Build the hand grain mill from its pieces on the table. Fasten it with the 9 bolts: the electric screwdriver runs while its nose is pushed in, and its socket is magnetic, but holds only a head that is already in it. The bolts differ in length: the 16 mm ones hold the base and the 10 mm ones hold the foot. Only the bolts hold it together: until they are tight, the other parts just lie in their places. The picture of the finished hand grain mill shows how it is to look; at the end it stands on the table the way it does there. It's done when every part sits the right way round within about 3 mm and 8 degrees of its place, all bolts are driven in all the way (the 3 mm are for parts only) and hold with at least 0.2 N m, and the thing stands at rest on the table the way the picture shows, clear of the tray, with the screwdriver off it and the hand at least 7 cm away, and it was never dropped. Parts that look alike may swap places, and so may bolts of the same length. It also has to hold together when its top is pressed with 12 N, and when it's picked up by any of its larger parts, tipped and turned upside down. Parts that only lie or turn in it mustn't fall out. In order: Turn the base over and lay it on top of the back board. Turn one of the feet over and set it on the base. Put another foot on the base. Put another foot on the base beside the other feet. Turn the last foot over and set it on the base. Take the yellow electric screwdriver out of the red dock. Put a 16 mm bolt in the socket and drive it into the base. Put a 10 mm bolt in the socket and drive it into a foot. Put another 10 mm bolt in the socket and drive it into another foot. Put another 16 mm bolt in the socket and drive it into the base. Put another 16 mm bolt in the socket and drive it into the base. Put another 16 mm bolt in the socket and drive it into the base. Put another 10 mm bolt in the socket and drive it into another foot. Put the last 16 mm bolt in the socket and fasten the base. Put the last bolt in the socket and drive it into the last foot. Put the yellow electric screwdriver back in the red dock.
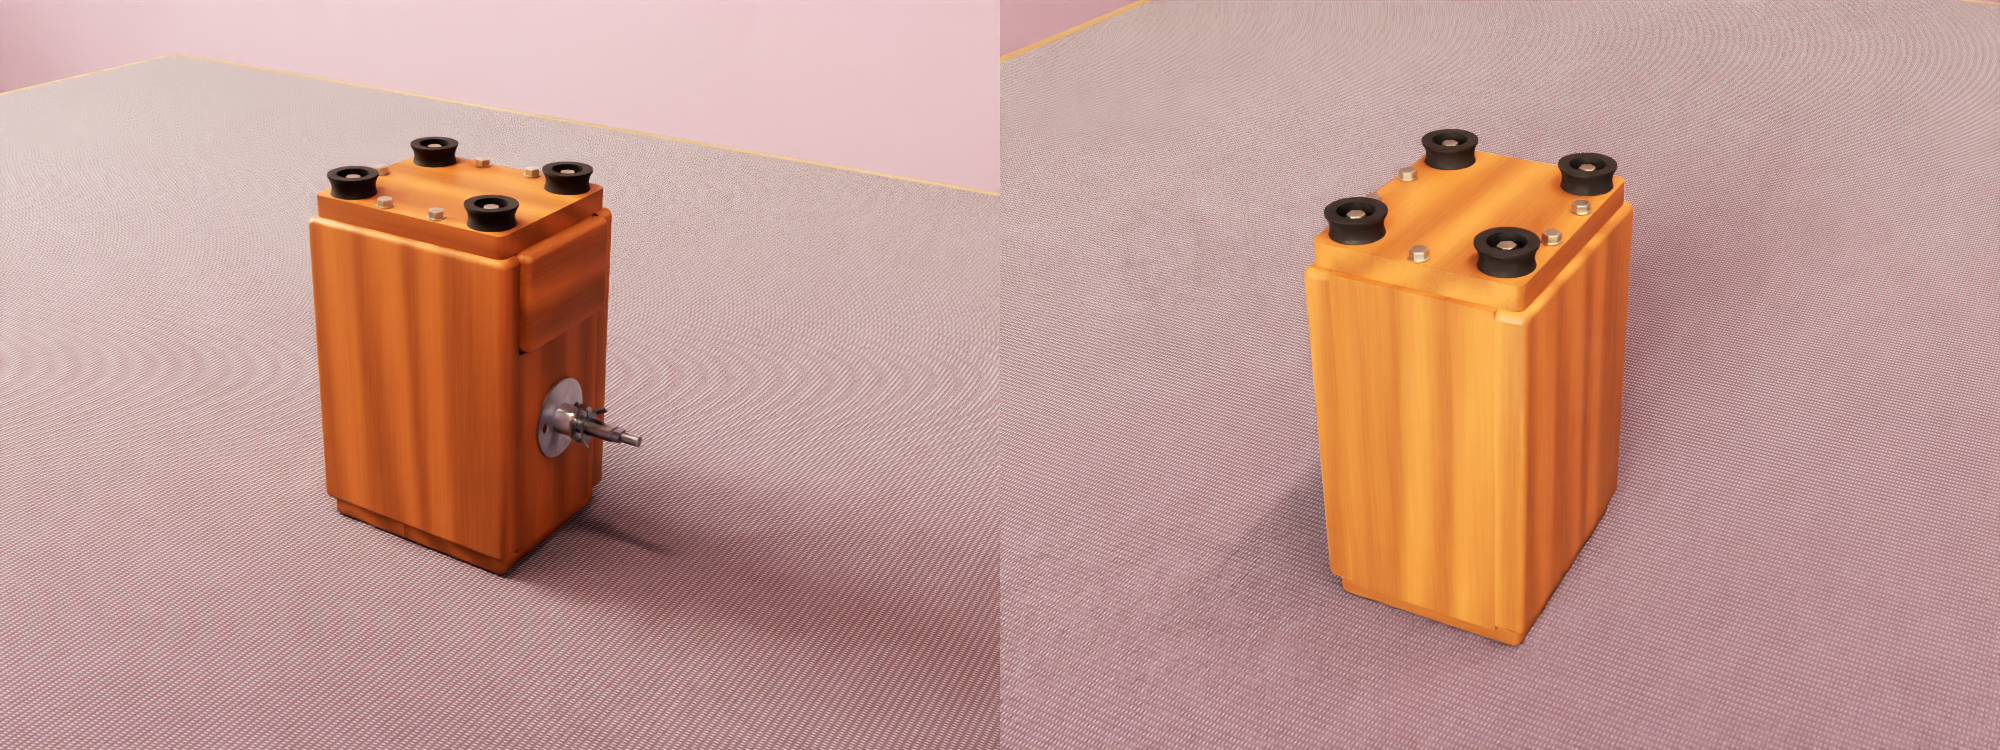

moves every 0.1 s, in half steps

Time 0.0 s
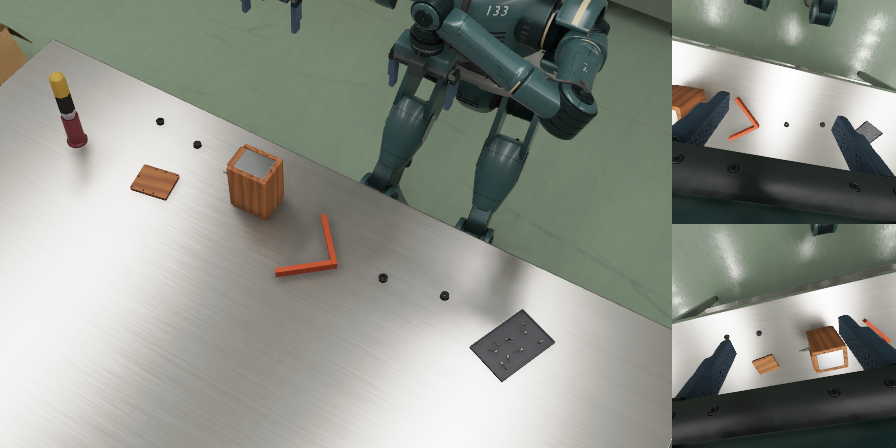C555 R480814600500600501587501450110e479775674 L556816550500600500586500450110e616790517

hold
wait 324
R500490500 L500490500
R500474500e500474500 L500474500e500474500
R500458500e498456501 L500460500e502456499
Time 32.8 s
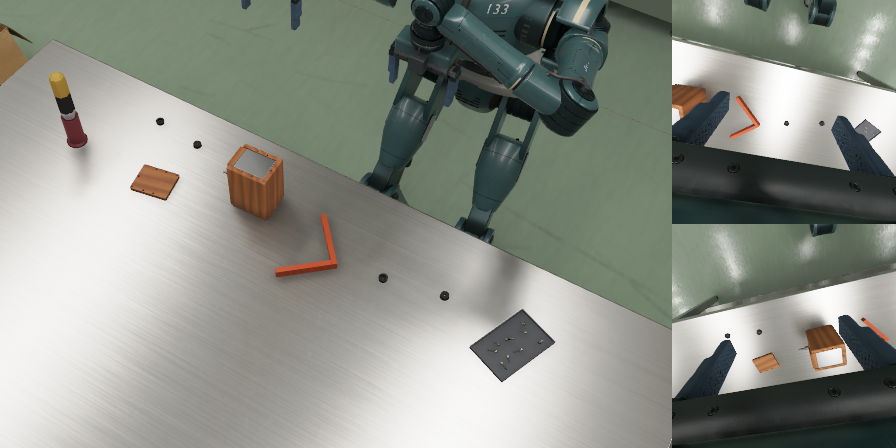C555 R480810600500600501587501450110e480773674 L555812550500600500586500449110e616788518

R500454500e497450502 L500454500e501450497
R500460500e496456501 L500460500e499458498
R500472500 L500472500
L500488500
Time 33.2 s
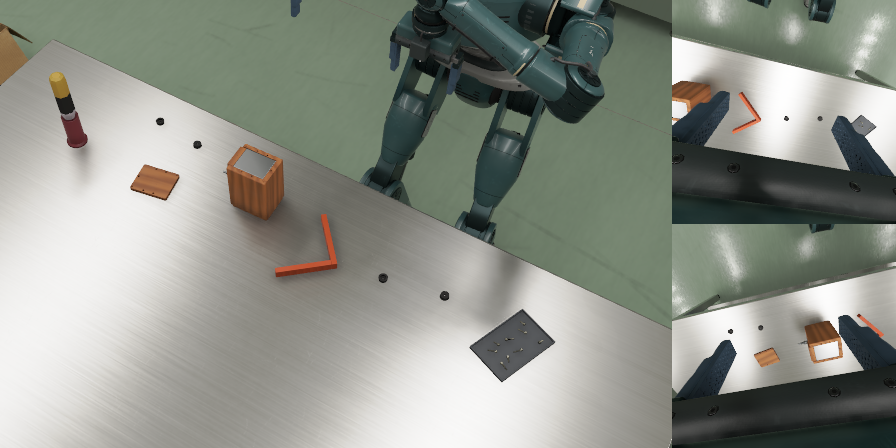C555 R480803600500600501587501450110e479764674 L556805550500600500586500450110e616779517

hold
hold
hold
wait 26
B504496500
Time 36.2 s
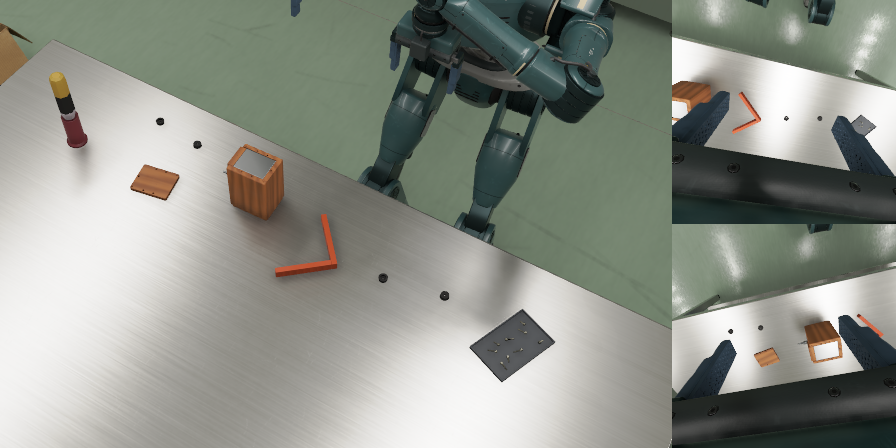C555 R480803600499600501587501450110e479765674 L555805550500600500586500450110e616779517

B509490500
B516483500
B521477500
B525472500
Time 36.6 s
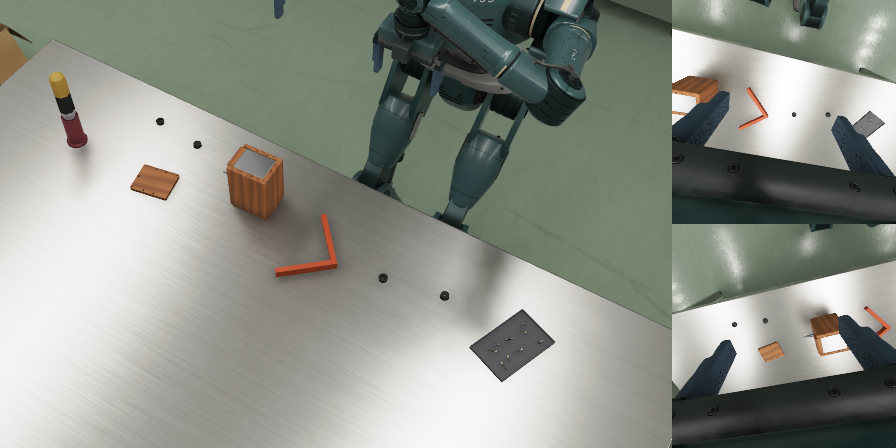C555 R470803598499600501587501450110e471765672 L545805547500600500586500450110e608779516

B528468500
B531466500
B532464500
B532465500
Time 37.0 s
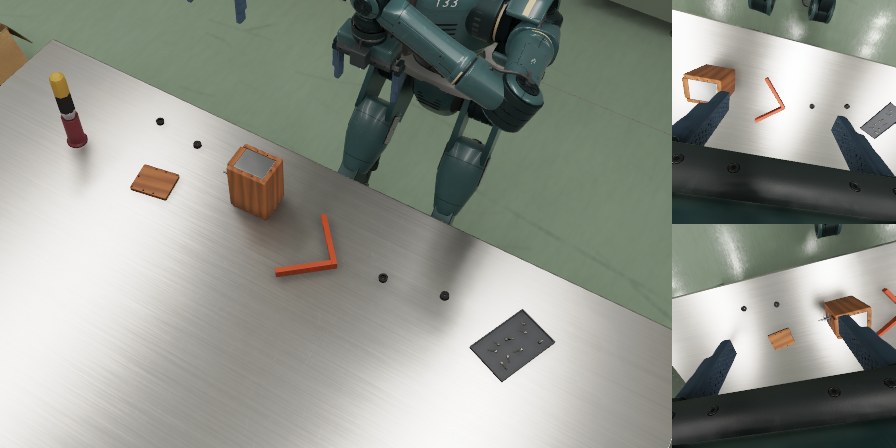C555 R450803594499600501587501450110e452765668 L526805543500600500586500450110e589779512

B531466500
R500500500 B529469500
B525472500
B521477500
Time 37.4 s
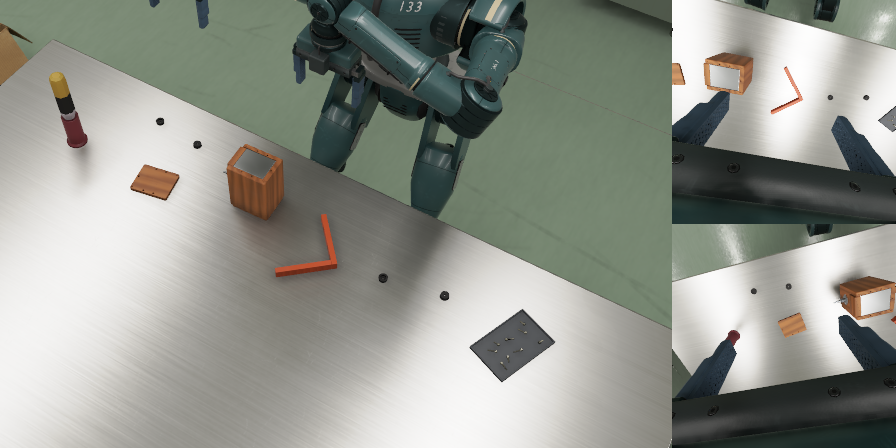C555 R433803590500600501587501450110e434765664 L509805540500600500586500450110e571779508

B516482500
B510488500
hold
hold
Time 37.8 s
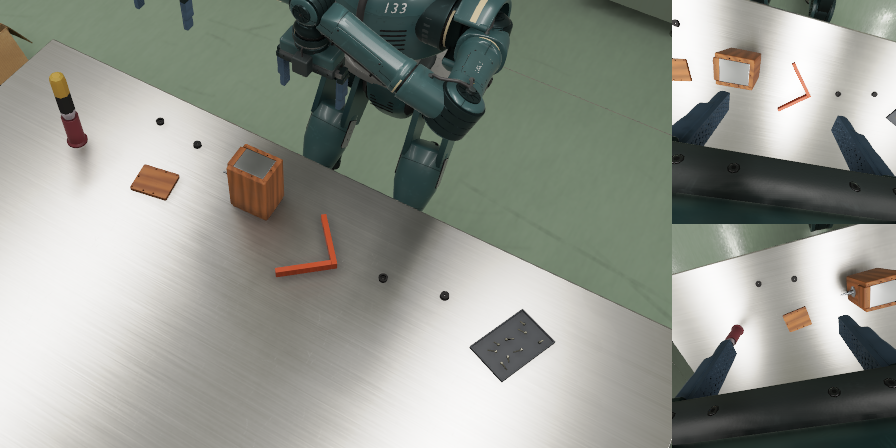C555 R427803589500600501587501450110e427765663 L503805539500600500586500450110e564779507

hold
hold
hold
hold
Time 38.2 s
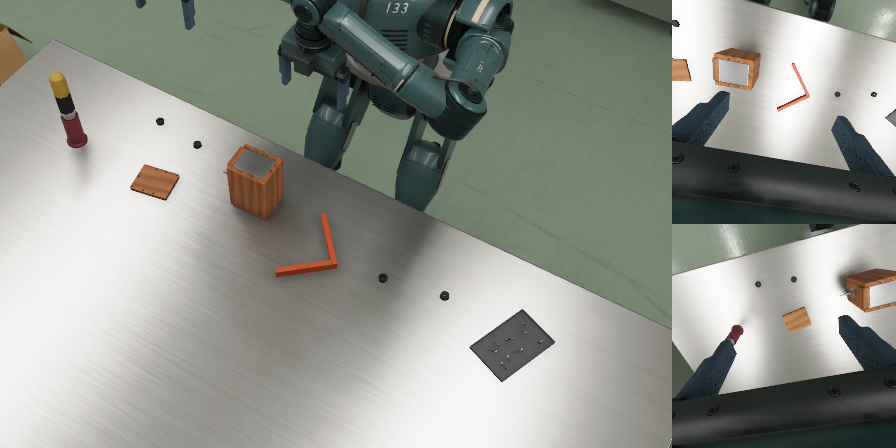C555 R428803589499600501587501450110e428765663 L504805539500600500586500450110e564779507

hold
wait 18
R497500502500502500500
R492502506499506498500
R487502509496510498500e500510514
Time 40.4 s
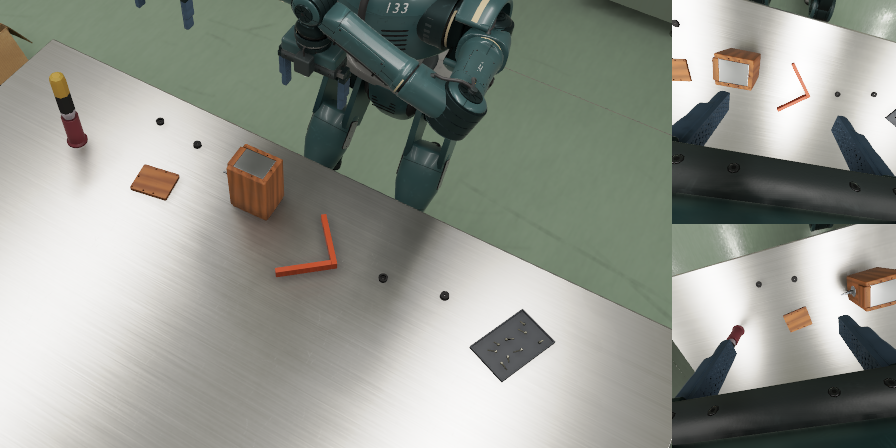C555 R427803590500600500586500449110e427765664 L504805539500600500586500450110e564779507

R481504511495512496500
R477506513495514496500e500518522
R473510518494518494500e501524523
R472512519493522493500e501530526
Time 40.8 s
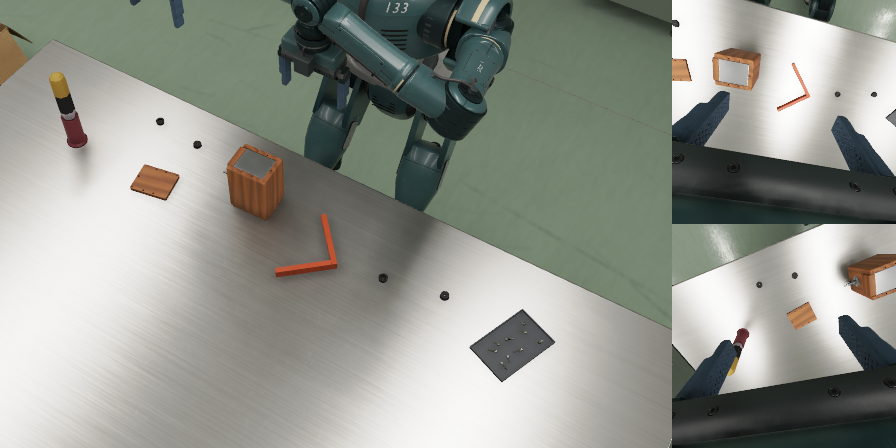C555 R422804593503600496580495440110e427769668 L504805539500600500586500450110e564779507

R469518518493522493500e498536526
R468522517492524491500e495540525
R470526516492524488500e493546522
R470532513494524487500e492550517
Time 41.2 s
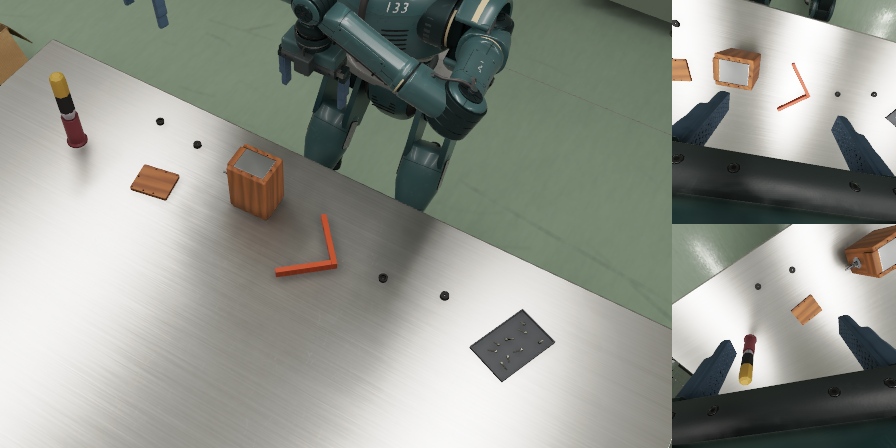C555 R416809597509599489567486428110e426778673 L504805539500600500586500450110e564779507

R473538506493522486500
R476540500493520486500
R481544493494518484500e489552498
R487546485497518485500e486550490
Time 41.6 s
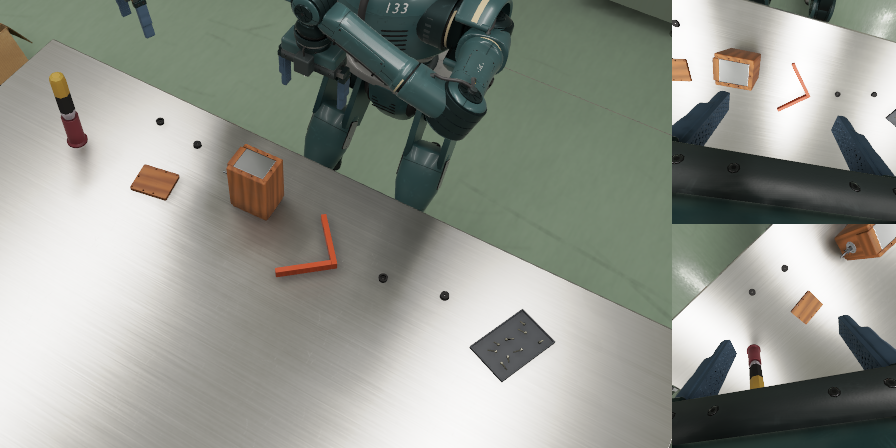C555 R410817597518597482553475419110e424790674 L504805539500600500586500450110e564779507

R492546474497514485500
R495544465498510487500
R501544458502508489500e476550461
R506538452503506491500e479538454
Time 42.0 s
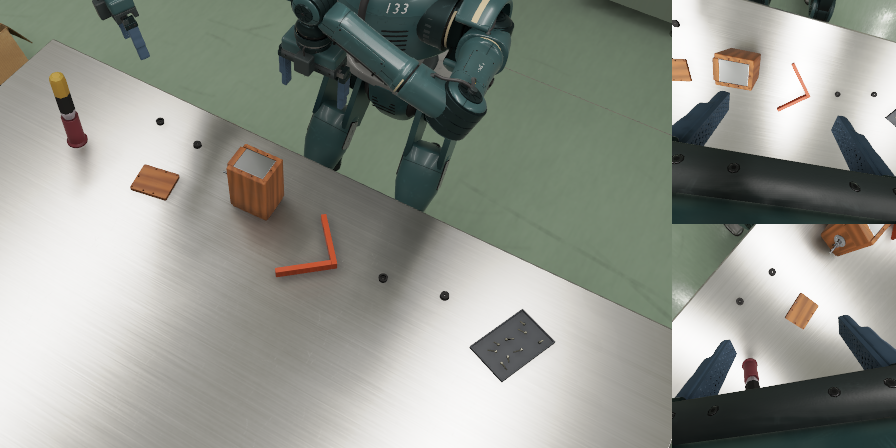C555 R409827590526594480544470415110e420801668 L503805539500600500586500450110e564779507

R509532446504504492500e479524451 Le500502500
R512530443505502497500e478518445
R514520438507500500500e478510435
R515510432511500505500e478496428
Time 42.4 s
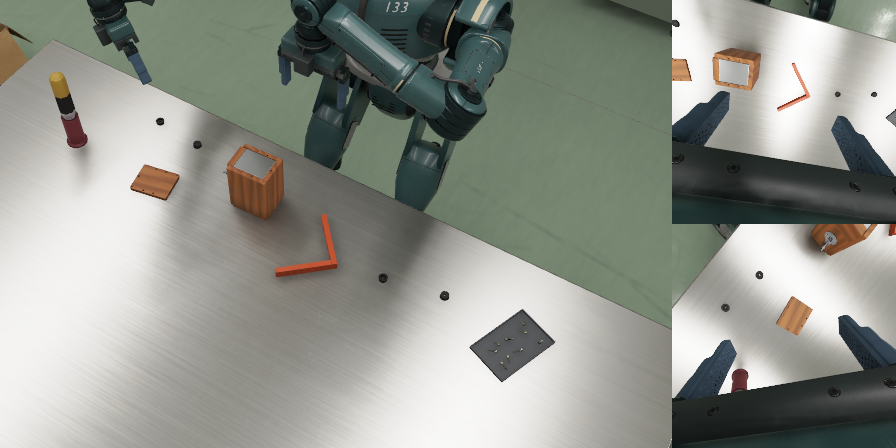C555 R412833579529594483541471413110e416806658 L503805539500600500586500450110e564779506

R515510439512500507500e482488435
R510506450509500510500e486486444
R508500454508498512500e490480446
R506496459509500513500e494474451
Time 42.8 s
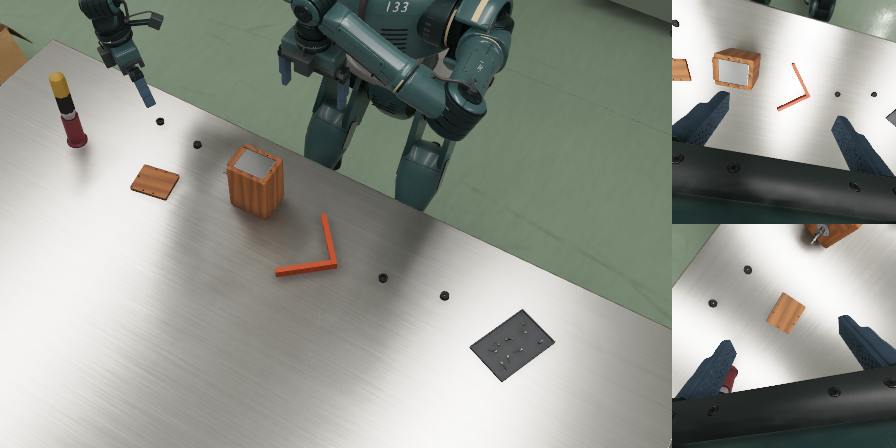C555 R414834567522597490543481412110e413803644 L503805539500600500586500450110e564779506

R504494463510500515500e496470455 Le501502502
R500494468508500516500e498470461
R497490473507502517500e501472466
R497486478506502516500e503468472
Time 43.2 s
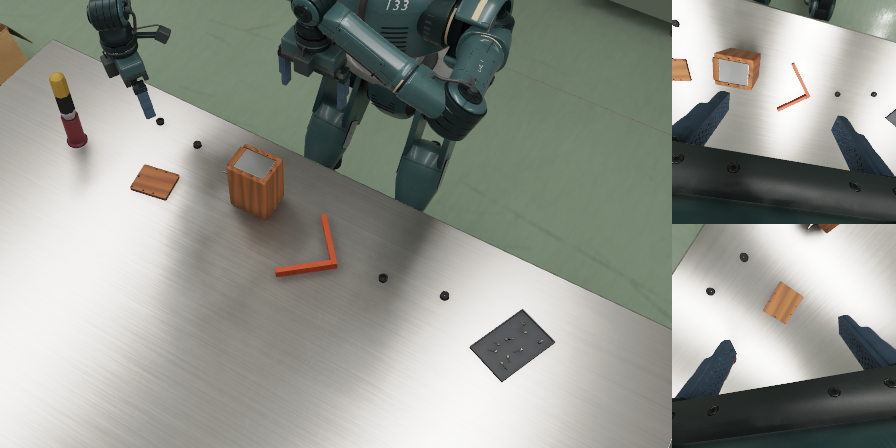C555 R414832560511599497544492411110e412796636 L503805539500600500586500450110e564779506

R496488483505502514500
R494486484503502512500e504474481
R495492489504502509500
R497492492503502508500
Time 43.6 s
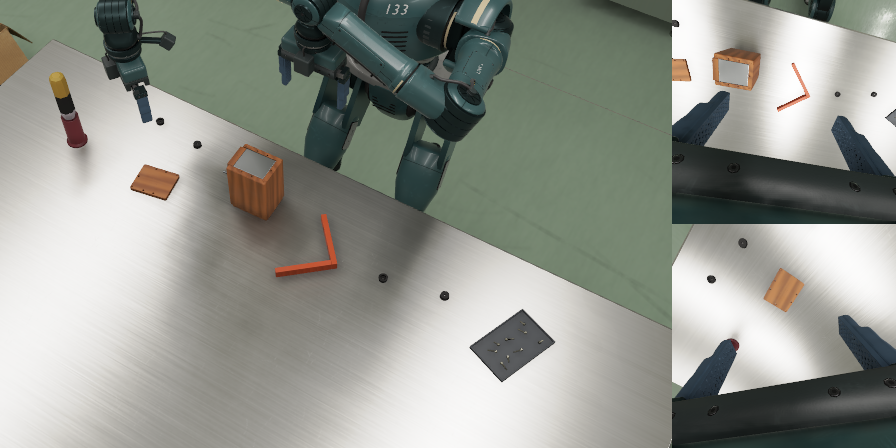C555 R413830557502600500543499410110e413792631 L504805539500600500586500450110e564780507

R498496497
hold
hold
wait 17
R500502500
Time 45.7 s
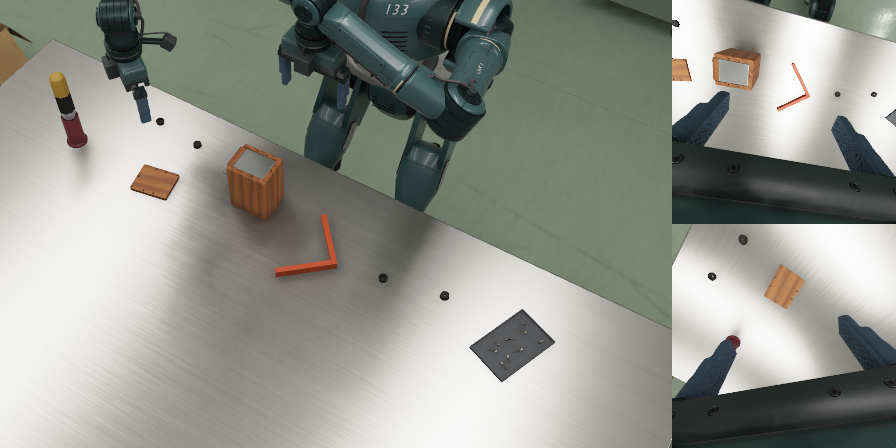C555 R413829557500600501543500410110e413791630 L504805539500600500586500450110e564780507

R497508499501504502500
R497518499501508502500e499498503
R499534498500514500500
R500548500500522500500
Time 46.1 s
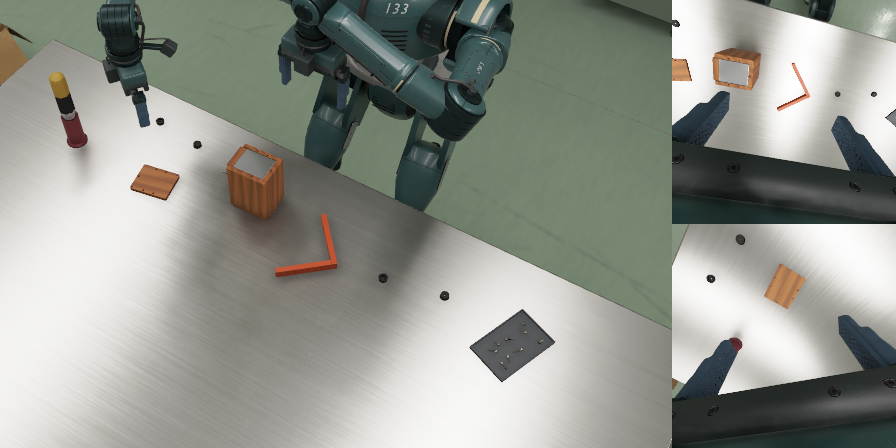C555 R413833557500600501537501407110e413791631 L504805539500600500586500450110e564780507

R498572501500530500500
R498586501500534500500
R497594502500538500500
R498598501500540500500
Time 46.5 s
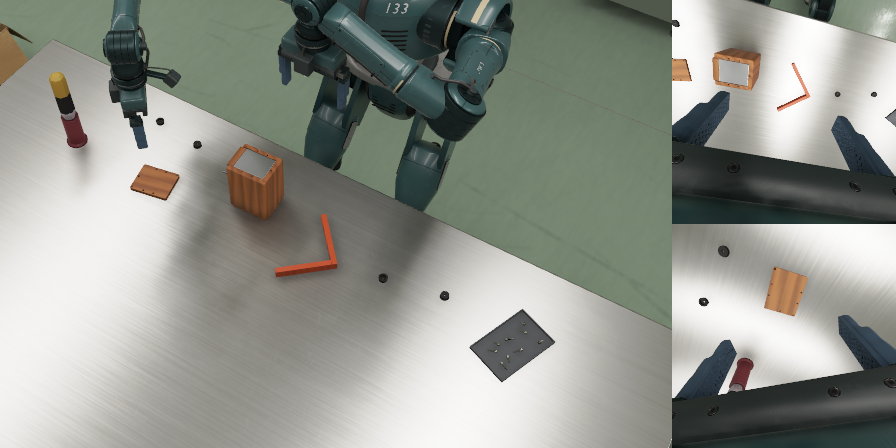C555 R413850557500600501514501401110e412797632 L504805539500600500586500450110e564780507

R499600503500540500500
R499600503500538500500e499526496
R497596502500538500500
R496588501498536501500
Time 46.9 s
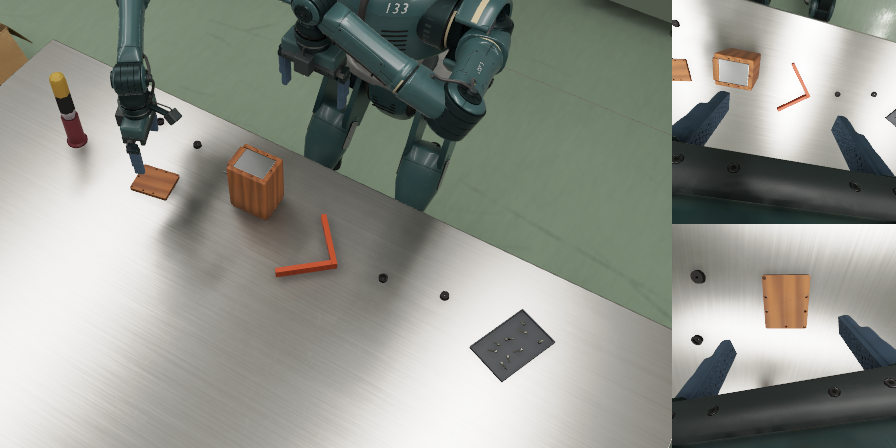C555 R412871558501600502485502401110e412803631 L504805539500600500586500450110e564780507

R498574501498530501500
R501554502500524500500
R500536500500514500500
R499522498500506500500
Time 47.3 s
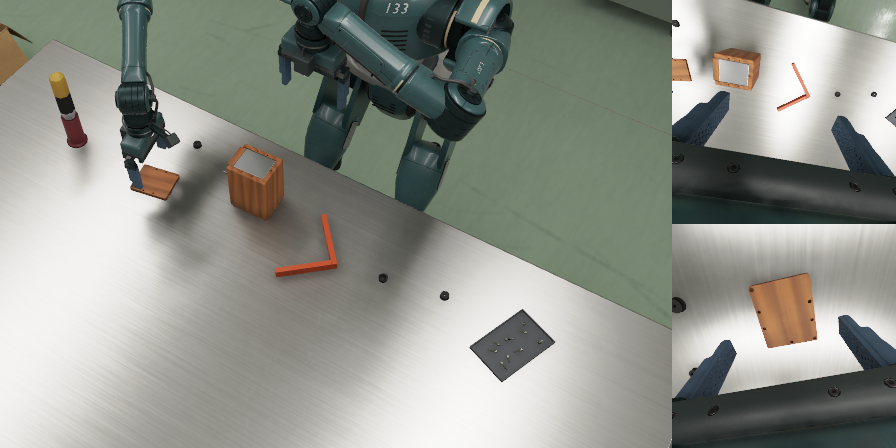C555 R412884558501600502467502405110e412808629 L504805539500600500586500450110e564780507

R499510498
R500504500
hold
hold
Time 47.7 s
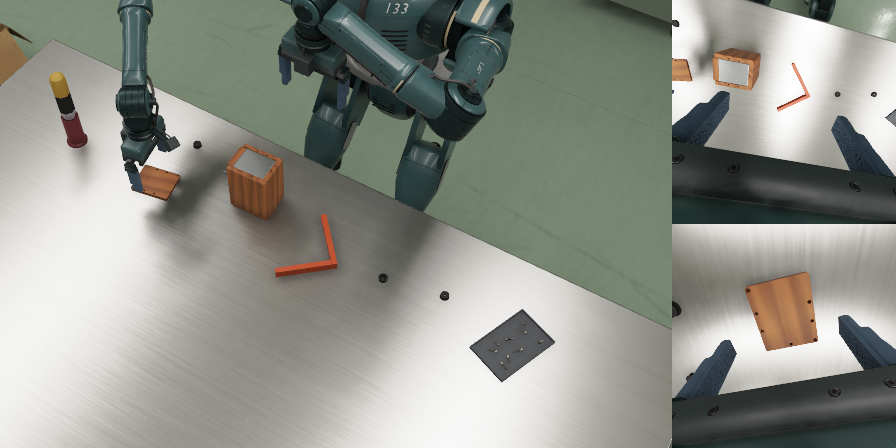C555 R412886558501600502467502406110e413809628 L504805539500600500586500450110e564780507

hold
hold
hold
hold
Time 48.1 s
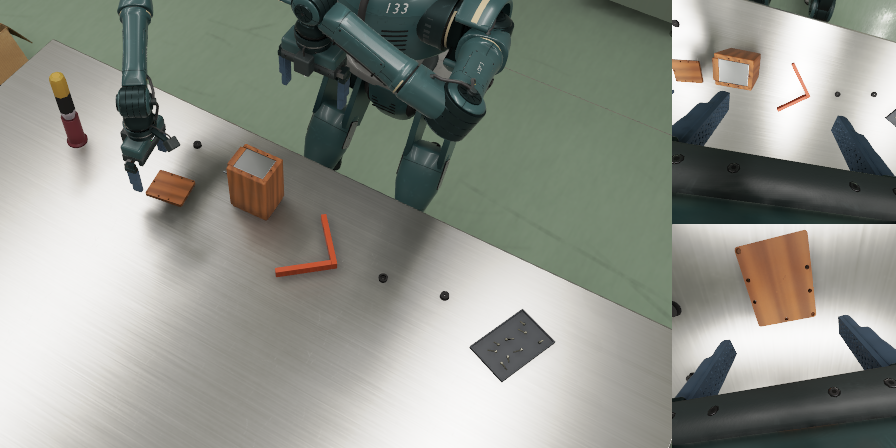C555 R412886558501600502467502406110e413809628 L504805539500600500586500450110e564780507

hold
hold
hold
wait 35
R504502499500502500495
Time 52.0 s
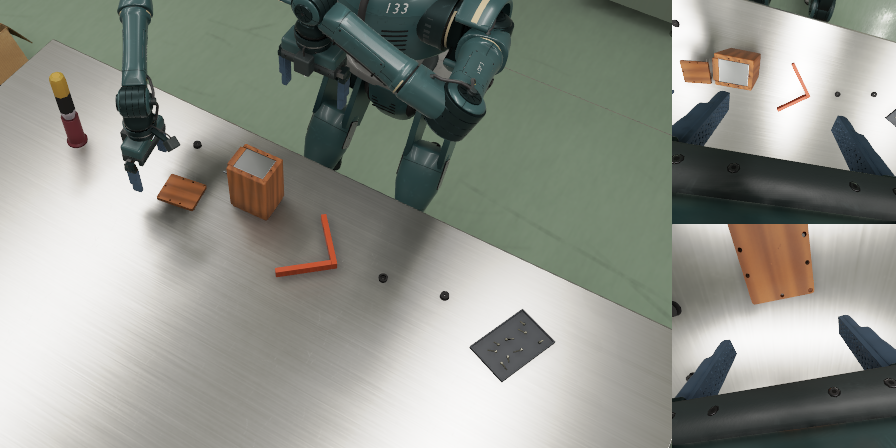C555 R412885558501600502467502406110e413809628 L504805539500600500586500450110e564780507

R511506498
R522516493500500500489
R532528486500502500500
R532532483500502500495
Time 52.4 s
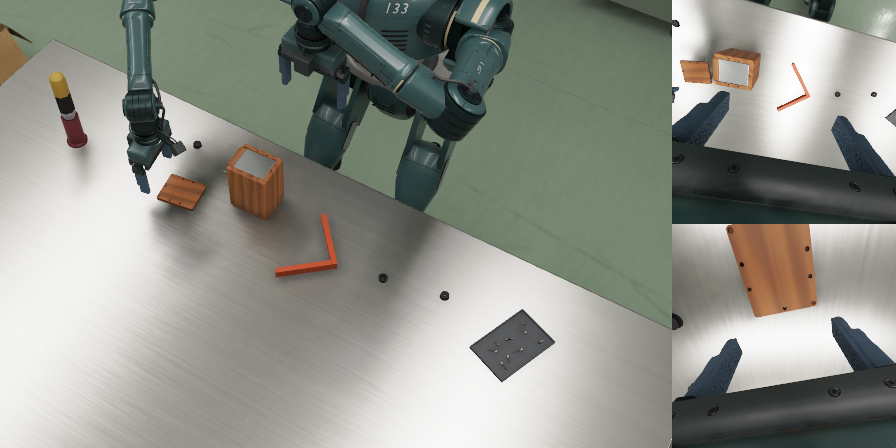C555 R416889556501600501466502406096e413810626 L504805539500600500586500450110e564780507

R525532488
R516526492
R508522494
R505516497
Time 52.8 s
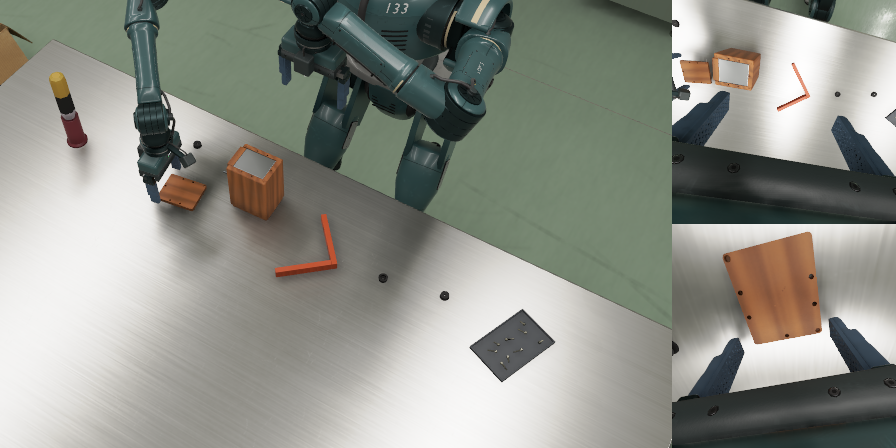C555 R420895554501600502465502406091e414813623 L504805539500600500586500450110e564780507

R502512499
R500508500
R499506498
hold
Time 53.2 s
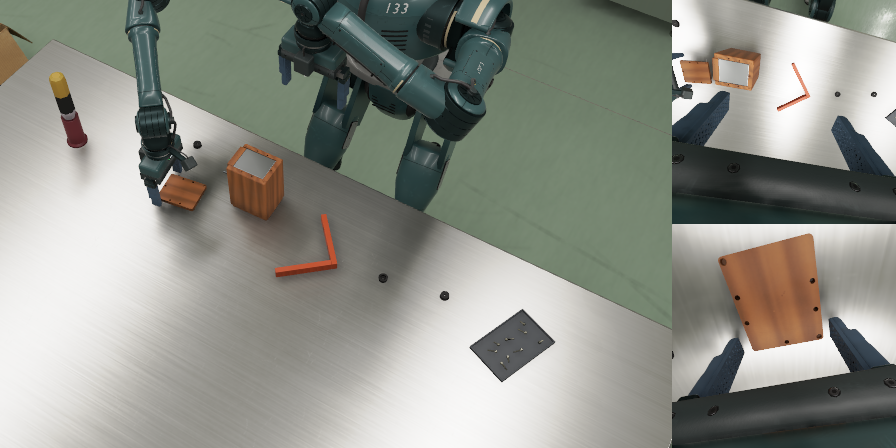C555 R420897554501600502465502406091e414814622 L504805539500600500586500450110e564780507

hold
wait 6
R500500500500500500493
hold
R500500500500500500493
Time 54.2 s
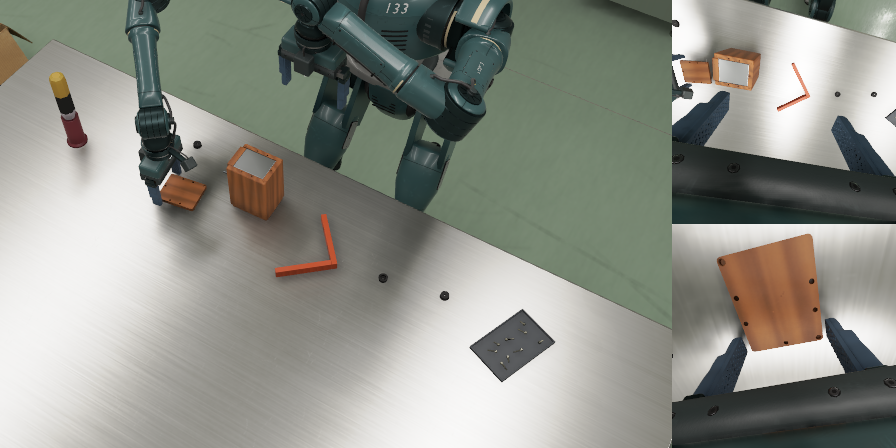C555 R420897554501600502465502406084e414814622 L504805539500600500586500450110e564780507

hold
R500500500500500500493
hold
R500500500500500500493
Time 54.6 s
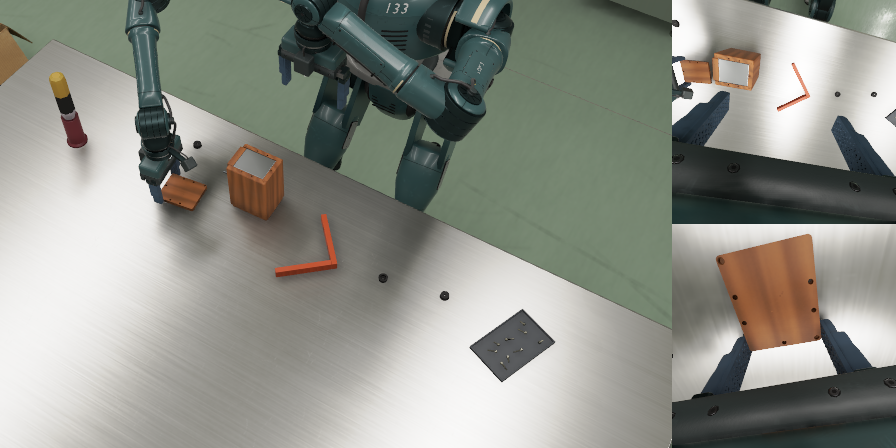C555 R420897554501600502465502406073e414814622 L504805539500600500586500450110e564780507

hold
hold
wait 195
R500500500500500500514
hold
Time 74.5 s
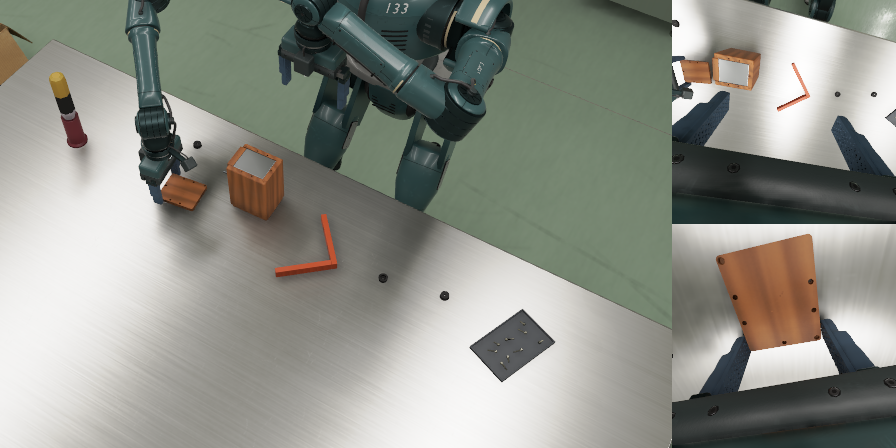C555 R420897554501600502465502406081e414814622 L504805539500600500586500450110e564780507

hold
hold
hold
R504500499
R514498495500502500500
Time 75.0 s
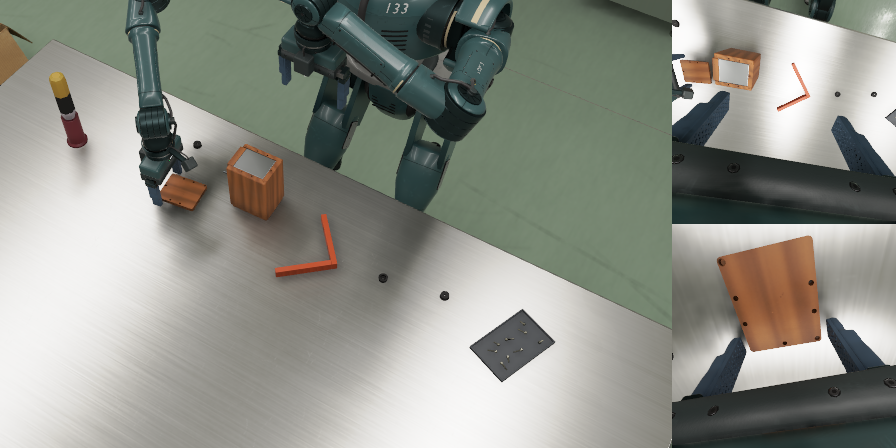C555 R421897554501600501465502406087e414814622 L504805539500600500586500450110e564780507

R525496490
R532496486500502500500e503494483
R532498486500504500500
R528500488
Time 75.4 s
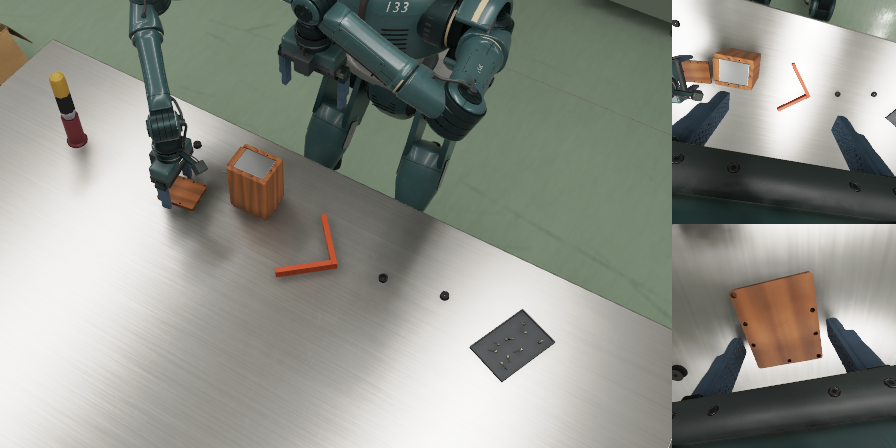C555 R427896551501600501463502407087e415813619 L504805539500600500586500450110e564779507

R520504494
R509506496
hold
R500502500
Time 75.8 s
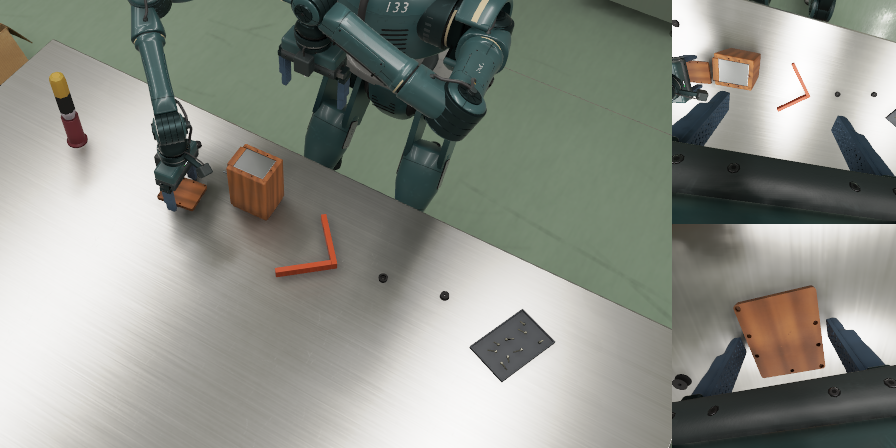C555 R429897550501600502463502407087e415814617 L504805539500600500586500450110e564779507

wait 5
R500500500500500500493
hold
R500500500500500500493
R500500500500500500493
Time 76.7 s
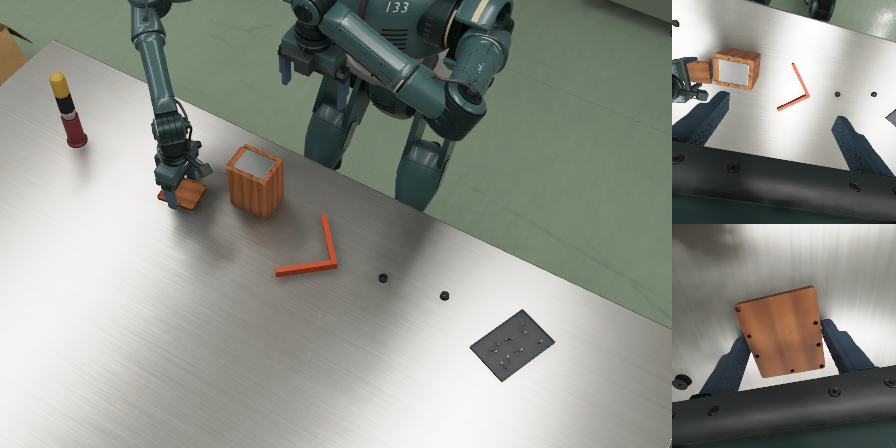C555 R429897550501600502463502407076e415814617 L504805539500600500586500450110e564779507

R500500500500500500493
hold
R500500500500500500493
hold
R500500500500500500504
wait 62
R500498500
R499490498 L499504498503500505500e512500497
R501480497 L495510496506500513500e528500491
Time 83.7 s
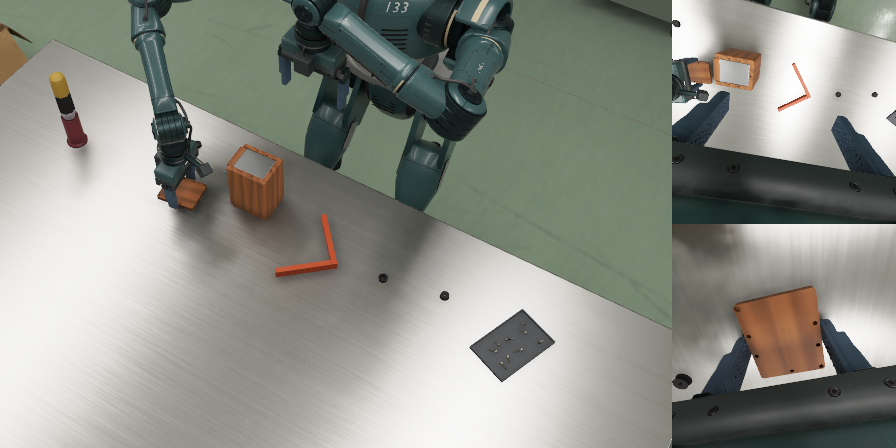C555 R429896550501600501463502407073e415814617 L503805539499600501586502450110e565779506

R502468496497500495500 L492516491513500523500e550504485
R505456497492502488500 L488520486520500533500e570514479
R508440497487502477500 L487524480525500541500
R512422497484504470500 L485526478527500547500
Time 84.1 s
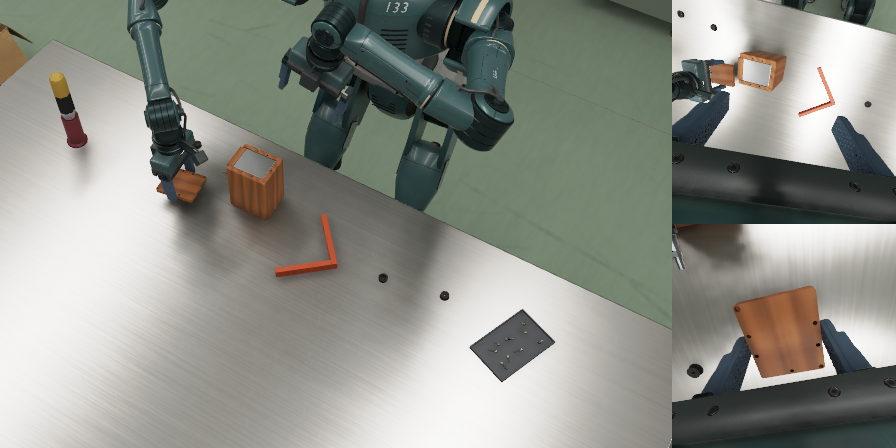C555 R430887550509600496462500407073e414810622 L501810536477596514583527451110e578784502

R519408492481504465500 L484528477528500549500
R524396489479504461500 L484526477528500549500e581582491
R525390488478504460500 L483526475527500547500
R524386489478504457500e497482538 L483526475527500547500
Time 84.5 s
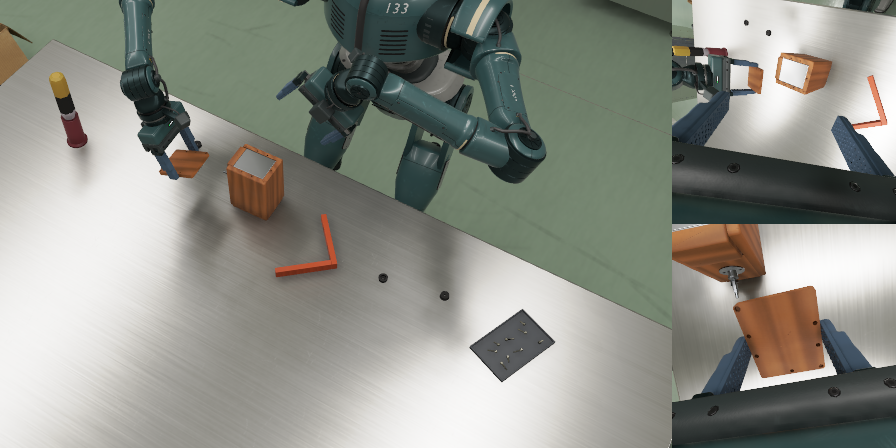C555 R434866548535592481459497409073e412807633 L497816531446578532567563461110e595802500

R524388489478502457500 L485526474530500548500
R524390489478502457500 L489524473530500548500
R528392488478502457500 L488520475528500549500e551580529
R534396487477504455500 L485520478527500547500
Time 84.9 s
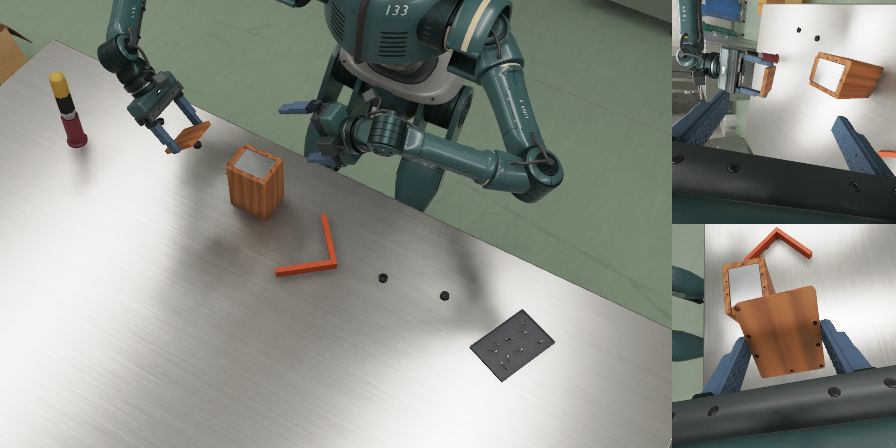C555 R440843546560572467456496410073e412805639 L494820526424546545540589477110e607820504

R550410478478504452500 L480514485527500547500
R569428473478502452500 L477508491527500547500
R587448465478502452500 L477500501524498539500
R600466462479502454500 L477498508518498531500
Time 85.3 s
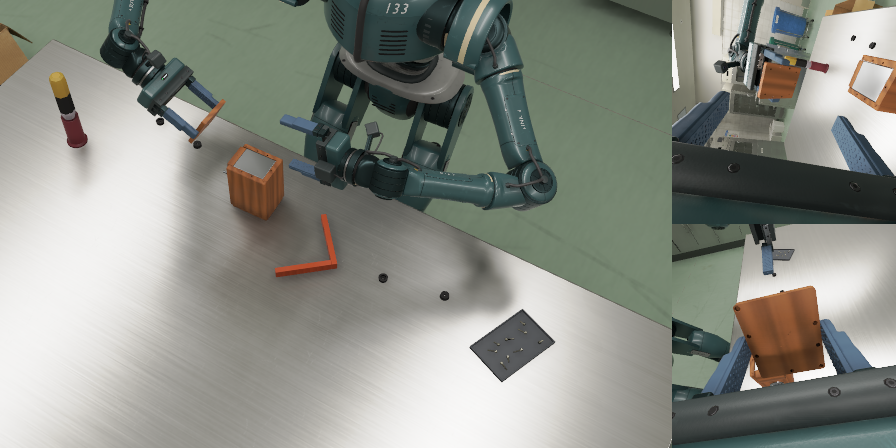C555 R453827540579542455452497412073e412807639 L490822524414510550509599495110e608838511

R602478465480500456500 L481496511511500519500
R594482468480500460500 L486498507506500508500
R580484472484502465500 L493498504
R566488477487502473500 L499500503500500500500
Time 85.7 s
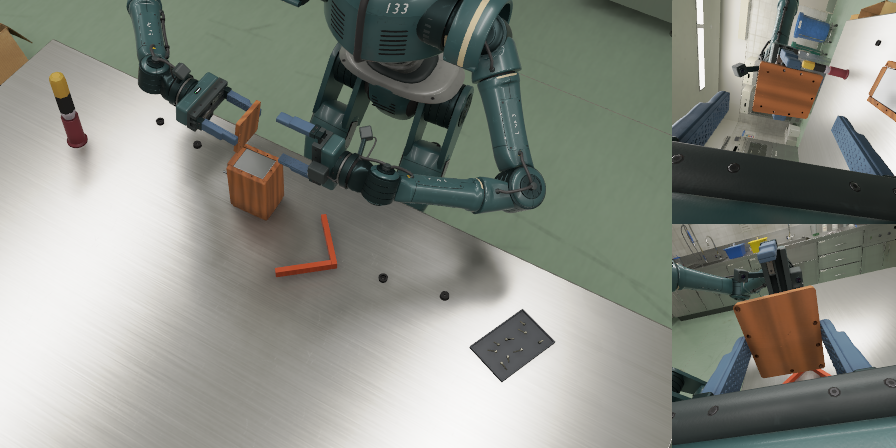C555 R473822533587511451451499413073e413816634 L487822526414500550500600501110e605844514

R545492484490500482500 L501500502
R528496491495500489500
R512500497498500494500
hold
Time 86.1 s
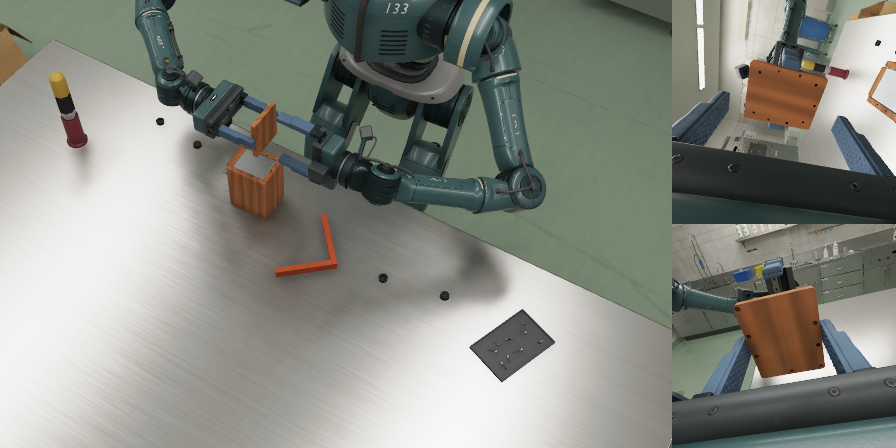C555 R480822531587500451451500413073e415821630 L487822526414500550500600501110e605844514

hold
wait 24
L498500501500500500496
L493500504
L485500510500500500494
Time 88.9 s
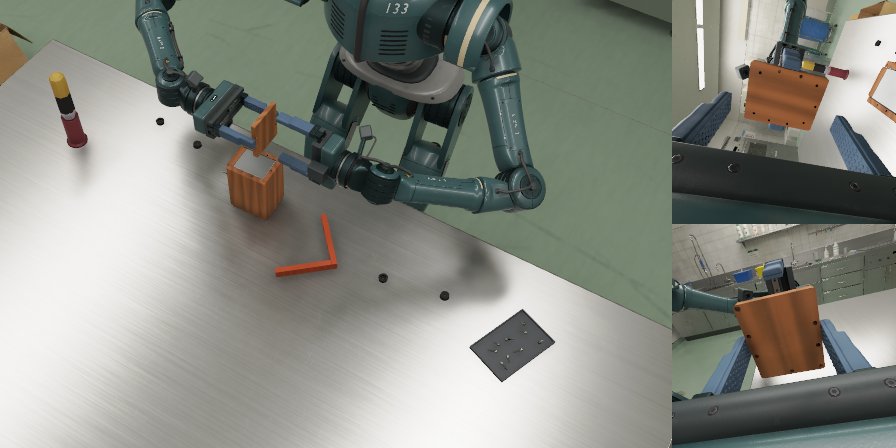C555 R480822531587500451451500413073e415821630 L486822526414500550500600501106e604844514

L478500515
L475502517
L479500512
L486500507
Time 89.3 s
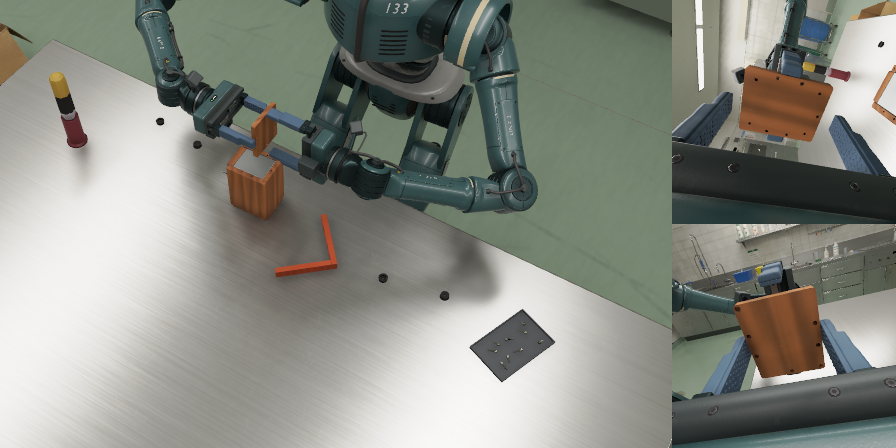C555 R480822531587500451451500413073e415821630 L482822529414500550500600501104e600844513

L489500505
L492500506500500500503
L495500503
L497500502500500500495
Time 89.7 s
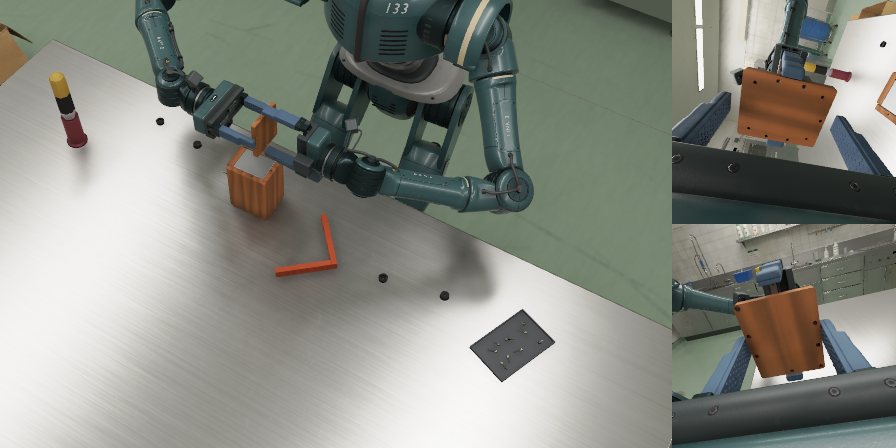C555 R480822531587500451451500413073e415821630 L480822530414500550500600501107e599844513

L495500503
hold
hold
hold
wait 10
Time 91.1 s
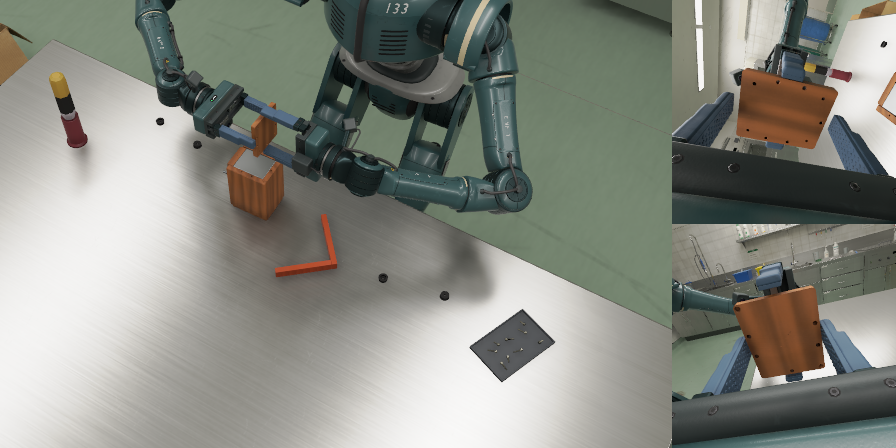C555 R480822531587500451451500413073e415821630 L479822531414500550500600501102e598844513

L498500501500500500493
hold
L500500500500500500493
L500500500500500500493
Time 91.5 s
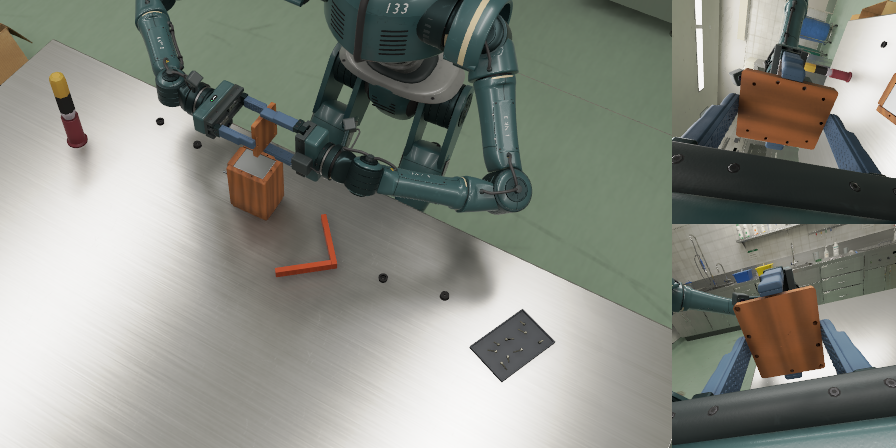C555 R480822531587500451451500413073e415821630 L479822531414500550500600501089e598844513

L500500500500500500493
hold
hold
L500502500500500500493
L500502500500500500504
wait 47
R500498500499500498517
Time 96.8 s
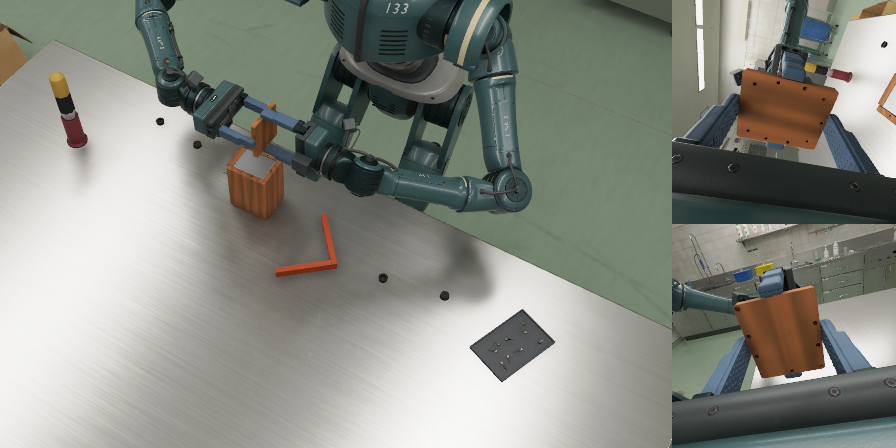C555 R480822531587500451451500413073e415821630 L479822531414500550500600501089e598844513

hold
R500500500500500500500
hold
L502498499
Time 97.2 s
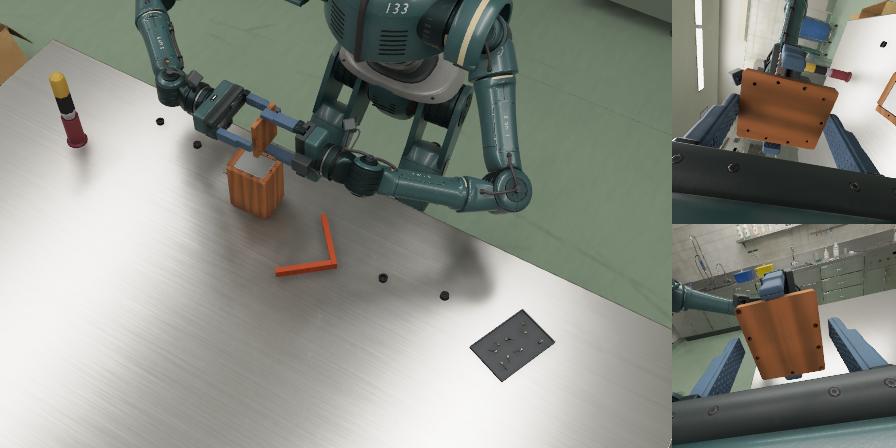C555 R480821531587500451451500413090e415821630 L479822531414500550500600501089e598844513

R492502503e499492506 L507498496
R484502508 L513498494499500498500
R476500514499500503500 L517502493493500490500
R472504519499500510495 L516506492487500477500
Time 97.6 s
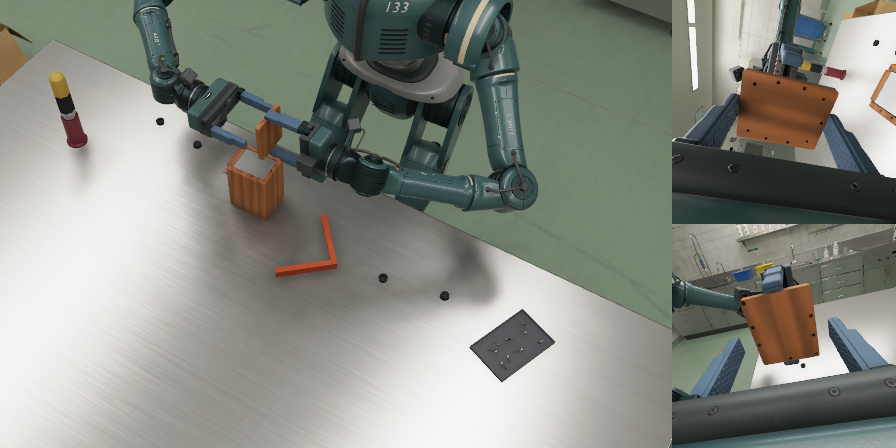C555 R476822533587501451451499413090e414820633 L482822530414506550505600497089e600842512

R465512526498500523500 L512508492481500465500
R462526533498498533493 L507510496475500456500
R463550545499496544494 L498512501474500450500
R461568553498492554493 L488512508474500450500e455404463
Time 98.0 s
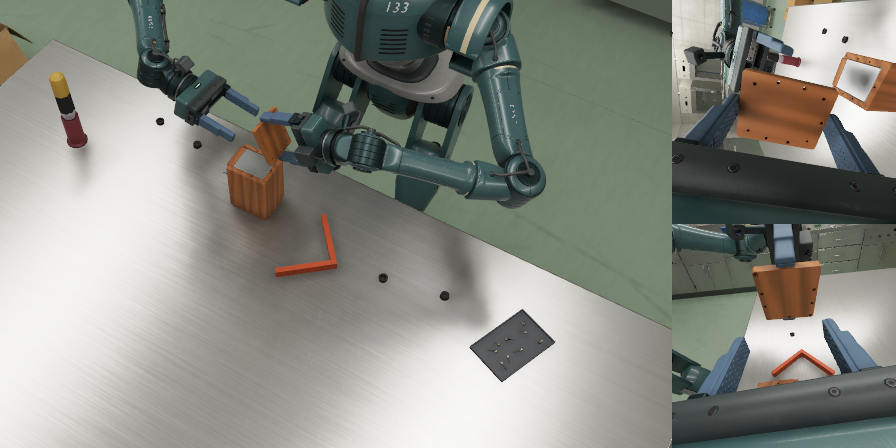C555 R468829541585524452455484412075e413814640 L483825529422541546537591481089e599825504

R457578558499490559493e499470542 L480512513472500451500
R453582558500486560493 L475510517472498451500
R449582561503484561494 L473508518472498451500
R447584565504482560493 L475506517472498451500
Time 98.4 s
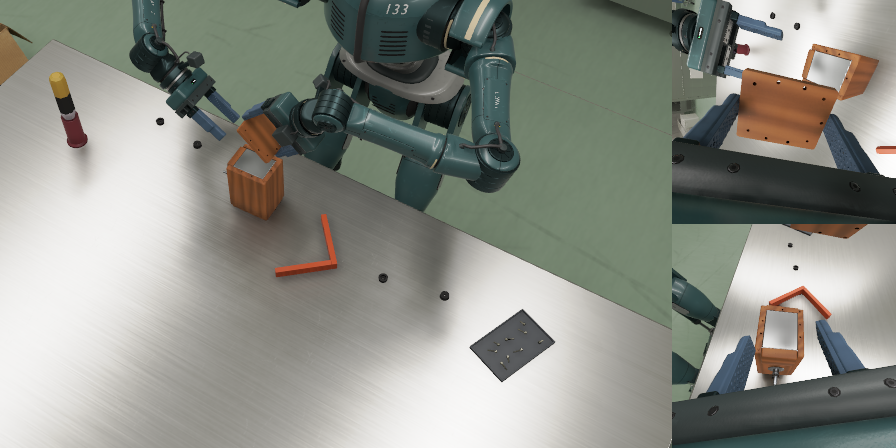C555 R458846553571559460475469408062e414809649 L478827532442574534565567465089e583806500

R445584569505478557493 L476506514472498451500
R443582570505476557493 L476504514472498451500
R447582567507474558493 L476502514472498451500
R452582564511472555493 L478500515472498451500
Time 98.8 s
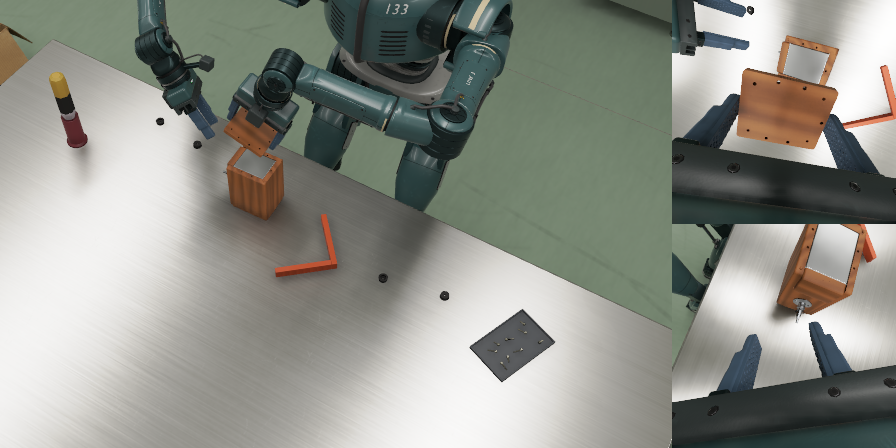C555 R447863568546585474506468405048e415807656 L473828535473595516584531456089e561791505

R452582564514470553494 L478500515474500455500
R452580564516470552493 L481498515477500462500
R452576561518470548500 L488498511484500472500
R456572553517472544496 L493500504489500483500
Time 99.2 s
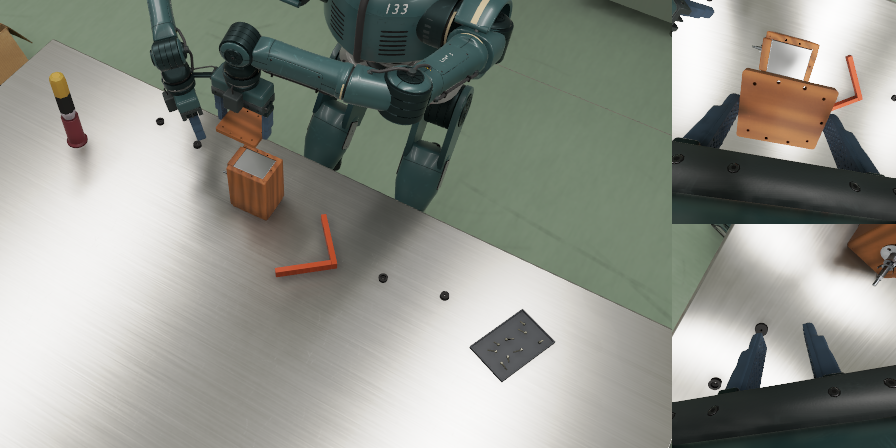C555 R436880580516598492535486407037e416808657 L470827538498600501588502453089e543782517

R469562536516476535500e495508482 L497500502
R480548521513480527500
R488532508508488516500
R498520504504496507500
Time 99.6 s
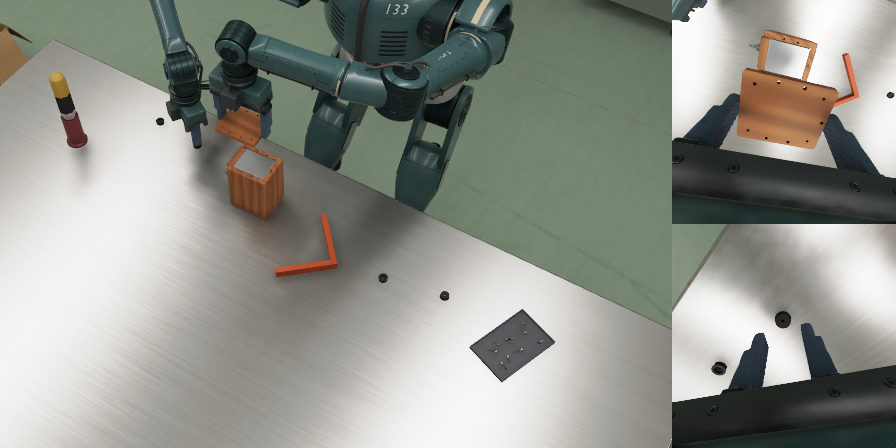C555 R433889584500600501547501412036e415810653 L469827538500600500588500453089e541781519

R498508501
R500502500
hold
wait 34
L500504500
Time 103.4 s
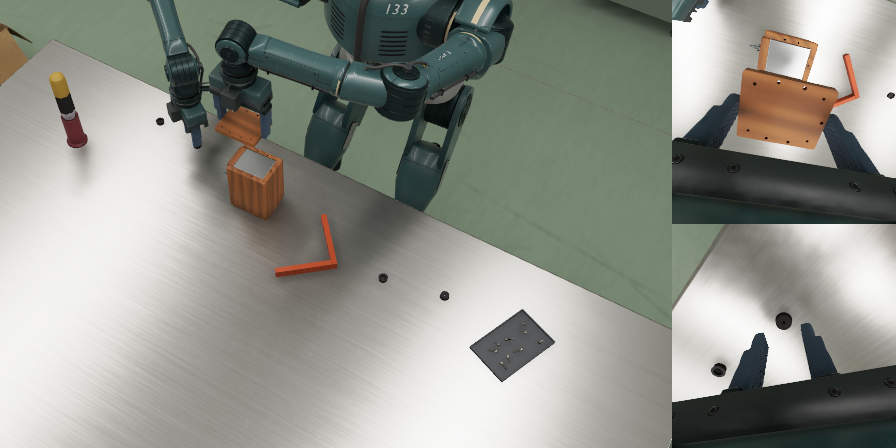C555 R433890584500600501547501412036e415811653 L469827538500600500588500453089e541781519

L501510502
L501524504
L503538508
L506554513
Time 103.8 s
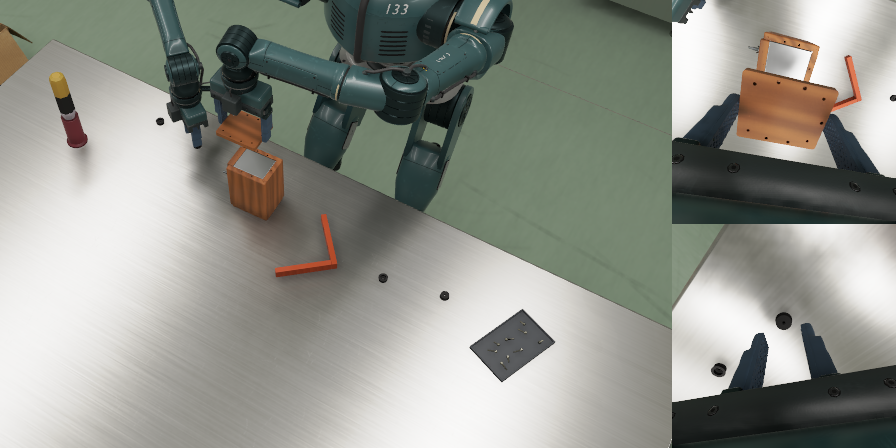C555 R433890584500600501547501412036e415811653 L470832539500600500588500453089e541784518

L508568516
L508578516
L503576512
L501568509
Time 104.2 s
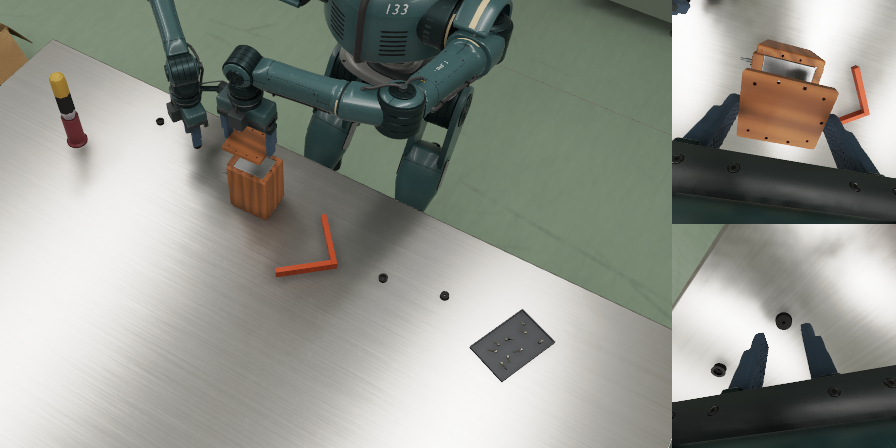C555 R433890584500600501547501412036e415811653 L471847542500600500588500453089e541791516

L502560506
L502546503
L501530502
L501516502
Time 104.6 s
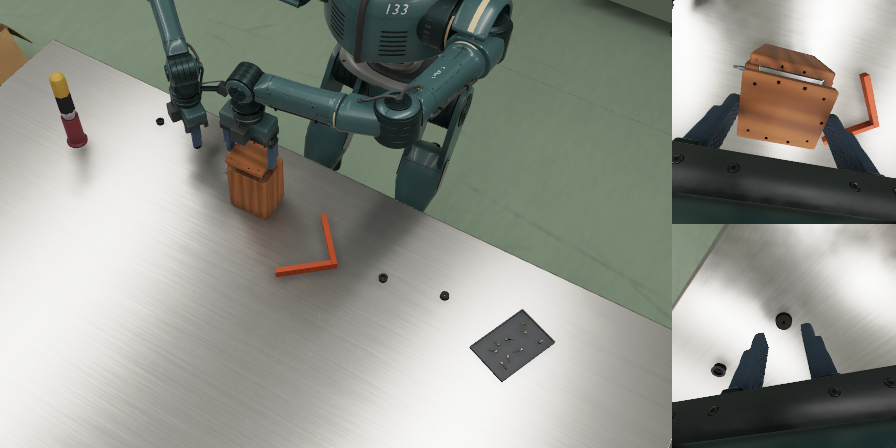C555 R433890584500600501547501412036e415811653 L471858543500600500588500453089e541796516

hold
hold
hold
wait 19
L501502502
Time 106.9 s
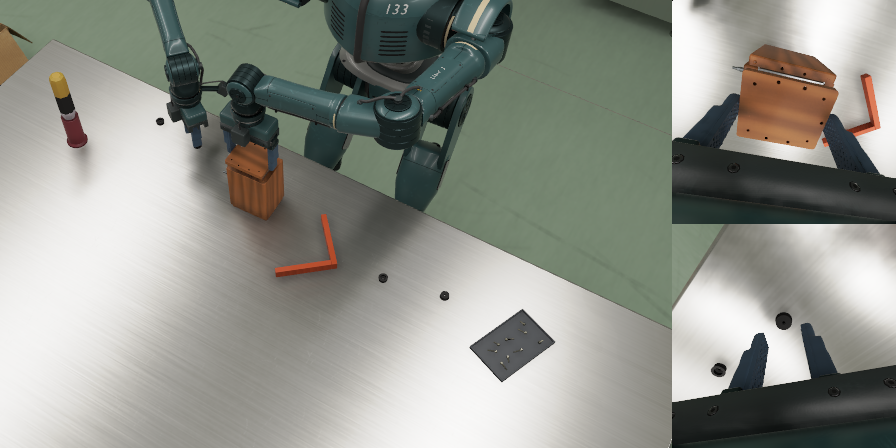C555 R433890584500600501547501412036e415811653 L471858543500600500588500453089e541797516

L502506503
L502508503
L502510503
L502510503
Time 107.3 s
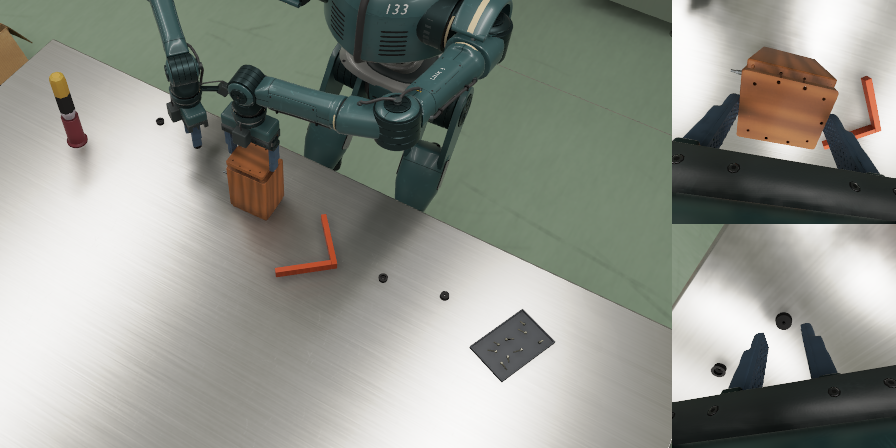C555 R433890584500600501547501412036e415811653 L472860544500600500588500453089e541797516

L502510503
L502510503
L503508501
L501506502
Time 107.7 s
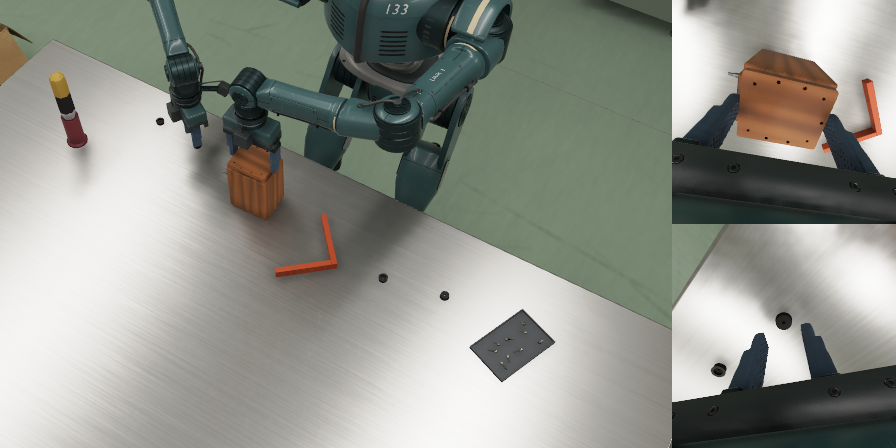C555 R433890584500600501547501412036e415811653 L472862544500600500588500453089e541799516

hold
L498504501
L500504500
L502506499
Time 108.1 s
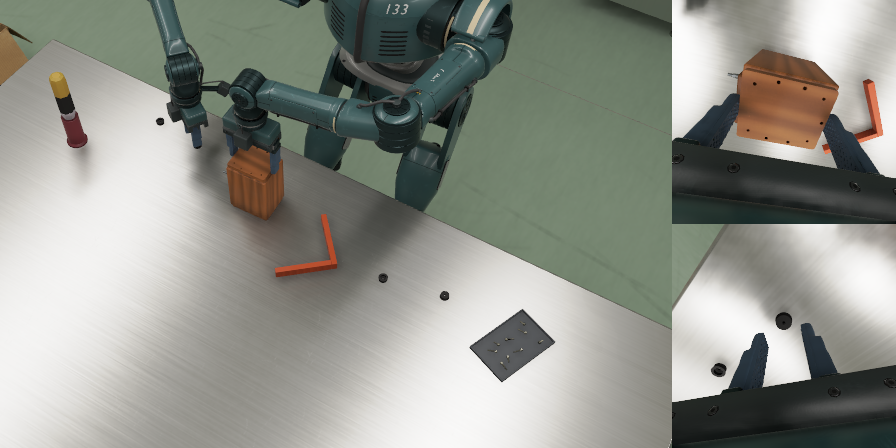C555 R433890584500600501547501412036e415811653 L472863544500600500588500453089e541799516

hold
L500504500
L501506502
L501508502
L500500500
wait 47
L500500500500500500521
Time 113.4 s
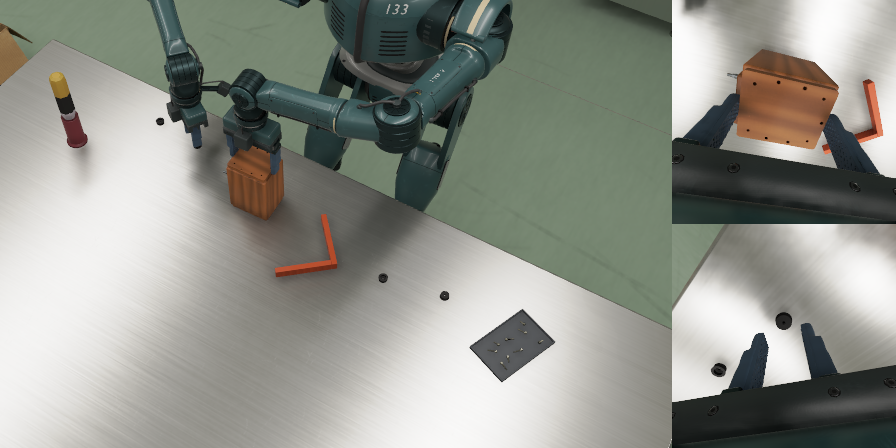C555 R433890584500600501547501412036e415811653 L472863544500600500588500453089e541799516

hold
hold
hold
hold
hold
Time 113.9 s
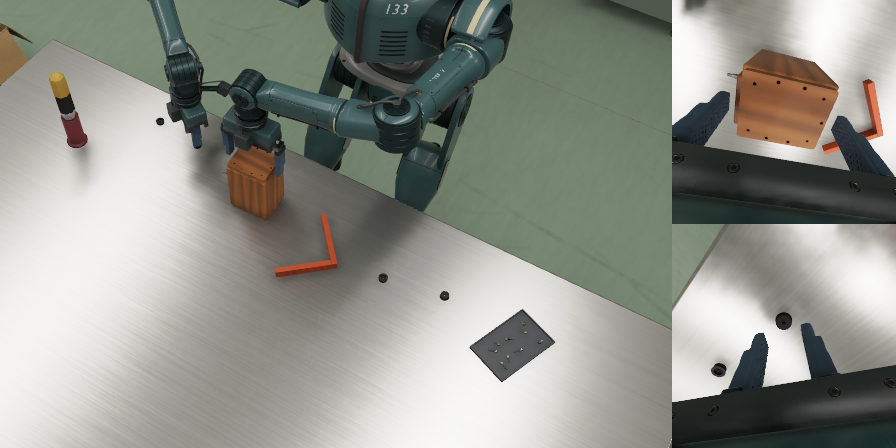C555 R433890584500600501547501412036e415811653 L472863544500600500588500453110e541799516

L500504500
L498510501
L498520501
L498528501
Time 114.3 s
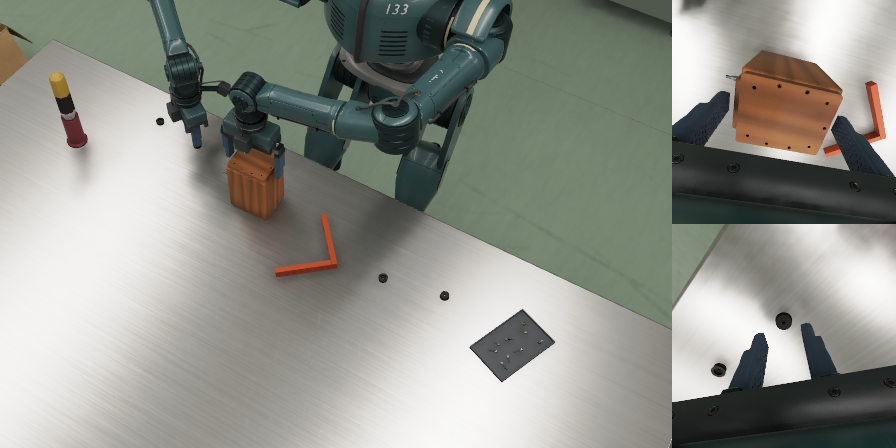C555 R433890584500600501547501412036e415811653 L472866544500600500588500453110e541800516

L500530500
L498526501
L500518500
hold
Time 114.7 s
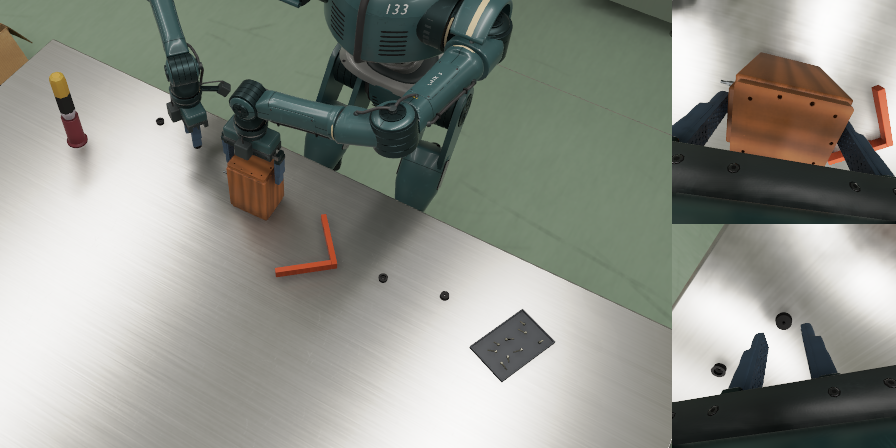C555 R433890584500600501547501412036e415811653 L472871544500600500588500453110e540803516

L500502500
hold
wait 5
L500500500500500500492
hold
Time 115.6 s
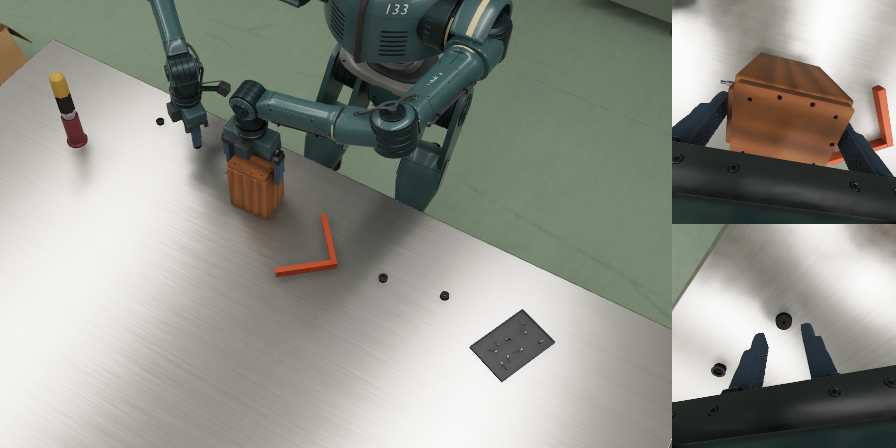C555 R433890584500600501547501412036e415811653 L472871544500600500588500453104e540803516

hold
L500500500500500500492
hold
L500500500500500500492
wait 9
L500496500
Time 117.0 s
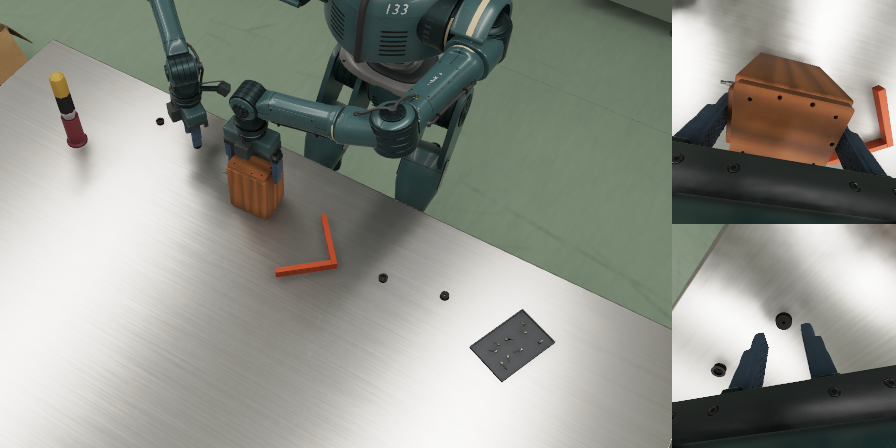C555 R433890584500600501547501412036e415811653 L472871544500600500588500453098e540803516

L500490500
L500484500500504500500
L498484501500512500500
L500486500500520500500
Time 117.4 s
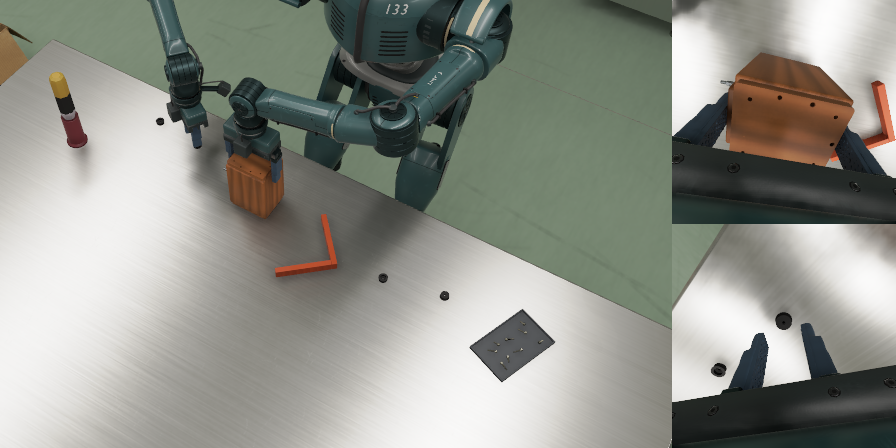C555 R433890584500600501547501412036e415811653 L472869545500600500585500448098e540802516

L500492500500526500500
L500496500500524500500
L498502501500516500500
L498504501
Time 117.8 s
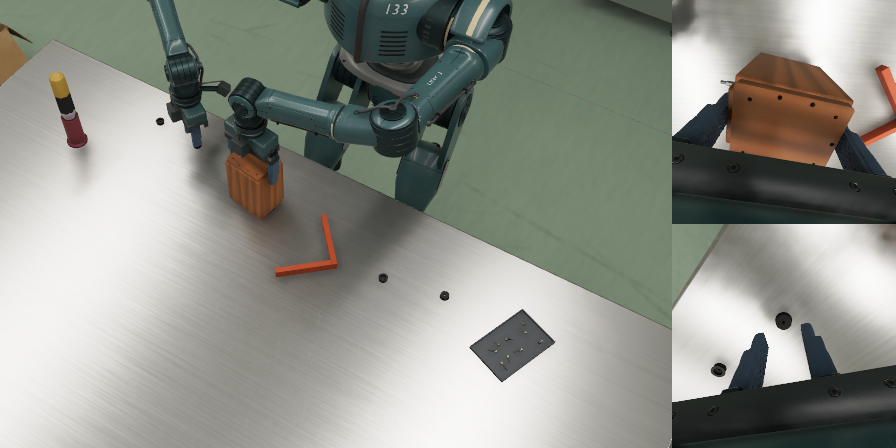C555 R433890584500600501547501412036e415811653 L472869544500600500577500436098e540803516

hold
hold
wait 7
L500500500
hold
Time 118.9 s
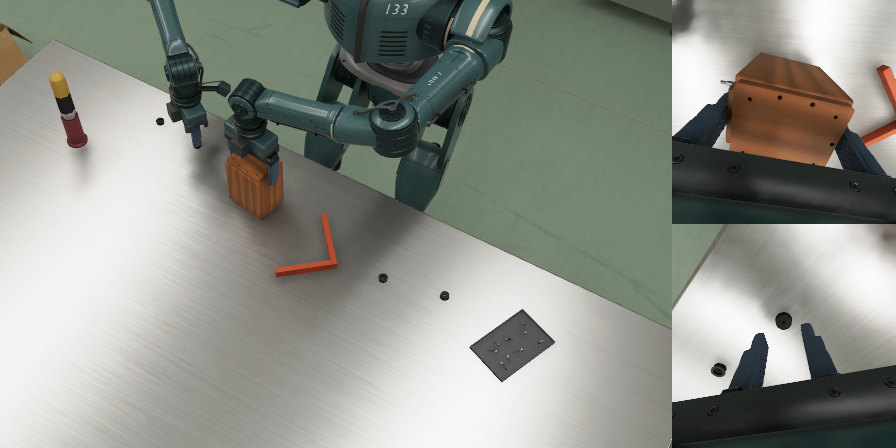C555 R433890584500600501547501412036e415811653 L472870544500600500577500436098e540803516

L500502500
L500500500
L502502499
L500502500
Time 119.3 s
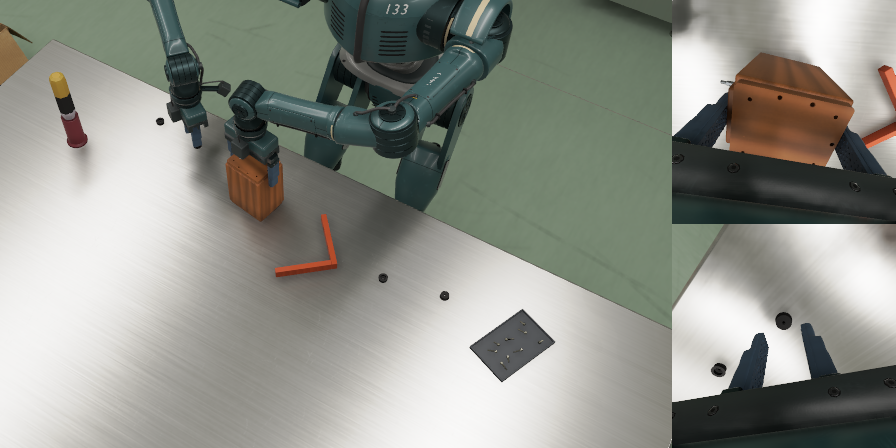C555 R433890584500600501547501412036e415811653 L472871544500600500577500436098e540803516

L500504500
hold
L500496500
hold
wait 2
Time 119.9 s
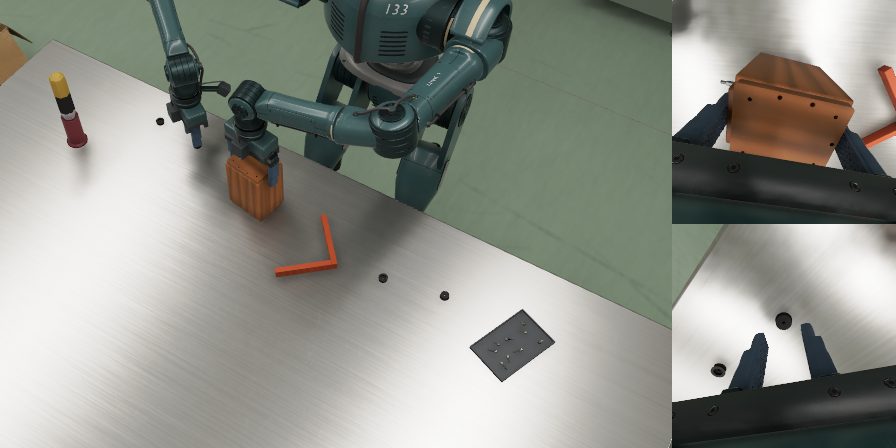C555 R433890584500600501547501412036e415811653 L472871544500600500577500436098e540803516

hold
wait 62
R500500500500500500503
R501502502
R503506501500500500497
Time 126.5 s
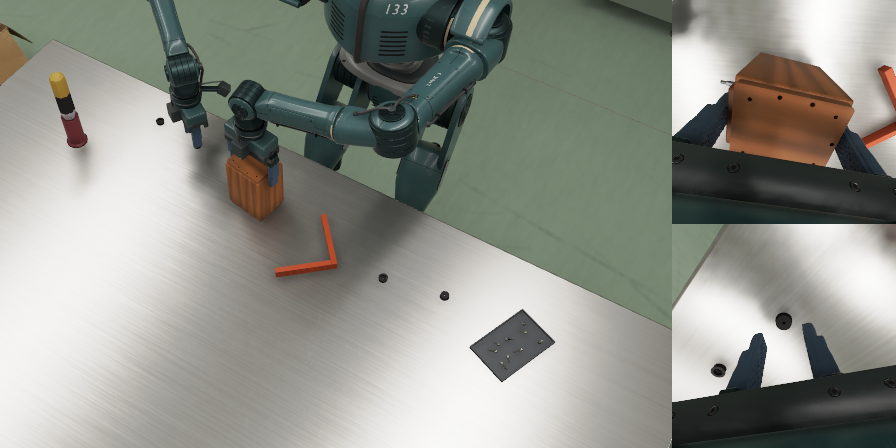C555 R433890584500600501547501412039e415811653 L472871544500600500577500436098e540803516

R504508502
R504510502500500500494
R504510502
R504510502
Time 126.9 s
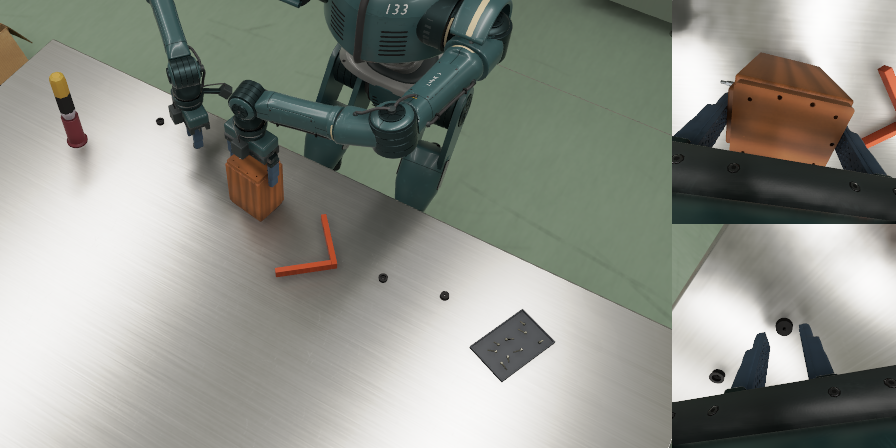C555 R434892585500600501547501412033e415812652 L472871544500600500577500436098e540803516

R504510502
R504512502500500500497
R503512501
R502510499
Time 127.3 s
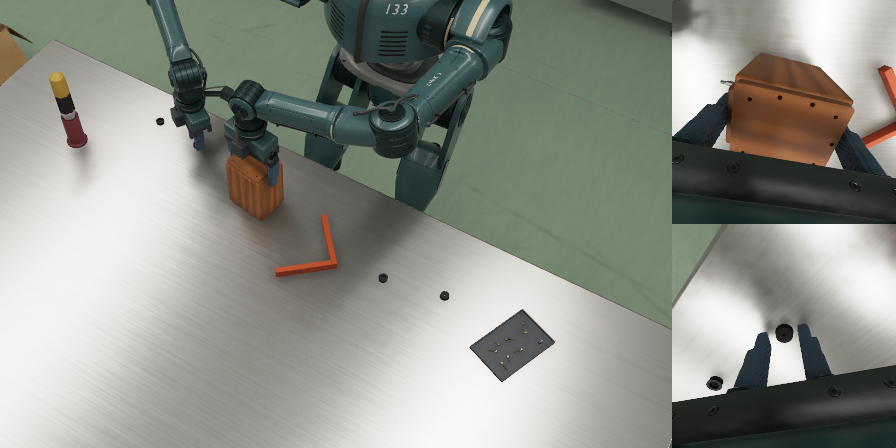C555 R434895585500600501547501412030e415812652 L472871544500600500577500436098e540803516

R500510500
R500510500
hold
R502504499
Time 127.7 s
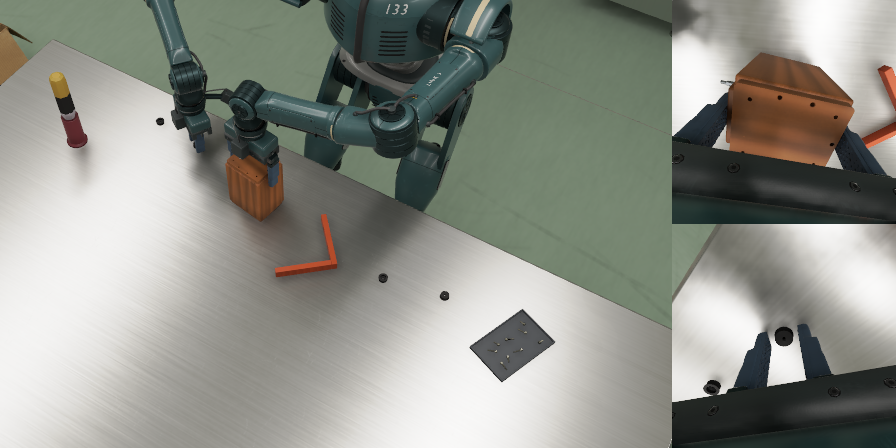C555 R434896585500600501547501412030e415813651 L472871544500600500577500436098e540803516

R500504500
R501504502
R500502500
R500504500
hold
R500500500
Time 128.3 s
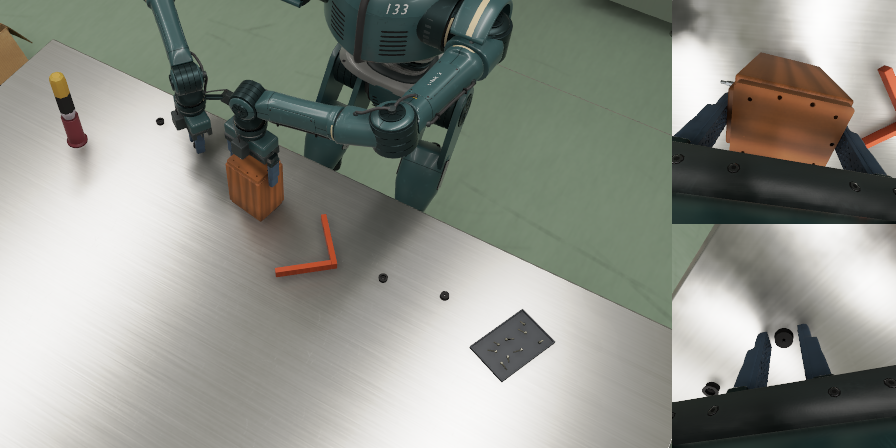C555 R434897585500600501547501412030e415813651 L472871544500600500577500436098e540803516

hold
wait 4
R500498500
R500496500
R501494502
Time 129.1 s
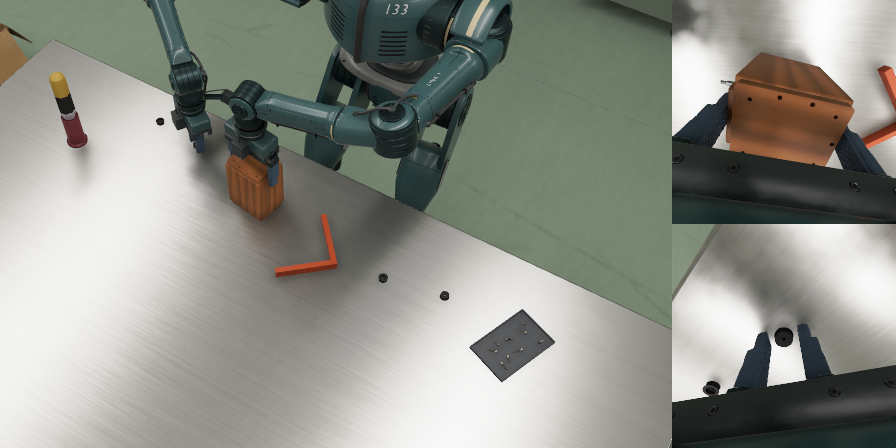C555 R434896585500600501547501412030e415813651 L472871544500600500577500436098e540803516

hold
hold
hold
hold
R500500500
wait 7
R500500500500500500497
hold
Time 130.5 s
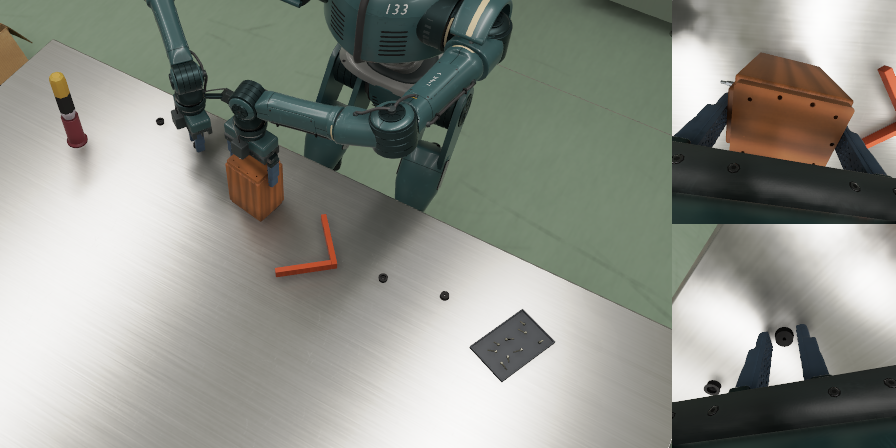C555 R434896585500600501547501412027e415813651 L472871544500600500577500436098e540803516

R500500500500500500497
hold
R500500500500500500497
hold
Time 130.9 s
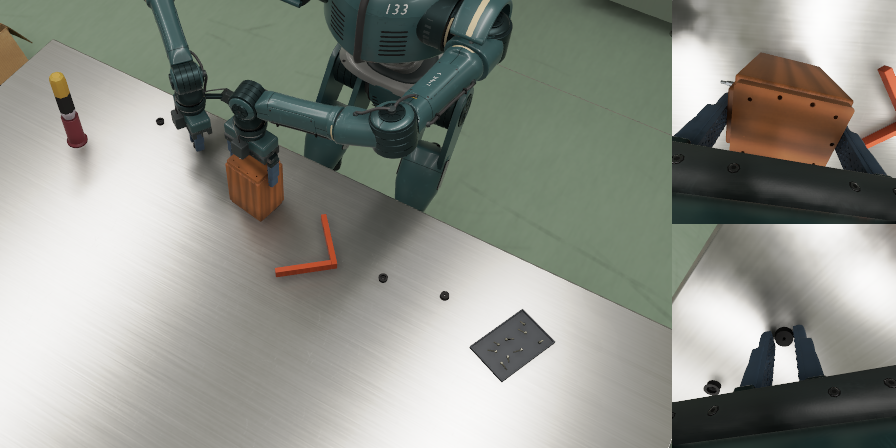C555 R434896585500600501547501412021e415813651 L472871544500600500577500436098e540803516

R500500500500500500497
hold
R500500500500500500497
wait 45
L500500500500500500514
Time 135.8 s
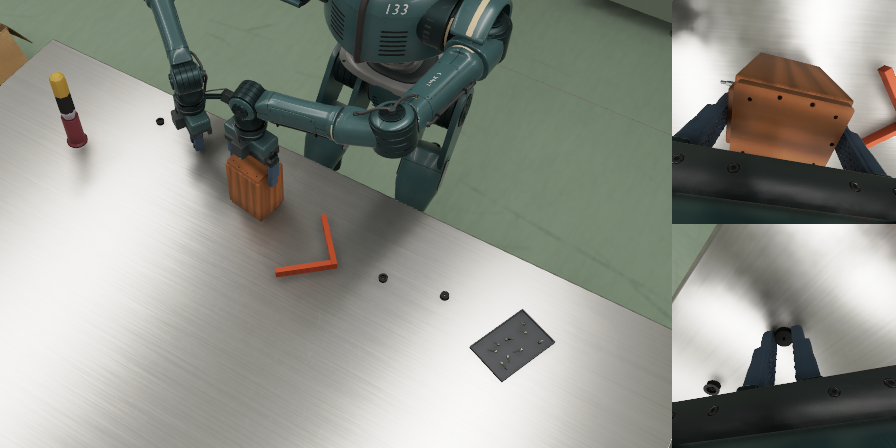C555 R434896585500600501547501412017e415813651 L472871544500600500577500436098e540803516

hold
hold
hold
R500496500 L501498502
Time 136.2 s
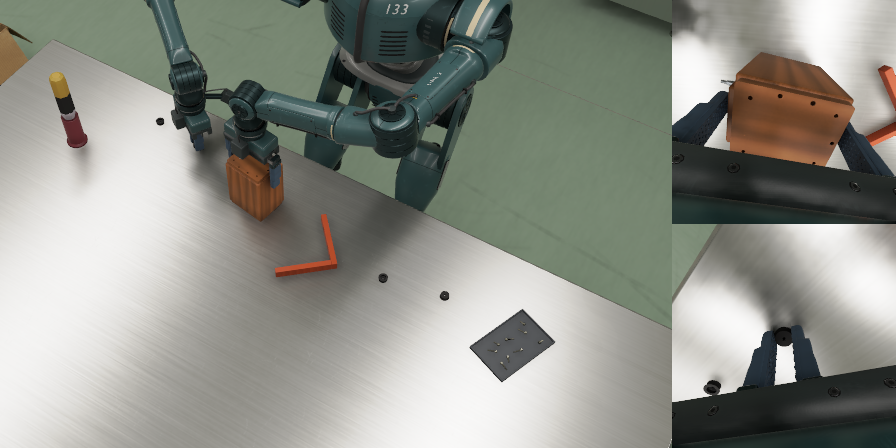C555 R434896585500600501547501412017e415813651 L472871544500600500577500436110e540803516

R500490500 L501490502
R500480500499500498500 L501478502
R504468499494502492500 L499460498
R507452496490502485500 L497448499
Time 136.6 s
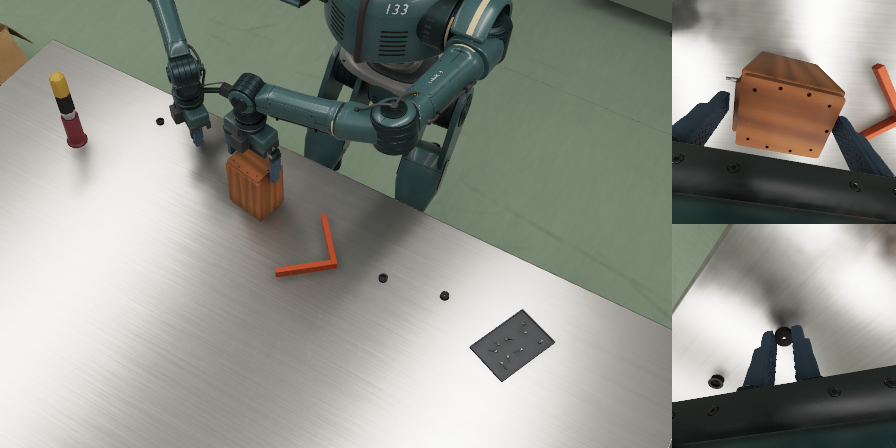C555 R435891585504600499546497411017e415812653 L472865545500600500577500436110e540801516

R509434489487504477500 L498450501501498502500
R513420484485504471500 L501458502504494507492
R518408480482506466500 L501460502512488518500
R522398478481506465500 L500458500519480528500
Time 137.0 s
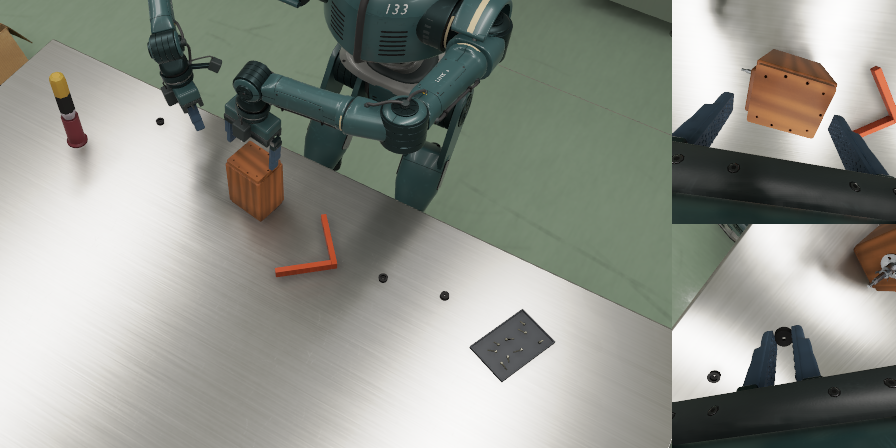C555 R438873581525596486540477411017e417807662 L472855545491599506581511442102e544797514

R523394480480506463500 L503456493525474534492
R524398479482504462500 L507454486530472538500
R525400473482504462500 L515456480536472539492
R530404465482506459500 L522458475537472538500
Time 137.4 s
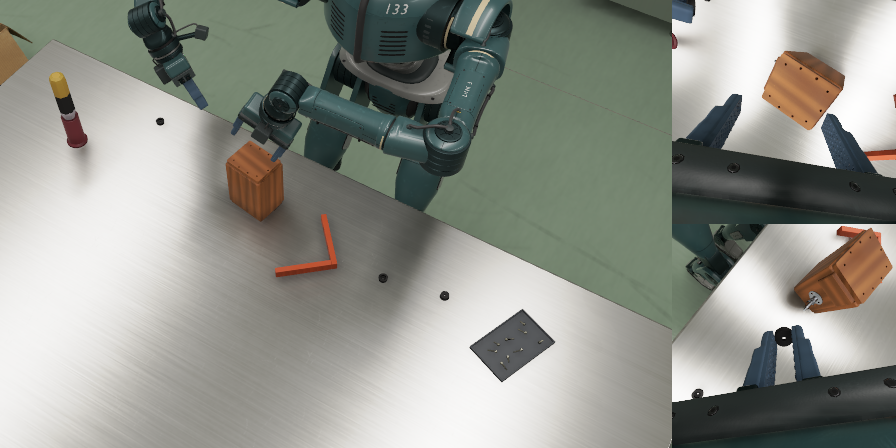C555 R443852576549583472528455415017e419803667 L474846542462590523583544466086e562801504

R539408457481506457500 L527460472539474536492
R546416447480504456500 L528460469541476535500
R554426437481504457500 L529460468544478533492
R557436428483504456500 L531458467546478532500
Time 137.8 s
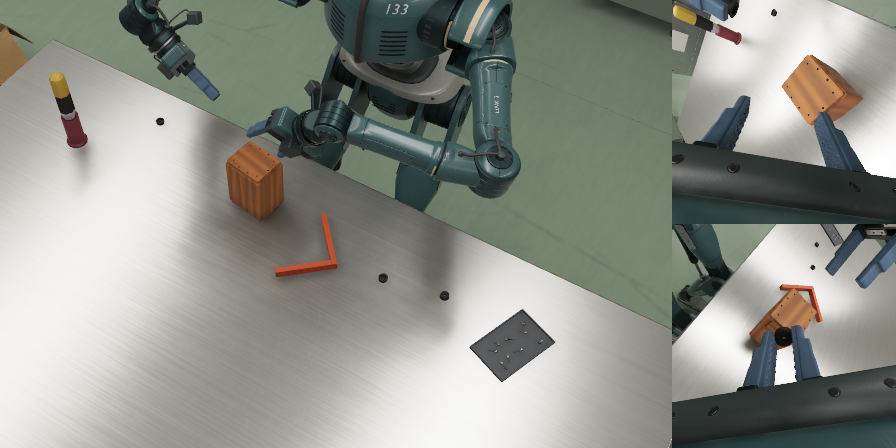C555 R453835565570559460508438422017e417804663 L480837536436567538572570498070e585811500

R562448424483504456500e483510449 L533458466547480531492
R562456424482504459500 L533458466547484531500
R562462424483504461500 L534458465549486530492
R560468424484502462500 L531460467549490530500
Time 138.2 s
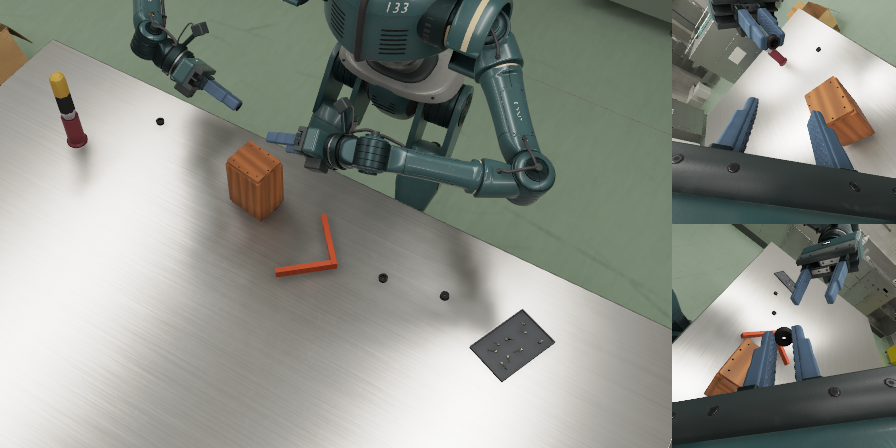C555 R466826549583531453486430430017e414807651 L487828528419536547553578532054e603822504

R556474422483502463500e491534426 L519466478548492528492
R552482424485502467500 L505472489547494526500
R544488437488502472500 L490478499542498523492
R534490453490502478500 L481484508531500518500
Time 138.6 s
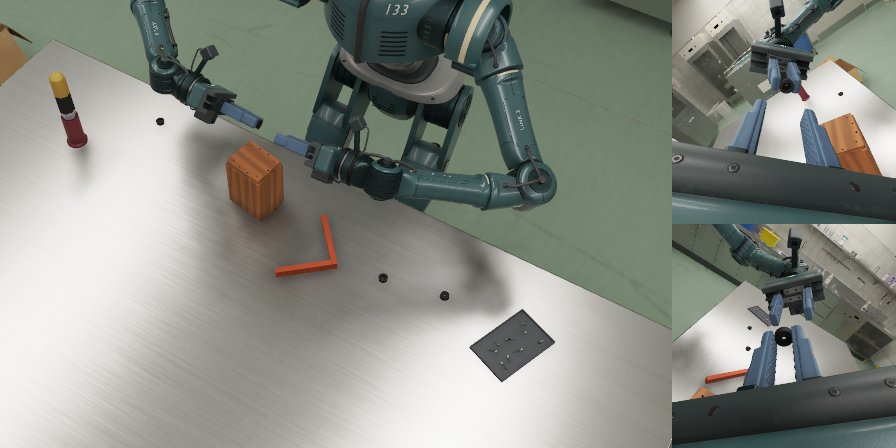C555 R477822534587507451470428437017e413815636 L487822526414505550538572558038e608835509

R521496471493502486500 L481494511517500510493
R515498483496500491500 L486498507508500504500
hold
L498500501
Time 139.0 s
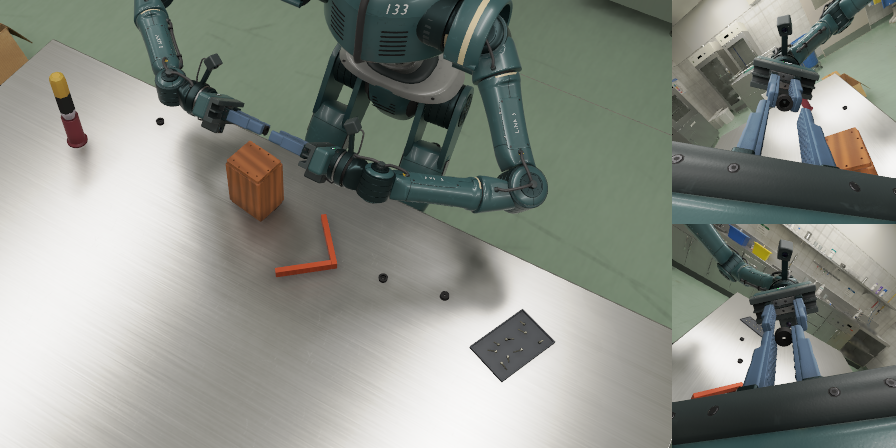C555 R479822531587500450465429439017e414820631 L485822528414499550536570562031e605840511

R500500500
hold
hold
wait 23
L500500500500500500503
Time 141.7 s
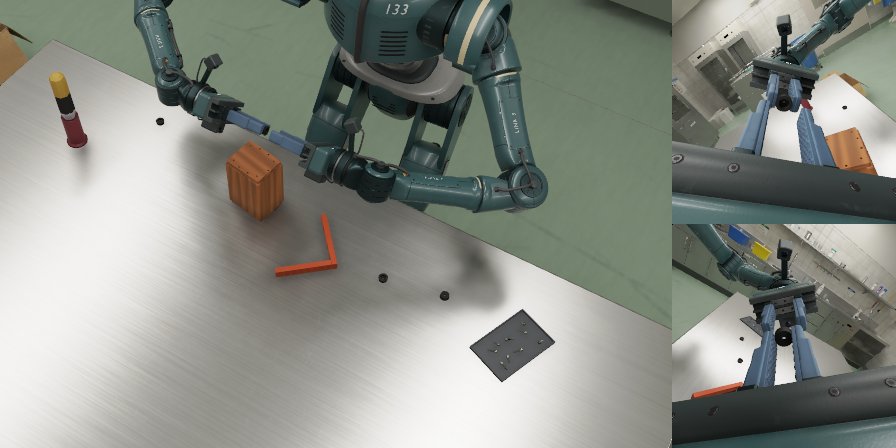C555 R479822531587500450465429439017e414820631 L485822528414500550536570562031e605839511

L497500502
L493500504500500500495
L492500506
L492500506
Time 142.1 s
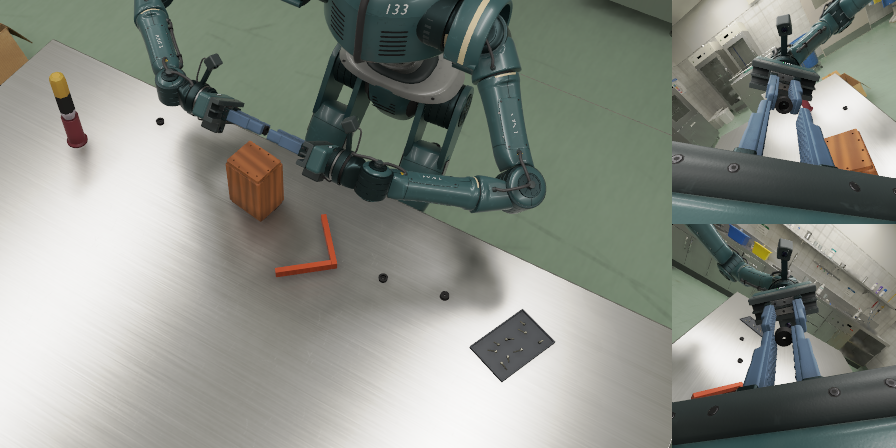C555 R479822531587500450465429439017e414820631 L483822529414499550536570562029e604840511

L492500506
L492500506
L489500505
L489500505
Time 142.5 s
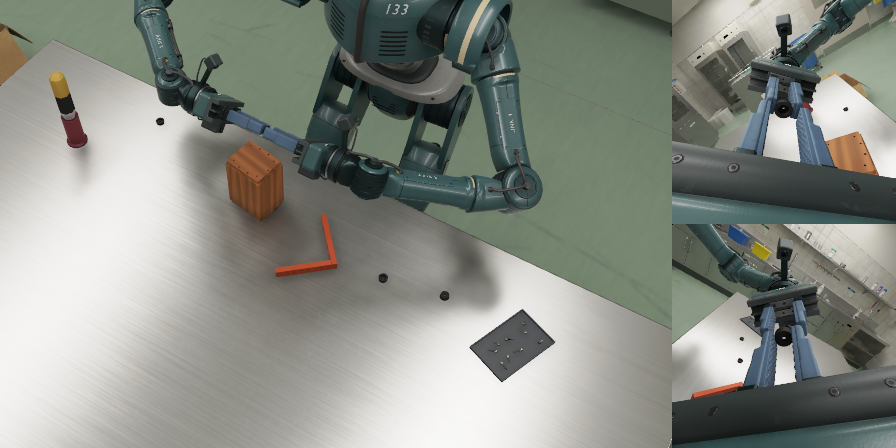C555 R479822531587500450465429439017e414820631 L481822530414500550536570562029e602840510

L492500506500500500503
L495500503
L497500502
L496500501500500500496
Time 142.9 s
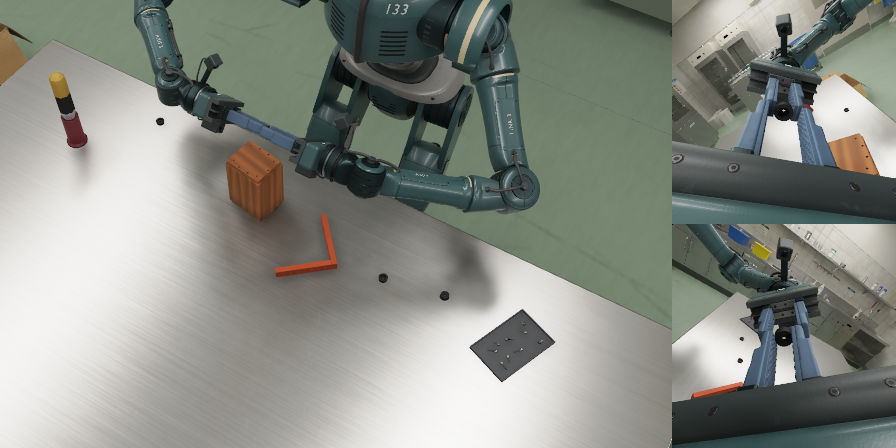C555 R479822531587500450465429439017e414820631 L480822531414499550536570562032e601840510

L497500502
L497500502
L497500502
L495500503
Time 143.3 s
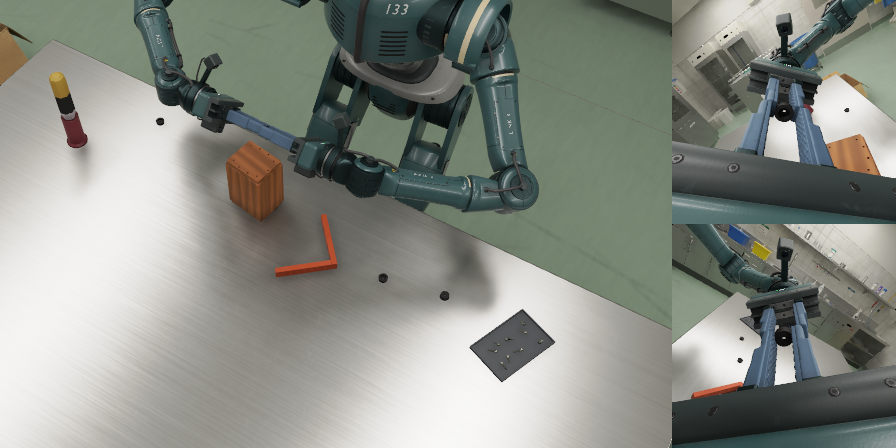C555 R479822531587501450465429439017e414820631 L480822531414500550536570562028e600840510

L495500503
R500500500 L500500500
L503500501
R502500499
hold
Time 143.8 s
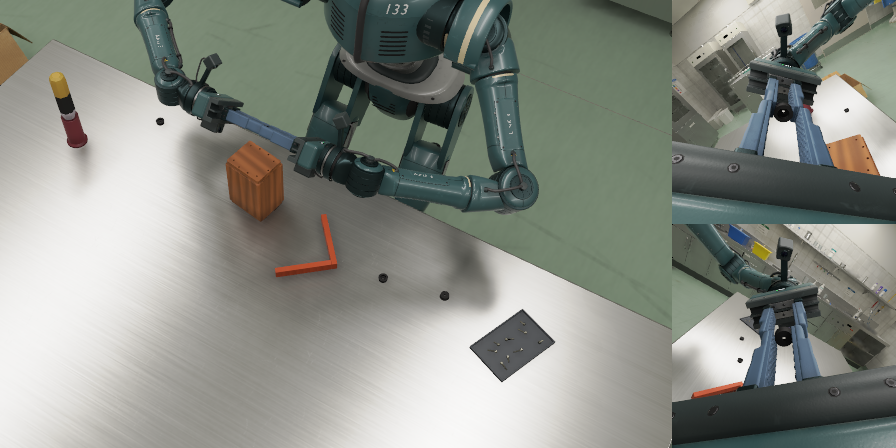C555 R479822531587500450465429439017e414820631 L480822531414499550536570562028e600840510

hold
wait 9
L500500500500500500497
hold
L500500500500500500497
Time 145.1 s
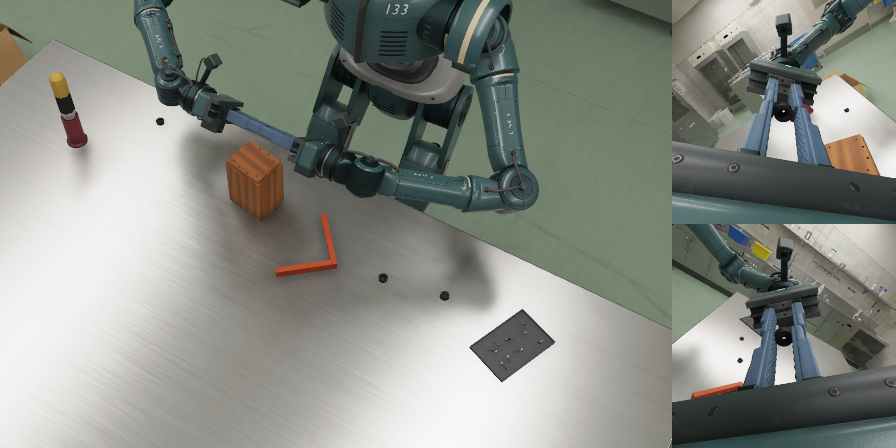C555 R479822531587500450465429439017e414820631 L480822531414499550536570562022e600840510

hold
L500500500500500500497
hold
L500500500500500500497
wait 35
R500500500500500500513
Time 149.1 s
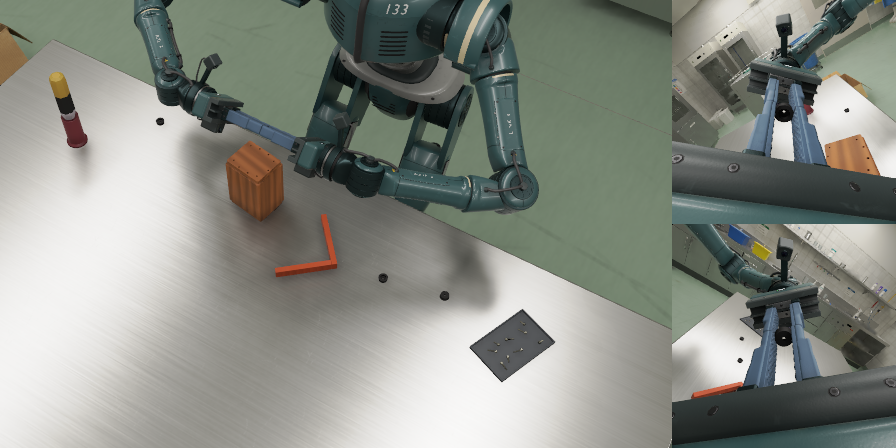C555 R479822531587501450465429439017e414820631 L480822531414499550536570562019e600840510

hold
hold
hold
hold
R492500506 L505500497499500498500
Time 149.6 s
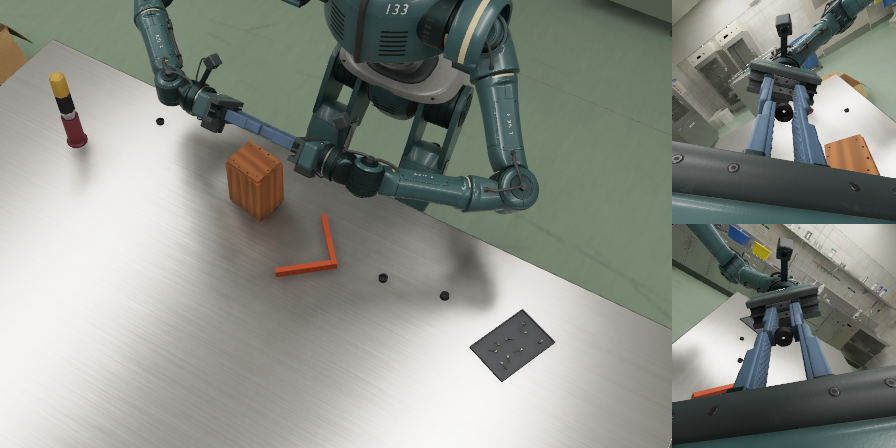C555 R479822531587501450465429439030e414820631 L480822531414499550536570562019e600840510

R483500511 L512502492497500495500
R472502516502500506500 L516506492491500487500
R466506521505500511500 L518512495485500474500
R455520533506500520500 L512520507480500463500
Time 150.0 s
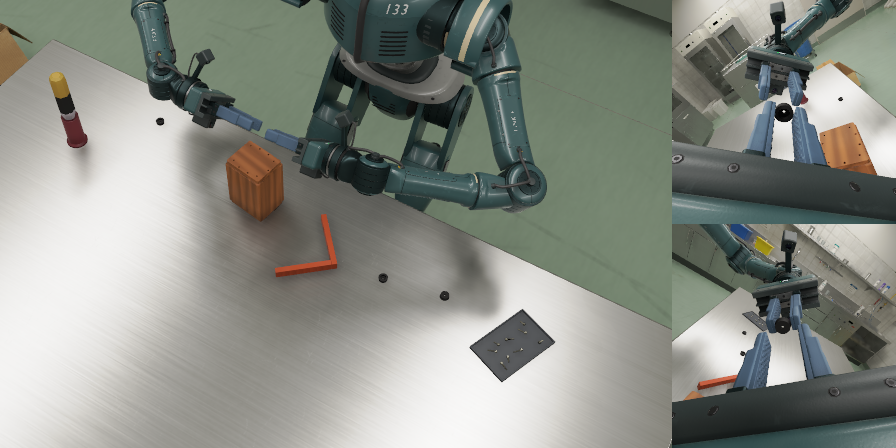C555 R474822534587505450468428438030e413817635 L483823529414511550543570557019e603833507

R448534547509500528500 L499530520475500456500
R441550559512498535500 L484536533473500453500
R438562566515496540504 L473538542472500451500
R440568565516496542500 L469542547471500450500
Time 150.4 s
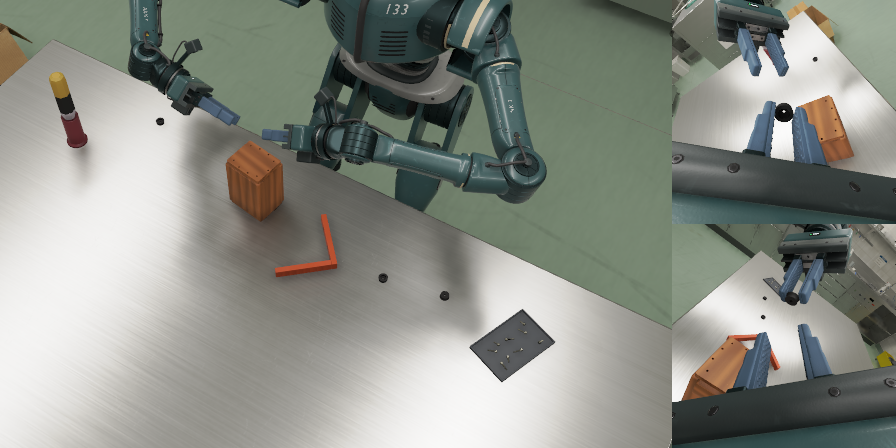C555 R462832545583529453486428432034e413811647 L480830536424548545565561545019e596815501

R440568565516496542500 L469544547468500449500
R438570566516496542500 L472542545468498449500
R433570569516496542500 L477538544471498450500
R434568571516494542500 L477536544471500450500
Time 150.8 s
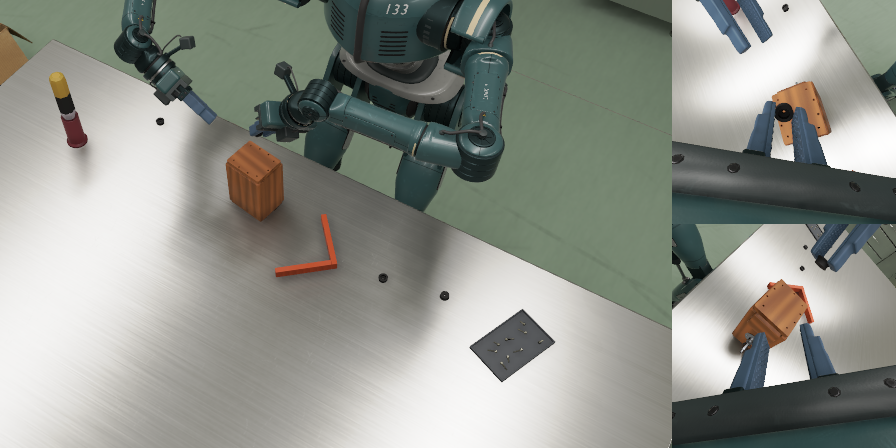C555 R448846560570558460509436424034e415807657 L475839545448580530584542533019e573798501

R434566571516494542500 L476534547471500450500e372434550
R436568570515492540500e511486534 L477536542471500450500
R434570571517492539500 L484538533472500451500
R434568574518492541500 L491540518474500457500
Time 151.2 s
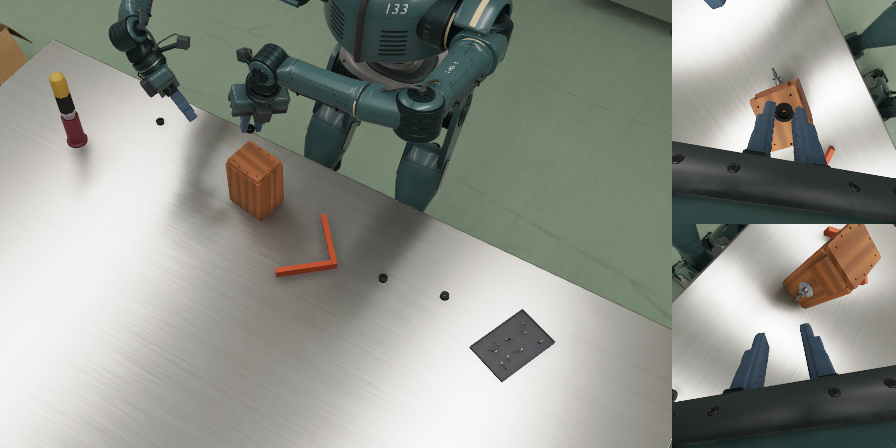C555 R434860574551581471530451418034e418805664 L470847553482598511595515527019e547787513

R432566577521494541500 L498540508479500466500
R432562575520492540500 L501528502488500479500
R433562569520492540504 L500518500493500490500
R435560565518492538500 L499510498
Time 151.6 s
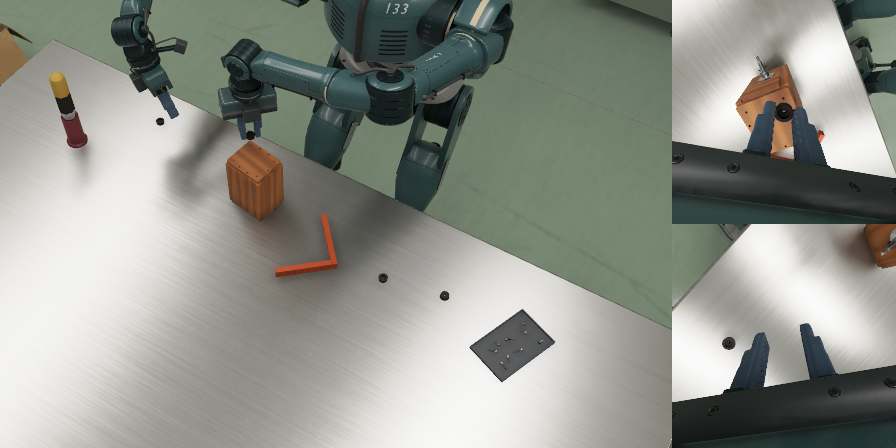C555 R420874590526595485546474415034e420803670 L470853554500600500596500526019e537787521

R439556560519492535500
R453556548517494532497
R469554533513494527500
R485542517510496518500
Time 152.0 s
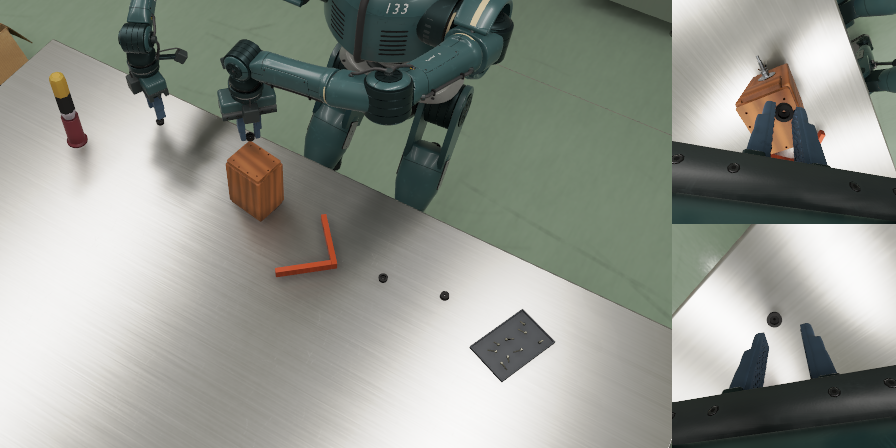C555 R410886600504600498554496416035e421803671 L470854554500600500597500526019e536787521

R494528506507498510500
R501514502
hold
R500500500
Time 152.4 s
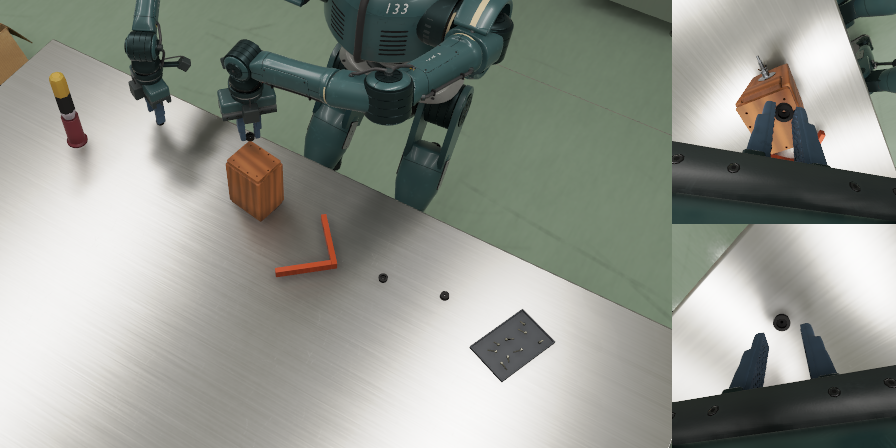C555 R409890601500600501555501416035e420804669 L470854554500600500597500526019e536787521

hold
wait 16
L500502500
L500506500
L500510500
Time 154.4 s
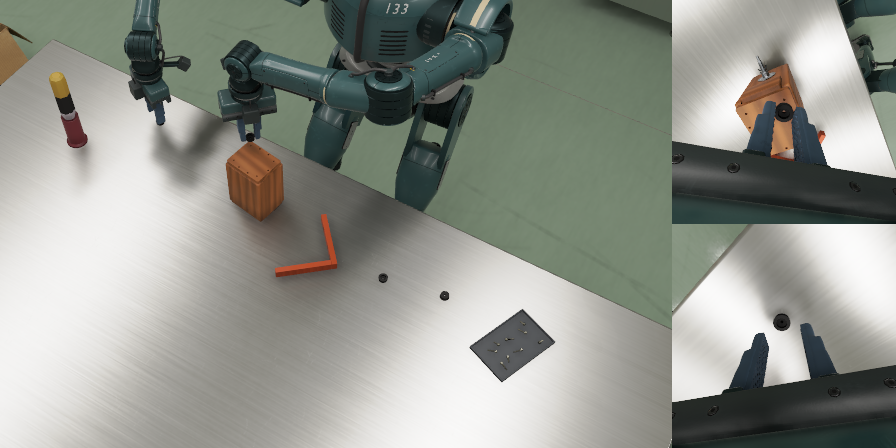C555 R409890601500600501555501416035e420804669 L470855554500600500597500526019e536787521

L501512502
L499512503
L499512503
L498510501
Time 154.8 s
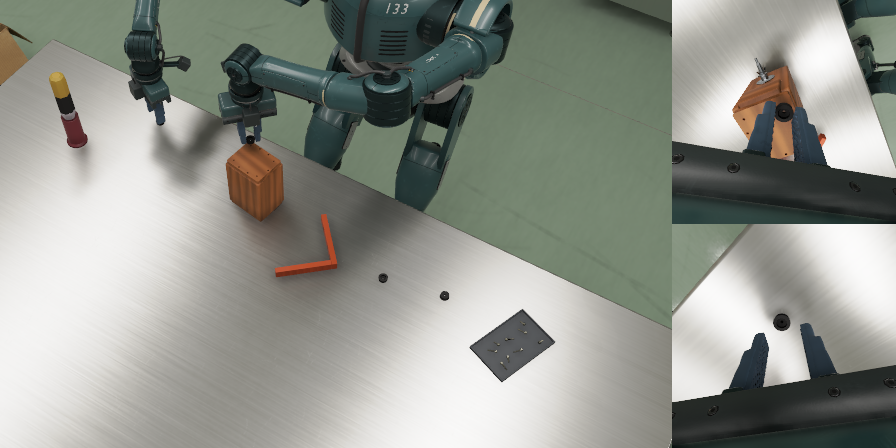C555 R409890601500600501555501416035e420804669 L470857555500600500597500526019e536789521

L500510500
L500510500
L500512500
L499510498
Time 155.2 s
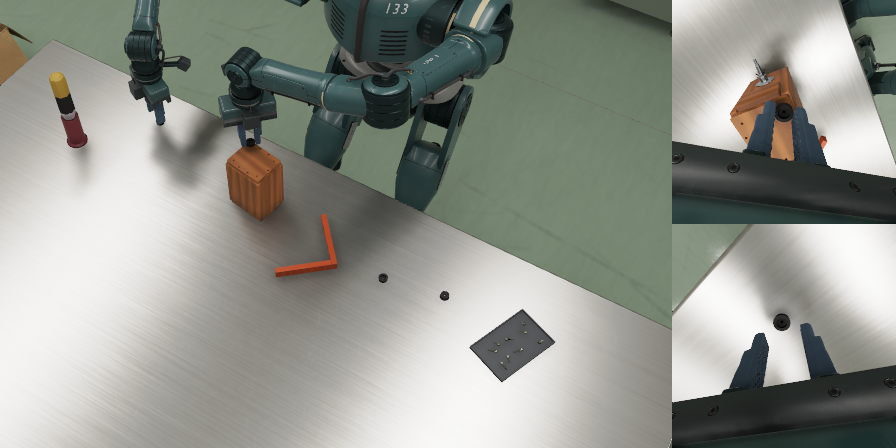C555 R409890601500600501555501416035e420804669 L470859555500600500597500526019e536790521

L499506498
L498504501
L498506501
L500506500
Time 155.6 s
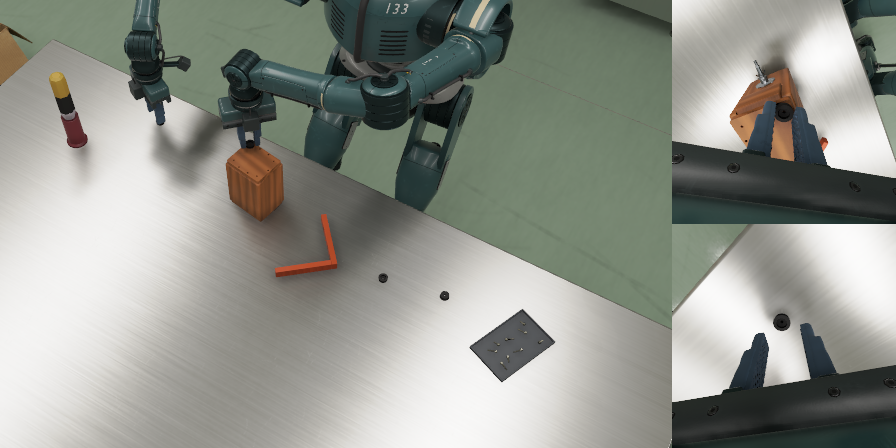C555 R409890601500600501555501416035e420804669 L470860555500600500597500526019e535791522

L500506500
L500500500
hold
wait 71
R501504502
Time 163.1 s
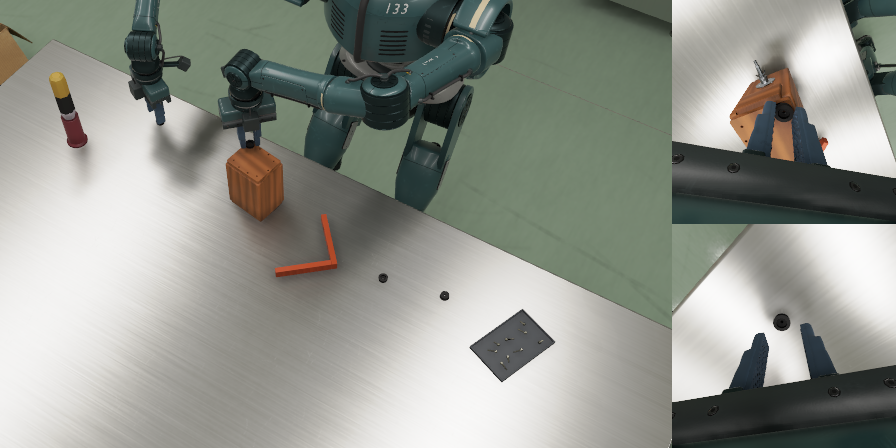C555 R409890601500600501555501416035e420804669 L470860555500600500597500526019e535791522

R501508502500500500503
R503510501
R503510501500500500497
R501510502
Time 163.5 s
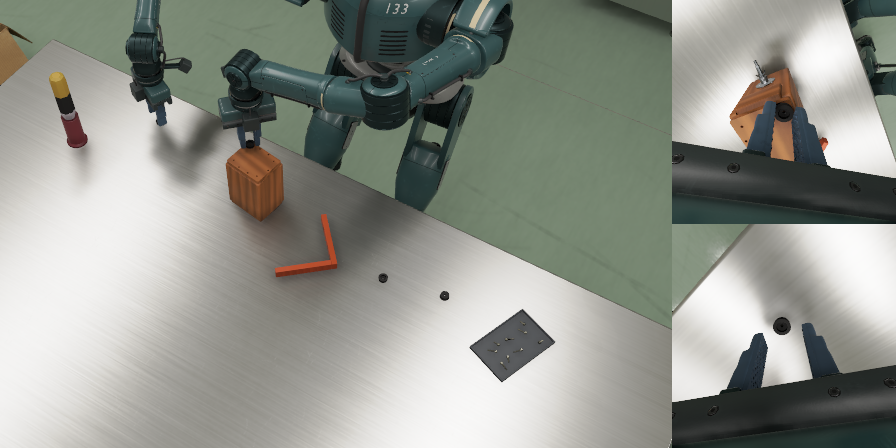C555 R410891601500600501555501416038e420805669 L470860555500600500597500526019e535791522

R499508503
R501508502500500500497
R502510503
R502512503
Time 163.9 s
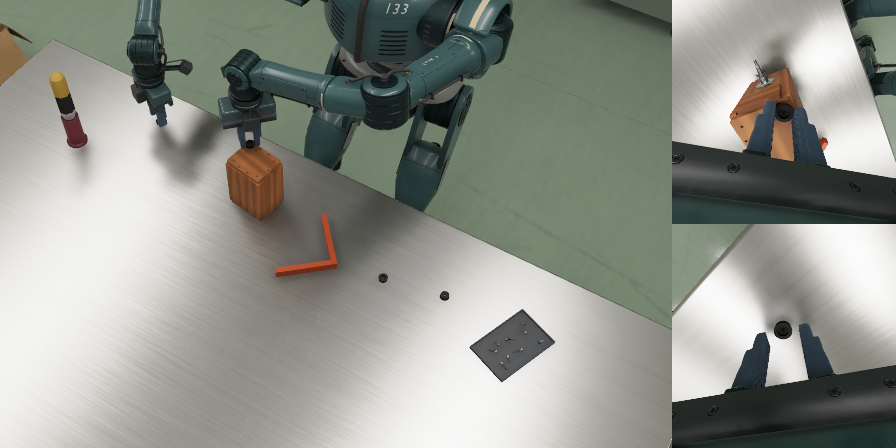C555 R410893602500600501555501416032e420805669 L470860555500600500597500526019e535791522

R501510502
R502510499
R503512501
R501510502500500500503
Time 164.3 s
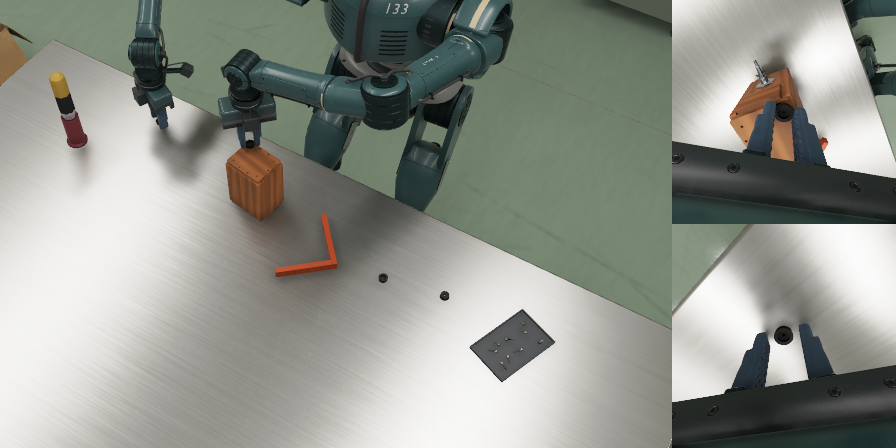C555 R411896602500600501555501416032e420806668 L470860555500600500597500526019e535791522

R501506502
R500504500500500500497
R500504500
R500504500
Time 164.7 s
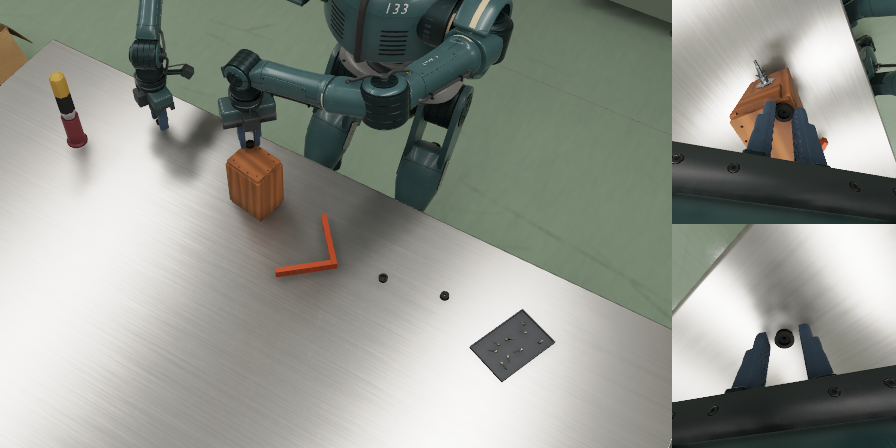C555 R411897602500600501555501416032e419806668 L470860555500600500597500526019e535791522

R500504500
R500506500
R500500500
R500500500500500500503
R500500500500500500503
R500500500500500500497
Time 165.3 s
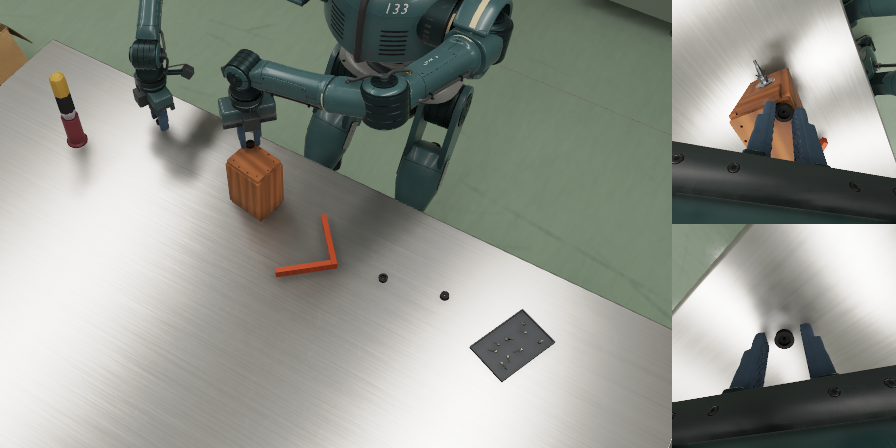C555 R411897602500600501555501416035e419806668 L470860555500600500597500526019e535791522

hold
hold
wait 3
R500500500500500500503
R500500500500500500503
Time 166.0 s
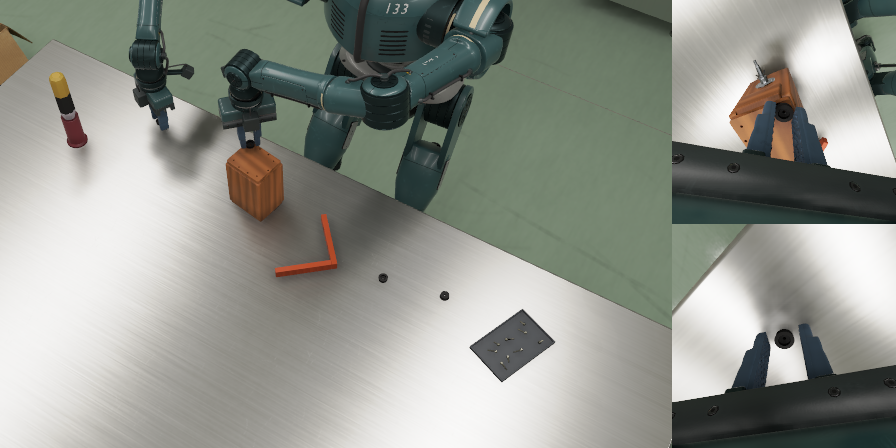C555 R411897602500600501555501416035e419806668 L470860555500600500597500526019e535791522

R500500500500500500503
R500500500500500500497
hold
R500500500500500500497
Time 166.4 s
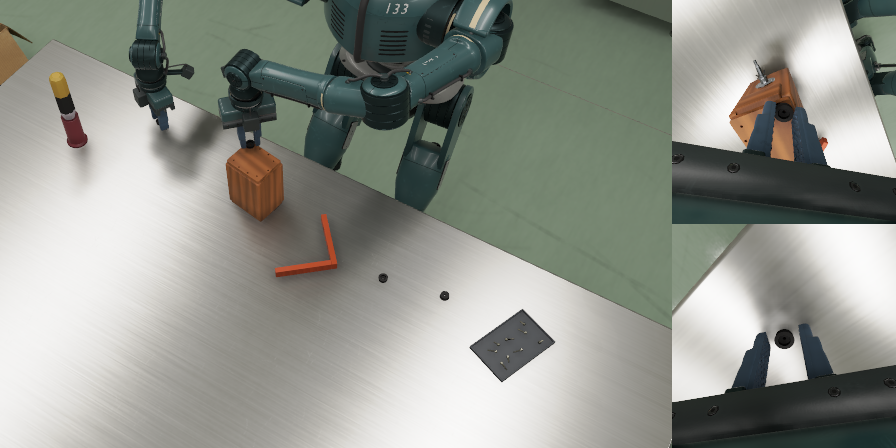C555 R411897602500600501555501416029e419806668 L470860555500600500597500526019e535791522

hold
R500500500500500500497
hold
R500500500500500500497
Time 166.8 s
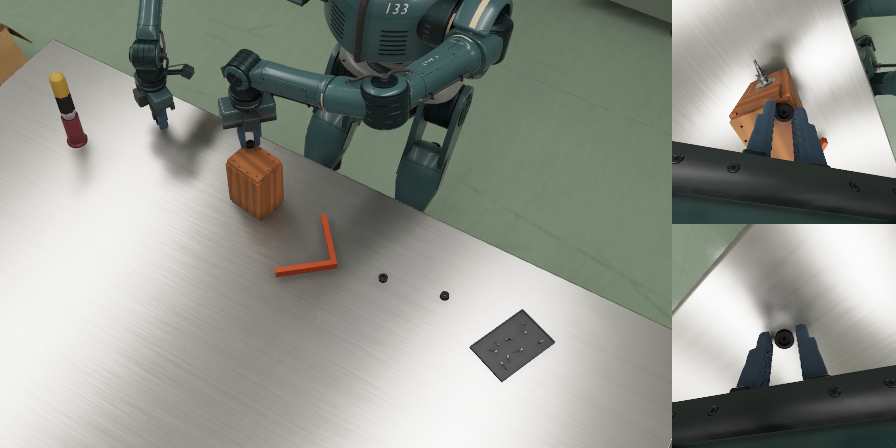C555 R411897602500600501555501416023e419806668 L470860555500600500597500526019e535791522

hold
R500500500500500500497
hold
R500500500500500500497
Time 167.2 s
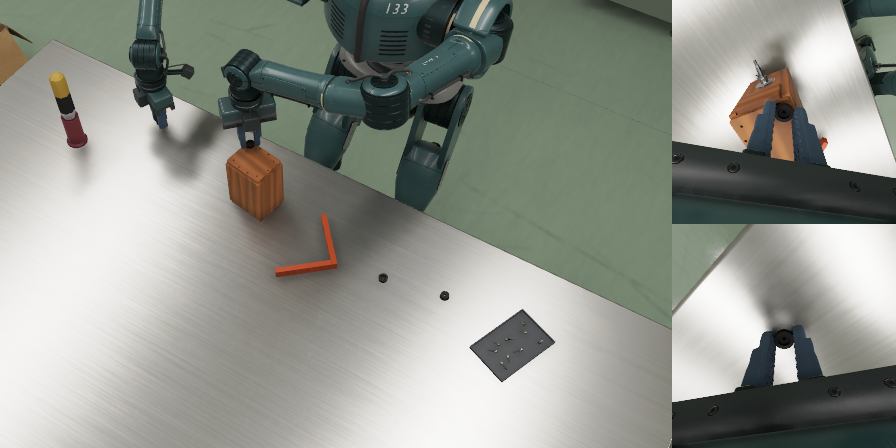C555 R411897602500600501555501416019e419806668 L470860555500600500597500526019e535791522

hold
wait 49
L500500500500500500511
hold
hold
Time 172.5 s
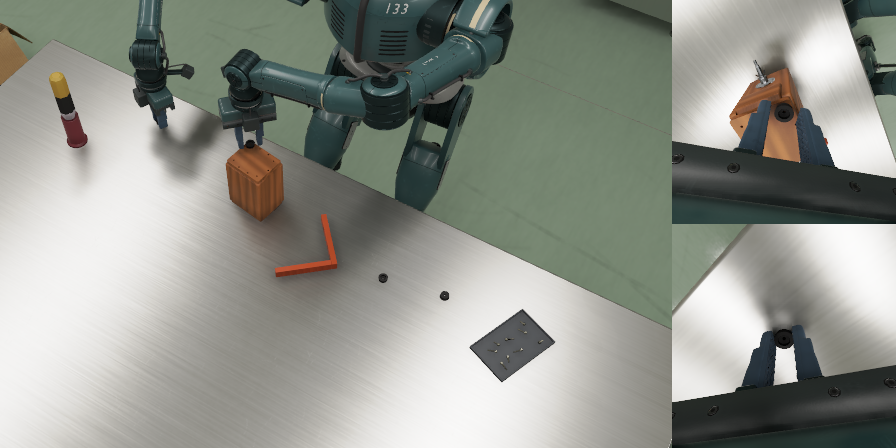C555 R411897602500600501555501416019e419806668 L470860555500600500597500526030e535791522

hold
R500498500 L500498500
R500490500 L500490500
R500480500500504500500 L502480499500502500500
R500468500500516500500 L508468494500506500500
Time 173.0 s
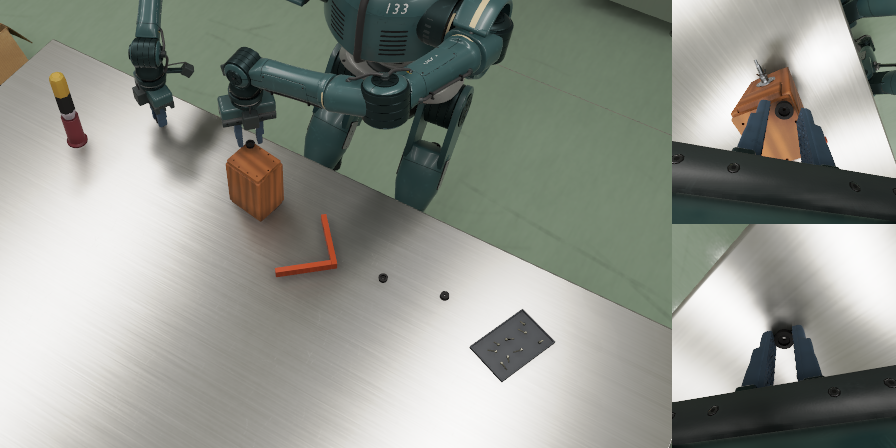C555 R411895602500600501554501416019e420805668 L470858555500600500597500526030e536790522

R505456497500530500500 L517466486500512500500
R515440487500546500500 L533476470500516500500
R526428478500560500500 L550490456500518500500
R533416470500570500500 L566498444500520500500
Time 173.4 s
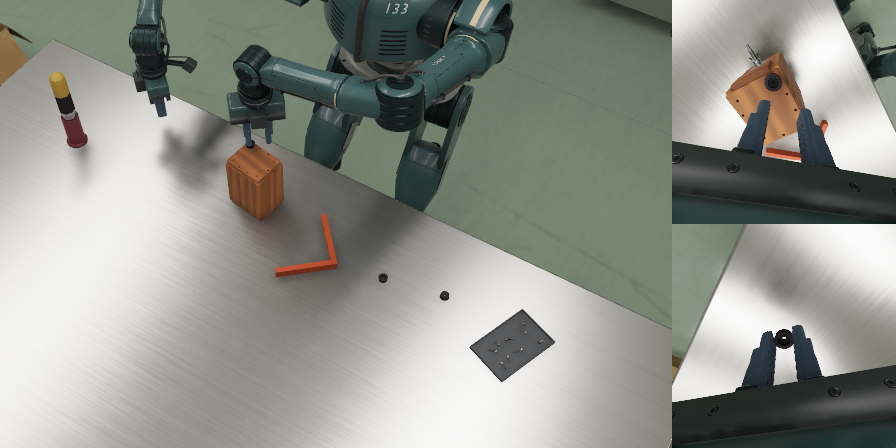C555 R414883600500600501525501403019e421803671 L476853549499600500599501515030e543787516

R538408467500576500500 L575500435500522500505
R541408460500582500500 L579506427499522498500
R543414457502584499500 L580514425499522498500
R555424449502584499500 L577516424501524497497
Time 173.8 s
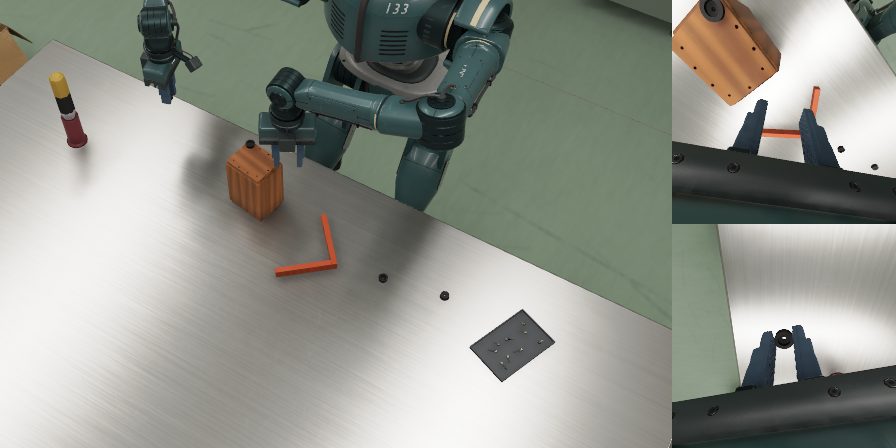C555 R422864593500600501468501405019e419803667 L493855534499600499600501499035e561787506

R566438444500584500500 L576516427502524499500
R577456439500584500500e473512417 L578514426500522500500e592504479
R583470434499584498500 L581516426499522498500
R582480432500582500500 L580516429499522498500
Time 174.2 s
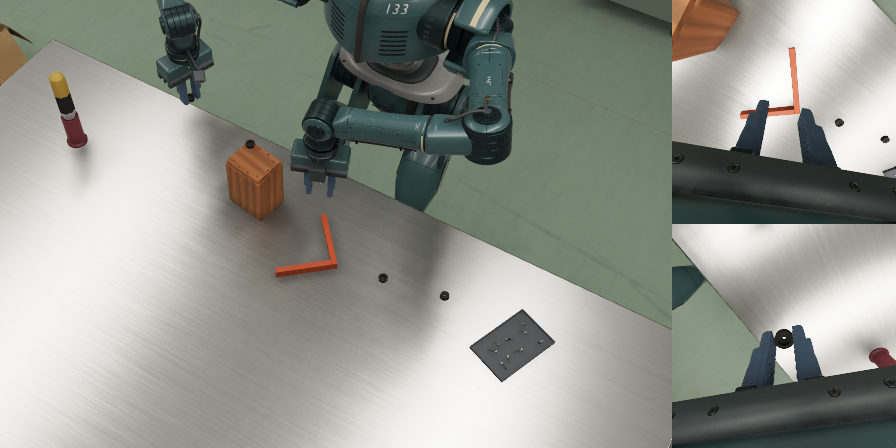C555 R438853580501600500419501441019e414806650 L509858519499600500598501482032e581789501

R582486435500580500500 L580522432499524498500
R581484438500580500500 L578528433500524500505
R582482440499580498500 L574538438502524499503
R584484439499580498500 L569554444499524498500
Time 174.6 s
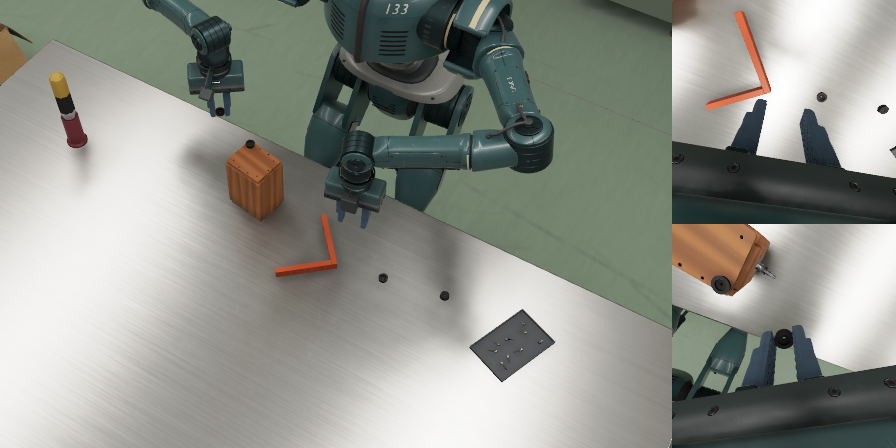C555 R456849567501600500400501495019e413809626 L526864505499600501594501465037e599794501

R583488437500580500500 L561568451499524498500e551526507
R585490433500580500500e532494387 L554578459499524498500
R581492431500578500500e538472395 L546580464500522500500
R570498439500570500500 L534574475500520500500
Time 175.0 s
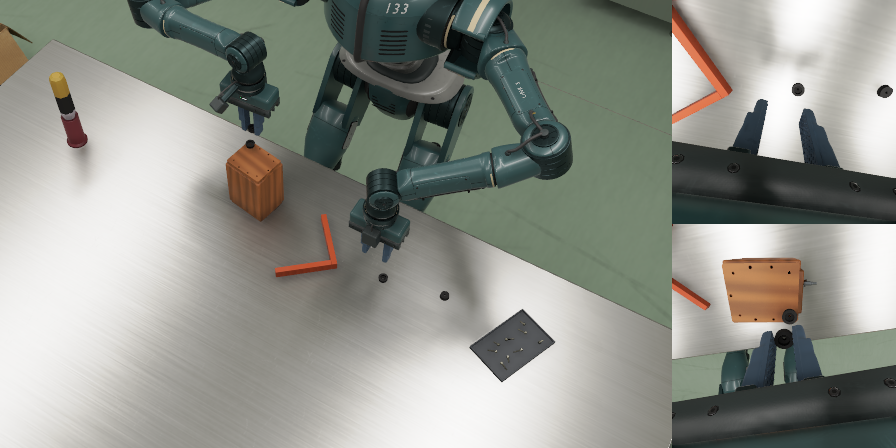C555 R474847553500600500413500550019e419807602 L537879495500600501586501449035e608800502

R556504450499562498500 L522562483500516500500
R536518468497554499500 L508544490498510501500
R519528482498544501500 L501528497
R509530492500528500500 L498514501
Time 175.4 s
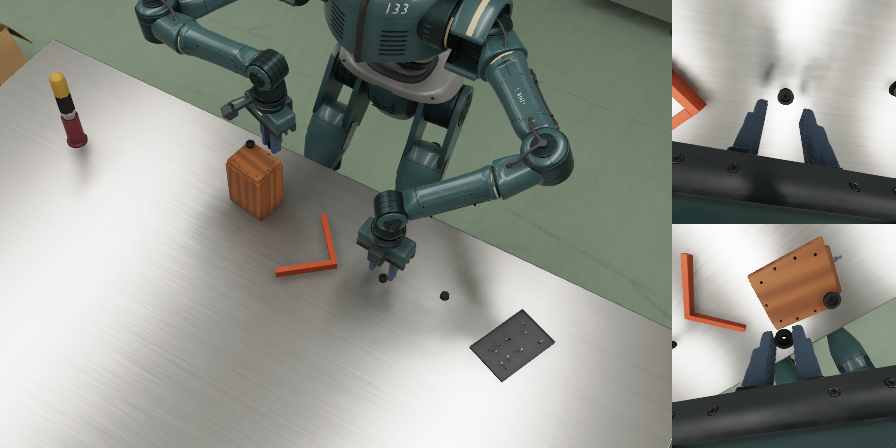C555 R483850545500600499440500580019e425807592 L540890493499600500582501442035e609805502

R502522496499514498500 L500504500499500498500
R499512498 L500500500
hold
hold
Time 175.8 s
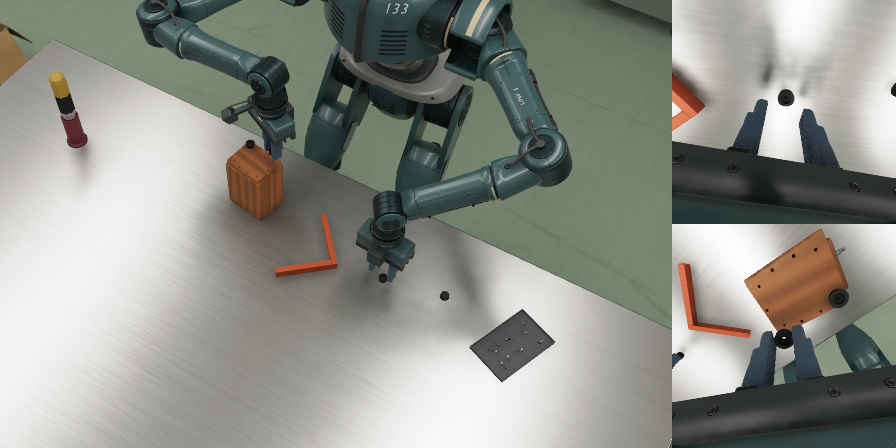C555 R483854544500600499445501583019e425809592 L540890493500600500582500442035e608805502

hold
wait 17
R500502500
R499506498
R500510500
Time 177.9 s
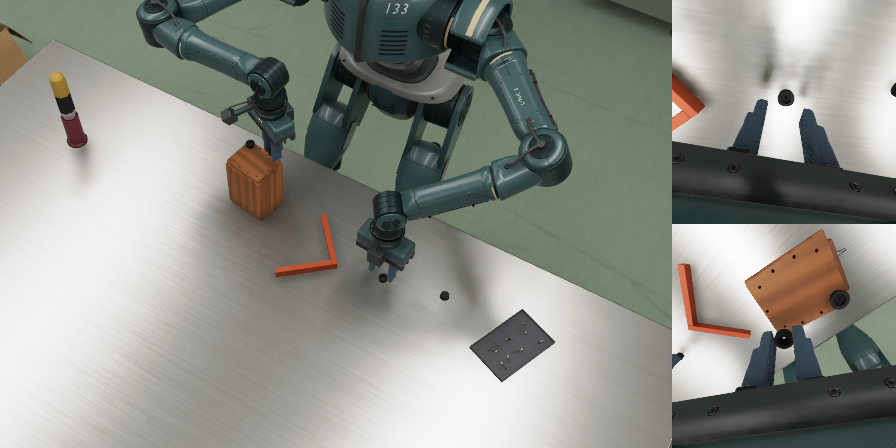C555 R483854544501600499445501583019e425809592 L540890493500600500582500442035e608805502

R501512502
R501512502
R499510498
R499510498
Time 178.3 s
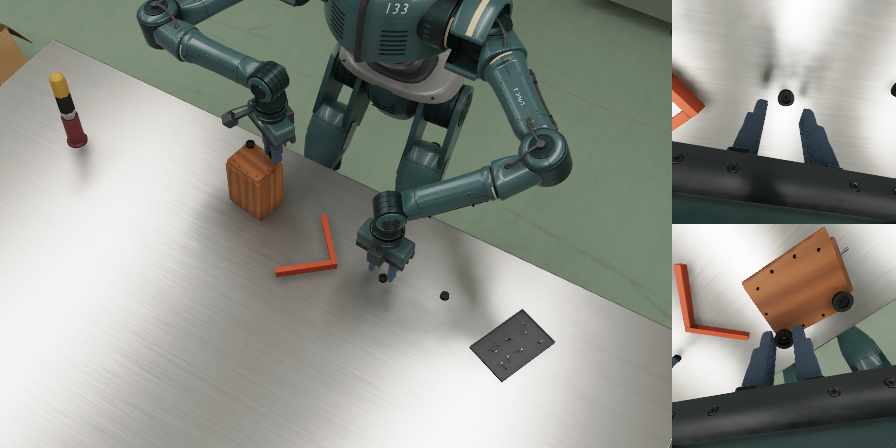C555 R483857544501600499445501583019e425811592 L540890493500600500582500442035e608805502

R499510498
R498510501
R498508501
R501508502
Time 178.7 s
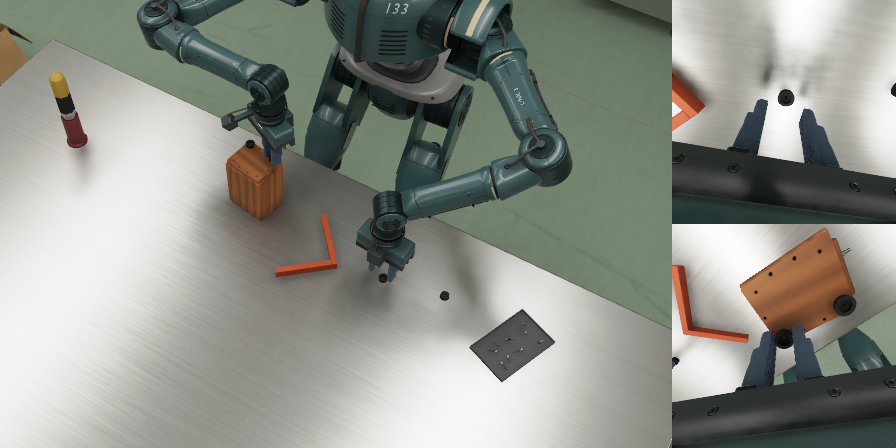C555 R483859544501600499445501583019e425812593 L540890493500600500582500442035e608805502

R503508501
R503508501
R500506500
R500504500
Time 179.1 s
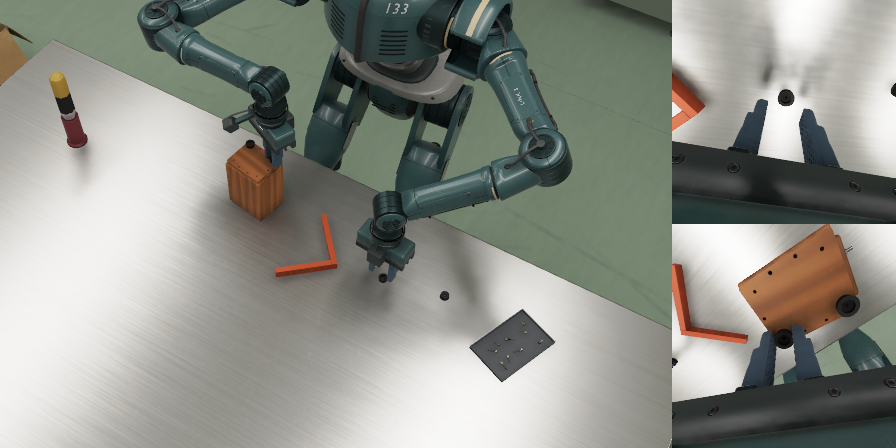C555 R483860544501600499445501583019e425812593 L540890493500600500582500442035e608805502

R500504500
R500504500
R501504497
R501506497
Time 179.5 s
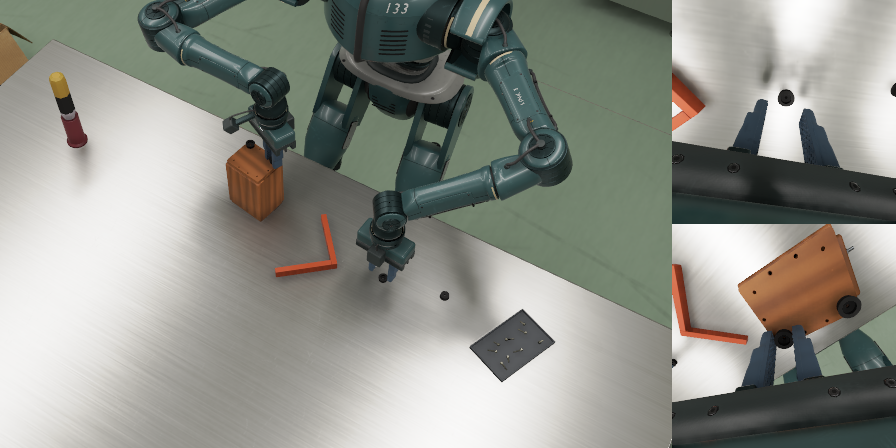C555 R483861544501600499445501583019e425813593 L540890493500600500582500442035e608805502

hold
R500500500
hold
hold
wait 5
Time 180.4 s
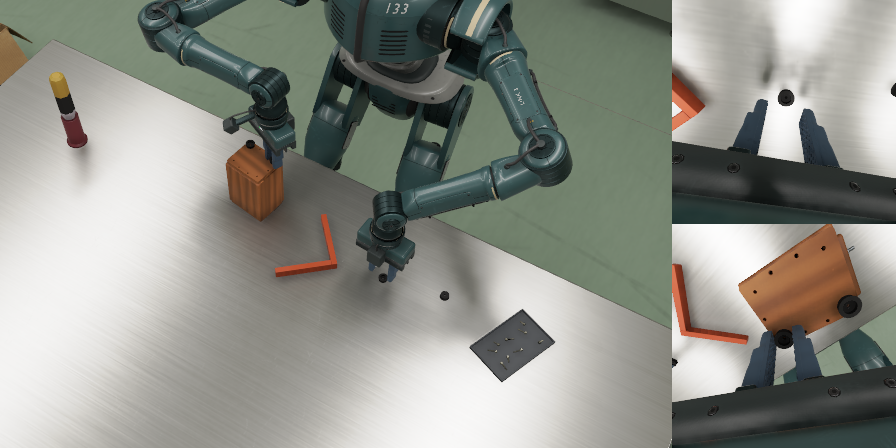C555 R483861544501600499445501583019e425813593 L540890493500600500582500442035e608805502

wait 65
L500504500
L501506502500500500503
L503510501
L503512501500500500497
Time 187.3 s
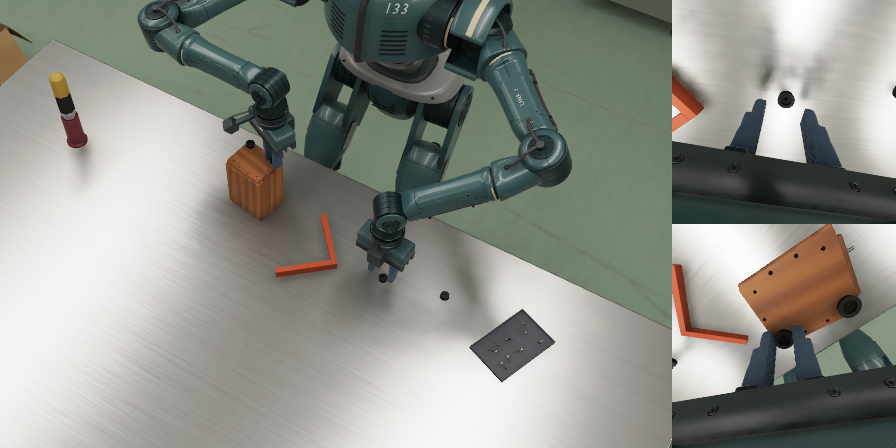C555 R483861544501600499445501583019e425813593 L540891493500600500582500442038e608805502

L503512501
L501510502
L502510503
L502510503500500500497
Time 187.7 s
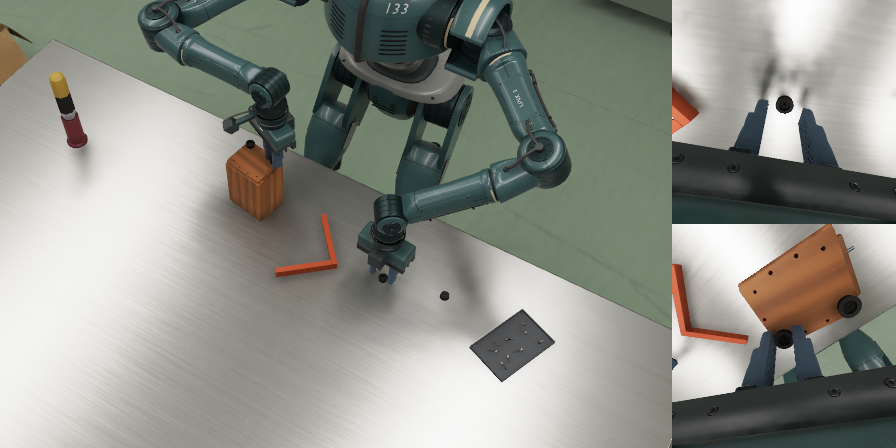C555 R483861544501600499445501583019e425813593 L541894494500600500582500442034e608806502

L502510503
L501510502
L501512502
L500512500
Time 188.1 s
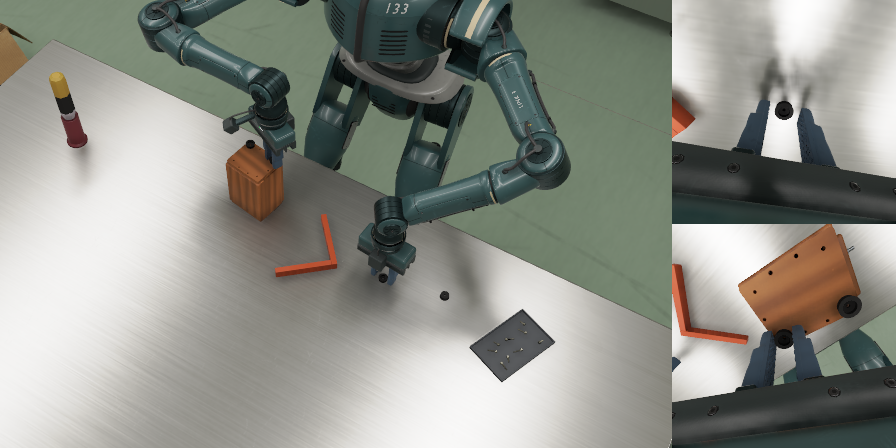C555 R483861544501600499445501583019e425813593 L541896494500600500582500443031e608807502

L499510498
L499506498
L499504498
L500504500
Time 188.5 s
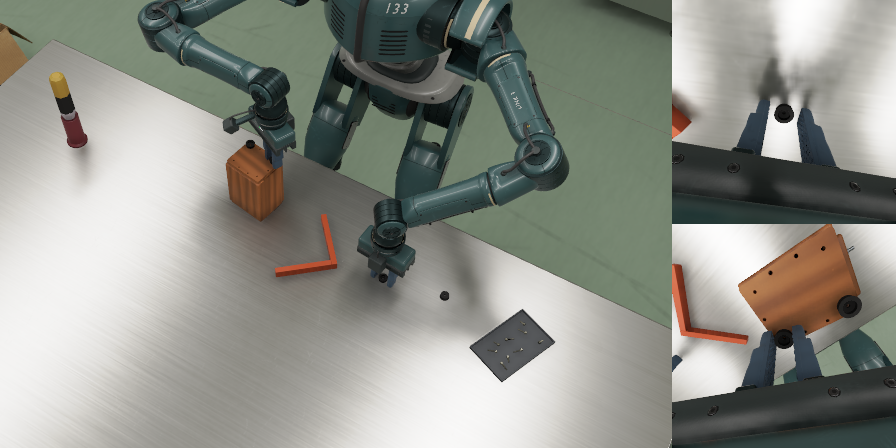C555 R483861544501600499445501583019e425813593 L541898494500600500582500443031e607808502

L500504500
L500504500
L500506500
L500500500
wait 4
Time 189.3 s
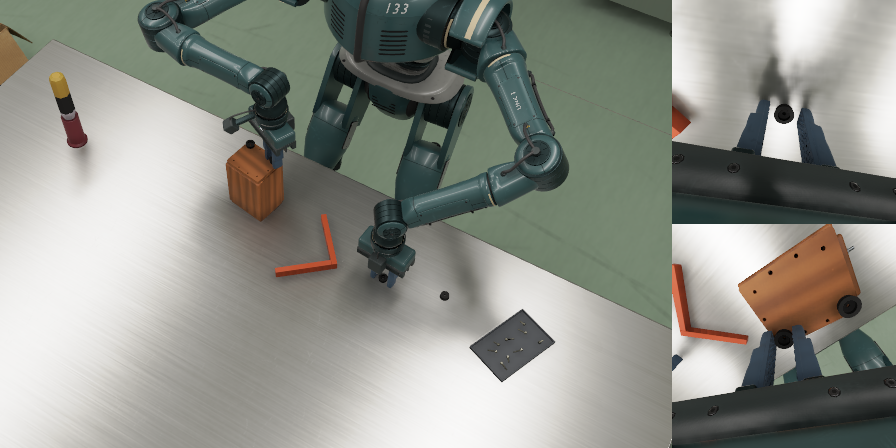C555 R483861544501600499445501583019e425813593 L541898494500600500582500442031e607808502

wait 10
L500500500500500500497
hold
L500500500500500500497
hold
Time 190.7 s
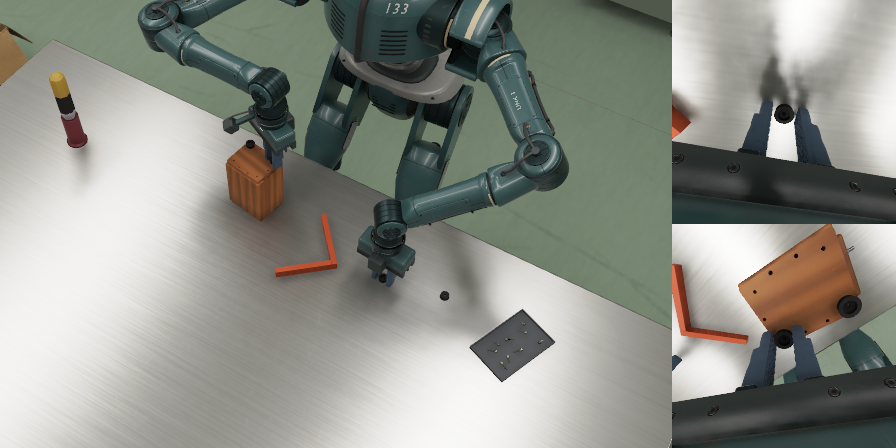C555 R483861544501600499445501583019e425813593 L541898494500600500582500442025e607808502

L500500500500500500497
hold
L500500500500500500497
hold
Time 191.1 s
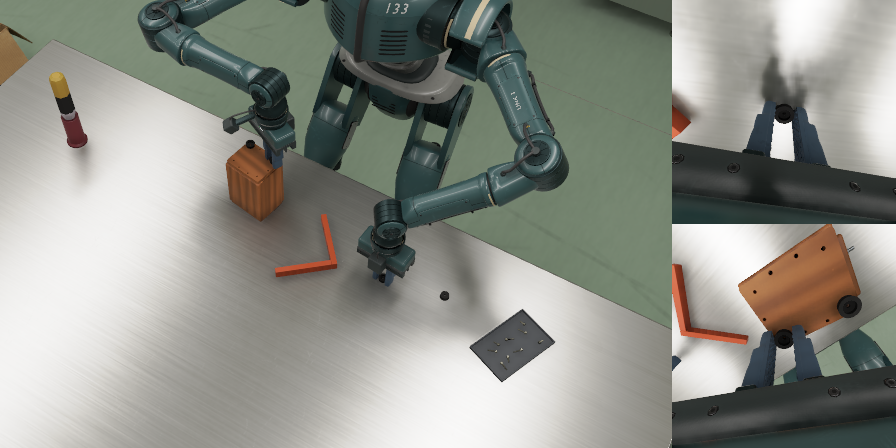C555 R483861544501600499445501583019e425813593 L541898494500600500582500442020e607808502

L500500500500500500497
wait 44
R500500500500500500511
hold
hold
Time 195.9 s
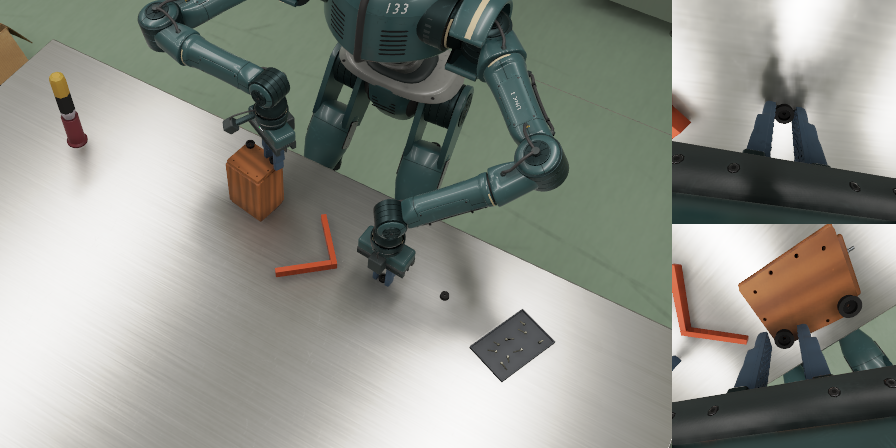C555 R483861544501600499445501583030e425813593 L541898494500600500582500443019e607808502

hold
hold
R500494500 L500494500
R500486500 L501484502500498500500
R498472501500508500500 L498472501500488500500
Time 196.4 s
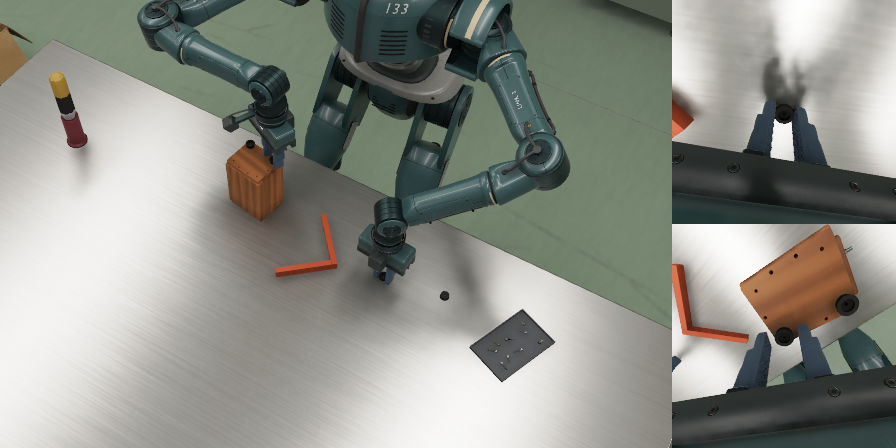C555 R483859544500600499445501584030e425812593 L541896494500600500583500444019e608808502

R492462506500520500500 L498460501500474500500
R476460514500528500500 L490444507500458500500
R456464525500534500500 L477430516500444500500
R437468532500540500500 L467418522500432500500
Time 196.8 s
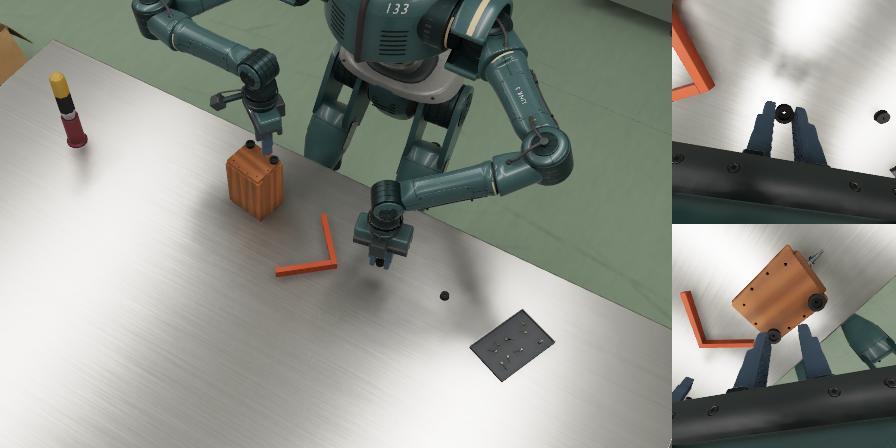C555 R476851548500600498465502594030e422808597 L538883496500600500597500474019e608804502

R424470541502546499500 L462410526500424500500
R416468544500548500500 L453410527500418500500e468460495
R415466545500548500500e470482585 L444414531500414500500
R416468547502548499500 L434426537502412499500
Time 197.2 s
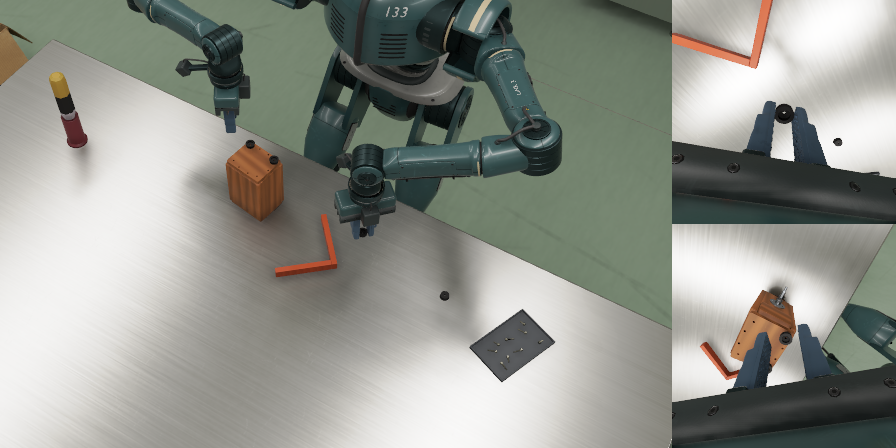C555 R459843557500600498499502600030e415806614 L527864502500600499594500534019e602796501

R417470549502548499500 L425436543501412502500
R413476549501550502500 L419456552500414500500
R409472544501550502500 L412466559500416500500
R411470540500548500500 L412478562500416500500
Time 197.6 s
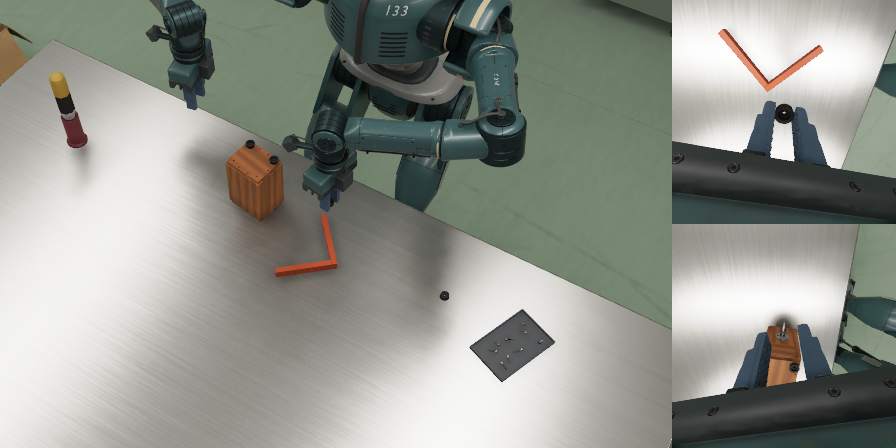C555 R440838566500600499535501594030e412803632 L510855514501600500557500582019e585790501

R416470540500546500500e500484565 L414484558501416502500
R429476538503540501500 L414484555501418502500
R444482531501534502500 L410484553498418501500
R460488522500524500500 L410484556498418501500
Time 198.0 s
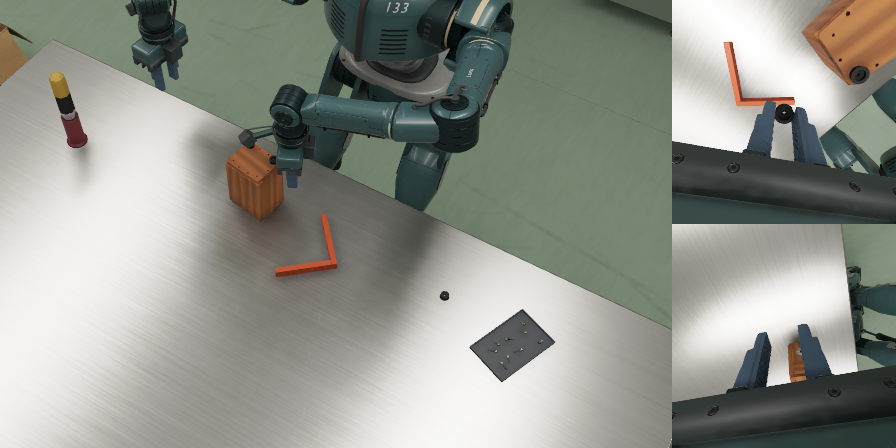C555 R426833573500600499560501580030e413801644 L491852526501600500500500600019e564786505

R473488513500516500500 L412480559501418502500
R487494509 L413482561501418502500
L413488561500420500500
L419494555498426501500
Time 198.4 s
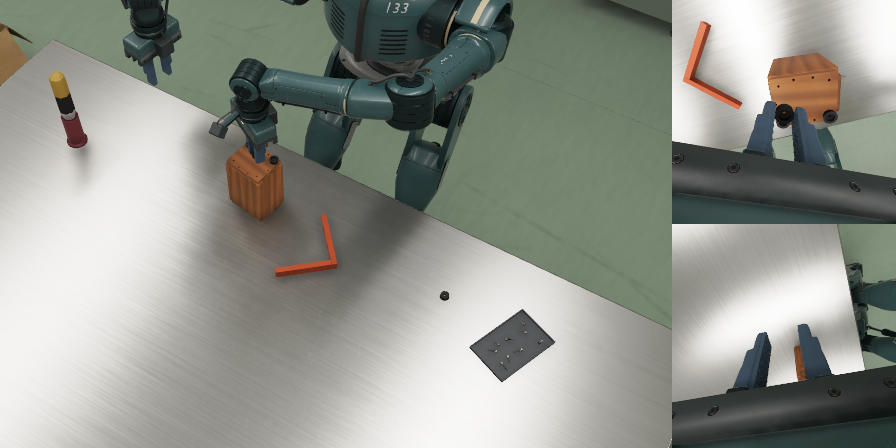C555 R423832575500600499563501577030e413800647 L472849539501600501444500583019e545784515

L429500545498432501500
L448512530501440502500
L463526517501450502500
L480530506498464501500
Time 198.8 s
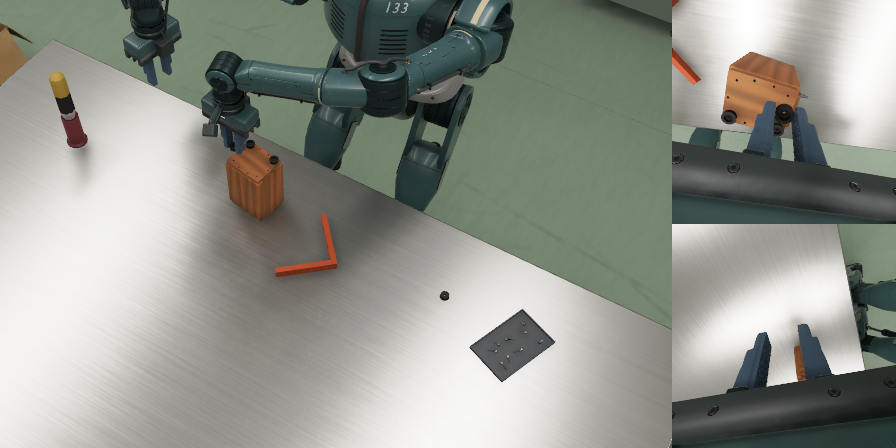C555 R423832575500600499563501577030e413800647 L462852545501600501416500554019e534785524

L492526503498480501500
L499516498
hold
L500500500500500500500
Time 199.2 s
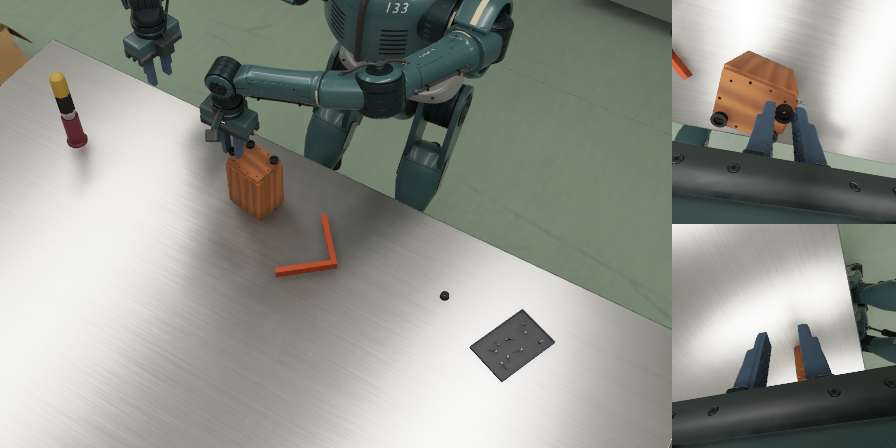C555 R424832575500600499563501578030e413800647 L461855544501600500413500549019e533787525

hold
hold
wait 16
L500502500
L500506500
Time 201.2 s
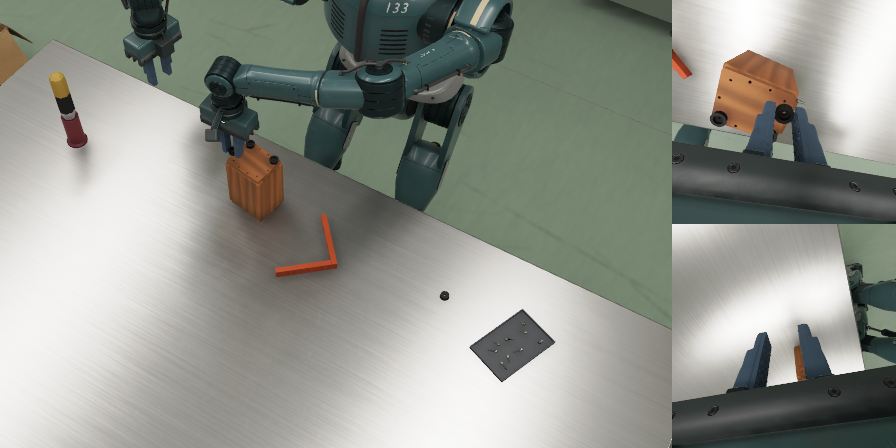C555 R423832575500600499563501578030e413800647 L461855545501600500413500549019e533787525

L500510500
L500512500
L500512500
L500512500
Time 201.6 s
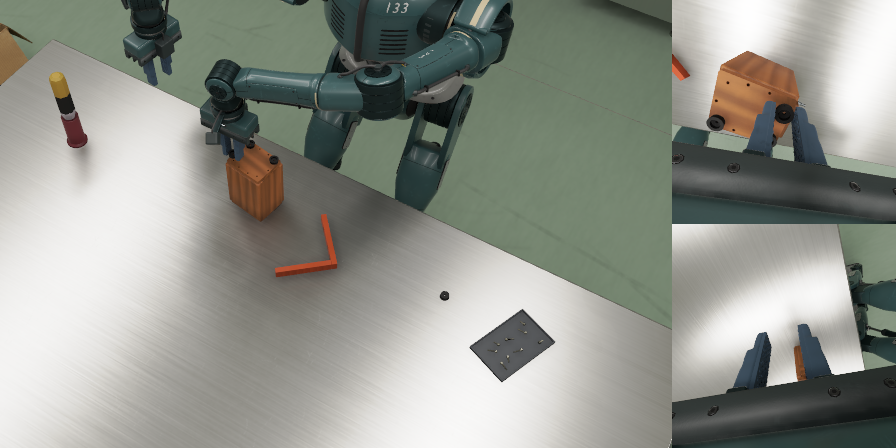C555 R423832575500600499563501578030e413800647 L461857545501600500413500549019e533788525

L500512500
L500512500
L500512500
L500512500
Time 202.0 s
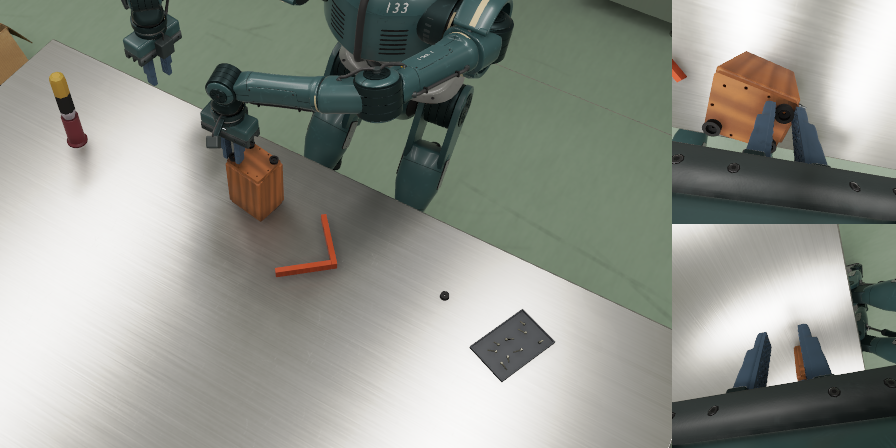C555 R423832575500600499563501578030e413800647 L461860545501600500413500549019e532790525

L500510500
L500506500
L500504500
L500504500
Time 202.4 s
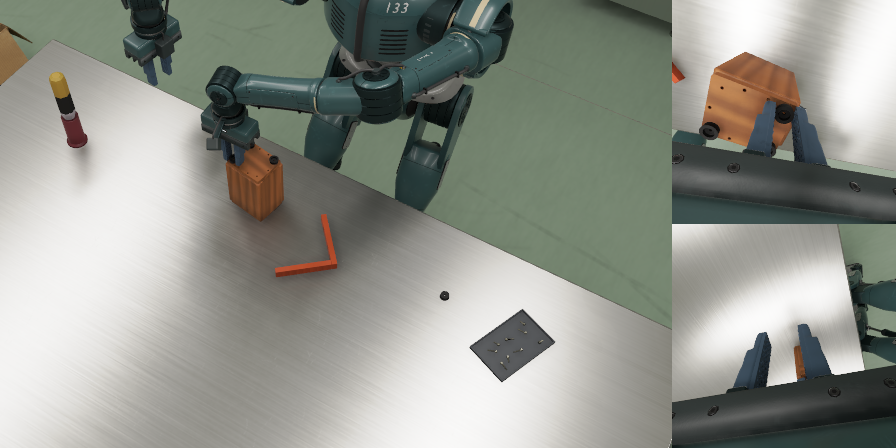C555 R423832575500600499563501578030e413800647 L461861545501600500413500549019e532790525

L500504500
L500504500
L500504500
L502506499
L500500500
hold
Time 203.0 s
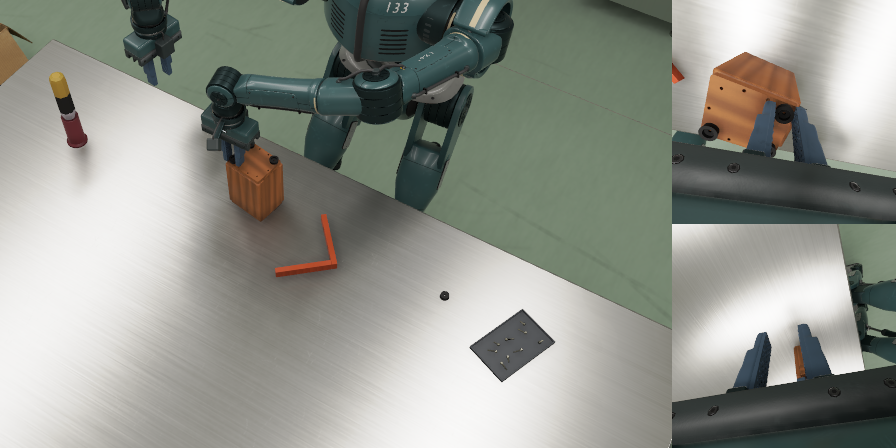C555 R423832575500600499563501578030e413800647 L461862545501600500413500549019e532791525

hold
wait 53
L502500499500500500511
hold
hold
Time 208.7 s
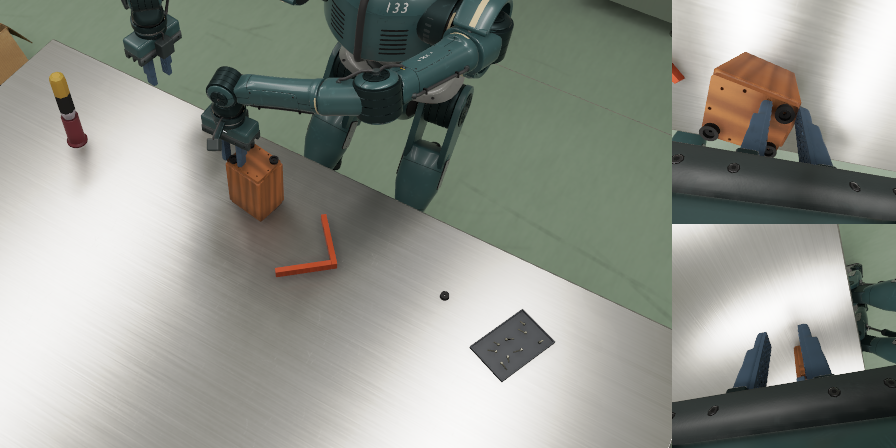C555 R423832575500600499563501578030e413800647 L461862545501600500413500549030e532791525

hold
L500498500
L500490500
L500480500500504500500
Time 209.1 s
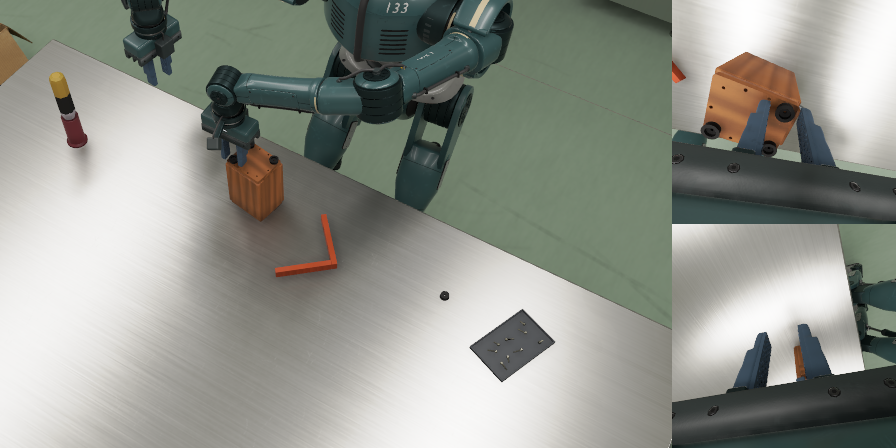C555 R423832575500600499563501578030e413800647 L461860545501600500413500549030e532790525

L505468497500514500500
L513464491500526500500
L533472480500536500500
L555486470500542500500
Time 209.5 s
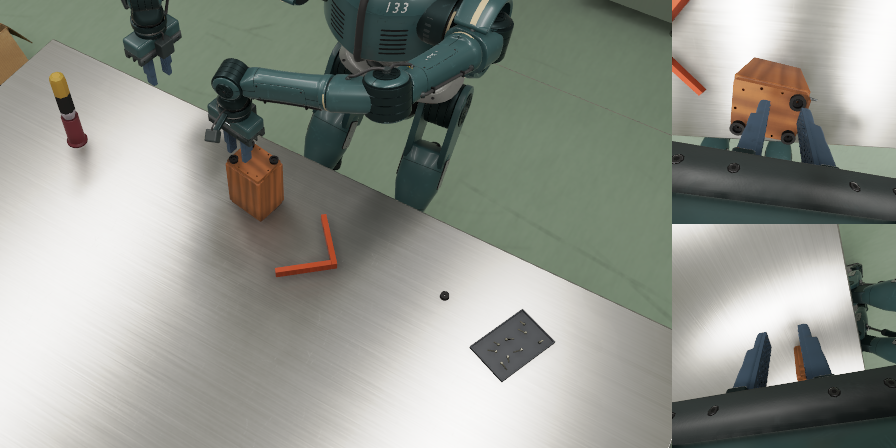C555 R423832575500600499563501578030e413800647 L466854542501600500425500566030e536787522

L573496458500550500500
L584502453502556499504
L592504450502558499500
L593506449500560500497
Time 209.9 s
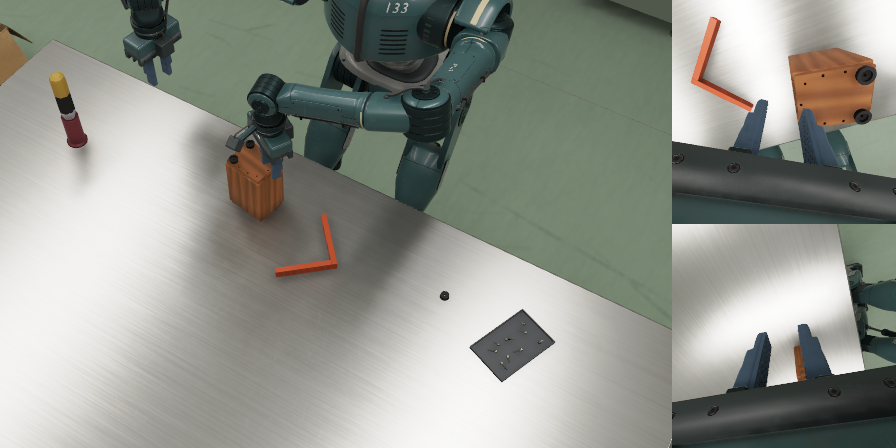C555 R423832575500600499563501578030e413800647 L485854532500600500457500591034e553786510

L595506448499560498500
L592508447499560498500
L590512447501560497500
L590516444502560499500
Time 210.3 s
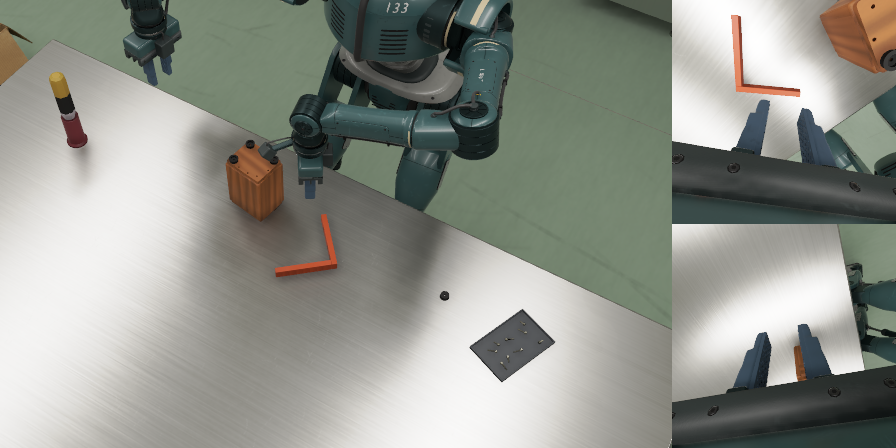C555 R423832575500600499563501578030e413800647 L504856521500600500501500600031e573787502

L590514444500560500500e598508487
L590510447500562500500
L589506450499562498500
L590506451499560498500
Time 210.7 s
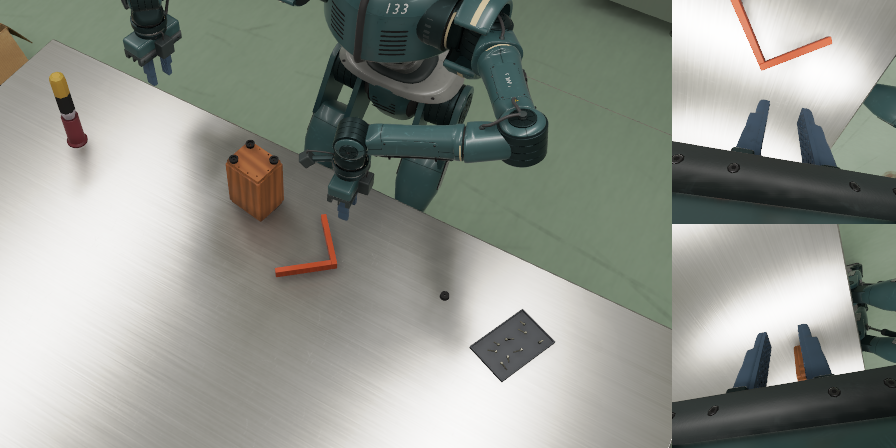C555 R424832575500600499563501578030e413801646 L523858509500600500544500590031e594789501

L593508452499560498505
L595510451502562499503e594510518
L592514450502562499500
L589518450500562500500
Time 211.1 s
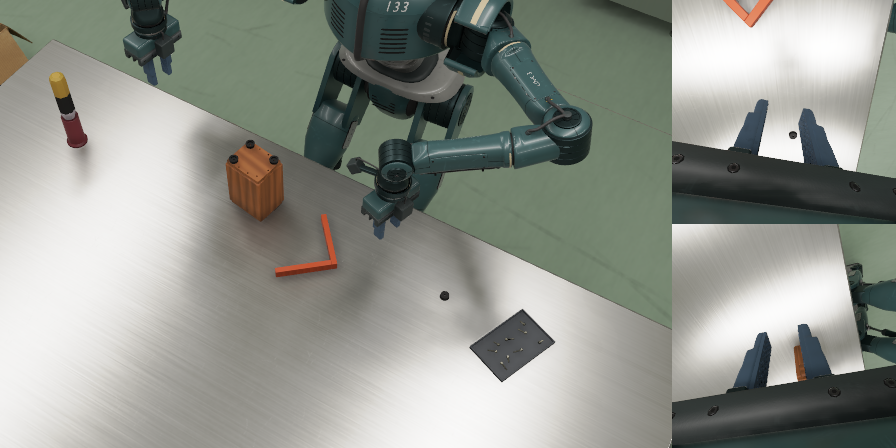C555 R424832575500600499563501578030e413800647 L543861499500600501578500562034e614792504

L589530452499564498500
L587540454499564498500
L582552457499564498500
L574562460500562500504
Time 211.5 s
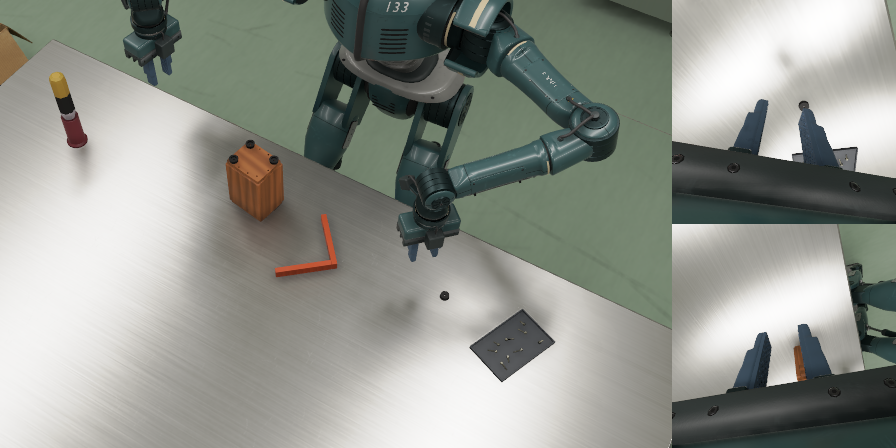C555 R424832575500600499563501578030e413800647 L561870489500600500598500521036e629797511

L569570459500560500500
L564572462500558500497
L544568473500550500500
L523558487497540499500
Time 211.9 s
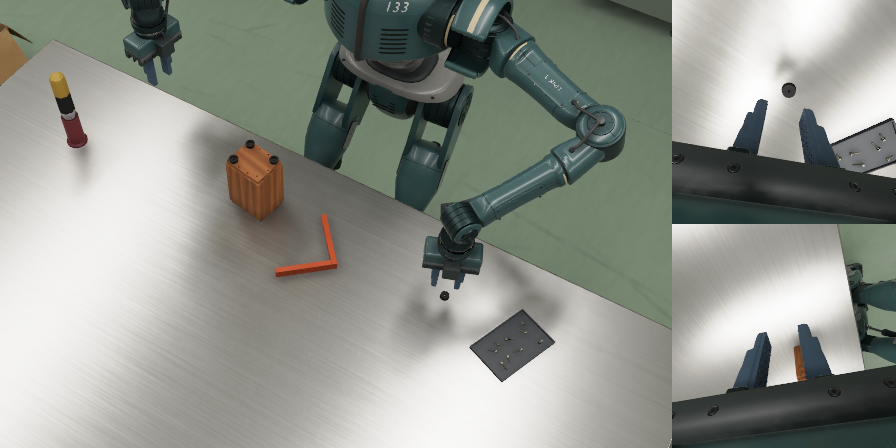C555 R424832575500600499563501578030e413800647 L572885482500600501598501482035e634802514

L508542497497526499500e491504494
L501526502500514500500
L499512498
hold
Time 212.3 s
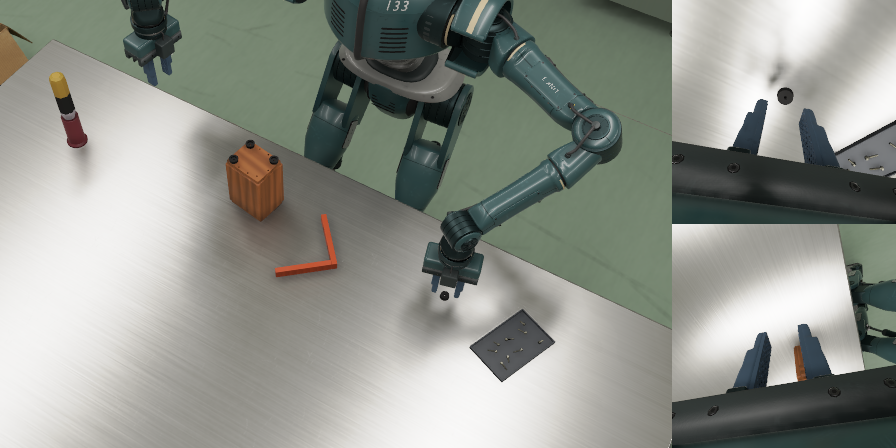C555 R424832575500600499563501578030e413799647 L573890482500600501596501473035e633803513

hold
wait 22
L501502502
L499504503
L499508503500500500503
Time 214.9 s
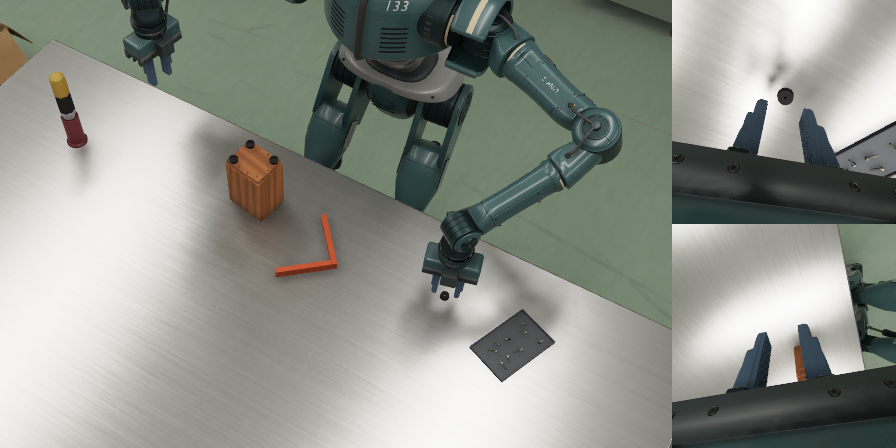C555 R423832575500600499563501578030e413799647 L572890482500600500596501473035e633803513

L501512502
L502514503500500500497
L502514503
L502512503
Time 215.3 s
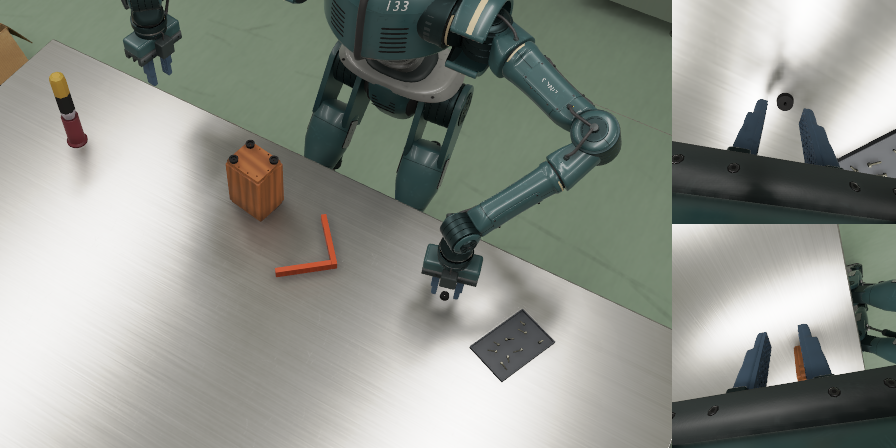C555 R424832575500600499563501578030e413799647 L573893483500600500596501473035e632804513

L502512503500500500497
L502510503
L501510502
L501508502
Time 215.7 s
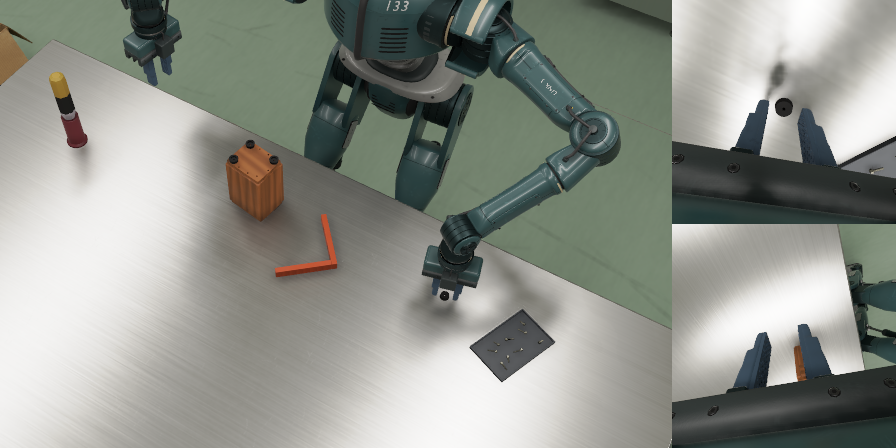C555 R423832575500600499563501578030e413799647 L573895483500600500596501473032e632804513

L501510502
L500510500
L499508498500500500503
L499506498
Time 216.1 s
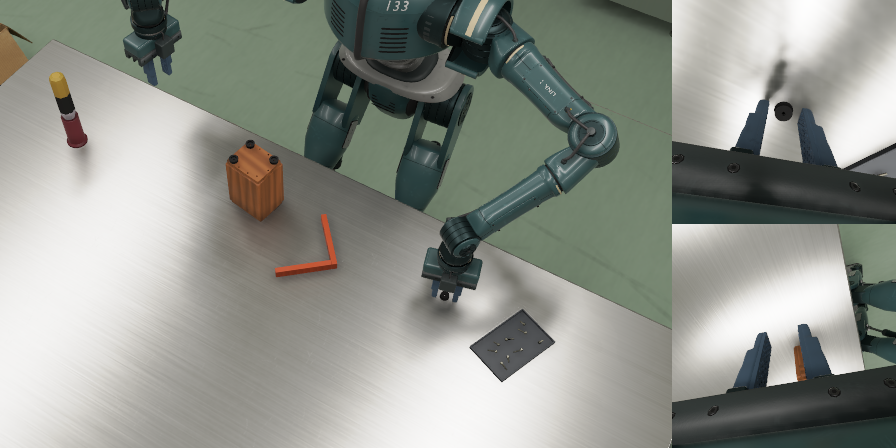C555 R423832575500600499563501578030e413799647 L573897484500600500596501473035e632805513

L500506500500500500497
hold
L501504502
L500504500
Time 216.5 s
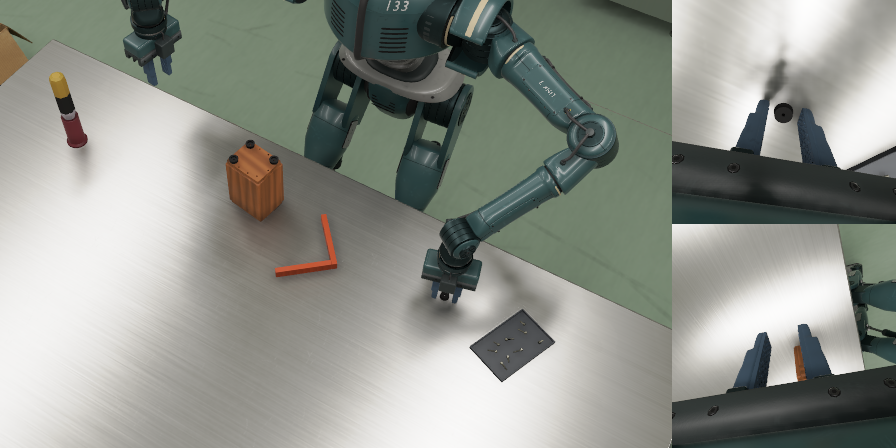C555 R423832575500600499563501578030e413799647 L573898484500600500596500473032e631805512

L500506500
L500500500
hold
L500500500500500500503
L500500500500500500503
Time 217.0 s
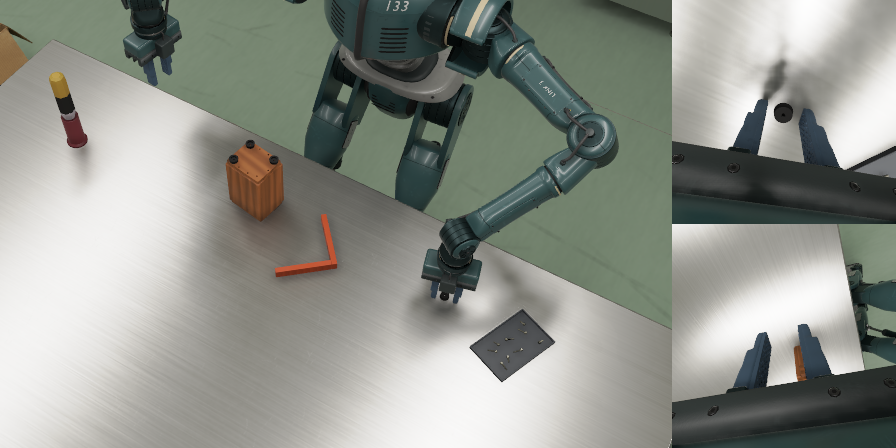C555 R423832575500600499563501578030e413800647 L573898483500600500596500473035e631805512

L500500500500500500497
L500500500
hold
L500496500
L500494500
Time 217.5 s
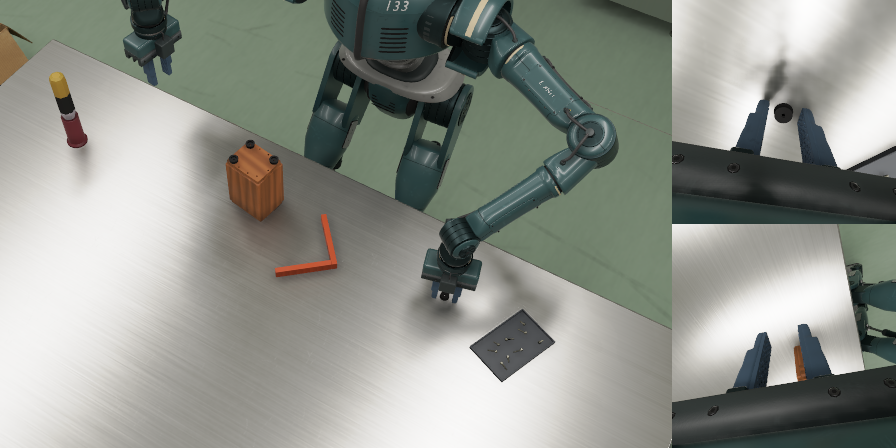C555 R423832575500600499563501578030e413799647 L573898484500600500596500473032e631805513

hold
L500498500500500500503
hold
L500500500500500500497
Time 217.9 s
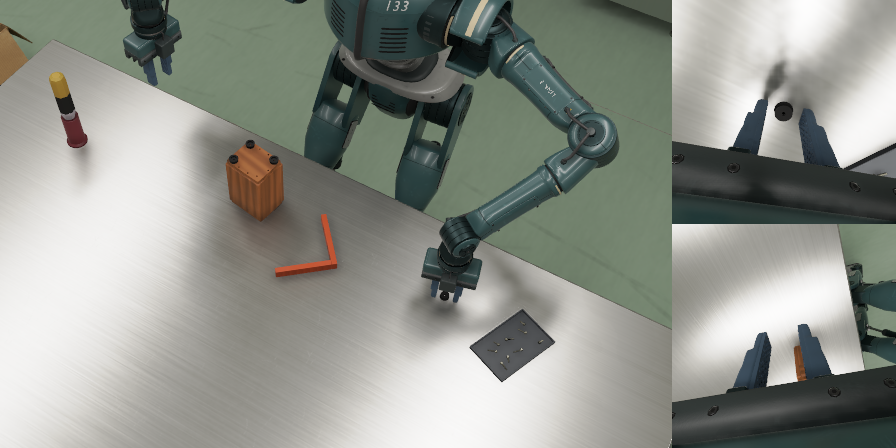C555 R423832575500600499563501578030e413799647 L573897484500600500596500473035e632805513

hold
hold
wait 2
L500500500500500500497
hold
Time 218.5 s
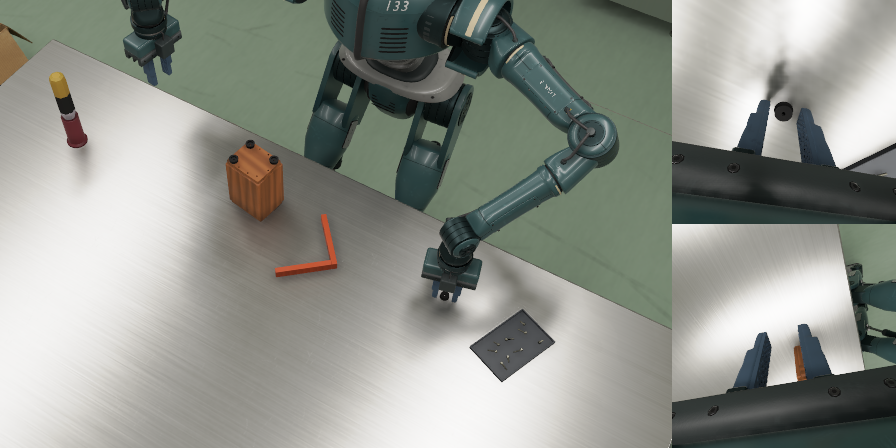C555 R423832575500600499563501578030e413799647 L573897484500600500596500473030e632805513

hold
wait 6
L500500500500500500497
hold
L500500500500500500497
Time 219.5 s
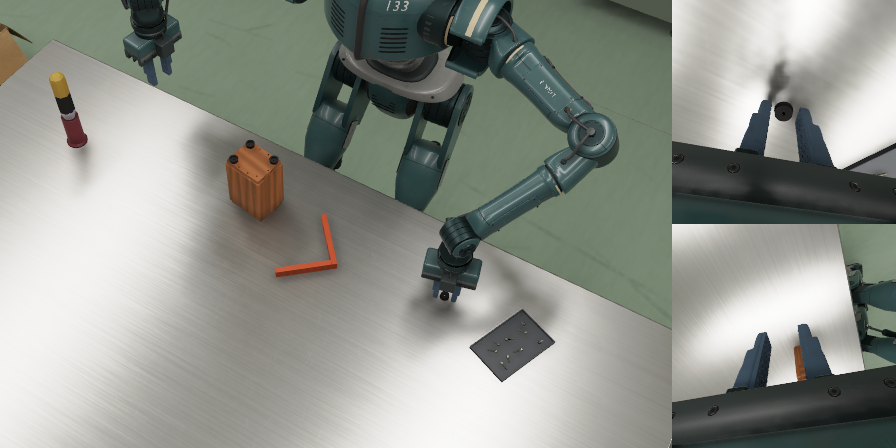C555 R423832575500600499563501578030e413799647 L573897484500600500596500473027e632805513

hold
L500500500500500500497
hold
L500500500500500500497
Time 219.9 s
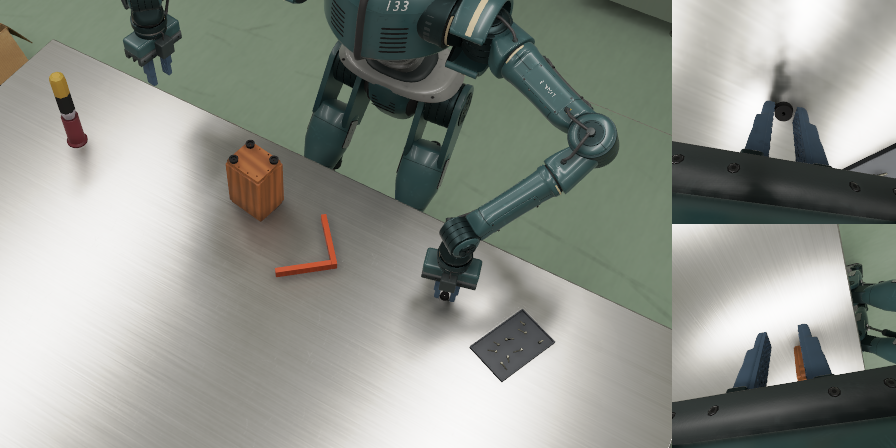C555 R423832575500600499563501578030e413799647 L573897484500600500596500473021e632805513

hold
L502500499500500500497
hold
hold
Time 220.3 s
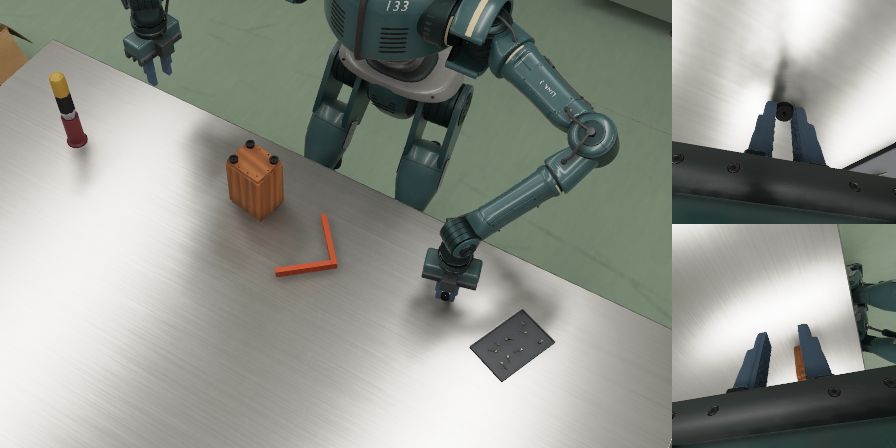C555 R423832575500600499563501578030e413799647 L573897483500600500596500473017e632805513

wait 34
R502500499499500498500 L500498500
R507498493497502495500 L500492500
R516498484494506487500 L498482501501496502500
R530496473489510476500 L495468503504488507500
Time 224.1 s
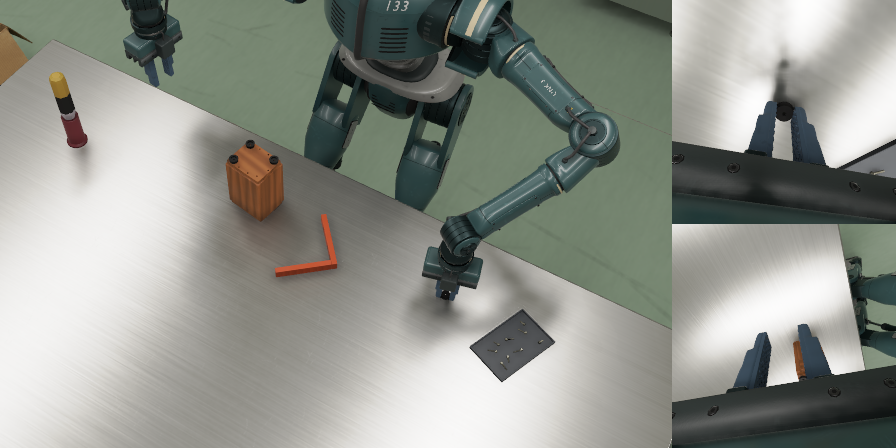C555 R425832573504600497565500576030e413800647 L573895484499600501597501474017e632805513

R545494463482514466500 L486460507509480513500
R558494454478518457500 L465454516513470520500
R565492446478522450500 L444452528520460523500
R569490444480522446500 L427450535526454524500
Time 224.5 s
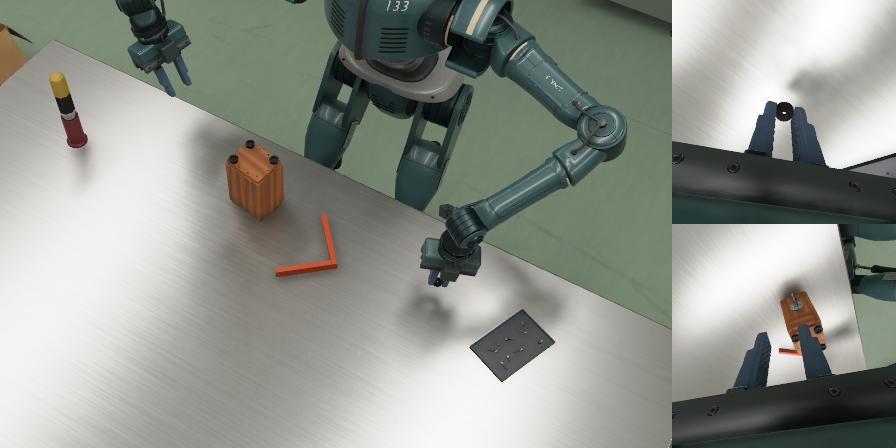C555 R436830564531593481572489568030e413802647 L566886487486599508599515496017e635803515

R571488445480520446500 L419448540530452526500
R570486446482518445500 L415444545534450525500
R570486446483518442500 L413442546537452526500e491494494
R567486443484516441500 L413442546540454524500
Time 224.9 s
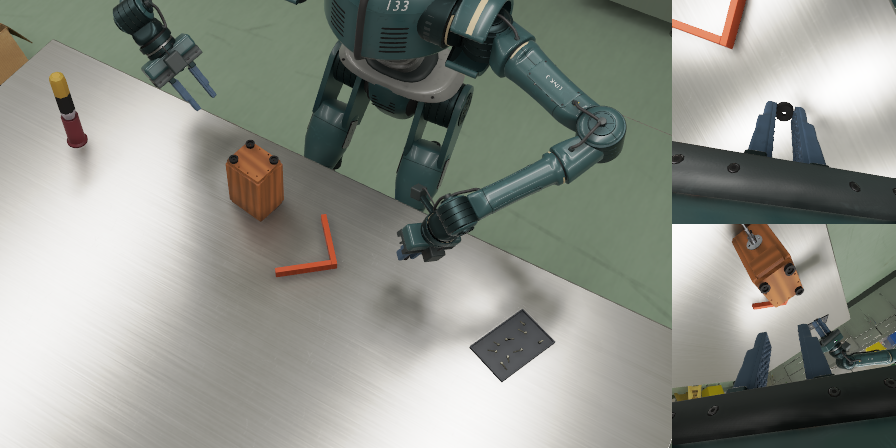C555 R451827553561570464573468561030e413805646 L549874496463590522589528535017e634802514

R567484443485514442500 L415442543543454521500
R563484443487512441500 L413438542547456519500
R561482447489510440500 L408434543548460518500
R556482450489508440500 L410434546552462516500e473498482
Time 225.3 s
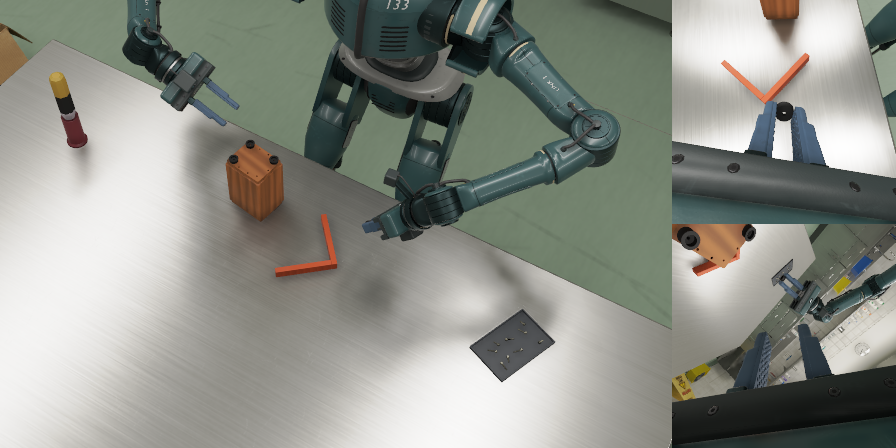C555 R464824541581536453559444559030e413812642 L530861506442574534568521570017e630803512

R551482458489506445500e509554470 L413438546553464515500
R543484467493504454500 L419438540555466514500
R532488476494502466500 L420436539557470512500
R523496484497500481500 L419436540558474511500
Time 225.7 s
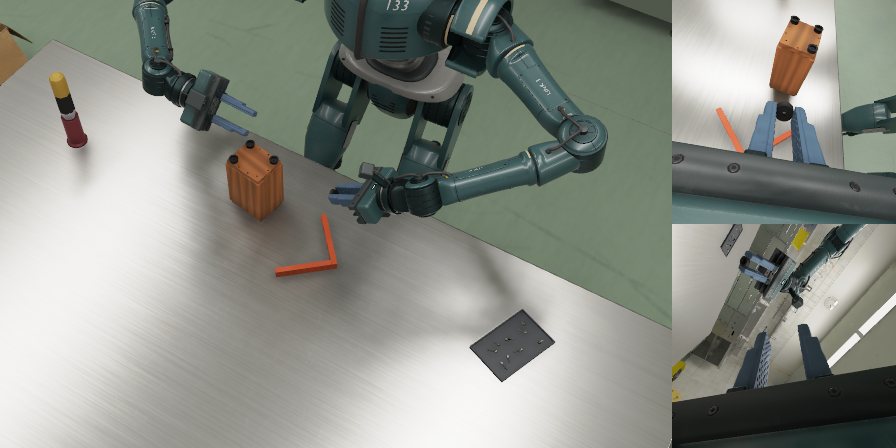C555 R473821534586504449539431561030e415822636 L512848515427552543547494588017e624803508

R513498491499500491500 L415434543560476510500
R508498497 L418432543563480511500
R503500501 L421434541562484509500
L425438536559488509500
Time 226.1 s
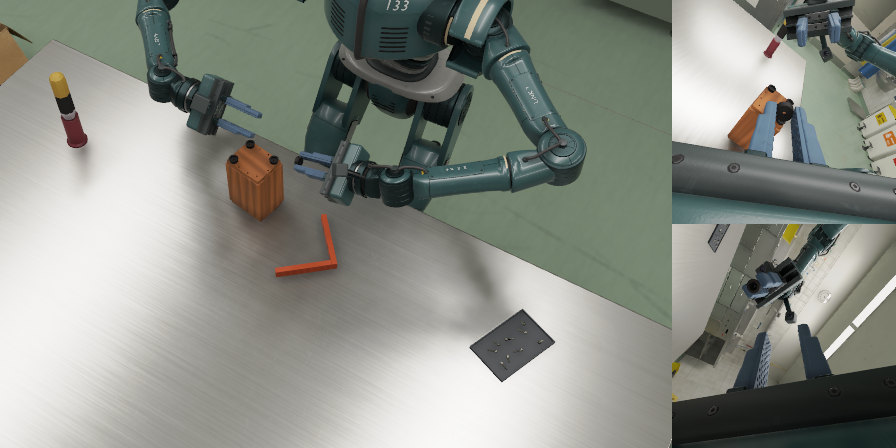C555 R475821533586501449536430561030e416824634 L494833524417526549536457583017e614808504

L432444531556490508500
L444454524548494506500
L456466520535498505500
L471478515524498503500
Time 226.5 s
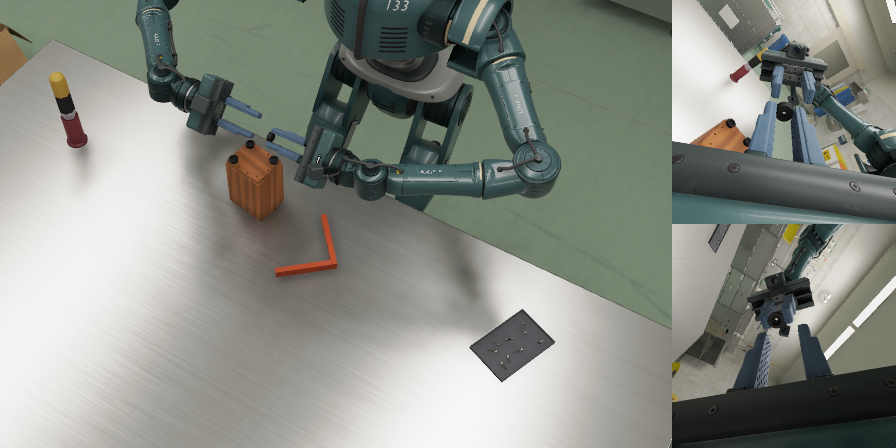C555 R475821533586501449536430561030e416824634 L482823529414505551535432565017e604815503

L484488508514498503500
L495494503
L498498501501500502500
hold
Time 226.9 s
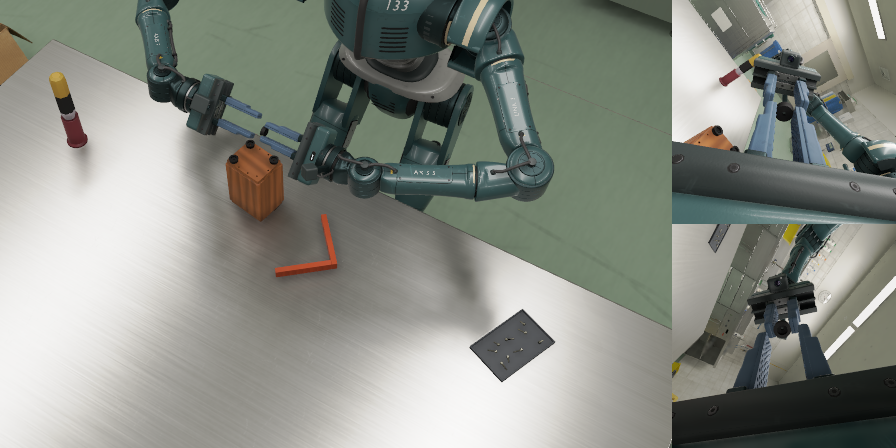C555 R475821533586501449536430561030e416824634 L480821530414500550535429561017e602817503

hold
hold
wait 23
R502500499500500500503
R505500497
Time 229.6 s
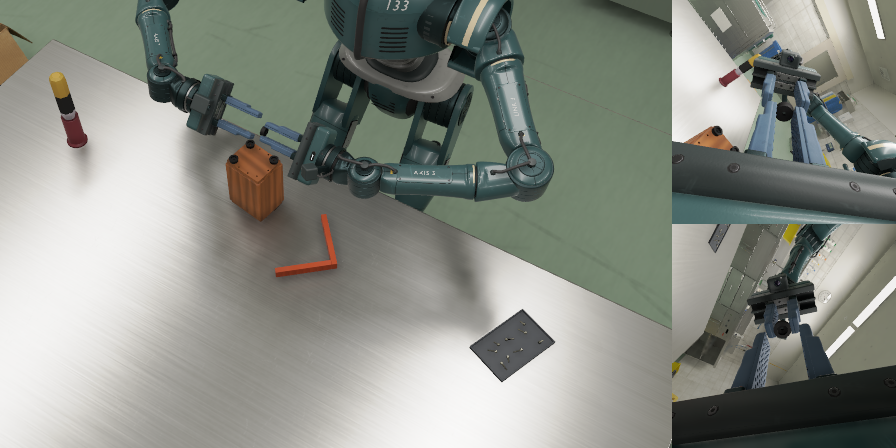C555 R475821532586501449536430561033e416824634 L480821530414500550535429561017e602817503

R508500494500500500497
R510502493
R510502493500500500497
R508502494
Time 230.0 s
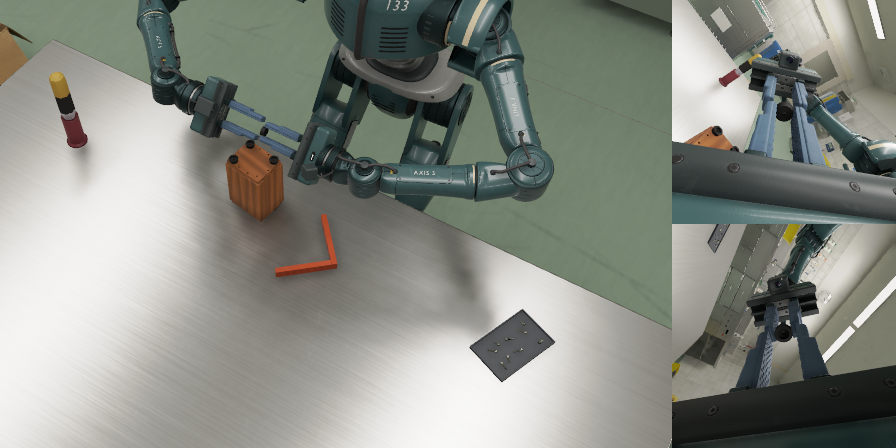C555 R477821531586501450536430561027e416825633 L480821530414500550535429561017e602817503

R508500494
R507500496
R507500496
R505500497
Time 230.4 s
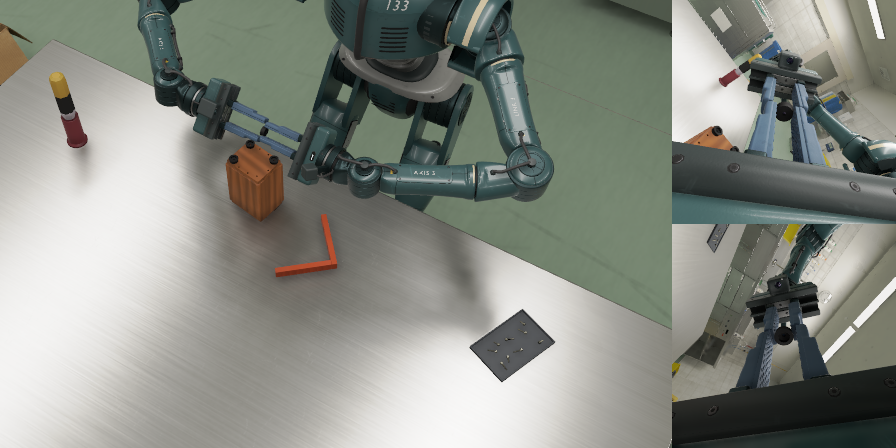C555 R478821530586501449536430561027e416825632 L480821530414500550535429561017e602817503

R505498497
R503498498
R503500498
R503500498
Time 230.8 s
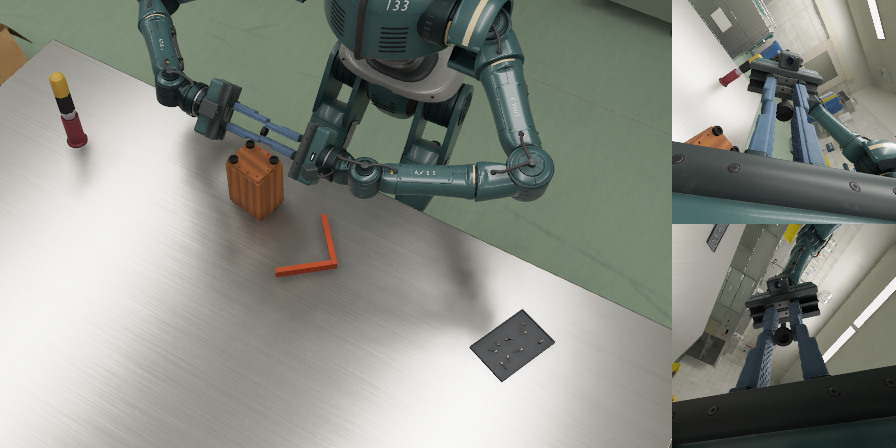C555 R479821530586501449536430561027e416825631 L480821530414500550535429561017e602817503

R505500497
R506502498
R500500500 L500500500
R498500501
hold
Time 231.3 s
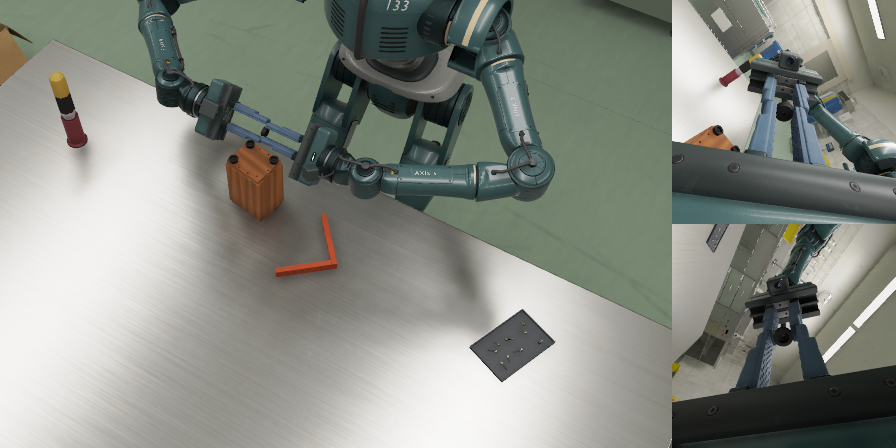C555 R479821530586501449536430561027e416825631 L480821530414500550535429561017e603817503

hold
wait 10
R501502502500500500497
hold
hold
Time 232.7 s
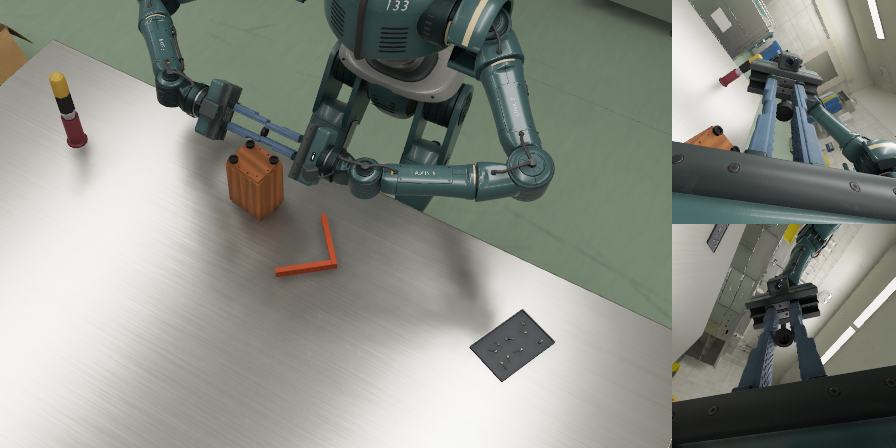C555 R479821530586501449536430561024e416825631 L480821530414500550535429561017e603817503

R500500500500500500497
hold
R500500500500500500497
hold
R500500500500500500497
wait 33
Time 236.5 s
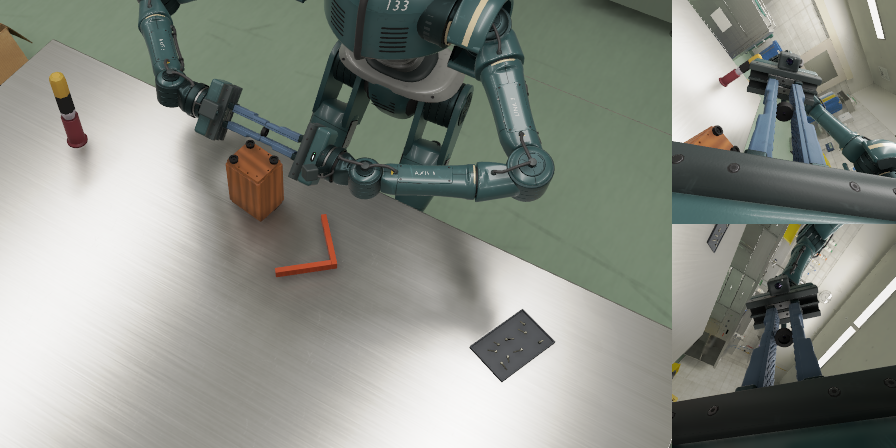C555 R479821530586501449536430561019e416825631 L480821530414500550535429561017e603817503

L500500500500500500513
hold
hold
hold
R498500501 L502500499
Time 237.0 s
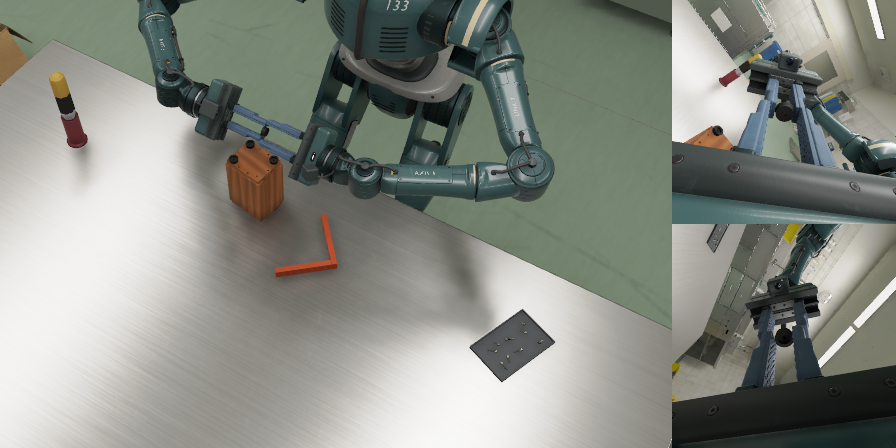C555 R479821530586501449536430561019e416825631 L480821530414500550535429561030e603817503

R494500502498500501500 L511500495
R489502505498500508500 L521500488499500498500
R486506507498500523500 L533504480493500497505
R485512510496498537500 L544510475487500492508
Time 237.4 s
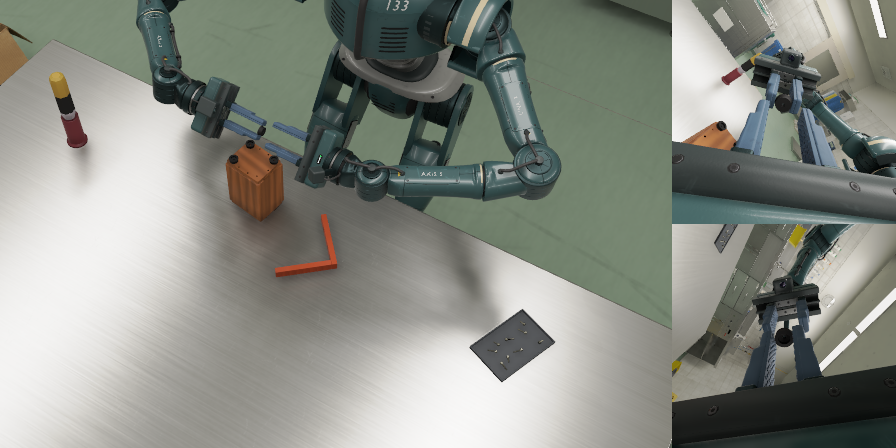C555 R477822531586507449542433562019e415823632 L484822528414502550535430562035e607816503

R485518510493494551500 L560522467479500487500
R487524509494490559500 L573532458472502483506
R491528508495488561500 L582538450468504481500
R496532505495486561500 L586540445468504478507
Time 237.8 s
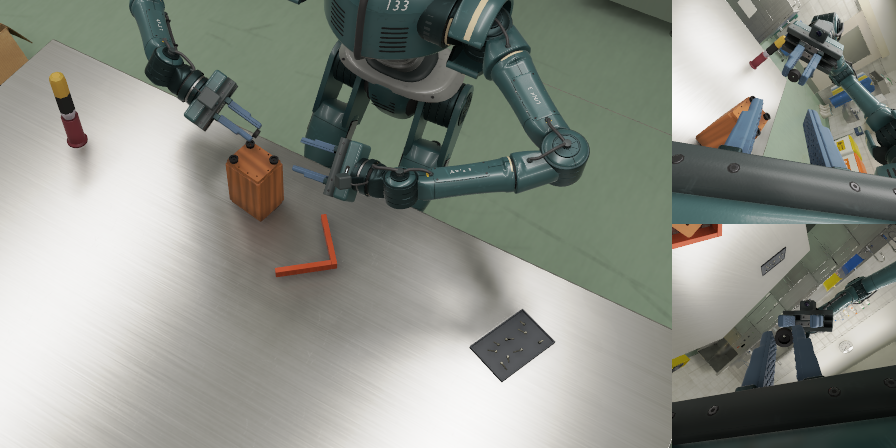C555 R475826533580538453560457568019e413813631 L499828519415521549528439574044e619808506

R500536500497482560500 L589544442467506476500
R503540498497478560500 L592544443465508477507e547468524
R503540498499476559500e504472449 L596544445467508479500
R503540501502474557500 L598546448468510478506e541480525
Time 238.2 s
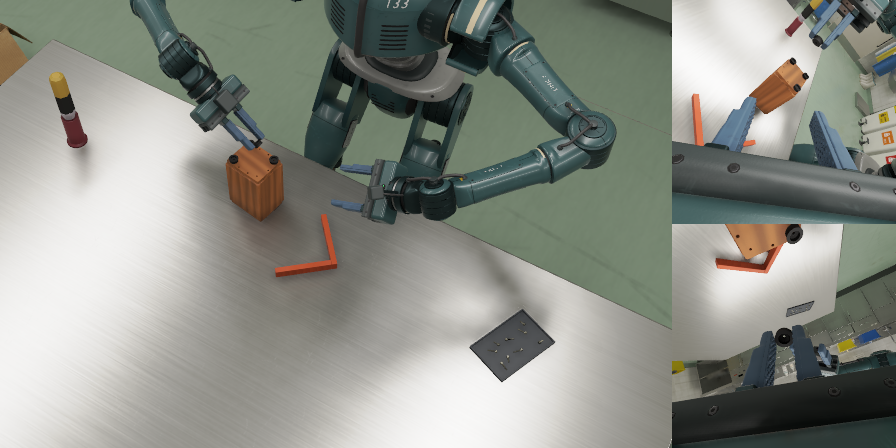C555 R475834532563569463561486578019e413806622 L518837507423545545523455586058e630802511

R503542501506472556500 L595548448469510475500
R502536499505468554500 L591544446467512476507
R499540503509466552500 L591548449469512475500
R497536502511466553500 L591542446470512477507
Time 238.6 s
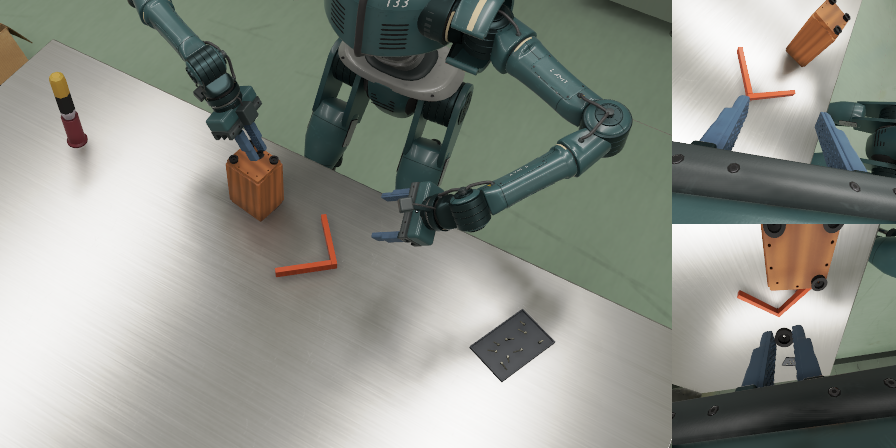C555 R476843533537590478544504590019e416800609 L538847496436567537524472593071e636799516

R495536503515466550500 L590540444472514476500
R493532504517466547500 L590540444472516476506
R493530504517468539500 L593538445472516473500
R495524503514474532500 L595538444472516473507
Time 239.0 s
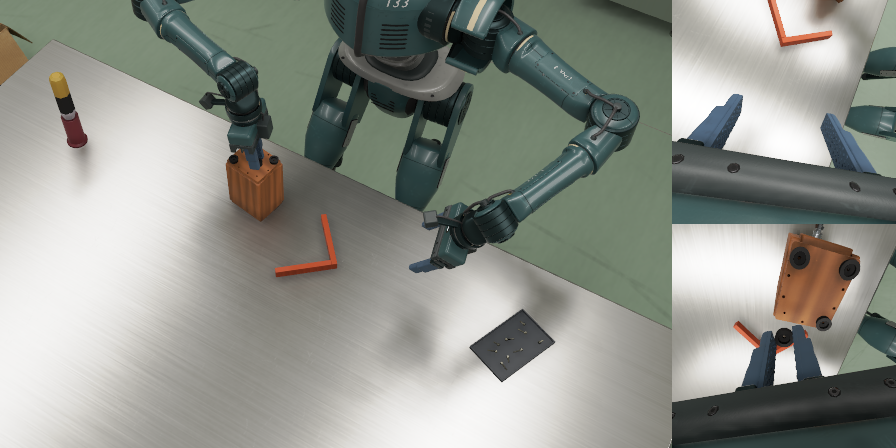C555 R475850533508600495518504598019e423796595 L558855485453584528531486594085e640799519

R497518502510484518500 L595538441474516472500
R498512501504494507500 L595542441475518473506
R498508501501498502500 L592542443477518472500
L593540445478518471507
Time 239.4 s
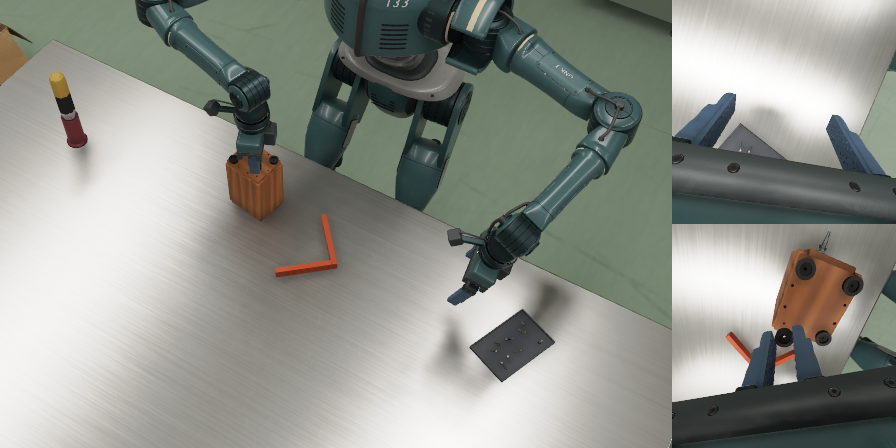C555 R475853534500600499511501599019e425795591 L578864472473595516541497591098e641799520

L591538446478518471500
L586536449479518473504
L575530457483514475500
L559522465487512480500
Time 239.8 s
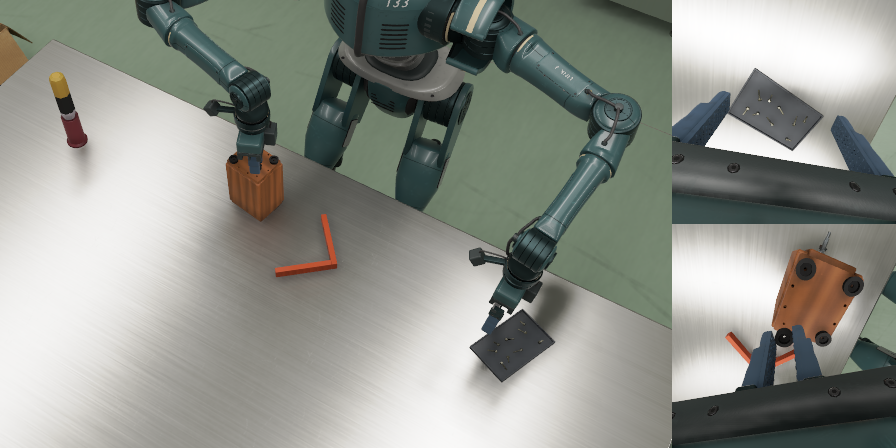C555 R475853534500600499511501599019e425795591 L596871462493600504552500586109e641800520

L541514475491508487500
L524508486494504492500
L510504493498502497500
hold
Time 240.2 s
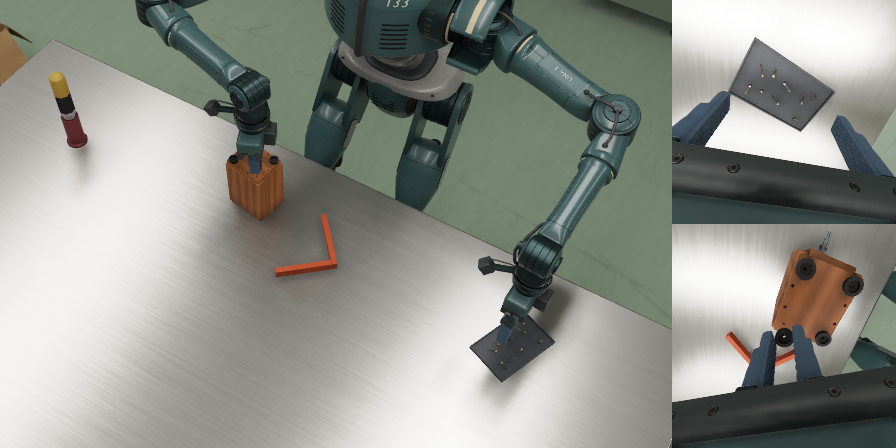C555 R475853534500600499511501599019e425795591 L603874458500600500555500583109e641801520

hold
hold
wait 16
R500504500
R500506500
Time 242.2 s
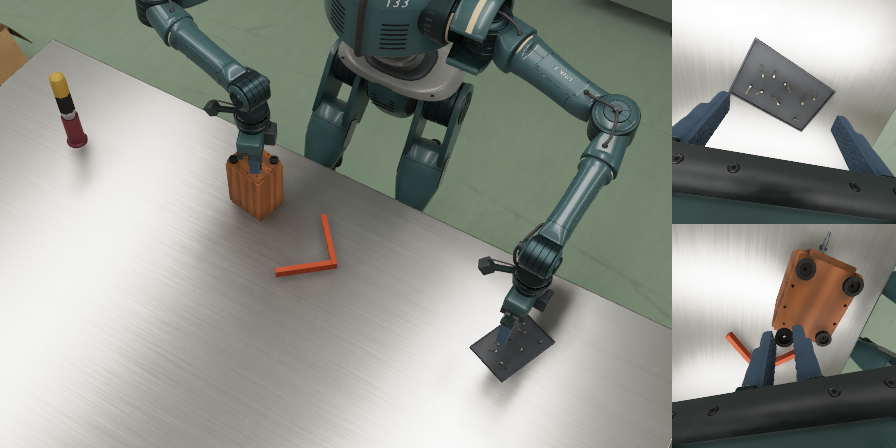C555 R475853534500600499511501599019e425795591 L602874458500600500555500583109e641801520

R500510500
R500512500
R500512500
R499510498
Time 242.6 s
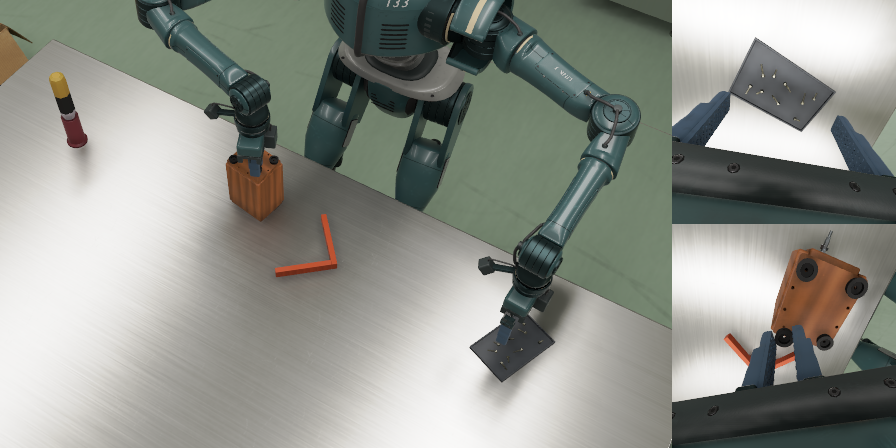C555 R475855534500600499511501599019e425797591 L602874458500600500555500583109e641801520

R497510499
R498510501
R498510501
R498510501
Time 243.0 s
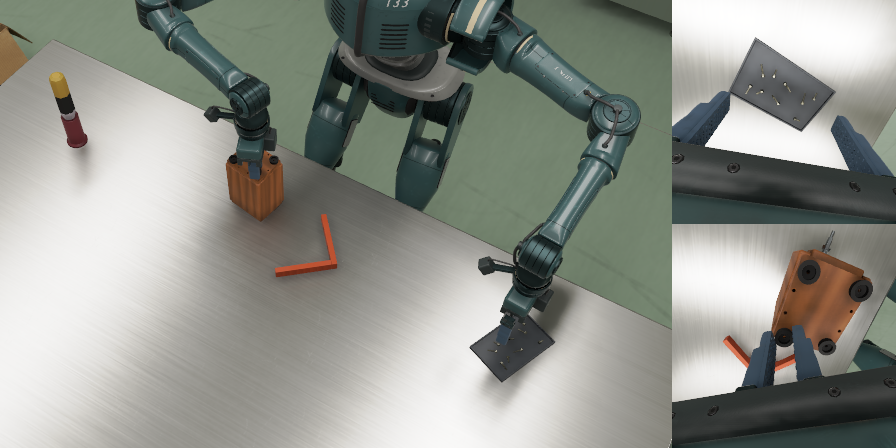C555 R474857534500600499511501599019e425798591 L602874458500600500555500583109e641801520

R500510500
R500510500
R502508499
hold
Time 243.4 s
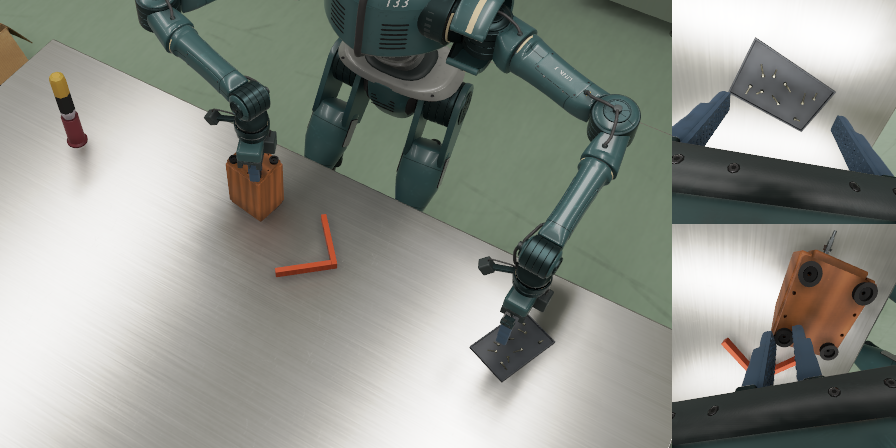C555 R474859534500600499511501599019e425799591 L602874458500600500555500583109e641801520

R500504500
R501504502
R500500500
hold
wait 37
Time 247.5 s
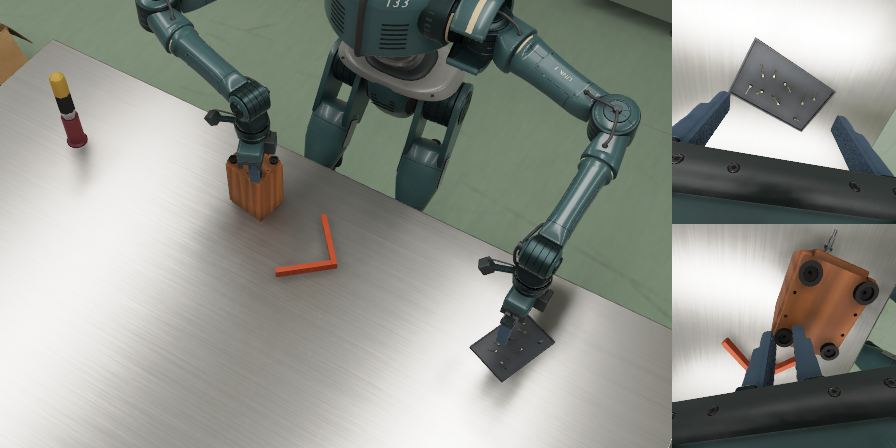C555 R474859534500600499511501599019e425799591 L602874458500600500555500583109e641801520

hold
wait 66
R501500502500500500511
hold
hold
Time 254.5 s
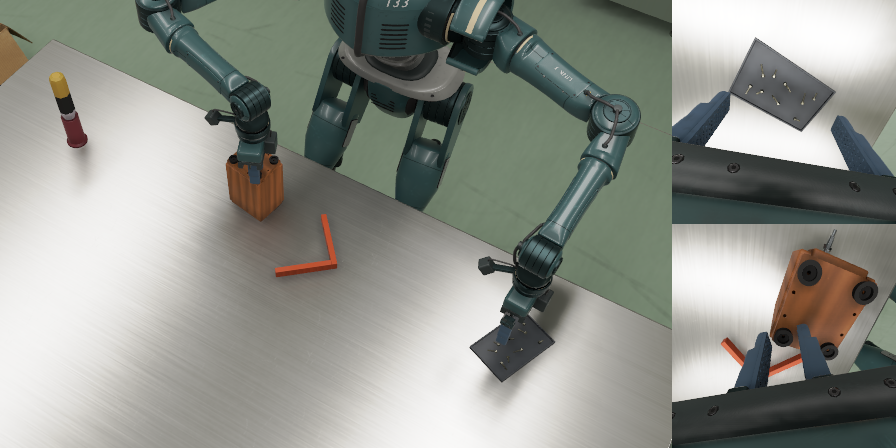C555 R474859534500600499511501599030e425799591 L602874458500600500555500583109e641801520

hold
hold
R500494500
R499484498
R497474499500490500500
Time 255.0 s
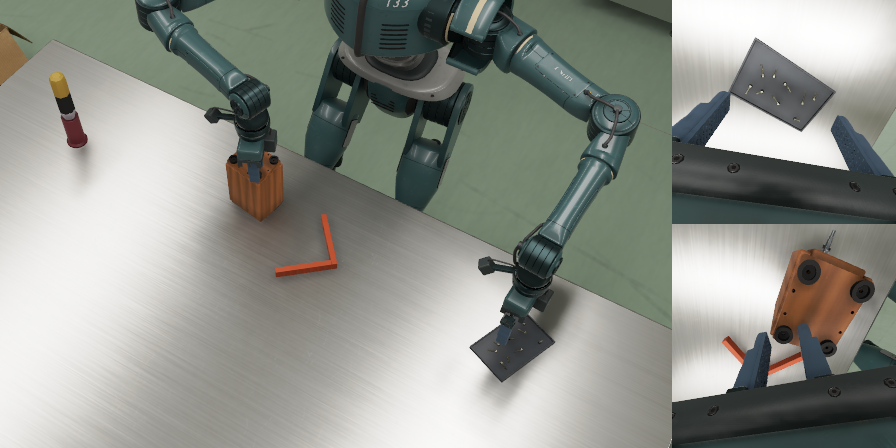C555 R474857534500600499510501599030e425798591 L602874458500600500555500583109e641801520

R495470503500478500505
R481472511500464500500
R462474516500454500500
R443478526500444500500
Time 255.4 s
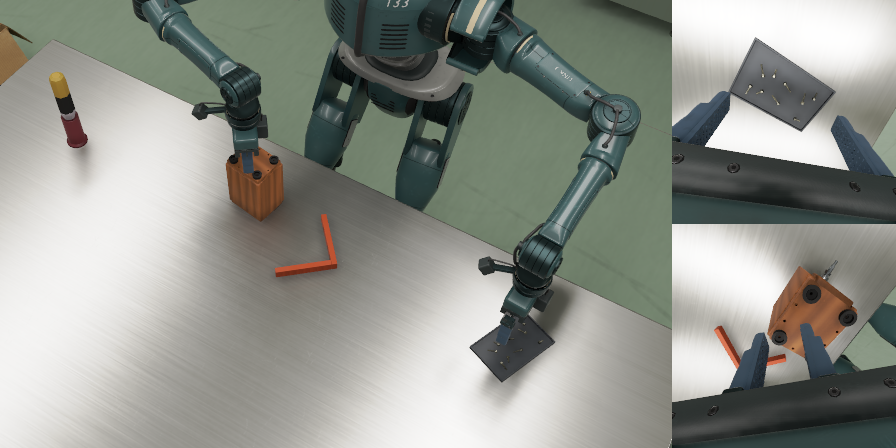C555 R469851536500600499482501598035e423795595 L602874458500600500555500583109e641801520

R428484539500436500500
R418486546500430500500
R413486546501426502504
R409488544501424502500
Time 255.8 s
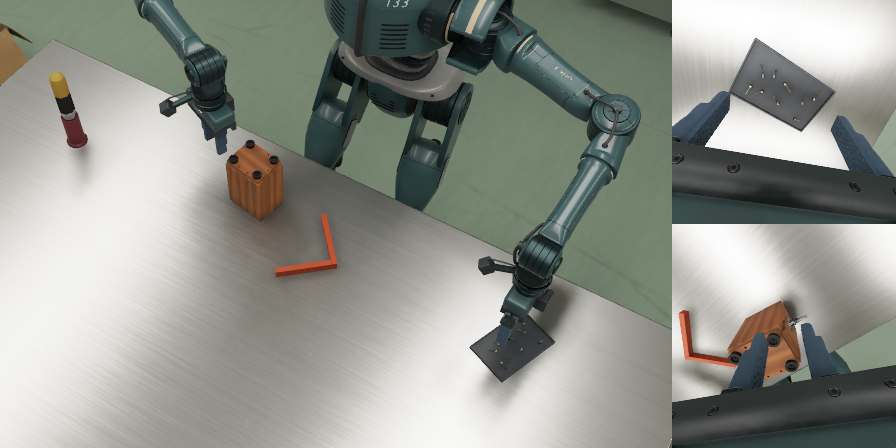C555 R451848546500600499435501576039e416795610 L602874458500600500555500583109e641801520

R411492543500424500504
R409492544500424500500
R408490545501422502503
R405490545501422502500e493494568
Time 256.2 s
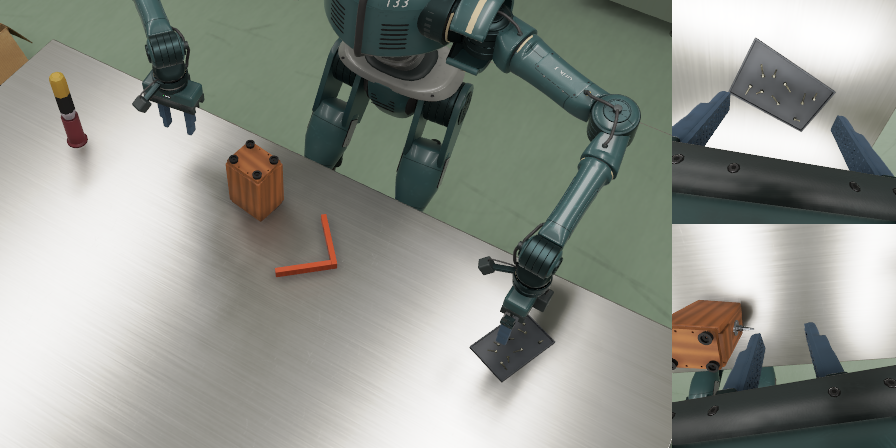C555 R432846556501600500405501530044e412795626 L602874458500600500555500583109e641801520

R405490545500424500500
R404490543500424500500
R403488542500424500504
R403484542500424500500
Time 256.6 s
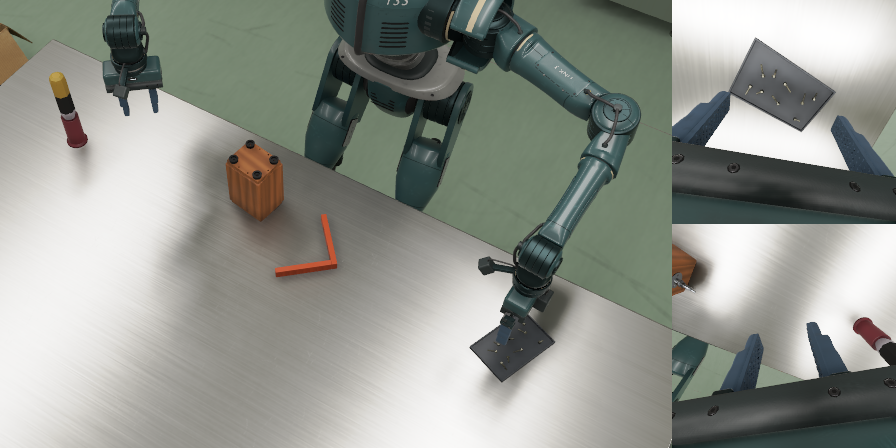C555 R411844565501600500403501476048e412795638 L602874458500600500555500583109e641800520

R404484543501422502500
R406486544501422502500
R408486545500424500505
R408488550500424500500
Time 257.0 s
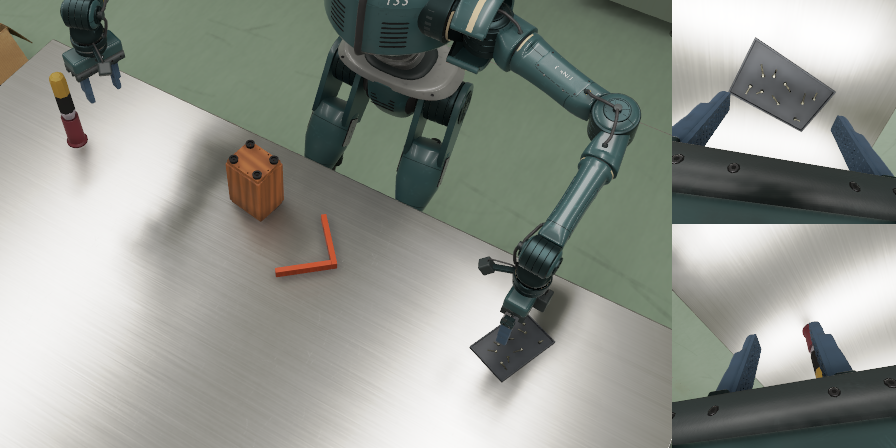C555 R390841575501600500430501428053e413795645 L602874458500600500555500583109e641800520

R411490550498422501500
R414490548499424503500
R418490543501428502503
R430490533501438502500
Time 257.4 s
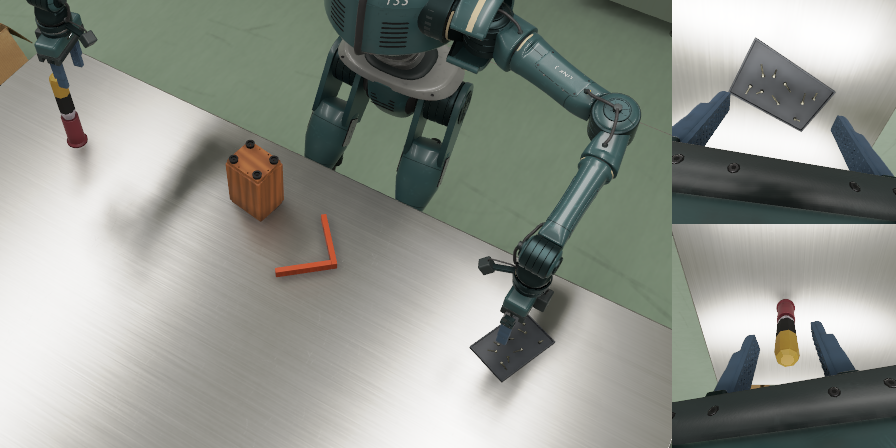C555 R372839584501600501476501403056e413795647 L602874458500600500555500583109e641800520

R443492526500450500500
R460494520500464500500
R475496512501476502500
R487498506501488502500
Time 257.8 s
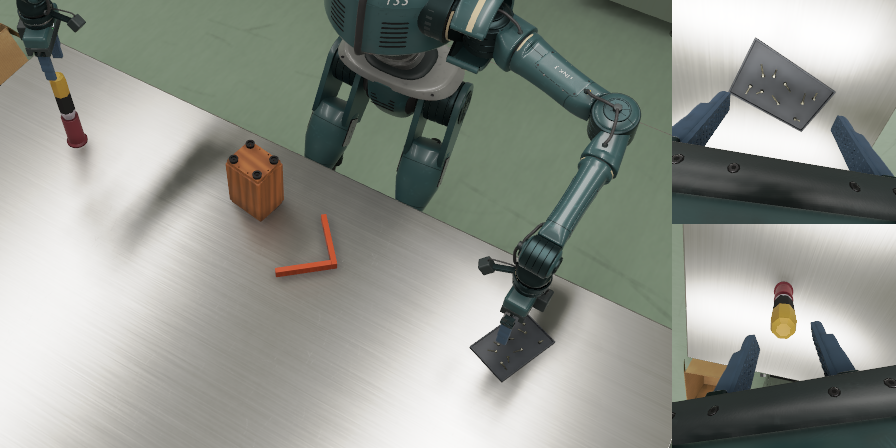C555 R364837588500600501500501400056e413794645 L602874458500600500555500583109e641800520

hold
hold
hold
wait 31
R500506500500508500500
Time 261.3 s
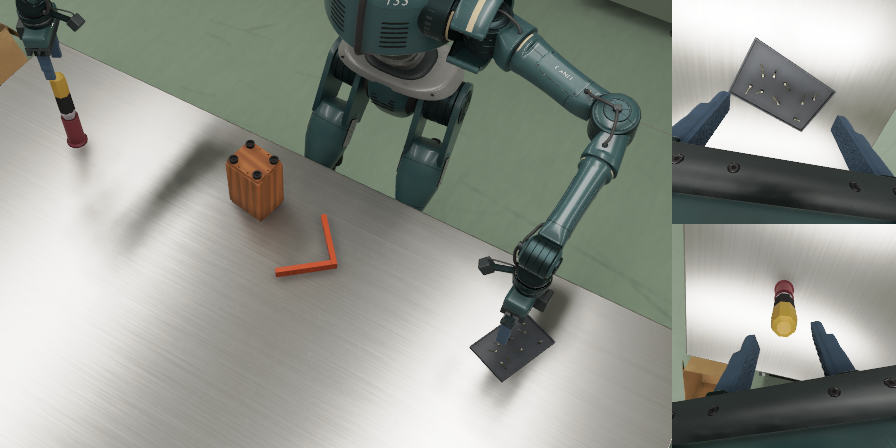C555 R364837588500600501500501400056e413794645 L602874458500600500555500583109e641800520

R500510500500516500503
R497518499500530500500
R497526499500542500497
R497530499500536500500
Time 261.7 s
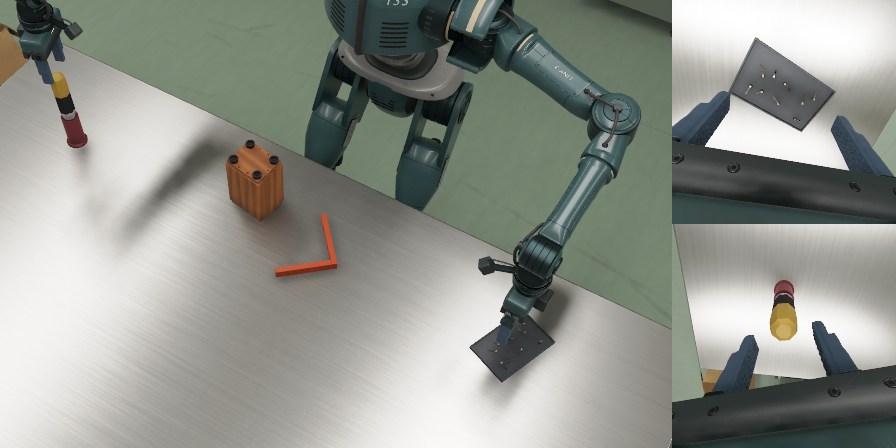C555 R364841588501600501480501402056e413795645 L602874458500600500555500583109e641800520

R500530500500524500497
R501534502
R502544503
R501548502
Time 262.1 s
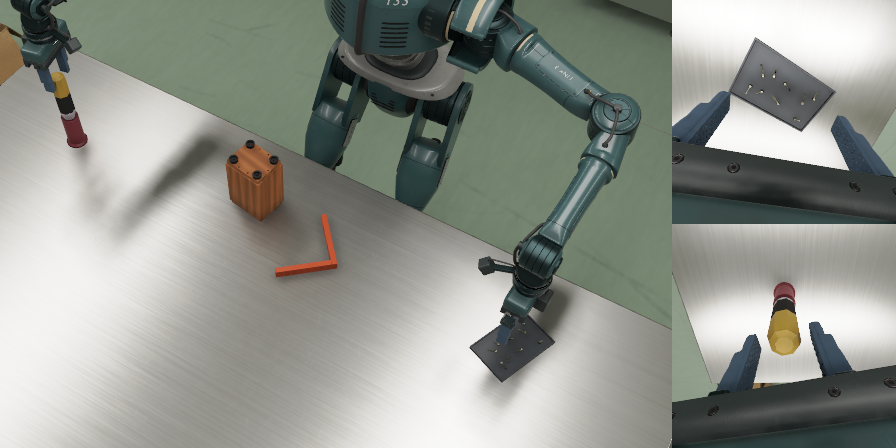C555 R364849588501600501470501405053e413797645 L602874458500600500555500583109e641800520

R502548499498500501497
R503548498
R503546501500500500500
R500538500
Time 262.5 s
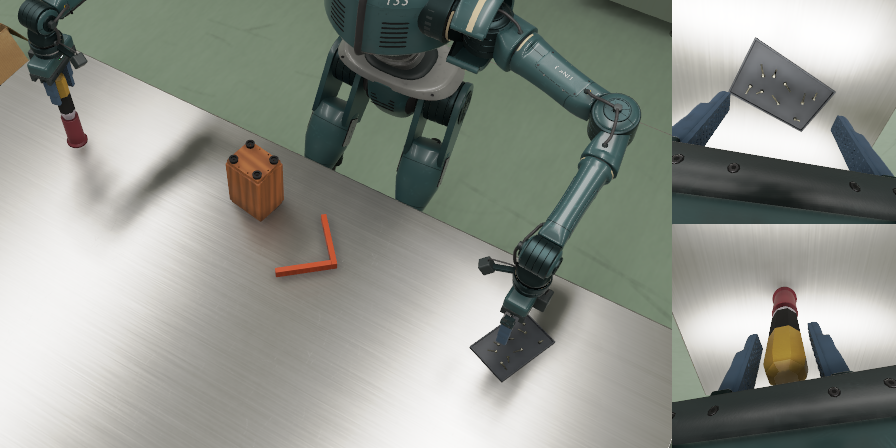C555 R365859588500600501469501405050e413800646 L602874458500600500555500583109e641800520

R497526499
R499512498
R500504500500500500503
hold
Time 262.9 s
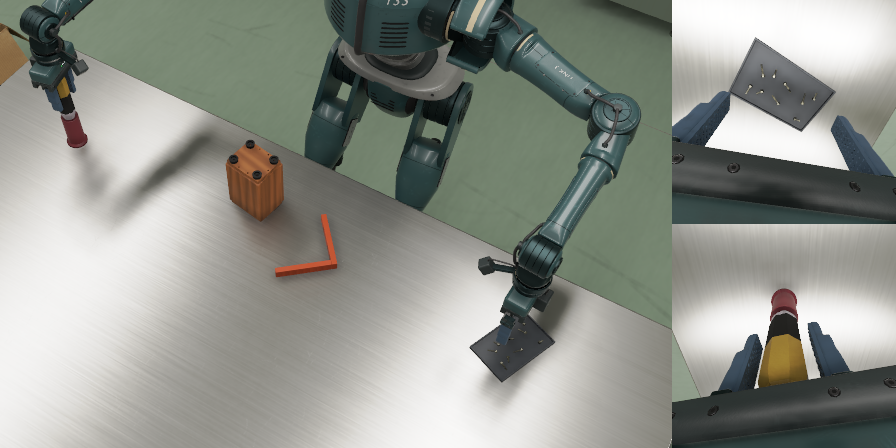C555 R364863588500600501469501405050e413801645 L602874458500600500555500583109e641800520

hold
R500500500500500500497
hold
hold
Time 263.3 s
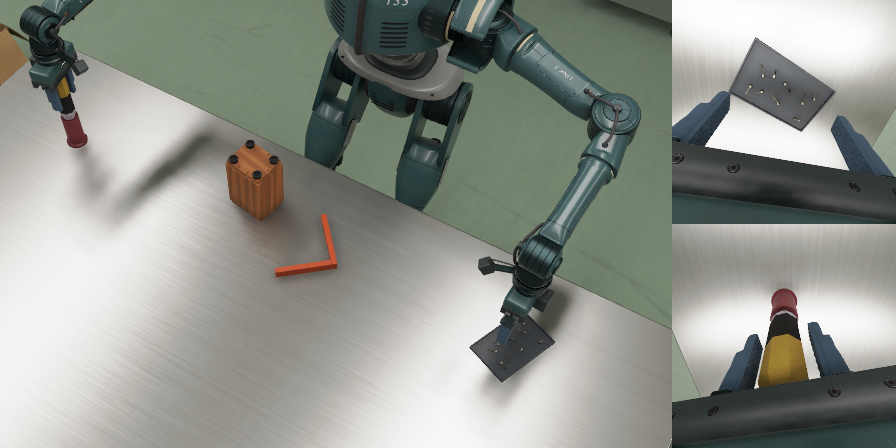C555 R364863588501600501469501405050e413801645 L602874458500600500555500583109e641800520

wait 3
R500500500500500500503
hold
R500500500500500500460
R500500500500500500460
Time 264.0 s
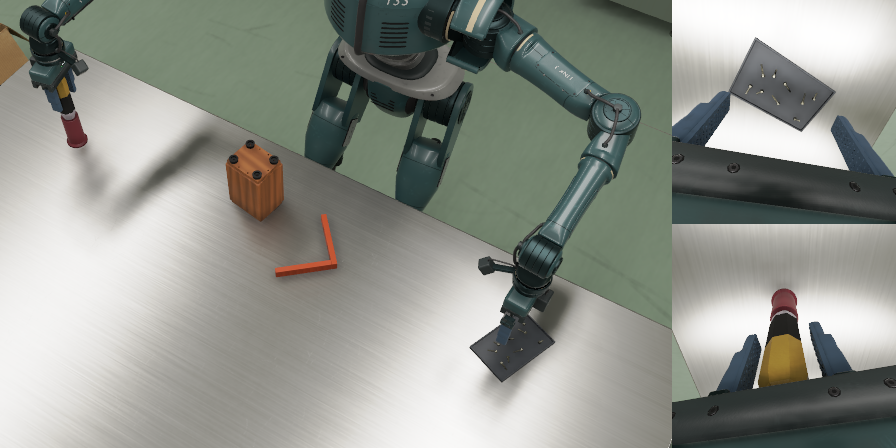C555 R364863588501600501469501405048e413801645 L602874458500600500555500583109e641800520

R500500500500500500460
R500500500500500500461
hold
hold
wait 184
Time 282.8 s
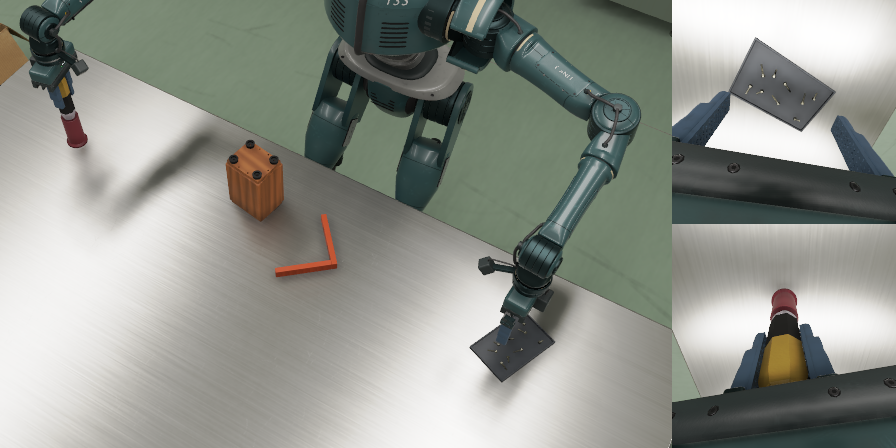C555 R364863588501600501469501405033e413801645 L602874458500600500555500583109e641800520

R500496500 L500502500500496500497
R498486501 L503508501500490500500
R500464500 L506516501500484500497
R502436499 L511520502500476500500
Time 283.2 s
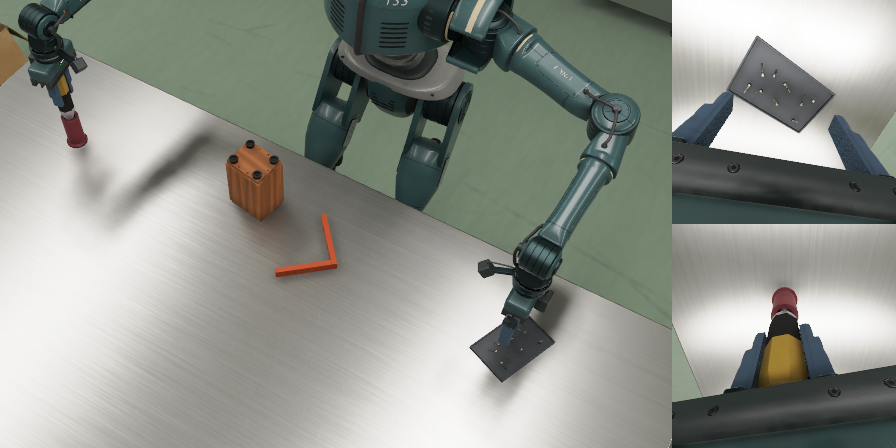C555 R364860588501600501469501405033e413800645 L603875458500600500550500587103e641800520

R502412499 L512524504500470500497
R500400500 L515526504500468500500
R506402498500496500500 L514526503500468500497
R518416490500490500500 L514524503500470500500
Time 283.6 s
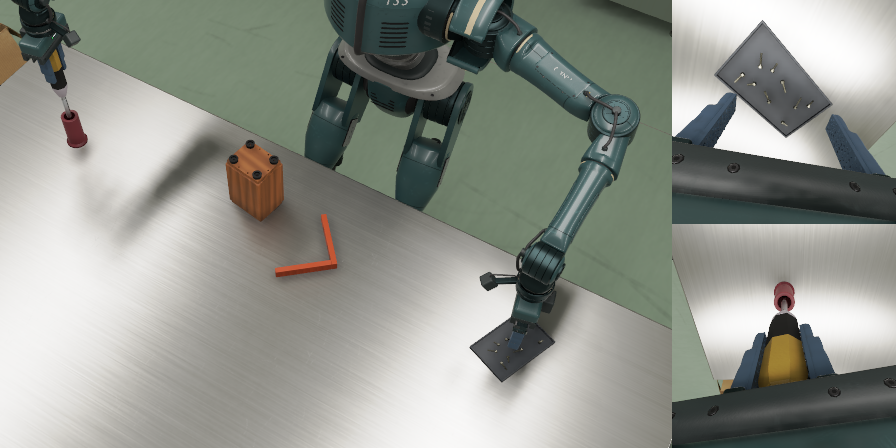C555 R365841588501600501470501404033e413796645 L606880459500600500529500596097e641801520

R537434480500486500500 L512524504500470500497
R558454468500486500500 L511526502500470500500
R576466459500486500500e501488502 L510526501500470500497
R590472454500486500500 L506526501500470500500
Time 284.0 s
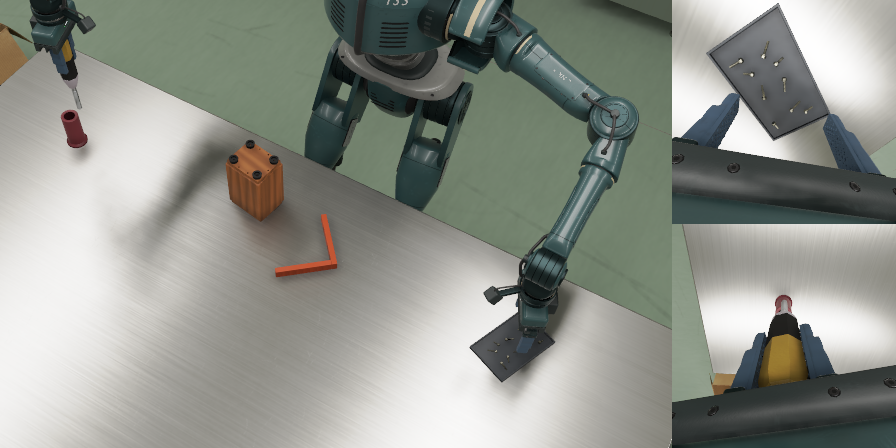C555 R376830582500600501480501402033e413793645 L608886459500600500507500600091e641802520

R597476454500486500500 L504526502500470500497
R599480457499486498500 L501528502500470500500
R598480456499484498500 L501526502500474500497
R599478453500484500500 L501520502500482500500
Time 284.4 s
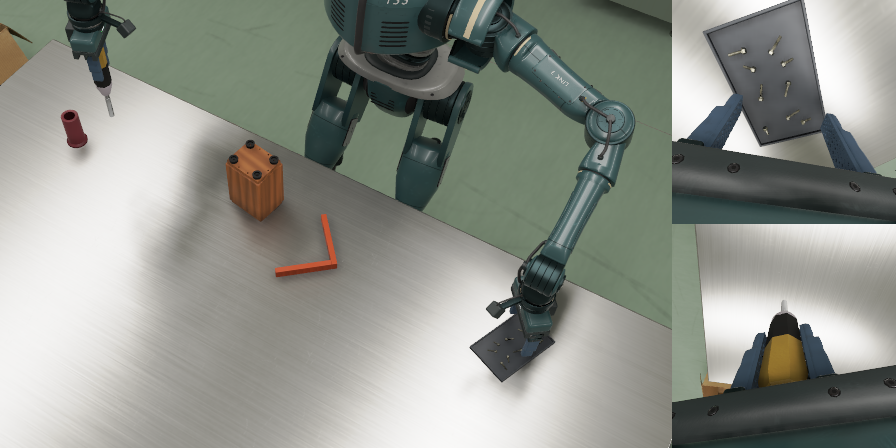C555 R396826573500600501491501400033e413792643 L608891460500600501486499599085e640804519

R599476450500484500500e498486461 L501512502500492500497
R597474451499486498500 L500506500
R595474455501486497500 L500502500498500501497
R594474453500486500500
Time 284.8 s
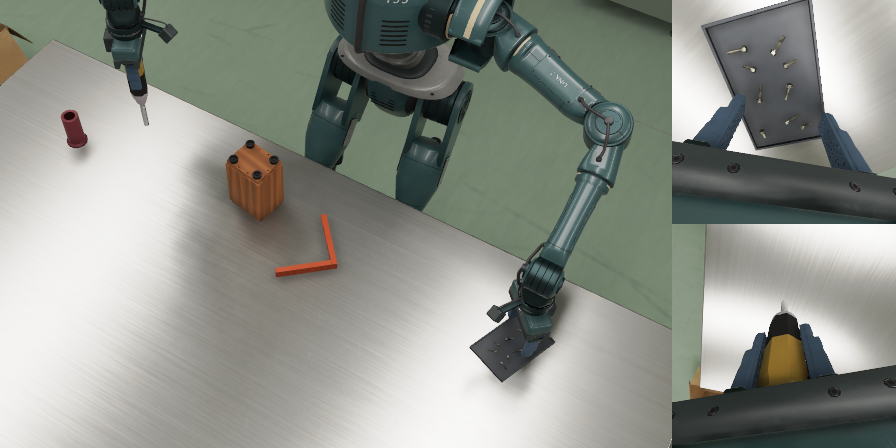C555 R417821562500600501502501400033e412790634 L608893460500600500482500598079e639804519

R595474451500484500500e507478439 L500500500500500500497
R595474451500484500500e512462439 L500500500
R594474453500484500500 L500498500500500500497
R594472456499484498500e519458439
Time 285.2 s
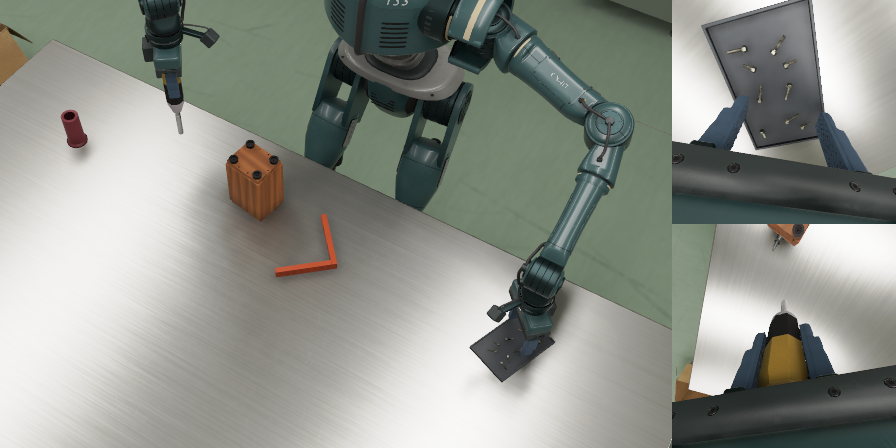C555 R437816552499600501513501401033e414784620 L608893460500600500482500598073e640804519

R595476458499486498500e526454439 L500502500500500500497
R595474455500486500500
R594474453500486500500 L500500500500500500497
R594478453500484500500
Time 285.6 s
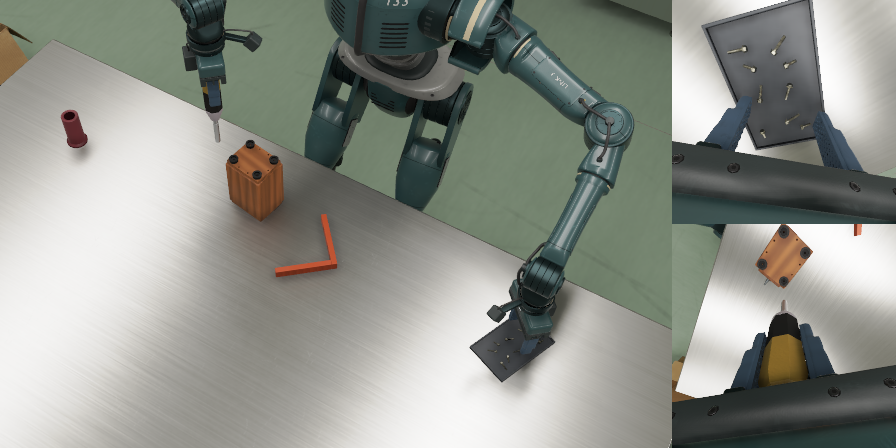C555 R457811543500600501524501403033e421776605 L608893460500600500482500598067e640805519

R595480455500484500500e547474427 L501500502500500500497
R598478456499486498500
R592476457497486499500 L500500500500500500497
R578478462498486501500
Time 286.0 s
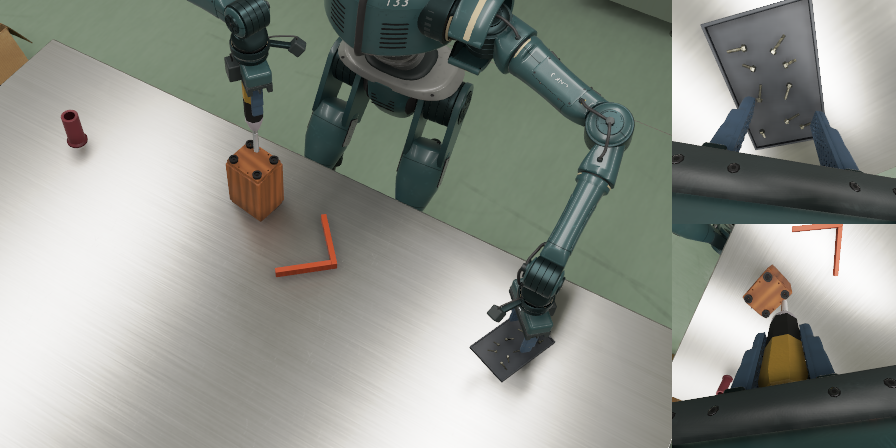C555 R477807533500600501535501406033e432771590 L608893460500600500482500598061e640805519

R561488469500488500500 L500498500500500500497
R545506477499490498500
R528520488499492498500 L500500500500500500497
R514522495
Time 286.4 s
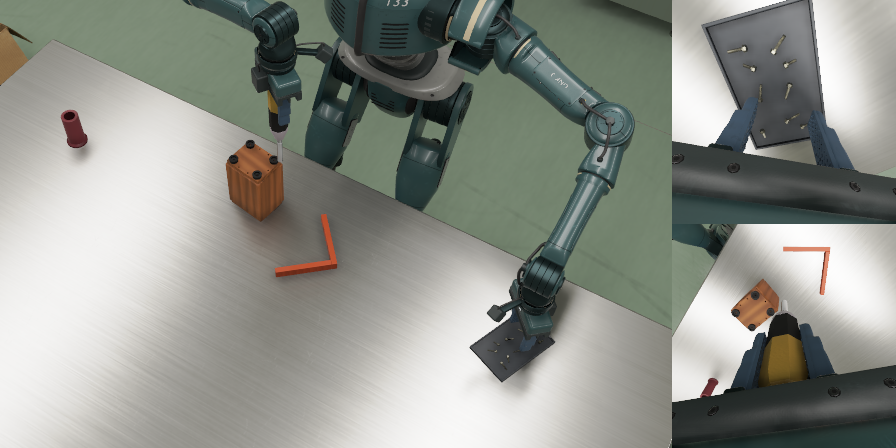C555 R487808528500600501542501409033e439771582 L608893460500600500482500598055e640805519

R504516499500498500500 L500500500500500500497
hold
L501500502500500500497
hold
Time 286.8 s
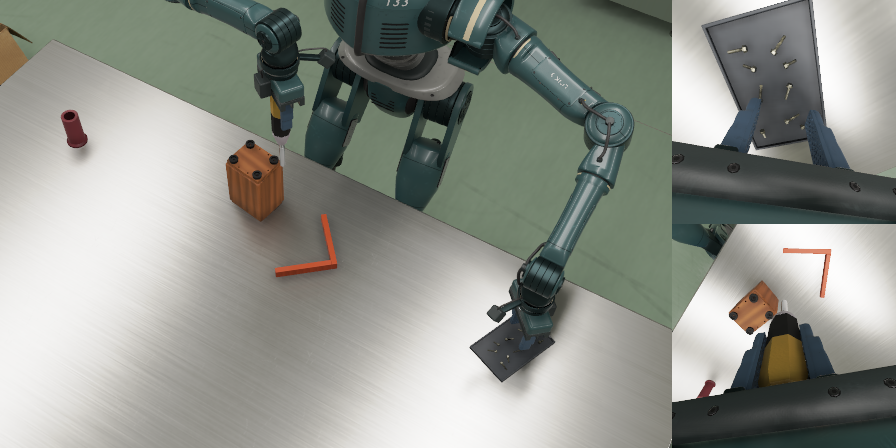C555 R488810528500600501543501409033e439772582 L608893460500600500482500598049e640805519

L500500500500500500497
R500498500
L500500500500500500497
hold
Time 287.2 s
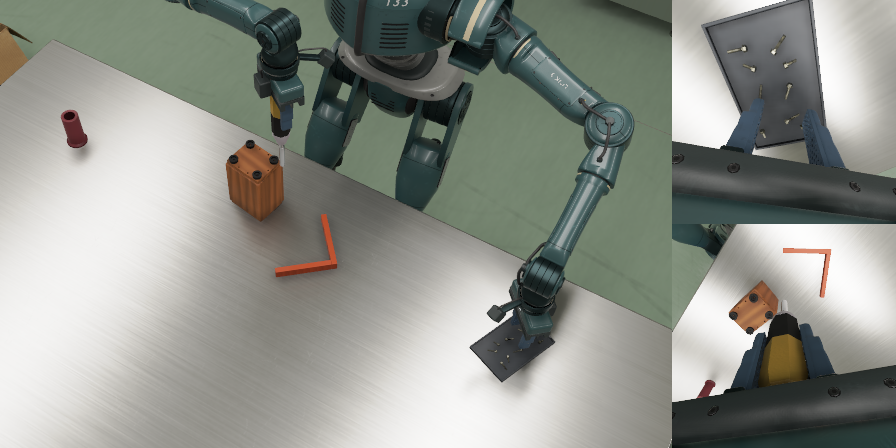C555 R488810528500600501542501409033e439772582 L608893460500600500482500598043e640805519

L500500500500500500497
hold
L500500500500500500497
hold
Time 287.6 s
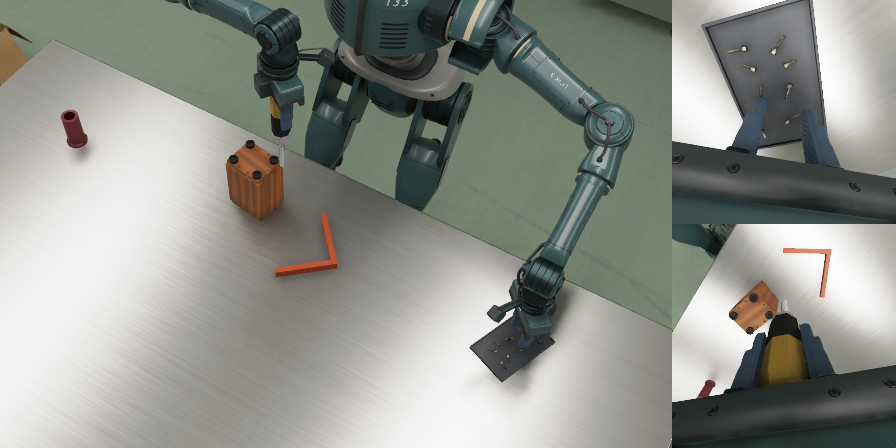C555 R488810528500600501542501409033e439772582 L608893460500600500482500598037e640805519

L500500500500500500497
hold
L500500500500500500497
hold
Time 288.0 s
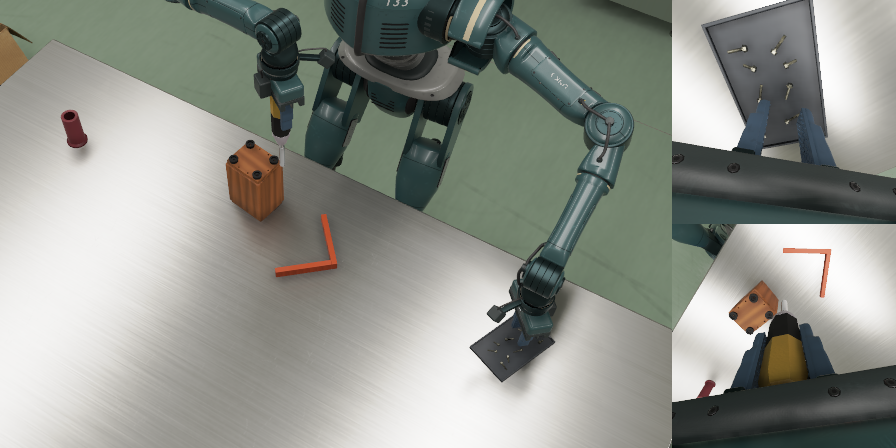C555 R488810528500600501542501409033e439772582 L608893460500600500482500598031e640805519

L500500500500500500497
hold
L500498500500500500497
hold
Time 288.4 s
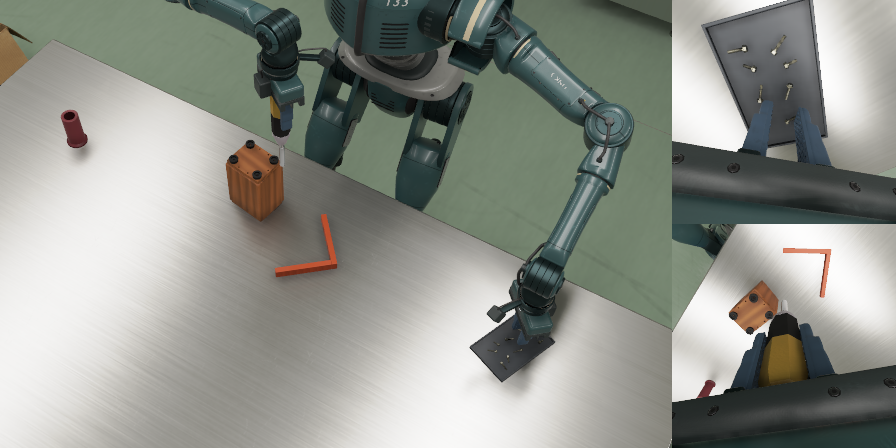C555 R488810528500600501542501409033e439772582 L608893460500600500482500598025e640805519

L500500500500500500497
hold
L501500502500500500497
hold
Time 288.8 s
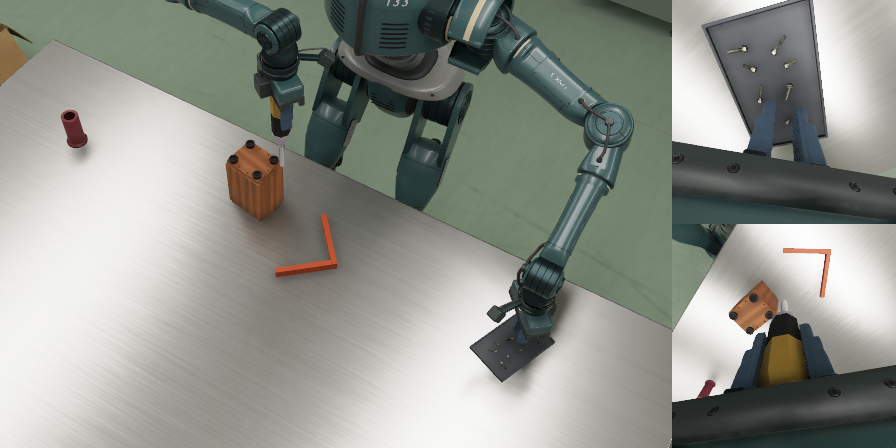C555 R488810528500600501542501409033e439772582 L608893460500600500482500598019e640805519

L500500500500500500497
hold
L500500500500500500497
hold
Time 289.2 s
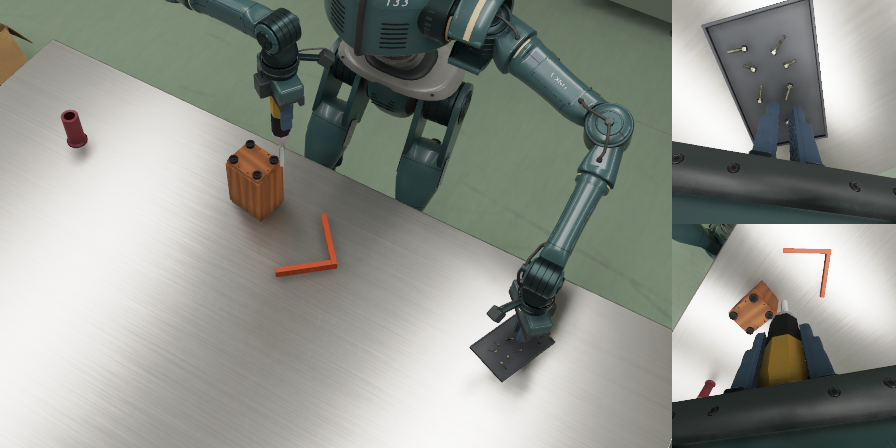C555 R488810528500600501542501409033e439772582 L608893460500600500482500598013e640805519

L500500500500500500497
hold
hold
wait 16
L496502501
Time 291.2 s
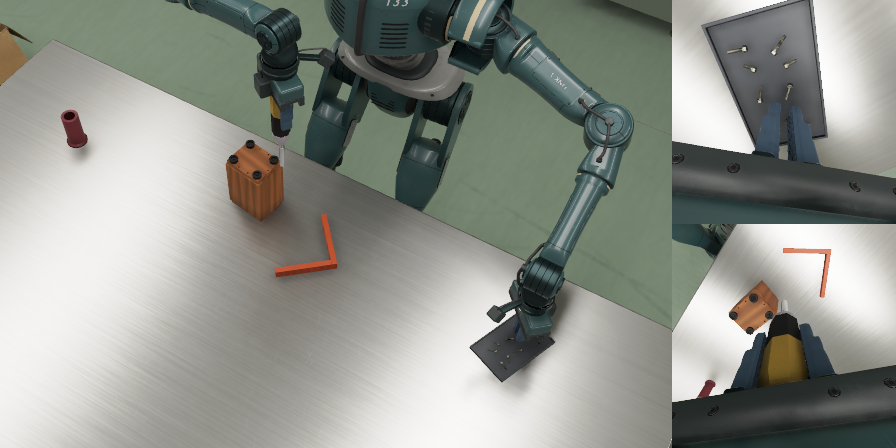C555 R488810528500600501542501409033e439772582 L608893460500600500482500598009e640805519

L493506500
L490508499
L492508498
L492508498
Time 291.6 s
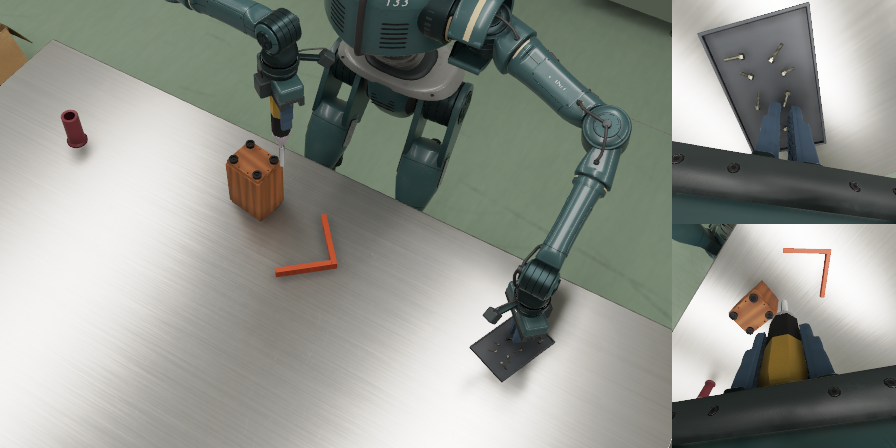C555 R488810528500600501542501409033e439772582 L606894460500600501482500598009e638806518

L493508500500498500500
L494508499e494496494
Re499494503 L497508499
L499506498
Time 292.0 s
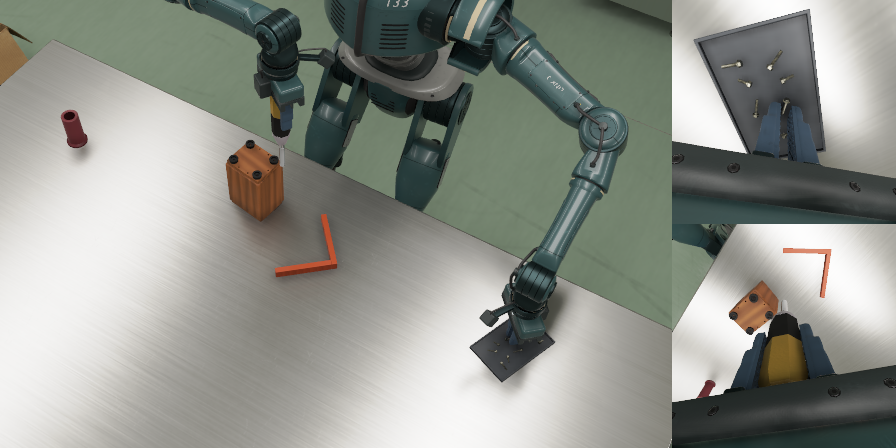C555 R488810528500600501542501409033e439772582 L605896459500600501481500598009e637805517

L501506502
hold
L501502502
hold
L503502501
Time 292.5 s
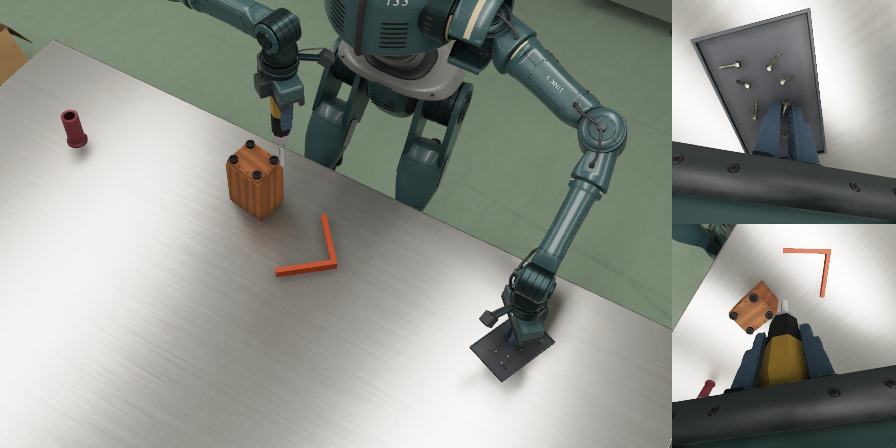C555 R488810528500600501542501409033e439771582 L605897459500600500481500598009e637805517

L503504501
L502506499
L500500500
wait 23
L501500502500500500491
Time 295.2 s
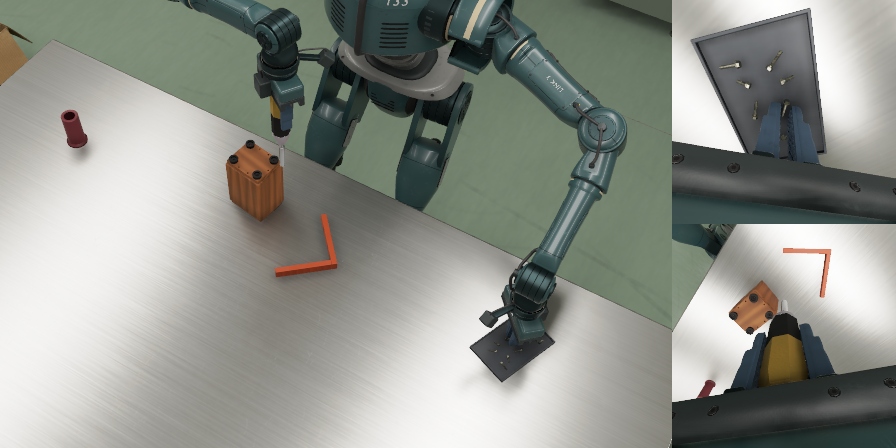C555 R488810528500600501542501409033e439771582 L605897459500600501481500598009e637805517

hold
hold
hold
hold
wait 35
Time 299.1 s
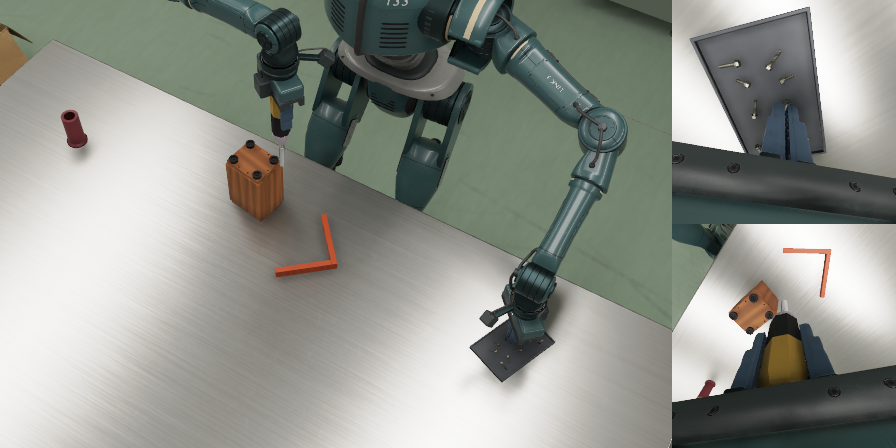C555 R488810528500600501542501409033e439771582 L605897460500600501481500598001e637805517

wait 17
L499492498
L497482499502502503500
L487468506506506508500
L475460517510510515500
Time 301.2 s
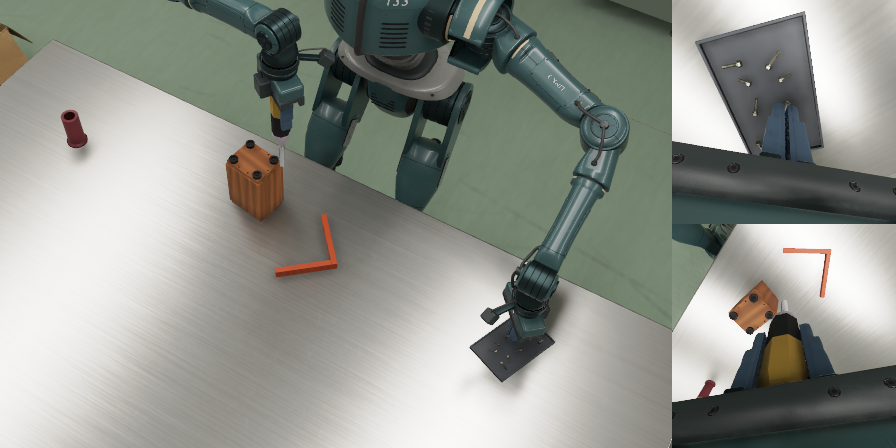C555 R488810528500600501542501409033e439771582 L604894460498600502483497598001e638804517

L458464531515514519500
L441472542517514522500
L424478549517516525500
L412478552517518529500
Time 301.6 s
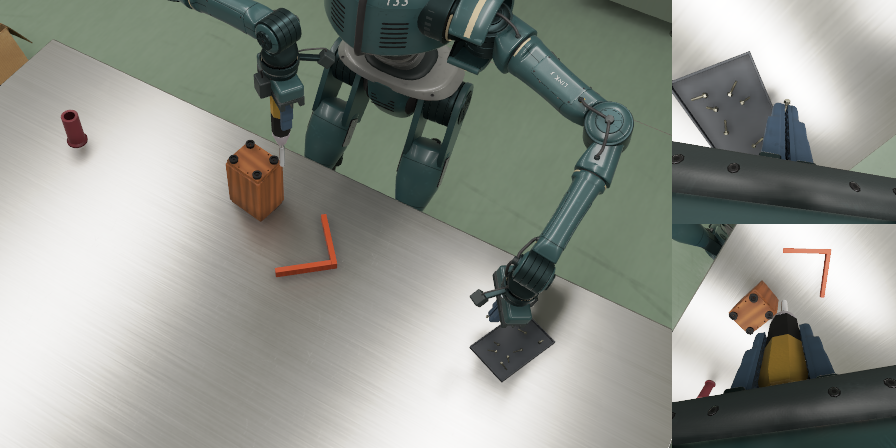C555 R488810528500600501542501409033e439771582 L593887468483598514495485599001e639804518

L403476553518520531500
L402474554517518532500
L403474556515518533500
L405476559515518533500e486504490
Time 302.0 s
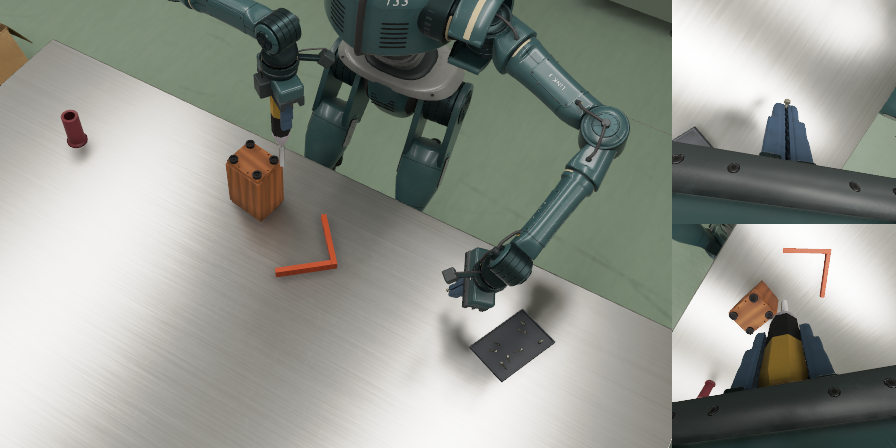C555 R488810528500600501542501409033e439771582 L572882480465589529513474596001e637805517

L404476558515516533500
L403476556513514534500
L404474555512514535500
L407472555512514535500
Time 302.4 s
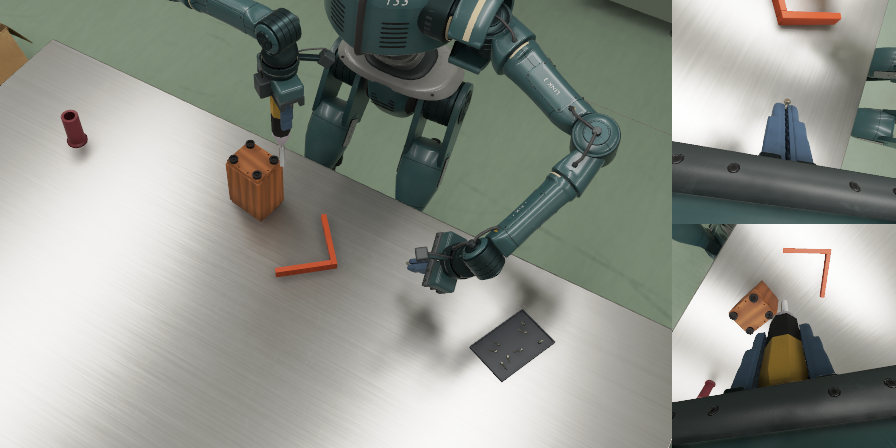C555 R488810528500600501542501409033e439771582 L551876492448574542531470590001e632808514

L405470556513514537500
L405472559511514538500e471522486
L408472557509510538500
L410470556509510538500
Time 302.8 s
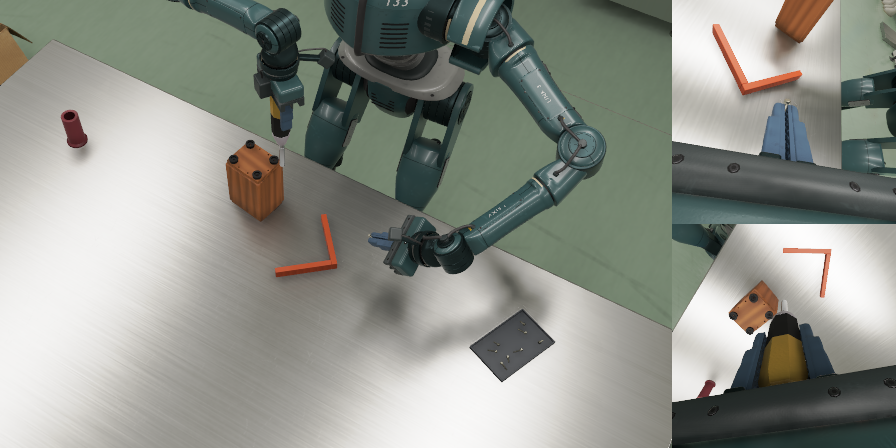C555 R488810528500600501542501409033e439771582 L531870504435555553547474584001e627813511

L411470558509510538500
L408470557509508538500
L408468557510506539500
L410466556508506540500
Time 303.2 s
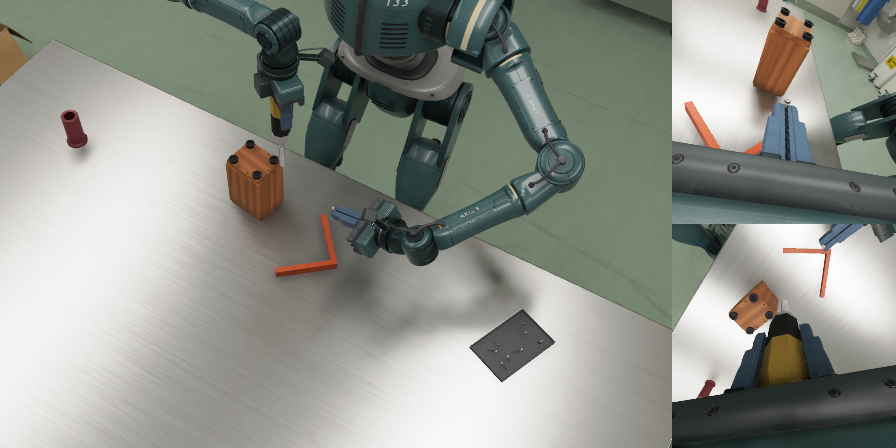C555 R488810528500600501542501409033e439771582 L512864516427532560558484579001e618822510

L415464553507504539500e450546500
L419464548507502536500
L433468540506500530500
L449470535504500524500
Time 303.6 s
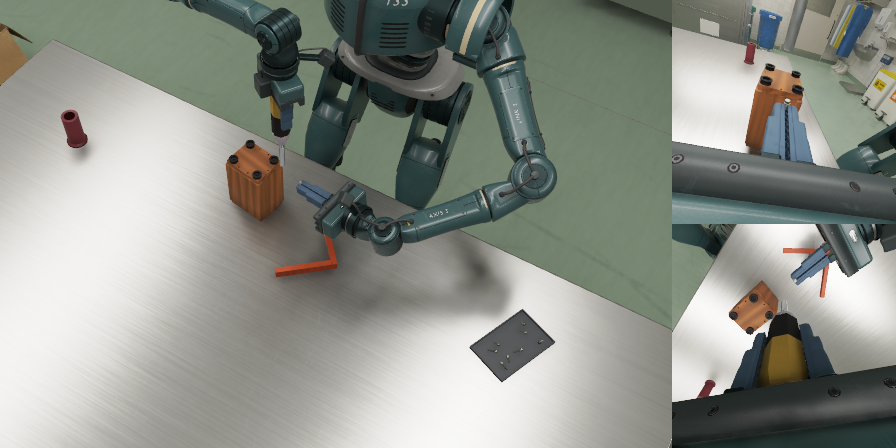C555 R488810528500600501542501409033e439771582 L495857526423509563563496578001e607832510

L467476522503500515500
L481484515501500509500
L492492506
hold
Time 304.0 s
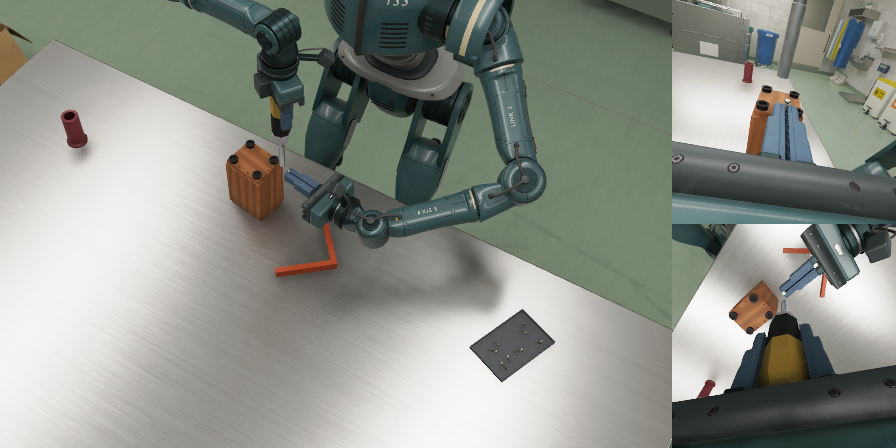C555 R488810528500600501542501409033e439771582 L490853530423502563563500578001e604835511

hold
hold
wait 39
R503500501
R504504502
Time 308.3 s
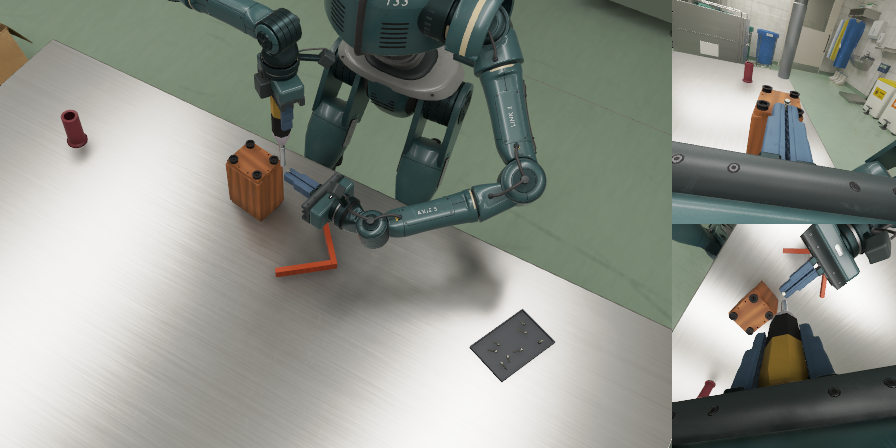C555 R488811528500600501542501409033e439771582 L490853529422502563563500578001e604835511

R507506503
R507506503
R509506503
R508506502
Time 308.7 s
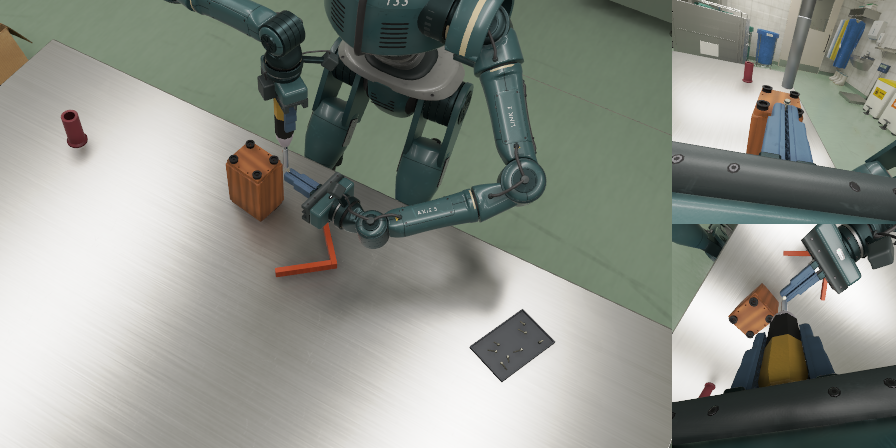C555 R490812529500600501542501409033e439772582 L490853529422502563563500578001e604835511

R507506503
R504508502
R503508501
R501506502
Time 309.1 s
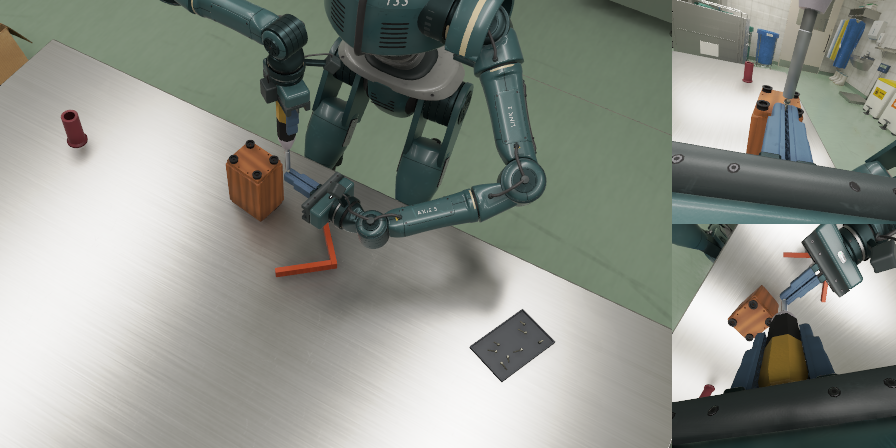C555 R490814529500600501542501409033e439773581 L490853529422502563563500578001e604835511

R501502502
R500502500
R500502500
R500502500
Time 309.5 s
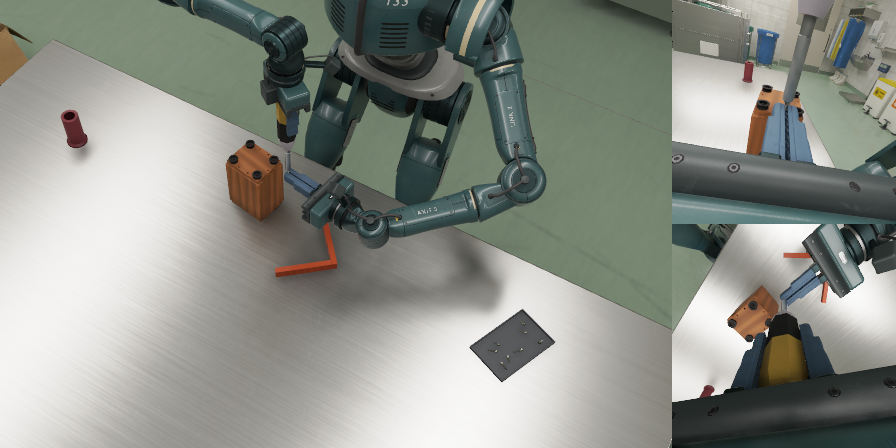C555 R490815529500600501542501409033e439773581 L490853529422502563563500578001e604835511

R500502500
R500498500
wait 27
R503500501
hold
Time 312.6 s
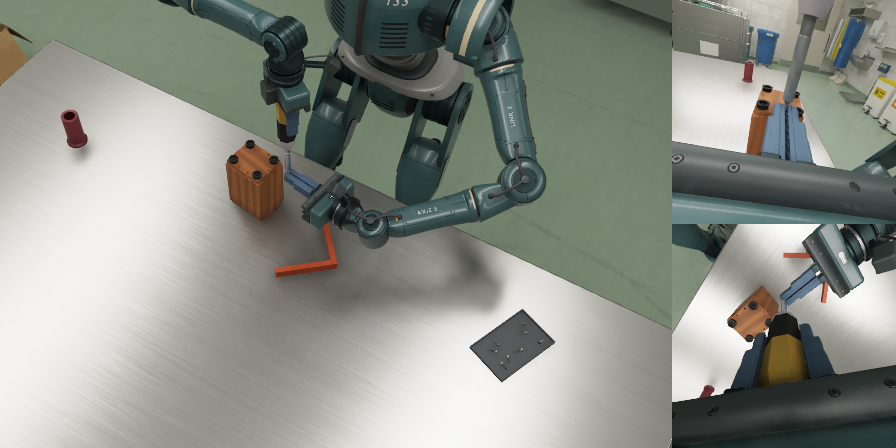C555 R491815529500600501542501409033e439773581 L490853529422502563563500578001e604835511

R502500499
R502500499
hold
R503500498
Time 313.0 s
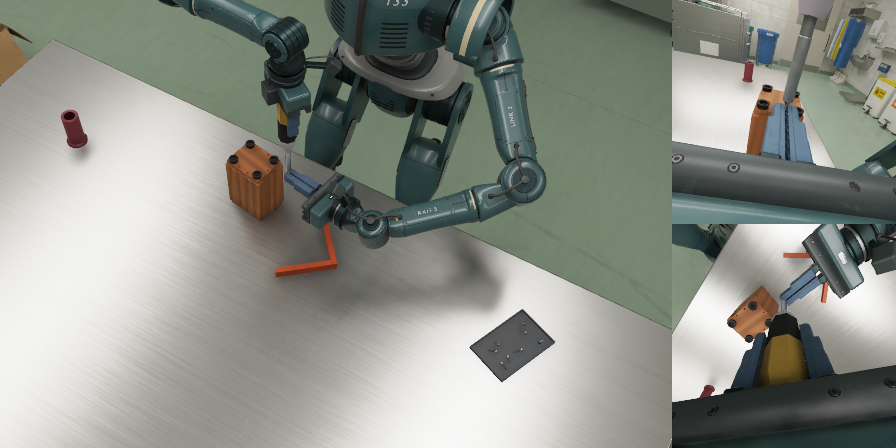C555 R491815529500600501542501409033e439773581 L490853529422503563563500578001e604835511

R503500498500508500500
R502500499499522498500
R500500500499534498500
R500500500499538498500
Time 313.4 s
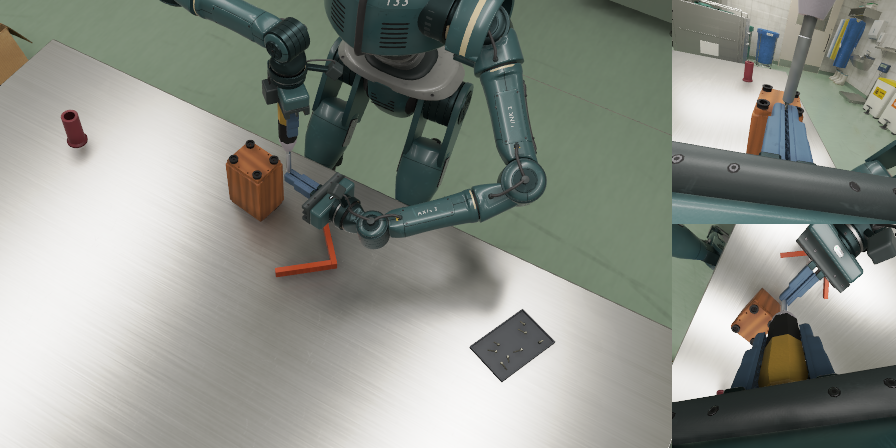C555 R491816529500600501529501404033e439773581 L490853529422503563563500578001e604835511

R502500499499540498500
R502500499499540498500
R502500499499540498500
R502500499499538498500
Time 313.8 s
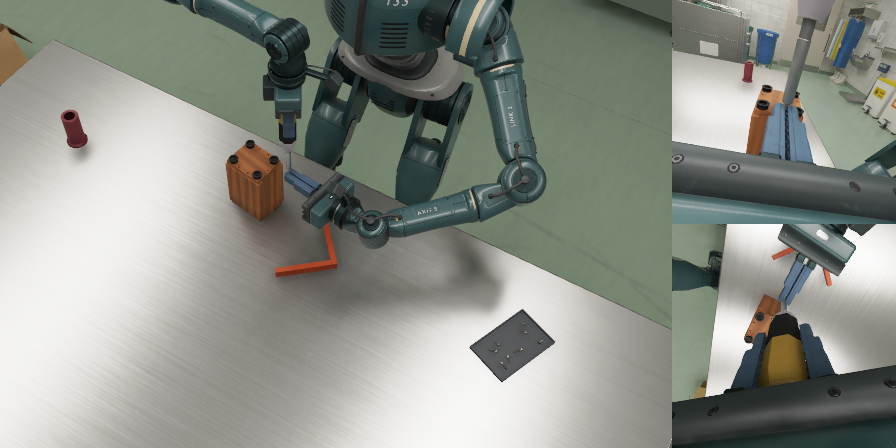C555 R491816529500600501500501400033e439772581 L490853529423502563563500577001e604835511

R502500499499538498500
R502500499499540498500
R502500499499540498500
R500500500499538498500
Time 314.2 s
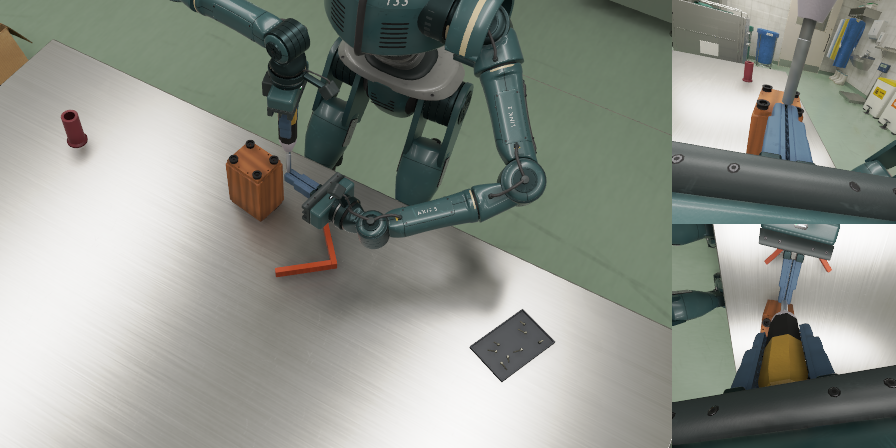C555 R491816529500600501472501404033e440770581 L490853529423503563563500577001e604835511

R500500500499538498500
R500500500499540498500
R500500500500540500500
R502502499500538500500
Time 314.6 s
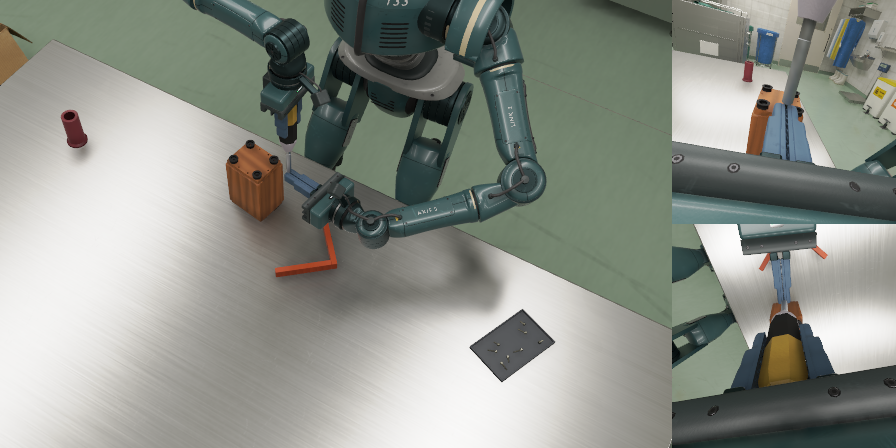C555 R491816529500600500445500416033e440769582 L490853529423503563563500577001e604835511

R500502500500526500500
R500500500499500498500
R500500500499478498500
R500500500500470500500
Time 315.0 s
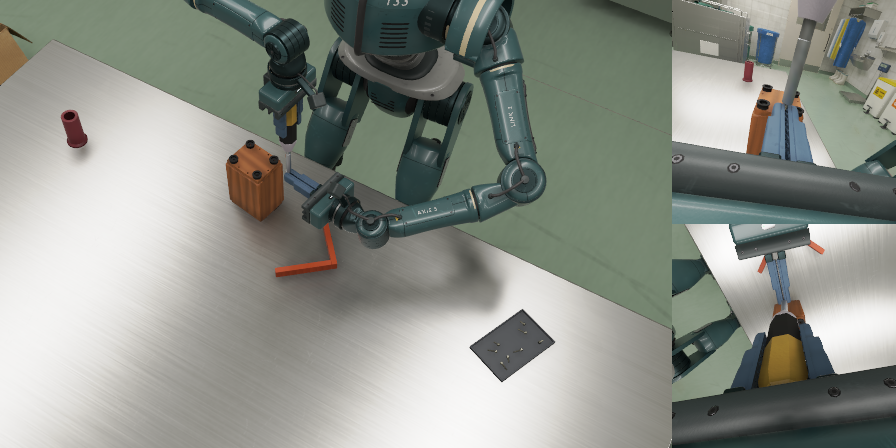C555 R491816529500600500442500418033e440769582 L490853529422503563563500578001e604835511

R500502500500472500500
R500502500499476498500
R499500503499484498500
R501500502500492500500
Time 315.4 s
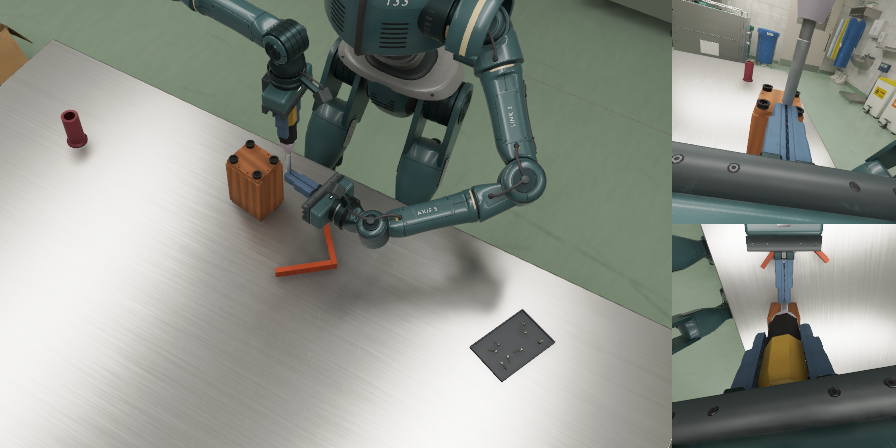C555 R491816529500600500457501410033e439770582 L490853529422503563563500578000e604835511

hold
hold
R500500500
Re492562481
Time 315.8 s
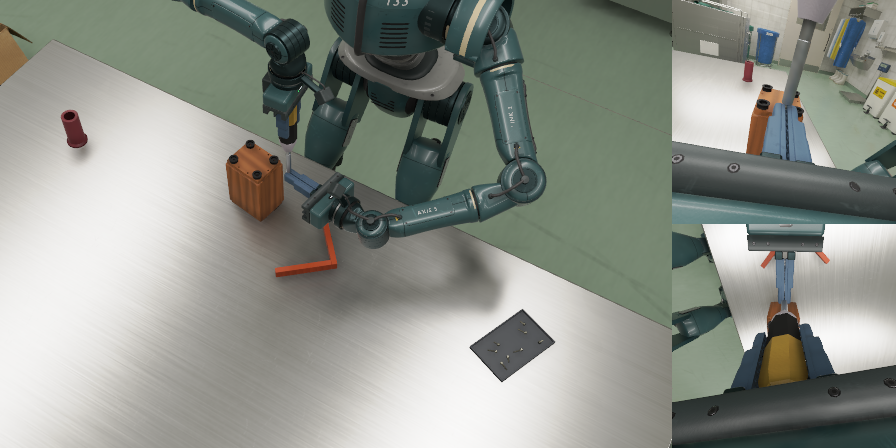C555 R491816529500600501458501409033e440770581 L490853529423503563563500578000e604835511

hold
hold
hold
hold
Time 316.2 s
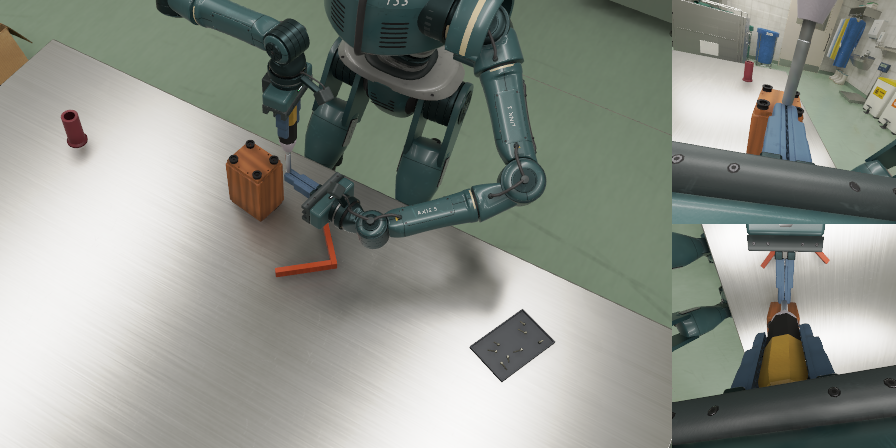C555 R491816529500600501458501409033e439778579 L490853529423503563563500577000e604835511

hold
hold
hold
hold
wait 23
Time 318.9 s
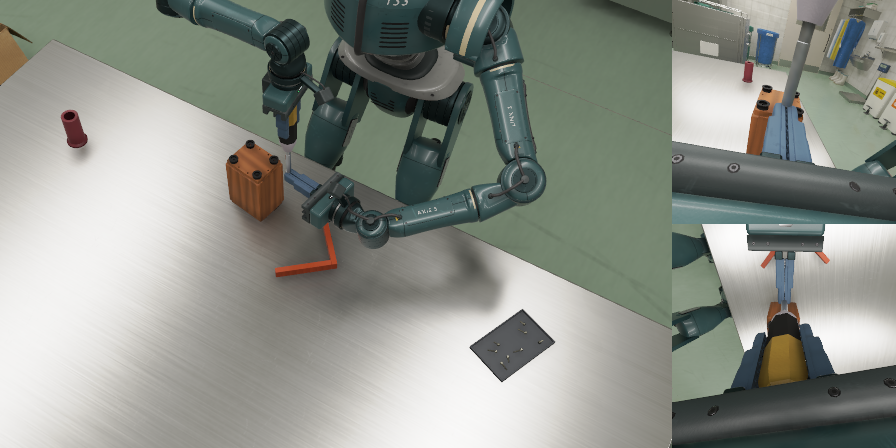C555 R491816529500600501458501409033e439778579 L490853529423502563563500578000e604835511

hold
hold
hold
hold
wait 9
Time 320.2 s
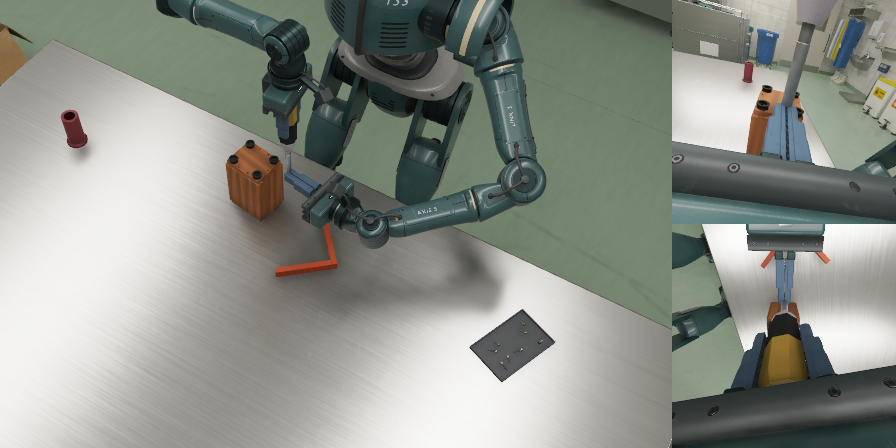C555 R491816529500600501458501409033e439778579 L490853529423502563563500578000e604835511

hold
hold
hold
hold
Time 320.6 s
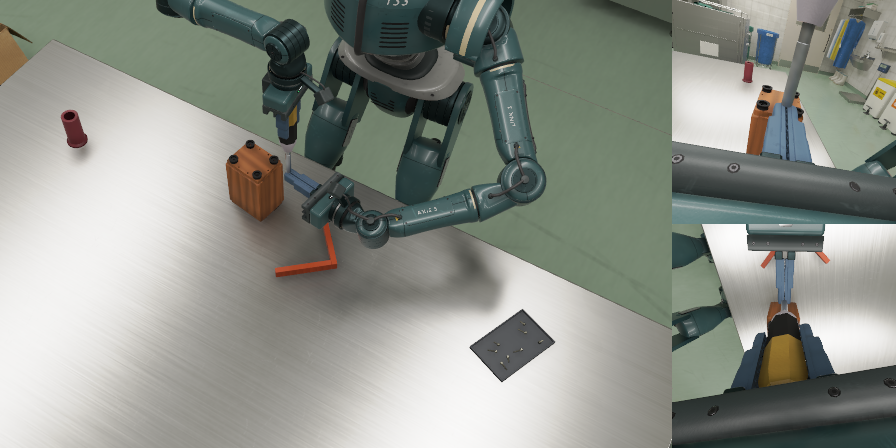C555 R491816529500600501458501409033e439778579 L490853529423502563563500578000e604835511

hold
hold
hold
hold
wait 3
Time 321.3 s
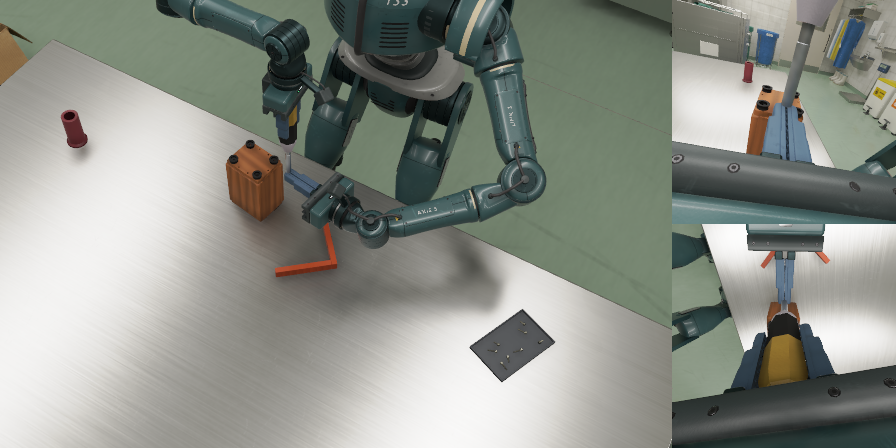C555 R491816529500600501458501409033e439778579 L490853529423502563563500578000e604835511

hold
hold
R500498500499500498500
hold
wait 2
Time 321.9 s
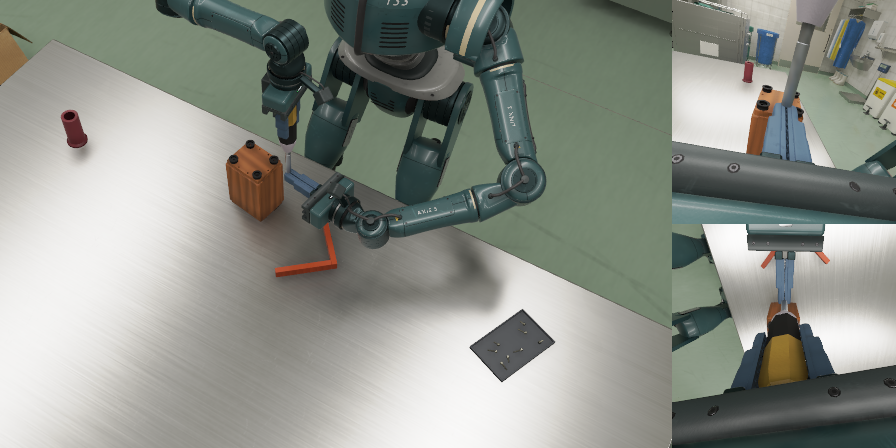C555 R491816529501600500458501409033e439778579 L490853529422502563563500578000e604835511

hold
hold
hold
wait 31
R500496500 L500502500500500500514
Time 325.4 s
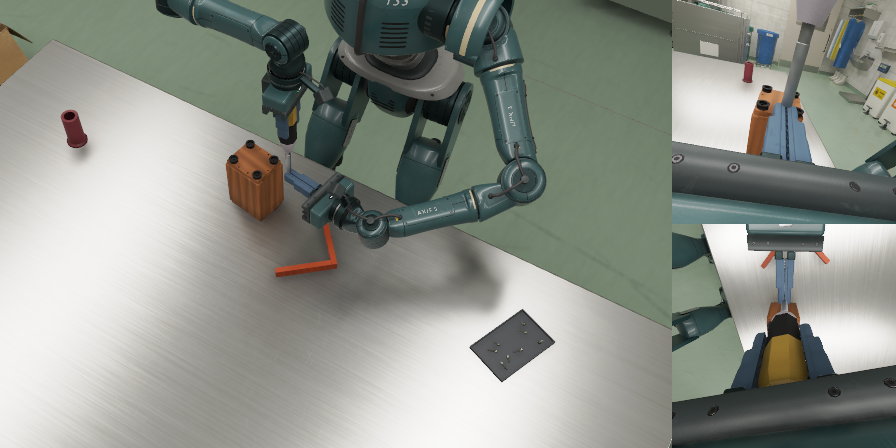C555 R491816529500600500458501409033e439778579 L490853529423502563563500578000e604835511

R501490502e502488503 L500502500500500500508
R499486503 L500502500500500500513
R499488503
L500498500
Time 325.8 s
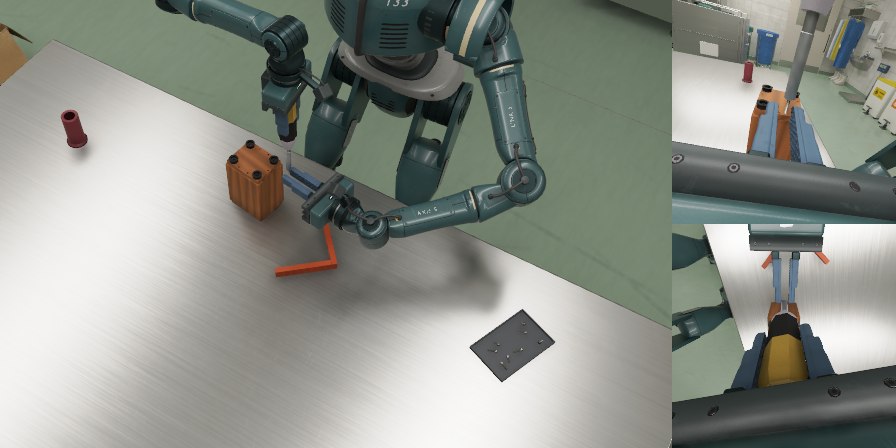C555 R491815529501600500458500409033e439777580 L490853529423502563563500577014e604835511

hold
R500498500501498502500 L498500501499500498511
R498498501501492502500 L498506504
R495498503500486500500 L494512506499500498518
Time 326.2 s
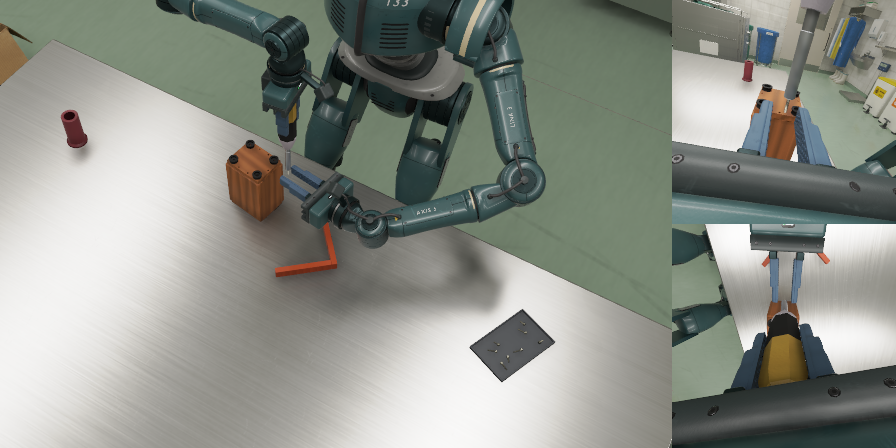C555 R491815529500600501461501408033e439776580 L490854530423503563563500577029e604835511

R488500508499476498500 L491518508498500497500
R483502511500468500500 L490518509497500495523
R485502513500464500500e486502512 L490518509497500495500
R486500512502464499500 L491518508498500497524
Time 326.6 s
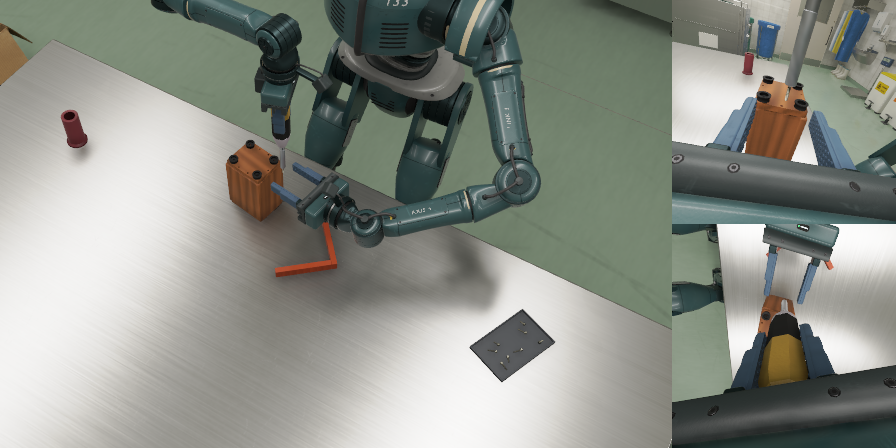C555 R488815531501600500484500401033e436778582 L488858532423507563563499577061e602836511

R485500513502464499500e487490516 L491522508496500498500
R483502514500464500500e487484521 L490524509495500496524
R485500513498464501500 L490520509497500495500
R485500513500464500500 L490518509497500495517
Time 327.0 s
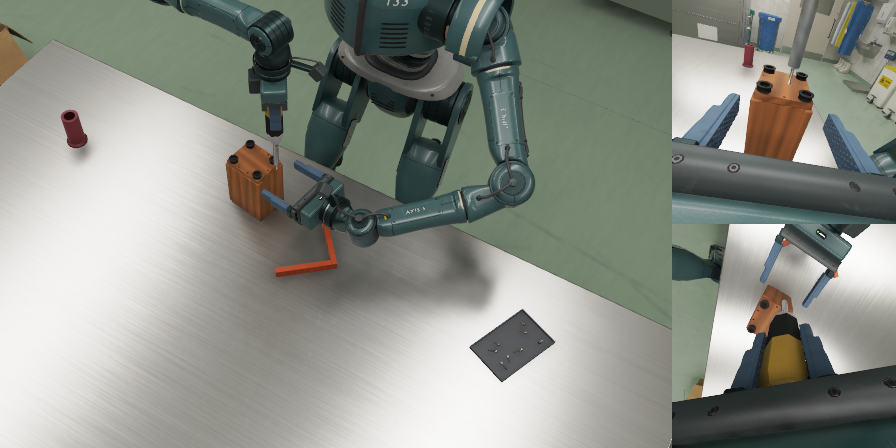C555 R484816534501600501510501401033e433776586 L485862534423510563563499577094e599837511

R485500510502464499500 L487518509
R485502510503464501500 L482518512498500497500
R487504509500466500500 L473518521499500498500
R490508509500470500500 L467516527
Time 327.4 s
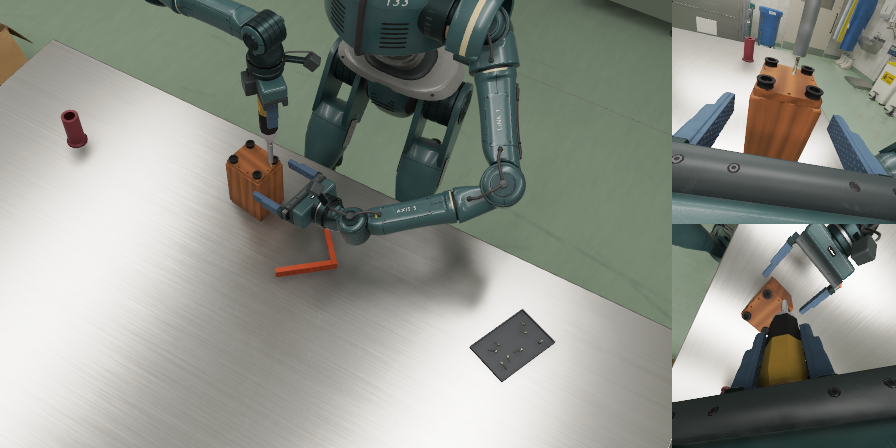C555 R481817535501600501535501407033e431779587 L481866537423512563563500577100e595838512

R488514511500478500500 L465512531
R486518512 L470504527
R490518509500496500500 L477500520
R493516507 L484500516
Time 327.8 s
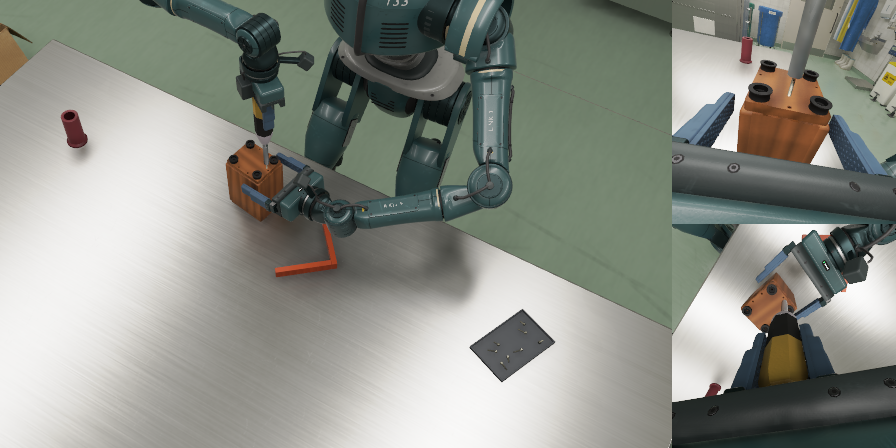C555 R479821537500600502543501410033e428782590 L475867542423512563563500577100e590841513

L488500511
L490500509
L493500504
hold
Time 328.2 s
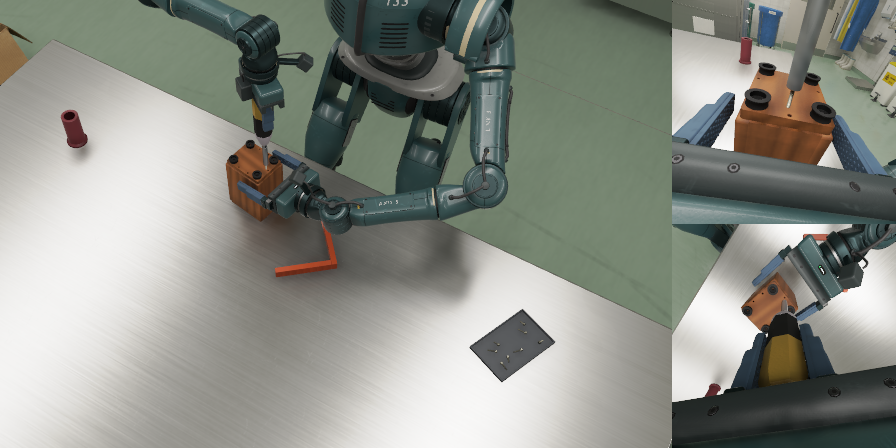C555 R478822538500600502543501410033e428782590 L473867544423512563563500577100e588841513

R500498500
L500500500500500500460
L500500500500500500460
L500500500500500500460
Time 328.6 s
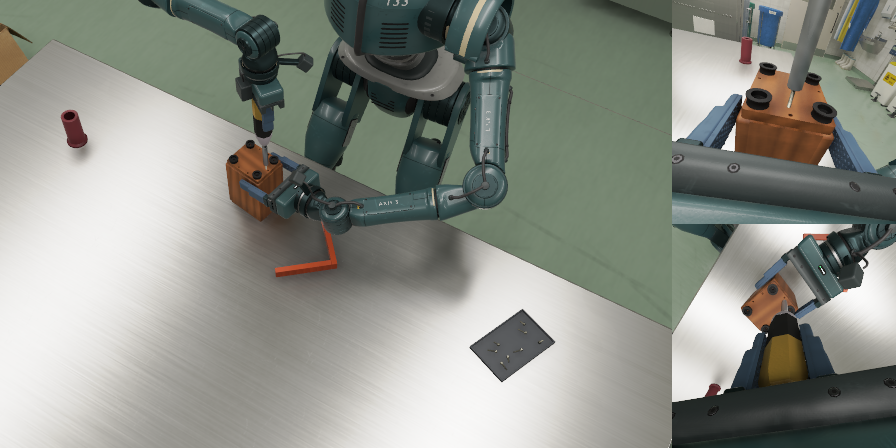C555 R478822538500600502543501410033e428782590 L473867544423513563563500577081e588841513

L501498502500500500460
L500500500500500500460
L500500500500500500490
L500500500500500500490
L500500500500500500490
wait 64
R502498499
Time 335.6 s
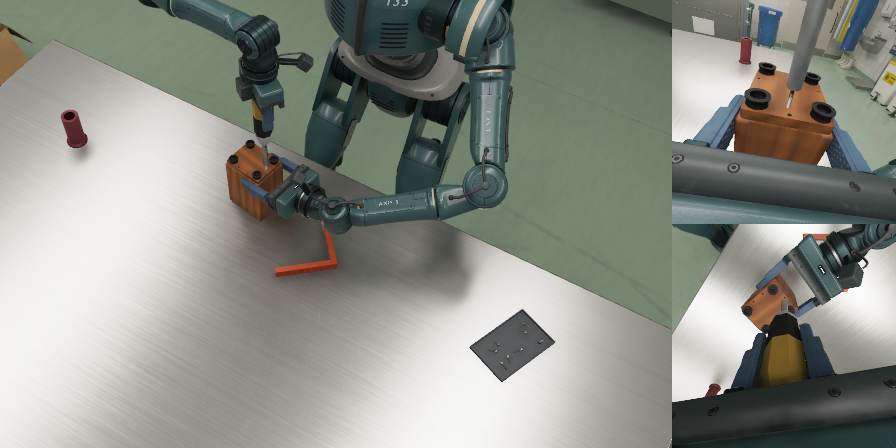C555 R478822538500600502543501410033e428782590 L473867544423512563563500577079e588841513

R504500499
R506502501
R504504499
R502504499
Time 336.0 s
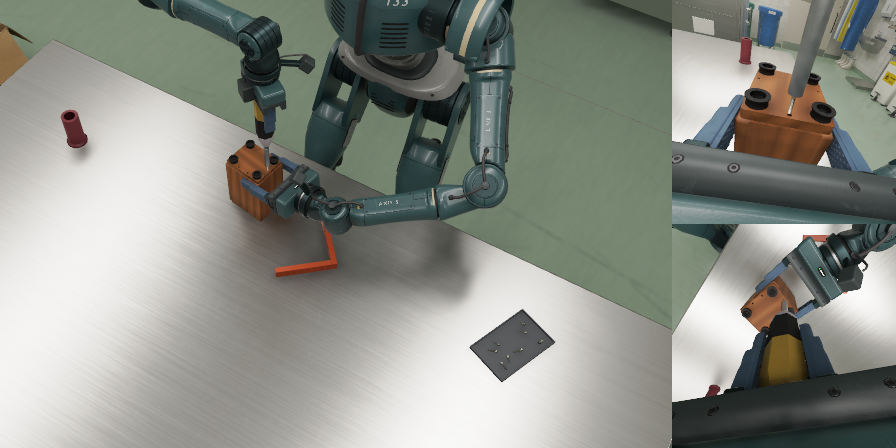C555 R479823537500600502543501410033e428783590 L473867544423512563563500577079e588841513

hold
R500500500
R500502500
R500504500
R500498500
hold
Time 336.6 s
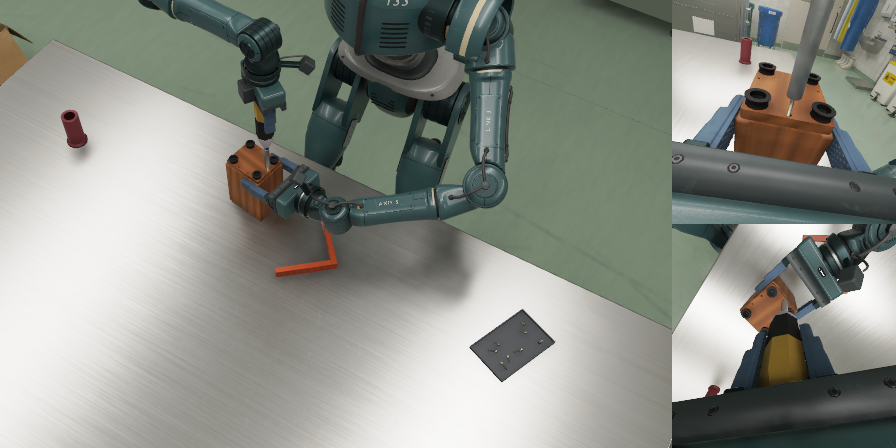C555 R479824537500600502543501410033e428783590 L473867544423512563563500577079e588841513

hold
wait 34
R500500500
hold
R503502501
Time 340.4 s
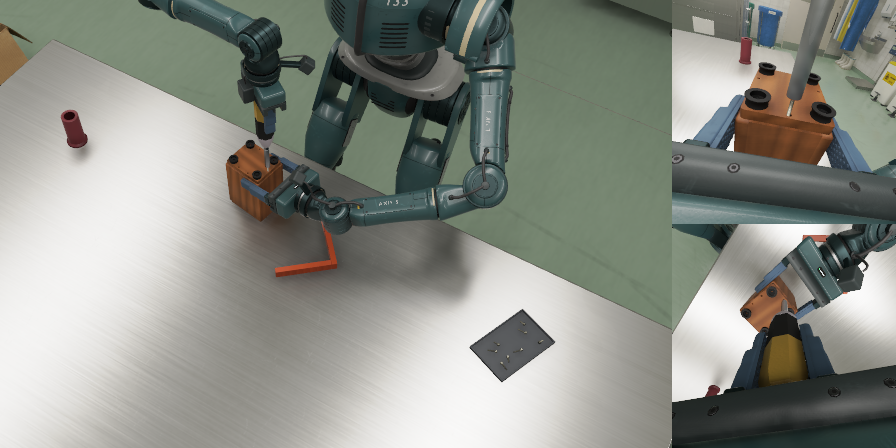C555 R479824537500600502543501410033e428783590 L473867544423512563563500577079e588841513

R504502502
R502500503
R501500504
hold
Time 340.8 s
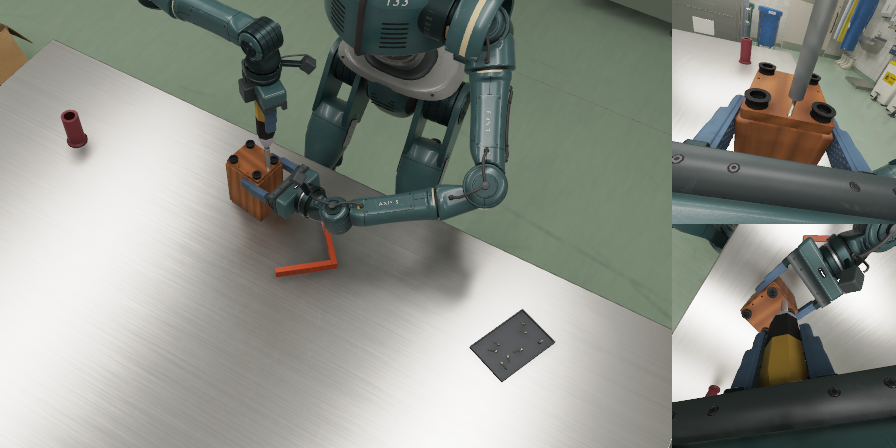C555 R480824538500600501543501410033e428783590 L473867544423512563563500577079e588841513

R498500504
hold
R496498501
R496498498
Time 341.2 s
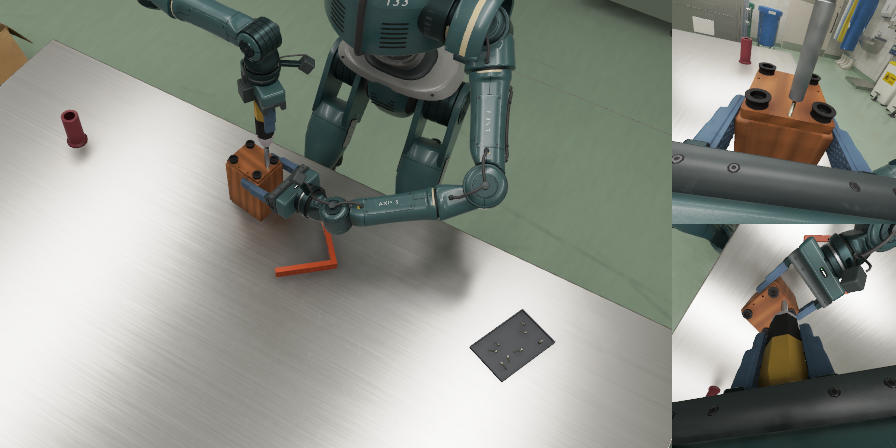C555 R479824538501600501543501410033e427783590 L473867544423512563563500577079e588841513

R497500495
R499500496
R502500496
R503500498
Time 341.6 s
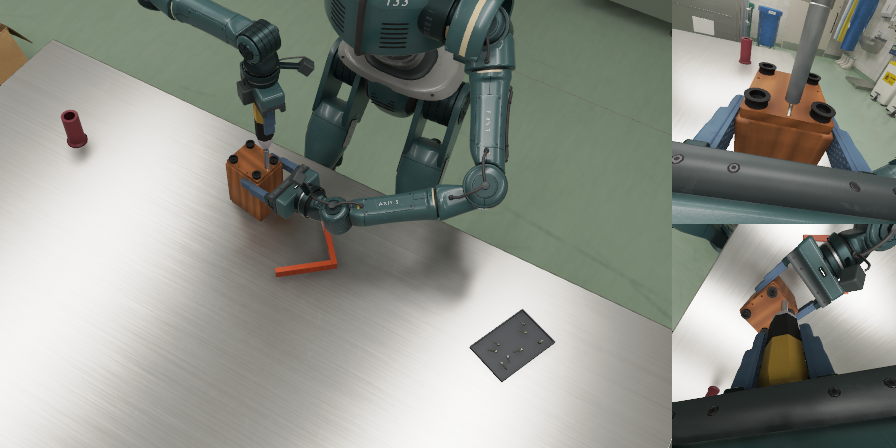C555 R479825537501600502543502410033e428784590 L473867544423512563563500577079e588841513

R503500498
R504500499
R504500502
R503500505
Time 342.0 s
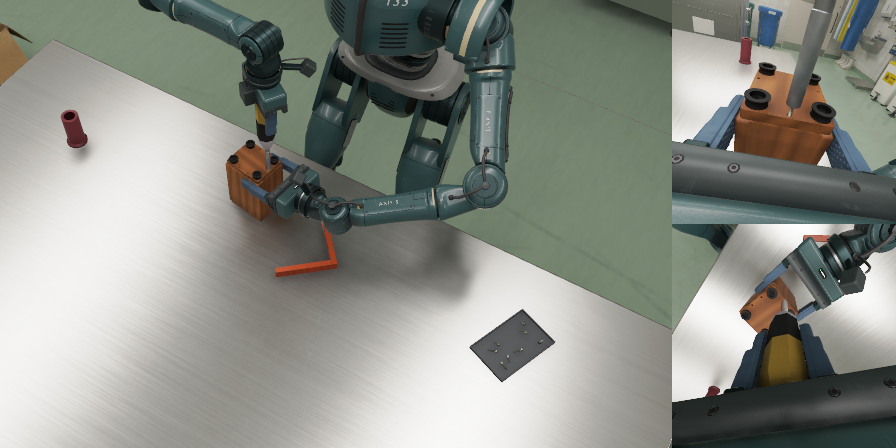C555 R480825538500600502543502410033e428784589 L473867544423512563564500577079e588841513

R501500504
R499502506
R498502504
R497500502
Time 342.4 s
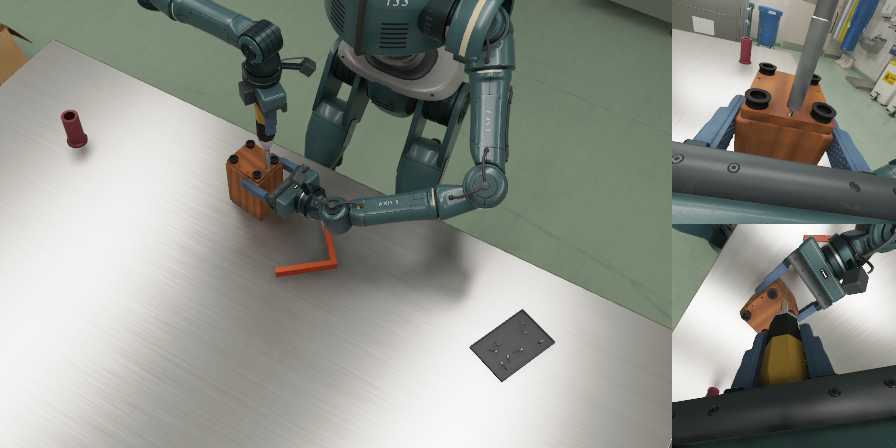C555 R479826538500600501543501410033e427784590 L473867544423512563563500577079e588841513

R494500499
R494500499
R495502496
R498502497
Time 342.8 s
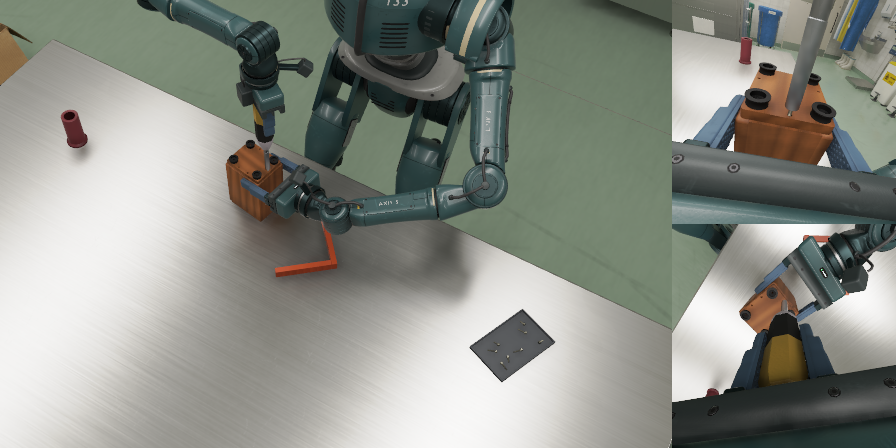C555 R479826538502600502543501410033e427785591 L473867544423512563563500577079e588841513

R501502494
R504500495
R505500497
R503500501
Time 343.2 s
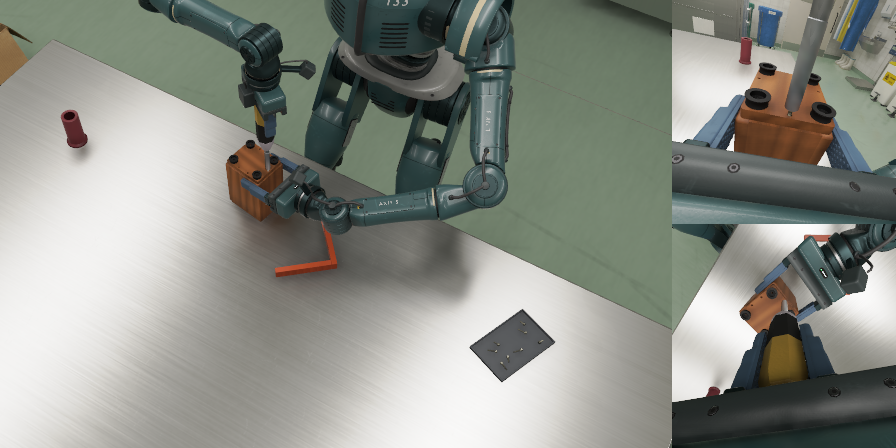C555 R479826537500600503543502410033e428784589 L473867544423512563563500577079e588841513

R499500503
hold
hold
hold
hold
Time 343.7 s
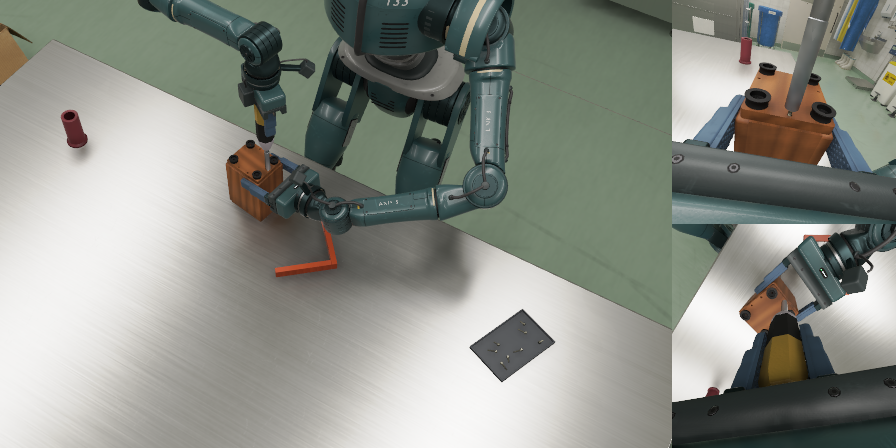C555 R479826538500600502543501410033e428784590 L473867544423512563563500577079e588841513

Re503568483
hold
hold
hold
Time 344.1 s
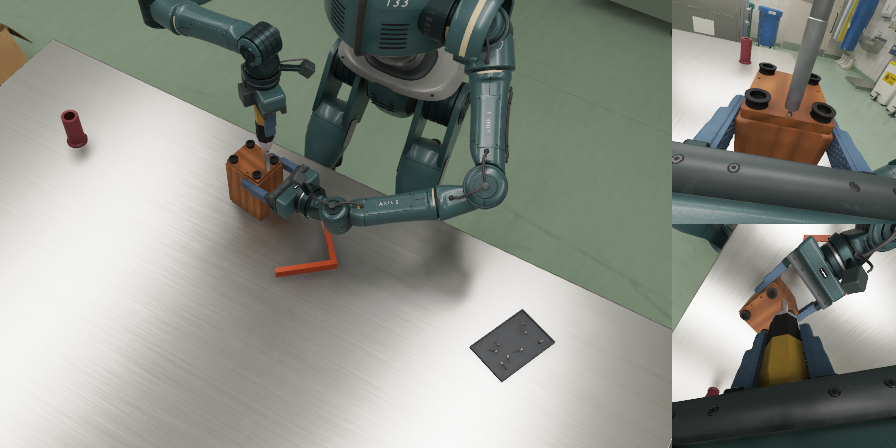C555 R479826538500600502543502410033e428793587 L473867544423512563563500577079e588841513

hold
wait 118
R500502500
R501504502
R501506502
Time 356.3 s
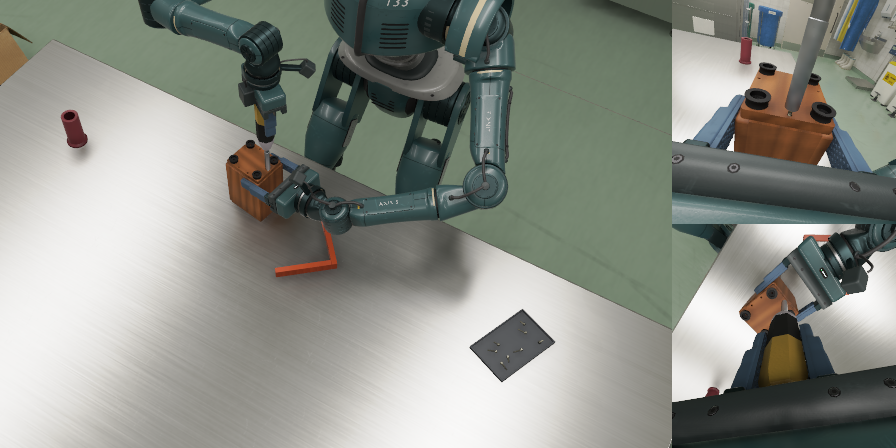C555 R479826538500600501543501410033e428793588 L473867544423512563563500577079e588841513

R500506500
R500506500
R500506500
R500508500
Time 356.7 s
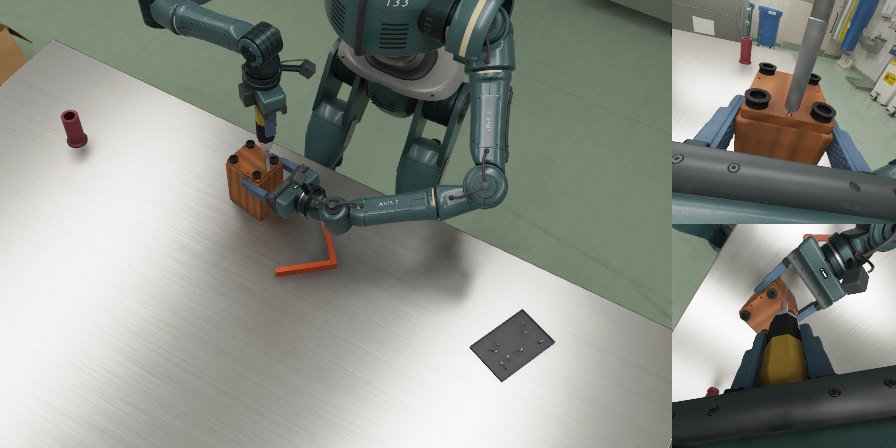C555 R479827538500600501543501410033e428793588 L473867544423512563563500577079e588841513

hold
hold
hold
hold
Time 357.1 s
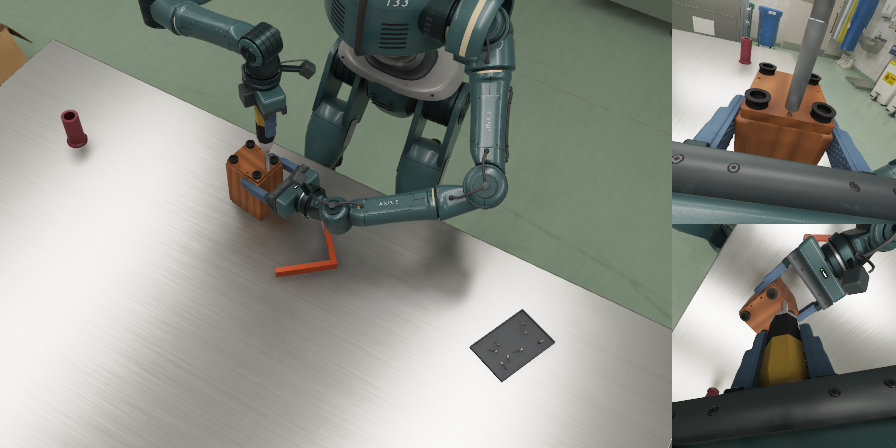C555 R479827538500600502543501410033e428793588 L473867544423512563563500577079e588841513

R500508500
hold
hold
hold
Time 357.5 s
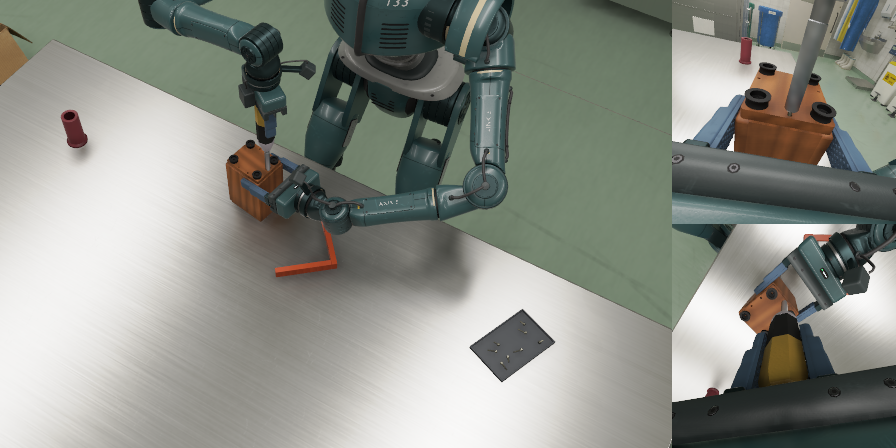C555 R479827538500600501543501410033e428793588 L473867544423512563563500577079e588841513

hold
hold
R500508500
hold
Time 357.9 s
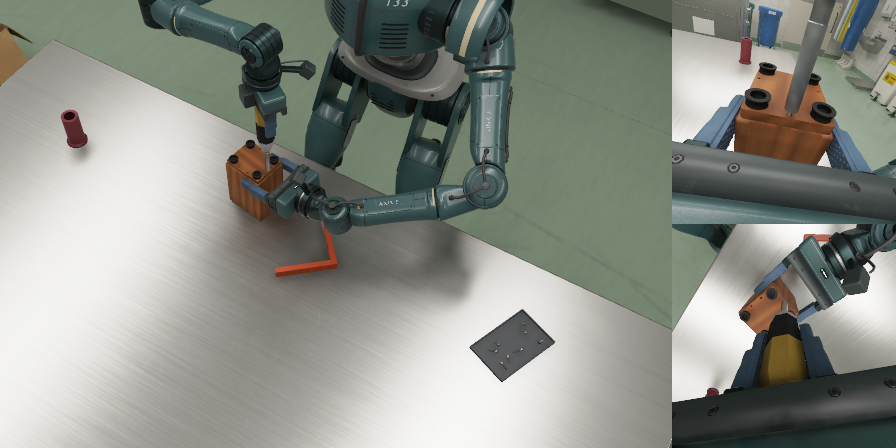C555 R479827538500600501543501410033e428793588 L473867544423512563563500577079e588841513

hold
hold
hold
R500508500
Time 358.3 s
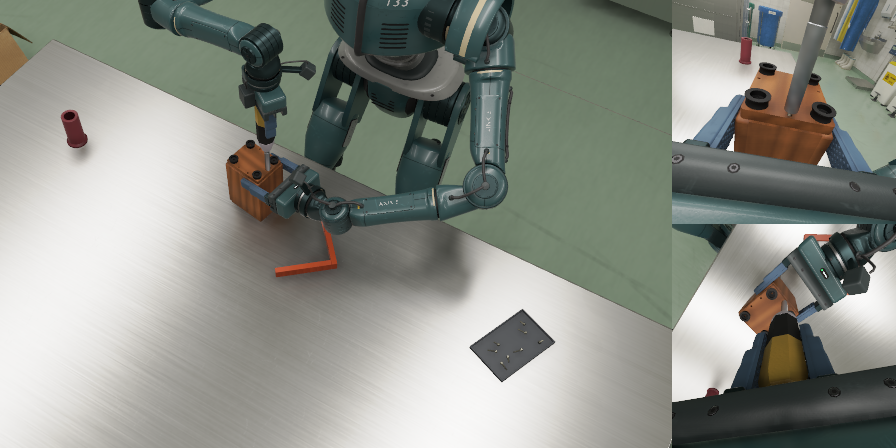C555 R479827538500600501543501410033e428793588 L473867544423512563563500577079e588841513

hold
hold
hold
hold
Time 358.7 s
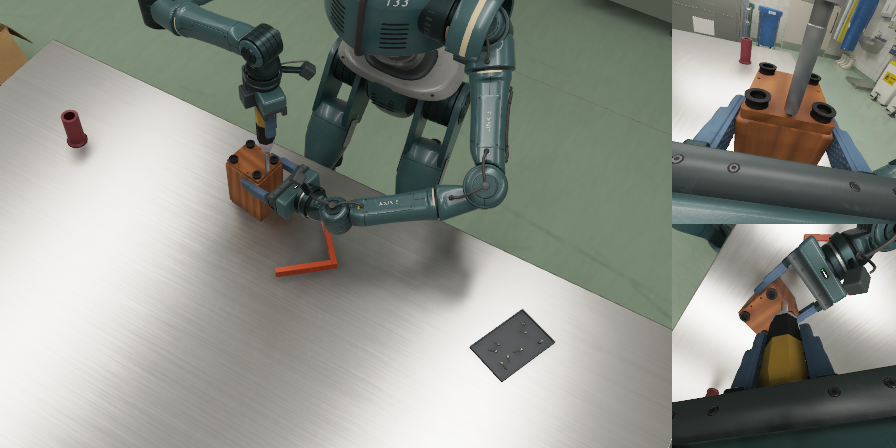C555 R479828538500600501543501410033e428794588 L473867544423512563563500577079e588841513

R500508500
hold
hold
hold
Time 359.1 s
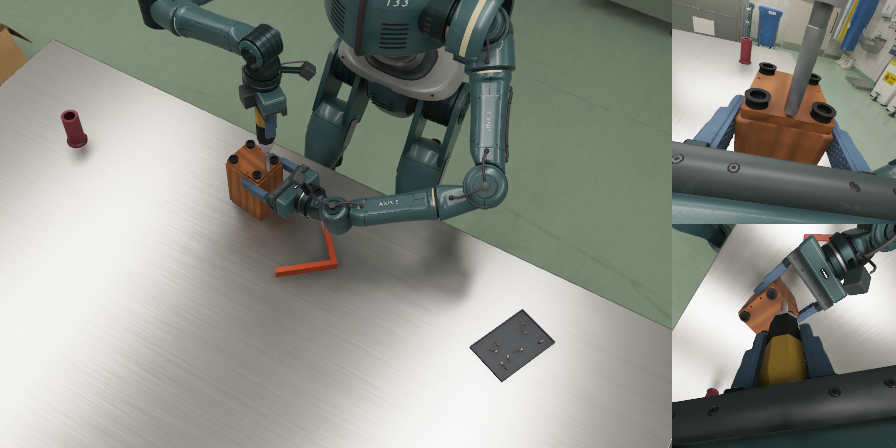C555 R479828538500600501543501410033e428794588 L473867544423512563563500577079e588841513

hold
hold
R500508500
hold
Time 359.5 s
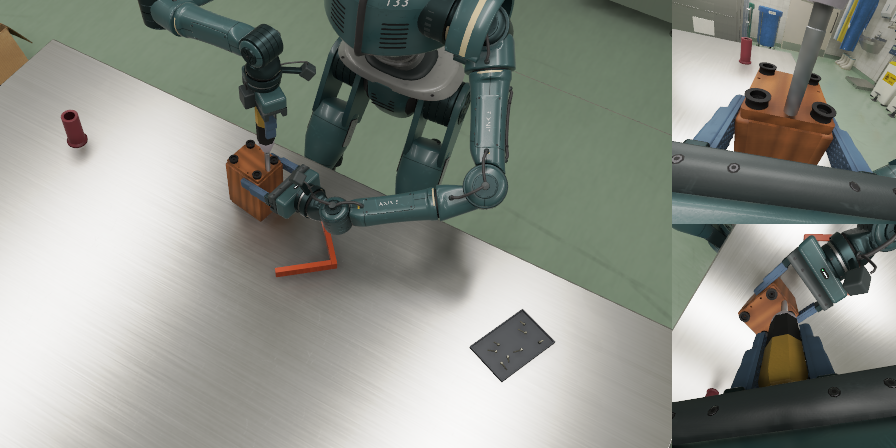C555 R479828538500600501543501410033e428794588 L473867544423512563563500577079e588841513

hold
hold
hold
R500508500
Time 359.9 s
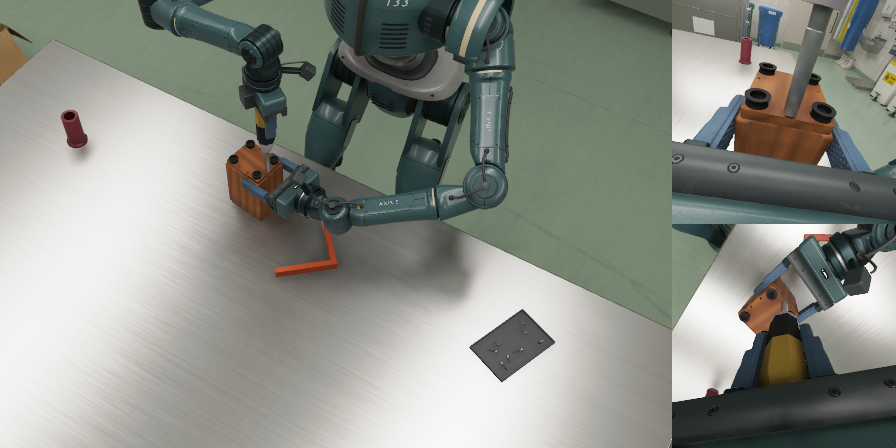C555 R479828538500600501543501410033e428794588 L473867544423512563563500577079e588841513

hold
hold
hold
hold
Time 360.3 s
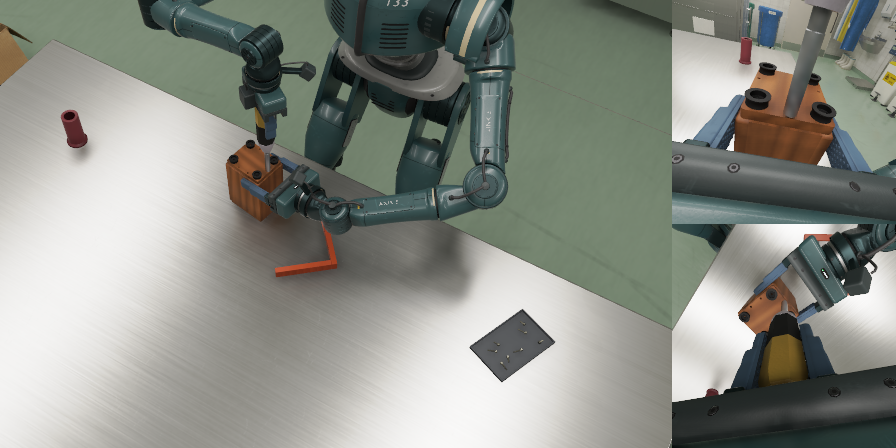C555 R479828538500600501543501410033e428794588 L473867544423512563563500577079e588841513

hold
R500508500
hold
hold
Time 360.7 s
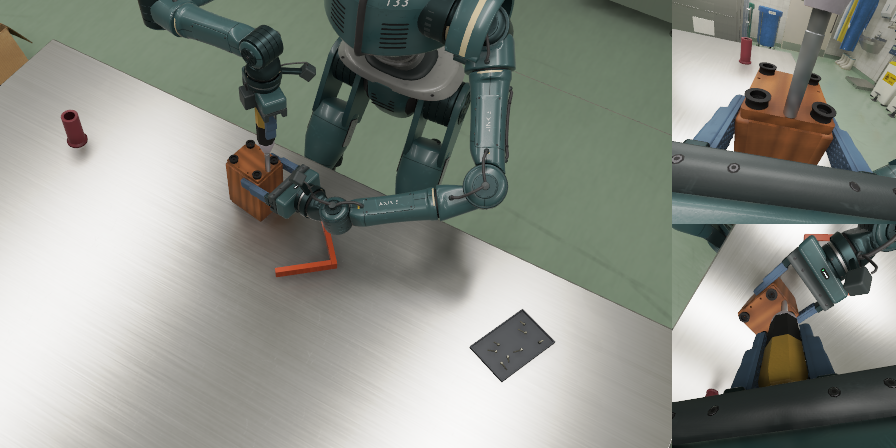C555 R479828538500600501543501410033e428794588 L473867544423512563563500577079e588841513

hold
hold
hold
hold
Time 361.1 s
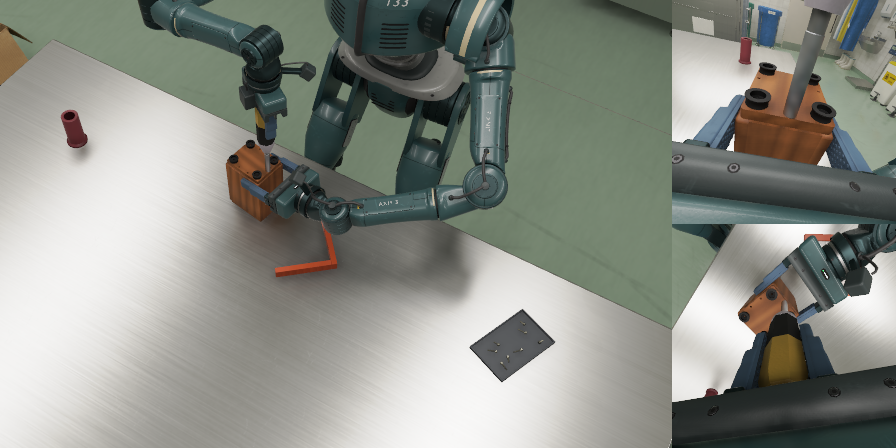C555 R479828538500600501543501410033e428794588 L473867544423512563564500577079e588841513

hold
hold
Re504534495
Le501498502
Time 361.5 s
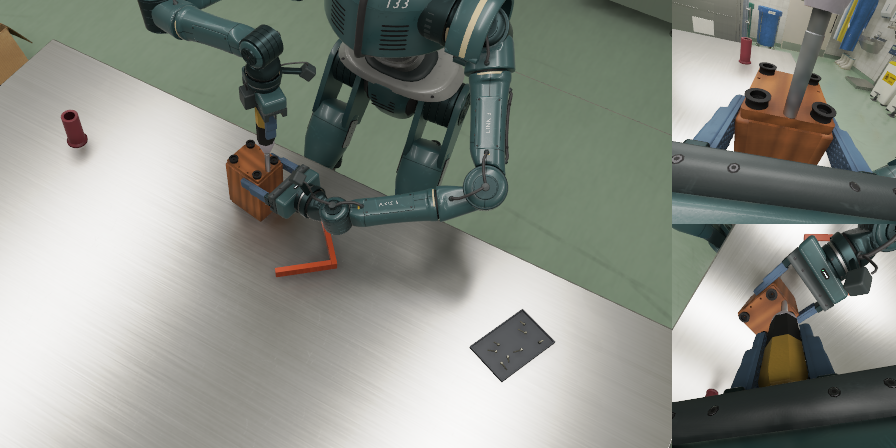C555 R479829538500600501543501410033e428796587 L473867544423512563564500577079e588842513

hold
hold
hold
hold
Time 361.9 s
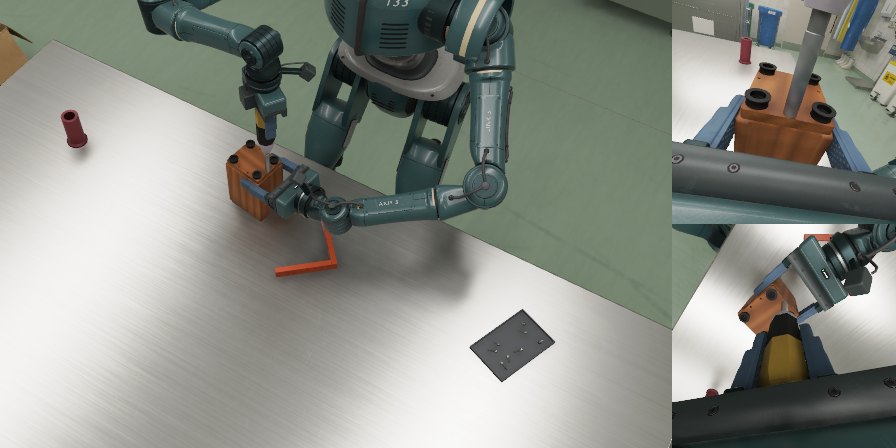C555 R479828538500600501543501410033e428797587 L473867544423512563564500577079e588841513

hold
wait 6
R500502500
R498498501
R498494501
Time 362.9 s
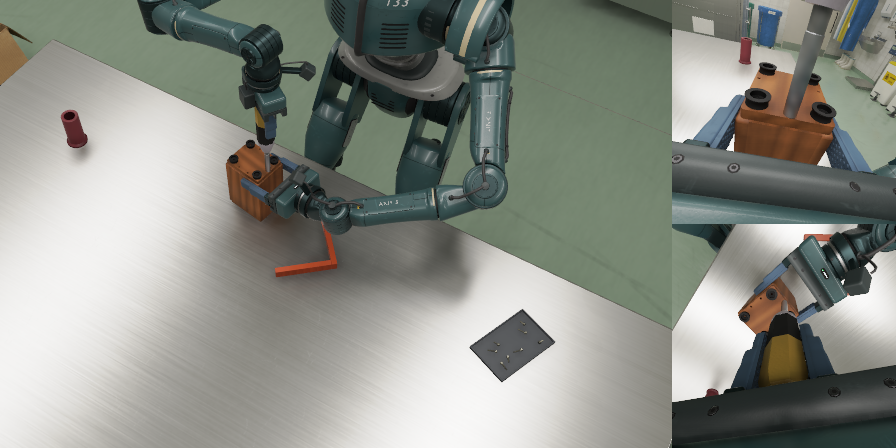C555 R479828538500600501543501410033e428796587 L473867544423512563564500577079e588841513

R498492501e498488504
R500488500 Le501498502
R500484500
R500480500
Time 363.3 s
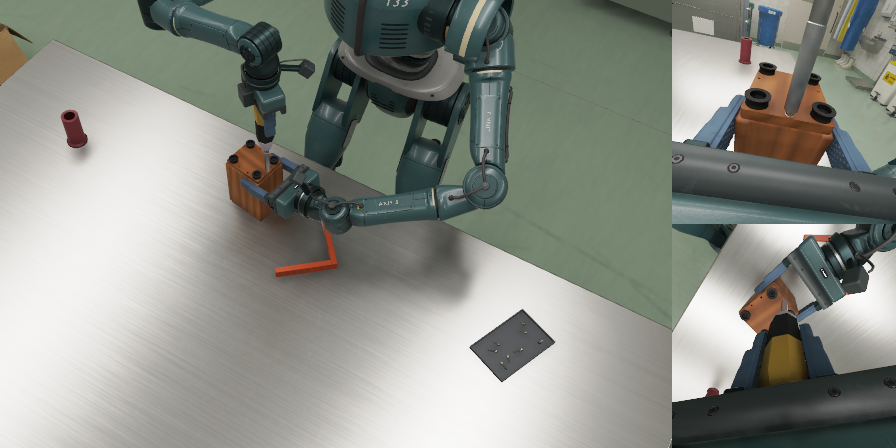C555 R479826538500600502543501410033e428793588 L473867544423512563564500577079e588841513

R500486500e499484503
R499484498
R500488500
hold
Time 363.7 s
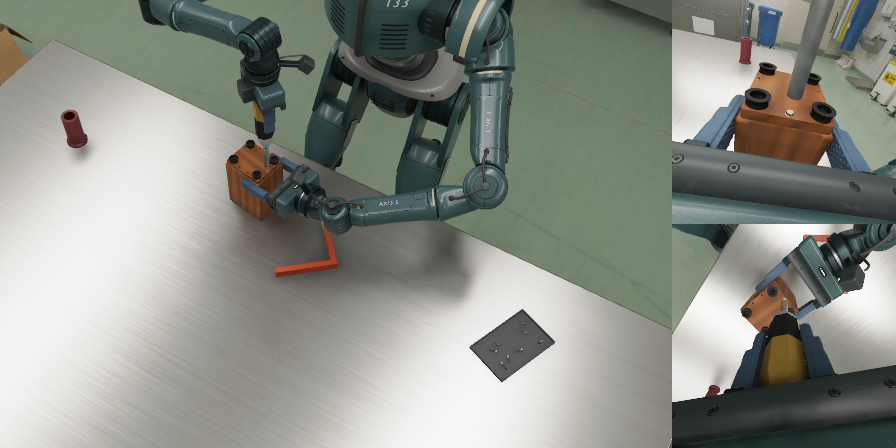C555 R479824538500600502543501410033e428791588 L473867544423513563564500577079e588841513

hold
hold
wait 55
L500500500500500500521
hold
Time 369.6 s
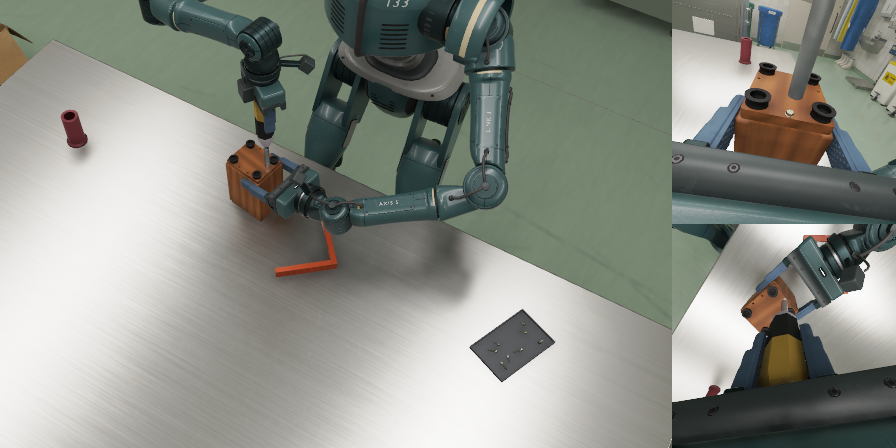C555 R479824538500600502543501410033e428791588 L473867544423512563563500577083e588841513

hold
hold
hold
hold
Re498492504
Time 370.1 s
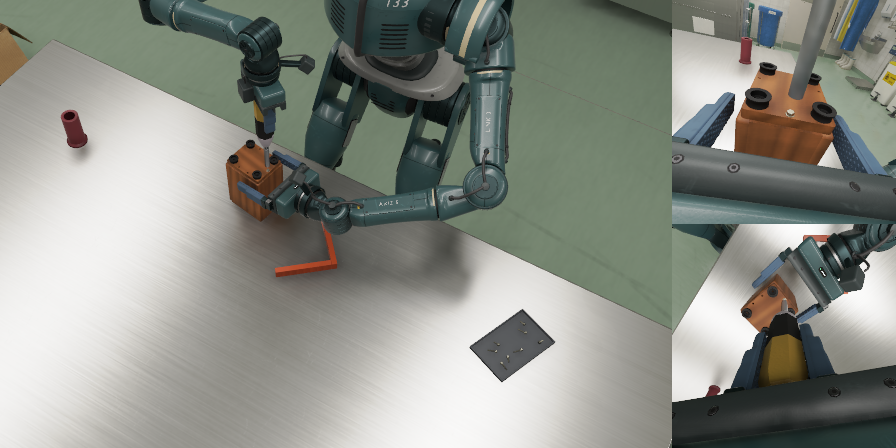C555 R479824538500600502543501410033e428791588 L473867544423512563563500577100e588842513

R500492500 L507500496
R500482500e499476503 L515500487
R504466495e506458501 L530498477
R509450489e513444498 L539498469500500500503
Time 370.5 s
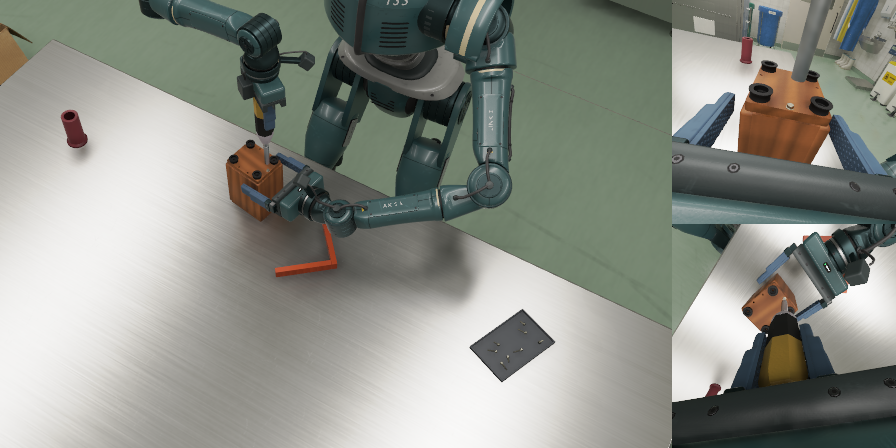C555 R479820537500600502543501410033e428786588 L476867541423513563563500577100e591840513

R522444478e527434489 L542500469503500493500
R530442465498500501500e538428482 L536498468508498483489
R531454464 L546502464514494471500
R529468468 L559506455518492459485
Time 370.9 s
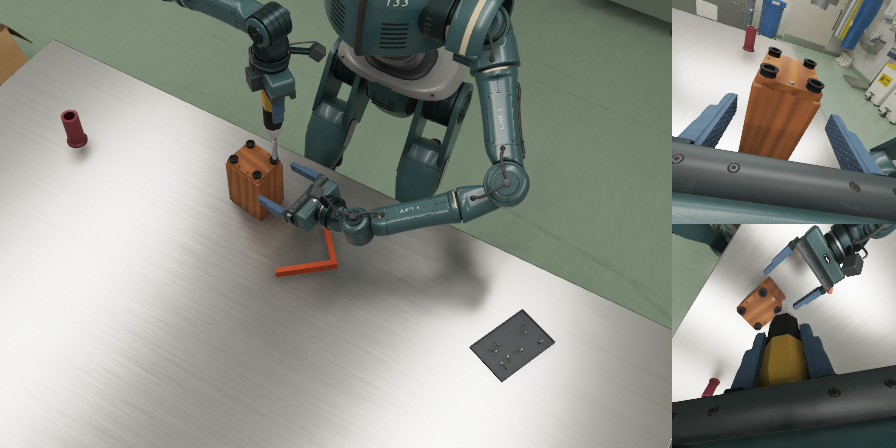C555 R485810531500600501543501409033e435773584 L485867534424518562561488578092e598835510

R522490475e524488482 L572510449523488448500
R515508483 L580514444527484441493
R509516492 L583516441528478438500
R504516499 L584516439527476436493
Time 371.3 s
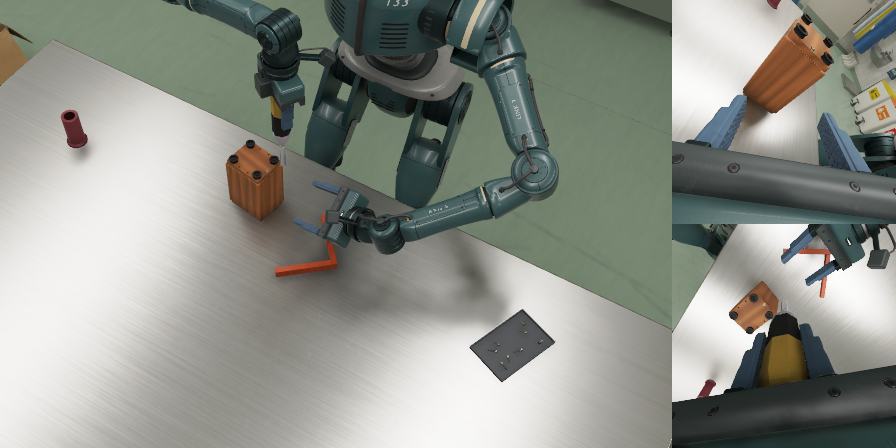C555 R488810528500600501543501410033e439772581 L502870522428537559539452579077e609821506

R503510501 L585518440525472437500e539430493
L586520445524468438493
L586520445523464441500
R501498502 L586520442521462442492
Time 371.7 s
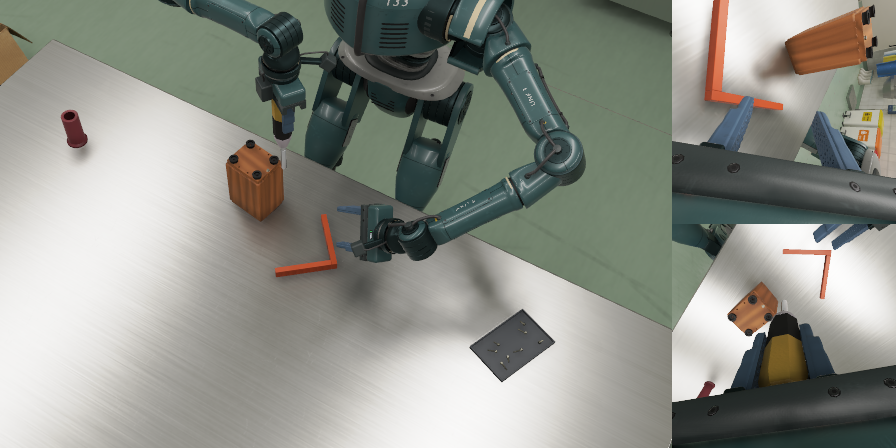C555 R489812527500600501543501410033e439773581 L520874510437558551494430571063e617808506

L588520441520460443500
L590518440516458446493e523456506
L591516439515454447500
L590514437513450448493
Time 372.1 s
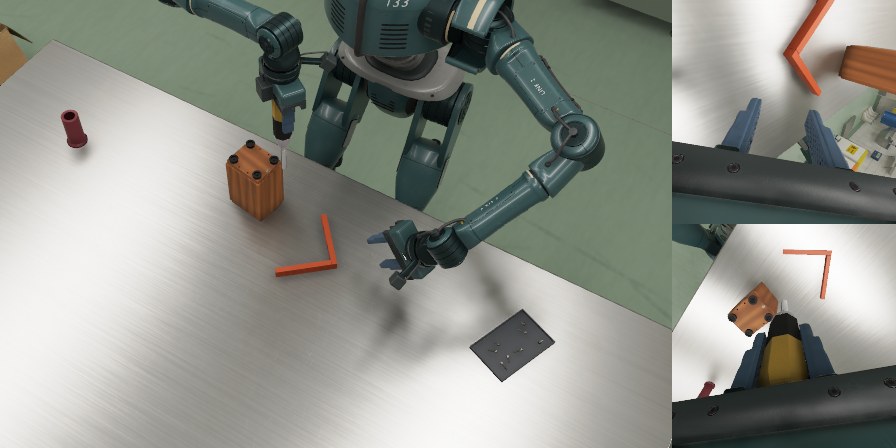C555 R489812528500600501543501410033e439774581 L539878497449575542446434553048e623799508

L588514438510448450500
R500498500 L588512438508446451492e522486512
L588514438506444455500e523498513
L591516439504442456493
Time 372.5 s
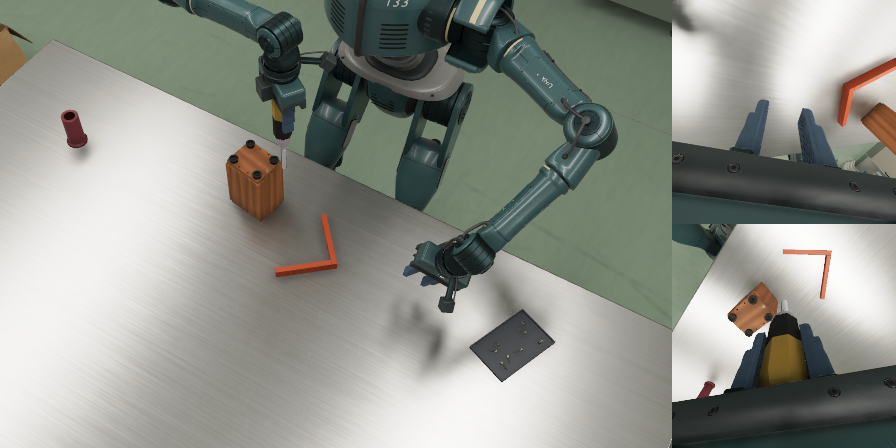C555 R489812528500600501543501410033e439774581 L557880484463588530412457520033e628796510

L592518443501442458500e521502513
Re498494501 L590516444498440461493
L592516443494438463500e516502509
L588514438491438465494
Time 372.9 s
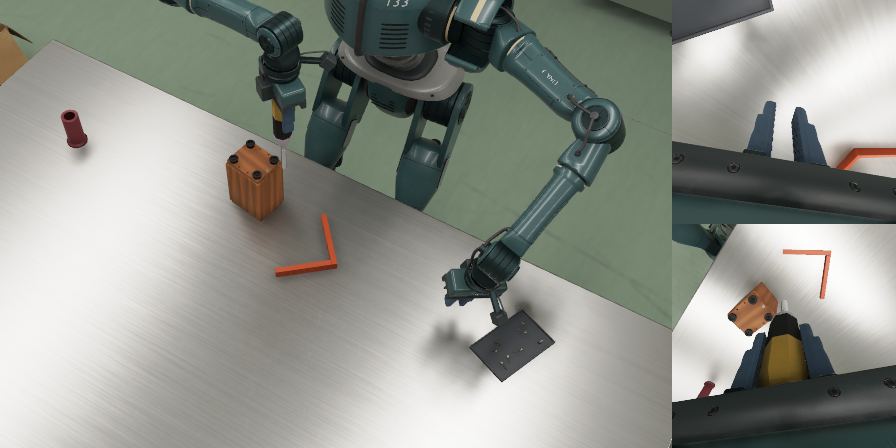C555 R489812528500600501543501410033e439773581 L577884471480597516404484478019e632795512

L581518445492442470500e509514506
Re498496501 L569514451490448475497
L550522466489454481500e496504498
Re498494501 L529530478489462483500
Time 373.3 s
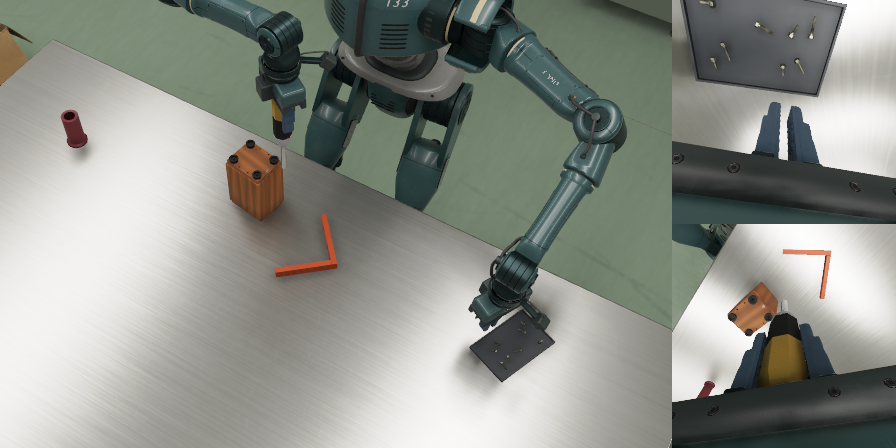C555 R489812528500600501543501410033e439774581 L591888461494600505418498443009e632796513

L515532490492474488500e495518496
Re497492499 L504520495496486493500
Le501514502
Re496492501 L496500498
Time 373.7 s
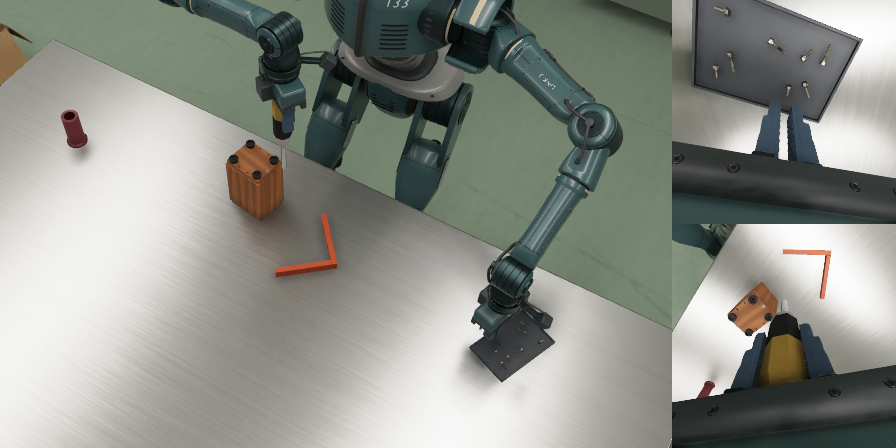C555 R489812527500600501543501409033e439774581 L593893459500600501426501433009e630798512

L501502502500500500500e505508504
Re496492501
Le505508504
Re498492501 L497498499
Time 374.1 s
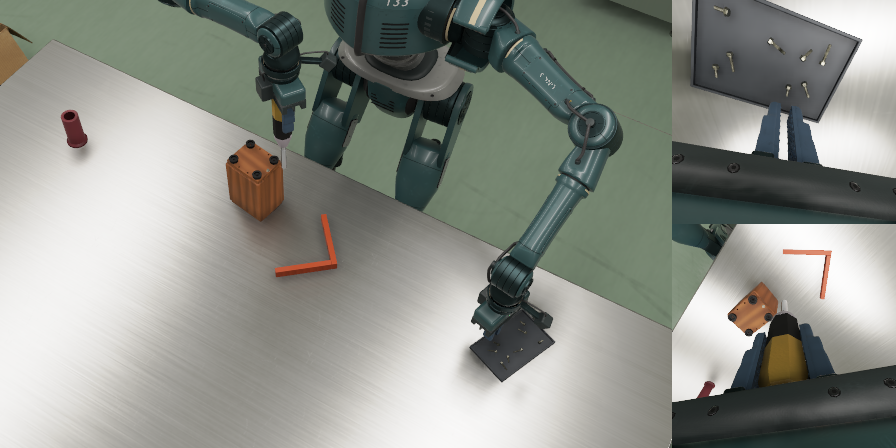C555 R489812528500600501543501410033e439773581 L593892459500600501426500433009e631798512

Le504508502
hold
hold
hold
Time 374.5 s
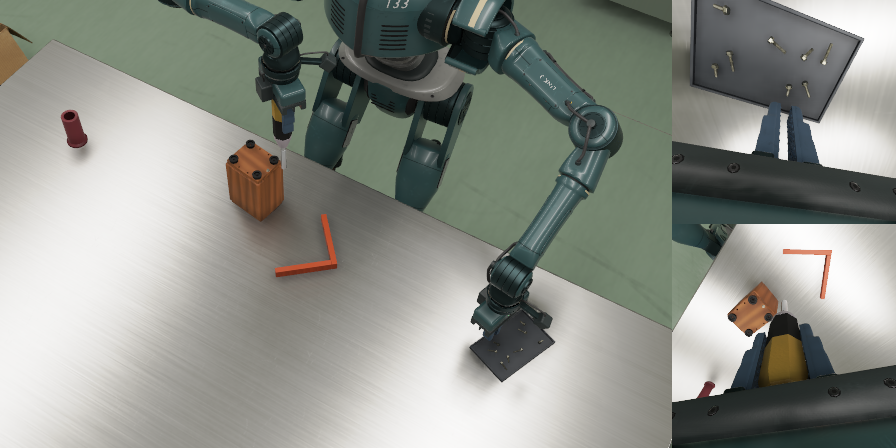C555 R488812528500600501543501410033e439774581 L593893460500600501426501433009e631799512

hold
hold
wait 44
L502500499500498500500
L504502495500496500500
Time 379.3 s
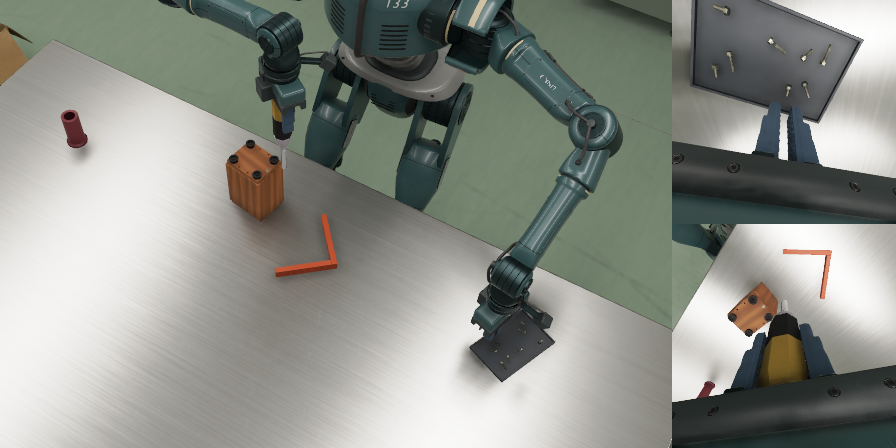C555 R489812528500600501543501410033e439774581 L593893459500600501426501432009e631799512

L504506492500494500500
L504508492500494500500e500514500
Re498500501 L506510494500492500500
L506508494500492500500e500510500
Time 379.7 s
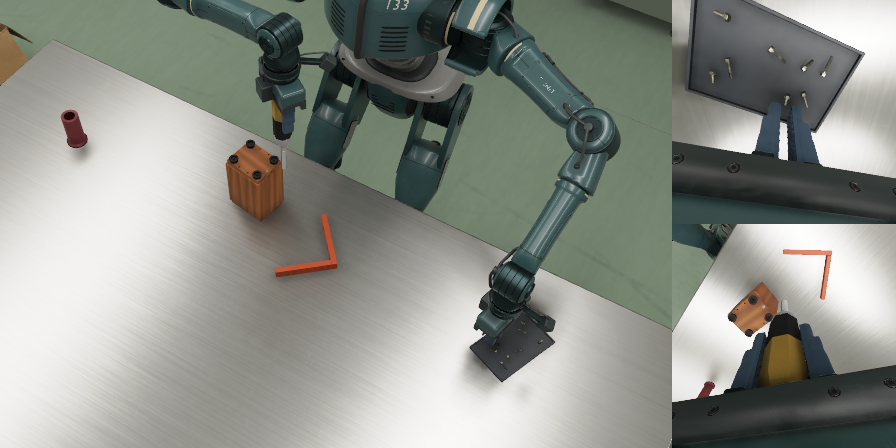C555 R489812528500600501543501410033e439775581 L595894458500600501430501429009e630801512

Re498494501 L504508495498494501500
L503512498500496500500e500512500
Re498492501 L501508497
L501508502e500508500
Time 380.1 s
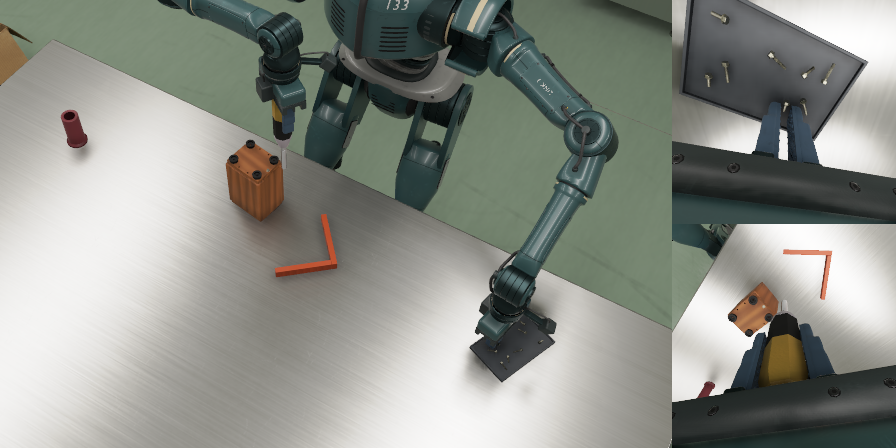C555 R489812528500600501543501410033e439775581 L595897457500600501432500427009e629802511

L500502500
L502506503
L501504502
L499504503
L500500500
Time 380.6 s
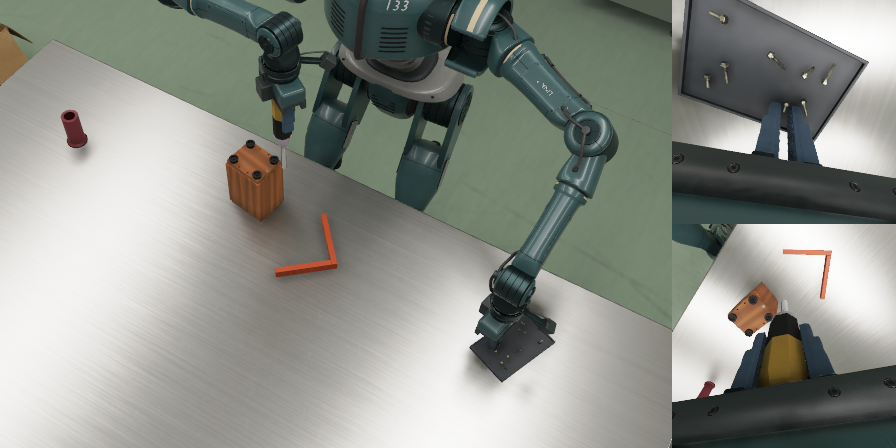C555 R489812528500600501543501410033e439775581 L595897457500600500432500427009e630802511

hold
L500500500
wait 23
L500500500500500500491
L498500501
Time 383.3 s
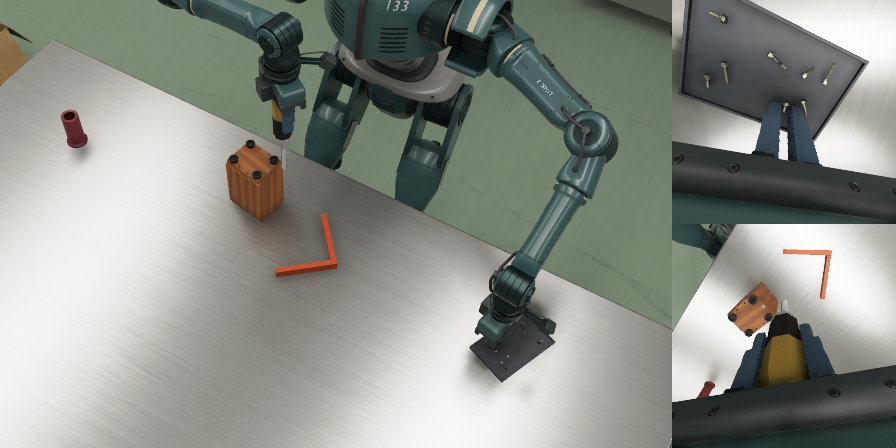C555 R489812528500600501543501410033e439775581 L595897457500600501432500427009e630802511

hold
hold
hold
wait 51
L501498502
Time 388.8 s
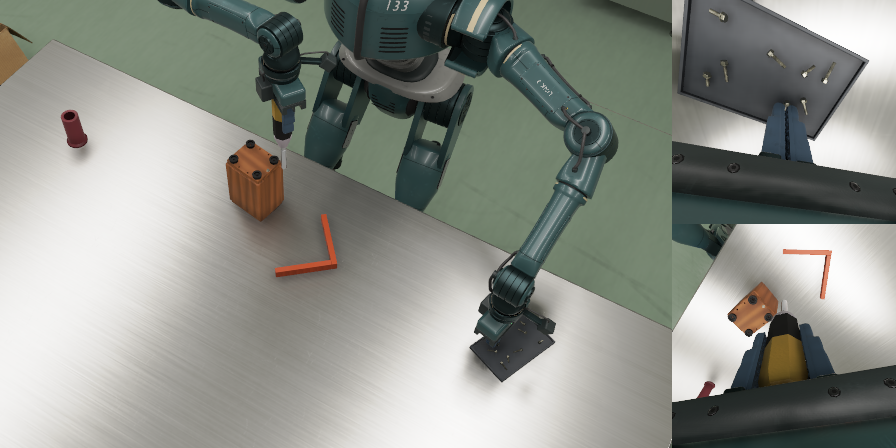C555 R489812528500600501543501410033e439775581 L595897457500600501432500427001e630802511

L500492500
L498482501501504502500
L492472503504516507500
L483466511508530512500
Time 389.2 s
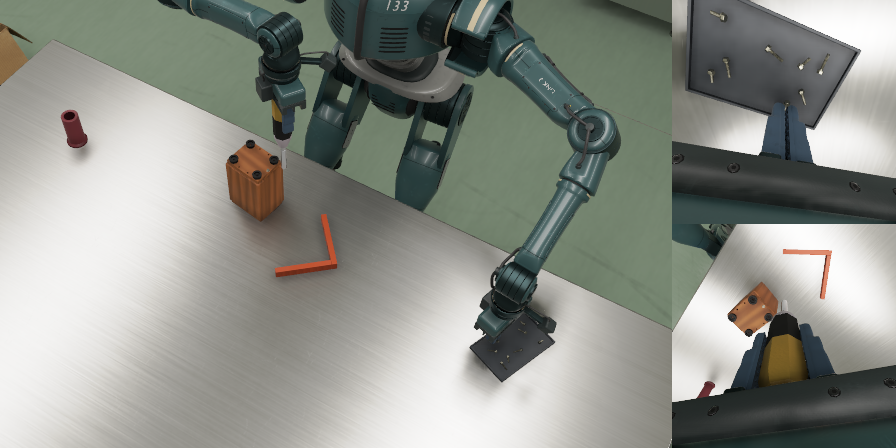C555 R489812528500600501543501410033e439775581 L594893458497600503426500433001e631801512

L467466522510540518500
L450470534510550522500
L434476545511556527500
L423480554511562531500
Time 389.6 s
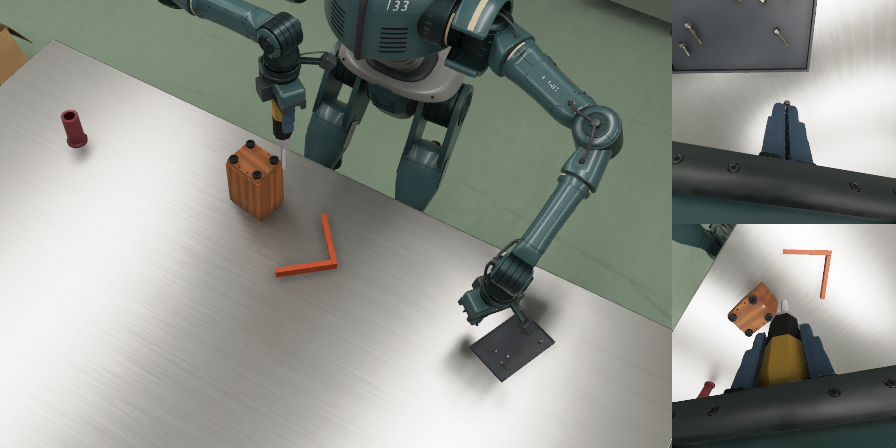C555 R489812528500600501543501410033e439775581 L582887466483598514407489464001e633801513

L419478559507564536500
L418474560504562538500
L418474558501562540500
L415476557499560542500e488504493
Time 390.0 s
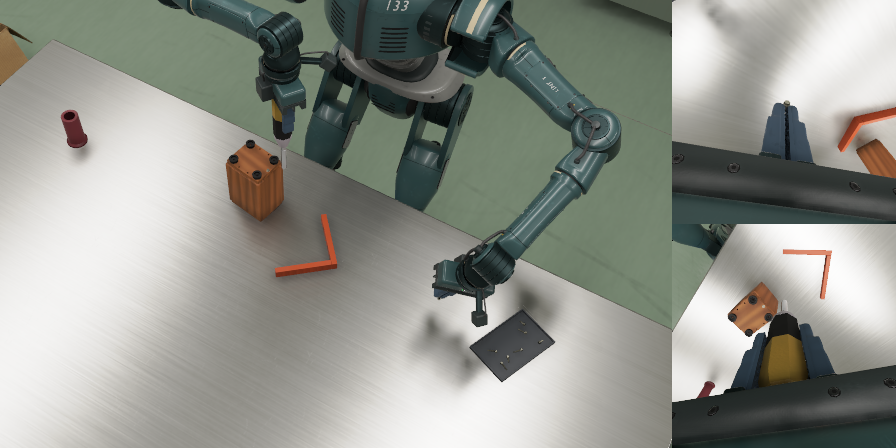C555 R489812528500600501543501410033e439775581 L565881478466590528408463508001e632803513

L414476555497558546500
L413476554494556548500
L413476554490556550500
L415472553489552551500
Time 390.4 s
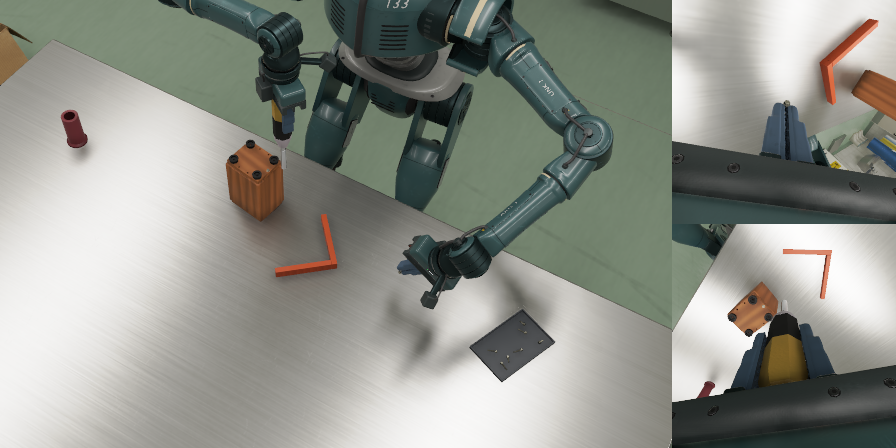C555 R488812528500600501543501410033e439774581 L546876490451577541437436544001e629805511

L418470553485550553500
L422470555484546554500
L423472557480544557500e483522492
L423472557479540558500
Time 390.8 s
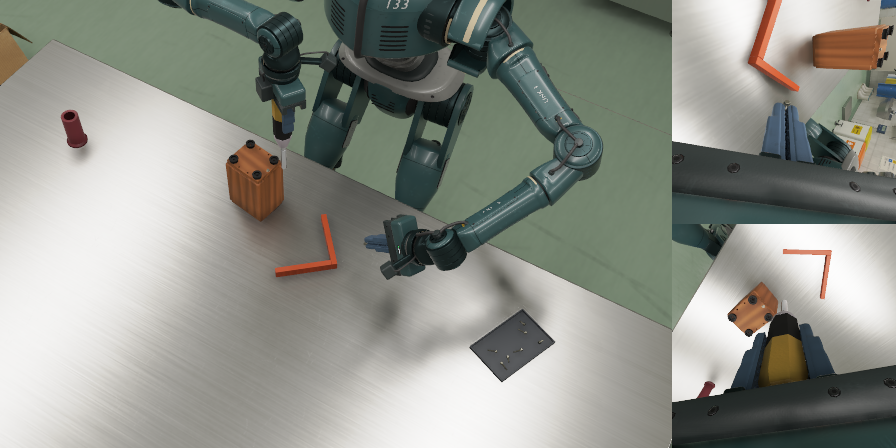C555 R489812528500600501543501410033e439774581 L530870502439561551484428567001e625810509

L420470556478538561500
L420468556476534562500
L423470557475530563500
L424470556472528562500
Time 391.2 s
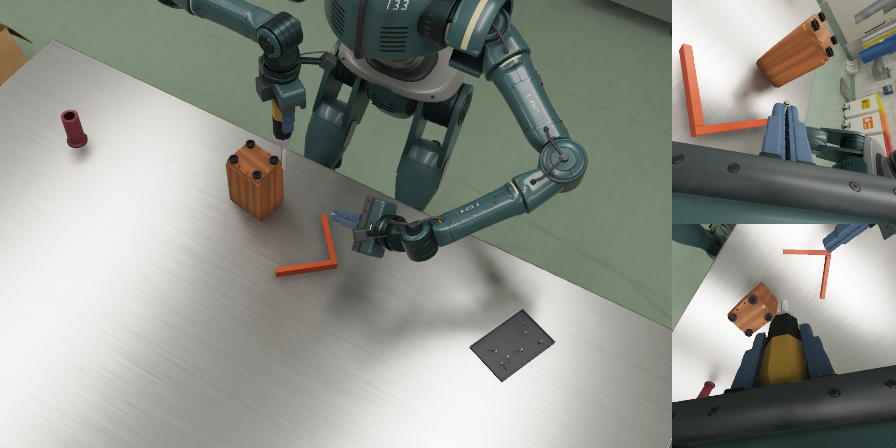C555 R489812528500600501543501410033e439774581 L513864514429540558531444577001e620818508

L423472554472524562500e462548497
L424474551473520564500
L429472548474516561500
L440470540475510553500
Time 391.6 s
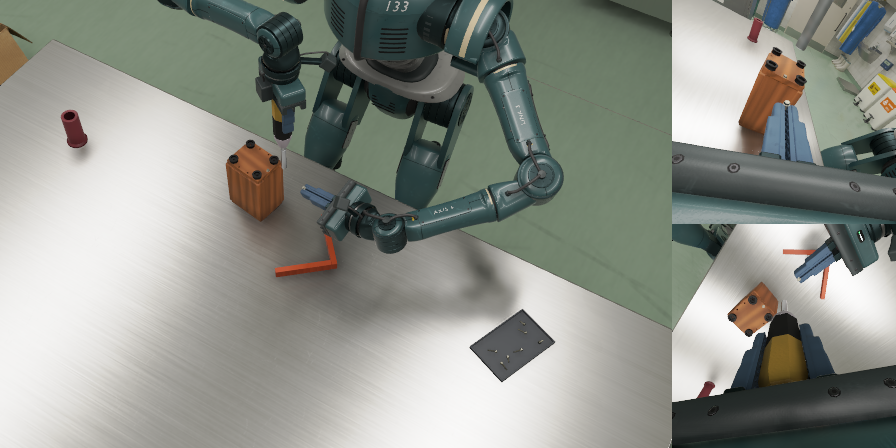C555 R489812528500600501543501410033e439775581 L497858525424519562559481578001e611830509

L455472533480506542500
L468476524487504531500
L478484515492502517500
L487490509
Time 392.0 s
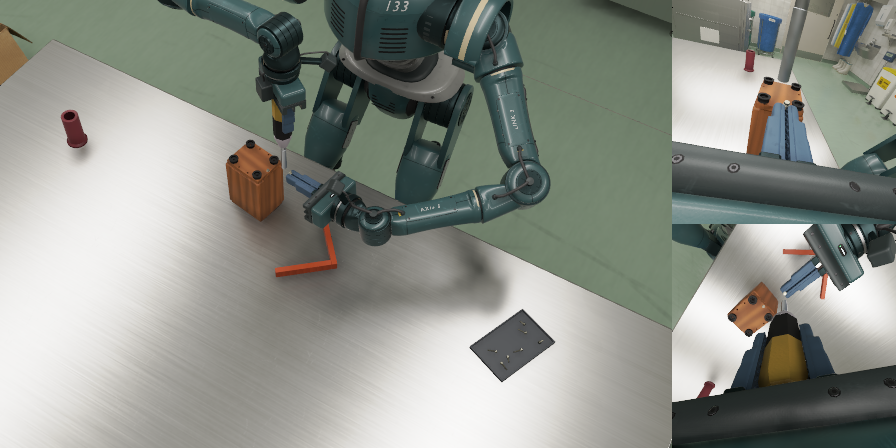C555 R489812528500600501543501410033e439775581 L491853529423510563563500578001e606836510

L494496506
hold
hold
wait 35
R504500502
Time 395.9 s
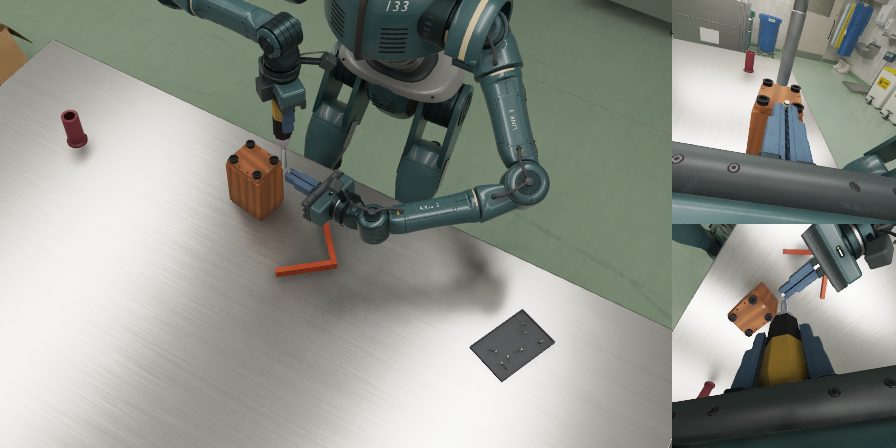C555 R489812528500600501543501410033e439775581 L490853529423510563563499578001e605836510

R505502504
R508504504
R508504504
R507504503
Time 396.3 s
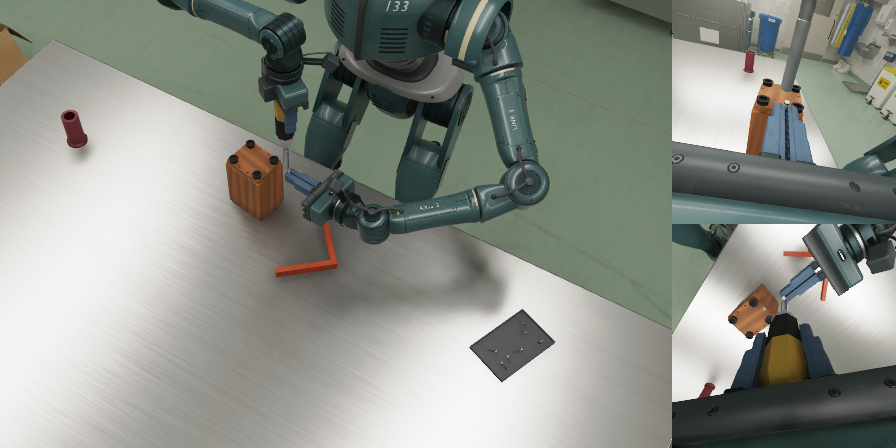C555 R490813528500600501543501410033e440775581 L490853529423510563563499578001e605836510

R506504501
R504506502 L500498500
R502506503
R499504503
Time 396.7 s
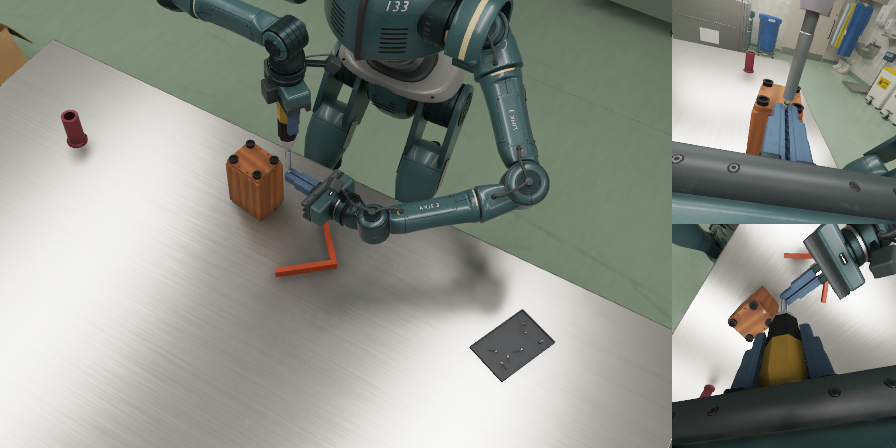C555 R491815529500600501543501410033e439776581 L490853529423510563563499578001e605836510

R498502501
R500502500
R501502502
R501502502
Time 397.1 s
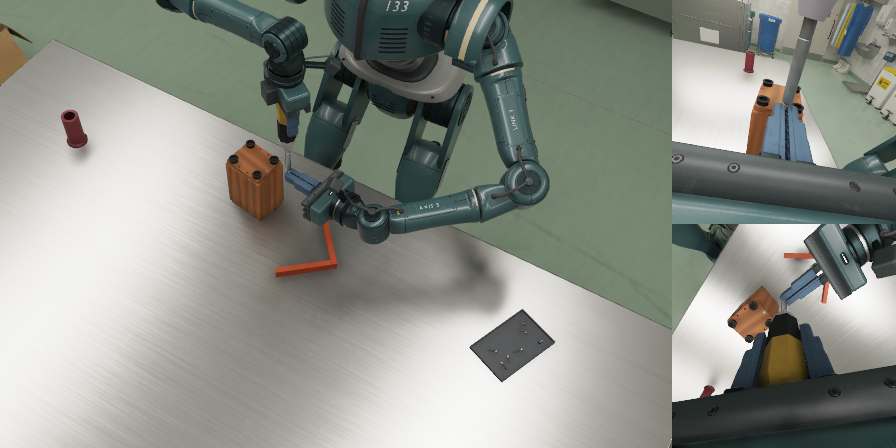C555 R491816529500600501543501410033e439776581 L490853529423510563563499578001e605836510

R500504500
R500498500
hold
hold
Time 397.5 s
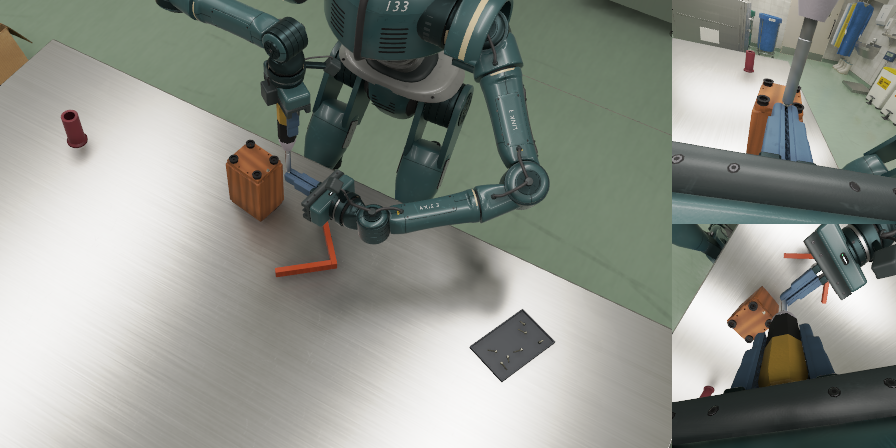C555 R491816529500600501543501409033e439777581 L490853529423510563563499578001e605836510

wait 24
R500500500
hold
R502502499
hold
hold
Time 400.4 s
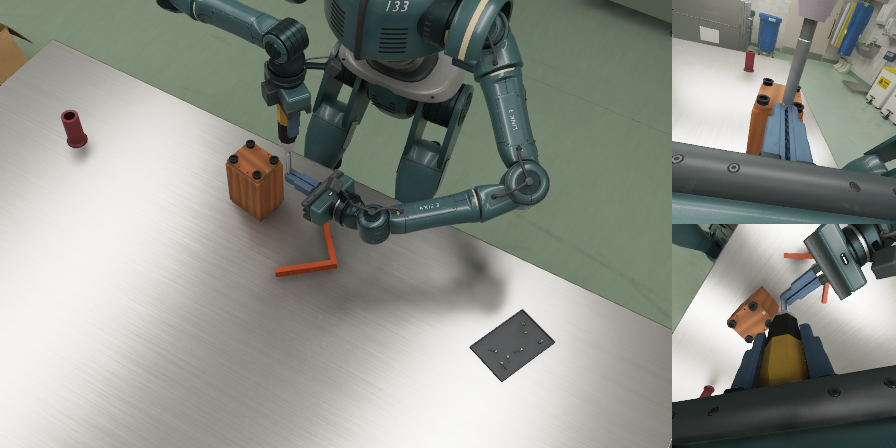C555 R491816529500600501543501410033e439777580 L490853529423511563563499578001e605836510

R502500499
R502500499500504500500
R502500499500520500500
R500500500499534498500
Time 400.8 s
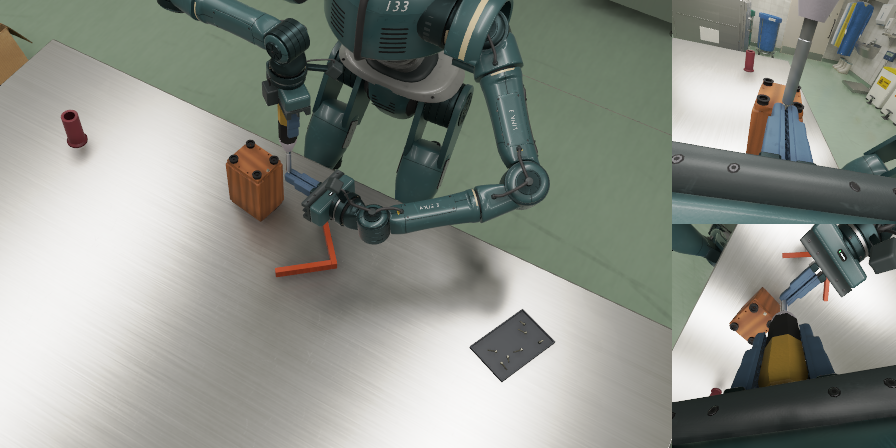C555 R491816529500600502534502406033e440776580 L491853529423511563563499577001e605836510

R500500500499538498500
R500500500499538498500
R502500499500540500500
R502500499500540500500
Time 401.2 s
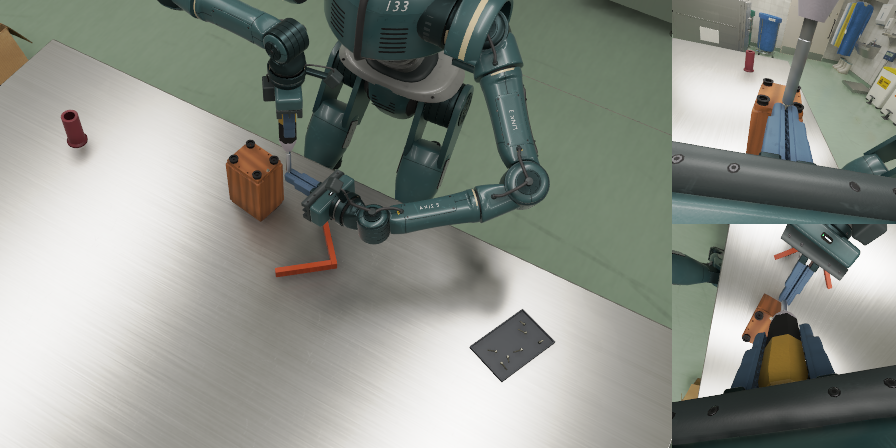C555 R491816529500600501506501400033e440775581 L491853529423511563563499577001e605836510

R502500499500540500500
R500500500499538498500
R500500500499538498500
R500500500499538498500
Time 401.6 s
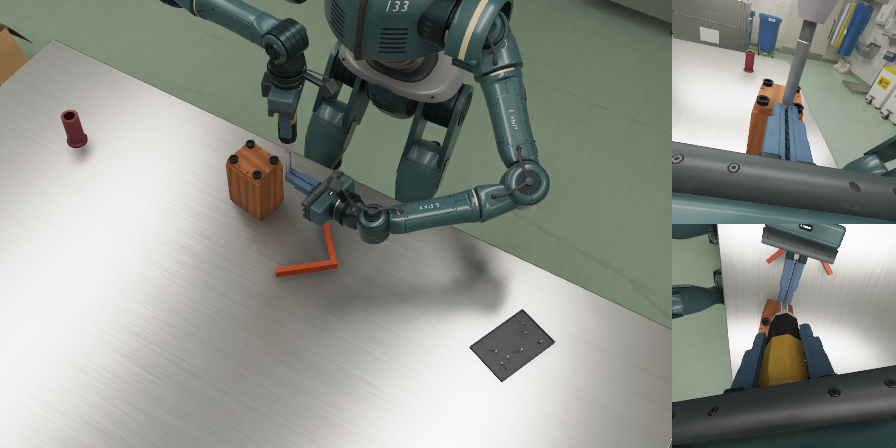C555 R491816529501600501477501403033e440774581 L490853529423510563563499577001e605836510

R500500500500540500500
R500498500500540500500
R500500500500538500500
R500500500500538500500
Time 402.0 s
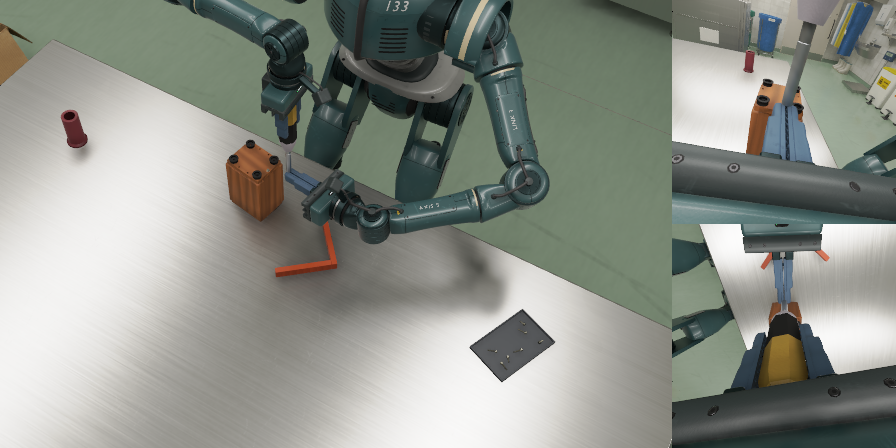C555 R491816529501600501450501413033e440773582 L490853529423510563563499577001e605836510

R500500500500540500500
R500500500500532500500
R500500500500504500500
R500500500499480498500
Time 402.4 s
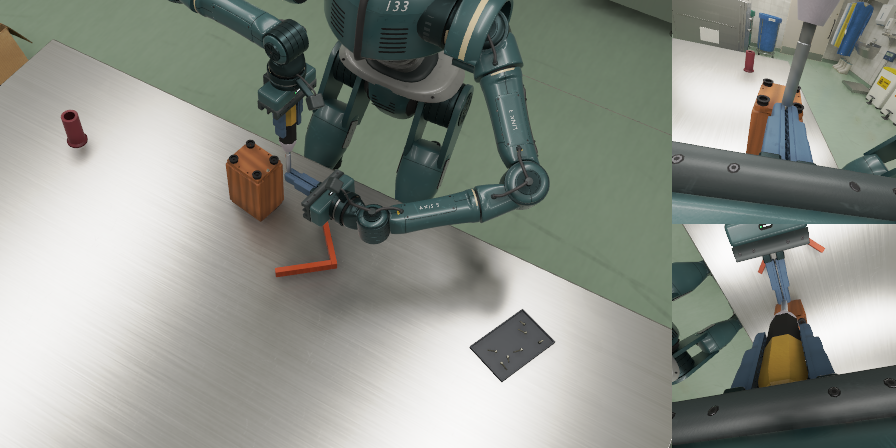C555 R491816529501600501440501420033e440772582 L490853529423510563563499578001e605836510

R500502500499472498500
R500502500500472500500
R501500502500476500500
R501500502500482500500
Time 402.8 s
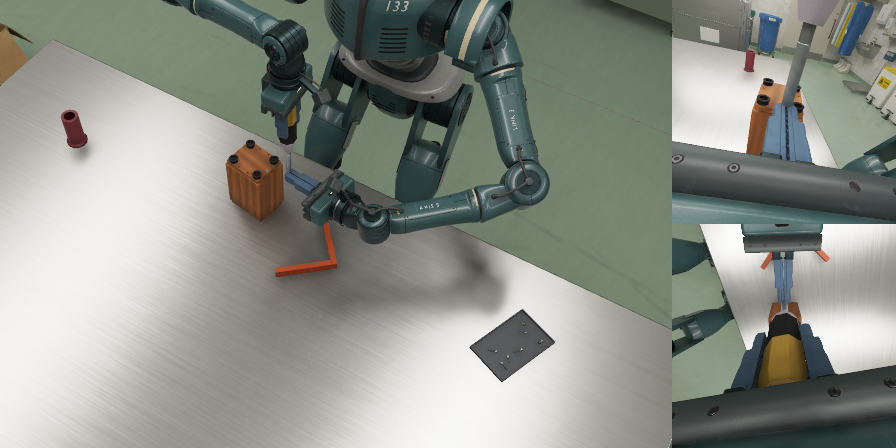C555 R491816529501600501455501411033e440773582 L490853529423511563563499578001e605836510

R500500500500490500500
R500500500500496500500
hold
hold
Re495556482
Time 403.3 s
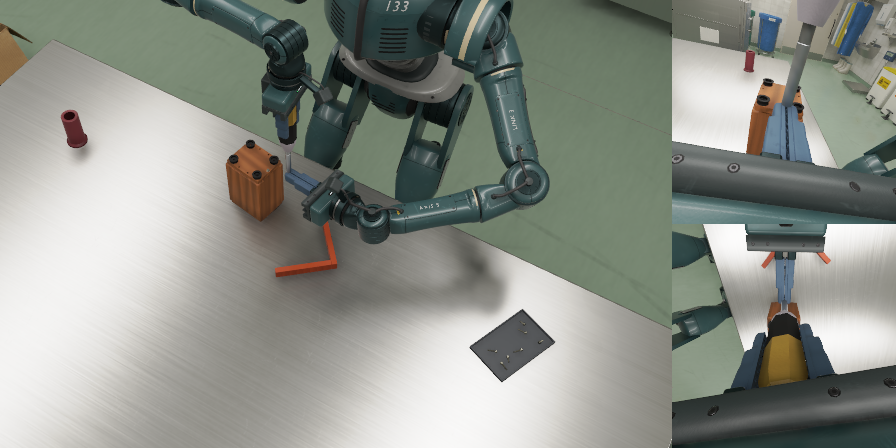C555 R491816529501600501458501409033e440774582 L490853529423511563563499578001e605836510

hold
hold
hold
hold
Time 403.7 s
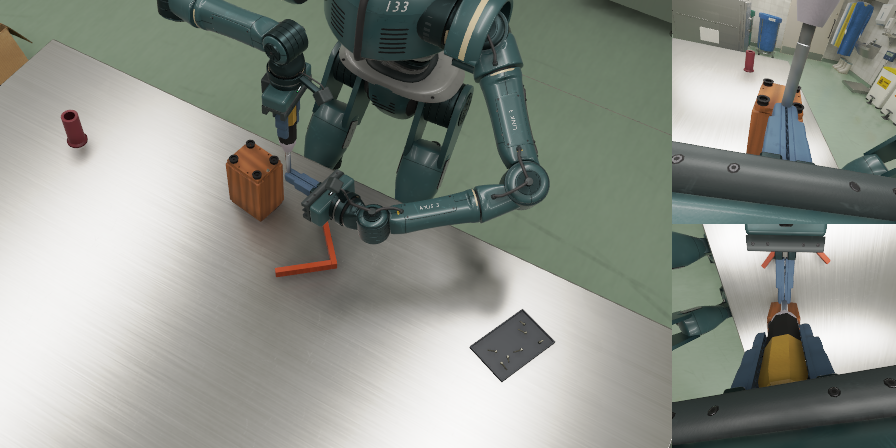C555 R491816529501600501458501409033e439781579 L490853529423511563563499577001e605836510

hold
hold
hold
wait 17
R500496500 L500500500500500500515
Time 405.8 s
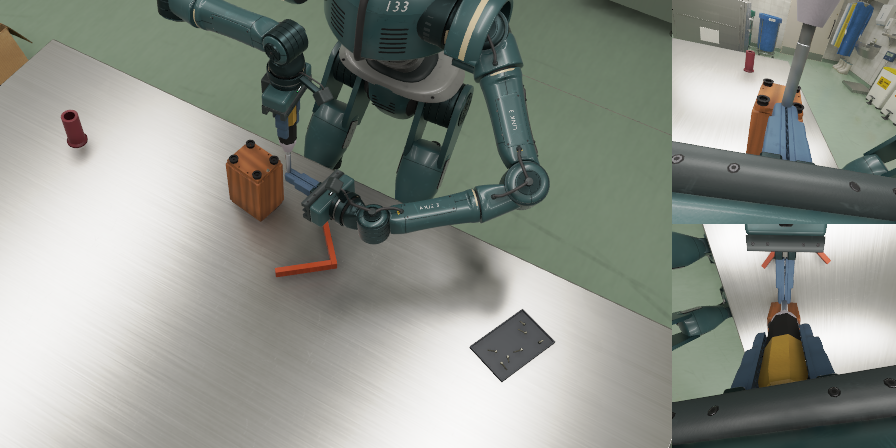C555 R491817529501600501458501409033e439781579 L490853529423510563563499578001e605836510

R502490499e501488502 L500500500500500500508
R502484499 L501500502500500500508
hold
hold
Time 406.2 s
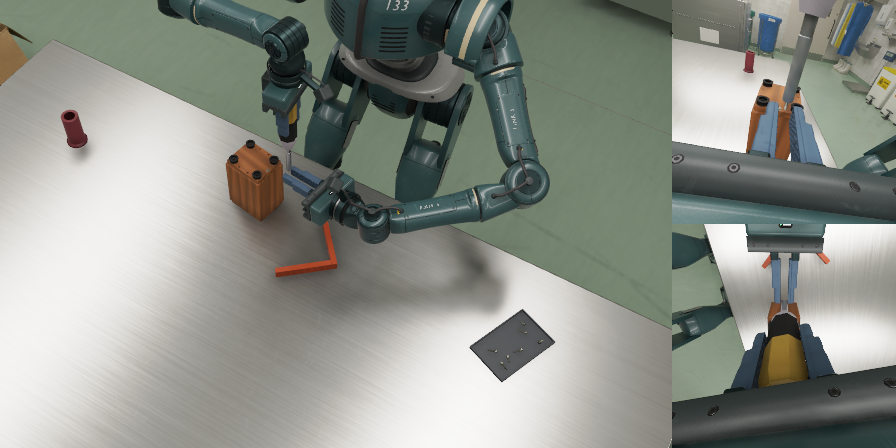C555 R491815529501600501458501409033e440779579 L491853530423510563563499578014e605835510

hold
R499496503500498500500e499492506 L498502501500500500512
R498498504500492500500 L497508502
R496498508500484500500e493490512 L494514506500500500519
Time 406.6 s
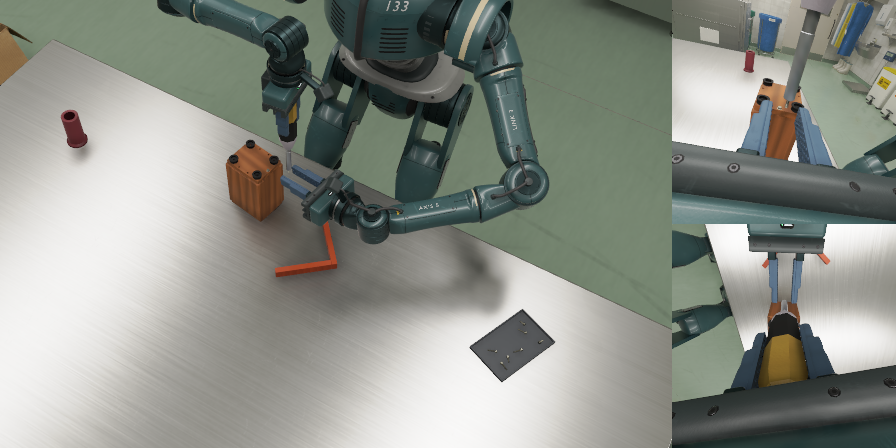C555 R491815529501600501460501408033e439778580 L490854530423510563563499578026e605836510

R493500514500474500500 L491518508
R489498519500468500500 L490520509499500498523
R488500522500464500500e483490521 L490520509
R487502523500464500500e482484524 L490520509499500498523
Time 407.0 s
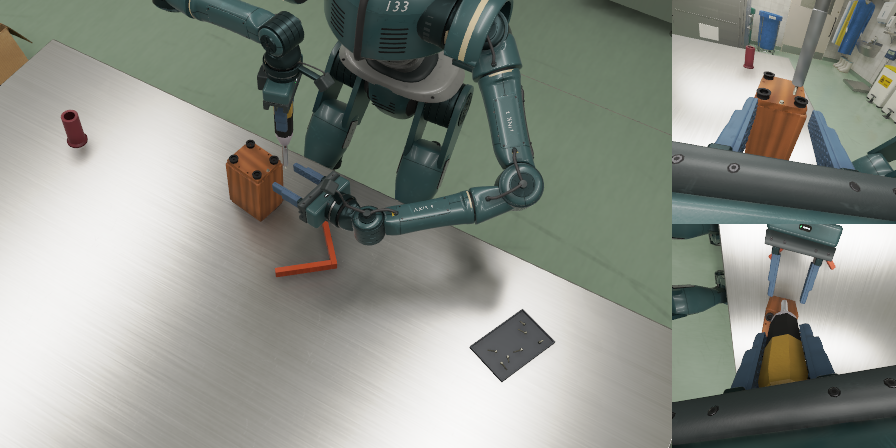C555 R489815532501600501481501402033e436777583 L488858531423511563563499578058e603838511

R488500522500464500500 L490520509
R490500521500464500500 L488520508500500500523
R489502519500464500500 L488522508
R489502519501464502500 L490520509497500499517
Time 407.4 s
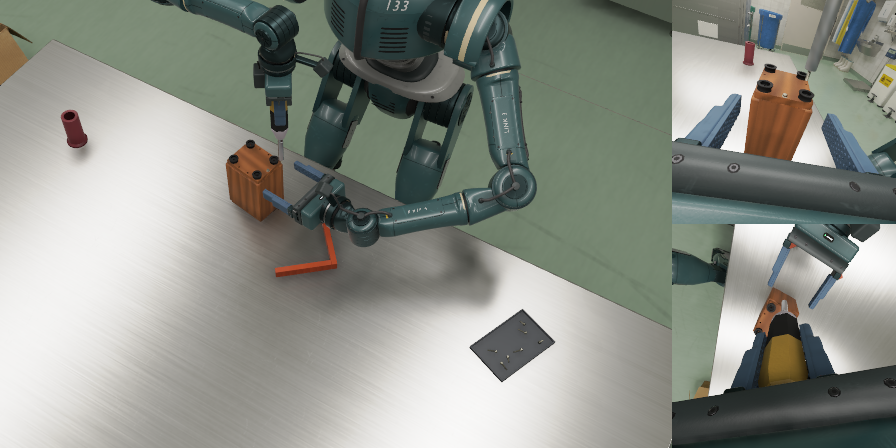C555 R486816537501600501508501400033e433777587 L486862533423511563563499577090e600840512

R489502519501464502500 L488520511
R491502518500464500500 L483518514
R490506517500466500500 L474518522
R487508516500470500500 L467516527
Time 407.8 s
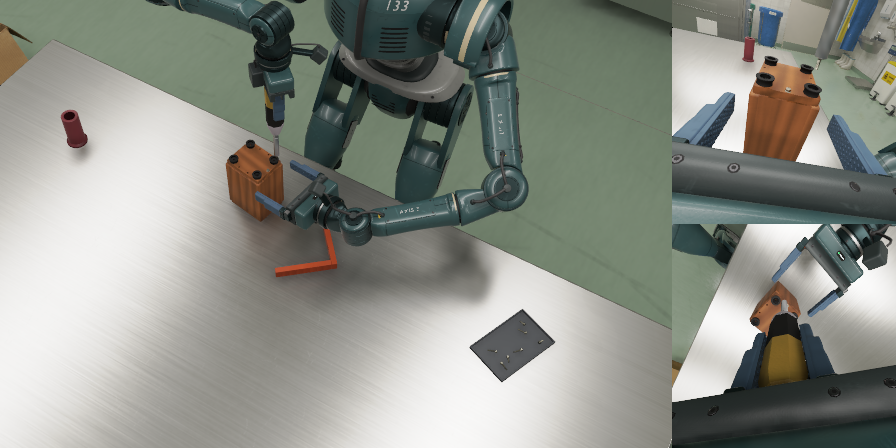C555 R484817540500600501534501406033e430780589 L482866536423512563563500577099e597843513

R487514516500480500500 L467510527
R488516515 L472502523
R491518511502498499500 L479500519
R494514506 L481498515
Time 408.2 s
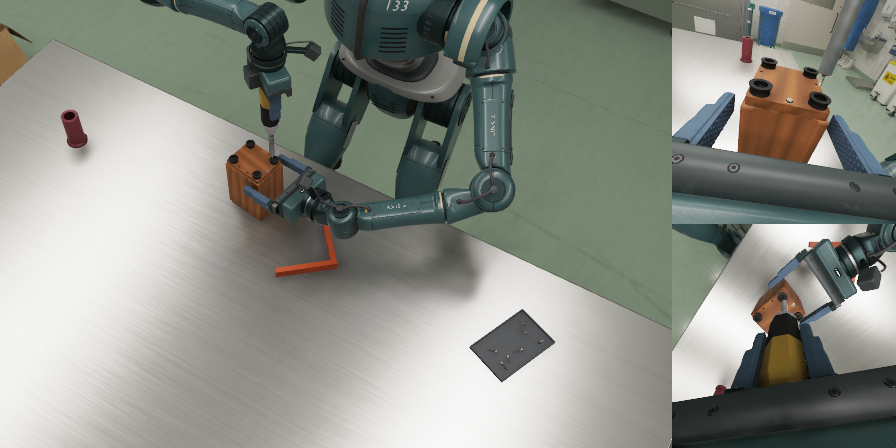C555 R481821543500600501542501409033e427783592 L476867542423512563563500577099e591845514

L486500512
L490500509
hold
L498500501
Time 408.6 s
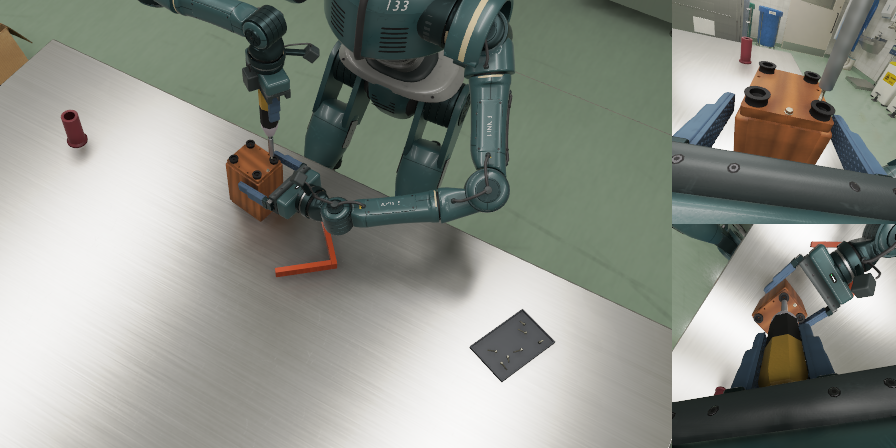C555 R481822544500600501542501409033e427784592 L474867544423512563563500577099e589845514

L500500500500500500460
L500500500500500500460
L500500500500500500460
L500500500500500500460
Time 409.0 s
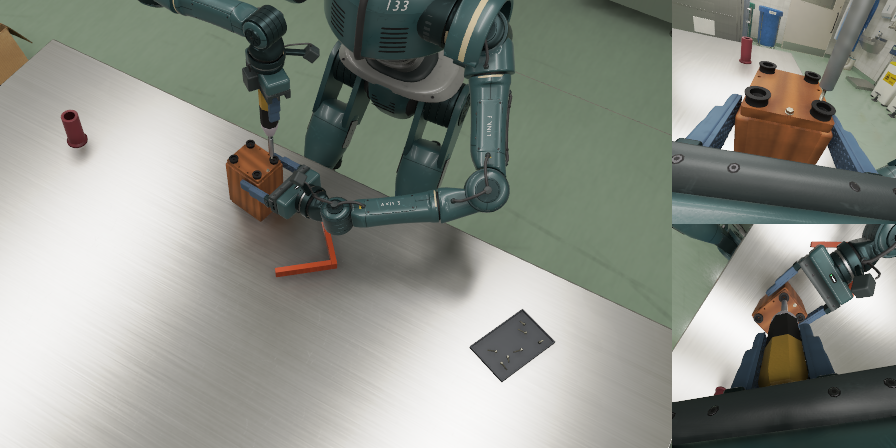C555 R481822544500600501542501409033e427783592 L473867543423512563563500577081e589845514

L500500500500500500460
L501500502500500500490
L501500502500500500490
L501500502500500500490
hold
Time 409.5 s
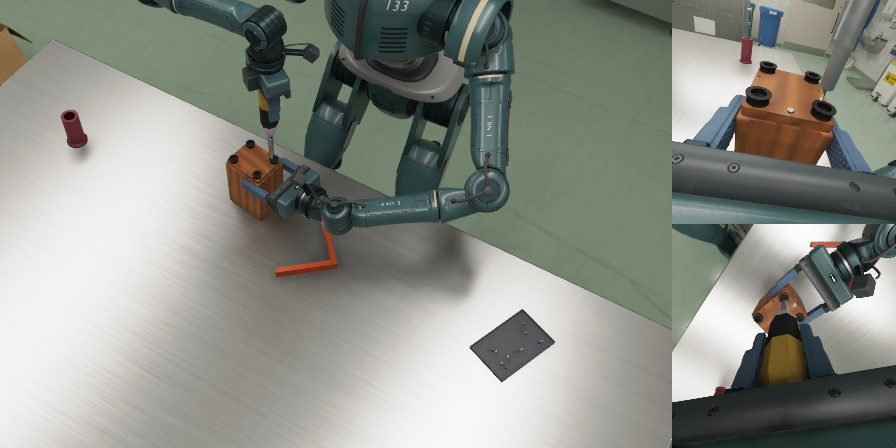C555 R481822544500600501542501409033e427783592 L473867543423512563563500578079e589845514

hold
hold
hold
hold
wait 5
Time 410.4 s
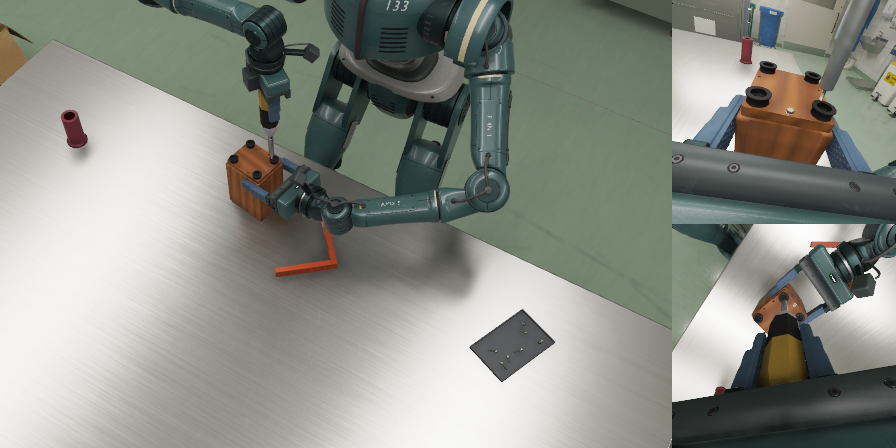C555 R481822544500600501542501409033e427783592 L473867543423512562563500578079e589845514

hold
hold
hold
hold
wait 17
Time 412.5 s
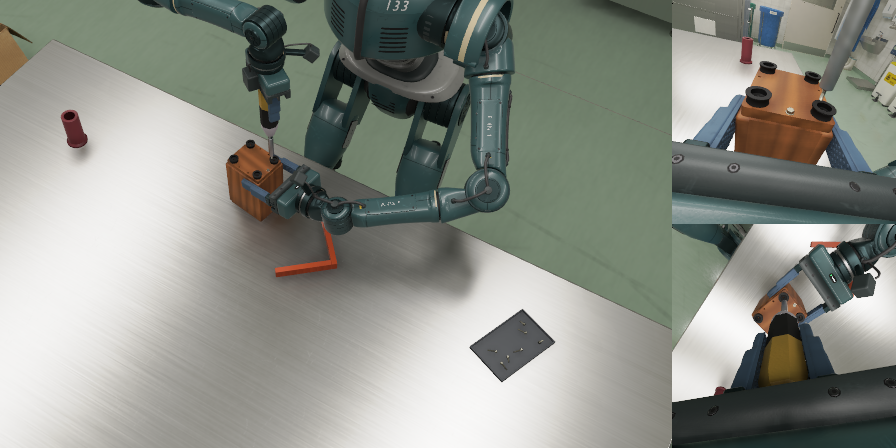C555 R481822544500600501542501409033e427783592 L473867543423512562563500578079e589845514

hold
hold
hold
hold
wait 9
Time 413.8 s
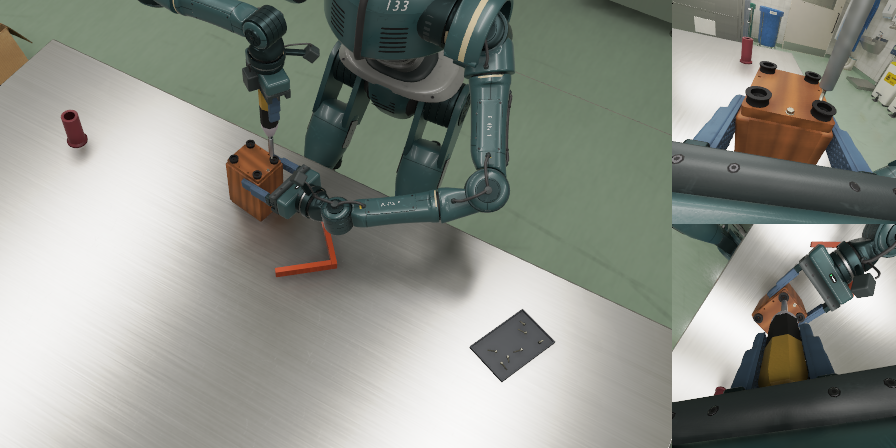C555 R481822544500600501542501409033e427783592 L473867543423512562563500578079e589845514

hold
hold
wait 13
R501500502
R504502502e501494502
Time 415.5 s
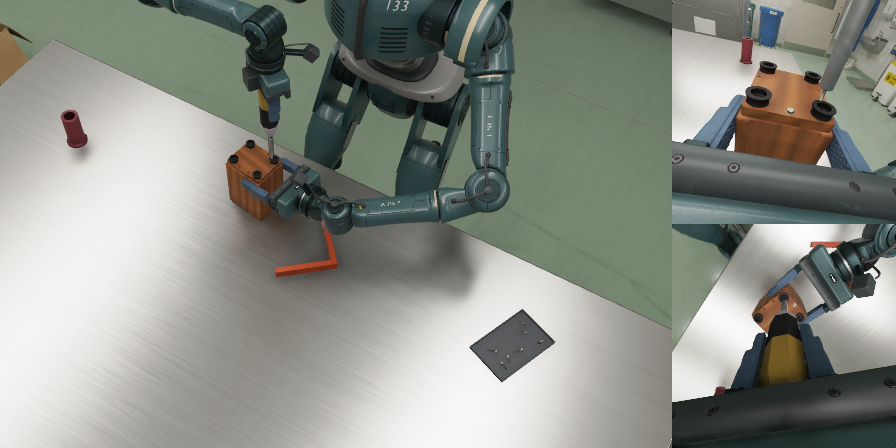C555 R481822544500600501542501409033e427784592 L473867543423512562563500578079e589845514

R505506504
R507506503
R504504502498500501500
hold
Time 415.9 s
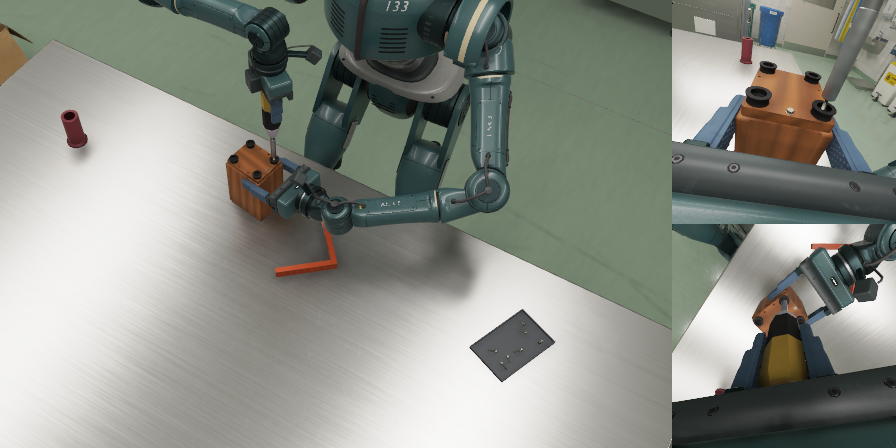C555 R482824544500600501542501409033e427783592 L473867543423512562563500578079e589845514

R500500500
R500502500
R500502500
R500498500 L500500500
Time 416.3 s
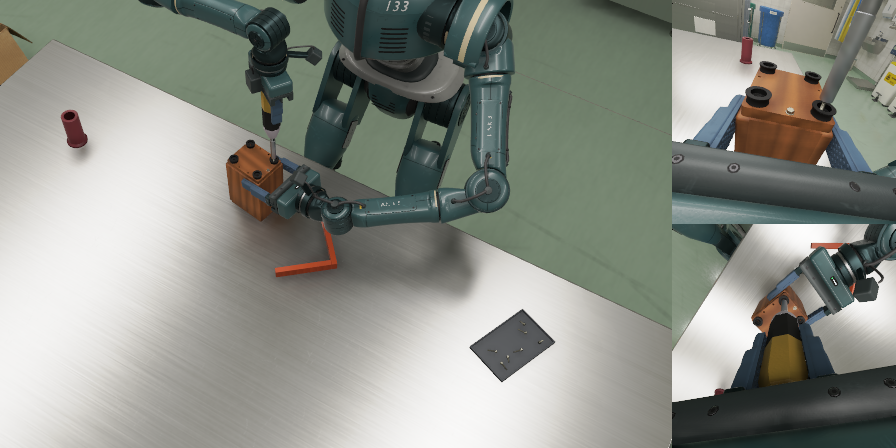C555 R482824544500600501542501409033e427784592 L473867543423512563563500578079e589845514

hold
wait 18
R501498502
hold
R501500502
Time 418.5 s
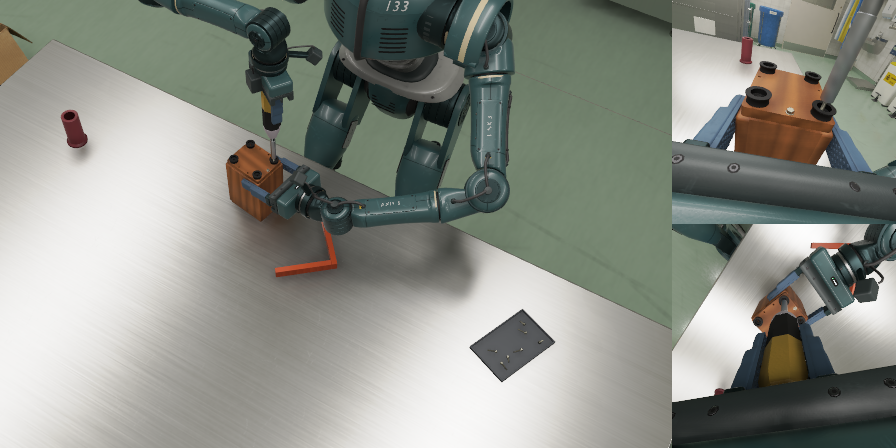C555 R482824544500600501542501409033e427784592 L473867543423512563563500578079e589845514

hold
R500498500
hold
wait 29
R501500497
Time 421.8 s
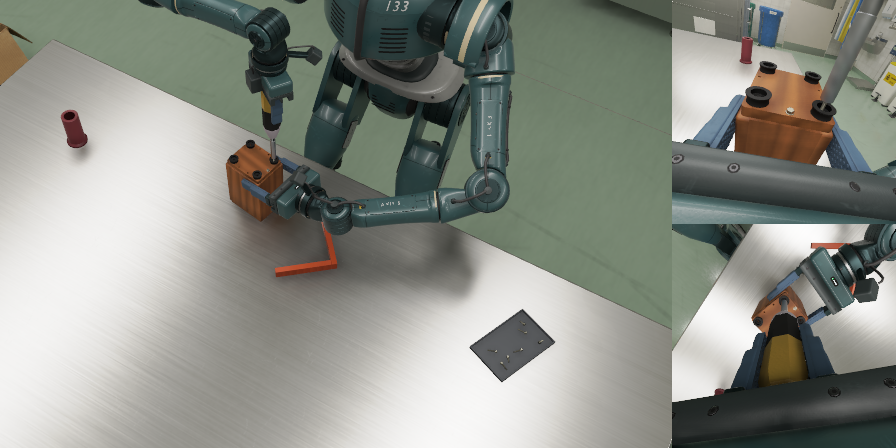C555 R482824544500600501542501409033e427784592 L473867543423512563563500578079e589845514

hold
R503500498
R503500501
R504500502
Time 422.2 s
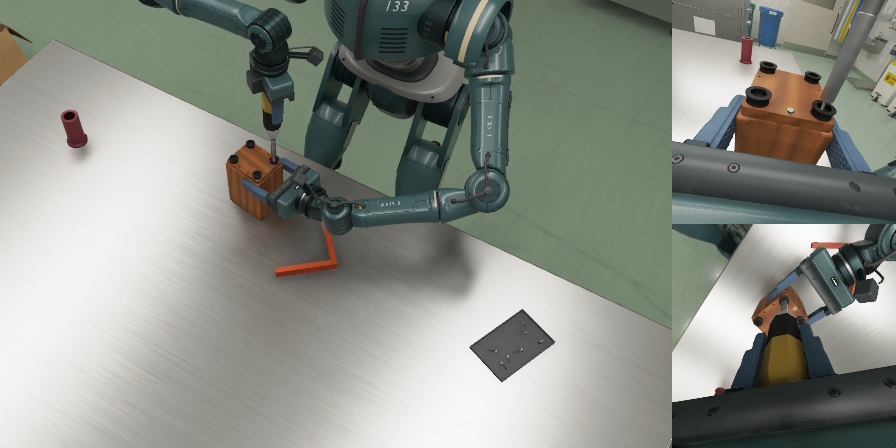C555 R483824544499600501542501409033e427783592 L473867543423512563563500578079e589846514

R502498503
hold
R498498504
R497498502
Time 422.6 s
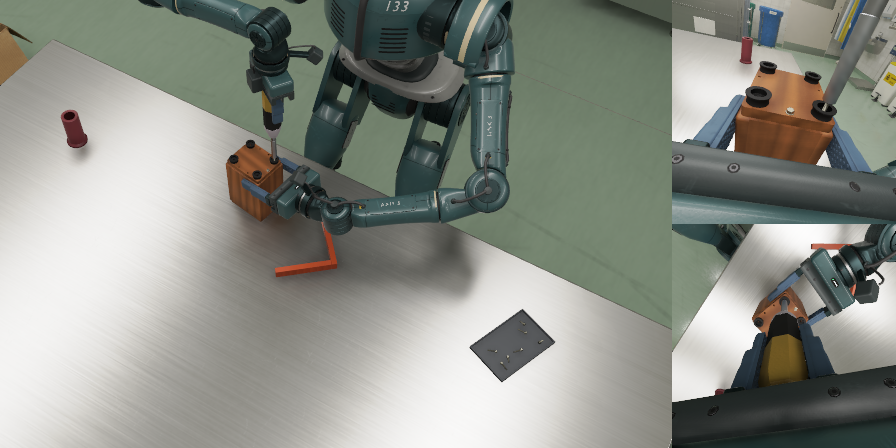C555 R483824545500600501542500409033e427784592 L473867543423512563563500578079e589845514

R496500501
hold
R496498498
R498498497
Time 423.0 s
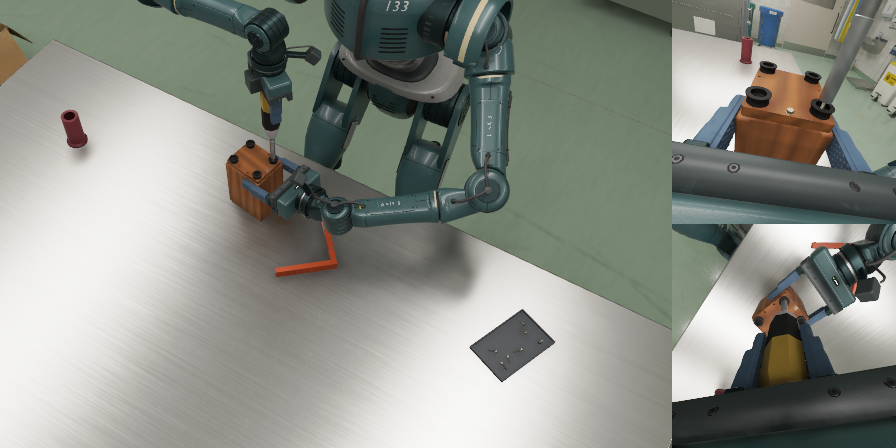C555 R482825544500600501542501409033e426784593 L473867543423512563563500578079e589845514

R502498496
R503500498
R503500498
R504500499
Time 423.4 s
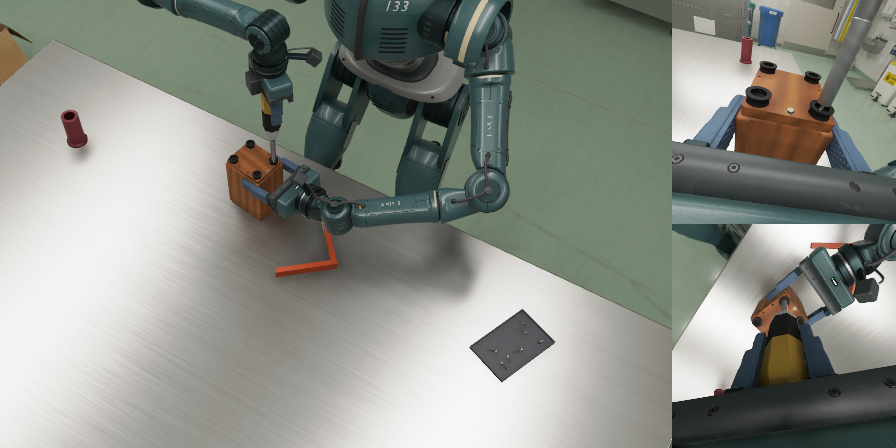C555 R482825544500600501542501409033e427784592 L473867543423512563563500578079e589845514

R506500501
R505500504
R501500504
R499502506
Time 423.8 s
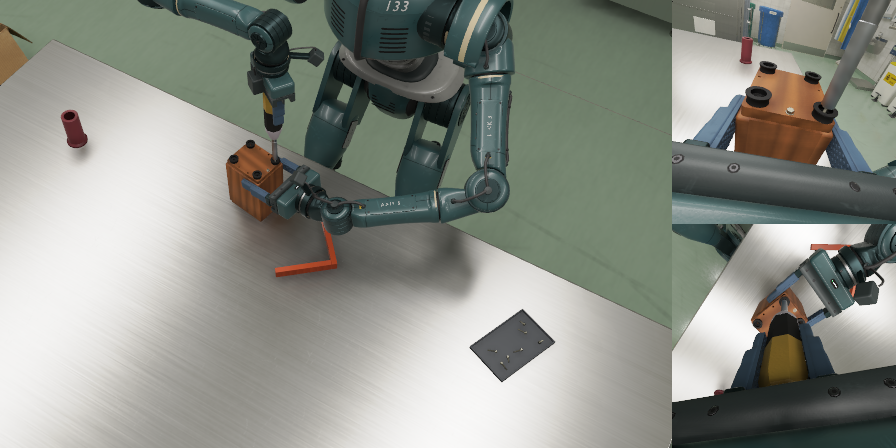C555 R483825544500600500542500409033e427784592 L473867543423512563563500578079e589845514

R496500505
R495500503
R496498501
R496498498
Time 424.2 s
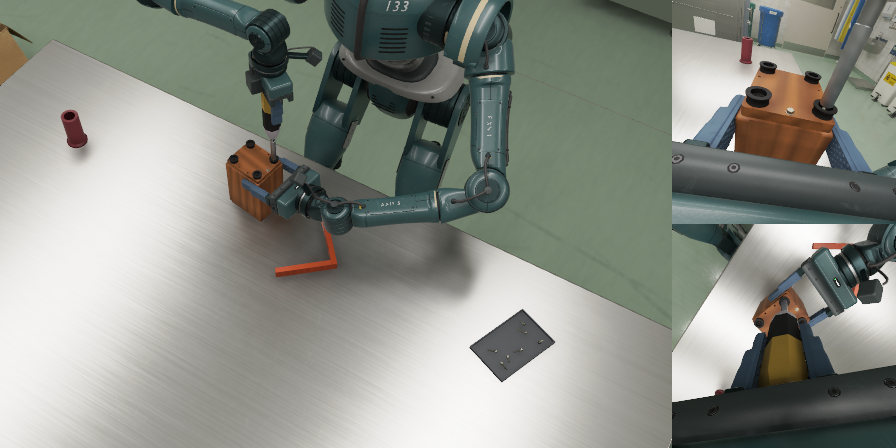C555 R482826545500600501542501409033e426784593 L473867543423512563563500578079e589845514

R497498495
R497500495
R501500494
R504500495
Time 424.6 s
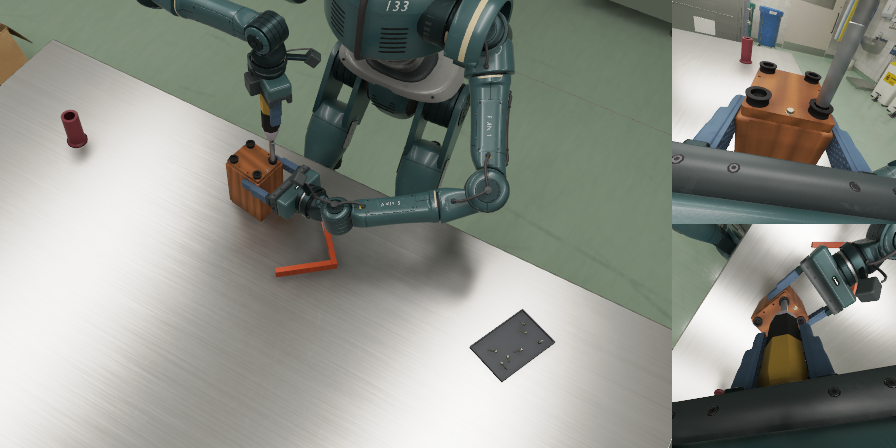C555 R482826544500600501542501409033e427785592 L473867543423512563563500578079e589845514

R505500497
R504500499
R502498503
R501498504
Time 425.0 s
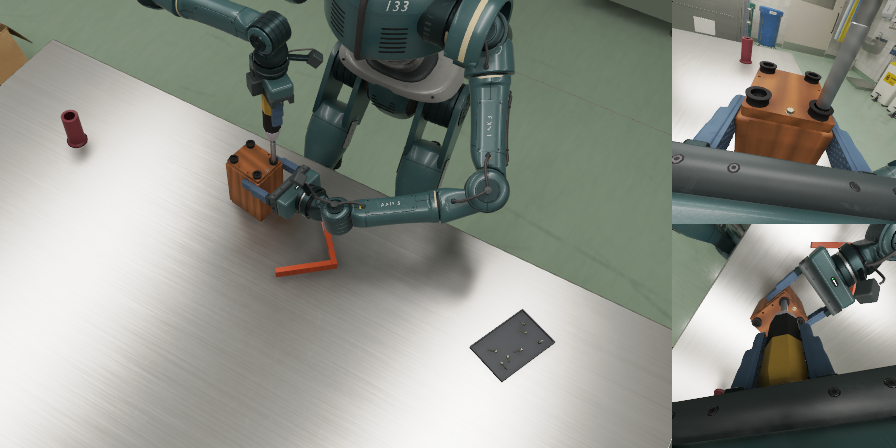C555 R482826544500600501542501409033e427784592 L473867543423512563563500578079e589845514

hold
hold
hold
hold
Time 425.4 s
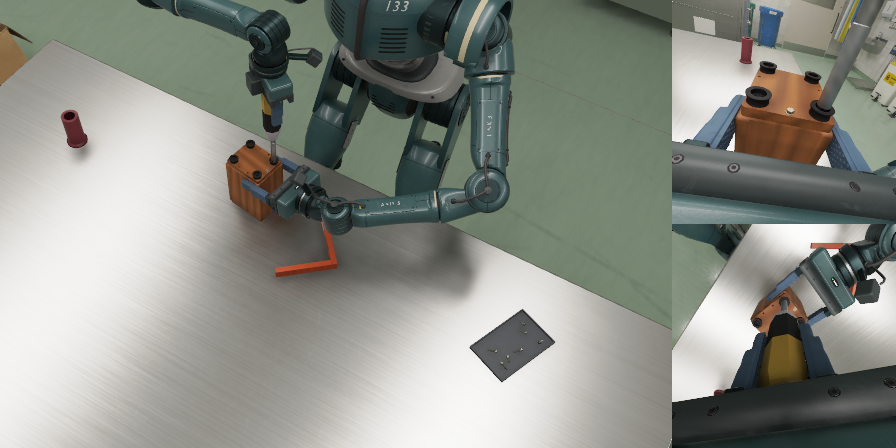C555 R482826544500600501542501409033e427784592 L473867543423512563563500578079e589845514

Re505582472
hold
R498502501
hold
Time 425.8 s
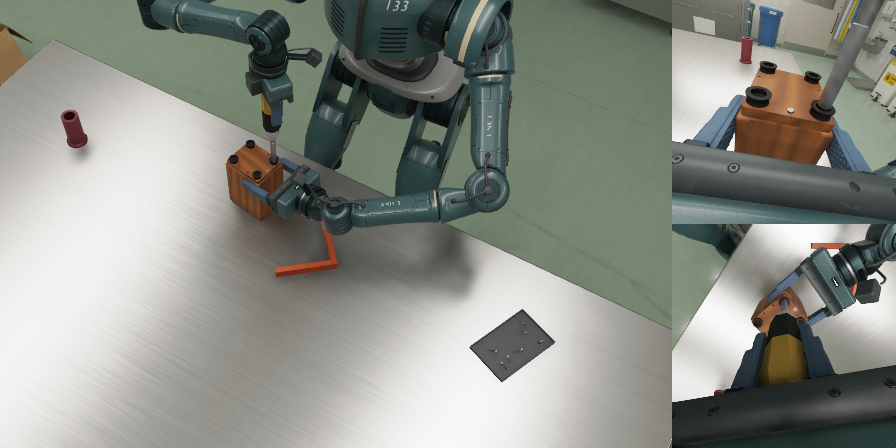C555 R482826544500600501542501409033e427795589 L473867543423512563563500578079e589845514

hold
hold
hold
hold
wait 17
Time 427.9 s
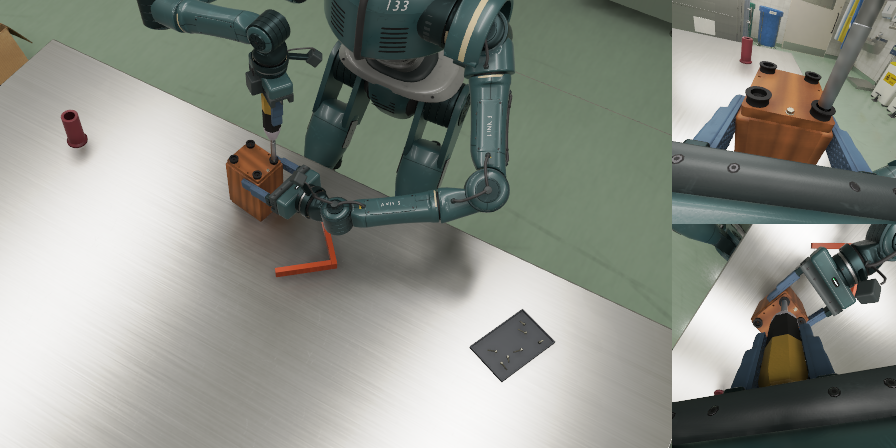C555 R482826544500600501542501409033e427795589 L473867543423512563563500578079e589845514

R499498498
hold
R501500497
R502500499
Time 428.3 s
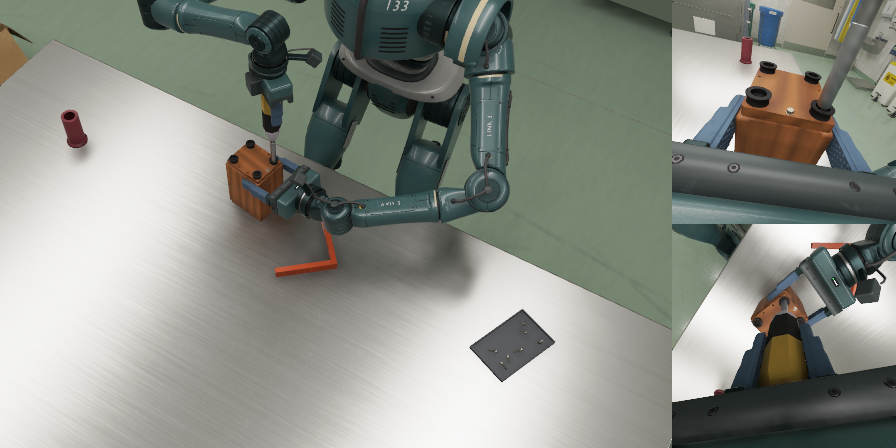C555 R482826544500600501542501409033e427795589 L473867543423512563563500578079e589845514

R503500501
R502500503
hold
R499498503
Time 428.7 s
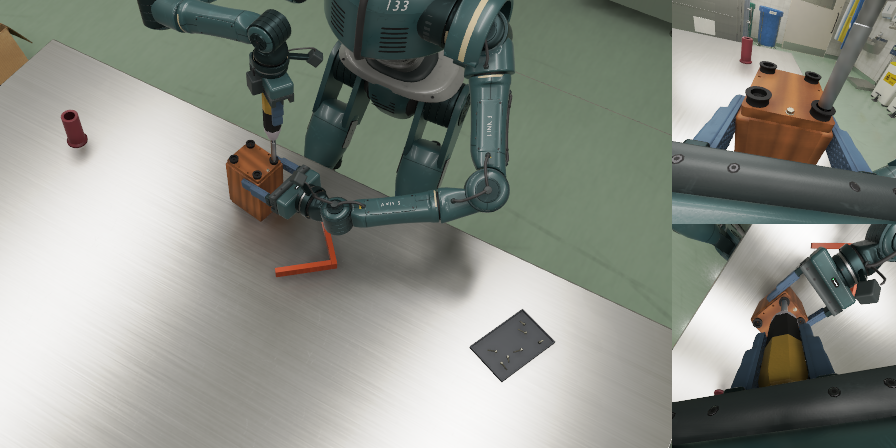C555 R483826544500600500542501409033e427795589 L473867543423512563563500578079e589845514

R497498502502500499500
hold
R497500499
hold
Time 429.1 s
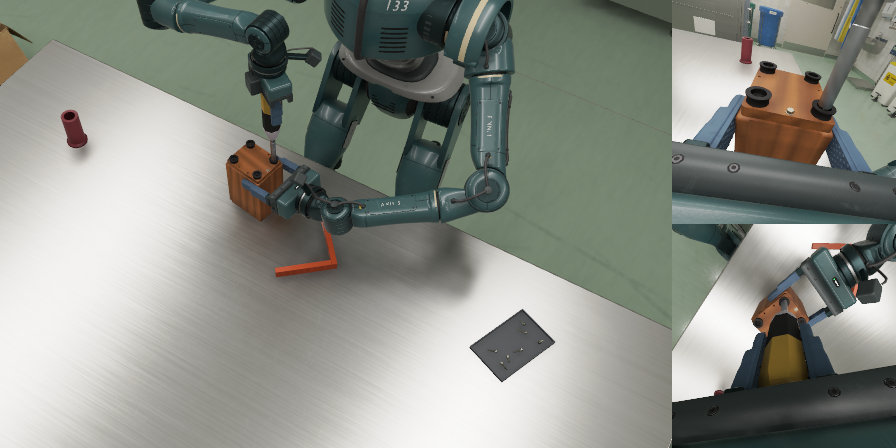C555 R482826544501600501542501409033e427795589 L473867543423512563563500578079e589845514

R496498498
R498498497
R501500497
R503500498
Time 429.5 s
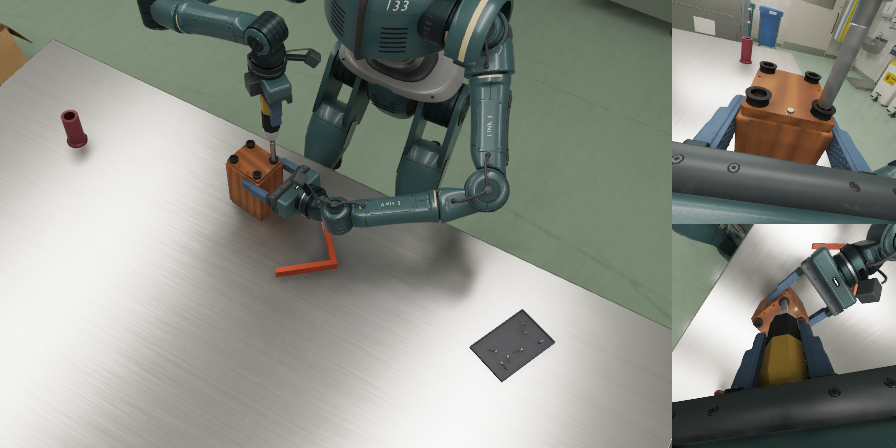C555 R482826544500600502542501409033e427795589 L473867543423512563563500578079e589845514

R503500498
R503498498
R503498501
R502500503
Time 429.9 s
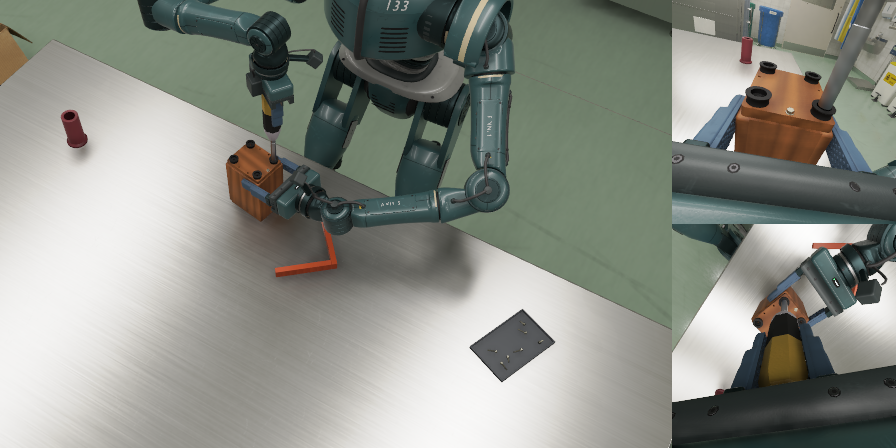C555 R482826544500600502542502409033e428795588 L473867543423512563563500578079e589845514

hold
R499498503
R498498504
R497500502
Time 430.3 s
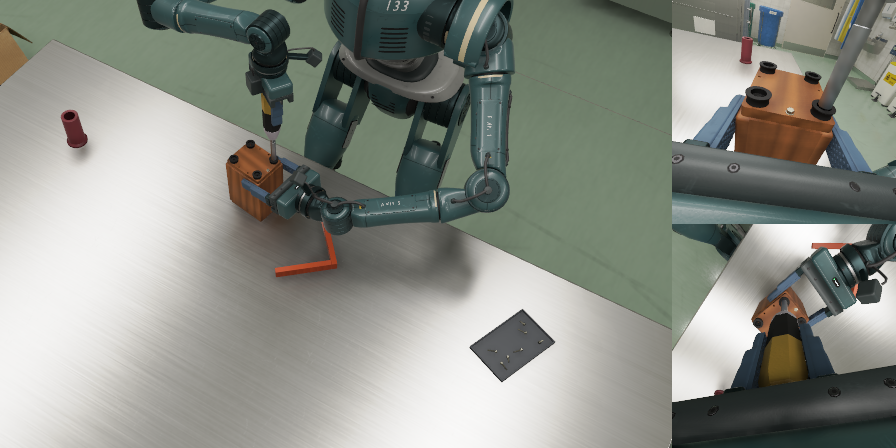C555 R482826545500600501542500409033e427795589 L473867543423512563563500578079e589845514

R496500501
R496500498
hold
R499500496
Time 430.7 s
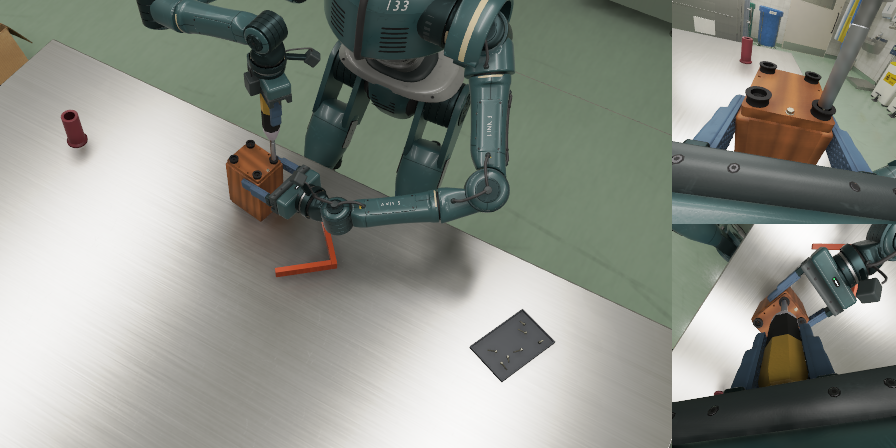C555 R482826544501600501542501409033e427795589 L473867543423512563563500578079e589845514

hold
R502498496
R503500498
hold
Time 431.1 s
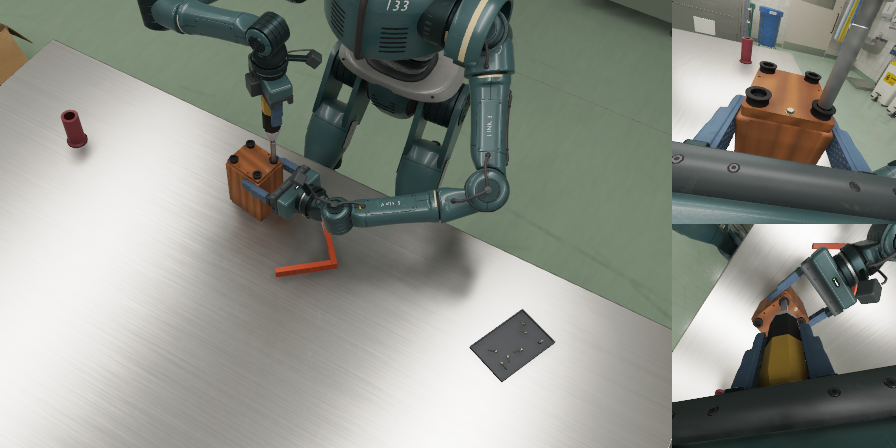C555 R482826544500600502542502409033e428795588 L473867543423512563563500578079e589845514

R501498502
R499498503
hold
hold
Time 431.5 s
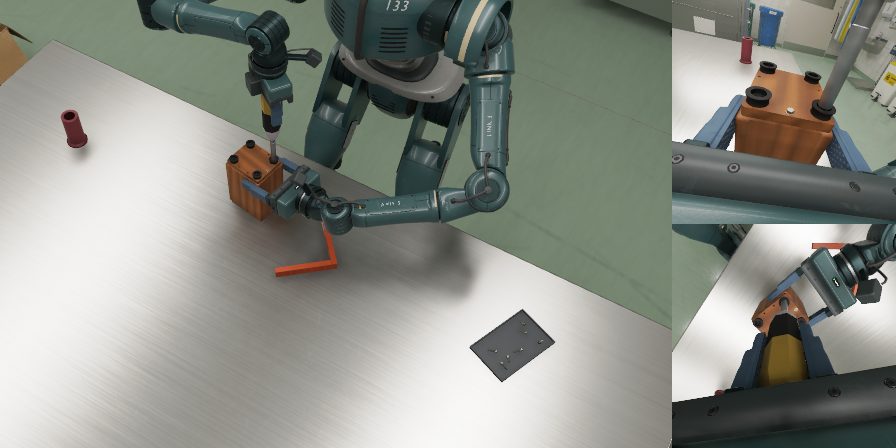C555 R482826544500600501542501409033e427795589 L473867543423512563563500578079e589845514

hold
Re506530491
Le500502500
hold
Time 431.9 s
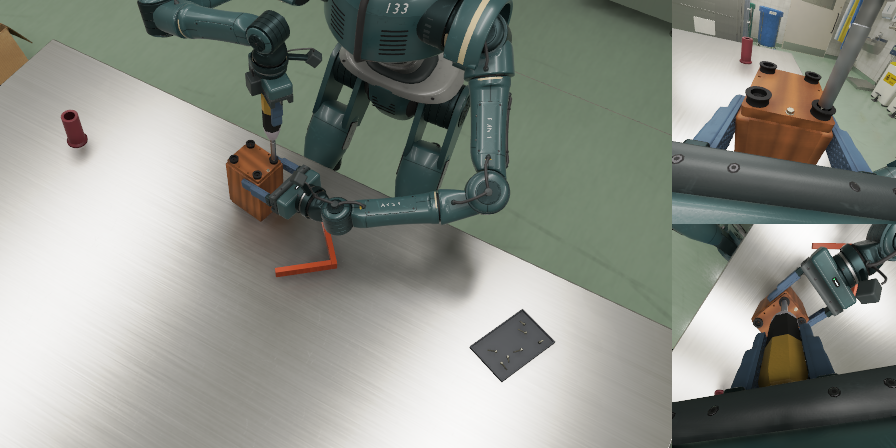C555 R482825544500600501542501409033e428799588 L473867543423512563563500578079e589846514

hold
hold
hold
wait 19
R499500498
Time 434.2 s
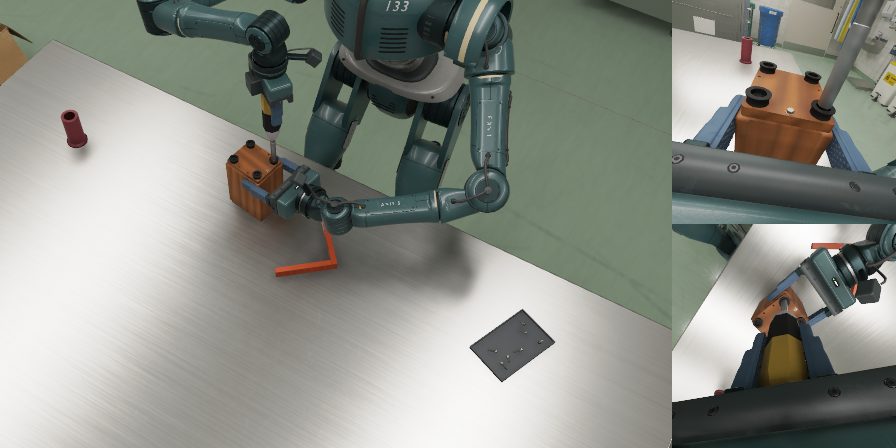C555 R482826544500600501542501409033e428798588 L473867543423512563563500578079e589846514

R498500497
R501500497
hold
R503498501
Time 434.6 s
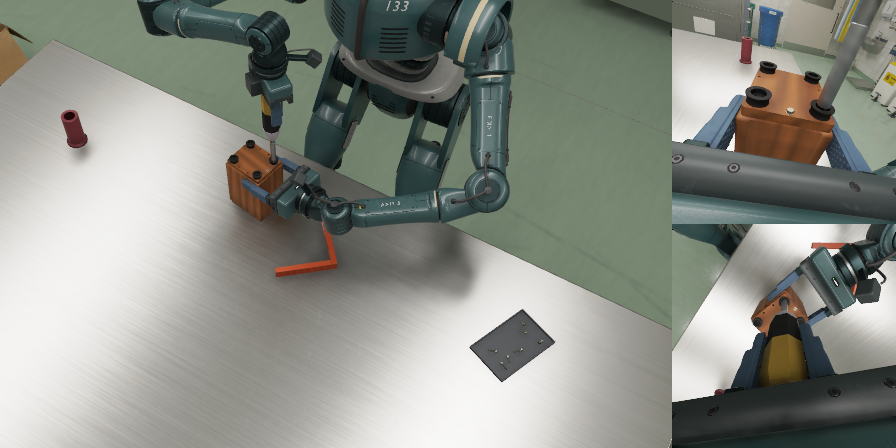C555 R482826544500600502542501409033e428798587 L473867543423512563563500578079e589846514

R504498502
R503498505
R502500506
R498500504
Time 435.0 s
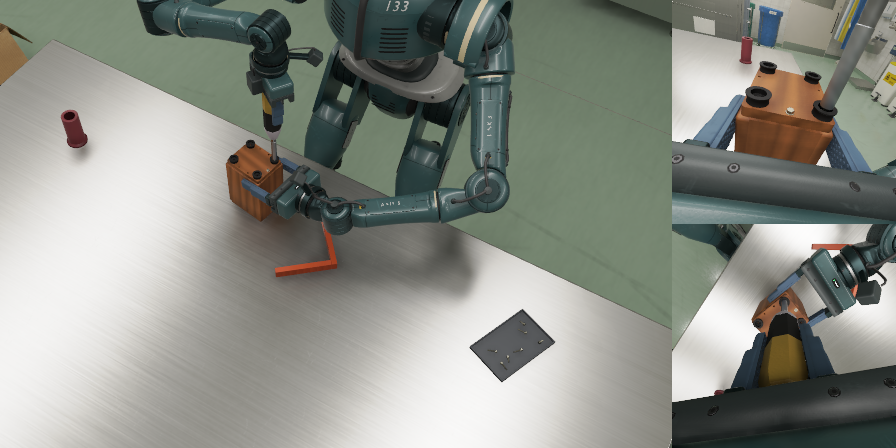C555 R483826545500600501542501409033e428798588 L473867543423512563563500578079e589846514

R495498503
R494500502
R494500499
R497500495
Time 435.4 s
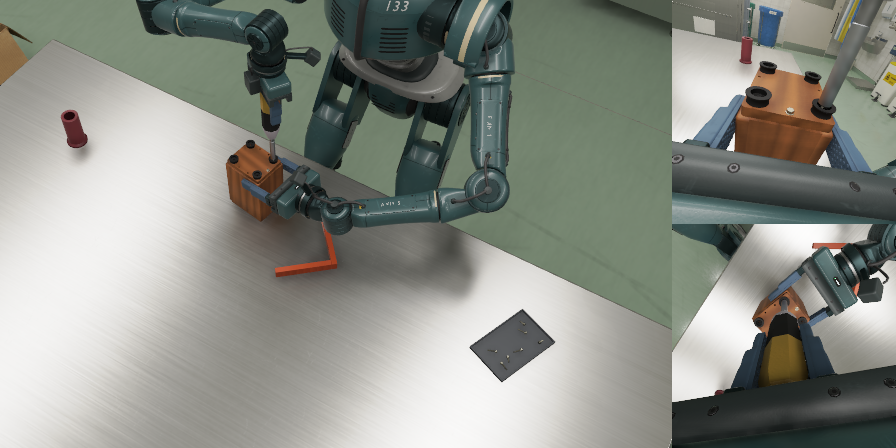C555 R482826545501600501542501409033e427798588 L473867543423512563563500578079e589846514

R498498494
R501500494
R502500496
R505498497
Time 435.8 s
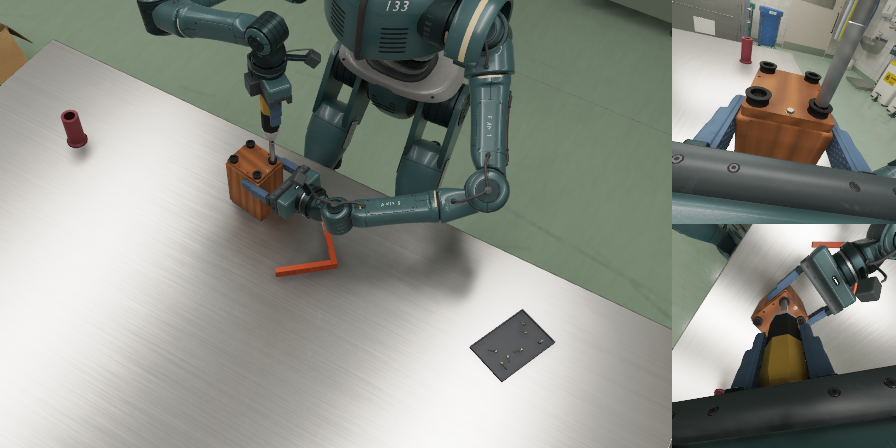C555 R482826544500600502542501409033e428798588 L473867543423512563563500578079e589846514

R506498498
R506500501
R503500505
R503498508
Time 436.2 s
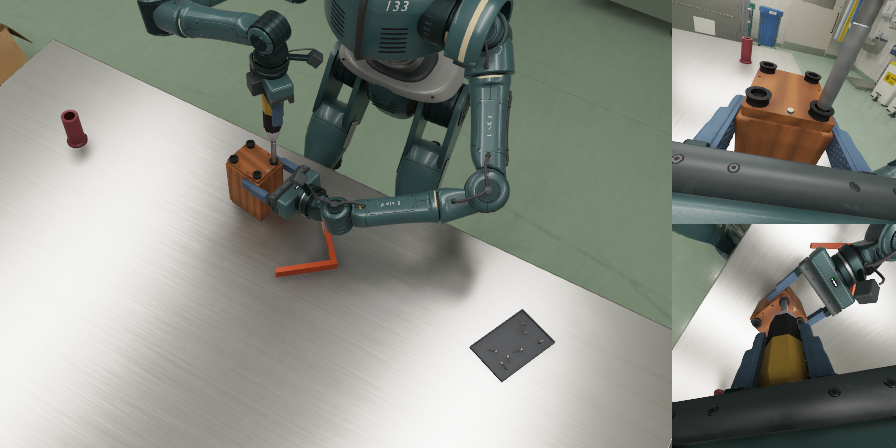C555 R483826544500600500542501409033e428798587 L473867543423512563563500578079e589846514

R500498507
R497500507
R495500503
R494498502
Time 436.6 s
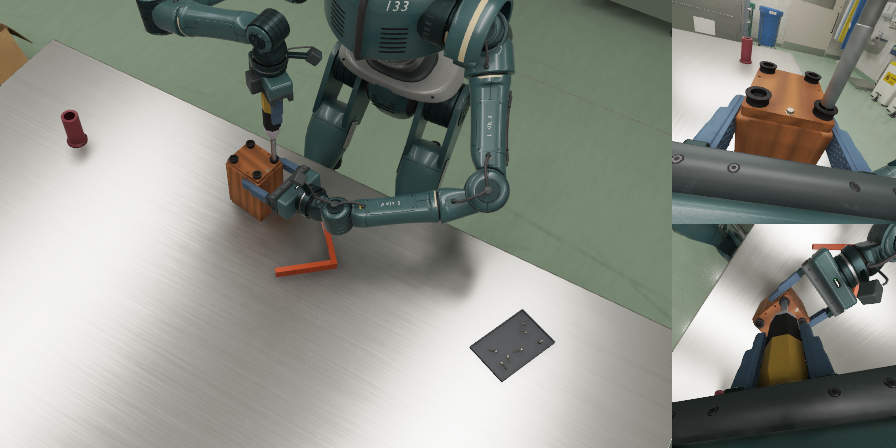C555 R482826545500600501542501409033e427798588 L473867543423512563563500578079e589846514

R493500497
R494500494
R498498494
R501500494
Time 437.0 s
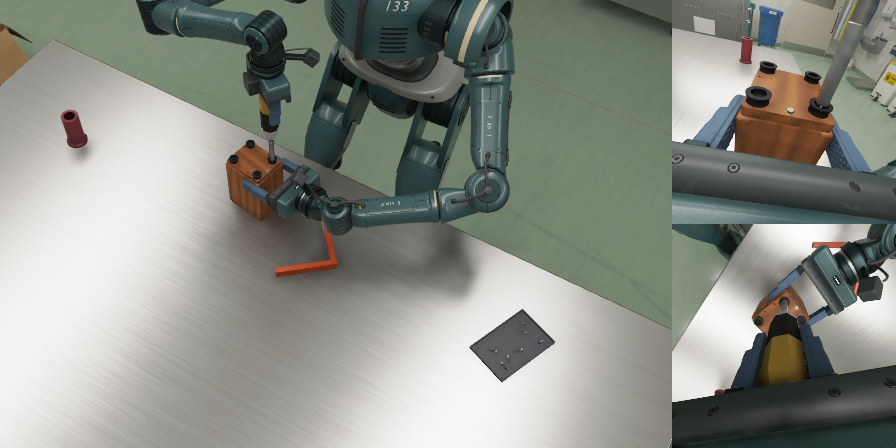C555 R481826544500600502542501409033e427798588 L473867543423512563563500578079e589846514

R504500495
R507500496
R506498498
R502498503
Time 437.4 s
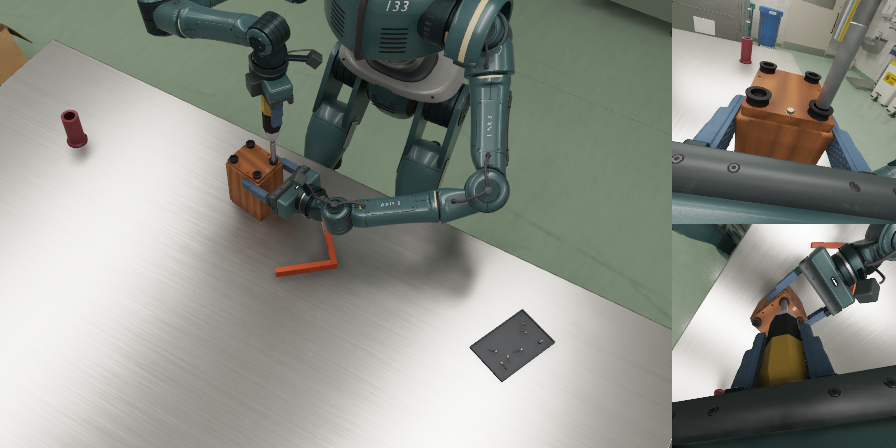C555 R482826543500600501542501409033e428798587 L473867543423512563563500578079e589846514

R499498506
hold
hold
hold
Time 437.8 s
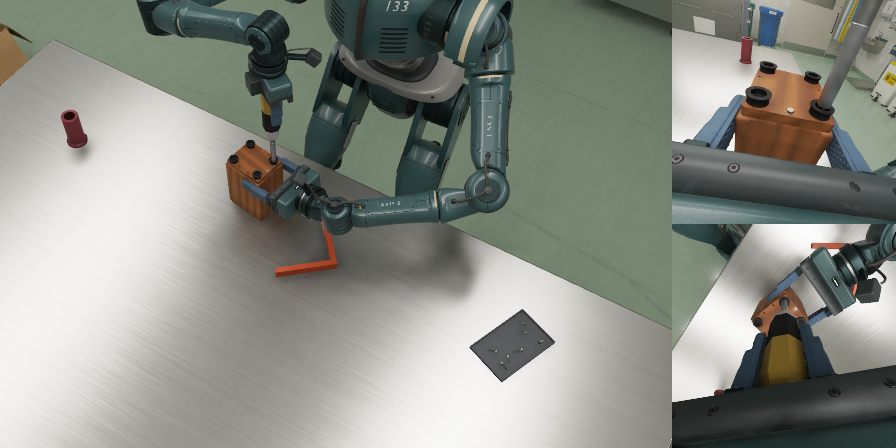C555 R482826544500600501542501409033e428798588 L473867543423512563563500578079e589846514

hold
Re504518495
Le500500500
Re502508496
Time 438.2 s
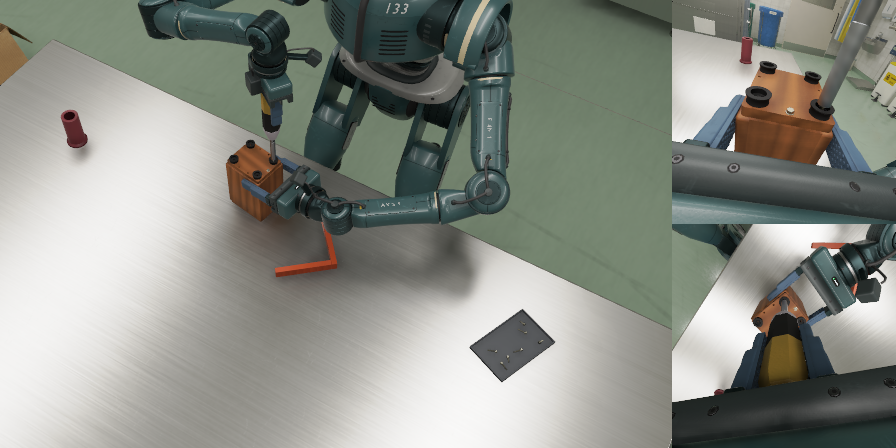C555 R482825544500600501542501409033e428800587 L473867543423512563563500578079e589846514

hold
R501502502
hold
hold
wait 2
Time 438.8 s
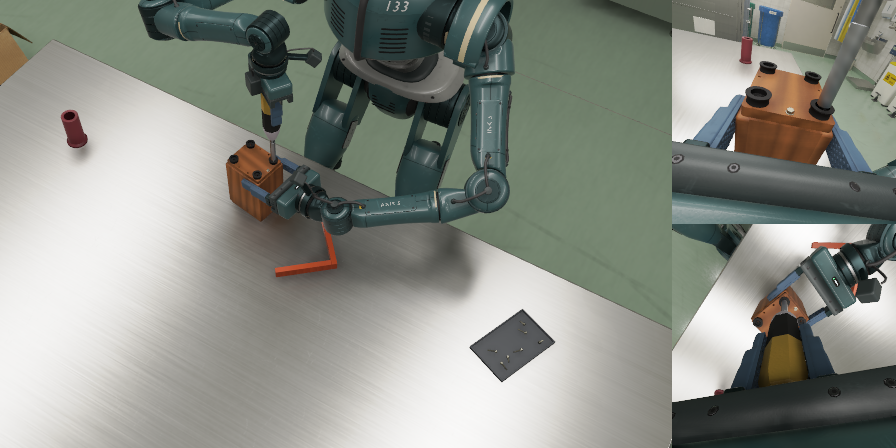C555 R482826544500600501542501409033e428800587 L473867543423512563563500578079e589846514

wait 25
R500502500
R500504500
R500506500
R500506500
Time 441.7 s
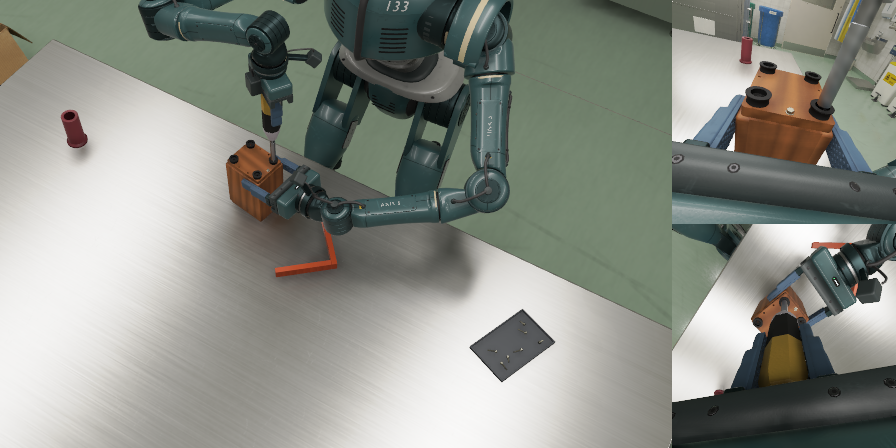C555 R482826544500600501542501409033e428800587 L473867543423512563563500578079e589846514

hold
R500506500
hold
R500506500
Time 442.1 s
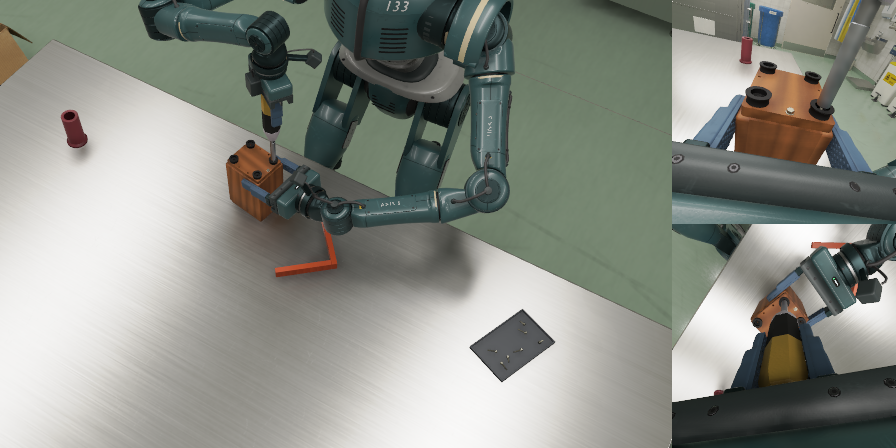C555 R482826544500600501542501409033e428800587 L473867543423512563563500578079e589846514

hold
R501506502
R501506502
R500508500
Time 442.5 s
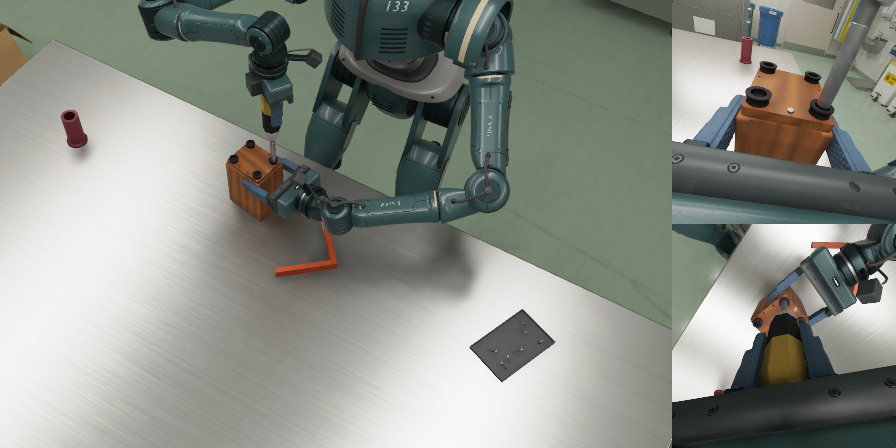C555 R482826544500600501542501409033e428801587 L473867543423512563563500578079e589846514

hold
hold
hold
hold
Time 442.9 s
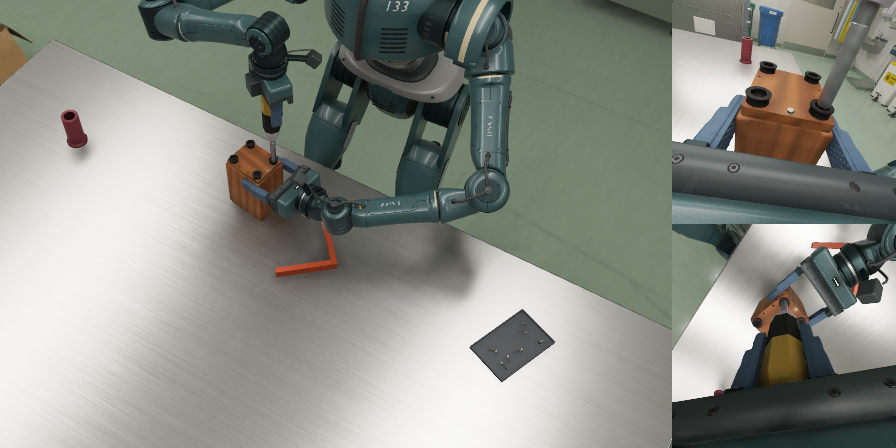C555 R482826544500600501542501409033e428801587 L473867543423512563563500578079e589846514

hold
hold
hold
hold
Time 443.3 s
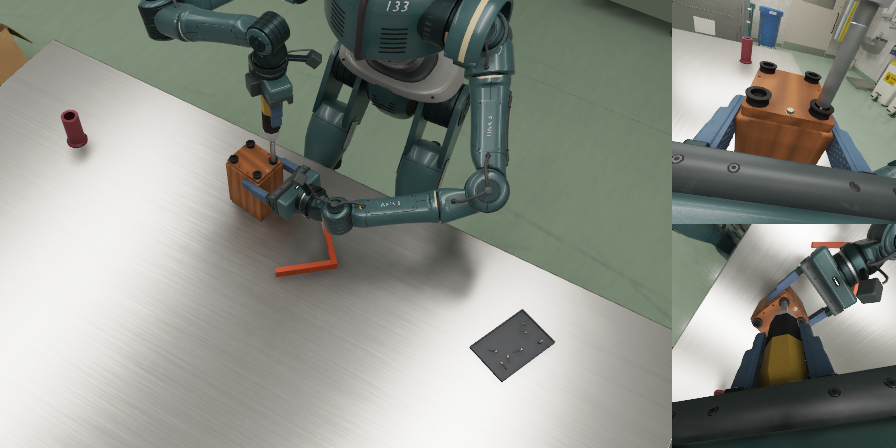C555 R482826544500600501542501409033e428801587 L473867543423512563563500578079e589846514

hold
R500508500
hold
R501506502
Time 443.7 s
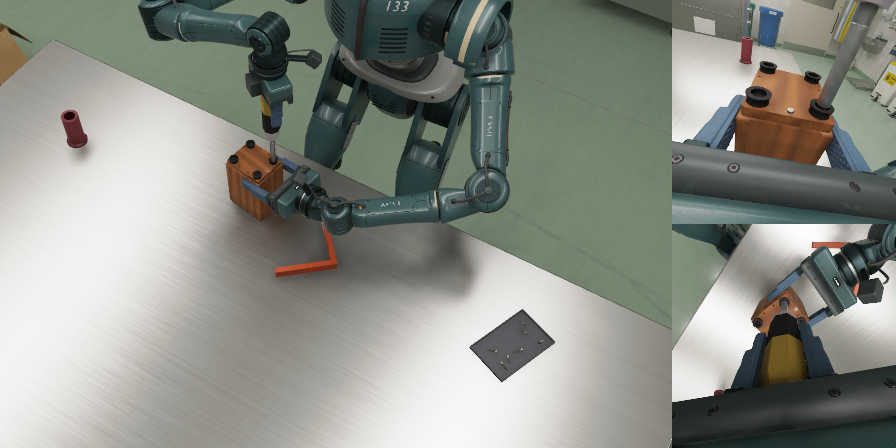C555 R482827544500600501542501409033e428801587 L473867543423512563563500578079e589846514

hold
hold
R500508500
hold
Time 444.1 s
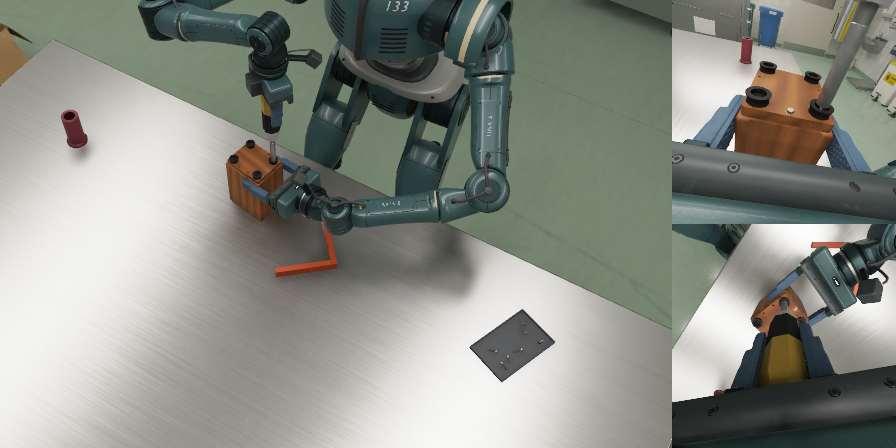C555 R482827544500600501542501409033e428801587 L474867543423512563563500578079e589846514

hold
hold
hold
hold
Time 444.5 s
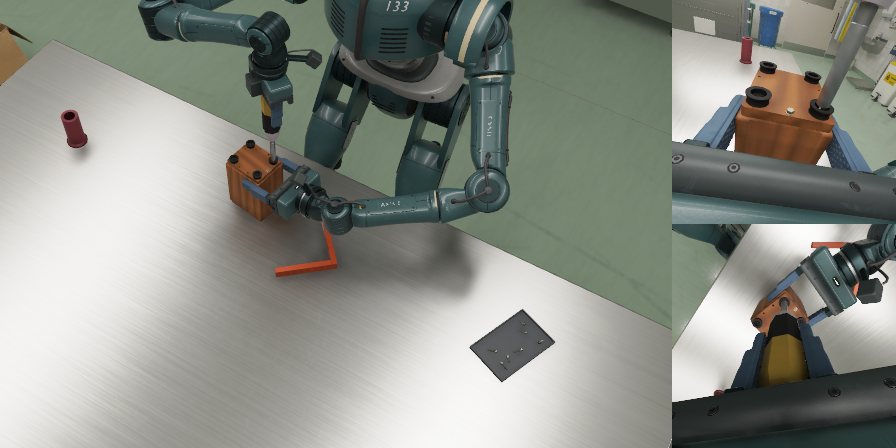C555 R482827544500600501542501409033e428801587 L474867543423512563563500578079e589846514

hold
hold
hold
hold
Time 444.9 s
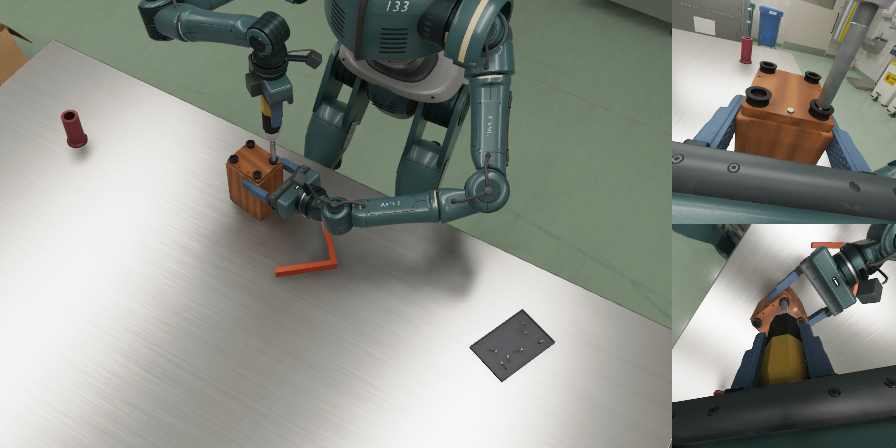C555 R482827544500600501542501409033e428801587 L474867543423512563563500578079e589846514

hold
hold
R500506500
hold
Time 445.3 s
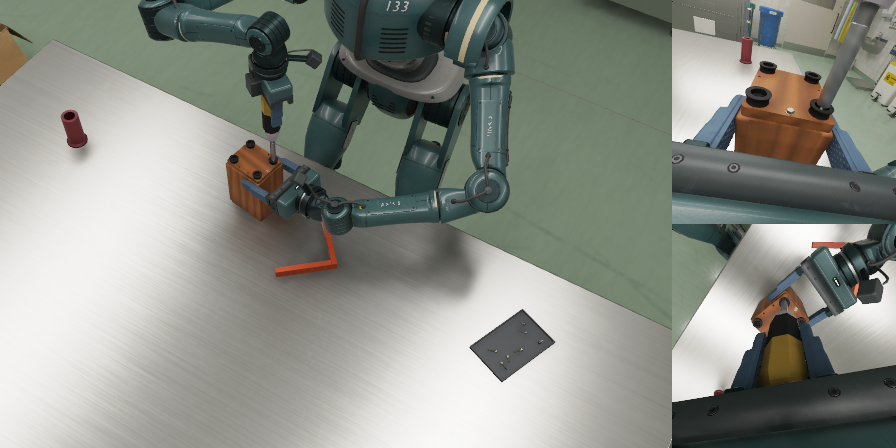C555 R482826544500600501542501409033e428801587 L473867543423512563563500578079e589846514

hold
hold
hold
hold
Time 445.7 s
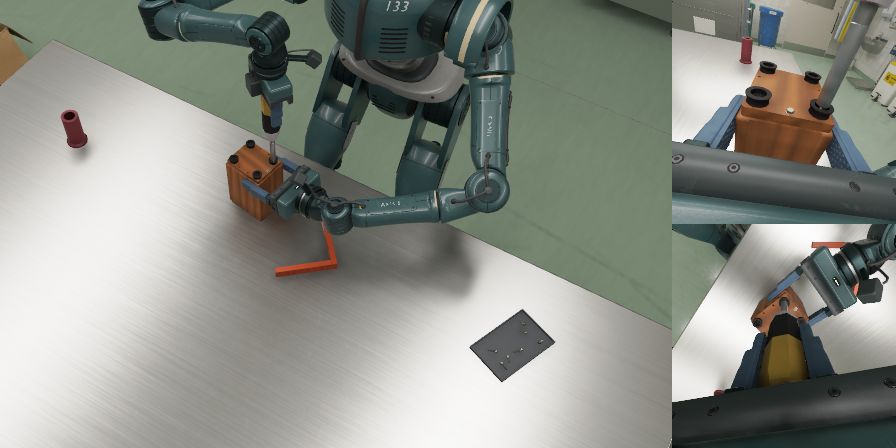C555 R482826544500600501542501409033e428801587 L473867543423512563563500578079e589846514

hold
hold
hold
hold
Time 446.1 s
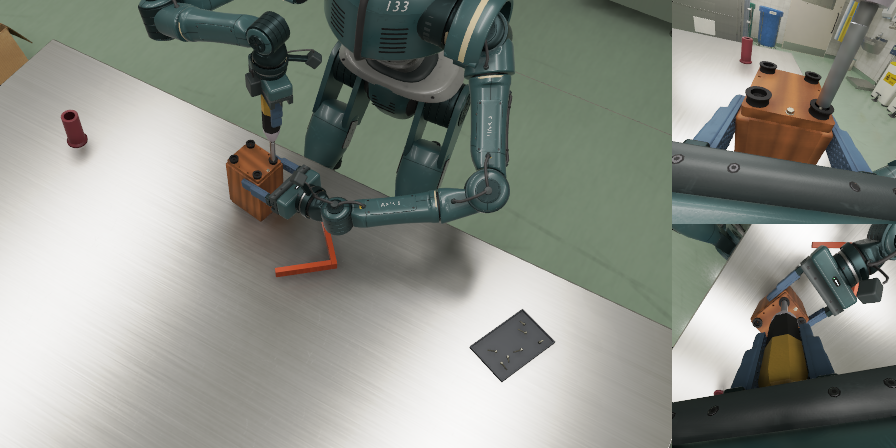C555 R482826544500600501542501409033e428801587 L473867543423512563563500578079e589846514

hold
hold
hold
hold
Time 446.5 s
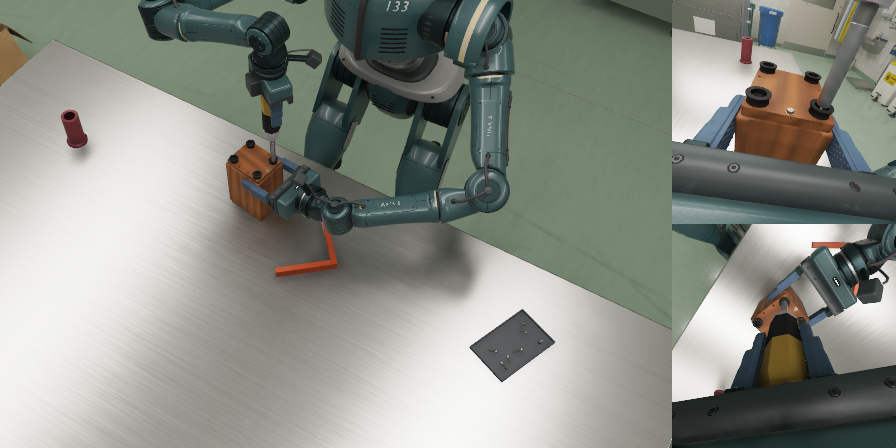C555 R482826544500600501542501409033e428801587 L473867543423512563563500578079e589846514

hold
hold
R500506500
R500502500
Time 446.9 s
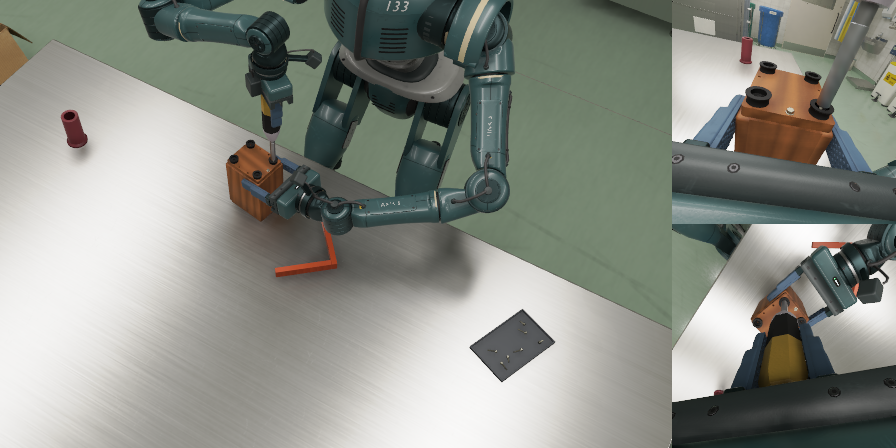C555 R482826544500600501542501409033e428801587 L473867543423512563563500578079e589846514

R502498499e498486504
R502494499
R502494499e498482504
hold
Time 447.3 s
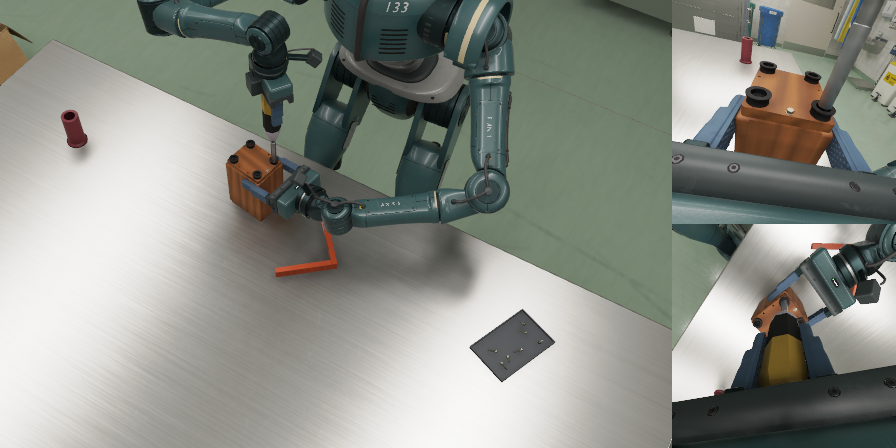C555 R482826544500600501542501409033e428798588 L473867543423512563563500578079e589846514

hold
hold
hold
hold
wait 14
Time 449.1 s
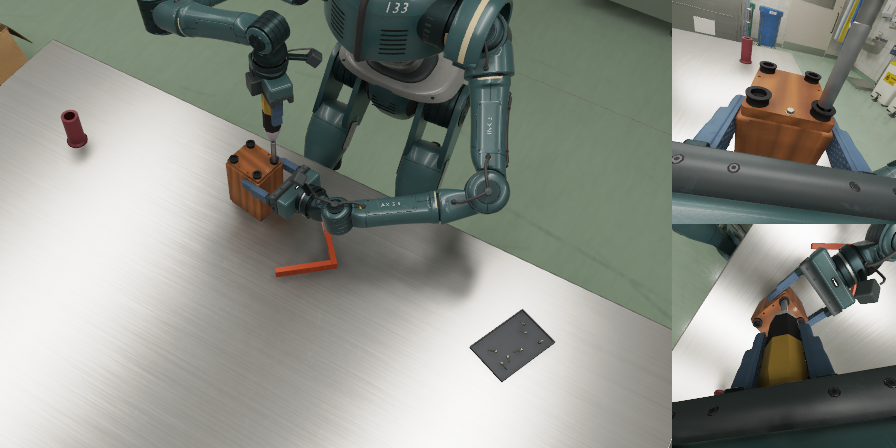C555 R482825544500600501542501409033e428797588 L473867543423512563563500578079e589846514

hold
hold
hold
hold
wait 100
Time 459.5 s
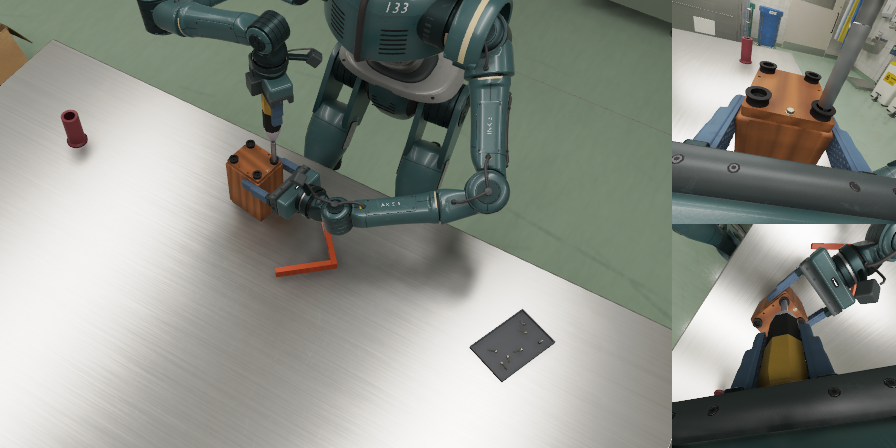C555 R482825544500600501542501409033e428797588 L473867543423512563563500578079e589846514

R500496500e498490504
R499494503
Re496480508
hold
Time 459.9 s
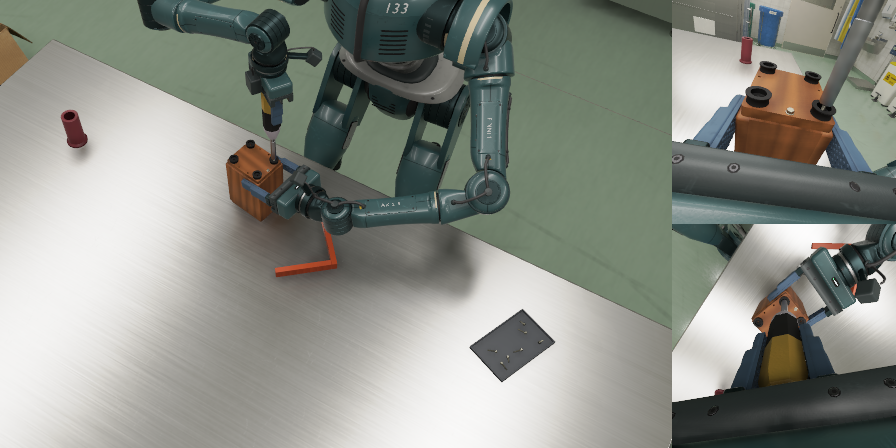C555 R482825544500600501542501409033e427795589 L473867543423512563563500578079e589846514

Re497480507
hold
R498498501e497480507
hold
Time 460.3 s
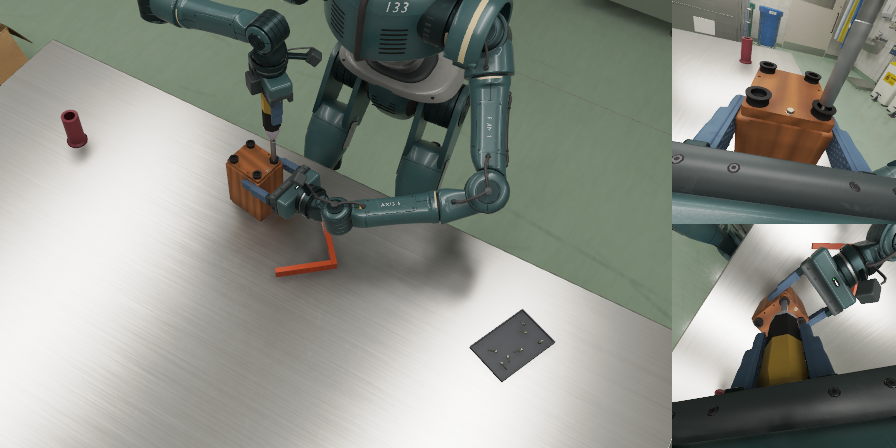C555 R482825544500600501542501409033e427792590 L473867543423512563563500577079e589846514

Re498480508
R498500501
Re498482508
R500498500
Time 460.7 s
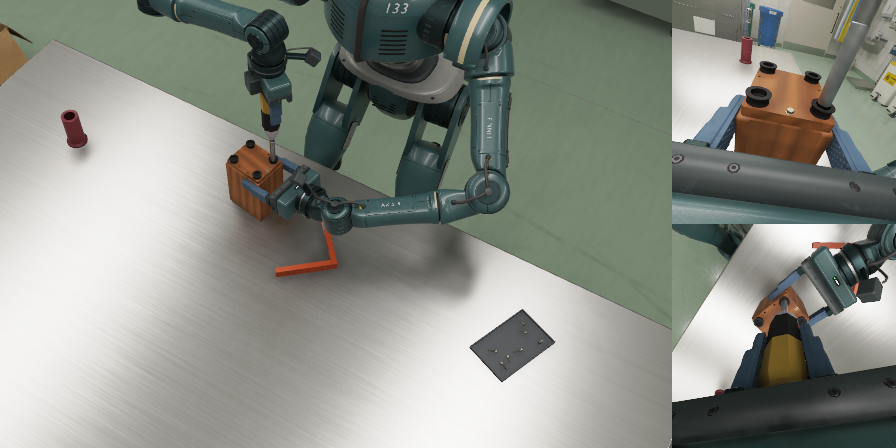C555 R482825544500600501542501409033e426789591 L473867543423512563563500578079e589846514

R500500500
hold
R500500500
R500498500
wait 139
R501500502
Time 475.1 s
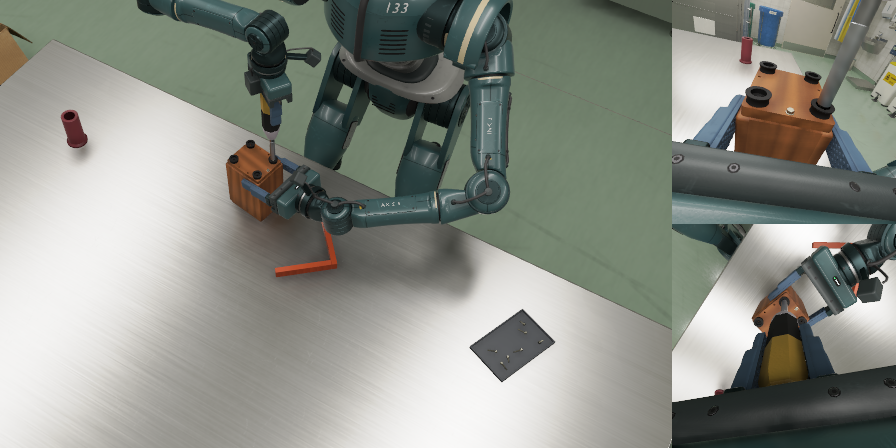C555 R482826544500600501542501409033e426788592 L473867543423512563563500578079e589846514

hold
R503502501
R502500499
R502500499
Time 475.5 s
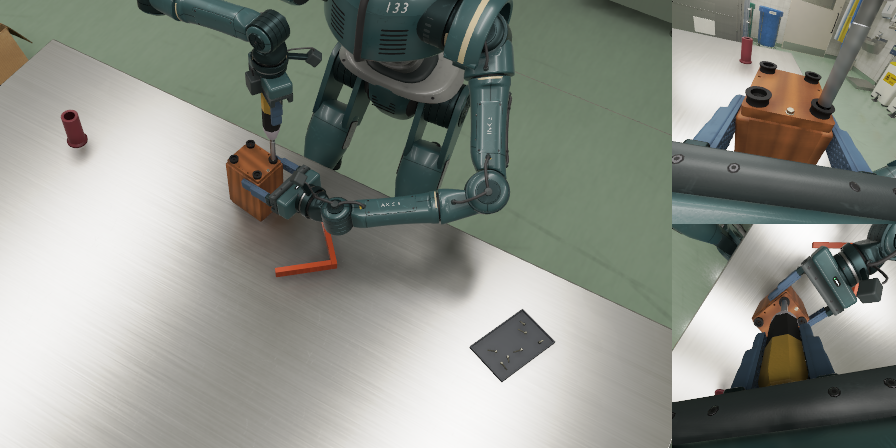C555 R482826544500600501542501409033e427788591 L473867543423512563563500578079e589846514

R502500499
hold
R503500501
R504500499
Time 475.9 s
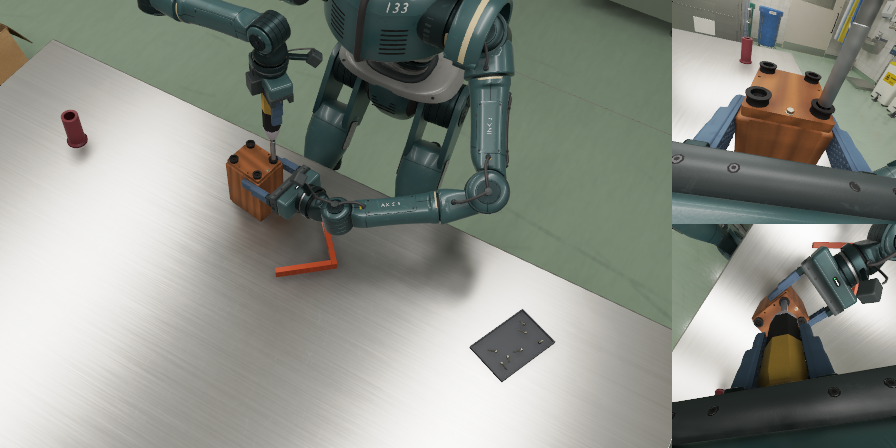C555 R482826544499600501542501409033e427788591 L473867543423512563563500578079e589846514

hold
R502498499
hold
hold
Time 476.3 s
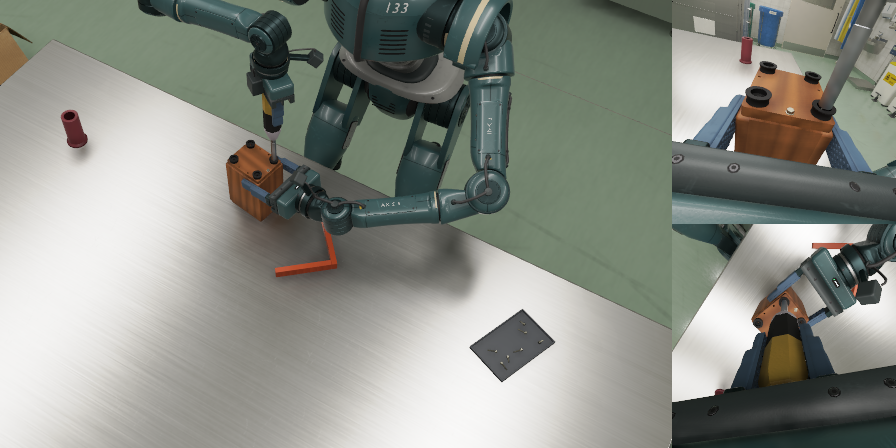C555 R483826544499600501542501409033e427788591 L473867543423512563563500578079e589846514

hold
R500500500
hold
R498500501
hold
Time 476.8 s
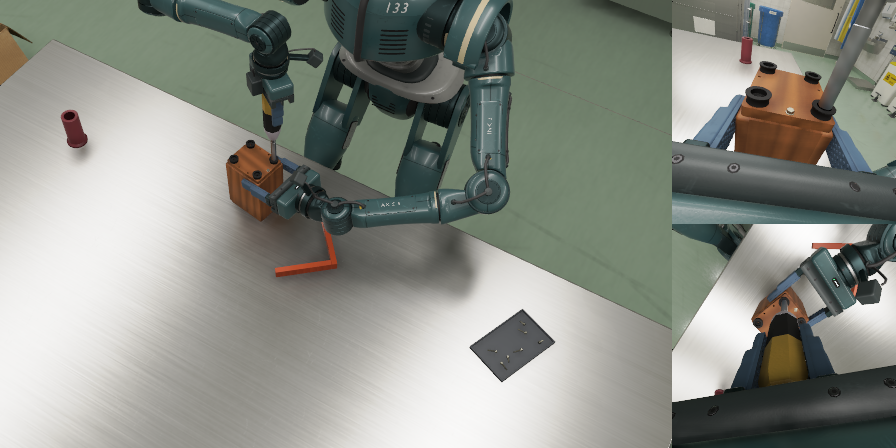C555 R482826544500600501542501409033e427788591 L473867543423512563563500578079e589846514

R498498501
hold
hold
hold
hold
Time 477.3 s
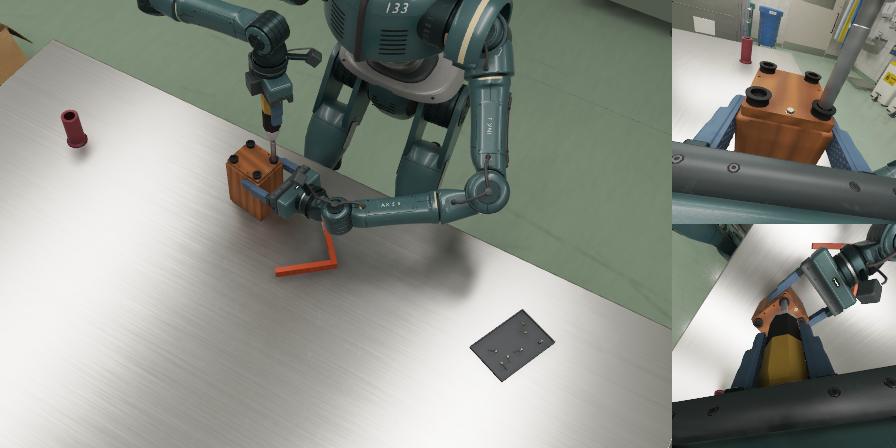C555 R482826544500600501542501409033e427788591 L473867543423512563563500578079e589846514

Re503548483
hold
hold
hold
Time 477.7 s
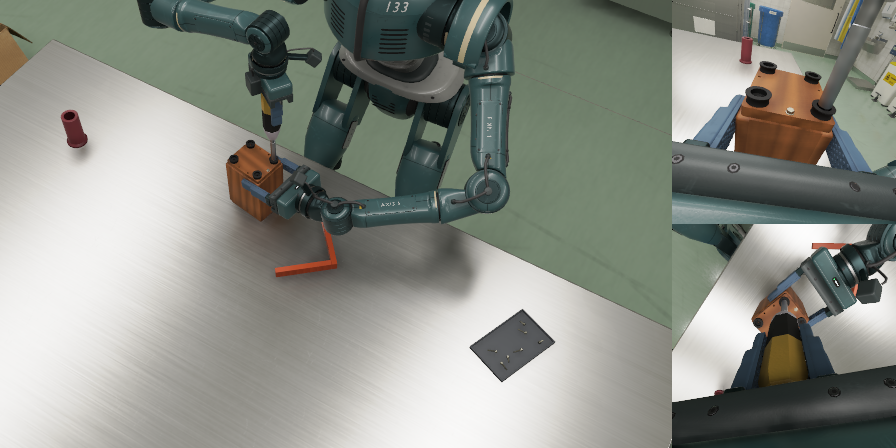C555 R482826544500600501542501409033e427794589 L473867543423512563563500578079e589846514

hold
hold
hold
hold
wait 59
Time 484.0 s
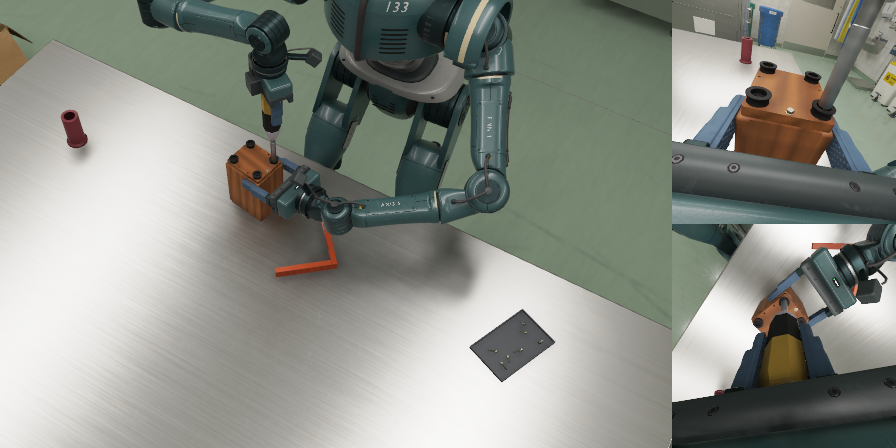C555 R482826544500600501542501409033e427794589 L473867543423512563563500578079e589846514

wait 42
R500502500
R500506500
R500508500
hold
R500506500
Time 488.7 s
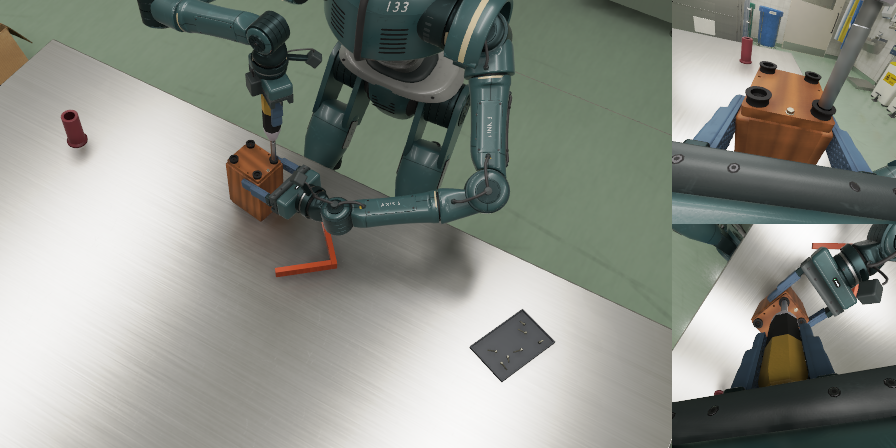C555 R482826544500600501542501409033e427794589 L473867543423512563563500578079e589846514

hold
R500508500
hold
hold
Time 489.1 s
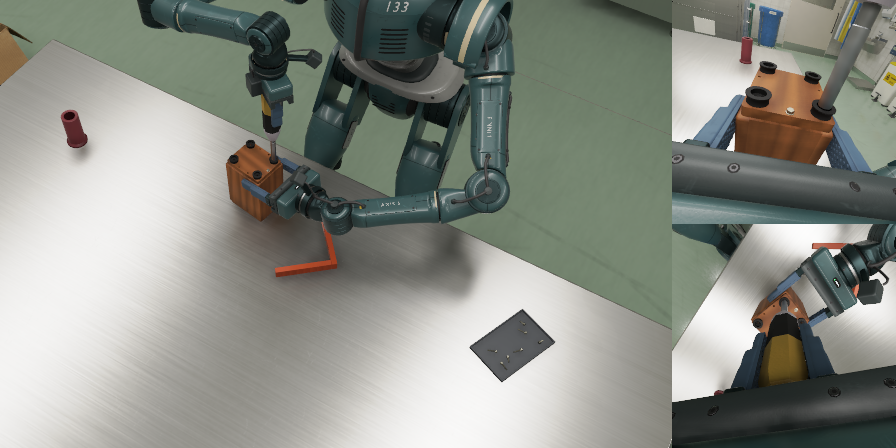C555 R482826544500600501542501409033e427795589 L473867543423512563563500578079e589846514

hold
R500508500
hold
hold
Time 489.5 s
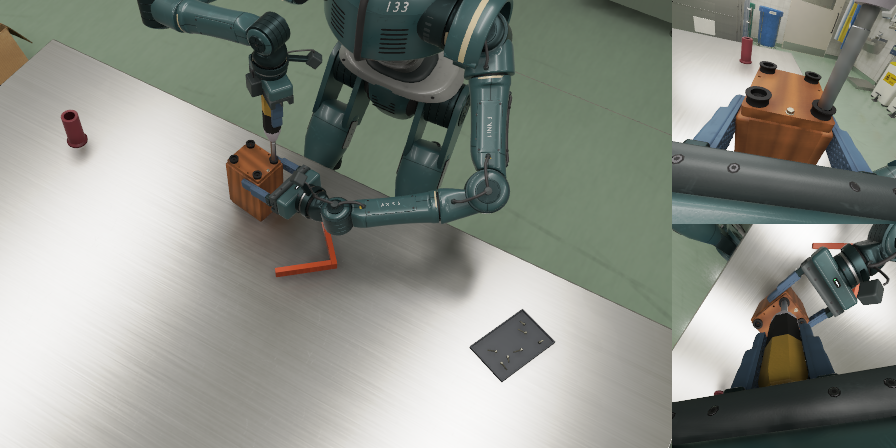C555 R482827544500600501542501409033e427795589 L473867543423512563563500578079e589846514

hold
hold
hold
R500508500
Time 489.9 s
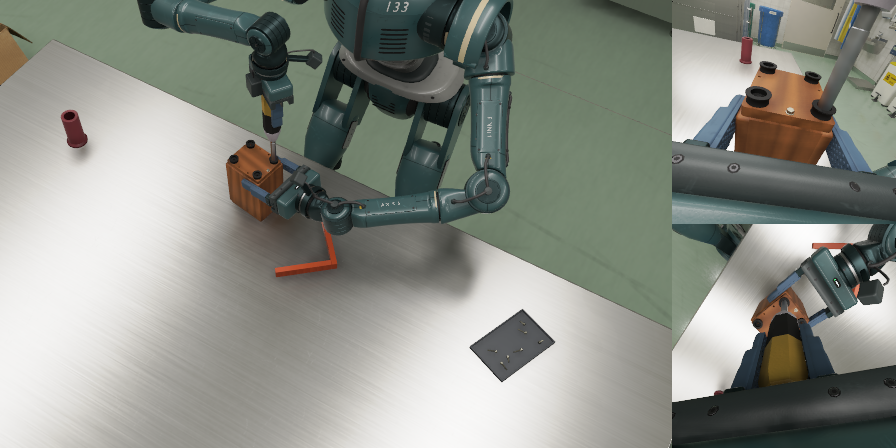C555 R482827544500600501542501409033e427795589 L473867543423512563563500578079e589846514

hold
hold
hold
hold
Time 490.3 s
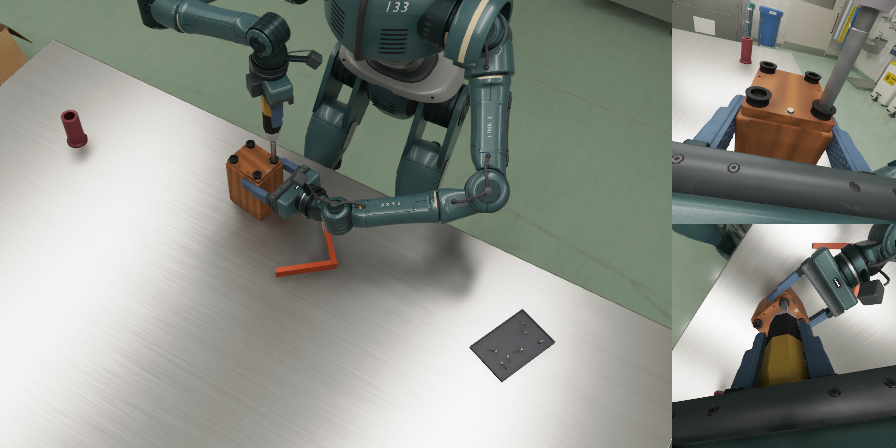C555 R482827544500600501542501409033e427795589 L473867543423512563563500578079e589846514

hold
R500508500
hold
hold
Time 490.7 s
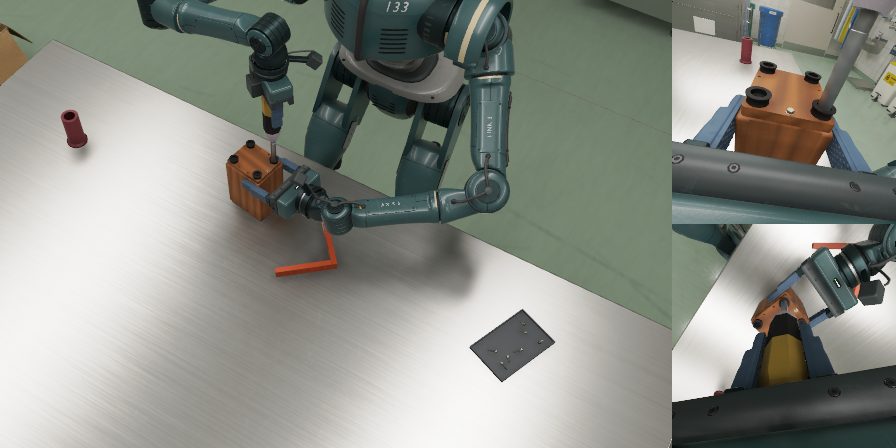C555 R482827544500600501542501409033e427795589 L473867543423512563563500578079e589846514

hold
hold
R500508500
hold
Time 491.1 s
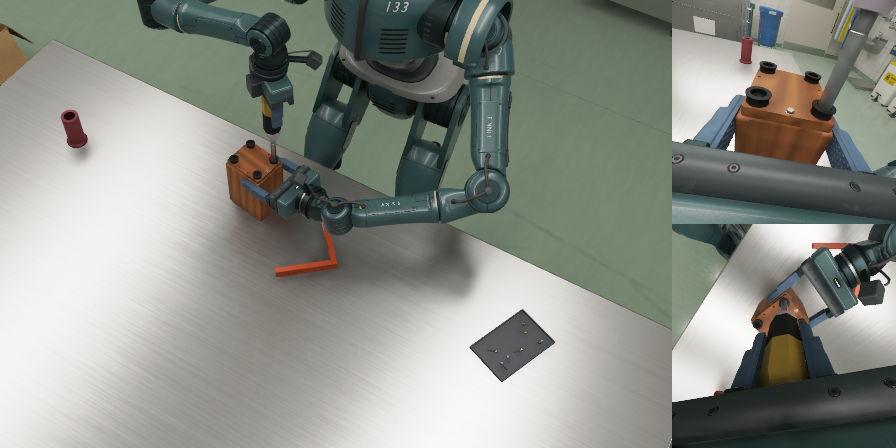C555 R482827544500600501542501409033e427795589 L473867543423512563563500578079e589846514

hold
hold
hold
hold
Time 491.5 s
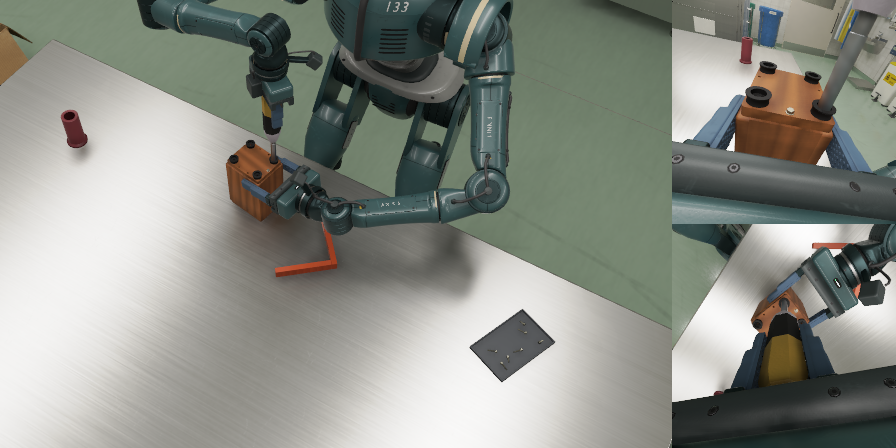C555 R482827544500600501542501409033e427795589 L473867543423512563563500578079e589846514

R500508500
hold
hold
hold
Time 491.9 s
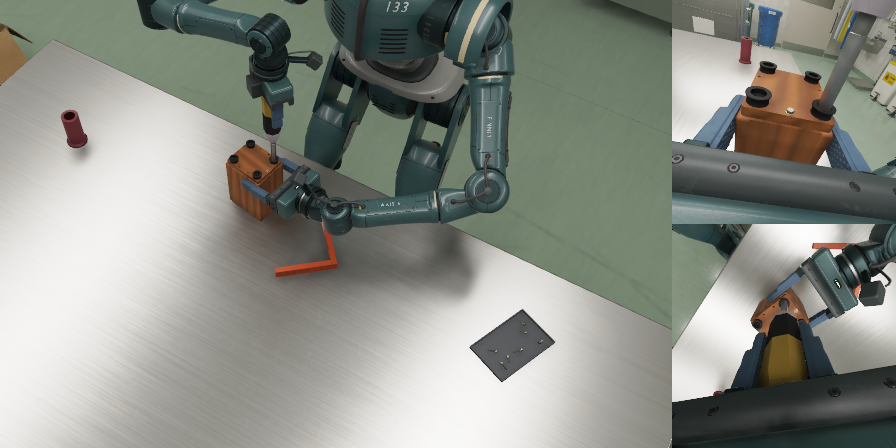C555 R482828544500600501543501409033e427795589 L474867543423512563563500577079e589846514

hold
hold
hold
Re505542489
hold
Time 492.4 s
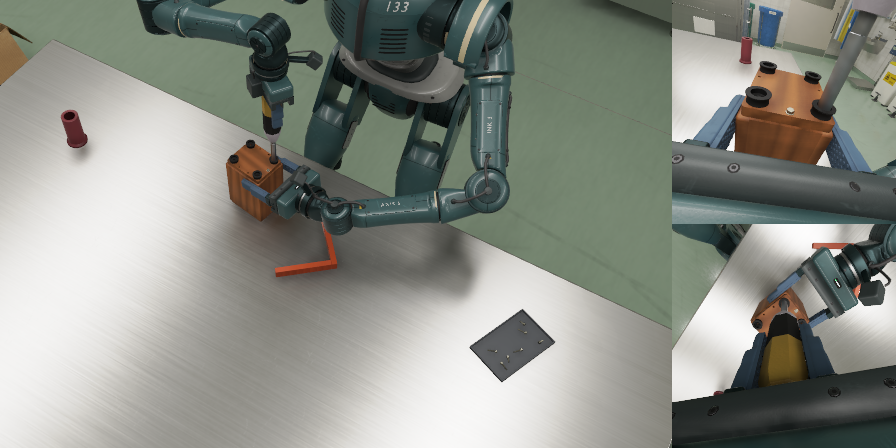C555 R482828544500600501542501409033e427798588 L474867543423512563563500577079e589846514

hold
hold
hold
hold
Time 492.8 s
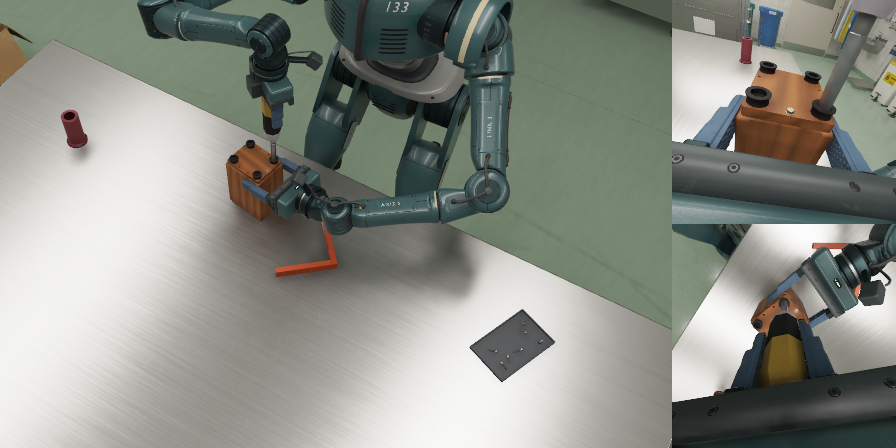C555 R482828544500600501542501409033e428800588 L474867543423512563563500578079e589846514

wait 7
R500504500
R500500500
R500496500e498488504
R500494500
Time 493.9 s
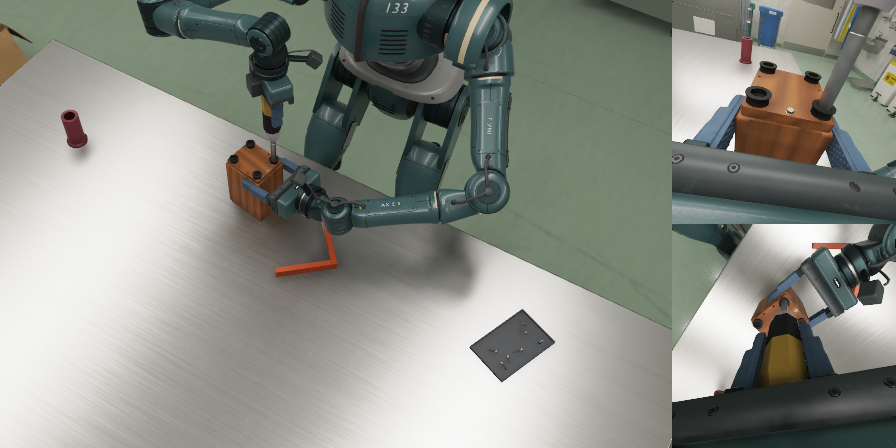C555 R482827544500600501542501409033e428799588 L473867543423512563563500578079e589846514

R500492500e498484504
R501486502
R501482502
R501482502e499482503
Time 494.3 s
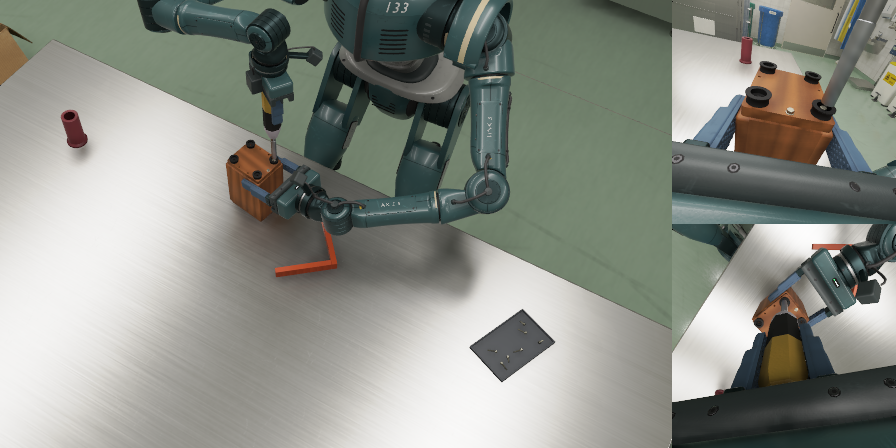C555 R483825544500600501542501409033e428796588 L473867543423512563563500578079e589846514

R500484500
R498486501e499478506
R500490500
hold
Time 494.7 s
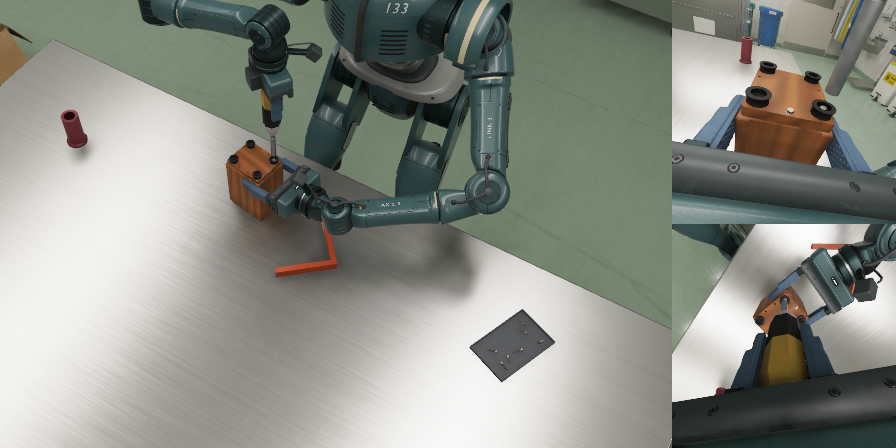C555 R482823545500600501542501409033e427792589 L473867543423512563563500578079e589846514

hold
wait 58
L500500500500500500521
hold
hold
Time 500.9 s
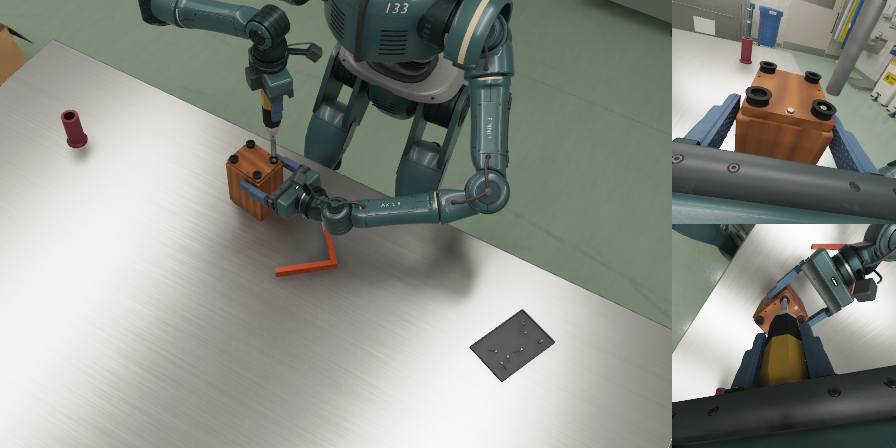C555 R482823545500600501542501409033e428792589 L473867543423512563563500578093e589846514

hold
hold
R500490500e499488503 L506500494
R501482497e501476504 L513498487
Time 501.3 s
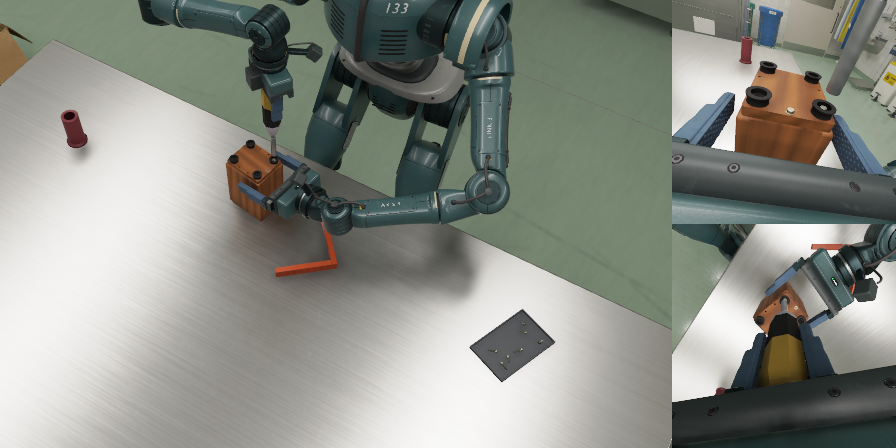C555 R482822545500600501542501409033e428792589 L474867543423512563563500577100e590846514

R503468491e507462500 L526498475
R508456483e514450495 L538500467500500500503
R514450464e527438487 L544502465504498492500
R519452446e540432480 L543504467508498483488
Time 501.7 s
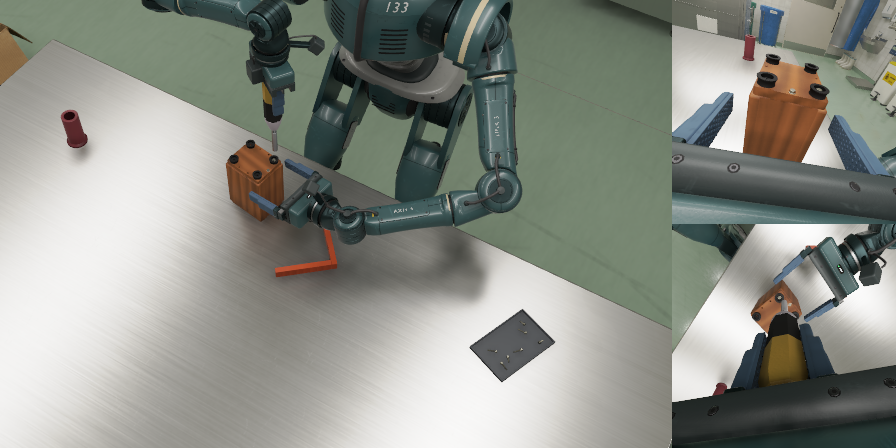C555 R484814540500600501542501409033e431782588 L481867537423513562563498578103e596844513

R523458441e548438478 L550508466513496469500
R522466447e544448480 L562512463519492456486
R515484461 L579514459524486446500
R509504474 L589514452526482442493
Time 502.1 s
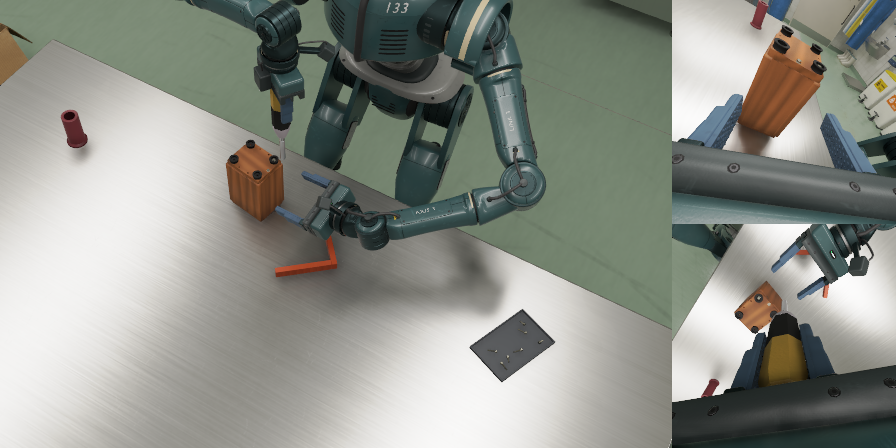C555 R488808529500600502542501409033e440772583 L494870529425528560553470579084e606833509

R505518487 L599518450526480439500
R502520496 L603518450525476440493
R501512502 L600518452523472441500
L597518454523470441492
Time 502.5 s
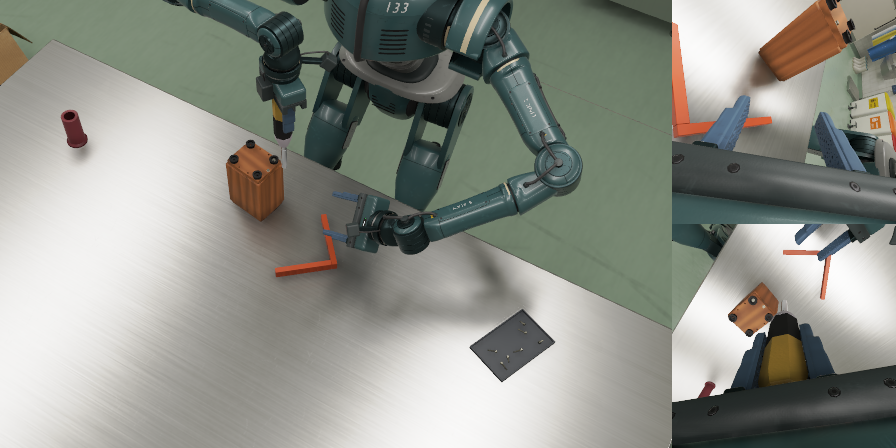C555 R489812528500600501542501409033e440774582 L515873518432549555518439577070e620820508

L595516455521466442500
L596516457521464445493e543450514
L597516454519462446500
L599518450517458447493
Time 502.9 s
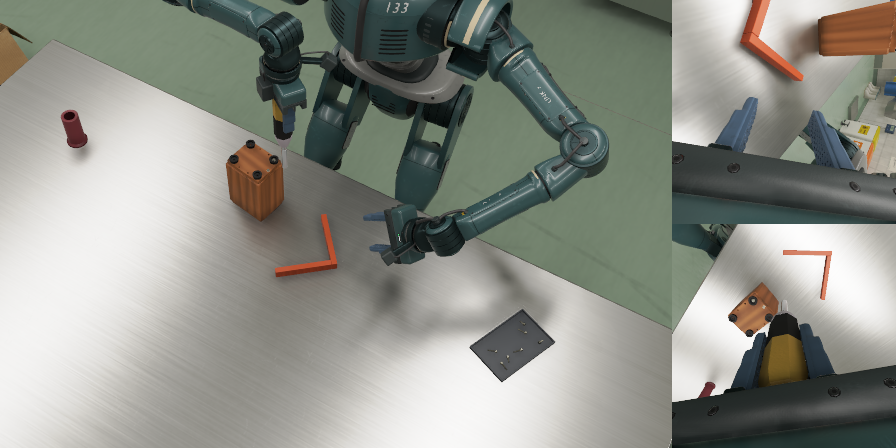C555 R489812528500600501542501409033e440774582 L535877509442567547472430565055e630809512

L601518449515456447500
L602514451511454449493
R500498500 L601512449511450452500
L598514448508448454493
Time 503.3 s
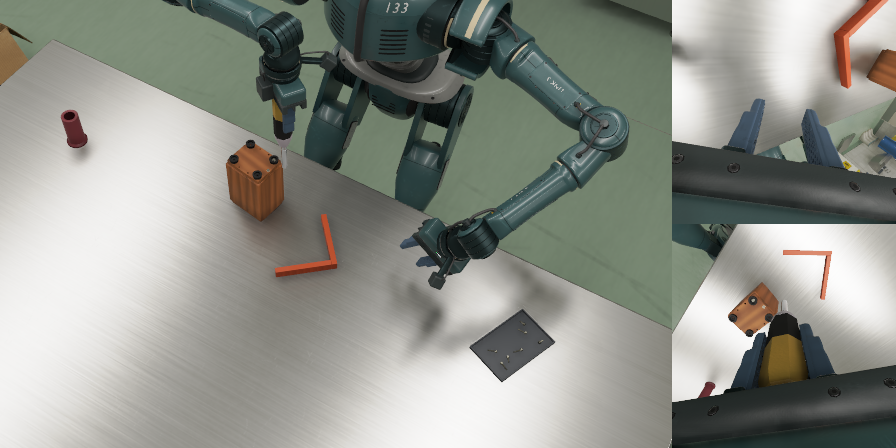C555 R489812528500600501542501409033e440774582 L557880498455582536429443541041e638805517

L599516450506446455500
L600516455504446456493
L600516455501444458500
L600516455498442461493
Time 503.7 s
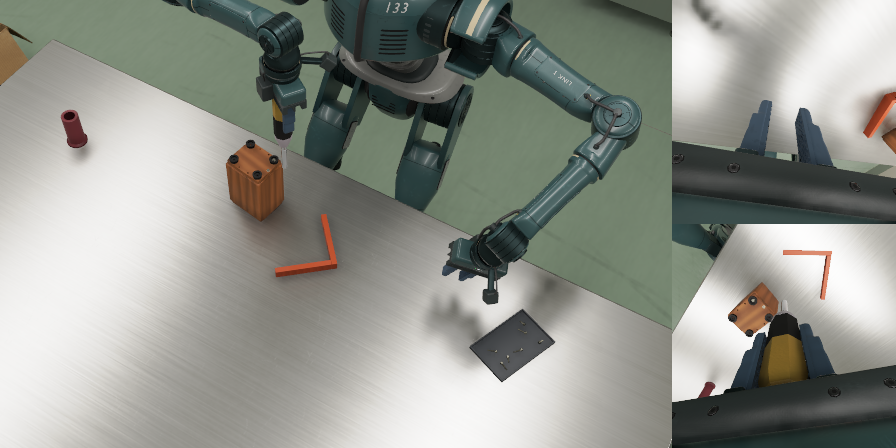C555 R489812528500600501542501409033e440774582 L578883488471593524405469505027e644803523

L600514452494440463500
L598512448492440467494
L590510451490444471500
L579512459490448475496
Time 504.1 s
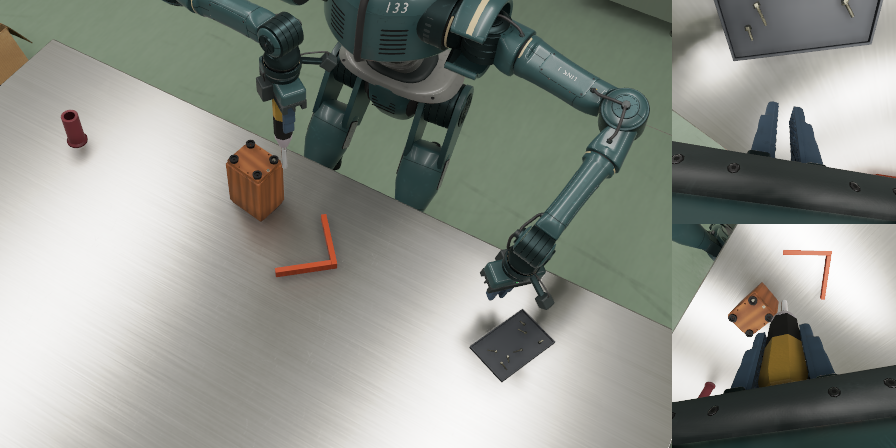C555 R489812528500600501542501409033e440774582 L598886477487599510407492465014e648803527

L558520468490456478500
L540528478490462482500
L521530488492472488500
L509522496496484493500e496496493
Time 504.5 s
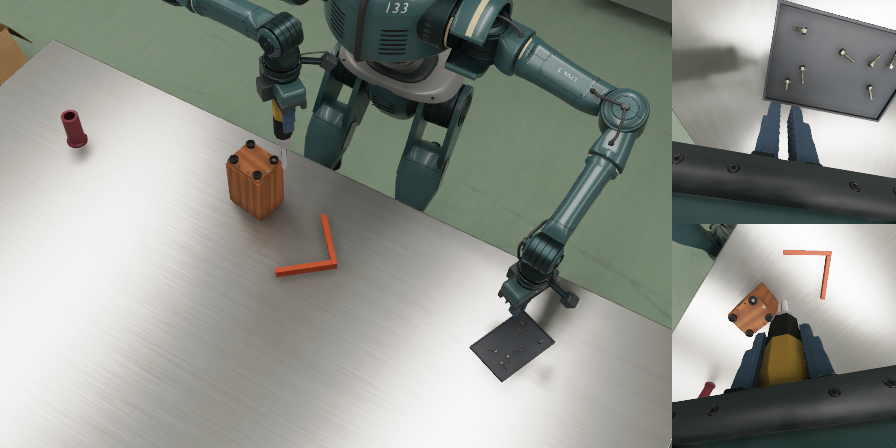C555 R489812528500600501542501409033e440774582 L608891472498600502420500440010e648804527

L502512499498494497500
hold
hold
L501500502
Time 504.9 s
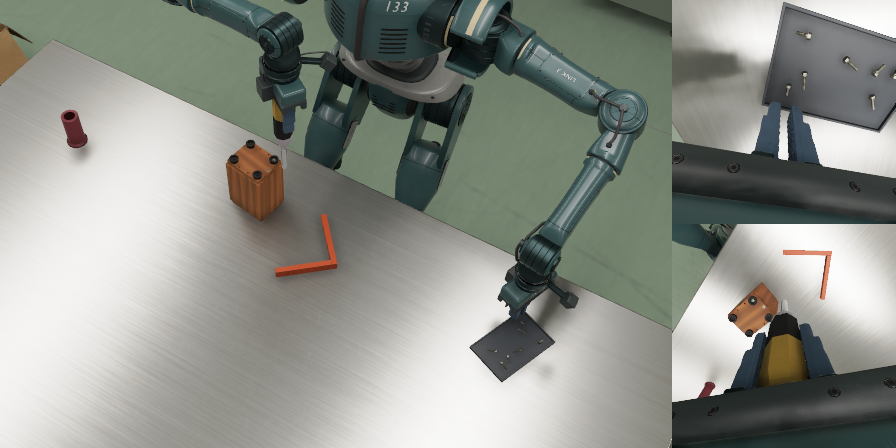C555 R489812528500600501542501409033e440773582 L608893472500600501422501438010e647803526

hold
hold
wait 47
L501502497
L502504496500502500500
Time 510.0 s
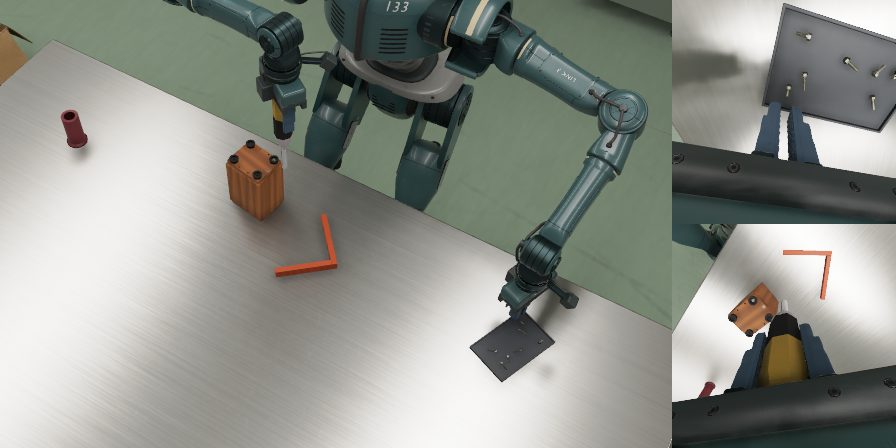C555 R489812528500600501542501409033e440773582 L608893472500600501421501438010e647803526

L506506494
L507506493500502500500
L506506494500504500500
L504508495
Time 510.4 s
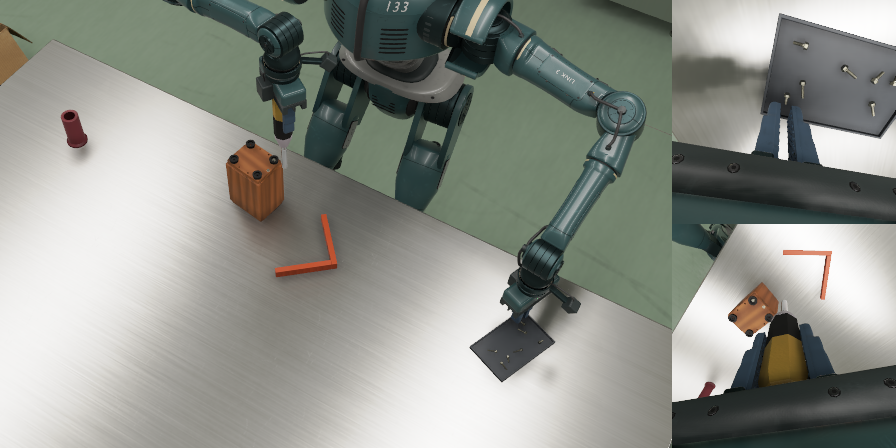C555 R489812528500600501542501409033e440773582 L609895470500600501420501440010e646804525

L504510495
L502510496500502500500
L502508499
L500506500
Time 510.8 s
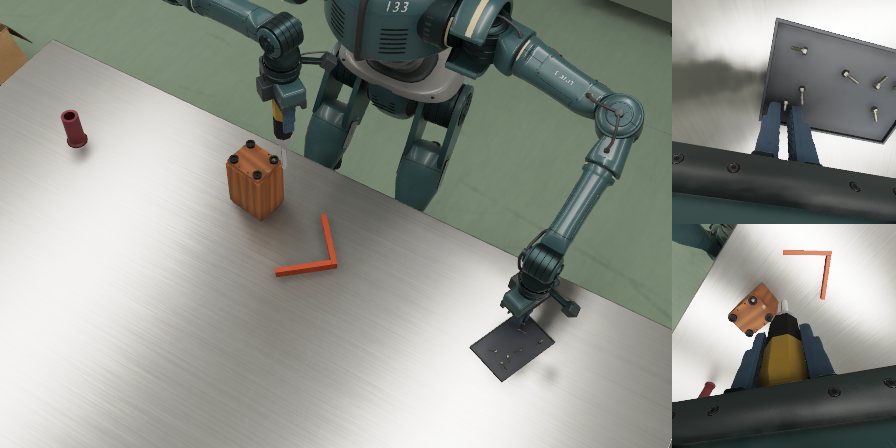C555 R489812528500600501542501409033e440773582 L610897470500600501420501441010e645804524

hold
L498502501
L498504501
L500504500
L500500500
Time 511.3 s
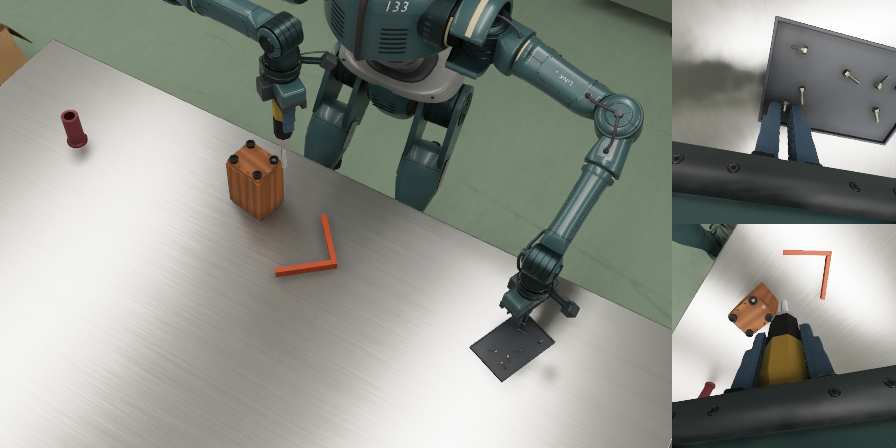C555 R489812528500600501542501409033e440773582 L609897470500600501420501441010e645804524

hold
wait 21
L500500500500500500490
hold
hold
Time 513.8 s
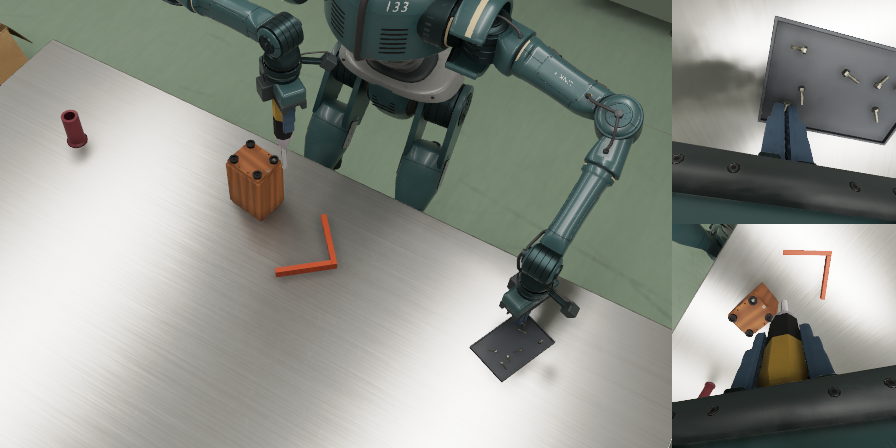C555 R489812528500600501542501409033e440773582 L609897470500600501420501441002e645804524

hold
hold
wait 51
L500496500
L500488500500502500500
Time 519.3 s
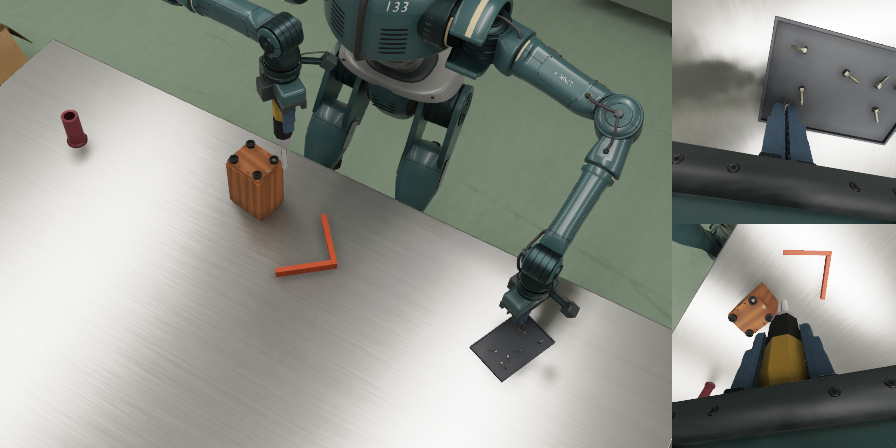C555 R489812528500600501542501409033e440773582 L609897470500600501420501441001e645804524

L497478502501508504500
L489468505507522510500
L475464512510534515500
L455468523511544519500
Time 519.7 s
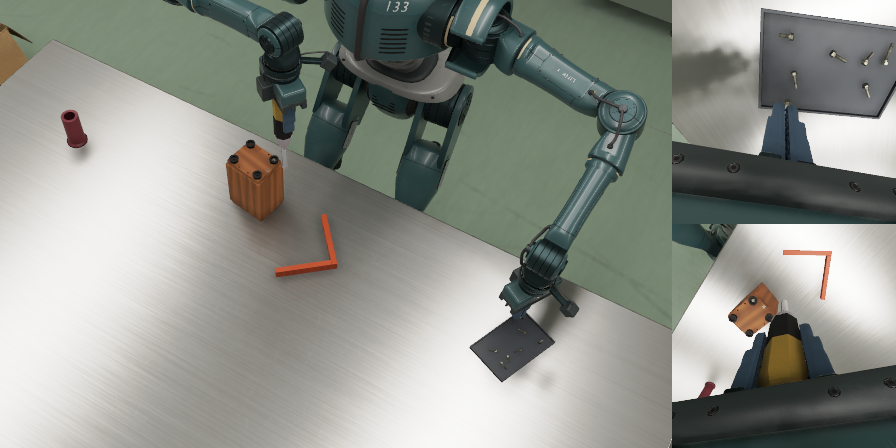C555 R489812528500600501542501409033e440773582 L607891471494600505412497453001e647803526

L434474537511552524500
L413474546511558531500
L402476552509562535500
L397476550507564539500
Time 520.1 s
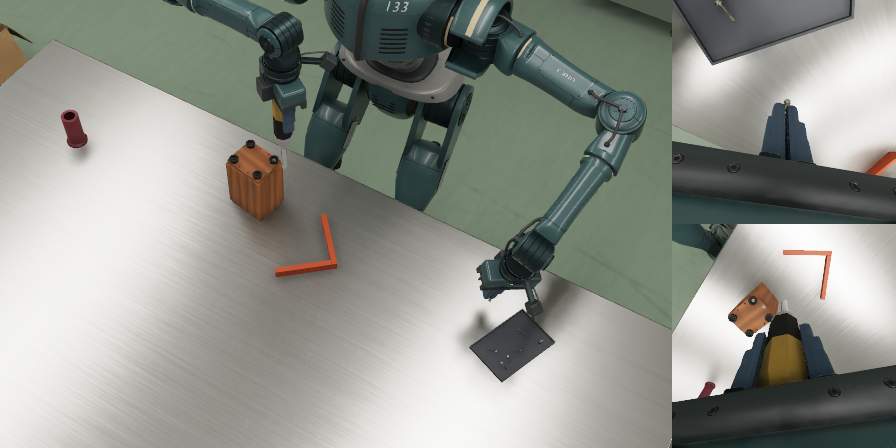C555 R489812528500600501542501409033e440773582 L590885480478596518403480491001e646803524

L394474550504562541500
L397470550501560545500
L399470551498560547500e479500480
L403474549495558549500
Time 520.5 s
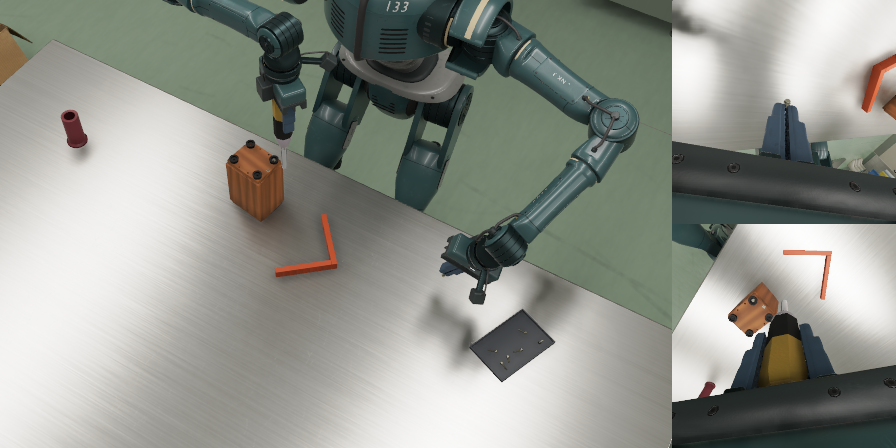C555 R489812528500600501542501409033e440773582 L568879491461586533419451533001e641804520

L401474547491554552500
L400470548488552554500
L397466548486548555500
L398470549485546556500
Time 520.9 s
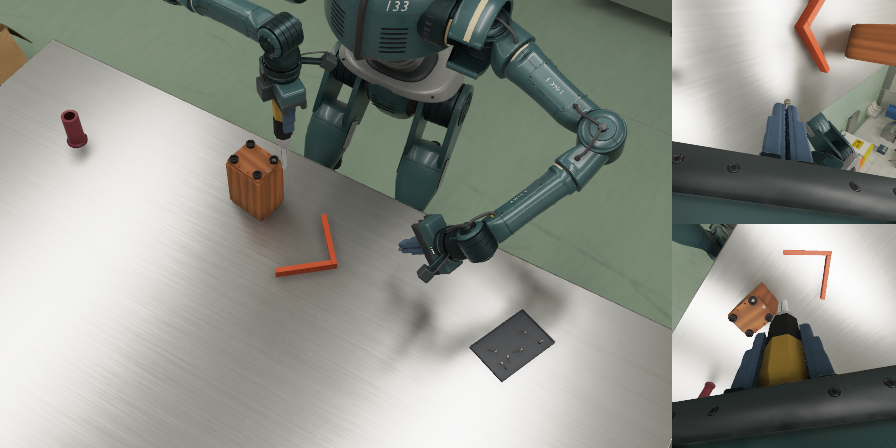C555 R489812528500600501542501409033e440773582 L547873501445571545461431561001e635807515

L398474549481544558500e462524475
L399474551479540562500
L400470548478536563500
L403470546476532564500
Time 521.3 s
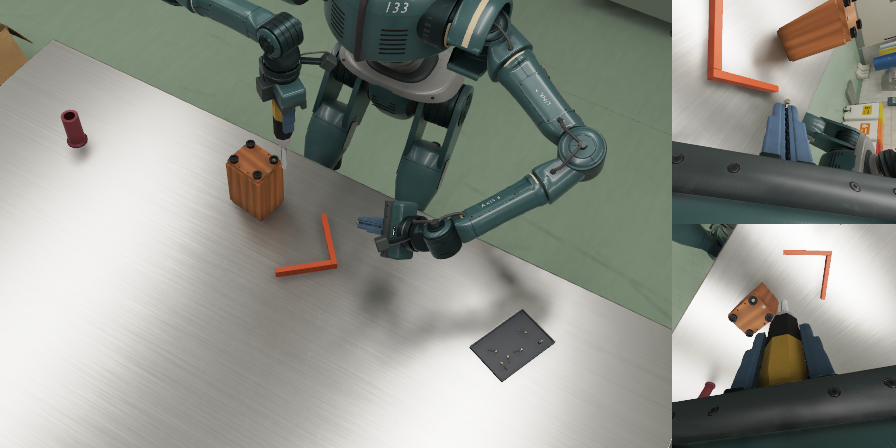C555 R489812528500600501542501409033e440773582 L525867512433551555513436575001e627814511

L404472543474530566500
L405470545474526566500
L409468547473520564500e446554495
L413468546474516561500
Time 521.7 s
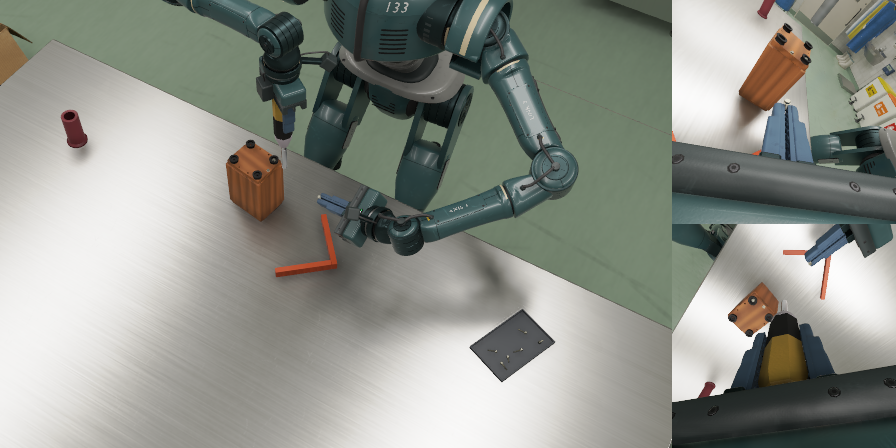C555 R489812528500600501542501409033e440773582 L505861522426528561552466578001e615825508

L425470539476510554500
L444474531481506544500
L462478523487504531500
L475484517492502517500
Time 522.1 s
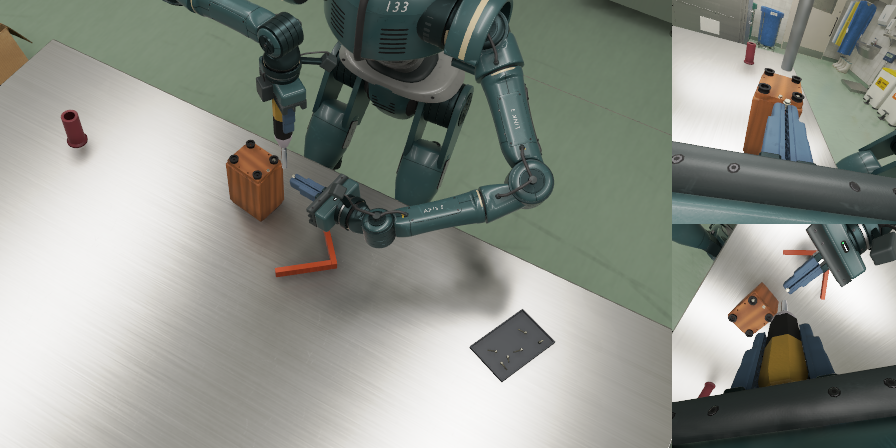C555 R489812528500600501542501409033e440773582 L492855528423512563563497578001e607835510

L485490510
hold
L501498502
hold
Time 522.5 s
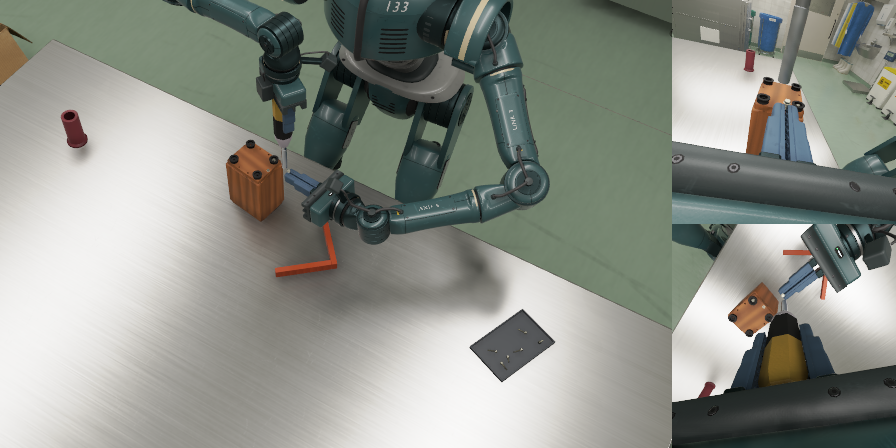C555 R489812528500600501542501409033e440773582 L490854530423510563563499578001e606835510

hold
L500500500
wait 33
R501500502
R504502502
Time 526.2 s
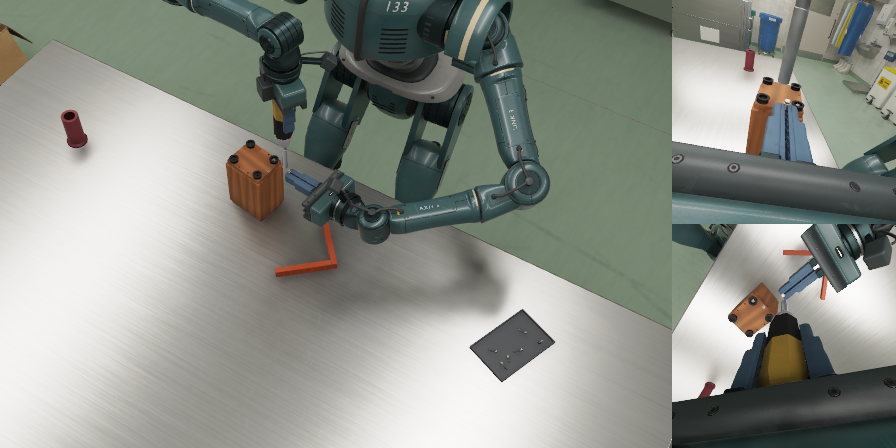C555 R489812528500600501542501409033e440773582 L491854530423511563563499578001e606835510

R505504504
R505506504
R506506506
R506506506
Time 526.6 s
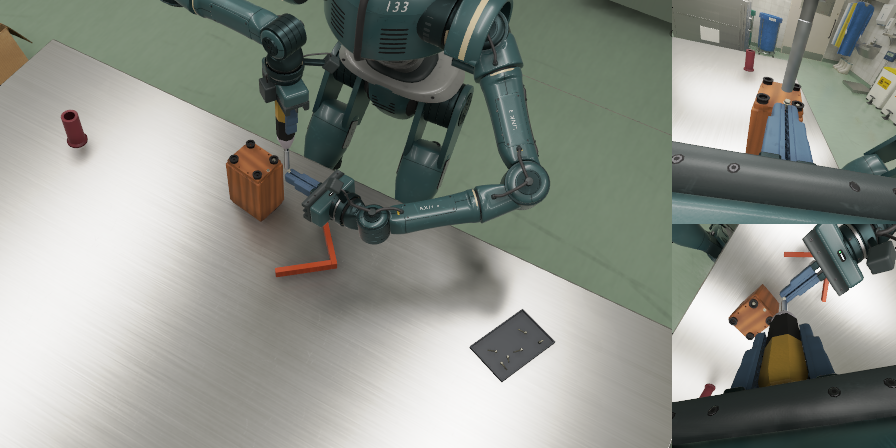C555 R490814529500600501542501409033e440774582 L491854530423511563563499578001e606835510

R505506504
R503508501 L500498500
hold
R501502502
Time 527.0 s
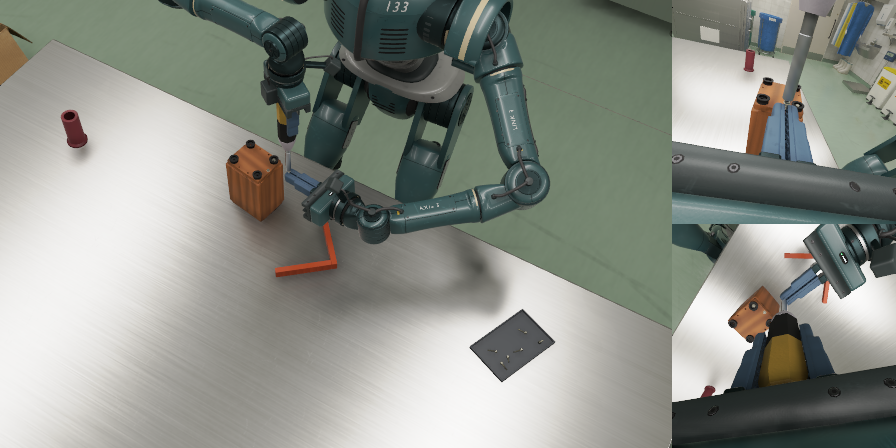C555 R491816529500600501542501409033e439775581 L491854530423511563563499578001e606835510

R501500502
R500502500
R500502500
R498504501
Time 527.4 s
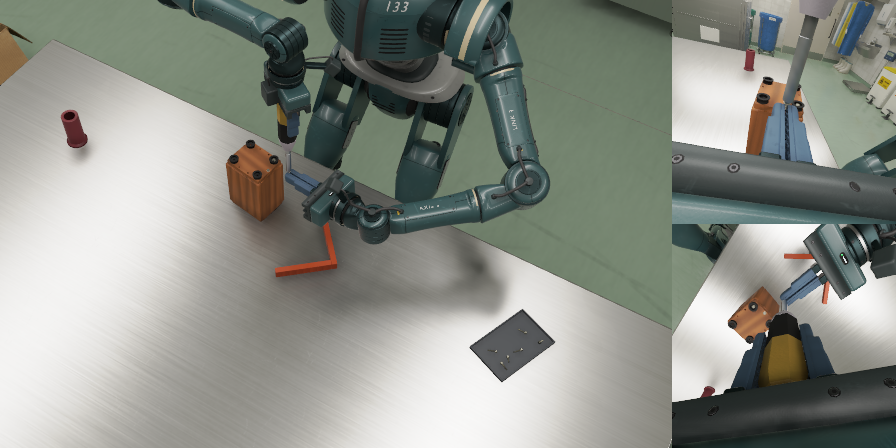C555 R491816529500600501542501409033e439775581 L491854530423511563563499578001e606835510

R500498500
R500496500
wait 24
R500500500
R500502500
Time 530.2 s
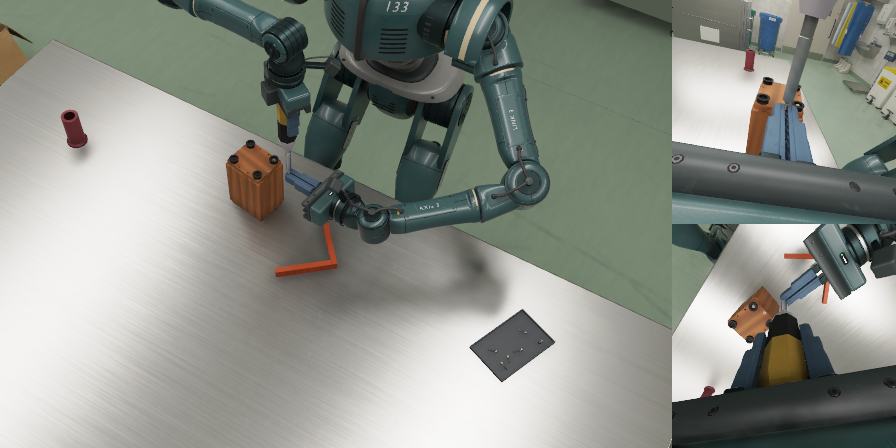C555 R491816529500600501542501409033e439775581 L491854530423511563563499578001e606835510

hold
R502500499
hold
R502500499
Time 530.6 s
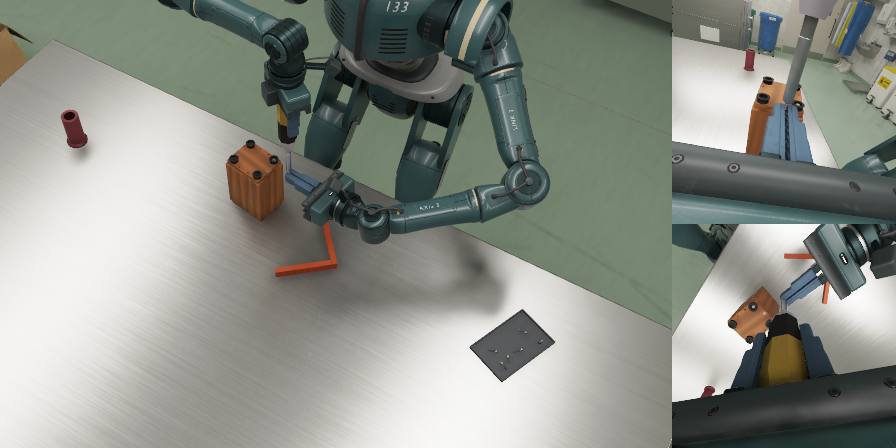C555 R491816529500600501542501409033e440775581 L491854530423511563563499578001e606835510

R502500499500502500500
R502500499500514500500
R502500499500530500500
R500500500499538498500
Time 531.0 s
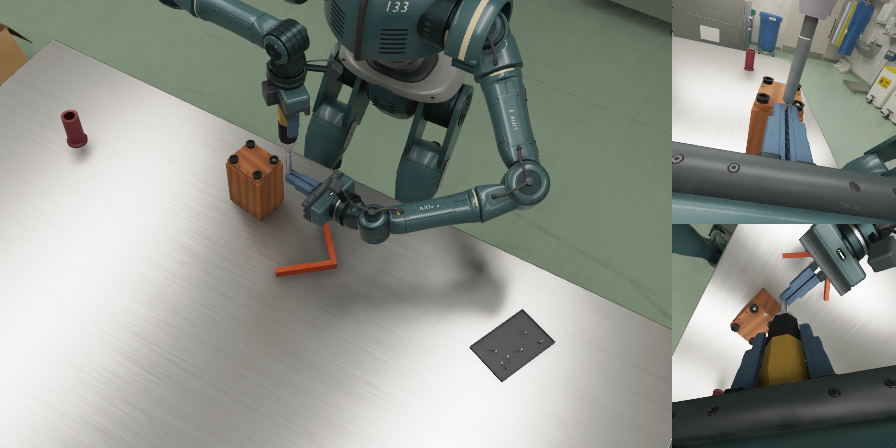C555 R491816529500600502533502405033e440775581 L491854530423511563563499578001e606835510

R500500500499540498500
R500502500499540498500
R502500499500538500500
R502500499500538500500
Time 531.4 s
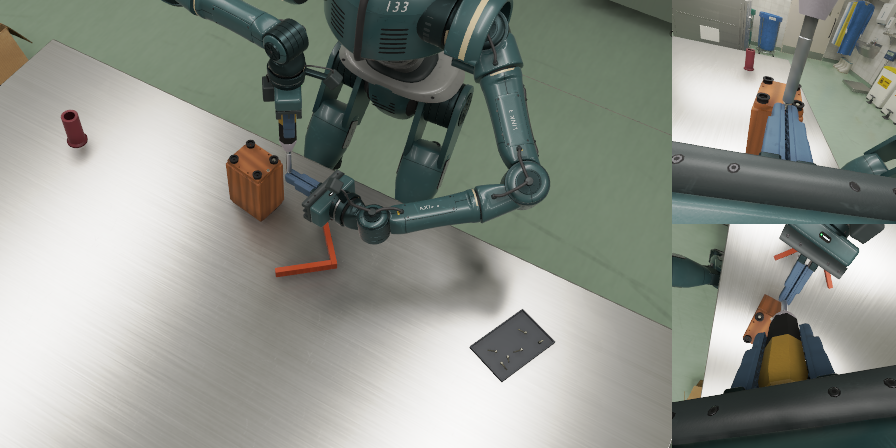C555 R491816529501600502504501400033e440773582 L491854530423511563563499578001e606835510

R500500500500540500500
R500500500499540498500
R500498500499538498500
R500500500500538500500
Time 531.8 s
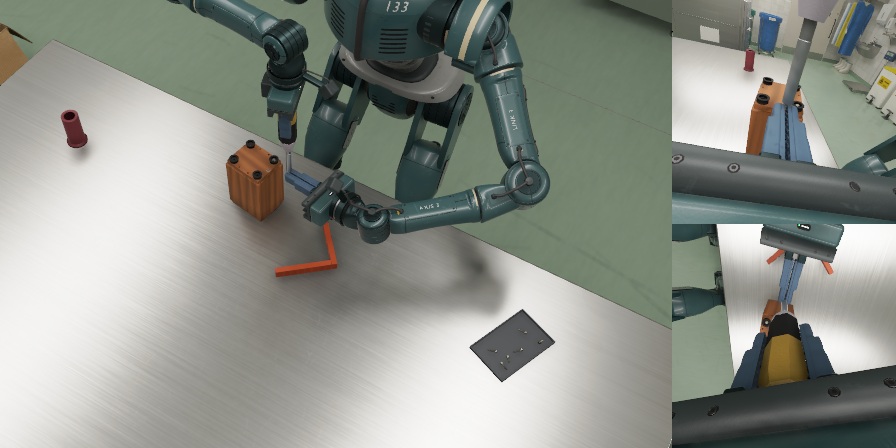C555 R491816529501600501475501403033e440772582 L491854530423511563563499578001e606835510

R500500500500540500500
R500500500500540500500
R500500500500538500500
R500500500500538500500
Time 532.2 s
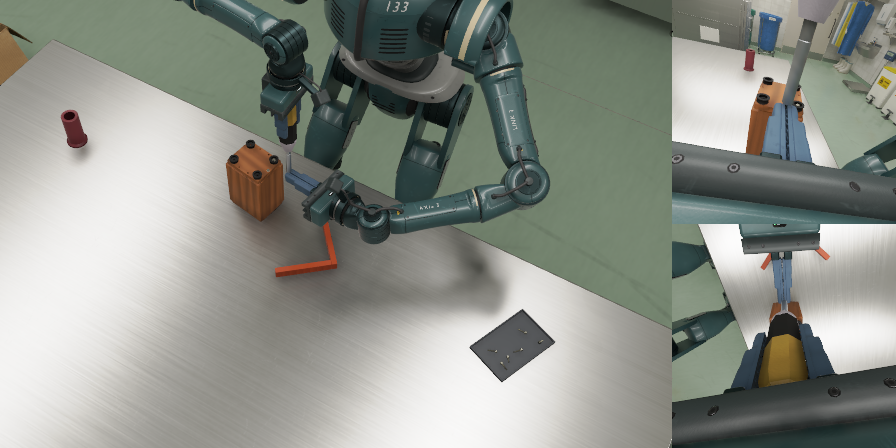C555 R491817529501600501449501414033e440771583 L491854530423511563563499578001e606835510

R500502500500536500500
R500502500500514500500
R500500500500486500500
R501500502500472500500
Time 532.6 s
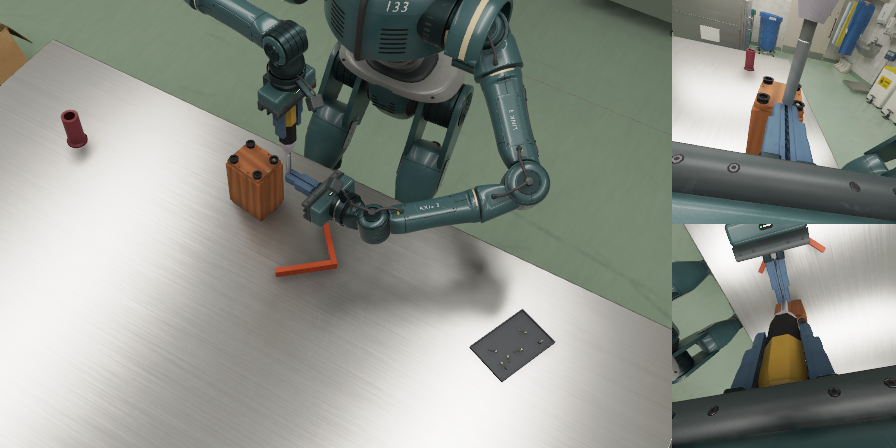C555 R491817529501600501440501420033e440771583 L491854530423511563563499578001e606835510

R501500502499470498500
R500502500499474498500
R500502500500480500500
R500500500500488500500
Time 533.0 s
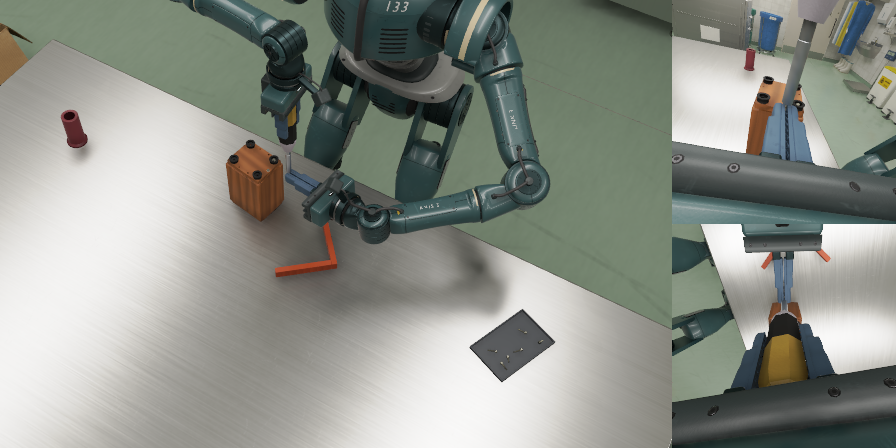C555 R491817529501600501456501410033e440772582 L491854530423511563563499578001e606835510

hold
hold
hold
Re493564478
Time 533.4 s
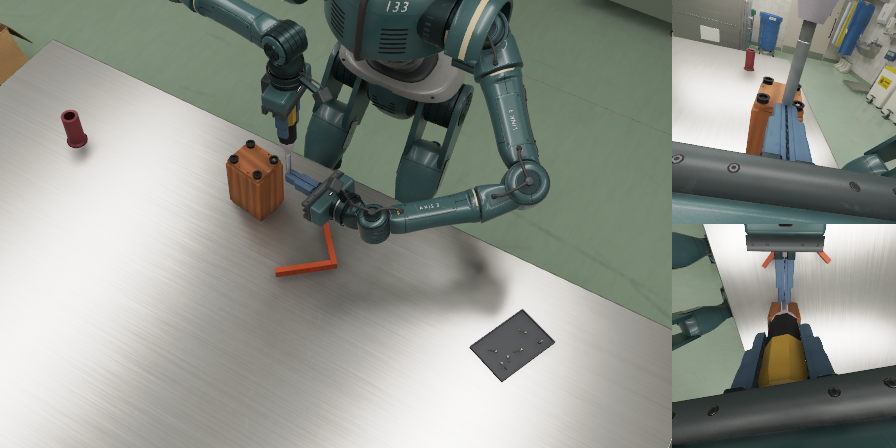C555 R491817529501600501458501409033e440772582 L491854530423511563563499578001e606835510

hold
hold
hold
R501500502
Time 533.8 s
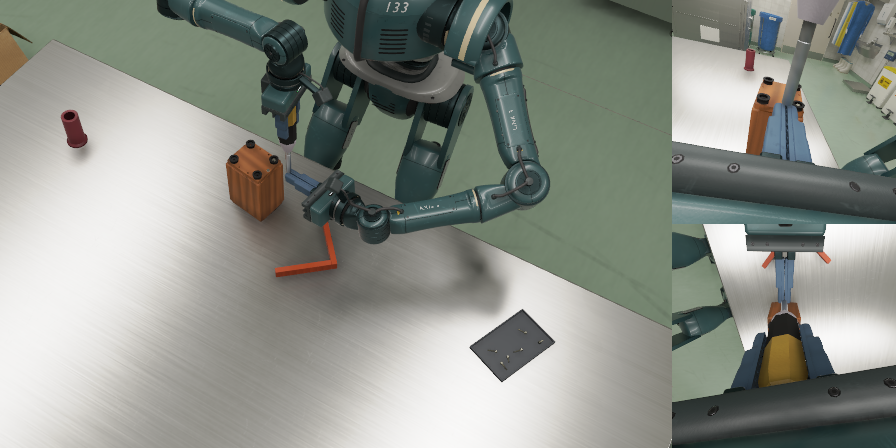C555 R491817529501600501458501409033e439780580 L491854530423511563563499578000e606835510

hold
hold
hold
hold
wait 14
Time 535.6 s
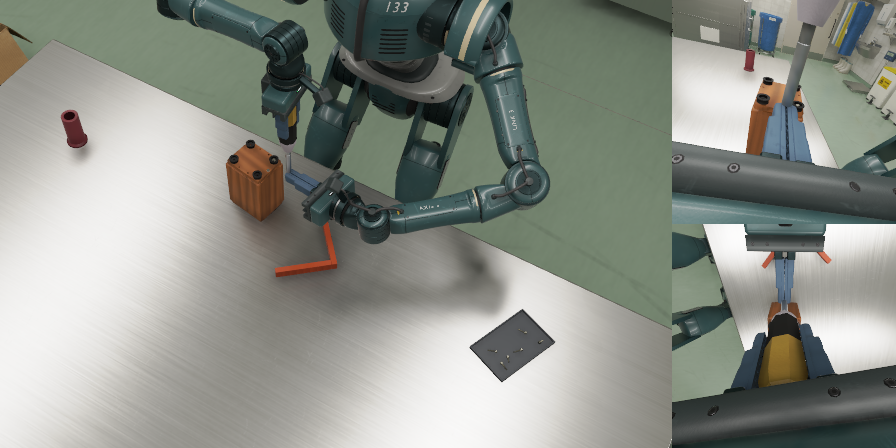C555 R491817529501600501458501409033e439780580 L491854530423511563563499578000e606835510

hold
R500496500 L500502500500500500514
R500490500e502488503 L500502500500500500508
R502484499 L501502502500500500507
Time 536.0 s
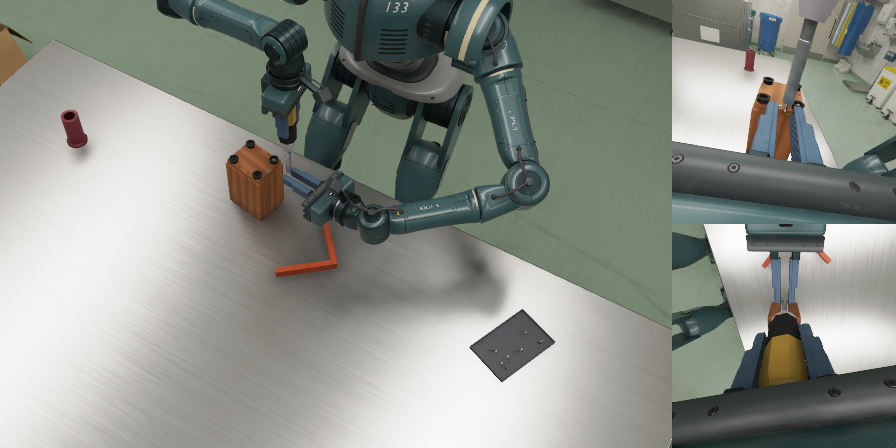C555 R491816529501600501458501409033e439779580 L490854530423511563563499578012e606835510

L501500502
R500494500500498500500 L500502500500500500512
R494498502500492500500 L495508503
R491498504500484500500 L493512507500500500519
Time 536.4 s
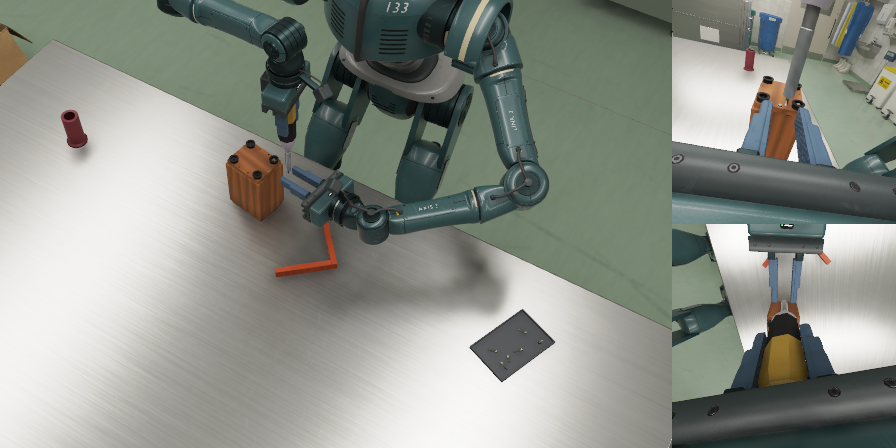C555 R490815529501600501461501408033e439778580 L490855530423511563563499578030e605836510

R484500506500474500500e488496511 L491518508499500498500
R480502506500468500500 L490520509499500498523
R477502506500466500500e486498514 L491520511
R479500505500464500500 L491522511500500500523
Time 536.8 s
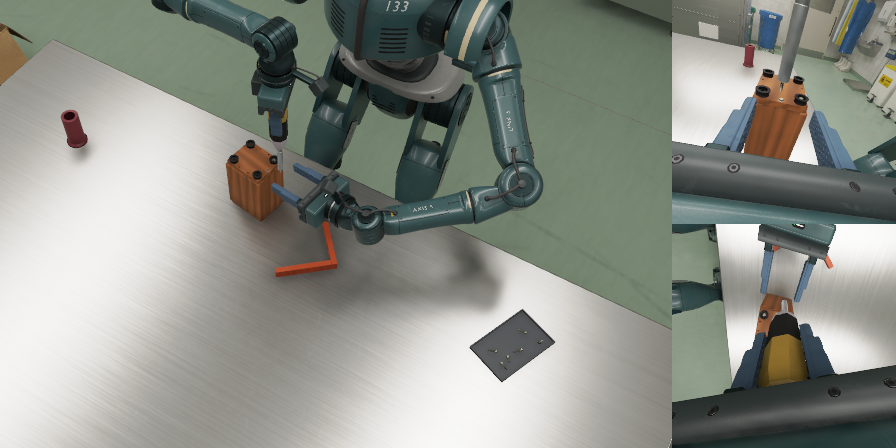C555 R486816530501600501484501401033e436779582 L488859532423511563563499578062e603838510

R479498505498464501500 L490520507
R476498504498464501500e487496516 L488518508497500499523
R475500505500464500500 L488516508
R476498507500464500500 L490516509499500498517
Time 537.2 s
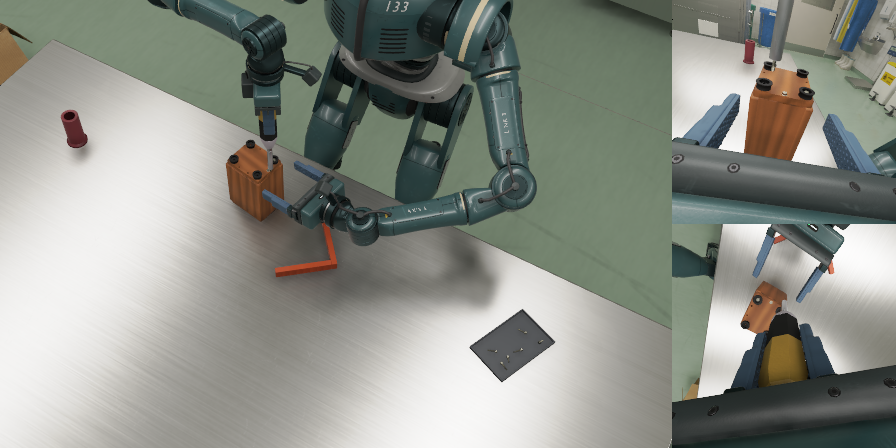C555 R481816531501600501511501401033e434779586 L486863534423512563563500578094e601840511

R476502507500464500500 L488516511
R477504508500464500500 L483516514
R478504507501466502500e487504513 L474518522
R481506508501470502500e490494517 L466516528
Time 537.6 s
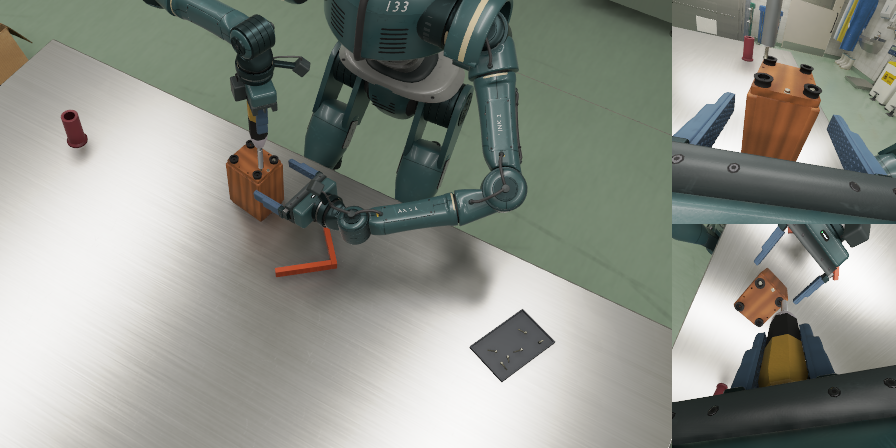C555 R476818532500600501536501407033e431781588 L481867538423513563563499577099e597842512

R483512507500480500500e489492519 L464508529
R486516507500490500500 L469502526
R490516507500496500500 L476498518
R493514504 L483500514
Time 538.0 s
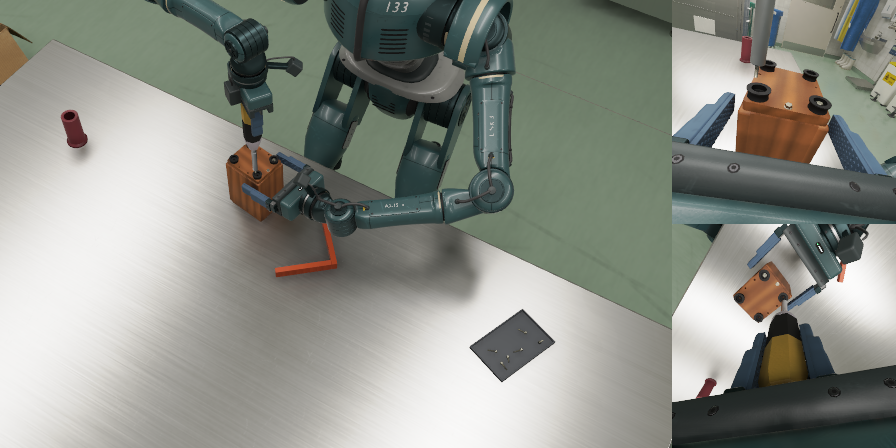C555 R473821534500600501543501410033e428781591 L475867542423513563563499578099e591844513

L486500512
L490500509
hold
hold
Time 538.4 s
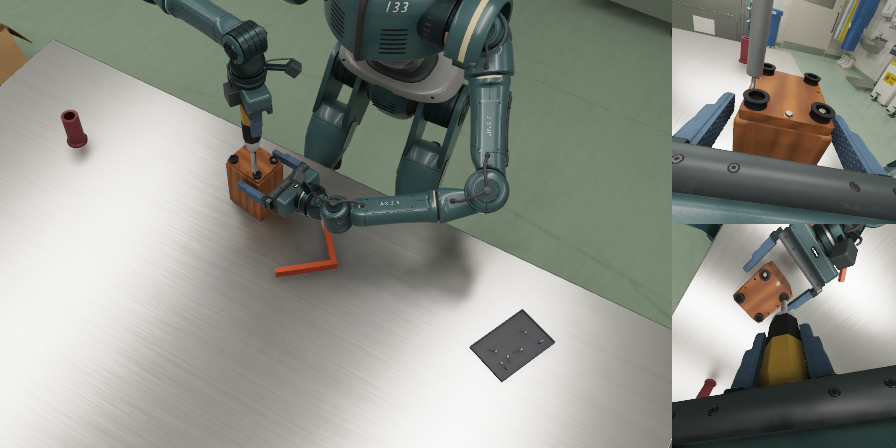C555 R473822534500600501543501410033e428781592 L473867544423513563563499578099e589845513

L502500499500500500460
L501500502500500500460
L501500502500500500460
L500500500500500500460
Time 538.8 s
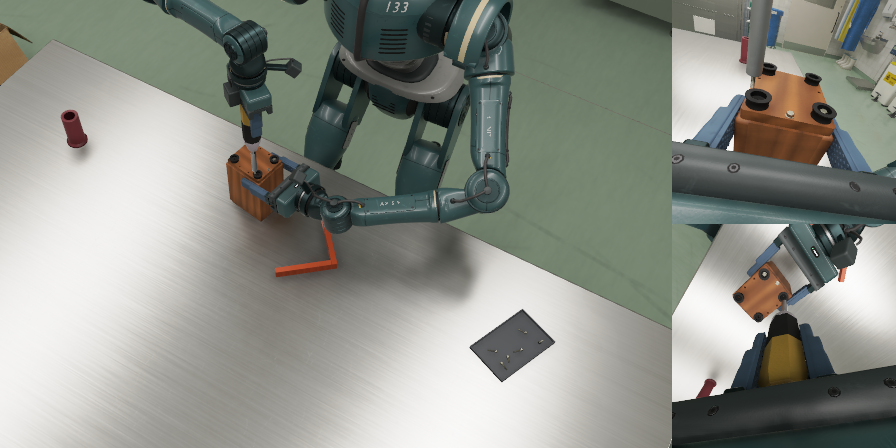C555 R473822534500600501542501409033e428781592 L473867544423513563563499578079e589845513

L500500500500500500490
L501500502500500500490
L501500502500500500490
hold
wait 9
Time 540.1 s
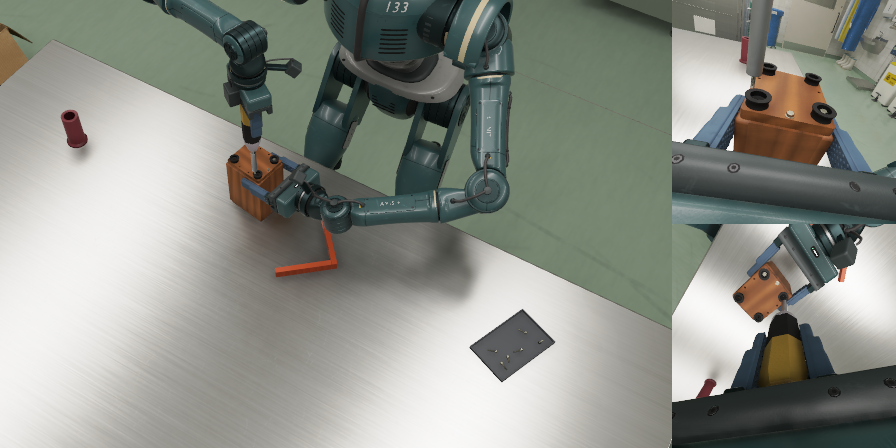C555 R473822534500600501542501409033e428781592 L473867544423513562563499578079e589845513

hold
hold
hold
hold
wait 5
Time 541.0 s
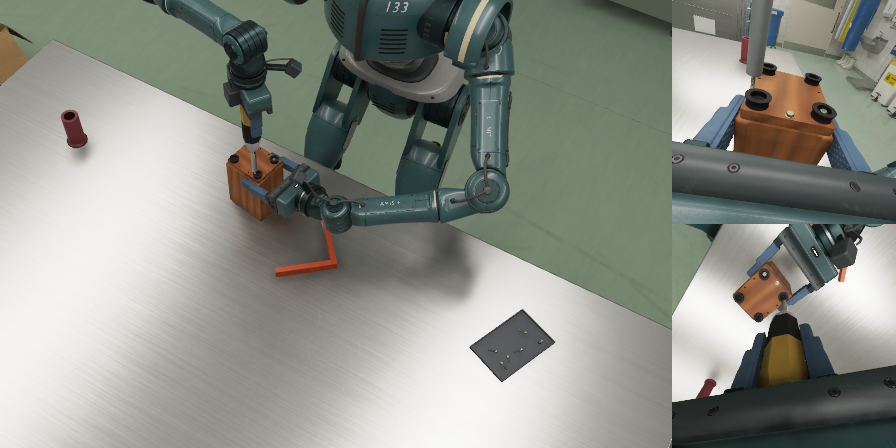C555 R473822534500600501542501409033e428781592 L473867544423513562563499578079e589845513

hold
hold
hold
hold
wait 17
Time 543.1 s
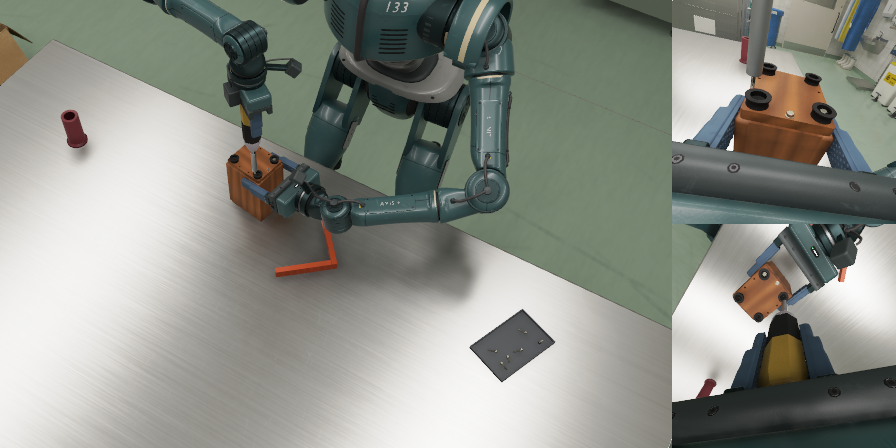C555 R473822534500600501542501409033e428781592 L473867544423513562563499578079e589845513

hold
hold
hold
hold
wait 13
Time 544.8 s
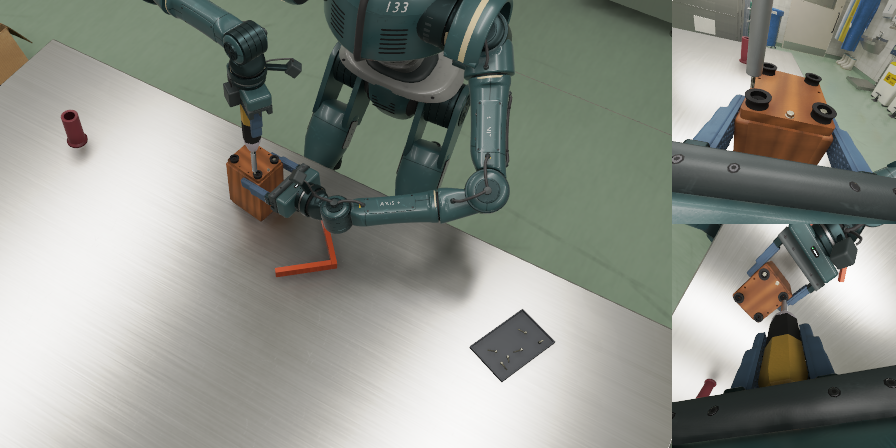C555 R473822534500600501542501409033e428781592 L473867544423513562563499578079e589845513

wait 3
R501500502
R505504504
R506506506
R508506504
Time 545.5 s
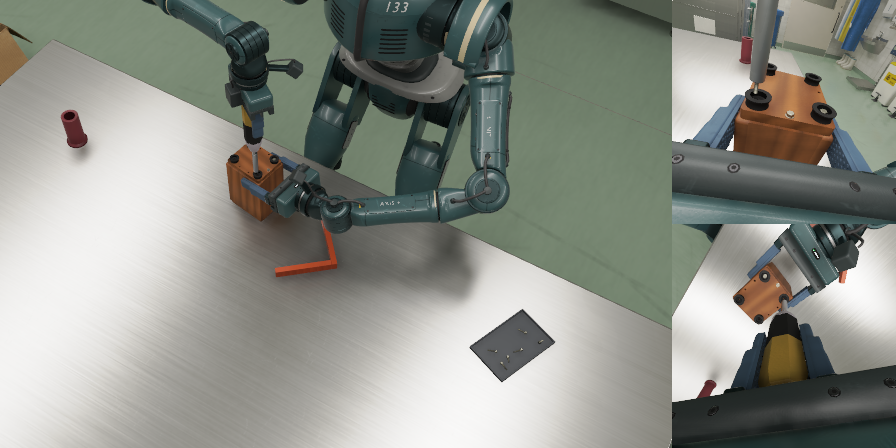C555 R474823534500600501542501409033e428782592 L473867544423513562563499578079e589845513

R505504504
R503502501
R500500500
R500500500
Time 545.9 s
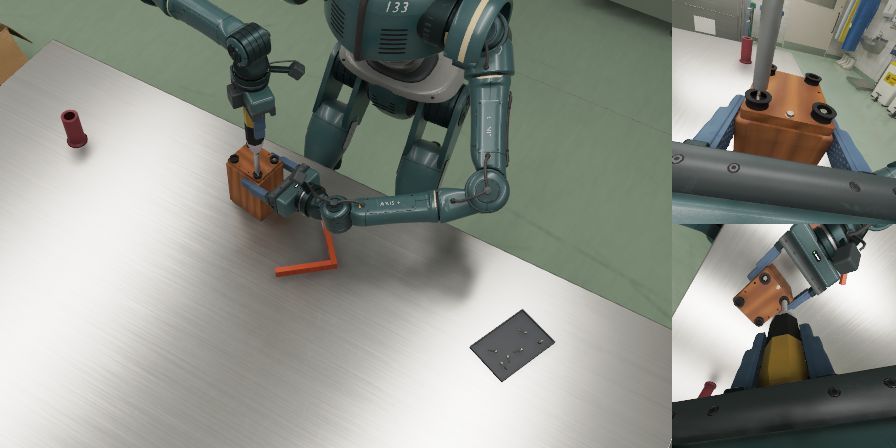C555 R474824534500600501542501409033e428782591 L473867544423513562563499578079e589845513

hold
R501500502
R501500502
L501500502500502500500
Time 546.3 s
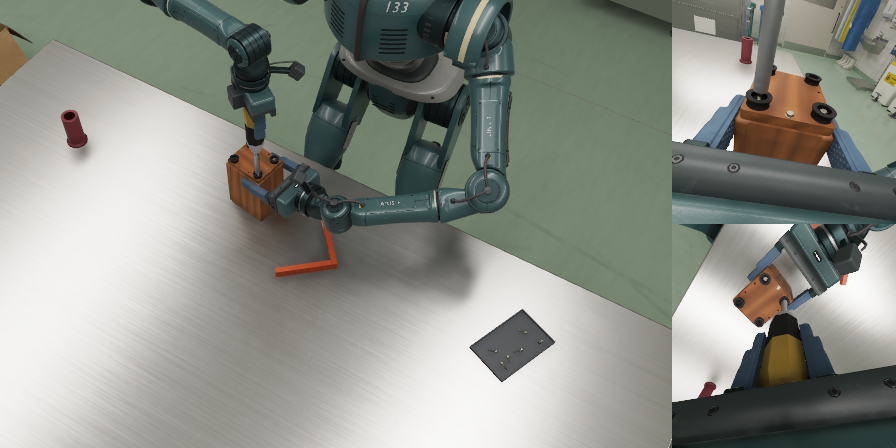C555 R474825534500600501543501410033e428783591 L473867544423513562563499578079e589845513

R500500500
R500502500
R500502500e499496503
R501502502
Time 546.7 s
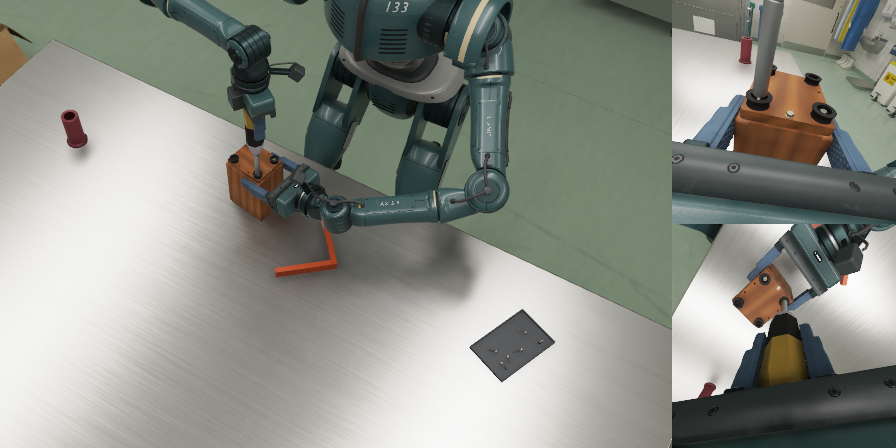C555 R474825534500600501542501409033e428783592 L473867544423513563563499577079e589845513

hold
R500498500 L500500500500500500500
hold
hold
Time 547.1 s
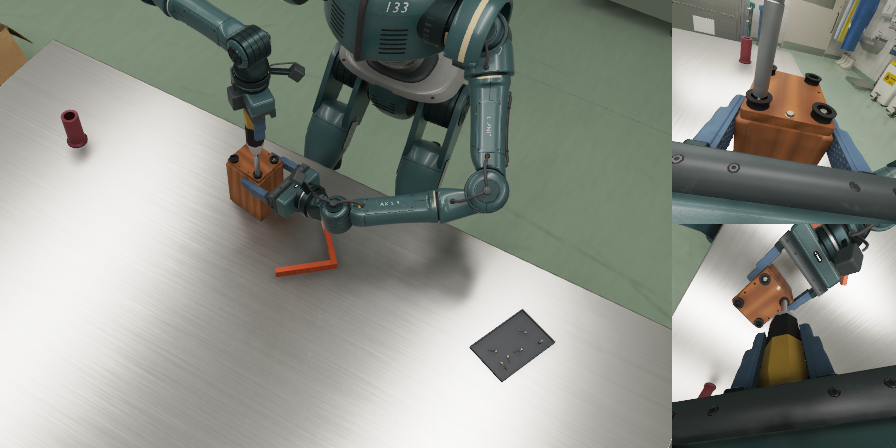C555 R474826534500600501542501409033e428782592 L473867544423513563563499577079e589845513

hold
hold
hold
hold
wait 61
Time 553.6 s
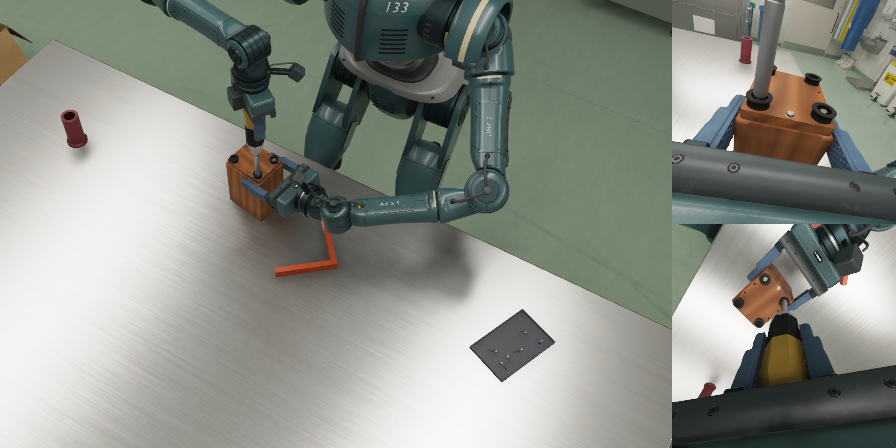C555 R474826534500600501542501409033e428782592 L473867544423513563563499578079e589845513

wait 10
R501498502
hold
R498500501
hold
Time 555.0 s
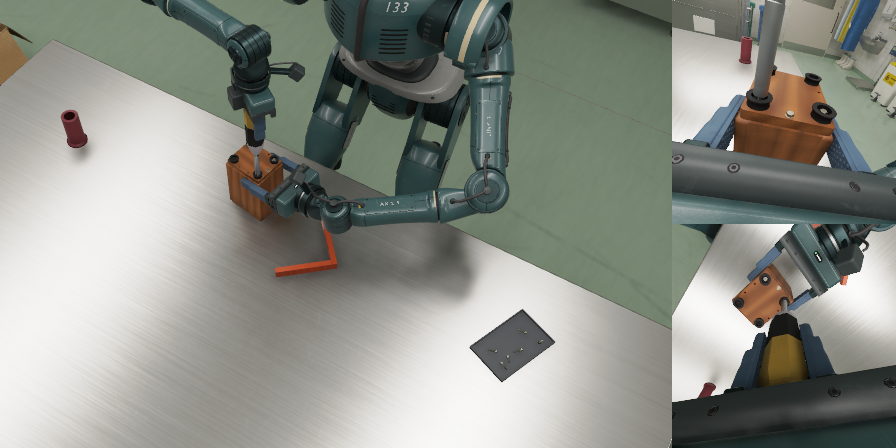C555 R474826535500600501543501409033e428782592 L473867544423513563563499578079e589845513

hold
hold
R498500501
hold
R497500499
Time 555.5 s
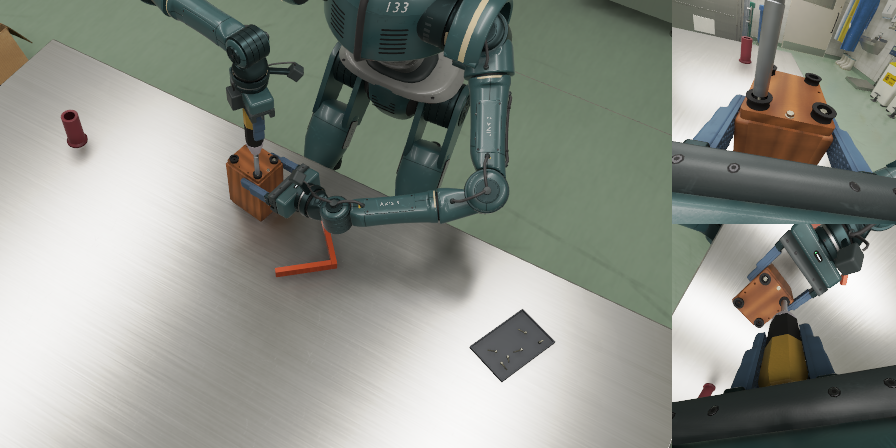C555 R474826535500600501542500409033e427783592 L473867544423513563563499578079e589845513

hold
R497498499
hold
R497498499
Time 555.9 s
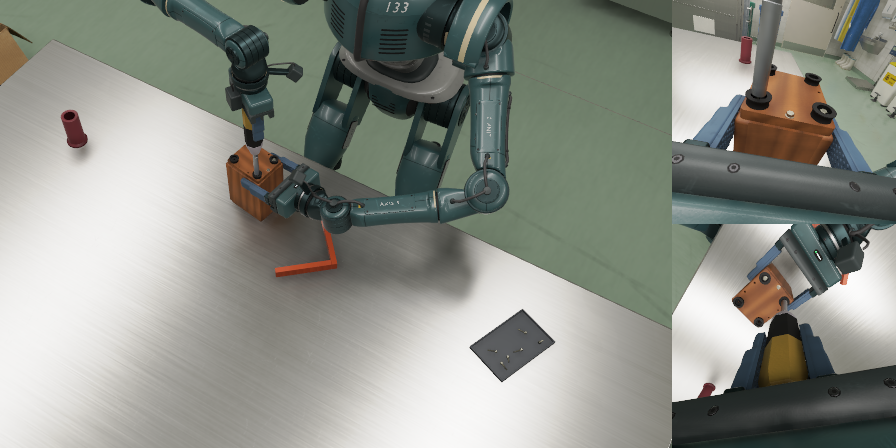C555 R474826534500600501543501410033e427783592 L473867544423513563563499578079e589845513

hold
R498500501
R501500502
hold
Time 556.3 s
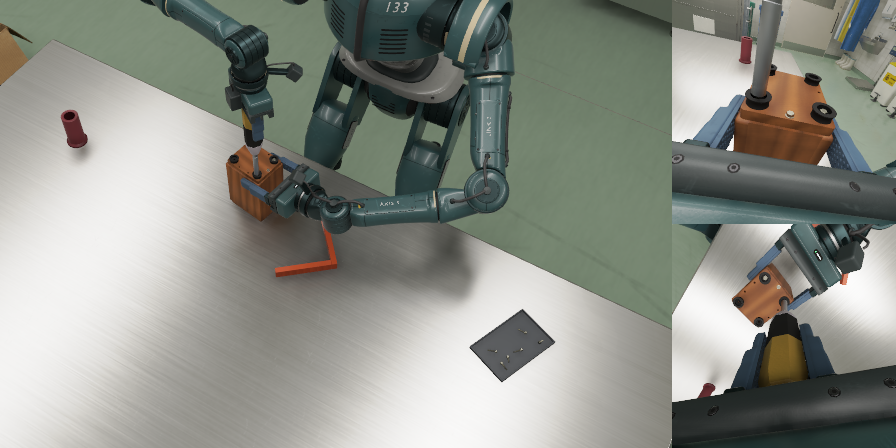C555 R474826534500600501542500409033e427783592 L473867544423513563563499578079e589845513

hold
R501500502
R503498501
hold
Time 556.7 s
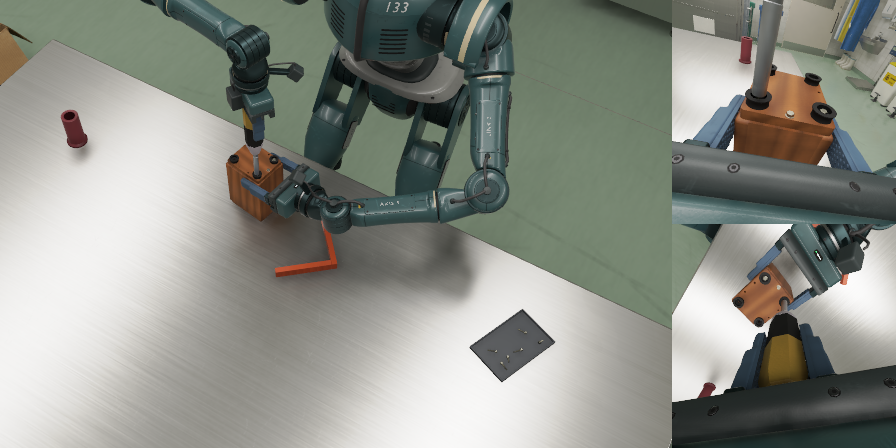C555 R474826534500600501543501409033e427783592 L473867544423513563563499578079e589845513

hold
hold
hold
Re497558485
hold
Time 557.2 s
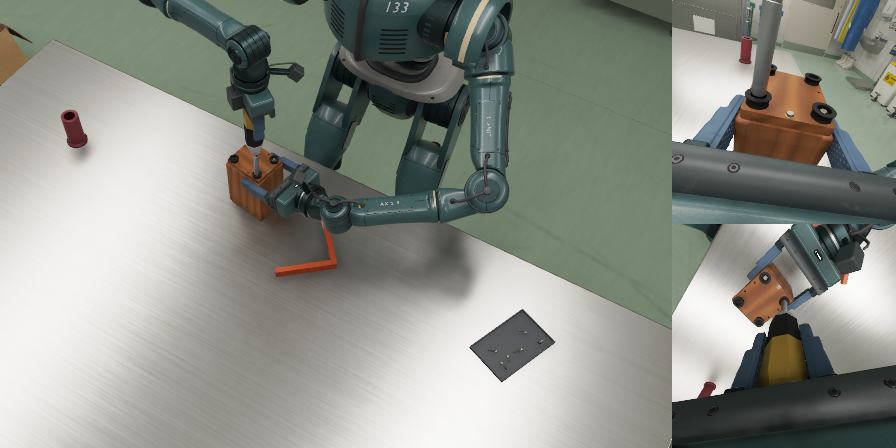C555 R474825534500600501543501410033e427787591 L473867544423513563563499578079e589845513

hold
hold
hold
hold
hold
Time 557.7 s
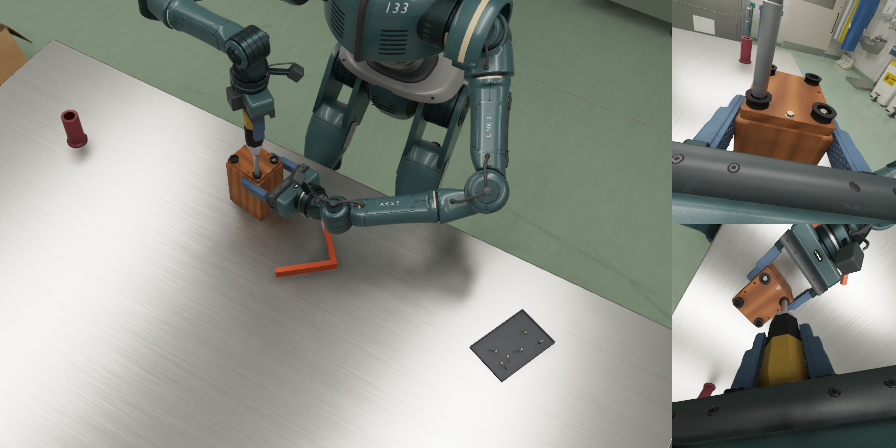C555 R474826534500600501542501409033e427790590 L473867544423513563563499578079e589845513

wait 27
R500502500
R500504500
R500508500
hold
R500506500
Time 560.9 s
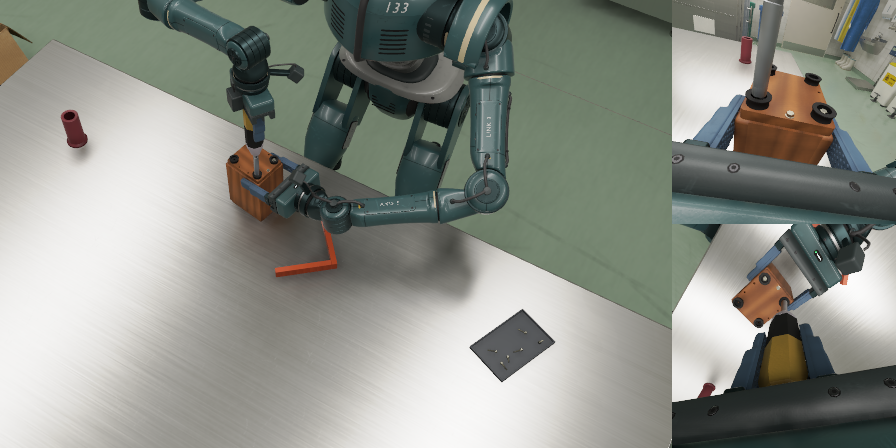C555 R474826534500600501542501409033e427790590 L473867544423513563563499578079e589845513

R500506500
hold
R500508500
hold
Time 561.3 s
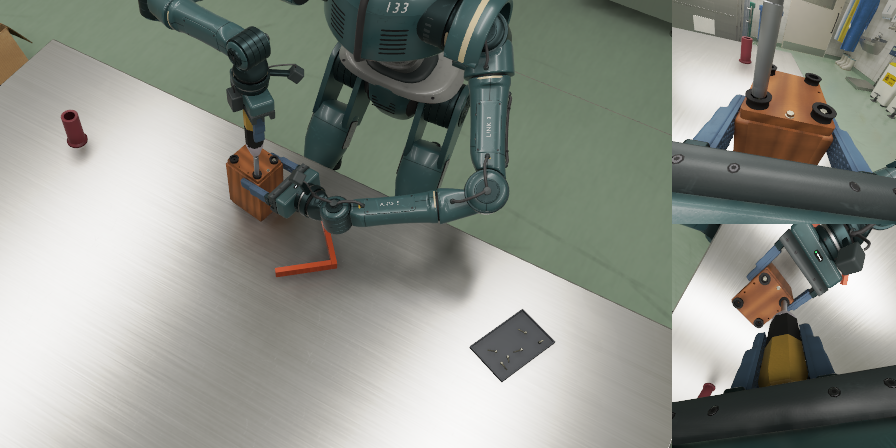C555 R474826534500600501542501409033e427790590 L473867544423513563563499578079e589845513

hold
R500508500
hold
hold
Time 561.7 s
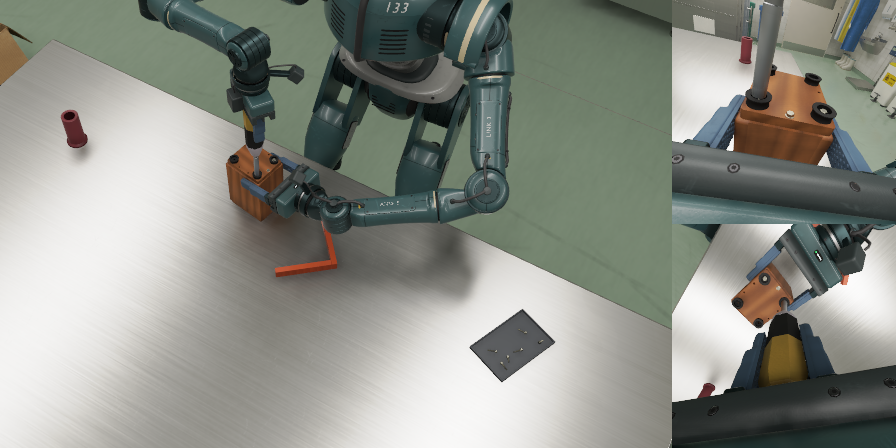C555 R474827534500600501543501409033e427790590 L473867544423513563563499578079e589845513

hold
hold
R500508500
hold
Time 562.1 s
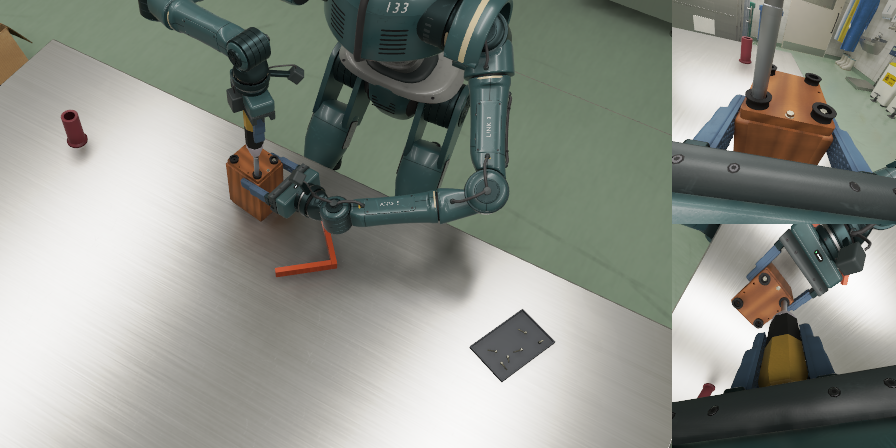C555 R474827534500600501543501409033e427790590 L473867544423513563563499578079e589845513

hold
hold
R500508500
hold
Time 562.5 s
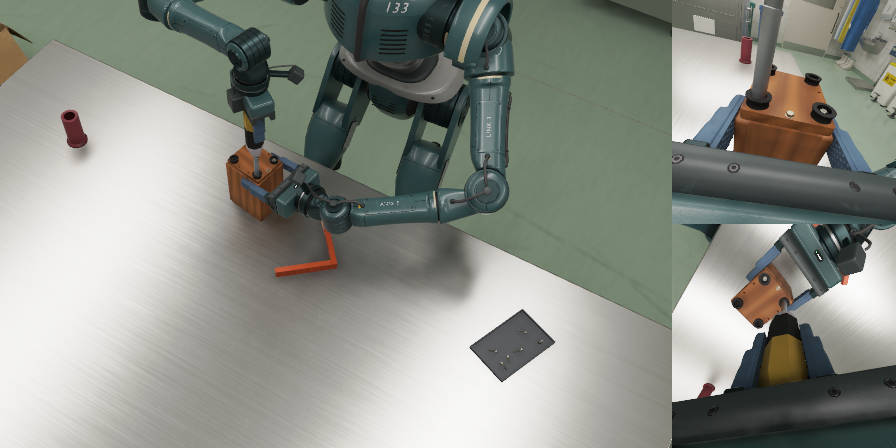C555 R474827534500600501543501409033e427790590 L473867544423513563563499578079e589845513

hold
R500508500
hold
hold
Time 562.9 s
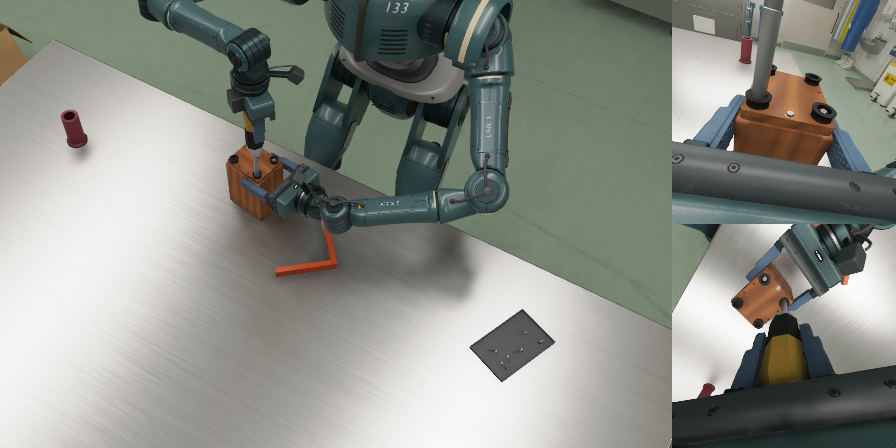C555 R474827534500600501543501409033e427791590 L473867544423513563563499578079e589845513

R500508500
hold
hold
R500508500
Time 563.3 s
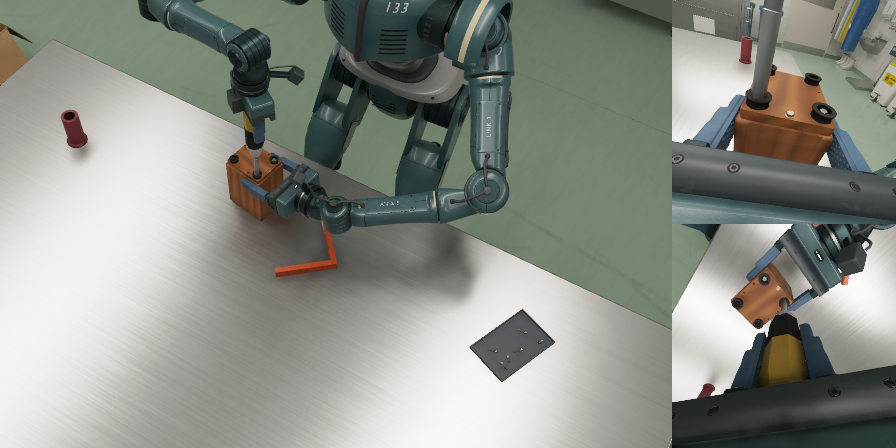C555 R474827534500600501543501409033e427791590 L473867544423513563563499578079e589845513

hold
hold
R500508500
hold
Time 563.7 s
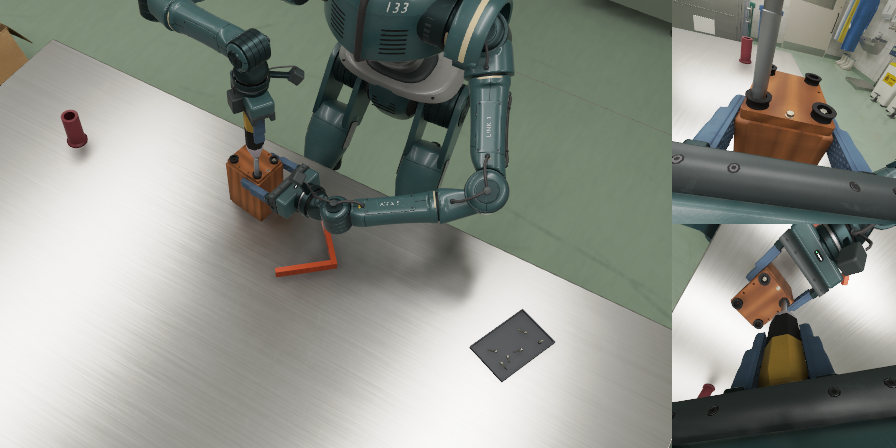C555 R474827534500600501543501409033e427791590 L473867544423513563563499578079e589845513

R500510500
hold
R500508500
hold
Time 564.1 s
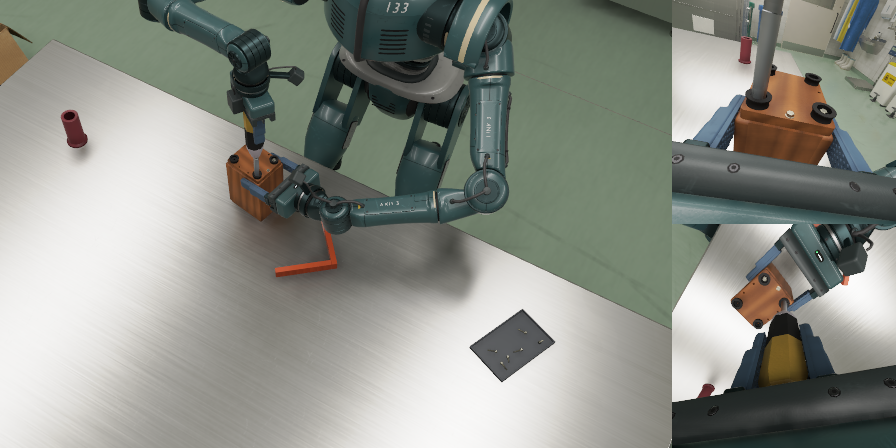C555 R474828534500600501543501410033e427791590 L473867544423513563563499577079e589845513

hold
hold
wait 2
Re502552489
hold
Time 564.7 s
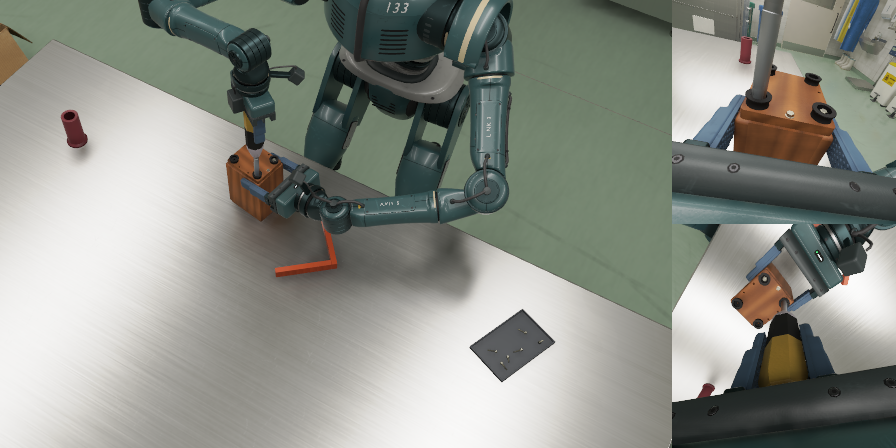C555 R474828534500600501543501410033e428794589 L473867544423513563563499577079e589845513

hold
hold
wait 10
R500504500
R500500500
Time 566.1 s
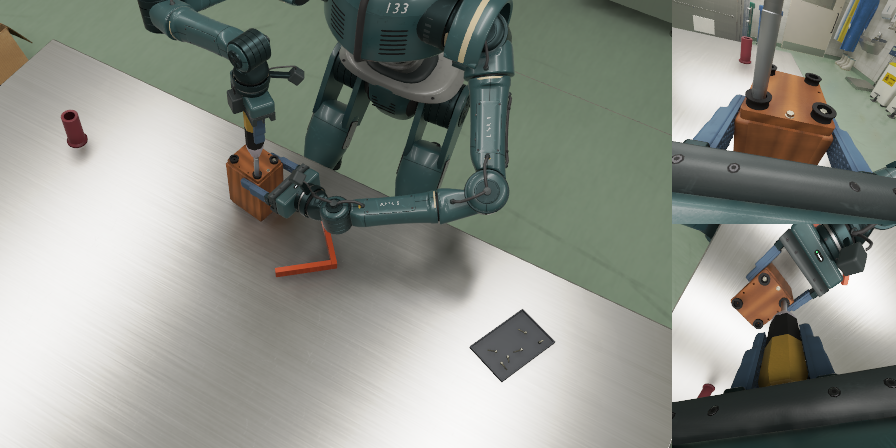C555 R474827534500600501543501410033e428797588 L473867544423513563563499577079e589845513

R500496500e498488504
R500494500
R498492501e498486504
R500488500
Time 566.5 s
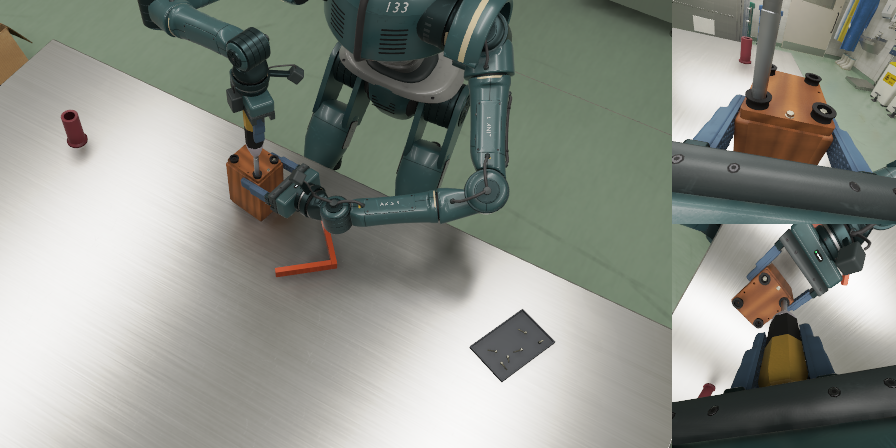C555 R474826534500600501542501409033e428795588 L473867544423513563563499577079e589845513

R500484500e499482503
R500484500
R500484500e501482504
R500486500
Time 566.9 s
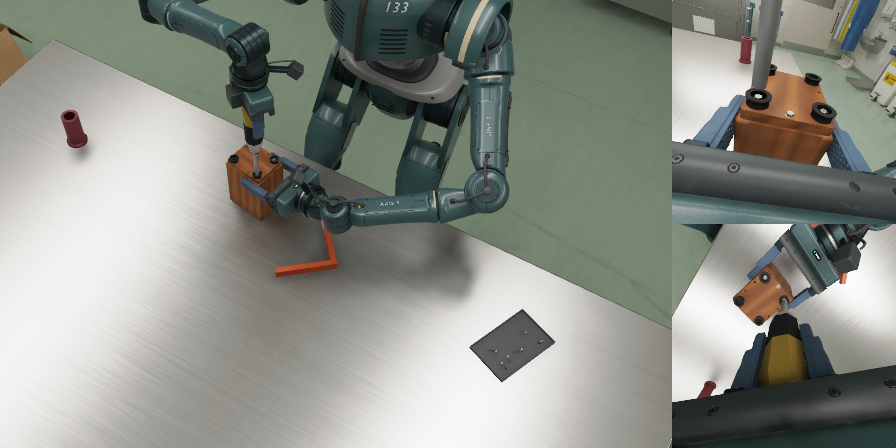C555 R474824534500600501542501409033e428791589 L473867544423513563563499578079e589845513

R502488499
Re500490500
hold
hold
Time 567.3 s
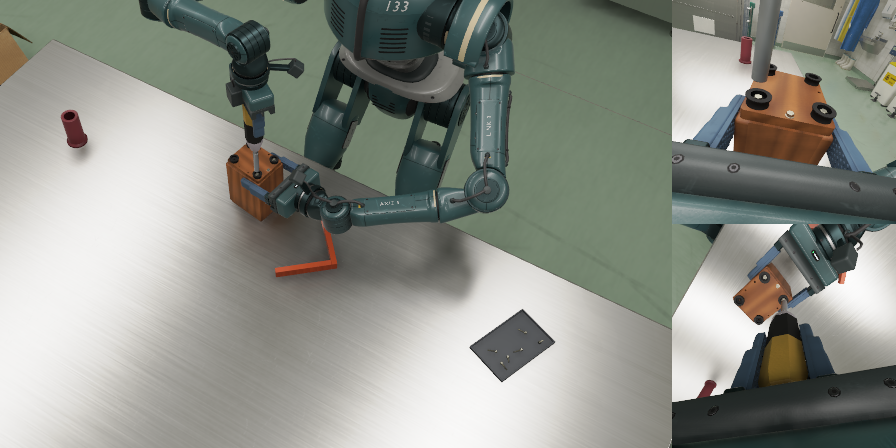C555 R474823534500600501543501409033e428789589 L473867544423513563563499578079e589844513

hold
hold
hold
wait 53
L501500502500500500521
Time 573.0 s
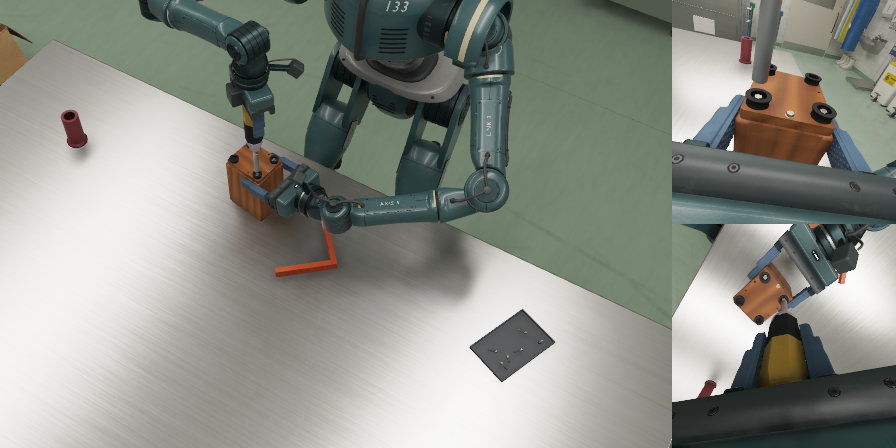C555 R474823534500600501542501409033e428790589 L473867544423513563563499578079e589844513

hold
hold
hold
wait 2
R500494500 L504500495
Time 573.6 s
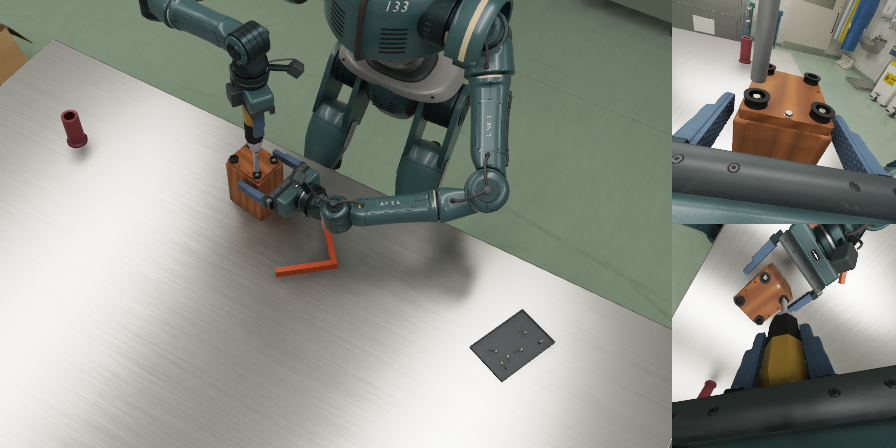C555 R474823534500600501542501409033e428790589 L473867544423513563563499578100e589845513

R500486500e501486504 L510500491
R504474499e505470504 L521500481
R513458498e512454499 L534498472
R526448492e522440493 L541498468502500496503
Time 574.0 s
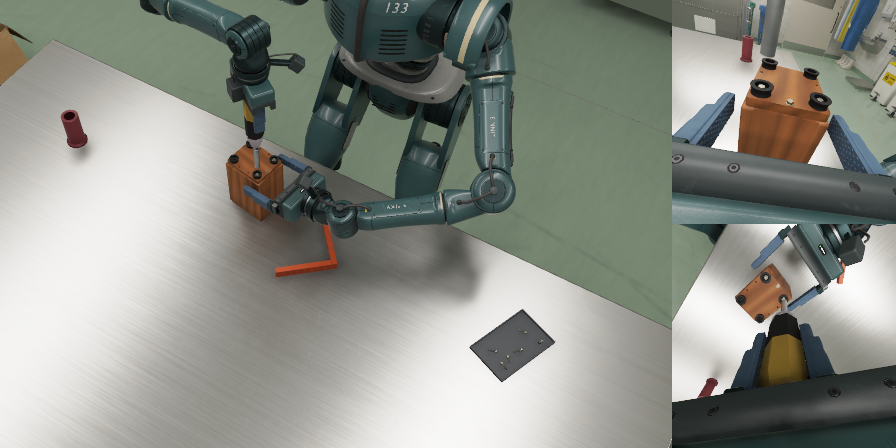C555 R475818534500600501543501409033e429784589 L477867540423513563563499578100e593844512

R542448484e536430485 L538502470508498487500
R550454478e543438481 L538504467517496474490
R549462479 L545506460525492459500
R539480483 L558508454532488447490
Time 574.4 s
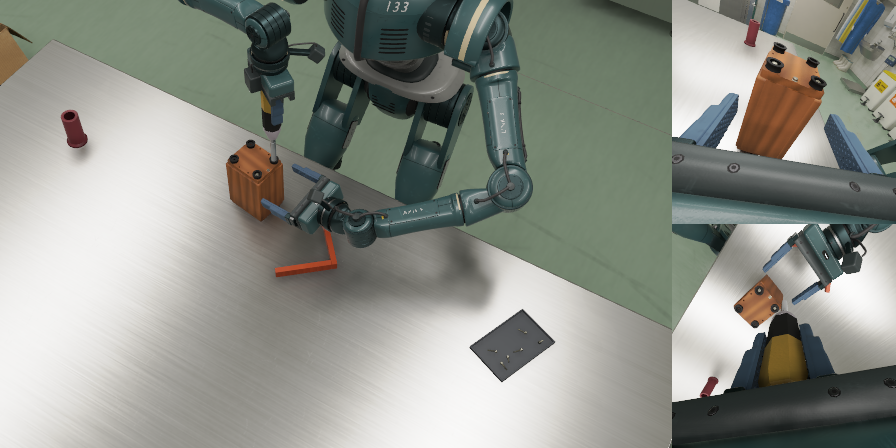C555 R485809530500600501542501409033e437772585 L486868533424520562559479578092e600837510

R527500489 L572510449536482439500
R516514492 L581514445537478434494
R508518497 L587516446539476433500
R503514498 L585518447539472435493
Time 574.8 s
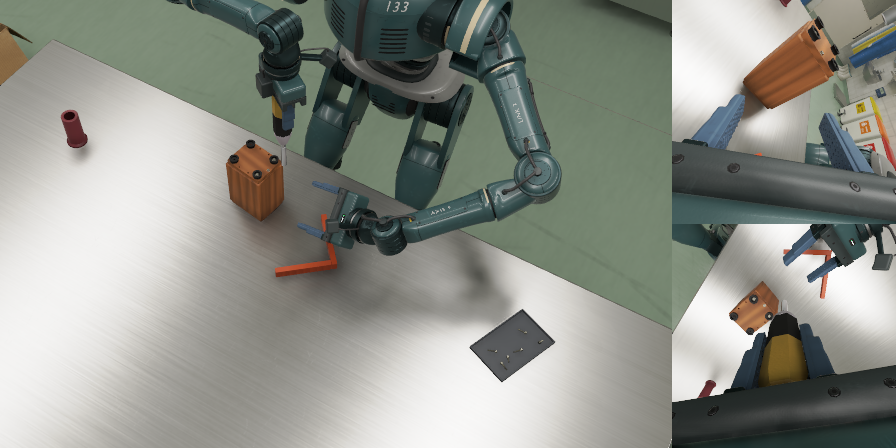C555 R489811528500600501543501409033e440773582 L503871522428538559527437573080e611823506

L581516445537468437500
L576512444537464437494e532440498
L574512445534460436500
L576514449532458440494
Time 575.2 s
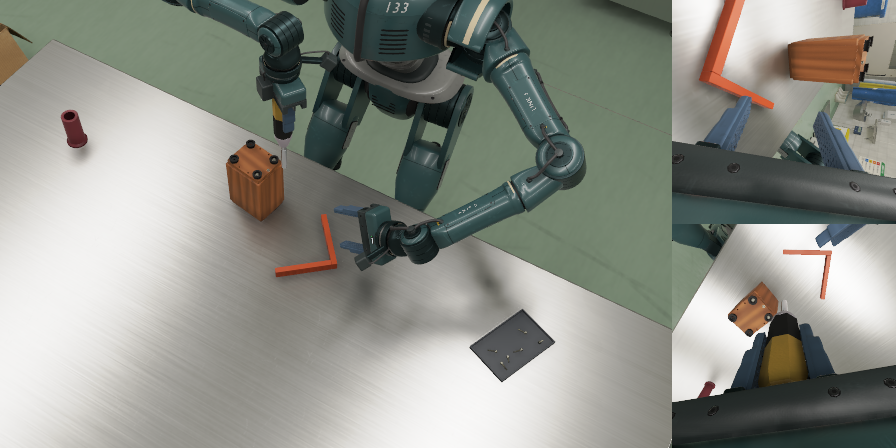C555 R489812528500600501542501409033e440774582 L519873510435555553475419553067e618812506

L580514451530456441500
R501498502 L582514450530452441494
L581514445527450443500
L581514441525448444494e517466508
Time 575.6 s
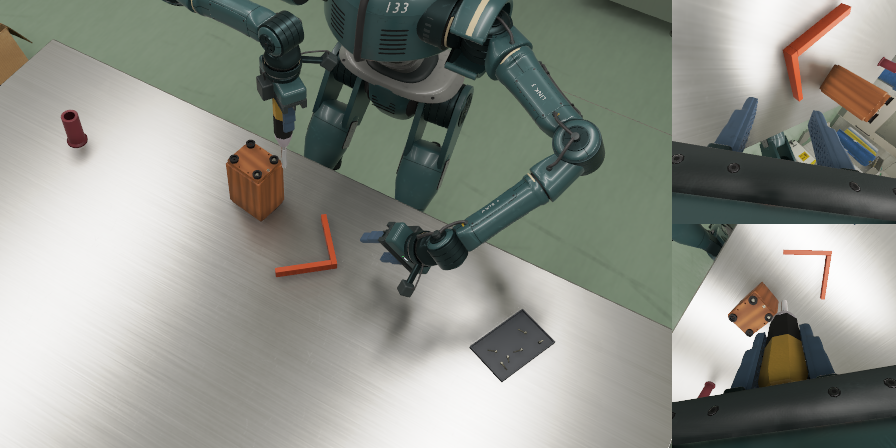C555 R489812528500600501543501409033e440774582 L536876499444570545430431519055e625804508

L583514441524444446500
L583514441520442448493
L584516439518440452500e521496513
Re502498503 L581514438516436453494
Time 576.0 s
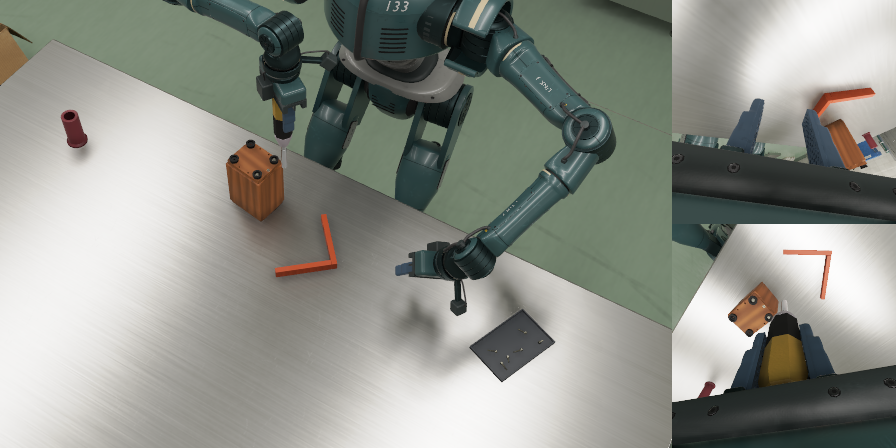C555 R489812528500600501542501409033e440774582 L554880486456582536410463476042e628799510

L583514441515434454500e517502510
Re498492501 L581510441510434457494
L583514444508432458500e513504508
Re498494501 L579512442505430461494
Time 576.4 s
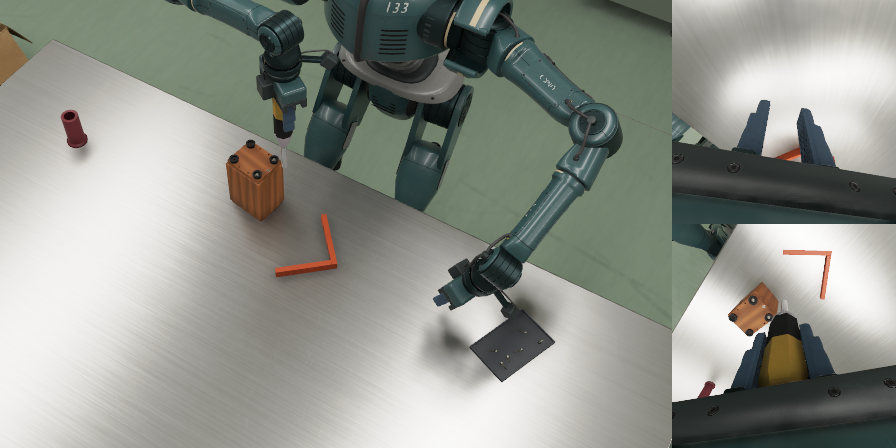C555 R489812528500600501542501409033e440773582 L571882473469592525427494432030e631798512

L582516442503428462500e508510504
Re497492499 L581508438501428466494
L585514443499426467500e507516503
L576508441494428470494
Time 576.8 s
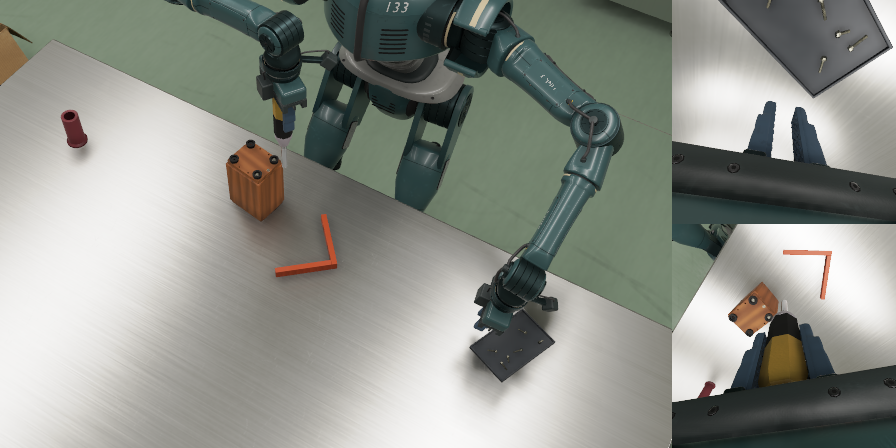C555 R489812528500600501542501409033e440773582 L589885460483598514471508405018e632799513

L576516451492430474500
L560516457490436478497
L543528471490444482500e495512496
Re498494501 L524530482493458486500
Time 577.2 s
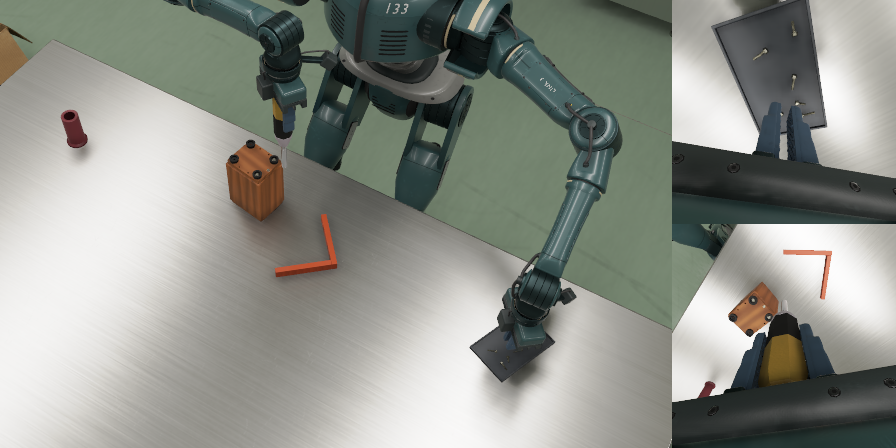C555 R489812528500600501542501409033e440774582 L602889451496600503519504402009e631801512

L510524493494474492500e495512496
Re498494501 L502514499496488498500
L502510503e504510502
L500500500500500500500
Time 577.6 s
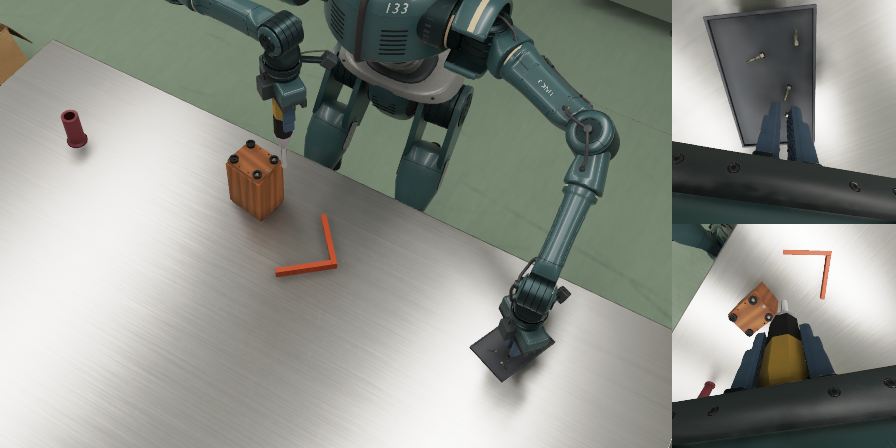C555 R489811528500600501543501409033e440773582 L603893450499600500531500405009e630802512

hold
hold
hold
R500498500
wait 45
L503502501
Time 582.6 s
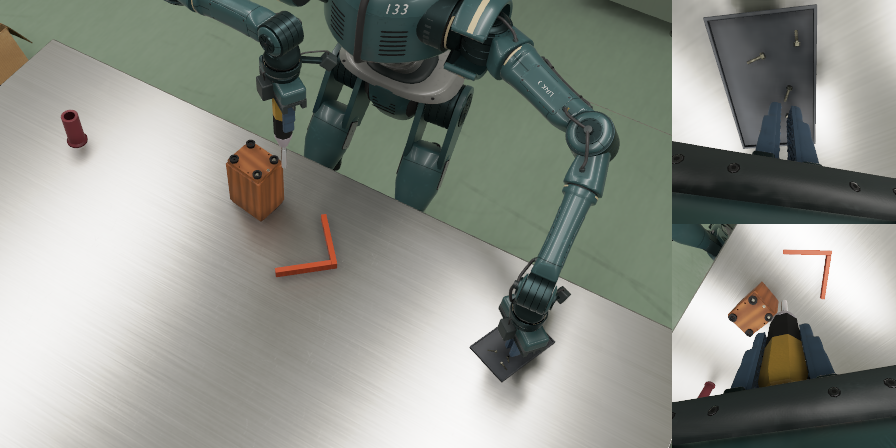C555 R489812528500600501542501409033e440774582 L603893451499600501531501405009e631803512

L506504501
L507508503
L508508504500502500500
L508508504e508510504
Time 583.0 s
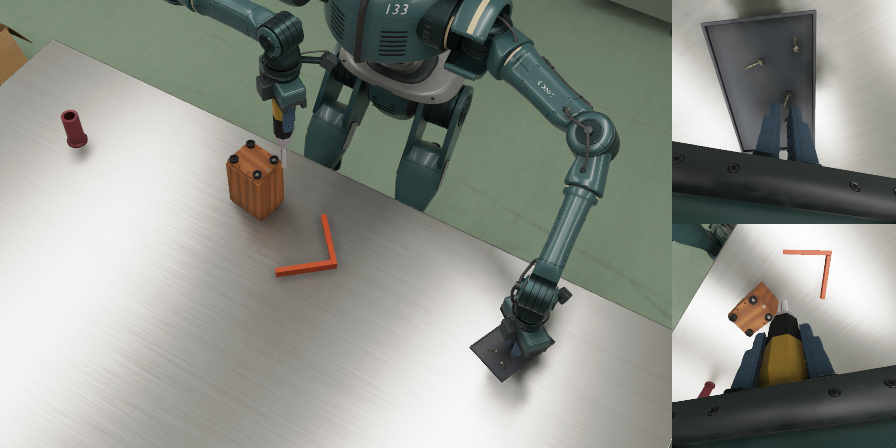C555 R489812528500600501542501409033e440774582 L605894451499600501531501405009e631803512

L507508503500502500500
L506508501
L503508501
L501508502
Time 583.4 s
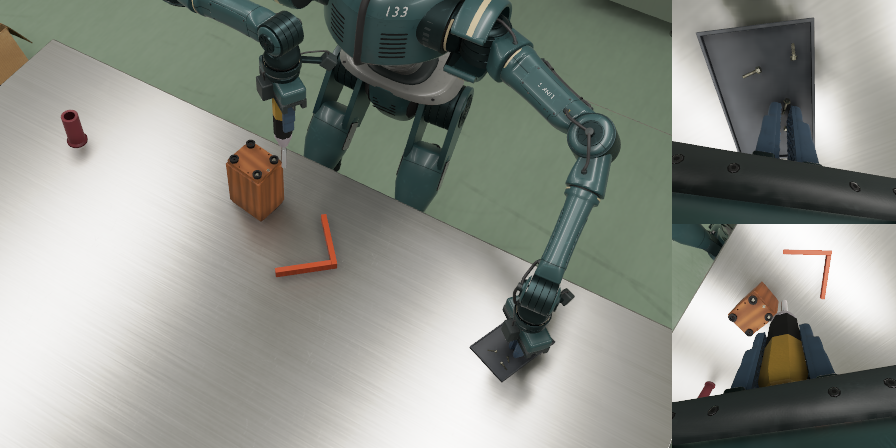C555 R489812528500600501543501409033e440774582 L606896451499600501530501405009e632805513

L499506498
L499504498
L498504501
L498504501
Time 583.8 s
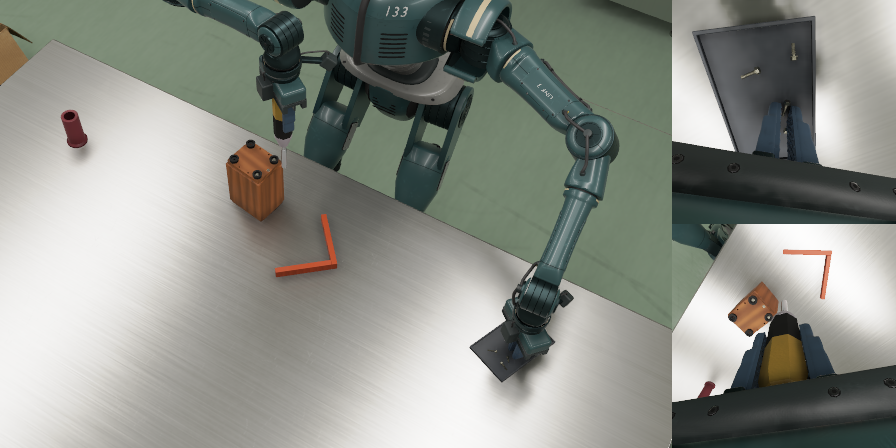C555 R489812528500600501543501409033e440774582 L606897451499600500530501405009e631805512

L500504500
L500500500
hold
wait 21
L500500500500500500491
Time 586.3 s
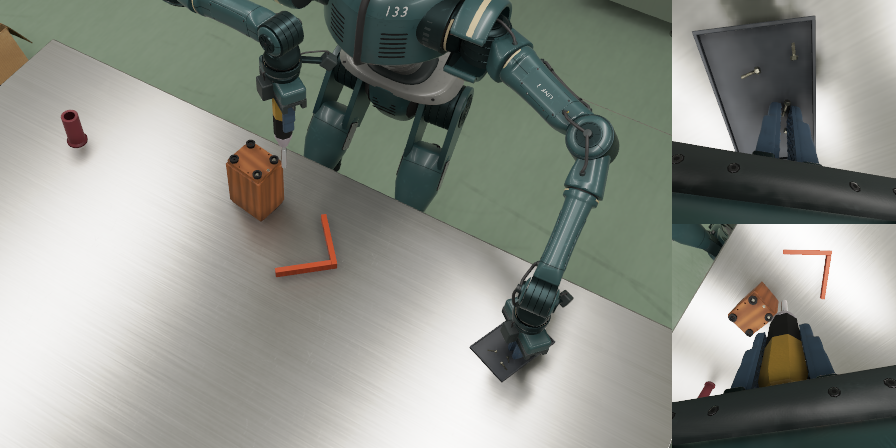C555 R489812528500600501542501409033e440774582 L606897451499600501530501405007e631805512

hold
hold
hold
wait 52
L501496502500502500500
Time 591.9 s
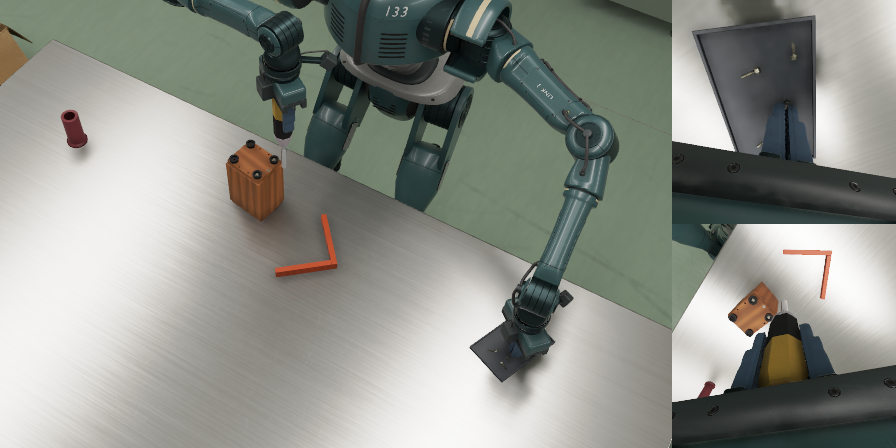C555 R489812528500600501542501409033e440774582 L606897451499600501530501405001e631805512

L499488503
L498478504502512503500
L492470506506526508500
L478468515509542513500
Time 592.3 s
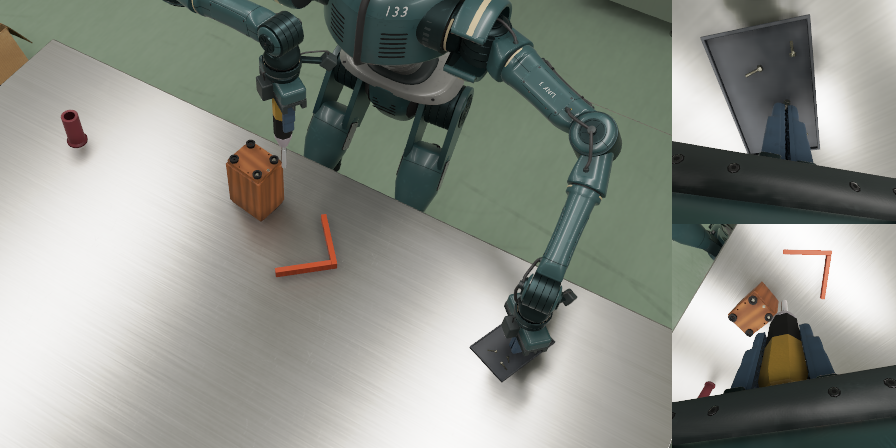C555 R489812528500600501542501409033e440774582 L605893452497600503520503402001e633804513

L460470527511554519500
L440474540510564525500
L428478546507570529500
L424482551504572531500
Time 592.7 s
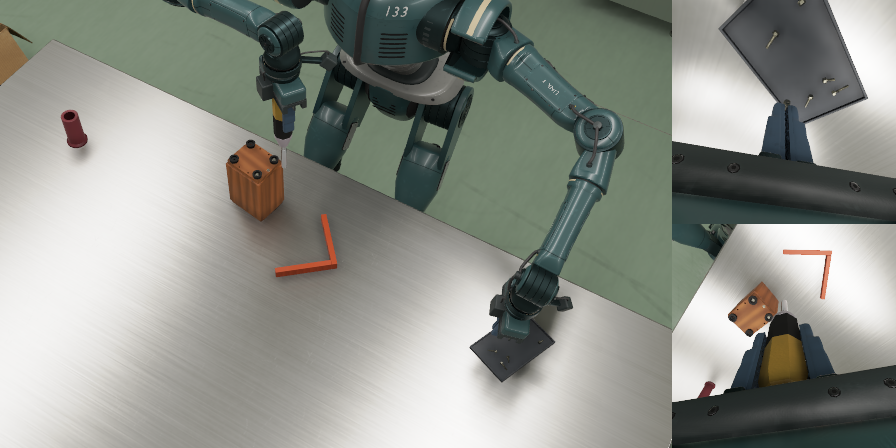C555 R489812528500600501542501409033e440774582 L593887459484598513475509404001e634804514

L423484554503574534500
L423482554501572538500
L421482551498570540500
L423480550495568542500e495502496
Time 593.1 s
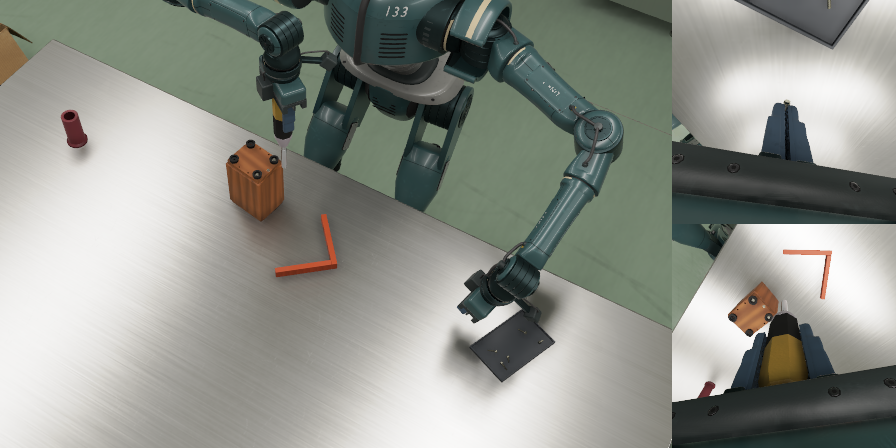C555 R489812528500600501542501409033e440774582 L577883471469591526429496430001e634806514

L423480554491566544500
L424478556488566547500
L426478555485564549500
L425476553483560550500
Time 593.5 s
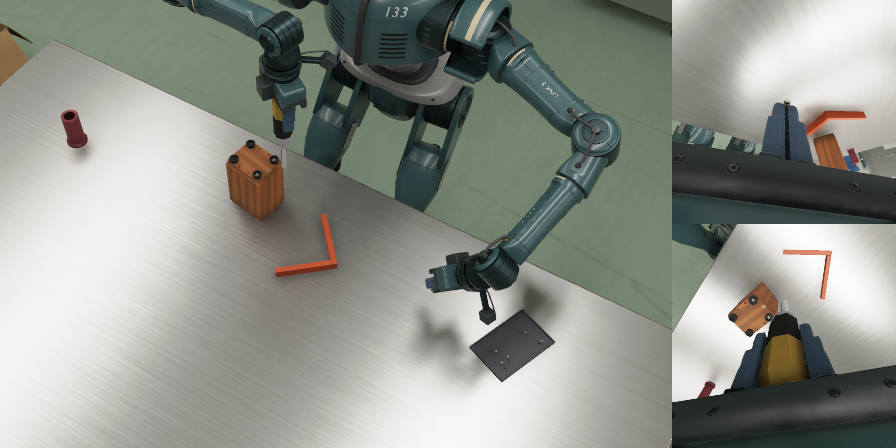C555 R489812528500600501542501409033e440775582 L561879483455581538411464472001e633807514

L423474554481558551500
L423476554479556555500
L425480550476554557500
L427480549474550558500
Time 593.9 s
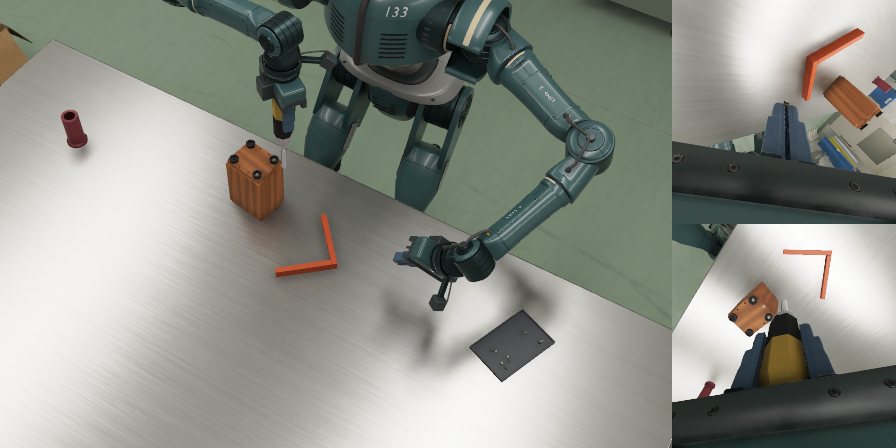C555 R489812528500600501543501409033e440775582 L544874494443567547430431514001e631811512

L427478549473546559500e482518491
L429476548471544561500
L428474546469540562500
L426474548468536563500
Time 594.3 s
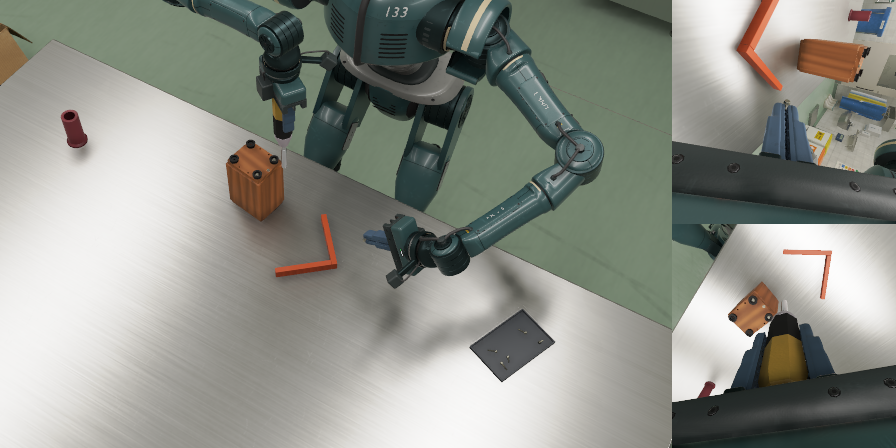C555 R489812528500600501543501409033e440775582 L529869504434551555475416547001e626816510

L424472549466534564500
L426472548464530565500
L426472548464526568500
L426474548462524569500
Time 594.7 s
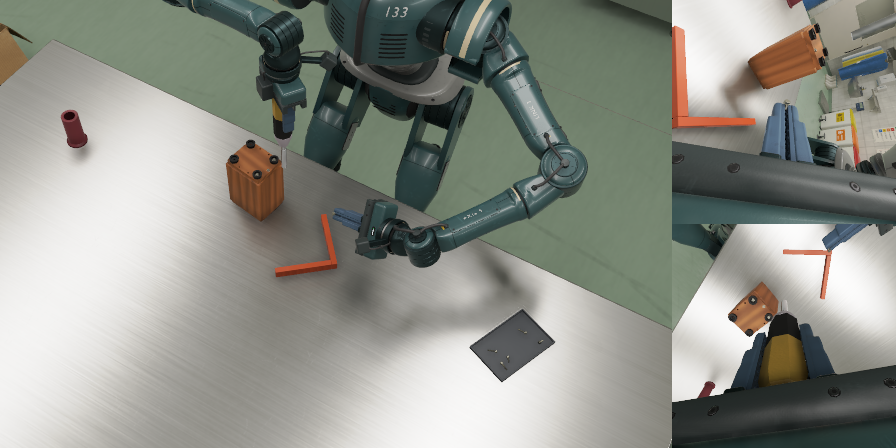C555 R489812528500600501542501409033e440775582 L513863514427532560526431568001e620825509

L424478549459520568500
L426478548461514567500e456554506
L431474544464510565500
L441472537469508557500
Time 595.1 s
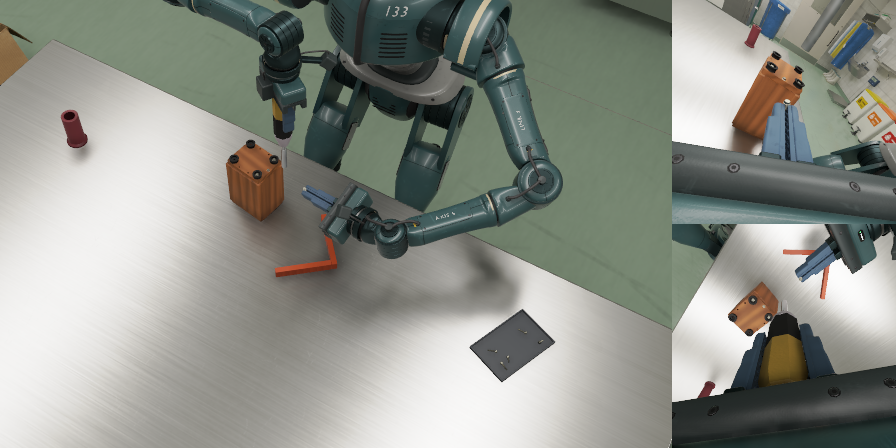C555 R489812528500600501543501409033e440774582 L498858524423512563559474577001e610836510

L458472531472504545500
L472476523481500529500
L484484516491500516500
L490490509
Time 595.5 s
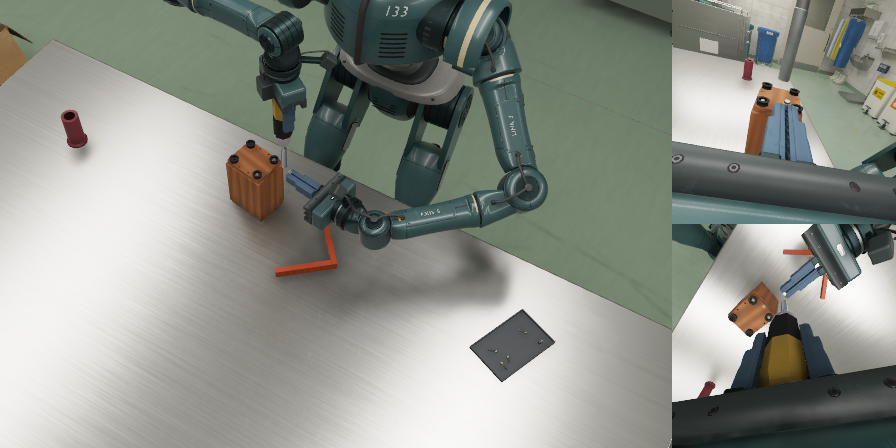C555 R489812528500600501542501409033e440774582 L491853530423503563563499577001e606842512

hold
L500500500500500500500
hold
hold
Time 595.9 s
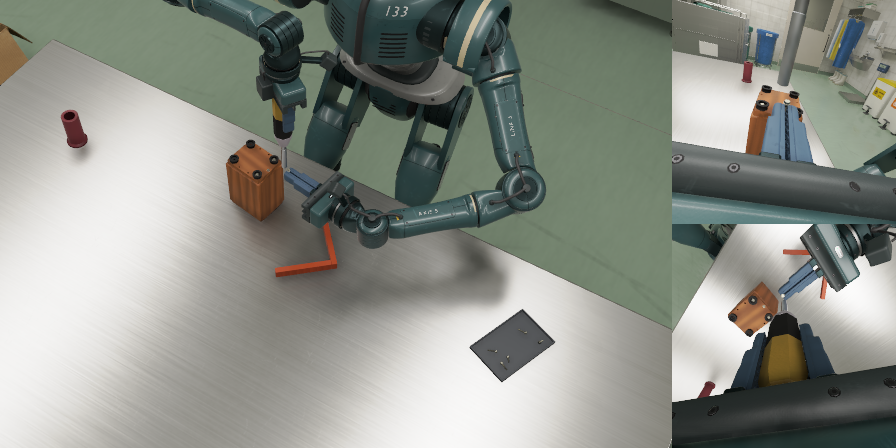C555 R489812528500600501542501409033e440774582 L490853530423502563563500577001e605843512

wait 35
R501498502
R504502502
R507504503
R508506504
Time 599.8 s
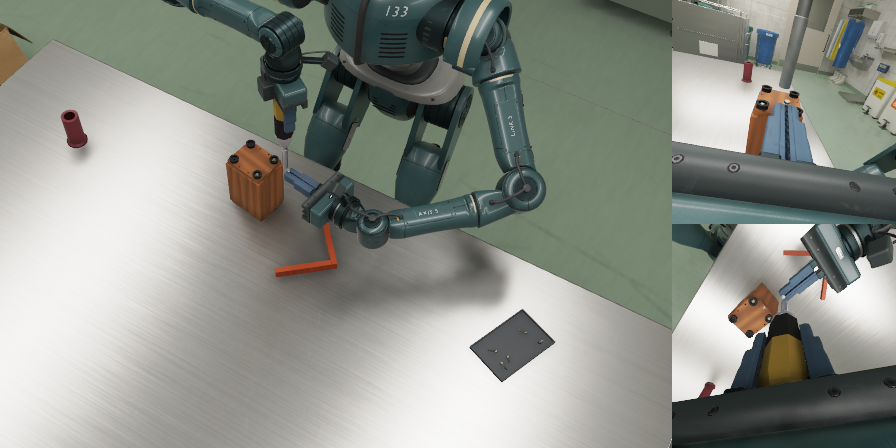C555 R489813528500600501542501409033e440775582 L490853530423502563563500577001e605843512

R507506503
R504508502 L500498500
R504508502
R503506501
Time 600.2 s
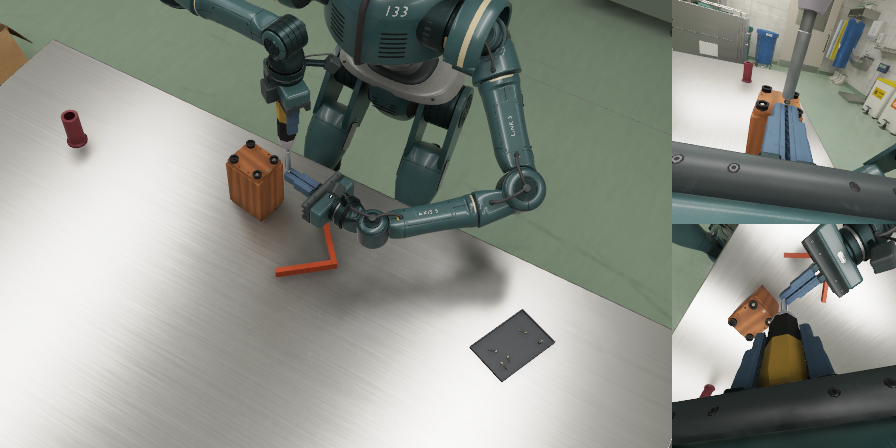C555 R491815529500600501543501410033e440775582 L490853530423502563563500577001e605842512

hold
R500502500
hold
R500502500
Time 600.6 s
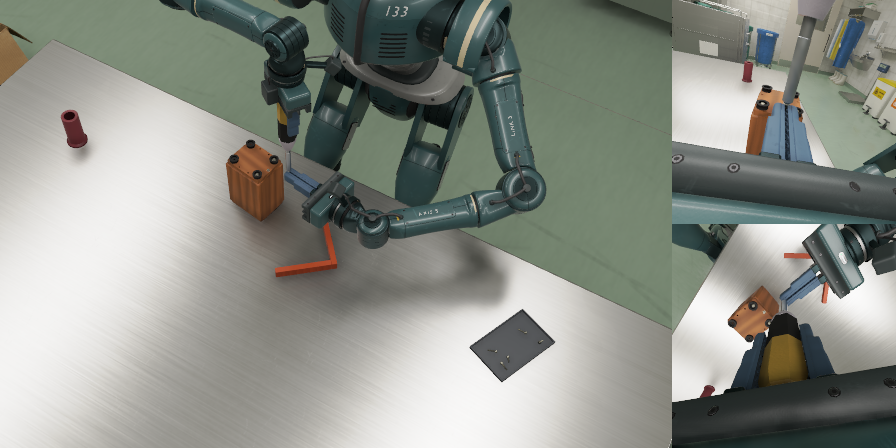C555 R491815529500600501543501410033e440776582 L490853530423502563563500577001e605842512

R500502500
R500498500
hold
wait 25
R502500499
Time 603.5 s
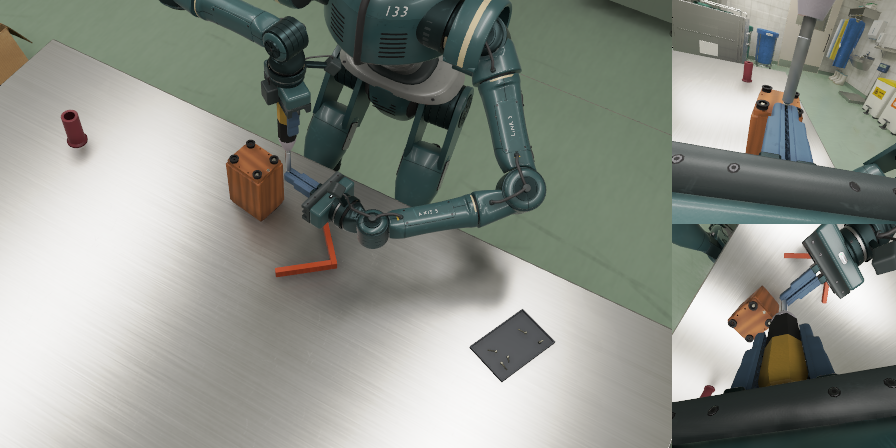C555 R491815529500600501543501409033e440776582 L490853530423502563563500577001e605842512

hold
R502502499
R502500499
R503500498
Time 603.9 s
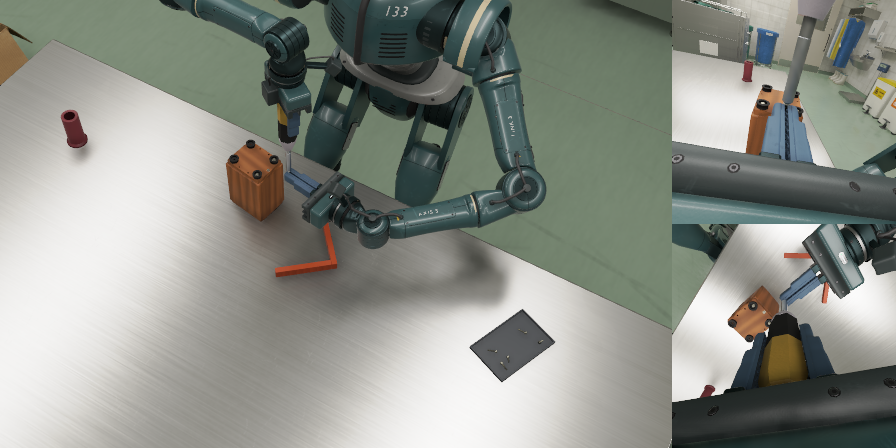C555 R491816529500600501542501409033e440776581 L490853530423503563563500577001e605842512

R503500498499502498500
R502500499499514498500
R502500499497530499500
R502500499497538499500
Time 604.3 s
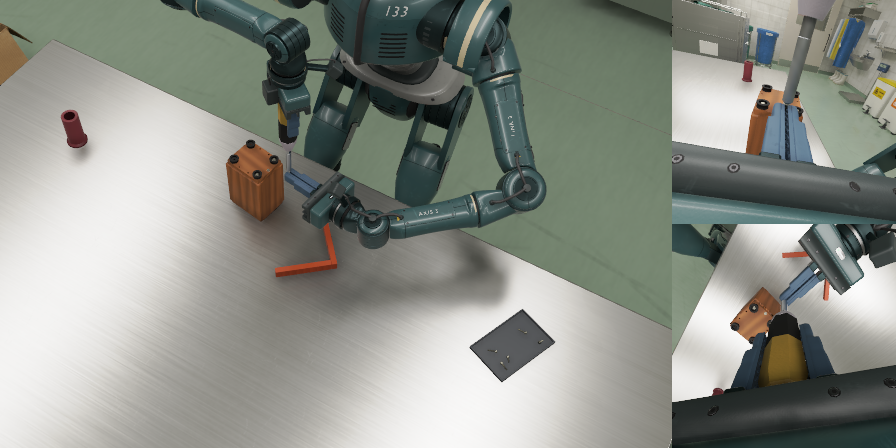C555 R491816529499600502533502405033e441775581 L490853530423503563563500577001e605842512

R502502499499540498500
R502500499499538498500
R502500499499538498500
R502500499497540499500
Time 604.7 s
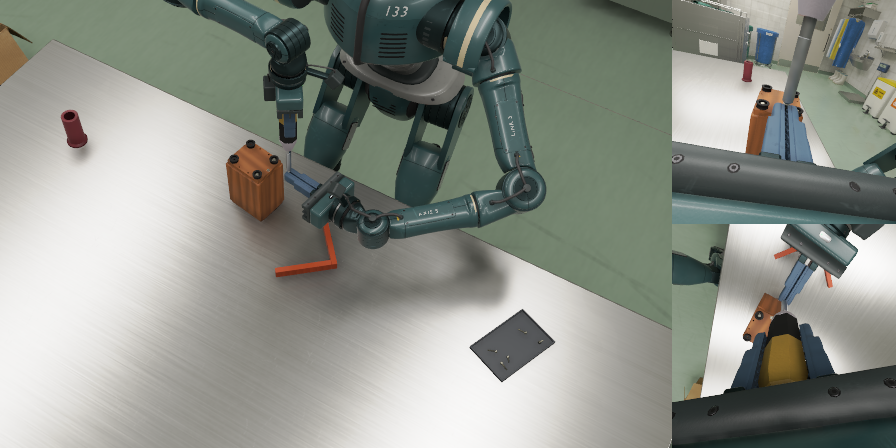C555 R491816529499600502504502400033e441774582 L490853530423503563563500577001e605842512

R501500497497540499500
R499500498499538498500
R499500498499538498500
R500500500497540499500
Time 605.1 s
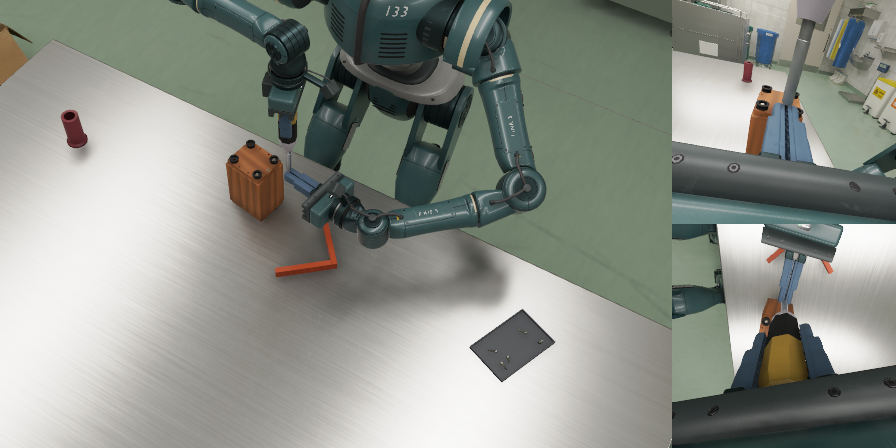C555 R491816529500600502476502403033e441773582 L490853530423502563563500577001e605842512

R502500499497540499500
R502500499499538498500
R501500497499538498500
R500500500497538499500
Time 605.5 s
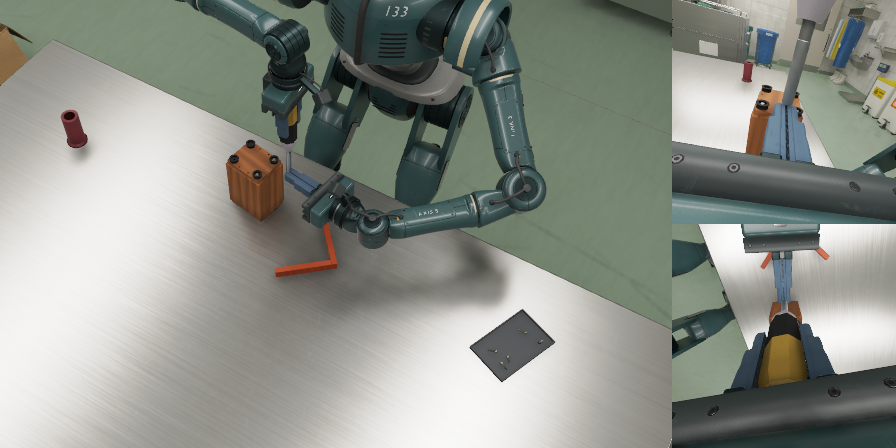C555 R491816529500600501449501414033e442771583 L490853530423502563563500577001e605842512

R500500500497536499500
R500500500499514498500
R500500500499488498500
R500502500499472498500
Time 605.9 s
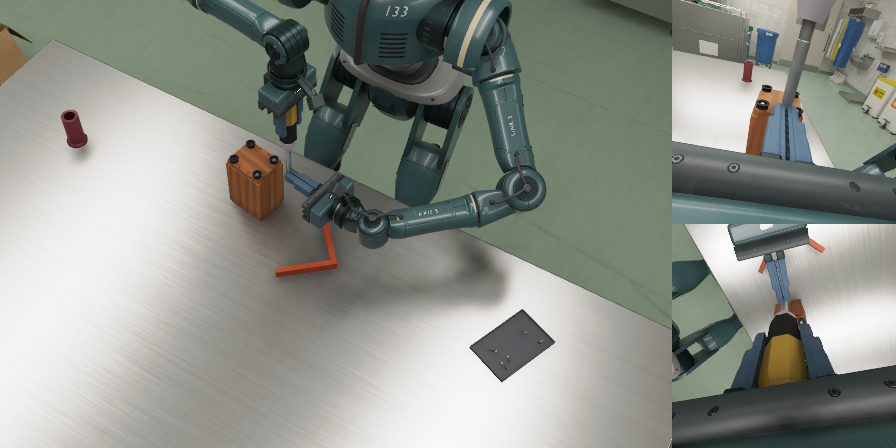C555 R491816529500600501440501420033e442771583 L490853530423503563563500577001e605842512

R500502500499470498500
R500500500500474500500
R500500500500480500500
R500500500499488498500
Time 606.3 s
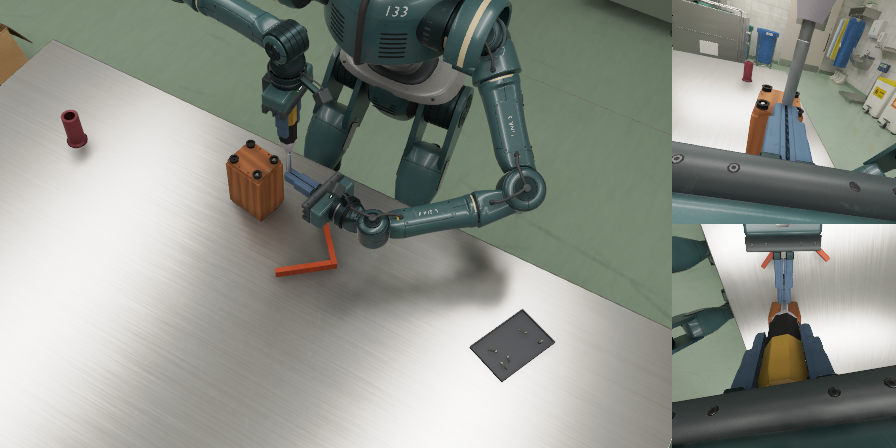C555 R491816529500600501456501410033e441772583 L490853530423503563563500577001e605842512

hold
hold
R503500501498500501500
hold
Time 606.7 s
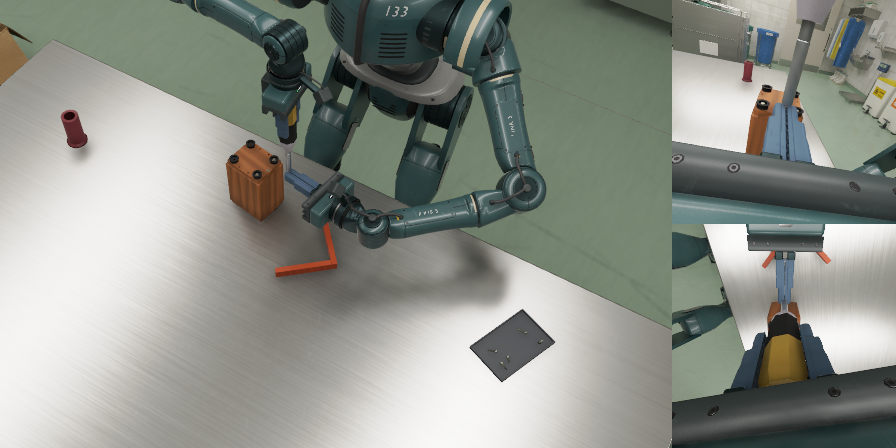C555 R491816529501600501458501409033e441773583 L490853530423503563563500577000e605842512

Re490566475
hold
hold
hold
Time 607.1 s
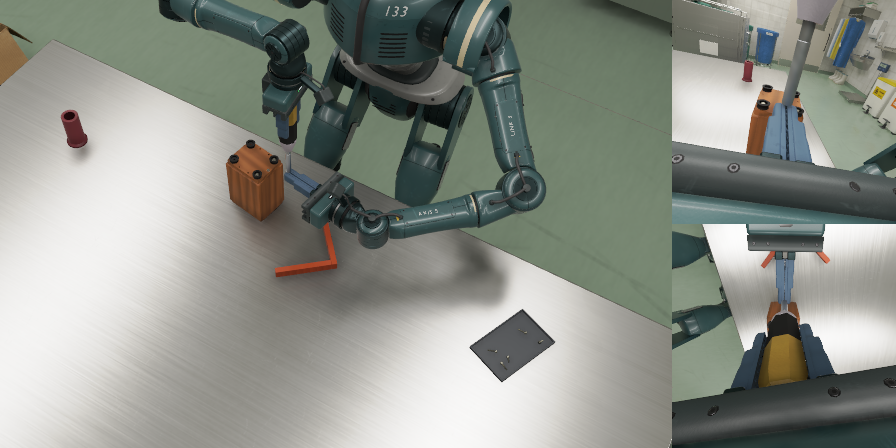C555 R491816529500600501458501409033e440781579 L490853530423503563563500577000e605842512

hold
hold
hold
hold
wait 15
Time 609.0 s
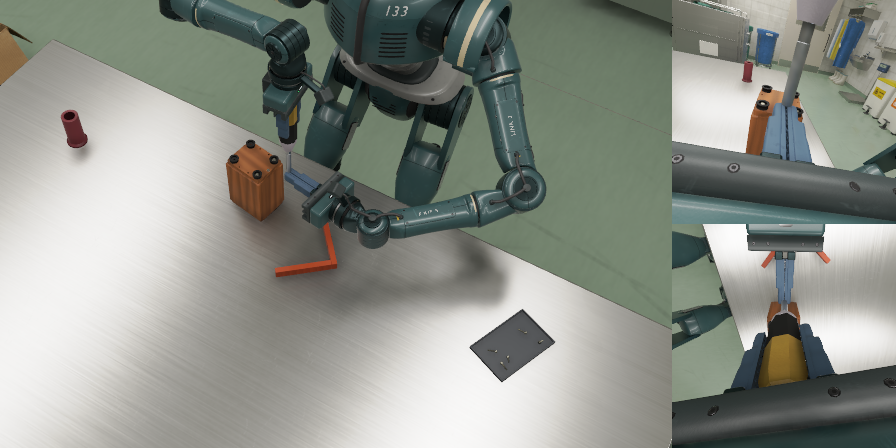C555 R491816529500600501458501409033e440781579 L490853530423502563563500577000e605842512

L500500500500500500514
R502494499 L500500500500500500508
R502486499e503484505 L500502500500500500511
hold
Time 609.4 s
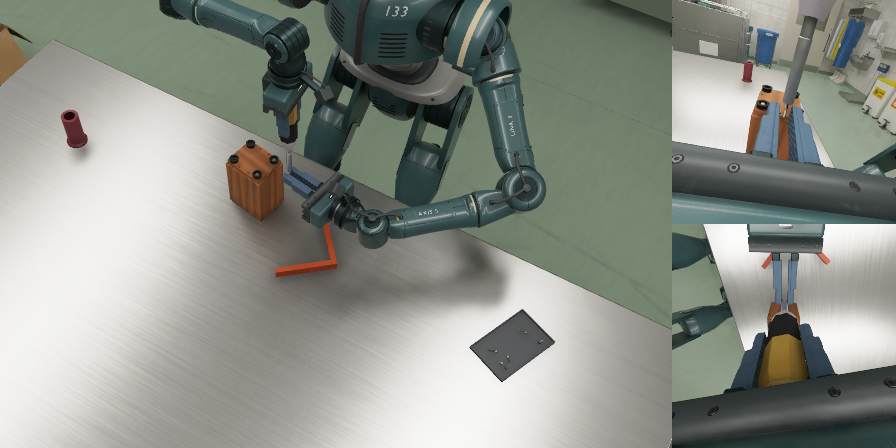C555 R491815529501600500458501409033e440780580 L490853530423502563563500577014e605842512

R500490500 L501500502500500500514
R496496501500496500500e499492506 L498504501
R489496502500490500500 L495512503499500498519
R481498508500482500500e486494514 L493518507498500497500
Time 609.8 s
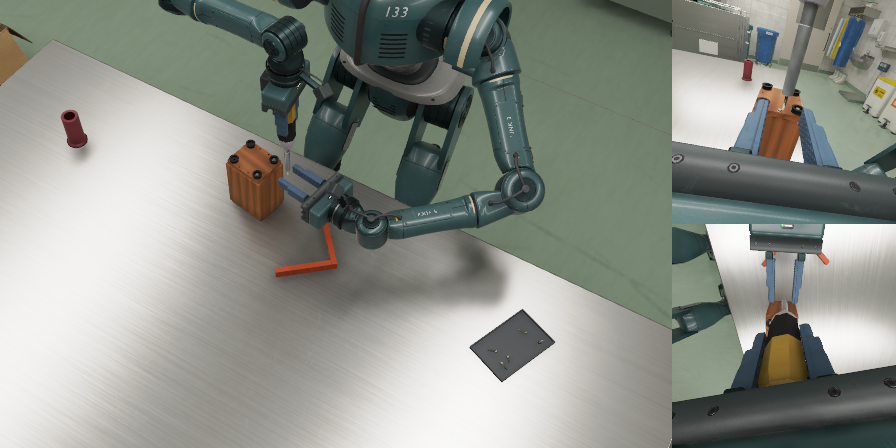C555 R490815529501600501463501407033e440778581 L490855530423503563563500577038e605843512

R472498512500472500500e480492523 L491518508497500495523
R465500516500466500500 L488520508497500495500
R462502518500464500500 L490520509497500495523
R461502517502464499500 L488518508496500498500
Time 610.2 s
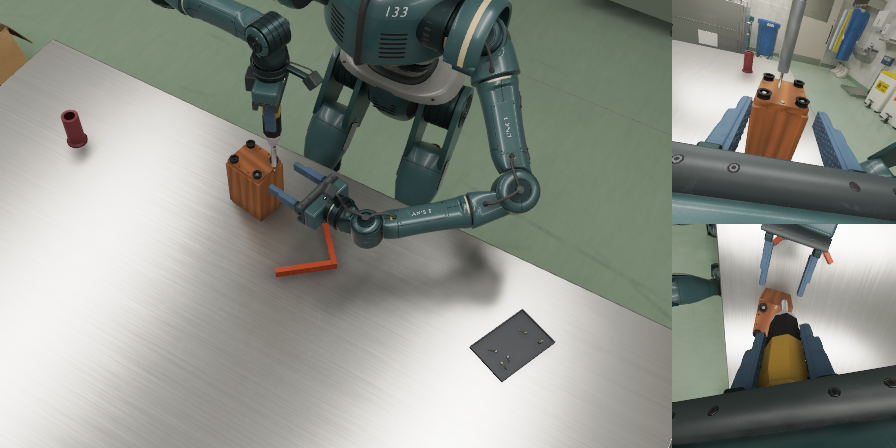C555 R482815532501600501487501401033e435778586 L487859532423507563563499577070e603843512

R459500518503464501500e476500528 L488518508496500498524
R459500518500462500500 L488522508497500495500
R459500518500462500500 L488520508497500495517
R460504515500464500500e479502529 L488520511498500497500
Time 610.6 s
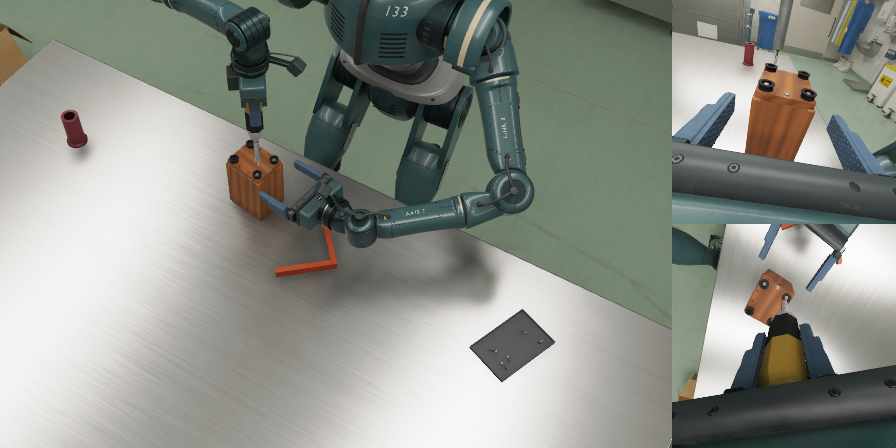C555 R474816536501600501514501401033e430780592 L485863534423511563563499577100e600844512

R460504512500464500500e482490531 L486518512498500497500
R465504512500464500500 L481520518
R468504514500466500500 L470518523
R476510514500474500500 L465514526
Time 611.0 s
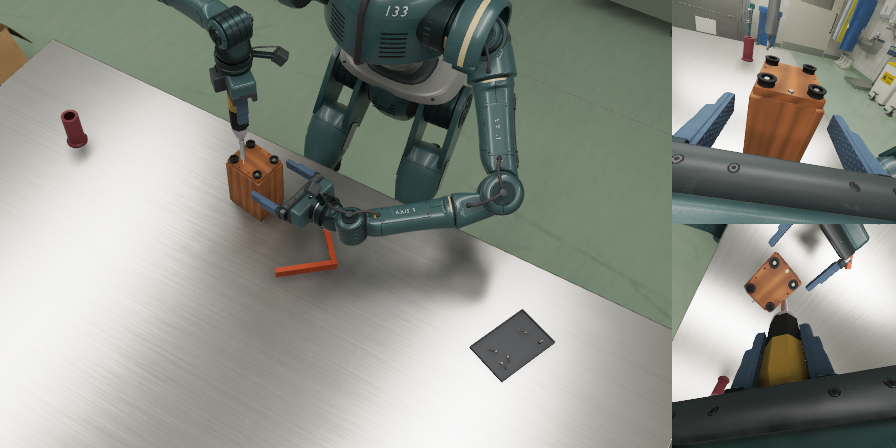C555 R466818538501600501538501408033e426780597 L480867538423512563564499577100e596846513

R479516512500486500500e487508521 L465504526
R485520510500494500500 L474500522
R490518507 L481498515
R496512505 L486498512
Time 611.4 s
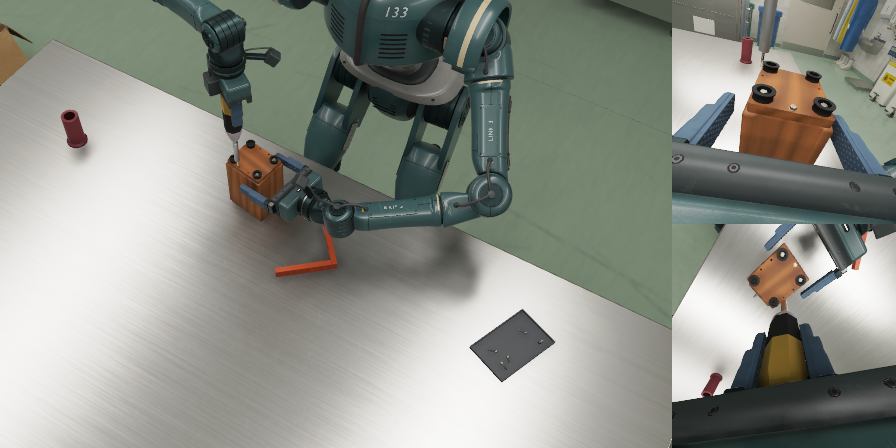C555 R463822540501600501543501410033e423783601 L474867542423512563564499577100e591848513

L489498512
L494498509
hold
L500500500
L500500500500500500460
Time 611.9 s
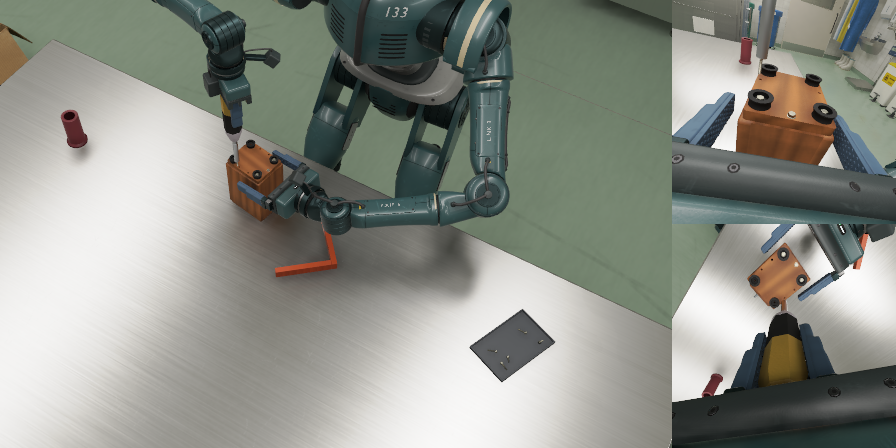C555 R463822540501600501542501409033e423783601 L473867543423512563563499577100e589848513

L500500500500500500460
L500500500500500500460
L500500500500500500460
L499500498498500501490
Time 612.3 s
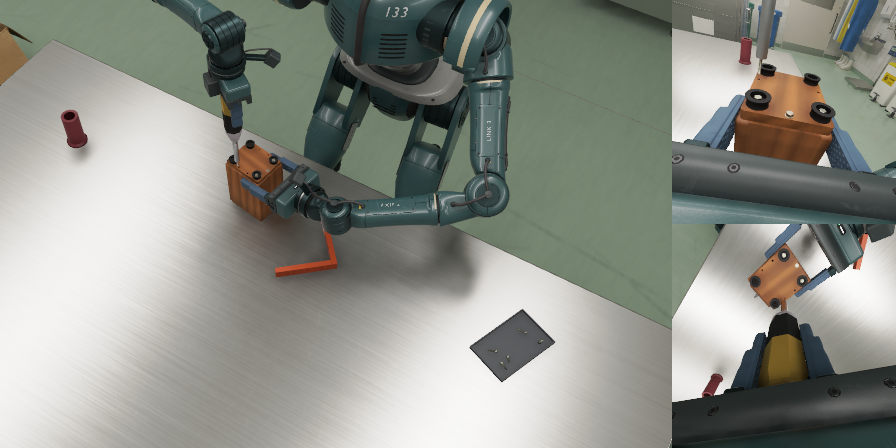C555 R463822540501600501542501409033e423783601 L473867543423512563564499577078e589848513

L499500498500500500490
L499500498500500500490
hold
hold
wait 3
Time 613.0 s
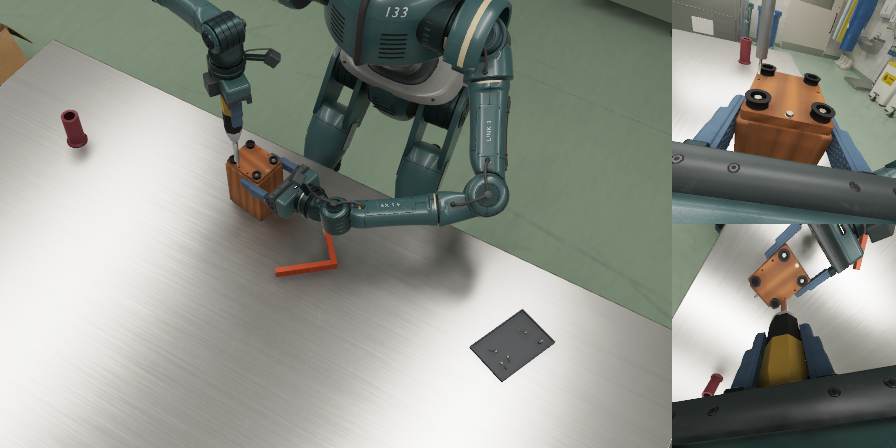C555 R463822540501600501542501409033e423783601 L473867543424512563564499577079e589848513

hold
hold
hold
hold
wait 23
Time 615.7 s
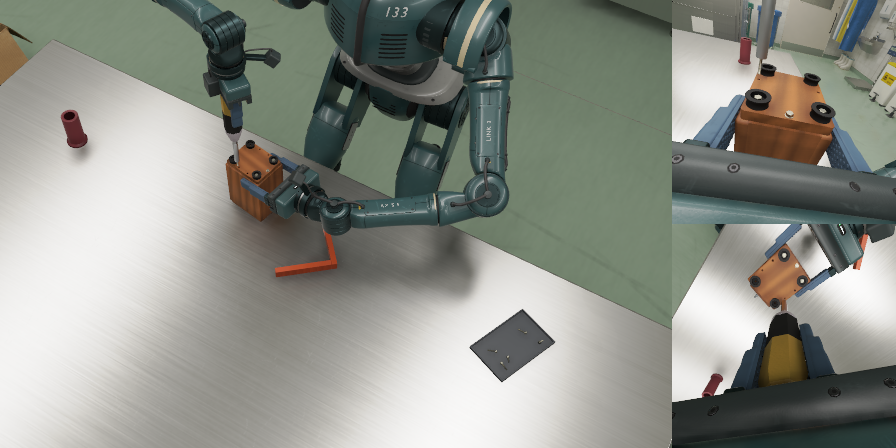C555 R463822540501600501542501409033e423783601 L473867543424512563564499577079e589848513

hold
hold
hold
hold
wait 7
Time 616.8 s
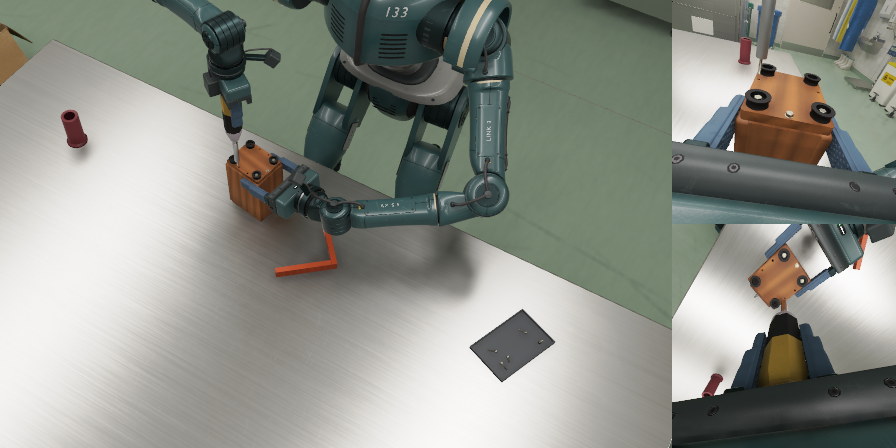C555 R463822540501600501542501409033e423783601 L473867543424512563564499577079e589848513

hold
hold
hold
hold
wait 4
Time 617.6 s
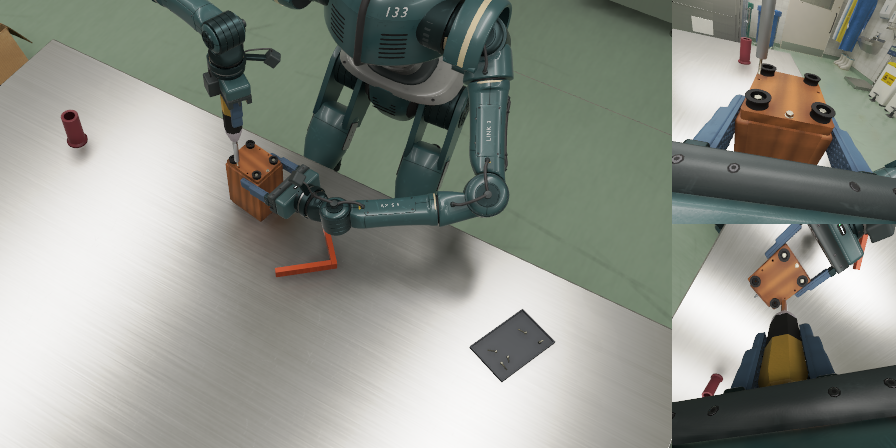C555 R463822540501600501542501409033e423783601 L473867543424512563564499577079e589848513

hold
hold
hold
hold
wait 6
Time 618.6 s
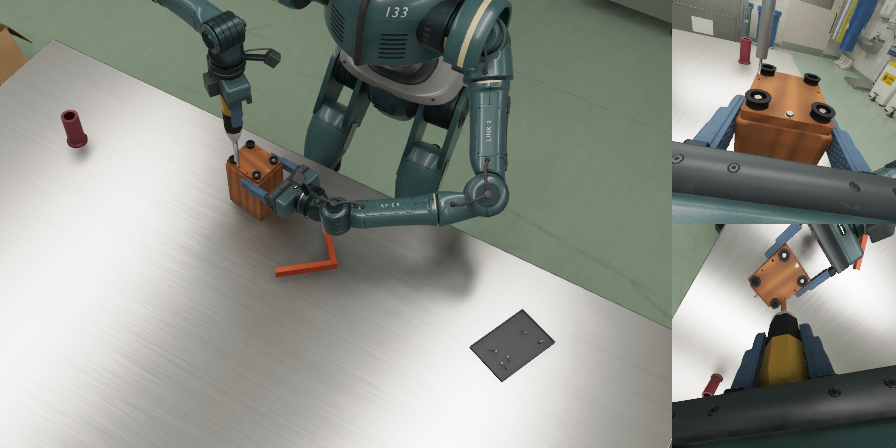C555 R463822540501600501542501409033e423783601 L473867543424512563564499577079e589848513

hold
hold
R502500499
R503502498
R503504498
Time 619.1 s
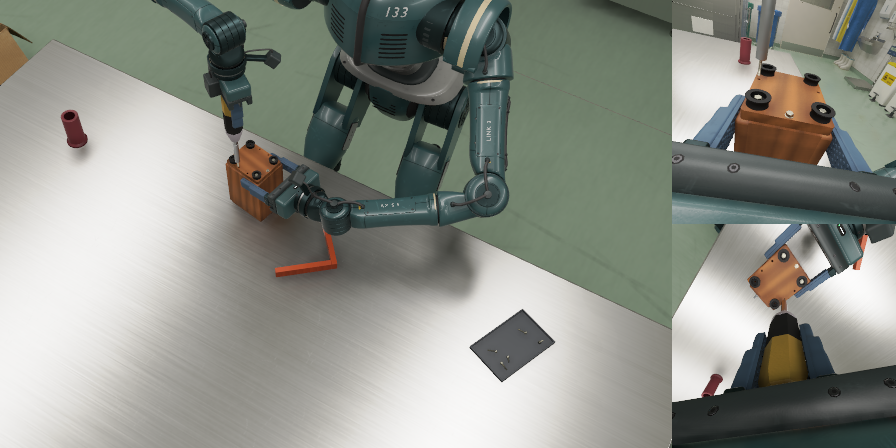C555 R464823540501600501542501409033e423783601 L473867543424512563564499577079e589848513

R502504499
R500502500
R499502498
R499502498
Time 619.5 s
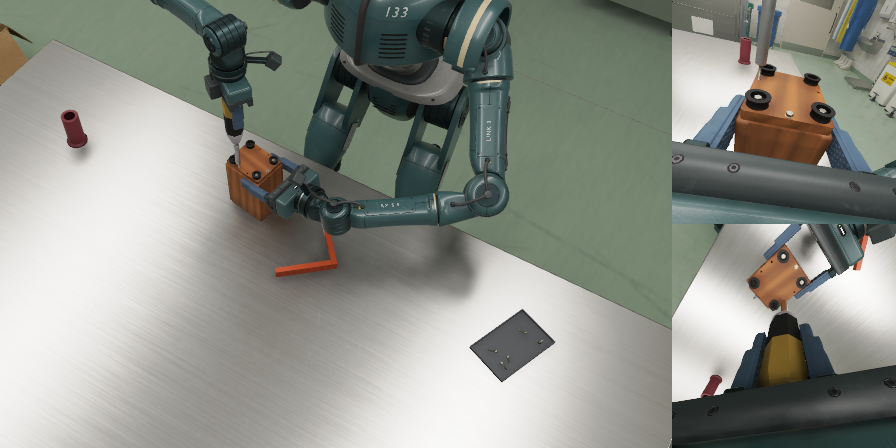C555 R464824540501600501542501409033e423784601 L473867543424512563564499577079e589848513

R500504500
R500504500
R500506500
R499504498
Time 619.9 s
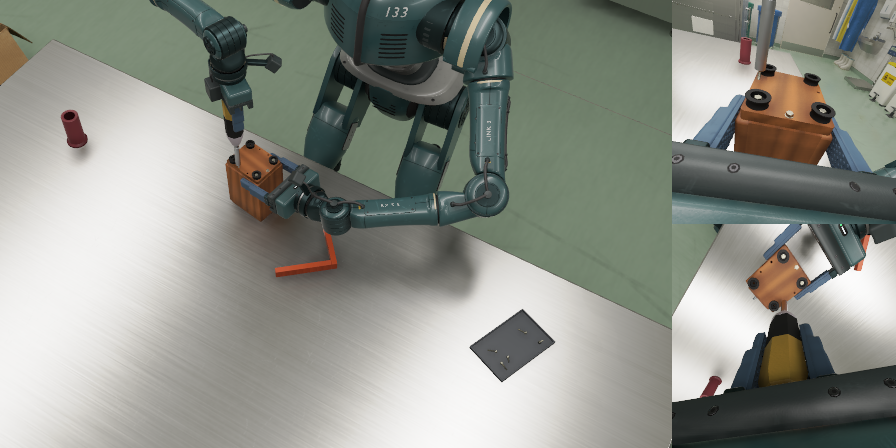C555 R464825540501600501543501409033e423784601 L473867543424512563564499577079e589848513

R500504500
R500504500
hold
R500498500
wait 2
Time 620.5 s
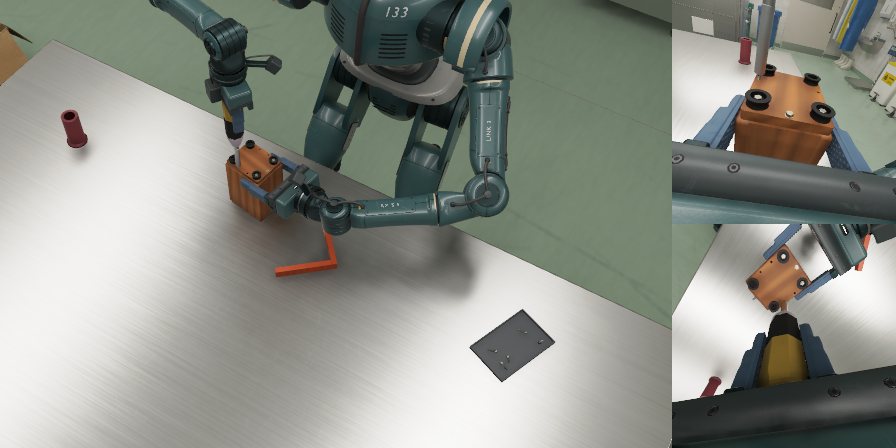C555 R464826540501600501542501409033e423785601 L473867543424512563564499577079e589848513

hold
hold
hold
hold
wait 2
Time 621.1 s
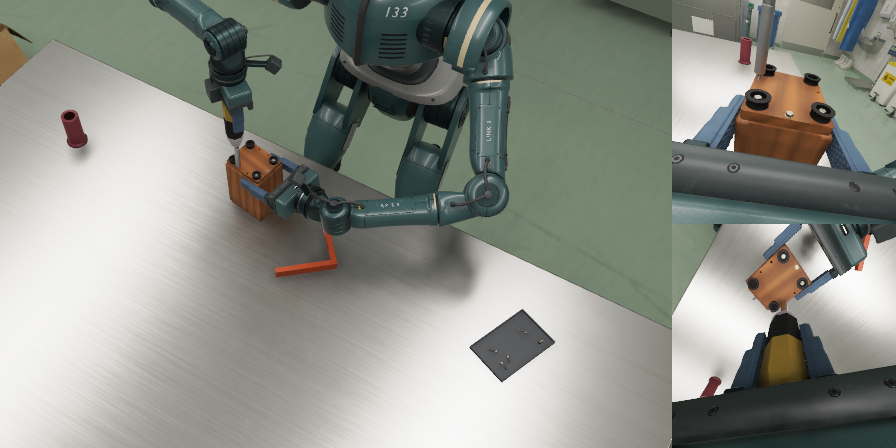C555 R464826540501600501542501409033e423785601 L473867543424512563564500577079e589848513

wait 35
R500502500
R500506500
R500508500
R500508500
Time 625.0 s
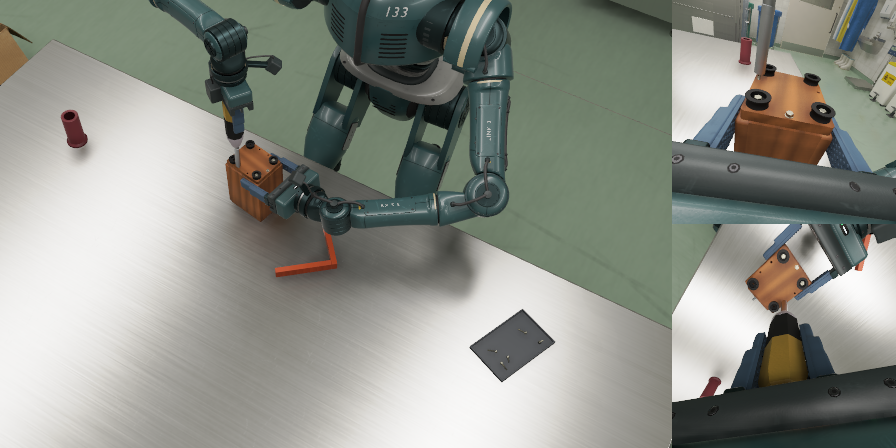C555 R464826540500600501542501409033e423785601 L473867543424512563564500577079e589848513

hold
R500508500
hold
hold
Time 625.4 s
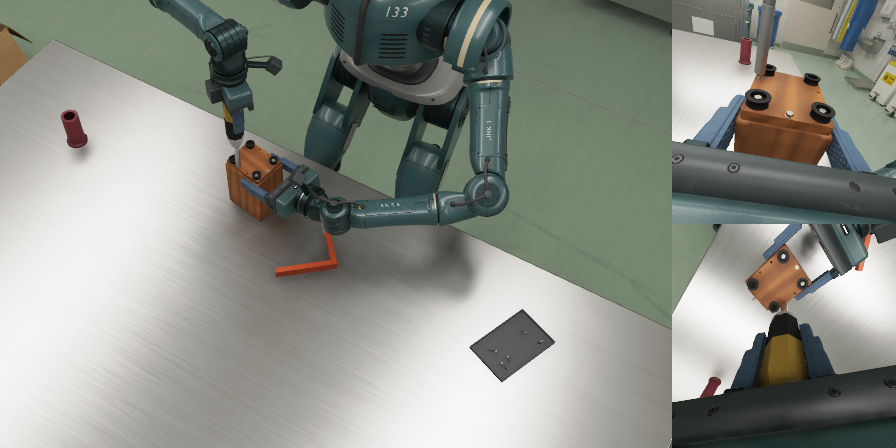C555 R464827540500600501542501409033e422785601 L473867543424512563564500577079e589848513

R500508500
hold
hold
R500508500
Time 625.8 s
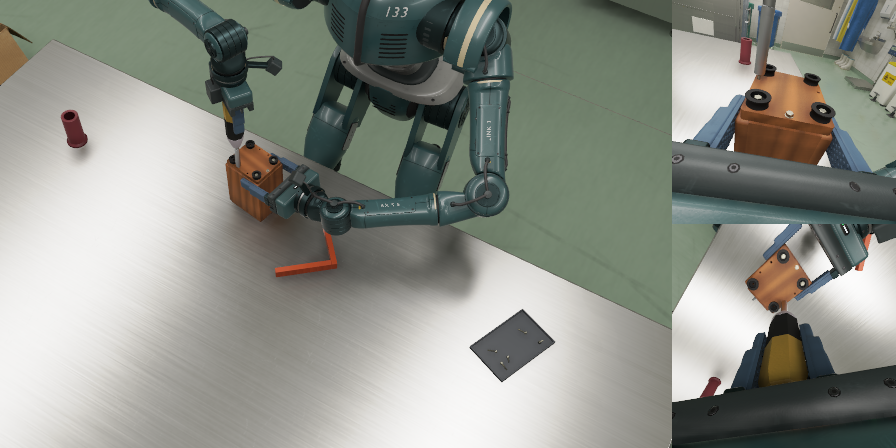C555 R464827540500600501542501409033e422785601 L473867543424512563564500577079e589848513

hold
hold
R500508500
hold
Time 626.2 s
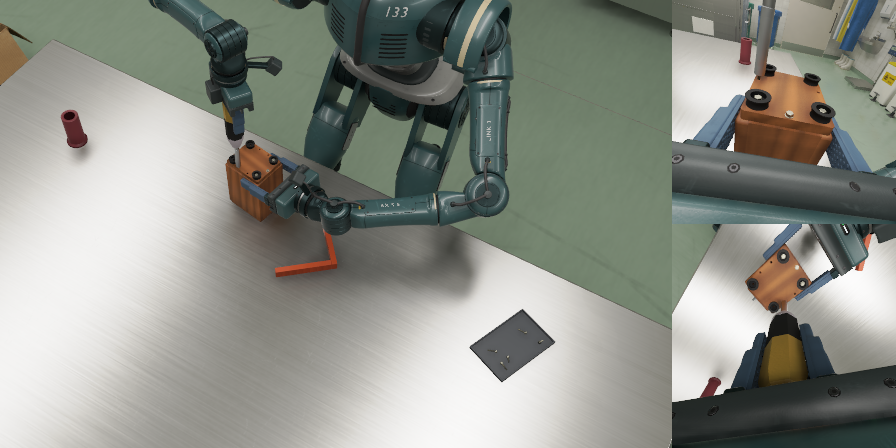C555 R464827540500600501542501409033e422785601 L473867543424512563564500577079e589848513

R500508500
hold
R500510500
hold
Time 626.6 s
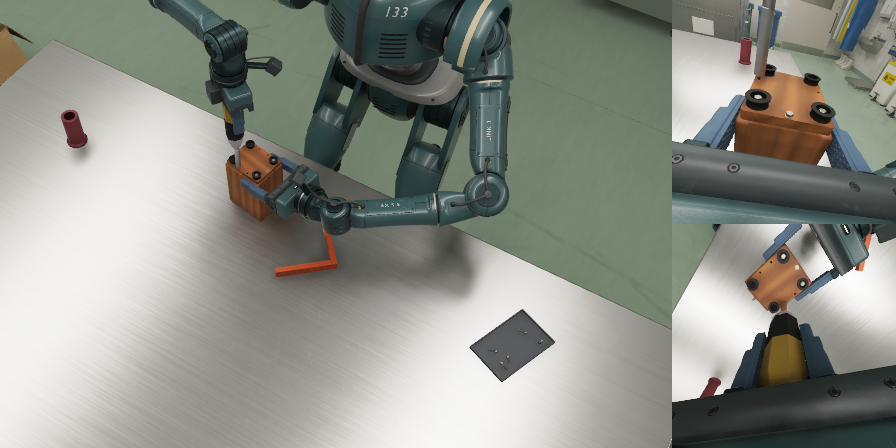C555 R464827540500600501542501409033e422785601 L473867543424512563564500577079e589848513

R500508500
hold
hold
R500508500
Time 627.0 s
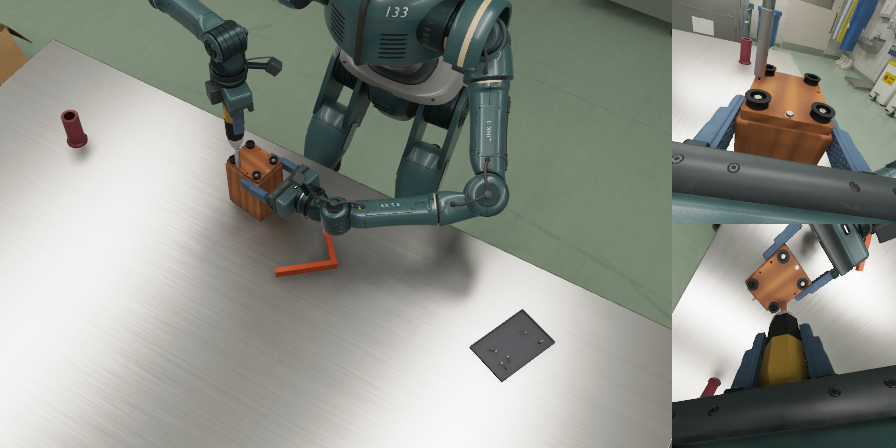C555 R464827540500600501542501409033e422785601 L473867543424512563564500577079e589848513

hold
R500510500
hold
hold
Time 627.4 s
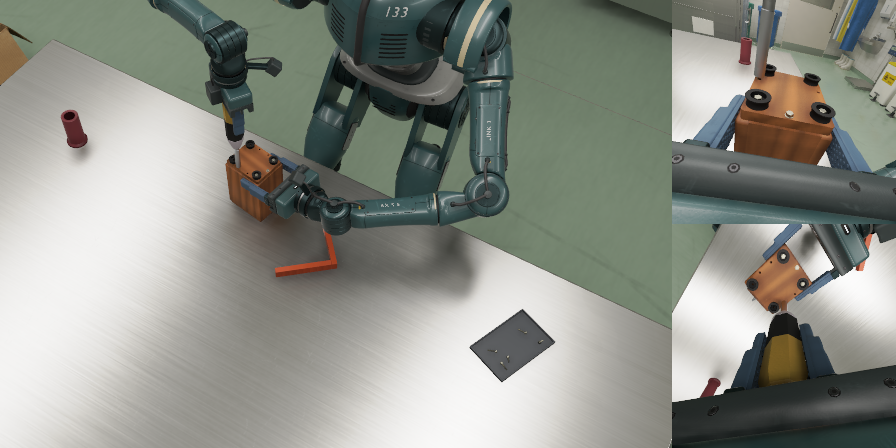C555 R464828540500600501542501409033e422786601 L473867543424512563564500577079e589848513

hold
hold
hold
hold
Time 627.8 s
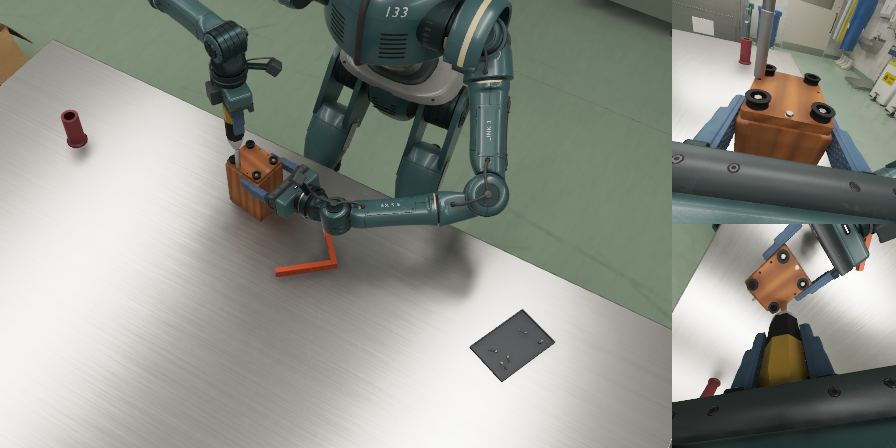C555 R464828540500600501542501409033e422786601 L473867543424512563564500577079e589848513

hold
R500508500
hold
R500510500
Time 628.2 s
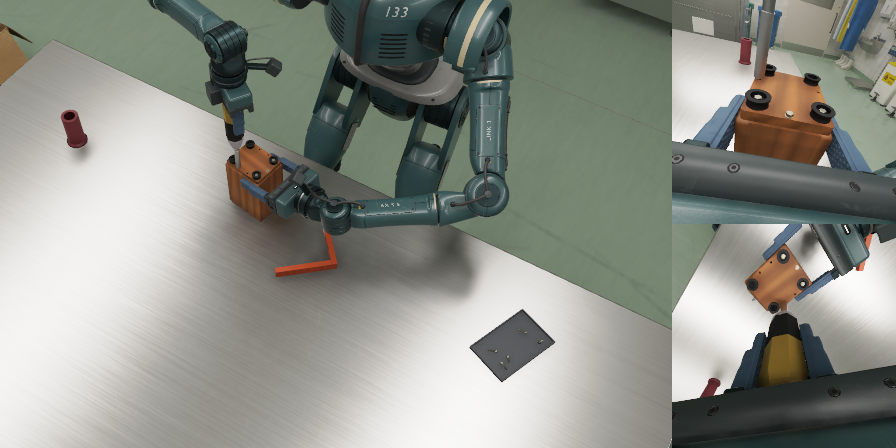C555 R464828540500600501542501409033e422786601 L473867543424512563564500577079e589848513

R500508500
hold
R500508500
hold
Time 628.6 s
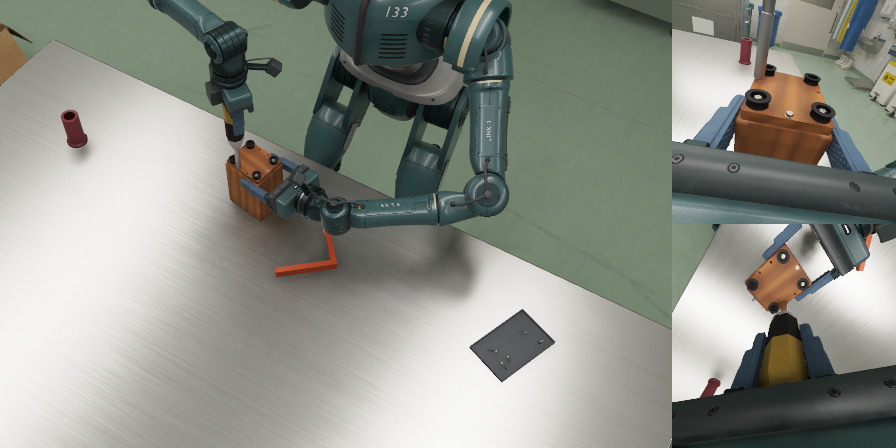C555 R464828540500600501542501409033e422786601 L473867543424512563564500577079e589848513

R500508500
hold
hold
R500508500
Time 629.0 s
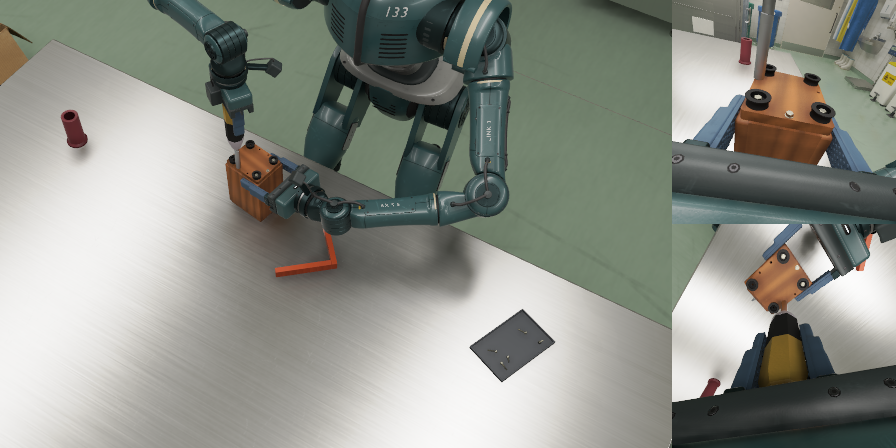C555 R464828540500600501542501409033e422786601 L473867543424512563564500577079e589848513

hold
R500508500
hold
R500508500
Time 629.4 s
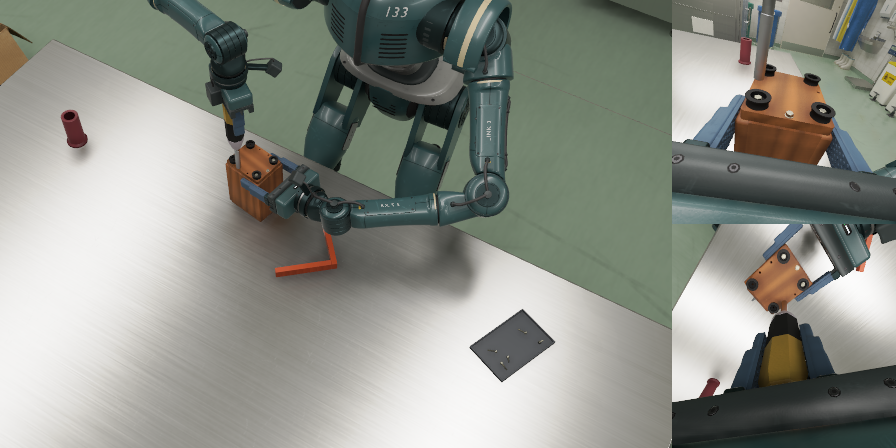C555 R464828540500600501543501410033e422786601 L473867543424512564564500577079e589848513

hold
hold
hold
hold
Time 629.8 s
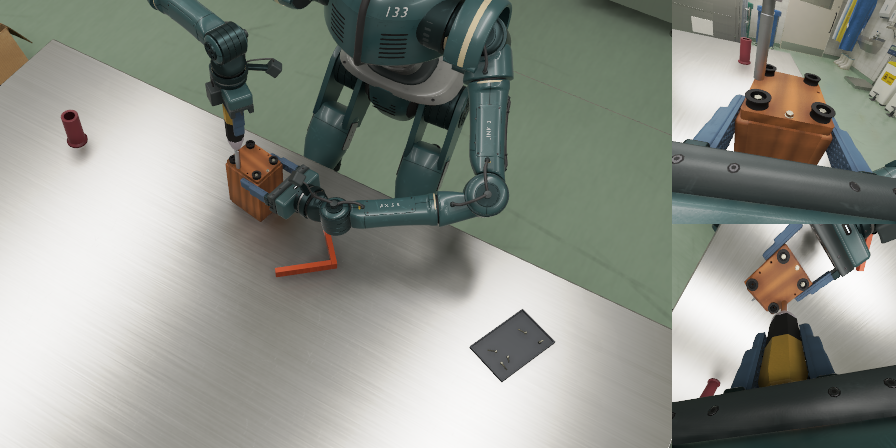C555 R464828540500600501543501409033e422786601 L473867543424512564564500577079e589848513

Re500622464
hold
hold
hold
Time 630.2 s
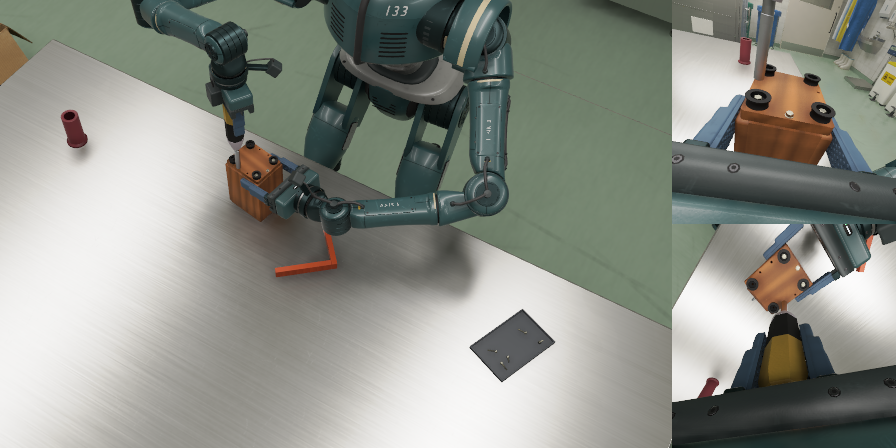C555 R464828540500600501544501410033e422801596 L473867543424512564564500577079e589848513

hold
hold
hold
R500508500
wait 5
R500506500
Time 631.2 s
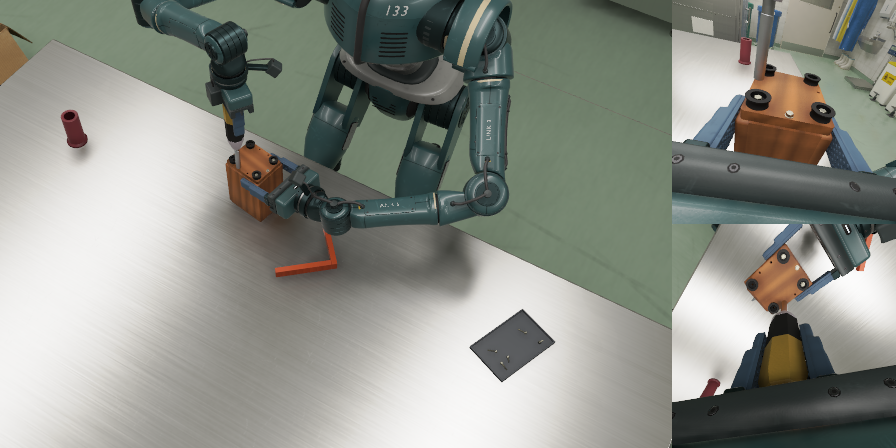C555 R464828540500600501542501409033e422801596 L473867543424512563564500577079e589848513

R500502500
R498496501e498486504
R500494500 Le501502497
R500492500e499484503
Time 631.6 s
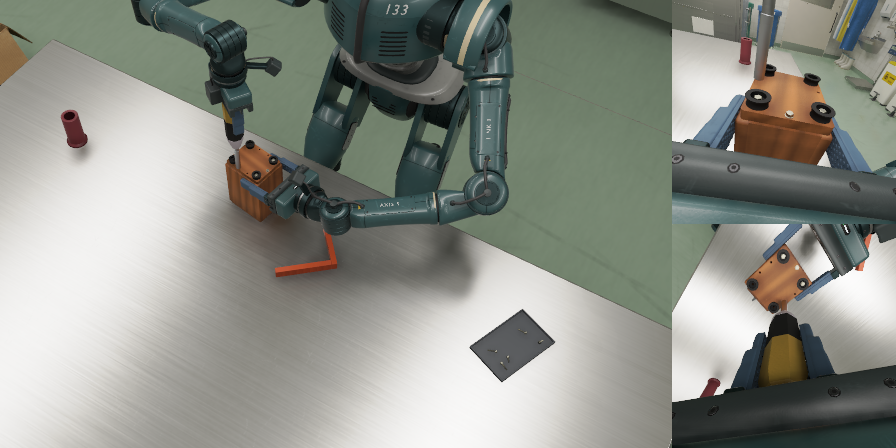C555 R464828540501600501542501409033e422799596 L473867543424512563564500577079e589847514

R500488500
R500484500
R501486502e502482503
R500484500
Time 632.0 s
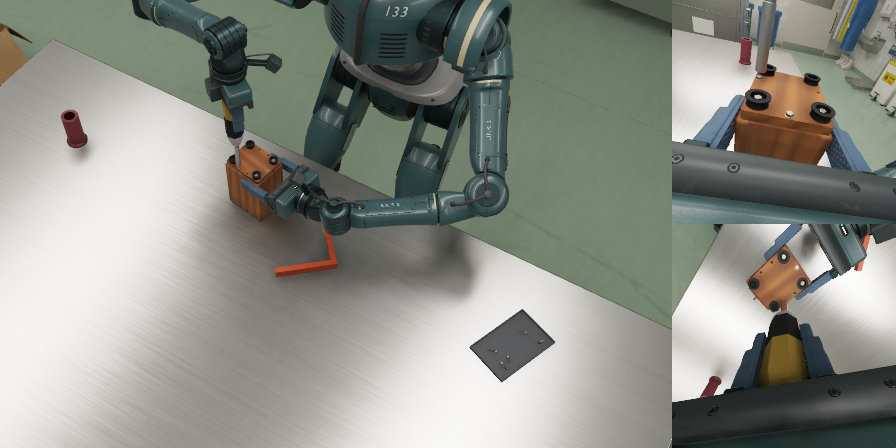C555 R464825540500600501543501409033e422796597 L473867543423512563564500577079e589848513

hold
Re500490500
hold
hold
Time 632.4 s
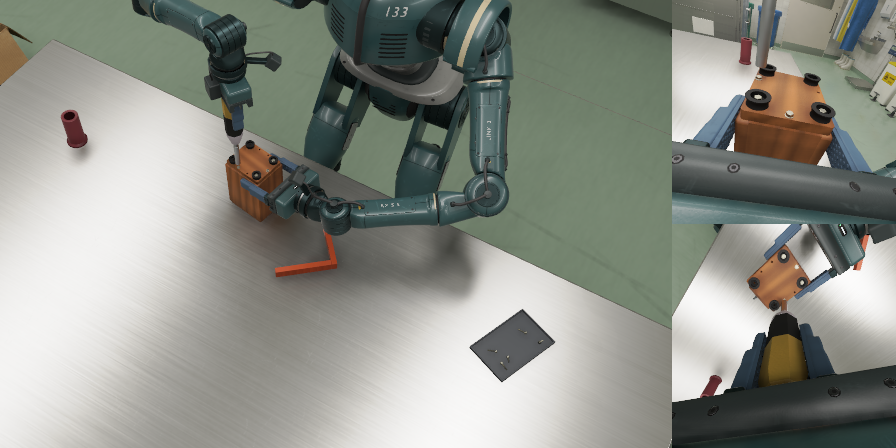C555 R464824540501600501543501409033e422794597 L473867543424512563564500577079e589848513

R500498500
hold
hold
hold
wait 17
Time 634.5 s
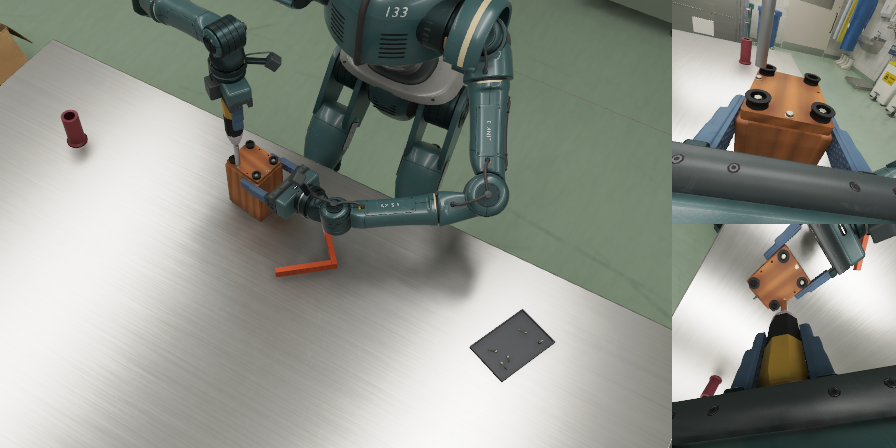C555 R464824540501600501542501409033e422794597 L473867543424512563564500577079e589848513

hold
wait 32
L500500500502500499521
hold
hold
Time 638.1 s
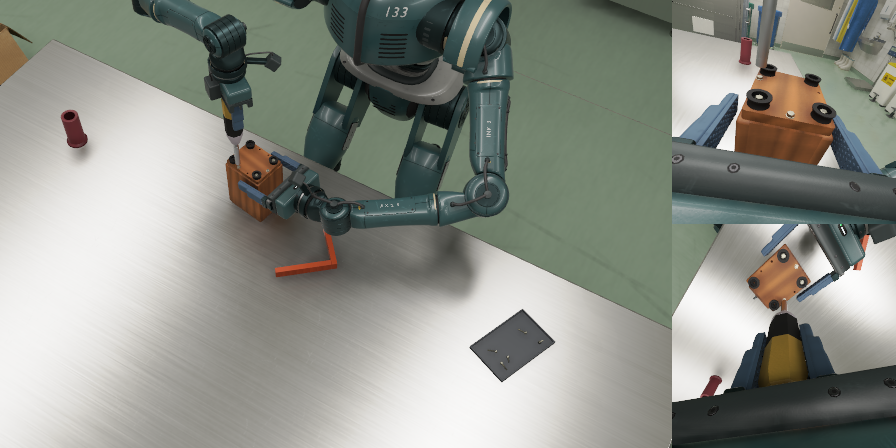C555 R464824540501600501542501409033e422794597 L473867543424512563564499577097e589848513

hold
hold
R500492500 L505500497
R502482499e503482501 L513500491
R507470496e507464500 L527498479
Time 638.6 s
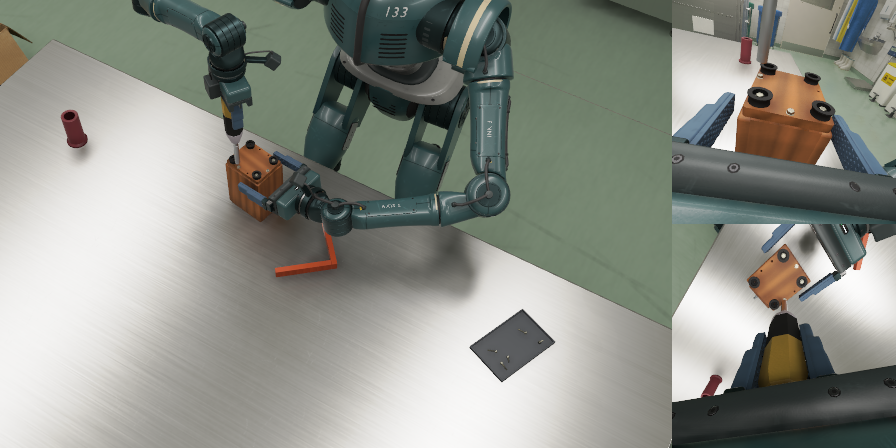C555 R464823540501600501542501409033e423793597 L474867542424512563564499577100e590848513

R514458493e512452497 L538496467500500500503
R529454485e522444485 L541498465502500496500
R551458475e535436474 L538500470507498486491
R567462467e549428469 L539506469515496473500
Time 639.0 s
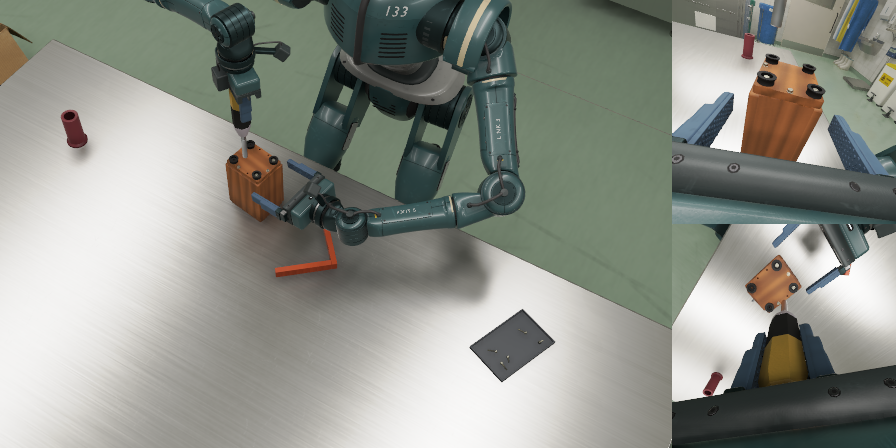C555 R470815537501600501543501409033e427782594 L482867536424514563563494578097e597845512

R574462462e558434464 L548510460523492458488
R569464466 L560512453527488448500
R558472471 L571514448532484440494
R540490478499502498500 L577518446534478436500
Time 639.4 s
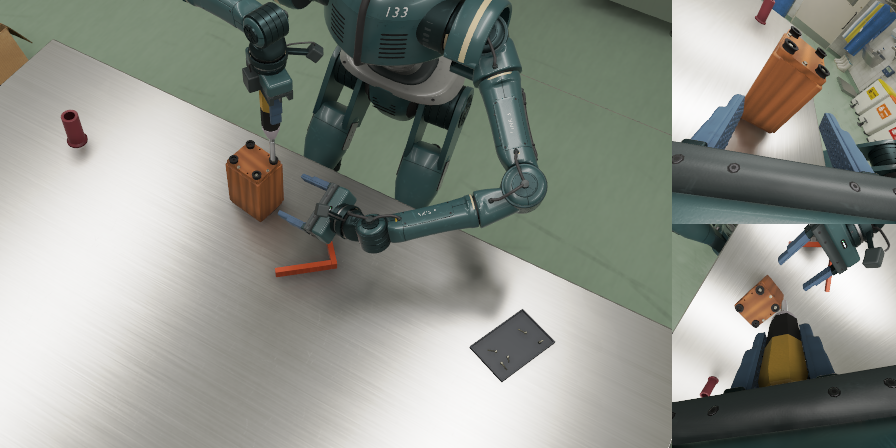C555 R484808529500600502542501409033e439772586 L494869526426529561548459578079e606834507

R526508485 L577516446533474434493
R514520493 L575514447533472434500
R506520498 L573514444531468435493
R501514502 L575516442531464438500
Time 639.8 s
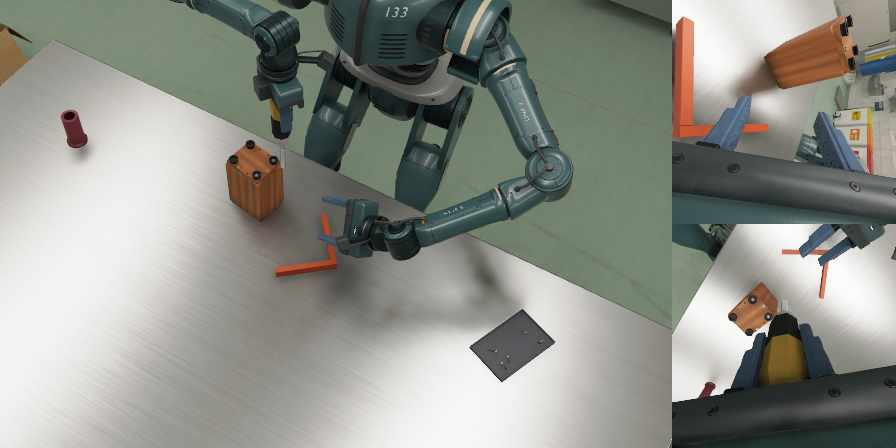C555 R488811527501600501542501409033e441773583 L510872514433549556504428569065e615821506

L575518442529462439494
L576518441526458442500e523452502
L576514441523456441493
L578512440522452444500
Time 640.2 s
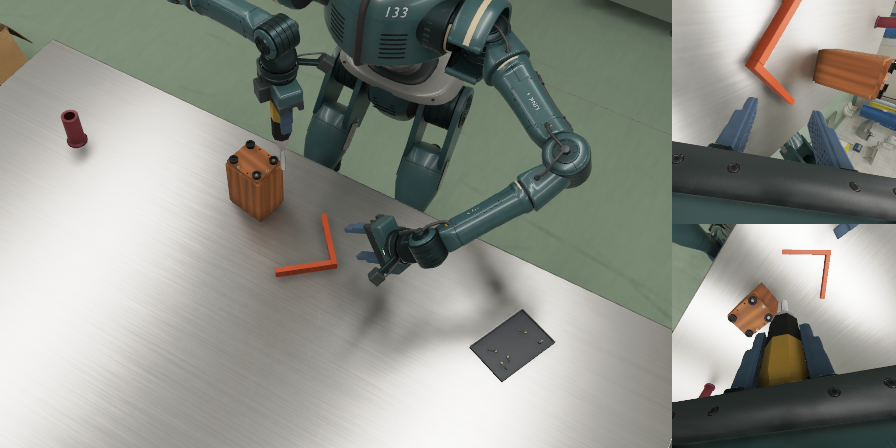C555 R488812527501600501542501409033e440774583 L526876502442566548453425547052e621811507

L578514437521450445493
L580518436519448446500
L578518437517444447493
L578518437515442451500
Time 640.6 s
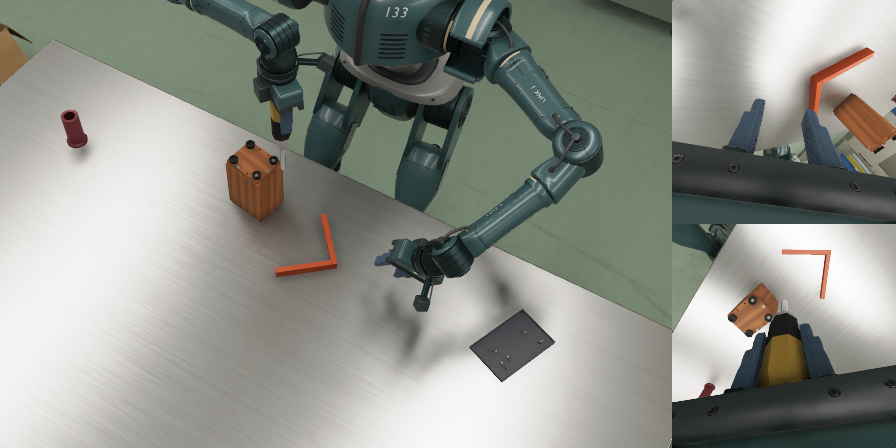C555 R488812527501600501542501409033e440774583 L543879489455580538416447511038e624805508

L578518437512440453494e507476503
L581516438509438456500
L581512438505436458493
L582514440504434459500
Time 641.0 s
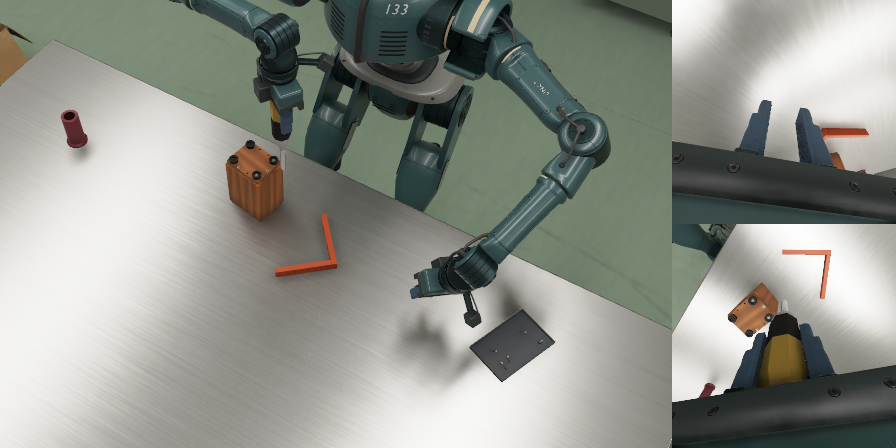C555 R488812527501600501542501409033e440773583 L560883475468591527408477467025e626801509

L581510438502432460493e509502506
L581510438499432462500
L581512438495430465495
L573510441492434470500
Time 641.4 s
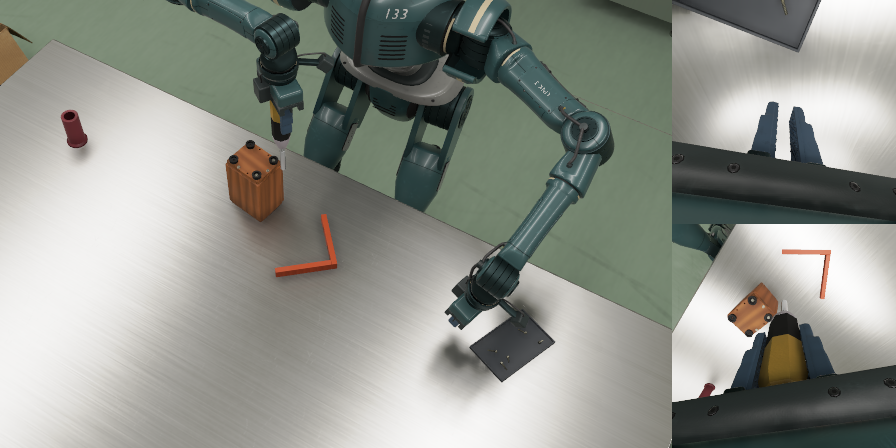C555 R488812527501600501542500409033e440774583 L577885462484598514433500426013e627801510

L565514449490438475496e500506500
Re498492501 L549520462490444478500
L535528474490450482500e498514497
L520528487491464487500
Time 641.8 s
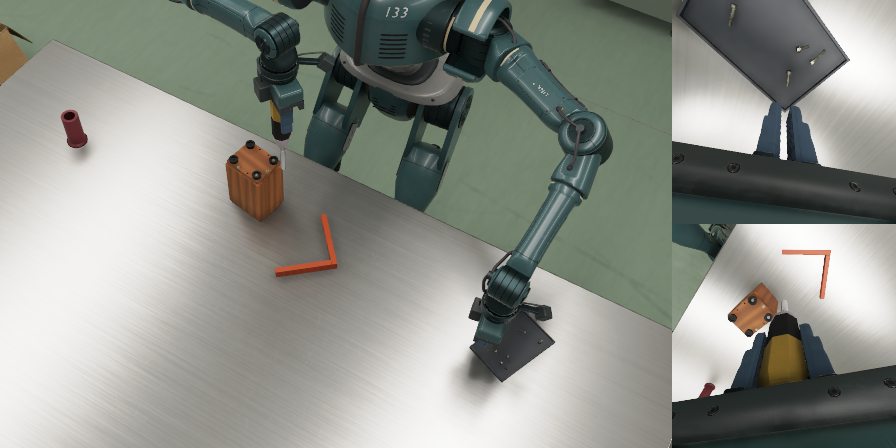C555 R488812527501600501542500409033e440773583 L588889453496600503469502405008e626802509

L512530497496480493500
L502514499496492498500
L499506503
hold
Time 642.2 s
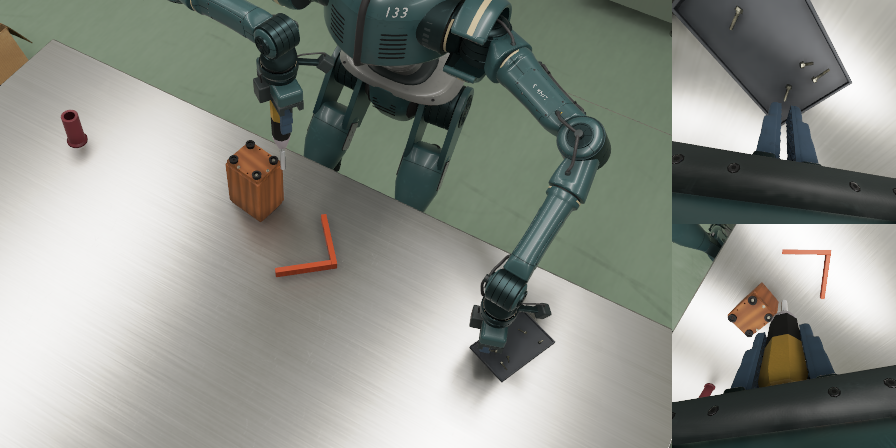C555 R488812527501600501542501409033e440773583 L590893452499600500479500402008e626804509

hold
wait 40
L502500499
L504502499
L507506500
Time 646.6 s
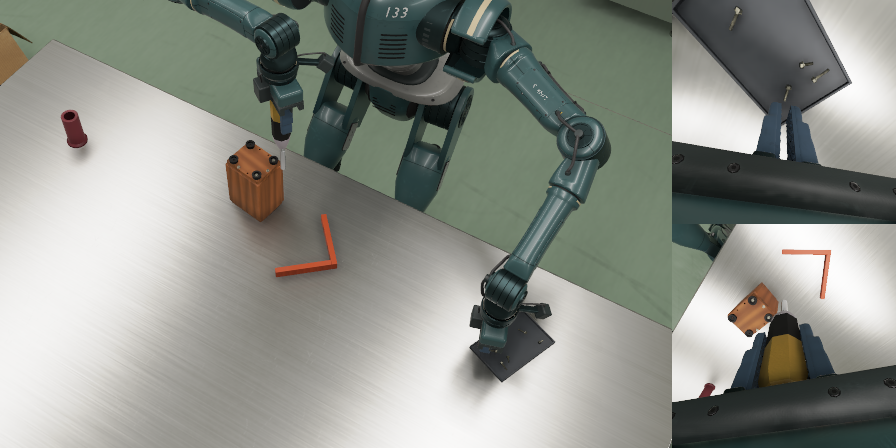C555 R488812527501600501542501409033e440773583 L590893452499600500478500402008e626804509

L507508500
L507508500
L508506497
L508508497
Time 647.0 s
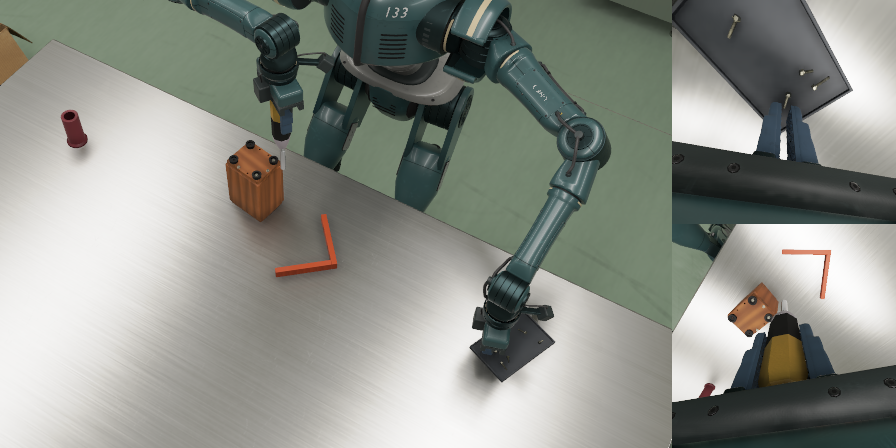C555 R488812527501600501542501409033e440773583 L592895452499600500478500402008e627805509

L504510499
L501508502
L500506500
hold
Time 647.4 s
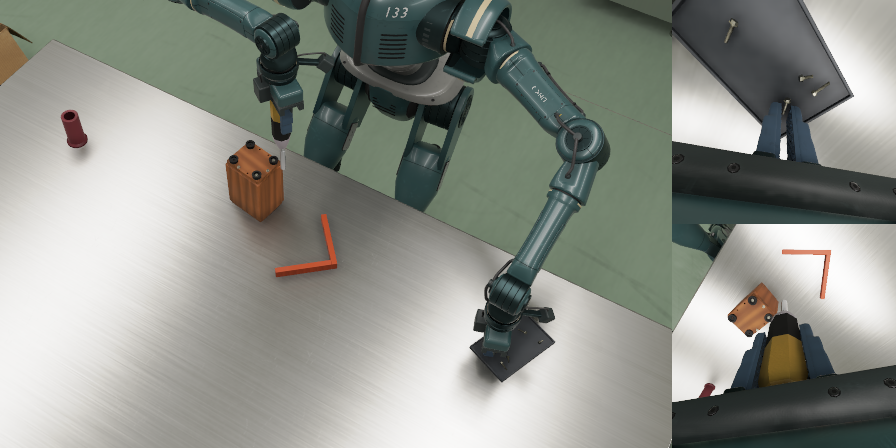C555 R488812527501600501542501409033e440773583 L592897452499600500478500402008e626805509

L500504500
L500504500
L500504500
L500506500
L500500500
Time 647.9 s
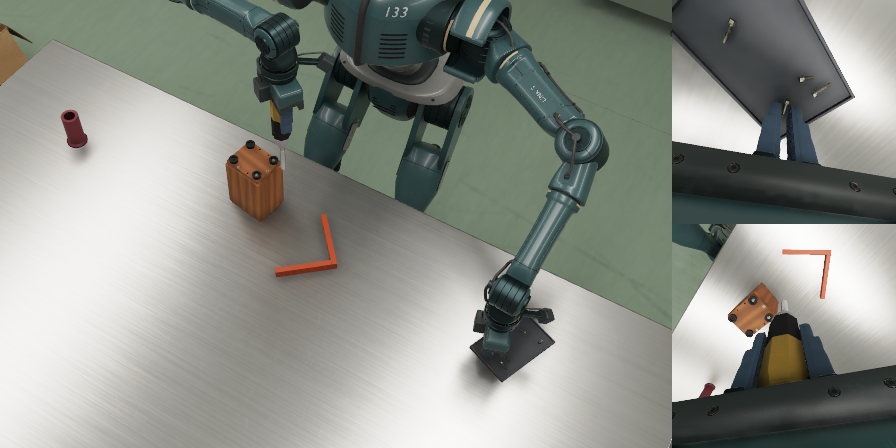C555 R488812528501600501542500409033e440773583 L592897452499600500478500402008e626806509

hold
hold
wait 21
L500500500500500500492
hold
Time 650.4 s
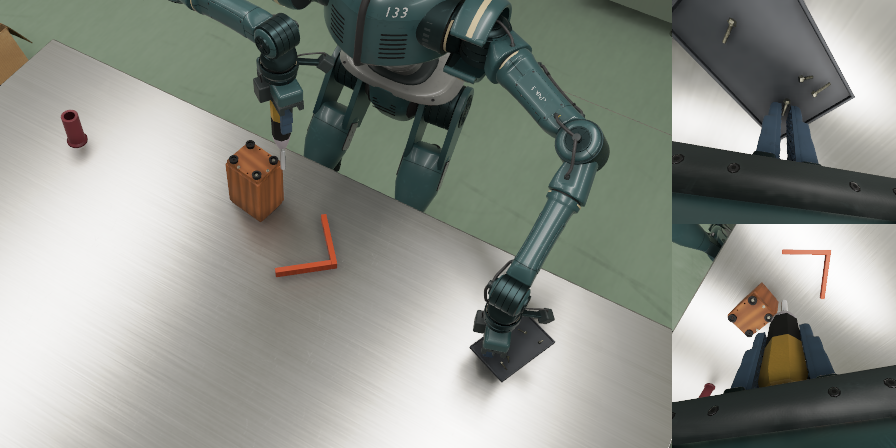C555 R488812527501600501542501409033e440773583 L592897452499600500478500402006e626806509

hold
hold
hold
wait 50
L501498502
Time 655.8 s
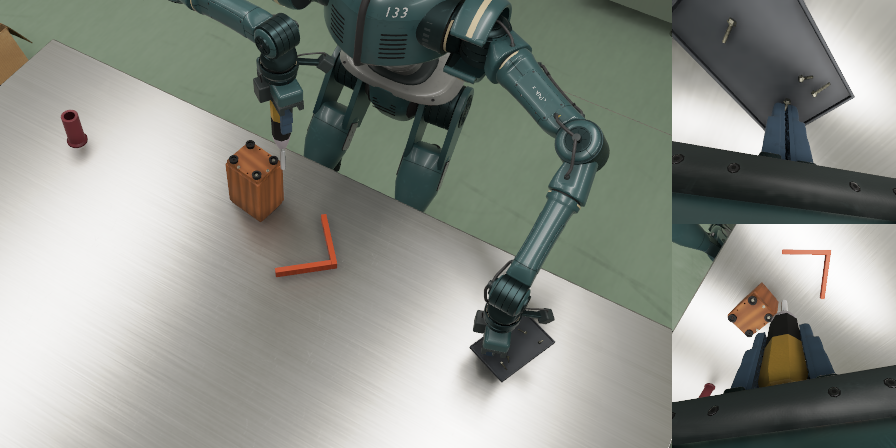C555 R488812527501600501542501409033e440773583 L592897452499600500478500402001e626806509

L500492500
L498482501502508503500
L492472506507522507500
L481468515509538513500
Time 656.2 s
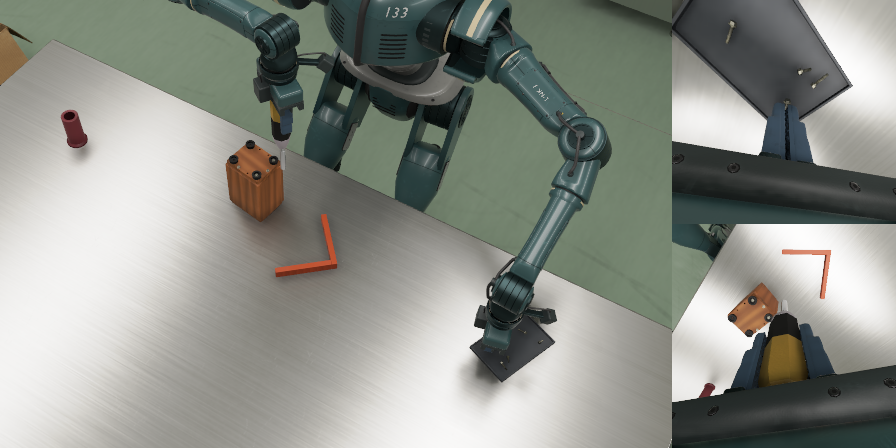C555 R488812527501600501542501409033e440773583 L591893453496600504468502405001e627805510

L465468523511550519500
L450472536511560524500
L436476548510566529500
L430478554508568533500
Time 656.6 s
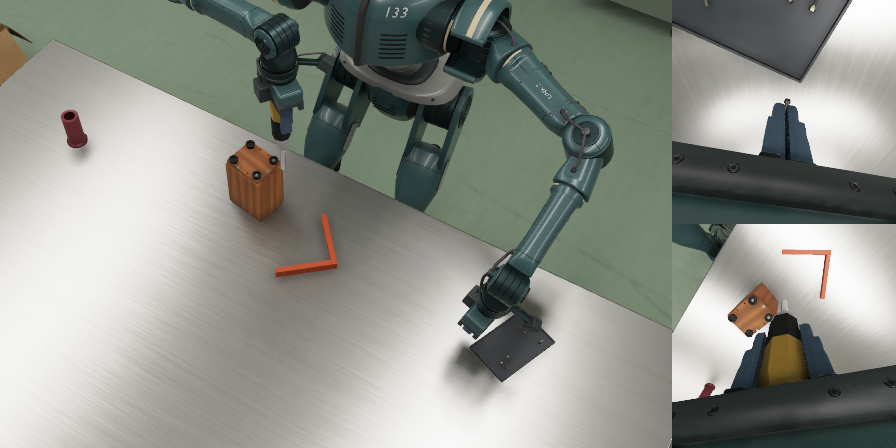C555 R488812527501600501542501409033e440773583 L580887461481597516430498429001e629805511

L430476557505568535500
L428474558501566538500
L425474558499566542500
L424478556496564544500
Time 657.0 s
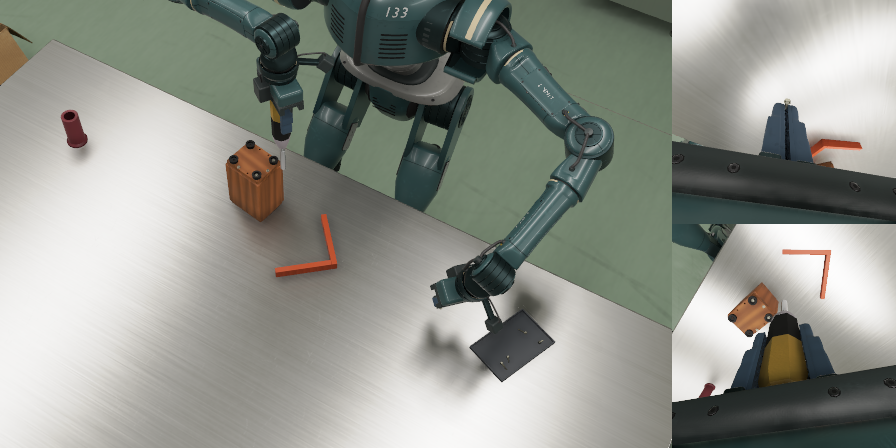C555 R488812527501600501542501409033e440773583 L564882474466589529408475470001e630806511

L423480554492562546500e492508496
L426480555491560547500
L426476555489558551500
L424476556487556552500
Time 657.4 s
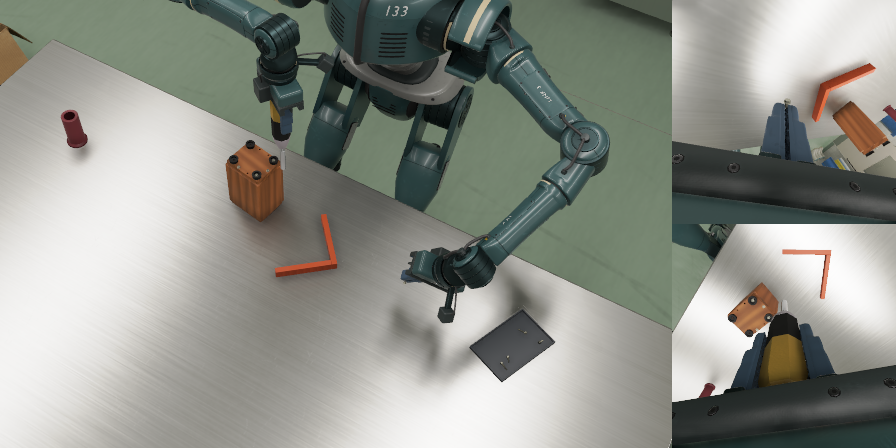C555 R488812527501600501542501409033e440773583 L548877485451577541419442512001e628809510

L424474556483554553500
L424476556480550557500
L429474555479546558500
L432474553477544559500
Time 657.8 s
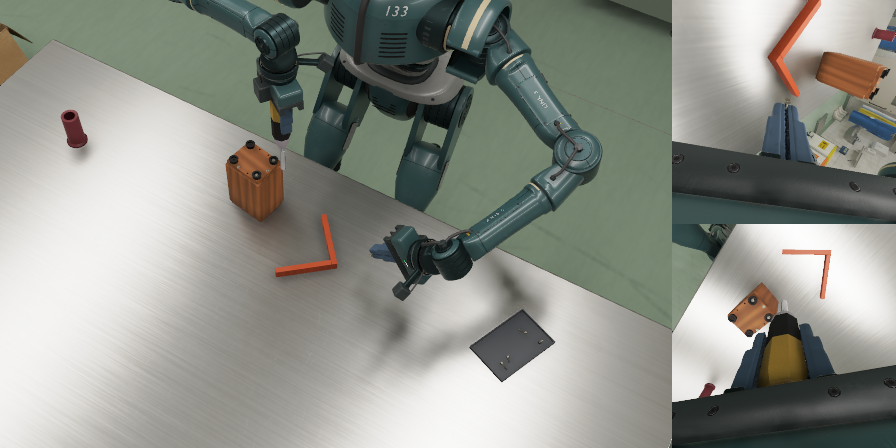C555 R488812527501600501542501409033e440773583 L533871497439561551458421545001e626814510

L432472553475542560500e484524494
L430474554472538562500
L428474554470534563500
L428474554471530565500
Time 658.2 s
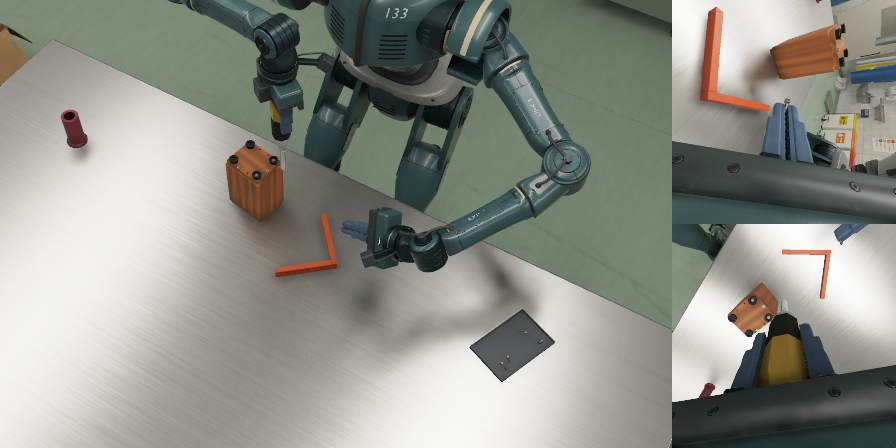C555 R488812527501600501542501409033e440774583 L518866509431543558510426566001e621820508

L426476552470528566500
L428476551468524567500
L431474551465520567500
L434472549467514566500
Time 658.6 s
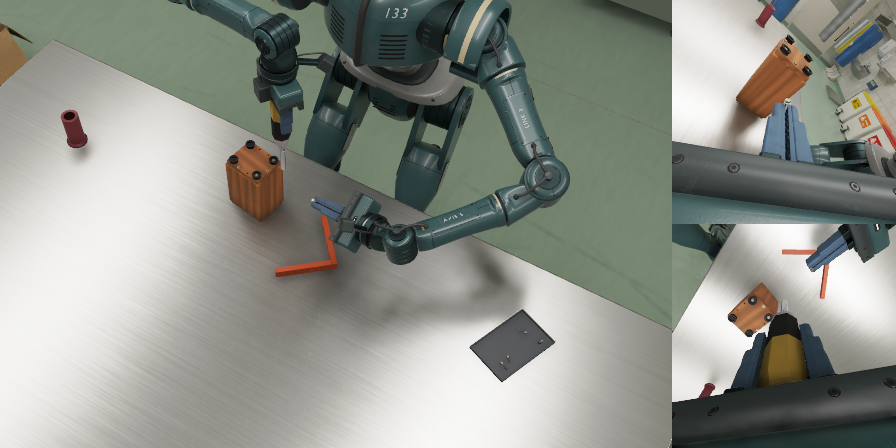C555 R488812527501600501542501409033e440774583 L503861520425521563551458575001e614831509

L438472547469510565500
L446472541473508557500e465546512
L459474532477504544500
L471478522484502530500
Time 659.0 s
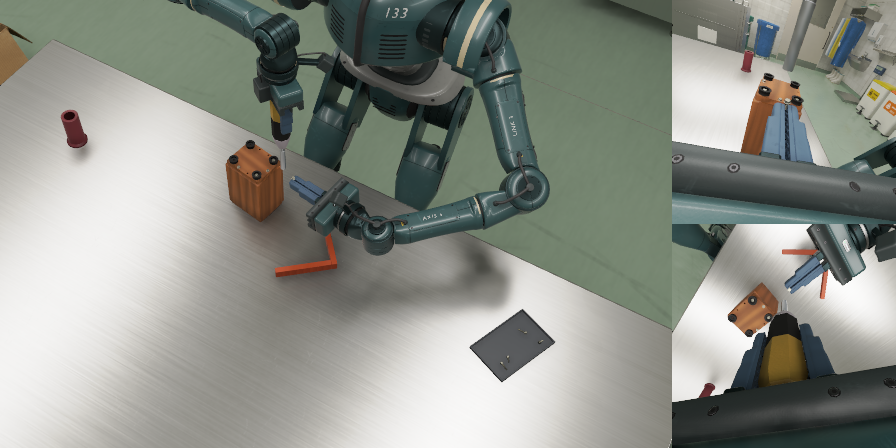C555 R488812527501600501542501409033e440773583 L492855527423504564564494577001e607841511

L482484517491500516500
L488490511497500507500
hold
hold
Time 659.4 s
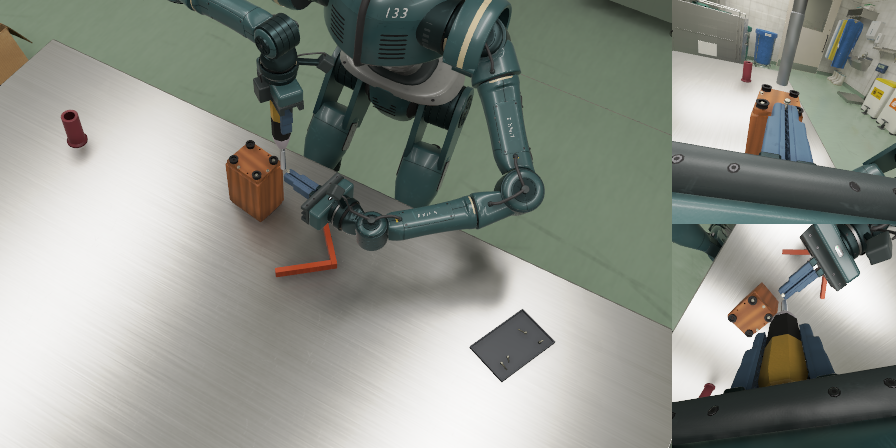C555 R488812527501600501542501409033e440773583 L490853529423502564564499577001e605843512

hold
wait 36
R503500501
R507502503
R508504504
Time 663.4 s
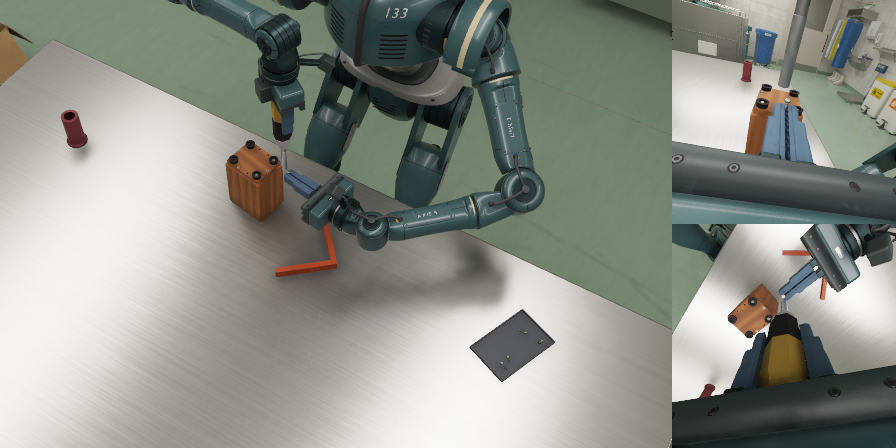C555 R489813528501600501542501409033e440774583 L490853529423502564564499577001e605843512

R509504506
R508506504
R507506503 L500498500
R503504501
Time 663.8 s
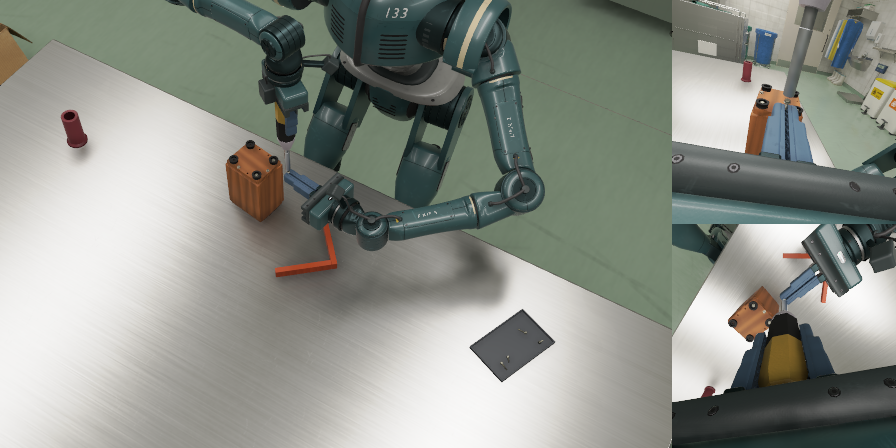C555 R490815528501600501542501409033e440774583 L490853529423502564564499577001e605843512

R500502500
R500502500
R500502500
R500502500
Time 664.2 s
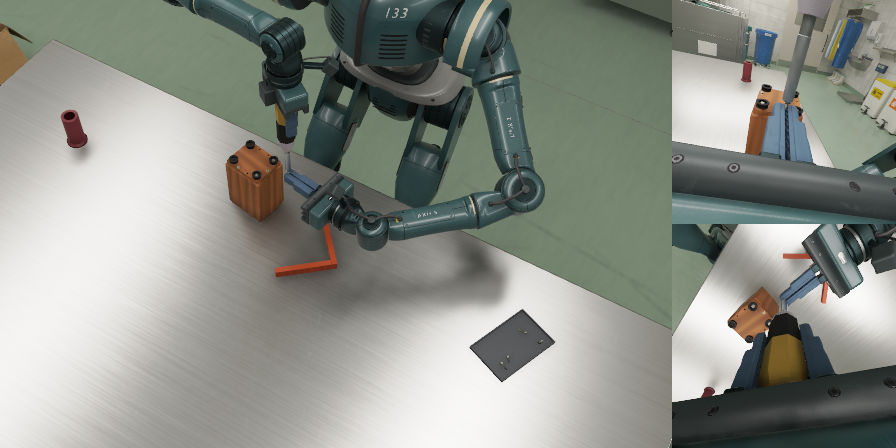C555 R490816528501600501542501409033e440775583 L490853529423502564564499577001e605843512

R500502500
R500502500
R500498500
R500496500
hold
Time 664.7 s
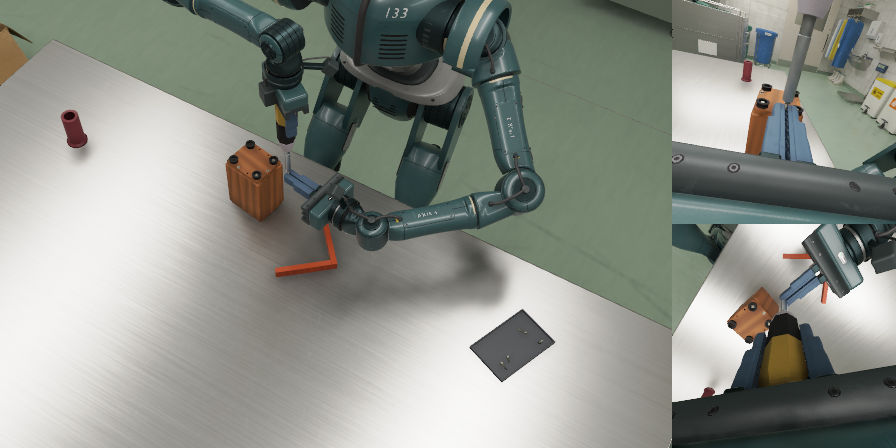C555 R490816528501600501542501409033e440775583 L490853529423502564564499577001e605843512

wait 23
R500500500
hold
R500502500
R502502499
hold
R502502496
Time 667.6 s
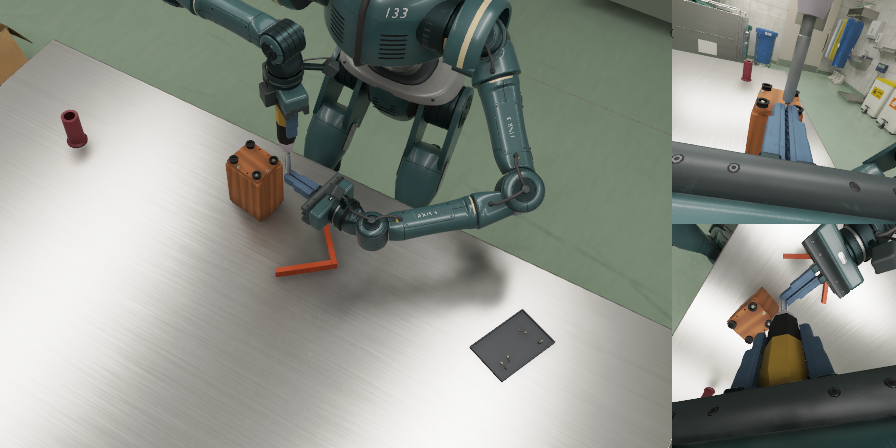C555 R490816528501600502542501409033e440775582 L490854529423502564564499577001e605843512

hold
R502500499
R502500499497508499500
R502500499497524499500
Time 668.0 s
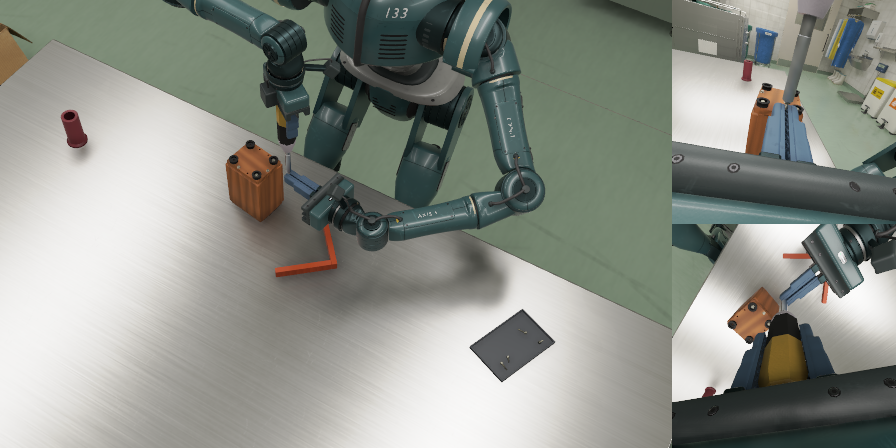C555 R490816528501600502540501408033e441775582 L490854529423503564564499577001e605843512

R502500499499536498500
R500500500497540499500
R500500500497540499500
R499500498499538498500
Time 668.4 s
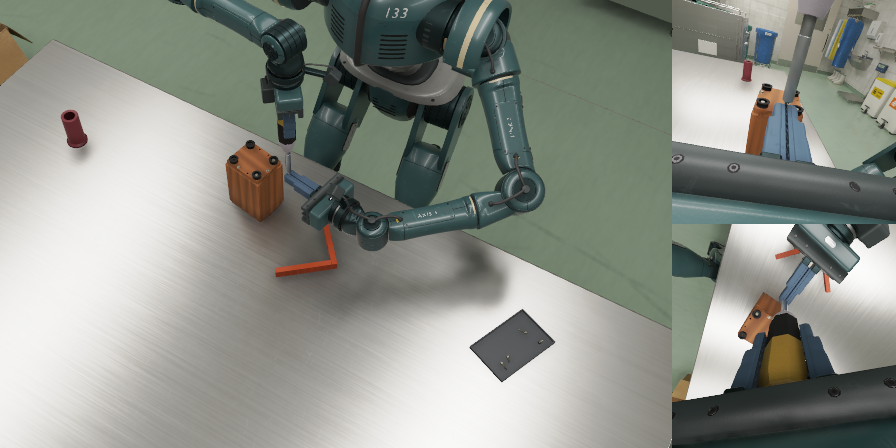C555 R490816528501600501513501401033e441773583 L490853529423502564564499577001e605843512

R501502497499538498500
R502500499497540499500
R502500499498540501500
R502500499497538499500
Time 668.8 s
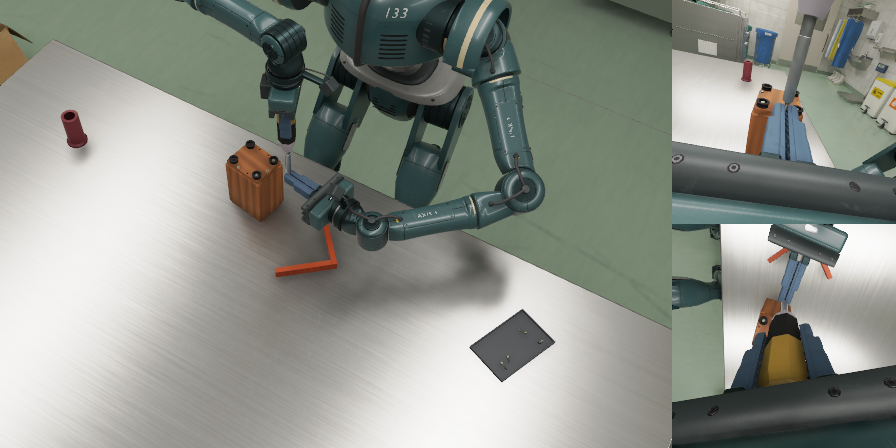C555 R491816528501600501484501401033e441772583 L490853529423502564564499577001e605843512

R501500497497538499500
R499500498497540499500
R500500500497540499500
R502500499497538499500
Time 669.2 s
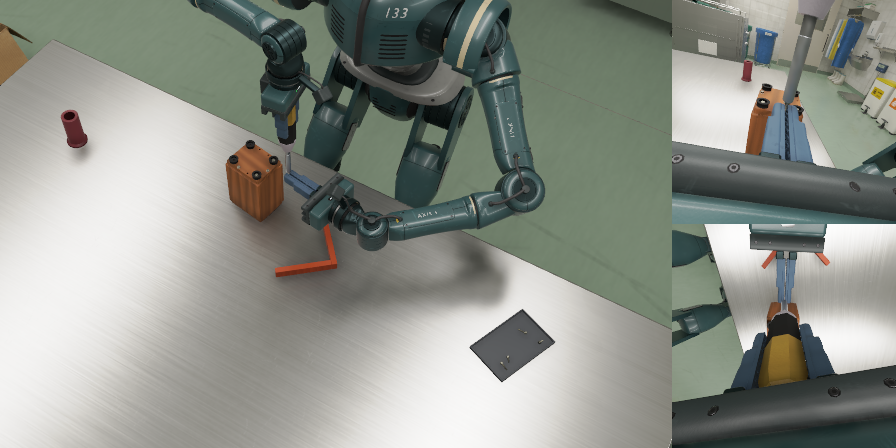C555 R491816528501600501457501410033e442770584 L490853529423502564564499577001e605843512

R501500497498538501500
R501500497498540501500
R500502500497524499500
R498500501497496499500
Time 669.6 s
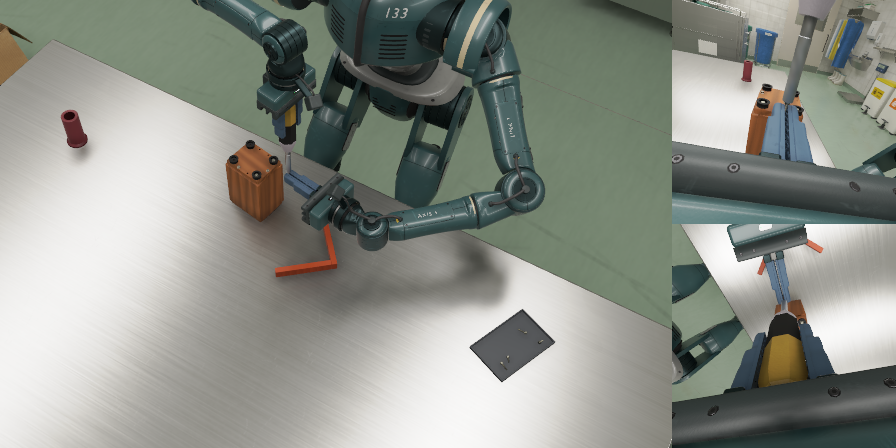C555 R491816528501600500436501423033e442769584 L490854529423502564564499577001e605843512

R500500500499476498500
R500500500499470498500
R500502500498472501500
R500502500498476501500
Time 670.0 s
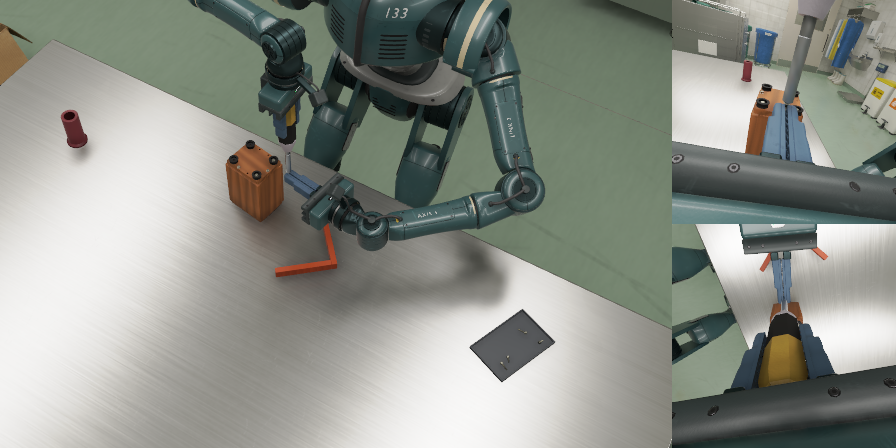C555 R491816528502600500451501413033e441771584 L490853529423502564564499577001e605843512

R500500500498484501500
hold
hold
hold
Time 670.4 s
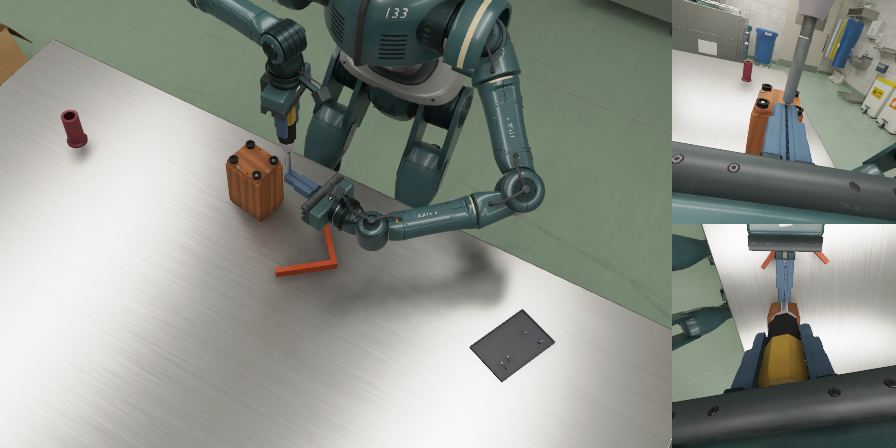C555 R491816528501600500457501410033e441771584 L490853529423502564564499577000e605843512

hold
Re488574472
hold
hold
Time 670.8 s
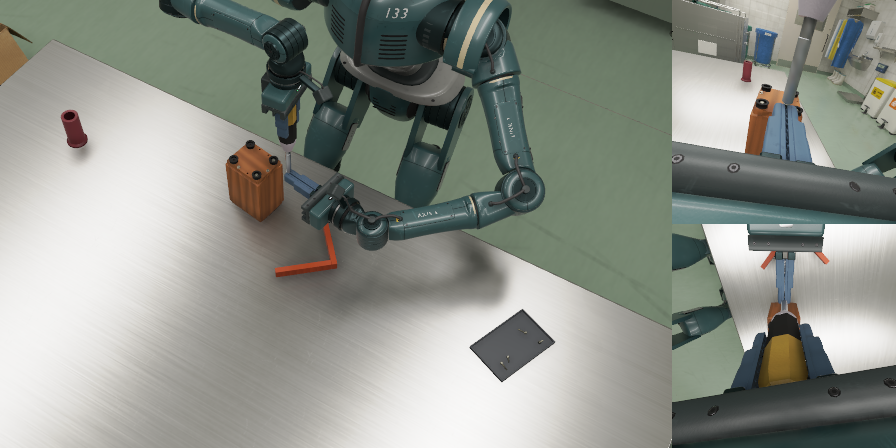C555 R491816528501600500457501410033e440780580 L490853529423502564564499577001e605843512

hold
hold
hold
hold
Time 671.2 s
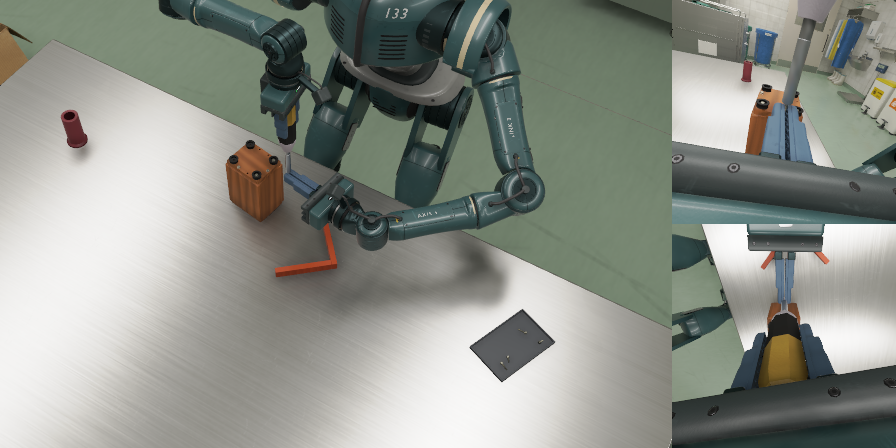C555 R491816528501600500457501410033e440780580 L490853529423502564564499577001e605843512

hold
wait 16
L500500500500500500515
R500492500e499490503 L500500500500500500507
R500486500e502482506 L500500500500500500509
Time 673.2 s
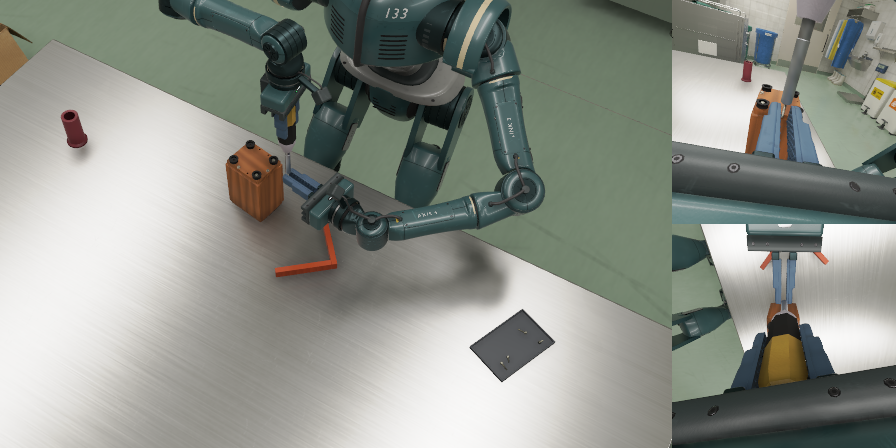C555 R491816528501600500457500410033e440780580 L490853529423502564564499577007e605843512

R501486502
hold
L500500500
L500502500500500500511
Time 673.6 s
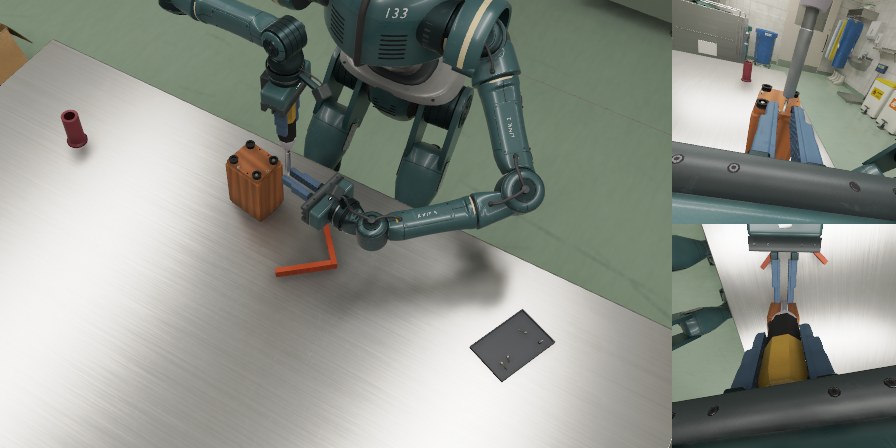C555 R491814528501600500457500410033e440778581 L490853529423502564564499577014e605843512

R498498504500494500500 L499506503499500498500
R494498509500488500500 L496512505498500497519
R486502519500480500500 L493514507496500498500
R481504529500470500500e476498526 L490516507496500498524
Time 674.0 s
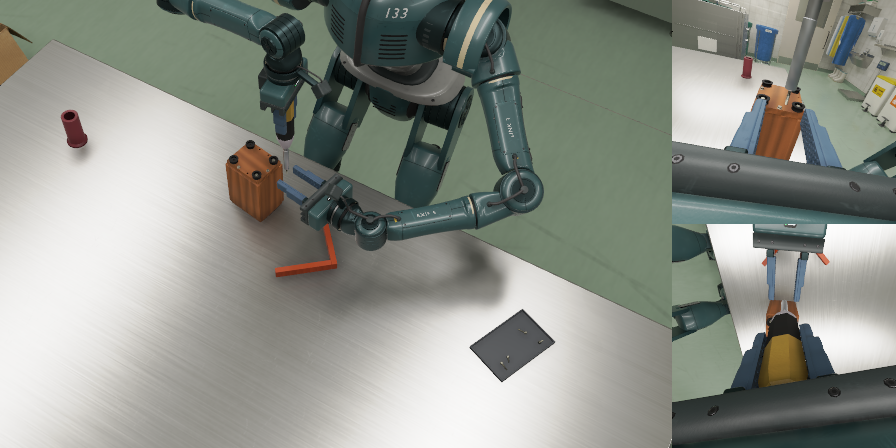C555 R489815530501600500465500406033e438779582 L489855530423504564564499577042e604843512

R477504535500464500500 L490518509498500497500
R477502535500464500500 L491520511497500495523
R476504533503464501500 L491520511497498495500
R475502534503462501500e475498531 L490520509495498496523
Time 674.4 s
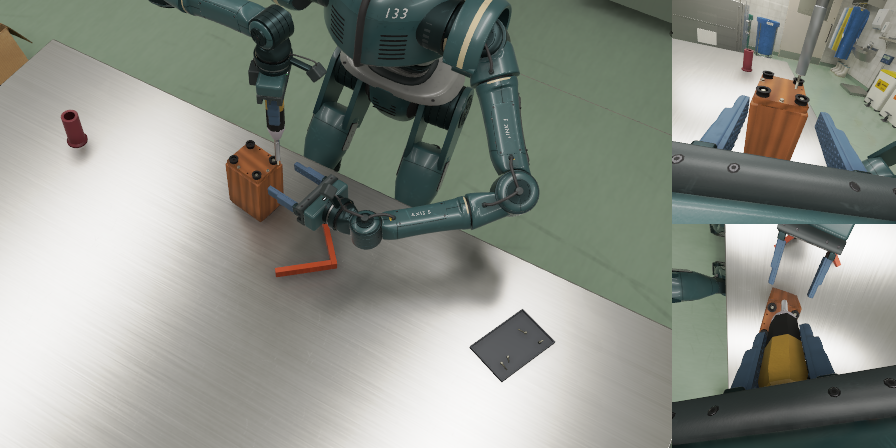C555 R484816537501600500491500400033e432780588 L487860532423508563564499577074e602844512

R476500533500462500500 L488522511
R475498531500464500500 L488520511498500497517
R475500531501462502500e478498532 L487520513497500495500
R476502533501462502500e480488538 L485518513
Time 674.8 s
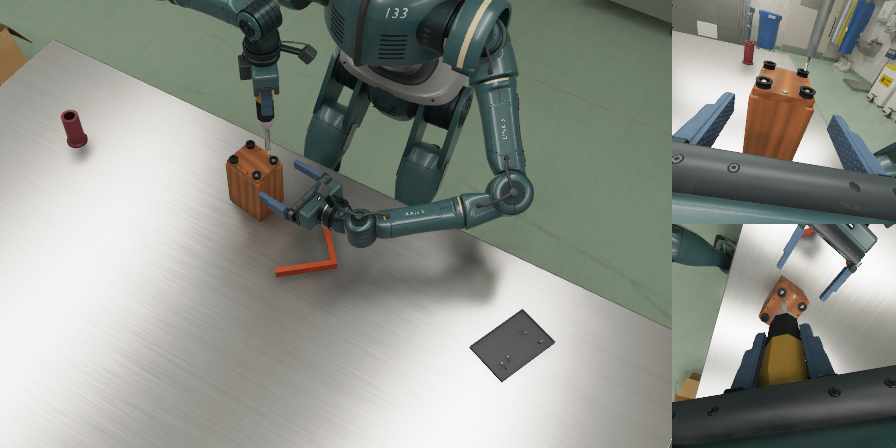C555 R479817544501600501519501402033e427780595 L485864534423511563563499577100e600845512

R481502532500464500500 L477518520
R482504527500468500500 L470518527
R483510521500478500500 L467510527
R485516517500488500500 L469504526
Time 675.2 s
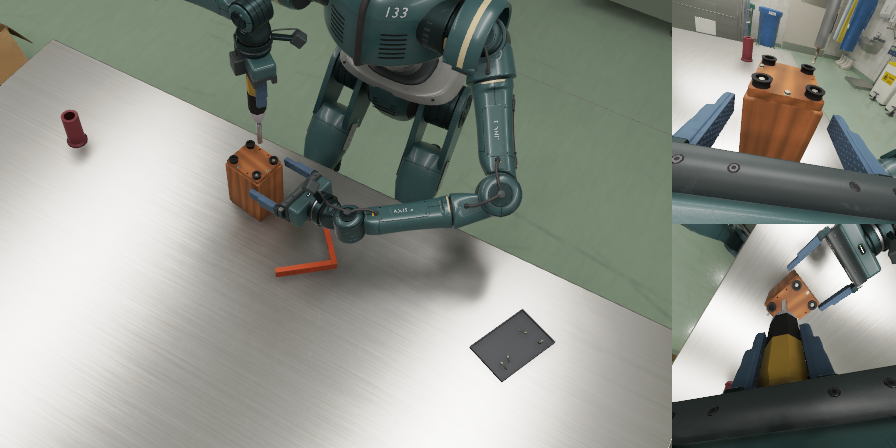C555 R475818550500600501540501408033e423781601 L479867539423512563563500577100e595848513

R489518512 L476498521
R493516507 L481498515
R498510504 L486498512
L488500508
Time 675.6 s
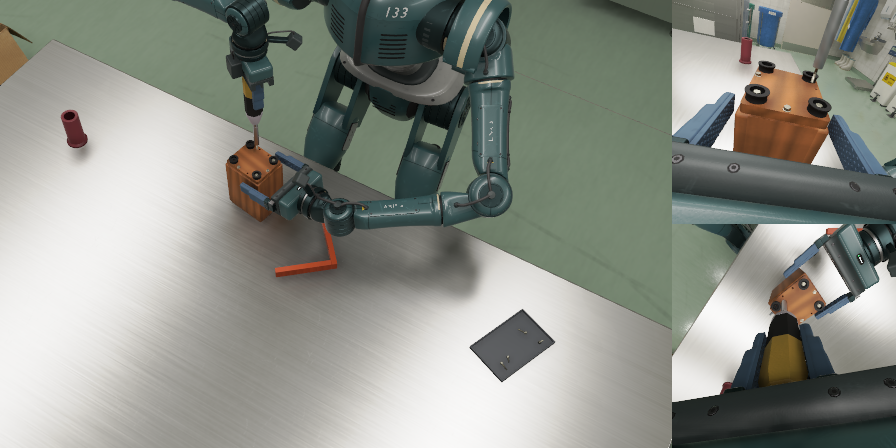C555 R473822551500600501542501409033e422784603 L474867543423512563563500577100e591848513

R500498500 L493500504
hold
hold
L500498500500500500460
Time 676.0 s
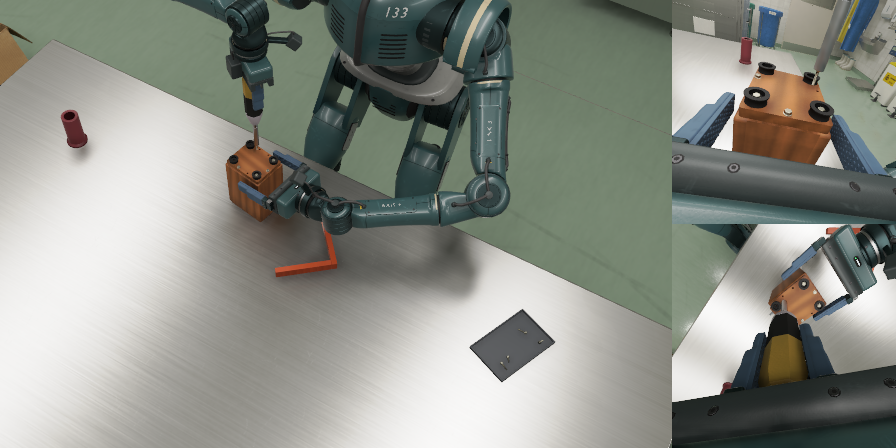C555 R473822551500600501542501409033e422784603 L473867544423512563563500577100e590848513

L500498500500500500460
L500500500500500500460
L500500500500500500460
L501500502500500500460
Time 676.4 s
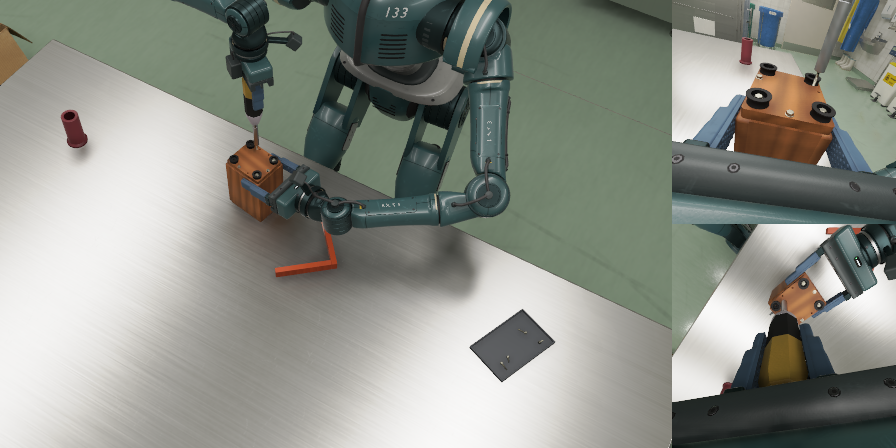C555 R473822551500600501542501409033e422784603 L473867543423512563563500578079e590848513

L501500502500500500490
L501500502500500500490
L501500502500500500490
hold
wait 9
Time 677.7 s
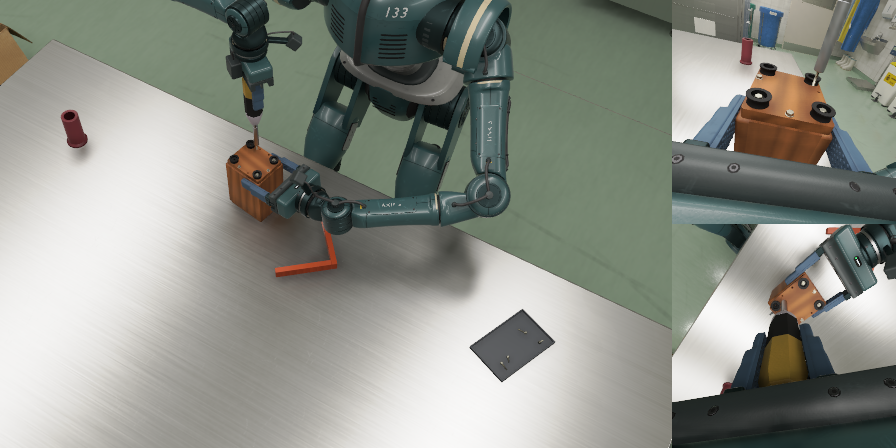C555 R473822551500600501542501409033e422784603 L473867543423512563563500578079e590848513

hold
hold
hold
hold
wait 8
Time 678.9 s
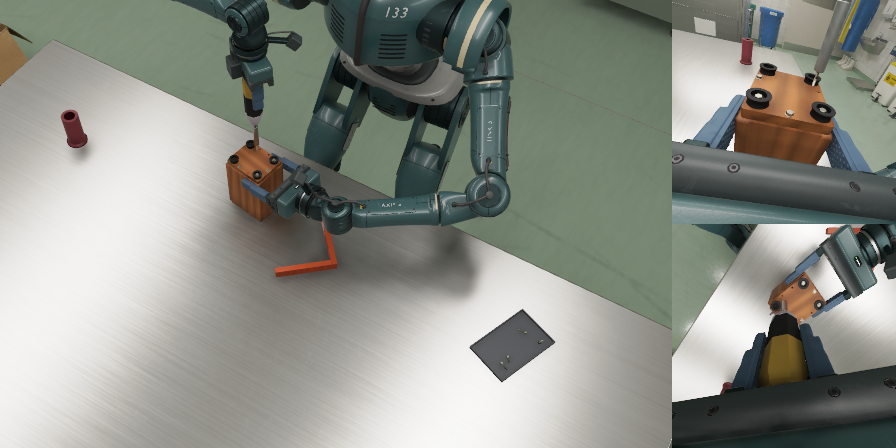C555 R473822551500600501542501409033e422784603 L473867543423512562563500578079e590848513

hold
hold
hold
hold
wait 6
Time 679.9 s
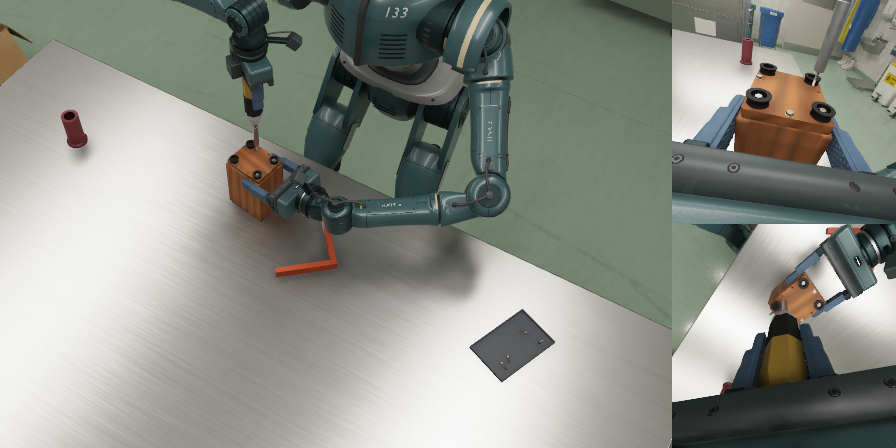C555 R473822551500600501542501409033e422784603 L473867543423512562563500578079e590848513

hold
hold
hold
hold
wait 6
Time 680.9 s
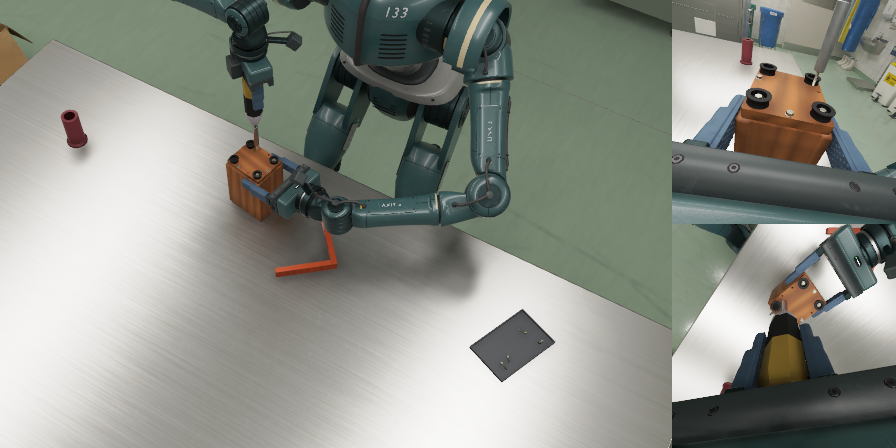C555 R473822551500600501542501409033e422784603 L473867543423512562563500578079e590848513

hold
hold
hold
hold
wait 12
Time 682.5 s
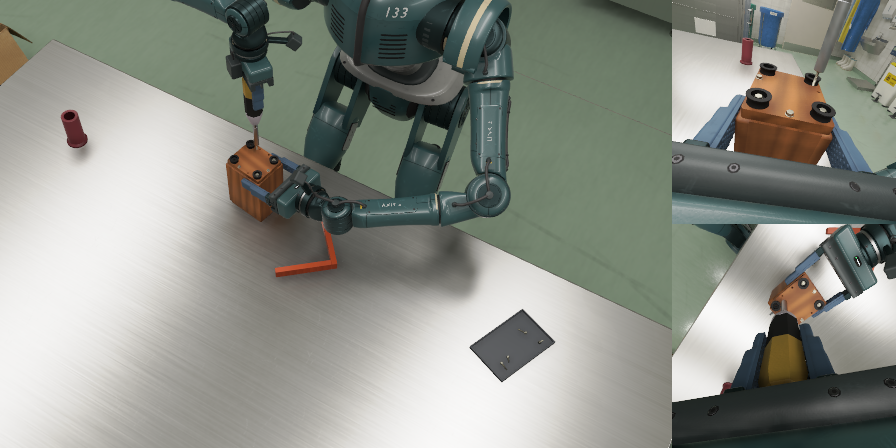C555 R473822551500600501542501409033e422784603 L473867543423512562563500578079e590848513

R501498502e501494502
R505500504
R506500506
R507502507
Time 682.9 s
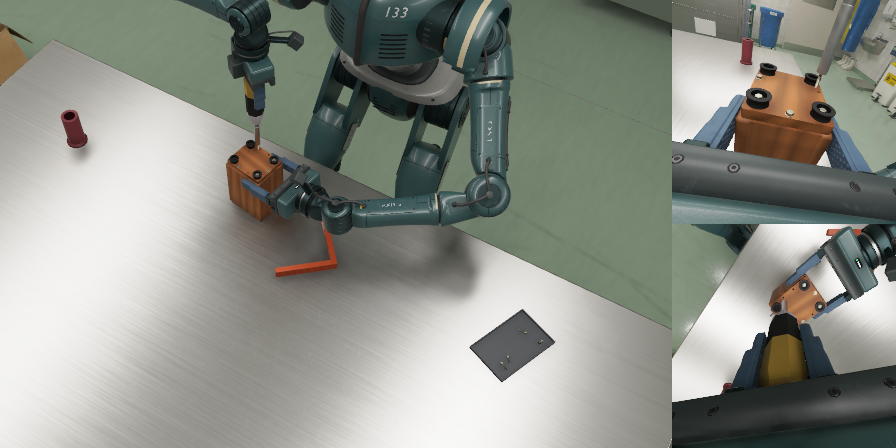C555 R474823552500600501542501409033e422783604 L473867543423512562563500578079e590848513

R506502506
R504502502
hold
R500502500
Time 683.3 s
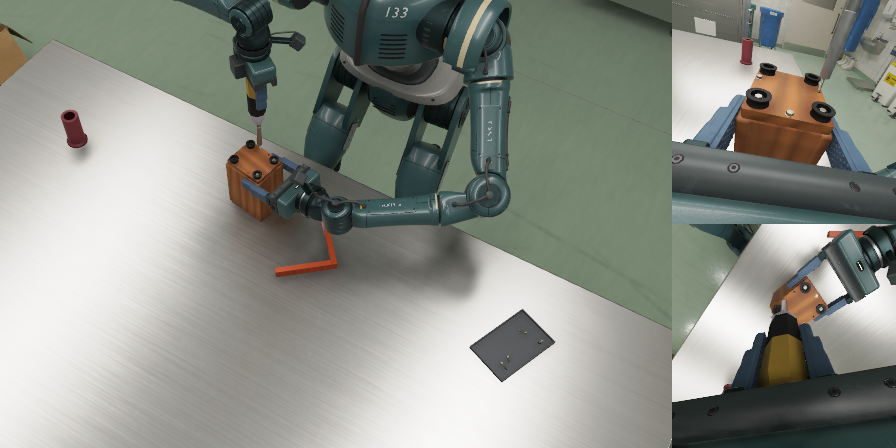C555 R474823552500600501542501409033e422784603 L473867543423512562563500578079e590848513

R501502502
R501504502
R501504502
R500504500
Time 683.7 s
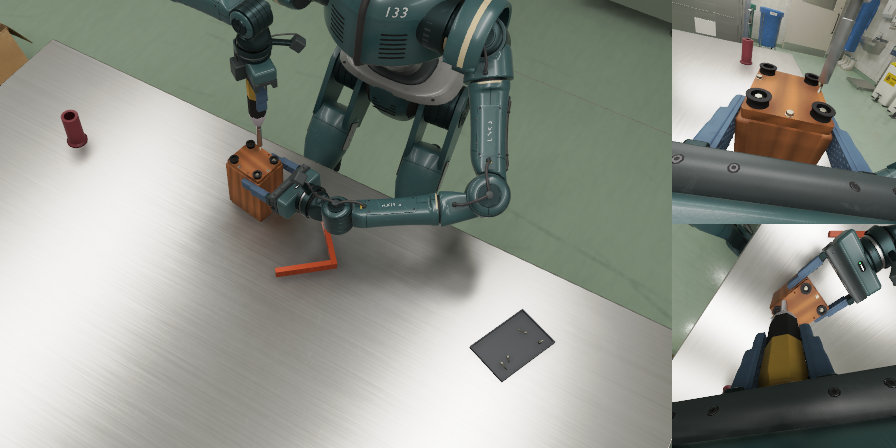C555 R475825553500600501542501409033e421784603 L473867543423512562563500578079e590848513

R500504500
R500504500
R501504502
R501504502
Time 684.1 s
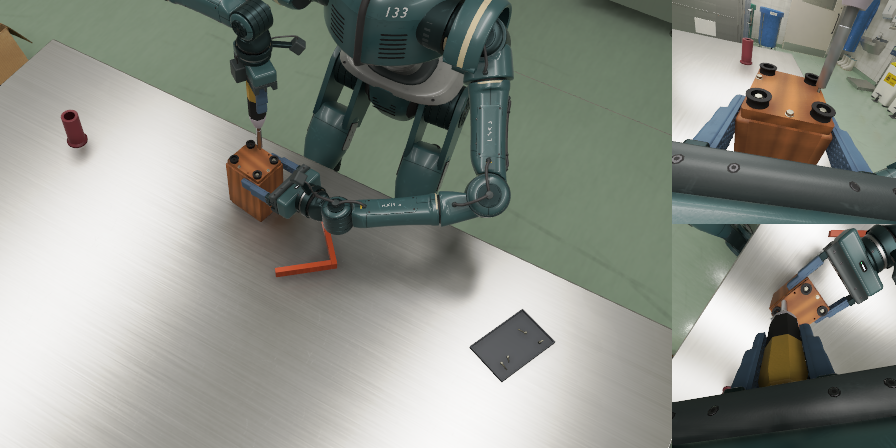C555 R475826553500600501542501409033e421785603 L473867543423512562563500578079e590848513

R500498500 L500500500500500500500
R500498500
hold
hold
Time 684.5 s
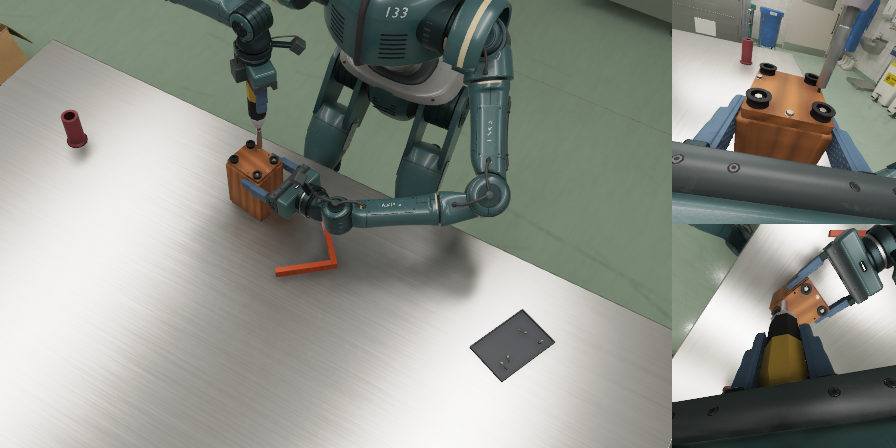C555 R475826553500600501542501409033e421785603 L473867543423512562563500578079e590848513

hold
hold
hold
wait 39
R500502500
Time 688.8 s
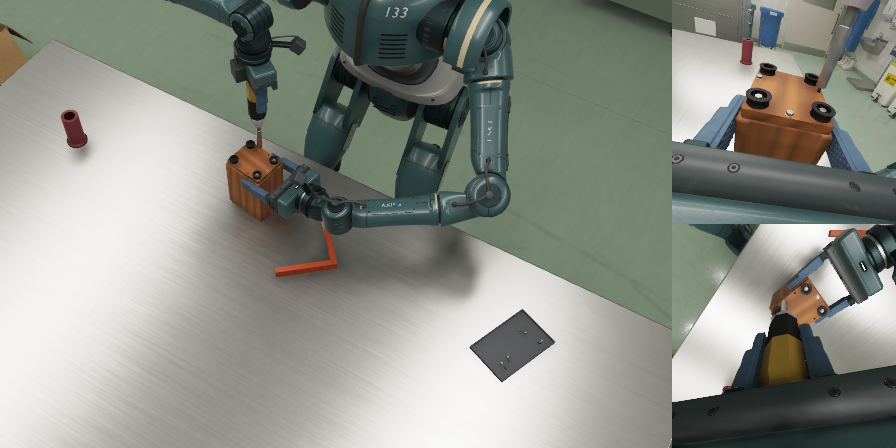C555 R475826553500600501542501409033e421785603 L473867543423512562563500578079e590848513

R502506499
R502510499
hold
hold
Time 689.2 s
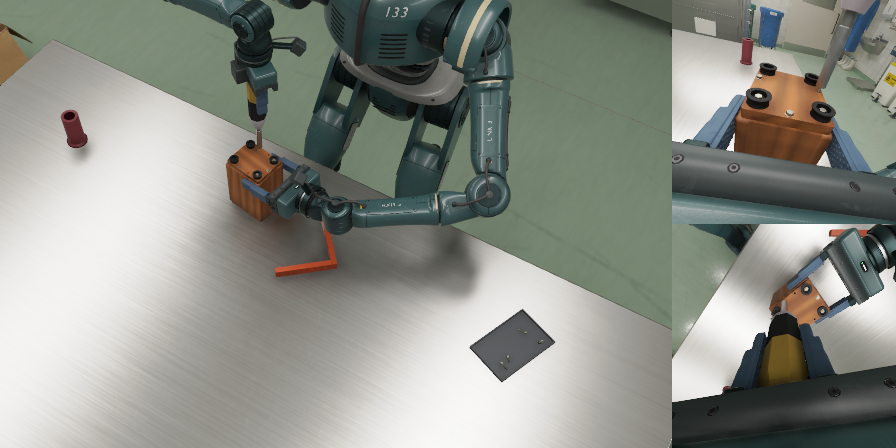C555 R475827553500600501542501409033e421785603 L473867543423512562563500578079e590848513

R500506500
hold
hold
R500508500
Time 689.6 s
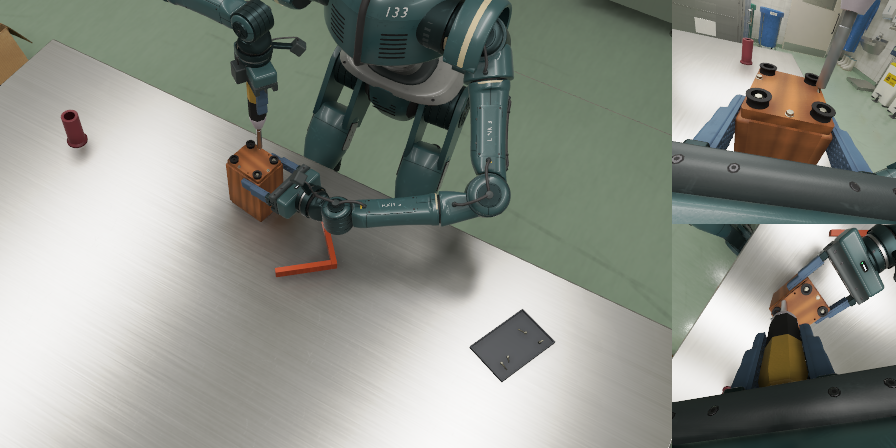C555 R475827553500600501542501409033e421785603 L473867543423512562563500578079e590848513

hold
hold
hold
hold
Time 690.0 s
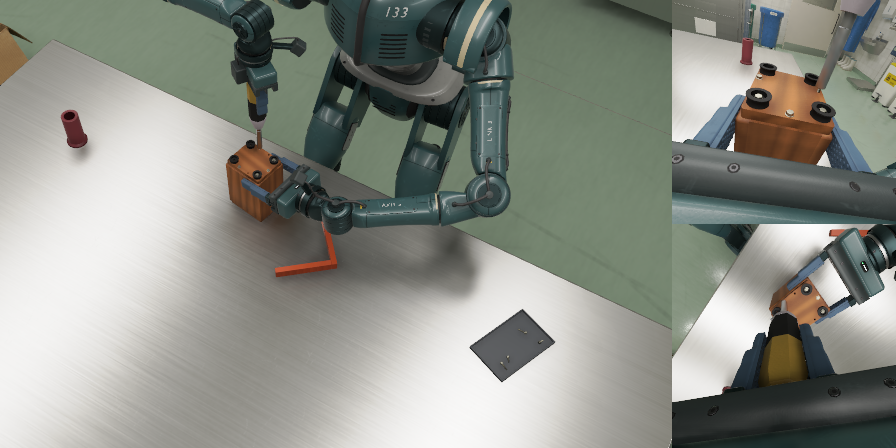C555 R475827553500600501542501409033e421785603 L473867543423512562563500578079e590848513

hold
R500508500
hold
hold
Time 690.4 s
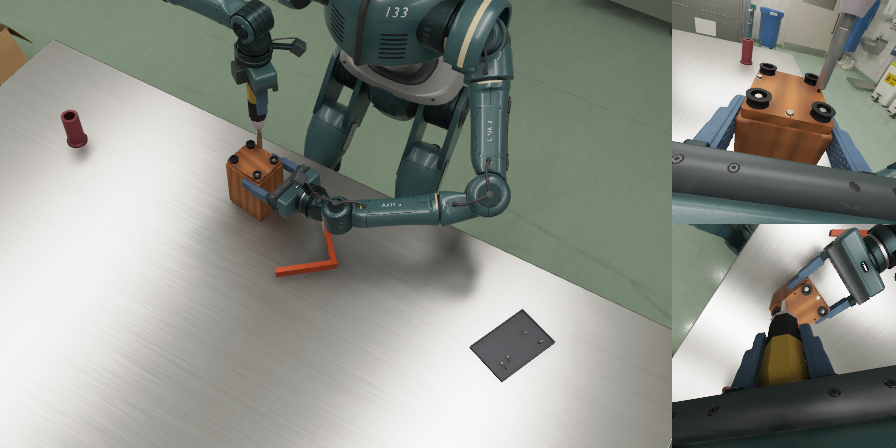C555 R475827553500600501542501409033e421785603 L473867543423512562563500578079e590849513

hold
R500508500
hold
hold
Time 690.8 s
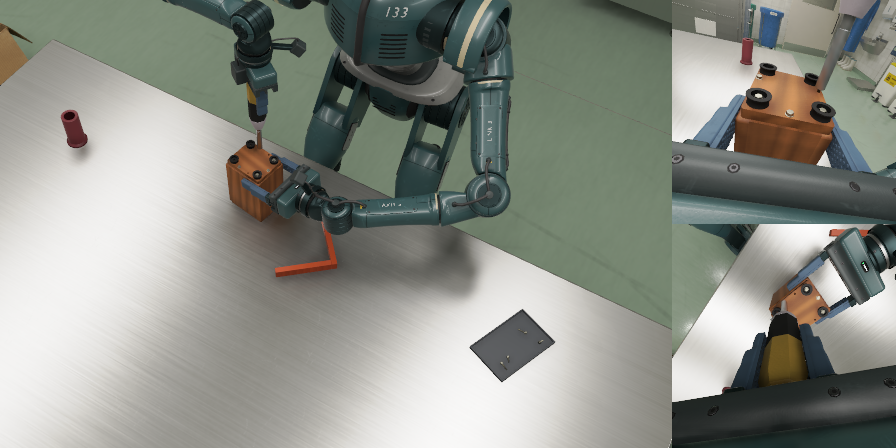C555 R475827553500600501542501409033e421786603 L473867543423512562563500578079e590849513

hold
R500508500
hold
hold
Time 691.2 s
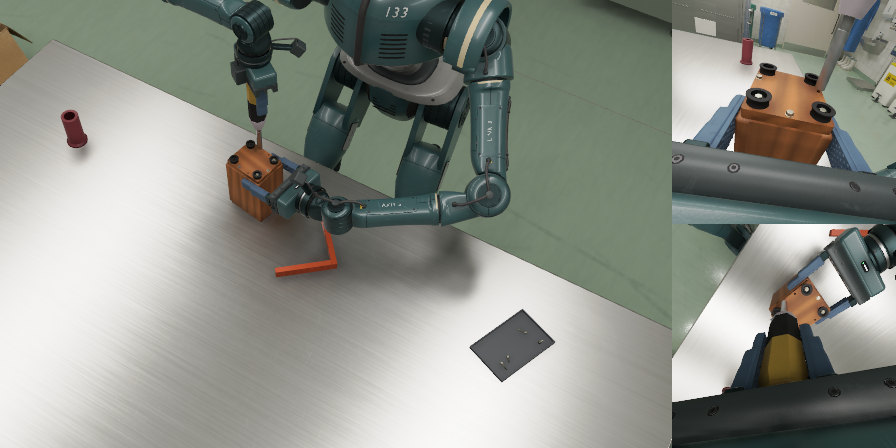C555 R475828553500600501542501409033e421786603 L473867543423512562563500578079e590849513

hold
R500508500
hold
hold
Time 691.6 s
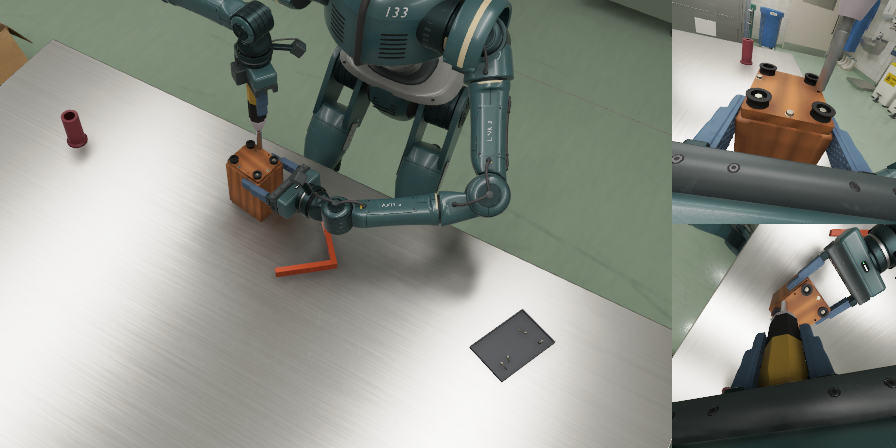C555 R475828553500600501542501409033e421786603 L473867543423512562563500578079e590849513

hold
R500508500502500499500
hold
hold
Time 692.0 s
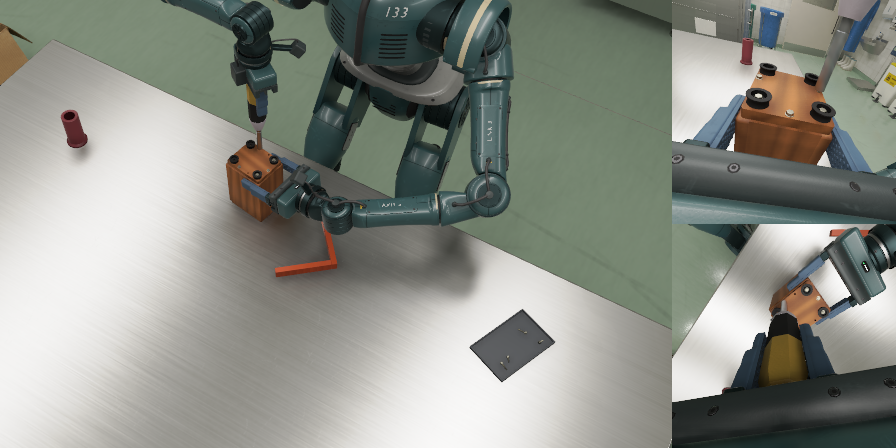C555 R475828553500600501542501409033e421786603 L473867543423512562563500578079e590849513

hold
hold
R500508500
hold
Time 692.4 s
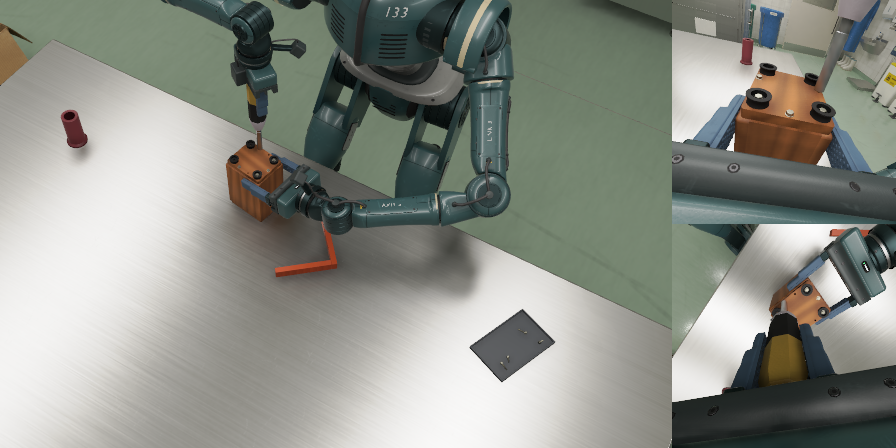C555 R475828553500600501542501409033e421786603 L473867543423512562563500578079e590849513

hold
hold
R501508502
hold
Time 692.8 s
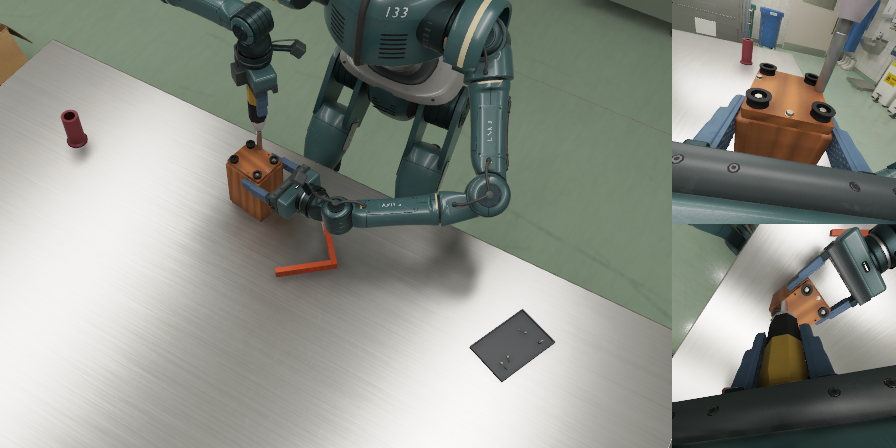C555 R475828553500600501542501409033e421786603 L473867543423512562563500578079e590849513

hold
hold
R500508500
hold
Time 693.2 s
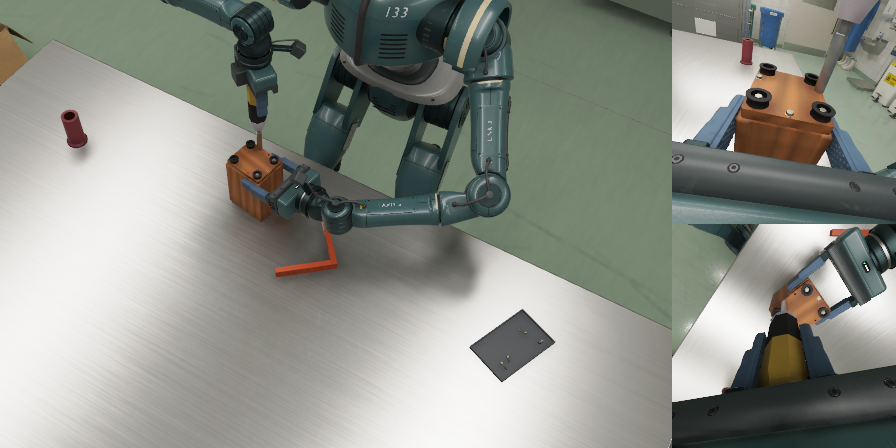C555 R475828553500600501542501409033e421786603 L473867543423512562563500578079e590849513

hold
hold
hold
hold
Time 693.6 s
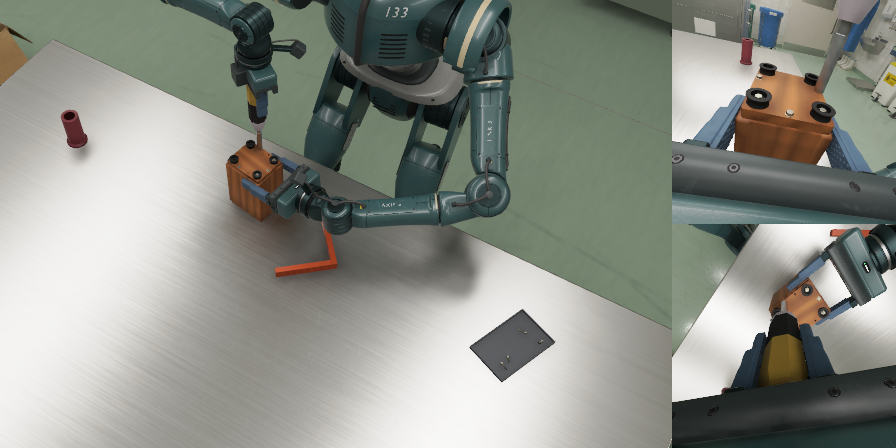C555 R475828553500600501542501409033e421786603 L473867543423512563563500578079e590849513

hold
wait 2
Re507644449
Le502500499
hold
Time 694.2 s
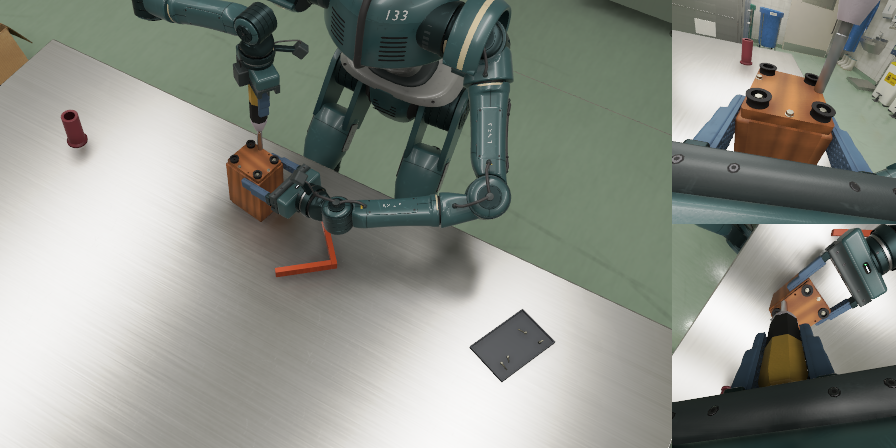C555 R475828553499600501543502410033e422800597 L473867543423512562563500578079e590849513

hold
hold
hold
hold
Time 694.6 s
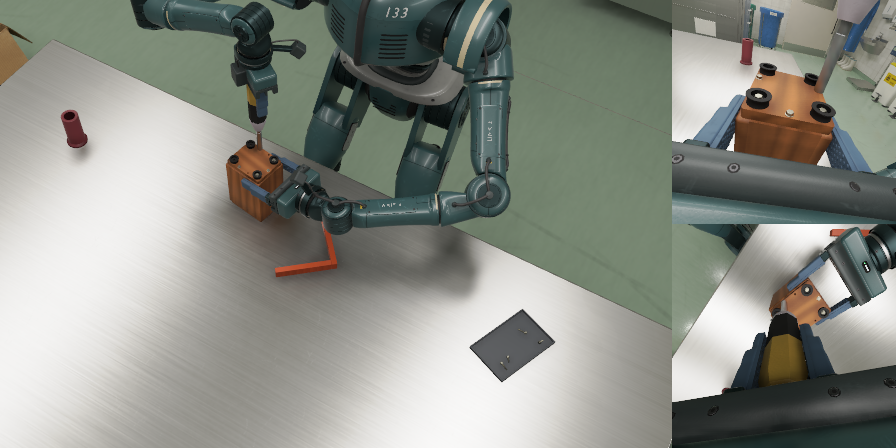C555 R475828553500600501542501409033e422803597 L473867543423512562563500578079e590849513

hold
hold
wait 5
R502502499
R503498501
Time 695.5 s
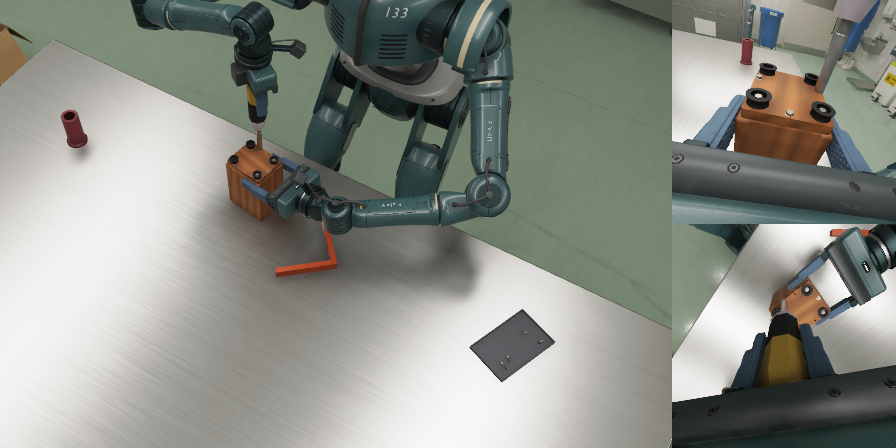C555 R475828552500600501542501409033e422802597 L473867543423512562563500578079e590849513

R503494501e499490503
R503492501 Le500498500
R502488499
R501484502
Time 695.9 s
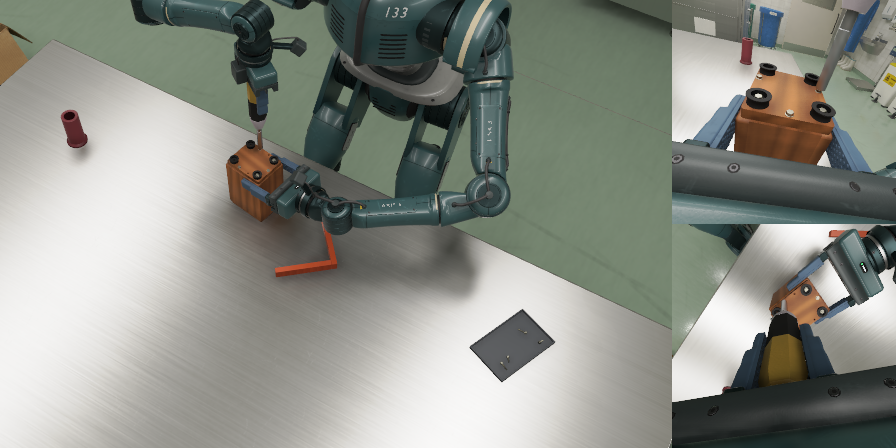C555 R475826552500600501542501409033e422799597 L473867543423512563563500578079e590848513

R501486502e499486503
R499484498
Re499482503
R500494500
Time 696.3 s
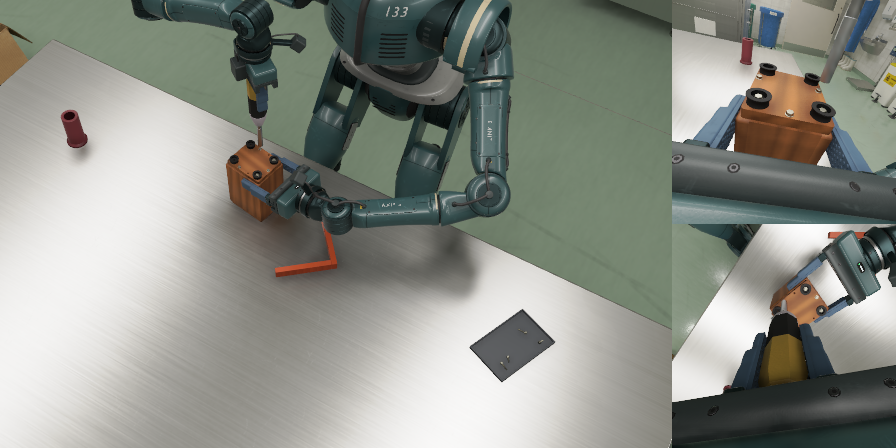C555 R475824552500600501542501409033e422797598 L473867543423512562563500578079e590848513

hold
hold
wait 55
L500500500500500500521
hold
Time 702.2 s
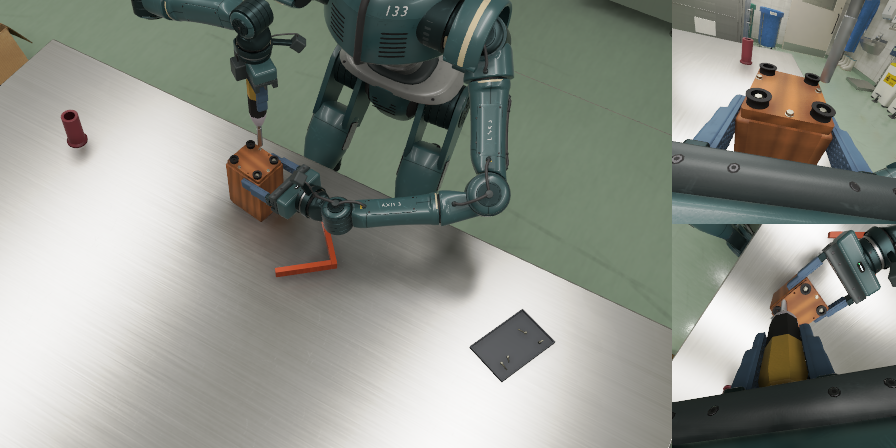C555 R475824552500600501542501409033e422796598 L473867543423512562563499578080e590848513

hold
hold
R500496500
R500490500 L507500496
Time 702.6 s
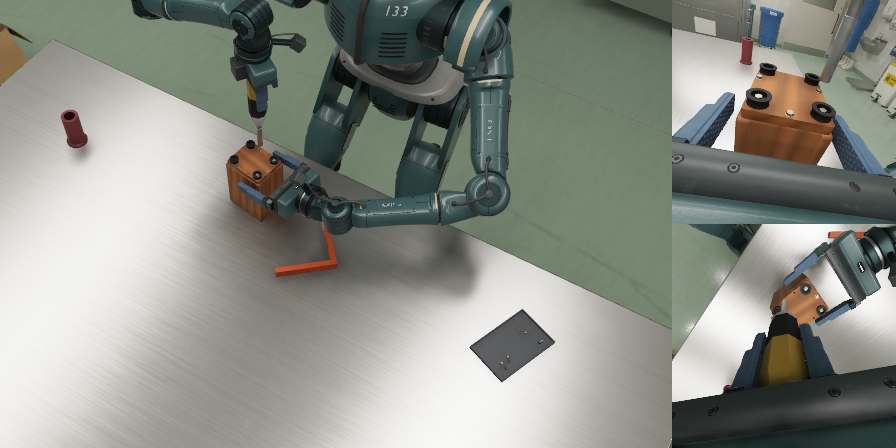C555 R475824552500600501542501409033e422796598 L473867543423512562563499578100e590848513

R499480498e502478503 L517500489
R506468491e507460500 L529500478
R512458482e514448493 L539500469500500500497
R523454463e525438480 L543502464504498492507
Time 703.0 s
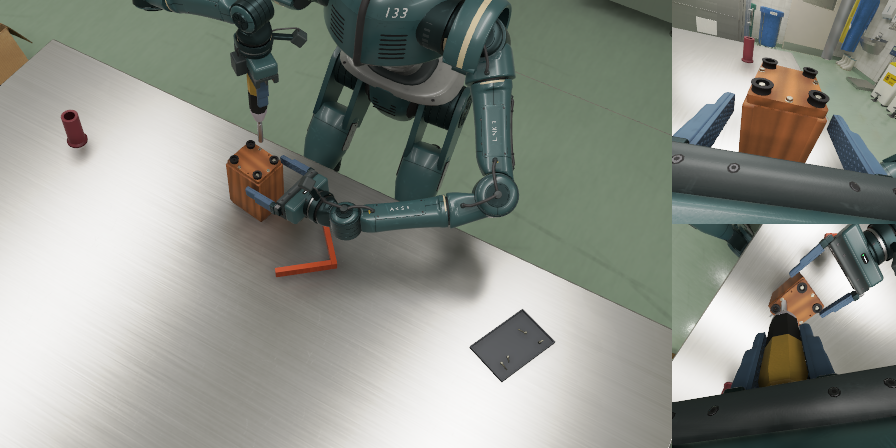C555 R476819551500600502542501409033e423789597 L479867539423512562563500578097e595848513

R532456447e537432473 L544506465511496481495
R537460437e548426468 L552510463518494466500
R538462431e556424469 L564512459524492453492
R536468435497500499500 L579514452529486442500
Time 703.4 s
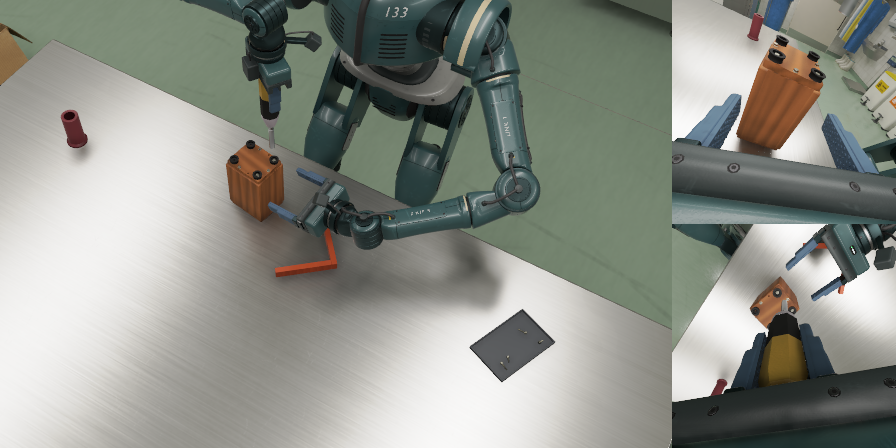C555 R483810538500600502542502409033e433774590 L490869531424523561556476579084e604839509

R531478445e545474467 L588516448530482437492
R524498460 L590518444531476435500
R517516474 L590516444531472435493
R510522486 L594516446530470437500
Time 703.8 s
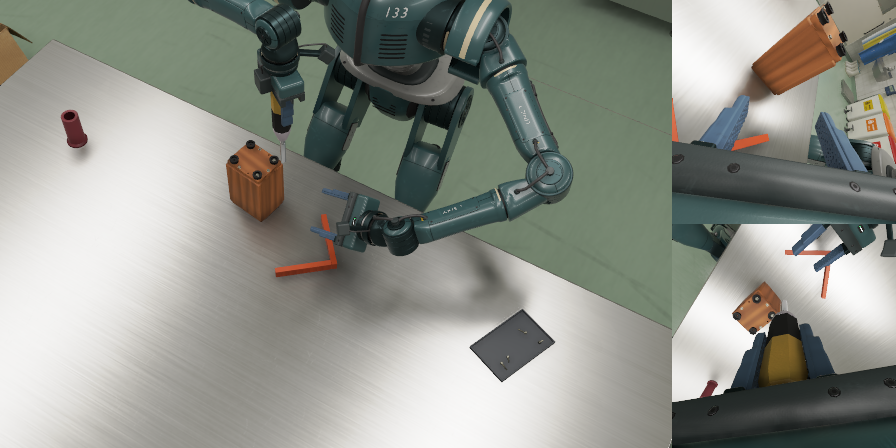C555 R488810529501600501542501409033e441772584 L509872519430544556523439576069e616825507

R504518495 L598518448528466438493
R502508499 L599518450528462438500
R500502500 L599518450526460439493
L600516447523456441500e540456516
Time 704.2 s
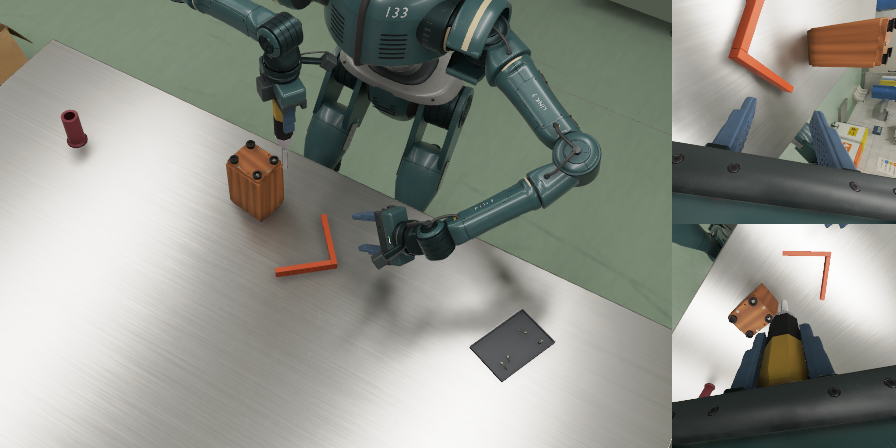C555 R489812528501600501542500409033e441773583 L530876509439563549472426561055e627814510

L601516446520452443493
L597516444518450444500
L596516442516448446492
L597516444513444448500
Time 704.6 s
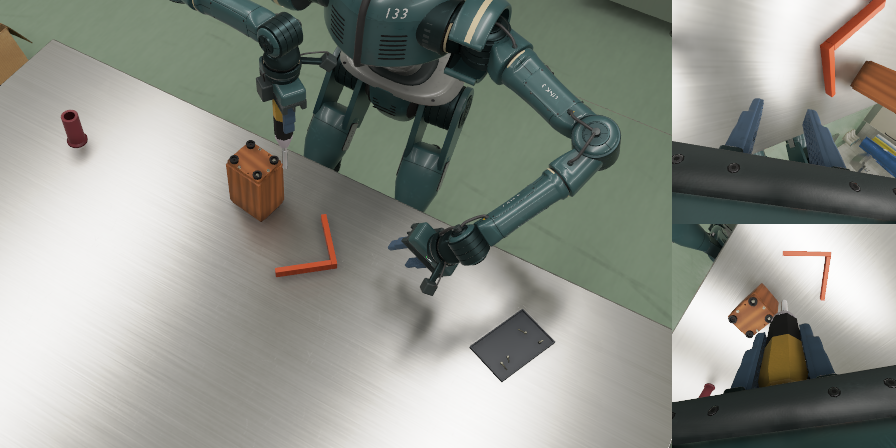C555 R489812528501600501542500409033e441773583 L550879497452579539427440532040e635808515

L598514446513440451493
L598514448509440453500
L598514446506438455493e521486517
L600510445503436457500
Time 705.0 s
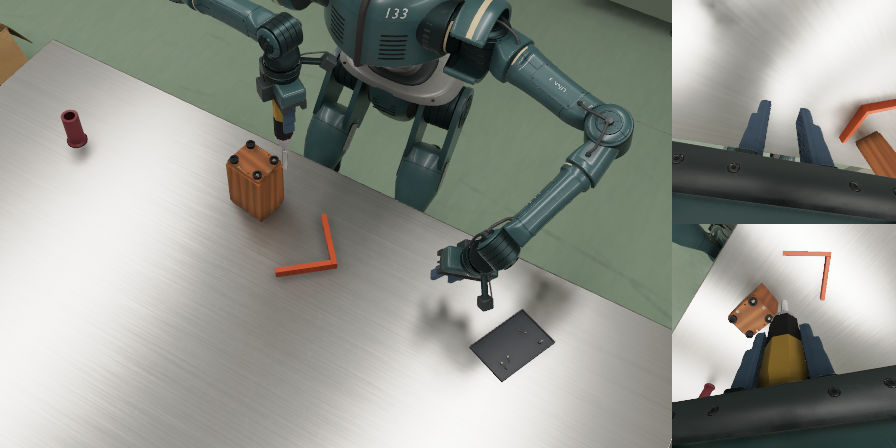C555 R489812528501600501542500409033e441773583 L571882485467591527406469490026e640805519

L603508442499434460493
L600508445496434462500
L596508450495434465494
L587508454492436470500
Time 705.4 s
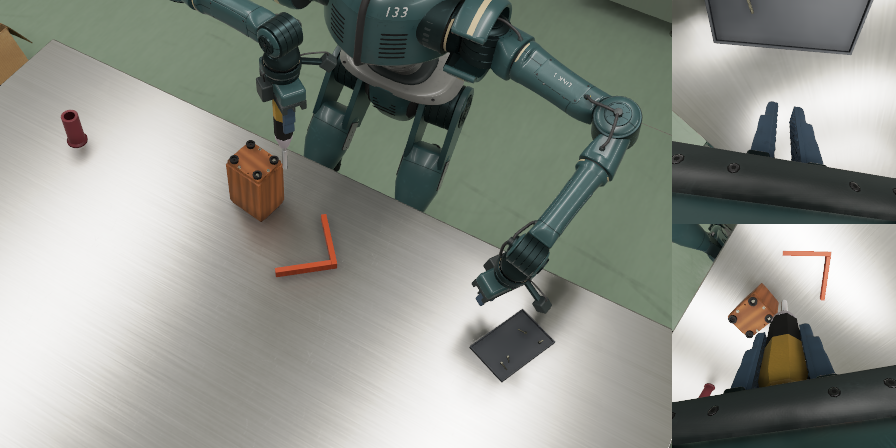C555 R489813528501600501542500409033e440773583 L593884473484598514416494446013e644804523

L576512459490442475497
L556522469491450480500
L540534480490458482500
L521534488492472488500
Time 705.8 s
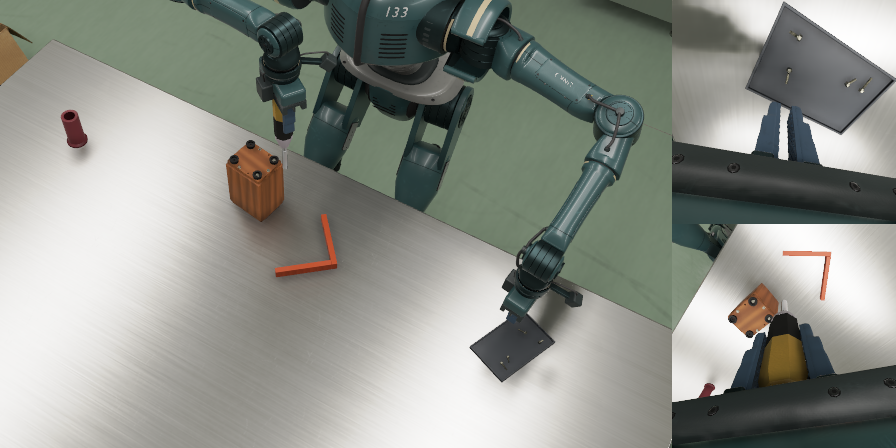C555 R489812528501600501542500409033e440773583 L605889466497600503442501419010e645805524

L509524496496484493500
L502512499
hold
hold
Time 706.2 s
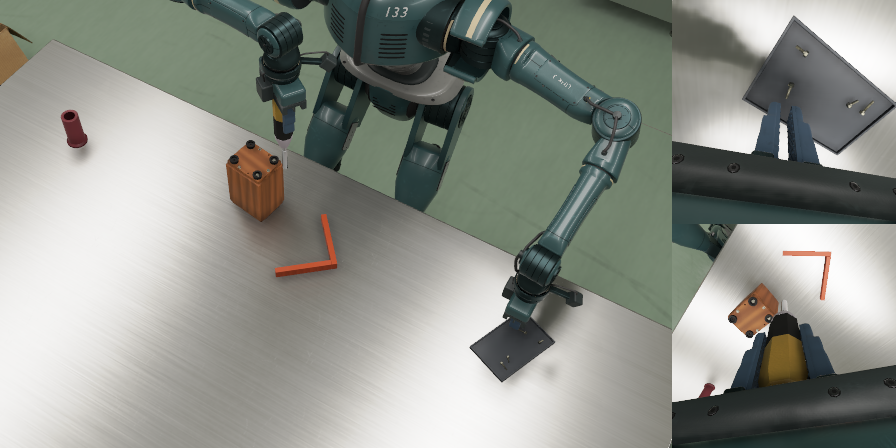C555 R489812528501600501542500409033e440773583 L607892466499600501448501415010e644806523

L498500501
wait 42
L502502499
L505504497500502500500
L507506496500504500500
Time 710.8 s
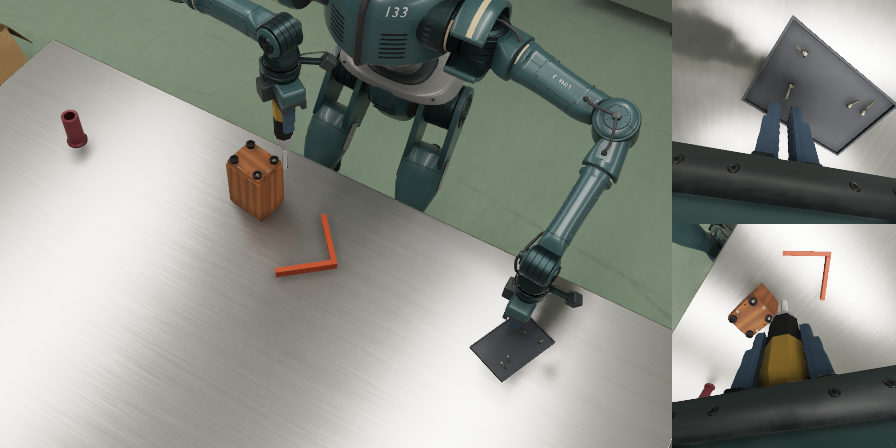C555 R489812528501600501542500409033e440773583 L607893465499600501447501415010e644806523

L508508497499506498500
L509508499499506498500
L509508499500506500500
L508508497500506500500
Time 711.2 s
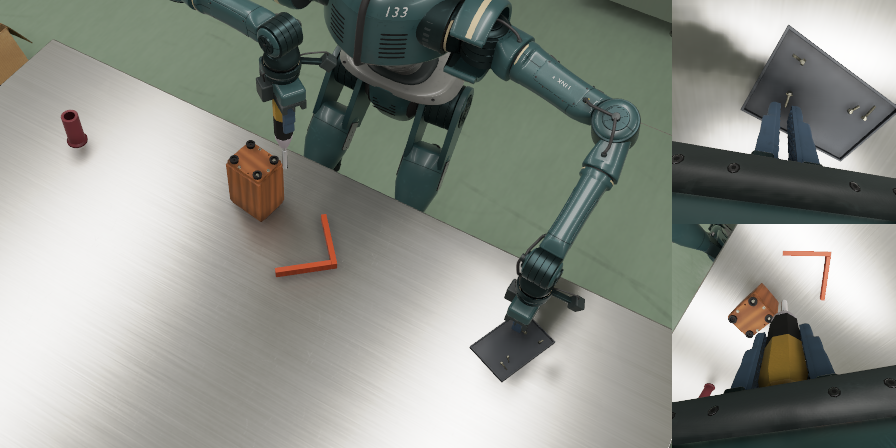C555 R489812528501600501542500409033e440773583 L609894465500600501444501417010e644806523

L505508497500506500500
L503508498
L502508499
L501508497
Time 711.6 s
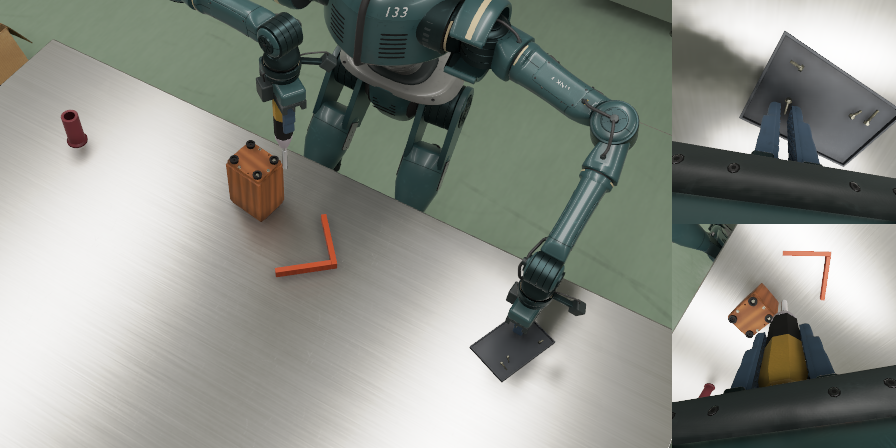C555 R489812528501600501542500409033e440773583 L609896464500600501442501419010e643807522

L499506498e495494496
L498504501
L498504501
L501506502
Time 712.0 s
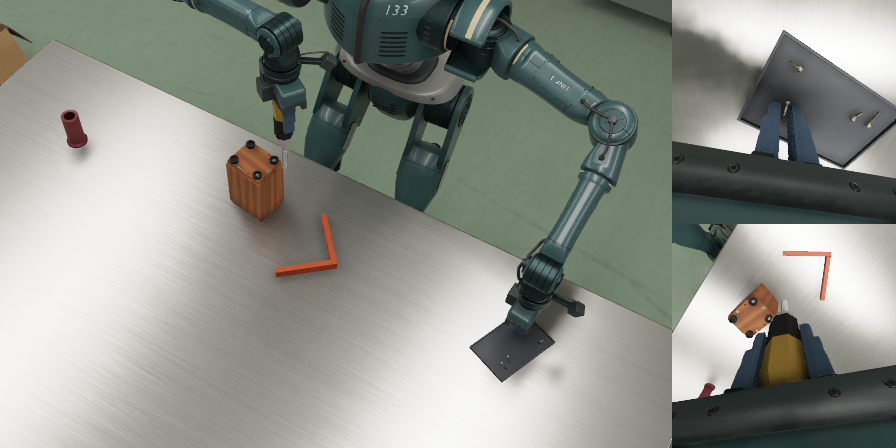C555 R489813528501600501542500409033e440772583 L609897464500600501442501419010e642806521

L500500500
hold
hold
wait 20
L500500500500500500490
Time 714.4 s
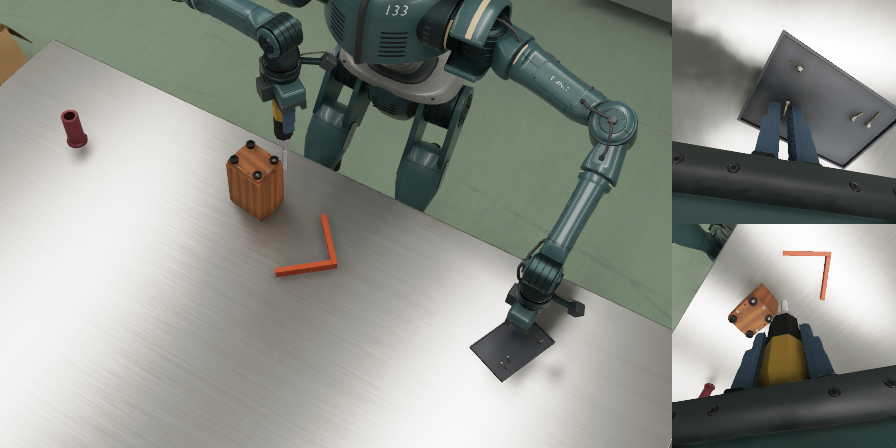C555 R489812528501600501542500409033e440772583 L609897464500600501442501419008e642806521

hold
hold
hold
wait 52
L501496502
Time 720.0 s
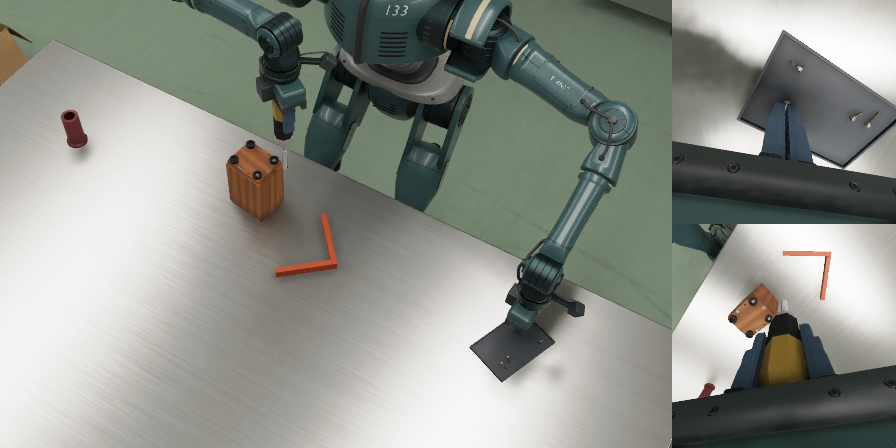C555 R489812528501600501542500409033e440772583 L609897464500600501442501419001e642806521

L501488502501502502500
L495476503503512505500
L487466506507524510500
L471466515508536516500
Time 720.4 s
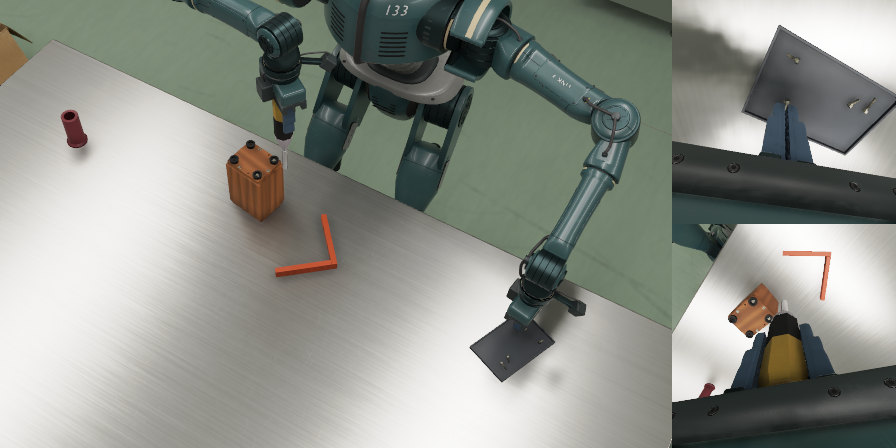C555 R489812528501600501542500409033e440772583 L608893465497600503435500424001e644805522

L454472524511546519500
L433474533511554524500
L415474543511562531500
L407474548507564536500
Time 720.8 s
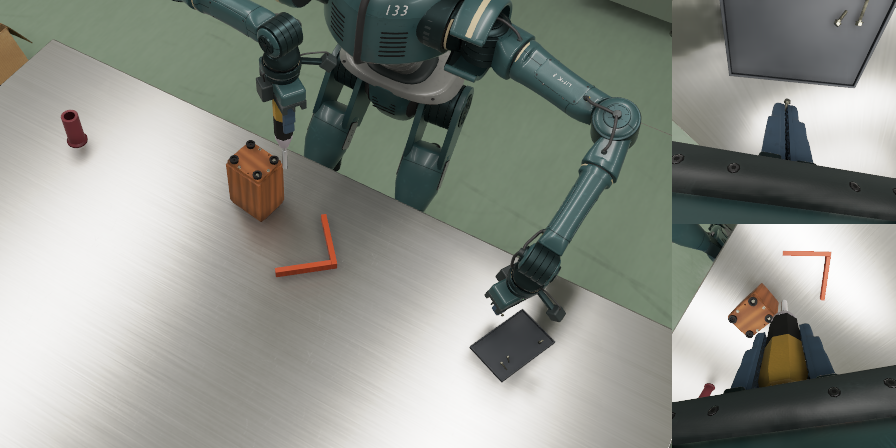C555 R489813528501600501542500409033e440772583 L595887472482597515412491454001e643805522

L409476551505564540500
L409478551504564541500
L408478550500564543500
L407478551495562547500e482502483
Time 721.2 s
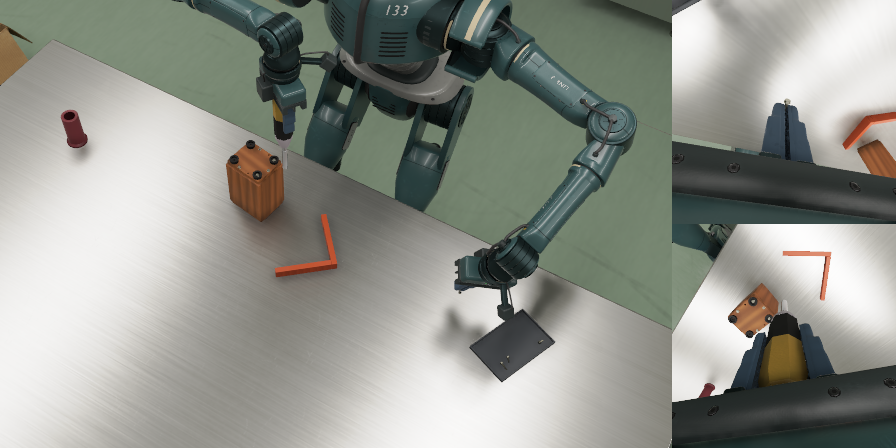C555 R489812528501600501542500409033e440772583 L575882483465589530407464498001e641806520

L408476553493558551500
L408478553491556552500
L407480548488554554500
L407476548486552555500
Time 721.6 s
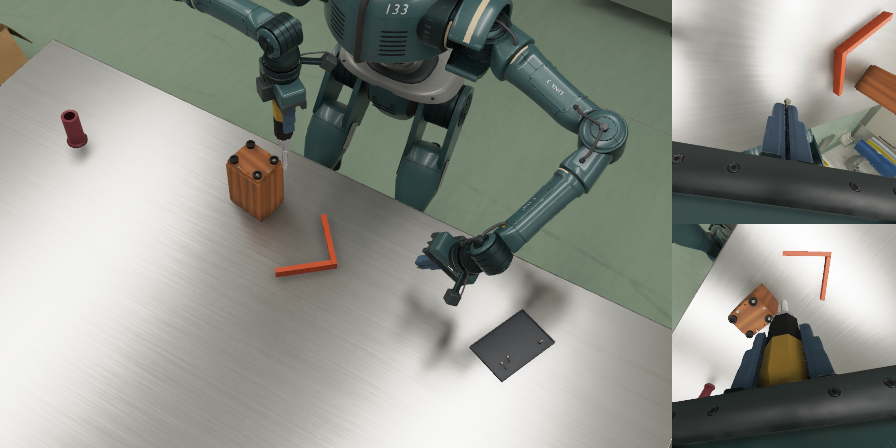C555 R489813528501600501542501409033e440772583 L555877494449575542433435536001e636808516

L407472551483548557500
L409472554480544559500e474518483
L409472554478542561500
L409470551476538562500
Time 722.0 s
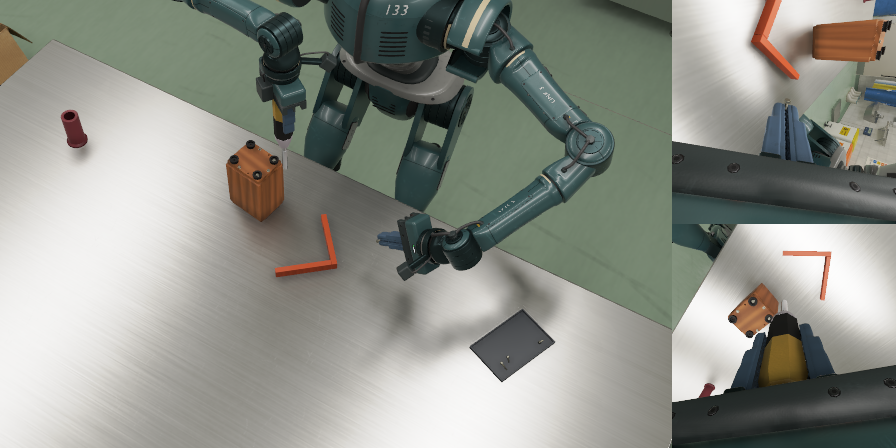C555 R489813528501600501542500409033e440772583 L536871505437557552481423561001e630812512

L410470549476534564500
L411470548474530566500
L412472545473528567500
L412472545471524568500
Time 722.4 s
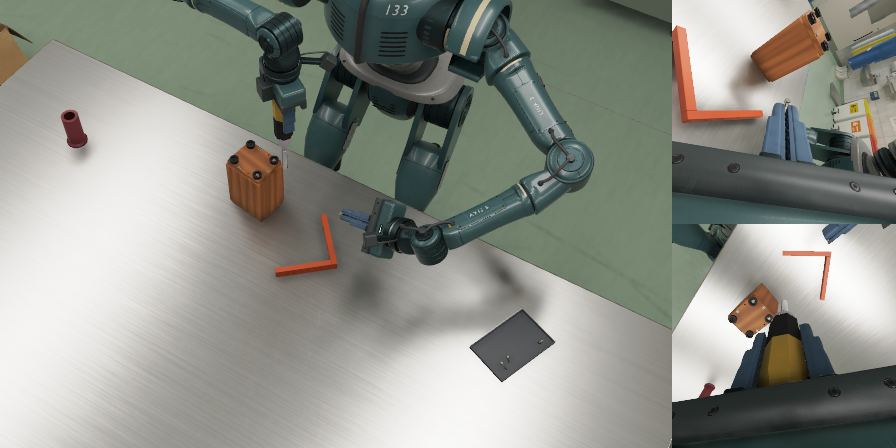C555 R489812528501600501542500409033e440772583 L517865515428535560531439573001e622822510

L414472544469518569500
L417470541470512566500e451554499
L424470541471510561500
L436470538475506553500
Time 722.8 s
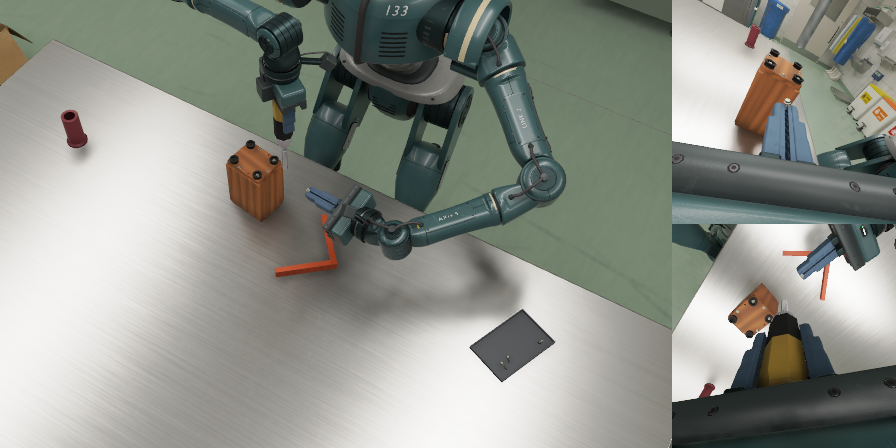C555 R489813528501600501542501409033e440772583 L499859524423513563560478577001e611834509

L455474533482504541500
L470478523489500527500
L480482516495500513500
L488488511
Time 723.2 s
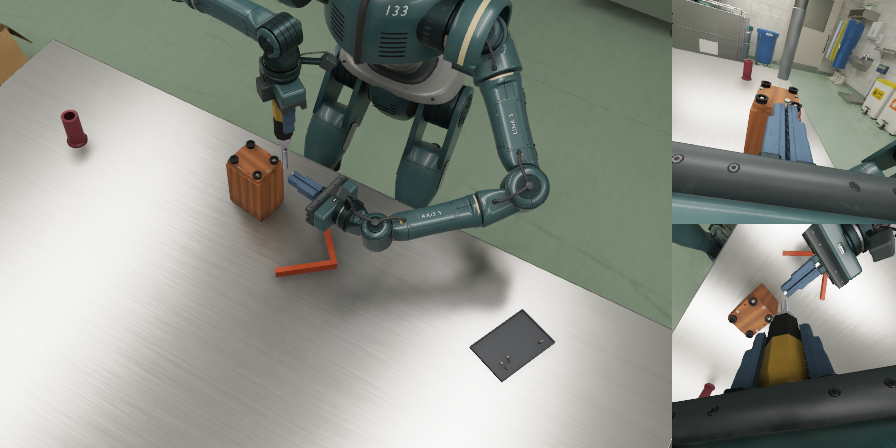C555 R489812528501600501542500409033e440772583 L492854529423502563563499577001e606840511

L495496503498500501500
L498500501
hold
hold
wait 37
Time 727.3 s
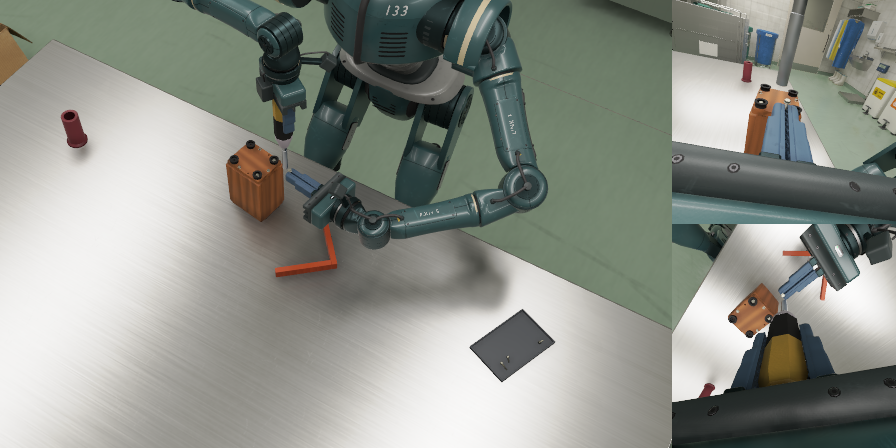C555 R489812528501600501542500409033e440772583 L491853530423502563563500577001e606840511

R504500502
R505502504
R508504504
R508504504
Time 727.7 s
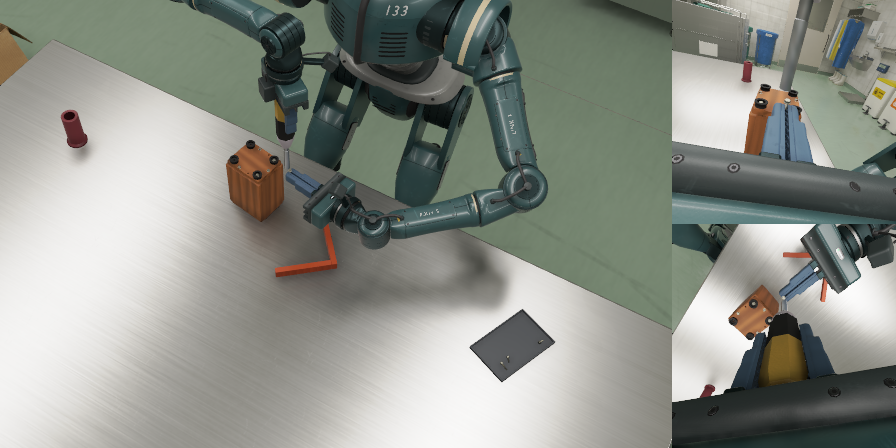C555 R490813529501600501542500409033e440773583 L491853530423502563563500577001e606840511

R508504504
R505504504 L500498500
R502504503
R500504500
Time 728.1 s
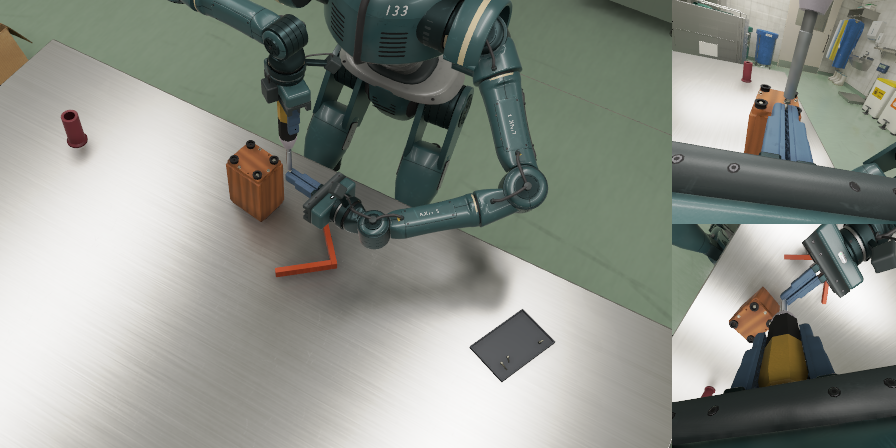C555 R491815529501600501542501409033e440773583 L491853530423502563563500577001e606840511

R499504498
R500502500
R500502500
R500504500
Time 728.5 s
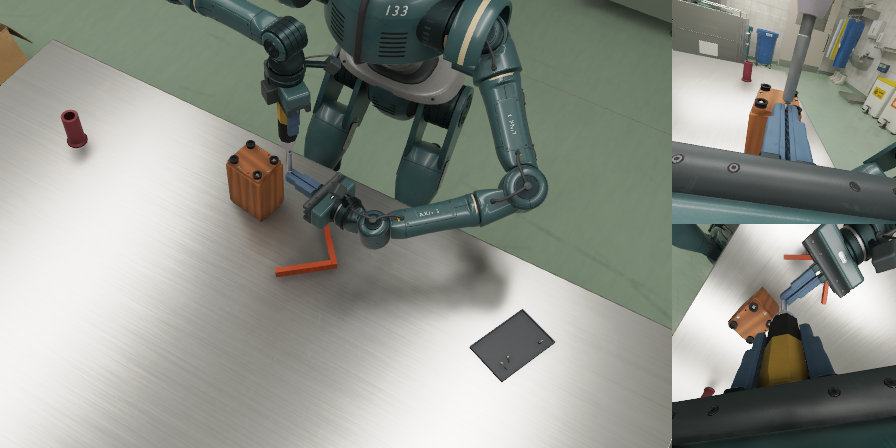C555 R491816529501600501542500409033e440773583 L491854530423502563563500577001e606840511

R500498500
hold
hold
hold
R500498500
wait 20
R500500500
R502500499
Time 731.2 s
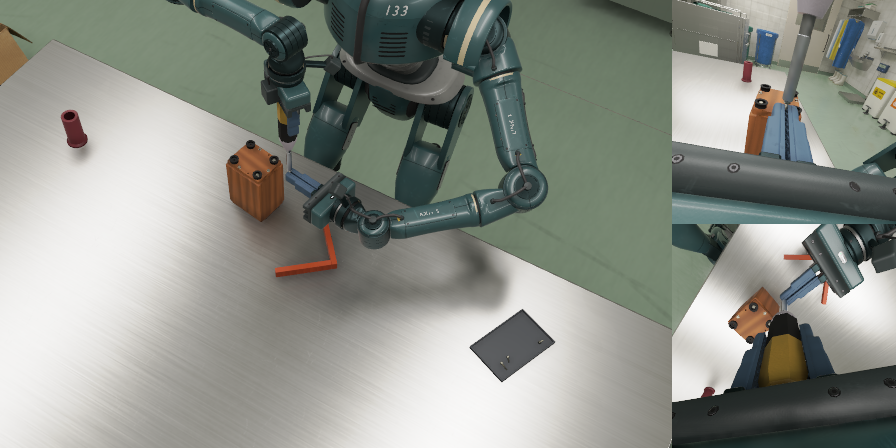C555 R491815529501600501542500409033e440773583 L491853530423502563563500577001e606840511

hold
R502500499
R502502499
hold
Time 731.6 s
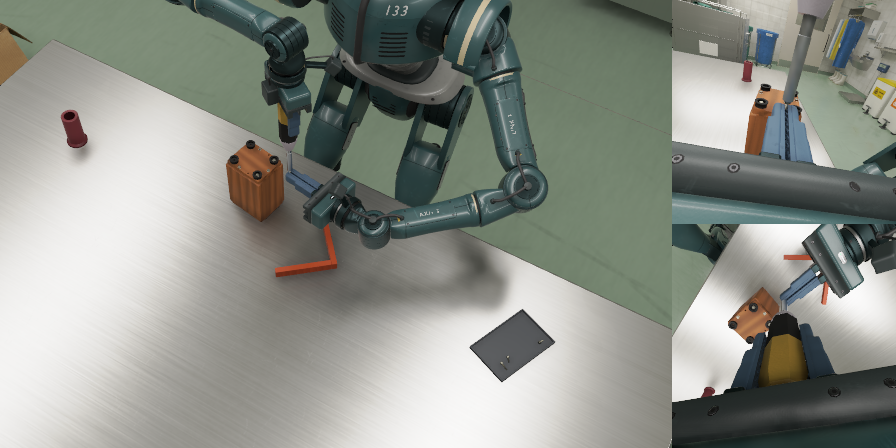C555 R491816529501600501542501409033e440774582 L491853530423502563563500577001e606840511

R502500499
R502500499
R502500499499512498500
R502500499499528498500
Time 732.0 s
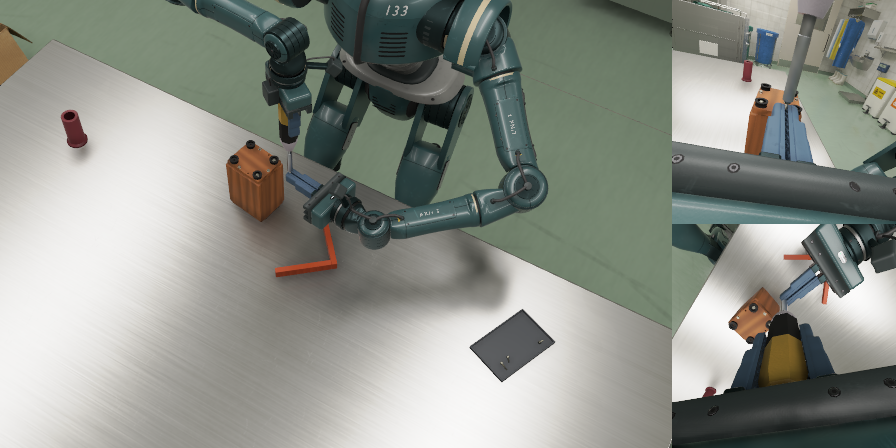C555 R491816529500600501539501408033e441773582 L491854530423502563563500577001e606840511

R502500499497538499500
R502500499497540499500
R502500499499540498500
R499500498499540498500
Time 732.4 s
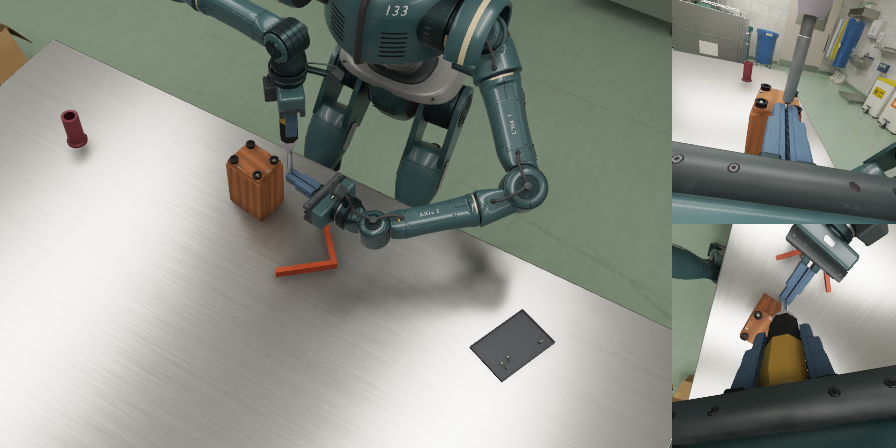C555 R491816529501600501512501401033e441772583 L491853530423502563563500577001e606840511

R500500500499538498500
R502500499497538499500
R502500499498540501500
R501500497500540500500
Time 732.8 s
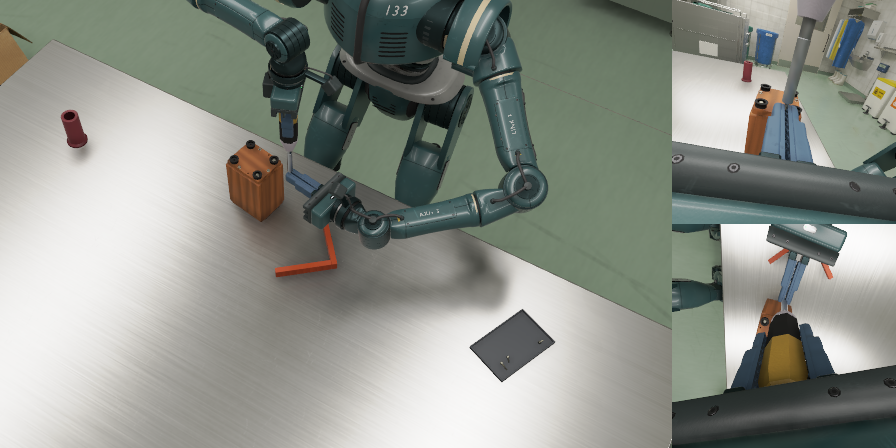C555 R492816529500600501483501401033e441771583 L491853530423502563563500577001e606840511

R499500498499538498500
R500500500497538499500
R500500500497538499500
R502500499500540500500
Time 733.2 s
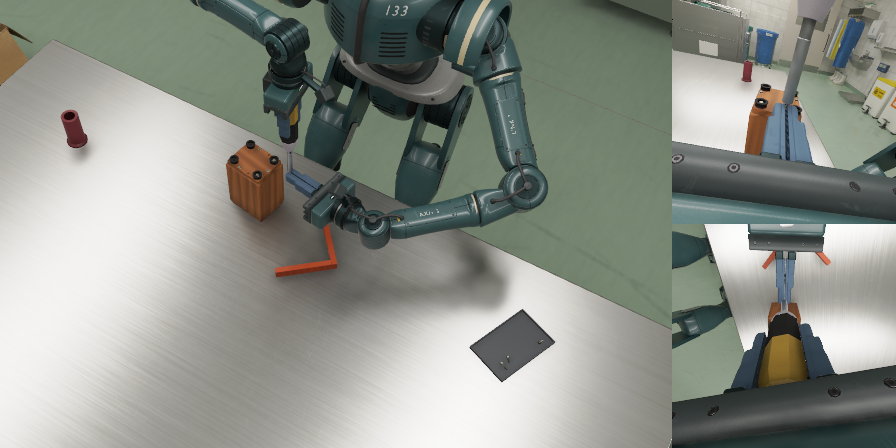C555 R492816529501600500456501410033e442769584 L491853530423502563563500577001e606840511

R501500497500540500500
R500500500498536501500
R500500500497516499500
R498500501497490499500
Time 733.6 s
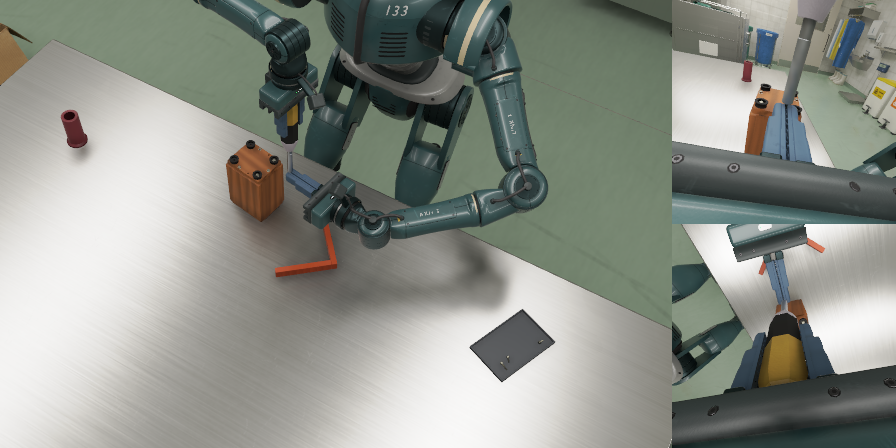C555 R492816529501600500437501423033e442768584 L491853530423502563563500577001e606840511

R500500500499474498500
R500500500500470500500
R500500500500474500500
R500502500498478501500
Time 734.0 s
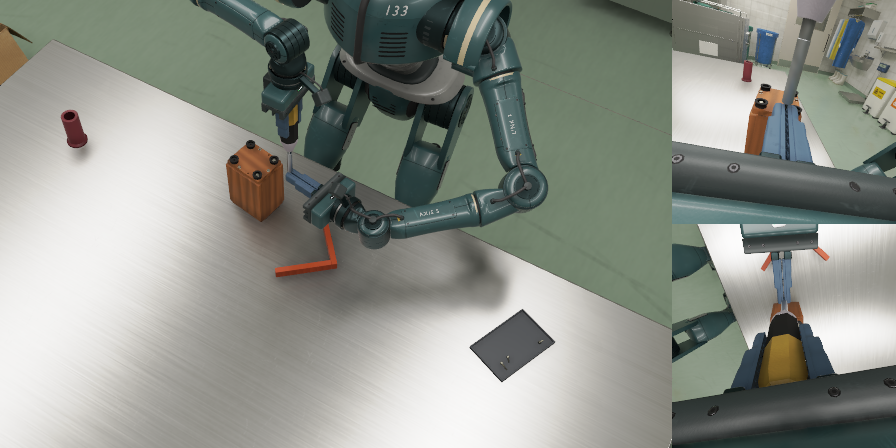C555 R492816529501600501452501412033e442769584 L491853530423502563563500577001e606840511

R500502500497486499500
R500500500
hold
R500500500500500500500
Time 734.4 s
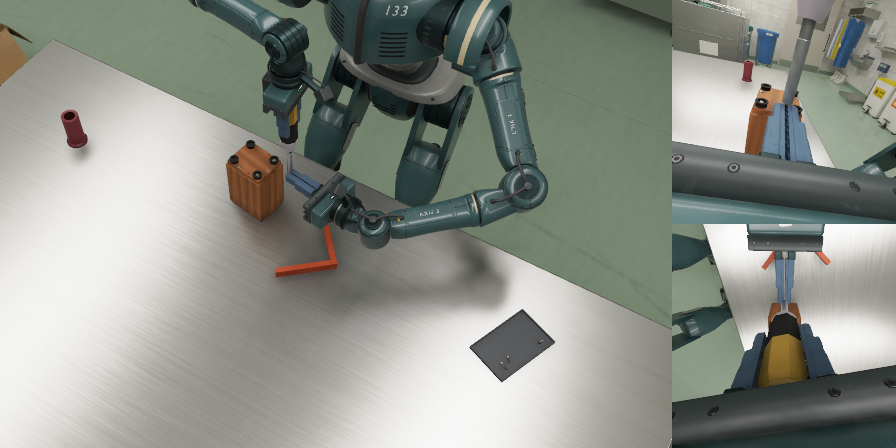C555 R491816529501600500458501409033e441770584 L491853530423502563563500577001e606840511

hold
Re488574472
hold
hold
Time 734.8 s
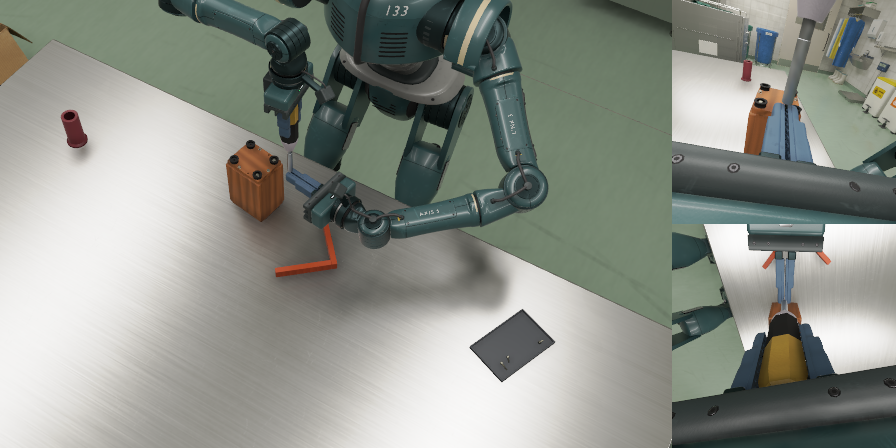C555 R491816529501600500458501409033e440779580 L491854530423503563563500577001e606840511

hold
hold
hold
hold
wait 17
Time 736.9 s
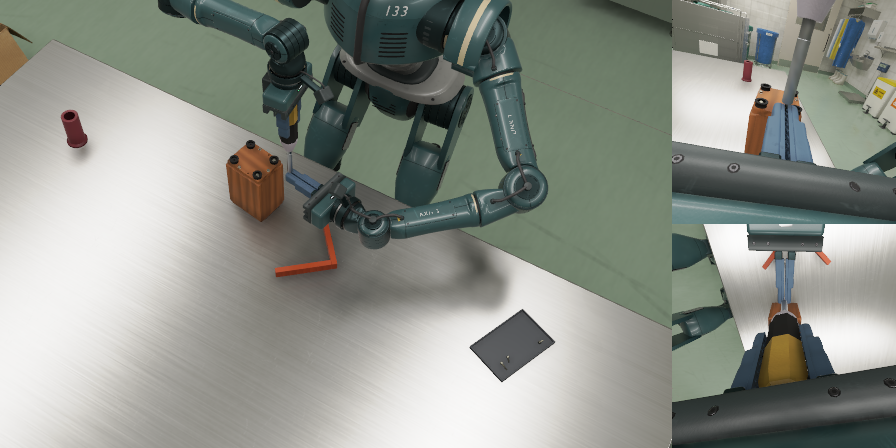C555 R491816529501600500458501409033e440779580 L491853530423502563563500577001e606840511

L500500500500500500514
R500494500 L500500500500500500507
R501486502e502484506 L500500500500500500509
hold
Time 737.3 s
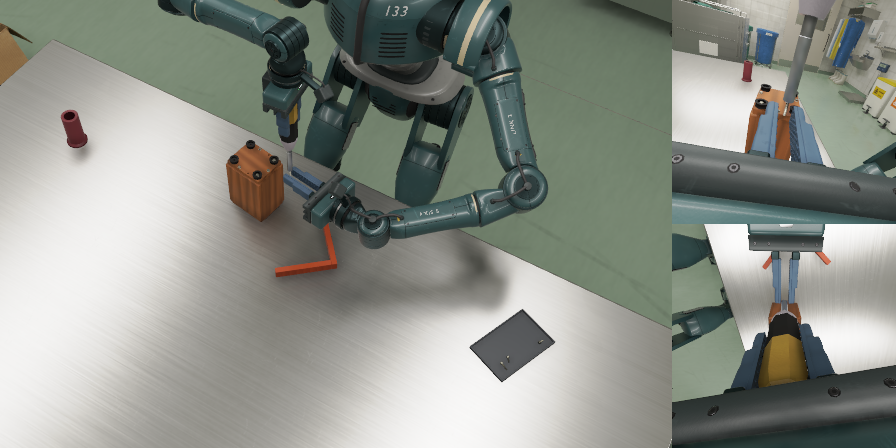C555 R491815529501600500458501409033e440778581 L491853530423502563563500577014e606840511

L501502502500500500511
R496496501500494500500 L497508502
R487498502500488500500 L493514504499500498518
R479500505500478500500 L491518508498500497500
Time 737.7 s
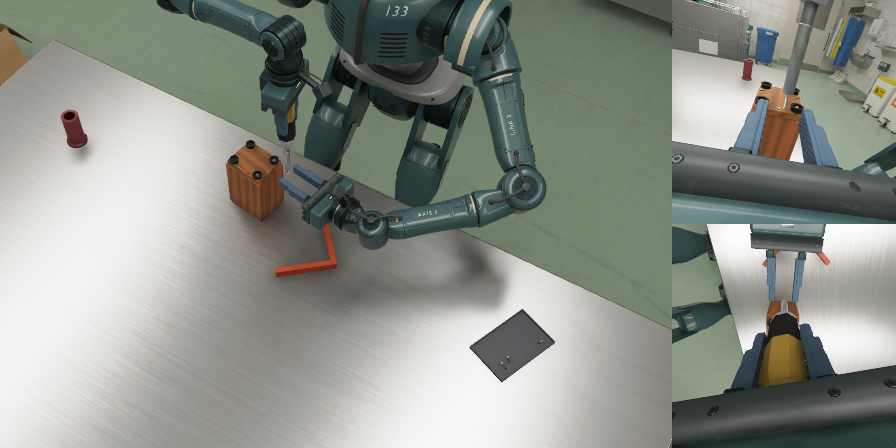C555 R490815529501600500463501407033e439778581 L490855530423503563563500577038e605840511

R473502506500470500500 L490518509497500495523
R468500507500464500500 L488518508497500495500
R467500508500464500500e480498521 L488520508497500495524
R470500508500464500500 L488520508495500496500
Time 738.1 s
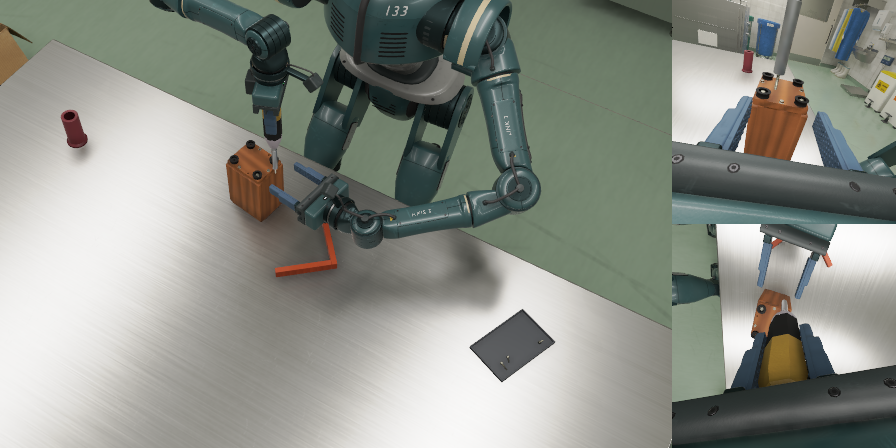C555 R483816531501600500488501401033e435779585 L487859532423508563564499577070e603841511

R470500508501464502500 L488520508495500496524
R470500508501464502500e485496520 L488520508497500495500
R471500510500464500500e485486527 L490520509498500497517
R471498510500462500500 L489518512498500497500
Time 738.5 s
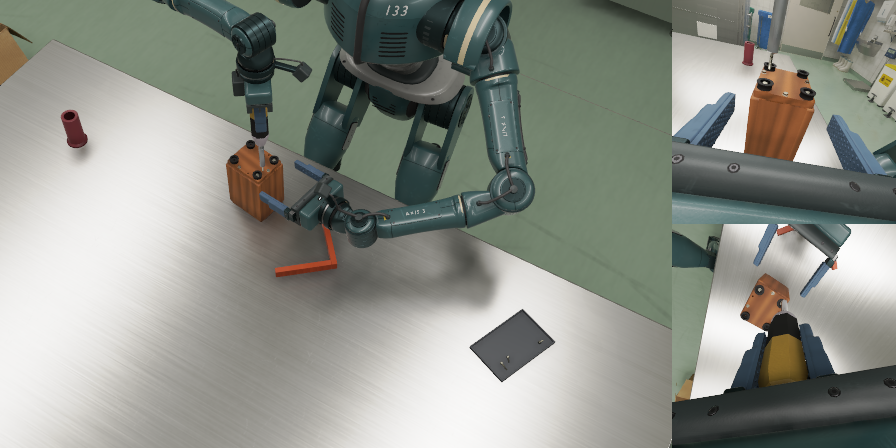C555 R477816533501600501515501401033e432779589 L485863534423511563564500577100e600841511

R470500508500462500500 L486518514
R470504506500464500500 L478516517
R474510508500468500500 L471518525
R480512509500478500500 L466510528
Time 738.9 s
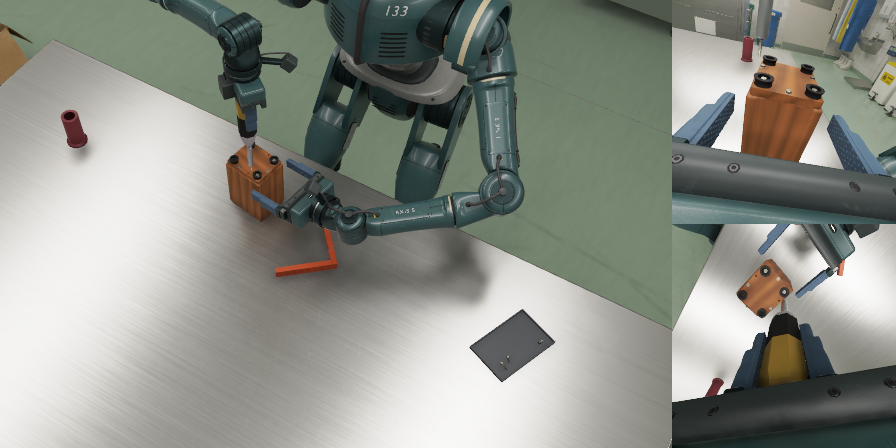C555 R471818534501600501539501408033e428781592 L480867538424512563564499577100e596844511

R482514510500488500500 L466504528
R488516508 L473502521499498498500
R493516504 L481502515
R498510501 L486500512
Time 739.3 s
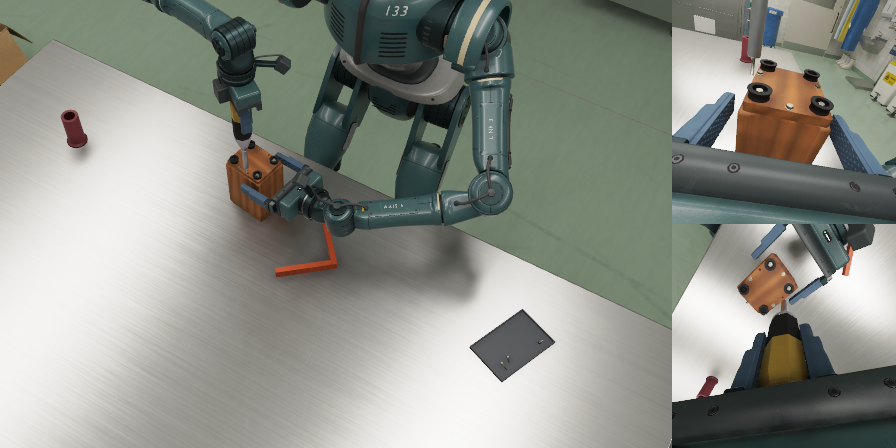C555 R468822535501600501542501409033e426784595 L474867543423513563563499577100e591845512

L490500509
L493500504
hold
hold
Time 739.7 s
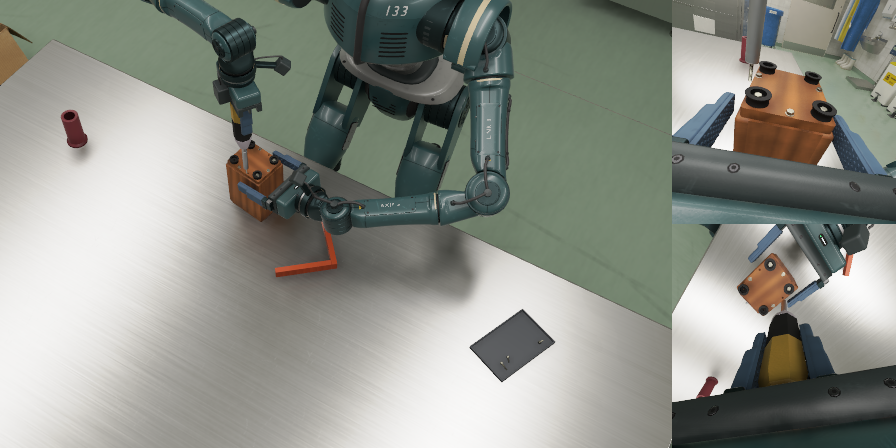C555 R468822535501600501542501409033e426784595 L473868544423513563563499578100e589846512

L500498500500500500460
L500498500500500500460
L500500500500500500460
L500500500500500500460
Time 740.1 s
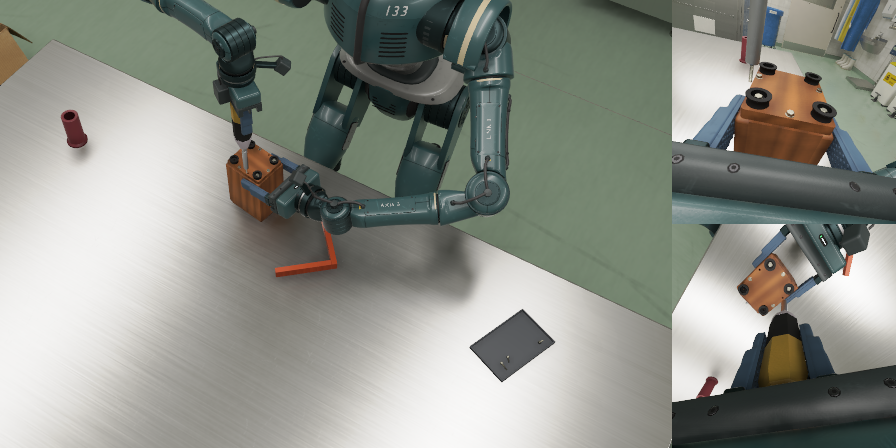C555 R468822535501600501542501409033e426784595 L473867543423513563563499578079e589845512

L500500500500500500490
L500500500500500500490
L500500500500500500490
hold
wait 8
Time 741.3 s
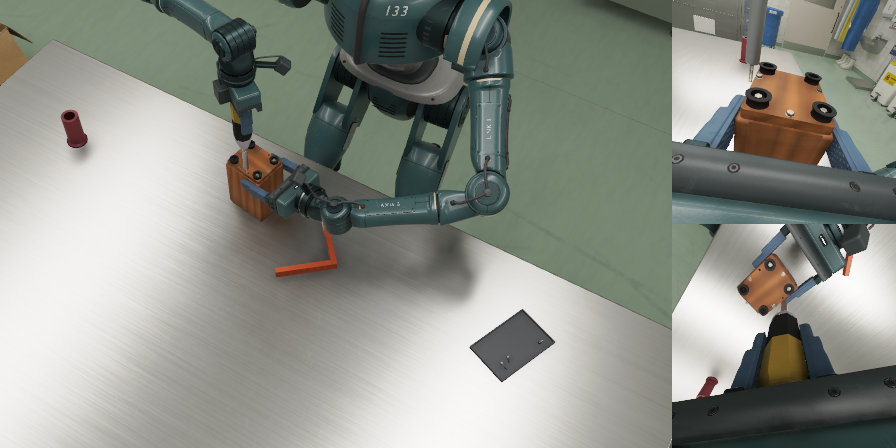C555 R468822535501600501542501409033e426784595 L473867543423513563563499578079e589845512

hold
hold
hold
hold
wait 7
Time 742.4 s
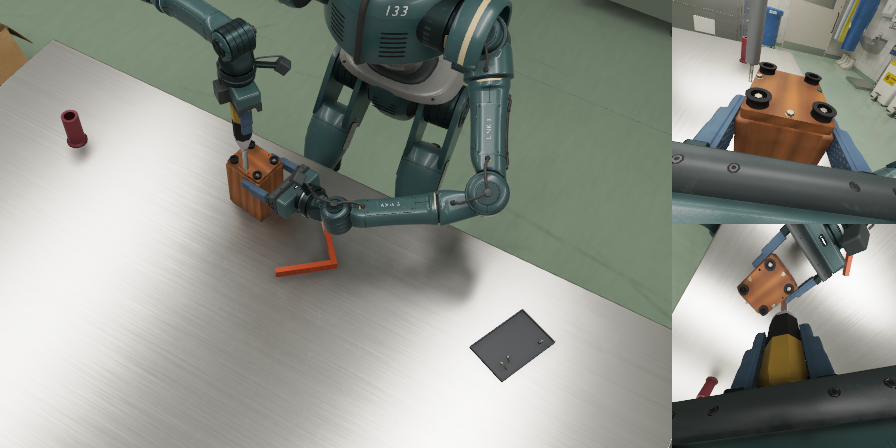C555 R468822535501600501542501409033e426784595 L473867543423513563563499578079e589845512

hold
hold
hold
hold
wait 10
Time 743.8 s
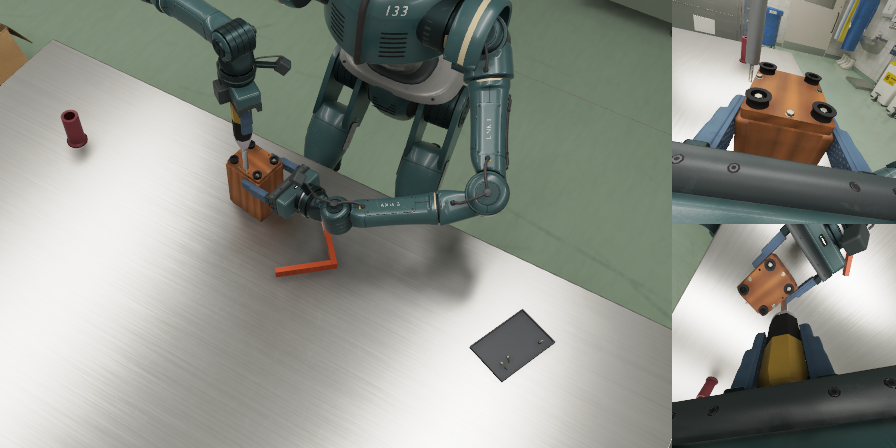C555 R468822535501600501542501409033e426784595 L473867543423513563563499578079e589845512

hold
hold
hold
hold
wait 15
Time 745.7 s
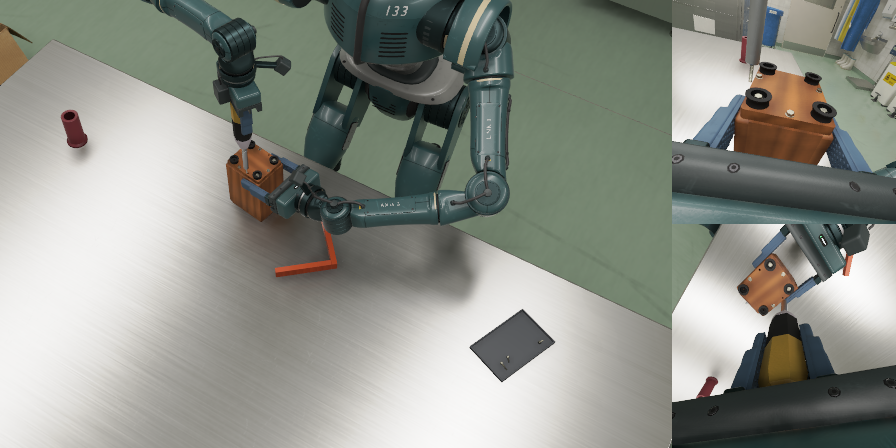C555 R468822535501600501542501409033e426784595 L473867543423513563563499578079e589845512

hold
hold
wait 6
R501500502
R503502505
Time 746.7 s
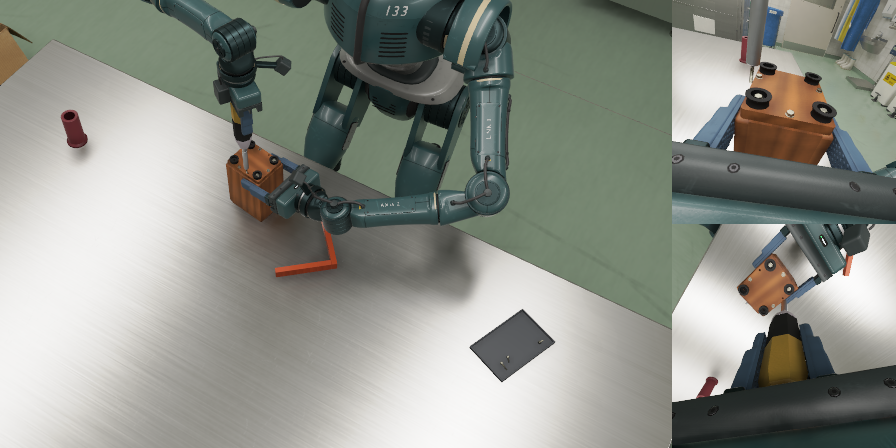C555 R469822535501600501542501409033e426784595 L473867543423513563563499578079e589845512

R503504505
R502504506
R501502504
R501502502
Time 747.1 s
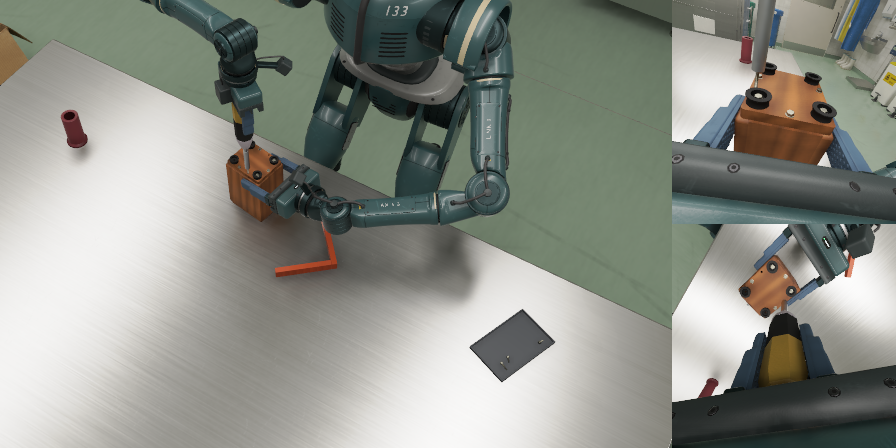C555 R469823536501600501542501409033e425785595 L473867543423513563563499578079e589845512

R500502500
hold
R500498500
hold
hold
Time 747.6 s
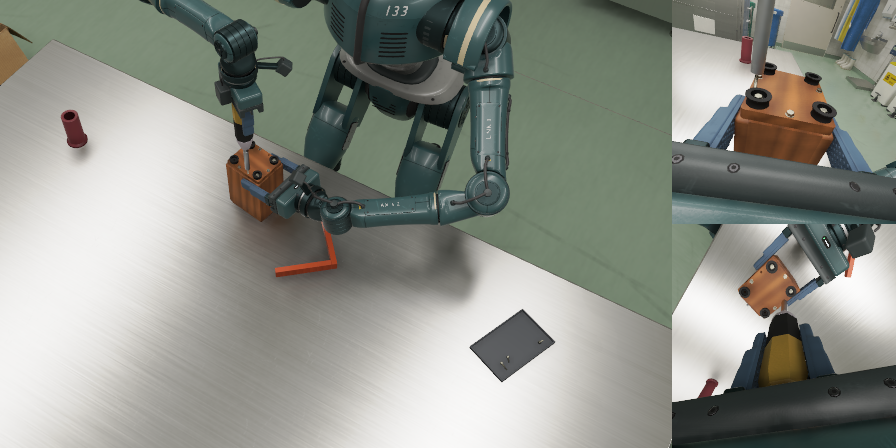C555 R469824536501600501542501409033e425785595 L473867543423513563563499578079e589845512

hold
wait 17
R499498503
hold
R498500501
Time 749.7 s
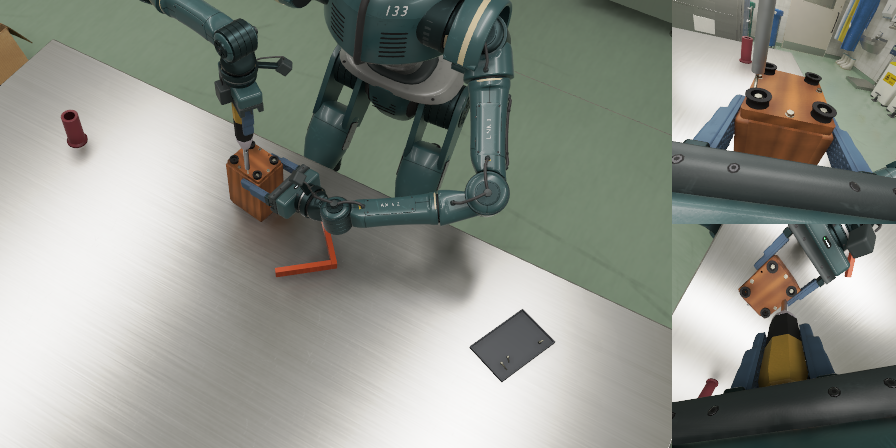C555 R469824536501600501542500409033e425785595 L473867543423513563563499578079e589845512

R498504501
R498506501
R500506500
R500504500501500502500
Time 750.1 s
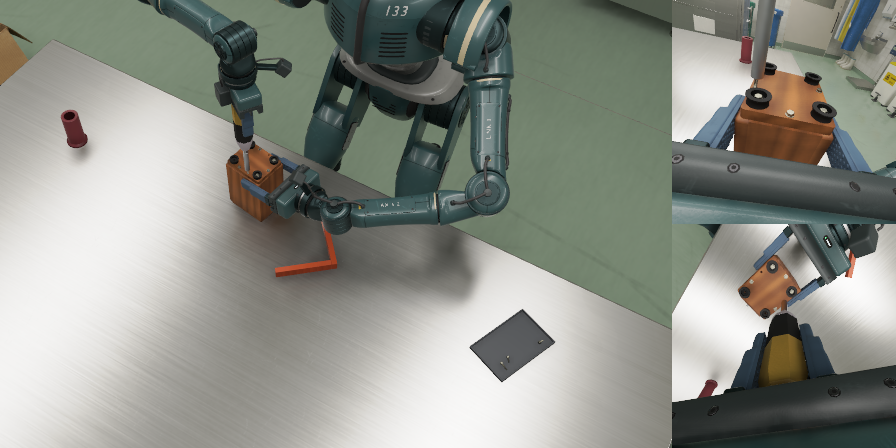C555 R469825536501600501542500409033e425786596 L473867543423513563563499578079e589845512

R500504500
R500504500
R500504500
R500498500
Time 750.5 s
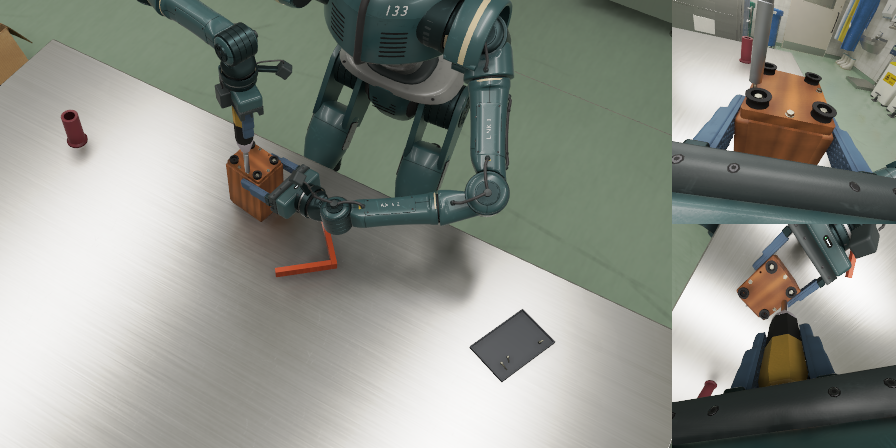C555 R469826536501600500542500409033e425786595 L473867543423513563563499578079e589845512

hold
R498498501
hold
hold
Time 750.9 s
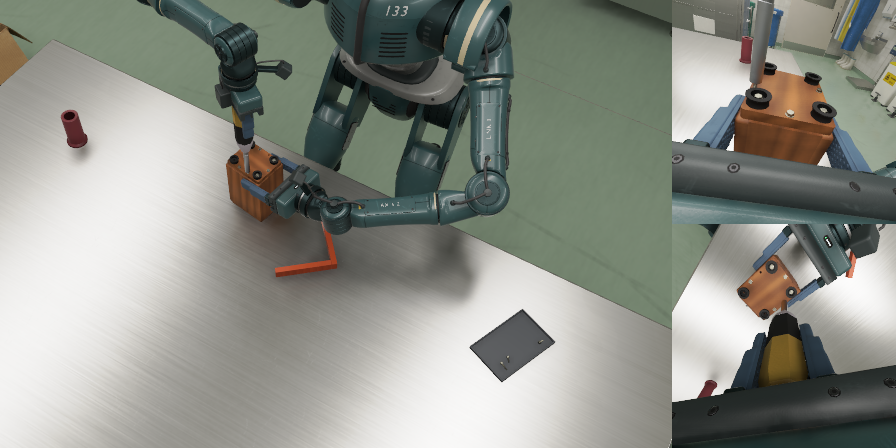C555 R469826536501600501542500409033e425786595 L473867544423513563563499578079e589845512

hold
hold
hold
hold
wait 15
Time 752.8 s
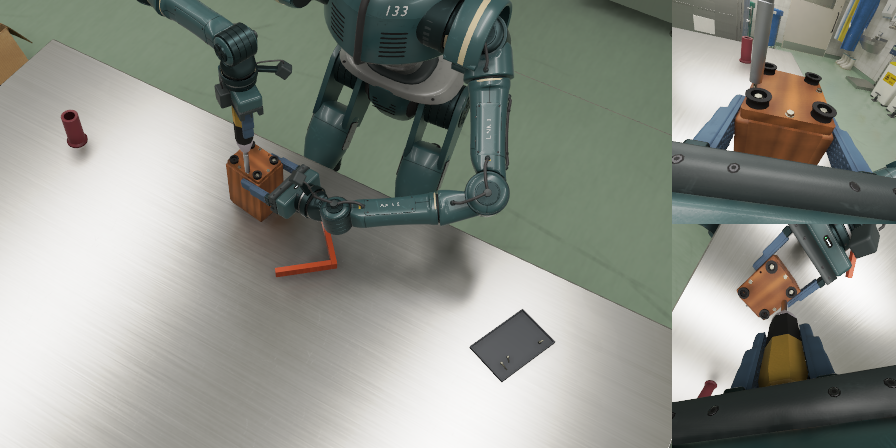C555 R469826536501600501542500409033e425786595 L473867543423513563563499578079e589845512

hold
hold
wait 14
R500502500
R500506500
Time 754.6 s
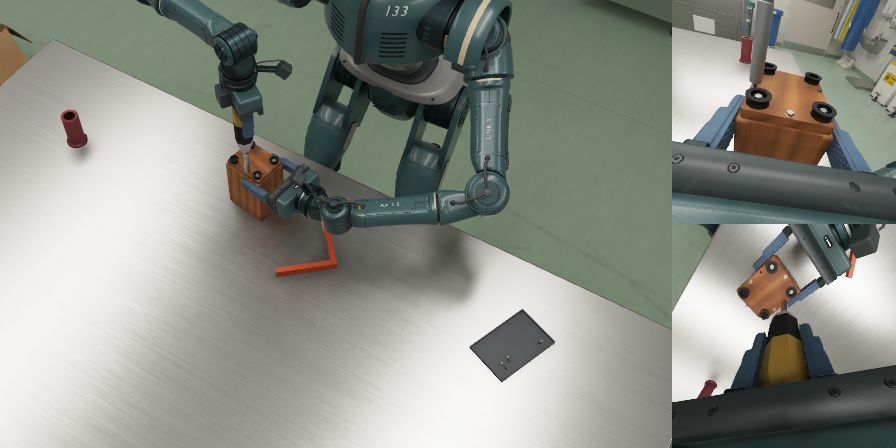C555 R469826536501600501542500409033e425786595 L473867543423513563563499577079e589845512

R500508500
R500508500
R500508500
hold
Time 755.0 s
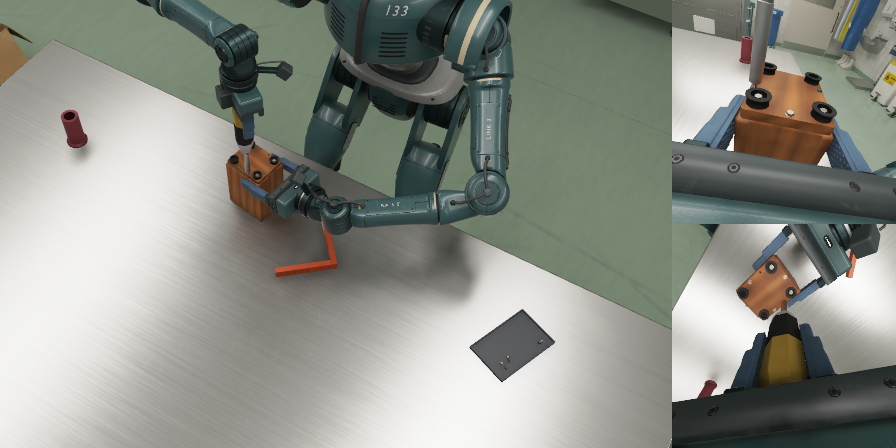C555 R469827536500600501542500409033e425786595 L473867543423513563563499577079e589845512

hold
R498508501
hold
hold
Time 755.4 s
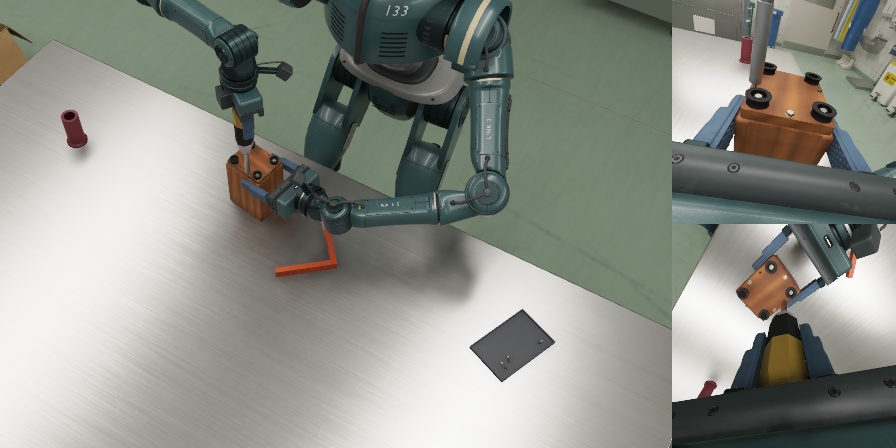C555 R469827536501600501542500409033e425786595 L473867543423513563563499578079e589845512

R500508500
hold
hold
hold
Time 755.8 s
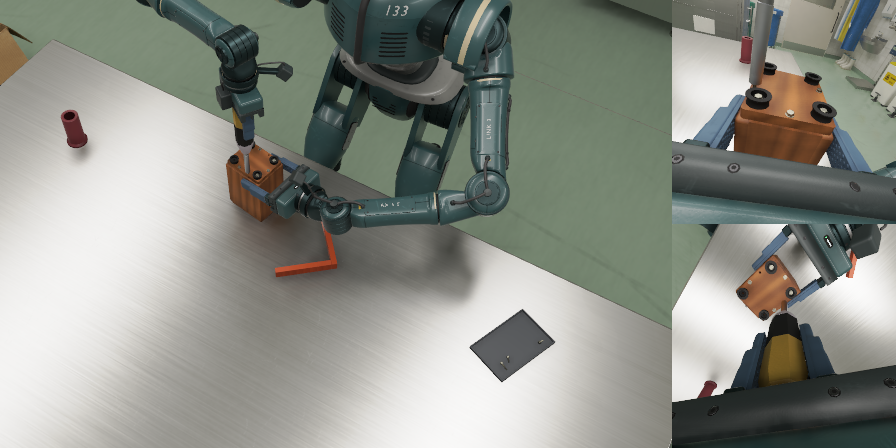C555 R469827536500600501542501409033e425786595 L473867543423513563563499578079e589845512

hold
R498508501
hold
hold
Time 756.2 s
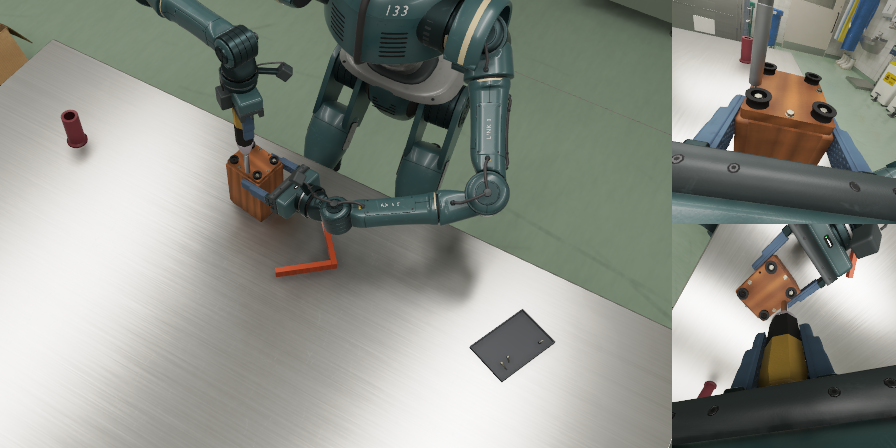C555 R469827536501600501542500409033e425786595 L473867543423513563563499578079e589845512

R500508500
hold
hold
R498508501
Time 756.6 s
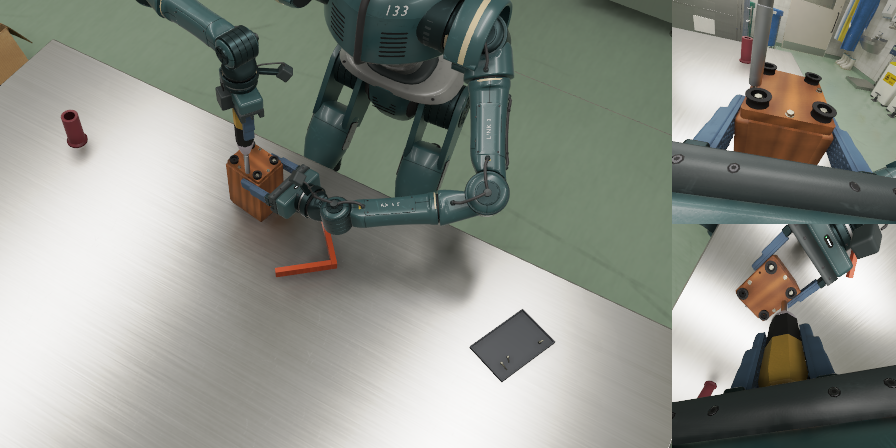C555 R469827536500600501542501409033e425787595 L473867543423513563563499578079e589845512

hold
hold
R500508500
hold
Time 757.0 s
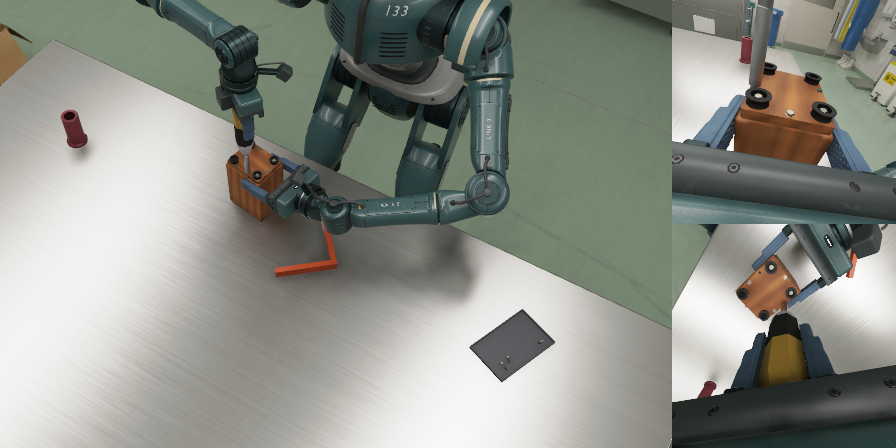C555 R469827536500600501542500409033e425787595 L473867543423513563563499578079e589845512

hold
R498508501
hold
hold
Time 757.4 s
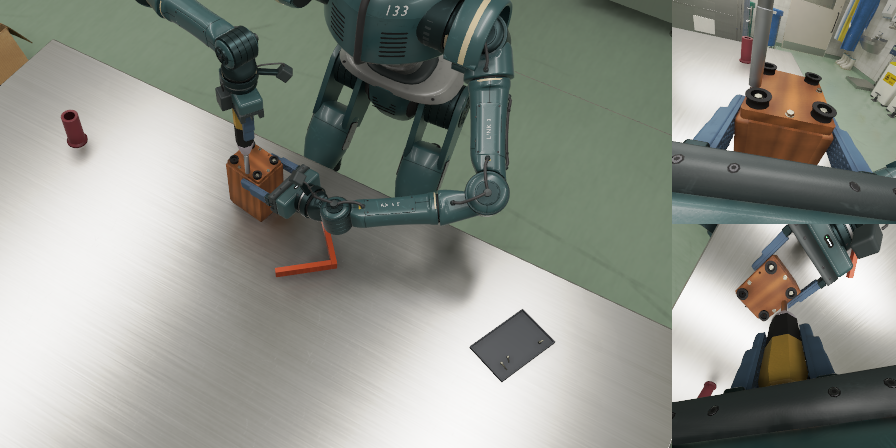C555 R469828536500600501542500409033e425787595 L473867543423513563563499578079e589845512

R500508500
hold
hold
R498508501
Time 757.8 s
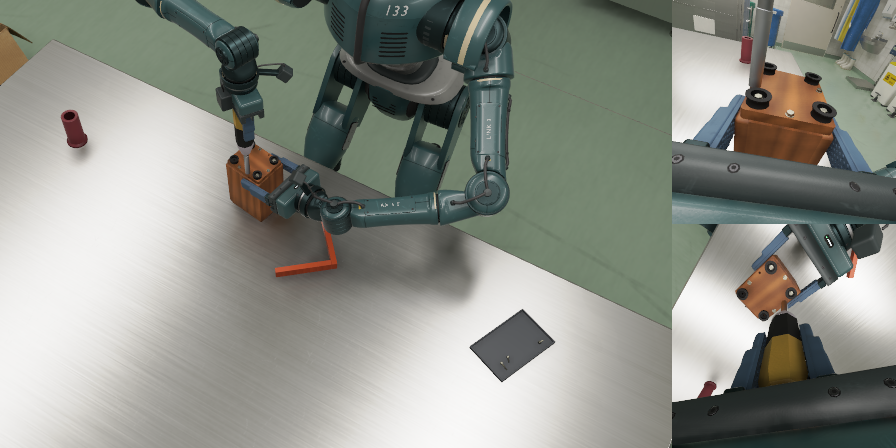C555 R469828536500600501542501409033e425787595 L473867543423513563563499578079e589845512

hold
hold
hold
R500508500
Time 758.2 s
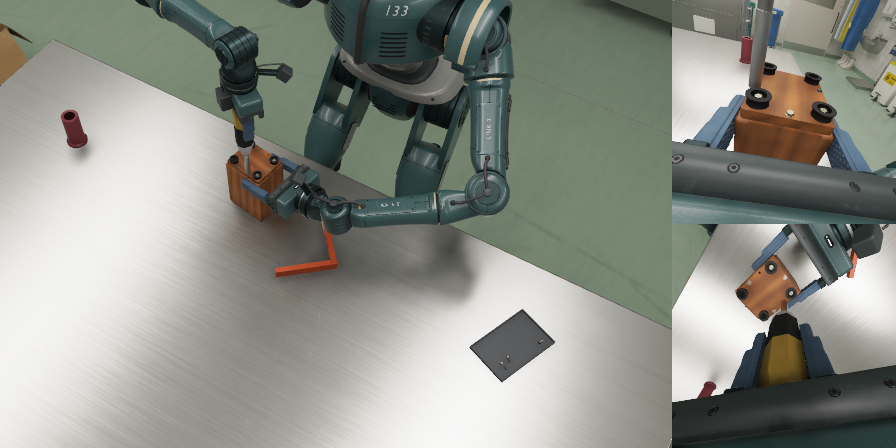C555 R469828536500600501542500409033e425787595 L473867543423513563563499578079e589845512

hold
hold
R498508501
hold
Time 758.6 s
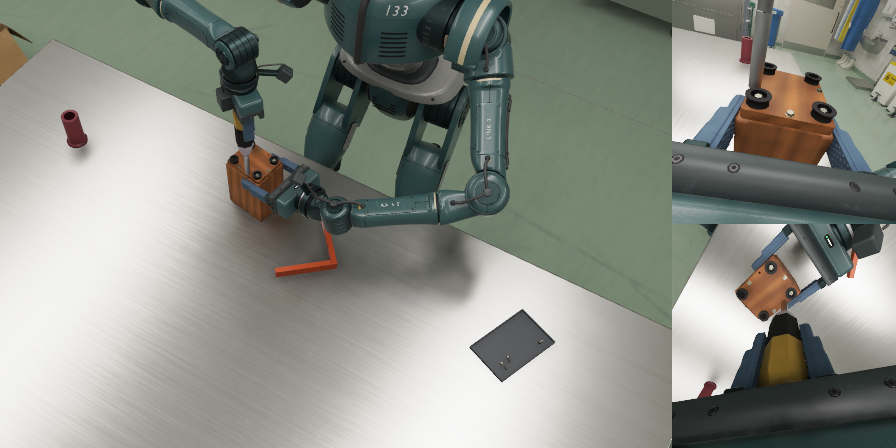C555 R469828536500600501542501409033e425787595 L473867543423513563563499578079e589845512

hold
hold
R500508500
hold
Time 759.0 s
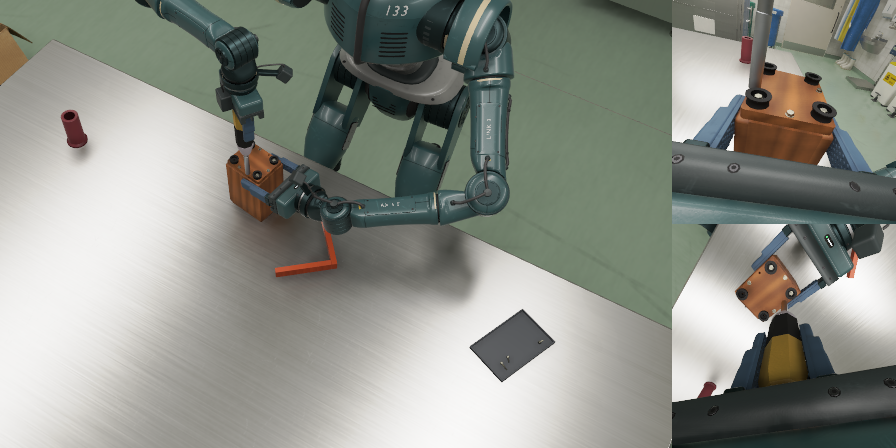C555 R469828536500600501542500409033e425787595 L473867543423513563563499578079e589845512

hold
R498508501
hold
hold
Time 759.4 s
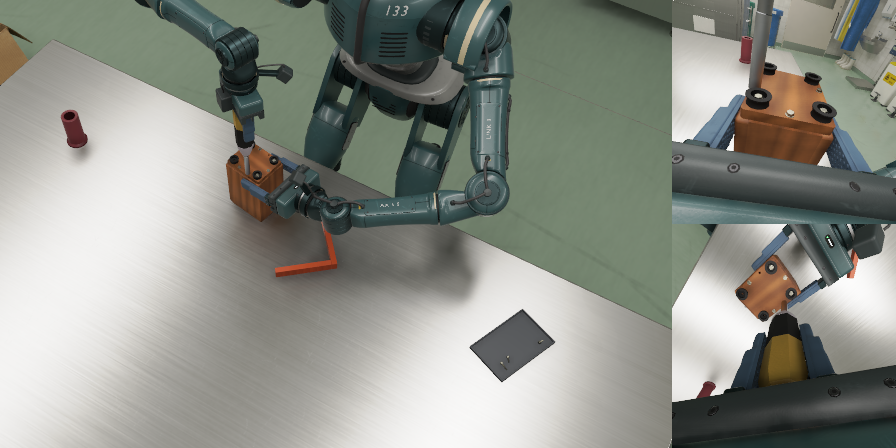C555 R469828536500600501543501410033e425787595 L473867543423513563563499577079e589845512

hold
hold
Re503602472
hold
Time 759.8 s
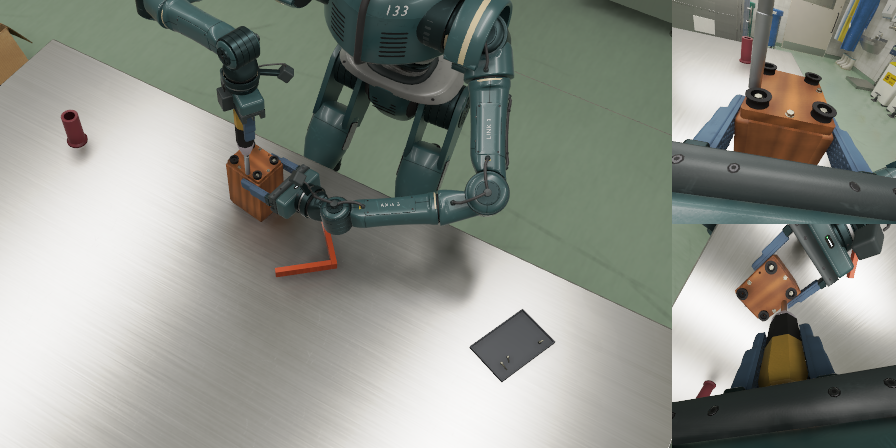C555 R469828536500600501543501410033e425793593 L473867543423513563563499578079e589846512

hold
hold
hold
hold
hold
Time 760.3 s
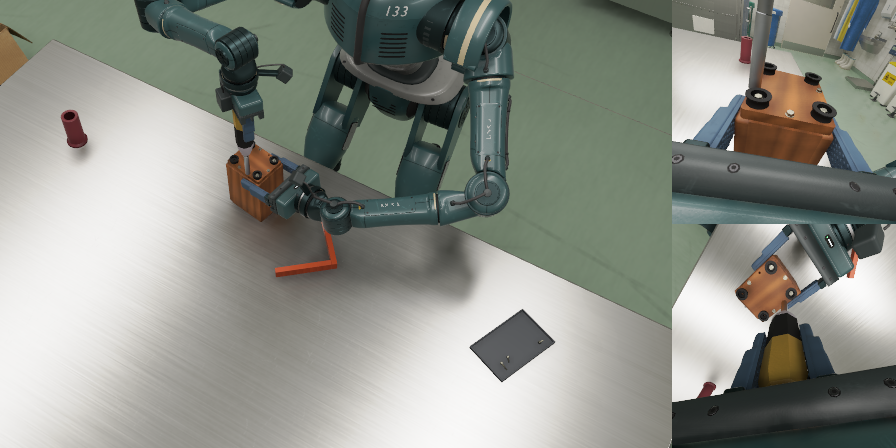C555 R469828536501600501542500409033e425799592 L473867543423513563563499577079e589846512

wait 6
R500506500
R498500501e498492504
R498494501
R498492501e498484504
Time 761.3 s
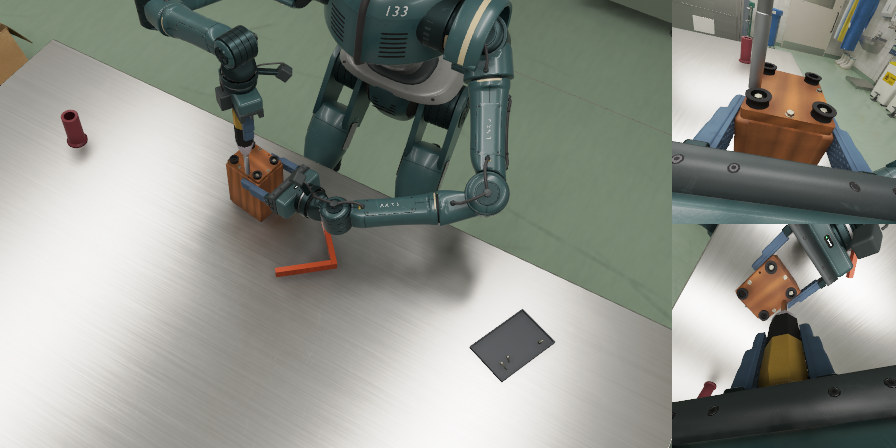C555 R469828536501600501542500409033e425798592 L473867544423513563563499577079e589846512

R498492501
R499488503
R499484503e499484503
R499480503
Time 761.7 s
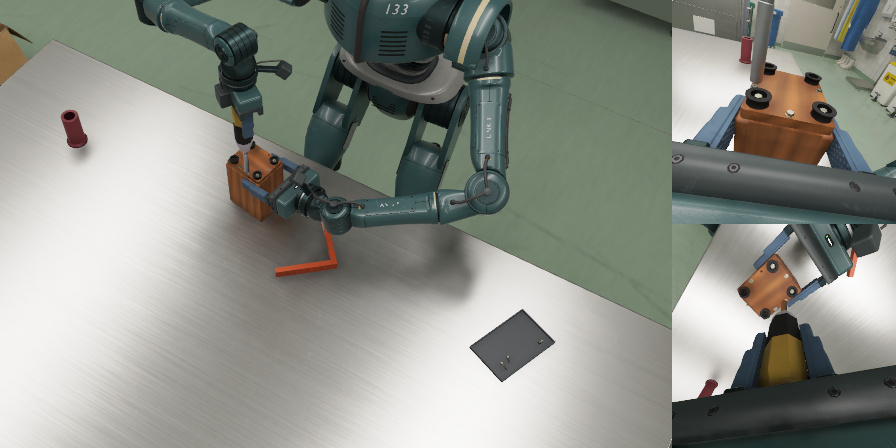C555 R469826536500600501542501409033e425796592 L473867543423513563563499577079e589845512

R502484499e502480503
R502486499
hold
hold
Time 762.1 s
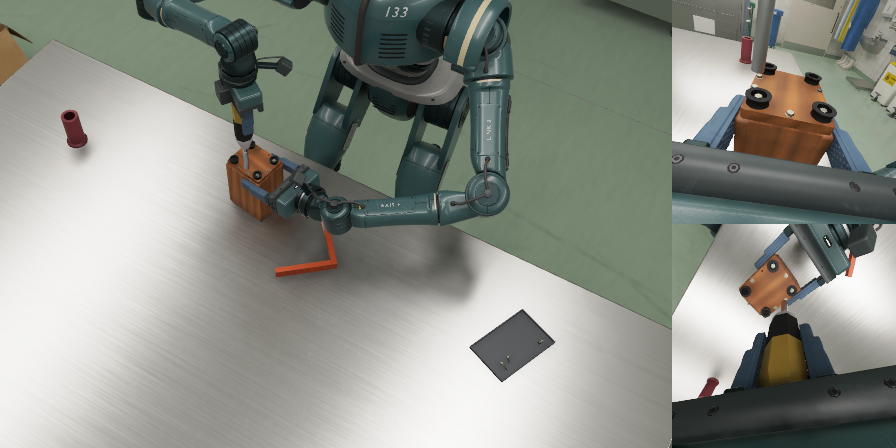C555 R469824536500600501542501409033e425793592 L473867543423513563563499578079e589846512

hold
R500498500
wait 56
L500500500500500500521
hold
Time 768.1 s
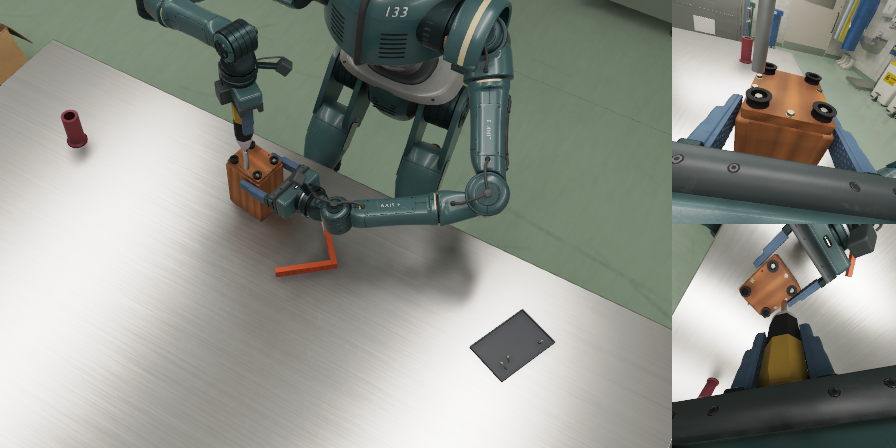C555 R469824536500600501542501409033e425793593 L473867543423513563563499578089e589846512

hold
hold
hold
hold
R502492499e499488503 L505500497
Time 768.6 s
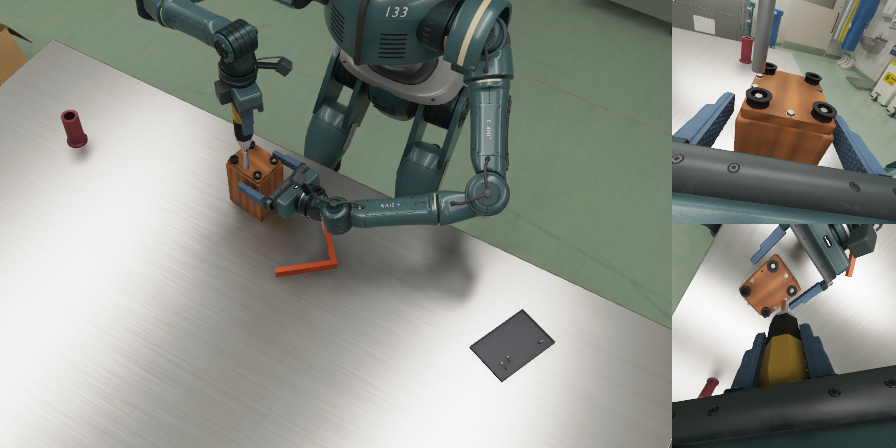C555 R469824536500600501542501409033e425793593 L473867543423513563563499578100e589846512

R502484499 L512502489
R509470496e507464500 L524502479
R519456492e516442499 L539502469
R536446485e530424492 L553500457496500498495
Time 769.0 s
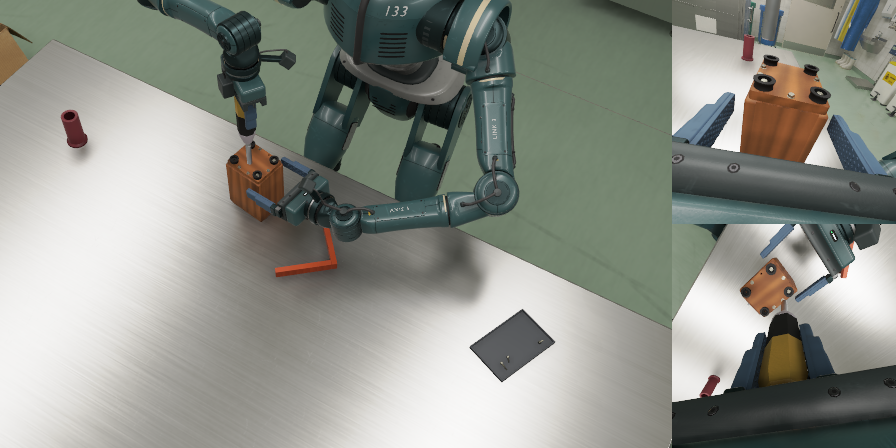C555 R471817535500600501542501409033e427785592 L479868538423513563563499578098e594845512

R556446476e544428475 L563504450487502495500
R566454472e551438468 L571506445477502491493
R564462474e551446473 L582512440472504487500
R551478480 L589514435471504486494
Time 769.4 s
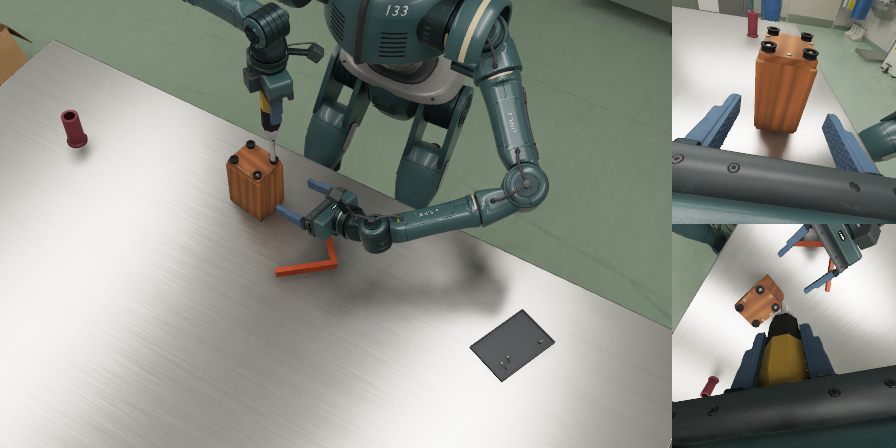C555 R484808530500600501542501409033e437772587 L496870526426529560565508576083e606836509

R536496485 L588512431471504486500
R522512490 L588514431473506485493
R508518494 L588516431473508485500
R503514498 L588516431472508483494
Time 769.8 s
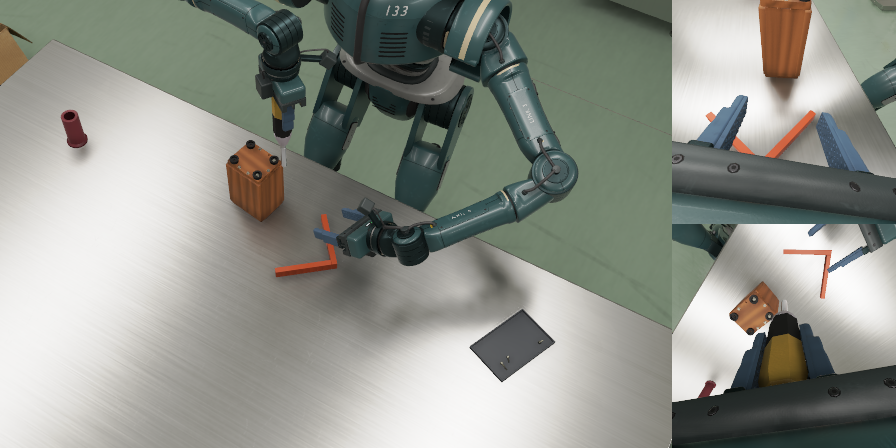C555 R488811528500600501542501409033e441771583 L515873511432548555569516571070e617827509

R501506502 L587516432472508483500e536460503
L587514432473508485493
L588514431473508485500
R500496500 L588516434473510485493
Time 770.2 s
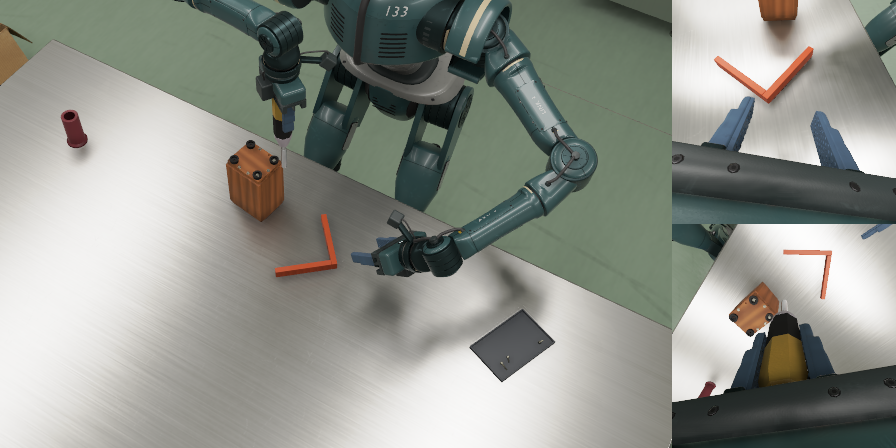C555 R489812528500600501542501409033e441772583 L533876496442566547575521563057e625820510

L586516437473510485500
L585518440474510483494
L585518436473510482500
L585518433475512481493e509480503
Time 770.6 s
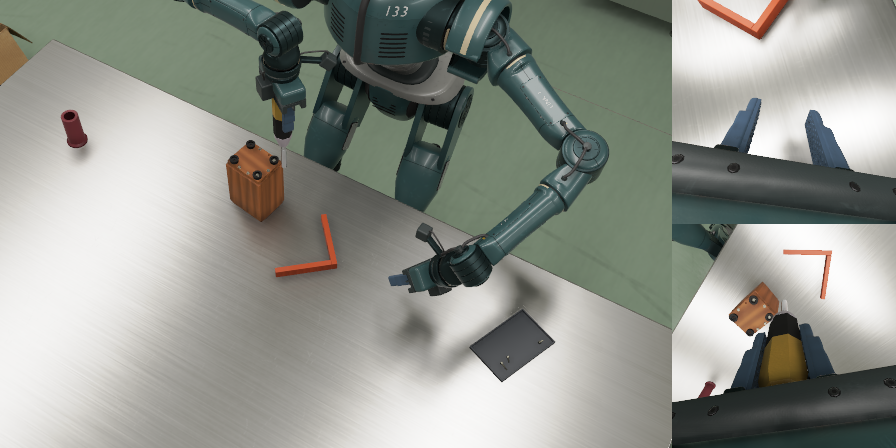C555 R489812528500600501542501409033e441772583 L551880483454581537582523553044e629817512

L588514431476512482500
L591514431476512482494
L593516430475512481500
L592514429477514480493
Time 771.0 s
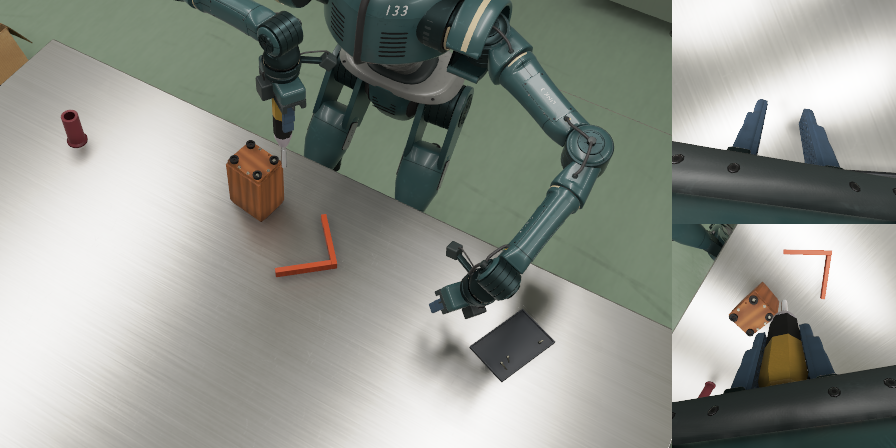C555 R489812528500600501542501409033e441772583 L571883468468591525589520541031e631814513

L589512428477514480500
L585510429478514478493
L587512429478512478500
L583512430479512480495
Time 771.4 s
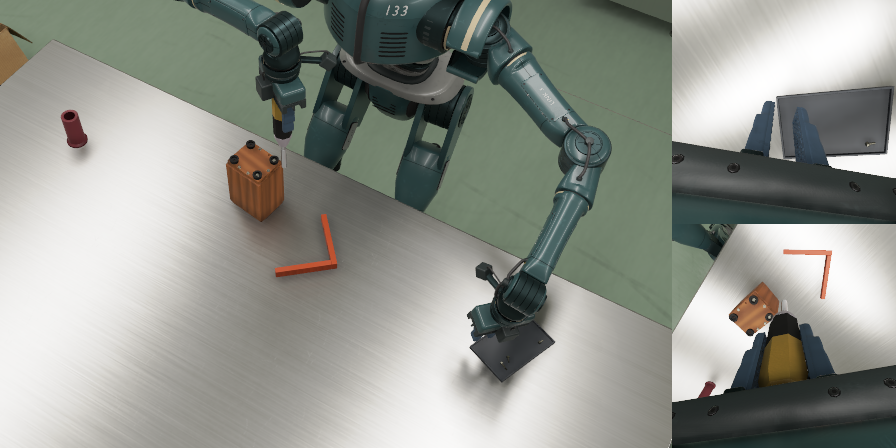C555 R489812528500600501542501409033e441772583 L590885453484598513595511529017e629813512

L575510432480512482500
L561514444483512482496
L547526459484510484500
L528532474488508486500
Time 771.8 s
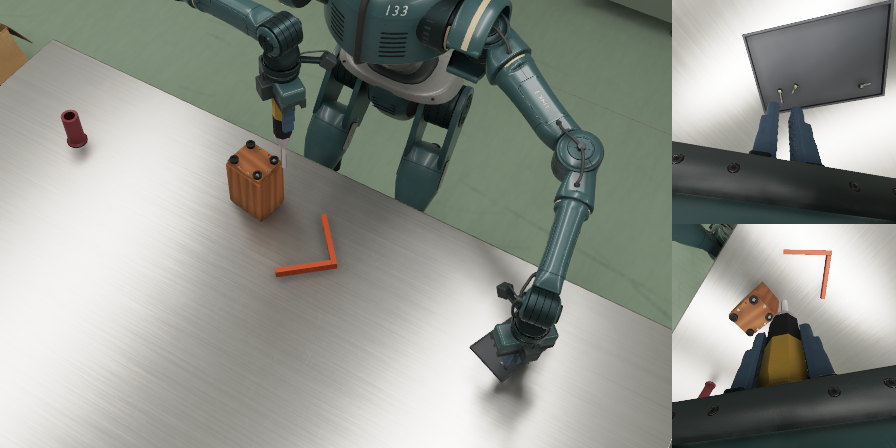C555 R489812528500600501542501409033e441772583 L602889442497600502598503521012e626815510

L512530489492506491500
L503520498
hold
L500502500500500500503
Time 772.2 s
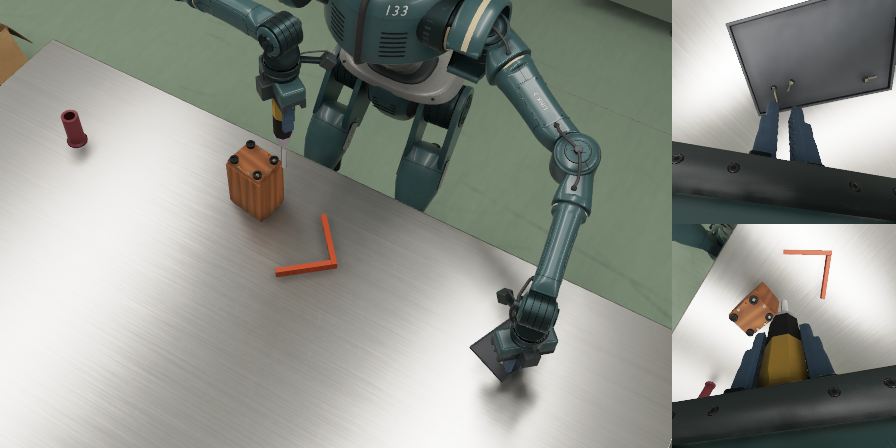C555 R489812528500600501542501409033e441772583 L603893441499600500598501519012e625816510

L498500501
L498500501500500500496
hold
hold
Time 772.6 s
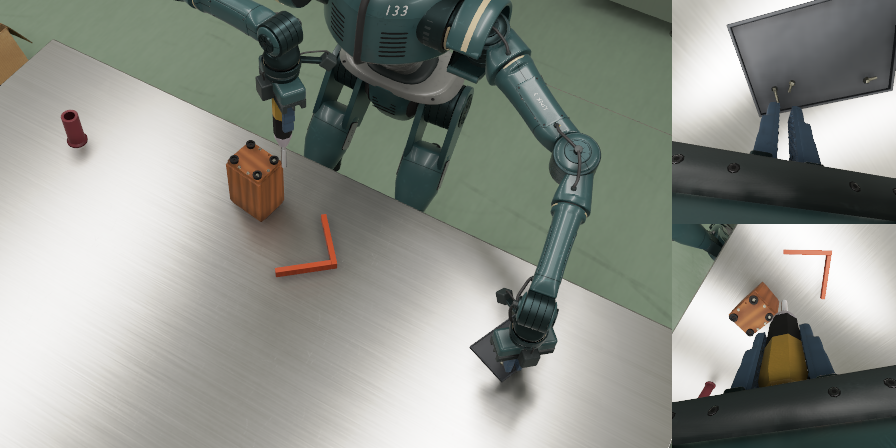C555 R489812528500600501542501409033e441772583 L603893441499600500598501519011e625816510

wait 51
L501500504e503492501
L498502508
L497502509
L498504511500502500500
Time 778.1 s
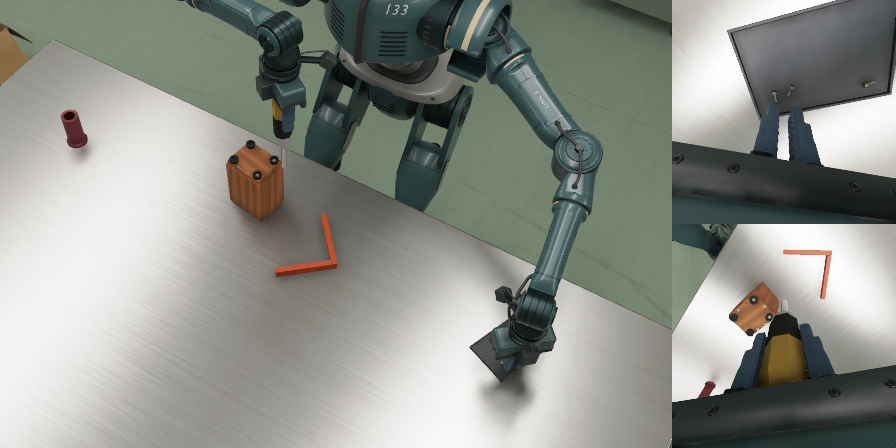C555 R489812528500600501542501409033e440772583 L602893443499600500598501519011e626815510

L501502512
L501504512500502500500
L501504512500502500500
L499504513500502500500
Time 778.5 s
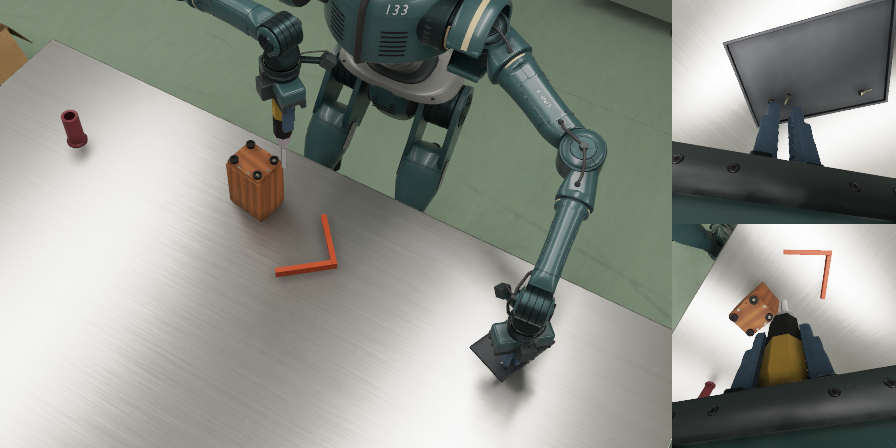C555 R489812528500600501542501409033e440772583 L602894445500600500599500517011e628815511

L499504510500502500500
L499504510500502500500
L499502510500502500500
L499502510500502500500
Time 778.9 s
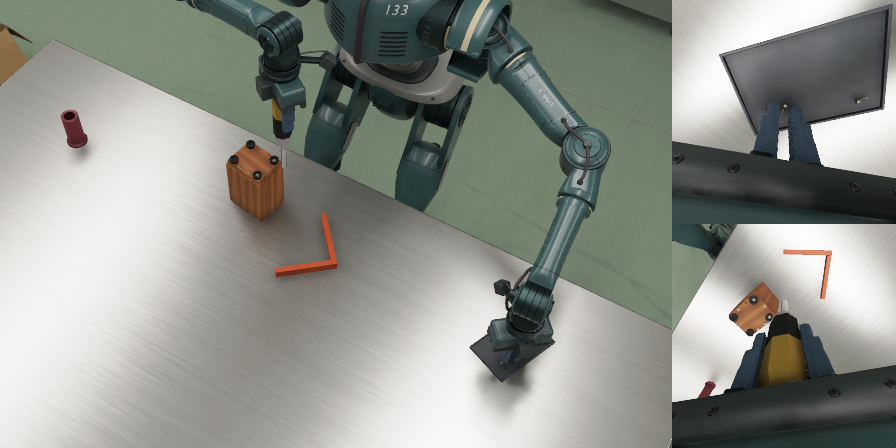C555 R489812528500600501542501409033e440772583 L602895447500600500599500516011e630814513

L499502510500502500500
L498502511500502500500
L498506508500502500500
L499508506
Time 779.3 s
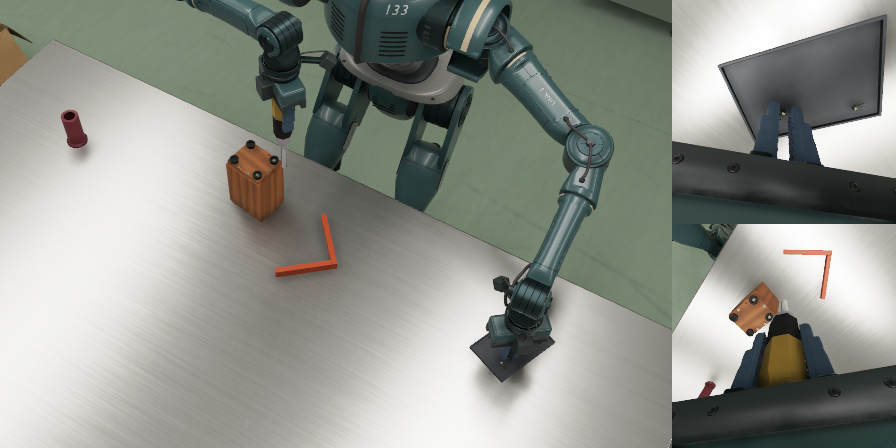C555 R489812528500600501542501409033e440772583 L602895449500600500599500514011e632814513

L499508503
L499506503
L500504500
L500504500
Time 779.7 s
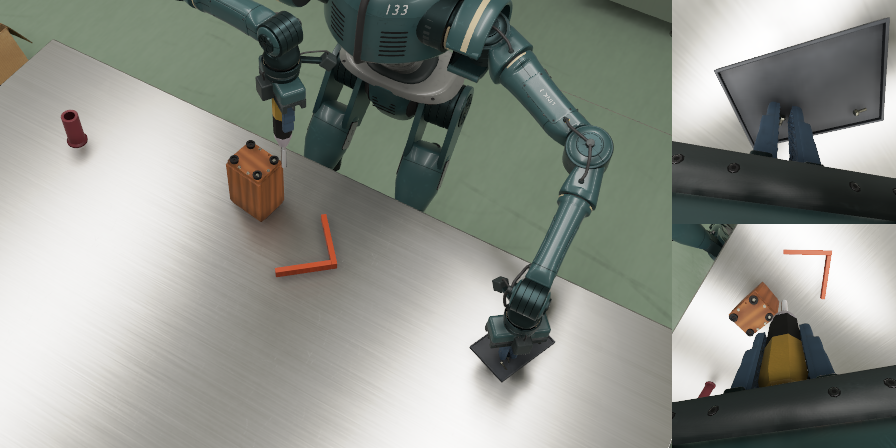C555 R489812528500600501542501409033e440772583 L602897450500600500599500514011e631815513

L500504500
L498504501
L500506500
L500500500
hold
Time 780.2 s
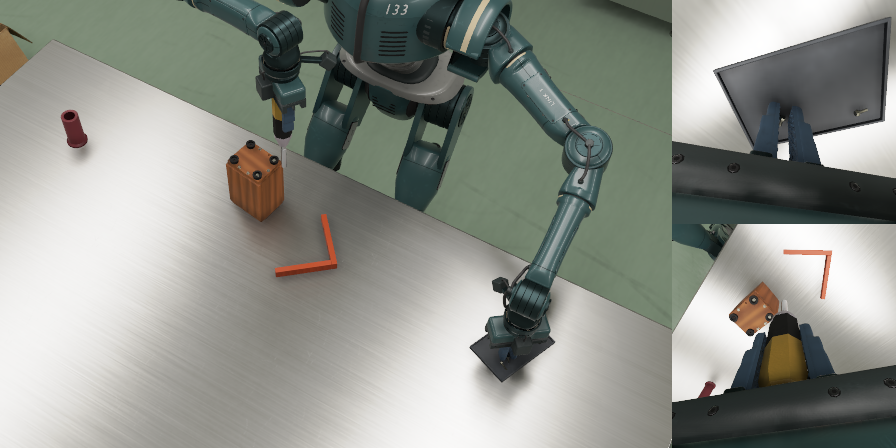C555 R489812528500600501542501409033e440772583 L602897450500600500599500514011e631815513

hold
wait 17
L500500500500500500497
hold
hold
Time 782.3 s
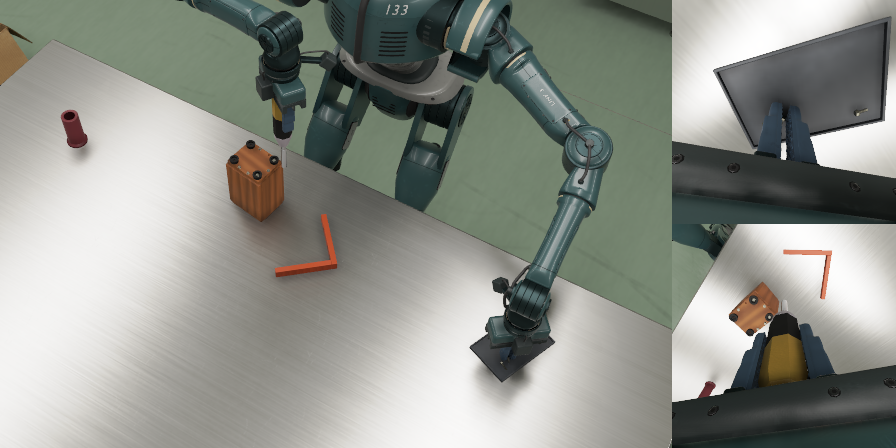C555 R489812528500600501542501409033e440772583 L602897450500600500599500514007e631815513

L500500500500500500497
hold
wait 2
L500498500
L502496503
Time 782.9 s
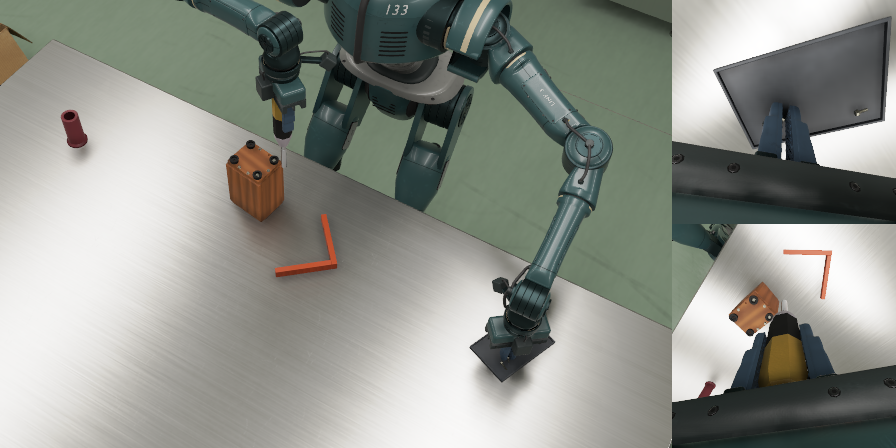C555 R489812528500600501542501409033e440772583 L602897450500600500599500514006e631815513

L504496507
L508498512
L508502512
L504502509
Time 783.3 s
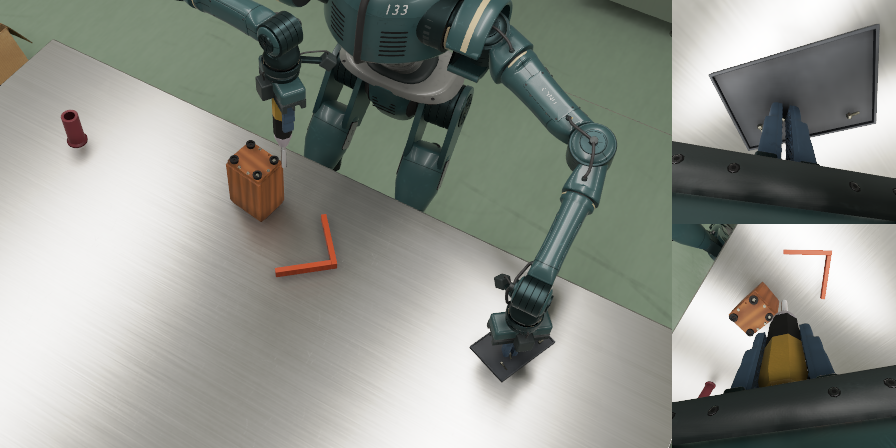C555 R489812528500600501542501409033e440772583 L603897452500600500599500514006e633814515

L502502506
L501500502500500500505
hold
L500500500
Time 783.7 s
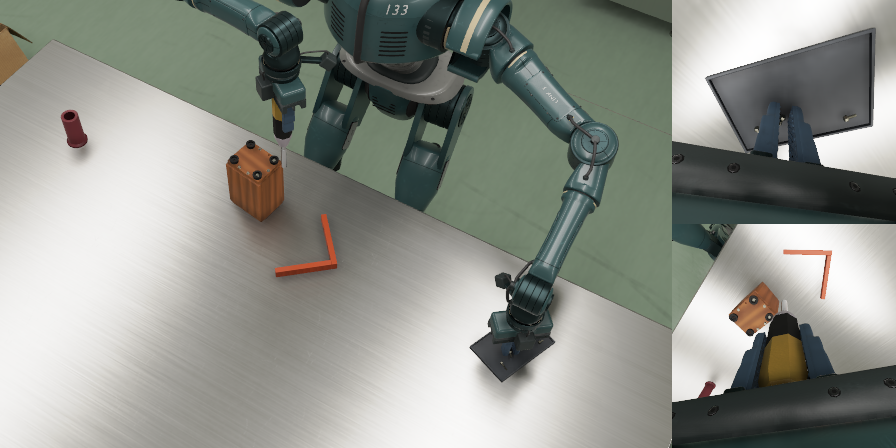C555 R489812528500600501542501409033e440772583 L603897452500600500599500514011e634814515

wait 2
L501500497
L502498492
L501498487
L500498483
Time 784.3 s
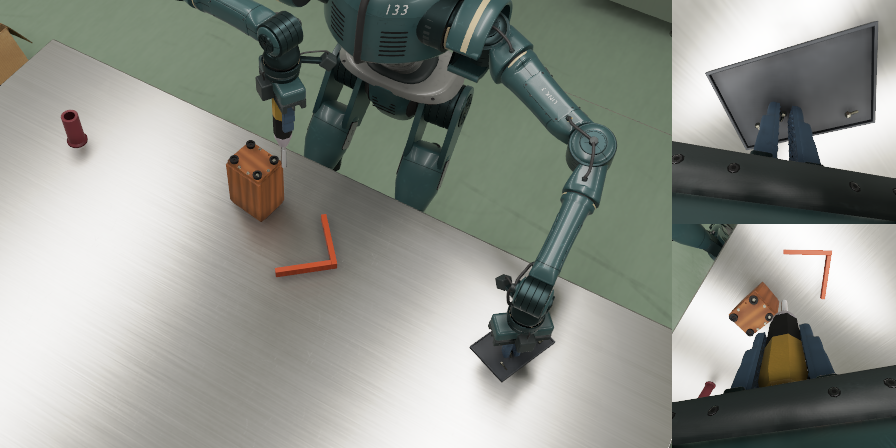C555 R489812528500600501542501409033e440772583 L604897451500600500599500514011e633814514

L500498483
L502498484
hold
L501500497
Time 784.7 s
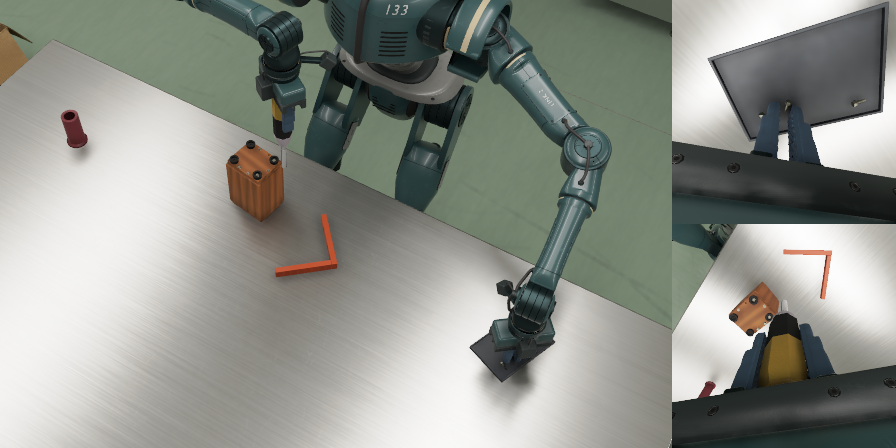C555 R489812528500600501542501409033e440772583 L604897448500600500599500514011e631815513

hold
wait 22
L500500500500502500500
L500500500500506500500
L498502501500510500500
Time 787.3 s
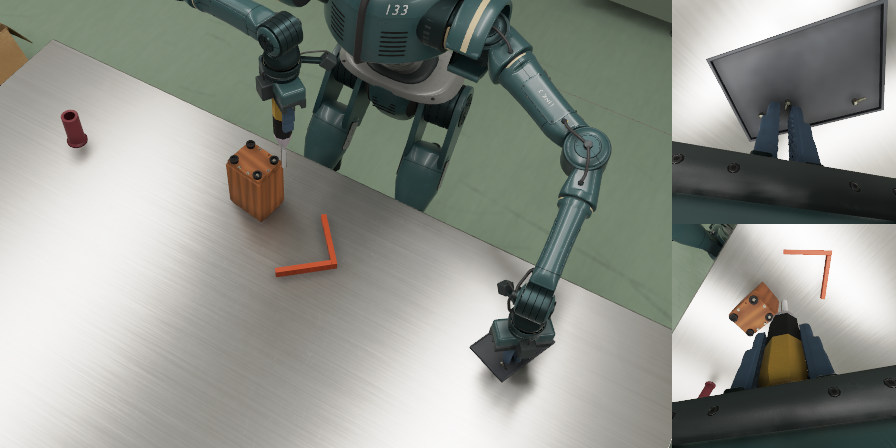C555 R489812528500600501542501409033e440772583 L604897448500600500599500511011e630815513

hold
L501502502500504500500
L501502502
L502504499
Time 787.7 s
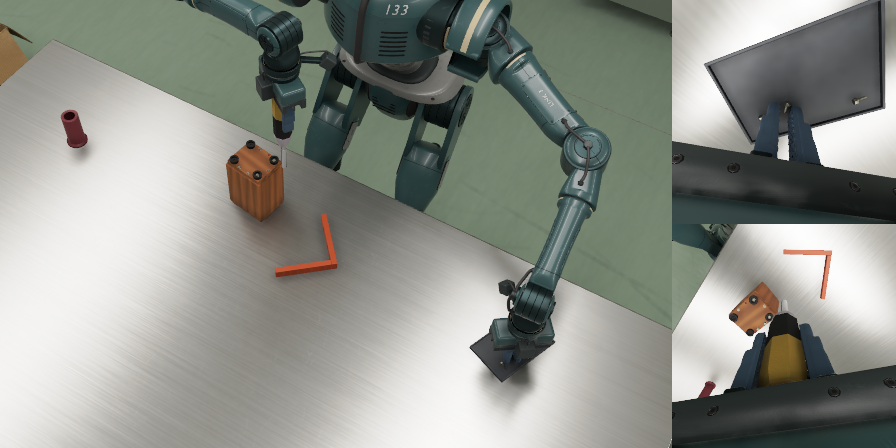C555 R489812528500600501542501409033e440772583 L604897448500600500600500508011e631815513

L500504500
L500500500
hold
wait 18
L502498499
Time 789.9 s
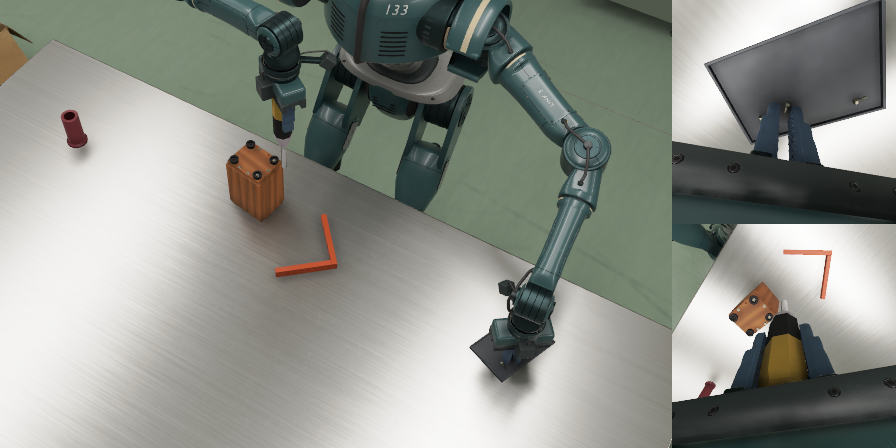C555 R489812528500600501542501409033e440772583 L604897448500600500600500509011e630815513

L502496499
hold
hold
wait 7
L500502500
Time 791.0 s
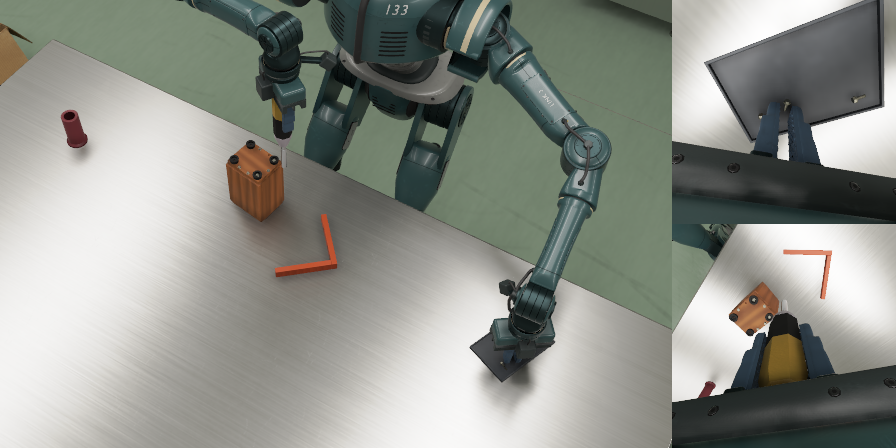C555 R489812528500600501542501409033e440772583 L604897448500600500600500509011e631815513

hold
L500504500
L500504500
L500504500
L500506500
L500500500
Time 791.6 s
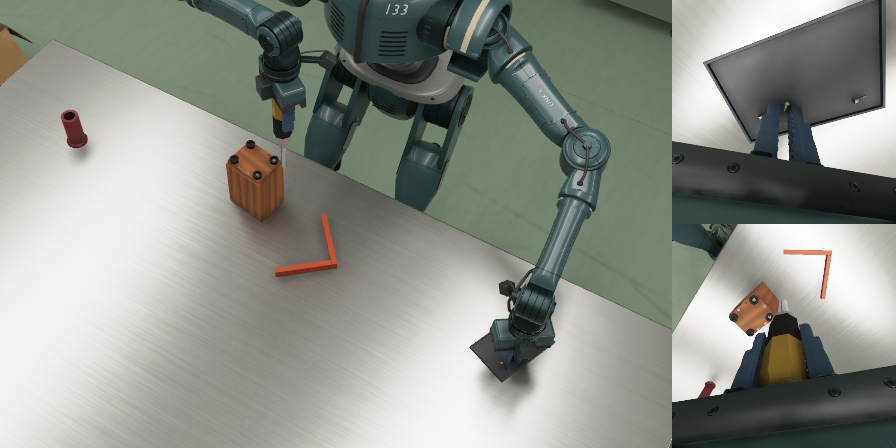C555 R489812528500600501542501409033e440772583 L604897448500600500600500509011e630816513

hold
hold
hold
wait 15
L500500500500500500489
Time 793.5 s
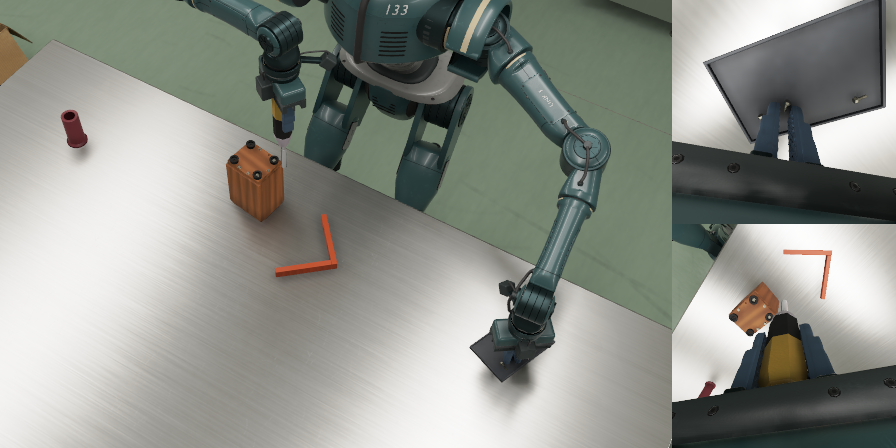C555 R489812528500600501542501409033e440772583 L604897448500600500600500509011e630815513

hold
hold
hold
hold
hold
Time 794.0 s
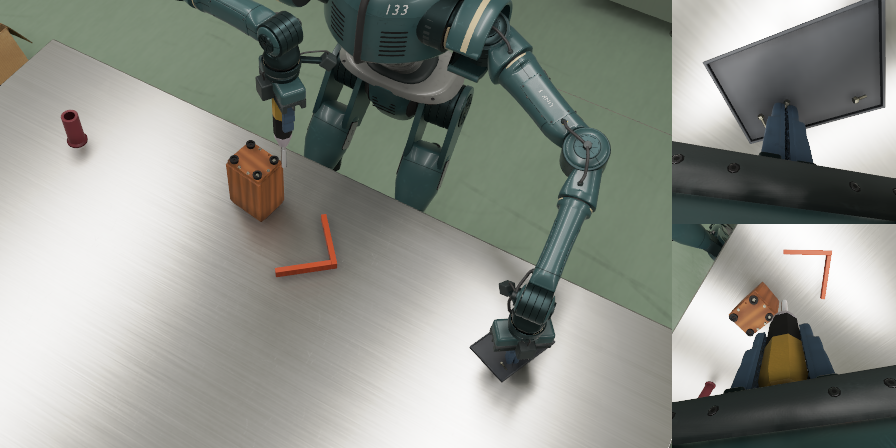C555 R489812528500600501542501409033e440772583 L604897448500600500600500509001e630815513

hold
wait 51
L498496501
L499488503501500502500
L496474505503496505500
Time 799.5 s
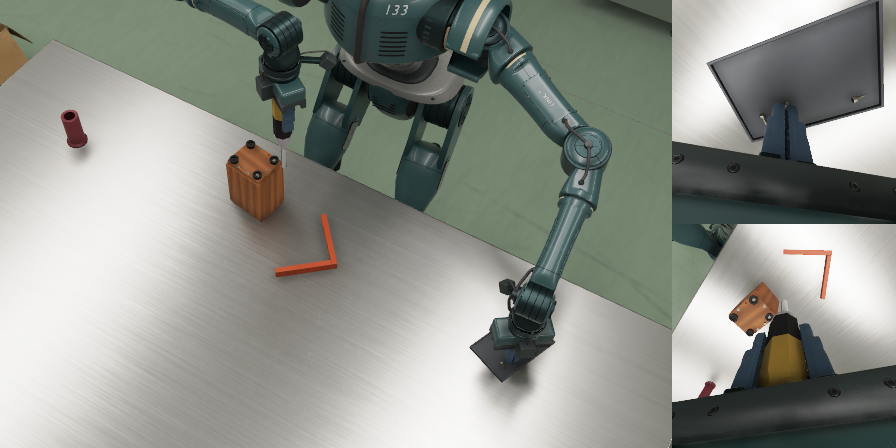C555 R489812528500600501542501409033e440772583 L604896448499600500600501509001e631815513

L488462511509492510500
L468460521514490514500
L445468537517488518500
L426476552518486519500
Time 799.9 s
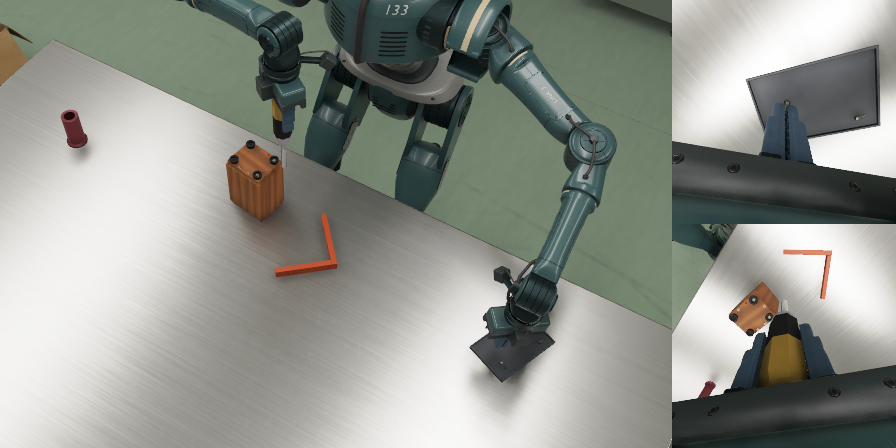C555 R489812528500600501542501409033e440772583 L595888454488599509598511517001e632813514

L417478563522484522500
L412478569525482522500
L407478570527482523500
L406476568527484523500
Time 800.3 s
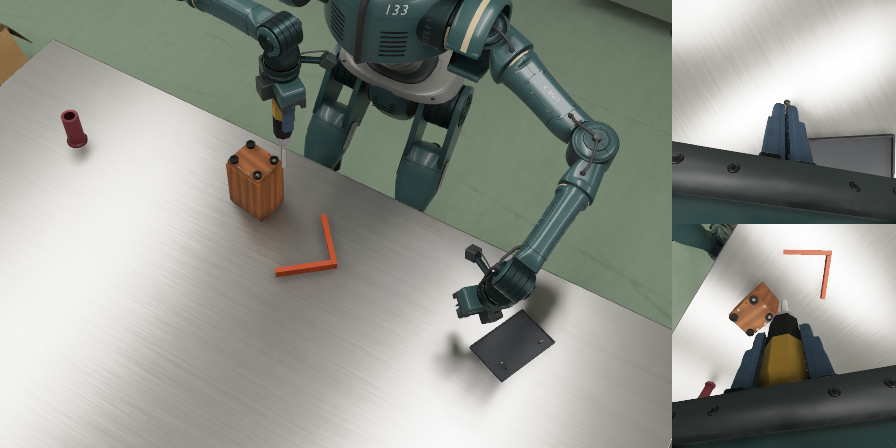C555 R489812528500600501542501409033e440772583 L576884468471593524592521532001e634813515

L404474562527484523500
L406474561528484520500e488502493
L409474561528486520500
L412470562528486520500
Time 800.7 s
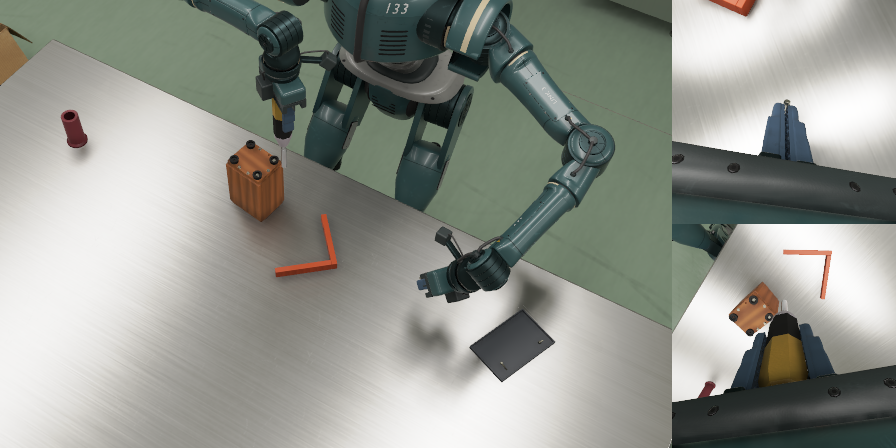C555 R489812528500600501542501409033e440771583 L556878481455581537584526547001e632814514

L414470565529486519500
L414468565531486518500
L413472568531488518500
L412474566531488518500
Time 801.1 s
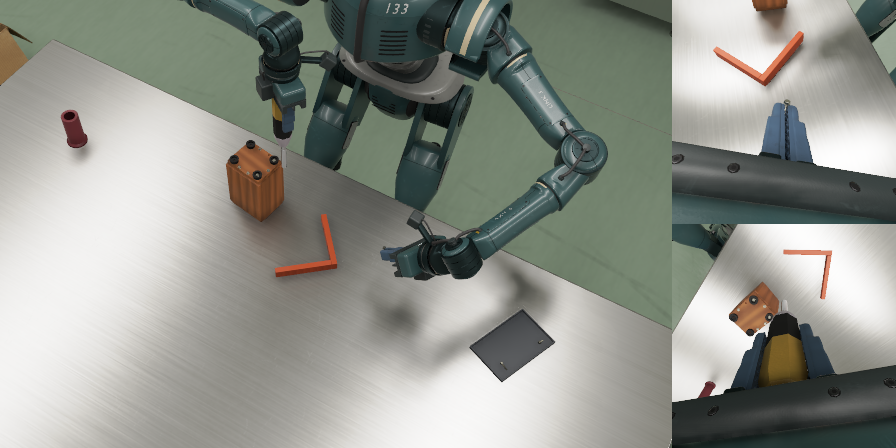C555 R489812528500600501542501409033e440771583 L538872496441565549576524560001e629818513

L411474565531488518500e476518490
L412472562531490518500
L412470562533492516500
L413470564533492516500
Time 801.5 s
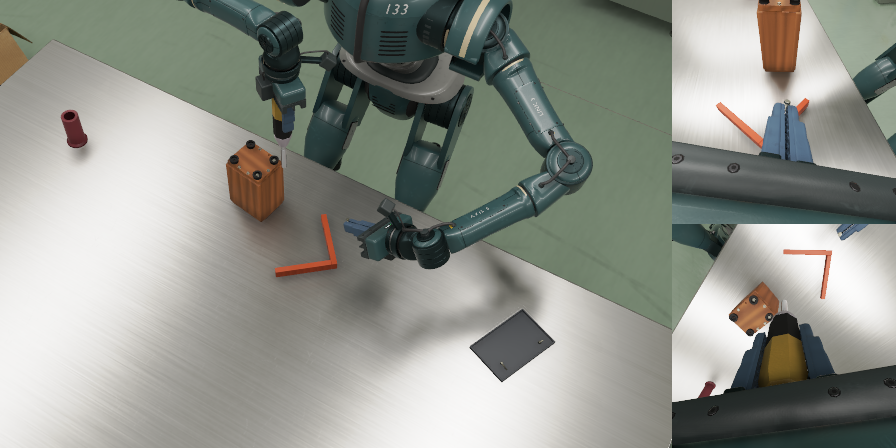C555 R489812528500600501542501409033e440771583 L519866509431544557569517570001e623823510

L412474566533492516500
L413474564533492514500e456534491
L412470562533494514500
L418466553531496513500
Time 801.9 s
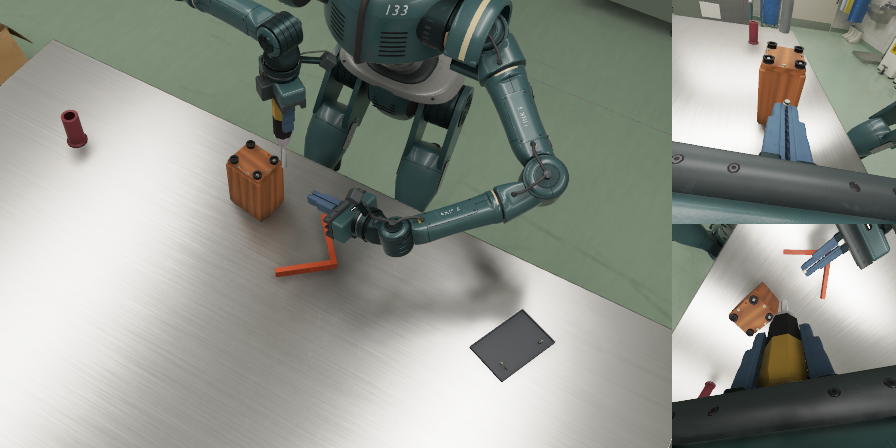C555 R489812528500600501542501409033e440772583 L500859522425522562564505576001e613830509

L434466545525498512500
L455470533518498509500
L472478523511498505500
L485488513506498501500
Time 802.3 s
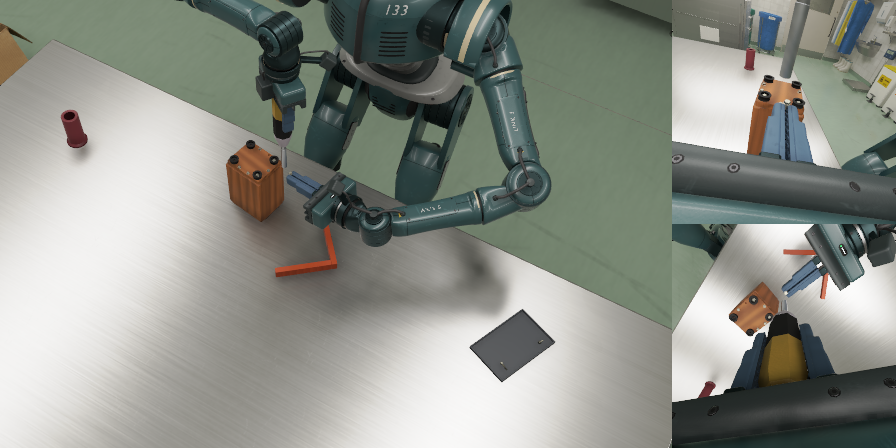C555 R489812528500600501542501409033e440772583 L491854529423511563563500577001e606836509

hold
hold
L501500502
hold
hold
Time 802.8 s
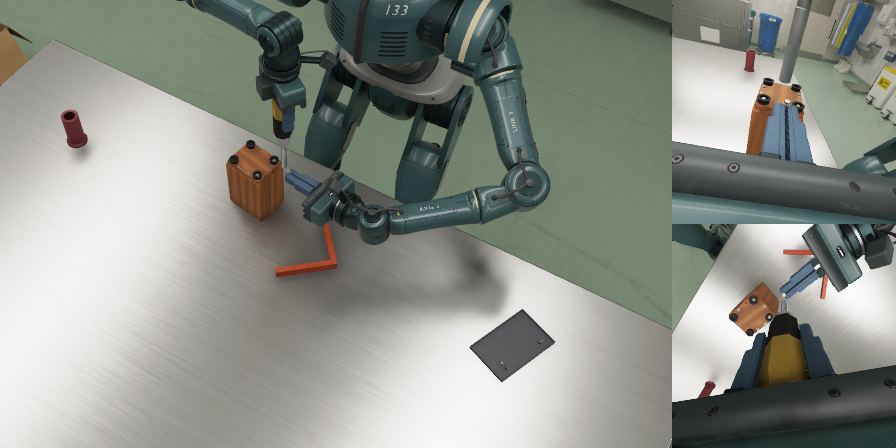C555 R489812528500600501542501409033e440772583 L491854529423511563563499578001e606836509

hold
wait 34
R504500502
R507504503
R507506503
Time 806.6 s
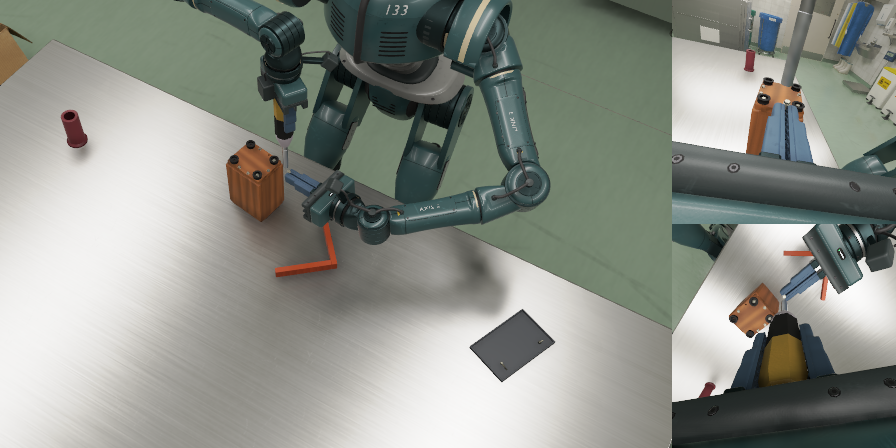C555 R489812528500600501542501409033e441772583 L491854529423511563563499578001e606836509

R507506503
R506506501
R506506501
R506508501 L500498500
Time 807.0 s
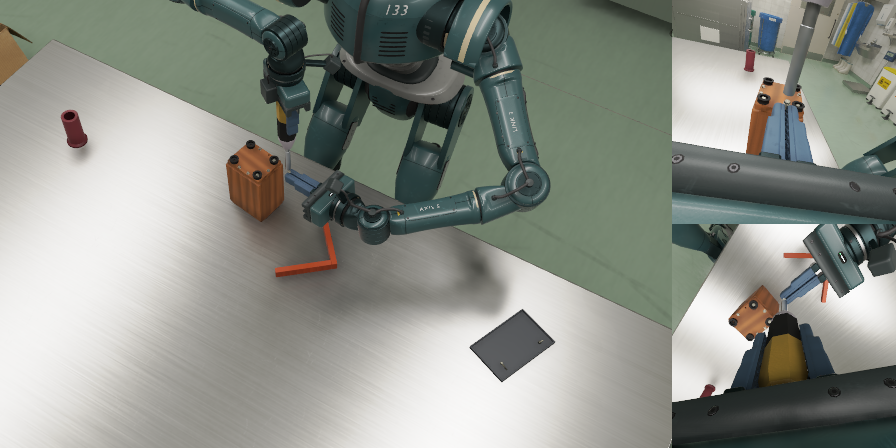C555 R491814529500600501542501409033e441772583 L491854529423511563563499578001e606836509

R503508501
R500504500
R498502501
hold
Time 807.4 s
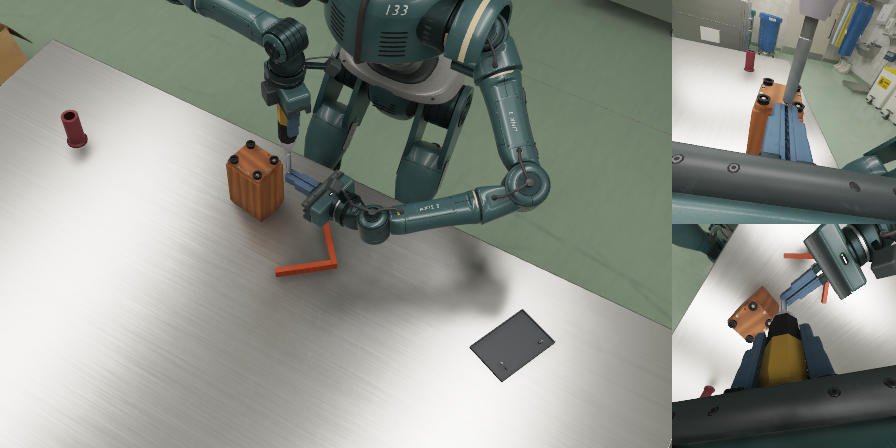C555 R491816529500600501542501409033e440773582 L491853529423511563563499578001e606836509

R498500501
R498502501
hold
R500496500
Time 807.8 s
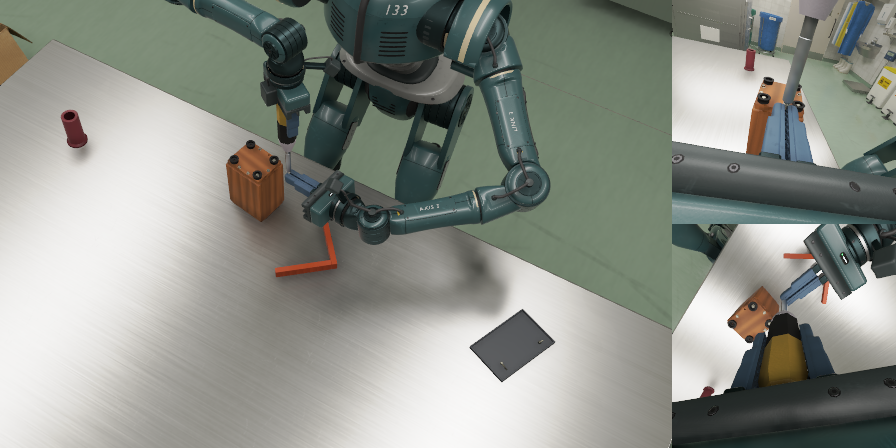C555 R491816529500600501542501409033e440773583 L491854529423511563563499578001e606836509

R500496500
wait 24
R500500500
hold
R502502499
hold
R502500499
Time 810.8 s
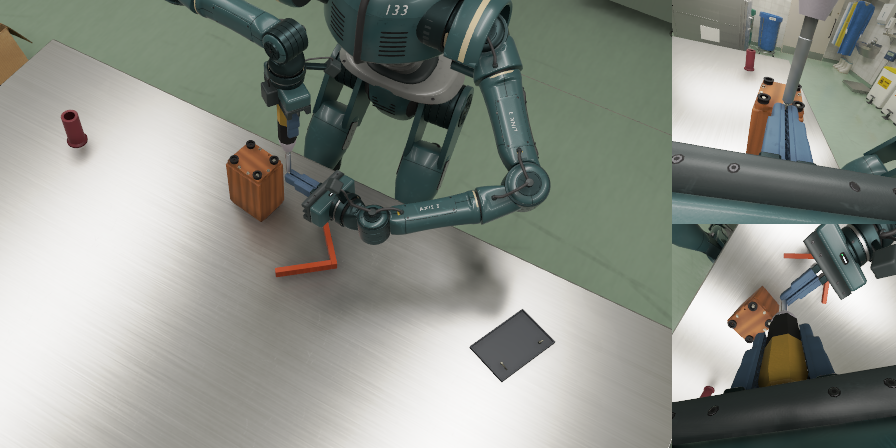C555 R491816529500600501542501409033e440773582 L491854529423511563563499578001e606836509

hold
R502500499
R502500499500510500500
R500500500500526500500
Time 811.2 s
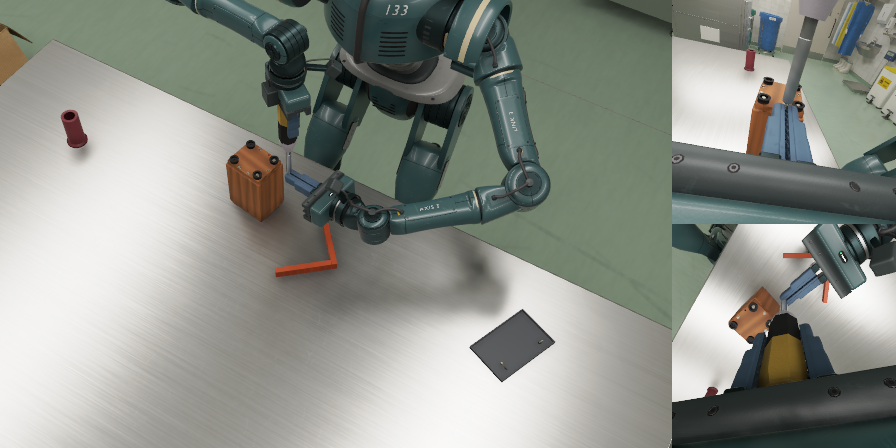C555 R491816528500600502538502407033e441773582 L491854529423511563563499578001e606836509

R500500500500536500500
R500500500500540500500
R500500500500540500500
R500500500498538501500
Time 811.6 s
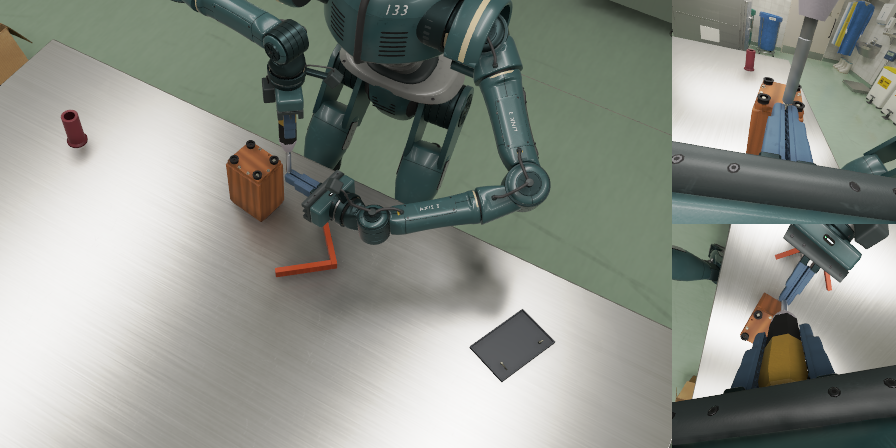C555 R491816528500600502510502400033e441772582 L491854529423511563563499578001e606836509

R500500500498538501500
R499500498500540500500
R499500498500540500500
R500500500500538500500
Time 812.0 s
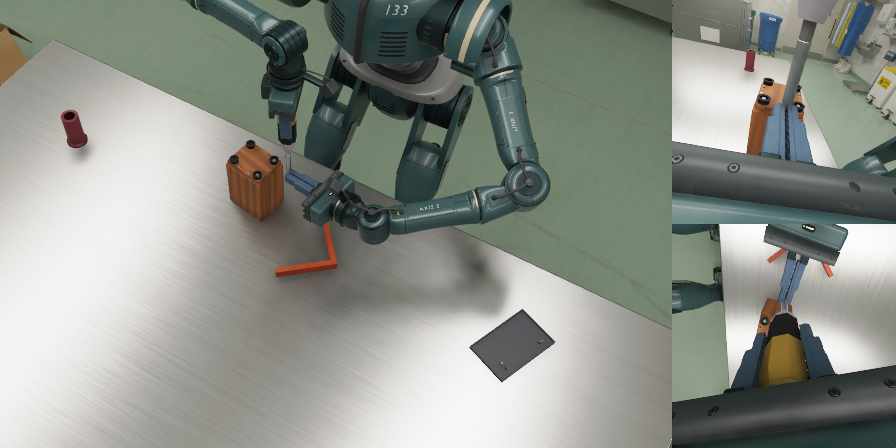C555 R491816528501600502481502402033e441771583 L490853529423511563563499578001e606836509

R500500500498538501500
R500500500498540501500
R499500498500540500500
R499500498500538500500
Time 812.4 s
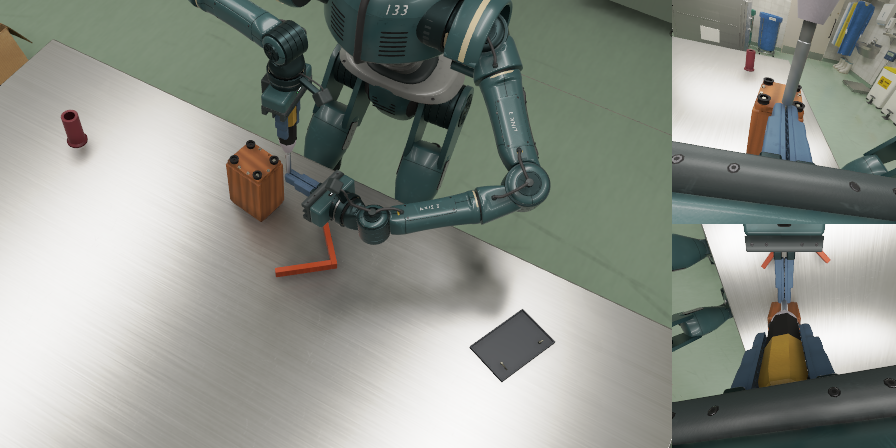C555 R491817528501600501454502411033e442769584 L491854529423511563563499578001e606836509

R500500500500538500500
R500500500498538501500
hold
R500500500500494500500
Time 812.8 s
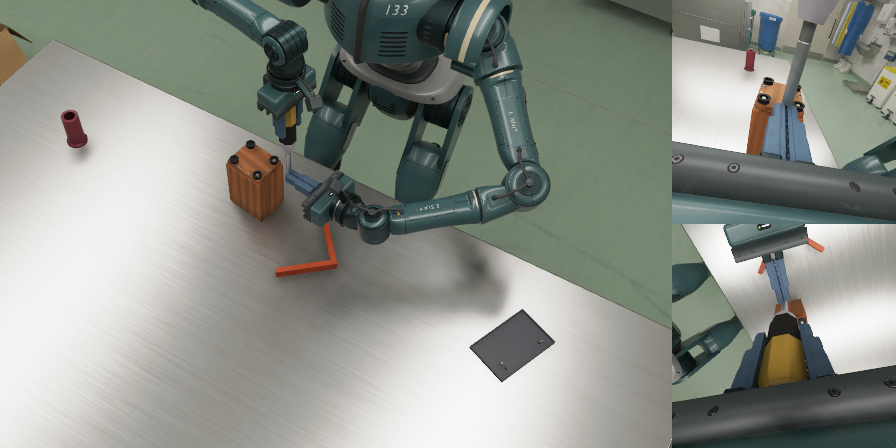C555 R491817528501600501437501422033e442768584 L491854529423511563563499578001e606836509

R500500500500476500500
R500502500500470500500
R501502502498474501500
R499500503497478499500
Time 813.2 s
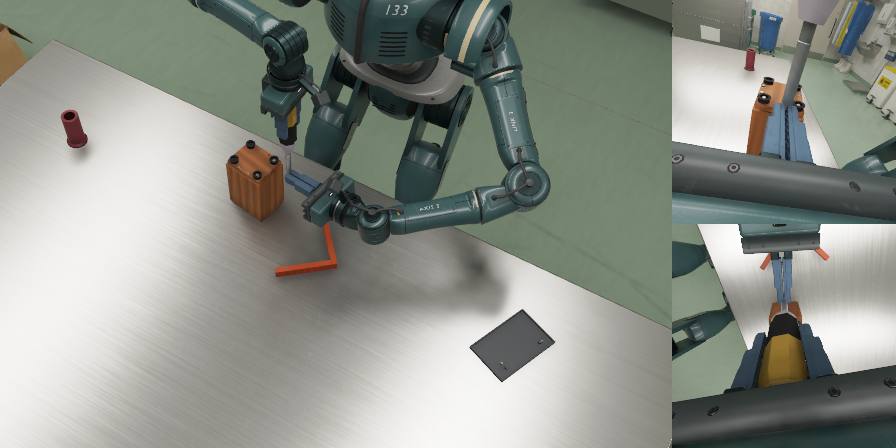C555 R491817529501600501453501412033e442770583 L491854529423511563563499578001e606836509

R498500501500484500500
hold
R502500499
hold
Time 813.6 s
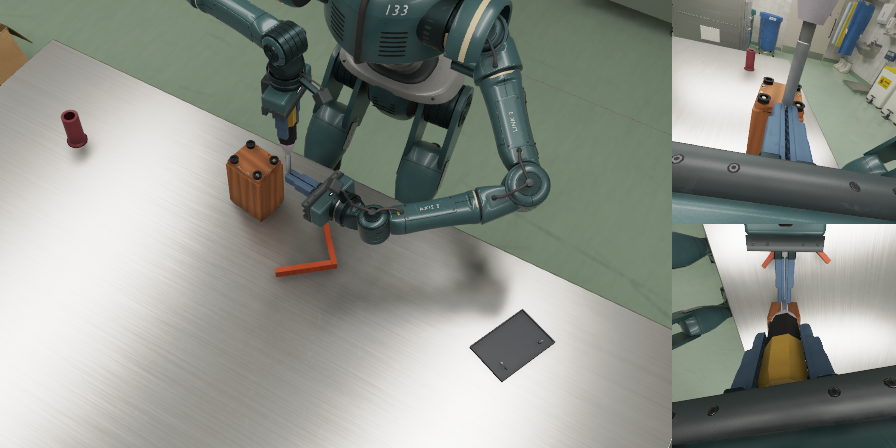C555 R491817529501600501458501409033e441770583 L491854529423511563563499578001e606836509

hold
Re485576474
Re485576474
Re485576474
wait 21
R500498500 L500500500500500500515
R500490500 L500500500500500500507
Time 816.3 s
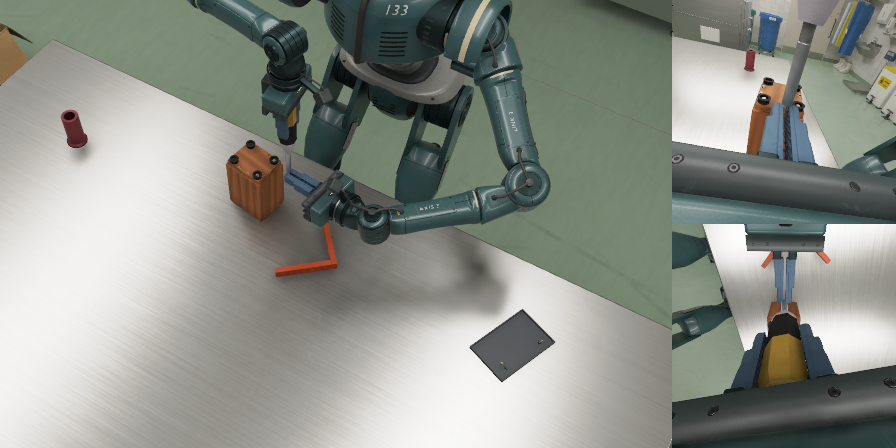C555 R491817529501600501458501409033e441770583 L490853529423511563563499578007e606836509

R502486499 L500500500500500500510
R503488501
hold
hold
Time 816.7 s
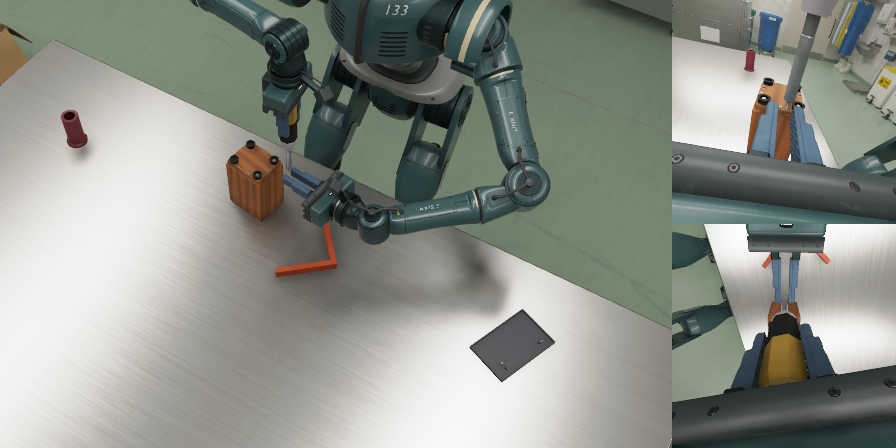C555 R491815529501600501458501409033e442769583 L490853529423511563563499578014e606836509

R497496502499498498500 L499504503500500500511
R494498506500494500500 L497508507
R487500513500486500500 L494514509500500500518
R481500525500476500500 L491518508
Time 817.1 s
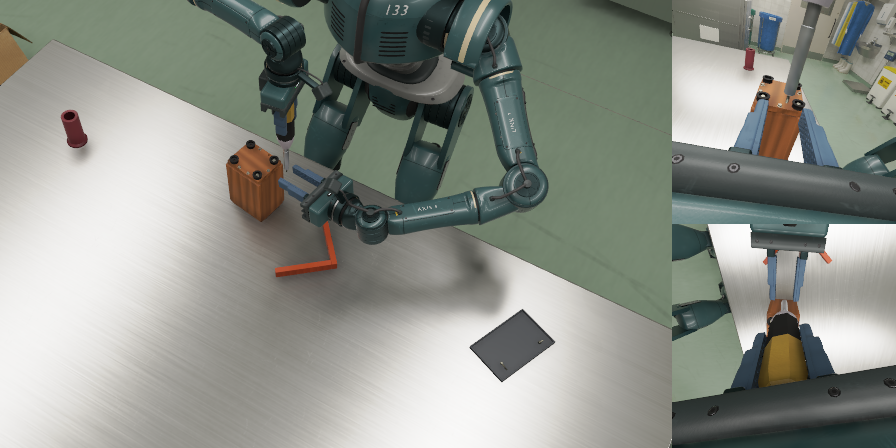C555 R489816530501600501465501406033e440770585 L490856530423511563563499578038e605837509

R474500532500468500500 L491520508499500498524
R471500536500464500500 L490520509
R470500537500464500500 L490520509500500500524
R470500537500464500500 L490520509500500500500
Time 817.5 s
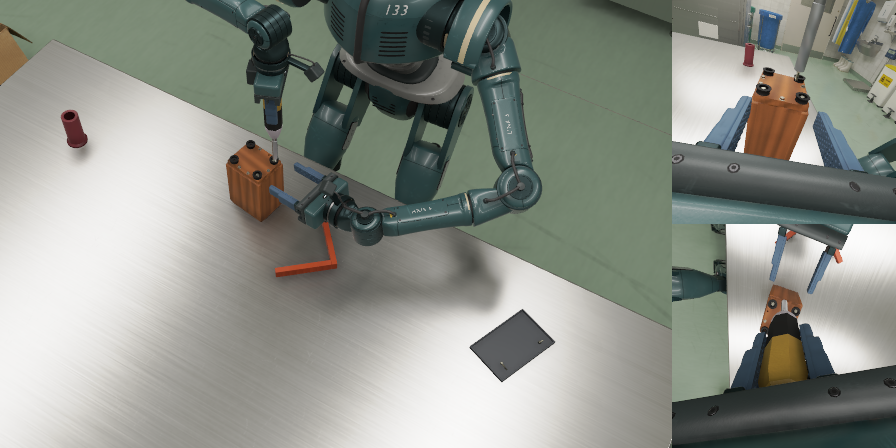C555 R483816538501600501490501401033e433772591 L487860532423511563563499578071e603839510

R471502536500462500500 L490518509499500498523
R471502536500462500500 L490518509
R470500537500464500500 L491520511498500501517
R470498537500464500500 L489518512498500501500
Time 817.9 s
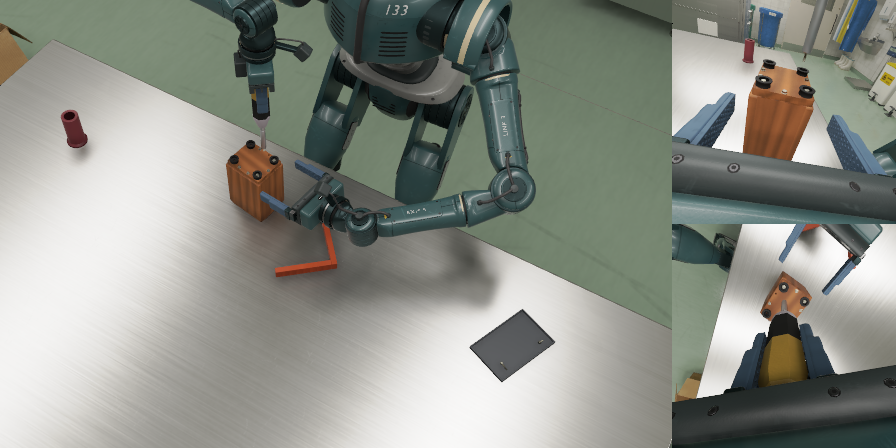C555 R476817546501600500517500402033e427776598 L485864535423512563563500577100e600841511

R471500536501464502500e477508537 L481516515
R474504532501464502500 L473518521
R477508527500470500500 L466518525
R481514522500480500500 L463510527
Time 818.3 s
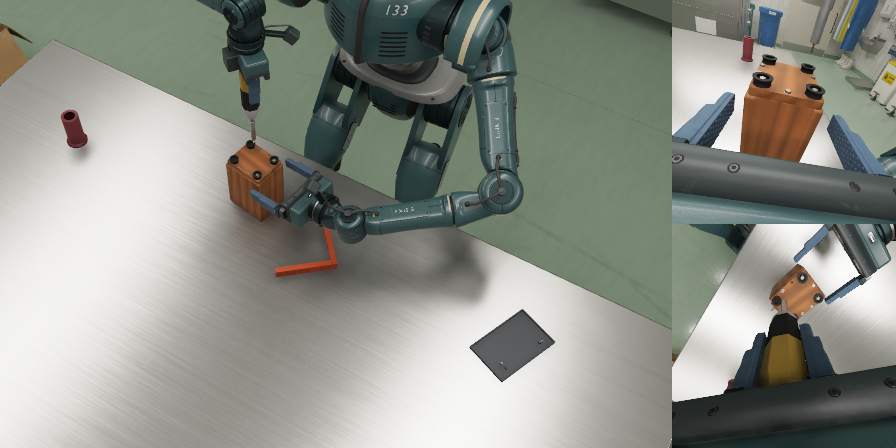C555 R471818552500600500540500408033e422779605 L479867539423512563563500577100e595844512

R485516517500490500500 L466502525
R489516512 L476498518
R493512507 L485498513
R498506504 L486498512
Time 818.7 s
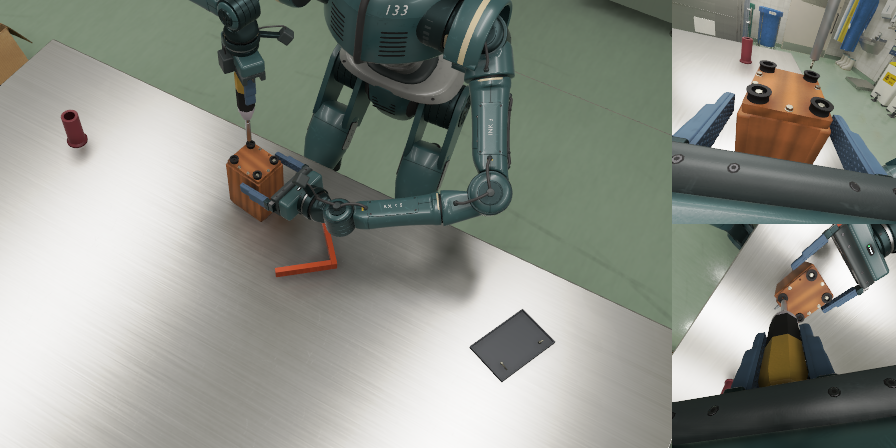C555 R469822554500600500543500410033e420781609 L474867543423512563563500577100e590846512

L488498508
hold
hold
L500500500500500500460
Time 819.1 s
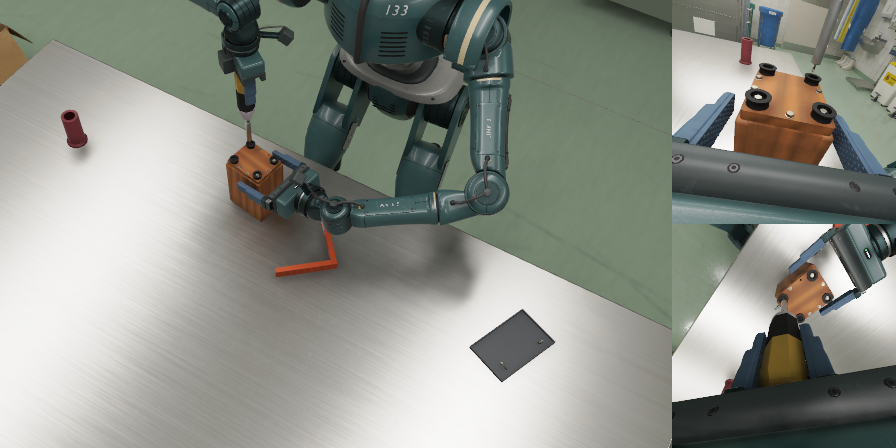C555 R469822554500600501543500410033e420782609 L473867544423512563563500577100e589846512

L500500500500500500460
L500500500500500500460
L500500500500500500460
L500500500500500500460
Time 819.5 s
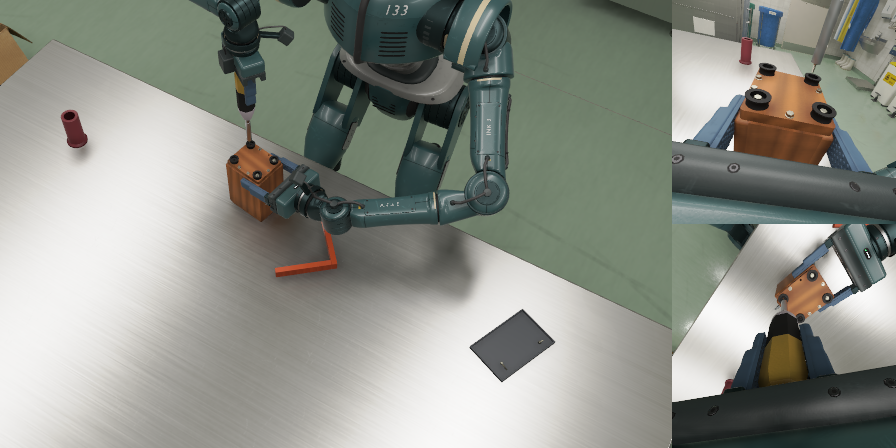C555 R469822554500600501543500410033e420782609 L473867544423512563563500577079e589846512

L500500500500500500490
L500500500500500500490
L500500500500500500490
hold
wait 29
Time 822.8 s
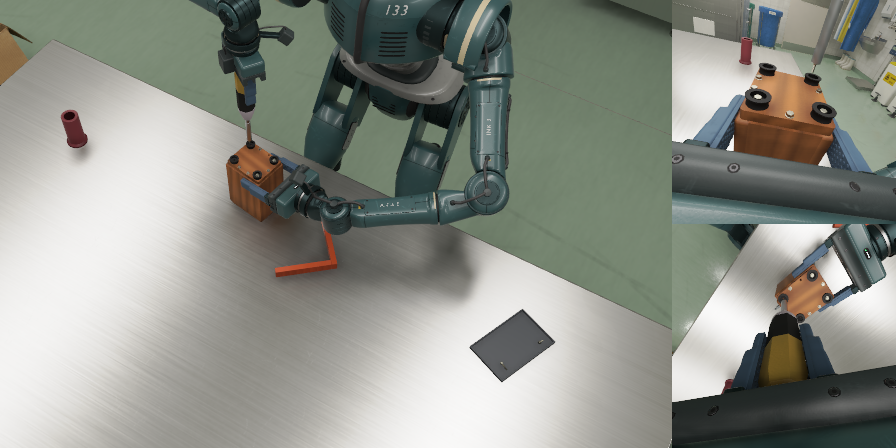C555 R469822554500600501543500410033e420782609 L473867544423512563563500577079e589846512

hold
hold
hold
hold
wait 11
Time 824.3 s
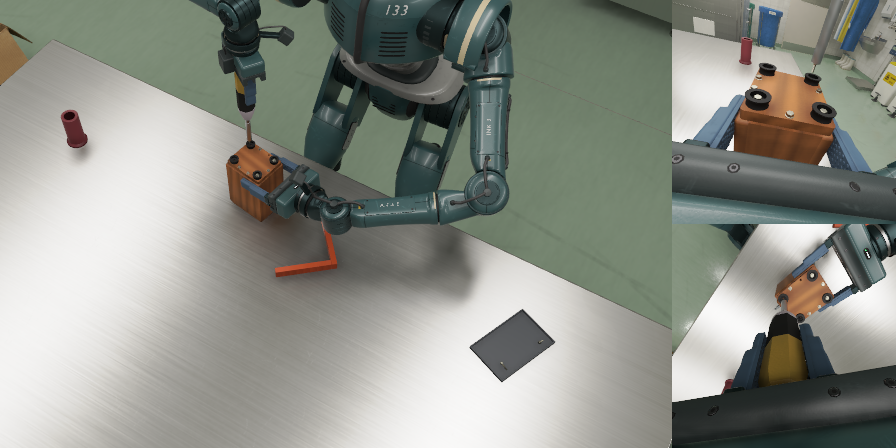C555 R469822554500600501543500410033e420782609 L473867544423512563563500577079e589846512

hold
hold
hold
hold
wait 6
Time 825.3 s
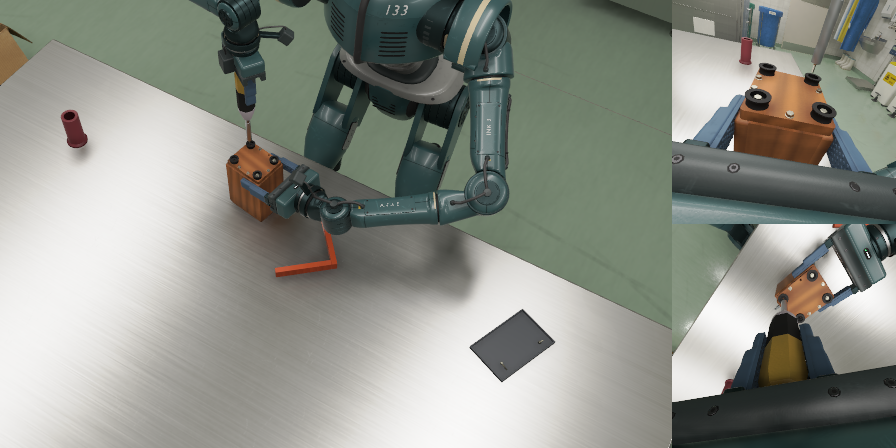C555 R469822554500600501543500410033e420782609 L473867544423512563563500577079e589846512

hold
hold
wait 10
R500498500
R501502502
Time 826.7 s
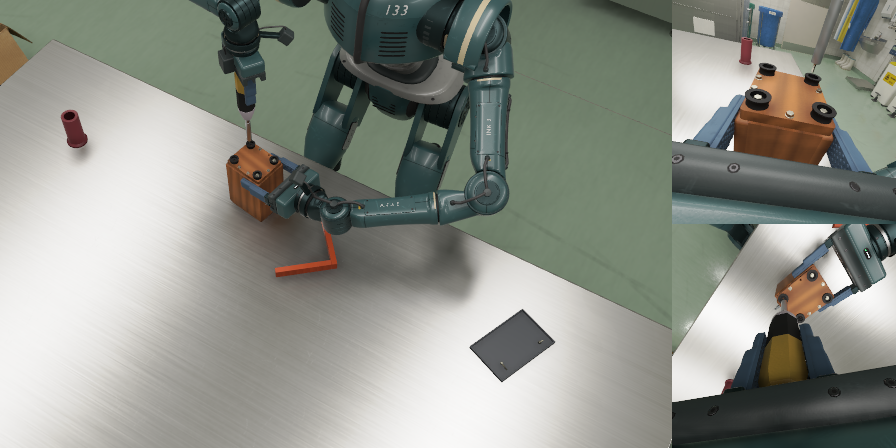C555 R469822554500600501543500410033e420782609 L473867544423512563563500577079e589846512

R501506504
R501508504
R501506504
R501502502
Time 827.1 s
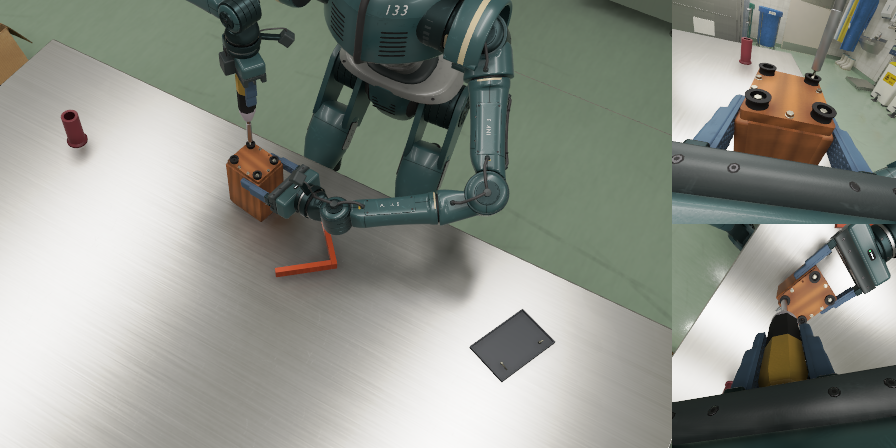C555 R469824555500600501543501410033e419782609 L473867544423512563563500577079e589846512

R502500499
R502502499
R500502500
R500502500
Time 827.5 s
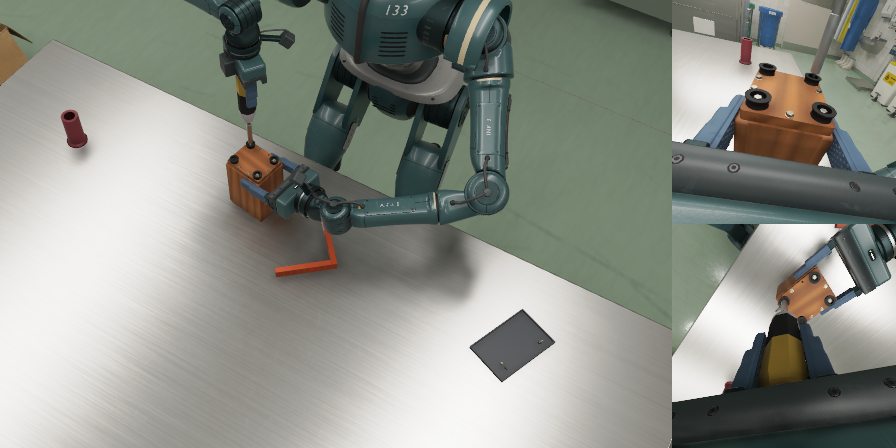C555 R469825555500600501543500410033e419783609 L473867544423512563563500577079e589846512

R499500498
hold
R500500500
R500502500
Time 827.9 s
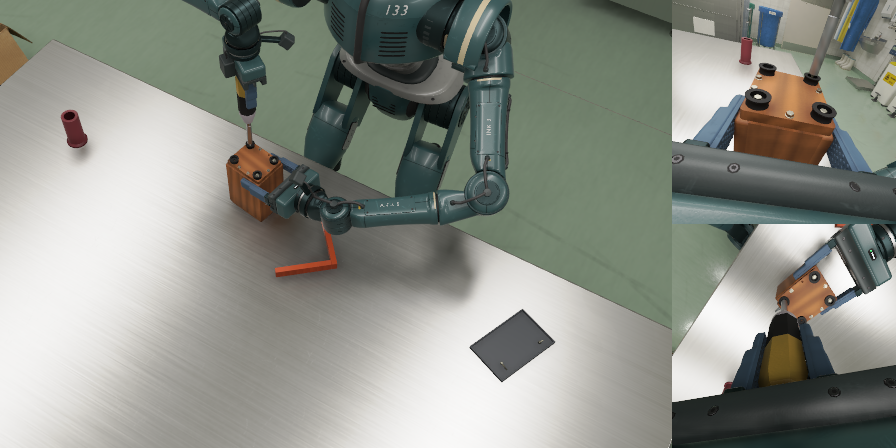C555 R469825555500600501543500410033e419783609 L473867544423512563563500577079e589846512

R500502500
R500502500
R501504502
R500498500
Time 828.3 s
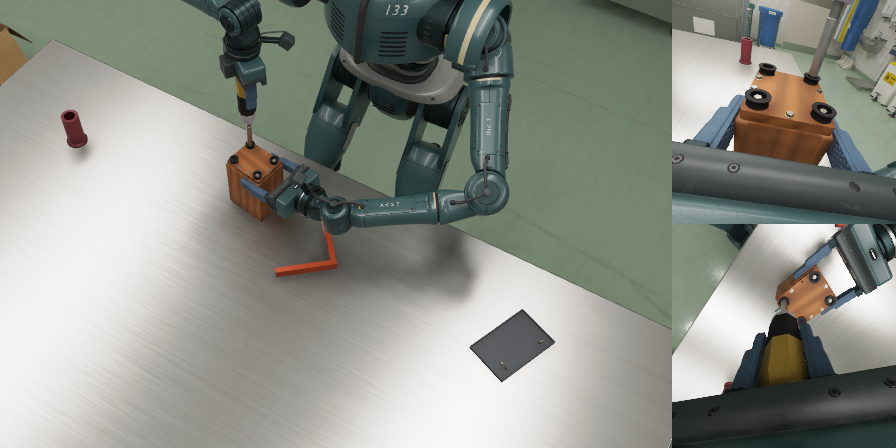C555 R469826555500600500543500409033e419783609 L473867544423512563563500577079e589846512

hold
hold
hold
hold
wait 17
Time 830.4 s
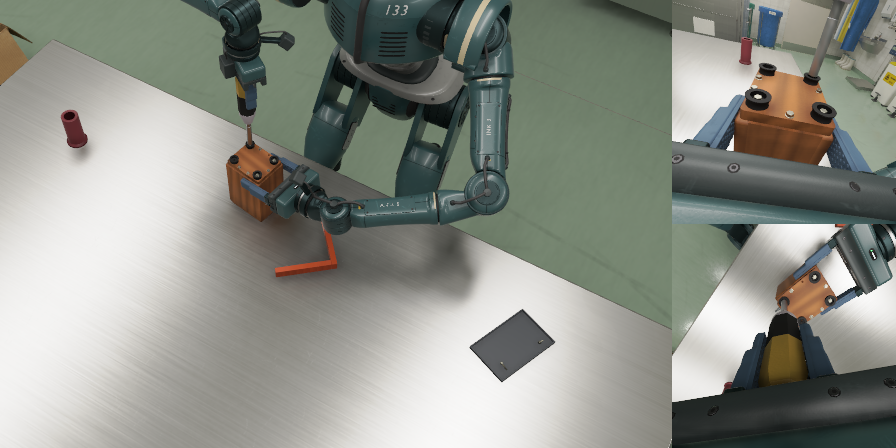C555 R469825555500600501543501410033e419783609 L473867544423512563563500577079e589846512

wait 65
R501500502
R503500501
R502502499
R502502499
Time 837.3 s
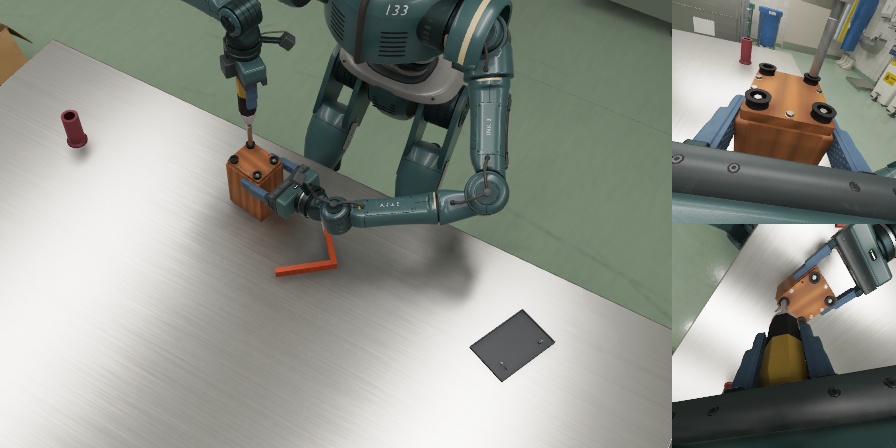C555 R469826555500600501543501409033e419783609 L473867544423512563563500577079e589846512

R502500499
hold
R502500499
hold
R504500499
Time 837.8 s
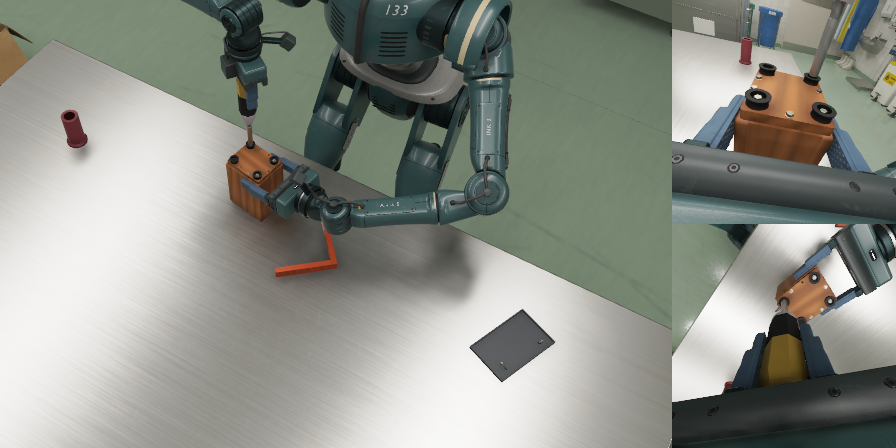C555 R470825555499600501543501409033e419783608 L473867544423512563563500577079e589846512

hold
R503498498
R502498499
hold
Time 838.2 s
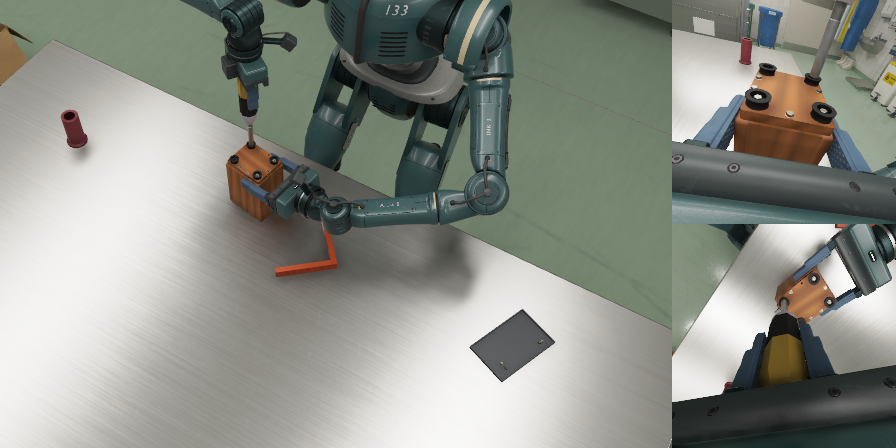C555 R470826554499600501543501409033e420783608 L473867544423512563563500577079e589846512

hold
R500500500
R498500501
hold
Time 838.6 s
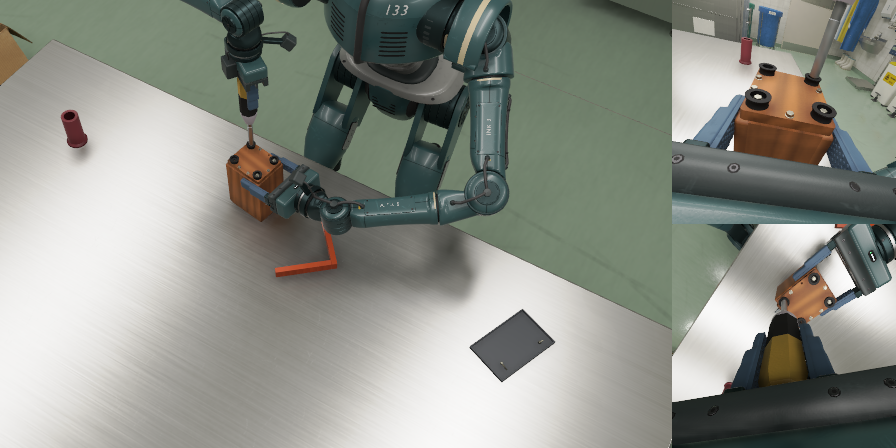C555 R470826555500600501543501410033e419783608 L473867544423512563563500577079e589846512

R498500501
hold
hold
hold
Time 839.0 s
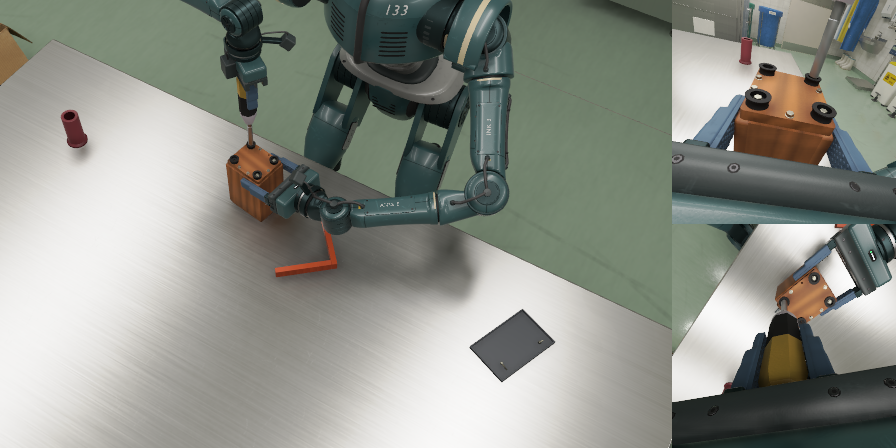C555 R470826555500600500543500409033e419783608 L473867544423512563563500577079e589846512

hold
hold
Re496586469
hold
hold
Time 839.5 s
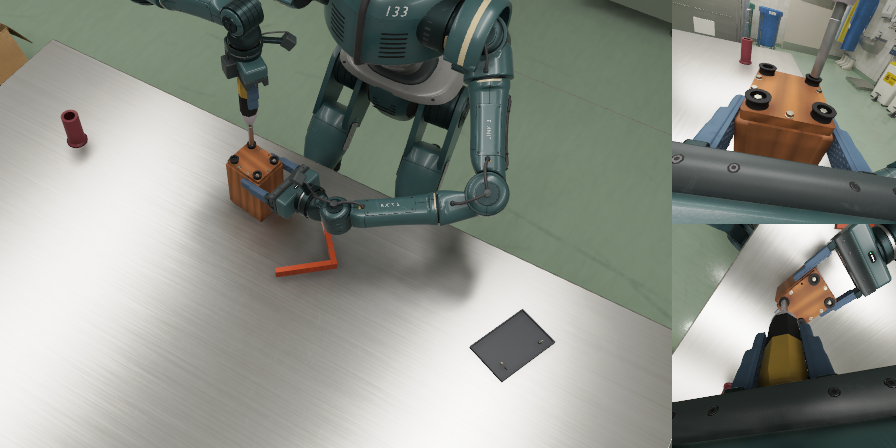C555 R470826555500600501543500410033e419794604 L473867544423512563563500577079e589846512

hold
hold
hold
hold
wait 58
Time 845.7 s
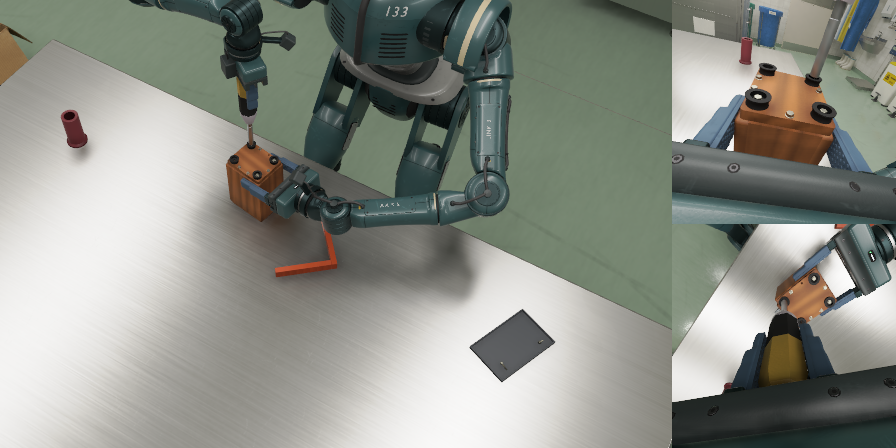C555 R470825555500600501543500409033e419794605 L473867544423512563563500577079e589846512

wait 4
R500500500
hold
hold
R497500499
hold
R497498499
R499498498
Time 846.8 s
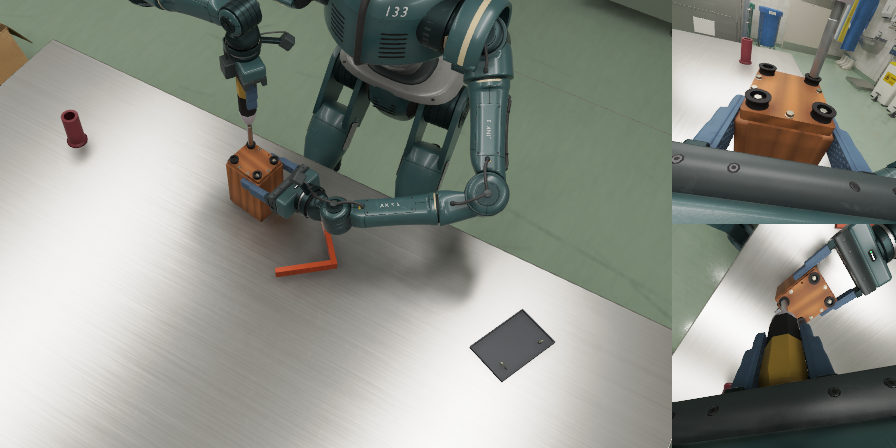C555 R470826555500600501543500410033e419794605 L473867544423512563563500577079e589846512

hold
R499500498
R497500499
hold
hold
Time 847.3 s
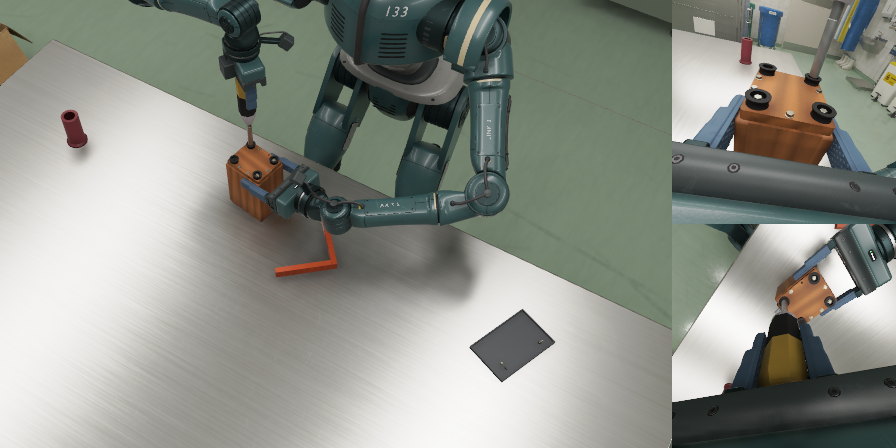C555 R469826555501600501543500410033e419794605 L473867544423512563563500577079e589846512

hold
R497500499
hold
R499500498
R500500500
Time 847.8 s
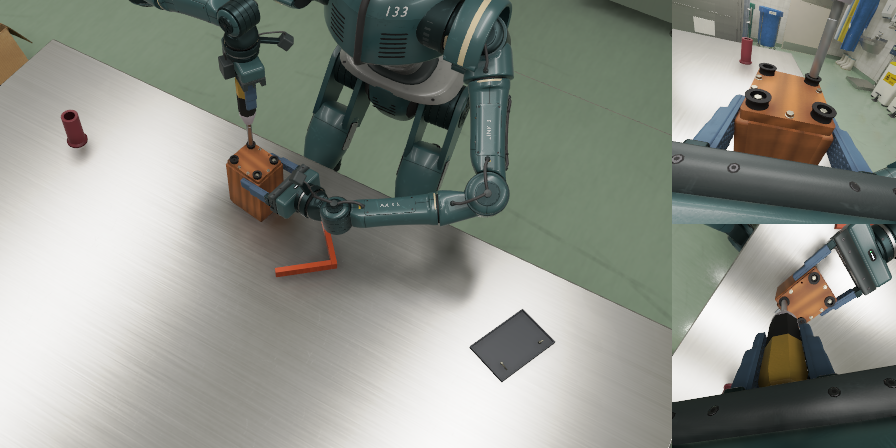C555 R469826555501600501543500410033e419794605 L473867544423512563563500577079e589846512

hold
R500500500
R502500499
hold
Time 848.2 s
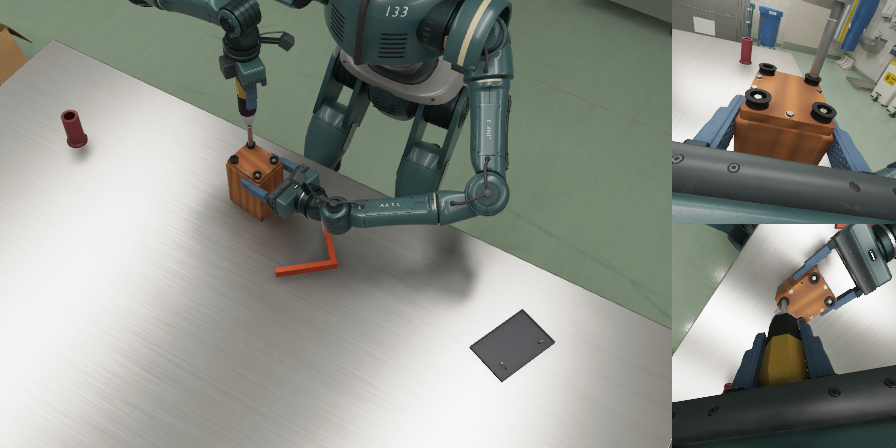C555 R469826555501600501542501409033e419794605 L473867544423512563563500577079e589846512

hold
hold
hold
Re505552479
Le499496503
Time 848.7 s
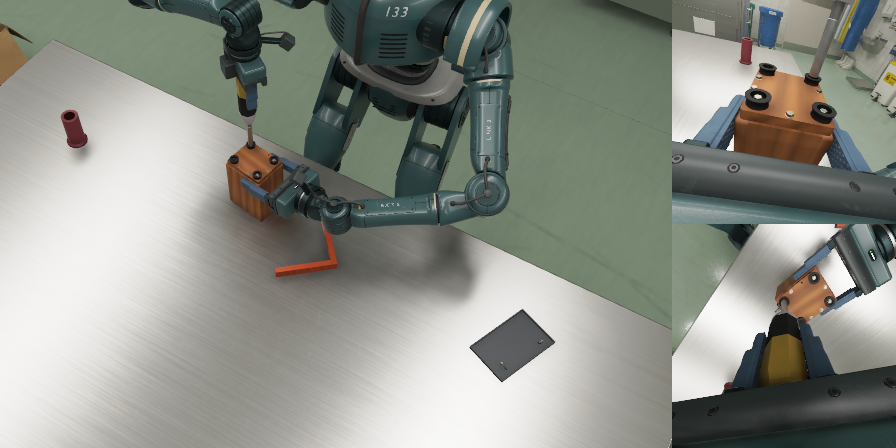C555 R470826555500600500543500410033e419798603 L473867544423512563563500578079e589847512

Re503522491
Le497492507
Re499506498
hold
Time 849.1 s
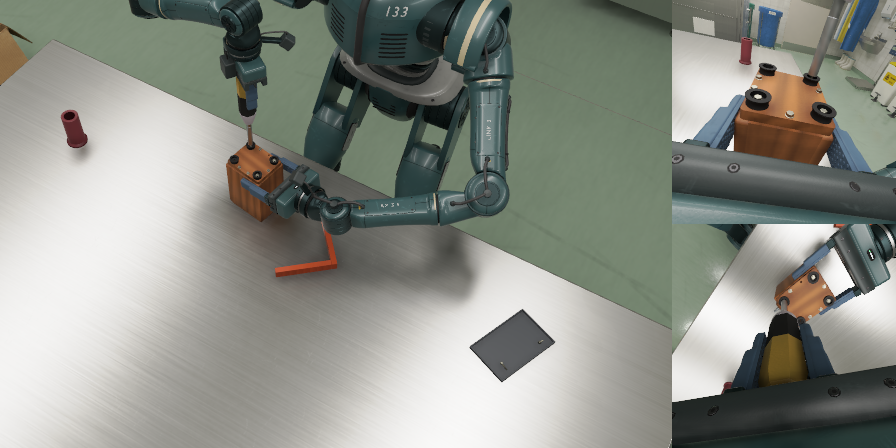C555 R469825554500600500542500409033e419800602 L473867544423512563563500577079e589845512

hold
R501500502
hold
hold
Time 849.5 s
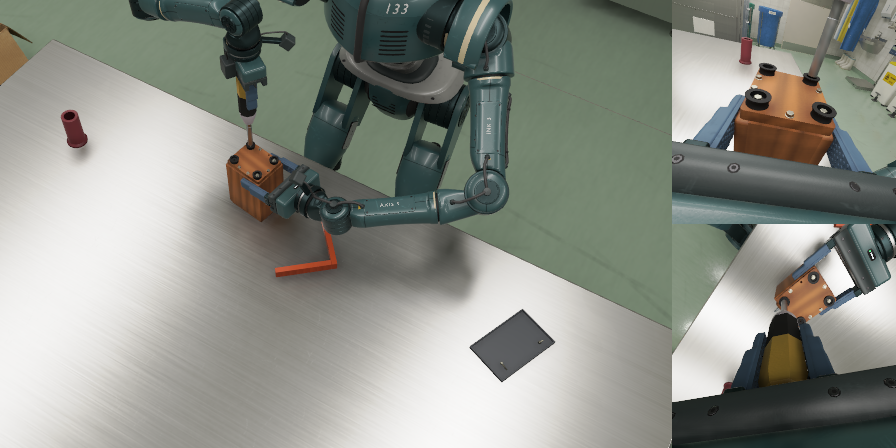C555 R470825554500600500543500409033e419801602 L473867544423512563563500577079e589845513

hold
hold
hold
hold
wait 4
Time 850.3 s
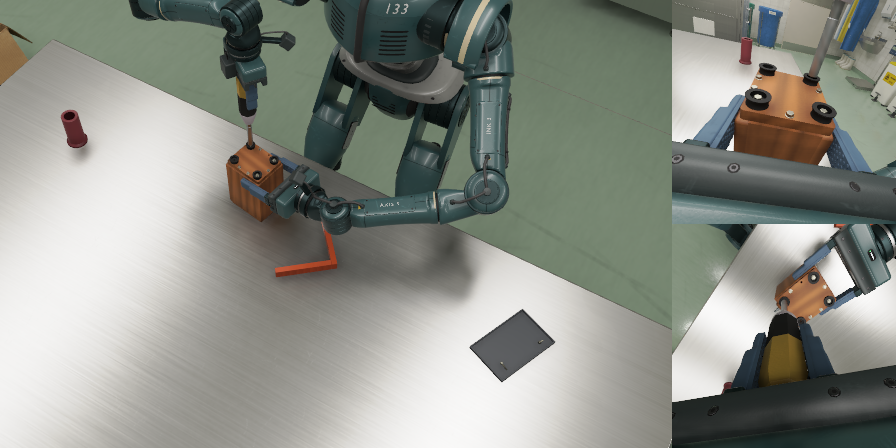C555 R470825555500600500543500410033e419801602 L473867544423512563563500577079e589845513

hold
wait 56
R501498502
hold
R501500502
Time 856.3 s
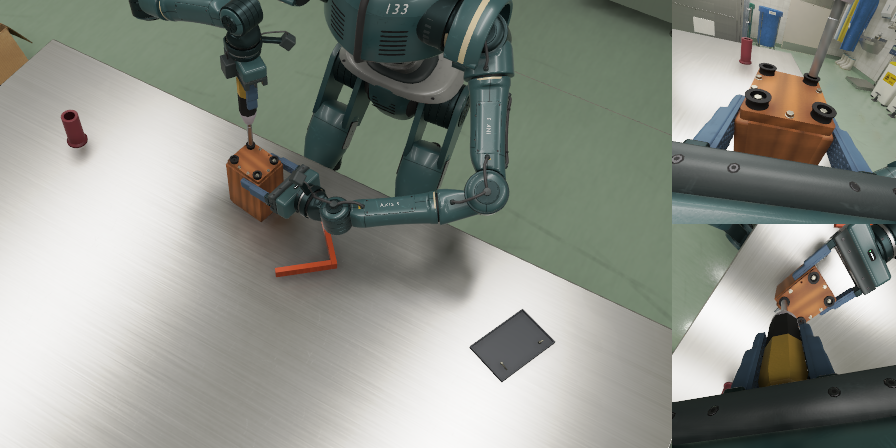C555 R470825555500600500543500410033e419801602 L473867544423512563563500577079e589845512

hold
R501500502
R502500503
hold
hold
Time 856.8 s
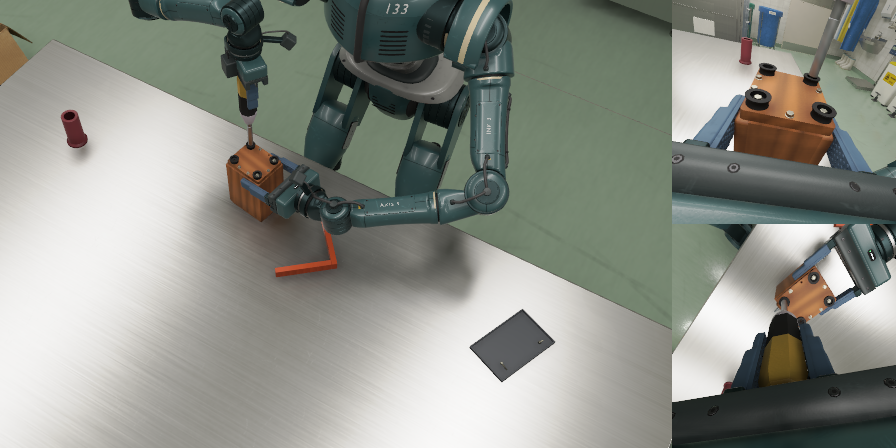C555 R470825555499600499543500409033e419800602 L473867544423512563563500577079e589845513

hold
R502500503
hold
R500498500
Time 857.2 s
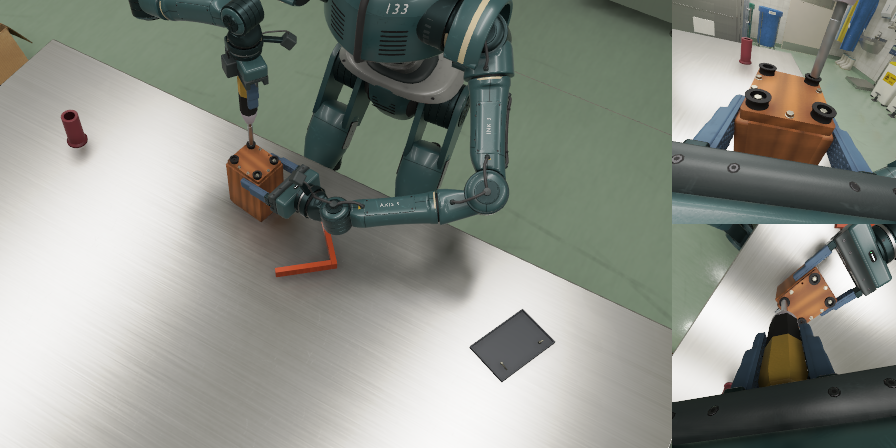C555 R470826555500600500543500410033e419801602 L473867544423512563563500577079e589845513

hold
R499500498
hold
R499500498
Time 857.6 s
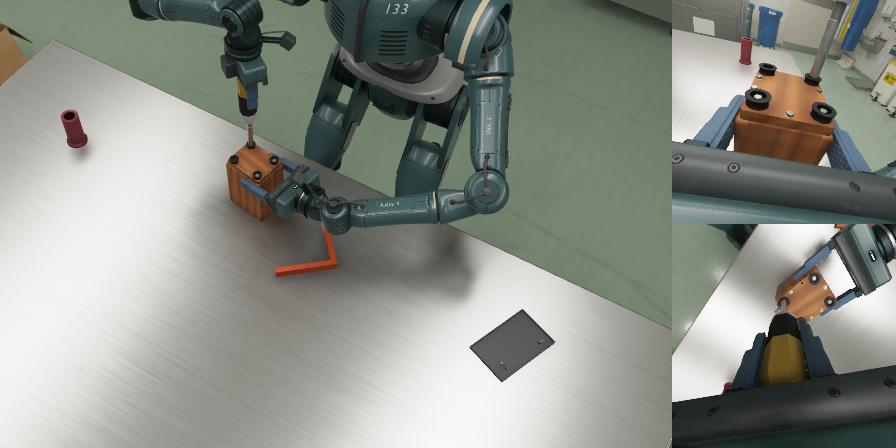C555 R470826555500600500543500409033e419801602 L473867544423512563563500577079e589845513

hold
hold
hold
hold
Re505530487
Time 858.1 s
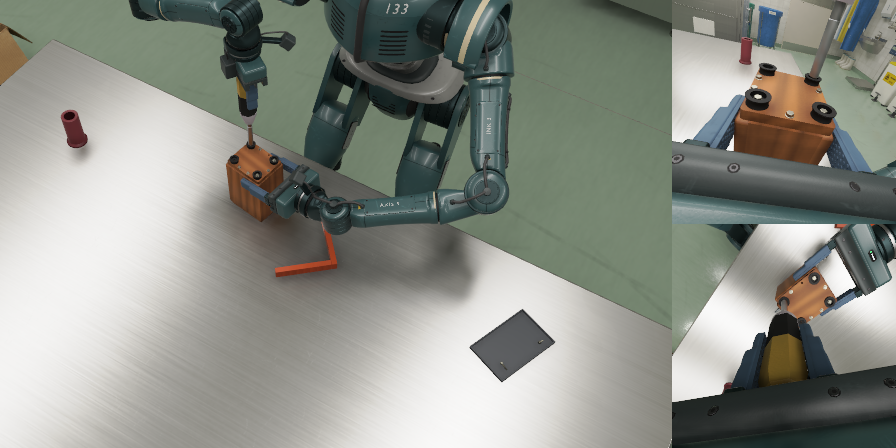C555 R470826555500600500543500410033e419801602 L473867544423512563563500577079e589845513

hold
hold
hold
hold
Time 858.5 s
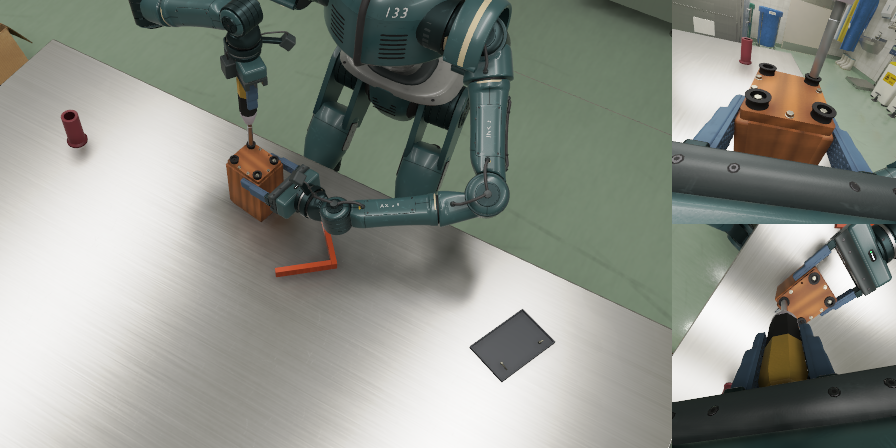C555 R470826555500600500543500410033e420804600 L473867544423512563563500577079e589846512

hold
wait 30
R500504500
R500506500
R500506500
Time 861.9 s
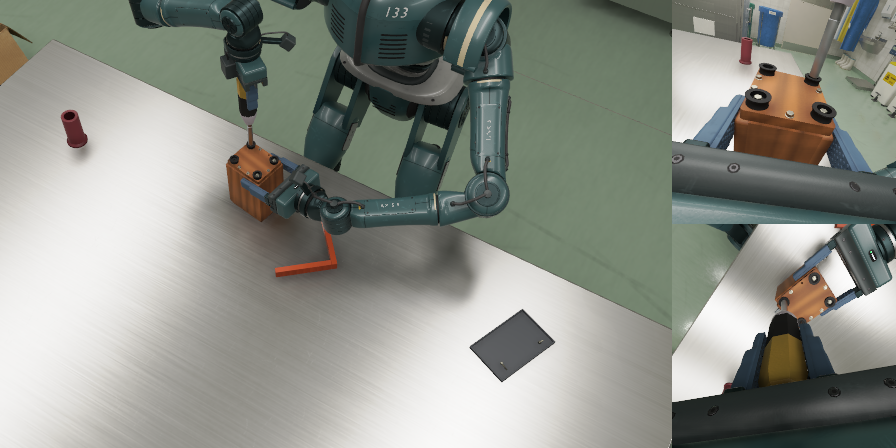C555 R470826555500600500543500409033e420805600 L473867544423512563563500577079e589846512

R500506500
hold
R500506500
R500506500
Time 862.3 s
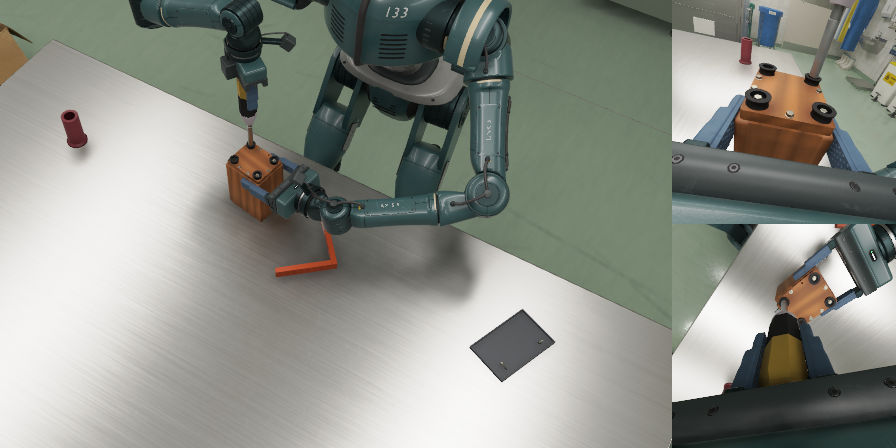C555 R470826555500600500543500409033e420805600 L473867544423512563563500577079e589846512

R500508500
hold
hold
hold
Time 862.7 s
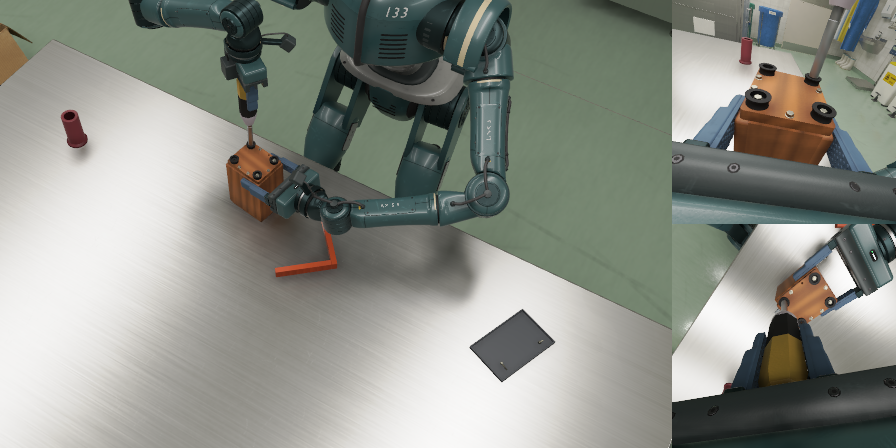C555 R470827555500600500543500409033e420805600 L473867544423512563563500577079e589846512

R500506500
R500508500
hold
hold
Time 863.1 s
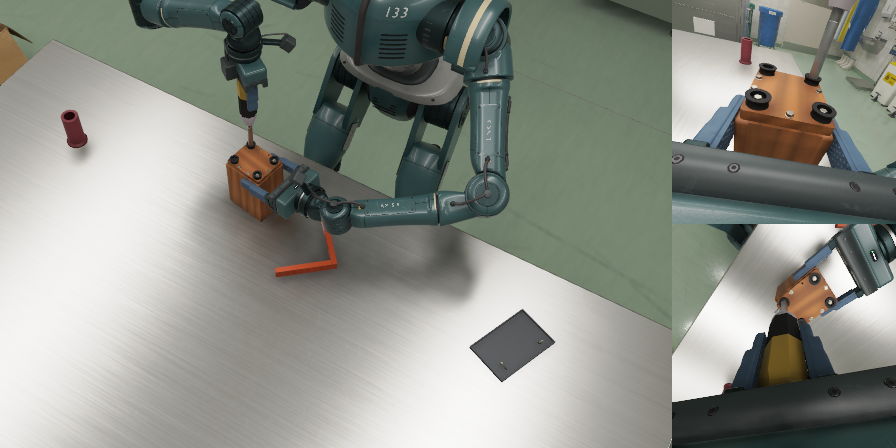C555 R470827555500600500543500409033e420805600 L473867544423512563563500577079e589846512

hold
hold
R500508500
hold
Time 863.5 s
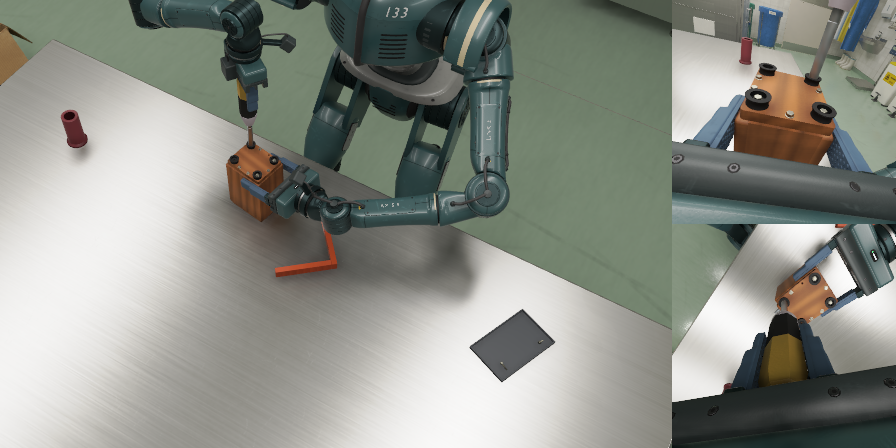C555 R470827555500600500543500409033e420805600 L473867544423512563563500577079e589846512

hold
hold
hold
hold
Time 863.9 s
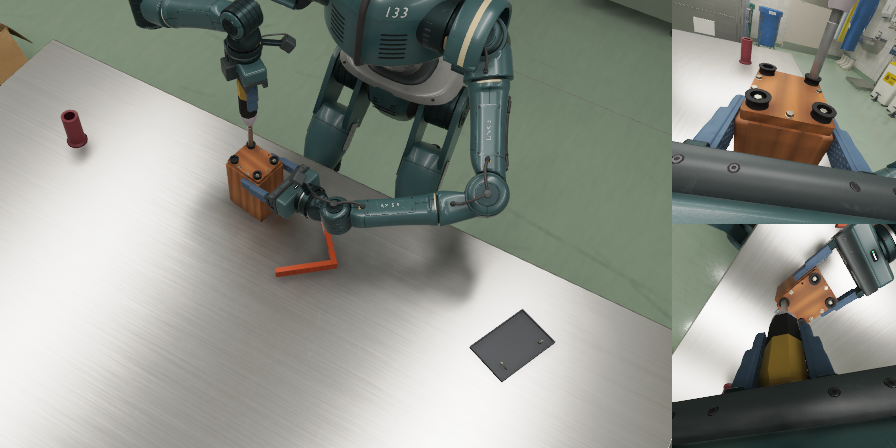C555 R470827555500600500543500409033e420805600 L473867544423512563563500577079e589846512

R500508500
hold
hold
hold
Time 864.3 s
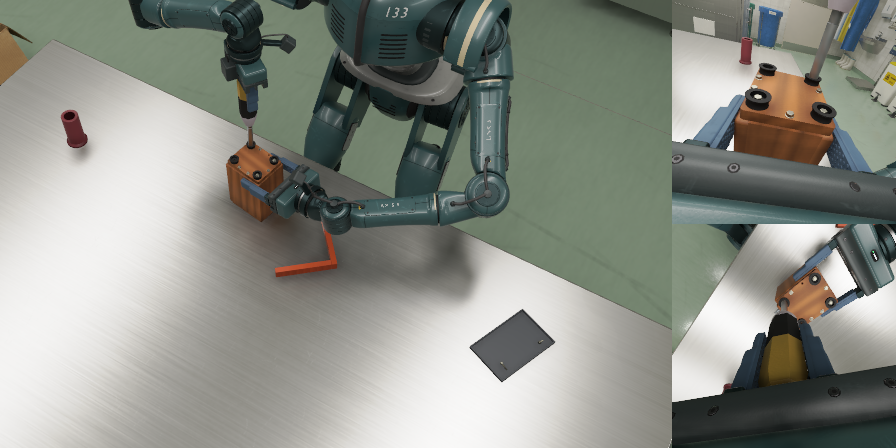C555 R470827555500600500543500410033e420805600 L473867544423512563563500577079e589846512

hold
R500508500
hold
hold
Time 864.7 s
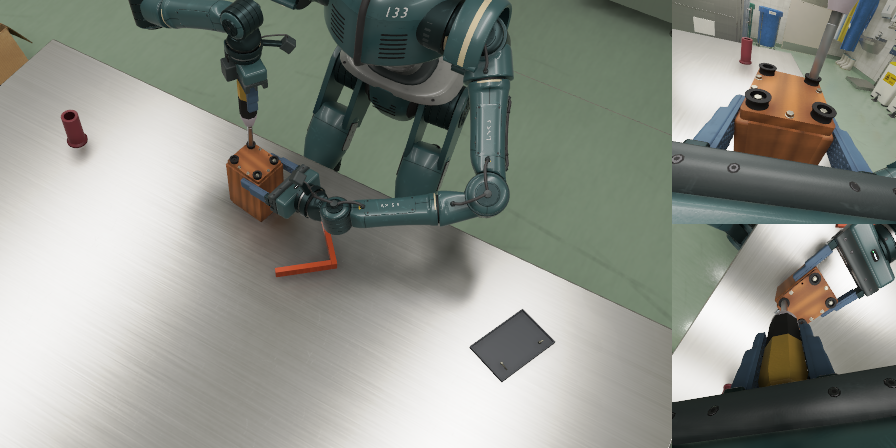C555 R470827555500600500543500410033e420805600 L473867544423512563563500577079e589846512

hold
hold
R500508500
hold
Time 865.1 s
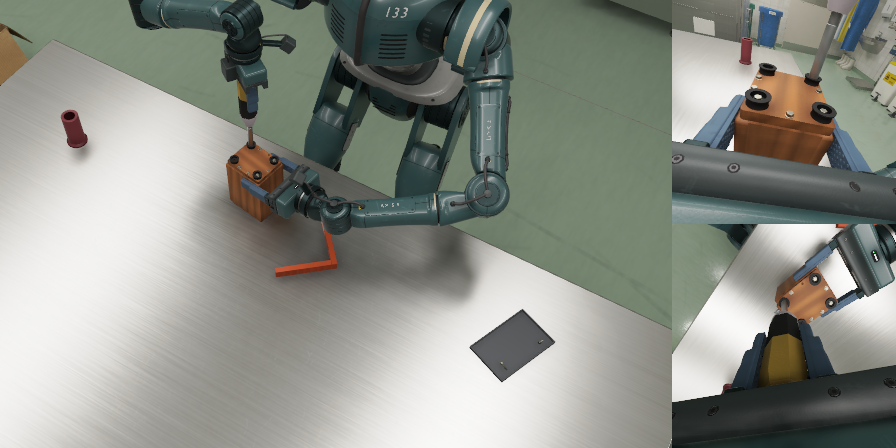C555 R470828555500600500543500410033e420805600 L473867544423512563563500577079e589846512

hold
hold
hold
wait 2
Re502514499
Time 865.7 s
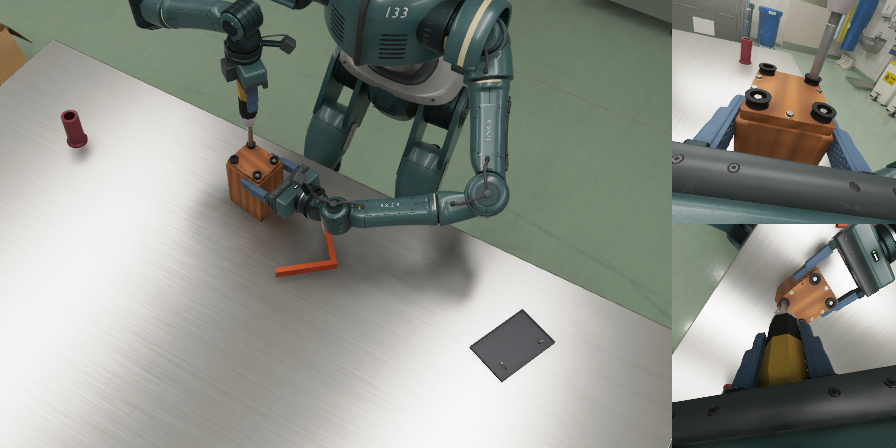C555 R470828555500600501543501410033e420805600 L473867544423512563563500577079e589846512

Le500500500
Re500508500
hold
hold
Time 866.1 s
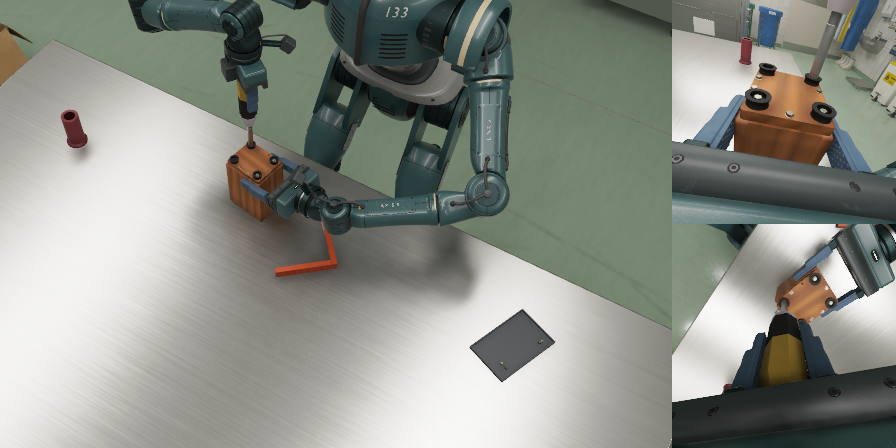C555 R470828555500600501543501409033e420807600 L473867544423512563563500577079e589846512

hold
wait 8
R500504500
R502498499e498490504
R502494499 Le500502500
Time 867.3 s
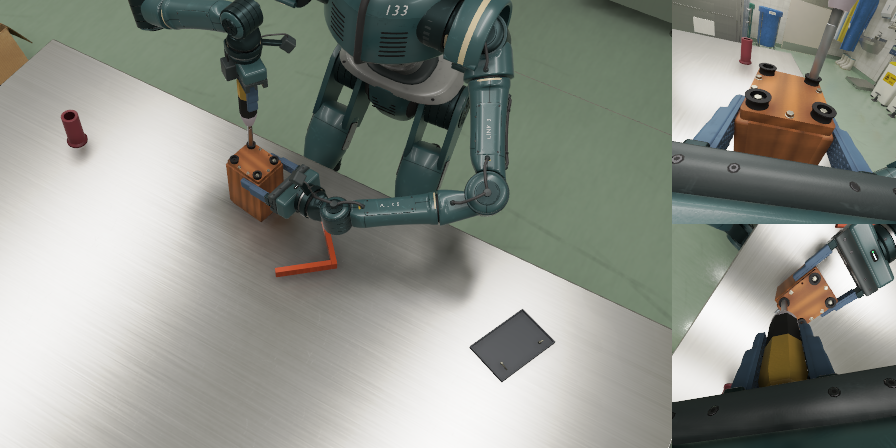C555 R470827555500600501543501409033e420806600 L473867544423512563563500577079e589846512

R500494500e498486504
R500490500
R501486502e497480507
R501488502 Le501506494
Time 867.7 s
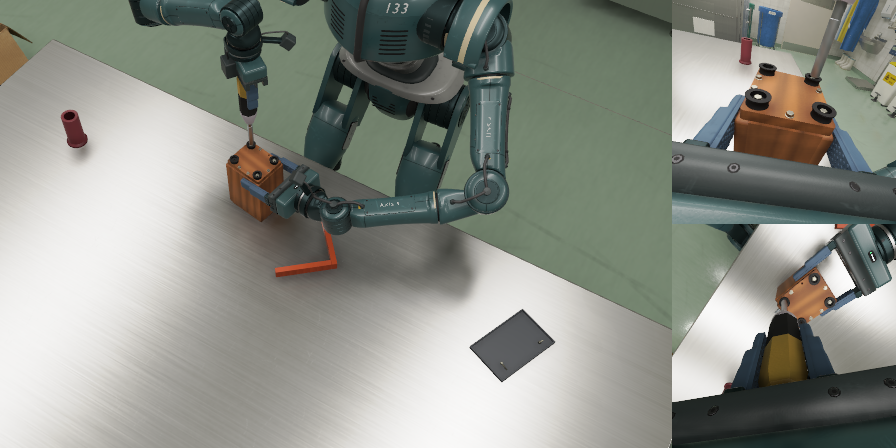C555 R470825555500600501543500410033e420803600 L473867544423512563563500577079e589845513

R500486500e498482504
R500486500 Le503512491
R497482499e499476506
hold
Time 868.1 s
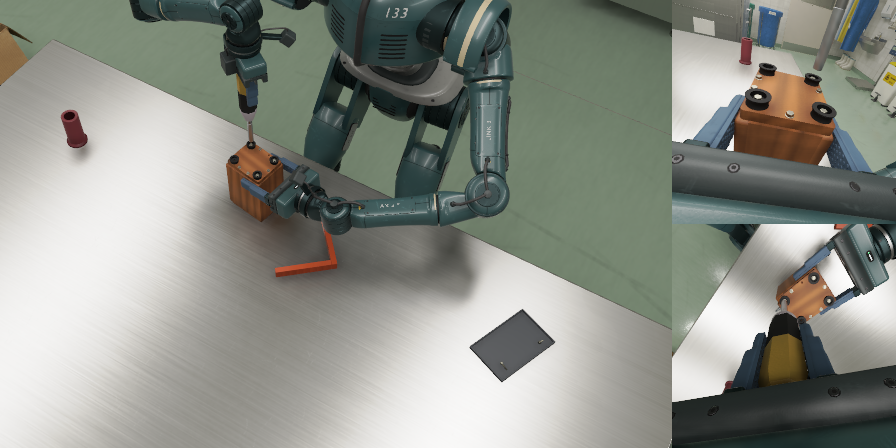C555 R470823555500600501543501409033e420801601 L473867544423512563563500577079e589847512

hold
hold
hold
hold
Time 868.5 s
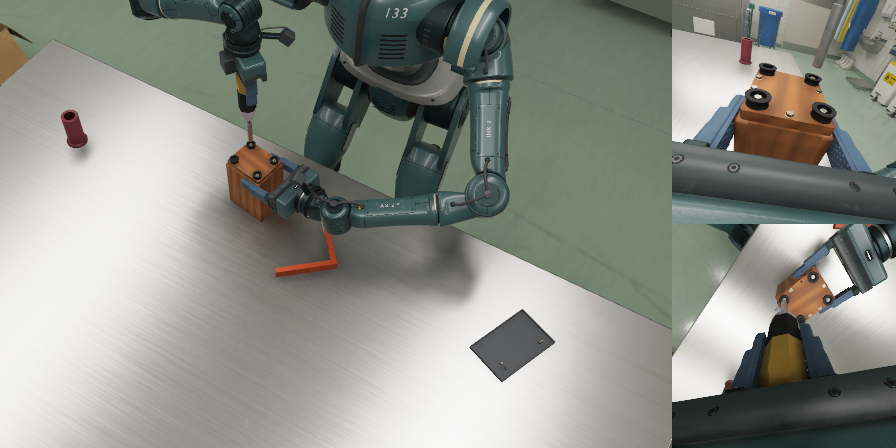C555 R470823555500600501543500410033e420800601 L473867544423512563563500577079e589847512

hold
hold
hold
hold
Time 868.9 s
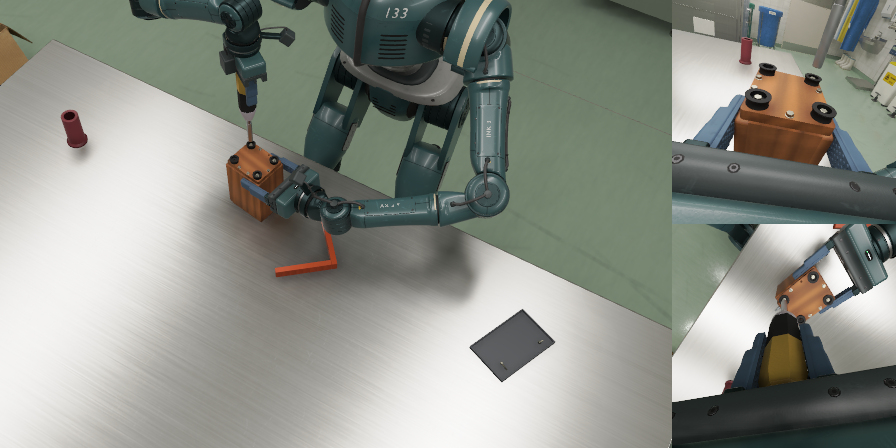C555 R470823555500600501543500410033e420800601 L473867544423512563563500577079e589847512

hold
hold
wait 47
L500500500500500500521
hold
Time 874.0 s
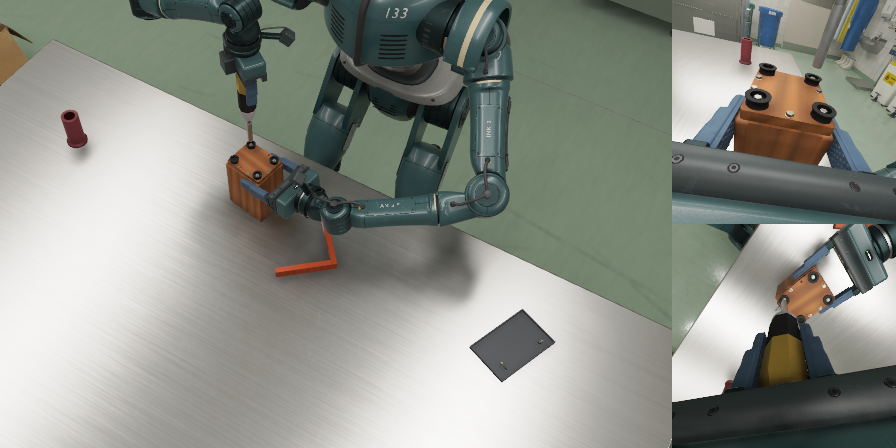C555 R470823555500600501543500410033e420800601 L473867544423512563563500577079e589847512

hold
hold
hold
hold
hold
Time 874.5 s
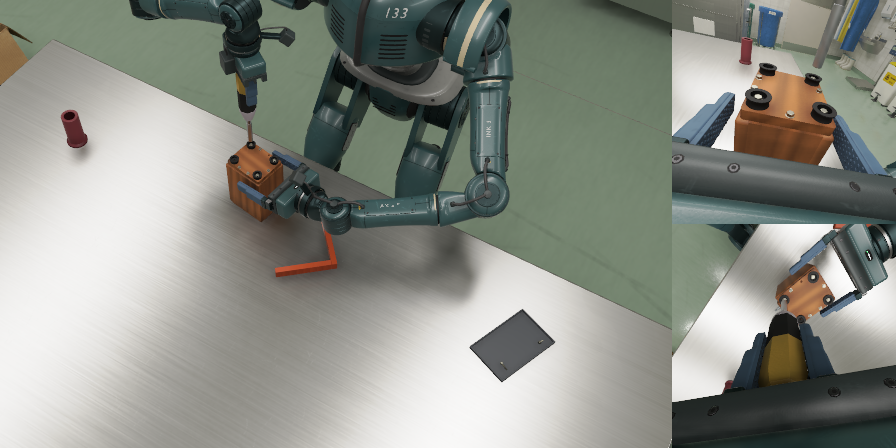C555 R470823555500600501543500410033e420800601 L473867544423512563563500577100e589847512

R503488501e500488500 L507500496
R503478498e503474501 L517500489
R508466490e507460496 L533500473
R514460478e514452486 L546500461499500498494
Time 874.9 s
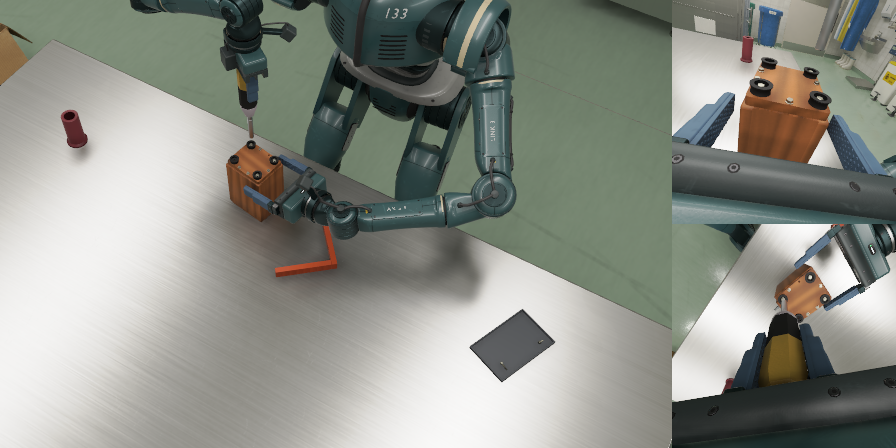C555 R471818553500600501543501410033e421795601 L478867540423513563563500577100e592846511

R531460460e526438470 L558500454494500494500
R545468445e540434459 L567504453488500489491
R553468428e554424454 L573508444482502483500
R555468420500500500500e565420454 L579514435478502481493
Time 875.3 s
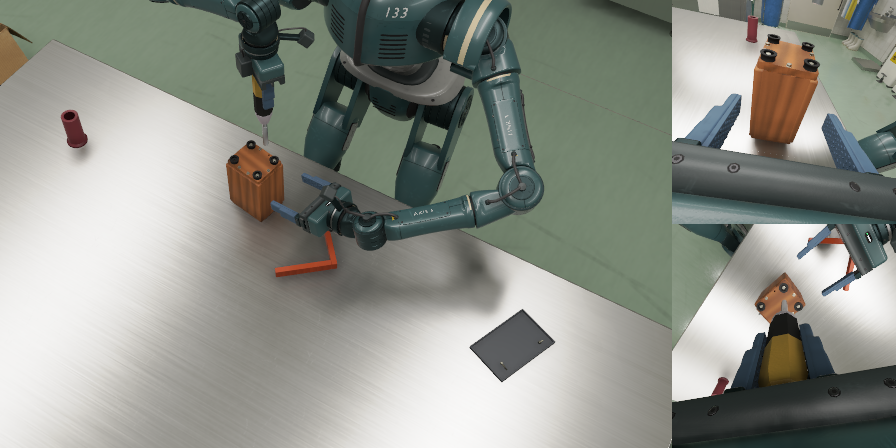C555 R480811541500600501543501409033e428781593 L492869528425526561564502577083e604838509

R550470428e565426461 L583516427478502481500
R543476442e557448466 L589516425479502480494
R530494458 L588518426478502478500
R519512471 L586518427478504478493
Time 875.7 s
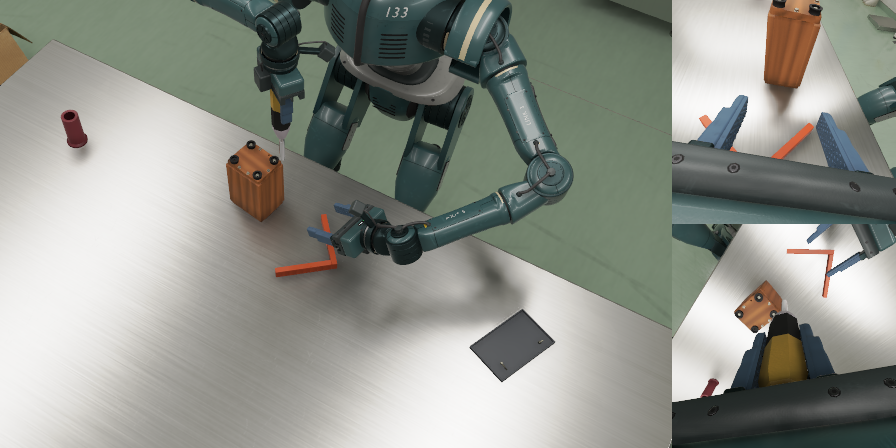C555 R488809529500600501542501409033e440771585 L511872513431546556565505576070e615828508

R510520483 L585518429478504478500
R506518494 L586516430478502481493
R500512500 L587514432478502481500
L587514429478504478493
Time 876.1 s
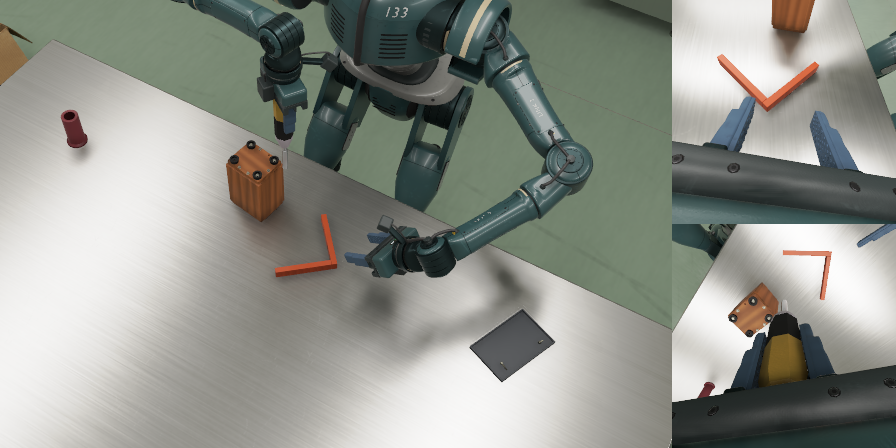C555 R489812528500600501542501409033e441773583 L529876498440563549567508573056e623822510

L585514429478504478500e518470502
R501496502 L586516430478504478493
L590514432478504478500
L591514434478504478494
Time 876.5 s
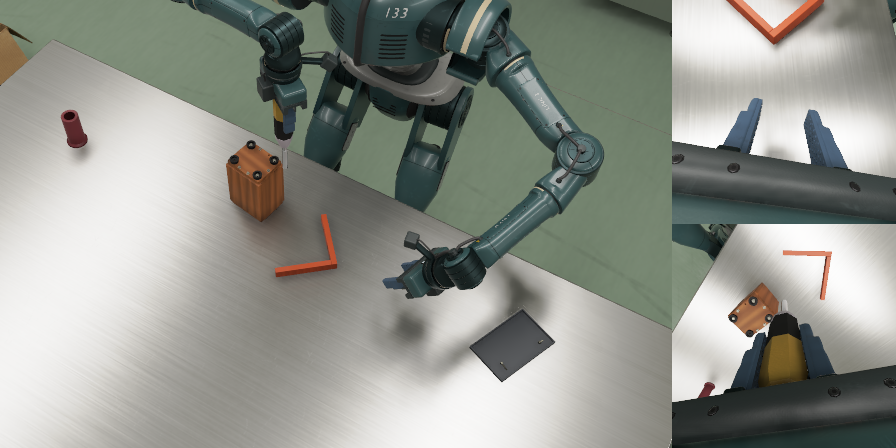C555 R489812528500600501543501409033e441773583 L548879483452579539571508570041e627817511

L589514435479504480500
L585514436481504479493
L585514433480504477500
R500498500 L586512427480504477493
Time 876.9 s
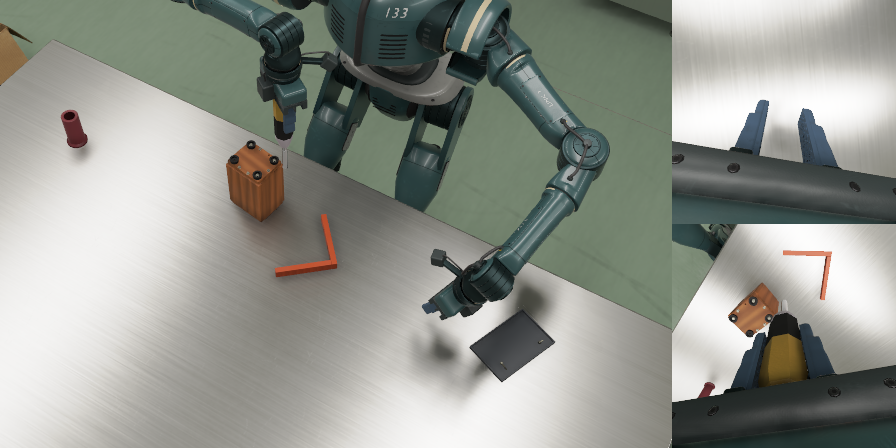C555 R489812528500600501543501410033e441773583 L566882469466590528574507567028e629814511

L589514428480504477500e498488497
Re503496501 L588514431478504478493
L589514428478506478500
L589512425480506477495
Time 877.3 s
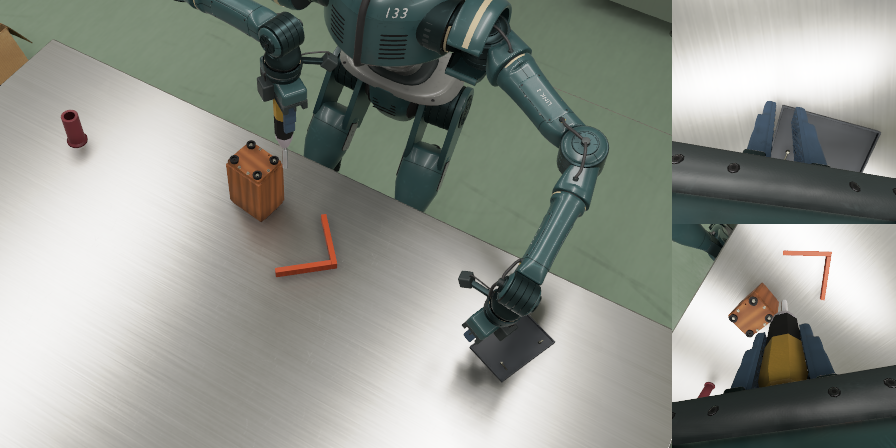C555 R489812528500600501543501410033e441772583 L586884453482597515577505563015e628812511

L583514430483504478500
L574514438482504481496
L557524452483504482500
L538534467486504483500
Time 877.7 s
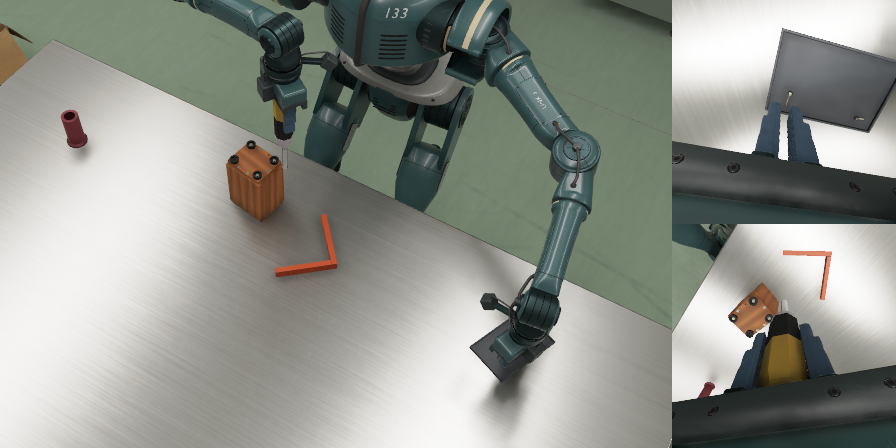C555 R489812528500600501543501410033e441772583 L600889441495600504580501561009e624813509

L519534482491502490500
L508526494494500494500
L501514502
hold
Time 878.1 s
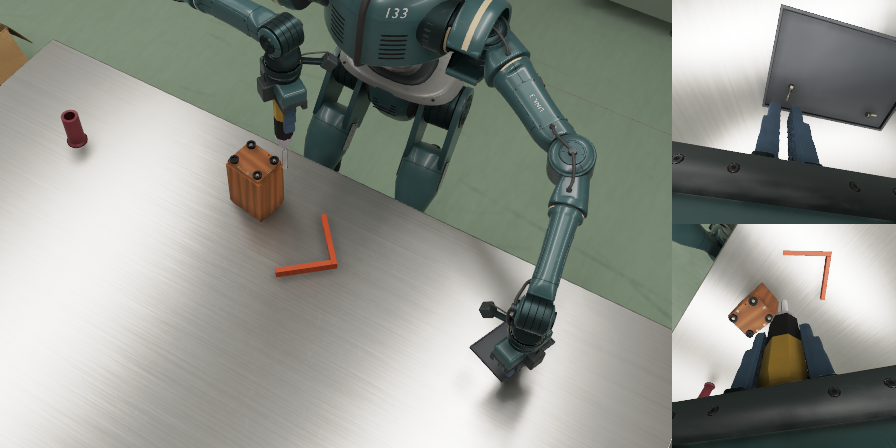C555 R489812528500600501543501409033e441772583 L602893440500600500580500560009e623815508

hold
hold
hold
L500500500
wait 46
L501502502
L499504503500502500500
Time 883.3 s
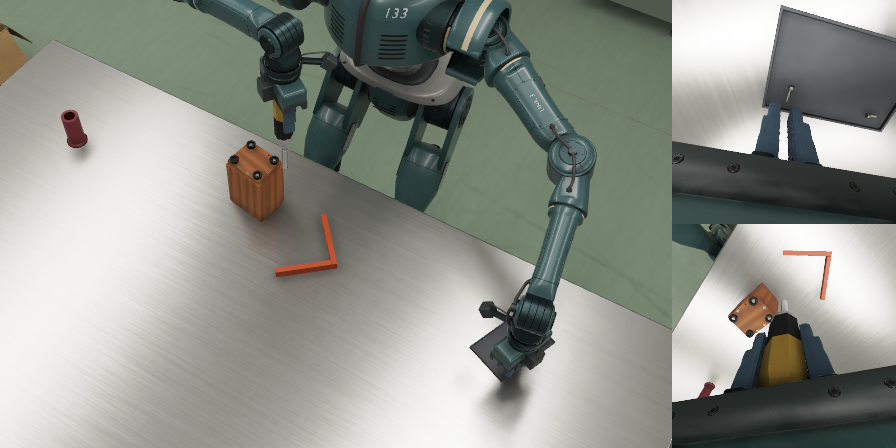C555 R489812528500600501543501410033e441772583 L602893440499600500580501560009e623815508

L496506505500504500500
L496506508500506500500
L496506508
L497506507500504500500
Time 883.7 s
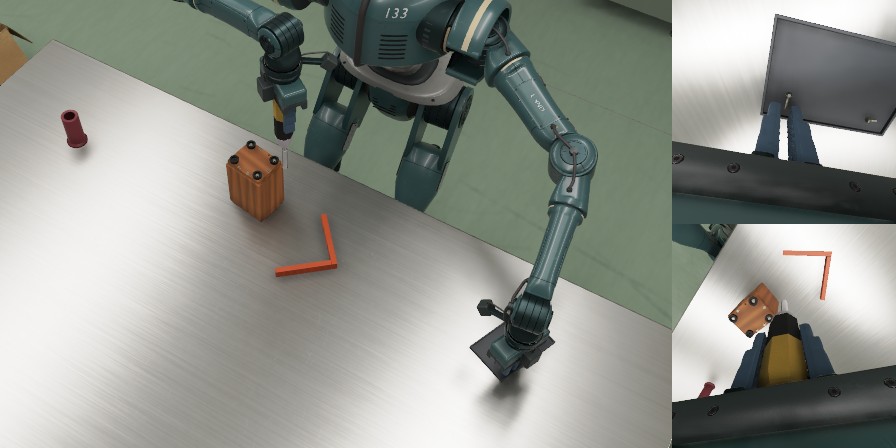C555 R489812528500600501543501409033e441772583 L601895442499600500582500557009e624816509

L496506505500504500500
L496508505
L498508504
L499506503
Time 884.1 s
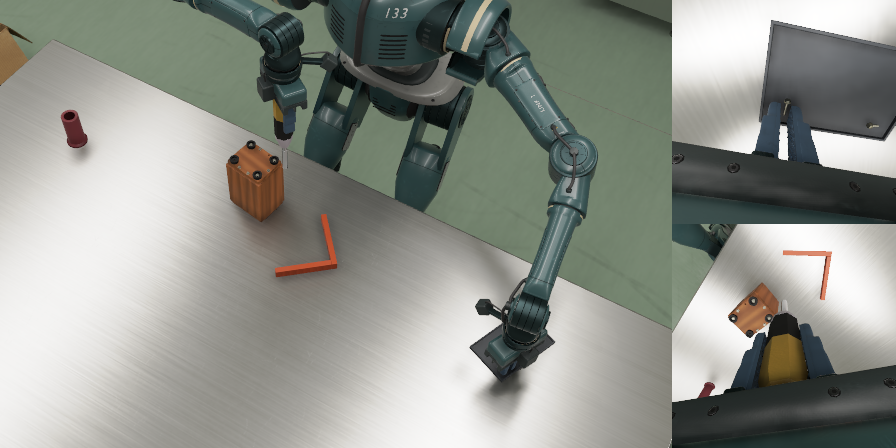C555 R489812528500600501543501409033e441772583 L600896442500600500583500556009e624816509

L500504500
L501504502
L500504500
L500504500
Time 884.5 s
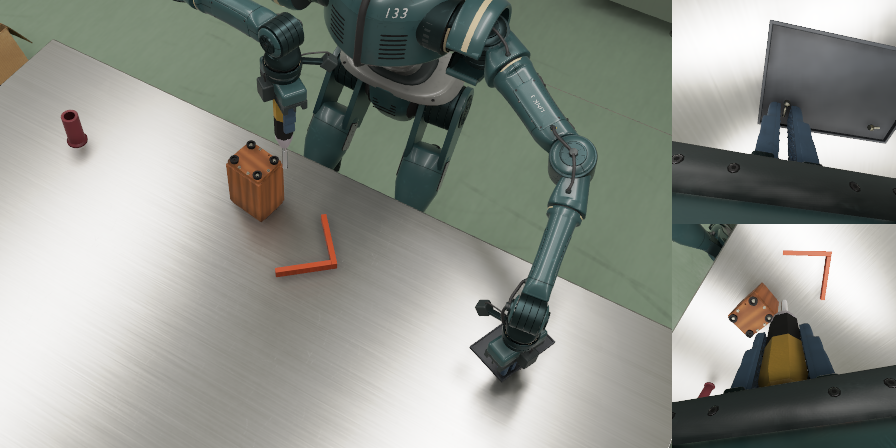C555 R489812528500600501543501410033e441772583 L600897442500600500583500556010e624816509

L500504500
L500506500
L500500500
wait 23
L501500502500500500490
hold
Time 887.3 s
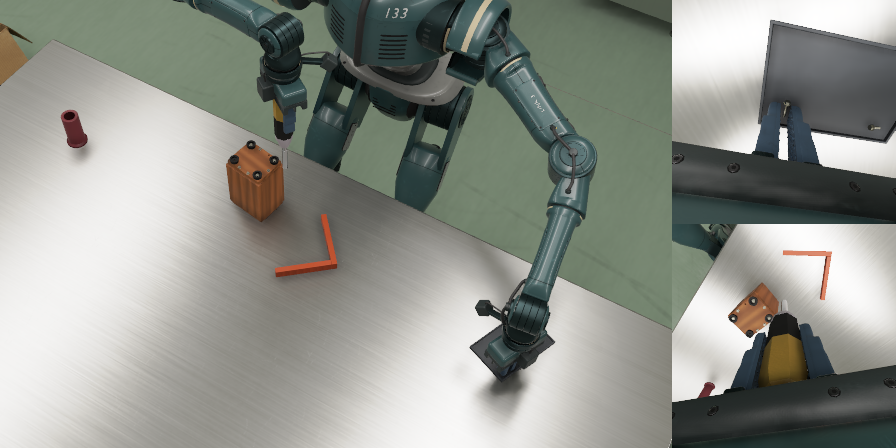C555 R489812528500600501543501409033e441772583 L600897443499600500583500556006e624816509

hold
hold
hold
hold
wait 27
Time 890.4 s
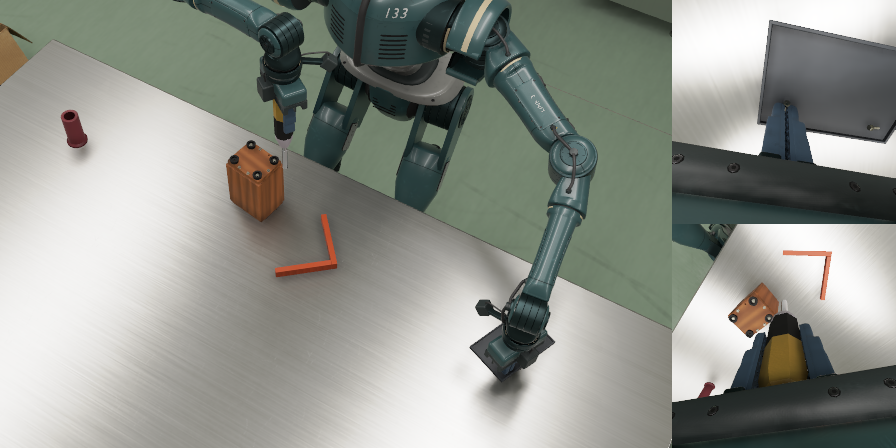C555 R489812528500600501543501410033e441772583 L600897443499600500583500556001e624816509

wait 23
L500492500
L498482501501500502500
L490468507506500508500
L477460516512498514500
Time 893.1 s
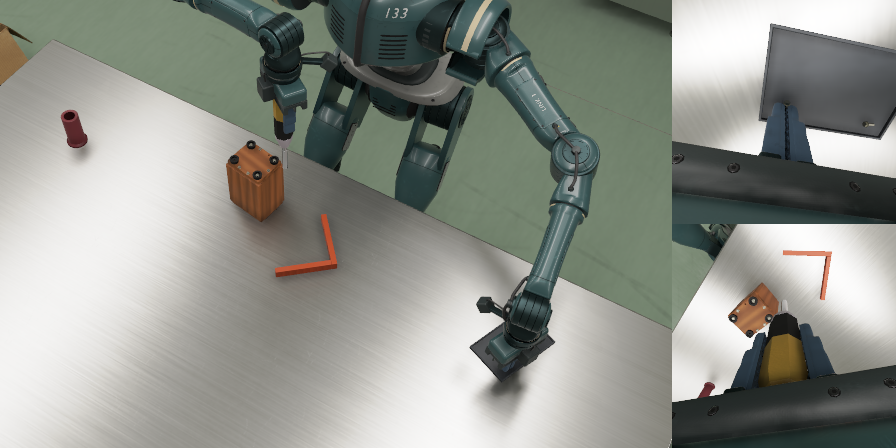C555 R489812528500600501543501409033e441772583 L599894443497600502583502556001e625815509

L456460532517496518500
L439468549518494519500
L423474561520494523500
L410476568522494526500
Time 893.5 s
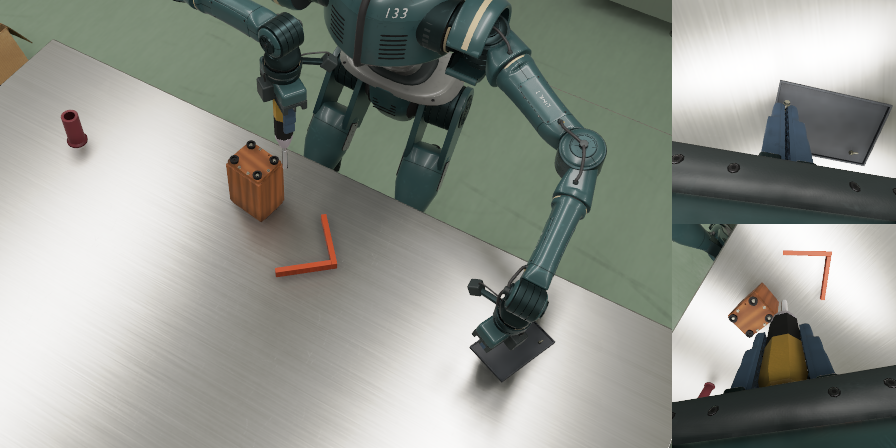C555 R489812528500600501543501410033e441772583 L587886452483598513580506560001e628814511

L408476571525494527500
L412476574525494527500
L414476573525494526500
L413474571524494525500e500502500
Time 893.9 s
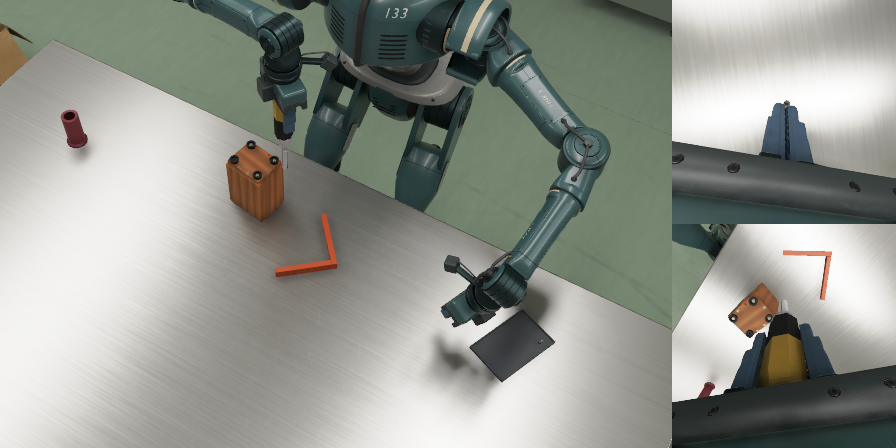C555 R489812528500600501543501410033e441772583 L568881468464589529576510564001e629815512

L411472572526494524500
L411470575527494525500
L411476575527496525500
L414480573527496525500
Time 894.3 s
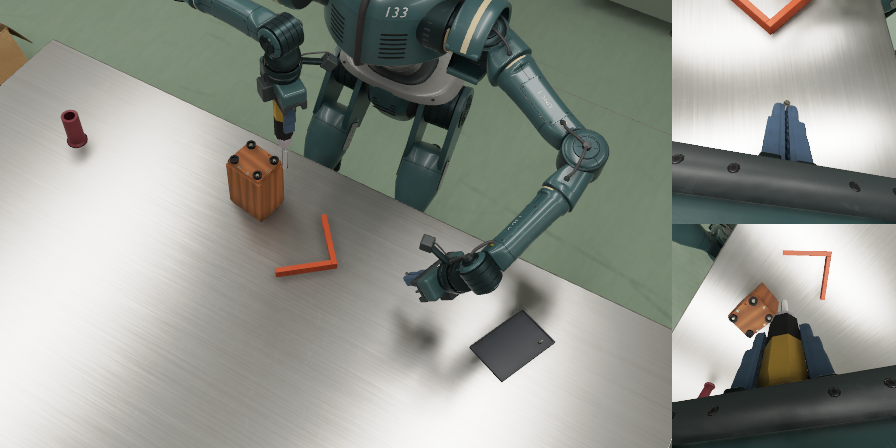C555 R489812528500600501543501409033e441772583 L549876483449575543572510569001e629816512

L413478571526494524500
L409474569524494525500e483516492
L406472568526496524500
L408470567526496524500
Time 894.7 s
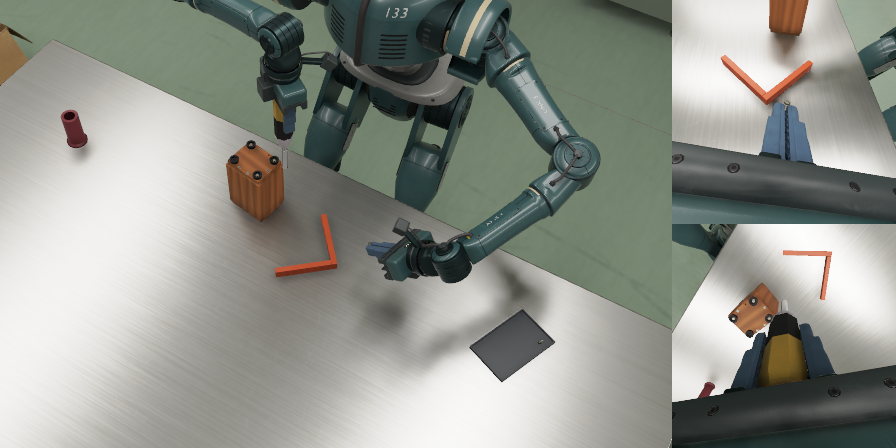C555 R489812528500600501543501409033e441772583 L530870498436555553567508573001e625820510

L413468568526496524500
L418466568526498524500
L421468565528498524500
L418470565527498523500e461536495
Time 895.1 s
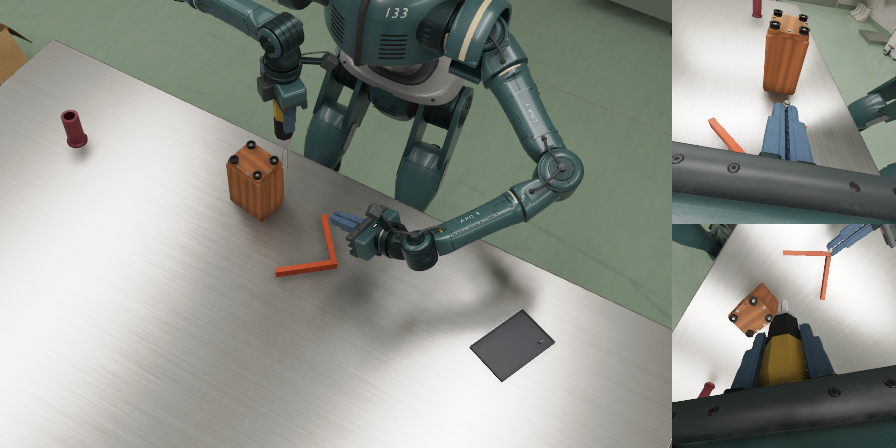C555 R489812528500600501543501410033e441772583 L512863512427533560565505576001e619828509

L417472563526498524500
L419472562525498522500
L432472553522498519500
L447470543518498517500
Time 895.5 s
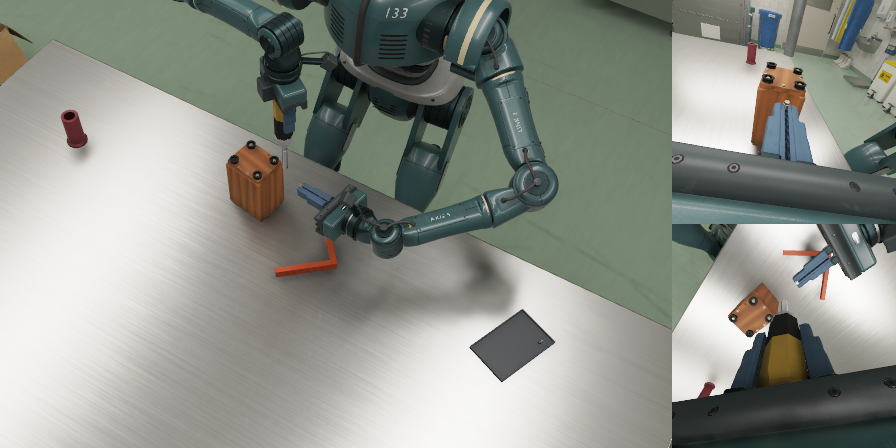C555 R489812528500600501543501410033e441772583 L495857525423510563564501577001e609837509

L464476529512498511500
L479484519506500506500
L491490508
hold
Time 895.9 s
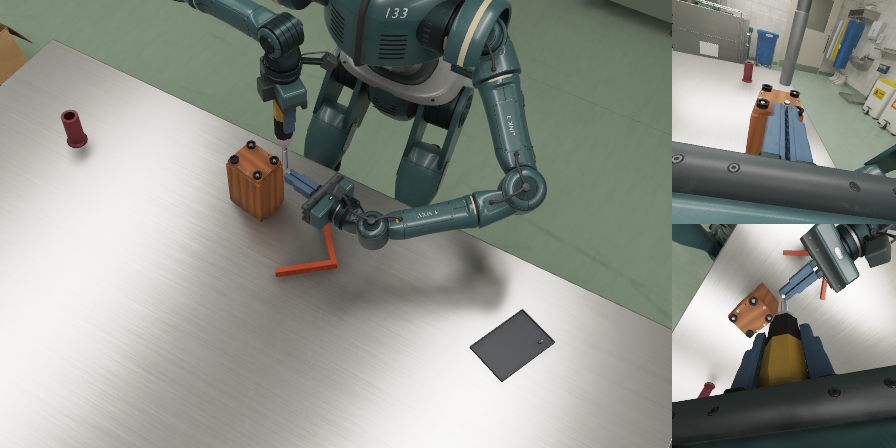C555 R489812528500600501543501410033e441772583 L490854530423502563563500577001e605840510

hold
hold
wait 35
R504502502
R505504504
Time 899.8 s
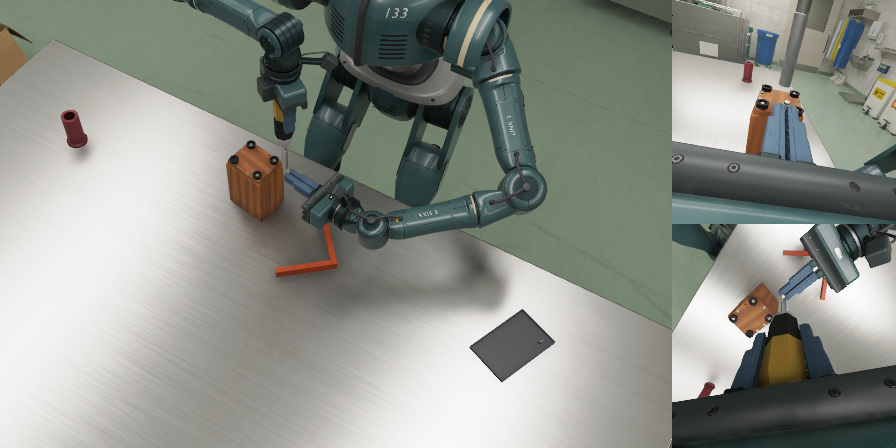C555 R489813528500600501543501409033e441772583 L490853530423502563563500577001e605840510

R505506504
R505506504
R502508503 L500498500
R501508502
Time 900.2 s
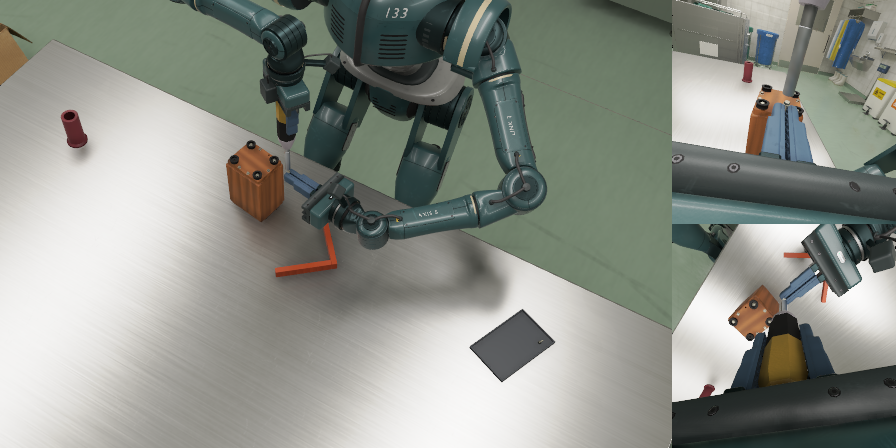C555 R490815529500600501543501410033e441773583 L490853530423502563563500577001e605840510

R501506502
R501504502
R501504502
R500504500
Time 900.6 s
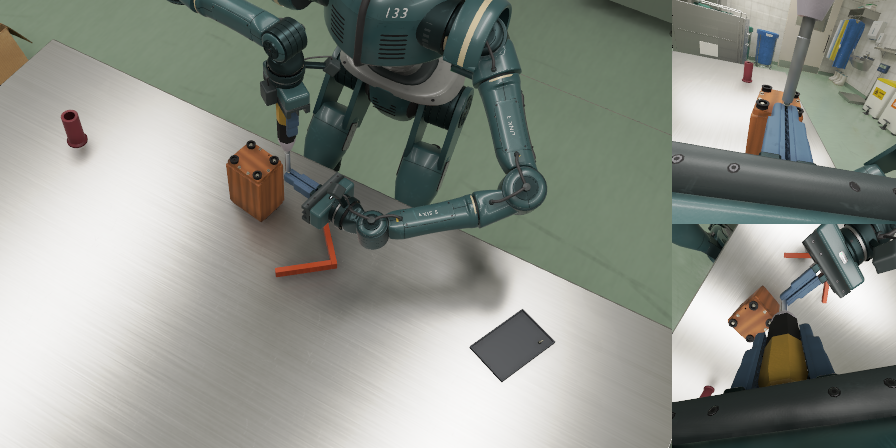C555 R490816529500600501543501409033e440774583 L490853530423502563563500577001e605840510

R500498500
R500496500
hold
hold
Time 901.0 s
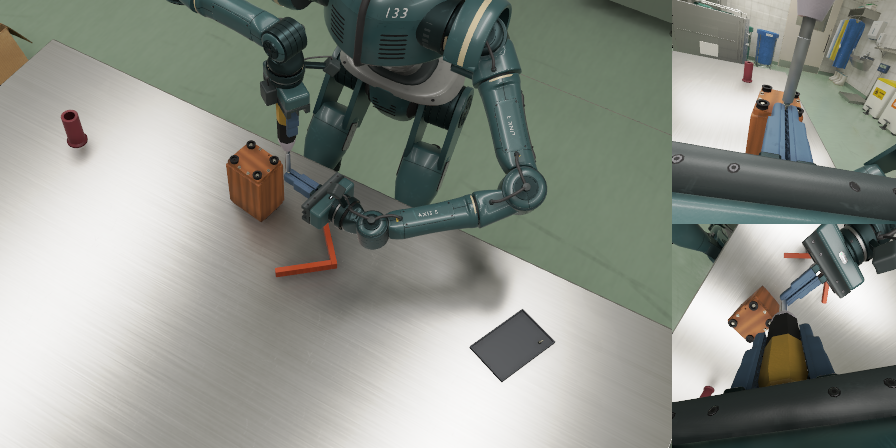C555 R490816529500600501543501410033e440774583 L490853530423502563563500577001e605840510

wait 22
R502500499
hold
R502502499
R502500499
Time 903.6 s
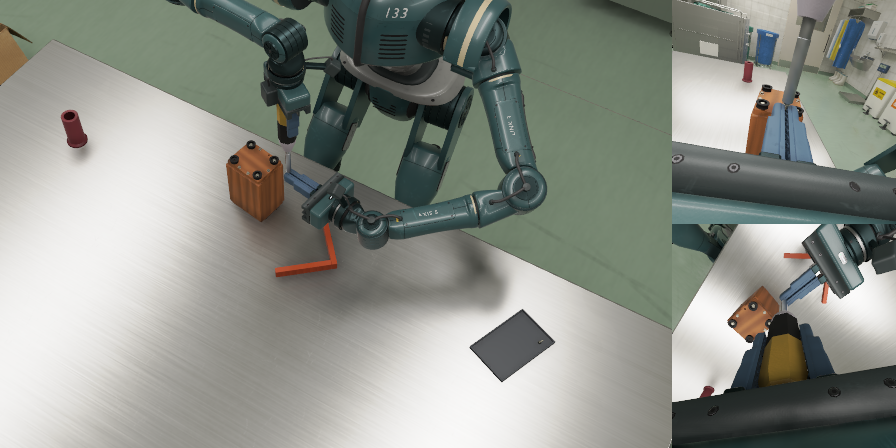C555 R491816529500600501543501409033e441774583 L490853530423502563563500577001e605840510

R502500499
R502500499
R502500499500504500500
R502500499499520498500
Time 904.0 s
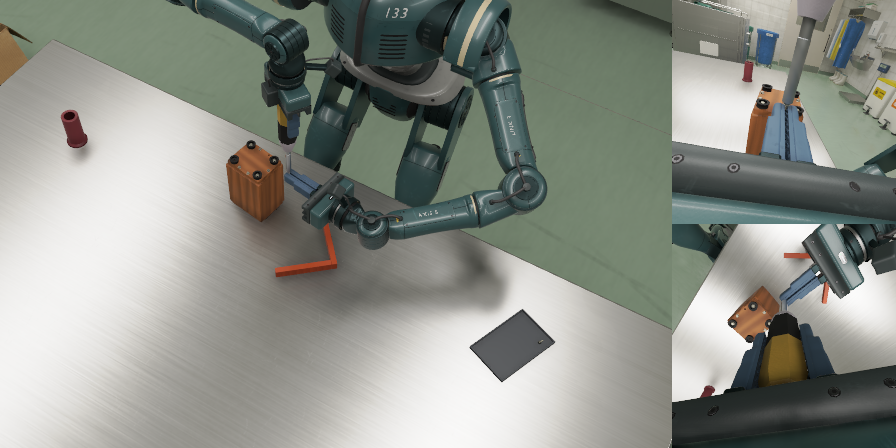C555 R491816528500600502542502409033e441774582 L490854530423502563563500577001e605840510

R500500500499534498500
R500500500499538498500
R502500499500538500500
R502500499500540500500
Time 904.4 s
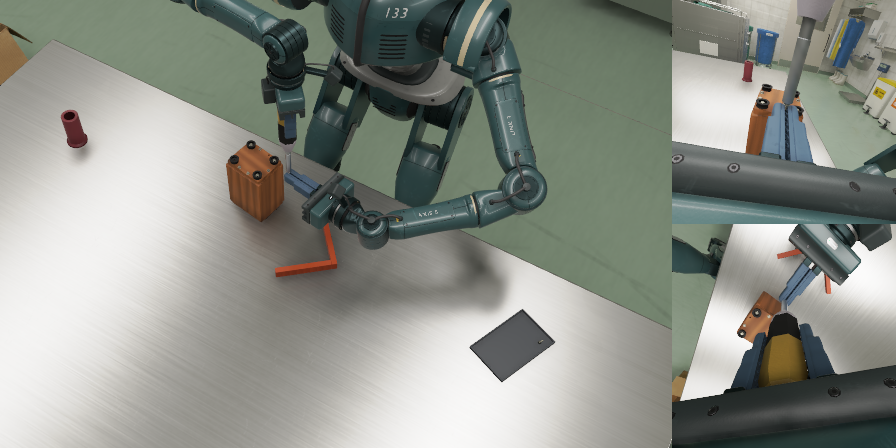C555 R491816529500600502517502401033e441773583 L490854530423502563563500577001e605840510

R502500499497540499500
R500500500497540499500
R500500500499538498500
R500500500499538498500
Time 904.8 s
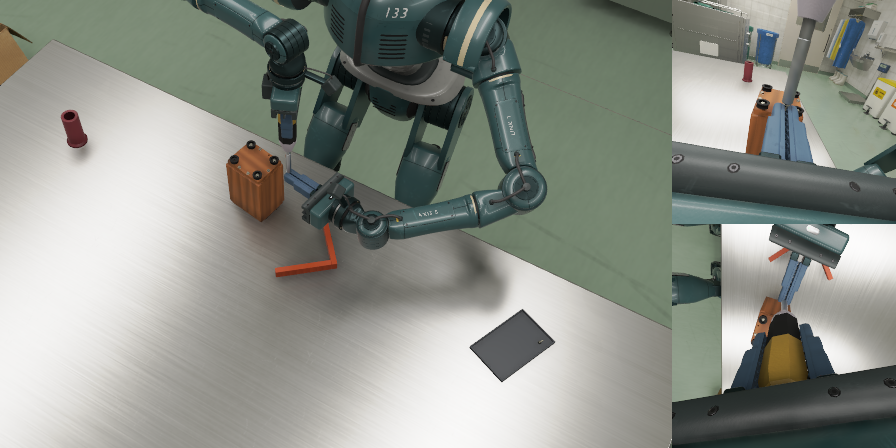C555 R491816529500600501487501401033e442771584 L490853530423502563563500577001e605840510

R500500500499538498500
R502498499500540500500
R502500499500540500500
R500500500500538500500
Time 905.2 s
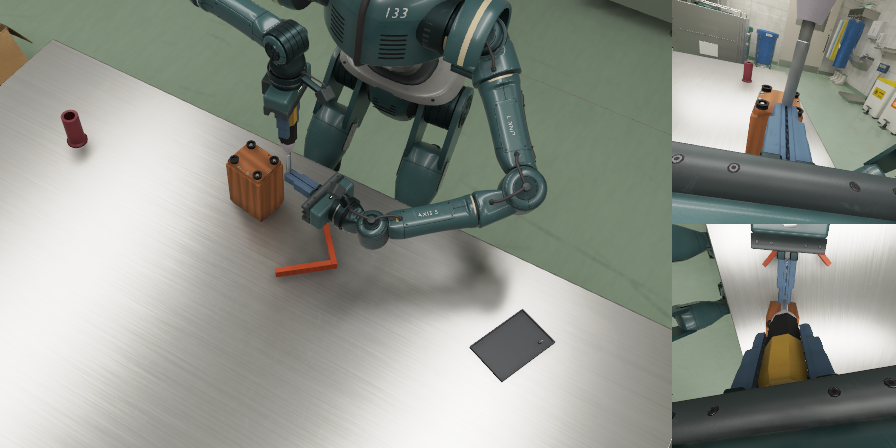C555 R491816529500600501459501409033e442770584 L490853530423502563563500577001e605840510

R500500500499538498500
R500500500499538498500
R500500500500530500500
R500500500500506500500
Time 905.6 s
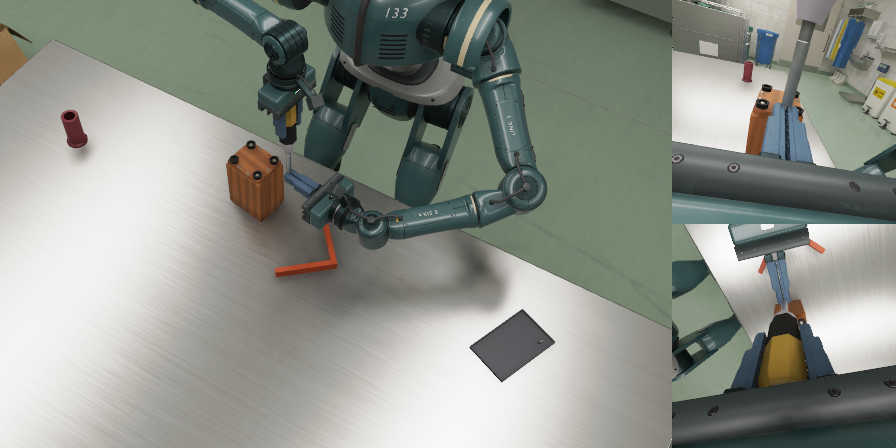C555 R491817529501600501437501422033e442769585 L490853530423502563563500577001e605840510

R500500500500482500500
R500500500500472500500
R500500500500472500500
R500502500500476500500
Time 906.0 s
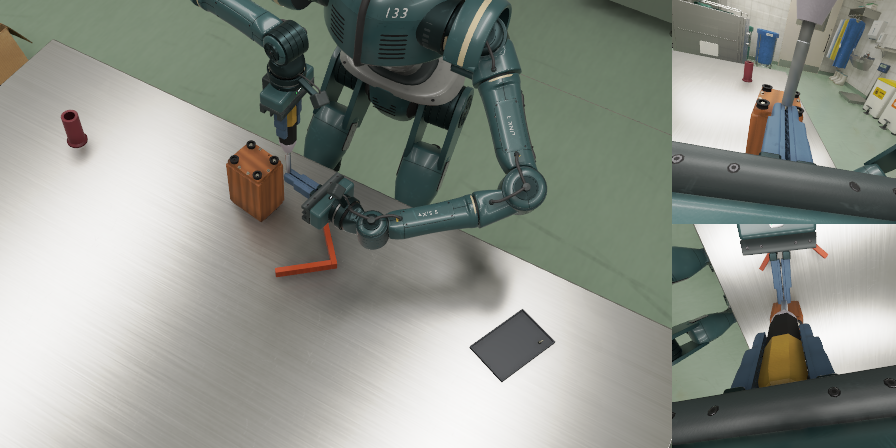C555 R491817529500600501450501413033e442770584 L490853530423502563563500577001e605840510

R500502500499480498500
hold
hold
R501500502
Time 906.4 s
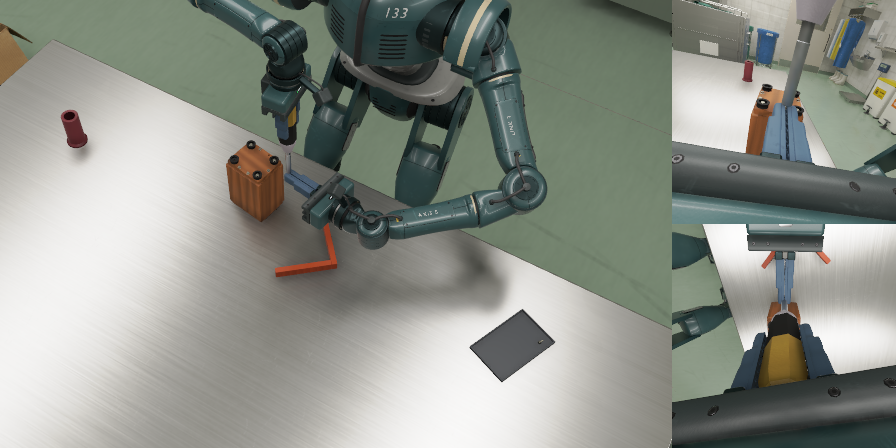C555 R491817529501600501458501409033e442771584 L490854530423502563563500578000e605840510

hold
R500500500e487576470
hold
hold
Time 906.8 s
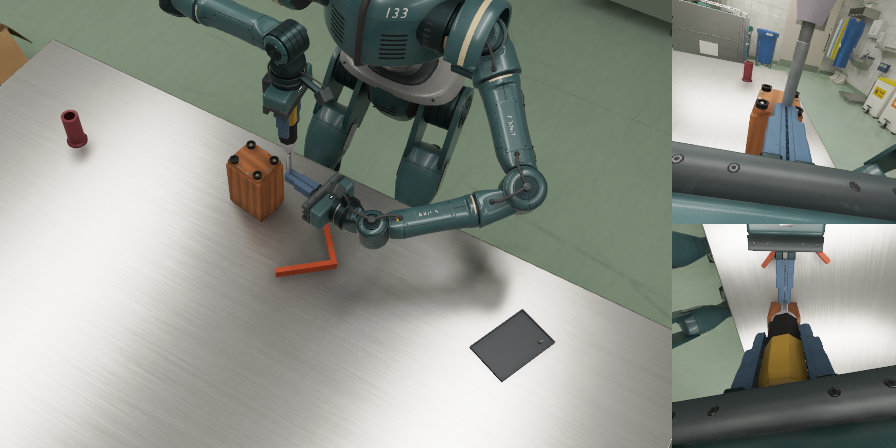C555 R491817529501600501458501409033e440780580 L490854530423503563563500577000e605840510

hold
hold
hold
hold
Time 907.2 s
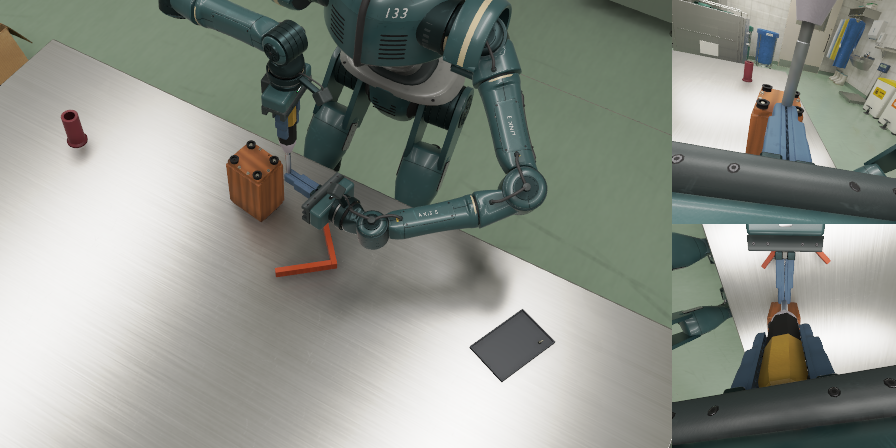C555 R491817529501600501458501409033e440780580 L490853530423502563563500577000e605840510

hold
hold
hold
hold
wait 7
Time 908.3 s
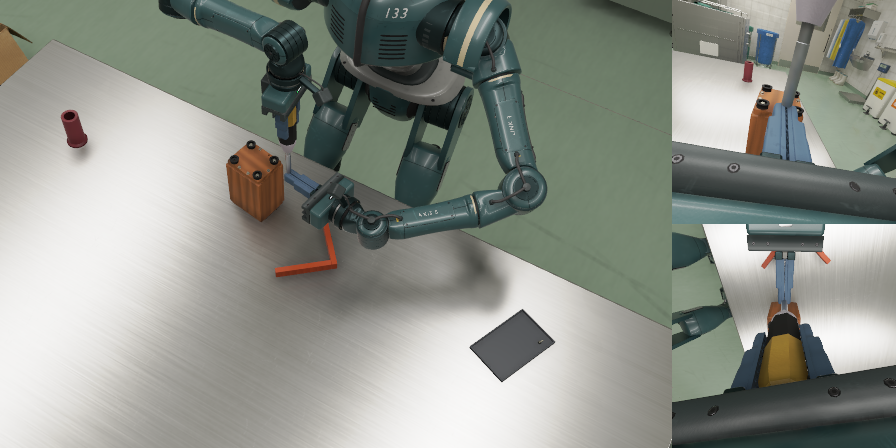C555 R491817529501600501458501409033e440780580 L490853530423502563563500577000e605840510

hold
hold
hold
hold
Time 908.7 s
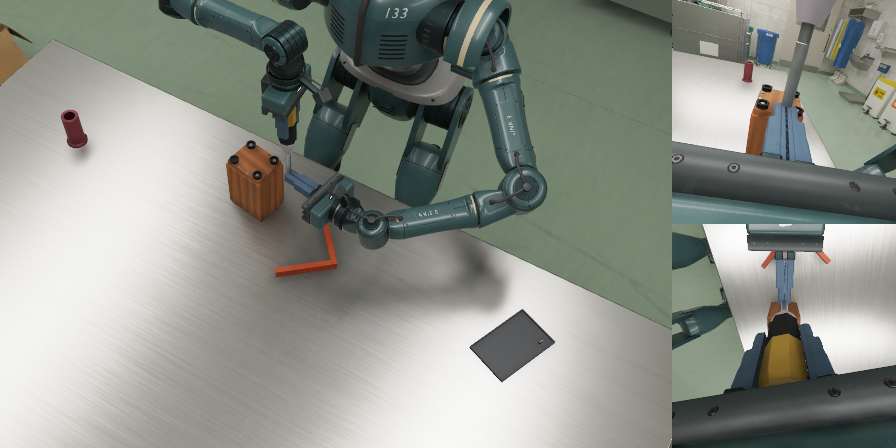C555 R491817529501600501458501409033e440780580 L490853530423502563563500577000e605840510

hold
R500496500 L500500500500500500514
R500492500e502488503 L500500500500500500508
R500488500 L500500500500500500510
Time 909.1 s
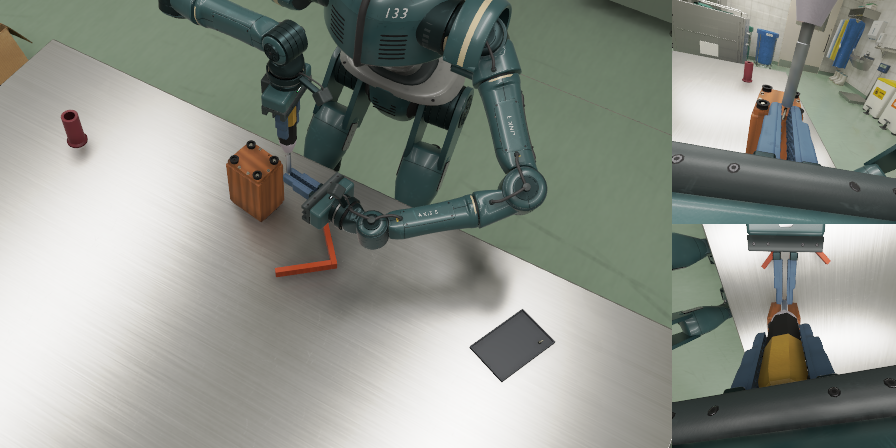C555 R491817529501600501458501409033e440779581 L490853530423502563563500577007e605840510

hold
R503494501
hold
R499496503500498500500 L499504503500500500512
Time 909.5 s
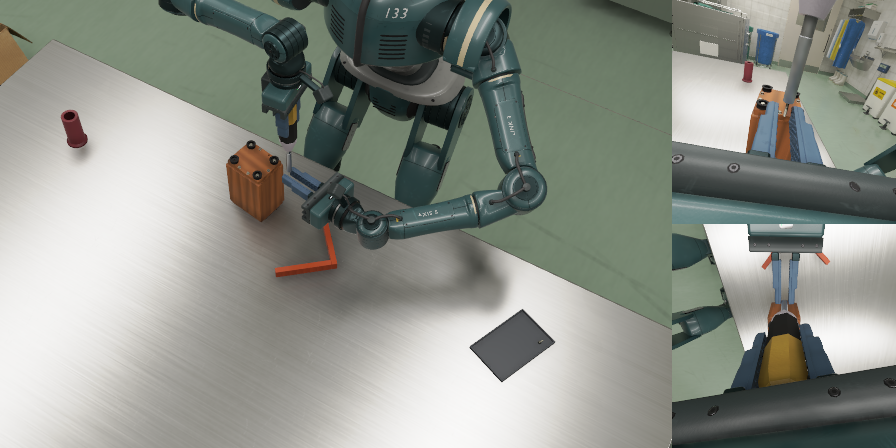C555 R491816529501600500458501409033e440778581 L490853530423502563563500577014e605840510

R496498505500492500500 L498508504499500498500
R493500512500484500500 L494514506498500497519
R489500519501476502500 L493516507498500497500
R485500524501468502500e482498520 L491518508498500497523
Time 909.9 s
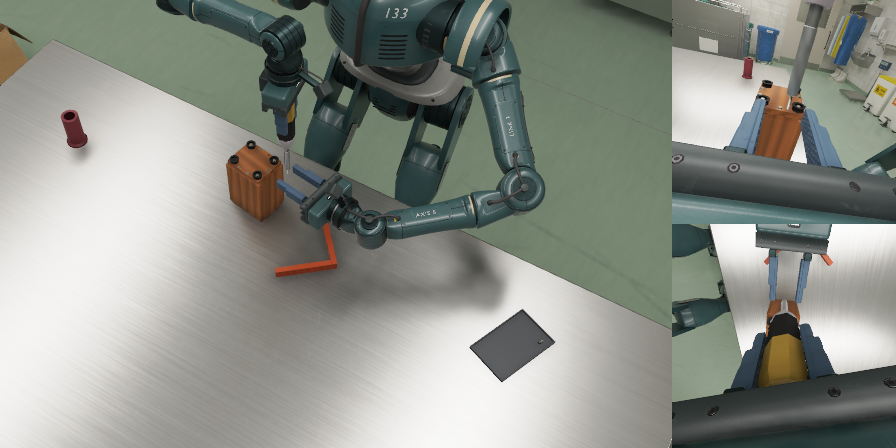C555 R490816531501600501468501405033e438779582 L489856531423504563563500577042e604840510

R485502527500464500500e479490526 L490518509497500495500
R485502527500464500500e480488528 L490518509495500496523
R486500529500464500500 L490520509495500496500
R487498528500464500500 L491522508497500495523
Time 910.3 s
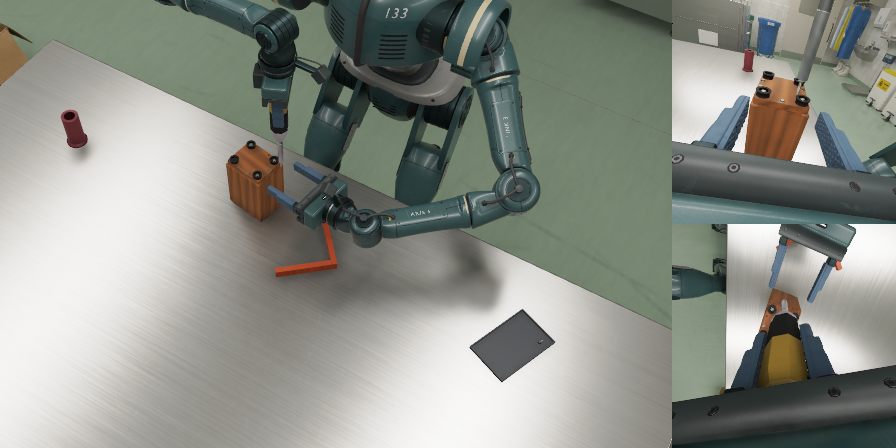C555 R486817537500600501494501400033e434778587 L487860533423508563563500577074e602841510

R486496526500464500500 L488520508497500495500
R485498524502464499500 L488520508498500497517
R483500526502464499500 L487518509498500497500
R483504526501464502500 L481518515
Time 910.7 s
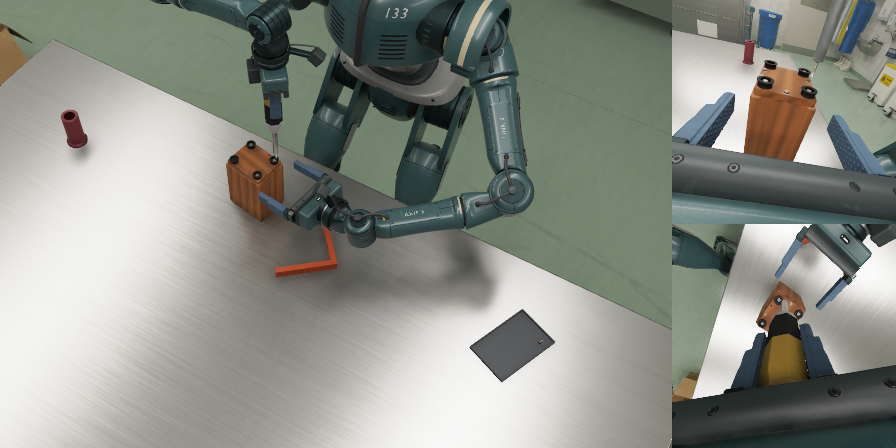C555 R483817542501600501520501402033e430781591 L484864534423512563563499577099e599842510

R484506523501464502500e483502521 L472516523
R486508519500470500500e485494524 L468514531
R485512517500480500500e486494526 L466508528
R488516518500490500500 L470502523
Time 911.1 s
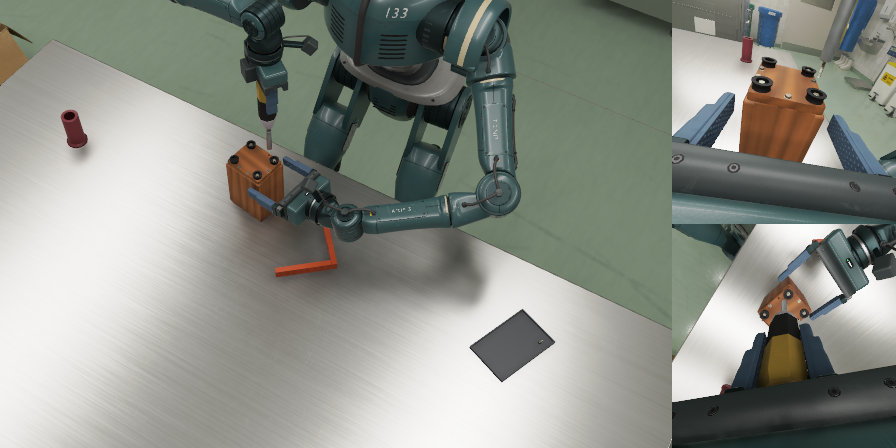C555 R480819546500600501541501409033e427781596 L478867540423512563564499577099e593844510

R489514512 L478500517
R493512507 L486500514
L486500512
L490498509
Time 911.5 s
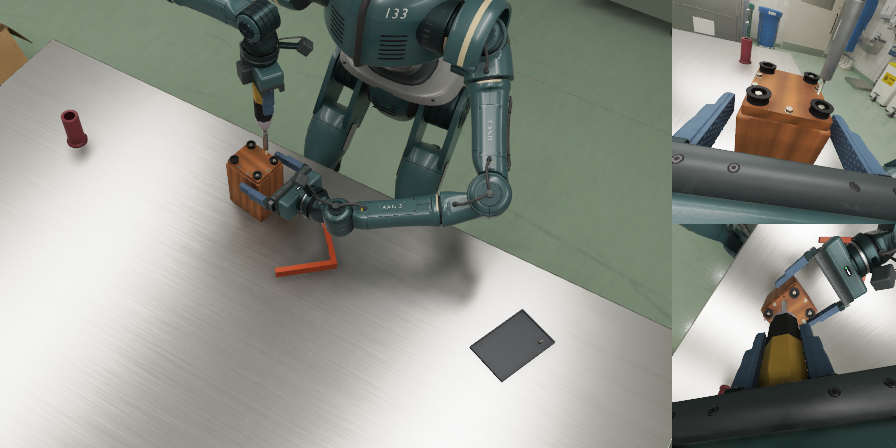C555 R478822548500600501542501409033e425782598 L474867543423512563563499577099e590845511

hold
hold
L500500500500500500460
L500500500500500500460
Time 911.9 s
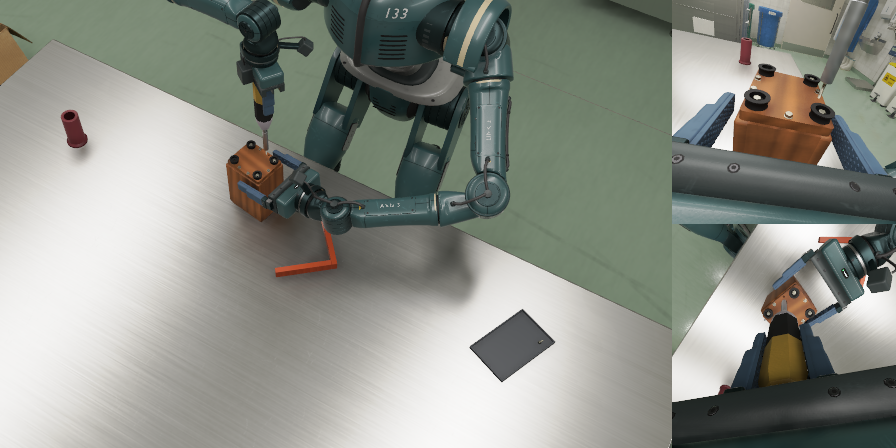C555 R478822548500600501542501409033e425782598 L473867544423512563563499577096e589845511

L500500500500500500460
L500500500500500500460
L500500500500500500460
L501500502500500500490
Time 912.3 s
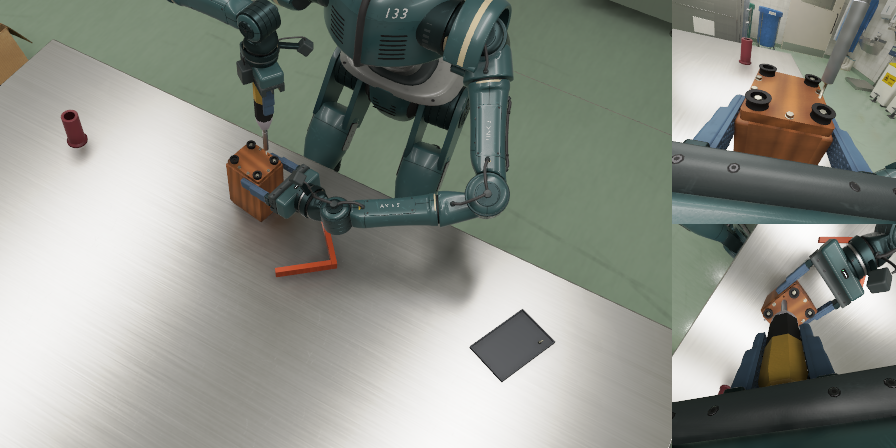C555 R478822548500600501542501409033e425782598 L473867544423512563563499577079e589845511

L501500502500500500490
L501500502500500500490
hold
hold
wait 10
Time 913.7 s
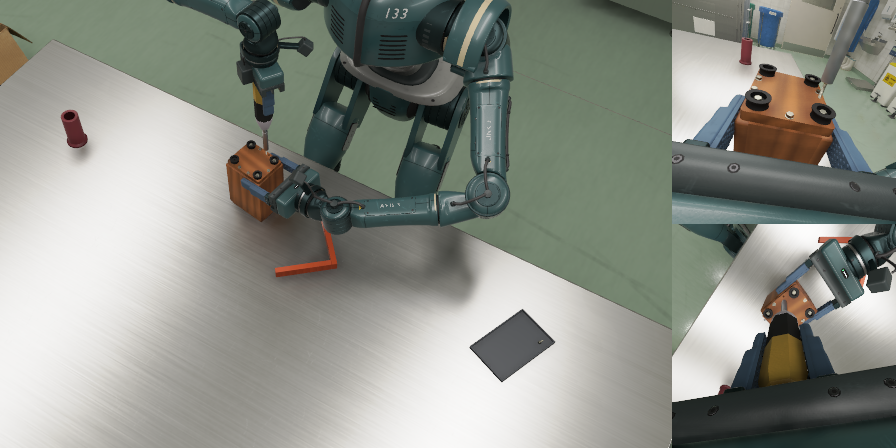C555 R478822548500600501542501409033e425782598 L473867544423512563563500578079e589845511

hold
hold
hold
hold
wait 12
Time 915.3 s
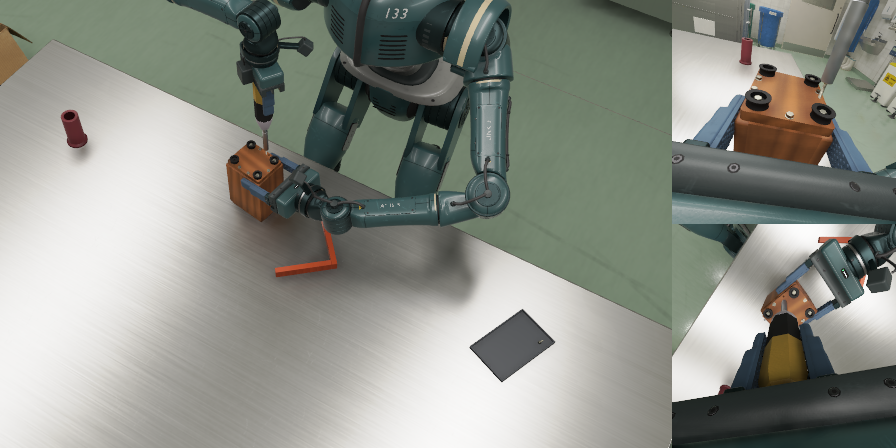C555 R478822548500600501542501409033e425782598 L473867544423512563563499578079e589845511

hold
hold
hold
hold
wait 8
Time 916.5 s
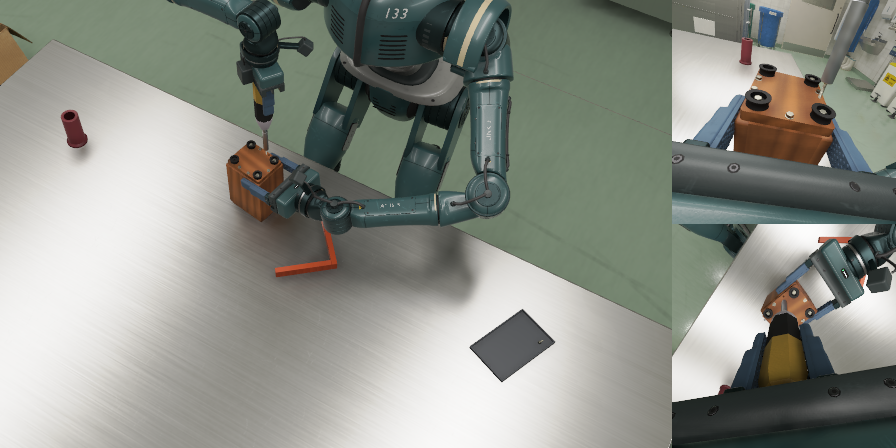C555 R478822548500600501542501409033e425782598 L473867544423512563563499578079e589845511

hold
hold
hold
hold
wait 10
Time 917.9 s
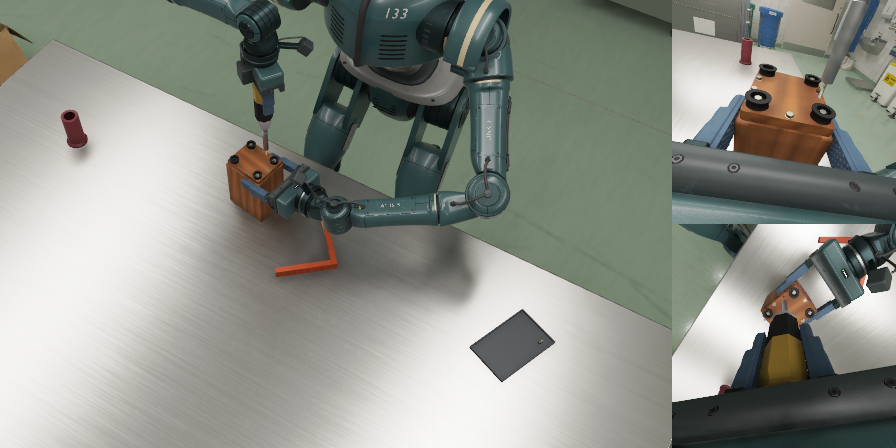C555 R478822548500600501542501409033e425782598 L473867544423512563563499578079e589845511

hold
hold
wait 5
R501500502
R505502504
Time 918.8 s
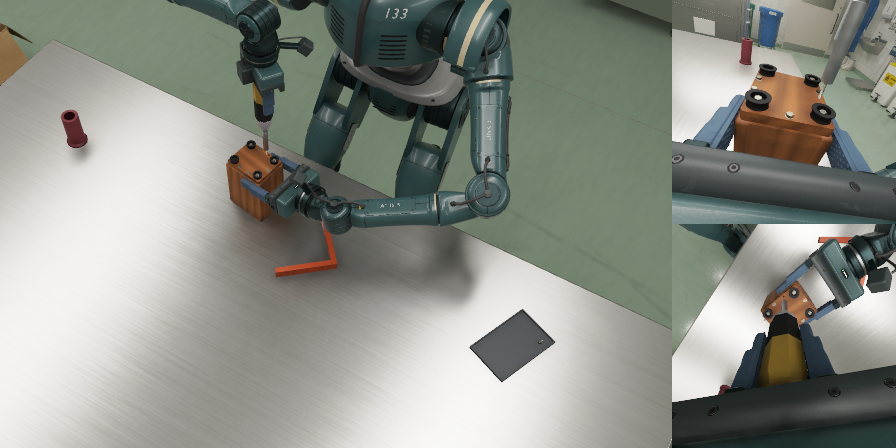C555 R478822548500600501542501409033e425782598 L473867544423512563563499578079e589845511

R507502503
R507502503
R504502502e500494500
R501502502
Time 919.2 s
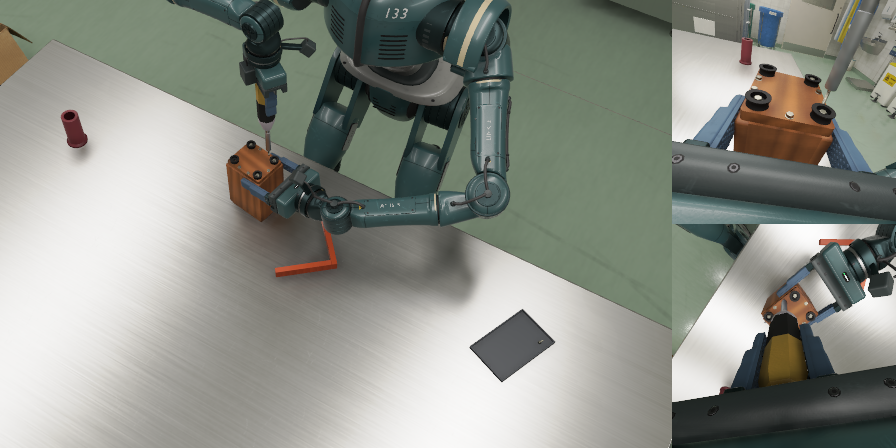C555 R479823548500600501542501409033e425782598 L473867544423512563563499578079e589845511

R501500502
R501502502
R500502500
R500504500
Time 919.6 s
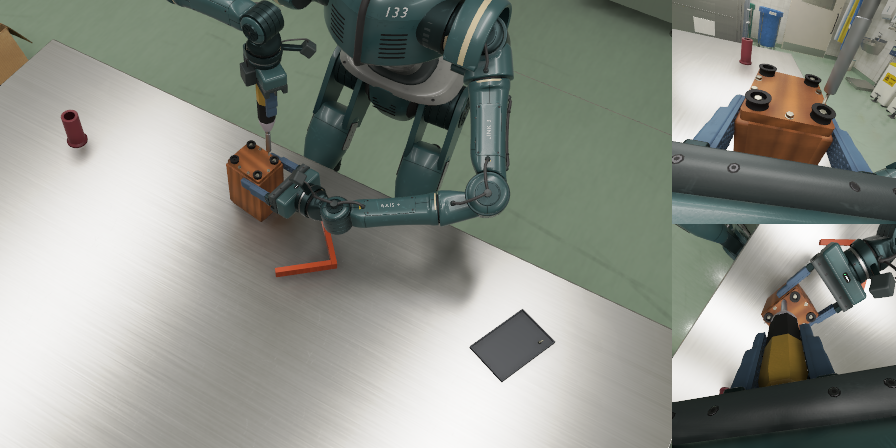C555 R479824549500600501542501409033e425782598 L473867544423512563563500578079e589845511

R500504500
R500504500
R500504500
R500504500
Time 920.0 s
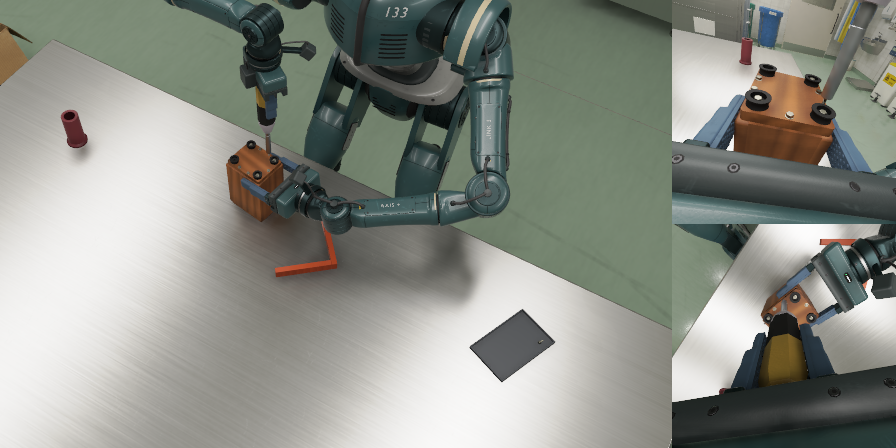C555 R479826548500600501542501409033e425783598 L473867544423512563563499578079e589845511

R500504500
R501504502
R500498500 L500500500
hold
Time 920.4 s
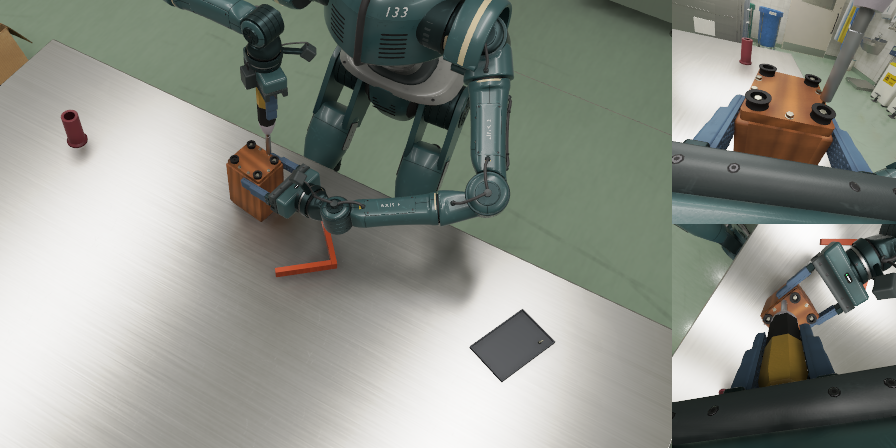C555 R479826549500600501542501409033e425783598 L473867544423512563563500578079e589845511

hold
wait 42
R501502502
R501506502
R501510502
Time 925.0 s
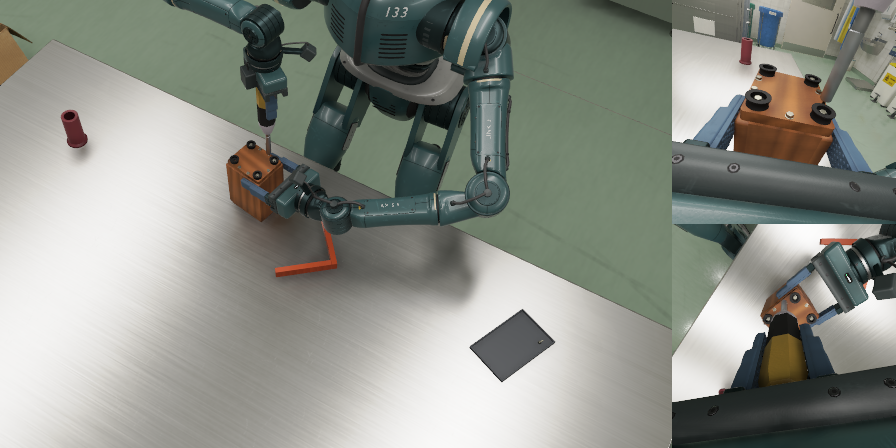C555 R480826549500600501542501409033e425783598 L473867544423512563563499578079e589845511

R500510500
hold
hold
hold
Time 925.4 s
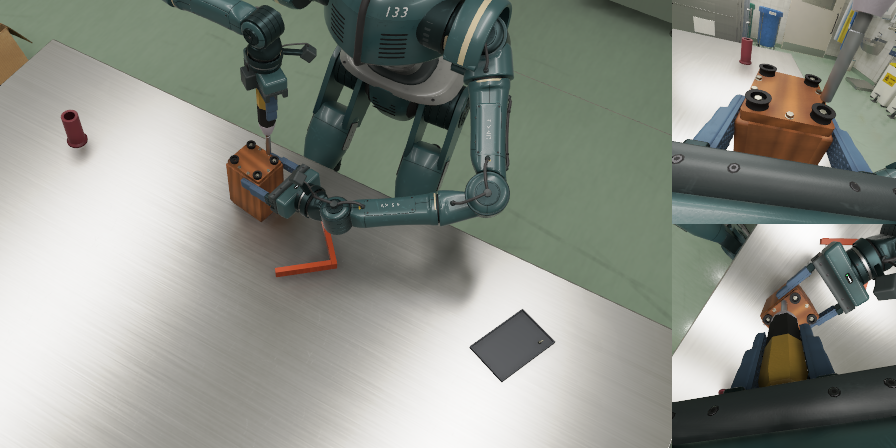C555 R480827548500600501542501409033e425783598 L473867544423512563563499578079e589845511

R500508500
hold
hold
hold
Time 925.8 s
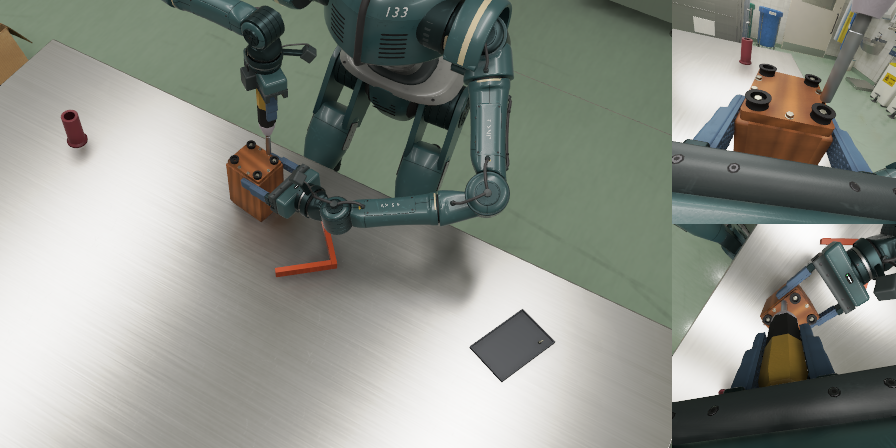C555 R480827548500600501542501409033e425784598 L473867544423512563563499577079e589845511

hold
R500508500
hold
hold
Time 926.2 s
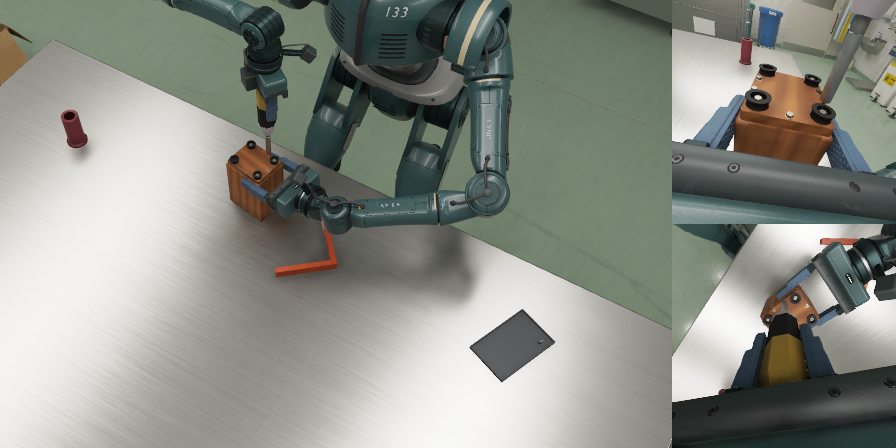C555 R480827548500600501542501409033e425784598 L473867544423512563563499577079e589845511

hold
hold
R500508500
hold
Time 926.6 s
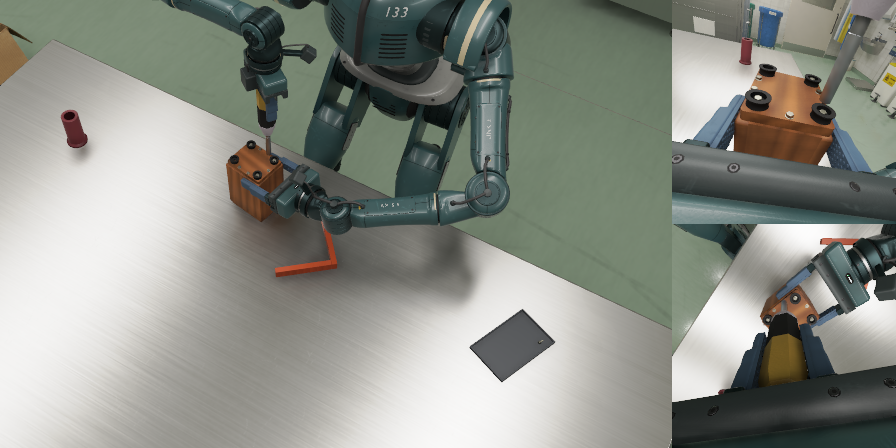C555 R480827548500600501542501409033e425784598 L473867544423512563563499577079e589845511

hold
hold
hold
R500508500
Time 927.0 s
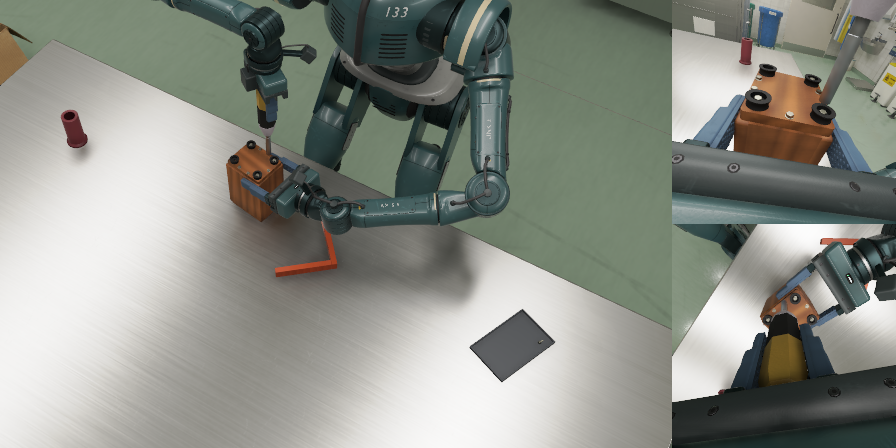C555 R480827548500600501542501409033e425784597 L473867544423512563563499577079e589845511

hold
hold
hold
hold
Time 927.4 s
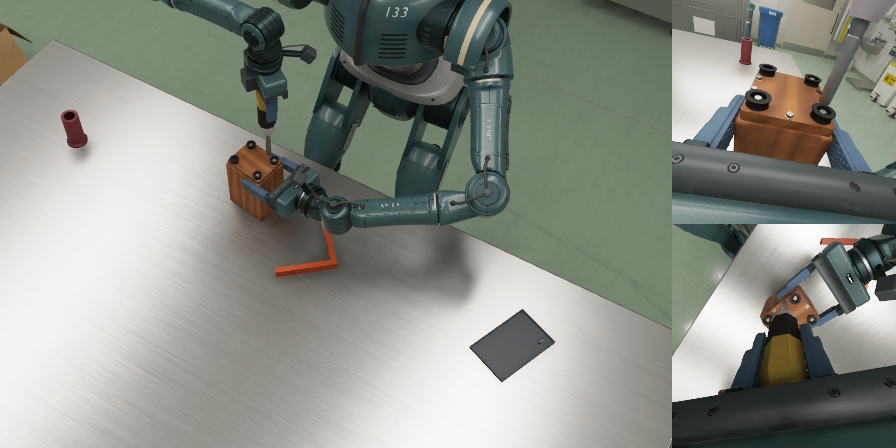C555 R480828548500600501542501409033e425784597 L473867544423512563563499577079e589845511

R500508500
hold
hold
hold
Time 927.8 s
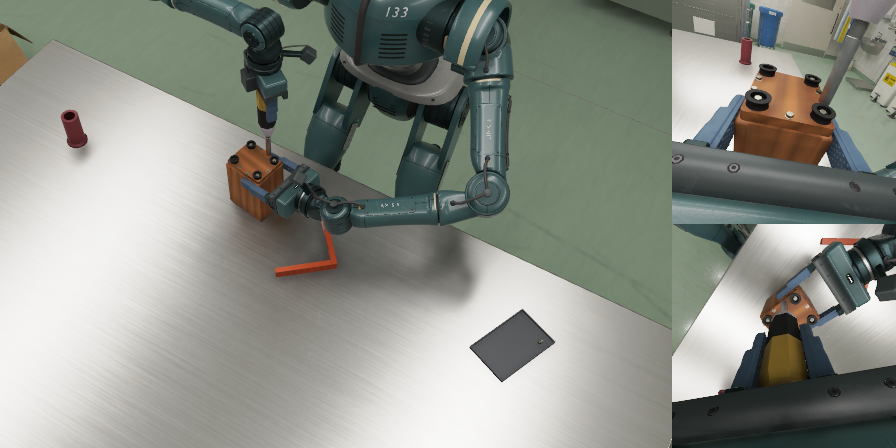C555 R480828548500600501542501409033e425784597 L473867544423512563563499577079e589845511

R501508502
hold
hold
hold
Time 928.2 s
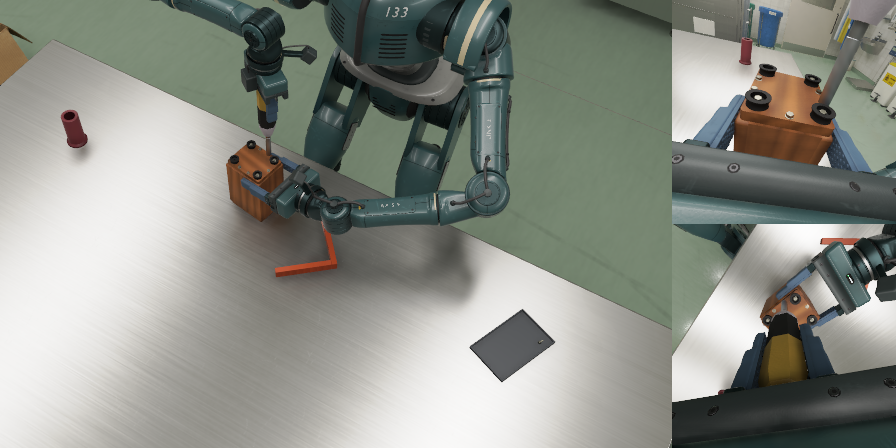C555 R480828549500600501542501409033e425784597 L473867544423512563563500577079e589845511

R500508500
hold
hold
hold
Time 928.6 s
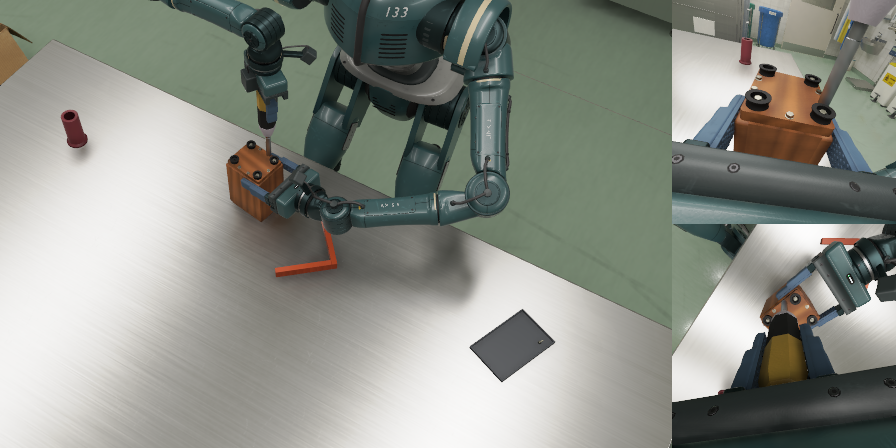C555 R480828548500600501542501409033e425784597 L473867544423512563563499577079e589845511

hold
R500508500
hold
hold
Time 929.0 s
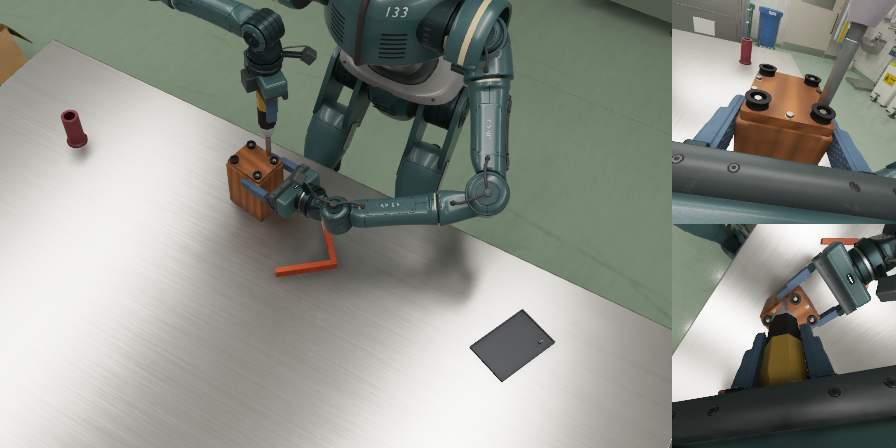C555 R480828548500600501542501409033e424784597 L473867544423512563563499577079e589845511

hold
R500508500
hold
hold
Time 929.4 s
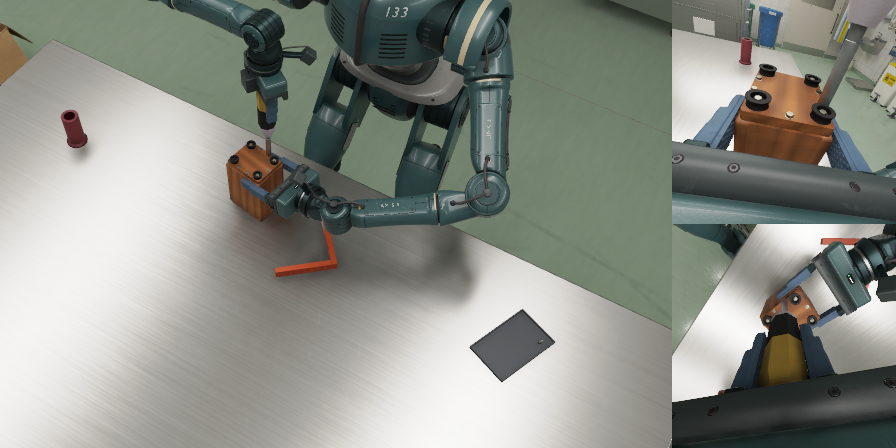C555 R480828548500600501543501410033e424784597 L473867544423512563563499577079e589845511

hold
hold
hold
hold
hold
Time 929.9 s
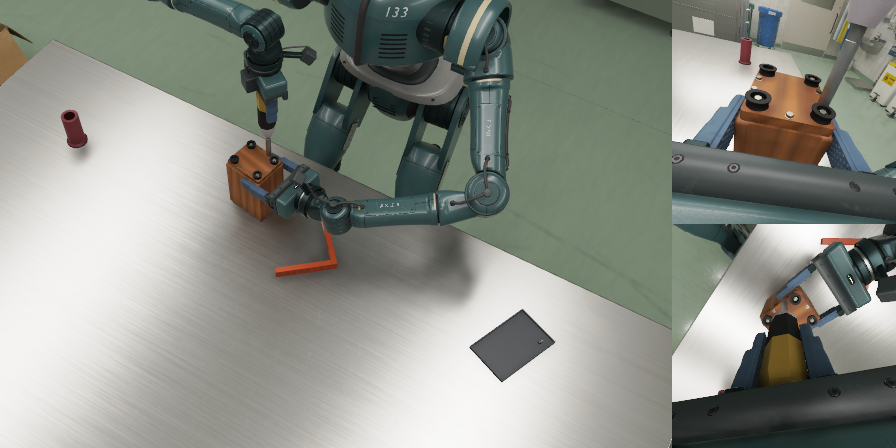C555 R480828548500600501542501409033e424784597 L473867544423512563563499577079e589845511

Re504638456
Le503500501
Re503582479
hold
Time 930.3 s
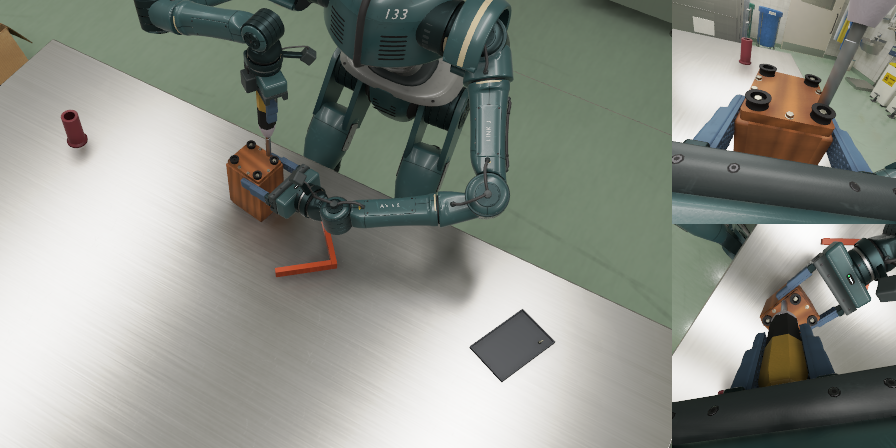C555 R480829548500600501542501409033e425800592 L473867544423512563563499577079e589845511

hold
R500506500
hold
hold
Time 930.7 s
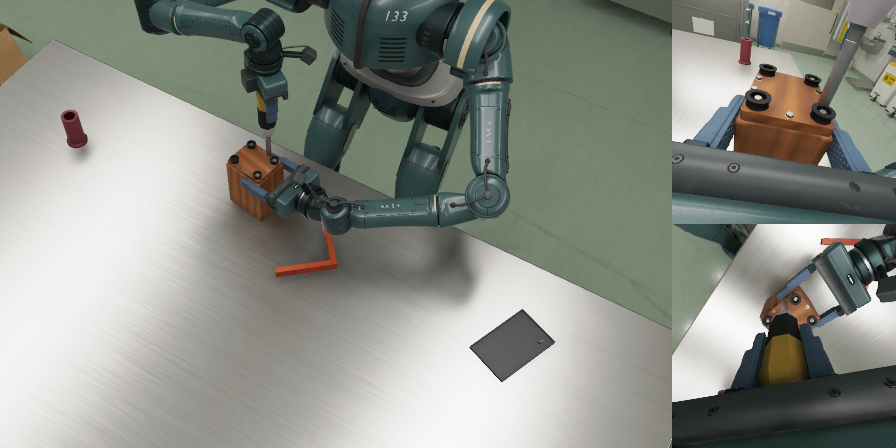C555 R480828549500600501542501409033e425801592 L473867544423512563564500577079e589846510

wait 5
R500506500
R498500501
R498496501e497488507
R498494501
R498490501e499484503
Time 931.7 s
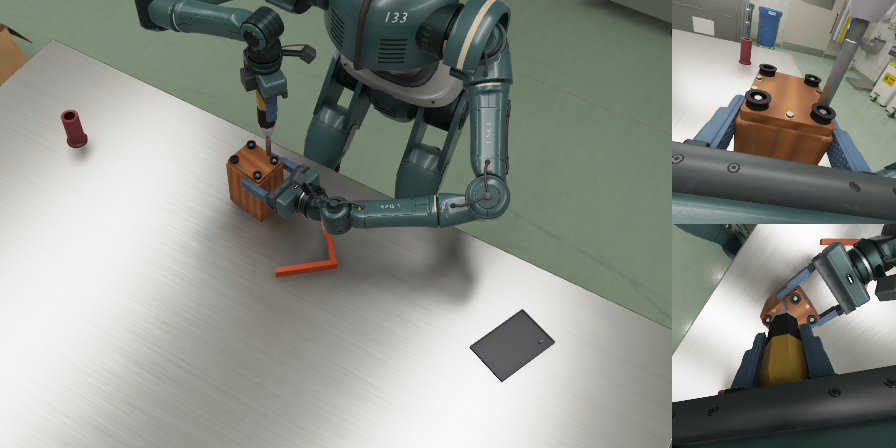C555 R479828549500600501542501409033e425799593 L473867544423512563563499577079e589847510

R498486501
R498482501e501480502
R500484500
R501484497e501480504
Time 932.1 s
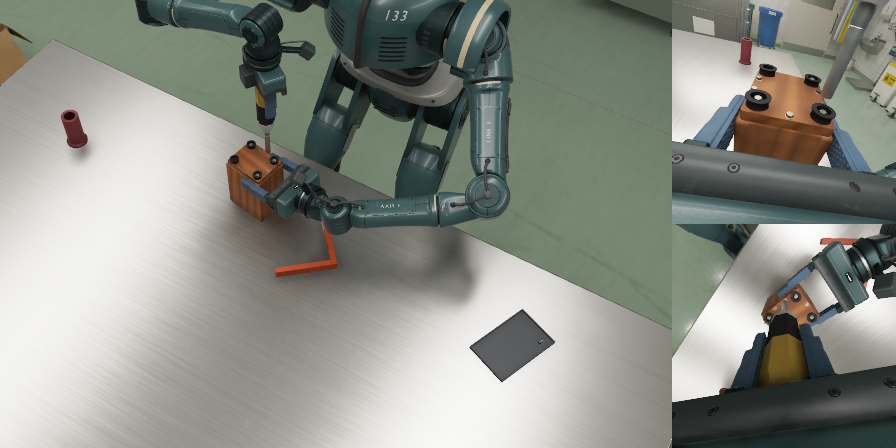C555 R479825549500600501542501409033e425796593 L473867544423512563563499577079e589846510

R502486499
hold
hold
R500498500
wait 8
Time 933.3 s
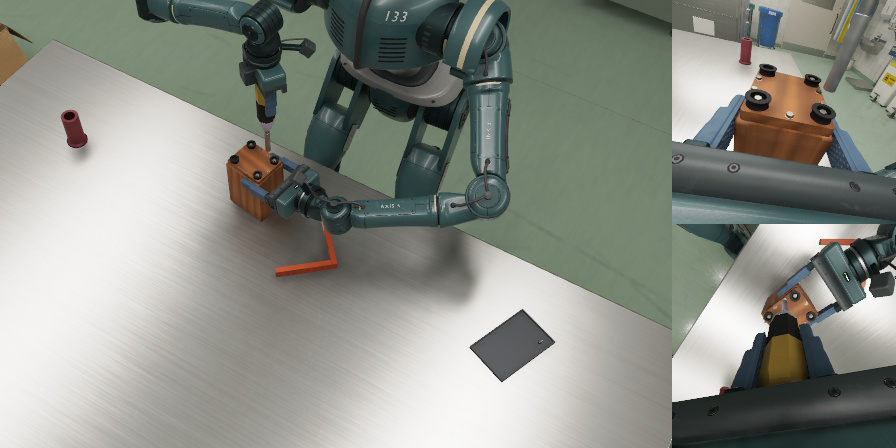C555 R479824548500600501542501409033e425794593 L473867544423512563563499577079e589846510

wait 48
L500500500500500500521
hold
hold
hold
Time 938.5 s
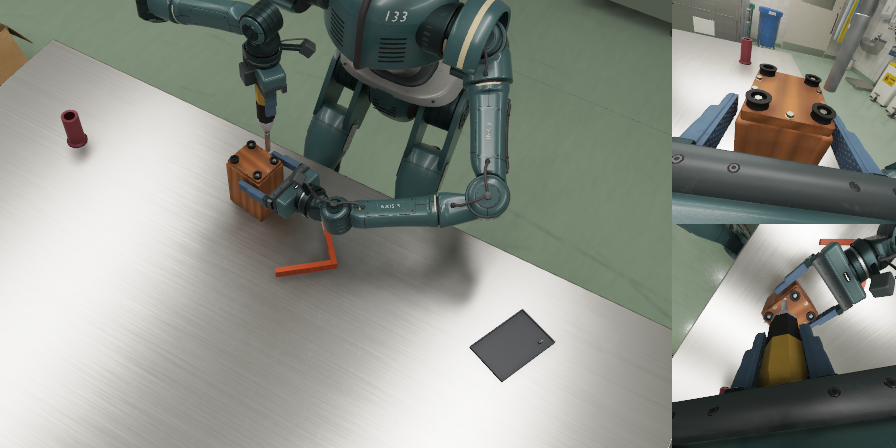C555 R479824548500600501542501409033e425794593 L473867543423512563563499577097e589846510

hold
hold
R500492500e499488503 L503498498
R502484499e501478504 L512498492
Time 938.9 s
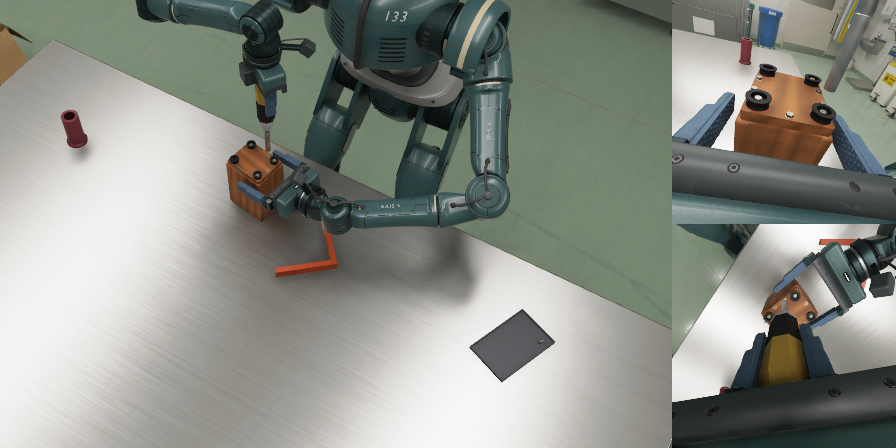C555 R479823548500600501542501409033e425794593 L473867543423512563563499577100e589846510

R503470493e507464503 L524500482
R506456484e516446502 L538502470
R516446467e528428495 L548502460499498496496
R528450445e545420481 L556506458498498487500
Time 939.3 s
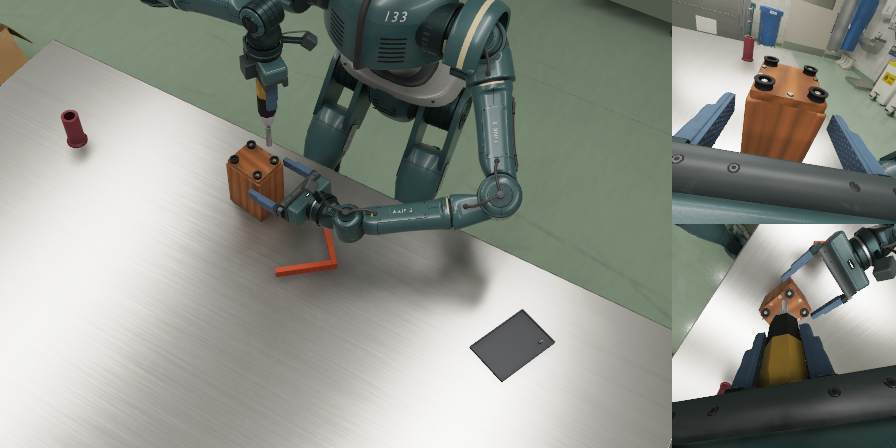C555 R481815545500600502542501409033e429783593 L481867537423513562563499578096e596845510

R535456430e556428469 L564508455499498477494
R531458428497500499500 L579514449499496469500
R525470440 L588516448498494465494
R516494460 L591516449497492463500
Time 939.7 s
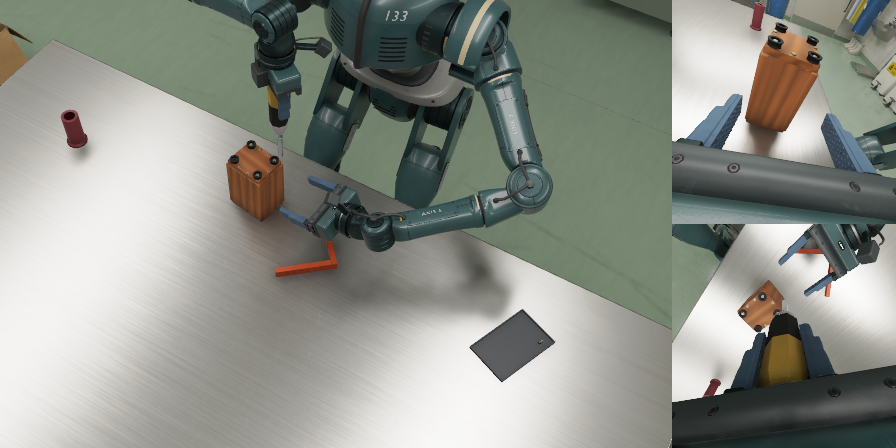C555 R487807531501600501542501409033e440773586 L497870527425530560559487580083e609833507

R509514477 L593514449497490463493
R505522489 L597512451497490463500
R502518496 L600512452497490463494
L600516452497488463500
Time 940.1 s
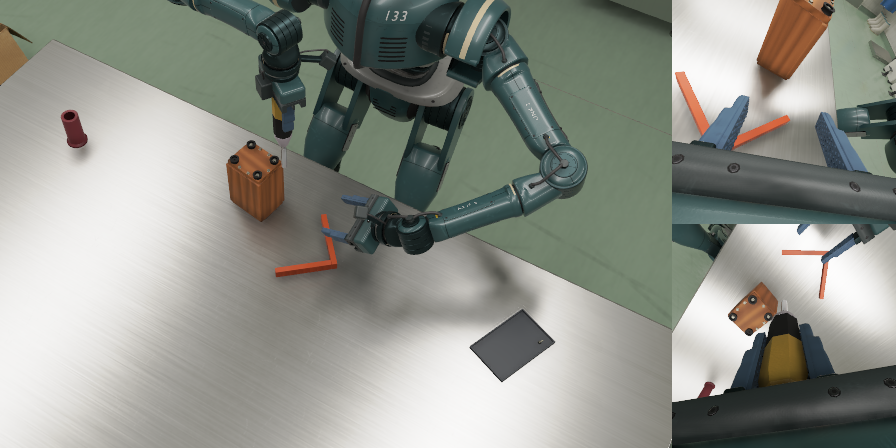C555 R489811528501600501542500409033e441774583 L517872516432550553547474584070e623822509

L597518451495486465494e551456519
Re499496503 L598514448495486465500
L598508448495486467494
L598508448495484467500
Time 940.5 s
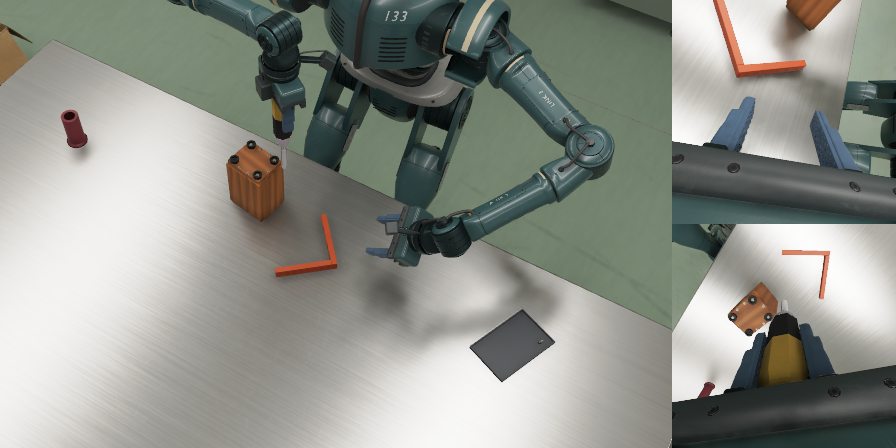C555 R489811528501600500542500409033e441774583 L538875506441568544530467590058e633813514

R500500500502500499500 L599510450494482466494
L600510452492482467500
L600512452490482468493
R501496502 L598514448492480470500
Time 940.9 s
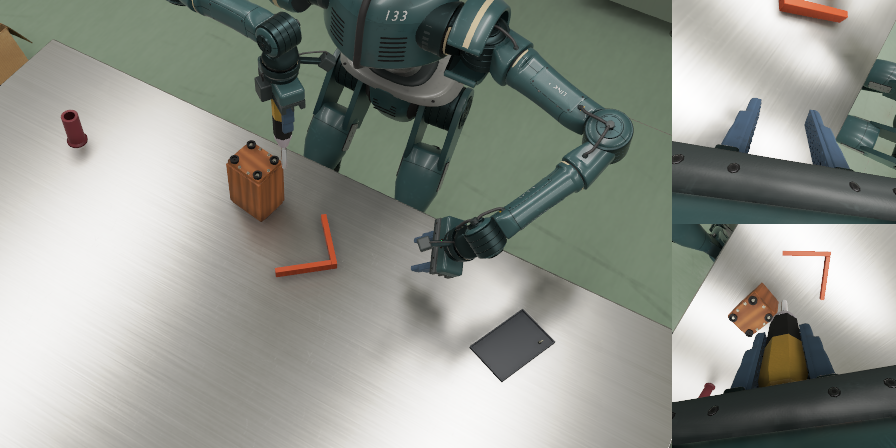C555 R489812527501600501542501409033e441774583 L559878495454582533510468594045e642810520

L598516446492480470494
L603516445490480471500
L604516447487478470494
L602514448485476471500
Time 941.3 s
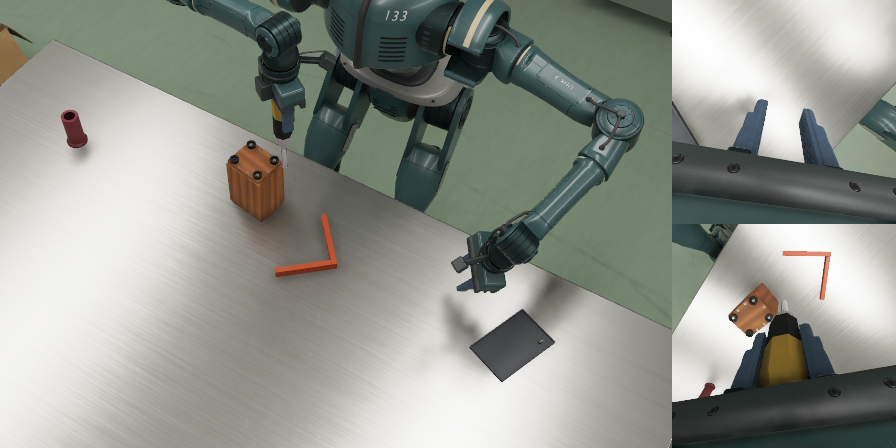C555 R489811528501600501542501409033e441774583 L581881484469593521488475596033e647809526

L598512448487478473494
L596512450487478473500
L596512450485476474493
L598512448483476475500
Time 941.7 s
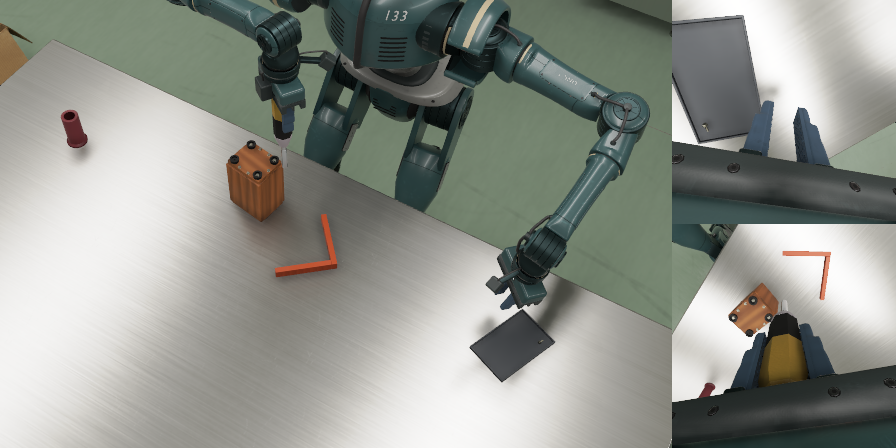C555 R489811528501600501542501409033e441774583 L602884473485599507468489594020e650808529

L595512448484478477496
L586512452484480480500
L570514460485480481496
L551524473486482483500
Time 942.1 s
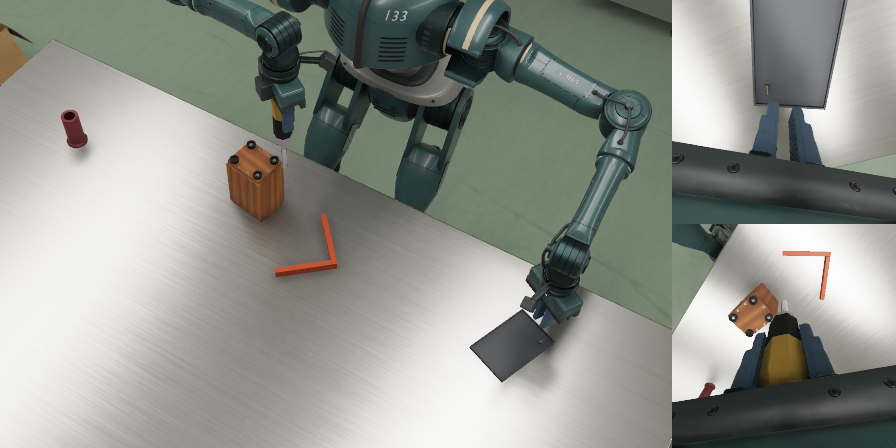C555 R489811528501600501542501409033e441774583 L620886463500600495453505588012e651808530

L532530483487488487500
L514530493492492491500
L506522498
hold
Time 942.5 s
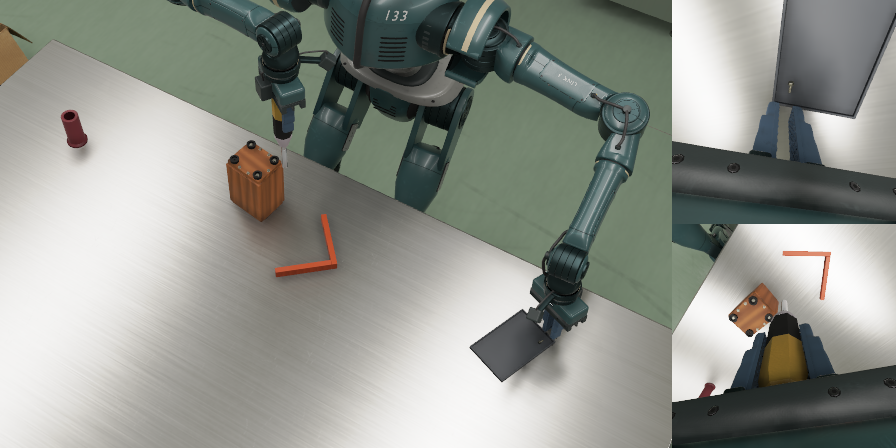C555 R489811528501600501542501409033e441774583 L624892461508599489448513584012e650809529

L501502502498500501503
hold
L500500500500500500496
hold
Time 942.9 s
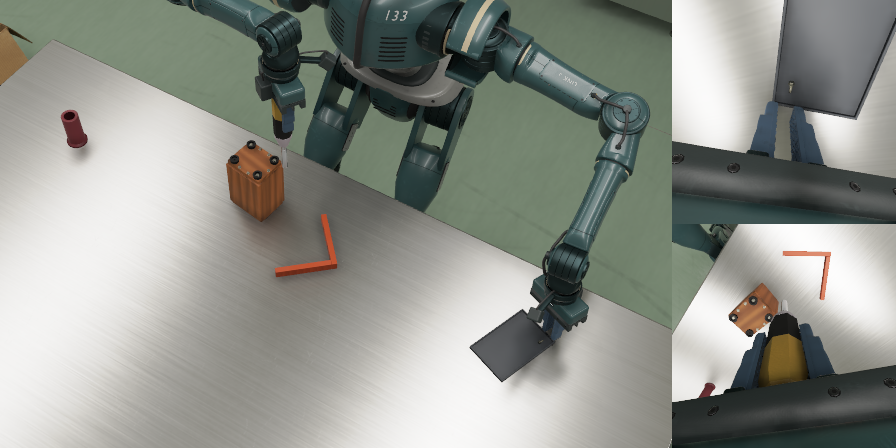C555 R489811528501600501542501409033e441774583 L624893461507599488448514584011e650809530

hold
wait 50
L500500500500498500500
L496502498500496500500
L492504496501494502500
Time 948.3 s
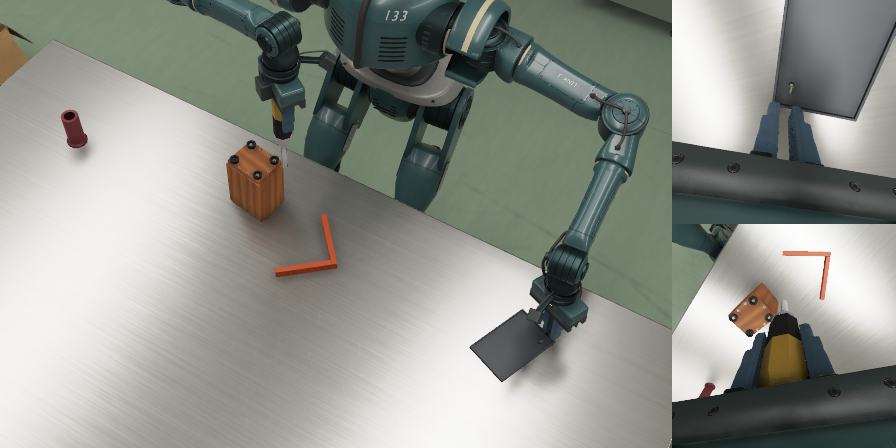C555 R489811528501600501542501409033e441774583 L624893460507599489447513584011e650809529

L489504495501494502500
L488504496503494501500
L489504498503494501500
L492506498501494502500
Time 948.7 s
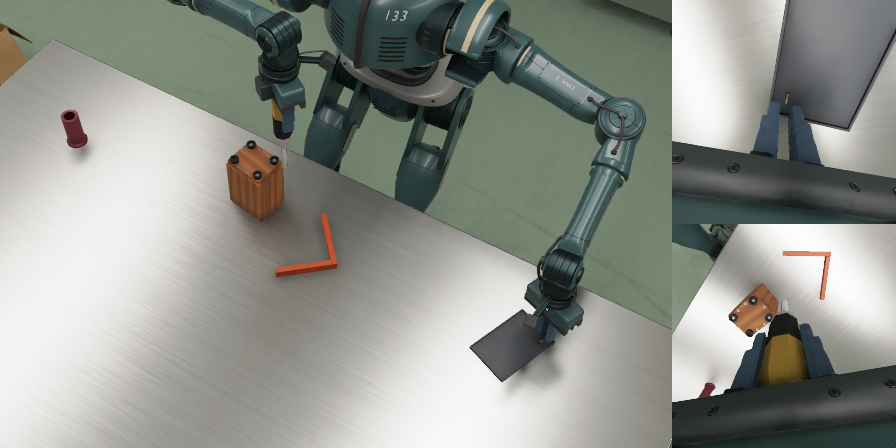C555 R489811528501600501542501409033e441774583 L622894460507599491443512581011e648810527

L493506497501494502500
L492506496501494502500
L495508496
L499508498500498500500
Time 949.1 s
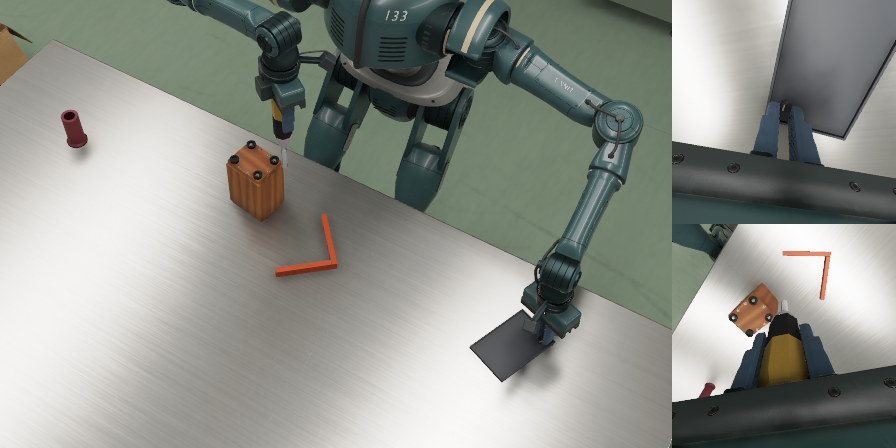C555 R489811528501600501542501409033e441774583 L620895459506599492440511579011e647811526

L500506500
L501504497500498500500
L501504497
L502504499
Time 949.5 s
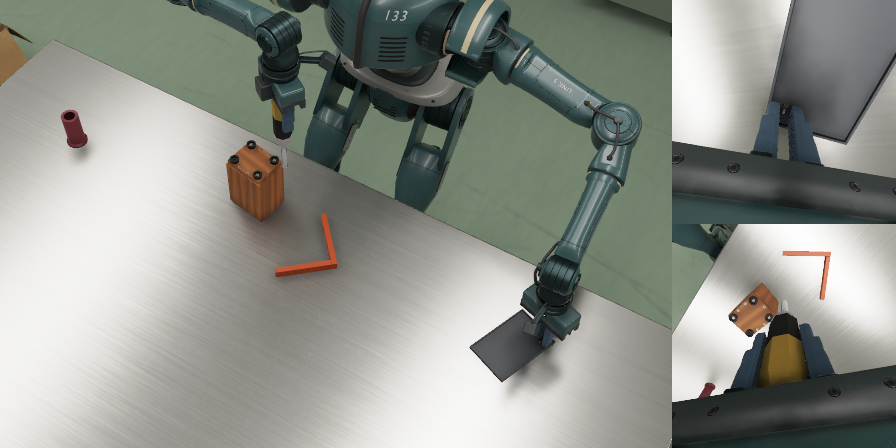C555 R489811528501600501542501409033e441774583 L620896458507599492439510578011e646811525

L500504500
L500504500
L500504500e497494495
L500500500
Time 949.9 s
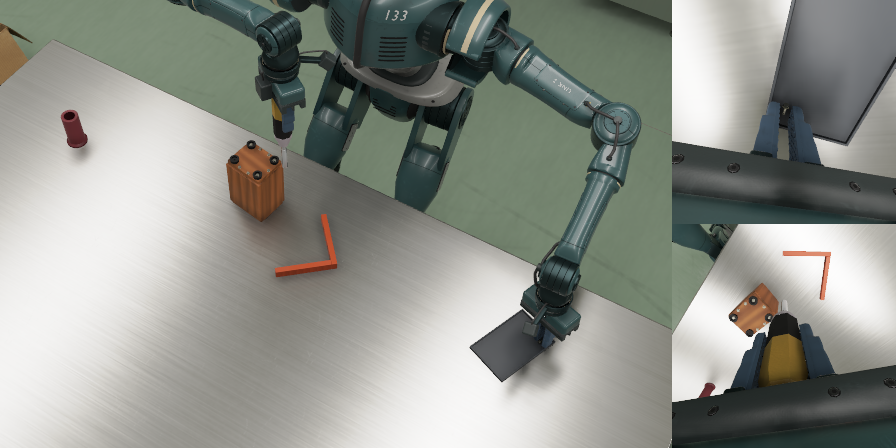C555 R489811528501600501542501409033e441774583 L620897458507599492439511578011e646811525

Le501504502
hold
hold
hold
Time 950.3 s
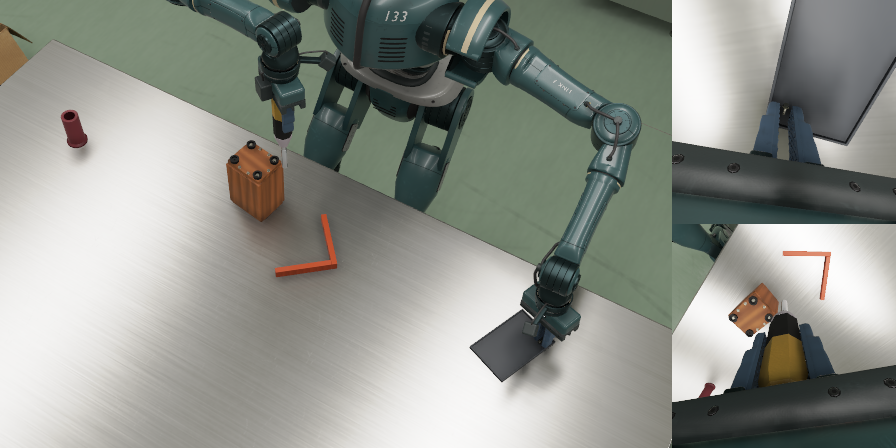C555 R489811528501600501542501409033e441775583 L620897458507599492439511578011e646811525

hold
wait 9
L500502500500500500497
hold
L499502503502500499497
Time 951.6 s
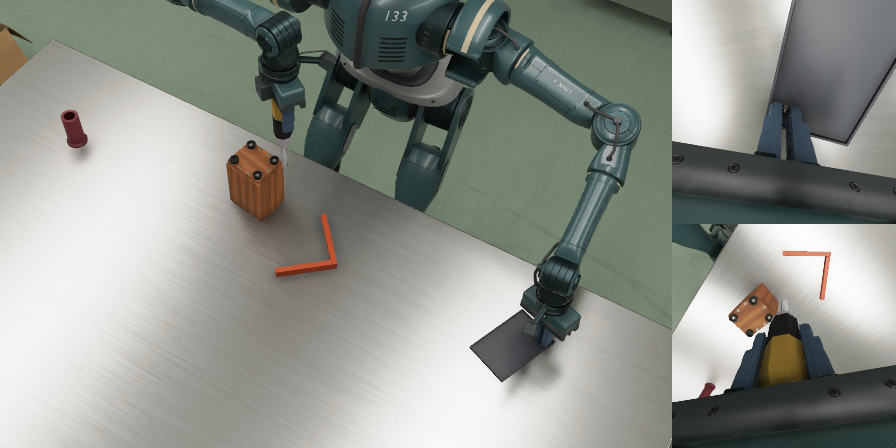C555 R489811528501600501542501409033e441775583 L620897458507599492439511578007e646811525

hold
L498498501500500500500
L496498501
L492498503
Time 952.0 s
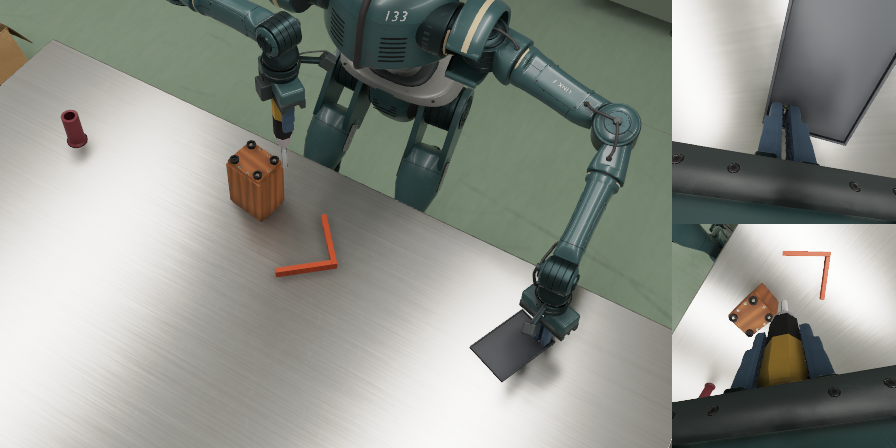C555 R489811528501600501542501409033e441775583 L620897459507599492439510578006e646811525

L492500506
L493502504
hold
L498500501500500500505
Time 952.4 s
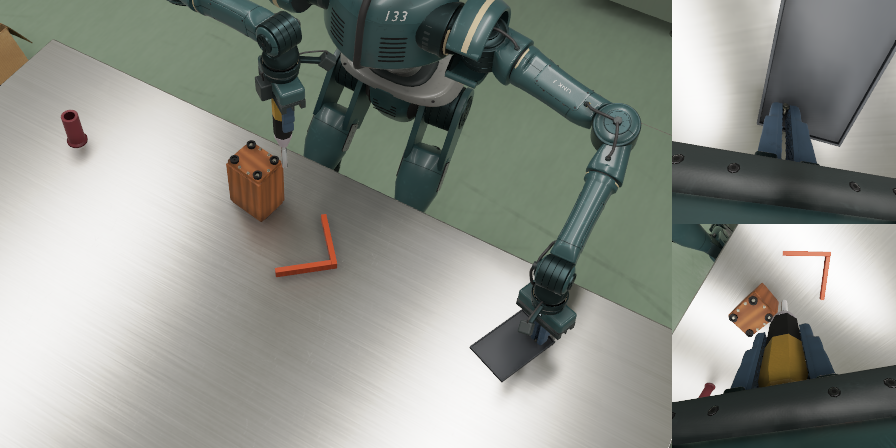C555 R489811528501600501542501409033e441775583 L619897459507599492439511578006e646811525

hold
hold
hold
L501500502501500502500
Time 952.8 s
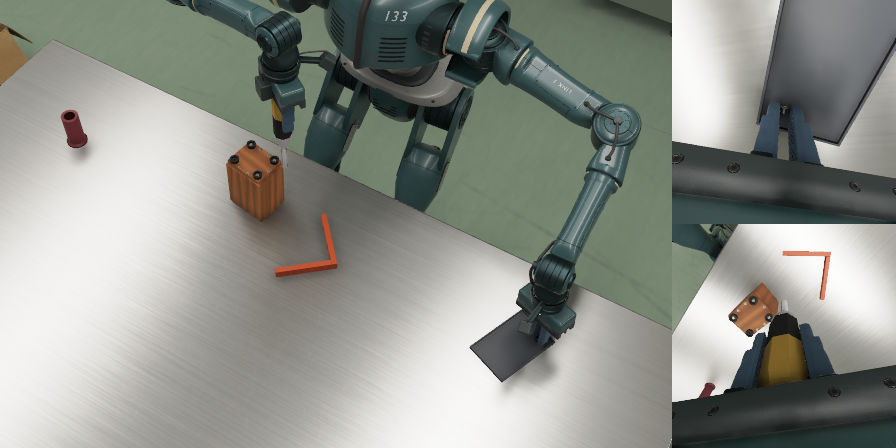C555 R489811528501600501542501409033e441775583 L618897460507599492439510578011e646811525

L504500502506500506500
L508500504510500508500
L508500504511500509500
L506498506510500508500
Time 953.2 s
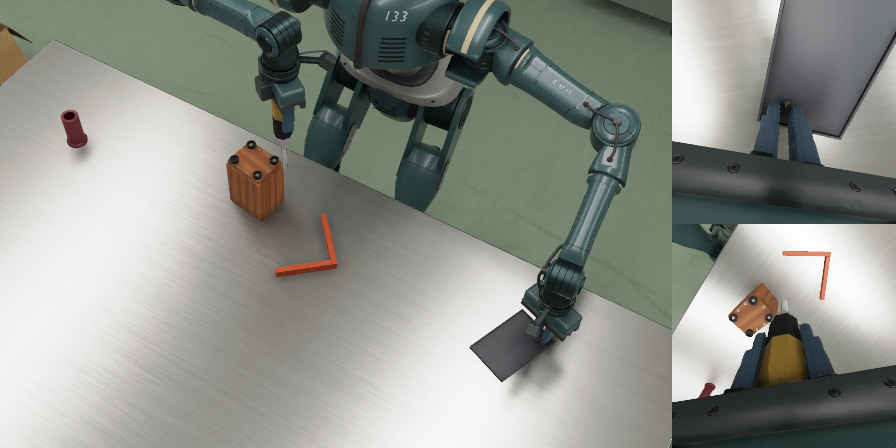C555 R489811528501600501542501409033e441775583 L620897460501600499438502579011e646811525

hold
hold
hold
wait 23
L499502498500494500500
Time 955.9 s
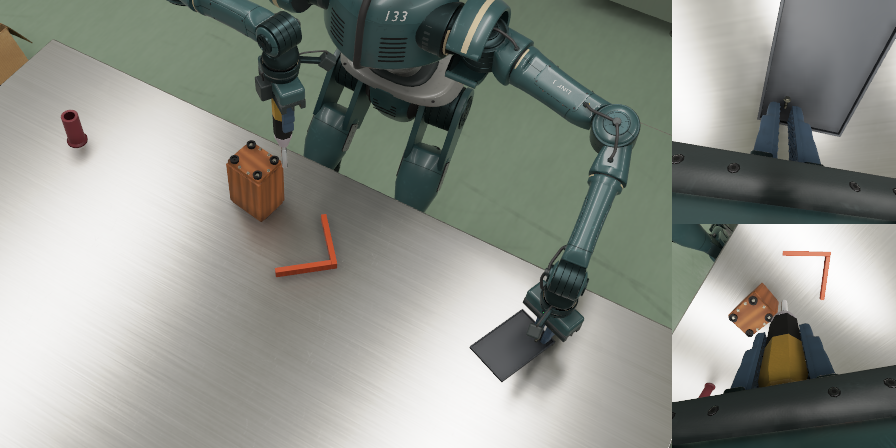C555 R489811528501600501542501409033e441775583 L620896461500600500438500579011e645811524

L499504498500490500500
L497504499500488500500
L497502499500490500500
L497504499
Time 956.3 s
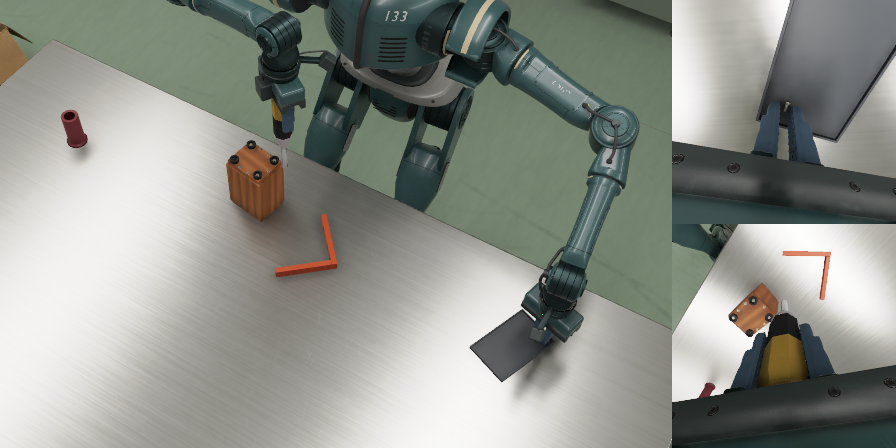C555 R489811528501600501542501409033e441775583 L619897460500600500432500574011e645812524

L499504498
L500500500
hold
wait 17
L500500500500500500489
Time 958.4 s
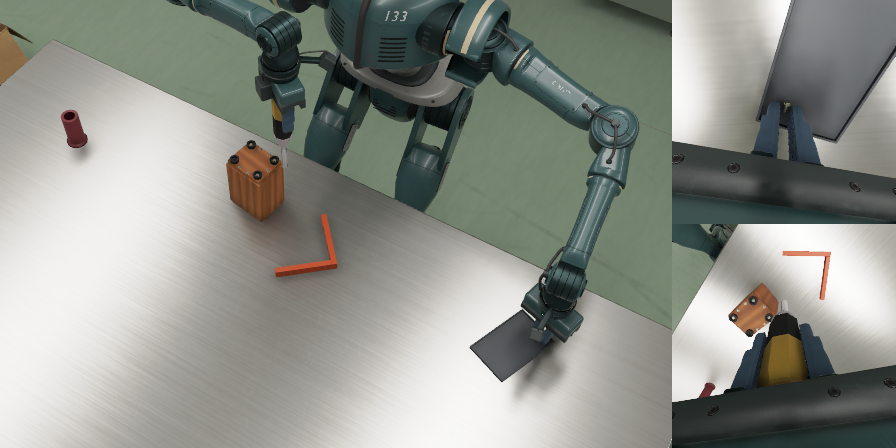C555 R489811528501600501542501409033e441775583 L619897460500600500432500574011e645812524

hold
hold
hold
hold
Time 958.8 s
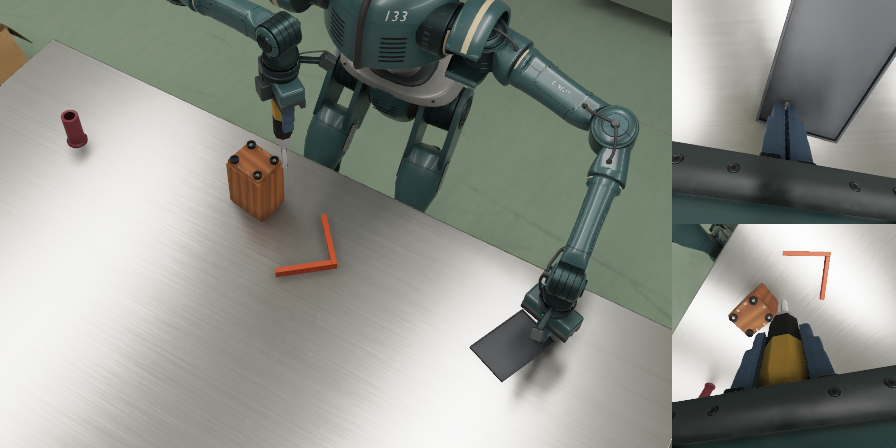C555 R489811528501600501542501409033e441775583 L619897460500600500432500574001e645812524

hold
hold
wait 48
L500494500
L500486500501500502500
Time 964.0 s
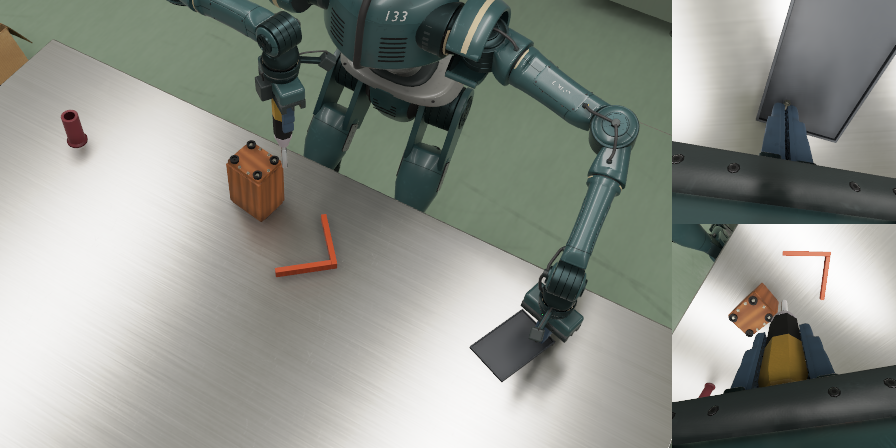C555 R489811528501600501542501409033e441775583 L619896460500600500432500574001e645812524

L493474504503506505500
L482464510507512510500
L463462520510518515500
L442468532512520518500
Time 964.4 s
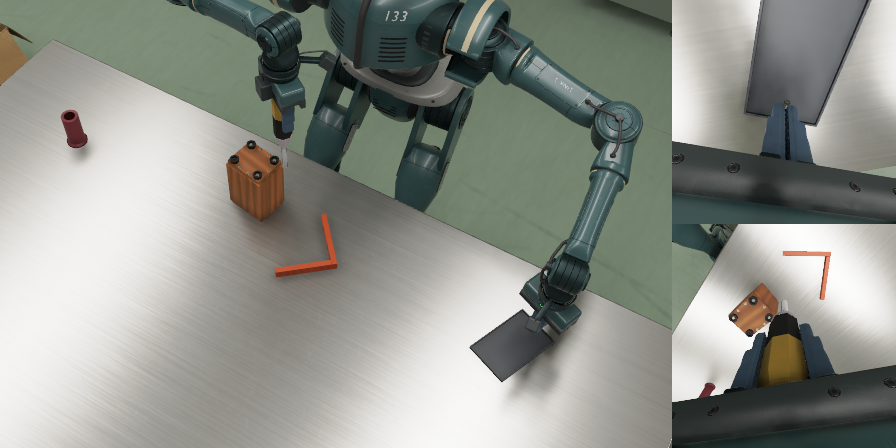C555 R489811528501600501542501409033e441775583 L614889463492600506440491580001e646811525

L425474543515524522500
L414474551515528526500
L406474554515528529500
L402476552515528529500
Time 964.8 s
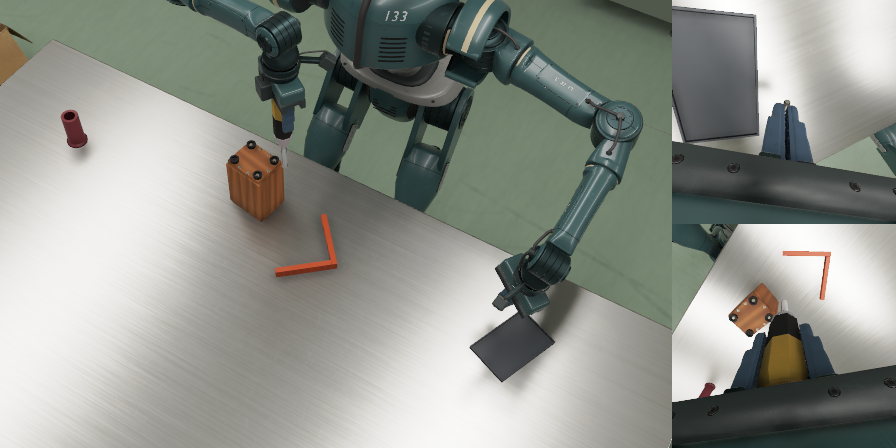C555 R489811528501600501542501409033e441775583 L595884474477595519460473587001e646810525

L400478548513528530500
L401478550511528531500
L402476552510526532500
L402478554508526533500e486502486
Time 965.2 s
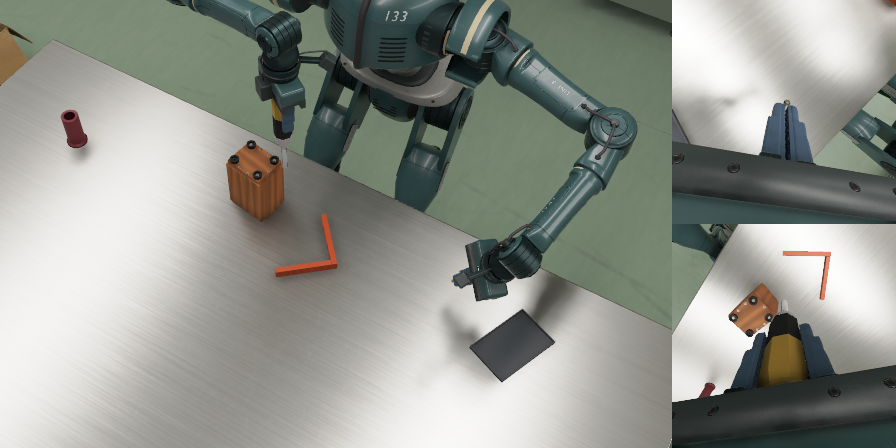C555 R489811528501600501542501409033e441775583 L574879485461586533486460590001e643812522

L403478553506524534500
L405476552506524537500
L405474552506522537500
L403472553505522535500
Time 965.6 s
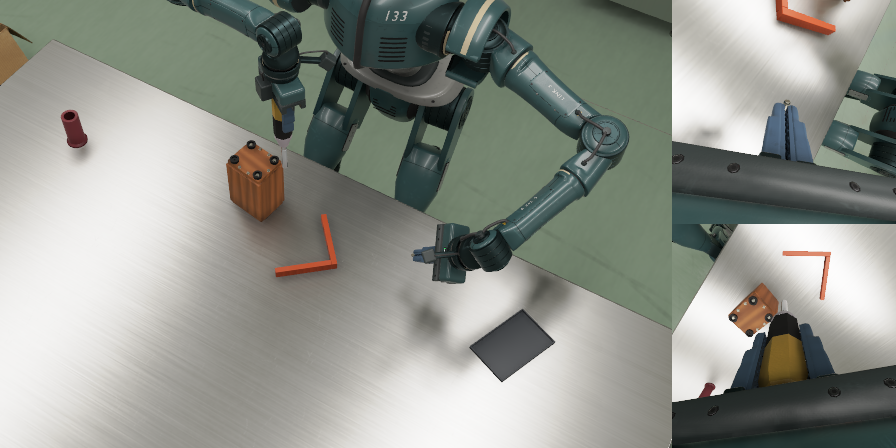C555 R489811528501600501542501409033e441774583 L554874496447573544513456589001e639813519

L403472549503520537500
L404474548502520539500e467516476
L406476547502518539500
L405476549500516539500
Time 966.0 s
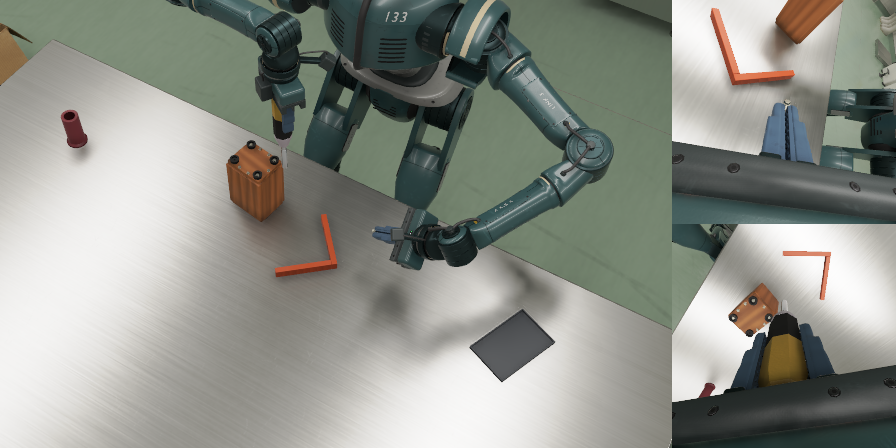C555 R489811528501600501542501409033e441775583 L533868506436556553537462585001e632817514

L407474551500514539500
L405470549499512542500
L406468547499512542500
L409468547499510542500
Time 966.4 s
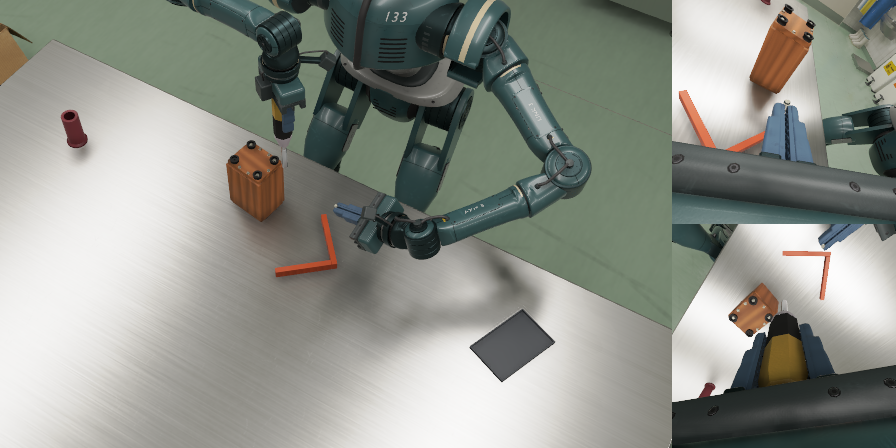C555 R489811528501600501542501409033e441775583 L513862516428536560555476580001e623825510

L413470546498508540500e447540490
L413472546496508541500
L423470543497506538500
L438470537498502530500
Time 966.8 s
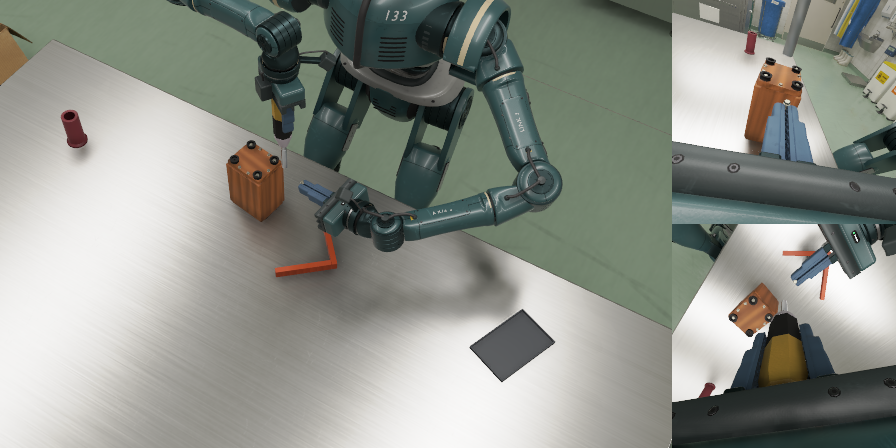C555 R488812528501600501542501409033e441774583 L496856526424516563563494577001e611834508

L459472528497500521500
L473480521499500513500
L486488512
hold
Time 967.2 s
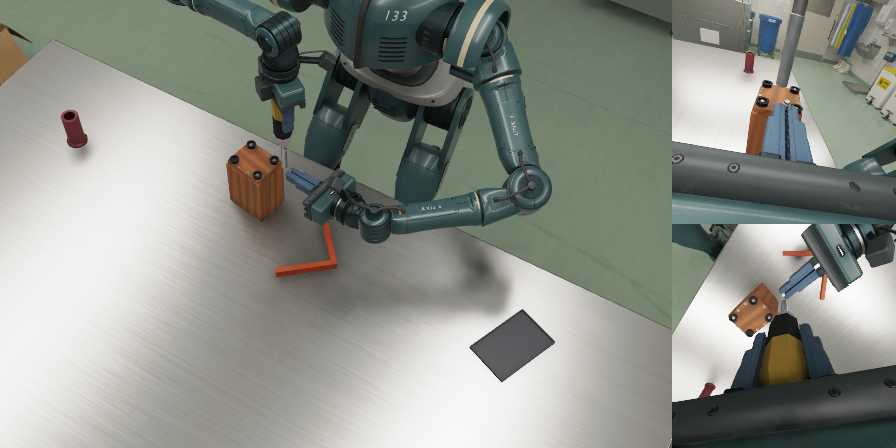C555 R489811528501600501542501409033e441774583 L491852529423510563563500578001e607838508

L500500500
hold
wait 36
R504498502
R505500504
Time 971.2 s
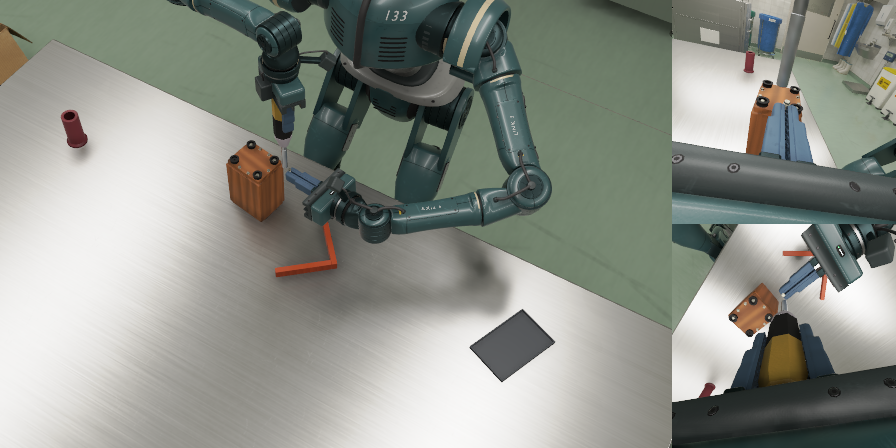C555 R489812528501600501542501409033e441774583 L491852529423510563563499578001e607838508

R509504506
R509504506
R508504504
R506506501
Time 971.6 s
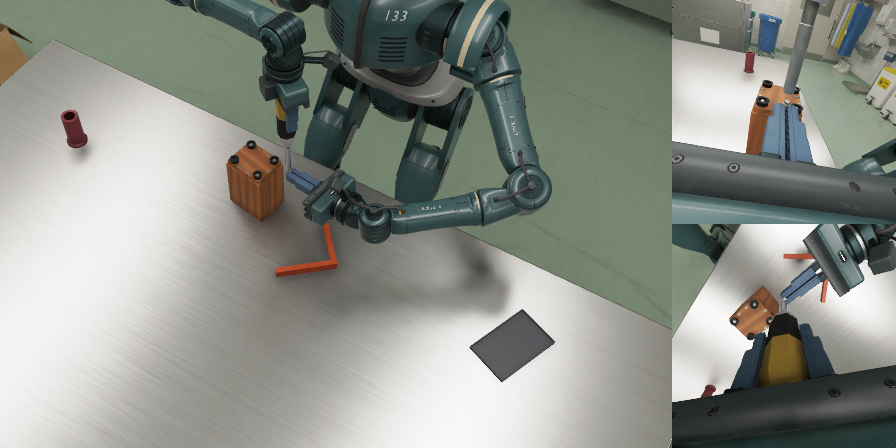C555 R490813529501600501542501409033e441775583 L491852529423510563563499578001e607838508

R503506501 L500498500
R503504501
R501502502
R500502500
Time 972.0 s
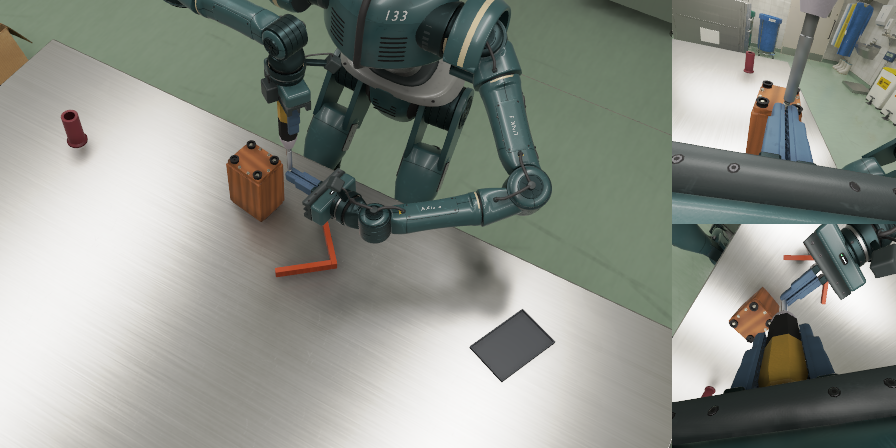C555 R491814529501600501542501409033e441775583 L491852529423510563563499578001e607838508

R498502501
R500502500
R500502500
R500504500
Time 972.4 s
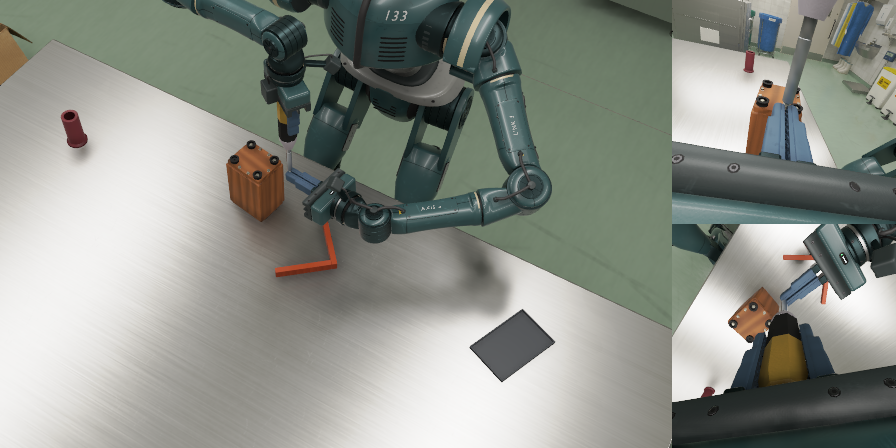C555 R491815529501600501542500409033e441776583 L491852529423511563563499578001e607838508

R500498500
hold
hold
hold
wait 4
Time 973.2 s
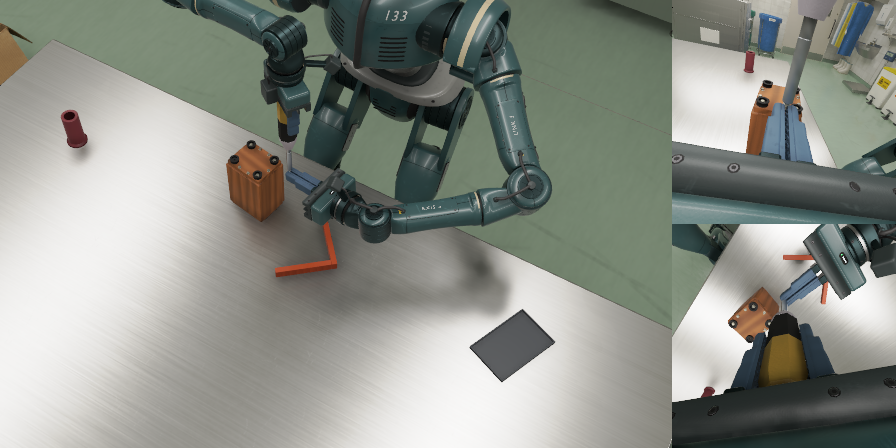C555 R491815529501600501542501409033e441776583 L491852529423511563563499578001e607838508

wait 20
R503500501
hold
R502502499
R502500499
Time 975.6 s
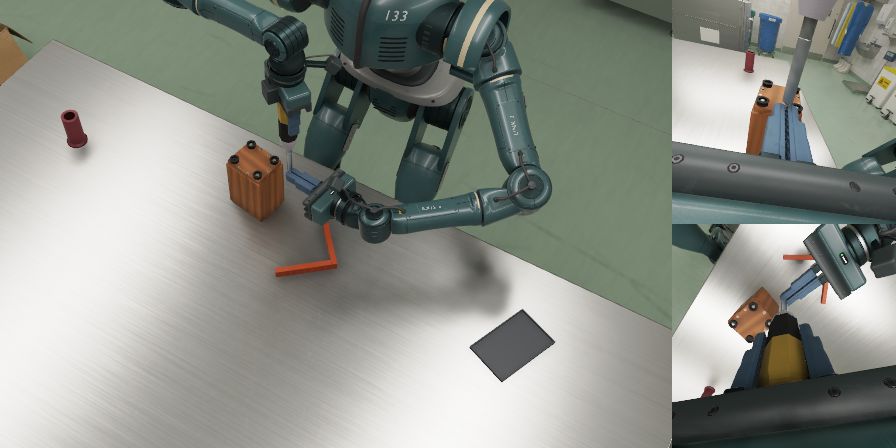C555 R491815529501600501542501409033e441776582 L491852529423511563563499578001e607838508

R502500499
R502500499500508500500
R502502499499522498500
R502500499499534498500
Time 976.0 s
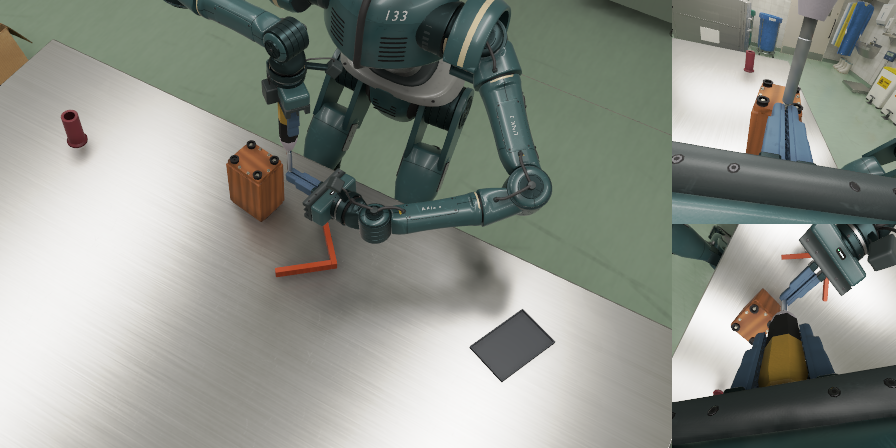C555 R491815528501600501532501405033e442775582 L491852529423511563563499578001e607838508

R503500501499538498500
R503500501499540498500
R500500500499540498500
R500500500499540498500
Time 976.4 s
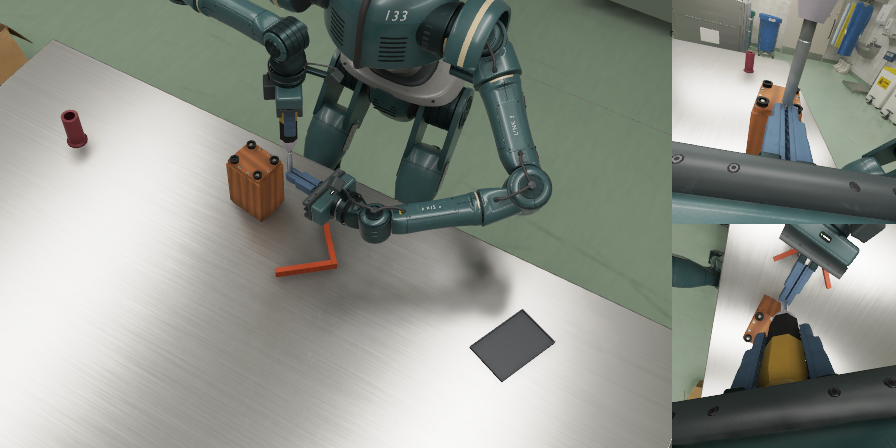C555 R491815529501600501504501400033e442774583 L491852529423510563563500578001e607838508

R500500500499538498500
R502500499499538498500
R502500499499540498500
R502500499499540498500
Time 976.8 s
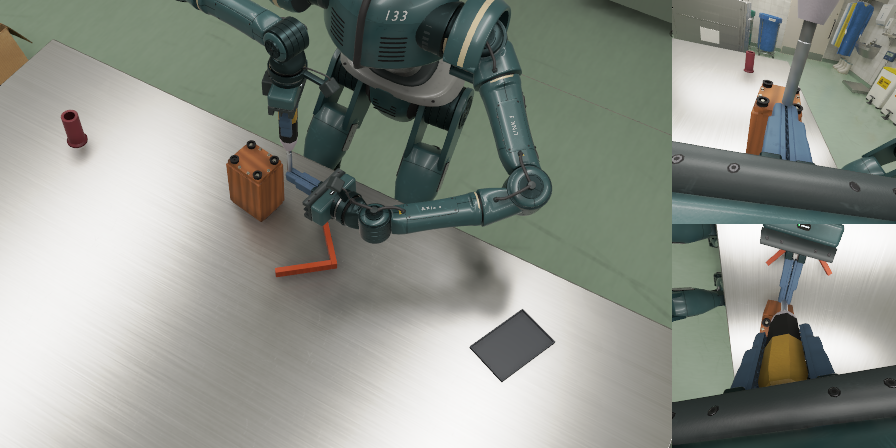C555 R491815529501600500475501403033e442772584 L491852529423511563563499578001e607838508

R500500500499538498500
R500500500499538498500
R500500500499540498500
R502500499500540500500
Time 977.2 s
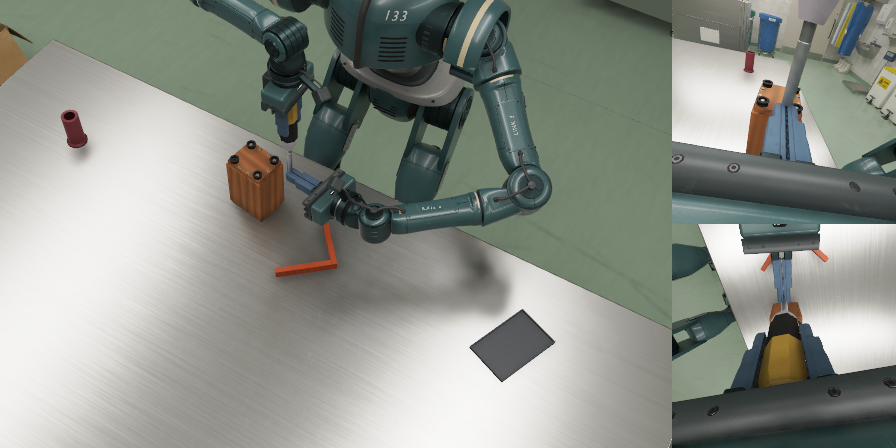C555 R491815529501600500448500414033e442771584 L491852529423511563563499578001e607838508

R502500499500538500500
R500500500499526498500
R500500500499500498500
R501500502499478498500
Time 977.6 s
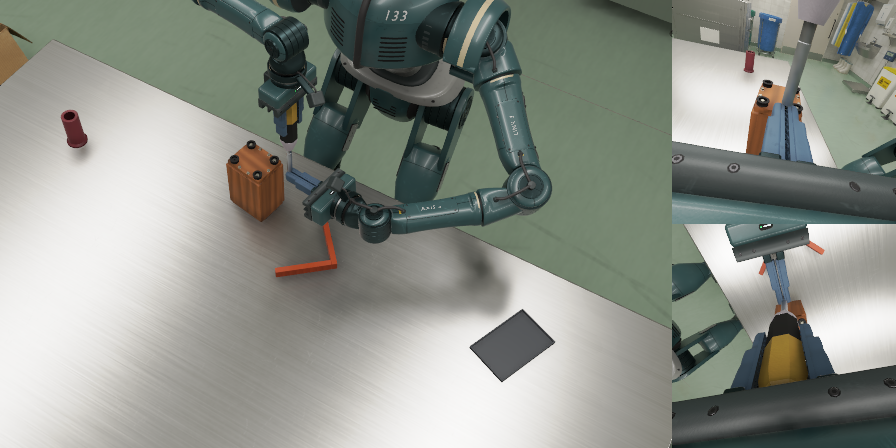C555 R491815529501600500440500420033e442770585 L491852529423511563563499578001e607838508

R501500502500470500500
R500502500499472498500
R500502500501476497500
R500500500500484500500
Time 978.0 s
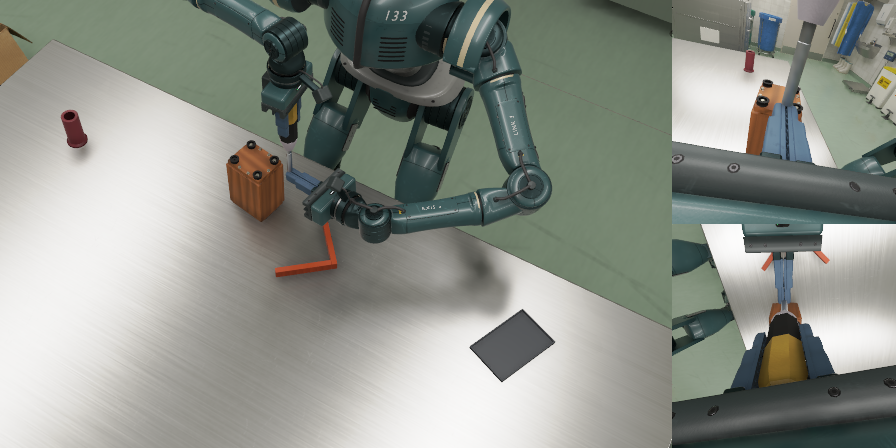C555 R491816529502600500456501410033e442772584 L491852529423511563563499578001e607838508

R501500502500492500500 L500498500
hold
R500500500
hold
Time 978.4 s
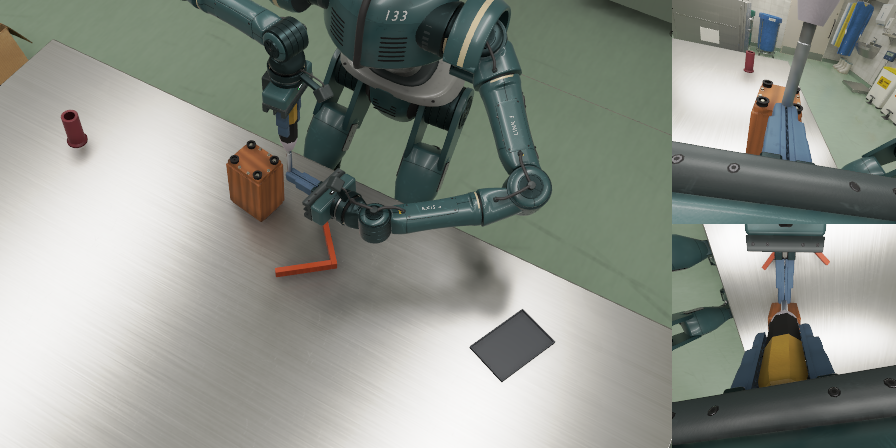C555 R491816529501600500458501409033e442772584 L491852529423511563563500578000e607838508

Re489572469
hold
hold
hold
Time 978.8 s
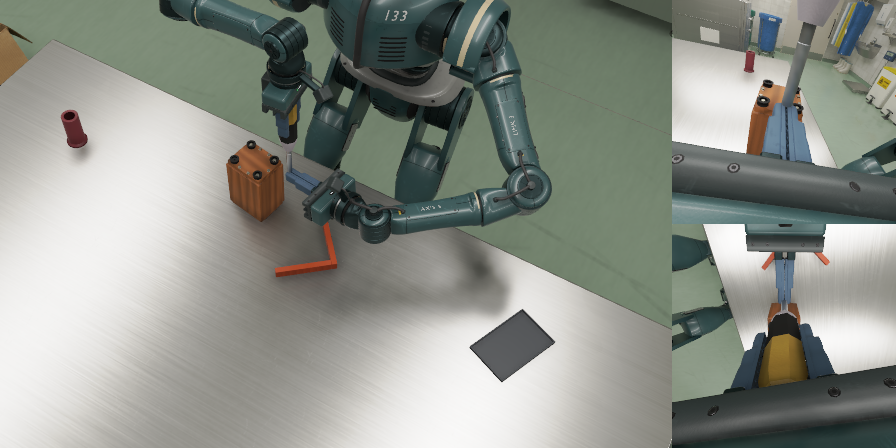C555 R491816529501600500458501409033e440781580 L491852529423511563563499578000e607837508

hold
hold
hold
hold
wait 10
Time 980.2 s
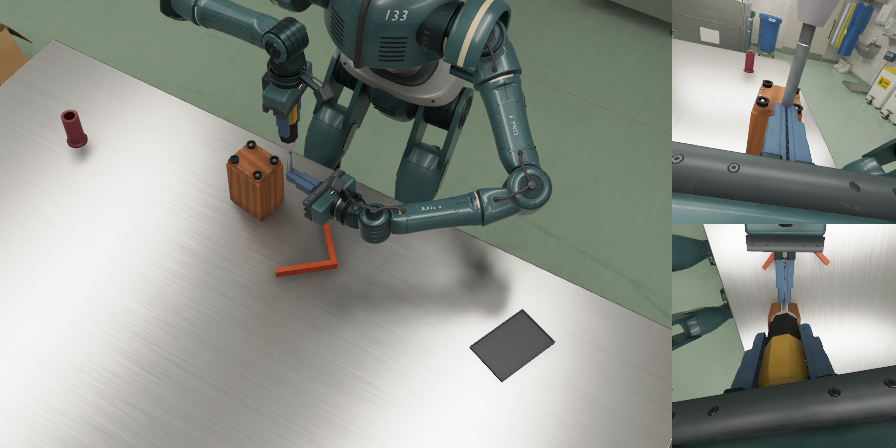C555 R491816529501600500458501409033e440781580 L491852529423510563563499578000e607838508

hold
hold
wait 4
R500496500 L500500500500500500514
R503490501e502488503 L500500500500500500508
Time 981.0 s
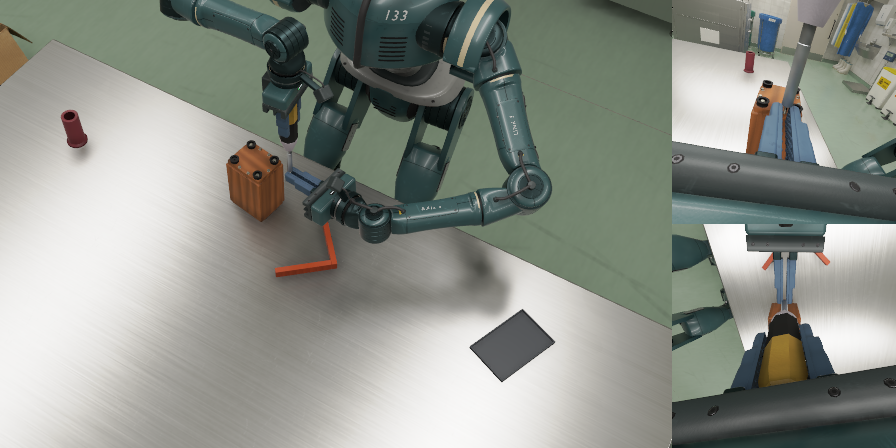C555 R491815529502600500458501409033e440781580 L491852529423510563563499578010e607838508

R503488501 L500500500500500500508
hold
R497496502500498500500e499492506 L499504503500500500511
R491498504500492500500 L495510503
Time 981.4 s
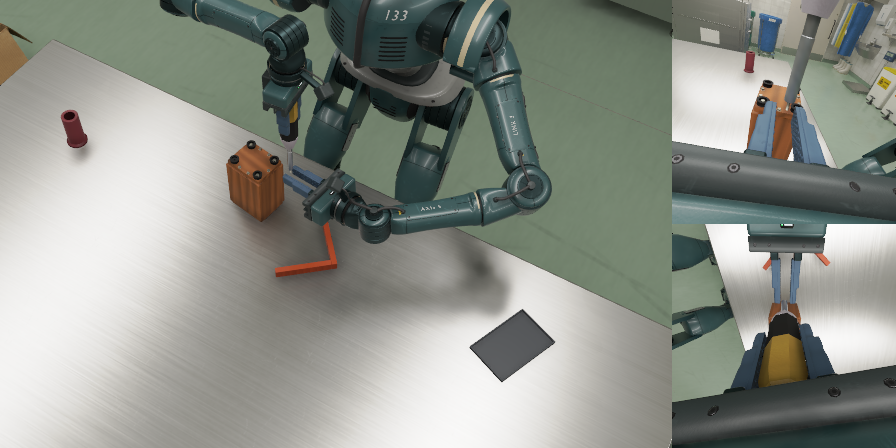C555 R491814529502600500459501409033e441779581 L491853529423510563563500578022e607838508

R481498508500484500500e487494516 L493516507499500498523
R467500512500476500500 L491520508
R459500518500468500500e473500528 L490522509500500500523
R456500520501464502500e472496533 L490524509500500500500
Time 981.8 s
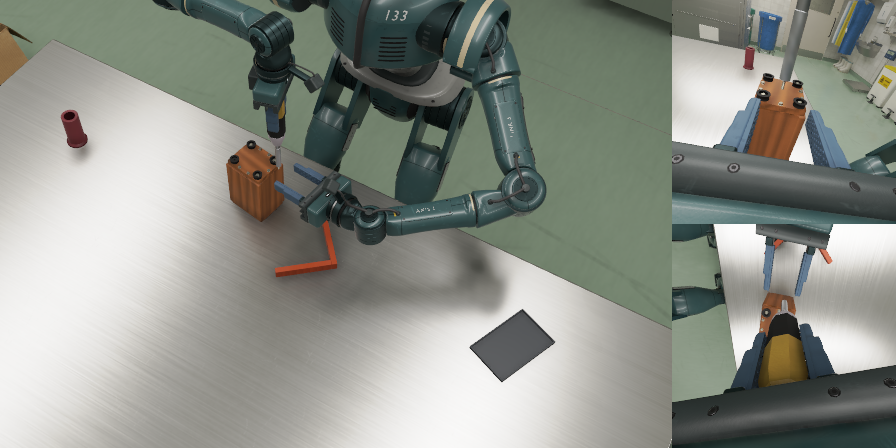C555 R484815532502600500477501403033e436779585 L489857531423511563563499577054e605840509

R456500520499462503500e473494535 L490522509499500498523
R457502522500462500500 L490522509
R457502522500462500500 L488522511499500498523
R459500521501464502500e477506530 L488522511
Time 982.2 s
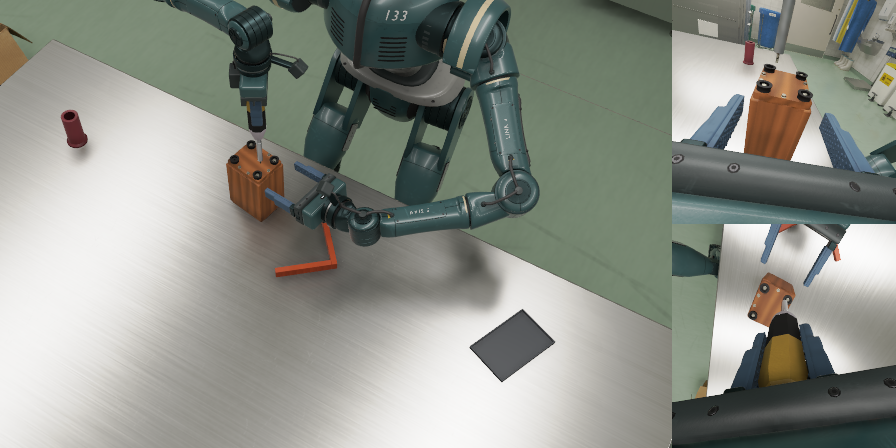C555 R475816536501600500505500400033e430780592 L486862533423512563563499577086e602842510

R461498521501462502500e479498533 L488520511500500500518
R460498522500462500500 L486520512
R458500524500464500500e477506535 L481518515
R462504523501466502500e480498535 L472518523
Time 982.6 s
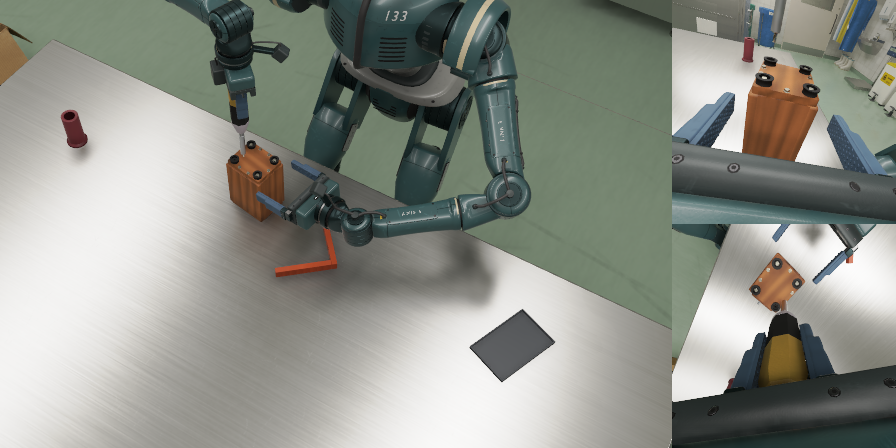C555 R466816541500600501532501405033e425781599 L483866536423512563563499577100e599845510

R470510520501472502500e485496532 L469514528
R477518516500482500500 L467506530
R481522511500492500500 L469500526
R486520507 L475498517
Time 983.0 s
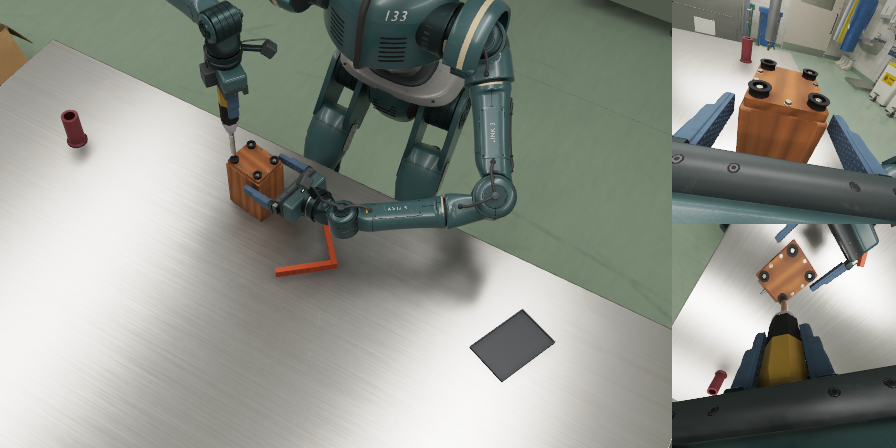C555 R461820544500600501543501410033e422782605 L476867542423512563563499577100e593847511

R493516504 L485500513
L487500509
L488498508
hold
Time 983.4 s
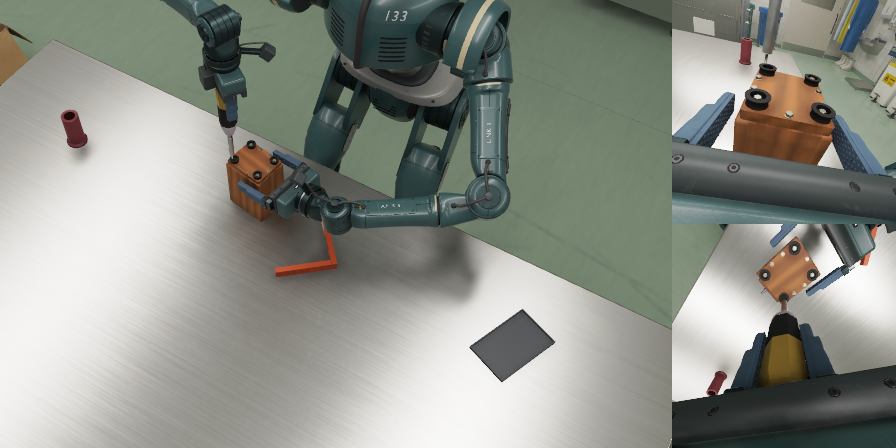C555 R461822544500600501542501409033e421783606 L473867544423512563563499577100e590848511

hold
L500500500500500500460
L500500500500500500460
L500500500500500500460
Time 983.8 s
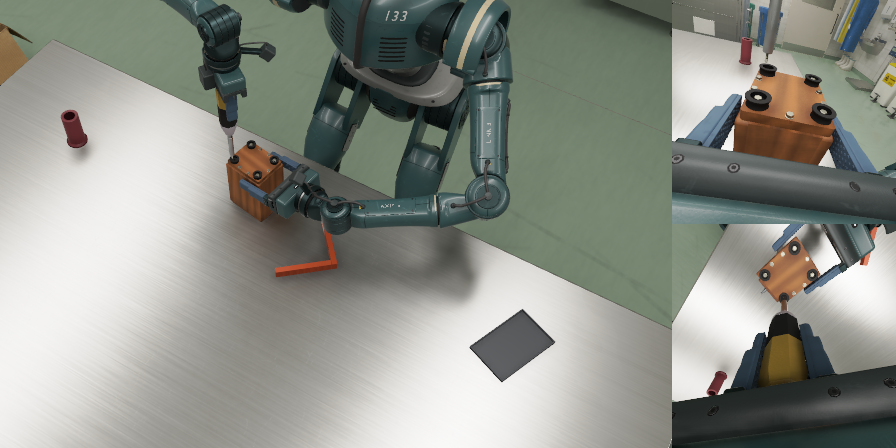C555 R461822544500600501542501409033e421783606 L473867544423512563563499577082e589848511

L500500500500500500460
L500500500500500500460
L500500500500500500490
L500500500500500500490
L500500500500500500490
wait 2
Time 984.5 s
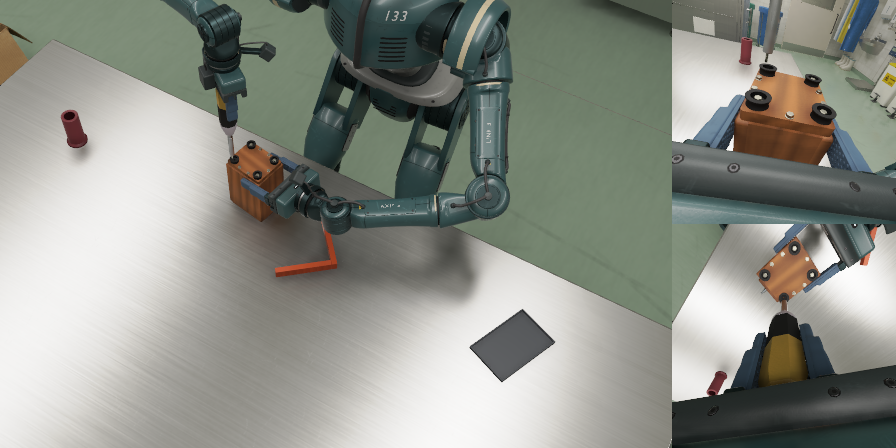C555 R461822544500600501542501409033e421783606 L473867544423512563563499577079e589848511

R498498501
hold
hold
hold
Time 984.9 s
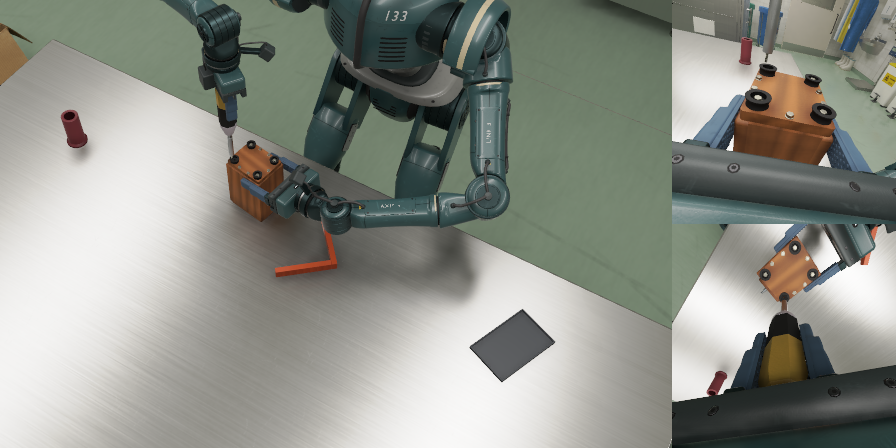C555 R461822544500600501542501409033e421783606 L473867544423512563563499577079e589848511

hold
hold
hold
hold
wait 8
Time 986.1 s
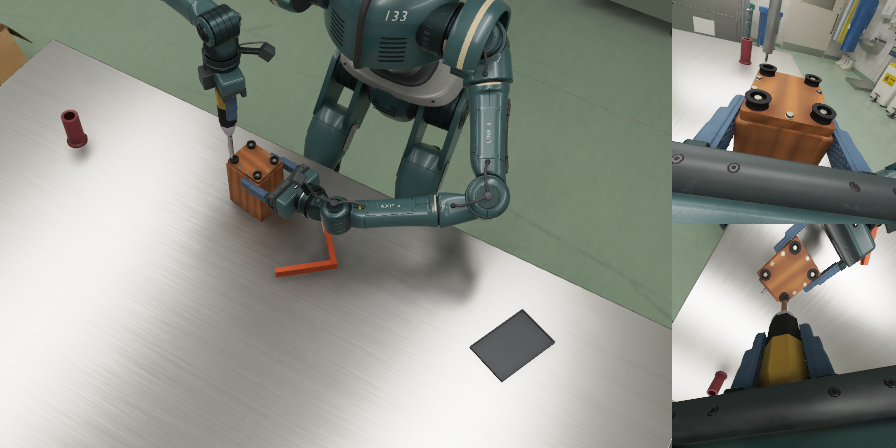C555 R461822544500600501542501409033e421783606 L473867544423512563563499577079e589848511

hold
hold
hold
hold
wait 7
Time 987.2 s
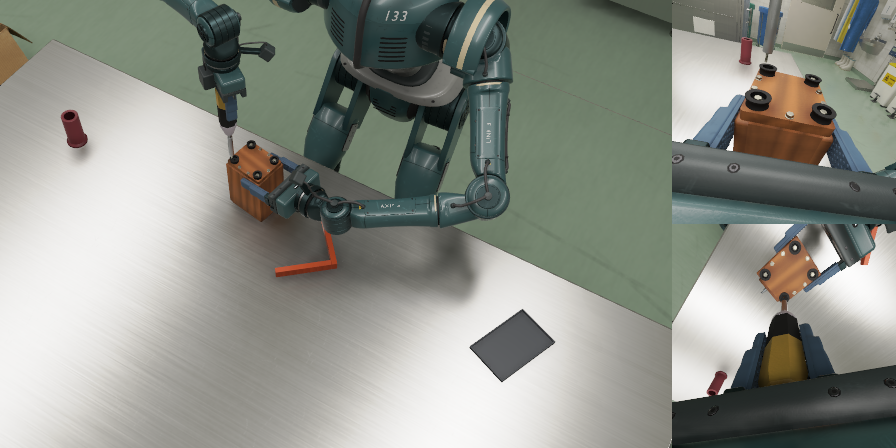C555 R461822544500600501542501409033e421783606 L473867544423512563563499577079e589848511

hold
hold
hold
hold
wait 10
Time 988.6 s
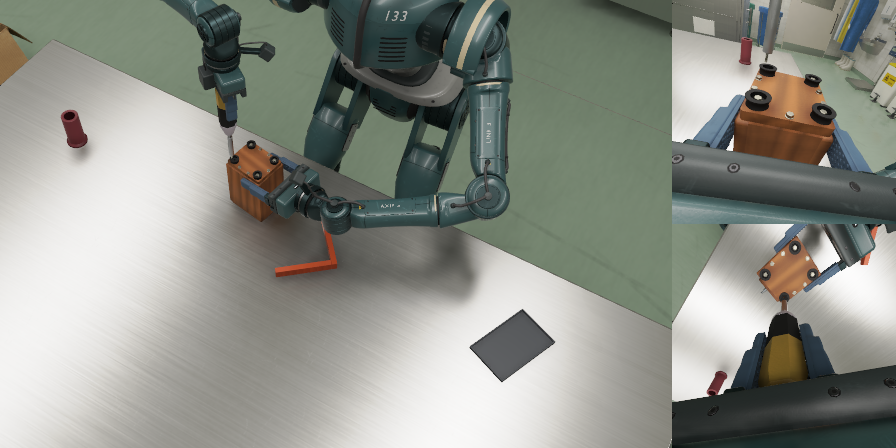C555 R461822544500600501542501409033e421783606 L473867544423512563563499577079e589848511

hold
hold
hold
hold
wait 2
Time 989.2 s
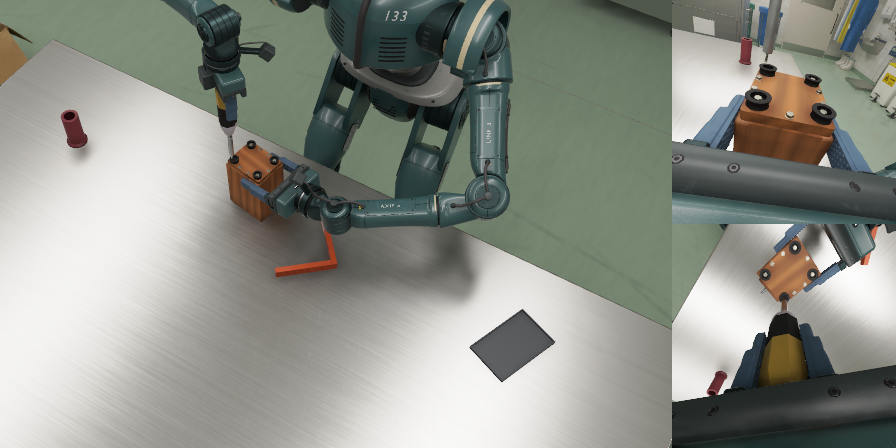C555 R461822544500600501542501409033e421783606 L473867544423512563563499577079e589848511

hold
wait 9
R503498501
R504502499
R506504501
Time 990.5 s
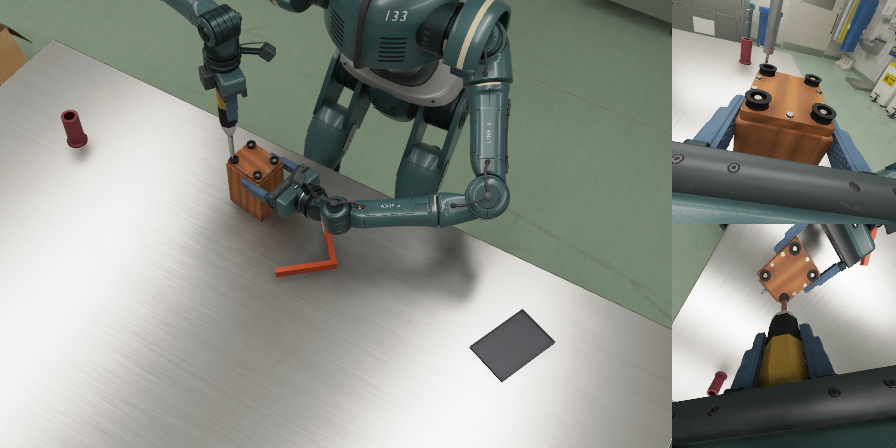C555 R461822544500600501542501409033e421784606 L473867544423512563563499577079e589848511

R506506501
R504506502
hold
R501502502
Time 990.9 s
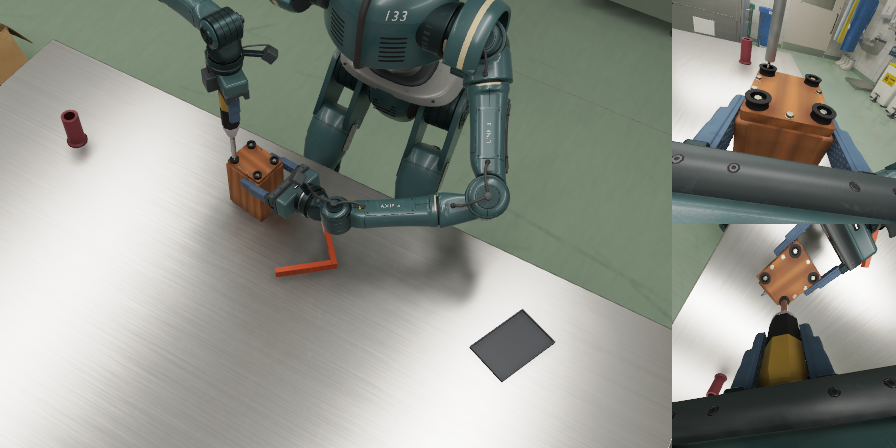C555 R462824544500600501542501409033e421784605 L473867544423512563563499577079e589848511

hold
hold
R498500501
hold
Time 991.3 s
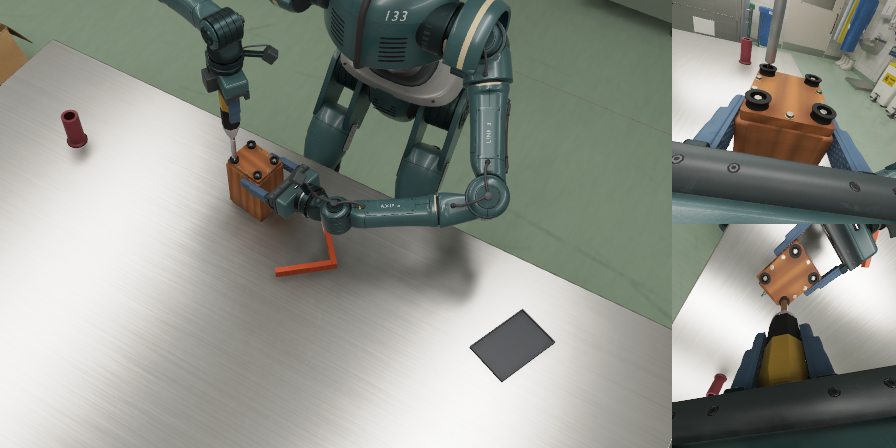C555 R462824544500600501542501409033e421784606 L473867544423512563563499577079e589848511

R500500500
R502500499
R502502499
R500502500
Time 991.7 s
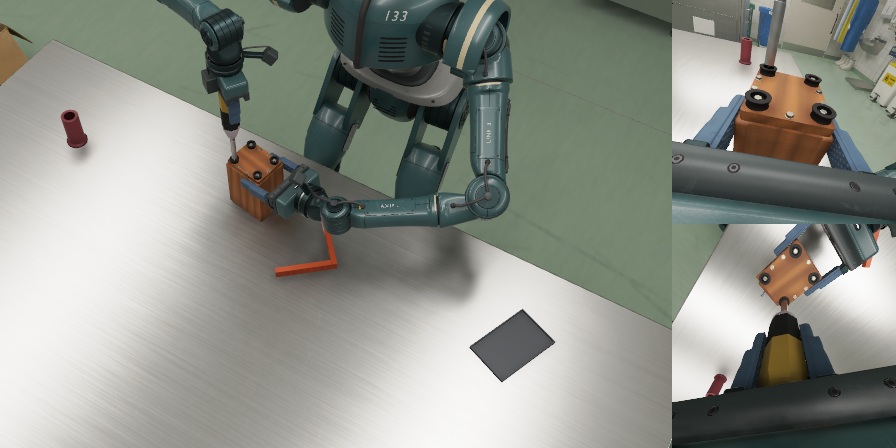C555 R462825544500600501542501409033e421785605 L473867544423512563563499577079e589848511

R500502500
R498502501
R500502500
R500498500
hold
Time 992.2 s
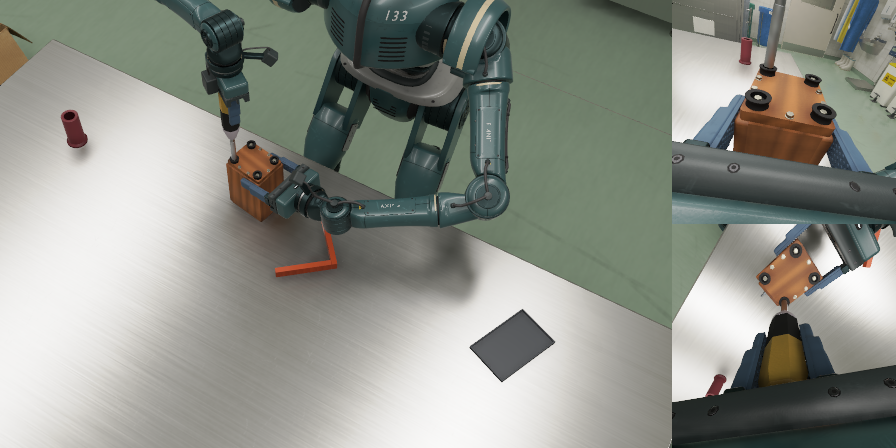C555 R462826544500600501542501409033e421785605 L473867544423512563563499577079e589848511

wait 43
R500502500
R500504500
R500508500
hold
hold
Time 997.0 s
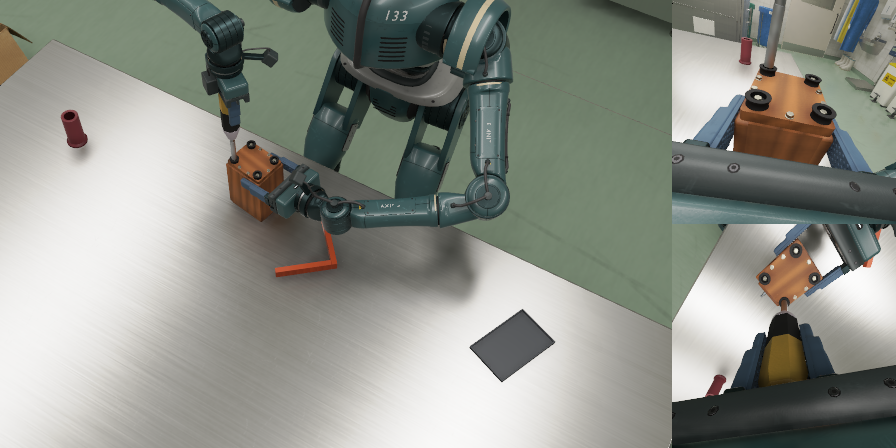C555 R462826544500600501542501409033e421785605 L473867544423512563563499577079e589848511

R500506500
R500508500
hold
hold
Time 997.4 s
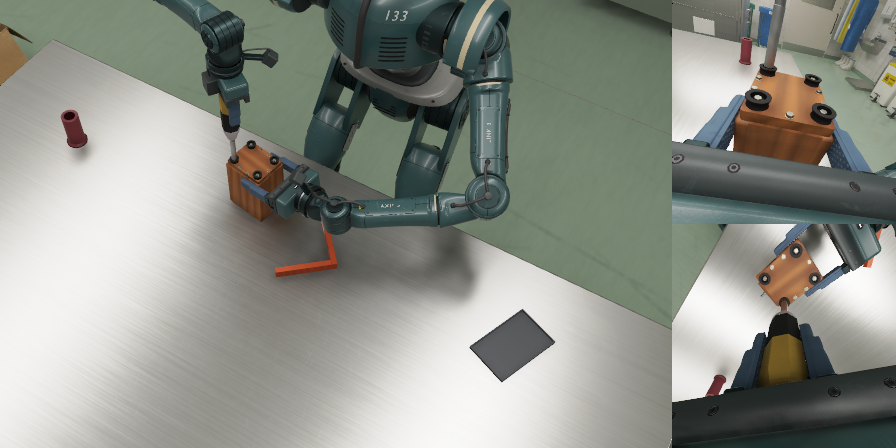C555 R462826544499600501542501409033e421785605 L473867544423512563563499577079e589848511

hold
hold
R500508500
hold
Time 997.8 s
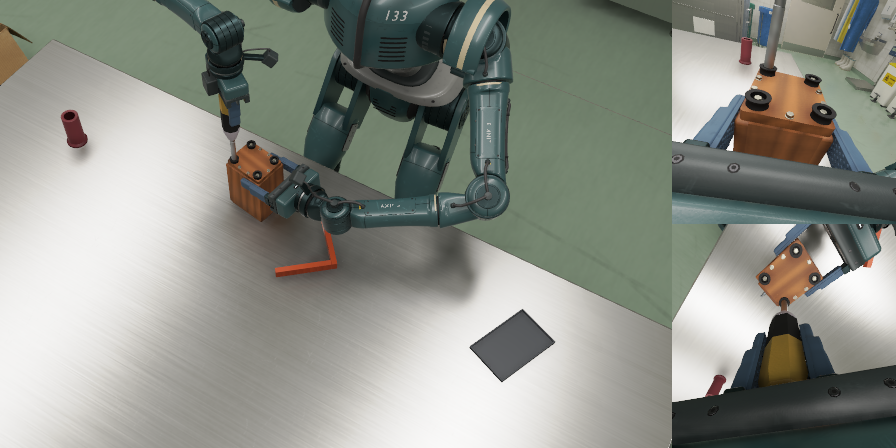C555 R462827544499600501542501409033e421785605 L473867544423512563563499577079e589848511

hold
hold
R500508500
hold
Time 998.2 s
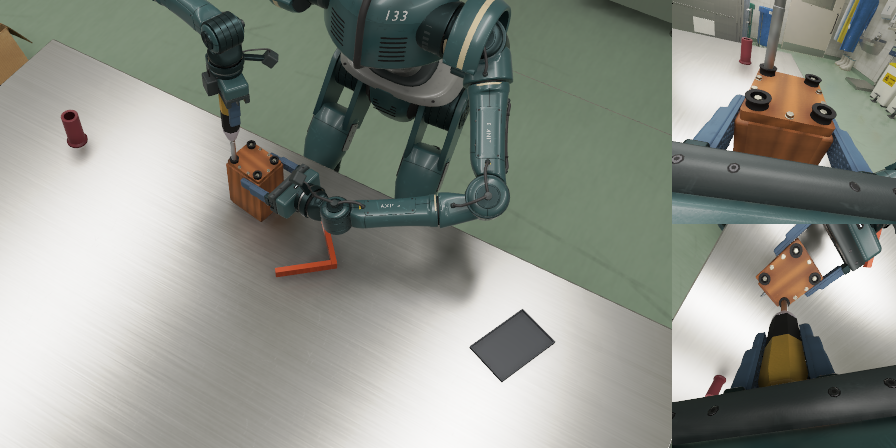C555 R462827544499600501542501409033e421785605 L473867544423512563563499577079e589848511

hold
hold
R500508500
hold
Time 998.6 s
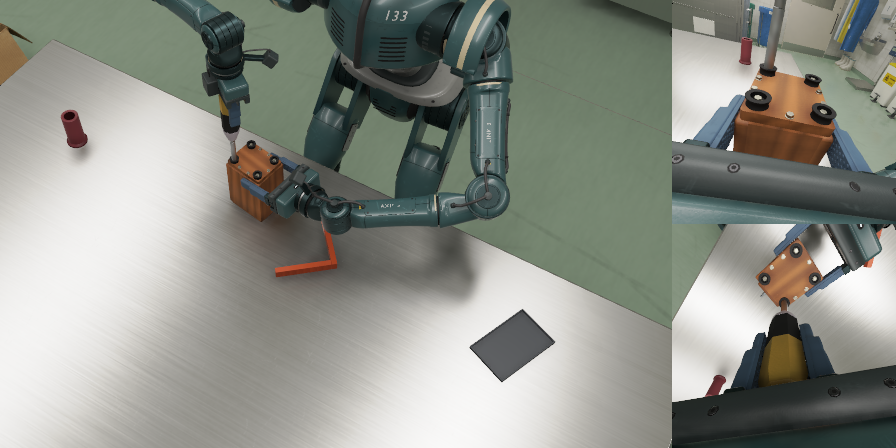C555 R462827544499600501542501409033e421786605 L473867544423512563563499577079e589848511

hold
R500508500
hold
hold
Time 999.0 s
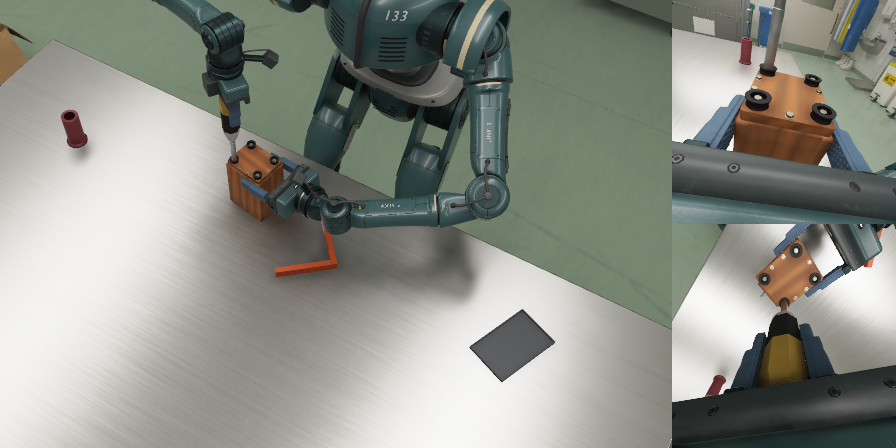C555 R462827544499600501542501409033e421786605 L473867544423512563563499577079e589848511

R500508500
hold
hold
R500508500
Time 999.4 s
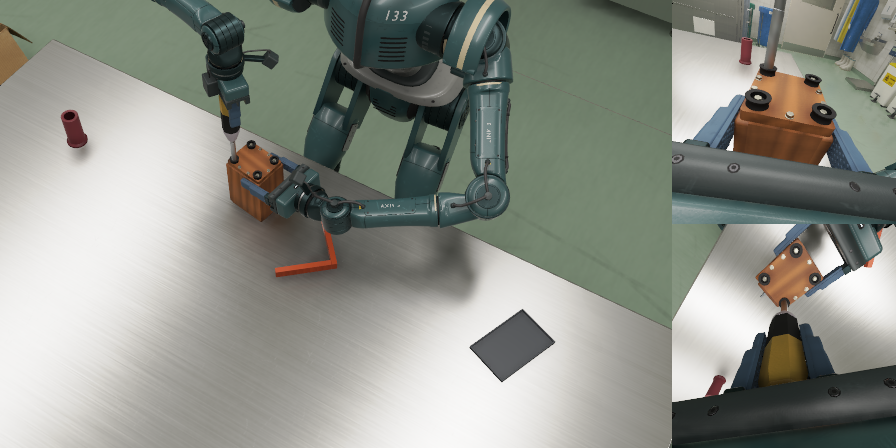C555 R462827544499600501542501409033e421786605 L473867544423512563563499577079e589848511

hold
hold
R498508501
hold
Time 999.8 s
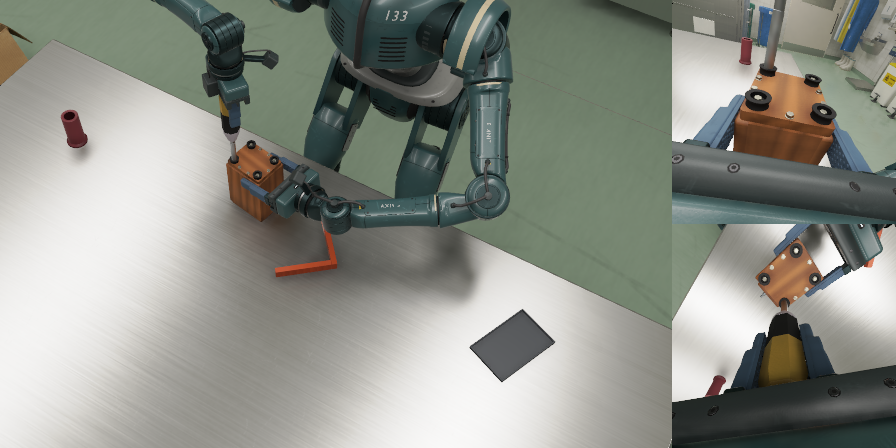C555 R462827544499600501542501409033e421786606 L473867544423512563563499577079e589848511

R500508500
hold
R500508500
hold
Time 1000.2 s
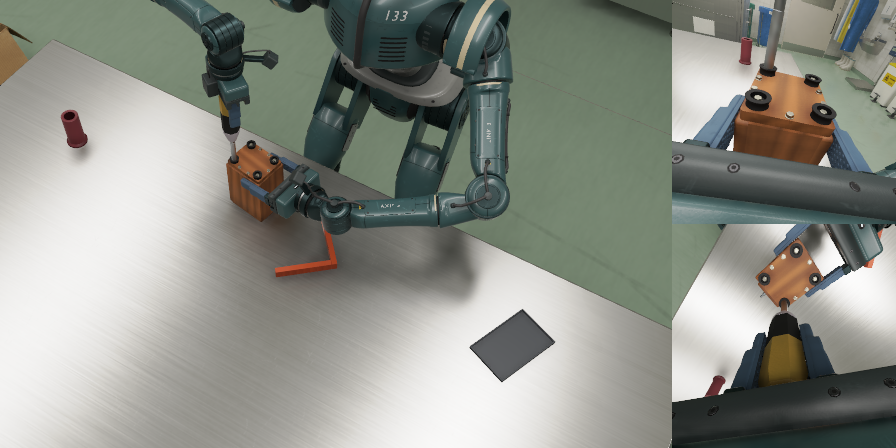C555 R462828544499600501543501409033e421786606 L473867544423512563563499577079e589848511

hold
hold
hold
Re495620460
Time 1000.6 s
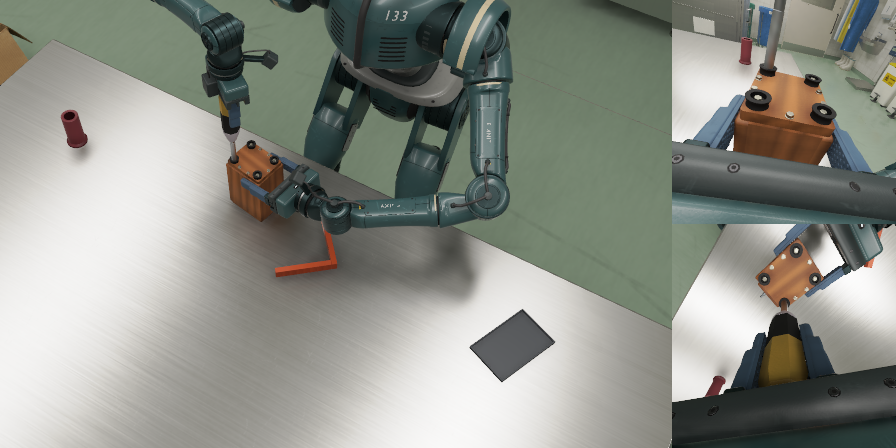C555 R462828544500600501542501409033e421786606 L473867544423512563563499577079e589848511

hold
R497512499501502497500
hold
hold
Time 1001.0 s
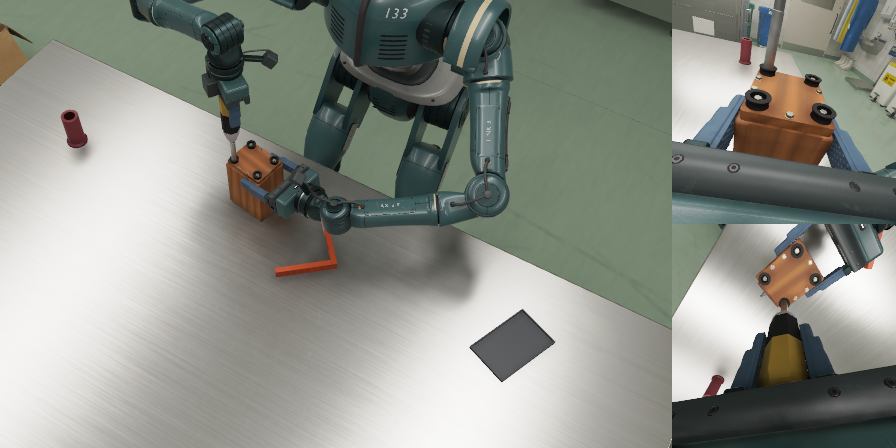C555 R462828544500600501543501410033e420800600 L473867544423512563563499577079e589847512

R500508500
hold
hold
hold
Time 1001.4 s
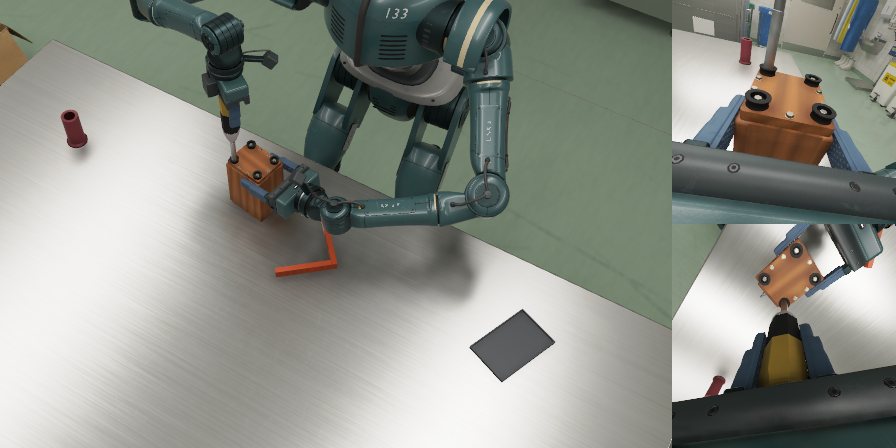C555 R462828544500600501543501410033e420800600 L473867544423512563563499577079e589847512

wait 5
R500504500
R500500500
R500496500e499488503
R500494500
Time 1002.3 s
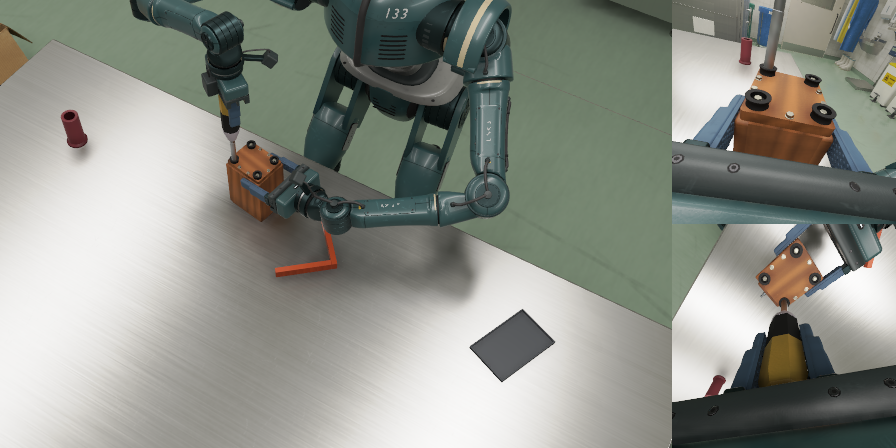C555 R462827544500600501543501410033e420799600 L473867544423512563563499577079e589847512

R500492500
R499488498e501484502
R499482498
R500482500
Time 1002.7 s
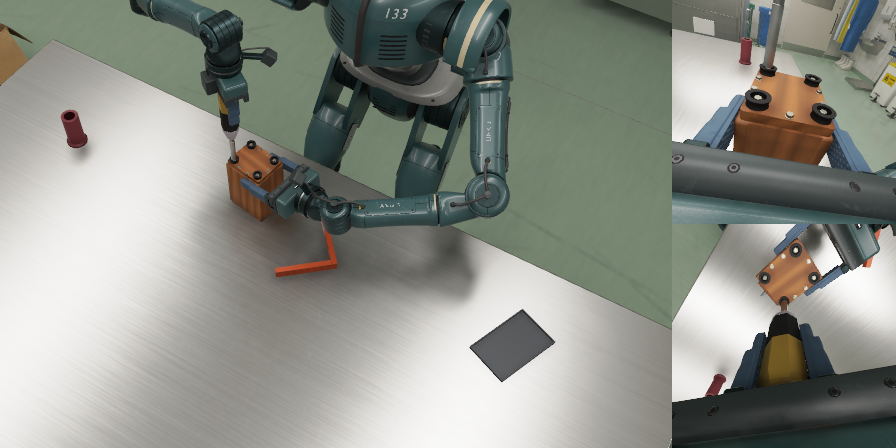C555 R461825544500600501543501410033e420797601 L473867544423512563563499577079e589847512

R503484501e501482502
R502486499
hold
R500496500
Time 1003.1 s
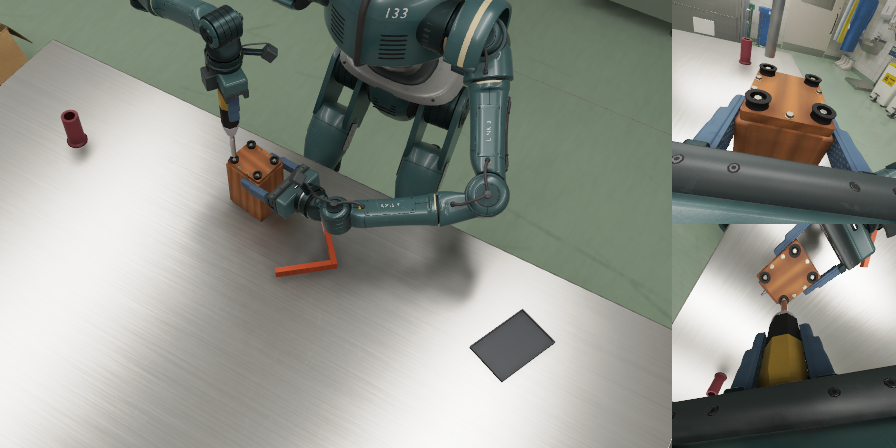C555 R462823544500600501543501410033e421794601 L473867544423512563563499577079e589847512

hold
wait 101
L500500500500500500521
hold
hold
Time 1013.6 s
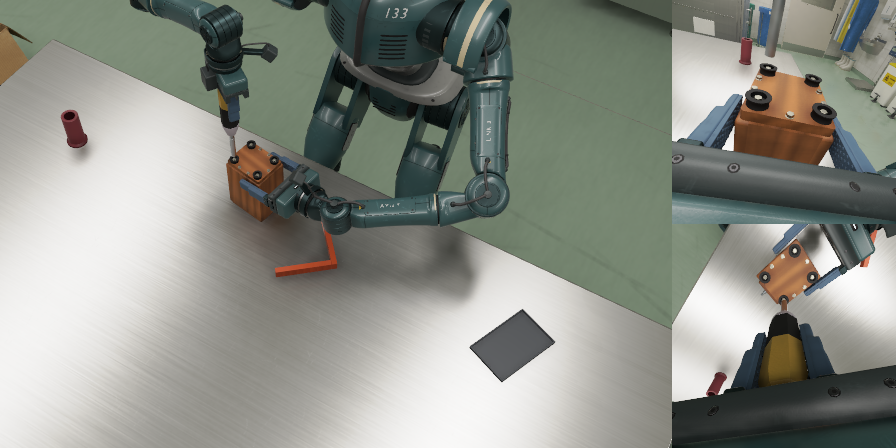C555 R462823544500600501543501410033e421794601 L473867544423512563563499577089e589847512

hold
hold
hold
R500494500e499492503 L503500498
R500486500 L510500493
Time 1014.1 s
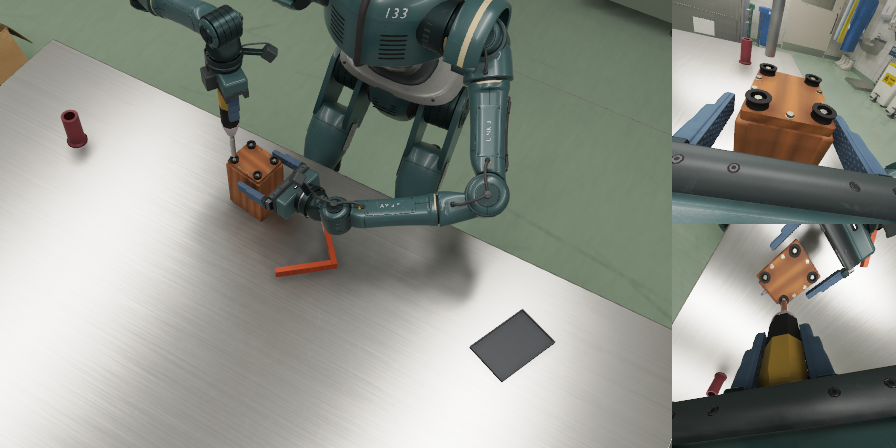C555 R462823544500600501543501410033e421794601 L473867544423512563563499577100e589847512

R497476502500504500500e501474509 L520500484
R488470508500508500500e499464520 L534502472
R473472513500510500500e494462533 L545502463499500496500
R456486520500512500500e487466549 L548502460498498489500
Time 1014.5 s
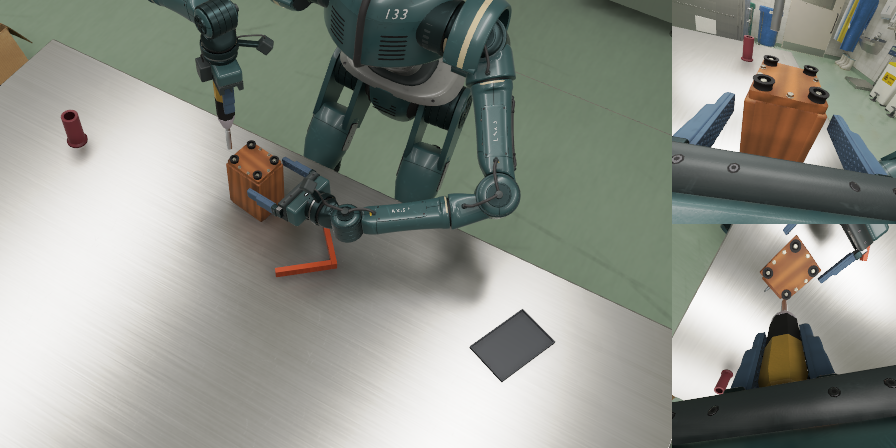C555 R459818545500600501538501408033e420788605 L480867538423513563563499578100e595846511

R437502528500514500500e482478563 L551500461497498478500
R424508534500516500500 L560494457494496466500
R416508540500518500500 L572482454491494458500
R411506543500518500500 L583470451490492453500
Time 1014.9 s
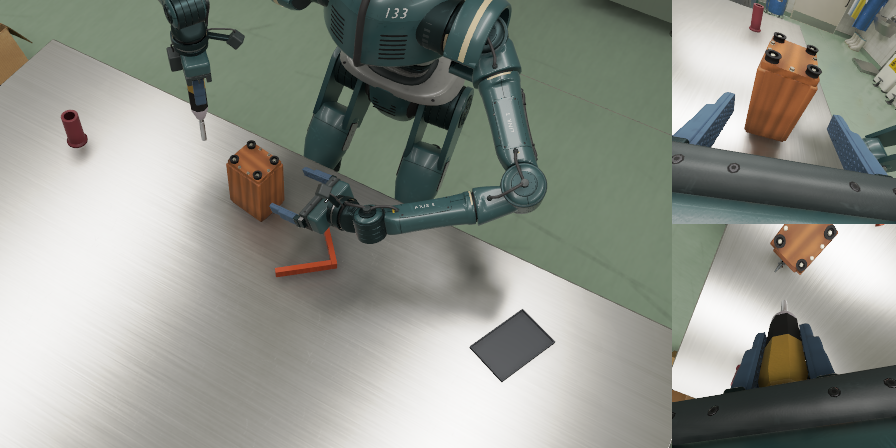C555 R444819552500600501527501404033e416787618 L493866529426533559559488580100e606831506

R408508543500518500500 L590462451492492452500
R409512540500518500500 L595460451491490451500
R409516537500520500500e493516558 L596464452489486452500
R410518539500520500500 L595464455488484453500
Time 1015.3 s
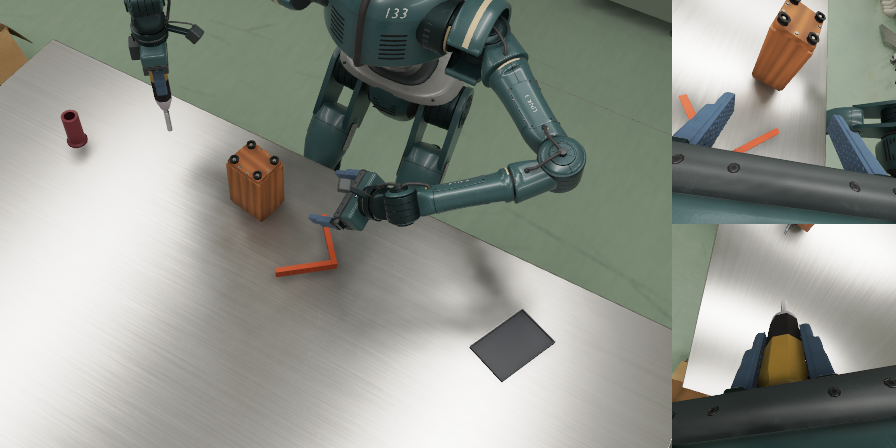C555 R424822561501600501514501401033e413791631 L512858519438560550545476586100e619812506

R409516540499518503500 L592464457488484453500e544436519
R409514540501518502500e499514542 L586462456486484454500
R409510540500518500500 L585462455484482455500e529452519
R408512543500518500500e501518531 L591464453484480455500
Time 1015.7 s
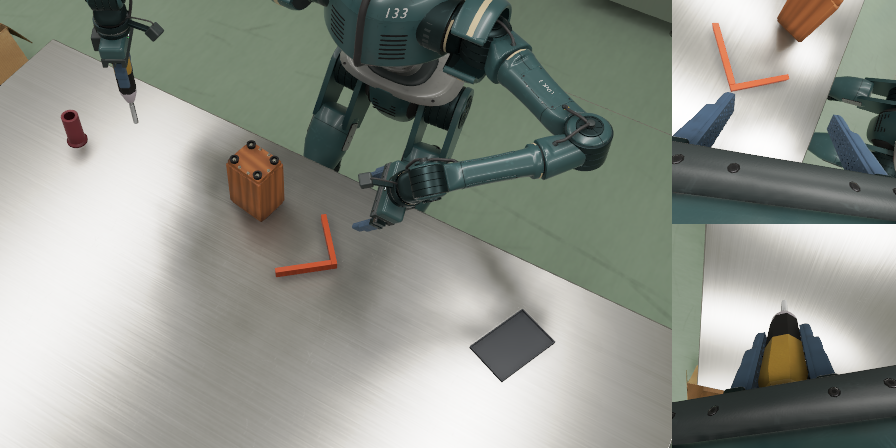C555 R405826570501600501500501400033e413795641 L531851509456582536525473593100e628801510

R408506543498518501500 L595456451482478459500
R408512543500518500500 L599458450480478460500
R409516540501518502500 L599460450479478459500
R409512540501518502500 L592456450479478461500
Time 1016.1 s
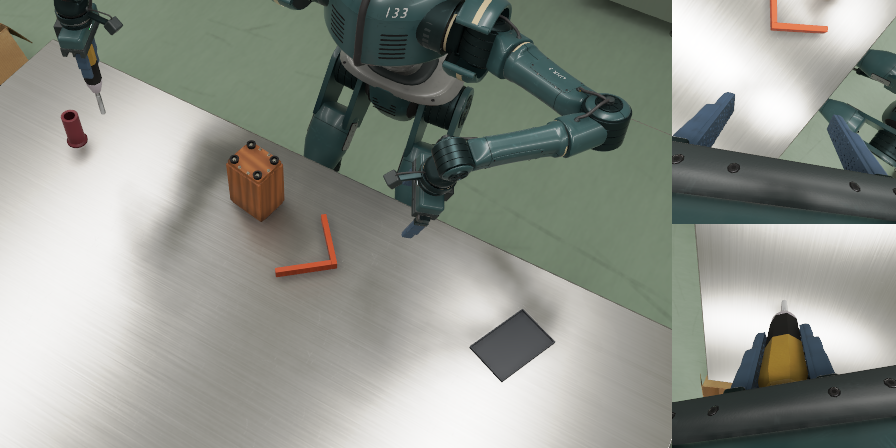C555 R385829579501600500487501401033e413796645 L551842499477596518502482598100e634794515

R413510539500518500500 L585460455479480466500
R420510535500518500500 L574466462483482471500
R433516526501516502500 L555474470486486476500
R452528518501512502500 L537482480490490485500
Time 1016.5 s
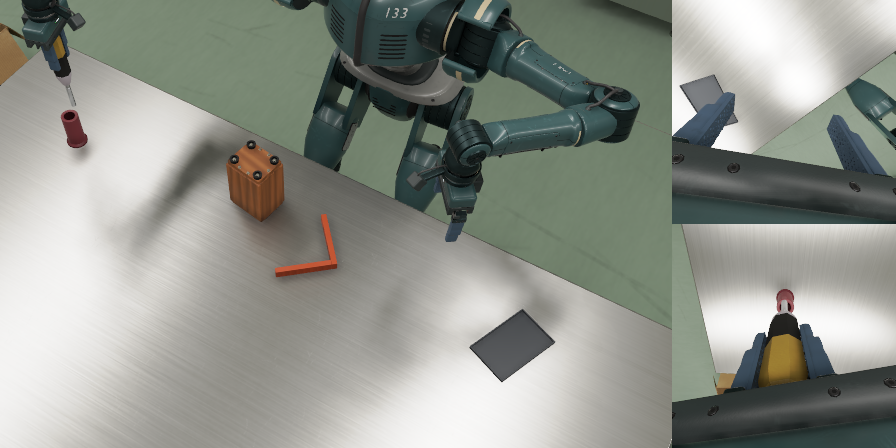C555 R368832586502600500474501403033e413797643 L567834491497600503486496599100e637792517

R472532512499510503500 L522490490494496492500
R487528506498506501500
R496518501500504500500 L502498499499500498500
L500500500
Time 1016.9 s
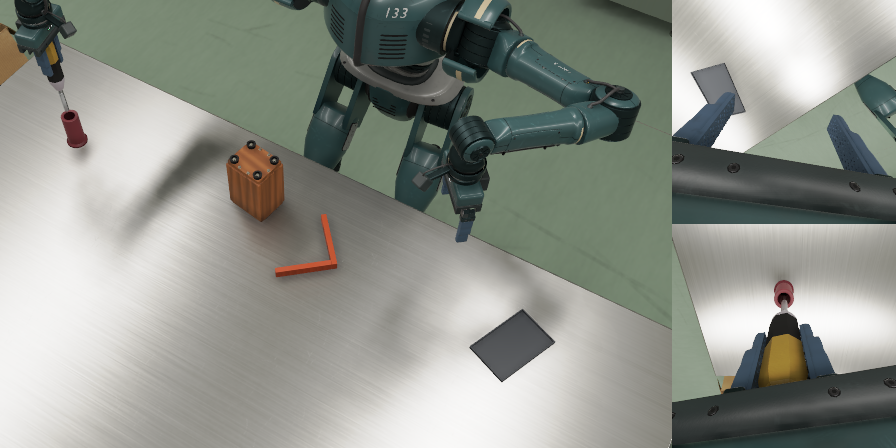C555 R364838588501600500469501405033e413799643 L569833490500600500484500599100e637792518

hold
hold
hold
hold
hold
hold
hold
R500498500
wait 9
R502502499
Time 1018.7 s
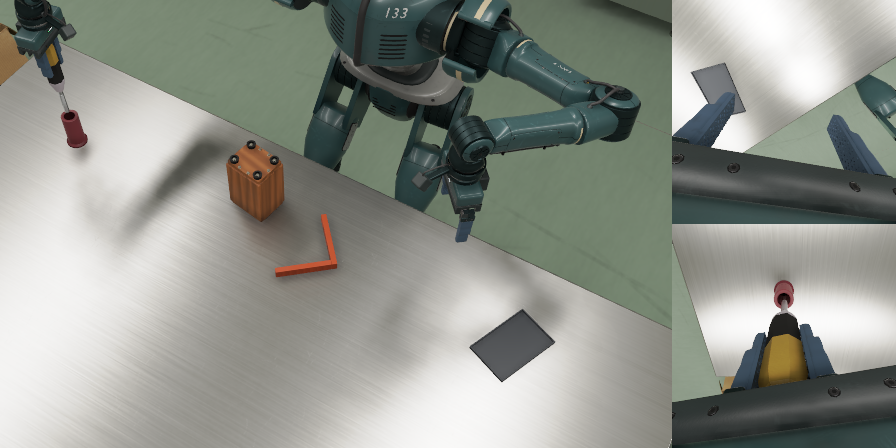C555 R364839588501600500469501405033e413799643 L569833490500600500484500599100e637792518

R502510499
R500518500
R498522501
R500526500
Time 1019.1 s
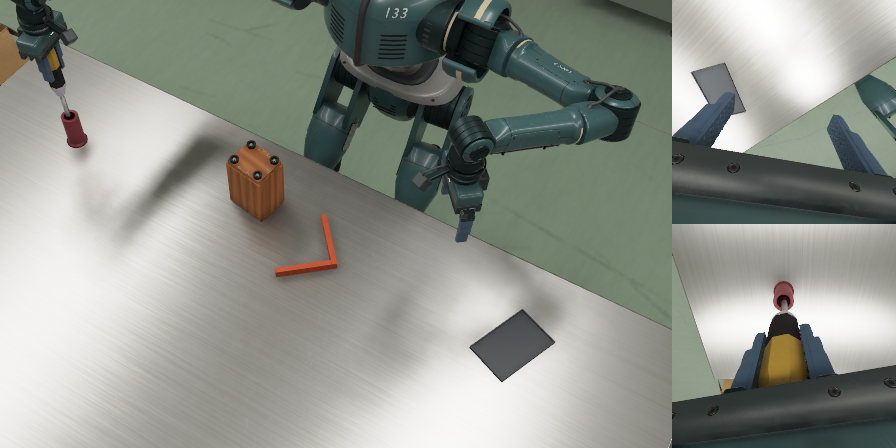C555 R364843588501600500469501405033e413800644 L569833490500600500484500599100e637792518

R500532500
R501536502
R501538502
R501536502
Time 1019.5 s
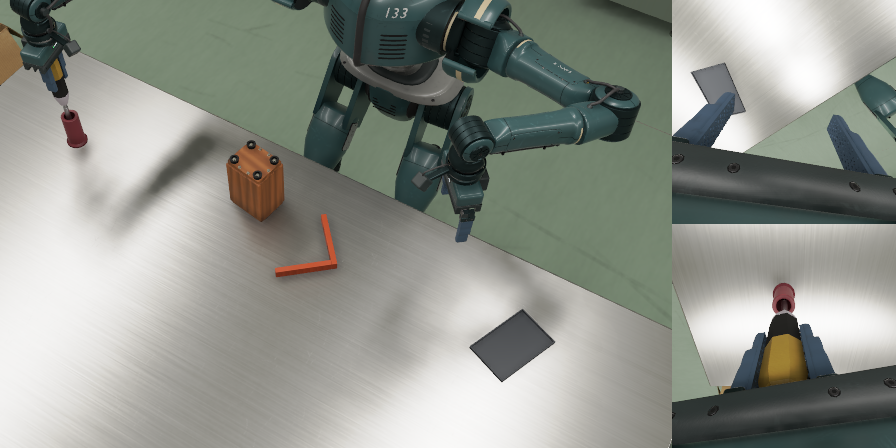C555 R364851588501600500469501405033e413802645 L569833490500600500484500599100e637792518

R499534503
R500526500
R500516500
R503510501
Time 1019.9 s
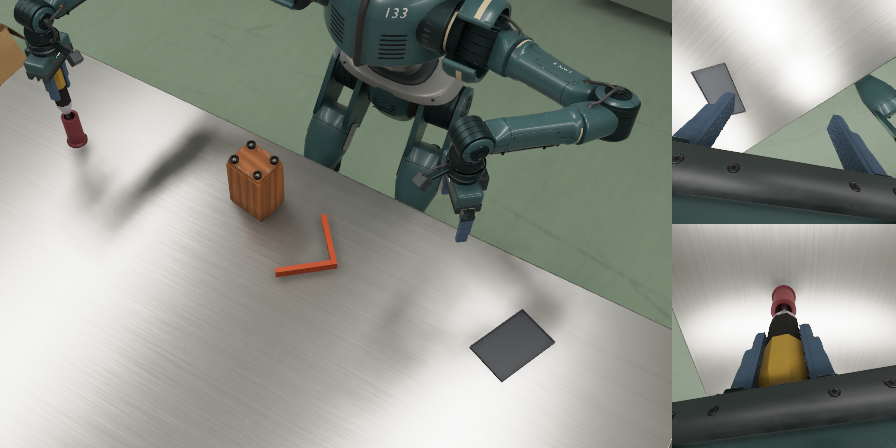C555 R364857588501600500469501405033e413804645 L569833490500600500484500599100e637792518

R503508501
R502504499
hold
hold
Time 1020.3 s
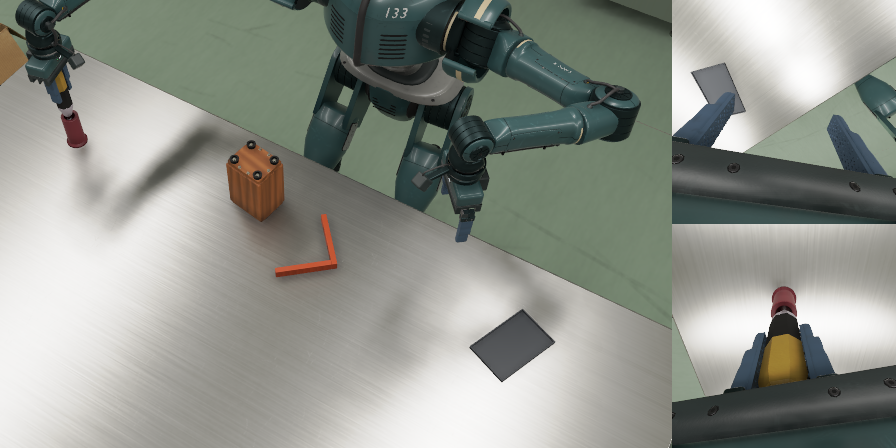C555 R364859588501600500469501405033e413804645 L569833490500600500484500599100e637792518

R500498500
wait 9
R501500502
R503504501
R503508501
R504508499
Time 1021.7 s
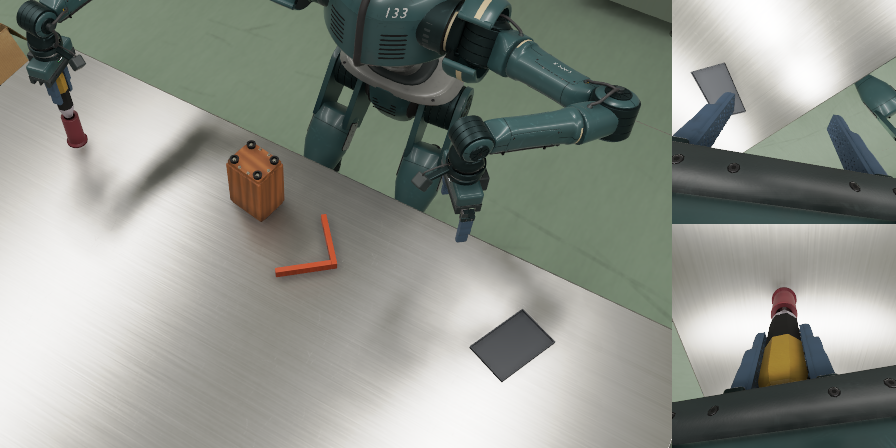C555 R364860588501600500469501405033e413805645 L569833490500600500484500599100e637792518

R503508501
R502506499
R500504500
R502502499
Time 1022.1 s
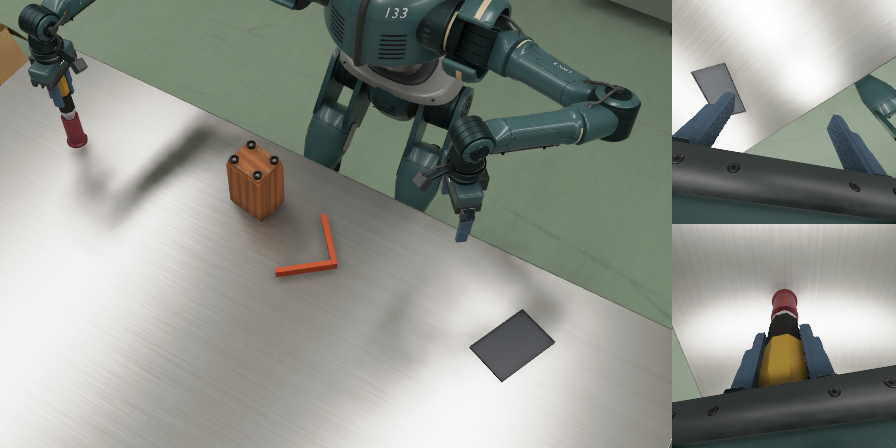C555 R364862588501600500469501405033e413805645 L569833490500600500484500599100e637792518

R500504500
R501504502
R501504502
R501506502
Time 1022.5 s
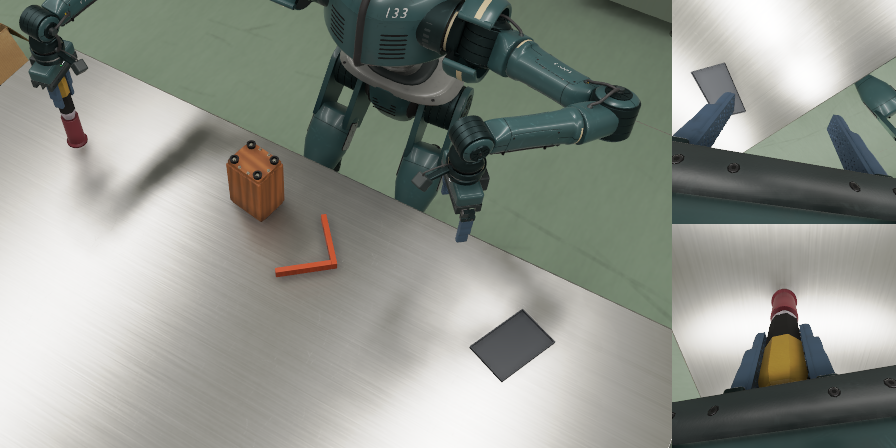C555 R364863588501600500469500405033e413805646 L569833490500600500484500599100e637792518

R502508499
R500498500500500500500
hold
hold
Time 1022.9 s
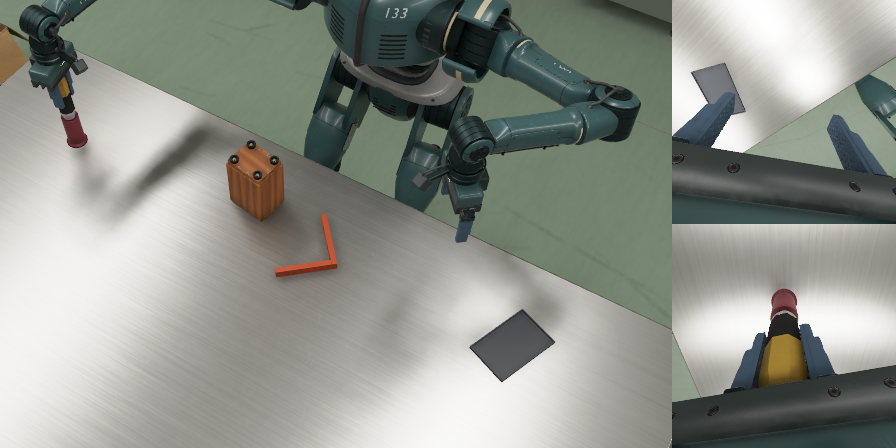C555 R364863588501600500469500405033e413805646 L569833490500600500484500599100e637792518

hold
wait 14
R500500500500500500527
hold
hold
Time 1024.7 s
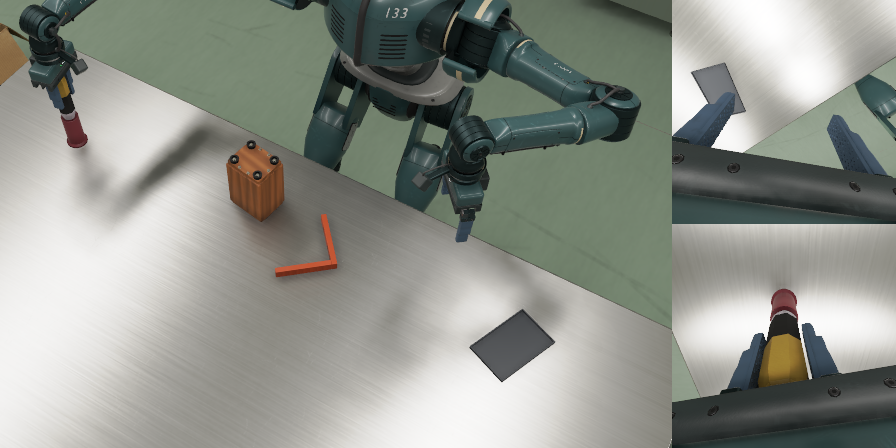C555 R364862588501600500469500405042e413805646 L569833490500600500484500599100e637792518

hold
hold
hold
hold
R500494500
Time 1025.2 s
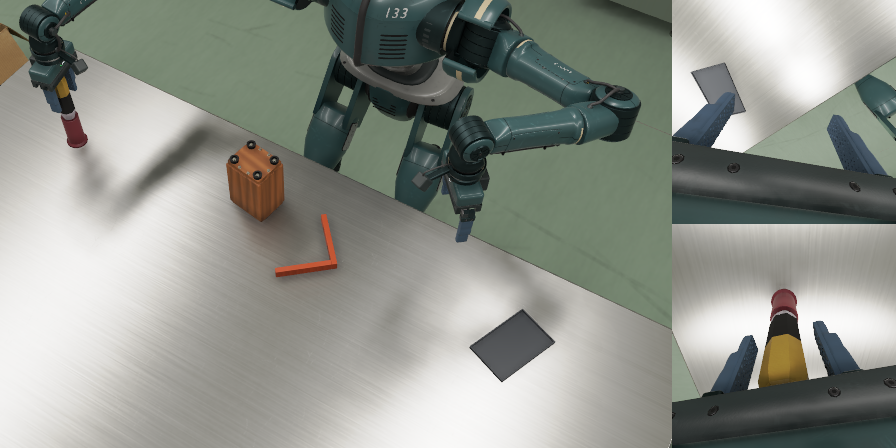C555 R364862588501600500469500405060e413805646 L569833490500600500484500599100e637792518

R499482503
R499464503
R499448503
R501430502
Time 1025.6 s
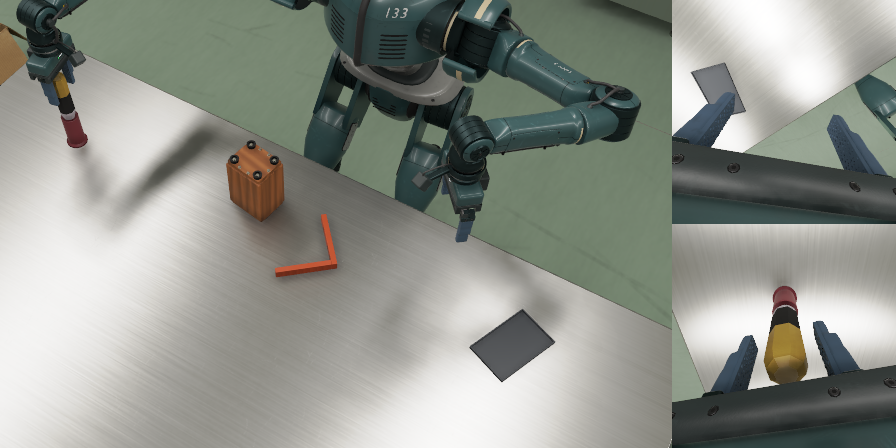C555 R364856588501600500469500405060e413804646 L569833490500600500484500599100e637792518

R499420503
R498422501
R497432499
R501448497
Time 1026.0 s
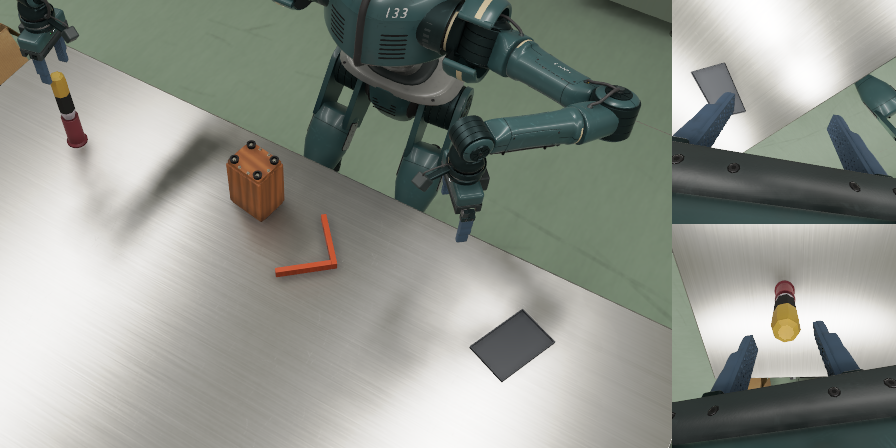C555 R364840589501600500469500405060e413800644 L569833490500600500484500599100e637792518

R501466497
R501488497
R500504500
R500508500
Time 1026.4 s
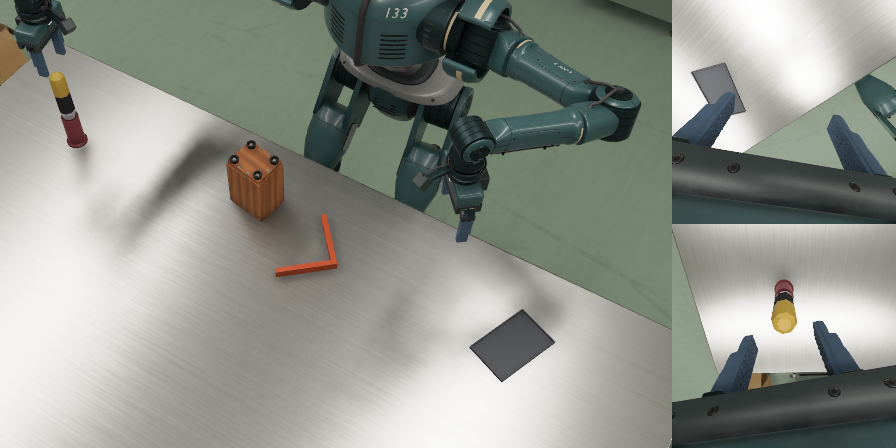C555 R364836588501600500469500405060e413799643 L569833490500600500484500599100e637792518

hold
hold
hold
hold
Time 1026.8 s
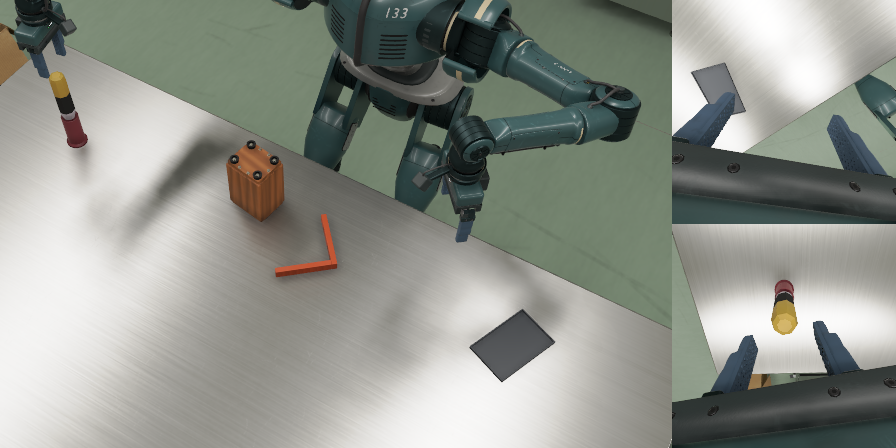C555 R364836588501600500469500405060e413799643 L569833490500600500484500599100e637792518

hold
hold
hold
hold
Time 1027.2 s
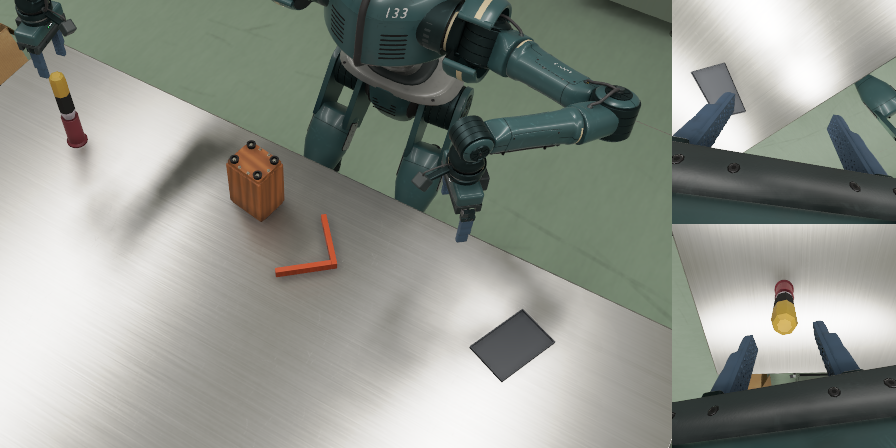C555 R364836588501600500469500405060e413799643 L569833490500600500484500599100e637792518

done
